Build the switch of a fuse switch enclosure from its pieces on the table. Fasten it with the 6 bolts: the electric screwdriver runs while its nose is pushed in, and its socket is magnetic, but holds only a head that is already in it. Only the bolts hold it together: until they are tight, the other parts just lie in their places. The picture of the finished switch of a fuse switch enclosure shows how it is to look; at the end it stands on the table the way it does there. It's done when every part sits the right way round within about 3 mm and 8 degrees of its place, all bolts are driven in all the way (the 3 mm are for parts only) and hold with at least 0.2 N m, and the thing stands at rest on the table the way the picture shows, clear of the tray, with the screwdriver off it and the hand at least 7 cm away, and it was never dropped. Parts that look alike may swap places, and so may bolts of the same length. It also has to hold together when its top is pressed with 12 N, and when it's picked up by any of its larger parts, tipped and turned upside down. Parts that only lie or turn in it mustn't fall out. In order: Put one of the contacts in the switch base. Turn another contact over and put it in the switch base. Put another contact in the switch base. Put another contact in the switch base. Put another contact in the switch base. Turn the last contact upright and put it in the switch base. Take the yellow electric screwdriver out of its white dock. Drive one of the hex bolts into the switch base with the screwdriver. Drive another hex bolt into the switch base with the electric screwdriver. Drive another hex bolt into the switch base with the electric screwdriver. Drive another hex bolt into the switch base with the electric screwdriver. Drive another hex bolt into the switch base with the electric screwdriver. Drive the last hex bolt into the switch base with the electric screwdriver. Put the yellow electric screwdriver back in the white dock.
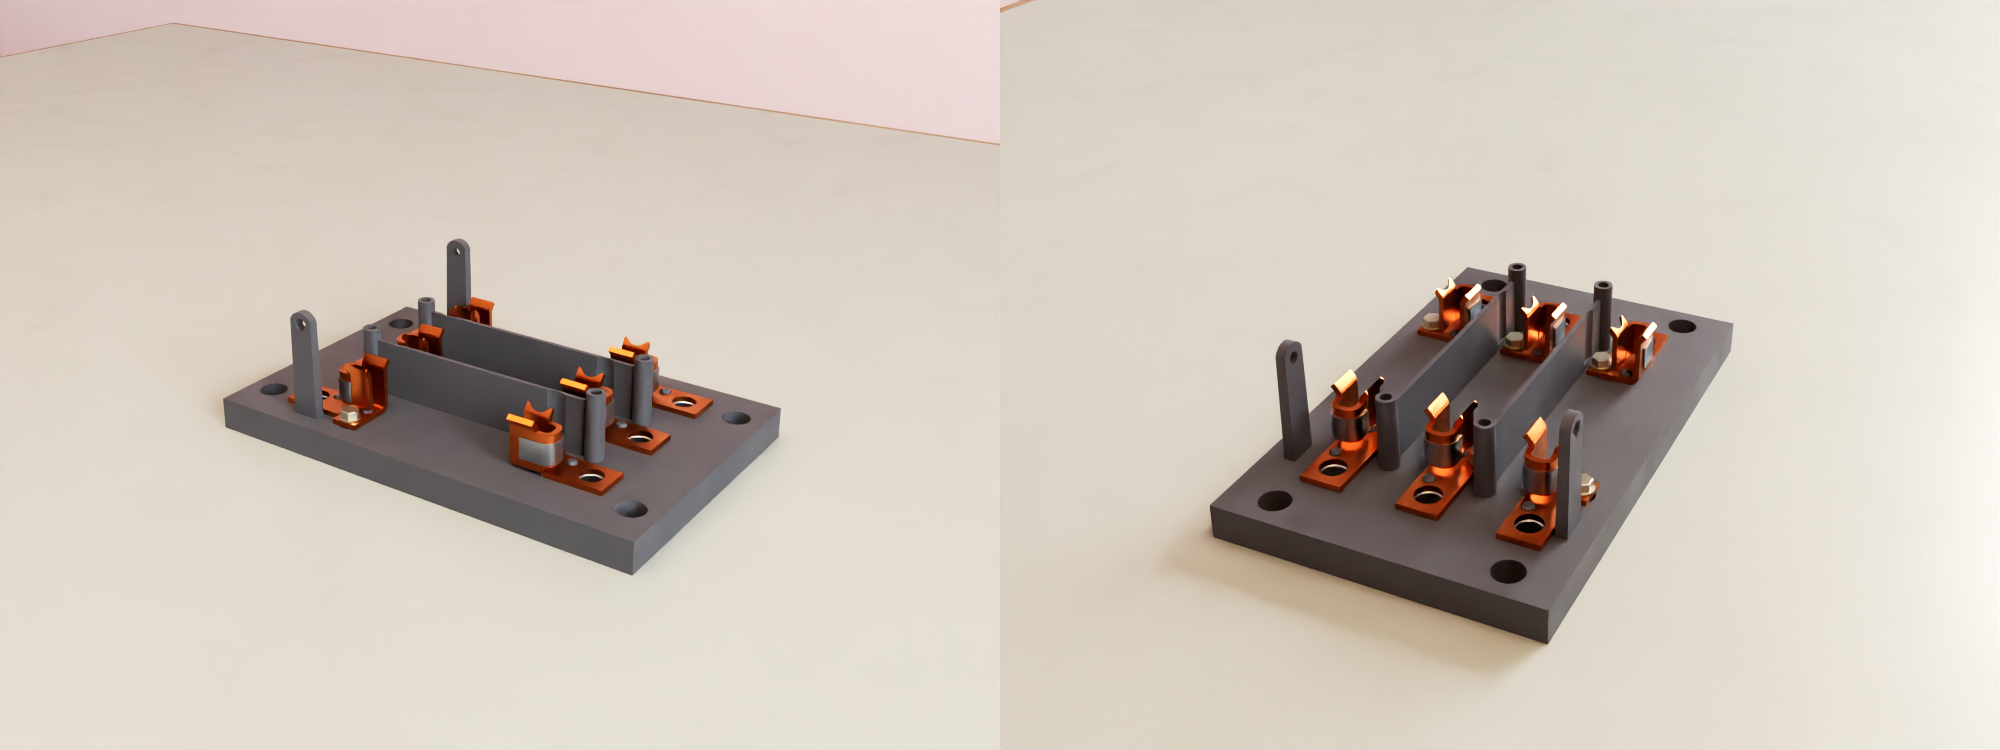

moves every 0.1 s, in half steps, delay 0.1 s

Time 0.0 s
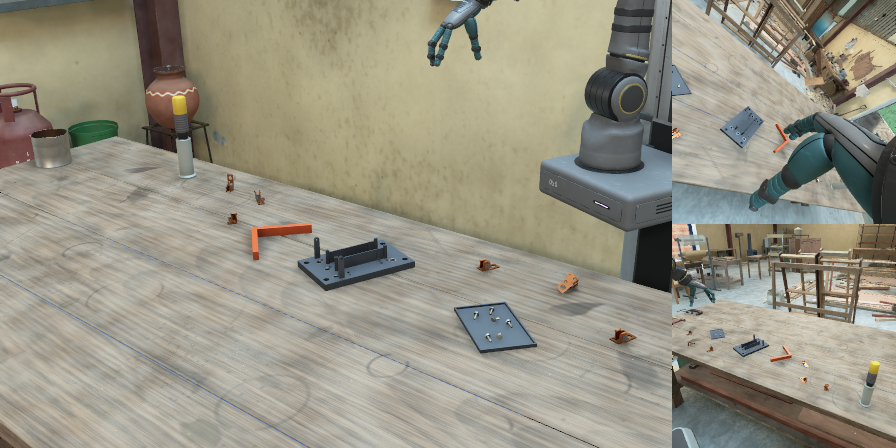C522 R556579657501600500409500458081t513490603i518589604m503589605e655542688

R498500500
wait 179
Ri499500500m500496500
Ri498500500m500476497
Ri496500500m501455480
Ri496500500m501455466
Rm501473462
Rm501490477
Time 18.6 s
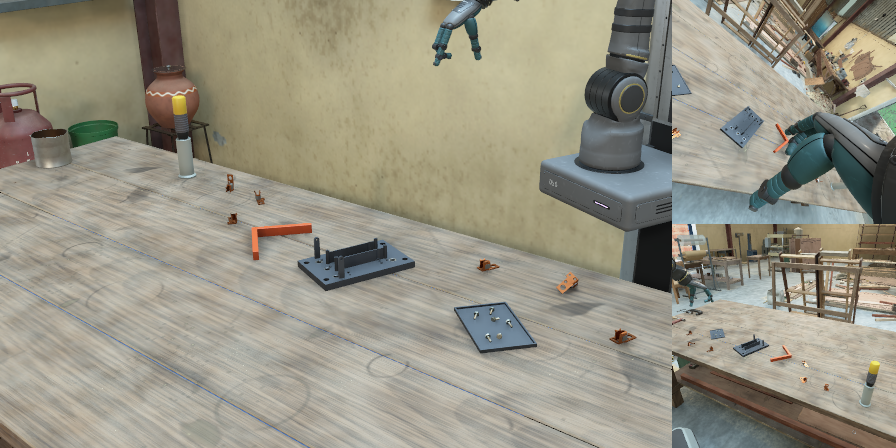C522 R556579657501600500409500458063t513490603i514589604m504541580e655542688

Rm501498490
Rm500500496
Rm500500498
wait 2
R498504500
R498514500e500514500
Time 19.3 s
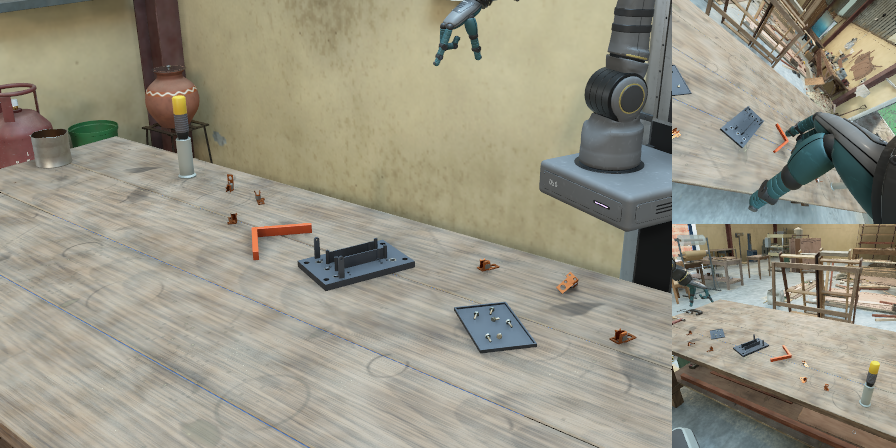C522 R556579657501600500409501458060t513489603i513588604m505537562e655542688

R498528500e500530500
R498536500e500538500
R498530500
hold
hold
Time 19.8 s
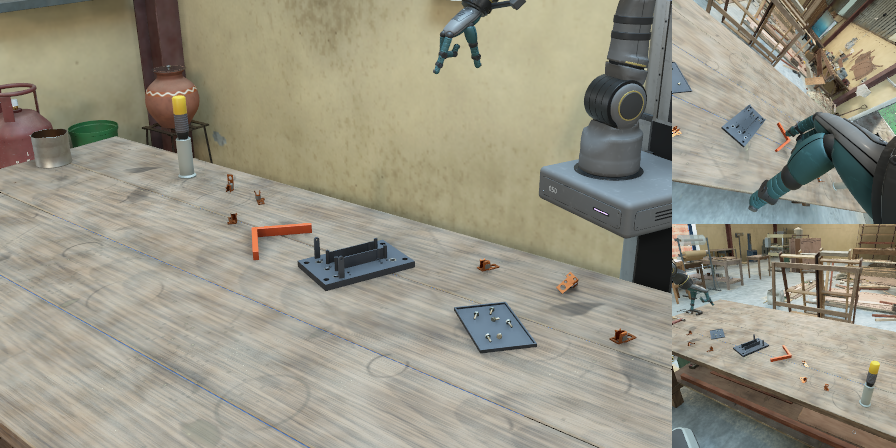C522 R556584657501600500409501458060t513489603i513588604m505537562e655547688

hold
hold
hold
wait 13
B501500502
B506502511
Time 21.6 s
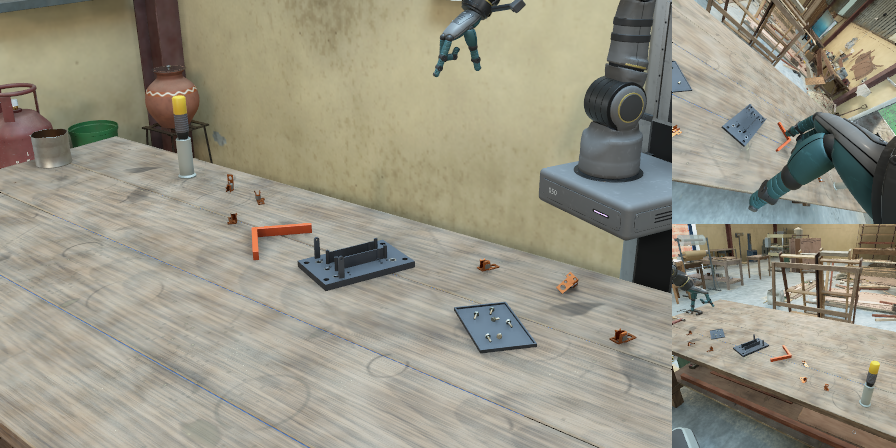C522 R556585656500600500410500457060t513489603i513588604m505537562e655547688

B514506526
B523510543
B530513557
B534515567
B537516572
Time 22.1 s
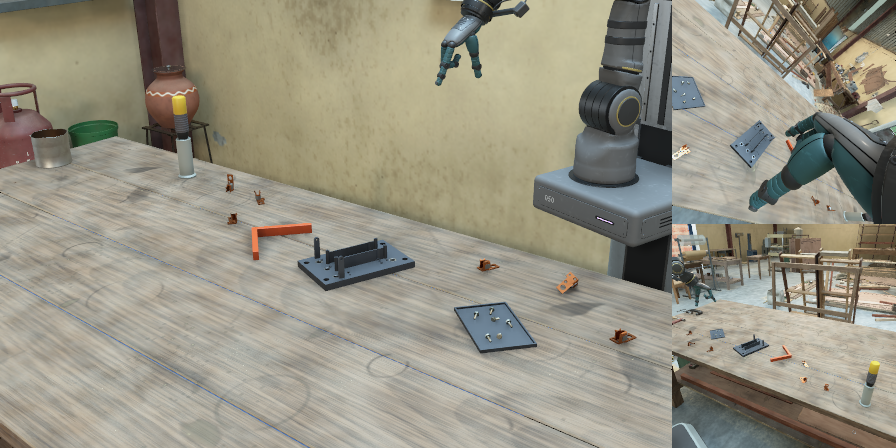C522 R554585630501600500417501444060t513489603i513588604m505537562e647547677

B538516573
B536516569
B531514560
B525511548
B517507533
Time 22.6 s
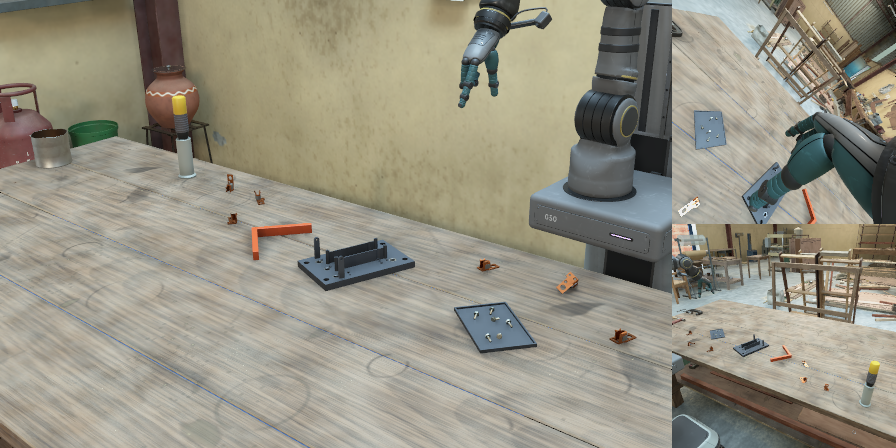C522 R559585593500600501432501426060t513489603i513588604m505537562e639547659

B508503516
hold
hold
hold
hold
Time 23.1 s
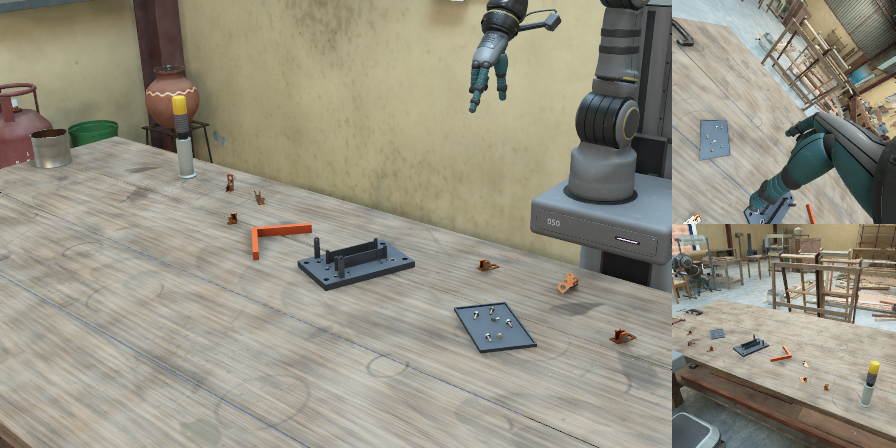C522 R560585589500600500434501425060t513489603i513588604m505537562e638547657

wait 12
R500500498500498500500
R501504494504492501500
R504512483513480501500
R508524467521462503500
R514536449530442503500
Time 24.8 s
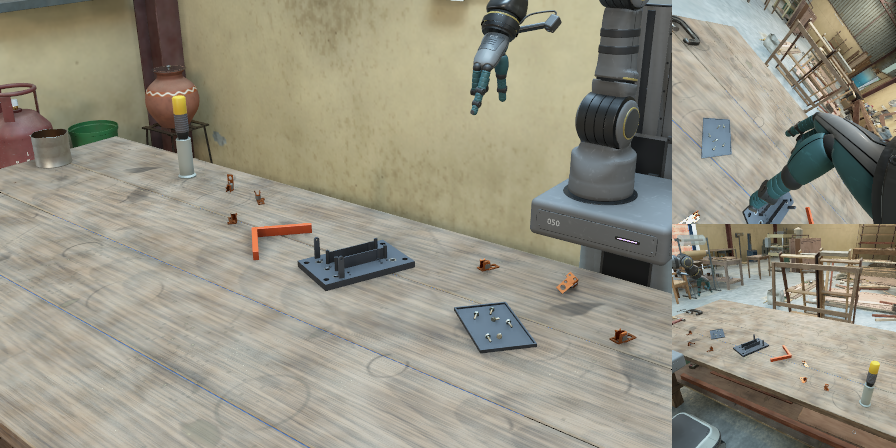C522 R561586587499600505441504420060t513489603i513588604m505537562e636546656

R523548435538422503500
R532560420542402502500
R542570410544384502500
R550580399541366498500
R561590395538352495500
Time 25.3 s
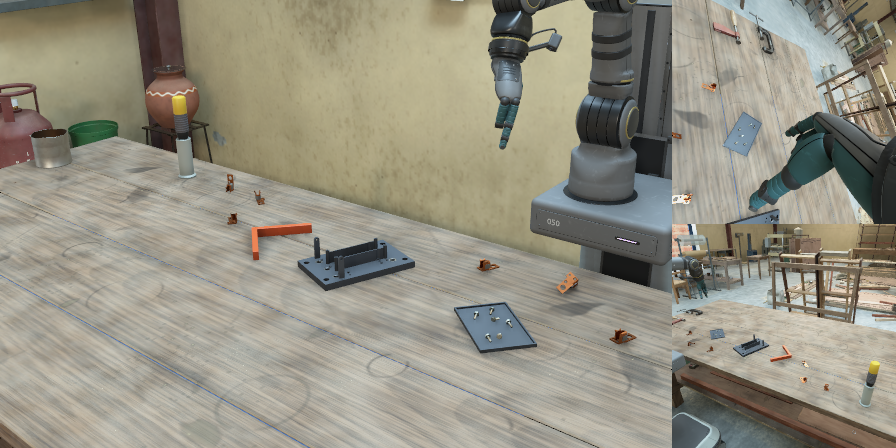C522 R566595575489596526490525404060t513489603i513588604m505537562e628546646

R570600390530342489500
R581606392520336483500
R590610396510336475500
R596610405501340469500
R601606416491348463500e459576397
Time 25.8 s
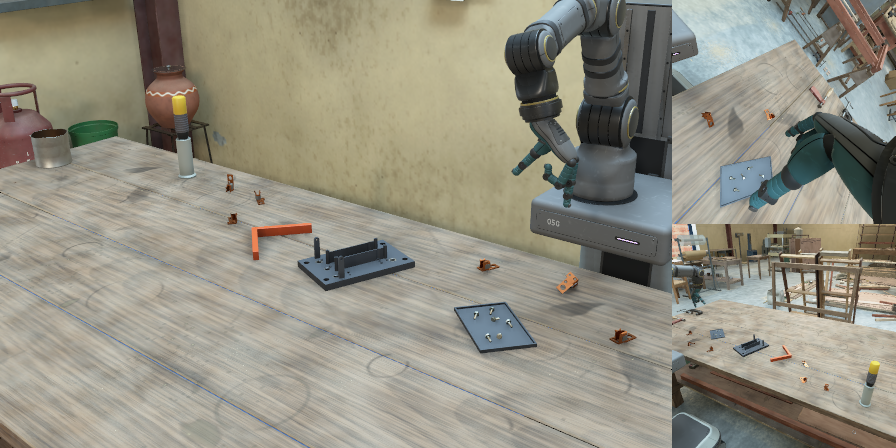C522 R583617553470594517584534457060t513489603i513588604m505537562e612557621

R599598426486360458500
R596590440481376455500e480578416
R589578452479394456500
R576564465480414460500
R560548475482434467500e496550458
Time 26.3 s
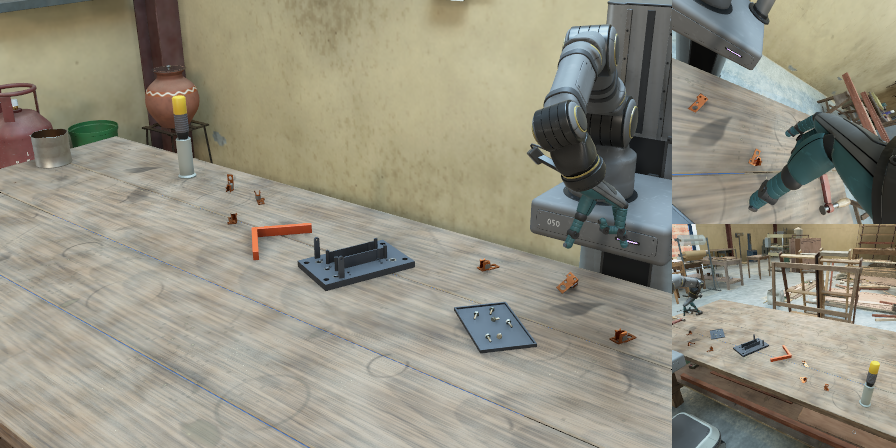C522 R601634541495599490595507532060t513489603i513588604m505537562e608571605

R542532486486454477500
R525520492492474485500
hold
hold
hold
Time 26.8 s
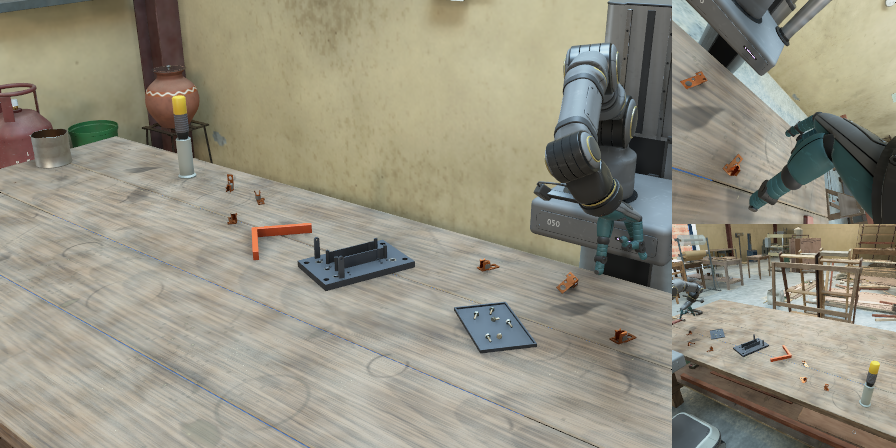C522 R608638539509599485587500550060t513489603i513588604m505537562e608576601

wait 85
Rt500502501i500498501
R499512502t500505501i500495501
R499528502t500507501i500493501
R499548502t500511501i500490500
R498562500t500510501i500488500
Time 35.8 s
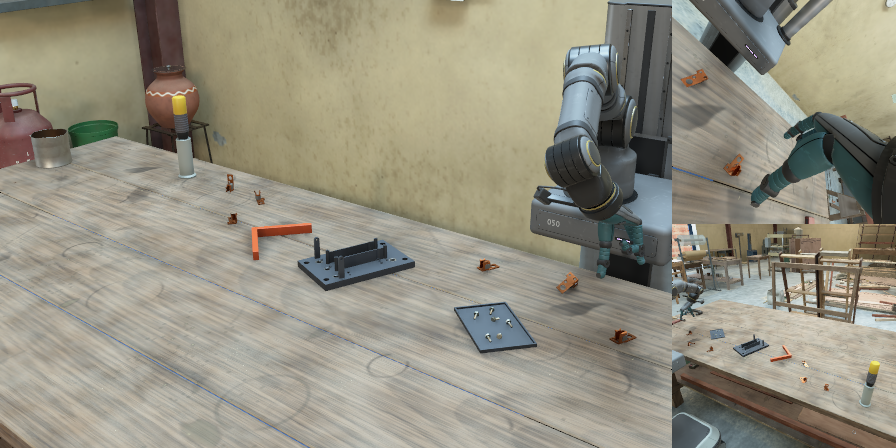C522 R607641539509599485587500550049t513496605i513579606m505537562e607576601

R498566500t500508500i500489500
R499562502498500500500t500506499i500488500
R499546502t500507499i500490500
Rt500508499i500495500
Rt500509500i500497500
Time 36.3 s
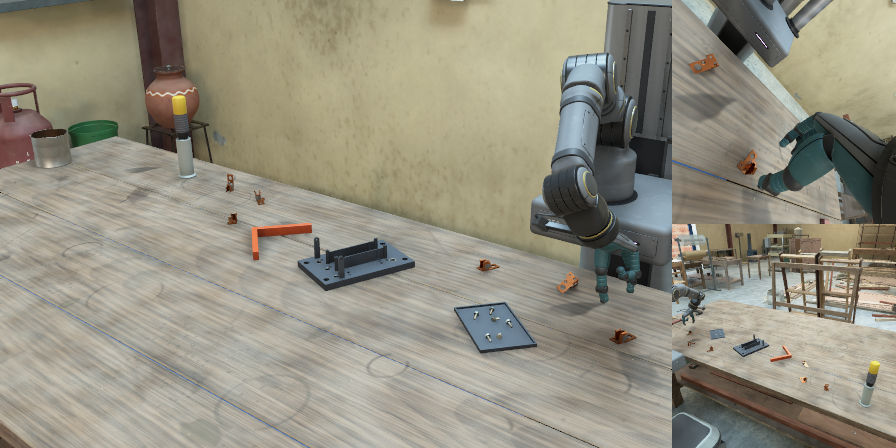C522 R607652539509598485587500550028t513510605i513563606m505537562e606580599

Rt500501500i500495499
Rt500513498i501483496m500500498
Rt502525494i503473491m500500497
Rt502528492i503476491
Rt500494501i499515503m500500502
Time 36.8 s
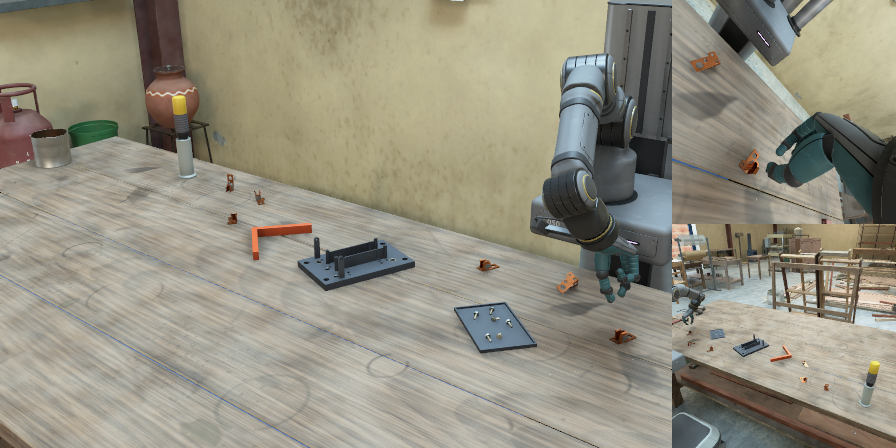C522 R607652539508598485587500550000t514532601i515540599m505537560e606580599

Rm500500502
Rt499486503i498519505
Rm500500501
hold
hold
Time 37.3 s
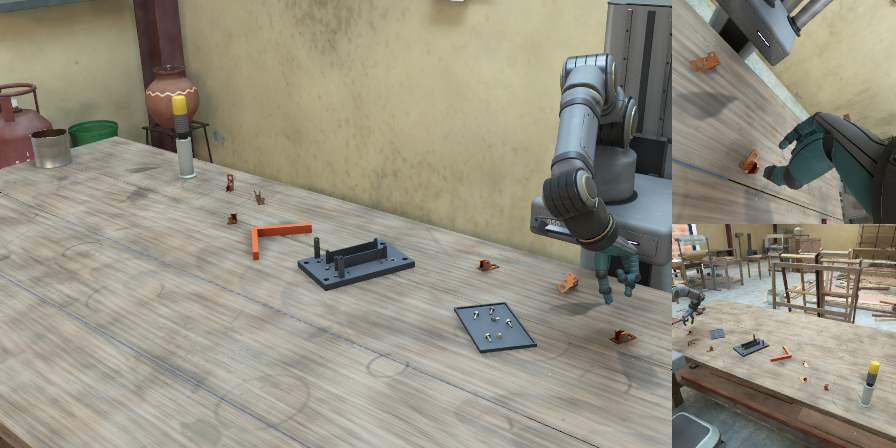C522 R607652539508598485587500550019t513517604i513561605m505536562e606580599

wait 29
R498502500
R502520500
R505540497502502500500
R507558494
R509566494504502499500
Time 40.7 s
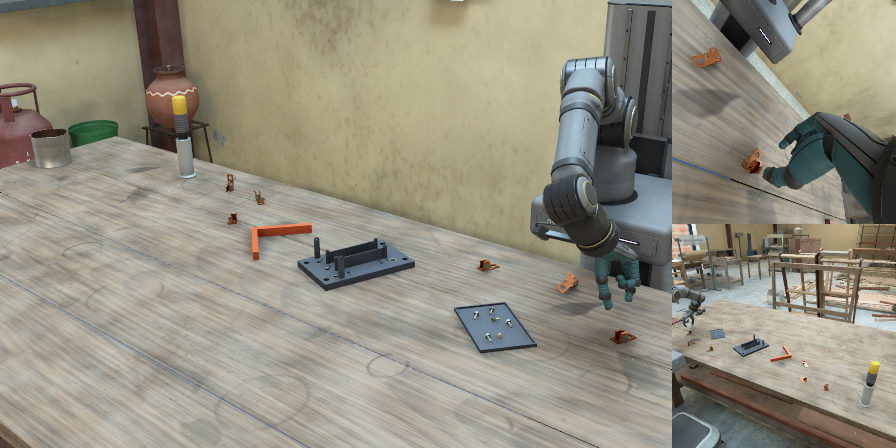C522 R608657538508599485587500549019t513517604i513561605m505536562e606582598

R507562494
R505552495
R503538495
R501528496
R501520498
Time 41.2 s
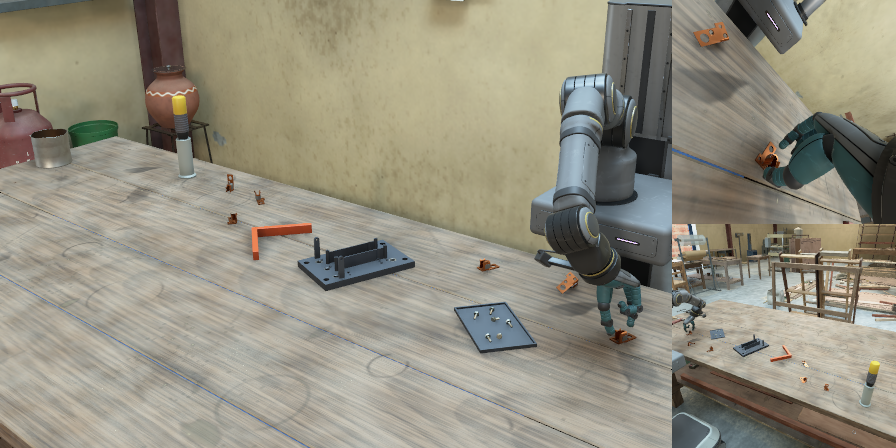C522 R609667537509599487587499549019t513517604i513561605m505536562e605588595

R500516500
R500512500
hold
R500504500
R500502500
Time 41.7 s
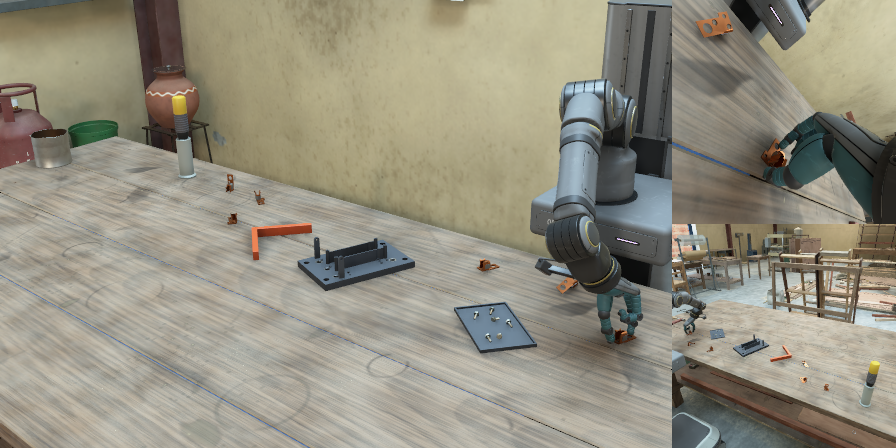C522 R609669537509599487587499549019t513517604i513561605m505536562e605590595

hold
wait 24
Rt500502500i500499500
Rt500505500i500495500
Rt500505500
Rt500504500i500495500
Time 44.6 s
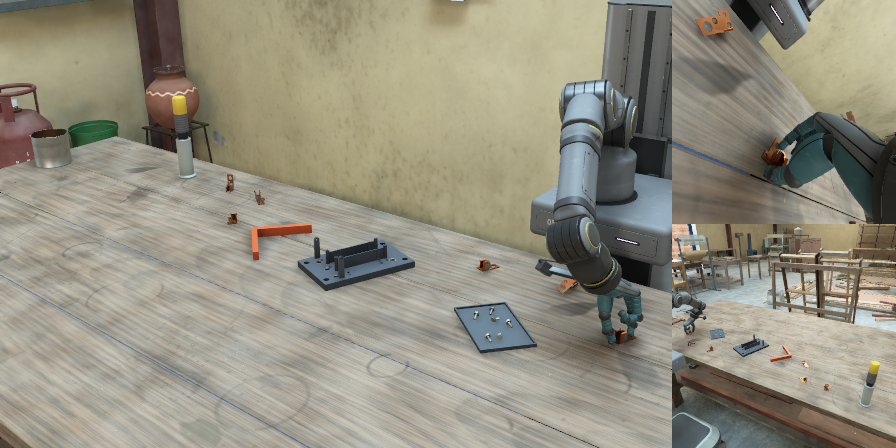C522 R609670537509599487587499549014t513521604i513558605m505536562e605590595

Rt500504500i500495500
Rt500504500i500495500
Ri500495500
Rt500504500
Rt500501499i500497499m500500499
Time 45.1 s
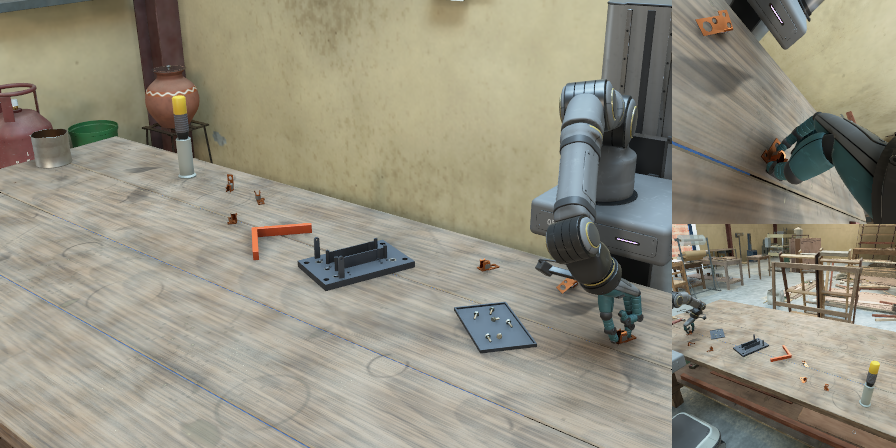C522 R609669537509599487587499549008t513524605i513553606m505536562e605590595

Rm500500498
hold
Rt500502500i500499500m500500498
hold
hold
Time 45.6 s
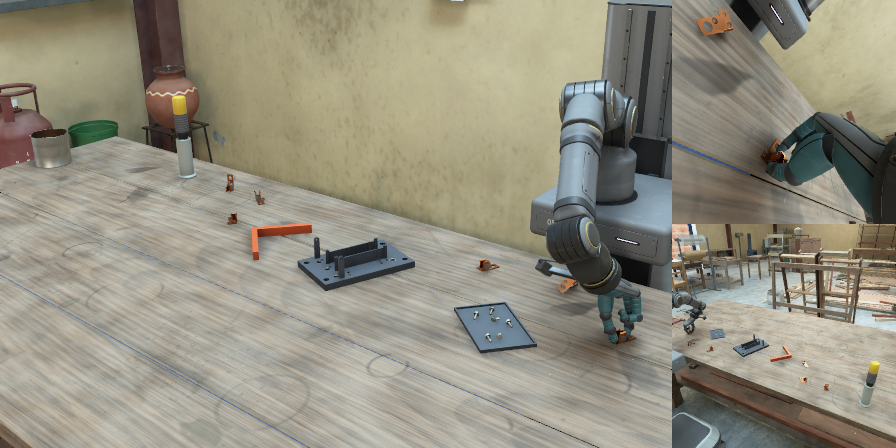C522 R609670537509599487587499549008t513524604i513552606m505537560e605590595

Ri500498499
Rt500503499
hold
hold
Rt500502500
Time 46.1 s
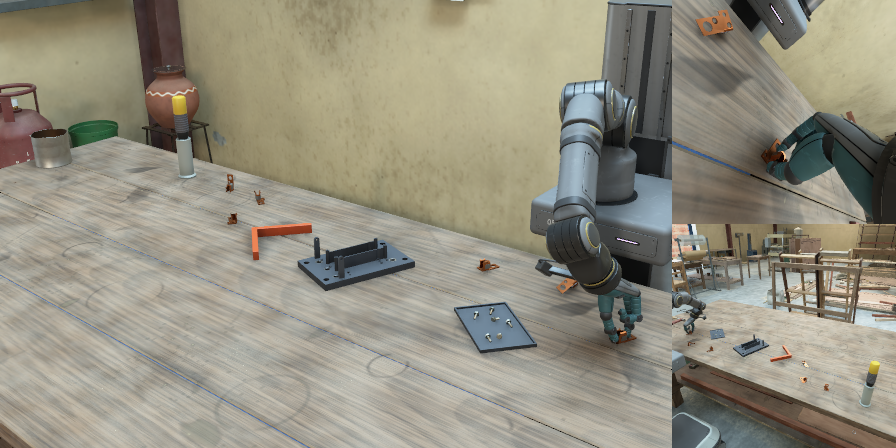C522 R609670537509599487587499549007t513525604i513552605m505537560e605590595

hold
hold
hold
hold
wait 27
R499496502
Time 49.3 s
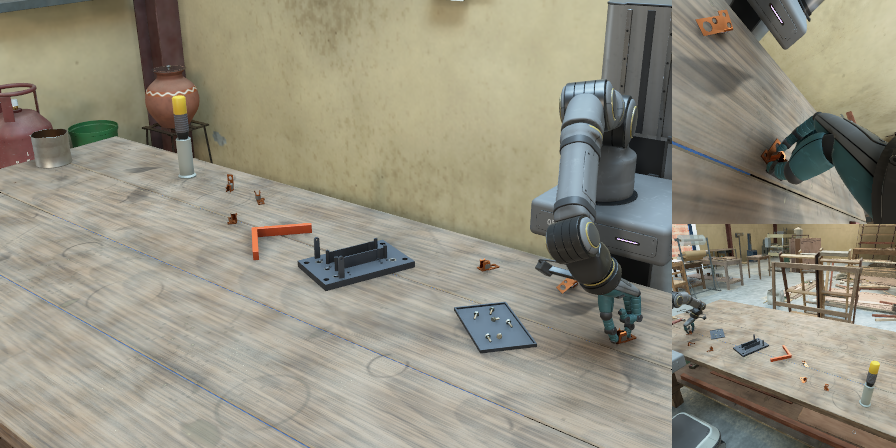C522 R609670537509599487587499549008t513524605i513552605m505537560e605590595

R498482500
R494466501500504498500
R483456504500518498500
R467456510500534500500
R450464514500554500500
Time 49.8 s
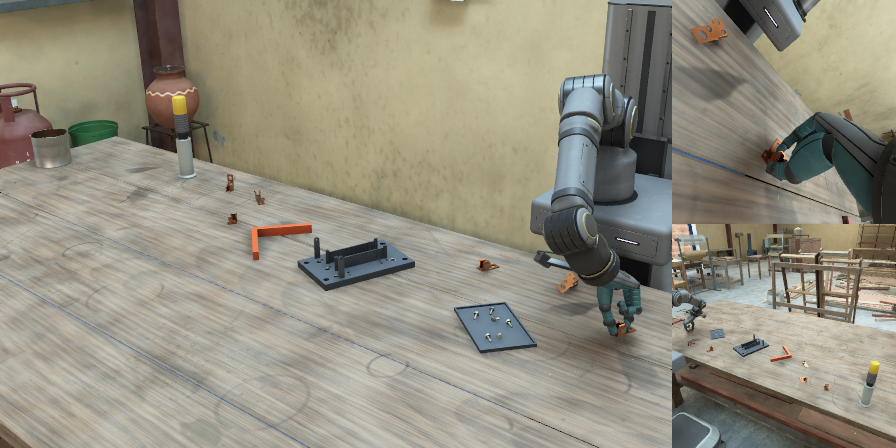C522 R607664537508599486590499543008t513524605i513552605m505537560e604586597

R436474518500568500500e480444544
R427482520500578500500
R420486519498582500500
R420486519498584500500
R422484519498584500500
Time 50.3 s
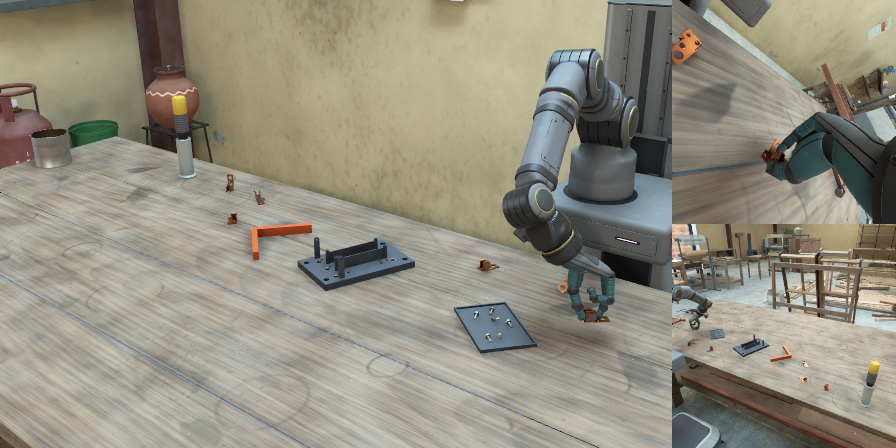C522 R594661540500599483600499496008t513524605i513552605m505537560e600576605

R422484519500584500500
R420484519500584500500
R420484517500584500500
R420484517498584500500
R420484517498584500500
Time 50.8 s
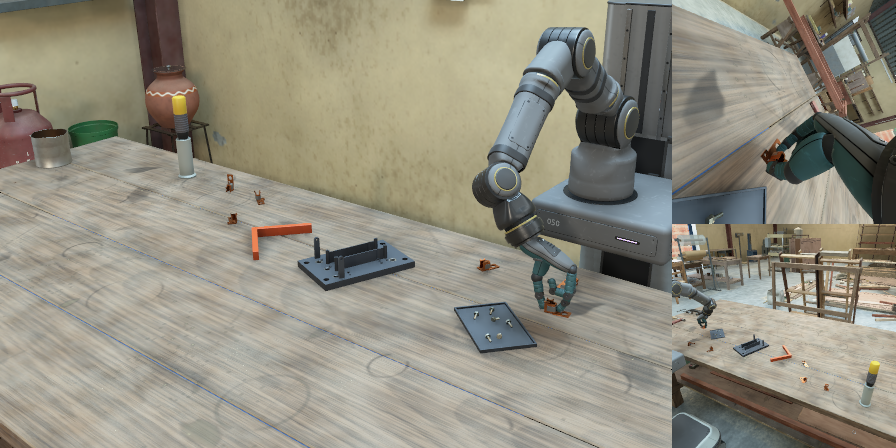C522 R579658543491599486582499443007t513524605i513552605m505537560e599568614

R424486518500580500500e514472525
R434488516500570500500
R448490513500556502500
R465494508500536502500
hold
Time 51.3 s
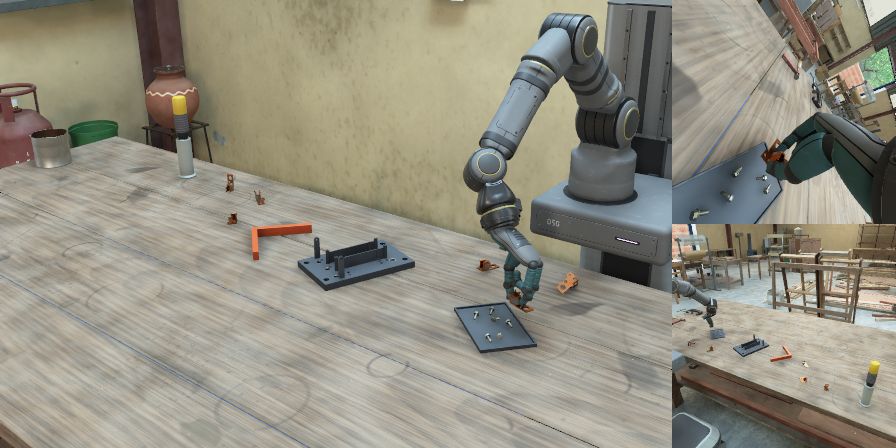C522 R567656545486599491550500414007t513524605i513552605m505537560e601564618

hold
hold
hold
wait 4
B499497500
B496489500
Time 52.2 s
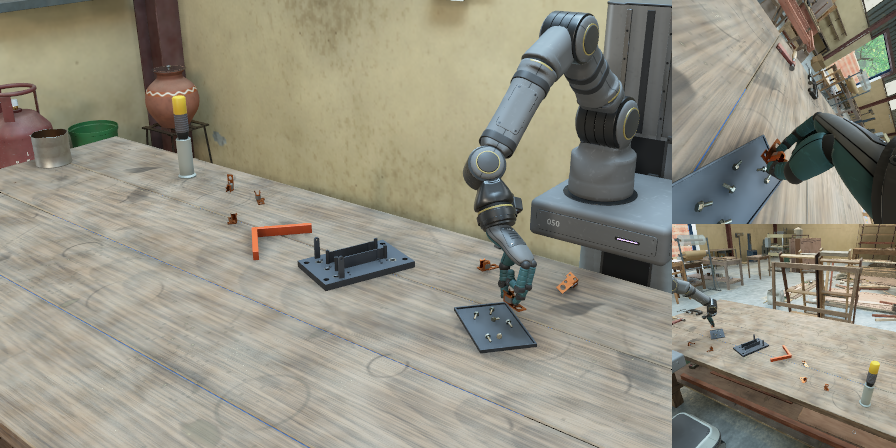C522 R566656546485599492548500412007t513524605i513552605m505537560e601564618

B492476500
B487462500
B483451500
B480444500
B479440500
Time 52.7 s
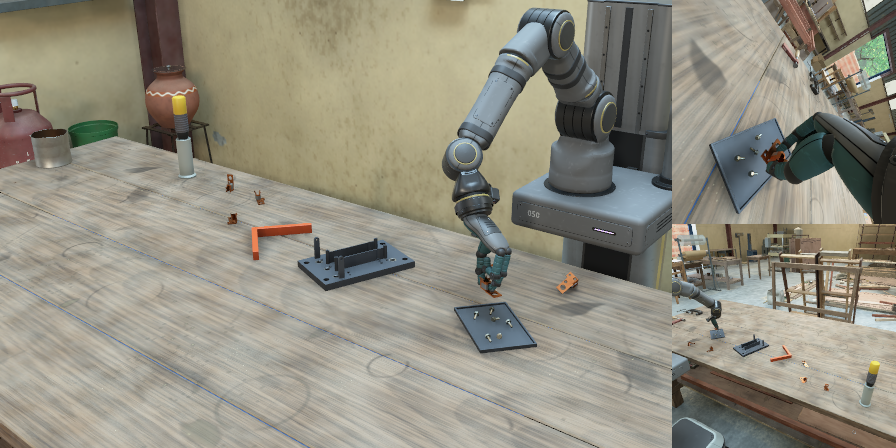C522 R555656564485599492548500412007t513524605i513552605m505537560e591564636

R500498500 B479440500
B480443500
B483450500
B486459500
B491472500
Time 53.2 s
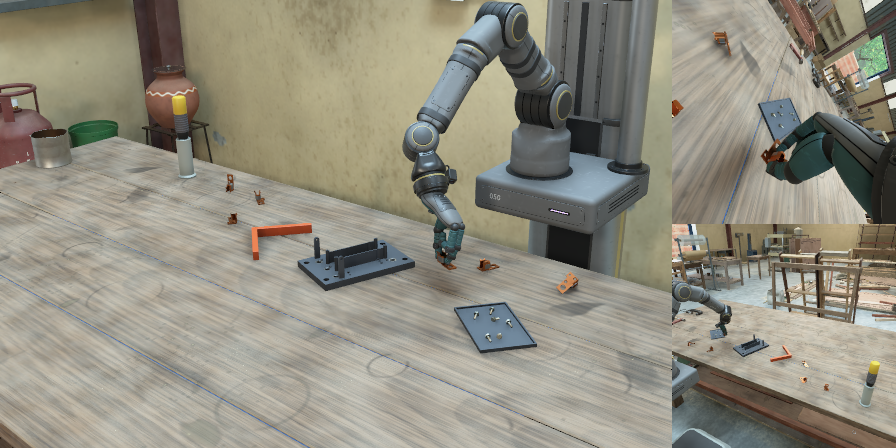C522 R541655589485599491548500412007t513524605i513552605m505537560e576564661

B495486500
hold
hold
hold
hold
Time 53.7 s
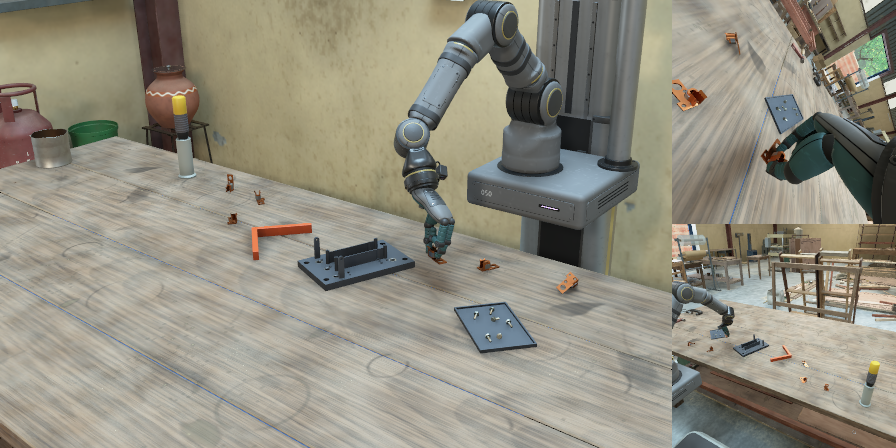C522 R539656592485599492548500412007t513524605i513552605m505537560e574564665

hold
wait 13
R497498503502504500500
R490492509509514496500
R480484517519528493500
R467476526529544491500
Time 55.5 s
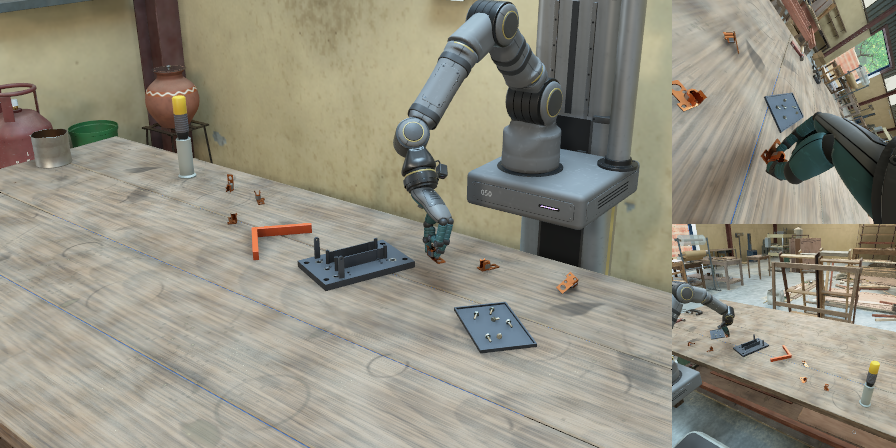C522 R538655593486599496543502410007t513524605i513552605m505537560e575564664

R456470531535558492500
R444466534537568493500
R436464534534576498500
R431466531532580503500
R427472528525582508500
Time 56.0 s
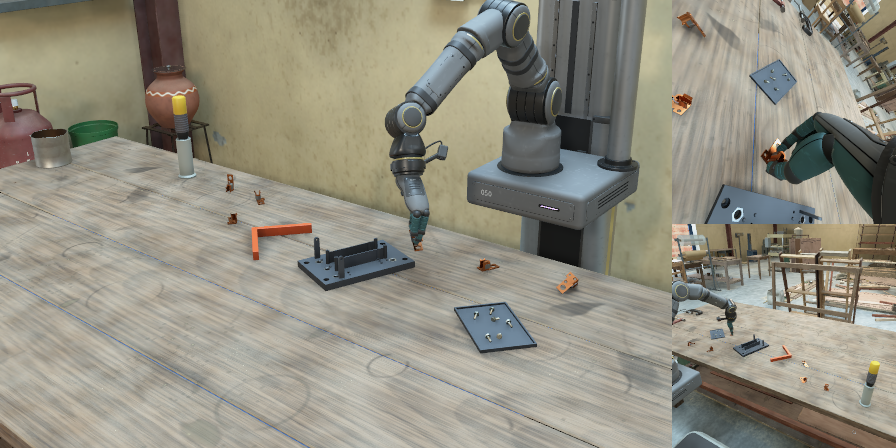C522 R528649600495597523502523403007t513524605i513552605m505537560e581563661

R423478523517584512500
R420486517510586516500
R418494510503586522500
R417502504498584525500
R413506498491580529500e520544448
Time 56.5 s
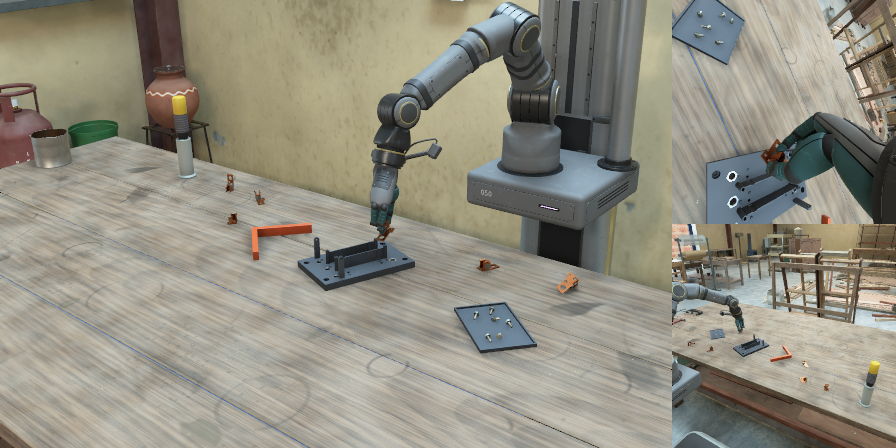C522 R513647604501595532448527419007t513524605i513552605m505537560e584567654

R414510494483578531500
R415512488475572533500
R424518485473562531500
R443530487478546526500
R465536490485528516500
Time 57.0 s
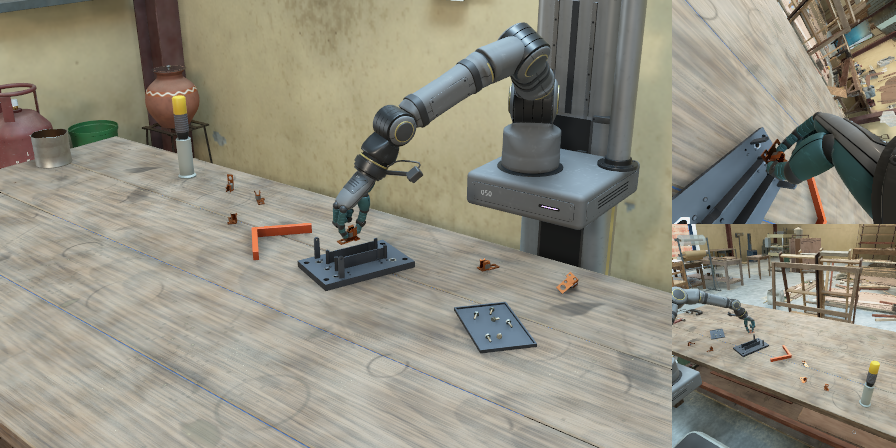C522 R498650602495598520414506449007t513524605i513552605m505537560e587577645

R481528496492514510500
hold
R496506501499502502500
hold
hold
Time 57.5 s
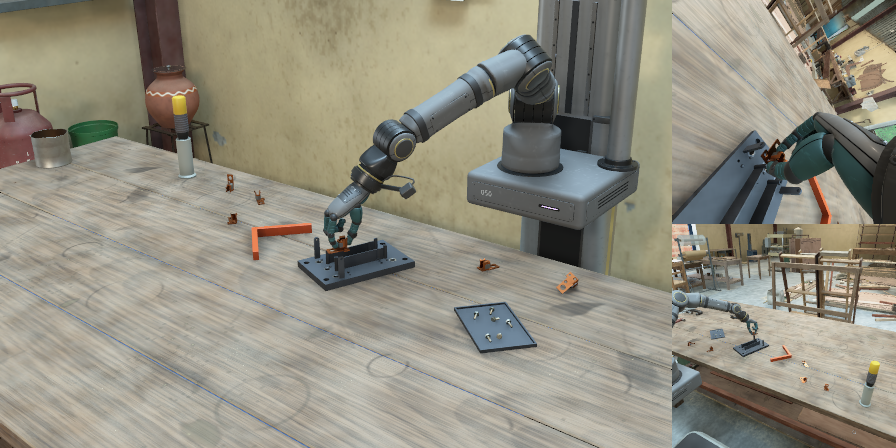C522 R495653601492598517411500454007t513524605i513552605m505537560e587580643

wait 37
R500502502500496498500
R503506503497490497500
R503514505497488497500
R503526505497488497500
R502536501
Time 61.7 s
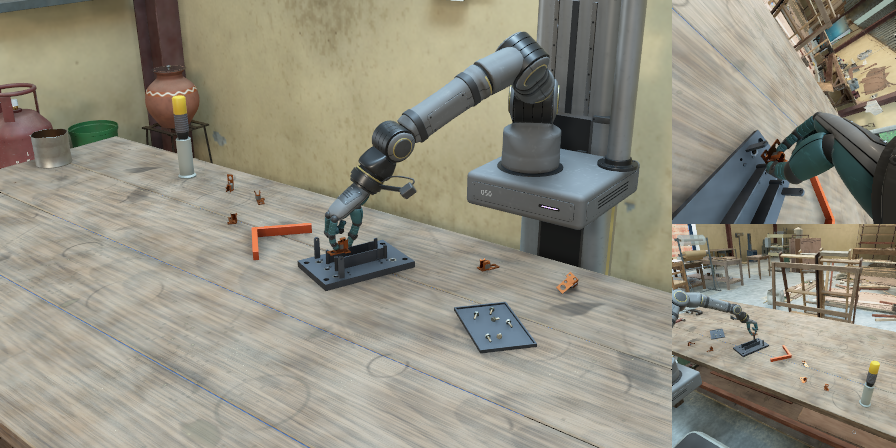C522 R496655601492599515414501450007t513524605i513552605m505537560e585578644

R500544502
R500542500
R501536498
R501528498
R501518498
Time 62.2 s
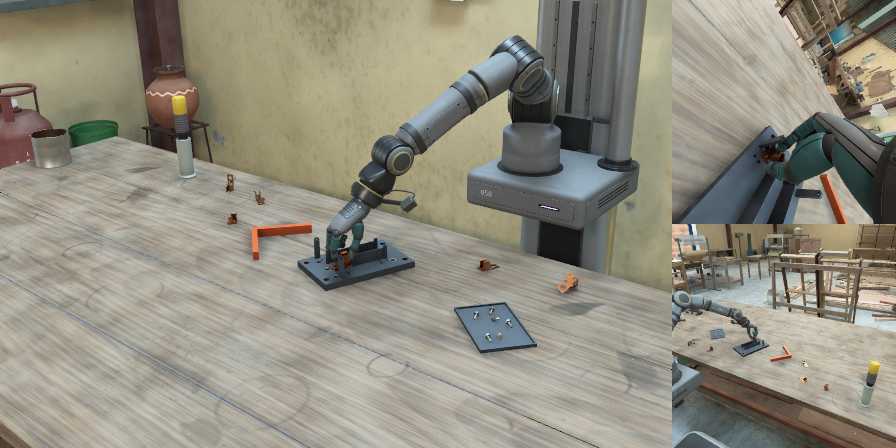C522 R496662601493599515415501448007t513524605i513552605m505537560e583581643

R502514500
R500510500
hold
R500504500
R500502500
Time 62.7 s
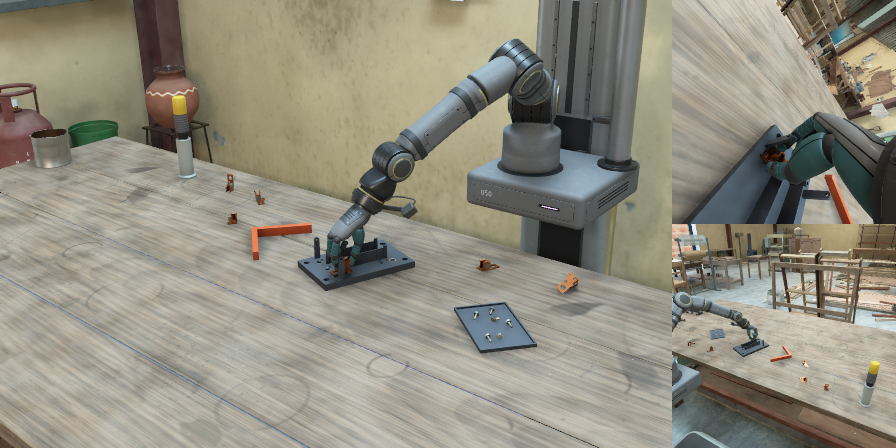C522 R496665601493599515415501448007t513524605i513552605m505537560e583582643

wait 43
R500500500
hold
R500500502500500502500
R500500502
R500502502
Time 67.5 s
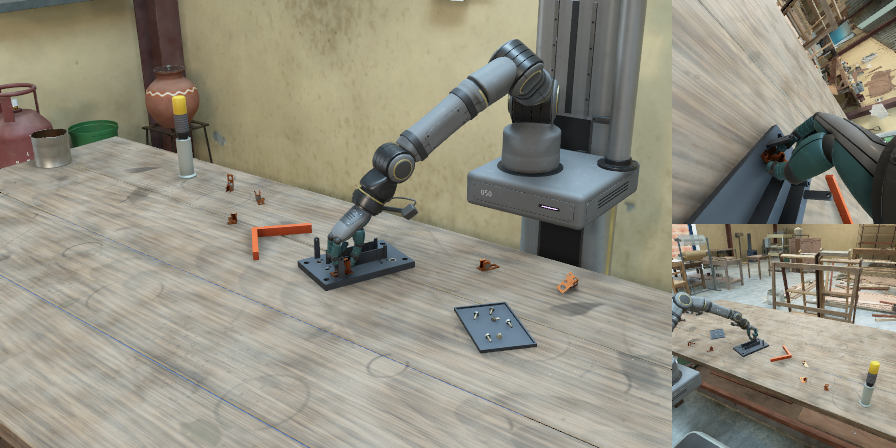C522 R496665601492599515415501448007t513524605i513552605m505537560e583582643

R500502500
R500506500
R500506500
R500508502
hold
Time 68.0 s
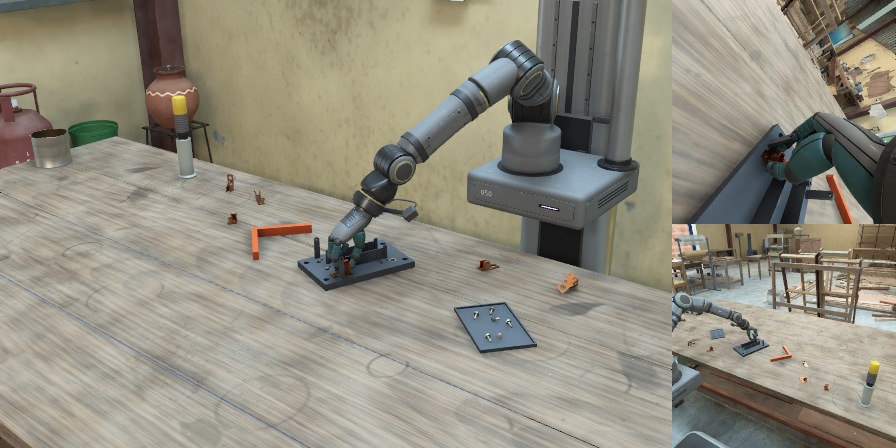C522 R496666601492599515415501448007t513524605i513552605m505537560e583583643

hold
hold
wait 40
R498502500501500498500
R498506499505500488500
R496508499510500481500
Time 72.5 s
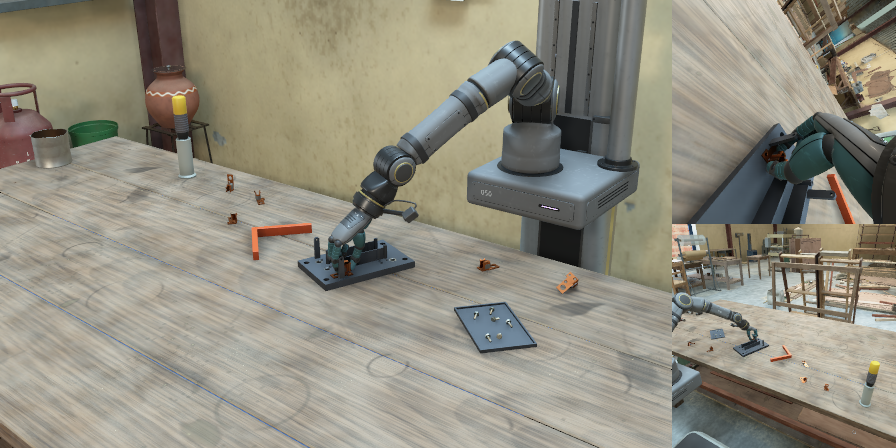C522 R497666601492599515414501448007t513525605i513552605m505537560e583583642

R496508499508500482500
Ri500498500
R500508502t500499500i500500501m500500501
R503508503t500498500i500503501m500500502
Rt500497500i500505500
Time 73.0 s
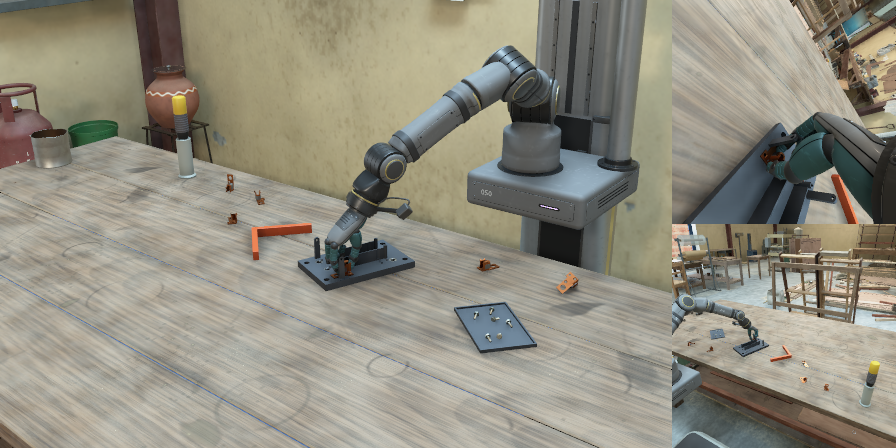C522 R496667601501598519415510448007t513525604i513551605m506536561e579585643

Ri500505500m500500502
R500504502i500505500
Rt500497500i499507501
R502504501i499508501
R503506503t500496500i499510501
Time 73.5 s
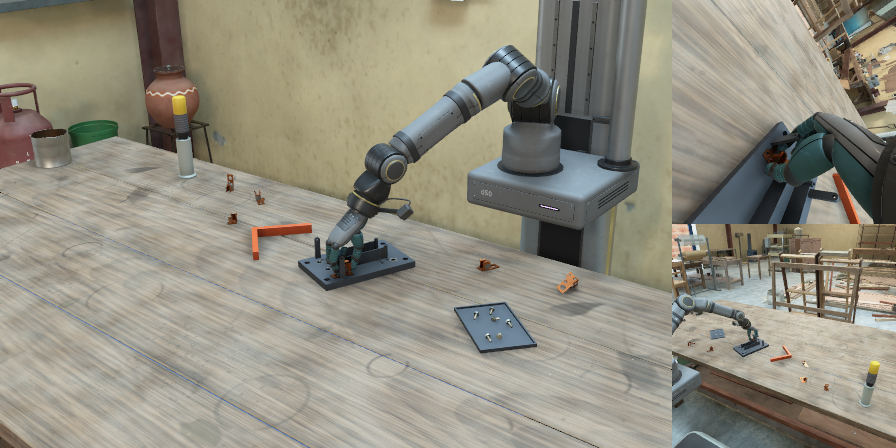C522 R497667601501598519415511448011t513521604i513554604m505536563e580585643

R505506503i499512501
R503506503i499512501
Ri500511501
Ri500511501
hold
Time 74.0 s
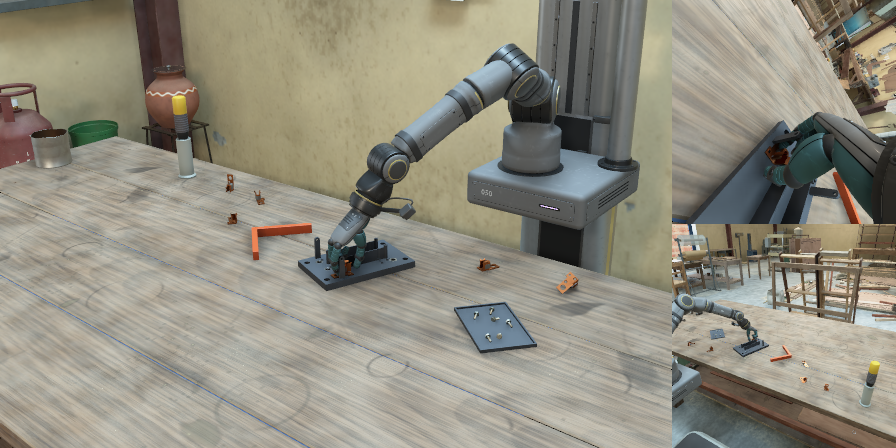C522 R498667601501598519415511448017t513518604i513559604m506536563e580584643

Ri500511502
hold
Ri500510502
hold
Ri500507501
Re483490514
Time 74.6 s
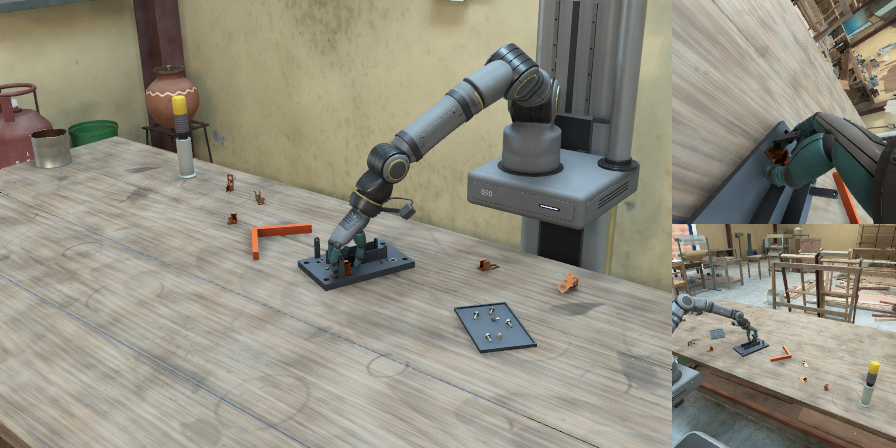C522 R498667601500598519415510448019t513518604i513563606m506536563e580584643

Ri499504500
hold
R499506502i499503500
R496496501
R494486501i500502500
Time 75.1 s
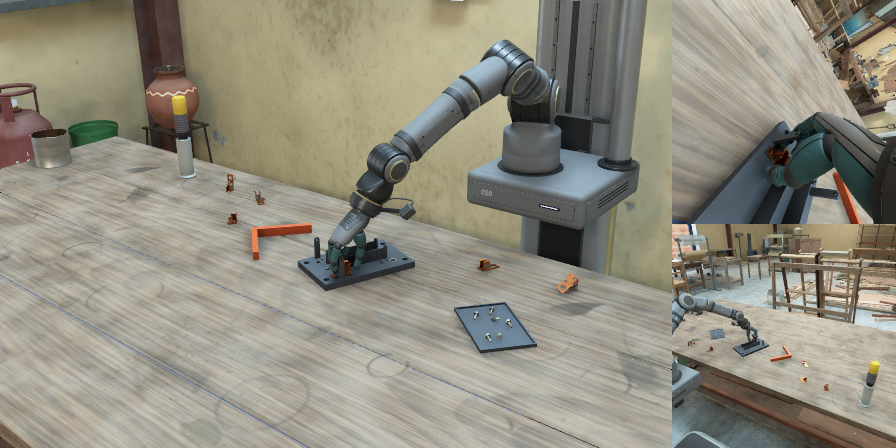C522 R498667601500598519415510448019t513518604i512563605m506536563e579583645

R492468502
R492452502i500501500
R496440501i500498500
R498440500i500496500
R498456500
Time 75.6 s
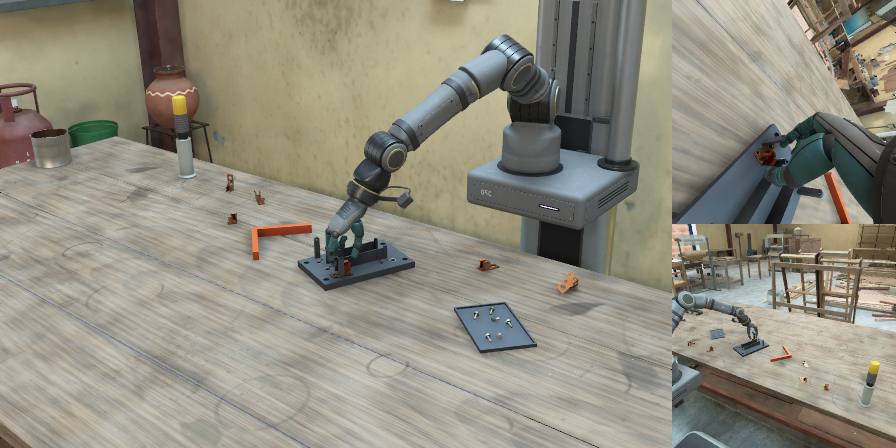C522 R497659601501598519415511448019t513518604i512563606m506536563e579579646

R498474500
hold
hold
hold
hold
hold
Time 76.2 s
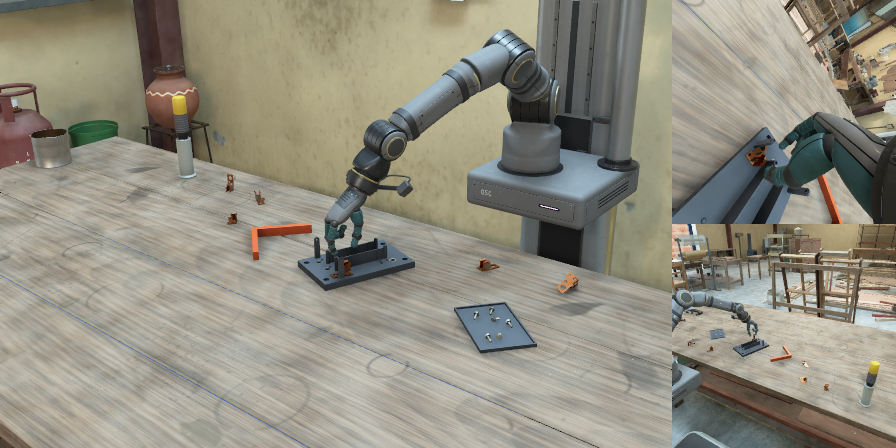C522 R497656601501598519415511448018t513518604i512561606m506536563e580578647

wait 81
R502494501500498500500
R515478501502496501500
R526456498503490503500
R542426496505486505500
R554404495505480505500
R563386497506478507500
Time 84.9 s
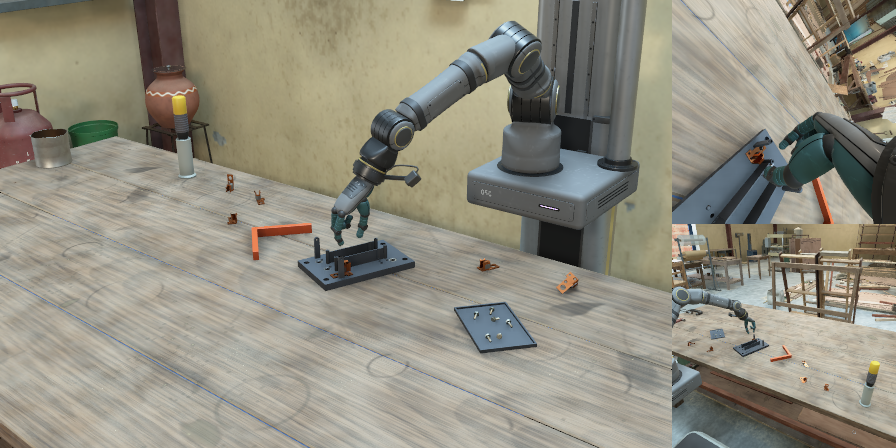C522 R502647601498598521418510443018t513518604i512561606m506536563e585572649

R567376498506476507500
R571372497508476506500
R573372495508474506500
R576376492508472508500
R586390489509468510500i500499500
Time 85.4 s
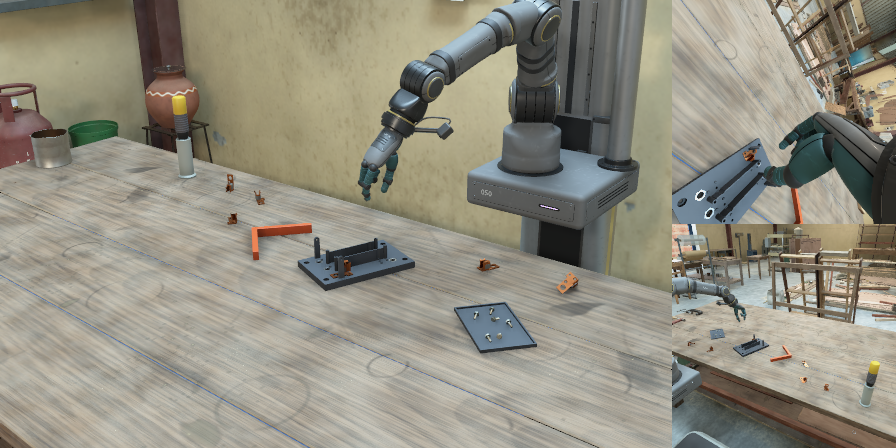C522 R515623600489596524428509431018t513518604i512561606m506536563e596559659

R603416483509460512500
R620446475510454516500
R632472466511450518500
R638488458509448518500t500501500
R638498450509446518500
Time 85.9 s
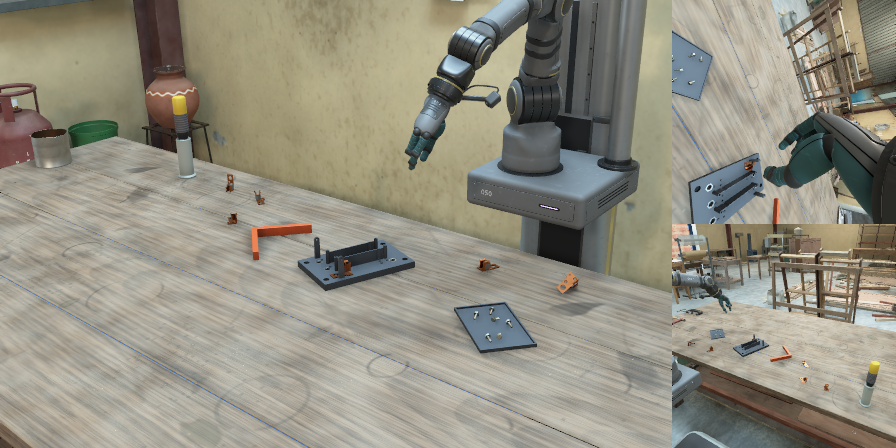C522 R537612595471593524450507413018t513518604i513560606m506536563e605551672

R634504443507446519500
R631504437505448519500
R629502436503450520500i500499500e531500507
R629500438502452518500
R632500441500452518500
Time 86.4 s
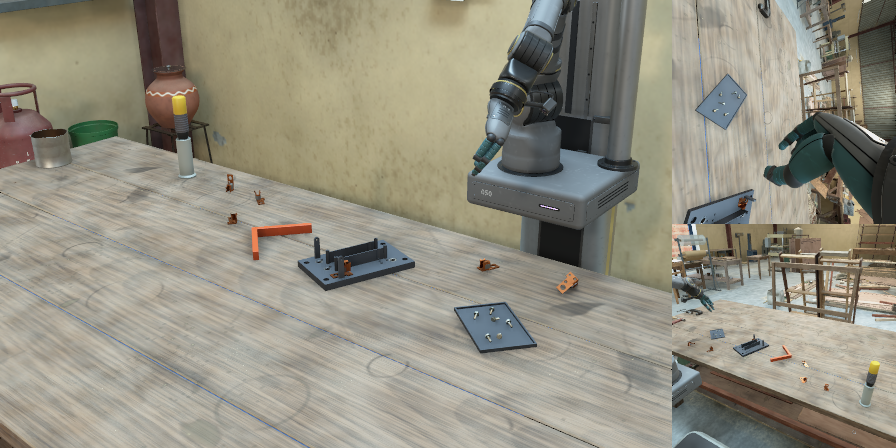C522 R562612583453587514481505402017t513519604i513560606m506536563e610550676

R633502447498454519500
R623502456498458517500
R588502471498470511500
Re495498503
hold
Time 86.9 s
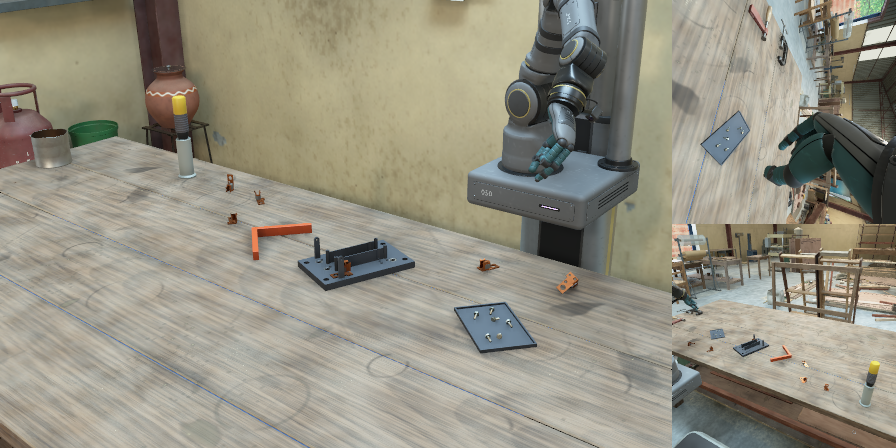C522 R582612575443582500505504400017t513519604i513559606m506536563e614550676

R510500498500496500500e480496503
R541500492499486504500
R580502483496476509500
R617504480495464514500
R635506482494460516500
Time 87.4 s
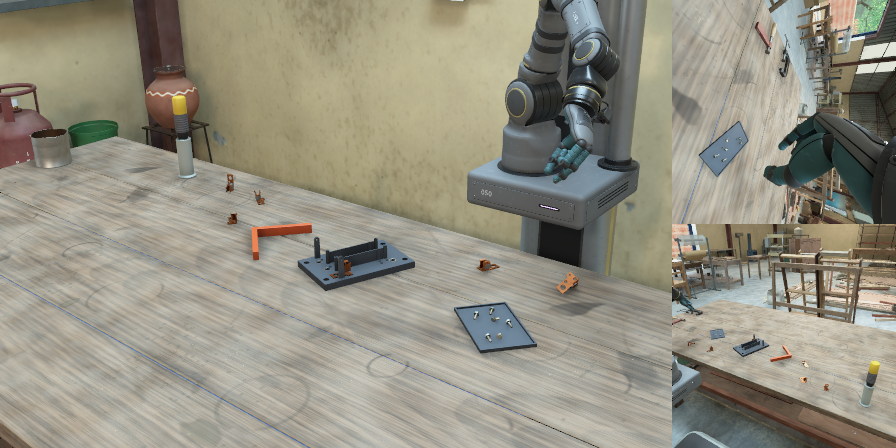C522 R592613572440580493516503401017t513519604i513559606m506536563e613550677

R643506486494458516500
R644508490494456516500
R638522501493458514500
R627542514491458514500
R605570534493462512500
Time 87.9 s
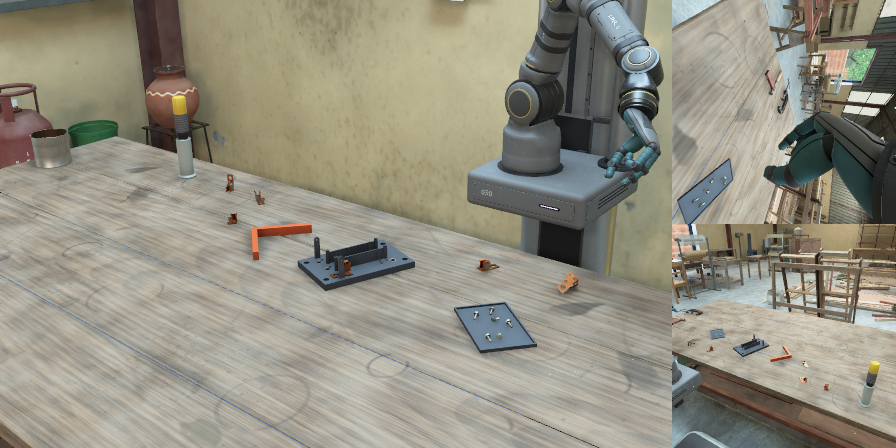C522 R619615571436572473542502409017t513519604i513559606m506536563e618550678

R582592550492468510500
R564610561494472508500
R550618564493474506500
R549620564493474506500
R546620563495476505500
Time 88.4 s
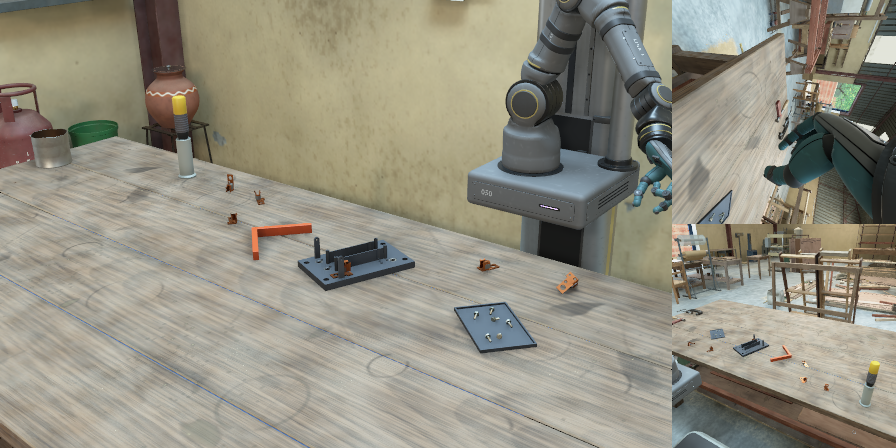C522 R631633579438566458557501418017t513519604i513559606m506536563e623551679

R548616562495476503500
R545612559495476503500
R539598552495478503500
R531580544497482503500
R522554530
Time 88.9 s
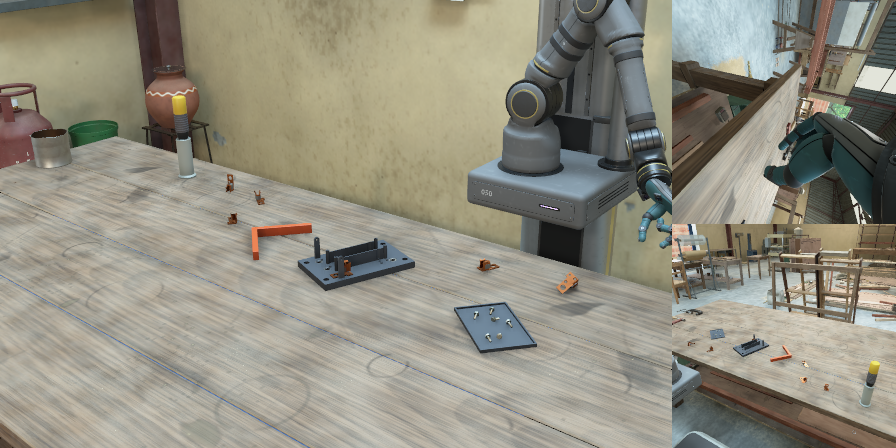C522 R641655591443562446569500428017t513519604i513559606m506536563e633557673

hold
hold
hold
hold
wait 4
B503496500
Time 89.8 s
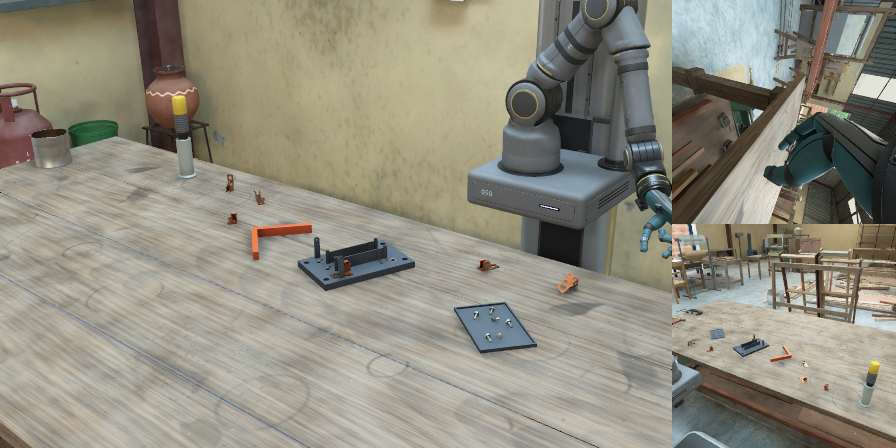C522 R642659593444562444571500430017t513519604i513559606m506536563e635559671

B510486500
B520472500
B528462500
B531457500
B530458500
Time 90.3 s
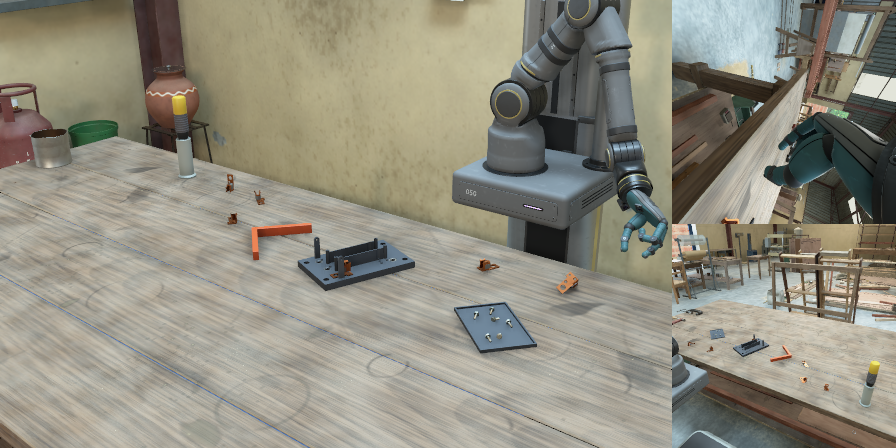C522 R627659594444562444571500429017t513519604i513559606m506536563e617559673

B526464500
B518475500
hold
hold
hold
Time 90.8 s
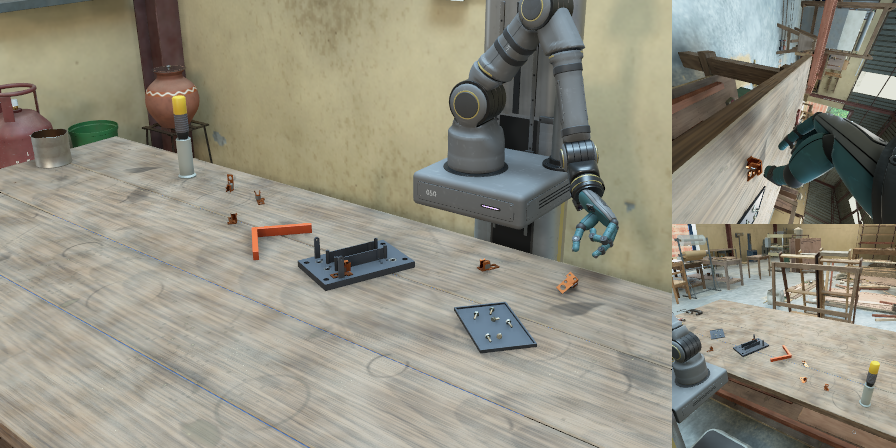C522 R611659595445562444571500430017t513519604i513559606m506536563e604559674

hold
hold
hold
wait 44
R493504496t500499500i500501500
R482518484
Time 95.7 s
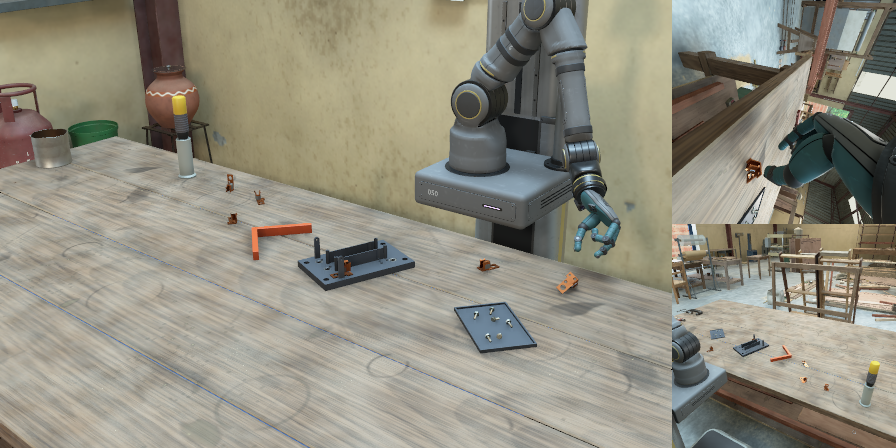C522 R612659595444562444571500430017t513519604i513559606m506536563e605559674

R470532470i500502500
R460542462500498500500t500499500
R457544459
R460540464
R468532471t500501500i500499500
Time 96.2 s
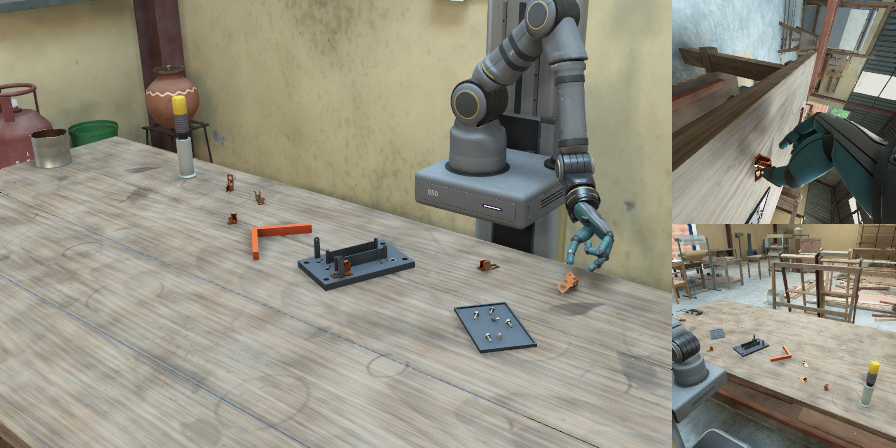C522 R606665590445562444571500430019t513518604i513561606m506536563e606564666

R472524480
R476518487t500502500i500497500
R479512497t500501500i500499500
R484506502t500501500i500499500
R489500505
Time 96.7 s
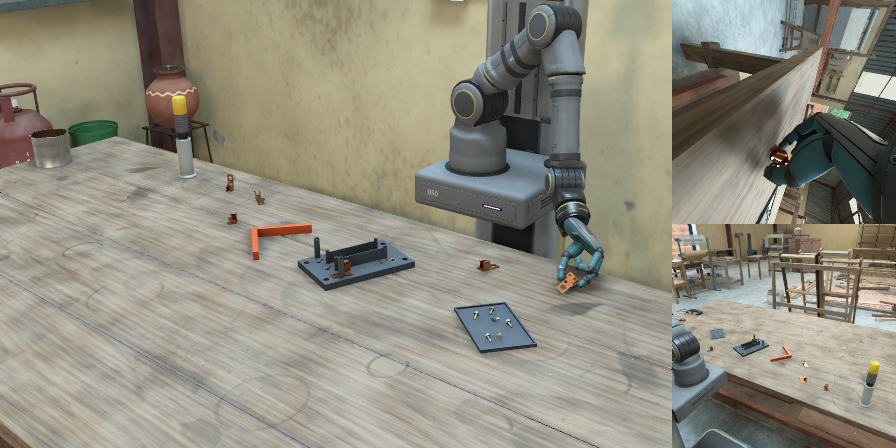C522 R602670586445562444571500430016t513519604i513560606m506536563e605567662

hold
hold
hold
hold
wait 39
R500498500498508500500e516506506
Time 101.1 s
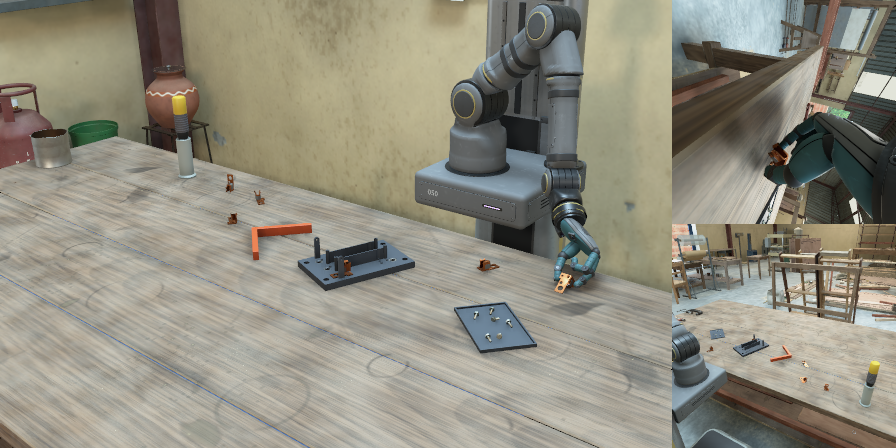C522 R601670587445562444572500430016t513519604i513560606m506536563e605567662

R501498498498520500500
R503498497498528500500t500501500i500498500
R504500499498528500500t500503499i500496499m500500498
R502500500498520500500i500496499
R502500501i500497499m500500497
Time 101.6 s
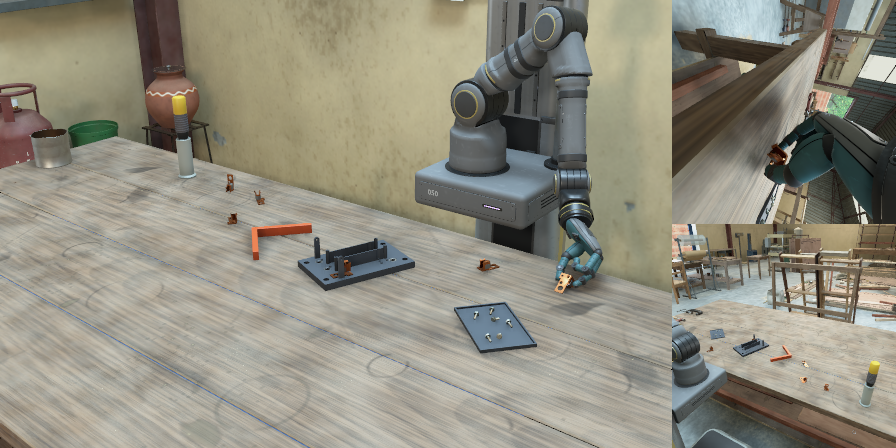C522 R601670587437561451561500421012t513522604i513556605m506537561e609568664

Rt500501500
Rm500500498
hold
Rt500501500
Ri500499500
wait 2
Rt500501500
hold
Ri500499500
hold
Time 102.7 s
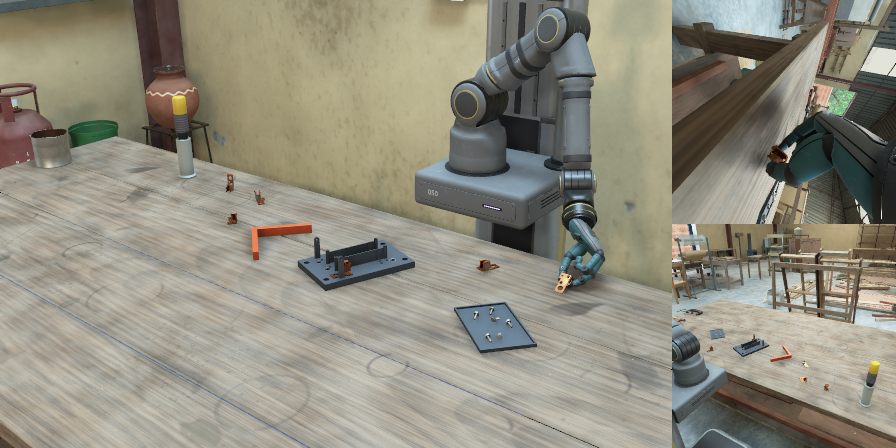C522 R602670587436561453559500420009t513524604i513554605m506536558e610569664

hold
Rt500501500i500499500
hold
hold
Ri500499500
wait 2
Rt499501500i500499500
Rt500501500
Rt500501500i500498500
hold
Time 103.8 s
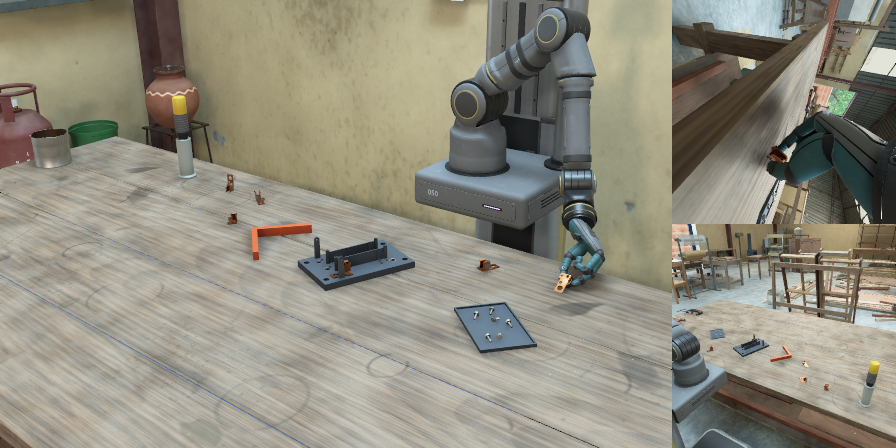C522 R602670587436561453559500420007t513525604i513553605m506536558e610569664

Rt500501500
hold
Rt500501500i500499500
Ri500498500
Rt500501500
hold
Rt500501500
Rt500502500i500498499
hold
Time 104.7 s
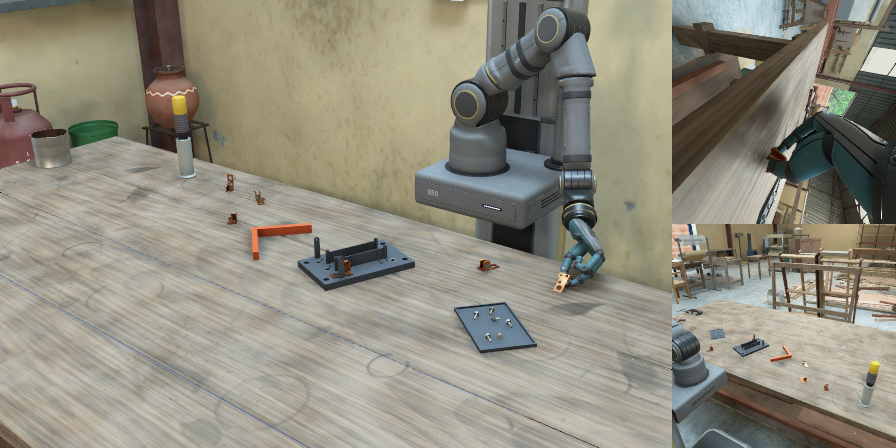C522 R602670587436561453559500420004t513527604i513551605m506536558e610569664

hold
Ri500499500
hold
hold
Ri500498500
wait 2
Rt500502499
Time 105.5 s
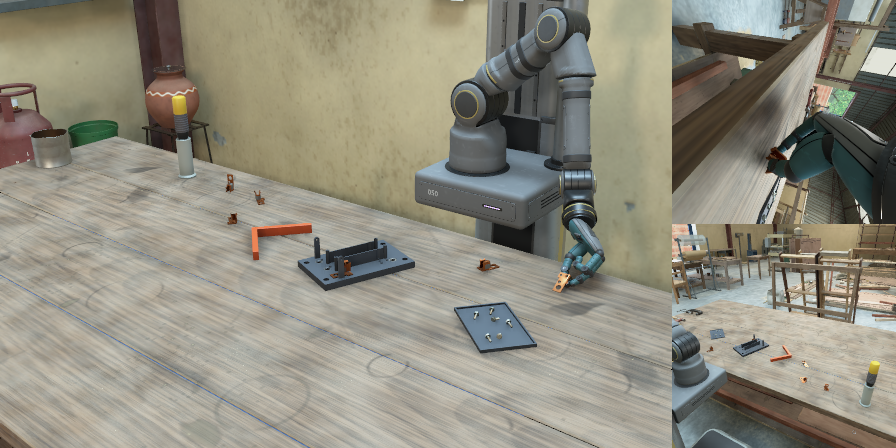C522 R602670587436561453559500420003t513528604i513550605m506536558e610569664

hold
hold
Rt500502500i501497499
hold
hold
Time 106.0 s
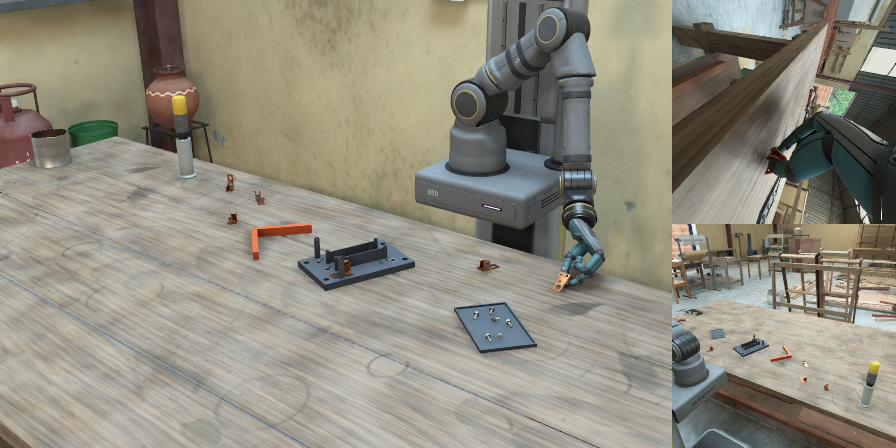C522 R602670587436561453559500420003t513528604i514550605m506536558e610569664

Ri500498500
hold
hold
Rt500503500i500497499
hold
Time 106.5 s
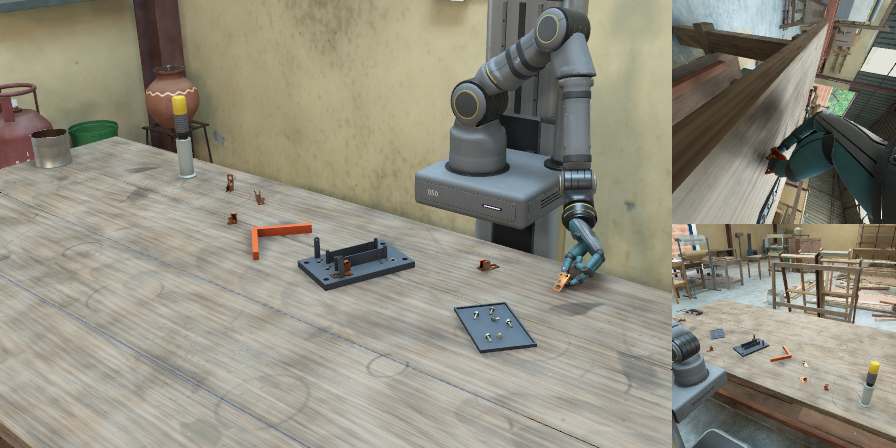C522 R602670587436561453559500420003t513528604i513550605m506536558e610569664

hold
Rt500503499
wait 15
R498494499
R498482499
R500464498
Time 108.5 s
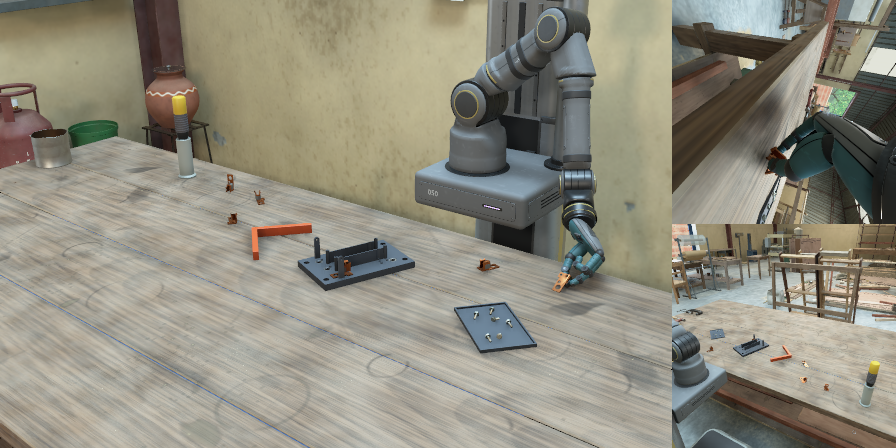C522 R602669587436561453559500420002t513528604i513550605m506536558e610568664

R500444500
R500432500e478458538
R498430500
R496440501
R498458500
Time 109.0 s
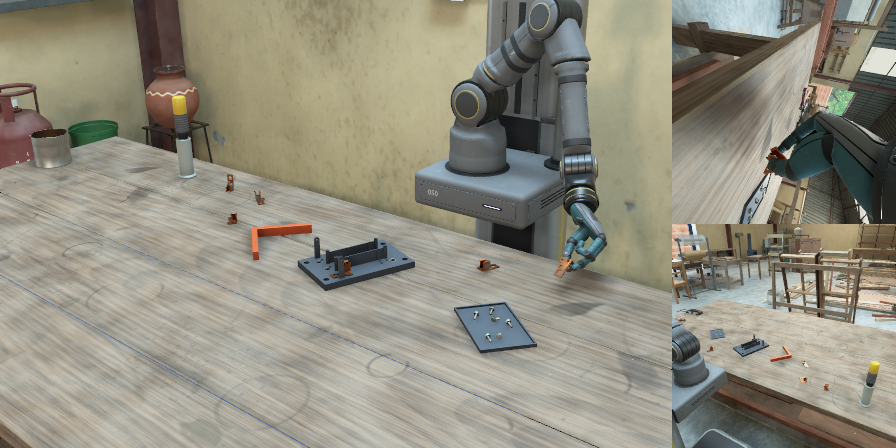C522 R602659587436561452560500420002t513528604i513550605m506536558e605561670

hold
R498490500
hold
hold
hold
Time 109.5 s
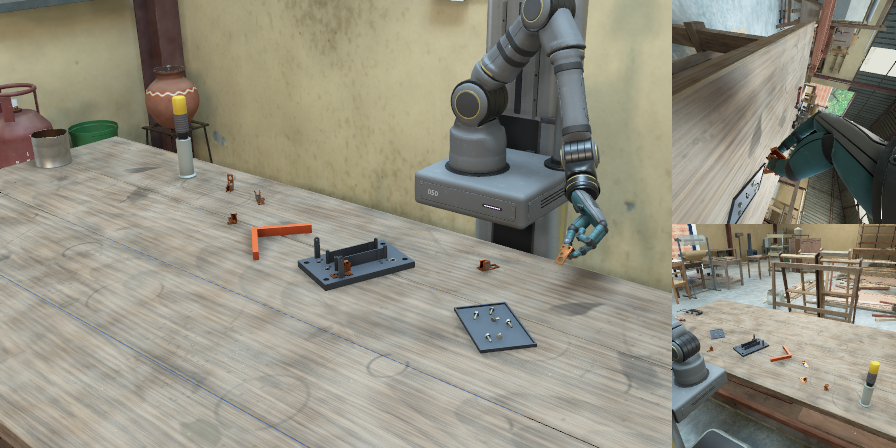C522 R602655587436561453559500420002t513528604i513550605m506536558e604559672

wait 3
B500496500
B500485500
B500471499
B500457499
B500446499
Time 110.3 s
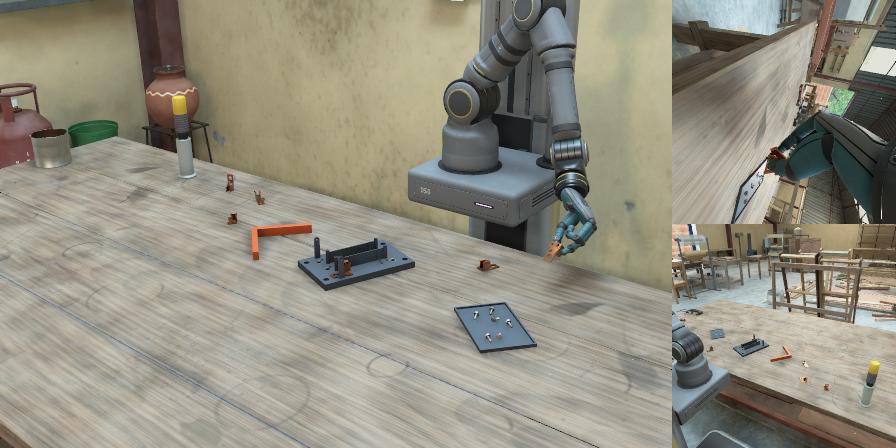C522 R594655593436561453559500419002t513528604i513550605m506536558e596559679

B500439499
B500437499
B500439499
B500445499
B500455499
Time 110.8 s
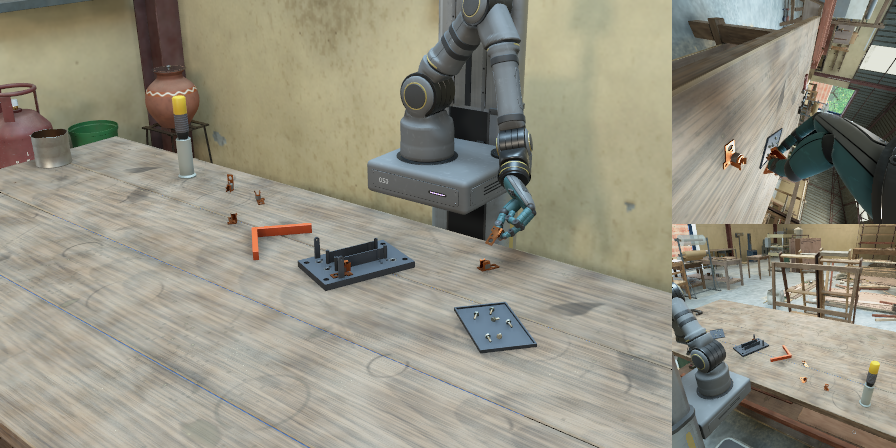C522 R570655614436561453559500419002t513528604i513550605m506536558e573559699

B500467499
B500482500
hold
hold
hold
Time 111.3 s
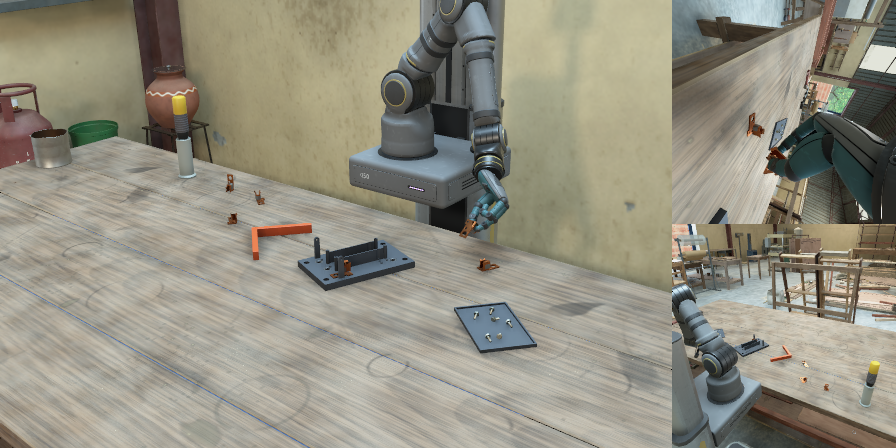C522 R563655619436561453559500419002t513528604i513550605m506536558e566559705

hold
hold
hold
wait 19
R492498500500502502500
R474494494501504512500
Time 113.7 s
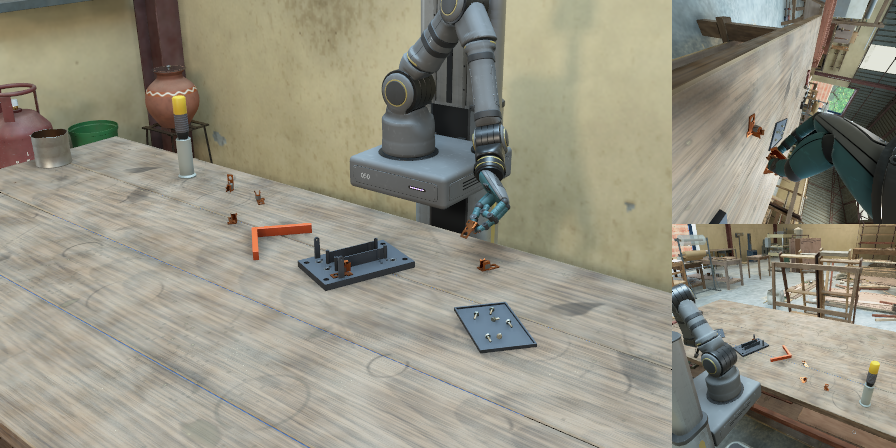C522 R563655619436561453559500419002t513528604i513550605m506536558e566559705

R448490490502508524500
R418484483503514538500
R392482481508520550500
R373478484512524557500
R364480492519526561500
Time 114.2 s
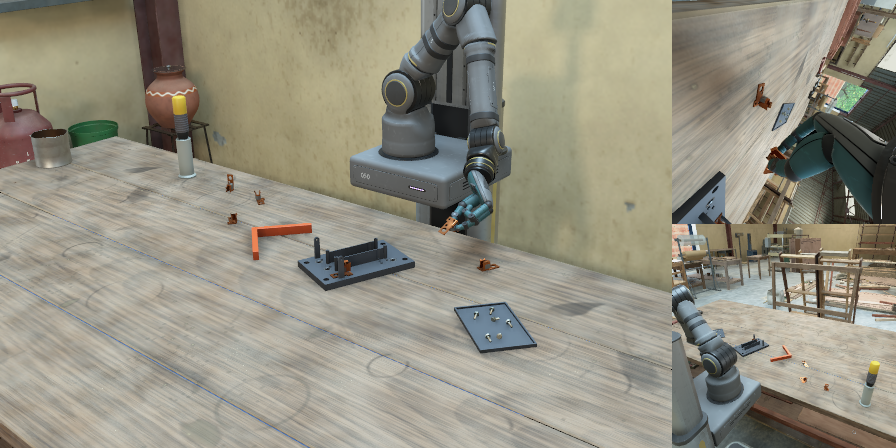C522 R548652617419545461549515414002t513528604i513550605m506536558e568561703

R359482503525528562500e517526475
R356484516534532562500
R359486530543534559500
R362486544551536556500
R369488554559536549500
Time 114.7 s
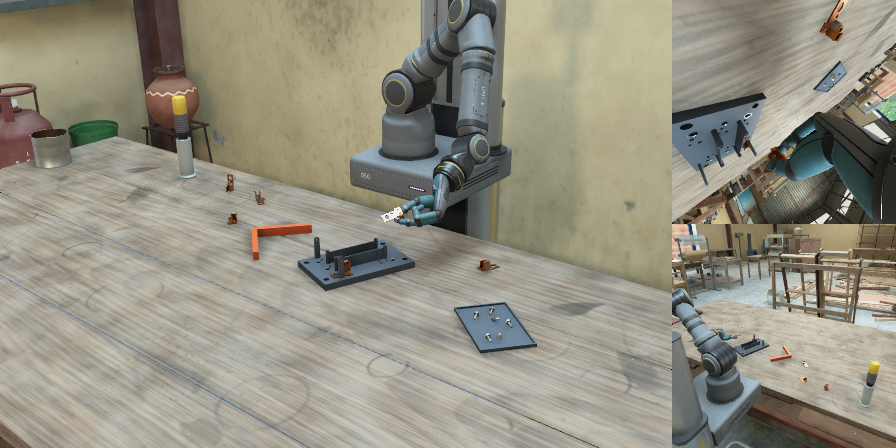C522 R521648620402514486519548415002t513528604i513550605m506536558e569566697

R377490563566536544500
R385496569571536536500
R395500575575536529500
R404502579579534520500
R416504580581534511500
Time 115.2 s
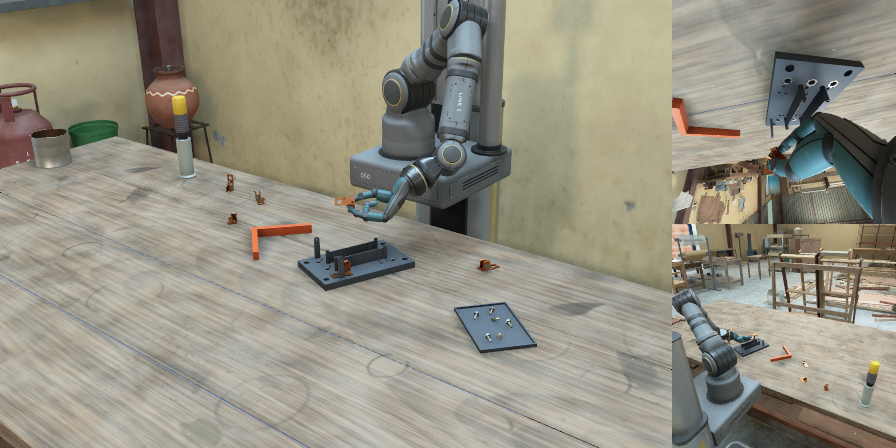C522 R499647634401489510486582444002t513528604i513550605m506536558e563568690

R425506582583534503500
R435508582583532494500
R446512581583530484500t501503499
R454512581581528476500
R462514579577528469500
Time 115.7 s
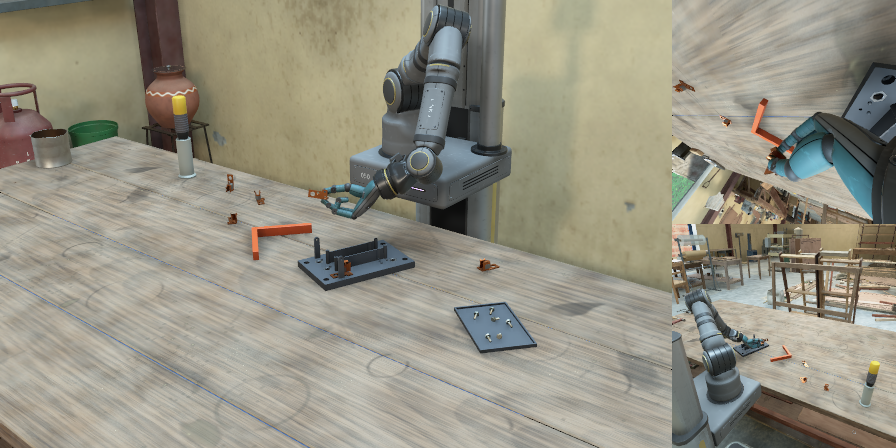C522 R487648650404483522483598498002t514529604i513550605m506536558e552569684

R469512577575526463500
R477514574572524456500
R482514570568522449500
R487514567564522441500
R493516563559520436500
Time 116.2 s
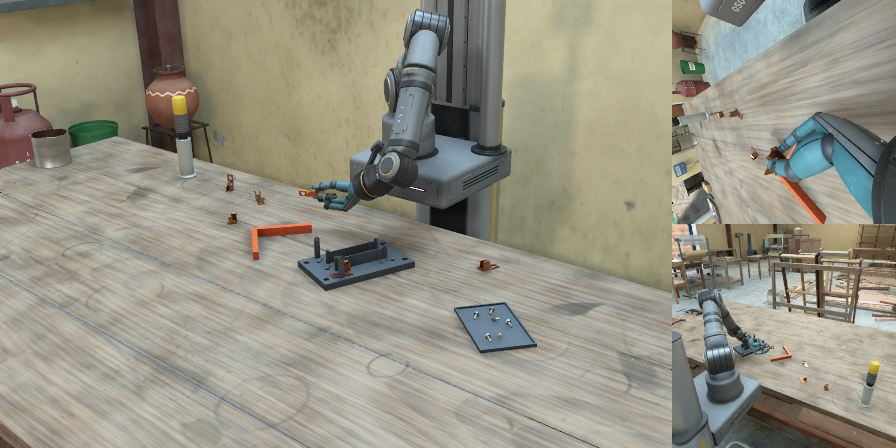C522 R482652664405498532513588545002t514529604i513550605m506536558e541571681

R500516560553518431500
R505518556549518429500
R510516551541516424500
R513516546536516421500t500503499
R516514539530514419500
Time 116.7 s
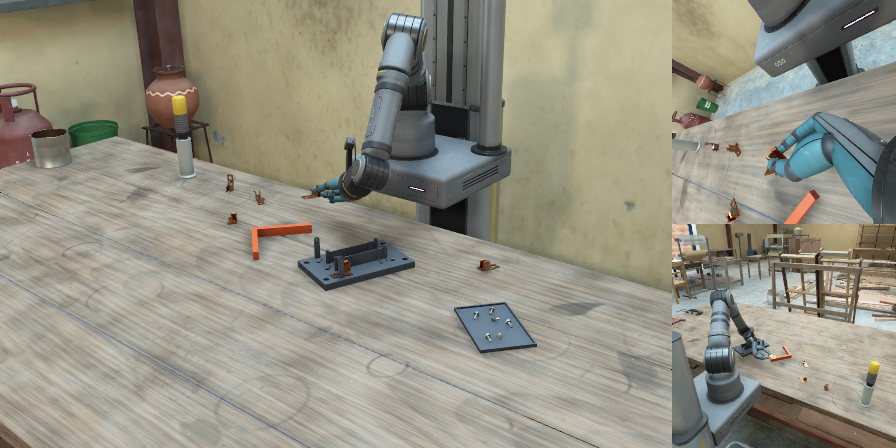C522 R484656675416528546553554565002t514529604i513550605m506536558e530572681

R519514535523514416500e448508506
R522512530519512415500
R523516527513512419500
R518528522509510434500
R514540515505508453500
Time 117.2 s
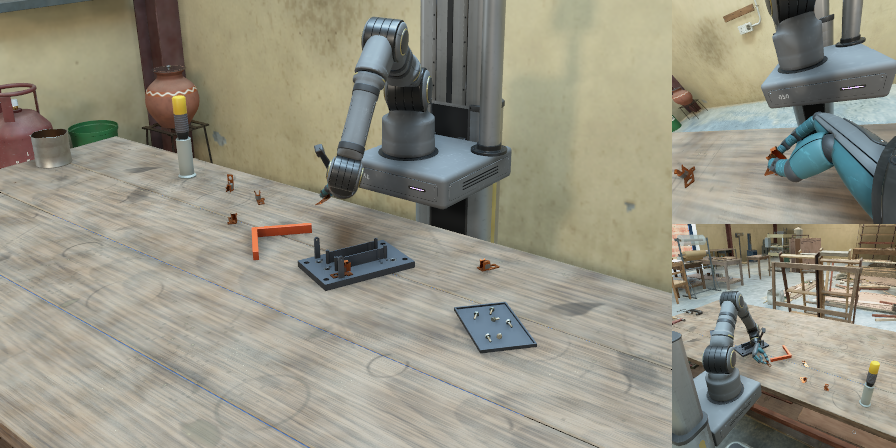C522 R489660681443559558576510564002t514529604i513550605m506536558e520574682

R508542506504504472500
R508536498
R509528494
R508522490
R508520490
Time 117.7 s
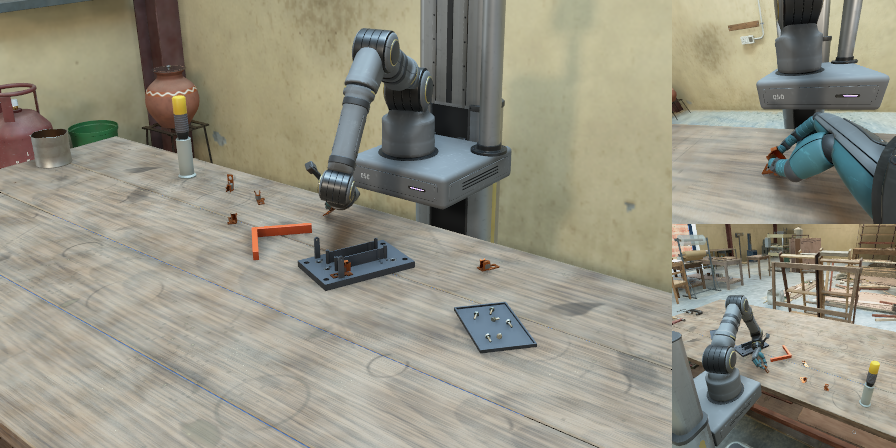C522 R492667681452564560578500563002t514529604i513550605m506536558e517579680

R506520490
R504518493
R503514495
R503508497t499502500
R502506500i500498500
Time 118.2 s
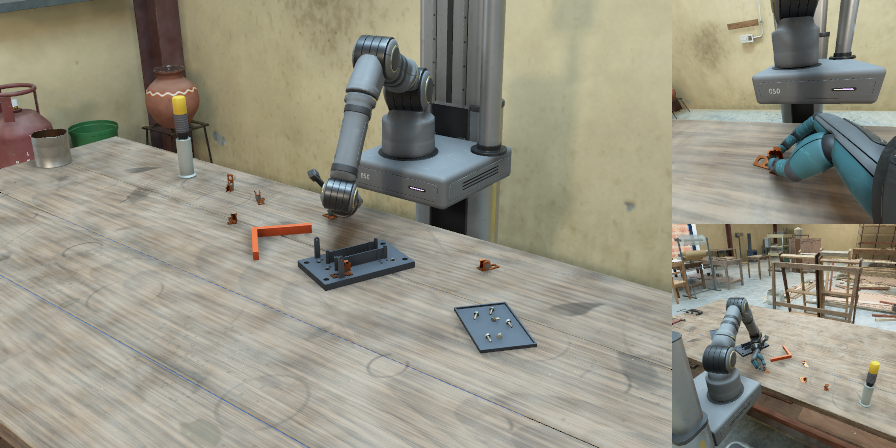C522 R493670680452564560578500563002t513529604i513550605m506536558e516582678

Rt500501500i500499500
Rt501500500i500501500
Rt501499500i500502500
Rt500498500i500503500
Rt500497500i500503500
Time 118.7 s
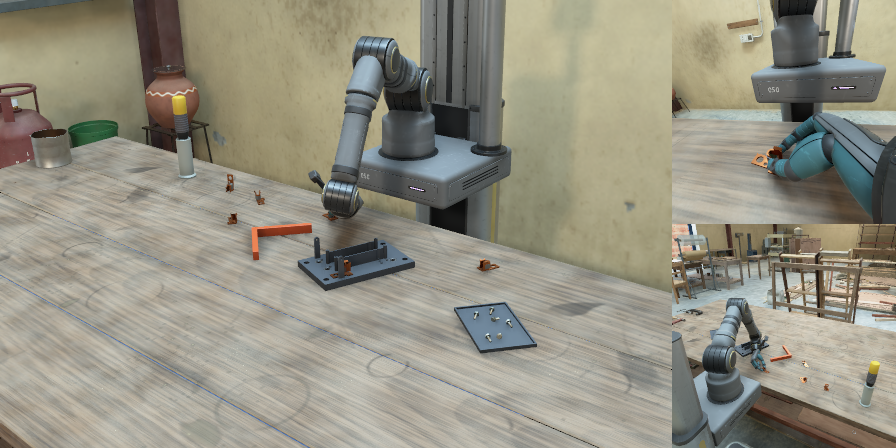C522 R493670680452564560578500563004t514527604i513552606m506536558e517582678

Rt500493500i500507500m500500501
Rt499494500m500500502
Rt499495500
Rm500500502
Rm500500502
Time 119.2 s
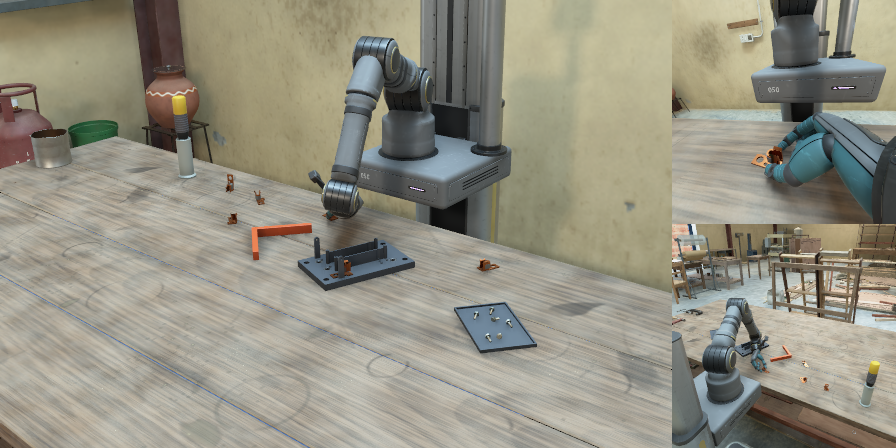C522 R493670680452564560578500563014t513520604i513559606m506536560e516582678

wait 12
R501496498
R509486487
R517474477498502500500t500499500
R521460468495512497500
R521454468488524493500i500501500
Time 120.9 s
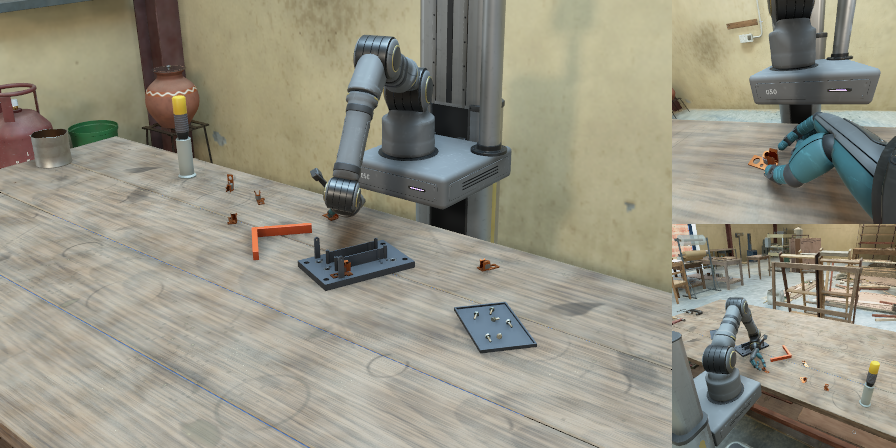C522 R495667677453565560578500562015t513520604i513559606m506536562e517581678

R509458479481542488500
R498466492472556486500t500499500
R489472505466566486500
R484476510462572487500t500499500i500501500
R483478514460574489500
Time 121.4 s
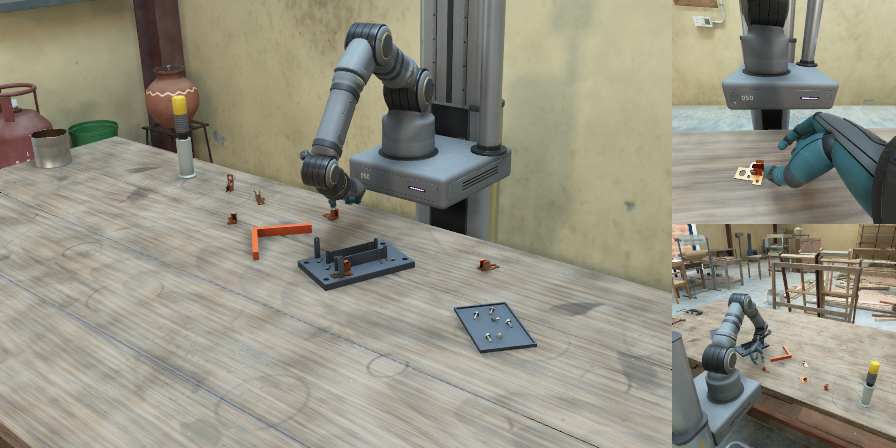C522 R496661675479578559595501532017t513519604i513560606m506536562e511574686

R483478516459574491500t500499500e473448568
R483478516458574496500
R485478516459574502500t500499500i499501500
R487478515458574506500
R487478515461574509500i500501500
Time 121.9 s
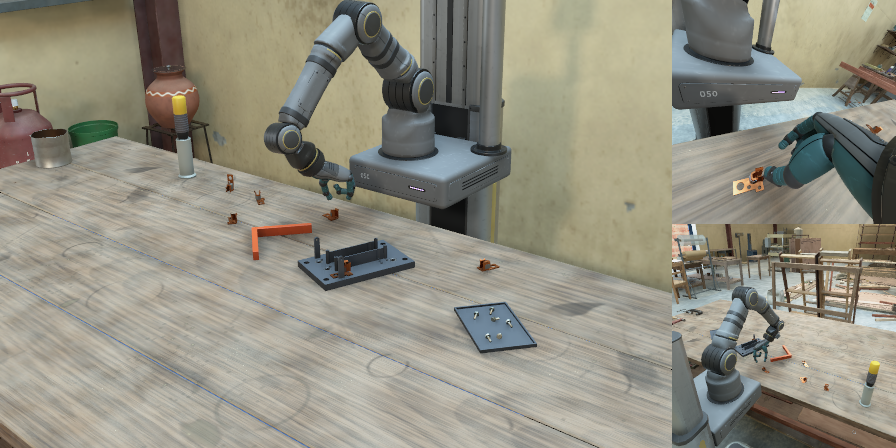C522 R494658677505592539599501483018t513518604i512561606m506536562e508563700

R489476515460574514500
R489476515463574515500
R492478516463572519500
R492480516468570522500
R493484514472562521500
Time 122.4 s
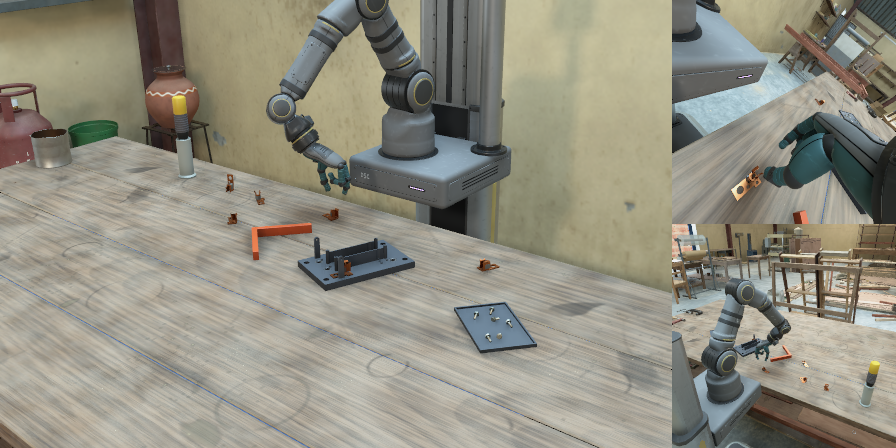C522 R493654678507599511579501439019t512518604i513562606m506536562e514553715

R495486512478552520500
R496492509487534513500
hold
hold
hold
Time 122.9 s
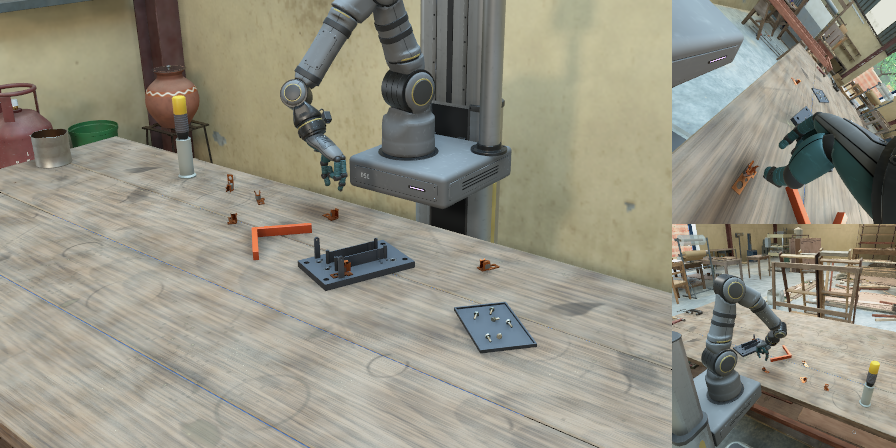C522 R492652680500600501563501422019t512518604i513562606m506536562e521549722

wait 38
R498508500498502500500
R496526501
R497546503499504502500
R495562505499504502500
R498566507499504502500
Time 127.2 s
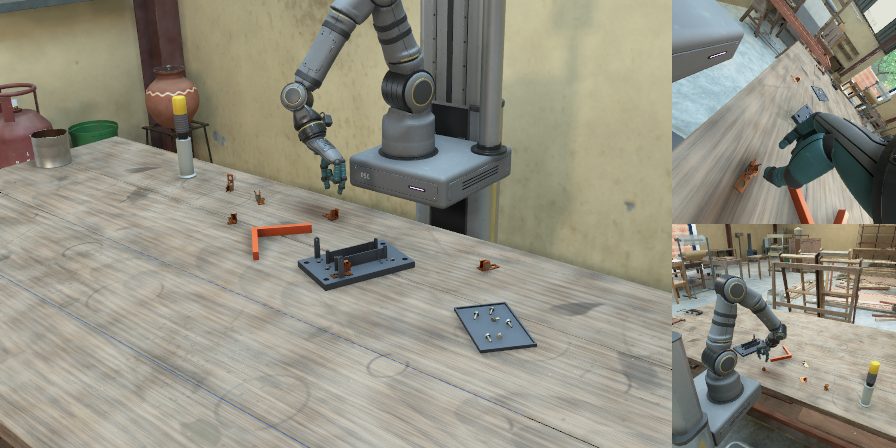C522 R491656680499600500562500421019t512518604i513562606m506536562e518550720

R499562506
R501550504500502502500
R500538500
R500526498
R498518499
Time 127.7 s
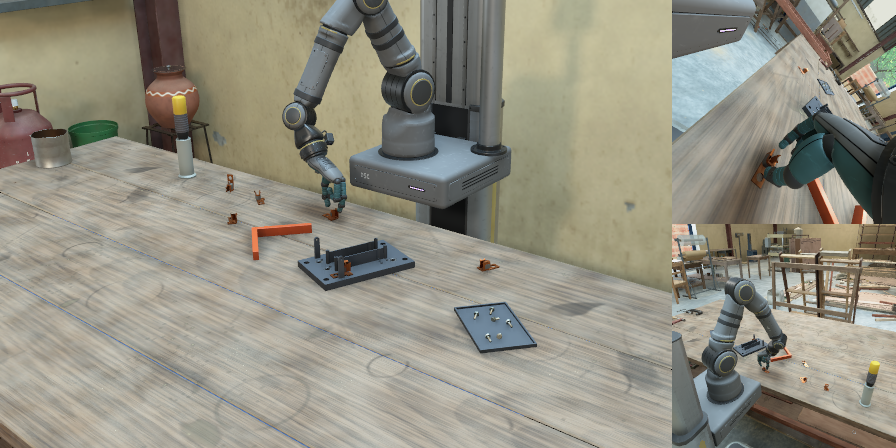C522 R491667680498600500561501420019t512518604i513562606m506536562e511554716

R498514500
R498510500
R498508500
hold
hold
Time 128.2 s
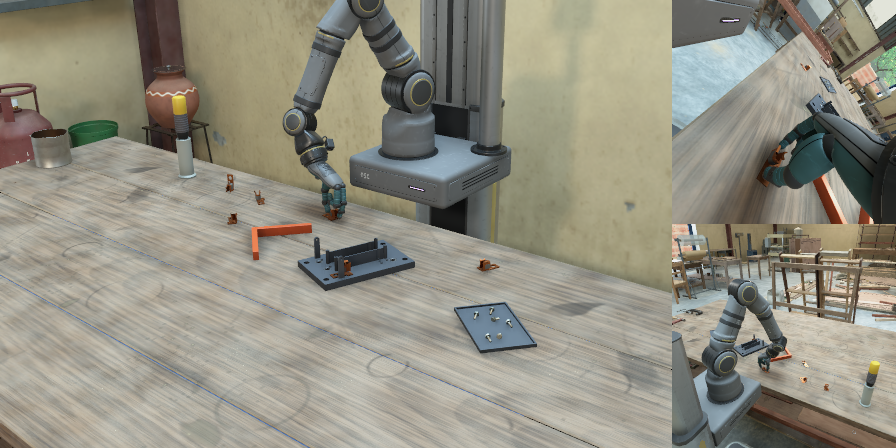C522 R491669680498600500560501420019t512518604i513562606m506536562e509555716

R500502500
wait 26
Rt500501500i500497500
Rt500505500i500494500
Ri500494500
Rt500504500i500494500
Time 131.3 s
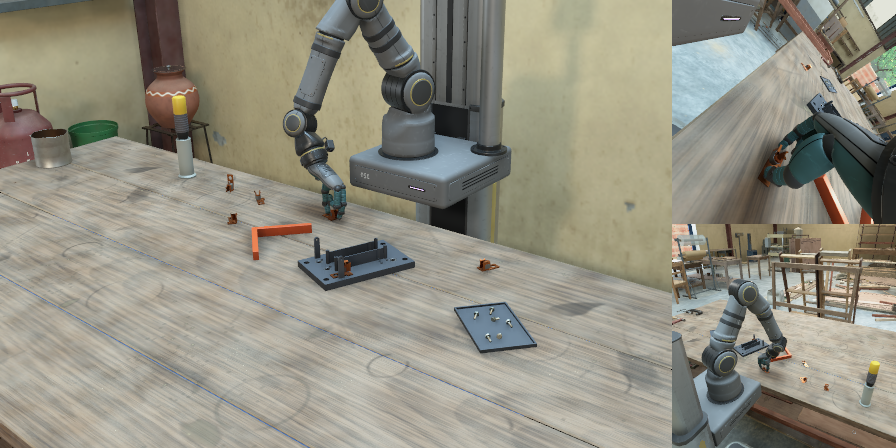C522 R491669680498600500560501420015t513520604i513558606m506536562e509555715

Rt500504500i500494500
Rt500504500i500494500
Ri500493500
Rt500499500i500497499
Rt500501499i501496498m500500499
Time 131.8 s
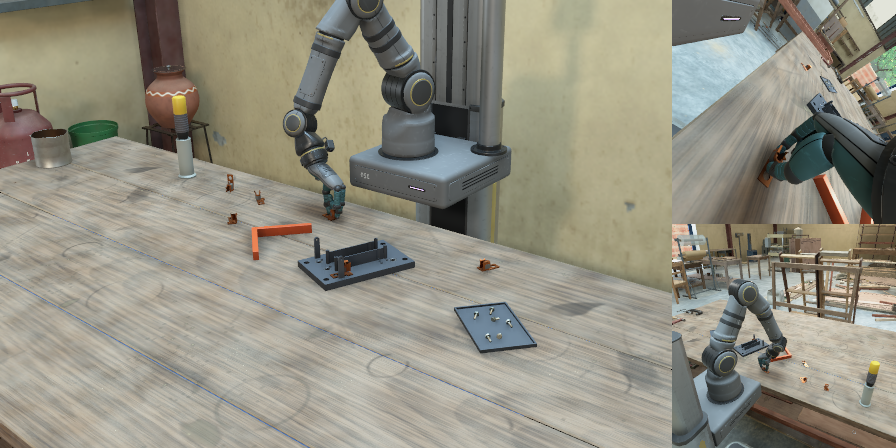C522 R491669680498600500560501420007t513524605i513551607m506536562e509555715

hold
Ri500498499m500500498
hold
hold
hold
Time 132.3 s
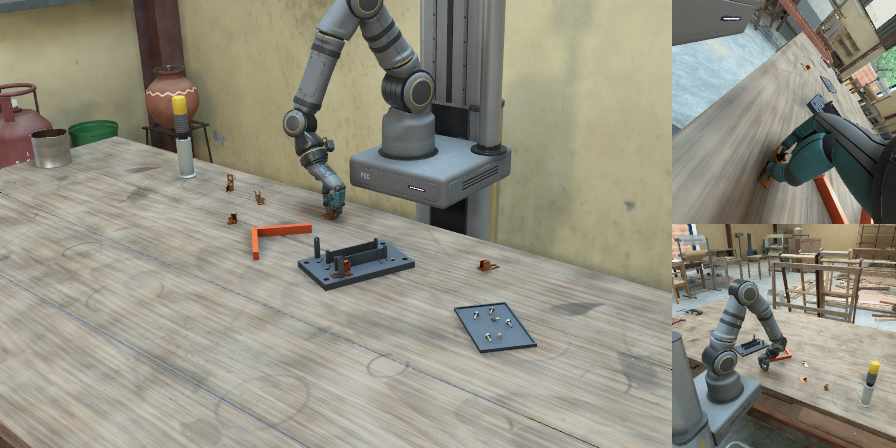C522 R491669680498600500560501420008t513523604i513550605m506537560e509555715

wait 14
Rt501502500
hold
hold
Rt500503500
hold
hold
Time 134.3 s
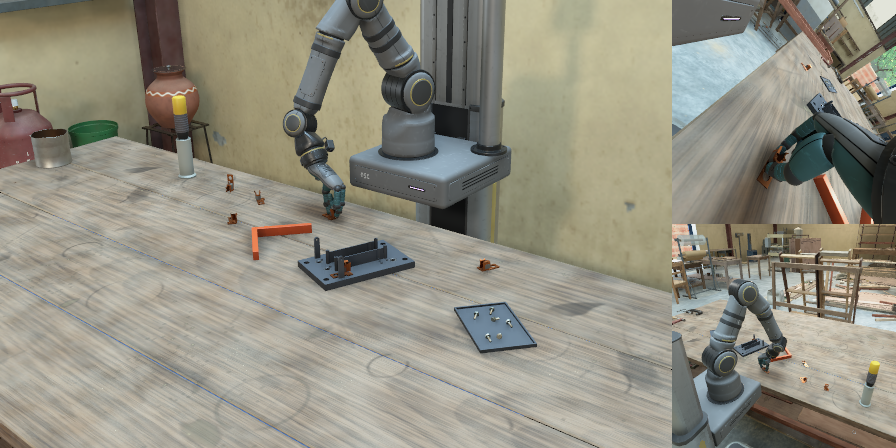C522 R491669680498600500560501420008t513523605i513550605m506537560e509555715

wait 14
R498496500
R498480500
R498460499500502500500
R495436487500508500500t500502499
R489418472500514500500
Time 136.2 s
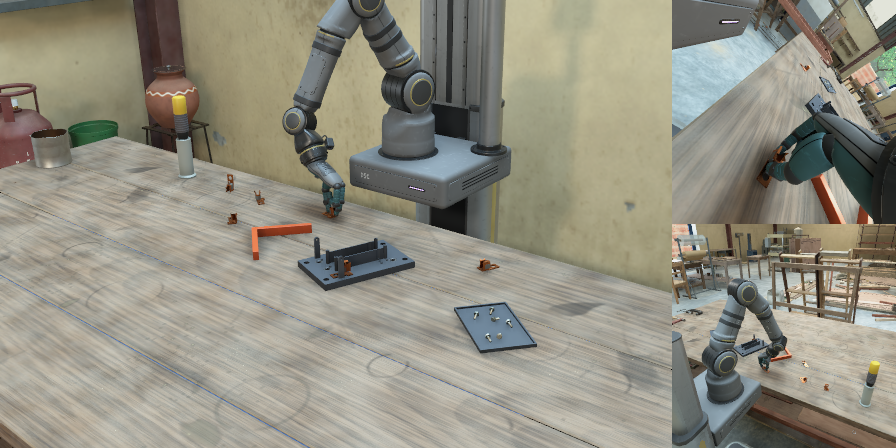C522 R491666680498600500560501420008t513523605i513550605m506537560e513553717

R480402453500524500500
R477392438500532498500
R474386428500538498500
R472386420498542499500
R471394412498546500500
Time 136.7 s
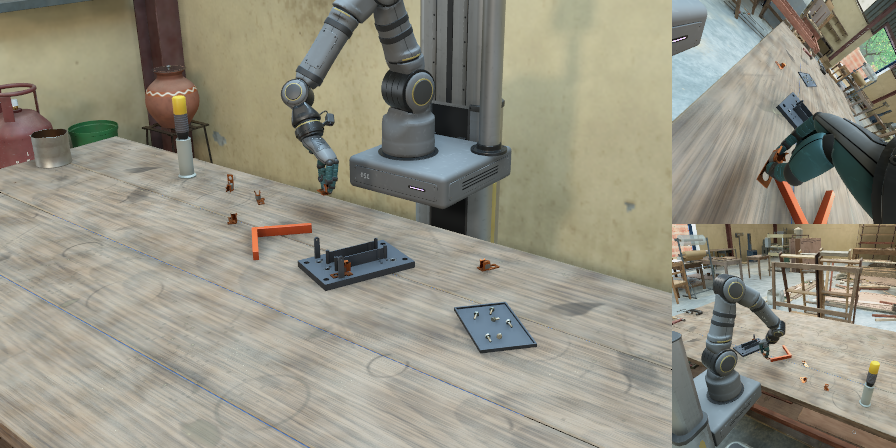C522 R487647671498600501545501411008t513523604i513550605m506537560e524548723

R468404403498548500500
R466416393498550499500
R468426384498554499500
R483442379498564499500
R505456377500572500500
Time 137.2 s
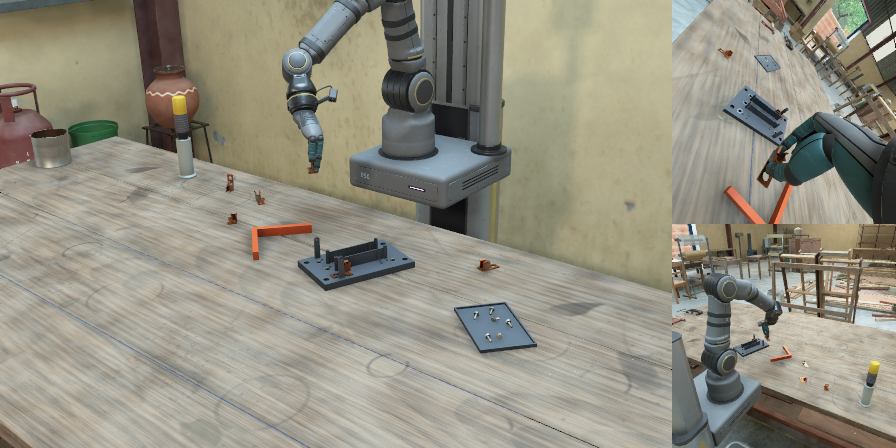C522 R481630651499600501514501401008t513523604i513550605m506537560e527547722

R529468382498578500500
R545476390498580500500
R559488412496580501500
R568498434494578501500e538502480
R577518463495576503500
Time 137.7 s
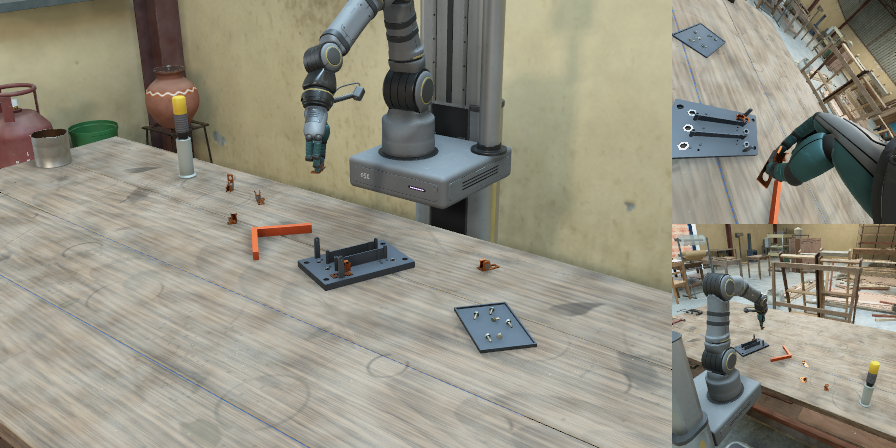C522 R486626633500600504470503405008t513523604i513550605m506537560e530548719

R586540489494576501500
R583568504495576503500
R570594508495572503500e545512450
R554612503497566503500
R541622498497558503500
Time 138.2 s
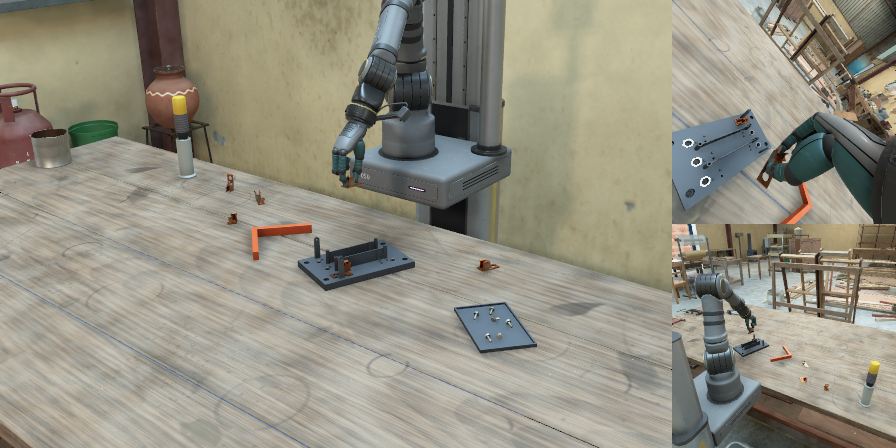C522 R501635630500600502428501430008t513523604i513550605m506537560e537548715

R528614497498546500500
R516598496498532500500
R508570498
hold
R500518500
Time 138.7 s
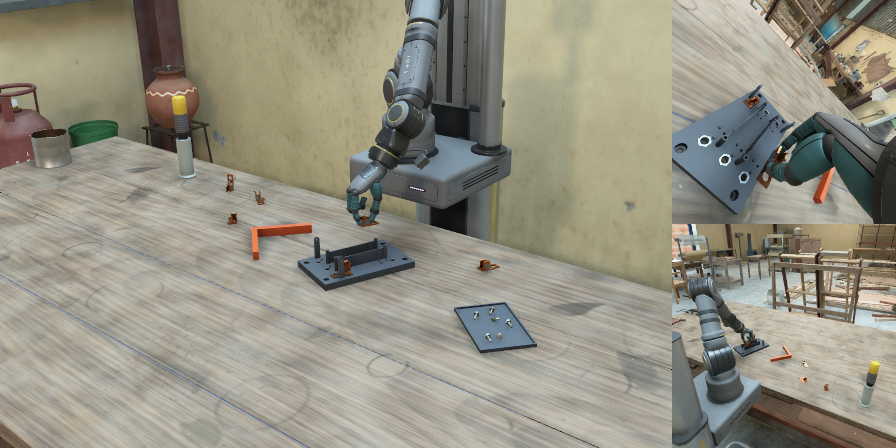C522 R507656630499600501411500454008t513523604i513550605m506537560e547556698

hold
hold
hold
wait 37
R497506497502500500500
R496514493506498499500
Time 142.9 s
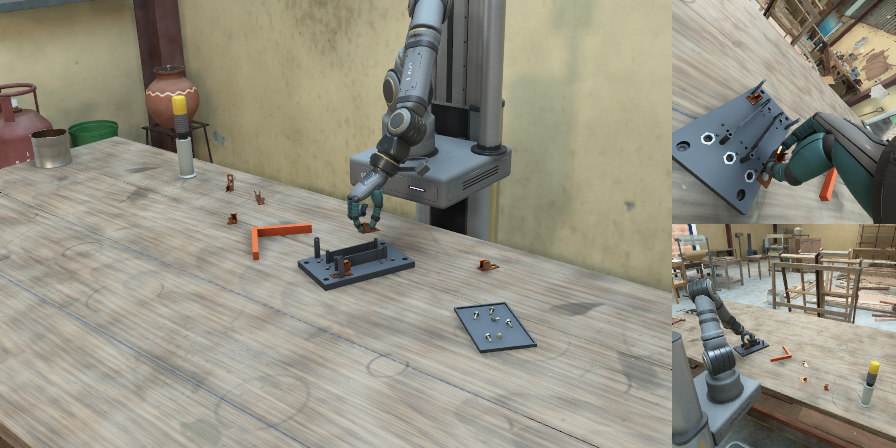C522 R507657629499600501411500455008t513523604i513550605m506537560e547557698

R496524491
R496528493
R497528497
R498524499
R496518499
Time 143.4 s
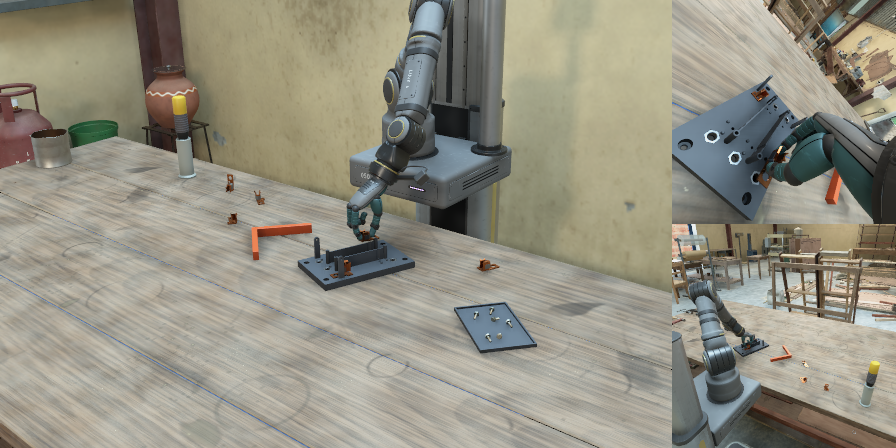C522 R507662628500600503411501454008t513523604i513550605m506537560e547559694

R496514499
R498510500
R498508500
hold
hold
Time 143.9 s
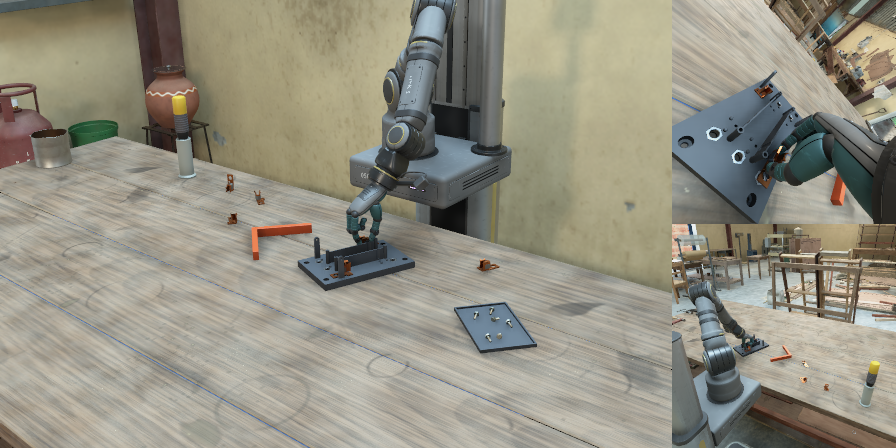C522 R507665628500600503411501454008t513523604i513550605m506537560e548561692

R498502500
hold
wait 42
R500500500500500498500
hold
R500502500
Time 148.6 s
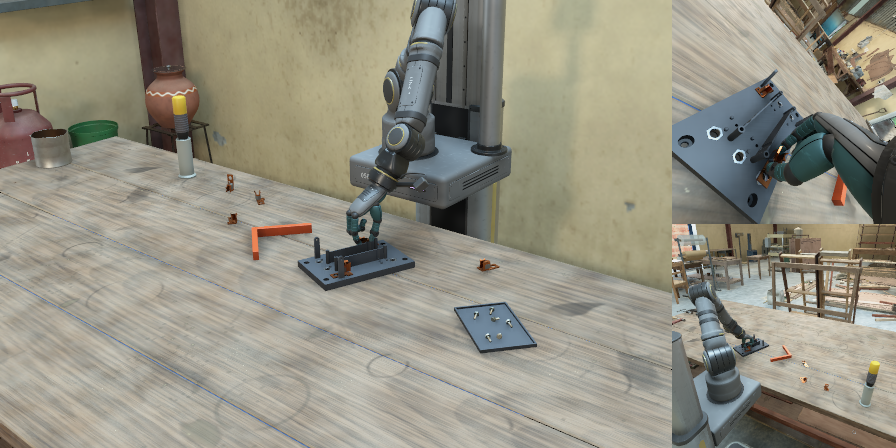C522 R507665628500600503411502454008t513523604i513550605m506537560e548561692

hold
R498504500
R498504500
R498506500
R498506500
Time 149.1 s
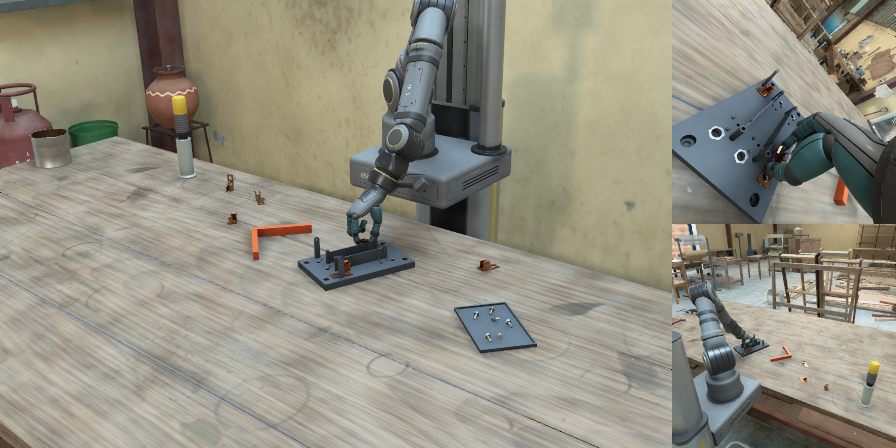C522 R507666628501600503411502454007t513523604i513550605m506537560e548561691

R498506500
hold
hold
hold
hold
hold
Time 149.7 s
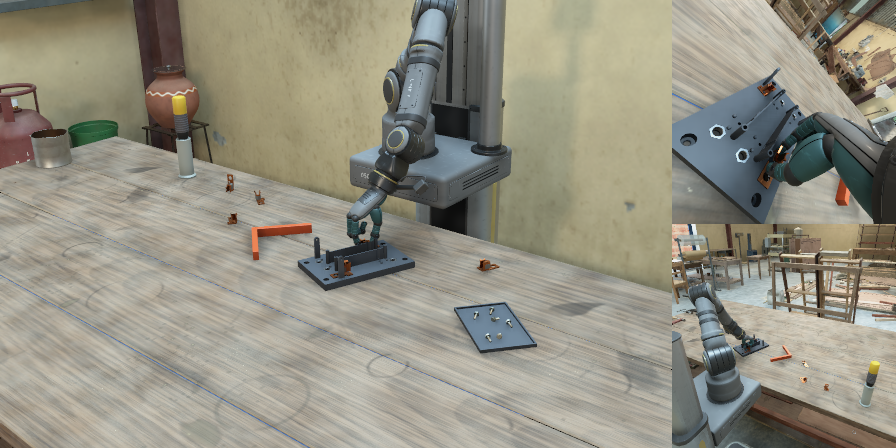C522 R507667628501600503411502454008t513523604i513550605m506537560e548562691

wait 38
R498504500497500505500
R500508500495500512500
R500508502495500512500i500499500
R500506500
Rt500501500i500499500
R496506499t500499500i500499499
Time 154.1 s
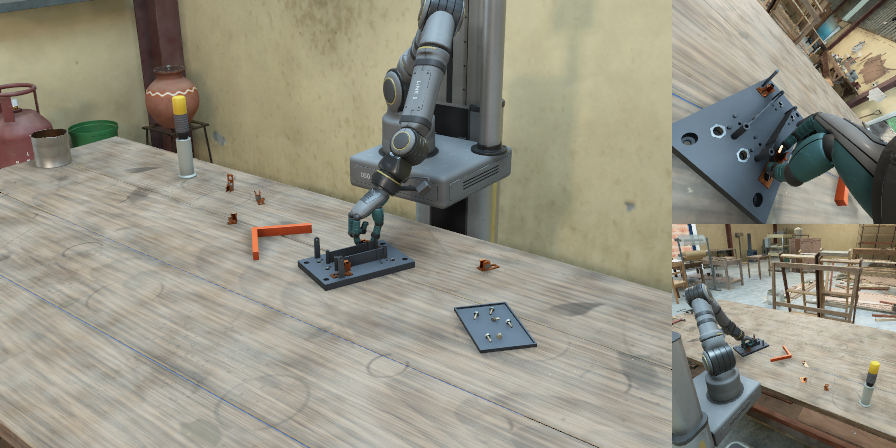C522 R507666628496600501411497454007t513524604i513551605m506537560e552563691

R493506498t500498500i500500499
R491504498t500499500
R491504496t500499500
R491504496t501497500i500503500
R491504498t501493501i500509501m500500501
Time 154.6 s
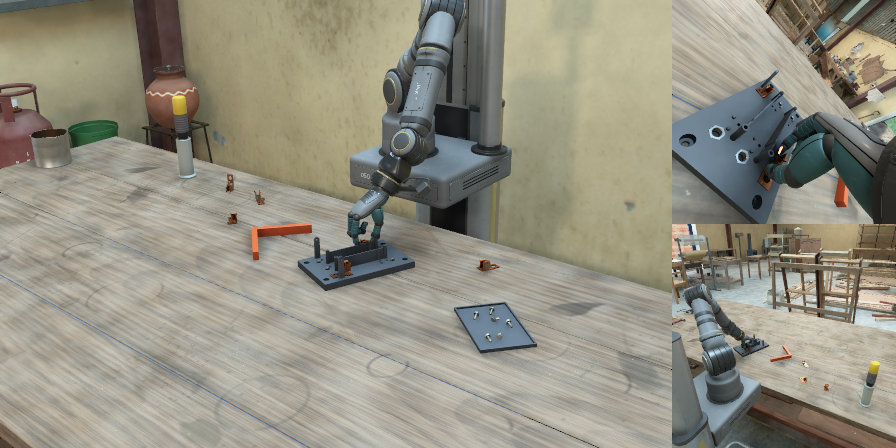C522 R506666628496600501411496454010t512521604i513551604m506537560e552563691

Ri500509501
Rt501494501m500500502
hold
Rt500494501
hold
hold
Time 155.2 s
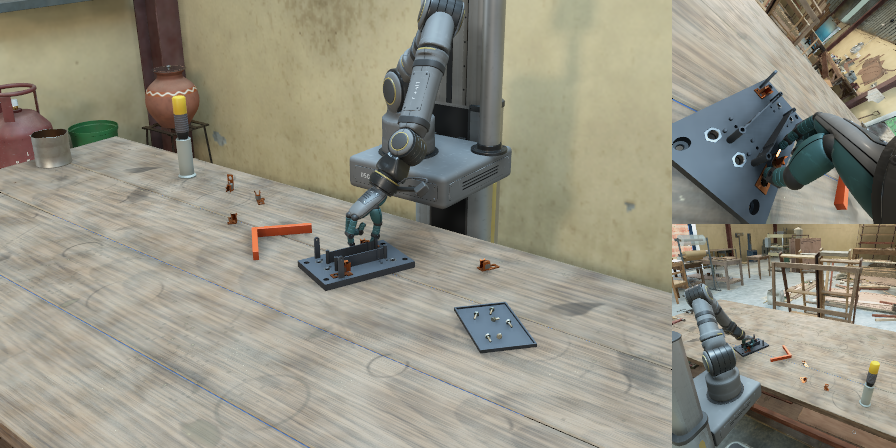C522 R506666627496600501411496454020t513516604i513560605m506537562e552563690

hold
Re530514495
hold
hold
R500504500
R500498502t500495501
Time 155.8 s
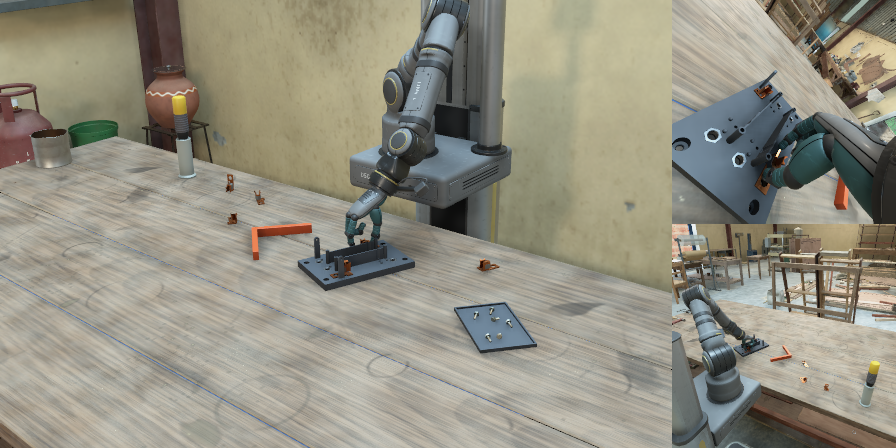C522 R506666627496600501411496454020t513516605i513560605m506537562e555564690

R504488501
R505470503
R502454501t500499500
R499442502t500504499
R497440503t500506499
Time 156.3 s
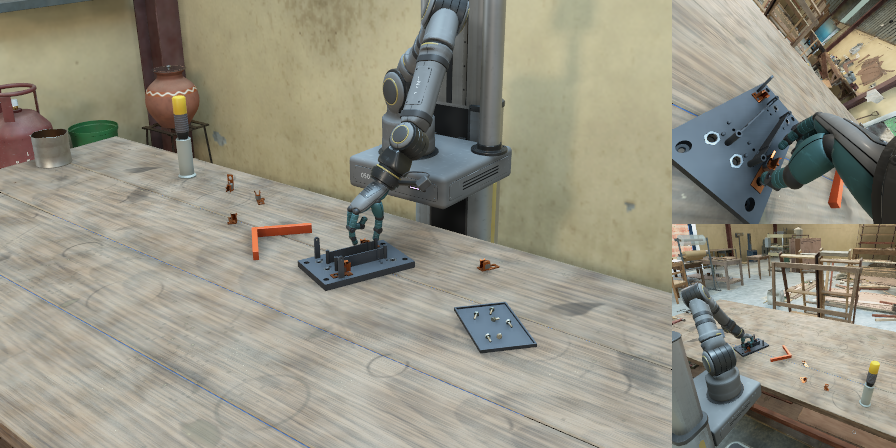C522 R506662627495600501411496454024t513512605i513560605m506537562e554562693

R499452502
Rt500503500
R498488500
hold
hold
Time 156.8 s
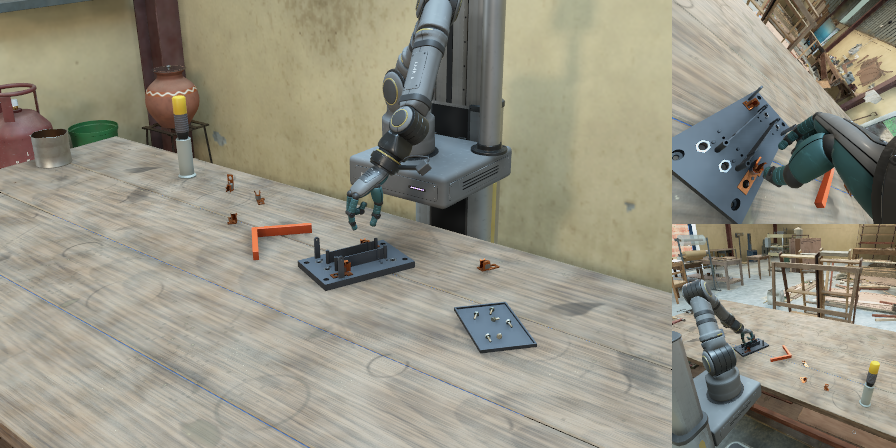C522 R506655628495600501411496454018t513518605i513560605m506537562e551558698

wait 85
R502492500500494500500
R512478497500482500500
R523460492500464502500
R532440488502446501500
R541428484502432501500i500501500
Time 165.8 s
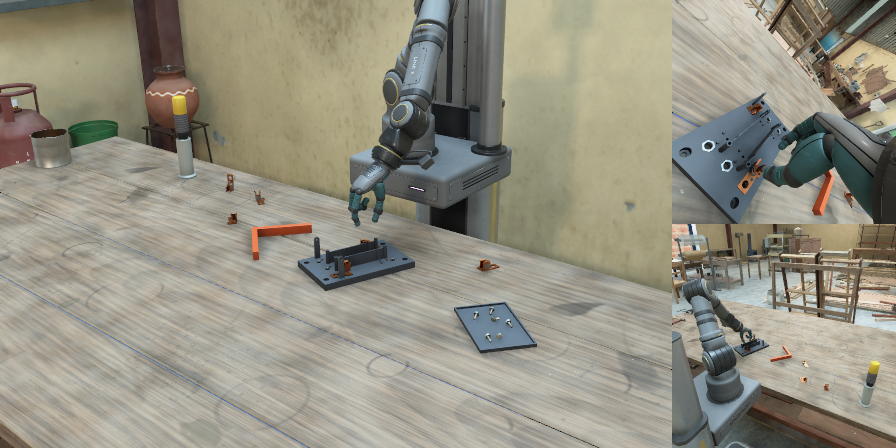C522 R509651627494600500419496442018t513518605i513560605m506537562e550555702

R547424482504422501500
R551426479502418501500
R552432477502416501500
R549442474503416503500
R549452474503416503500
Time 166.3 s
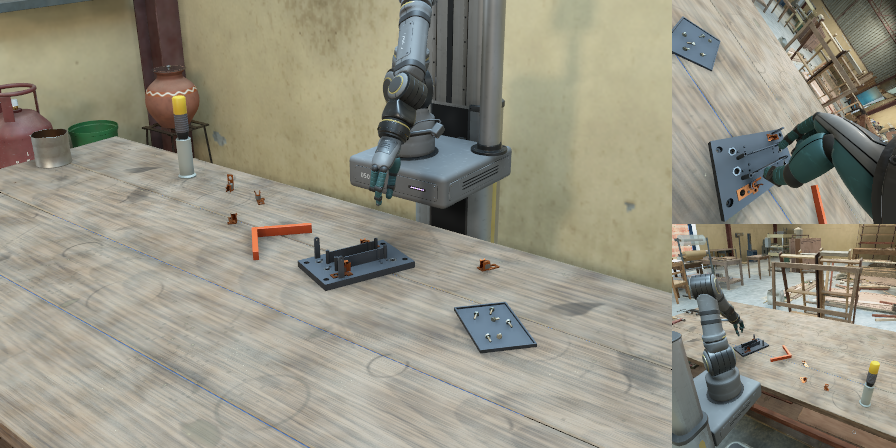C522 R519638622494600500459497409018t513518605i513561605m506537562e540549713

R547460474501416504500
R550470478501416504500
R553476483499414502500
R557484488499414502500
R558492494499414502500
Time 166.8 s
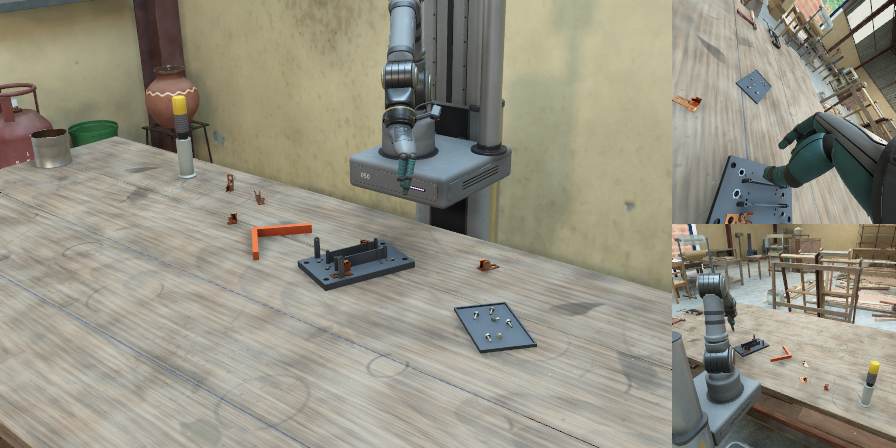C522 R528632619492600498507499400018t513518605i513561605m506537562e535548715

R558494494499414502500
R556496495499414502500
R553496491499414502500
R553498489499414502500t500499500i500501500
R550502486499414502500
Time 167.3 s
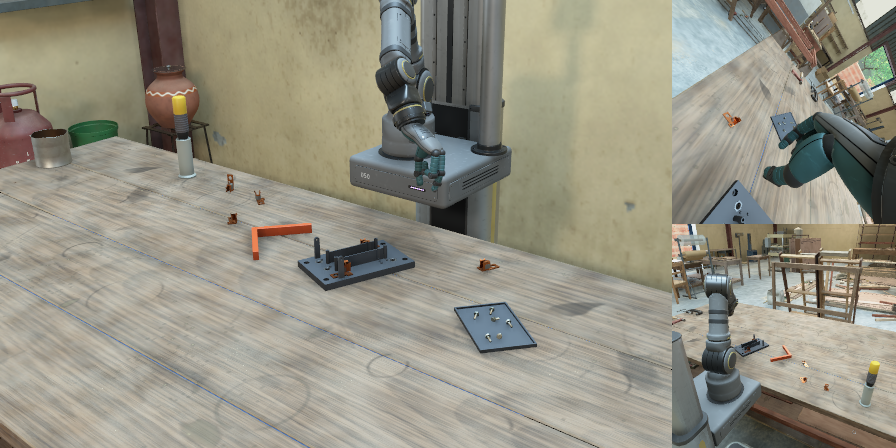C522 R540631617492599492564499423019t513518605i513561605m506537562e529550710

R552508483497414503500
R552514483496414501500
R553522483496416501500
R552530485496416501500
R552540483496416501500e489560420
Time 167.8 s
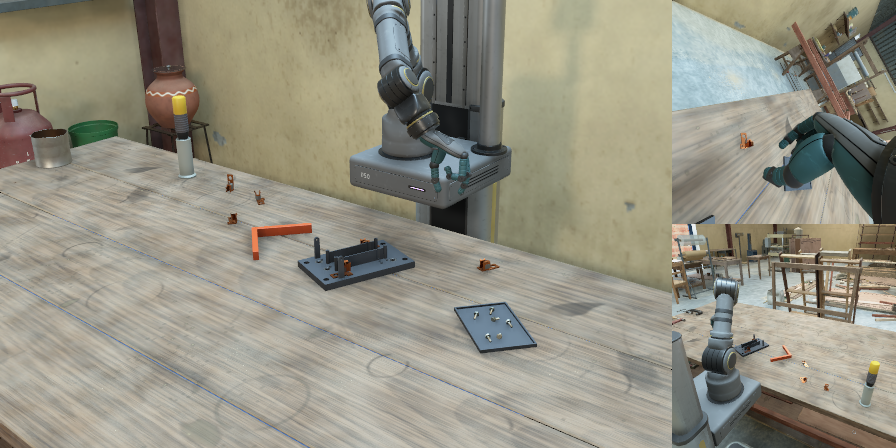C522 R551634614497599487595499469020t513517605i513562606m506537562e524557698

R552552483496416501500
R552564483496416501500
R550576484496418501500
R546576485496424501500
R538570489496434501500
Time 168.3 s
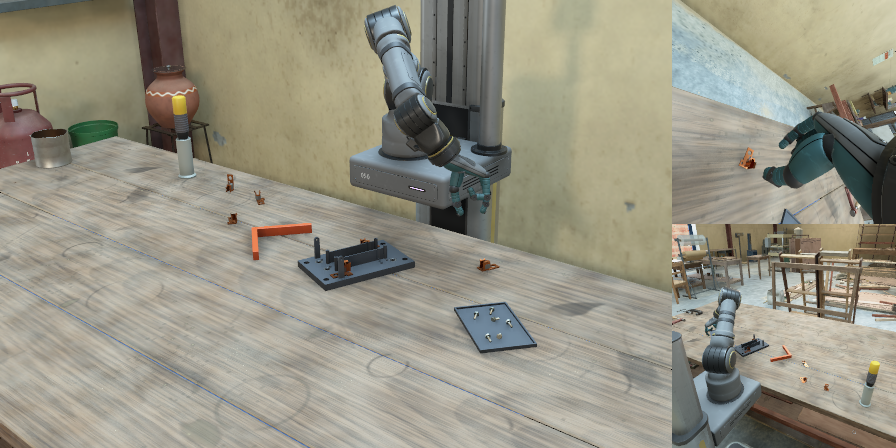C522 R561646611504599484597500523020t513517605i513562606m506537562e524572682

R529552493498450500500
R516532498498470500500
hold
hold
R500500500500498500500
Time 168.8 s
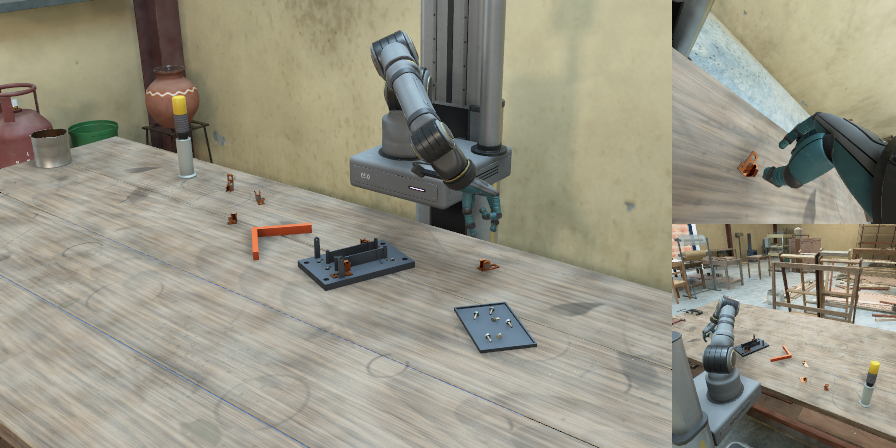C522 R565653610507599485590500544020t513517605i513562606m506537562e526581676

hold
hold
hold
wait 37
R498514499
R498534492
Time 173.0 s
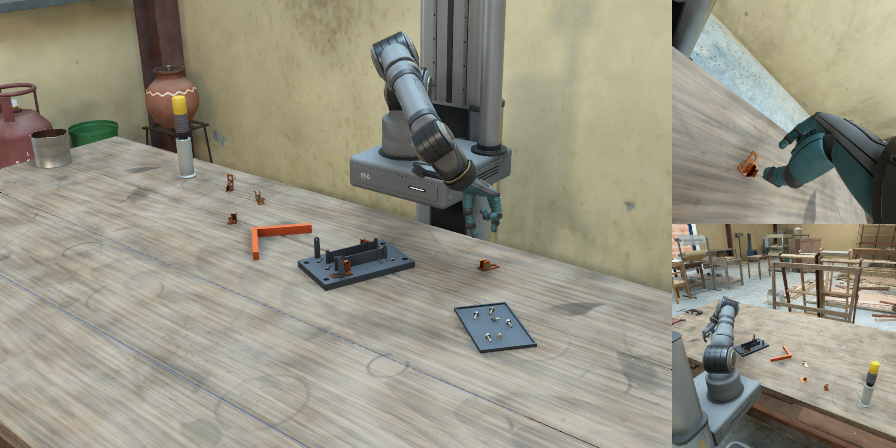C522 R565653610507599485590500545020t513517605i513562606m506537562e526581675

R500554490
R502564489
R504562491
R502552493
R501540496500502498500
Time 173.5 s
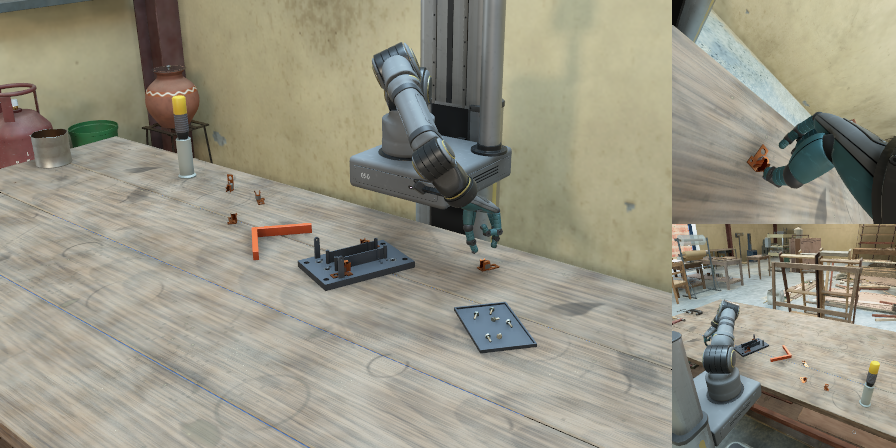C522 R566663608507599485590500545020t513517605i513562606m506537562e527589672

R500530498
R500522498
R500516498500500500500
R500510498
R498508500
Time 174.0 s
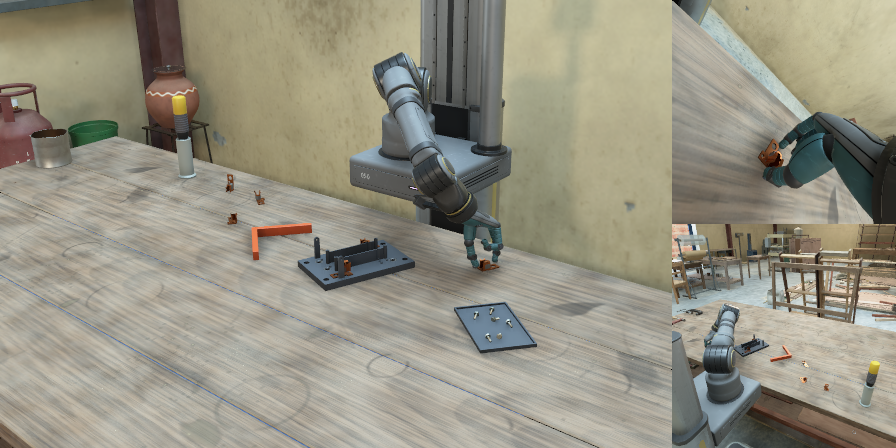C522 R566668607508599485590500544020t513517605i513562606m506537562e527592671

R498506500
hold
hold
hold
hold
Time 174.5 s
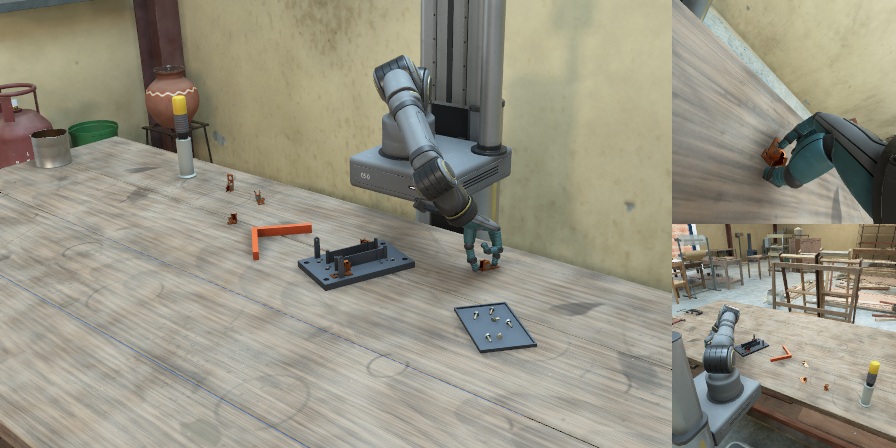C522 R566669607508599485590500544019t513517605i513562606m506537562e527593671

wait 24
Rt500502500i500499500
Rt500506500i500495500
hold
Rt500506500i500495500
Rt500505500i500494500
Rt500505500i500494500
Rt500505500i500494500
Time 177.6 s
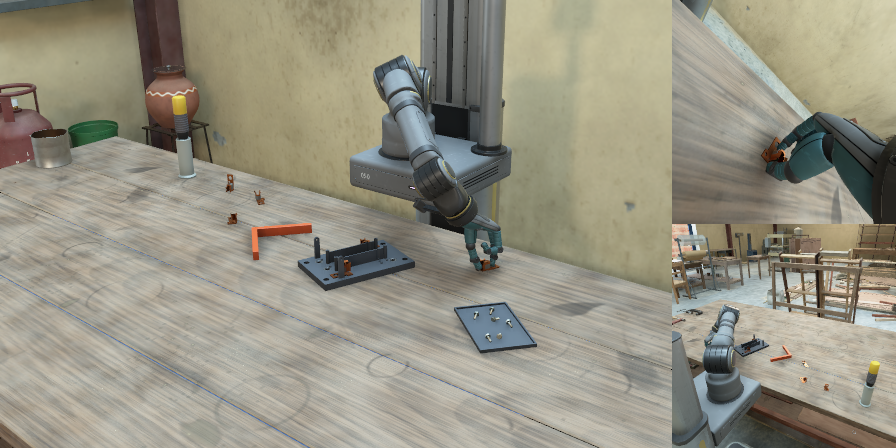C522 R566669607508599485590500544007t513525605i513554606m506537562e527593671

Rt500502499i500497499
Rt500502499i500497499m499500499
hold
Rm500500498
hold
hold
Rm500500499
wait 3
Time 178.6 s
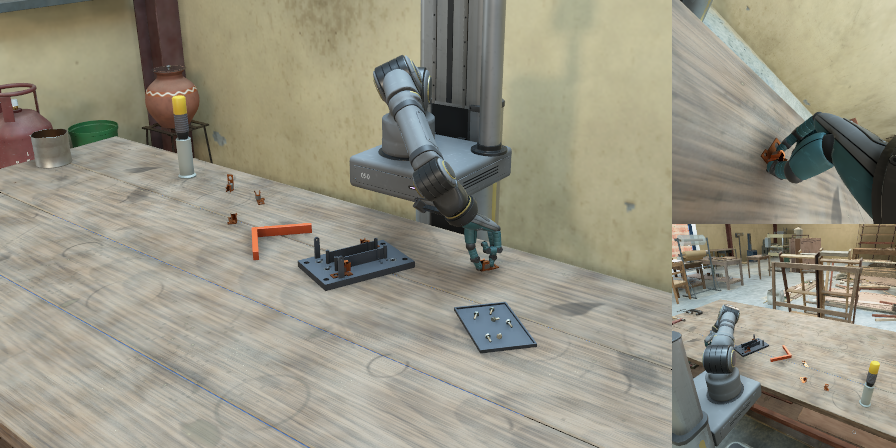C522 R566669607508599485590500544007t513525605i513553606m505537560e527593671

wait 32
R498484500
R498466500
R489448505506510507500
R478438510514524517500
R464434515522540530500
R453438518528552539500
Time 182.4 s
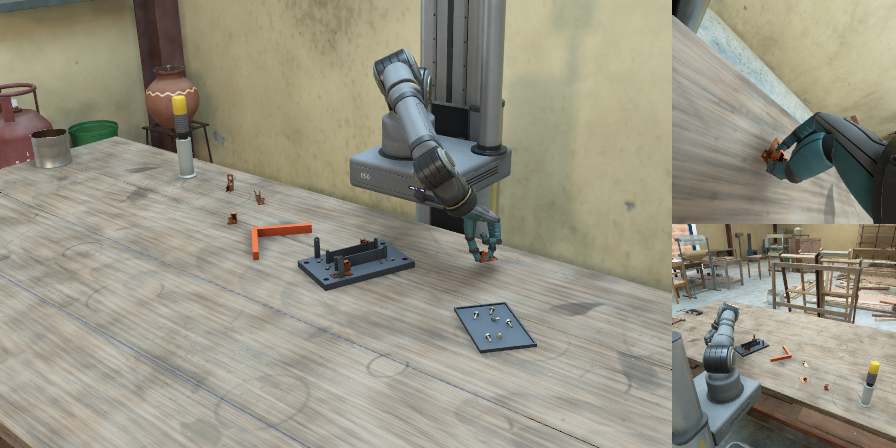C522 R564662608502599488592502538007t513525605i513553606m505537560e528586673

R447442519531560544500
R443446520531566544500
R440450517527568545500
R438454517523572546500
R437462513519572545500
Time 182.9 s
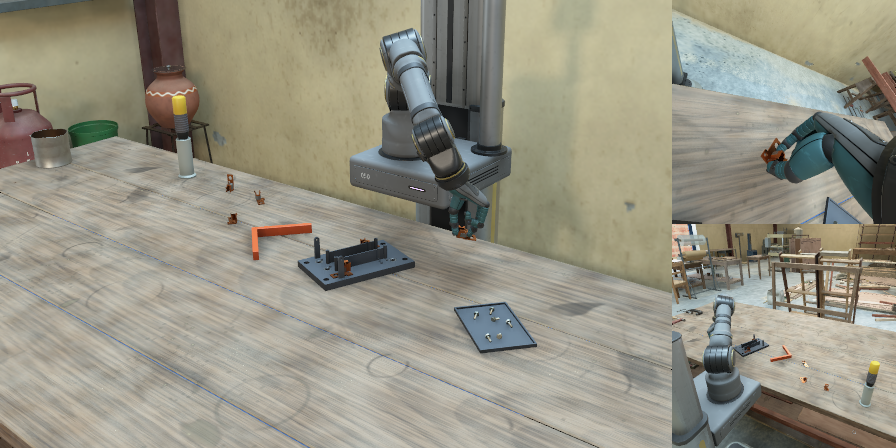C522 R553652611474596512597526502007t513525605i513553606m505537560e532577677

R435468512517574545500t499503499
R437478511512576542500
R435484512508578543500
R436490509504578542500
R436492507500578541500t501502500
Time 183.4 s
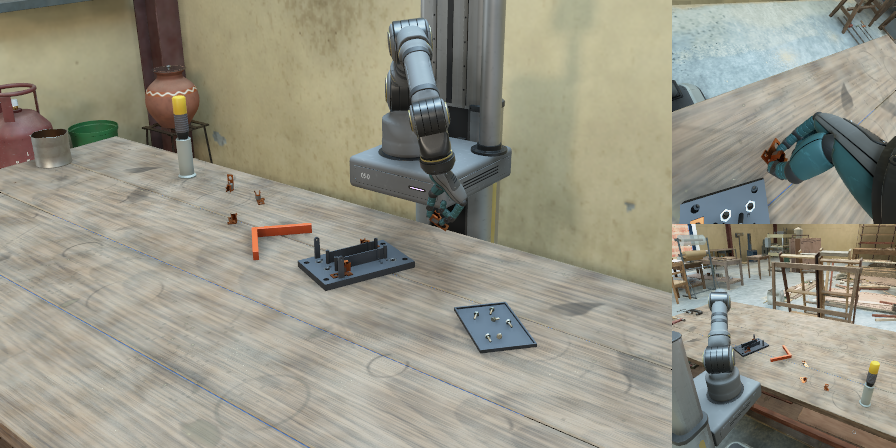C522 R540647614461584538576553462007t512525604i513553606m505537560e536572680

R437494505495578538500
R437494503491578537500
R436492501488580536500
R434488500484580535500
R434486498481580533500e525488510
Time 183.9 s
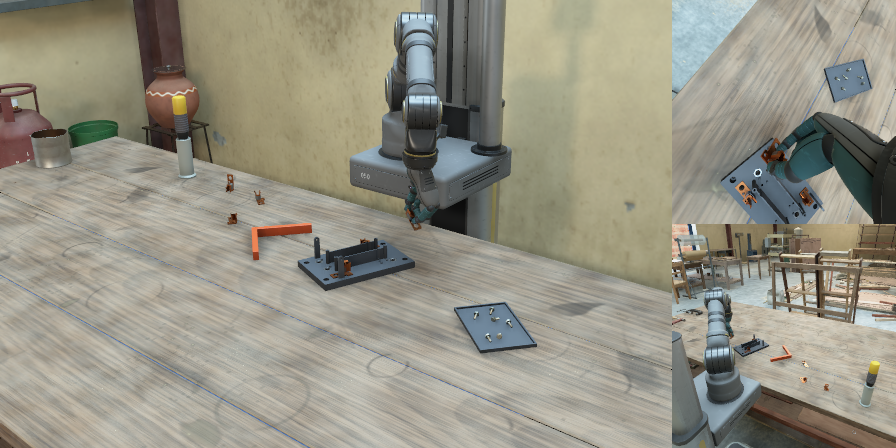C522 R528646615465576555532565431007t512525605i513553606m505537560e539570682

R433482496477578532500
R433484496473578531500
R433486494470576530500
R433490494466576529500
R430494492463574527500
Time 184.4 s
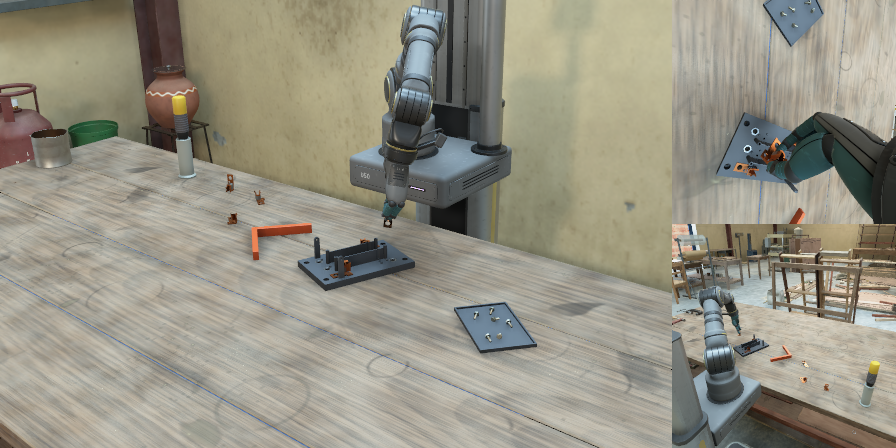C522 R516643614479579557479554418007t512525605i513553606m505537560e543568683

R430504492459574526500
R430512490457572525500
R430524490454572522500
R430530490451570520500
R430538490449566519500
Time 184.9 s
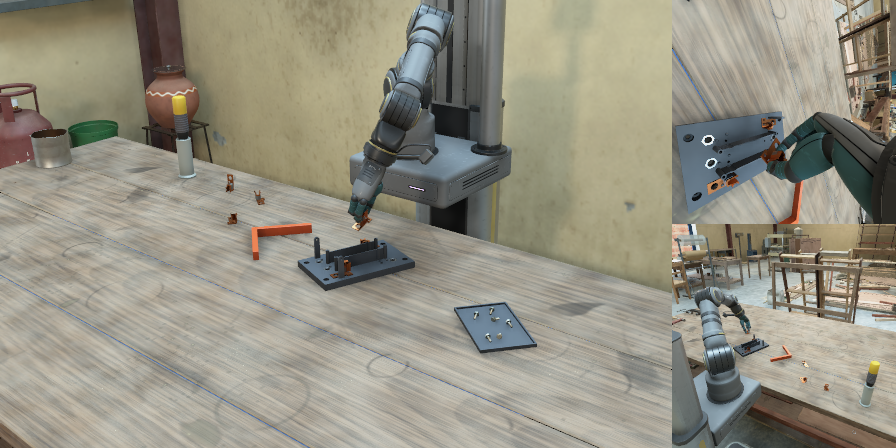C522 R503646612490590542434526429007t512525605i513553606m505537560e547569683

R432540492449562519500
R445546495458550514500
R462548497469534509500
R477538499
R490524500
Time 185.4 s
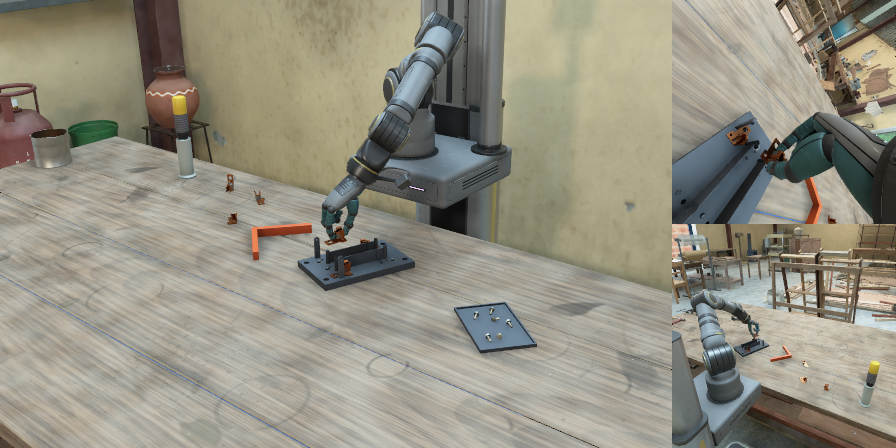C522 R493654610492598519412502453007t512525605i513553606m505537560e551575680

R496510501496504501500
hold
hold
R498500500
hold
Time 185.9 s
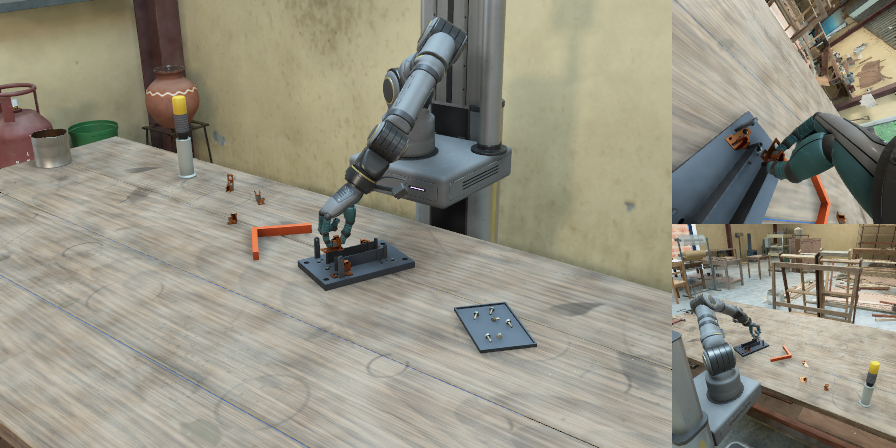C522 R492656610492598516411500455007t512525605i513553606m505537560e551575679

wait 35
R498502500
R496510501496498499500
R494520501494496499500
R495528503
R497530503
R498528500
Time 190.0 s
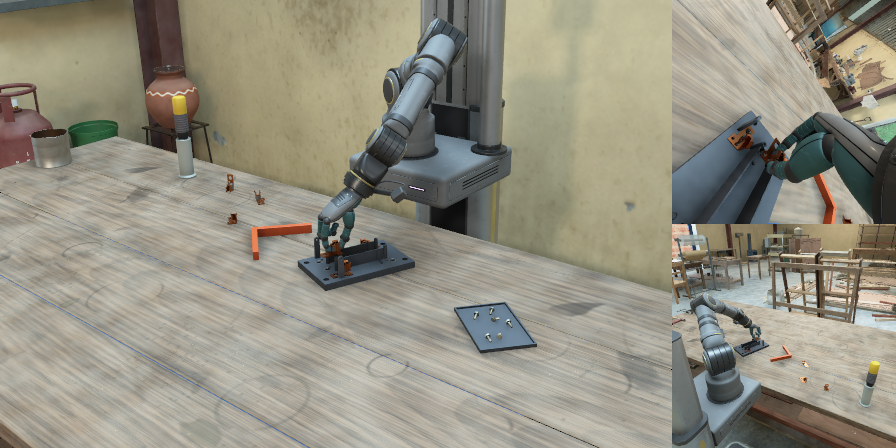C522 R492660610492599514411499454007t512525605i513553606m505537560e551576679

R500522498
R500516498
R500512498
R500508500
R500506500
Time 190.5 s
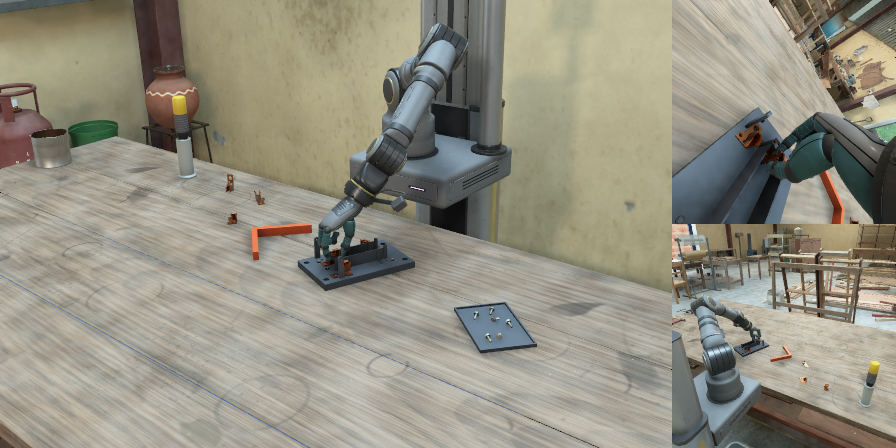C522 R492664609492599514411499454007t512525605i513553606m505537560e552579677

R500506500
hold
hold
hold
hold
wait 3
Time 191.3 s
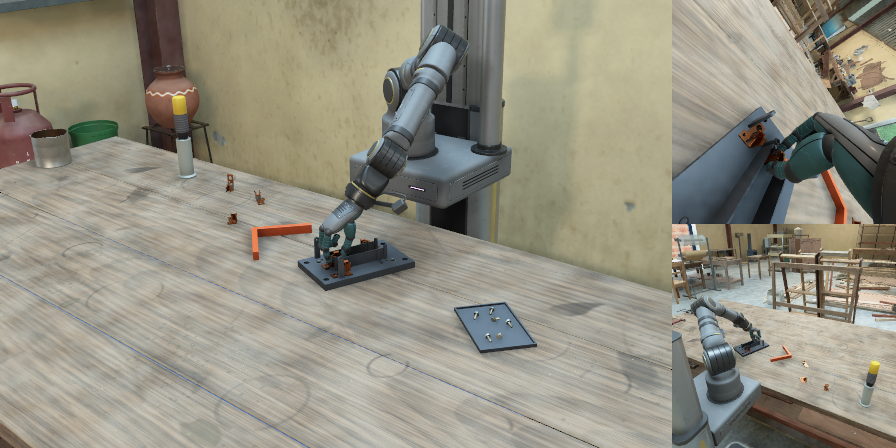C522 R492665609492599514411499454007t512525605i513553606m505537560e552579677

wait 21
Rt500503499
hold
hold
hold
hold
hold
hold
hold
hold
hold
hold
hold
hold
hold
hold
R499500502
hold
R499502504500500498500
R499502502
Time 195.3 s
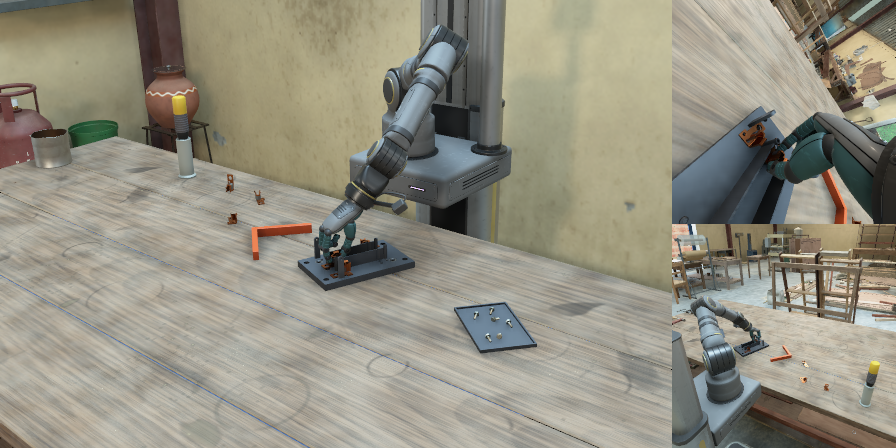C522 R492665609492599514411499454007t512525604i513553606m505537560e552579677

R499504502
R498504500
R498506500
R500506500
R500506500
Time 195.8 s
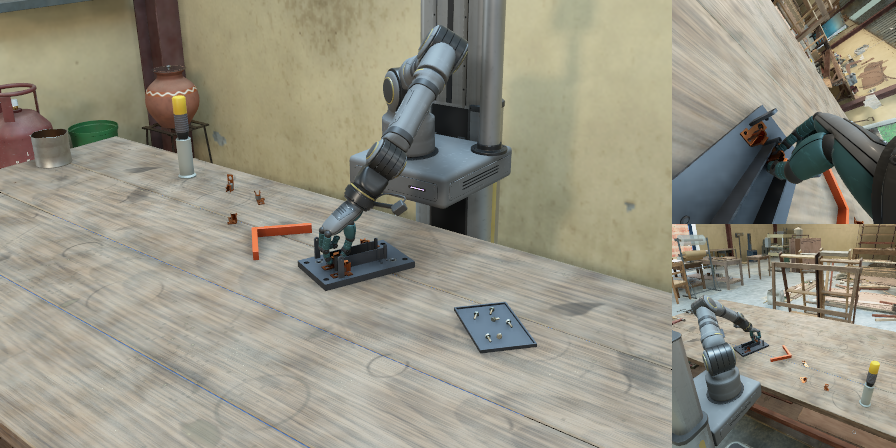C522 R492666609492599514411499454007t512525604i513553606m505537560e551579677

hold
hold
hold
hold
hold
hold
hold
hold
hold
hold
hold
hold
hold
hold
hold
Rt501502500
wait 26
R498502500501500498500
R496506501505500488500
R496508499510500481500
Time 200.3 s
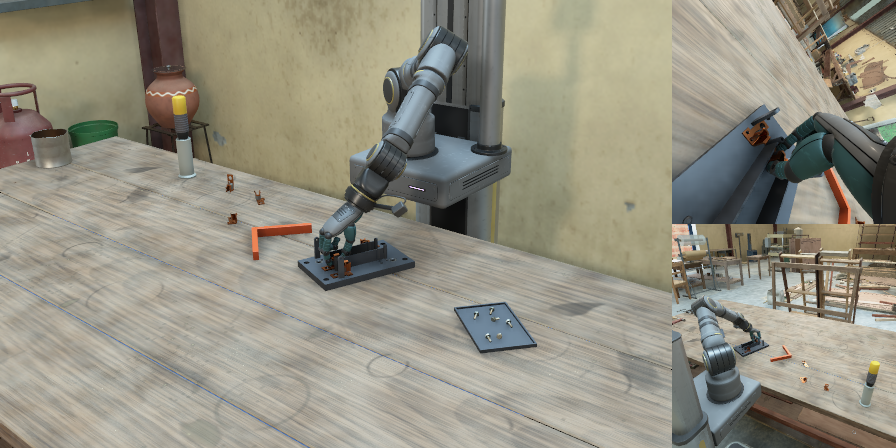C522 R492666609493599514411501454006t512526605i513552606m505537560e551580676

R496508499508500482500t500503499i500497499
R498506500
Rt500500499i500500499m500500501
Rt500496500i500503500m500500502
Rt500494501i500504501m500500503
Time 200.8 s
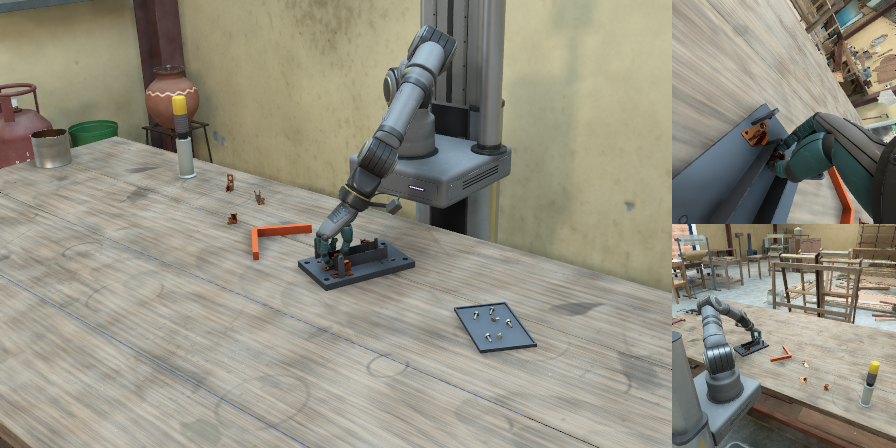C522 R492666609501598518412509454005t513527604i513552604m505537560e546579676

Ri500504501
Ri500505501
R500506502t500496500i500508501
R503506503t500497500i500509501
hold
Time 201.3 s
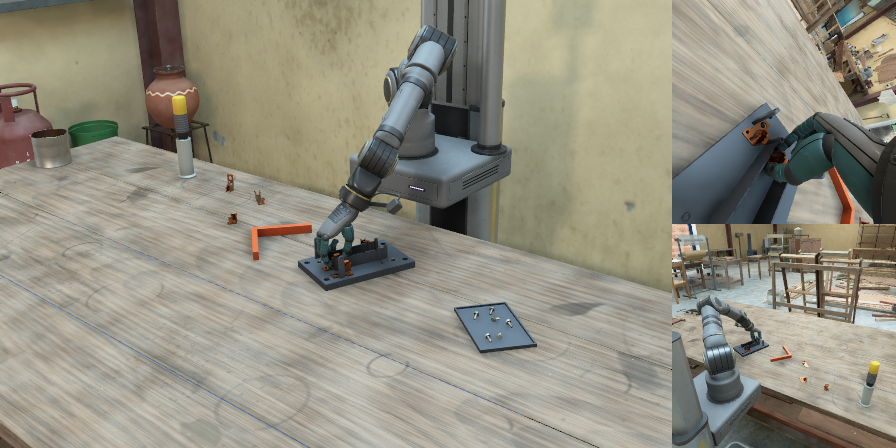C522 R492667609501598518412509454014t512521605i513558605m506537563e546579676

R505504505t500497500i499506500
hold
Ri500502500
R499504504
R499504504
Ri500500501
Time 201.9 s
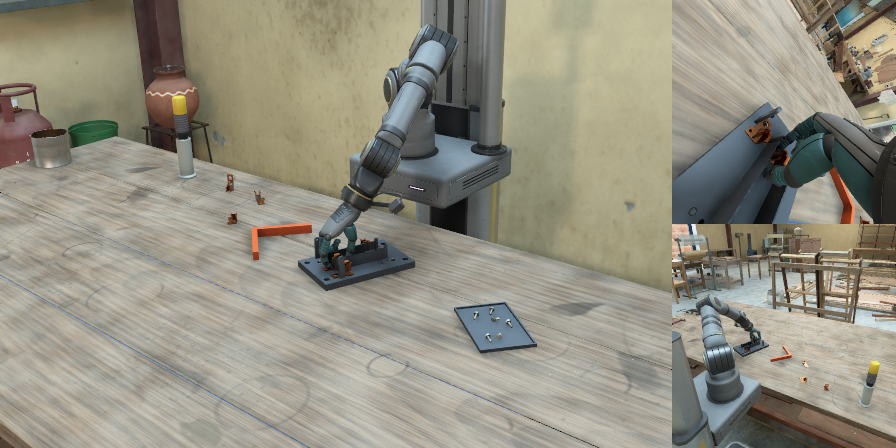C522 R493666609501598517412509454019t512518605i513563605m505537563e547578676

Ri500499501
hold
hold
Ri500498500
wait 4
R496500501
R496492499
R494476499
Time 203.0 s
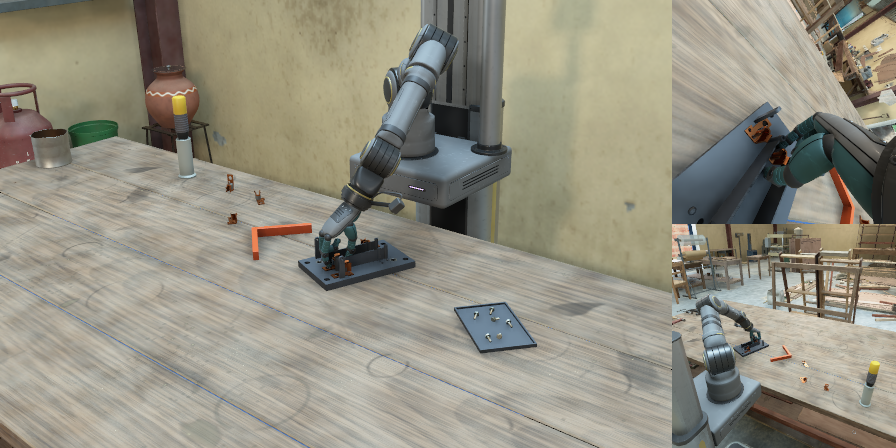C522 R493666610501598518412509454018t512518605i513560606m505537563e546578677

R494458499i500500499
R496444501
R498438500
R498448500i500501500
R498464500
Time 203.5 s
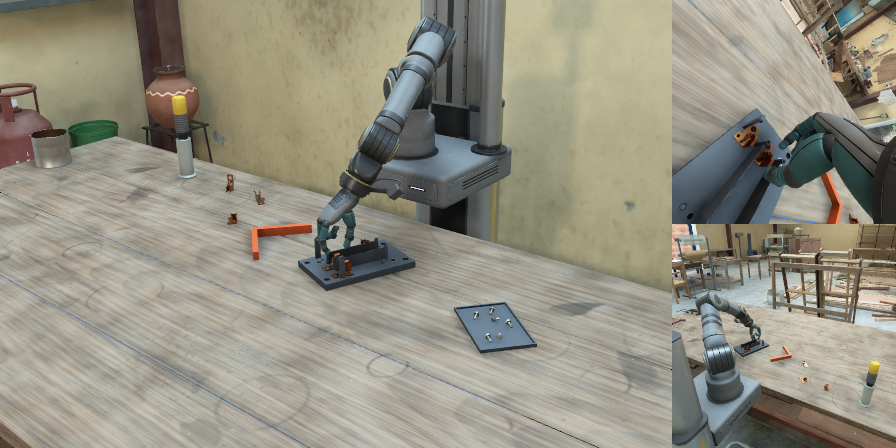C522 R493657609501598518412509454018t512518605i513560605m505537563e546574679

hold
hold
hold
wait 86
R499488502
R499474502t500499500i500501500
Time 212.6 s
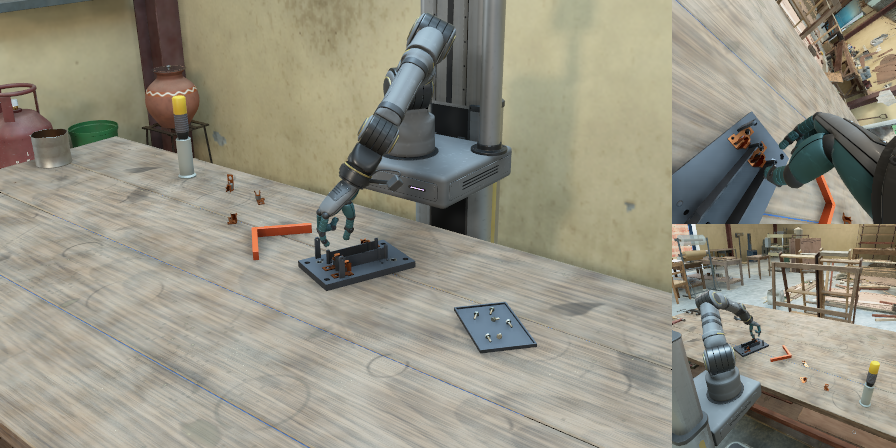C522 R493655609501598518412509454018t512518605i513561605m505537563e546573680

R499460502
R499454502
R497460503
R497474503
hold
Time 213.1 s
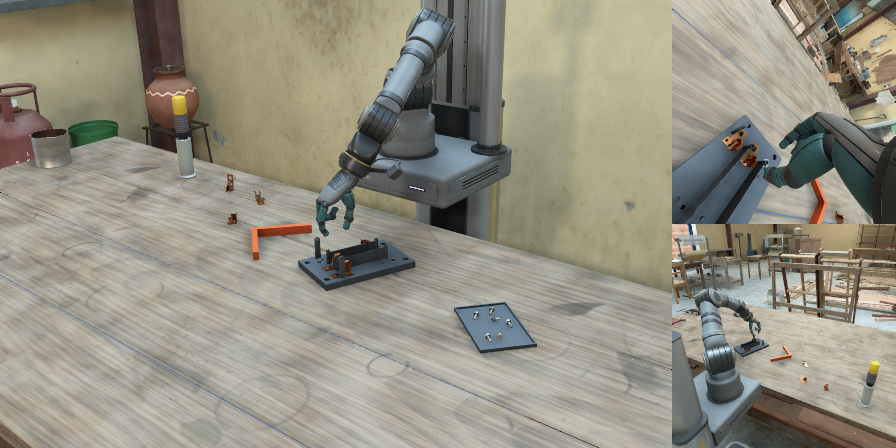C522 R493648610501598518412509454020t512517605i513562605m505537563e545570682

hold
hold
hold
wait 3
B500496500
B500485500
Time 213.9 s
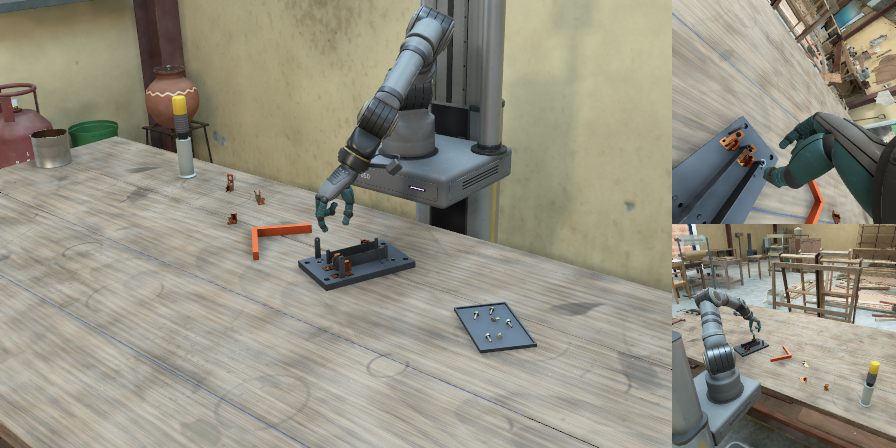C522 R492648610501598518412509454020t512517605i513562605m505537563e545570683

B500471500
B500463500
R497498503 B500468499
B500482499
hold
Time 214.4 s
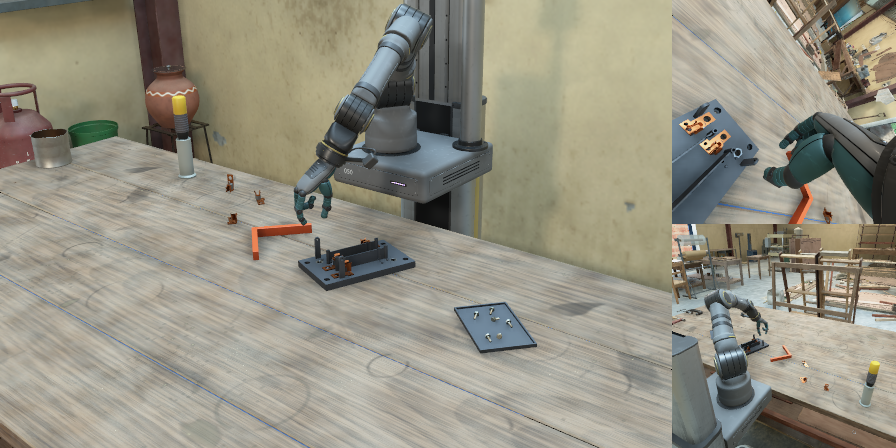C522 R481647620502598518412510454020t512517605i513562605m505537563e534569692

hold
hold
hold
hold
hold
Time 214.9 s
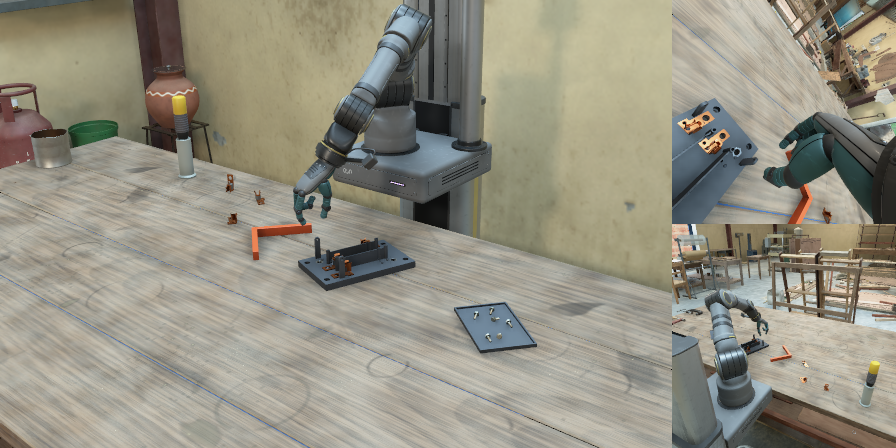C522 R482647619501598518412509454020t512517605i513562605m505537563e534570692

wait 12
R485504508501510498500
R467510518503524497500
R440518533505544495500
R416522545507562494500
R399522559509576494500
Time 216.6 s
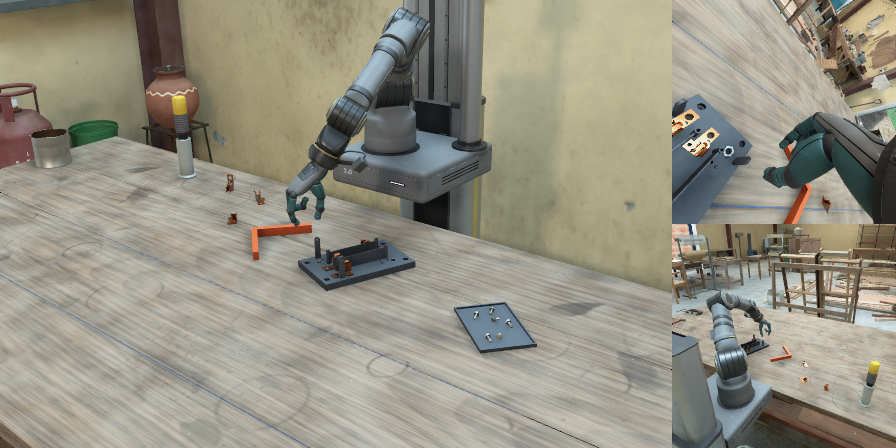C522 R475650623507598519405512471020t512517605i513562605m505537563e532573689

R391522570509582494500
R391518578509586494500
R395516585509586496500
R400512590510586498500
R406510595510586500500
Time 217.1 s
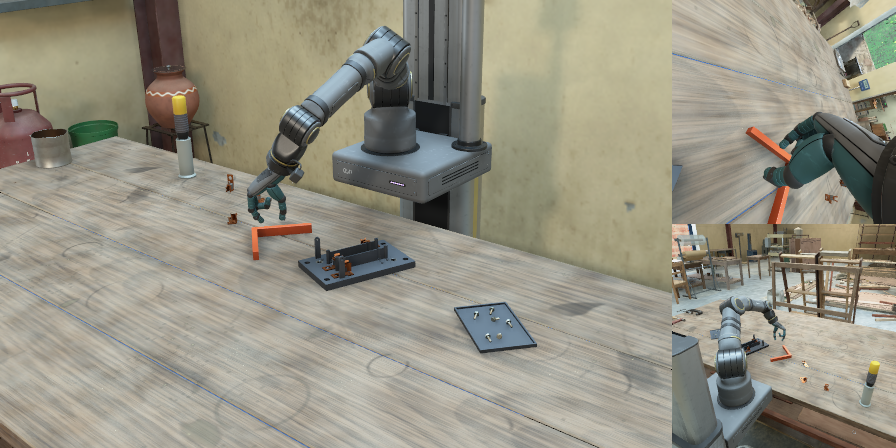C522 R456653637521596517405516526020t512517605i513562605m505537563e519582684

R407508601511588502500
R410506606513588501500
R414504611513588503500
R420500612513586503500
R427496616515586504500
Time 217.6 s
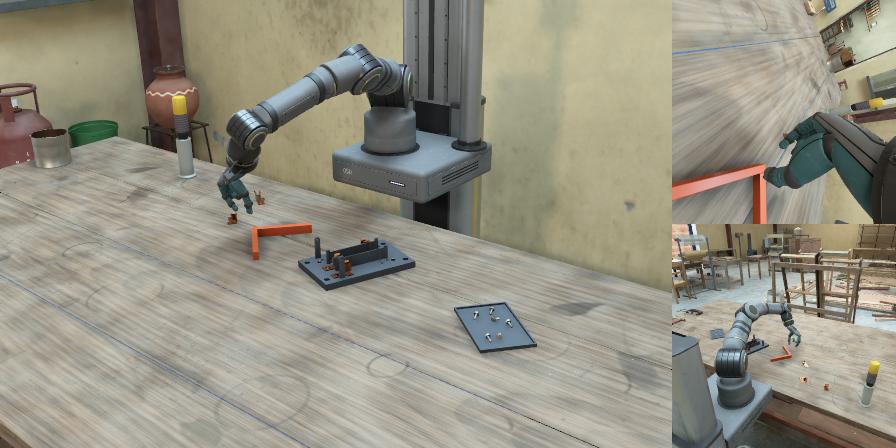C522 R439654657527596510435511575020t512517605i513562605m505537563e503590684

R434494619515584504500
R443492613515576503500
R454492600513566503500
R468494572511546502500
hold
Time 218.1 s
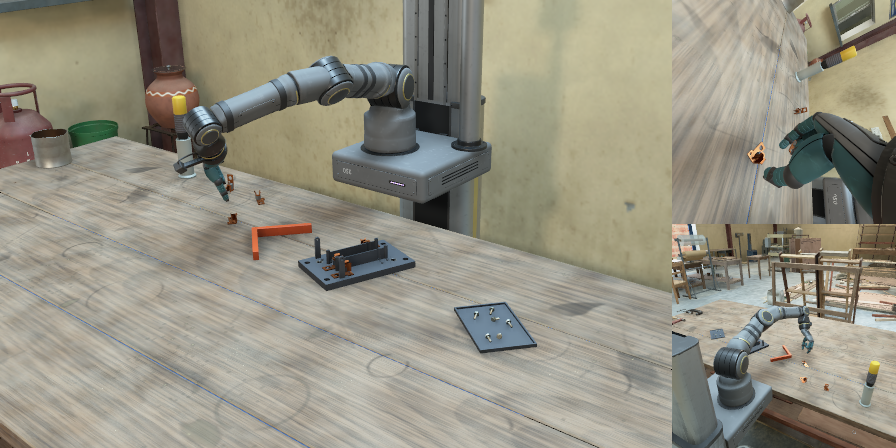C522 R429653675529596505474503597020t512517605i513562605m505537563e491596689

R493498520
hold
R500500502500502500500
R500500500
hold
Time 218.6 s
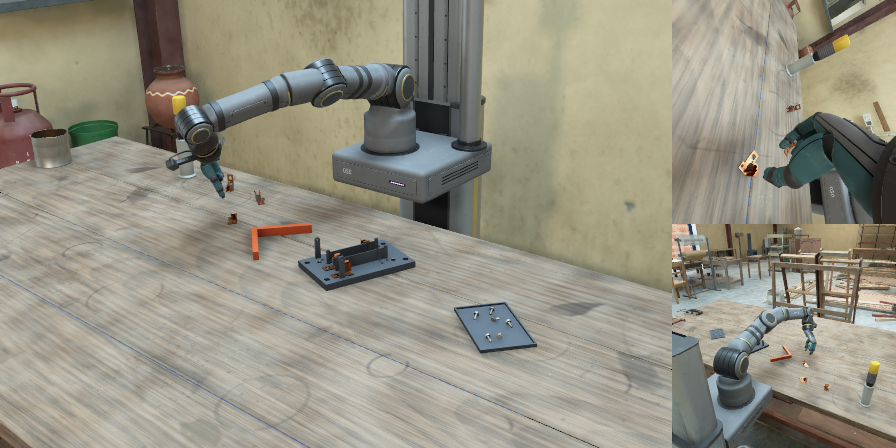C522 R428653678529596505482500598020t512517605i513562605m505537563e487597691

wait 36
R500504502
R505520503500498502500
R512540505502498501500
R518556506502496501500
R523564509502498501500
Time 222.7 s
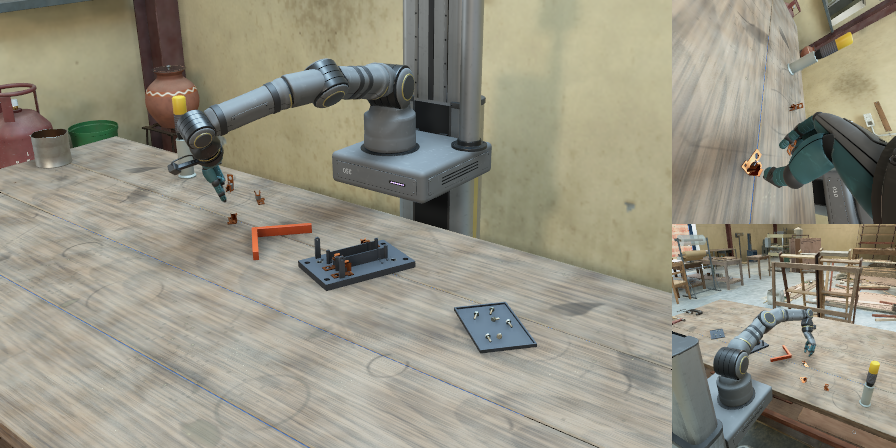C522 R429657679528596506481500598020t512517605i513562605m505537563e489597690

R522560507502498501500
R518552506
R513538503
R509528502
R504520501
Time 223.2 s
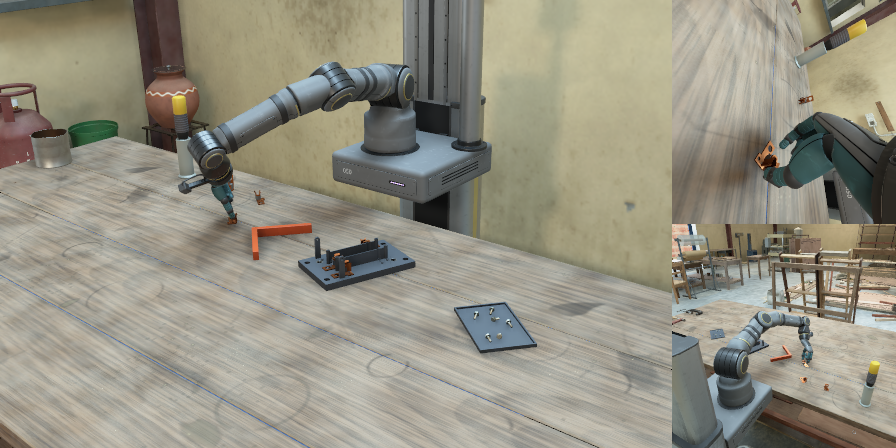C522 R432667680528596507480498598020t512517605i513562605m505537563e492599688

R502514501
R502510501
hold
R502504500
R500504500
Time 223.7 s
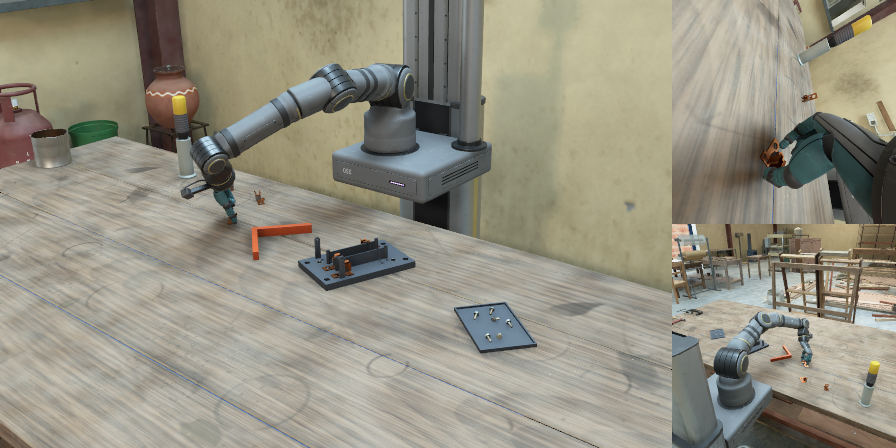C522 R433669680528596507480498598020t512517605i513562605m505537563e493599687

hold
hold
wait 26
Rt500504500i500497500
Rt500506500i500496500
hold
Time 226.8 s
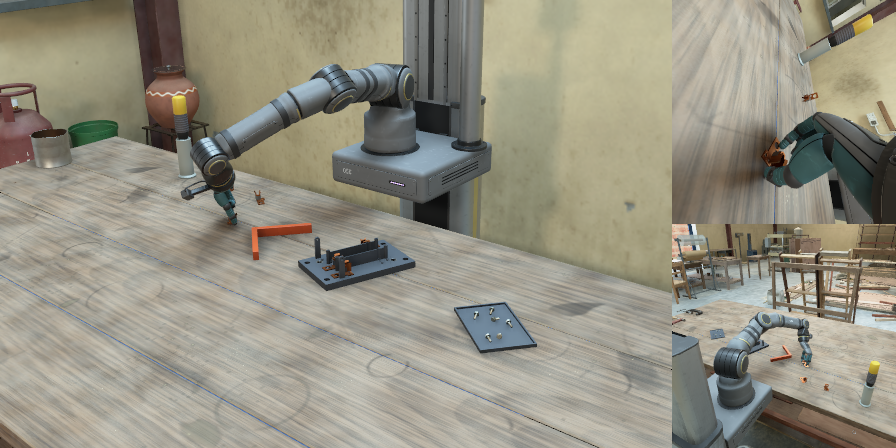C522 R433670680528596507480498598016t512520605i513560605m505537563e492600687

Rt500505500i500496500
Rt500504500i500496500
Rt500504500i500496500
Rt500505500i500496500
Rt500505500i500496500
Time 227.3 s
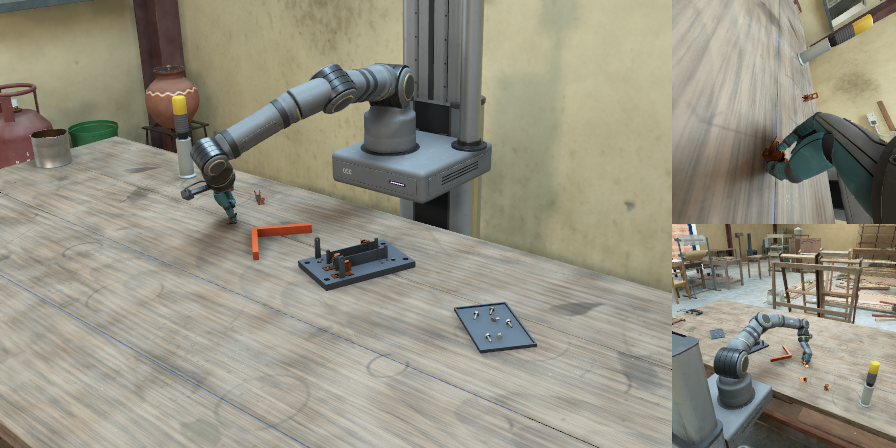C522 R433670680528596507480498598007t512526605i513554605m505537563e492600687

Rt500501500i500499500
Rt500502499i500499500m500500499
Rm500500498
hold
Rm500500498
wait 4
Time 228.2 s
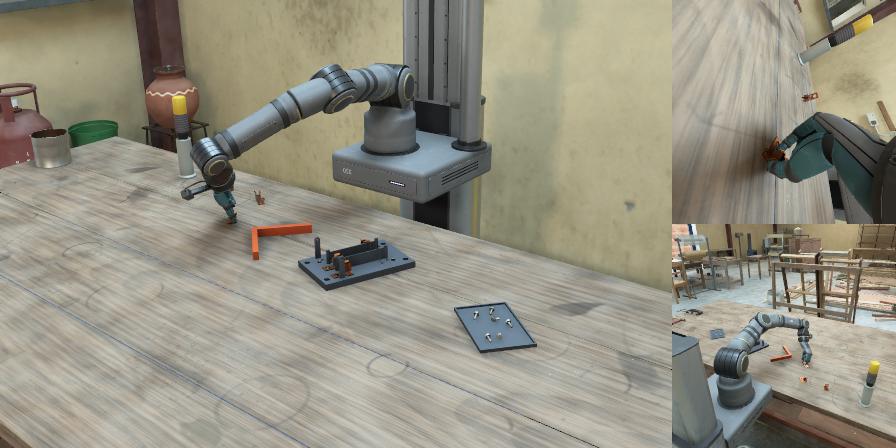C522 R433670680528596507480498598007t512526605i513554605m506537560e492600687

hold
hold
hold
hold
hold
hold
hold
hold
hold
Ri500498499
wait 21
R500488500
R500472500
R509454487500490500500
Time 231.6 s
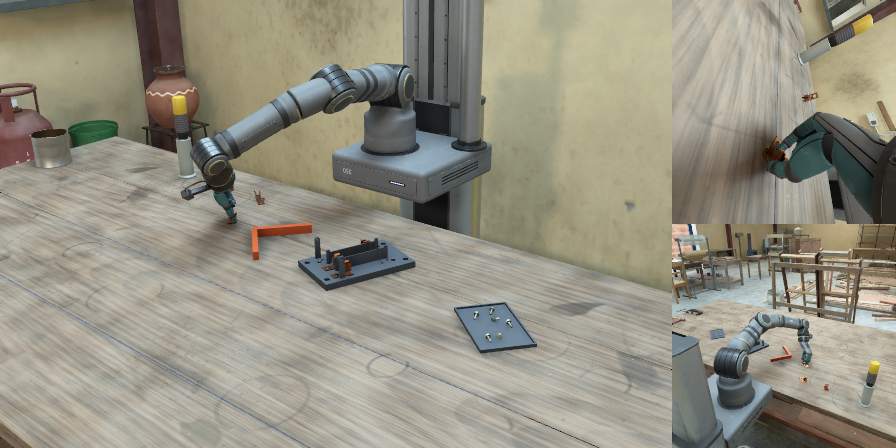C522 R433669680528596507480498598007t512526605i513554605m506537560e493599687

R527442467500474500500
R550438443500452500500e580448474
R569440419500434500500
R584444406500422500500
R590448398500414498500
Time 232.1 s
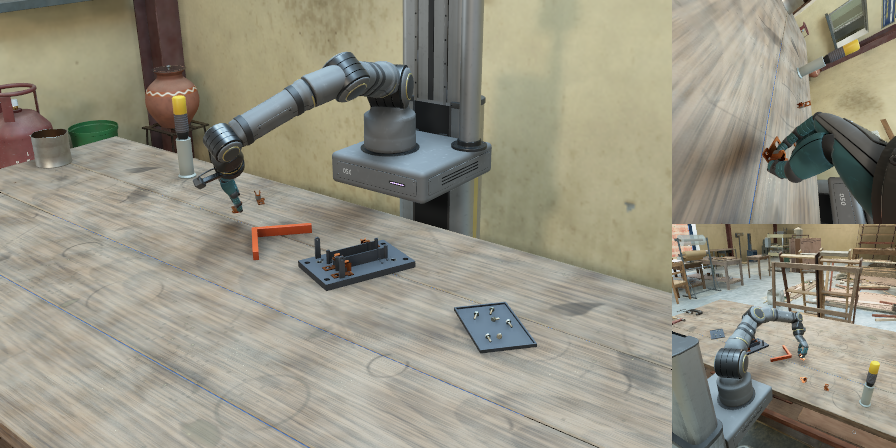C522 R440659671525596513457499590007t512526605i513554605m506537560e506589684

R594454397501412498500
R596460396501410498500
R596466396502410500500
R596472396500410500500
R598478396500410500500
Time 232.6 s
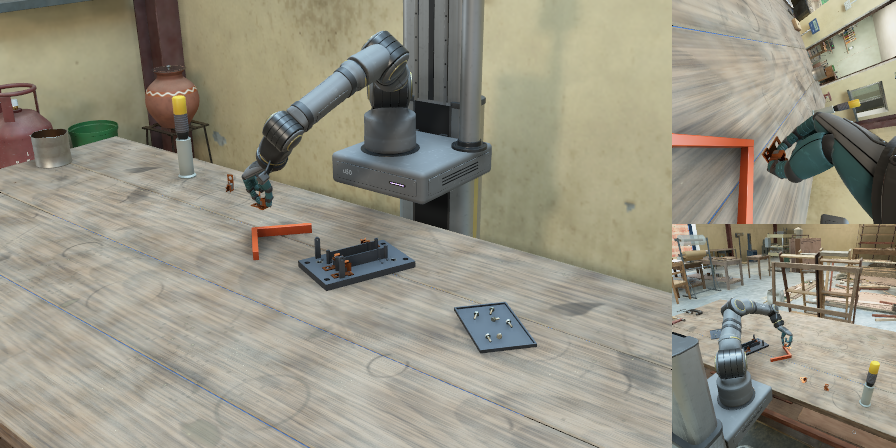C522 R457651652514596525415499552007t512526605i513554605m506537560e526580684

R598486396500412498500
R598492394500412498500
R596496396500412500500
R597502398500412500500
R594504403500414500500
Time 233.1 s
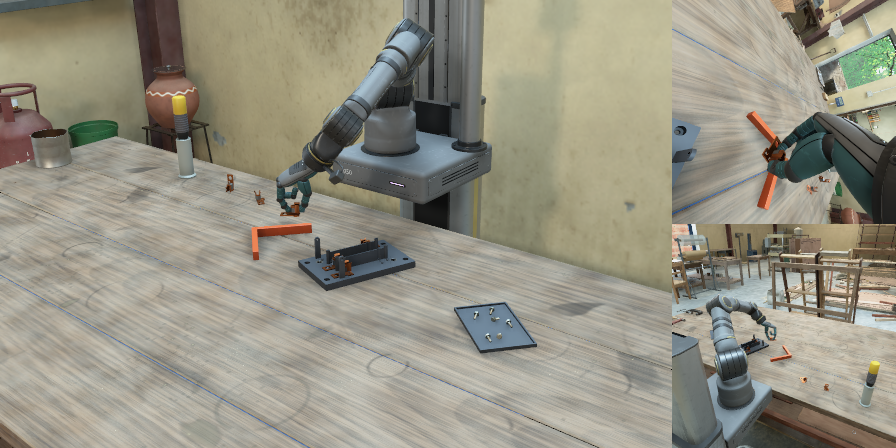C522 R475649632498596529400499496007t512526605i513554605m506537560e537576688

R579512419500426500500
R556524441500446500500
R532528463500468500500
R514522482500484498500
R504512493
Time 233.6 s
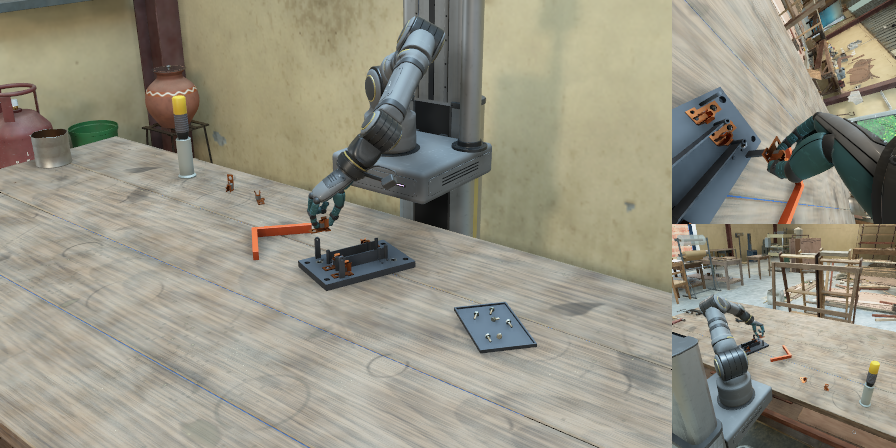C522 R488652619486595527410499457007t512526605i513554605m506537560e541577688

hold
hold
hold
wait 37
R500504500498500500500
R500516502496498501500
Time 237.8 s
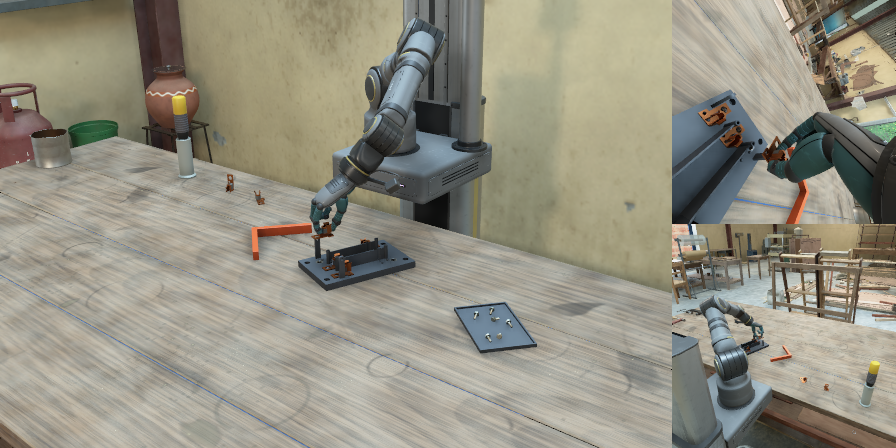C522 R488653618487596526410500456007t512526605i513554605m506537560e541577688

R503528503
R501536504496498499500
R500540502
R498538500
R498534500
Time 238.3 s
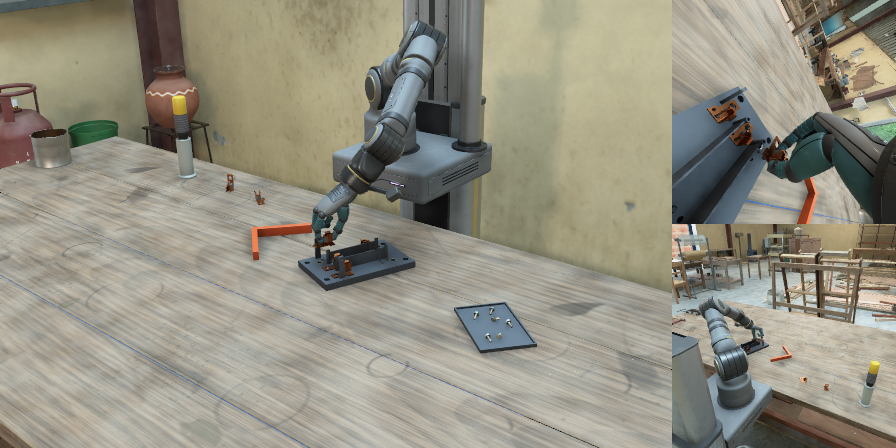C522 R488660618486596524411499455007t512526605i513554605m506537560e542579687

R500528498
R500520498
R501516498
R500510498
R500508500
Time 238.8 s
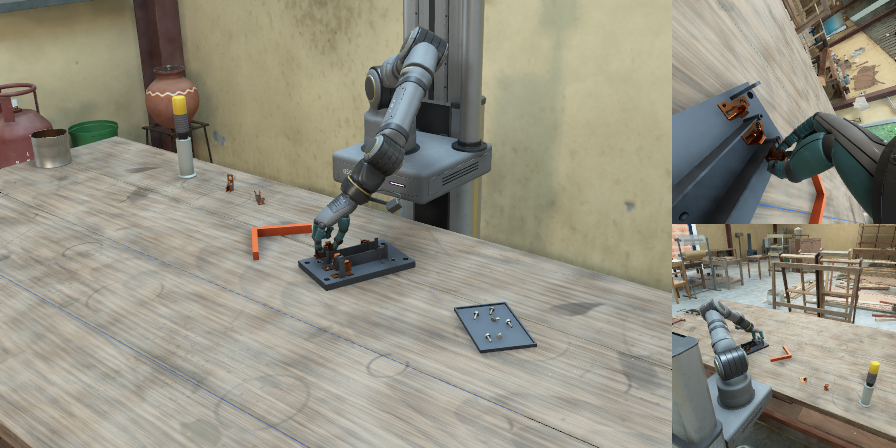C522 R489664618486596524411499455007t512526605i513554605m506537560e542581686

hold
R500504500
hold
hold
hold
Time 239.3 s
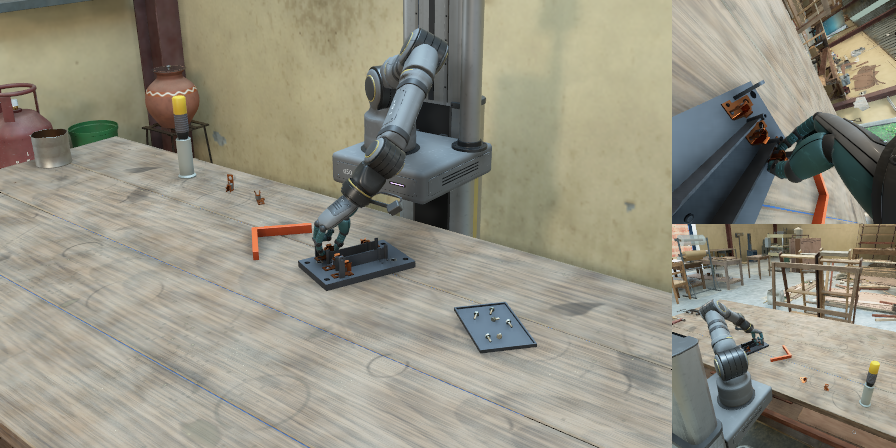C522 R489665618486596524411499455007t512526605i513554605m506537560e542582686

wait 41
R499500502
R499502502502500500500
hold
R498504500
R498504500
R498506500
R498506500
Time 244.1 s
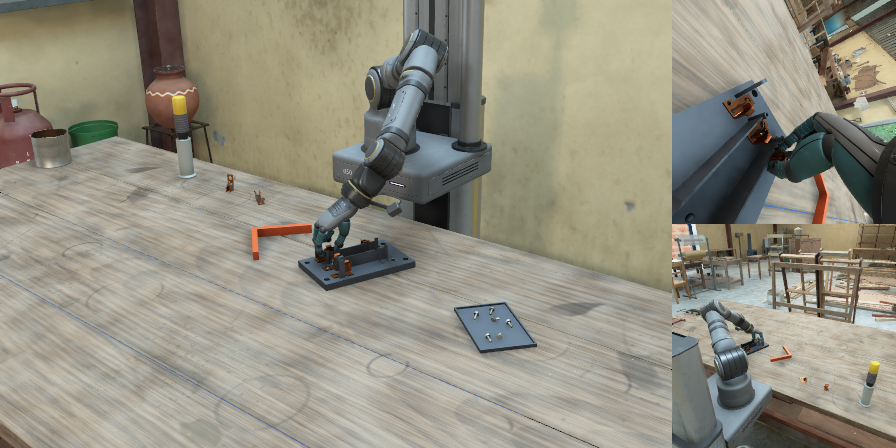C522 R489666618487596525411499455007t512526605i513554605m506537560e542582685

R498506500
hold
hold
R500500502
hold
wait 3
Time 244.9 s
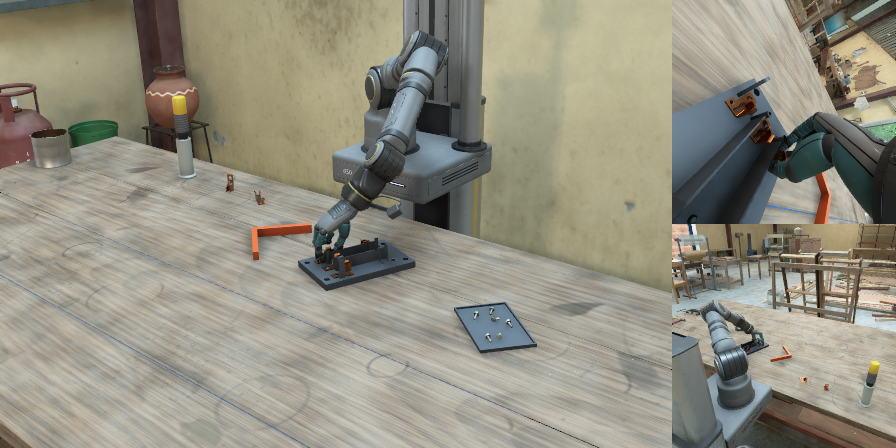C522 R489666618486596525411499455006t512527604i513555605m506537560e542583685

hold
hold
hold
hold
Rt501501500
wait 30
R498502500501500498500
R496506501505500488500
R496508499510500481500
R496506499508500482500t500502500
hold
Rt500500499i500501500
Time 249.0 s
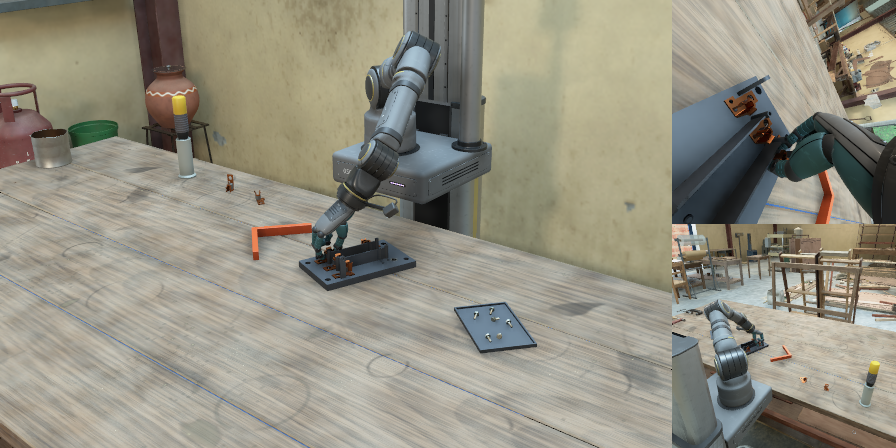C522 R489667618494596528411508455004t513528605i513553605m506537560e537583684

R500500502501500498500t500496500i500502501m500500502
Rt500494500i500503501m500500503
Ri500503501
Ri500503500
Rt500497500i500505500
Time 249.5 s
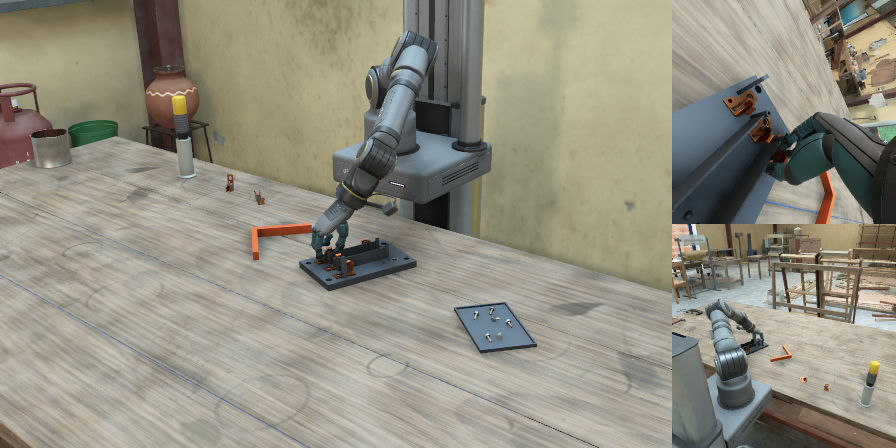C522 R489667618495596529411509455010t513523604i513555605m506537562e537582684

R500504502t500497500i500505500
R501502504t500497500i500507501
R503502503t500497500i500508501
R503502503i500508501
Ri500508501
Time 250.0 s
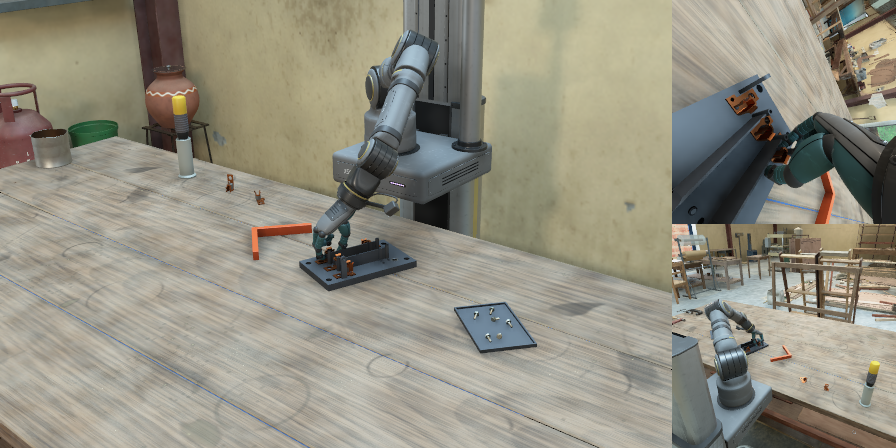C522 R490667618495596529411509455016t512519604i513559605m506537563e538582684

hold
hold
Ri500506501
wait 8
R494500501
R492492500
R489480498
R489462498
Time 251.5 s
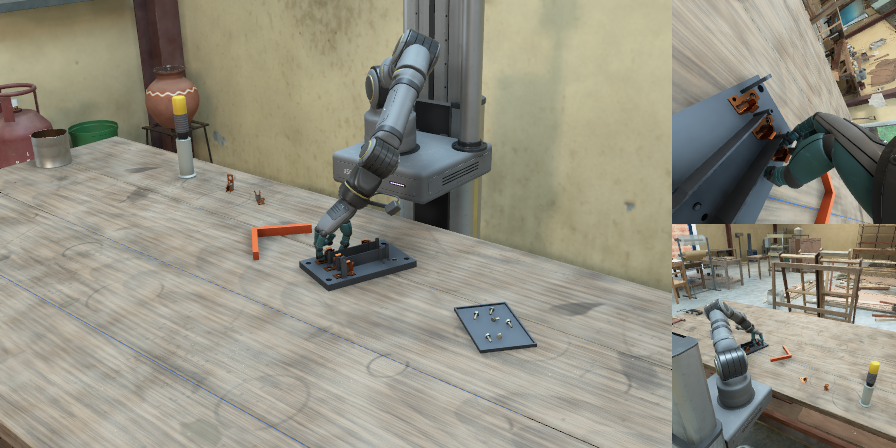C522 R490666618495596529411509455018t512518604i513562606m506537563e538581685

R492448500i500500499
R496438501i500496499
R496444501
R498460500i500497500
hold
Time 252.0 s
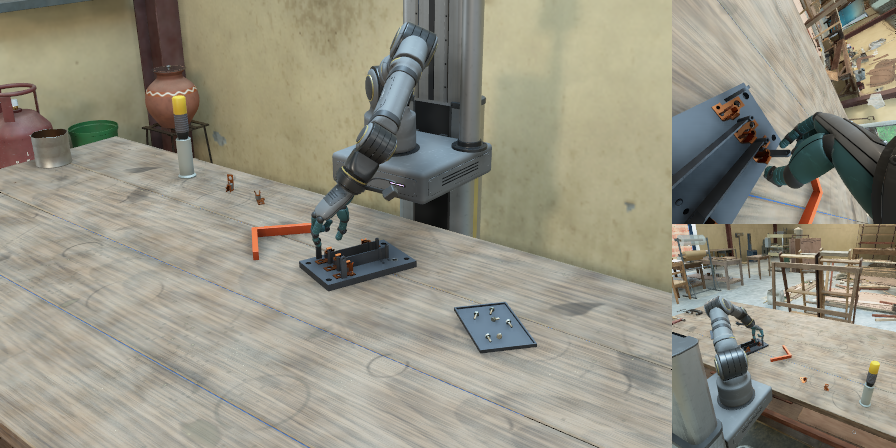C522 R489657618495596529411509455018t512518604i513562605m506537563e537577687

hold
hold
hold
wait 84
R491496506500504500500
R477486516498512499500
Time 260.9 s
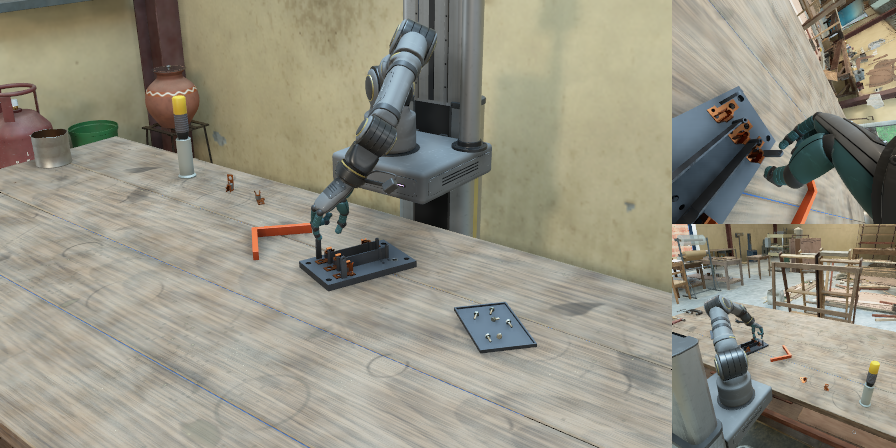C522 R489655618495596529411509455018t512518604i513561605m506537563e537577687

R457472533497524497500
R433454555495538495500
R415446574495548495500t500499500
R407446591493558496500
R403456602493564496500
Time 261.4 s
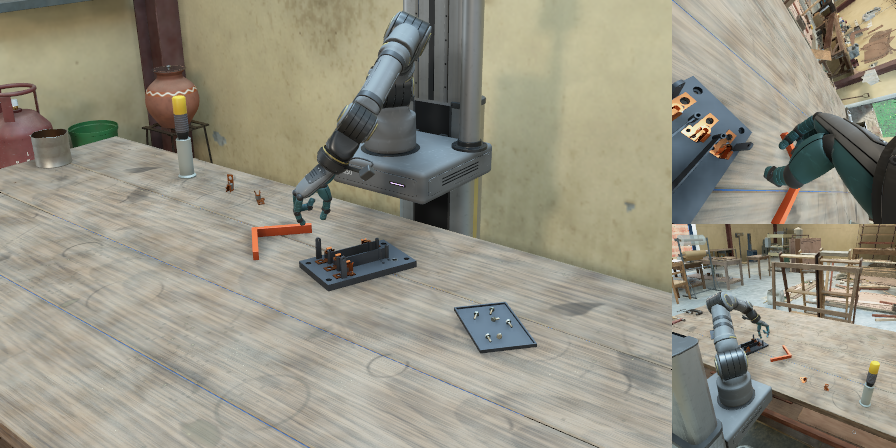C522 R477648628504596526403511477018t512518604i513561605m506537563e533571690

R406468613493568498500
R408480621493570498500i500501500
R413488626494570499500
R416494629494570501500
R423496632493572504500
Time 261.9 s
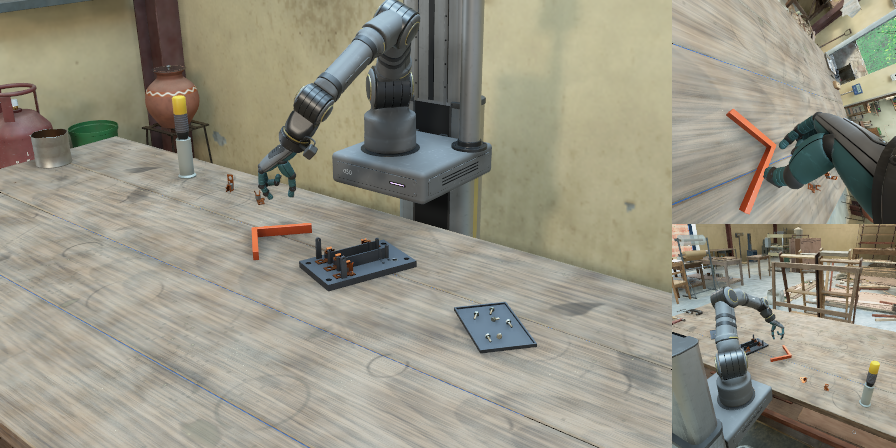C522 R461644650515597517403512521019t512517604i513562605m506537563e527566695

R430496636495572505500
R440492642496572507500
R447492647496572509500
R455492647497572511500
R463496645497572513500
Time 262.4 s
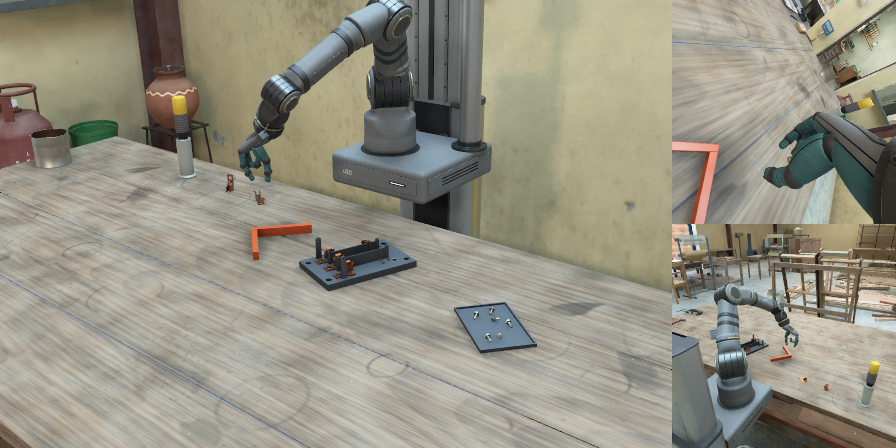C522 R449643676516599505423509563019t512517604i513562605m506537563e523562699

R471504643499572515500
R477514643500570516500
R487530641502566516500
R493542633502562518500
R499550614504552516500
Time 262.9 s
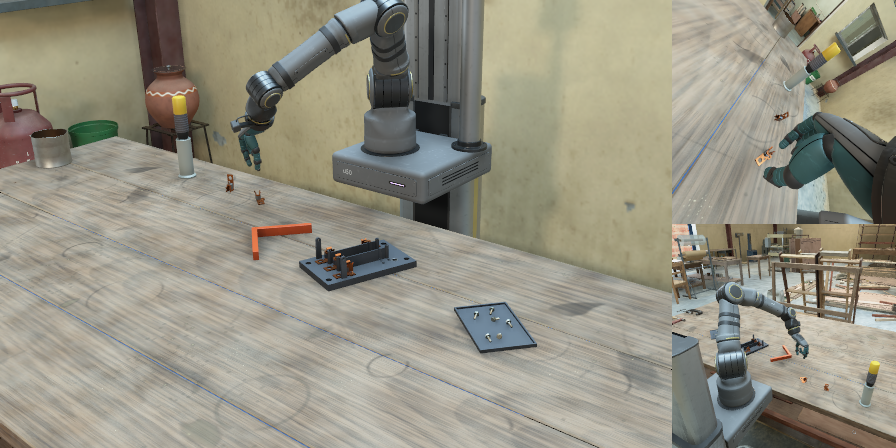C522 R445645700508600499454504589019t512517604i513562605m506537563e522561701

R501546588503542514500
R499530556
R498516527
hold
hold
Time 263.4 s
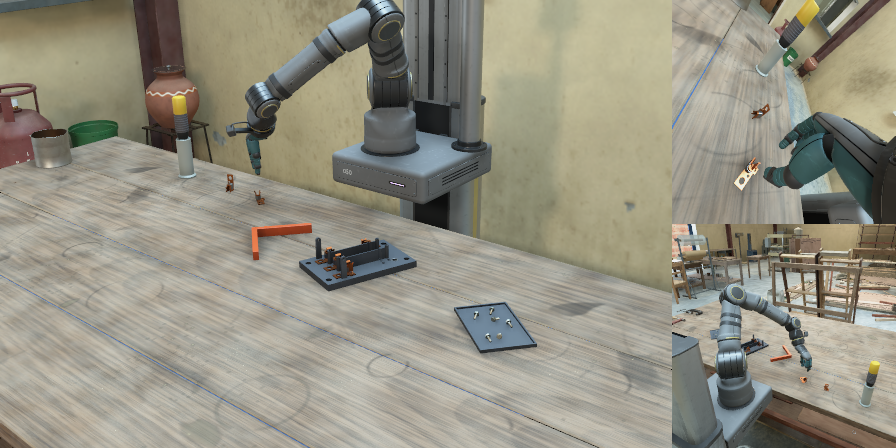C522 R444652714500600499475501597019t512517604i513562605m506537563e520564698

hold
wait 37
R500504500
R499522502501502498500
R499542502501504496500
R496560501503506495500
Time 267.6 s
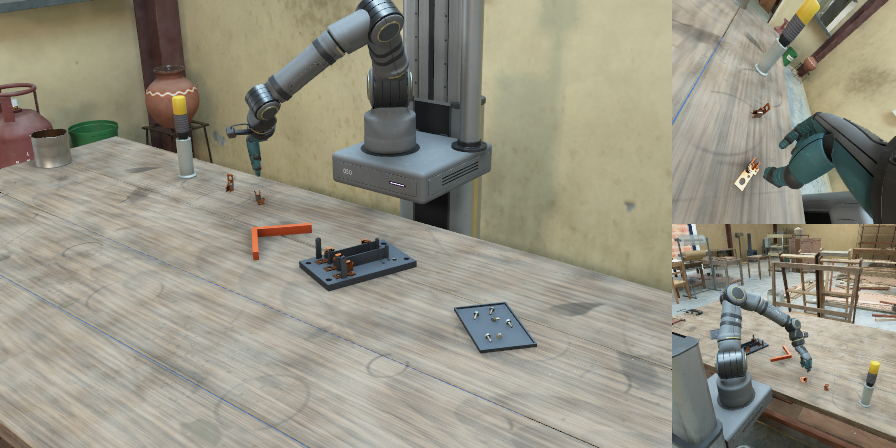C522 R444654714501600500475500597019t512517604i513562605m506537563e518565696

R496566501503506495500
R498562500
R500552500
R500540502
R500528502
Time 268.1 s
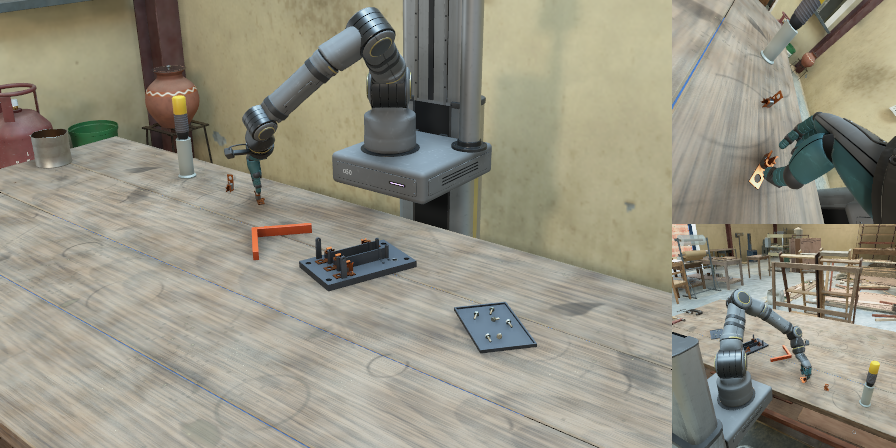C522 R444666714503600501478499597019t512517604i513562605m506537563e514572691

R500520502
R500514500
R500510500
R500508500
R498506500
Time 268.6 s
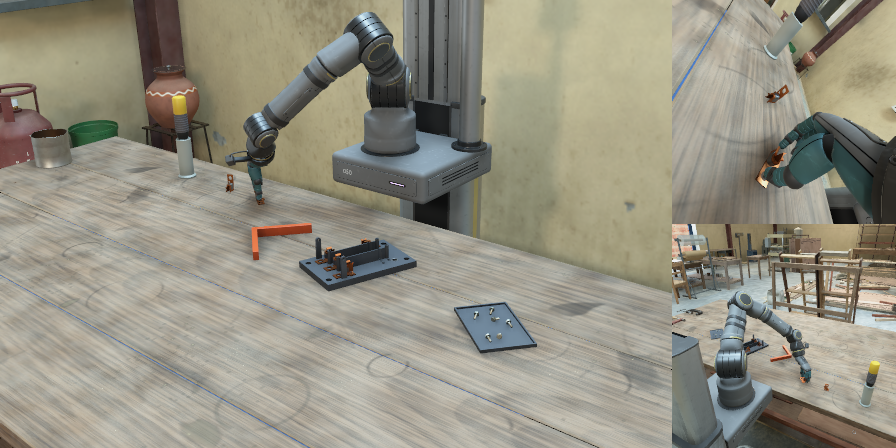C522 R444669714503600501478499597019t512517604i513562605m506537563e513573690

hold
hold
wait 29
Rt501505500i500495500
hold
Rt500504500
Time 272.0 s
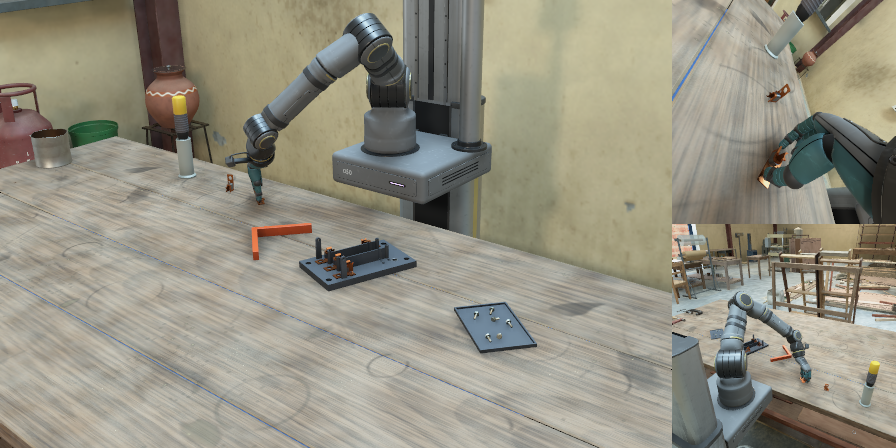C522 R444669714503600501478499597016t513520604i513559605m506537563e513574690

Rt500504500i500495500
Ri500495500
Rt500504500i500495500
Rt500504500i500495500
Rt500499500
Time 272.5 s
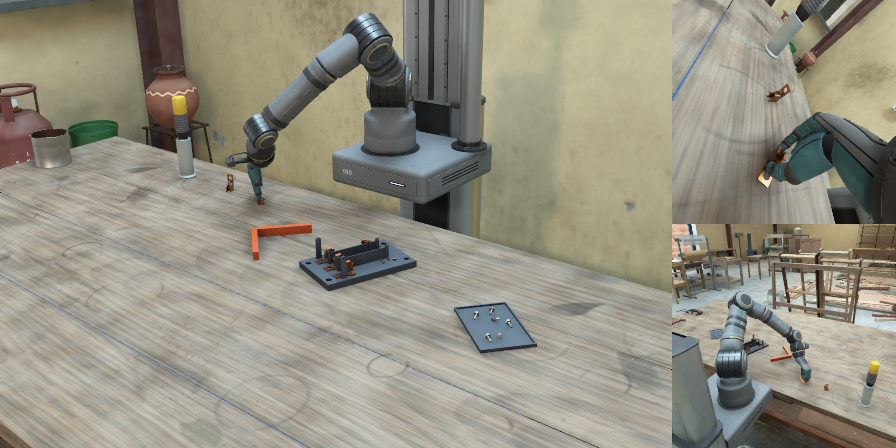C522 R444669714503600501478499597008t513524604i513553605m506537563e513574690

Rt500501499i500498499m500500499
Rm500500498
hold
Rm500500498
Rt500502500
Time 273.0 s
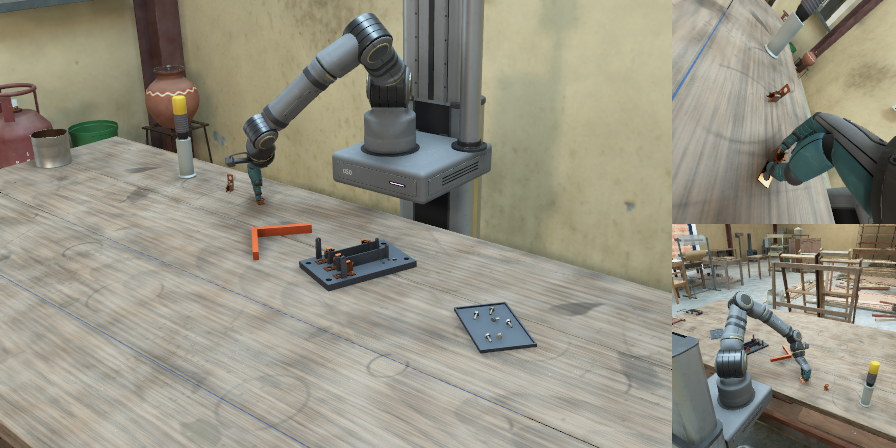C522 R444669714503600501478499597008t513524604i513552605m506537561e513574690

hold
hold
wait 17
Ri500499500
hold
hold
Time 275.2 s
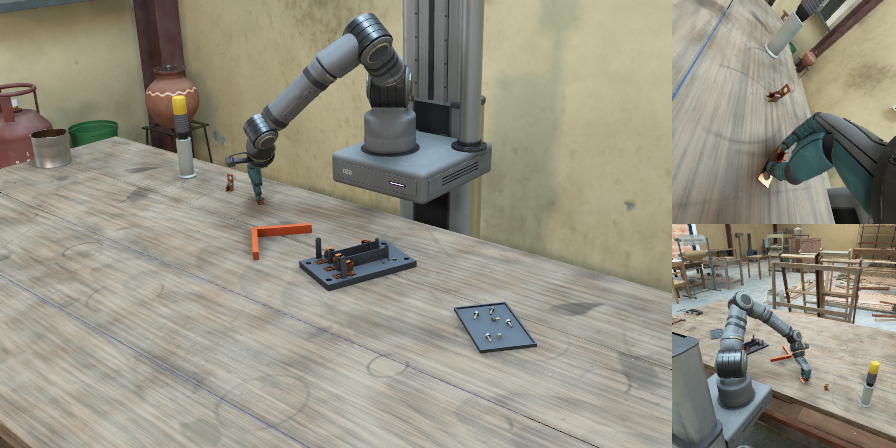C522 R444669714503600501478499597008t513524604i513552605m506537560e513574690

hold
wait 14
R500488500
R500472500
R503456485500492498500
R505446462501480498500
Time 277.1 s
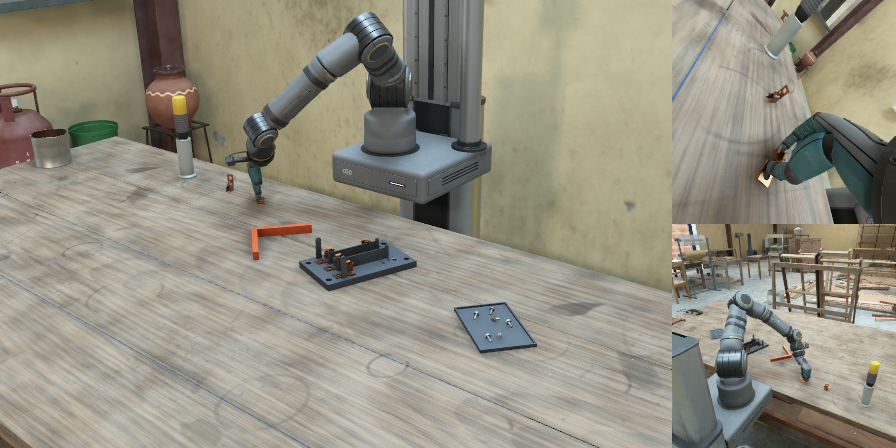C522 R444667714503600501478500597008t513524604i513552605m506537560e514572691

R510446430503464495500
R514454404502448493500
R519460384502438493500
R527464374502434493500
R534466370501434494500
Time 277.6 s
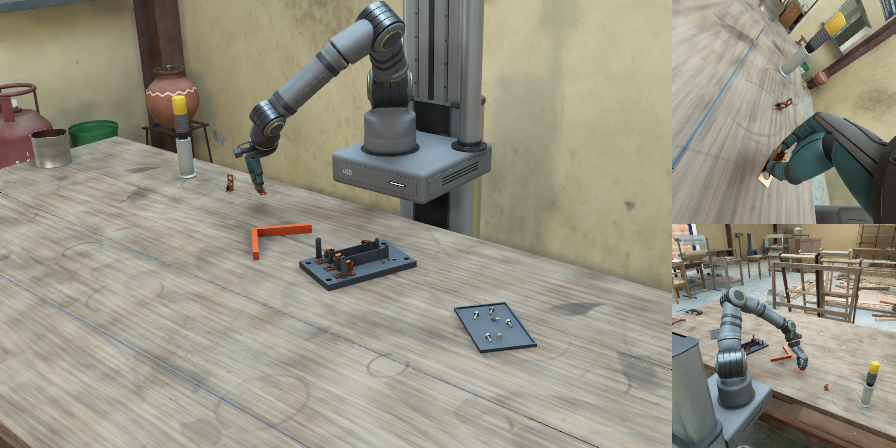C522 R447658699506600504452499588008t513524604i513552605m506537560e522567694

R542468368501434494500
R548472369499436494500
R557476369499436496500
R562482372499438496500
R566486375498438499500
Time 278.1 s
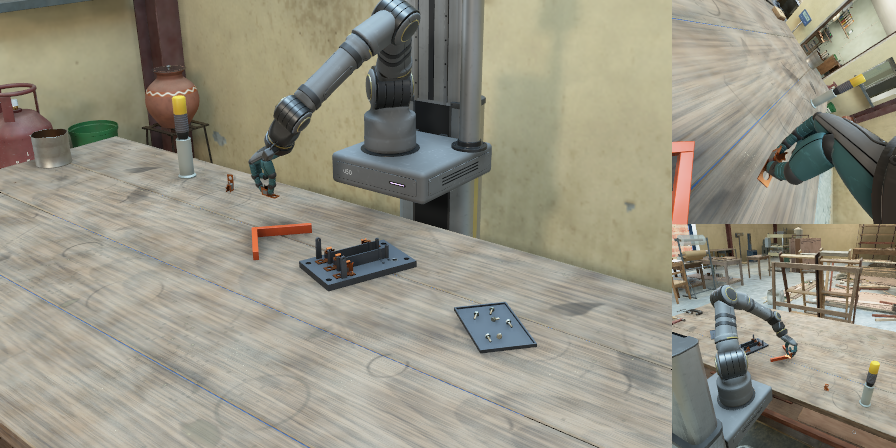C522 R455653674507600507420501560008t513524604i513552605m506537560e530564697

R574490381498438499500
R581492384496440499500
R587496390496440499500
R590498394496442499500
R595500399496444499500
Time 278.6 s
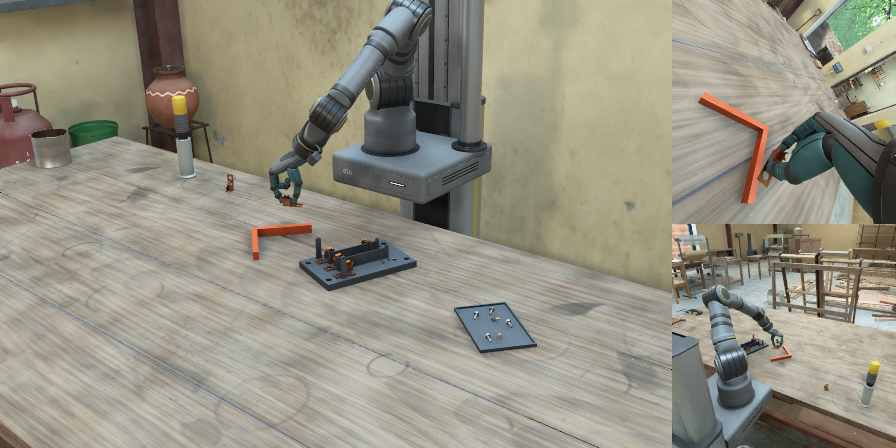C522 R470651652504600508403503523008t513525604i513552605m506537560e537564698

R602502403494444499500
R607504408494444499500
R611506413494446499500
R612506419492446500500
R613508423492448500500
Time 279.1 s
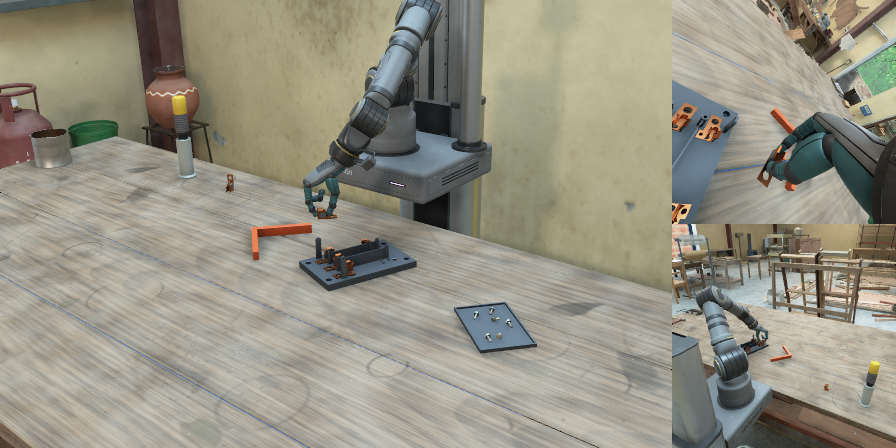C522 R490652634502600506401503487007t513525604i513552605m506537560e543564699

R613508429492448500500
R608508435492452500500
R588516448494462499500
R559528465496474501500
R533530482
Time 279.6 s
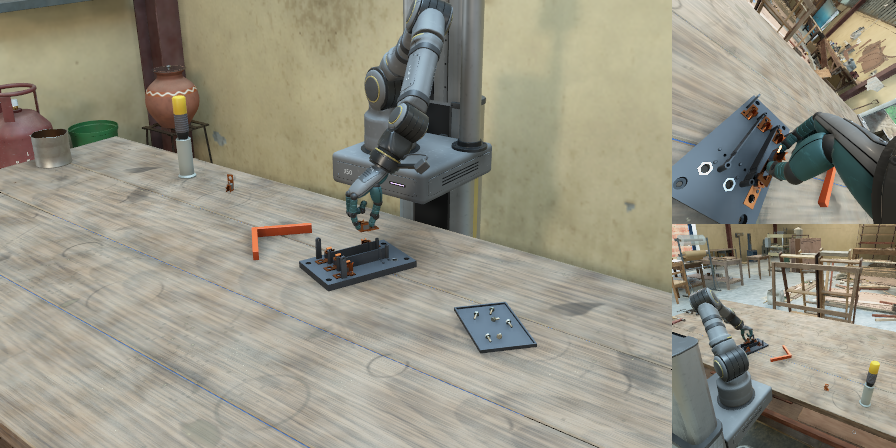C522 R508653621500600502409501459007t513525604i513552605m506537560e547566700

R515520492498492500500
hold
hold
hold
R496500501
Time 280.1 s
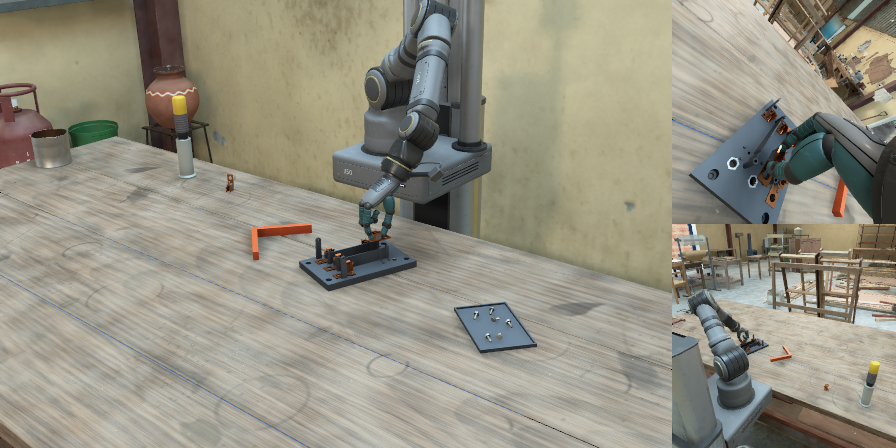C522 R513657619500600501412500453007t513525604i513552605m506537560e549568698

hold
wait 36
R498506500
R499516502502500500500
R499526502504502499500
R499528504
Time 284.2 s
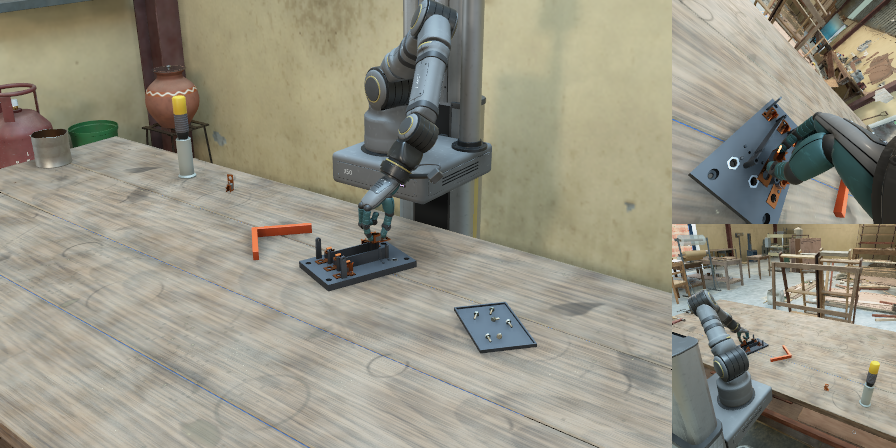C522 R513659619500600501412501453007t513525604i513552605m506537560e549569698

R499526504
R499520504
R497518505
R497514503
R498510500
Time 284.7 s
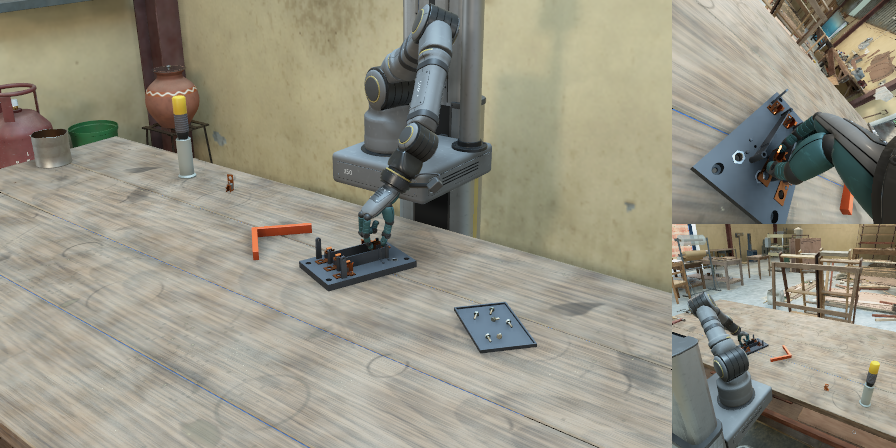C522 R512663620500600503411501453007t513525604i513552605m506537560e550570696

R498506500
R498504500
hold
R499502502
hold
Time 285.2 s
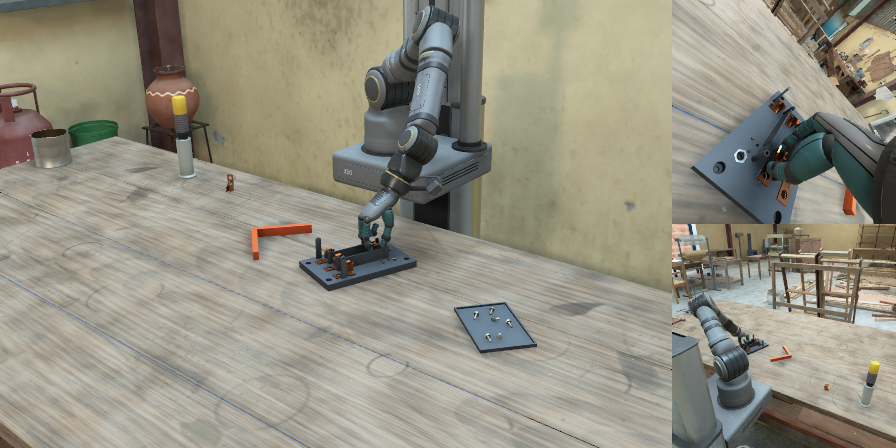C522 R512664620500600502412501453007t513525604i513552605m506537560e550571696

hold
R498500500
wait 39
R498500500500498500500
hold
hold
hold
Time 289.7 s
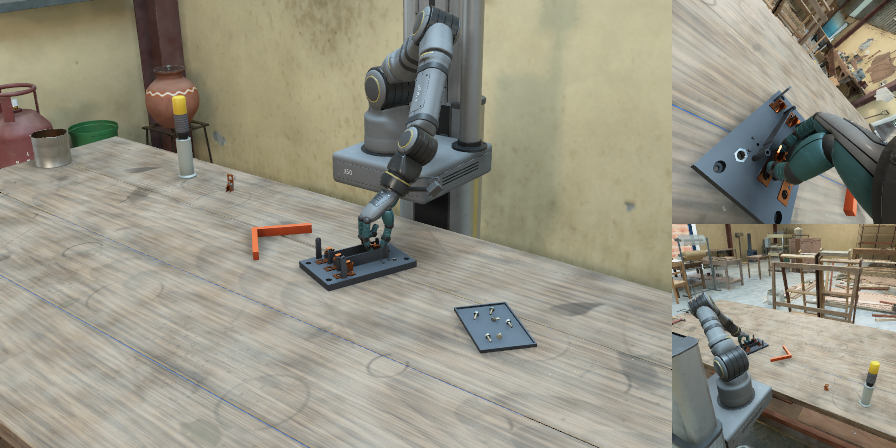C522 R512665620500600503412501453007t513525604i513552605m506537560e550571695

R500498500500498500500
hold
R500500500
R500502500
R498504500
R498506500
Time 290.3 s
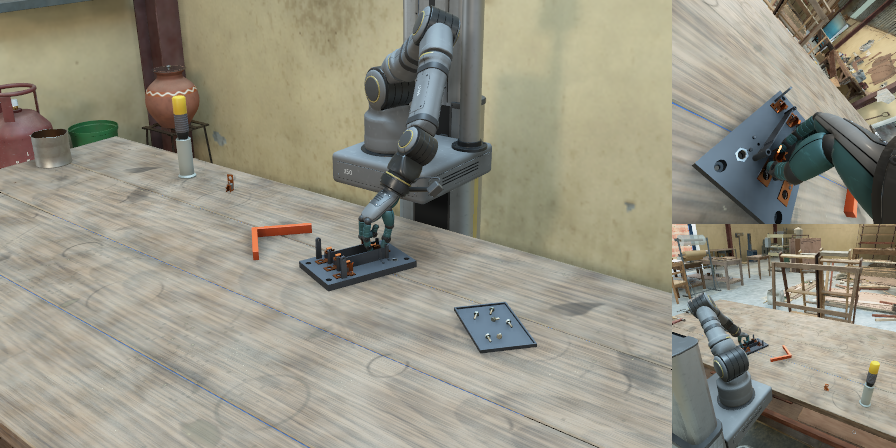C522 R513665620500600503412501452007t513525604i513552605m506537560e550572695

R498506500
R498506500
R498504500
Ri500498500
hold
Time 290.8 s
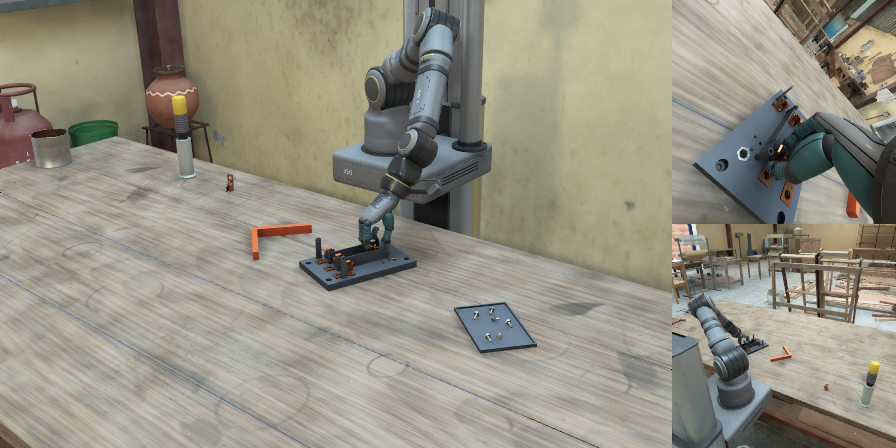C522 R512666620500600503412501452006t513525604i513551605m506537560e550572695

Rt500502500
Ri500498499
hold
hold
Ri500498500
hold
hold
Rt500502499
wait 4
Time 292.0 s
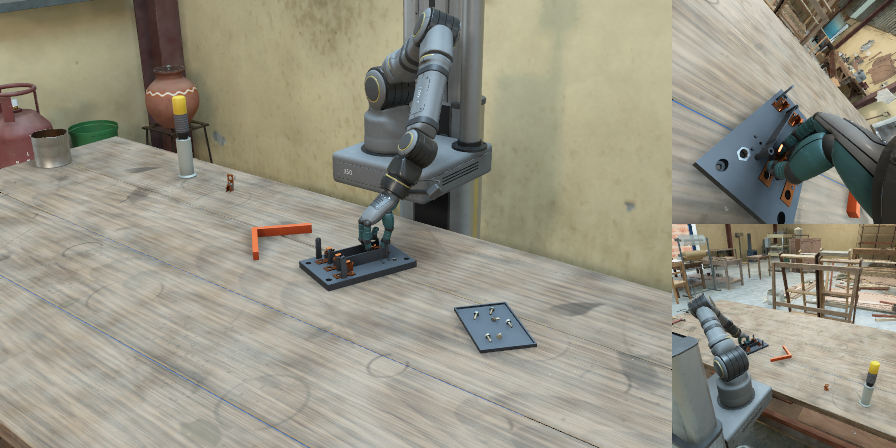C522 R512666620500600503412501452006t513526604i513551606m506537560e550572695

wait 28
R500502500499500504500
R500506502495500512500
R500510502493500514500i500498499
hold
Rt500502500
R496506501t500499501i500501500m500500501
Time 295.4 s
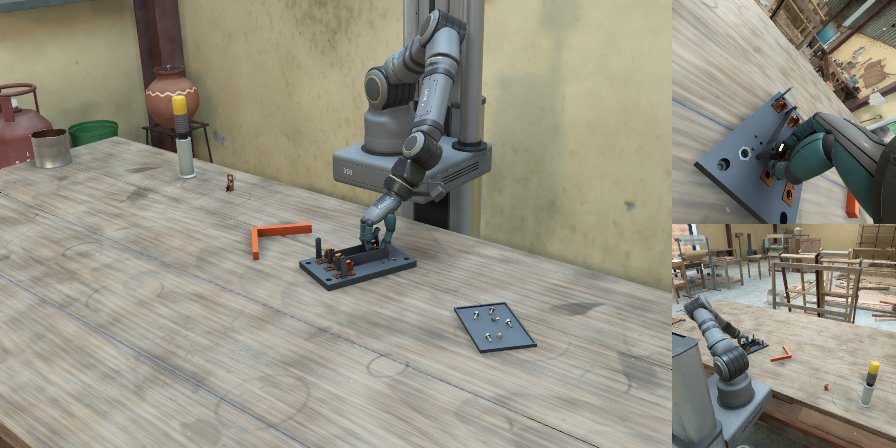C522 R513666620495600500412495452005t513526604i513551605m506537560e554574696

R494506499t500495501i500506500m499500502
R491506498t500494501i500507500
Rt500493501i500507500
R491506498t500491500i500506500m500500501
Rt500492500i500503500
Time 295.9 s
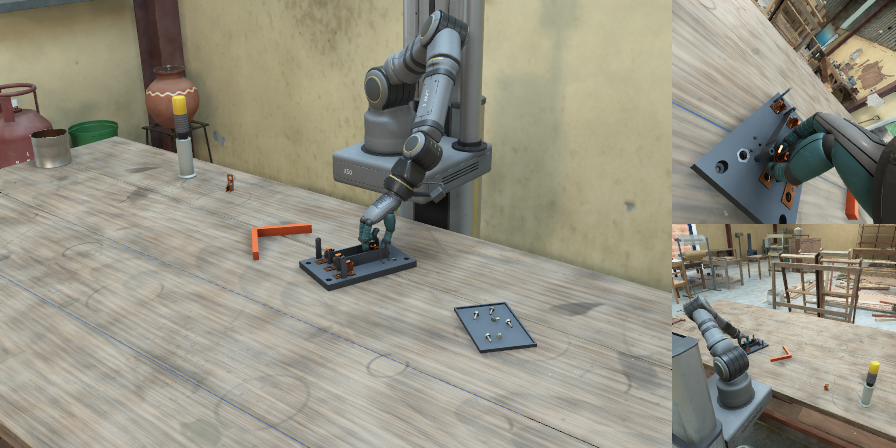C522 R512666619494600499412494452012t513523604i513558605m505537562e554574695

Rt500492500
Rt500493501
R498506500t500493501
hold
Rt500493501
hold
Rt500494502
hold
Re516510498
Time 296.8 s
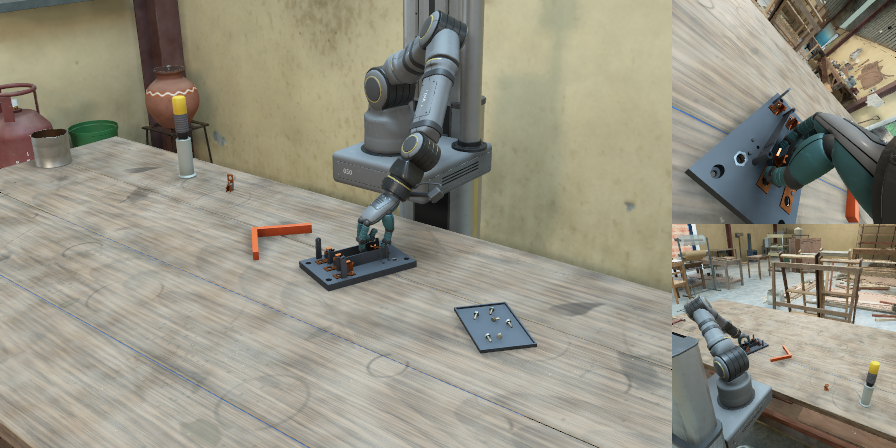C522 R511666619494600499412494452018t513518604i513560605m505537562e554574695

hold
hold
Rt500493501
R501500506
R504490507t500493500
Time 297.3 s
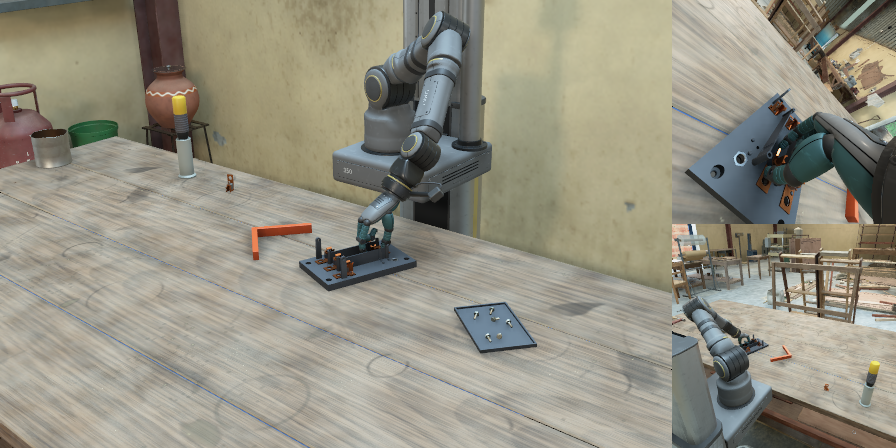C522 R511666619494600499412494452017t513519605i513560605m505537562e555575695

R506474507
R503456503
R498444500t500503499
R496440501t500505499
R496454501t500505500
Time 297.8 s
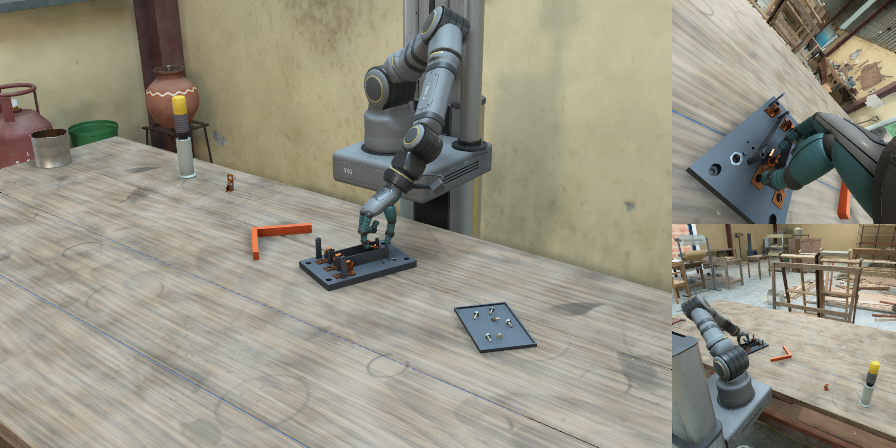C522 R512660620493600499412494452022t513514605i513560605m505537562e555570698

R498472500t500503500
hold
hold
hold
hold
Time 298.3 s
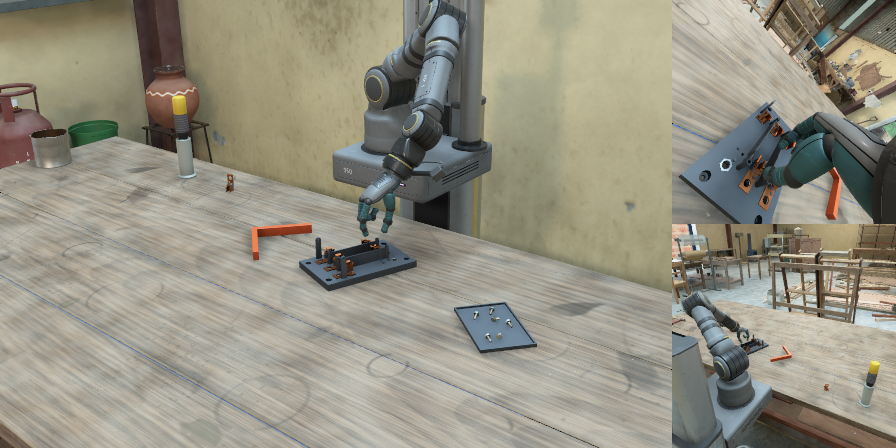C522 R512655620493600499412494452018t513518604i513560605m505537562e554569700

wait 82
R490498502502502500500
R471498509504504501500
R445498520509510504500t500501500
R415498533514516507500
R393498542518520508500
R378498548520524507500
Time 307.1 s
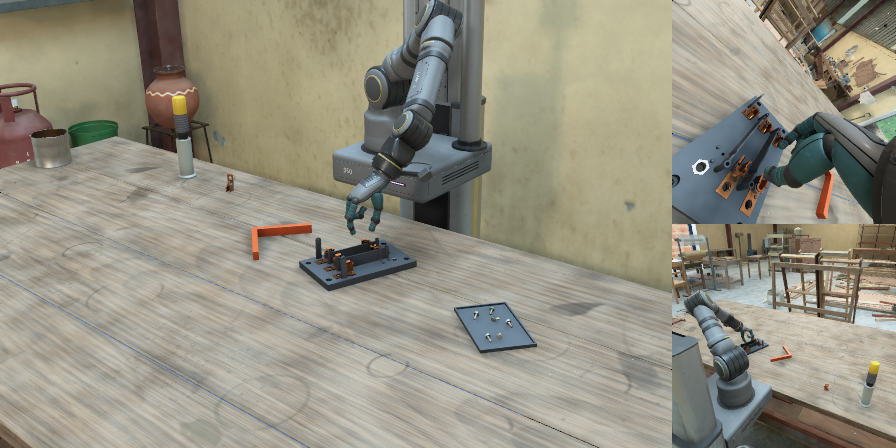C522 R502655624491599506410494458018t513518604i513560605m505537562e551569698

R371498554522526507500
R368498559524526506500
R370498565524526505500
R371498572524526505500
R375498580523528503500t500502500i500498500
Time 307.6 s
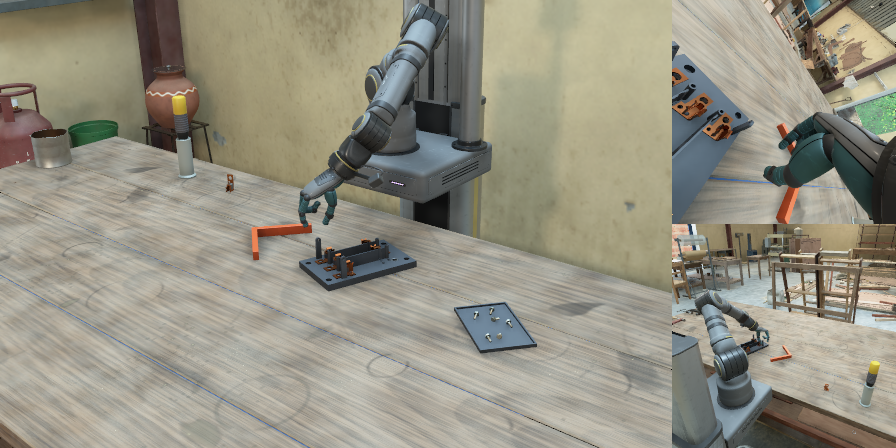C522 R477655635490597522404496473018t513518604i513560605m505537562e541570693

R379500587523528503500m500500499
R382498592523528503500t500501500i499500500m501500500
R385496596523528503500t500499500m500500501
R391496601523528501500t500499500m500500501
R396498607522528499500
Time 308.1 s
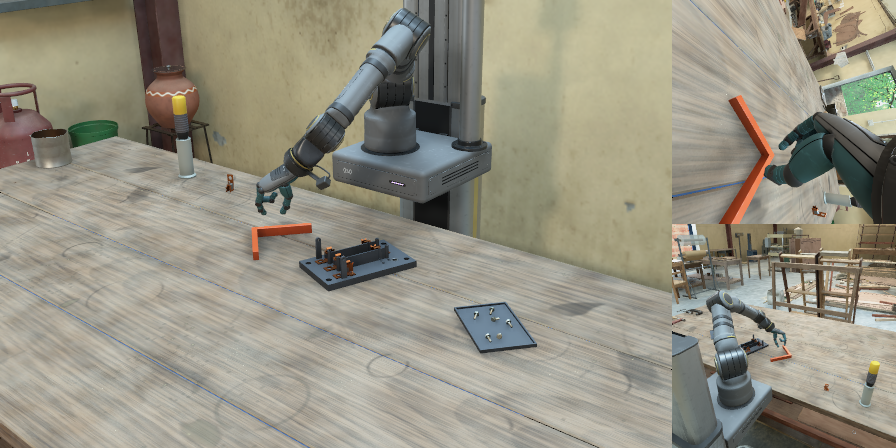C522 R455654652494592539401497490017t513519605i512560605m505537563e531572689

R400502613522528499500
R405504616522528499500i501499500
R407504617522528497500t500501500
R414504620522528497500i500499500
R419506623521528495500
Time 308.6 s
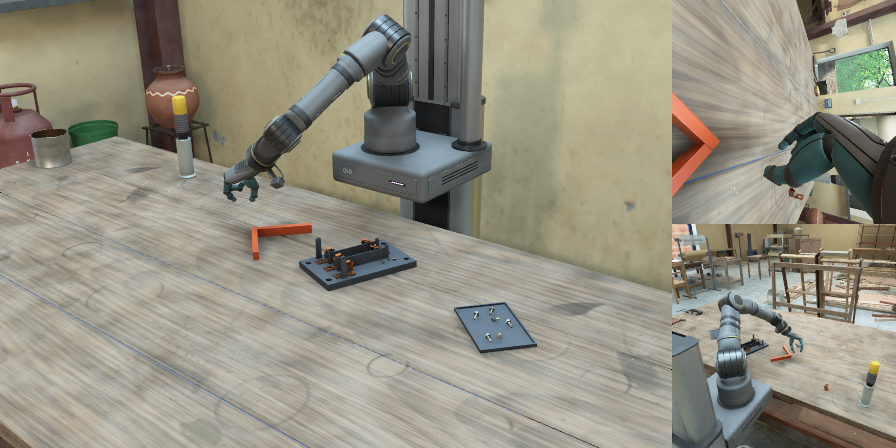C522 R437655674504586552400499509016t513519605i513559605m505537563e520575687

R428508627521530495500
R435510629519530495500
R440510634519530495500
R445510637519530493500
R450508640517530494500
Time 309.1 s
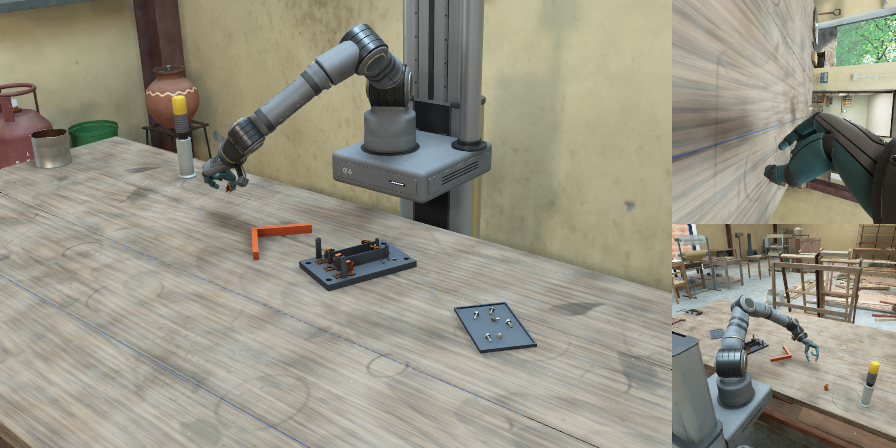C522 R425656699518578561404500528016t513520605i513559605m505537563e507580688

R456504634517528492500
R465504620515526492500
R474504595511520495500
R484504560
R491500531504506499500
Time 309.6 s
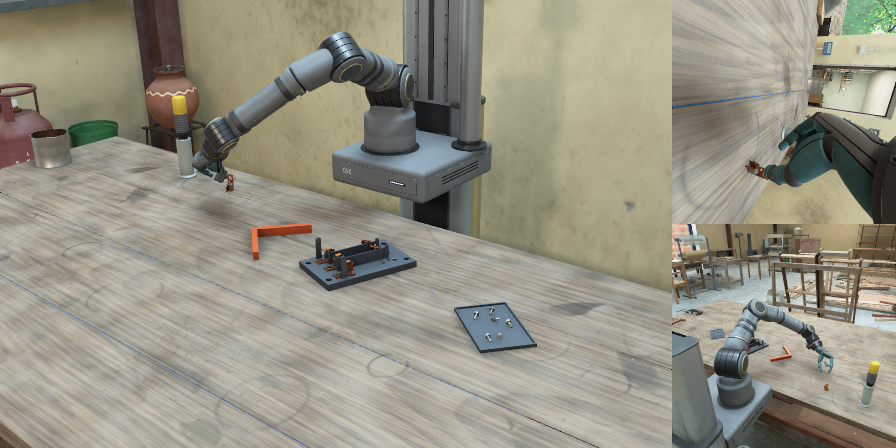C522 R418657720531571563410501543016t513520605i513559605m505537563e497584690

R497500511
hold
hold
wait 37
R504506507
R511520520
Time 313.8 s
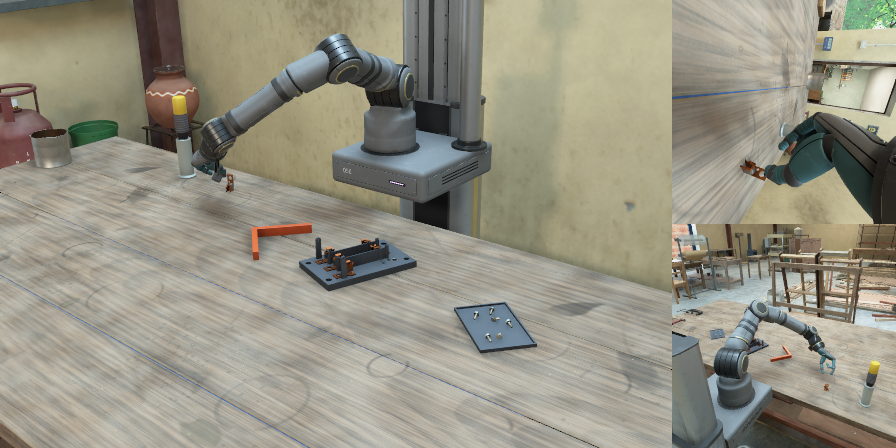C522 R418657722531570564410500544016t513520605i513559605m505537563e496584691

R518534533499498502500
R523544542
R523544542
R519540537
R515532529
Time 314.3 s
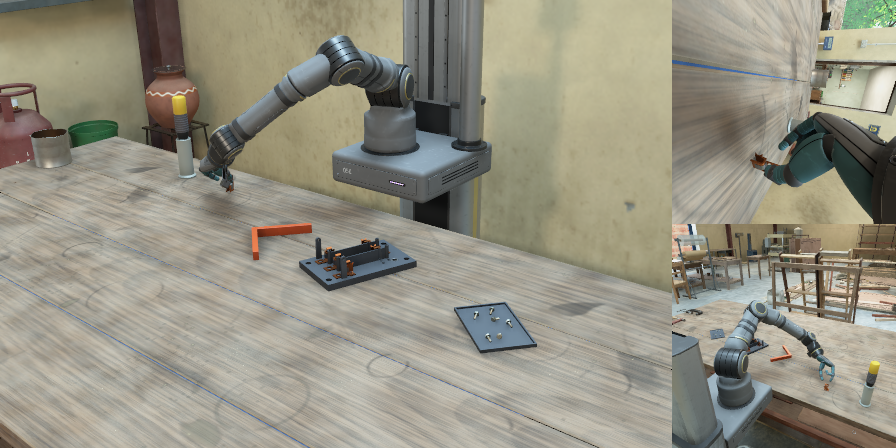C522 R422665729530571564410500543016t513520605i513559605m505537563e497585689

R511524522
R508518517
R505514513
R503510512
R502508508
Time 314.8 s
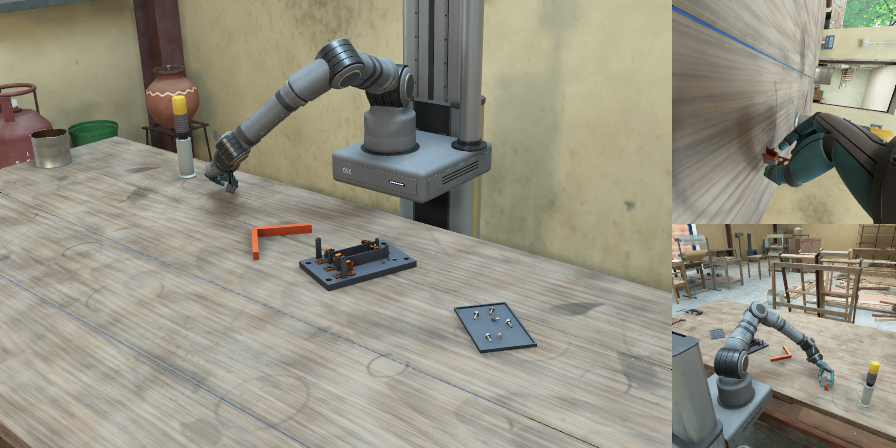C522 R423669732530571564410500543016t513520605i513559605m505537563e497587689

hold
R500504502
R500502502
hold
hold
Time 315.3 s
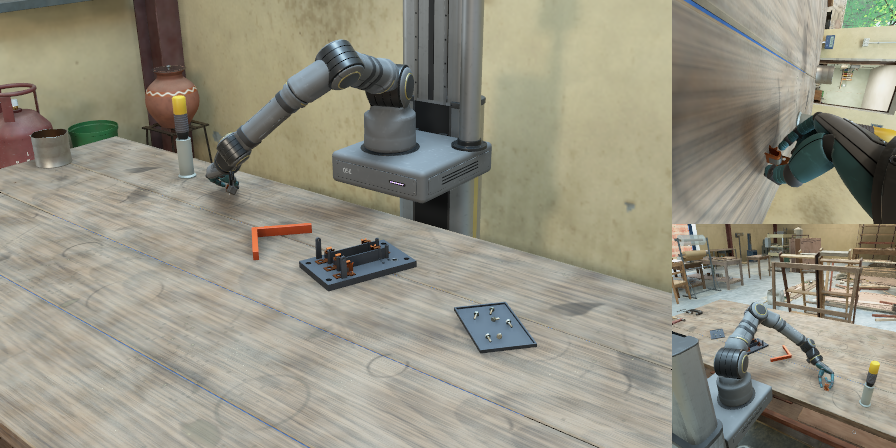C522 R424669733530571564410500543015t513520605i513559605m505537563e497587689

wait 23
Rt500501500i500499500
Rt500505500i500495500
hold
Rt499505500i500495500
Rt500504500i501495500
Rt500504500i501495500
Rt500504500i500495500
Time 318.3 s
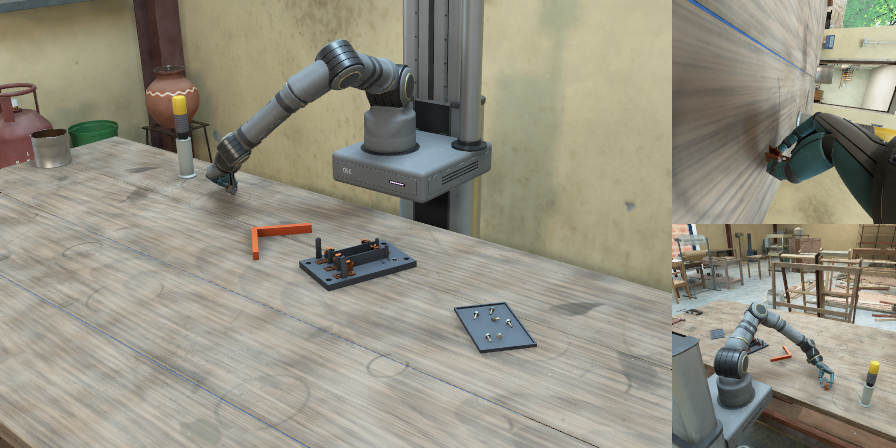C522 R424669733530571564410500543006t513526605i513552605m505537563e497587689

Rt500505500i500495500
Rt500502499i500498499m500500499
Rt500503499i500496499m500500498
Rm500500497
hold
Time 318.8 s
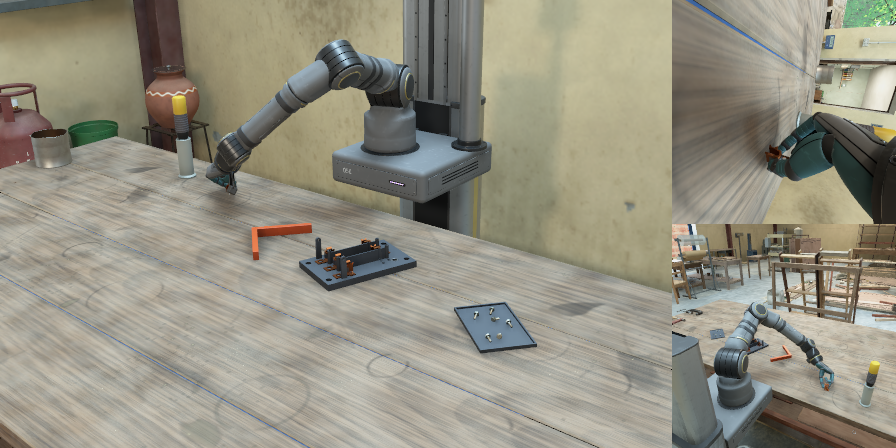C522 R424669733530571564410500543003t513527605i513550606m505537562e497587689

Rm500500498
Rm500500498
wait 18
Ri501497498
hold
hold
hold
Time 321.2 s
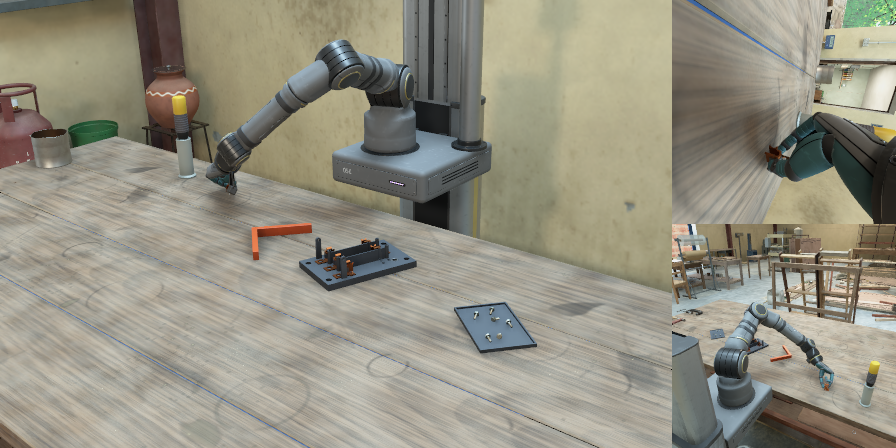C522 R424669733530571564410500543003t513527605i514550605m505537558e497587689

hold
hold
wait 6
Ri500498500
hold
hold
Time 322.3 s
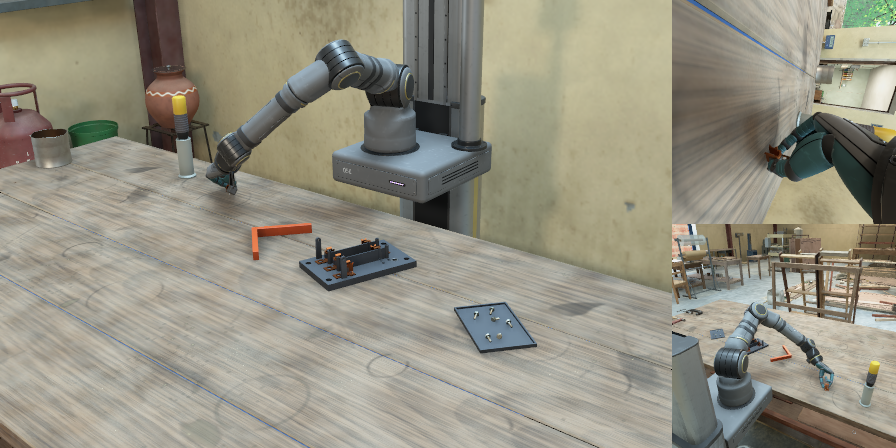C522 R424669733530571564410500543003t513527605i513550605m505537558e497587689

R500492500i500496499
R500476500t500504499
R511458502496500493500
R534448504487504481500
R562448508478506462500
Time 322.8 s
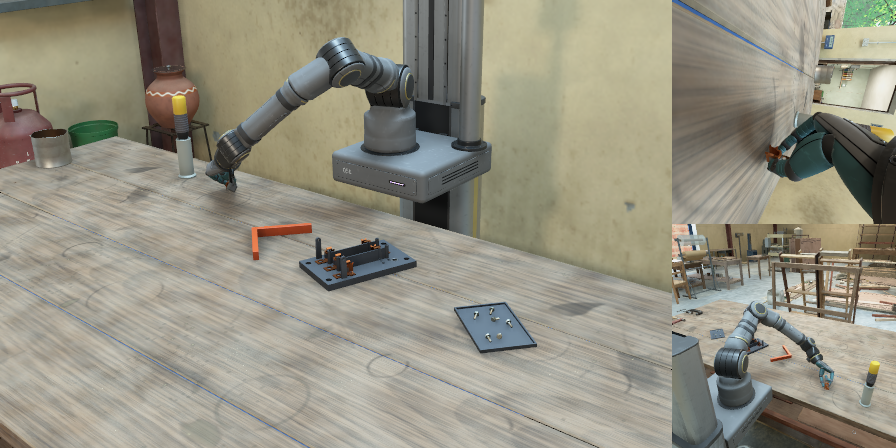C522 R424666733531571563410501543003t513528605i513550605m505537558e498582690

R588454505466508446500
R605460499458506436500t501504499
R615466489451504432500
R618470476443502434500
R614476462437500437500
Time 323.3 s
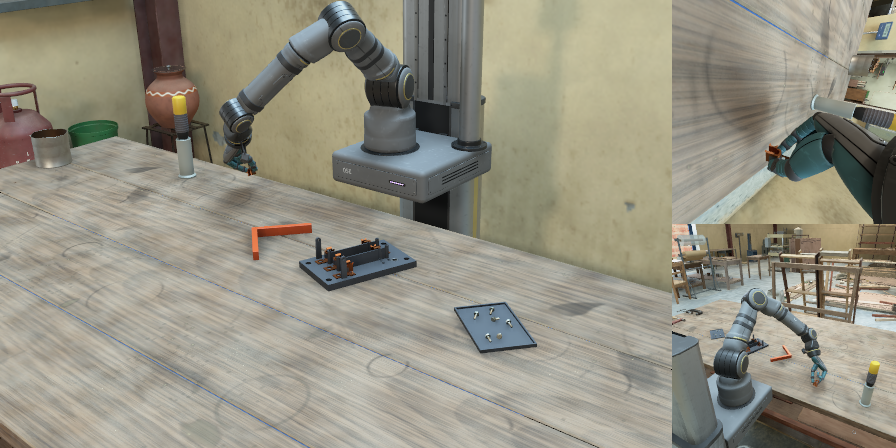C522 R443658732558568545419542541003t513528605i513550605m505537558e499563706

R609484447431498443500
R601490432426496450500
R591494418422494457500
R583494410418494466500t500503499
R571492403416492475500
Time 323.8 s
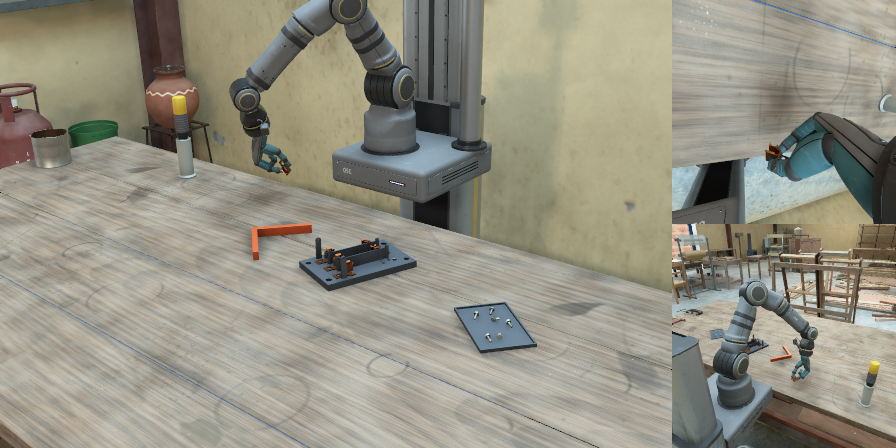C522 R464656721579558518440579511003t513528605i513550605m505537558e501555721

R559486397414494486500
R544476395412494495500
R530466396411494505500
R514460398414496517500
R501462401416500529500
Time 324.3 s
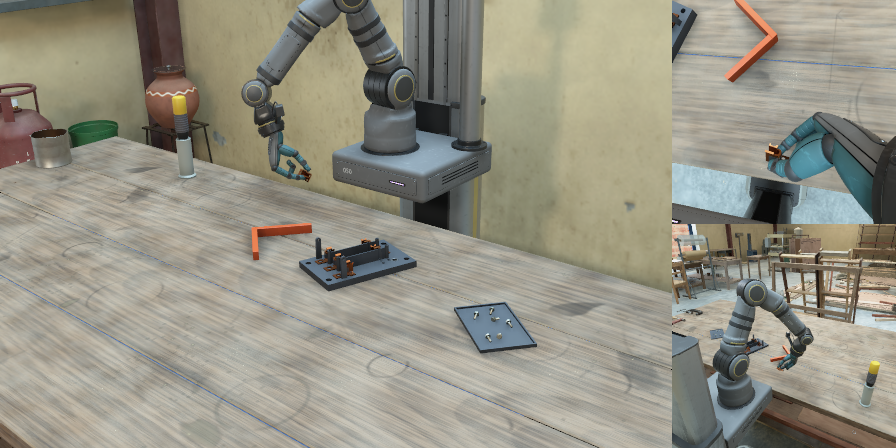C522 R474652700583555491446576463003t513528604i513550605m505537558e504551728

R486478407421502538500
R473504416425506547500
R460538427433508555500
R451572442445512563500e429540472
R451592458457514560500
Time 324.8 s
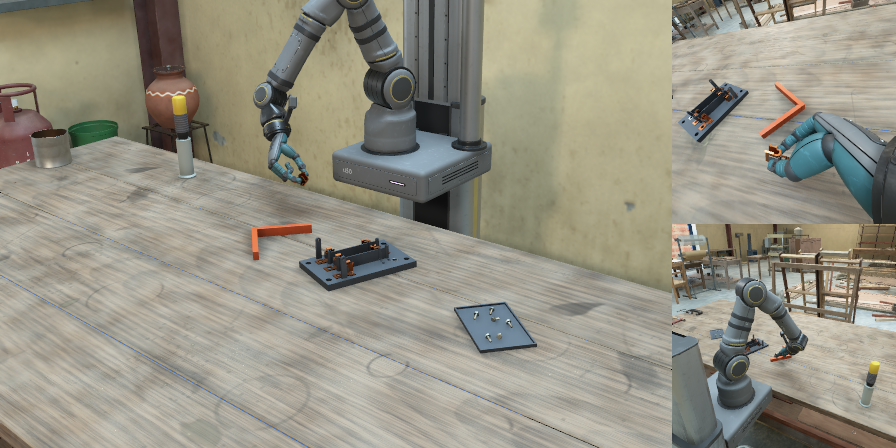C522 R470651682567563461432532434003t513528604i513550605m505537558e500553729

R459596475471514550500
R470584489482512537500
R483564496
R492546500497506511500
R496530501
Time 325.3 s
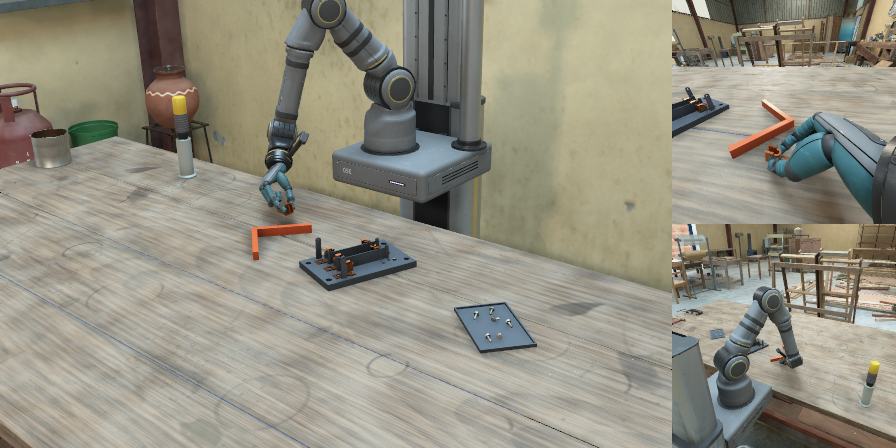C522 R463667677546570446423501436003t513528604i513550605m505537558e487563724

R500518502
R500512502
Rt500502500i500498500
Rt500501500i500499500
Rt500499500i500501500
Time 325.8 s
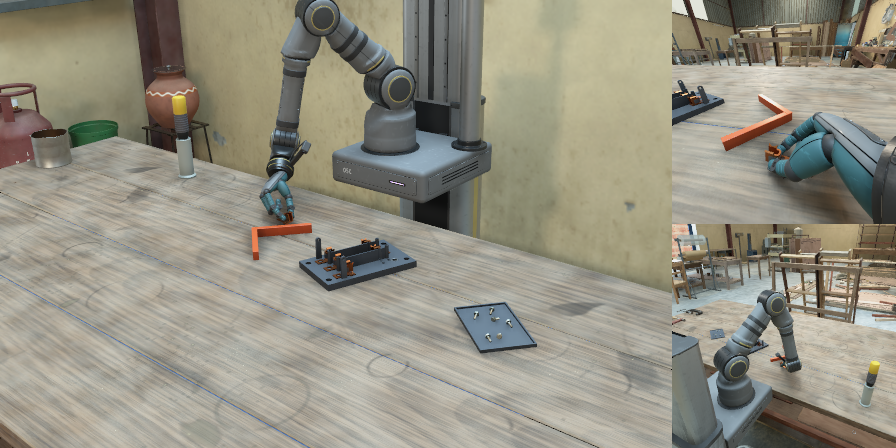C522 R463670678545570445422500437003t513527605i513550606m505537558e485564723

R500500500t500498500i500502500
Rt500497500i500502500
Rt500497500i499503500
Rt500494500i499507500m500500501
Ri500507500m500500502
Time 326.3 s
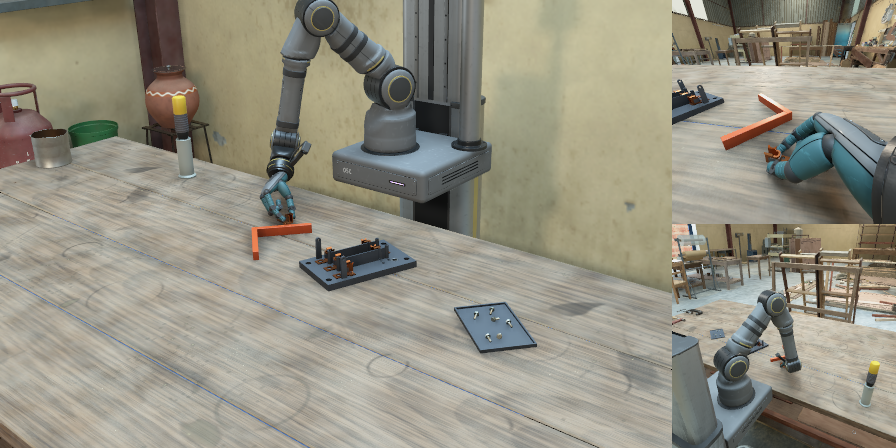C522 R463670678545570445422500437008t512524605i513553606m505537558e485564723

Rm500499503
Rm500500502
Rm500500502
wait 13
R497496503
R489484513
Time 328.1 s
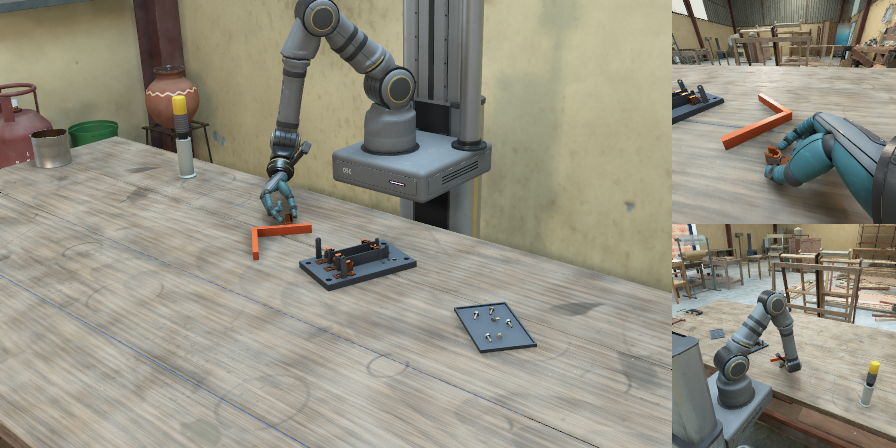C522 R463670678545570445422500437016t512520605i513559606m505536562e485564723

R481472523500498502500
R476458528503488503500
R478454526508476508500
R485458514516458515500
R494468501520442522500t501499500i500501500
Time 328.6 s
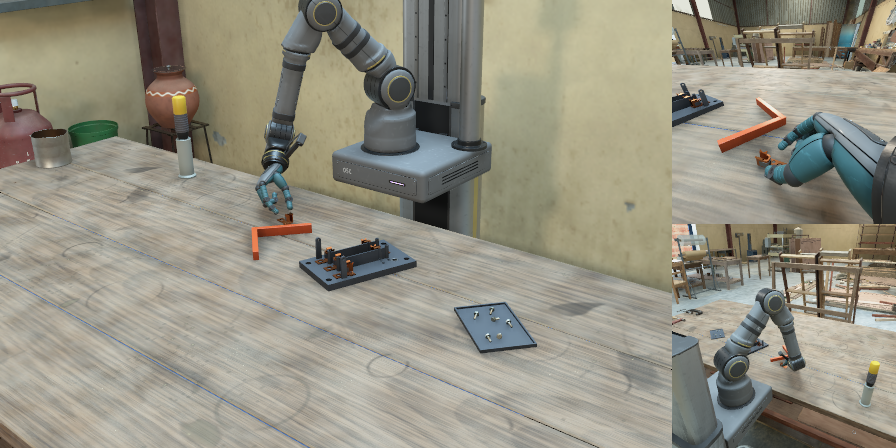C522 R460664682546573449427499432016t512520605i513559606m505536562e489560726

R502474489521432528500
R504478485520428530500t500498500
R506478484518426533500
R508478484514426534500i500501500
R508478484511426536500
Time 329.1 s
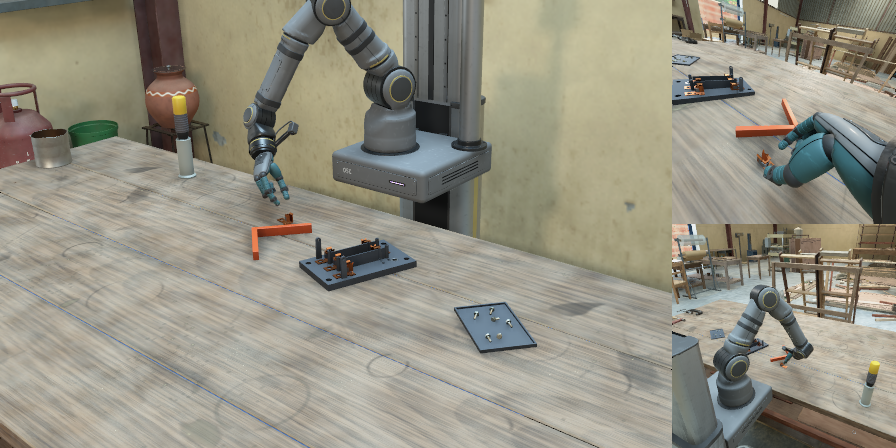C522 R461660681547586481463499407018t513518605i513560606m505537562e493558724

R510478483507426537500t500499500
R511478485503426536500
R511480487501426537500
R514478488496426536500
R512478489492426537500
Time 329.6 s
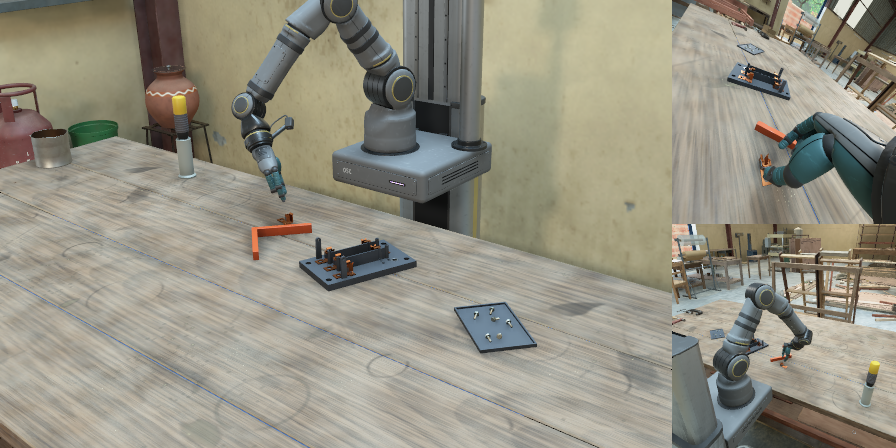C522 R462656679530595501506499400019t513517605i513561606m505537562e495557722

R512478489490428535500
R512482491487430532500
R510484491486438528500
R507486494489450521500
R503490497493468514500
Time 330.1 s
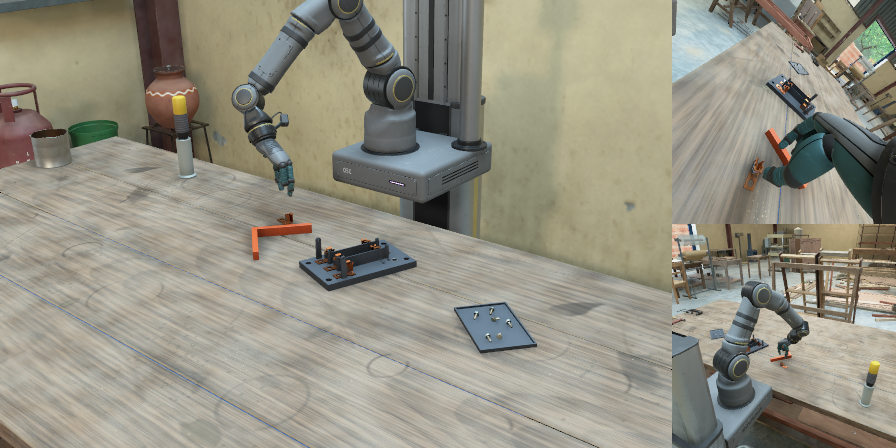C522 R465653677504600503554500416019t513517605i513561606m505537562e499555722

R501494498
hold
R500500500498498500500
R500500500
hold
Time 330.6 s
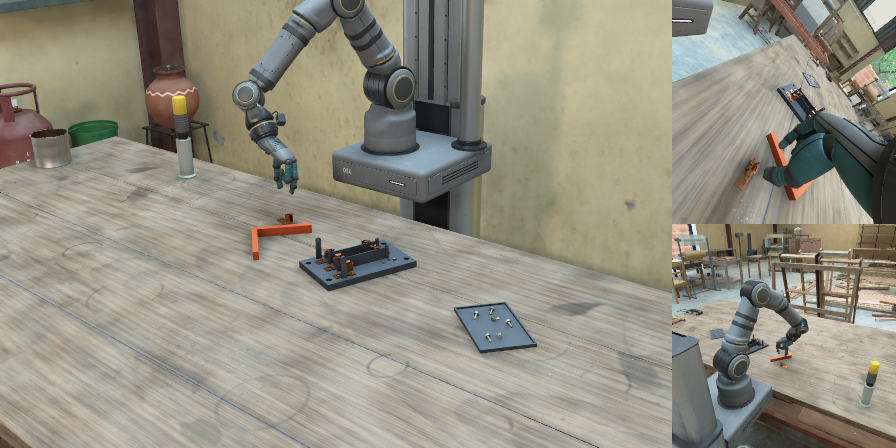C522 R465652676500600500563500422019t513517605i513561606m505537562e499555723

hold
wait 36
R498510500
R500530500500498500500
R500552500500496500500
R500566500500494500500
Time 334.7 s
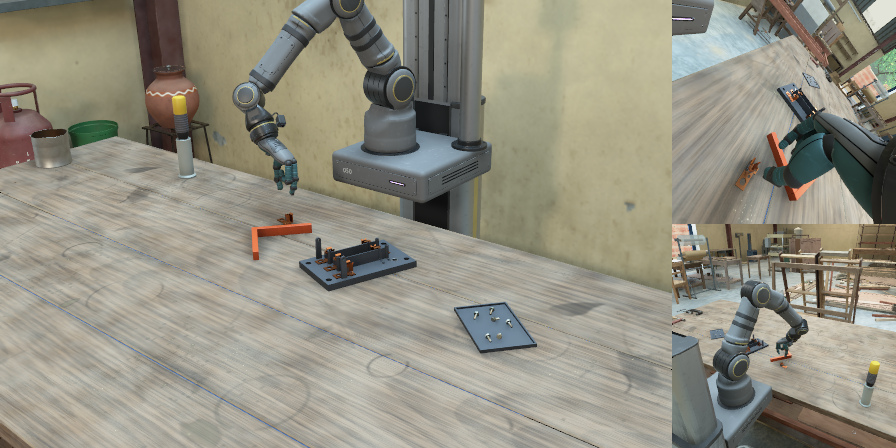C522 R465654676500600500563500422019t513517605i513561606m505537562e497556722

R498568500
R500558500
R500546500
R500536502e486518485
R499528502
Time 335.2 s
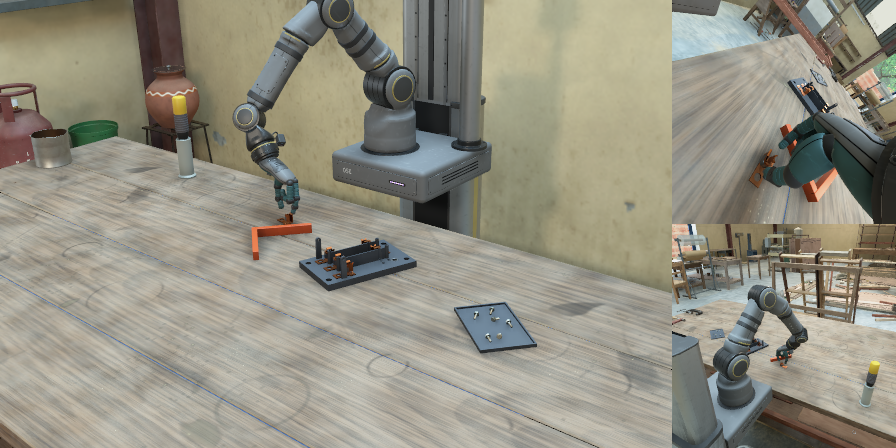C522 R465665676500600500565500424019t513517605i513561606m505537562e492561718

R498520500
R500514498
R500510498
R501508498
hold
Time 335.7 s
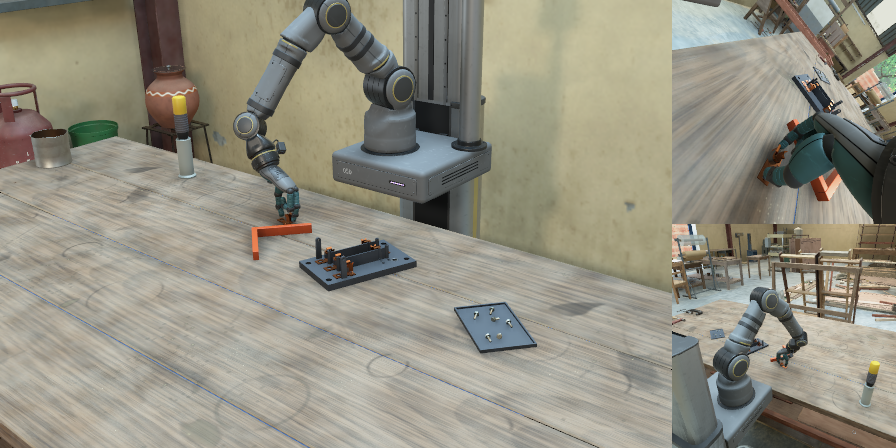C522 R465669676500600500565500424019t513517605i513561606m505537562e491563717

hold
hold
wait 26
Rt500504500i500495500
Rt500506500i500493500
Ri500493500
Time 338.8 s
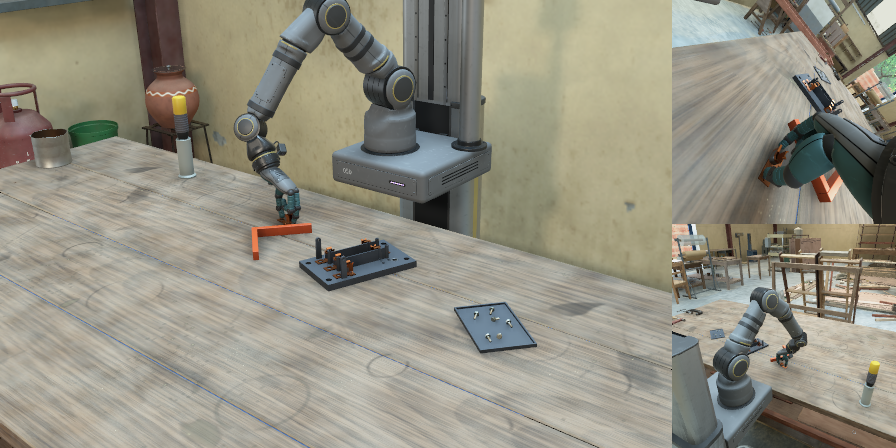C522 R465669676500600500565500424016t513519605i513559606m505537562e491563717

Rt500505500i500493500
Rt500505500i500493500
Ri501493500
Rt500501500i500496499
Rt500502499i500496498m500500499
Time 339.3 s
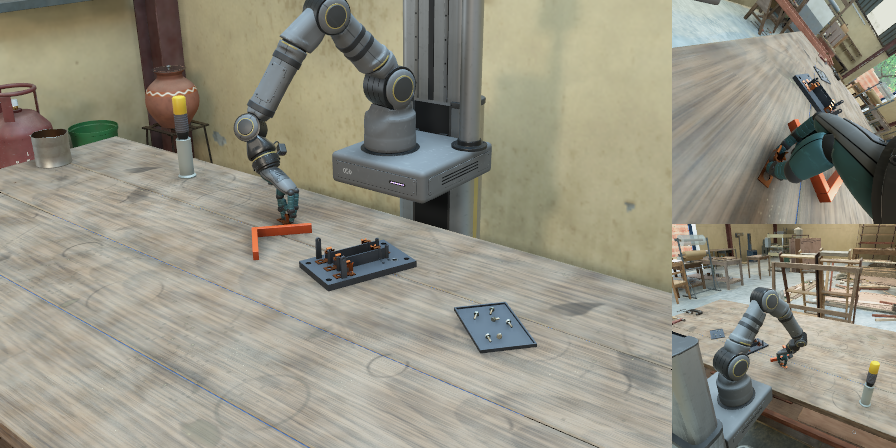C522 R465669676500600500565500424006t513525605i513550607m505537562e491563717

Ri500497498
Rm500500498
hold
hold
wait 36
R500494500
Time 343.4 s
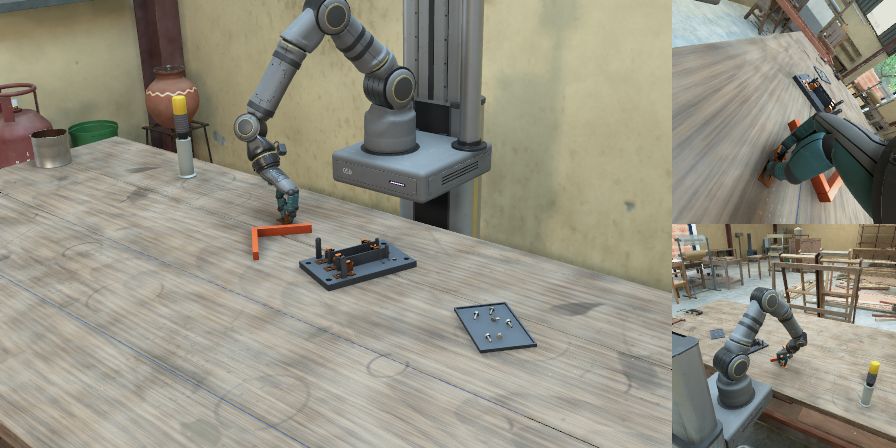C522 R465669676500600500565500424006t513524604i513549605m505537560e491563717

R500478500
R503456497500502500500
R510434489500508500500
R520414479500518500500
R528396464500528500500
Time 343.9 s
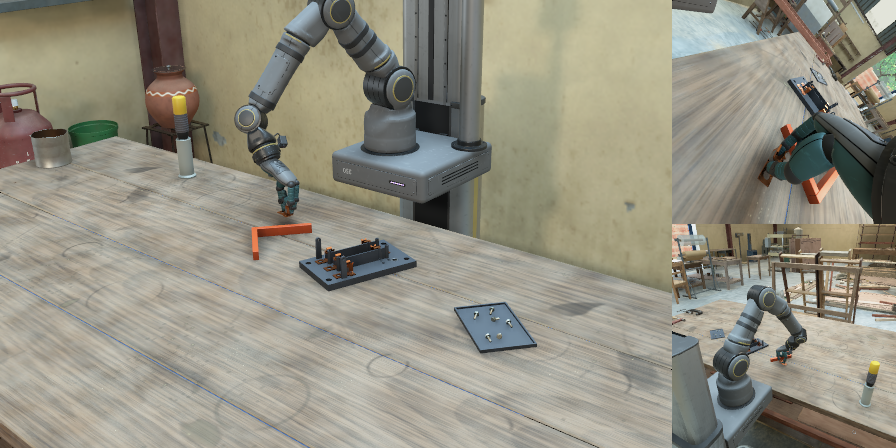C522 R466661675500600500562500422005t513525604i513549605m505537560e495558719

R538384452500538500500
R541378439500544498500
R542380428500548498500
R541388414500552498500
R540400402500556498500
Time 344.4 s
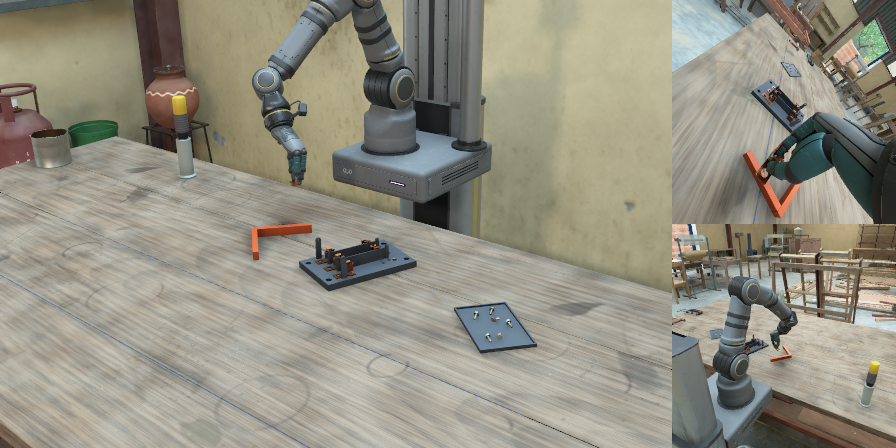C522 R473639663500600501538501408005t513525604i513548605m505537560e511549727

R541414389500562498500
R545432382500566498500
R557452379498572500500
R571466384498574500500
R582476396496576501500
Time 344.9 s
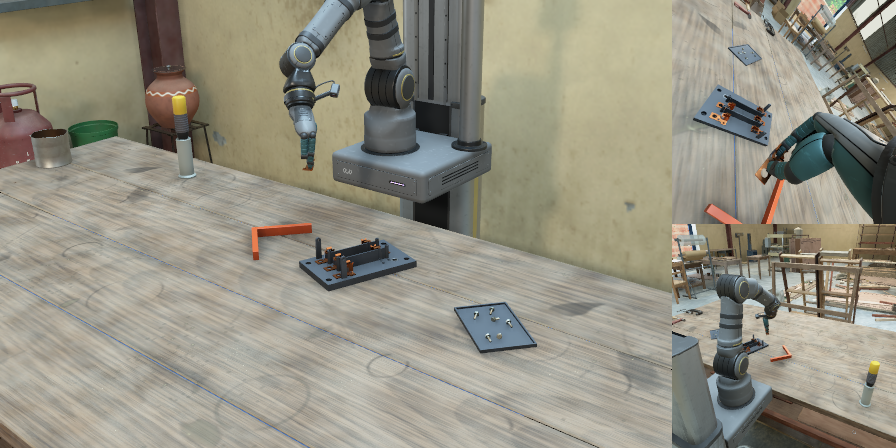C522 R481628644500600502501502400005t513525604i513548605m505537560e518548729

R587482409496574501500e539502476
R594496422496576499500
R598510429496576499500e562512450
R597534433494578501500
R591556433495578503500
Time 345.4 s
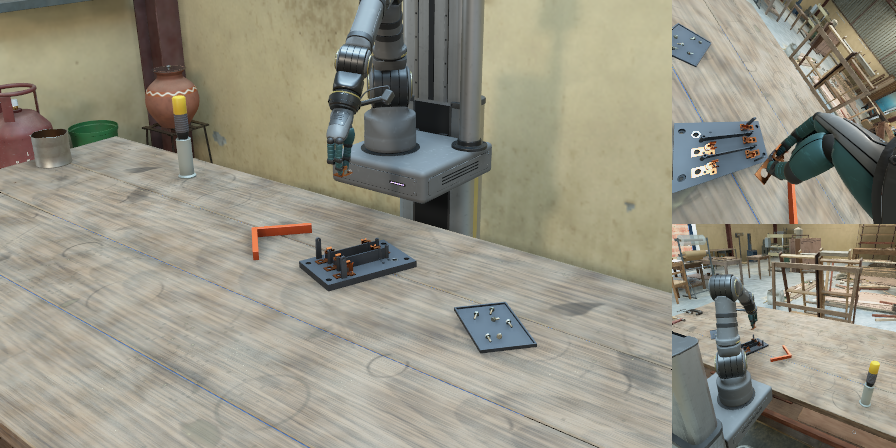C522 R500628627502600502449503414005t513525604i513548605m505537560e528549721

R581580433495574503500
R568598434497566503500
R559608436497558503500
R551612440498550500500
R538602454498538500500
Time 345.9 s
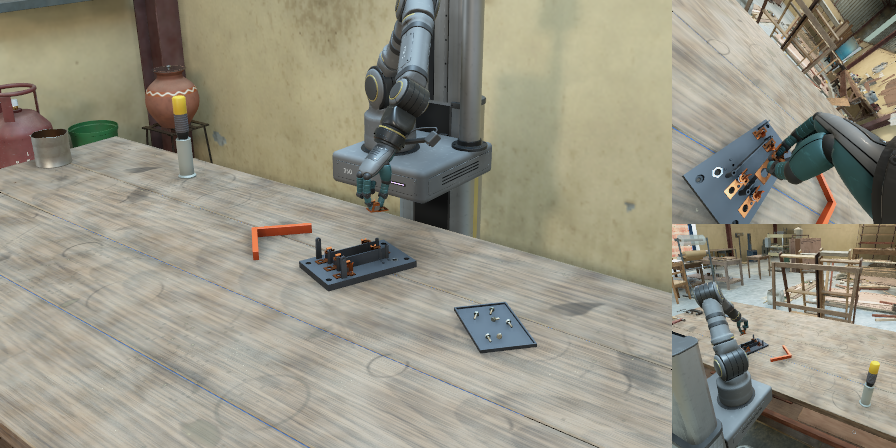C522 R513643616501600500420501440005t513525604i513548605m505537560e541558705

R523588470498526500500
R511562485
hold
hold
hold
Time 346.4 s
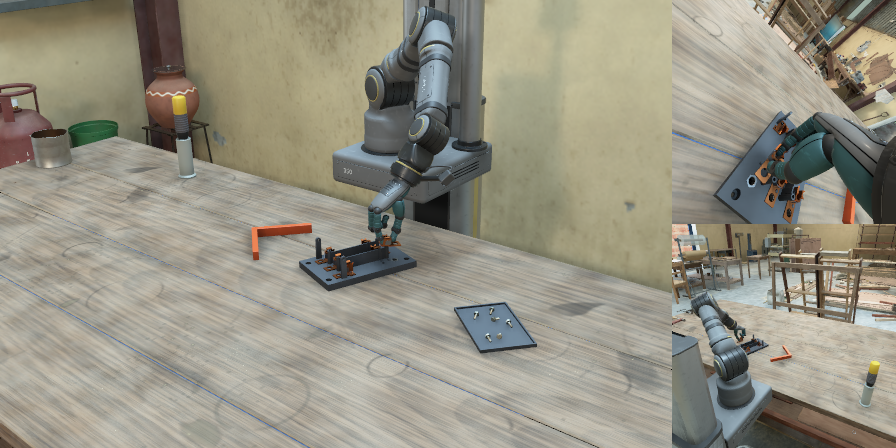C522 R517657611500600500412500453005t513525604i513548605m505537560e548571694

hold
hold
hold
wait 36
R498500500498496499500
R499500502495492495500
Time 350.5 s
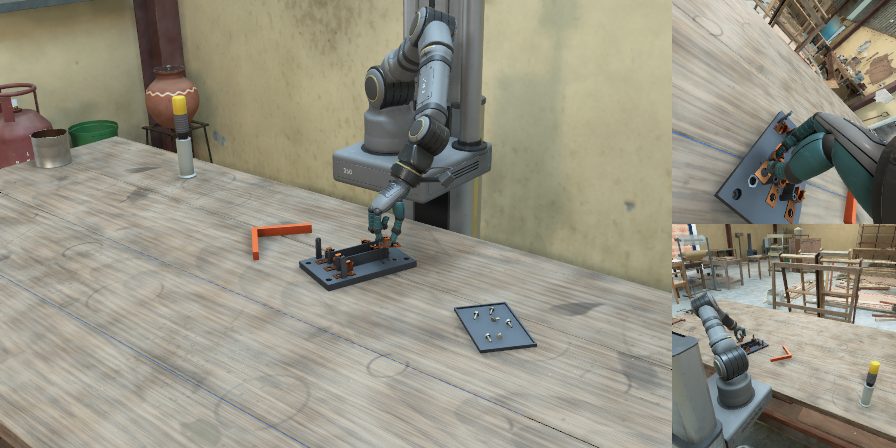C522 R517657611500600499412500453004t513525604i513548605m505537560e548571694

R499500502492488494500
R497502503490484492500
R497502503490484492500
R497504503489484490500
R497506503489484490500
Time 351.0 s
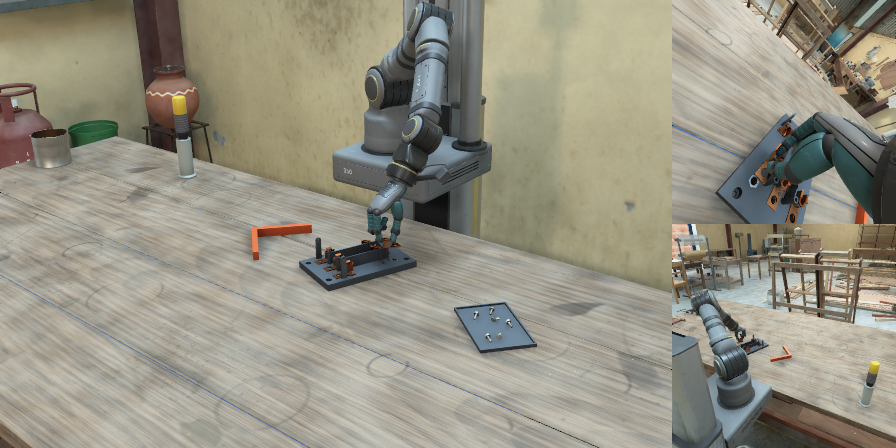C522 R517658611505600494417501445004t513525604i513548605m505537560e546568696

R497510503490484492500
R497516503492488494500
R499524502
R499526502
R499526504
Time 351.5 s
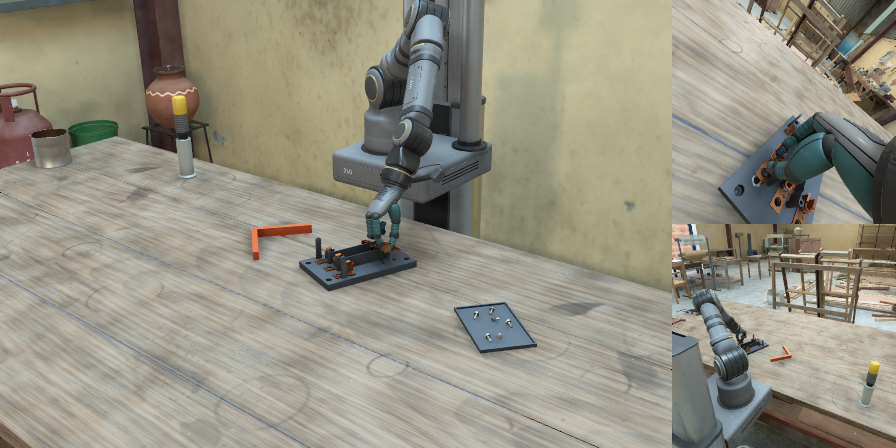C522 R517661611509599490421501439004t513525604i513548605m505537560e545567697

R497520505
R497516505
R497510503
R497508503
hold
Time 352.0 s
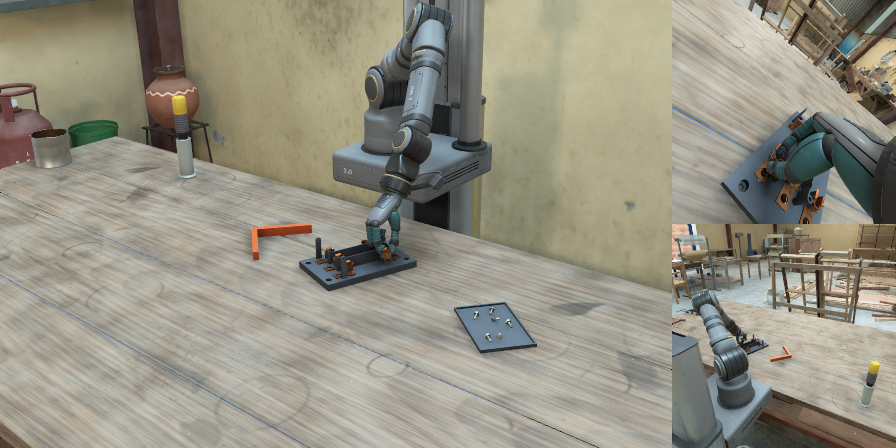C522 R517664612510599490421501439004t513525604i513548605m505537560e546569695

R497504503
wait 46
R496500501
hold
R496502501
R499504502
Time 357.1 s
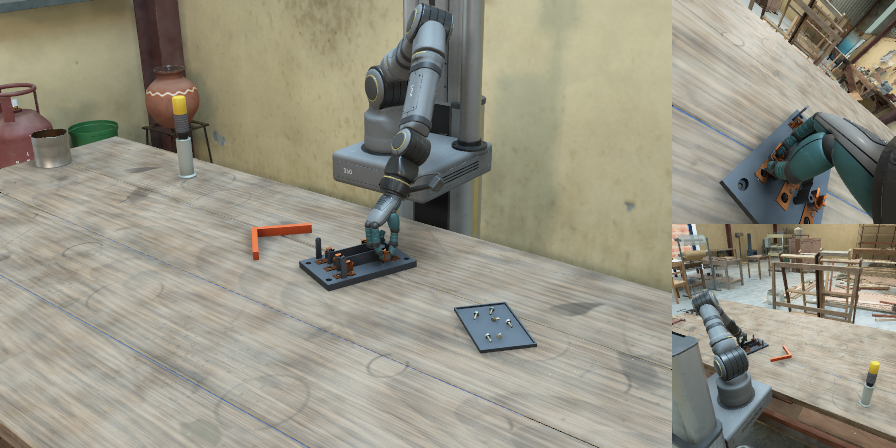C522 R516665612510599490421501439004t513525604i513548605m505537560e546570695

R498506500
R498506500
R498506500
hold
hold
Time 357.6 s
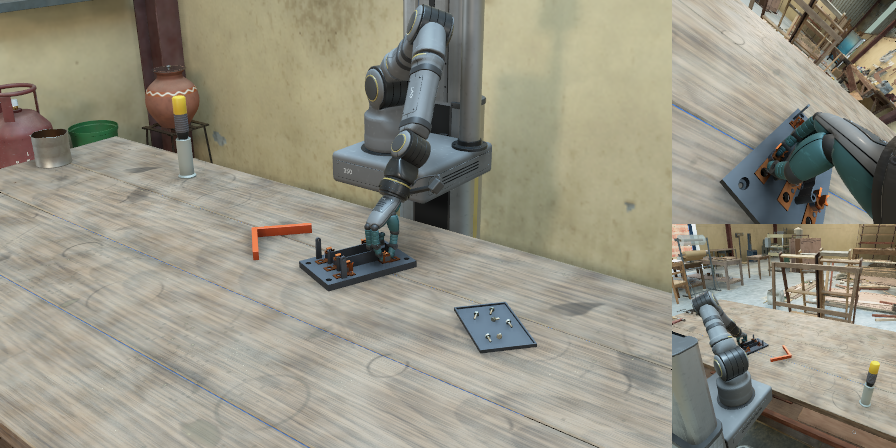C522 R516666612510599490421501439004t513525604i513548605m505537560e547570694

hold
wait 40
R498502500499500502500
R500506502494500510500
R500508502493500512500
hold
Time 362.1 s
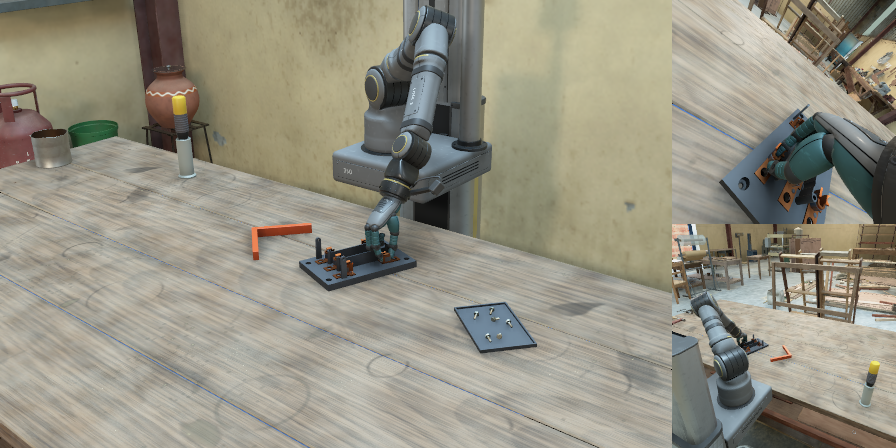C522 R516667612507599488421498439003t513526604i514547605m506537560e550572695

R500504500i500501500
R498504499t500498501i500503501m500500501
R496504499t500496501i499508501m500500502
R493504498t500493501i499510501
Rt500496500i499507500
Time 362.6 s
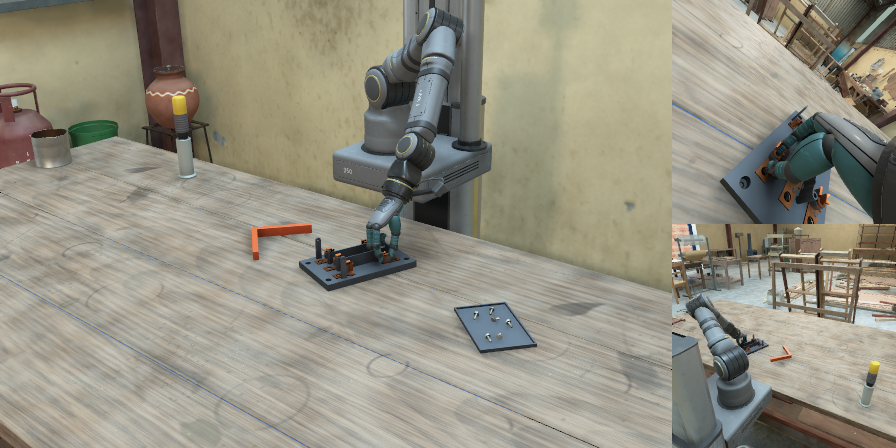C522 R516667612505599486421495439009t513524604i513554606m506537562e552573695

R493504496t500493500i500507500
R493504498t499494500i500504500
hold
R496504499
hold
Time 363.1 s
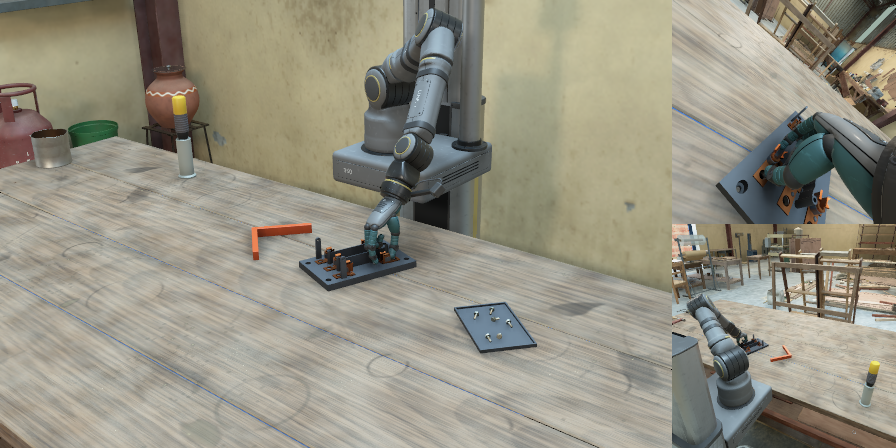C522 R515667612505599486421495439018t513518604i513560606m506537562e551573695

hold
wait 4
Rt500500501e516510500
hold
Rt499500501
hold
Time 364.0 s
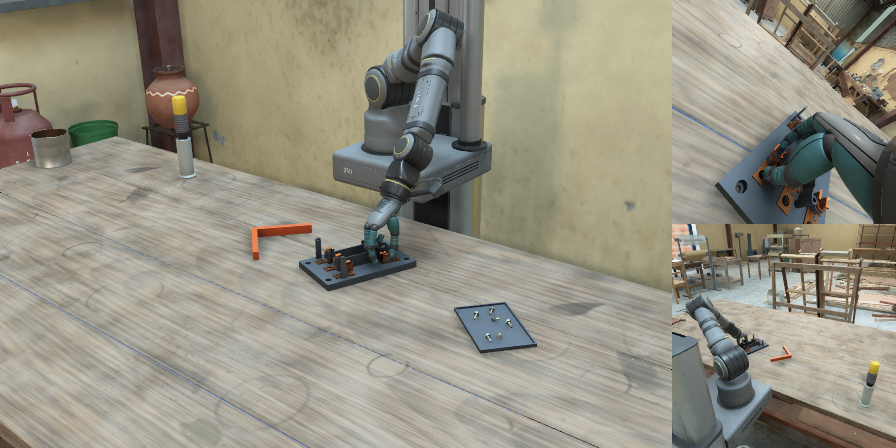C522 R515667612505599487421495439018t513518605i513560606m506537562e553573695

R500496500
R505486503
R505470503
R505454503
R500442502
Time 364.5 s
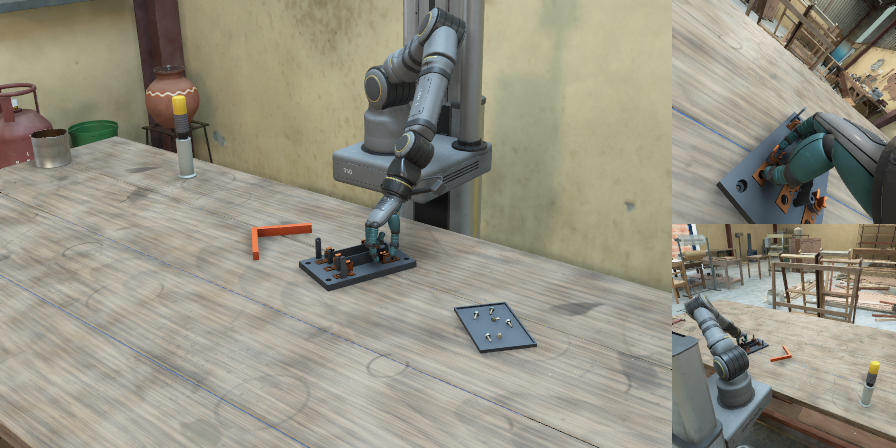C522 R516664612504599486421495439018t512518605i513560606m506537562e553572696

R498438500
R498450500
Rt501500500
Rt501500499
hold
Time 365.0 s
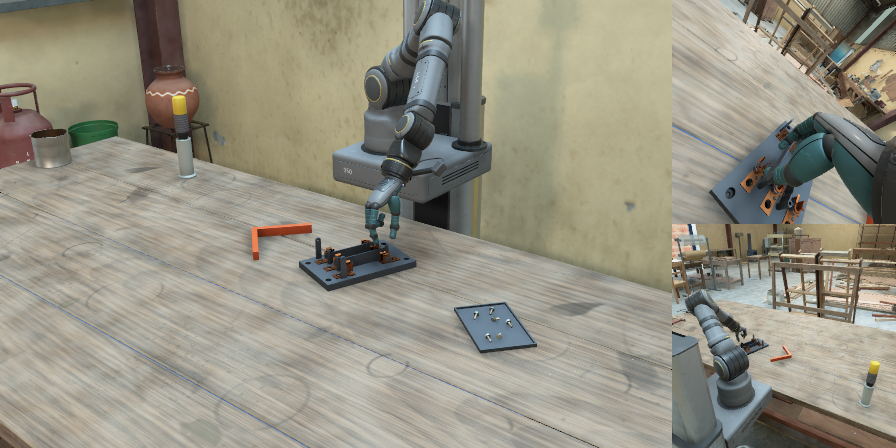C522 R516655612504599486421495439018t513518605i513560606m506537562e551567700

hold
R498498500
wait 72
Rt500498500i500503500m500500502
Rt500491502i501512502m499502515
Rt500481501i503519501m498518534
Rt500476499i504521499m498538539
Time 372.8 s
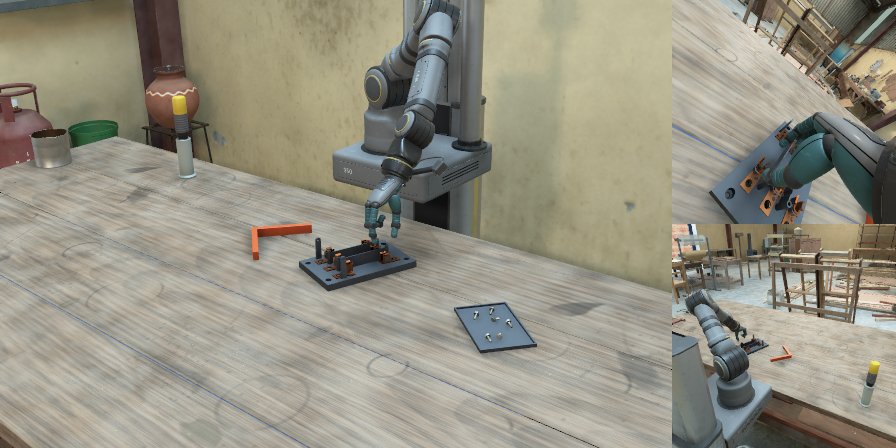C522 R516655612504599486421495439034t513509606i514572607m505539579e551567700

Rt500481497i504517497m499546527
Rm500532511
Rm500521501
Rm500510499
Rt500499500
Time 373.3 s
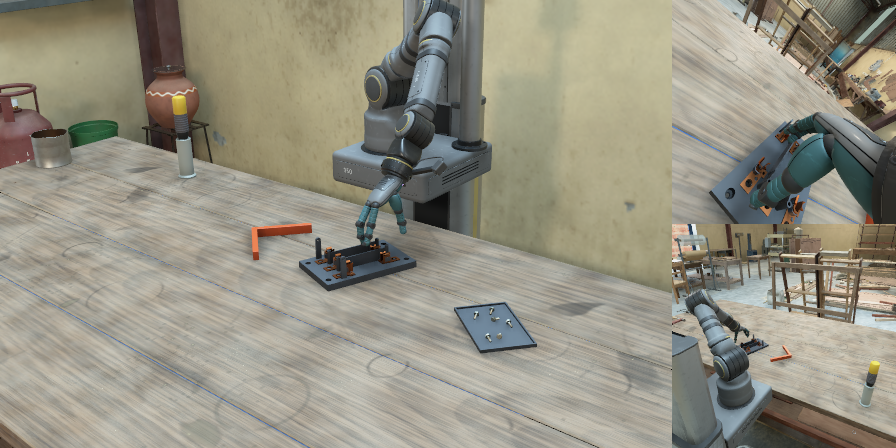C522 R516655612504599486421495439081t513490603i518589604m503588606e551567700

hold
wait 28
R491492506502500501500m500499500
R479478515505500503500
R460458530512502505500t500502501i500499501m500498500
R439442546516506506500
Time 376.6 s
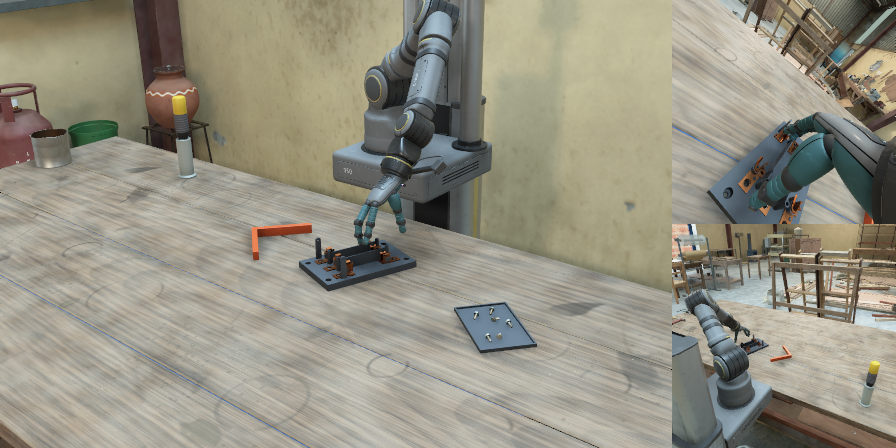C522 R515654613503599488421495439081t513490603i518589604m503589606e549565701

R423428558521506509500t500504501m500500499
R411424567525508510500t500502501i500498501m500498500
R403428577527506510500i500497501m500501500
R399440584530506511500t500502500i500496501m500499500
R398454589530506513500t500501500m500499500
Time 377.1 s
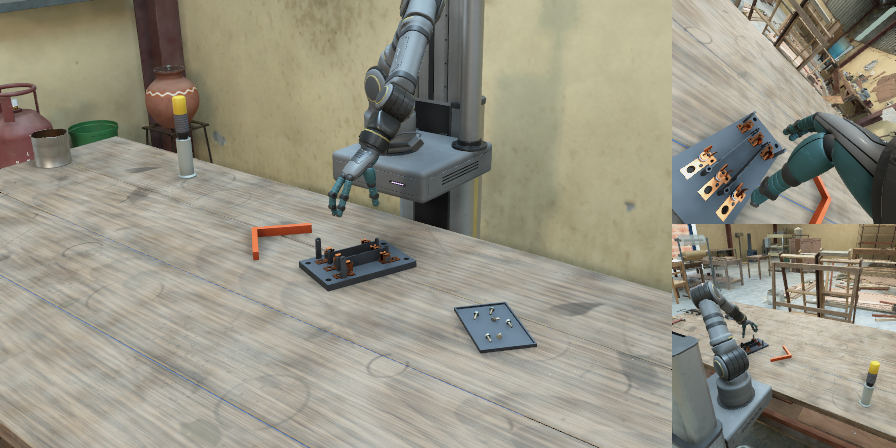C522 R500641625497600501419499441081t513493604i518585605m503588605e541556709

R397468591532504515500t500501500i500498500m500498500
R397476593532504515500t500502501i500498500m500498500
R400480596531502517500
R401482600531502517500i500499500
R404482604529500520500
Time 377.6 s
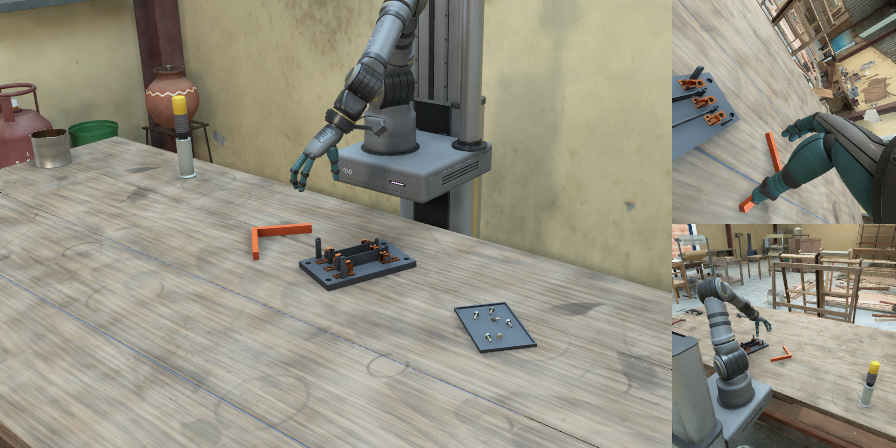C522 R480635643488597521418502443075t513495605i518581606m503585605e535552714

R406492605530498522500
R408508605528498524500
R413530599528496524500
R418550596527496524500
R430562585522496521500
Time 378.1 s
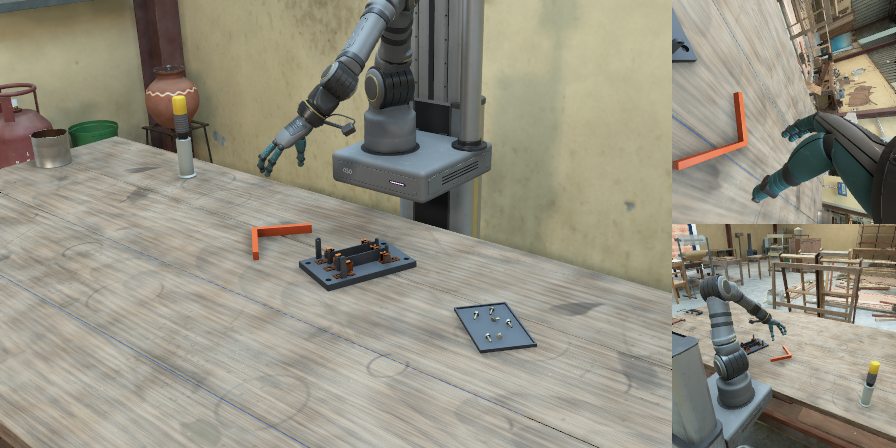C522 R464634661475590537418501443074t513496605i518581606m503585605e533551717

R443562569517496519500
R460550549512496514500
R476530528508498508500
R489514515
hold
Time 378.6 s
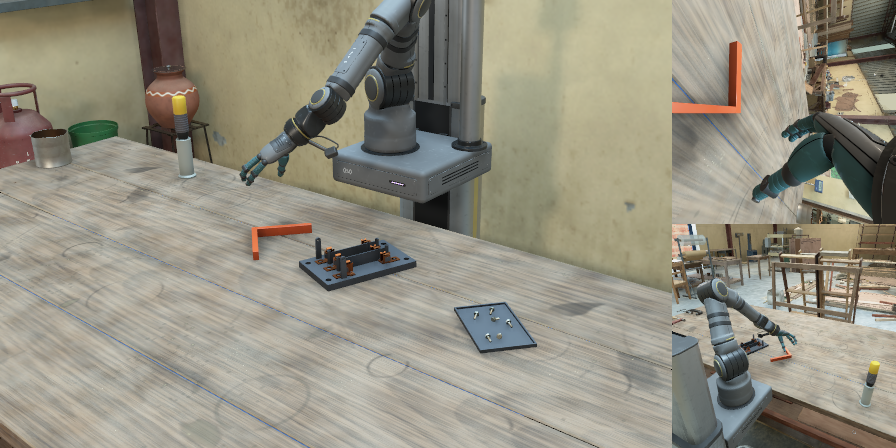C522 R453645674464581546419498441074t513496605i518581606m503585605e537556708

hold
hold
R498500500
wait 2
B498500500
B489500500
B475500500
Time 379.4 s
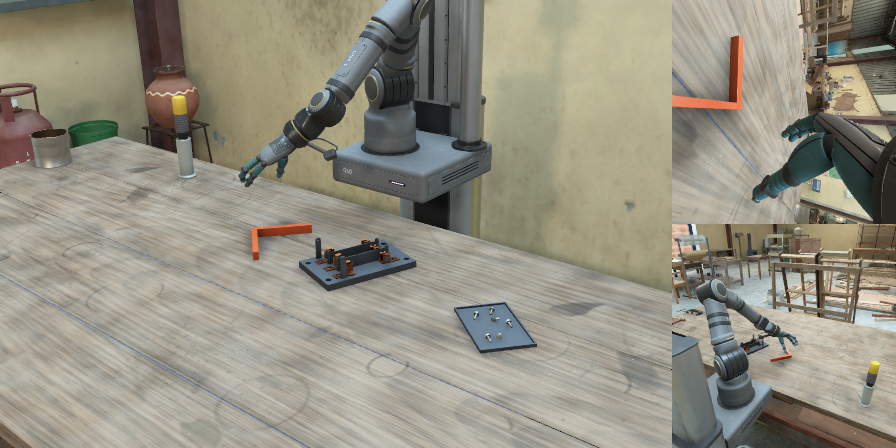C522 R453645674464581547419498441074t513496605i518581606m503585605e538556709

B462499500
B460499500
B468500500
B484500500
hold
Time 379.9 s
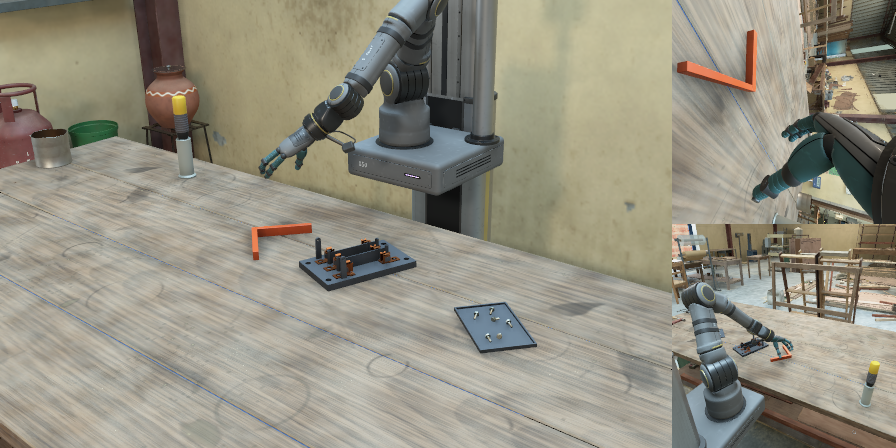C522 R463645687463581546419497441074t513496605i518581606m503585605e547556720

hold
hold
hold
hold
hold
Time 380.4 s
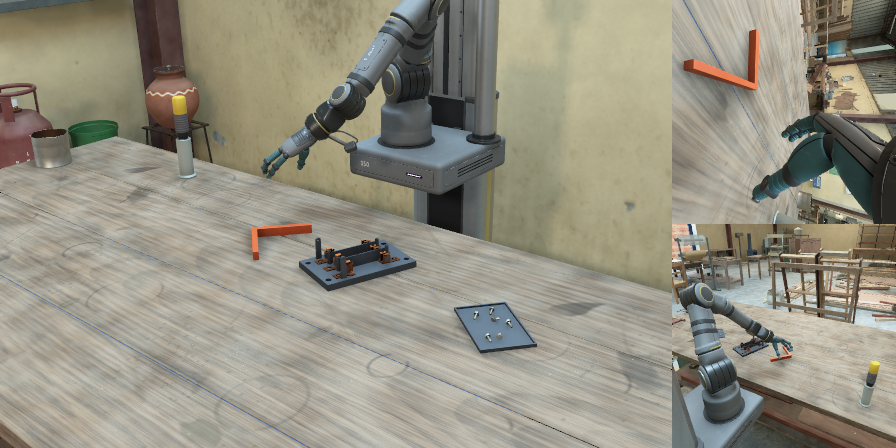C522 R463645687463581547419498441074t513496605i518581606m503585605e548556721

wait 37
R504484493502500501500
R515464484505502503500
R526436471510502506500
R536412460514504509500
R537390458519506512500
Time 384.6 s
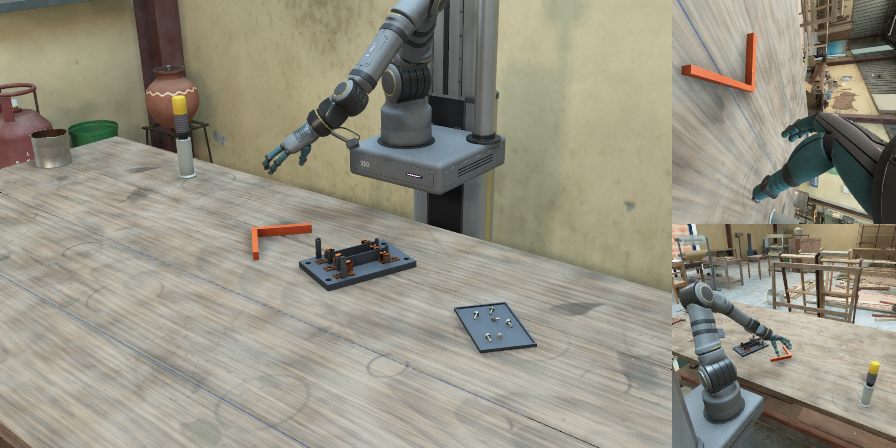C522 R466639685462579549419498441074t513496605i518581606m503585605e547554725

R531376459524506515500
R506382484531508517500
R471398517538508520500
R439424552540508521500
R414448577540508521500
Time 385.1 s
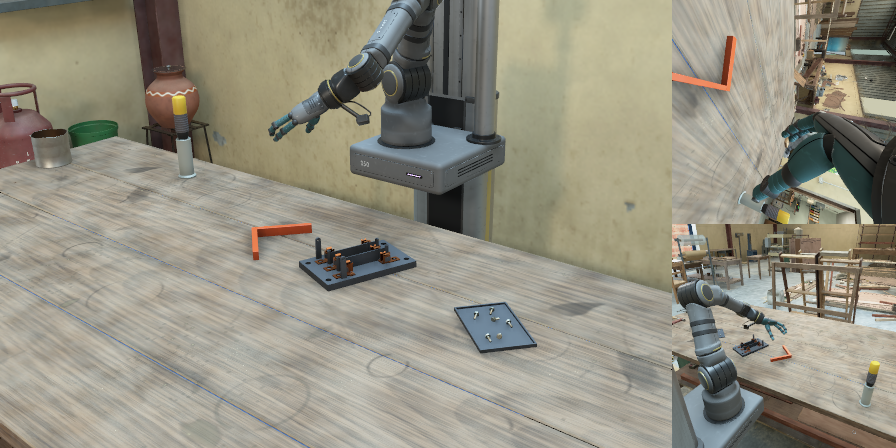C522 R468618681457564563417500444074t513496605i518581606m503585605e547552728

R403468591538506520500
R397478603536504520500
R396484607533502519500
R397488609531500517500e490510478
R399498609527498516500
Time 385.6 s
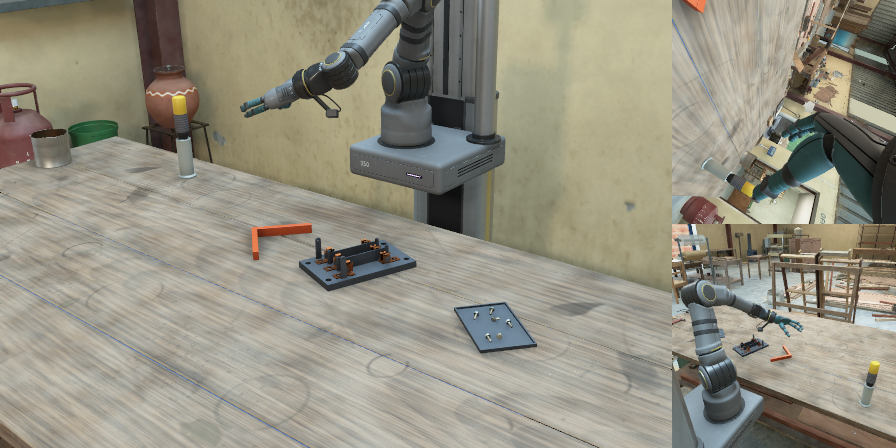C522 R449611699452541578415501447074t513496605i518581606m503585605e544553725

R400508607524498515500
R404524604519498512500
R405540599515498511500
R406552597510498508500
R407560599508496506500
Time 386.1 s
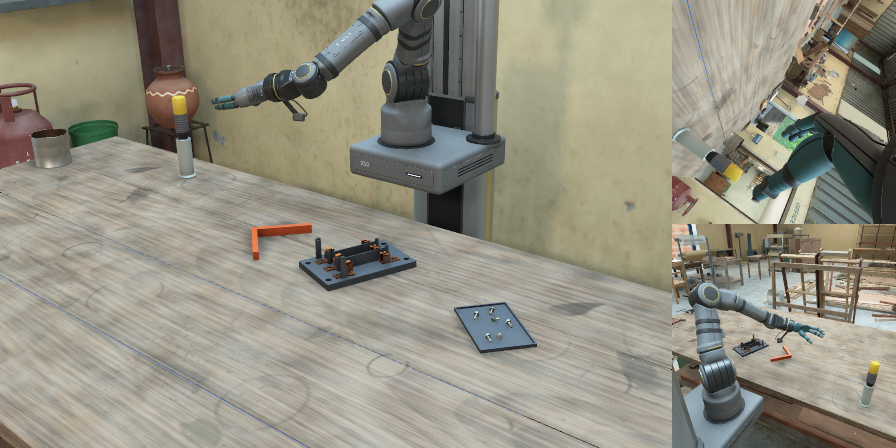C522 R430613719449525582415501447074t513496605i518581606m503585605e540560714

R407566599
R407570601505498503500
R409574600504498501500
R411576598505498503500
R414572595
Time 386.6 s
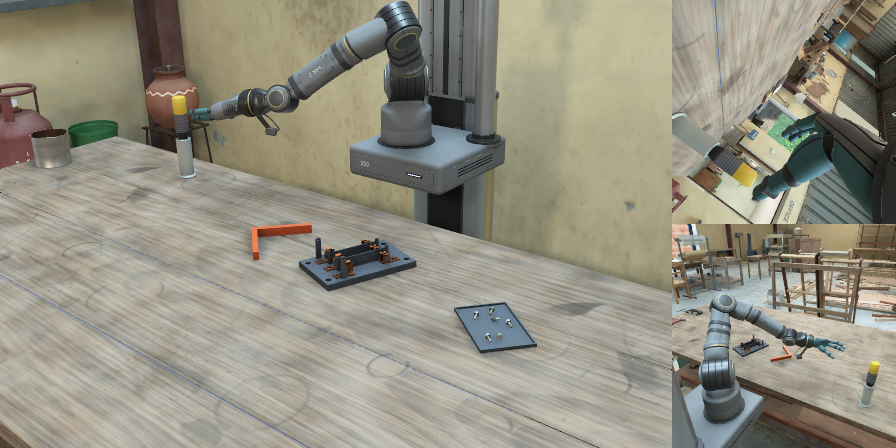C522 R413625737447519583416500446074t513496605i518581606m503585605e523573704

R418566588500496502500
R431552579
R445538569e423526529
R463522550
hold
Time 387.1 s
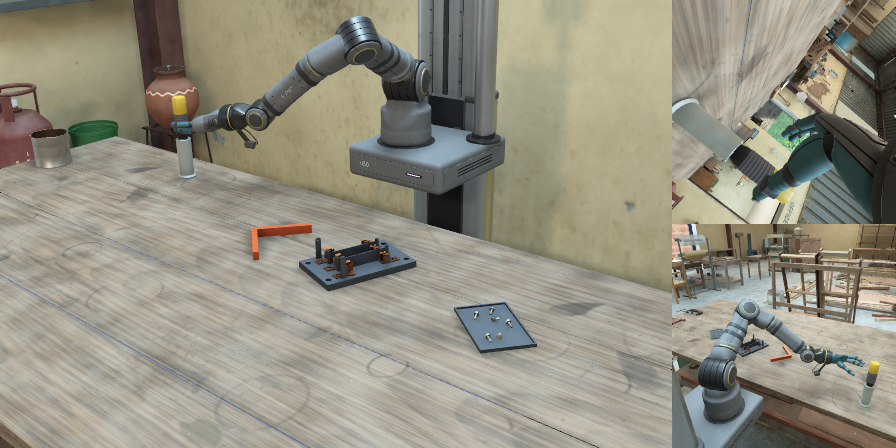C522 R399635753446517582416500445074t513496605i518581606m503585605e505579708

R491506513
R497502503
hold
hold
hold
hold
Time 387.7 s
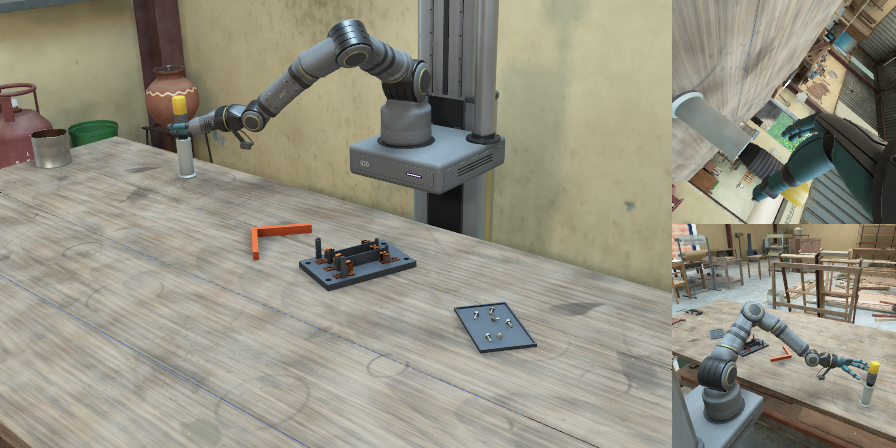C522 R397636755445518582417500445074t513496605i518581606m503585605e503579709

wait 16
R497500503
R490502517500500502500
R480506536
R470510553
R464512564
R463512567
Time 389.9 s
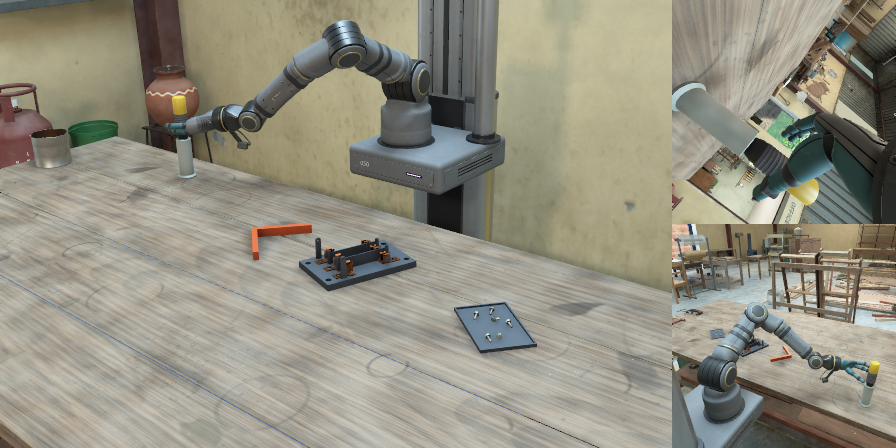C522 R393638762445517582417499445074t513496605i518581606m503585605e498580713

R462512565
R466510556500500500500
R473510542e471518524
R480506529
R488502517
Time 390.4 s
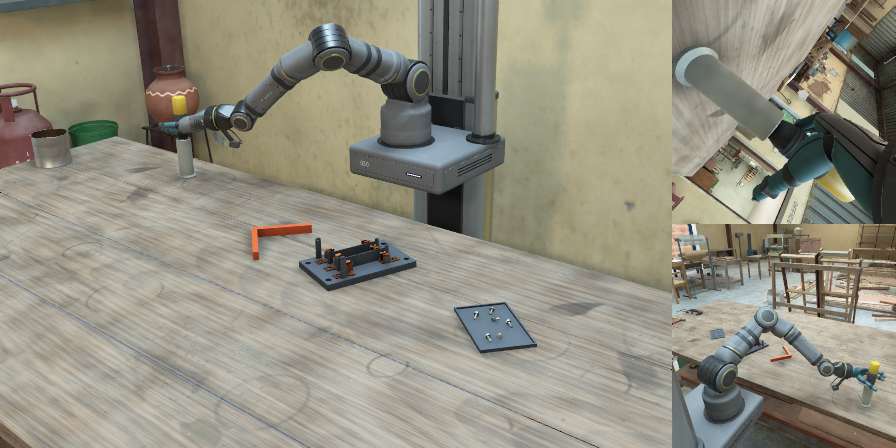C522 R387640772445517582417500445074t513496605i518581606m503585605e491583719

R493500512
R495500505
R497500503
hold
hold
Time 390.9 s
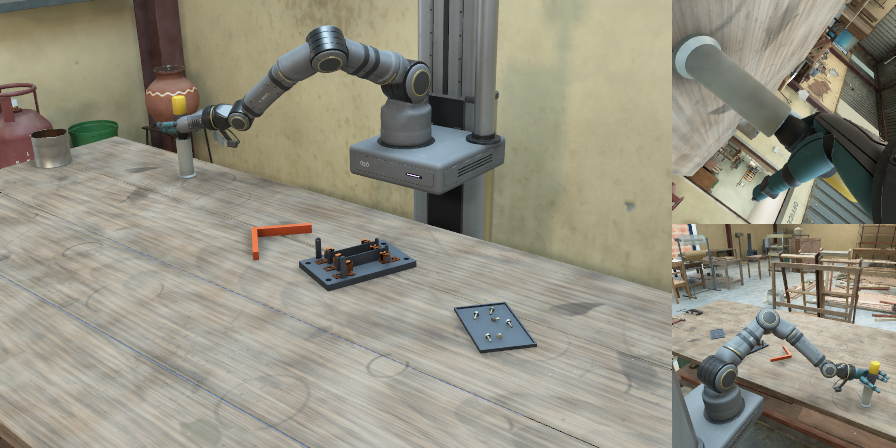C522 R386640773445517582417499445074t513496605i518581606m503585605e490584720

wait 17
Rt500506501i500496500m500497500
Rt500520502i500487501m500492501
Rt501536499i499477500m500487500
Rt502539493i499475498m500486499
Rt502529490i500481496m500488498
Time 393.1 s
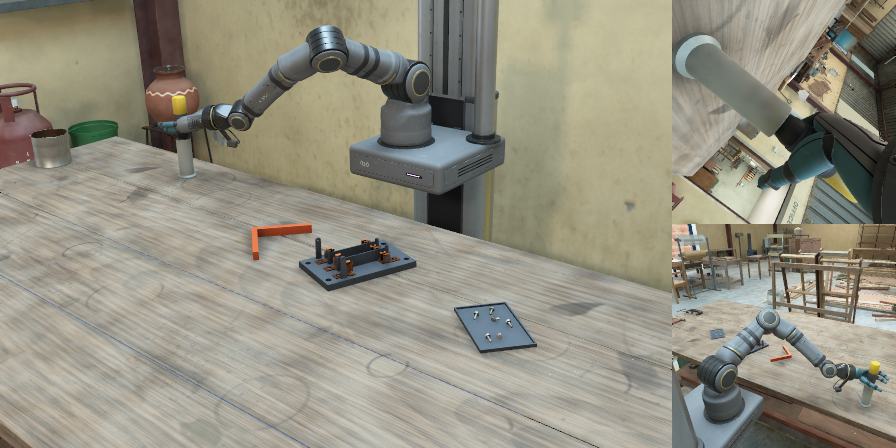C522 R386640773445517582417499445036t513521607i517564607m503575606e490584720

Rt504532480i500470487m500471494
Rt503520486i500477489
Rt502513492i500482492m501483496
Rt503512493i500480491m501493499
Rt503514492i500480491
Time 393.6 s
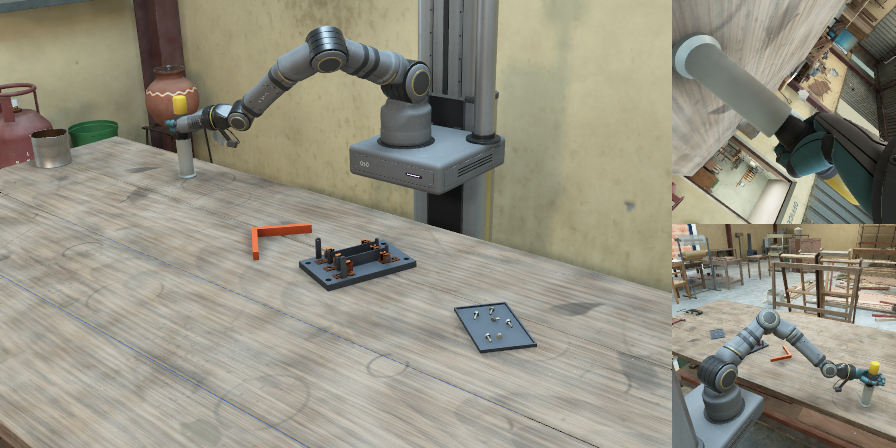C522 R386640773446517582417499445000t514544597i516548603m504546600e490584720

Rt503515491i501479490m500496500
Rt504517490i500478490m500495499
Rt504518488i499478489m500495498
Rt504519488m500495498
Rt504520487i498477488m500495498
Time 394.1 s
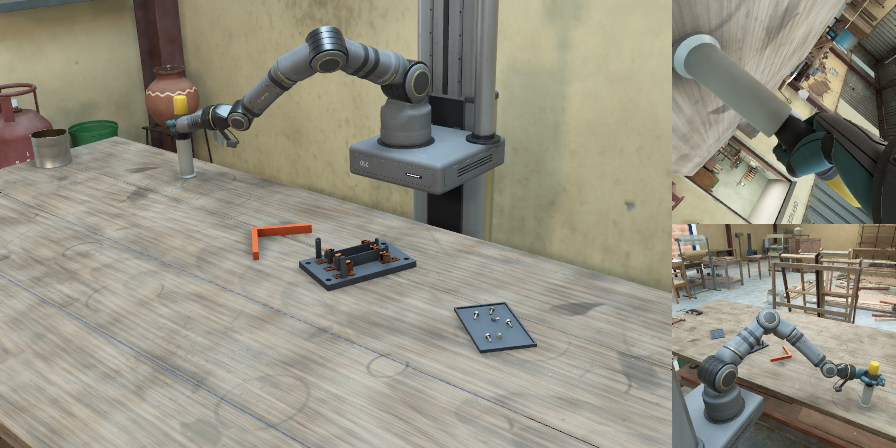C522 R386640773446517582416499445000t514543598i517546604m504543601e490584720

Ri499477488
Rm500495498
Rt505521487
R502498500507500504500i498477487
R502498501512500507500i498476487
R502494500519498512500t505522486
R502494501522498513500m501497499
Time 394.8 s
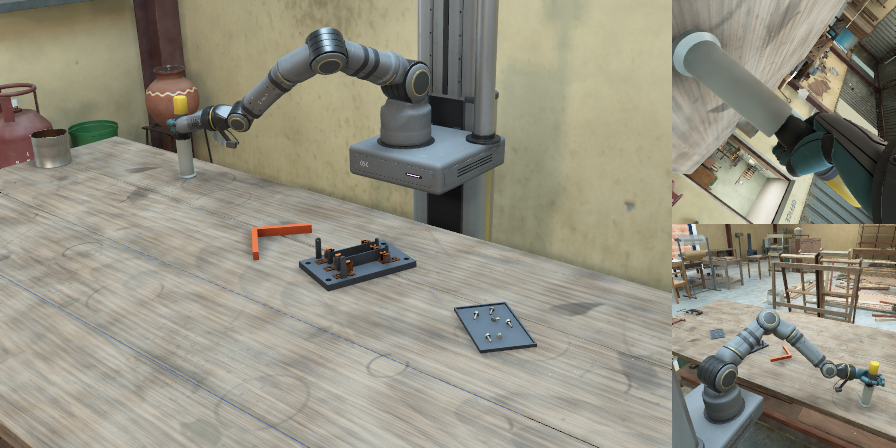C522 R386639773446513583416499445000t513543599i518545604m503540601e490586718

R502494501522498513500
R502496501519500512500t506522486
R500498502510500506500m500496498
R500500502502500500500
R500502502495498497500i497475486
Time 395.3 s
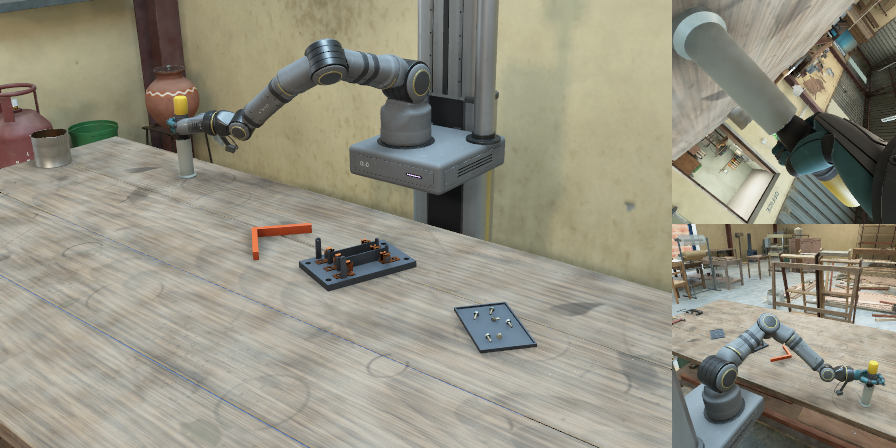C522 R386638773445500584416499445000t514543599i518545604m504539601e489591716

R500504502493498496500
R500502502495498495500
R500502502t506523485
hold
hold
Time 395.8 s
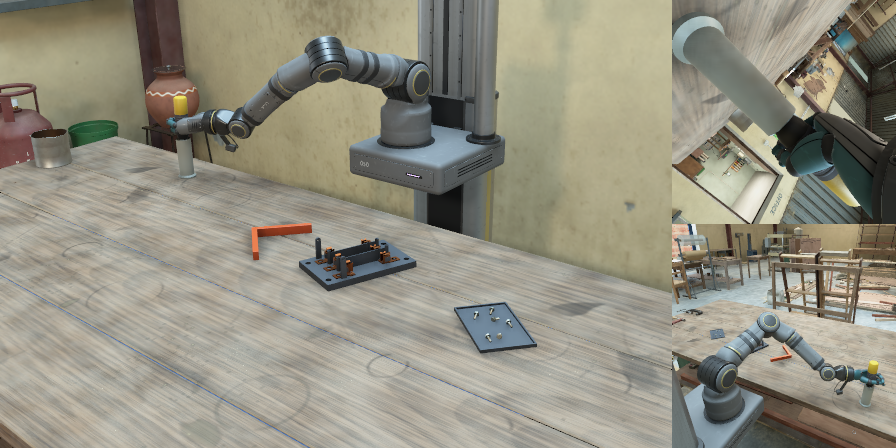C522 R386639773445505583417499445000t514543599i518545605m503538601e489589717

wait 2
Rt507523485
hold
Rt506522487i497476487
Rt503511495i498488495m500499500
Rt499500500i500499500m500501500
Rt500499500i501500500
Rt500499500i501500499m500502500
Rt500498500i500500499m500503500
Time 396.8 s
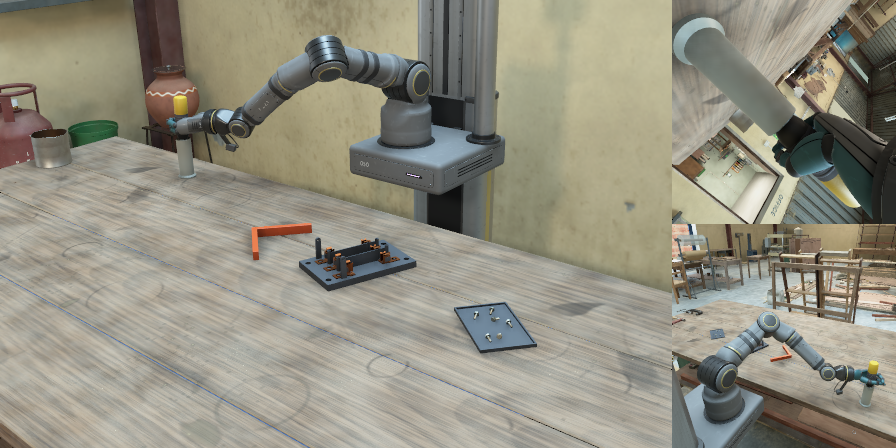C522 R386639773445505583417499445000t514541600i519549606m503539601e489589717

Rt500497500i500501499m499504500
Rt499484503i500508499m499511502
Rt498478505i499510500m499512504
Rt499482504i499511500m500513504
Rt500491502i499504501m501509503
Rt500498501i500500501
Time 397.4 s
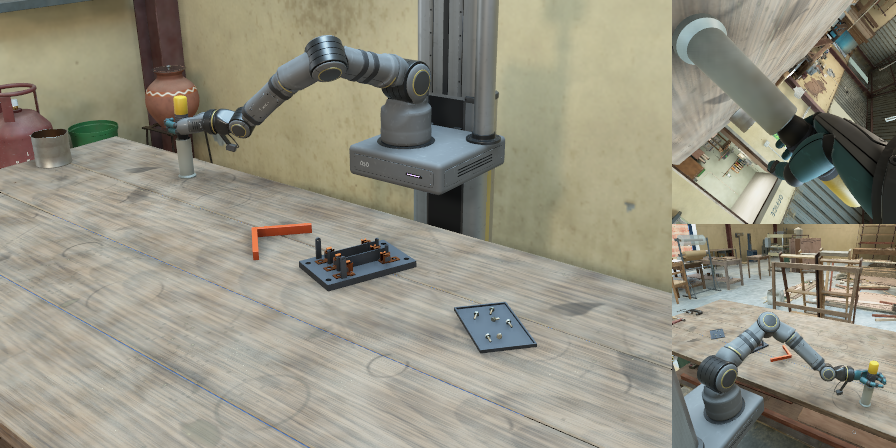C522 R386639773445505583417500445023t513522604i518560605m502554604e489589717

Ri500497500
Rt500495500i500503500m500507500
Rt500490500i500509500m500511500
Rt500491500m500509500
Ri500505500
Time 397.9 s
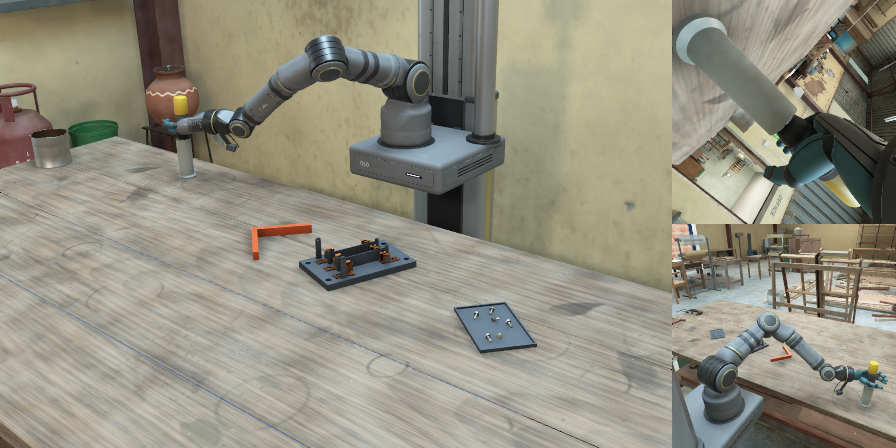C522 R386639773445505583417500445037t513515604i518565605m503565605e489589717

hold
hold
R502502501493500496500
R505506503481500488500e503474514
R505506505478500487500
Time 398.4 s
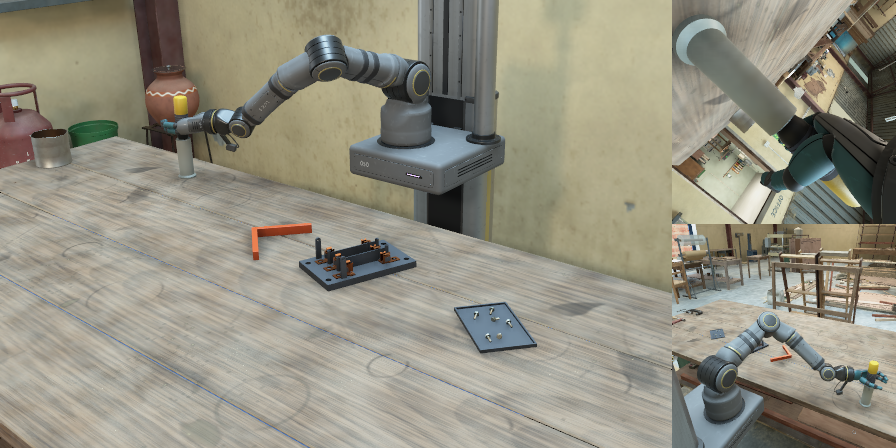C522 R386639773445508583417499444044t513511604i518567605m503567605e489587718

hold
R502502501490500494500
hold
hold
R500500500
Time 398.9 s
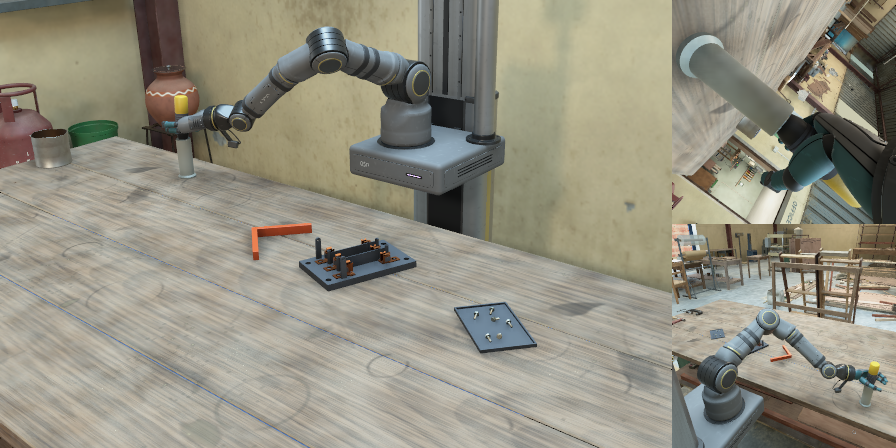C522 R386640774445517582417499445044t513511604i518567605m503567605e490584719

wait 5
Rt500505500i500495500m500495500
Rt500506500
Ri500495500m500495500
Rt500504500i500494500m500495500
Rt500504500i500494500m500495500
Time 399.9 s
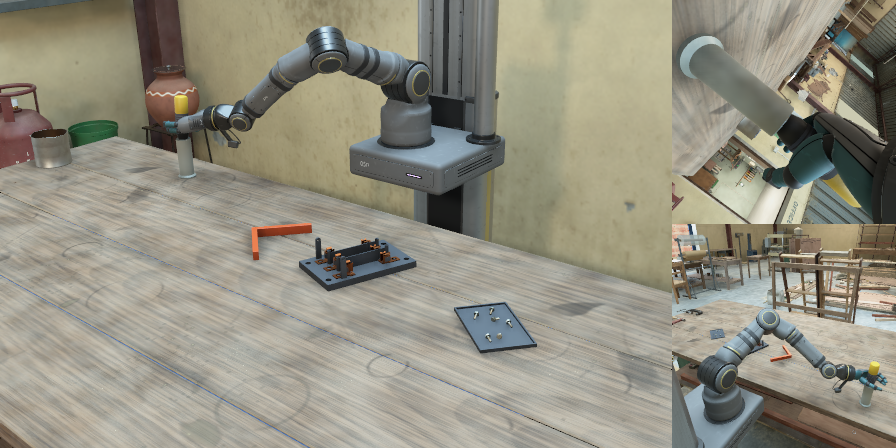C522 R386640774445517582417499445032t513517605i518561606m503561605e490584719

Rt500504500i500499500m500495500
Rt500504500m500495500
Rt500504500m500495500
Rt500505500m500495500
Rt500505500m500495500
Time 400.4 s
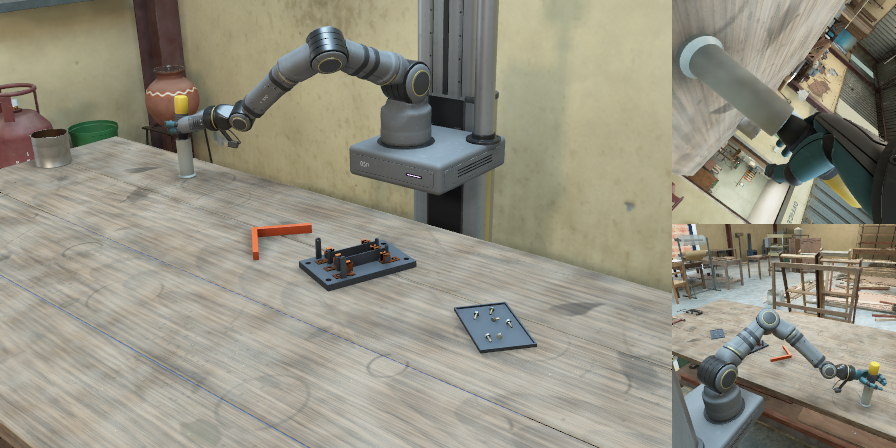C522 R386640774445517582417499445022t513523605i518561606m503554605e490584719

Rt500504500m500495500
Rt500505500m500495500
Rt500505500m500495500
Rt500505500m500495500
Rt500505500m500494500
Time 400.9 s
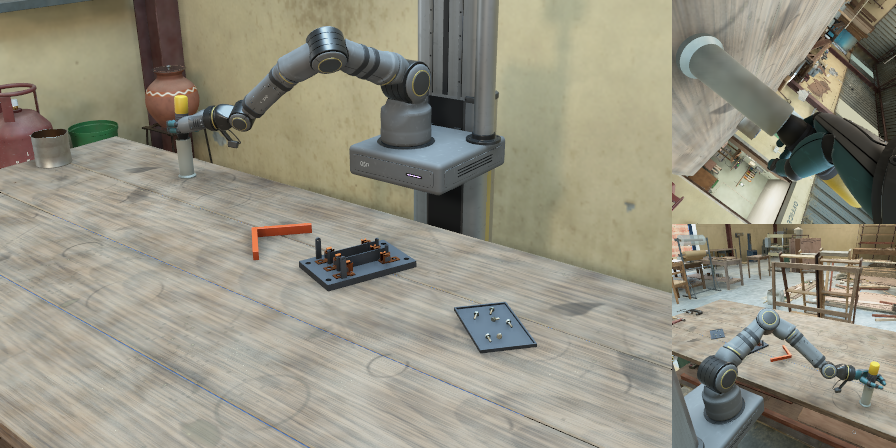C522 R386640774445517582417499445011t513530605i518561606m503546606e490584719

Rt500505500
Rt500505500
Rt500503499i500498499m500499499
Rt501513494i500489497m501495497
Rt503526485i499480494m501490494
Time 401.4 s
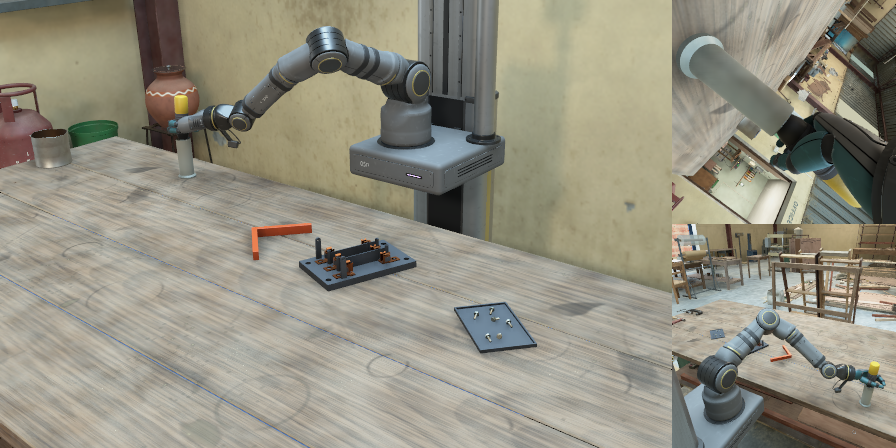C522 R386640774445517582417499445000t513537604i518557604m504542605e490584719

Rt505531479i499477491m501487492
Rt503523485i499484494m501489493
Rt503518488i499483493m501494496
Rt503517489m500496498
Rt504518489i500482492m500496499
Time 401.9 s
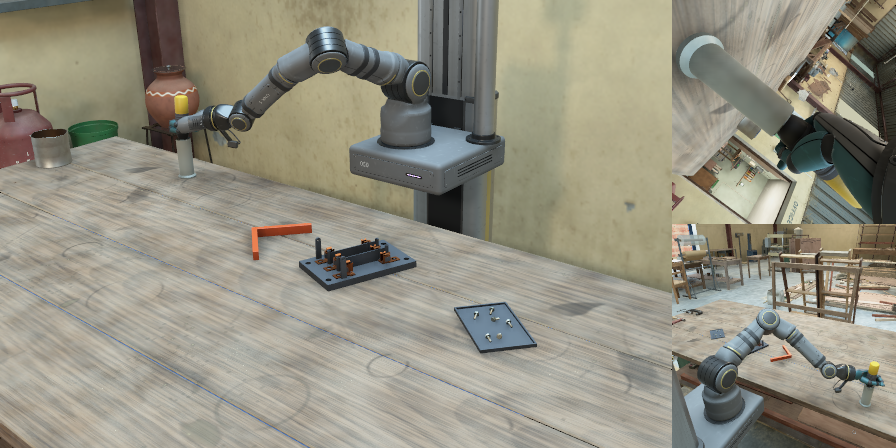C522 R386640774445517582417499445000t513547598i515551603m504534600e490584719

R500498500500500500500
Ri503481491
Rt503519488
Rt502519488
R502500500i496486494m500495497
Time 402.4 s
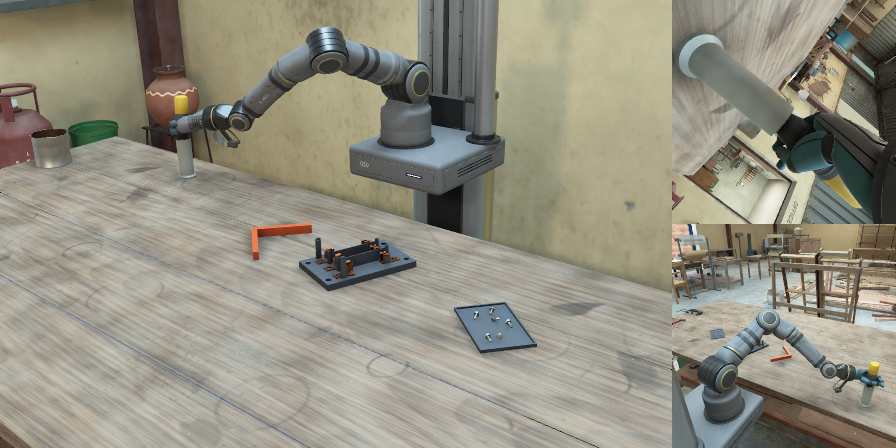C522 R386640774446517582417499445000t514547599i522546601m504534601e490585719

Rt502518489i495490496
Rm500494496
R502498500507500502500i497486494m500496498
R502496500512500507500i498485493
R502494500519500512500i499484492
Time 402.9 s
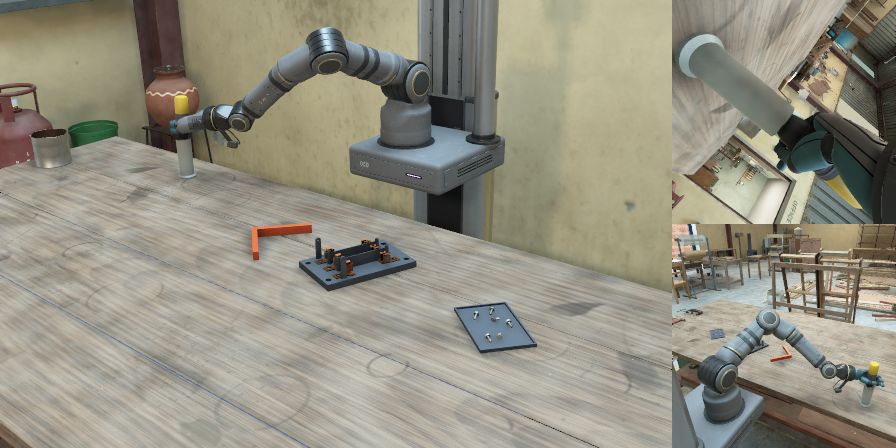C522 R386640774446514583416499445000t512547599i516549603m504532600e490586719

R502492501522498515500t505518489i501482491m500498499
R500492502522498513500i500483491
R500494502519500512500i498487493m500497499
R502496501510500506500i499486493
R502498501500500500500t505517490
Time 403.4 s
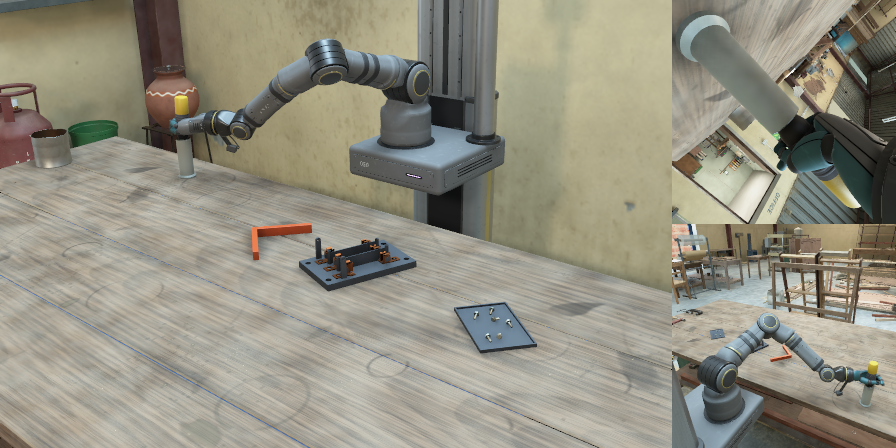C522 R386638773445500584416499445000t514548598i521545601m504533601e490591716

R503502503495498497500i496489495m500496498
R503502503493498496500i494492497m500495497
R503502503495498495500
Rt504515491i497489495
R503500503i498488494
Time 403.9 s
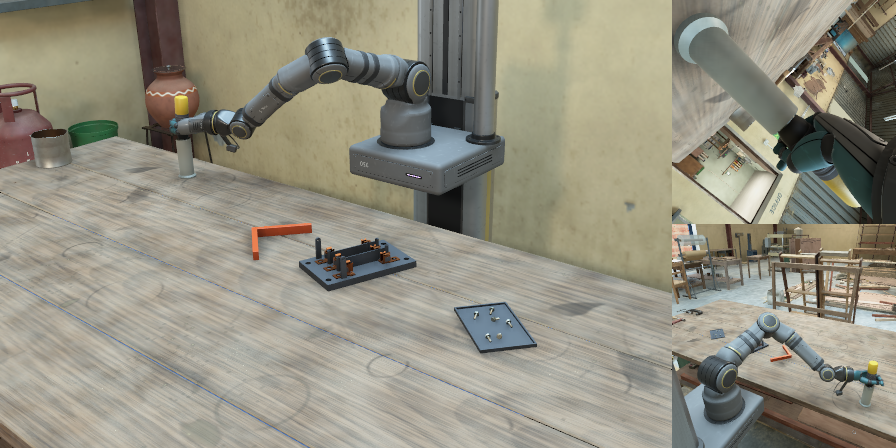C522 R386639773445504583416499445000t513548598i519545601m504532600e490589716

Rt505516491m500497499
Rm500496498
Ri500488494m500498500
Rt508516490m500499500
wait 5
Rt508516491
Rm500500501
hold
Rt509516491i500488494
hold
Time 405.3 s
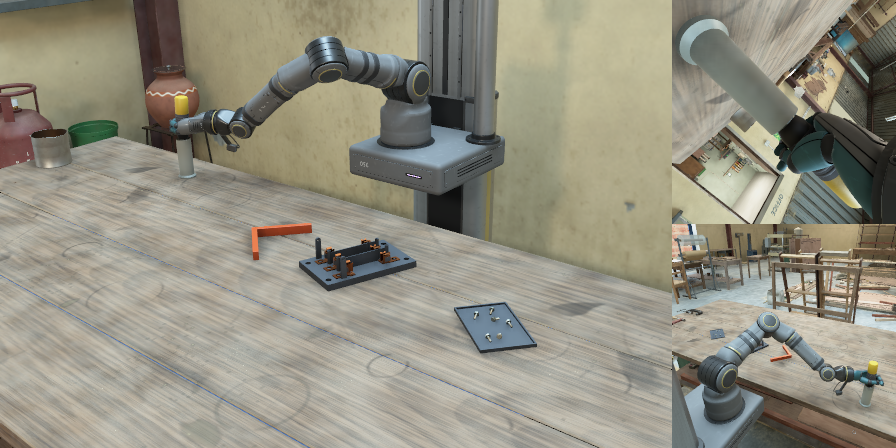C522 R386639773445505583416500445000t511547598i517544601m504532599e490589717

hold
Ri498489494m500498499
hold
Rm500497499
hold
Rm500497498
Rm500496498
hold
hold
Rt507515492
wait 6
Ri497489494m500496497
Rt508515492
hold
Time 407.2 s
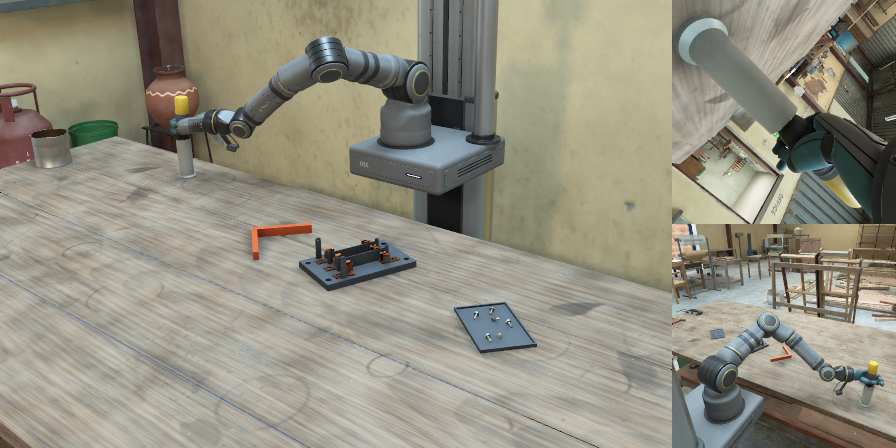C522 R386639773445505583416499445000t514547598i522543600m504532600e490589717

Ri494491495
hold
Ri497489495
Rt511516491i501488494m500498500
Rt513516490m500499501
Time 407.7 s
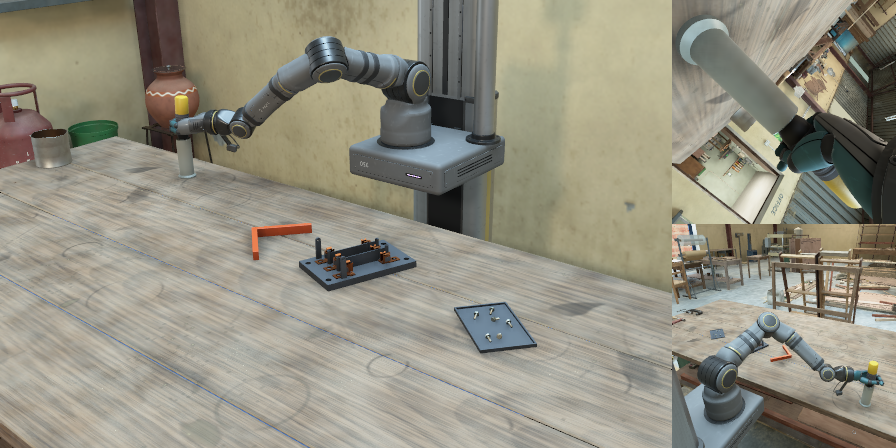C522 R386639773445505583416499445000t510547598i516543600m504531599e490589717

hold
hold
Rm500500501
Rt513517490
hold
hold
Rm500501502
Rt514517490
hold
Rm499503503
hold
Ri501488494
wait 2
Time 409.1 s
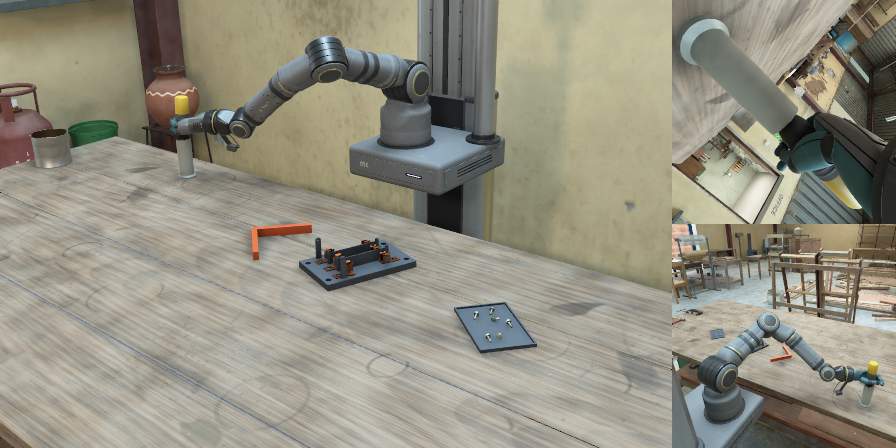C522 R386639774445505583416500445000t511547598i517543600m504532600e490589717

Rt513516490m500501502
Rm500501501
Rm500499500
Rm500498499
hold
Rm500498499
hold
hold
hold
hold
Rm500498500
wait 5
R502488501
R504470501
R504448501e516466500
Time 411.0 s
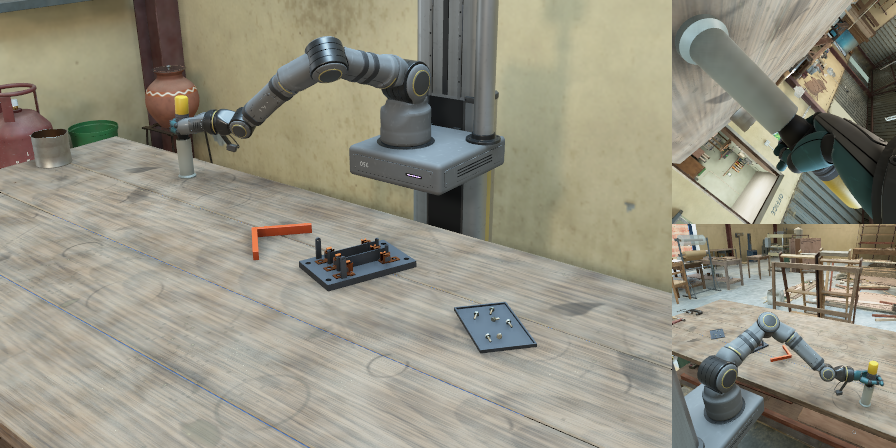C522 R386639774445505583416500445000t512547598i517543600m504532600e490588717

R502430500
R500422498
R500418500
R500418498
R498418500i499488493e527456508
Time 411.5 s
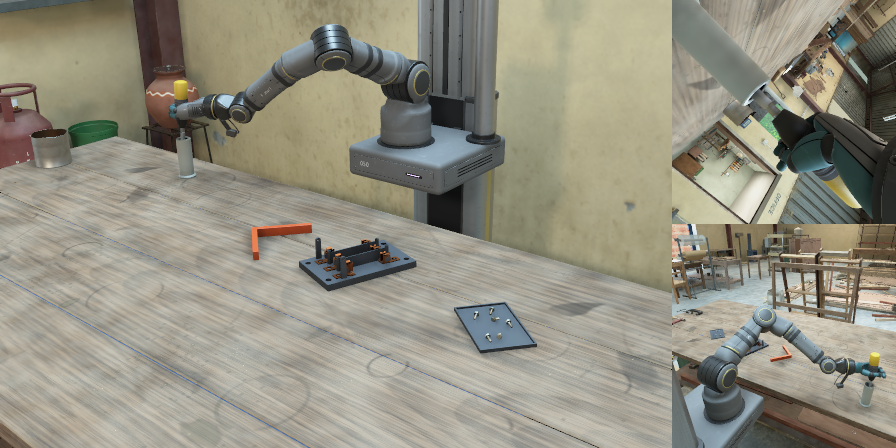C522 R387626773445504583417500445000t512547598i517543600m504531600e494580718

R498418492498500500500
R499418478499496502500m500498499
R498426449497492505500i498489494
R497444418496486507500m500497498
R495466388497482511500e536496469
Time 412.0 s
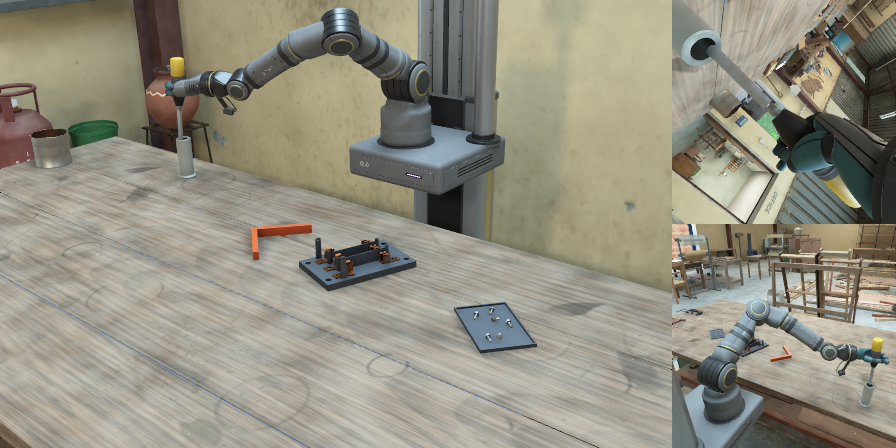C522 R386611769443504582418498443000t513547598i519543600m504532600e500572718

R499484369497480513500
R505494359495480514500
R512500355495480514500
R518500356495482514500e542520453
R522502355495484512500m500496498
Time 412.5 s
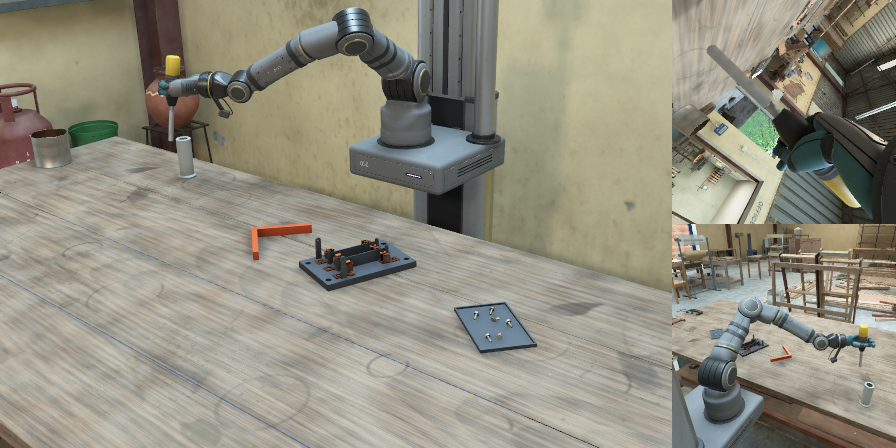C522 R387608744433501574426490433000t513547598i519543600m504532600e508574710

R529500355495486512500
R537500357494486510500
R547500361494488510500e558518461
R555500363494490510500
R564500367494492508500
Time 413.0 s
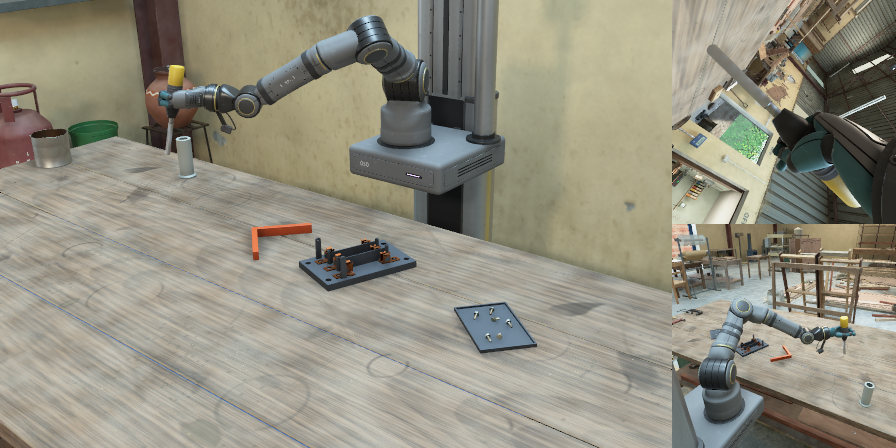C522 R393608717426498567434482427000t513547598i519543600m504532600e518578702

R573502369493492506500
R581504375
R586506380496496501500m500496497e568502483
R594508387498498499500
R603510391497500497500
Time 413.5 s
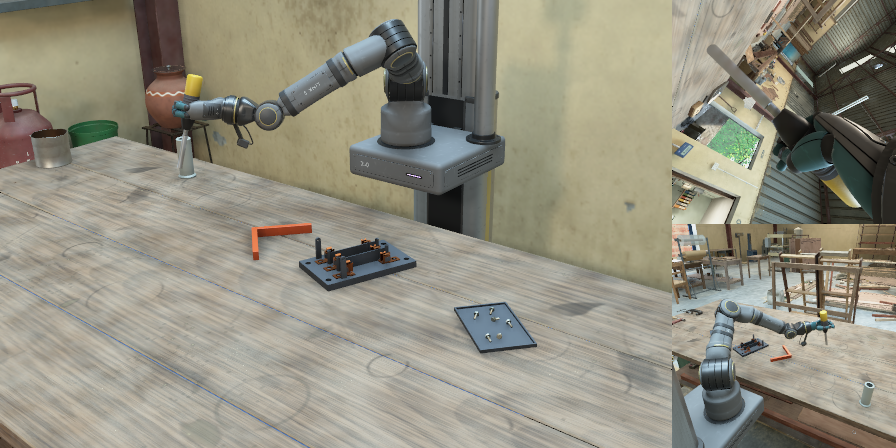C522 R408609692423497564438478425000t513547598i519543600m504532600e531579698

R611510397499500494500
R616510408500502492500
R620514417502502489500
R626518424503504487500
R630520432505504486500
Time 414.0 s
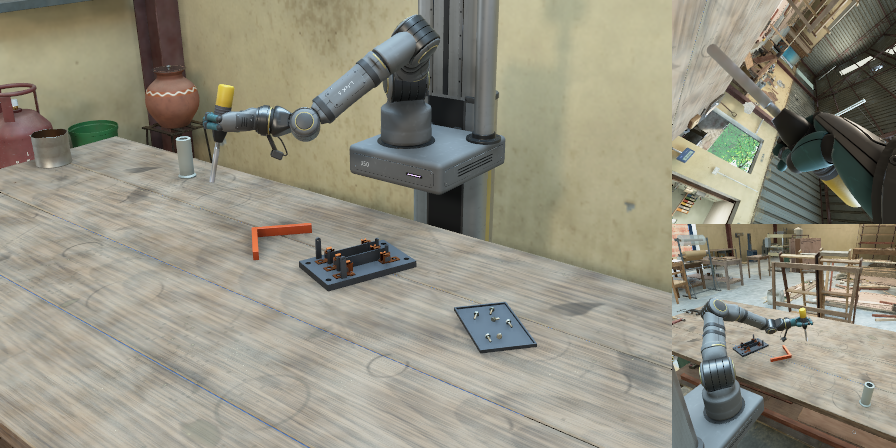C522 R429612674423500564437480425000t513548598i519543600m504532600e542575700

R633520437508504484500
R635520445510502483500
R637520452512502481500
R627516463512502481500
R611512473510502483500
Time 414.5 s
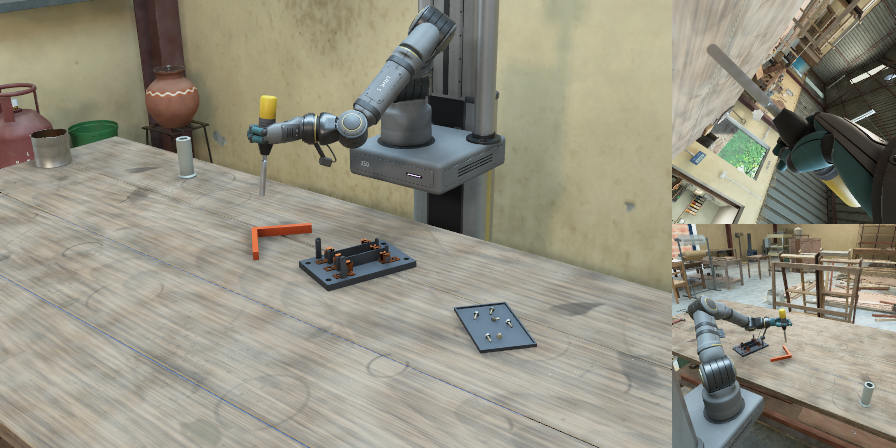C522 R452616663424504565435490425000t513548598i519543600m504532600e549572703

R582508482509502487500
hold
Ri498488493
R506498501500502498500
R500498502
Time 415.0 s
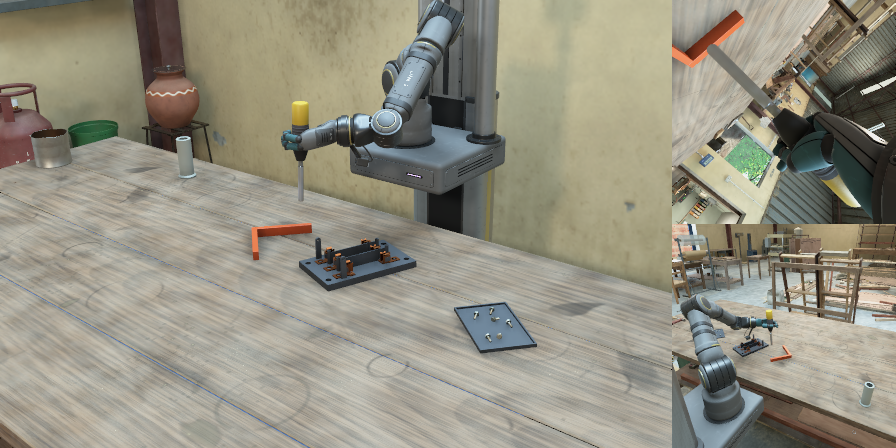C522 R468618659425506566434500425000t513548598i518543599m504532599e554570706

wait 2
Rm500497499
hold
R498498500
B500503500
B501508500
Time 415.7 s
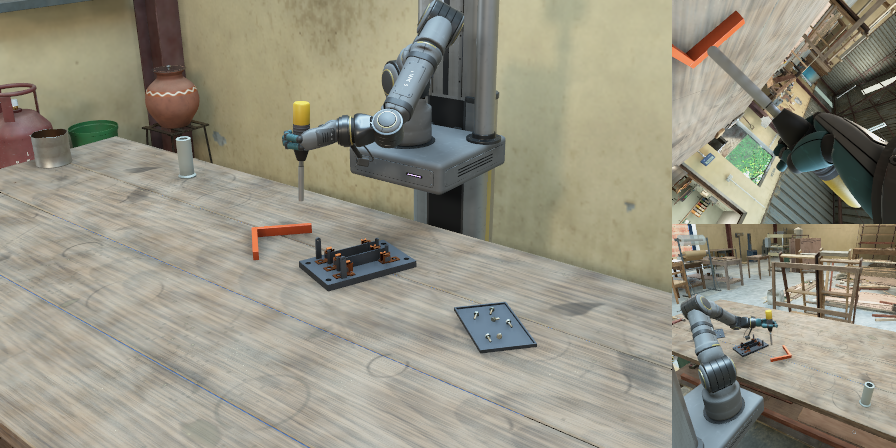C522 R468618659425506566434500425000t512548598i518543599m504531600e554570706

Rm500497498 B502515500
B502523500
B503530500
B503536500
B504542500
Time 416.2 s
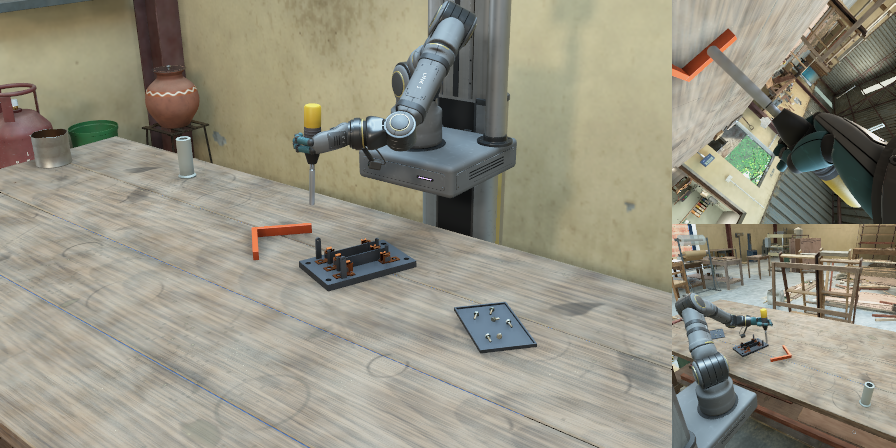C522 R477618650425506566434500425000t512548598i518543599m504531599e562570697

B505549500
B506555501
B506559501
B506563500
B506567500
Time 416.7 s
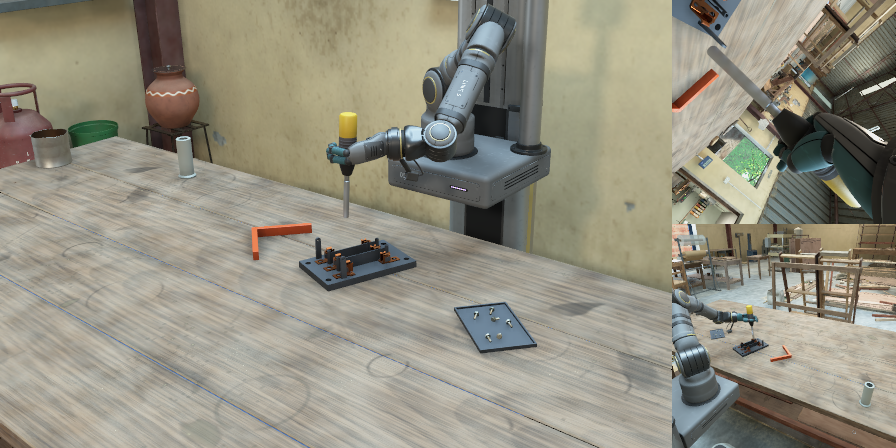C522 R496618629425506566434500425000t512548598i518543599m504531599e582570676

B506571500
B507574500
B508576500
B508576500
Rt513517489 B507577501
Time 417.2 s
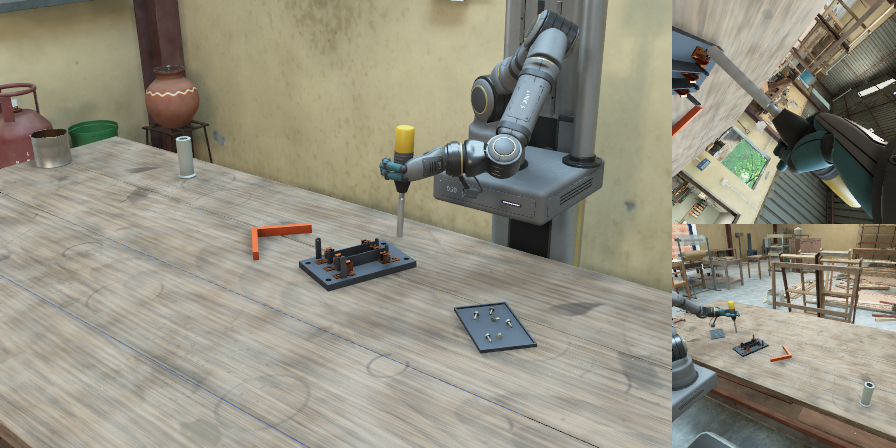C522 R522618601425506566434500425000t512548598i518543599m504531599e608570648

B507577501
B507576500
B507574500
B507571500
B507568500
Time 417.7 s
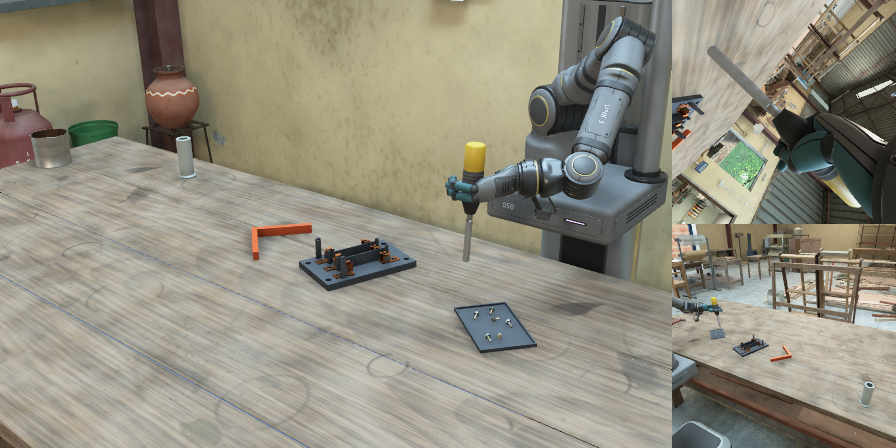C522 R549618573425506566434500425000t512548598i518543599m504531599e634570620

B506565500
B506561501
B505556501
B505551500
B504545500
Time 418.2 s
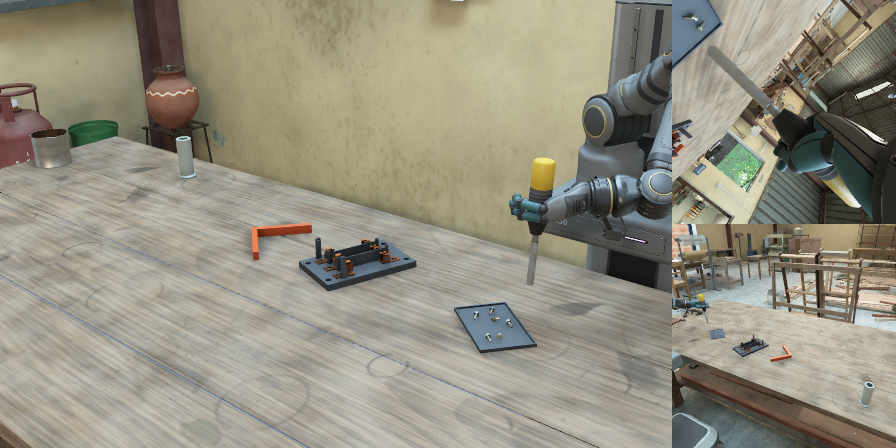C522 R570618551425506566434500425000t512548598i518543599m504531599e655570598

B504539500
B503532500
Ri499487493 B503525500
B502518500
B501511500
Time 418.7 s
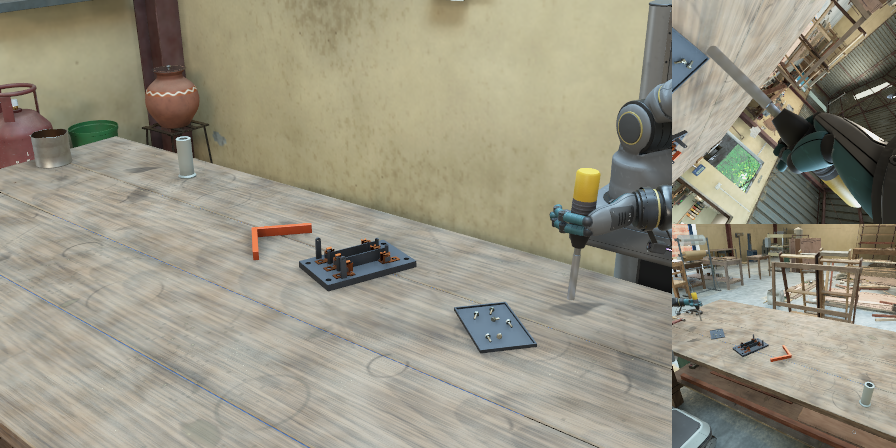C522 R581618539425506566434500425000t512548598i518543600m504531599e666570586

hold
hold
hold
hold
hold
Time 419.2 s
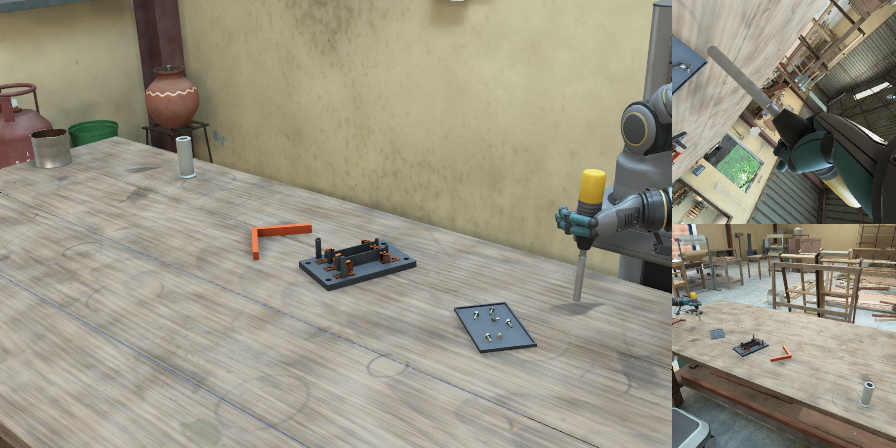C522 R581618539425506566434500425000t512548598i518543600m504531599e667570586

hold
hold
hold
hold
hold
Ri499487492
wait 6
R498508500
R498522500
R498544499
R496564499
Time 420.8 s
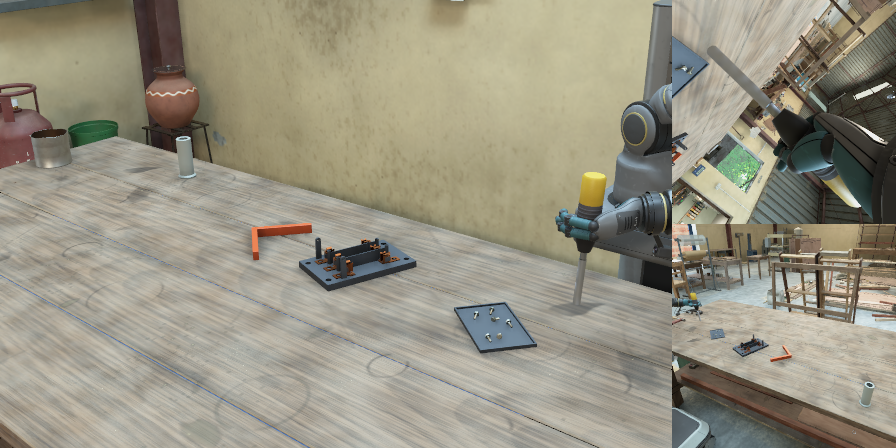C522 R581621538425506566434500425000t512548598i518542599m504531599e667572584

R496570499
R496564499
R498548500
hold
hold
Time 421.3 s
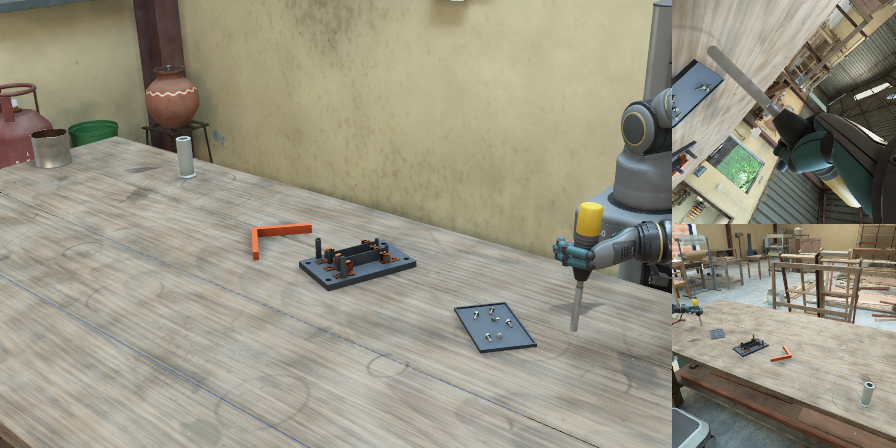C522 R581632538425506566434500425000t512548598i518542599m504531599e667578580

hold
hold
hold
hold
hold
hold
hold
hold
hold
hold
hold
hold
hold
hold
hold
hold
hold
hold
hold
hold
hold
hold
hold
hold
hold
hold
hold
Rt513518488
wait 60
R486500512500506498500
R469500524500512498500
R443504545499520496500
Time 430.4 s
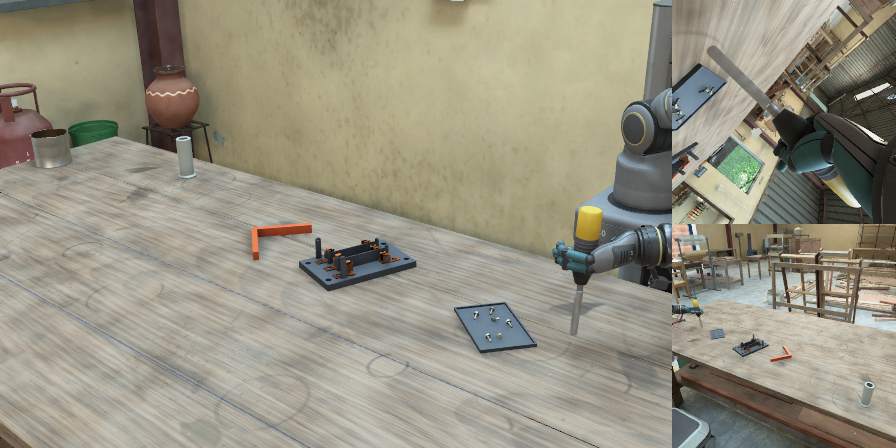C522 R581633539426506567433500426000t512548598i518542599m504531599e666579579

R420508563499528496500
R404512579499536494500
R393514586499540494500
R391514586499542494500
R394512581499542496500
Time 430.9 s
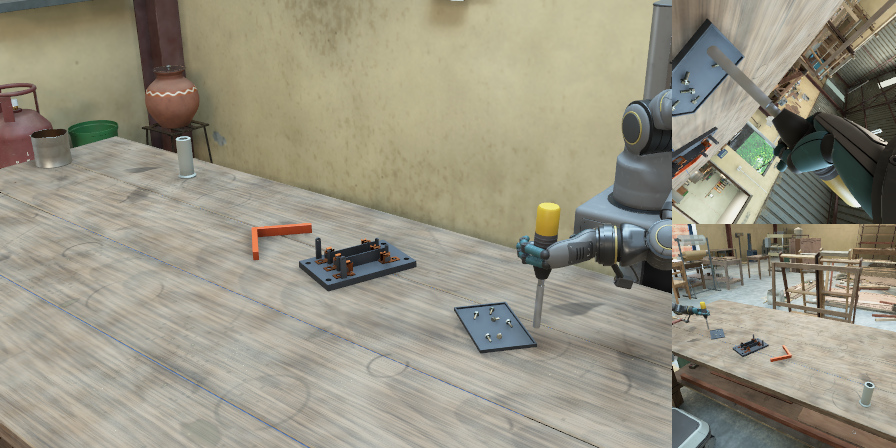C522 R565635551441507580419502441000t512548598i518542599m504531599e655582576

R406510572499536496500
R424508560497530497500
R446506542497520497500
hold
hold
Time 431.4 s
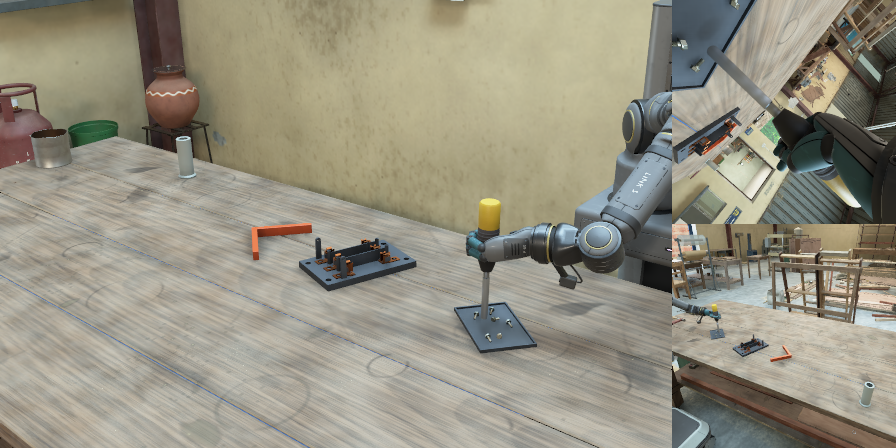C522 R550637563460509591409503459000t512548598i518542599m504531599e643586574

hold
R499498502
hold
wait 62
R498498500500498500500
R498496500500488500500
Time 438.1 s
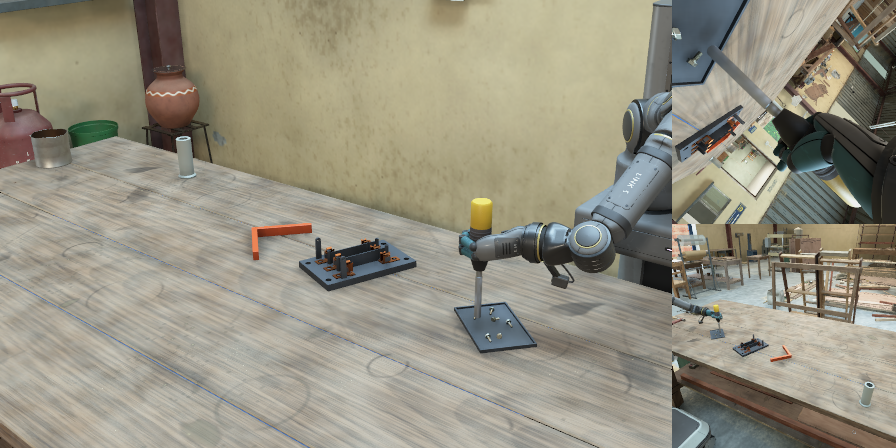C522 R549637564461509591408503460000t512548598i518542599m504531599e643586574

R498496499499474502500
R500494498499456502500
R499496496499442502500
R499498496500430500500
R501498494500426498500
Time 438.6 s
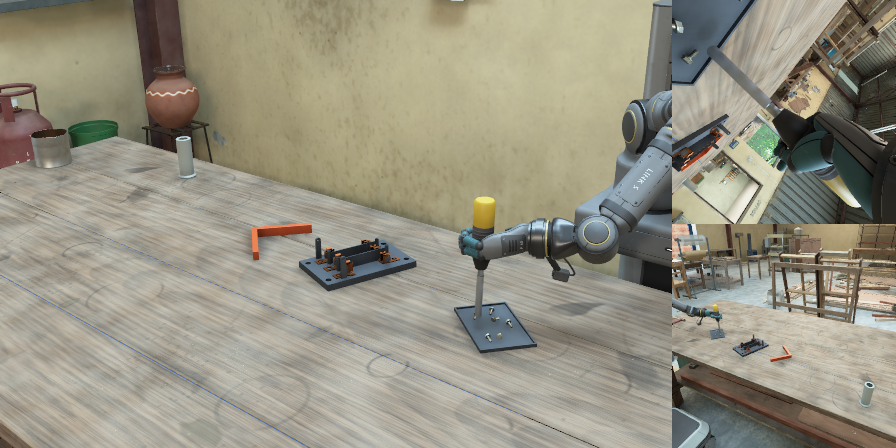C522 R548636563437507577423501437000t512548598i518542599m504531599e652582576

R503500495500426498500
R505500497499430496500e549494509
R503502497499442496500
R503502497499454496500
R501502498499470496500
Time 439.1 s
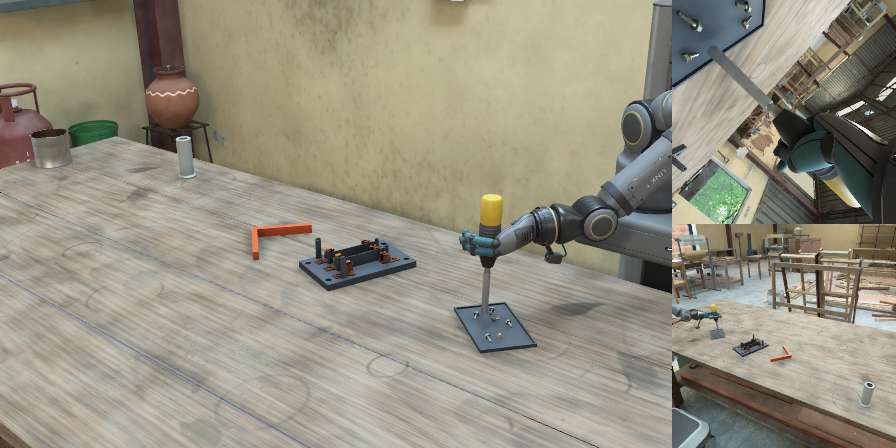C522 R548636560410508544456502410000t512548598i518542599m504531599e661580577

hold
R500500498500492498500
hold
hold
hold
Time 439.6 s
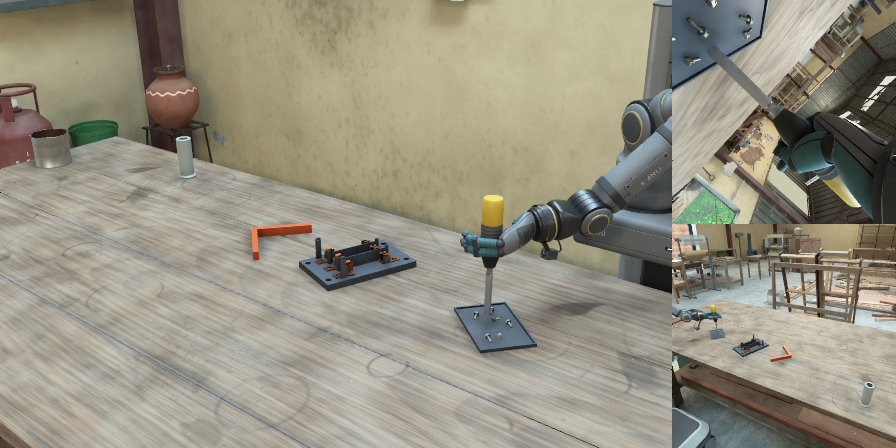C522 R548636559407508537463502407000t512548598i518542599m504531599e660579578

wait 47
R499498502
R495498505
R492498508
R490498511
R491498513
R491498514
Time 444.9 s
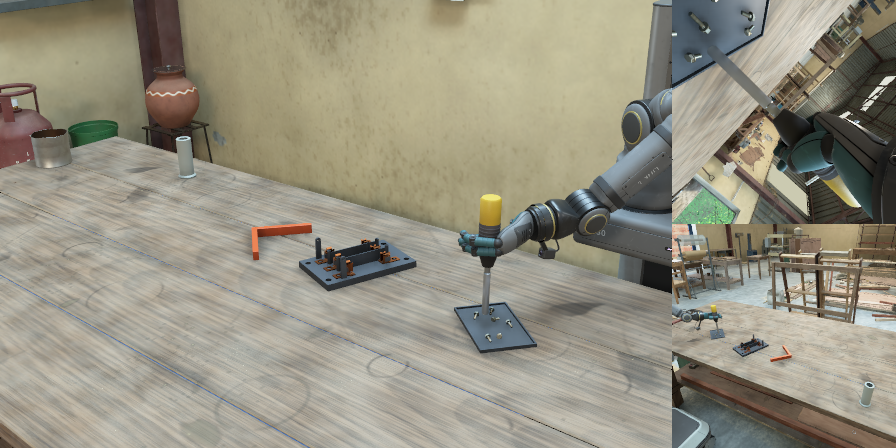C522 R547636561407508537463502407000t512548598i518542599m504531599e658578578

R491500514
R489500513
R489498513
R491498513
R493498512
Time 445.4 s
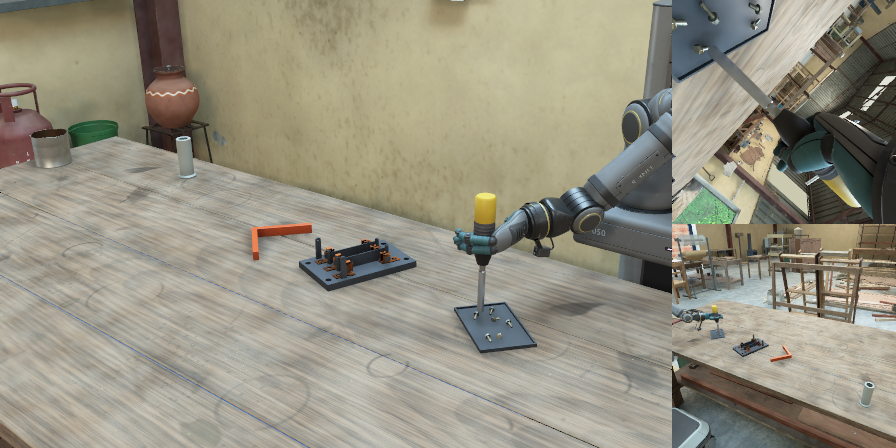C522 R545636563407508537463502407000t512548598i518542599m504531599e657578578

R494502510
R495504505t514519487
R497506503
R497506503
R499506502
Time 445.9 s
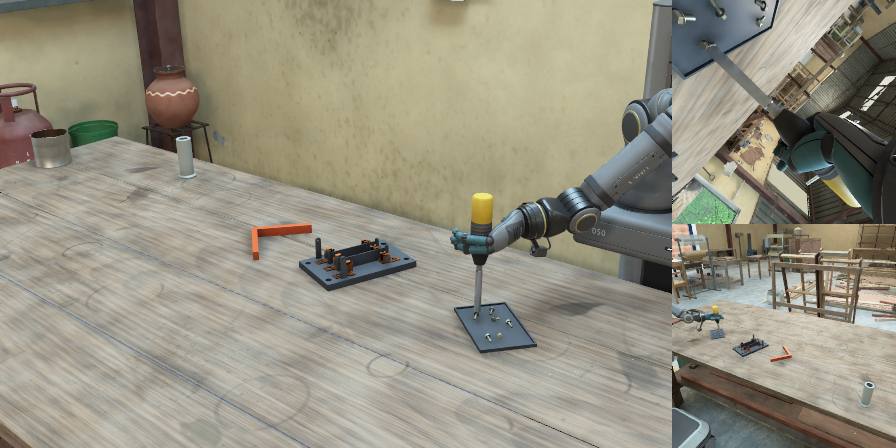C522 R544637564407508537463502407000t512548598i518542599m504531599e655578578

R499506502
R499506502
hold
hold
hold
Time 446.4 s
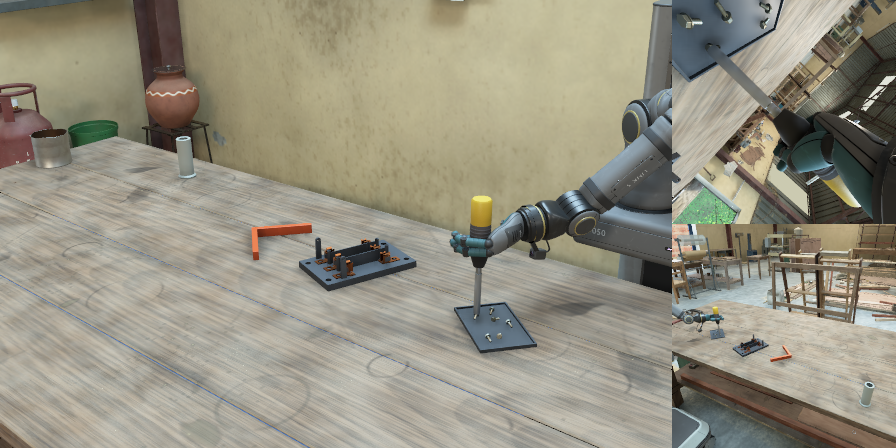C522 R544638564407508537463502407000t512548598i518542599m504531599e655579577

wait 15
R499500502500504500500
R497500505500518500500
R496500507500532500500
R496500507500542500500
R498500509500548498500
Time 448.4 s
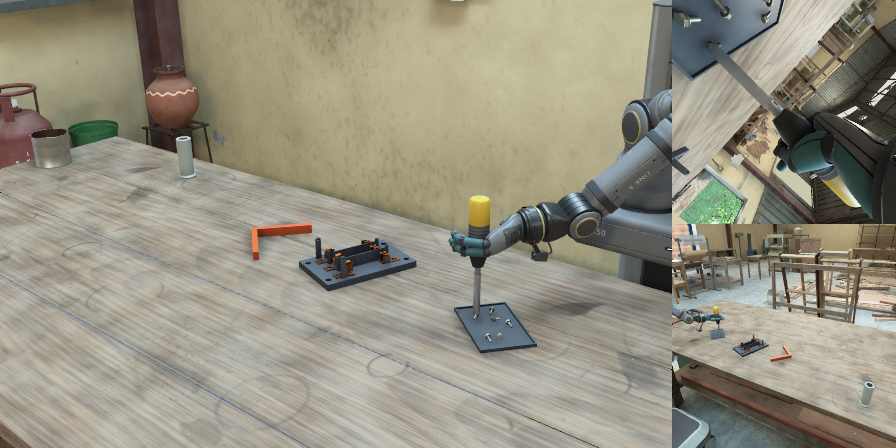C522 R544638566413508548452502412000t512548598i518542599m504531599e657582576

R504500507500550498500
R508502506500550498500
R510502508500550498500
R511504510500550498500
R513504509500552498500
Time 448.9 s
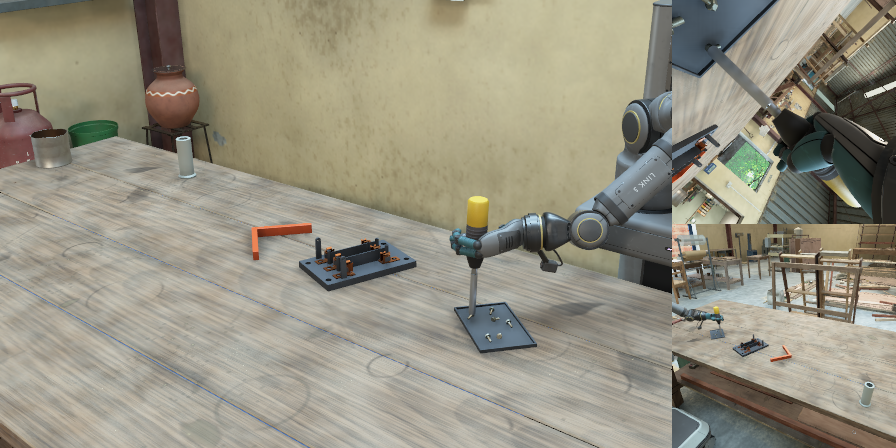C522 R545638568432508573427502432000t512548598i518542599m504531599e655584575

R512504507500552498500
R512502507500552498500
R512500505501552498500
R512500505501552498500
R513500503501550498500
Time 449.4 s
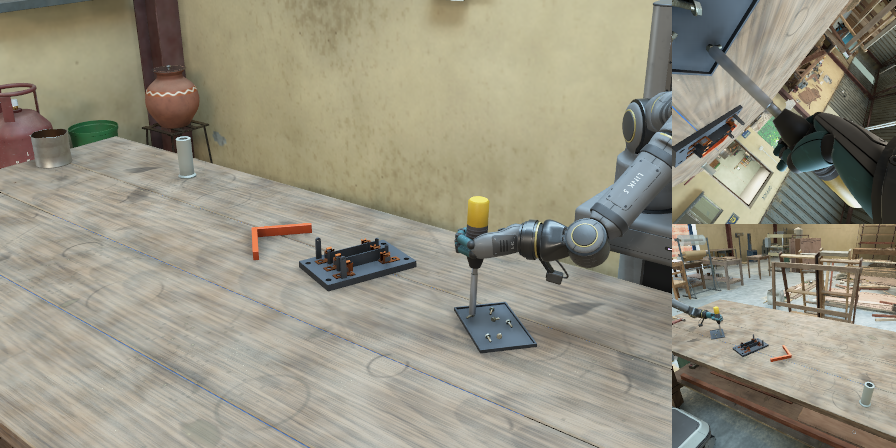C522 R549639570460509591408502460000t512548598i518542599m504531599e645586574

R513500503500550500500
R513502503500550500500
R513500501500552500500
R513500501500546500500
R508500500501534498500
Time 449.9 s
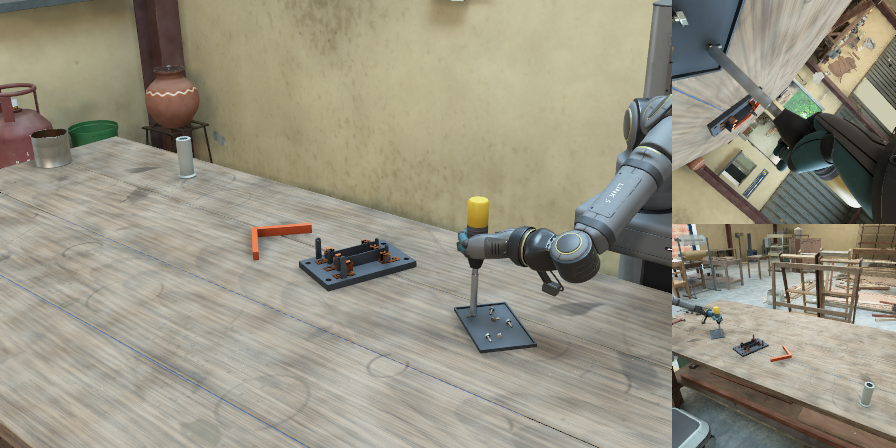C522 R552639570492509599400503492000t512548598i518542599m504531599e635595573

hold
hold
R500500502500502500500
hold
hold
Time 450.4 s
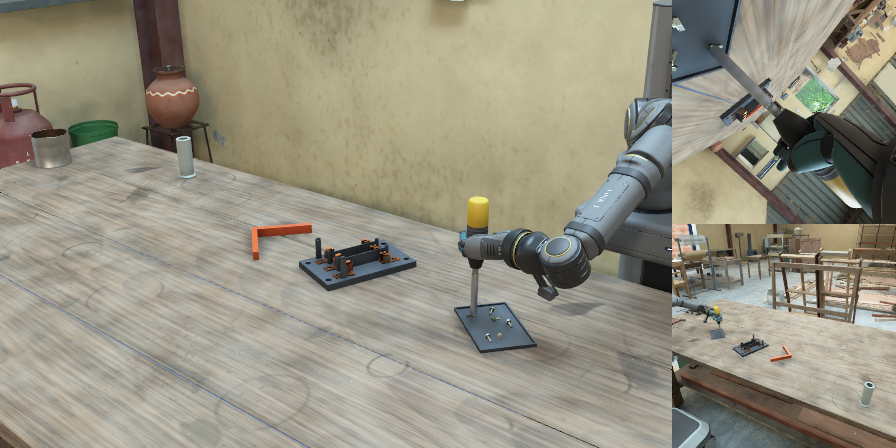C522 R553639570500509600400503500000t512548598i518542599m504531599e632598573

hold
R498500500e480490509
hold
hold
hold
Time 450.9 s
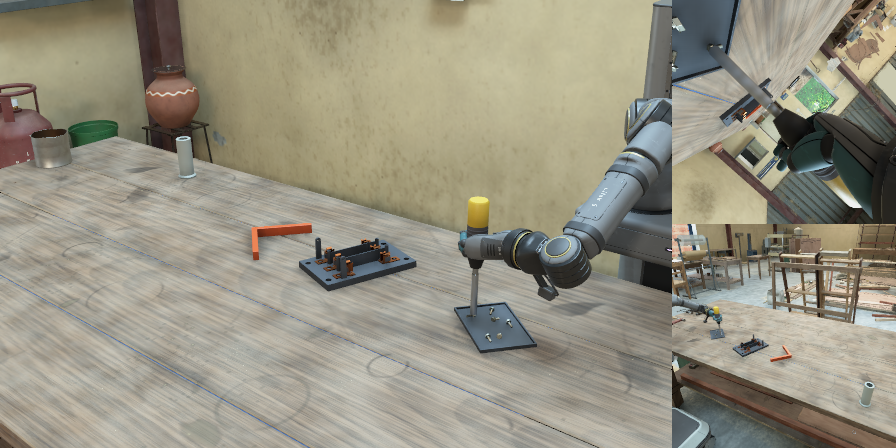C522 R553639570500509600400503500000t512548598i518542599m504531599e630596574

R499496502
R499486502
R501480506494504501500
R503482514483510504500
R506492525465518507500
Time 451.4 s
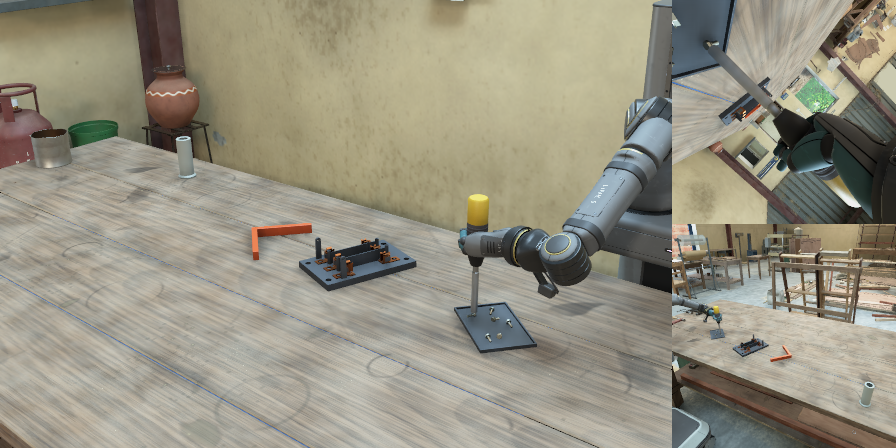C522 R554637571501511599400503501000t512548598i518542599m504531599e630594575

R510508535449528510500
R517518537437536513500
R525526533432544517500
R531530525431548519500
R537530518431554519500
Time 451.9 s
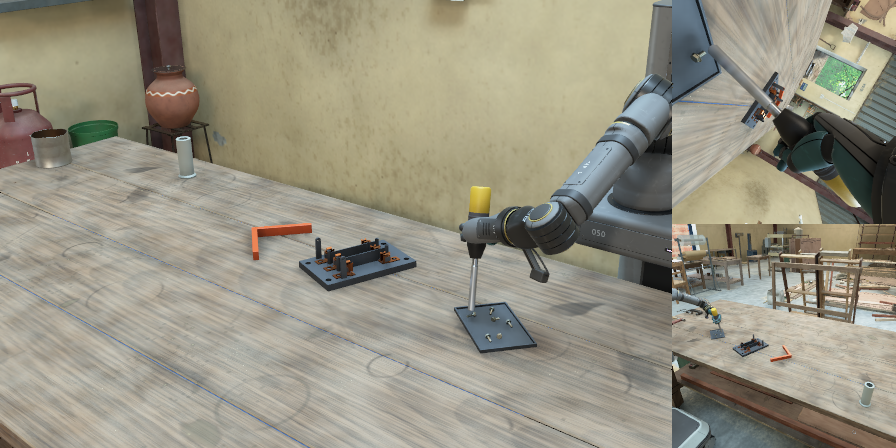C522 R558642577520547586403499523000t512548598i518542599m504531599e628585579

R542532510433556520500
R544532504437560519500
R547534497441564520500
R549536490445568520500
R552538483449570519500
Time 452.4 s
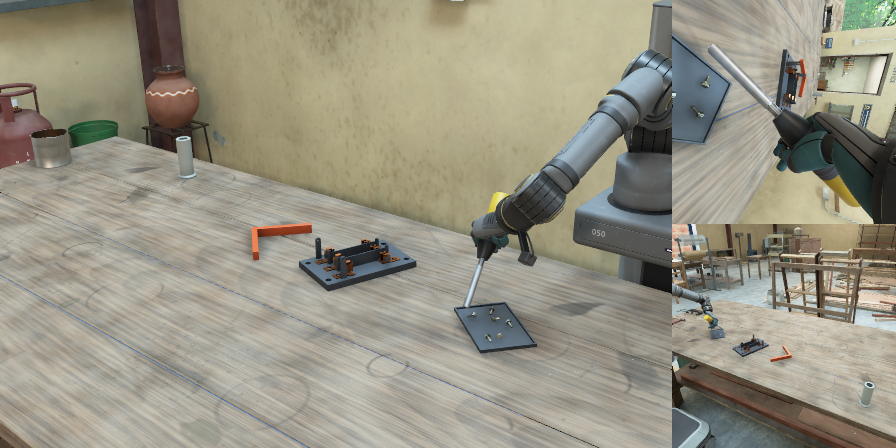C522 R567650577538579548419504559000t512548598i518542599m504531599e628576584

R554540477453572518500
R555540472457574517500
R553544471460576514500
R553544471464578513500
R550544469467578510500
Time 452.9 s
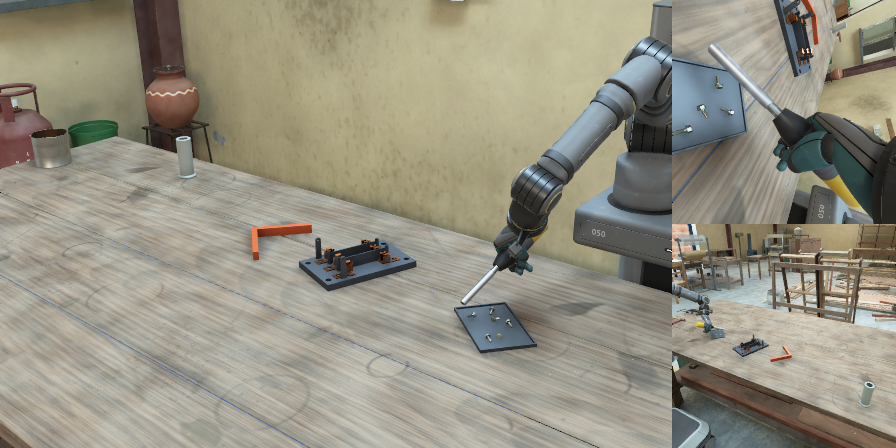C522 R578659570541591503454518587000t512548598i518542599m504531599e629572587

R547540472471574509500
R539532476477564508500
R531524484484550504500
R518512491490530502500
hold
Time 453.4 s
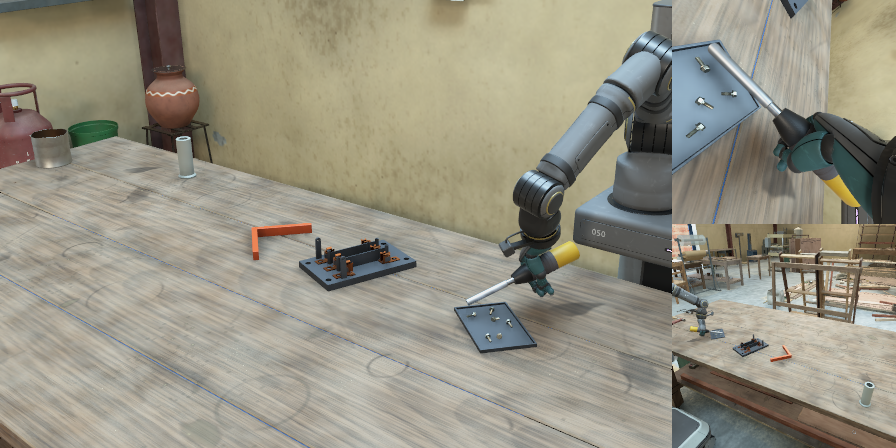C522 R585665565532591475490530595000t512548598i518542599m504531599e629570588

hold
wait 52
R500498500
R508500492502502500500
R518502481502506500500
R524504473501508498500
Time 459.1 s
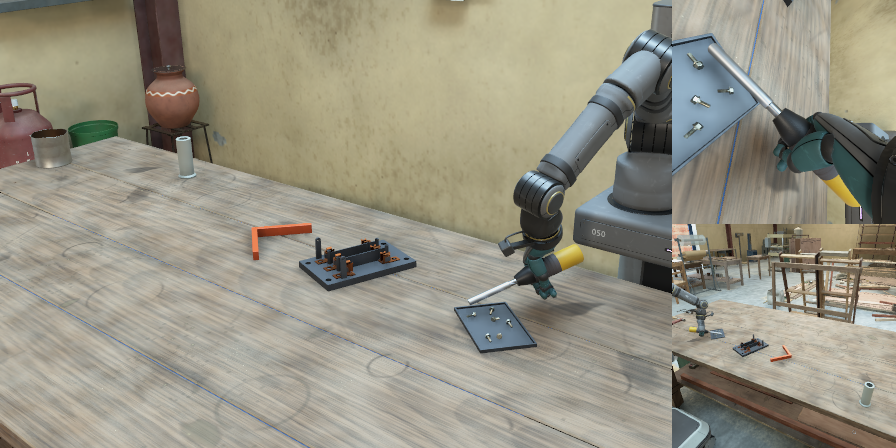C522 R586666564532591473493530595000t512548598i518542599m504531599e630570588

R524506473501508498500
R518508479501506498500
R509508487
R503508495
hold
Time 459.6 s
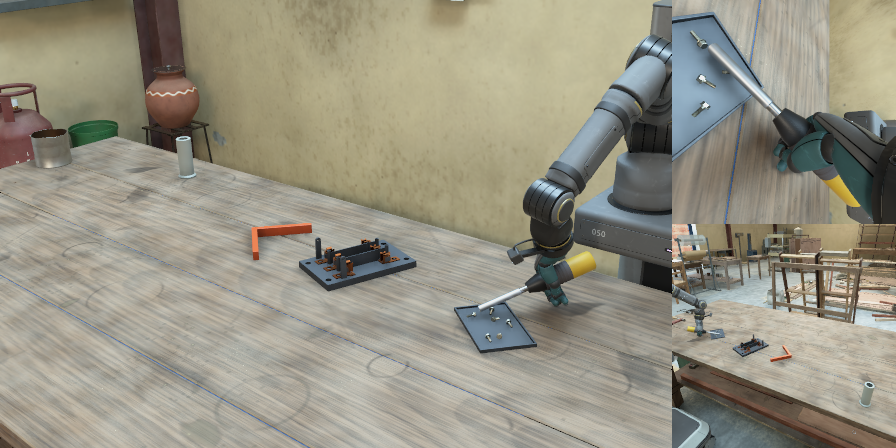C522 R590668560532591473497529596000t512548598i518542599m504531599e630572586

R498502500
hold
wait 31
R496500501
R494502501
R492502500
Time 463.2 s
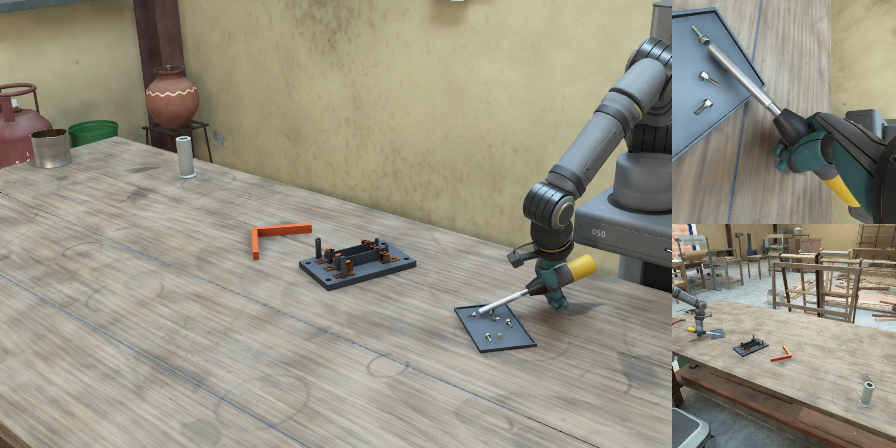C522 R590669560532591473497529596000t512548598i518542599m504531599e630573586

R492500500
R490498500
R490498500
R490498500
R492500500
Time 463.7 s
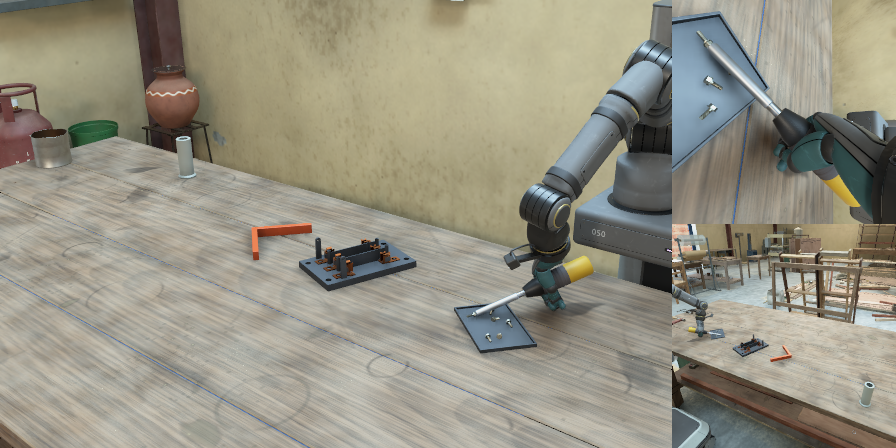C522 R588669560532591473497529596000t512548598i518542599m504531599e629574585

R490500500
R490500500
R487500499
R487500499
hold
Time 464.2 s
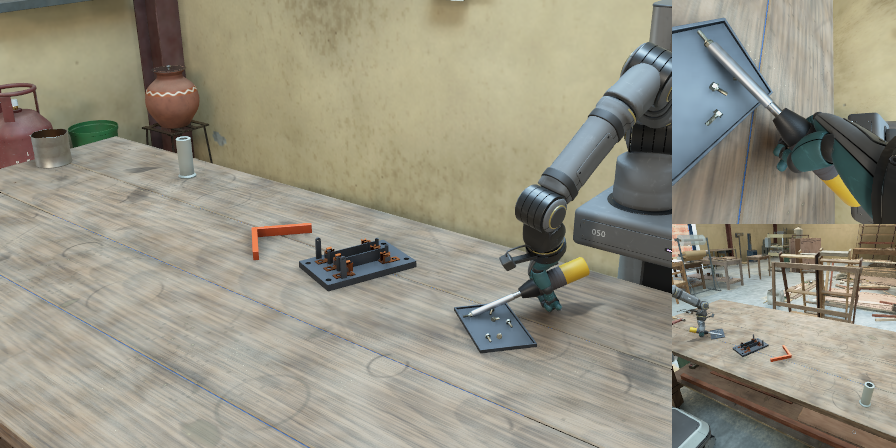C522 R586669559532591473497529596000t512548598i518542599m504531599e628575585

hold
R500498502
hold
hold
hold
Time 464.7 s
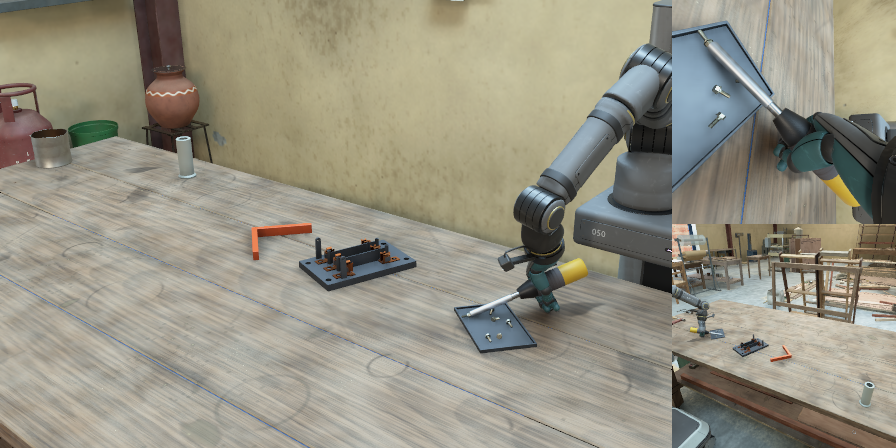C522 R586670559531591473497529596000t512548598i518542599m504531599e628575585

hold
hold
R498496500
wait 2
R499498502
hold
R498498499489504498500
R497496495477510497500
R496494493464514496500
R494492491458518496500
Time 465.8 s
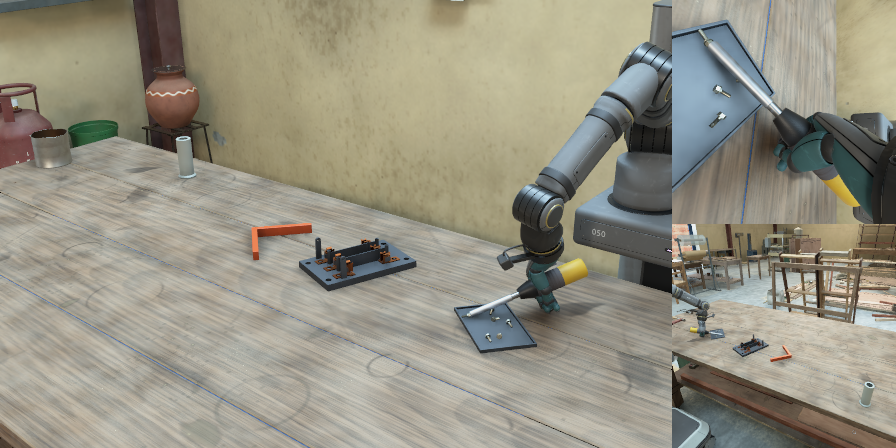C522 R586670559531589466500535594000t512548598i518542599m504532599e627573587

R494490491455518494500
R496488491455518494500
R496486493455518494500
R496488493453518495500
R494488493453518495500
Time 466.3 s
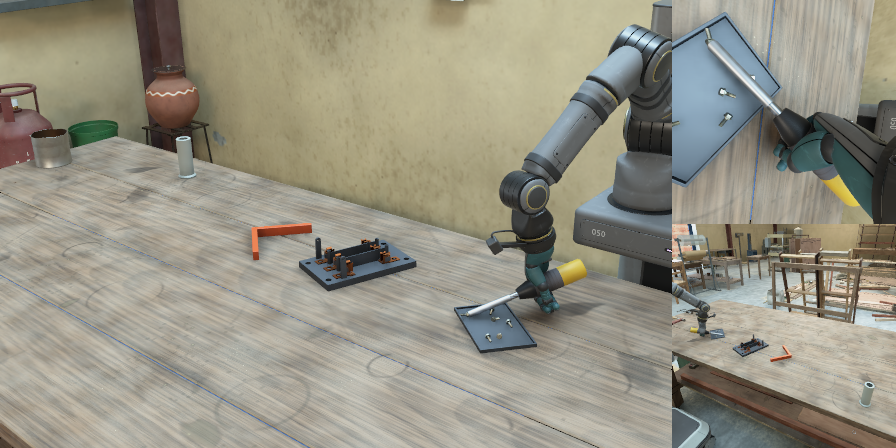C522 R585668556529574439512561579000t512548598i518542599m504532599e624567595

R494488493456518496500
R493492498477510497500
R496498501502500501500
R497506505527490502500
R498508507540484505500
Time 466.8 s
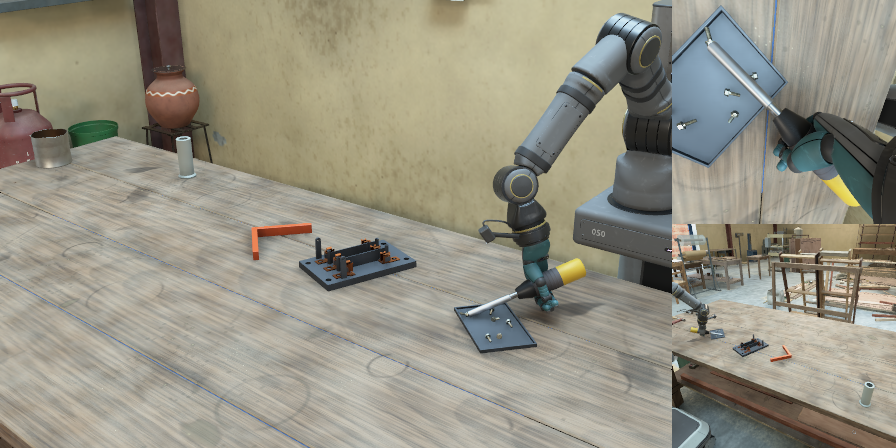C522 R584666554525561425518573566000t512548598i518542599m504532599e622565598

R498508509544482504500
R498508511547482505500t514518488
R501506512547482505500
R501506512547482505500
R499506513547482505500
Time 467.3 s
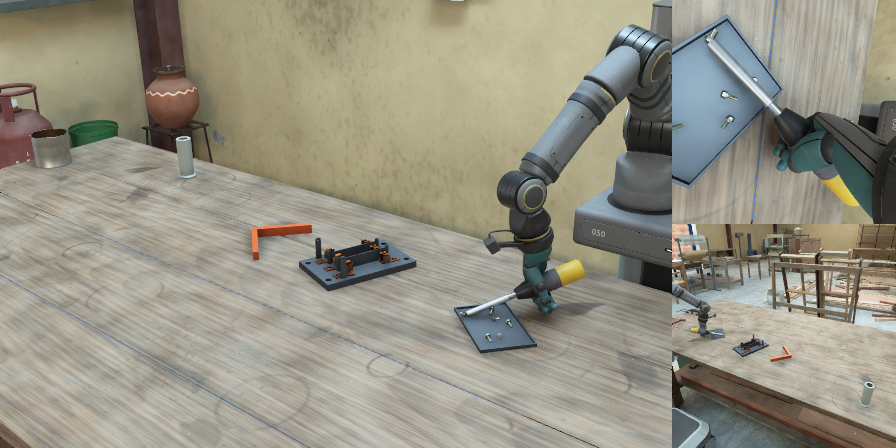C522 R584669557530580448507552585000t512548598i518542599m504532600e625570590

R498506511545484506500m500496498
R497502505525490502500
R498500499498502500500
R497496495475510498500
R496494493462516497500
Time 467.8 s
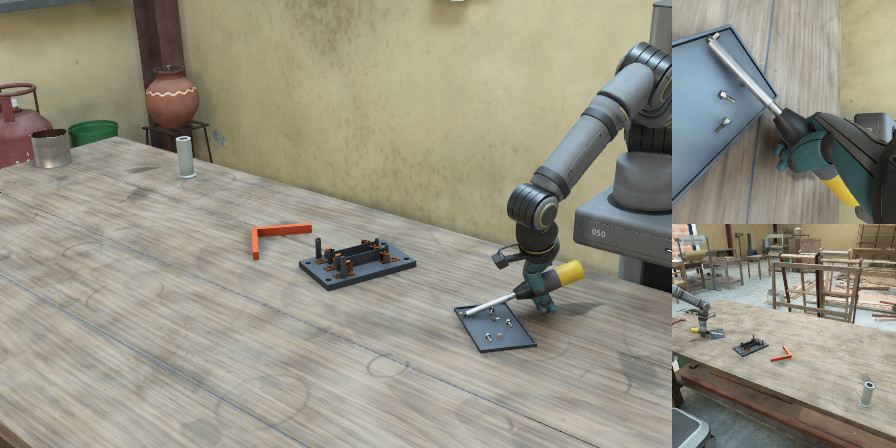C522 R584670558531588465500537593000t512548598i518542599m504532600e626574587

R494490491458516496500
R494490491455518494500
R494488491455518494500
R494488491455518494500
R495490495464514496500
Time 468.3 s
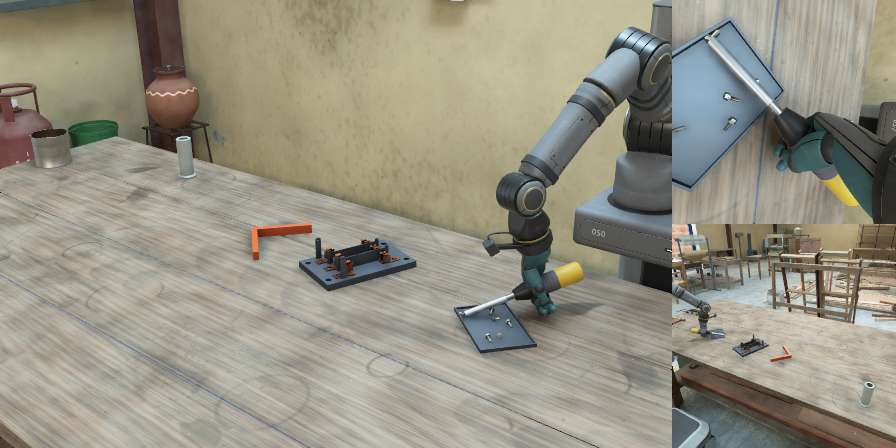C522 R584668555528574439512561579000t512548598i518542599m504532600e623568595

hold
R496496501
hold
hold
hold
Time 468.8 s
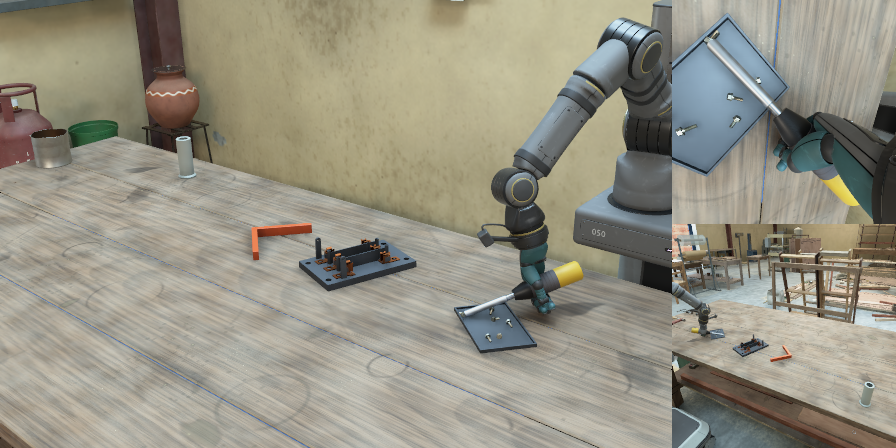C522 R583667554526565429516570570000t512548598i518542599m504532600e622566597

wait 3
R498498500
R502496501
R505490503
R505480503
R504468507501500496500
R502458516502498489500
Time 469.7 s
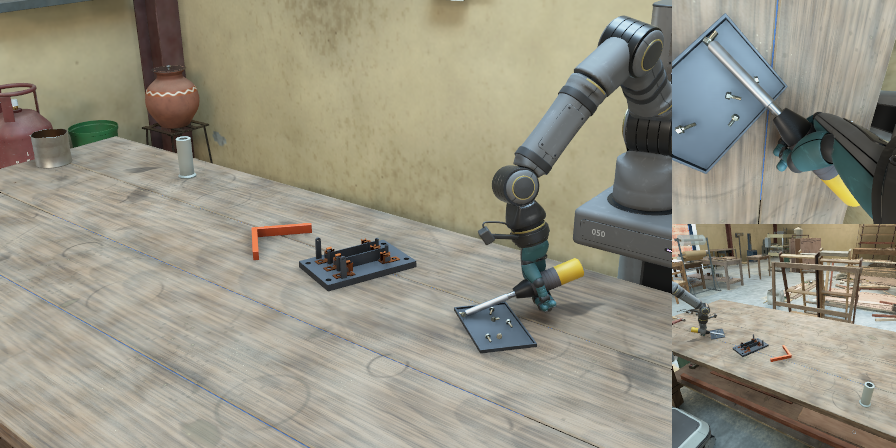C522 R584665555526565429516570570000t512548598i518542599m504532600e622565598

R498452525502498483500
R495452532503498477500
R493458531503500479500
R495470520
R497484511500500492500
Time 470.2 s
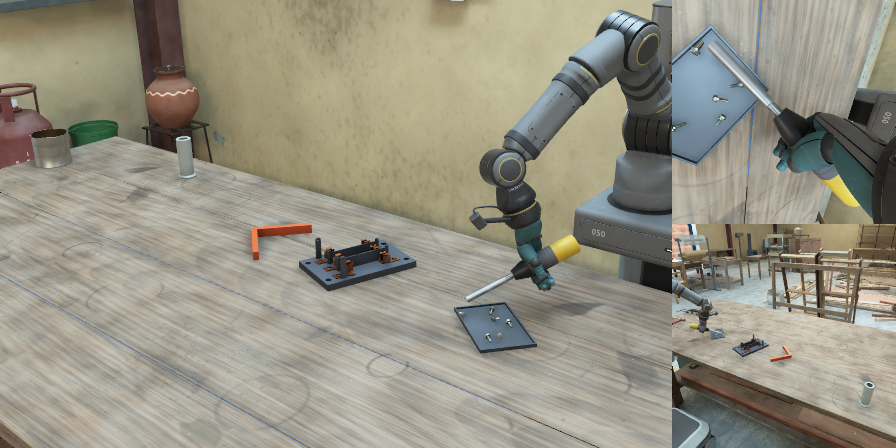C522 R583657560534562429524567570000t512548598i518542599m504532600e621563601

hold
hold
hold
hold
hold
hold
hold
hold
hold
hold
hold
hold
hold
hold
hold
hold
hold
hold
hold
hold
hold
hold
hold
hold
hold
hold
hold
hold
Rm500496497
hold
hold
hold
hold
hold
hold
hold
Rm500496498
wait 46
R500496502502498501500
R499496506507486502500
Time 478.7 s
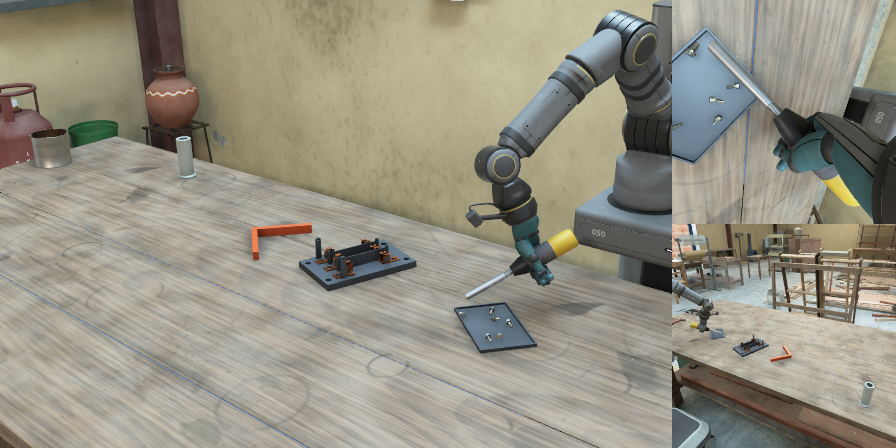C522 R583657560535561429525567570000t512548598i518542599m504532599e621563601

R497494513509470504500
R495492520515450504500
R492488525520436505500
R486486528522424507500
R483482531526418506500
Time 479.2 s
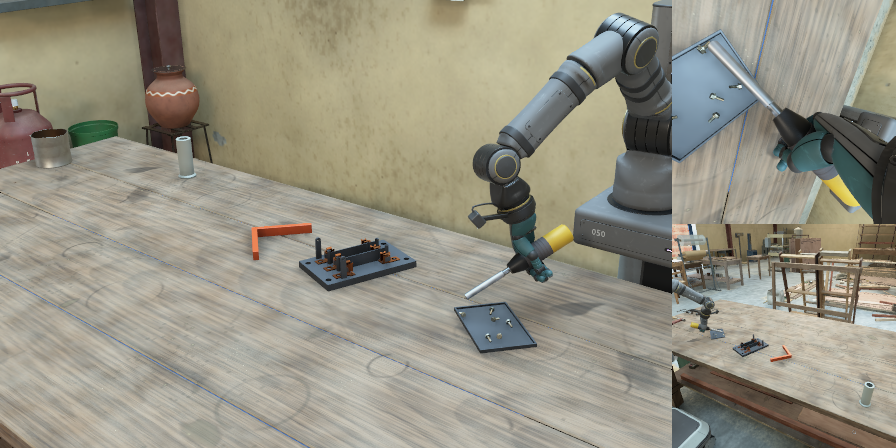C522 R583656563549567445504561579000t512548598i518542599m504532599e621565599

R477480532528416506500
R471478532530416505500
R464478531533418502500
R460476528535418502500
R455476525539418499500
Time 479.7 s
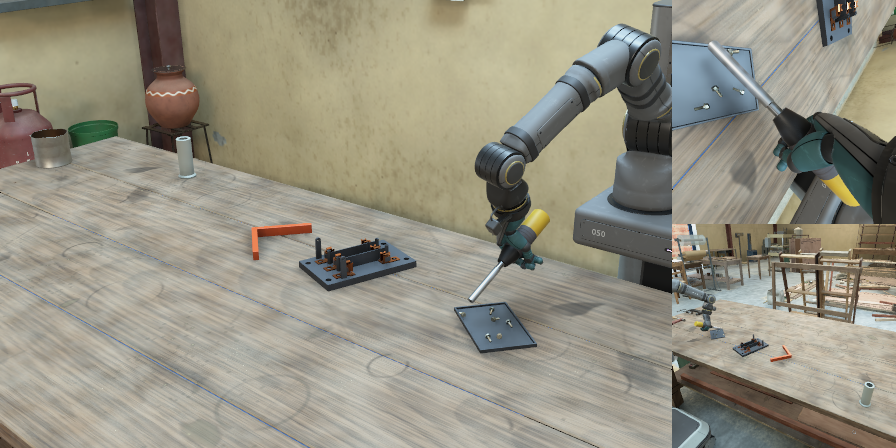C522 R578652571565575490458546578000t512548598i518542599m504532599e620570594

R450474522541420498500
R445474520543420498500
R440474515547422497500
R436474507551424498500
R436472499553426497500
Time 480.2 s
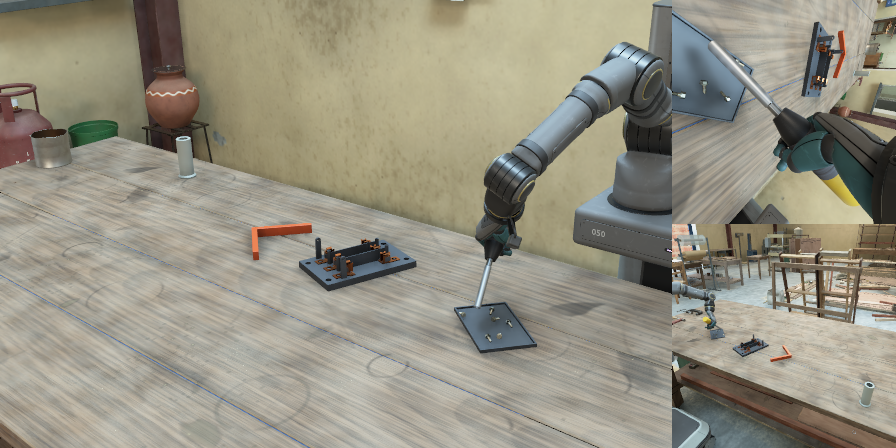C522 R568648576557569543423529557000t512548598i518542599m504532599e620578587

R436472491557430498500
R438472482560432500500
R440472473562436501500
R444472464564438503500
R450472456567444506500
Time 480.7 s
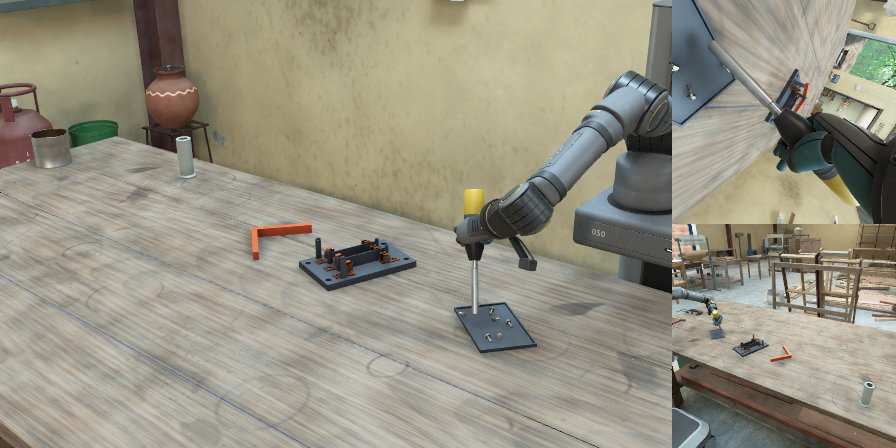C522 R555642575528544585404514525000t512548598i518542599m504531599e621590580

R457472451568450508500
R470478452560460508500
R479482458547468509500
R489488472530480505500
hold
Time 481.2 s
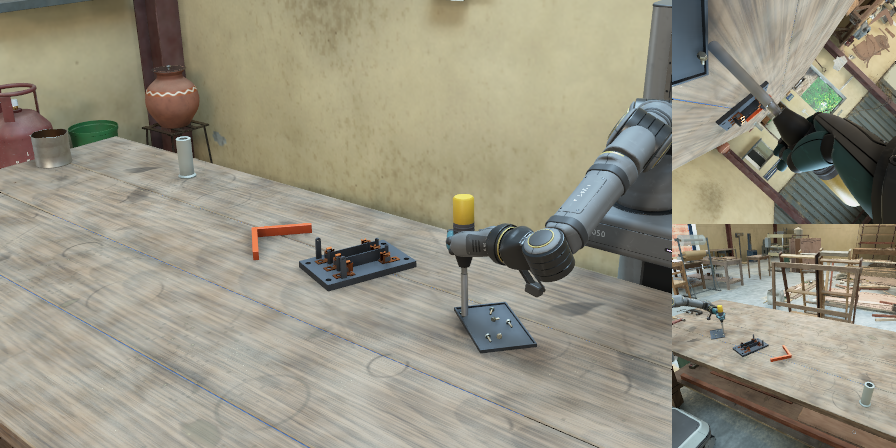C522 R547636567500507600400505500000t512548598i518542599m504531599e623603576

hold
R498498500502498501500
hold
hold
R500498502498500500500
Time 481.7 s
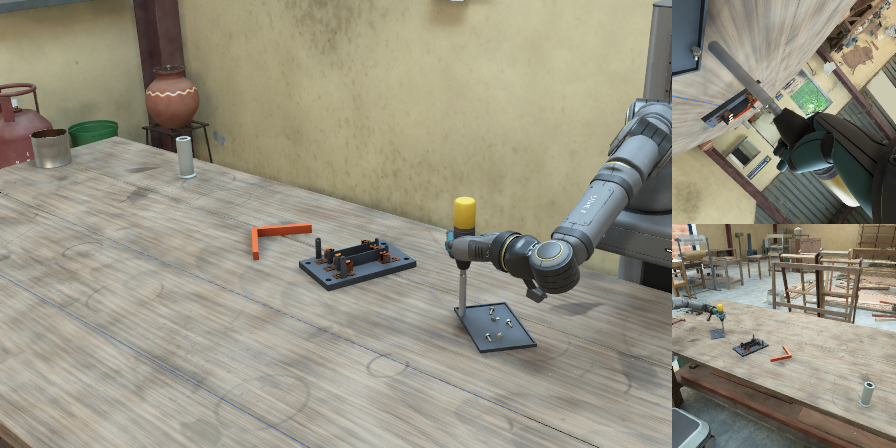C522 R547636565497502600400504497000t512548598i518542599m504531599e623604575

hold
hold
hold
R498498500
hold
hold
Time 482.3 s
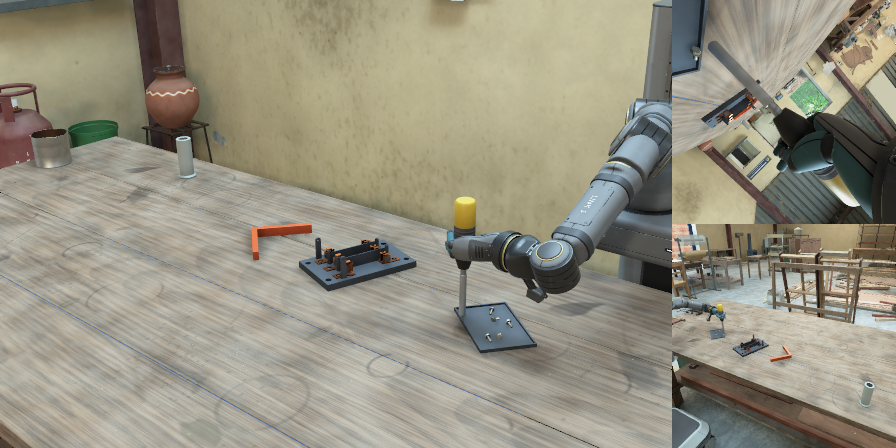C522 R547636565497503600400504497000t512548598i518542599m504531599e623604575

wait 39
R501498504
R502498510
R503498514
R502500516498500499500
R502500516
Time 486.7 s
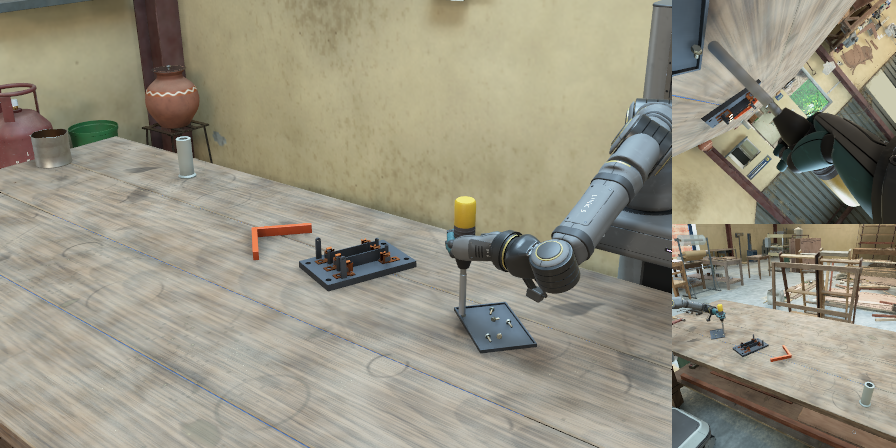C522 R547636567497503600400504497000t512548598i518542599m504531599e624602575

R504500516
R504500516
R505500513
R502502510
R501504506
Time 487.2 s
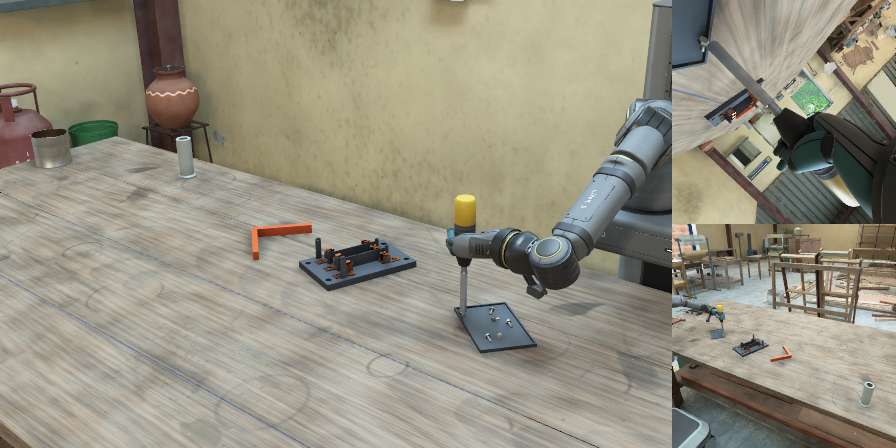C522 R548636569497503600400504497000t512548598i518542599m504531599e626599575

R499506504
R500506502
R500506502
R500506502t514518487
R500506500
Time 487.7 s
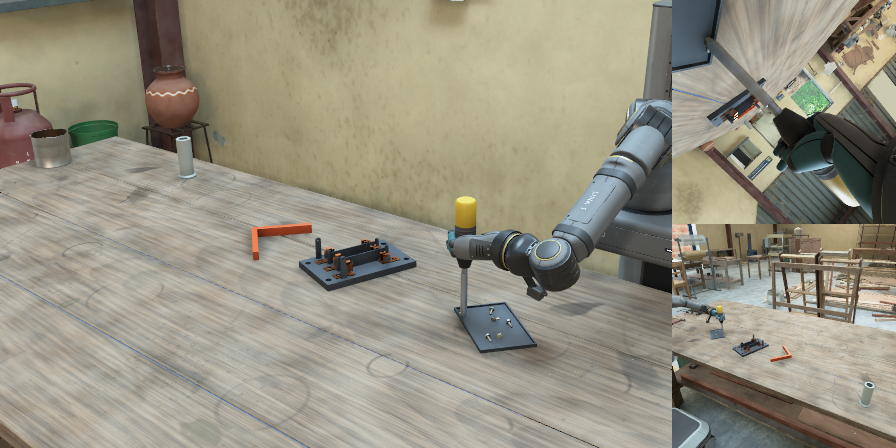C522 R548637570497503600400504497000t512548598i518542599m504531599e626599575

hold
R500498502
R499498502
hold
hold
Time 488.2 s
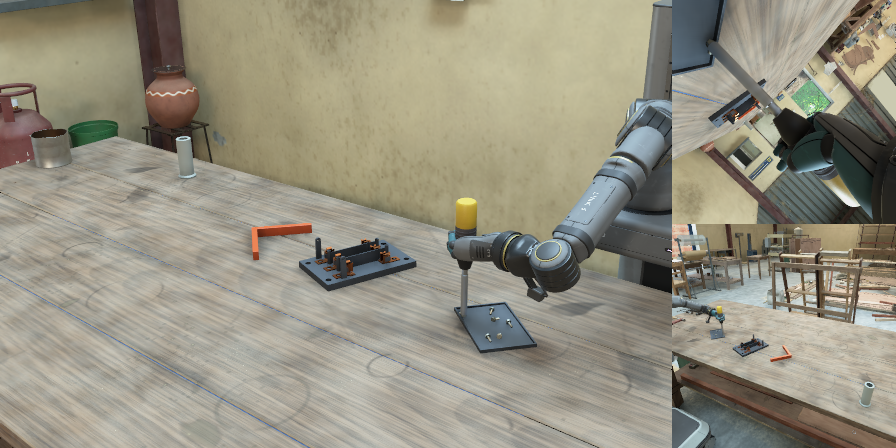C522 R548638570497504600400504497000t512548598i518542599m504531599e626599575

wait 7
R500500500
hold
R500502502500492500500
R500500502500478500500
R501500504500464500500
R501500504500456500500
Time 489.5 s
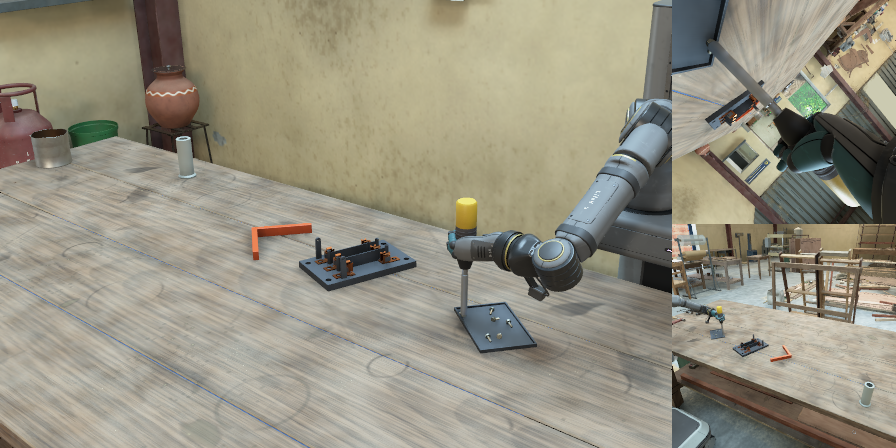C522 R548638570489503599401504489000t512548598i518542599m504531599e629595575

R503502503500452500500
R503502503500450500500
R500500502498450500500
R498500499500450498500
R493500498500450498500
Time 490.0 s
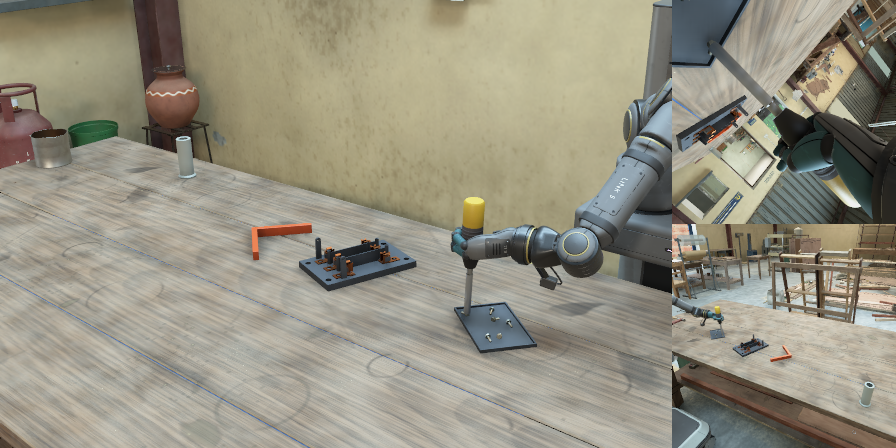C522 R547638570458503591409503458000t512548598i518542599m504531599e640584576

R491500496500450498500
R491500496500450498500
R491500496500450498500
R490500494500450500500
R490500494500450500500
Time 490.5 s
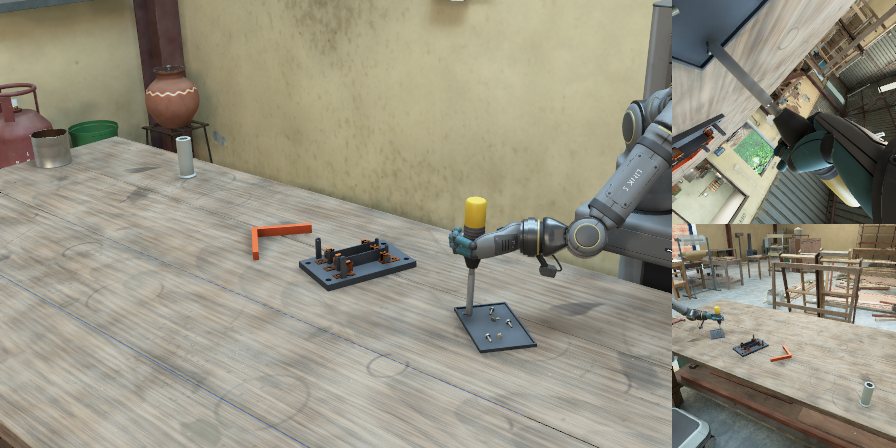C522 R544638568431503572428503431000t512548598i518542599m504531599e648579577

R490500494500450500500
R492500494500450498500
R492500494500450498500
R492500492500450498500
R492500492500450498500
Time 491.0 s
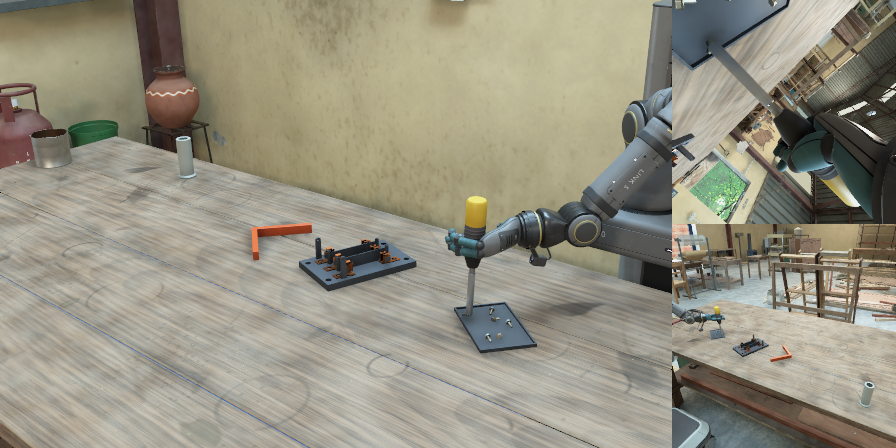C522 R542638565411502546454503411000t512548598i518542599m504531599e650577578

R493500489500448498500
R496500491500456498500
hold
hold
hold
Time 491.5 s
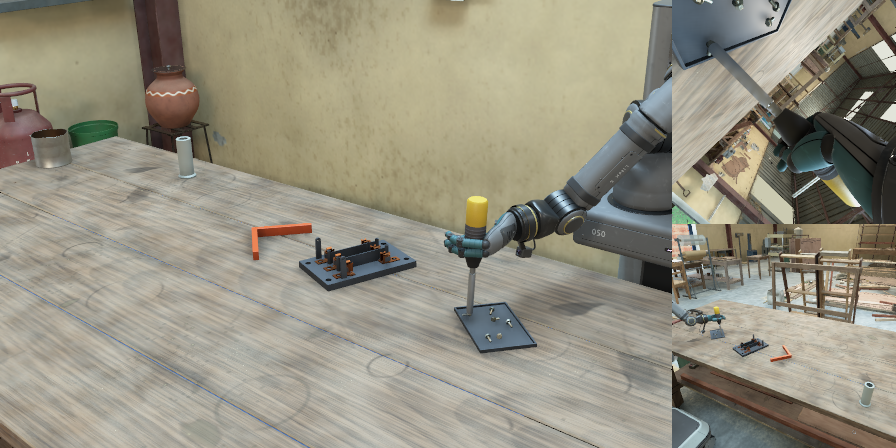C522 R541638563403503523477503403000t512548598i518542599m504531599e646575580

hold
R498498500500498500500
hold
hold
hold
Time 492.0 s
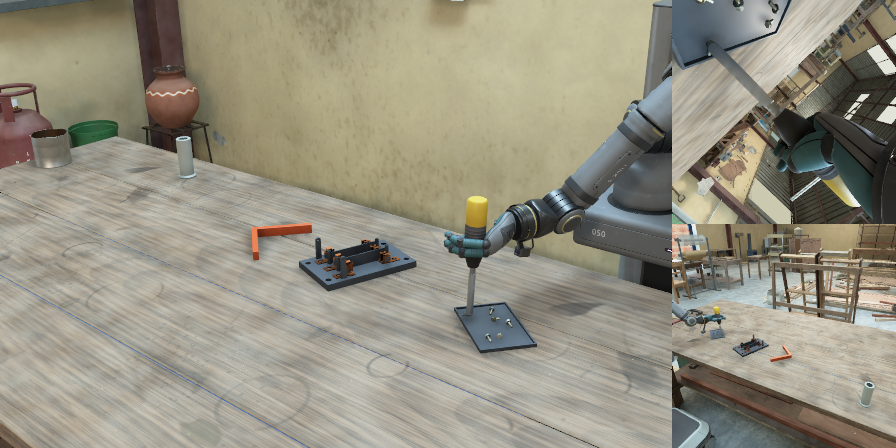C522 R541638563402503521479503402000t512548598i518542599m504531599e645574581

hold
Re474480519
hold
hold
hold
hold
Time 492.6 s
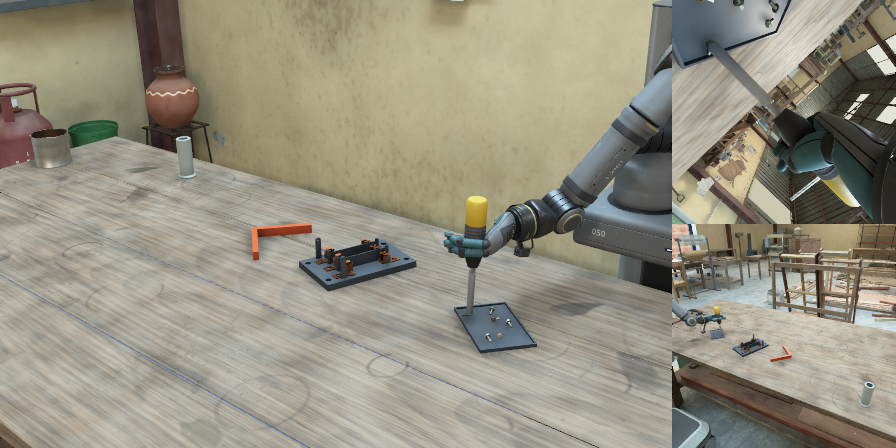C522 R541638563402503522479503402000t512548598i518542599m504531599e642572583

hold
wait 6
R498492500
R498482500
R495472503490506500500
R488466509477514499500
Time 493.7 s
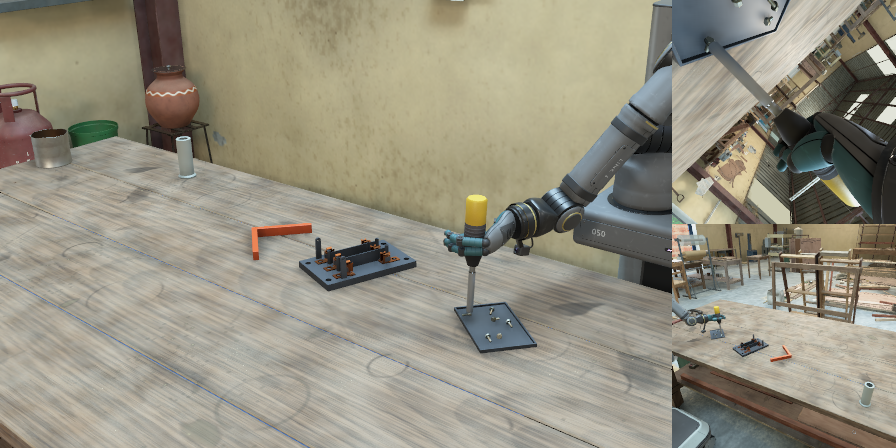C522 R541636563402503522478503402000t512548598i518542599m504531599e642571584

R480468519461524501500
R472472527447534501500
R470478536435542501500
R471482542429546503500
R477488549429550503500
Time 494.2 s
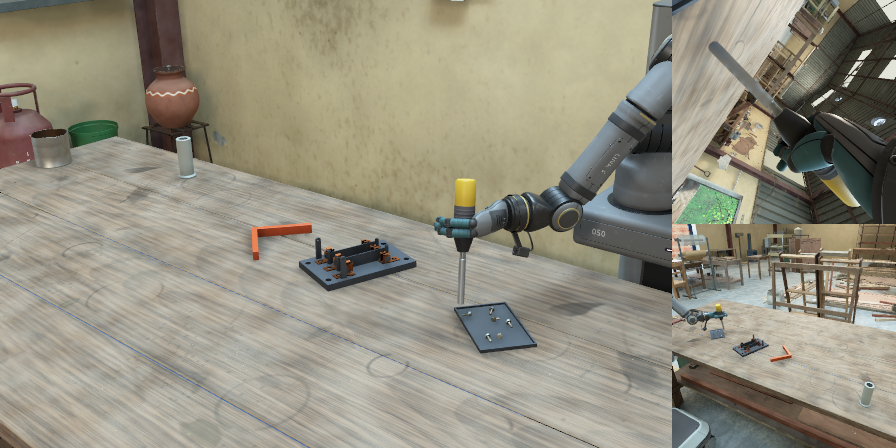C522 R536631568409512539459471414000t512548598i518542599m504531599e639570584

R482496552429550503500
R488504552429552503500
R495510555428552501500
R501516553430554500500
R509524553430556500500
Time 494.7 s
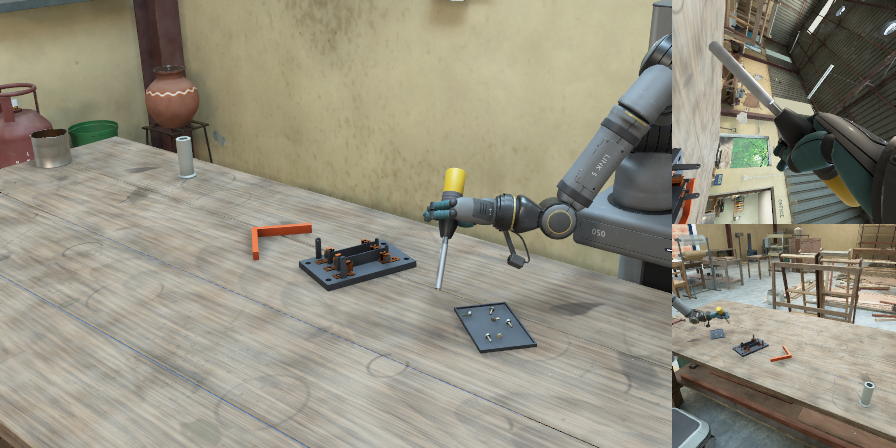C522 R535633579425534557437438454000t512548598i518542599m504531599e635572584

R514532550432556498500
R520538547434558498500
R526544541433558496500
R533550533435560495500
R541556525435562493500
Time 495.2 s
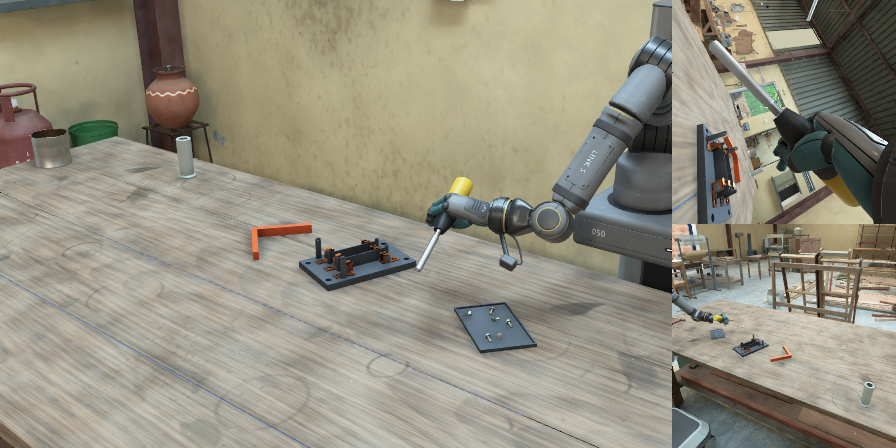C522 R539641588448561559429431510000t512548598i518542599m504531599e631572586

R548558519437562493500
R554560510438564490500
R558562500439564488500
R563562489441564486500
R567558478440564484500
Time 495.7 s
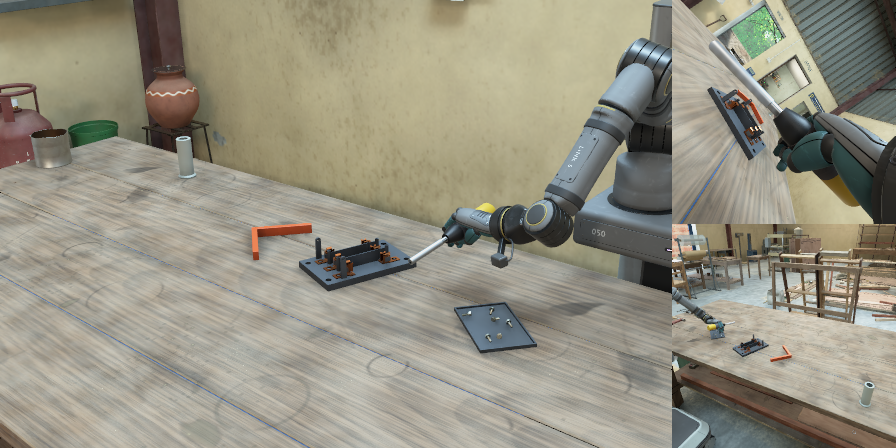C522 R550654590474586545441449563000t512548598i518542599m504531599e626573587

R572554466442566481500
R575552453443566479500
R577546442445566476500
R576540432444564474500
R574528424446564472500
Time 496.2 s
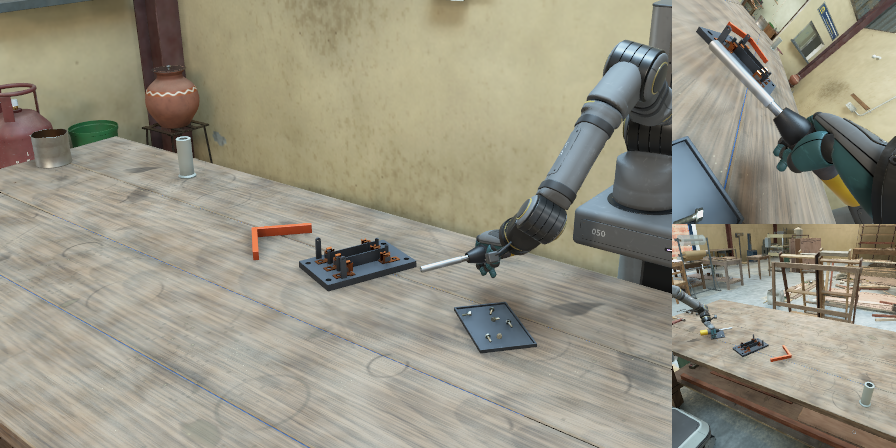C522 R565665581500599516472485595000t512548598i518542599m504531599e621574590

R574518414445564470500
R571506404447562468500
R566498400446560466500t513518488
R557490406453552468500
R547486421460542473500
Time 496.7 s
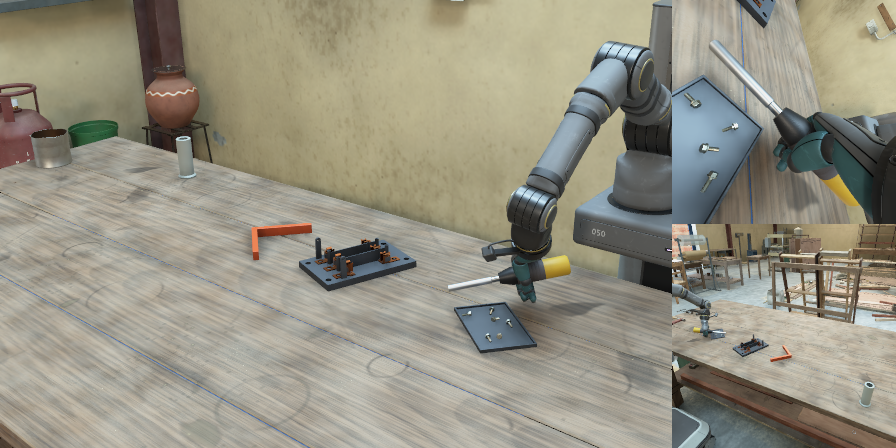C522 R580667562519596478512520597000t512548598i518542599m504531599e617574593

R531486443472530480500
R519488467
R507492486492508494500
hold
hold
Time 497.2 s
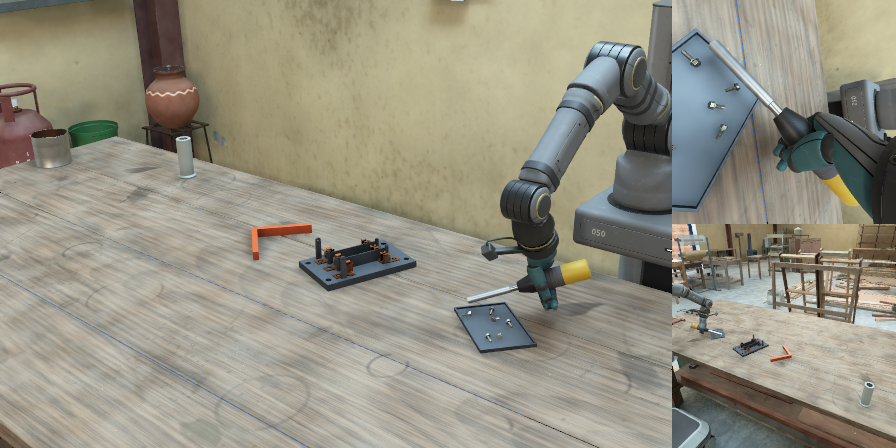C522 R584666554523590464527530592000t512548598i518542599m504531599e615574594

hold
R500498502
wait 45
R500498500
R508500498500492500500
R516502496500484500500
R519506495500478500500
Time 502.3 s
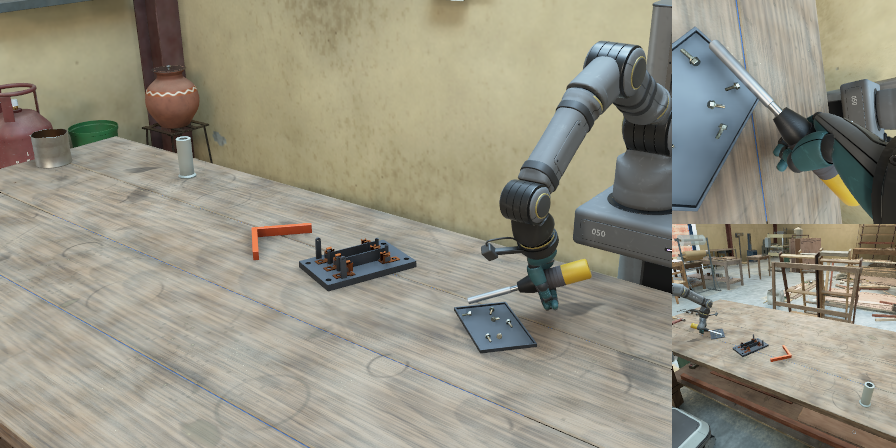C522 R585666554524590464525530592000t512548598i518542599m504531599e615574594

R519506495500480500500
R512508499500486500500
R508508500
R502506501
R500504502
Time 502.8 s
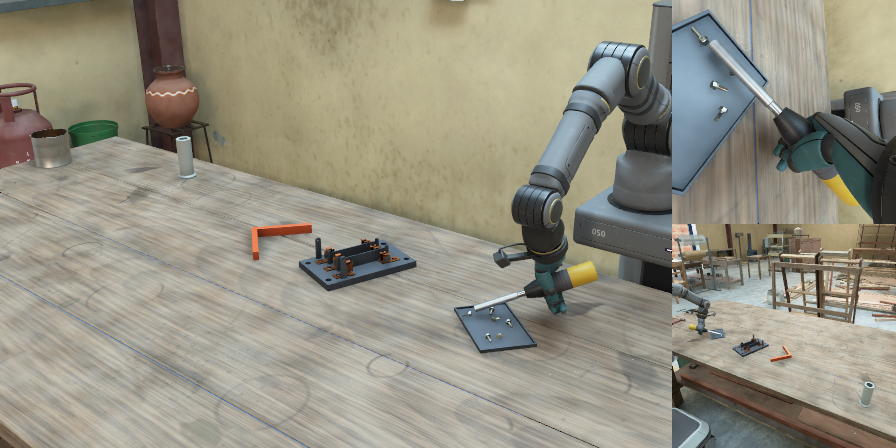C522 R588668553528590467516530594000t512548598i518542599m504531599e616574593

hold
hold
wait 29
R498498500
R496500499
R494502499
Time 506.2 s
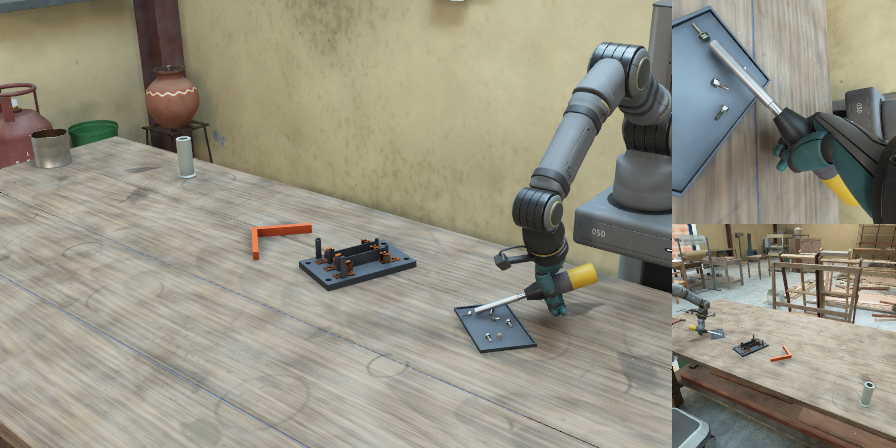C522 R588668553528590467516530594000t512548598i518542599m504531599e616574593

R492502500
R492500500
R492500500
R492498502
R492500502
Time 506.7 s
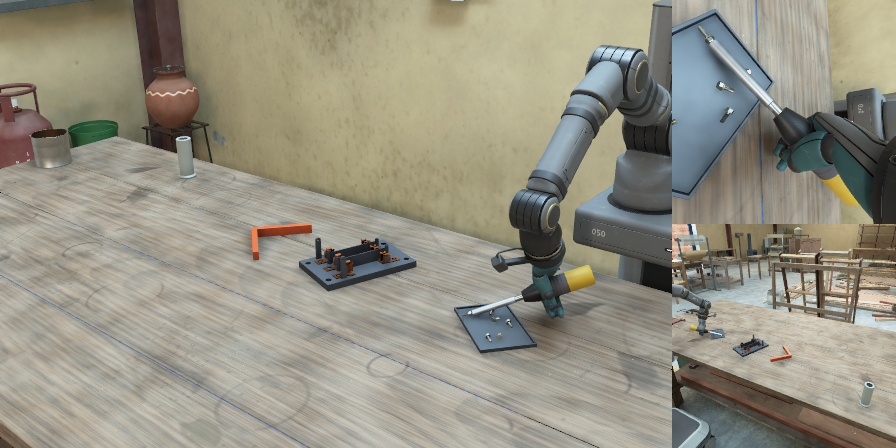C522 R586669553528590467516530594000t512548598i518542599m504531599e615575592

R492500502
R492502502
R492500502
hold
hold
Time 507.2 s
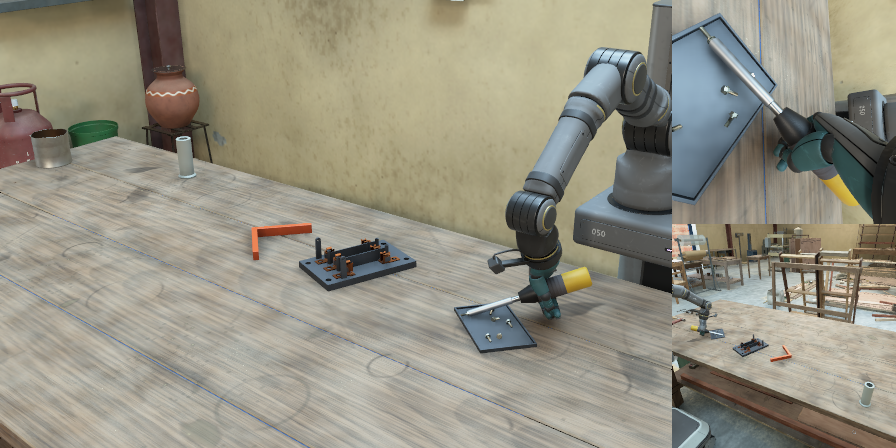C522 R585670553528590467516530594000t512548598i518542599m504531599e615576592

hold
hold
R499498502
hold
hold
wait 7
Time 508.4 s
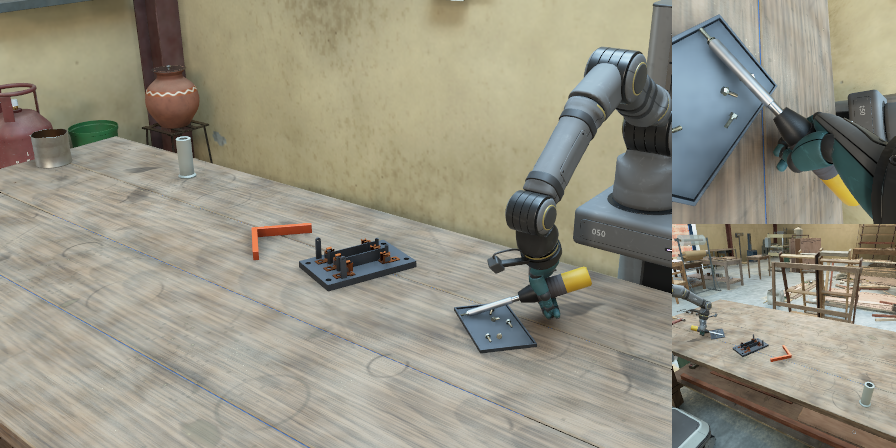C522 R585670553527590467516530594000t512548598i518542599m504531599e615576592

R499498513500490500500
R501498529500478500500
R498498544500466500500
R496500552500460498500
R492498543491468498500
R492498525478486495500
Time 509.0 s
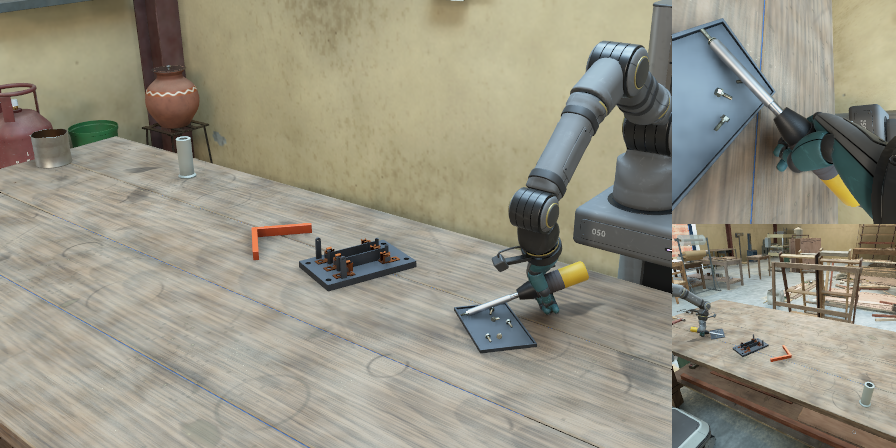C522 R585670558531590470503530595000t512548598i518542599m504531599e616573594

R491494506466502494500
R495492495459510493500
R496490491455514492500
R496490491455516492500
R496488491455516492500
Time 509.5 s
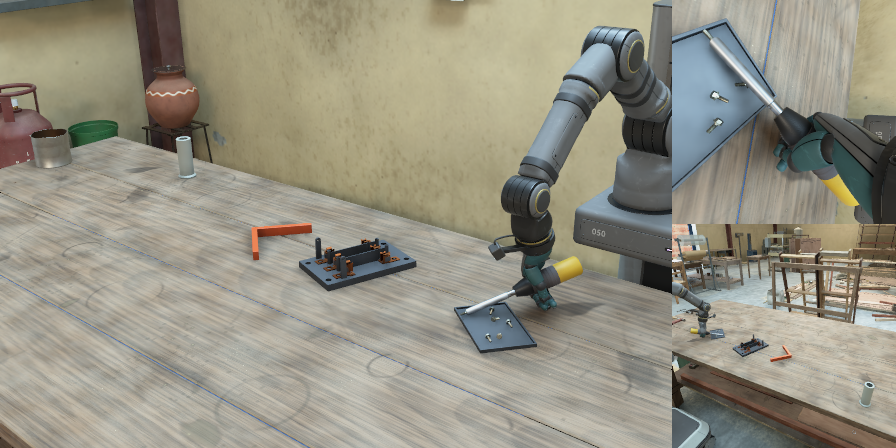C522 R585669560534581451502551586000t512548598i518542599m504531599e615567603

R494488493455518492500
R494488491453518493500
R494488493455518492500
R495492497472510494500
R496498501500500498500
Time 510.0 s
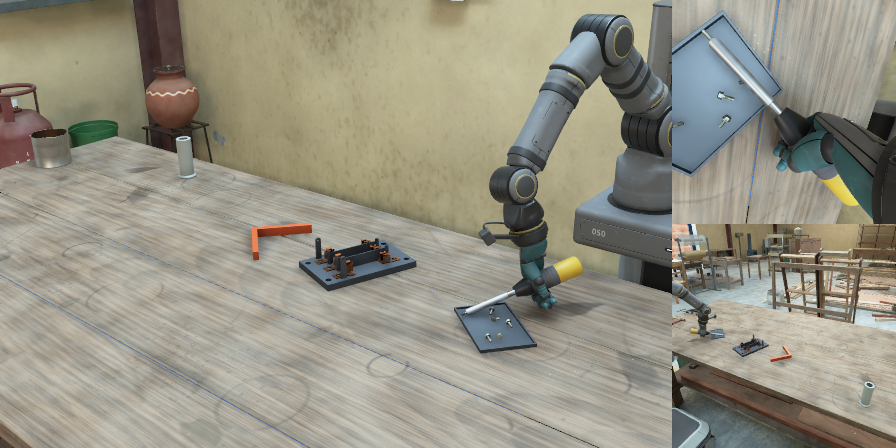C522 R584666557530561427514573567000t512548598i518542599m504531599e612564611

R497502505523490503500
R499506506536484506500
R499508506543482506500
R498508509545482506500
R498508509547482505500
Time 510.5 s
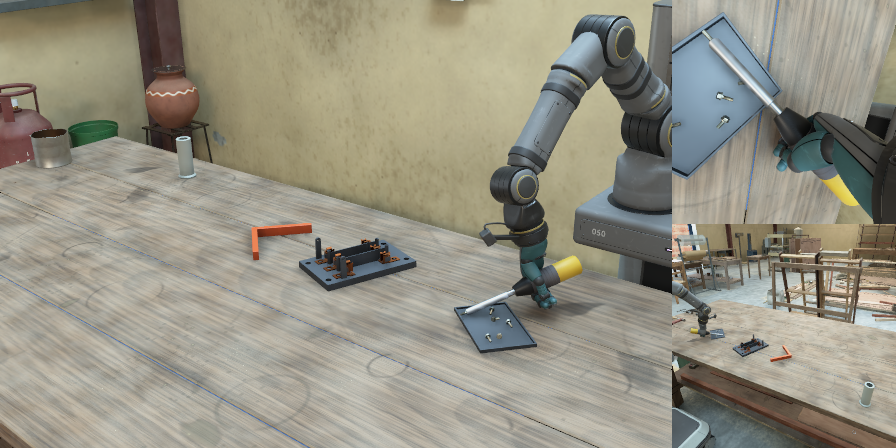C522 R585668559533571438508563577000t512548598i518542599m504531600e614565605

R498506511547482507500
R498506511547482507500
R498506511547482507500
R498502507528490504500
R498500500502498500500
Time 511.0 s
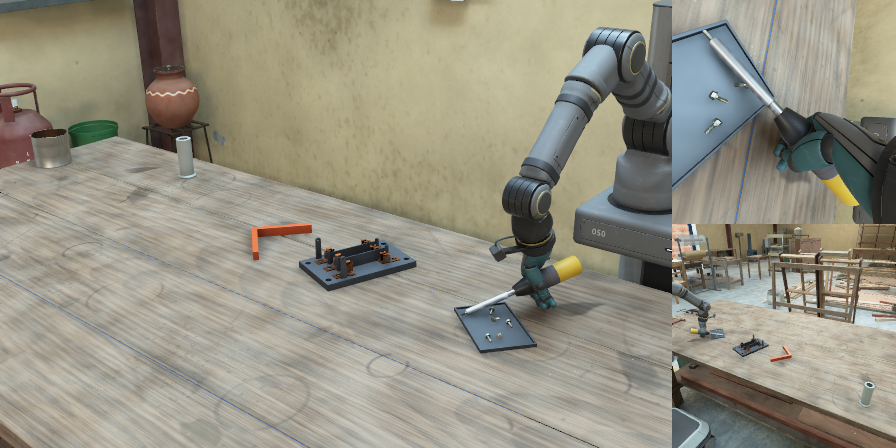C522 R585669561535587466497538592000t512548598i518542599m504531599e616570597

R497496495478508495500
R496492493464514494500
R496490491459516493500
R496490491455516492500
R494488491455516492500
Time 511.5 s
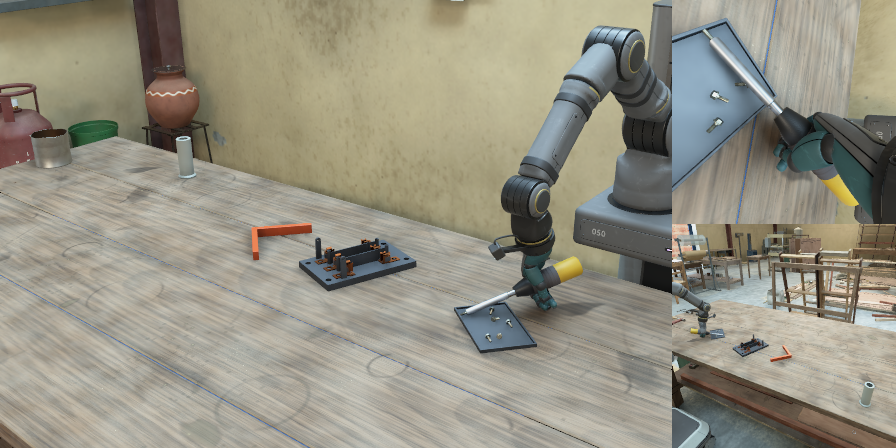C522 R585669560534582454501548587000t512548598i518542599m504531599e615568600

R494488491455516492500m500495497
R495490495464514494500
R495492497
hold
hold
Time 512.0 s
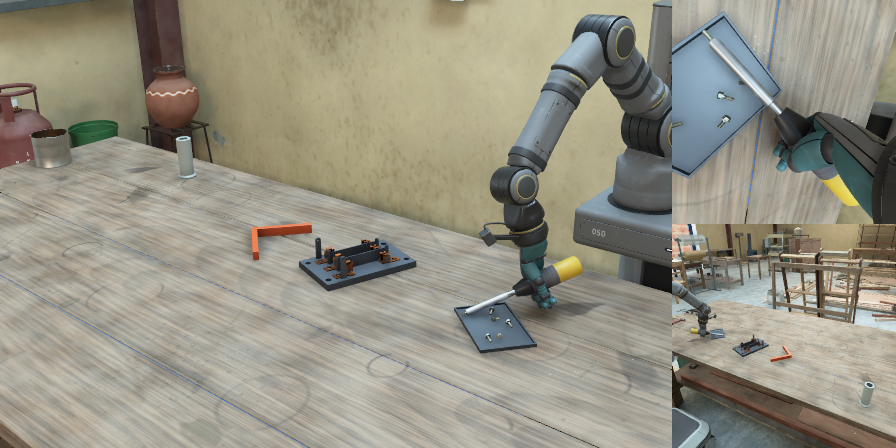C522 R584667558531565431512569571000t512548598i518542599m504531599e613564609

hold
hold
R498498500500500498500e524502463
hold
R498498499
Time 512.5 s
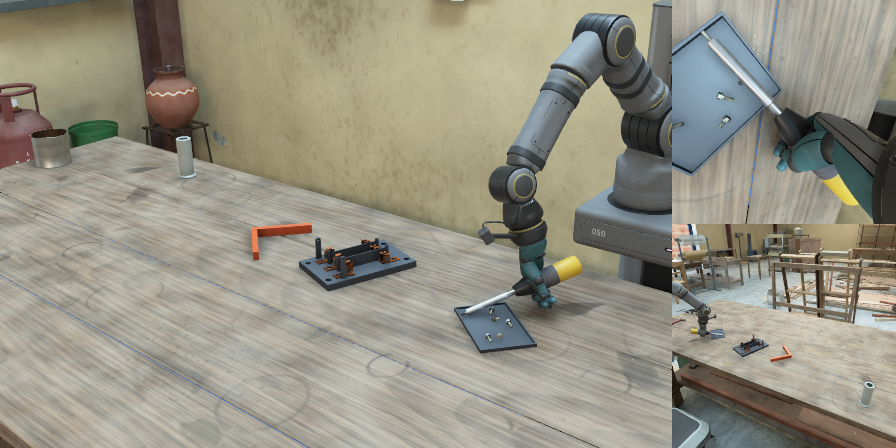C522 R584667558531564430513570570000t512548598i518542599m504531600e615564606

hold
R500496502
R502490501
R502478501
R501468506501500496500
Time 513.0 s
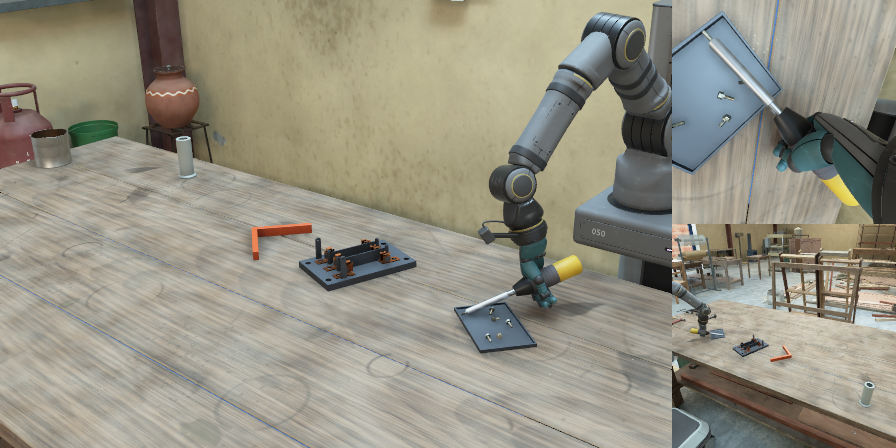C522 R585666558531564430513570570000t512548598i518542599m504531599e617563605

R497460513502500489500
R491456523504500483500
R487456530505498476500
R487460530503498479500
R489472521502498483500
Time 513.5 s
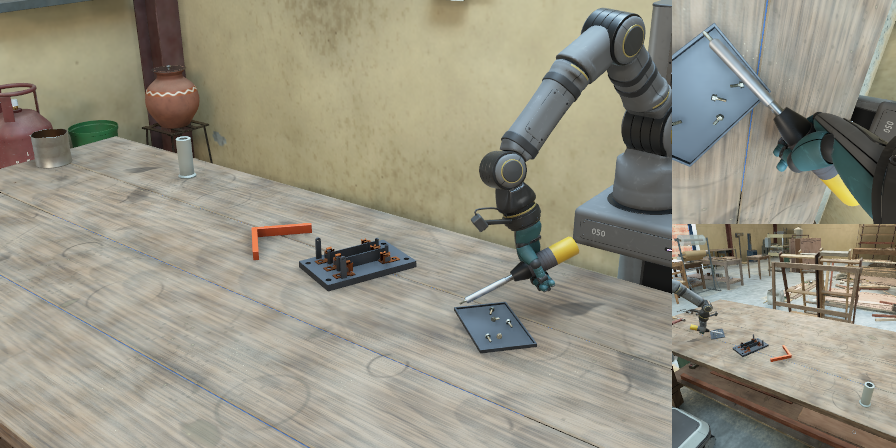C522 R584659561537562431519568571000t512548598i518542599m504531599e617562607

R495484512
R497492505501500496500
hold
hold
hold
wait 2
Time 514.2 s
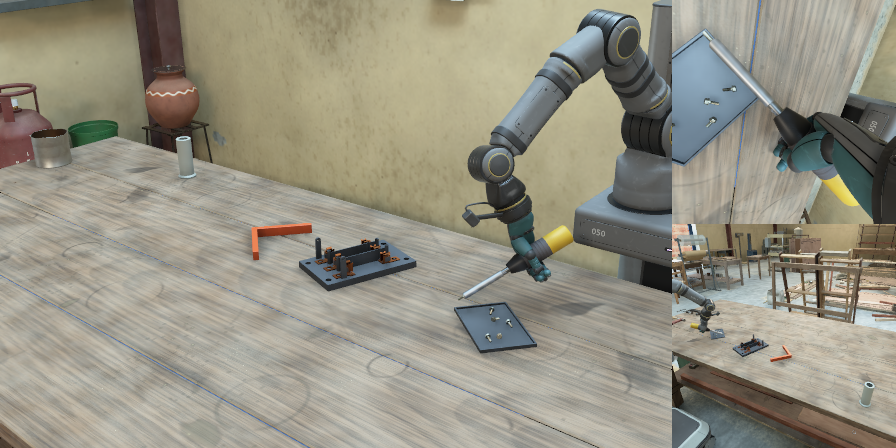C522 R583656563541560431522567571000t512548598i518542599m504531599e615563608

hold
hold
hold
hold
hold
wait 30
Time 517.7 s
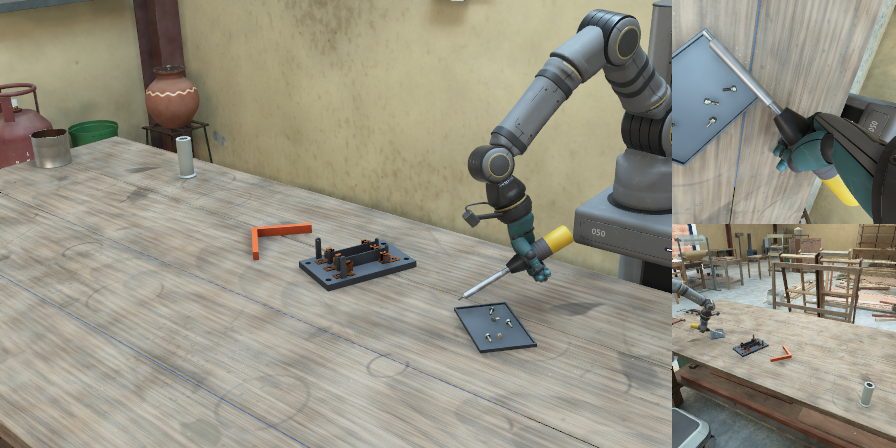C522 R583656563541560431522567571000t512548598i518542599m504531599e615563608

hold
hold
hold
hold
hold
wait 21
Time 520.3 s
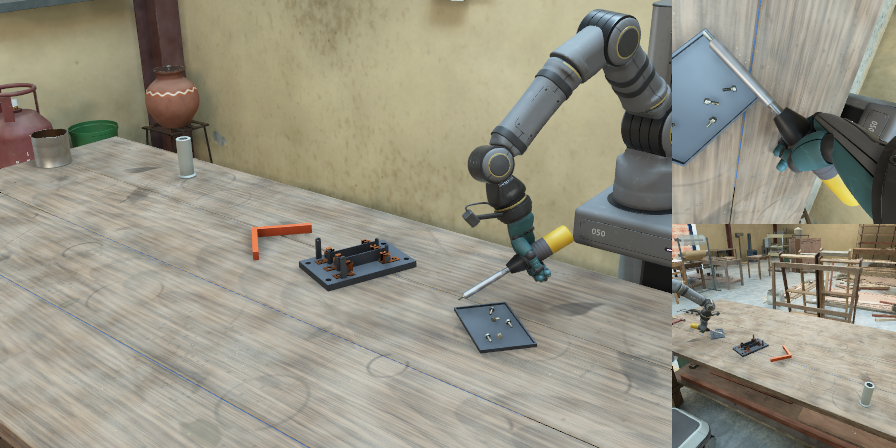C522 R583656563541560431522567571000t512548598i518542599m504531599e615563608

hold
hold
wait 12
R498500509504496501500
R494502526510488506500
R490504552517476510500
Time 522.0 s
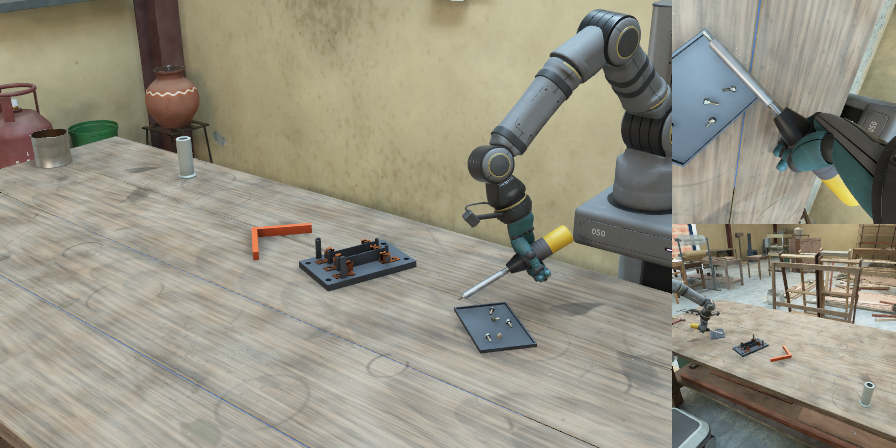C522 R583656564541561433521566573000t512548598i518542599m504531599e616563608

R484506580527462516500
R477506600535450518500
R470502614540440521500
R463496620544436520500
R454490624546432520500
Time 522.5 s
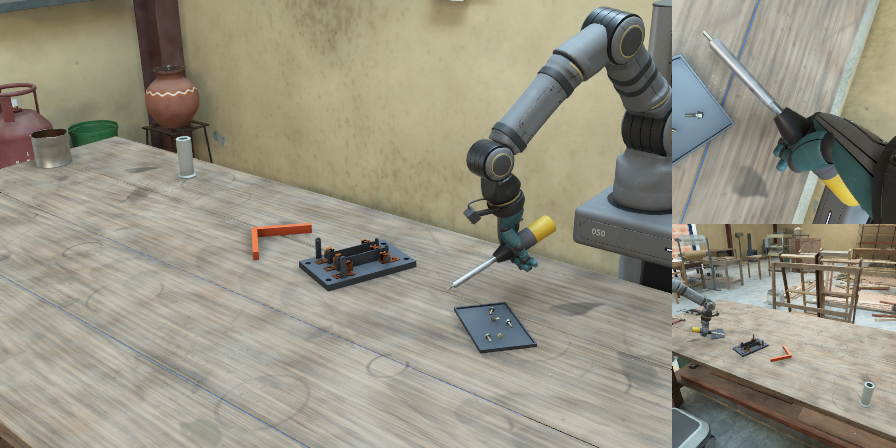C522 R579658583550577461489550586000t512548598i518542599m504531599e618562607

R446484624547430517500
R439478622549430515500
R433472615548430513500
R429466608550430511500
R427460598551428508500
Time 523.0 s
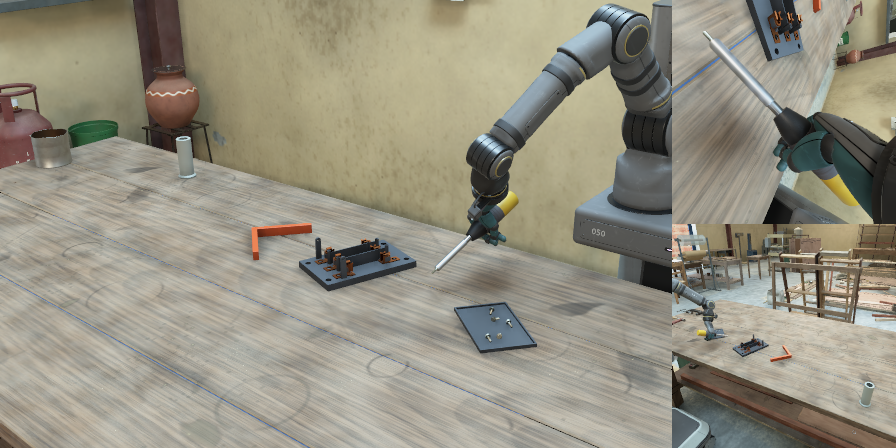C522 R567655607549587509447522582000t512548598i518542599m504531599e619561606

R425456590553428506500
R423452580552430504500
R422448570552430504500
R420446561554432501500
R419446548554432501500
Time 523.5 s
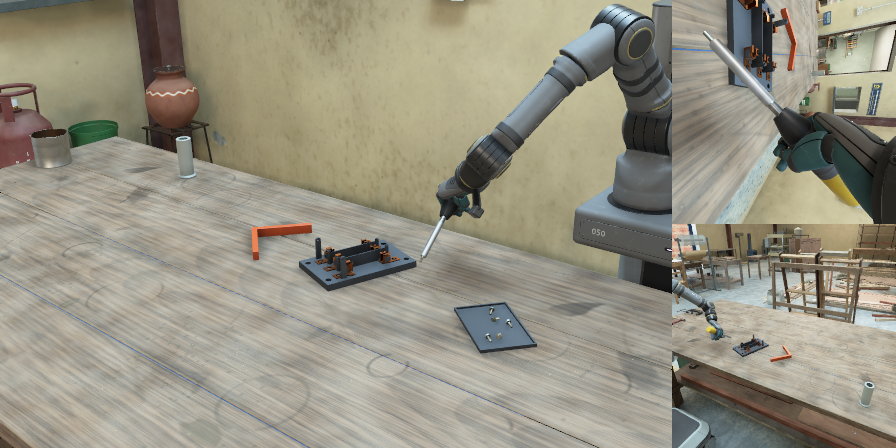C522 R552646624532577556415497553000t512548598i518542599m504531599e621561604

R419446538555432499500
R420448528555432497500
R422450517557432497500
R423450506557434497500
R427452495559436496500
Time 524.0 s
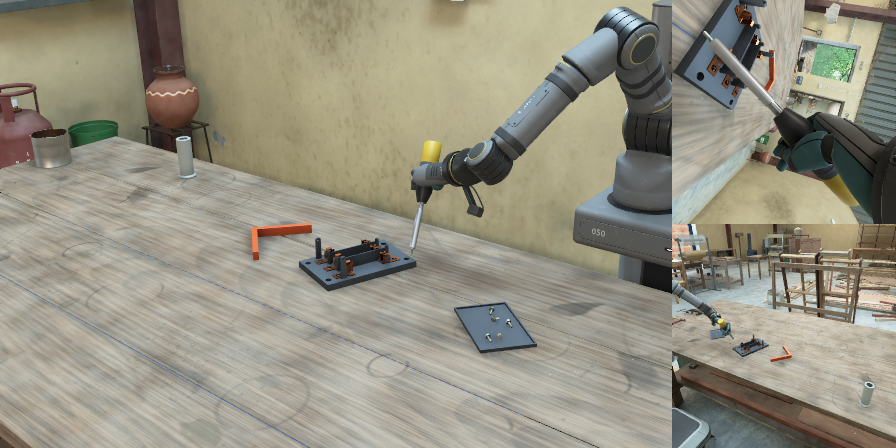C522 R536636630501550586401487509000t512548598i518542599m504531599e621563601

R431456486559436496500e501510485
R435462477558438494500
R441466467558438494500
R448472463554444495500
R459476467547452497500
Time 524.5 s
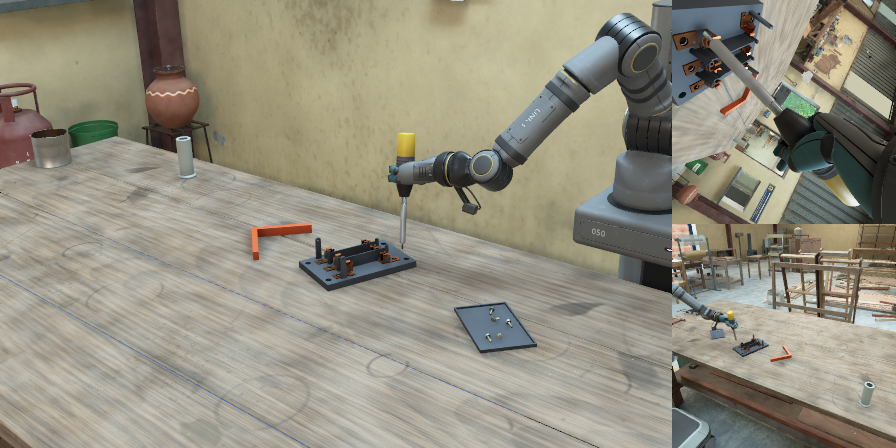C522 R523627626466516593406495466000t512548598i518542599m504531599e621565598

R471482474534464498500i499488493
R484488483
R492494492510488500500
hold
hold
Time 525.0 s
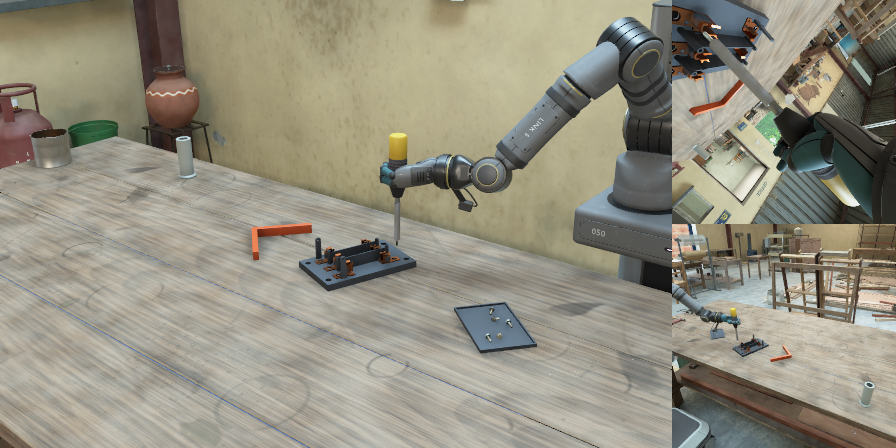C522 R518625622452502588412502452000t512549598i518542599m504531599e621566597

hold
R500498500498500499500
hold
hold
hold
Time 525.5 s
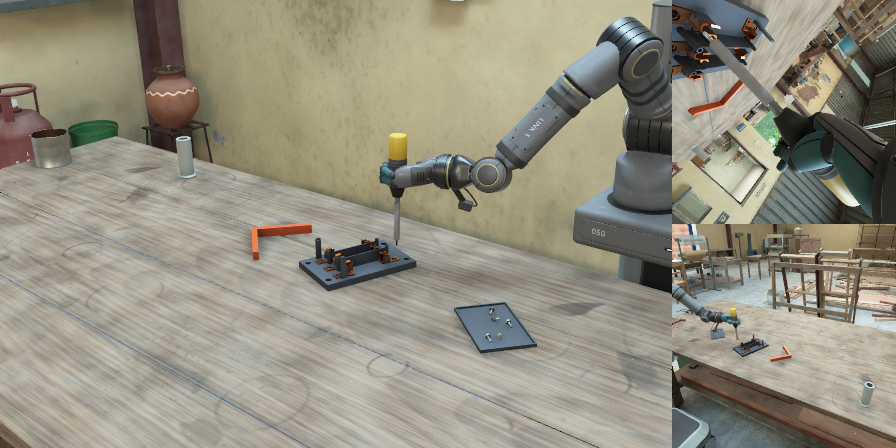C522 R518625622451502587413502451000t512549598i518542599m504531599e622566597

hold
hold
hold
hold
hold
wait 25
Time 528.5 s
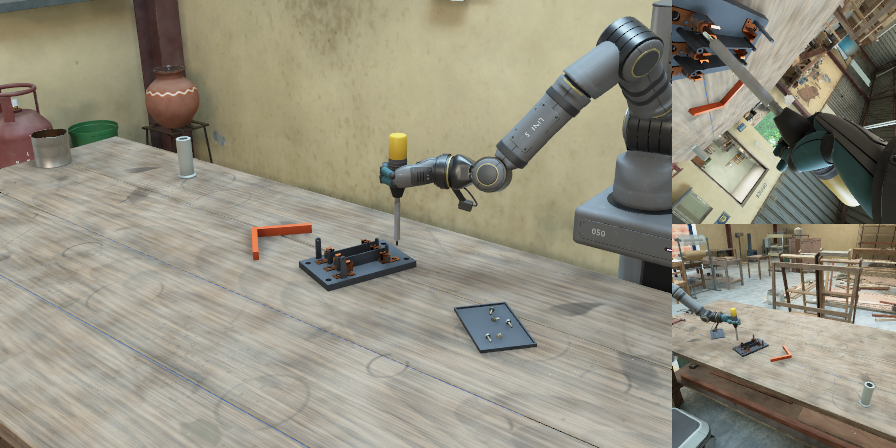C522 R518625622451503587413502451000t512549598i518542599m504531599e622566597

hold
hold
hold
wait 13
R497498503
R485498514
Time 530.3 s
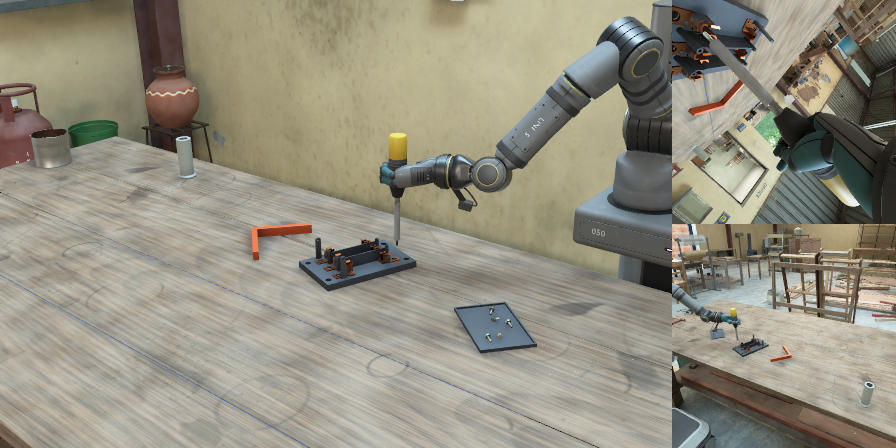C522 R518625622451503587413502451000t512549598i518542599m504531599e622566597

R467498526
R452500540
R442502549
R443508547
R452512538
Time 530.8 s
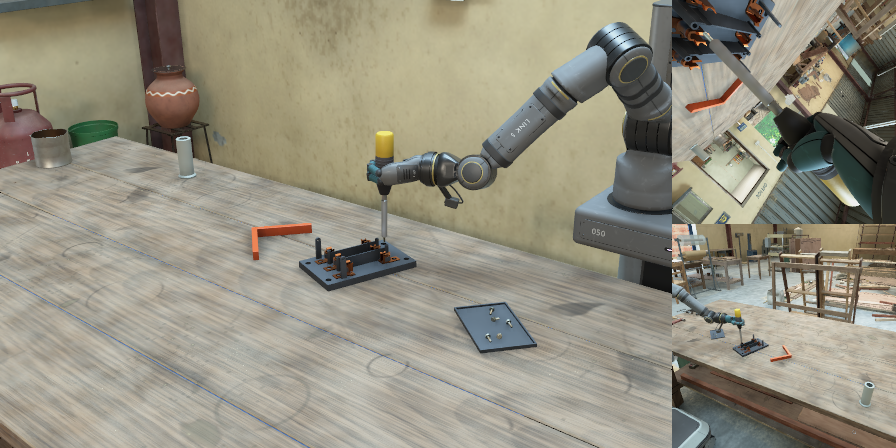C522 R510625629452503588412502452000t512549598i518542599m504531599e616570598

R469518524
R482520512
R493518506
R497514503
R499510502
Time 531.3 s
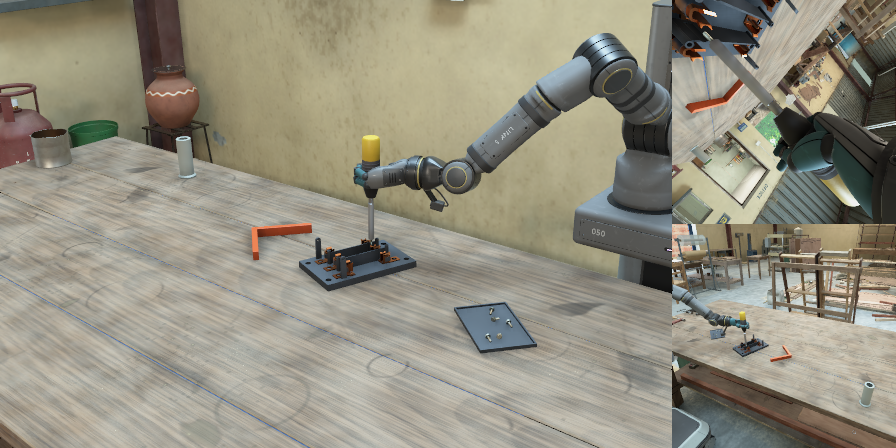C522 R506629632452503587413503452000t512549598i518542599m504531599e612573598

hold
hold
hold
hold
hold
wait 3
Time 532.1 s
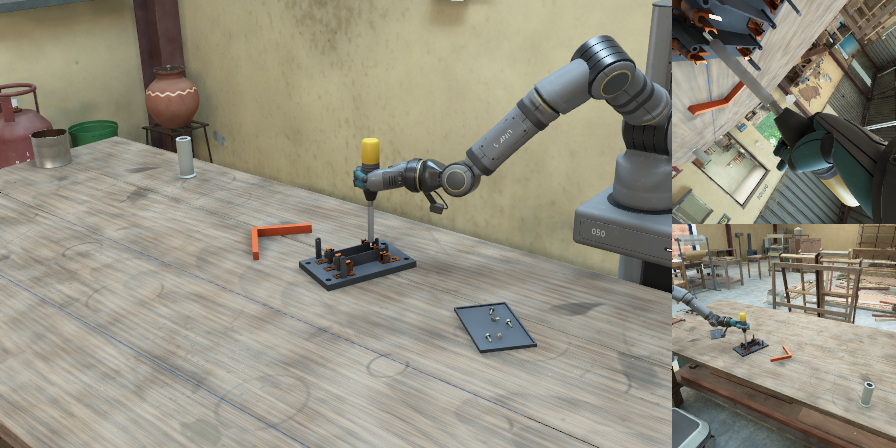C522 R506630632451503587413502451000t512549598i518542599m504531599e611574598

hold
hold
hold
hold
hold
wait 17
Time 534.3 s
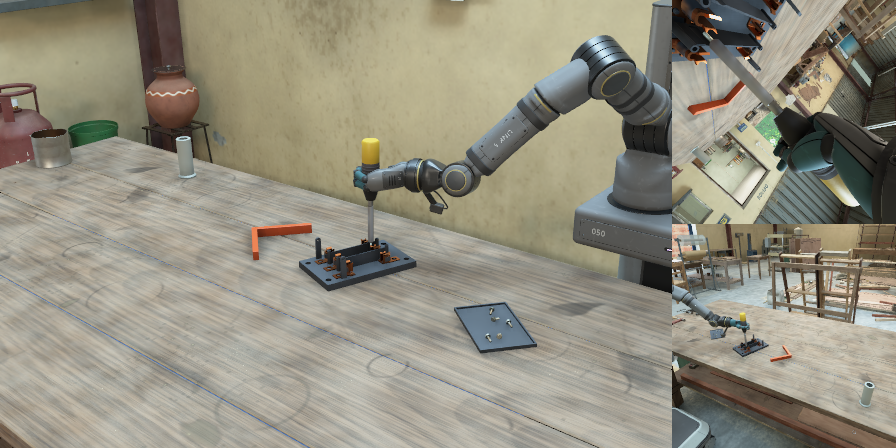C522 R506630632451503587413502451000t512549598i518542599m504531599e611574598

hold
hold
hold
hold
hold
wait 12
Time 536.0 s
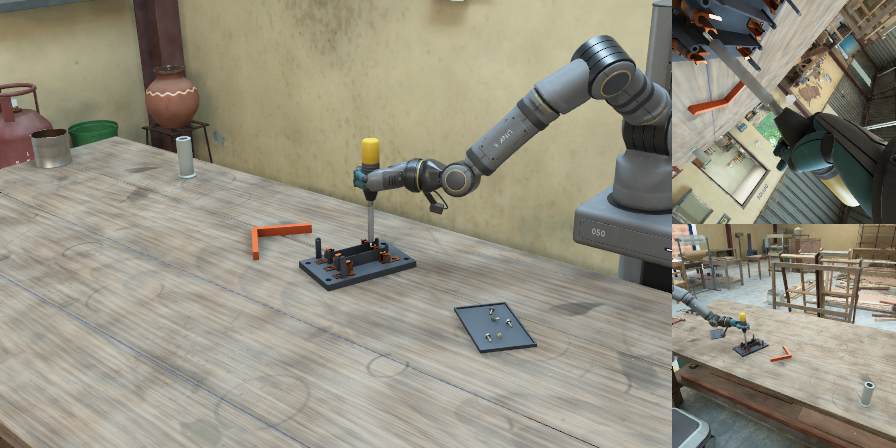C522 R506630632451503587413502451000t512549598i518542599m504531599e611574598

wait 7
R500500500
R502502500
R502504500
R502506500
R502506500
R502506500
R500506500
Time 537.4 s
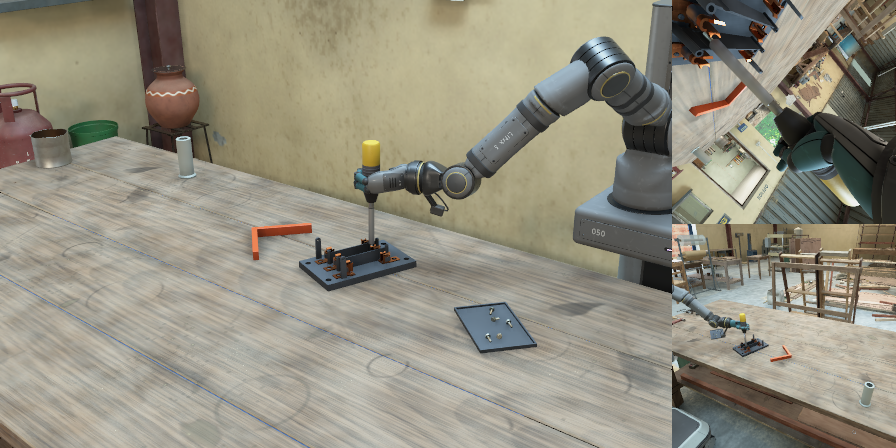C522 R506631632451503587413503451000t512549598i518542599m504531599e611574598

R500506500
R500506500
R500506500
R500506500
R500506500
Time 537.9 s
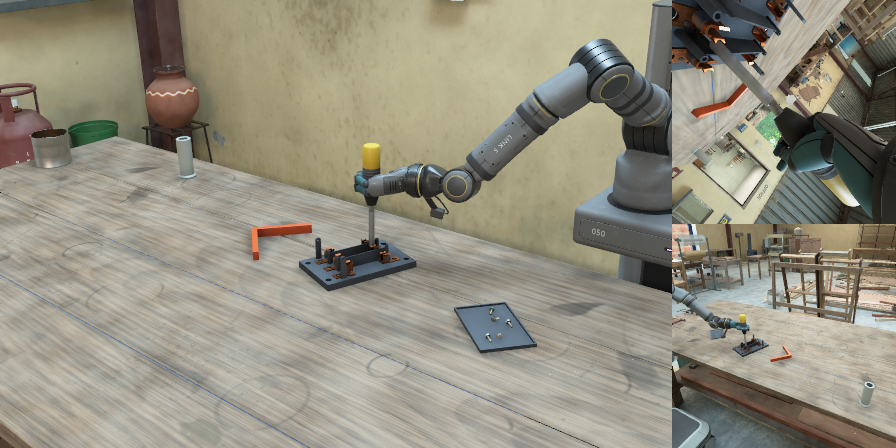C522 R506632632451503587413502451000t512549598i518542599m504531599e610575597

R500506500
R500508500
R500510500
R500510500
R500508500
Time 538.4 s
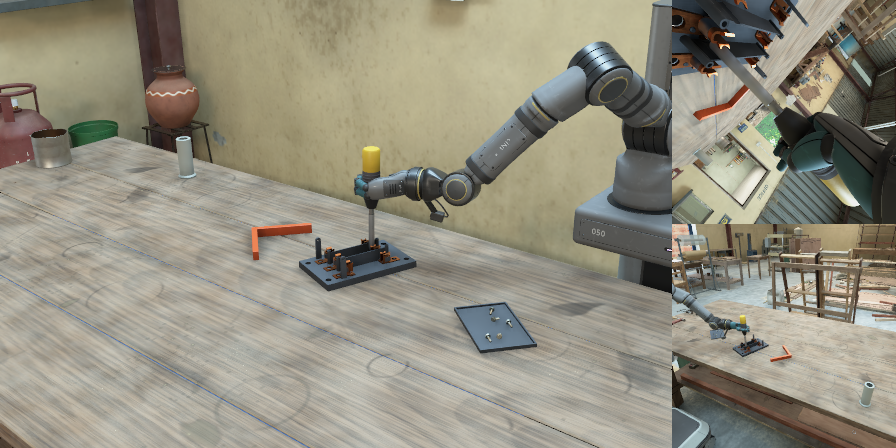C522 R506634632451503587413502451000t512549598i518542599m504531599e610577597

hold
R500502500
hold
hold
R500498500
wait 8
R500502500
R500508500
R500512498
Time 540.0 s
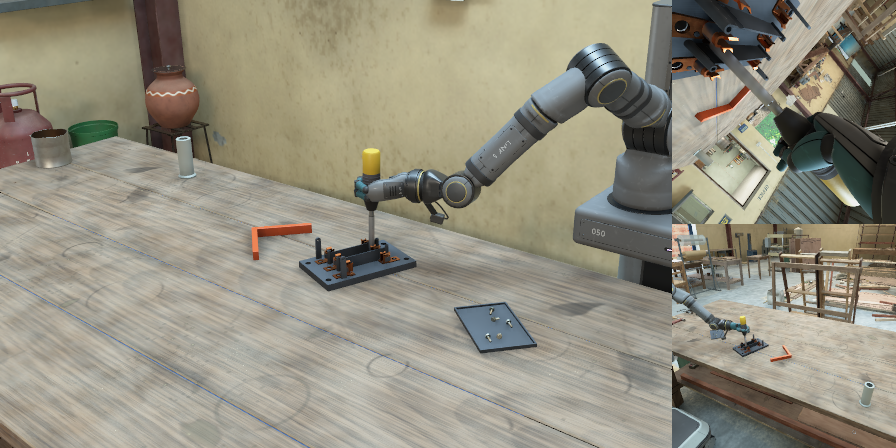C522 R506635632451503587413502451000t512549598i518542599m504531599e609577597

R500516498
R500516498
R500516500
R500516500
hold
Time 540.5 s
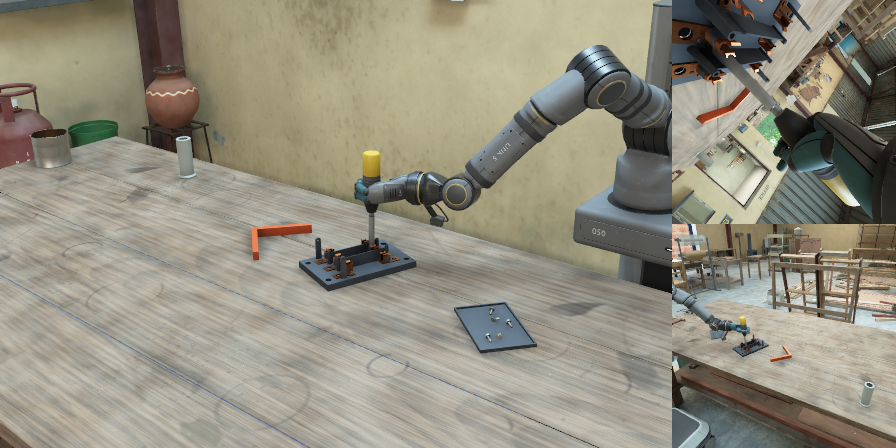C522 R506636632451504587413502451000t512549598i518542599m504531599e609578597

R500516498
R500516498
R498518499
hold
Rt505519487i499493498m500497499
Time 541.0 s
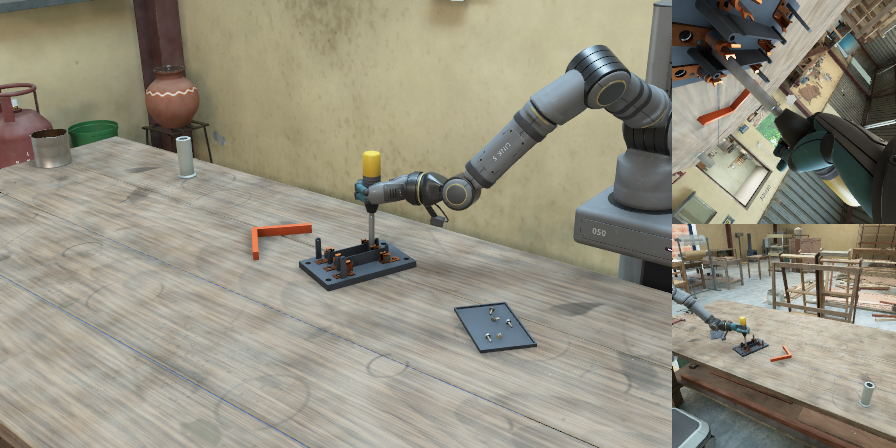C522 R506637632451505587413501451000t512549598i518542599m504531599e609578597

hold
hold
Rm500497498
hold
hold
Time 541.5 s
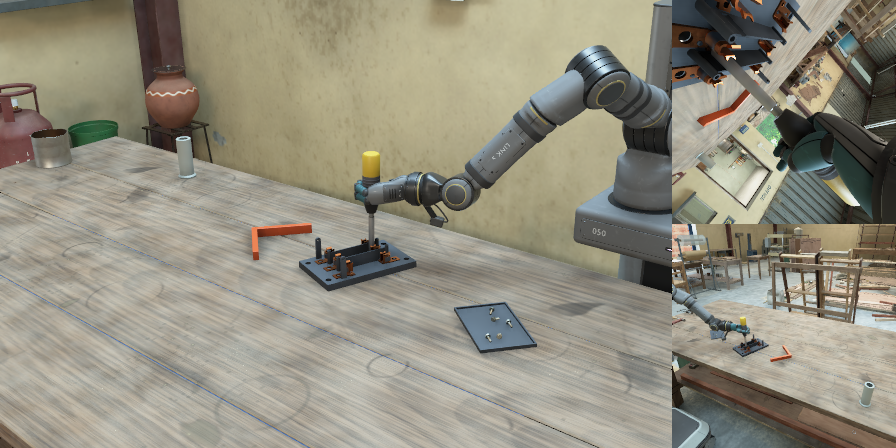C522 R506637632451505587413501451000t511549598i517542600m504531600e608578597

hold
hold
hold
hold
hold
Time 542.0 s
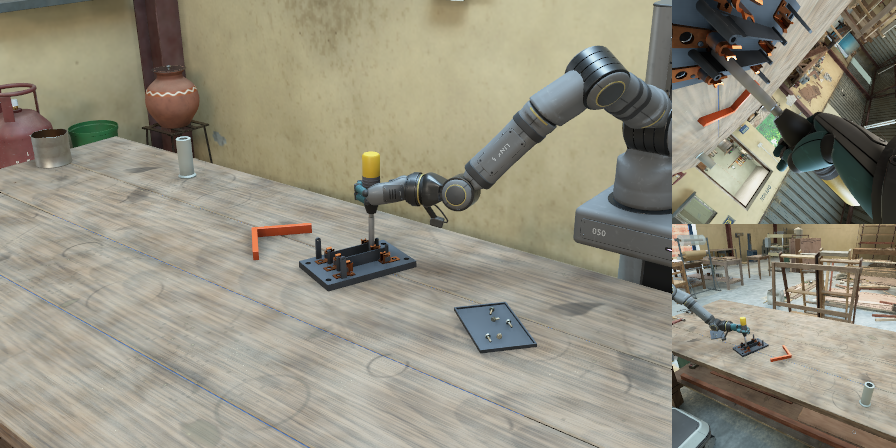C522 R506637632451505587413501451000t511549598i517542600m504531599e608578597

hold
hold
hold
hold
hold
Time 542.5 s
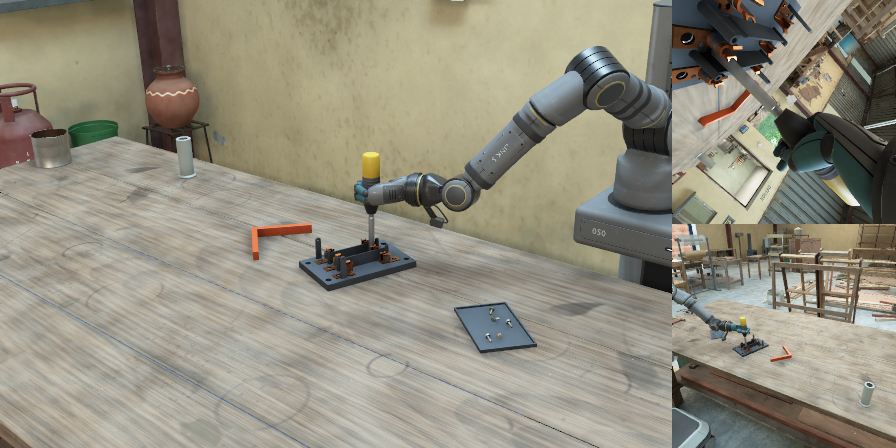C522 R506637632451505587413501451000t511549598i517542600m504531599e608578597

hold
hold
hold
hold
hold
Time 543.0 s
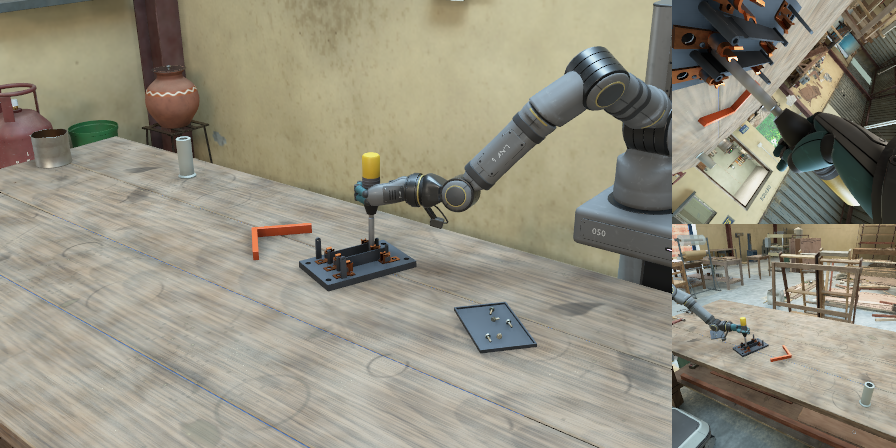C522 R506637632451504587413501451000t511549598i517542600m504531599e608578597

hold
hold
hold
R501512498
Rm500498499
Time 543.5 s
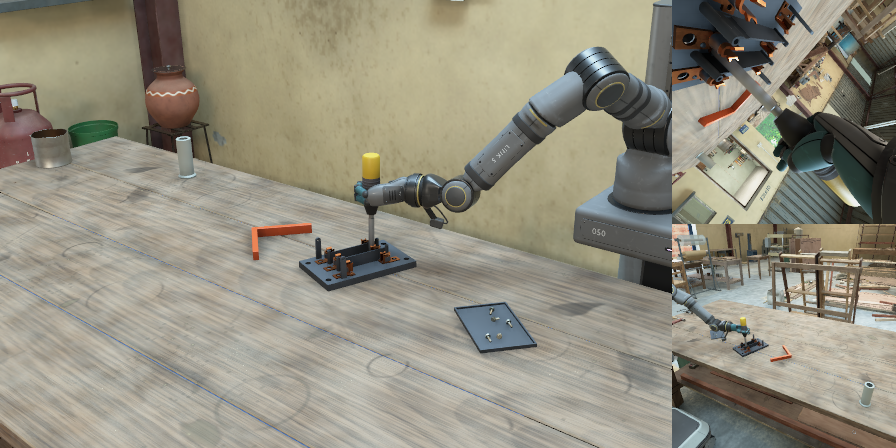C522 R506638632451504587413502451000t511549598i517542600m504531599e608578597

R501514498
hold
Rt506519487
hold
hold
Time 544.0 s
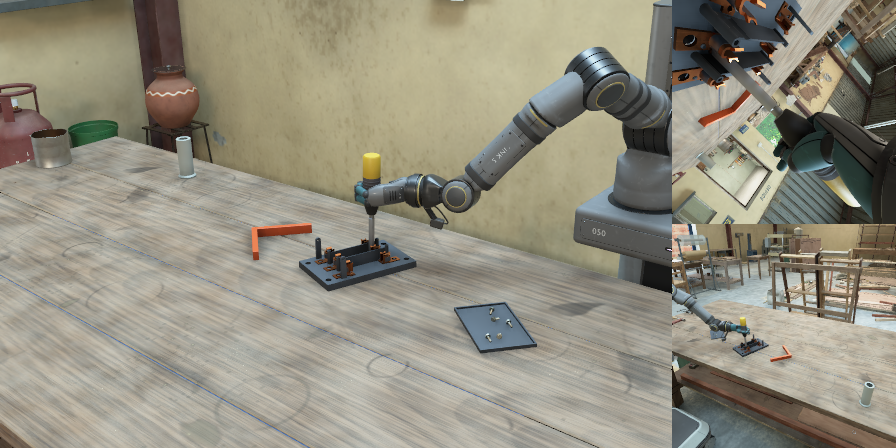C522 R506638632451504587413501451000t511549598i517542600m504531599e608579597

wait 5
Ri499492496
hold
hold
hold
Rm500499500
hold
hold
R500516500
R500518500504496499500
R496522499506486499500
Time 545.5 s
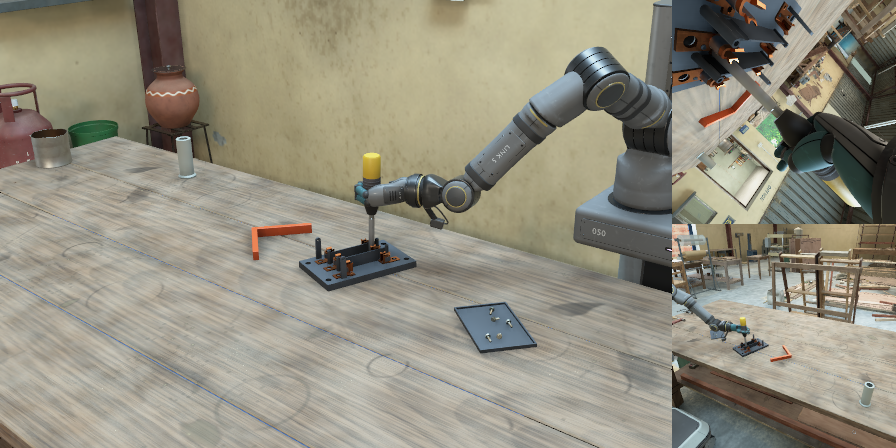C522 R506638632451505587413501451000t510549598i516542600m504531599e608579597

R493524498506478499500i501493497m500497499
R493524498506480499500
hold
hold
hold
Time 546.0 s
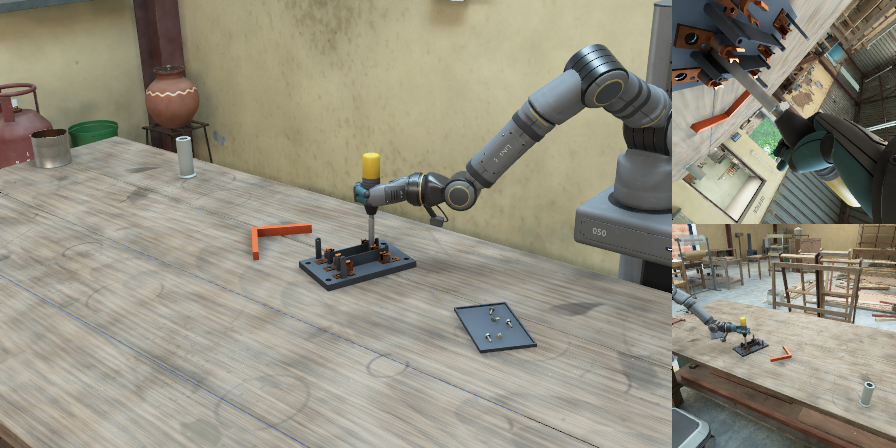C522 R505638631444505582418501443000t511549598i517542600m504531599e608578598

hold
hold
hold
hold
R500518498
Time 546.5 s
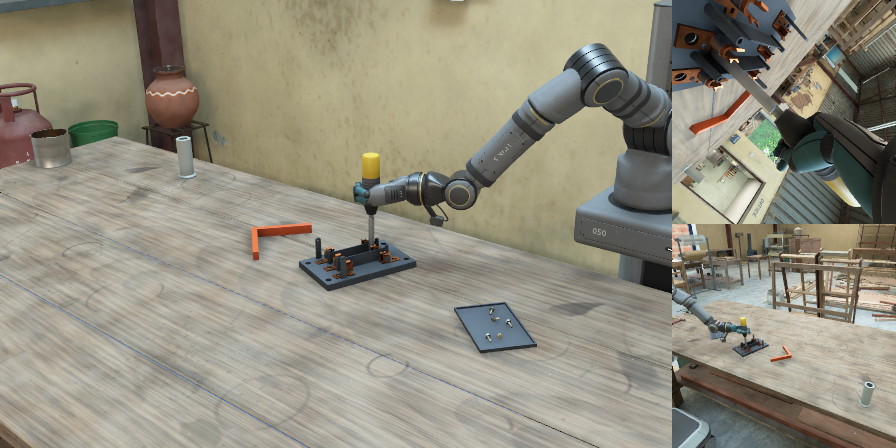C522 R505638631443506582418501443000t511549598i517542600m504531599e608577598

R497430497
R497306497
R498238499e601372554
R503280503
R505378505
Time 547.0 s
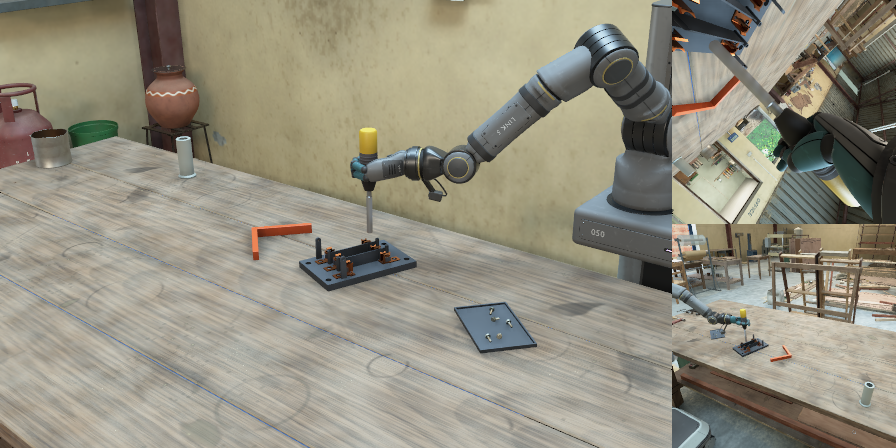C522 R504613631443503582418503443000t511549598i518542600m504531599e619562604

hold
hold
hold
hold
hold
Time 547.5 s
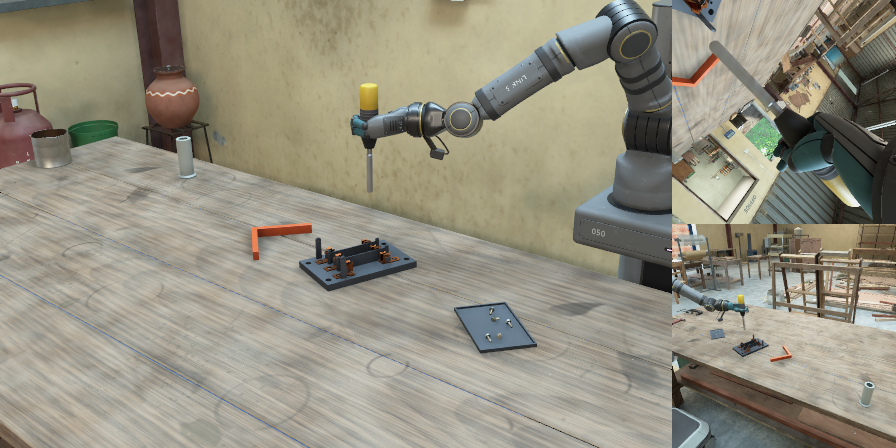C522 R505603631443503582418503443000t511549598i518542600m504531599e622560606

hold
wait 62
R503500497
R515506484t505519487
R528512464
R547522437
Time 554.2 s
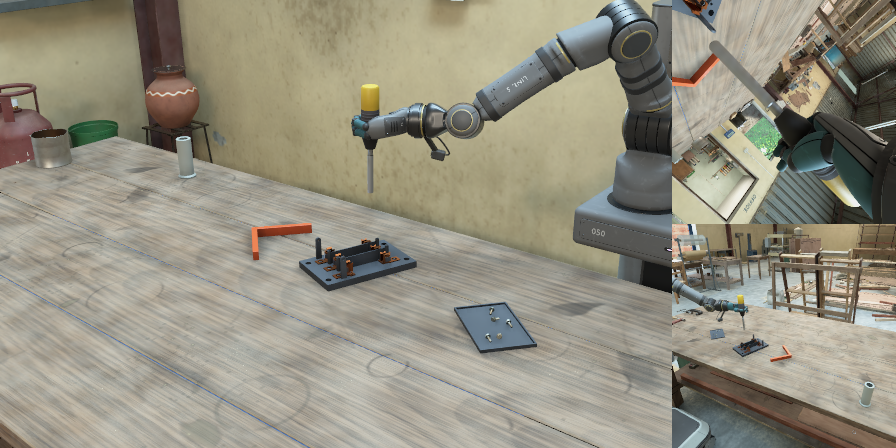C522 R506604629443503582418503443000t511549598i518542600m504531599e623560605

R560526417
R570534405
R574536400
R578538397
R579538394
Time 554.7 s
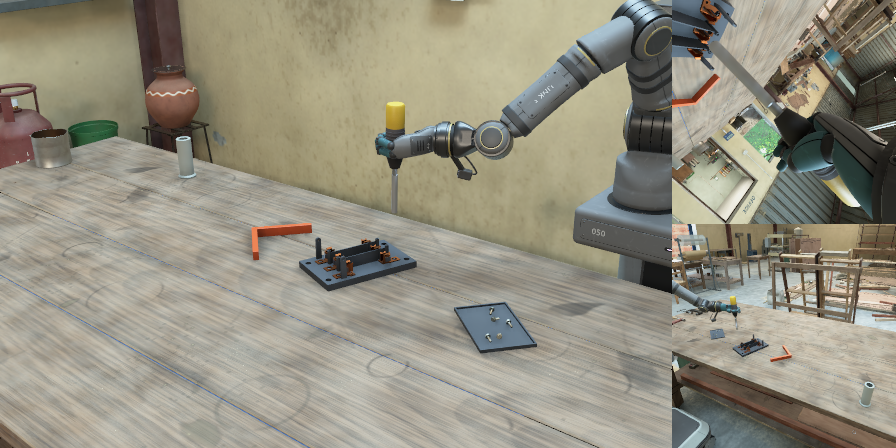C522 R519610612442503582418503442000t511549598i518542600m504531599e630559601

R582540396
R582540396
R582540396
R582540396498502499500
R579540394
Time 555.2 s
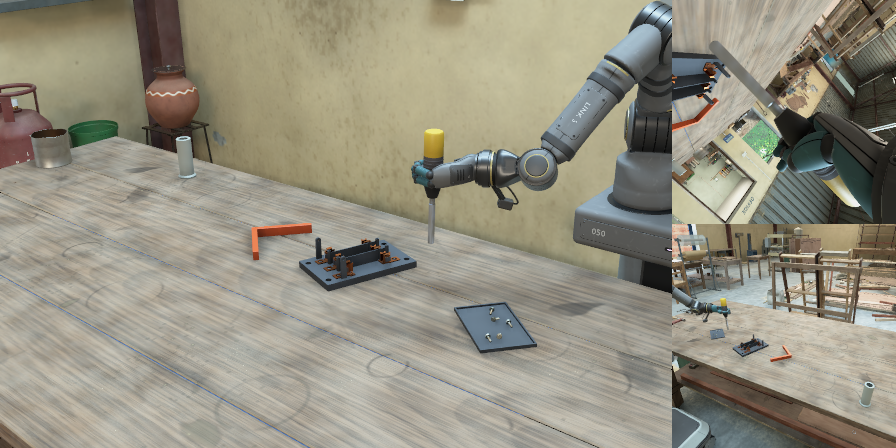C522 R534618592442503582418503442000t511549598i518542600m504531599e636560596

R581542394
R581540392
R581538392
R581536392
R577536395
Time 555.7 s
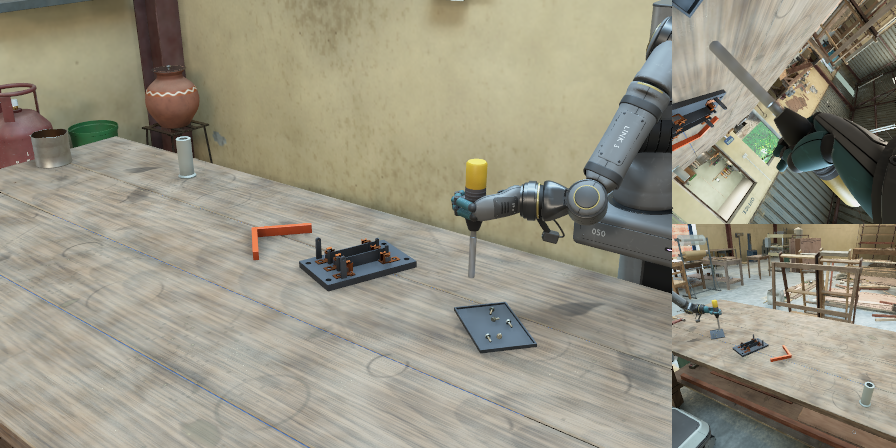C522 R548625574443503582418503443000t511549598i518542600m504531599e639565589

R576536397500502498500
R570538407
R553542431t505518488
R533544457
R516534480
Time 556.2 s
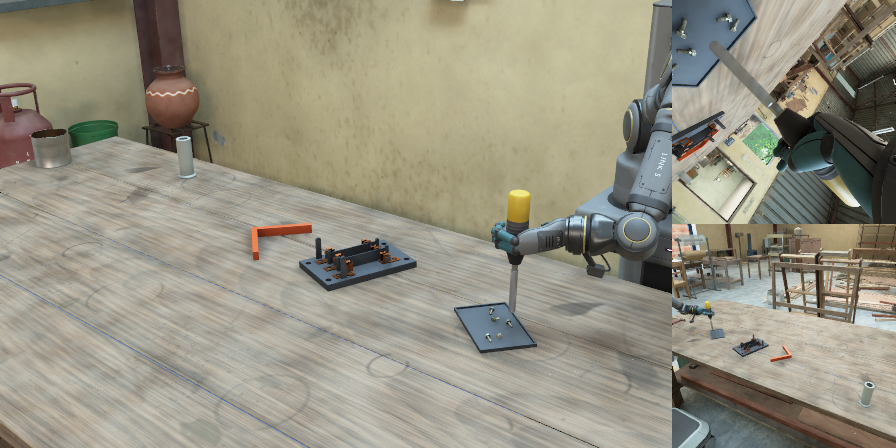C522 R562633556444503582418503443000t511549598i518542600m504531599e643575580

hold
hold
hold
hold
hold
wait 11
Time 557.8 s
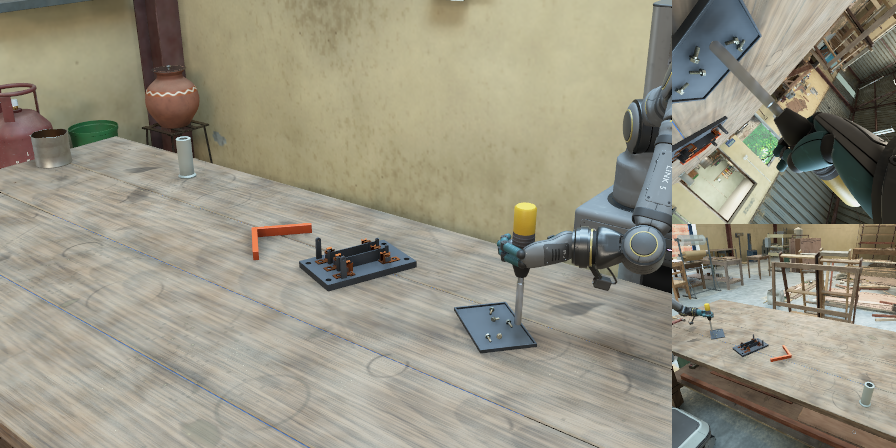C522 R563636555444503582418503443000t511549598i518542600m504531600e644577579

hold
hold
hold
hold
hold
hold
hold
Rm500496498
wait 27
R497498503
R496498507
R495498512
R495498514
R494498516
R494500516t504518488
R494500516
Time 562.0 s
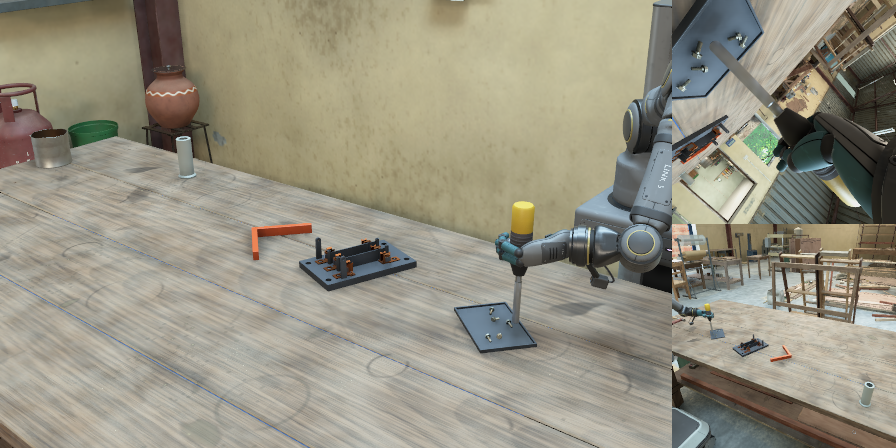C522 R562636557443503582418503443000t511549598i518542600m504531600e643576580

R494500516
R494498516
R494498518
R494498516
R495500514m500496497
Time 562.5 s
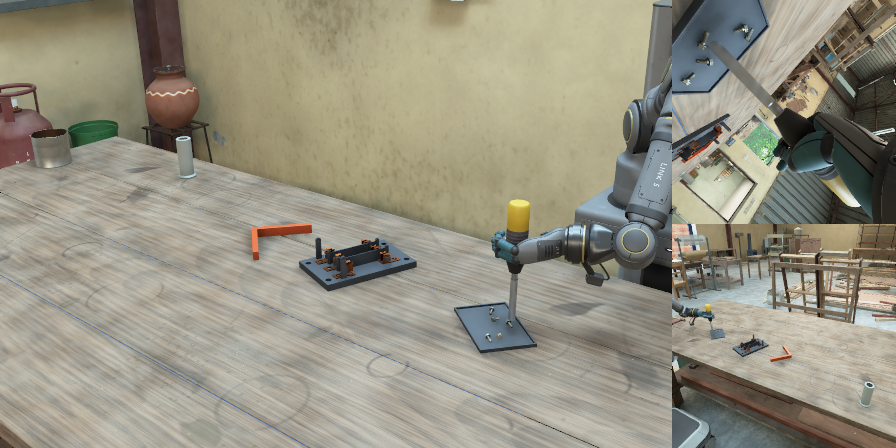C522 R561636560443503582418503443000t511549598i518542600m504531600e643575580

R496504509
R499506504
R499506502
R500506502
R500506502m500497498
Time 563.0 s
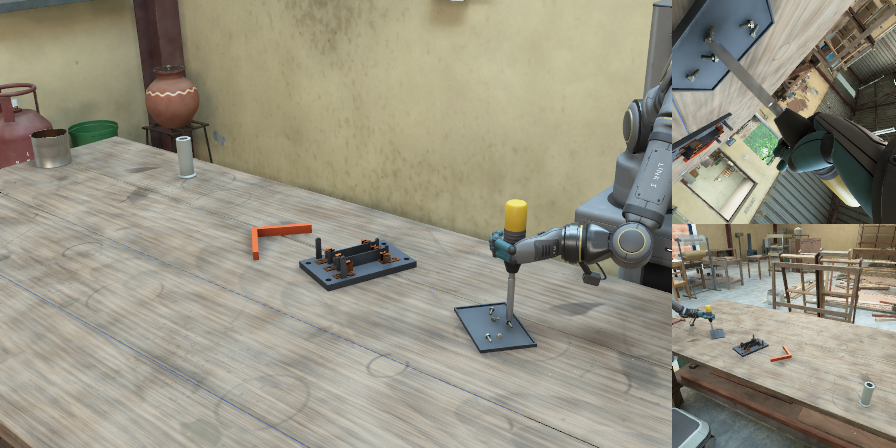C522 R561637561444503582418503443000t511549598i518542600m504531599e643575580

R500508500
hold
R498504500
hold
R498498500
hold
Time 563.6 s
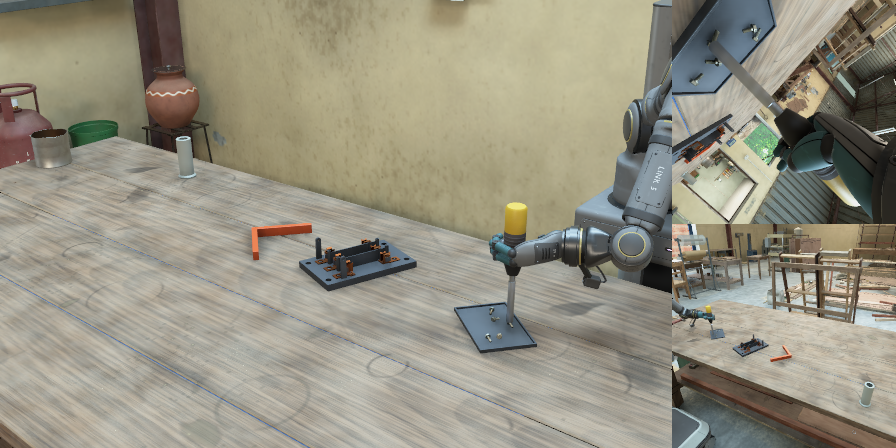C522 R561638561444504582418503443000t511549598i518542600m504531599e643576580

hold
Rm500497499
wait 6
R499500502
R499502502
hold
R500502500500502500500
R502502491500506500500
R506502482500510500500
R507502478500514500500
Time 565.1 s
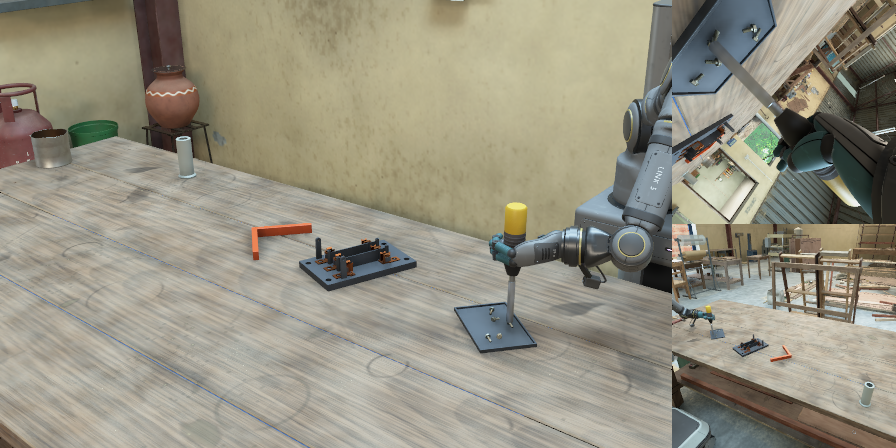C522 R561638560445504583417503445000t511549598i518542600m504531599e643577579

R508500473500516500500
R508500473500516500500
R508502473500516500500
R508502473500516500500
R508500473500516500500
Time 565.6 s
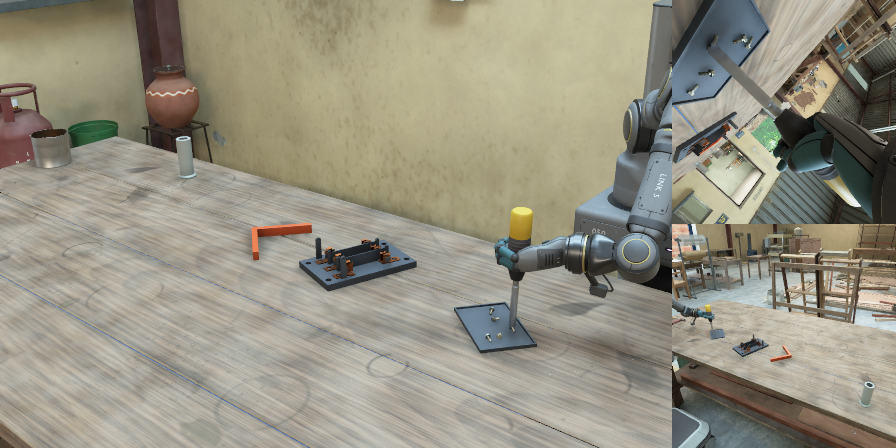C522 R563638556453504588412503453000t511549598i518542600m504531599e641582576

R508500473500516500500
R507500471500516500500
R508502473500516500500
R508502475500516500500
hold
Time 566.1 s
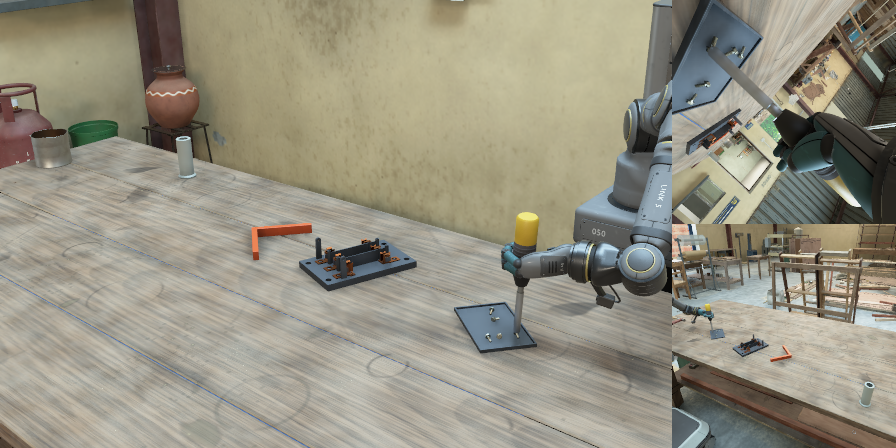C522 R565638551463503593407503463000t511549598i518542600m504531599e639590574

hold
R501500496
hold
hold
hold
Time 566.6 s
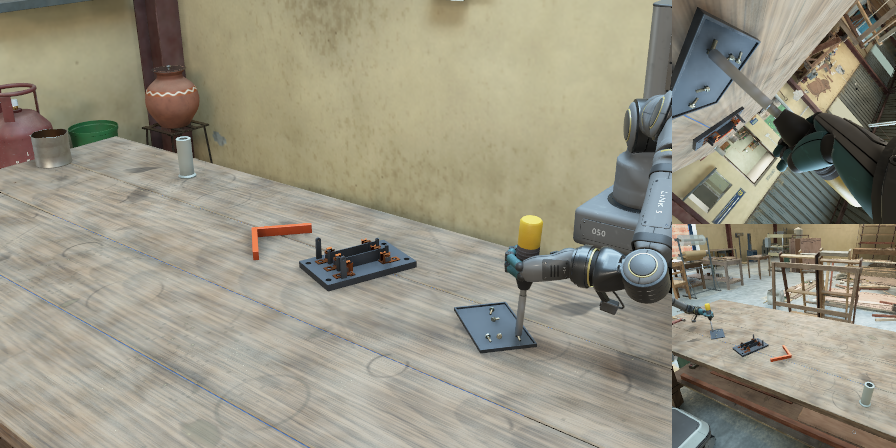C522 R566638549466503594406503466000t511549598i518542600m504531599e638592573

Re511506495
hold
hold
R498498500
R498490500
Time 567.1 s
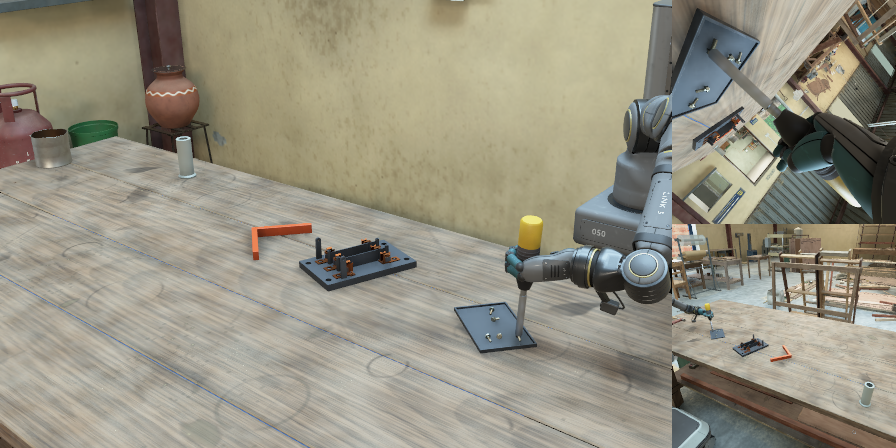C522 R566638549466503594406503466000t511549598i518542600m504531599e639592573

R495482505495502497500
R491480514486506493500
R483486531472510486500
R476504547458518479500
R473520560444522472500
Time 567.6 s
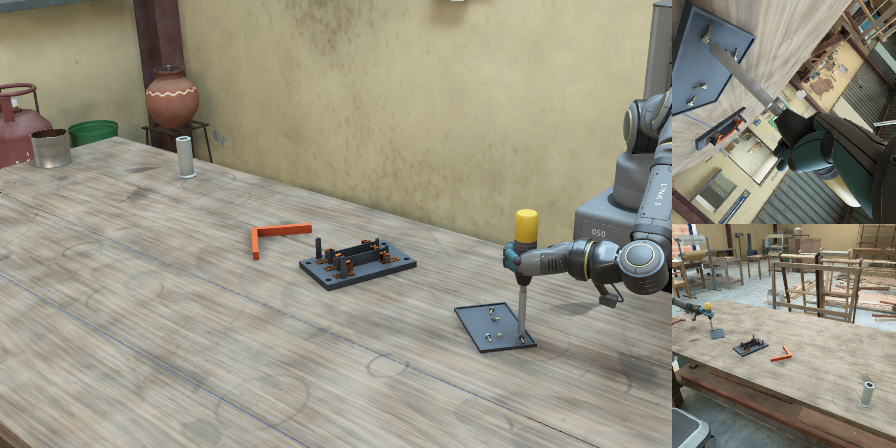C522 R565636551470512595405505469000t511549598i518542600m504531599e638587575

R475534568435526469500
R478542569430528468500
R484552568428530468500
R490560562426530468500
R495564555425532471500
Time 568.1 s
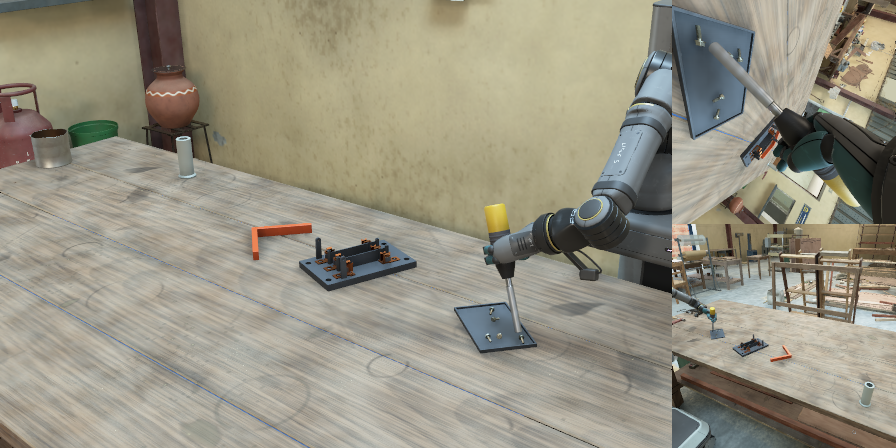C522 R561644562489549587403513480000t511549598i518542600m504531599e632576583

R500568549425532471500
R504570542427530472500
R510568533432528475500
R510558524442524481500
R510544516454520487500
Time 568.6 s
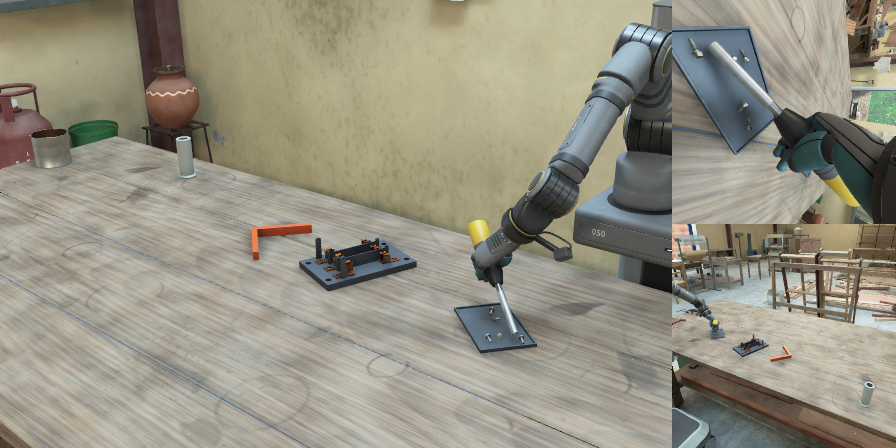C522 R562661571519584551404526491000t511549598i518542600m504531599e625566595

R506528509469512491500
hold
R500504502
hold
hold
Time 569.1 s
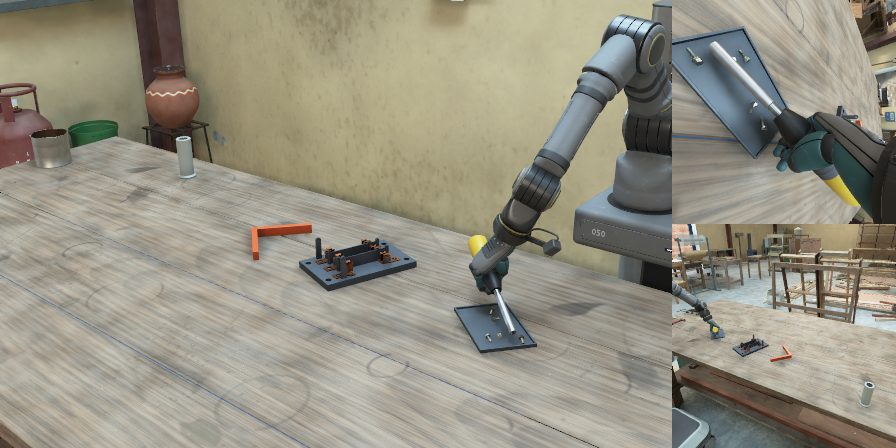C522 R564666572526590535405530493000t511549598i518542600m504531599e623564598

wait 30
Rt503518488
hold
hold
hold
hold
hold
hold
hold
hold
hold
hold
hold
hold
hold
hold
hold
hold
hold
hold
R510498506500506500500
R524500513500512500500
R535502518498518500500
R542502521498520500500
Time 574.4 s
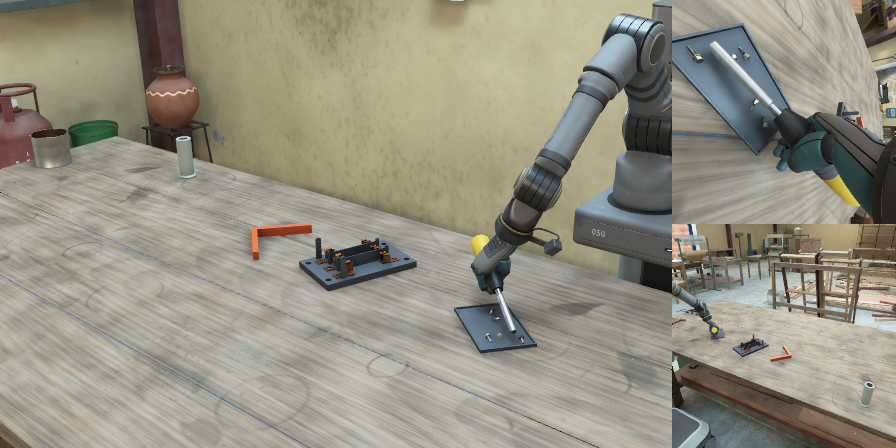C522 R566666573528590533405530498000t511549598i518542600m504531599e624563598

R539504517498520500500
R532506515500516500500
R521506509
R512508505
R504506501
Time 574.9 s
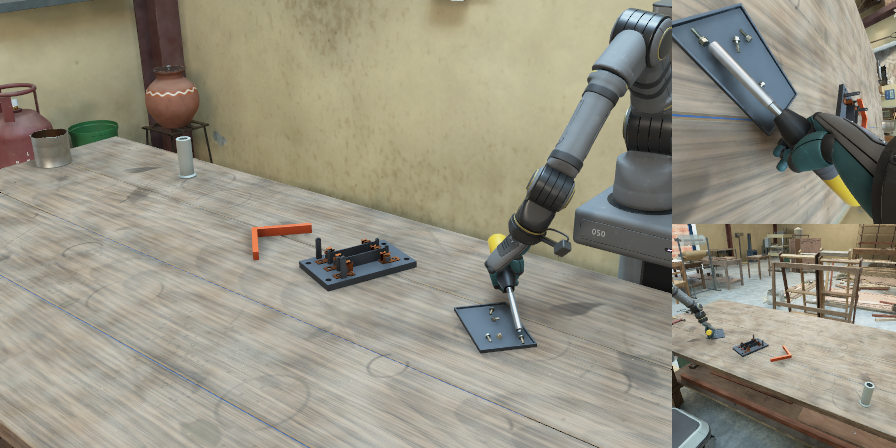C522 R572667576531590530405530507000t511549598i518542600m504531599e627562599

hold
R500502498
hold
hold
hold
hold
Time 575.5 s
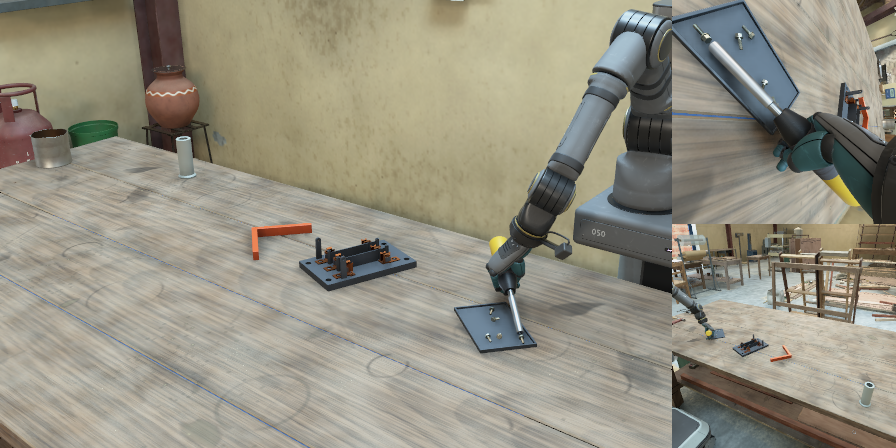C522 R572668576531590530405530507000t511549598i518542600m504531599e627562598

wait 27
R499498496
R499500494
R498500492i499492496
R498500492
R500498492
R500500492
R500500492
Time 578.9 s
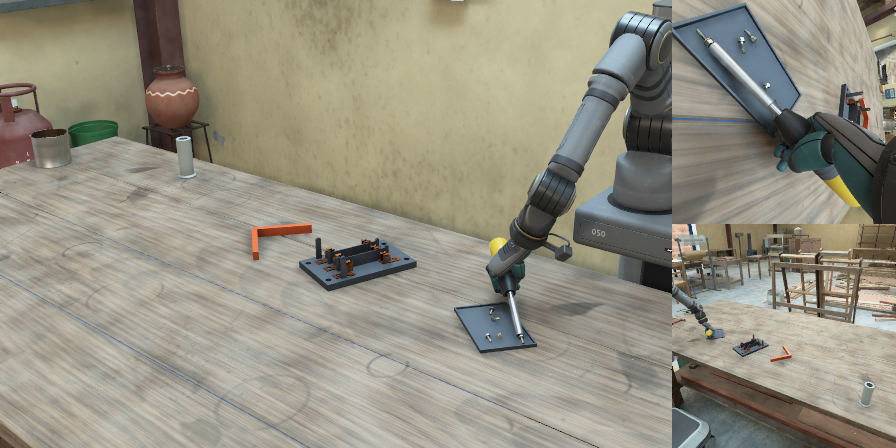C522 R572669574531590530405530507000t511549598i517542600m504531599e626563597

R500502492
R500500490
R500500490
hold
R499498496
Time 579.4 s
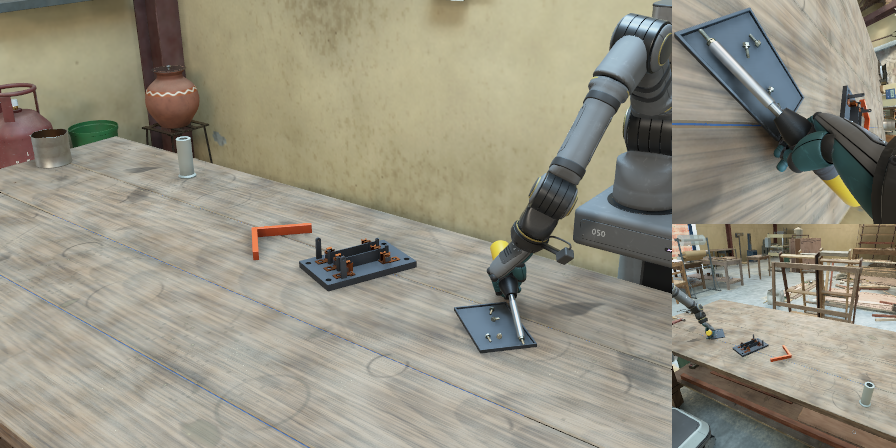C522 R572669572531590530405530507000t511549598i517542600m504531599e626564596

R500498500
hold
hold
R498498500
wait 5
Rm500498499
R500498498
R495498497500498502500
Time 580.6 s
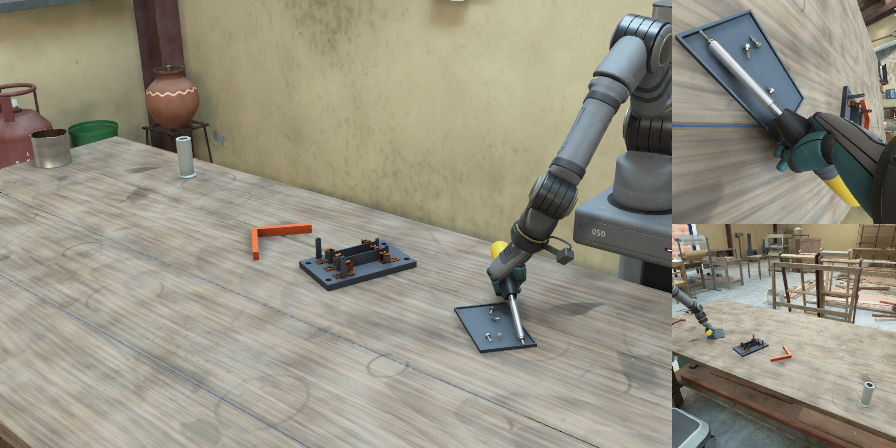C522 R572669572531590530405530507000t511549598i516542600m504531599e626564596

R487498497500490502500
R479498497500484502500
R472500496500478500500
R474500496501482494500
R485498496504492481500
R497494495505504470500
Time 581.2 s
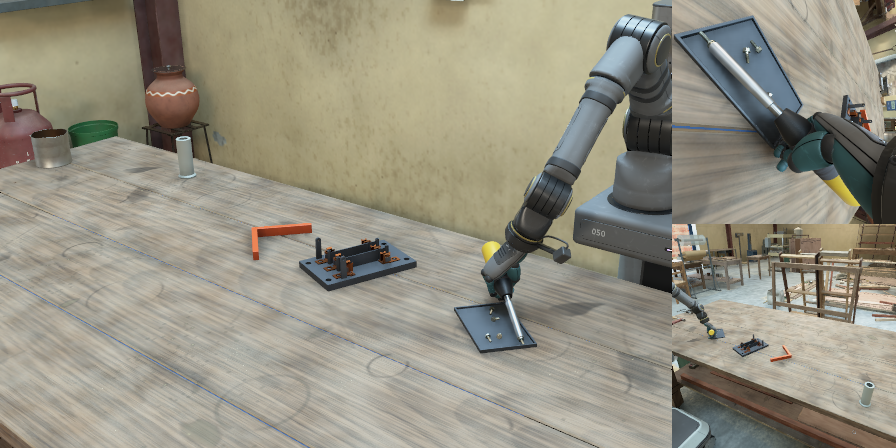C522 R569669572528590532405530498000t511549598i516542600m504531599e625564597

R505492495507512461500
R509490496506514457500m500498500
R509490496508516455500
R509490496507516453500
R509490494507516453500
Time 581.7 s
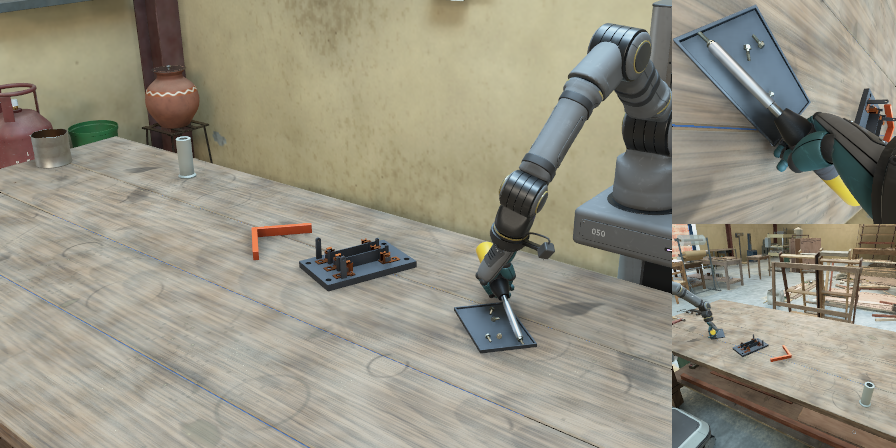C522 R570668572552579532415553506000t511549598i516542600m504531599e615570599

R509490496507516453500m500498499
R509488494507518453500
R507490494506512464500
R503496497502502489500
R500502498497492515500t505518488
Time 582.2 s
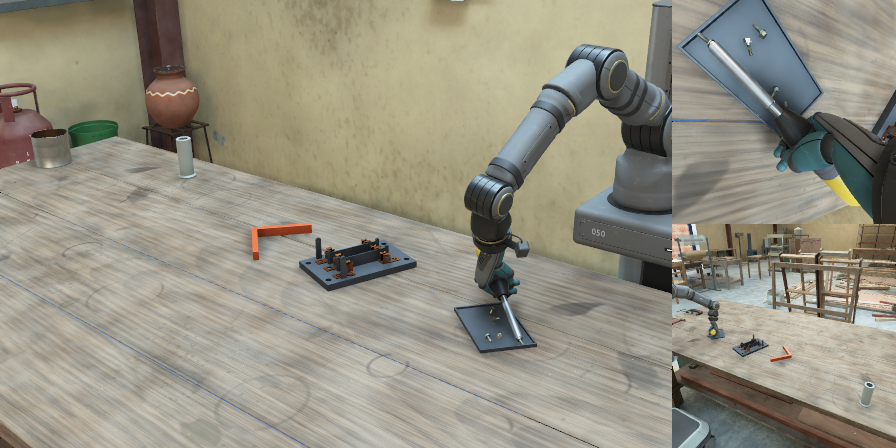C522 R572666572575560528434574517000t510549598i516542600m504531599e608577599

R496506499496486534500
R494508499495484540500
R492508500494482545500
R492508500494480545500
R492506500495480547500
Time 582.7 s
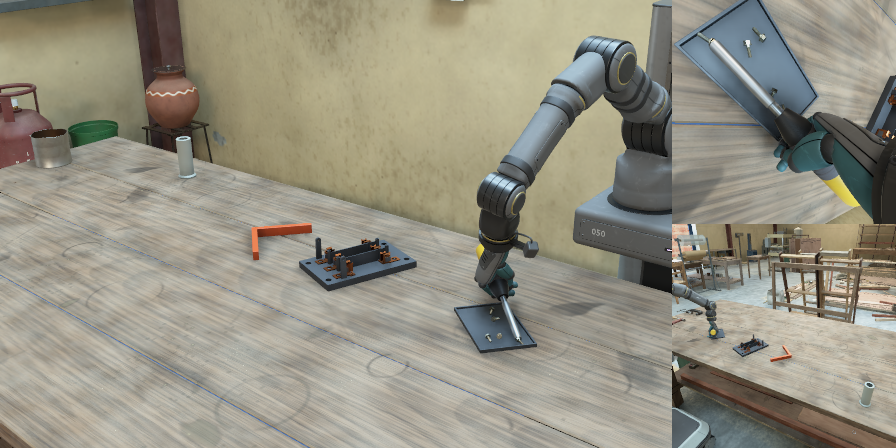C522 R571668572559575532420559509000t511549598i516542600m504531599e615570598

R489506498495480547500
R489504498493480547500
R493502498494484534500
R500498498498494511500
R506496499503504485500m500499500
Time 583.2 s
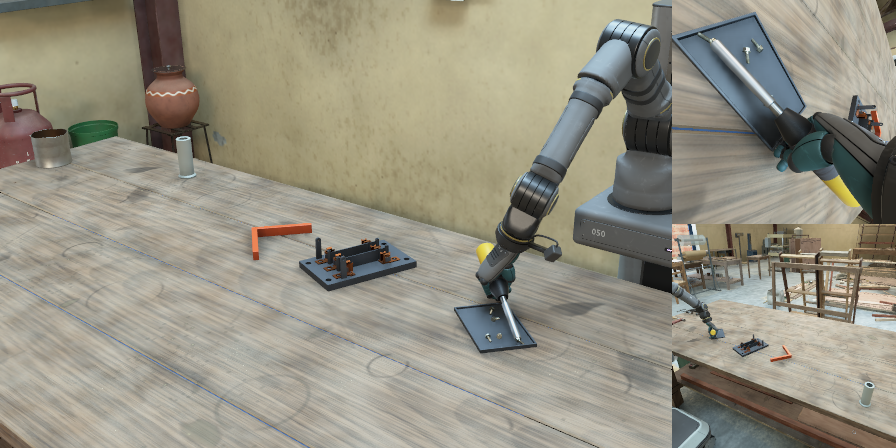C522 R568669572532589533406535497000t511549598i516542600m504531599e623565597

R508494498507512468500t505519487
R510492498507514459500
R509490496508516455500
R509490496507516453500
R509488496507518453500
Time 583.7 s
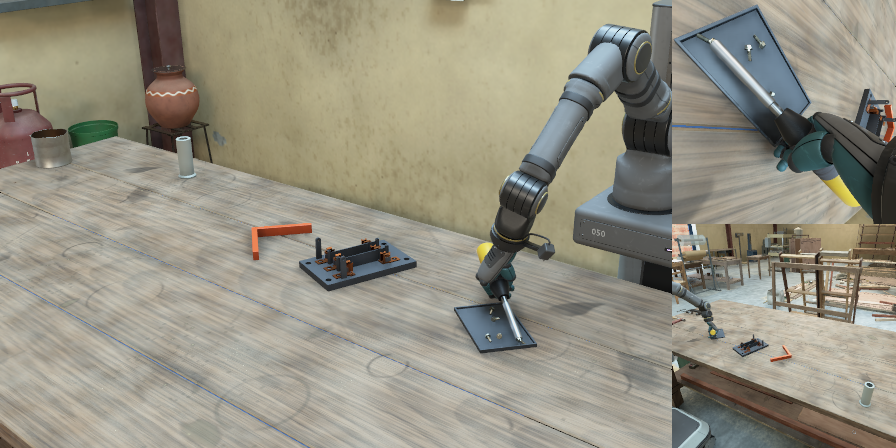C522 R570668572552579533416553506000t510549598i516542600m504531599e615570598

R509490496505514460500
R507492496504510472500
hold
hold
hold
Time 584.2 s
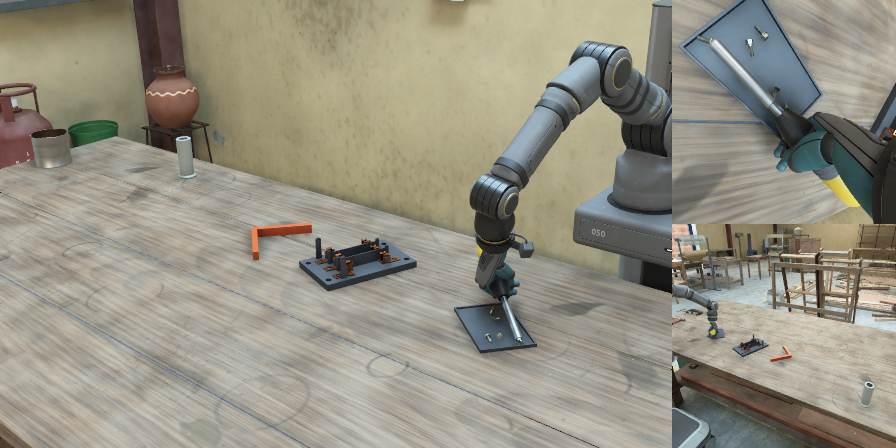C522 R572666571570565530429569514000t510549598i516542600m504531599e610575598

hold
hold
Re514504480
hold
R500498498
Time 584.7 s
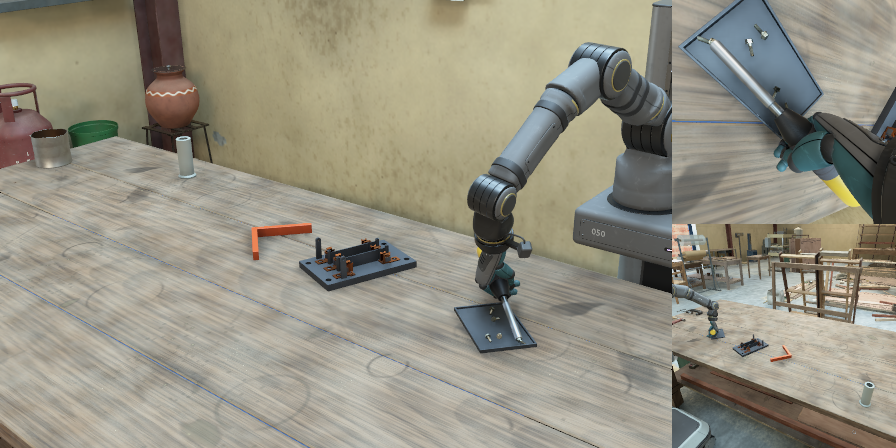C522 R572666571570565530430570514000t510549598i516542600m504531599e611575597

R499492502
R497486505
R493470504504498501500
R485458499511500502500
R473446490519500504500
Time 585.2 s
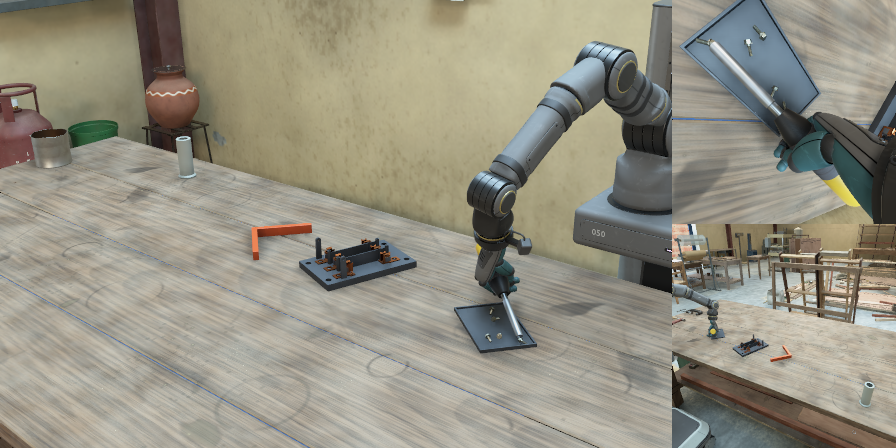C522 R571663572570564531430569515000t510549598i516542600m504531599e612575596

R466446486526500504500
R470458487
hold
hold
hold
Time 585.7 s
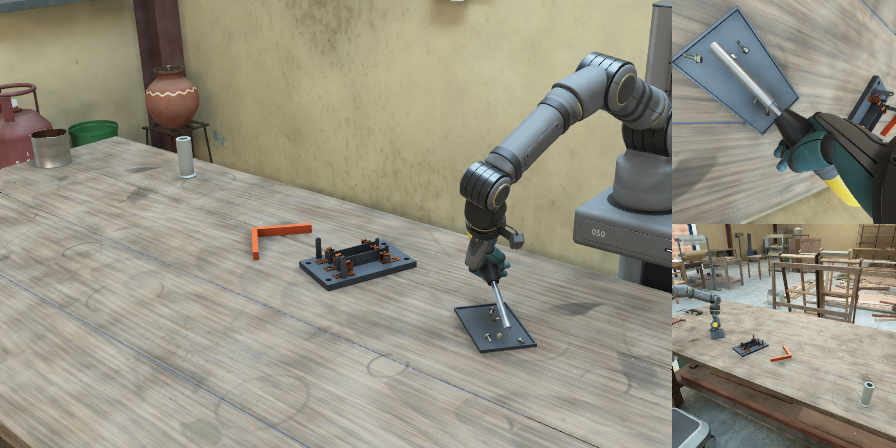C522 R567656570569562538429566523000t510549598i516542600m504531599e611579593

hold
hold
hold
hold
hold
Rm500499501
hold
hold
Rm500499500
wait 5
Rt506519487
R500498500500500502500
hold
hold
hold
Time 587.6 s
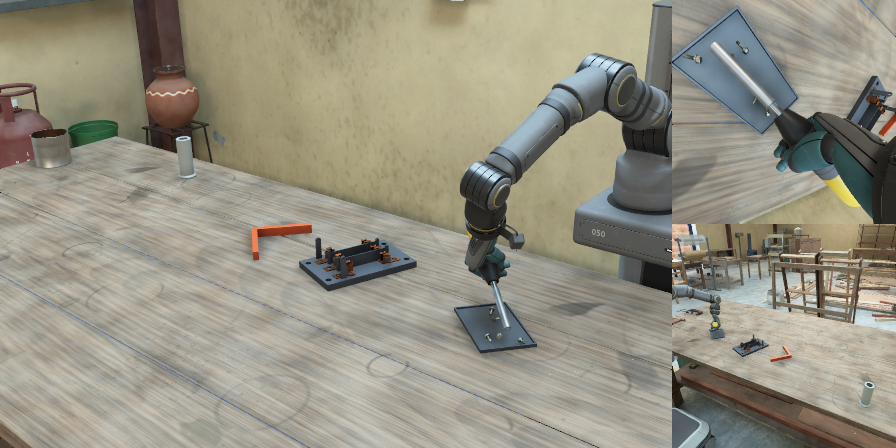C522 R567656570569562538428566523000t510549598i516542600m504531600e611580593

hold
hold
R498496500500500500500
hold
hold
hold
hold
hold
hold
hold
hold
hold
hold
hold
hold
hold
hold
hold
Ri500493497
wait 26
R499494504505496505500
R497486511513490511500
R494474518523480519500
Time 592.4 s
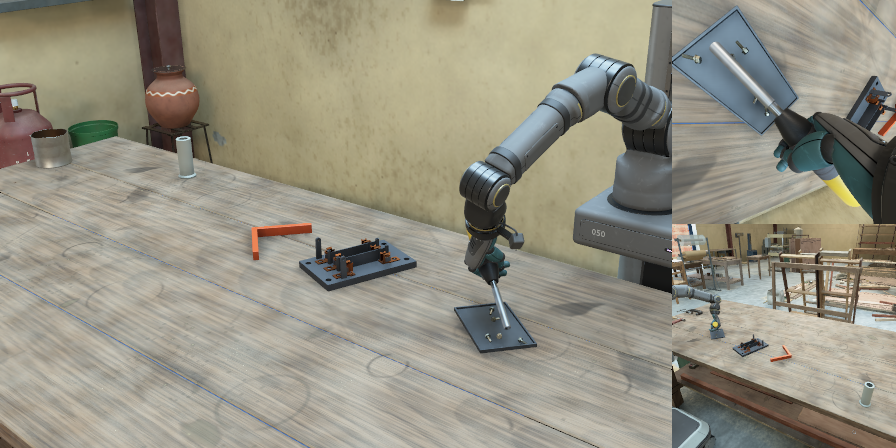C522 R567656570568561540428565523000t510549598i516541600m504531600e612579593

R490460527534468529500
R486450528542458537500
R483440523545450543500
R478436511546446544500
R475432498544442545500
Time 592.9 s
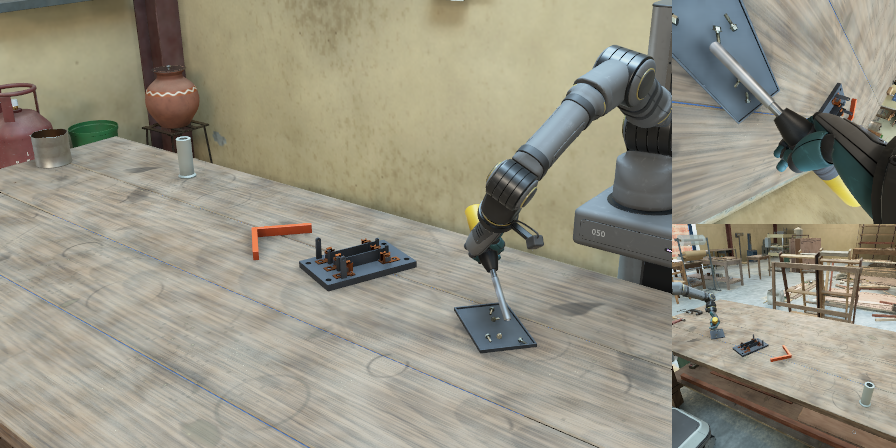C522 R563648575543561567412544517000t510549598i516541600m504531600e621574589

R473434484542438545500
R475440473539436544500
R480446460537432542500
R486456450535430541500
R493466436532428538500t507519487
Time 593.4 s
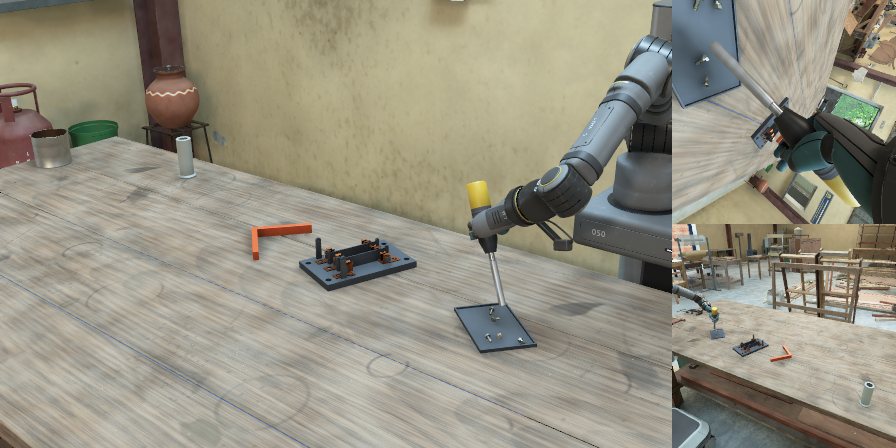C522 R557636572496545589402516487000t510549598i516541600m504531600e634571586

R498476424529426536500
R508488414526424533500
R519498407526422529500
R530510402525422525500
R541518397524422523500
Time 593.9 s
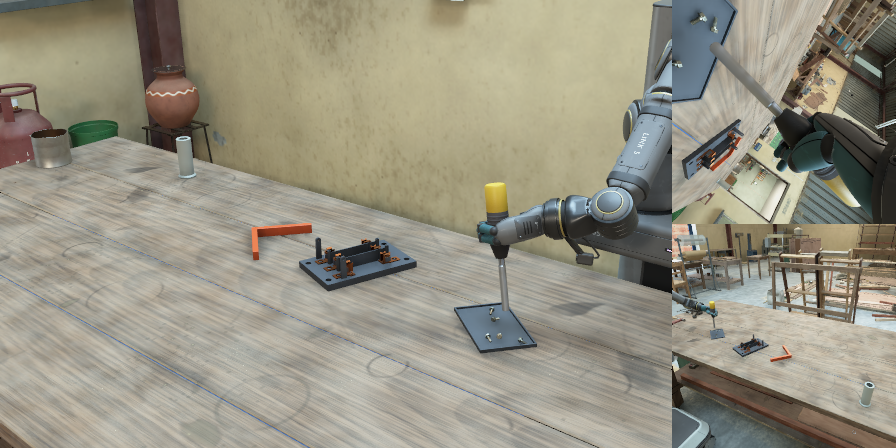C522 R556632557445522581417501444000t511549598i516541600m504531600e645571583

R544524403521428518500
R544524417518440514500t507520486
R535520440513456509500
R521514466
R508506484502486501500
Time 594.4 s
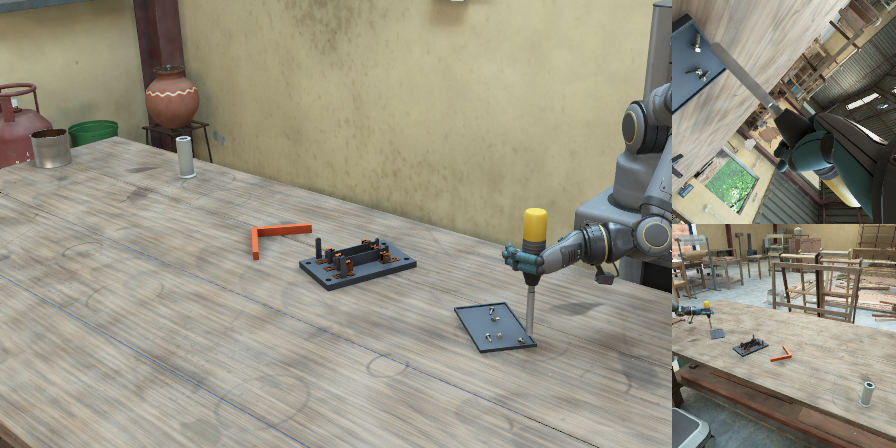C522 R563635541417506556444502417000t511549598i516541600m504531600e652574581

hold
hold
hold
R500498502500500498500
hold
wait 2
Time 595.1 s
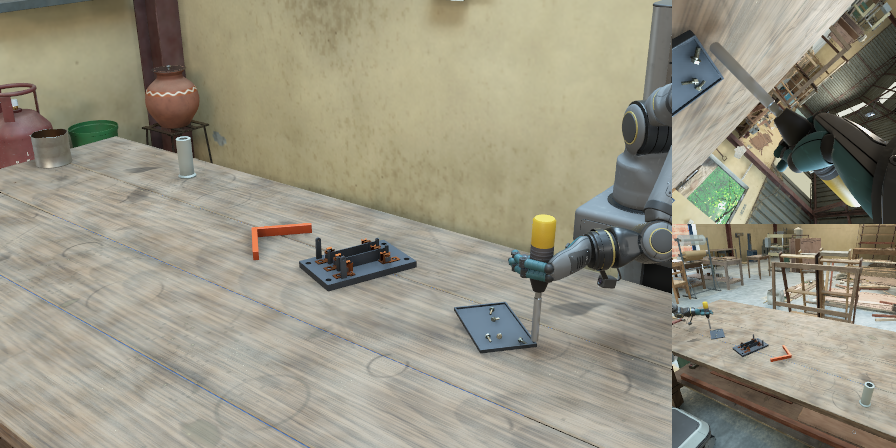C522 R564636538414505551449503414000t510549598i516541600m504531600e653574580

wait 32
Rt508520486
hold
hold
hold
hold
hold
hold
hold
hold
hold
hold
hold
hold
R497498503
R495498505
R492498508
R490498511
R491498513
R491498513
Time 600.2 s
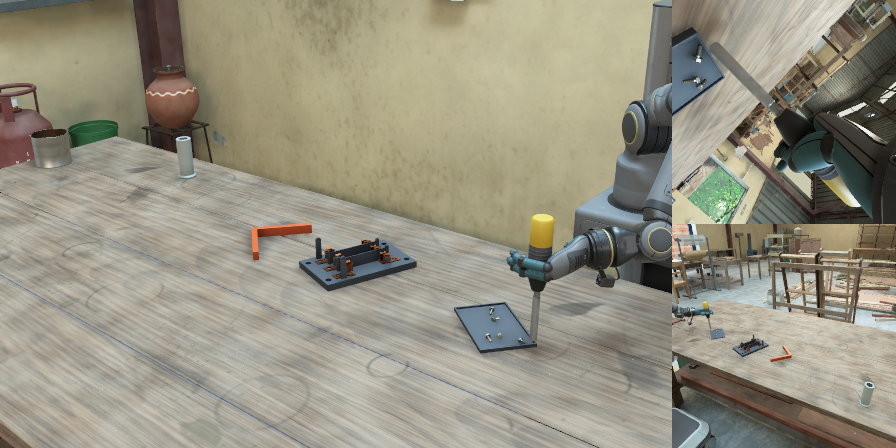C522 R563636539414505551449503414000t511549598i516541600m504531600e653574580

R489498513
R489498513
R489498513
R489498513
R488498511
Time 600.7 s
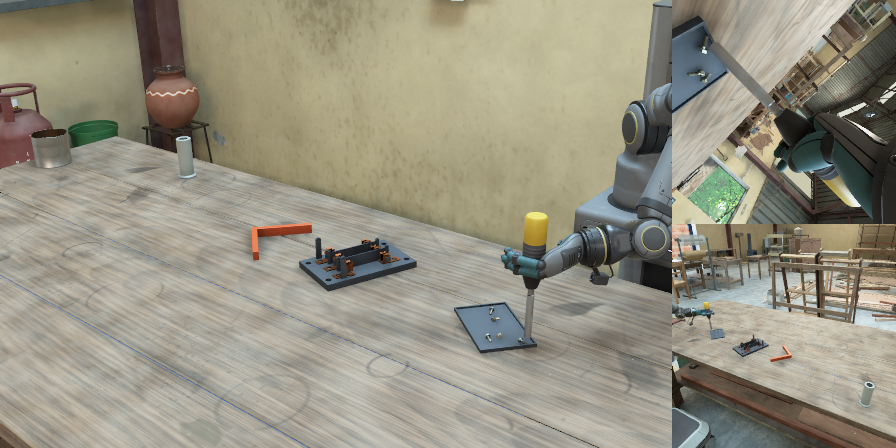C522 R561636542414505551449503414000t511549598i516541600m504531600e652573581

R490500511
R492502508
R495504505
R499506502
R499506502
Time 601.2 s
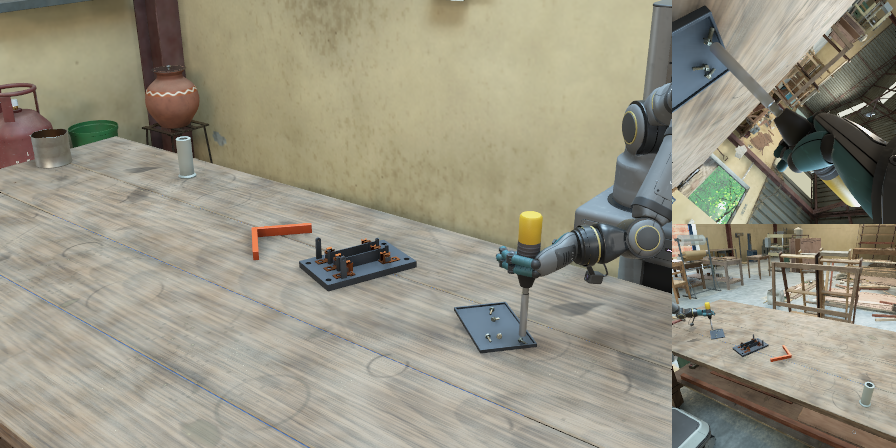C522 R560637543414505551449503414000t511549598i516541600m504531600e651574581

R500506502
R499506502
R498506500
R498504500
hold
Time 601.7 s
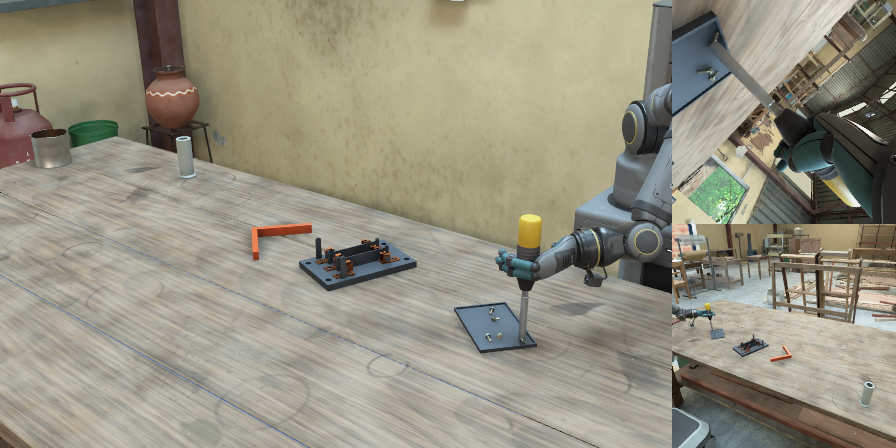C522 R560638543414505551449503414000t511549598i516541600m504531600e651575580

hold
hold
R498498500
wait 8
R500500502
hold
R500502502
hold
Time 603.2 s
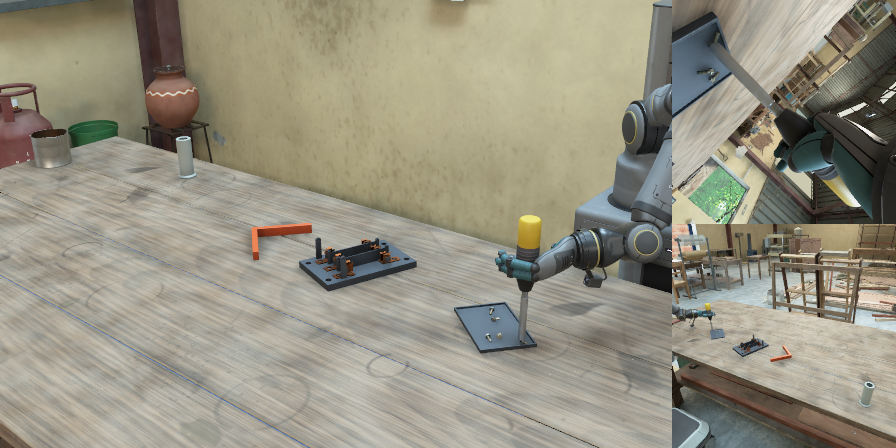C522 R560638543414505551449503414000t511549598i516541600m504531600e651575580

R499502506500510498500
R503502514500526500500
R507500519500540500500
R510500522500548500500
R510500522500552500500
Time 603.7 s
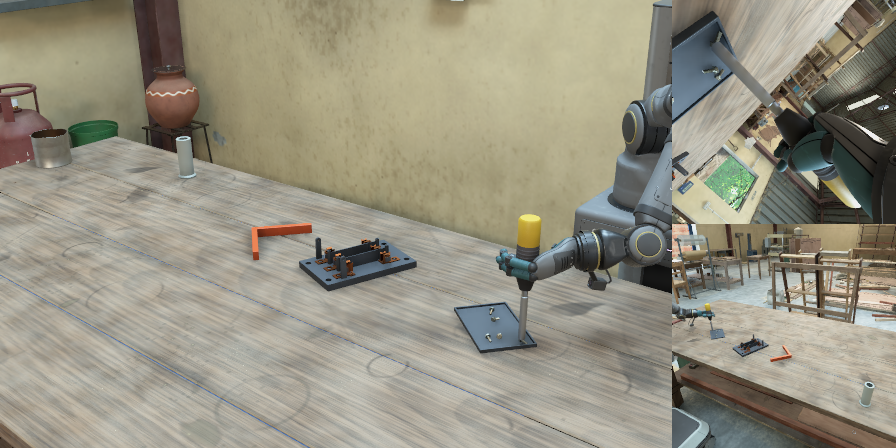C522 R561638545421505561439503421000t511549598i516541600m504531600e651576579

R511500518500554498500
R512500514500554498500
R513500509500554498500
R512500507502554500500
R514500505502554500500
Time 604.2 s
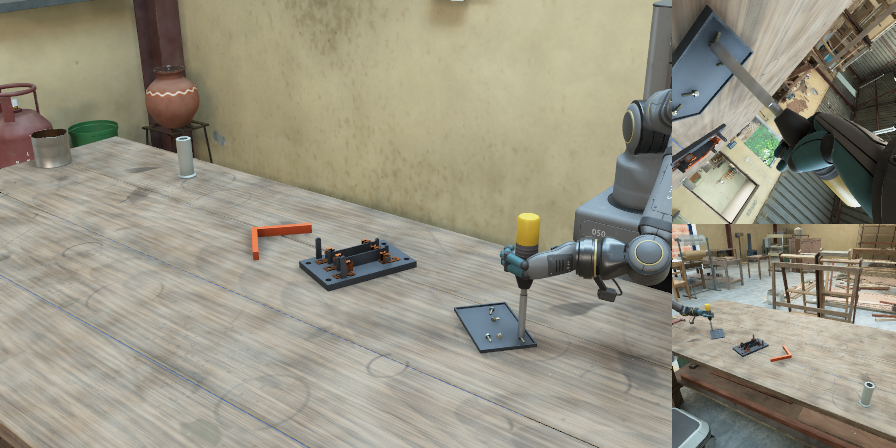C522 R564638549450506586414503450000t511549598i516541600m504531600e645585575

R514500505500554500500
R514500505500554498500
R511502503500544498500
hold
hold
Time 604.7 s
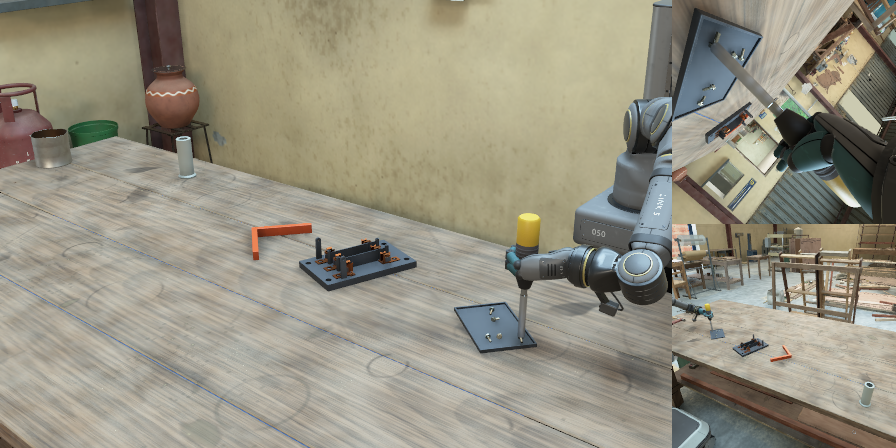C522 R567638550479506598402504479000t511549598i516541600m504531600e637597572

R500500502
hold
hold
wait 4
R499496502
R499486502
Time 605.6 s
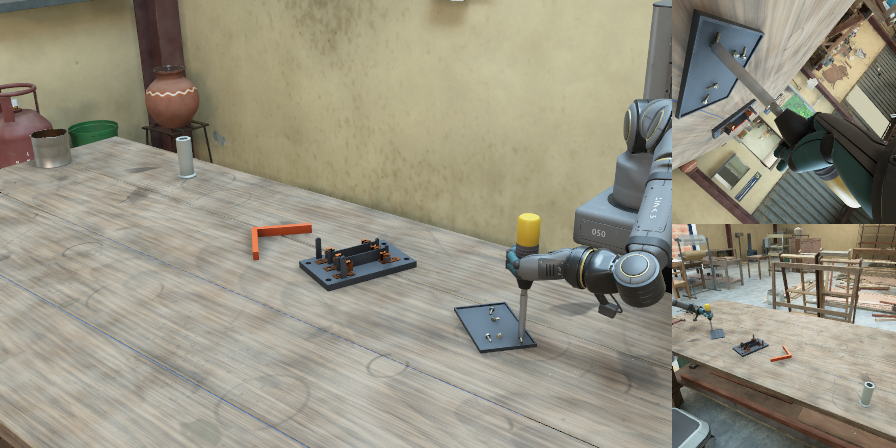C522 R568638550481506598402504481000t511549598i516541600m504531600e637598572

R498480507496502499500
R492480516485506496500
R485490532469508489500
R479508550451512483500
R478522563437516478500
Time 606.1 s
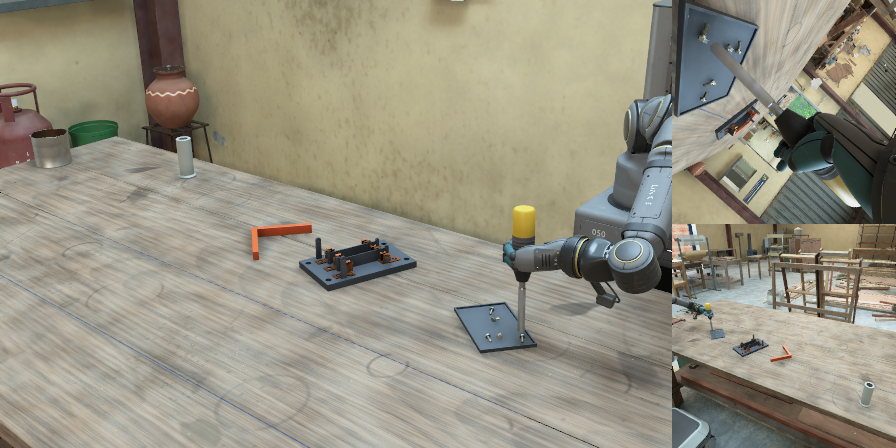C522 R566637554485518597402506483000t511549598i516541600m504531600e636590574

R479534567430518476500
R482544568426520475500
R483552564424520475500
R486558559424522475500t509520485m500499499
R490562554424522475500
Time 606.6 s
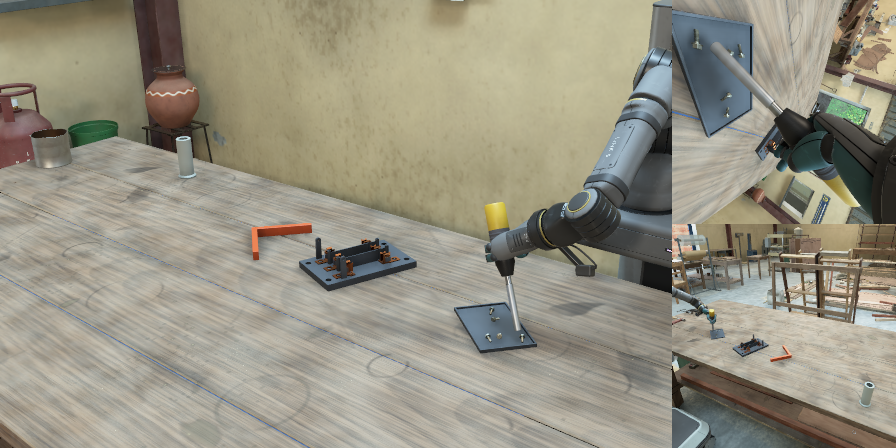C522 R563647566502560580402516491000t511549598i516541600m504531599e631573585

R495568547424522475500t509520486m500499500
R499570537426520477500
R500566527433518479500
R502556518444516483500
R503540512458512488500
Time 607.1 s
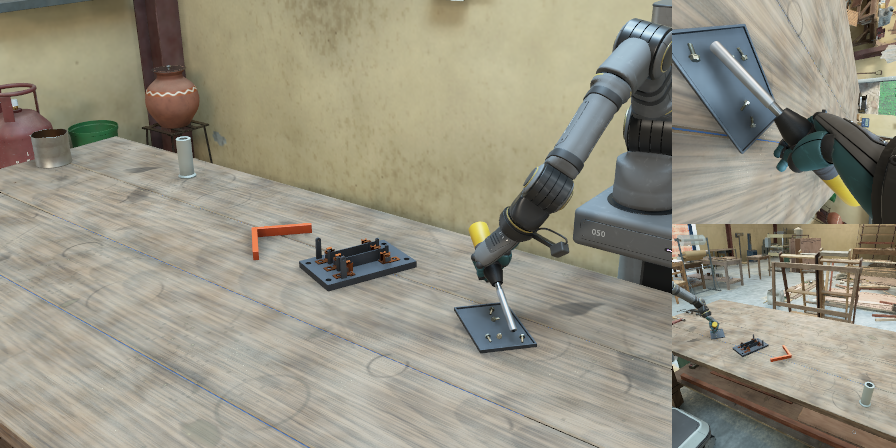C522 R563662572522587544404528493000t511549598i516541600m504531599e626565596

R501522506
hold
Rt509520485
hold
R500498500498500500500
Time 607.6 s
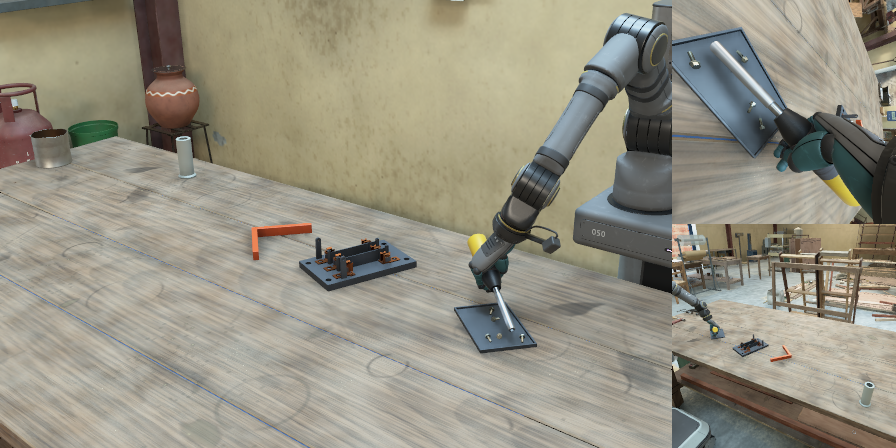C522 R564665572526590534405530493000t511549598i516541600m504531599e624564598

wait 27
Rt509521485
hold
hold
hold
hold
hold
hold
hold
hold
hold
hold
hold
hold
hold
hold
hold
hold
hold
hold
hold
hold
hold
hold
R505498503500504500500
R515500504500510500500
R531502507500518500500
R541504509500524500500
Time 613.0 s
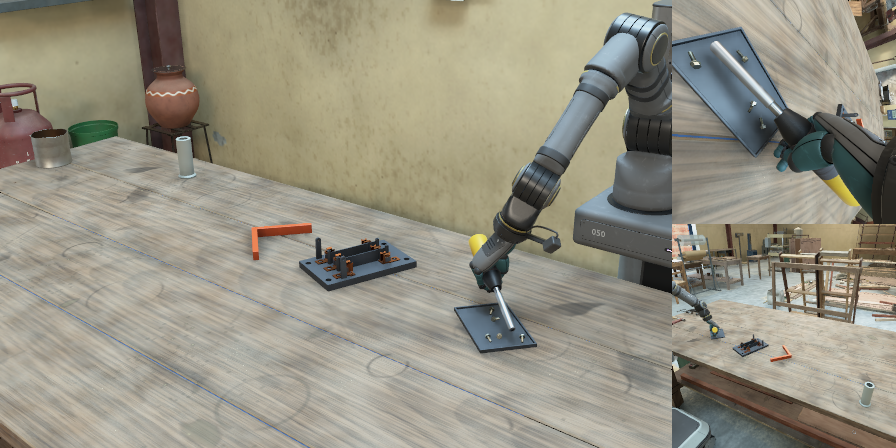C522 R565665573527590533405530496000t511549598i516541600m504531599e625563598

R546504510500528500500
R548504511500528500500
R547502509500528500500
R546502510500526500500
R541502509502524500500
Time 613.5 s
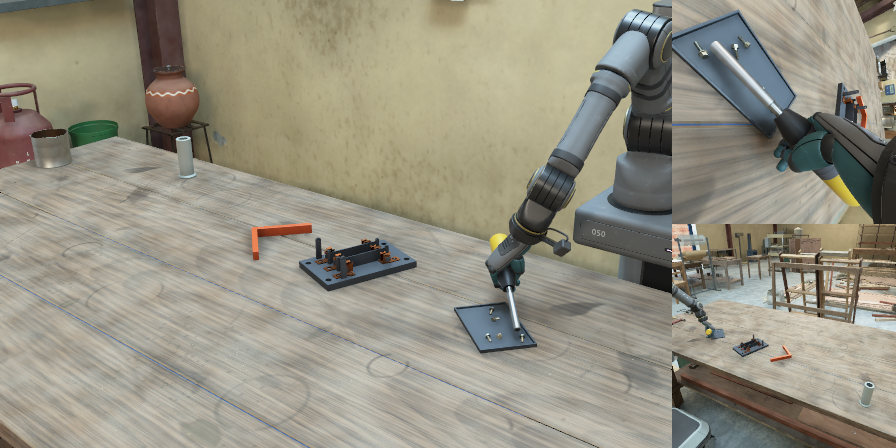C522 R574666574532591527405530512000t511549598i516541600m504531599e629562597

R532506507502520500500
R524508505500514500500
R513508503500508500500
R504506501t510521485
R500506500
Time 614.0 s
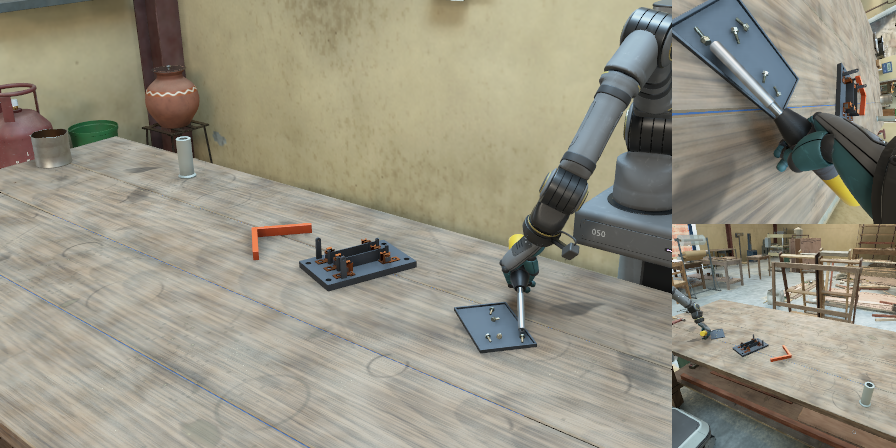C522 R579668575535590524407530522000t511549598i516541600m504531599e631562597

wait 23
Rt510521484
hold
Rm500500501
hold
hold
hold
Rm500501501
hold
Rm500502502
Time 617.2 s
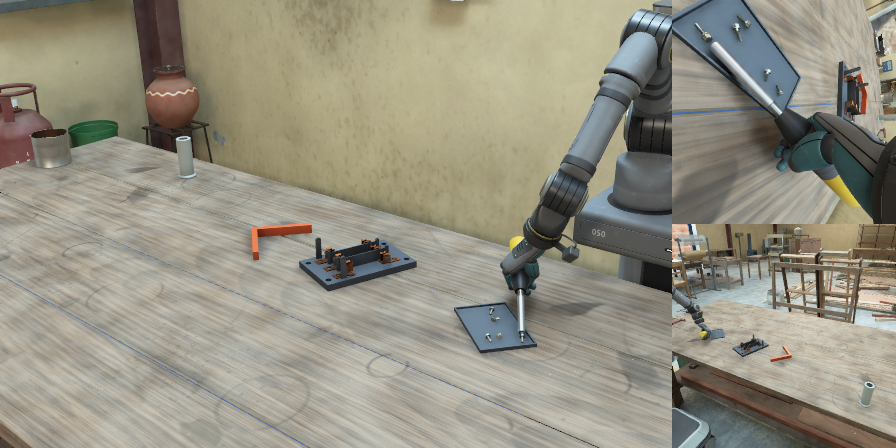C522 R579669575536590524408530523000t510549597i516542600m504532600e630562596

Rm500503503
R498500499m500500501
R497502497i500494498m500496498
R496500493
R498500492m500498499
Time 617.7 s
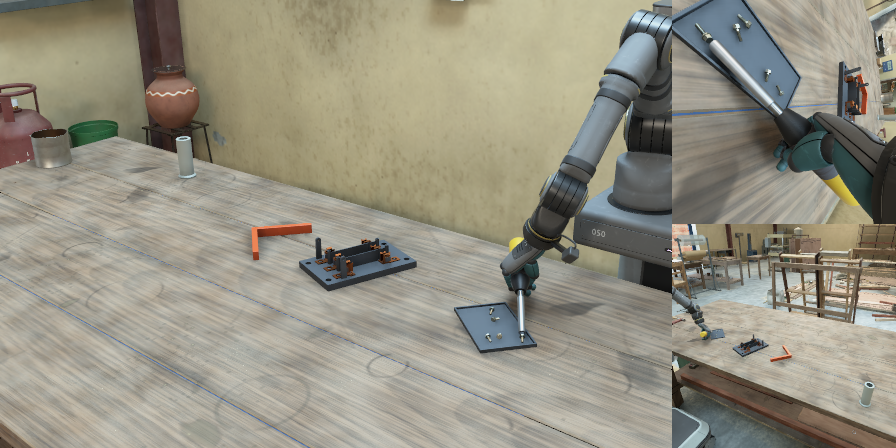C522 R579669575536590524407530523000t511549598i517541600m504531599e630563596

R498498492i500495498
R498498492i500496498
R498500492
R498500492t508520485i499497499
R498500490
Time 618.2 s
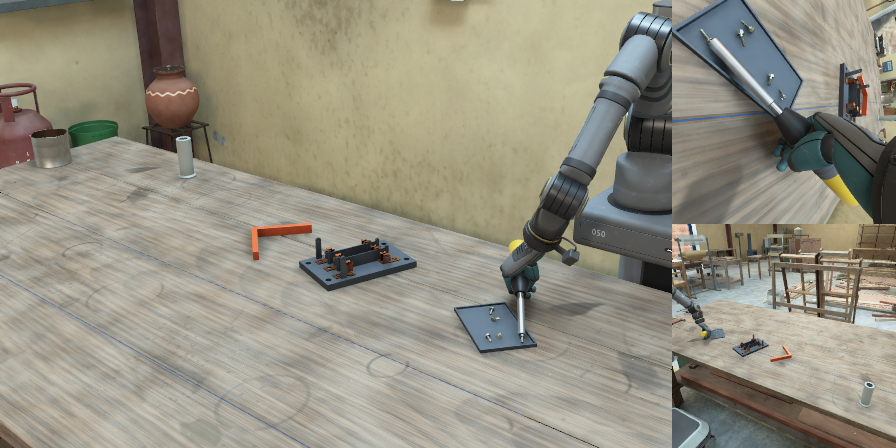C522 R579670573536590524408530523000t512550597i518541600m504531599e630563595

R498500490
R497500488i499496499
R498498490
hold
Rt508520486
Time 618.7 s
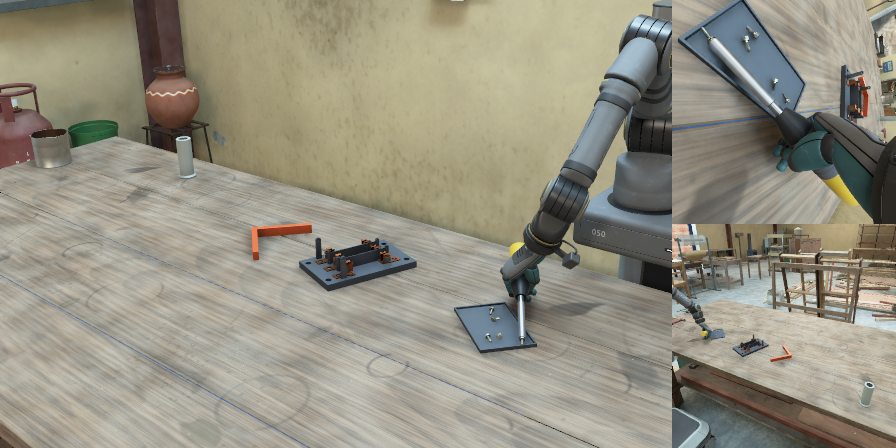C522 R579670571536590524408530523000t512550597i518541600m504531599e630564594

R498498500
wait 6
Ri499495498
Rt507519486
hold
hold
R490498500500492500500
R474498504500480500500
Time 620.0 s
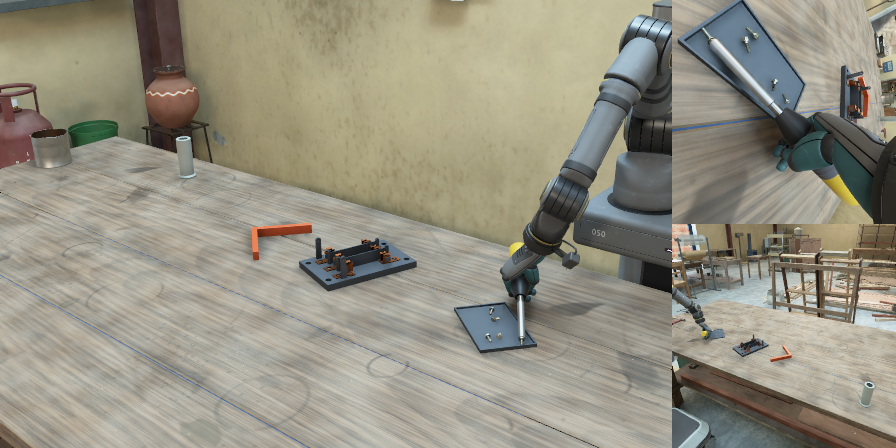C522 R578670571535590524407530522000t512550597i518541600m504531599e629564594

R462500503500470500500
R452500499500464500500
R450502496500460500500
R451502491500460500500
R463500492502470491500
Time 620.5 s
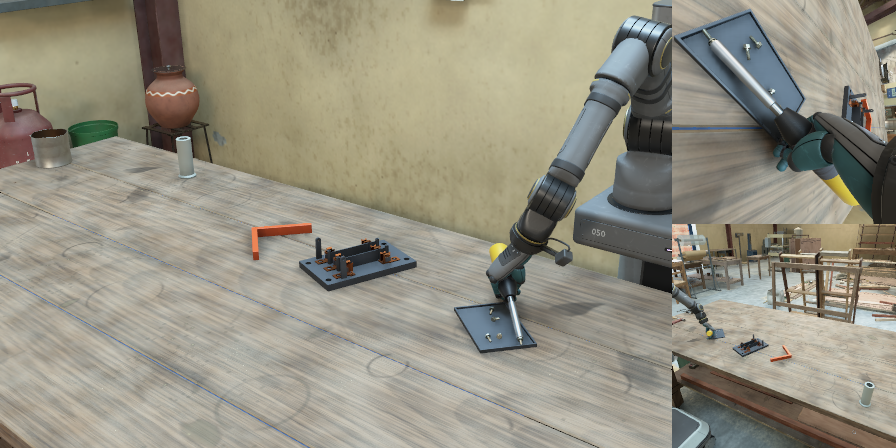C522 R570670572530590531405531502000t512550597i518541600m504531599e626565595

R480496493503486479500
R492494494507502468500
R501492494507510459500
R507490494508514455500m500497499
R511490495508516455500
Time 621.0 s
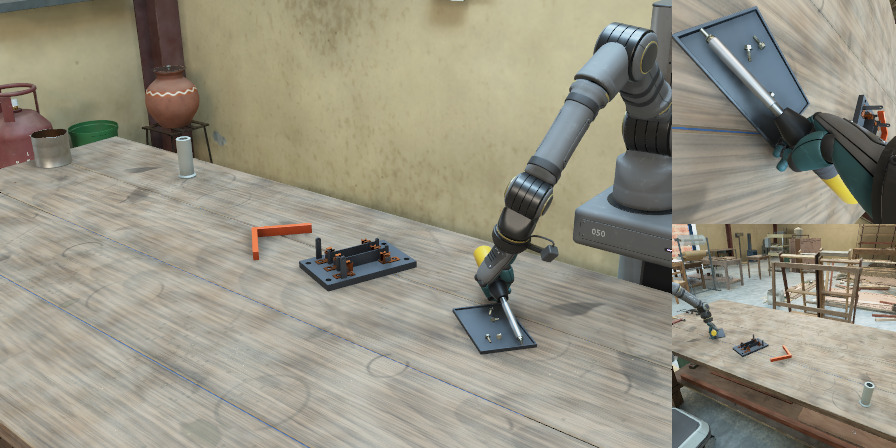C522 R569669572546582533412548501000t512550597i517541600m504531599e618568597

R511490495507518453500
R511490493507518453500
R511488493507518453500
R511488493508516455500
R507492496506510472500
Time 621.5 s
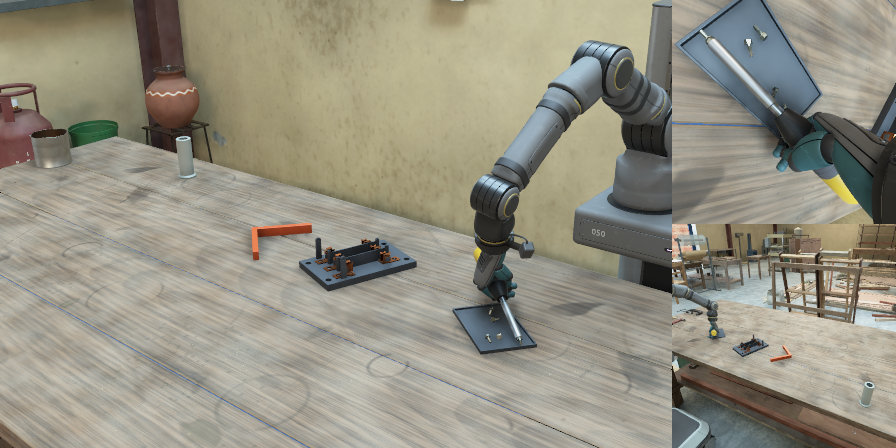C522 R571667571571564530431571513000t512550597i517541600m504531600e609576598

R501498498501500498500
R498504499499490521500
R496506499496484536500
R493508498496482542500
R491506498494482545500
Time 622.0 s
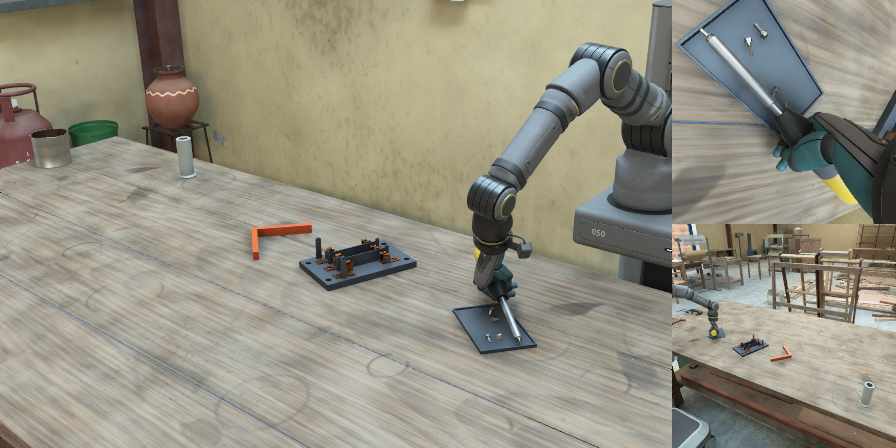C522 R571668572564570531425565509000t512550597i517541600m504531600e612574598

R491506498495482547500m500497498
R491506498495482547500
R492506500495482547500t506519487
R490504500495482547500
R494502499496488528500
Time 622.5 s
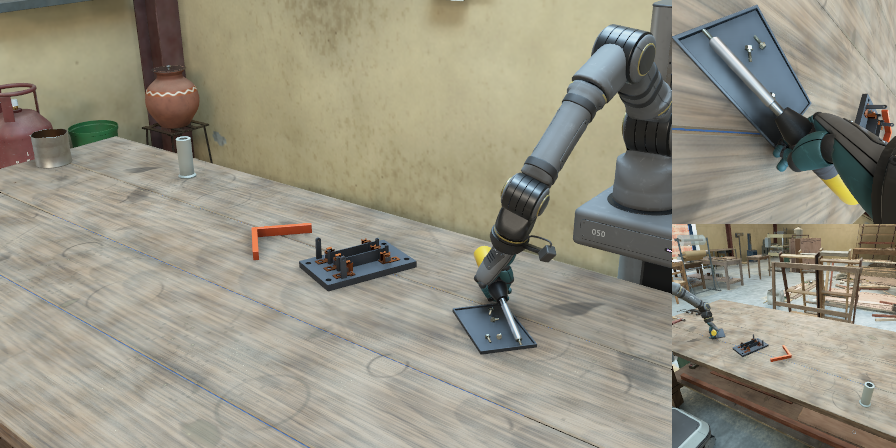C522 R568670572537586534408540498000t512550597i517541600m504531599e621567596

R501498498499498502500
R505496497503508479500
R510494498506514464500
R512492497506516457500
R512490497507516453500
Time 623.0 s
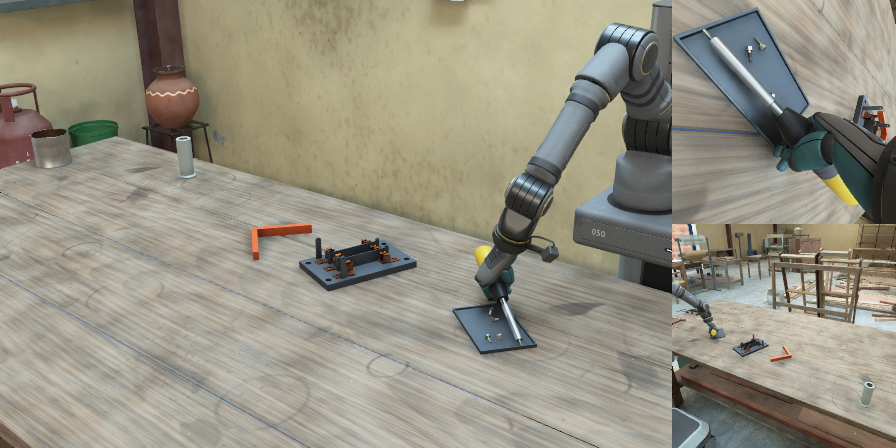C522 R569669572546582534412548502000t512550597i517541600m504531599e618568597

R509488496507518453500
R509488496507518453500
R507490496506514464500
R505494497503508477500
hold
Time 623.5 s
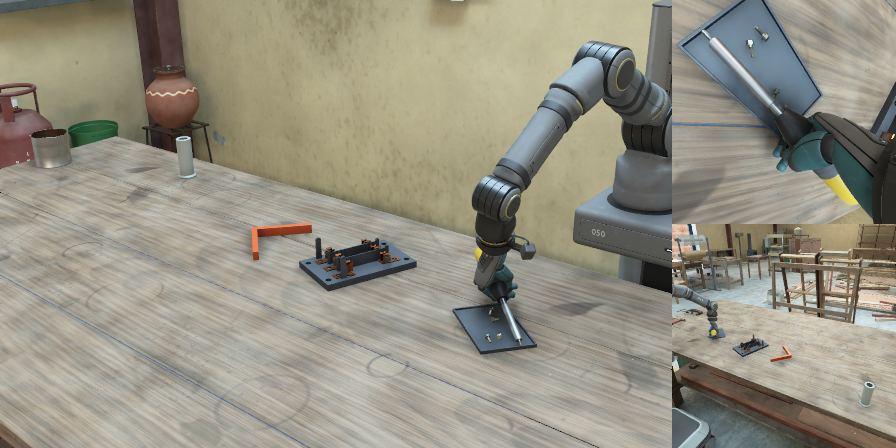C522 R571667571568566531428569512000t512550597i517541600m504531599e610576597

hold
hold
hold
Re512504483
hold
hold
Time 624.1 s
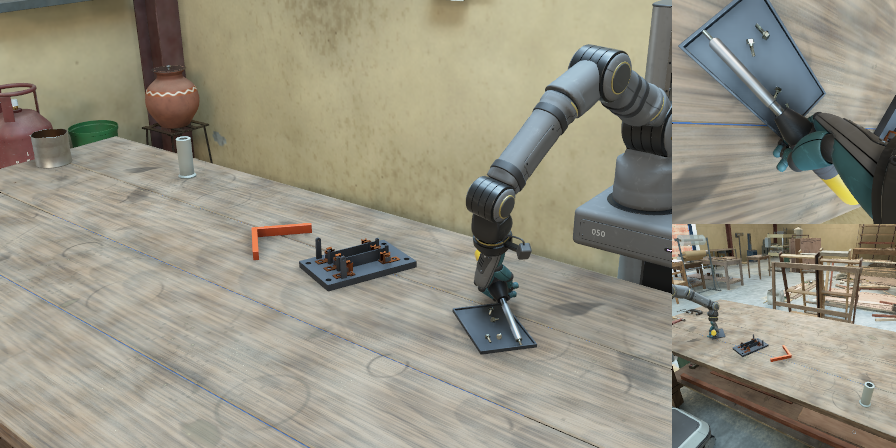C522 R571667571570565530430570512000t512550597i517541600m504531599e611576596

R500496500
R499494502
R499488506
R499478506
R495468505504500501500
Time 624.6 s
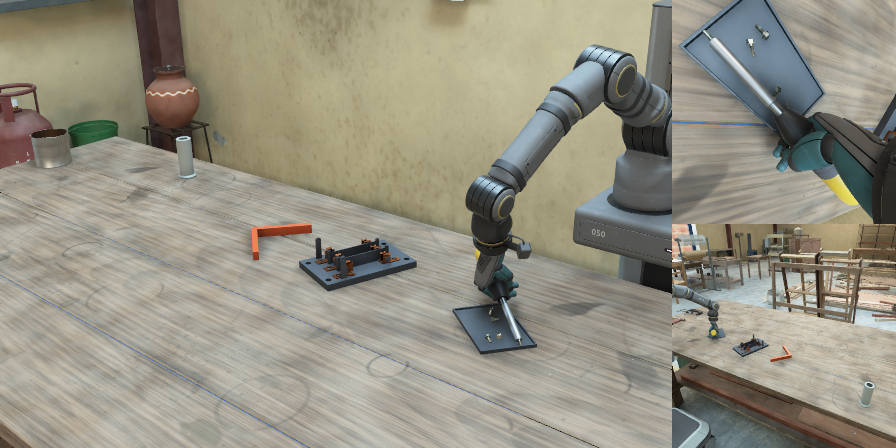C522 R572667571570564530430570512000t512550597i517541600m504531599e612576596

R485458497511500502500
R475454492517500502500
R470452489523500503500
R472458488523500503500
R481470490
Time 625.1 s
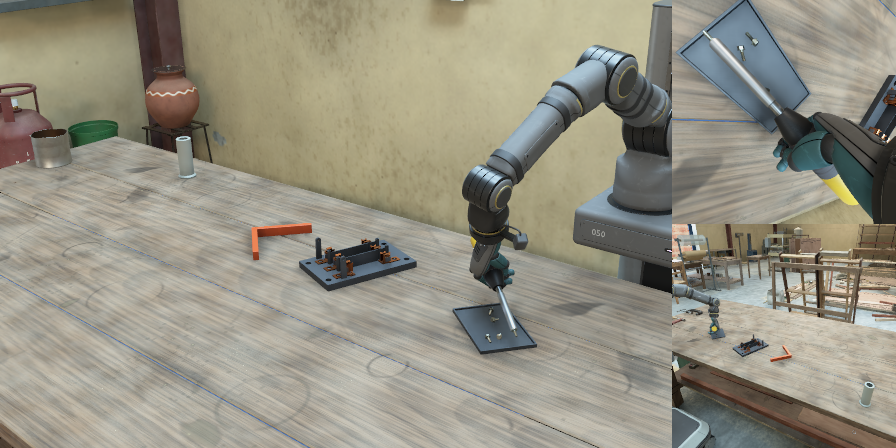C522 R568659571570562536429568518000t512550597i517541600m504531599e611578594

R488484495509500502500
hold
R498496500
Rt505519487
hold
hold
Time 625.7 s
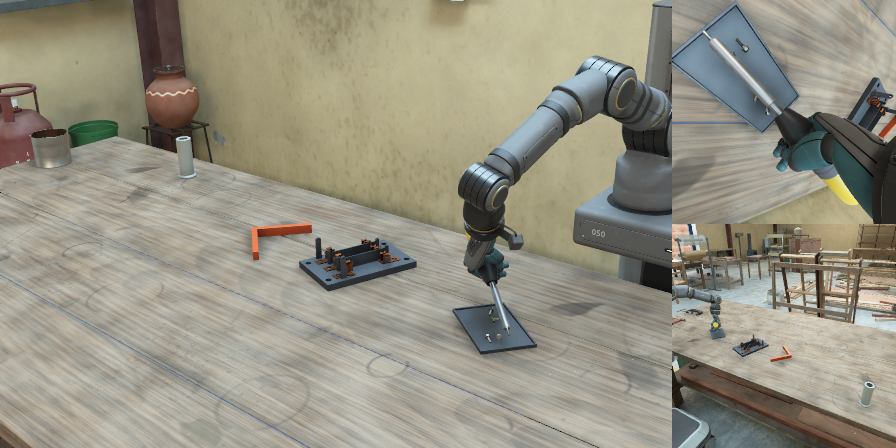C522 R566656570569561539429567522000t512550597i517541600m504531599e611581593

hold
hold
hold
hold
hold
hold
hold
hold
hold
hold
hold
hold
hold
hold
hold
hold
Rm500497499
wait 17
Rt504518487
hold
hold
hold
hold
hold
hold
hold
hold
hold
hold
hold
hold
hold
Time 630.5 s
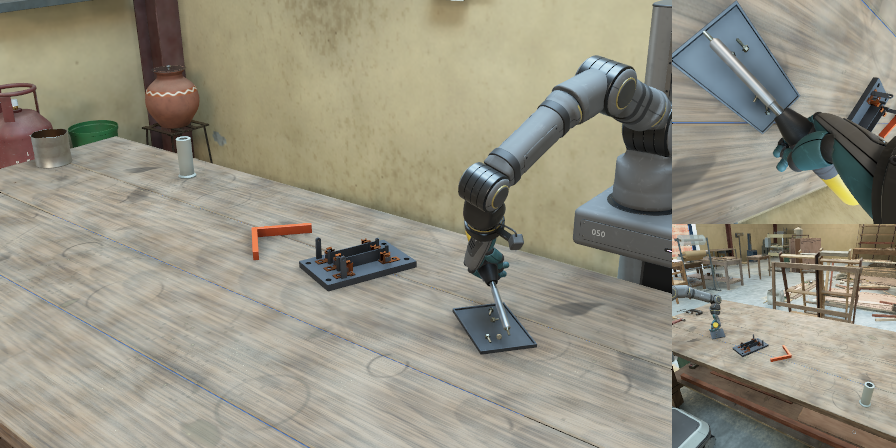C522 R566656570569561539429567522000t512550597i517541600m504531599e611581593

Rm500496498
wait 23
Rt503518488
hold
hold
hold
hold
R490494509503498505500
R477486524509496510500
R457476545517494519500
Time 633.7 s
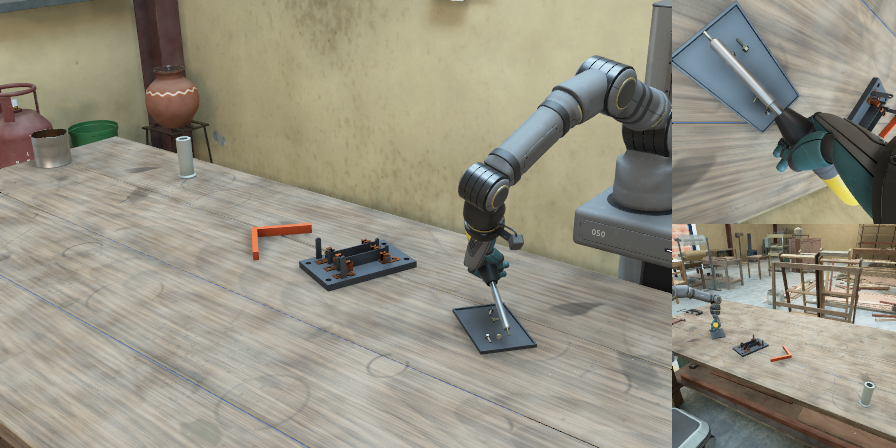C522 R566656570568561540428566522000t512550597i517541600m504531599e611580593

R442464568526490529500
R426454584531486536500
R417444592536482539500
R412438595539480540500
R412432593539476540500
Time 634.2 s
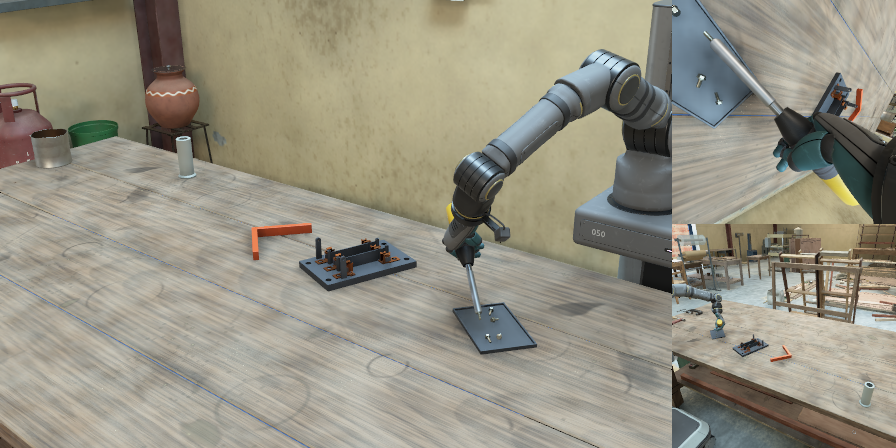C522 R553649584553564556416547526000t512550597i517541600m504531599e613577593

R411428590540474540500
R408424586540470540500
R406422580542466537500
R403422575544460537500
R402424569546454536500
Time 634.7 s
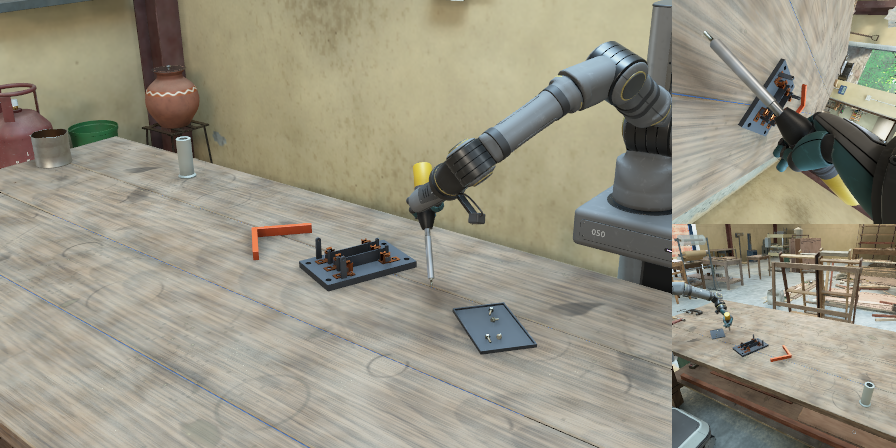C522 R535636601525557578403518519000t512550597i517541600m504531599e616575593

R400428561548446536500
R403436550551440533500
R408450535552434527500
R416472518552430520500
R424496502550428512500
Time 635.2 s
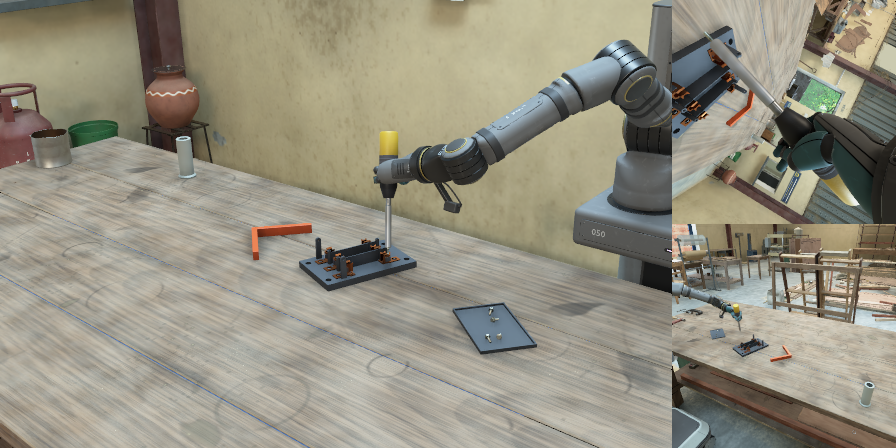C522 R515623612484530594401495485000t512550597i517541600m504531599e618576590

R438516490547432505500
R452526487539444501500e506548464
R469526489528458497500
hold
R493510496
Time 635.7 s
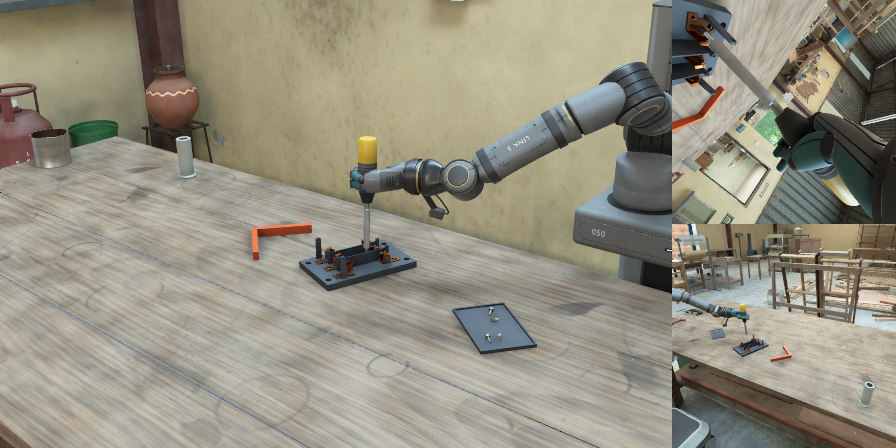C522 R503624610449504586414500449000t512550597i517541600m504531599e620584584

hold
hold
hold
hold
hold
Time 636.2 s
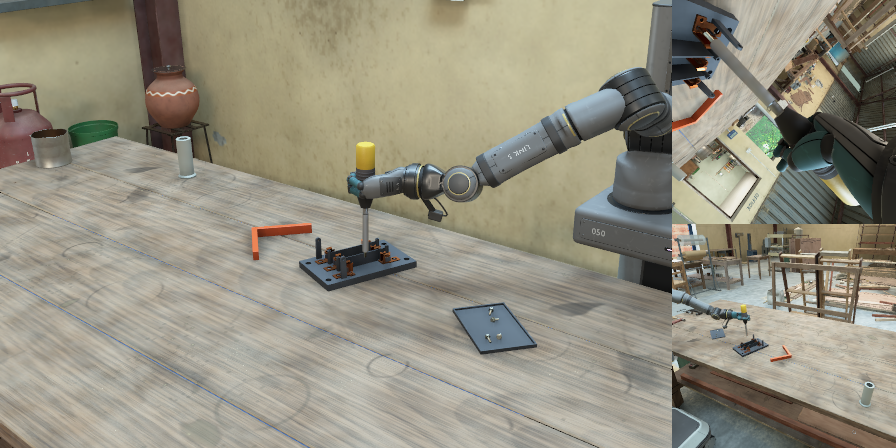C522 R502625610446502584416502446000t512550597i517541600m504531599e620584583

hold
R500498502498500499500
hold
hold
R500498500
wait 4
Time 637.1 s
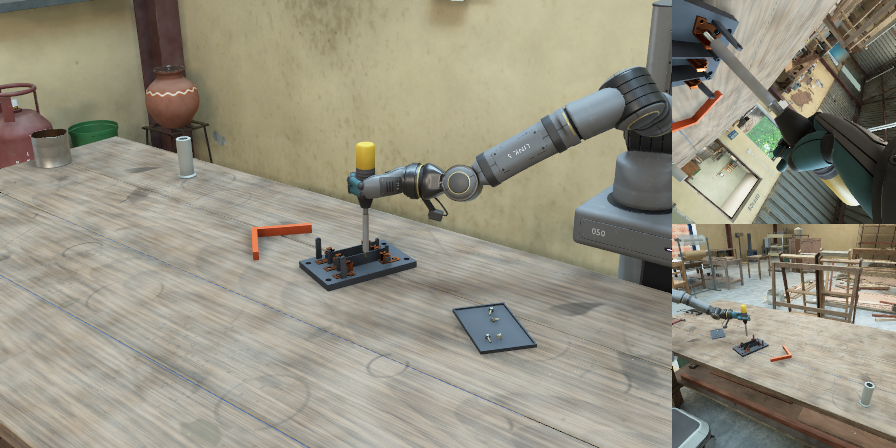C522 R502625610446503584416502446000t512550597i517541600m504531599e620584583

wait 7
Rm500496497
hold
Rt502518488
Rm500497498
hold
hold
hold
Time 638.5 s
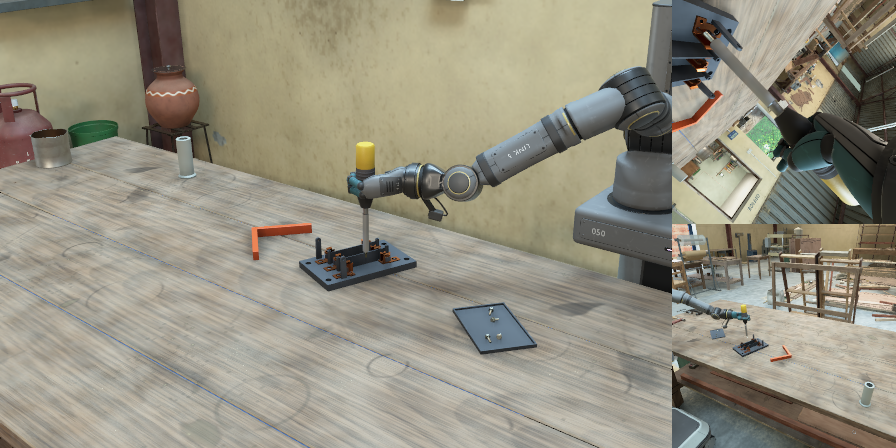C522 R502625610446503584416502446000t511550597i517541600m504531599e620584583

Rm500497499
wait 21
R497498503
R482498512
R466498523
R450498533
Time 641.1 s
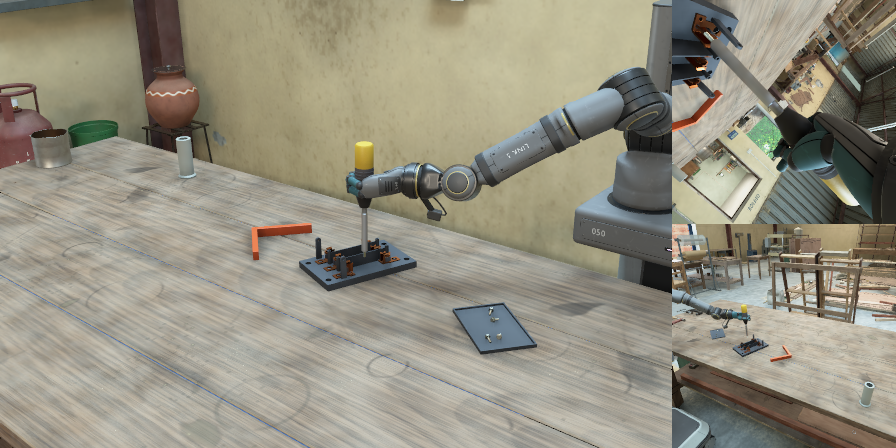C522 R500625611446503584416502446000t511550597i517541600m504531599e618585584

R442502539
R448508533
R459516526
R477518516i500494498
R488518509
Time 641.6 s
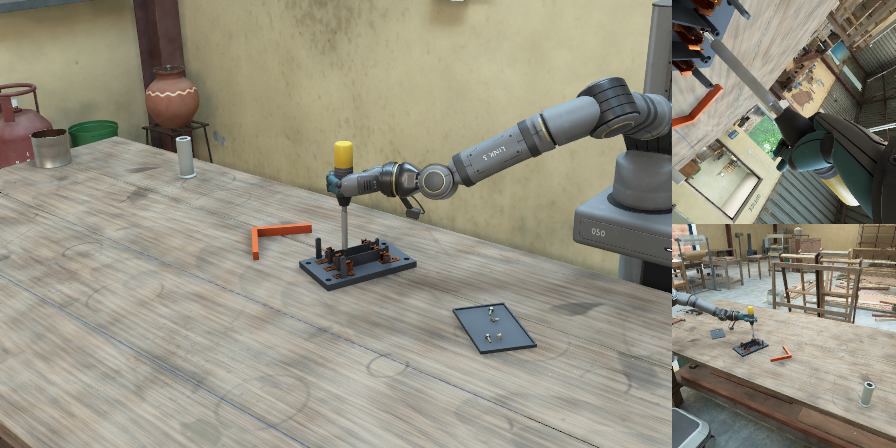C522 R491627617446503584416502446000t511550597i518541600m504531599e610590587

R497514503i499495498
R499510502t502517488i499496498
R498508500i499495498
Ri499494497
R500502500i499495498
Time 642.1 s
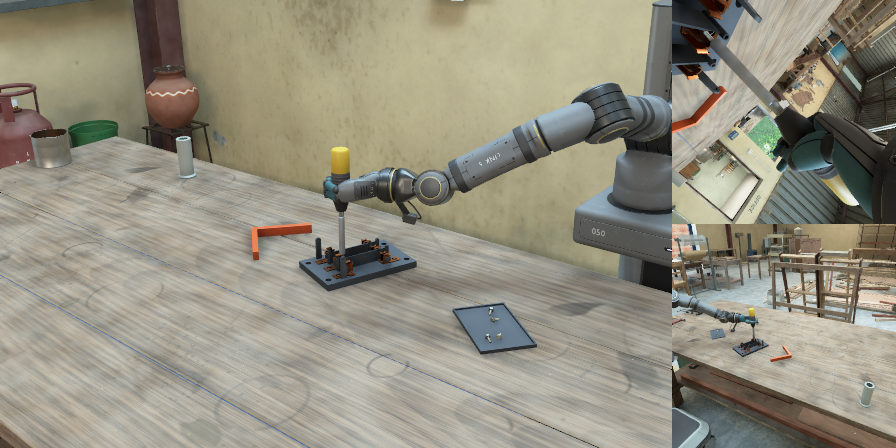C522 R491629617446503584416502446000t512550597i518542600m504531599e610591587

hold
Ri499494498
hold
Ri499494497
hold
hold
Rt502516489
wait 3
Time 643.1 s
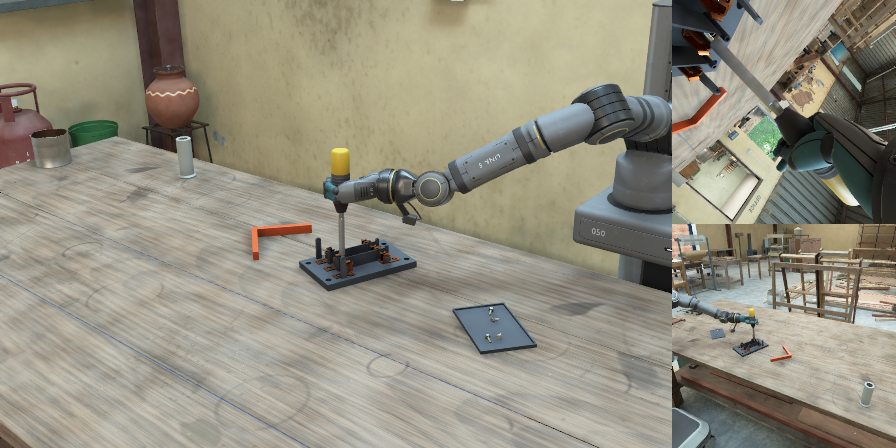C522 R491630617446503584416502446000t512550597i518542600m504530599e609592587

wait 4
Ri499494497
hold
hold
hold
Rm500498499
Ri500494497
hold
Rt501516489i499495498
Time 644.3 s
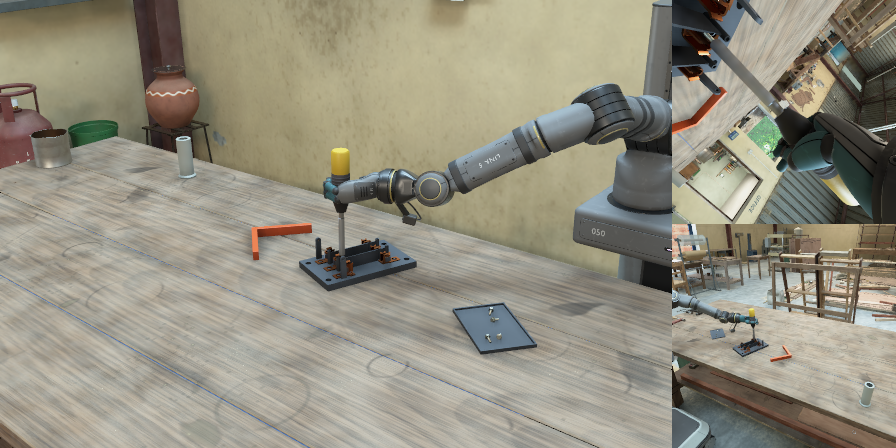C522 R491630617446503584416502446000t512550597i518541600m504531599e609592587

Ri499496499m500497499
hold
Rt501515490i499494498
hold
hold
Ri499494497
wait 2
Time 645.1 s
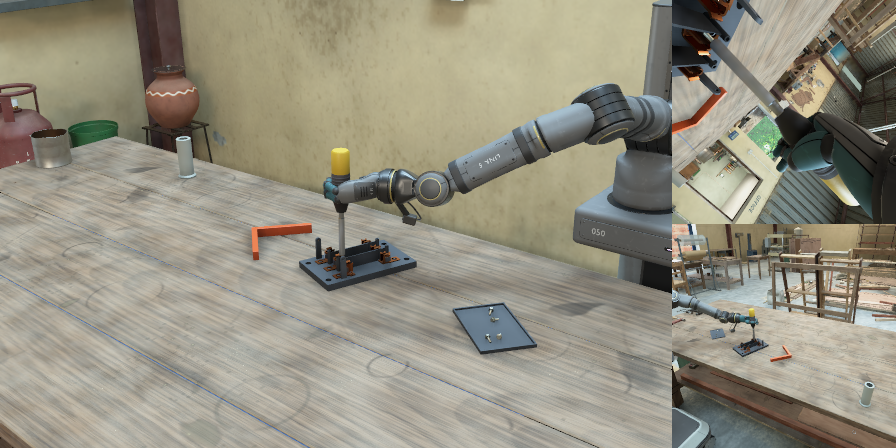C522 R491630617446503584416502446000t512551597i518541600m504530599e609592587

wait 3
Ri499494497
hold
hold
Ri500493496
hold
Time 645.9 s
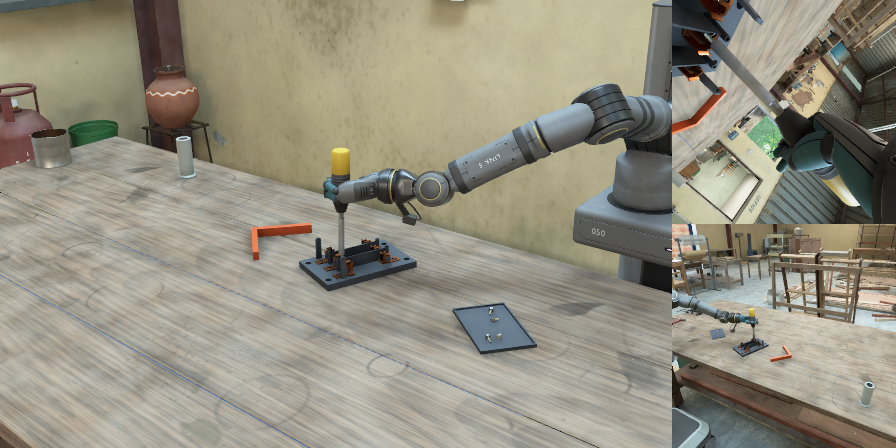C522 R491630617446503584416502446000t511551597i517541599m504530599e609592587

Ri499494497
Ri499498500m500497498
Ri499497499
Rt501514491i500494497
Ri499495498
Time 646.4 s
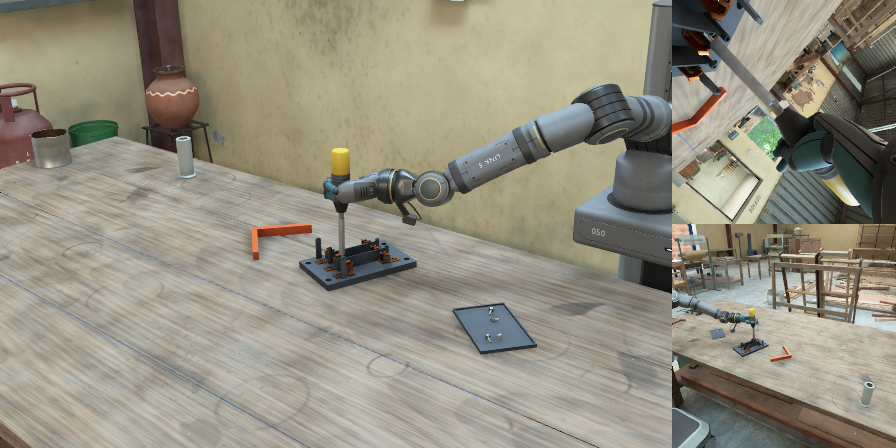C522 R491630617446503584416502446000t512551597i518541599m504530599e609592587

hold
Ri499496498
Ri499494497
hold
hold
Ri500493497
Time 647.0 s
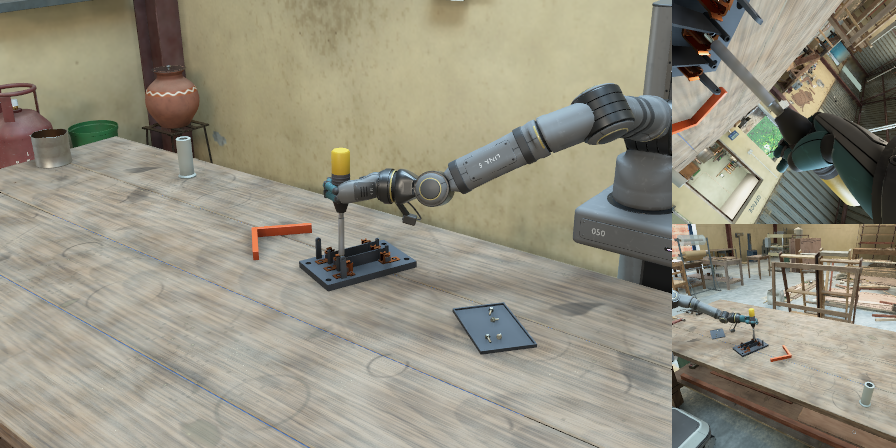C522 R491630617446503584416502446000t511551596i517541599m504530599e609592587

Rm500498499
Ri500494498
Ri499496499
Ri499497499
R500502502t501513492i499496498
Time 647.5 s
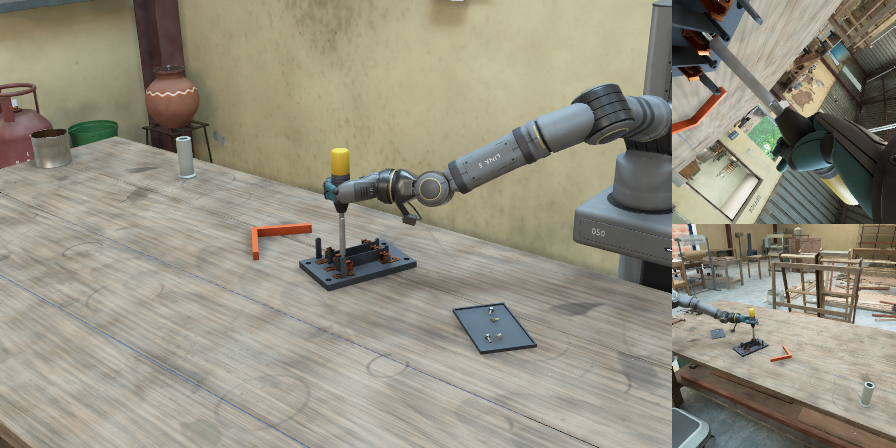C522 R491630617446503584416502446000t512551596i518541600m504530599e609592587

R500504502i499494497
R500508502
R500508502i499495498
R500508500
R500508500
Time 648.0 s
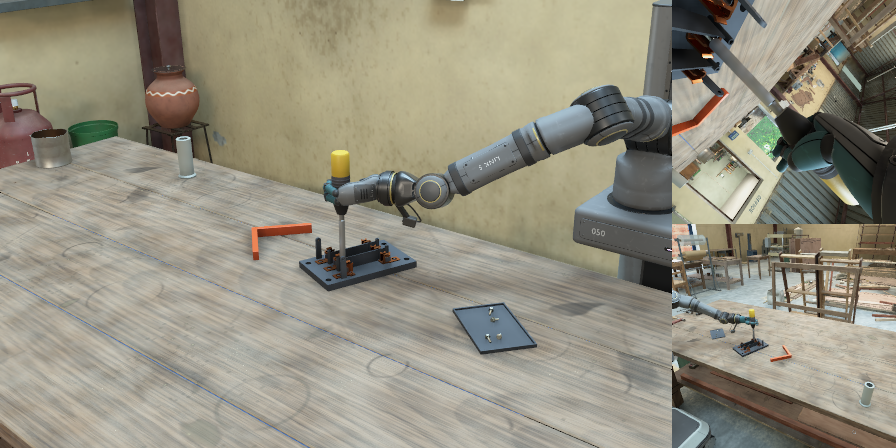C522 R491631617446503584416502446000t512551596i518541600m504530599e609592587

R500508500
R500506500
R500506500
R500504500
R500504500
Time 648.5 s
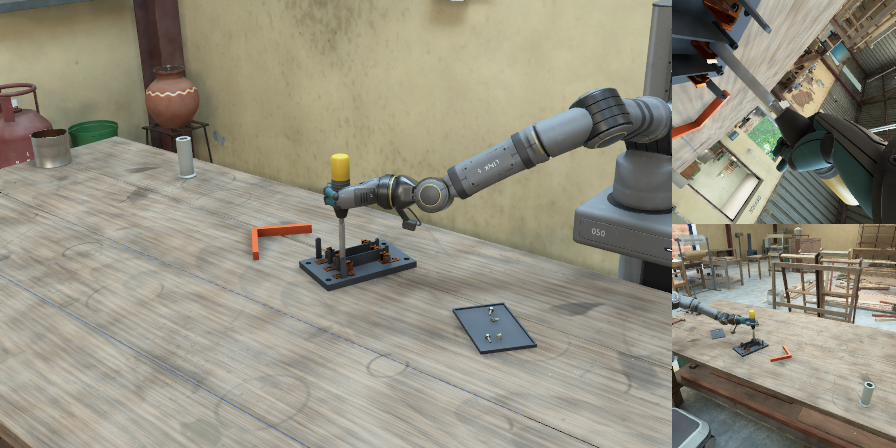C522 R491633617446503584416502446000t512551596i518541600m504530599e609593587

R500504500
R500506500i499494497
R500508500
R500508502i498495497
R500508502t500512493i498496498m500497498
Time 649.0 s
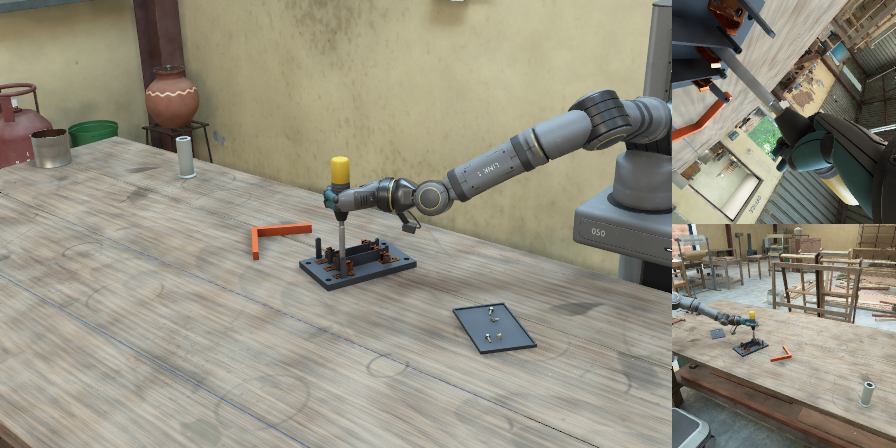C522 R491634617446503584416502446000t512551596i518541599m504530599e608594587

R500506502i499495498
Ri499493497
hold
hold
Ri500491495m500498499
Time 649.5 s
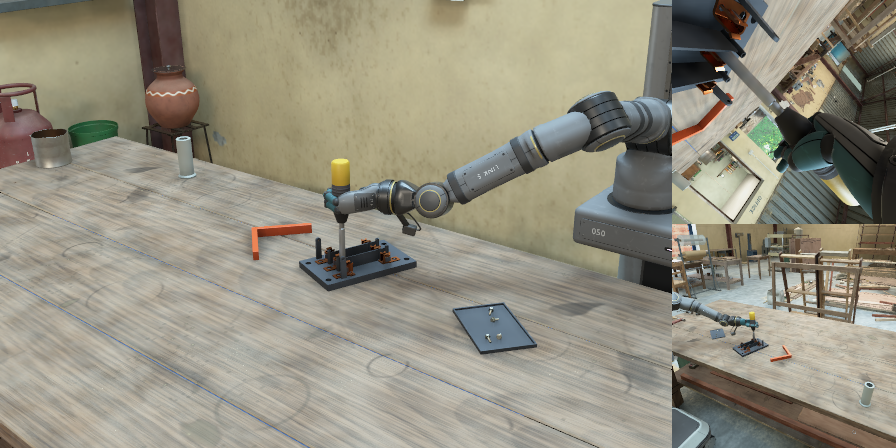C522 R491635617446503584416502446000t510551596i516540599m504529598e608595587

hold
Ri500493496
Ri499497500
Ri499498500
Ri499496499
R500504500i499494497
R500506500
R500508500
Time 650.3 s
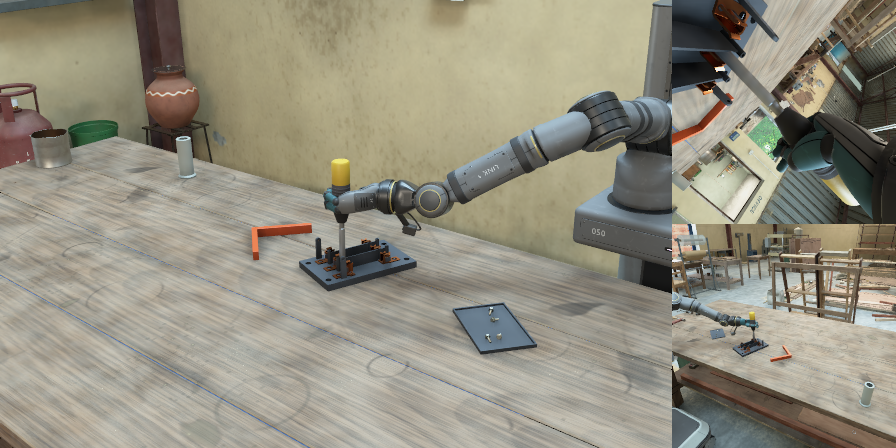C522 R491635617446503584416501446000t512551596i518541600m504530599e608595587

R500498500
hold
hold
hold
Ri499494497
hold
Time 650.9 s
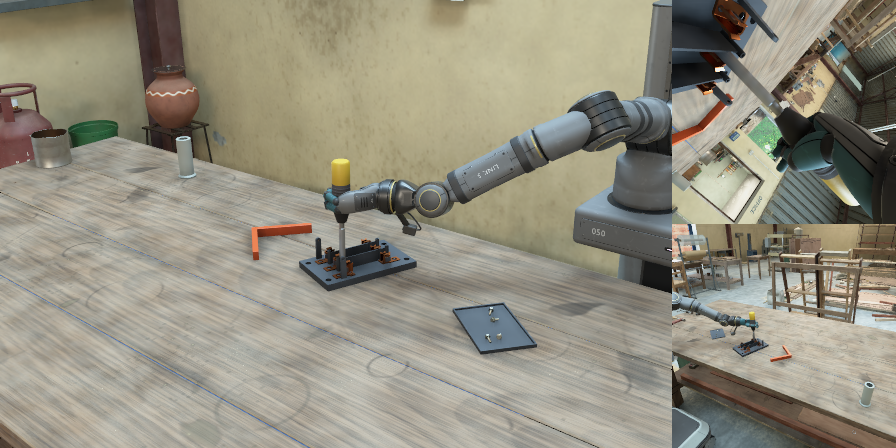C522 R491635617446503584416502446000t512551596i518540599m504530599e608595587

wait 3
R500504502
R500510502
R500516502
R500518500
R500518498
R500516498
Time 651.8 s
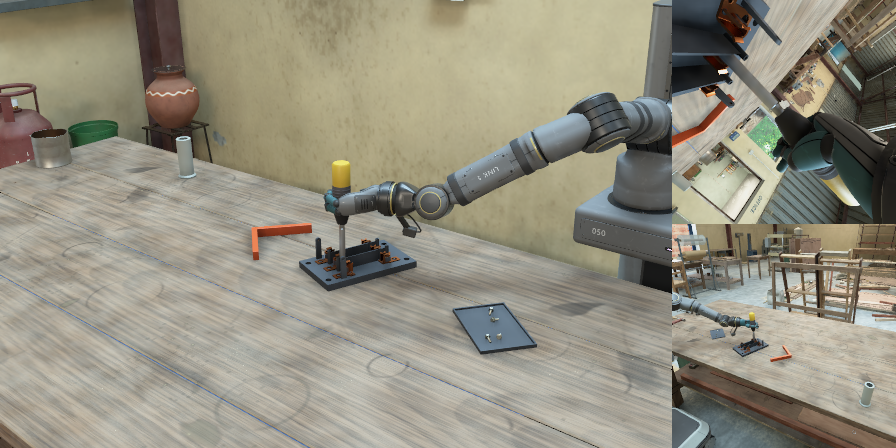C522 R491636617446504584416501446000t512551596i518540599m504530599e608596587

R500518498
hold
R498518500
R498518500
Rt506516489m500498500
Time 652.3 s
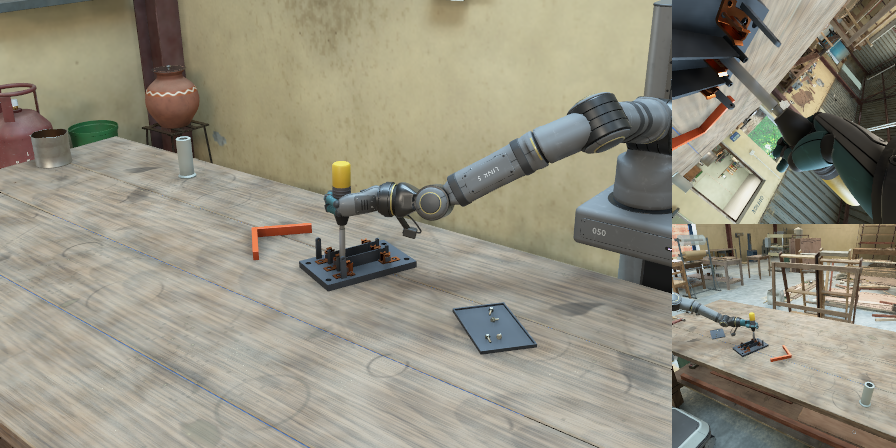C522 R491637617446504584416500446000t512551596i518540599m504530599e608596588

R500520498
Rm500498499
hold
hold
R500518500506500499500
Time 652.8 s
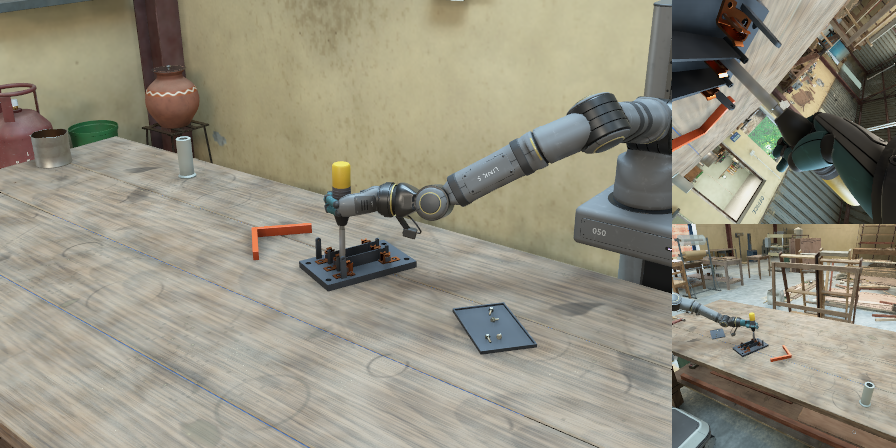C522 R491637617446505584416500446000t512552596i518540599m504530599e608596588

hold
hold
hold
hold
hold
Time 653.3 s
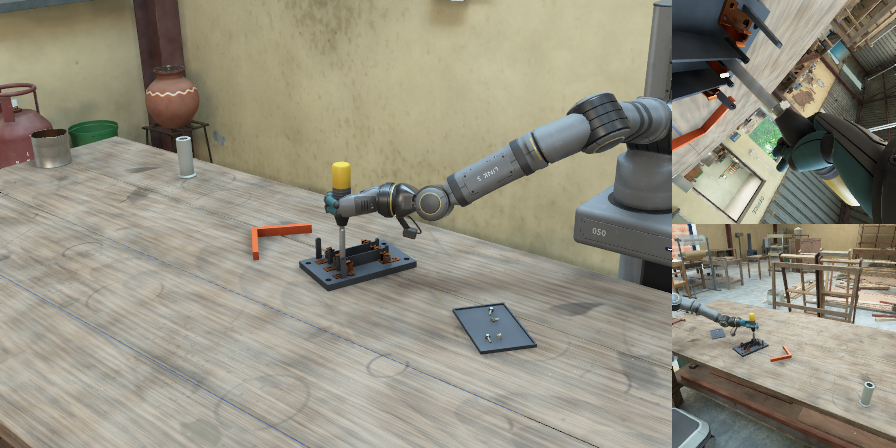C522 R491637617446505584416501446000t512552596i518540599m504530599e608596588

hold
hold
hold
hold
hold
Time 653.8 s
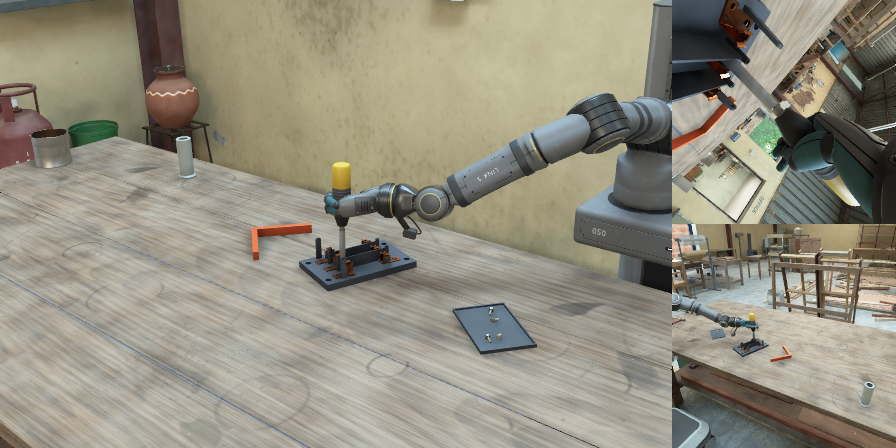C522 R491637617446504584416501446000t512552596i518540599m504530599e608596588

hold
hold
hold
hold
hold
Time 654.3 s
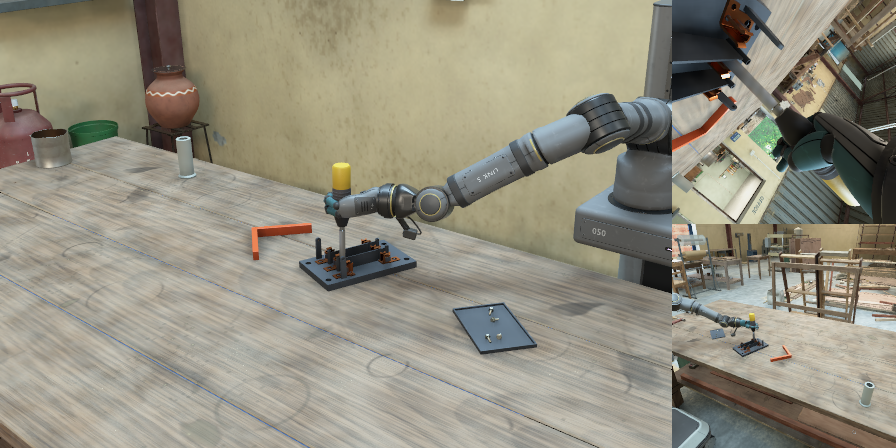C522 R491637617446504584416501446000t512552596i518540599m504530599e608596587

hold
hold
hold
hold
R500512500
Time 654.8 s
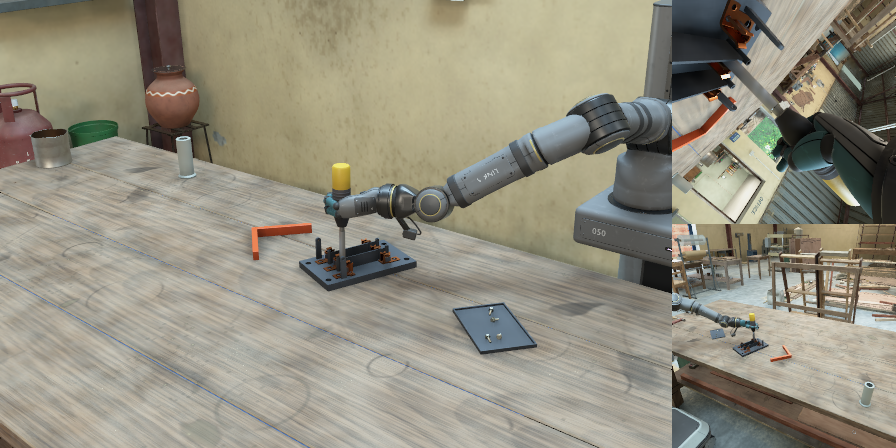C522 R491638617446504584416501446000t512552596i518540599m504530599e608596587

hold
hold
hold
hold
hold
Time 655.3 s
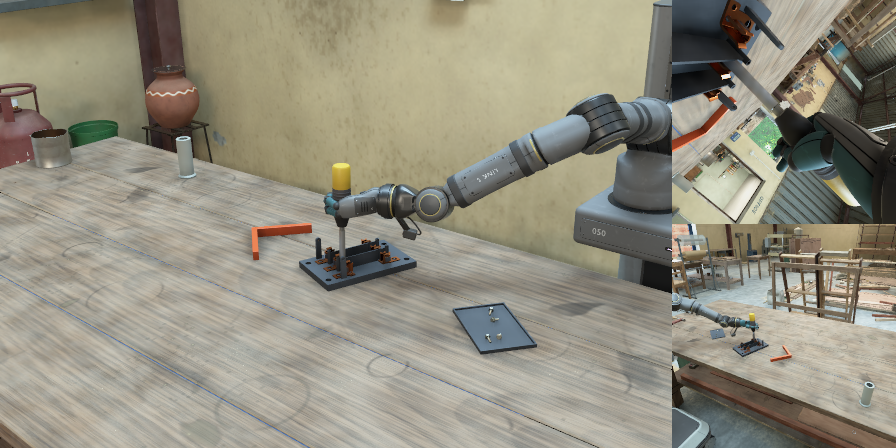C522 R491638617446504584416501446000t512552596i518540599m504530599e608596587

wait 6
R500514500
R500518500
R498522500504496499500
R496524499504486499500
R493526498504478499500
R493526498504480499500
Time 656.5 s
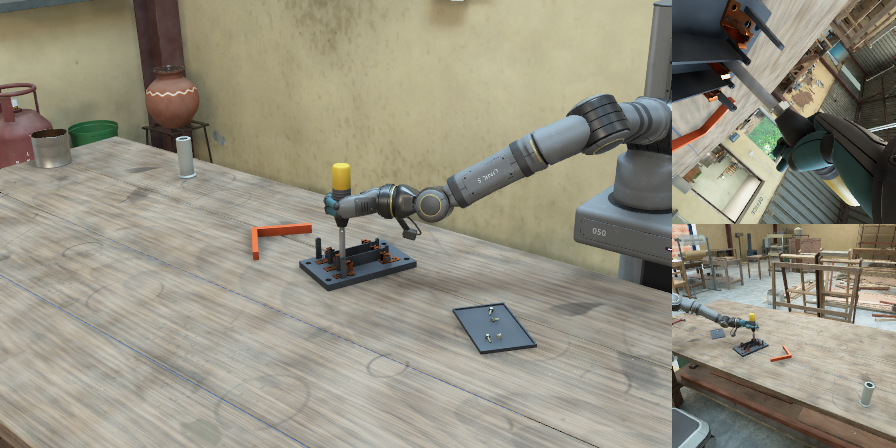C522 R491638617443504582418500443000t512552596i518540599m504530599e608596587

hold
hold
hold
hold
hold
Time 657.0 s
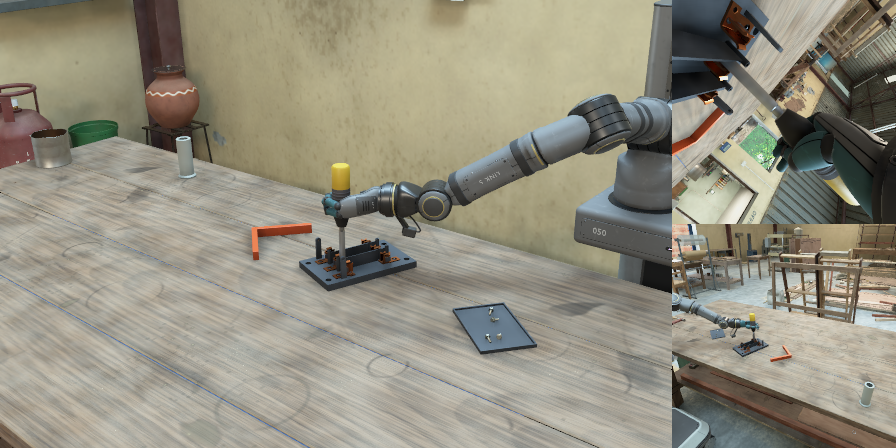C522 R490638617438505578422500437000t512552596i518540599m504530599e608596587

hold
hold
R500508500
R499392496e528446497
R499264496
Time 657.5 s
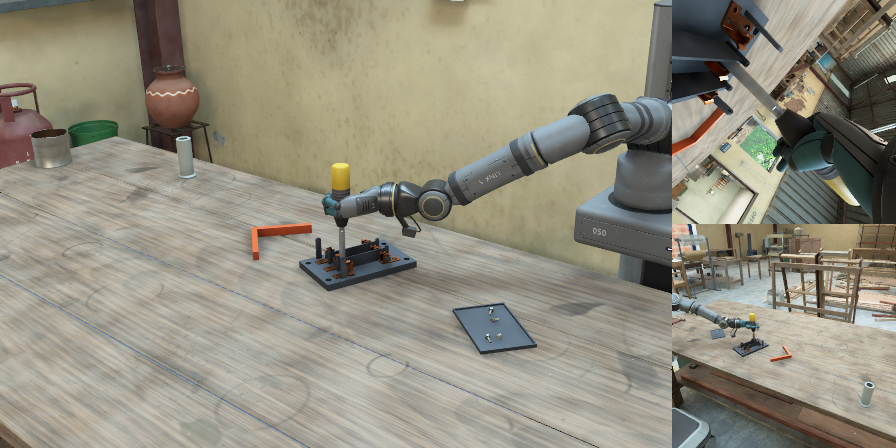C522 R490638617438506578422501437000t512552596i518540599m504530599e608595587

R500238498e556386509
R505308505
R505412505
hold
R500488500
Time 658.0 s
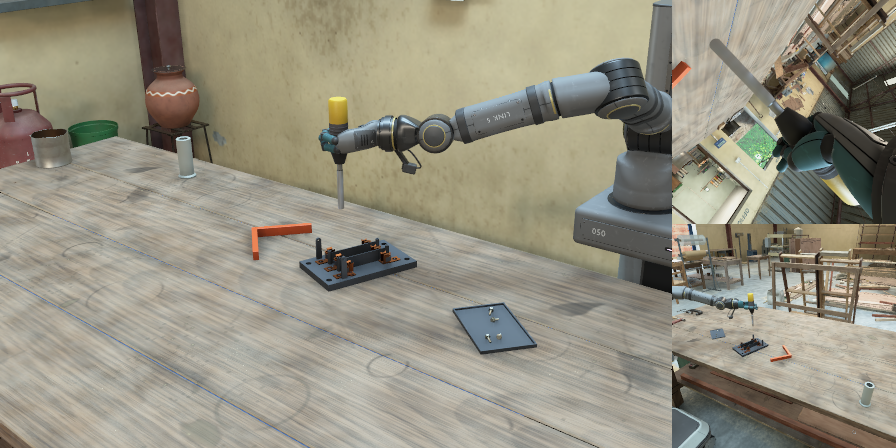C522 R490604616437503578422502437000t512552596i518540599m504530599e616580588

hold
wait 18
Rt504516490
hold
hold
hold
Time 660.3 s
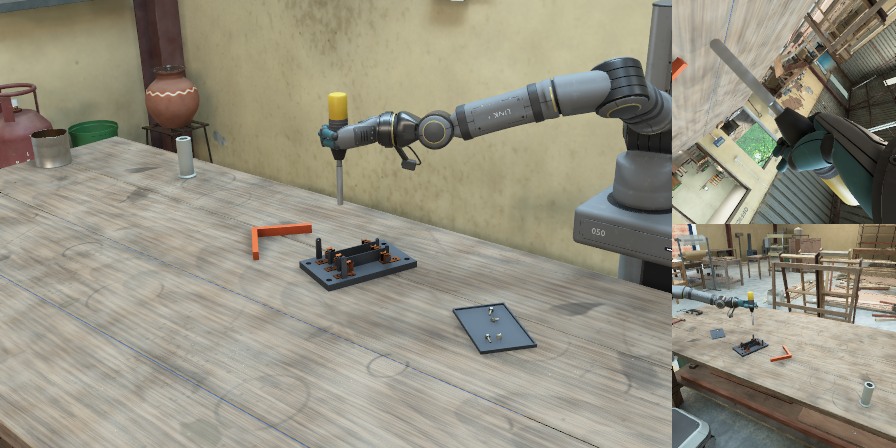C522 R490603616437503578422502437000t512552596i518540599m504530599e616581588

hold
hold
hold
hold
hold
hold
hold
hold
Rt505516489
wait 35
R511502495500498500500t504516490
R525508484500494500500
R548518468500488498500
R568528451500484498500t504516489
R586536438498480499500e564450499
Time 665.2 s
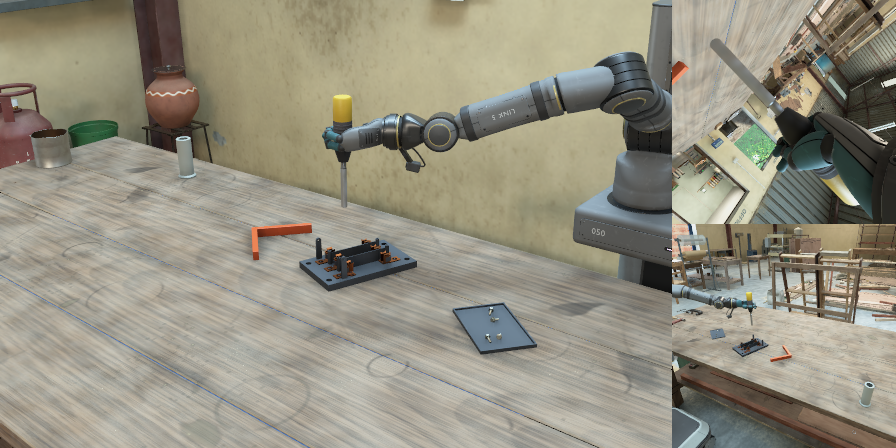C522 R494605613435502576424502435000t512552596i518540599m504530599e620575589

R596540429498478499500
R601542424498478499500
R603542424500476498500
R605544423500476500500e567472498
R602546422500476500500
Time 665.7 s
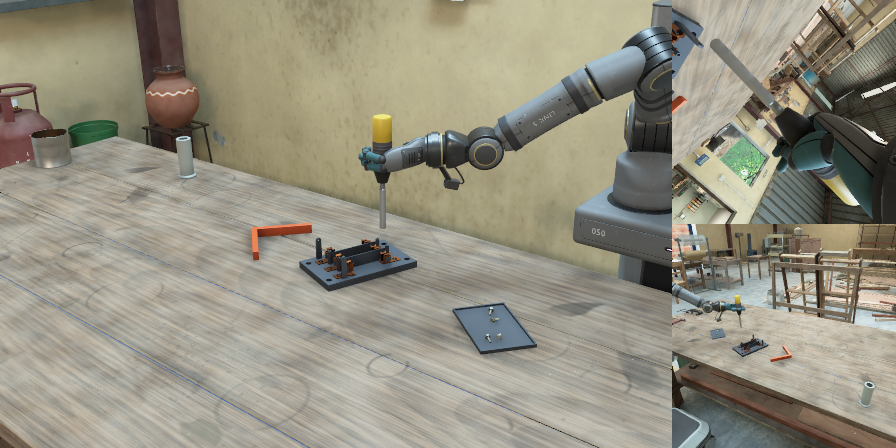C522 R512613600424503565435502424000t512552596i518541599m504530599e633567589

R602546420500476500500
R601544416500478498500
R601542418500478498500
R603538417500478498500e557494497
R602538422500478500500
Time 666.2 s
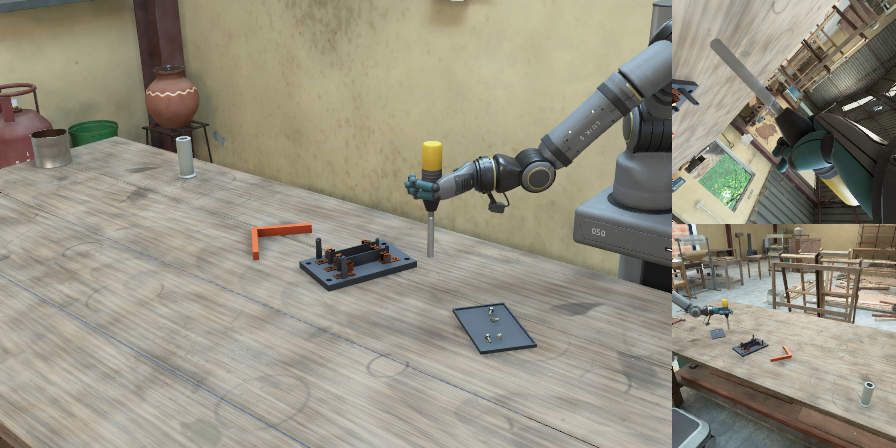C522 R531621584415503553447502415000t512552596i518541599m504530599e644564589

R601540424500476500500
R599540426500478500500
R596540427500478498500
R580544439500482498500
R555550456e527528475
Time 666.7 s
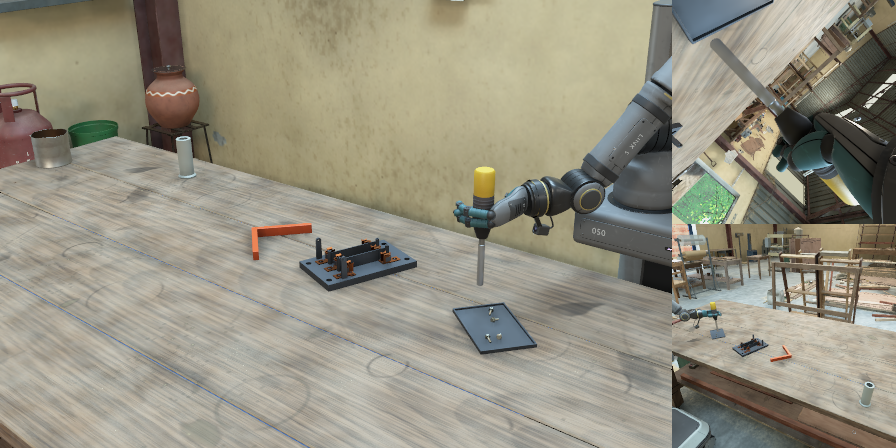C522 R550629569408503539461502408000t512552596i518541599m504530599e653564588

R531544476
R514530488
hold
hold
R498500500500498498500
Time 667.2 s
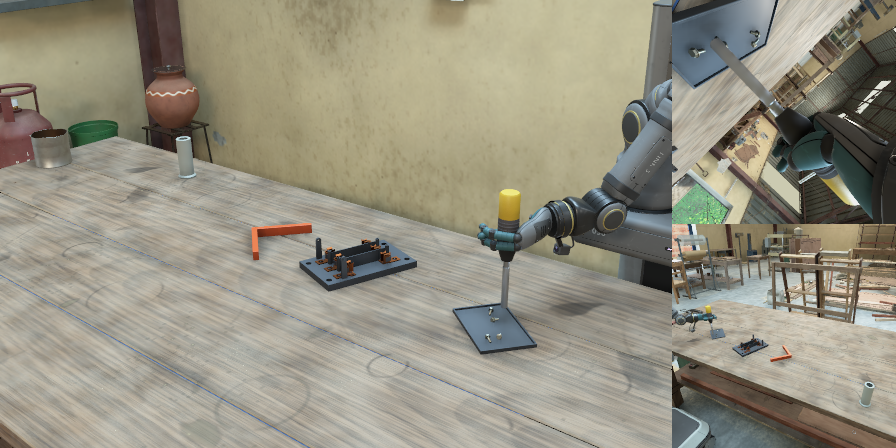C522 R556636564407503536464503407000t512552596i518541599m504530599e655569584

hold
hold
hold
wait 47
R497498503
R493498506
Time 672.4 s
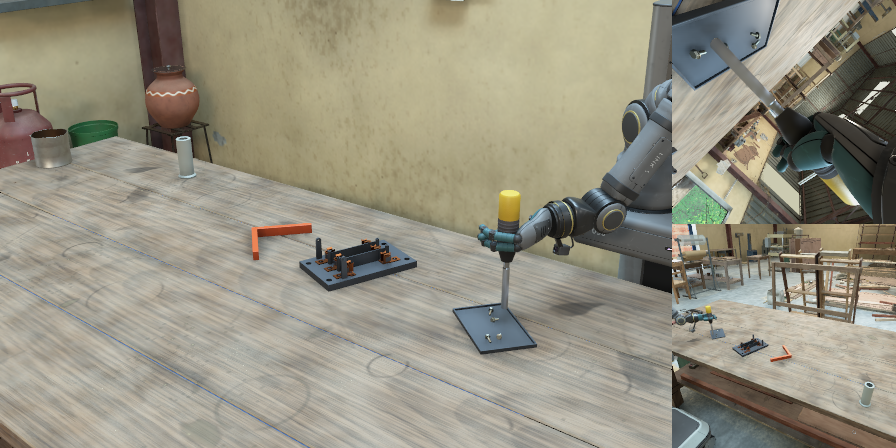C522 R555636564406503535465503406000t512552596i518541599m504530599e655568584

R490498509
R488498509
R488500509
R488500509
R486500510
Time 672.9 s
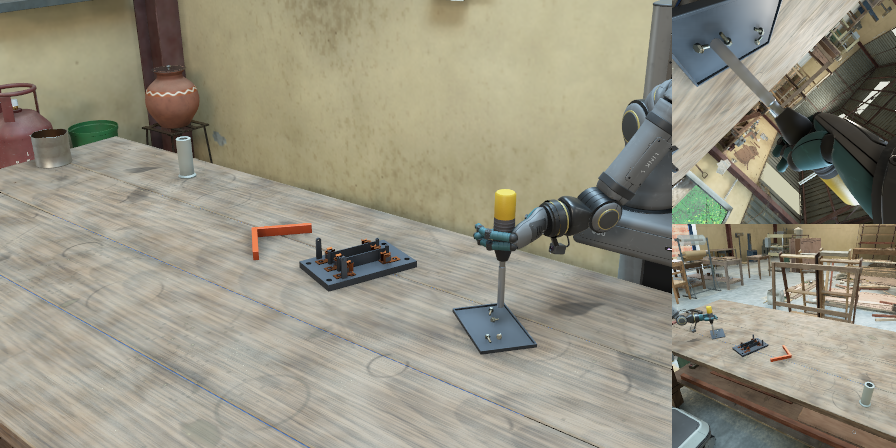C522 R554636565406503535465503406000t512552596i518541599m504530599e653569584

R486500510
R486500510
R486498510
R487500507
R491502506
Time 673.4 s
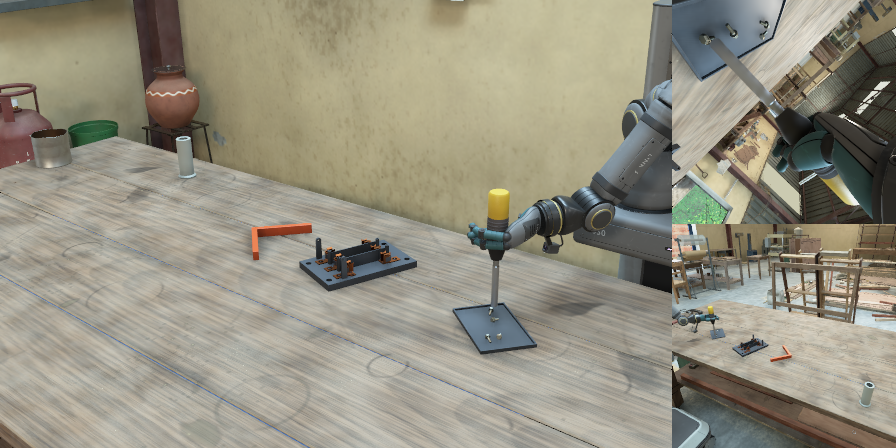C522 R551636567406503535465503406000t512552596i518541599m504530599e652569584

R495504503
R499506502
R499506502
R499508502
R498508500
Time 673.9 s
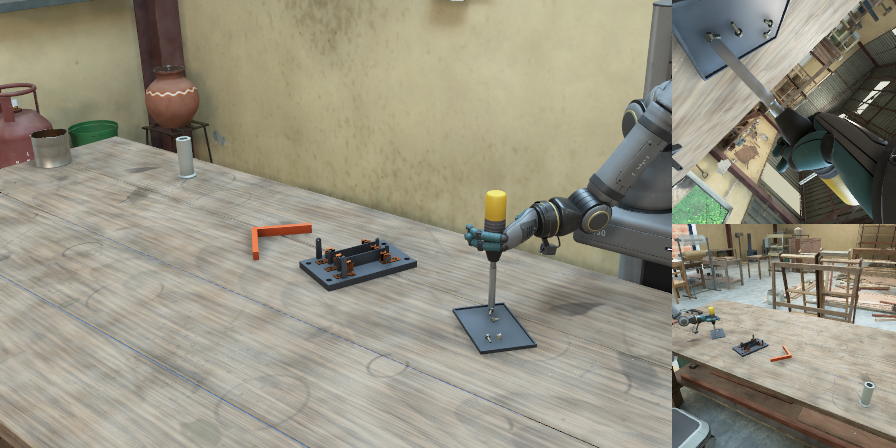C522 R551637568406503535465503406000t512552596i518541599m504530599e651570583

R500508500
hold
hold
R498498500
R498498500
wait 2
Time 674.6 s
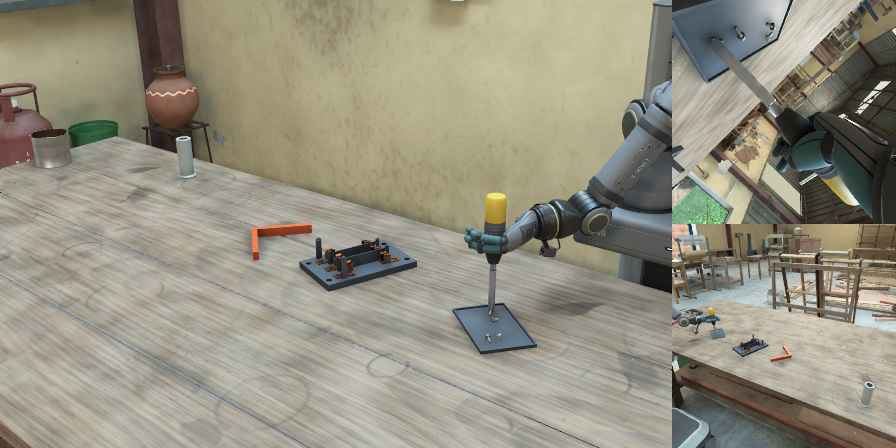C522 R550638568406503535465503406000t512552596i518541599m504530599e651571583

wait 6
R500500502
hold
hold
R498500500500506500500
R495500503500520500500
R493500506500534500500
R494502508500546500500
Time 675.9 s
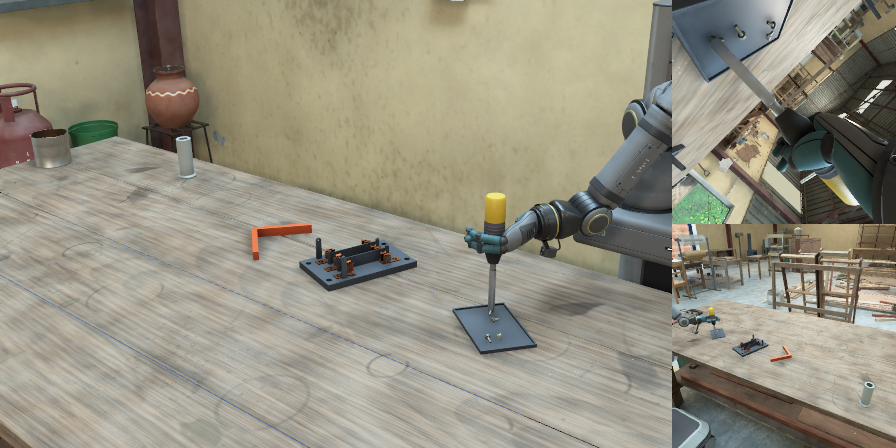C522 R550638568408503540460503408000t512552596i518540599m504530599e651571582

R494500508500550500500
R496500507500552498500
R496502507500552498500
R498502507500552498500
R498500507500554498500
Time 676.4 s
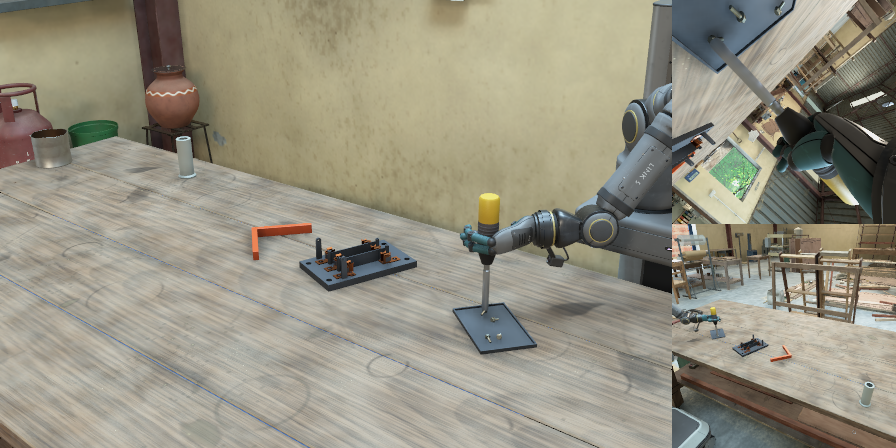C522 R550638570426503567433503426000t512552596i518540599m504530599e650575579

R499500504500554498500
R497500505500554500500
R497500505500554500500
R499500502500552500500
R499500502500552498500
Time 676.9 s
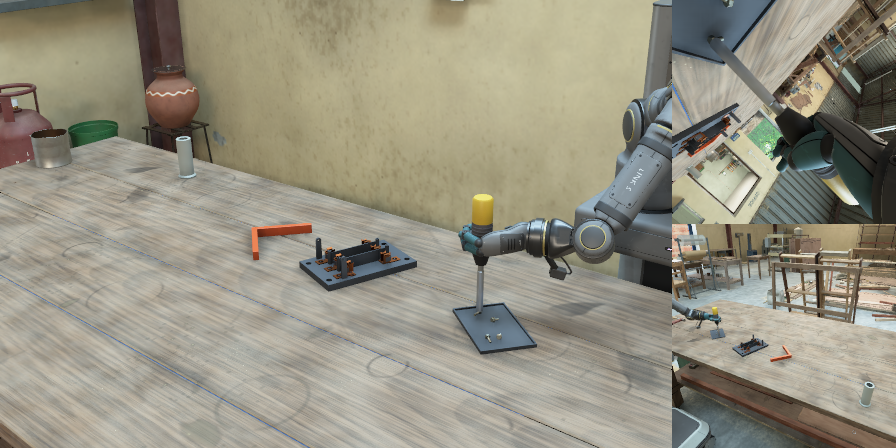C522 R550638572453503588412503453000t512552596i518540599m504530599e643581576

R498500500500552498500
R498500500500554498500
R500500500498554500500
R506502499500554500500
R508502500500546500500
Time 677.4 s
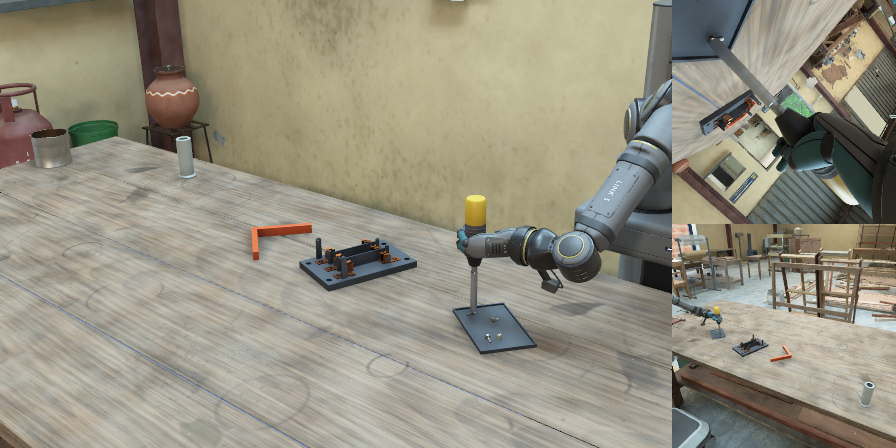C522 R551638572486503599401503486000t512552596i518540599m504530599e632592574

R508502500500532500500
R504502501
hold
hold
hold
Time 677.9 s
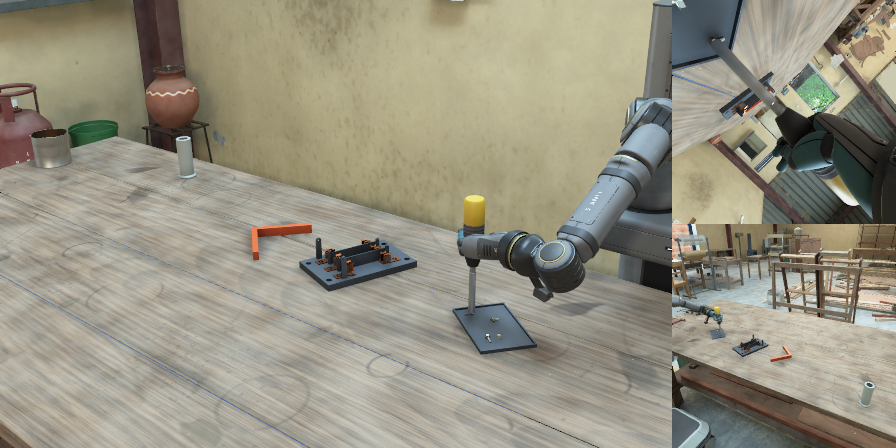C522 R553638572504504600400503504000t512552596i518540599m504530599e627598575

hold
Re489496507
hold
hold
R498496500
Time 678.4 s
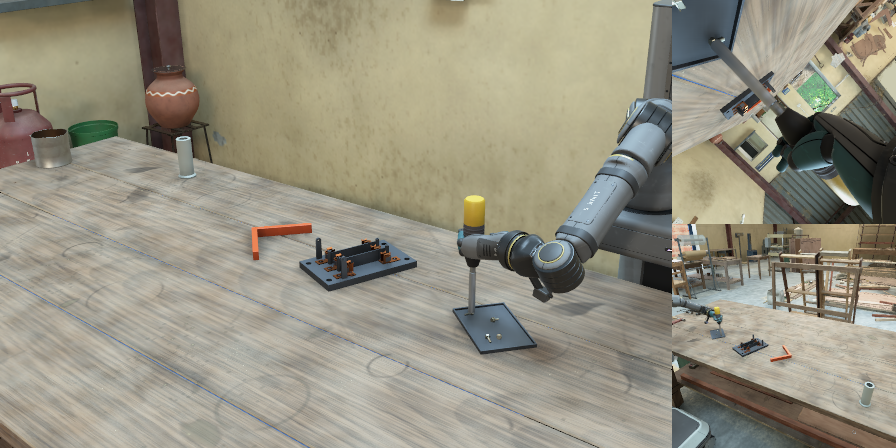C522 R553638572504504600400503504000t512552596i518540599m504530599e626598575

R499488502
R501480504498504499500
R505478511490514500500
R510484522478528501500
R515498536466544502500
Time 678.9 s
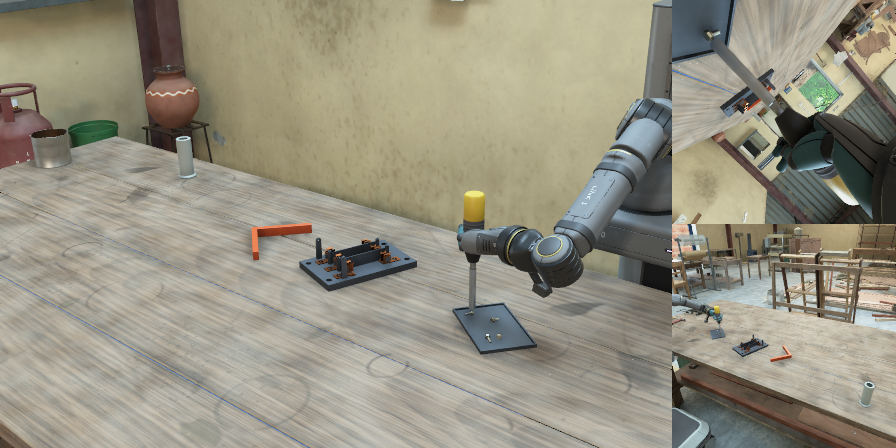C522 R554636574509507599400503509000t512552596i518540599m504530599e625595576

R521510542457556502500
R529518544452564505500
R537524542450566508500
R544526537449568512500
R548530529450570514500
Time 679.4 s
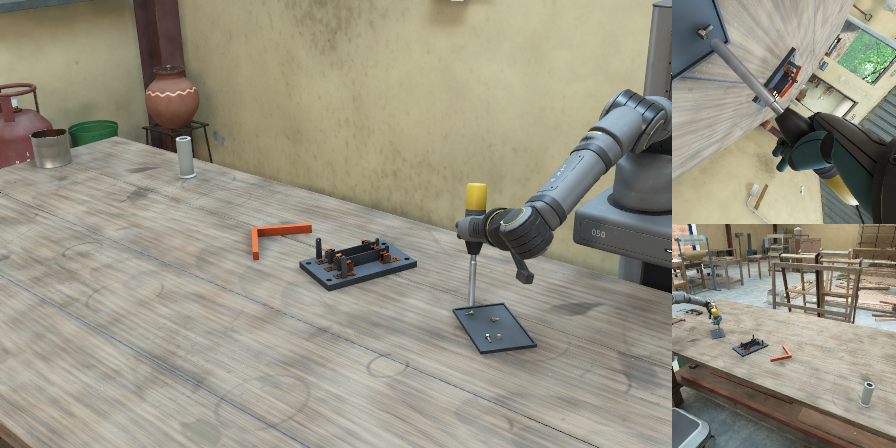C522 R561641581545535582411508545000t512552596i518540599m504530599e618592581

R550534519451570518500
R551538506452570522500
R548542493455570527500
R545544481458570531500
R542544471460570532500
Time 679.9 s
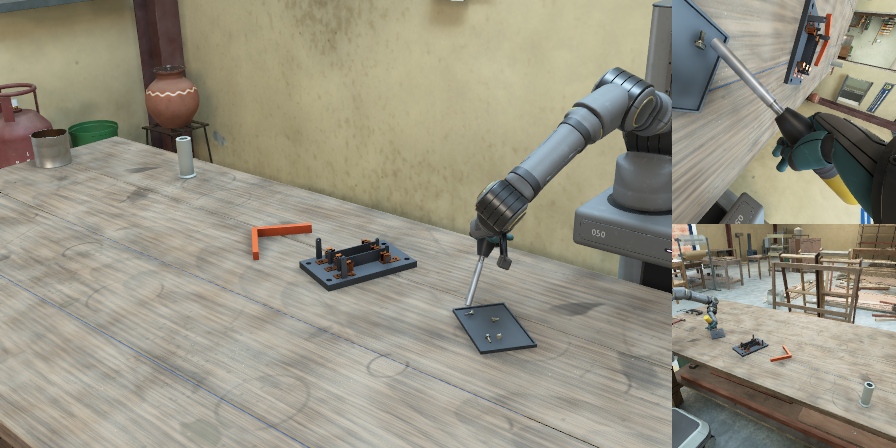C522 R570648582565560546434516573000t512552596i518540599m504530599e616585585

R542544463461570534500
R546546460464570538500
R547548458467570541500
R549548457471568542500
R546544460477564541500
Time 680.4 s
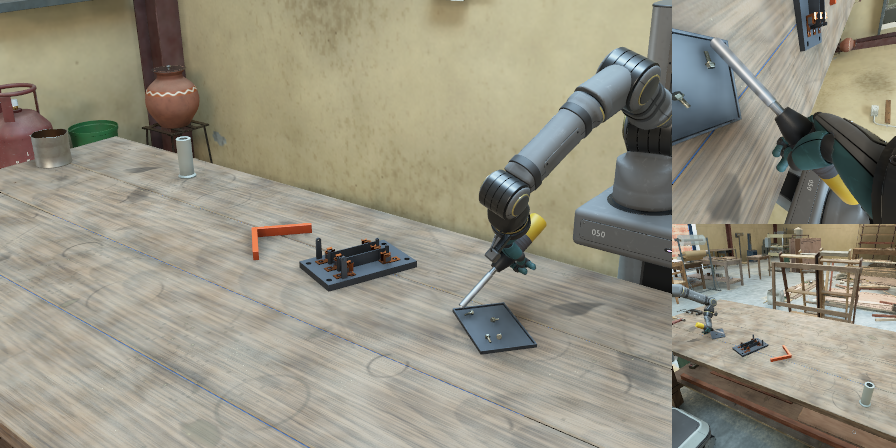C522 R580660572556583495471525592000t512552596i518540599m504530599e620575589

R540536468481554533500
R529528476486542526500
R518516488492528516500
hold
R502500500499506504500
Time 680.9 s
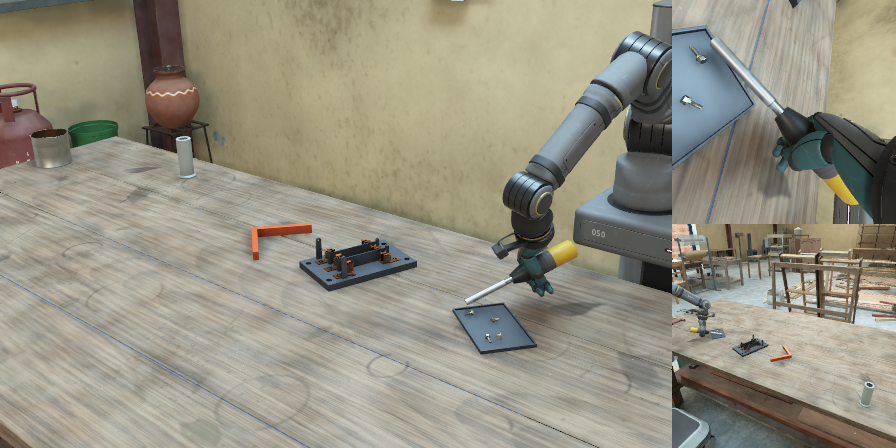C522 R585666567538589475492530595000t512552596i518540599m504530599e626571590

R500498500
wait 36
Rt503515490
hold
hold
hold
hold
hold
hold
hold
hold
hold
hold
hold
hold
R505500497
R516504488
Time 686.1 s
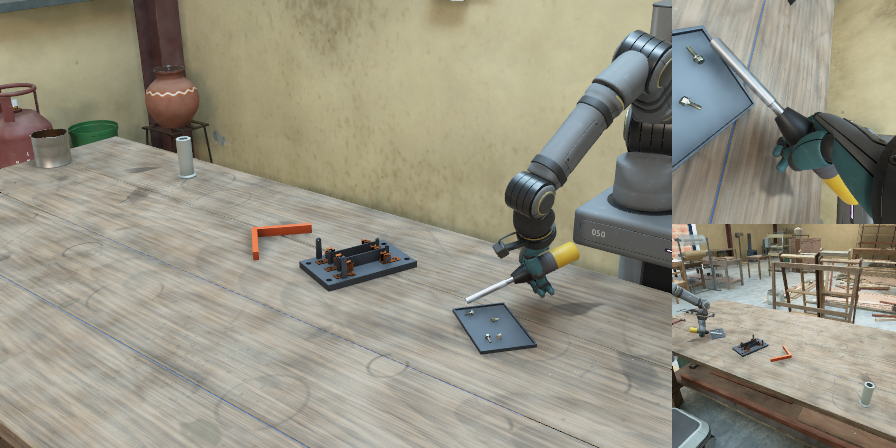C522 R585666567537589474492530595000t512552596i518540599m504530599e626570590

R524506482
R526508479
R521508485
R510508491
R505506497
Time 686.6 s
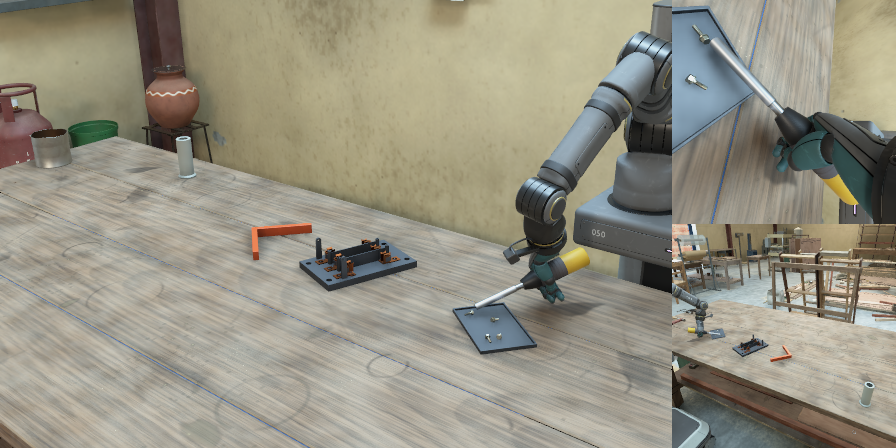C522 R589668564537589474492530595000t512552596i518540599m504530599e627571589

R500504500m500497498
R500502500
hold
hold
hold
hold
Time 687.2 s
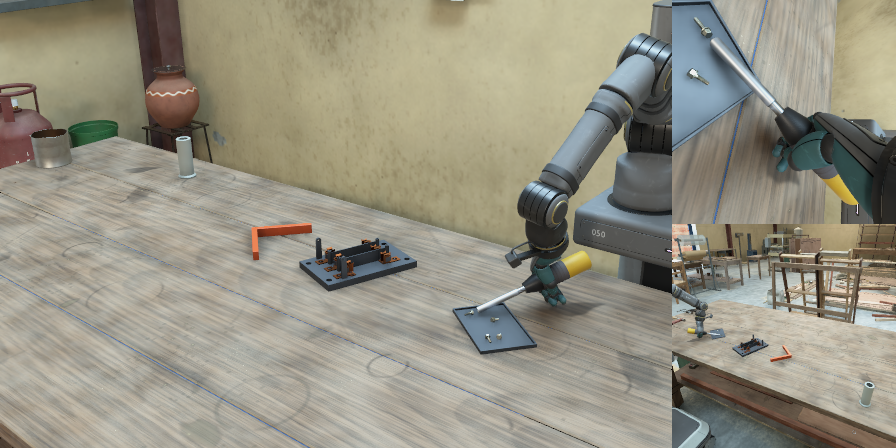C522 R589669563537589474492530595000t512552596i518540599m504530599e627571588

hold
hold
hold
hold
hold
Rm500498499
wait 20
R498498500
R496498501
R492500502
R490500502
R490500500
R490498500
R492498500
R492500500
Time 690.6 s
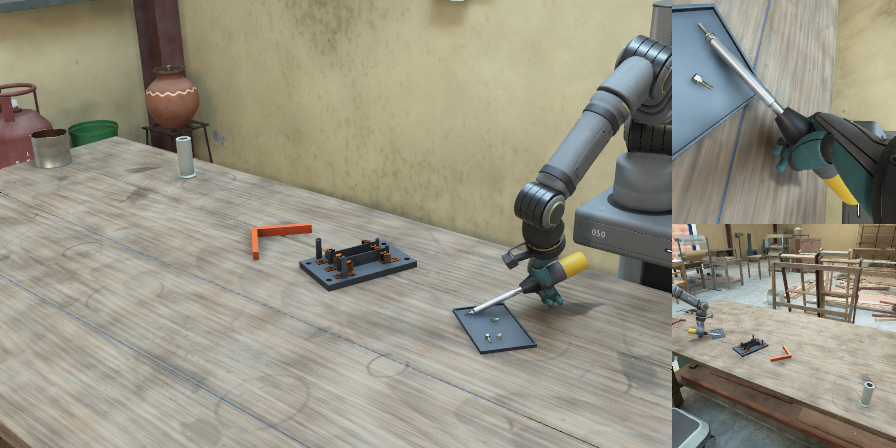C522 R588669563537589474492530595000t512552596i518540599m504530599e626572588

R492500500
R490502500
R490500500
R487500499
R487500499
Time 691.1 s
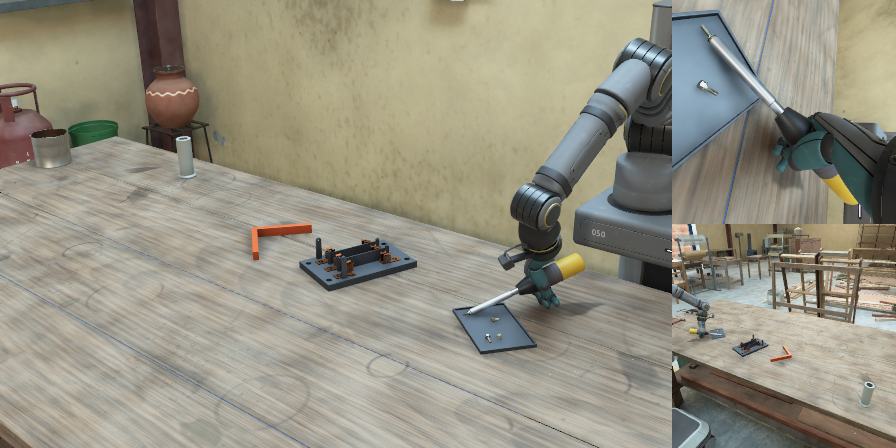C522 R586669563537589474492530595000t512552596i518540599m504530599e625573588

R487500499
R487498499
hold
R500498502
R500498502
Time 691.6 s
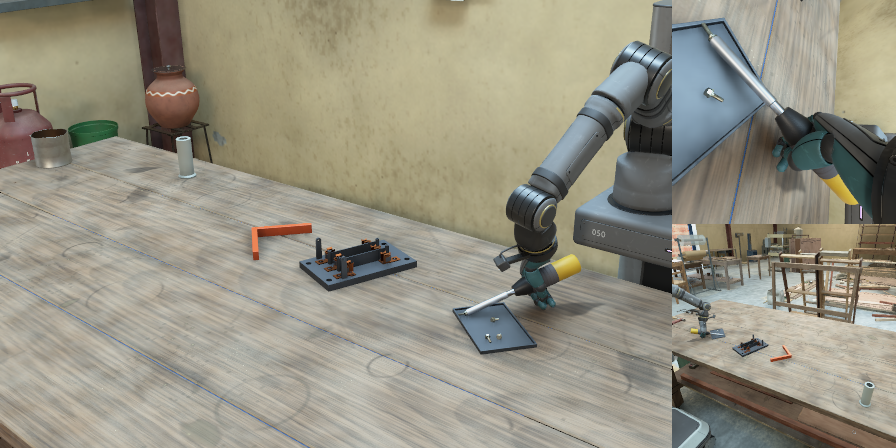C522 R585670563537589474492530595000t512552596i518540599m504530599e625574587

hold
hold
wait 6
R498498500
R498498499494502499500
R497496495481508496500
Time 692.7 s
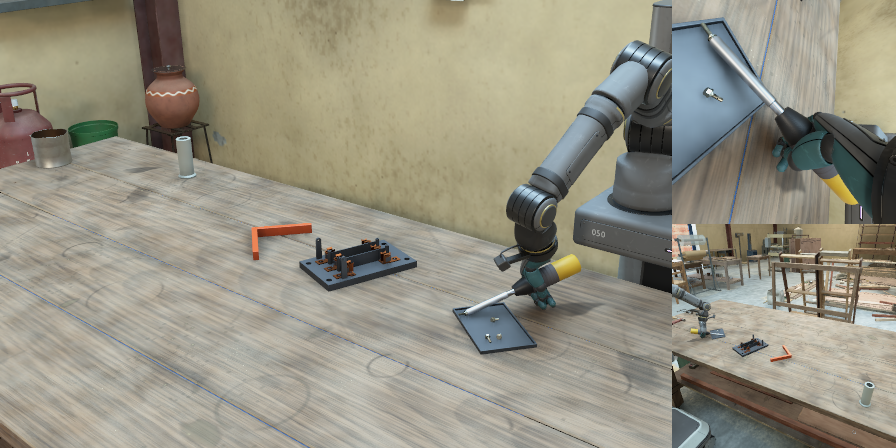C522 R585670563537589474492531595000t512552596i518540599m504530599e625574587

R496494493468512493500
R496492491459516493500
R496490491457516492500
R496488491455518492500t504515490
R494488491454518490500
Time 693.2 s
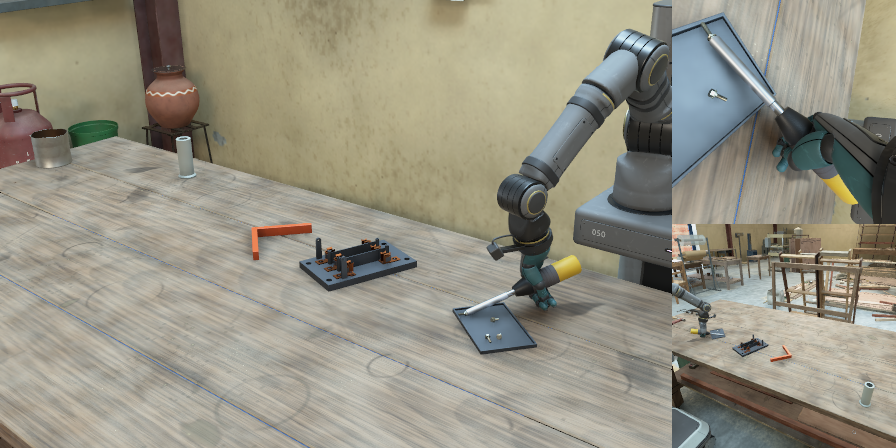C522 R585669560537579450502552585000t512552596i518540599m504530599e622569594

R494488491454518490500
R494488493455518492500
R494488493455518492500
hold
R496496501493502498500m500498500
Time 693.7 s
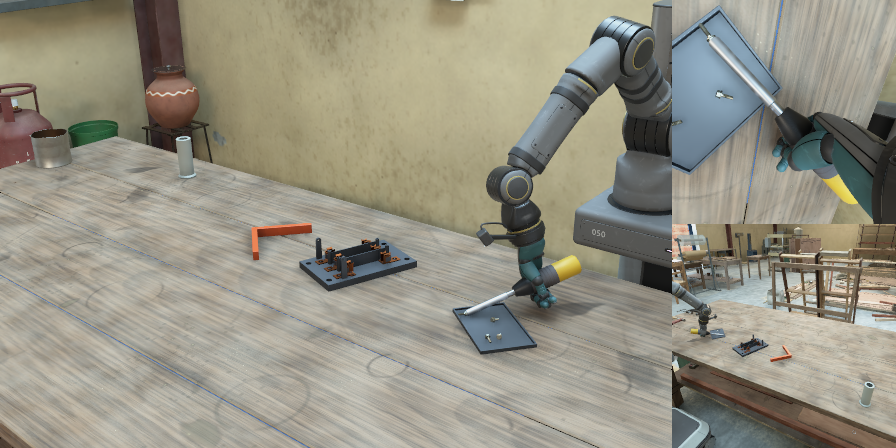C522 R584666557533559426514574566000t512552596i518540599m504530599e619565602

R497502505519492502500
R498506507536486506500m500498499
R498508509543482506500
R498508509545482508500
R498508511547482507500
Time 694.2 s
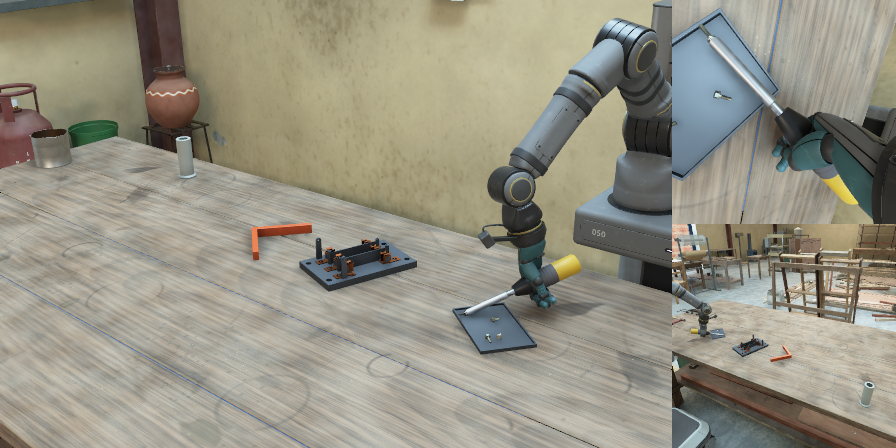C522 R585668559536572440507562578000t512552596i518540599m504531599e621567597

R498508511547482507500
R498508511547482507500
R497506511547482507500
R498504507532486507500
R497500503507496502500
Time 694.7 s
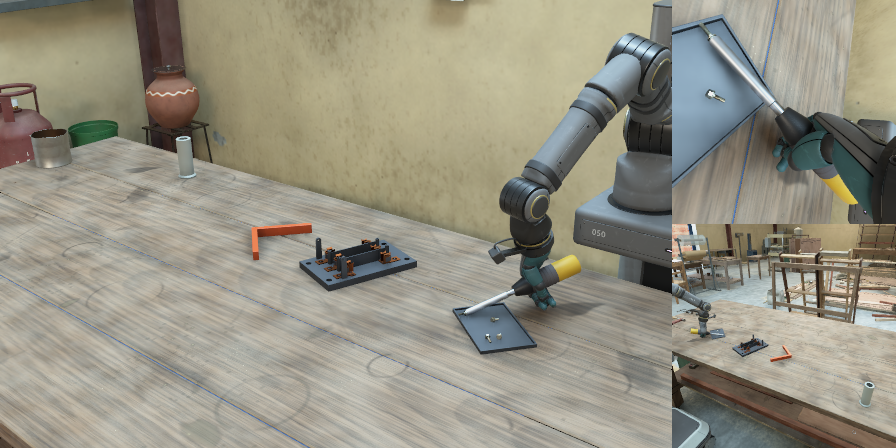C522 R585669562537587467496537593000t512552596i518540599m504531599e624573589

R497496497483506496500
R496492493466512494500
R496490491459514491500
R496488491457516492500
R494488491456516490500
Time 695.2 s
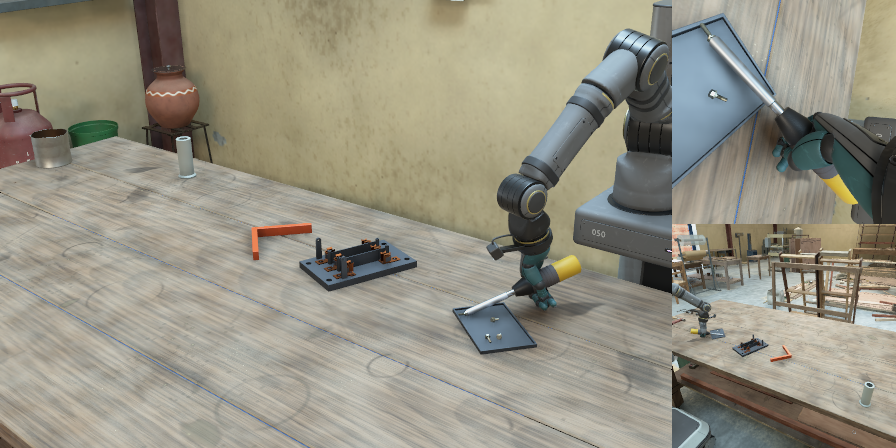C522 R585669560537579450502553585000t512552596i518540599m504531599e622569594

R494488491454518490500
R494490493461516493500
hold
R498494499
R498496500
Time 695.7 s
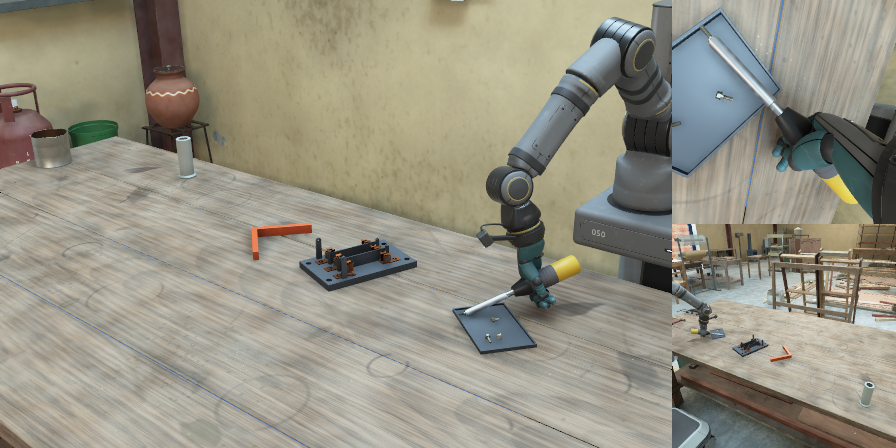C522 R584667558534564432512569571000t512552596i518540599m504531599e619566600

R498496500498500499500
hold
hold
hold
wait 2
R500498502
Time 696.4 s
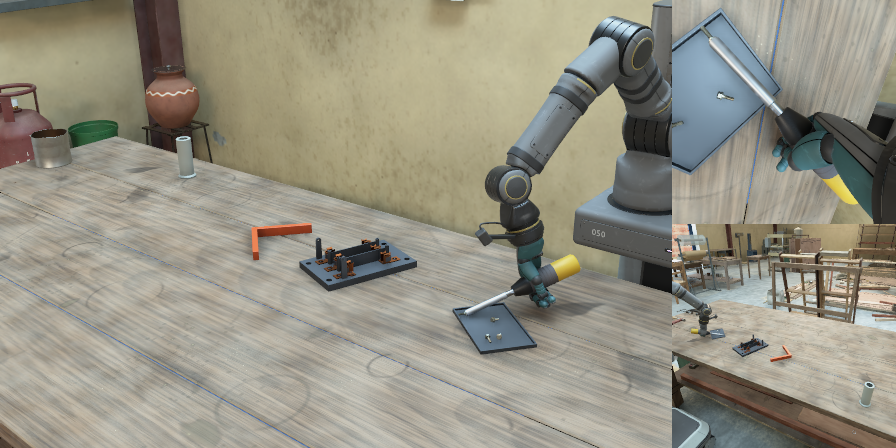C522 R584666558534563430512571570000t512552596i518540599m504531599e619565600

R503492503
R505484505
R504470509503500495500
R497458515503500489500
R488448526505500480500
R481448533506500474500
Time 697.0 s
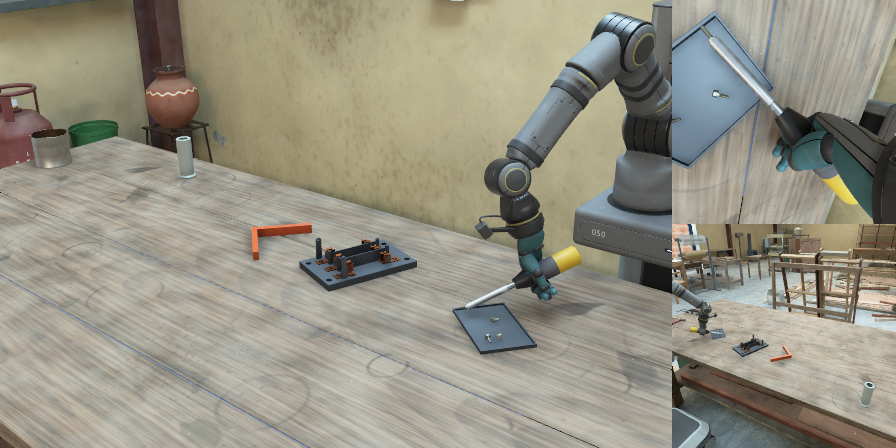C522 R584661560537562431516569571000t512552596i518540599m504531599e620564602

R482460529
Rt503515490
hold
hold
hold
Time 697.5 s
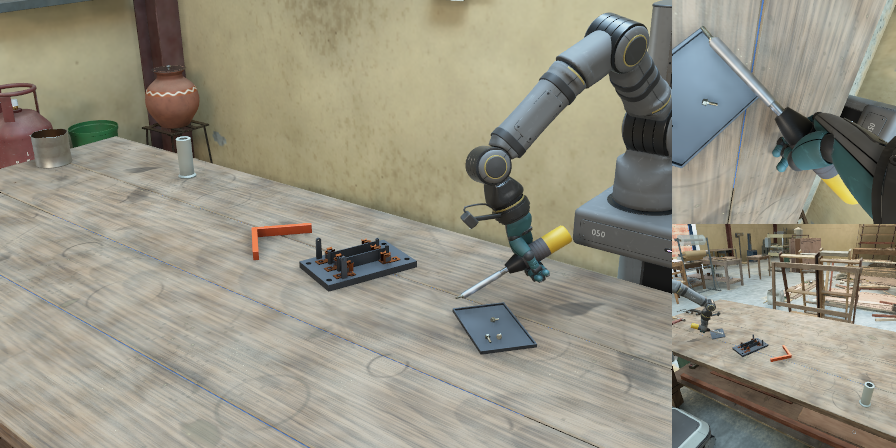C522 R582656563542560432522566572000t512552596i518540599m504531599e618564603

hold
hold
hold
Rm500497499
hold
hold
hold
Rm500497498
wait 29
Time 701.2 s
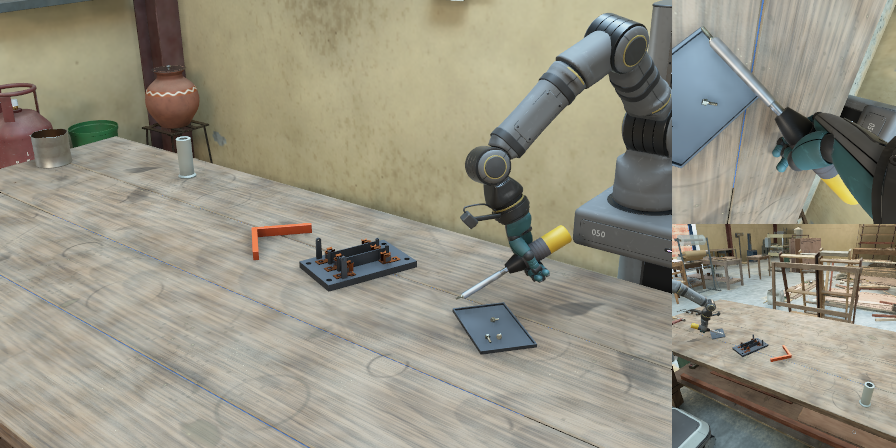C522 R582656563542560432522566572000t512552596i518540599m504530599e617565603

hold
hold
hold
hold
hold
hold
hold
hold
hold
hold
hold
Rm501497497
hold
hold
hold
Rm500497499
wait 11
Ri498493497
Rt504514490
hold
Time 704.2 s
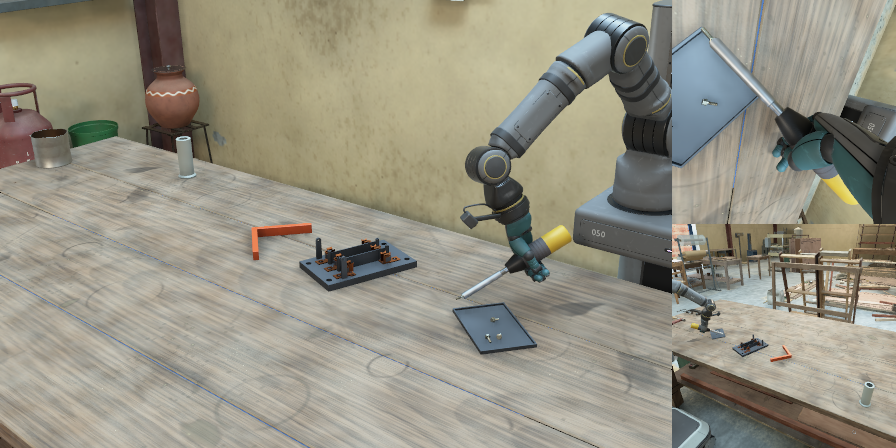C522 R582656563542560432522566572000t511552596i517540599m504530599e617565603

Rt506515490i501494497
Ri501495498
hold
Ri499494497
Rm500498499
hold
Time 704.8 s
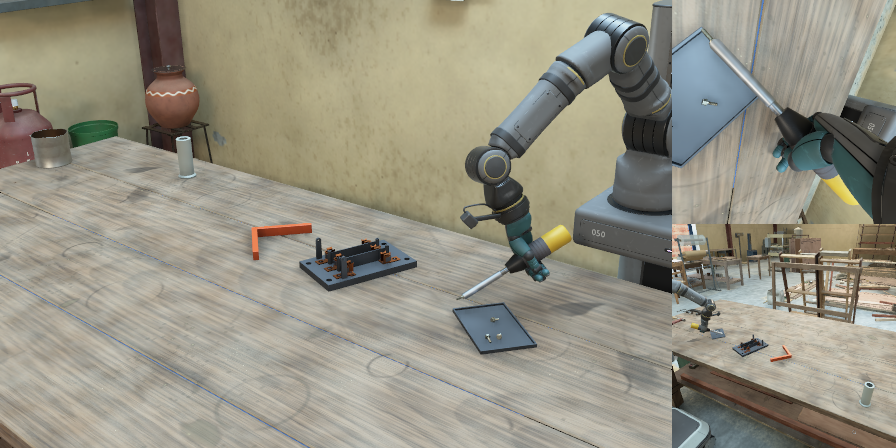C522 R582656563542560432522566572000t511552596i517540599m504530599e617565603

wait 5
R499498506502496501500
R497502523509488502500
R495508548518478506500
R490514579527464510500
R483518601536454514500
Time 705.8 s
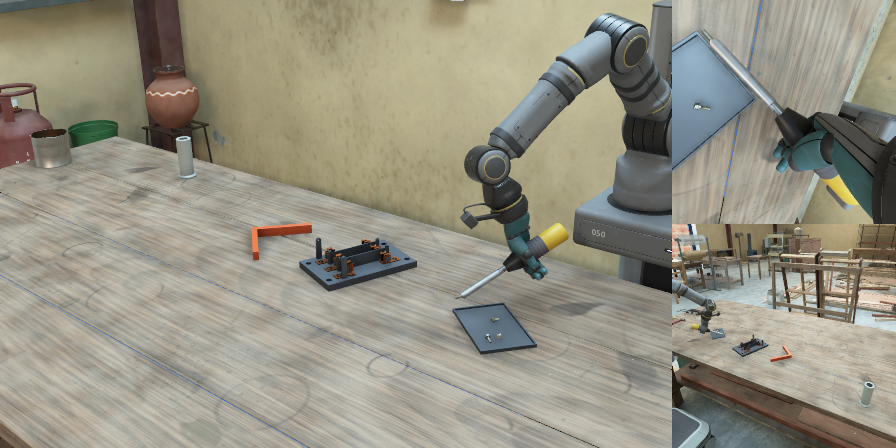C522 R582657567546564438516563576000t511552596i517540599m504530599e618565603

R477518617541444517500t506515490
R470514623545438516500
R463506626547434515500
R459498627548432513500
R452488623550430512500
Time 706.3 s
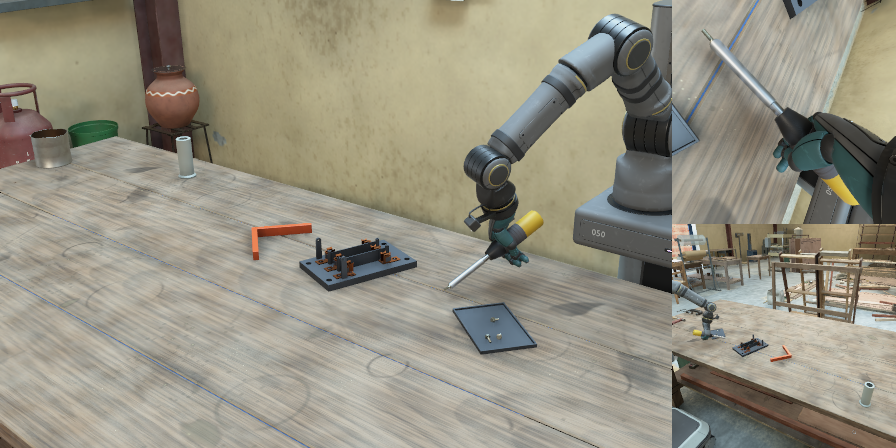C522 R577661593555581481475538589000t511552596i517540599m504530599e619565601

R446482616550428511500
R440474607551428508500
R433466598551428506500
R428458592552428504500
R423452582552428504500m500499500
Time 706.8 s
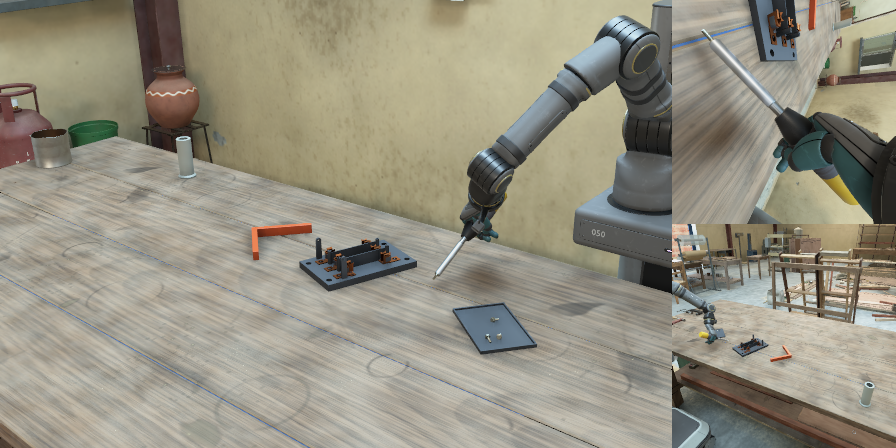C522 R565656615548582532435509575000t511552596i517540599m504530599e621566598

R420448569552428502500
R419446555551428500500
R420444542551428500500
R419442530551428498500
R422440517553430497500
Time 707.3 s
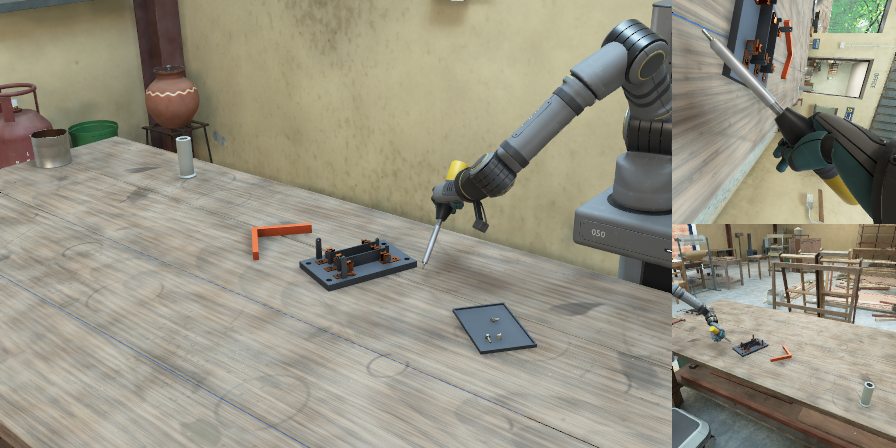C522 R549646627523564573408490538000t511552596i517540599m504530599e624567595

R423440504553430497500
R426442491555430497500
R428444483554430495500
R431446469554432495500
R437452460554432495500
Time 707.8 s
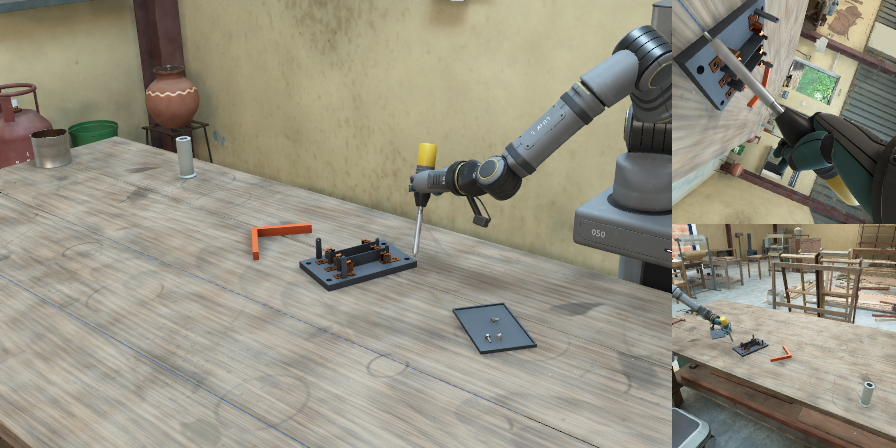C522 R533634627486534593401487490000t511552596i517540599m504530599e627570590

R443456450554434495500
R450462448550438496500
R460468452542448496500
R470476462533460498500
R482484476520474499500
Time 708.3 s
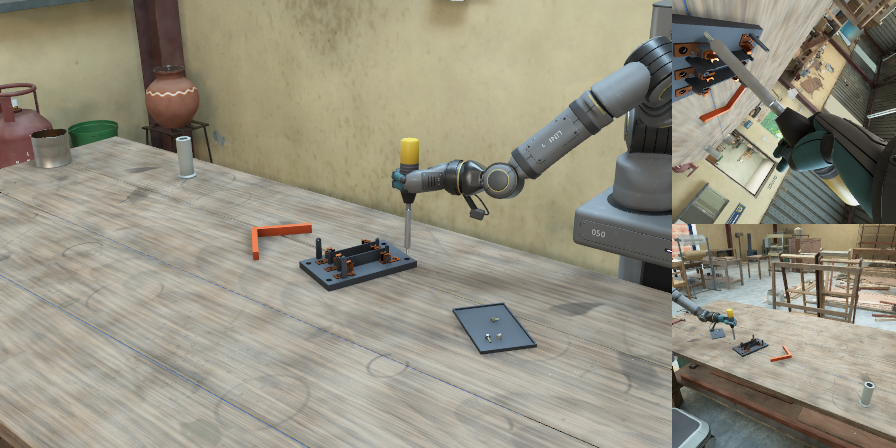C522 R523626617452505588412499452000t511552596i517540599m504530599e631573585

hold
hold
hold
hold
R498498500498500499500
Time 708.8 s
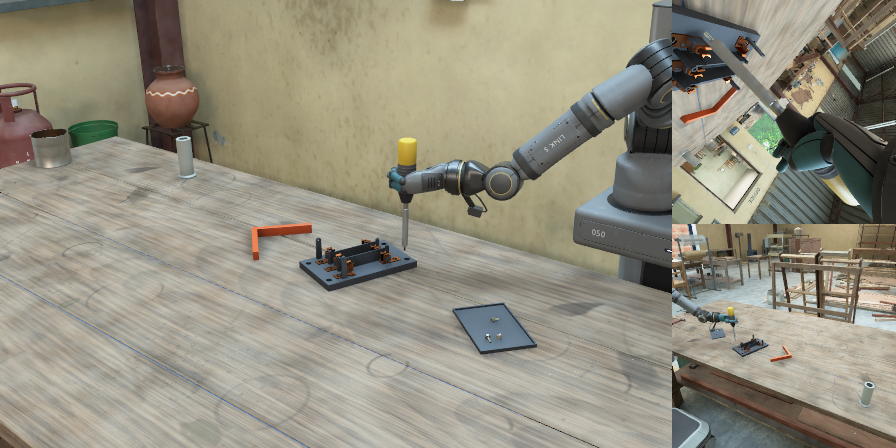C522 R522625616447501585415501447000t511552596i517540599m504530599e631574585

hold
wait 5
Rt507516489
hold
hold
hold
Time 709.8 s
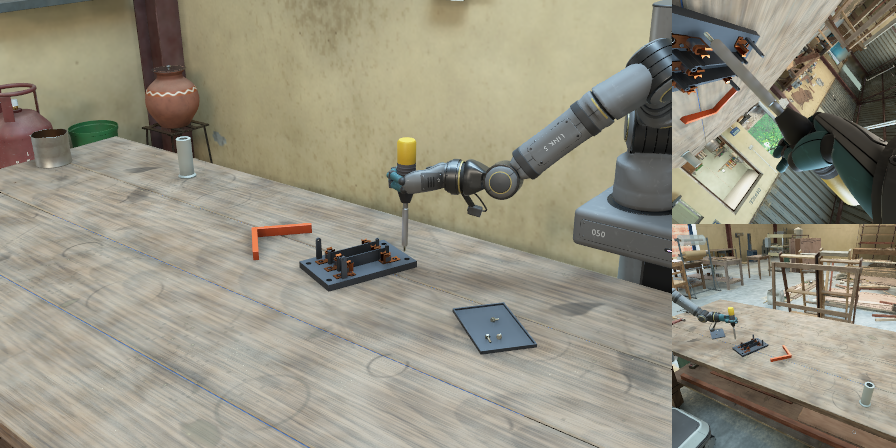C522 R522625616447502585415501447000t512552596i517540599m504530599e631573585

hold
Ri500495498
hold
hold
Rm500498499
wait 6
Rt505515490
hold
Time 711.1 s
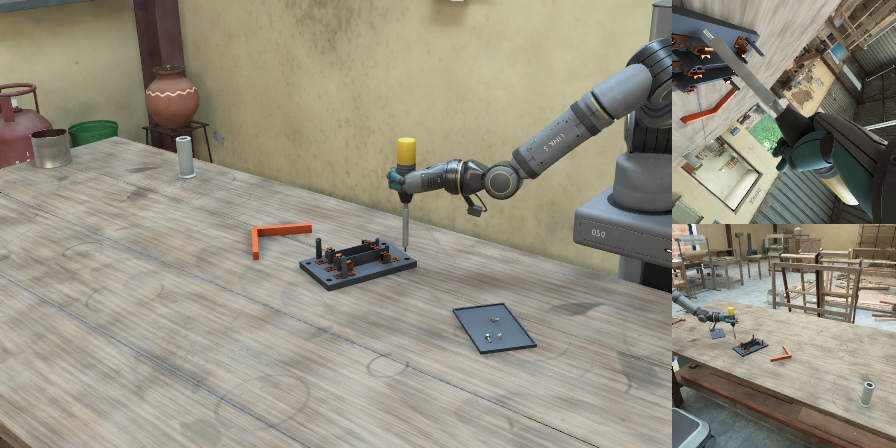C522 R522625616447502585415501447000t512552596i518540599m504530599e631573585

hold
hold
hold
Rm500497498
hold
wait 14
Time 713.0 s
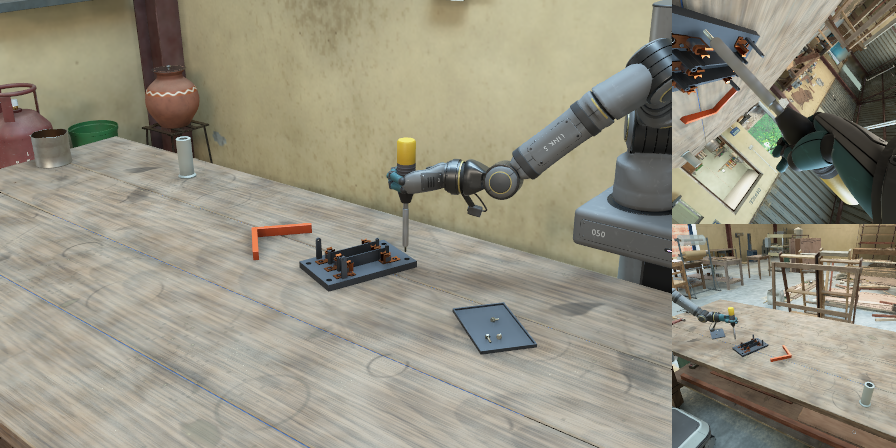C522 R522625616447502585415501447000t512552596i518540599m504530599e631573585

hold
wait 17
R488498509
R472498519
R454496532
R442496541
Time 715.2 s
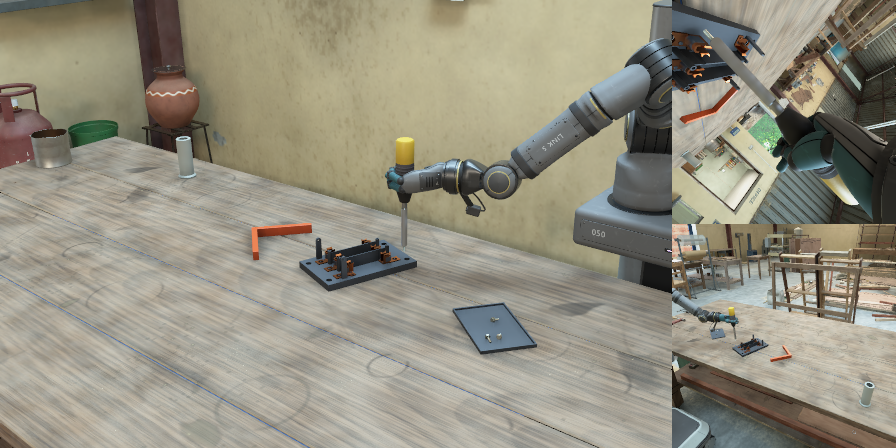C522 R519625617447502585415502447000t512552596i518540599m504530599e628574585

R446502540
R455512534
R470518522
R482518512
R493516504
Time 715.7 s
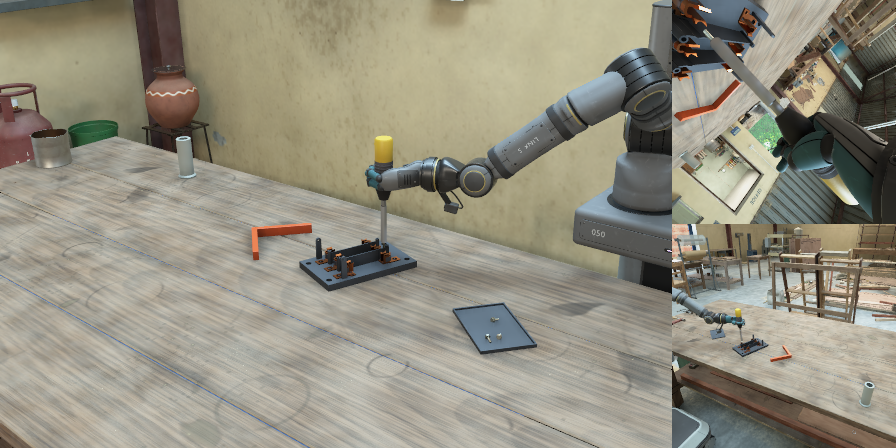C522 R511627623447502585415501447000t512552596i518540599m504530599e621578586

R498512500
R500508500
R500506500
hold
hold
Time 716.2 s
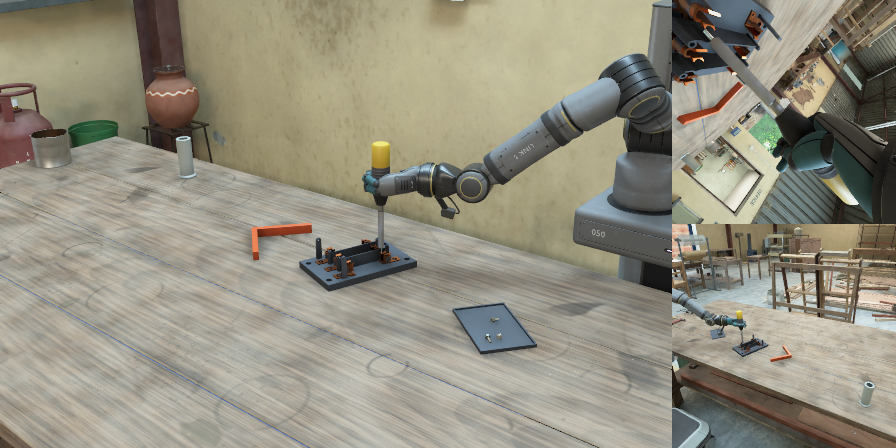C522 R510629623447502585415502447000t512552596i518540599m504530599e620580586

hold
hold
hold
hold
hold
hold
hold
hold
hold
hold
hold
hold
Rt505514491
hold
hold
hold
hold
hold
hold
hold
hold
Rm500498499
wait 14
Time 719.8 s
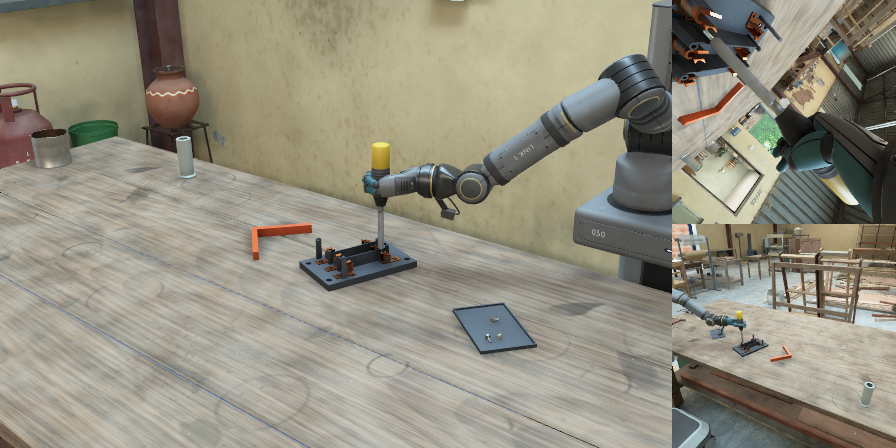C522 R510630623447502585415501447000t512552596i518540599m504530599e620580586

hold
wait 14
Ri499494497
hold
R502500501
R504504501t504514491i498495498
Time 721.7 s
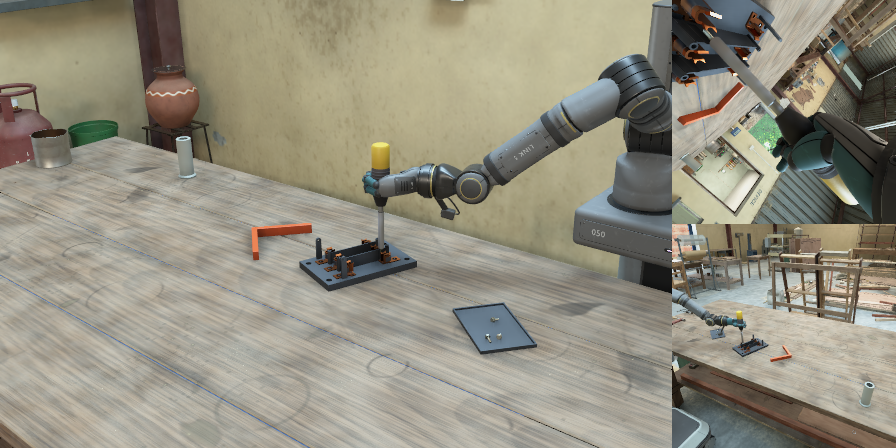C522 R510630623447502585415501447000t513552596i519540599m504530599e620580586

R504506499
R502508500
R500508500i500493497
R500508500
R500506500i499494497
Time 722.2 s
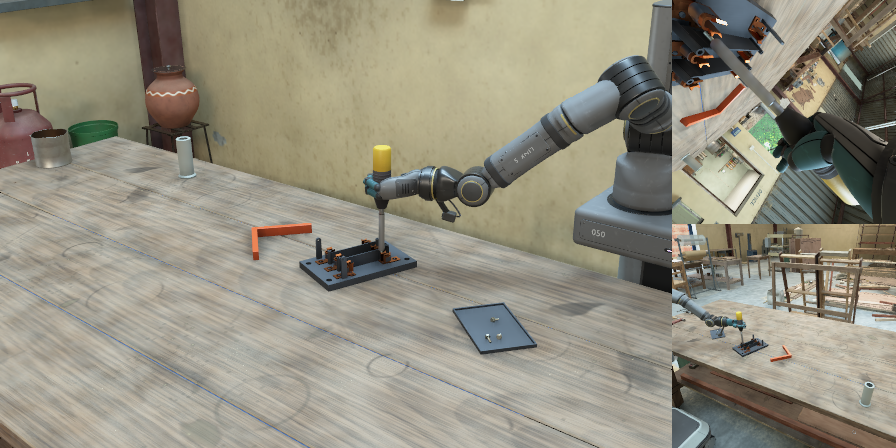C522 R510631623447502585415501447000t513552596i519540600m504530599e620580586

R500506500i498496498
R498506500i498495497
R498506500i499494497
R500506500
R500506500
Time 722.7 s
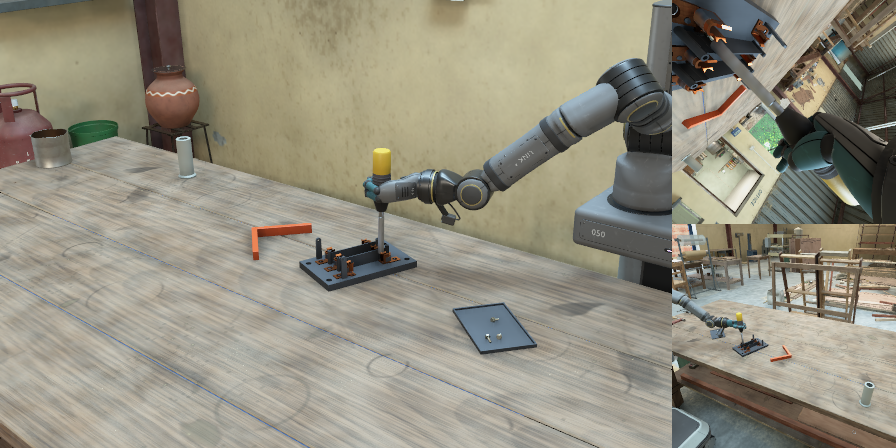C522 R510633623447502585415501447000t511552596i517540599m504530599e619581586

R500508502i500493497
R500508502t506515490
R500510500
R500498500
hold
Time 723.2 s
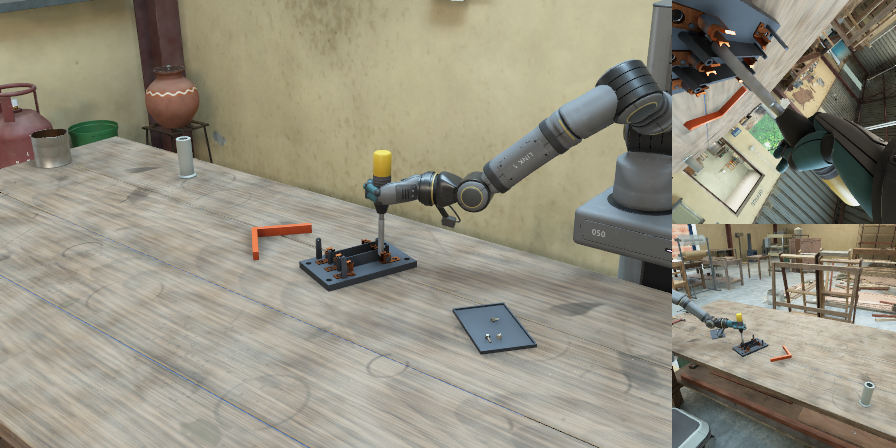C522 R510634623447502585415501447000t511552596i516540599m504530599e619582585

hold
hold
hold
Rt507515490
hold
hold
hold
Rm500499500
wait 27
Rt508516490
R502496500
Rt508516489
hold
hold
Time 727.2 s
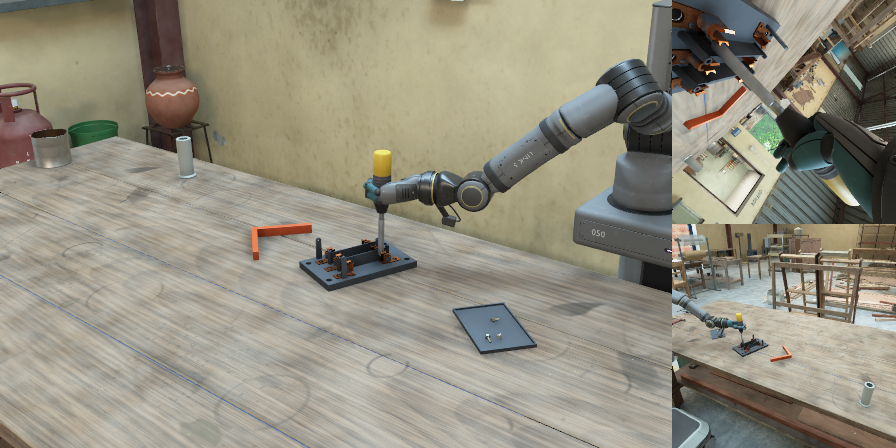C522 R511633623447502585415502447000t511552596i516540599m504530599e619581585

hold
R500500502
hold
R500502500
R500502500
R500504500
R500508500
R500498500
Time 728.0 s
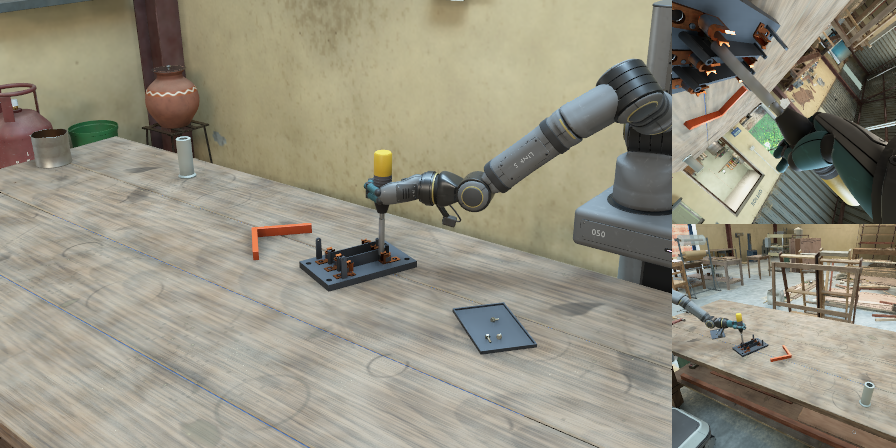C522 R511633623447502585415501447000t511552596i516540599m504530599e619582585

hold
hold
hold
hold
hold
Ri500494497
hold
hold
hold
hold
Rt509516489
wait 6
Rt509516488
hold
hold
hold
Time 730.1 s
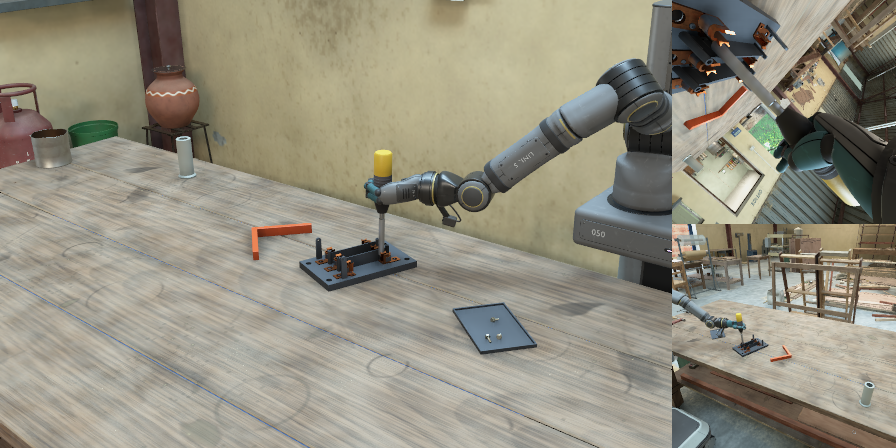C522 R511633623447502585415502447000t511552596i516540599m504530599e619581585

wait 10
Rt509517488
hold
hold
hold
R502496500
hold
hold
hold
R500500500
hold
R500502500
R500502500
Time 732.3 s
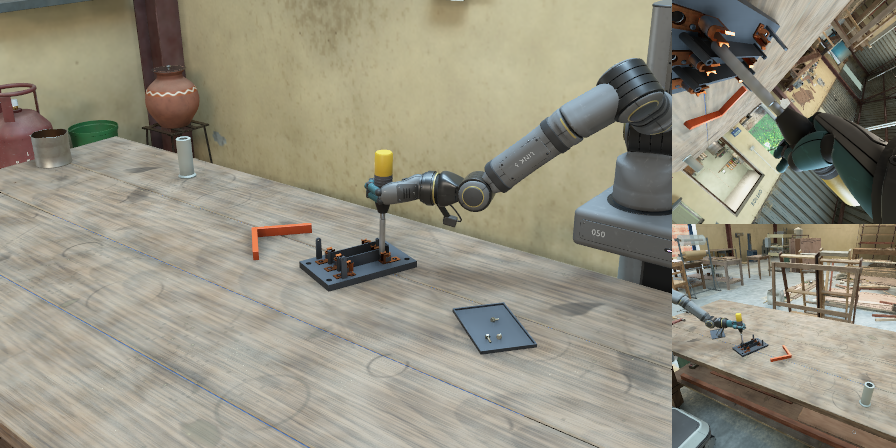C522 R511633623447502585415501447000t511552596i516540599m504530599e619581585

R498504500
R498504500
R498506500
R498508500
R500510502
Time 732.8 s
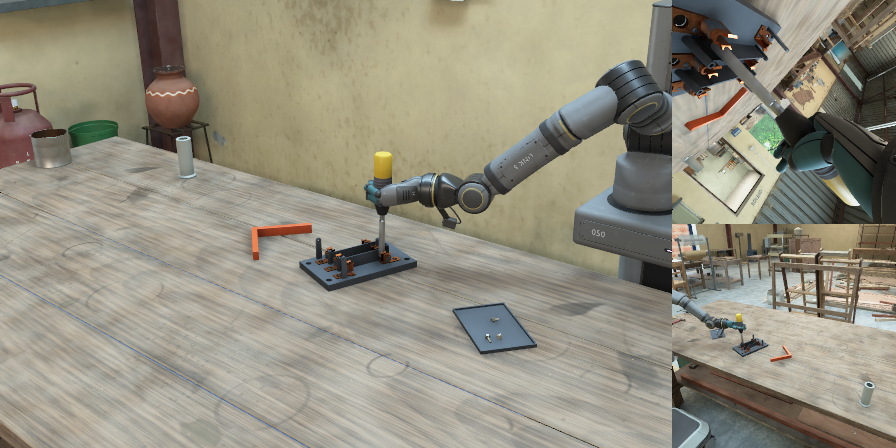C522 R511634623447502585415501447000t511552596i516540599m504530599e619582585

hold
hold
R500498500
hold
hold
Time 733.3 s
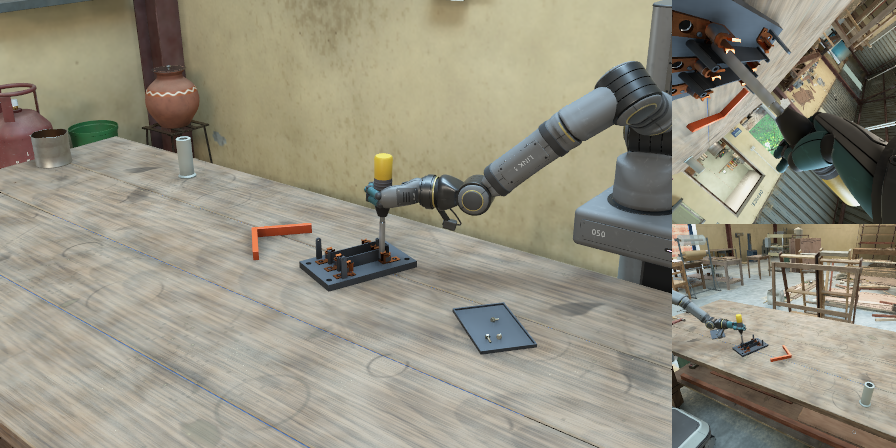C522 R511635623447502585415501447000t511552596i516540599m504530599e619582585

hold
Rt510517487
Ri500495498
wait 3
R500502500
R500508500
R500512500
R500516498
R500516498
R500516498
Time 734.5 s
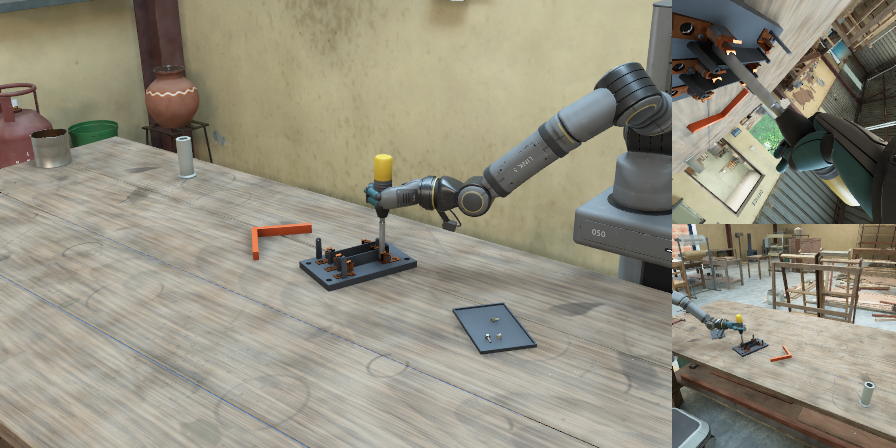C522 R511636623447502585415501447000t511552596i516540599m504530599e618583585

R500516500
R500516500
R500516500
R500516500
hold
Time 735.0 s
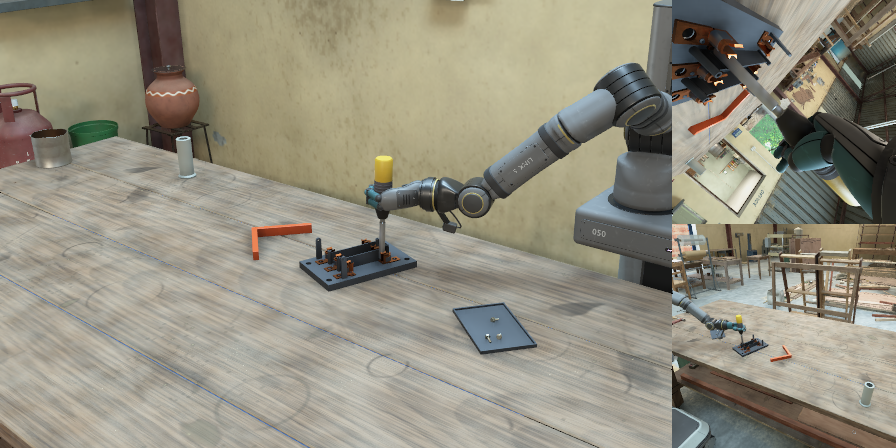C522 R511637623447503585415500447000t511552596i516540599m504530599e618583585

R500518500t506516490m500498499
hold
hold
Rt506516489
hold
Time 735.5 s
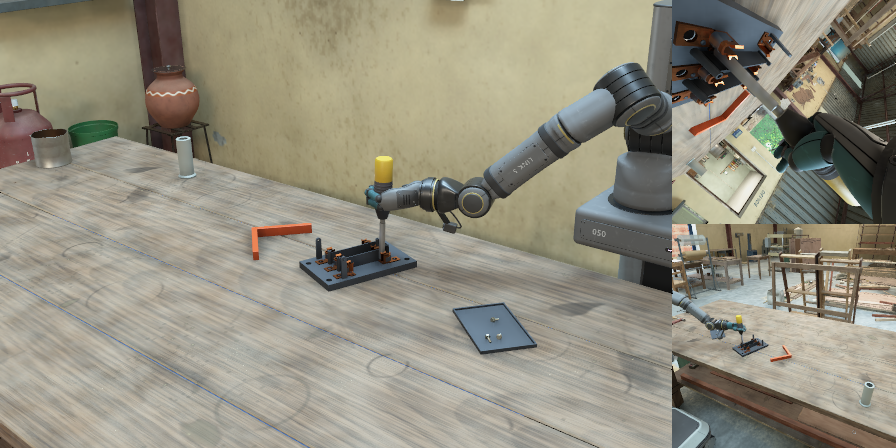C522 R511637623447504585415500447000t511552596i516540599m504530599e618583585

hold
hold
hold
hold
hold
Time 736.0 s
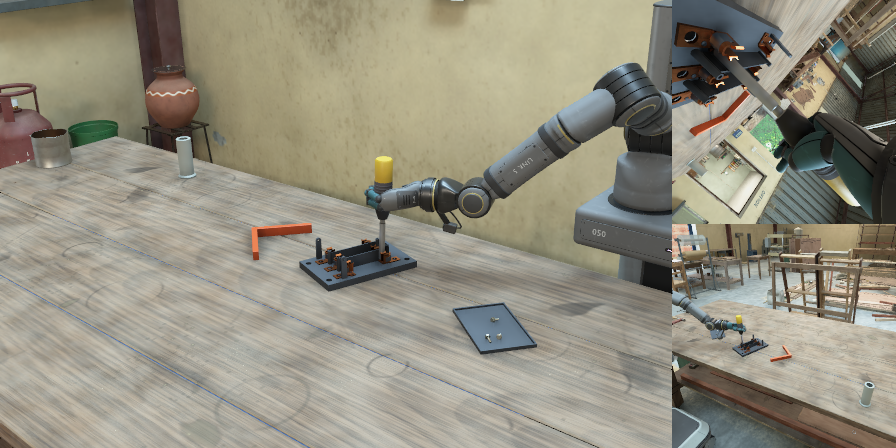C522 R511637623447504585415500447000t511552596i516540599m504530599e618583585

hold
hold
hold
hold
hold
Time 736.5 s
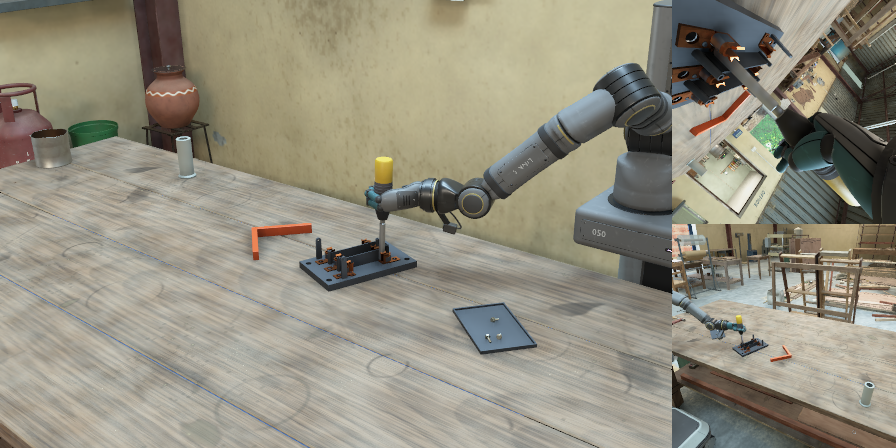C522 R511637623447504585415500447000t511552596i516540599m504530599e618583585

hold
hold
hold
hold
hold
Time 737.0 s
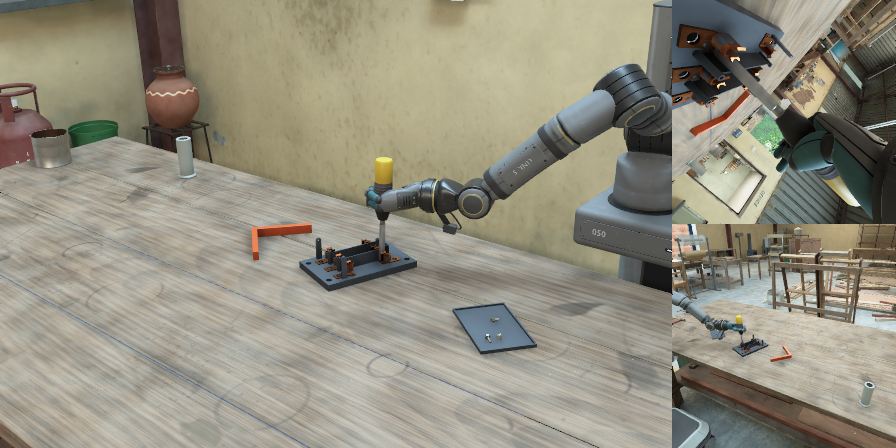C522 R511637623447504585415500447000t511552596i516540599m504530599e618584585

hold
hold
hold
hold
hold
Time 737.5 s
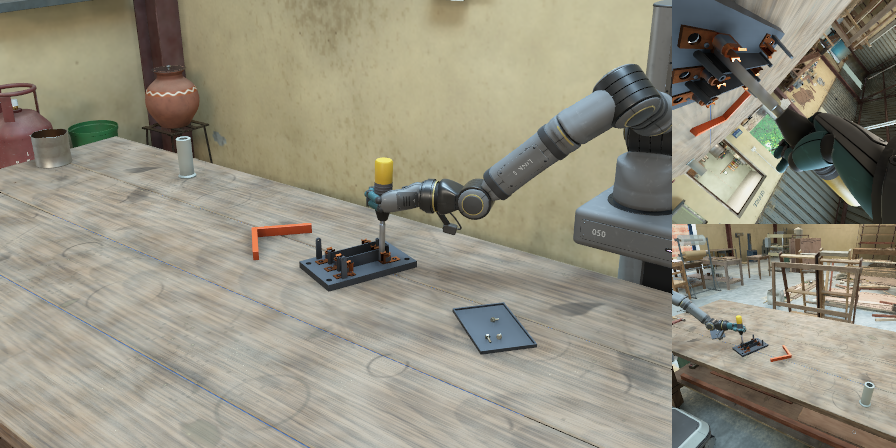C522 R511638623447503585415501447000t511552596i516540599m504530599e618584585

hold
hold
hold
hold
hold
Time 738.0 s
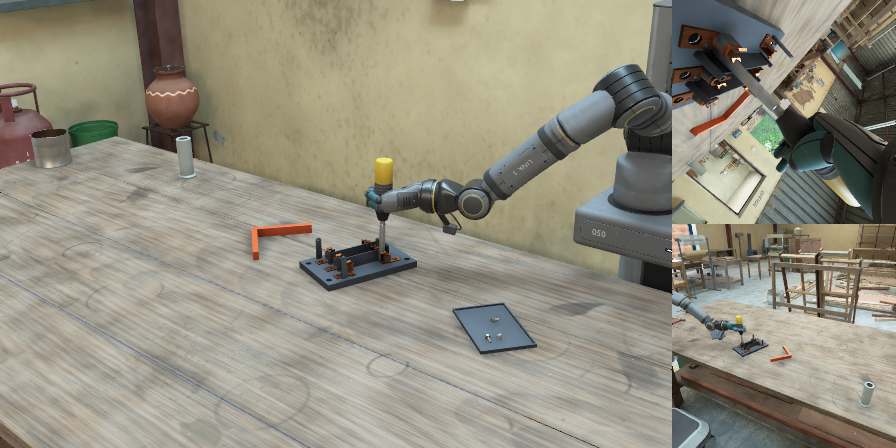C522 R511638623447503585415501447000t511552596i516540599m504530599e618584585

hold
hold
hold
hold
hold
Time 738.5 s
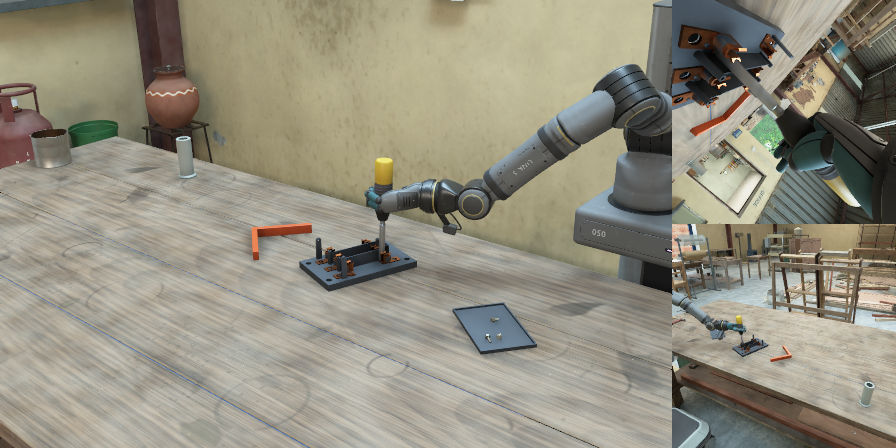C522 R511638623447503585415501447000t511552596i516540599m504530599e618584585

hold
R498512500
R498516500
R498518499504496499500
R495522497504484499500
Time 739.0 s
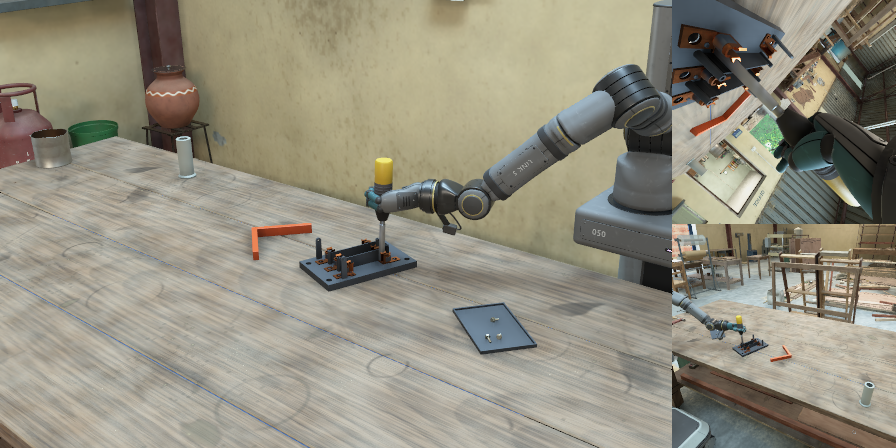C522 R511638623447503585415500447000t511552596i516540599m504530599e617584585

R493524498504478499500
R495524497504480499500
hold
hold
hold
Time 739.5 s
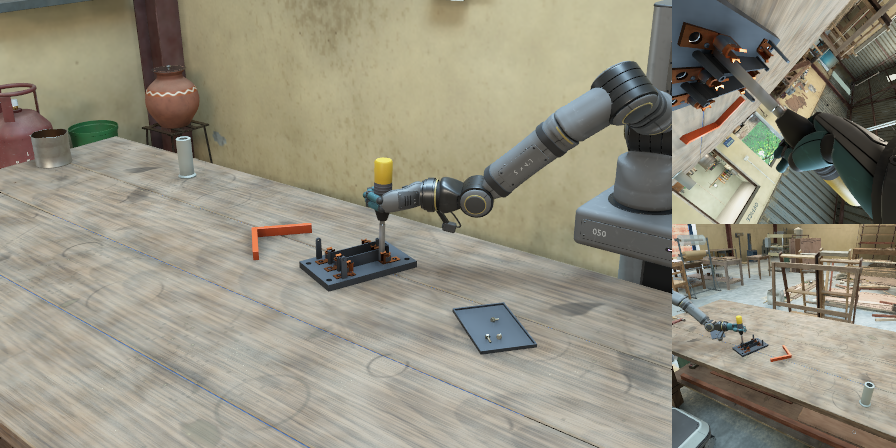C522 R510638623439504579421500439000t511552596i516540599m504530599e617583586

hold
hold
hold
hold
R498500500
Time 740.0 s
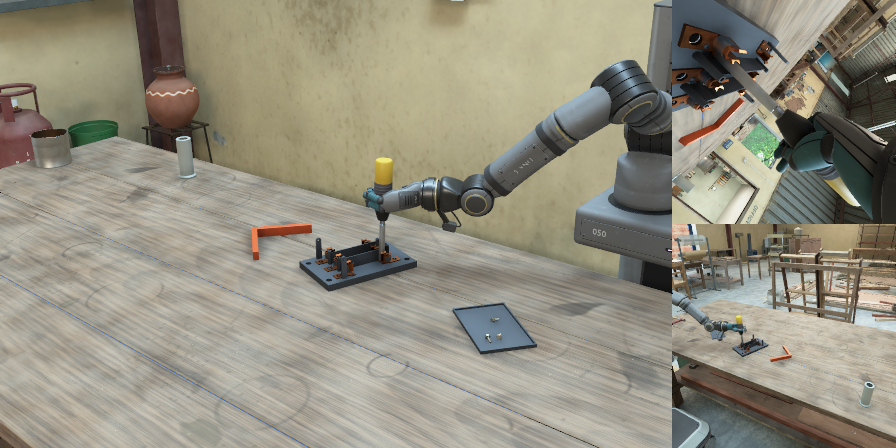C522 R510638623438505578421500438000t511552596i516540599m504530599e617582587

R496388499e541440515
R497270503
R499252504
R507326511
hold
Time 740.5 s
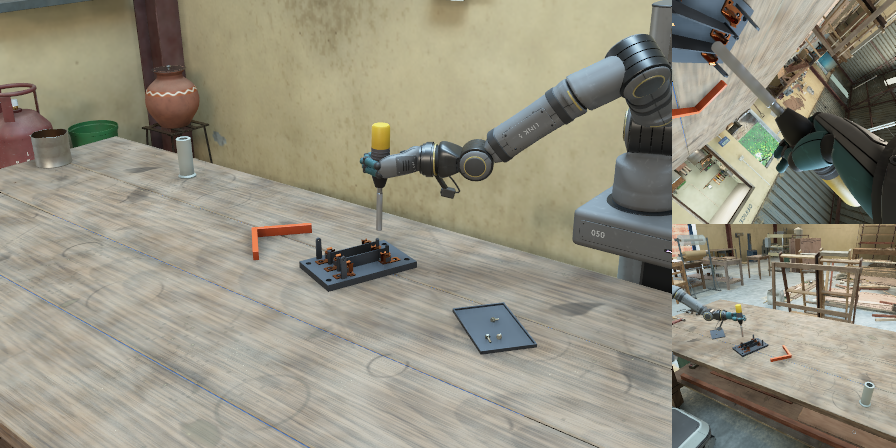C522 R509610622438503578422501438000t511552596i516540599m504530599e628566594

R499474504
hold
hold
hold
hold
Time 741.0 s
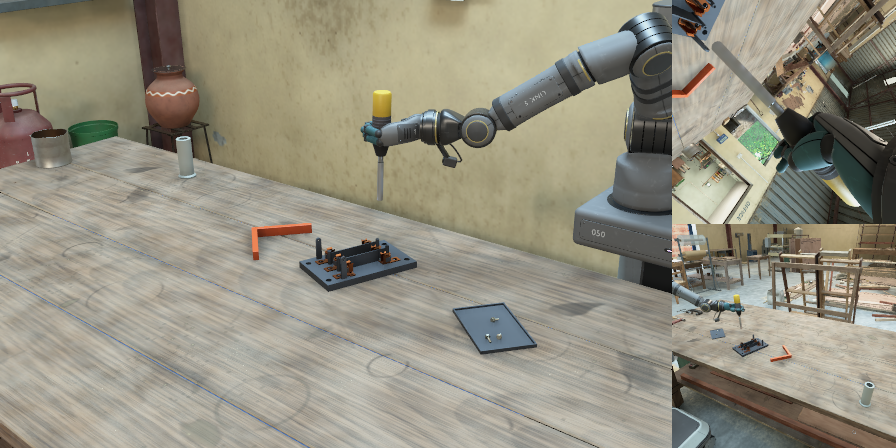C522 R510605623438502579421502438000t511552596i516540599m504530599e629564595

hold
hold
hold
hold
hold
hold
hold
hold
hold
hold
hold
hold
hold
Rm500499499
hold
hold
hold
hold
hold
hold
Rm500499500
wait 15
Ri500494497
hold
hold
hold
Rt507516489
hold
hold
hold
hold
hold
Ri501495498
hold
hold
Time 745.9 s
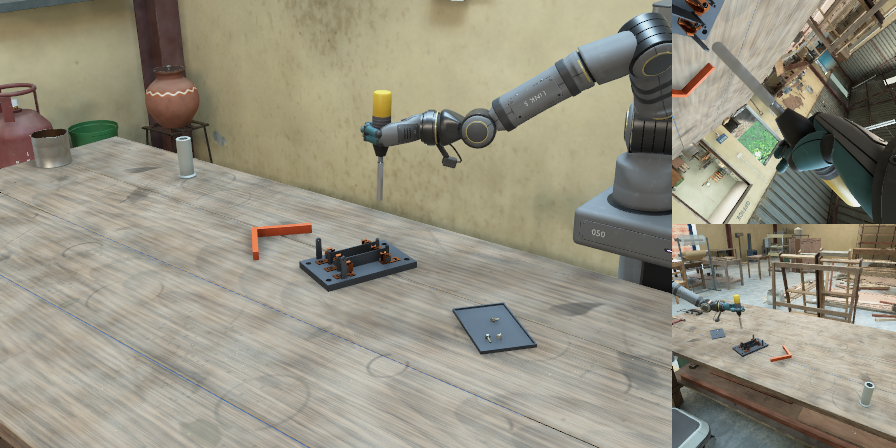C522 R510605623438502579421502438000t511552596i517540599m504530599e628564595

hold
hold
Rt505515490
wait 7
Rt504515490m500498499
hold
hold
hold
R499498488500498500500i499494497e503508489
R498498467501496504500
R499500436501492506500
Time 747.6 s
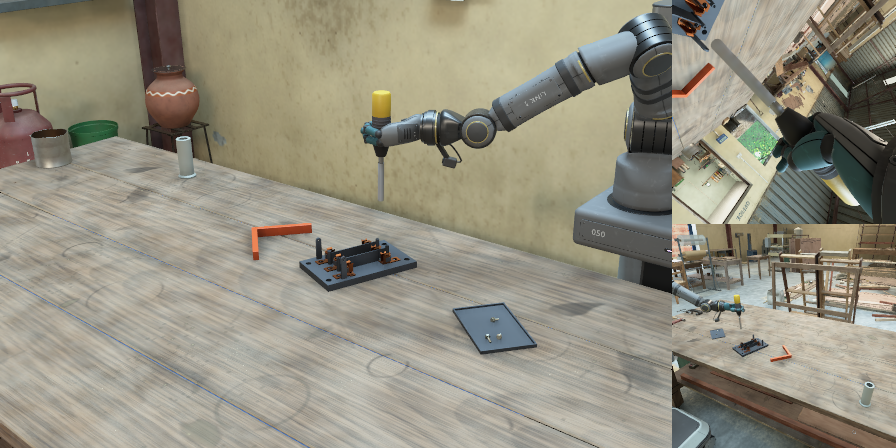C522 R510605622438501578422502437000t512552596i518540599m504530599e629565593

R500500407502490510500
R504502382503488512500
R509506366501486514500
R513510359501486514500
R519514359501488512500m500498498
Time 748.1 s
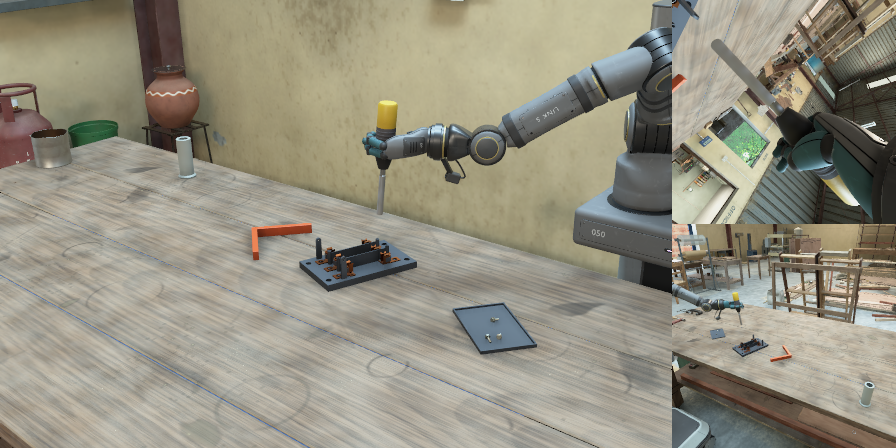C522 R510605603433496574426497432000t512552596i518540599m504530599e631570588

R527518364498490511500
R535524366498492509500
R545530372498494507500m500498499
R554536376497496505500m500498500
R564542382496498501500
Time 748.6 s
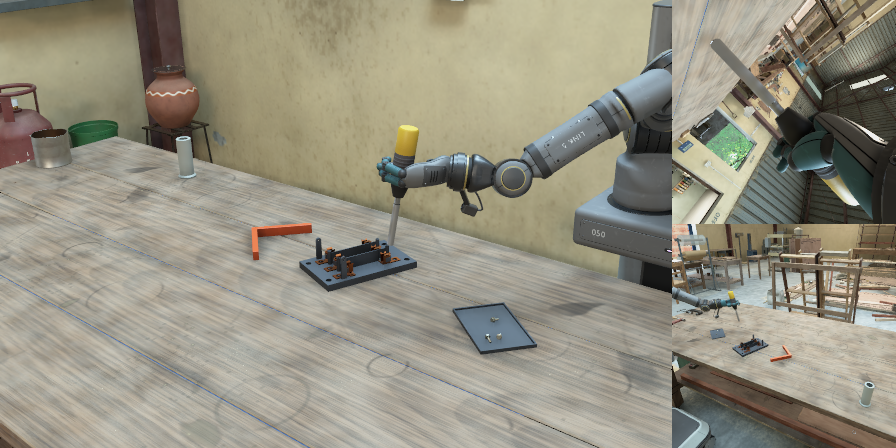C522 R517610575429491569431492428000t512552596i518540599m504530599e637578580

R572544388495502497500
R578548397495504495500m500498498
R586550403496506491500
R592554412497508488500
R596558421498510484500m500498499
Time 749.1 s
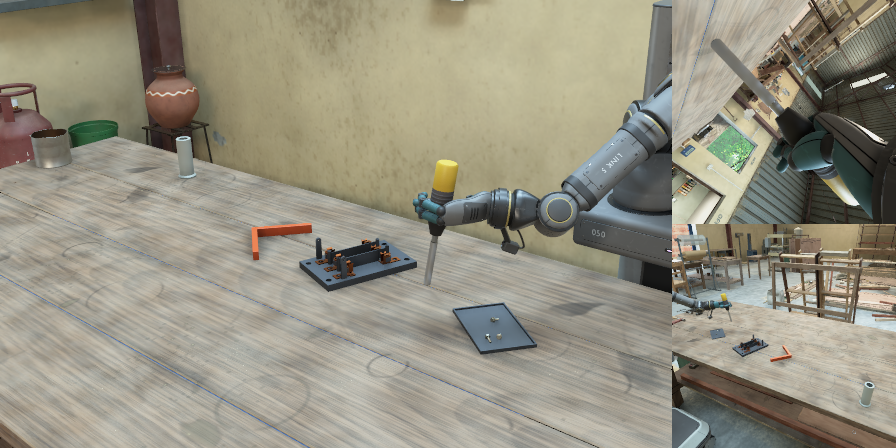C522 R532620555430495571429492430000t512552596i518540599m504530599e642582577

R598560429500512482500t503514491
R597562435499512478500
R584562447499512480500
R559560465500510484500
R533548482
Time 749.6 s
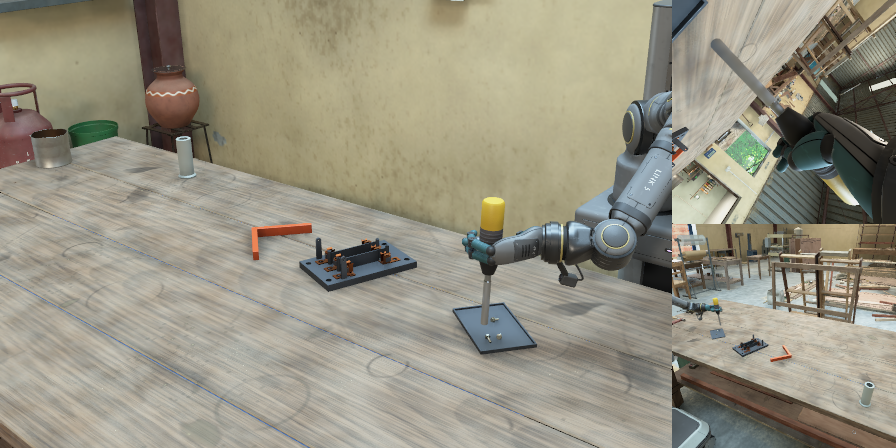C522 R550632543435502576424501435000t512552596i518540599m504530599e645586574

R515532492
hold
R500504502
hold
hold
hold
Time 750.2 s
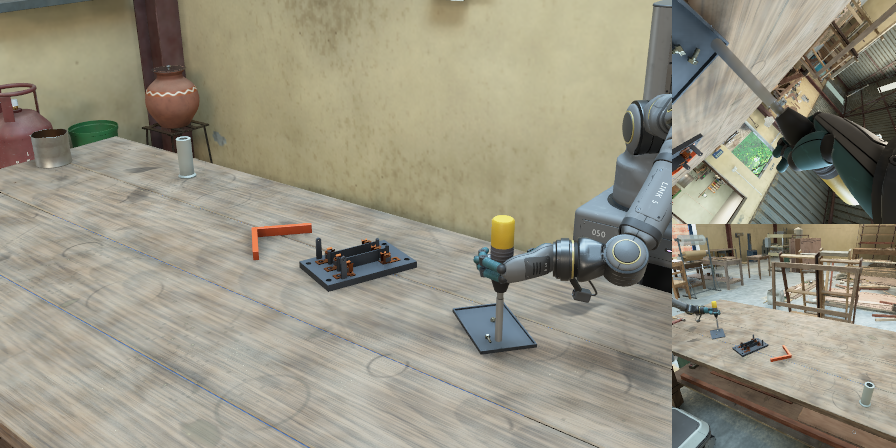C522 R552636542436503577423503436000t512552596i518540599m504530599e645588573

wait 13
Ri499493497
hold
Rt502514491
hold
hold
hold
hold
Ri498493496
hold
hold
Ri498494497
hold
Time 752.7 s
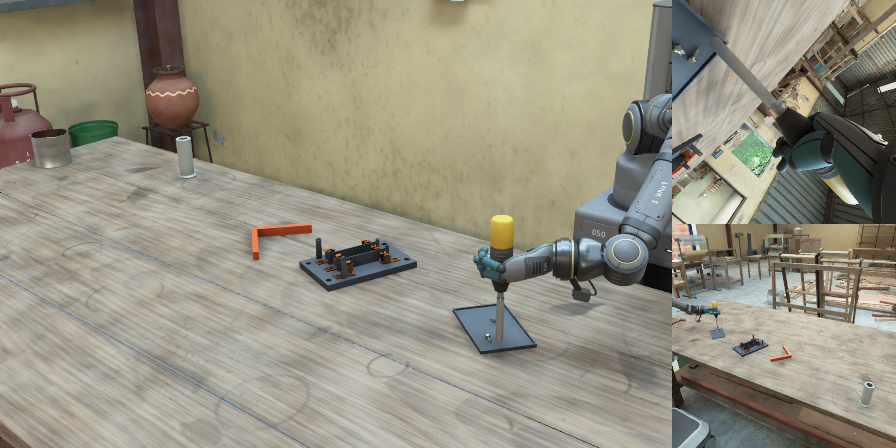C522 R552636542436503577423503436000t512552596i519539599m504530599e645588573

hold
Ri500494498
Ri500495498
Ri500494497
Ri499493496
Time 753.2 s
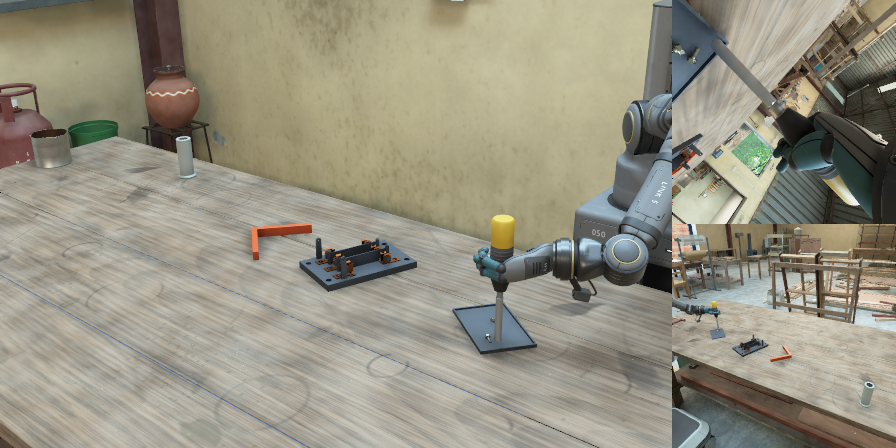C522 R552636542436503577423503436000t511552596i518540599m504530599e645588573

hold
Ri499494497
Ri500495498m500499500
Rt504515490
hold
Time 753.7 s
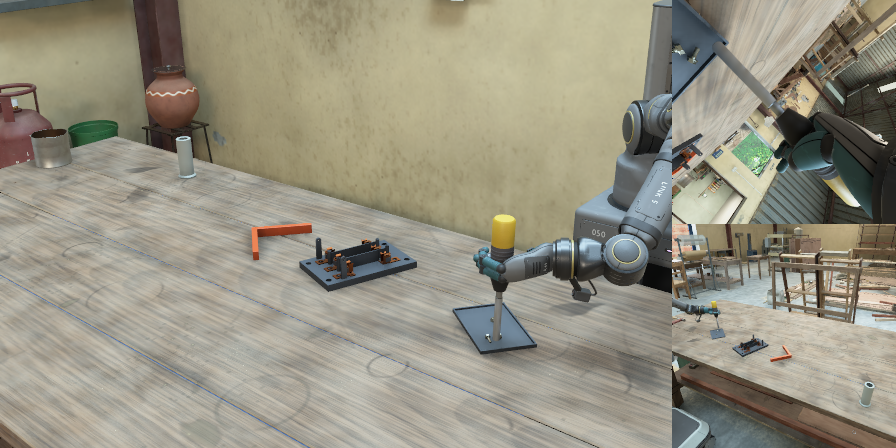C522 R552636542436503577423503436000t510552596i516540599m504530599e645588573

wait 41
R498498500498494500500
R498498500498482500500
R496496501498466500500
R496498501498450500500
R496498501498438500500t505515490
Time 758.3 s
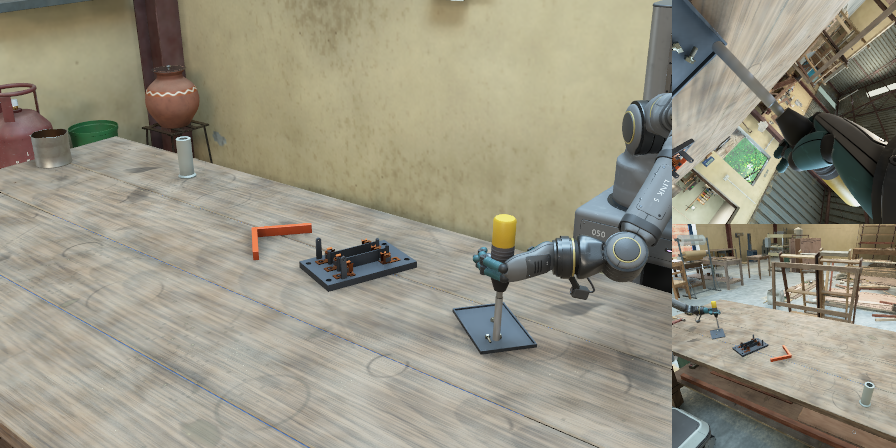C522 R551636542426503567433502426000t510552596i516540599m504530599e649585575

R499500502500430498500
R499500504500426498500
R501502504501426498500
R502504501501434496500
R504504499499444496500
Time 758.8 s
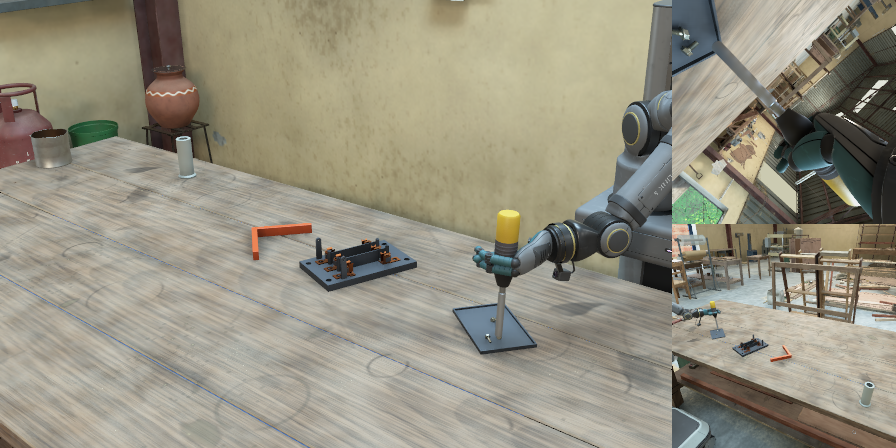C522 R550635540405501531469501405000t510552596i516540599m504530599e656581577

R502502500499458496500
hold
hold
hold
hold
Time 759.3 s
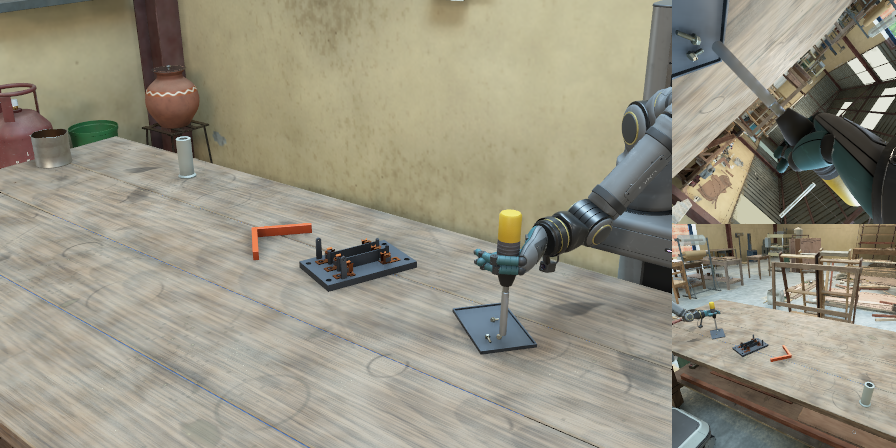C522 R550636539400503509491502400000t510552596i516540599m504530599e653576579

hold
R500498500
hold
hold
hold
hold
hold
hold
hold
hold
hold
hold
hold
hold
hold
hold
hold
hold
Rt505515489
hold
hold
hold
Rt505515490
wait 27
R497498503
R493498504
R489498507
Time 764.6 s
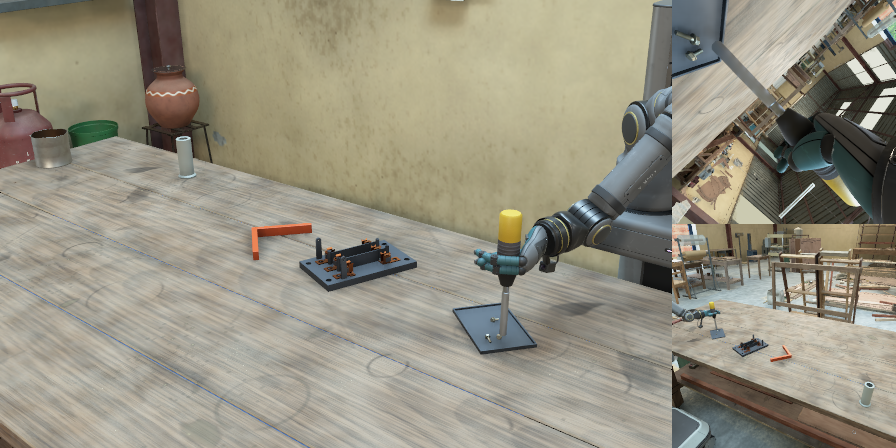C522 R550636539400503509491502400000t510552596i516540599m504529599e652576579

R487498507
R488500509t505516489m500500501
R488500509
R486500510
R486498510m500499499
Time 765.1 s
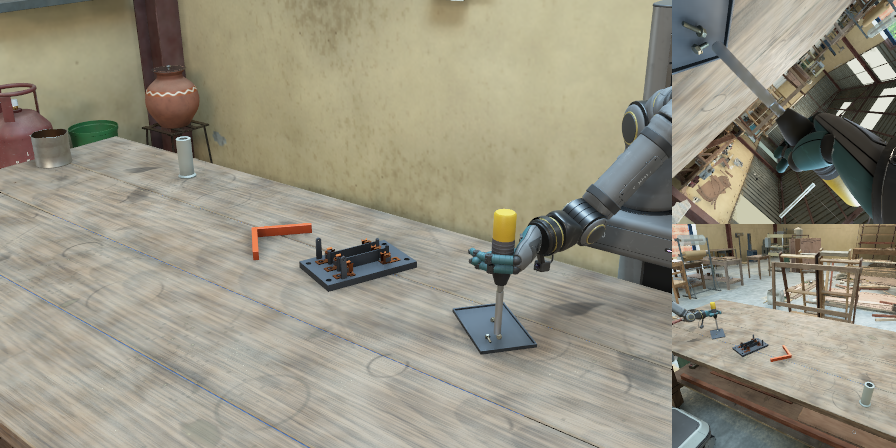C522 R548636541400503509491502400000t510552596i516540599m504530600e651577579

R486498510
R486498510
R488500509
R491502506
R493504506
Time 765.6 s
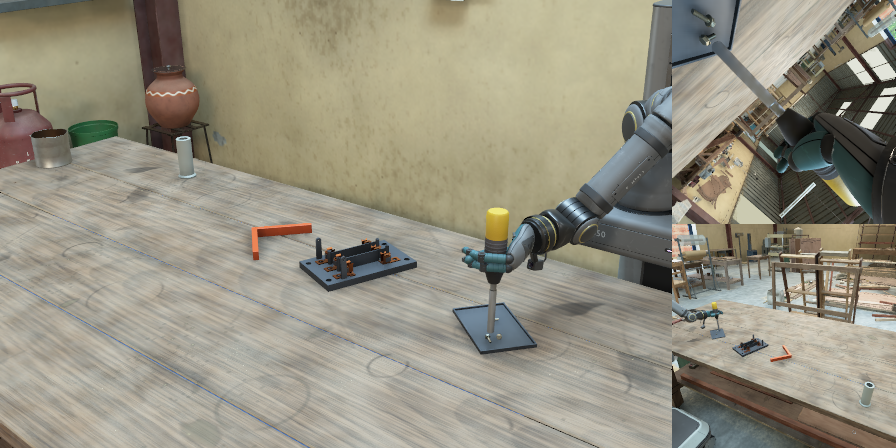C522 R546636542400503509491502400000t510552596i516540599m504530599e649577579

R497506503
R499506502
R499506502e503510495
R499506502
R498506500
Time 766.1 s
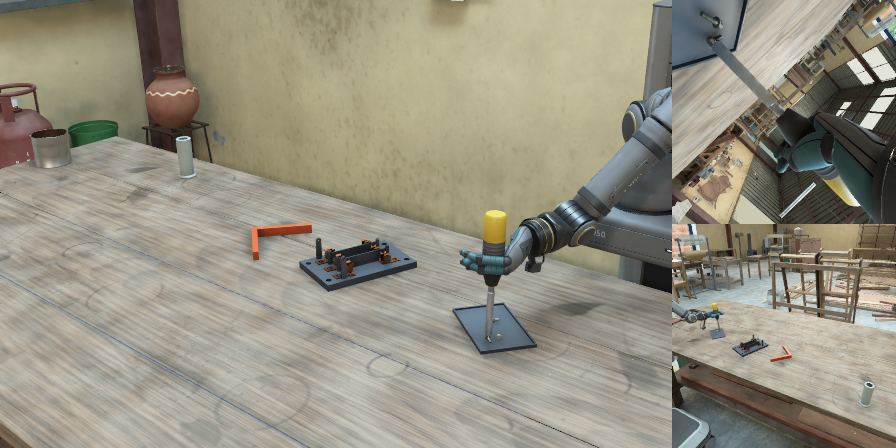C522 R545638543400503509491502400000t510552596i516540599m504530599e649578578

R500506500
hold
hold
R498498500
R498498500
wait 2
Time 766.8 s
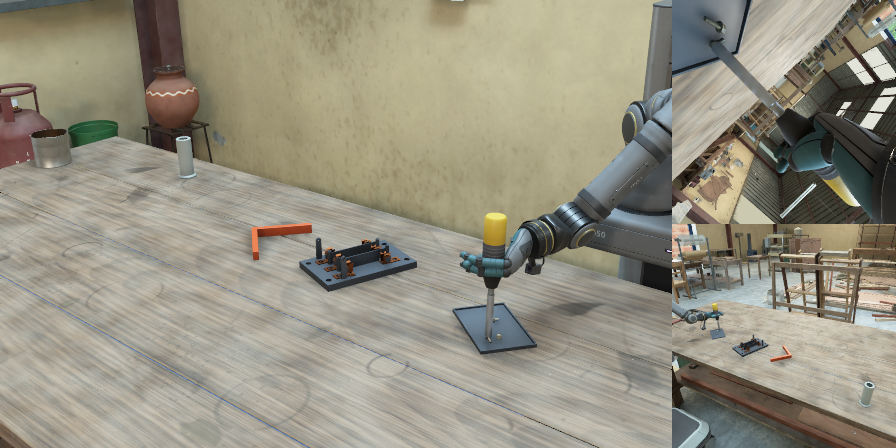C522 R545638542400503509491502400000t510552596i516540599m504530599e649579578

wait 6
Rt506516489
R500500502
hold
R499502502500504498500
R500500508500516498500
R500500516500530500500
R501500522500542500500
R504500524500548500500
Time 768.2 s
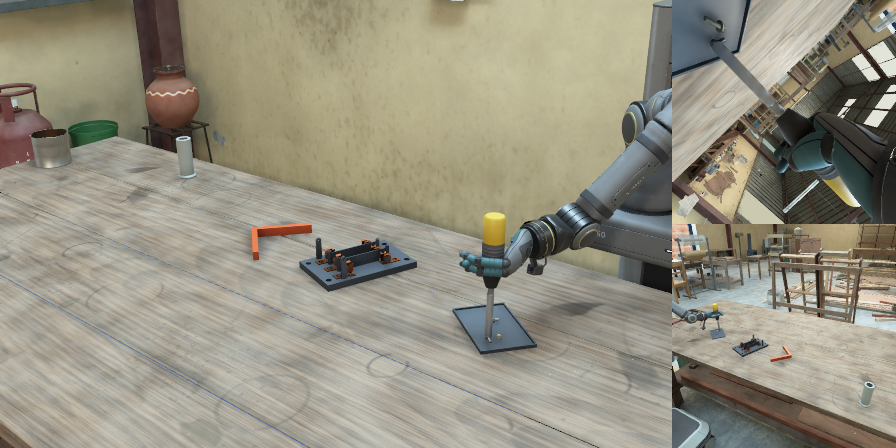C522 R545638544402503518482501402000t510552596i516540599m504530599e651580577

R504500526500552498500
R506500525500552498500
R506500523500552498500
R507500521500552498500
R509500518501552498500m500500501
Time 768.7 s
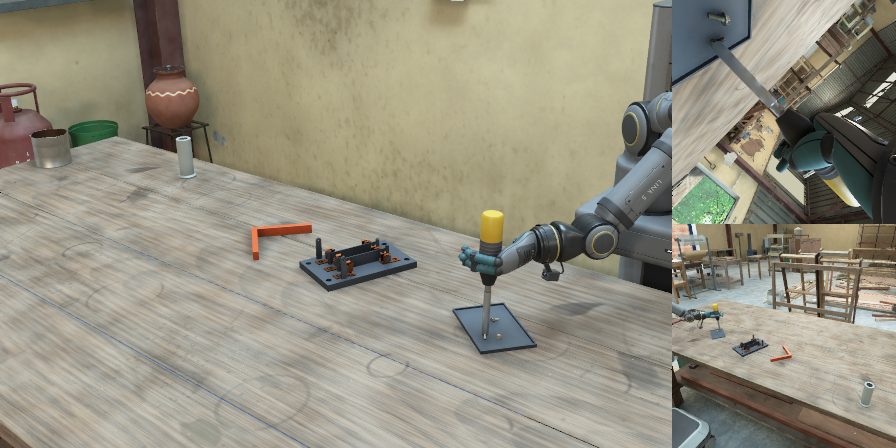C522 R546638550413503548452501413000t510552596i516540599m504530599e654583575

R510500516501552498500
R511500512500552498500
R513500509500554498500m500499499
R512500507500554498500
R514500507500552498500
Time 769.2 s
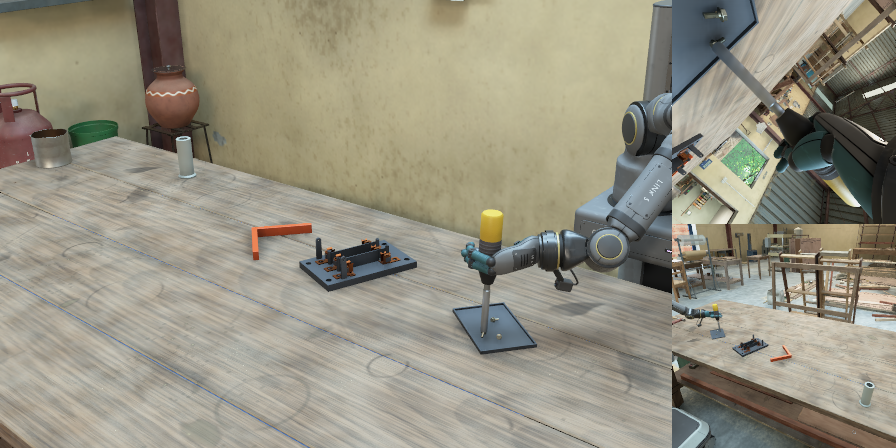C522 R549638553434503575425501434000t510552596i516540599m505530599e648587574

R514500507500552498500
R514500505500552500500
R514500505500552500500
R513500503500552500500
R513500503500552498500
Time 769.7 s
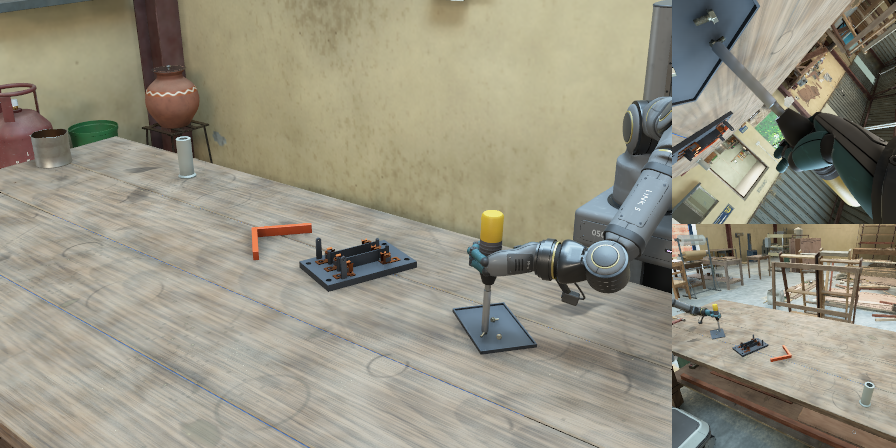C522 R552638555463503593407502463000t510552596i516540599m505530599e639596572

R511500502500548498500
R509500502500536498500
hold
hold
hold
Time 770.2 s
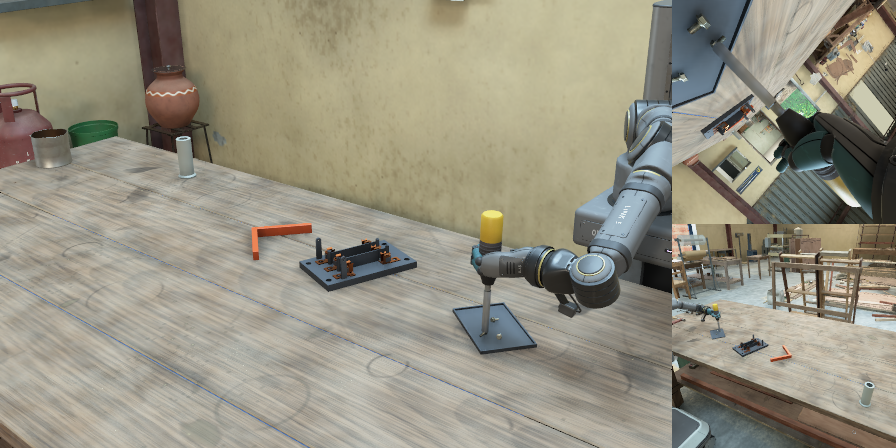C522 R555638555487504599401503487000t510552596i516540599m505530599e630606572

hold
hold
Rm500500501e487494505
hold
hold
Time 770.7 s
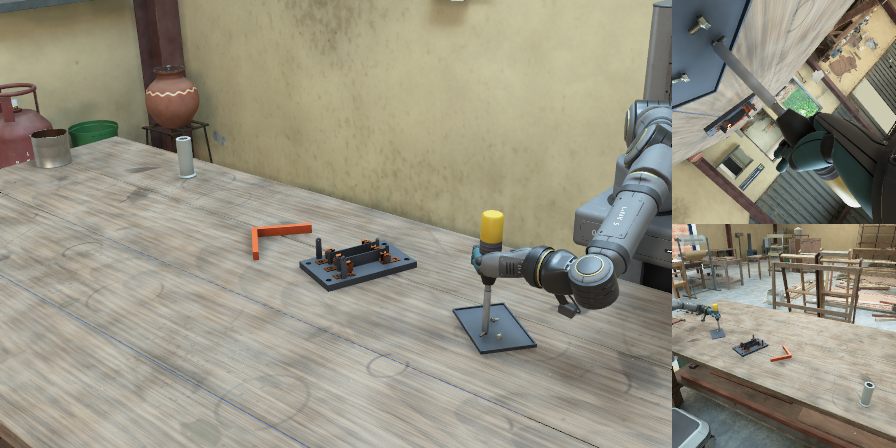C522 R555638555488504599401502488000t510552596i516540599m505530600e629606573

Rm500499499
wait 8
Rm500500501
hold
Rt507516489
Rm500499499
hold
hold
R499494502
R499486502
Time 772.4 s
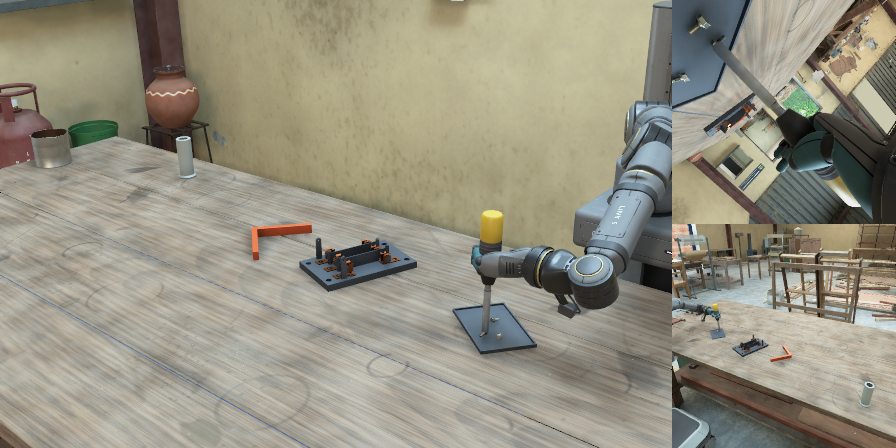C522 R555638555488504599401502488000t510552596i516540599m505530599e628606573

R498478500500492500500
R495476497500482500500m500500501
R494480491498464500500i500494497
R491488488498448500500
R490494484498434499500m500499500
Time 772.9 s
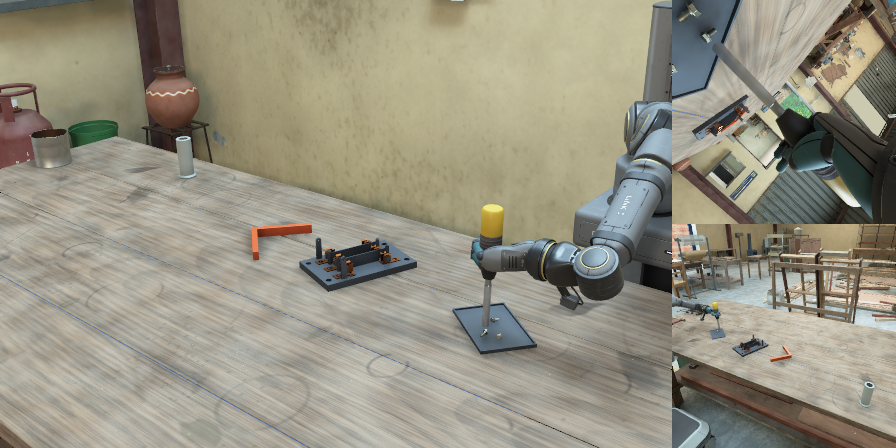C522 R554635554478503597403502477000t510552596i516540599m505530599e631600573

R491500480500426498500i501495498m500499499
R490504478499422496500
R492504477499424496500
R495504479499430496500i500494497m500499500
R497504480499442496500
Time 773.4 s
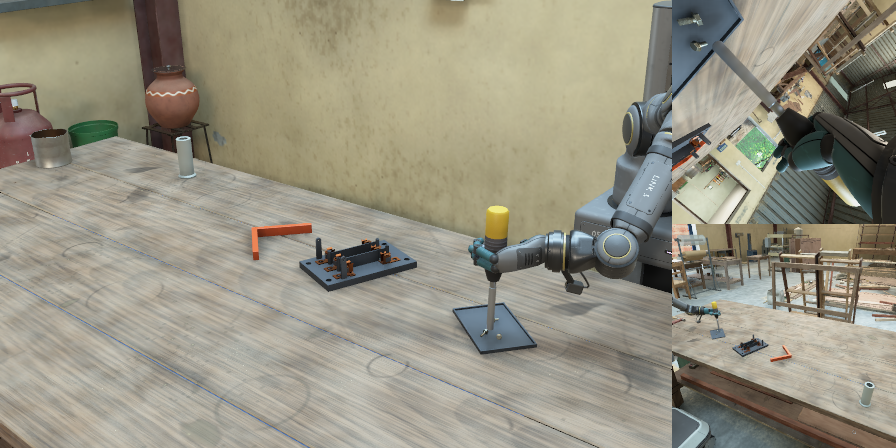C522 R550635548432503573427502432000t511552596i517540599m505530599e646582576

R497504486499458496500
R498502492
Ri500494498
hold
hold
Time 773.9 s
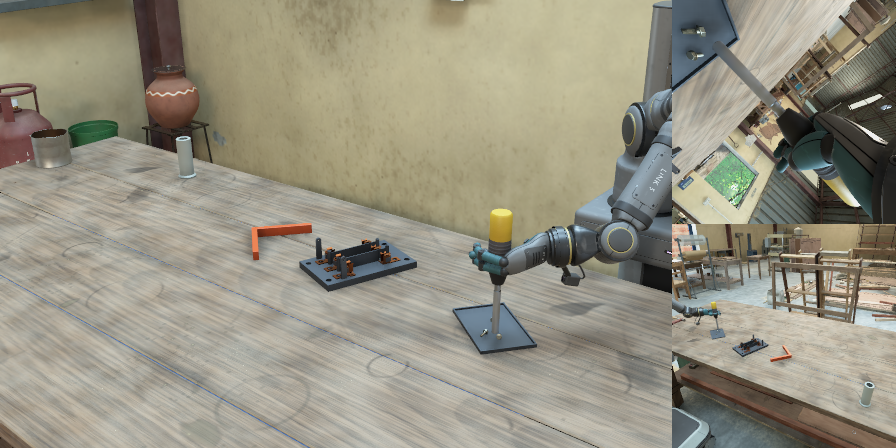C522 R550636546420504560440503420000t511552596i517540599m504530600e649579578

Ri500493496
Rm500498499
Ri499493496
Rt503515490i497494497m500497498
hold
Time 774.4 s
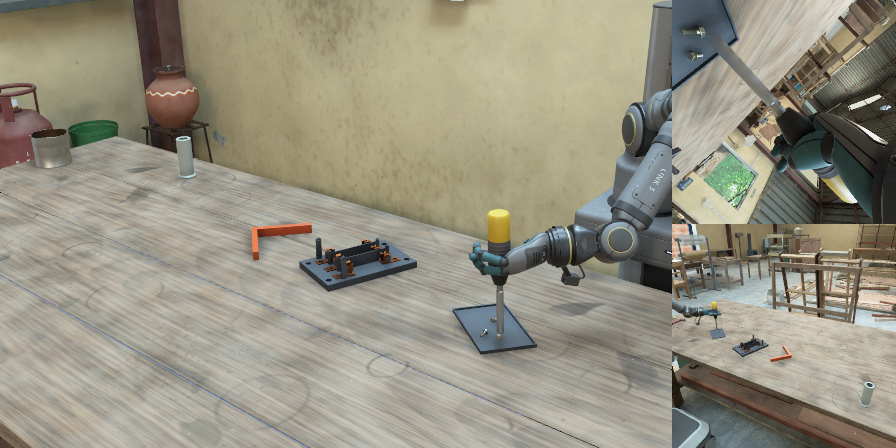C522 R550636546420504560440503420000t514553595i520538598m504531600e649579578

hold
Rt503514490
hold
hold
Rt503514491
hold
Rt502514491
hold
hold
Rm500497498
hold
Ri497493497
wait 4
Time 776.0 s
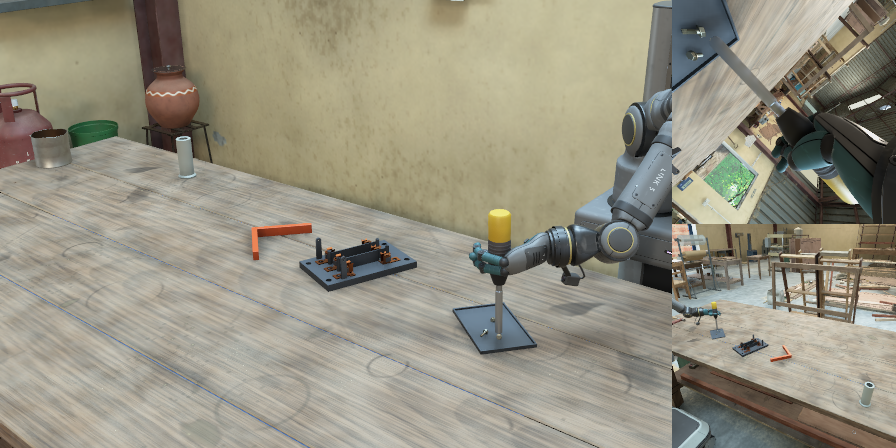C522 R550636546420504560440503420000t513553596i519539599m504530599e649579578

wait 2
Rt502514491
Rm501497498
hold
Rm501496497
Rm500495496
hold
Ri498493496
Rm500497499
Rm500498499
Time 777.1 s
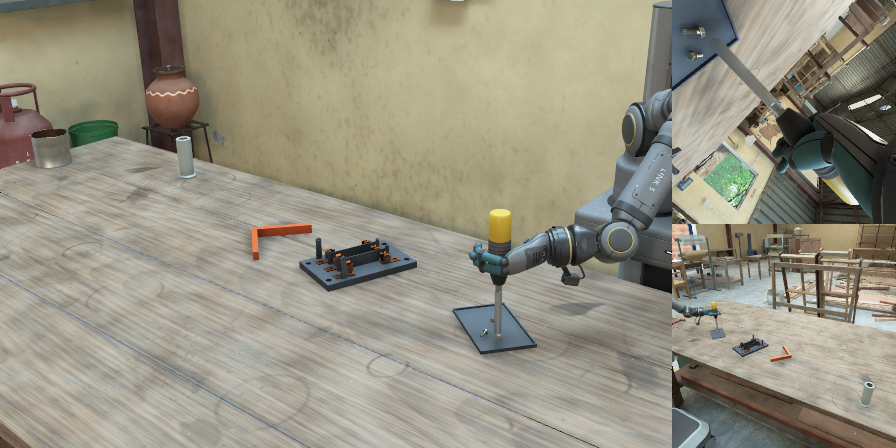C522 R550636546420504560440503420000t511552596i517539599m504529598e649579578

Ri500496499
hold
hold
Ri499493496
hold
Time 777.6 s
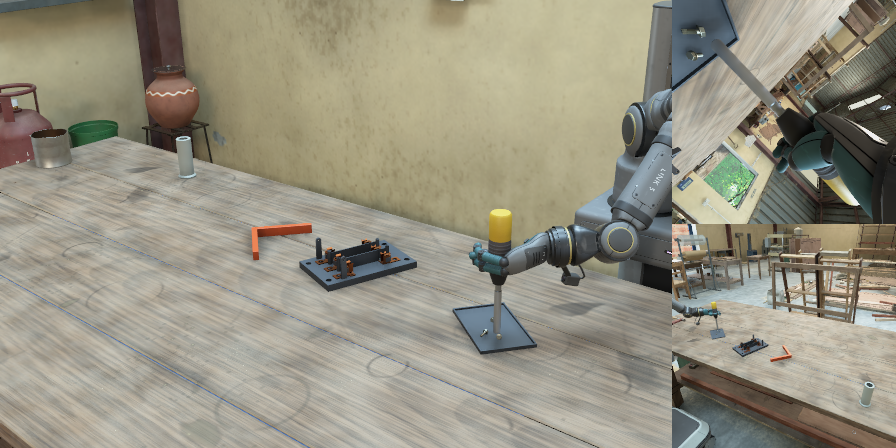C522 R550636546420504560440503420000t511553596i517540599m504530599e649579578

hold
Ri501496499
Rt505515490i501497499
Ri500495498
Rt504514491i499493496
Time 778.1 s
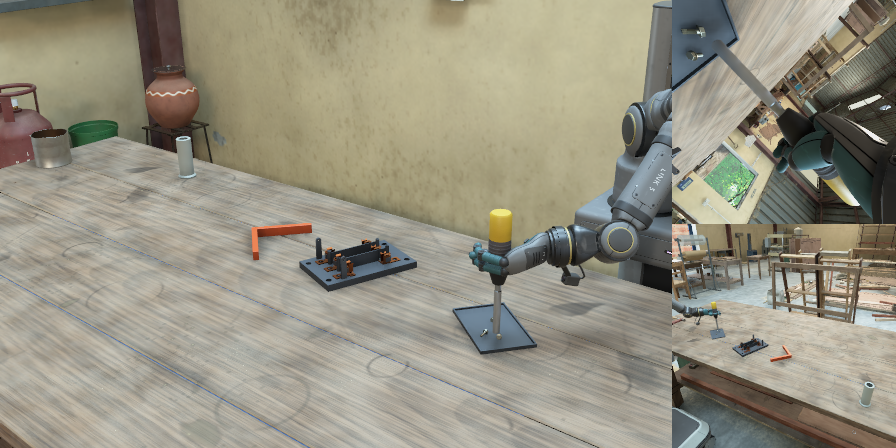C522 R550636546420504560440503420000t511553596i517540599m504530599e649579578

hold
Ri500495498
Rt506515490i501497500
hold
Rt505515490i500494498
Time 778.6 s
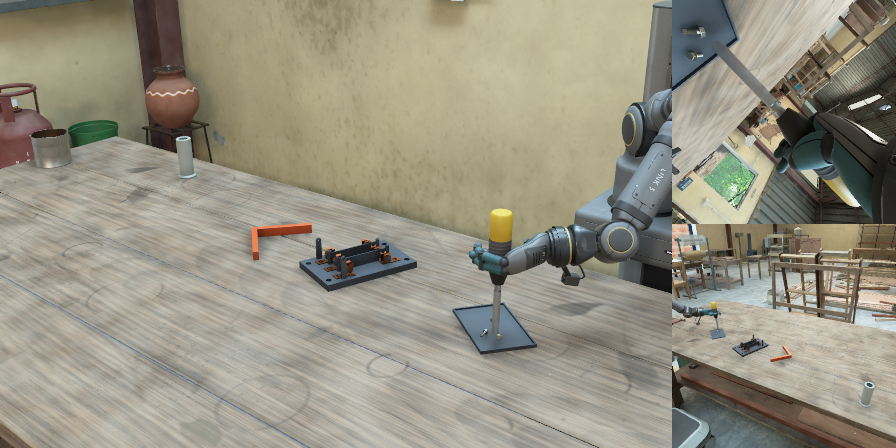C522 R550636546420504560440503420000t511552596i517541600m504529599e649579578

Ri500493496m500498499
hold
hold
hold
hold
hold
hold
hold
hold
hold
hold
hold
hold
hold
hold
hold
hold
hold
hold
hold
Rt503514490
hold
Rt503514491
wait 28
R499498502
R495498505
R492498510
R491498514
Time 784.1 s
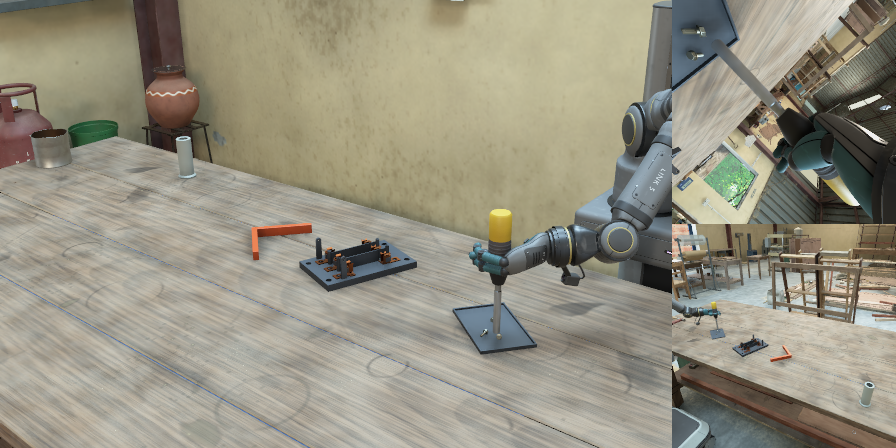C522 R550636546420504560440503420000t511553596i517539599m504530599e649579578

R491498514
R491498514
R491498514m500497498
R491498514
R491498514
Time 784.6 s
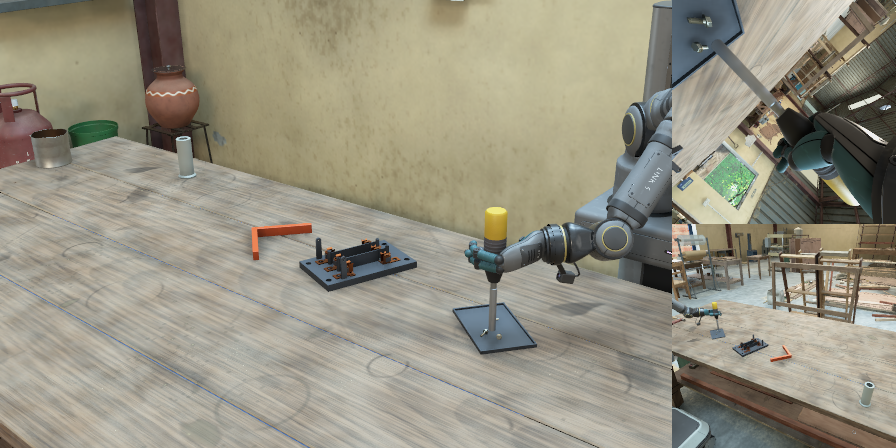C522 R548636549420504560440503420000t511553596i517539599m504530599e648579578

R491500514
R493500512
R492502510
R494504508
R495506505
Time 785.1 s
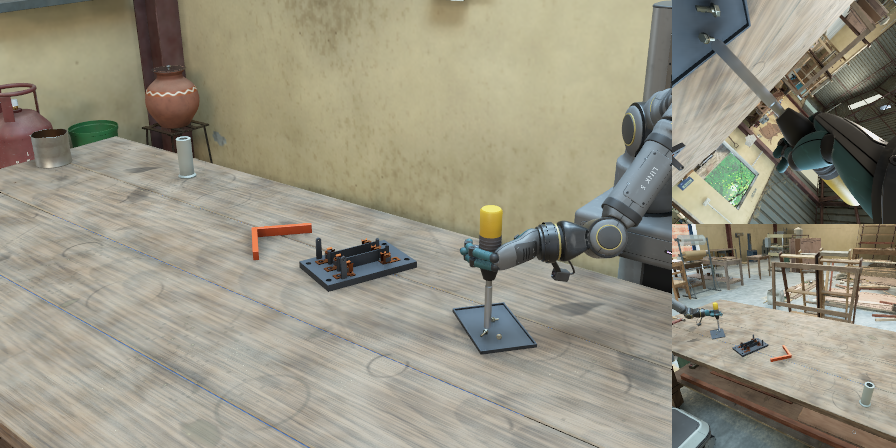C522 R547636551420504560440503420000t511553596i517539599m504530599e648579578

R497506505
R499506502
R499506502
R500506502
R500506500
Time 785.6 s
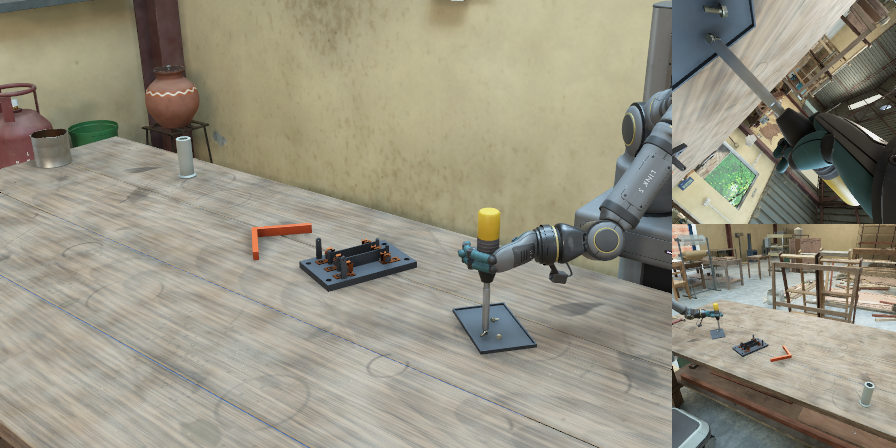C522 R546638551420504560440503420000t511553596i517539599m504530599e648580578

hold
hold
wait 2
R498498500
Ri499494498
hold
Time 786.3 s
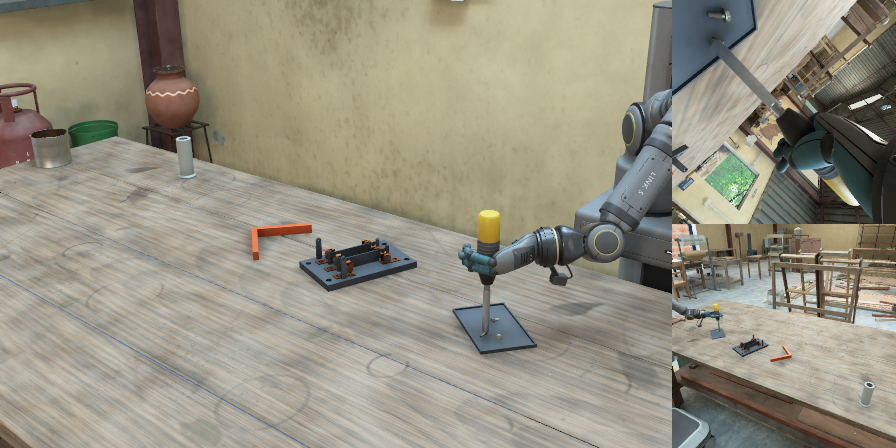C522 R546638551420504560440503420000t511553596i517540599m504530599e648580577

hold
Rt503515490i500495498m500498499
Rt504515490
hold
R500498502
hold
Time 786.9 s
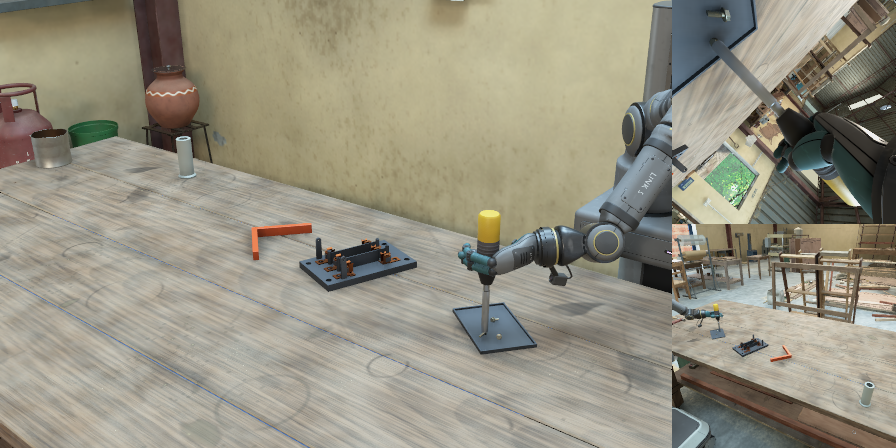C522 R546638551420504560440503420000t511552596i517540599m504529599e647580577

hold
R499500502
Ri500494497
R499502502
R499504504498510499500
R500502510500524498500i500495498
R501502514500538500500
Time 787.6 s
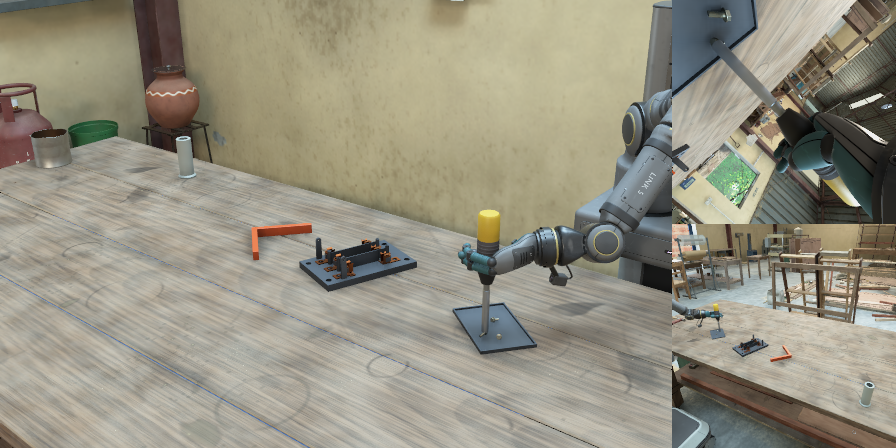C522 R546639552422504563437503422000t511552596i517540599m504529599e647580577

R502502518500548500500
R506502517500552500500i500494497
R508500515500554500500
R511500512501554498500
R513500509501556498500
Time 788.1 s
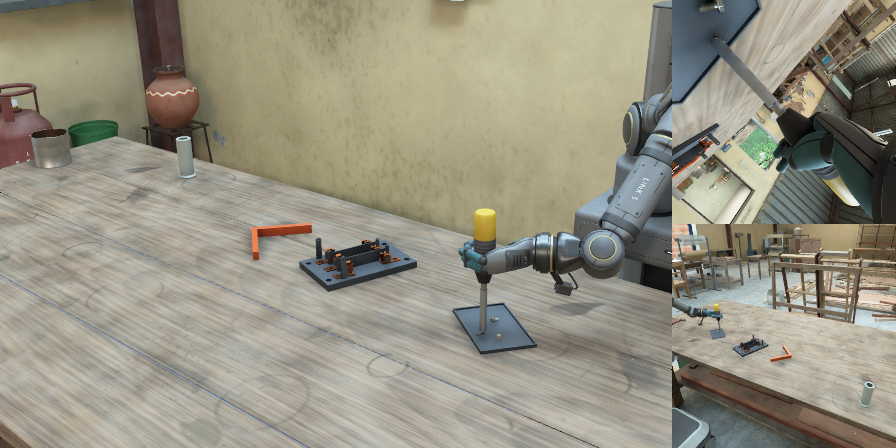C522 R548639555446505584416503446000t511552596i517540599m504530599e641586575

R514500507501556498500
R515500504500554500500
R514500505500544500500
R509500504500530500500
hold
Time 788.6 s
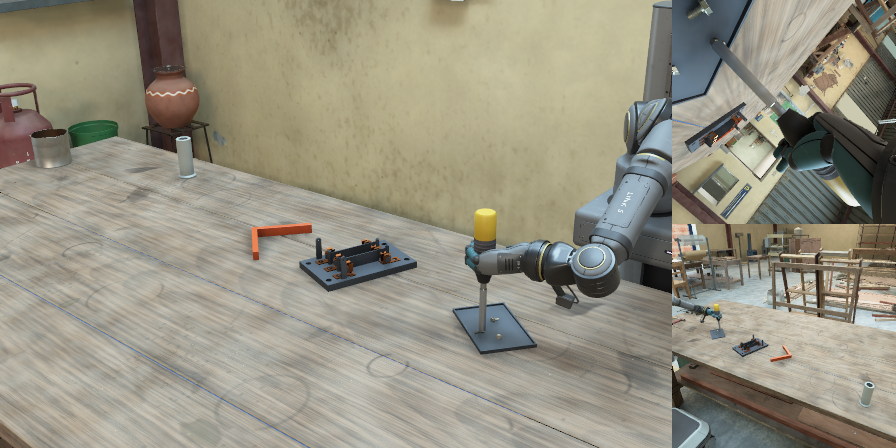C522 R552639557476505597403503475000t511553596i517540599m504530599e633597573

hold
hold
hold
hold
hold
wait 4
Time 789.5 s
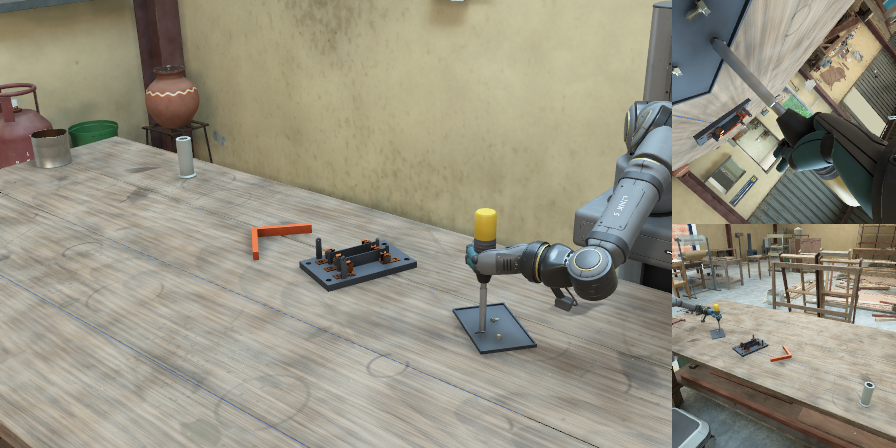C522 R552639557478505598402503478000t511553596i517540599m504530599e632599573

R498492500
R499482502
R500478508495508497500
R502478518487520497500
R507490529476538495500
R511502538466552494500
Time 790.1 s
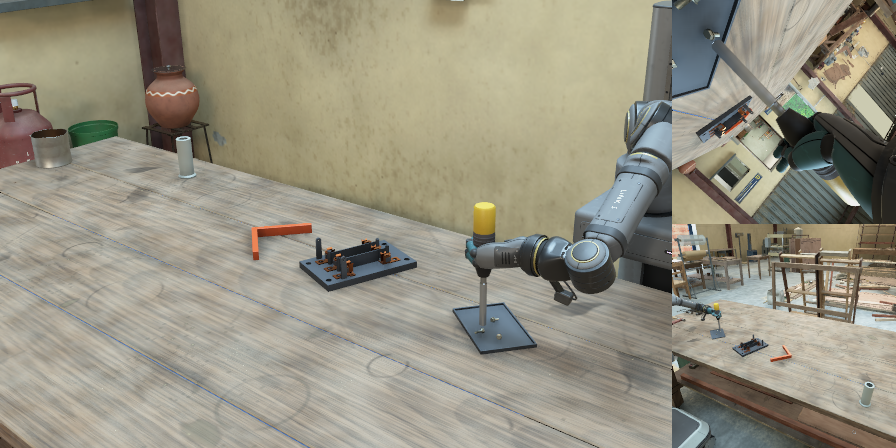C522 R553636559486509599401504486000t511553596i517540599m504530599e630597574

R517512543459562493500
R523520546455568494500
R531524544454572497500
R538526538453572501500
R545526532452574505500
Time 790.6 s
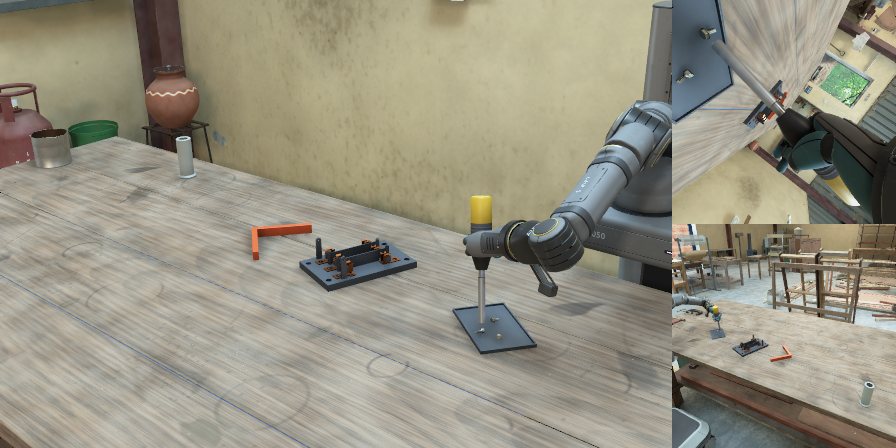C522 R558640566524533591403508522000t511553596i517540599m504530599e622600577

R551528525453572509500i500494497m500498499
R556530517454574513500
R560534510457574517500i500493497
R562536499457574519500
R562540491460574522500i498491496
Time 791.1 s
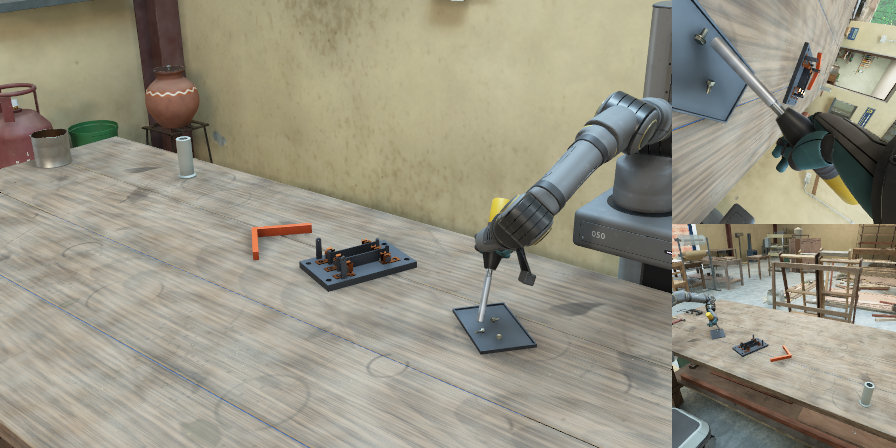C522 R570648569558561554425515564000t513553595i520539599m504530599e617592582

R559540481461574526500t501514491i497490494
R557542472464574529500
R553542463467572533500i499493496
R547544456469572534500i500496498
R541544449472572536500i500497499
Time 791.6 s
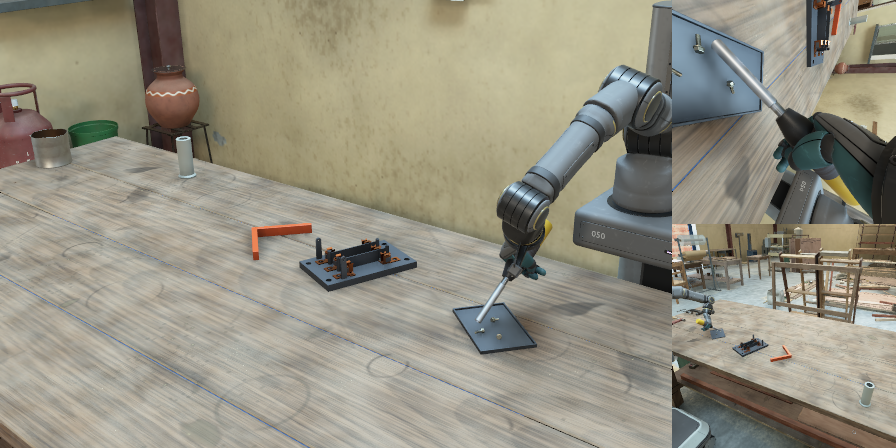C522 R582658562560580508458523588000t511553596i517539598m504530599e620582585

R534542444476570537500
R527536448479562534500i499493497m500497498
R521530458484550529500i499493497
R514518472488534519500i500494497
R509508486495520512500i501496499
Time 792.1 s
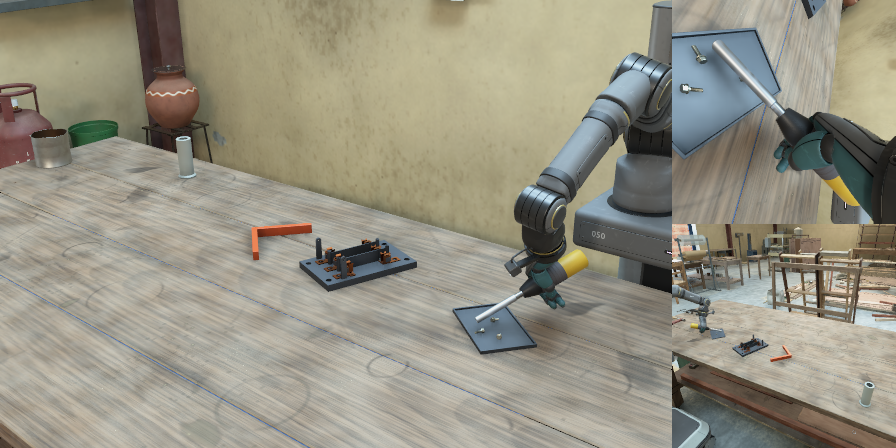C522 R586666552539589477488529595000t510552596i516540599m504529599e625578585

Rt504515490i501497499
Ri499493497
Rt502514491i499492496
R499498502i500493497
Rt504514490i501496499m500498499
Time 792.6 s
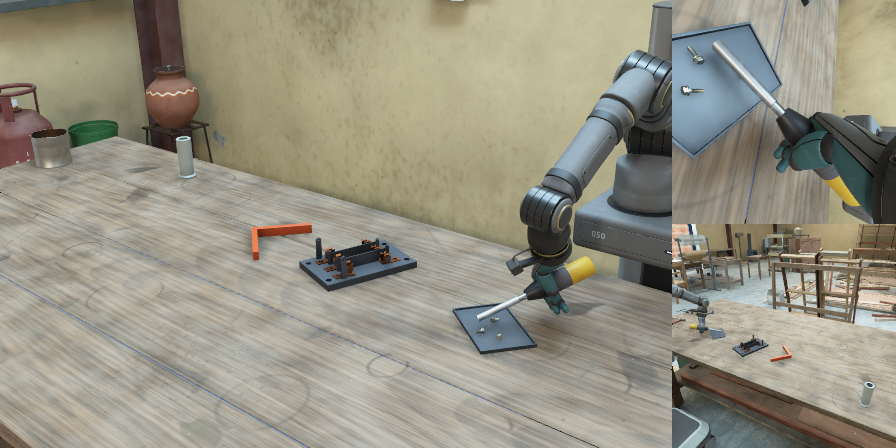C522 R587666551536590475492530595000t511553596i517540599m504529599e625578585

Ri500494497
Ri500492496
Rt503513491
Ri500495497
Rt504514491i501497499
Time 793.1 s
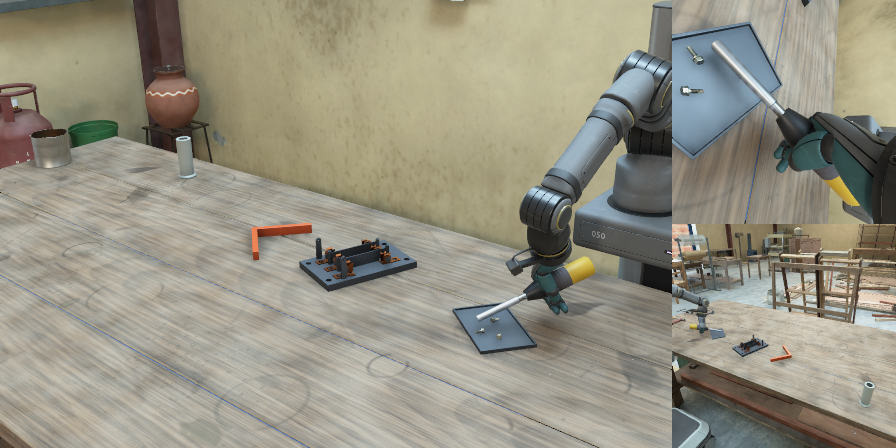C522 R587666551536590475491530595000t510553595i516540599m504529599e625578585

Ri501496499
Ri500494498
Ri499492496
Ri499491495
hold
Ri499493496
Ri499494497
Ri499493497
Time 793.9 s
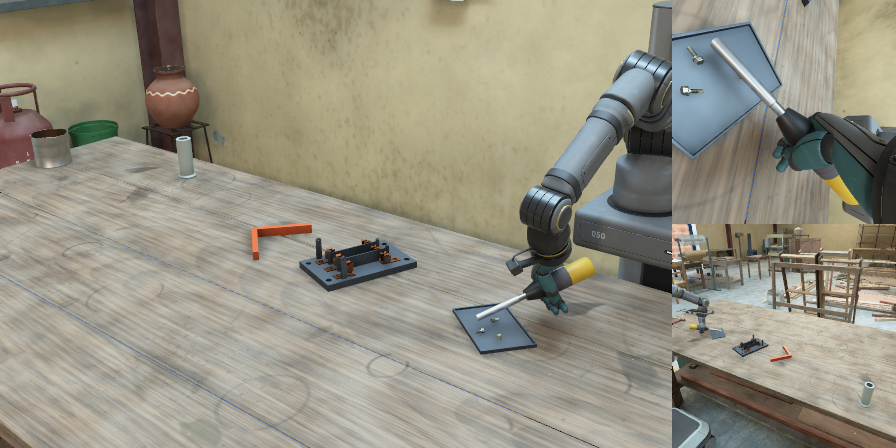C522 R587666551536590475491530595000t511553595i517539598m504530599e625578585

Ri499494497
Ri500496499m500497498
Ri500495498
Ri501497499
Ri500495498
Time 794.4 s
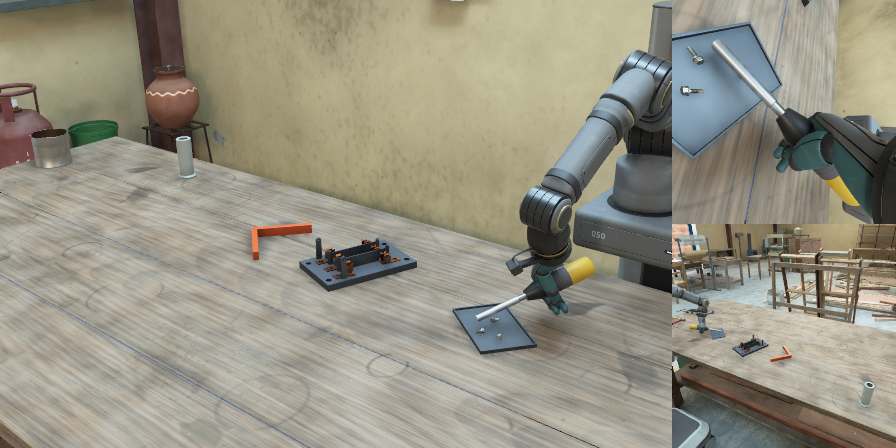C522 R587666551536590475491530595000t511553596i517540599m504530599e625578585

Ri500493496
hold
hold
Ri499492496
hold
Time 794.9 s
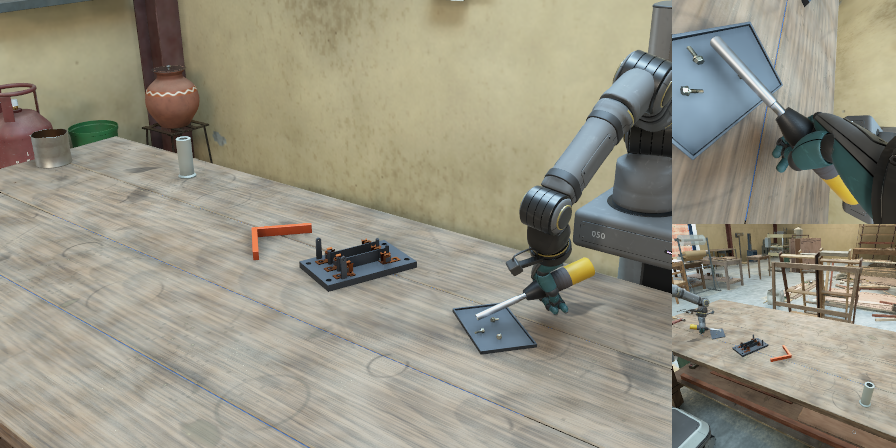C522 R587666551536590475491530595000t512553595i518539598m504530599e625578585

Ri499493497
Ri500496499
Ri500497499
Ri500495498
Ri500494497
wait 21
Rt503513491
hold
hold
hold
hold
hold
hold
hold
hold
hold
hold
hold
hold
hold
hold
hold
hold
hold
Rt503513492
R501498496500502500500
R509498486500506500500
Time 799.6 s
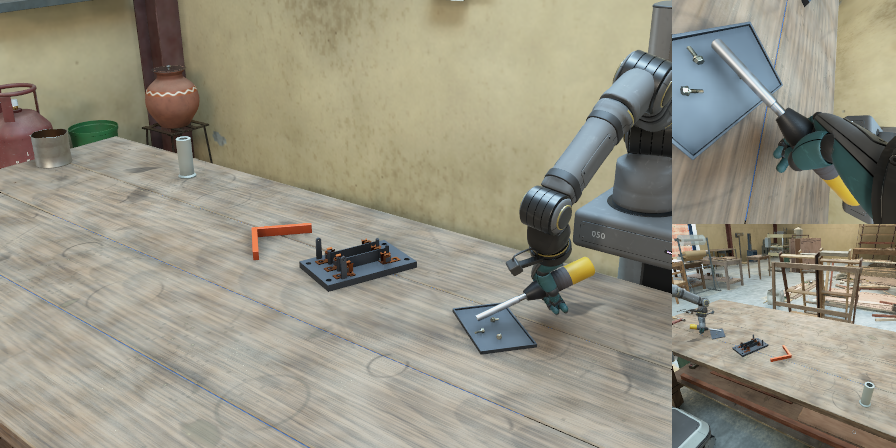C522 R587666551536590475492530595000t511553596i517540599m504530599e625578585

R515500476500508500500
R520502471500512500500
R520504471500510500500
R517506475500510500500
R510506483
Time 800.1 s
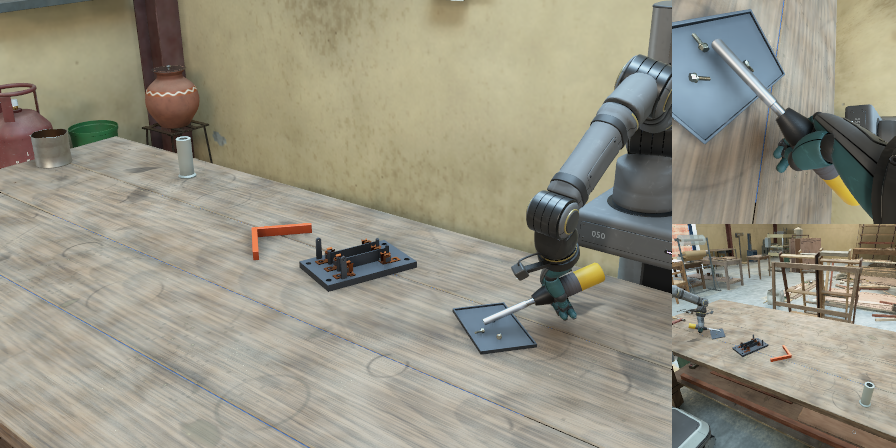C522 R590667547535590473497530595000t511553596i517540599m504530599e626579584

R506506490
R501506496
hold
R498502499
hold
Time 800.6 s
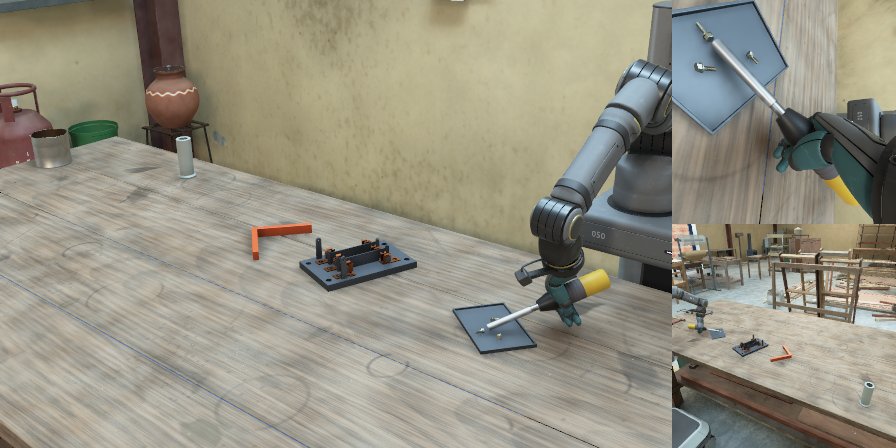C522 R591669545534590472499530595000t511553596i517540599m504530599e626581583

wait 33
R499498502
R497500503
R495500503
R493500504
R490498502
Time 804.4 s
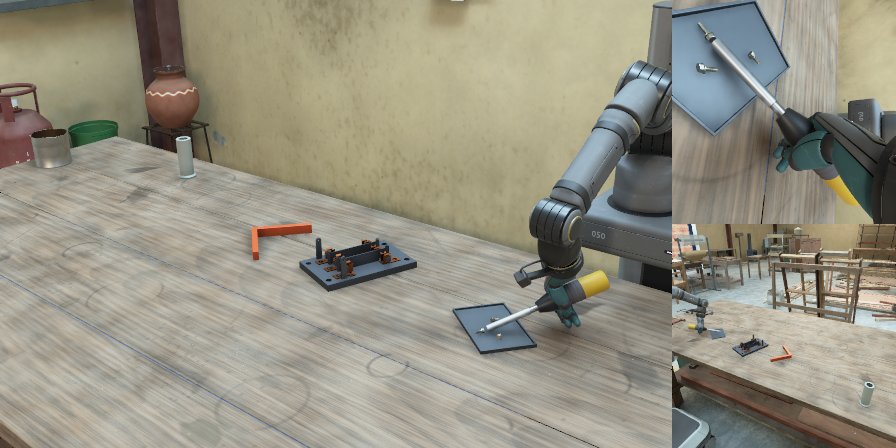C522 R590669545534590472499530595000t511553596i517540599m504530599e625582582

R490498502
R490498500
R490500500
R490500500
R490500500
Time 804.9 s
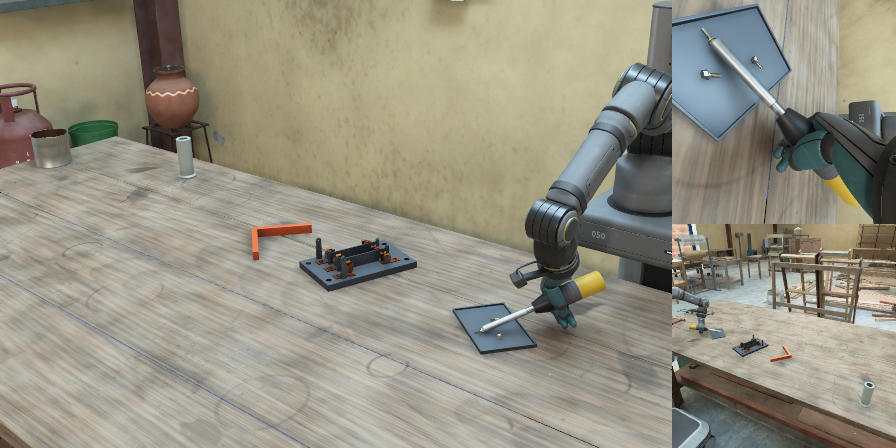C522 R589669545534590472499530595000t511553596i517540599m504530599e624583582

R490500500
R492498500
R494498501
hold
hold
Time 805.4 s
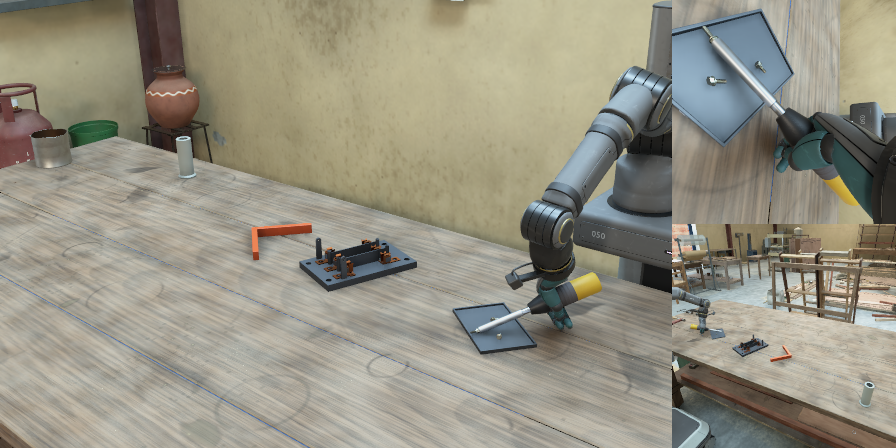C522 R587670545534590472499530595000t511553596i517540599m504530599e623584582

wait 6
R498498500
R499498502
R497498511500492500500
R497498521500484498500
R496496519489488497500
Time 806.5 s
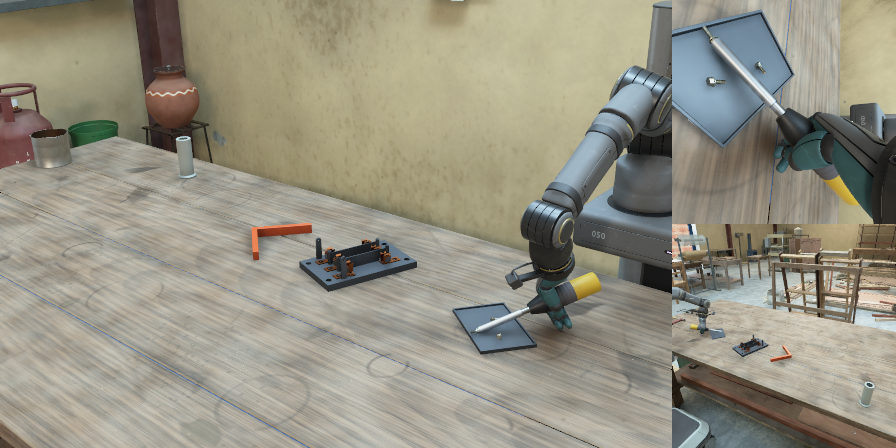C522 R587670546535590473496530595000t511553596i517540599m504530599e624583582

R494494510476498495500
R494492499464508494500
R496490493457514492500
R496490491455516492500
R496488491454518490500
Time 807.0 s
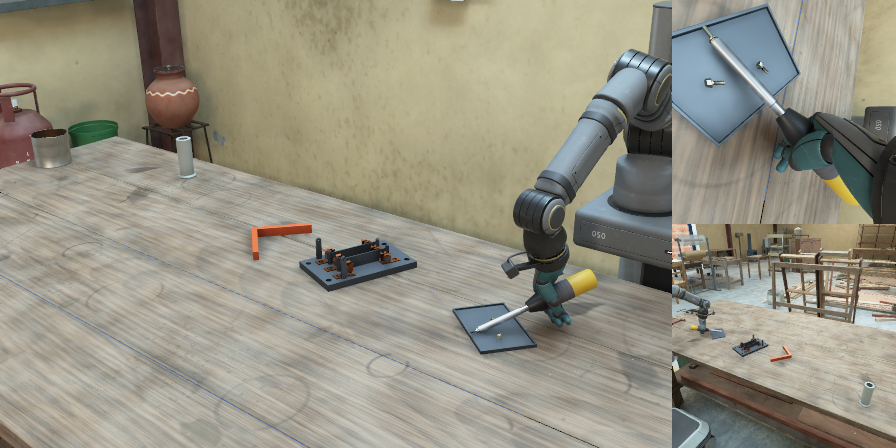C522 R587669545537581454500549587000t511553596i517540599m504530599e623576588

R494488491454518490500
R494486491454518490500
R494486493454518490500
R492486494457516492500
R495492497478508495500
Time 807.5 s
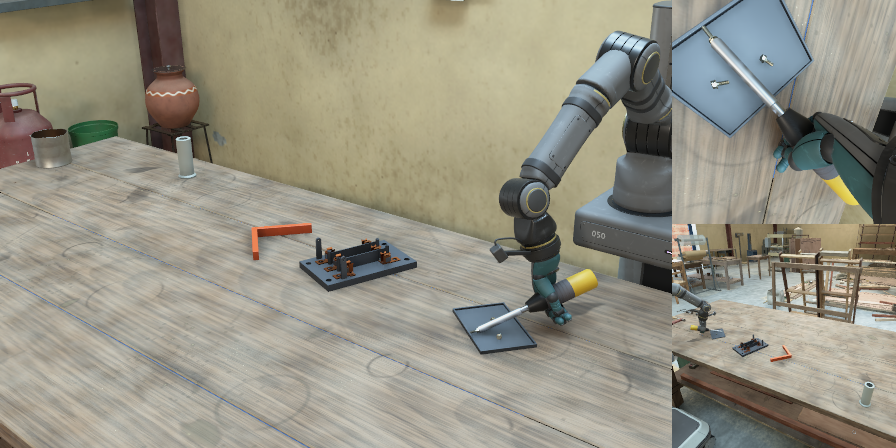C522 R587666543534562429513572568000t511553596i517540599m504530599e619570596

R497498503504498501500
R497504505528490504500
R498508509539484507500
R498508509543482508500
R498508509545482508500
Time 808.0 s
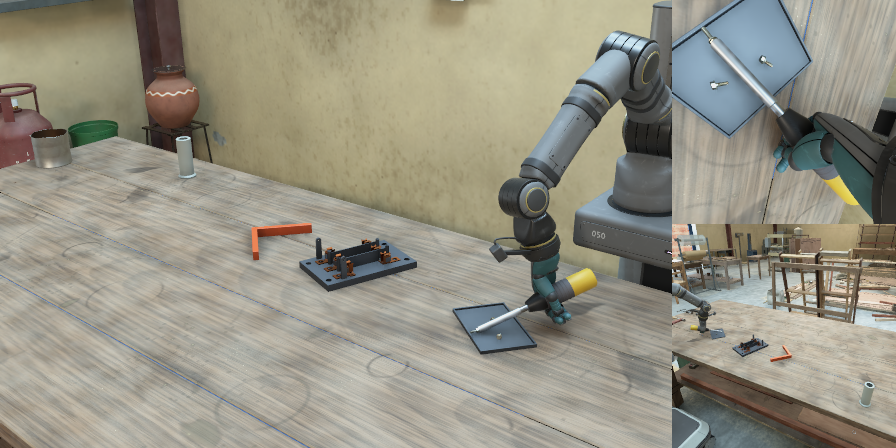C522 R587667544536570438508564577000t511553596i517540599m504530599e621572593

R498506509547482507500
R498506511547482507500
R498506511547482507500
R499506513543484508500
R499502506522492505500
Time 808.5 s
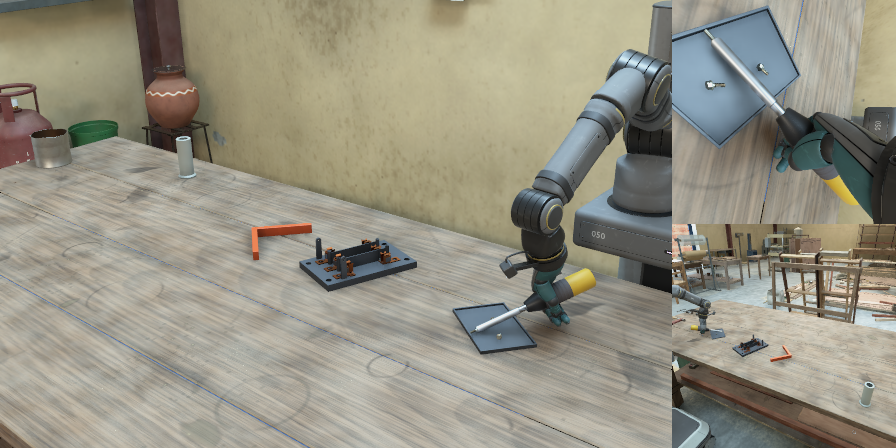C522 R587669547537586466495539592000t511553596i517540599m504530599e623579585

R498498499496502499500
R497494495474510494500
R496492491461514493500
R496490491457516492500
R496488491455518492500
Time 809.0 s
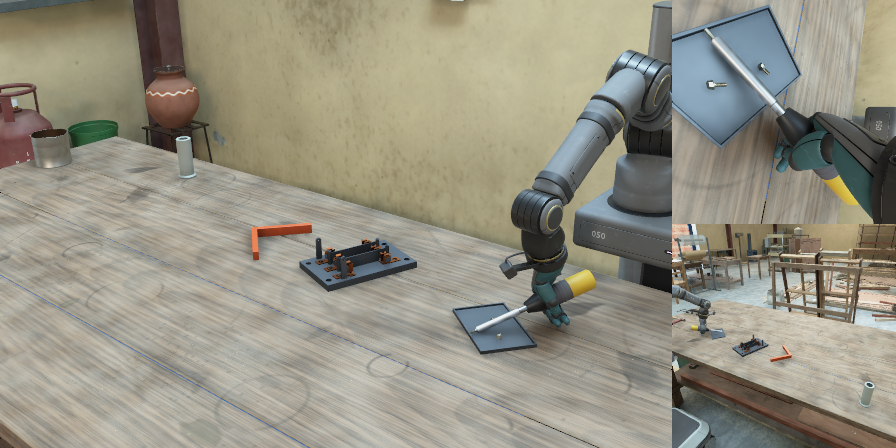C522 R587669545537581454500549587000t511553596i517540599m504530599e622576588

R496488491455518492500
R494488493457518492500
R495490495468512493500
hold
hold
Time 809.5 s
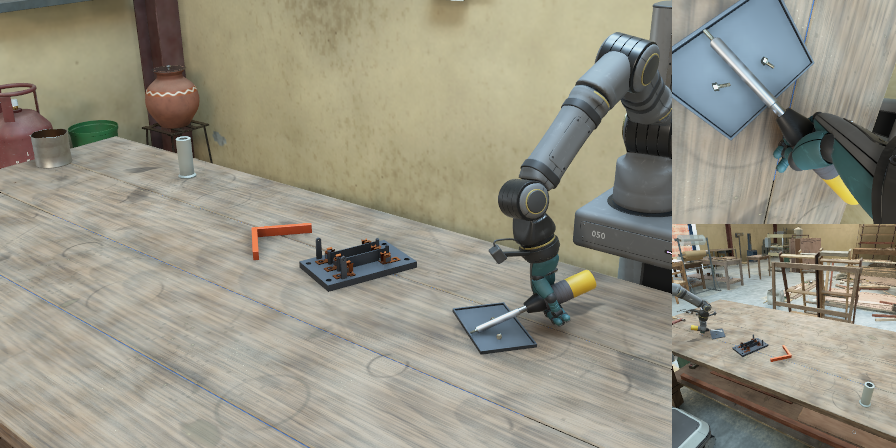C522 R586667543535565432511569572000t511553596i517540599m504530599e620571595

hold
hold
Rt502513492
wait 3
R498496500
R502490501
R503480505500500498500
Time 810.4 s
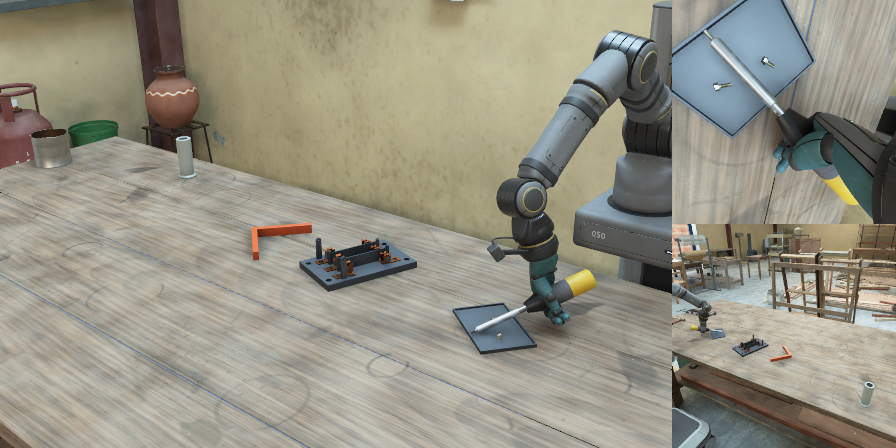C522 R586667543534564431511570571000t511553596i517540599m504530599e619570595

R500464510501500494500
R494452518503500485500
R484446529505500476500
R481450531504500474500
R485466524504500481500
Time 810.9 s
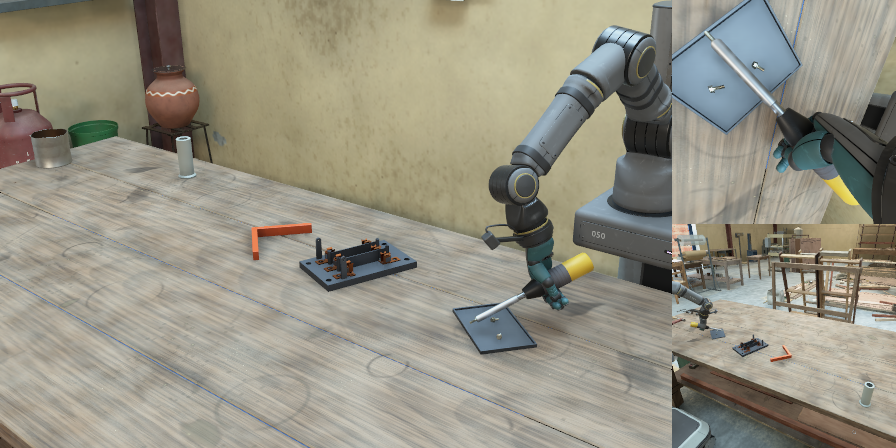C522 R585659546540561432518568571000t511553596i517540599m504530599e618569598

hold
hold
R499496502
hold
hold
Rt502513491
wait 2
Rt502513492
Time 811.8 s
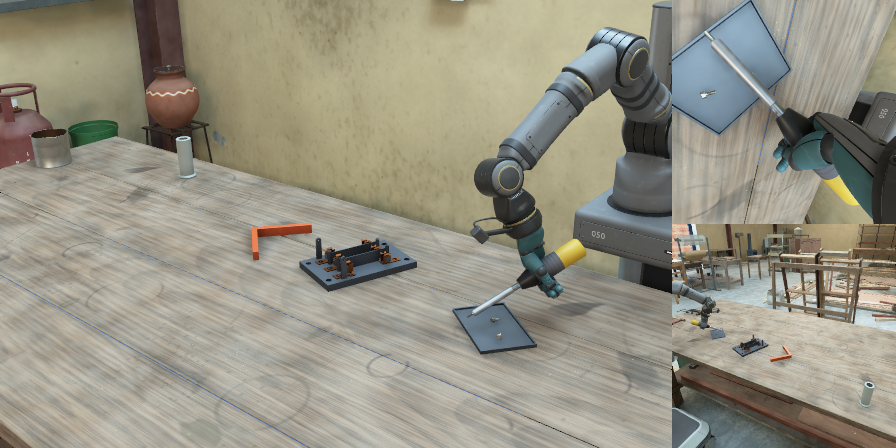C522 R584656548543560432521566572000t511553596i517540599m504530599e617570598

hold
hold
hold
hold
hold
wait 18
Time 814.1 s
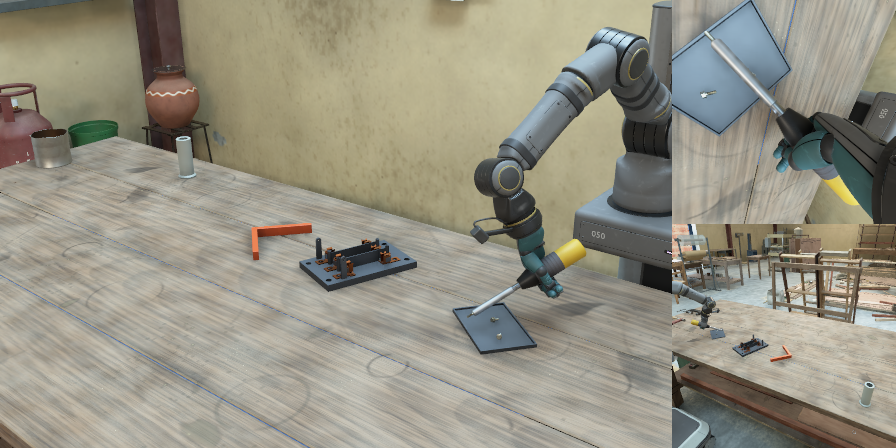C522 R584656548543560432521566572000t511553596i517540599m504530599e617570598

hold
hold
hold
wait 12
Ri500495498
hold
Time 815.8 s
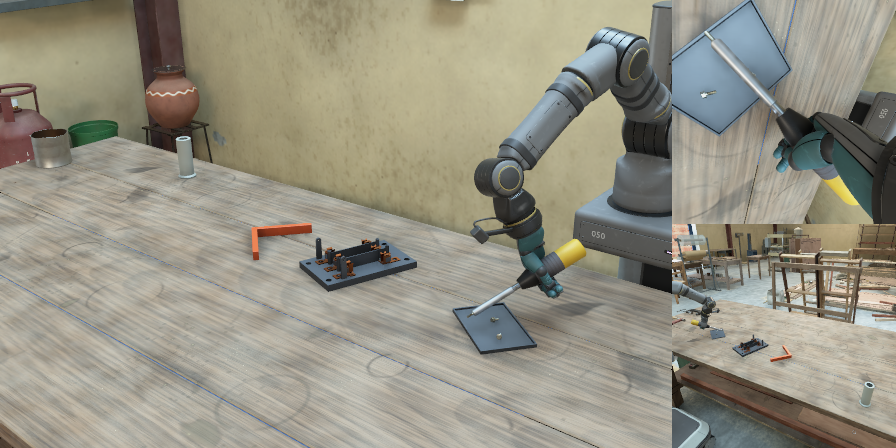C522 R584656548543560432521566572000t511553596i517540599m504530599e617570598

hold
Ri500493497
hold
Ri499492495
Ri497490494
Ri498491495
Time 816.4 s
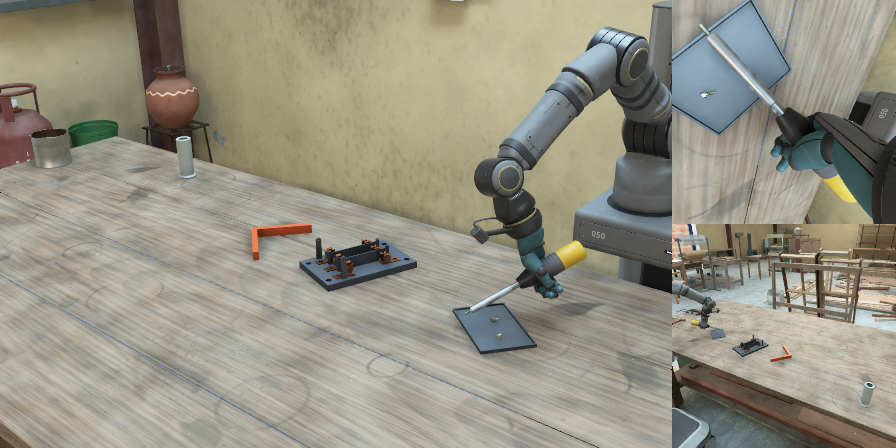C522 R584656548543560432521566572000t512553596i518539598m504530599e617570598

Ri500496499
Ri500497499m501496497
Ri500495498
Ri499493497
Rm500495497
Ri500494497m500495496
Ri501497499
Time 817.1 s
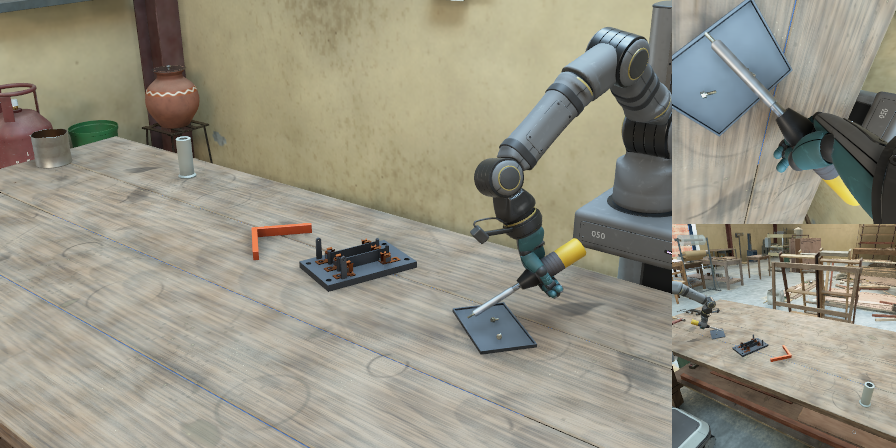C522 R584656548543560432521566572000t510552596i516540599m505529599e617570598

Ri500495498m500496497
Rt502513491i499492496m500497498
Ri499492496m500498499
Ri500493497m500497499
Ri498491495
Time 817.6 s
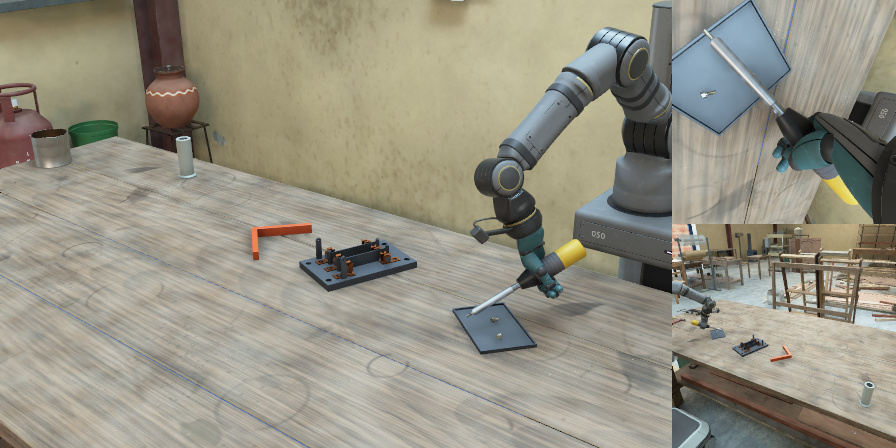C522 R584656548543560432521566572000t513553595i519539599m504530599e617570598

Ri497490494
Rt500512492i497491494m501496497
Rt501512493i499494497
Ri499496499
Rm500495496
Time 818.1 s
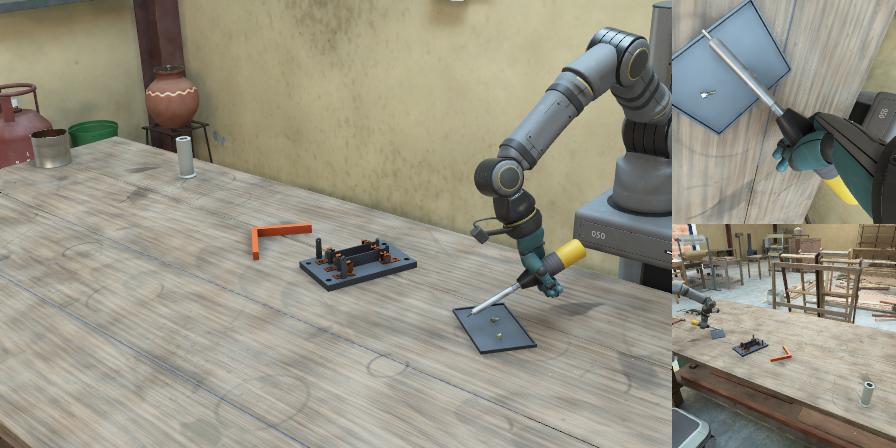C522 R584656548543560432521566572000t511553595i517538598m505530599e617570598

Rt503513492i500497499
hold
Rm500496497
Ri500495497m500497498
Ri500494497
hold
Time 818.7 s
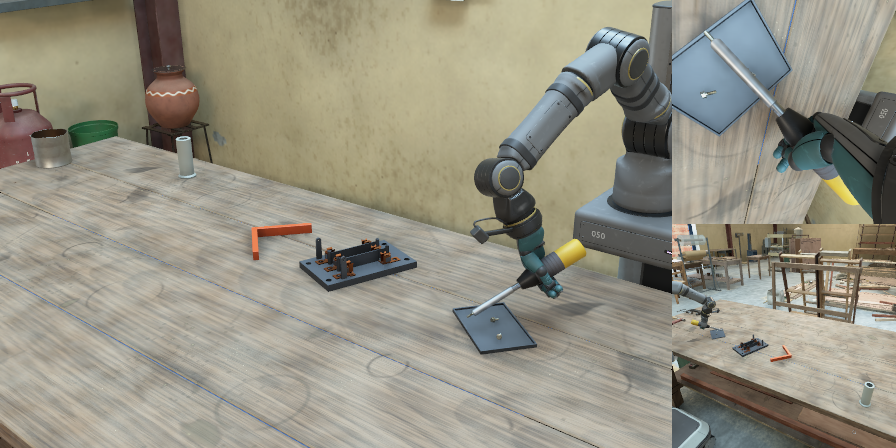C522 R584656548543560432521566572000t511553595i517539599m505530598e617570598

hold
hold
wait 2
R494500510505496503500
R484504527510488508500
R469506551516478515500
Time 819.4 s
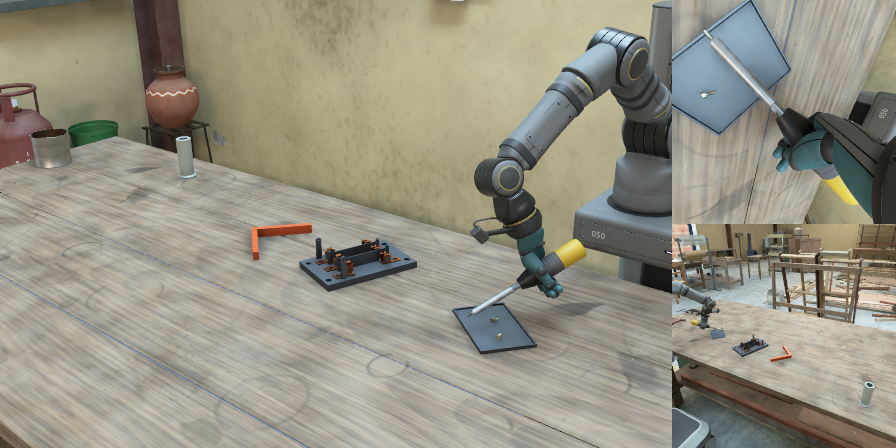C522 R584657548543561433520566573000t511553595i517539599m504530598e617570598

R457510576524466523500m500497498
R445510594529458528500
R435510606534452531500
R430506612536448530500
R427500614538444530500i500494497
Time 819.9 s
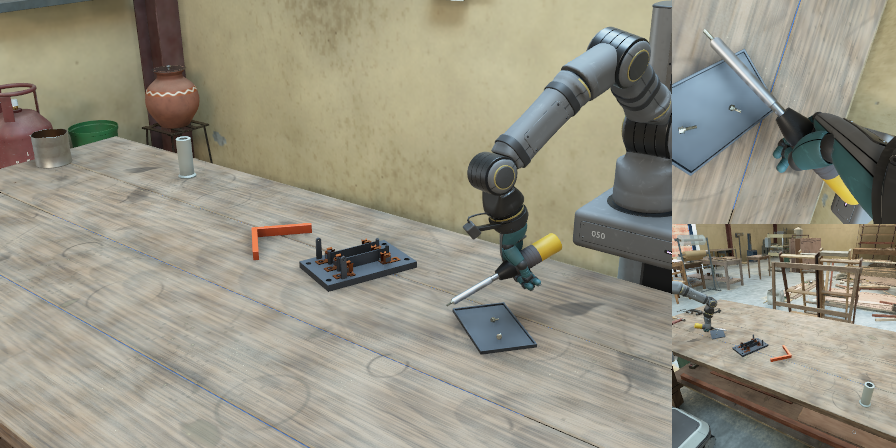C522 R575659564546576454492554584000t511553595i517539599m504530598e617570598

R423494613540444527500
R420486612541442525500i499492496m500497499
R417478609544442522500i498491495
R414470605546440520500
R413464599548440519500i499495498
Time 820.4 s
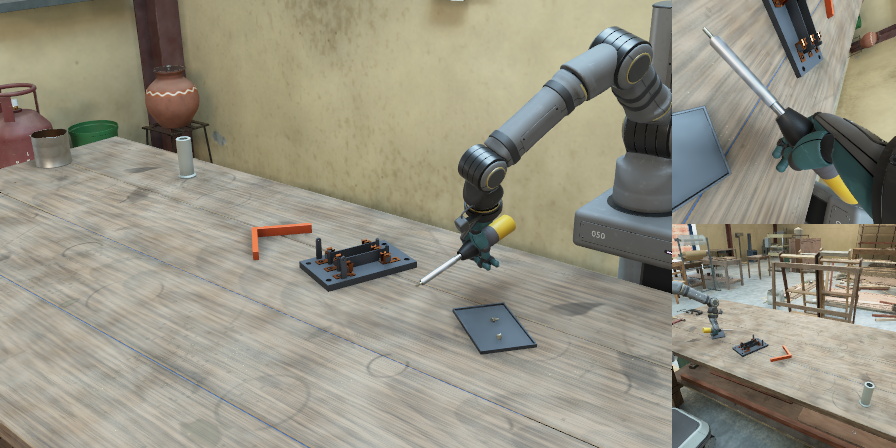C522 R560658586542590492454529584000t511553596i517538598m504530599e618570597

R412460593547438517500i500496499m500496497
R411458590549436515500i500497499
R410454586552436512500
R409450582556436509500i500494497m500497498
R407448574557436507500
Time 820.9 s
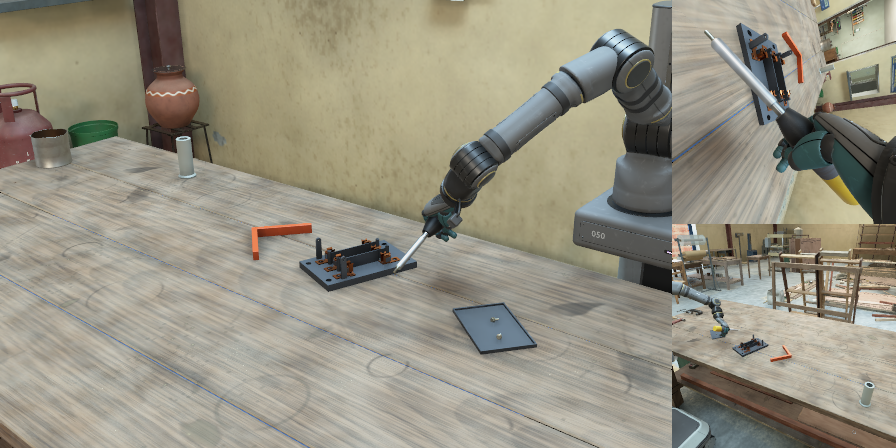C522 R542651605527590535422499563000t511553596i517540599m504530599e618572595

R408448563559436504500
R410448555560436502500i499493496
R414448544562438499500i499492496
R416446535562440499500i499493497
R417448524563440497500i500495498
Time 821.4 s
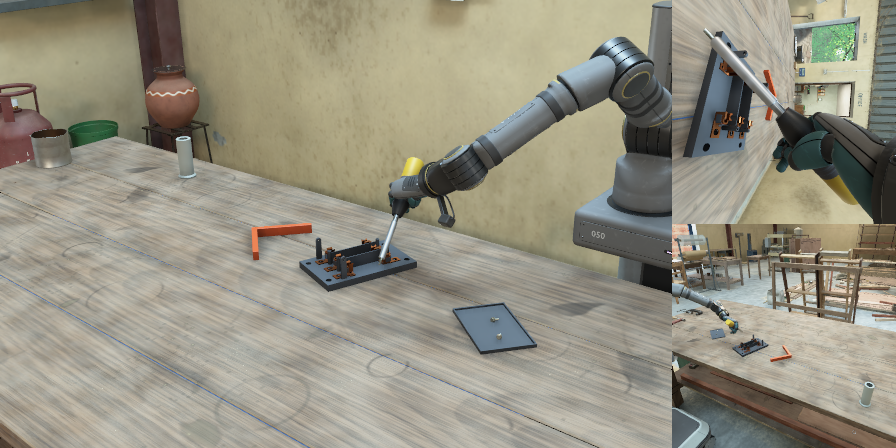C522 R524641617503569573404481522000t511553596i517539598m504530599e617575592

R420450517563442495500i500496499
R426454508565444495500t502513491i500495498
R431458502566444492500i499493497
R436464497566446492500
R440468492566450490500t502513492i500494497
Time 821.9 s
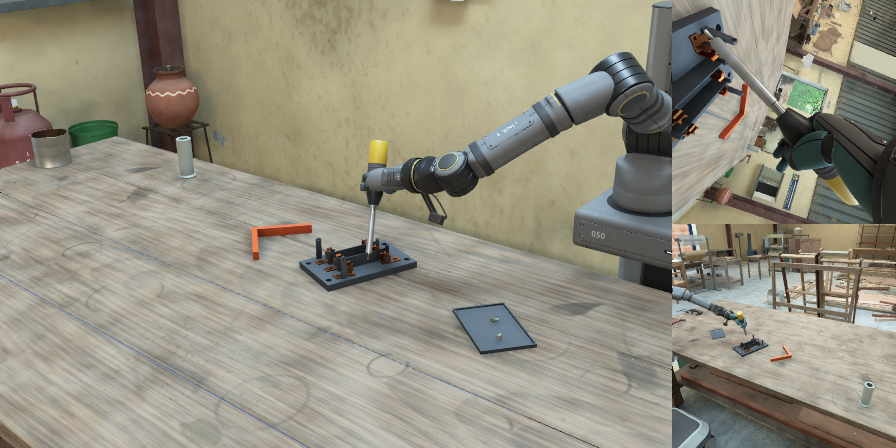C522 R509631621475534590404484479000t511553596i516539599m504530599e616582588

R448474490560456492500i501496498
R458480490550464494500i500495498
R471486491536472495500i499493496
hold
hold
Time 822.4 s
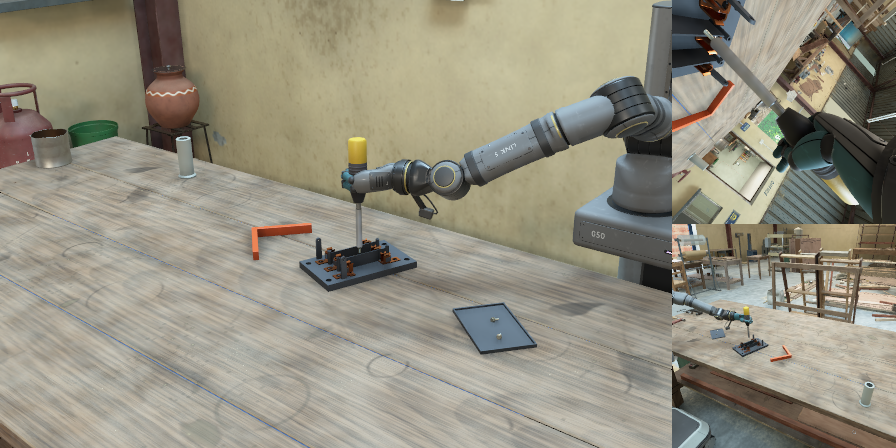C522 R499626618452504588412500452000t512553596i518539599m504530599e616590583

Ri498492496
Ri498492496
hold
Ri499493496
Ri499494497
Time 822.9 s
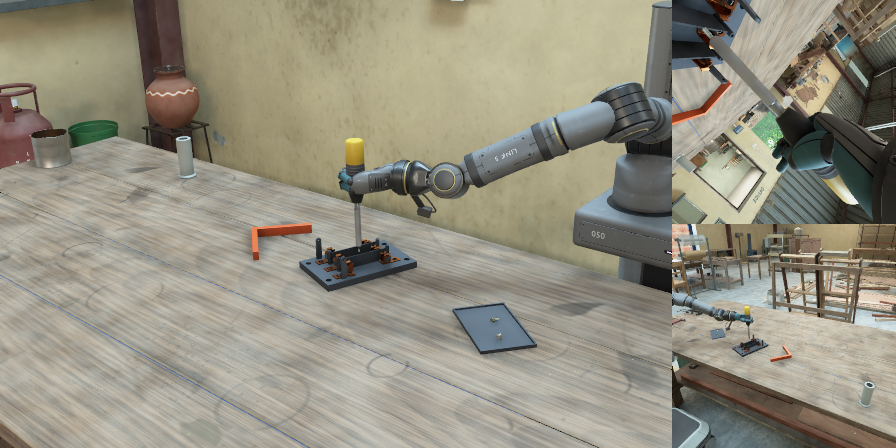C522 R499626618450502587413502450000t512553596i518538598m504530599e617590583

Ri500495498
Ri500497499
R500498500498500499500i500495498
Ri499493496
Ri499493497
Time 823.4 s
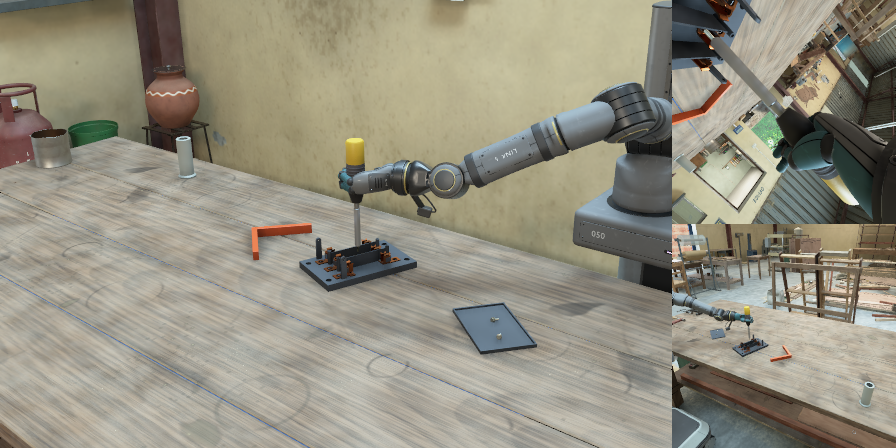C522 R499626618450502587413502450000t512553596i517539599m504530599e617590583

Ri499493497
Ri500495498
Rt502514491i501497499
Ri500495498
Ri499493496
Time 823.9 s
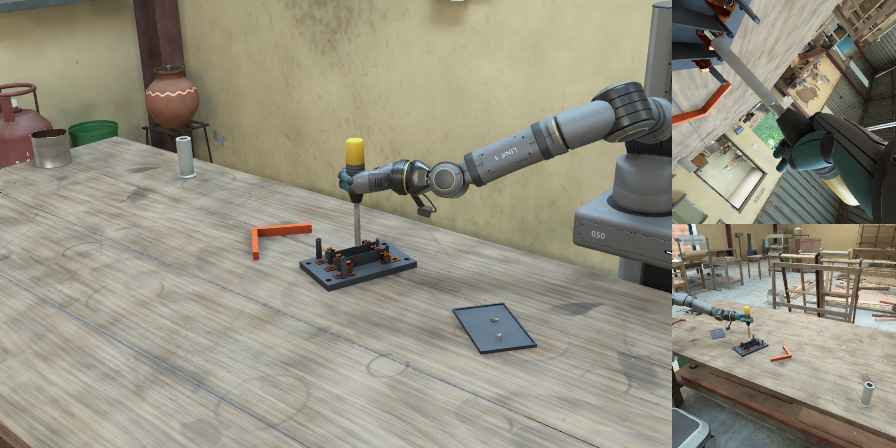C522 R499626618450503587413502450000t511553596i517540599m504530599e617590583

hold
Rt502513491i500495498
Ri501497499
hold
Ri500494497
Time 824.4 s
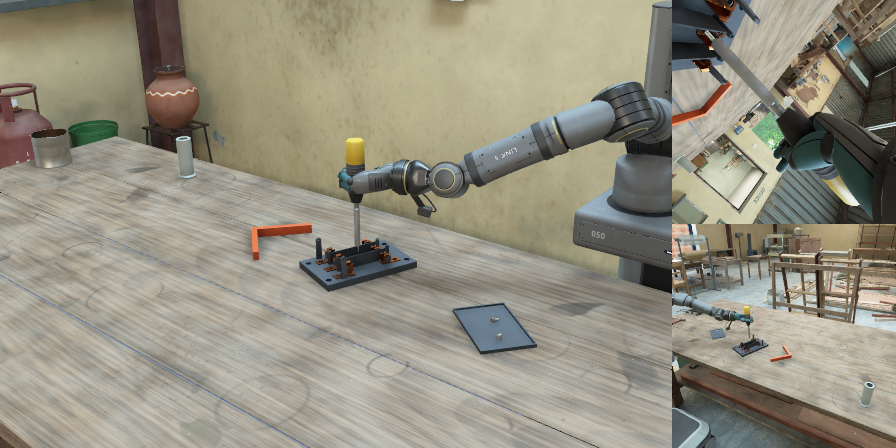C522 R499626618450503587413502450000t511553595i517540599m504530599e617590583

Rt501512492i499492496
hold
Ri499492496
Ri498492495
Ri498493496
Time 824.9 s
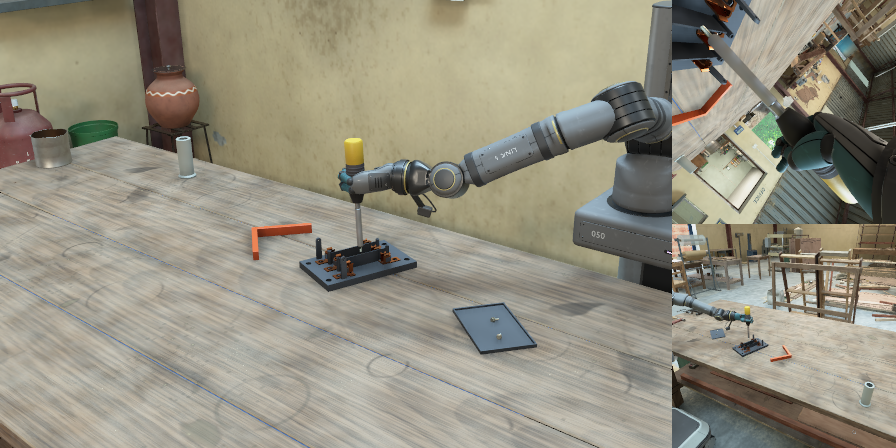C522 R499626618450503587413502450000t512553595i517539598m504530599e617590583

Ri500496499
Ri499495498
Ri498493496
Ri499494497
Ri500495498
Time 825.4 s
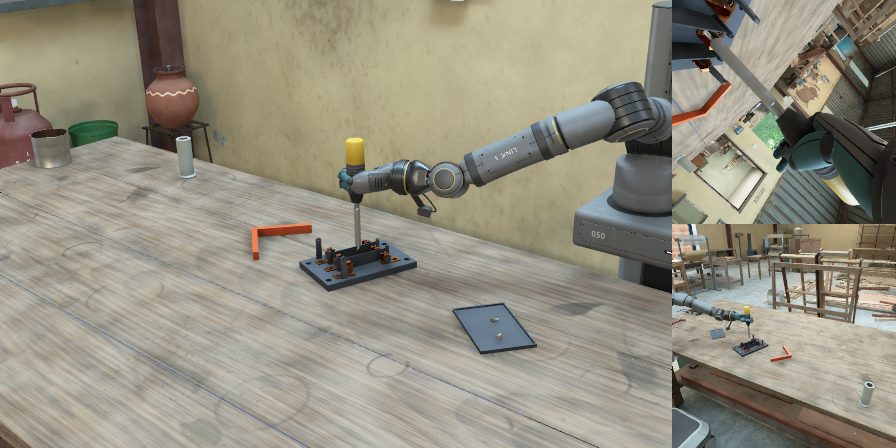C522 R499626618450503587413502450000t512553595i518539598m504530599e617590583

Ri499494497
Ri500495498
hold
Ri500496498
Ri500494497
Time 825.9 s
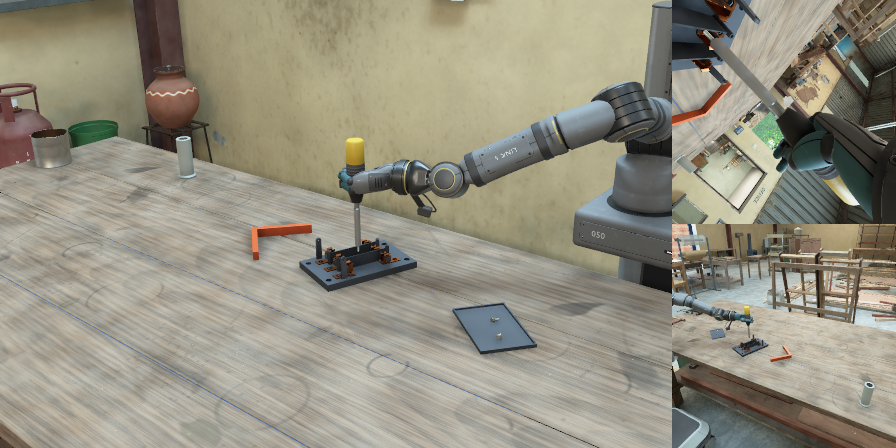C522 R499626618450503587413502450000t511553595i517539599m504529599e617590583

hold
hold
Ri499493497
Ri499493496
hold
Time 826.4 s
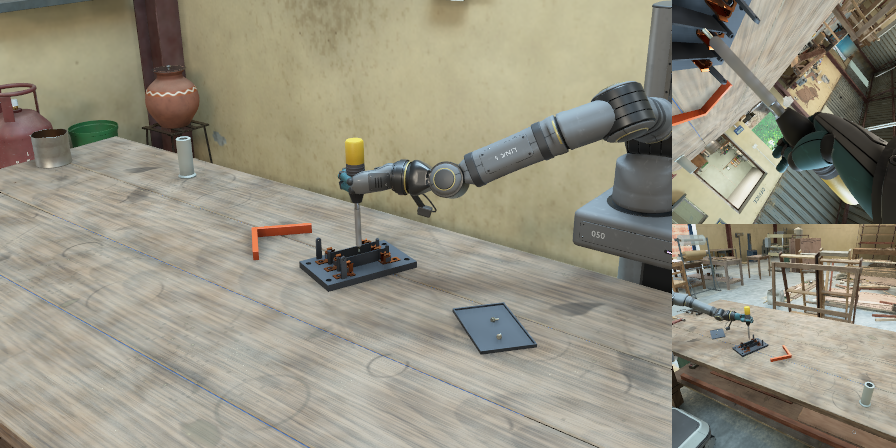C522 R499626618450503587413502450000t512553595i518539599m504530599e617590583

hold
Ri500495498
hold
hold
Ri498492496
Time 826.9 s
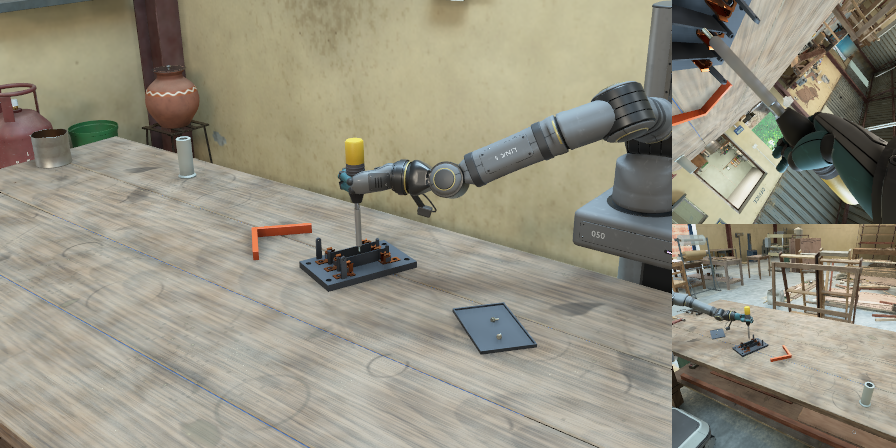C522 R499626618450503587413502450000t512553595i519539599m504530599e617590583

Ri498492495
hold
Rt500512493i499493496
Ri499495498
Ri500496499
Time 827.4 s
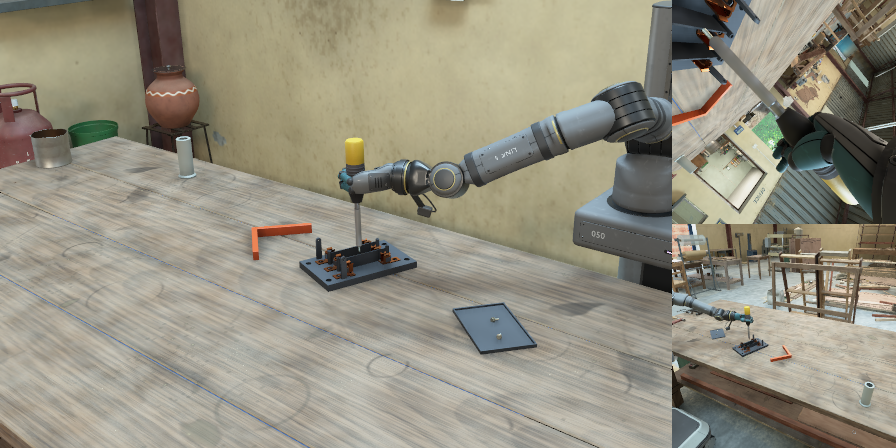C522 R499626618450503587413502450000t511552596i517538598m504529599e617590583

Rt501513492i500498500
R497498505i500496498
R482498512i499493496
R467496525
R449496535i499494497
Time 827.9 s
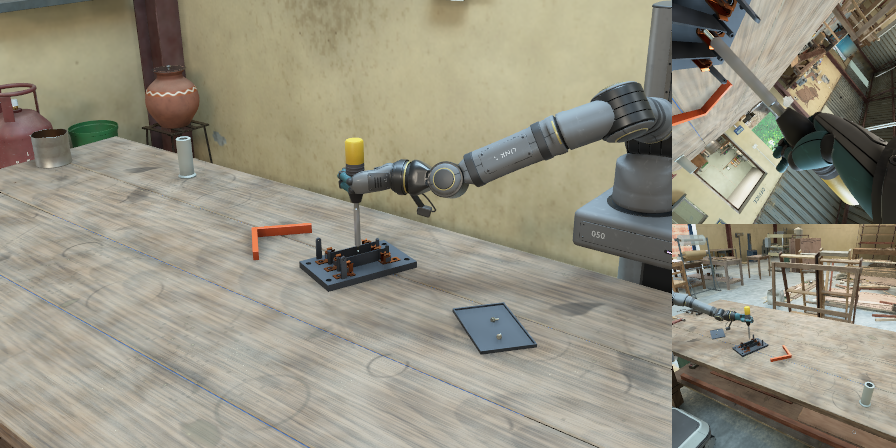C522 R497626619450503587413502450000t512553596i518539599m504530599e615591584

R442498539i499494497
R447504536i499495498
R459512526i500497499
R475516516i500496499
R487518507
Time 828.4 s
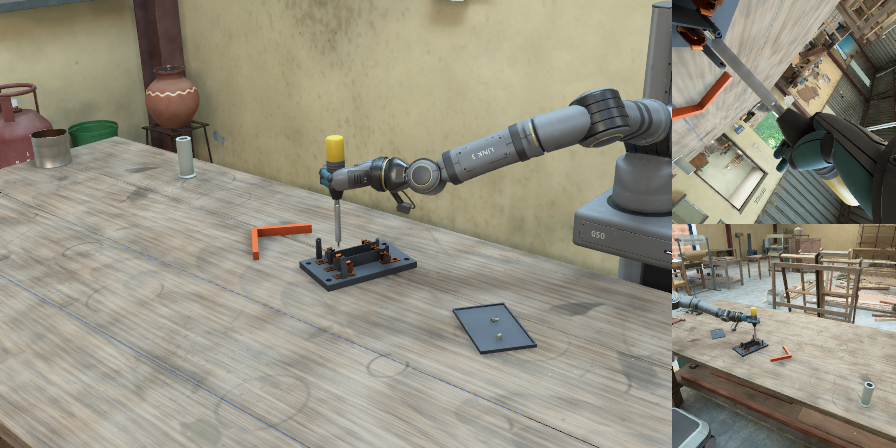C522 R488627625451503587413502451000t511552596i516540599m504529599e607595589

R494514501i500495498
R498510499i500494497
R500508500
Ri500494497
hold
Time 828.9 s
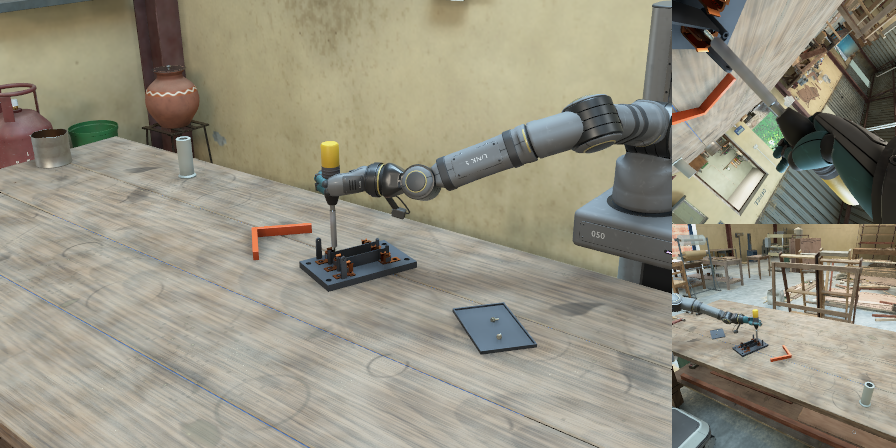C522 R487629625450503587413502450000t511553596i517539599m504530599e606597589

Ri499493497
Ri499492496
R500498500
Ri500494497
Ri500497499
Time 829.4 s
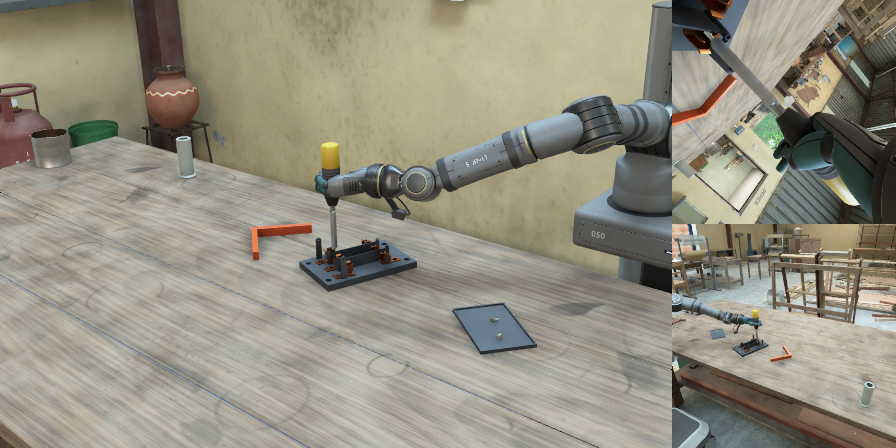C522 R487630625450503587413502450000t511552596i516539599m504529599e606597589

Ri500495498
Ri498492496
Ri499492496
Ri499492495
hold
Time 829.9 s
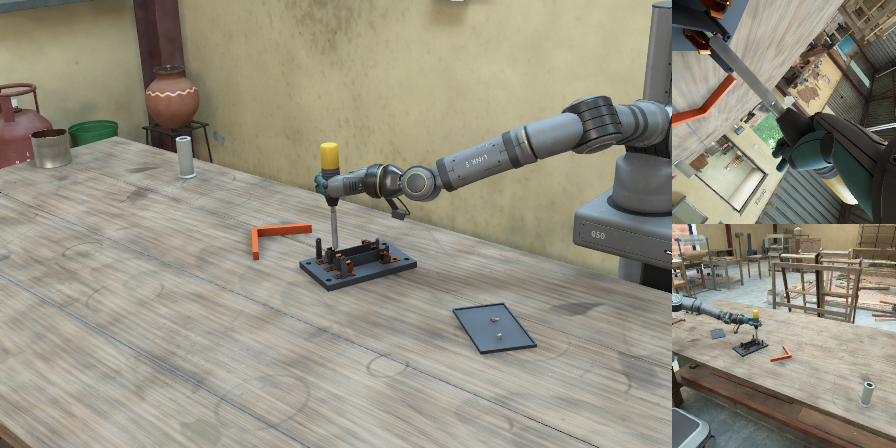C522 R487630625450503587413502450000t512553596i518539599m504530599e606597589

Ri499494497
Ri500497500
Rt501513491i501498500
hold
Ri500494497
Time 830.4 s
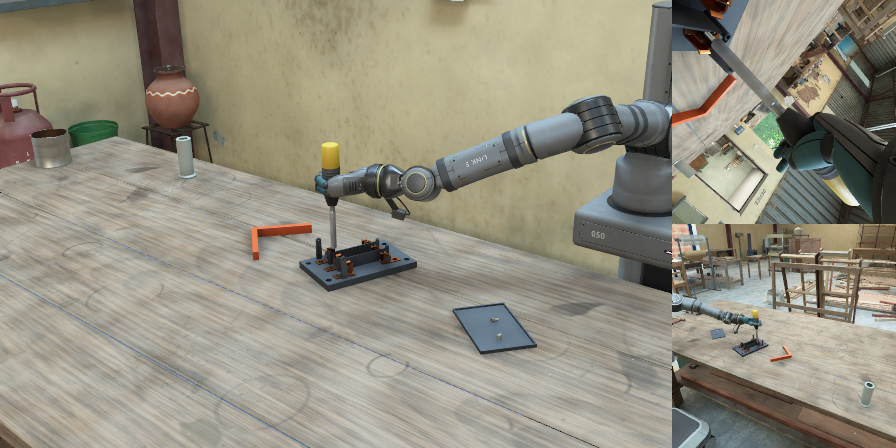C522 R487630625450503587413502450000t511553596i517540600m504530599e606597589

Ri499492496
Rt500512493
hold
Ri498492495
Rt499513492
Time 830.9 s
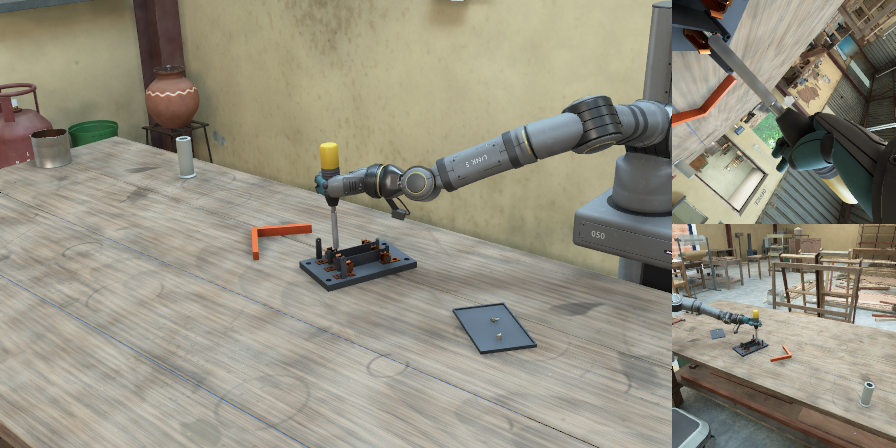C522 R487630625450503587413502450000t512553596i519538599m504530599e606597589

Ri498493496
Ri499494498
hold
Ri499494497
Ri500495497
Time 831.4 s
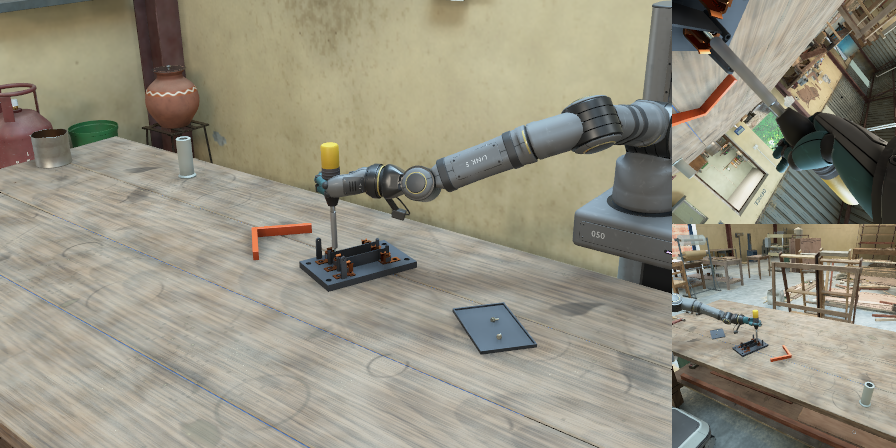C522 R487630625450503587413502450000t511552596i517539599m504529599e606597589

Rt501513491i500495498
hold
Ri500494498
Rt500512492i500494497
Ri499493496
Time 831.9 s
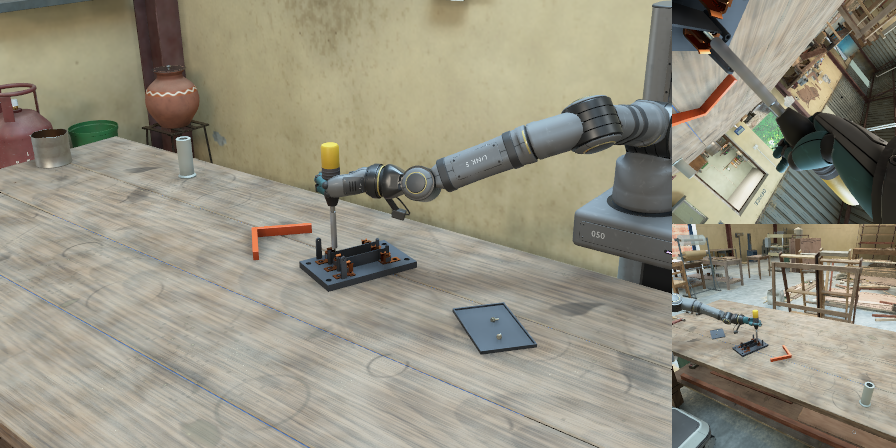C522 R487630625450503587413502450000t512553595i518539599m504530599e606597589

Ri498491495
Ri499493496
Ri499494497
Ri500496498
Rt501513492i501498500
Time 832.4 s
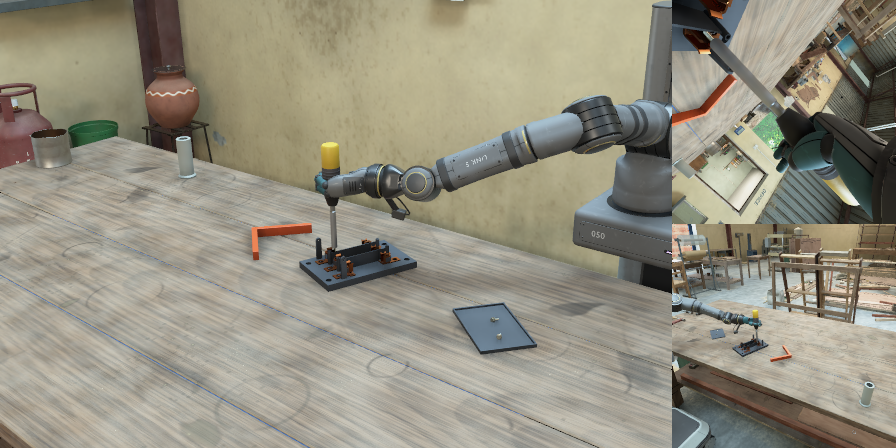C522 R487630625450503587413502450000t510552596i516538598m505529599e606597589

Ri500497499
Ri500494497
hold
Ri499493496
Ri497491495
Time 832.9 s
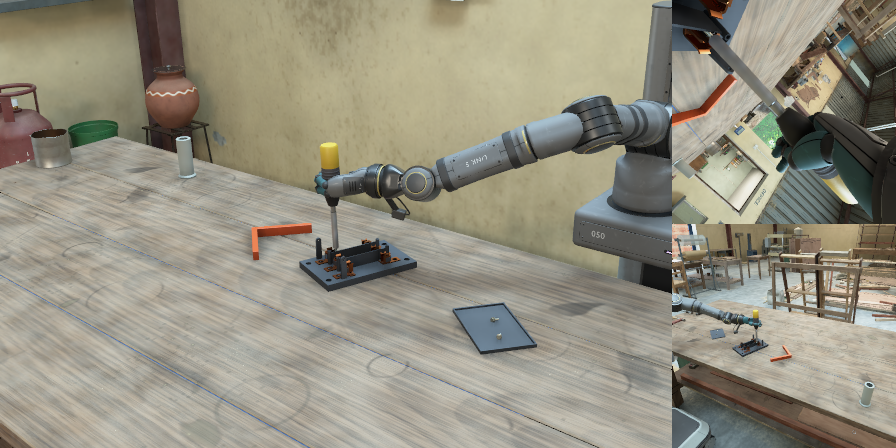C522 R487630625450503587413502450000t513553595i520538598m504530599e606597589

Ri497491495
R500498500499500502500i498493496
R500498500499500504500i499495498
R500498500501500506500i499496498
hold
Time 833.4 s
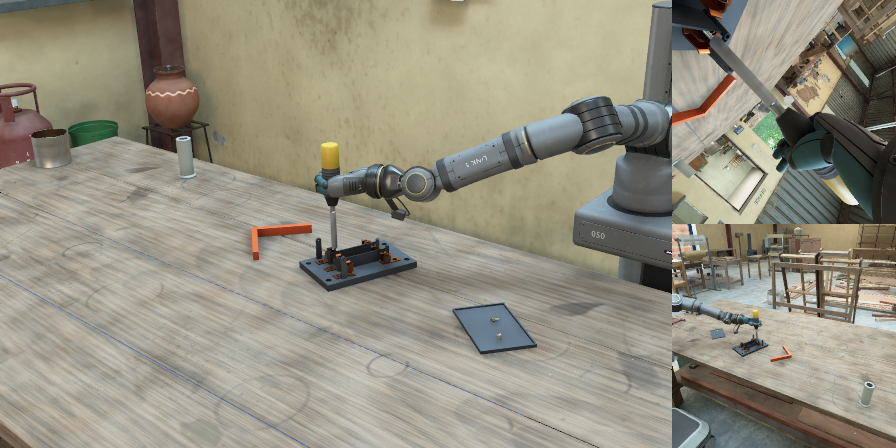C522 R487630625450502587413501450000t511553596i517538598m504530599e606597589

R500498500501500504500
Ri501498500
hold
Ri500497499
Ri499493497
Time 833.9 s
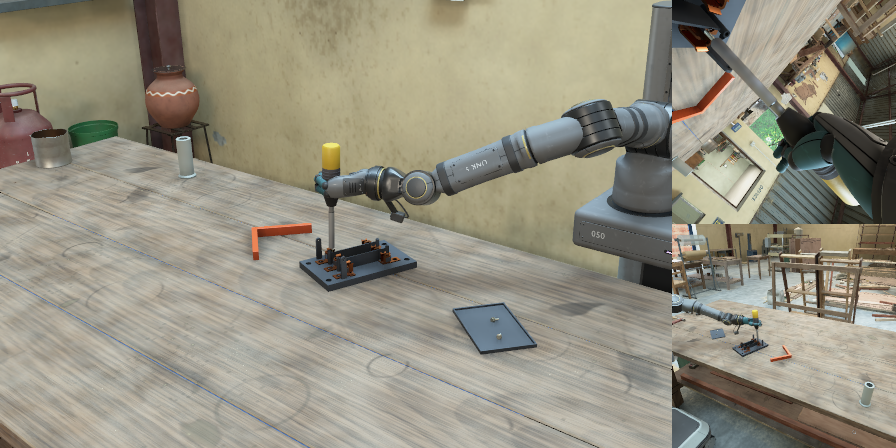C522 R487630625450500587413500450000t511553596i518540599m504530599e606598589

Ri499493496
Ri500495498
Rt501513491i501497499
hold
Ri500495498
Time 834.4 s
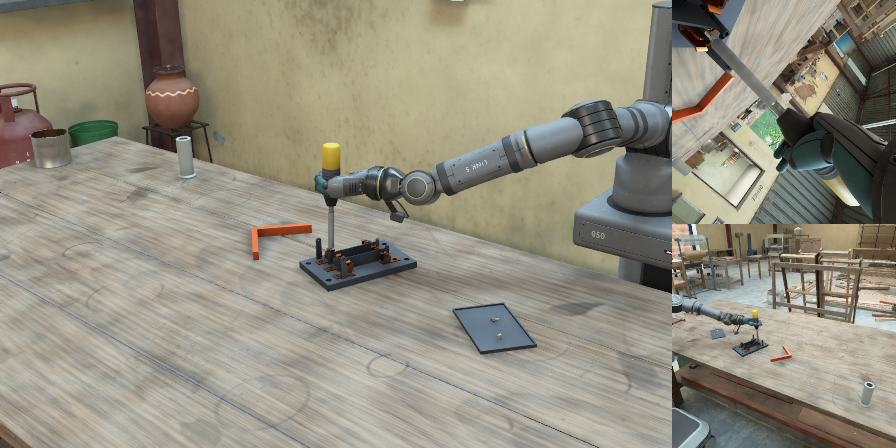C522 R487630625450500587413500450000t511553596i517540599m504529599e606598589

Rt500512492i500493497
hold
Ri499493496
Ri498491495
Ri497491495
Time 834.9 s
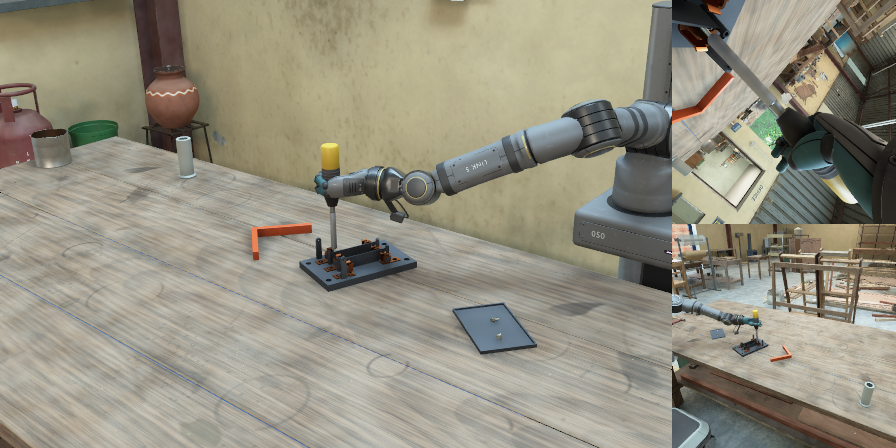C522 R487630625450500587413500450000t512553595i519538598m504530599e606598589

Ri498493496
Ri499495498
hold
hold
Ri500497499
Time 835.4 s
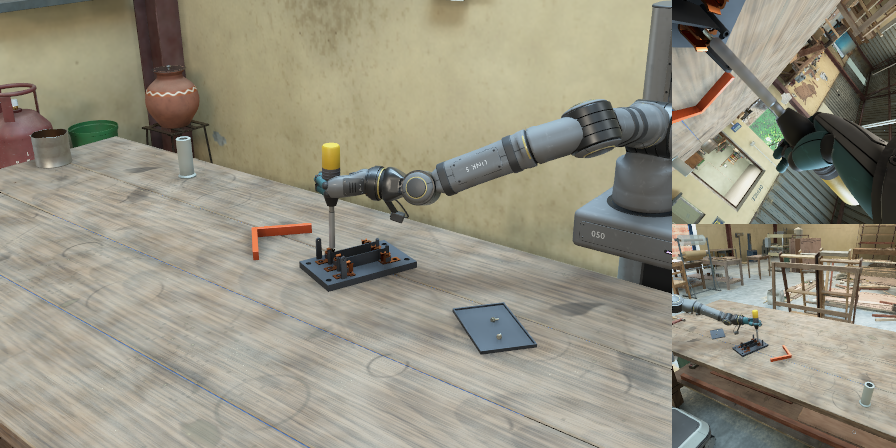C522 R487630625450500587413500450000t511553595i516539599m504529599e606598589

hold
Ri500496498
Ri500495497
hold
hold
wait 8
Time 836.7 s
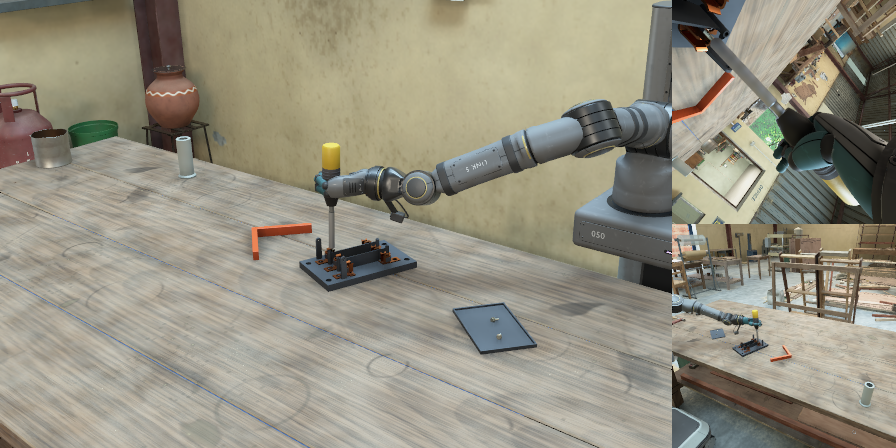C522 R487630625450500587413500450000t511553595i517539598m504529599e606598589

hold
Rm500497497
hold
hold
Rm500497499
hold
hold
hold
Rm500496497
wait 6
R502500500
R504502499
R506504499
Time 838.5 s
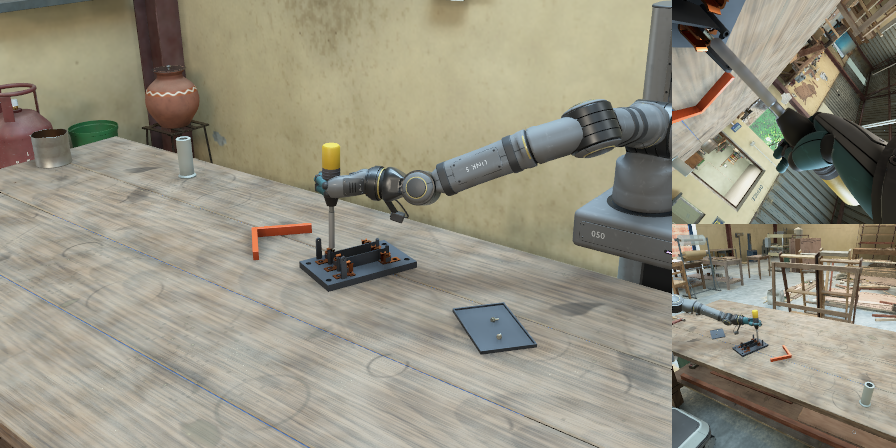C522 R487630625450500587413499450000t511553595i517539598m504529599e606598589

R506504499
R504504501
R502506501
R502506500
R500508500
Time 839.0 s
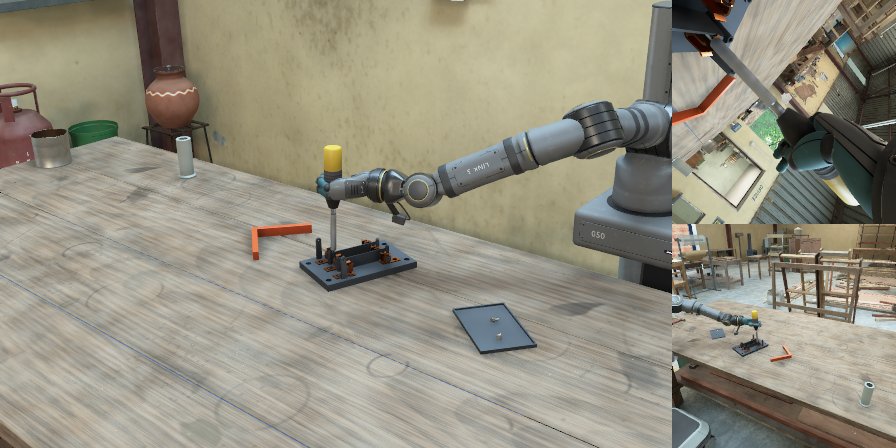C522 R488631625450500587413499450000t511553595i517539598m504529599e606599588

R500508500
R500508500
R500506500
R500506500
R500506500
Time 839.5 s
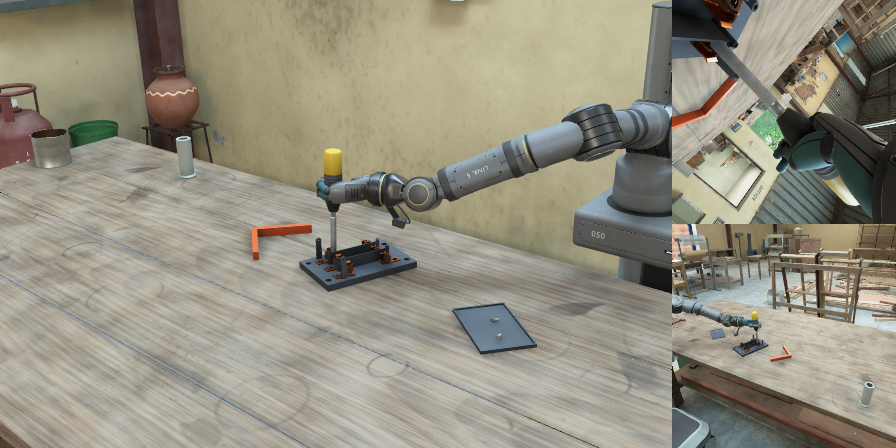C522 R487633625450500587413499450000t511553595i517539598m504529599e606600588

R500506500
R500506500i500496499
R500506502
R500508502i500495498
R500508500i500494497m500497498
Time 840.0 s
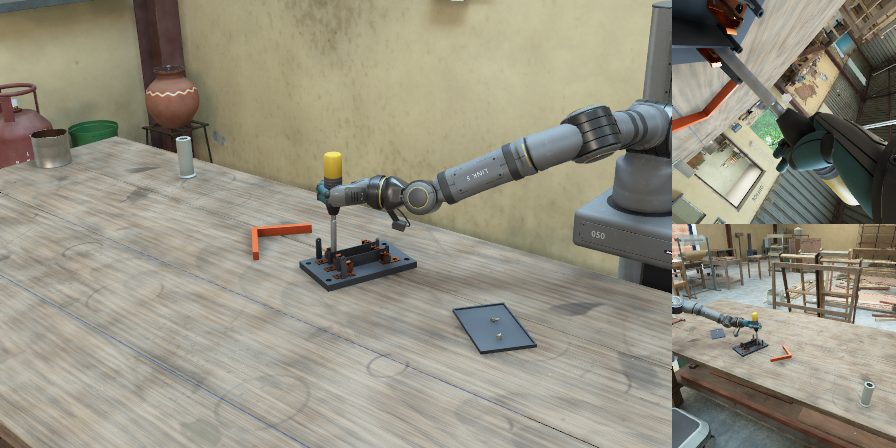C522 R487634625450500587413500450000t511553595i517539599m504529599e606601588

R500506500i499493496
Rt499512493i499493496
Ri497491495
R500498500i498493496
Ri500496499
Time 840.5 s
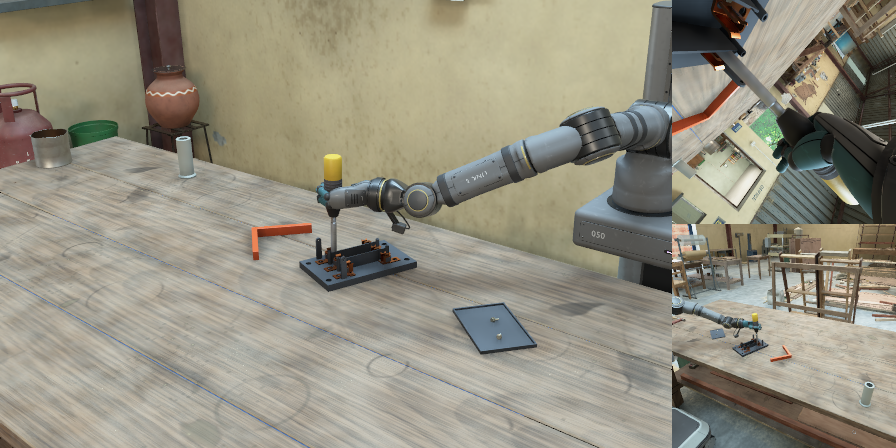C522 R487635625450500587413499450000t511553596i517538598m504529599e605601588

Rt500512492i499495498
hold
hold
Ri501497499
Rt501513492i501498499
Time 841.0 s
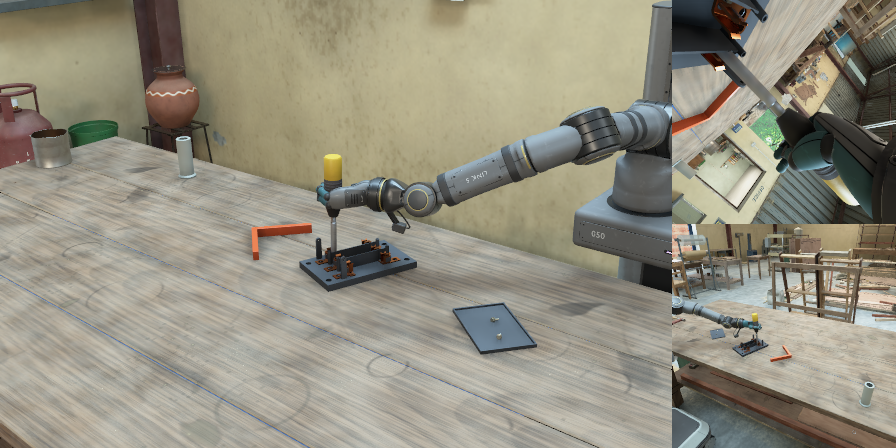C522 R487635625450500587413500450000t510552596i516539599m505529598e605601588

Ri500496498
Ri500493496
R500502500
R500508500
R500514500i498492495
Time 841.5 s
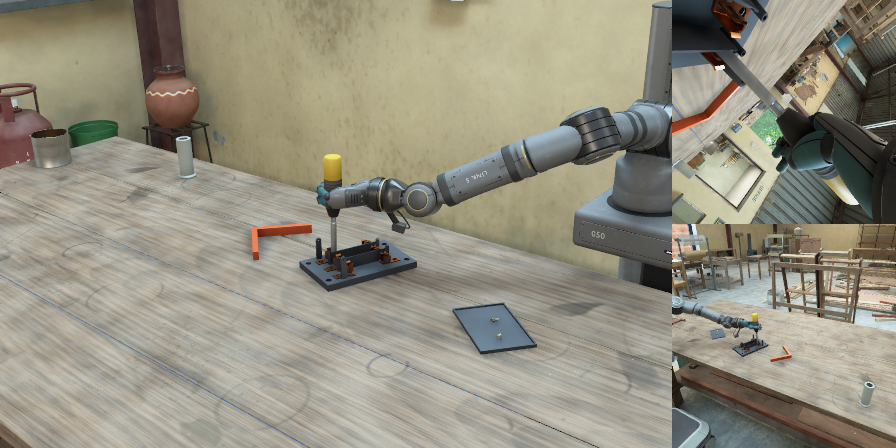C522 R487635625450500587413499450000t512553595i519538598m504529599e605602589

R502516500i497491495
R502516500i498493496
R500516500i499496499
R500516500i500497499
Ri500497499
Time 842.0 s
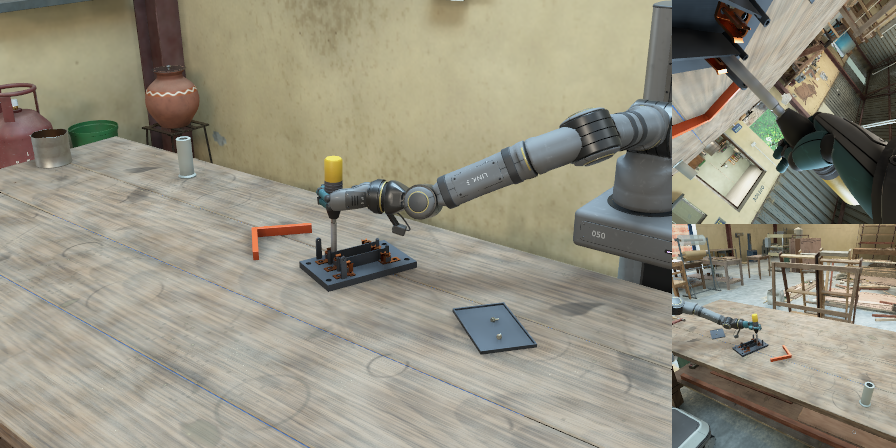C522 R488636625450501587413499450000t511553596i517539598m504529599e605602589

R500516500
Ri499494497
hold
R500516500i500495498
Ri501498500
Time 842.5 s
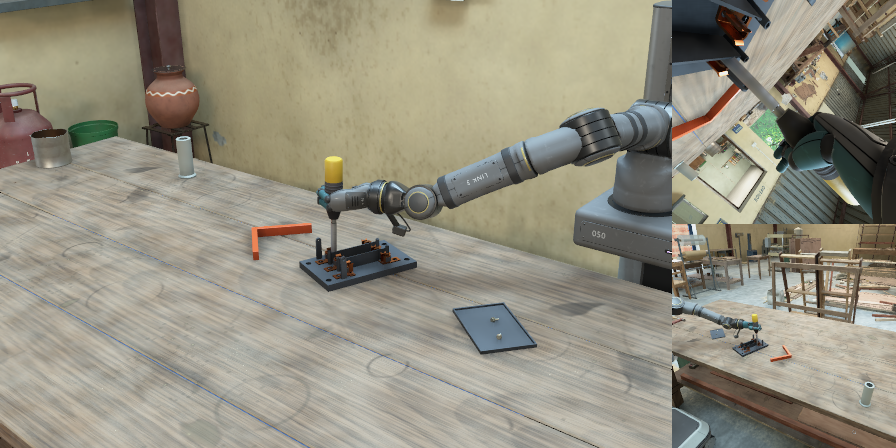C522 R488637625450502587413499450000t510552596i516539598m505529599e605602589

Ri500497499
Ri499494497
hold
Ri500495498
Rt501513491i501498500
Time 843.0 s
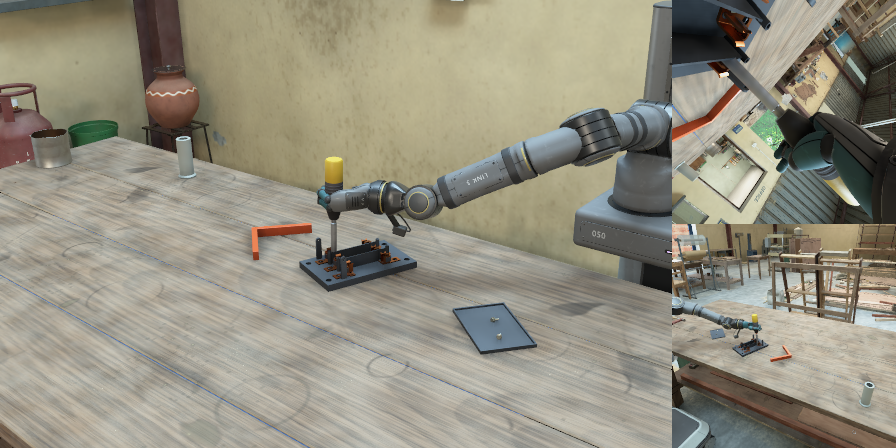C522 R488637625450502587413499450000t510552596i516539598m505529598e605602589

hold
Ri500495498
Rt500512492i500493496
hold
hold
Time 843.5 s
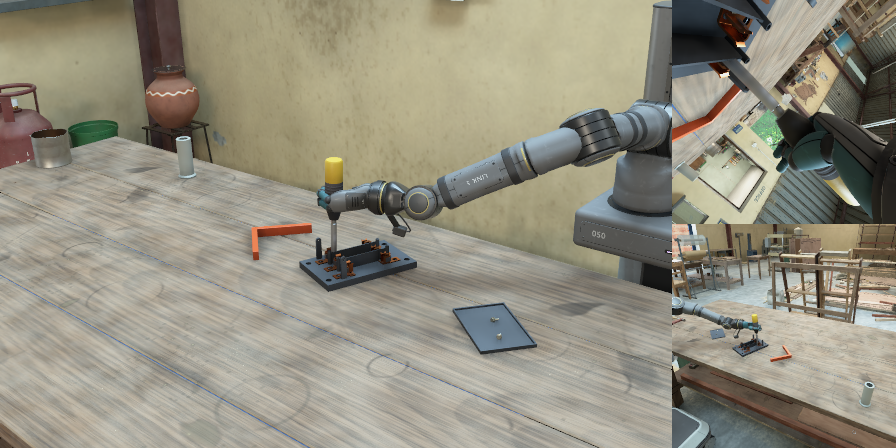C522 R488637625450502587413499450000t512553595i518539599m504529599e605602589

Ri499493496
Ri498493496
Ri499494497
Ri500497499
Ri499495498
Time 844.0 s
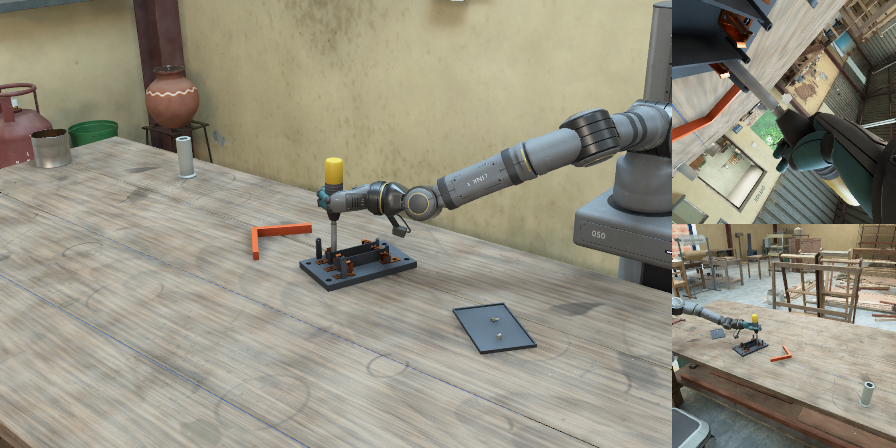C522 R488637625450502587413499450000t512553595i518538598m504529599e605602589

Ri499494497
Ri499494497
hold
Ri500495498
Ri501498500
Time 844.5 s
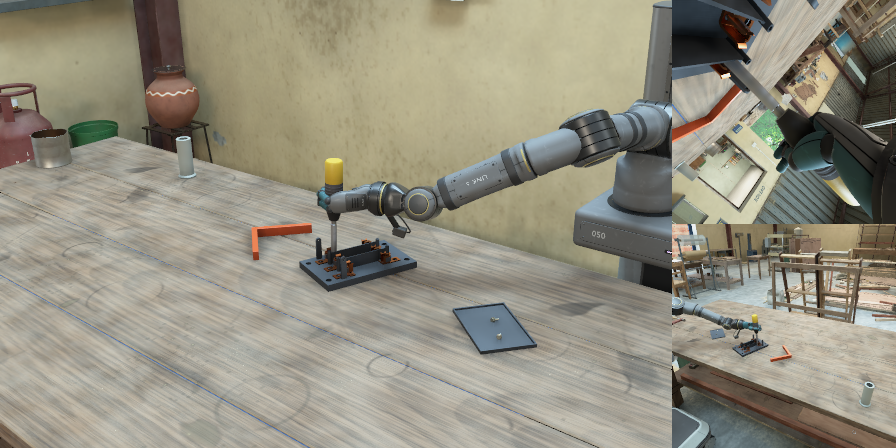C522 R488637625450501587413499450000t510552596i516539598m505529598e605603589

Ri500497499
Ri499493497
hold
Ri500495497
Ri500496499
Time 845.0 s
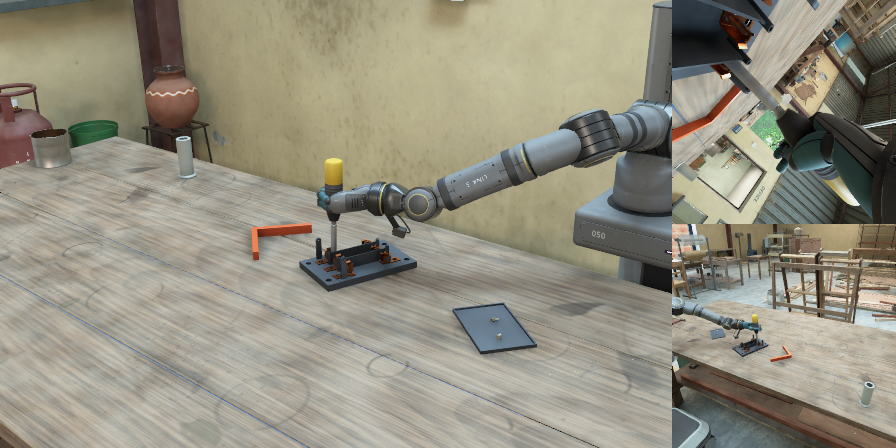C522 R488638625450501587413499450000t511552596i516539599m505529599e605603589

Ri500496498
Ri500495498
hold
hold
Ri500494497
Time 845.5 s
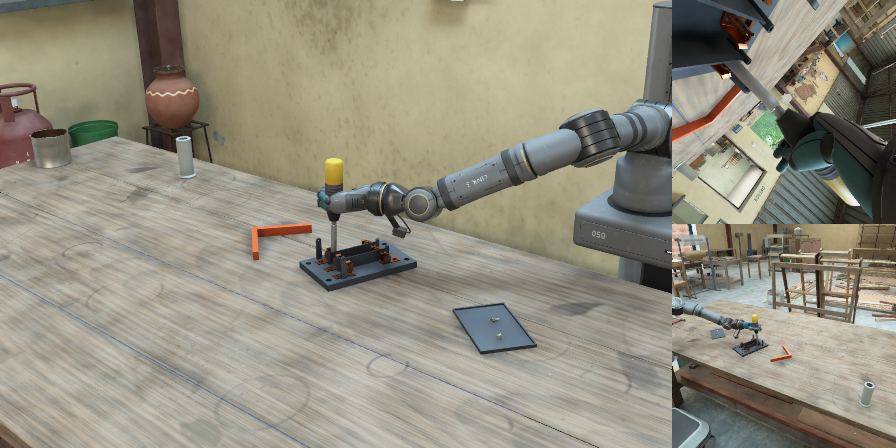C522 R488638625450501587413499450000t511553595i517540599m504529599e605603589

hold
Ri499493496
Ri499492496
Rm500498499
R500512500i499494497
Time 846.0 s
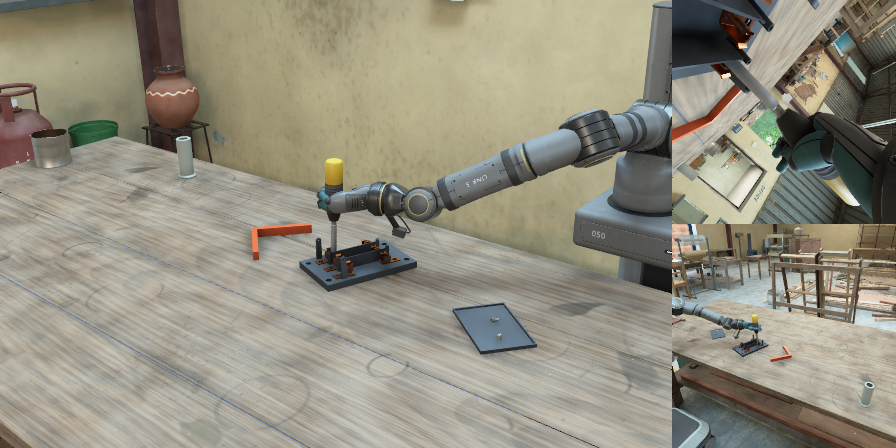C522 R488638625450501587413499450000t511553595i517539598m504529599e605603589

R500516500i500497499m500497498
R498520499502494500500i501498500
R493524498502484500500i500497499
R493526498502478500500i500495498
Rt506514491m500499500
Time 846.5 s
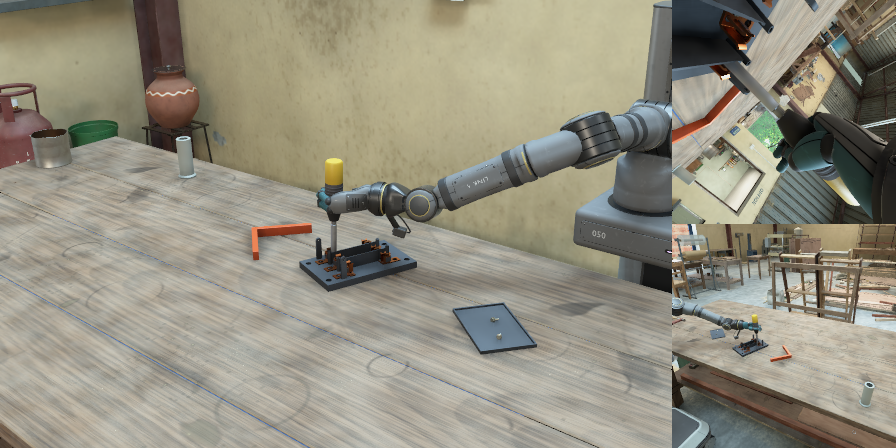C522 R487638625445502584416498445000t511553595i517540599m505529599e605604588

R498526499
R498526499
Rm500498499
hold
hold
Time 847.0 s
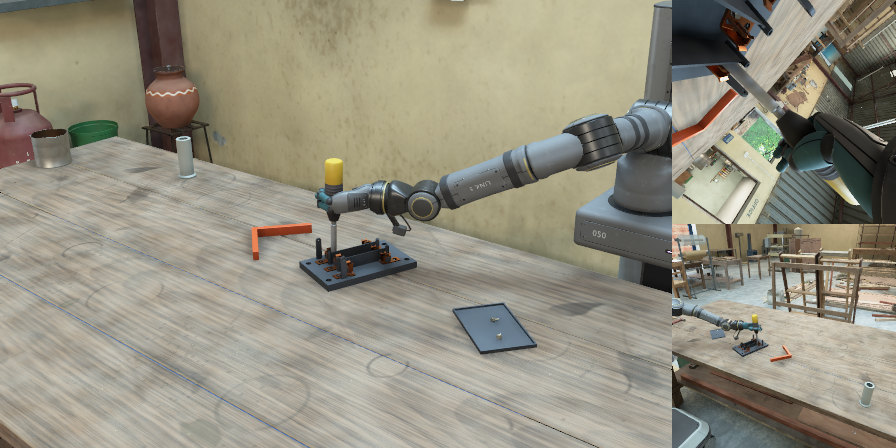C522 R486638625442503581419498442000t511553595i517540599m504530599e606604588

hold
hold
R498492500
R495368497e523436494
R494258499
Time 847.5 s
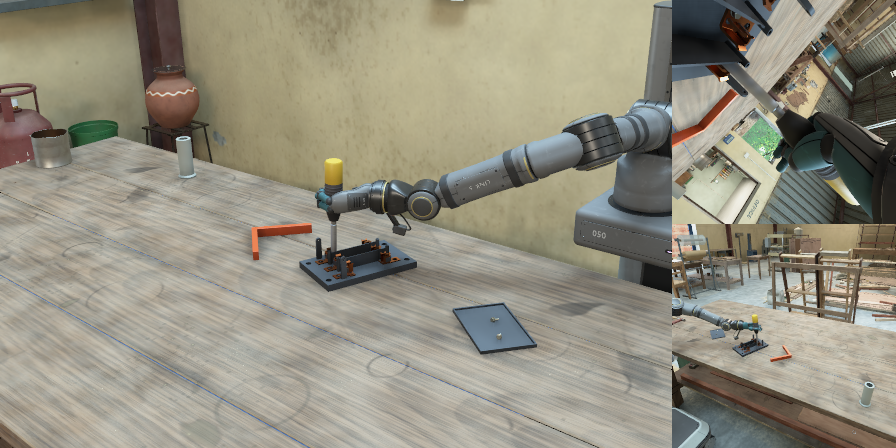C522 R486636624442503581419499442000t512552595i517540599m504530599e606603587

R498252500e536392506
R506334507
hold
hold
hold
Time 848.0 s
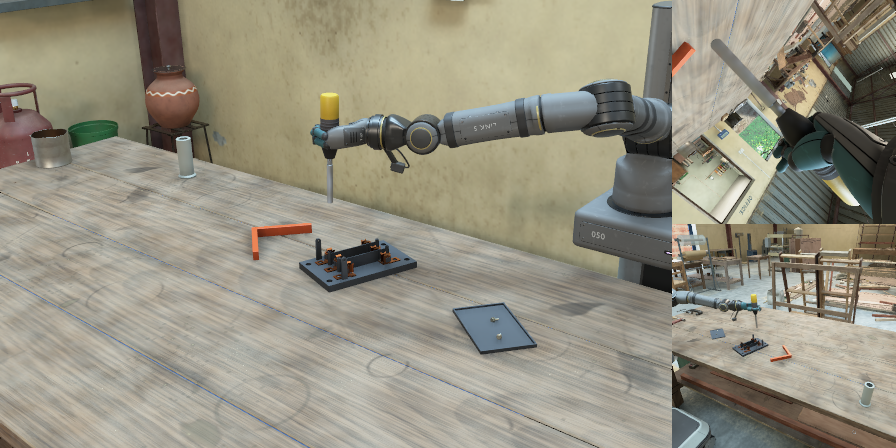C522 R486605624442501581419499442000t512553595i517540599m504530599e611589588

hold
hold
hold
hold
Rt505515490
R500498500
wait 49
Rm500499499
hold
hold
hold
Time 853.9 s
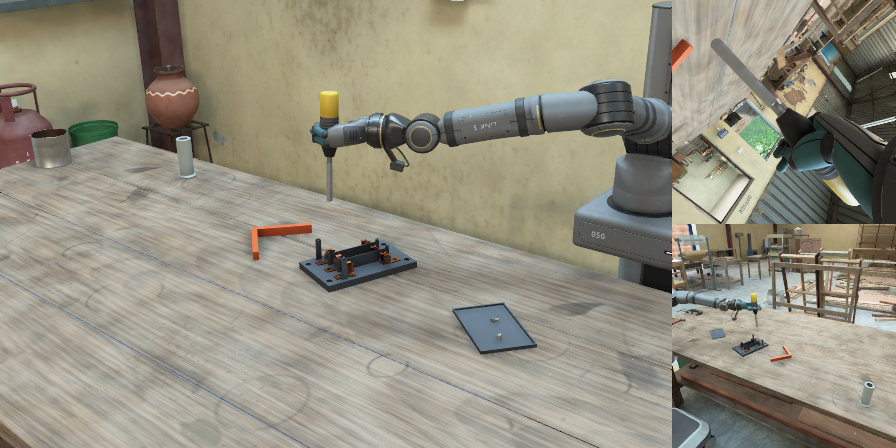C522 R486605624442500581419499442000t512553595i517540599m504530599e611589588

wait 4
Rm500499500
hold
Ri500494497
R501500485500496500500
R500502465501494504500
R500504432502490508500t504514491i498496498e511524479
R501508403501486514500m500498499
R507512383502484518500i499495498
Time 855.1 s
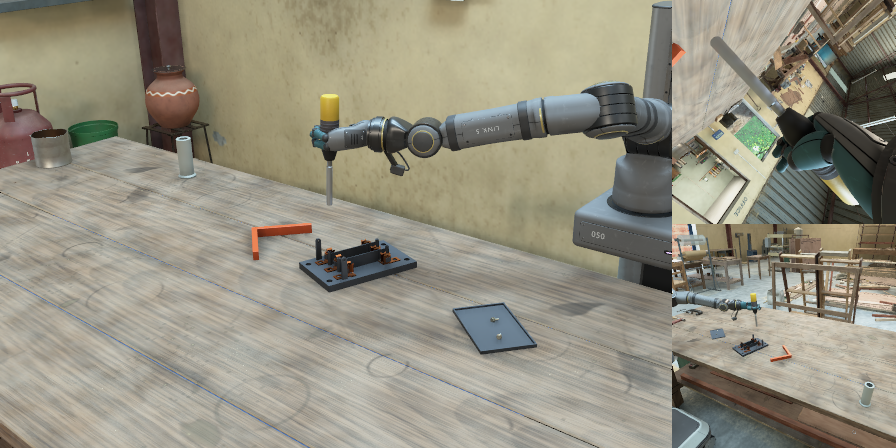C522 R486605616438498579421497438000t512553595i517540599m504530600e612592586

R513514373501484520500
R519516368499486521500
R527518366499488521500
R535518366496492519500
R547522369496496519500i498494497
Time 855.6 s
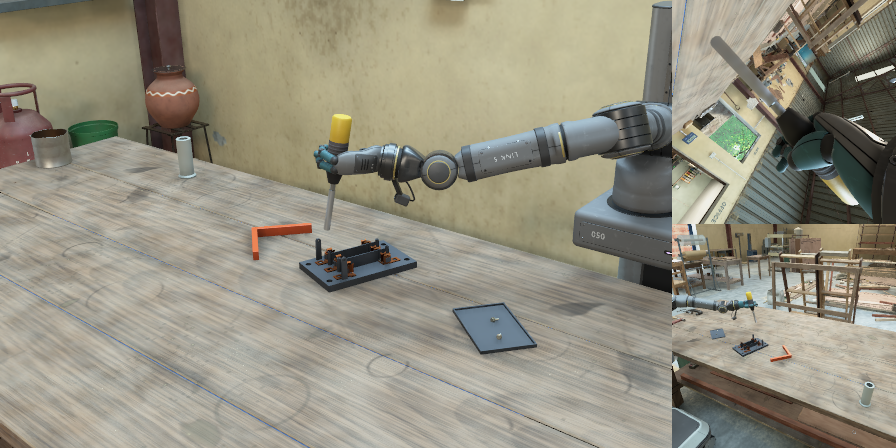C522 R489608591432488573428487431000t513553595i519540599m504530600e617598580

R558526375494502516500
R570530382493506514500
R582532389490510511500
R594534397490514509500
R603536405491518504500
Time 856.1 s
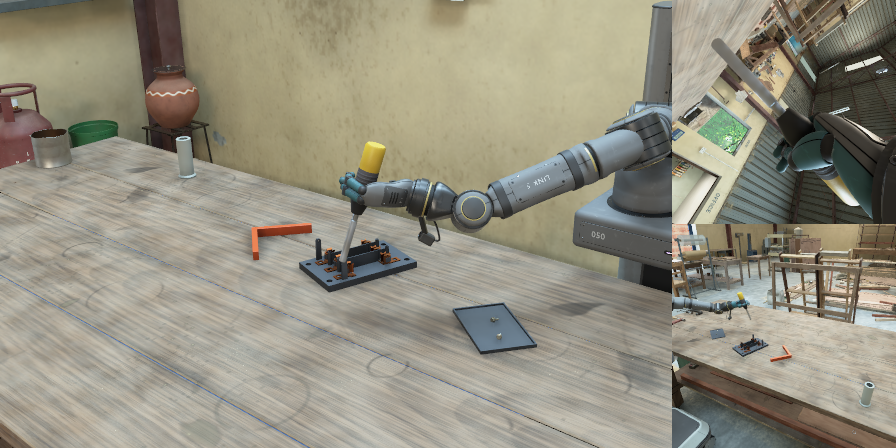C522 R503614569436485575428477434000t512553596i517540599m504530600e624601576

R609536416489522498500
R614538425490526494500
R616540435491528488500
R620542444494530483500t504514490
R622542452495532479500
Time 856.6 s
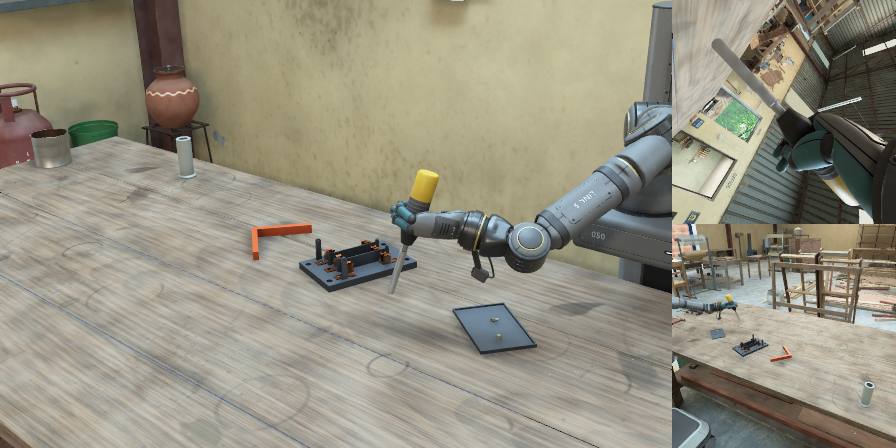C522 R524622555448492585418476448000t512553596i517540599m504530600e631602573

R627538457496532474500
R629536463497532472500t504514491
R628534467498532467500
R622534470500530467500
R600536478501524471500
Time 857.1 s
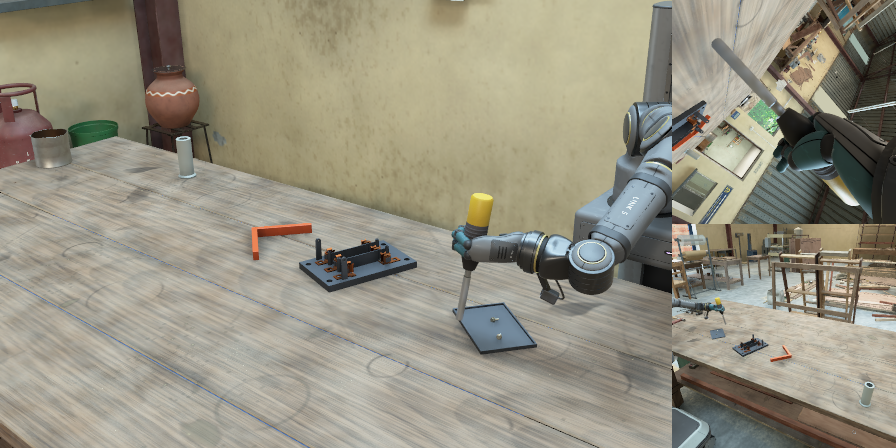C522 R549630548465500594407492465000t512553596i517540599m504530600e636602571

R569540487501518479500
R538532495
R516520498
R506508501
hold
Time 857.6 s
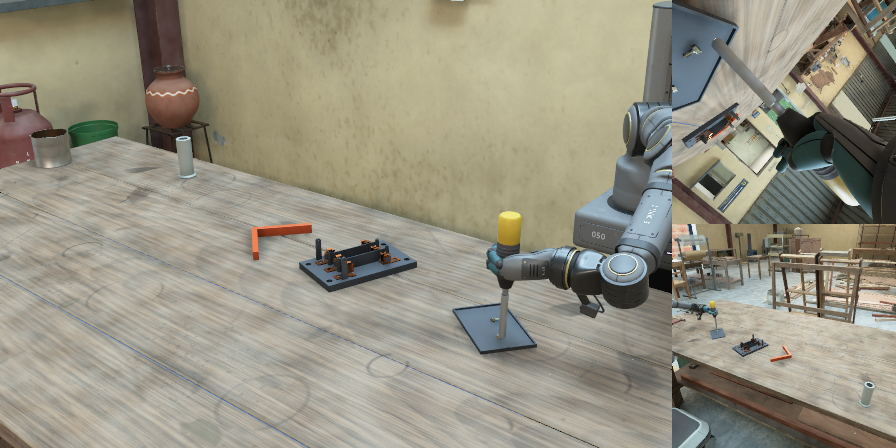C522 R559636546472502596404501472000t512553596i517540599m504530600e637605571

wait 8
Rm500498498
hold
hold
Rm500499499
hold
Rm500499500
hold
hold
Rt504514490
hold
hold
Rt504514491m500498499
hold
hold
Rt504514490
hold
hold
hold
Rt504514491
hold
hold
Rt504514490
hold
hold
hold
Rt504514491
hold
hold
hold
Rt504514490
hold
hold
hold
Rt504514491
hold
hold
Rt504514490
hold
hold
hold
Rt504514491
R499498504
R498498509
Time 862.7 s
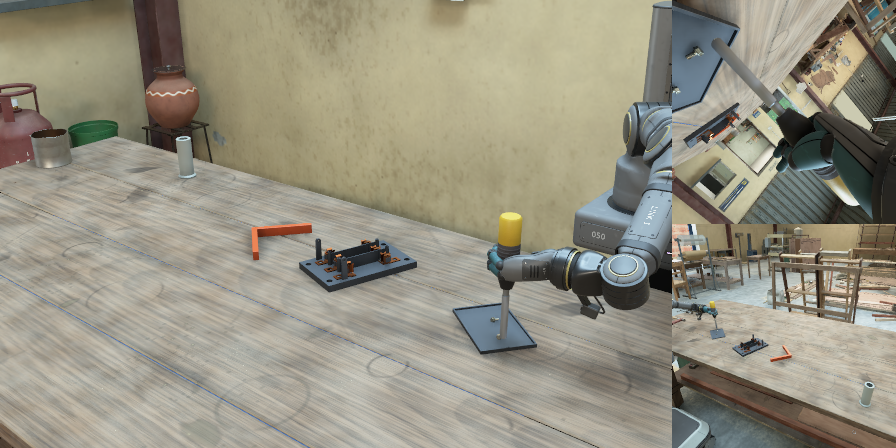C522 R559636546473502596404501473000t512553595i517540599m504530599e637605571

R499498513t504514490
R500498516
R500498516
R498500517
R496500517t504514491
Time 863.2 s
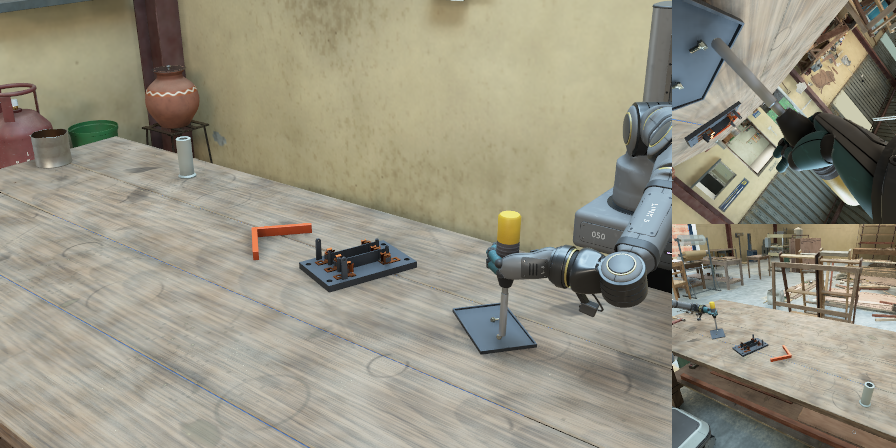C522 R559636548473502596404501473000t512553595i517540599m504530599e639603571

R496500517
R497500515
R499502513t504514490
R500502508
R499504506
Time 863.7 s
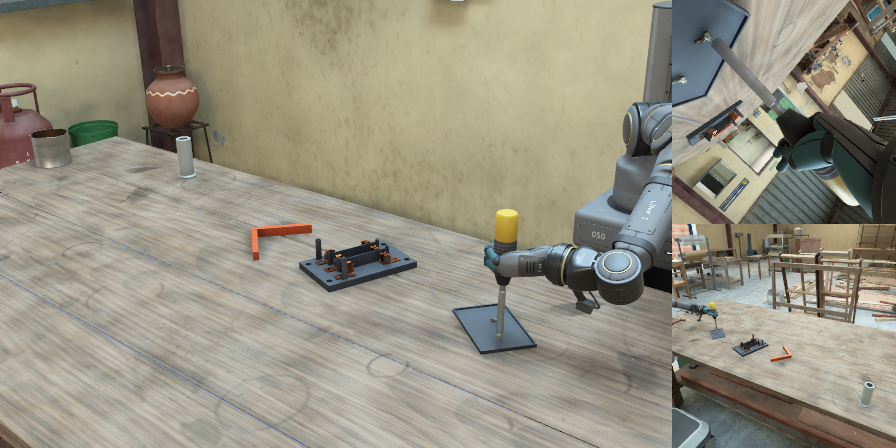C522 R558636551473502596404501473000t512553595i517540599m504530599e640601571

R499506504
R499508502t504514491
R499508502
R498506500
R499504502t504514490
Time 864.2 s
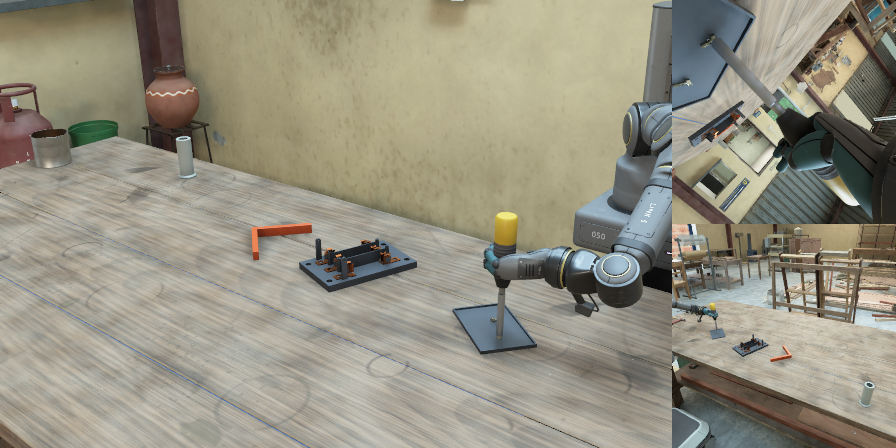C522 R558638551473502596404501473000t512553596i517540599m504530599e640601571

hold
hold
R500498500
Rt504514491
hold
hold
hold
Rt504514490
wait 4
R499500502
R499502502
hold
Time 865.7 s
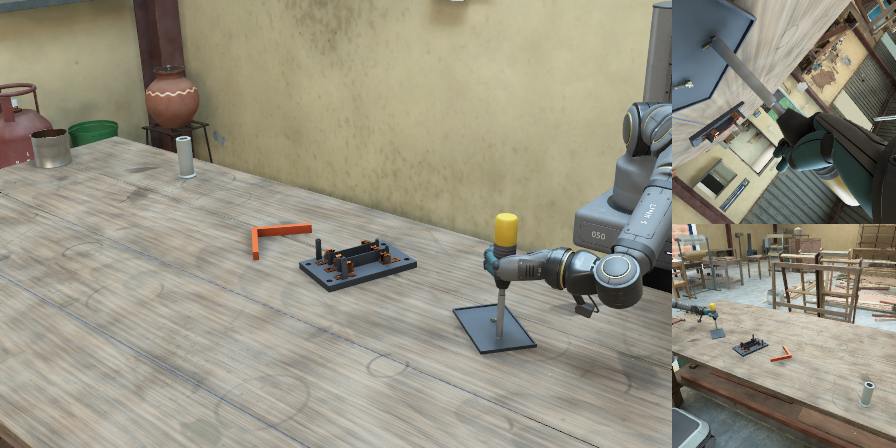C522 R558638551473502596404501473000t512553595i517540599m504530599e640602571

R494504501500492500500
R487502499500478500500
R481502496500464500500
R477500497500454500500
R476502495500450500500
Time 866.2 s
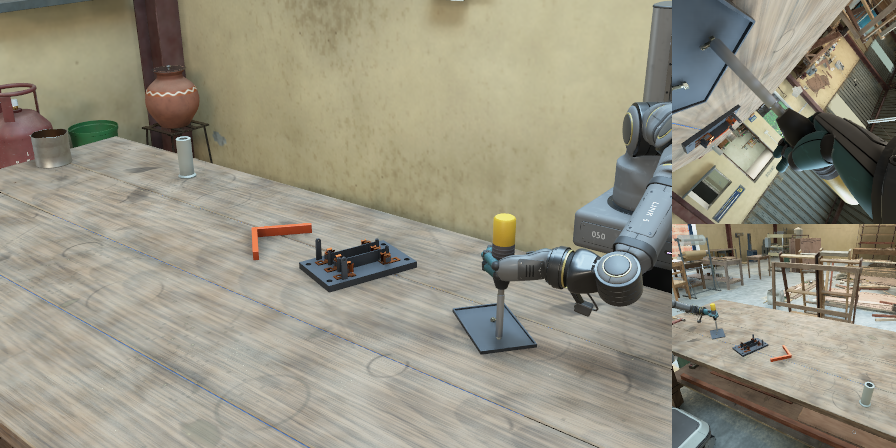C522 R556638551462502593407500462000t511553595i517540599m504530599e644597571

R476502495500450500500t504514491
R476500495500450500500
R480500495500450500500
R484500494500448500500
R486500493502448500500
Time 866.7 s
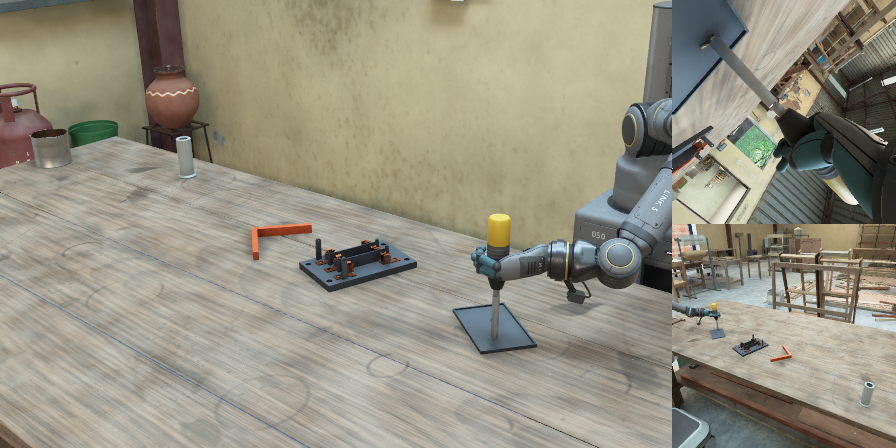C522 R551638549437502577422500437000t512553596i517540599m504530599e651591572

R488500493502448500500
R488500493500450498500
R490500492500450498500
R490500494500452498500
R490500494500450500500
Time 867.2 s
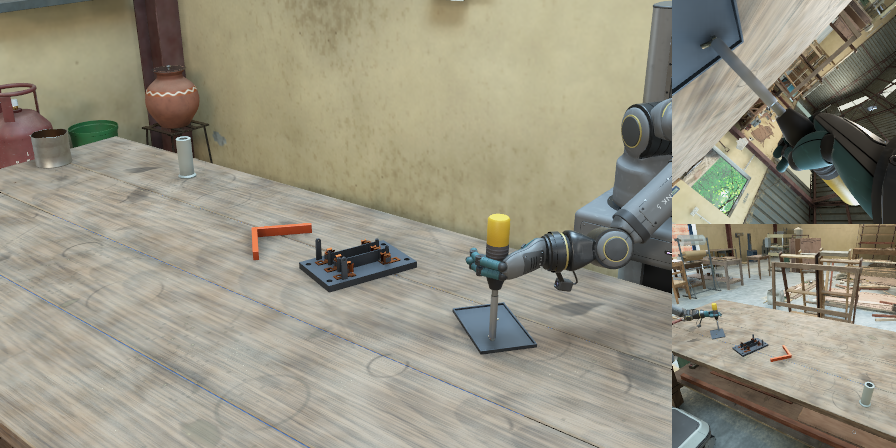C522 R548638546413502549451500413000t512553596i517540599m504530599e662592573

R490500492500450500500
R491500490500450500500
R493502487500448498500
R495502489500456498500t504514490
R498502490
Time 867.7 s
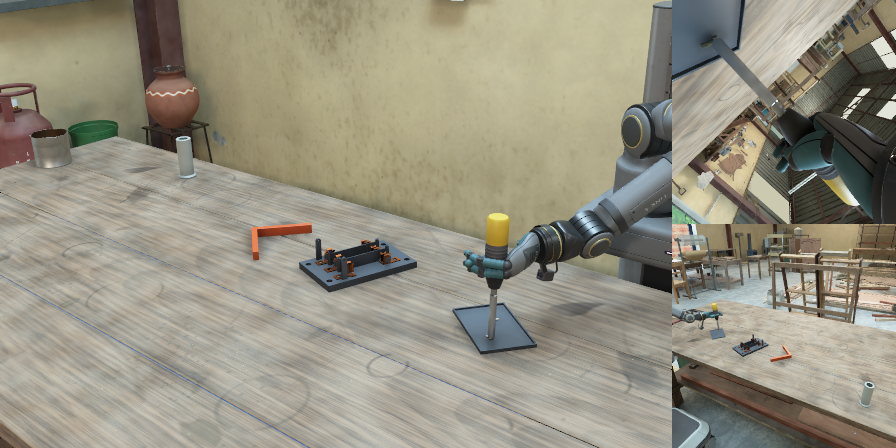C522 R546638543402501519481500402000t512553596i517540599m504530599e659589574

R499500494500482498500
R499500496
hold
hold
hold
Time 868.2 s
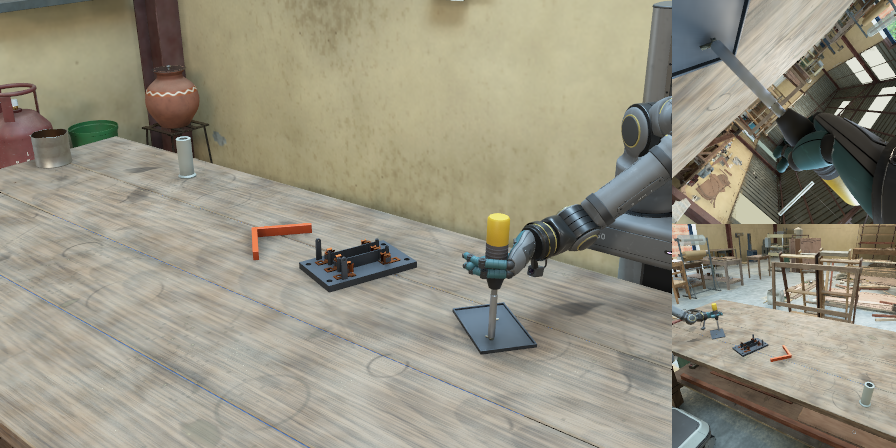C522 R546638542400502509491501400000t511553595i517540599m504530599e657587574

Re460456520
hold
hold
hold
hold
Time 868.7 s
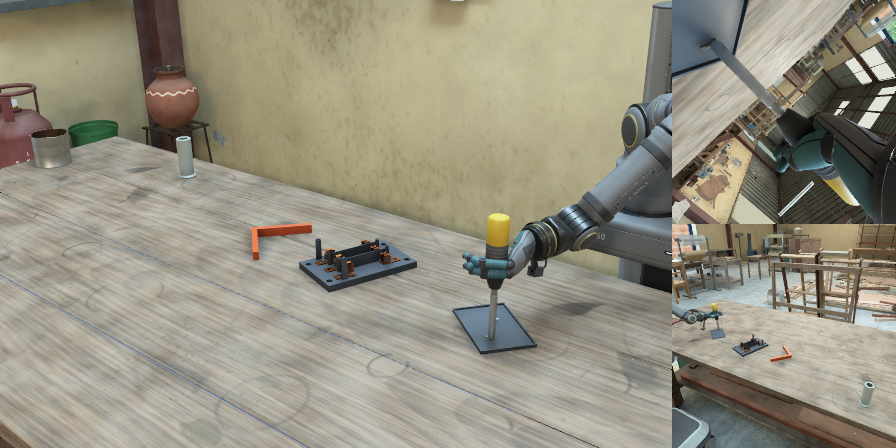C522 R546638542400502509491500400000t511553595i517540599m504530599e652582577

Rt504514491
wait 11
Rt504514490m500499499
hold
hold
hold
hold
Ri500493497m500499500
hold
Rt503513491
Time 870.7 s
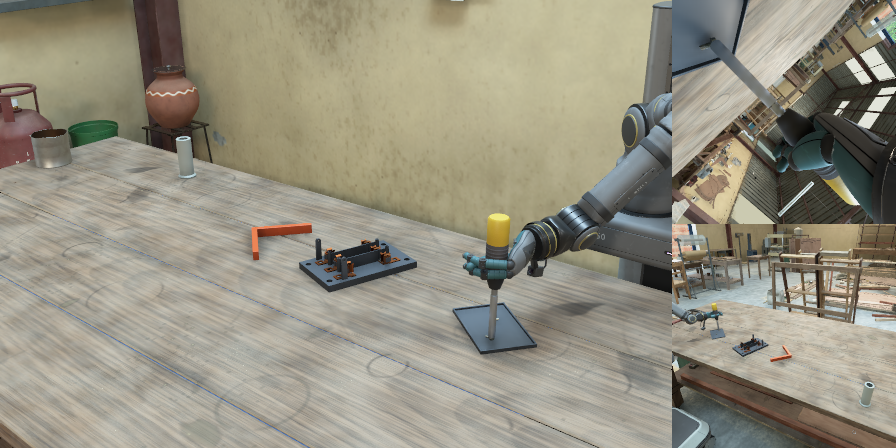C522 R546638542400502509491500400000t513554595i520539599m504531600e652582577

Ri497494497m500498499
hold
Rt502513492
hold
hold
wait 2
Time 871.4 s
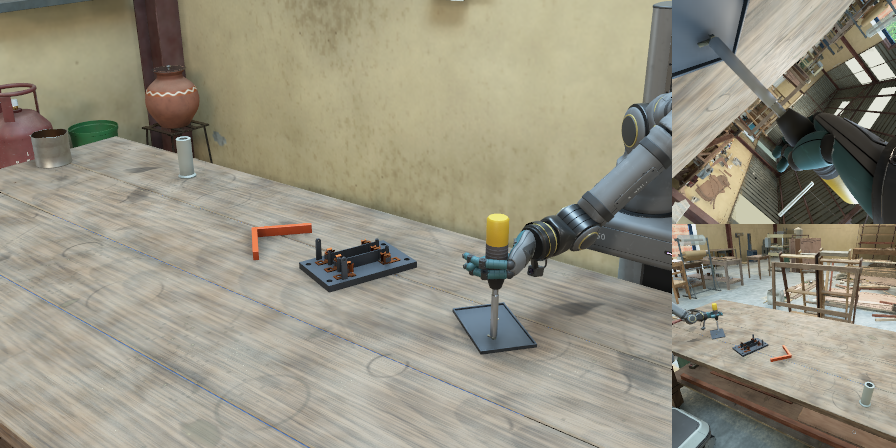C522 R546638542400502509491501400000t512553595i518539599m504531600e652582577

hold
R498492500
R500480498m500497498
R499468480496500507500
R498458457492500516500
R497450429483504533500m500498499
R498446408476512547500
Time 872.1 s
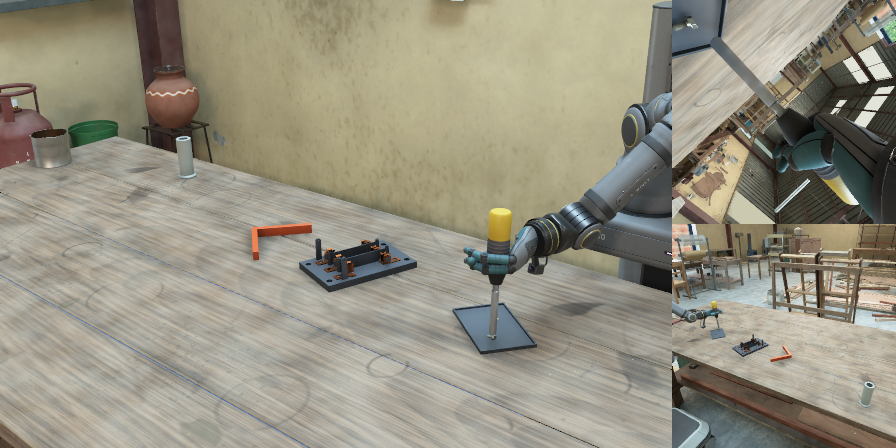C522 R546633537401495509491497400000t512553595i518539599m504530599e653583576

R502448415472528552500
R505454437468546547500
R505468476471564534500
R505484511475576516500
R505504536481584498500
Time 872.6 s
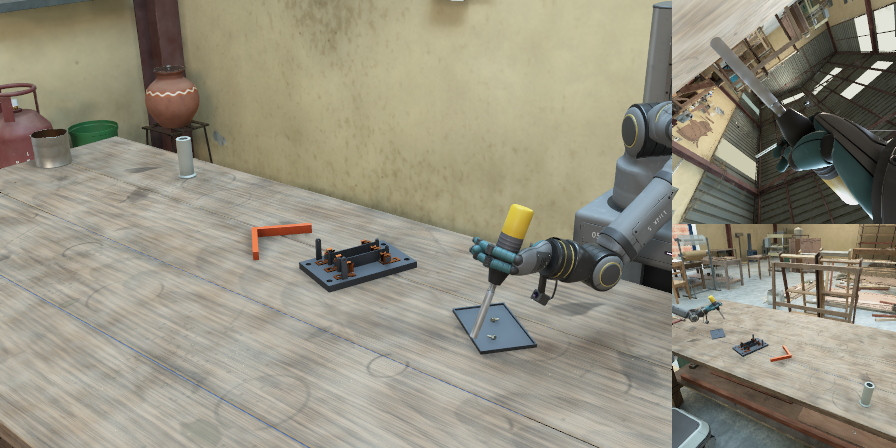C522 R547623527413472539468473409000t512553595i518539599m504531600e651597571

R506520550486586483500
R510530557489584470500t502513491
R517538562492580459500m500497498
R523540560494574450500
R528540555495566446500t502512492
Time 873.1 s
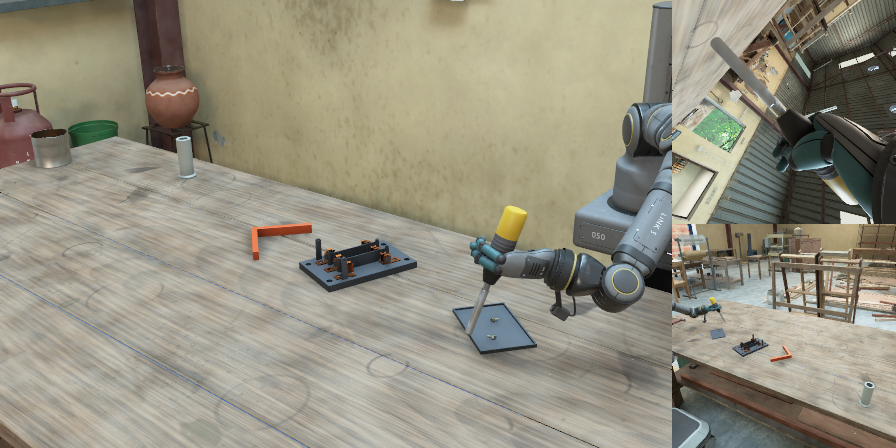C522 R549629537439486578426476437000t512553595i518539599m504530600e643600570

R527534545496556448500
R525528535497544455500
R516518523498530467500
R510510514
hold
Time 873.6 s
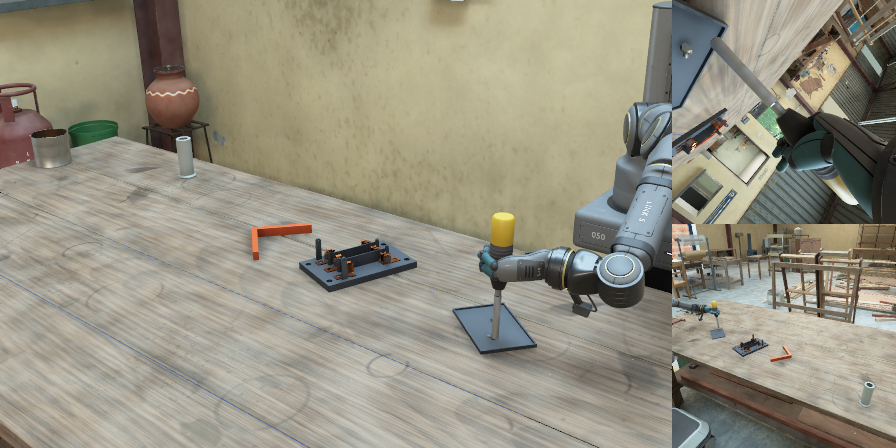C522 R555636545465501594406501465000t512553595i518539599m504530599e635602572

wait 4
Ri499493496
hold
hold
Ri499494497
hold
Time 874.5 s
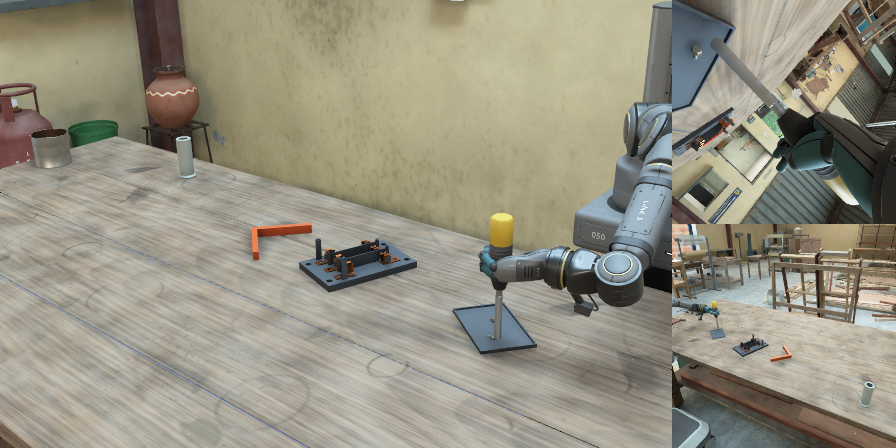C522 R555636545466501594406502466000t511553595i517539598m504530599e634602572

Ri500495498
hold
hold
Ri499494497
Ri499493496
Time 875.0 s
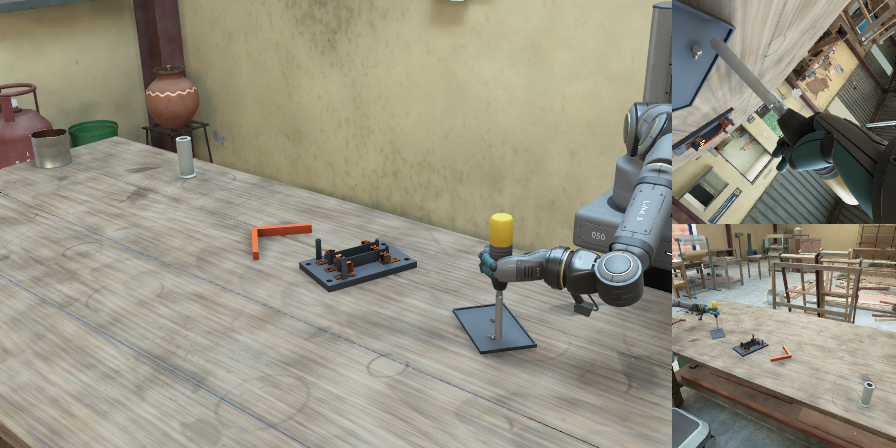C522 R555636545466501594406502466000t512553595i518539599m504530599e634602572

hold
Ri500494497
Ri501496499
Ri500495498
Ri498494497
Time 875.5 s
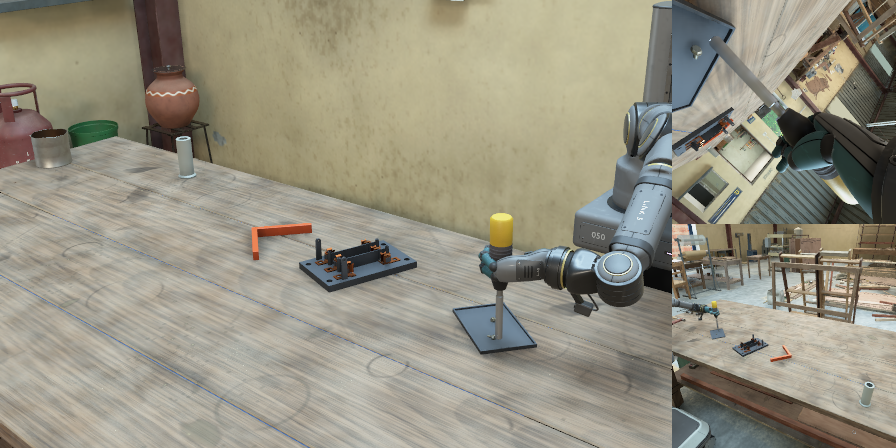C522 R555636545466501594406502466000t513553595i518539599m504530599e634602572

Ri498493496
hold
Ri500494498
hold
Ri499494497
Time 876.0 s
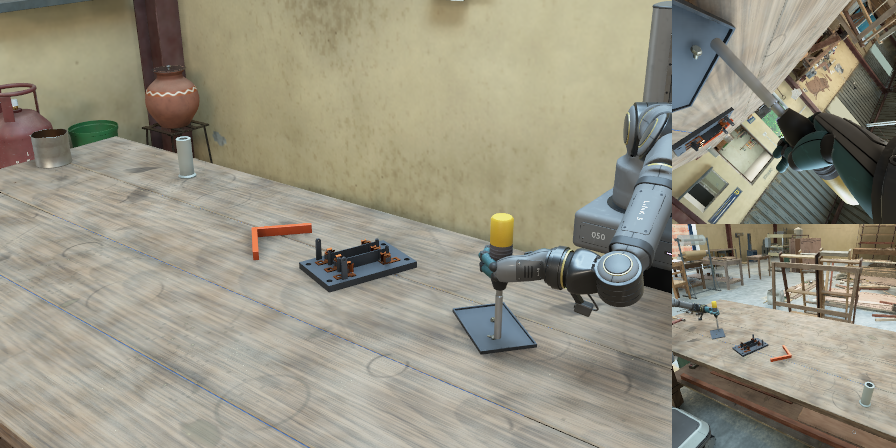C522 R555636545466501594406502466000t512553595i518540599m504530599e634602572

Ri499493496
hold
Ri500494497
Ri498494497
Ri498493496
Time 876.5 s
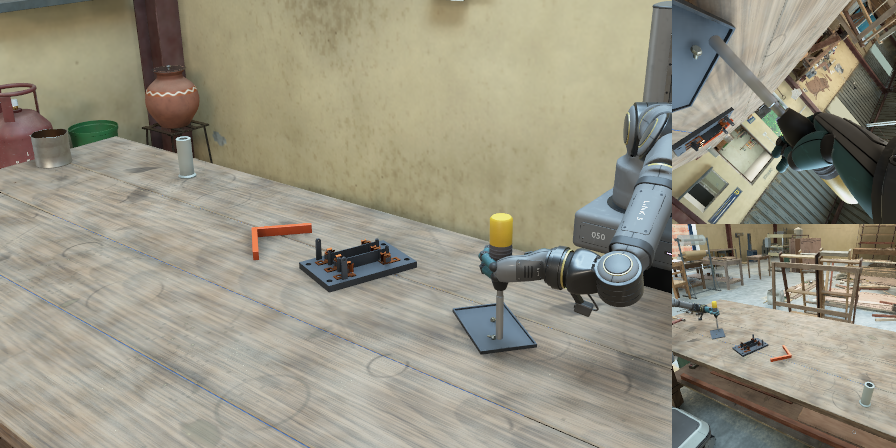C522 R555636545466501594406502466000t512553595i518539599m504530599e634602572

Ri499494497
Ri500495498
Ri499495498
Ri498494496
Ri500494497
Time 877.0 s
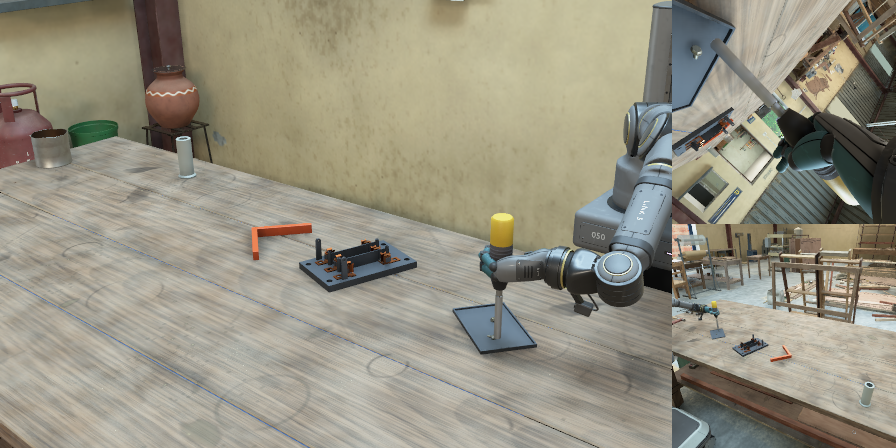C522 R555636545466501594406502466000t511553595i516539599m504530599e634602572

Ri501495498
Rt504514491
Rt502513492i499493497
hold
Ri498493496
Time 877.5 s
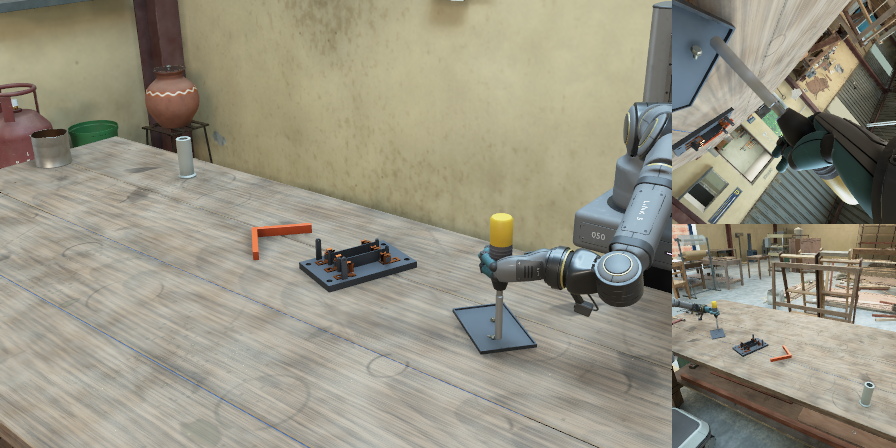C522 R555636545466501594406502466000t512553595i518539599m504530599e634602572

hold
hold
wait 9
R499498502
R499498506498500500500
R498500511
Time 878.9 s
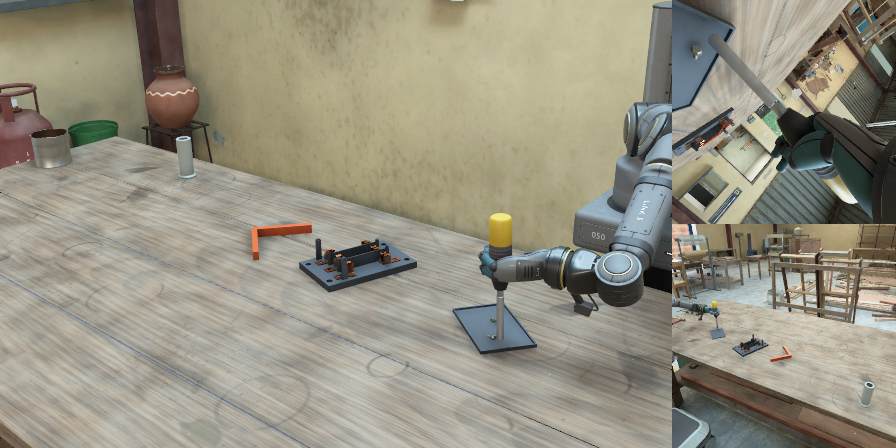C522 R555636545467502594406502466000t513553595i519538598m504530599e634602572

R497500515
R498500517
R498498517
R498498517
R497498515
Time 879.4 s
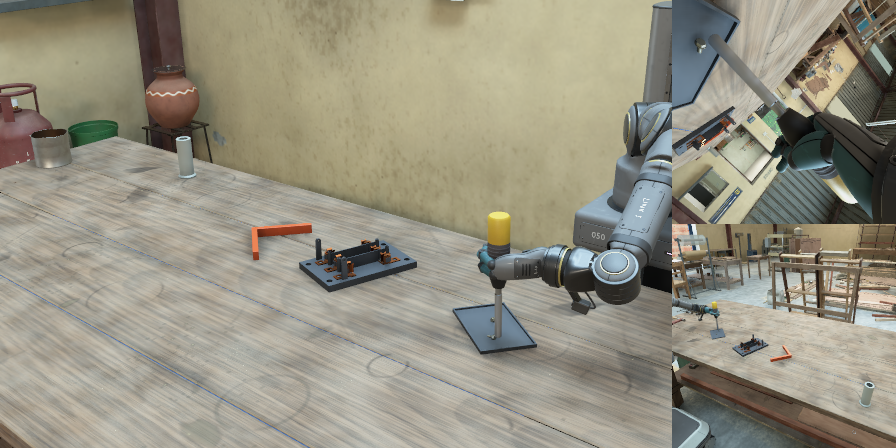C522 R555636548466502594406502466000t513553595i519538598m504530599e635599572

R497500515t500513491
R497502513
R498504511i498494497
R498504507t500512492
R499506504
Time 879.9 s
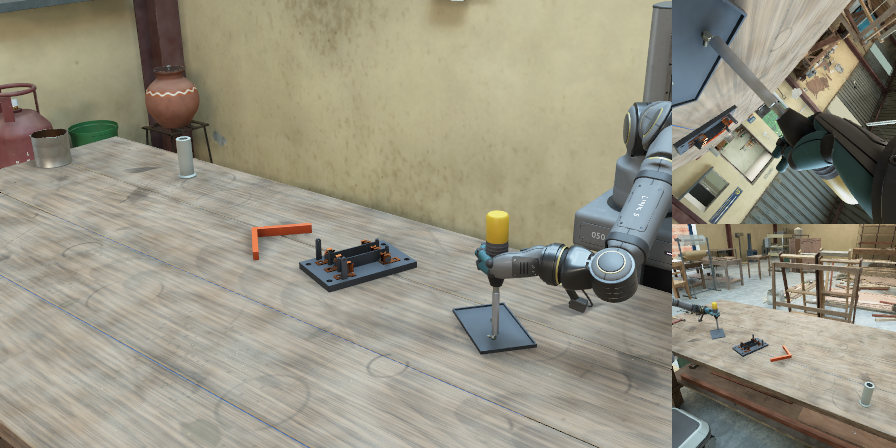C522 R554637550466502594406502466000t511553595i517539598m504530599e636597572

R499506502i500497499m501497498
R499506502t503513492
R498506500m500496497
Ri500495498m500494496
R500504500m500495496
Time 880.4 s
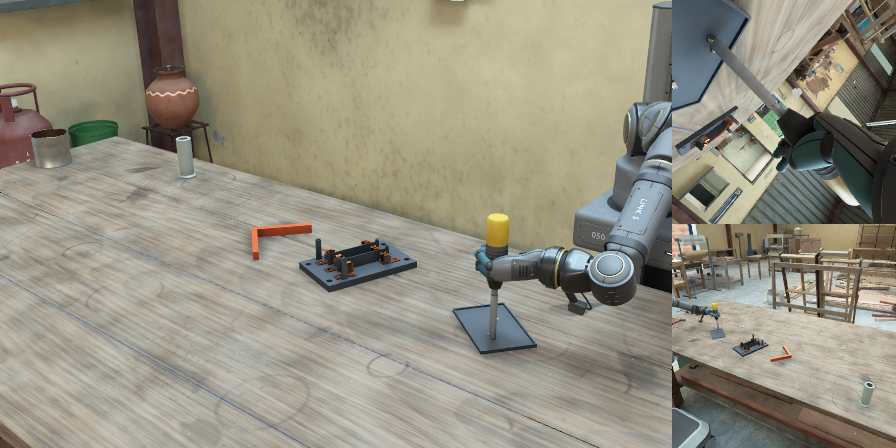C522 R554638550466502594406502466000t511553595i517540599m505530599e636598572

R499498502i500494497m500496497
Rm500497498
Ri499493497
R500498500i498493497
Ri498493496
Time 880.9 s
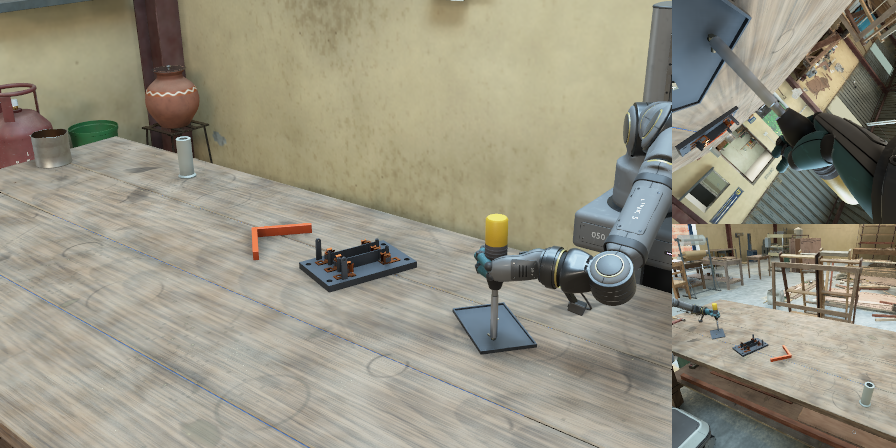C522 R554638550467502594406502466000t513553595i519539599m504530599e636598572

Ri497492495
Ri498493496
Rt502513491i500496498
hold
Ri499495498
Rt501512492i498493497
R500500502i499493497
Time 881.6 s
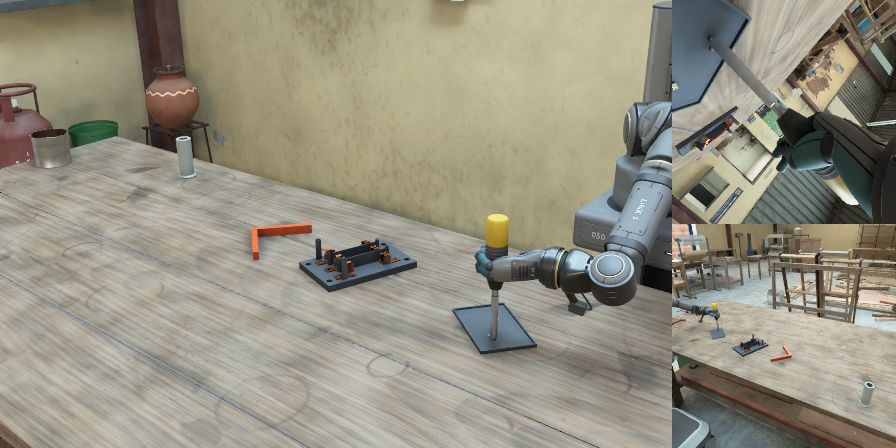C522 R554638550466502594406502466000t512554595i518539599m504530599e636598572

R500502502
R499504502500498500500i497492495
R492502500500486500500
R483502496500470500500i498493496
R476500494500456500500i499496498
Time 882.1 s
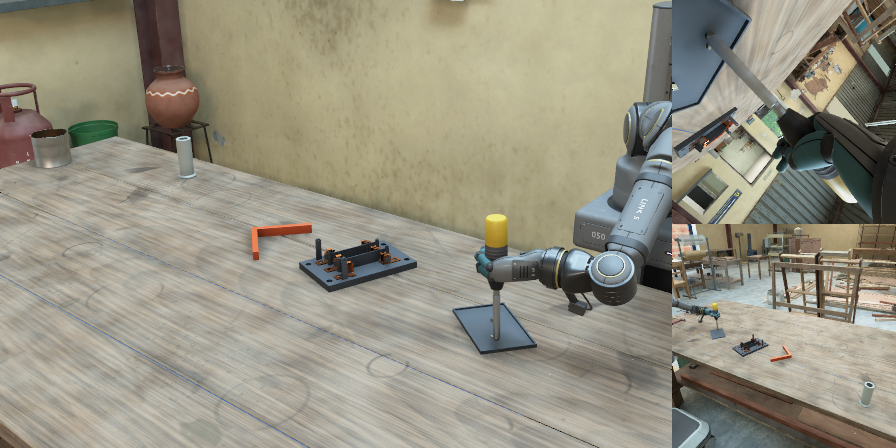C522 R553638550461502592408501461000t511554595i517538598m504530599e637596572

R474500494500450500500i500497499
R474500494500448500500i500498500
R475500492500446500500i500496499
R479502491500446498500i499495497
R484500492500446498500i499494497
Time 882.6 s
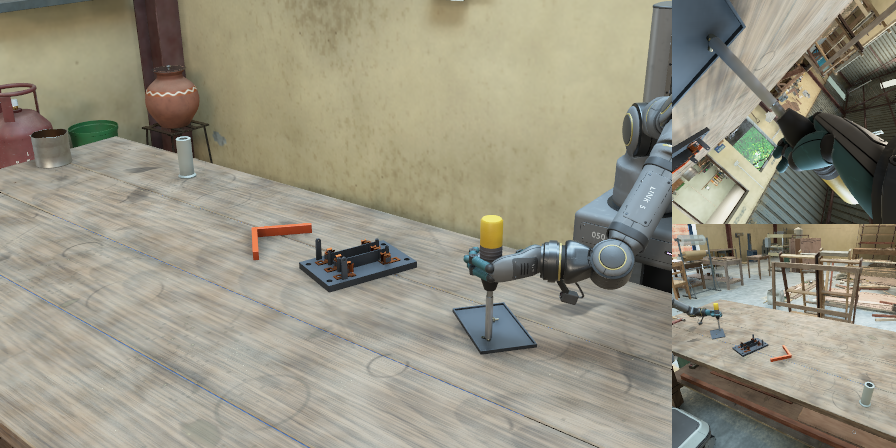C522 R548638547433502574426501433000t511554595i517539599m504530599e644587574

R486500493500446498500
R488500493500446500500i500497500
R490500492500446500500i501498500
R491500490500446500500t503513492i501497499
R491500490500446498500i500494496
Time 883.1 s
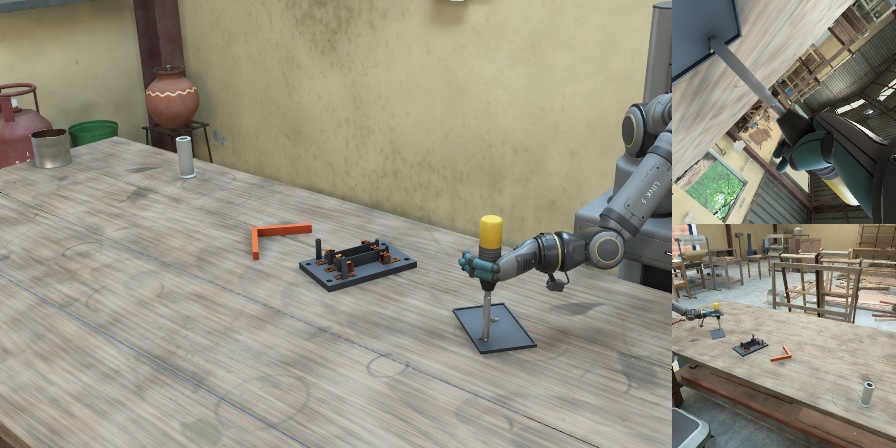C522 R545638544411501546454501411000t512554595i518540600m504530599e650583576

R491500490500446498500t502512492i499492495
R493500489500446498500i499493496
R495500487500448498500
R496500491500460498500
hold
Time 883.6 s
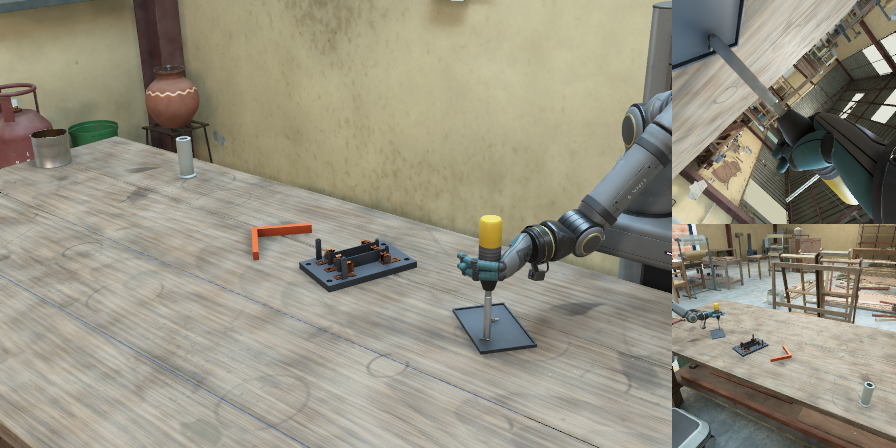C522 R544638541401502515485501401000t512554595i518538598m504530599e647580578

R497500497
hold
R498500500500498500500
hold
hold
Re479484513
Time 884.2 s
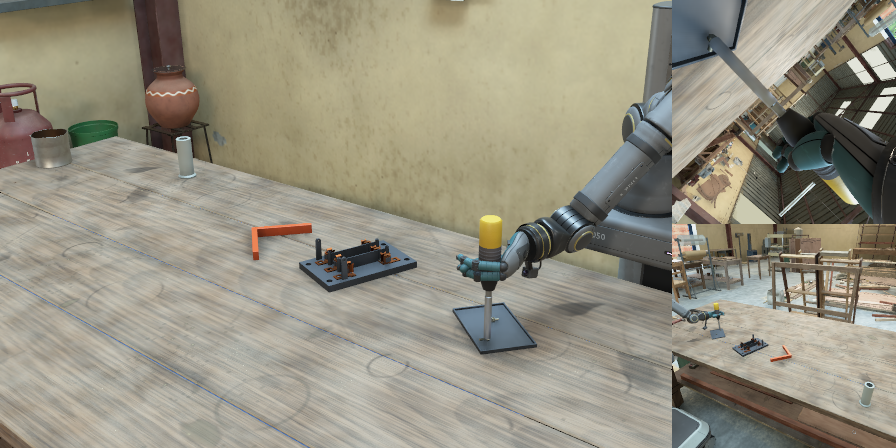C522 R543638540400502509491501400000t512554595i518538598m504530599e645579579

hold
hold
hold
hold
hold
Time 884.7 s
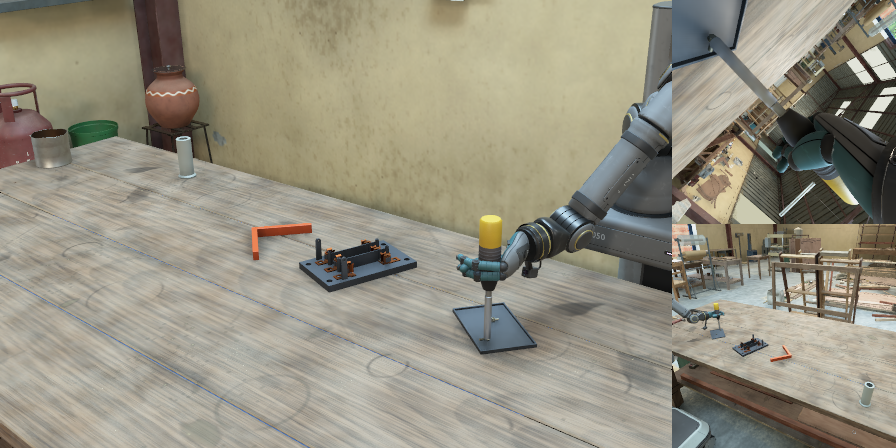C522 R543638540400502509491501400000t512554595i518538598m504530599e643577580

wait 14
R500498500
R500490500
R498480500498500500500t501512492
R493466504487506499500
R486456510473514498500
R479452513454524497500
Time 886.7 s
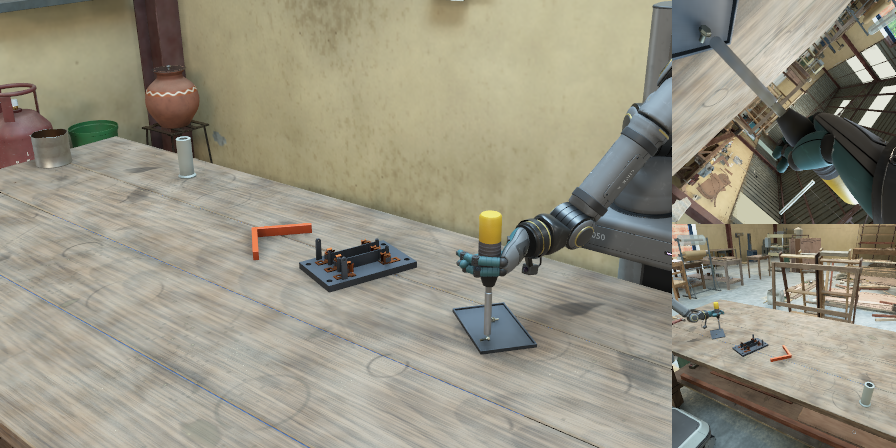C522 R543636541401502510490499401000t512554595i518538598m504530599e643576581

R472452519439532496500
R469456524431538494500
R470460530424540494500
R472468536424544494500
R476476539424546494500i499494498
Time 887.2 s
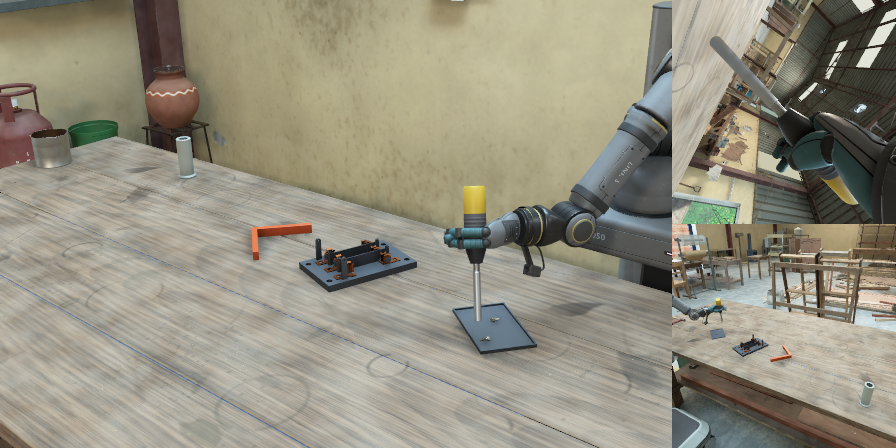C522 R537627546406515531466457417000t512554595i518538598m504530599e640575582

R482486544426546493500
R487496546426548493500i498493497
R491504549428550493500i498492495
R498514552428552491500i497491494
R504524550429554488500i498493496
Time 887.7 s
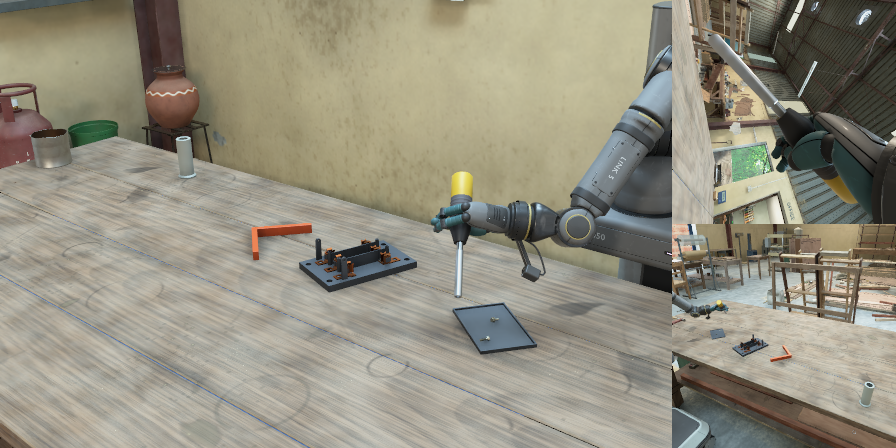C522 R535627555420538546443428460000t512554595i517538598m504530599e636576582

R512534549431554488500i499497499
R519544545433556485500
R526552541437558485500
R535558535436560483500i500497499
R542562529438560480500
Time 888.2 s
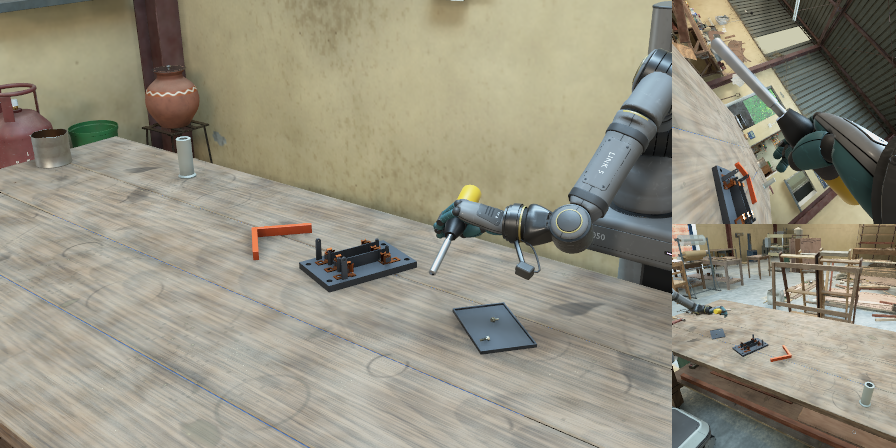C522 R539636564442566548433428516000t511554595i517539599m504530599e632577583

R549566517439560478500
R556570509441562475500i500495497
R563572497444562472500i500494497
R571570489443562471500
R578568475445562468500i499493496
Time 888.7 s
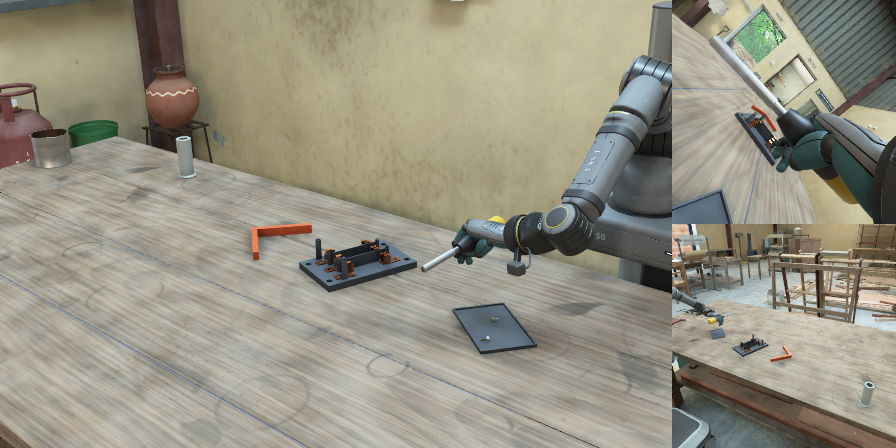C522 R551651566471589535441454566000t512554595i519538599m504530599e626580583

R584564465446562466500i498492495
R586558456447562461500i499493496
R588552448449562459500i500496499
R588540438450560456500i500497500
R589530427452558454500i500497499
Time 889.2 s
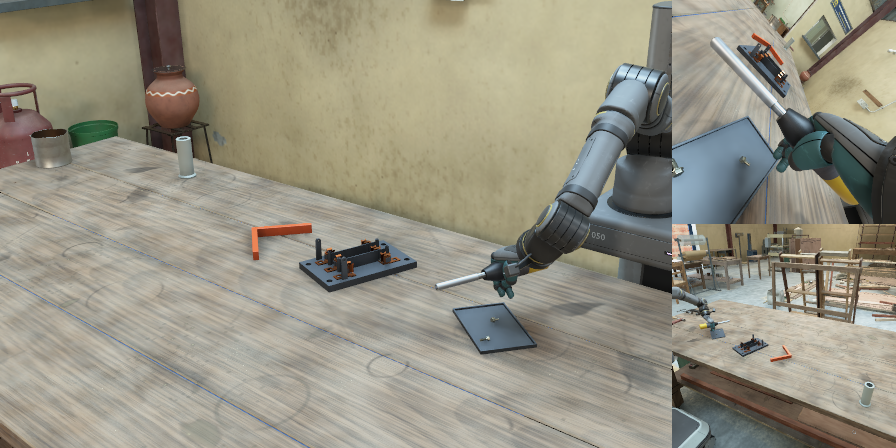C522 R569663557503600507468494595000t512554595i518539599m504530599e621583585

R588518421453556452500i499493496
R585506420455552451500
R573500427461544456500i499494497
R559496438468536462500i499494497
R540496460477524475500i499495498
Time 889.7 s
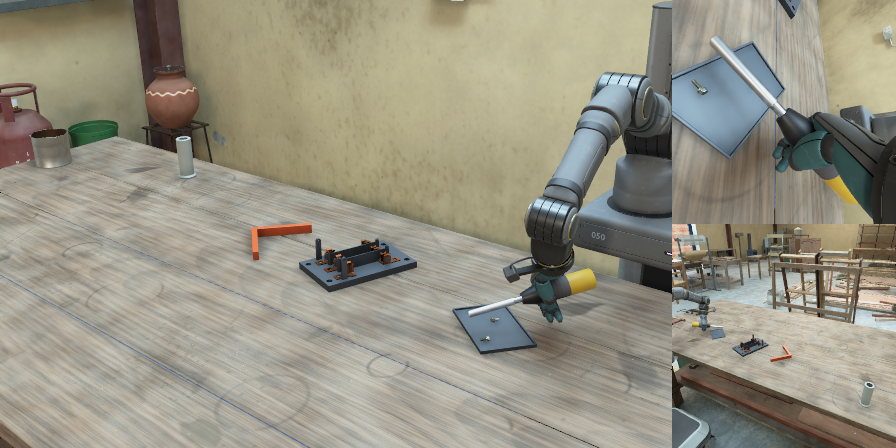C522 R585666541529593475503525597000t511554595i516539598m504530599e616586586

Ri500498499
hold
hold
Ri500496499
hold
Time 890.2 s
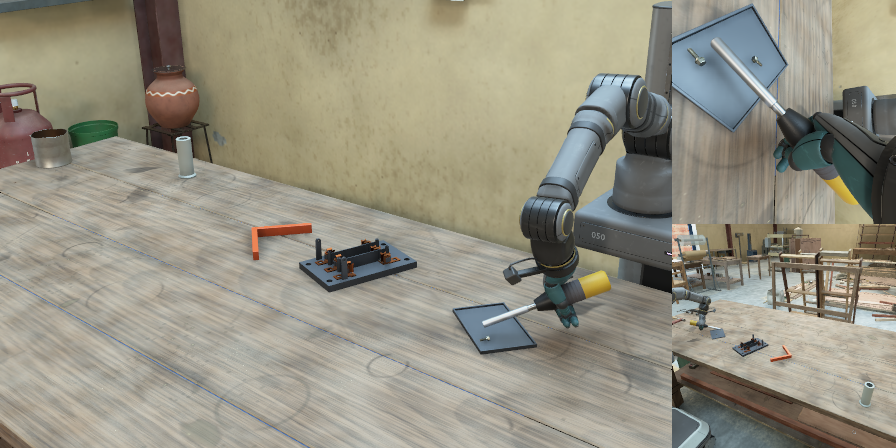C522 R588665538533589468511530595000t511554595i517539599m504530599e615586587

Ri500495498
Ri500494497
hold
Ri499494497
Rt502512493i499493496
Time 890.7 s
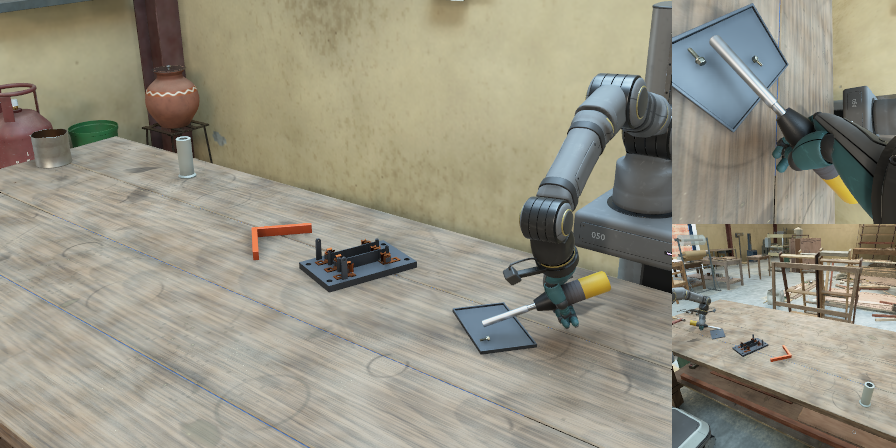C522 R588665538533589468511530595000t512554595i517539599m504530599e615586587

Ri499494497
Rt503512492i500497499
hold
Rt504513491i501498500
Ri500496498
Rt503512492i500494497
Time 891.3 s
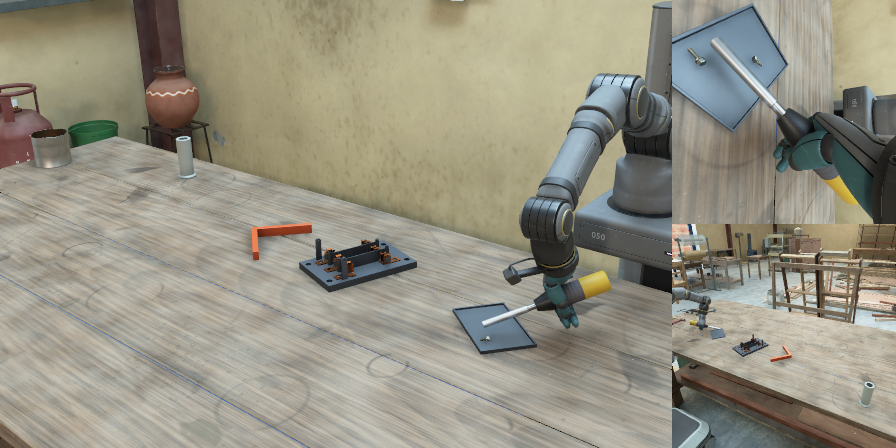C522 R588665538533589468510530595000t511554595i517540599m504530599e615586587

Ri500493496
hold
Ri498492495
Ri497491494
Ri498492496m500497499
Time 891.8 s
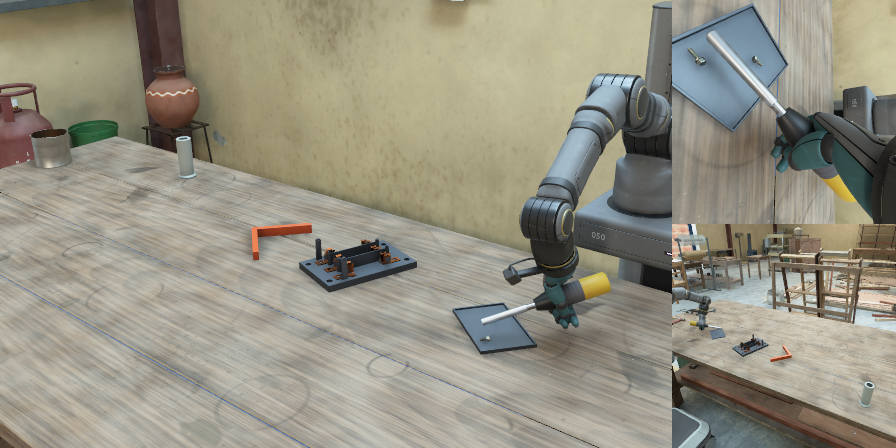C522 R588665538533589468510530595000t513554595i518537598m504530599e615586587

Rt501512493i499495498
Ri500497500m500497498
Ri500498500
Rt503513492i500497499
Rt502512492i499493496
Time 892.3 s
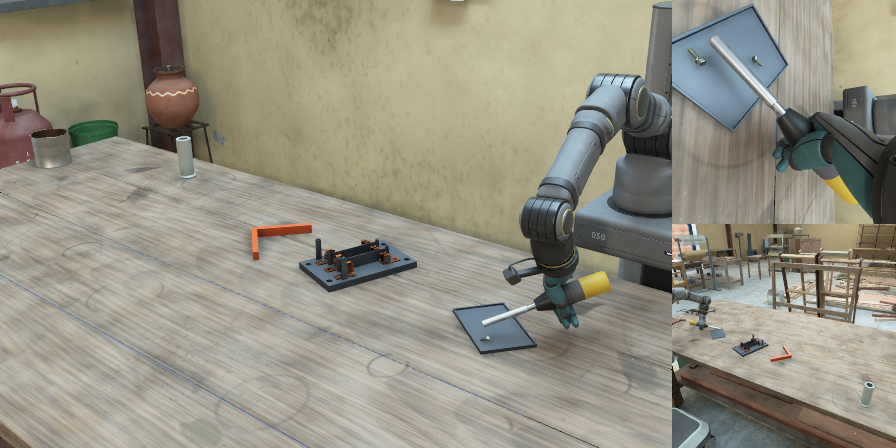C522 R588665538533589468510530595000t512554595i518539599m504530599e615586587

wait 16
Rt501511493
hold
hold
hold
hold
hold
hold
hold
Rm501496497
hold
hold
Rm500495497
Rm500495496
R501498498
R510504491m500496497
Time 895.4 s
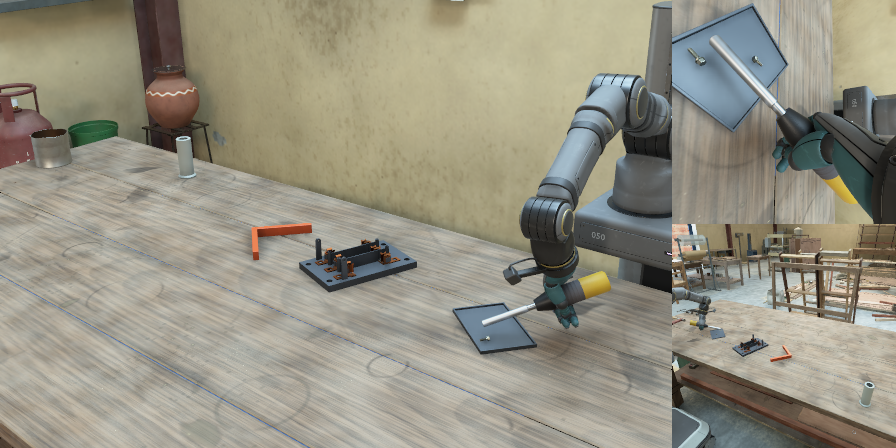C522 R588665538533589468510530595000t512554595i518538598m505529598e615586587

R520510483m500497499
R524514480
R522514480
R513512487m501496497
R507510494
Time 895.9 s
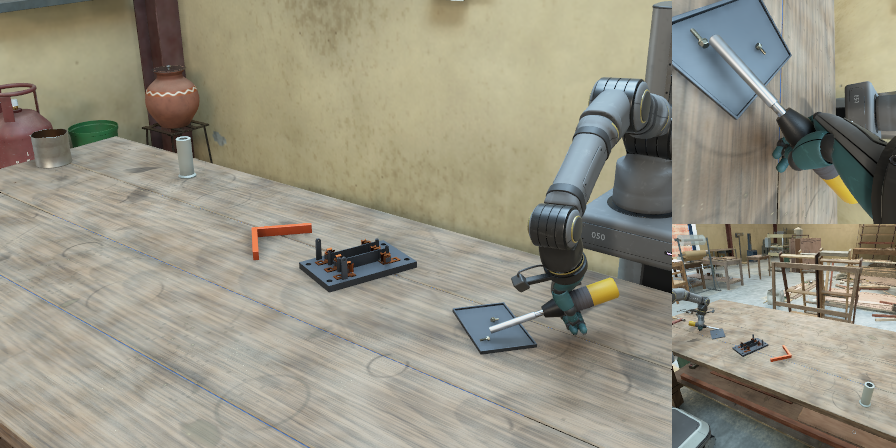C522 R592668535533589469510530595000t512554595i518538598m504530599e616588585

R500508498
R498506500m500495496
hold
hold
Rm500497498
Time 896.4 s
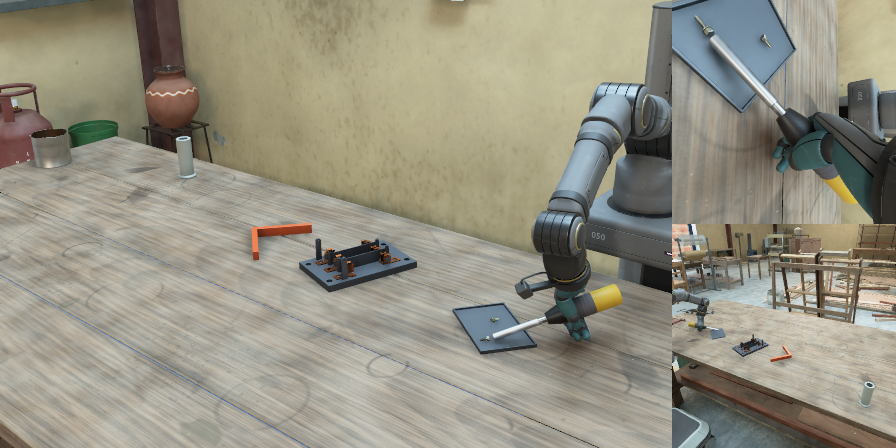C522 R592670534533589468510530595000t512554595i518538598m504529598e616589584

Rm500497499
hold
hold
Rm501496497
hold
hold
Rm500495496
hold
hold
Rm500497498
Rt501512492m500497499
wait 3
Rm501496497
hold
hold
Rm500495496
hold
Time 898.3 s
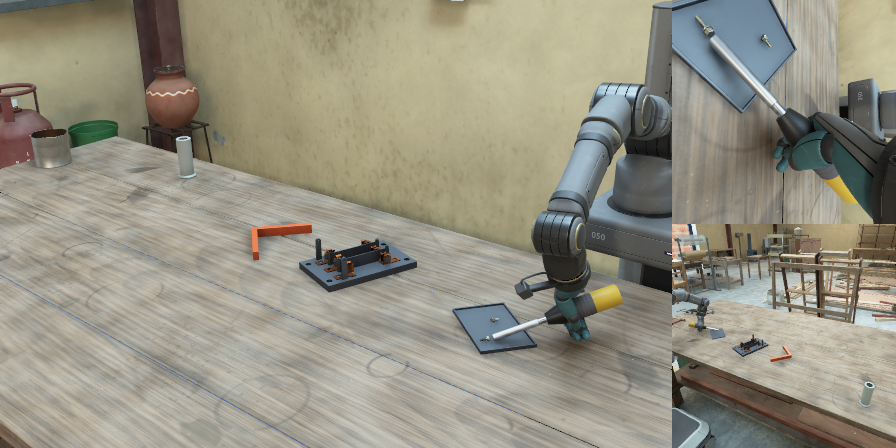C522 R592670534533589468510530595000t512554595i518538598m505529598e616589584

hold
Rm500497498
Rm500497499
hold
hold
Rt501511493m501496497
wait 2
Rm500495496
hold
R499498502t502512493
R497500505m500497498
Rm500497499
R495500505t501512492m500498499
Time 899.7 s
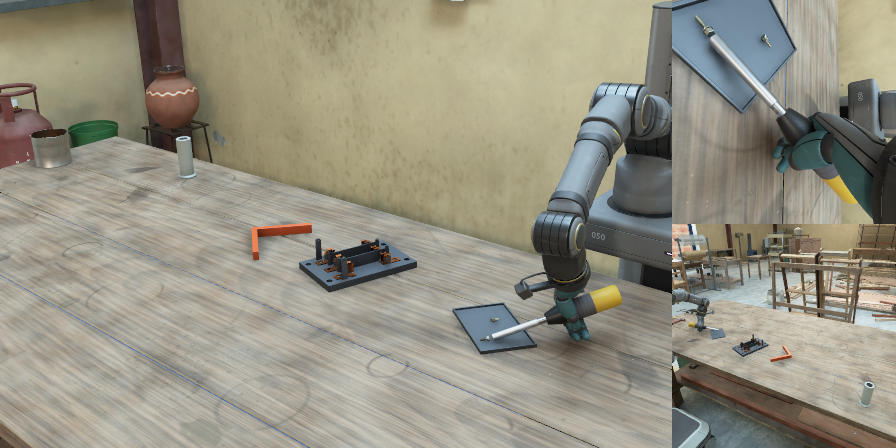C522 R592670535533589468510530595000t512554595i518538598m504529598e616589585

R493498504m500497498
R492498502502500501500
R492498502
R492500502
R492500502500500500500
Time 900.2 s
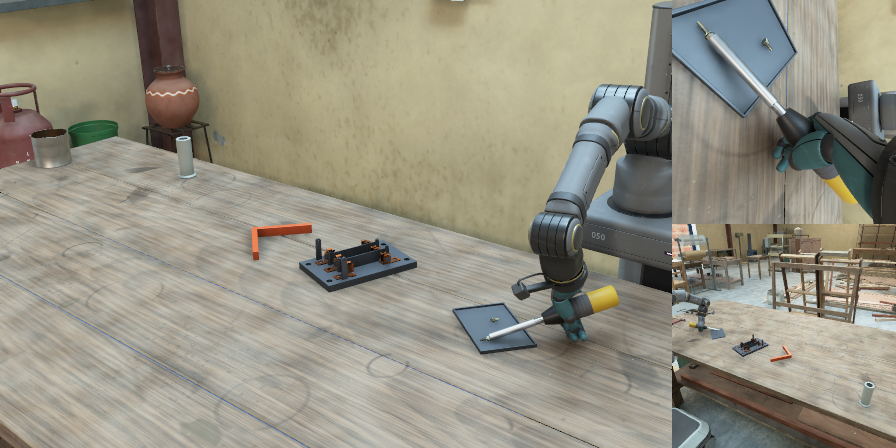C522 R591670535532589469510529595000t512554595i518538598m504530599e615590584

R490500502
R490500502
R488498501
R488498501
hold
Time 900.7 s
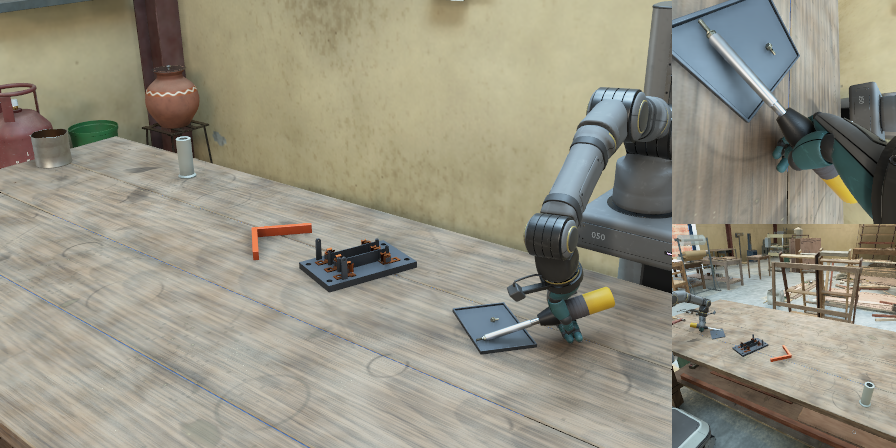C522 R589670535533589469510529595000t512554595i518538598m504530599e615591584

hold
R499498502
hold
hold
hold
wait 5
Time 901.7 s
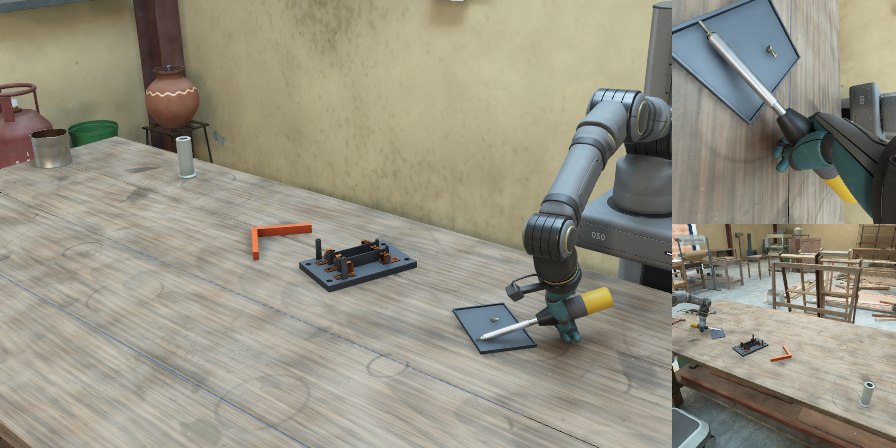C522 R589671535532589469510529595000t512554595i518538598m504530599e614592584

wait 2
R498496509500494500500
R499498521500484500500
R498498533500474500500
R494498543500468500500
R492498537493474498500
R493496522481488496500
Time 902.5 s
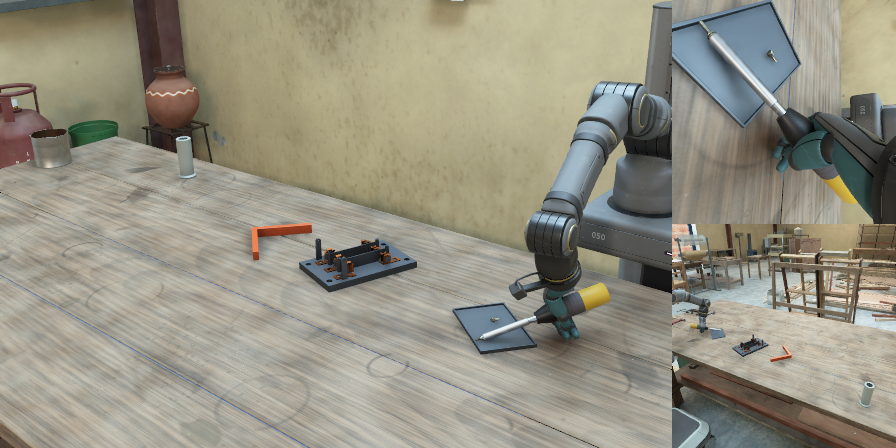C522 R589671540535589473499530595000t512554595i518538598m504530599e615587586

R493494506468500493500
R495490497461510491500
R494488493456514490500
R494488491454516490500
R494488491454516490500
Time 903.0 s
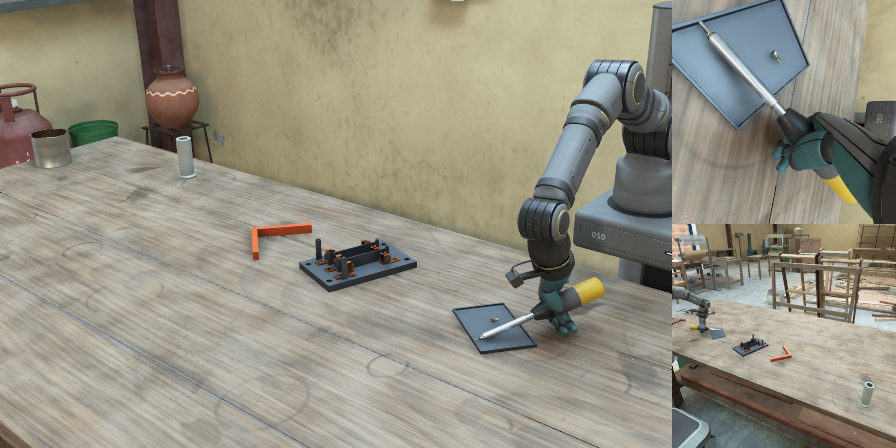C522 R589670540538582457500547589000t512554595i518538598m504530599e614580592

R494488493454516490500
R494486493454516490500
R494486493454516490500
hold
R494496501493502498500
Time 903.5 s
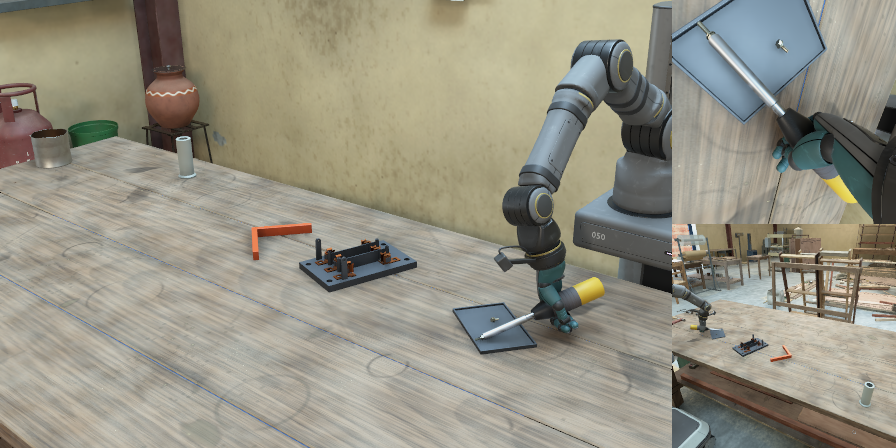C522 R588667537536561429513572568000t512554595i518538598m504530599e610573603

R497502505519492502500
R498506507534486506500
R498508507543484506500
R498508509545484508500
R498508509547484509500
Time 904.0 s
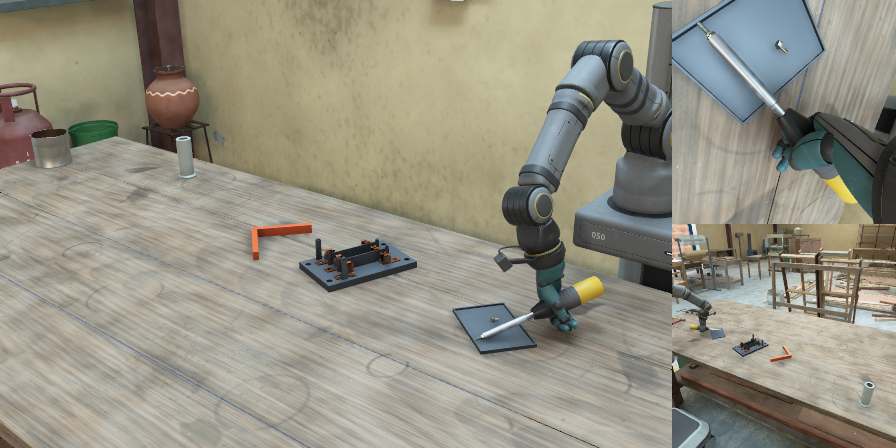C522 R588668538538570439508563577000t512554595i518538598m504530599e612575597

R498508511547482509500
R497506511547482509500
R498506511547482507500
R498504507532488507500
R499500502506496501500
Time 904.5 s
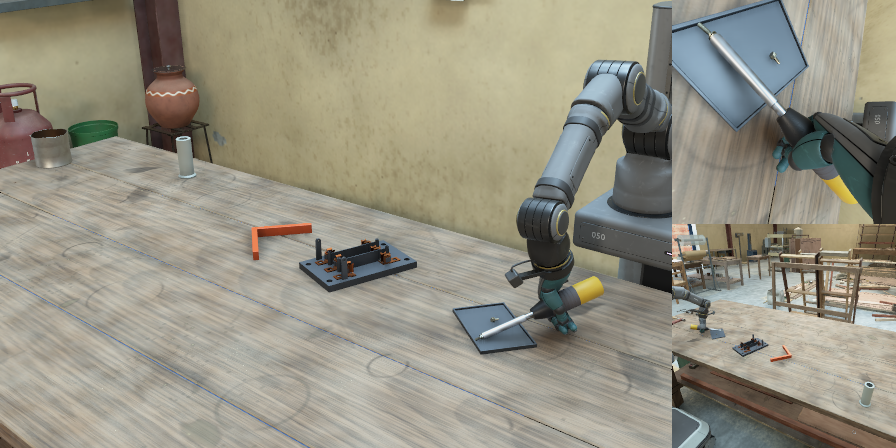C522 R588670541538586466497538593000t512554595i518538598m504530599e615583588

R499496496483506496500
R501492494466512494500
R498488490459514491500
R496488491455516492500
R494488491454516490500
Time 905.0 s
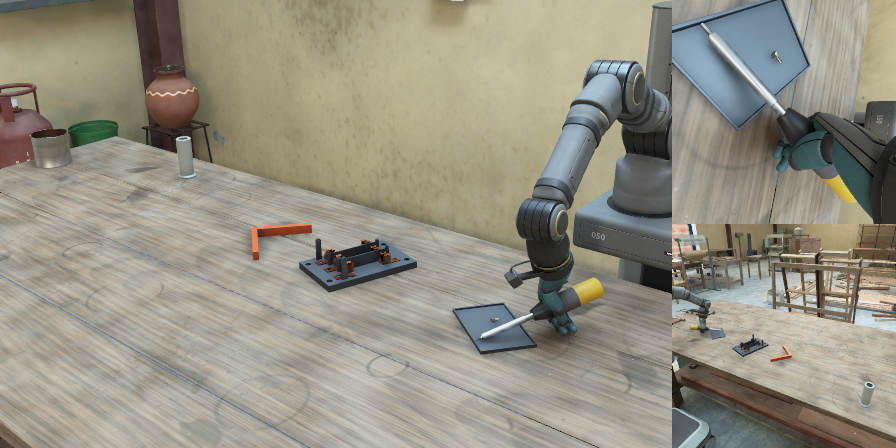C522 R588670540539580454501549587000t512554595i518538598m504530599e613578593

R494488493454516490500
R495490495463514492500
R495492497474510496500
R496494499
hold
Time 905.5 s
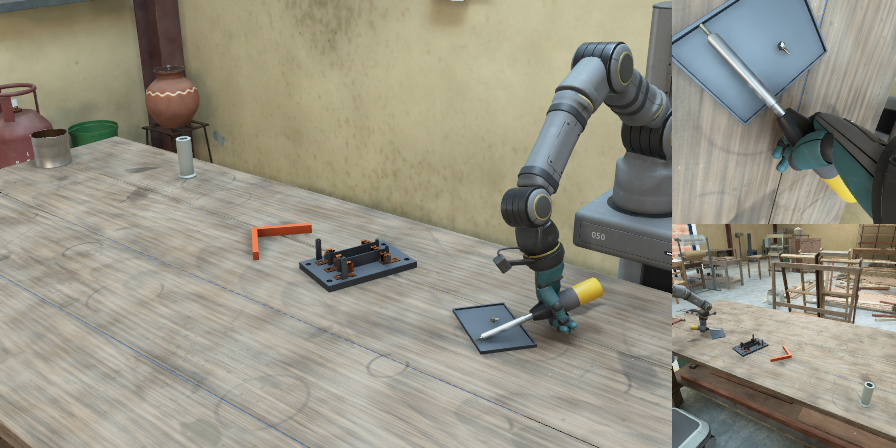C522 R588668537537564433511569572000t512554595i518538598m504530599e611574600

hold
hold
hold
Re533500465
hold
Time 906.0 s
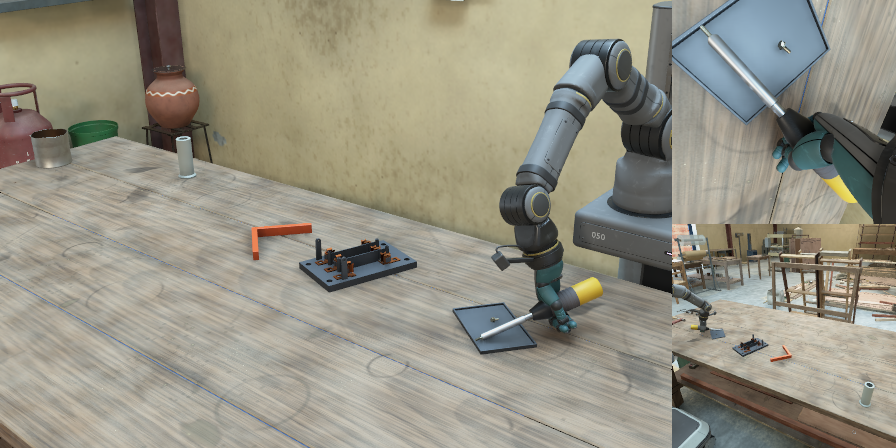C522 R588668537536563431512570570000t512554595i518538598m504530599e612573600

hold
R500494502
R503492503
R505482503
R505472505501500498500
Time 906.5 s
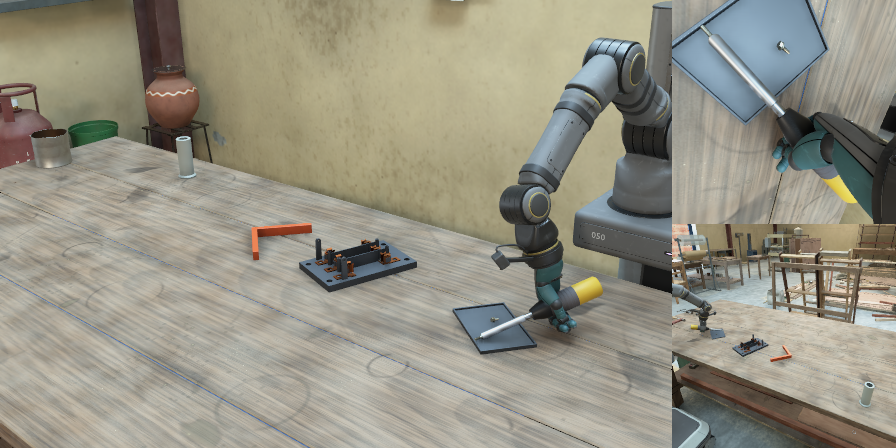C522 R588667538536563431512570570000t512554595i518538598m504530599e616573597

R498460511503500489500
R492452518505500480500
R485450524506502474500
R484452527506502472500
R487466522505502478500
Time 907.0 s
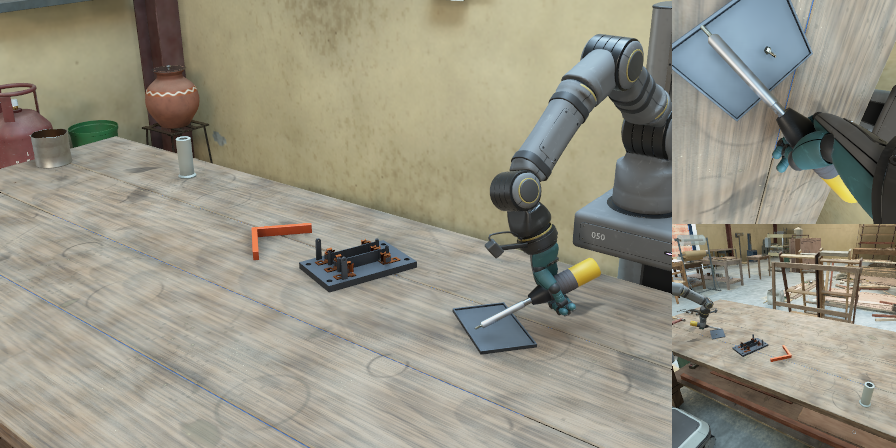C522 R587659541543560432520567572000t512554595i518538598m504530599e614572599

R491478513
hold
hold
hold
hold
hold
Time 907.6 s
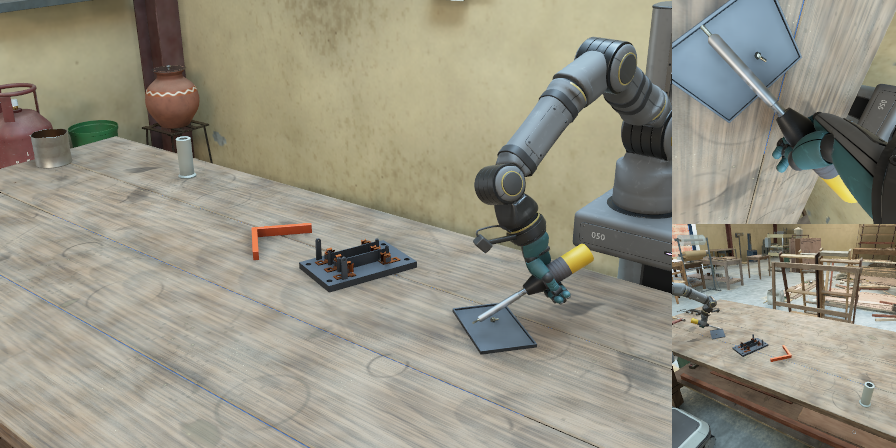C522 R586656542546558433524564573000t512554595i518538598m504530599e613573599

hold
hold
hold
hold
hold
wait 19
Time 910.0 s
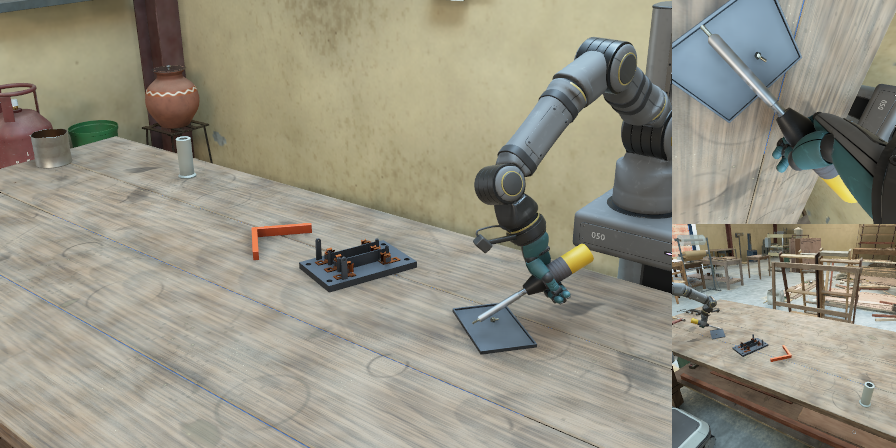C522 R586656542546558433524564573000t512554595i518538598m504530599e613573599

hold
hold
hold
hold
hold
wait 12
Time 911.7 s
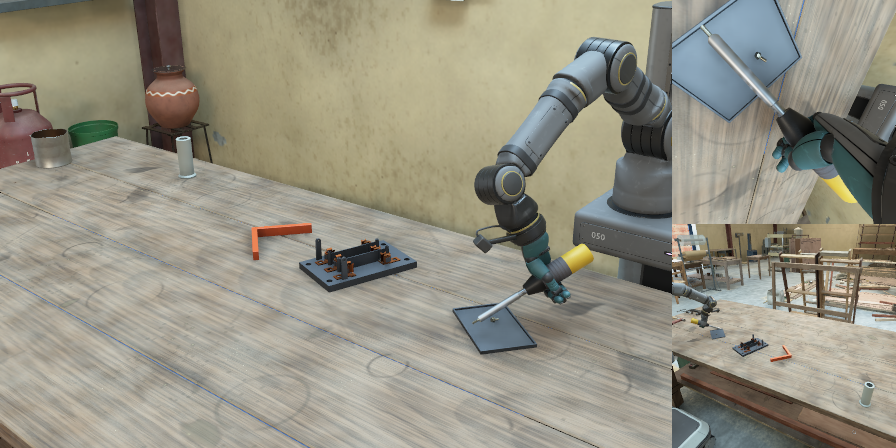C522 R586656542546558433524564573000t512554595i518538598m504530599e613573599

hold
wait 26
Ri499495497
hold
Ri499495498m500497499
Rt501512492
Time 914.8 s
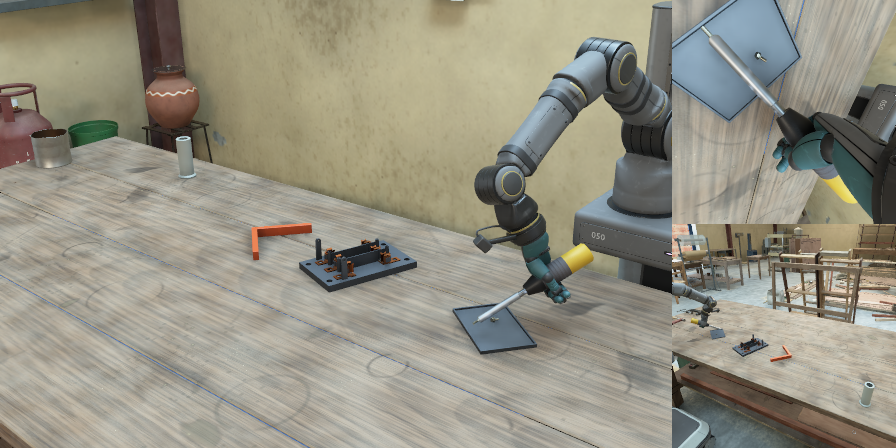C522 R586656542546558433524564573000t512554595i517538598m504530599e613573599

Ri499496498
Ri500496498m500496497
Ri500496499
Ri500497499
R498500507502498501500i499494497
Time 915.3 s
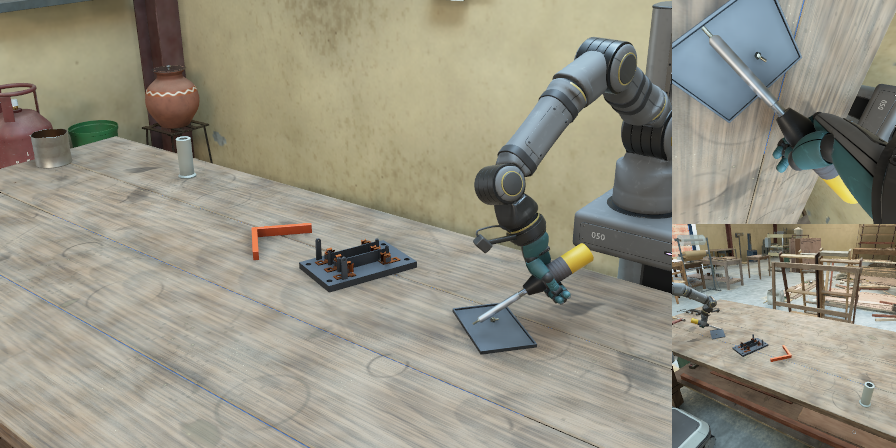C522 R586656542546558433524564573000t511554595i517539599m504530599e613573599

R490504525508492506500m500497498
R479508548513484513500i500496498
R467512576521474520500i501499500
R456512597528464524500
R449510613533458527500i500495498
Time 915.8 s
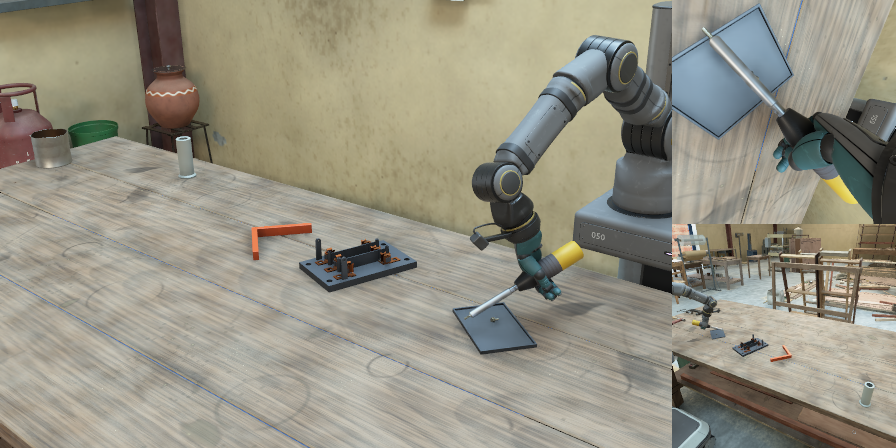C522 R582658552548567443511559580000t511554595i517540599m504530599e613572600

R443506621538454528500i500494497
R440502626540452527500i499493497
R436496627541450525500i499493496
R434490625541450523500
R433484623542448521500i500497499
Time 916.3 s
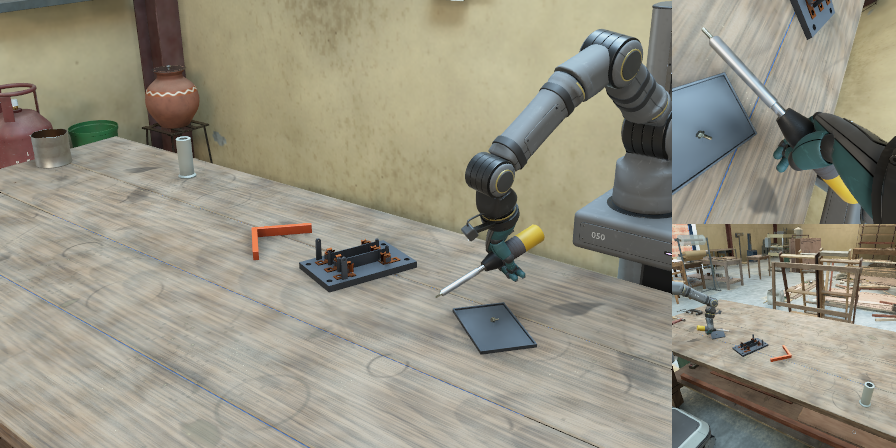C522 R570660576547585477476538589000t511554595i517538598m504530599e615570600

R433478621544448518500
R434472619545446516500i500496499
R432466617546444513500
R431462615548442513500i500494497
R426458613552442510500
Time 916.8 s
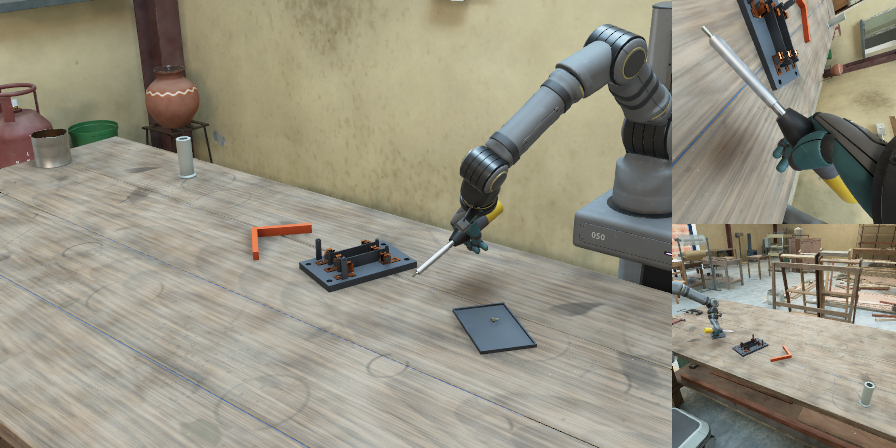C522 R557655600539591517443509581000t511554595i517539599m504530599e617569600

R425454607553440508500i499493496
R419448600557438505500
R418444594560438500500t501511493i499493496
R420440585561438498500i498492496
R424440576563438495500i499493497m500497499e503500497
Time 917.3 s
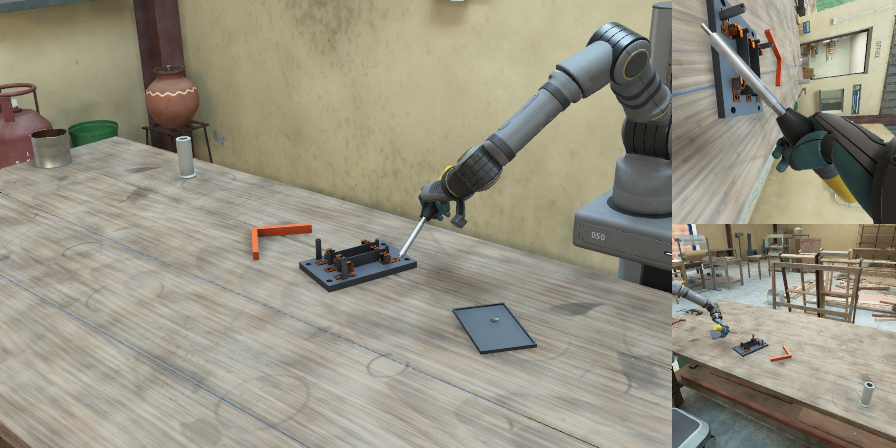C522 R541645620521577560416484552000t511554595i517538598m504530599e618569599

R430440566565438495500i500497499
R434442557564438493500m500497498
R435446545566438490500
R438448534565440488500i500494497
R442454522567442486500
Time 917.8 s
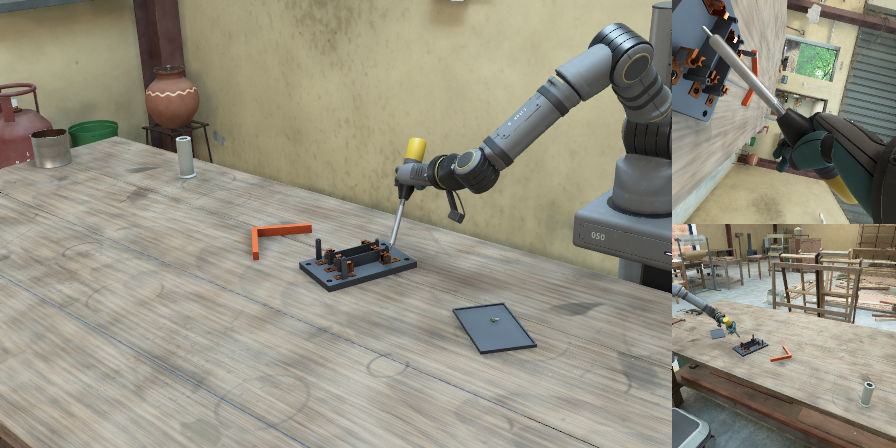C522 R527634631494545589403476506000t512554595i518539599m504530599e618569598

R445458511566444484500i499492496
R449466502566446484500i497491494
R456472496562450485500i498492495
R464480494552458487500i500496498
R472486494541468490500
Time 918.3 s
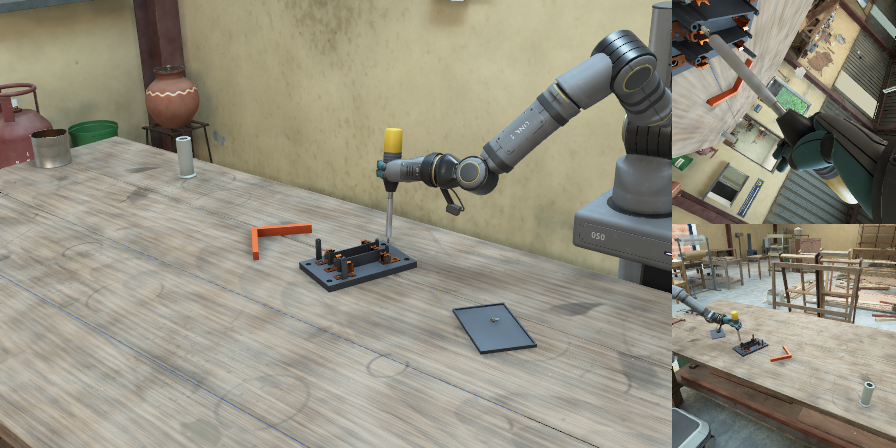C522 R517626632465508593406491466000t512554595i517538598m504530599e619572595

R483490496525478494500i499495498
Ri498493496
hold
Ri499495497
Ri499494497
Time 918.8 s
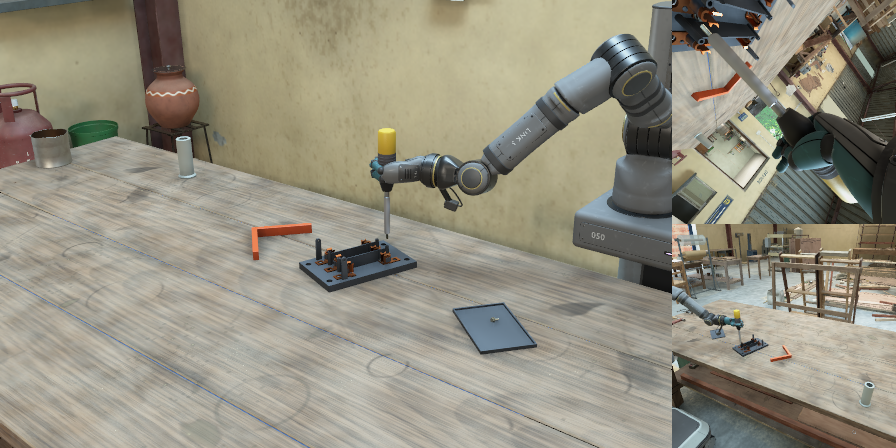C522 R514625631457498590410498457000t512554595i517538598m504530599e619573594

Ri499495498
R500498500498500499500t502512492i500499500
hold
hold
Ri500496498
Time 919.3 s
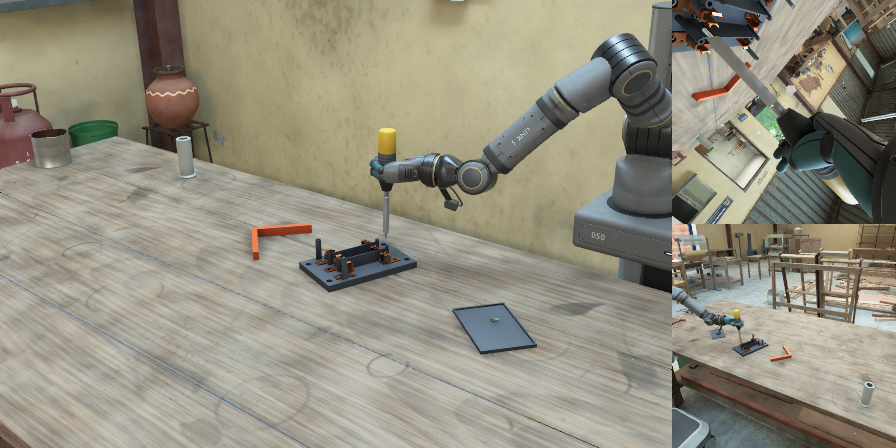C522 R514625631457499590410498457000t511554595i517539599m504530599e619573594

hold
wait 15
Rt502512493
hold
hold
Rt502512492
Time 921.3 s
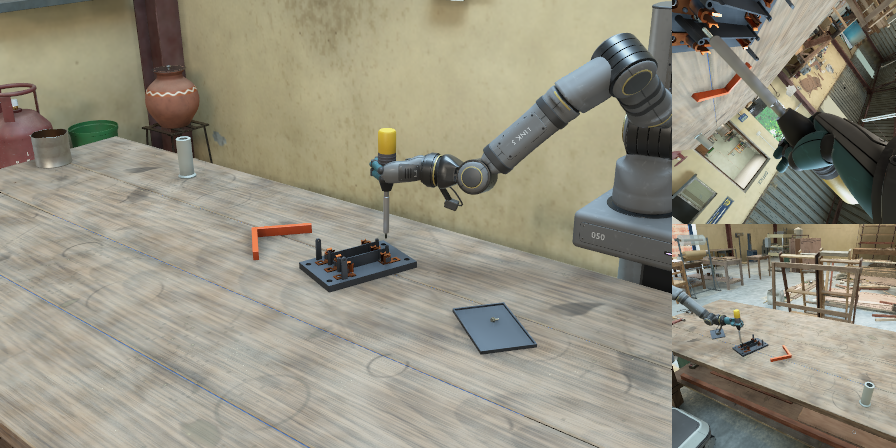C522 R514625631457499590410498457000t511554595i517539598m504530599e619573594

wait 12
Rt503512492
hold
hold
hold
hold
hold
hold
hold
hold
hold
hold
hold
R497500503
R484500510
R468502522
R450500533
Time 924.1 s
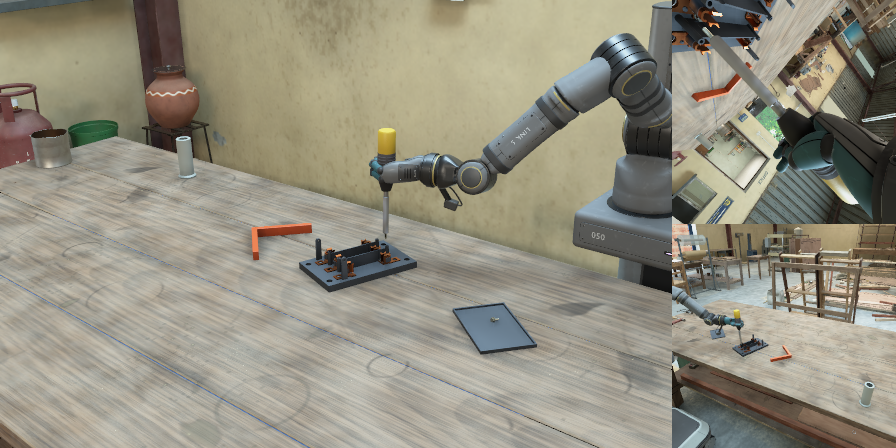C522 R513625632457499590410499457000t511554595i517539598m504530599e617573594

R442500539
R443506538
R454512532
R470518522
R484520512
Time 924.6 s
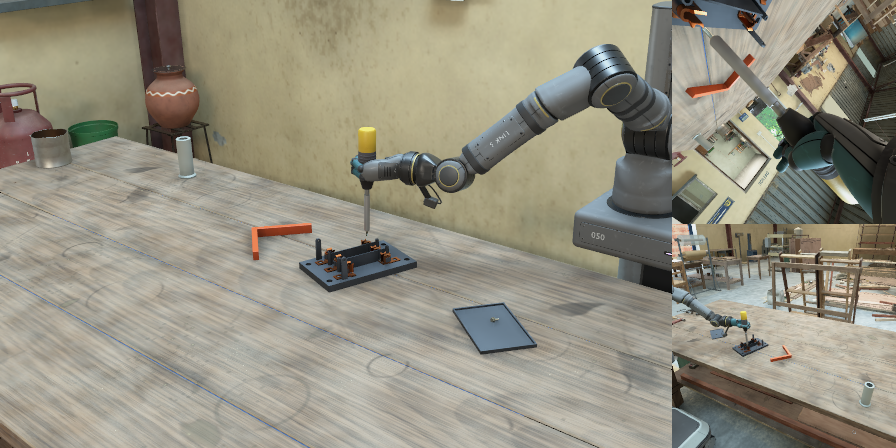C522 R504626639457499590410498457000t511554595i517539598m504530599e610579596

R493516506
R498512500
R500508500
hold
hold
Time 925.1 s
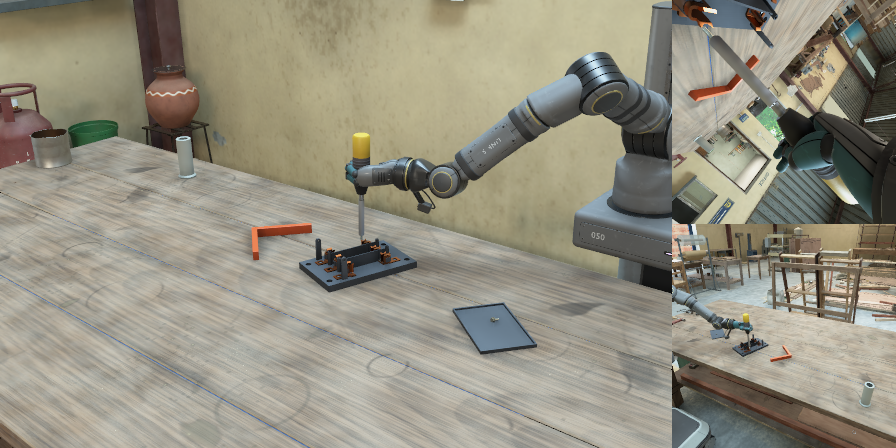C522 R502629639457499590410498457000t511554595i517539598m504530599e608581596

hold
hold
hold
hold
hold
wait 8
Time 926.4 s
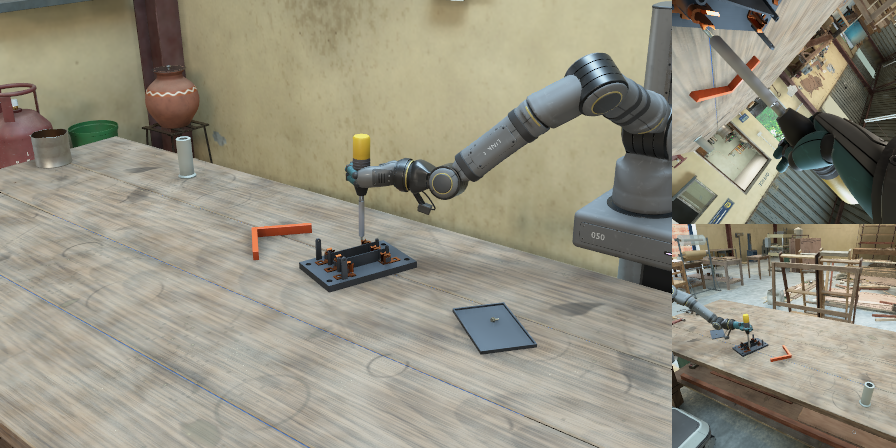C522 R502630640457499590410498457000t511554595i517539598m504530599e608581596

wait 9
Rt504512492
hold
hold
hold
hold
hold
hold
hold
hold
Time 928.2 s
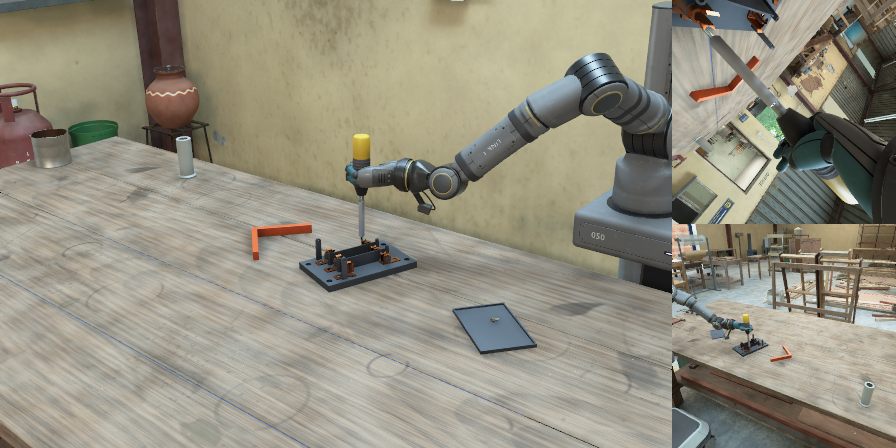C522 R502630640457499590410498457000t511554595i517539598m504530599e608581596

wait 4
R500502502
R500504502
R502506501
R502506501
R502508501
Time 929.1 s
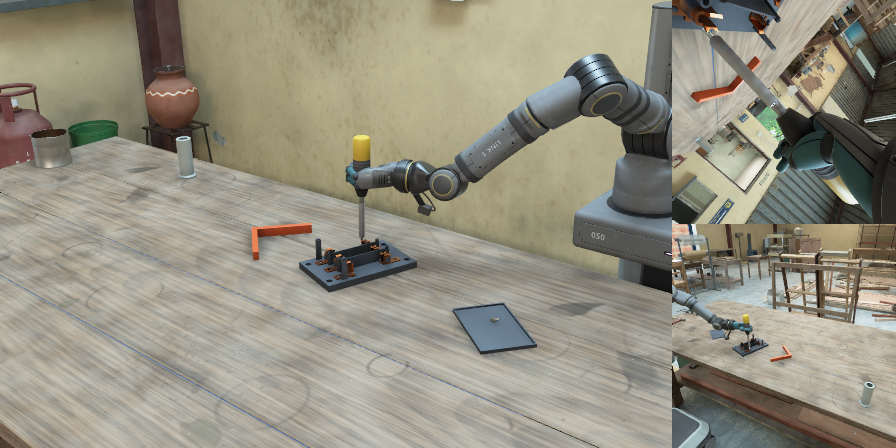C522 R502631640457499590410498457000t511554595i517539598m504530599e608581596

R500508502
R500508502
R500506500
R500506500
R500506500
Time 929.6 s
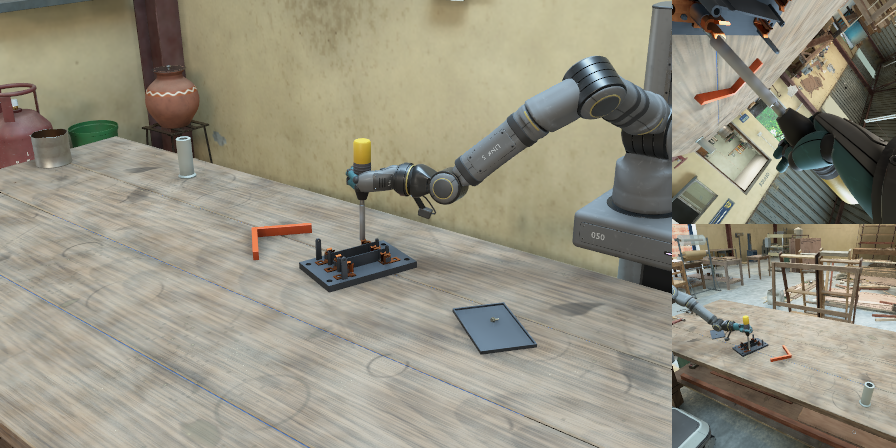C522 R503632640457499590410498457000t511554595i517539598m504530599e608582596

R498506500
R498506500
R500508500
R502510500
R500498500
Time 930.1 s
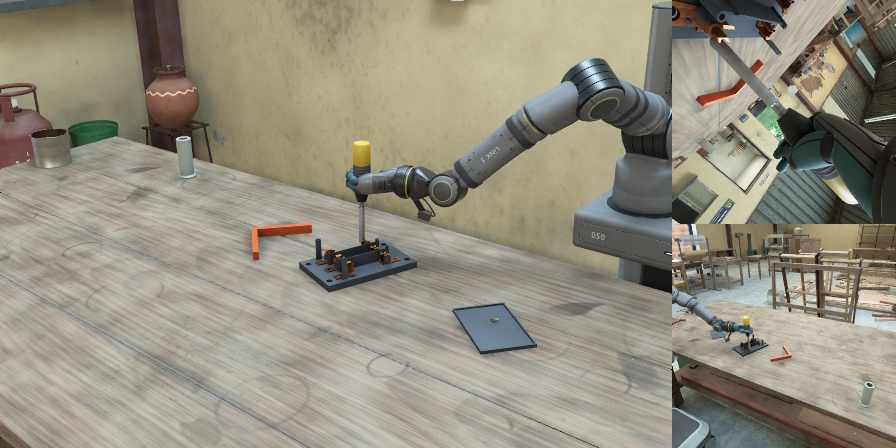C522 R503633640457499590410498457000t511554595i517539598m504530599e607583596

hold
hold
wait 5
Ri500496499
R502498500
R502500500i500495498
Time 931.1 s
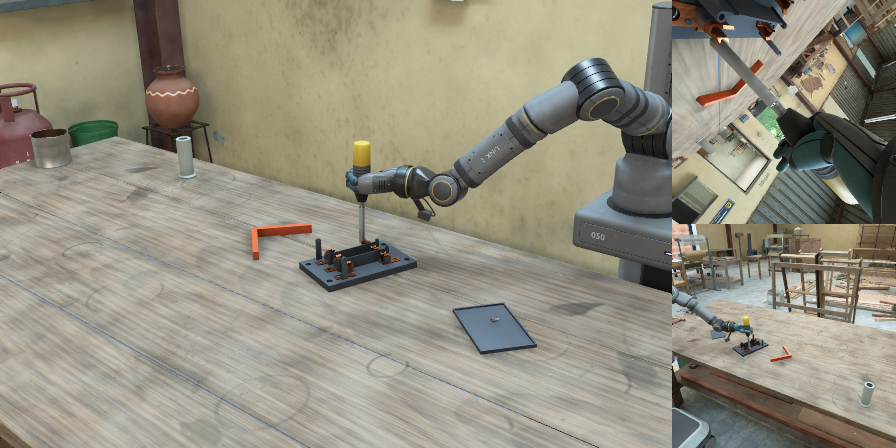C522 R502633640457499590410498457000t511554595i517539599m504530599e607583596

Ri500494497
R500502500
R500504500i499493496
R500506500i498492495
R500506500i498493496
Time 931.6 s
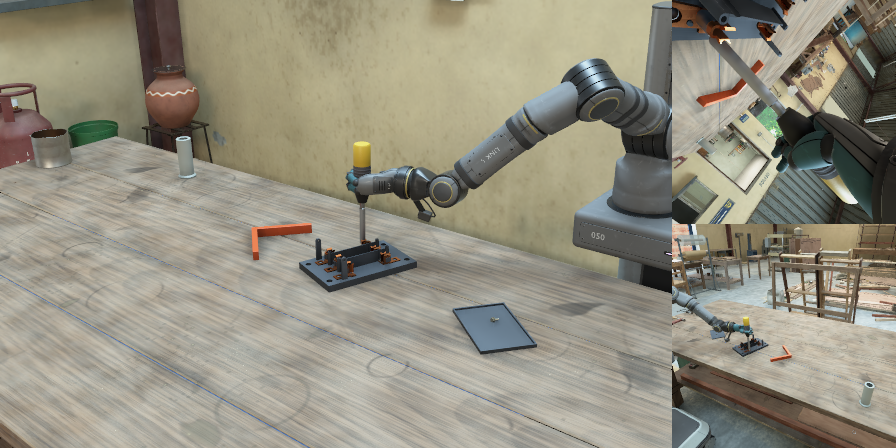C522 R502634640457499590410498457000t512554595i517539598m504530599e607583596

R500506500i500497499
R500506500i499496498
Ri499494497
Ri500495497
Ri501498500
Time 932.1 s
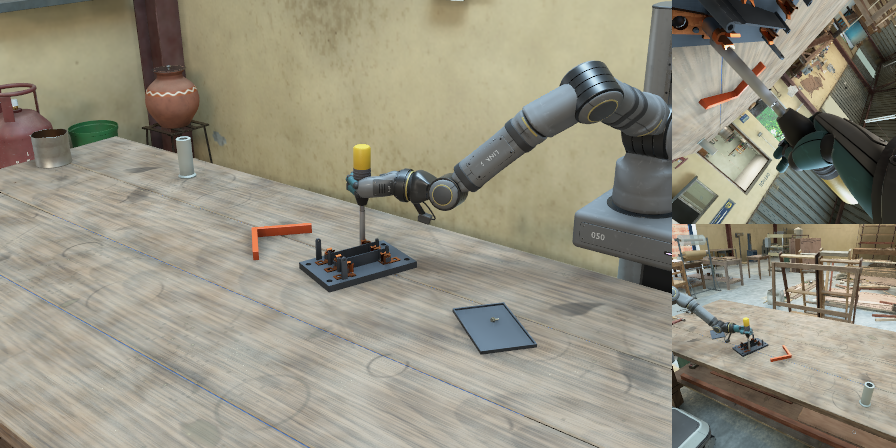C522 R503635640457499590410498457000t510553595i516538598m504530599e607584596

R500498500i500498500
Ri499494497
Ri499492496
Ri499493496
Ri499494497
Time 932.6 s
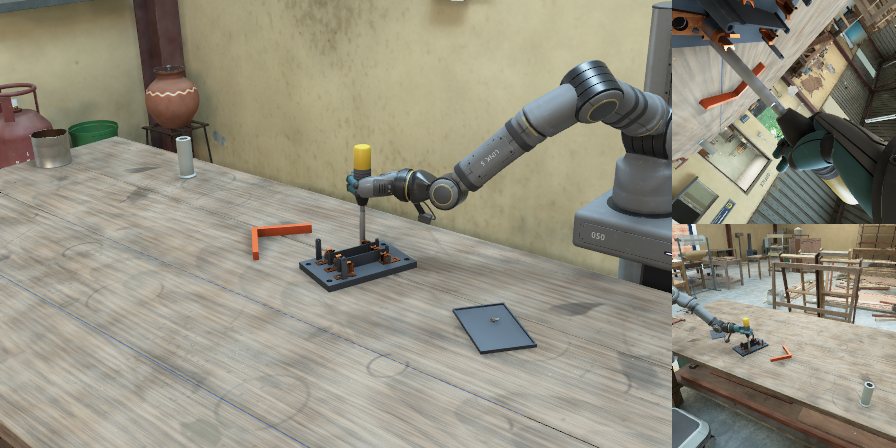C522 R503635640457499590410498457000t512554595i518538599m504530599e607584596

Ri499493496
Ri498493496
Ri500496498
R500500500i500497499
R500506500i499495498
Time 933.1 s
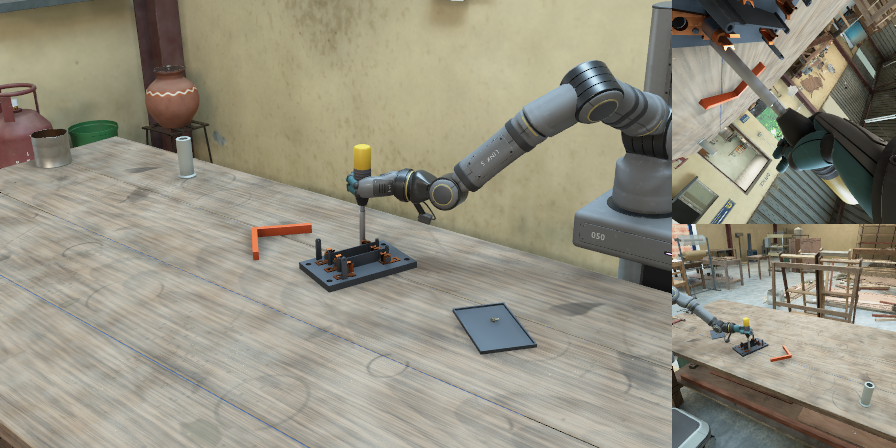C522 R503635640457499590410498457000t512554595i517539599m504530599e607584596

R500510500
R500514500i500495498
R500516500i501498499
R500516500i500497499
R500516500i500494497
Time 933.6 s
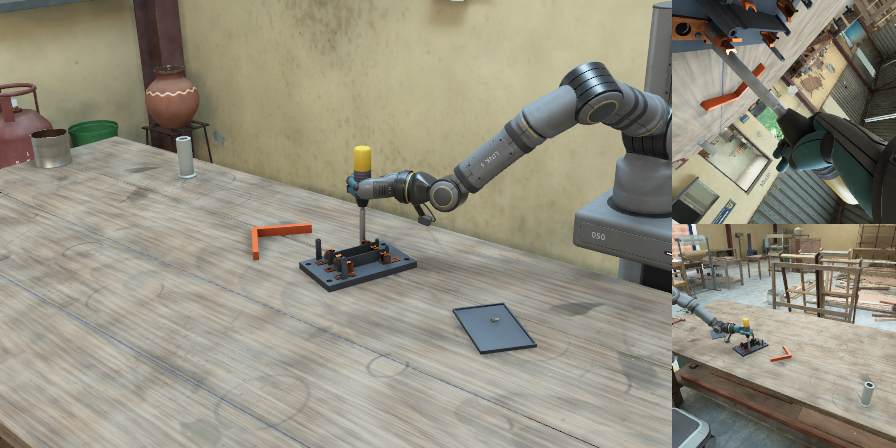C522 R503636640457500590410498457000t512554595i517539599m504530599e606585596

R500516500
R500518500i499493496
Ri498491495m500498499
Rt504513492i498499500
R500518500i499498499
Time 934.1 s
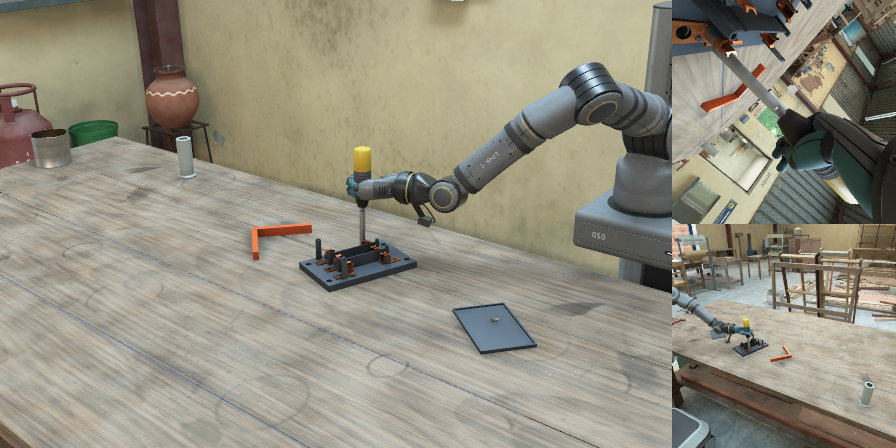C522 R503637640457501590410497457000t512554595i517538598m504530599e606585596

R500518500i500497499m500498499
Rt505513491
hold
hold
hold
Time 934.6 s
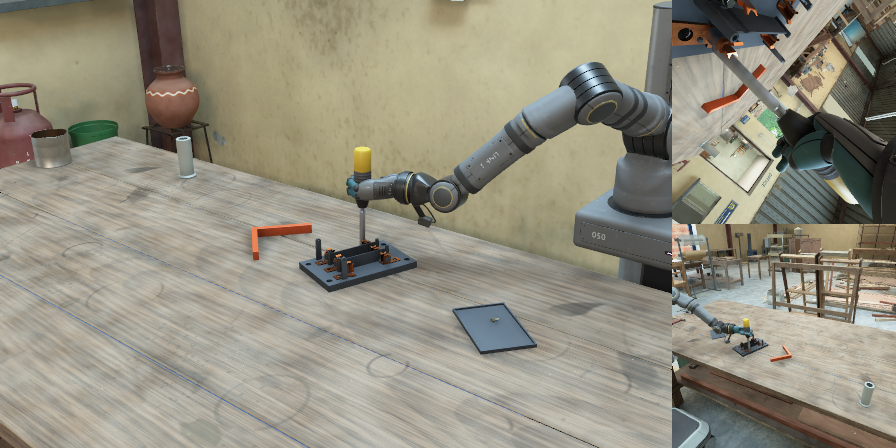C522 R503637640456501590410497457000t513554594i518540599m504530599e606585596

hold
hold
hold
hold
hold
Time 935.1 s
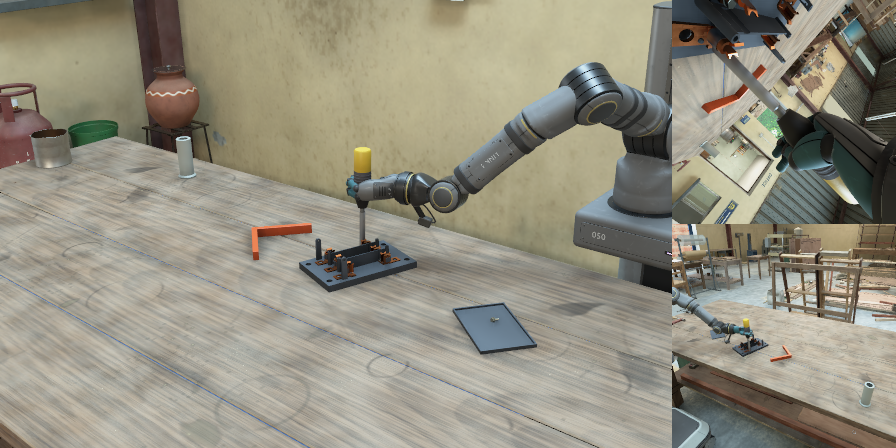C522 R503637640457501590410497457000t513554594i518540599m504530599e606585596

hold
hold
hold
hold
hold
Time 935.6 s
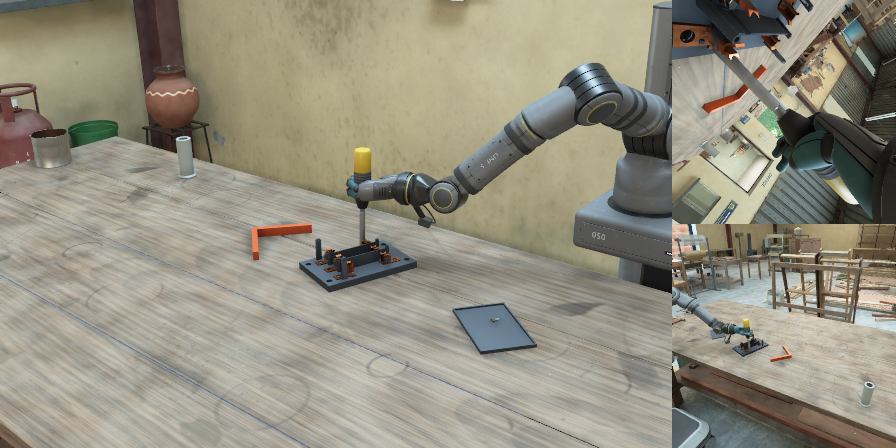C522 R503637640457501590410497457000t513554594i518540599m504530599e606585596

hold
hold
hold
hold
Rt504512492
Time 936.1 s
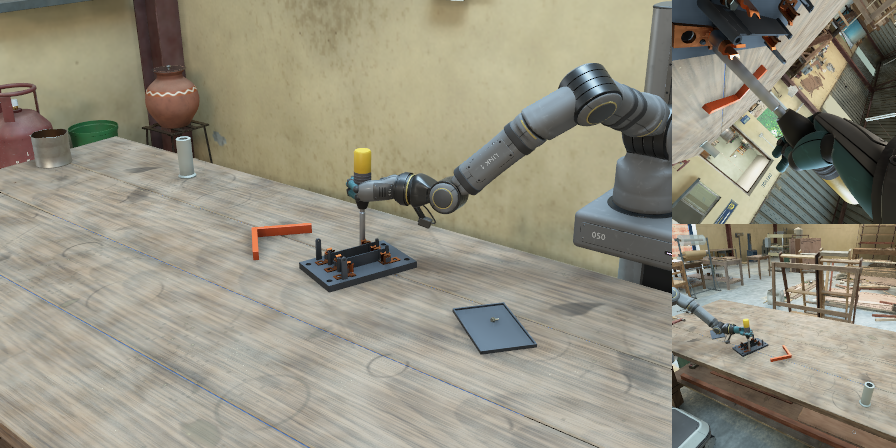C522 R503637640457501590410497457000t513554594i518540599m504530599e606585596

hold
hold
hold
hold
hold
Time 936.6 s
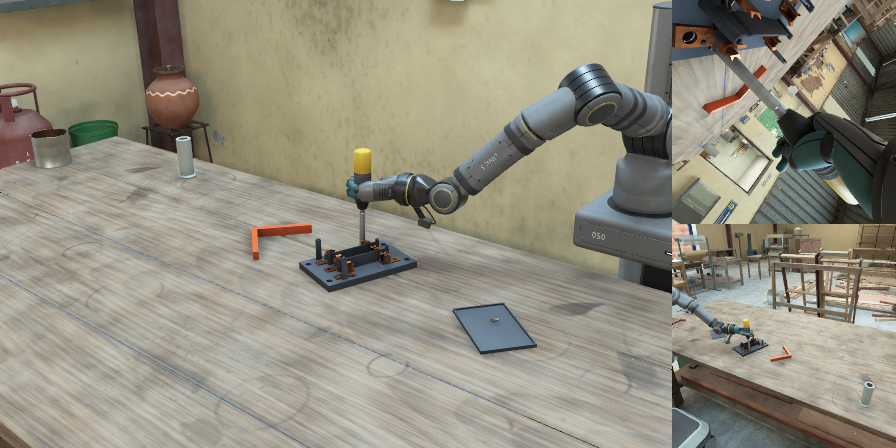C522 R502638640456501590410497456000t513554595i518540599m504530599e606585596

hold
hold
hold
hold
hold
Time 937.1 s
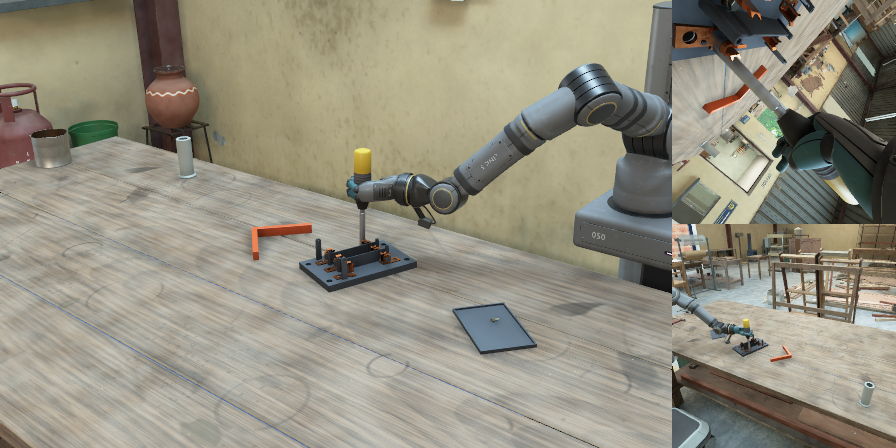C522 R503638640457501590410497457000t513554595i518540599m504530599e606585596

hold
hold
hold
hold
hold
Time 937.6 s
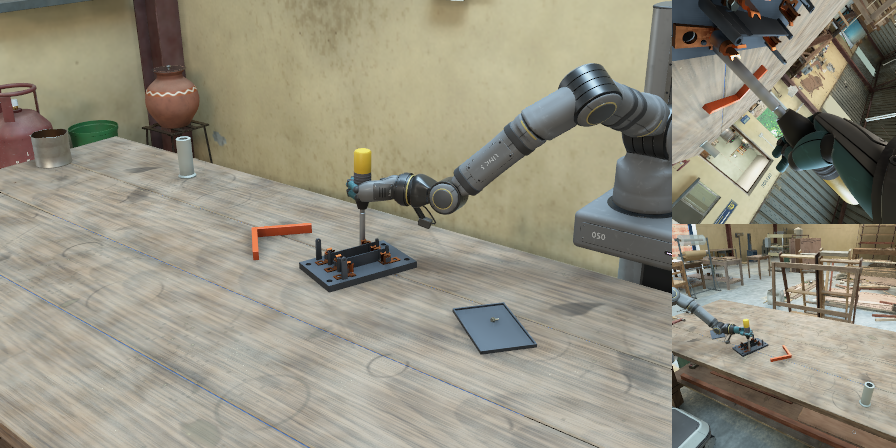C522 R503638640457501590410497457000t513554595i518540599m504530599e606585596

hold
R500514498
R500518500
R498520499504492499500
R496522499504482499500
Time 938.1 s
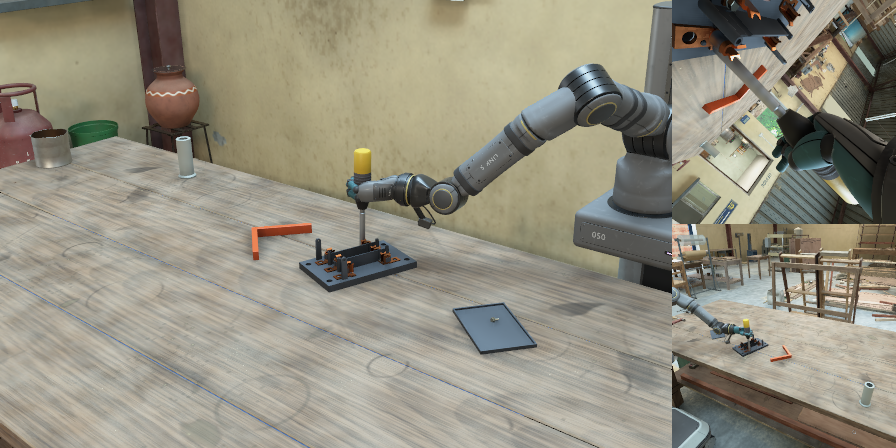C522 R502638640456501590410497456000t513554595i518540599m504530599e606585596

R493524498504478499500
hold
hold
hold
hold
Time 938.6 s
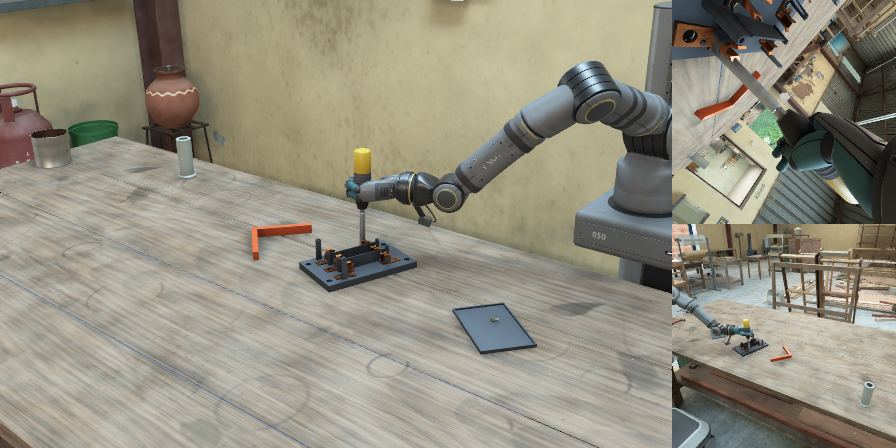C522 R501638640448502585415496448000t512554595i518539599m504530599e605584597

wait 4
R500524498
R500532498
R500536498
hold
hold
hold
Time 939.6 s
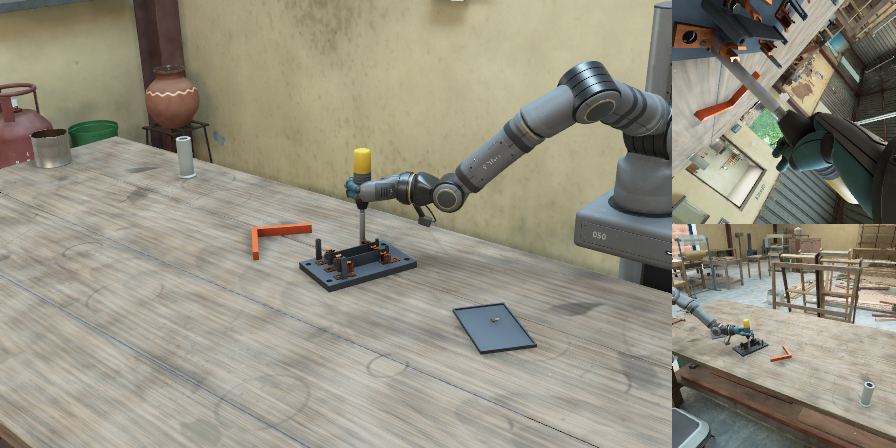C522 R501638640448502585415496448000t512554595i518539599m504530599e605585597

hold
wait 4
R501512498
R496400499
R492280502e576388525
R493256504
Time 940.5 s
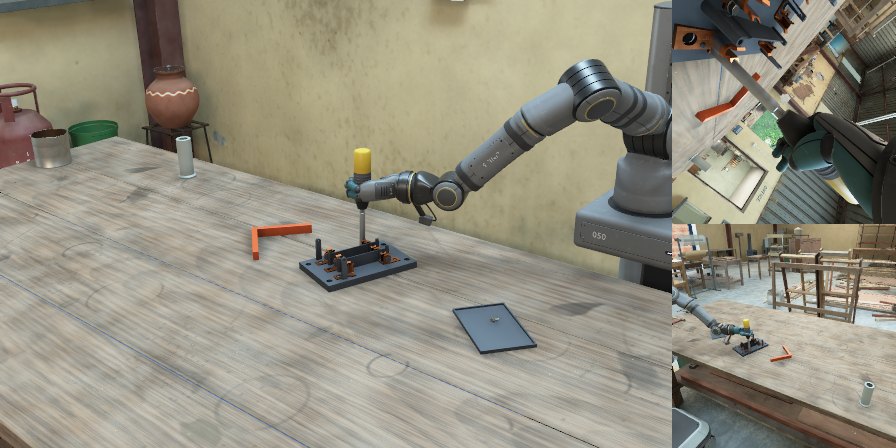C522 R501634639448503585415498448000t513554595i518539599m504530599e609578598

R502318510
hold
R500472502
hold
hold
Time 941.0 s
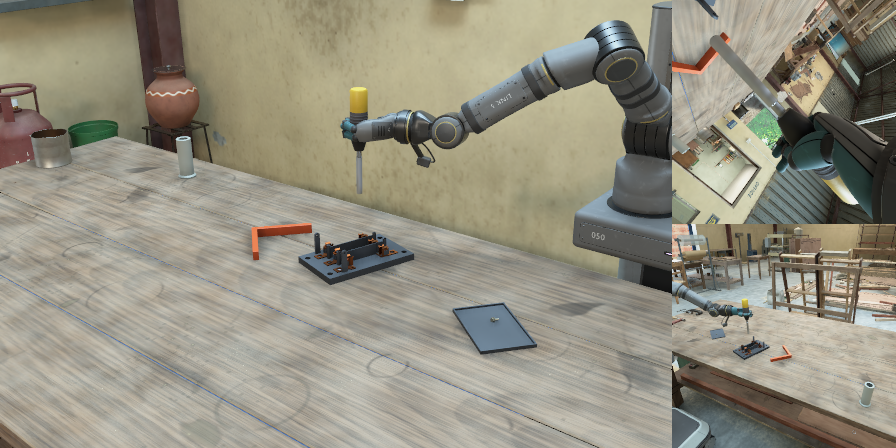C522 R500606640448499585415498448000t513554595i518539599m504530599e616568602

hold
hold
hold
hold
hold
hold
hold
hold
hold
hold
hold
hold
hold
hold
hold
hold
hold
hold
hold
hold
hold
hold
hold
hold
hold
hold
hold
Rm500498499
hold
hold
hold
hold
hold
hold
hold
hold
hold
hold
hold
hold
hold
hold
hold
hold
hold
hold
hold
hold
hold
hold
hold
hold
hold
hold
hold
Rt503512492
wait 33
Ri498495497
hold
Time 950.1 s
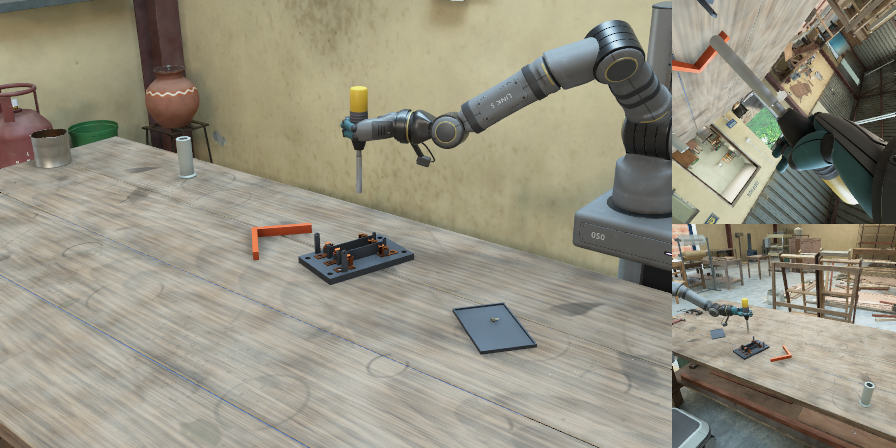C522 R501606640448499585415498448000t512554594i518539599m504530600e616568601

hold
Ri500495498m500498498
hold
Rm500498499
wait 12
Rt505513492
hold
hold
Rt505513491i500495498
hold
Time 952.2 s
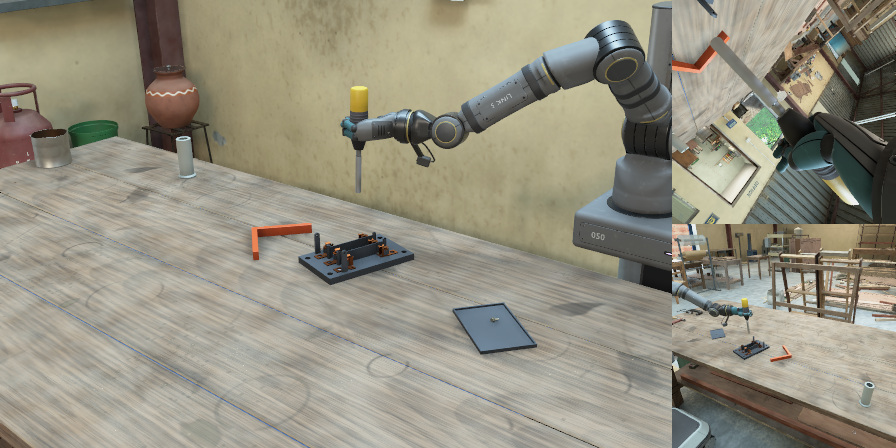C522 R501606640448499585415498448000t512554595i517540599m504530599e616568601

hold
Ri499496498
hold
hold
Rt504512492i499495498
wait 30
Rm500498499
hold
hold
hold
hold
hold
hold
hold
hold
hold
hold
hold
hold
hold
hold
hold
hold
hold
hold
hold
hold
hold
hold
hold
hold
hold
Rt503512493
hold
hold
Rt504513492
hold
hold
hold
hold
hold
hold
hold
hold
hold
hold
hold
hold
hold
hold
hold
hold
hold
hold
hold
hold
hold
Rt504513491
hold
hold
Rt504512492
hold
hold
hold
hold
hold
hold
hold
hold
hold
hold
hold
hold
hold
hold
hold
hold
hold
hold
hold
hold
hold
hold
hold
hold
hold
hold
hold
R498494484501498504500
R495488462502498508500
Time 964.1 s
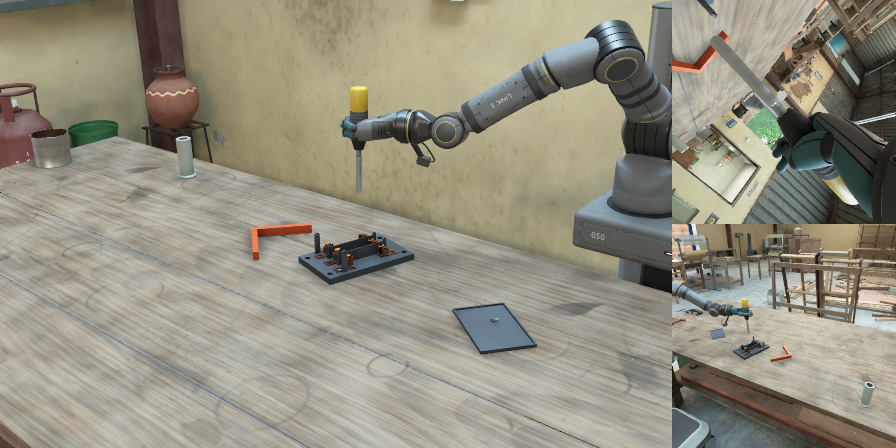C522 R500606640448499585415498448000t512554595i518540599m504530600e616568601

R490480426502496516500
R489474394503494522500
R493472370503494528500
R500474356503496530500
R512482353501500531500
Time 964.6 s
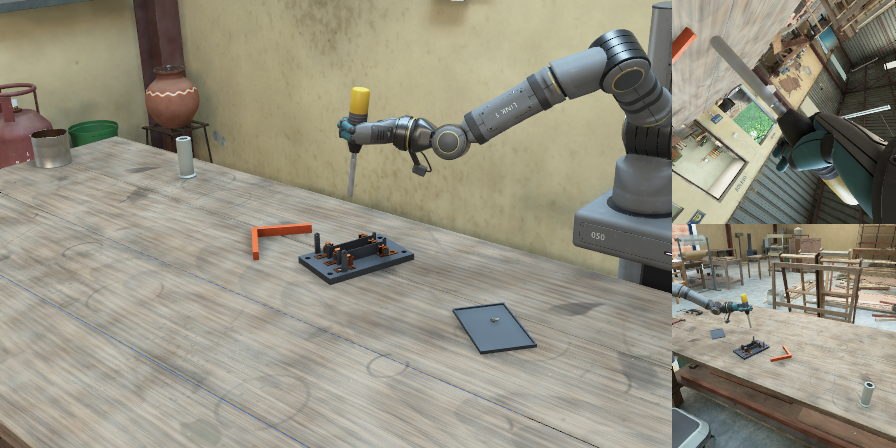C522 R499602621446489583418487445000t512554595i518540599m504530600e618573595

R524492352499502529500
R539504355496506526500
R550512360493510522500
R565522369492516516500
R577532378488520511500
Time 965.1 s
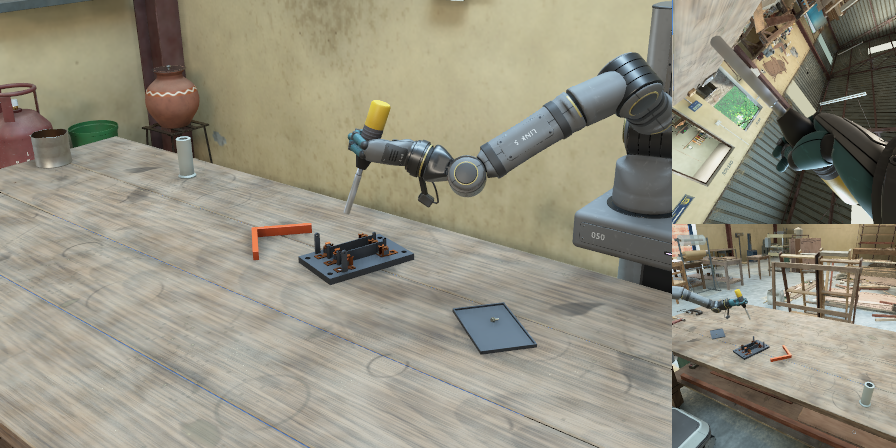C522 R506602594452482586419472448000t512554595i518540599m504530600e620581586

R588542388489524505500
R595552399487528499500
R602560411487530491500
R607566423488532486500
R613568433489532480500
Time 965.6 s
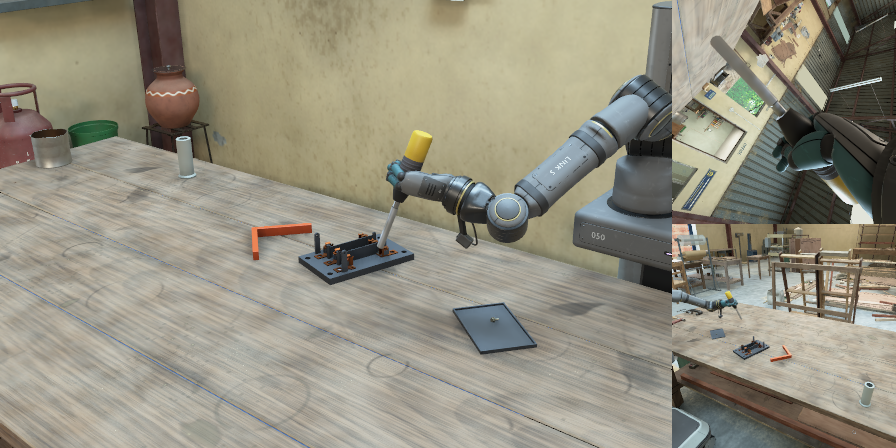C522 R525612575467489594411470465000t512554595i518540599m504530600e624589580

R617568439490532476500
R617566447491534471500
R618566451492534467500
R617562457493532465500
R616560460495530464500
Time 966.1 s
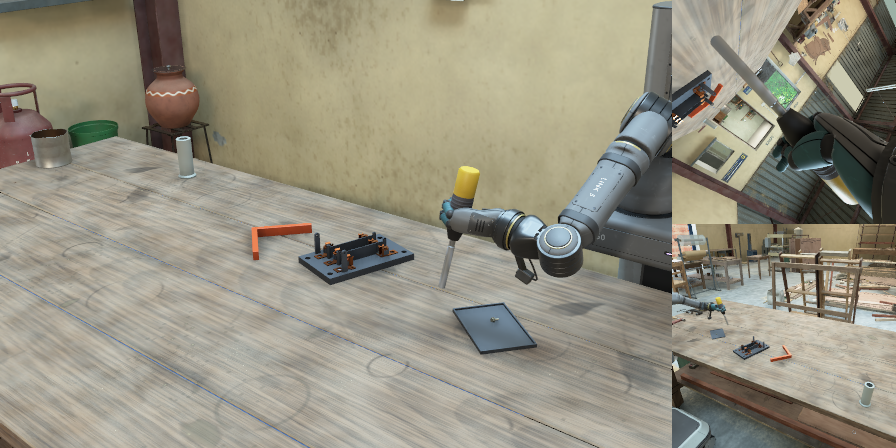C522 R548625564486498599402486486000t512554595i518540599m504530600e628595576

R594558471497524470500
R562560483497518478500
R531546492
R512528499
hold
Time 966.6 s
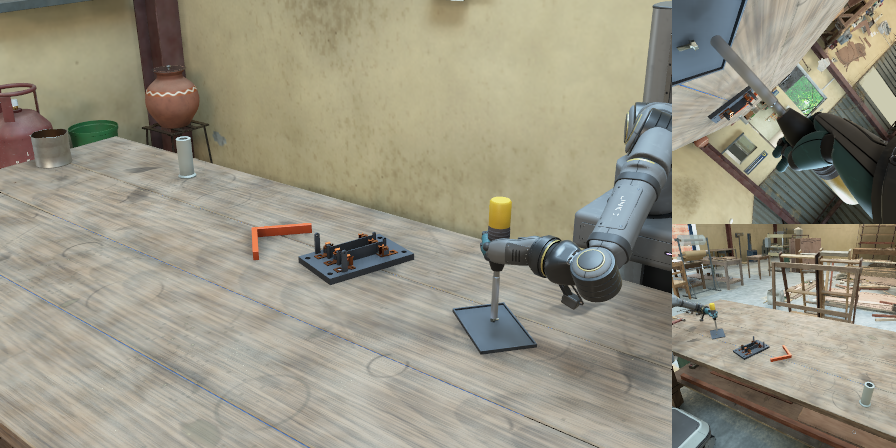C522 R560635560497500600400500497000t512554595i518540599m504530600e629600574

hold
hold
hold
hold
hold
Rt503512493
hold
hold
Rt504512492
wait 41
R499498506
R501498512
R499498515
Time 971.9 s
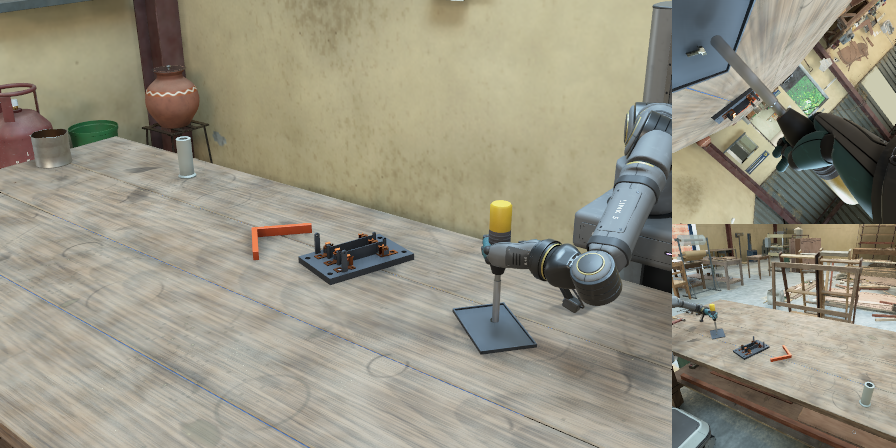C522 R561636561497501600400500497000t512554595i518540599m504530600e629600574

R500498516
R499498515
R500498516
R500498516
R500498516
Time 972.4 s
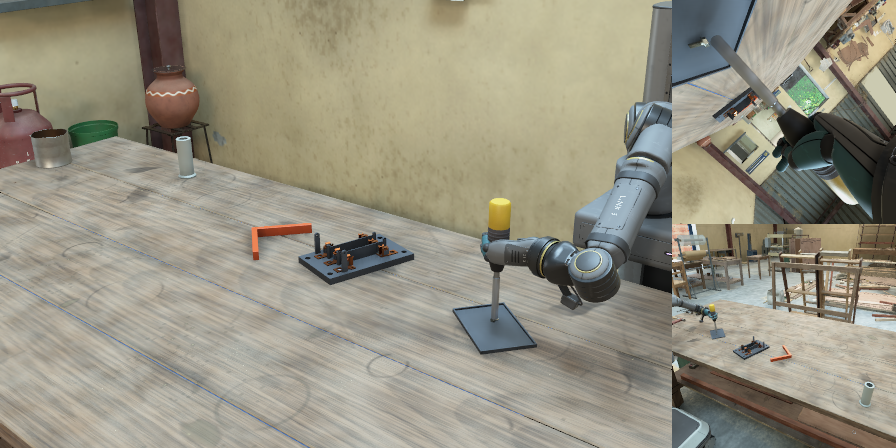C522 R561636564497501600400500497000t512554595i518540599m504530600e630597574

R499500515
R500502510
R500504508
R501506504
hold
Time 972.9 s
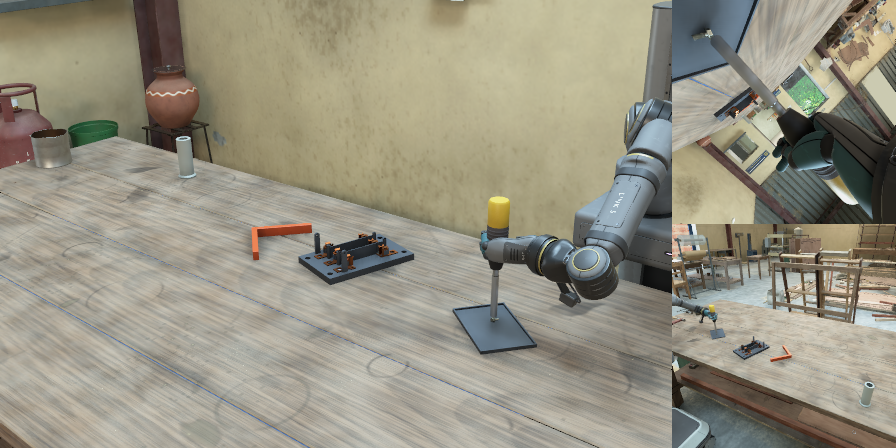C522 R561637566497501600400500497000t512554595i518540599m504530600e630596575

R500506502
R498506500
R498506500
hold
hold
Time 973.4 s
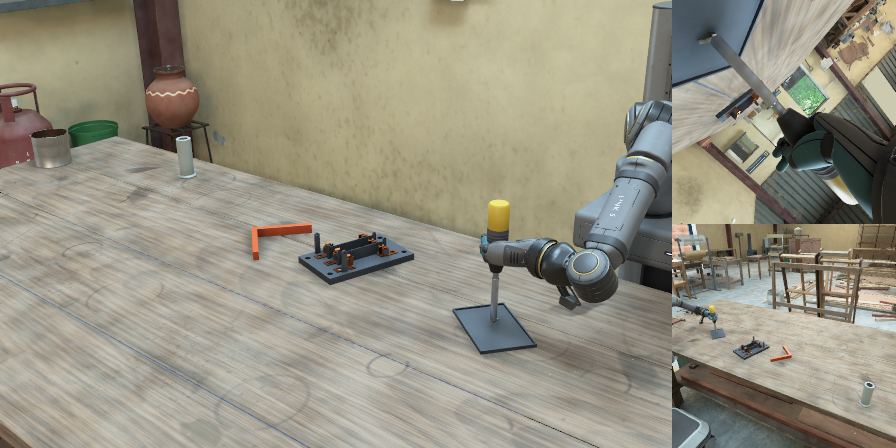C522 R561638566497501600400500497000t512554595i518540599m504530600e630597574

hold
R499498502
hold
hold
R500498500
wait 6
R499500502
R499502502
hold
R494502501500492500500
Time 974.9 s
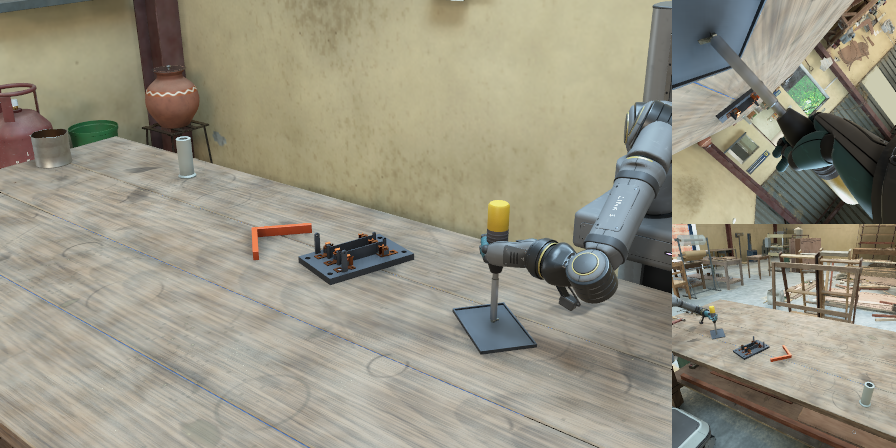C522 R561638566497501600400500497000t512554595i518540599m504530600e630597574

R485502499500478500500
R479502499500462500500
R473500498500454500500
R471500499500450500500
R470500497500448500500
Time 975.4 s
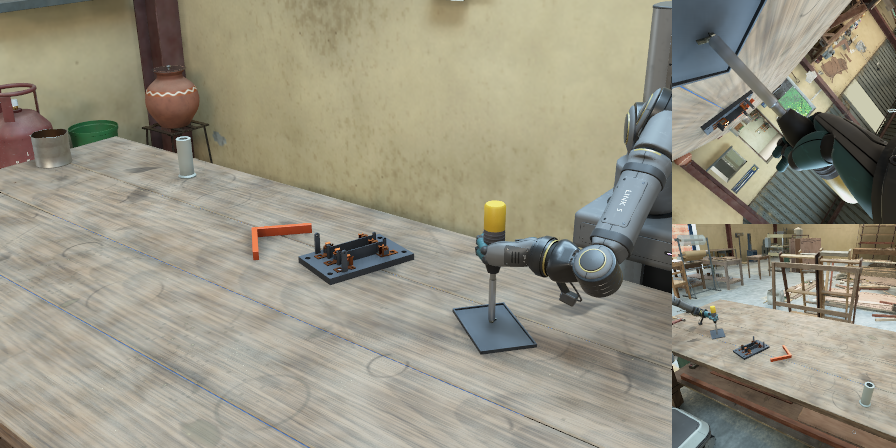C522 R557638565476501597403499476000t512554595i518540599m504531600e634590575

R472502496500448500500m500497498
R478500495500448500500
R483500496500448500500
R485500496500448500500
R486500495500448500500
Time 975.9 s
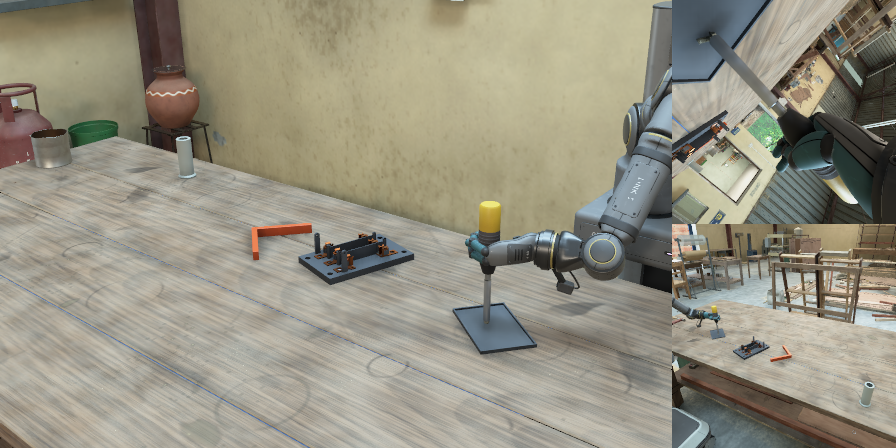C522 R552638564448501585415499448000t512554595i518540599m504530600e639582578

R486500495500448500500
R486500493500448500500
R488500493502448500500
R488500493502448500500
R490500492500448500500
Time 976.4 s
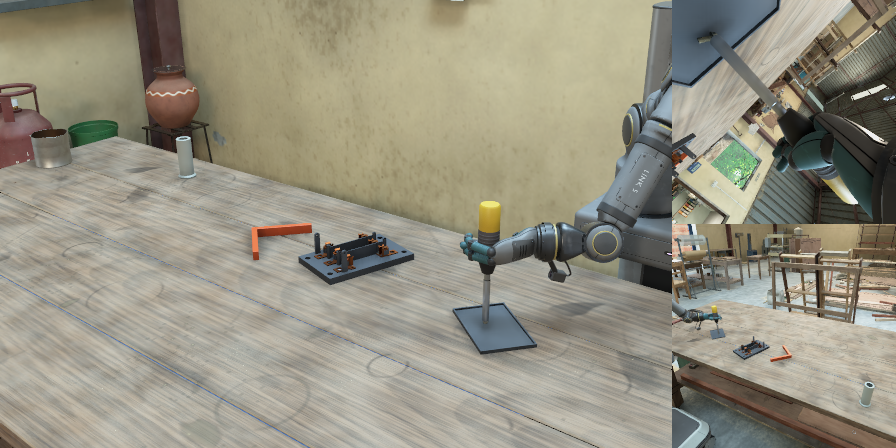C522 R548638561420500560440499420000t512554595i518540599m504530600e645576581

R489500490500448498500
R489500490500450498500
R491500488500450498500m500498499
R491500490500448500500
R493500489500456500500
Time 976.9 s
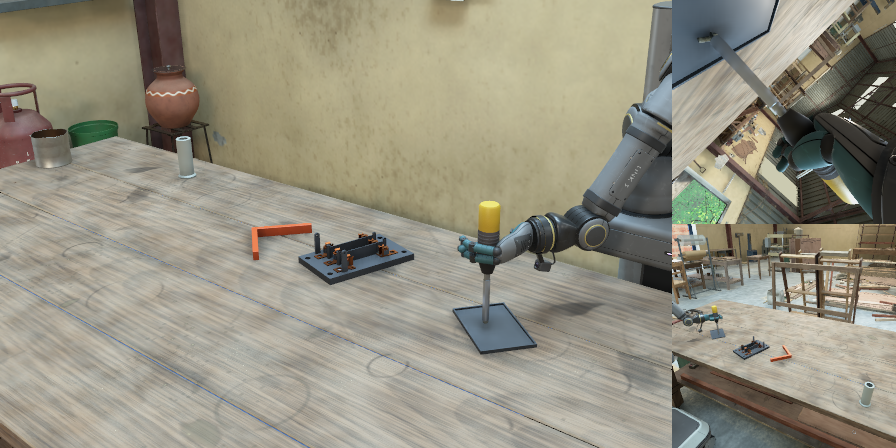C522 R546638558405500531469499405000t512554595i518540599m504531600e643573583

R494500493500470500500
R497500497
hold
hold
hold
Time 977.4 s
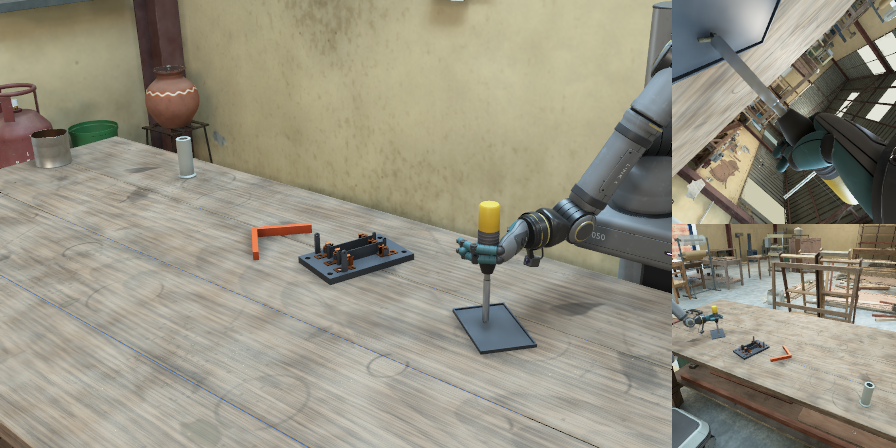C522 R546638557402500518482499402000t512554595i518540599m504531600e641572584

hold
Re493496504
hold
hold
hold
hold
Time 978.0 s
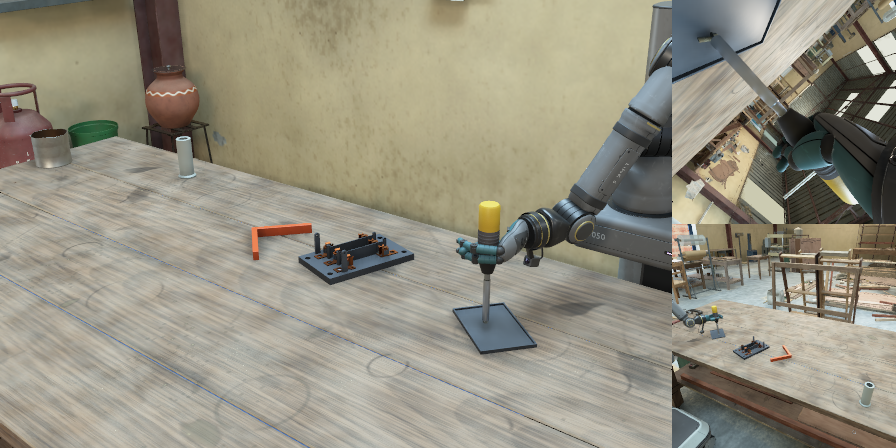C522 R546638557402500518482499402000t512554595i518540599m504531600e640571585

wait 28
R498492500
R498482499
R498476500500510500500
R500474502500522500500
R505480505500542500500
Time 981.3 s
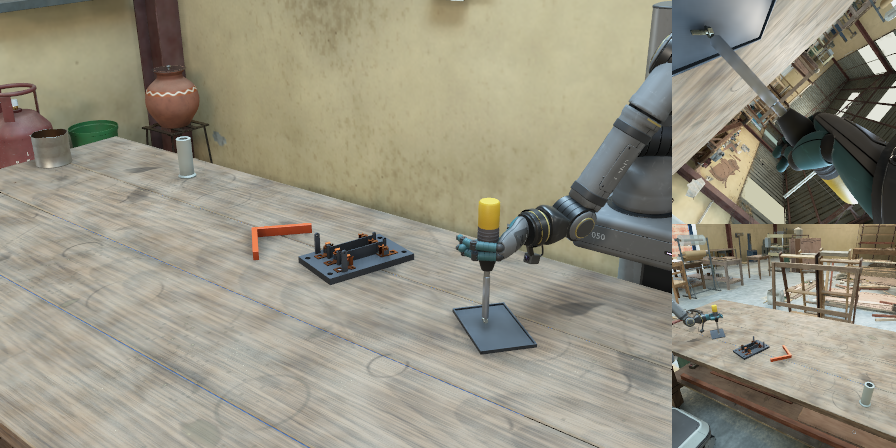C522 R545636557402500522478499402000t512554595i518540599m504531600e641570586

R508488506500558500500
R512496505500572498500
R515502504500578498500
R519504504499582496500
R521506501499582496500
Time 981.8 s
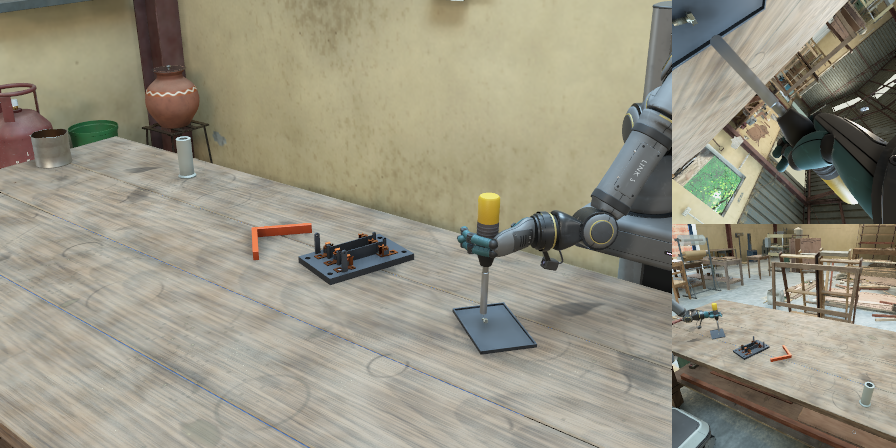C522 R547634559420499561439499420000t512554595i518540599m504531600e645574582

R521506501499584496500
R522508499499584496500
R522506497501584496500
R523506494499582496500
R521506495499572496500
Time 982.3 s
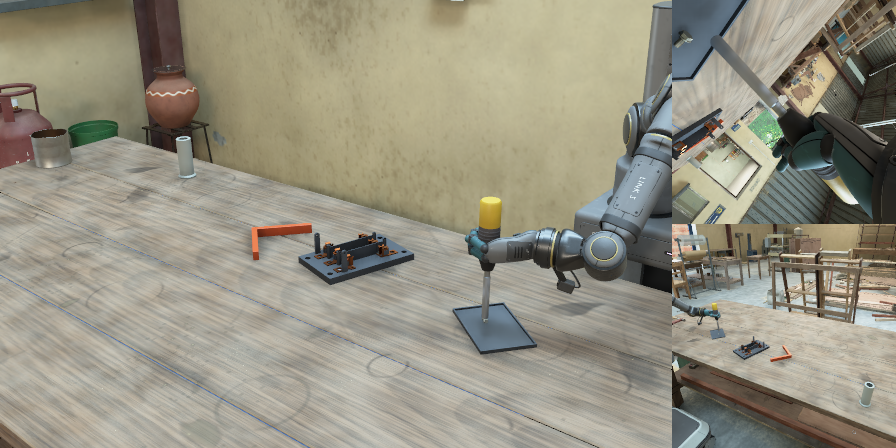C522 R552635560458499591409499458000t512554595i518540599m504531600e639584577

R517506496499558496500
R512504499499540496500t503512493
hold
hold
Rt503512492
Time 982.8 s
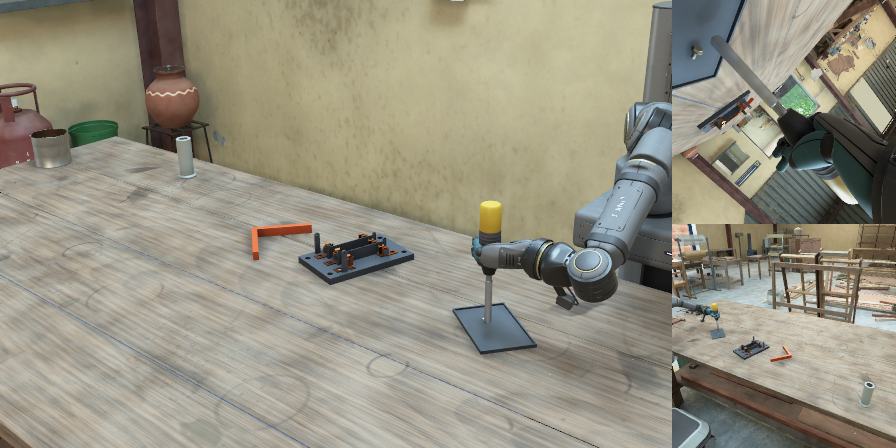C522 R556636559489500599401501489000t512554595i518540599m504531600e630600574

hold
hold
Rm500497498
hold
hold
hold
hold
hold
hold
hold
Rm500498499
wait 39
R499498506
R501498512
R500498516
R500498518
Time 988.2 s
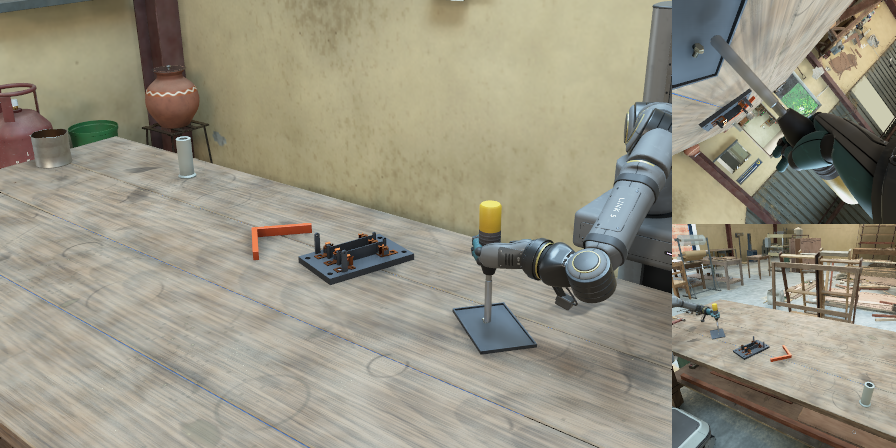C522 R556636560489500599401501489000t512554595i518540599m504531600e630599574

R500498518
R500498518
R498498517
R498500517
R497500515
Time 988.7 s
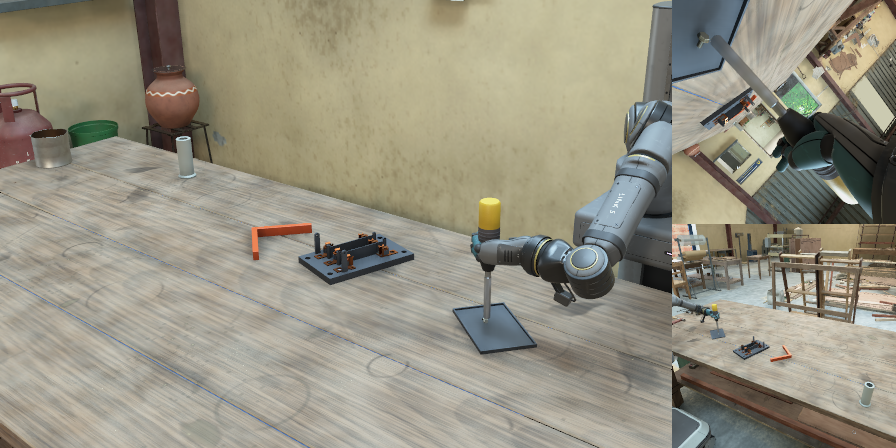C522 R556636563489500599401501489000t512554595i518540599m504531600e631596574

R498502511
R500504508
R501506504
R500506502
R500506502
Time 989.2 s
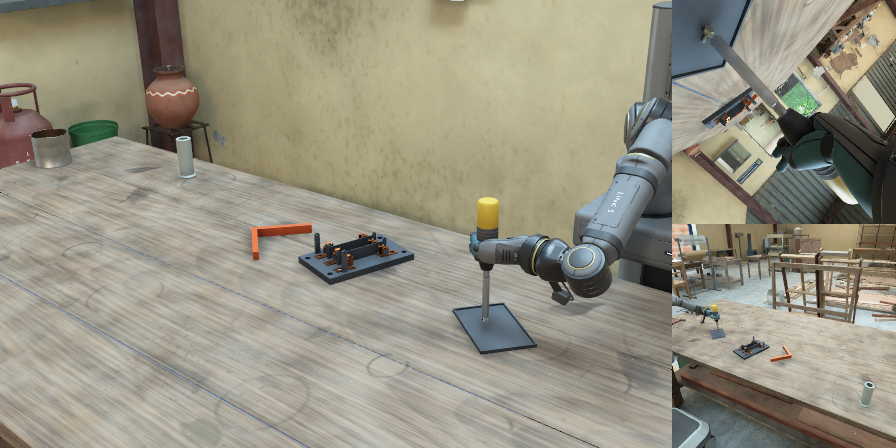C522 R556637565489500599401501489000t512554595i518540599m504531600e631595574

R500506502
R499506502
Rt504512492
hold
hold
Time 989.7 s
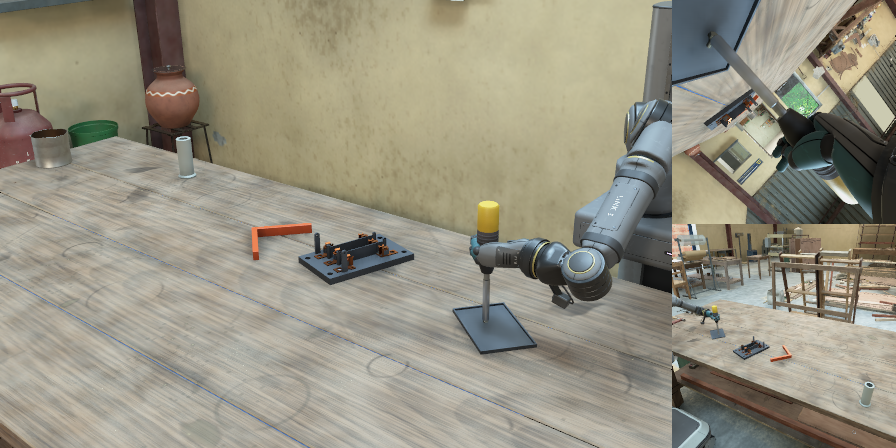C522 R556638565489500599401501489000t512554595i518540599m504531600e631596574

R500500500i499496498
hold
R498498500
Ri499495497
R499498502
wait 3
Rm500497498
Ri500496498
hold
Ri499496499
R500500500i499497499
hold
R500502500i499495498
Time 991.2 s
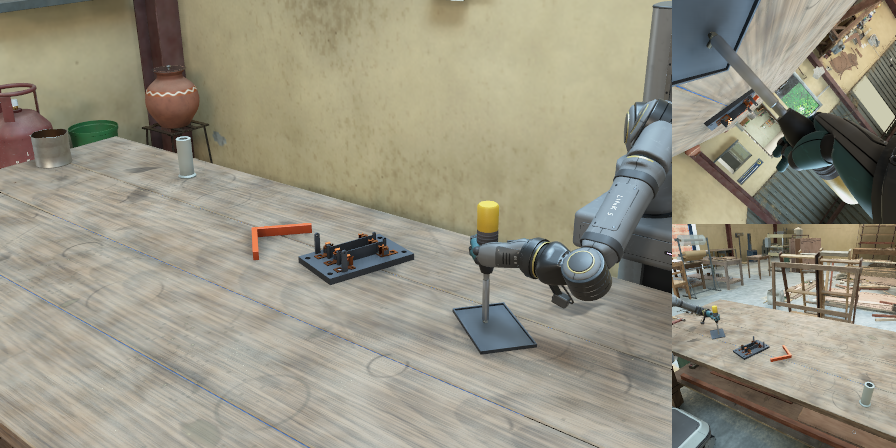C522 R556638565489500599401501489000t512554595i518540599m504531600e631596574

R496502501498496500500
R488500501500482500500
R481500498500466500500
R475500498500454502500i499494497
R472500496500448500500
R472500494500446500500m500498499
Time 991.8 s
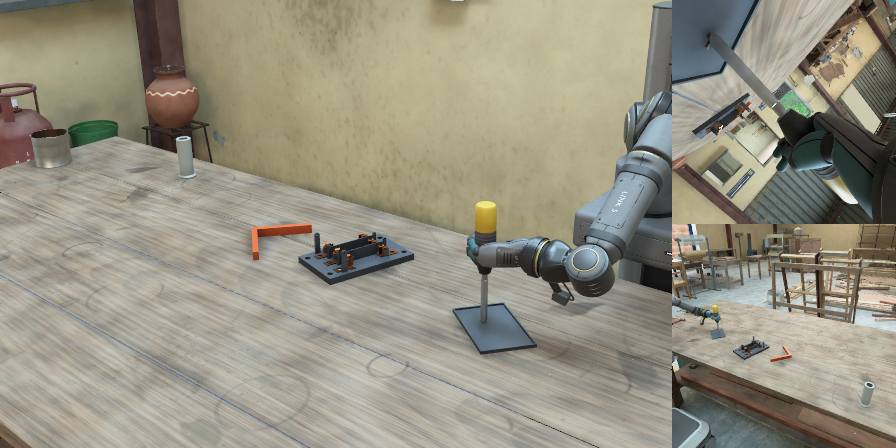C522 R553638565473500596404500473000t511554595i517540599m504530599e635590575

R474500494500446500500
R478500493500446500500i500494497
R482500494500446500500
R484500494500446498500
R486500495500446498500i500495498
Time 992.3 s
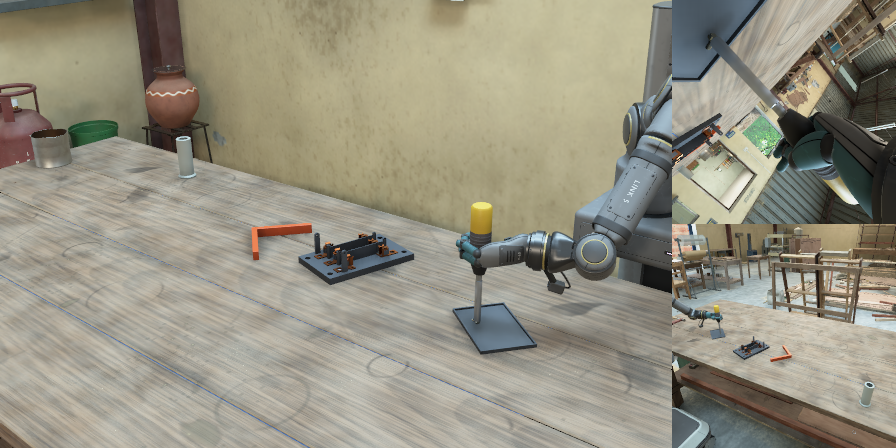C522 R547638563441499581419500441000t512554595i517540599m504530600e642582577

R488500493500446498500
R490500492500446500500
R489500490498446500500i499496499
R489500490500446498500
R489500490500446498500i499496498
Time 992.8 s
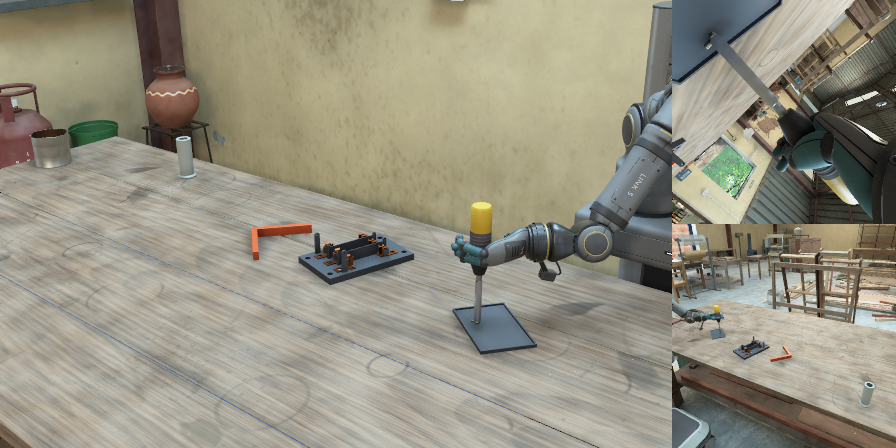C522 R544638560417499555445500417000t512554595i518541600m504531600e646578579

R491500490500446498500i499495497
R491500490500446498500
R493500487500448498500
hold
R497500495500478500500
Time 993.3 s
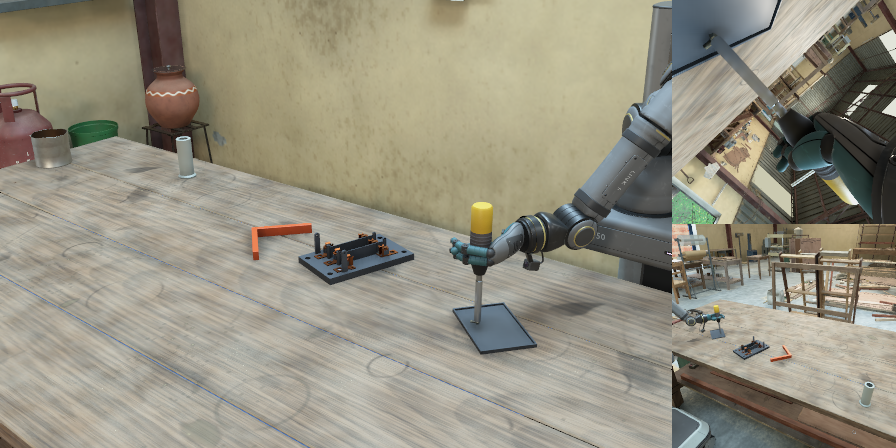C522 R542638556403499524476500403000t512554595i518540599m504531600e643575582

hold
hold
hold
hold
Re488492509
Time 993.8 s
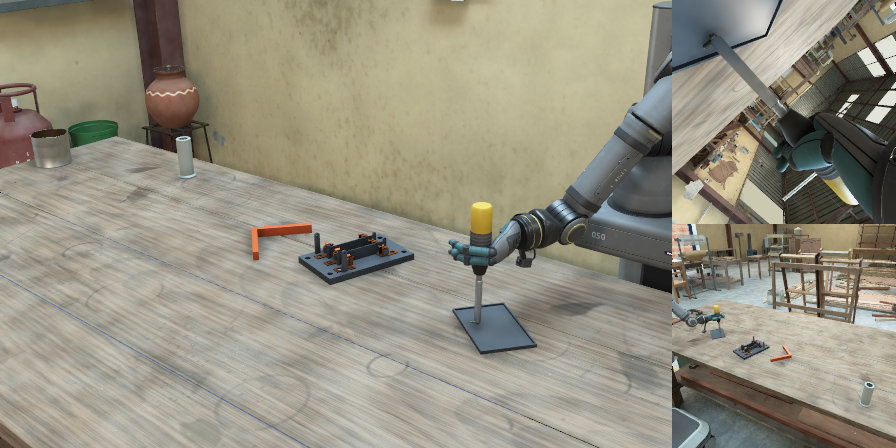C522 R542638556402500518482500402000t512554595i518540599m504531600e642575582

hold
hold
hold
hold
hold
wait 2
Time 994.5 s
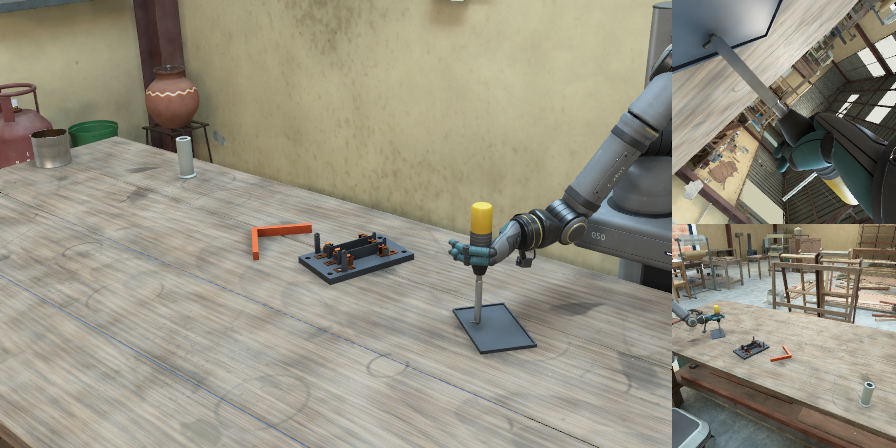C522 R542638556402499518482500402000t512554595i518540599m504531600e640574583

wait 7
R500492500
R498484500i499496499
R500476502498510500500
R500476502498522500500i499495498
R505480503500540500500
R509490504500556500500
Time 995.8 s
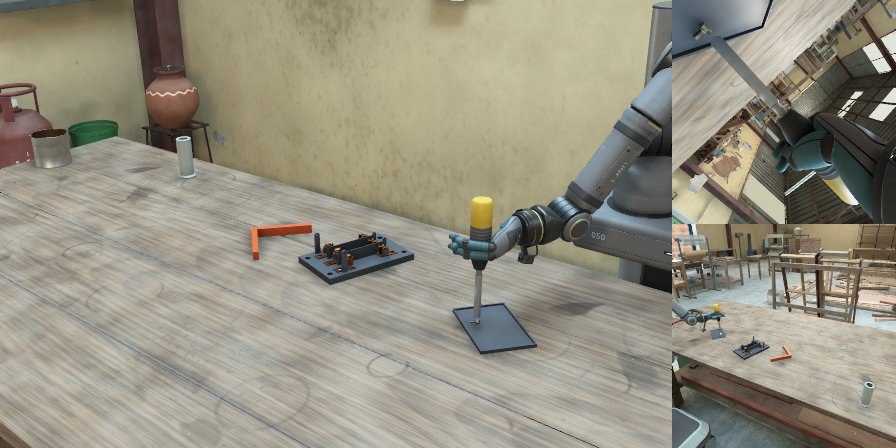C522 R542635556403499526474500403000t512554595i517540600m504531600e642572584

R513496503500568498500
R517502502498574499500
R520504499498578499500
R522506499498580499500
R524506498499580496500
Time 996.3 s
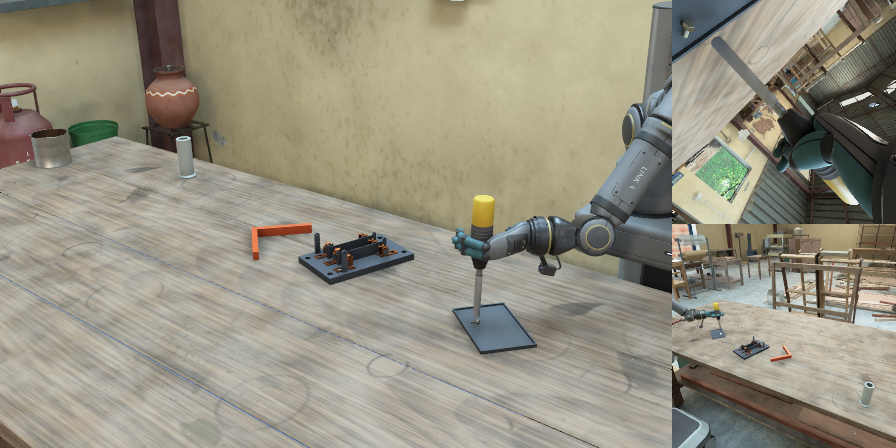C522 R545634558425498567434498425000t512554595i517540600m504531600e645579579

R524508498499578496500
R522508499499570496500
R518508498499558496500
R512506499499540496500
Ri500494497
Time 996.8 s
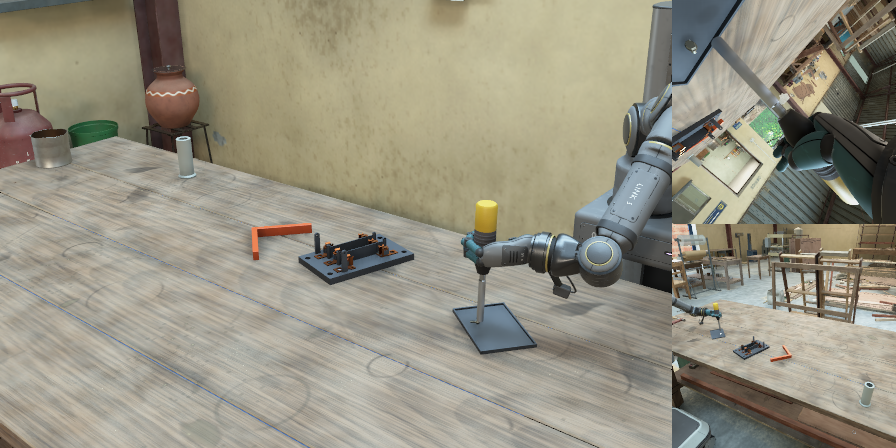C522 R550636558460499592408499460000t512554595i517540600m504531600e637590574

hold
R500498502498504500500i499495498
R500498502i499498500
Ri499497499
Ri499495498
hold
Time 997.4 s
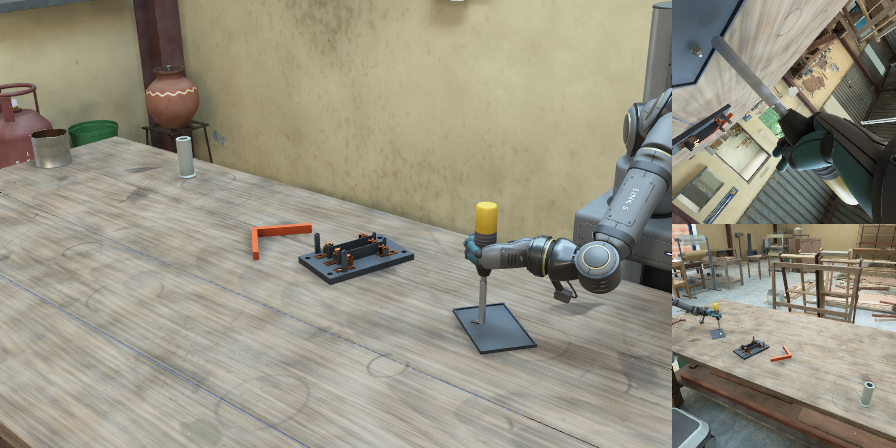C522 R551636558464499593407499464000t512554595i518541600m504531600e636592574

hold
Ri499495497
Ri499494497
hold
hold
hold
hold
hold
hold
hold
hold
hold
hold
hold
hold
hold
hold
Rt505513491
hold
hold
Rm500499499
hold
hold
Rm500499500
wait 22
R499498504
R498498511
R497498515
R498498517
R498498517
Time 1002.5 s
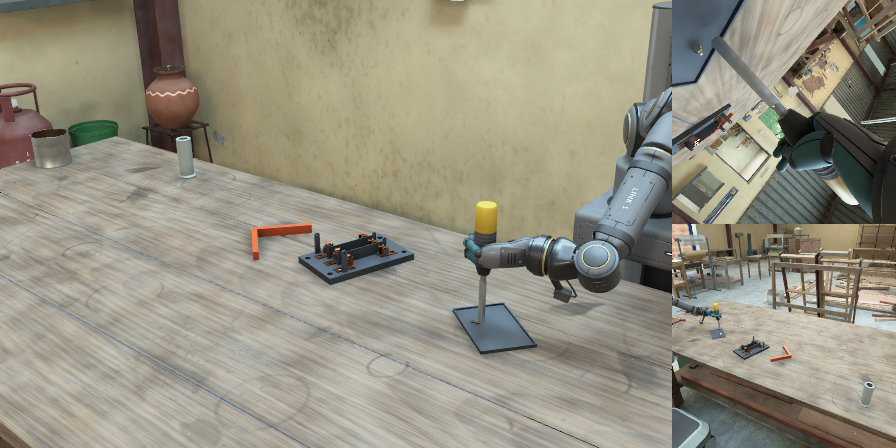C522 R551636560464499593407499464000t512554595i517540600m504531600e637591574

R497498515
R497498515
R497498515
R497500515
R497502515
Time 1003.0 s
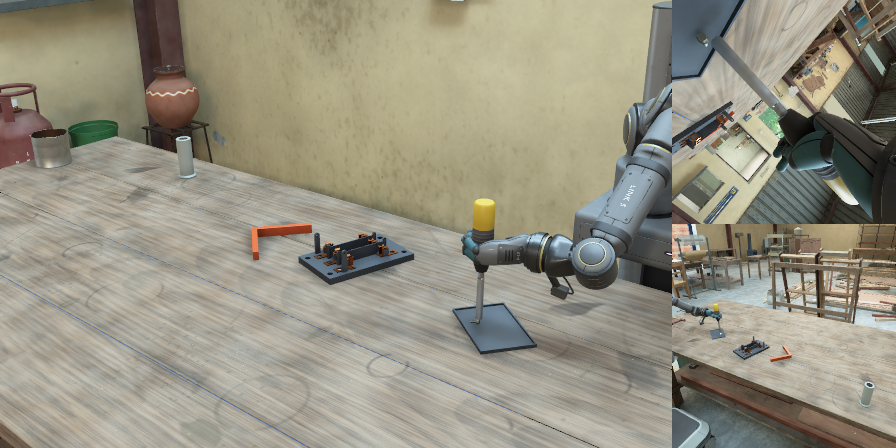C522 R550636562464499593407499464000t512554595i517540600m504531600e637589575

R498504511
R498506509
R499506504
R499506502
R499506502
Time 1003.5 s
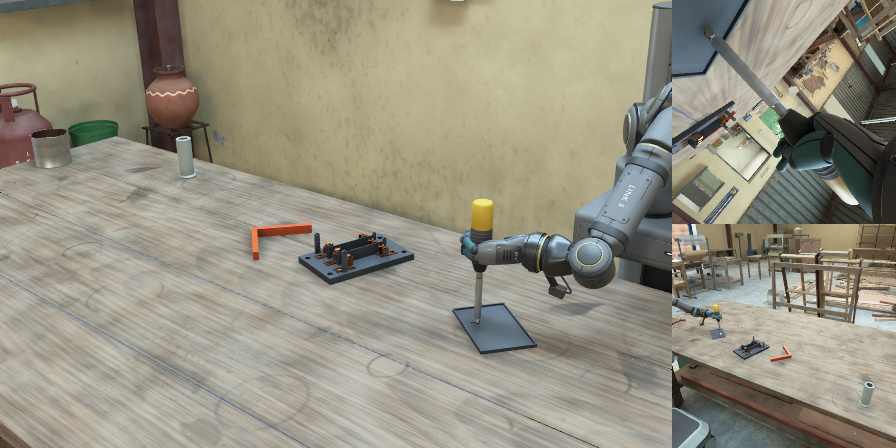C522 R550637564464499593407499464000t512554595i517540600m504531600e637589575

R498506500
hold
hold
hold
hold
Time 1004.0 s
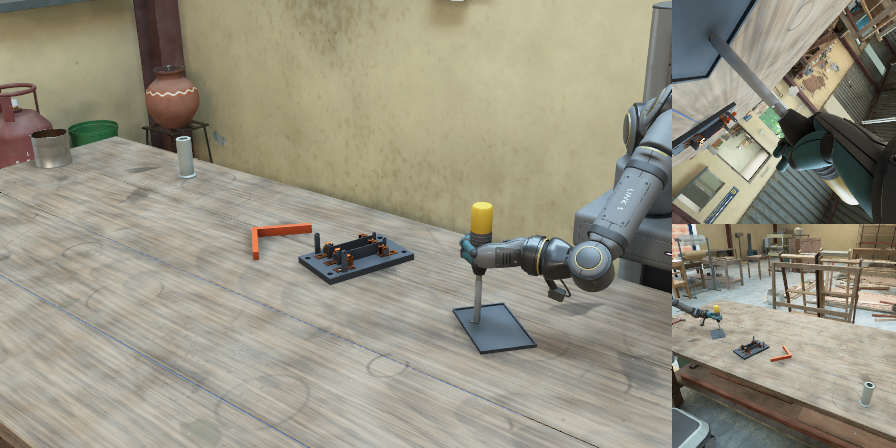C522 R550638564464499593407499464000t512554595i517540600m504531600e637590575

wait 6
R500500502
hold
hold
R498502500500498500500t506512492
R494502499500486500500
R487500499500470500500
R483500498500458500500
R483502496500450500500
R485500496500448500500
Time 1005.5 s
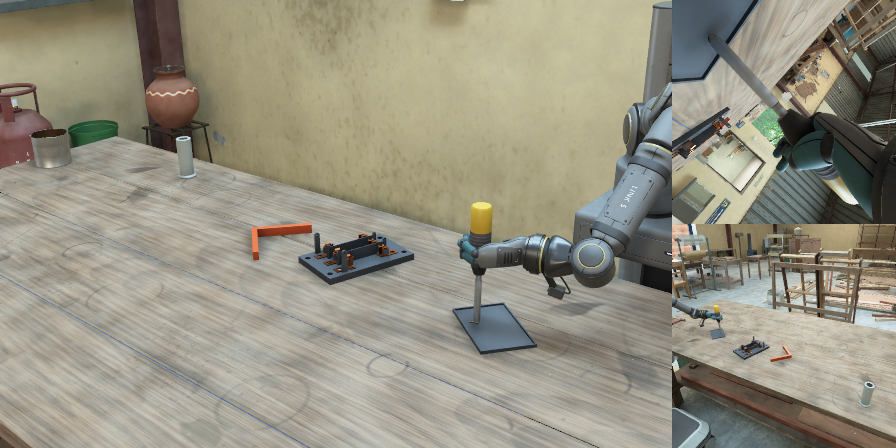C522 R548638563451499587413499451000t512554595i517540600m504531600e641586576

R486500495500446498500
R486500495500446498500
R486500495500446498500
R488500493500448500500
R490500492500448500500
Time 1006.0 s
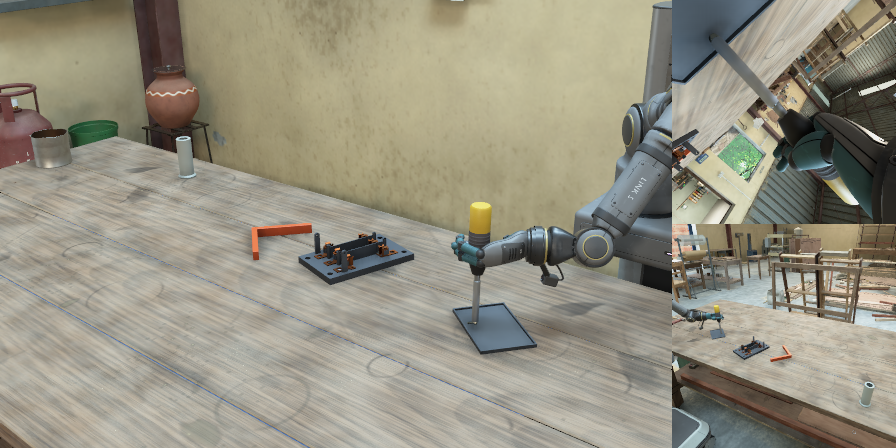C522 R544638561424499565435499424000t512554595i517540600m504531600e647580578

R490500492500448500500
R491500490500448498500
R492500494500460498500
hold
R498500499
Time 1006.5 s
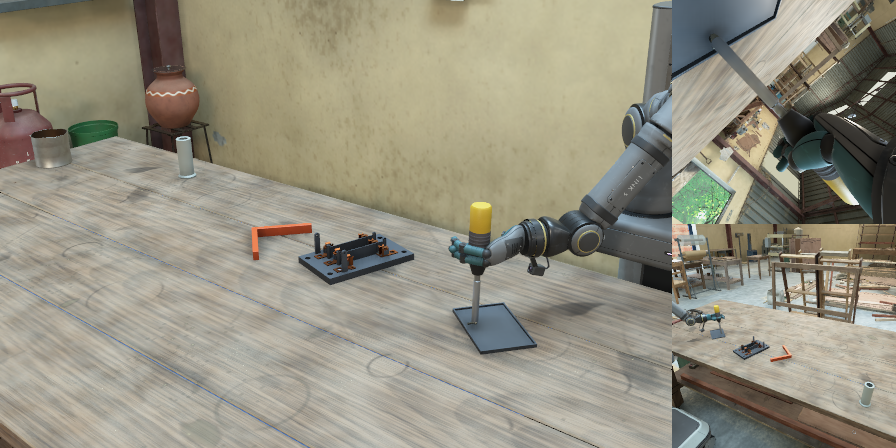C522 R543638558408499538462499408000t512554595i517540600m504531600e647578579

hold
hold
hold
Re489492505
hold
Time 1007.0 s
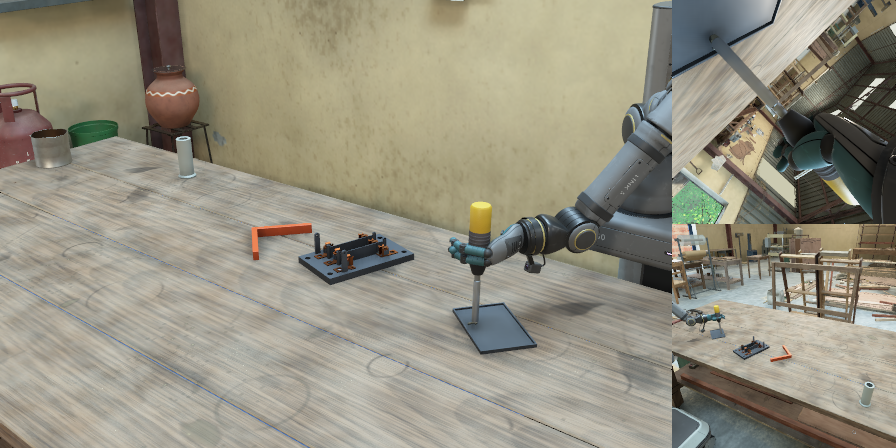C522 R542638558407499536464499407000t512554595i517540600m504531600e646578579

hold
hold
hold
R498492500
R499482502
R496476507490506500500
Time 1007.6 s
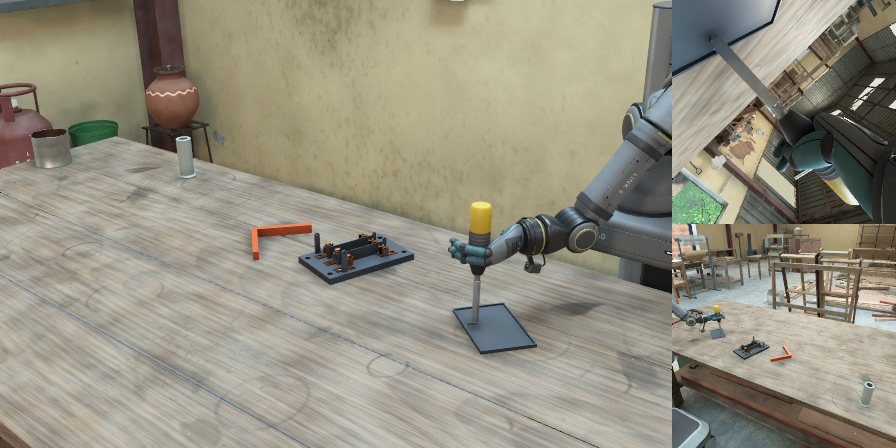C522 R542638558407499535465499407000t512554595i517540600m504531600e645577580

R492474516477516499500
R484480529461528499500
R479488540446538499500
R479496550436546499500
R483504556432550498500
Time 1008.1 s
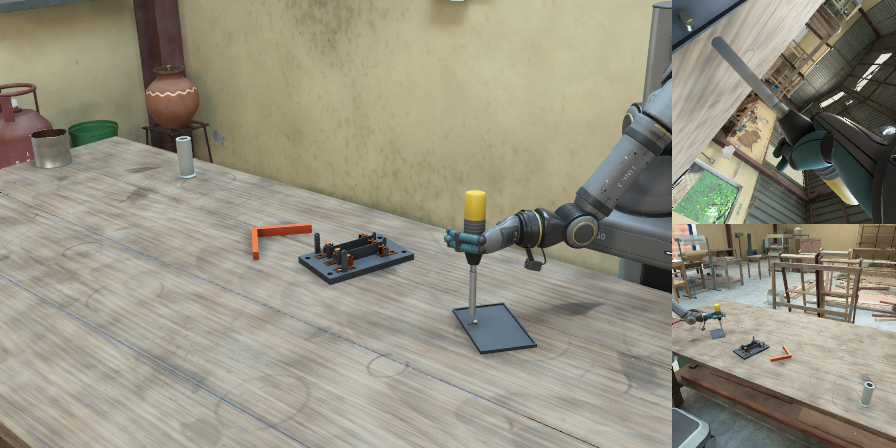C522 R540635563412508548452481414000t512554595i517540600m504531600e643575581

R489512558432554498500
R494518559431556496500
R502524557431558496500
R507530556433558496500
R517536553435560495500
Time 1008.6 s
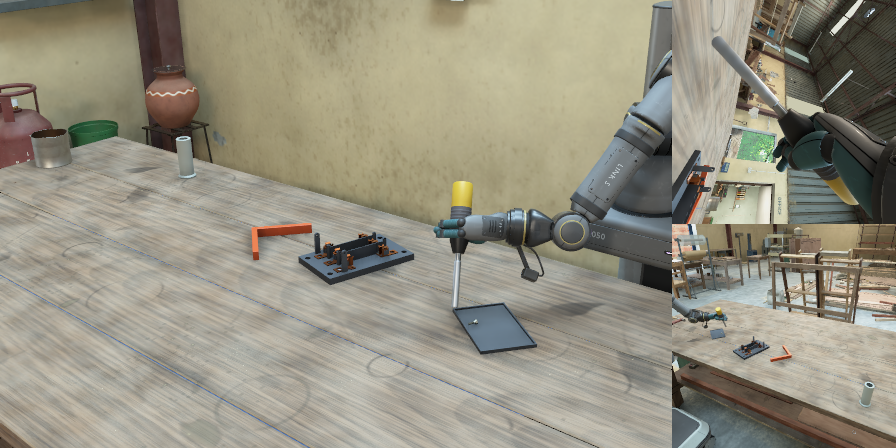C522 R539639574433535566427451452000t512554595i517540600m504531600e638576582

R525542552437562495500
R532546546437562495500
R538548538438564492500
R546552530440566490500
R552554520441566487500
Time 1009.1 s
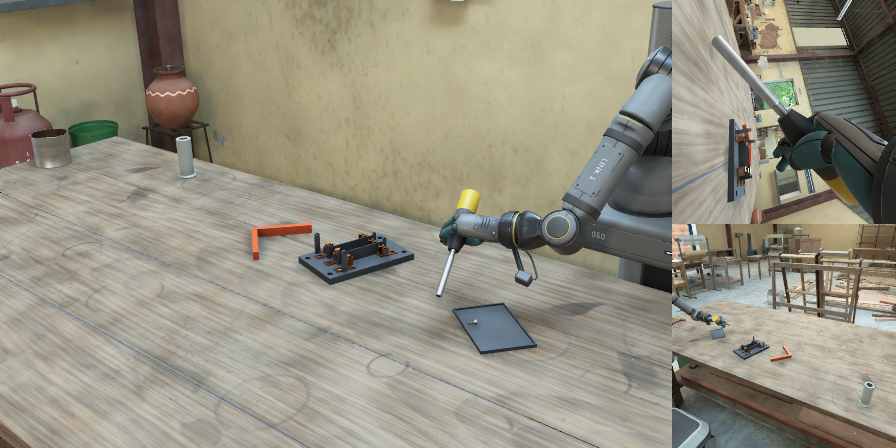C522 R545648584462565566417445507000t512554595i517540600m504531600e633576583

R560554508443566487500
R564552499445568485500
R567550488444568483500
R571548479446568480500
R574542466447568478500
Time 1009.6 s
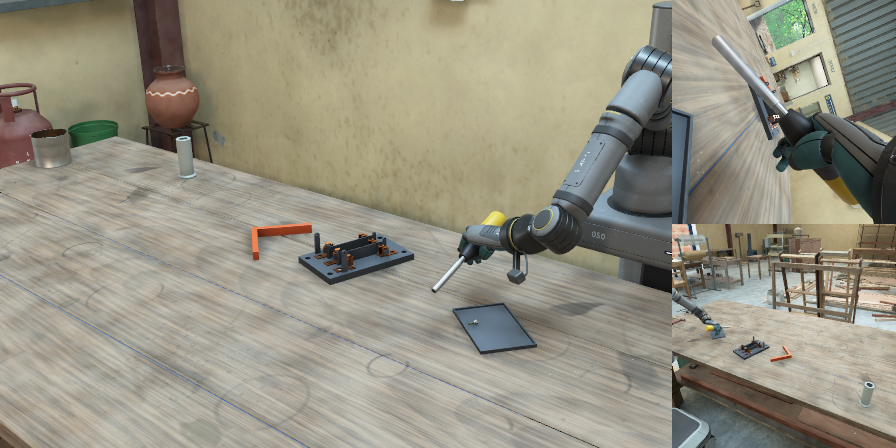C522 R558660585495588547428464560000t512554595i517540600m504531600e627576586

R575536453446568474500
R576526440448568472500
R576520430449568469500
R573510420451566467500
R569500413452562464500
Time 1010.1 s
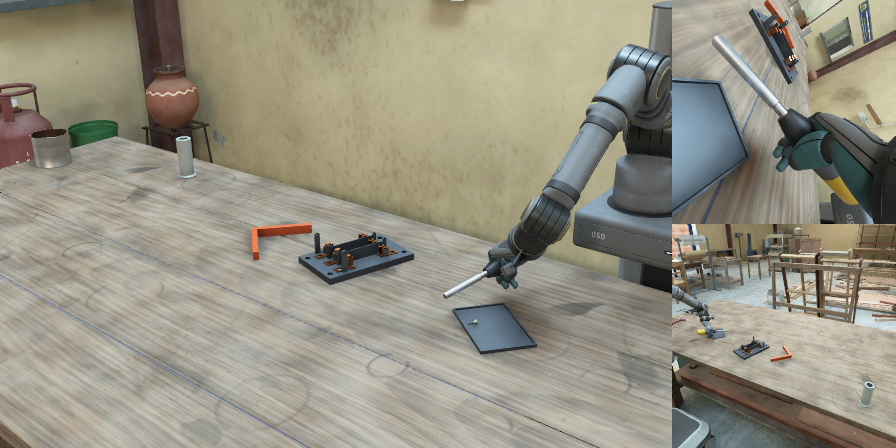C522 R574667574524597511460500592000t512554595i517540600m504531600e622575589

R560492417457554467500
R547488431464544472500
R532488453475530481500
R516492473485518489500
hold
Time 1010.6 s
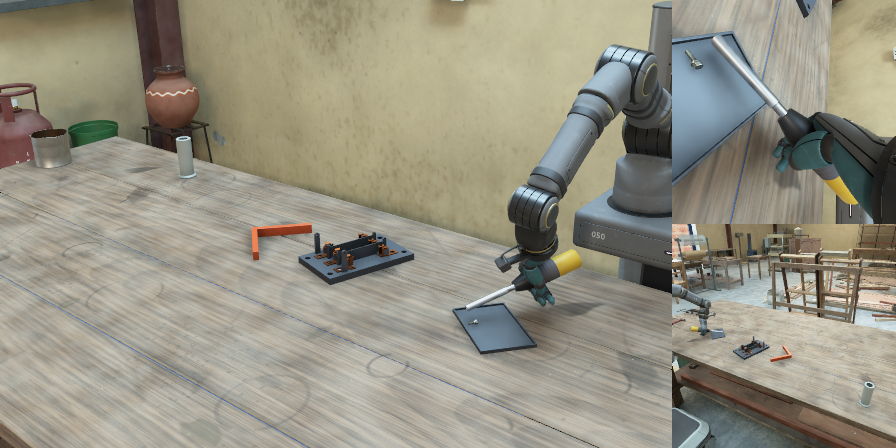C522 R585666559539589478492527596000t512554595i517540600m504531600e618575592

hold
hold
hold
hold
hold
hold
hold
hold
hold
hold
hold
hold
Rt507513491
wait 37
R505498495502502500500
R514500482502506500500
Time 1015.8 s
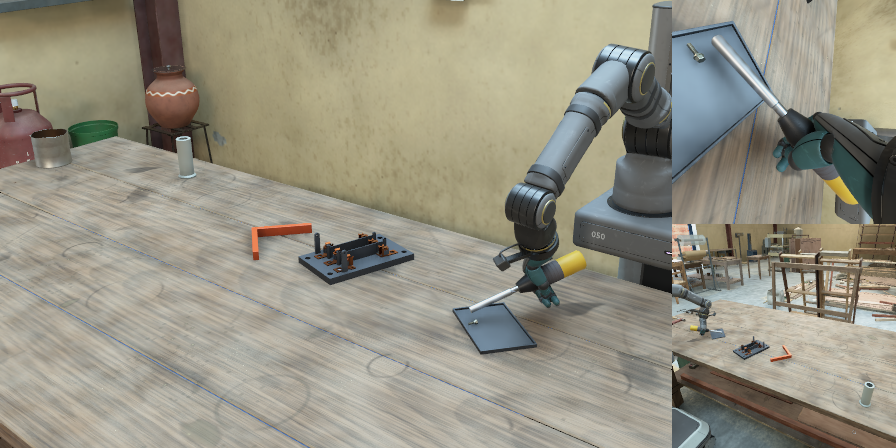C522 R585666558540588475495529596000t512554595i517540600m504531600e618575592

R520500472502508500500
R522502470500510500500
R518502473500510500500
R514506480
R507508488
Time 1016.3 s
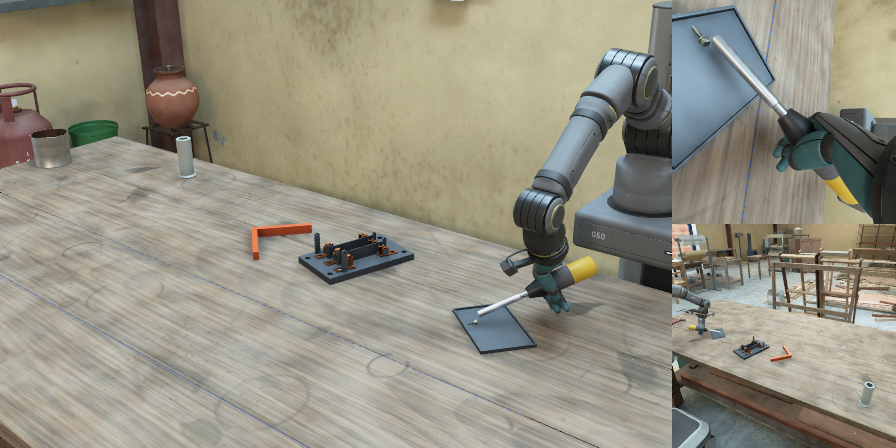C522 R589667553538588473501529596000t512554595i517540600m504531600e619577590

R503508495
R500504498500502500500
R500502500
hold
hold
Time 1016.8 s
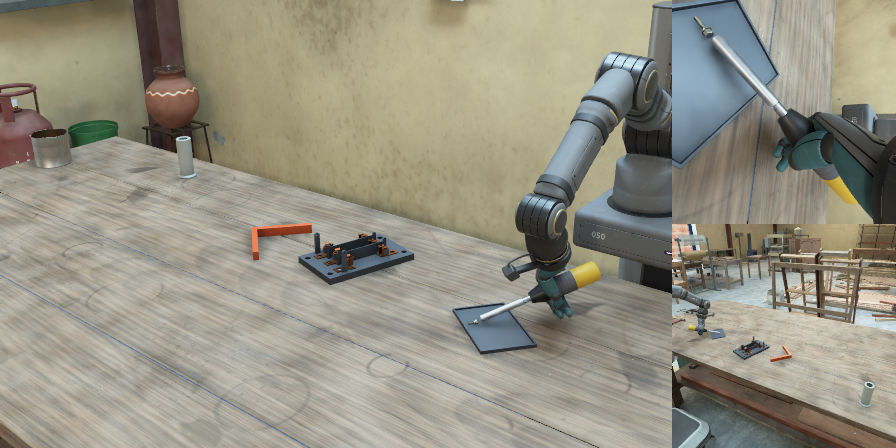C522 R589669552538588473502529596000t512554595i517540600m504531600e619578589

hold
hold
hold
hold
hold
hold
hold
hold
hold
hold
hold
hold
hold
Rm500498499
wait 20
R498498500
R496500501
R494500501
R492500502
R492500500
R492500500
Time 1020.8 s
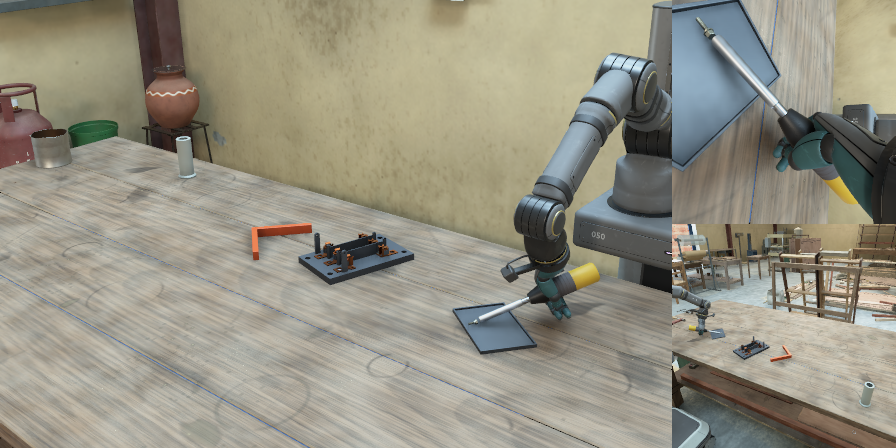C522 R589669552538588473502529596000t512554595i517540600m504531600e618578589

R492500500
R492500502
R492498502
R492500502
R492500500
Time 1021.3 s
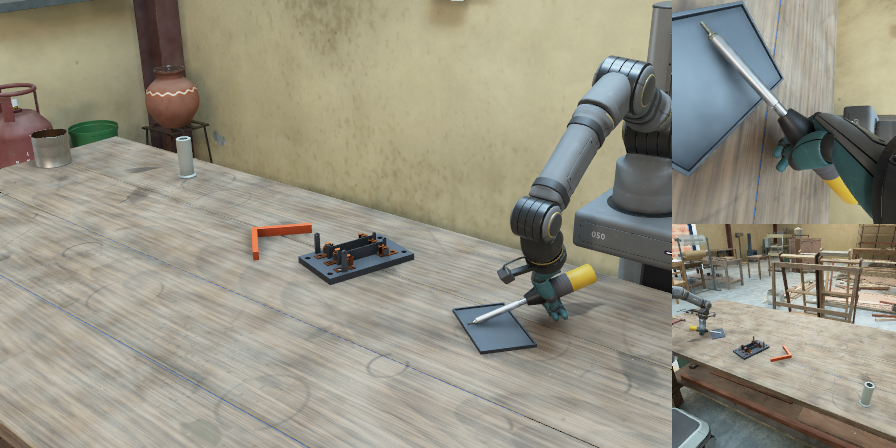C522 R587669552538588473502529596000t512554595i517540600m504531600e618580589

R490500500
R490498500
hold
hold
hold
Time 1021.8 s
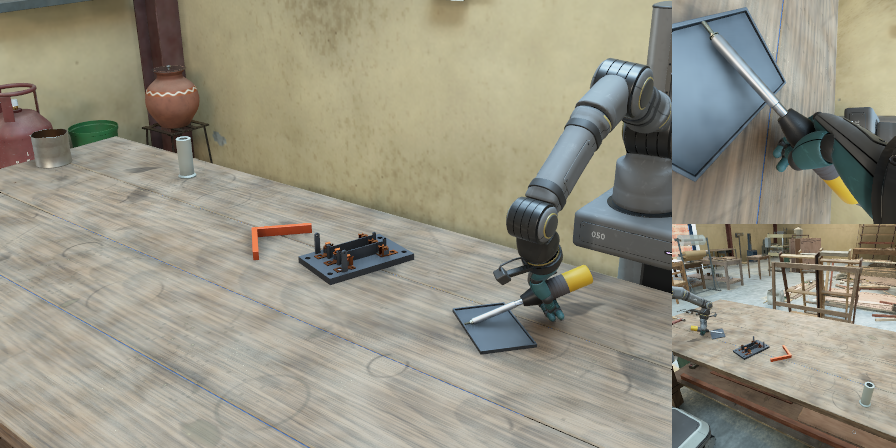C522 R586670552538588473502529596000t512554595i517540600m504531600e617581588

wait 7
R497498505500498500500
R497498515500490500500
R495498524498484499500
R496496519485488497500
R494494508472498494500
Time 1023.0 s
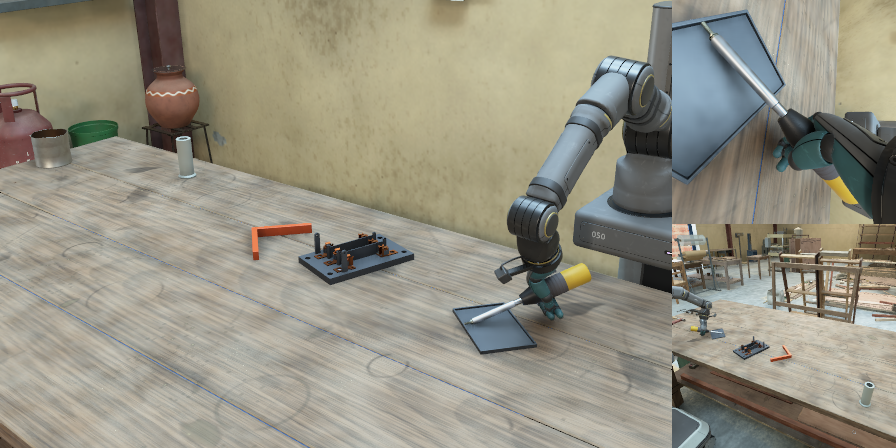C522 R586670554540588473497530595000t512554595i517540600m504531600e617579590

R495492497463508492500
R494490491457514492500
R496490491455516492500
R496488491455518492500
R494488491455518492500
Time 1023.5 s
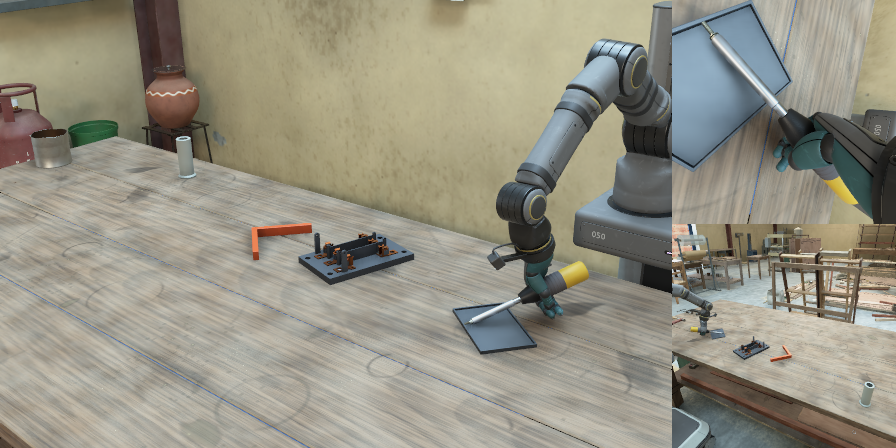C522 R586668552540576449505554584000t512554595i517540600m504531600e615572597

R494486491454518490500
R494486493454516490500
R494488493459514493500
R495494497483506498500
R497500503509496502500
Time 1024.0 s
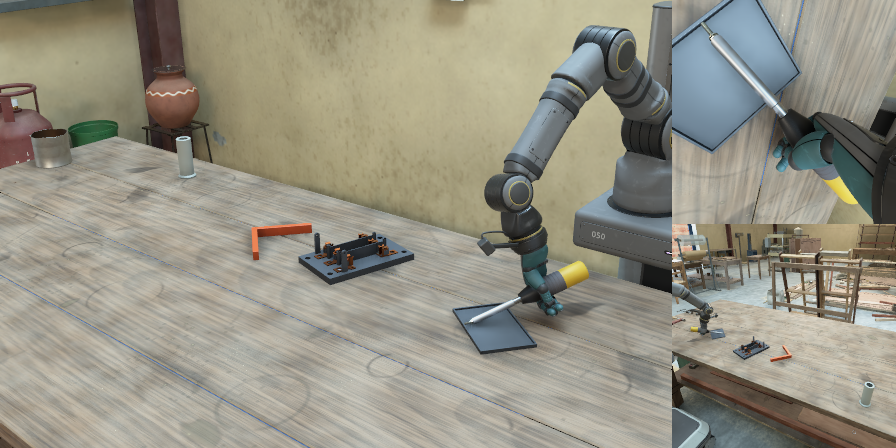C522 R585666550537558428516573567000t512554595i517540600m504531600e613569604

R498504507530488503500
R500508508540484505500
R498508509545482506500
R498508509545482508500
R500506510547482509500
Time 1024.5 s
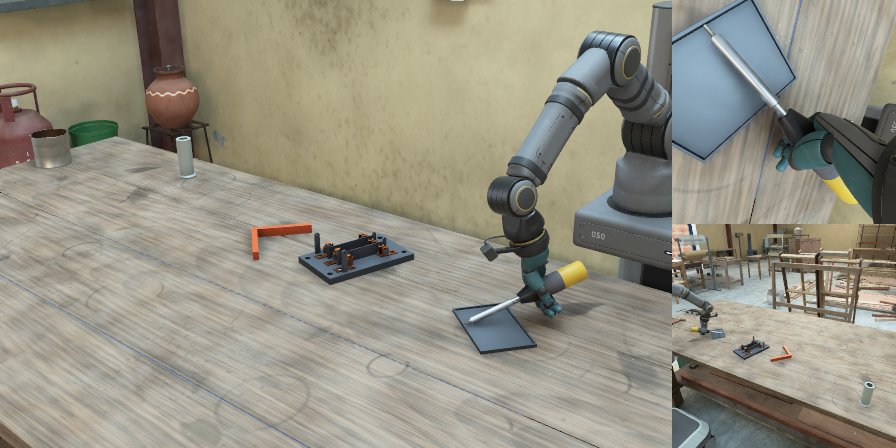C522 R585668552540573445508557582000t512554595i517540600m504531600e615572598

R500506510546482510500
R498506511547482509500
R498506511541484507500
R497502505517494502500
R497498497491504498500
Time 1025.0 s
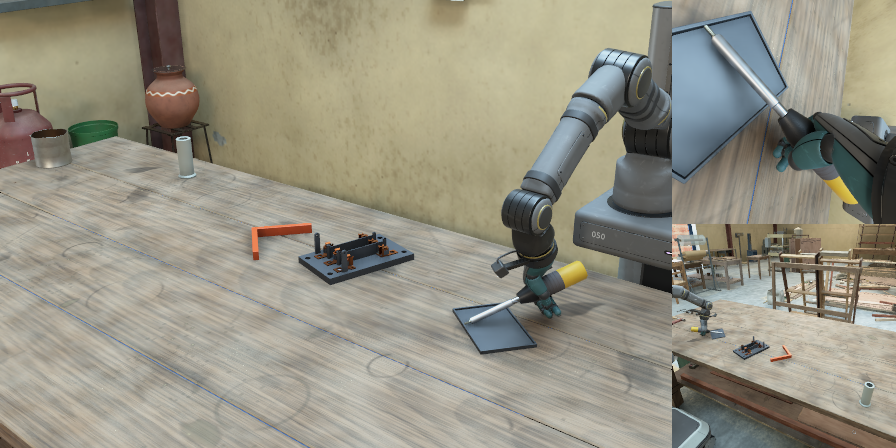C522 R585670555541587471496534594000t512554595i517540600m504531600e617578591

R496494493470512495500
R496492491459514493500
R496490491455516492500
R496488491455516492500
R494486491454518490500
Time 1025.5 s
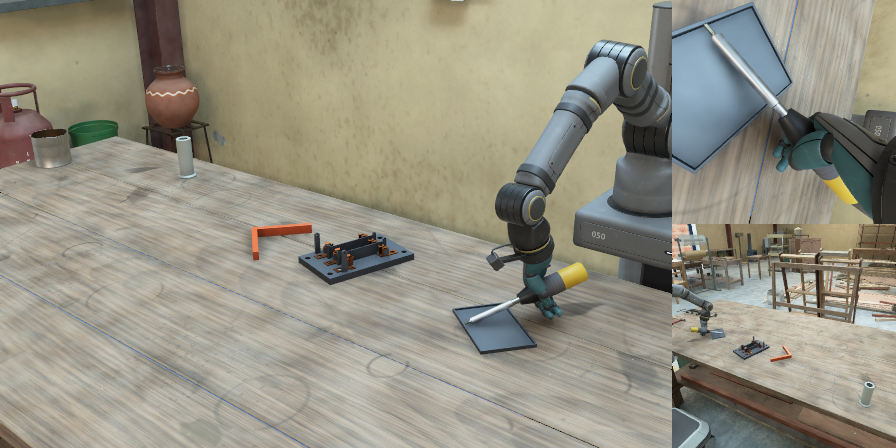C522 R585669552540578451504551586000t512554595i517540600m504531600e616574595

R494488491457516492500
R495490495468512493500
hold
hold
hold
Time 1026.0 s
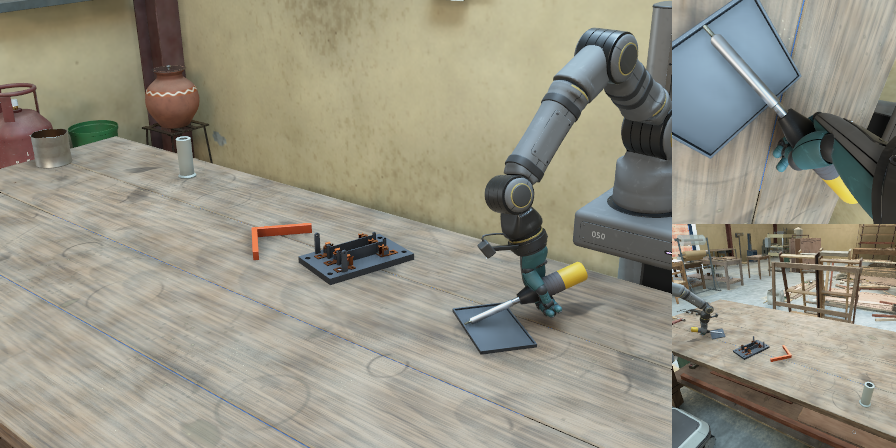C522 R585667550538563432513569572000t512554595i517540600m504531600e613569602

Rt508513491
hold
Re516504480
hold
hold
R500494500
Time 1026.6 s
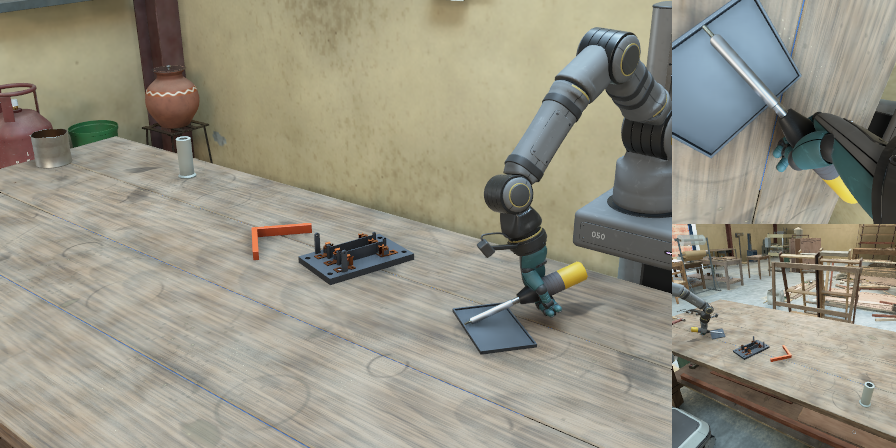C522 R585667550538563432514569571000t512554595i517540600m504531600e615570600

R502488501
R505478503500500498500
R502462508500500492500
R494450518503500485500
R485444530505500476500
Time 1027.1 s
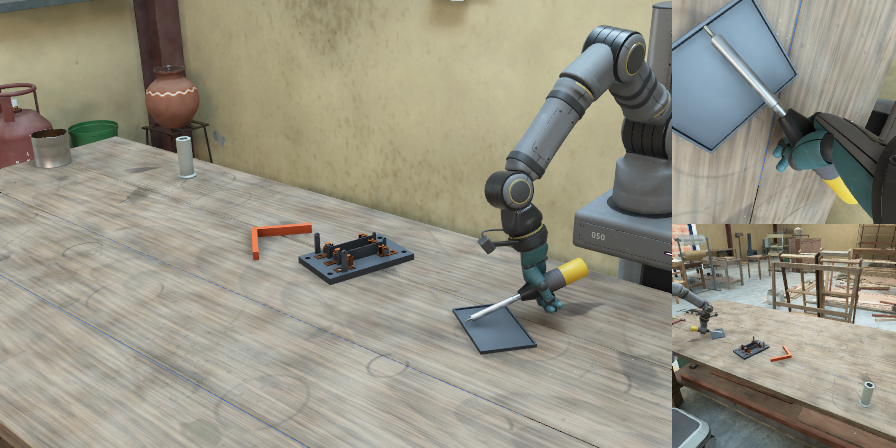C522 R585663551539562432515569571000t512554595i517540600m504531600e616568602

R481450533504500474500
R486466526
hold
hold
hold
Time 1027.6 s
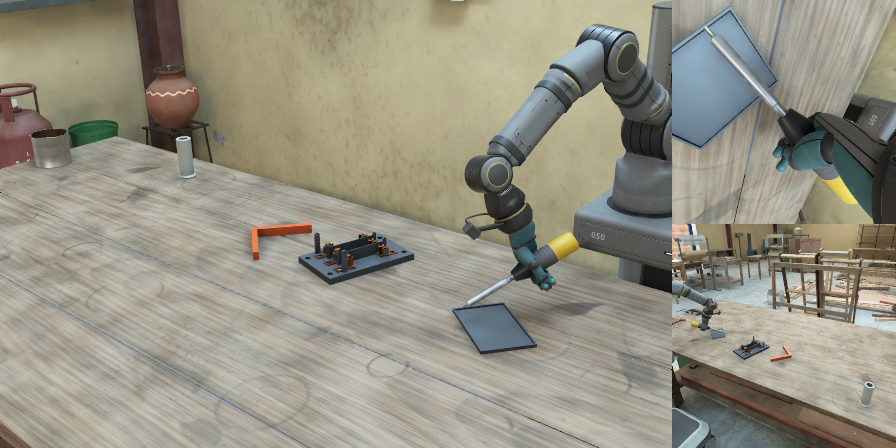C522 R583656555546558433523565572000t512554595i517540600m504531600e614569603

hold
hold
hold
hold
hold
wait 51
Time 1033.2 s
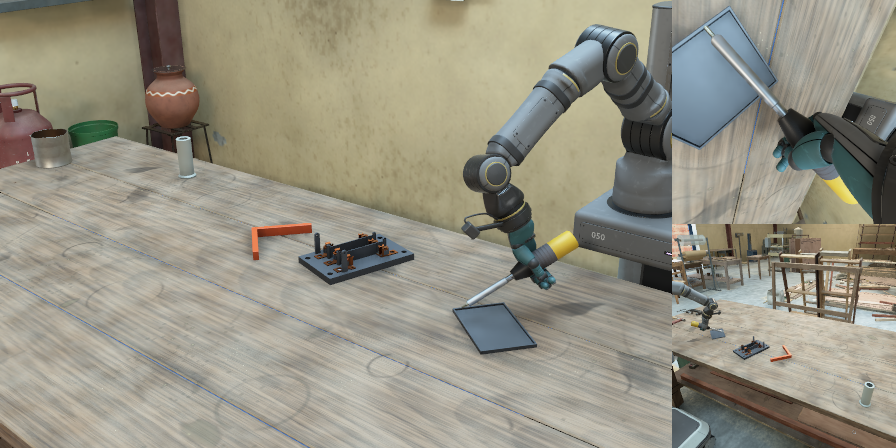C522 R583656555547558433523565572000t512554595i517540600m504531600e614569603

hold
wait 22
R498494500
R498480500
R498468500
R498456500
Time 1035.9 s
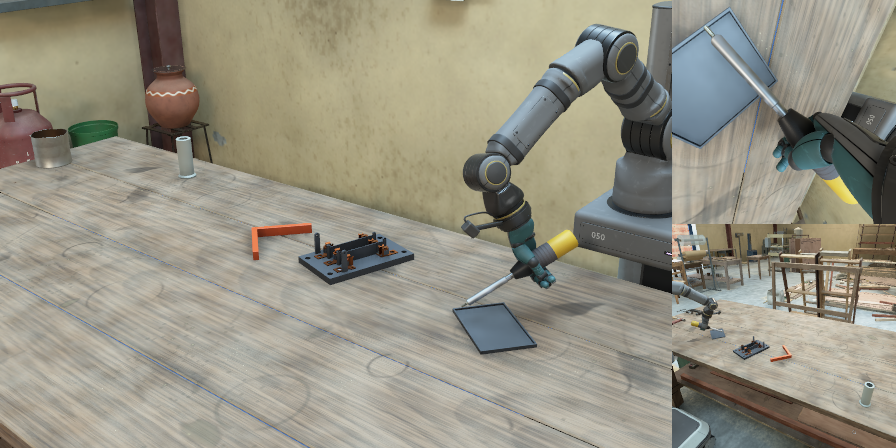C522 R583654555547558433523565572000t512554595i517540600m504531600e614568604

R498458500
R500470502
R500482502
hold
hold
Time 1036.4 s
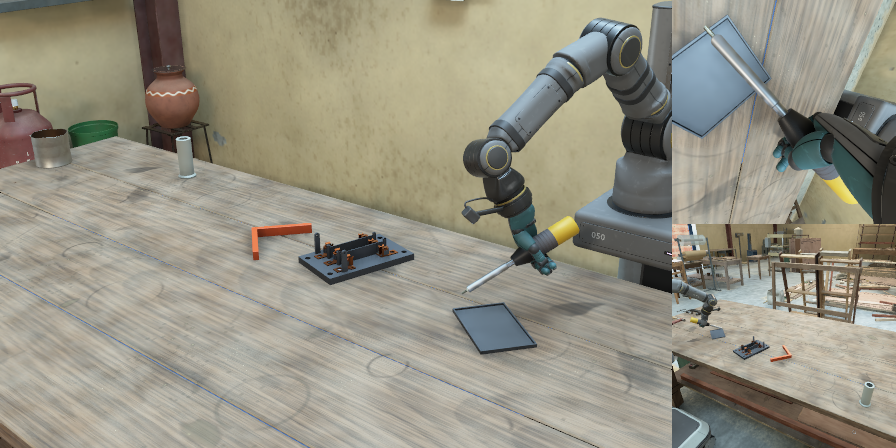C522 R583649555546558433523565572000t512554595i517540600m504531600e616566605

hold
hold
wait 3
B501507500
B502521500
B503533500
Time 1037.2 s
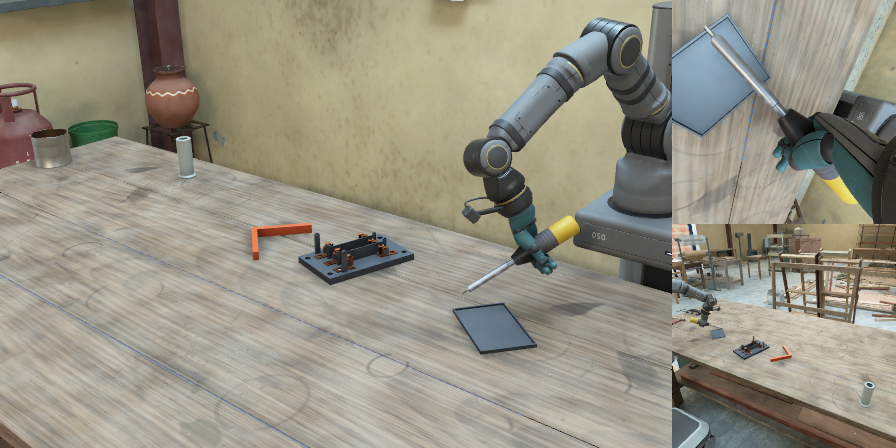C522 R585649554547557433524565572000t512554595i517540600m504531600e618566603

B503534499
B502523499
hold
hold
hold
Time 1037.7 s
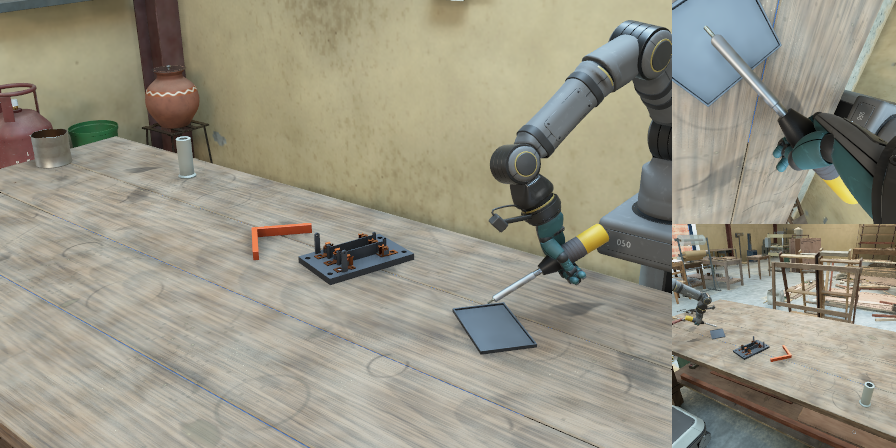C522 R592649546546558433523565572000t512554595i517540600m504531600e625566596

hold
hold
hold
hold
hold
hold
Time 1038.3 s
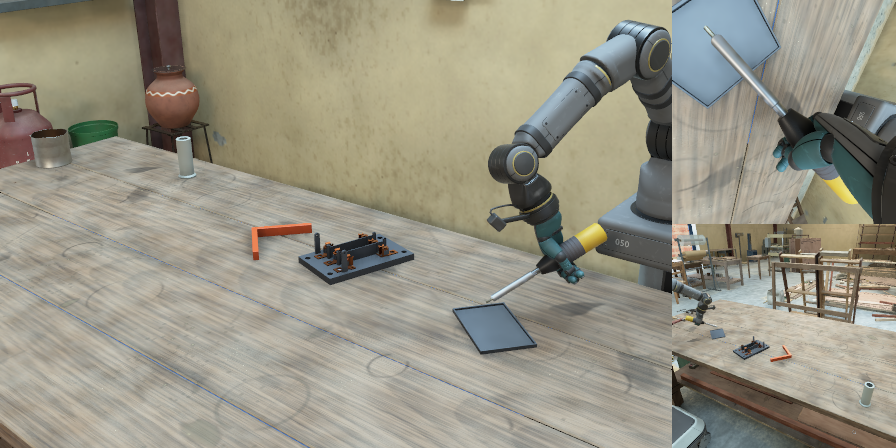C522 R592649546546558433523565572000t512554595i517540600m504531600e625566596

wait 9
R499498502
R492506516505494505500
R482514535513486509500
R468524561521476518500
R458528580528466524500
R447530597533458527500
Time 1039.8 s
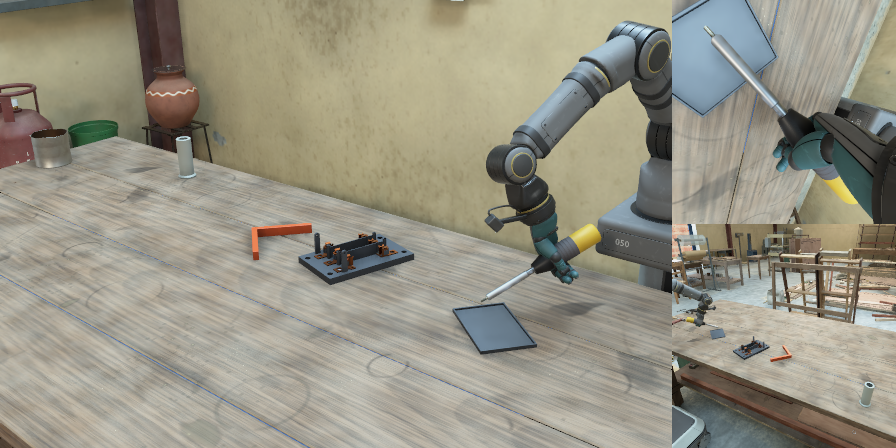C522 R589652552548564440515562577000t512554595i517540600m504531600e624567595

R440528607536452530500
R434524611540448529500
R432520611542446527500
R428512610543444525500
R424504609545444524500
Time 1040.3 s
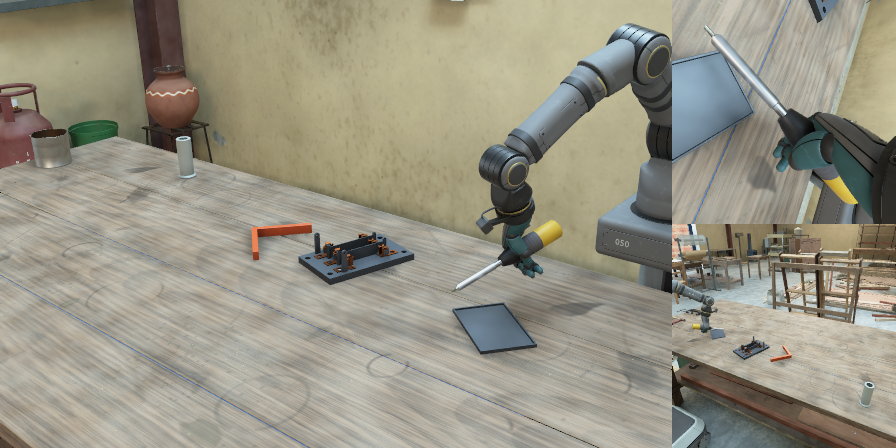C522 R577658573549583473478542588000t512554595i517540600m504531600e624568593

R419496606546442522500
R416490603548440519500
R411480600549438517500
R408472594551436514500
R407464584554434512500
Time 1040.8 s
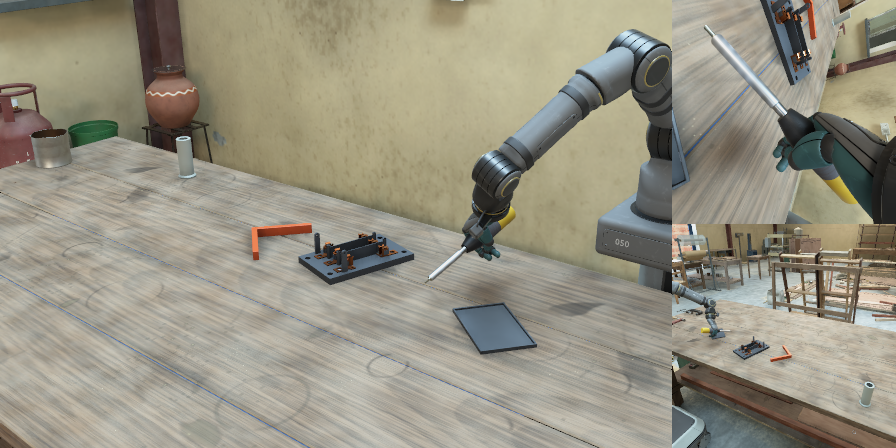C522 R561657594540590516442511581000t512554595i517540600m504531600e623571590

R405458576556434509500
R407452568557434507500
R410450561559436504500
R411444550558436502500
R413442542560438500500
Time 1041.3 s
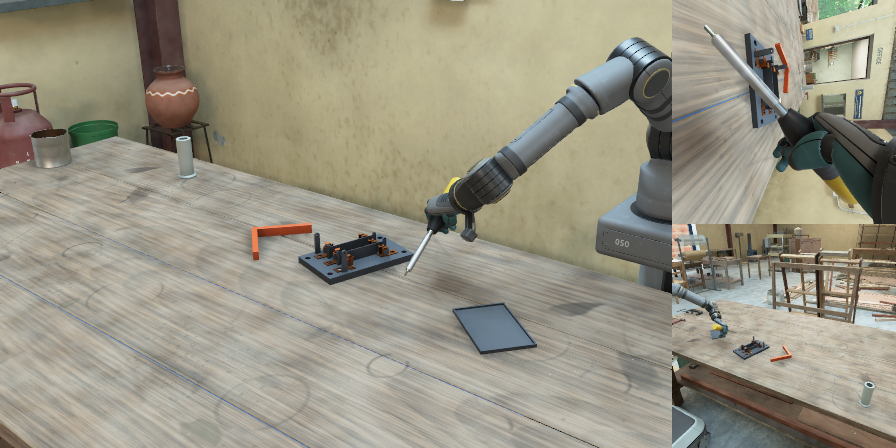C522 R545650608522580555416487552000t512554595i517540600m504531600e623574588

R415440531561438498500
R419442524561440496500
R423444513562440493500
R427446503564442493500
R431448494564444493500e502520481
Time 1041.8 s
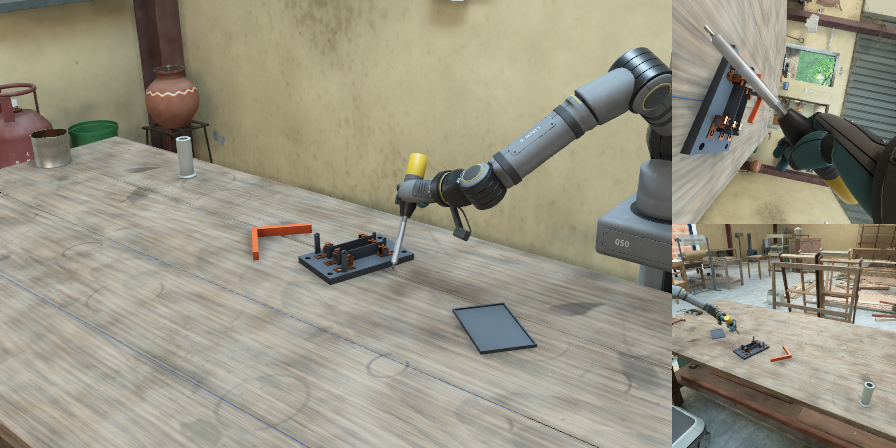C522 R526637615492548587403476504000t512554595i517540600m504531600e623578583

R433452485566444490500
R439458478564448491500
R444462472563450489500
R455470474553458491500
R464476478543466492500
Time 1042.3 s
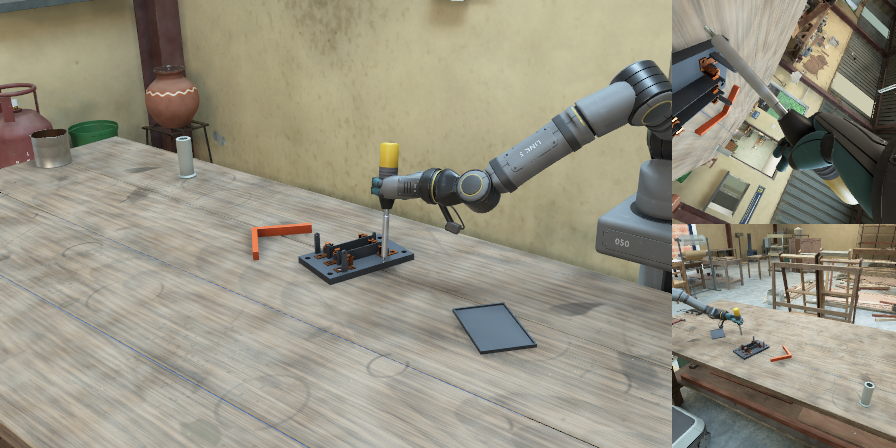C522 R514628612465515592407487466000t512554595i517540600m504531600e623582580

R478486485530476495500
R487492491
hold
hold
hold
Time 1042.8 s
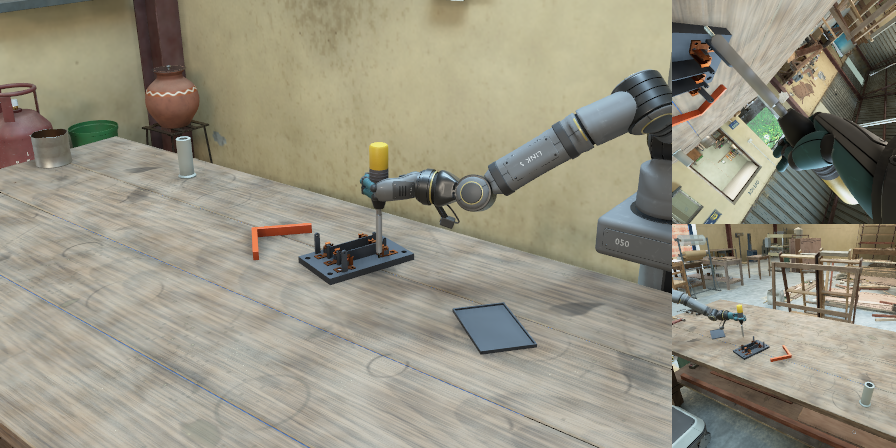C522 R509625609451497587413499451000t512554595i517540600m504531600e623585578

hold
R500498502498500499500
hold
hold
hold
hold
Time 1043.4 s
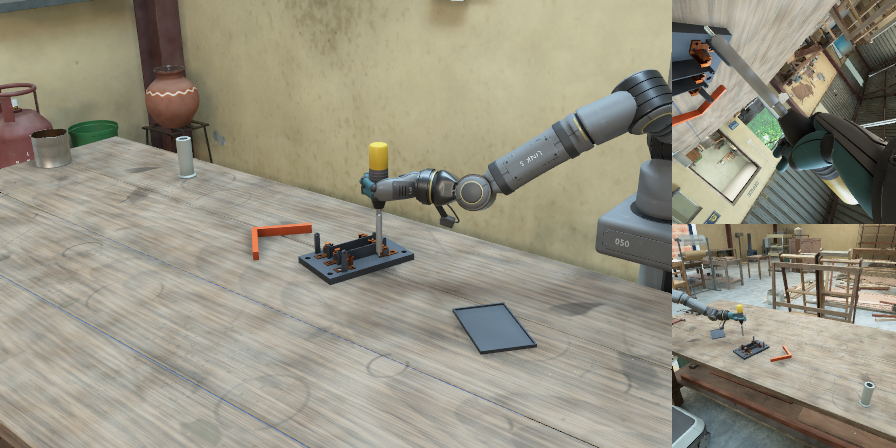C522 R509625609450498587413499450000t512554595i517540600m504531600e623585578

R500498500
R500498500498500500500
hold
hold
hold
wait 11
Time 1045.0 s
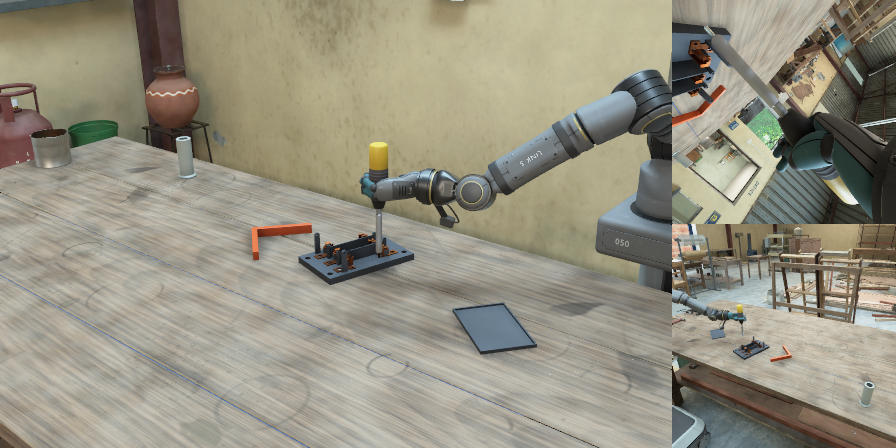C522 R509625609450498587413499450000t512554595i517540600m504531600e623585578

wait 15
Ri500495498
hold
Ri499496498
Ri499498499
Ri499497499
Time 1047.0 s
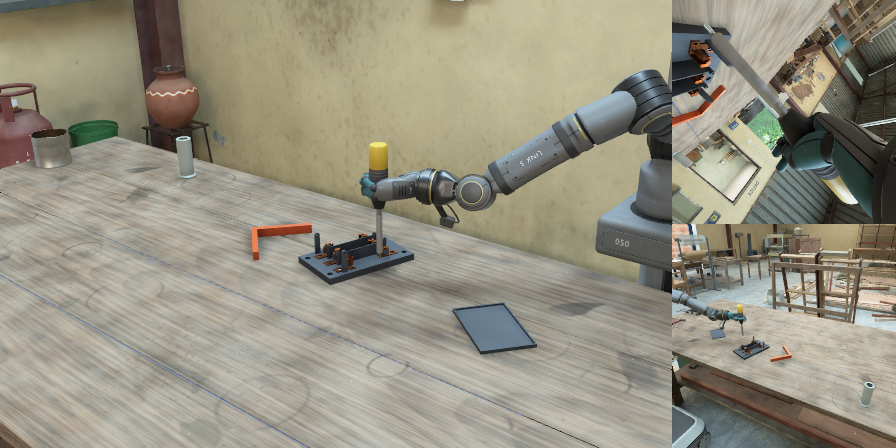C522 R509625609450498587413499450000t513554595i518541600m504531600e623585578

Ri499496498
hold
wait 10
R489498507
R473498517t507513491
R454500530
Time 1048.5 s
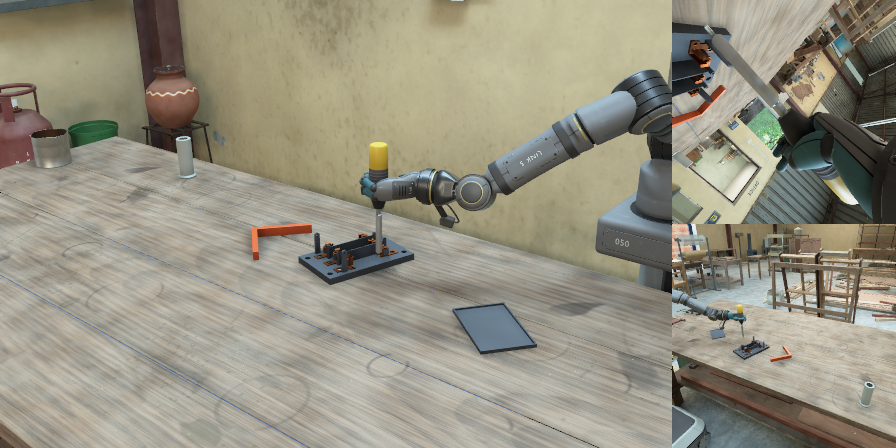C522 R508625609450498587413499450000t512554595i518541599m504531600e622585579

R439500537
R439506537
R446510534
R462516522
R476518512
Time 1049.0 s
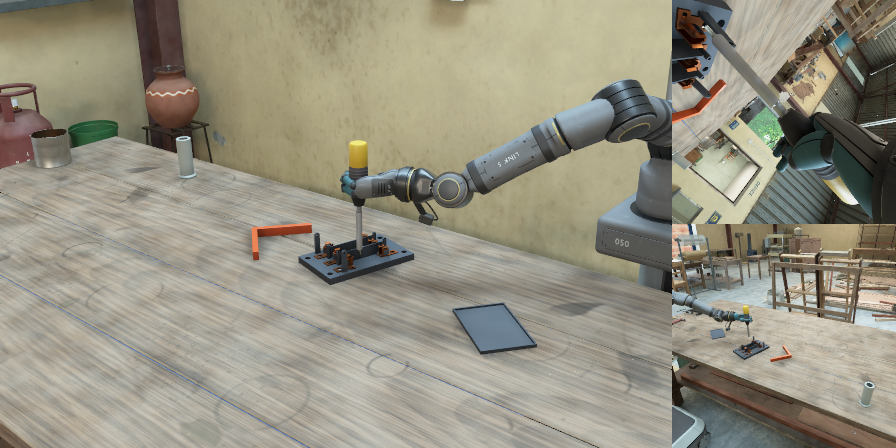C522 R498626615451498587413499451000t512554595i518541599m504531600e614591583

R489516505
R496514501
R498510500
Ri499496499
hold
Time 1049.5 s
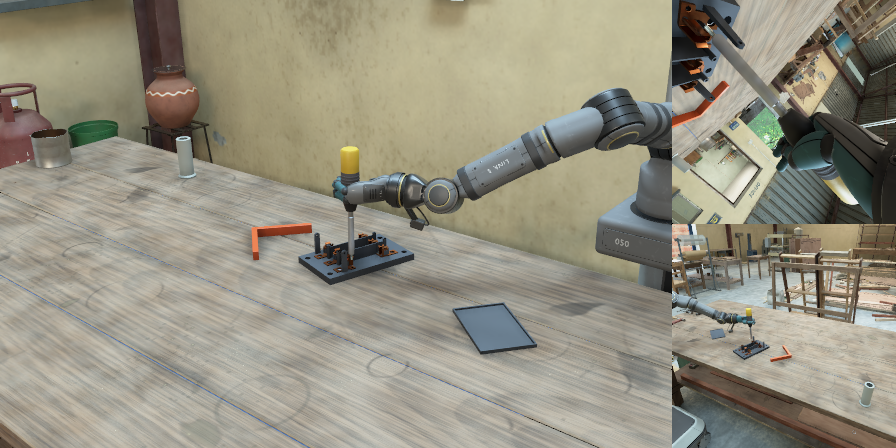C522 R496630616450498587413499450000t512554595i518541599m504531600e613593584

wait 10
Ri499495498
hold
hold
hold
hold
hold
hold
hold
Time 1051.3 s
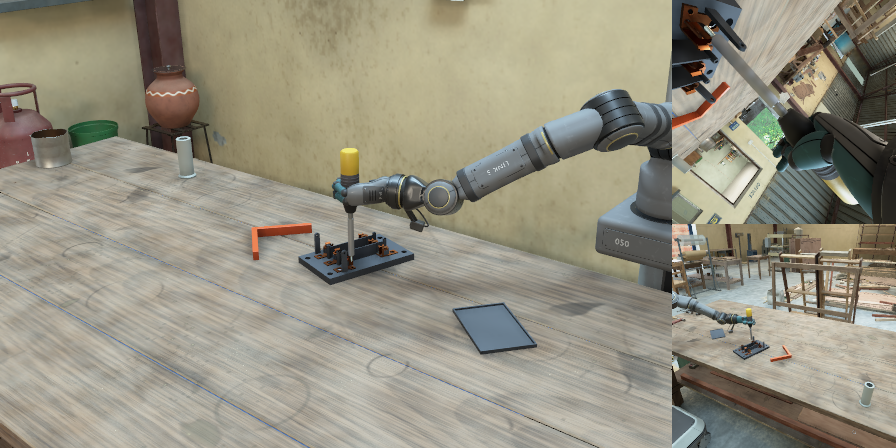C522 R496630616450498587413499450000t512554595i517541600m504531600e613594584

hold
hold
hold
hold
hold
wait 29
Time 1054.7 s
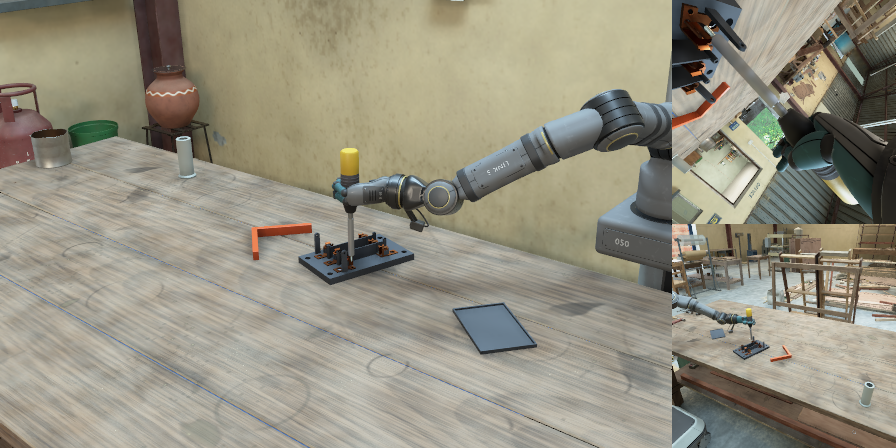C522 R496630616450498587413499450000t512554595i517541600m504531600e613594584

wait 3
R502500500
R502502500
R502504500
R500506500
R500508500
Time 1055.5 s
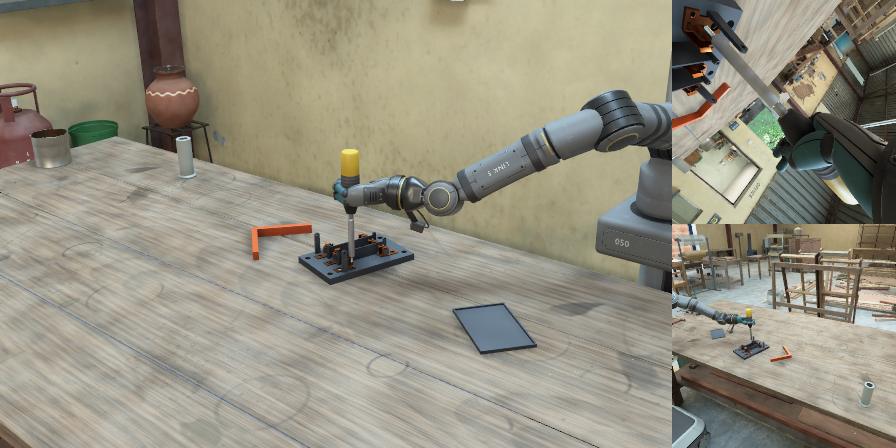C522 R496631616450498587413499450000t512554595i517541600m504531600e613594584

R500508500
R500508500
R500506500
R500506500
R502506500
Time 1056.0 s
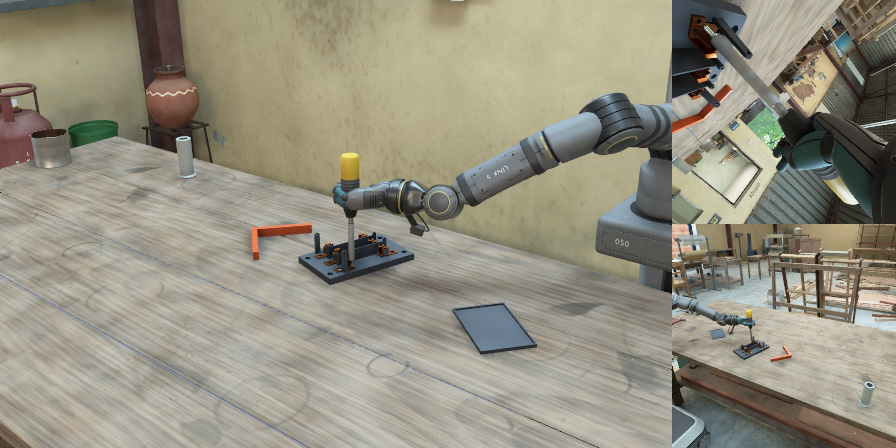C522 R496632616450498587413499450000t512554595i517541600m504531600e612595584

R502506500
R502506500
R500506500
R500506500
R499508502
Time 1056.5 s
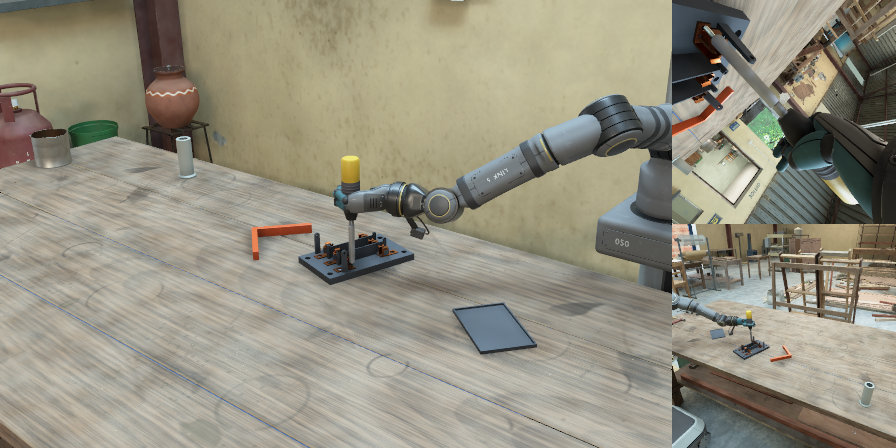C522 R496634616450498587413499450000t512554595i517541600m504531600e612596584

R500498500
hold
R500496500i500495497
hold
Ri499496498
Rt506512492i499498500m500497498
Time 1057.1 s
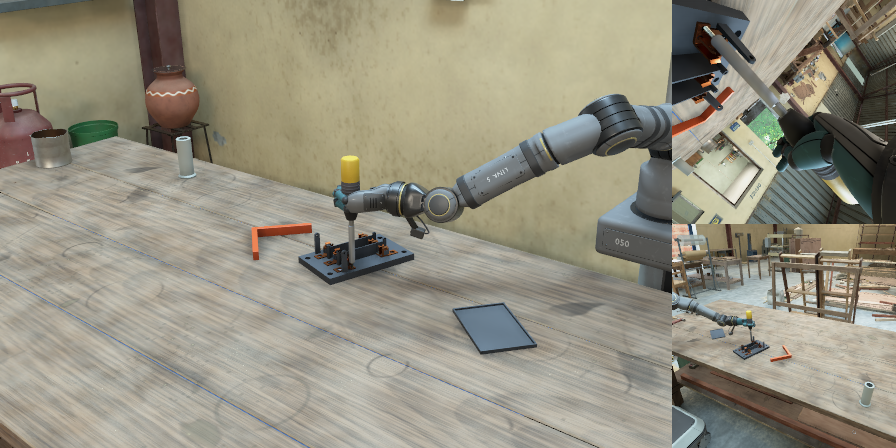C522 R496634616450498587413499450000t513554595i518541599m504531600e612596584

hold
Ri499496499
hold
Ri499496498
hold
hold
hold
hold
Rm500498499
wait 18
Rt506513491
hold
hold
R500496502
hold
R499496502
hold
hold
R500500500
R500502500
hold
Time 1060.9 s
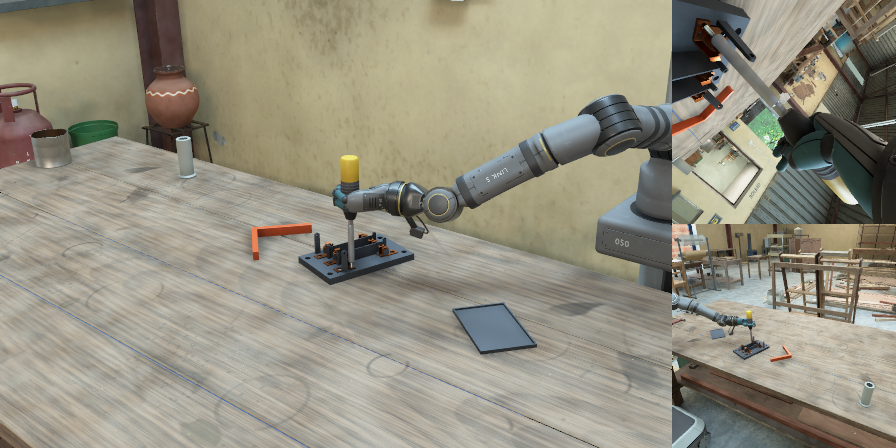C522 R496633616450498587413499450000t512554595i518541599m504531600e612596584

R500502502
R500506502
R500498500
R500498500
hold
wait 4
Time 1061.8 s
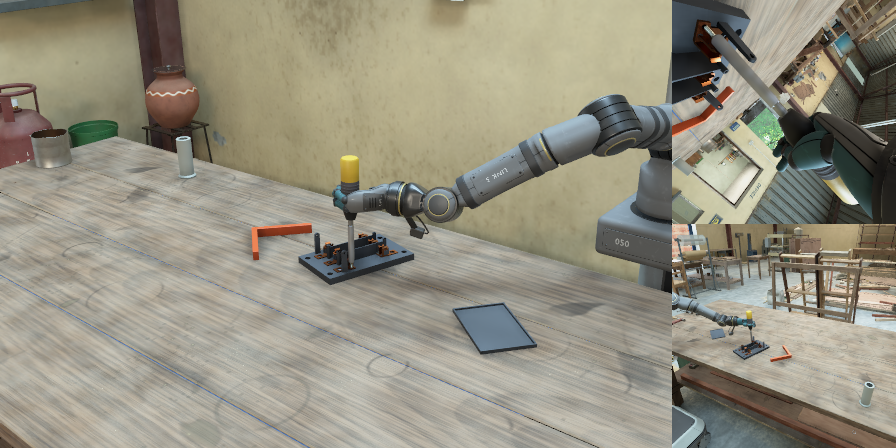C522 R496634616450498587413499450000t512554595i518541599m504531600e612596584

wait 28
R500496500
R500494502
hold
hold
R500498500
hold
R500502500
hold
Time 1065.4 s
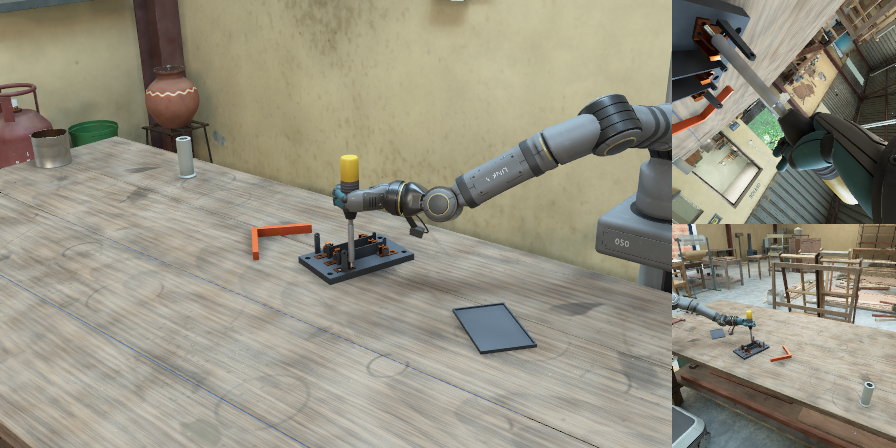C522 R496633617450498587413499450000t512554595i518541599m504531600e612596584

R502502500
R502502500
R502506500
R500510500
R500498500
hold
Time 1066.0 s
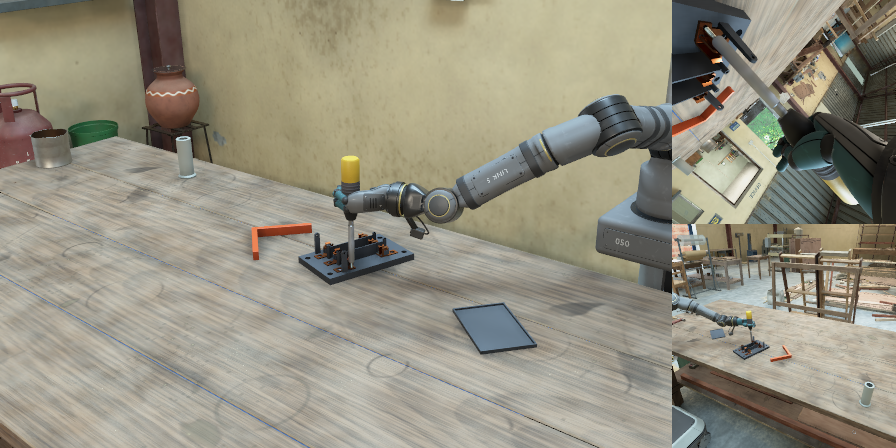C522 R496634617450498587413498450000t512554595i518541599m504531600e612596584

hold
hold
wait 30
R498496500
R498494500
hold
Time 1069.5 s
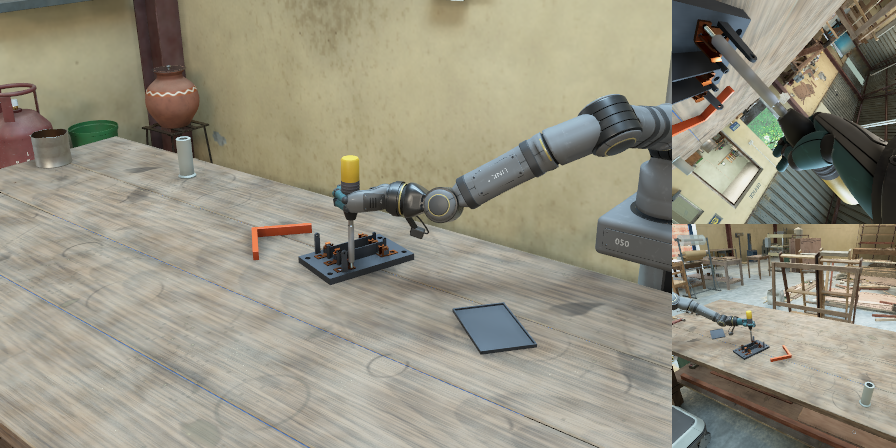C522 R496633616450498587413499450000t512554595i518541599m504531600e612596584

hold
R500498500
R500500500
hold
R500502502
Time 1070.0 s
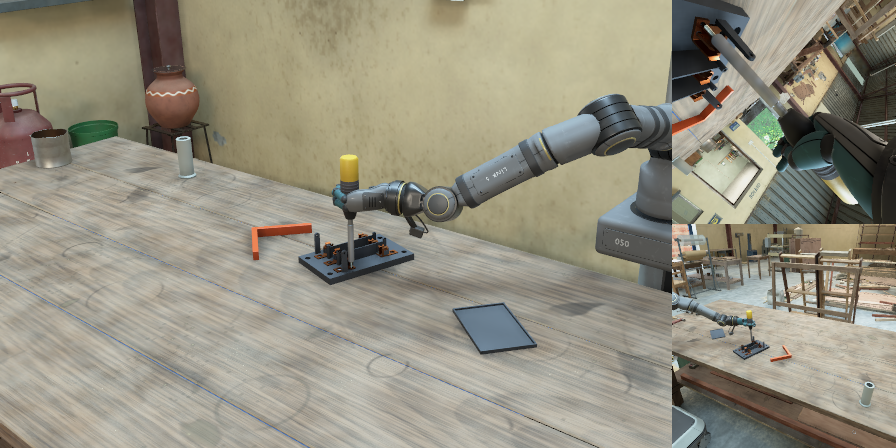C522 R495633616450498587413499450000t512554595i518541599m504531600e612596584

R500502502
R500504502
R500506500
R500498500
hold
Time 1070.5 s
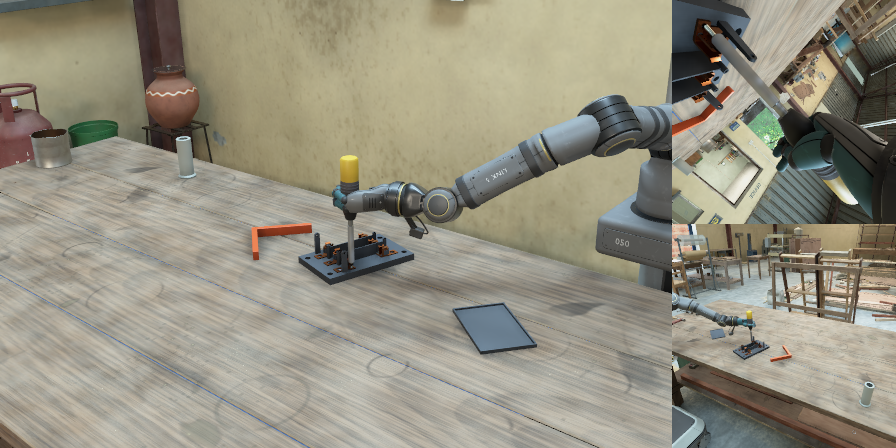C522 R496634617450498587413499450000t512554595i518541599m504531600e612596584

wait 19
Rt505513491
hold
hold
hold
hold
hold
hold
hold
hold
hold
hold
hold
hold
R500496502
hold
R502494501
R502496501
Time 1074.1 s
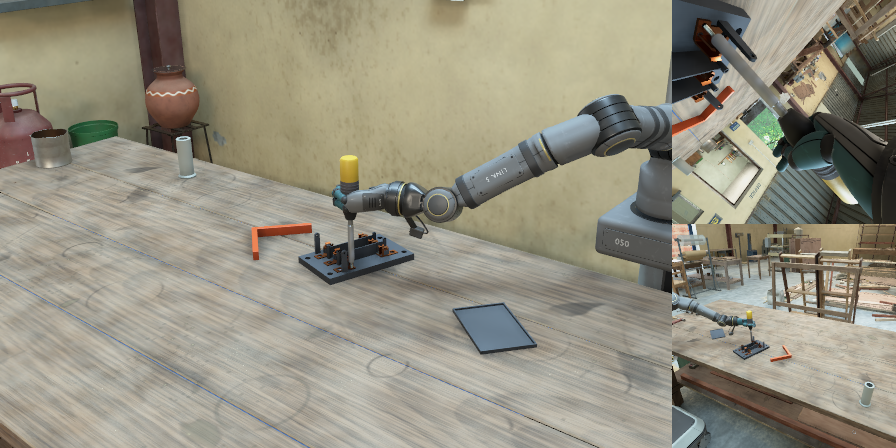C522 R495633617450498587413499450000t512554595i518541599m504531600e612596584

hold
R502500500
hold
R502502500
R502502500
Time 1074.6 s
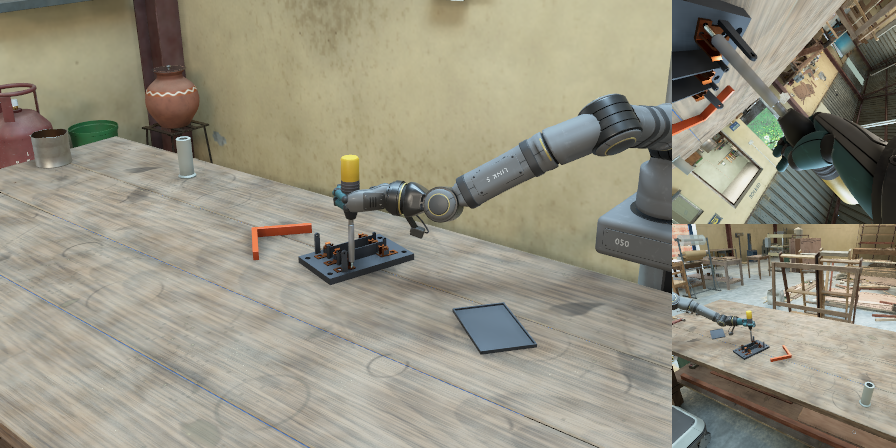C522 R496633617450498587413499450000t512554595i518541599m504531600e612596584

R502504500
R502506500
R500498500
hold
hold
hold
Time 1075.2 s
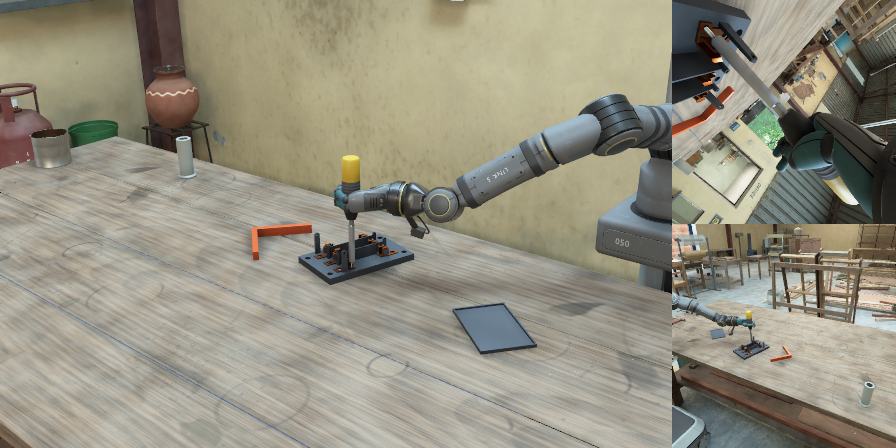C522 R496634617450499587413499450000t512554595i518541599m504531600e612595584

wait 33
R500496500
R500494498
hold
R498496499
hold
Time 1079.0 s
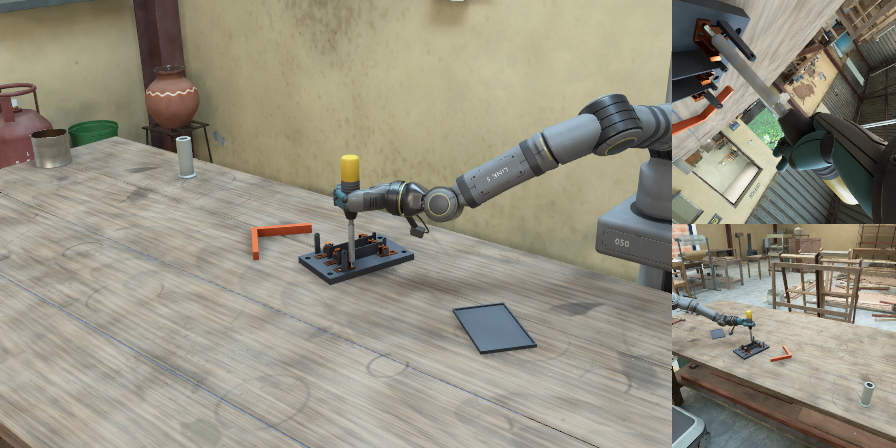C522 R496633616450498587413499450000t512554595i518541599m504531600e612595584

R498500500
hold
R500502502
R500502502
R500504502
R500506502
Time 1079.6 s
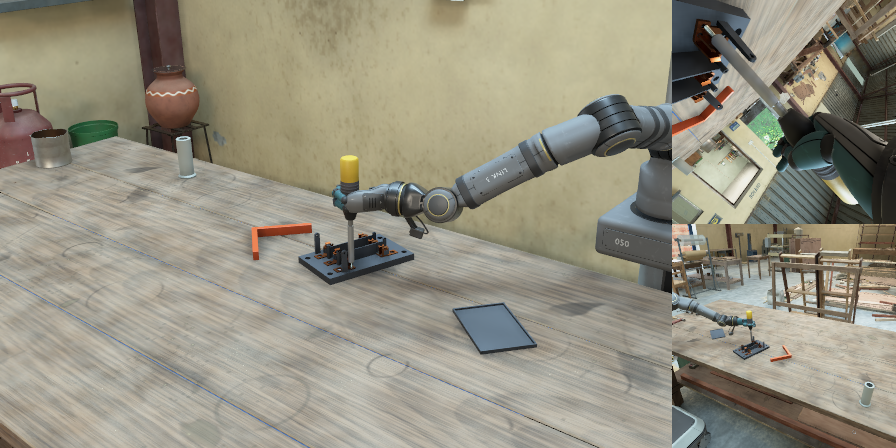C522 R496634617450498587413499450000t512554595i518541599m504531600e612596584

R500498500
hold
hold
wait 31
R500496500
R500488502
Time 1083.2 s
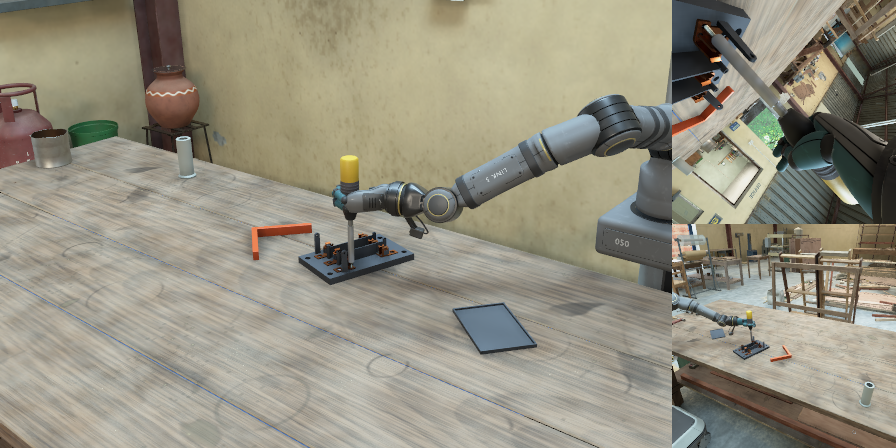C522 R496634616450498587413499450000t512554595i518541599m504531600e612596584

R500484502
R500480502
R500484500
R502486500
R502488500
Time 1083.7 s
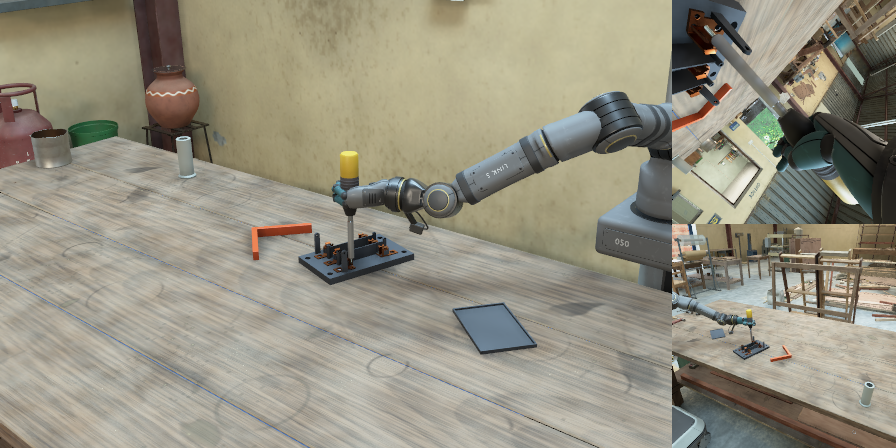C522 R496631617450498587413499450000t512554595i518541599m504531600e612594584

R500490500
hold
hold
hold
hold
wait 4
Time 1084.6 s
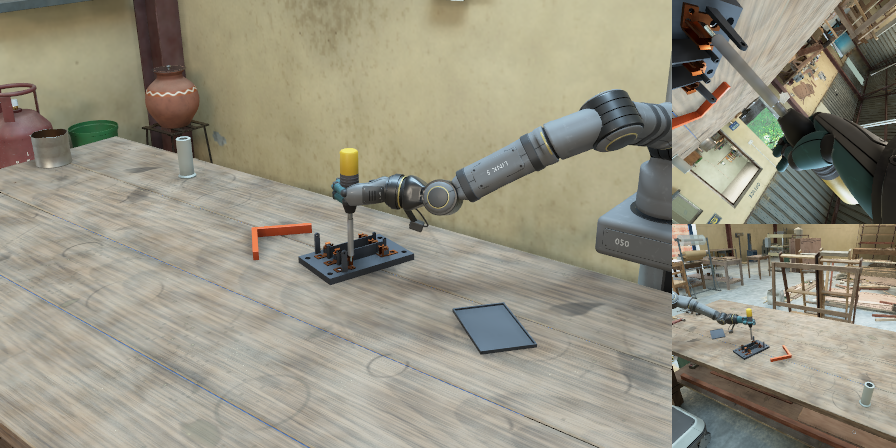C522 R495630617450498587413499450000t512554595i518541599m504531600e612594584

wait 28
Ri499497499
hold
Ri499496499
hold
hold
hold
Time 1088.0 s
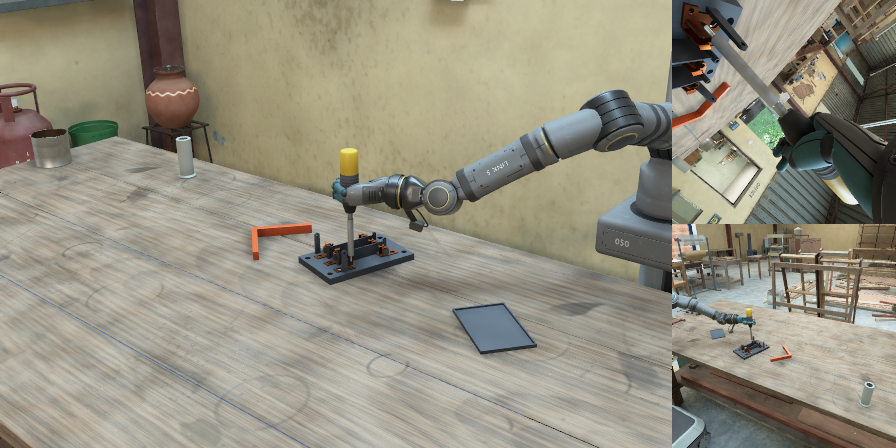C522 R495630617450498587413499450000t512554595i518541600m504531600e612594584

hold
hold
Ri499495498
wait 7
Ri500495497
hold
R502498500i499496498
R501500498i499498500
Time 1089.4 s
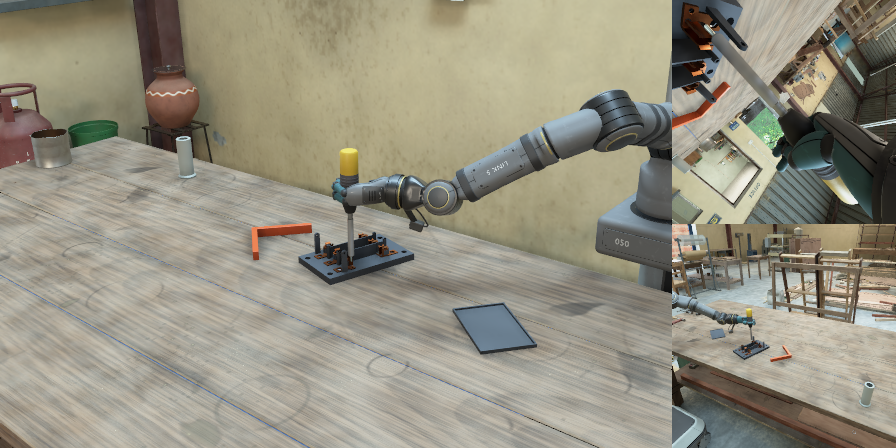C522 R495630617450498587413499450000t513554595i518541599m504531600e612594584

R503504497
R502506500i499496498
R502508500
R502508500
R502508500i499495498
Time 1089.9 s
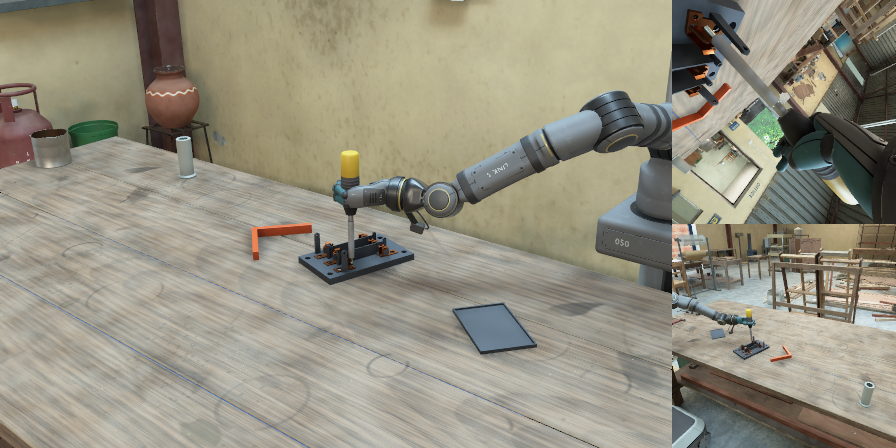C522 R496631616450498587413499450000t512554595i517541599m504531600e612594584

R502508500
R502506500
R502506500
R502506501
hold
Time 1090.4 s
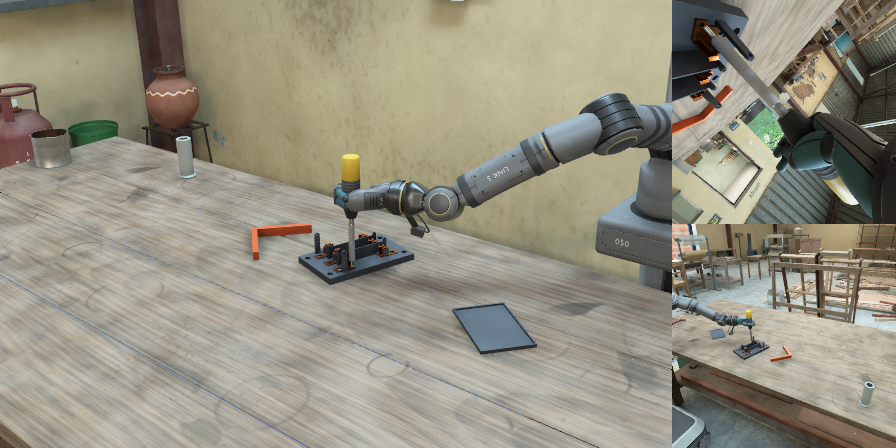C522 R496633616450498587413499450000t512554595i517541599m504531600e612595584

R500506502
R500506500
R500510500
R500510500
R500510500
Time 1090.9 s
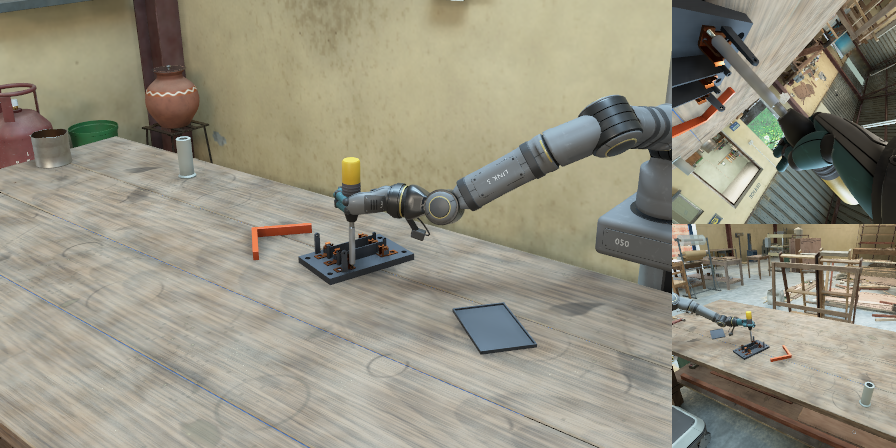C522 R496635616450498587413499450000t512554595i517541599m504531600e612596584

hold
hold
R500498500
hold
hold
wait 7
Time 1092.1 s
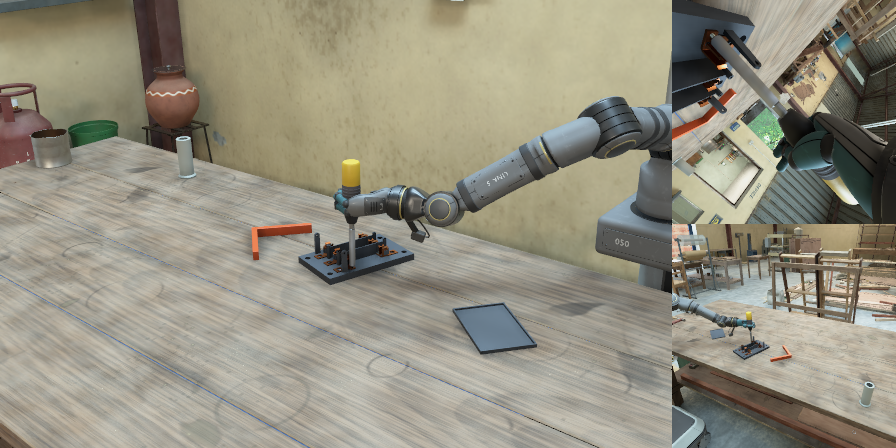C522 R496635616450498587413499450000t512554595i517541599m504531600e612597584

hold
hold
hold
hold
hold
hold
hold
hold
hold
hold
hold
hold
hold
hold
hold
Rt506513491
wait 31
Rt507514491
hold
hold
Rt507514490
R500500500
R500506500
R500510500
R500516500
R498518500
R500518502
R500516502
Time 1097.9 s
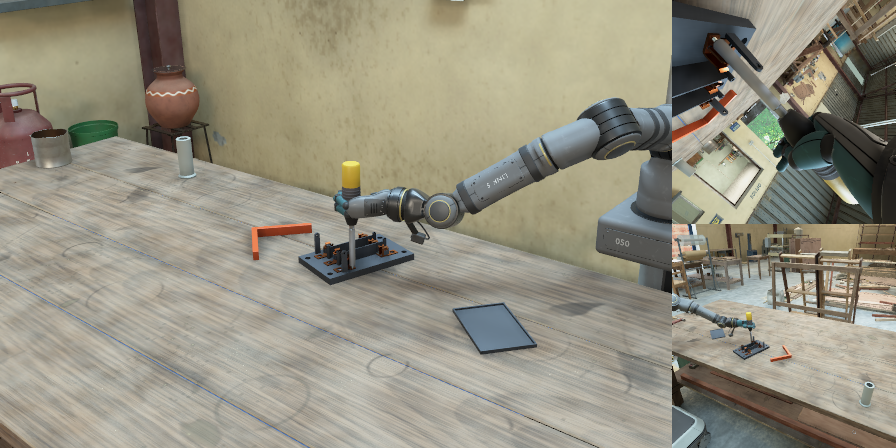C522 R496637616450499587413498450000t512554595i517541599m504531600e611597584

R500516502
R500518500
R500518500
hold
R500518500
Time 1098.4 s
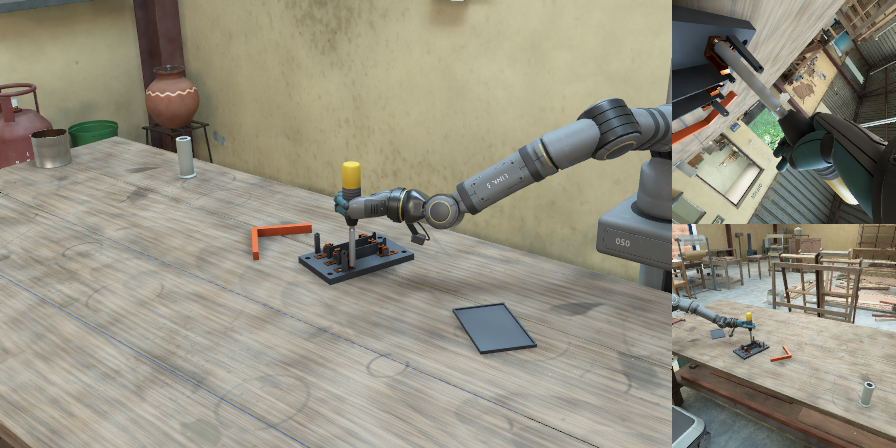C522 R496637616450500587413498450000t512554595i517541599m504531600e611598584

hold
hold
hold
hold
hold
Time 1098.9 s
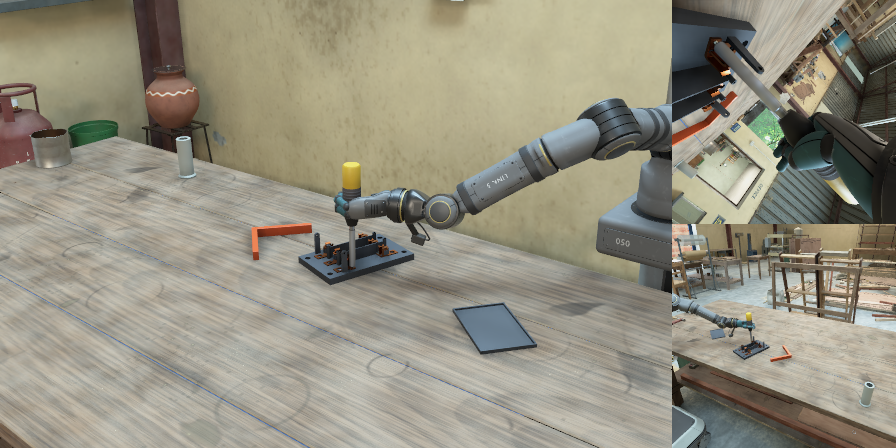C522 R496637616450500587413498450000t512554595i517541599m504531600e611598584

hold
hold
hold
hold
hold
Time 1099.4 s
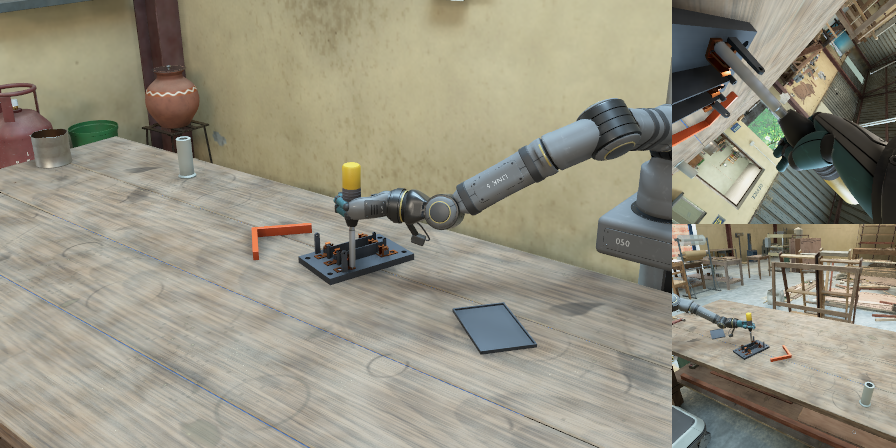C522 R496637616450500587413498450000t512554595i517541599m504531600e611598584

hold
hold
hold
hold
hold
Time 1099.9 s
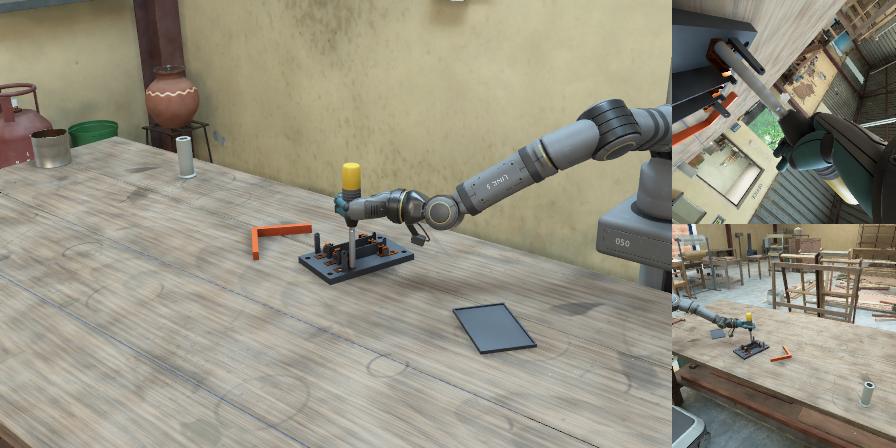C522 R496638616450500587413498450000t512554595i517541599m504531600e611598584

hold
hold
hold
hold
hold
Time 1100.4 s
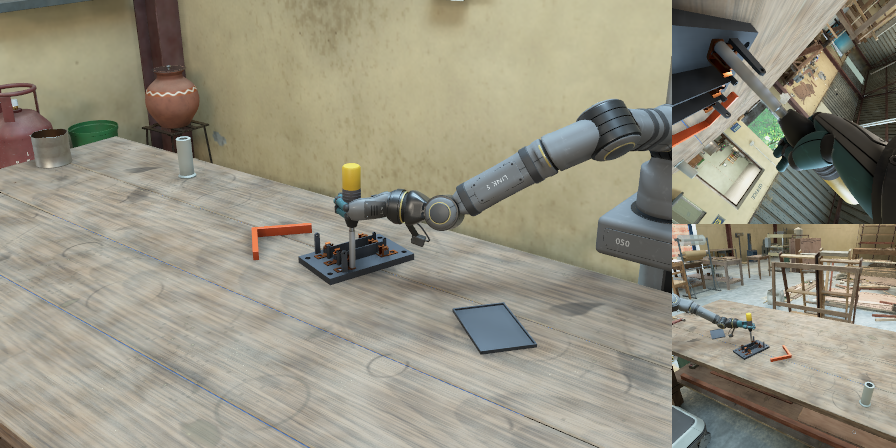C522 R496638616450500587413498450000t512554595i517541599m504531600e611598584

hold
Ri500495498
hold
hold
Ri499497499
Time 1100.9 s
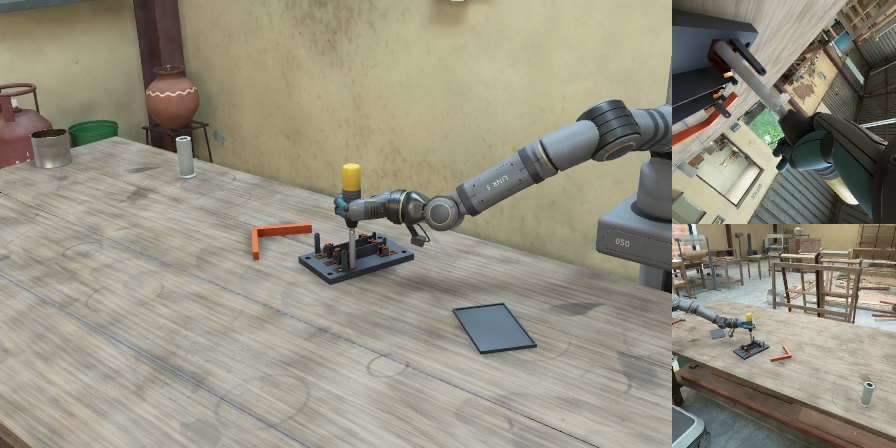C522 R496638616450499587413498450000t513554595i518541600m504531600e611598584

hold
hold
Ri499496498
hold
hold
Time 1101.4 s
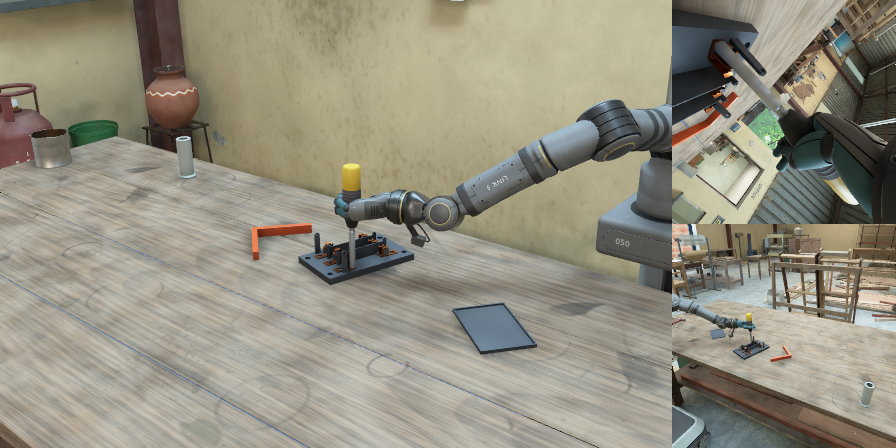C522 R496638616450499587413498450000t512554595i518541599m504531600e611598584

hold
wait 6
R500514500
R500520500
R498522500502492500500
R496526499502482500500
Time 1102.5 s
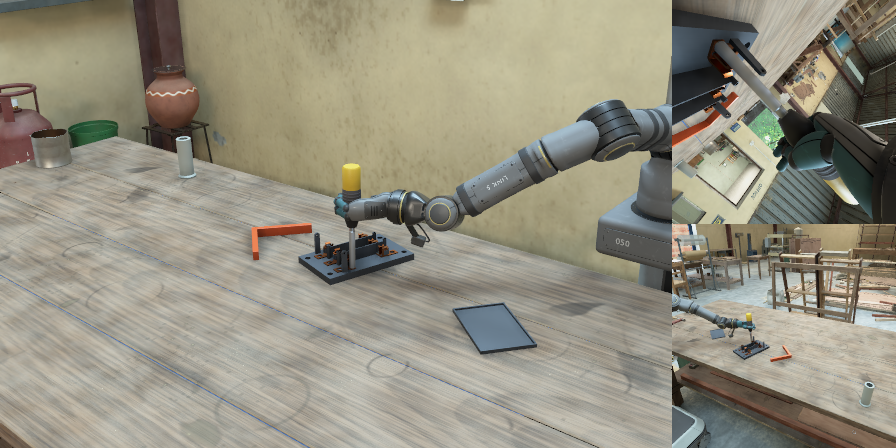C522 R496638616450499587413498450000t512554595i518541599m504531600e611598584

R493526498504478499500t505513491i499494497m500497498
hold
R498526499
hold
Ri500494498
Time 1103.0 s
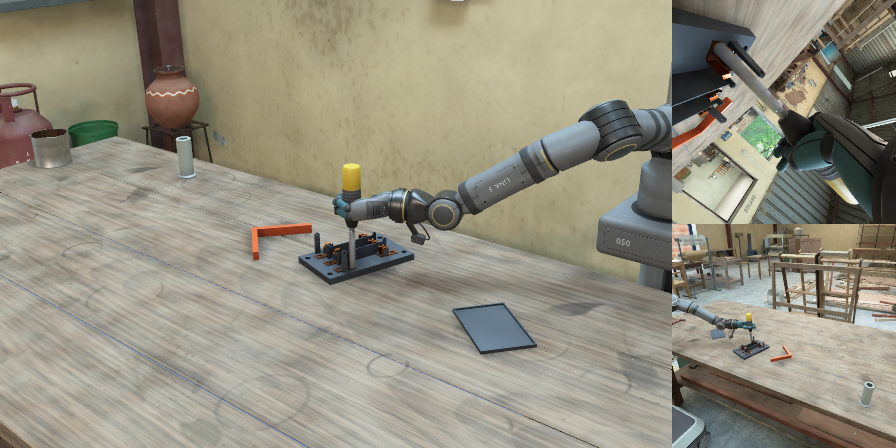C522 R495638616442500581419497442000t512554595i517541599m504531599e611598583

hold
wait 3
R500528500
R500536498
R500538498
R500540498
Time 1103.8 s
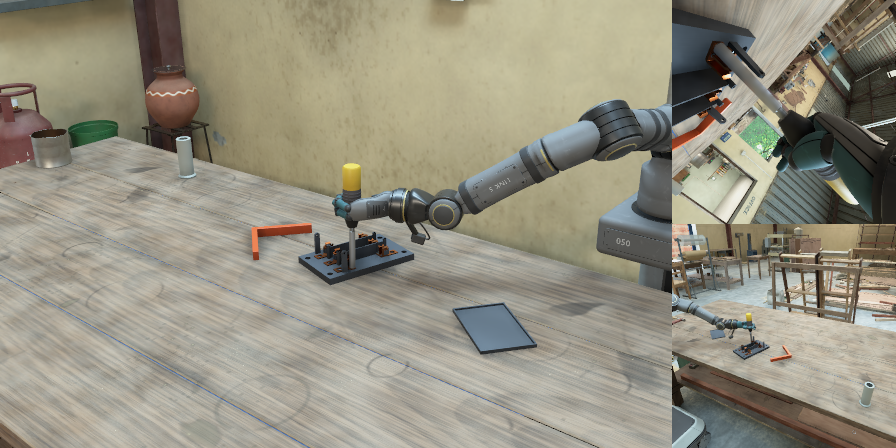C522 R495638616442501581419497442000t512554595i518540600m504531600e611598583

hold
hold
hold
hold
hold
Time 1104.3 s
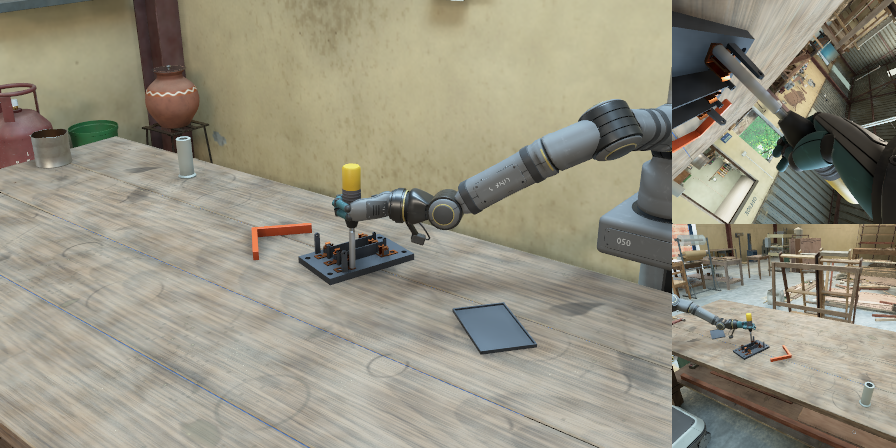C522 R495638616442502581419496442000t512554595i518540599m504531600e611598584

hold
hold
R500504500
R498378499
R498264499e553382506
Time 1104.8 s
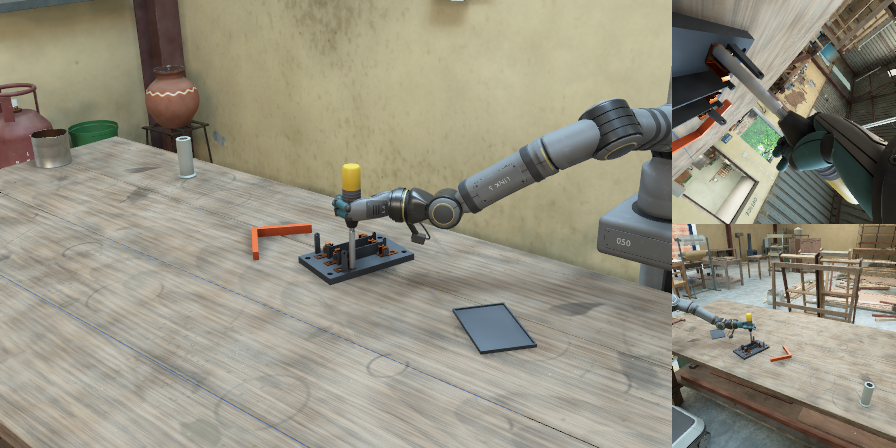C522 R495637616442502581419498442000t513554595i518540599m504531600e612596584

R500252500
R507328504
hold
hold
hold
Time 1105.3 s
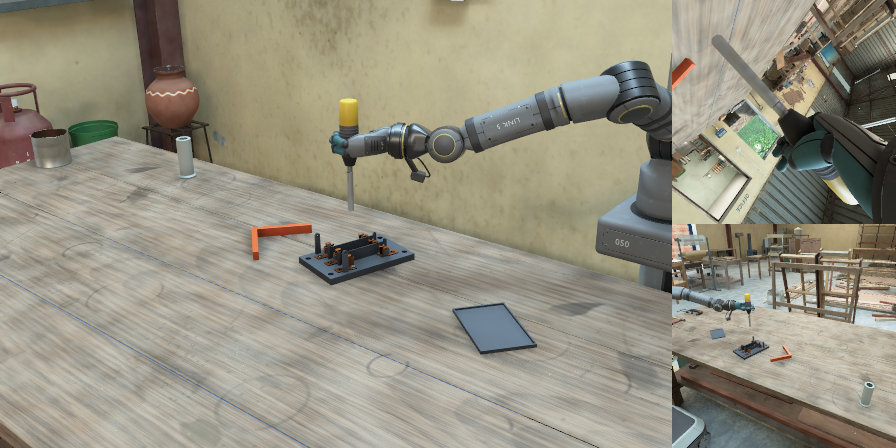C522 R495606616442498581419499442000t513554595i518540600m504531600e619582585

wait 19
Rt504513491
hold
hold
hold
hold
hold
R500498502
hold
hold
hold
hold
hold
hold
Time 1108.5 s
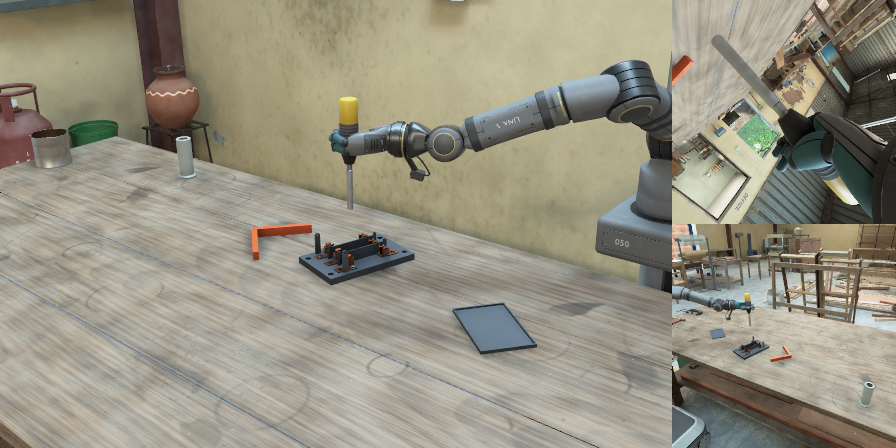C522 R495606616442498581419499442000t513554595i518540600m504531600e619582585

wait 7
B500498500
B500492500
B500483500
B500473500
B500464500
B500457499
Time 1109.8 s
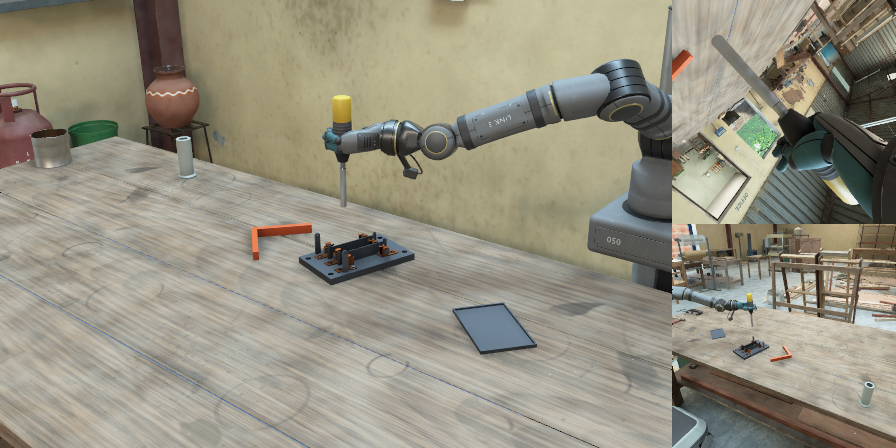C522 R491605619442498581419499442000t513554595i518540600m504531600e614582589

B500450499
B500443499
B501437500
B501433500
B500429499
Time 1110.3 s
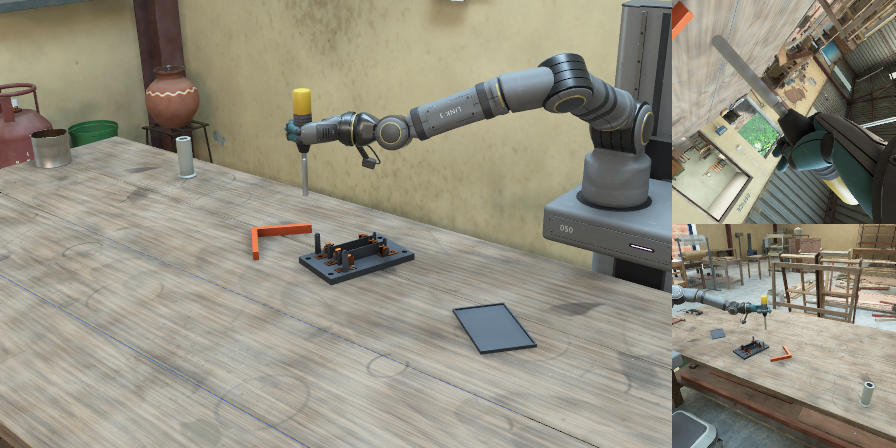C522 R468606640442498581419499442000t513554595i518540600m504531600e589582611

B500427499
B500425499
B500425499
B500426499
B501428500
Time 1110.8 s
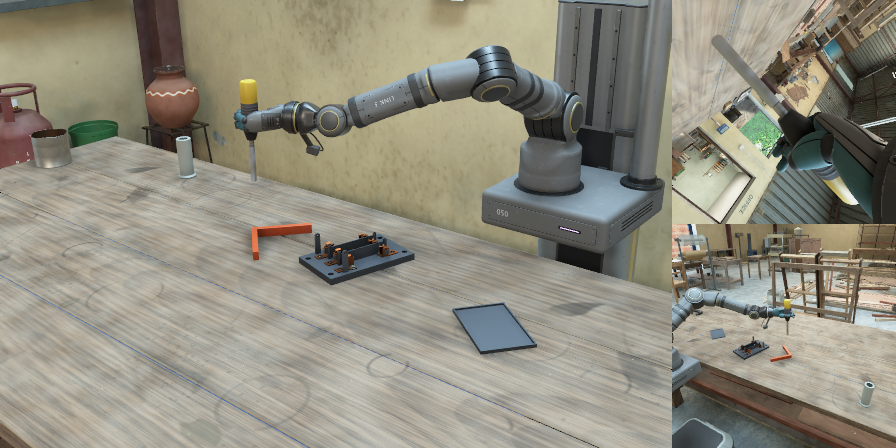C522 R439606666442498582418499442000t513554595i518540600m504531600e560582636

B501431500
Rt503513492 B500436499
B500441499
B500447500
Rt504513491 B500454500
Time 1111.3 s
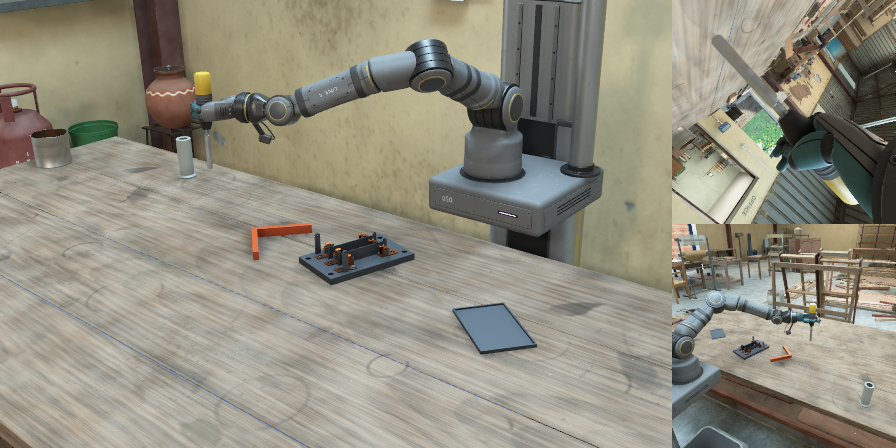C522 R414606688442498582418499442000t513553595i518540600m504531599e536582658

B500462500
B500470499
B500479500
B500488500
hold
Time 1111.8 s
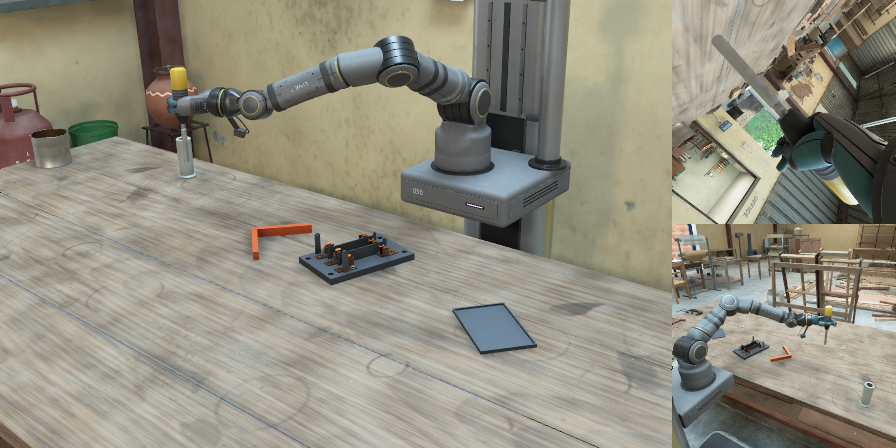C522 R402606699442498582418499442000t513554595i518540600m504531600e525582667

hold
hold
hold
Rt503513491
hold
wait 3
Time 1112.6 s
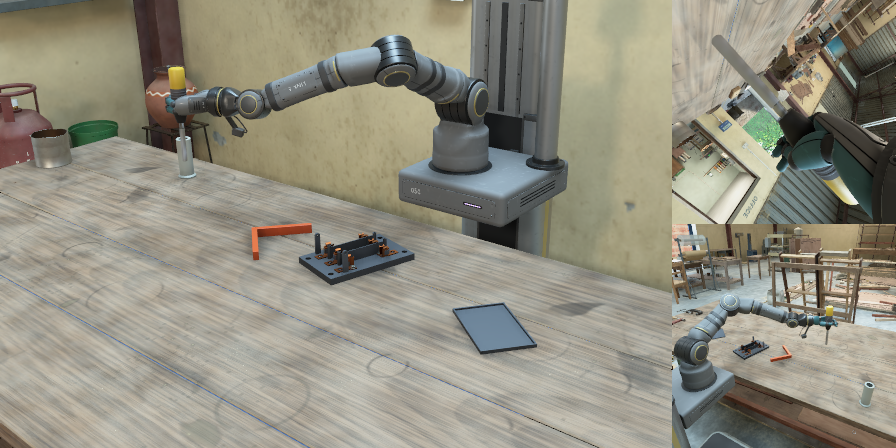C522 R402606699442498582418499442000t513554595i518540600m504531600e525582667

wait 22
R500492508
R500480527500504498500
R501468553499508496500
R500460586499514494500
R503466613498518492500m500498499
R505484631498520492500
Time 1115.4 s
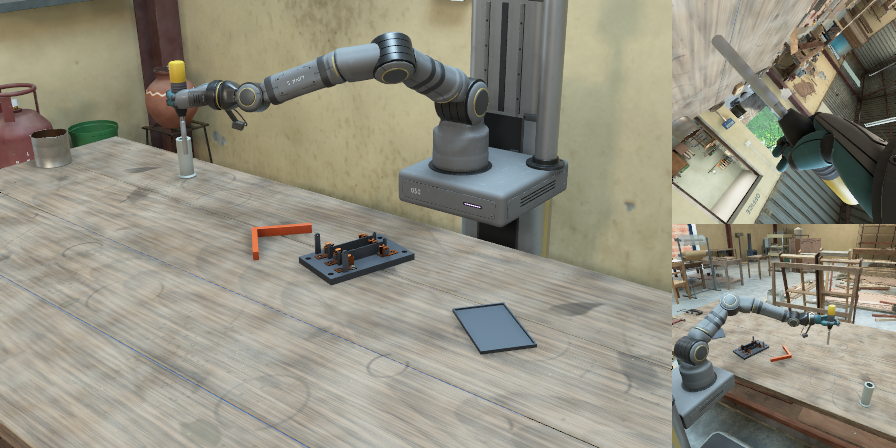C522 R402602707446499584416500446000t513554595i518540600m504531600e524579670

R509500640499522494500
R516508642500524498500e472502536
R522512641498524500500
R526518634499524504500
R526530617499520506500
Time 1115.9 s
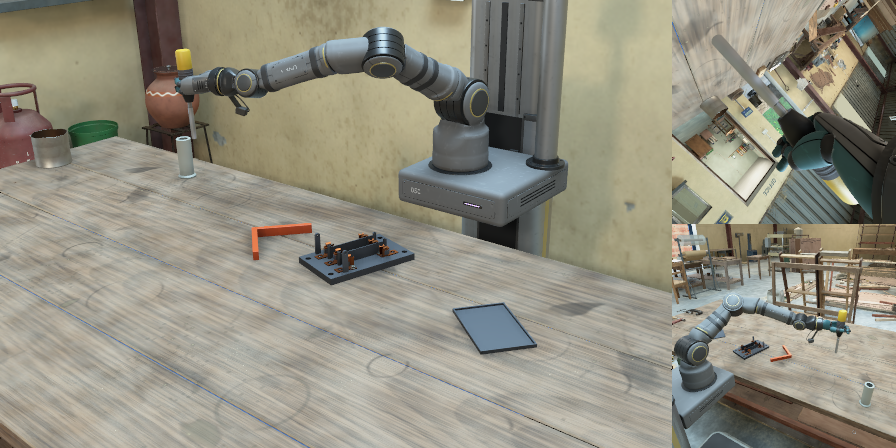C522 R404602734459500591409502459000t513554595i518540600m504531600e519579678

R522544591501516506500
R515546562501512506500
R508532535
hold
hold
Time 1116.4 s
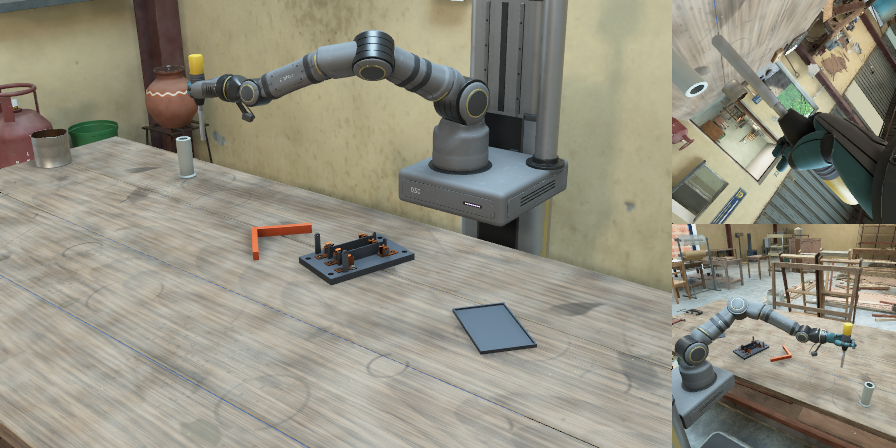C522 R407609749468498595405499468000t513554595i518540600m504531600e515582681

hold
R502498500t503512492
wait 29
Rm500497498
hold
hold
hold
Rm500498499
hold
hold
hold
hold
hold
hold
hold
hold
hold
hold
hold
hold
hold
R500498500
R489500515
R477500534
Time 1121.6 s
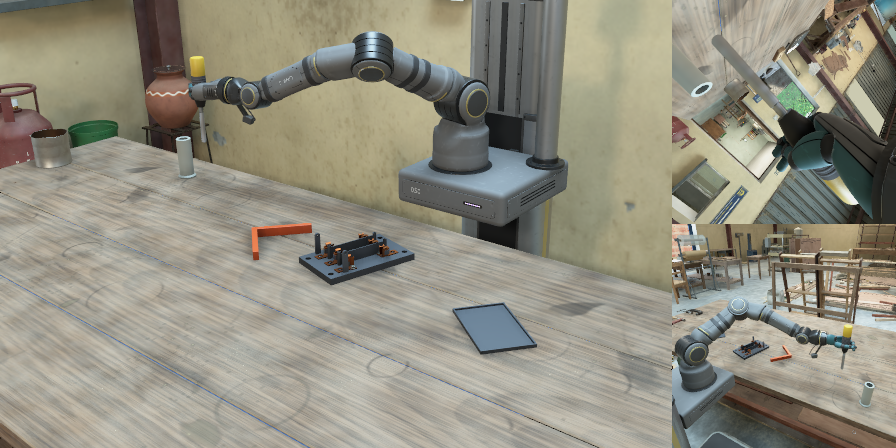C522 R407609749468498595405499468000t513554595i518540600m504531600e515582682

R463500558e465534543
R450500576
R441500586
R436498592
R438500591500498498500
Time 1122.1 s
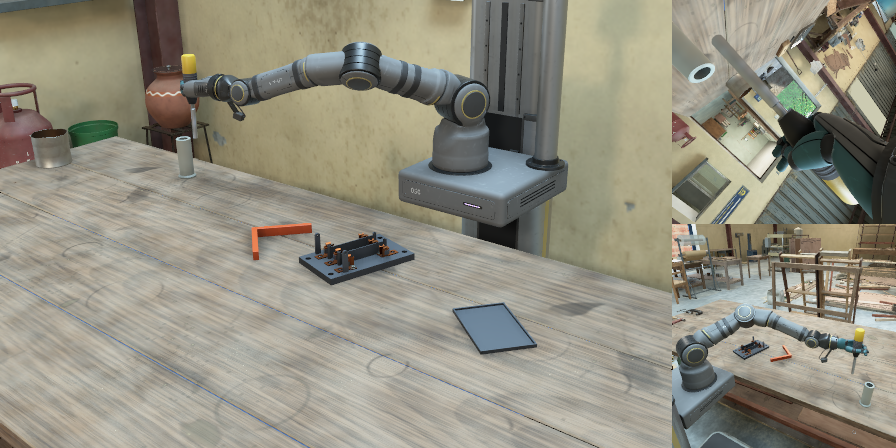C522 R398610763469498595405499469000t513554595i518540600m504531600e507591693

R440502584
R455510562
R470516538
R483516516
R493512504
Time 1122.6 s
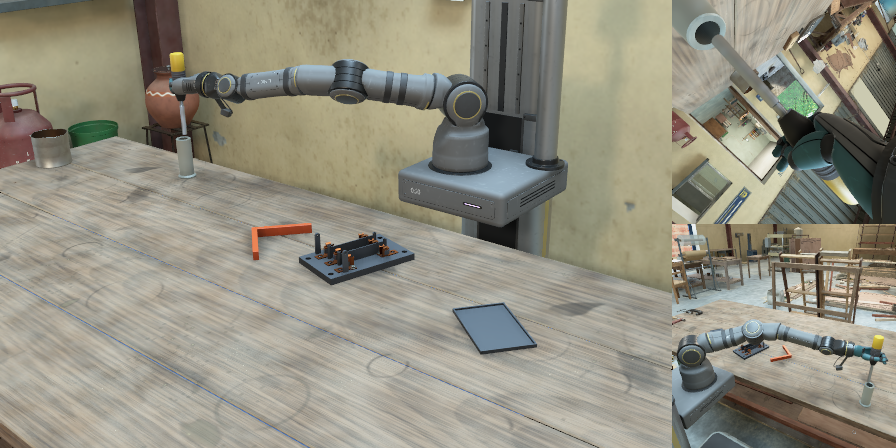C522 R390612774468498595405499468000t513554595i518540600m504531600e502601708

hold
R500502498
hold
hold
hold
hold
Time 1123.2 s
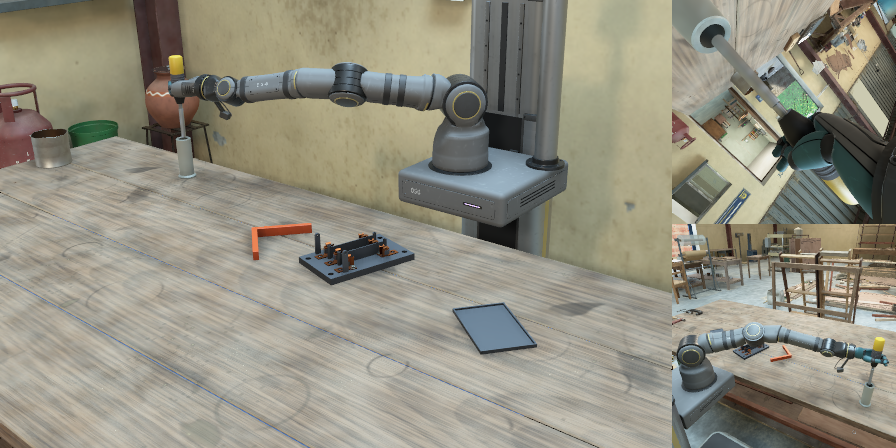C522 R390613775468498595405499468000t513554595i518540600m504531600e502603709

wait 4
R502502500
R502506500
R501510498
R501510498
R501508498498500500500
R501508498
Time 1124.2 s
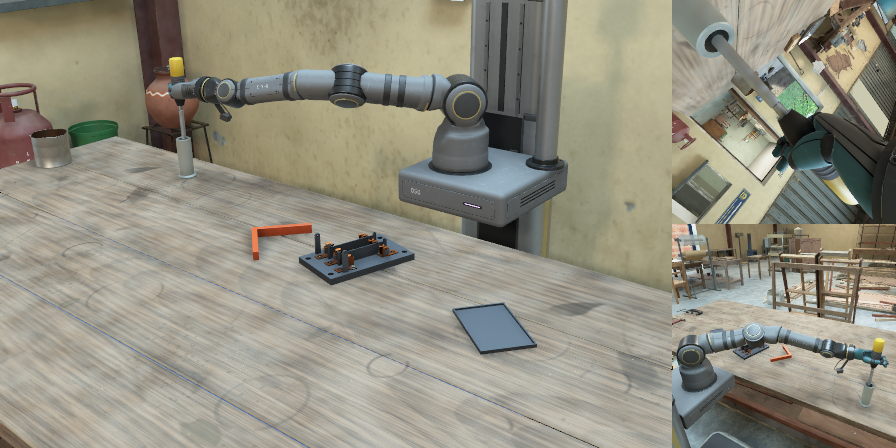C522 R390615775468498595405499468000t513554595i518540600m504531600e502603708

hold
hold
hold
R502498500
hold
hold
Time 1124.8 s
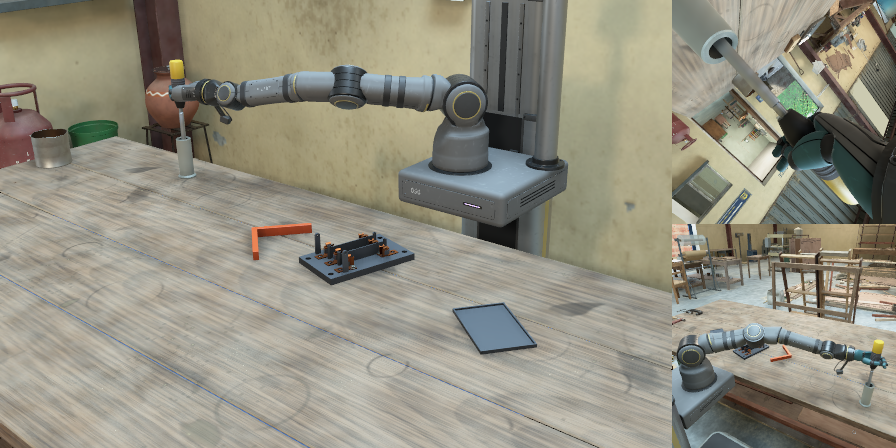C522 R390616774468498595405499468000t513554595i518540600m504531600e502604708

hold
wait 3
R502508500
R502528500
R500552500
R500570500500500498500
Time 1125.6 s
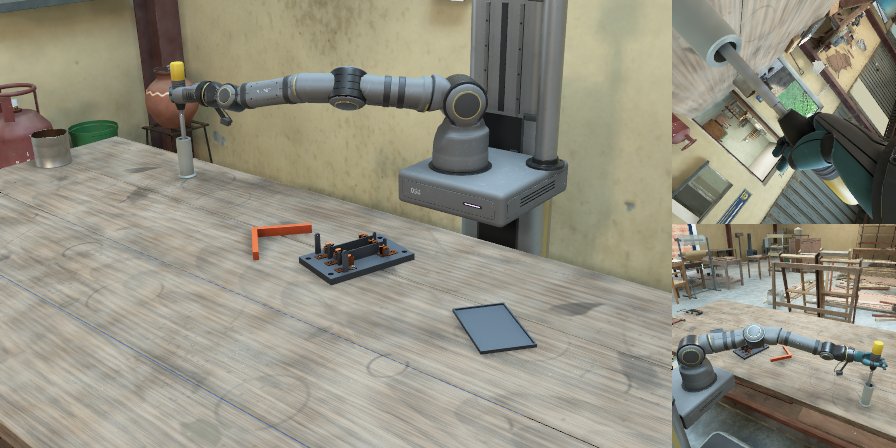C522 R390619774468498595405499468000t513554595i518540600m504531600e502606708

R500578502
R500580502
R502570501
R502552500
R502532500
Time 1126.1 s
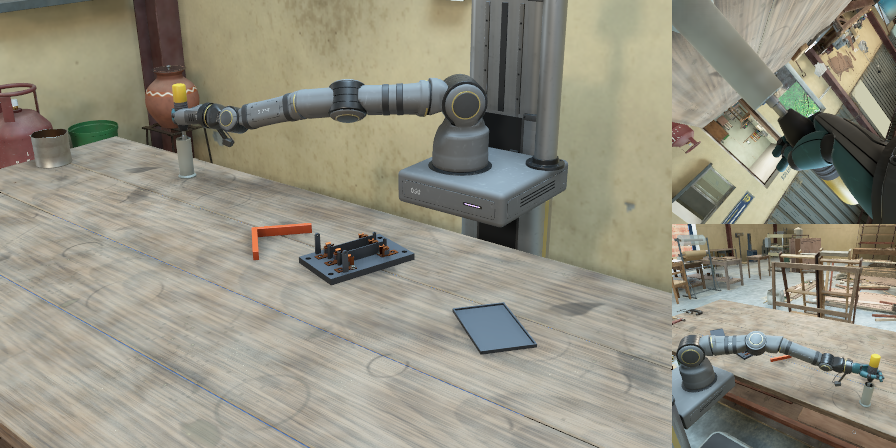C522 R390633775468499595405500468000t513554595i518540600m504531600e501614711

R502518500
hold
hold
hold
hold
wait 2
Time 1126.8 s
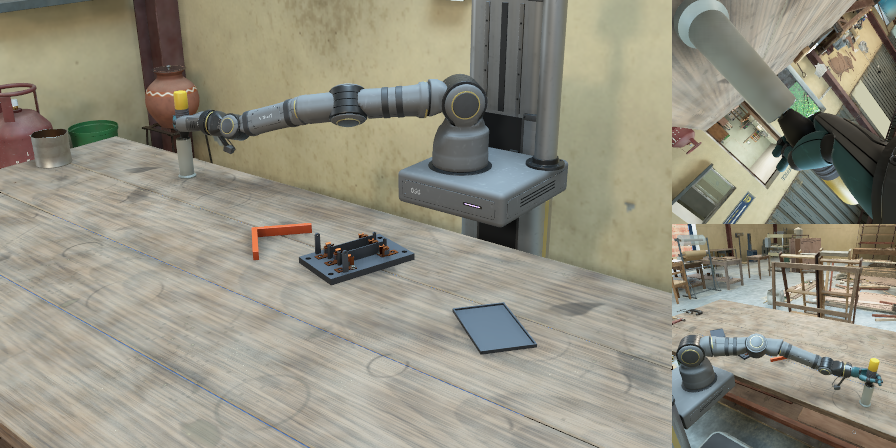C522 R390636775468499595405500468000t513554595i518540600m504531600e501615711

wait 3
R500498498
R500502498
R500504498
R501508498
R502508500
R502508500
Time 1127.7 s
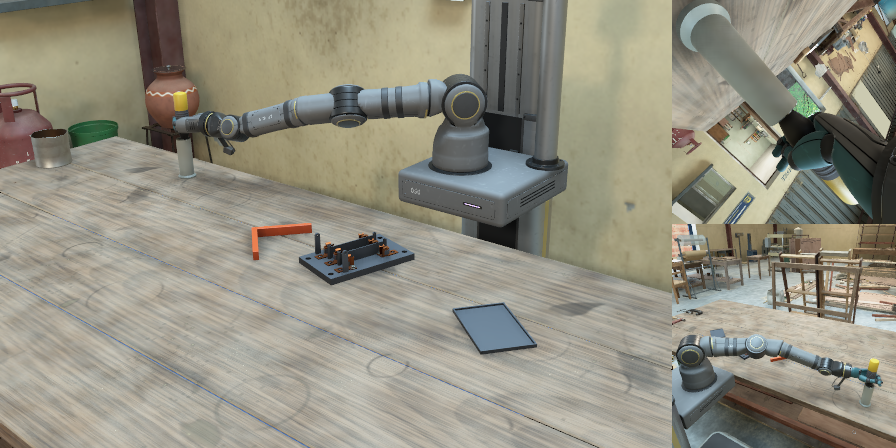C522 R390637775468498595405500468000t513554595i518540600m504531600e501616711

R500498500
hold
hold
hold
hold
hold
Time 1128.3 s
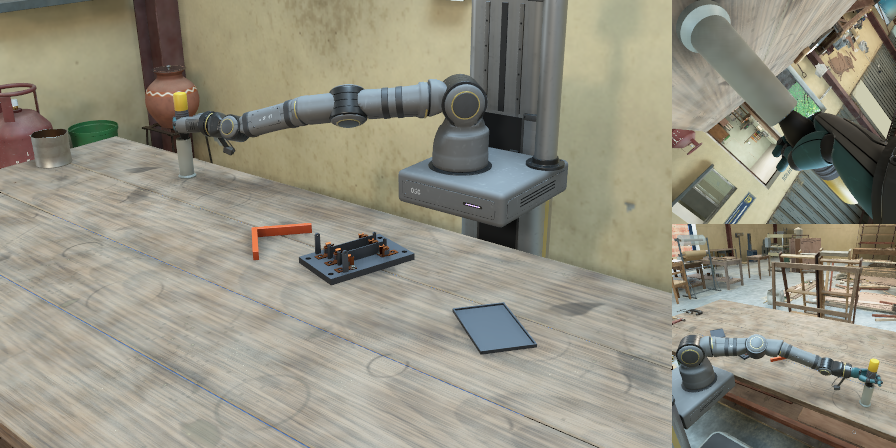C522 R390637775468499595405500468000t513554595i518540600m504531600e501616712

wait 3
R500496500
R500492500
R498488500500500502500
hold
R498490499
hold
hold
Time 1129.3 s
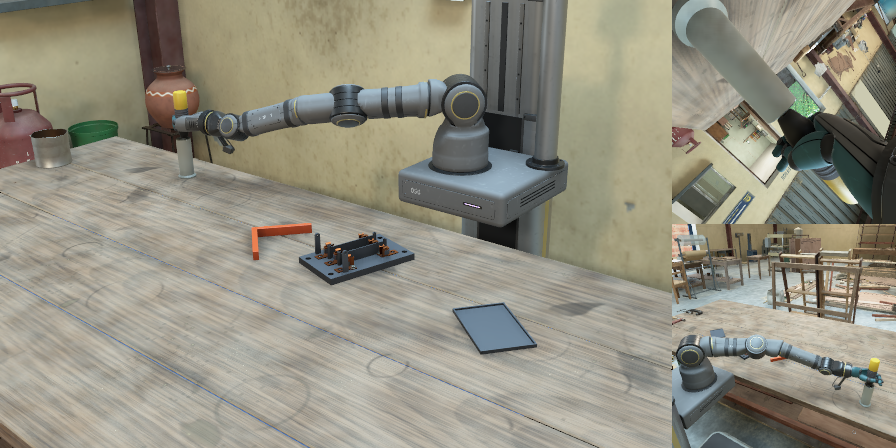C522 R389636775468498595405499468000t513554595i518540600m504531600e501616712

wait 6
Rt502512492
R500502500
R500504500
R500508500
R502508500
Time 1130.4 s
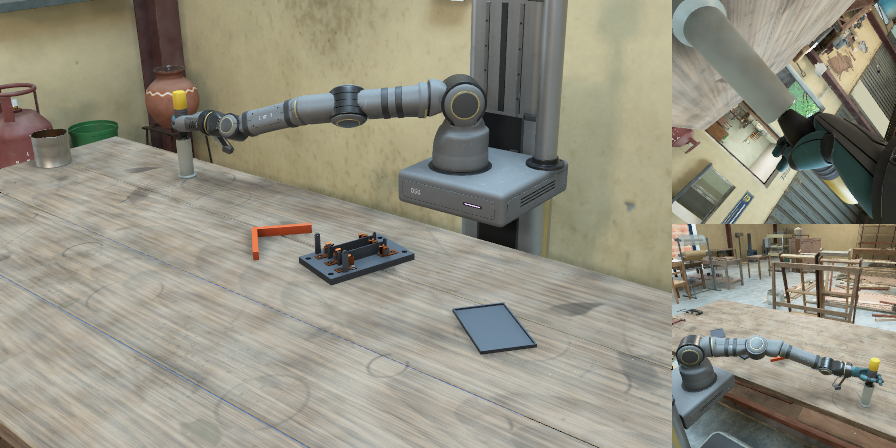C522 R389636775468498595405499468000t513554595i518540600m504531600e501617713

R502508500
R502510500
R500510498500500498500
R500510498
R500494500i498493496
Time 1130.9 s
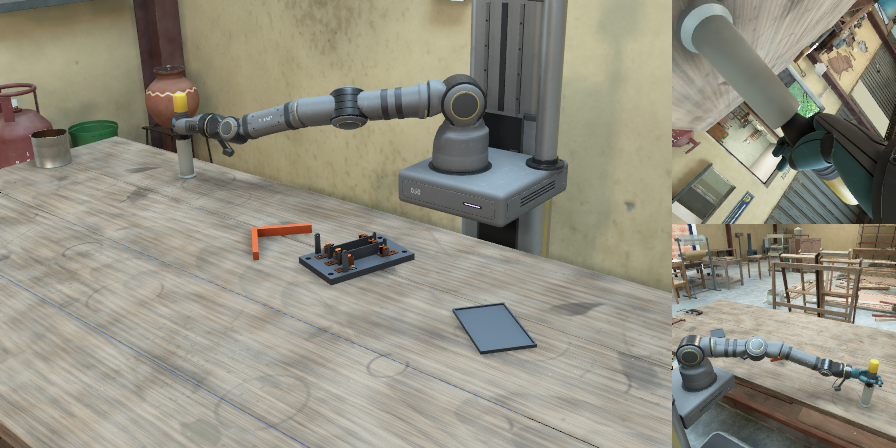C522 R389638775468498595405499468000t513554595i518541600m504531600e502618714

R502492500
hold
Rt505513491
Rt505514491i501494498
hold
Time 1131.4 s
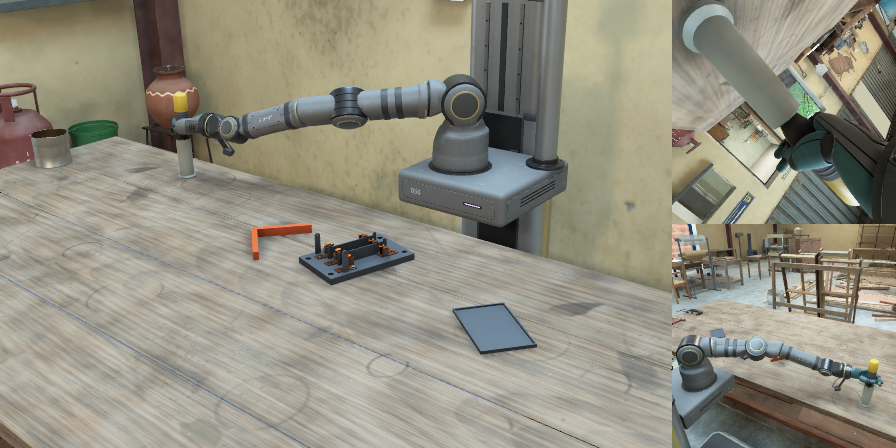C522 R389638775468498595405500468000t511553595i516540599m504530599e501617713

Rm500499500
hold
R500498498t503511493i499494497
Rt501505497i499498499m500499499
Rt500499500i500501500m500500499
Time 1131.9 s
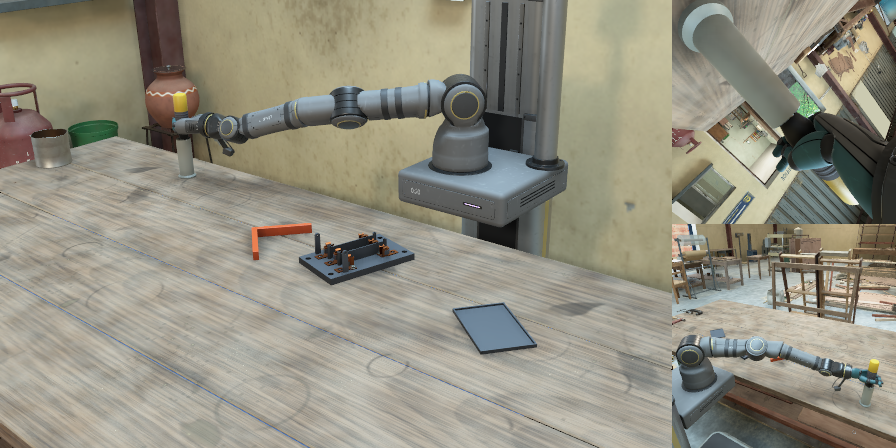C522 R389638775468498595405500468000t512553595i518541599m504531600e501617714

Rt500499500m500501500
Rt500498501i500502501m500503501
Rt500497501i500503501m500504501
Rt500493503i501507502m500508502
Rt499475507i502520505m500523505
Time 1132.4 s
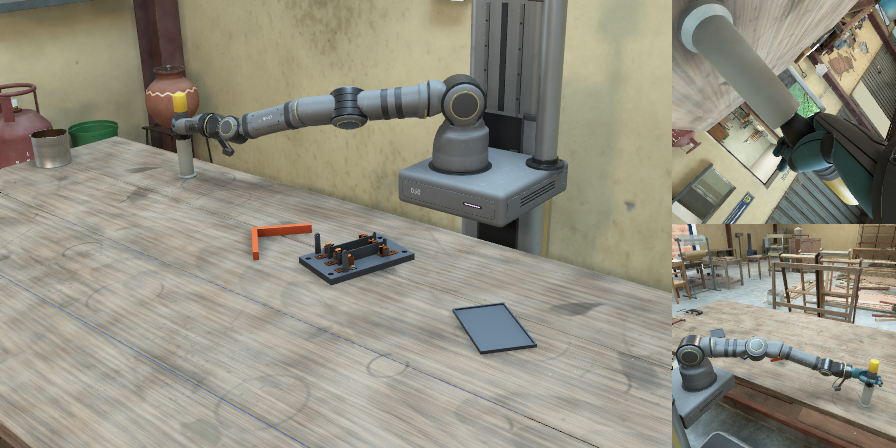C522 R389638775468498595405500468000t513553594i518541599m504530597e502617714

Rt500460510i500533506m501537507
Rt501447509i500543505m499545507
Rt500443505i497541499m499535507
Rt500472500i498518500m499521502
Rt500491500i499503501m500510501
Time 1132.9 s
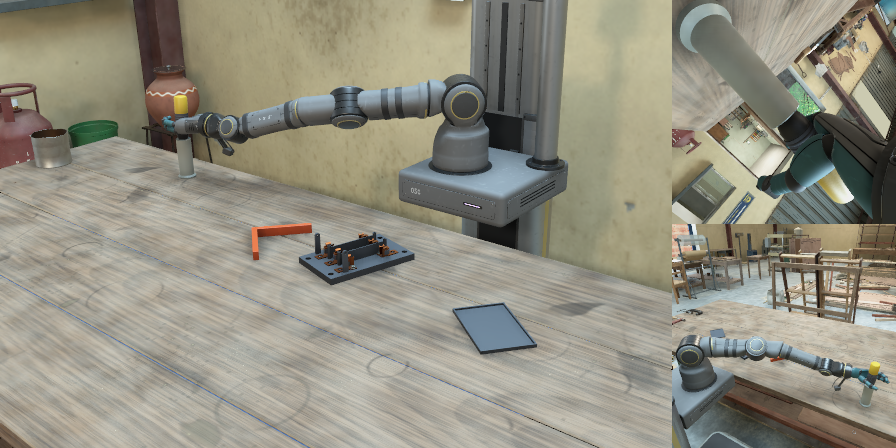C522 R389637775468498595405500468068t514499604i518587604m503573604e501617714

Rt500502501
Rt499503501i500495501
Ri500496500
hold
Ri500498500
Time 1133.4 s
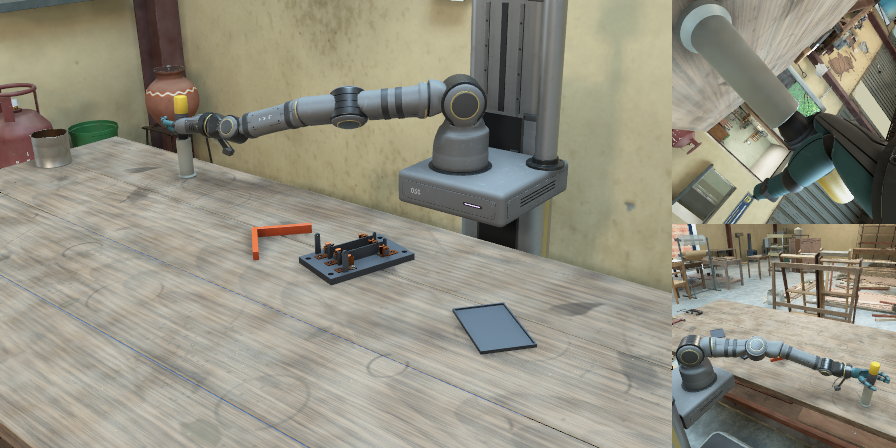C522 R389637775468498595405500468070t513498605i517581605m504581605e501617714

Ri500498500
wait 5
R504500491
R510502473
R517502453
R523500433
R526498422
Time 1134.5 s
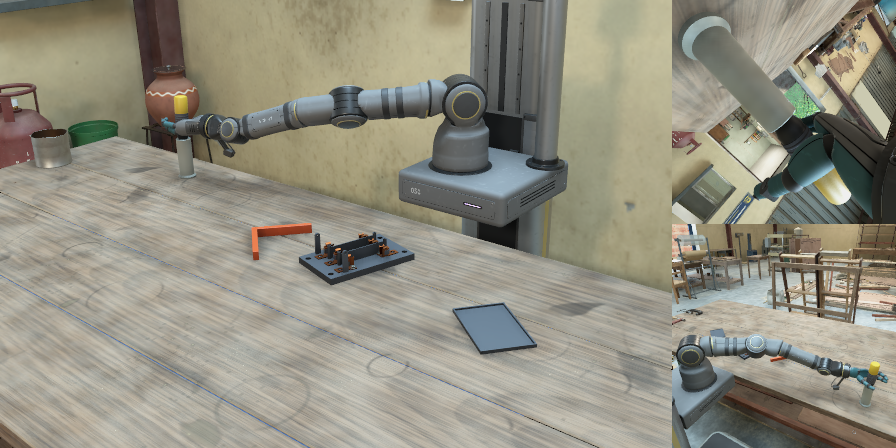C522 R391638771468498595405500468070t513498605i517581605m504581605e501614705

R529500417
R529498415
R529500417
R524500430
R517500453
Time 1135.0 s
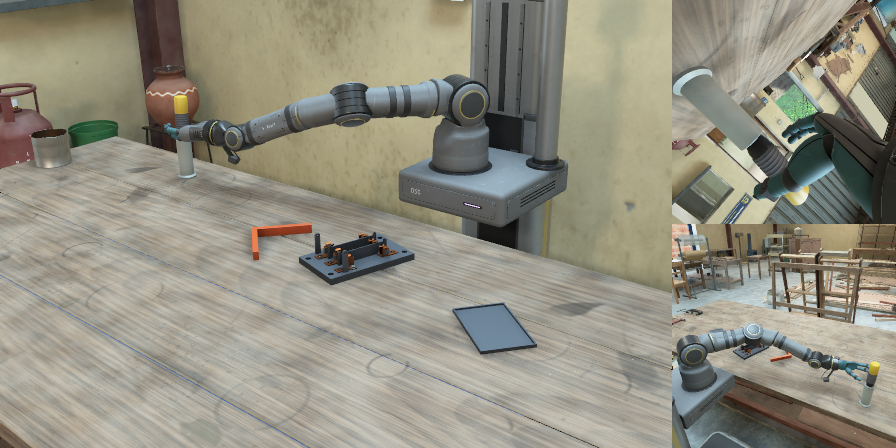C522 R396638756467498595405500467070t513498605i517581605m504581605e504609689

hold
hold
hold
hold
hold
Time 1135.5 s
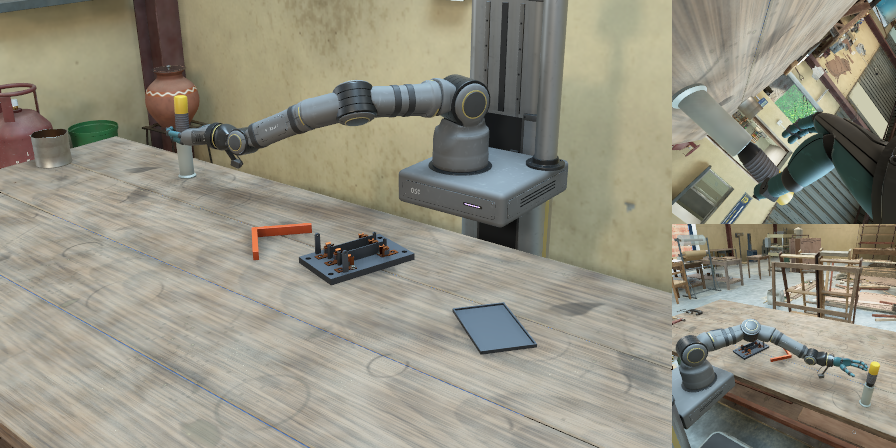C522 R397638751468498595405500468070t513498605i517581605m504581605e505608686

hold
hold
hold
hold
hold
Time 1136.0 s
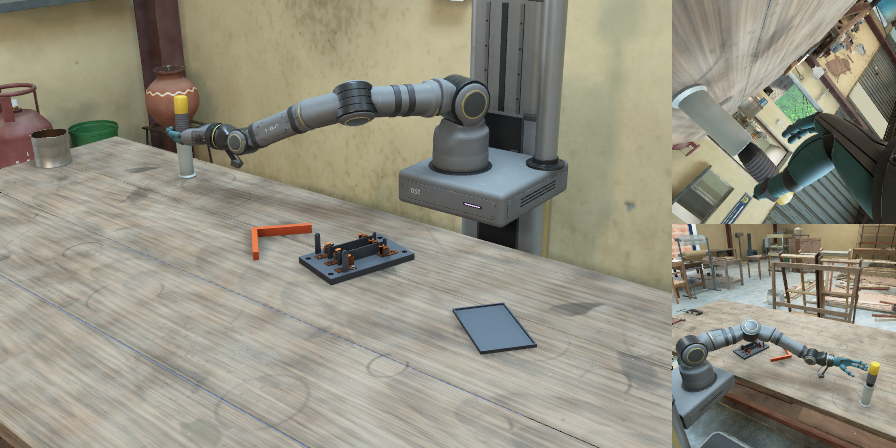C522 R397638751468498595405500468070t513498605i517581605m504581605e505608686

hold
hold
hold
hold
hold
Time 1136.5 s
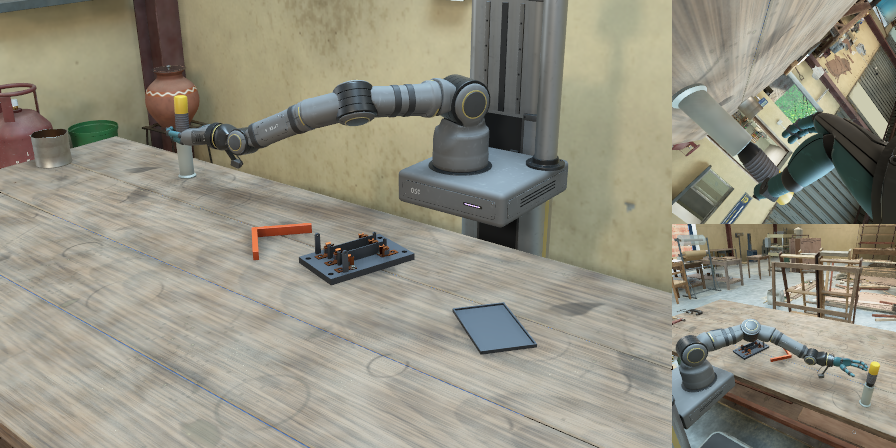C522 R397638751468498595405500468070t513498605i517581605m504581605e505608686

done
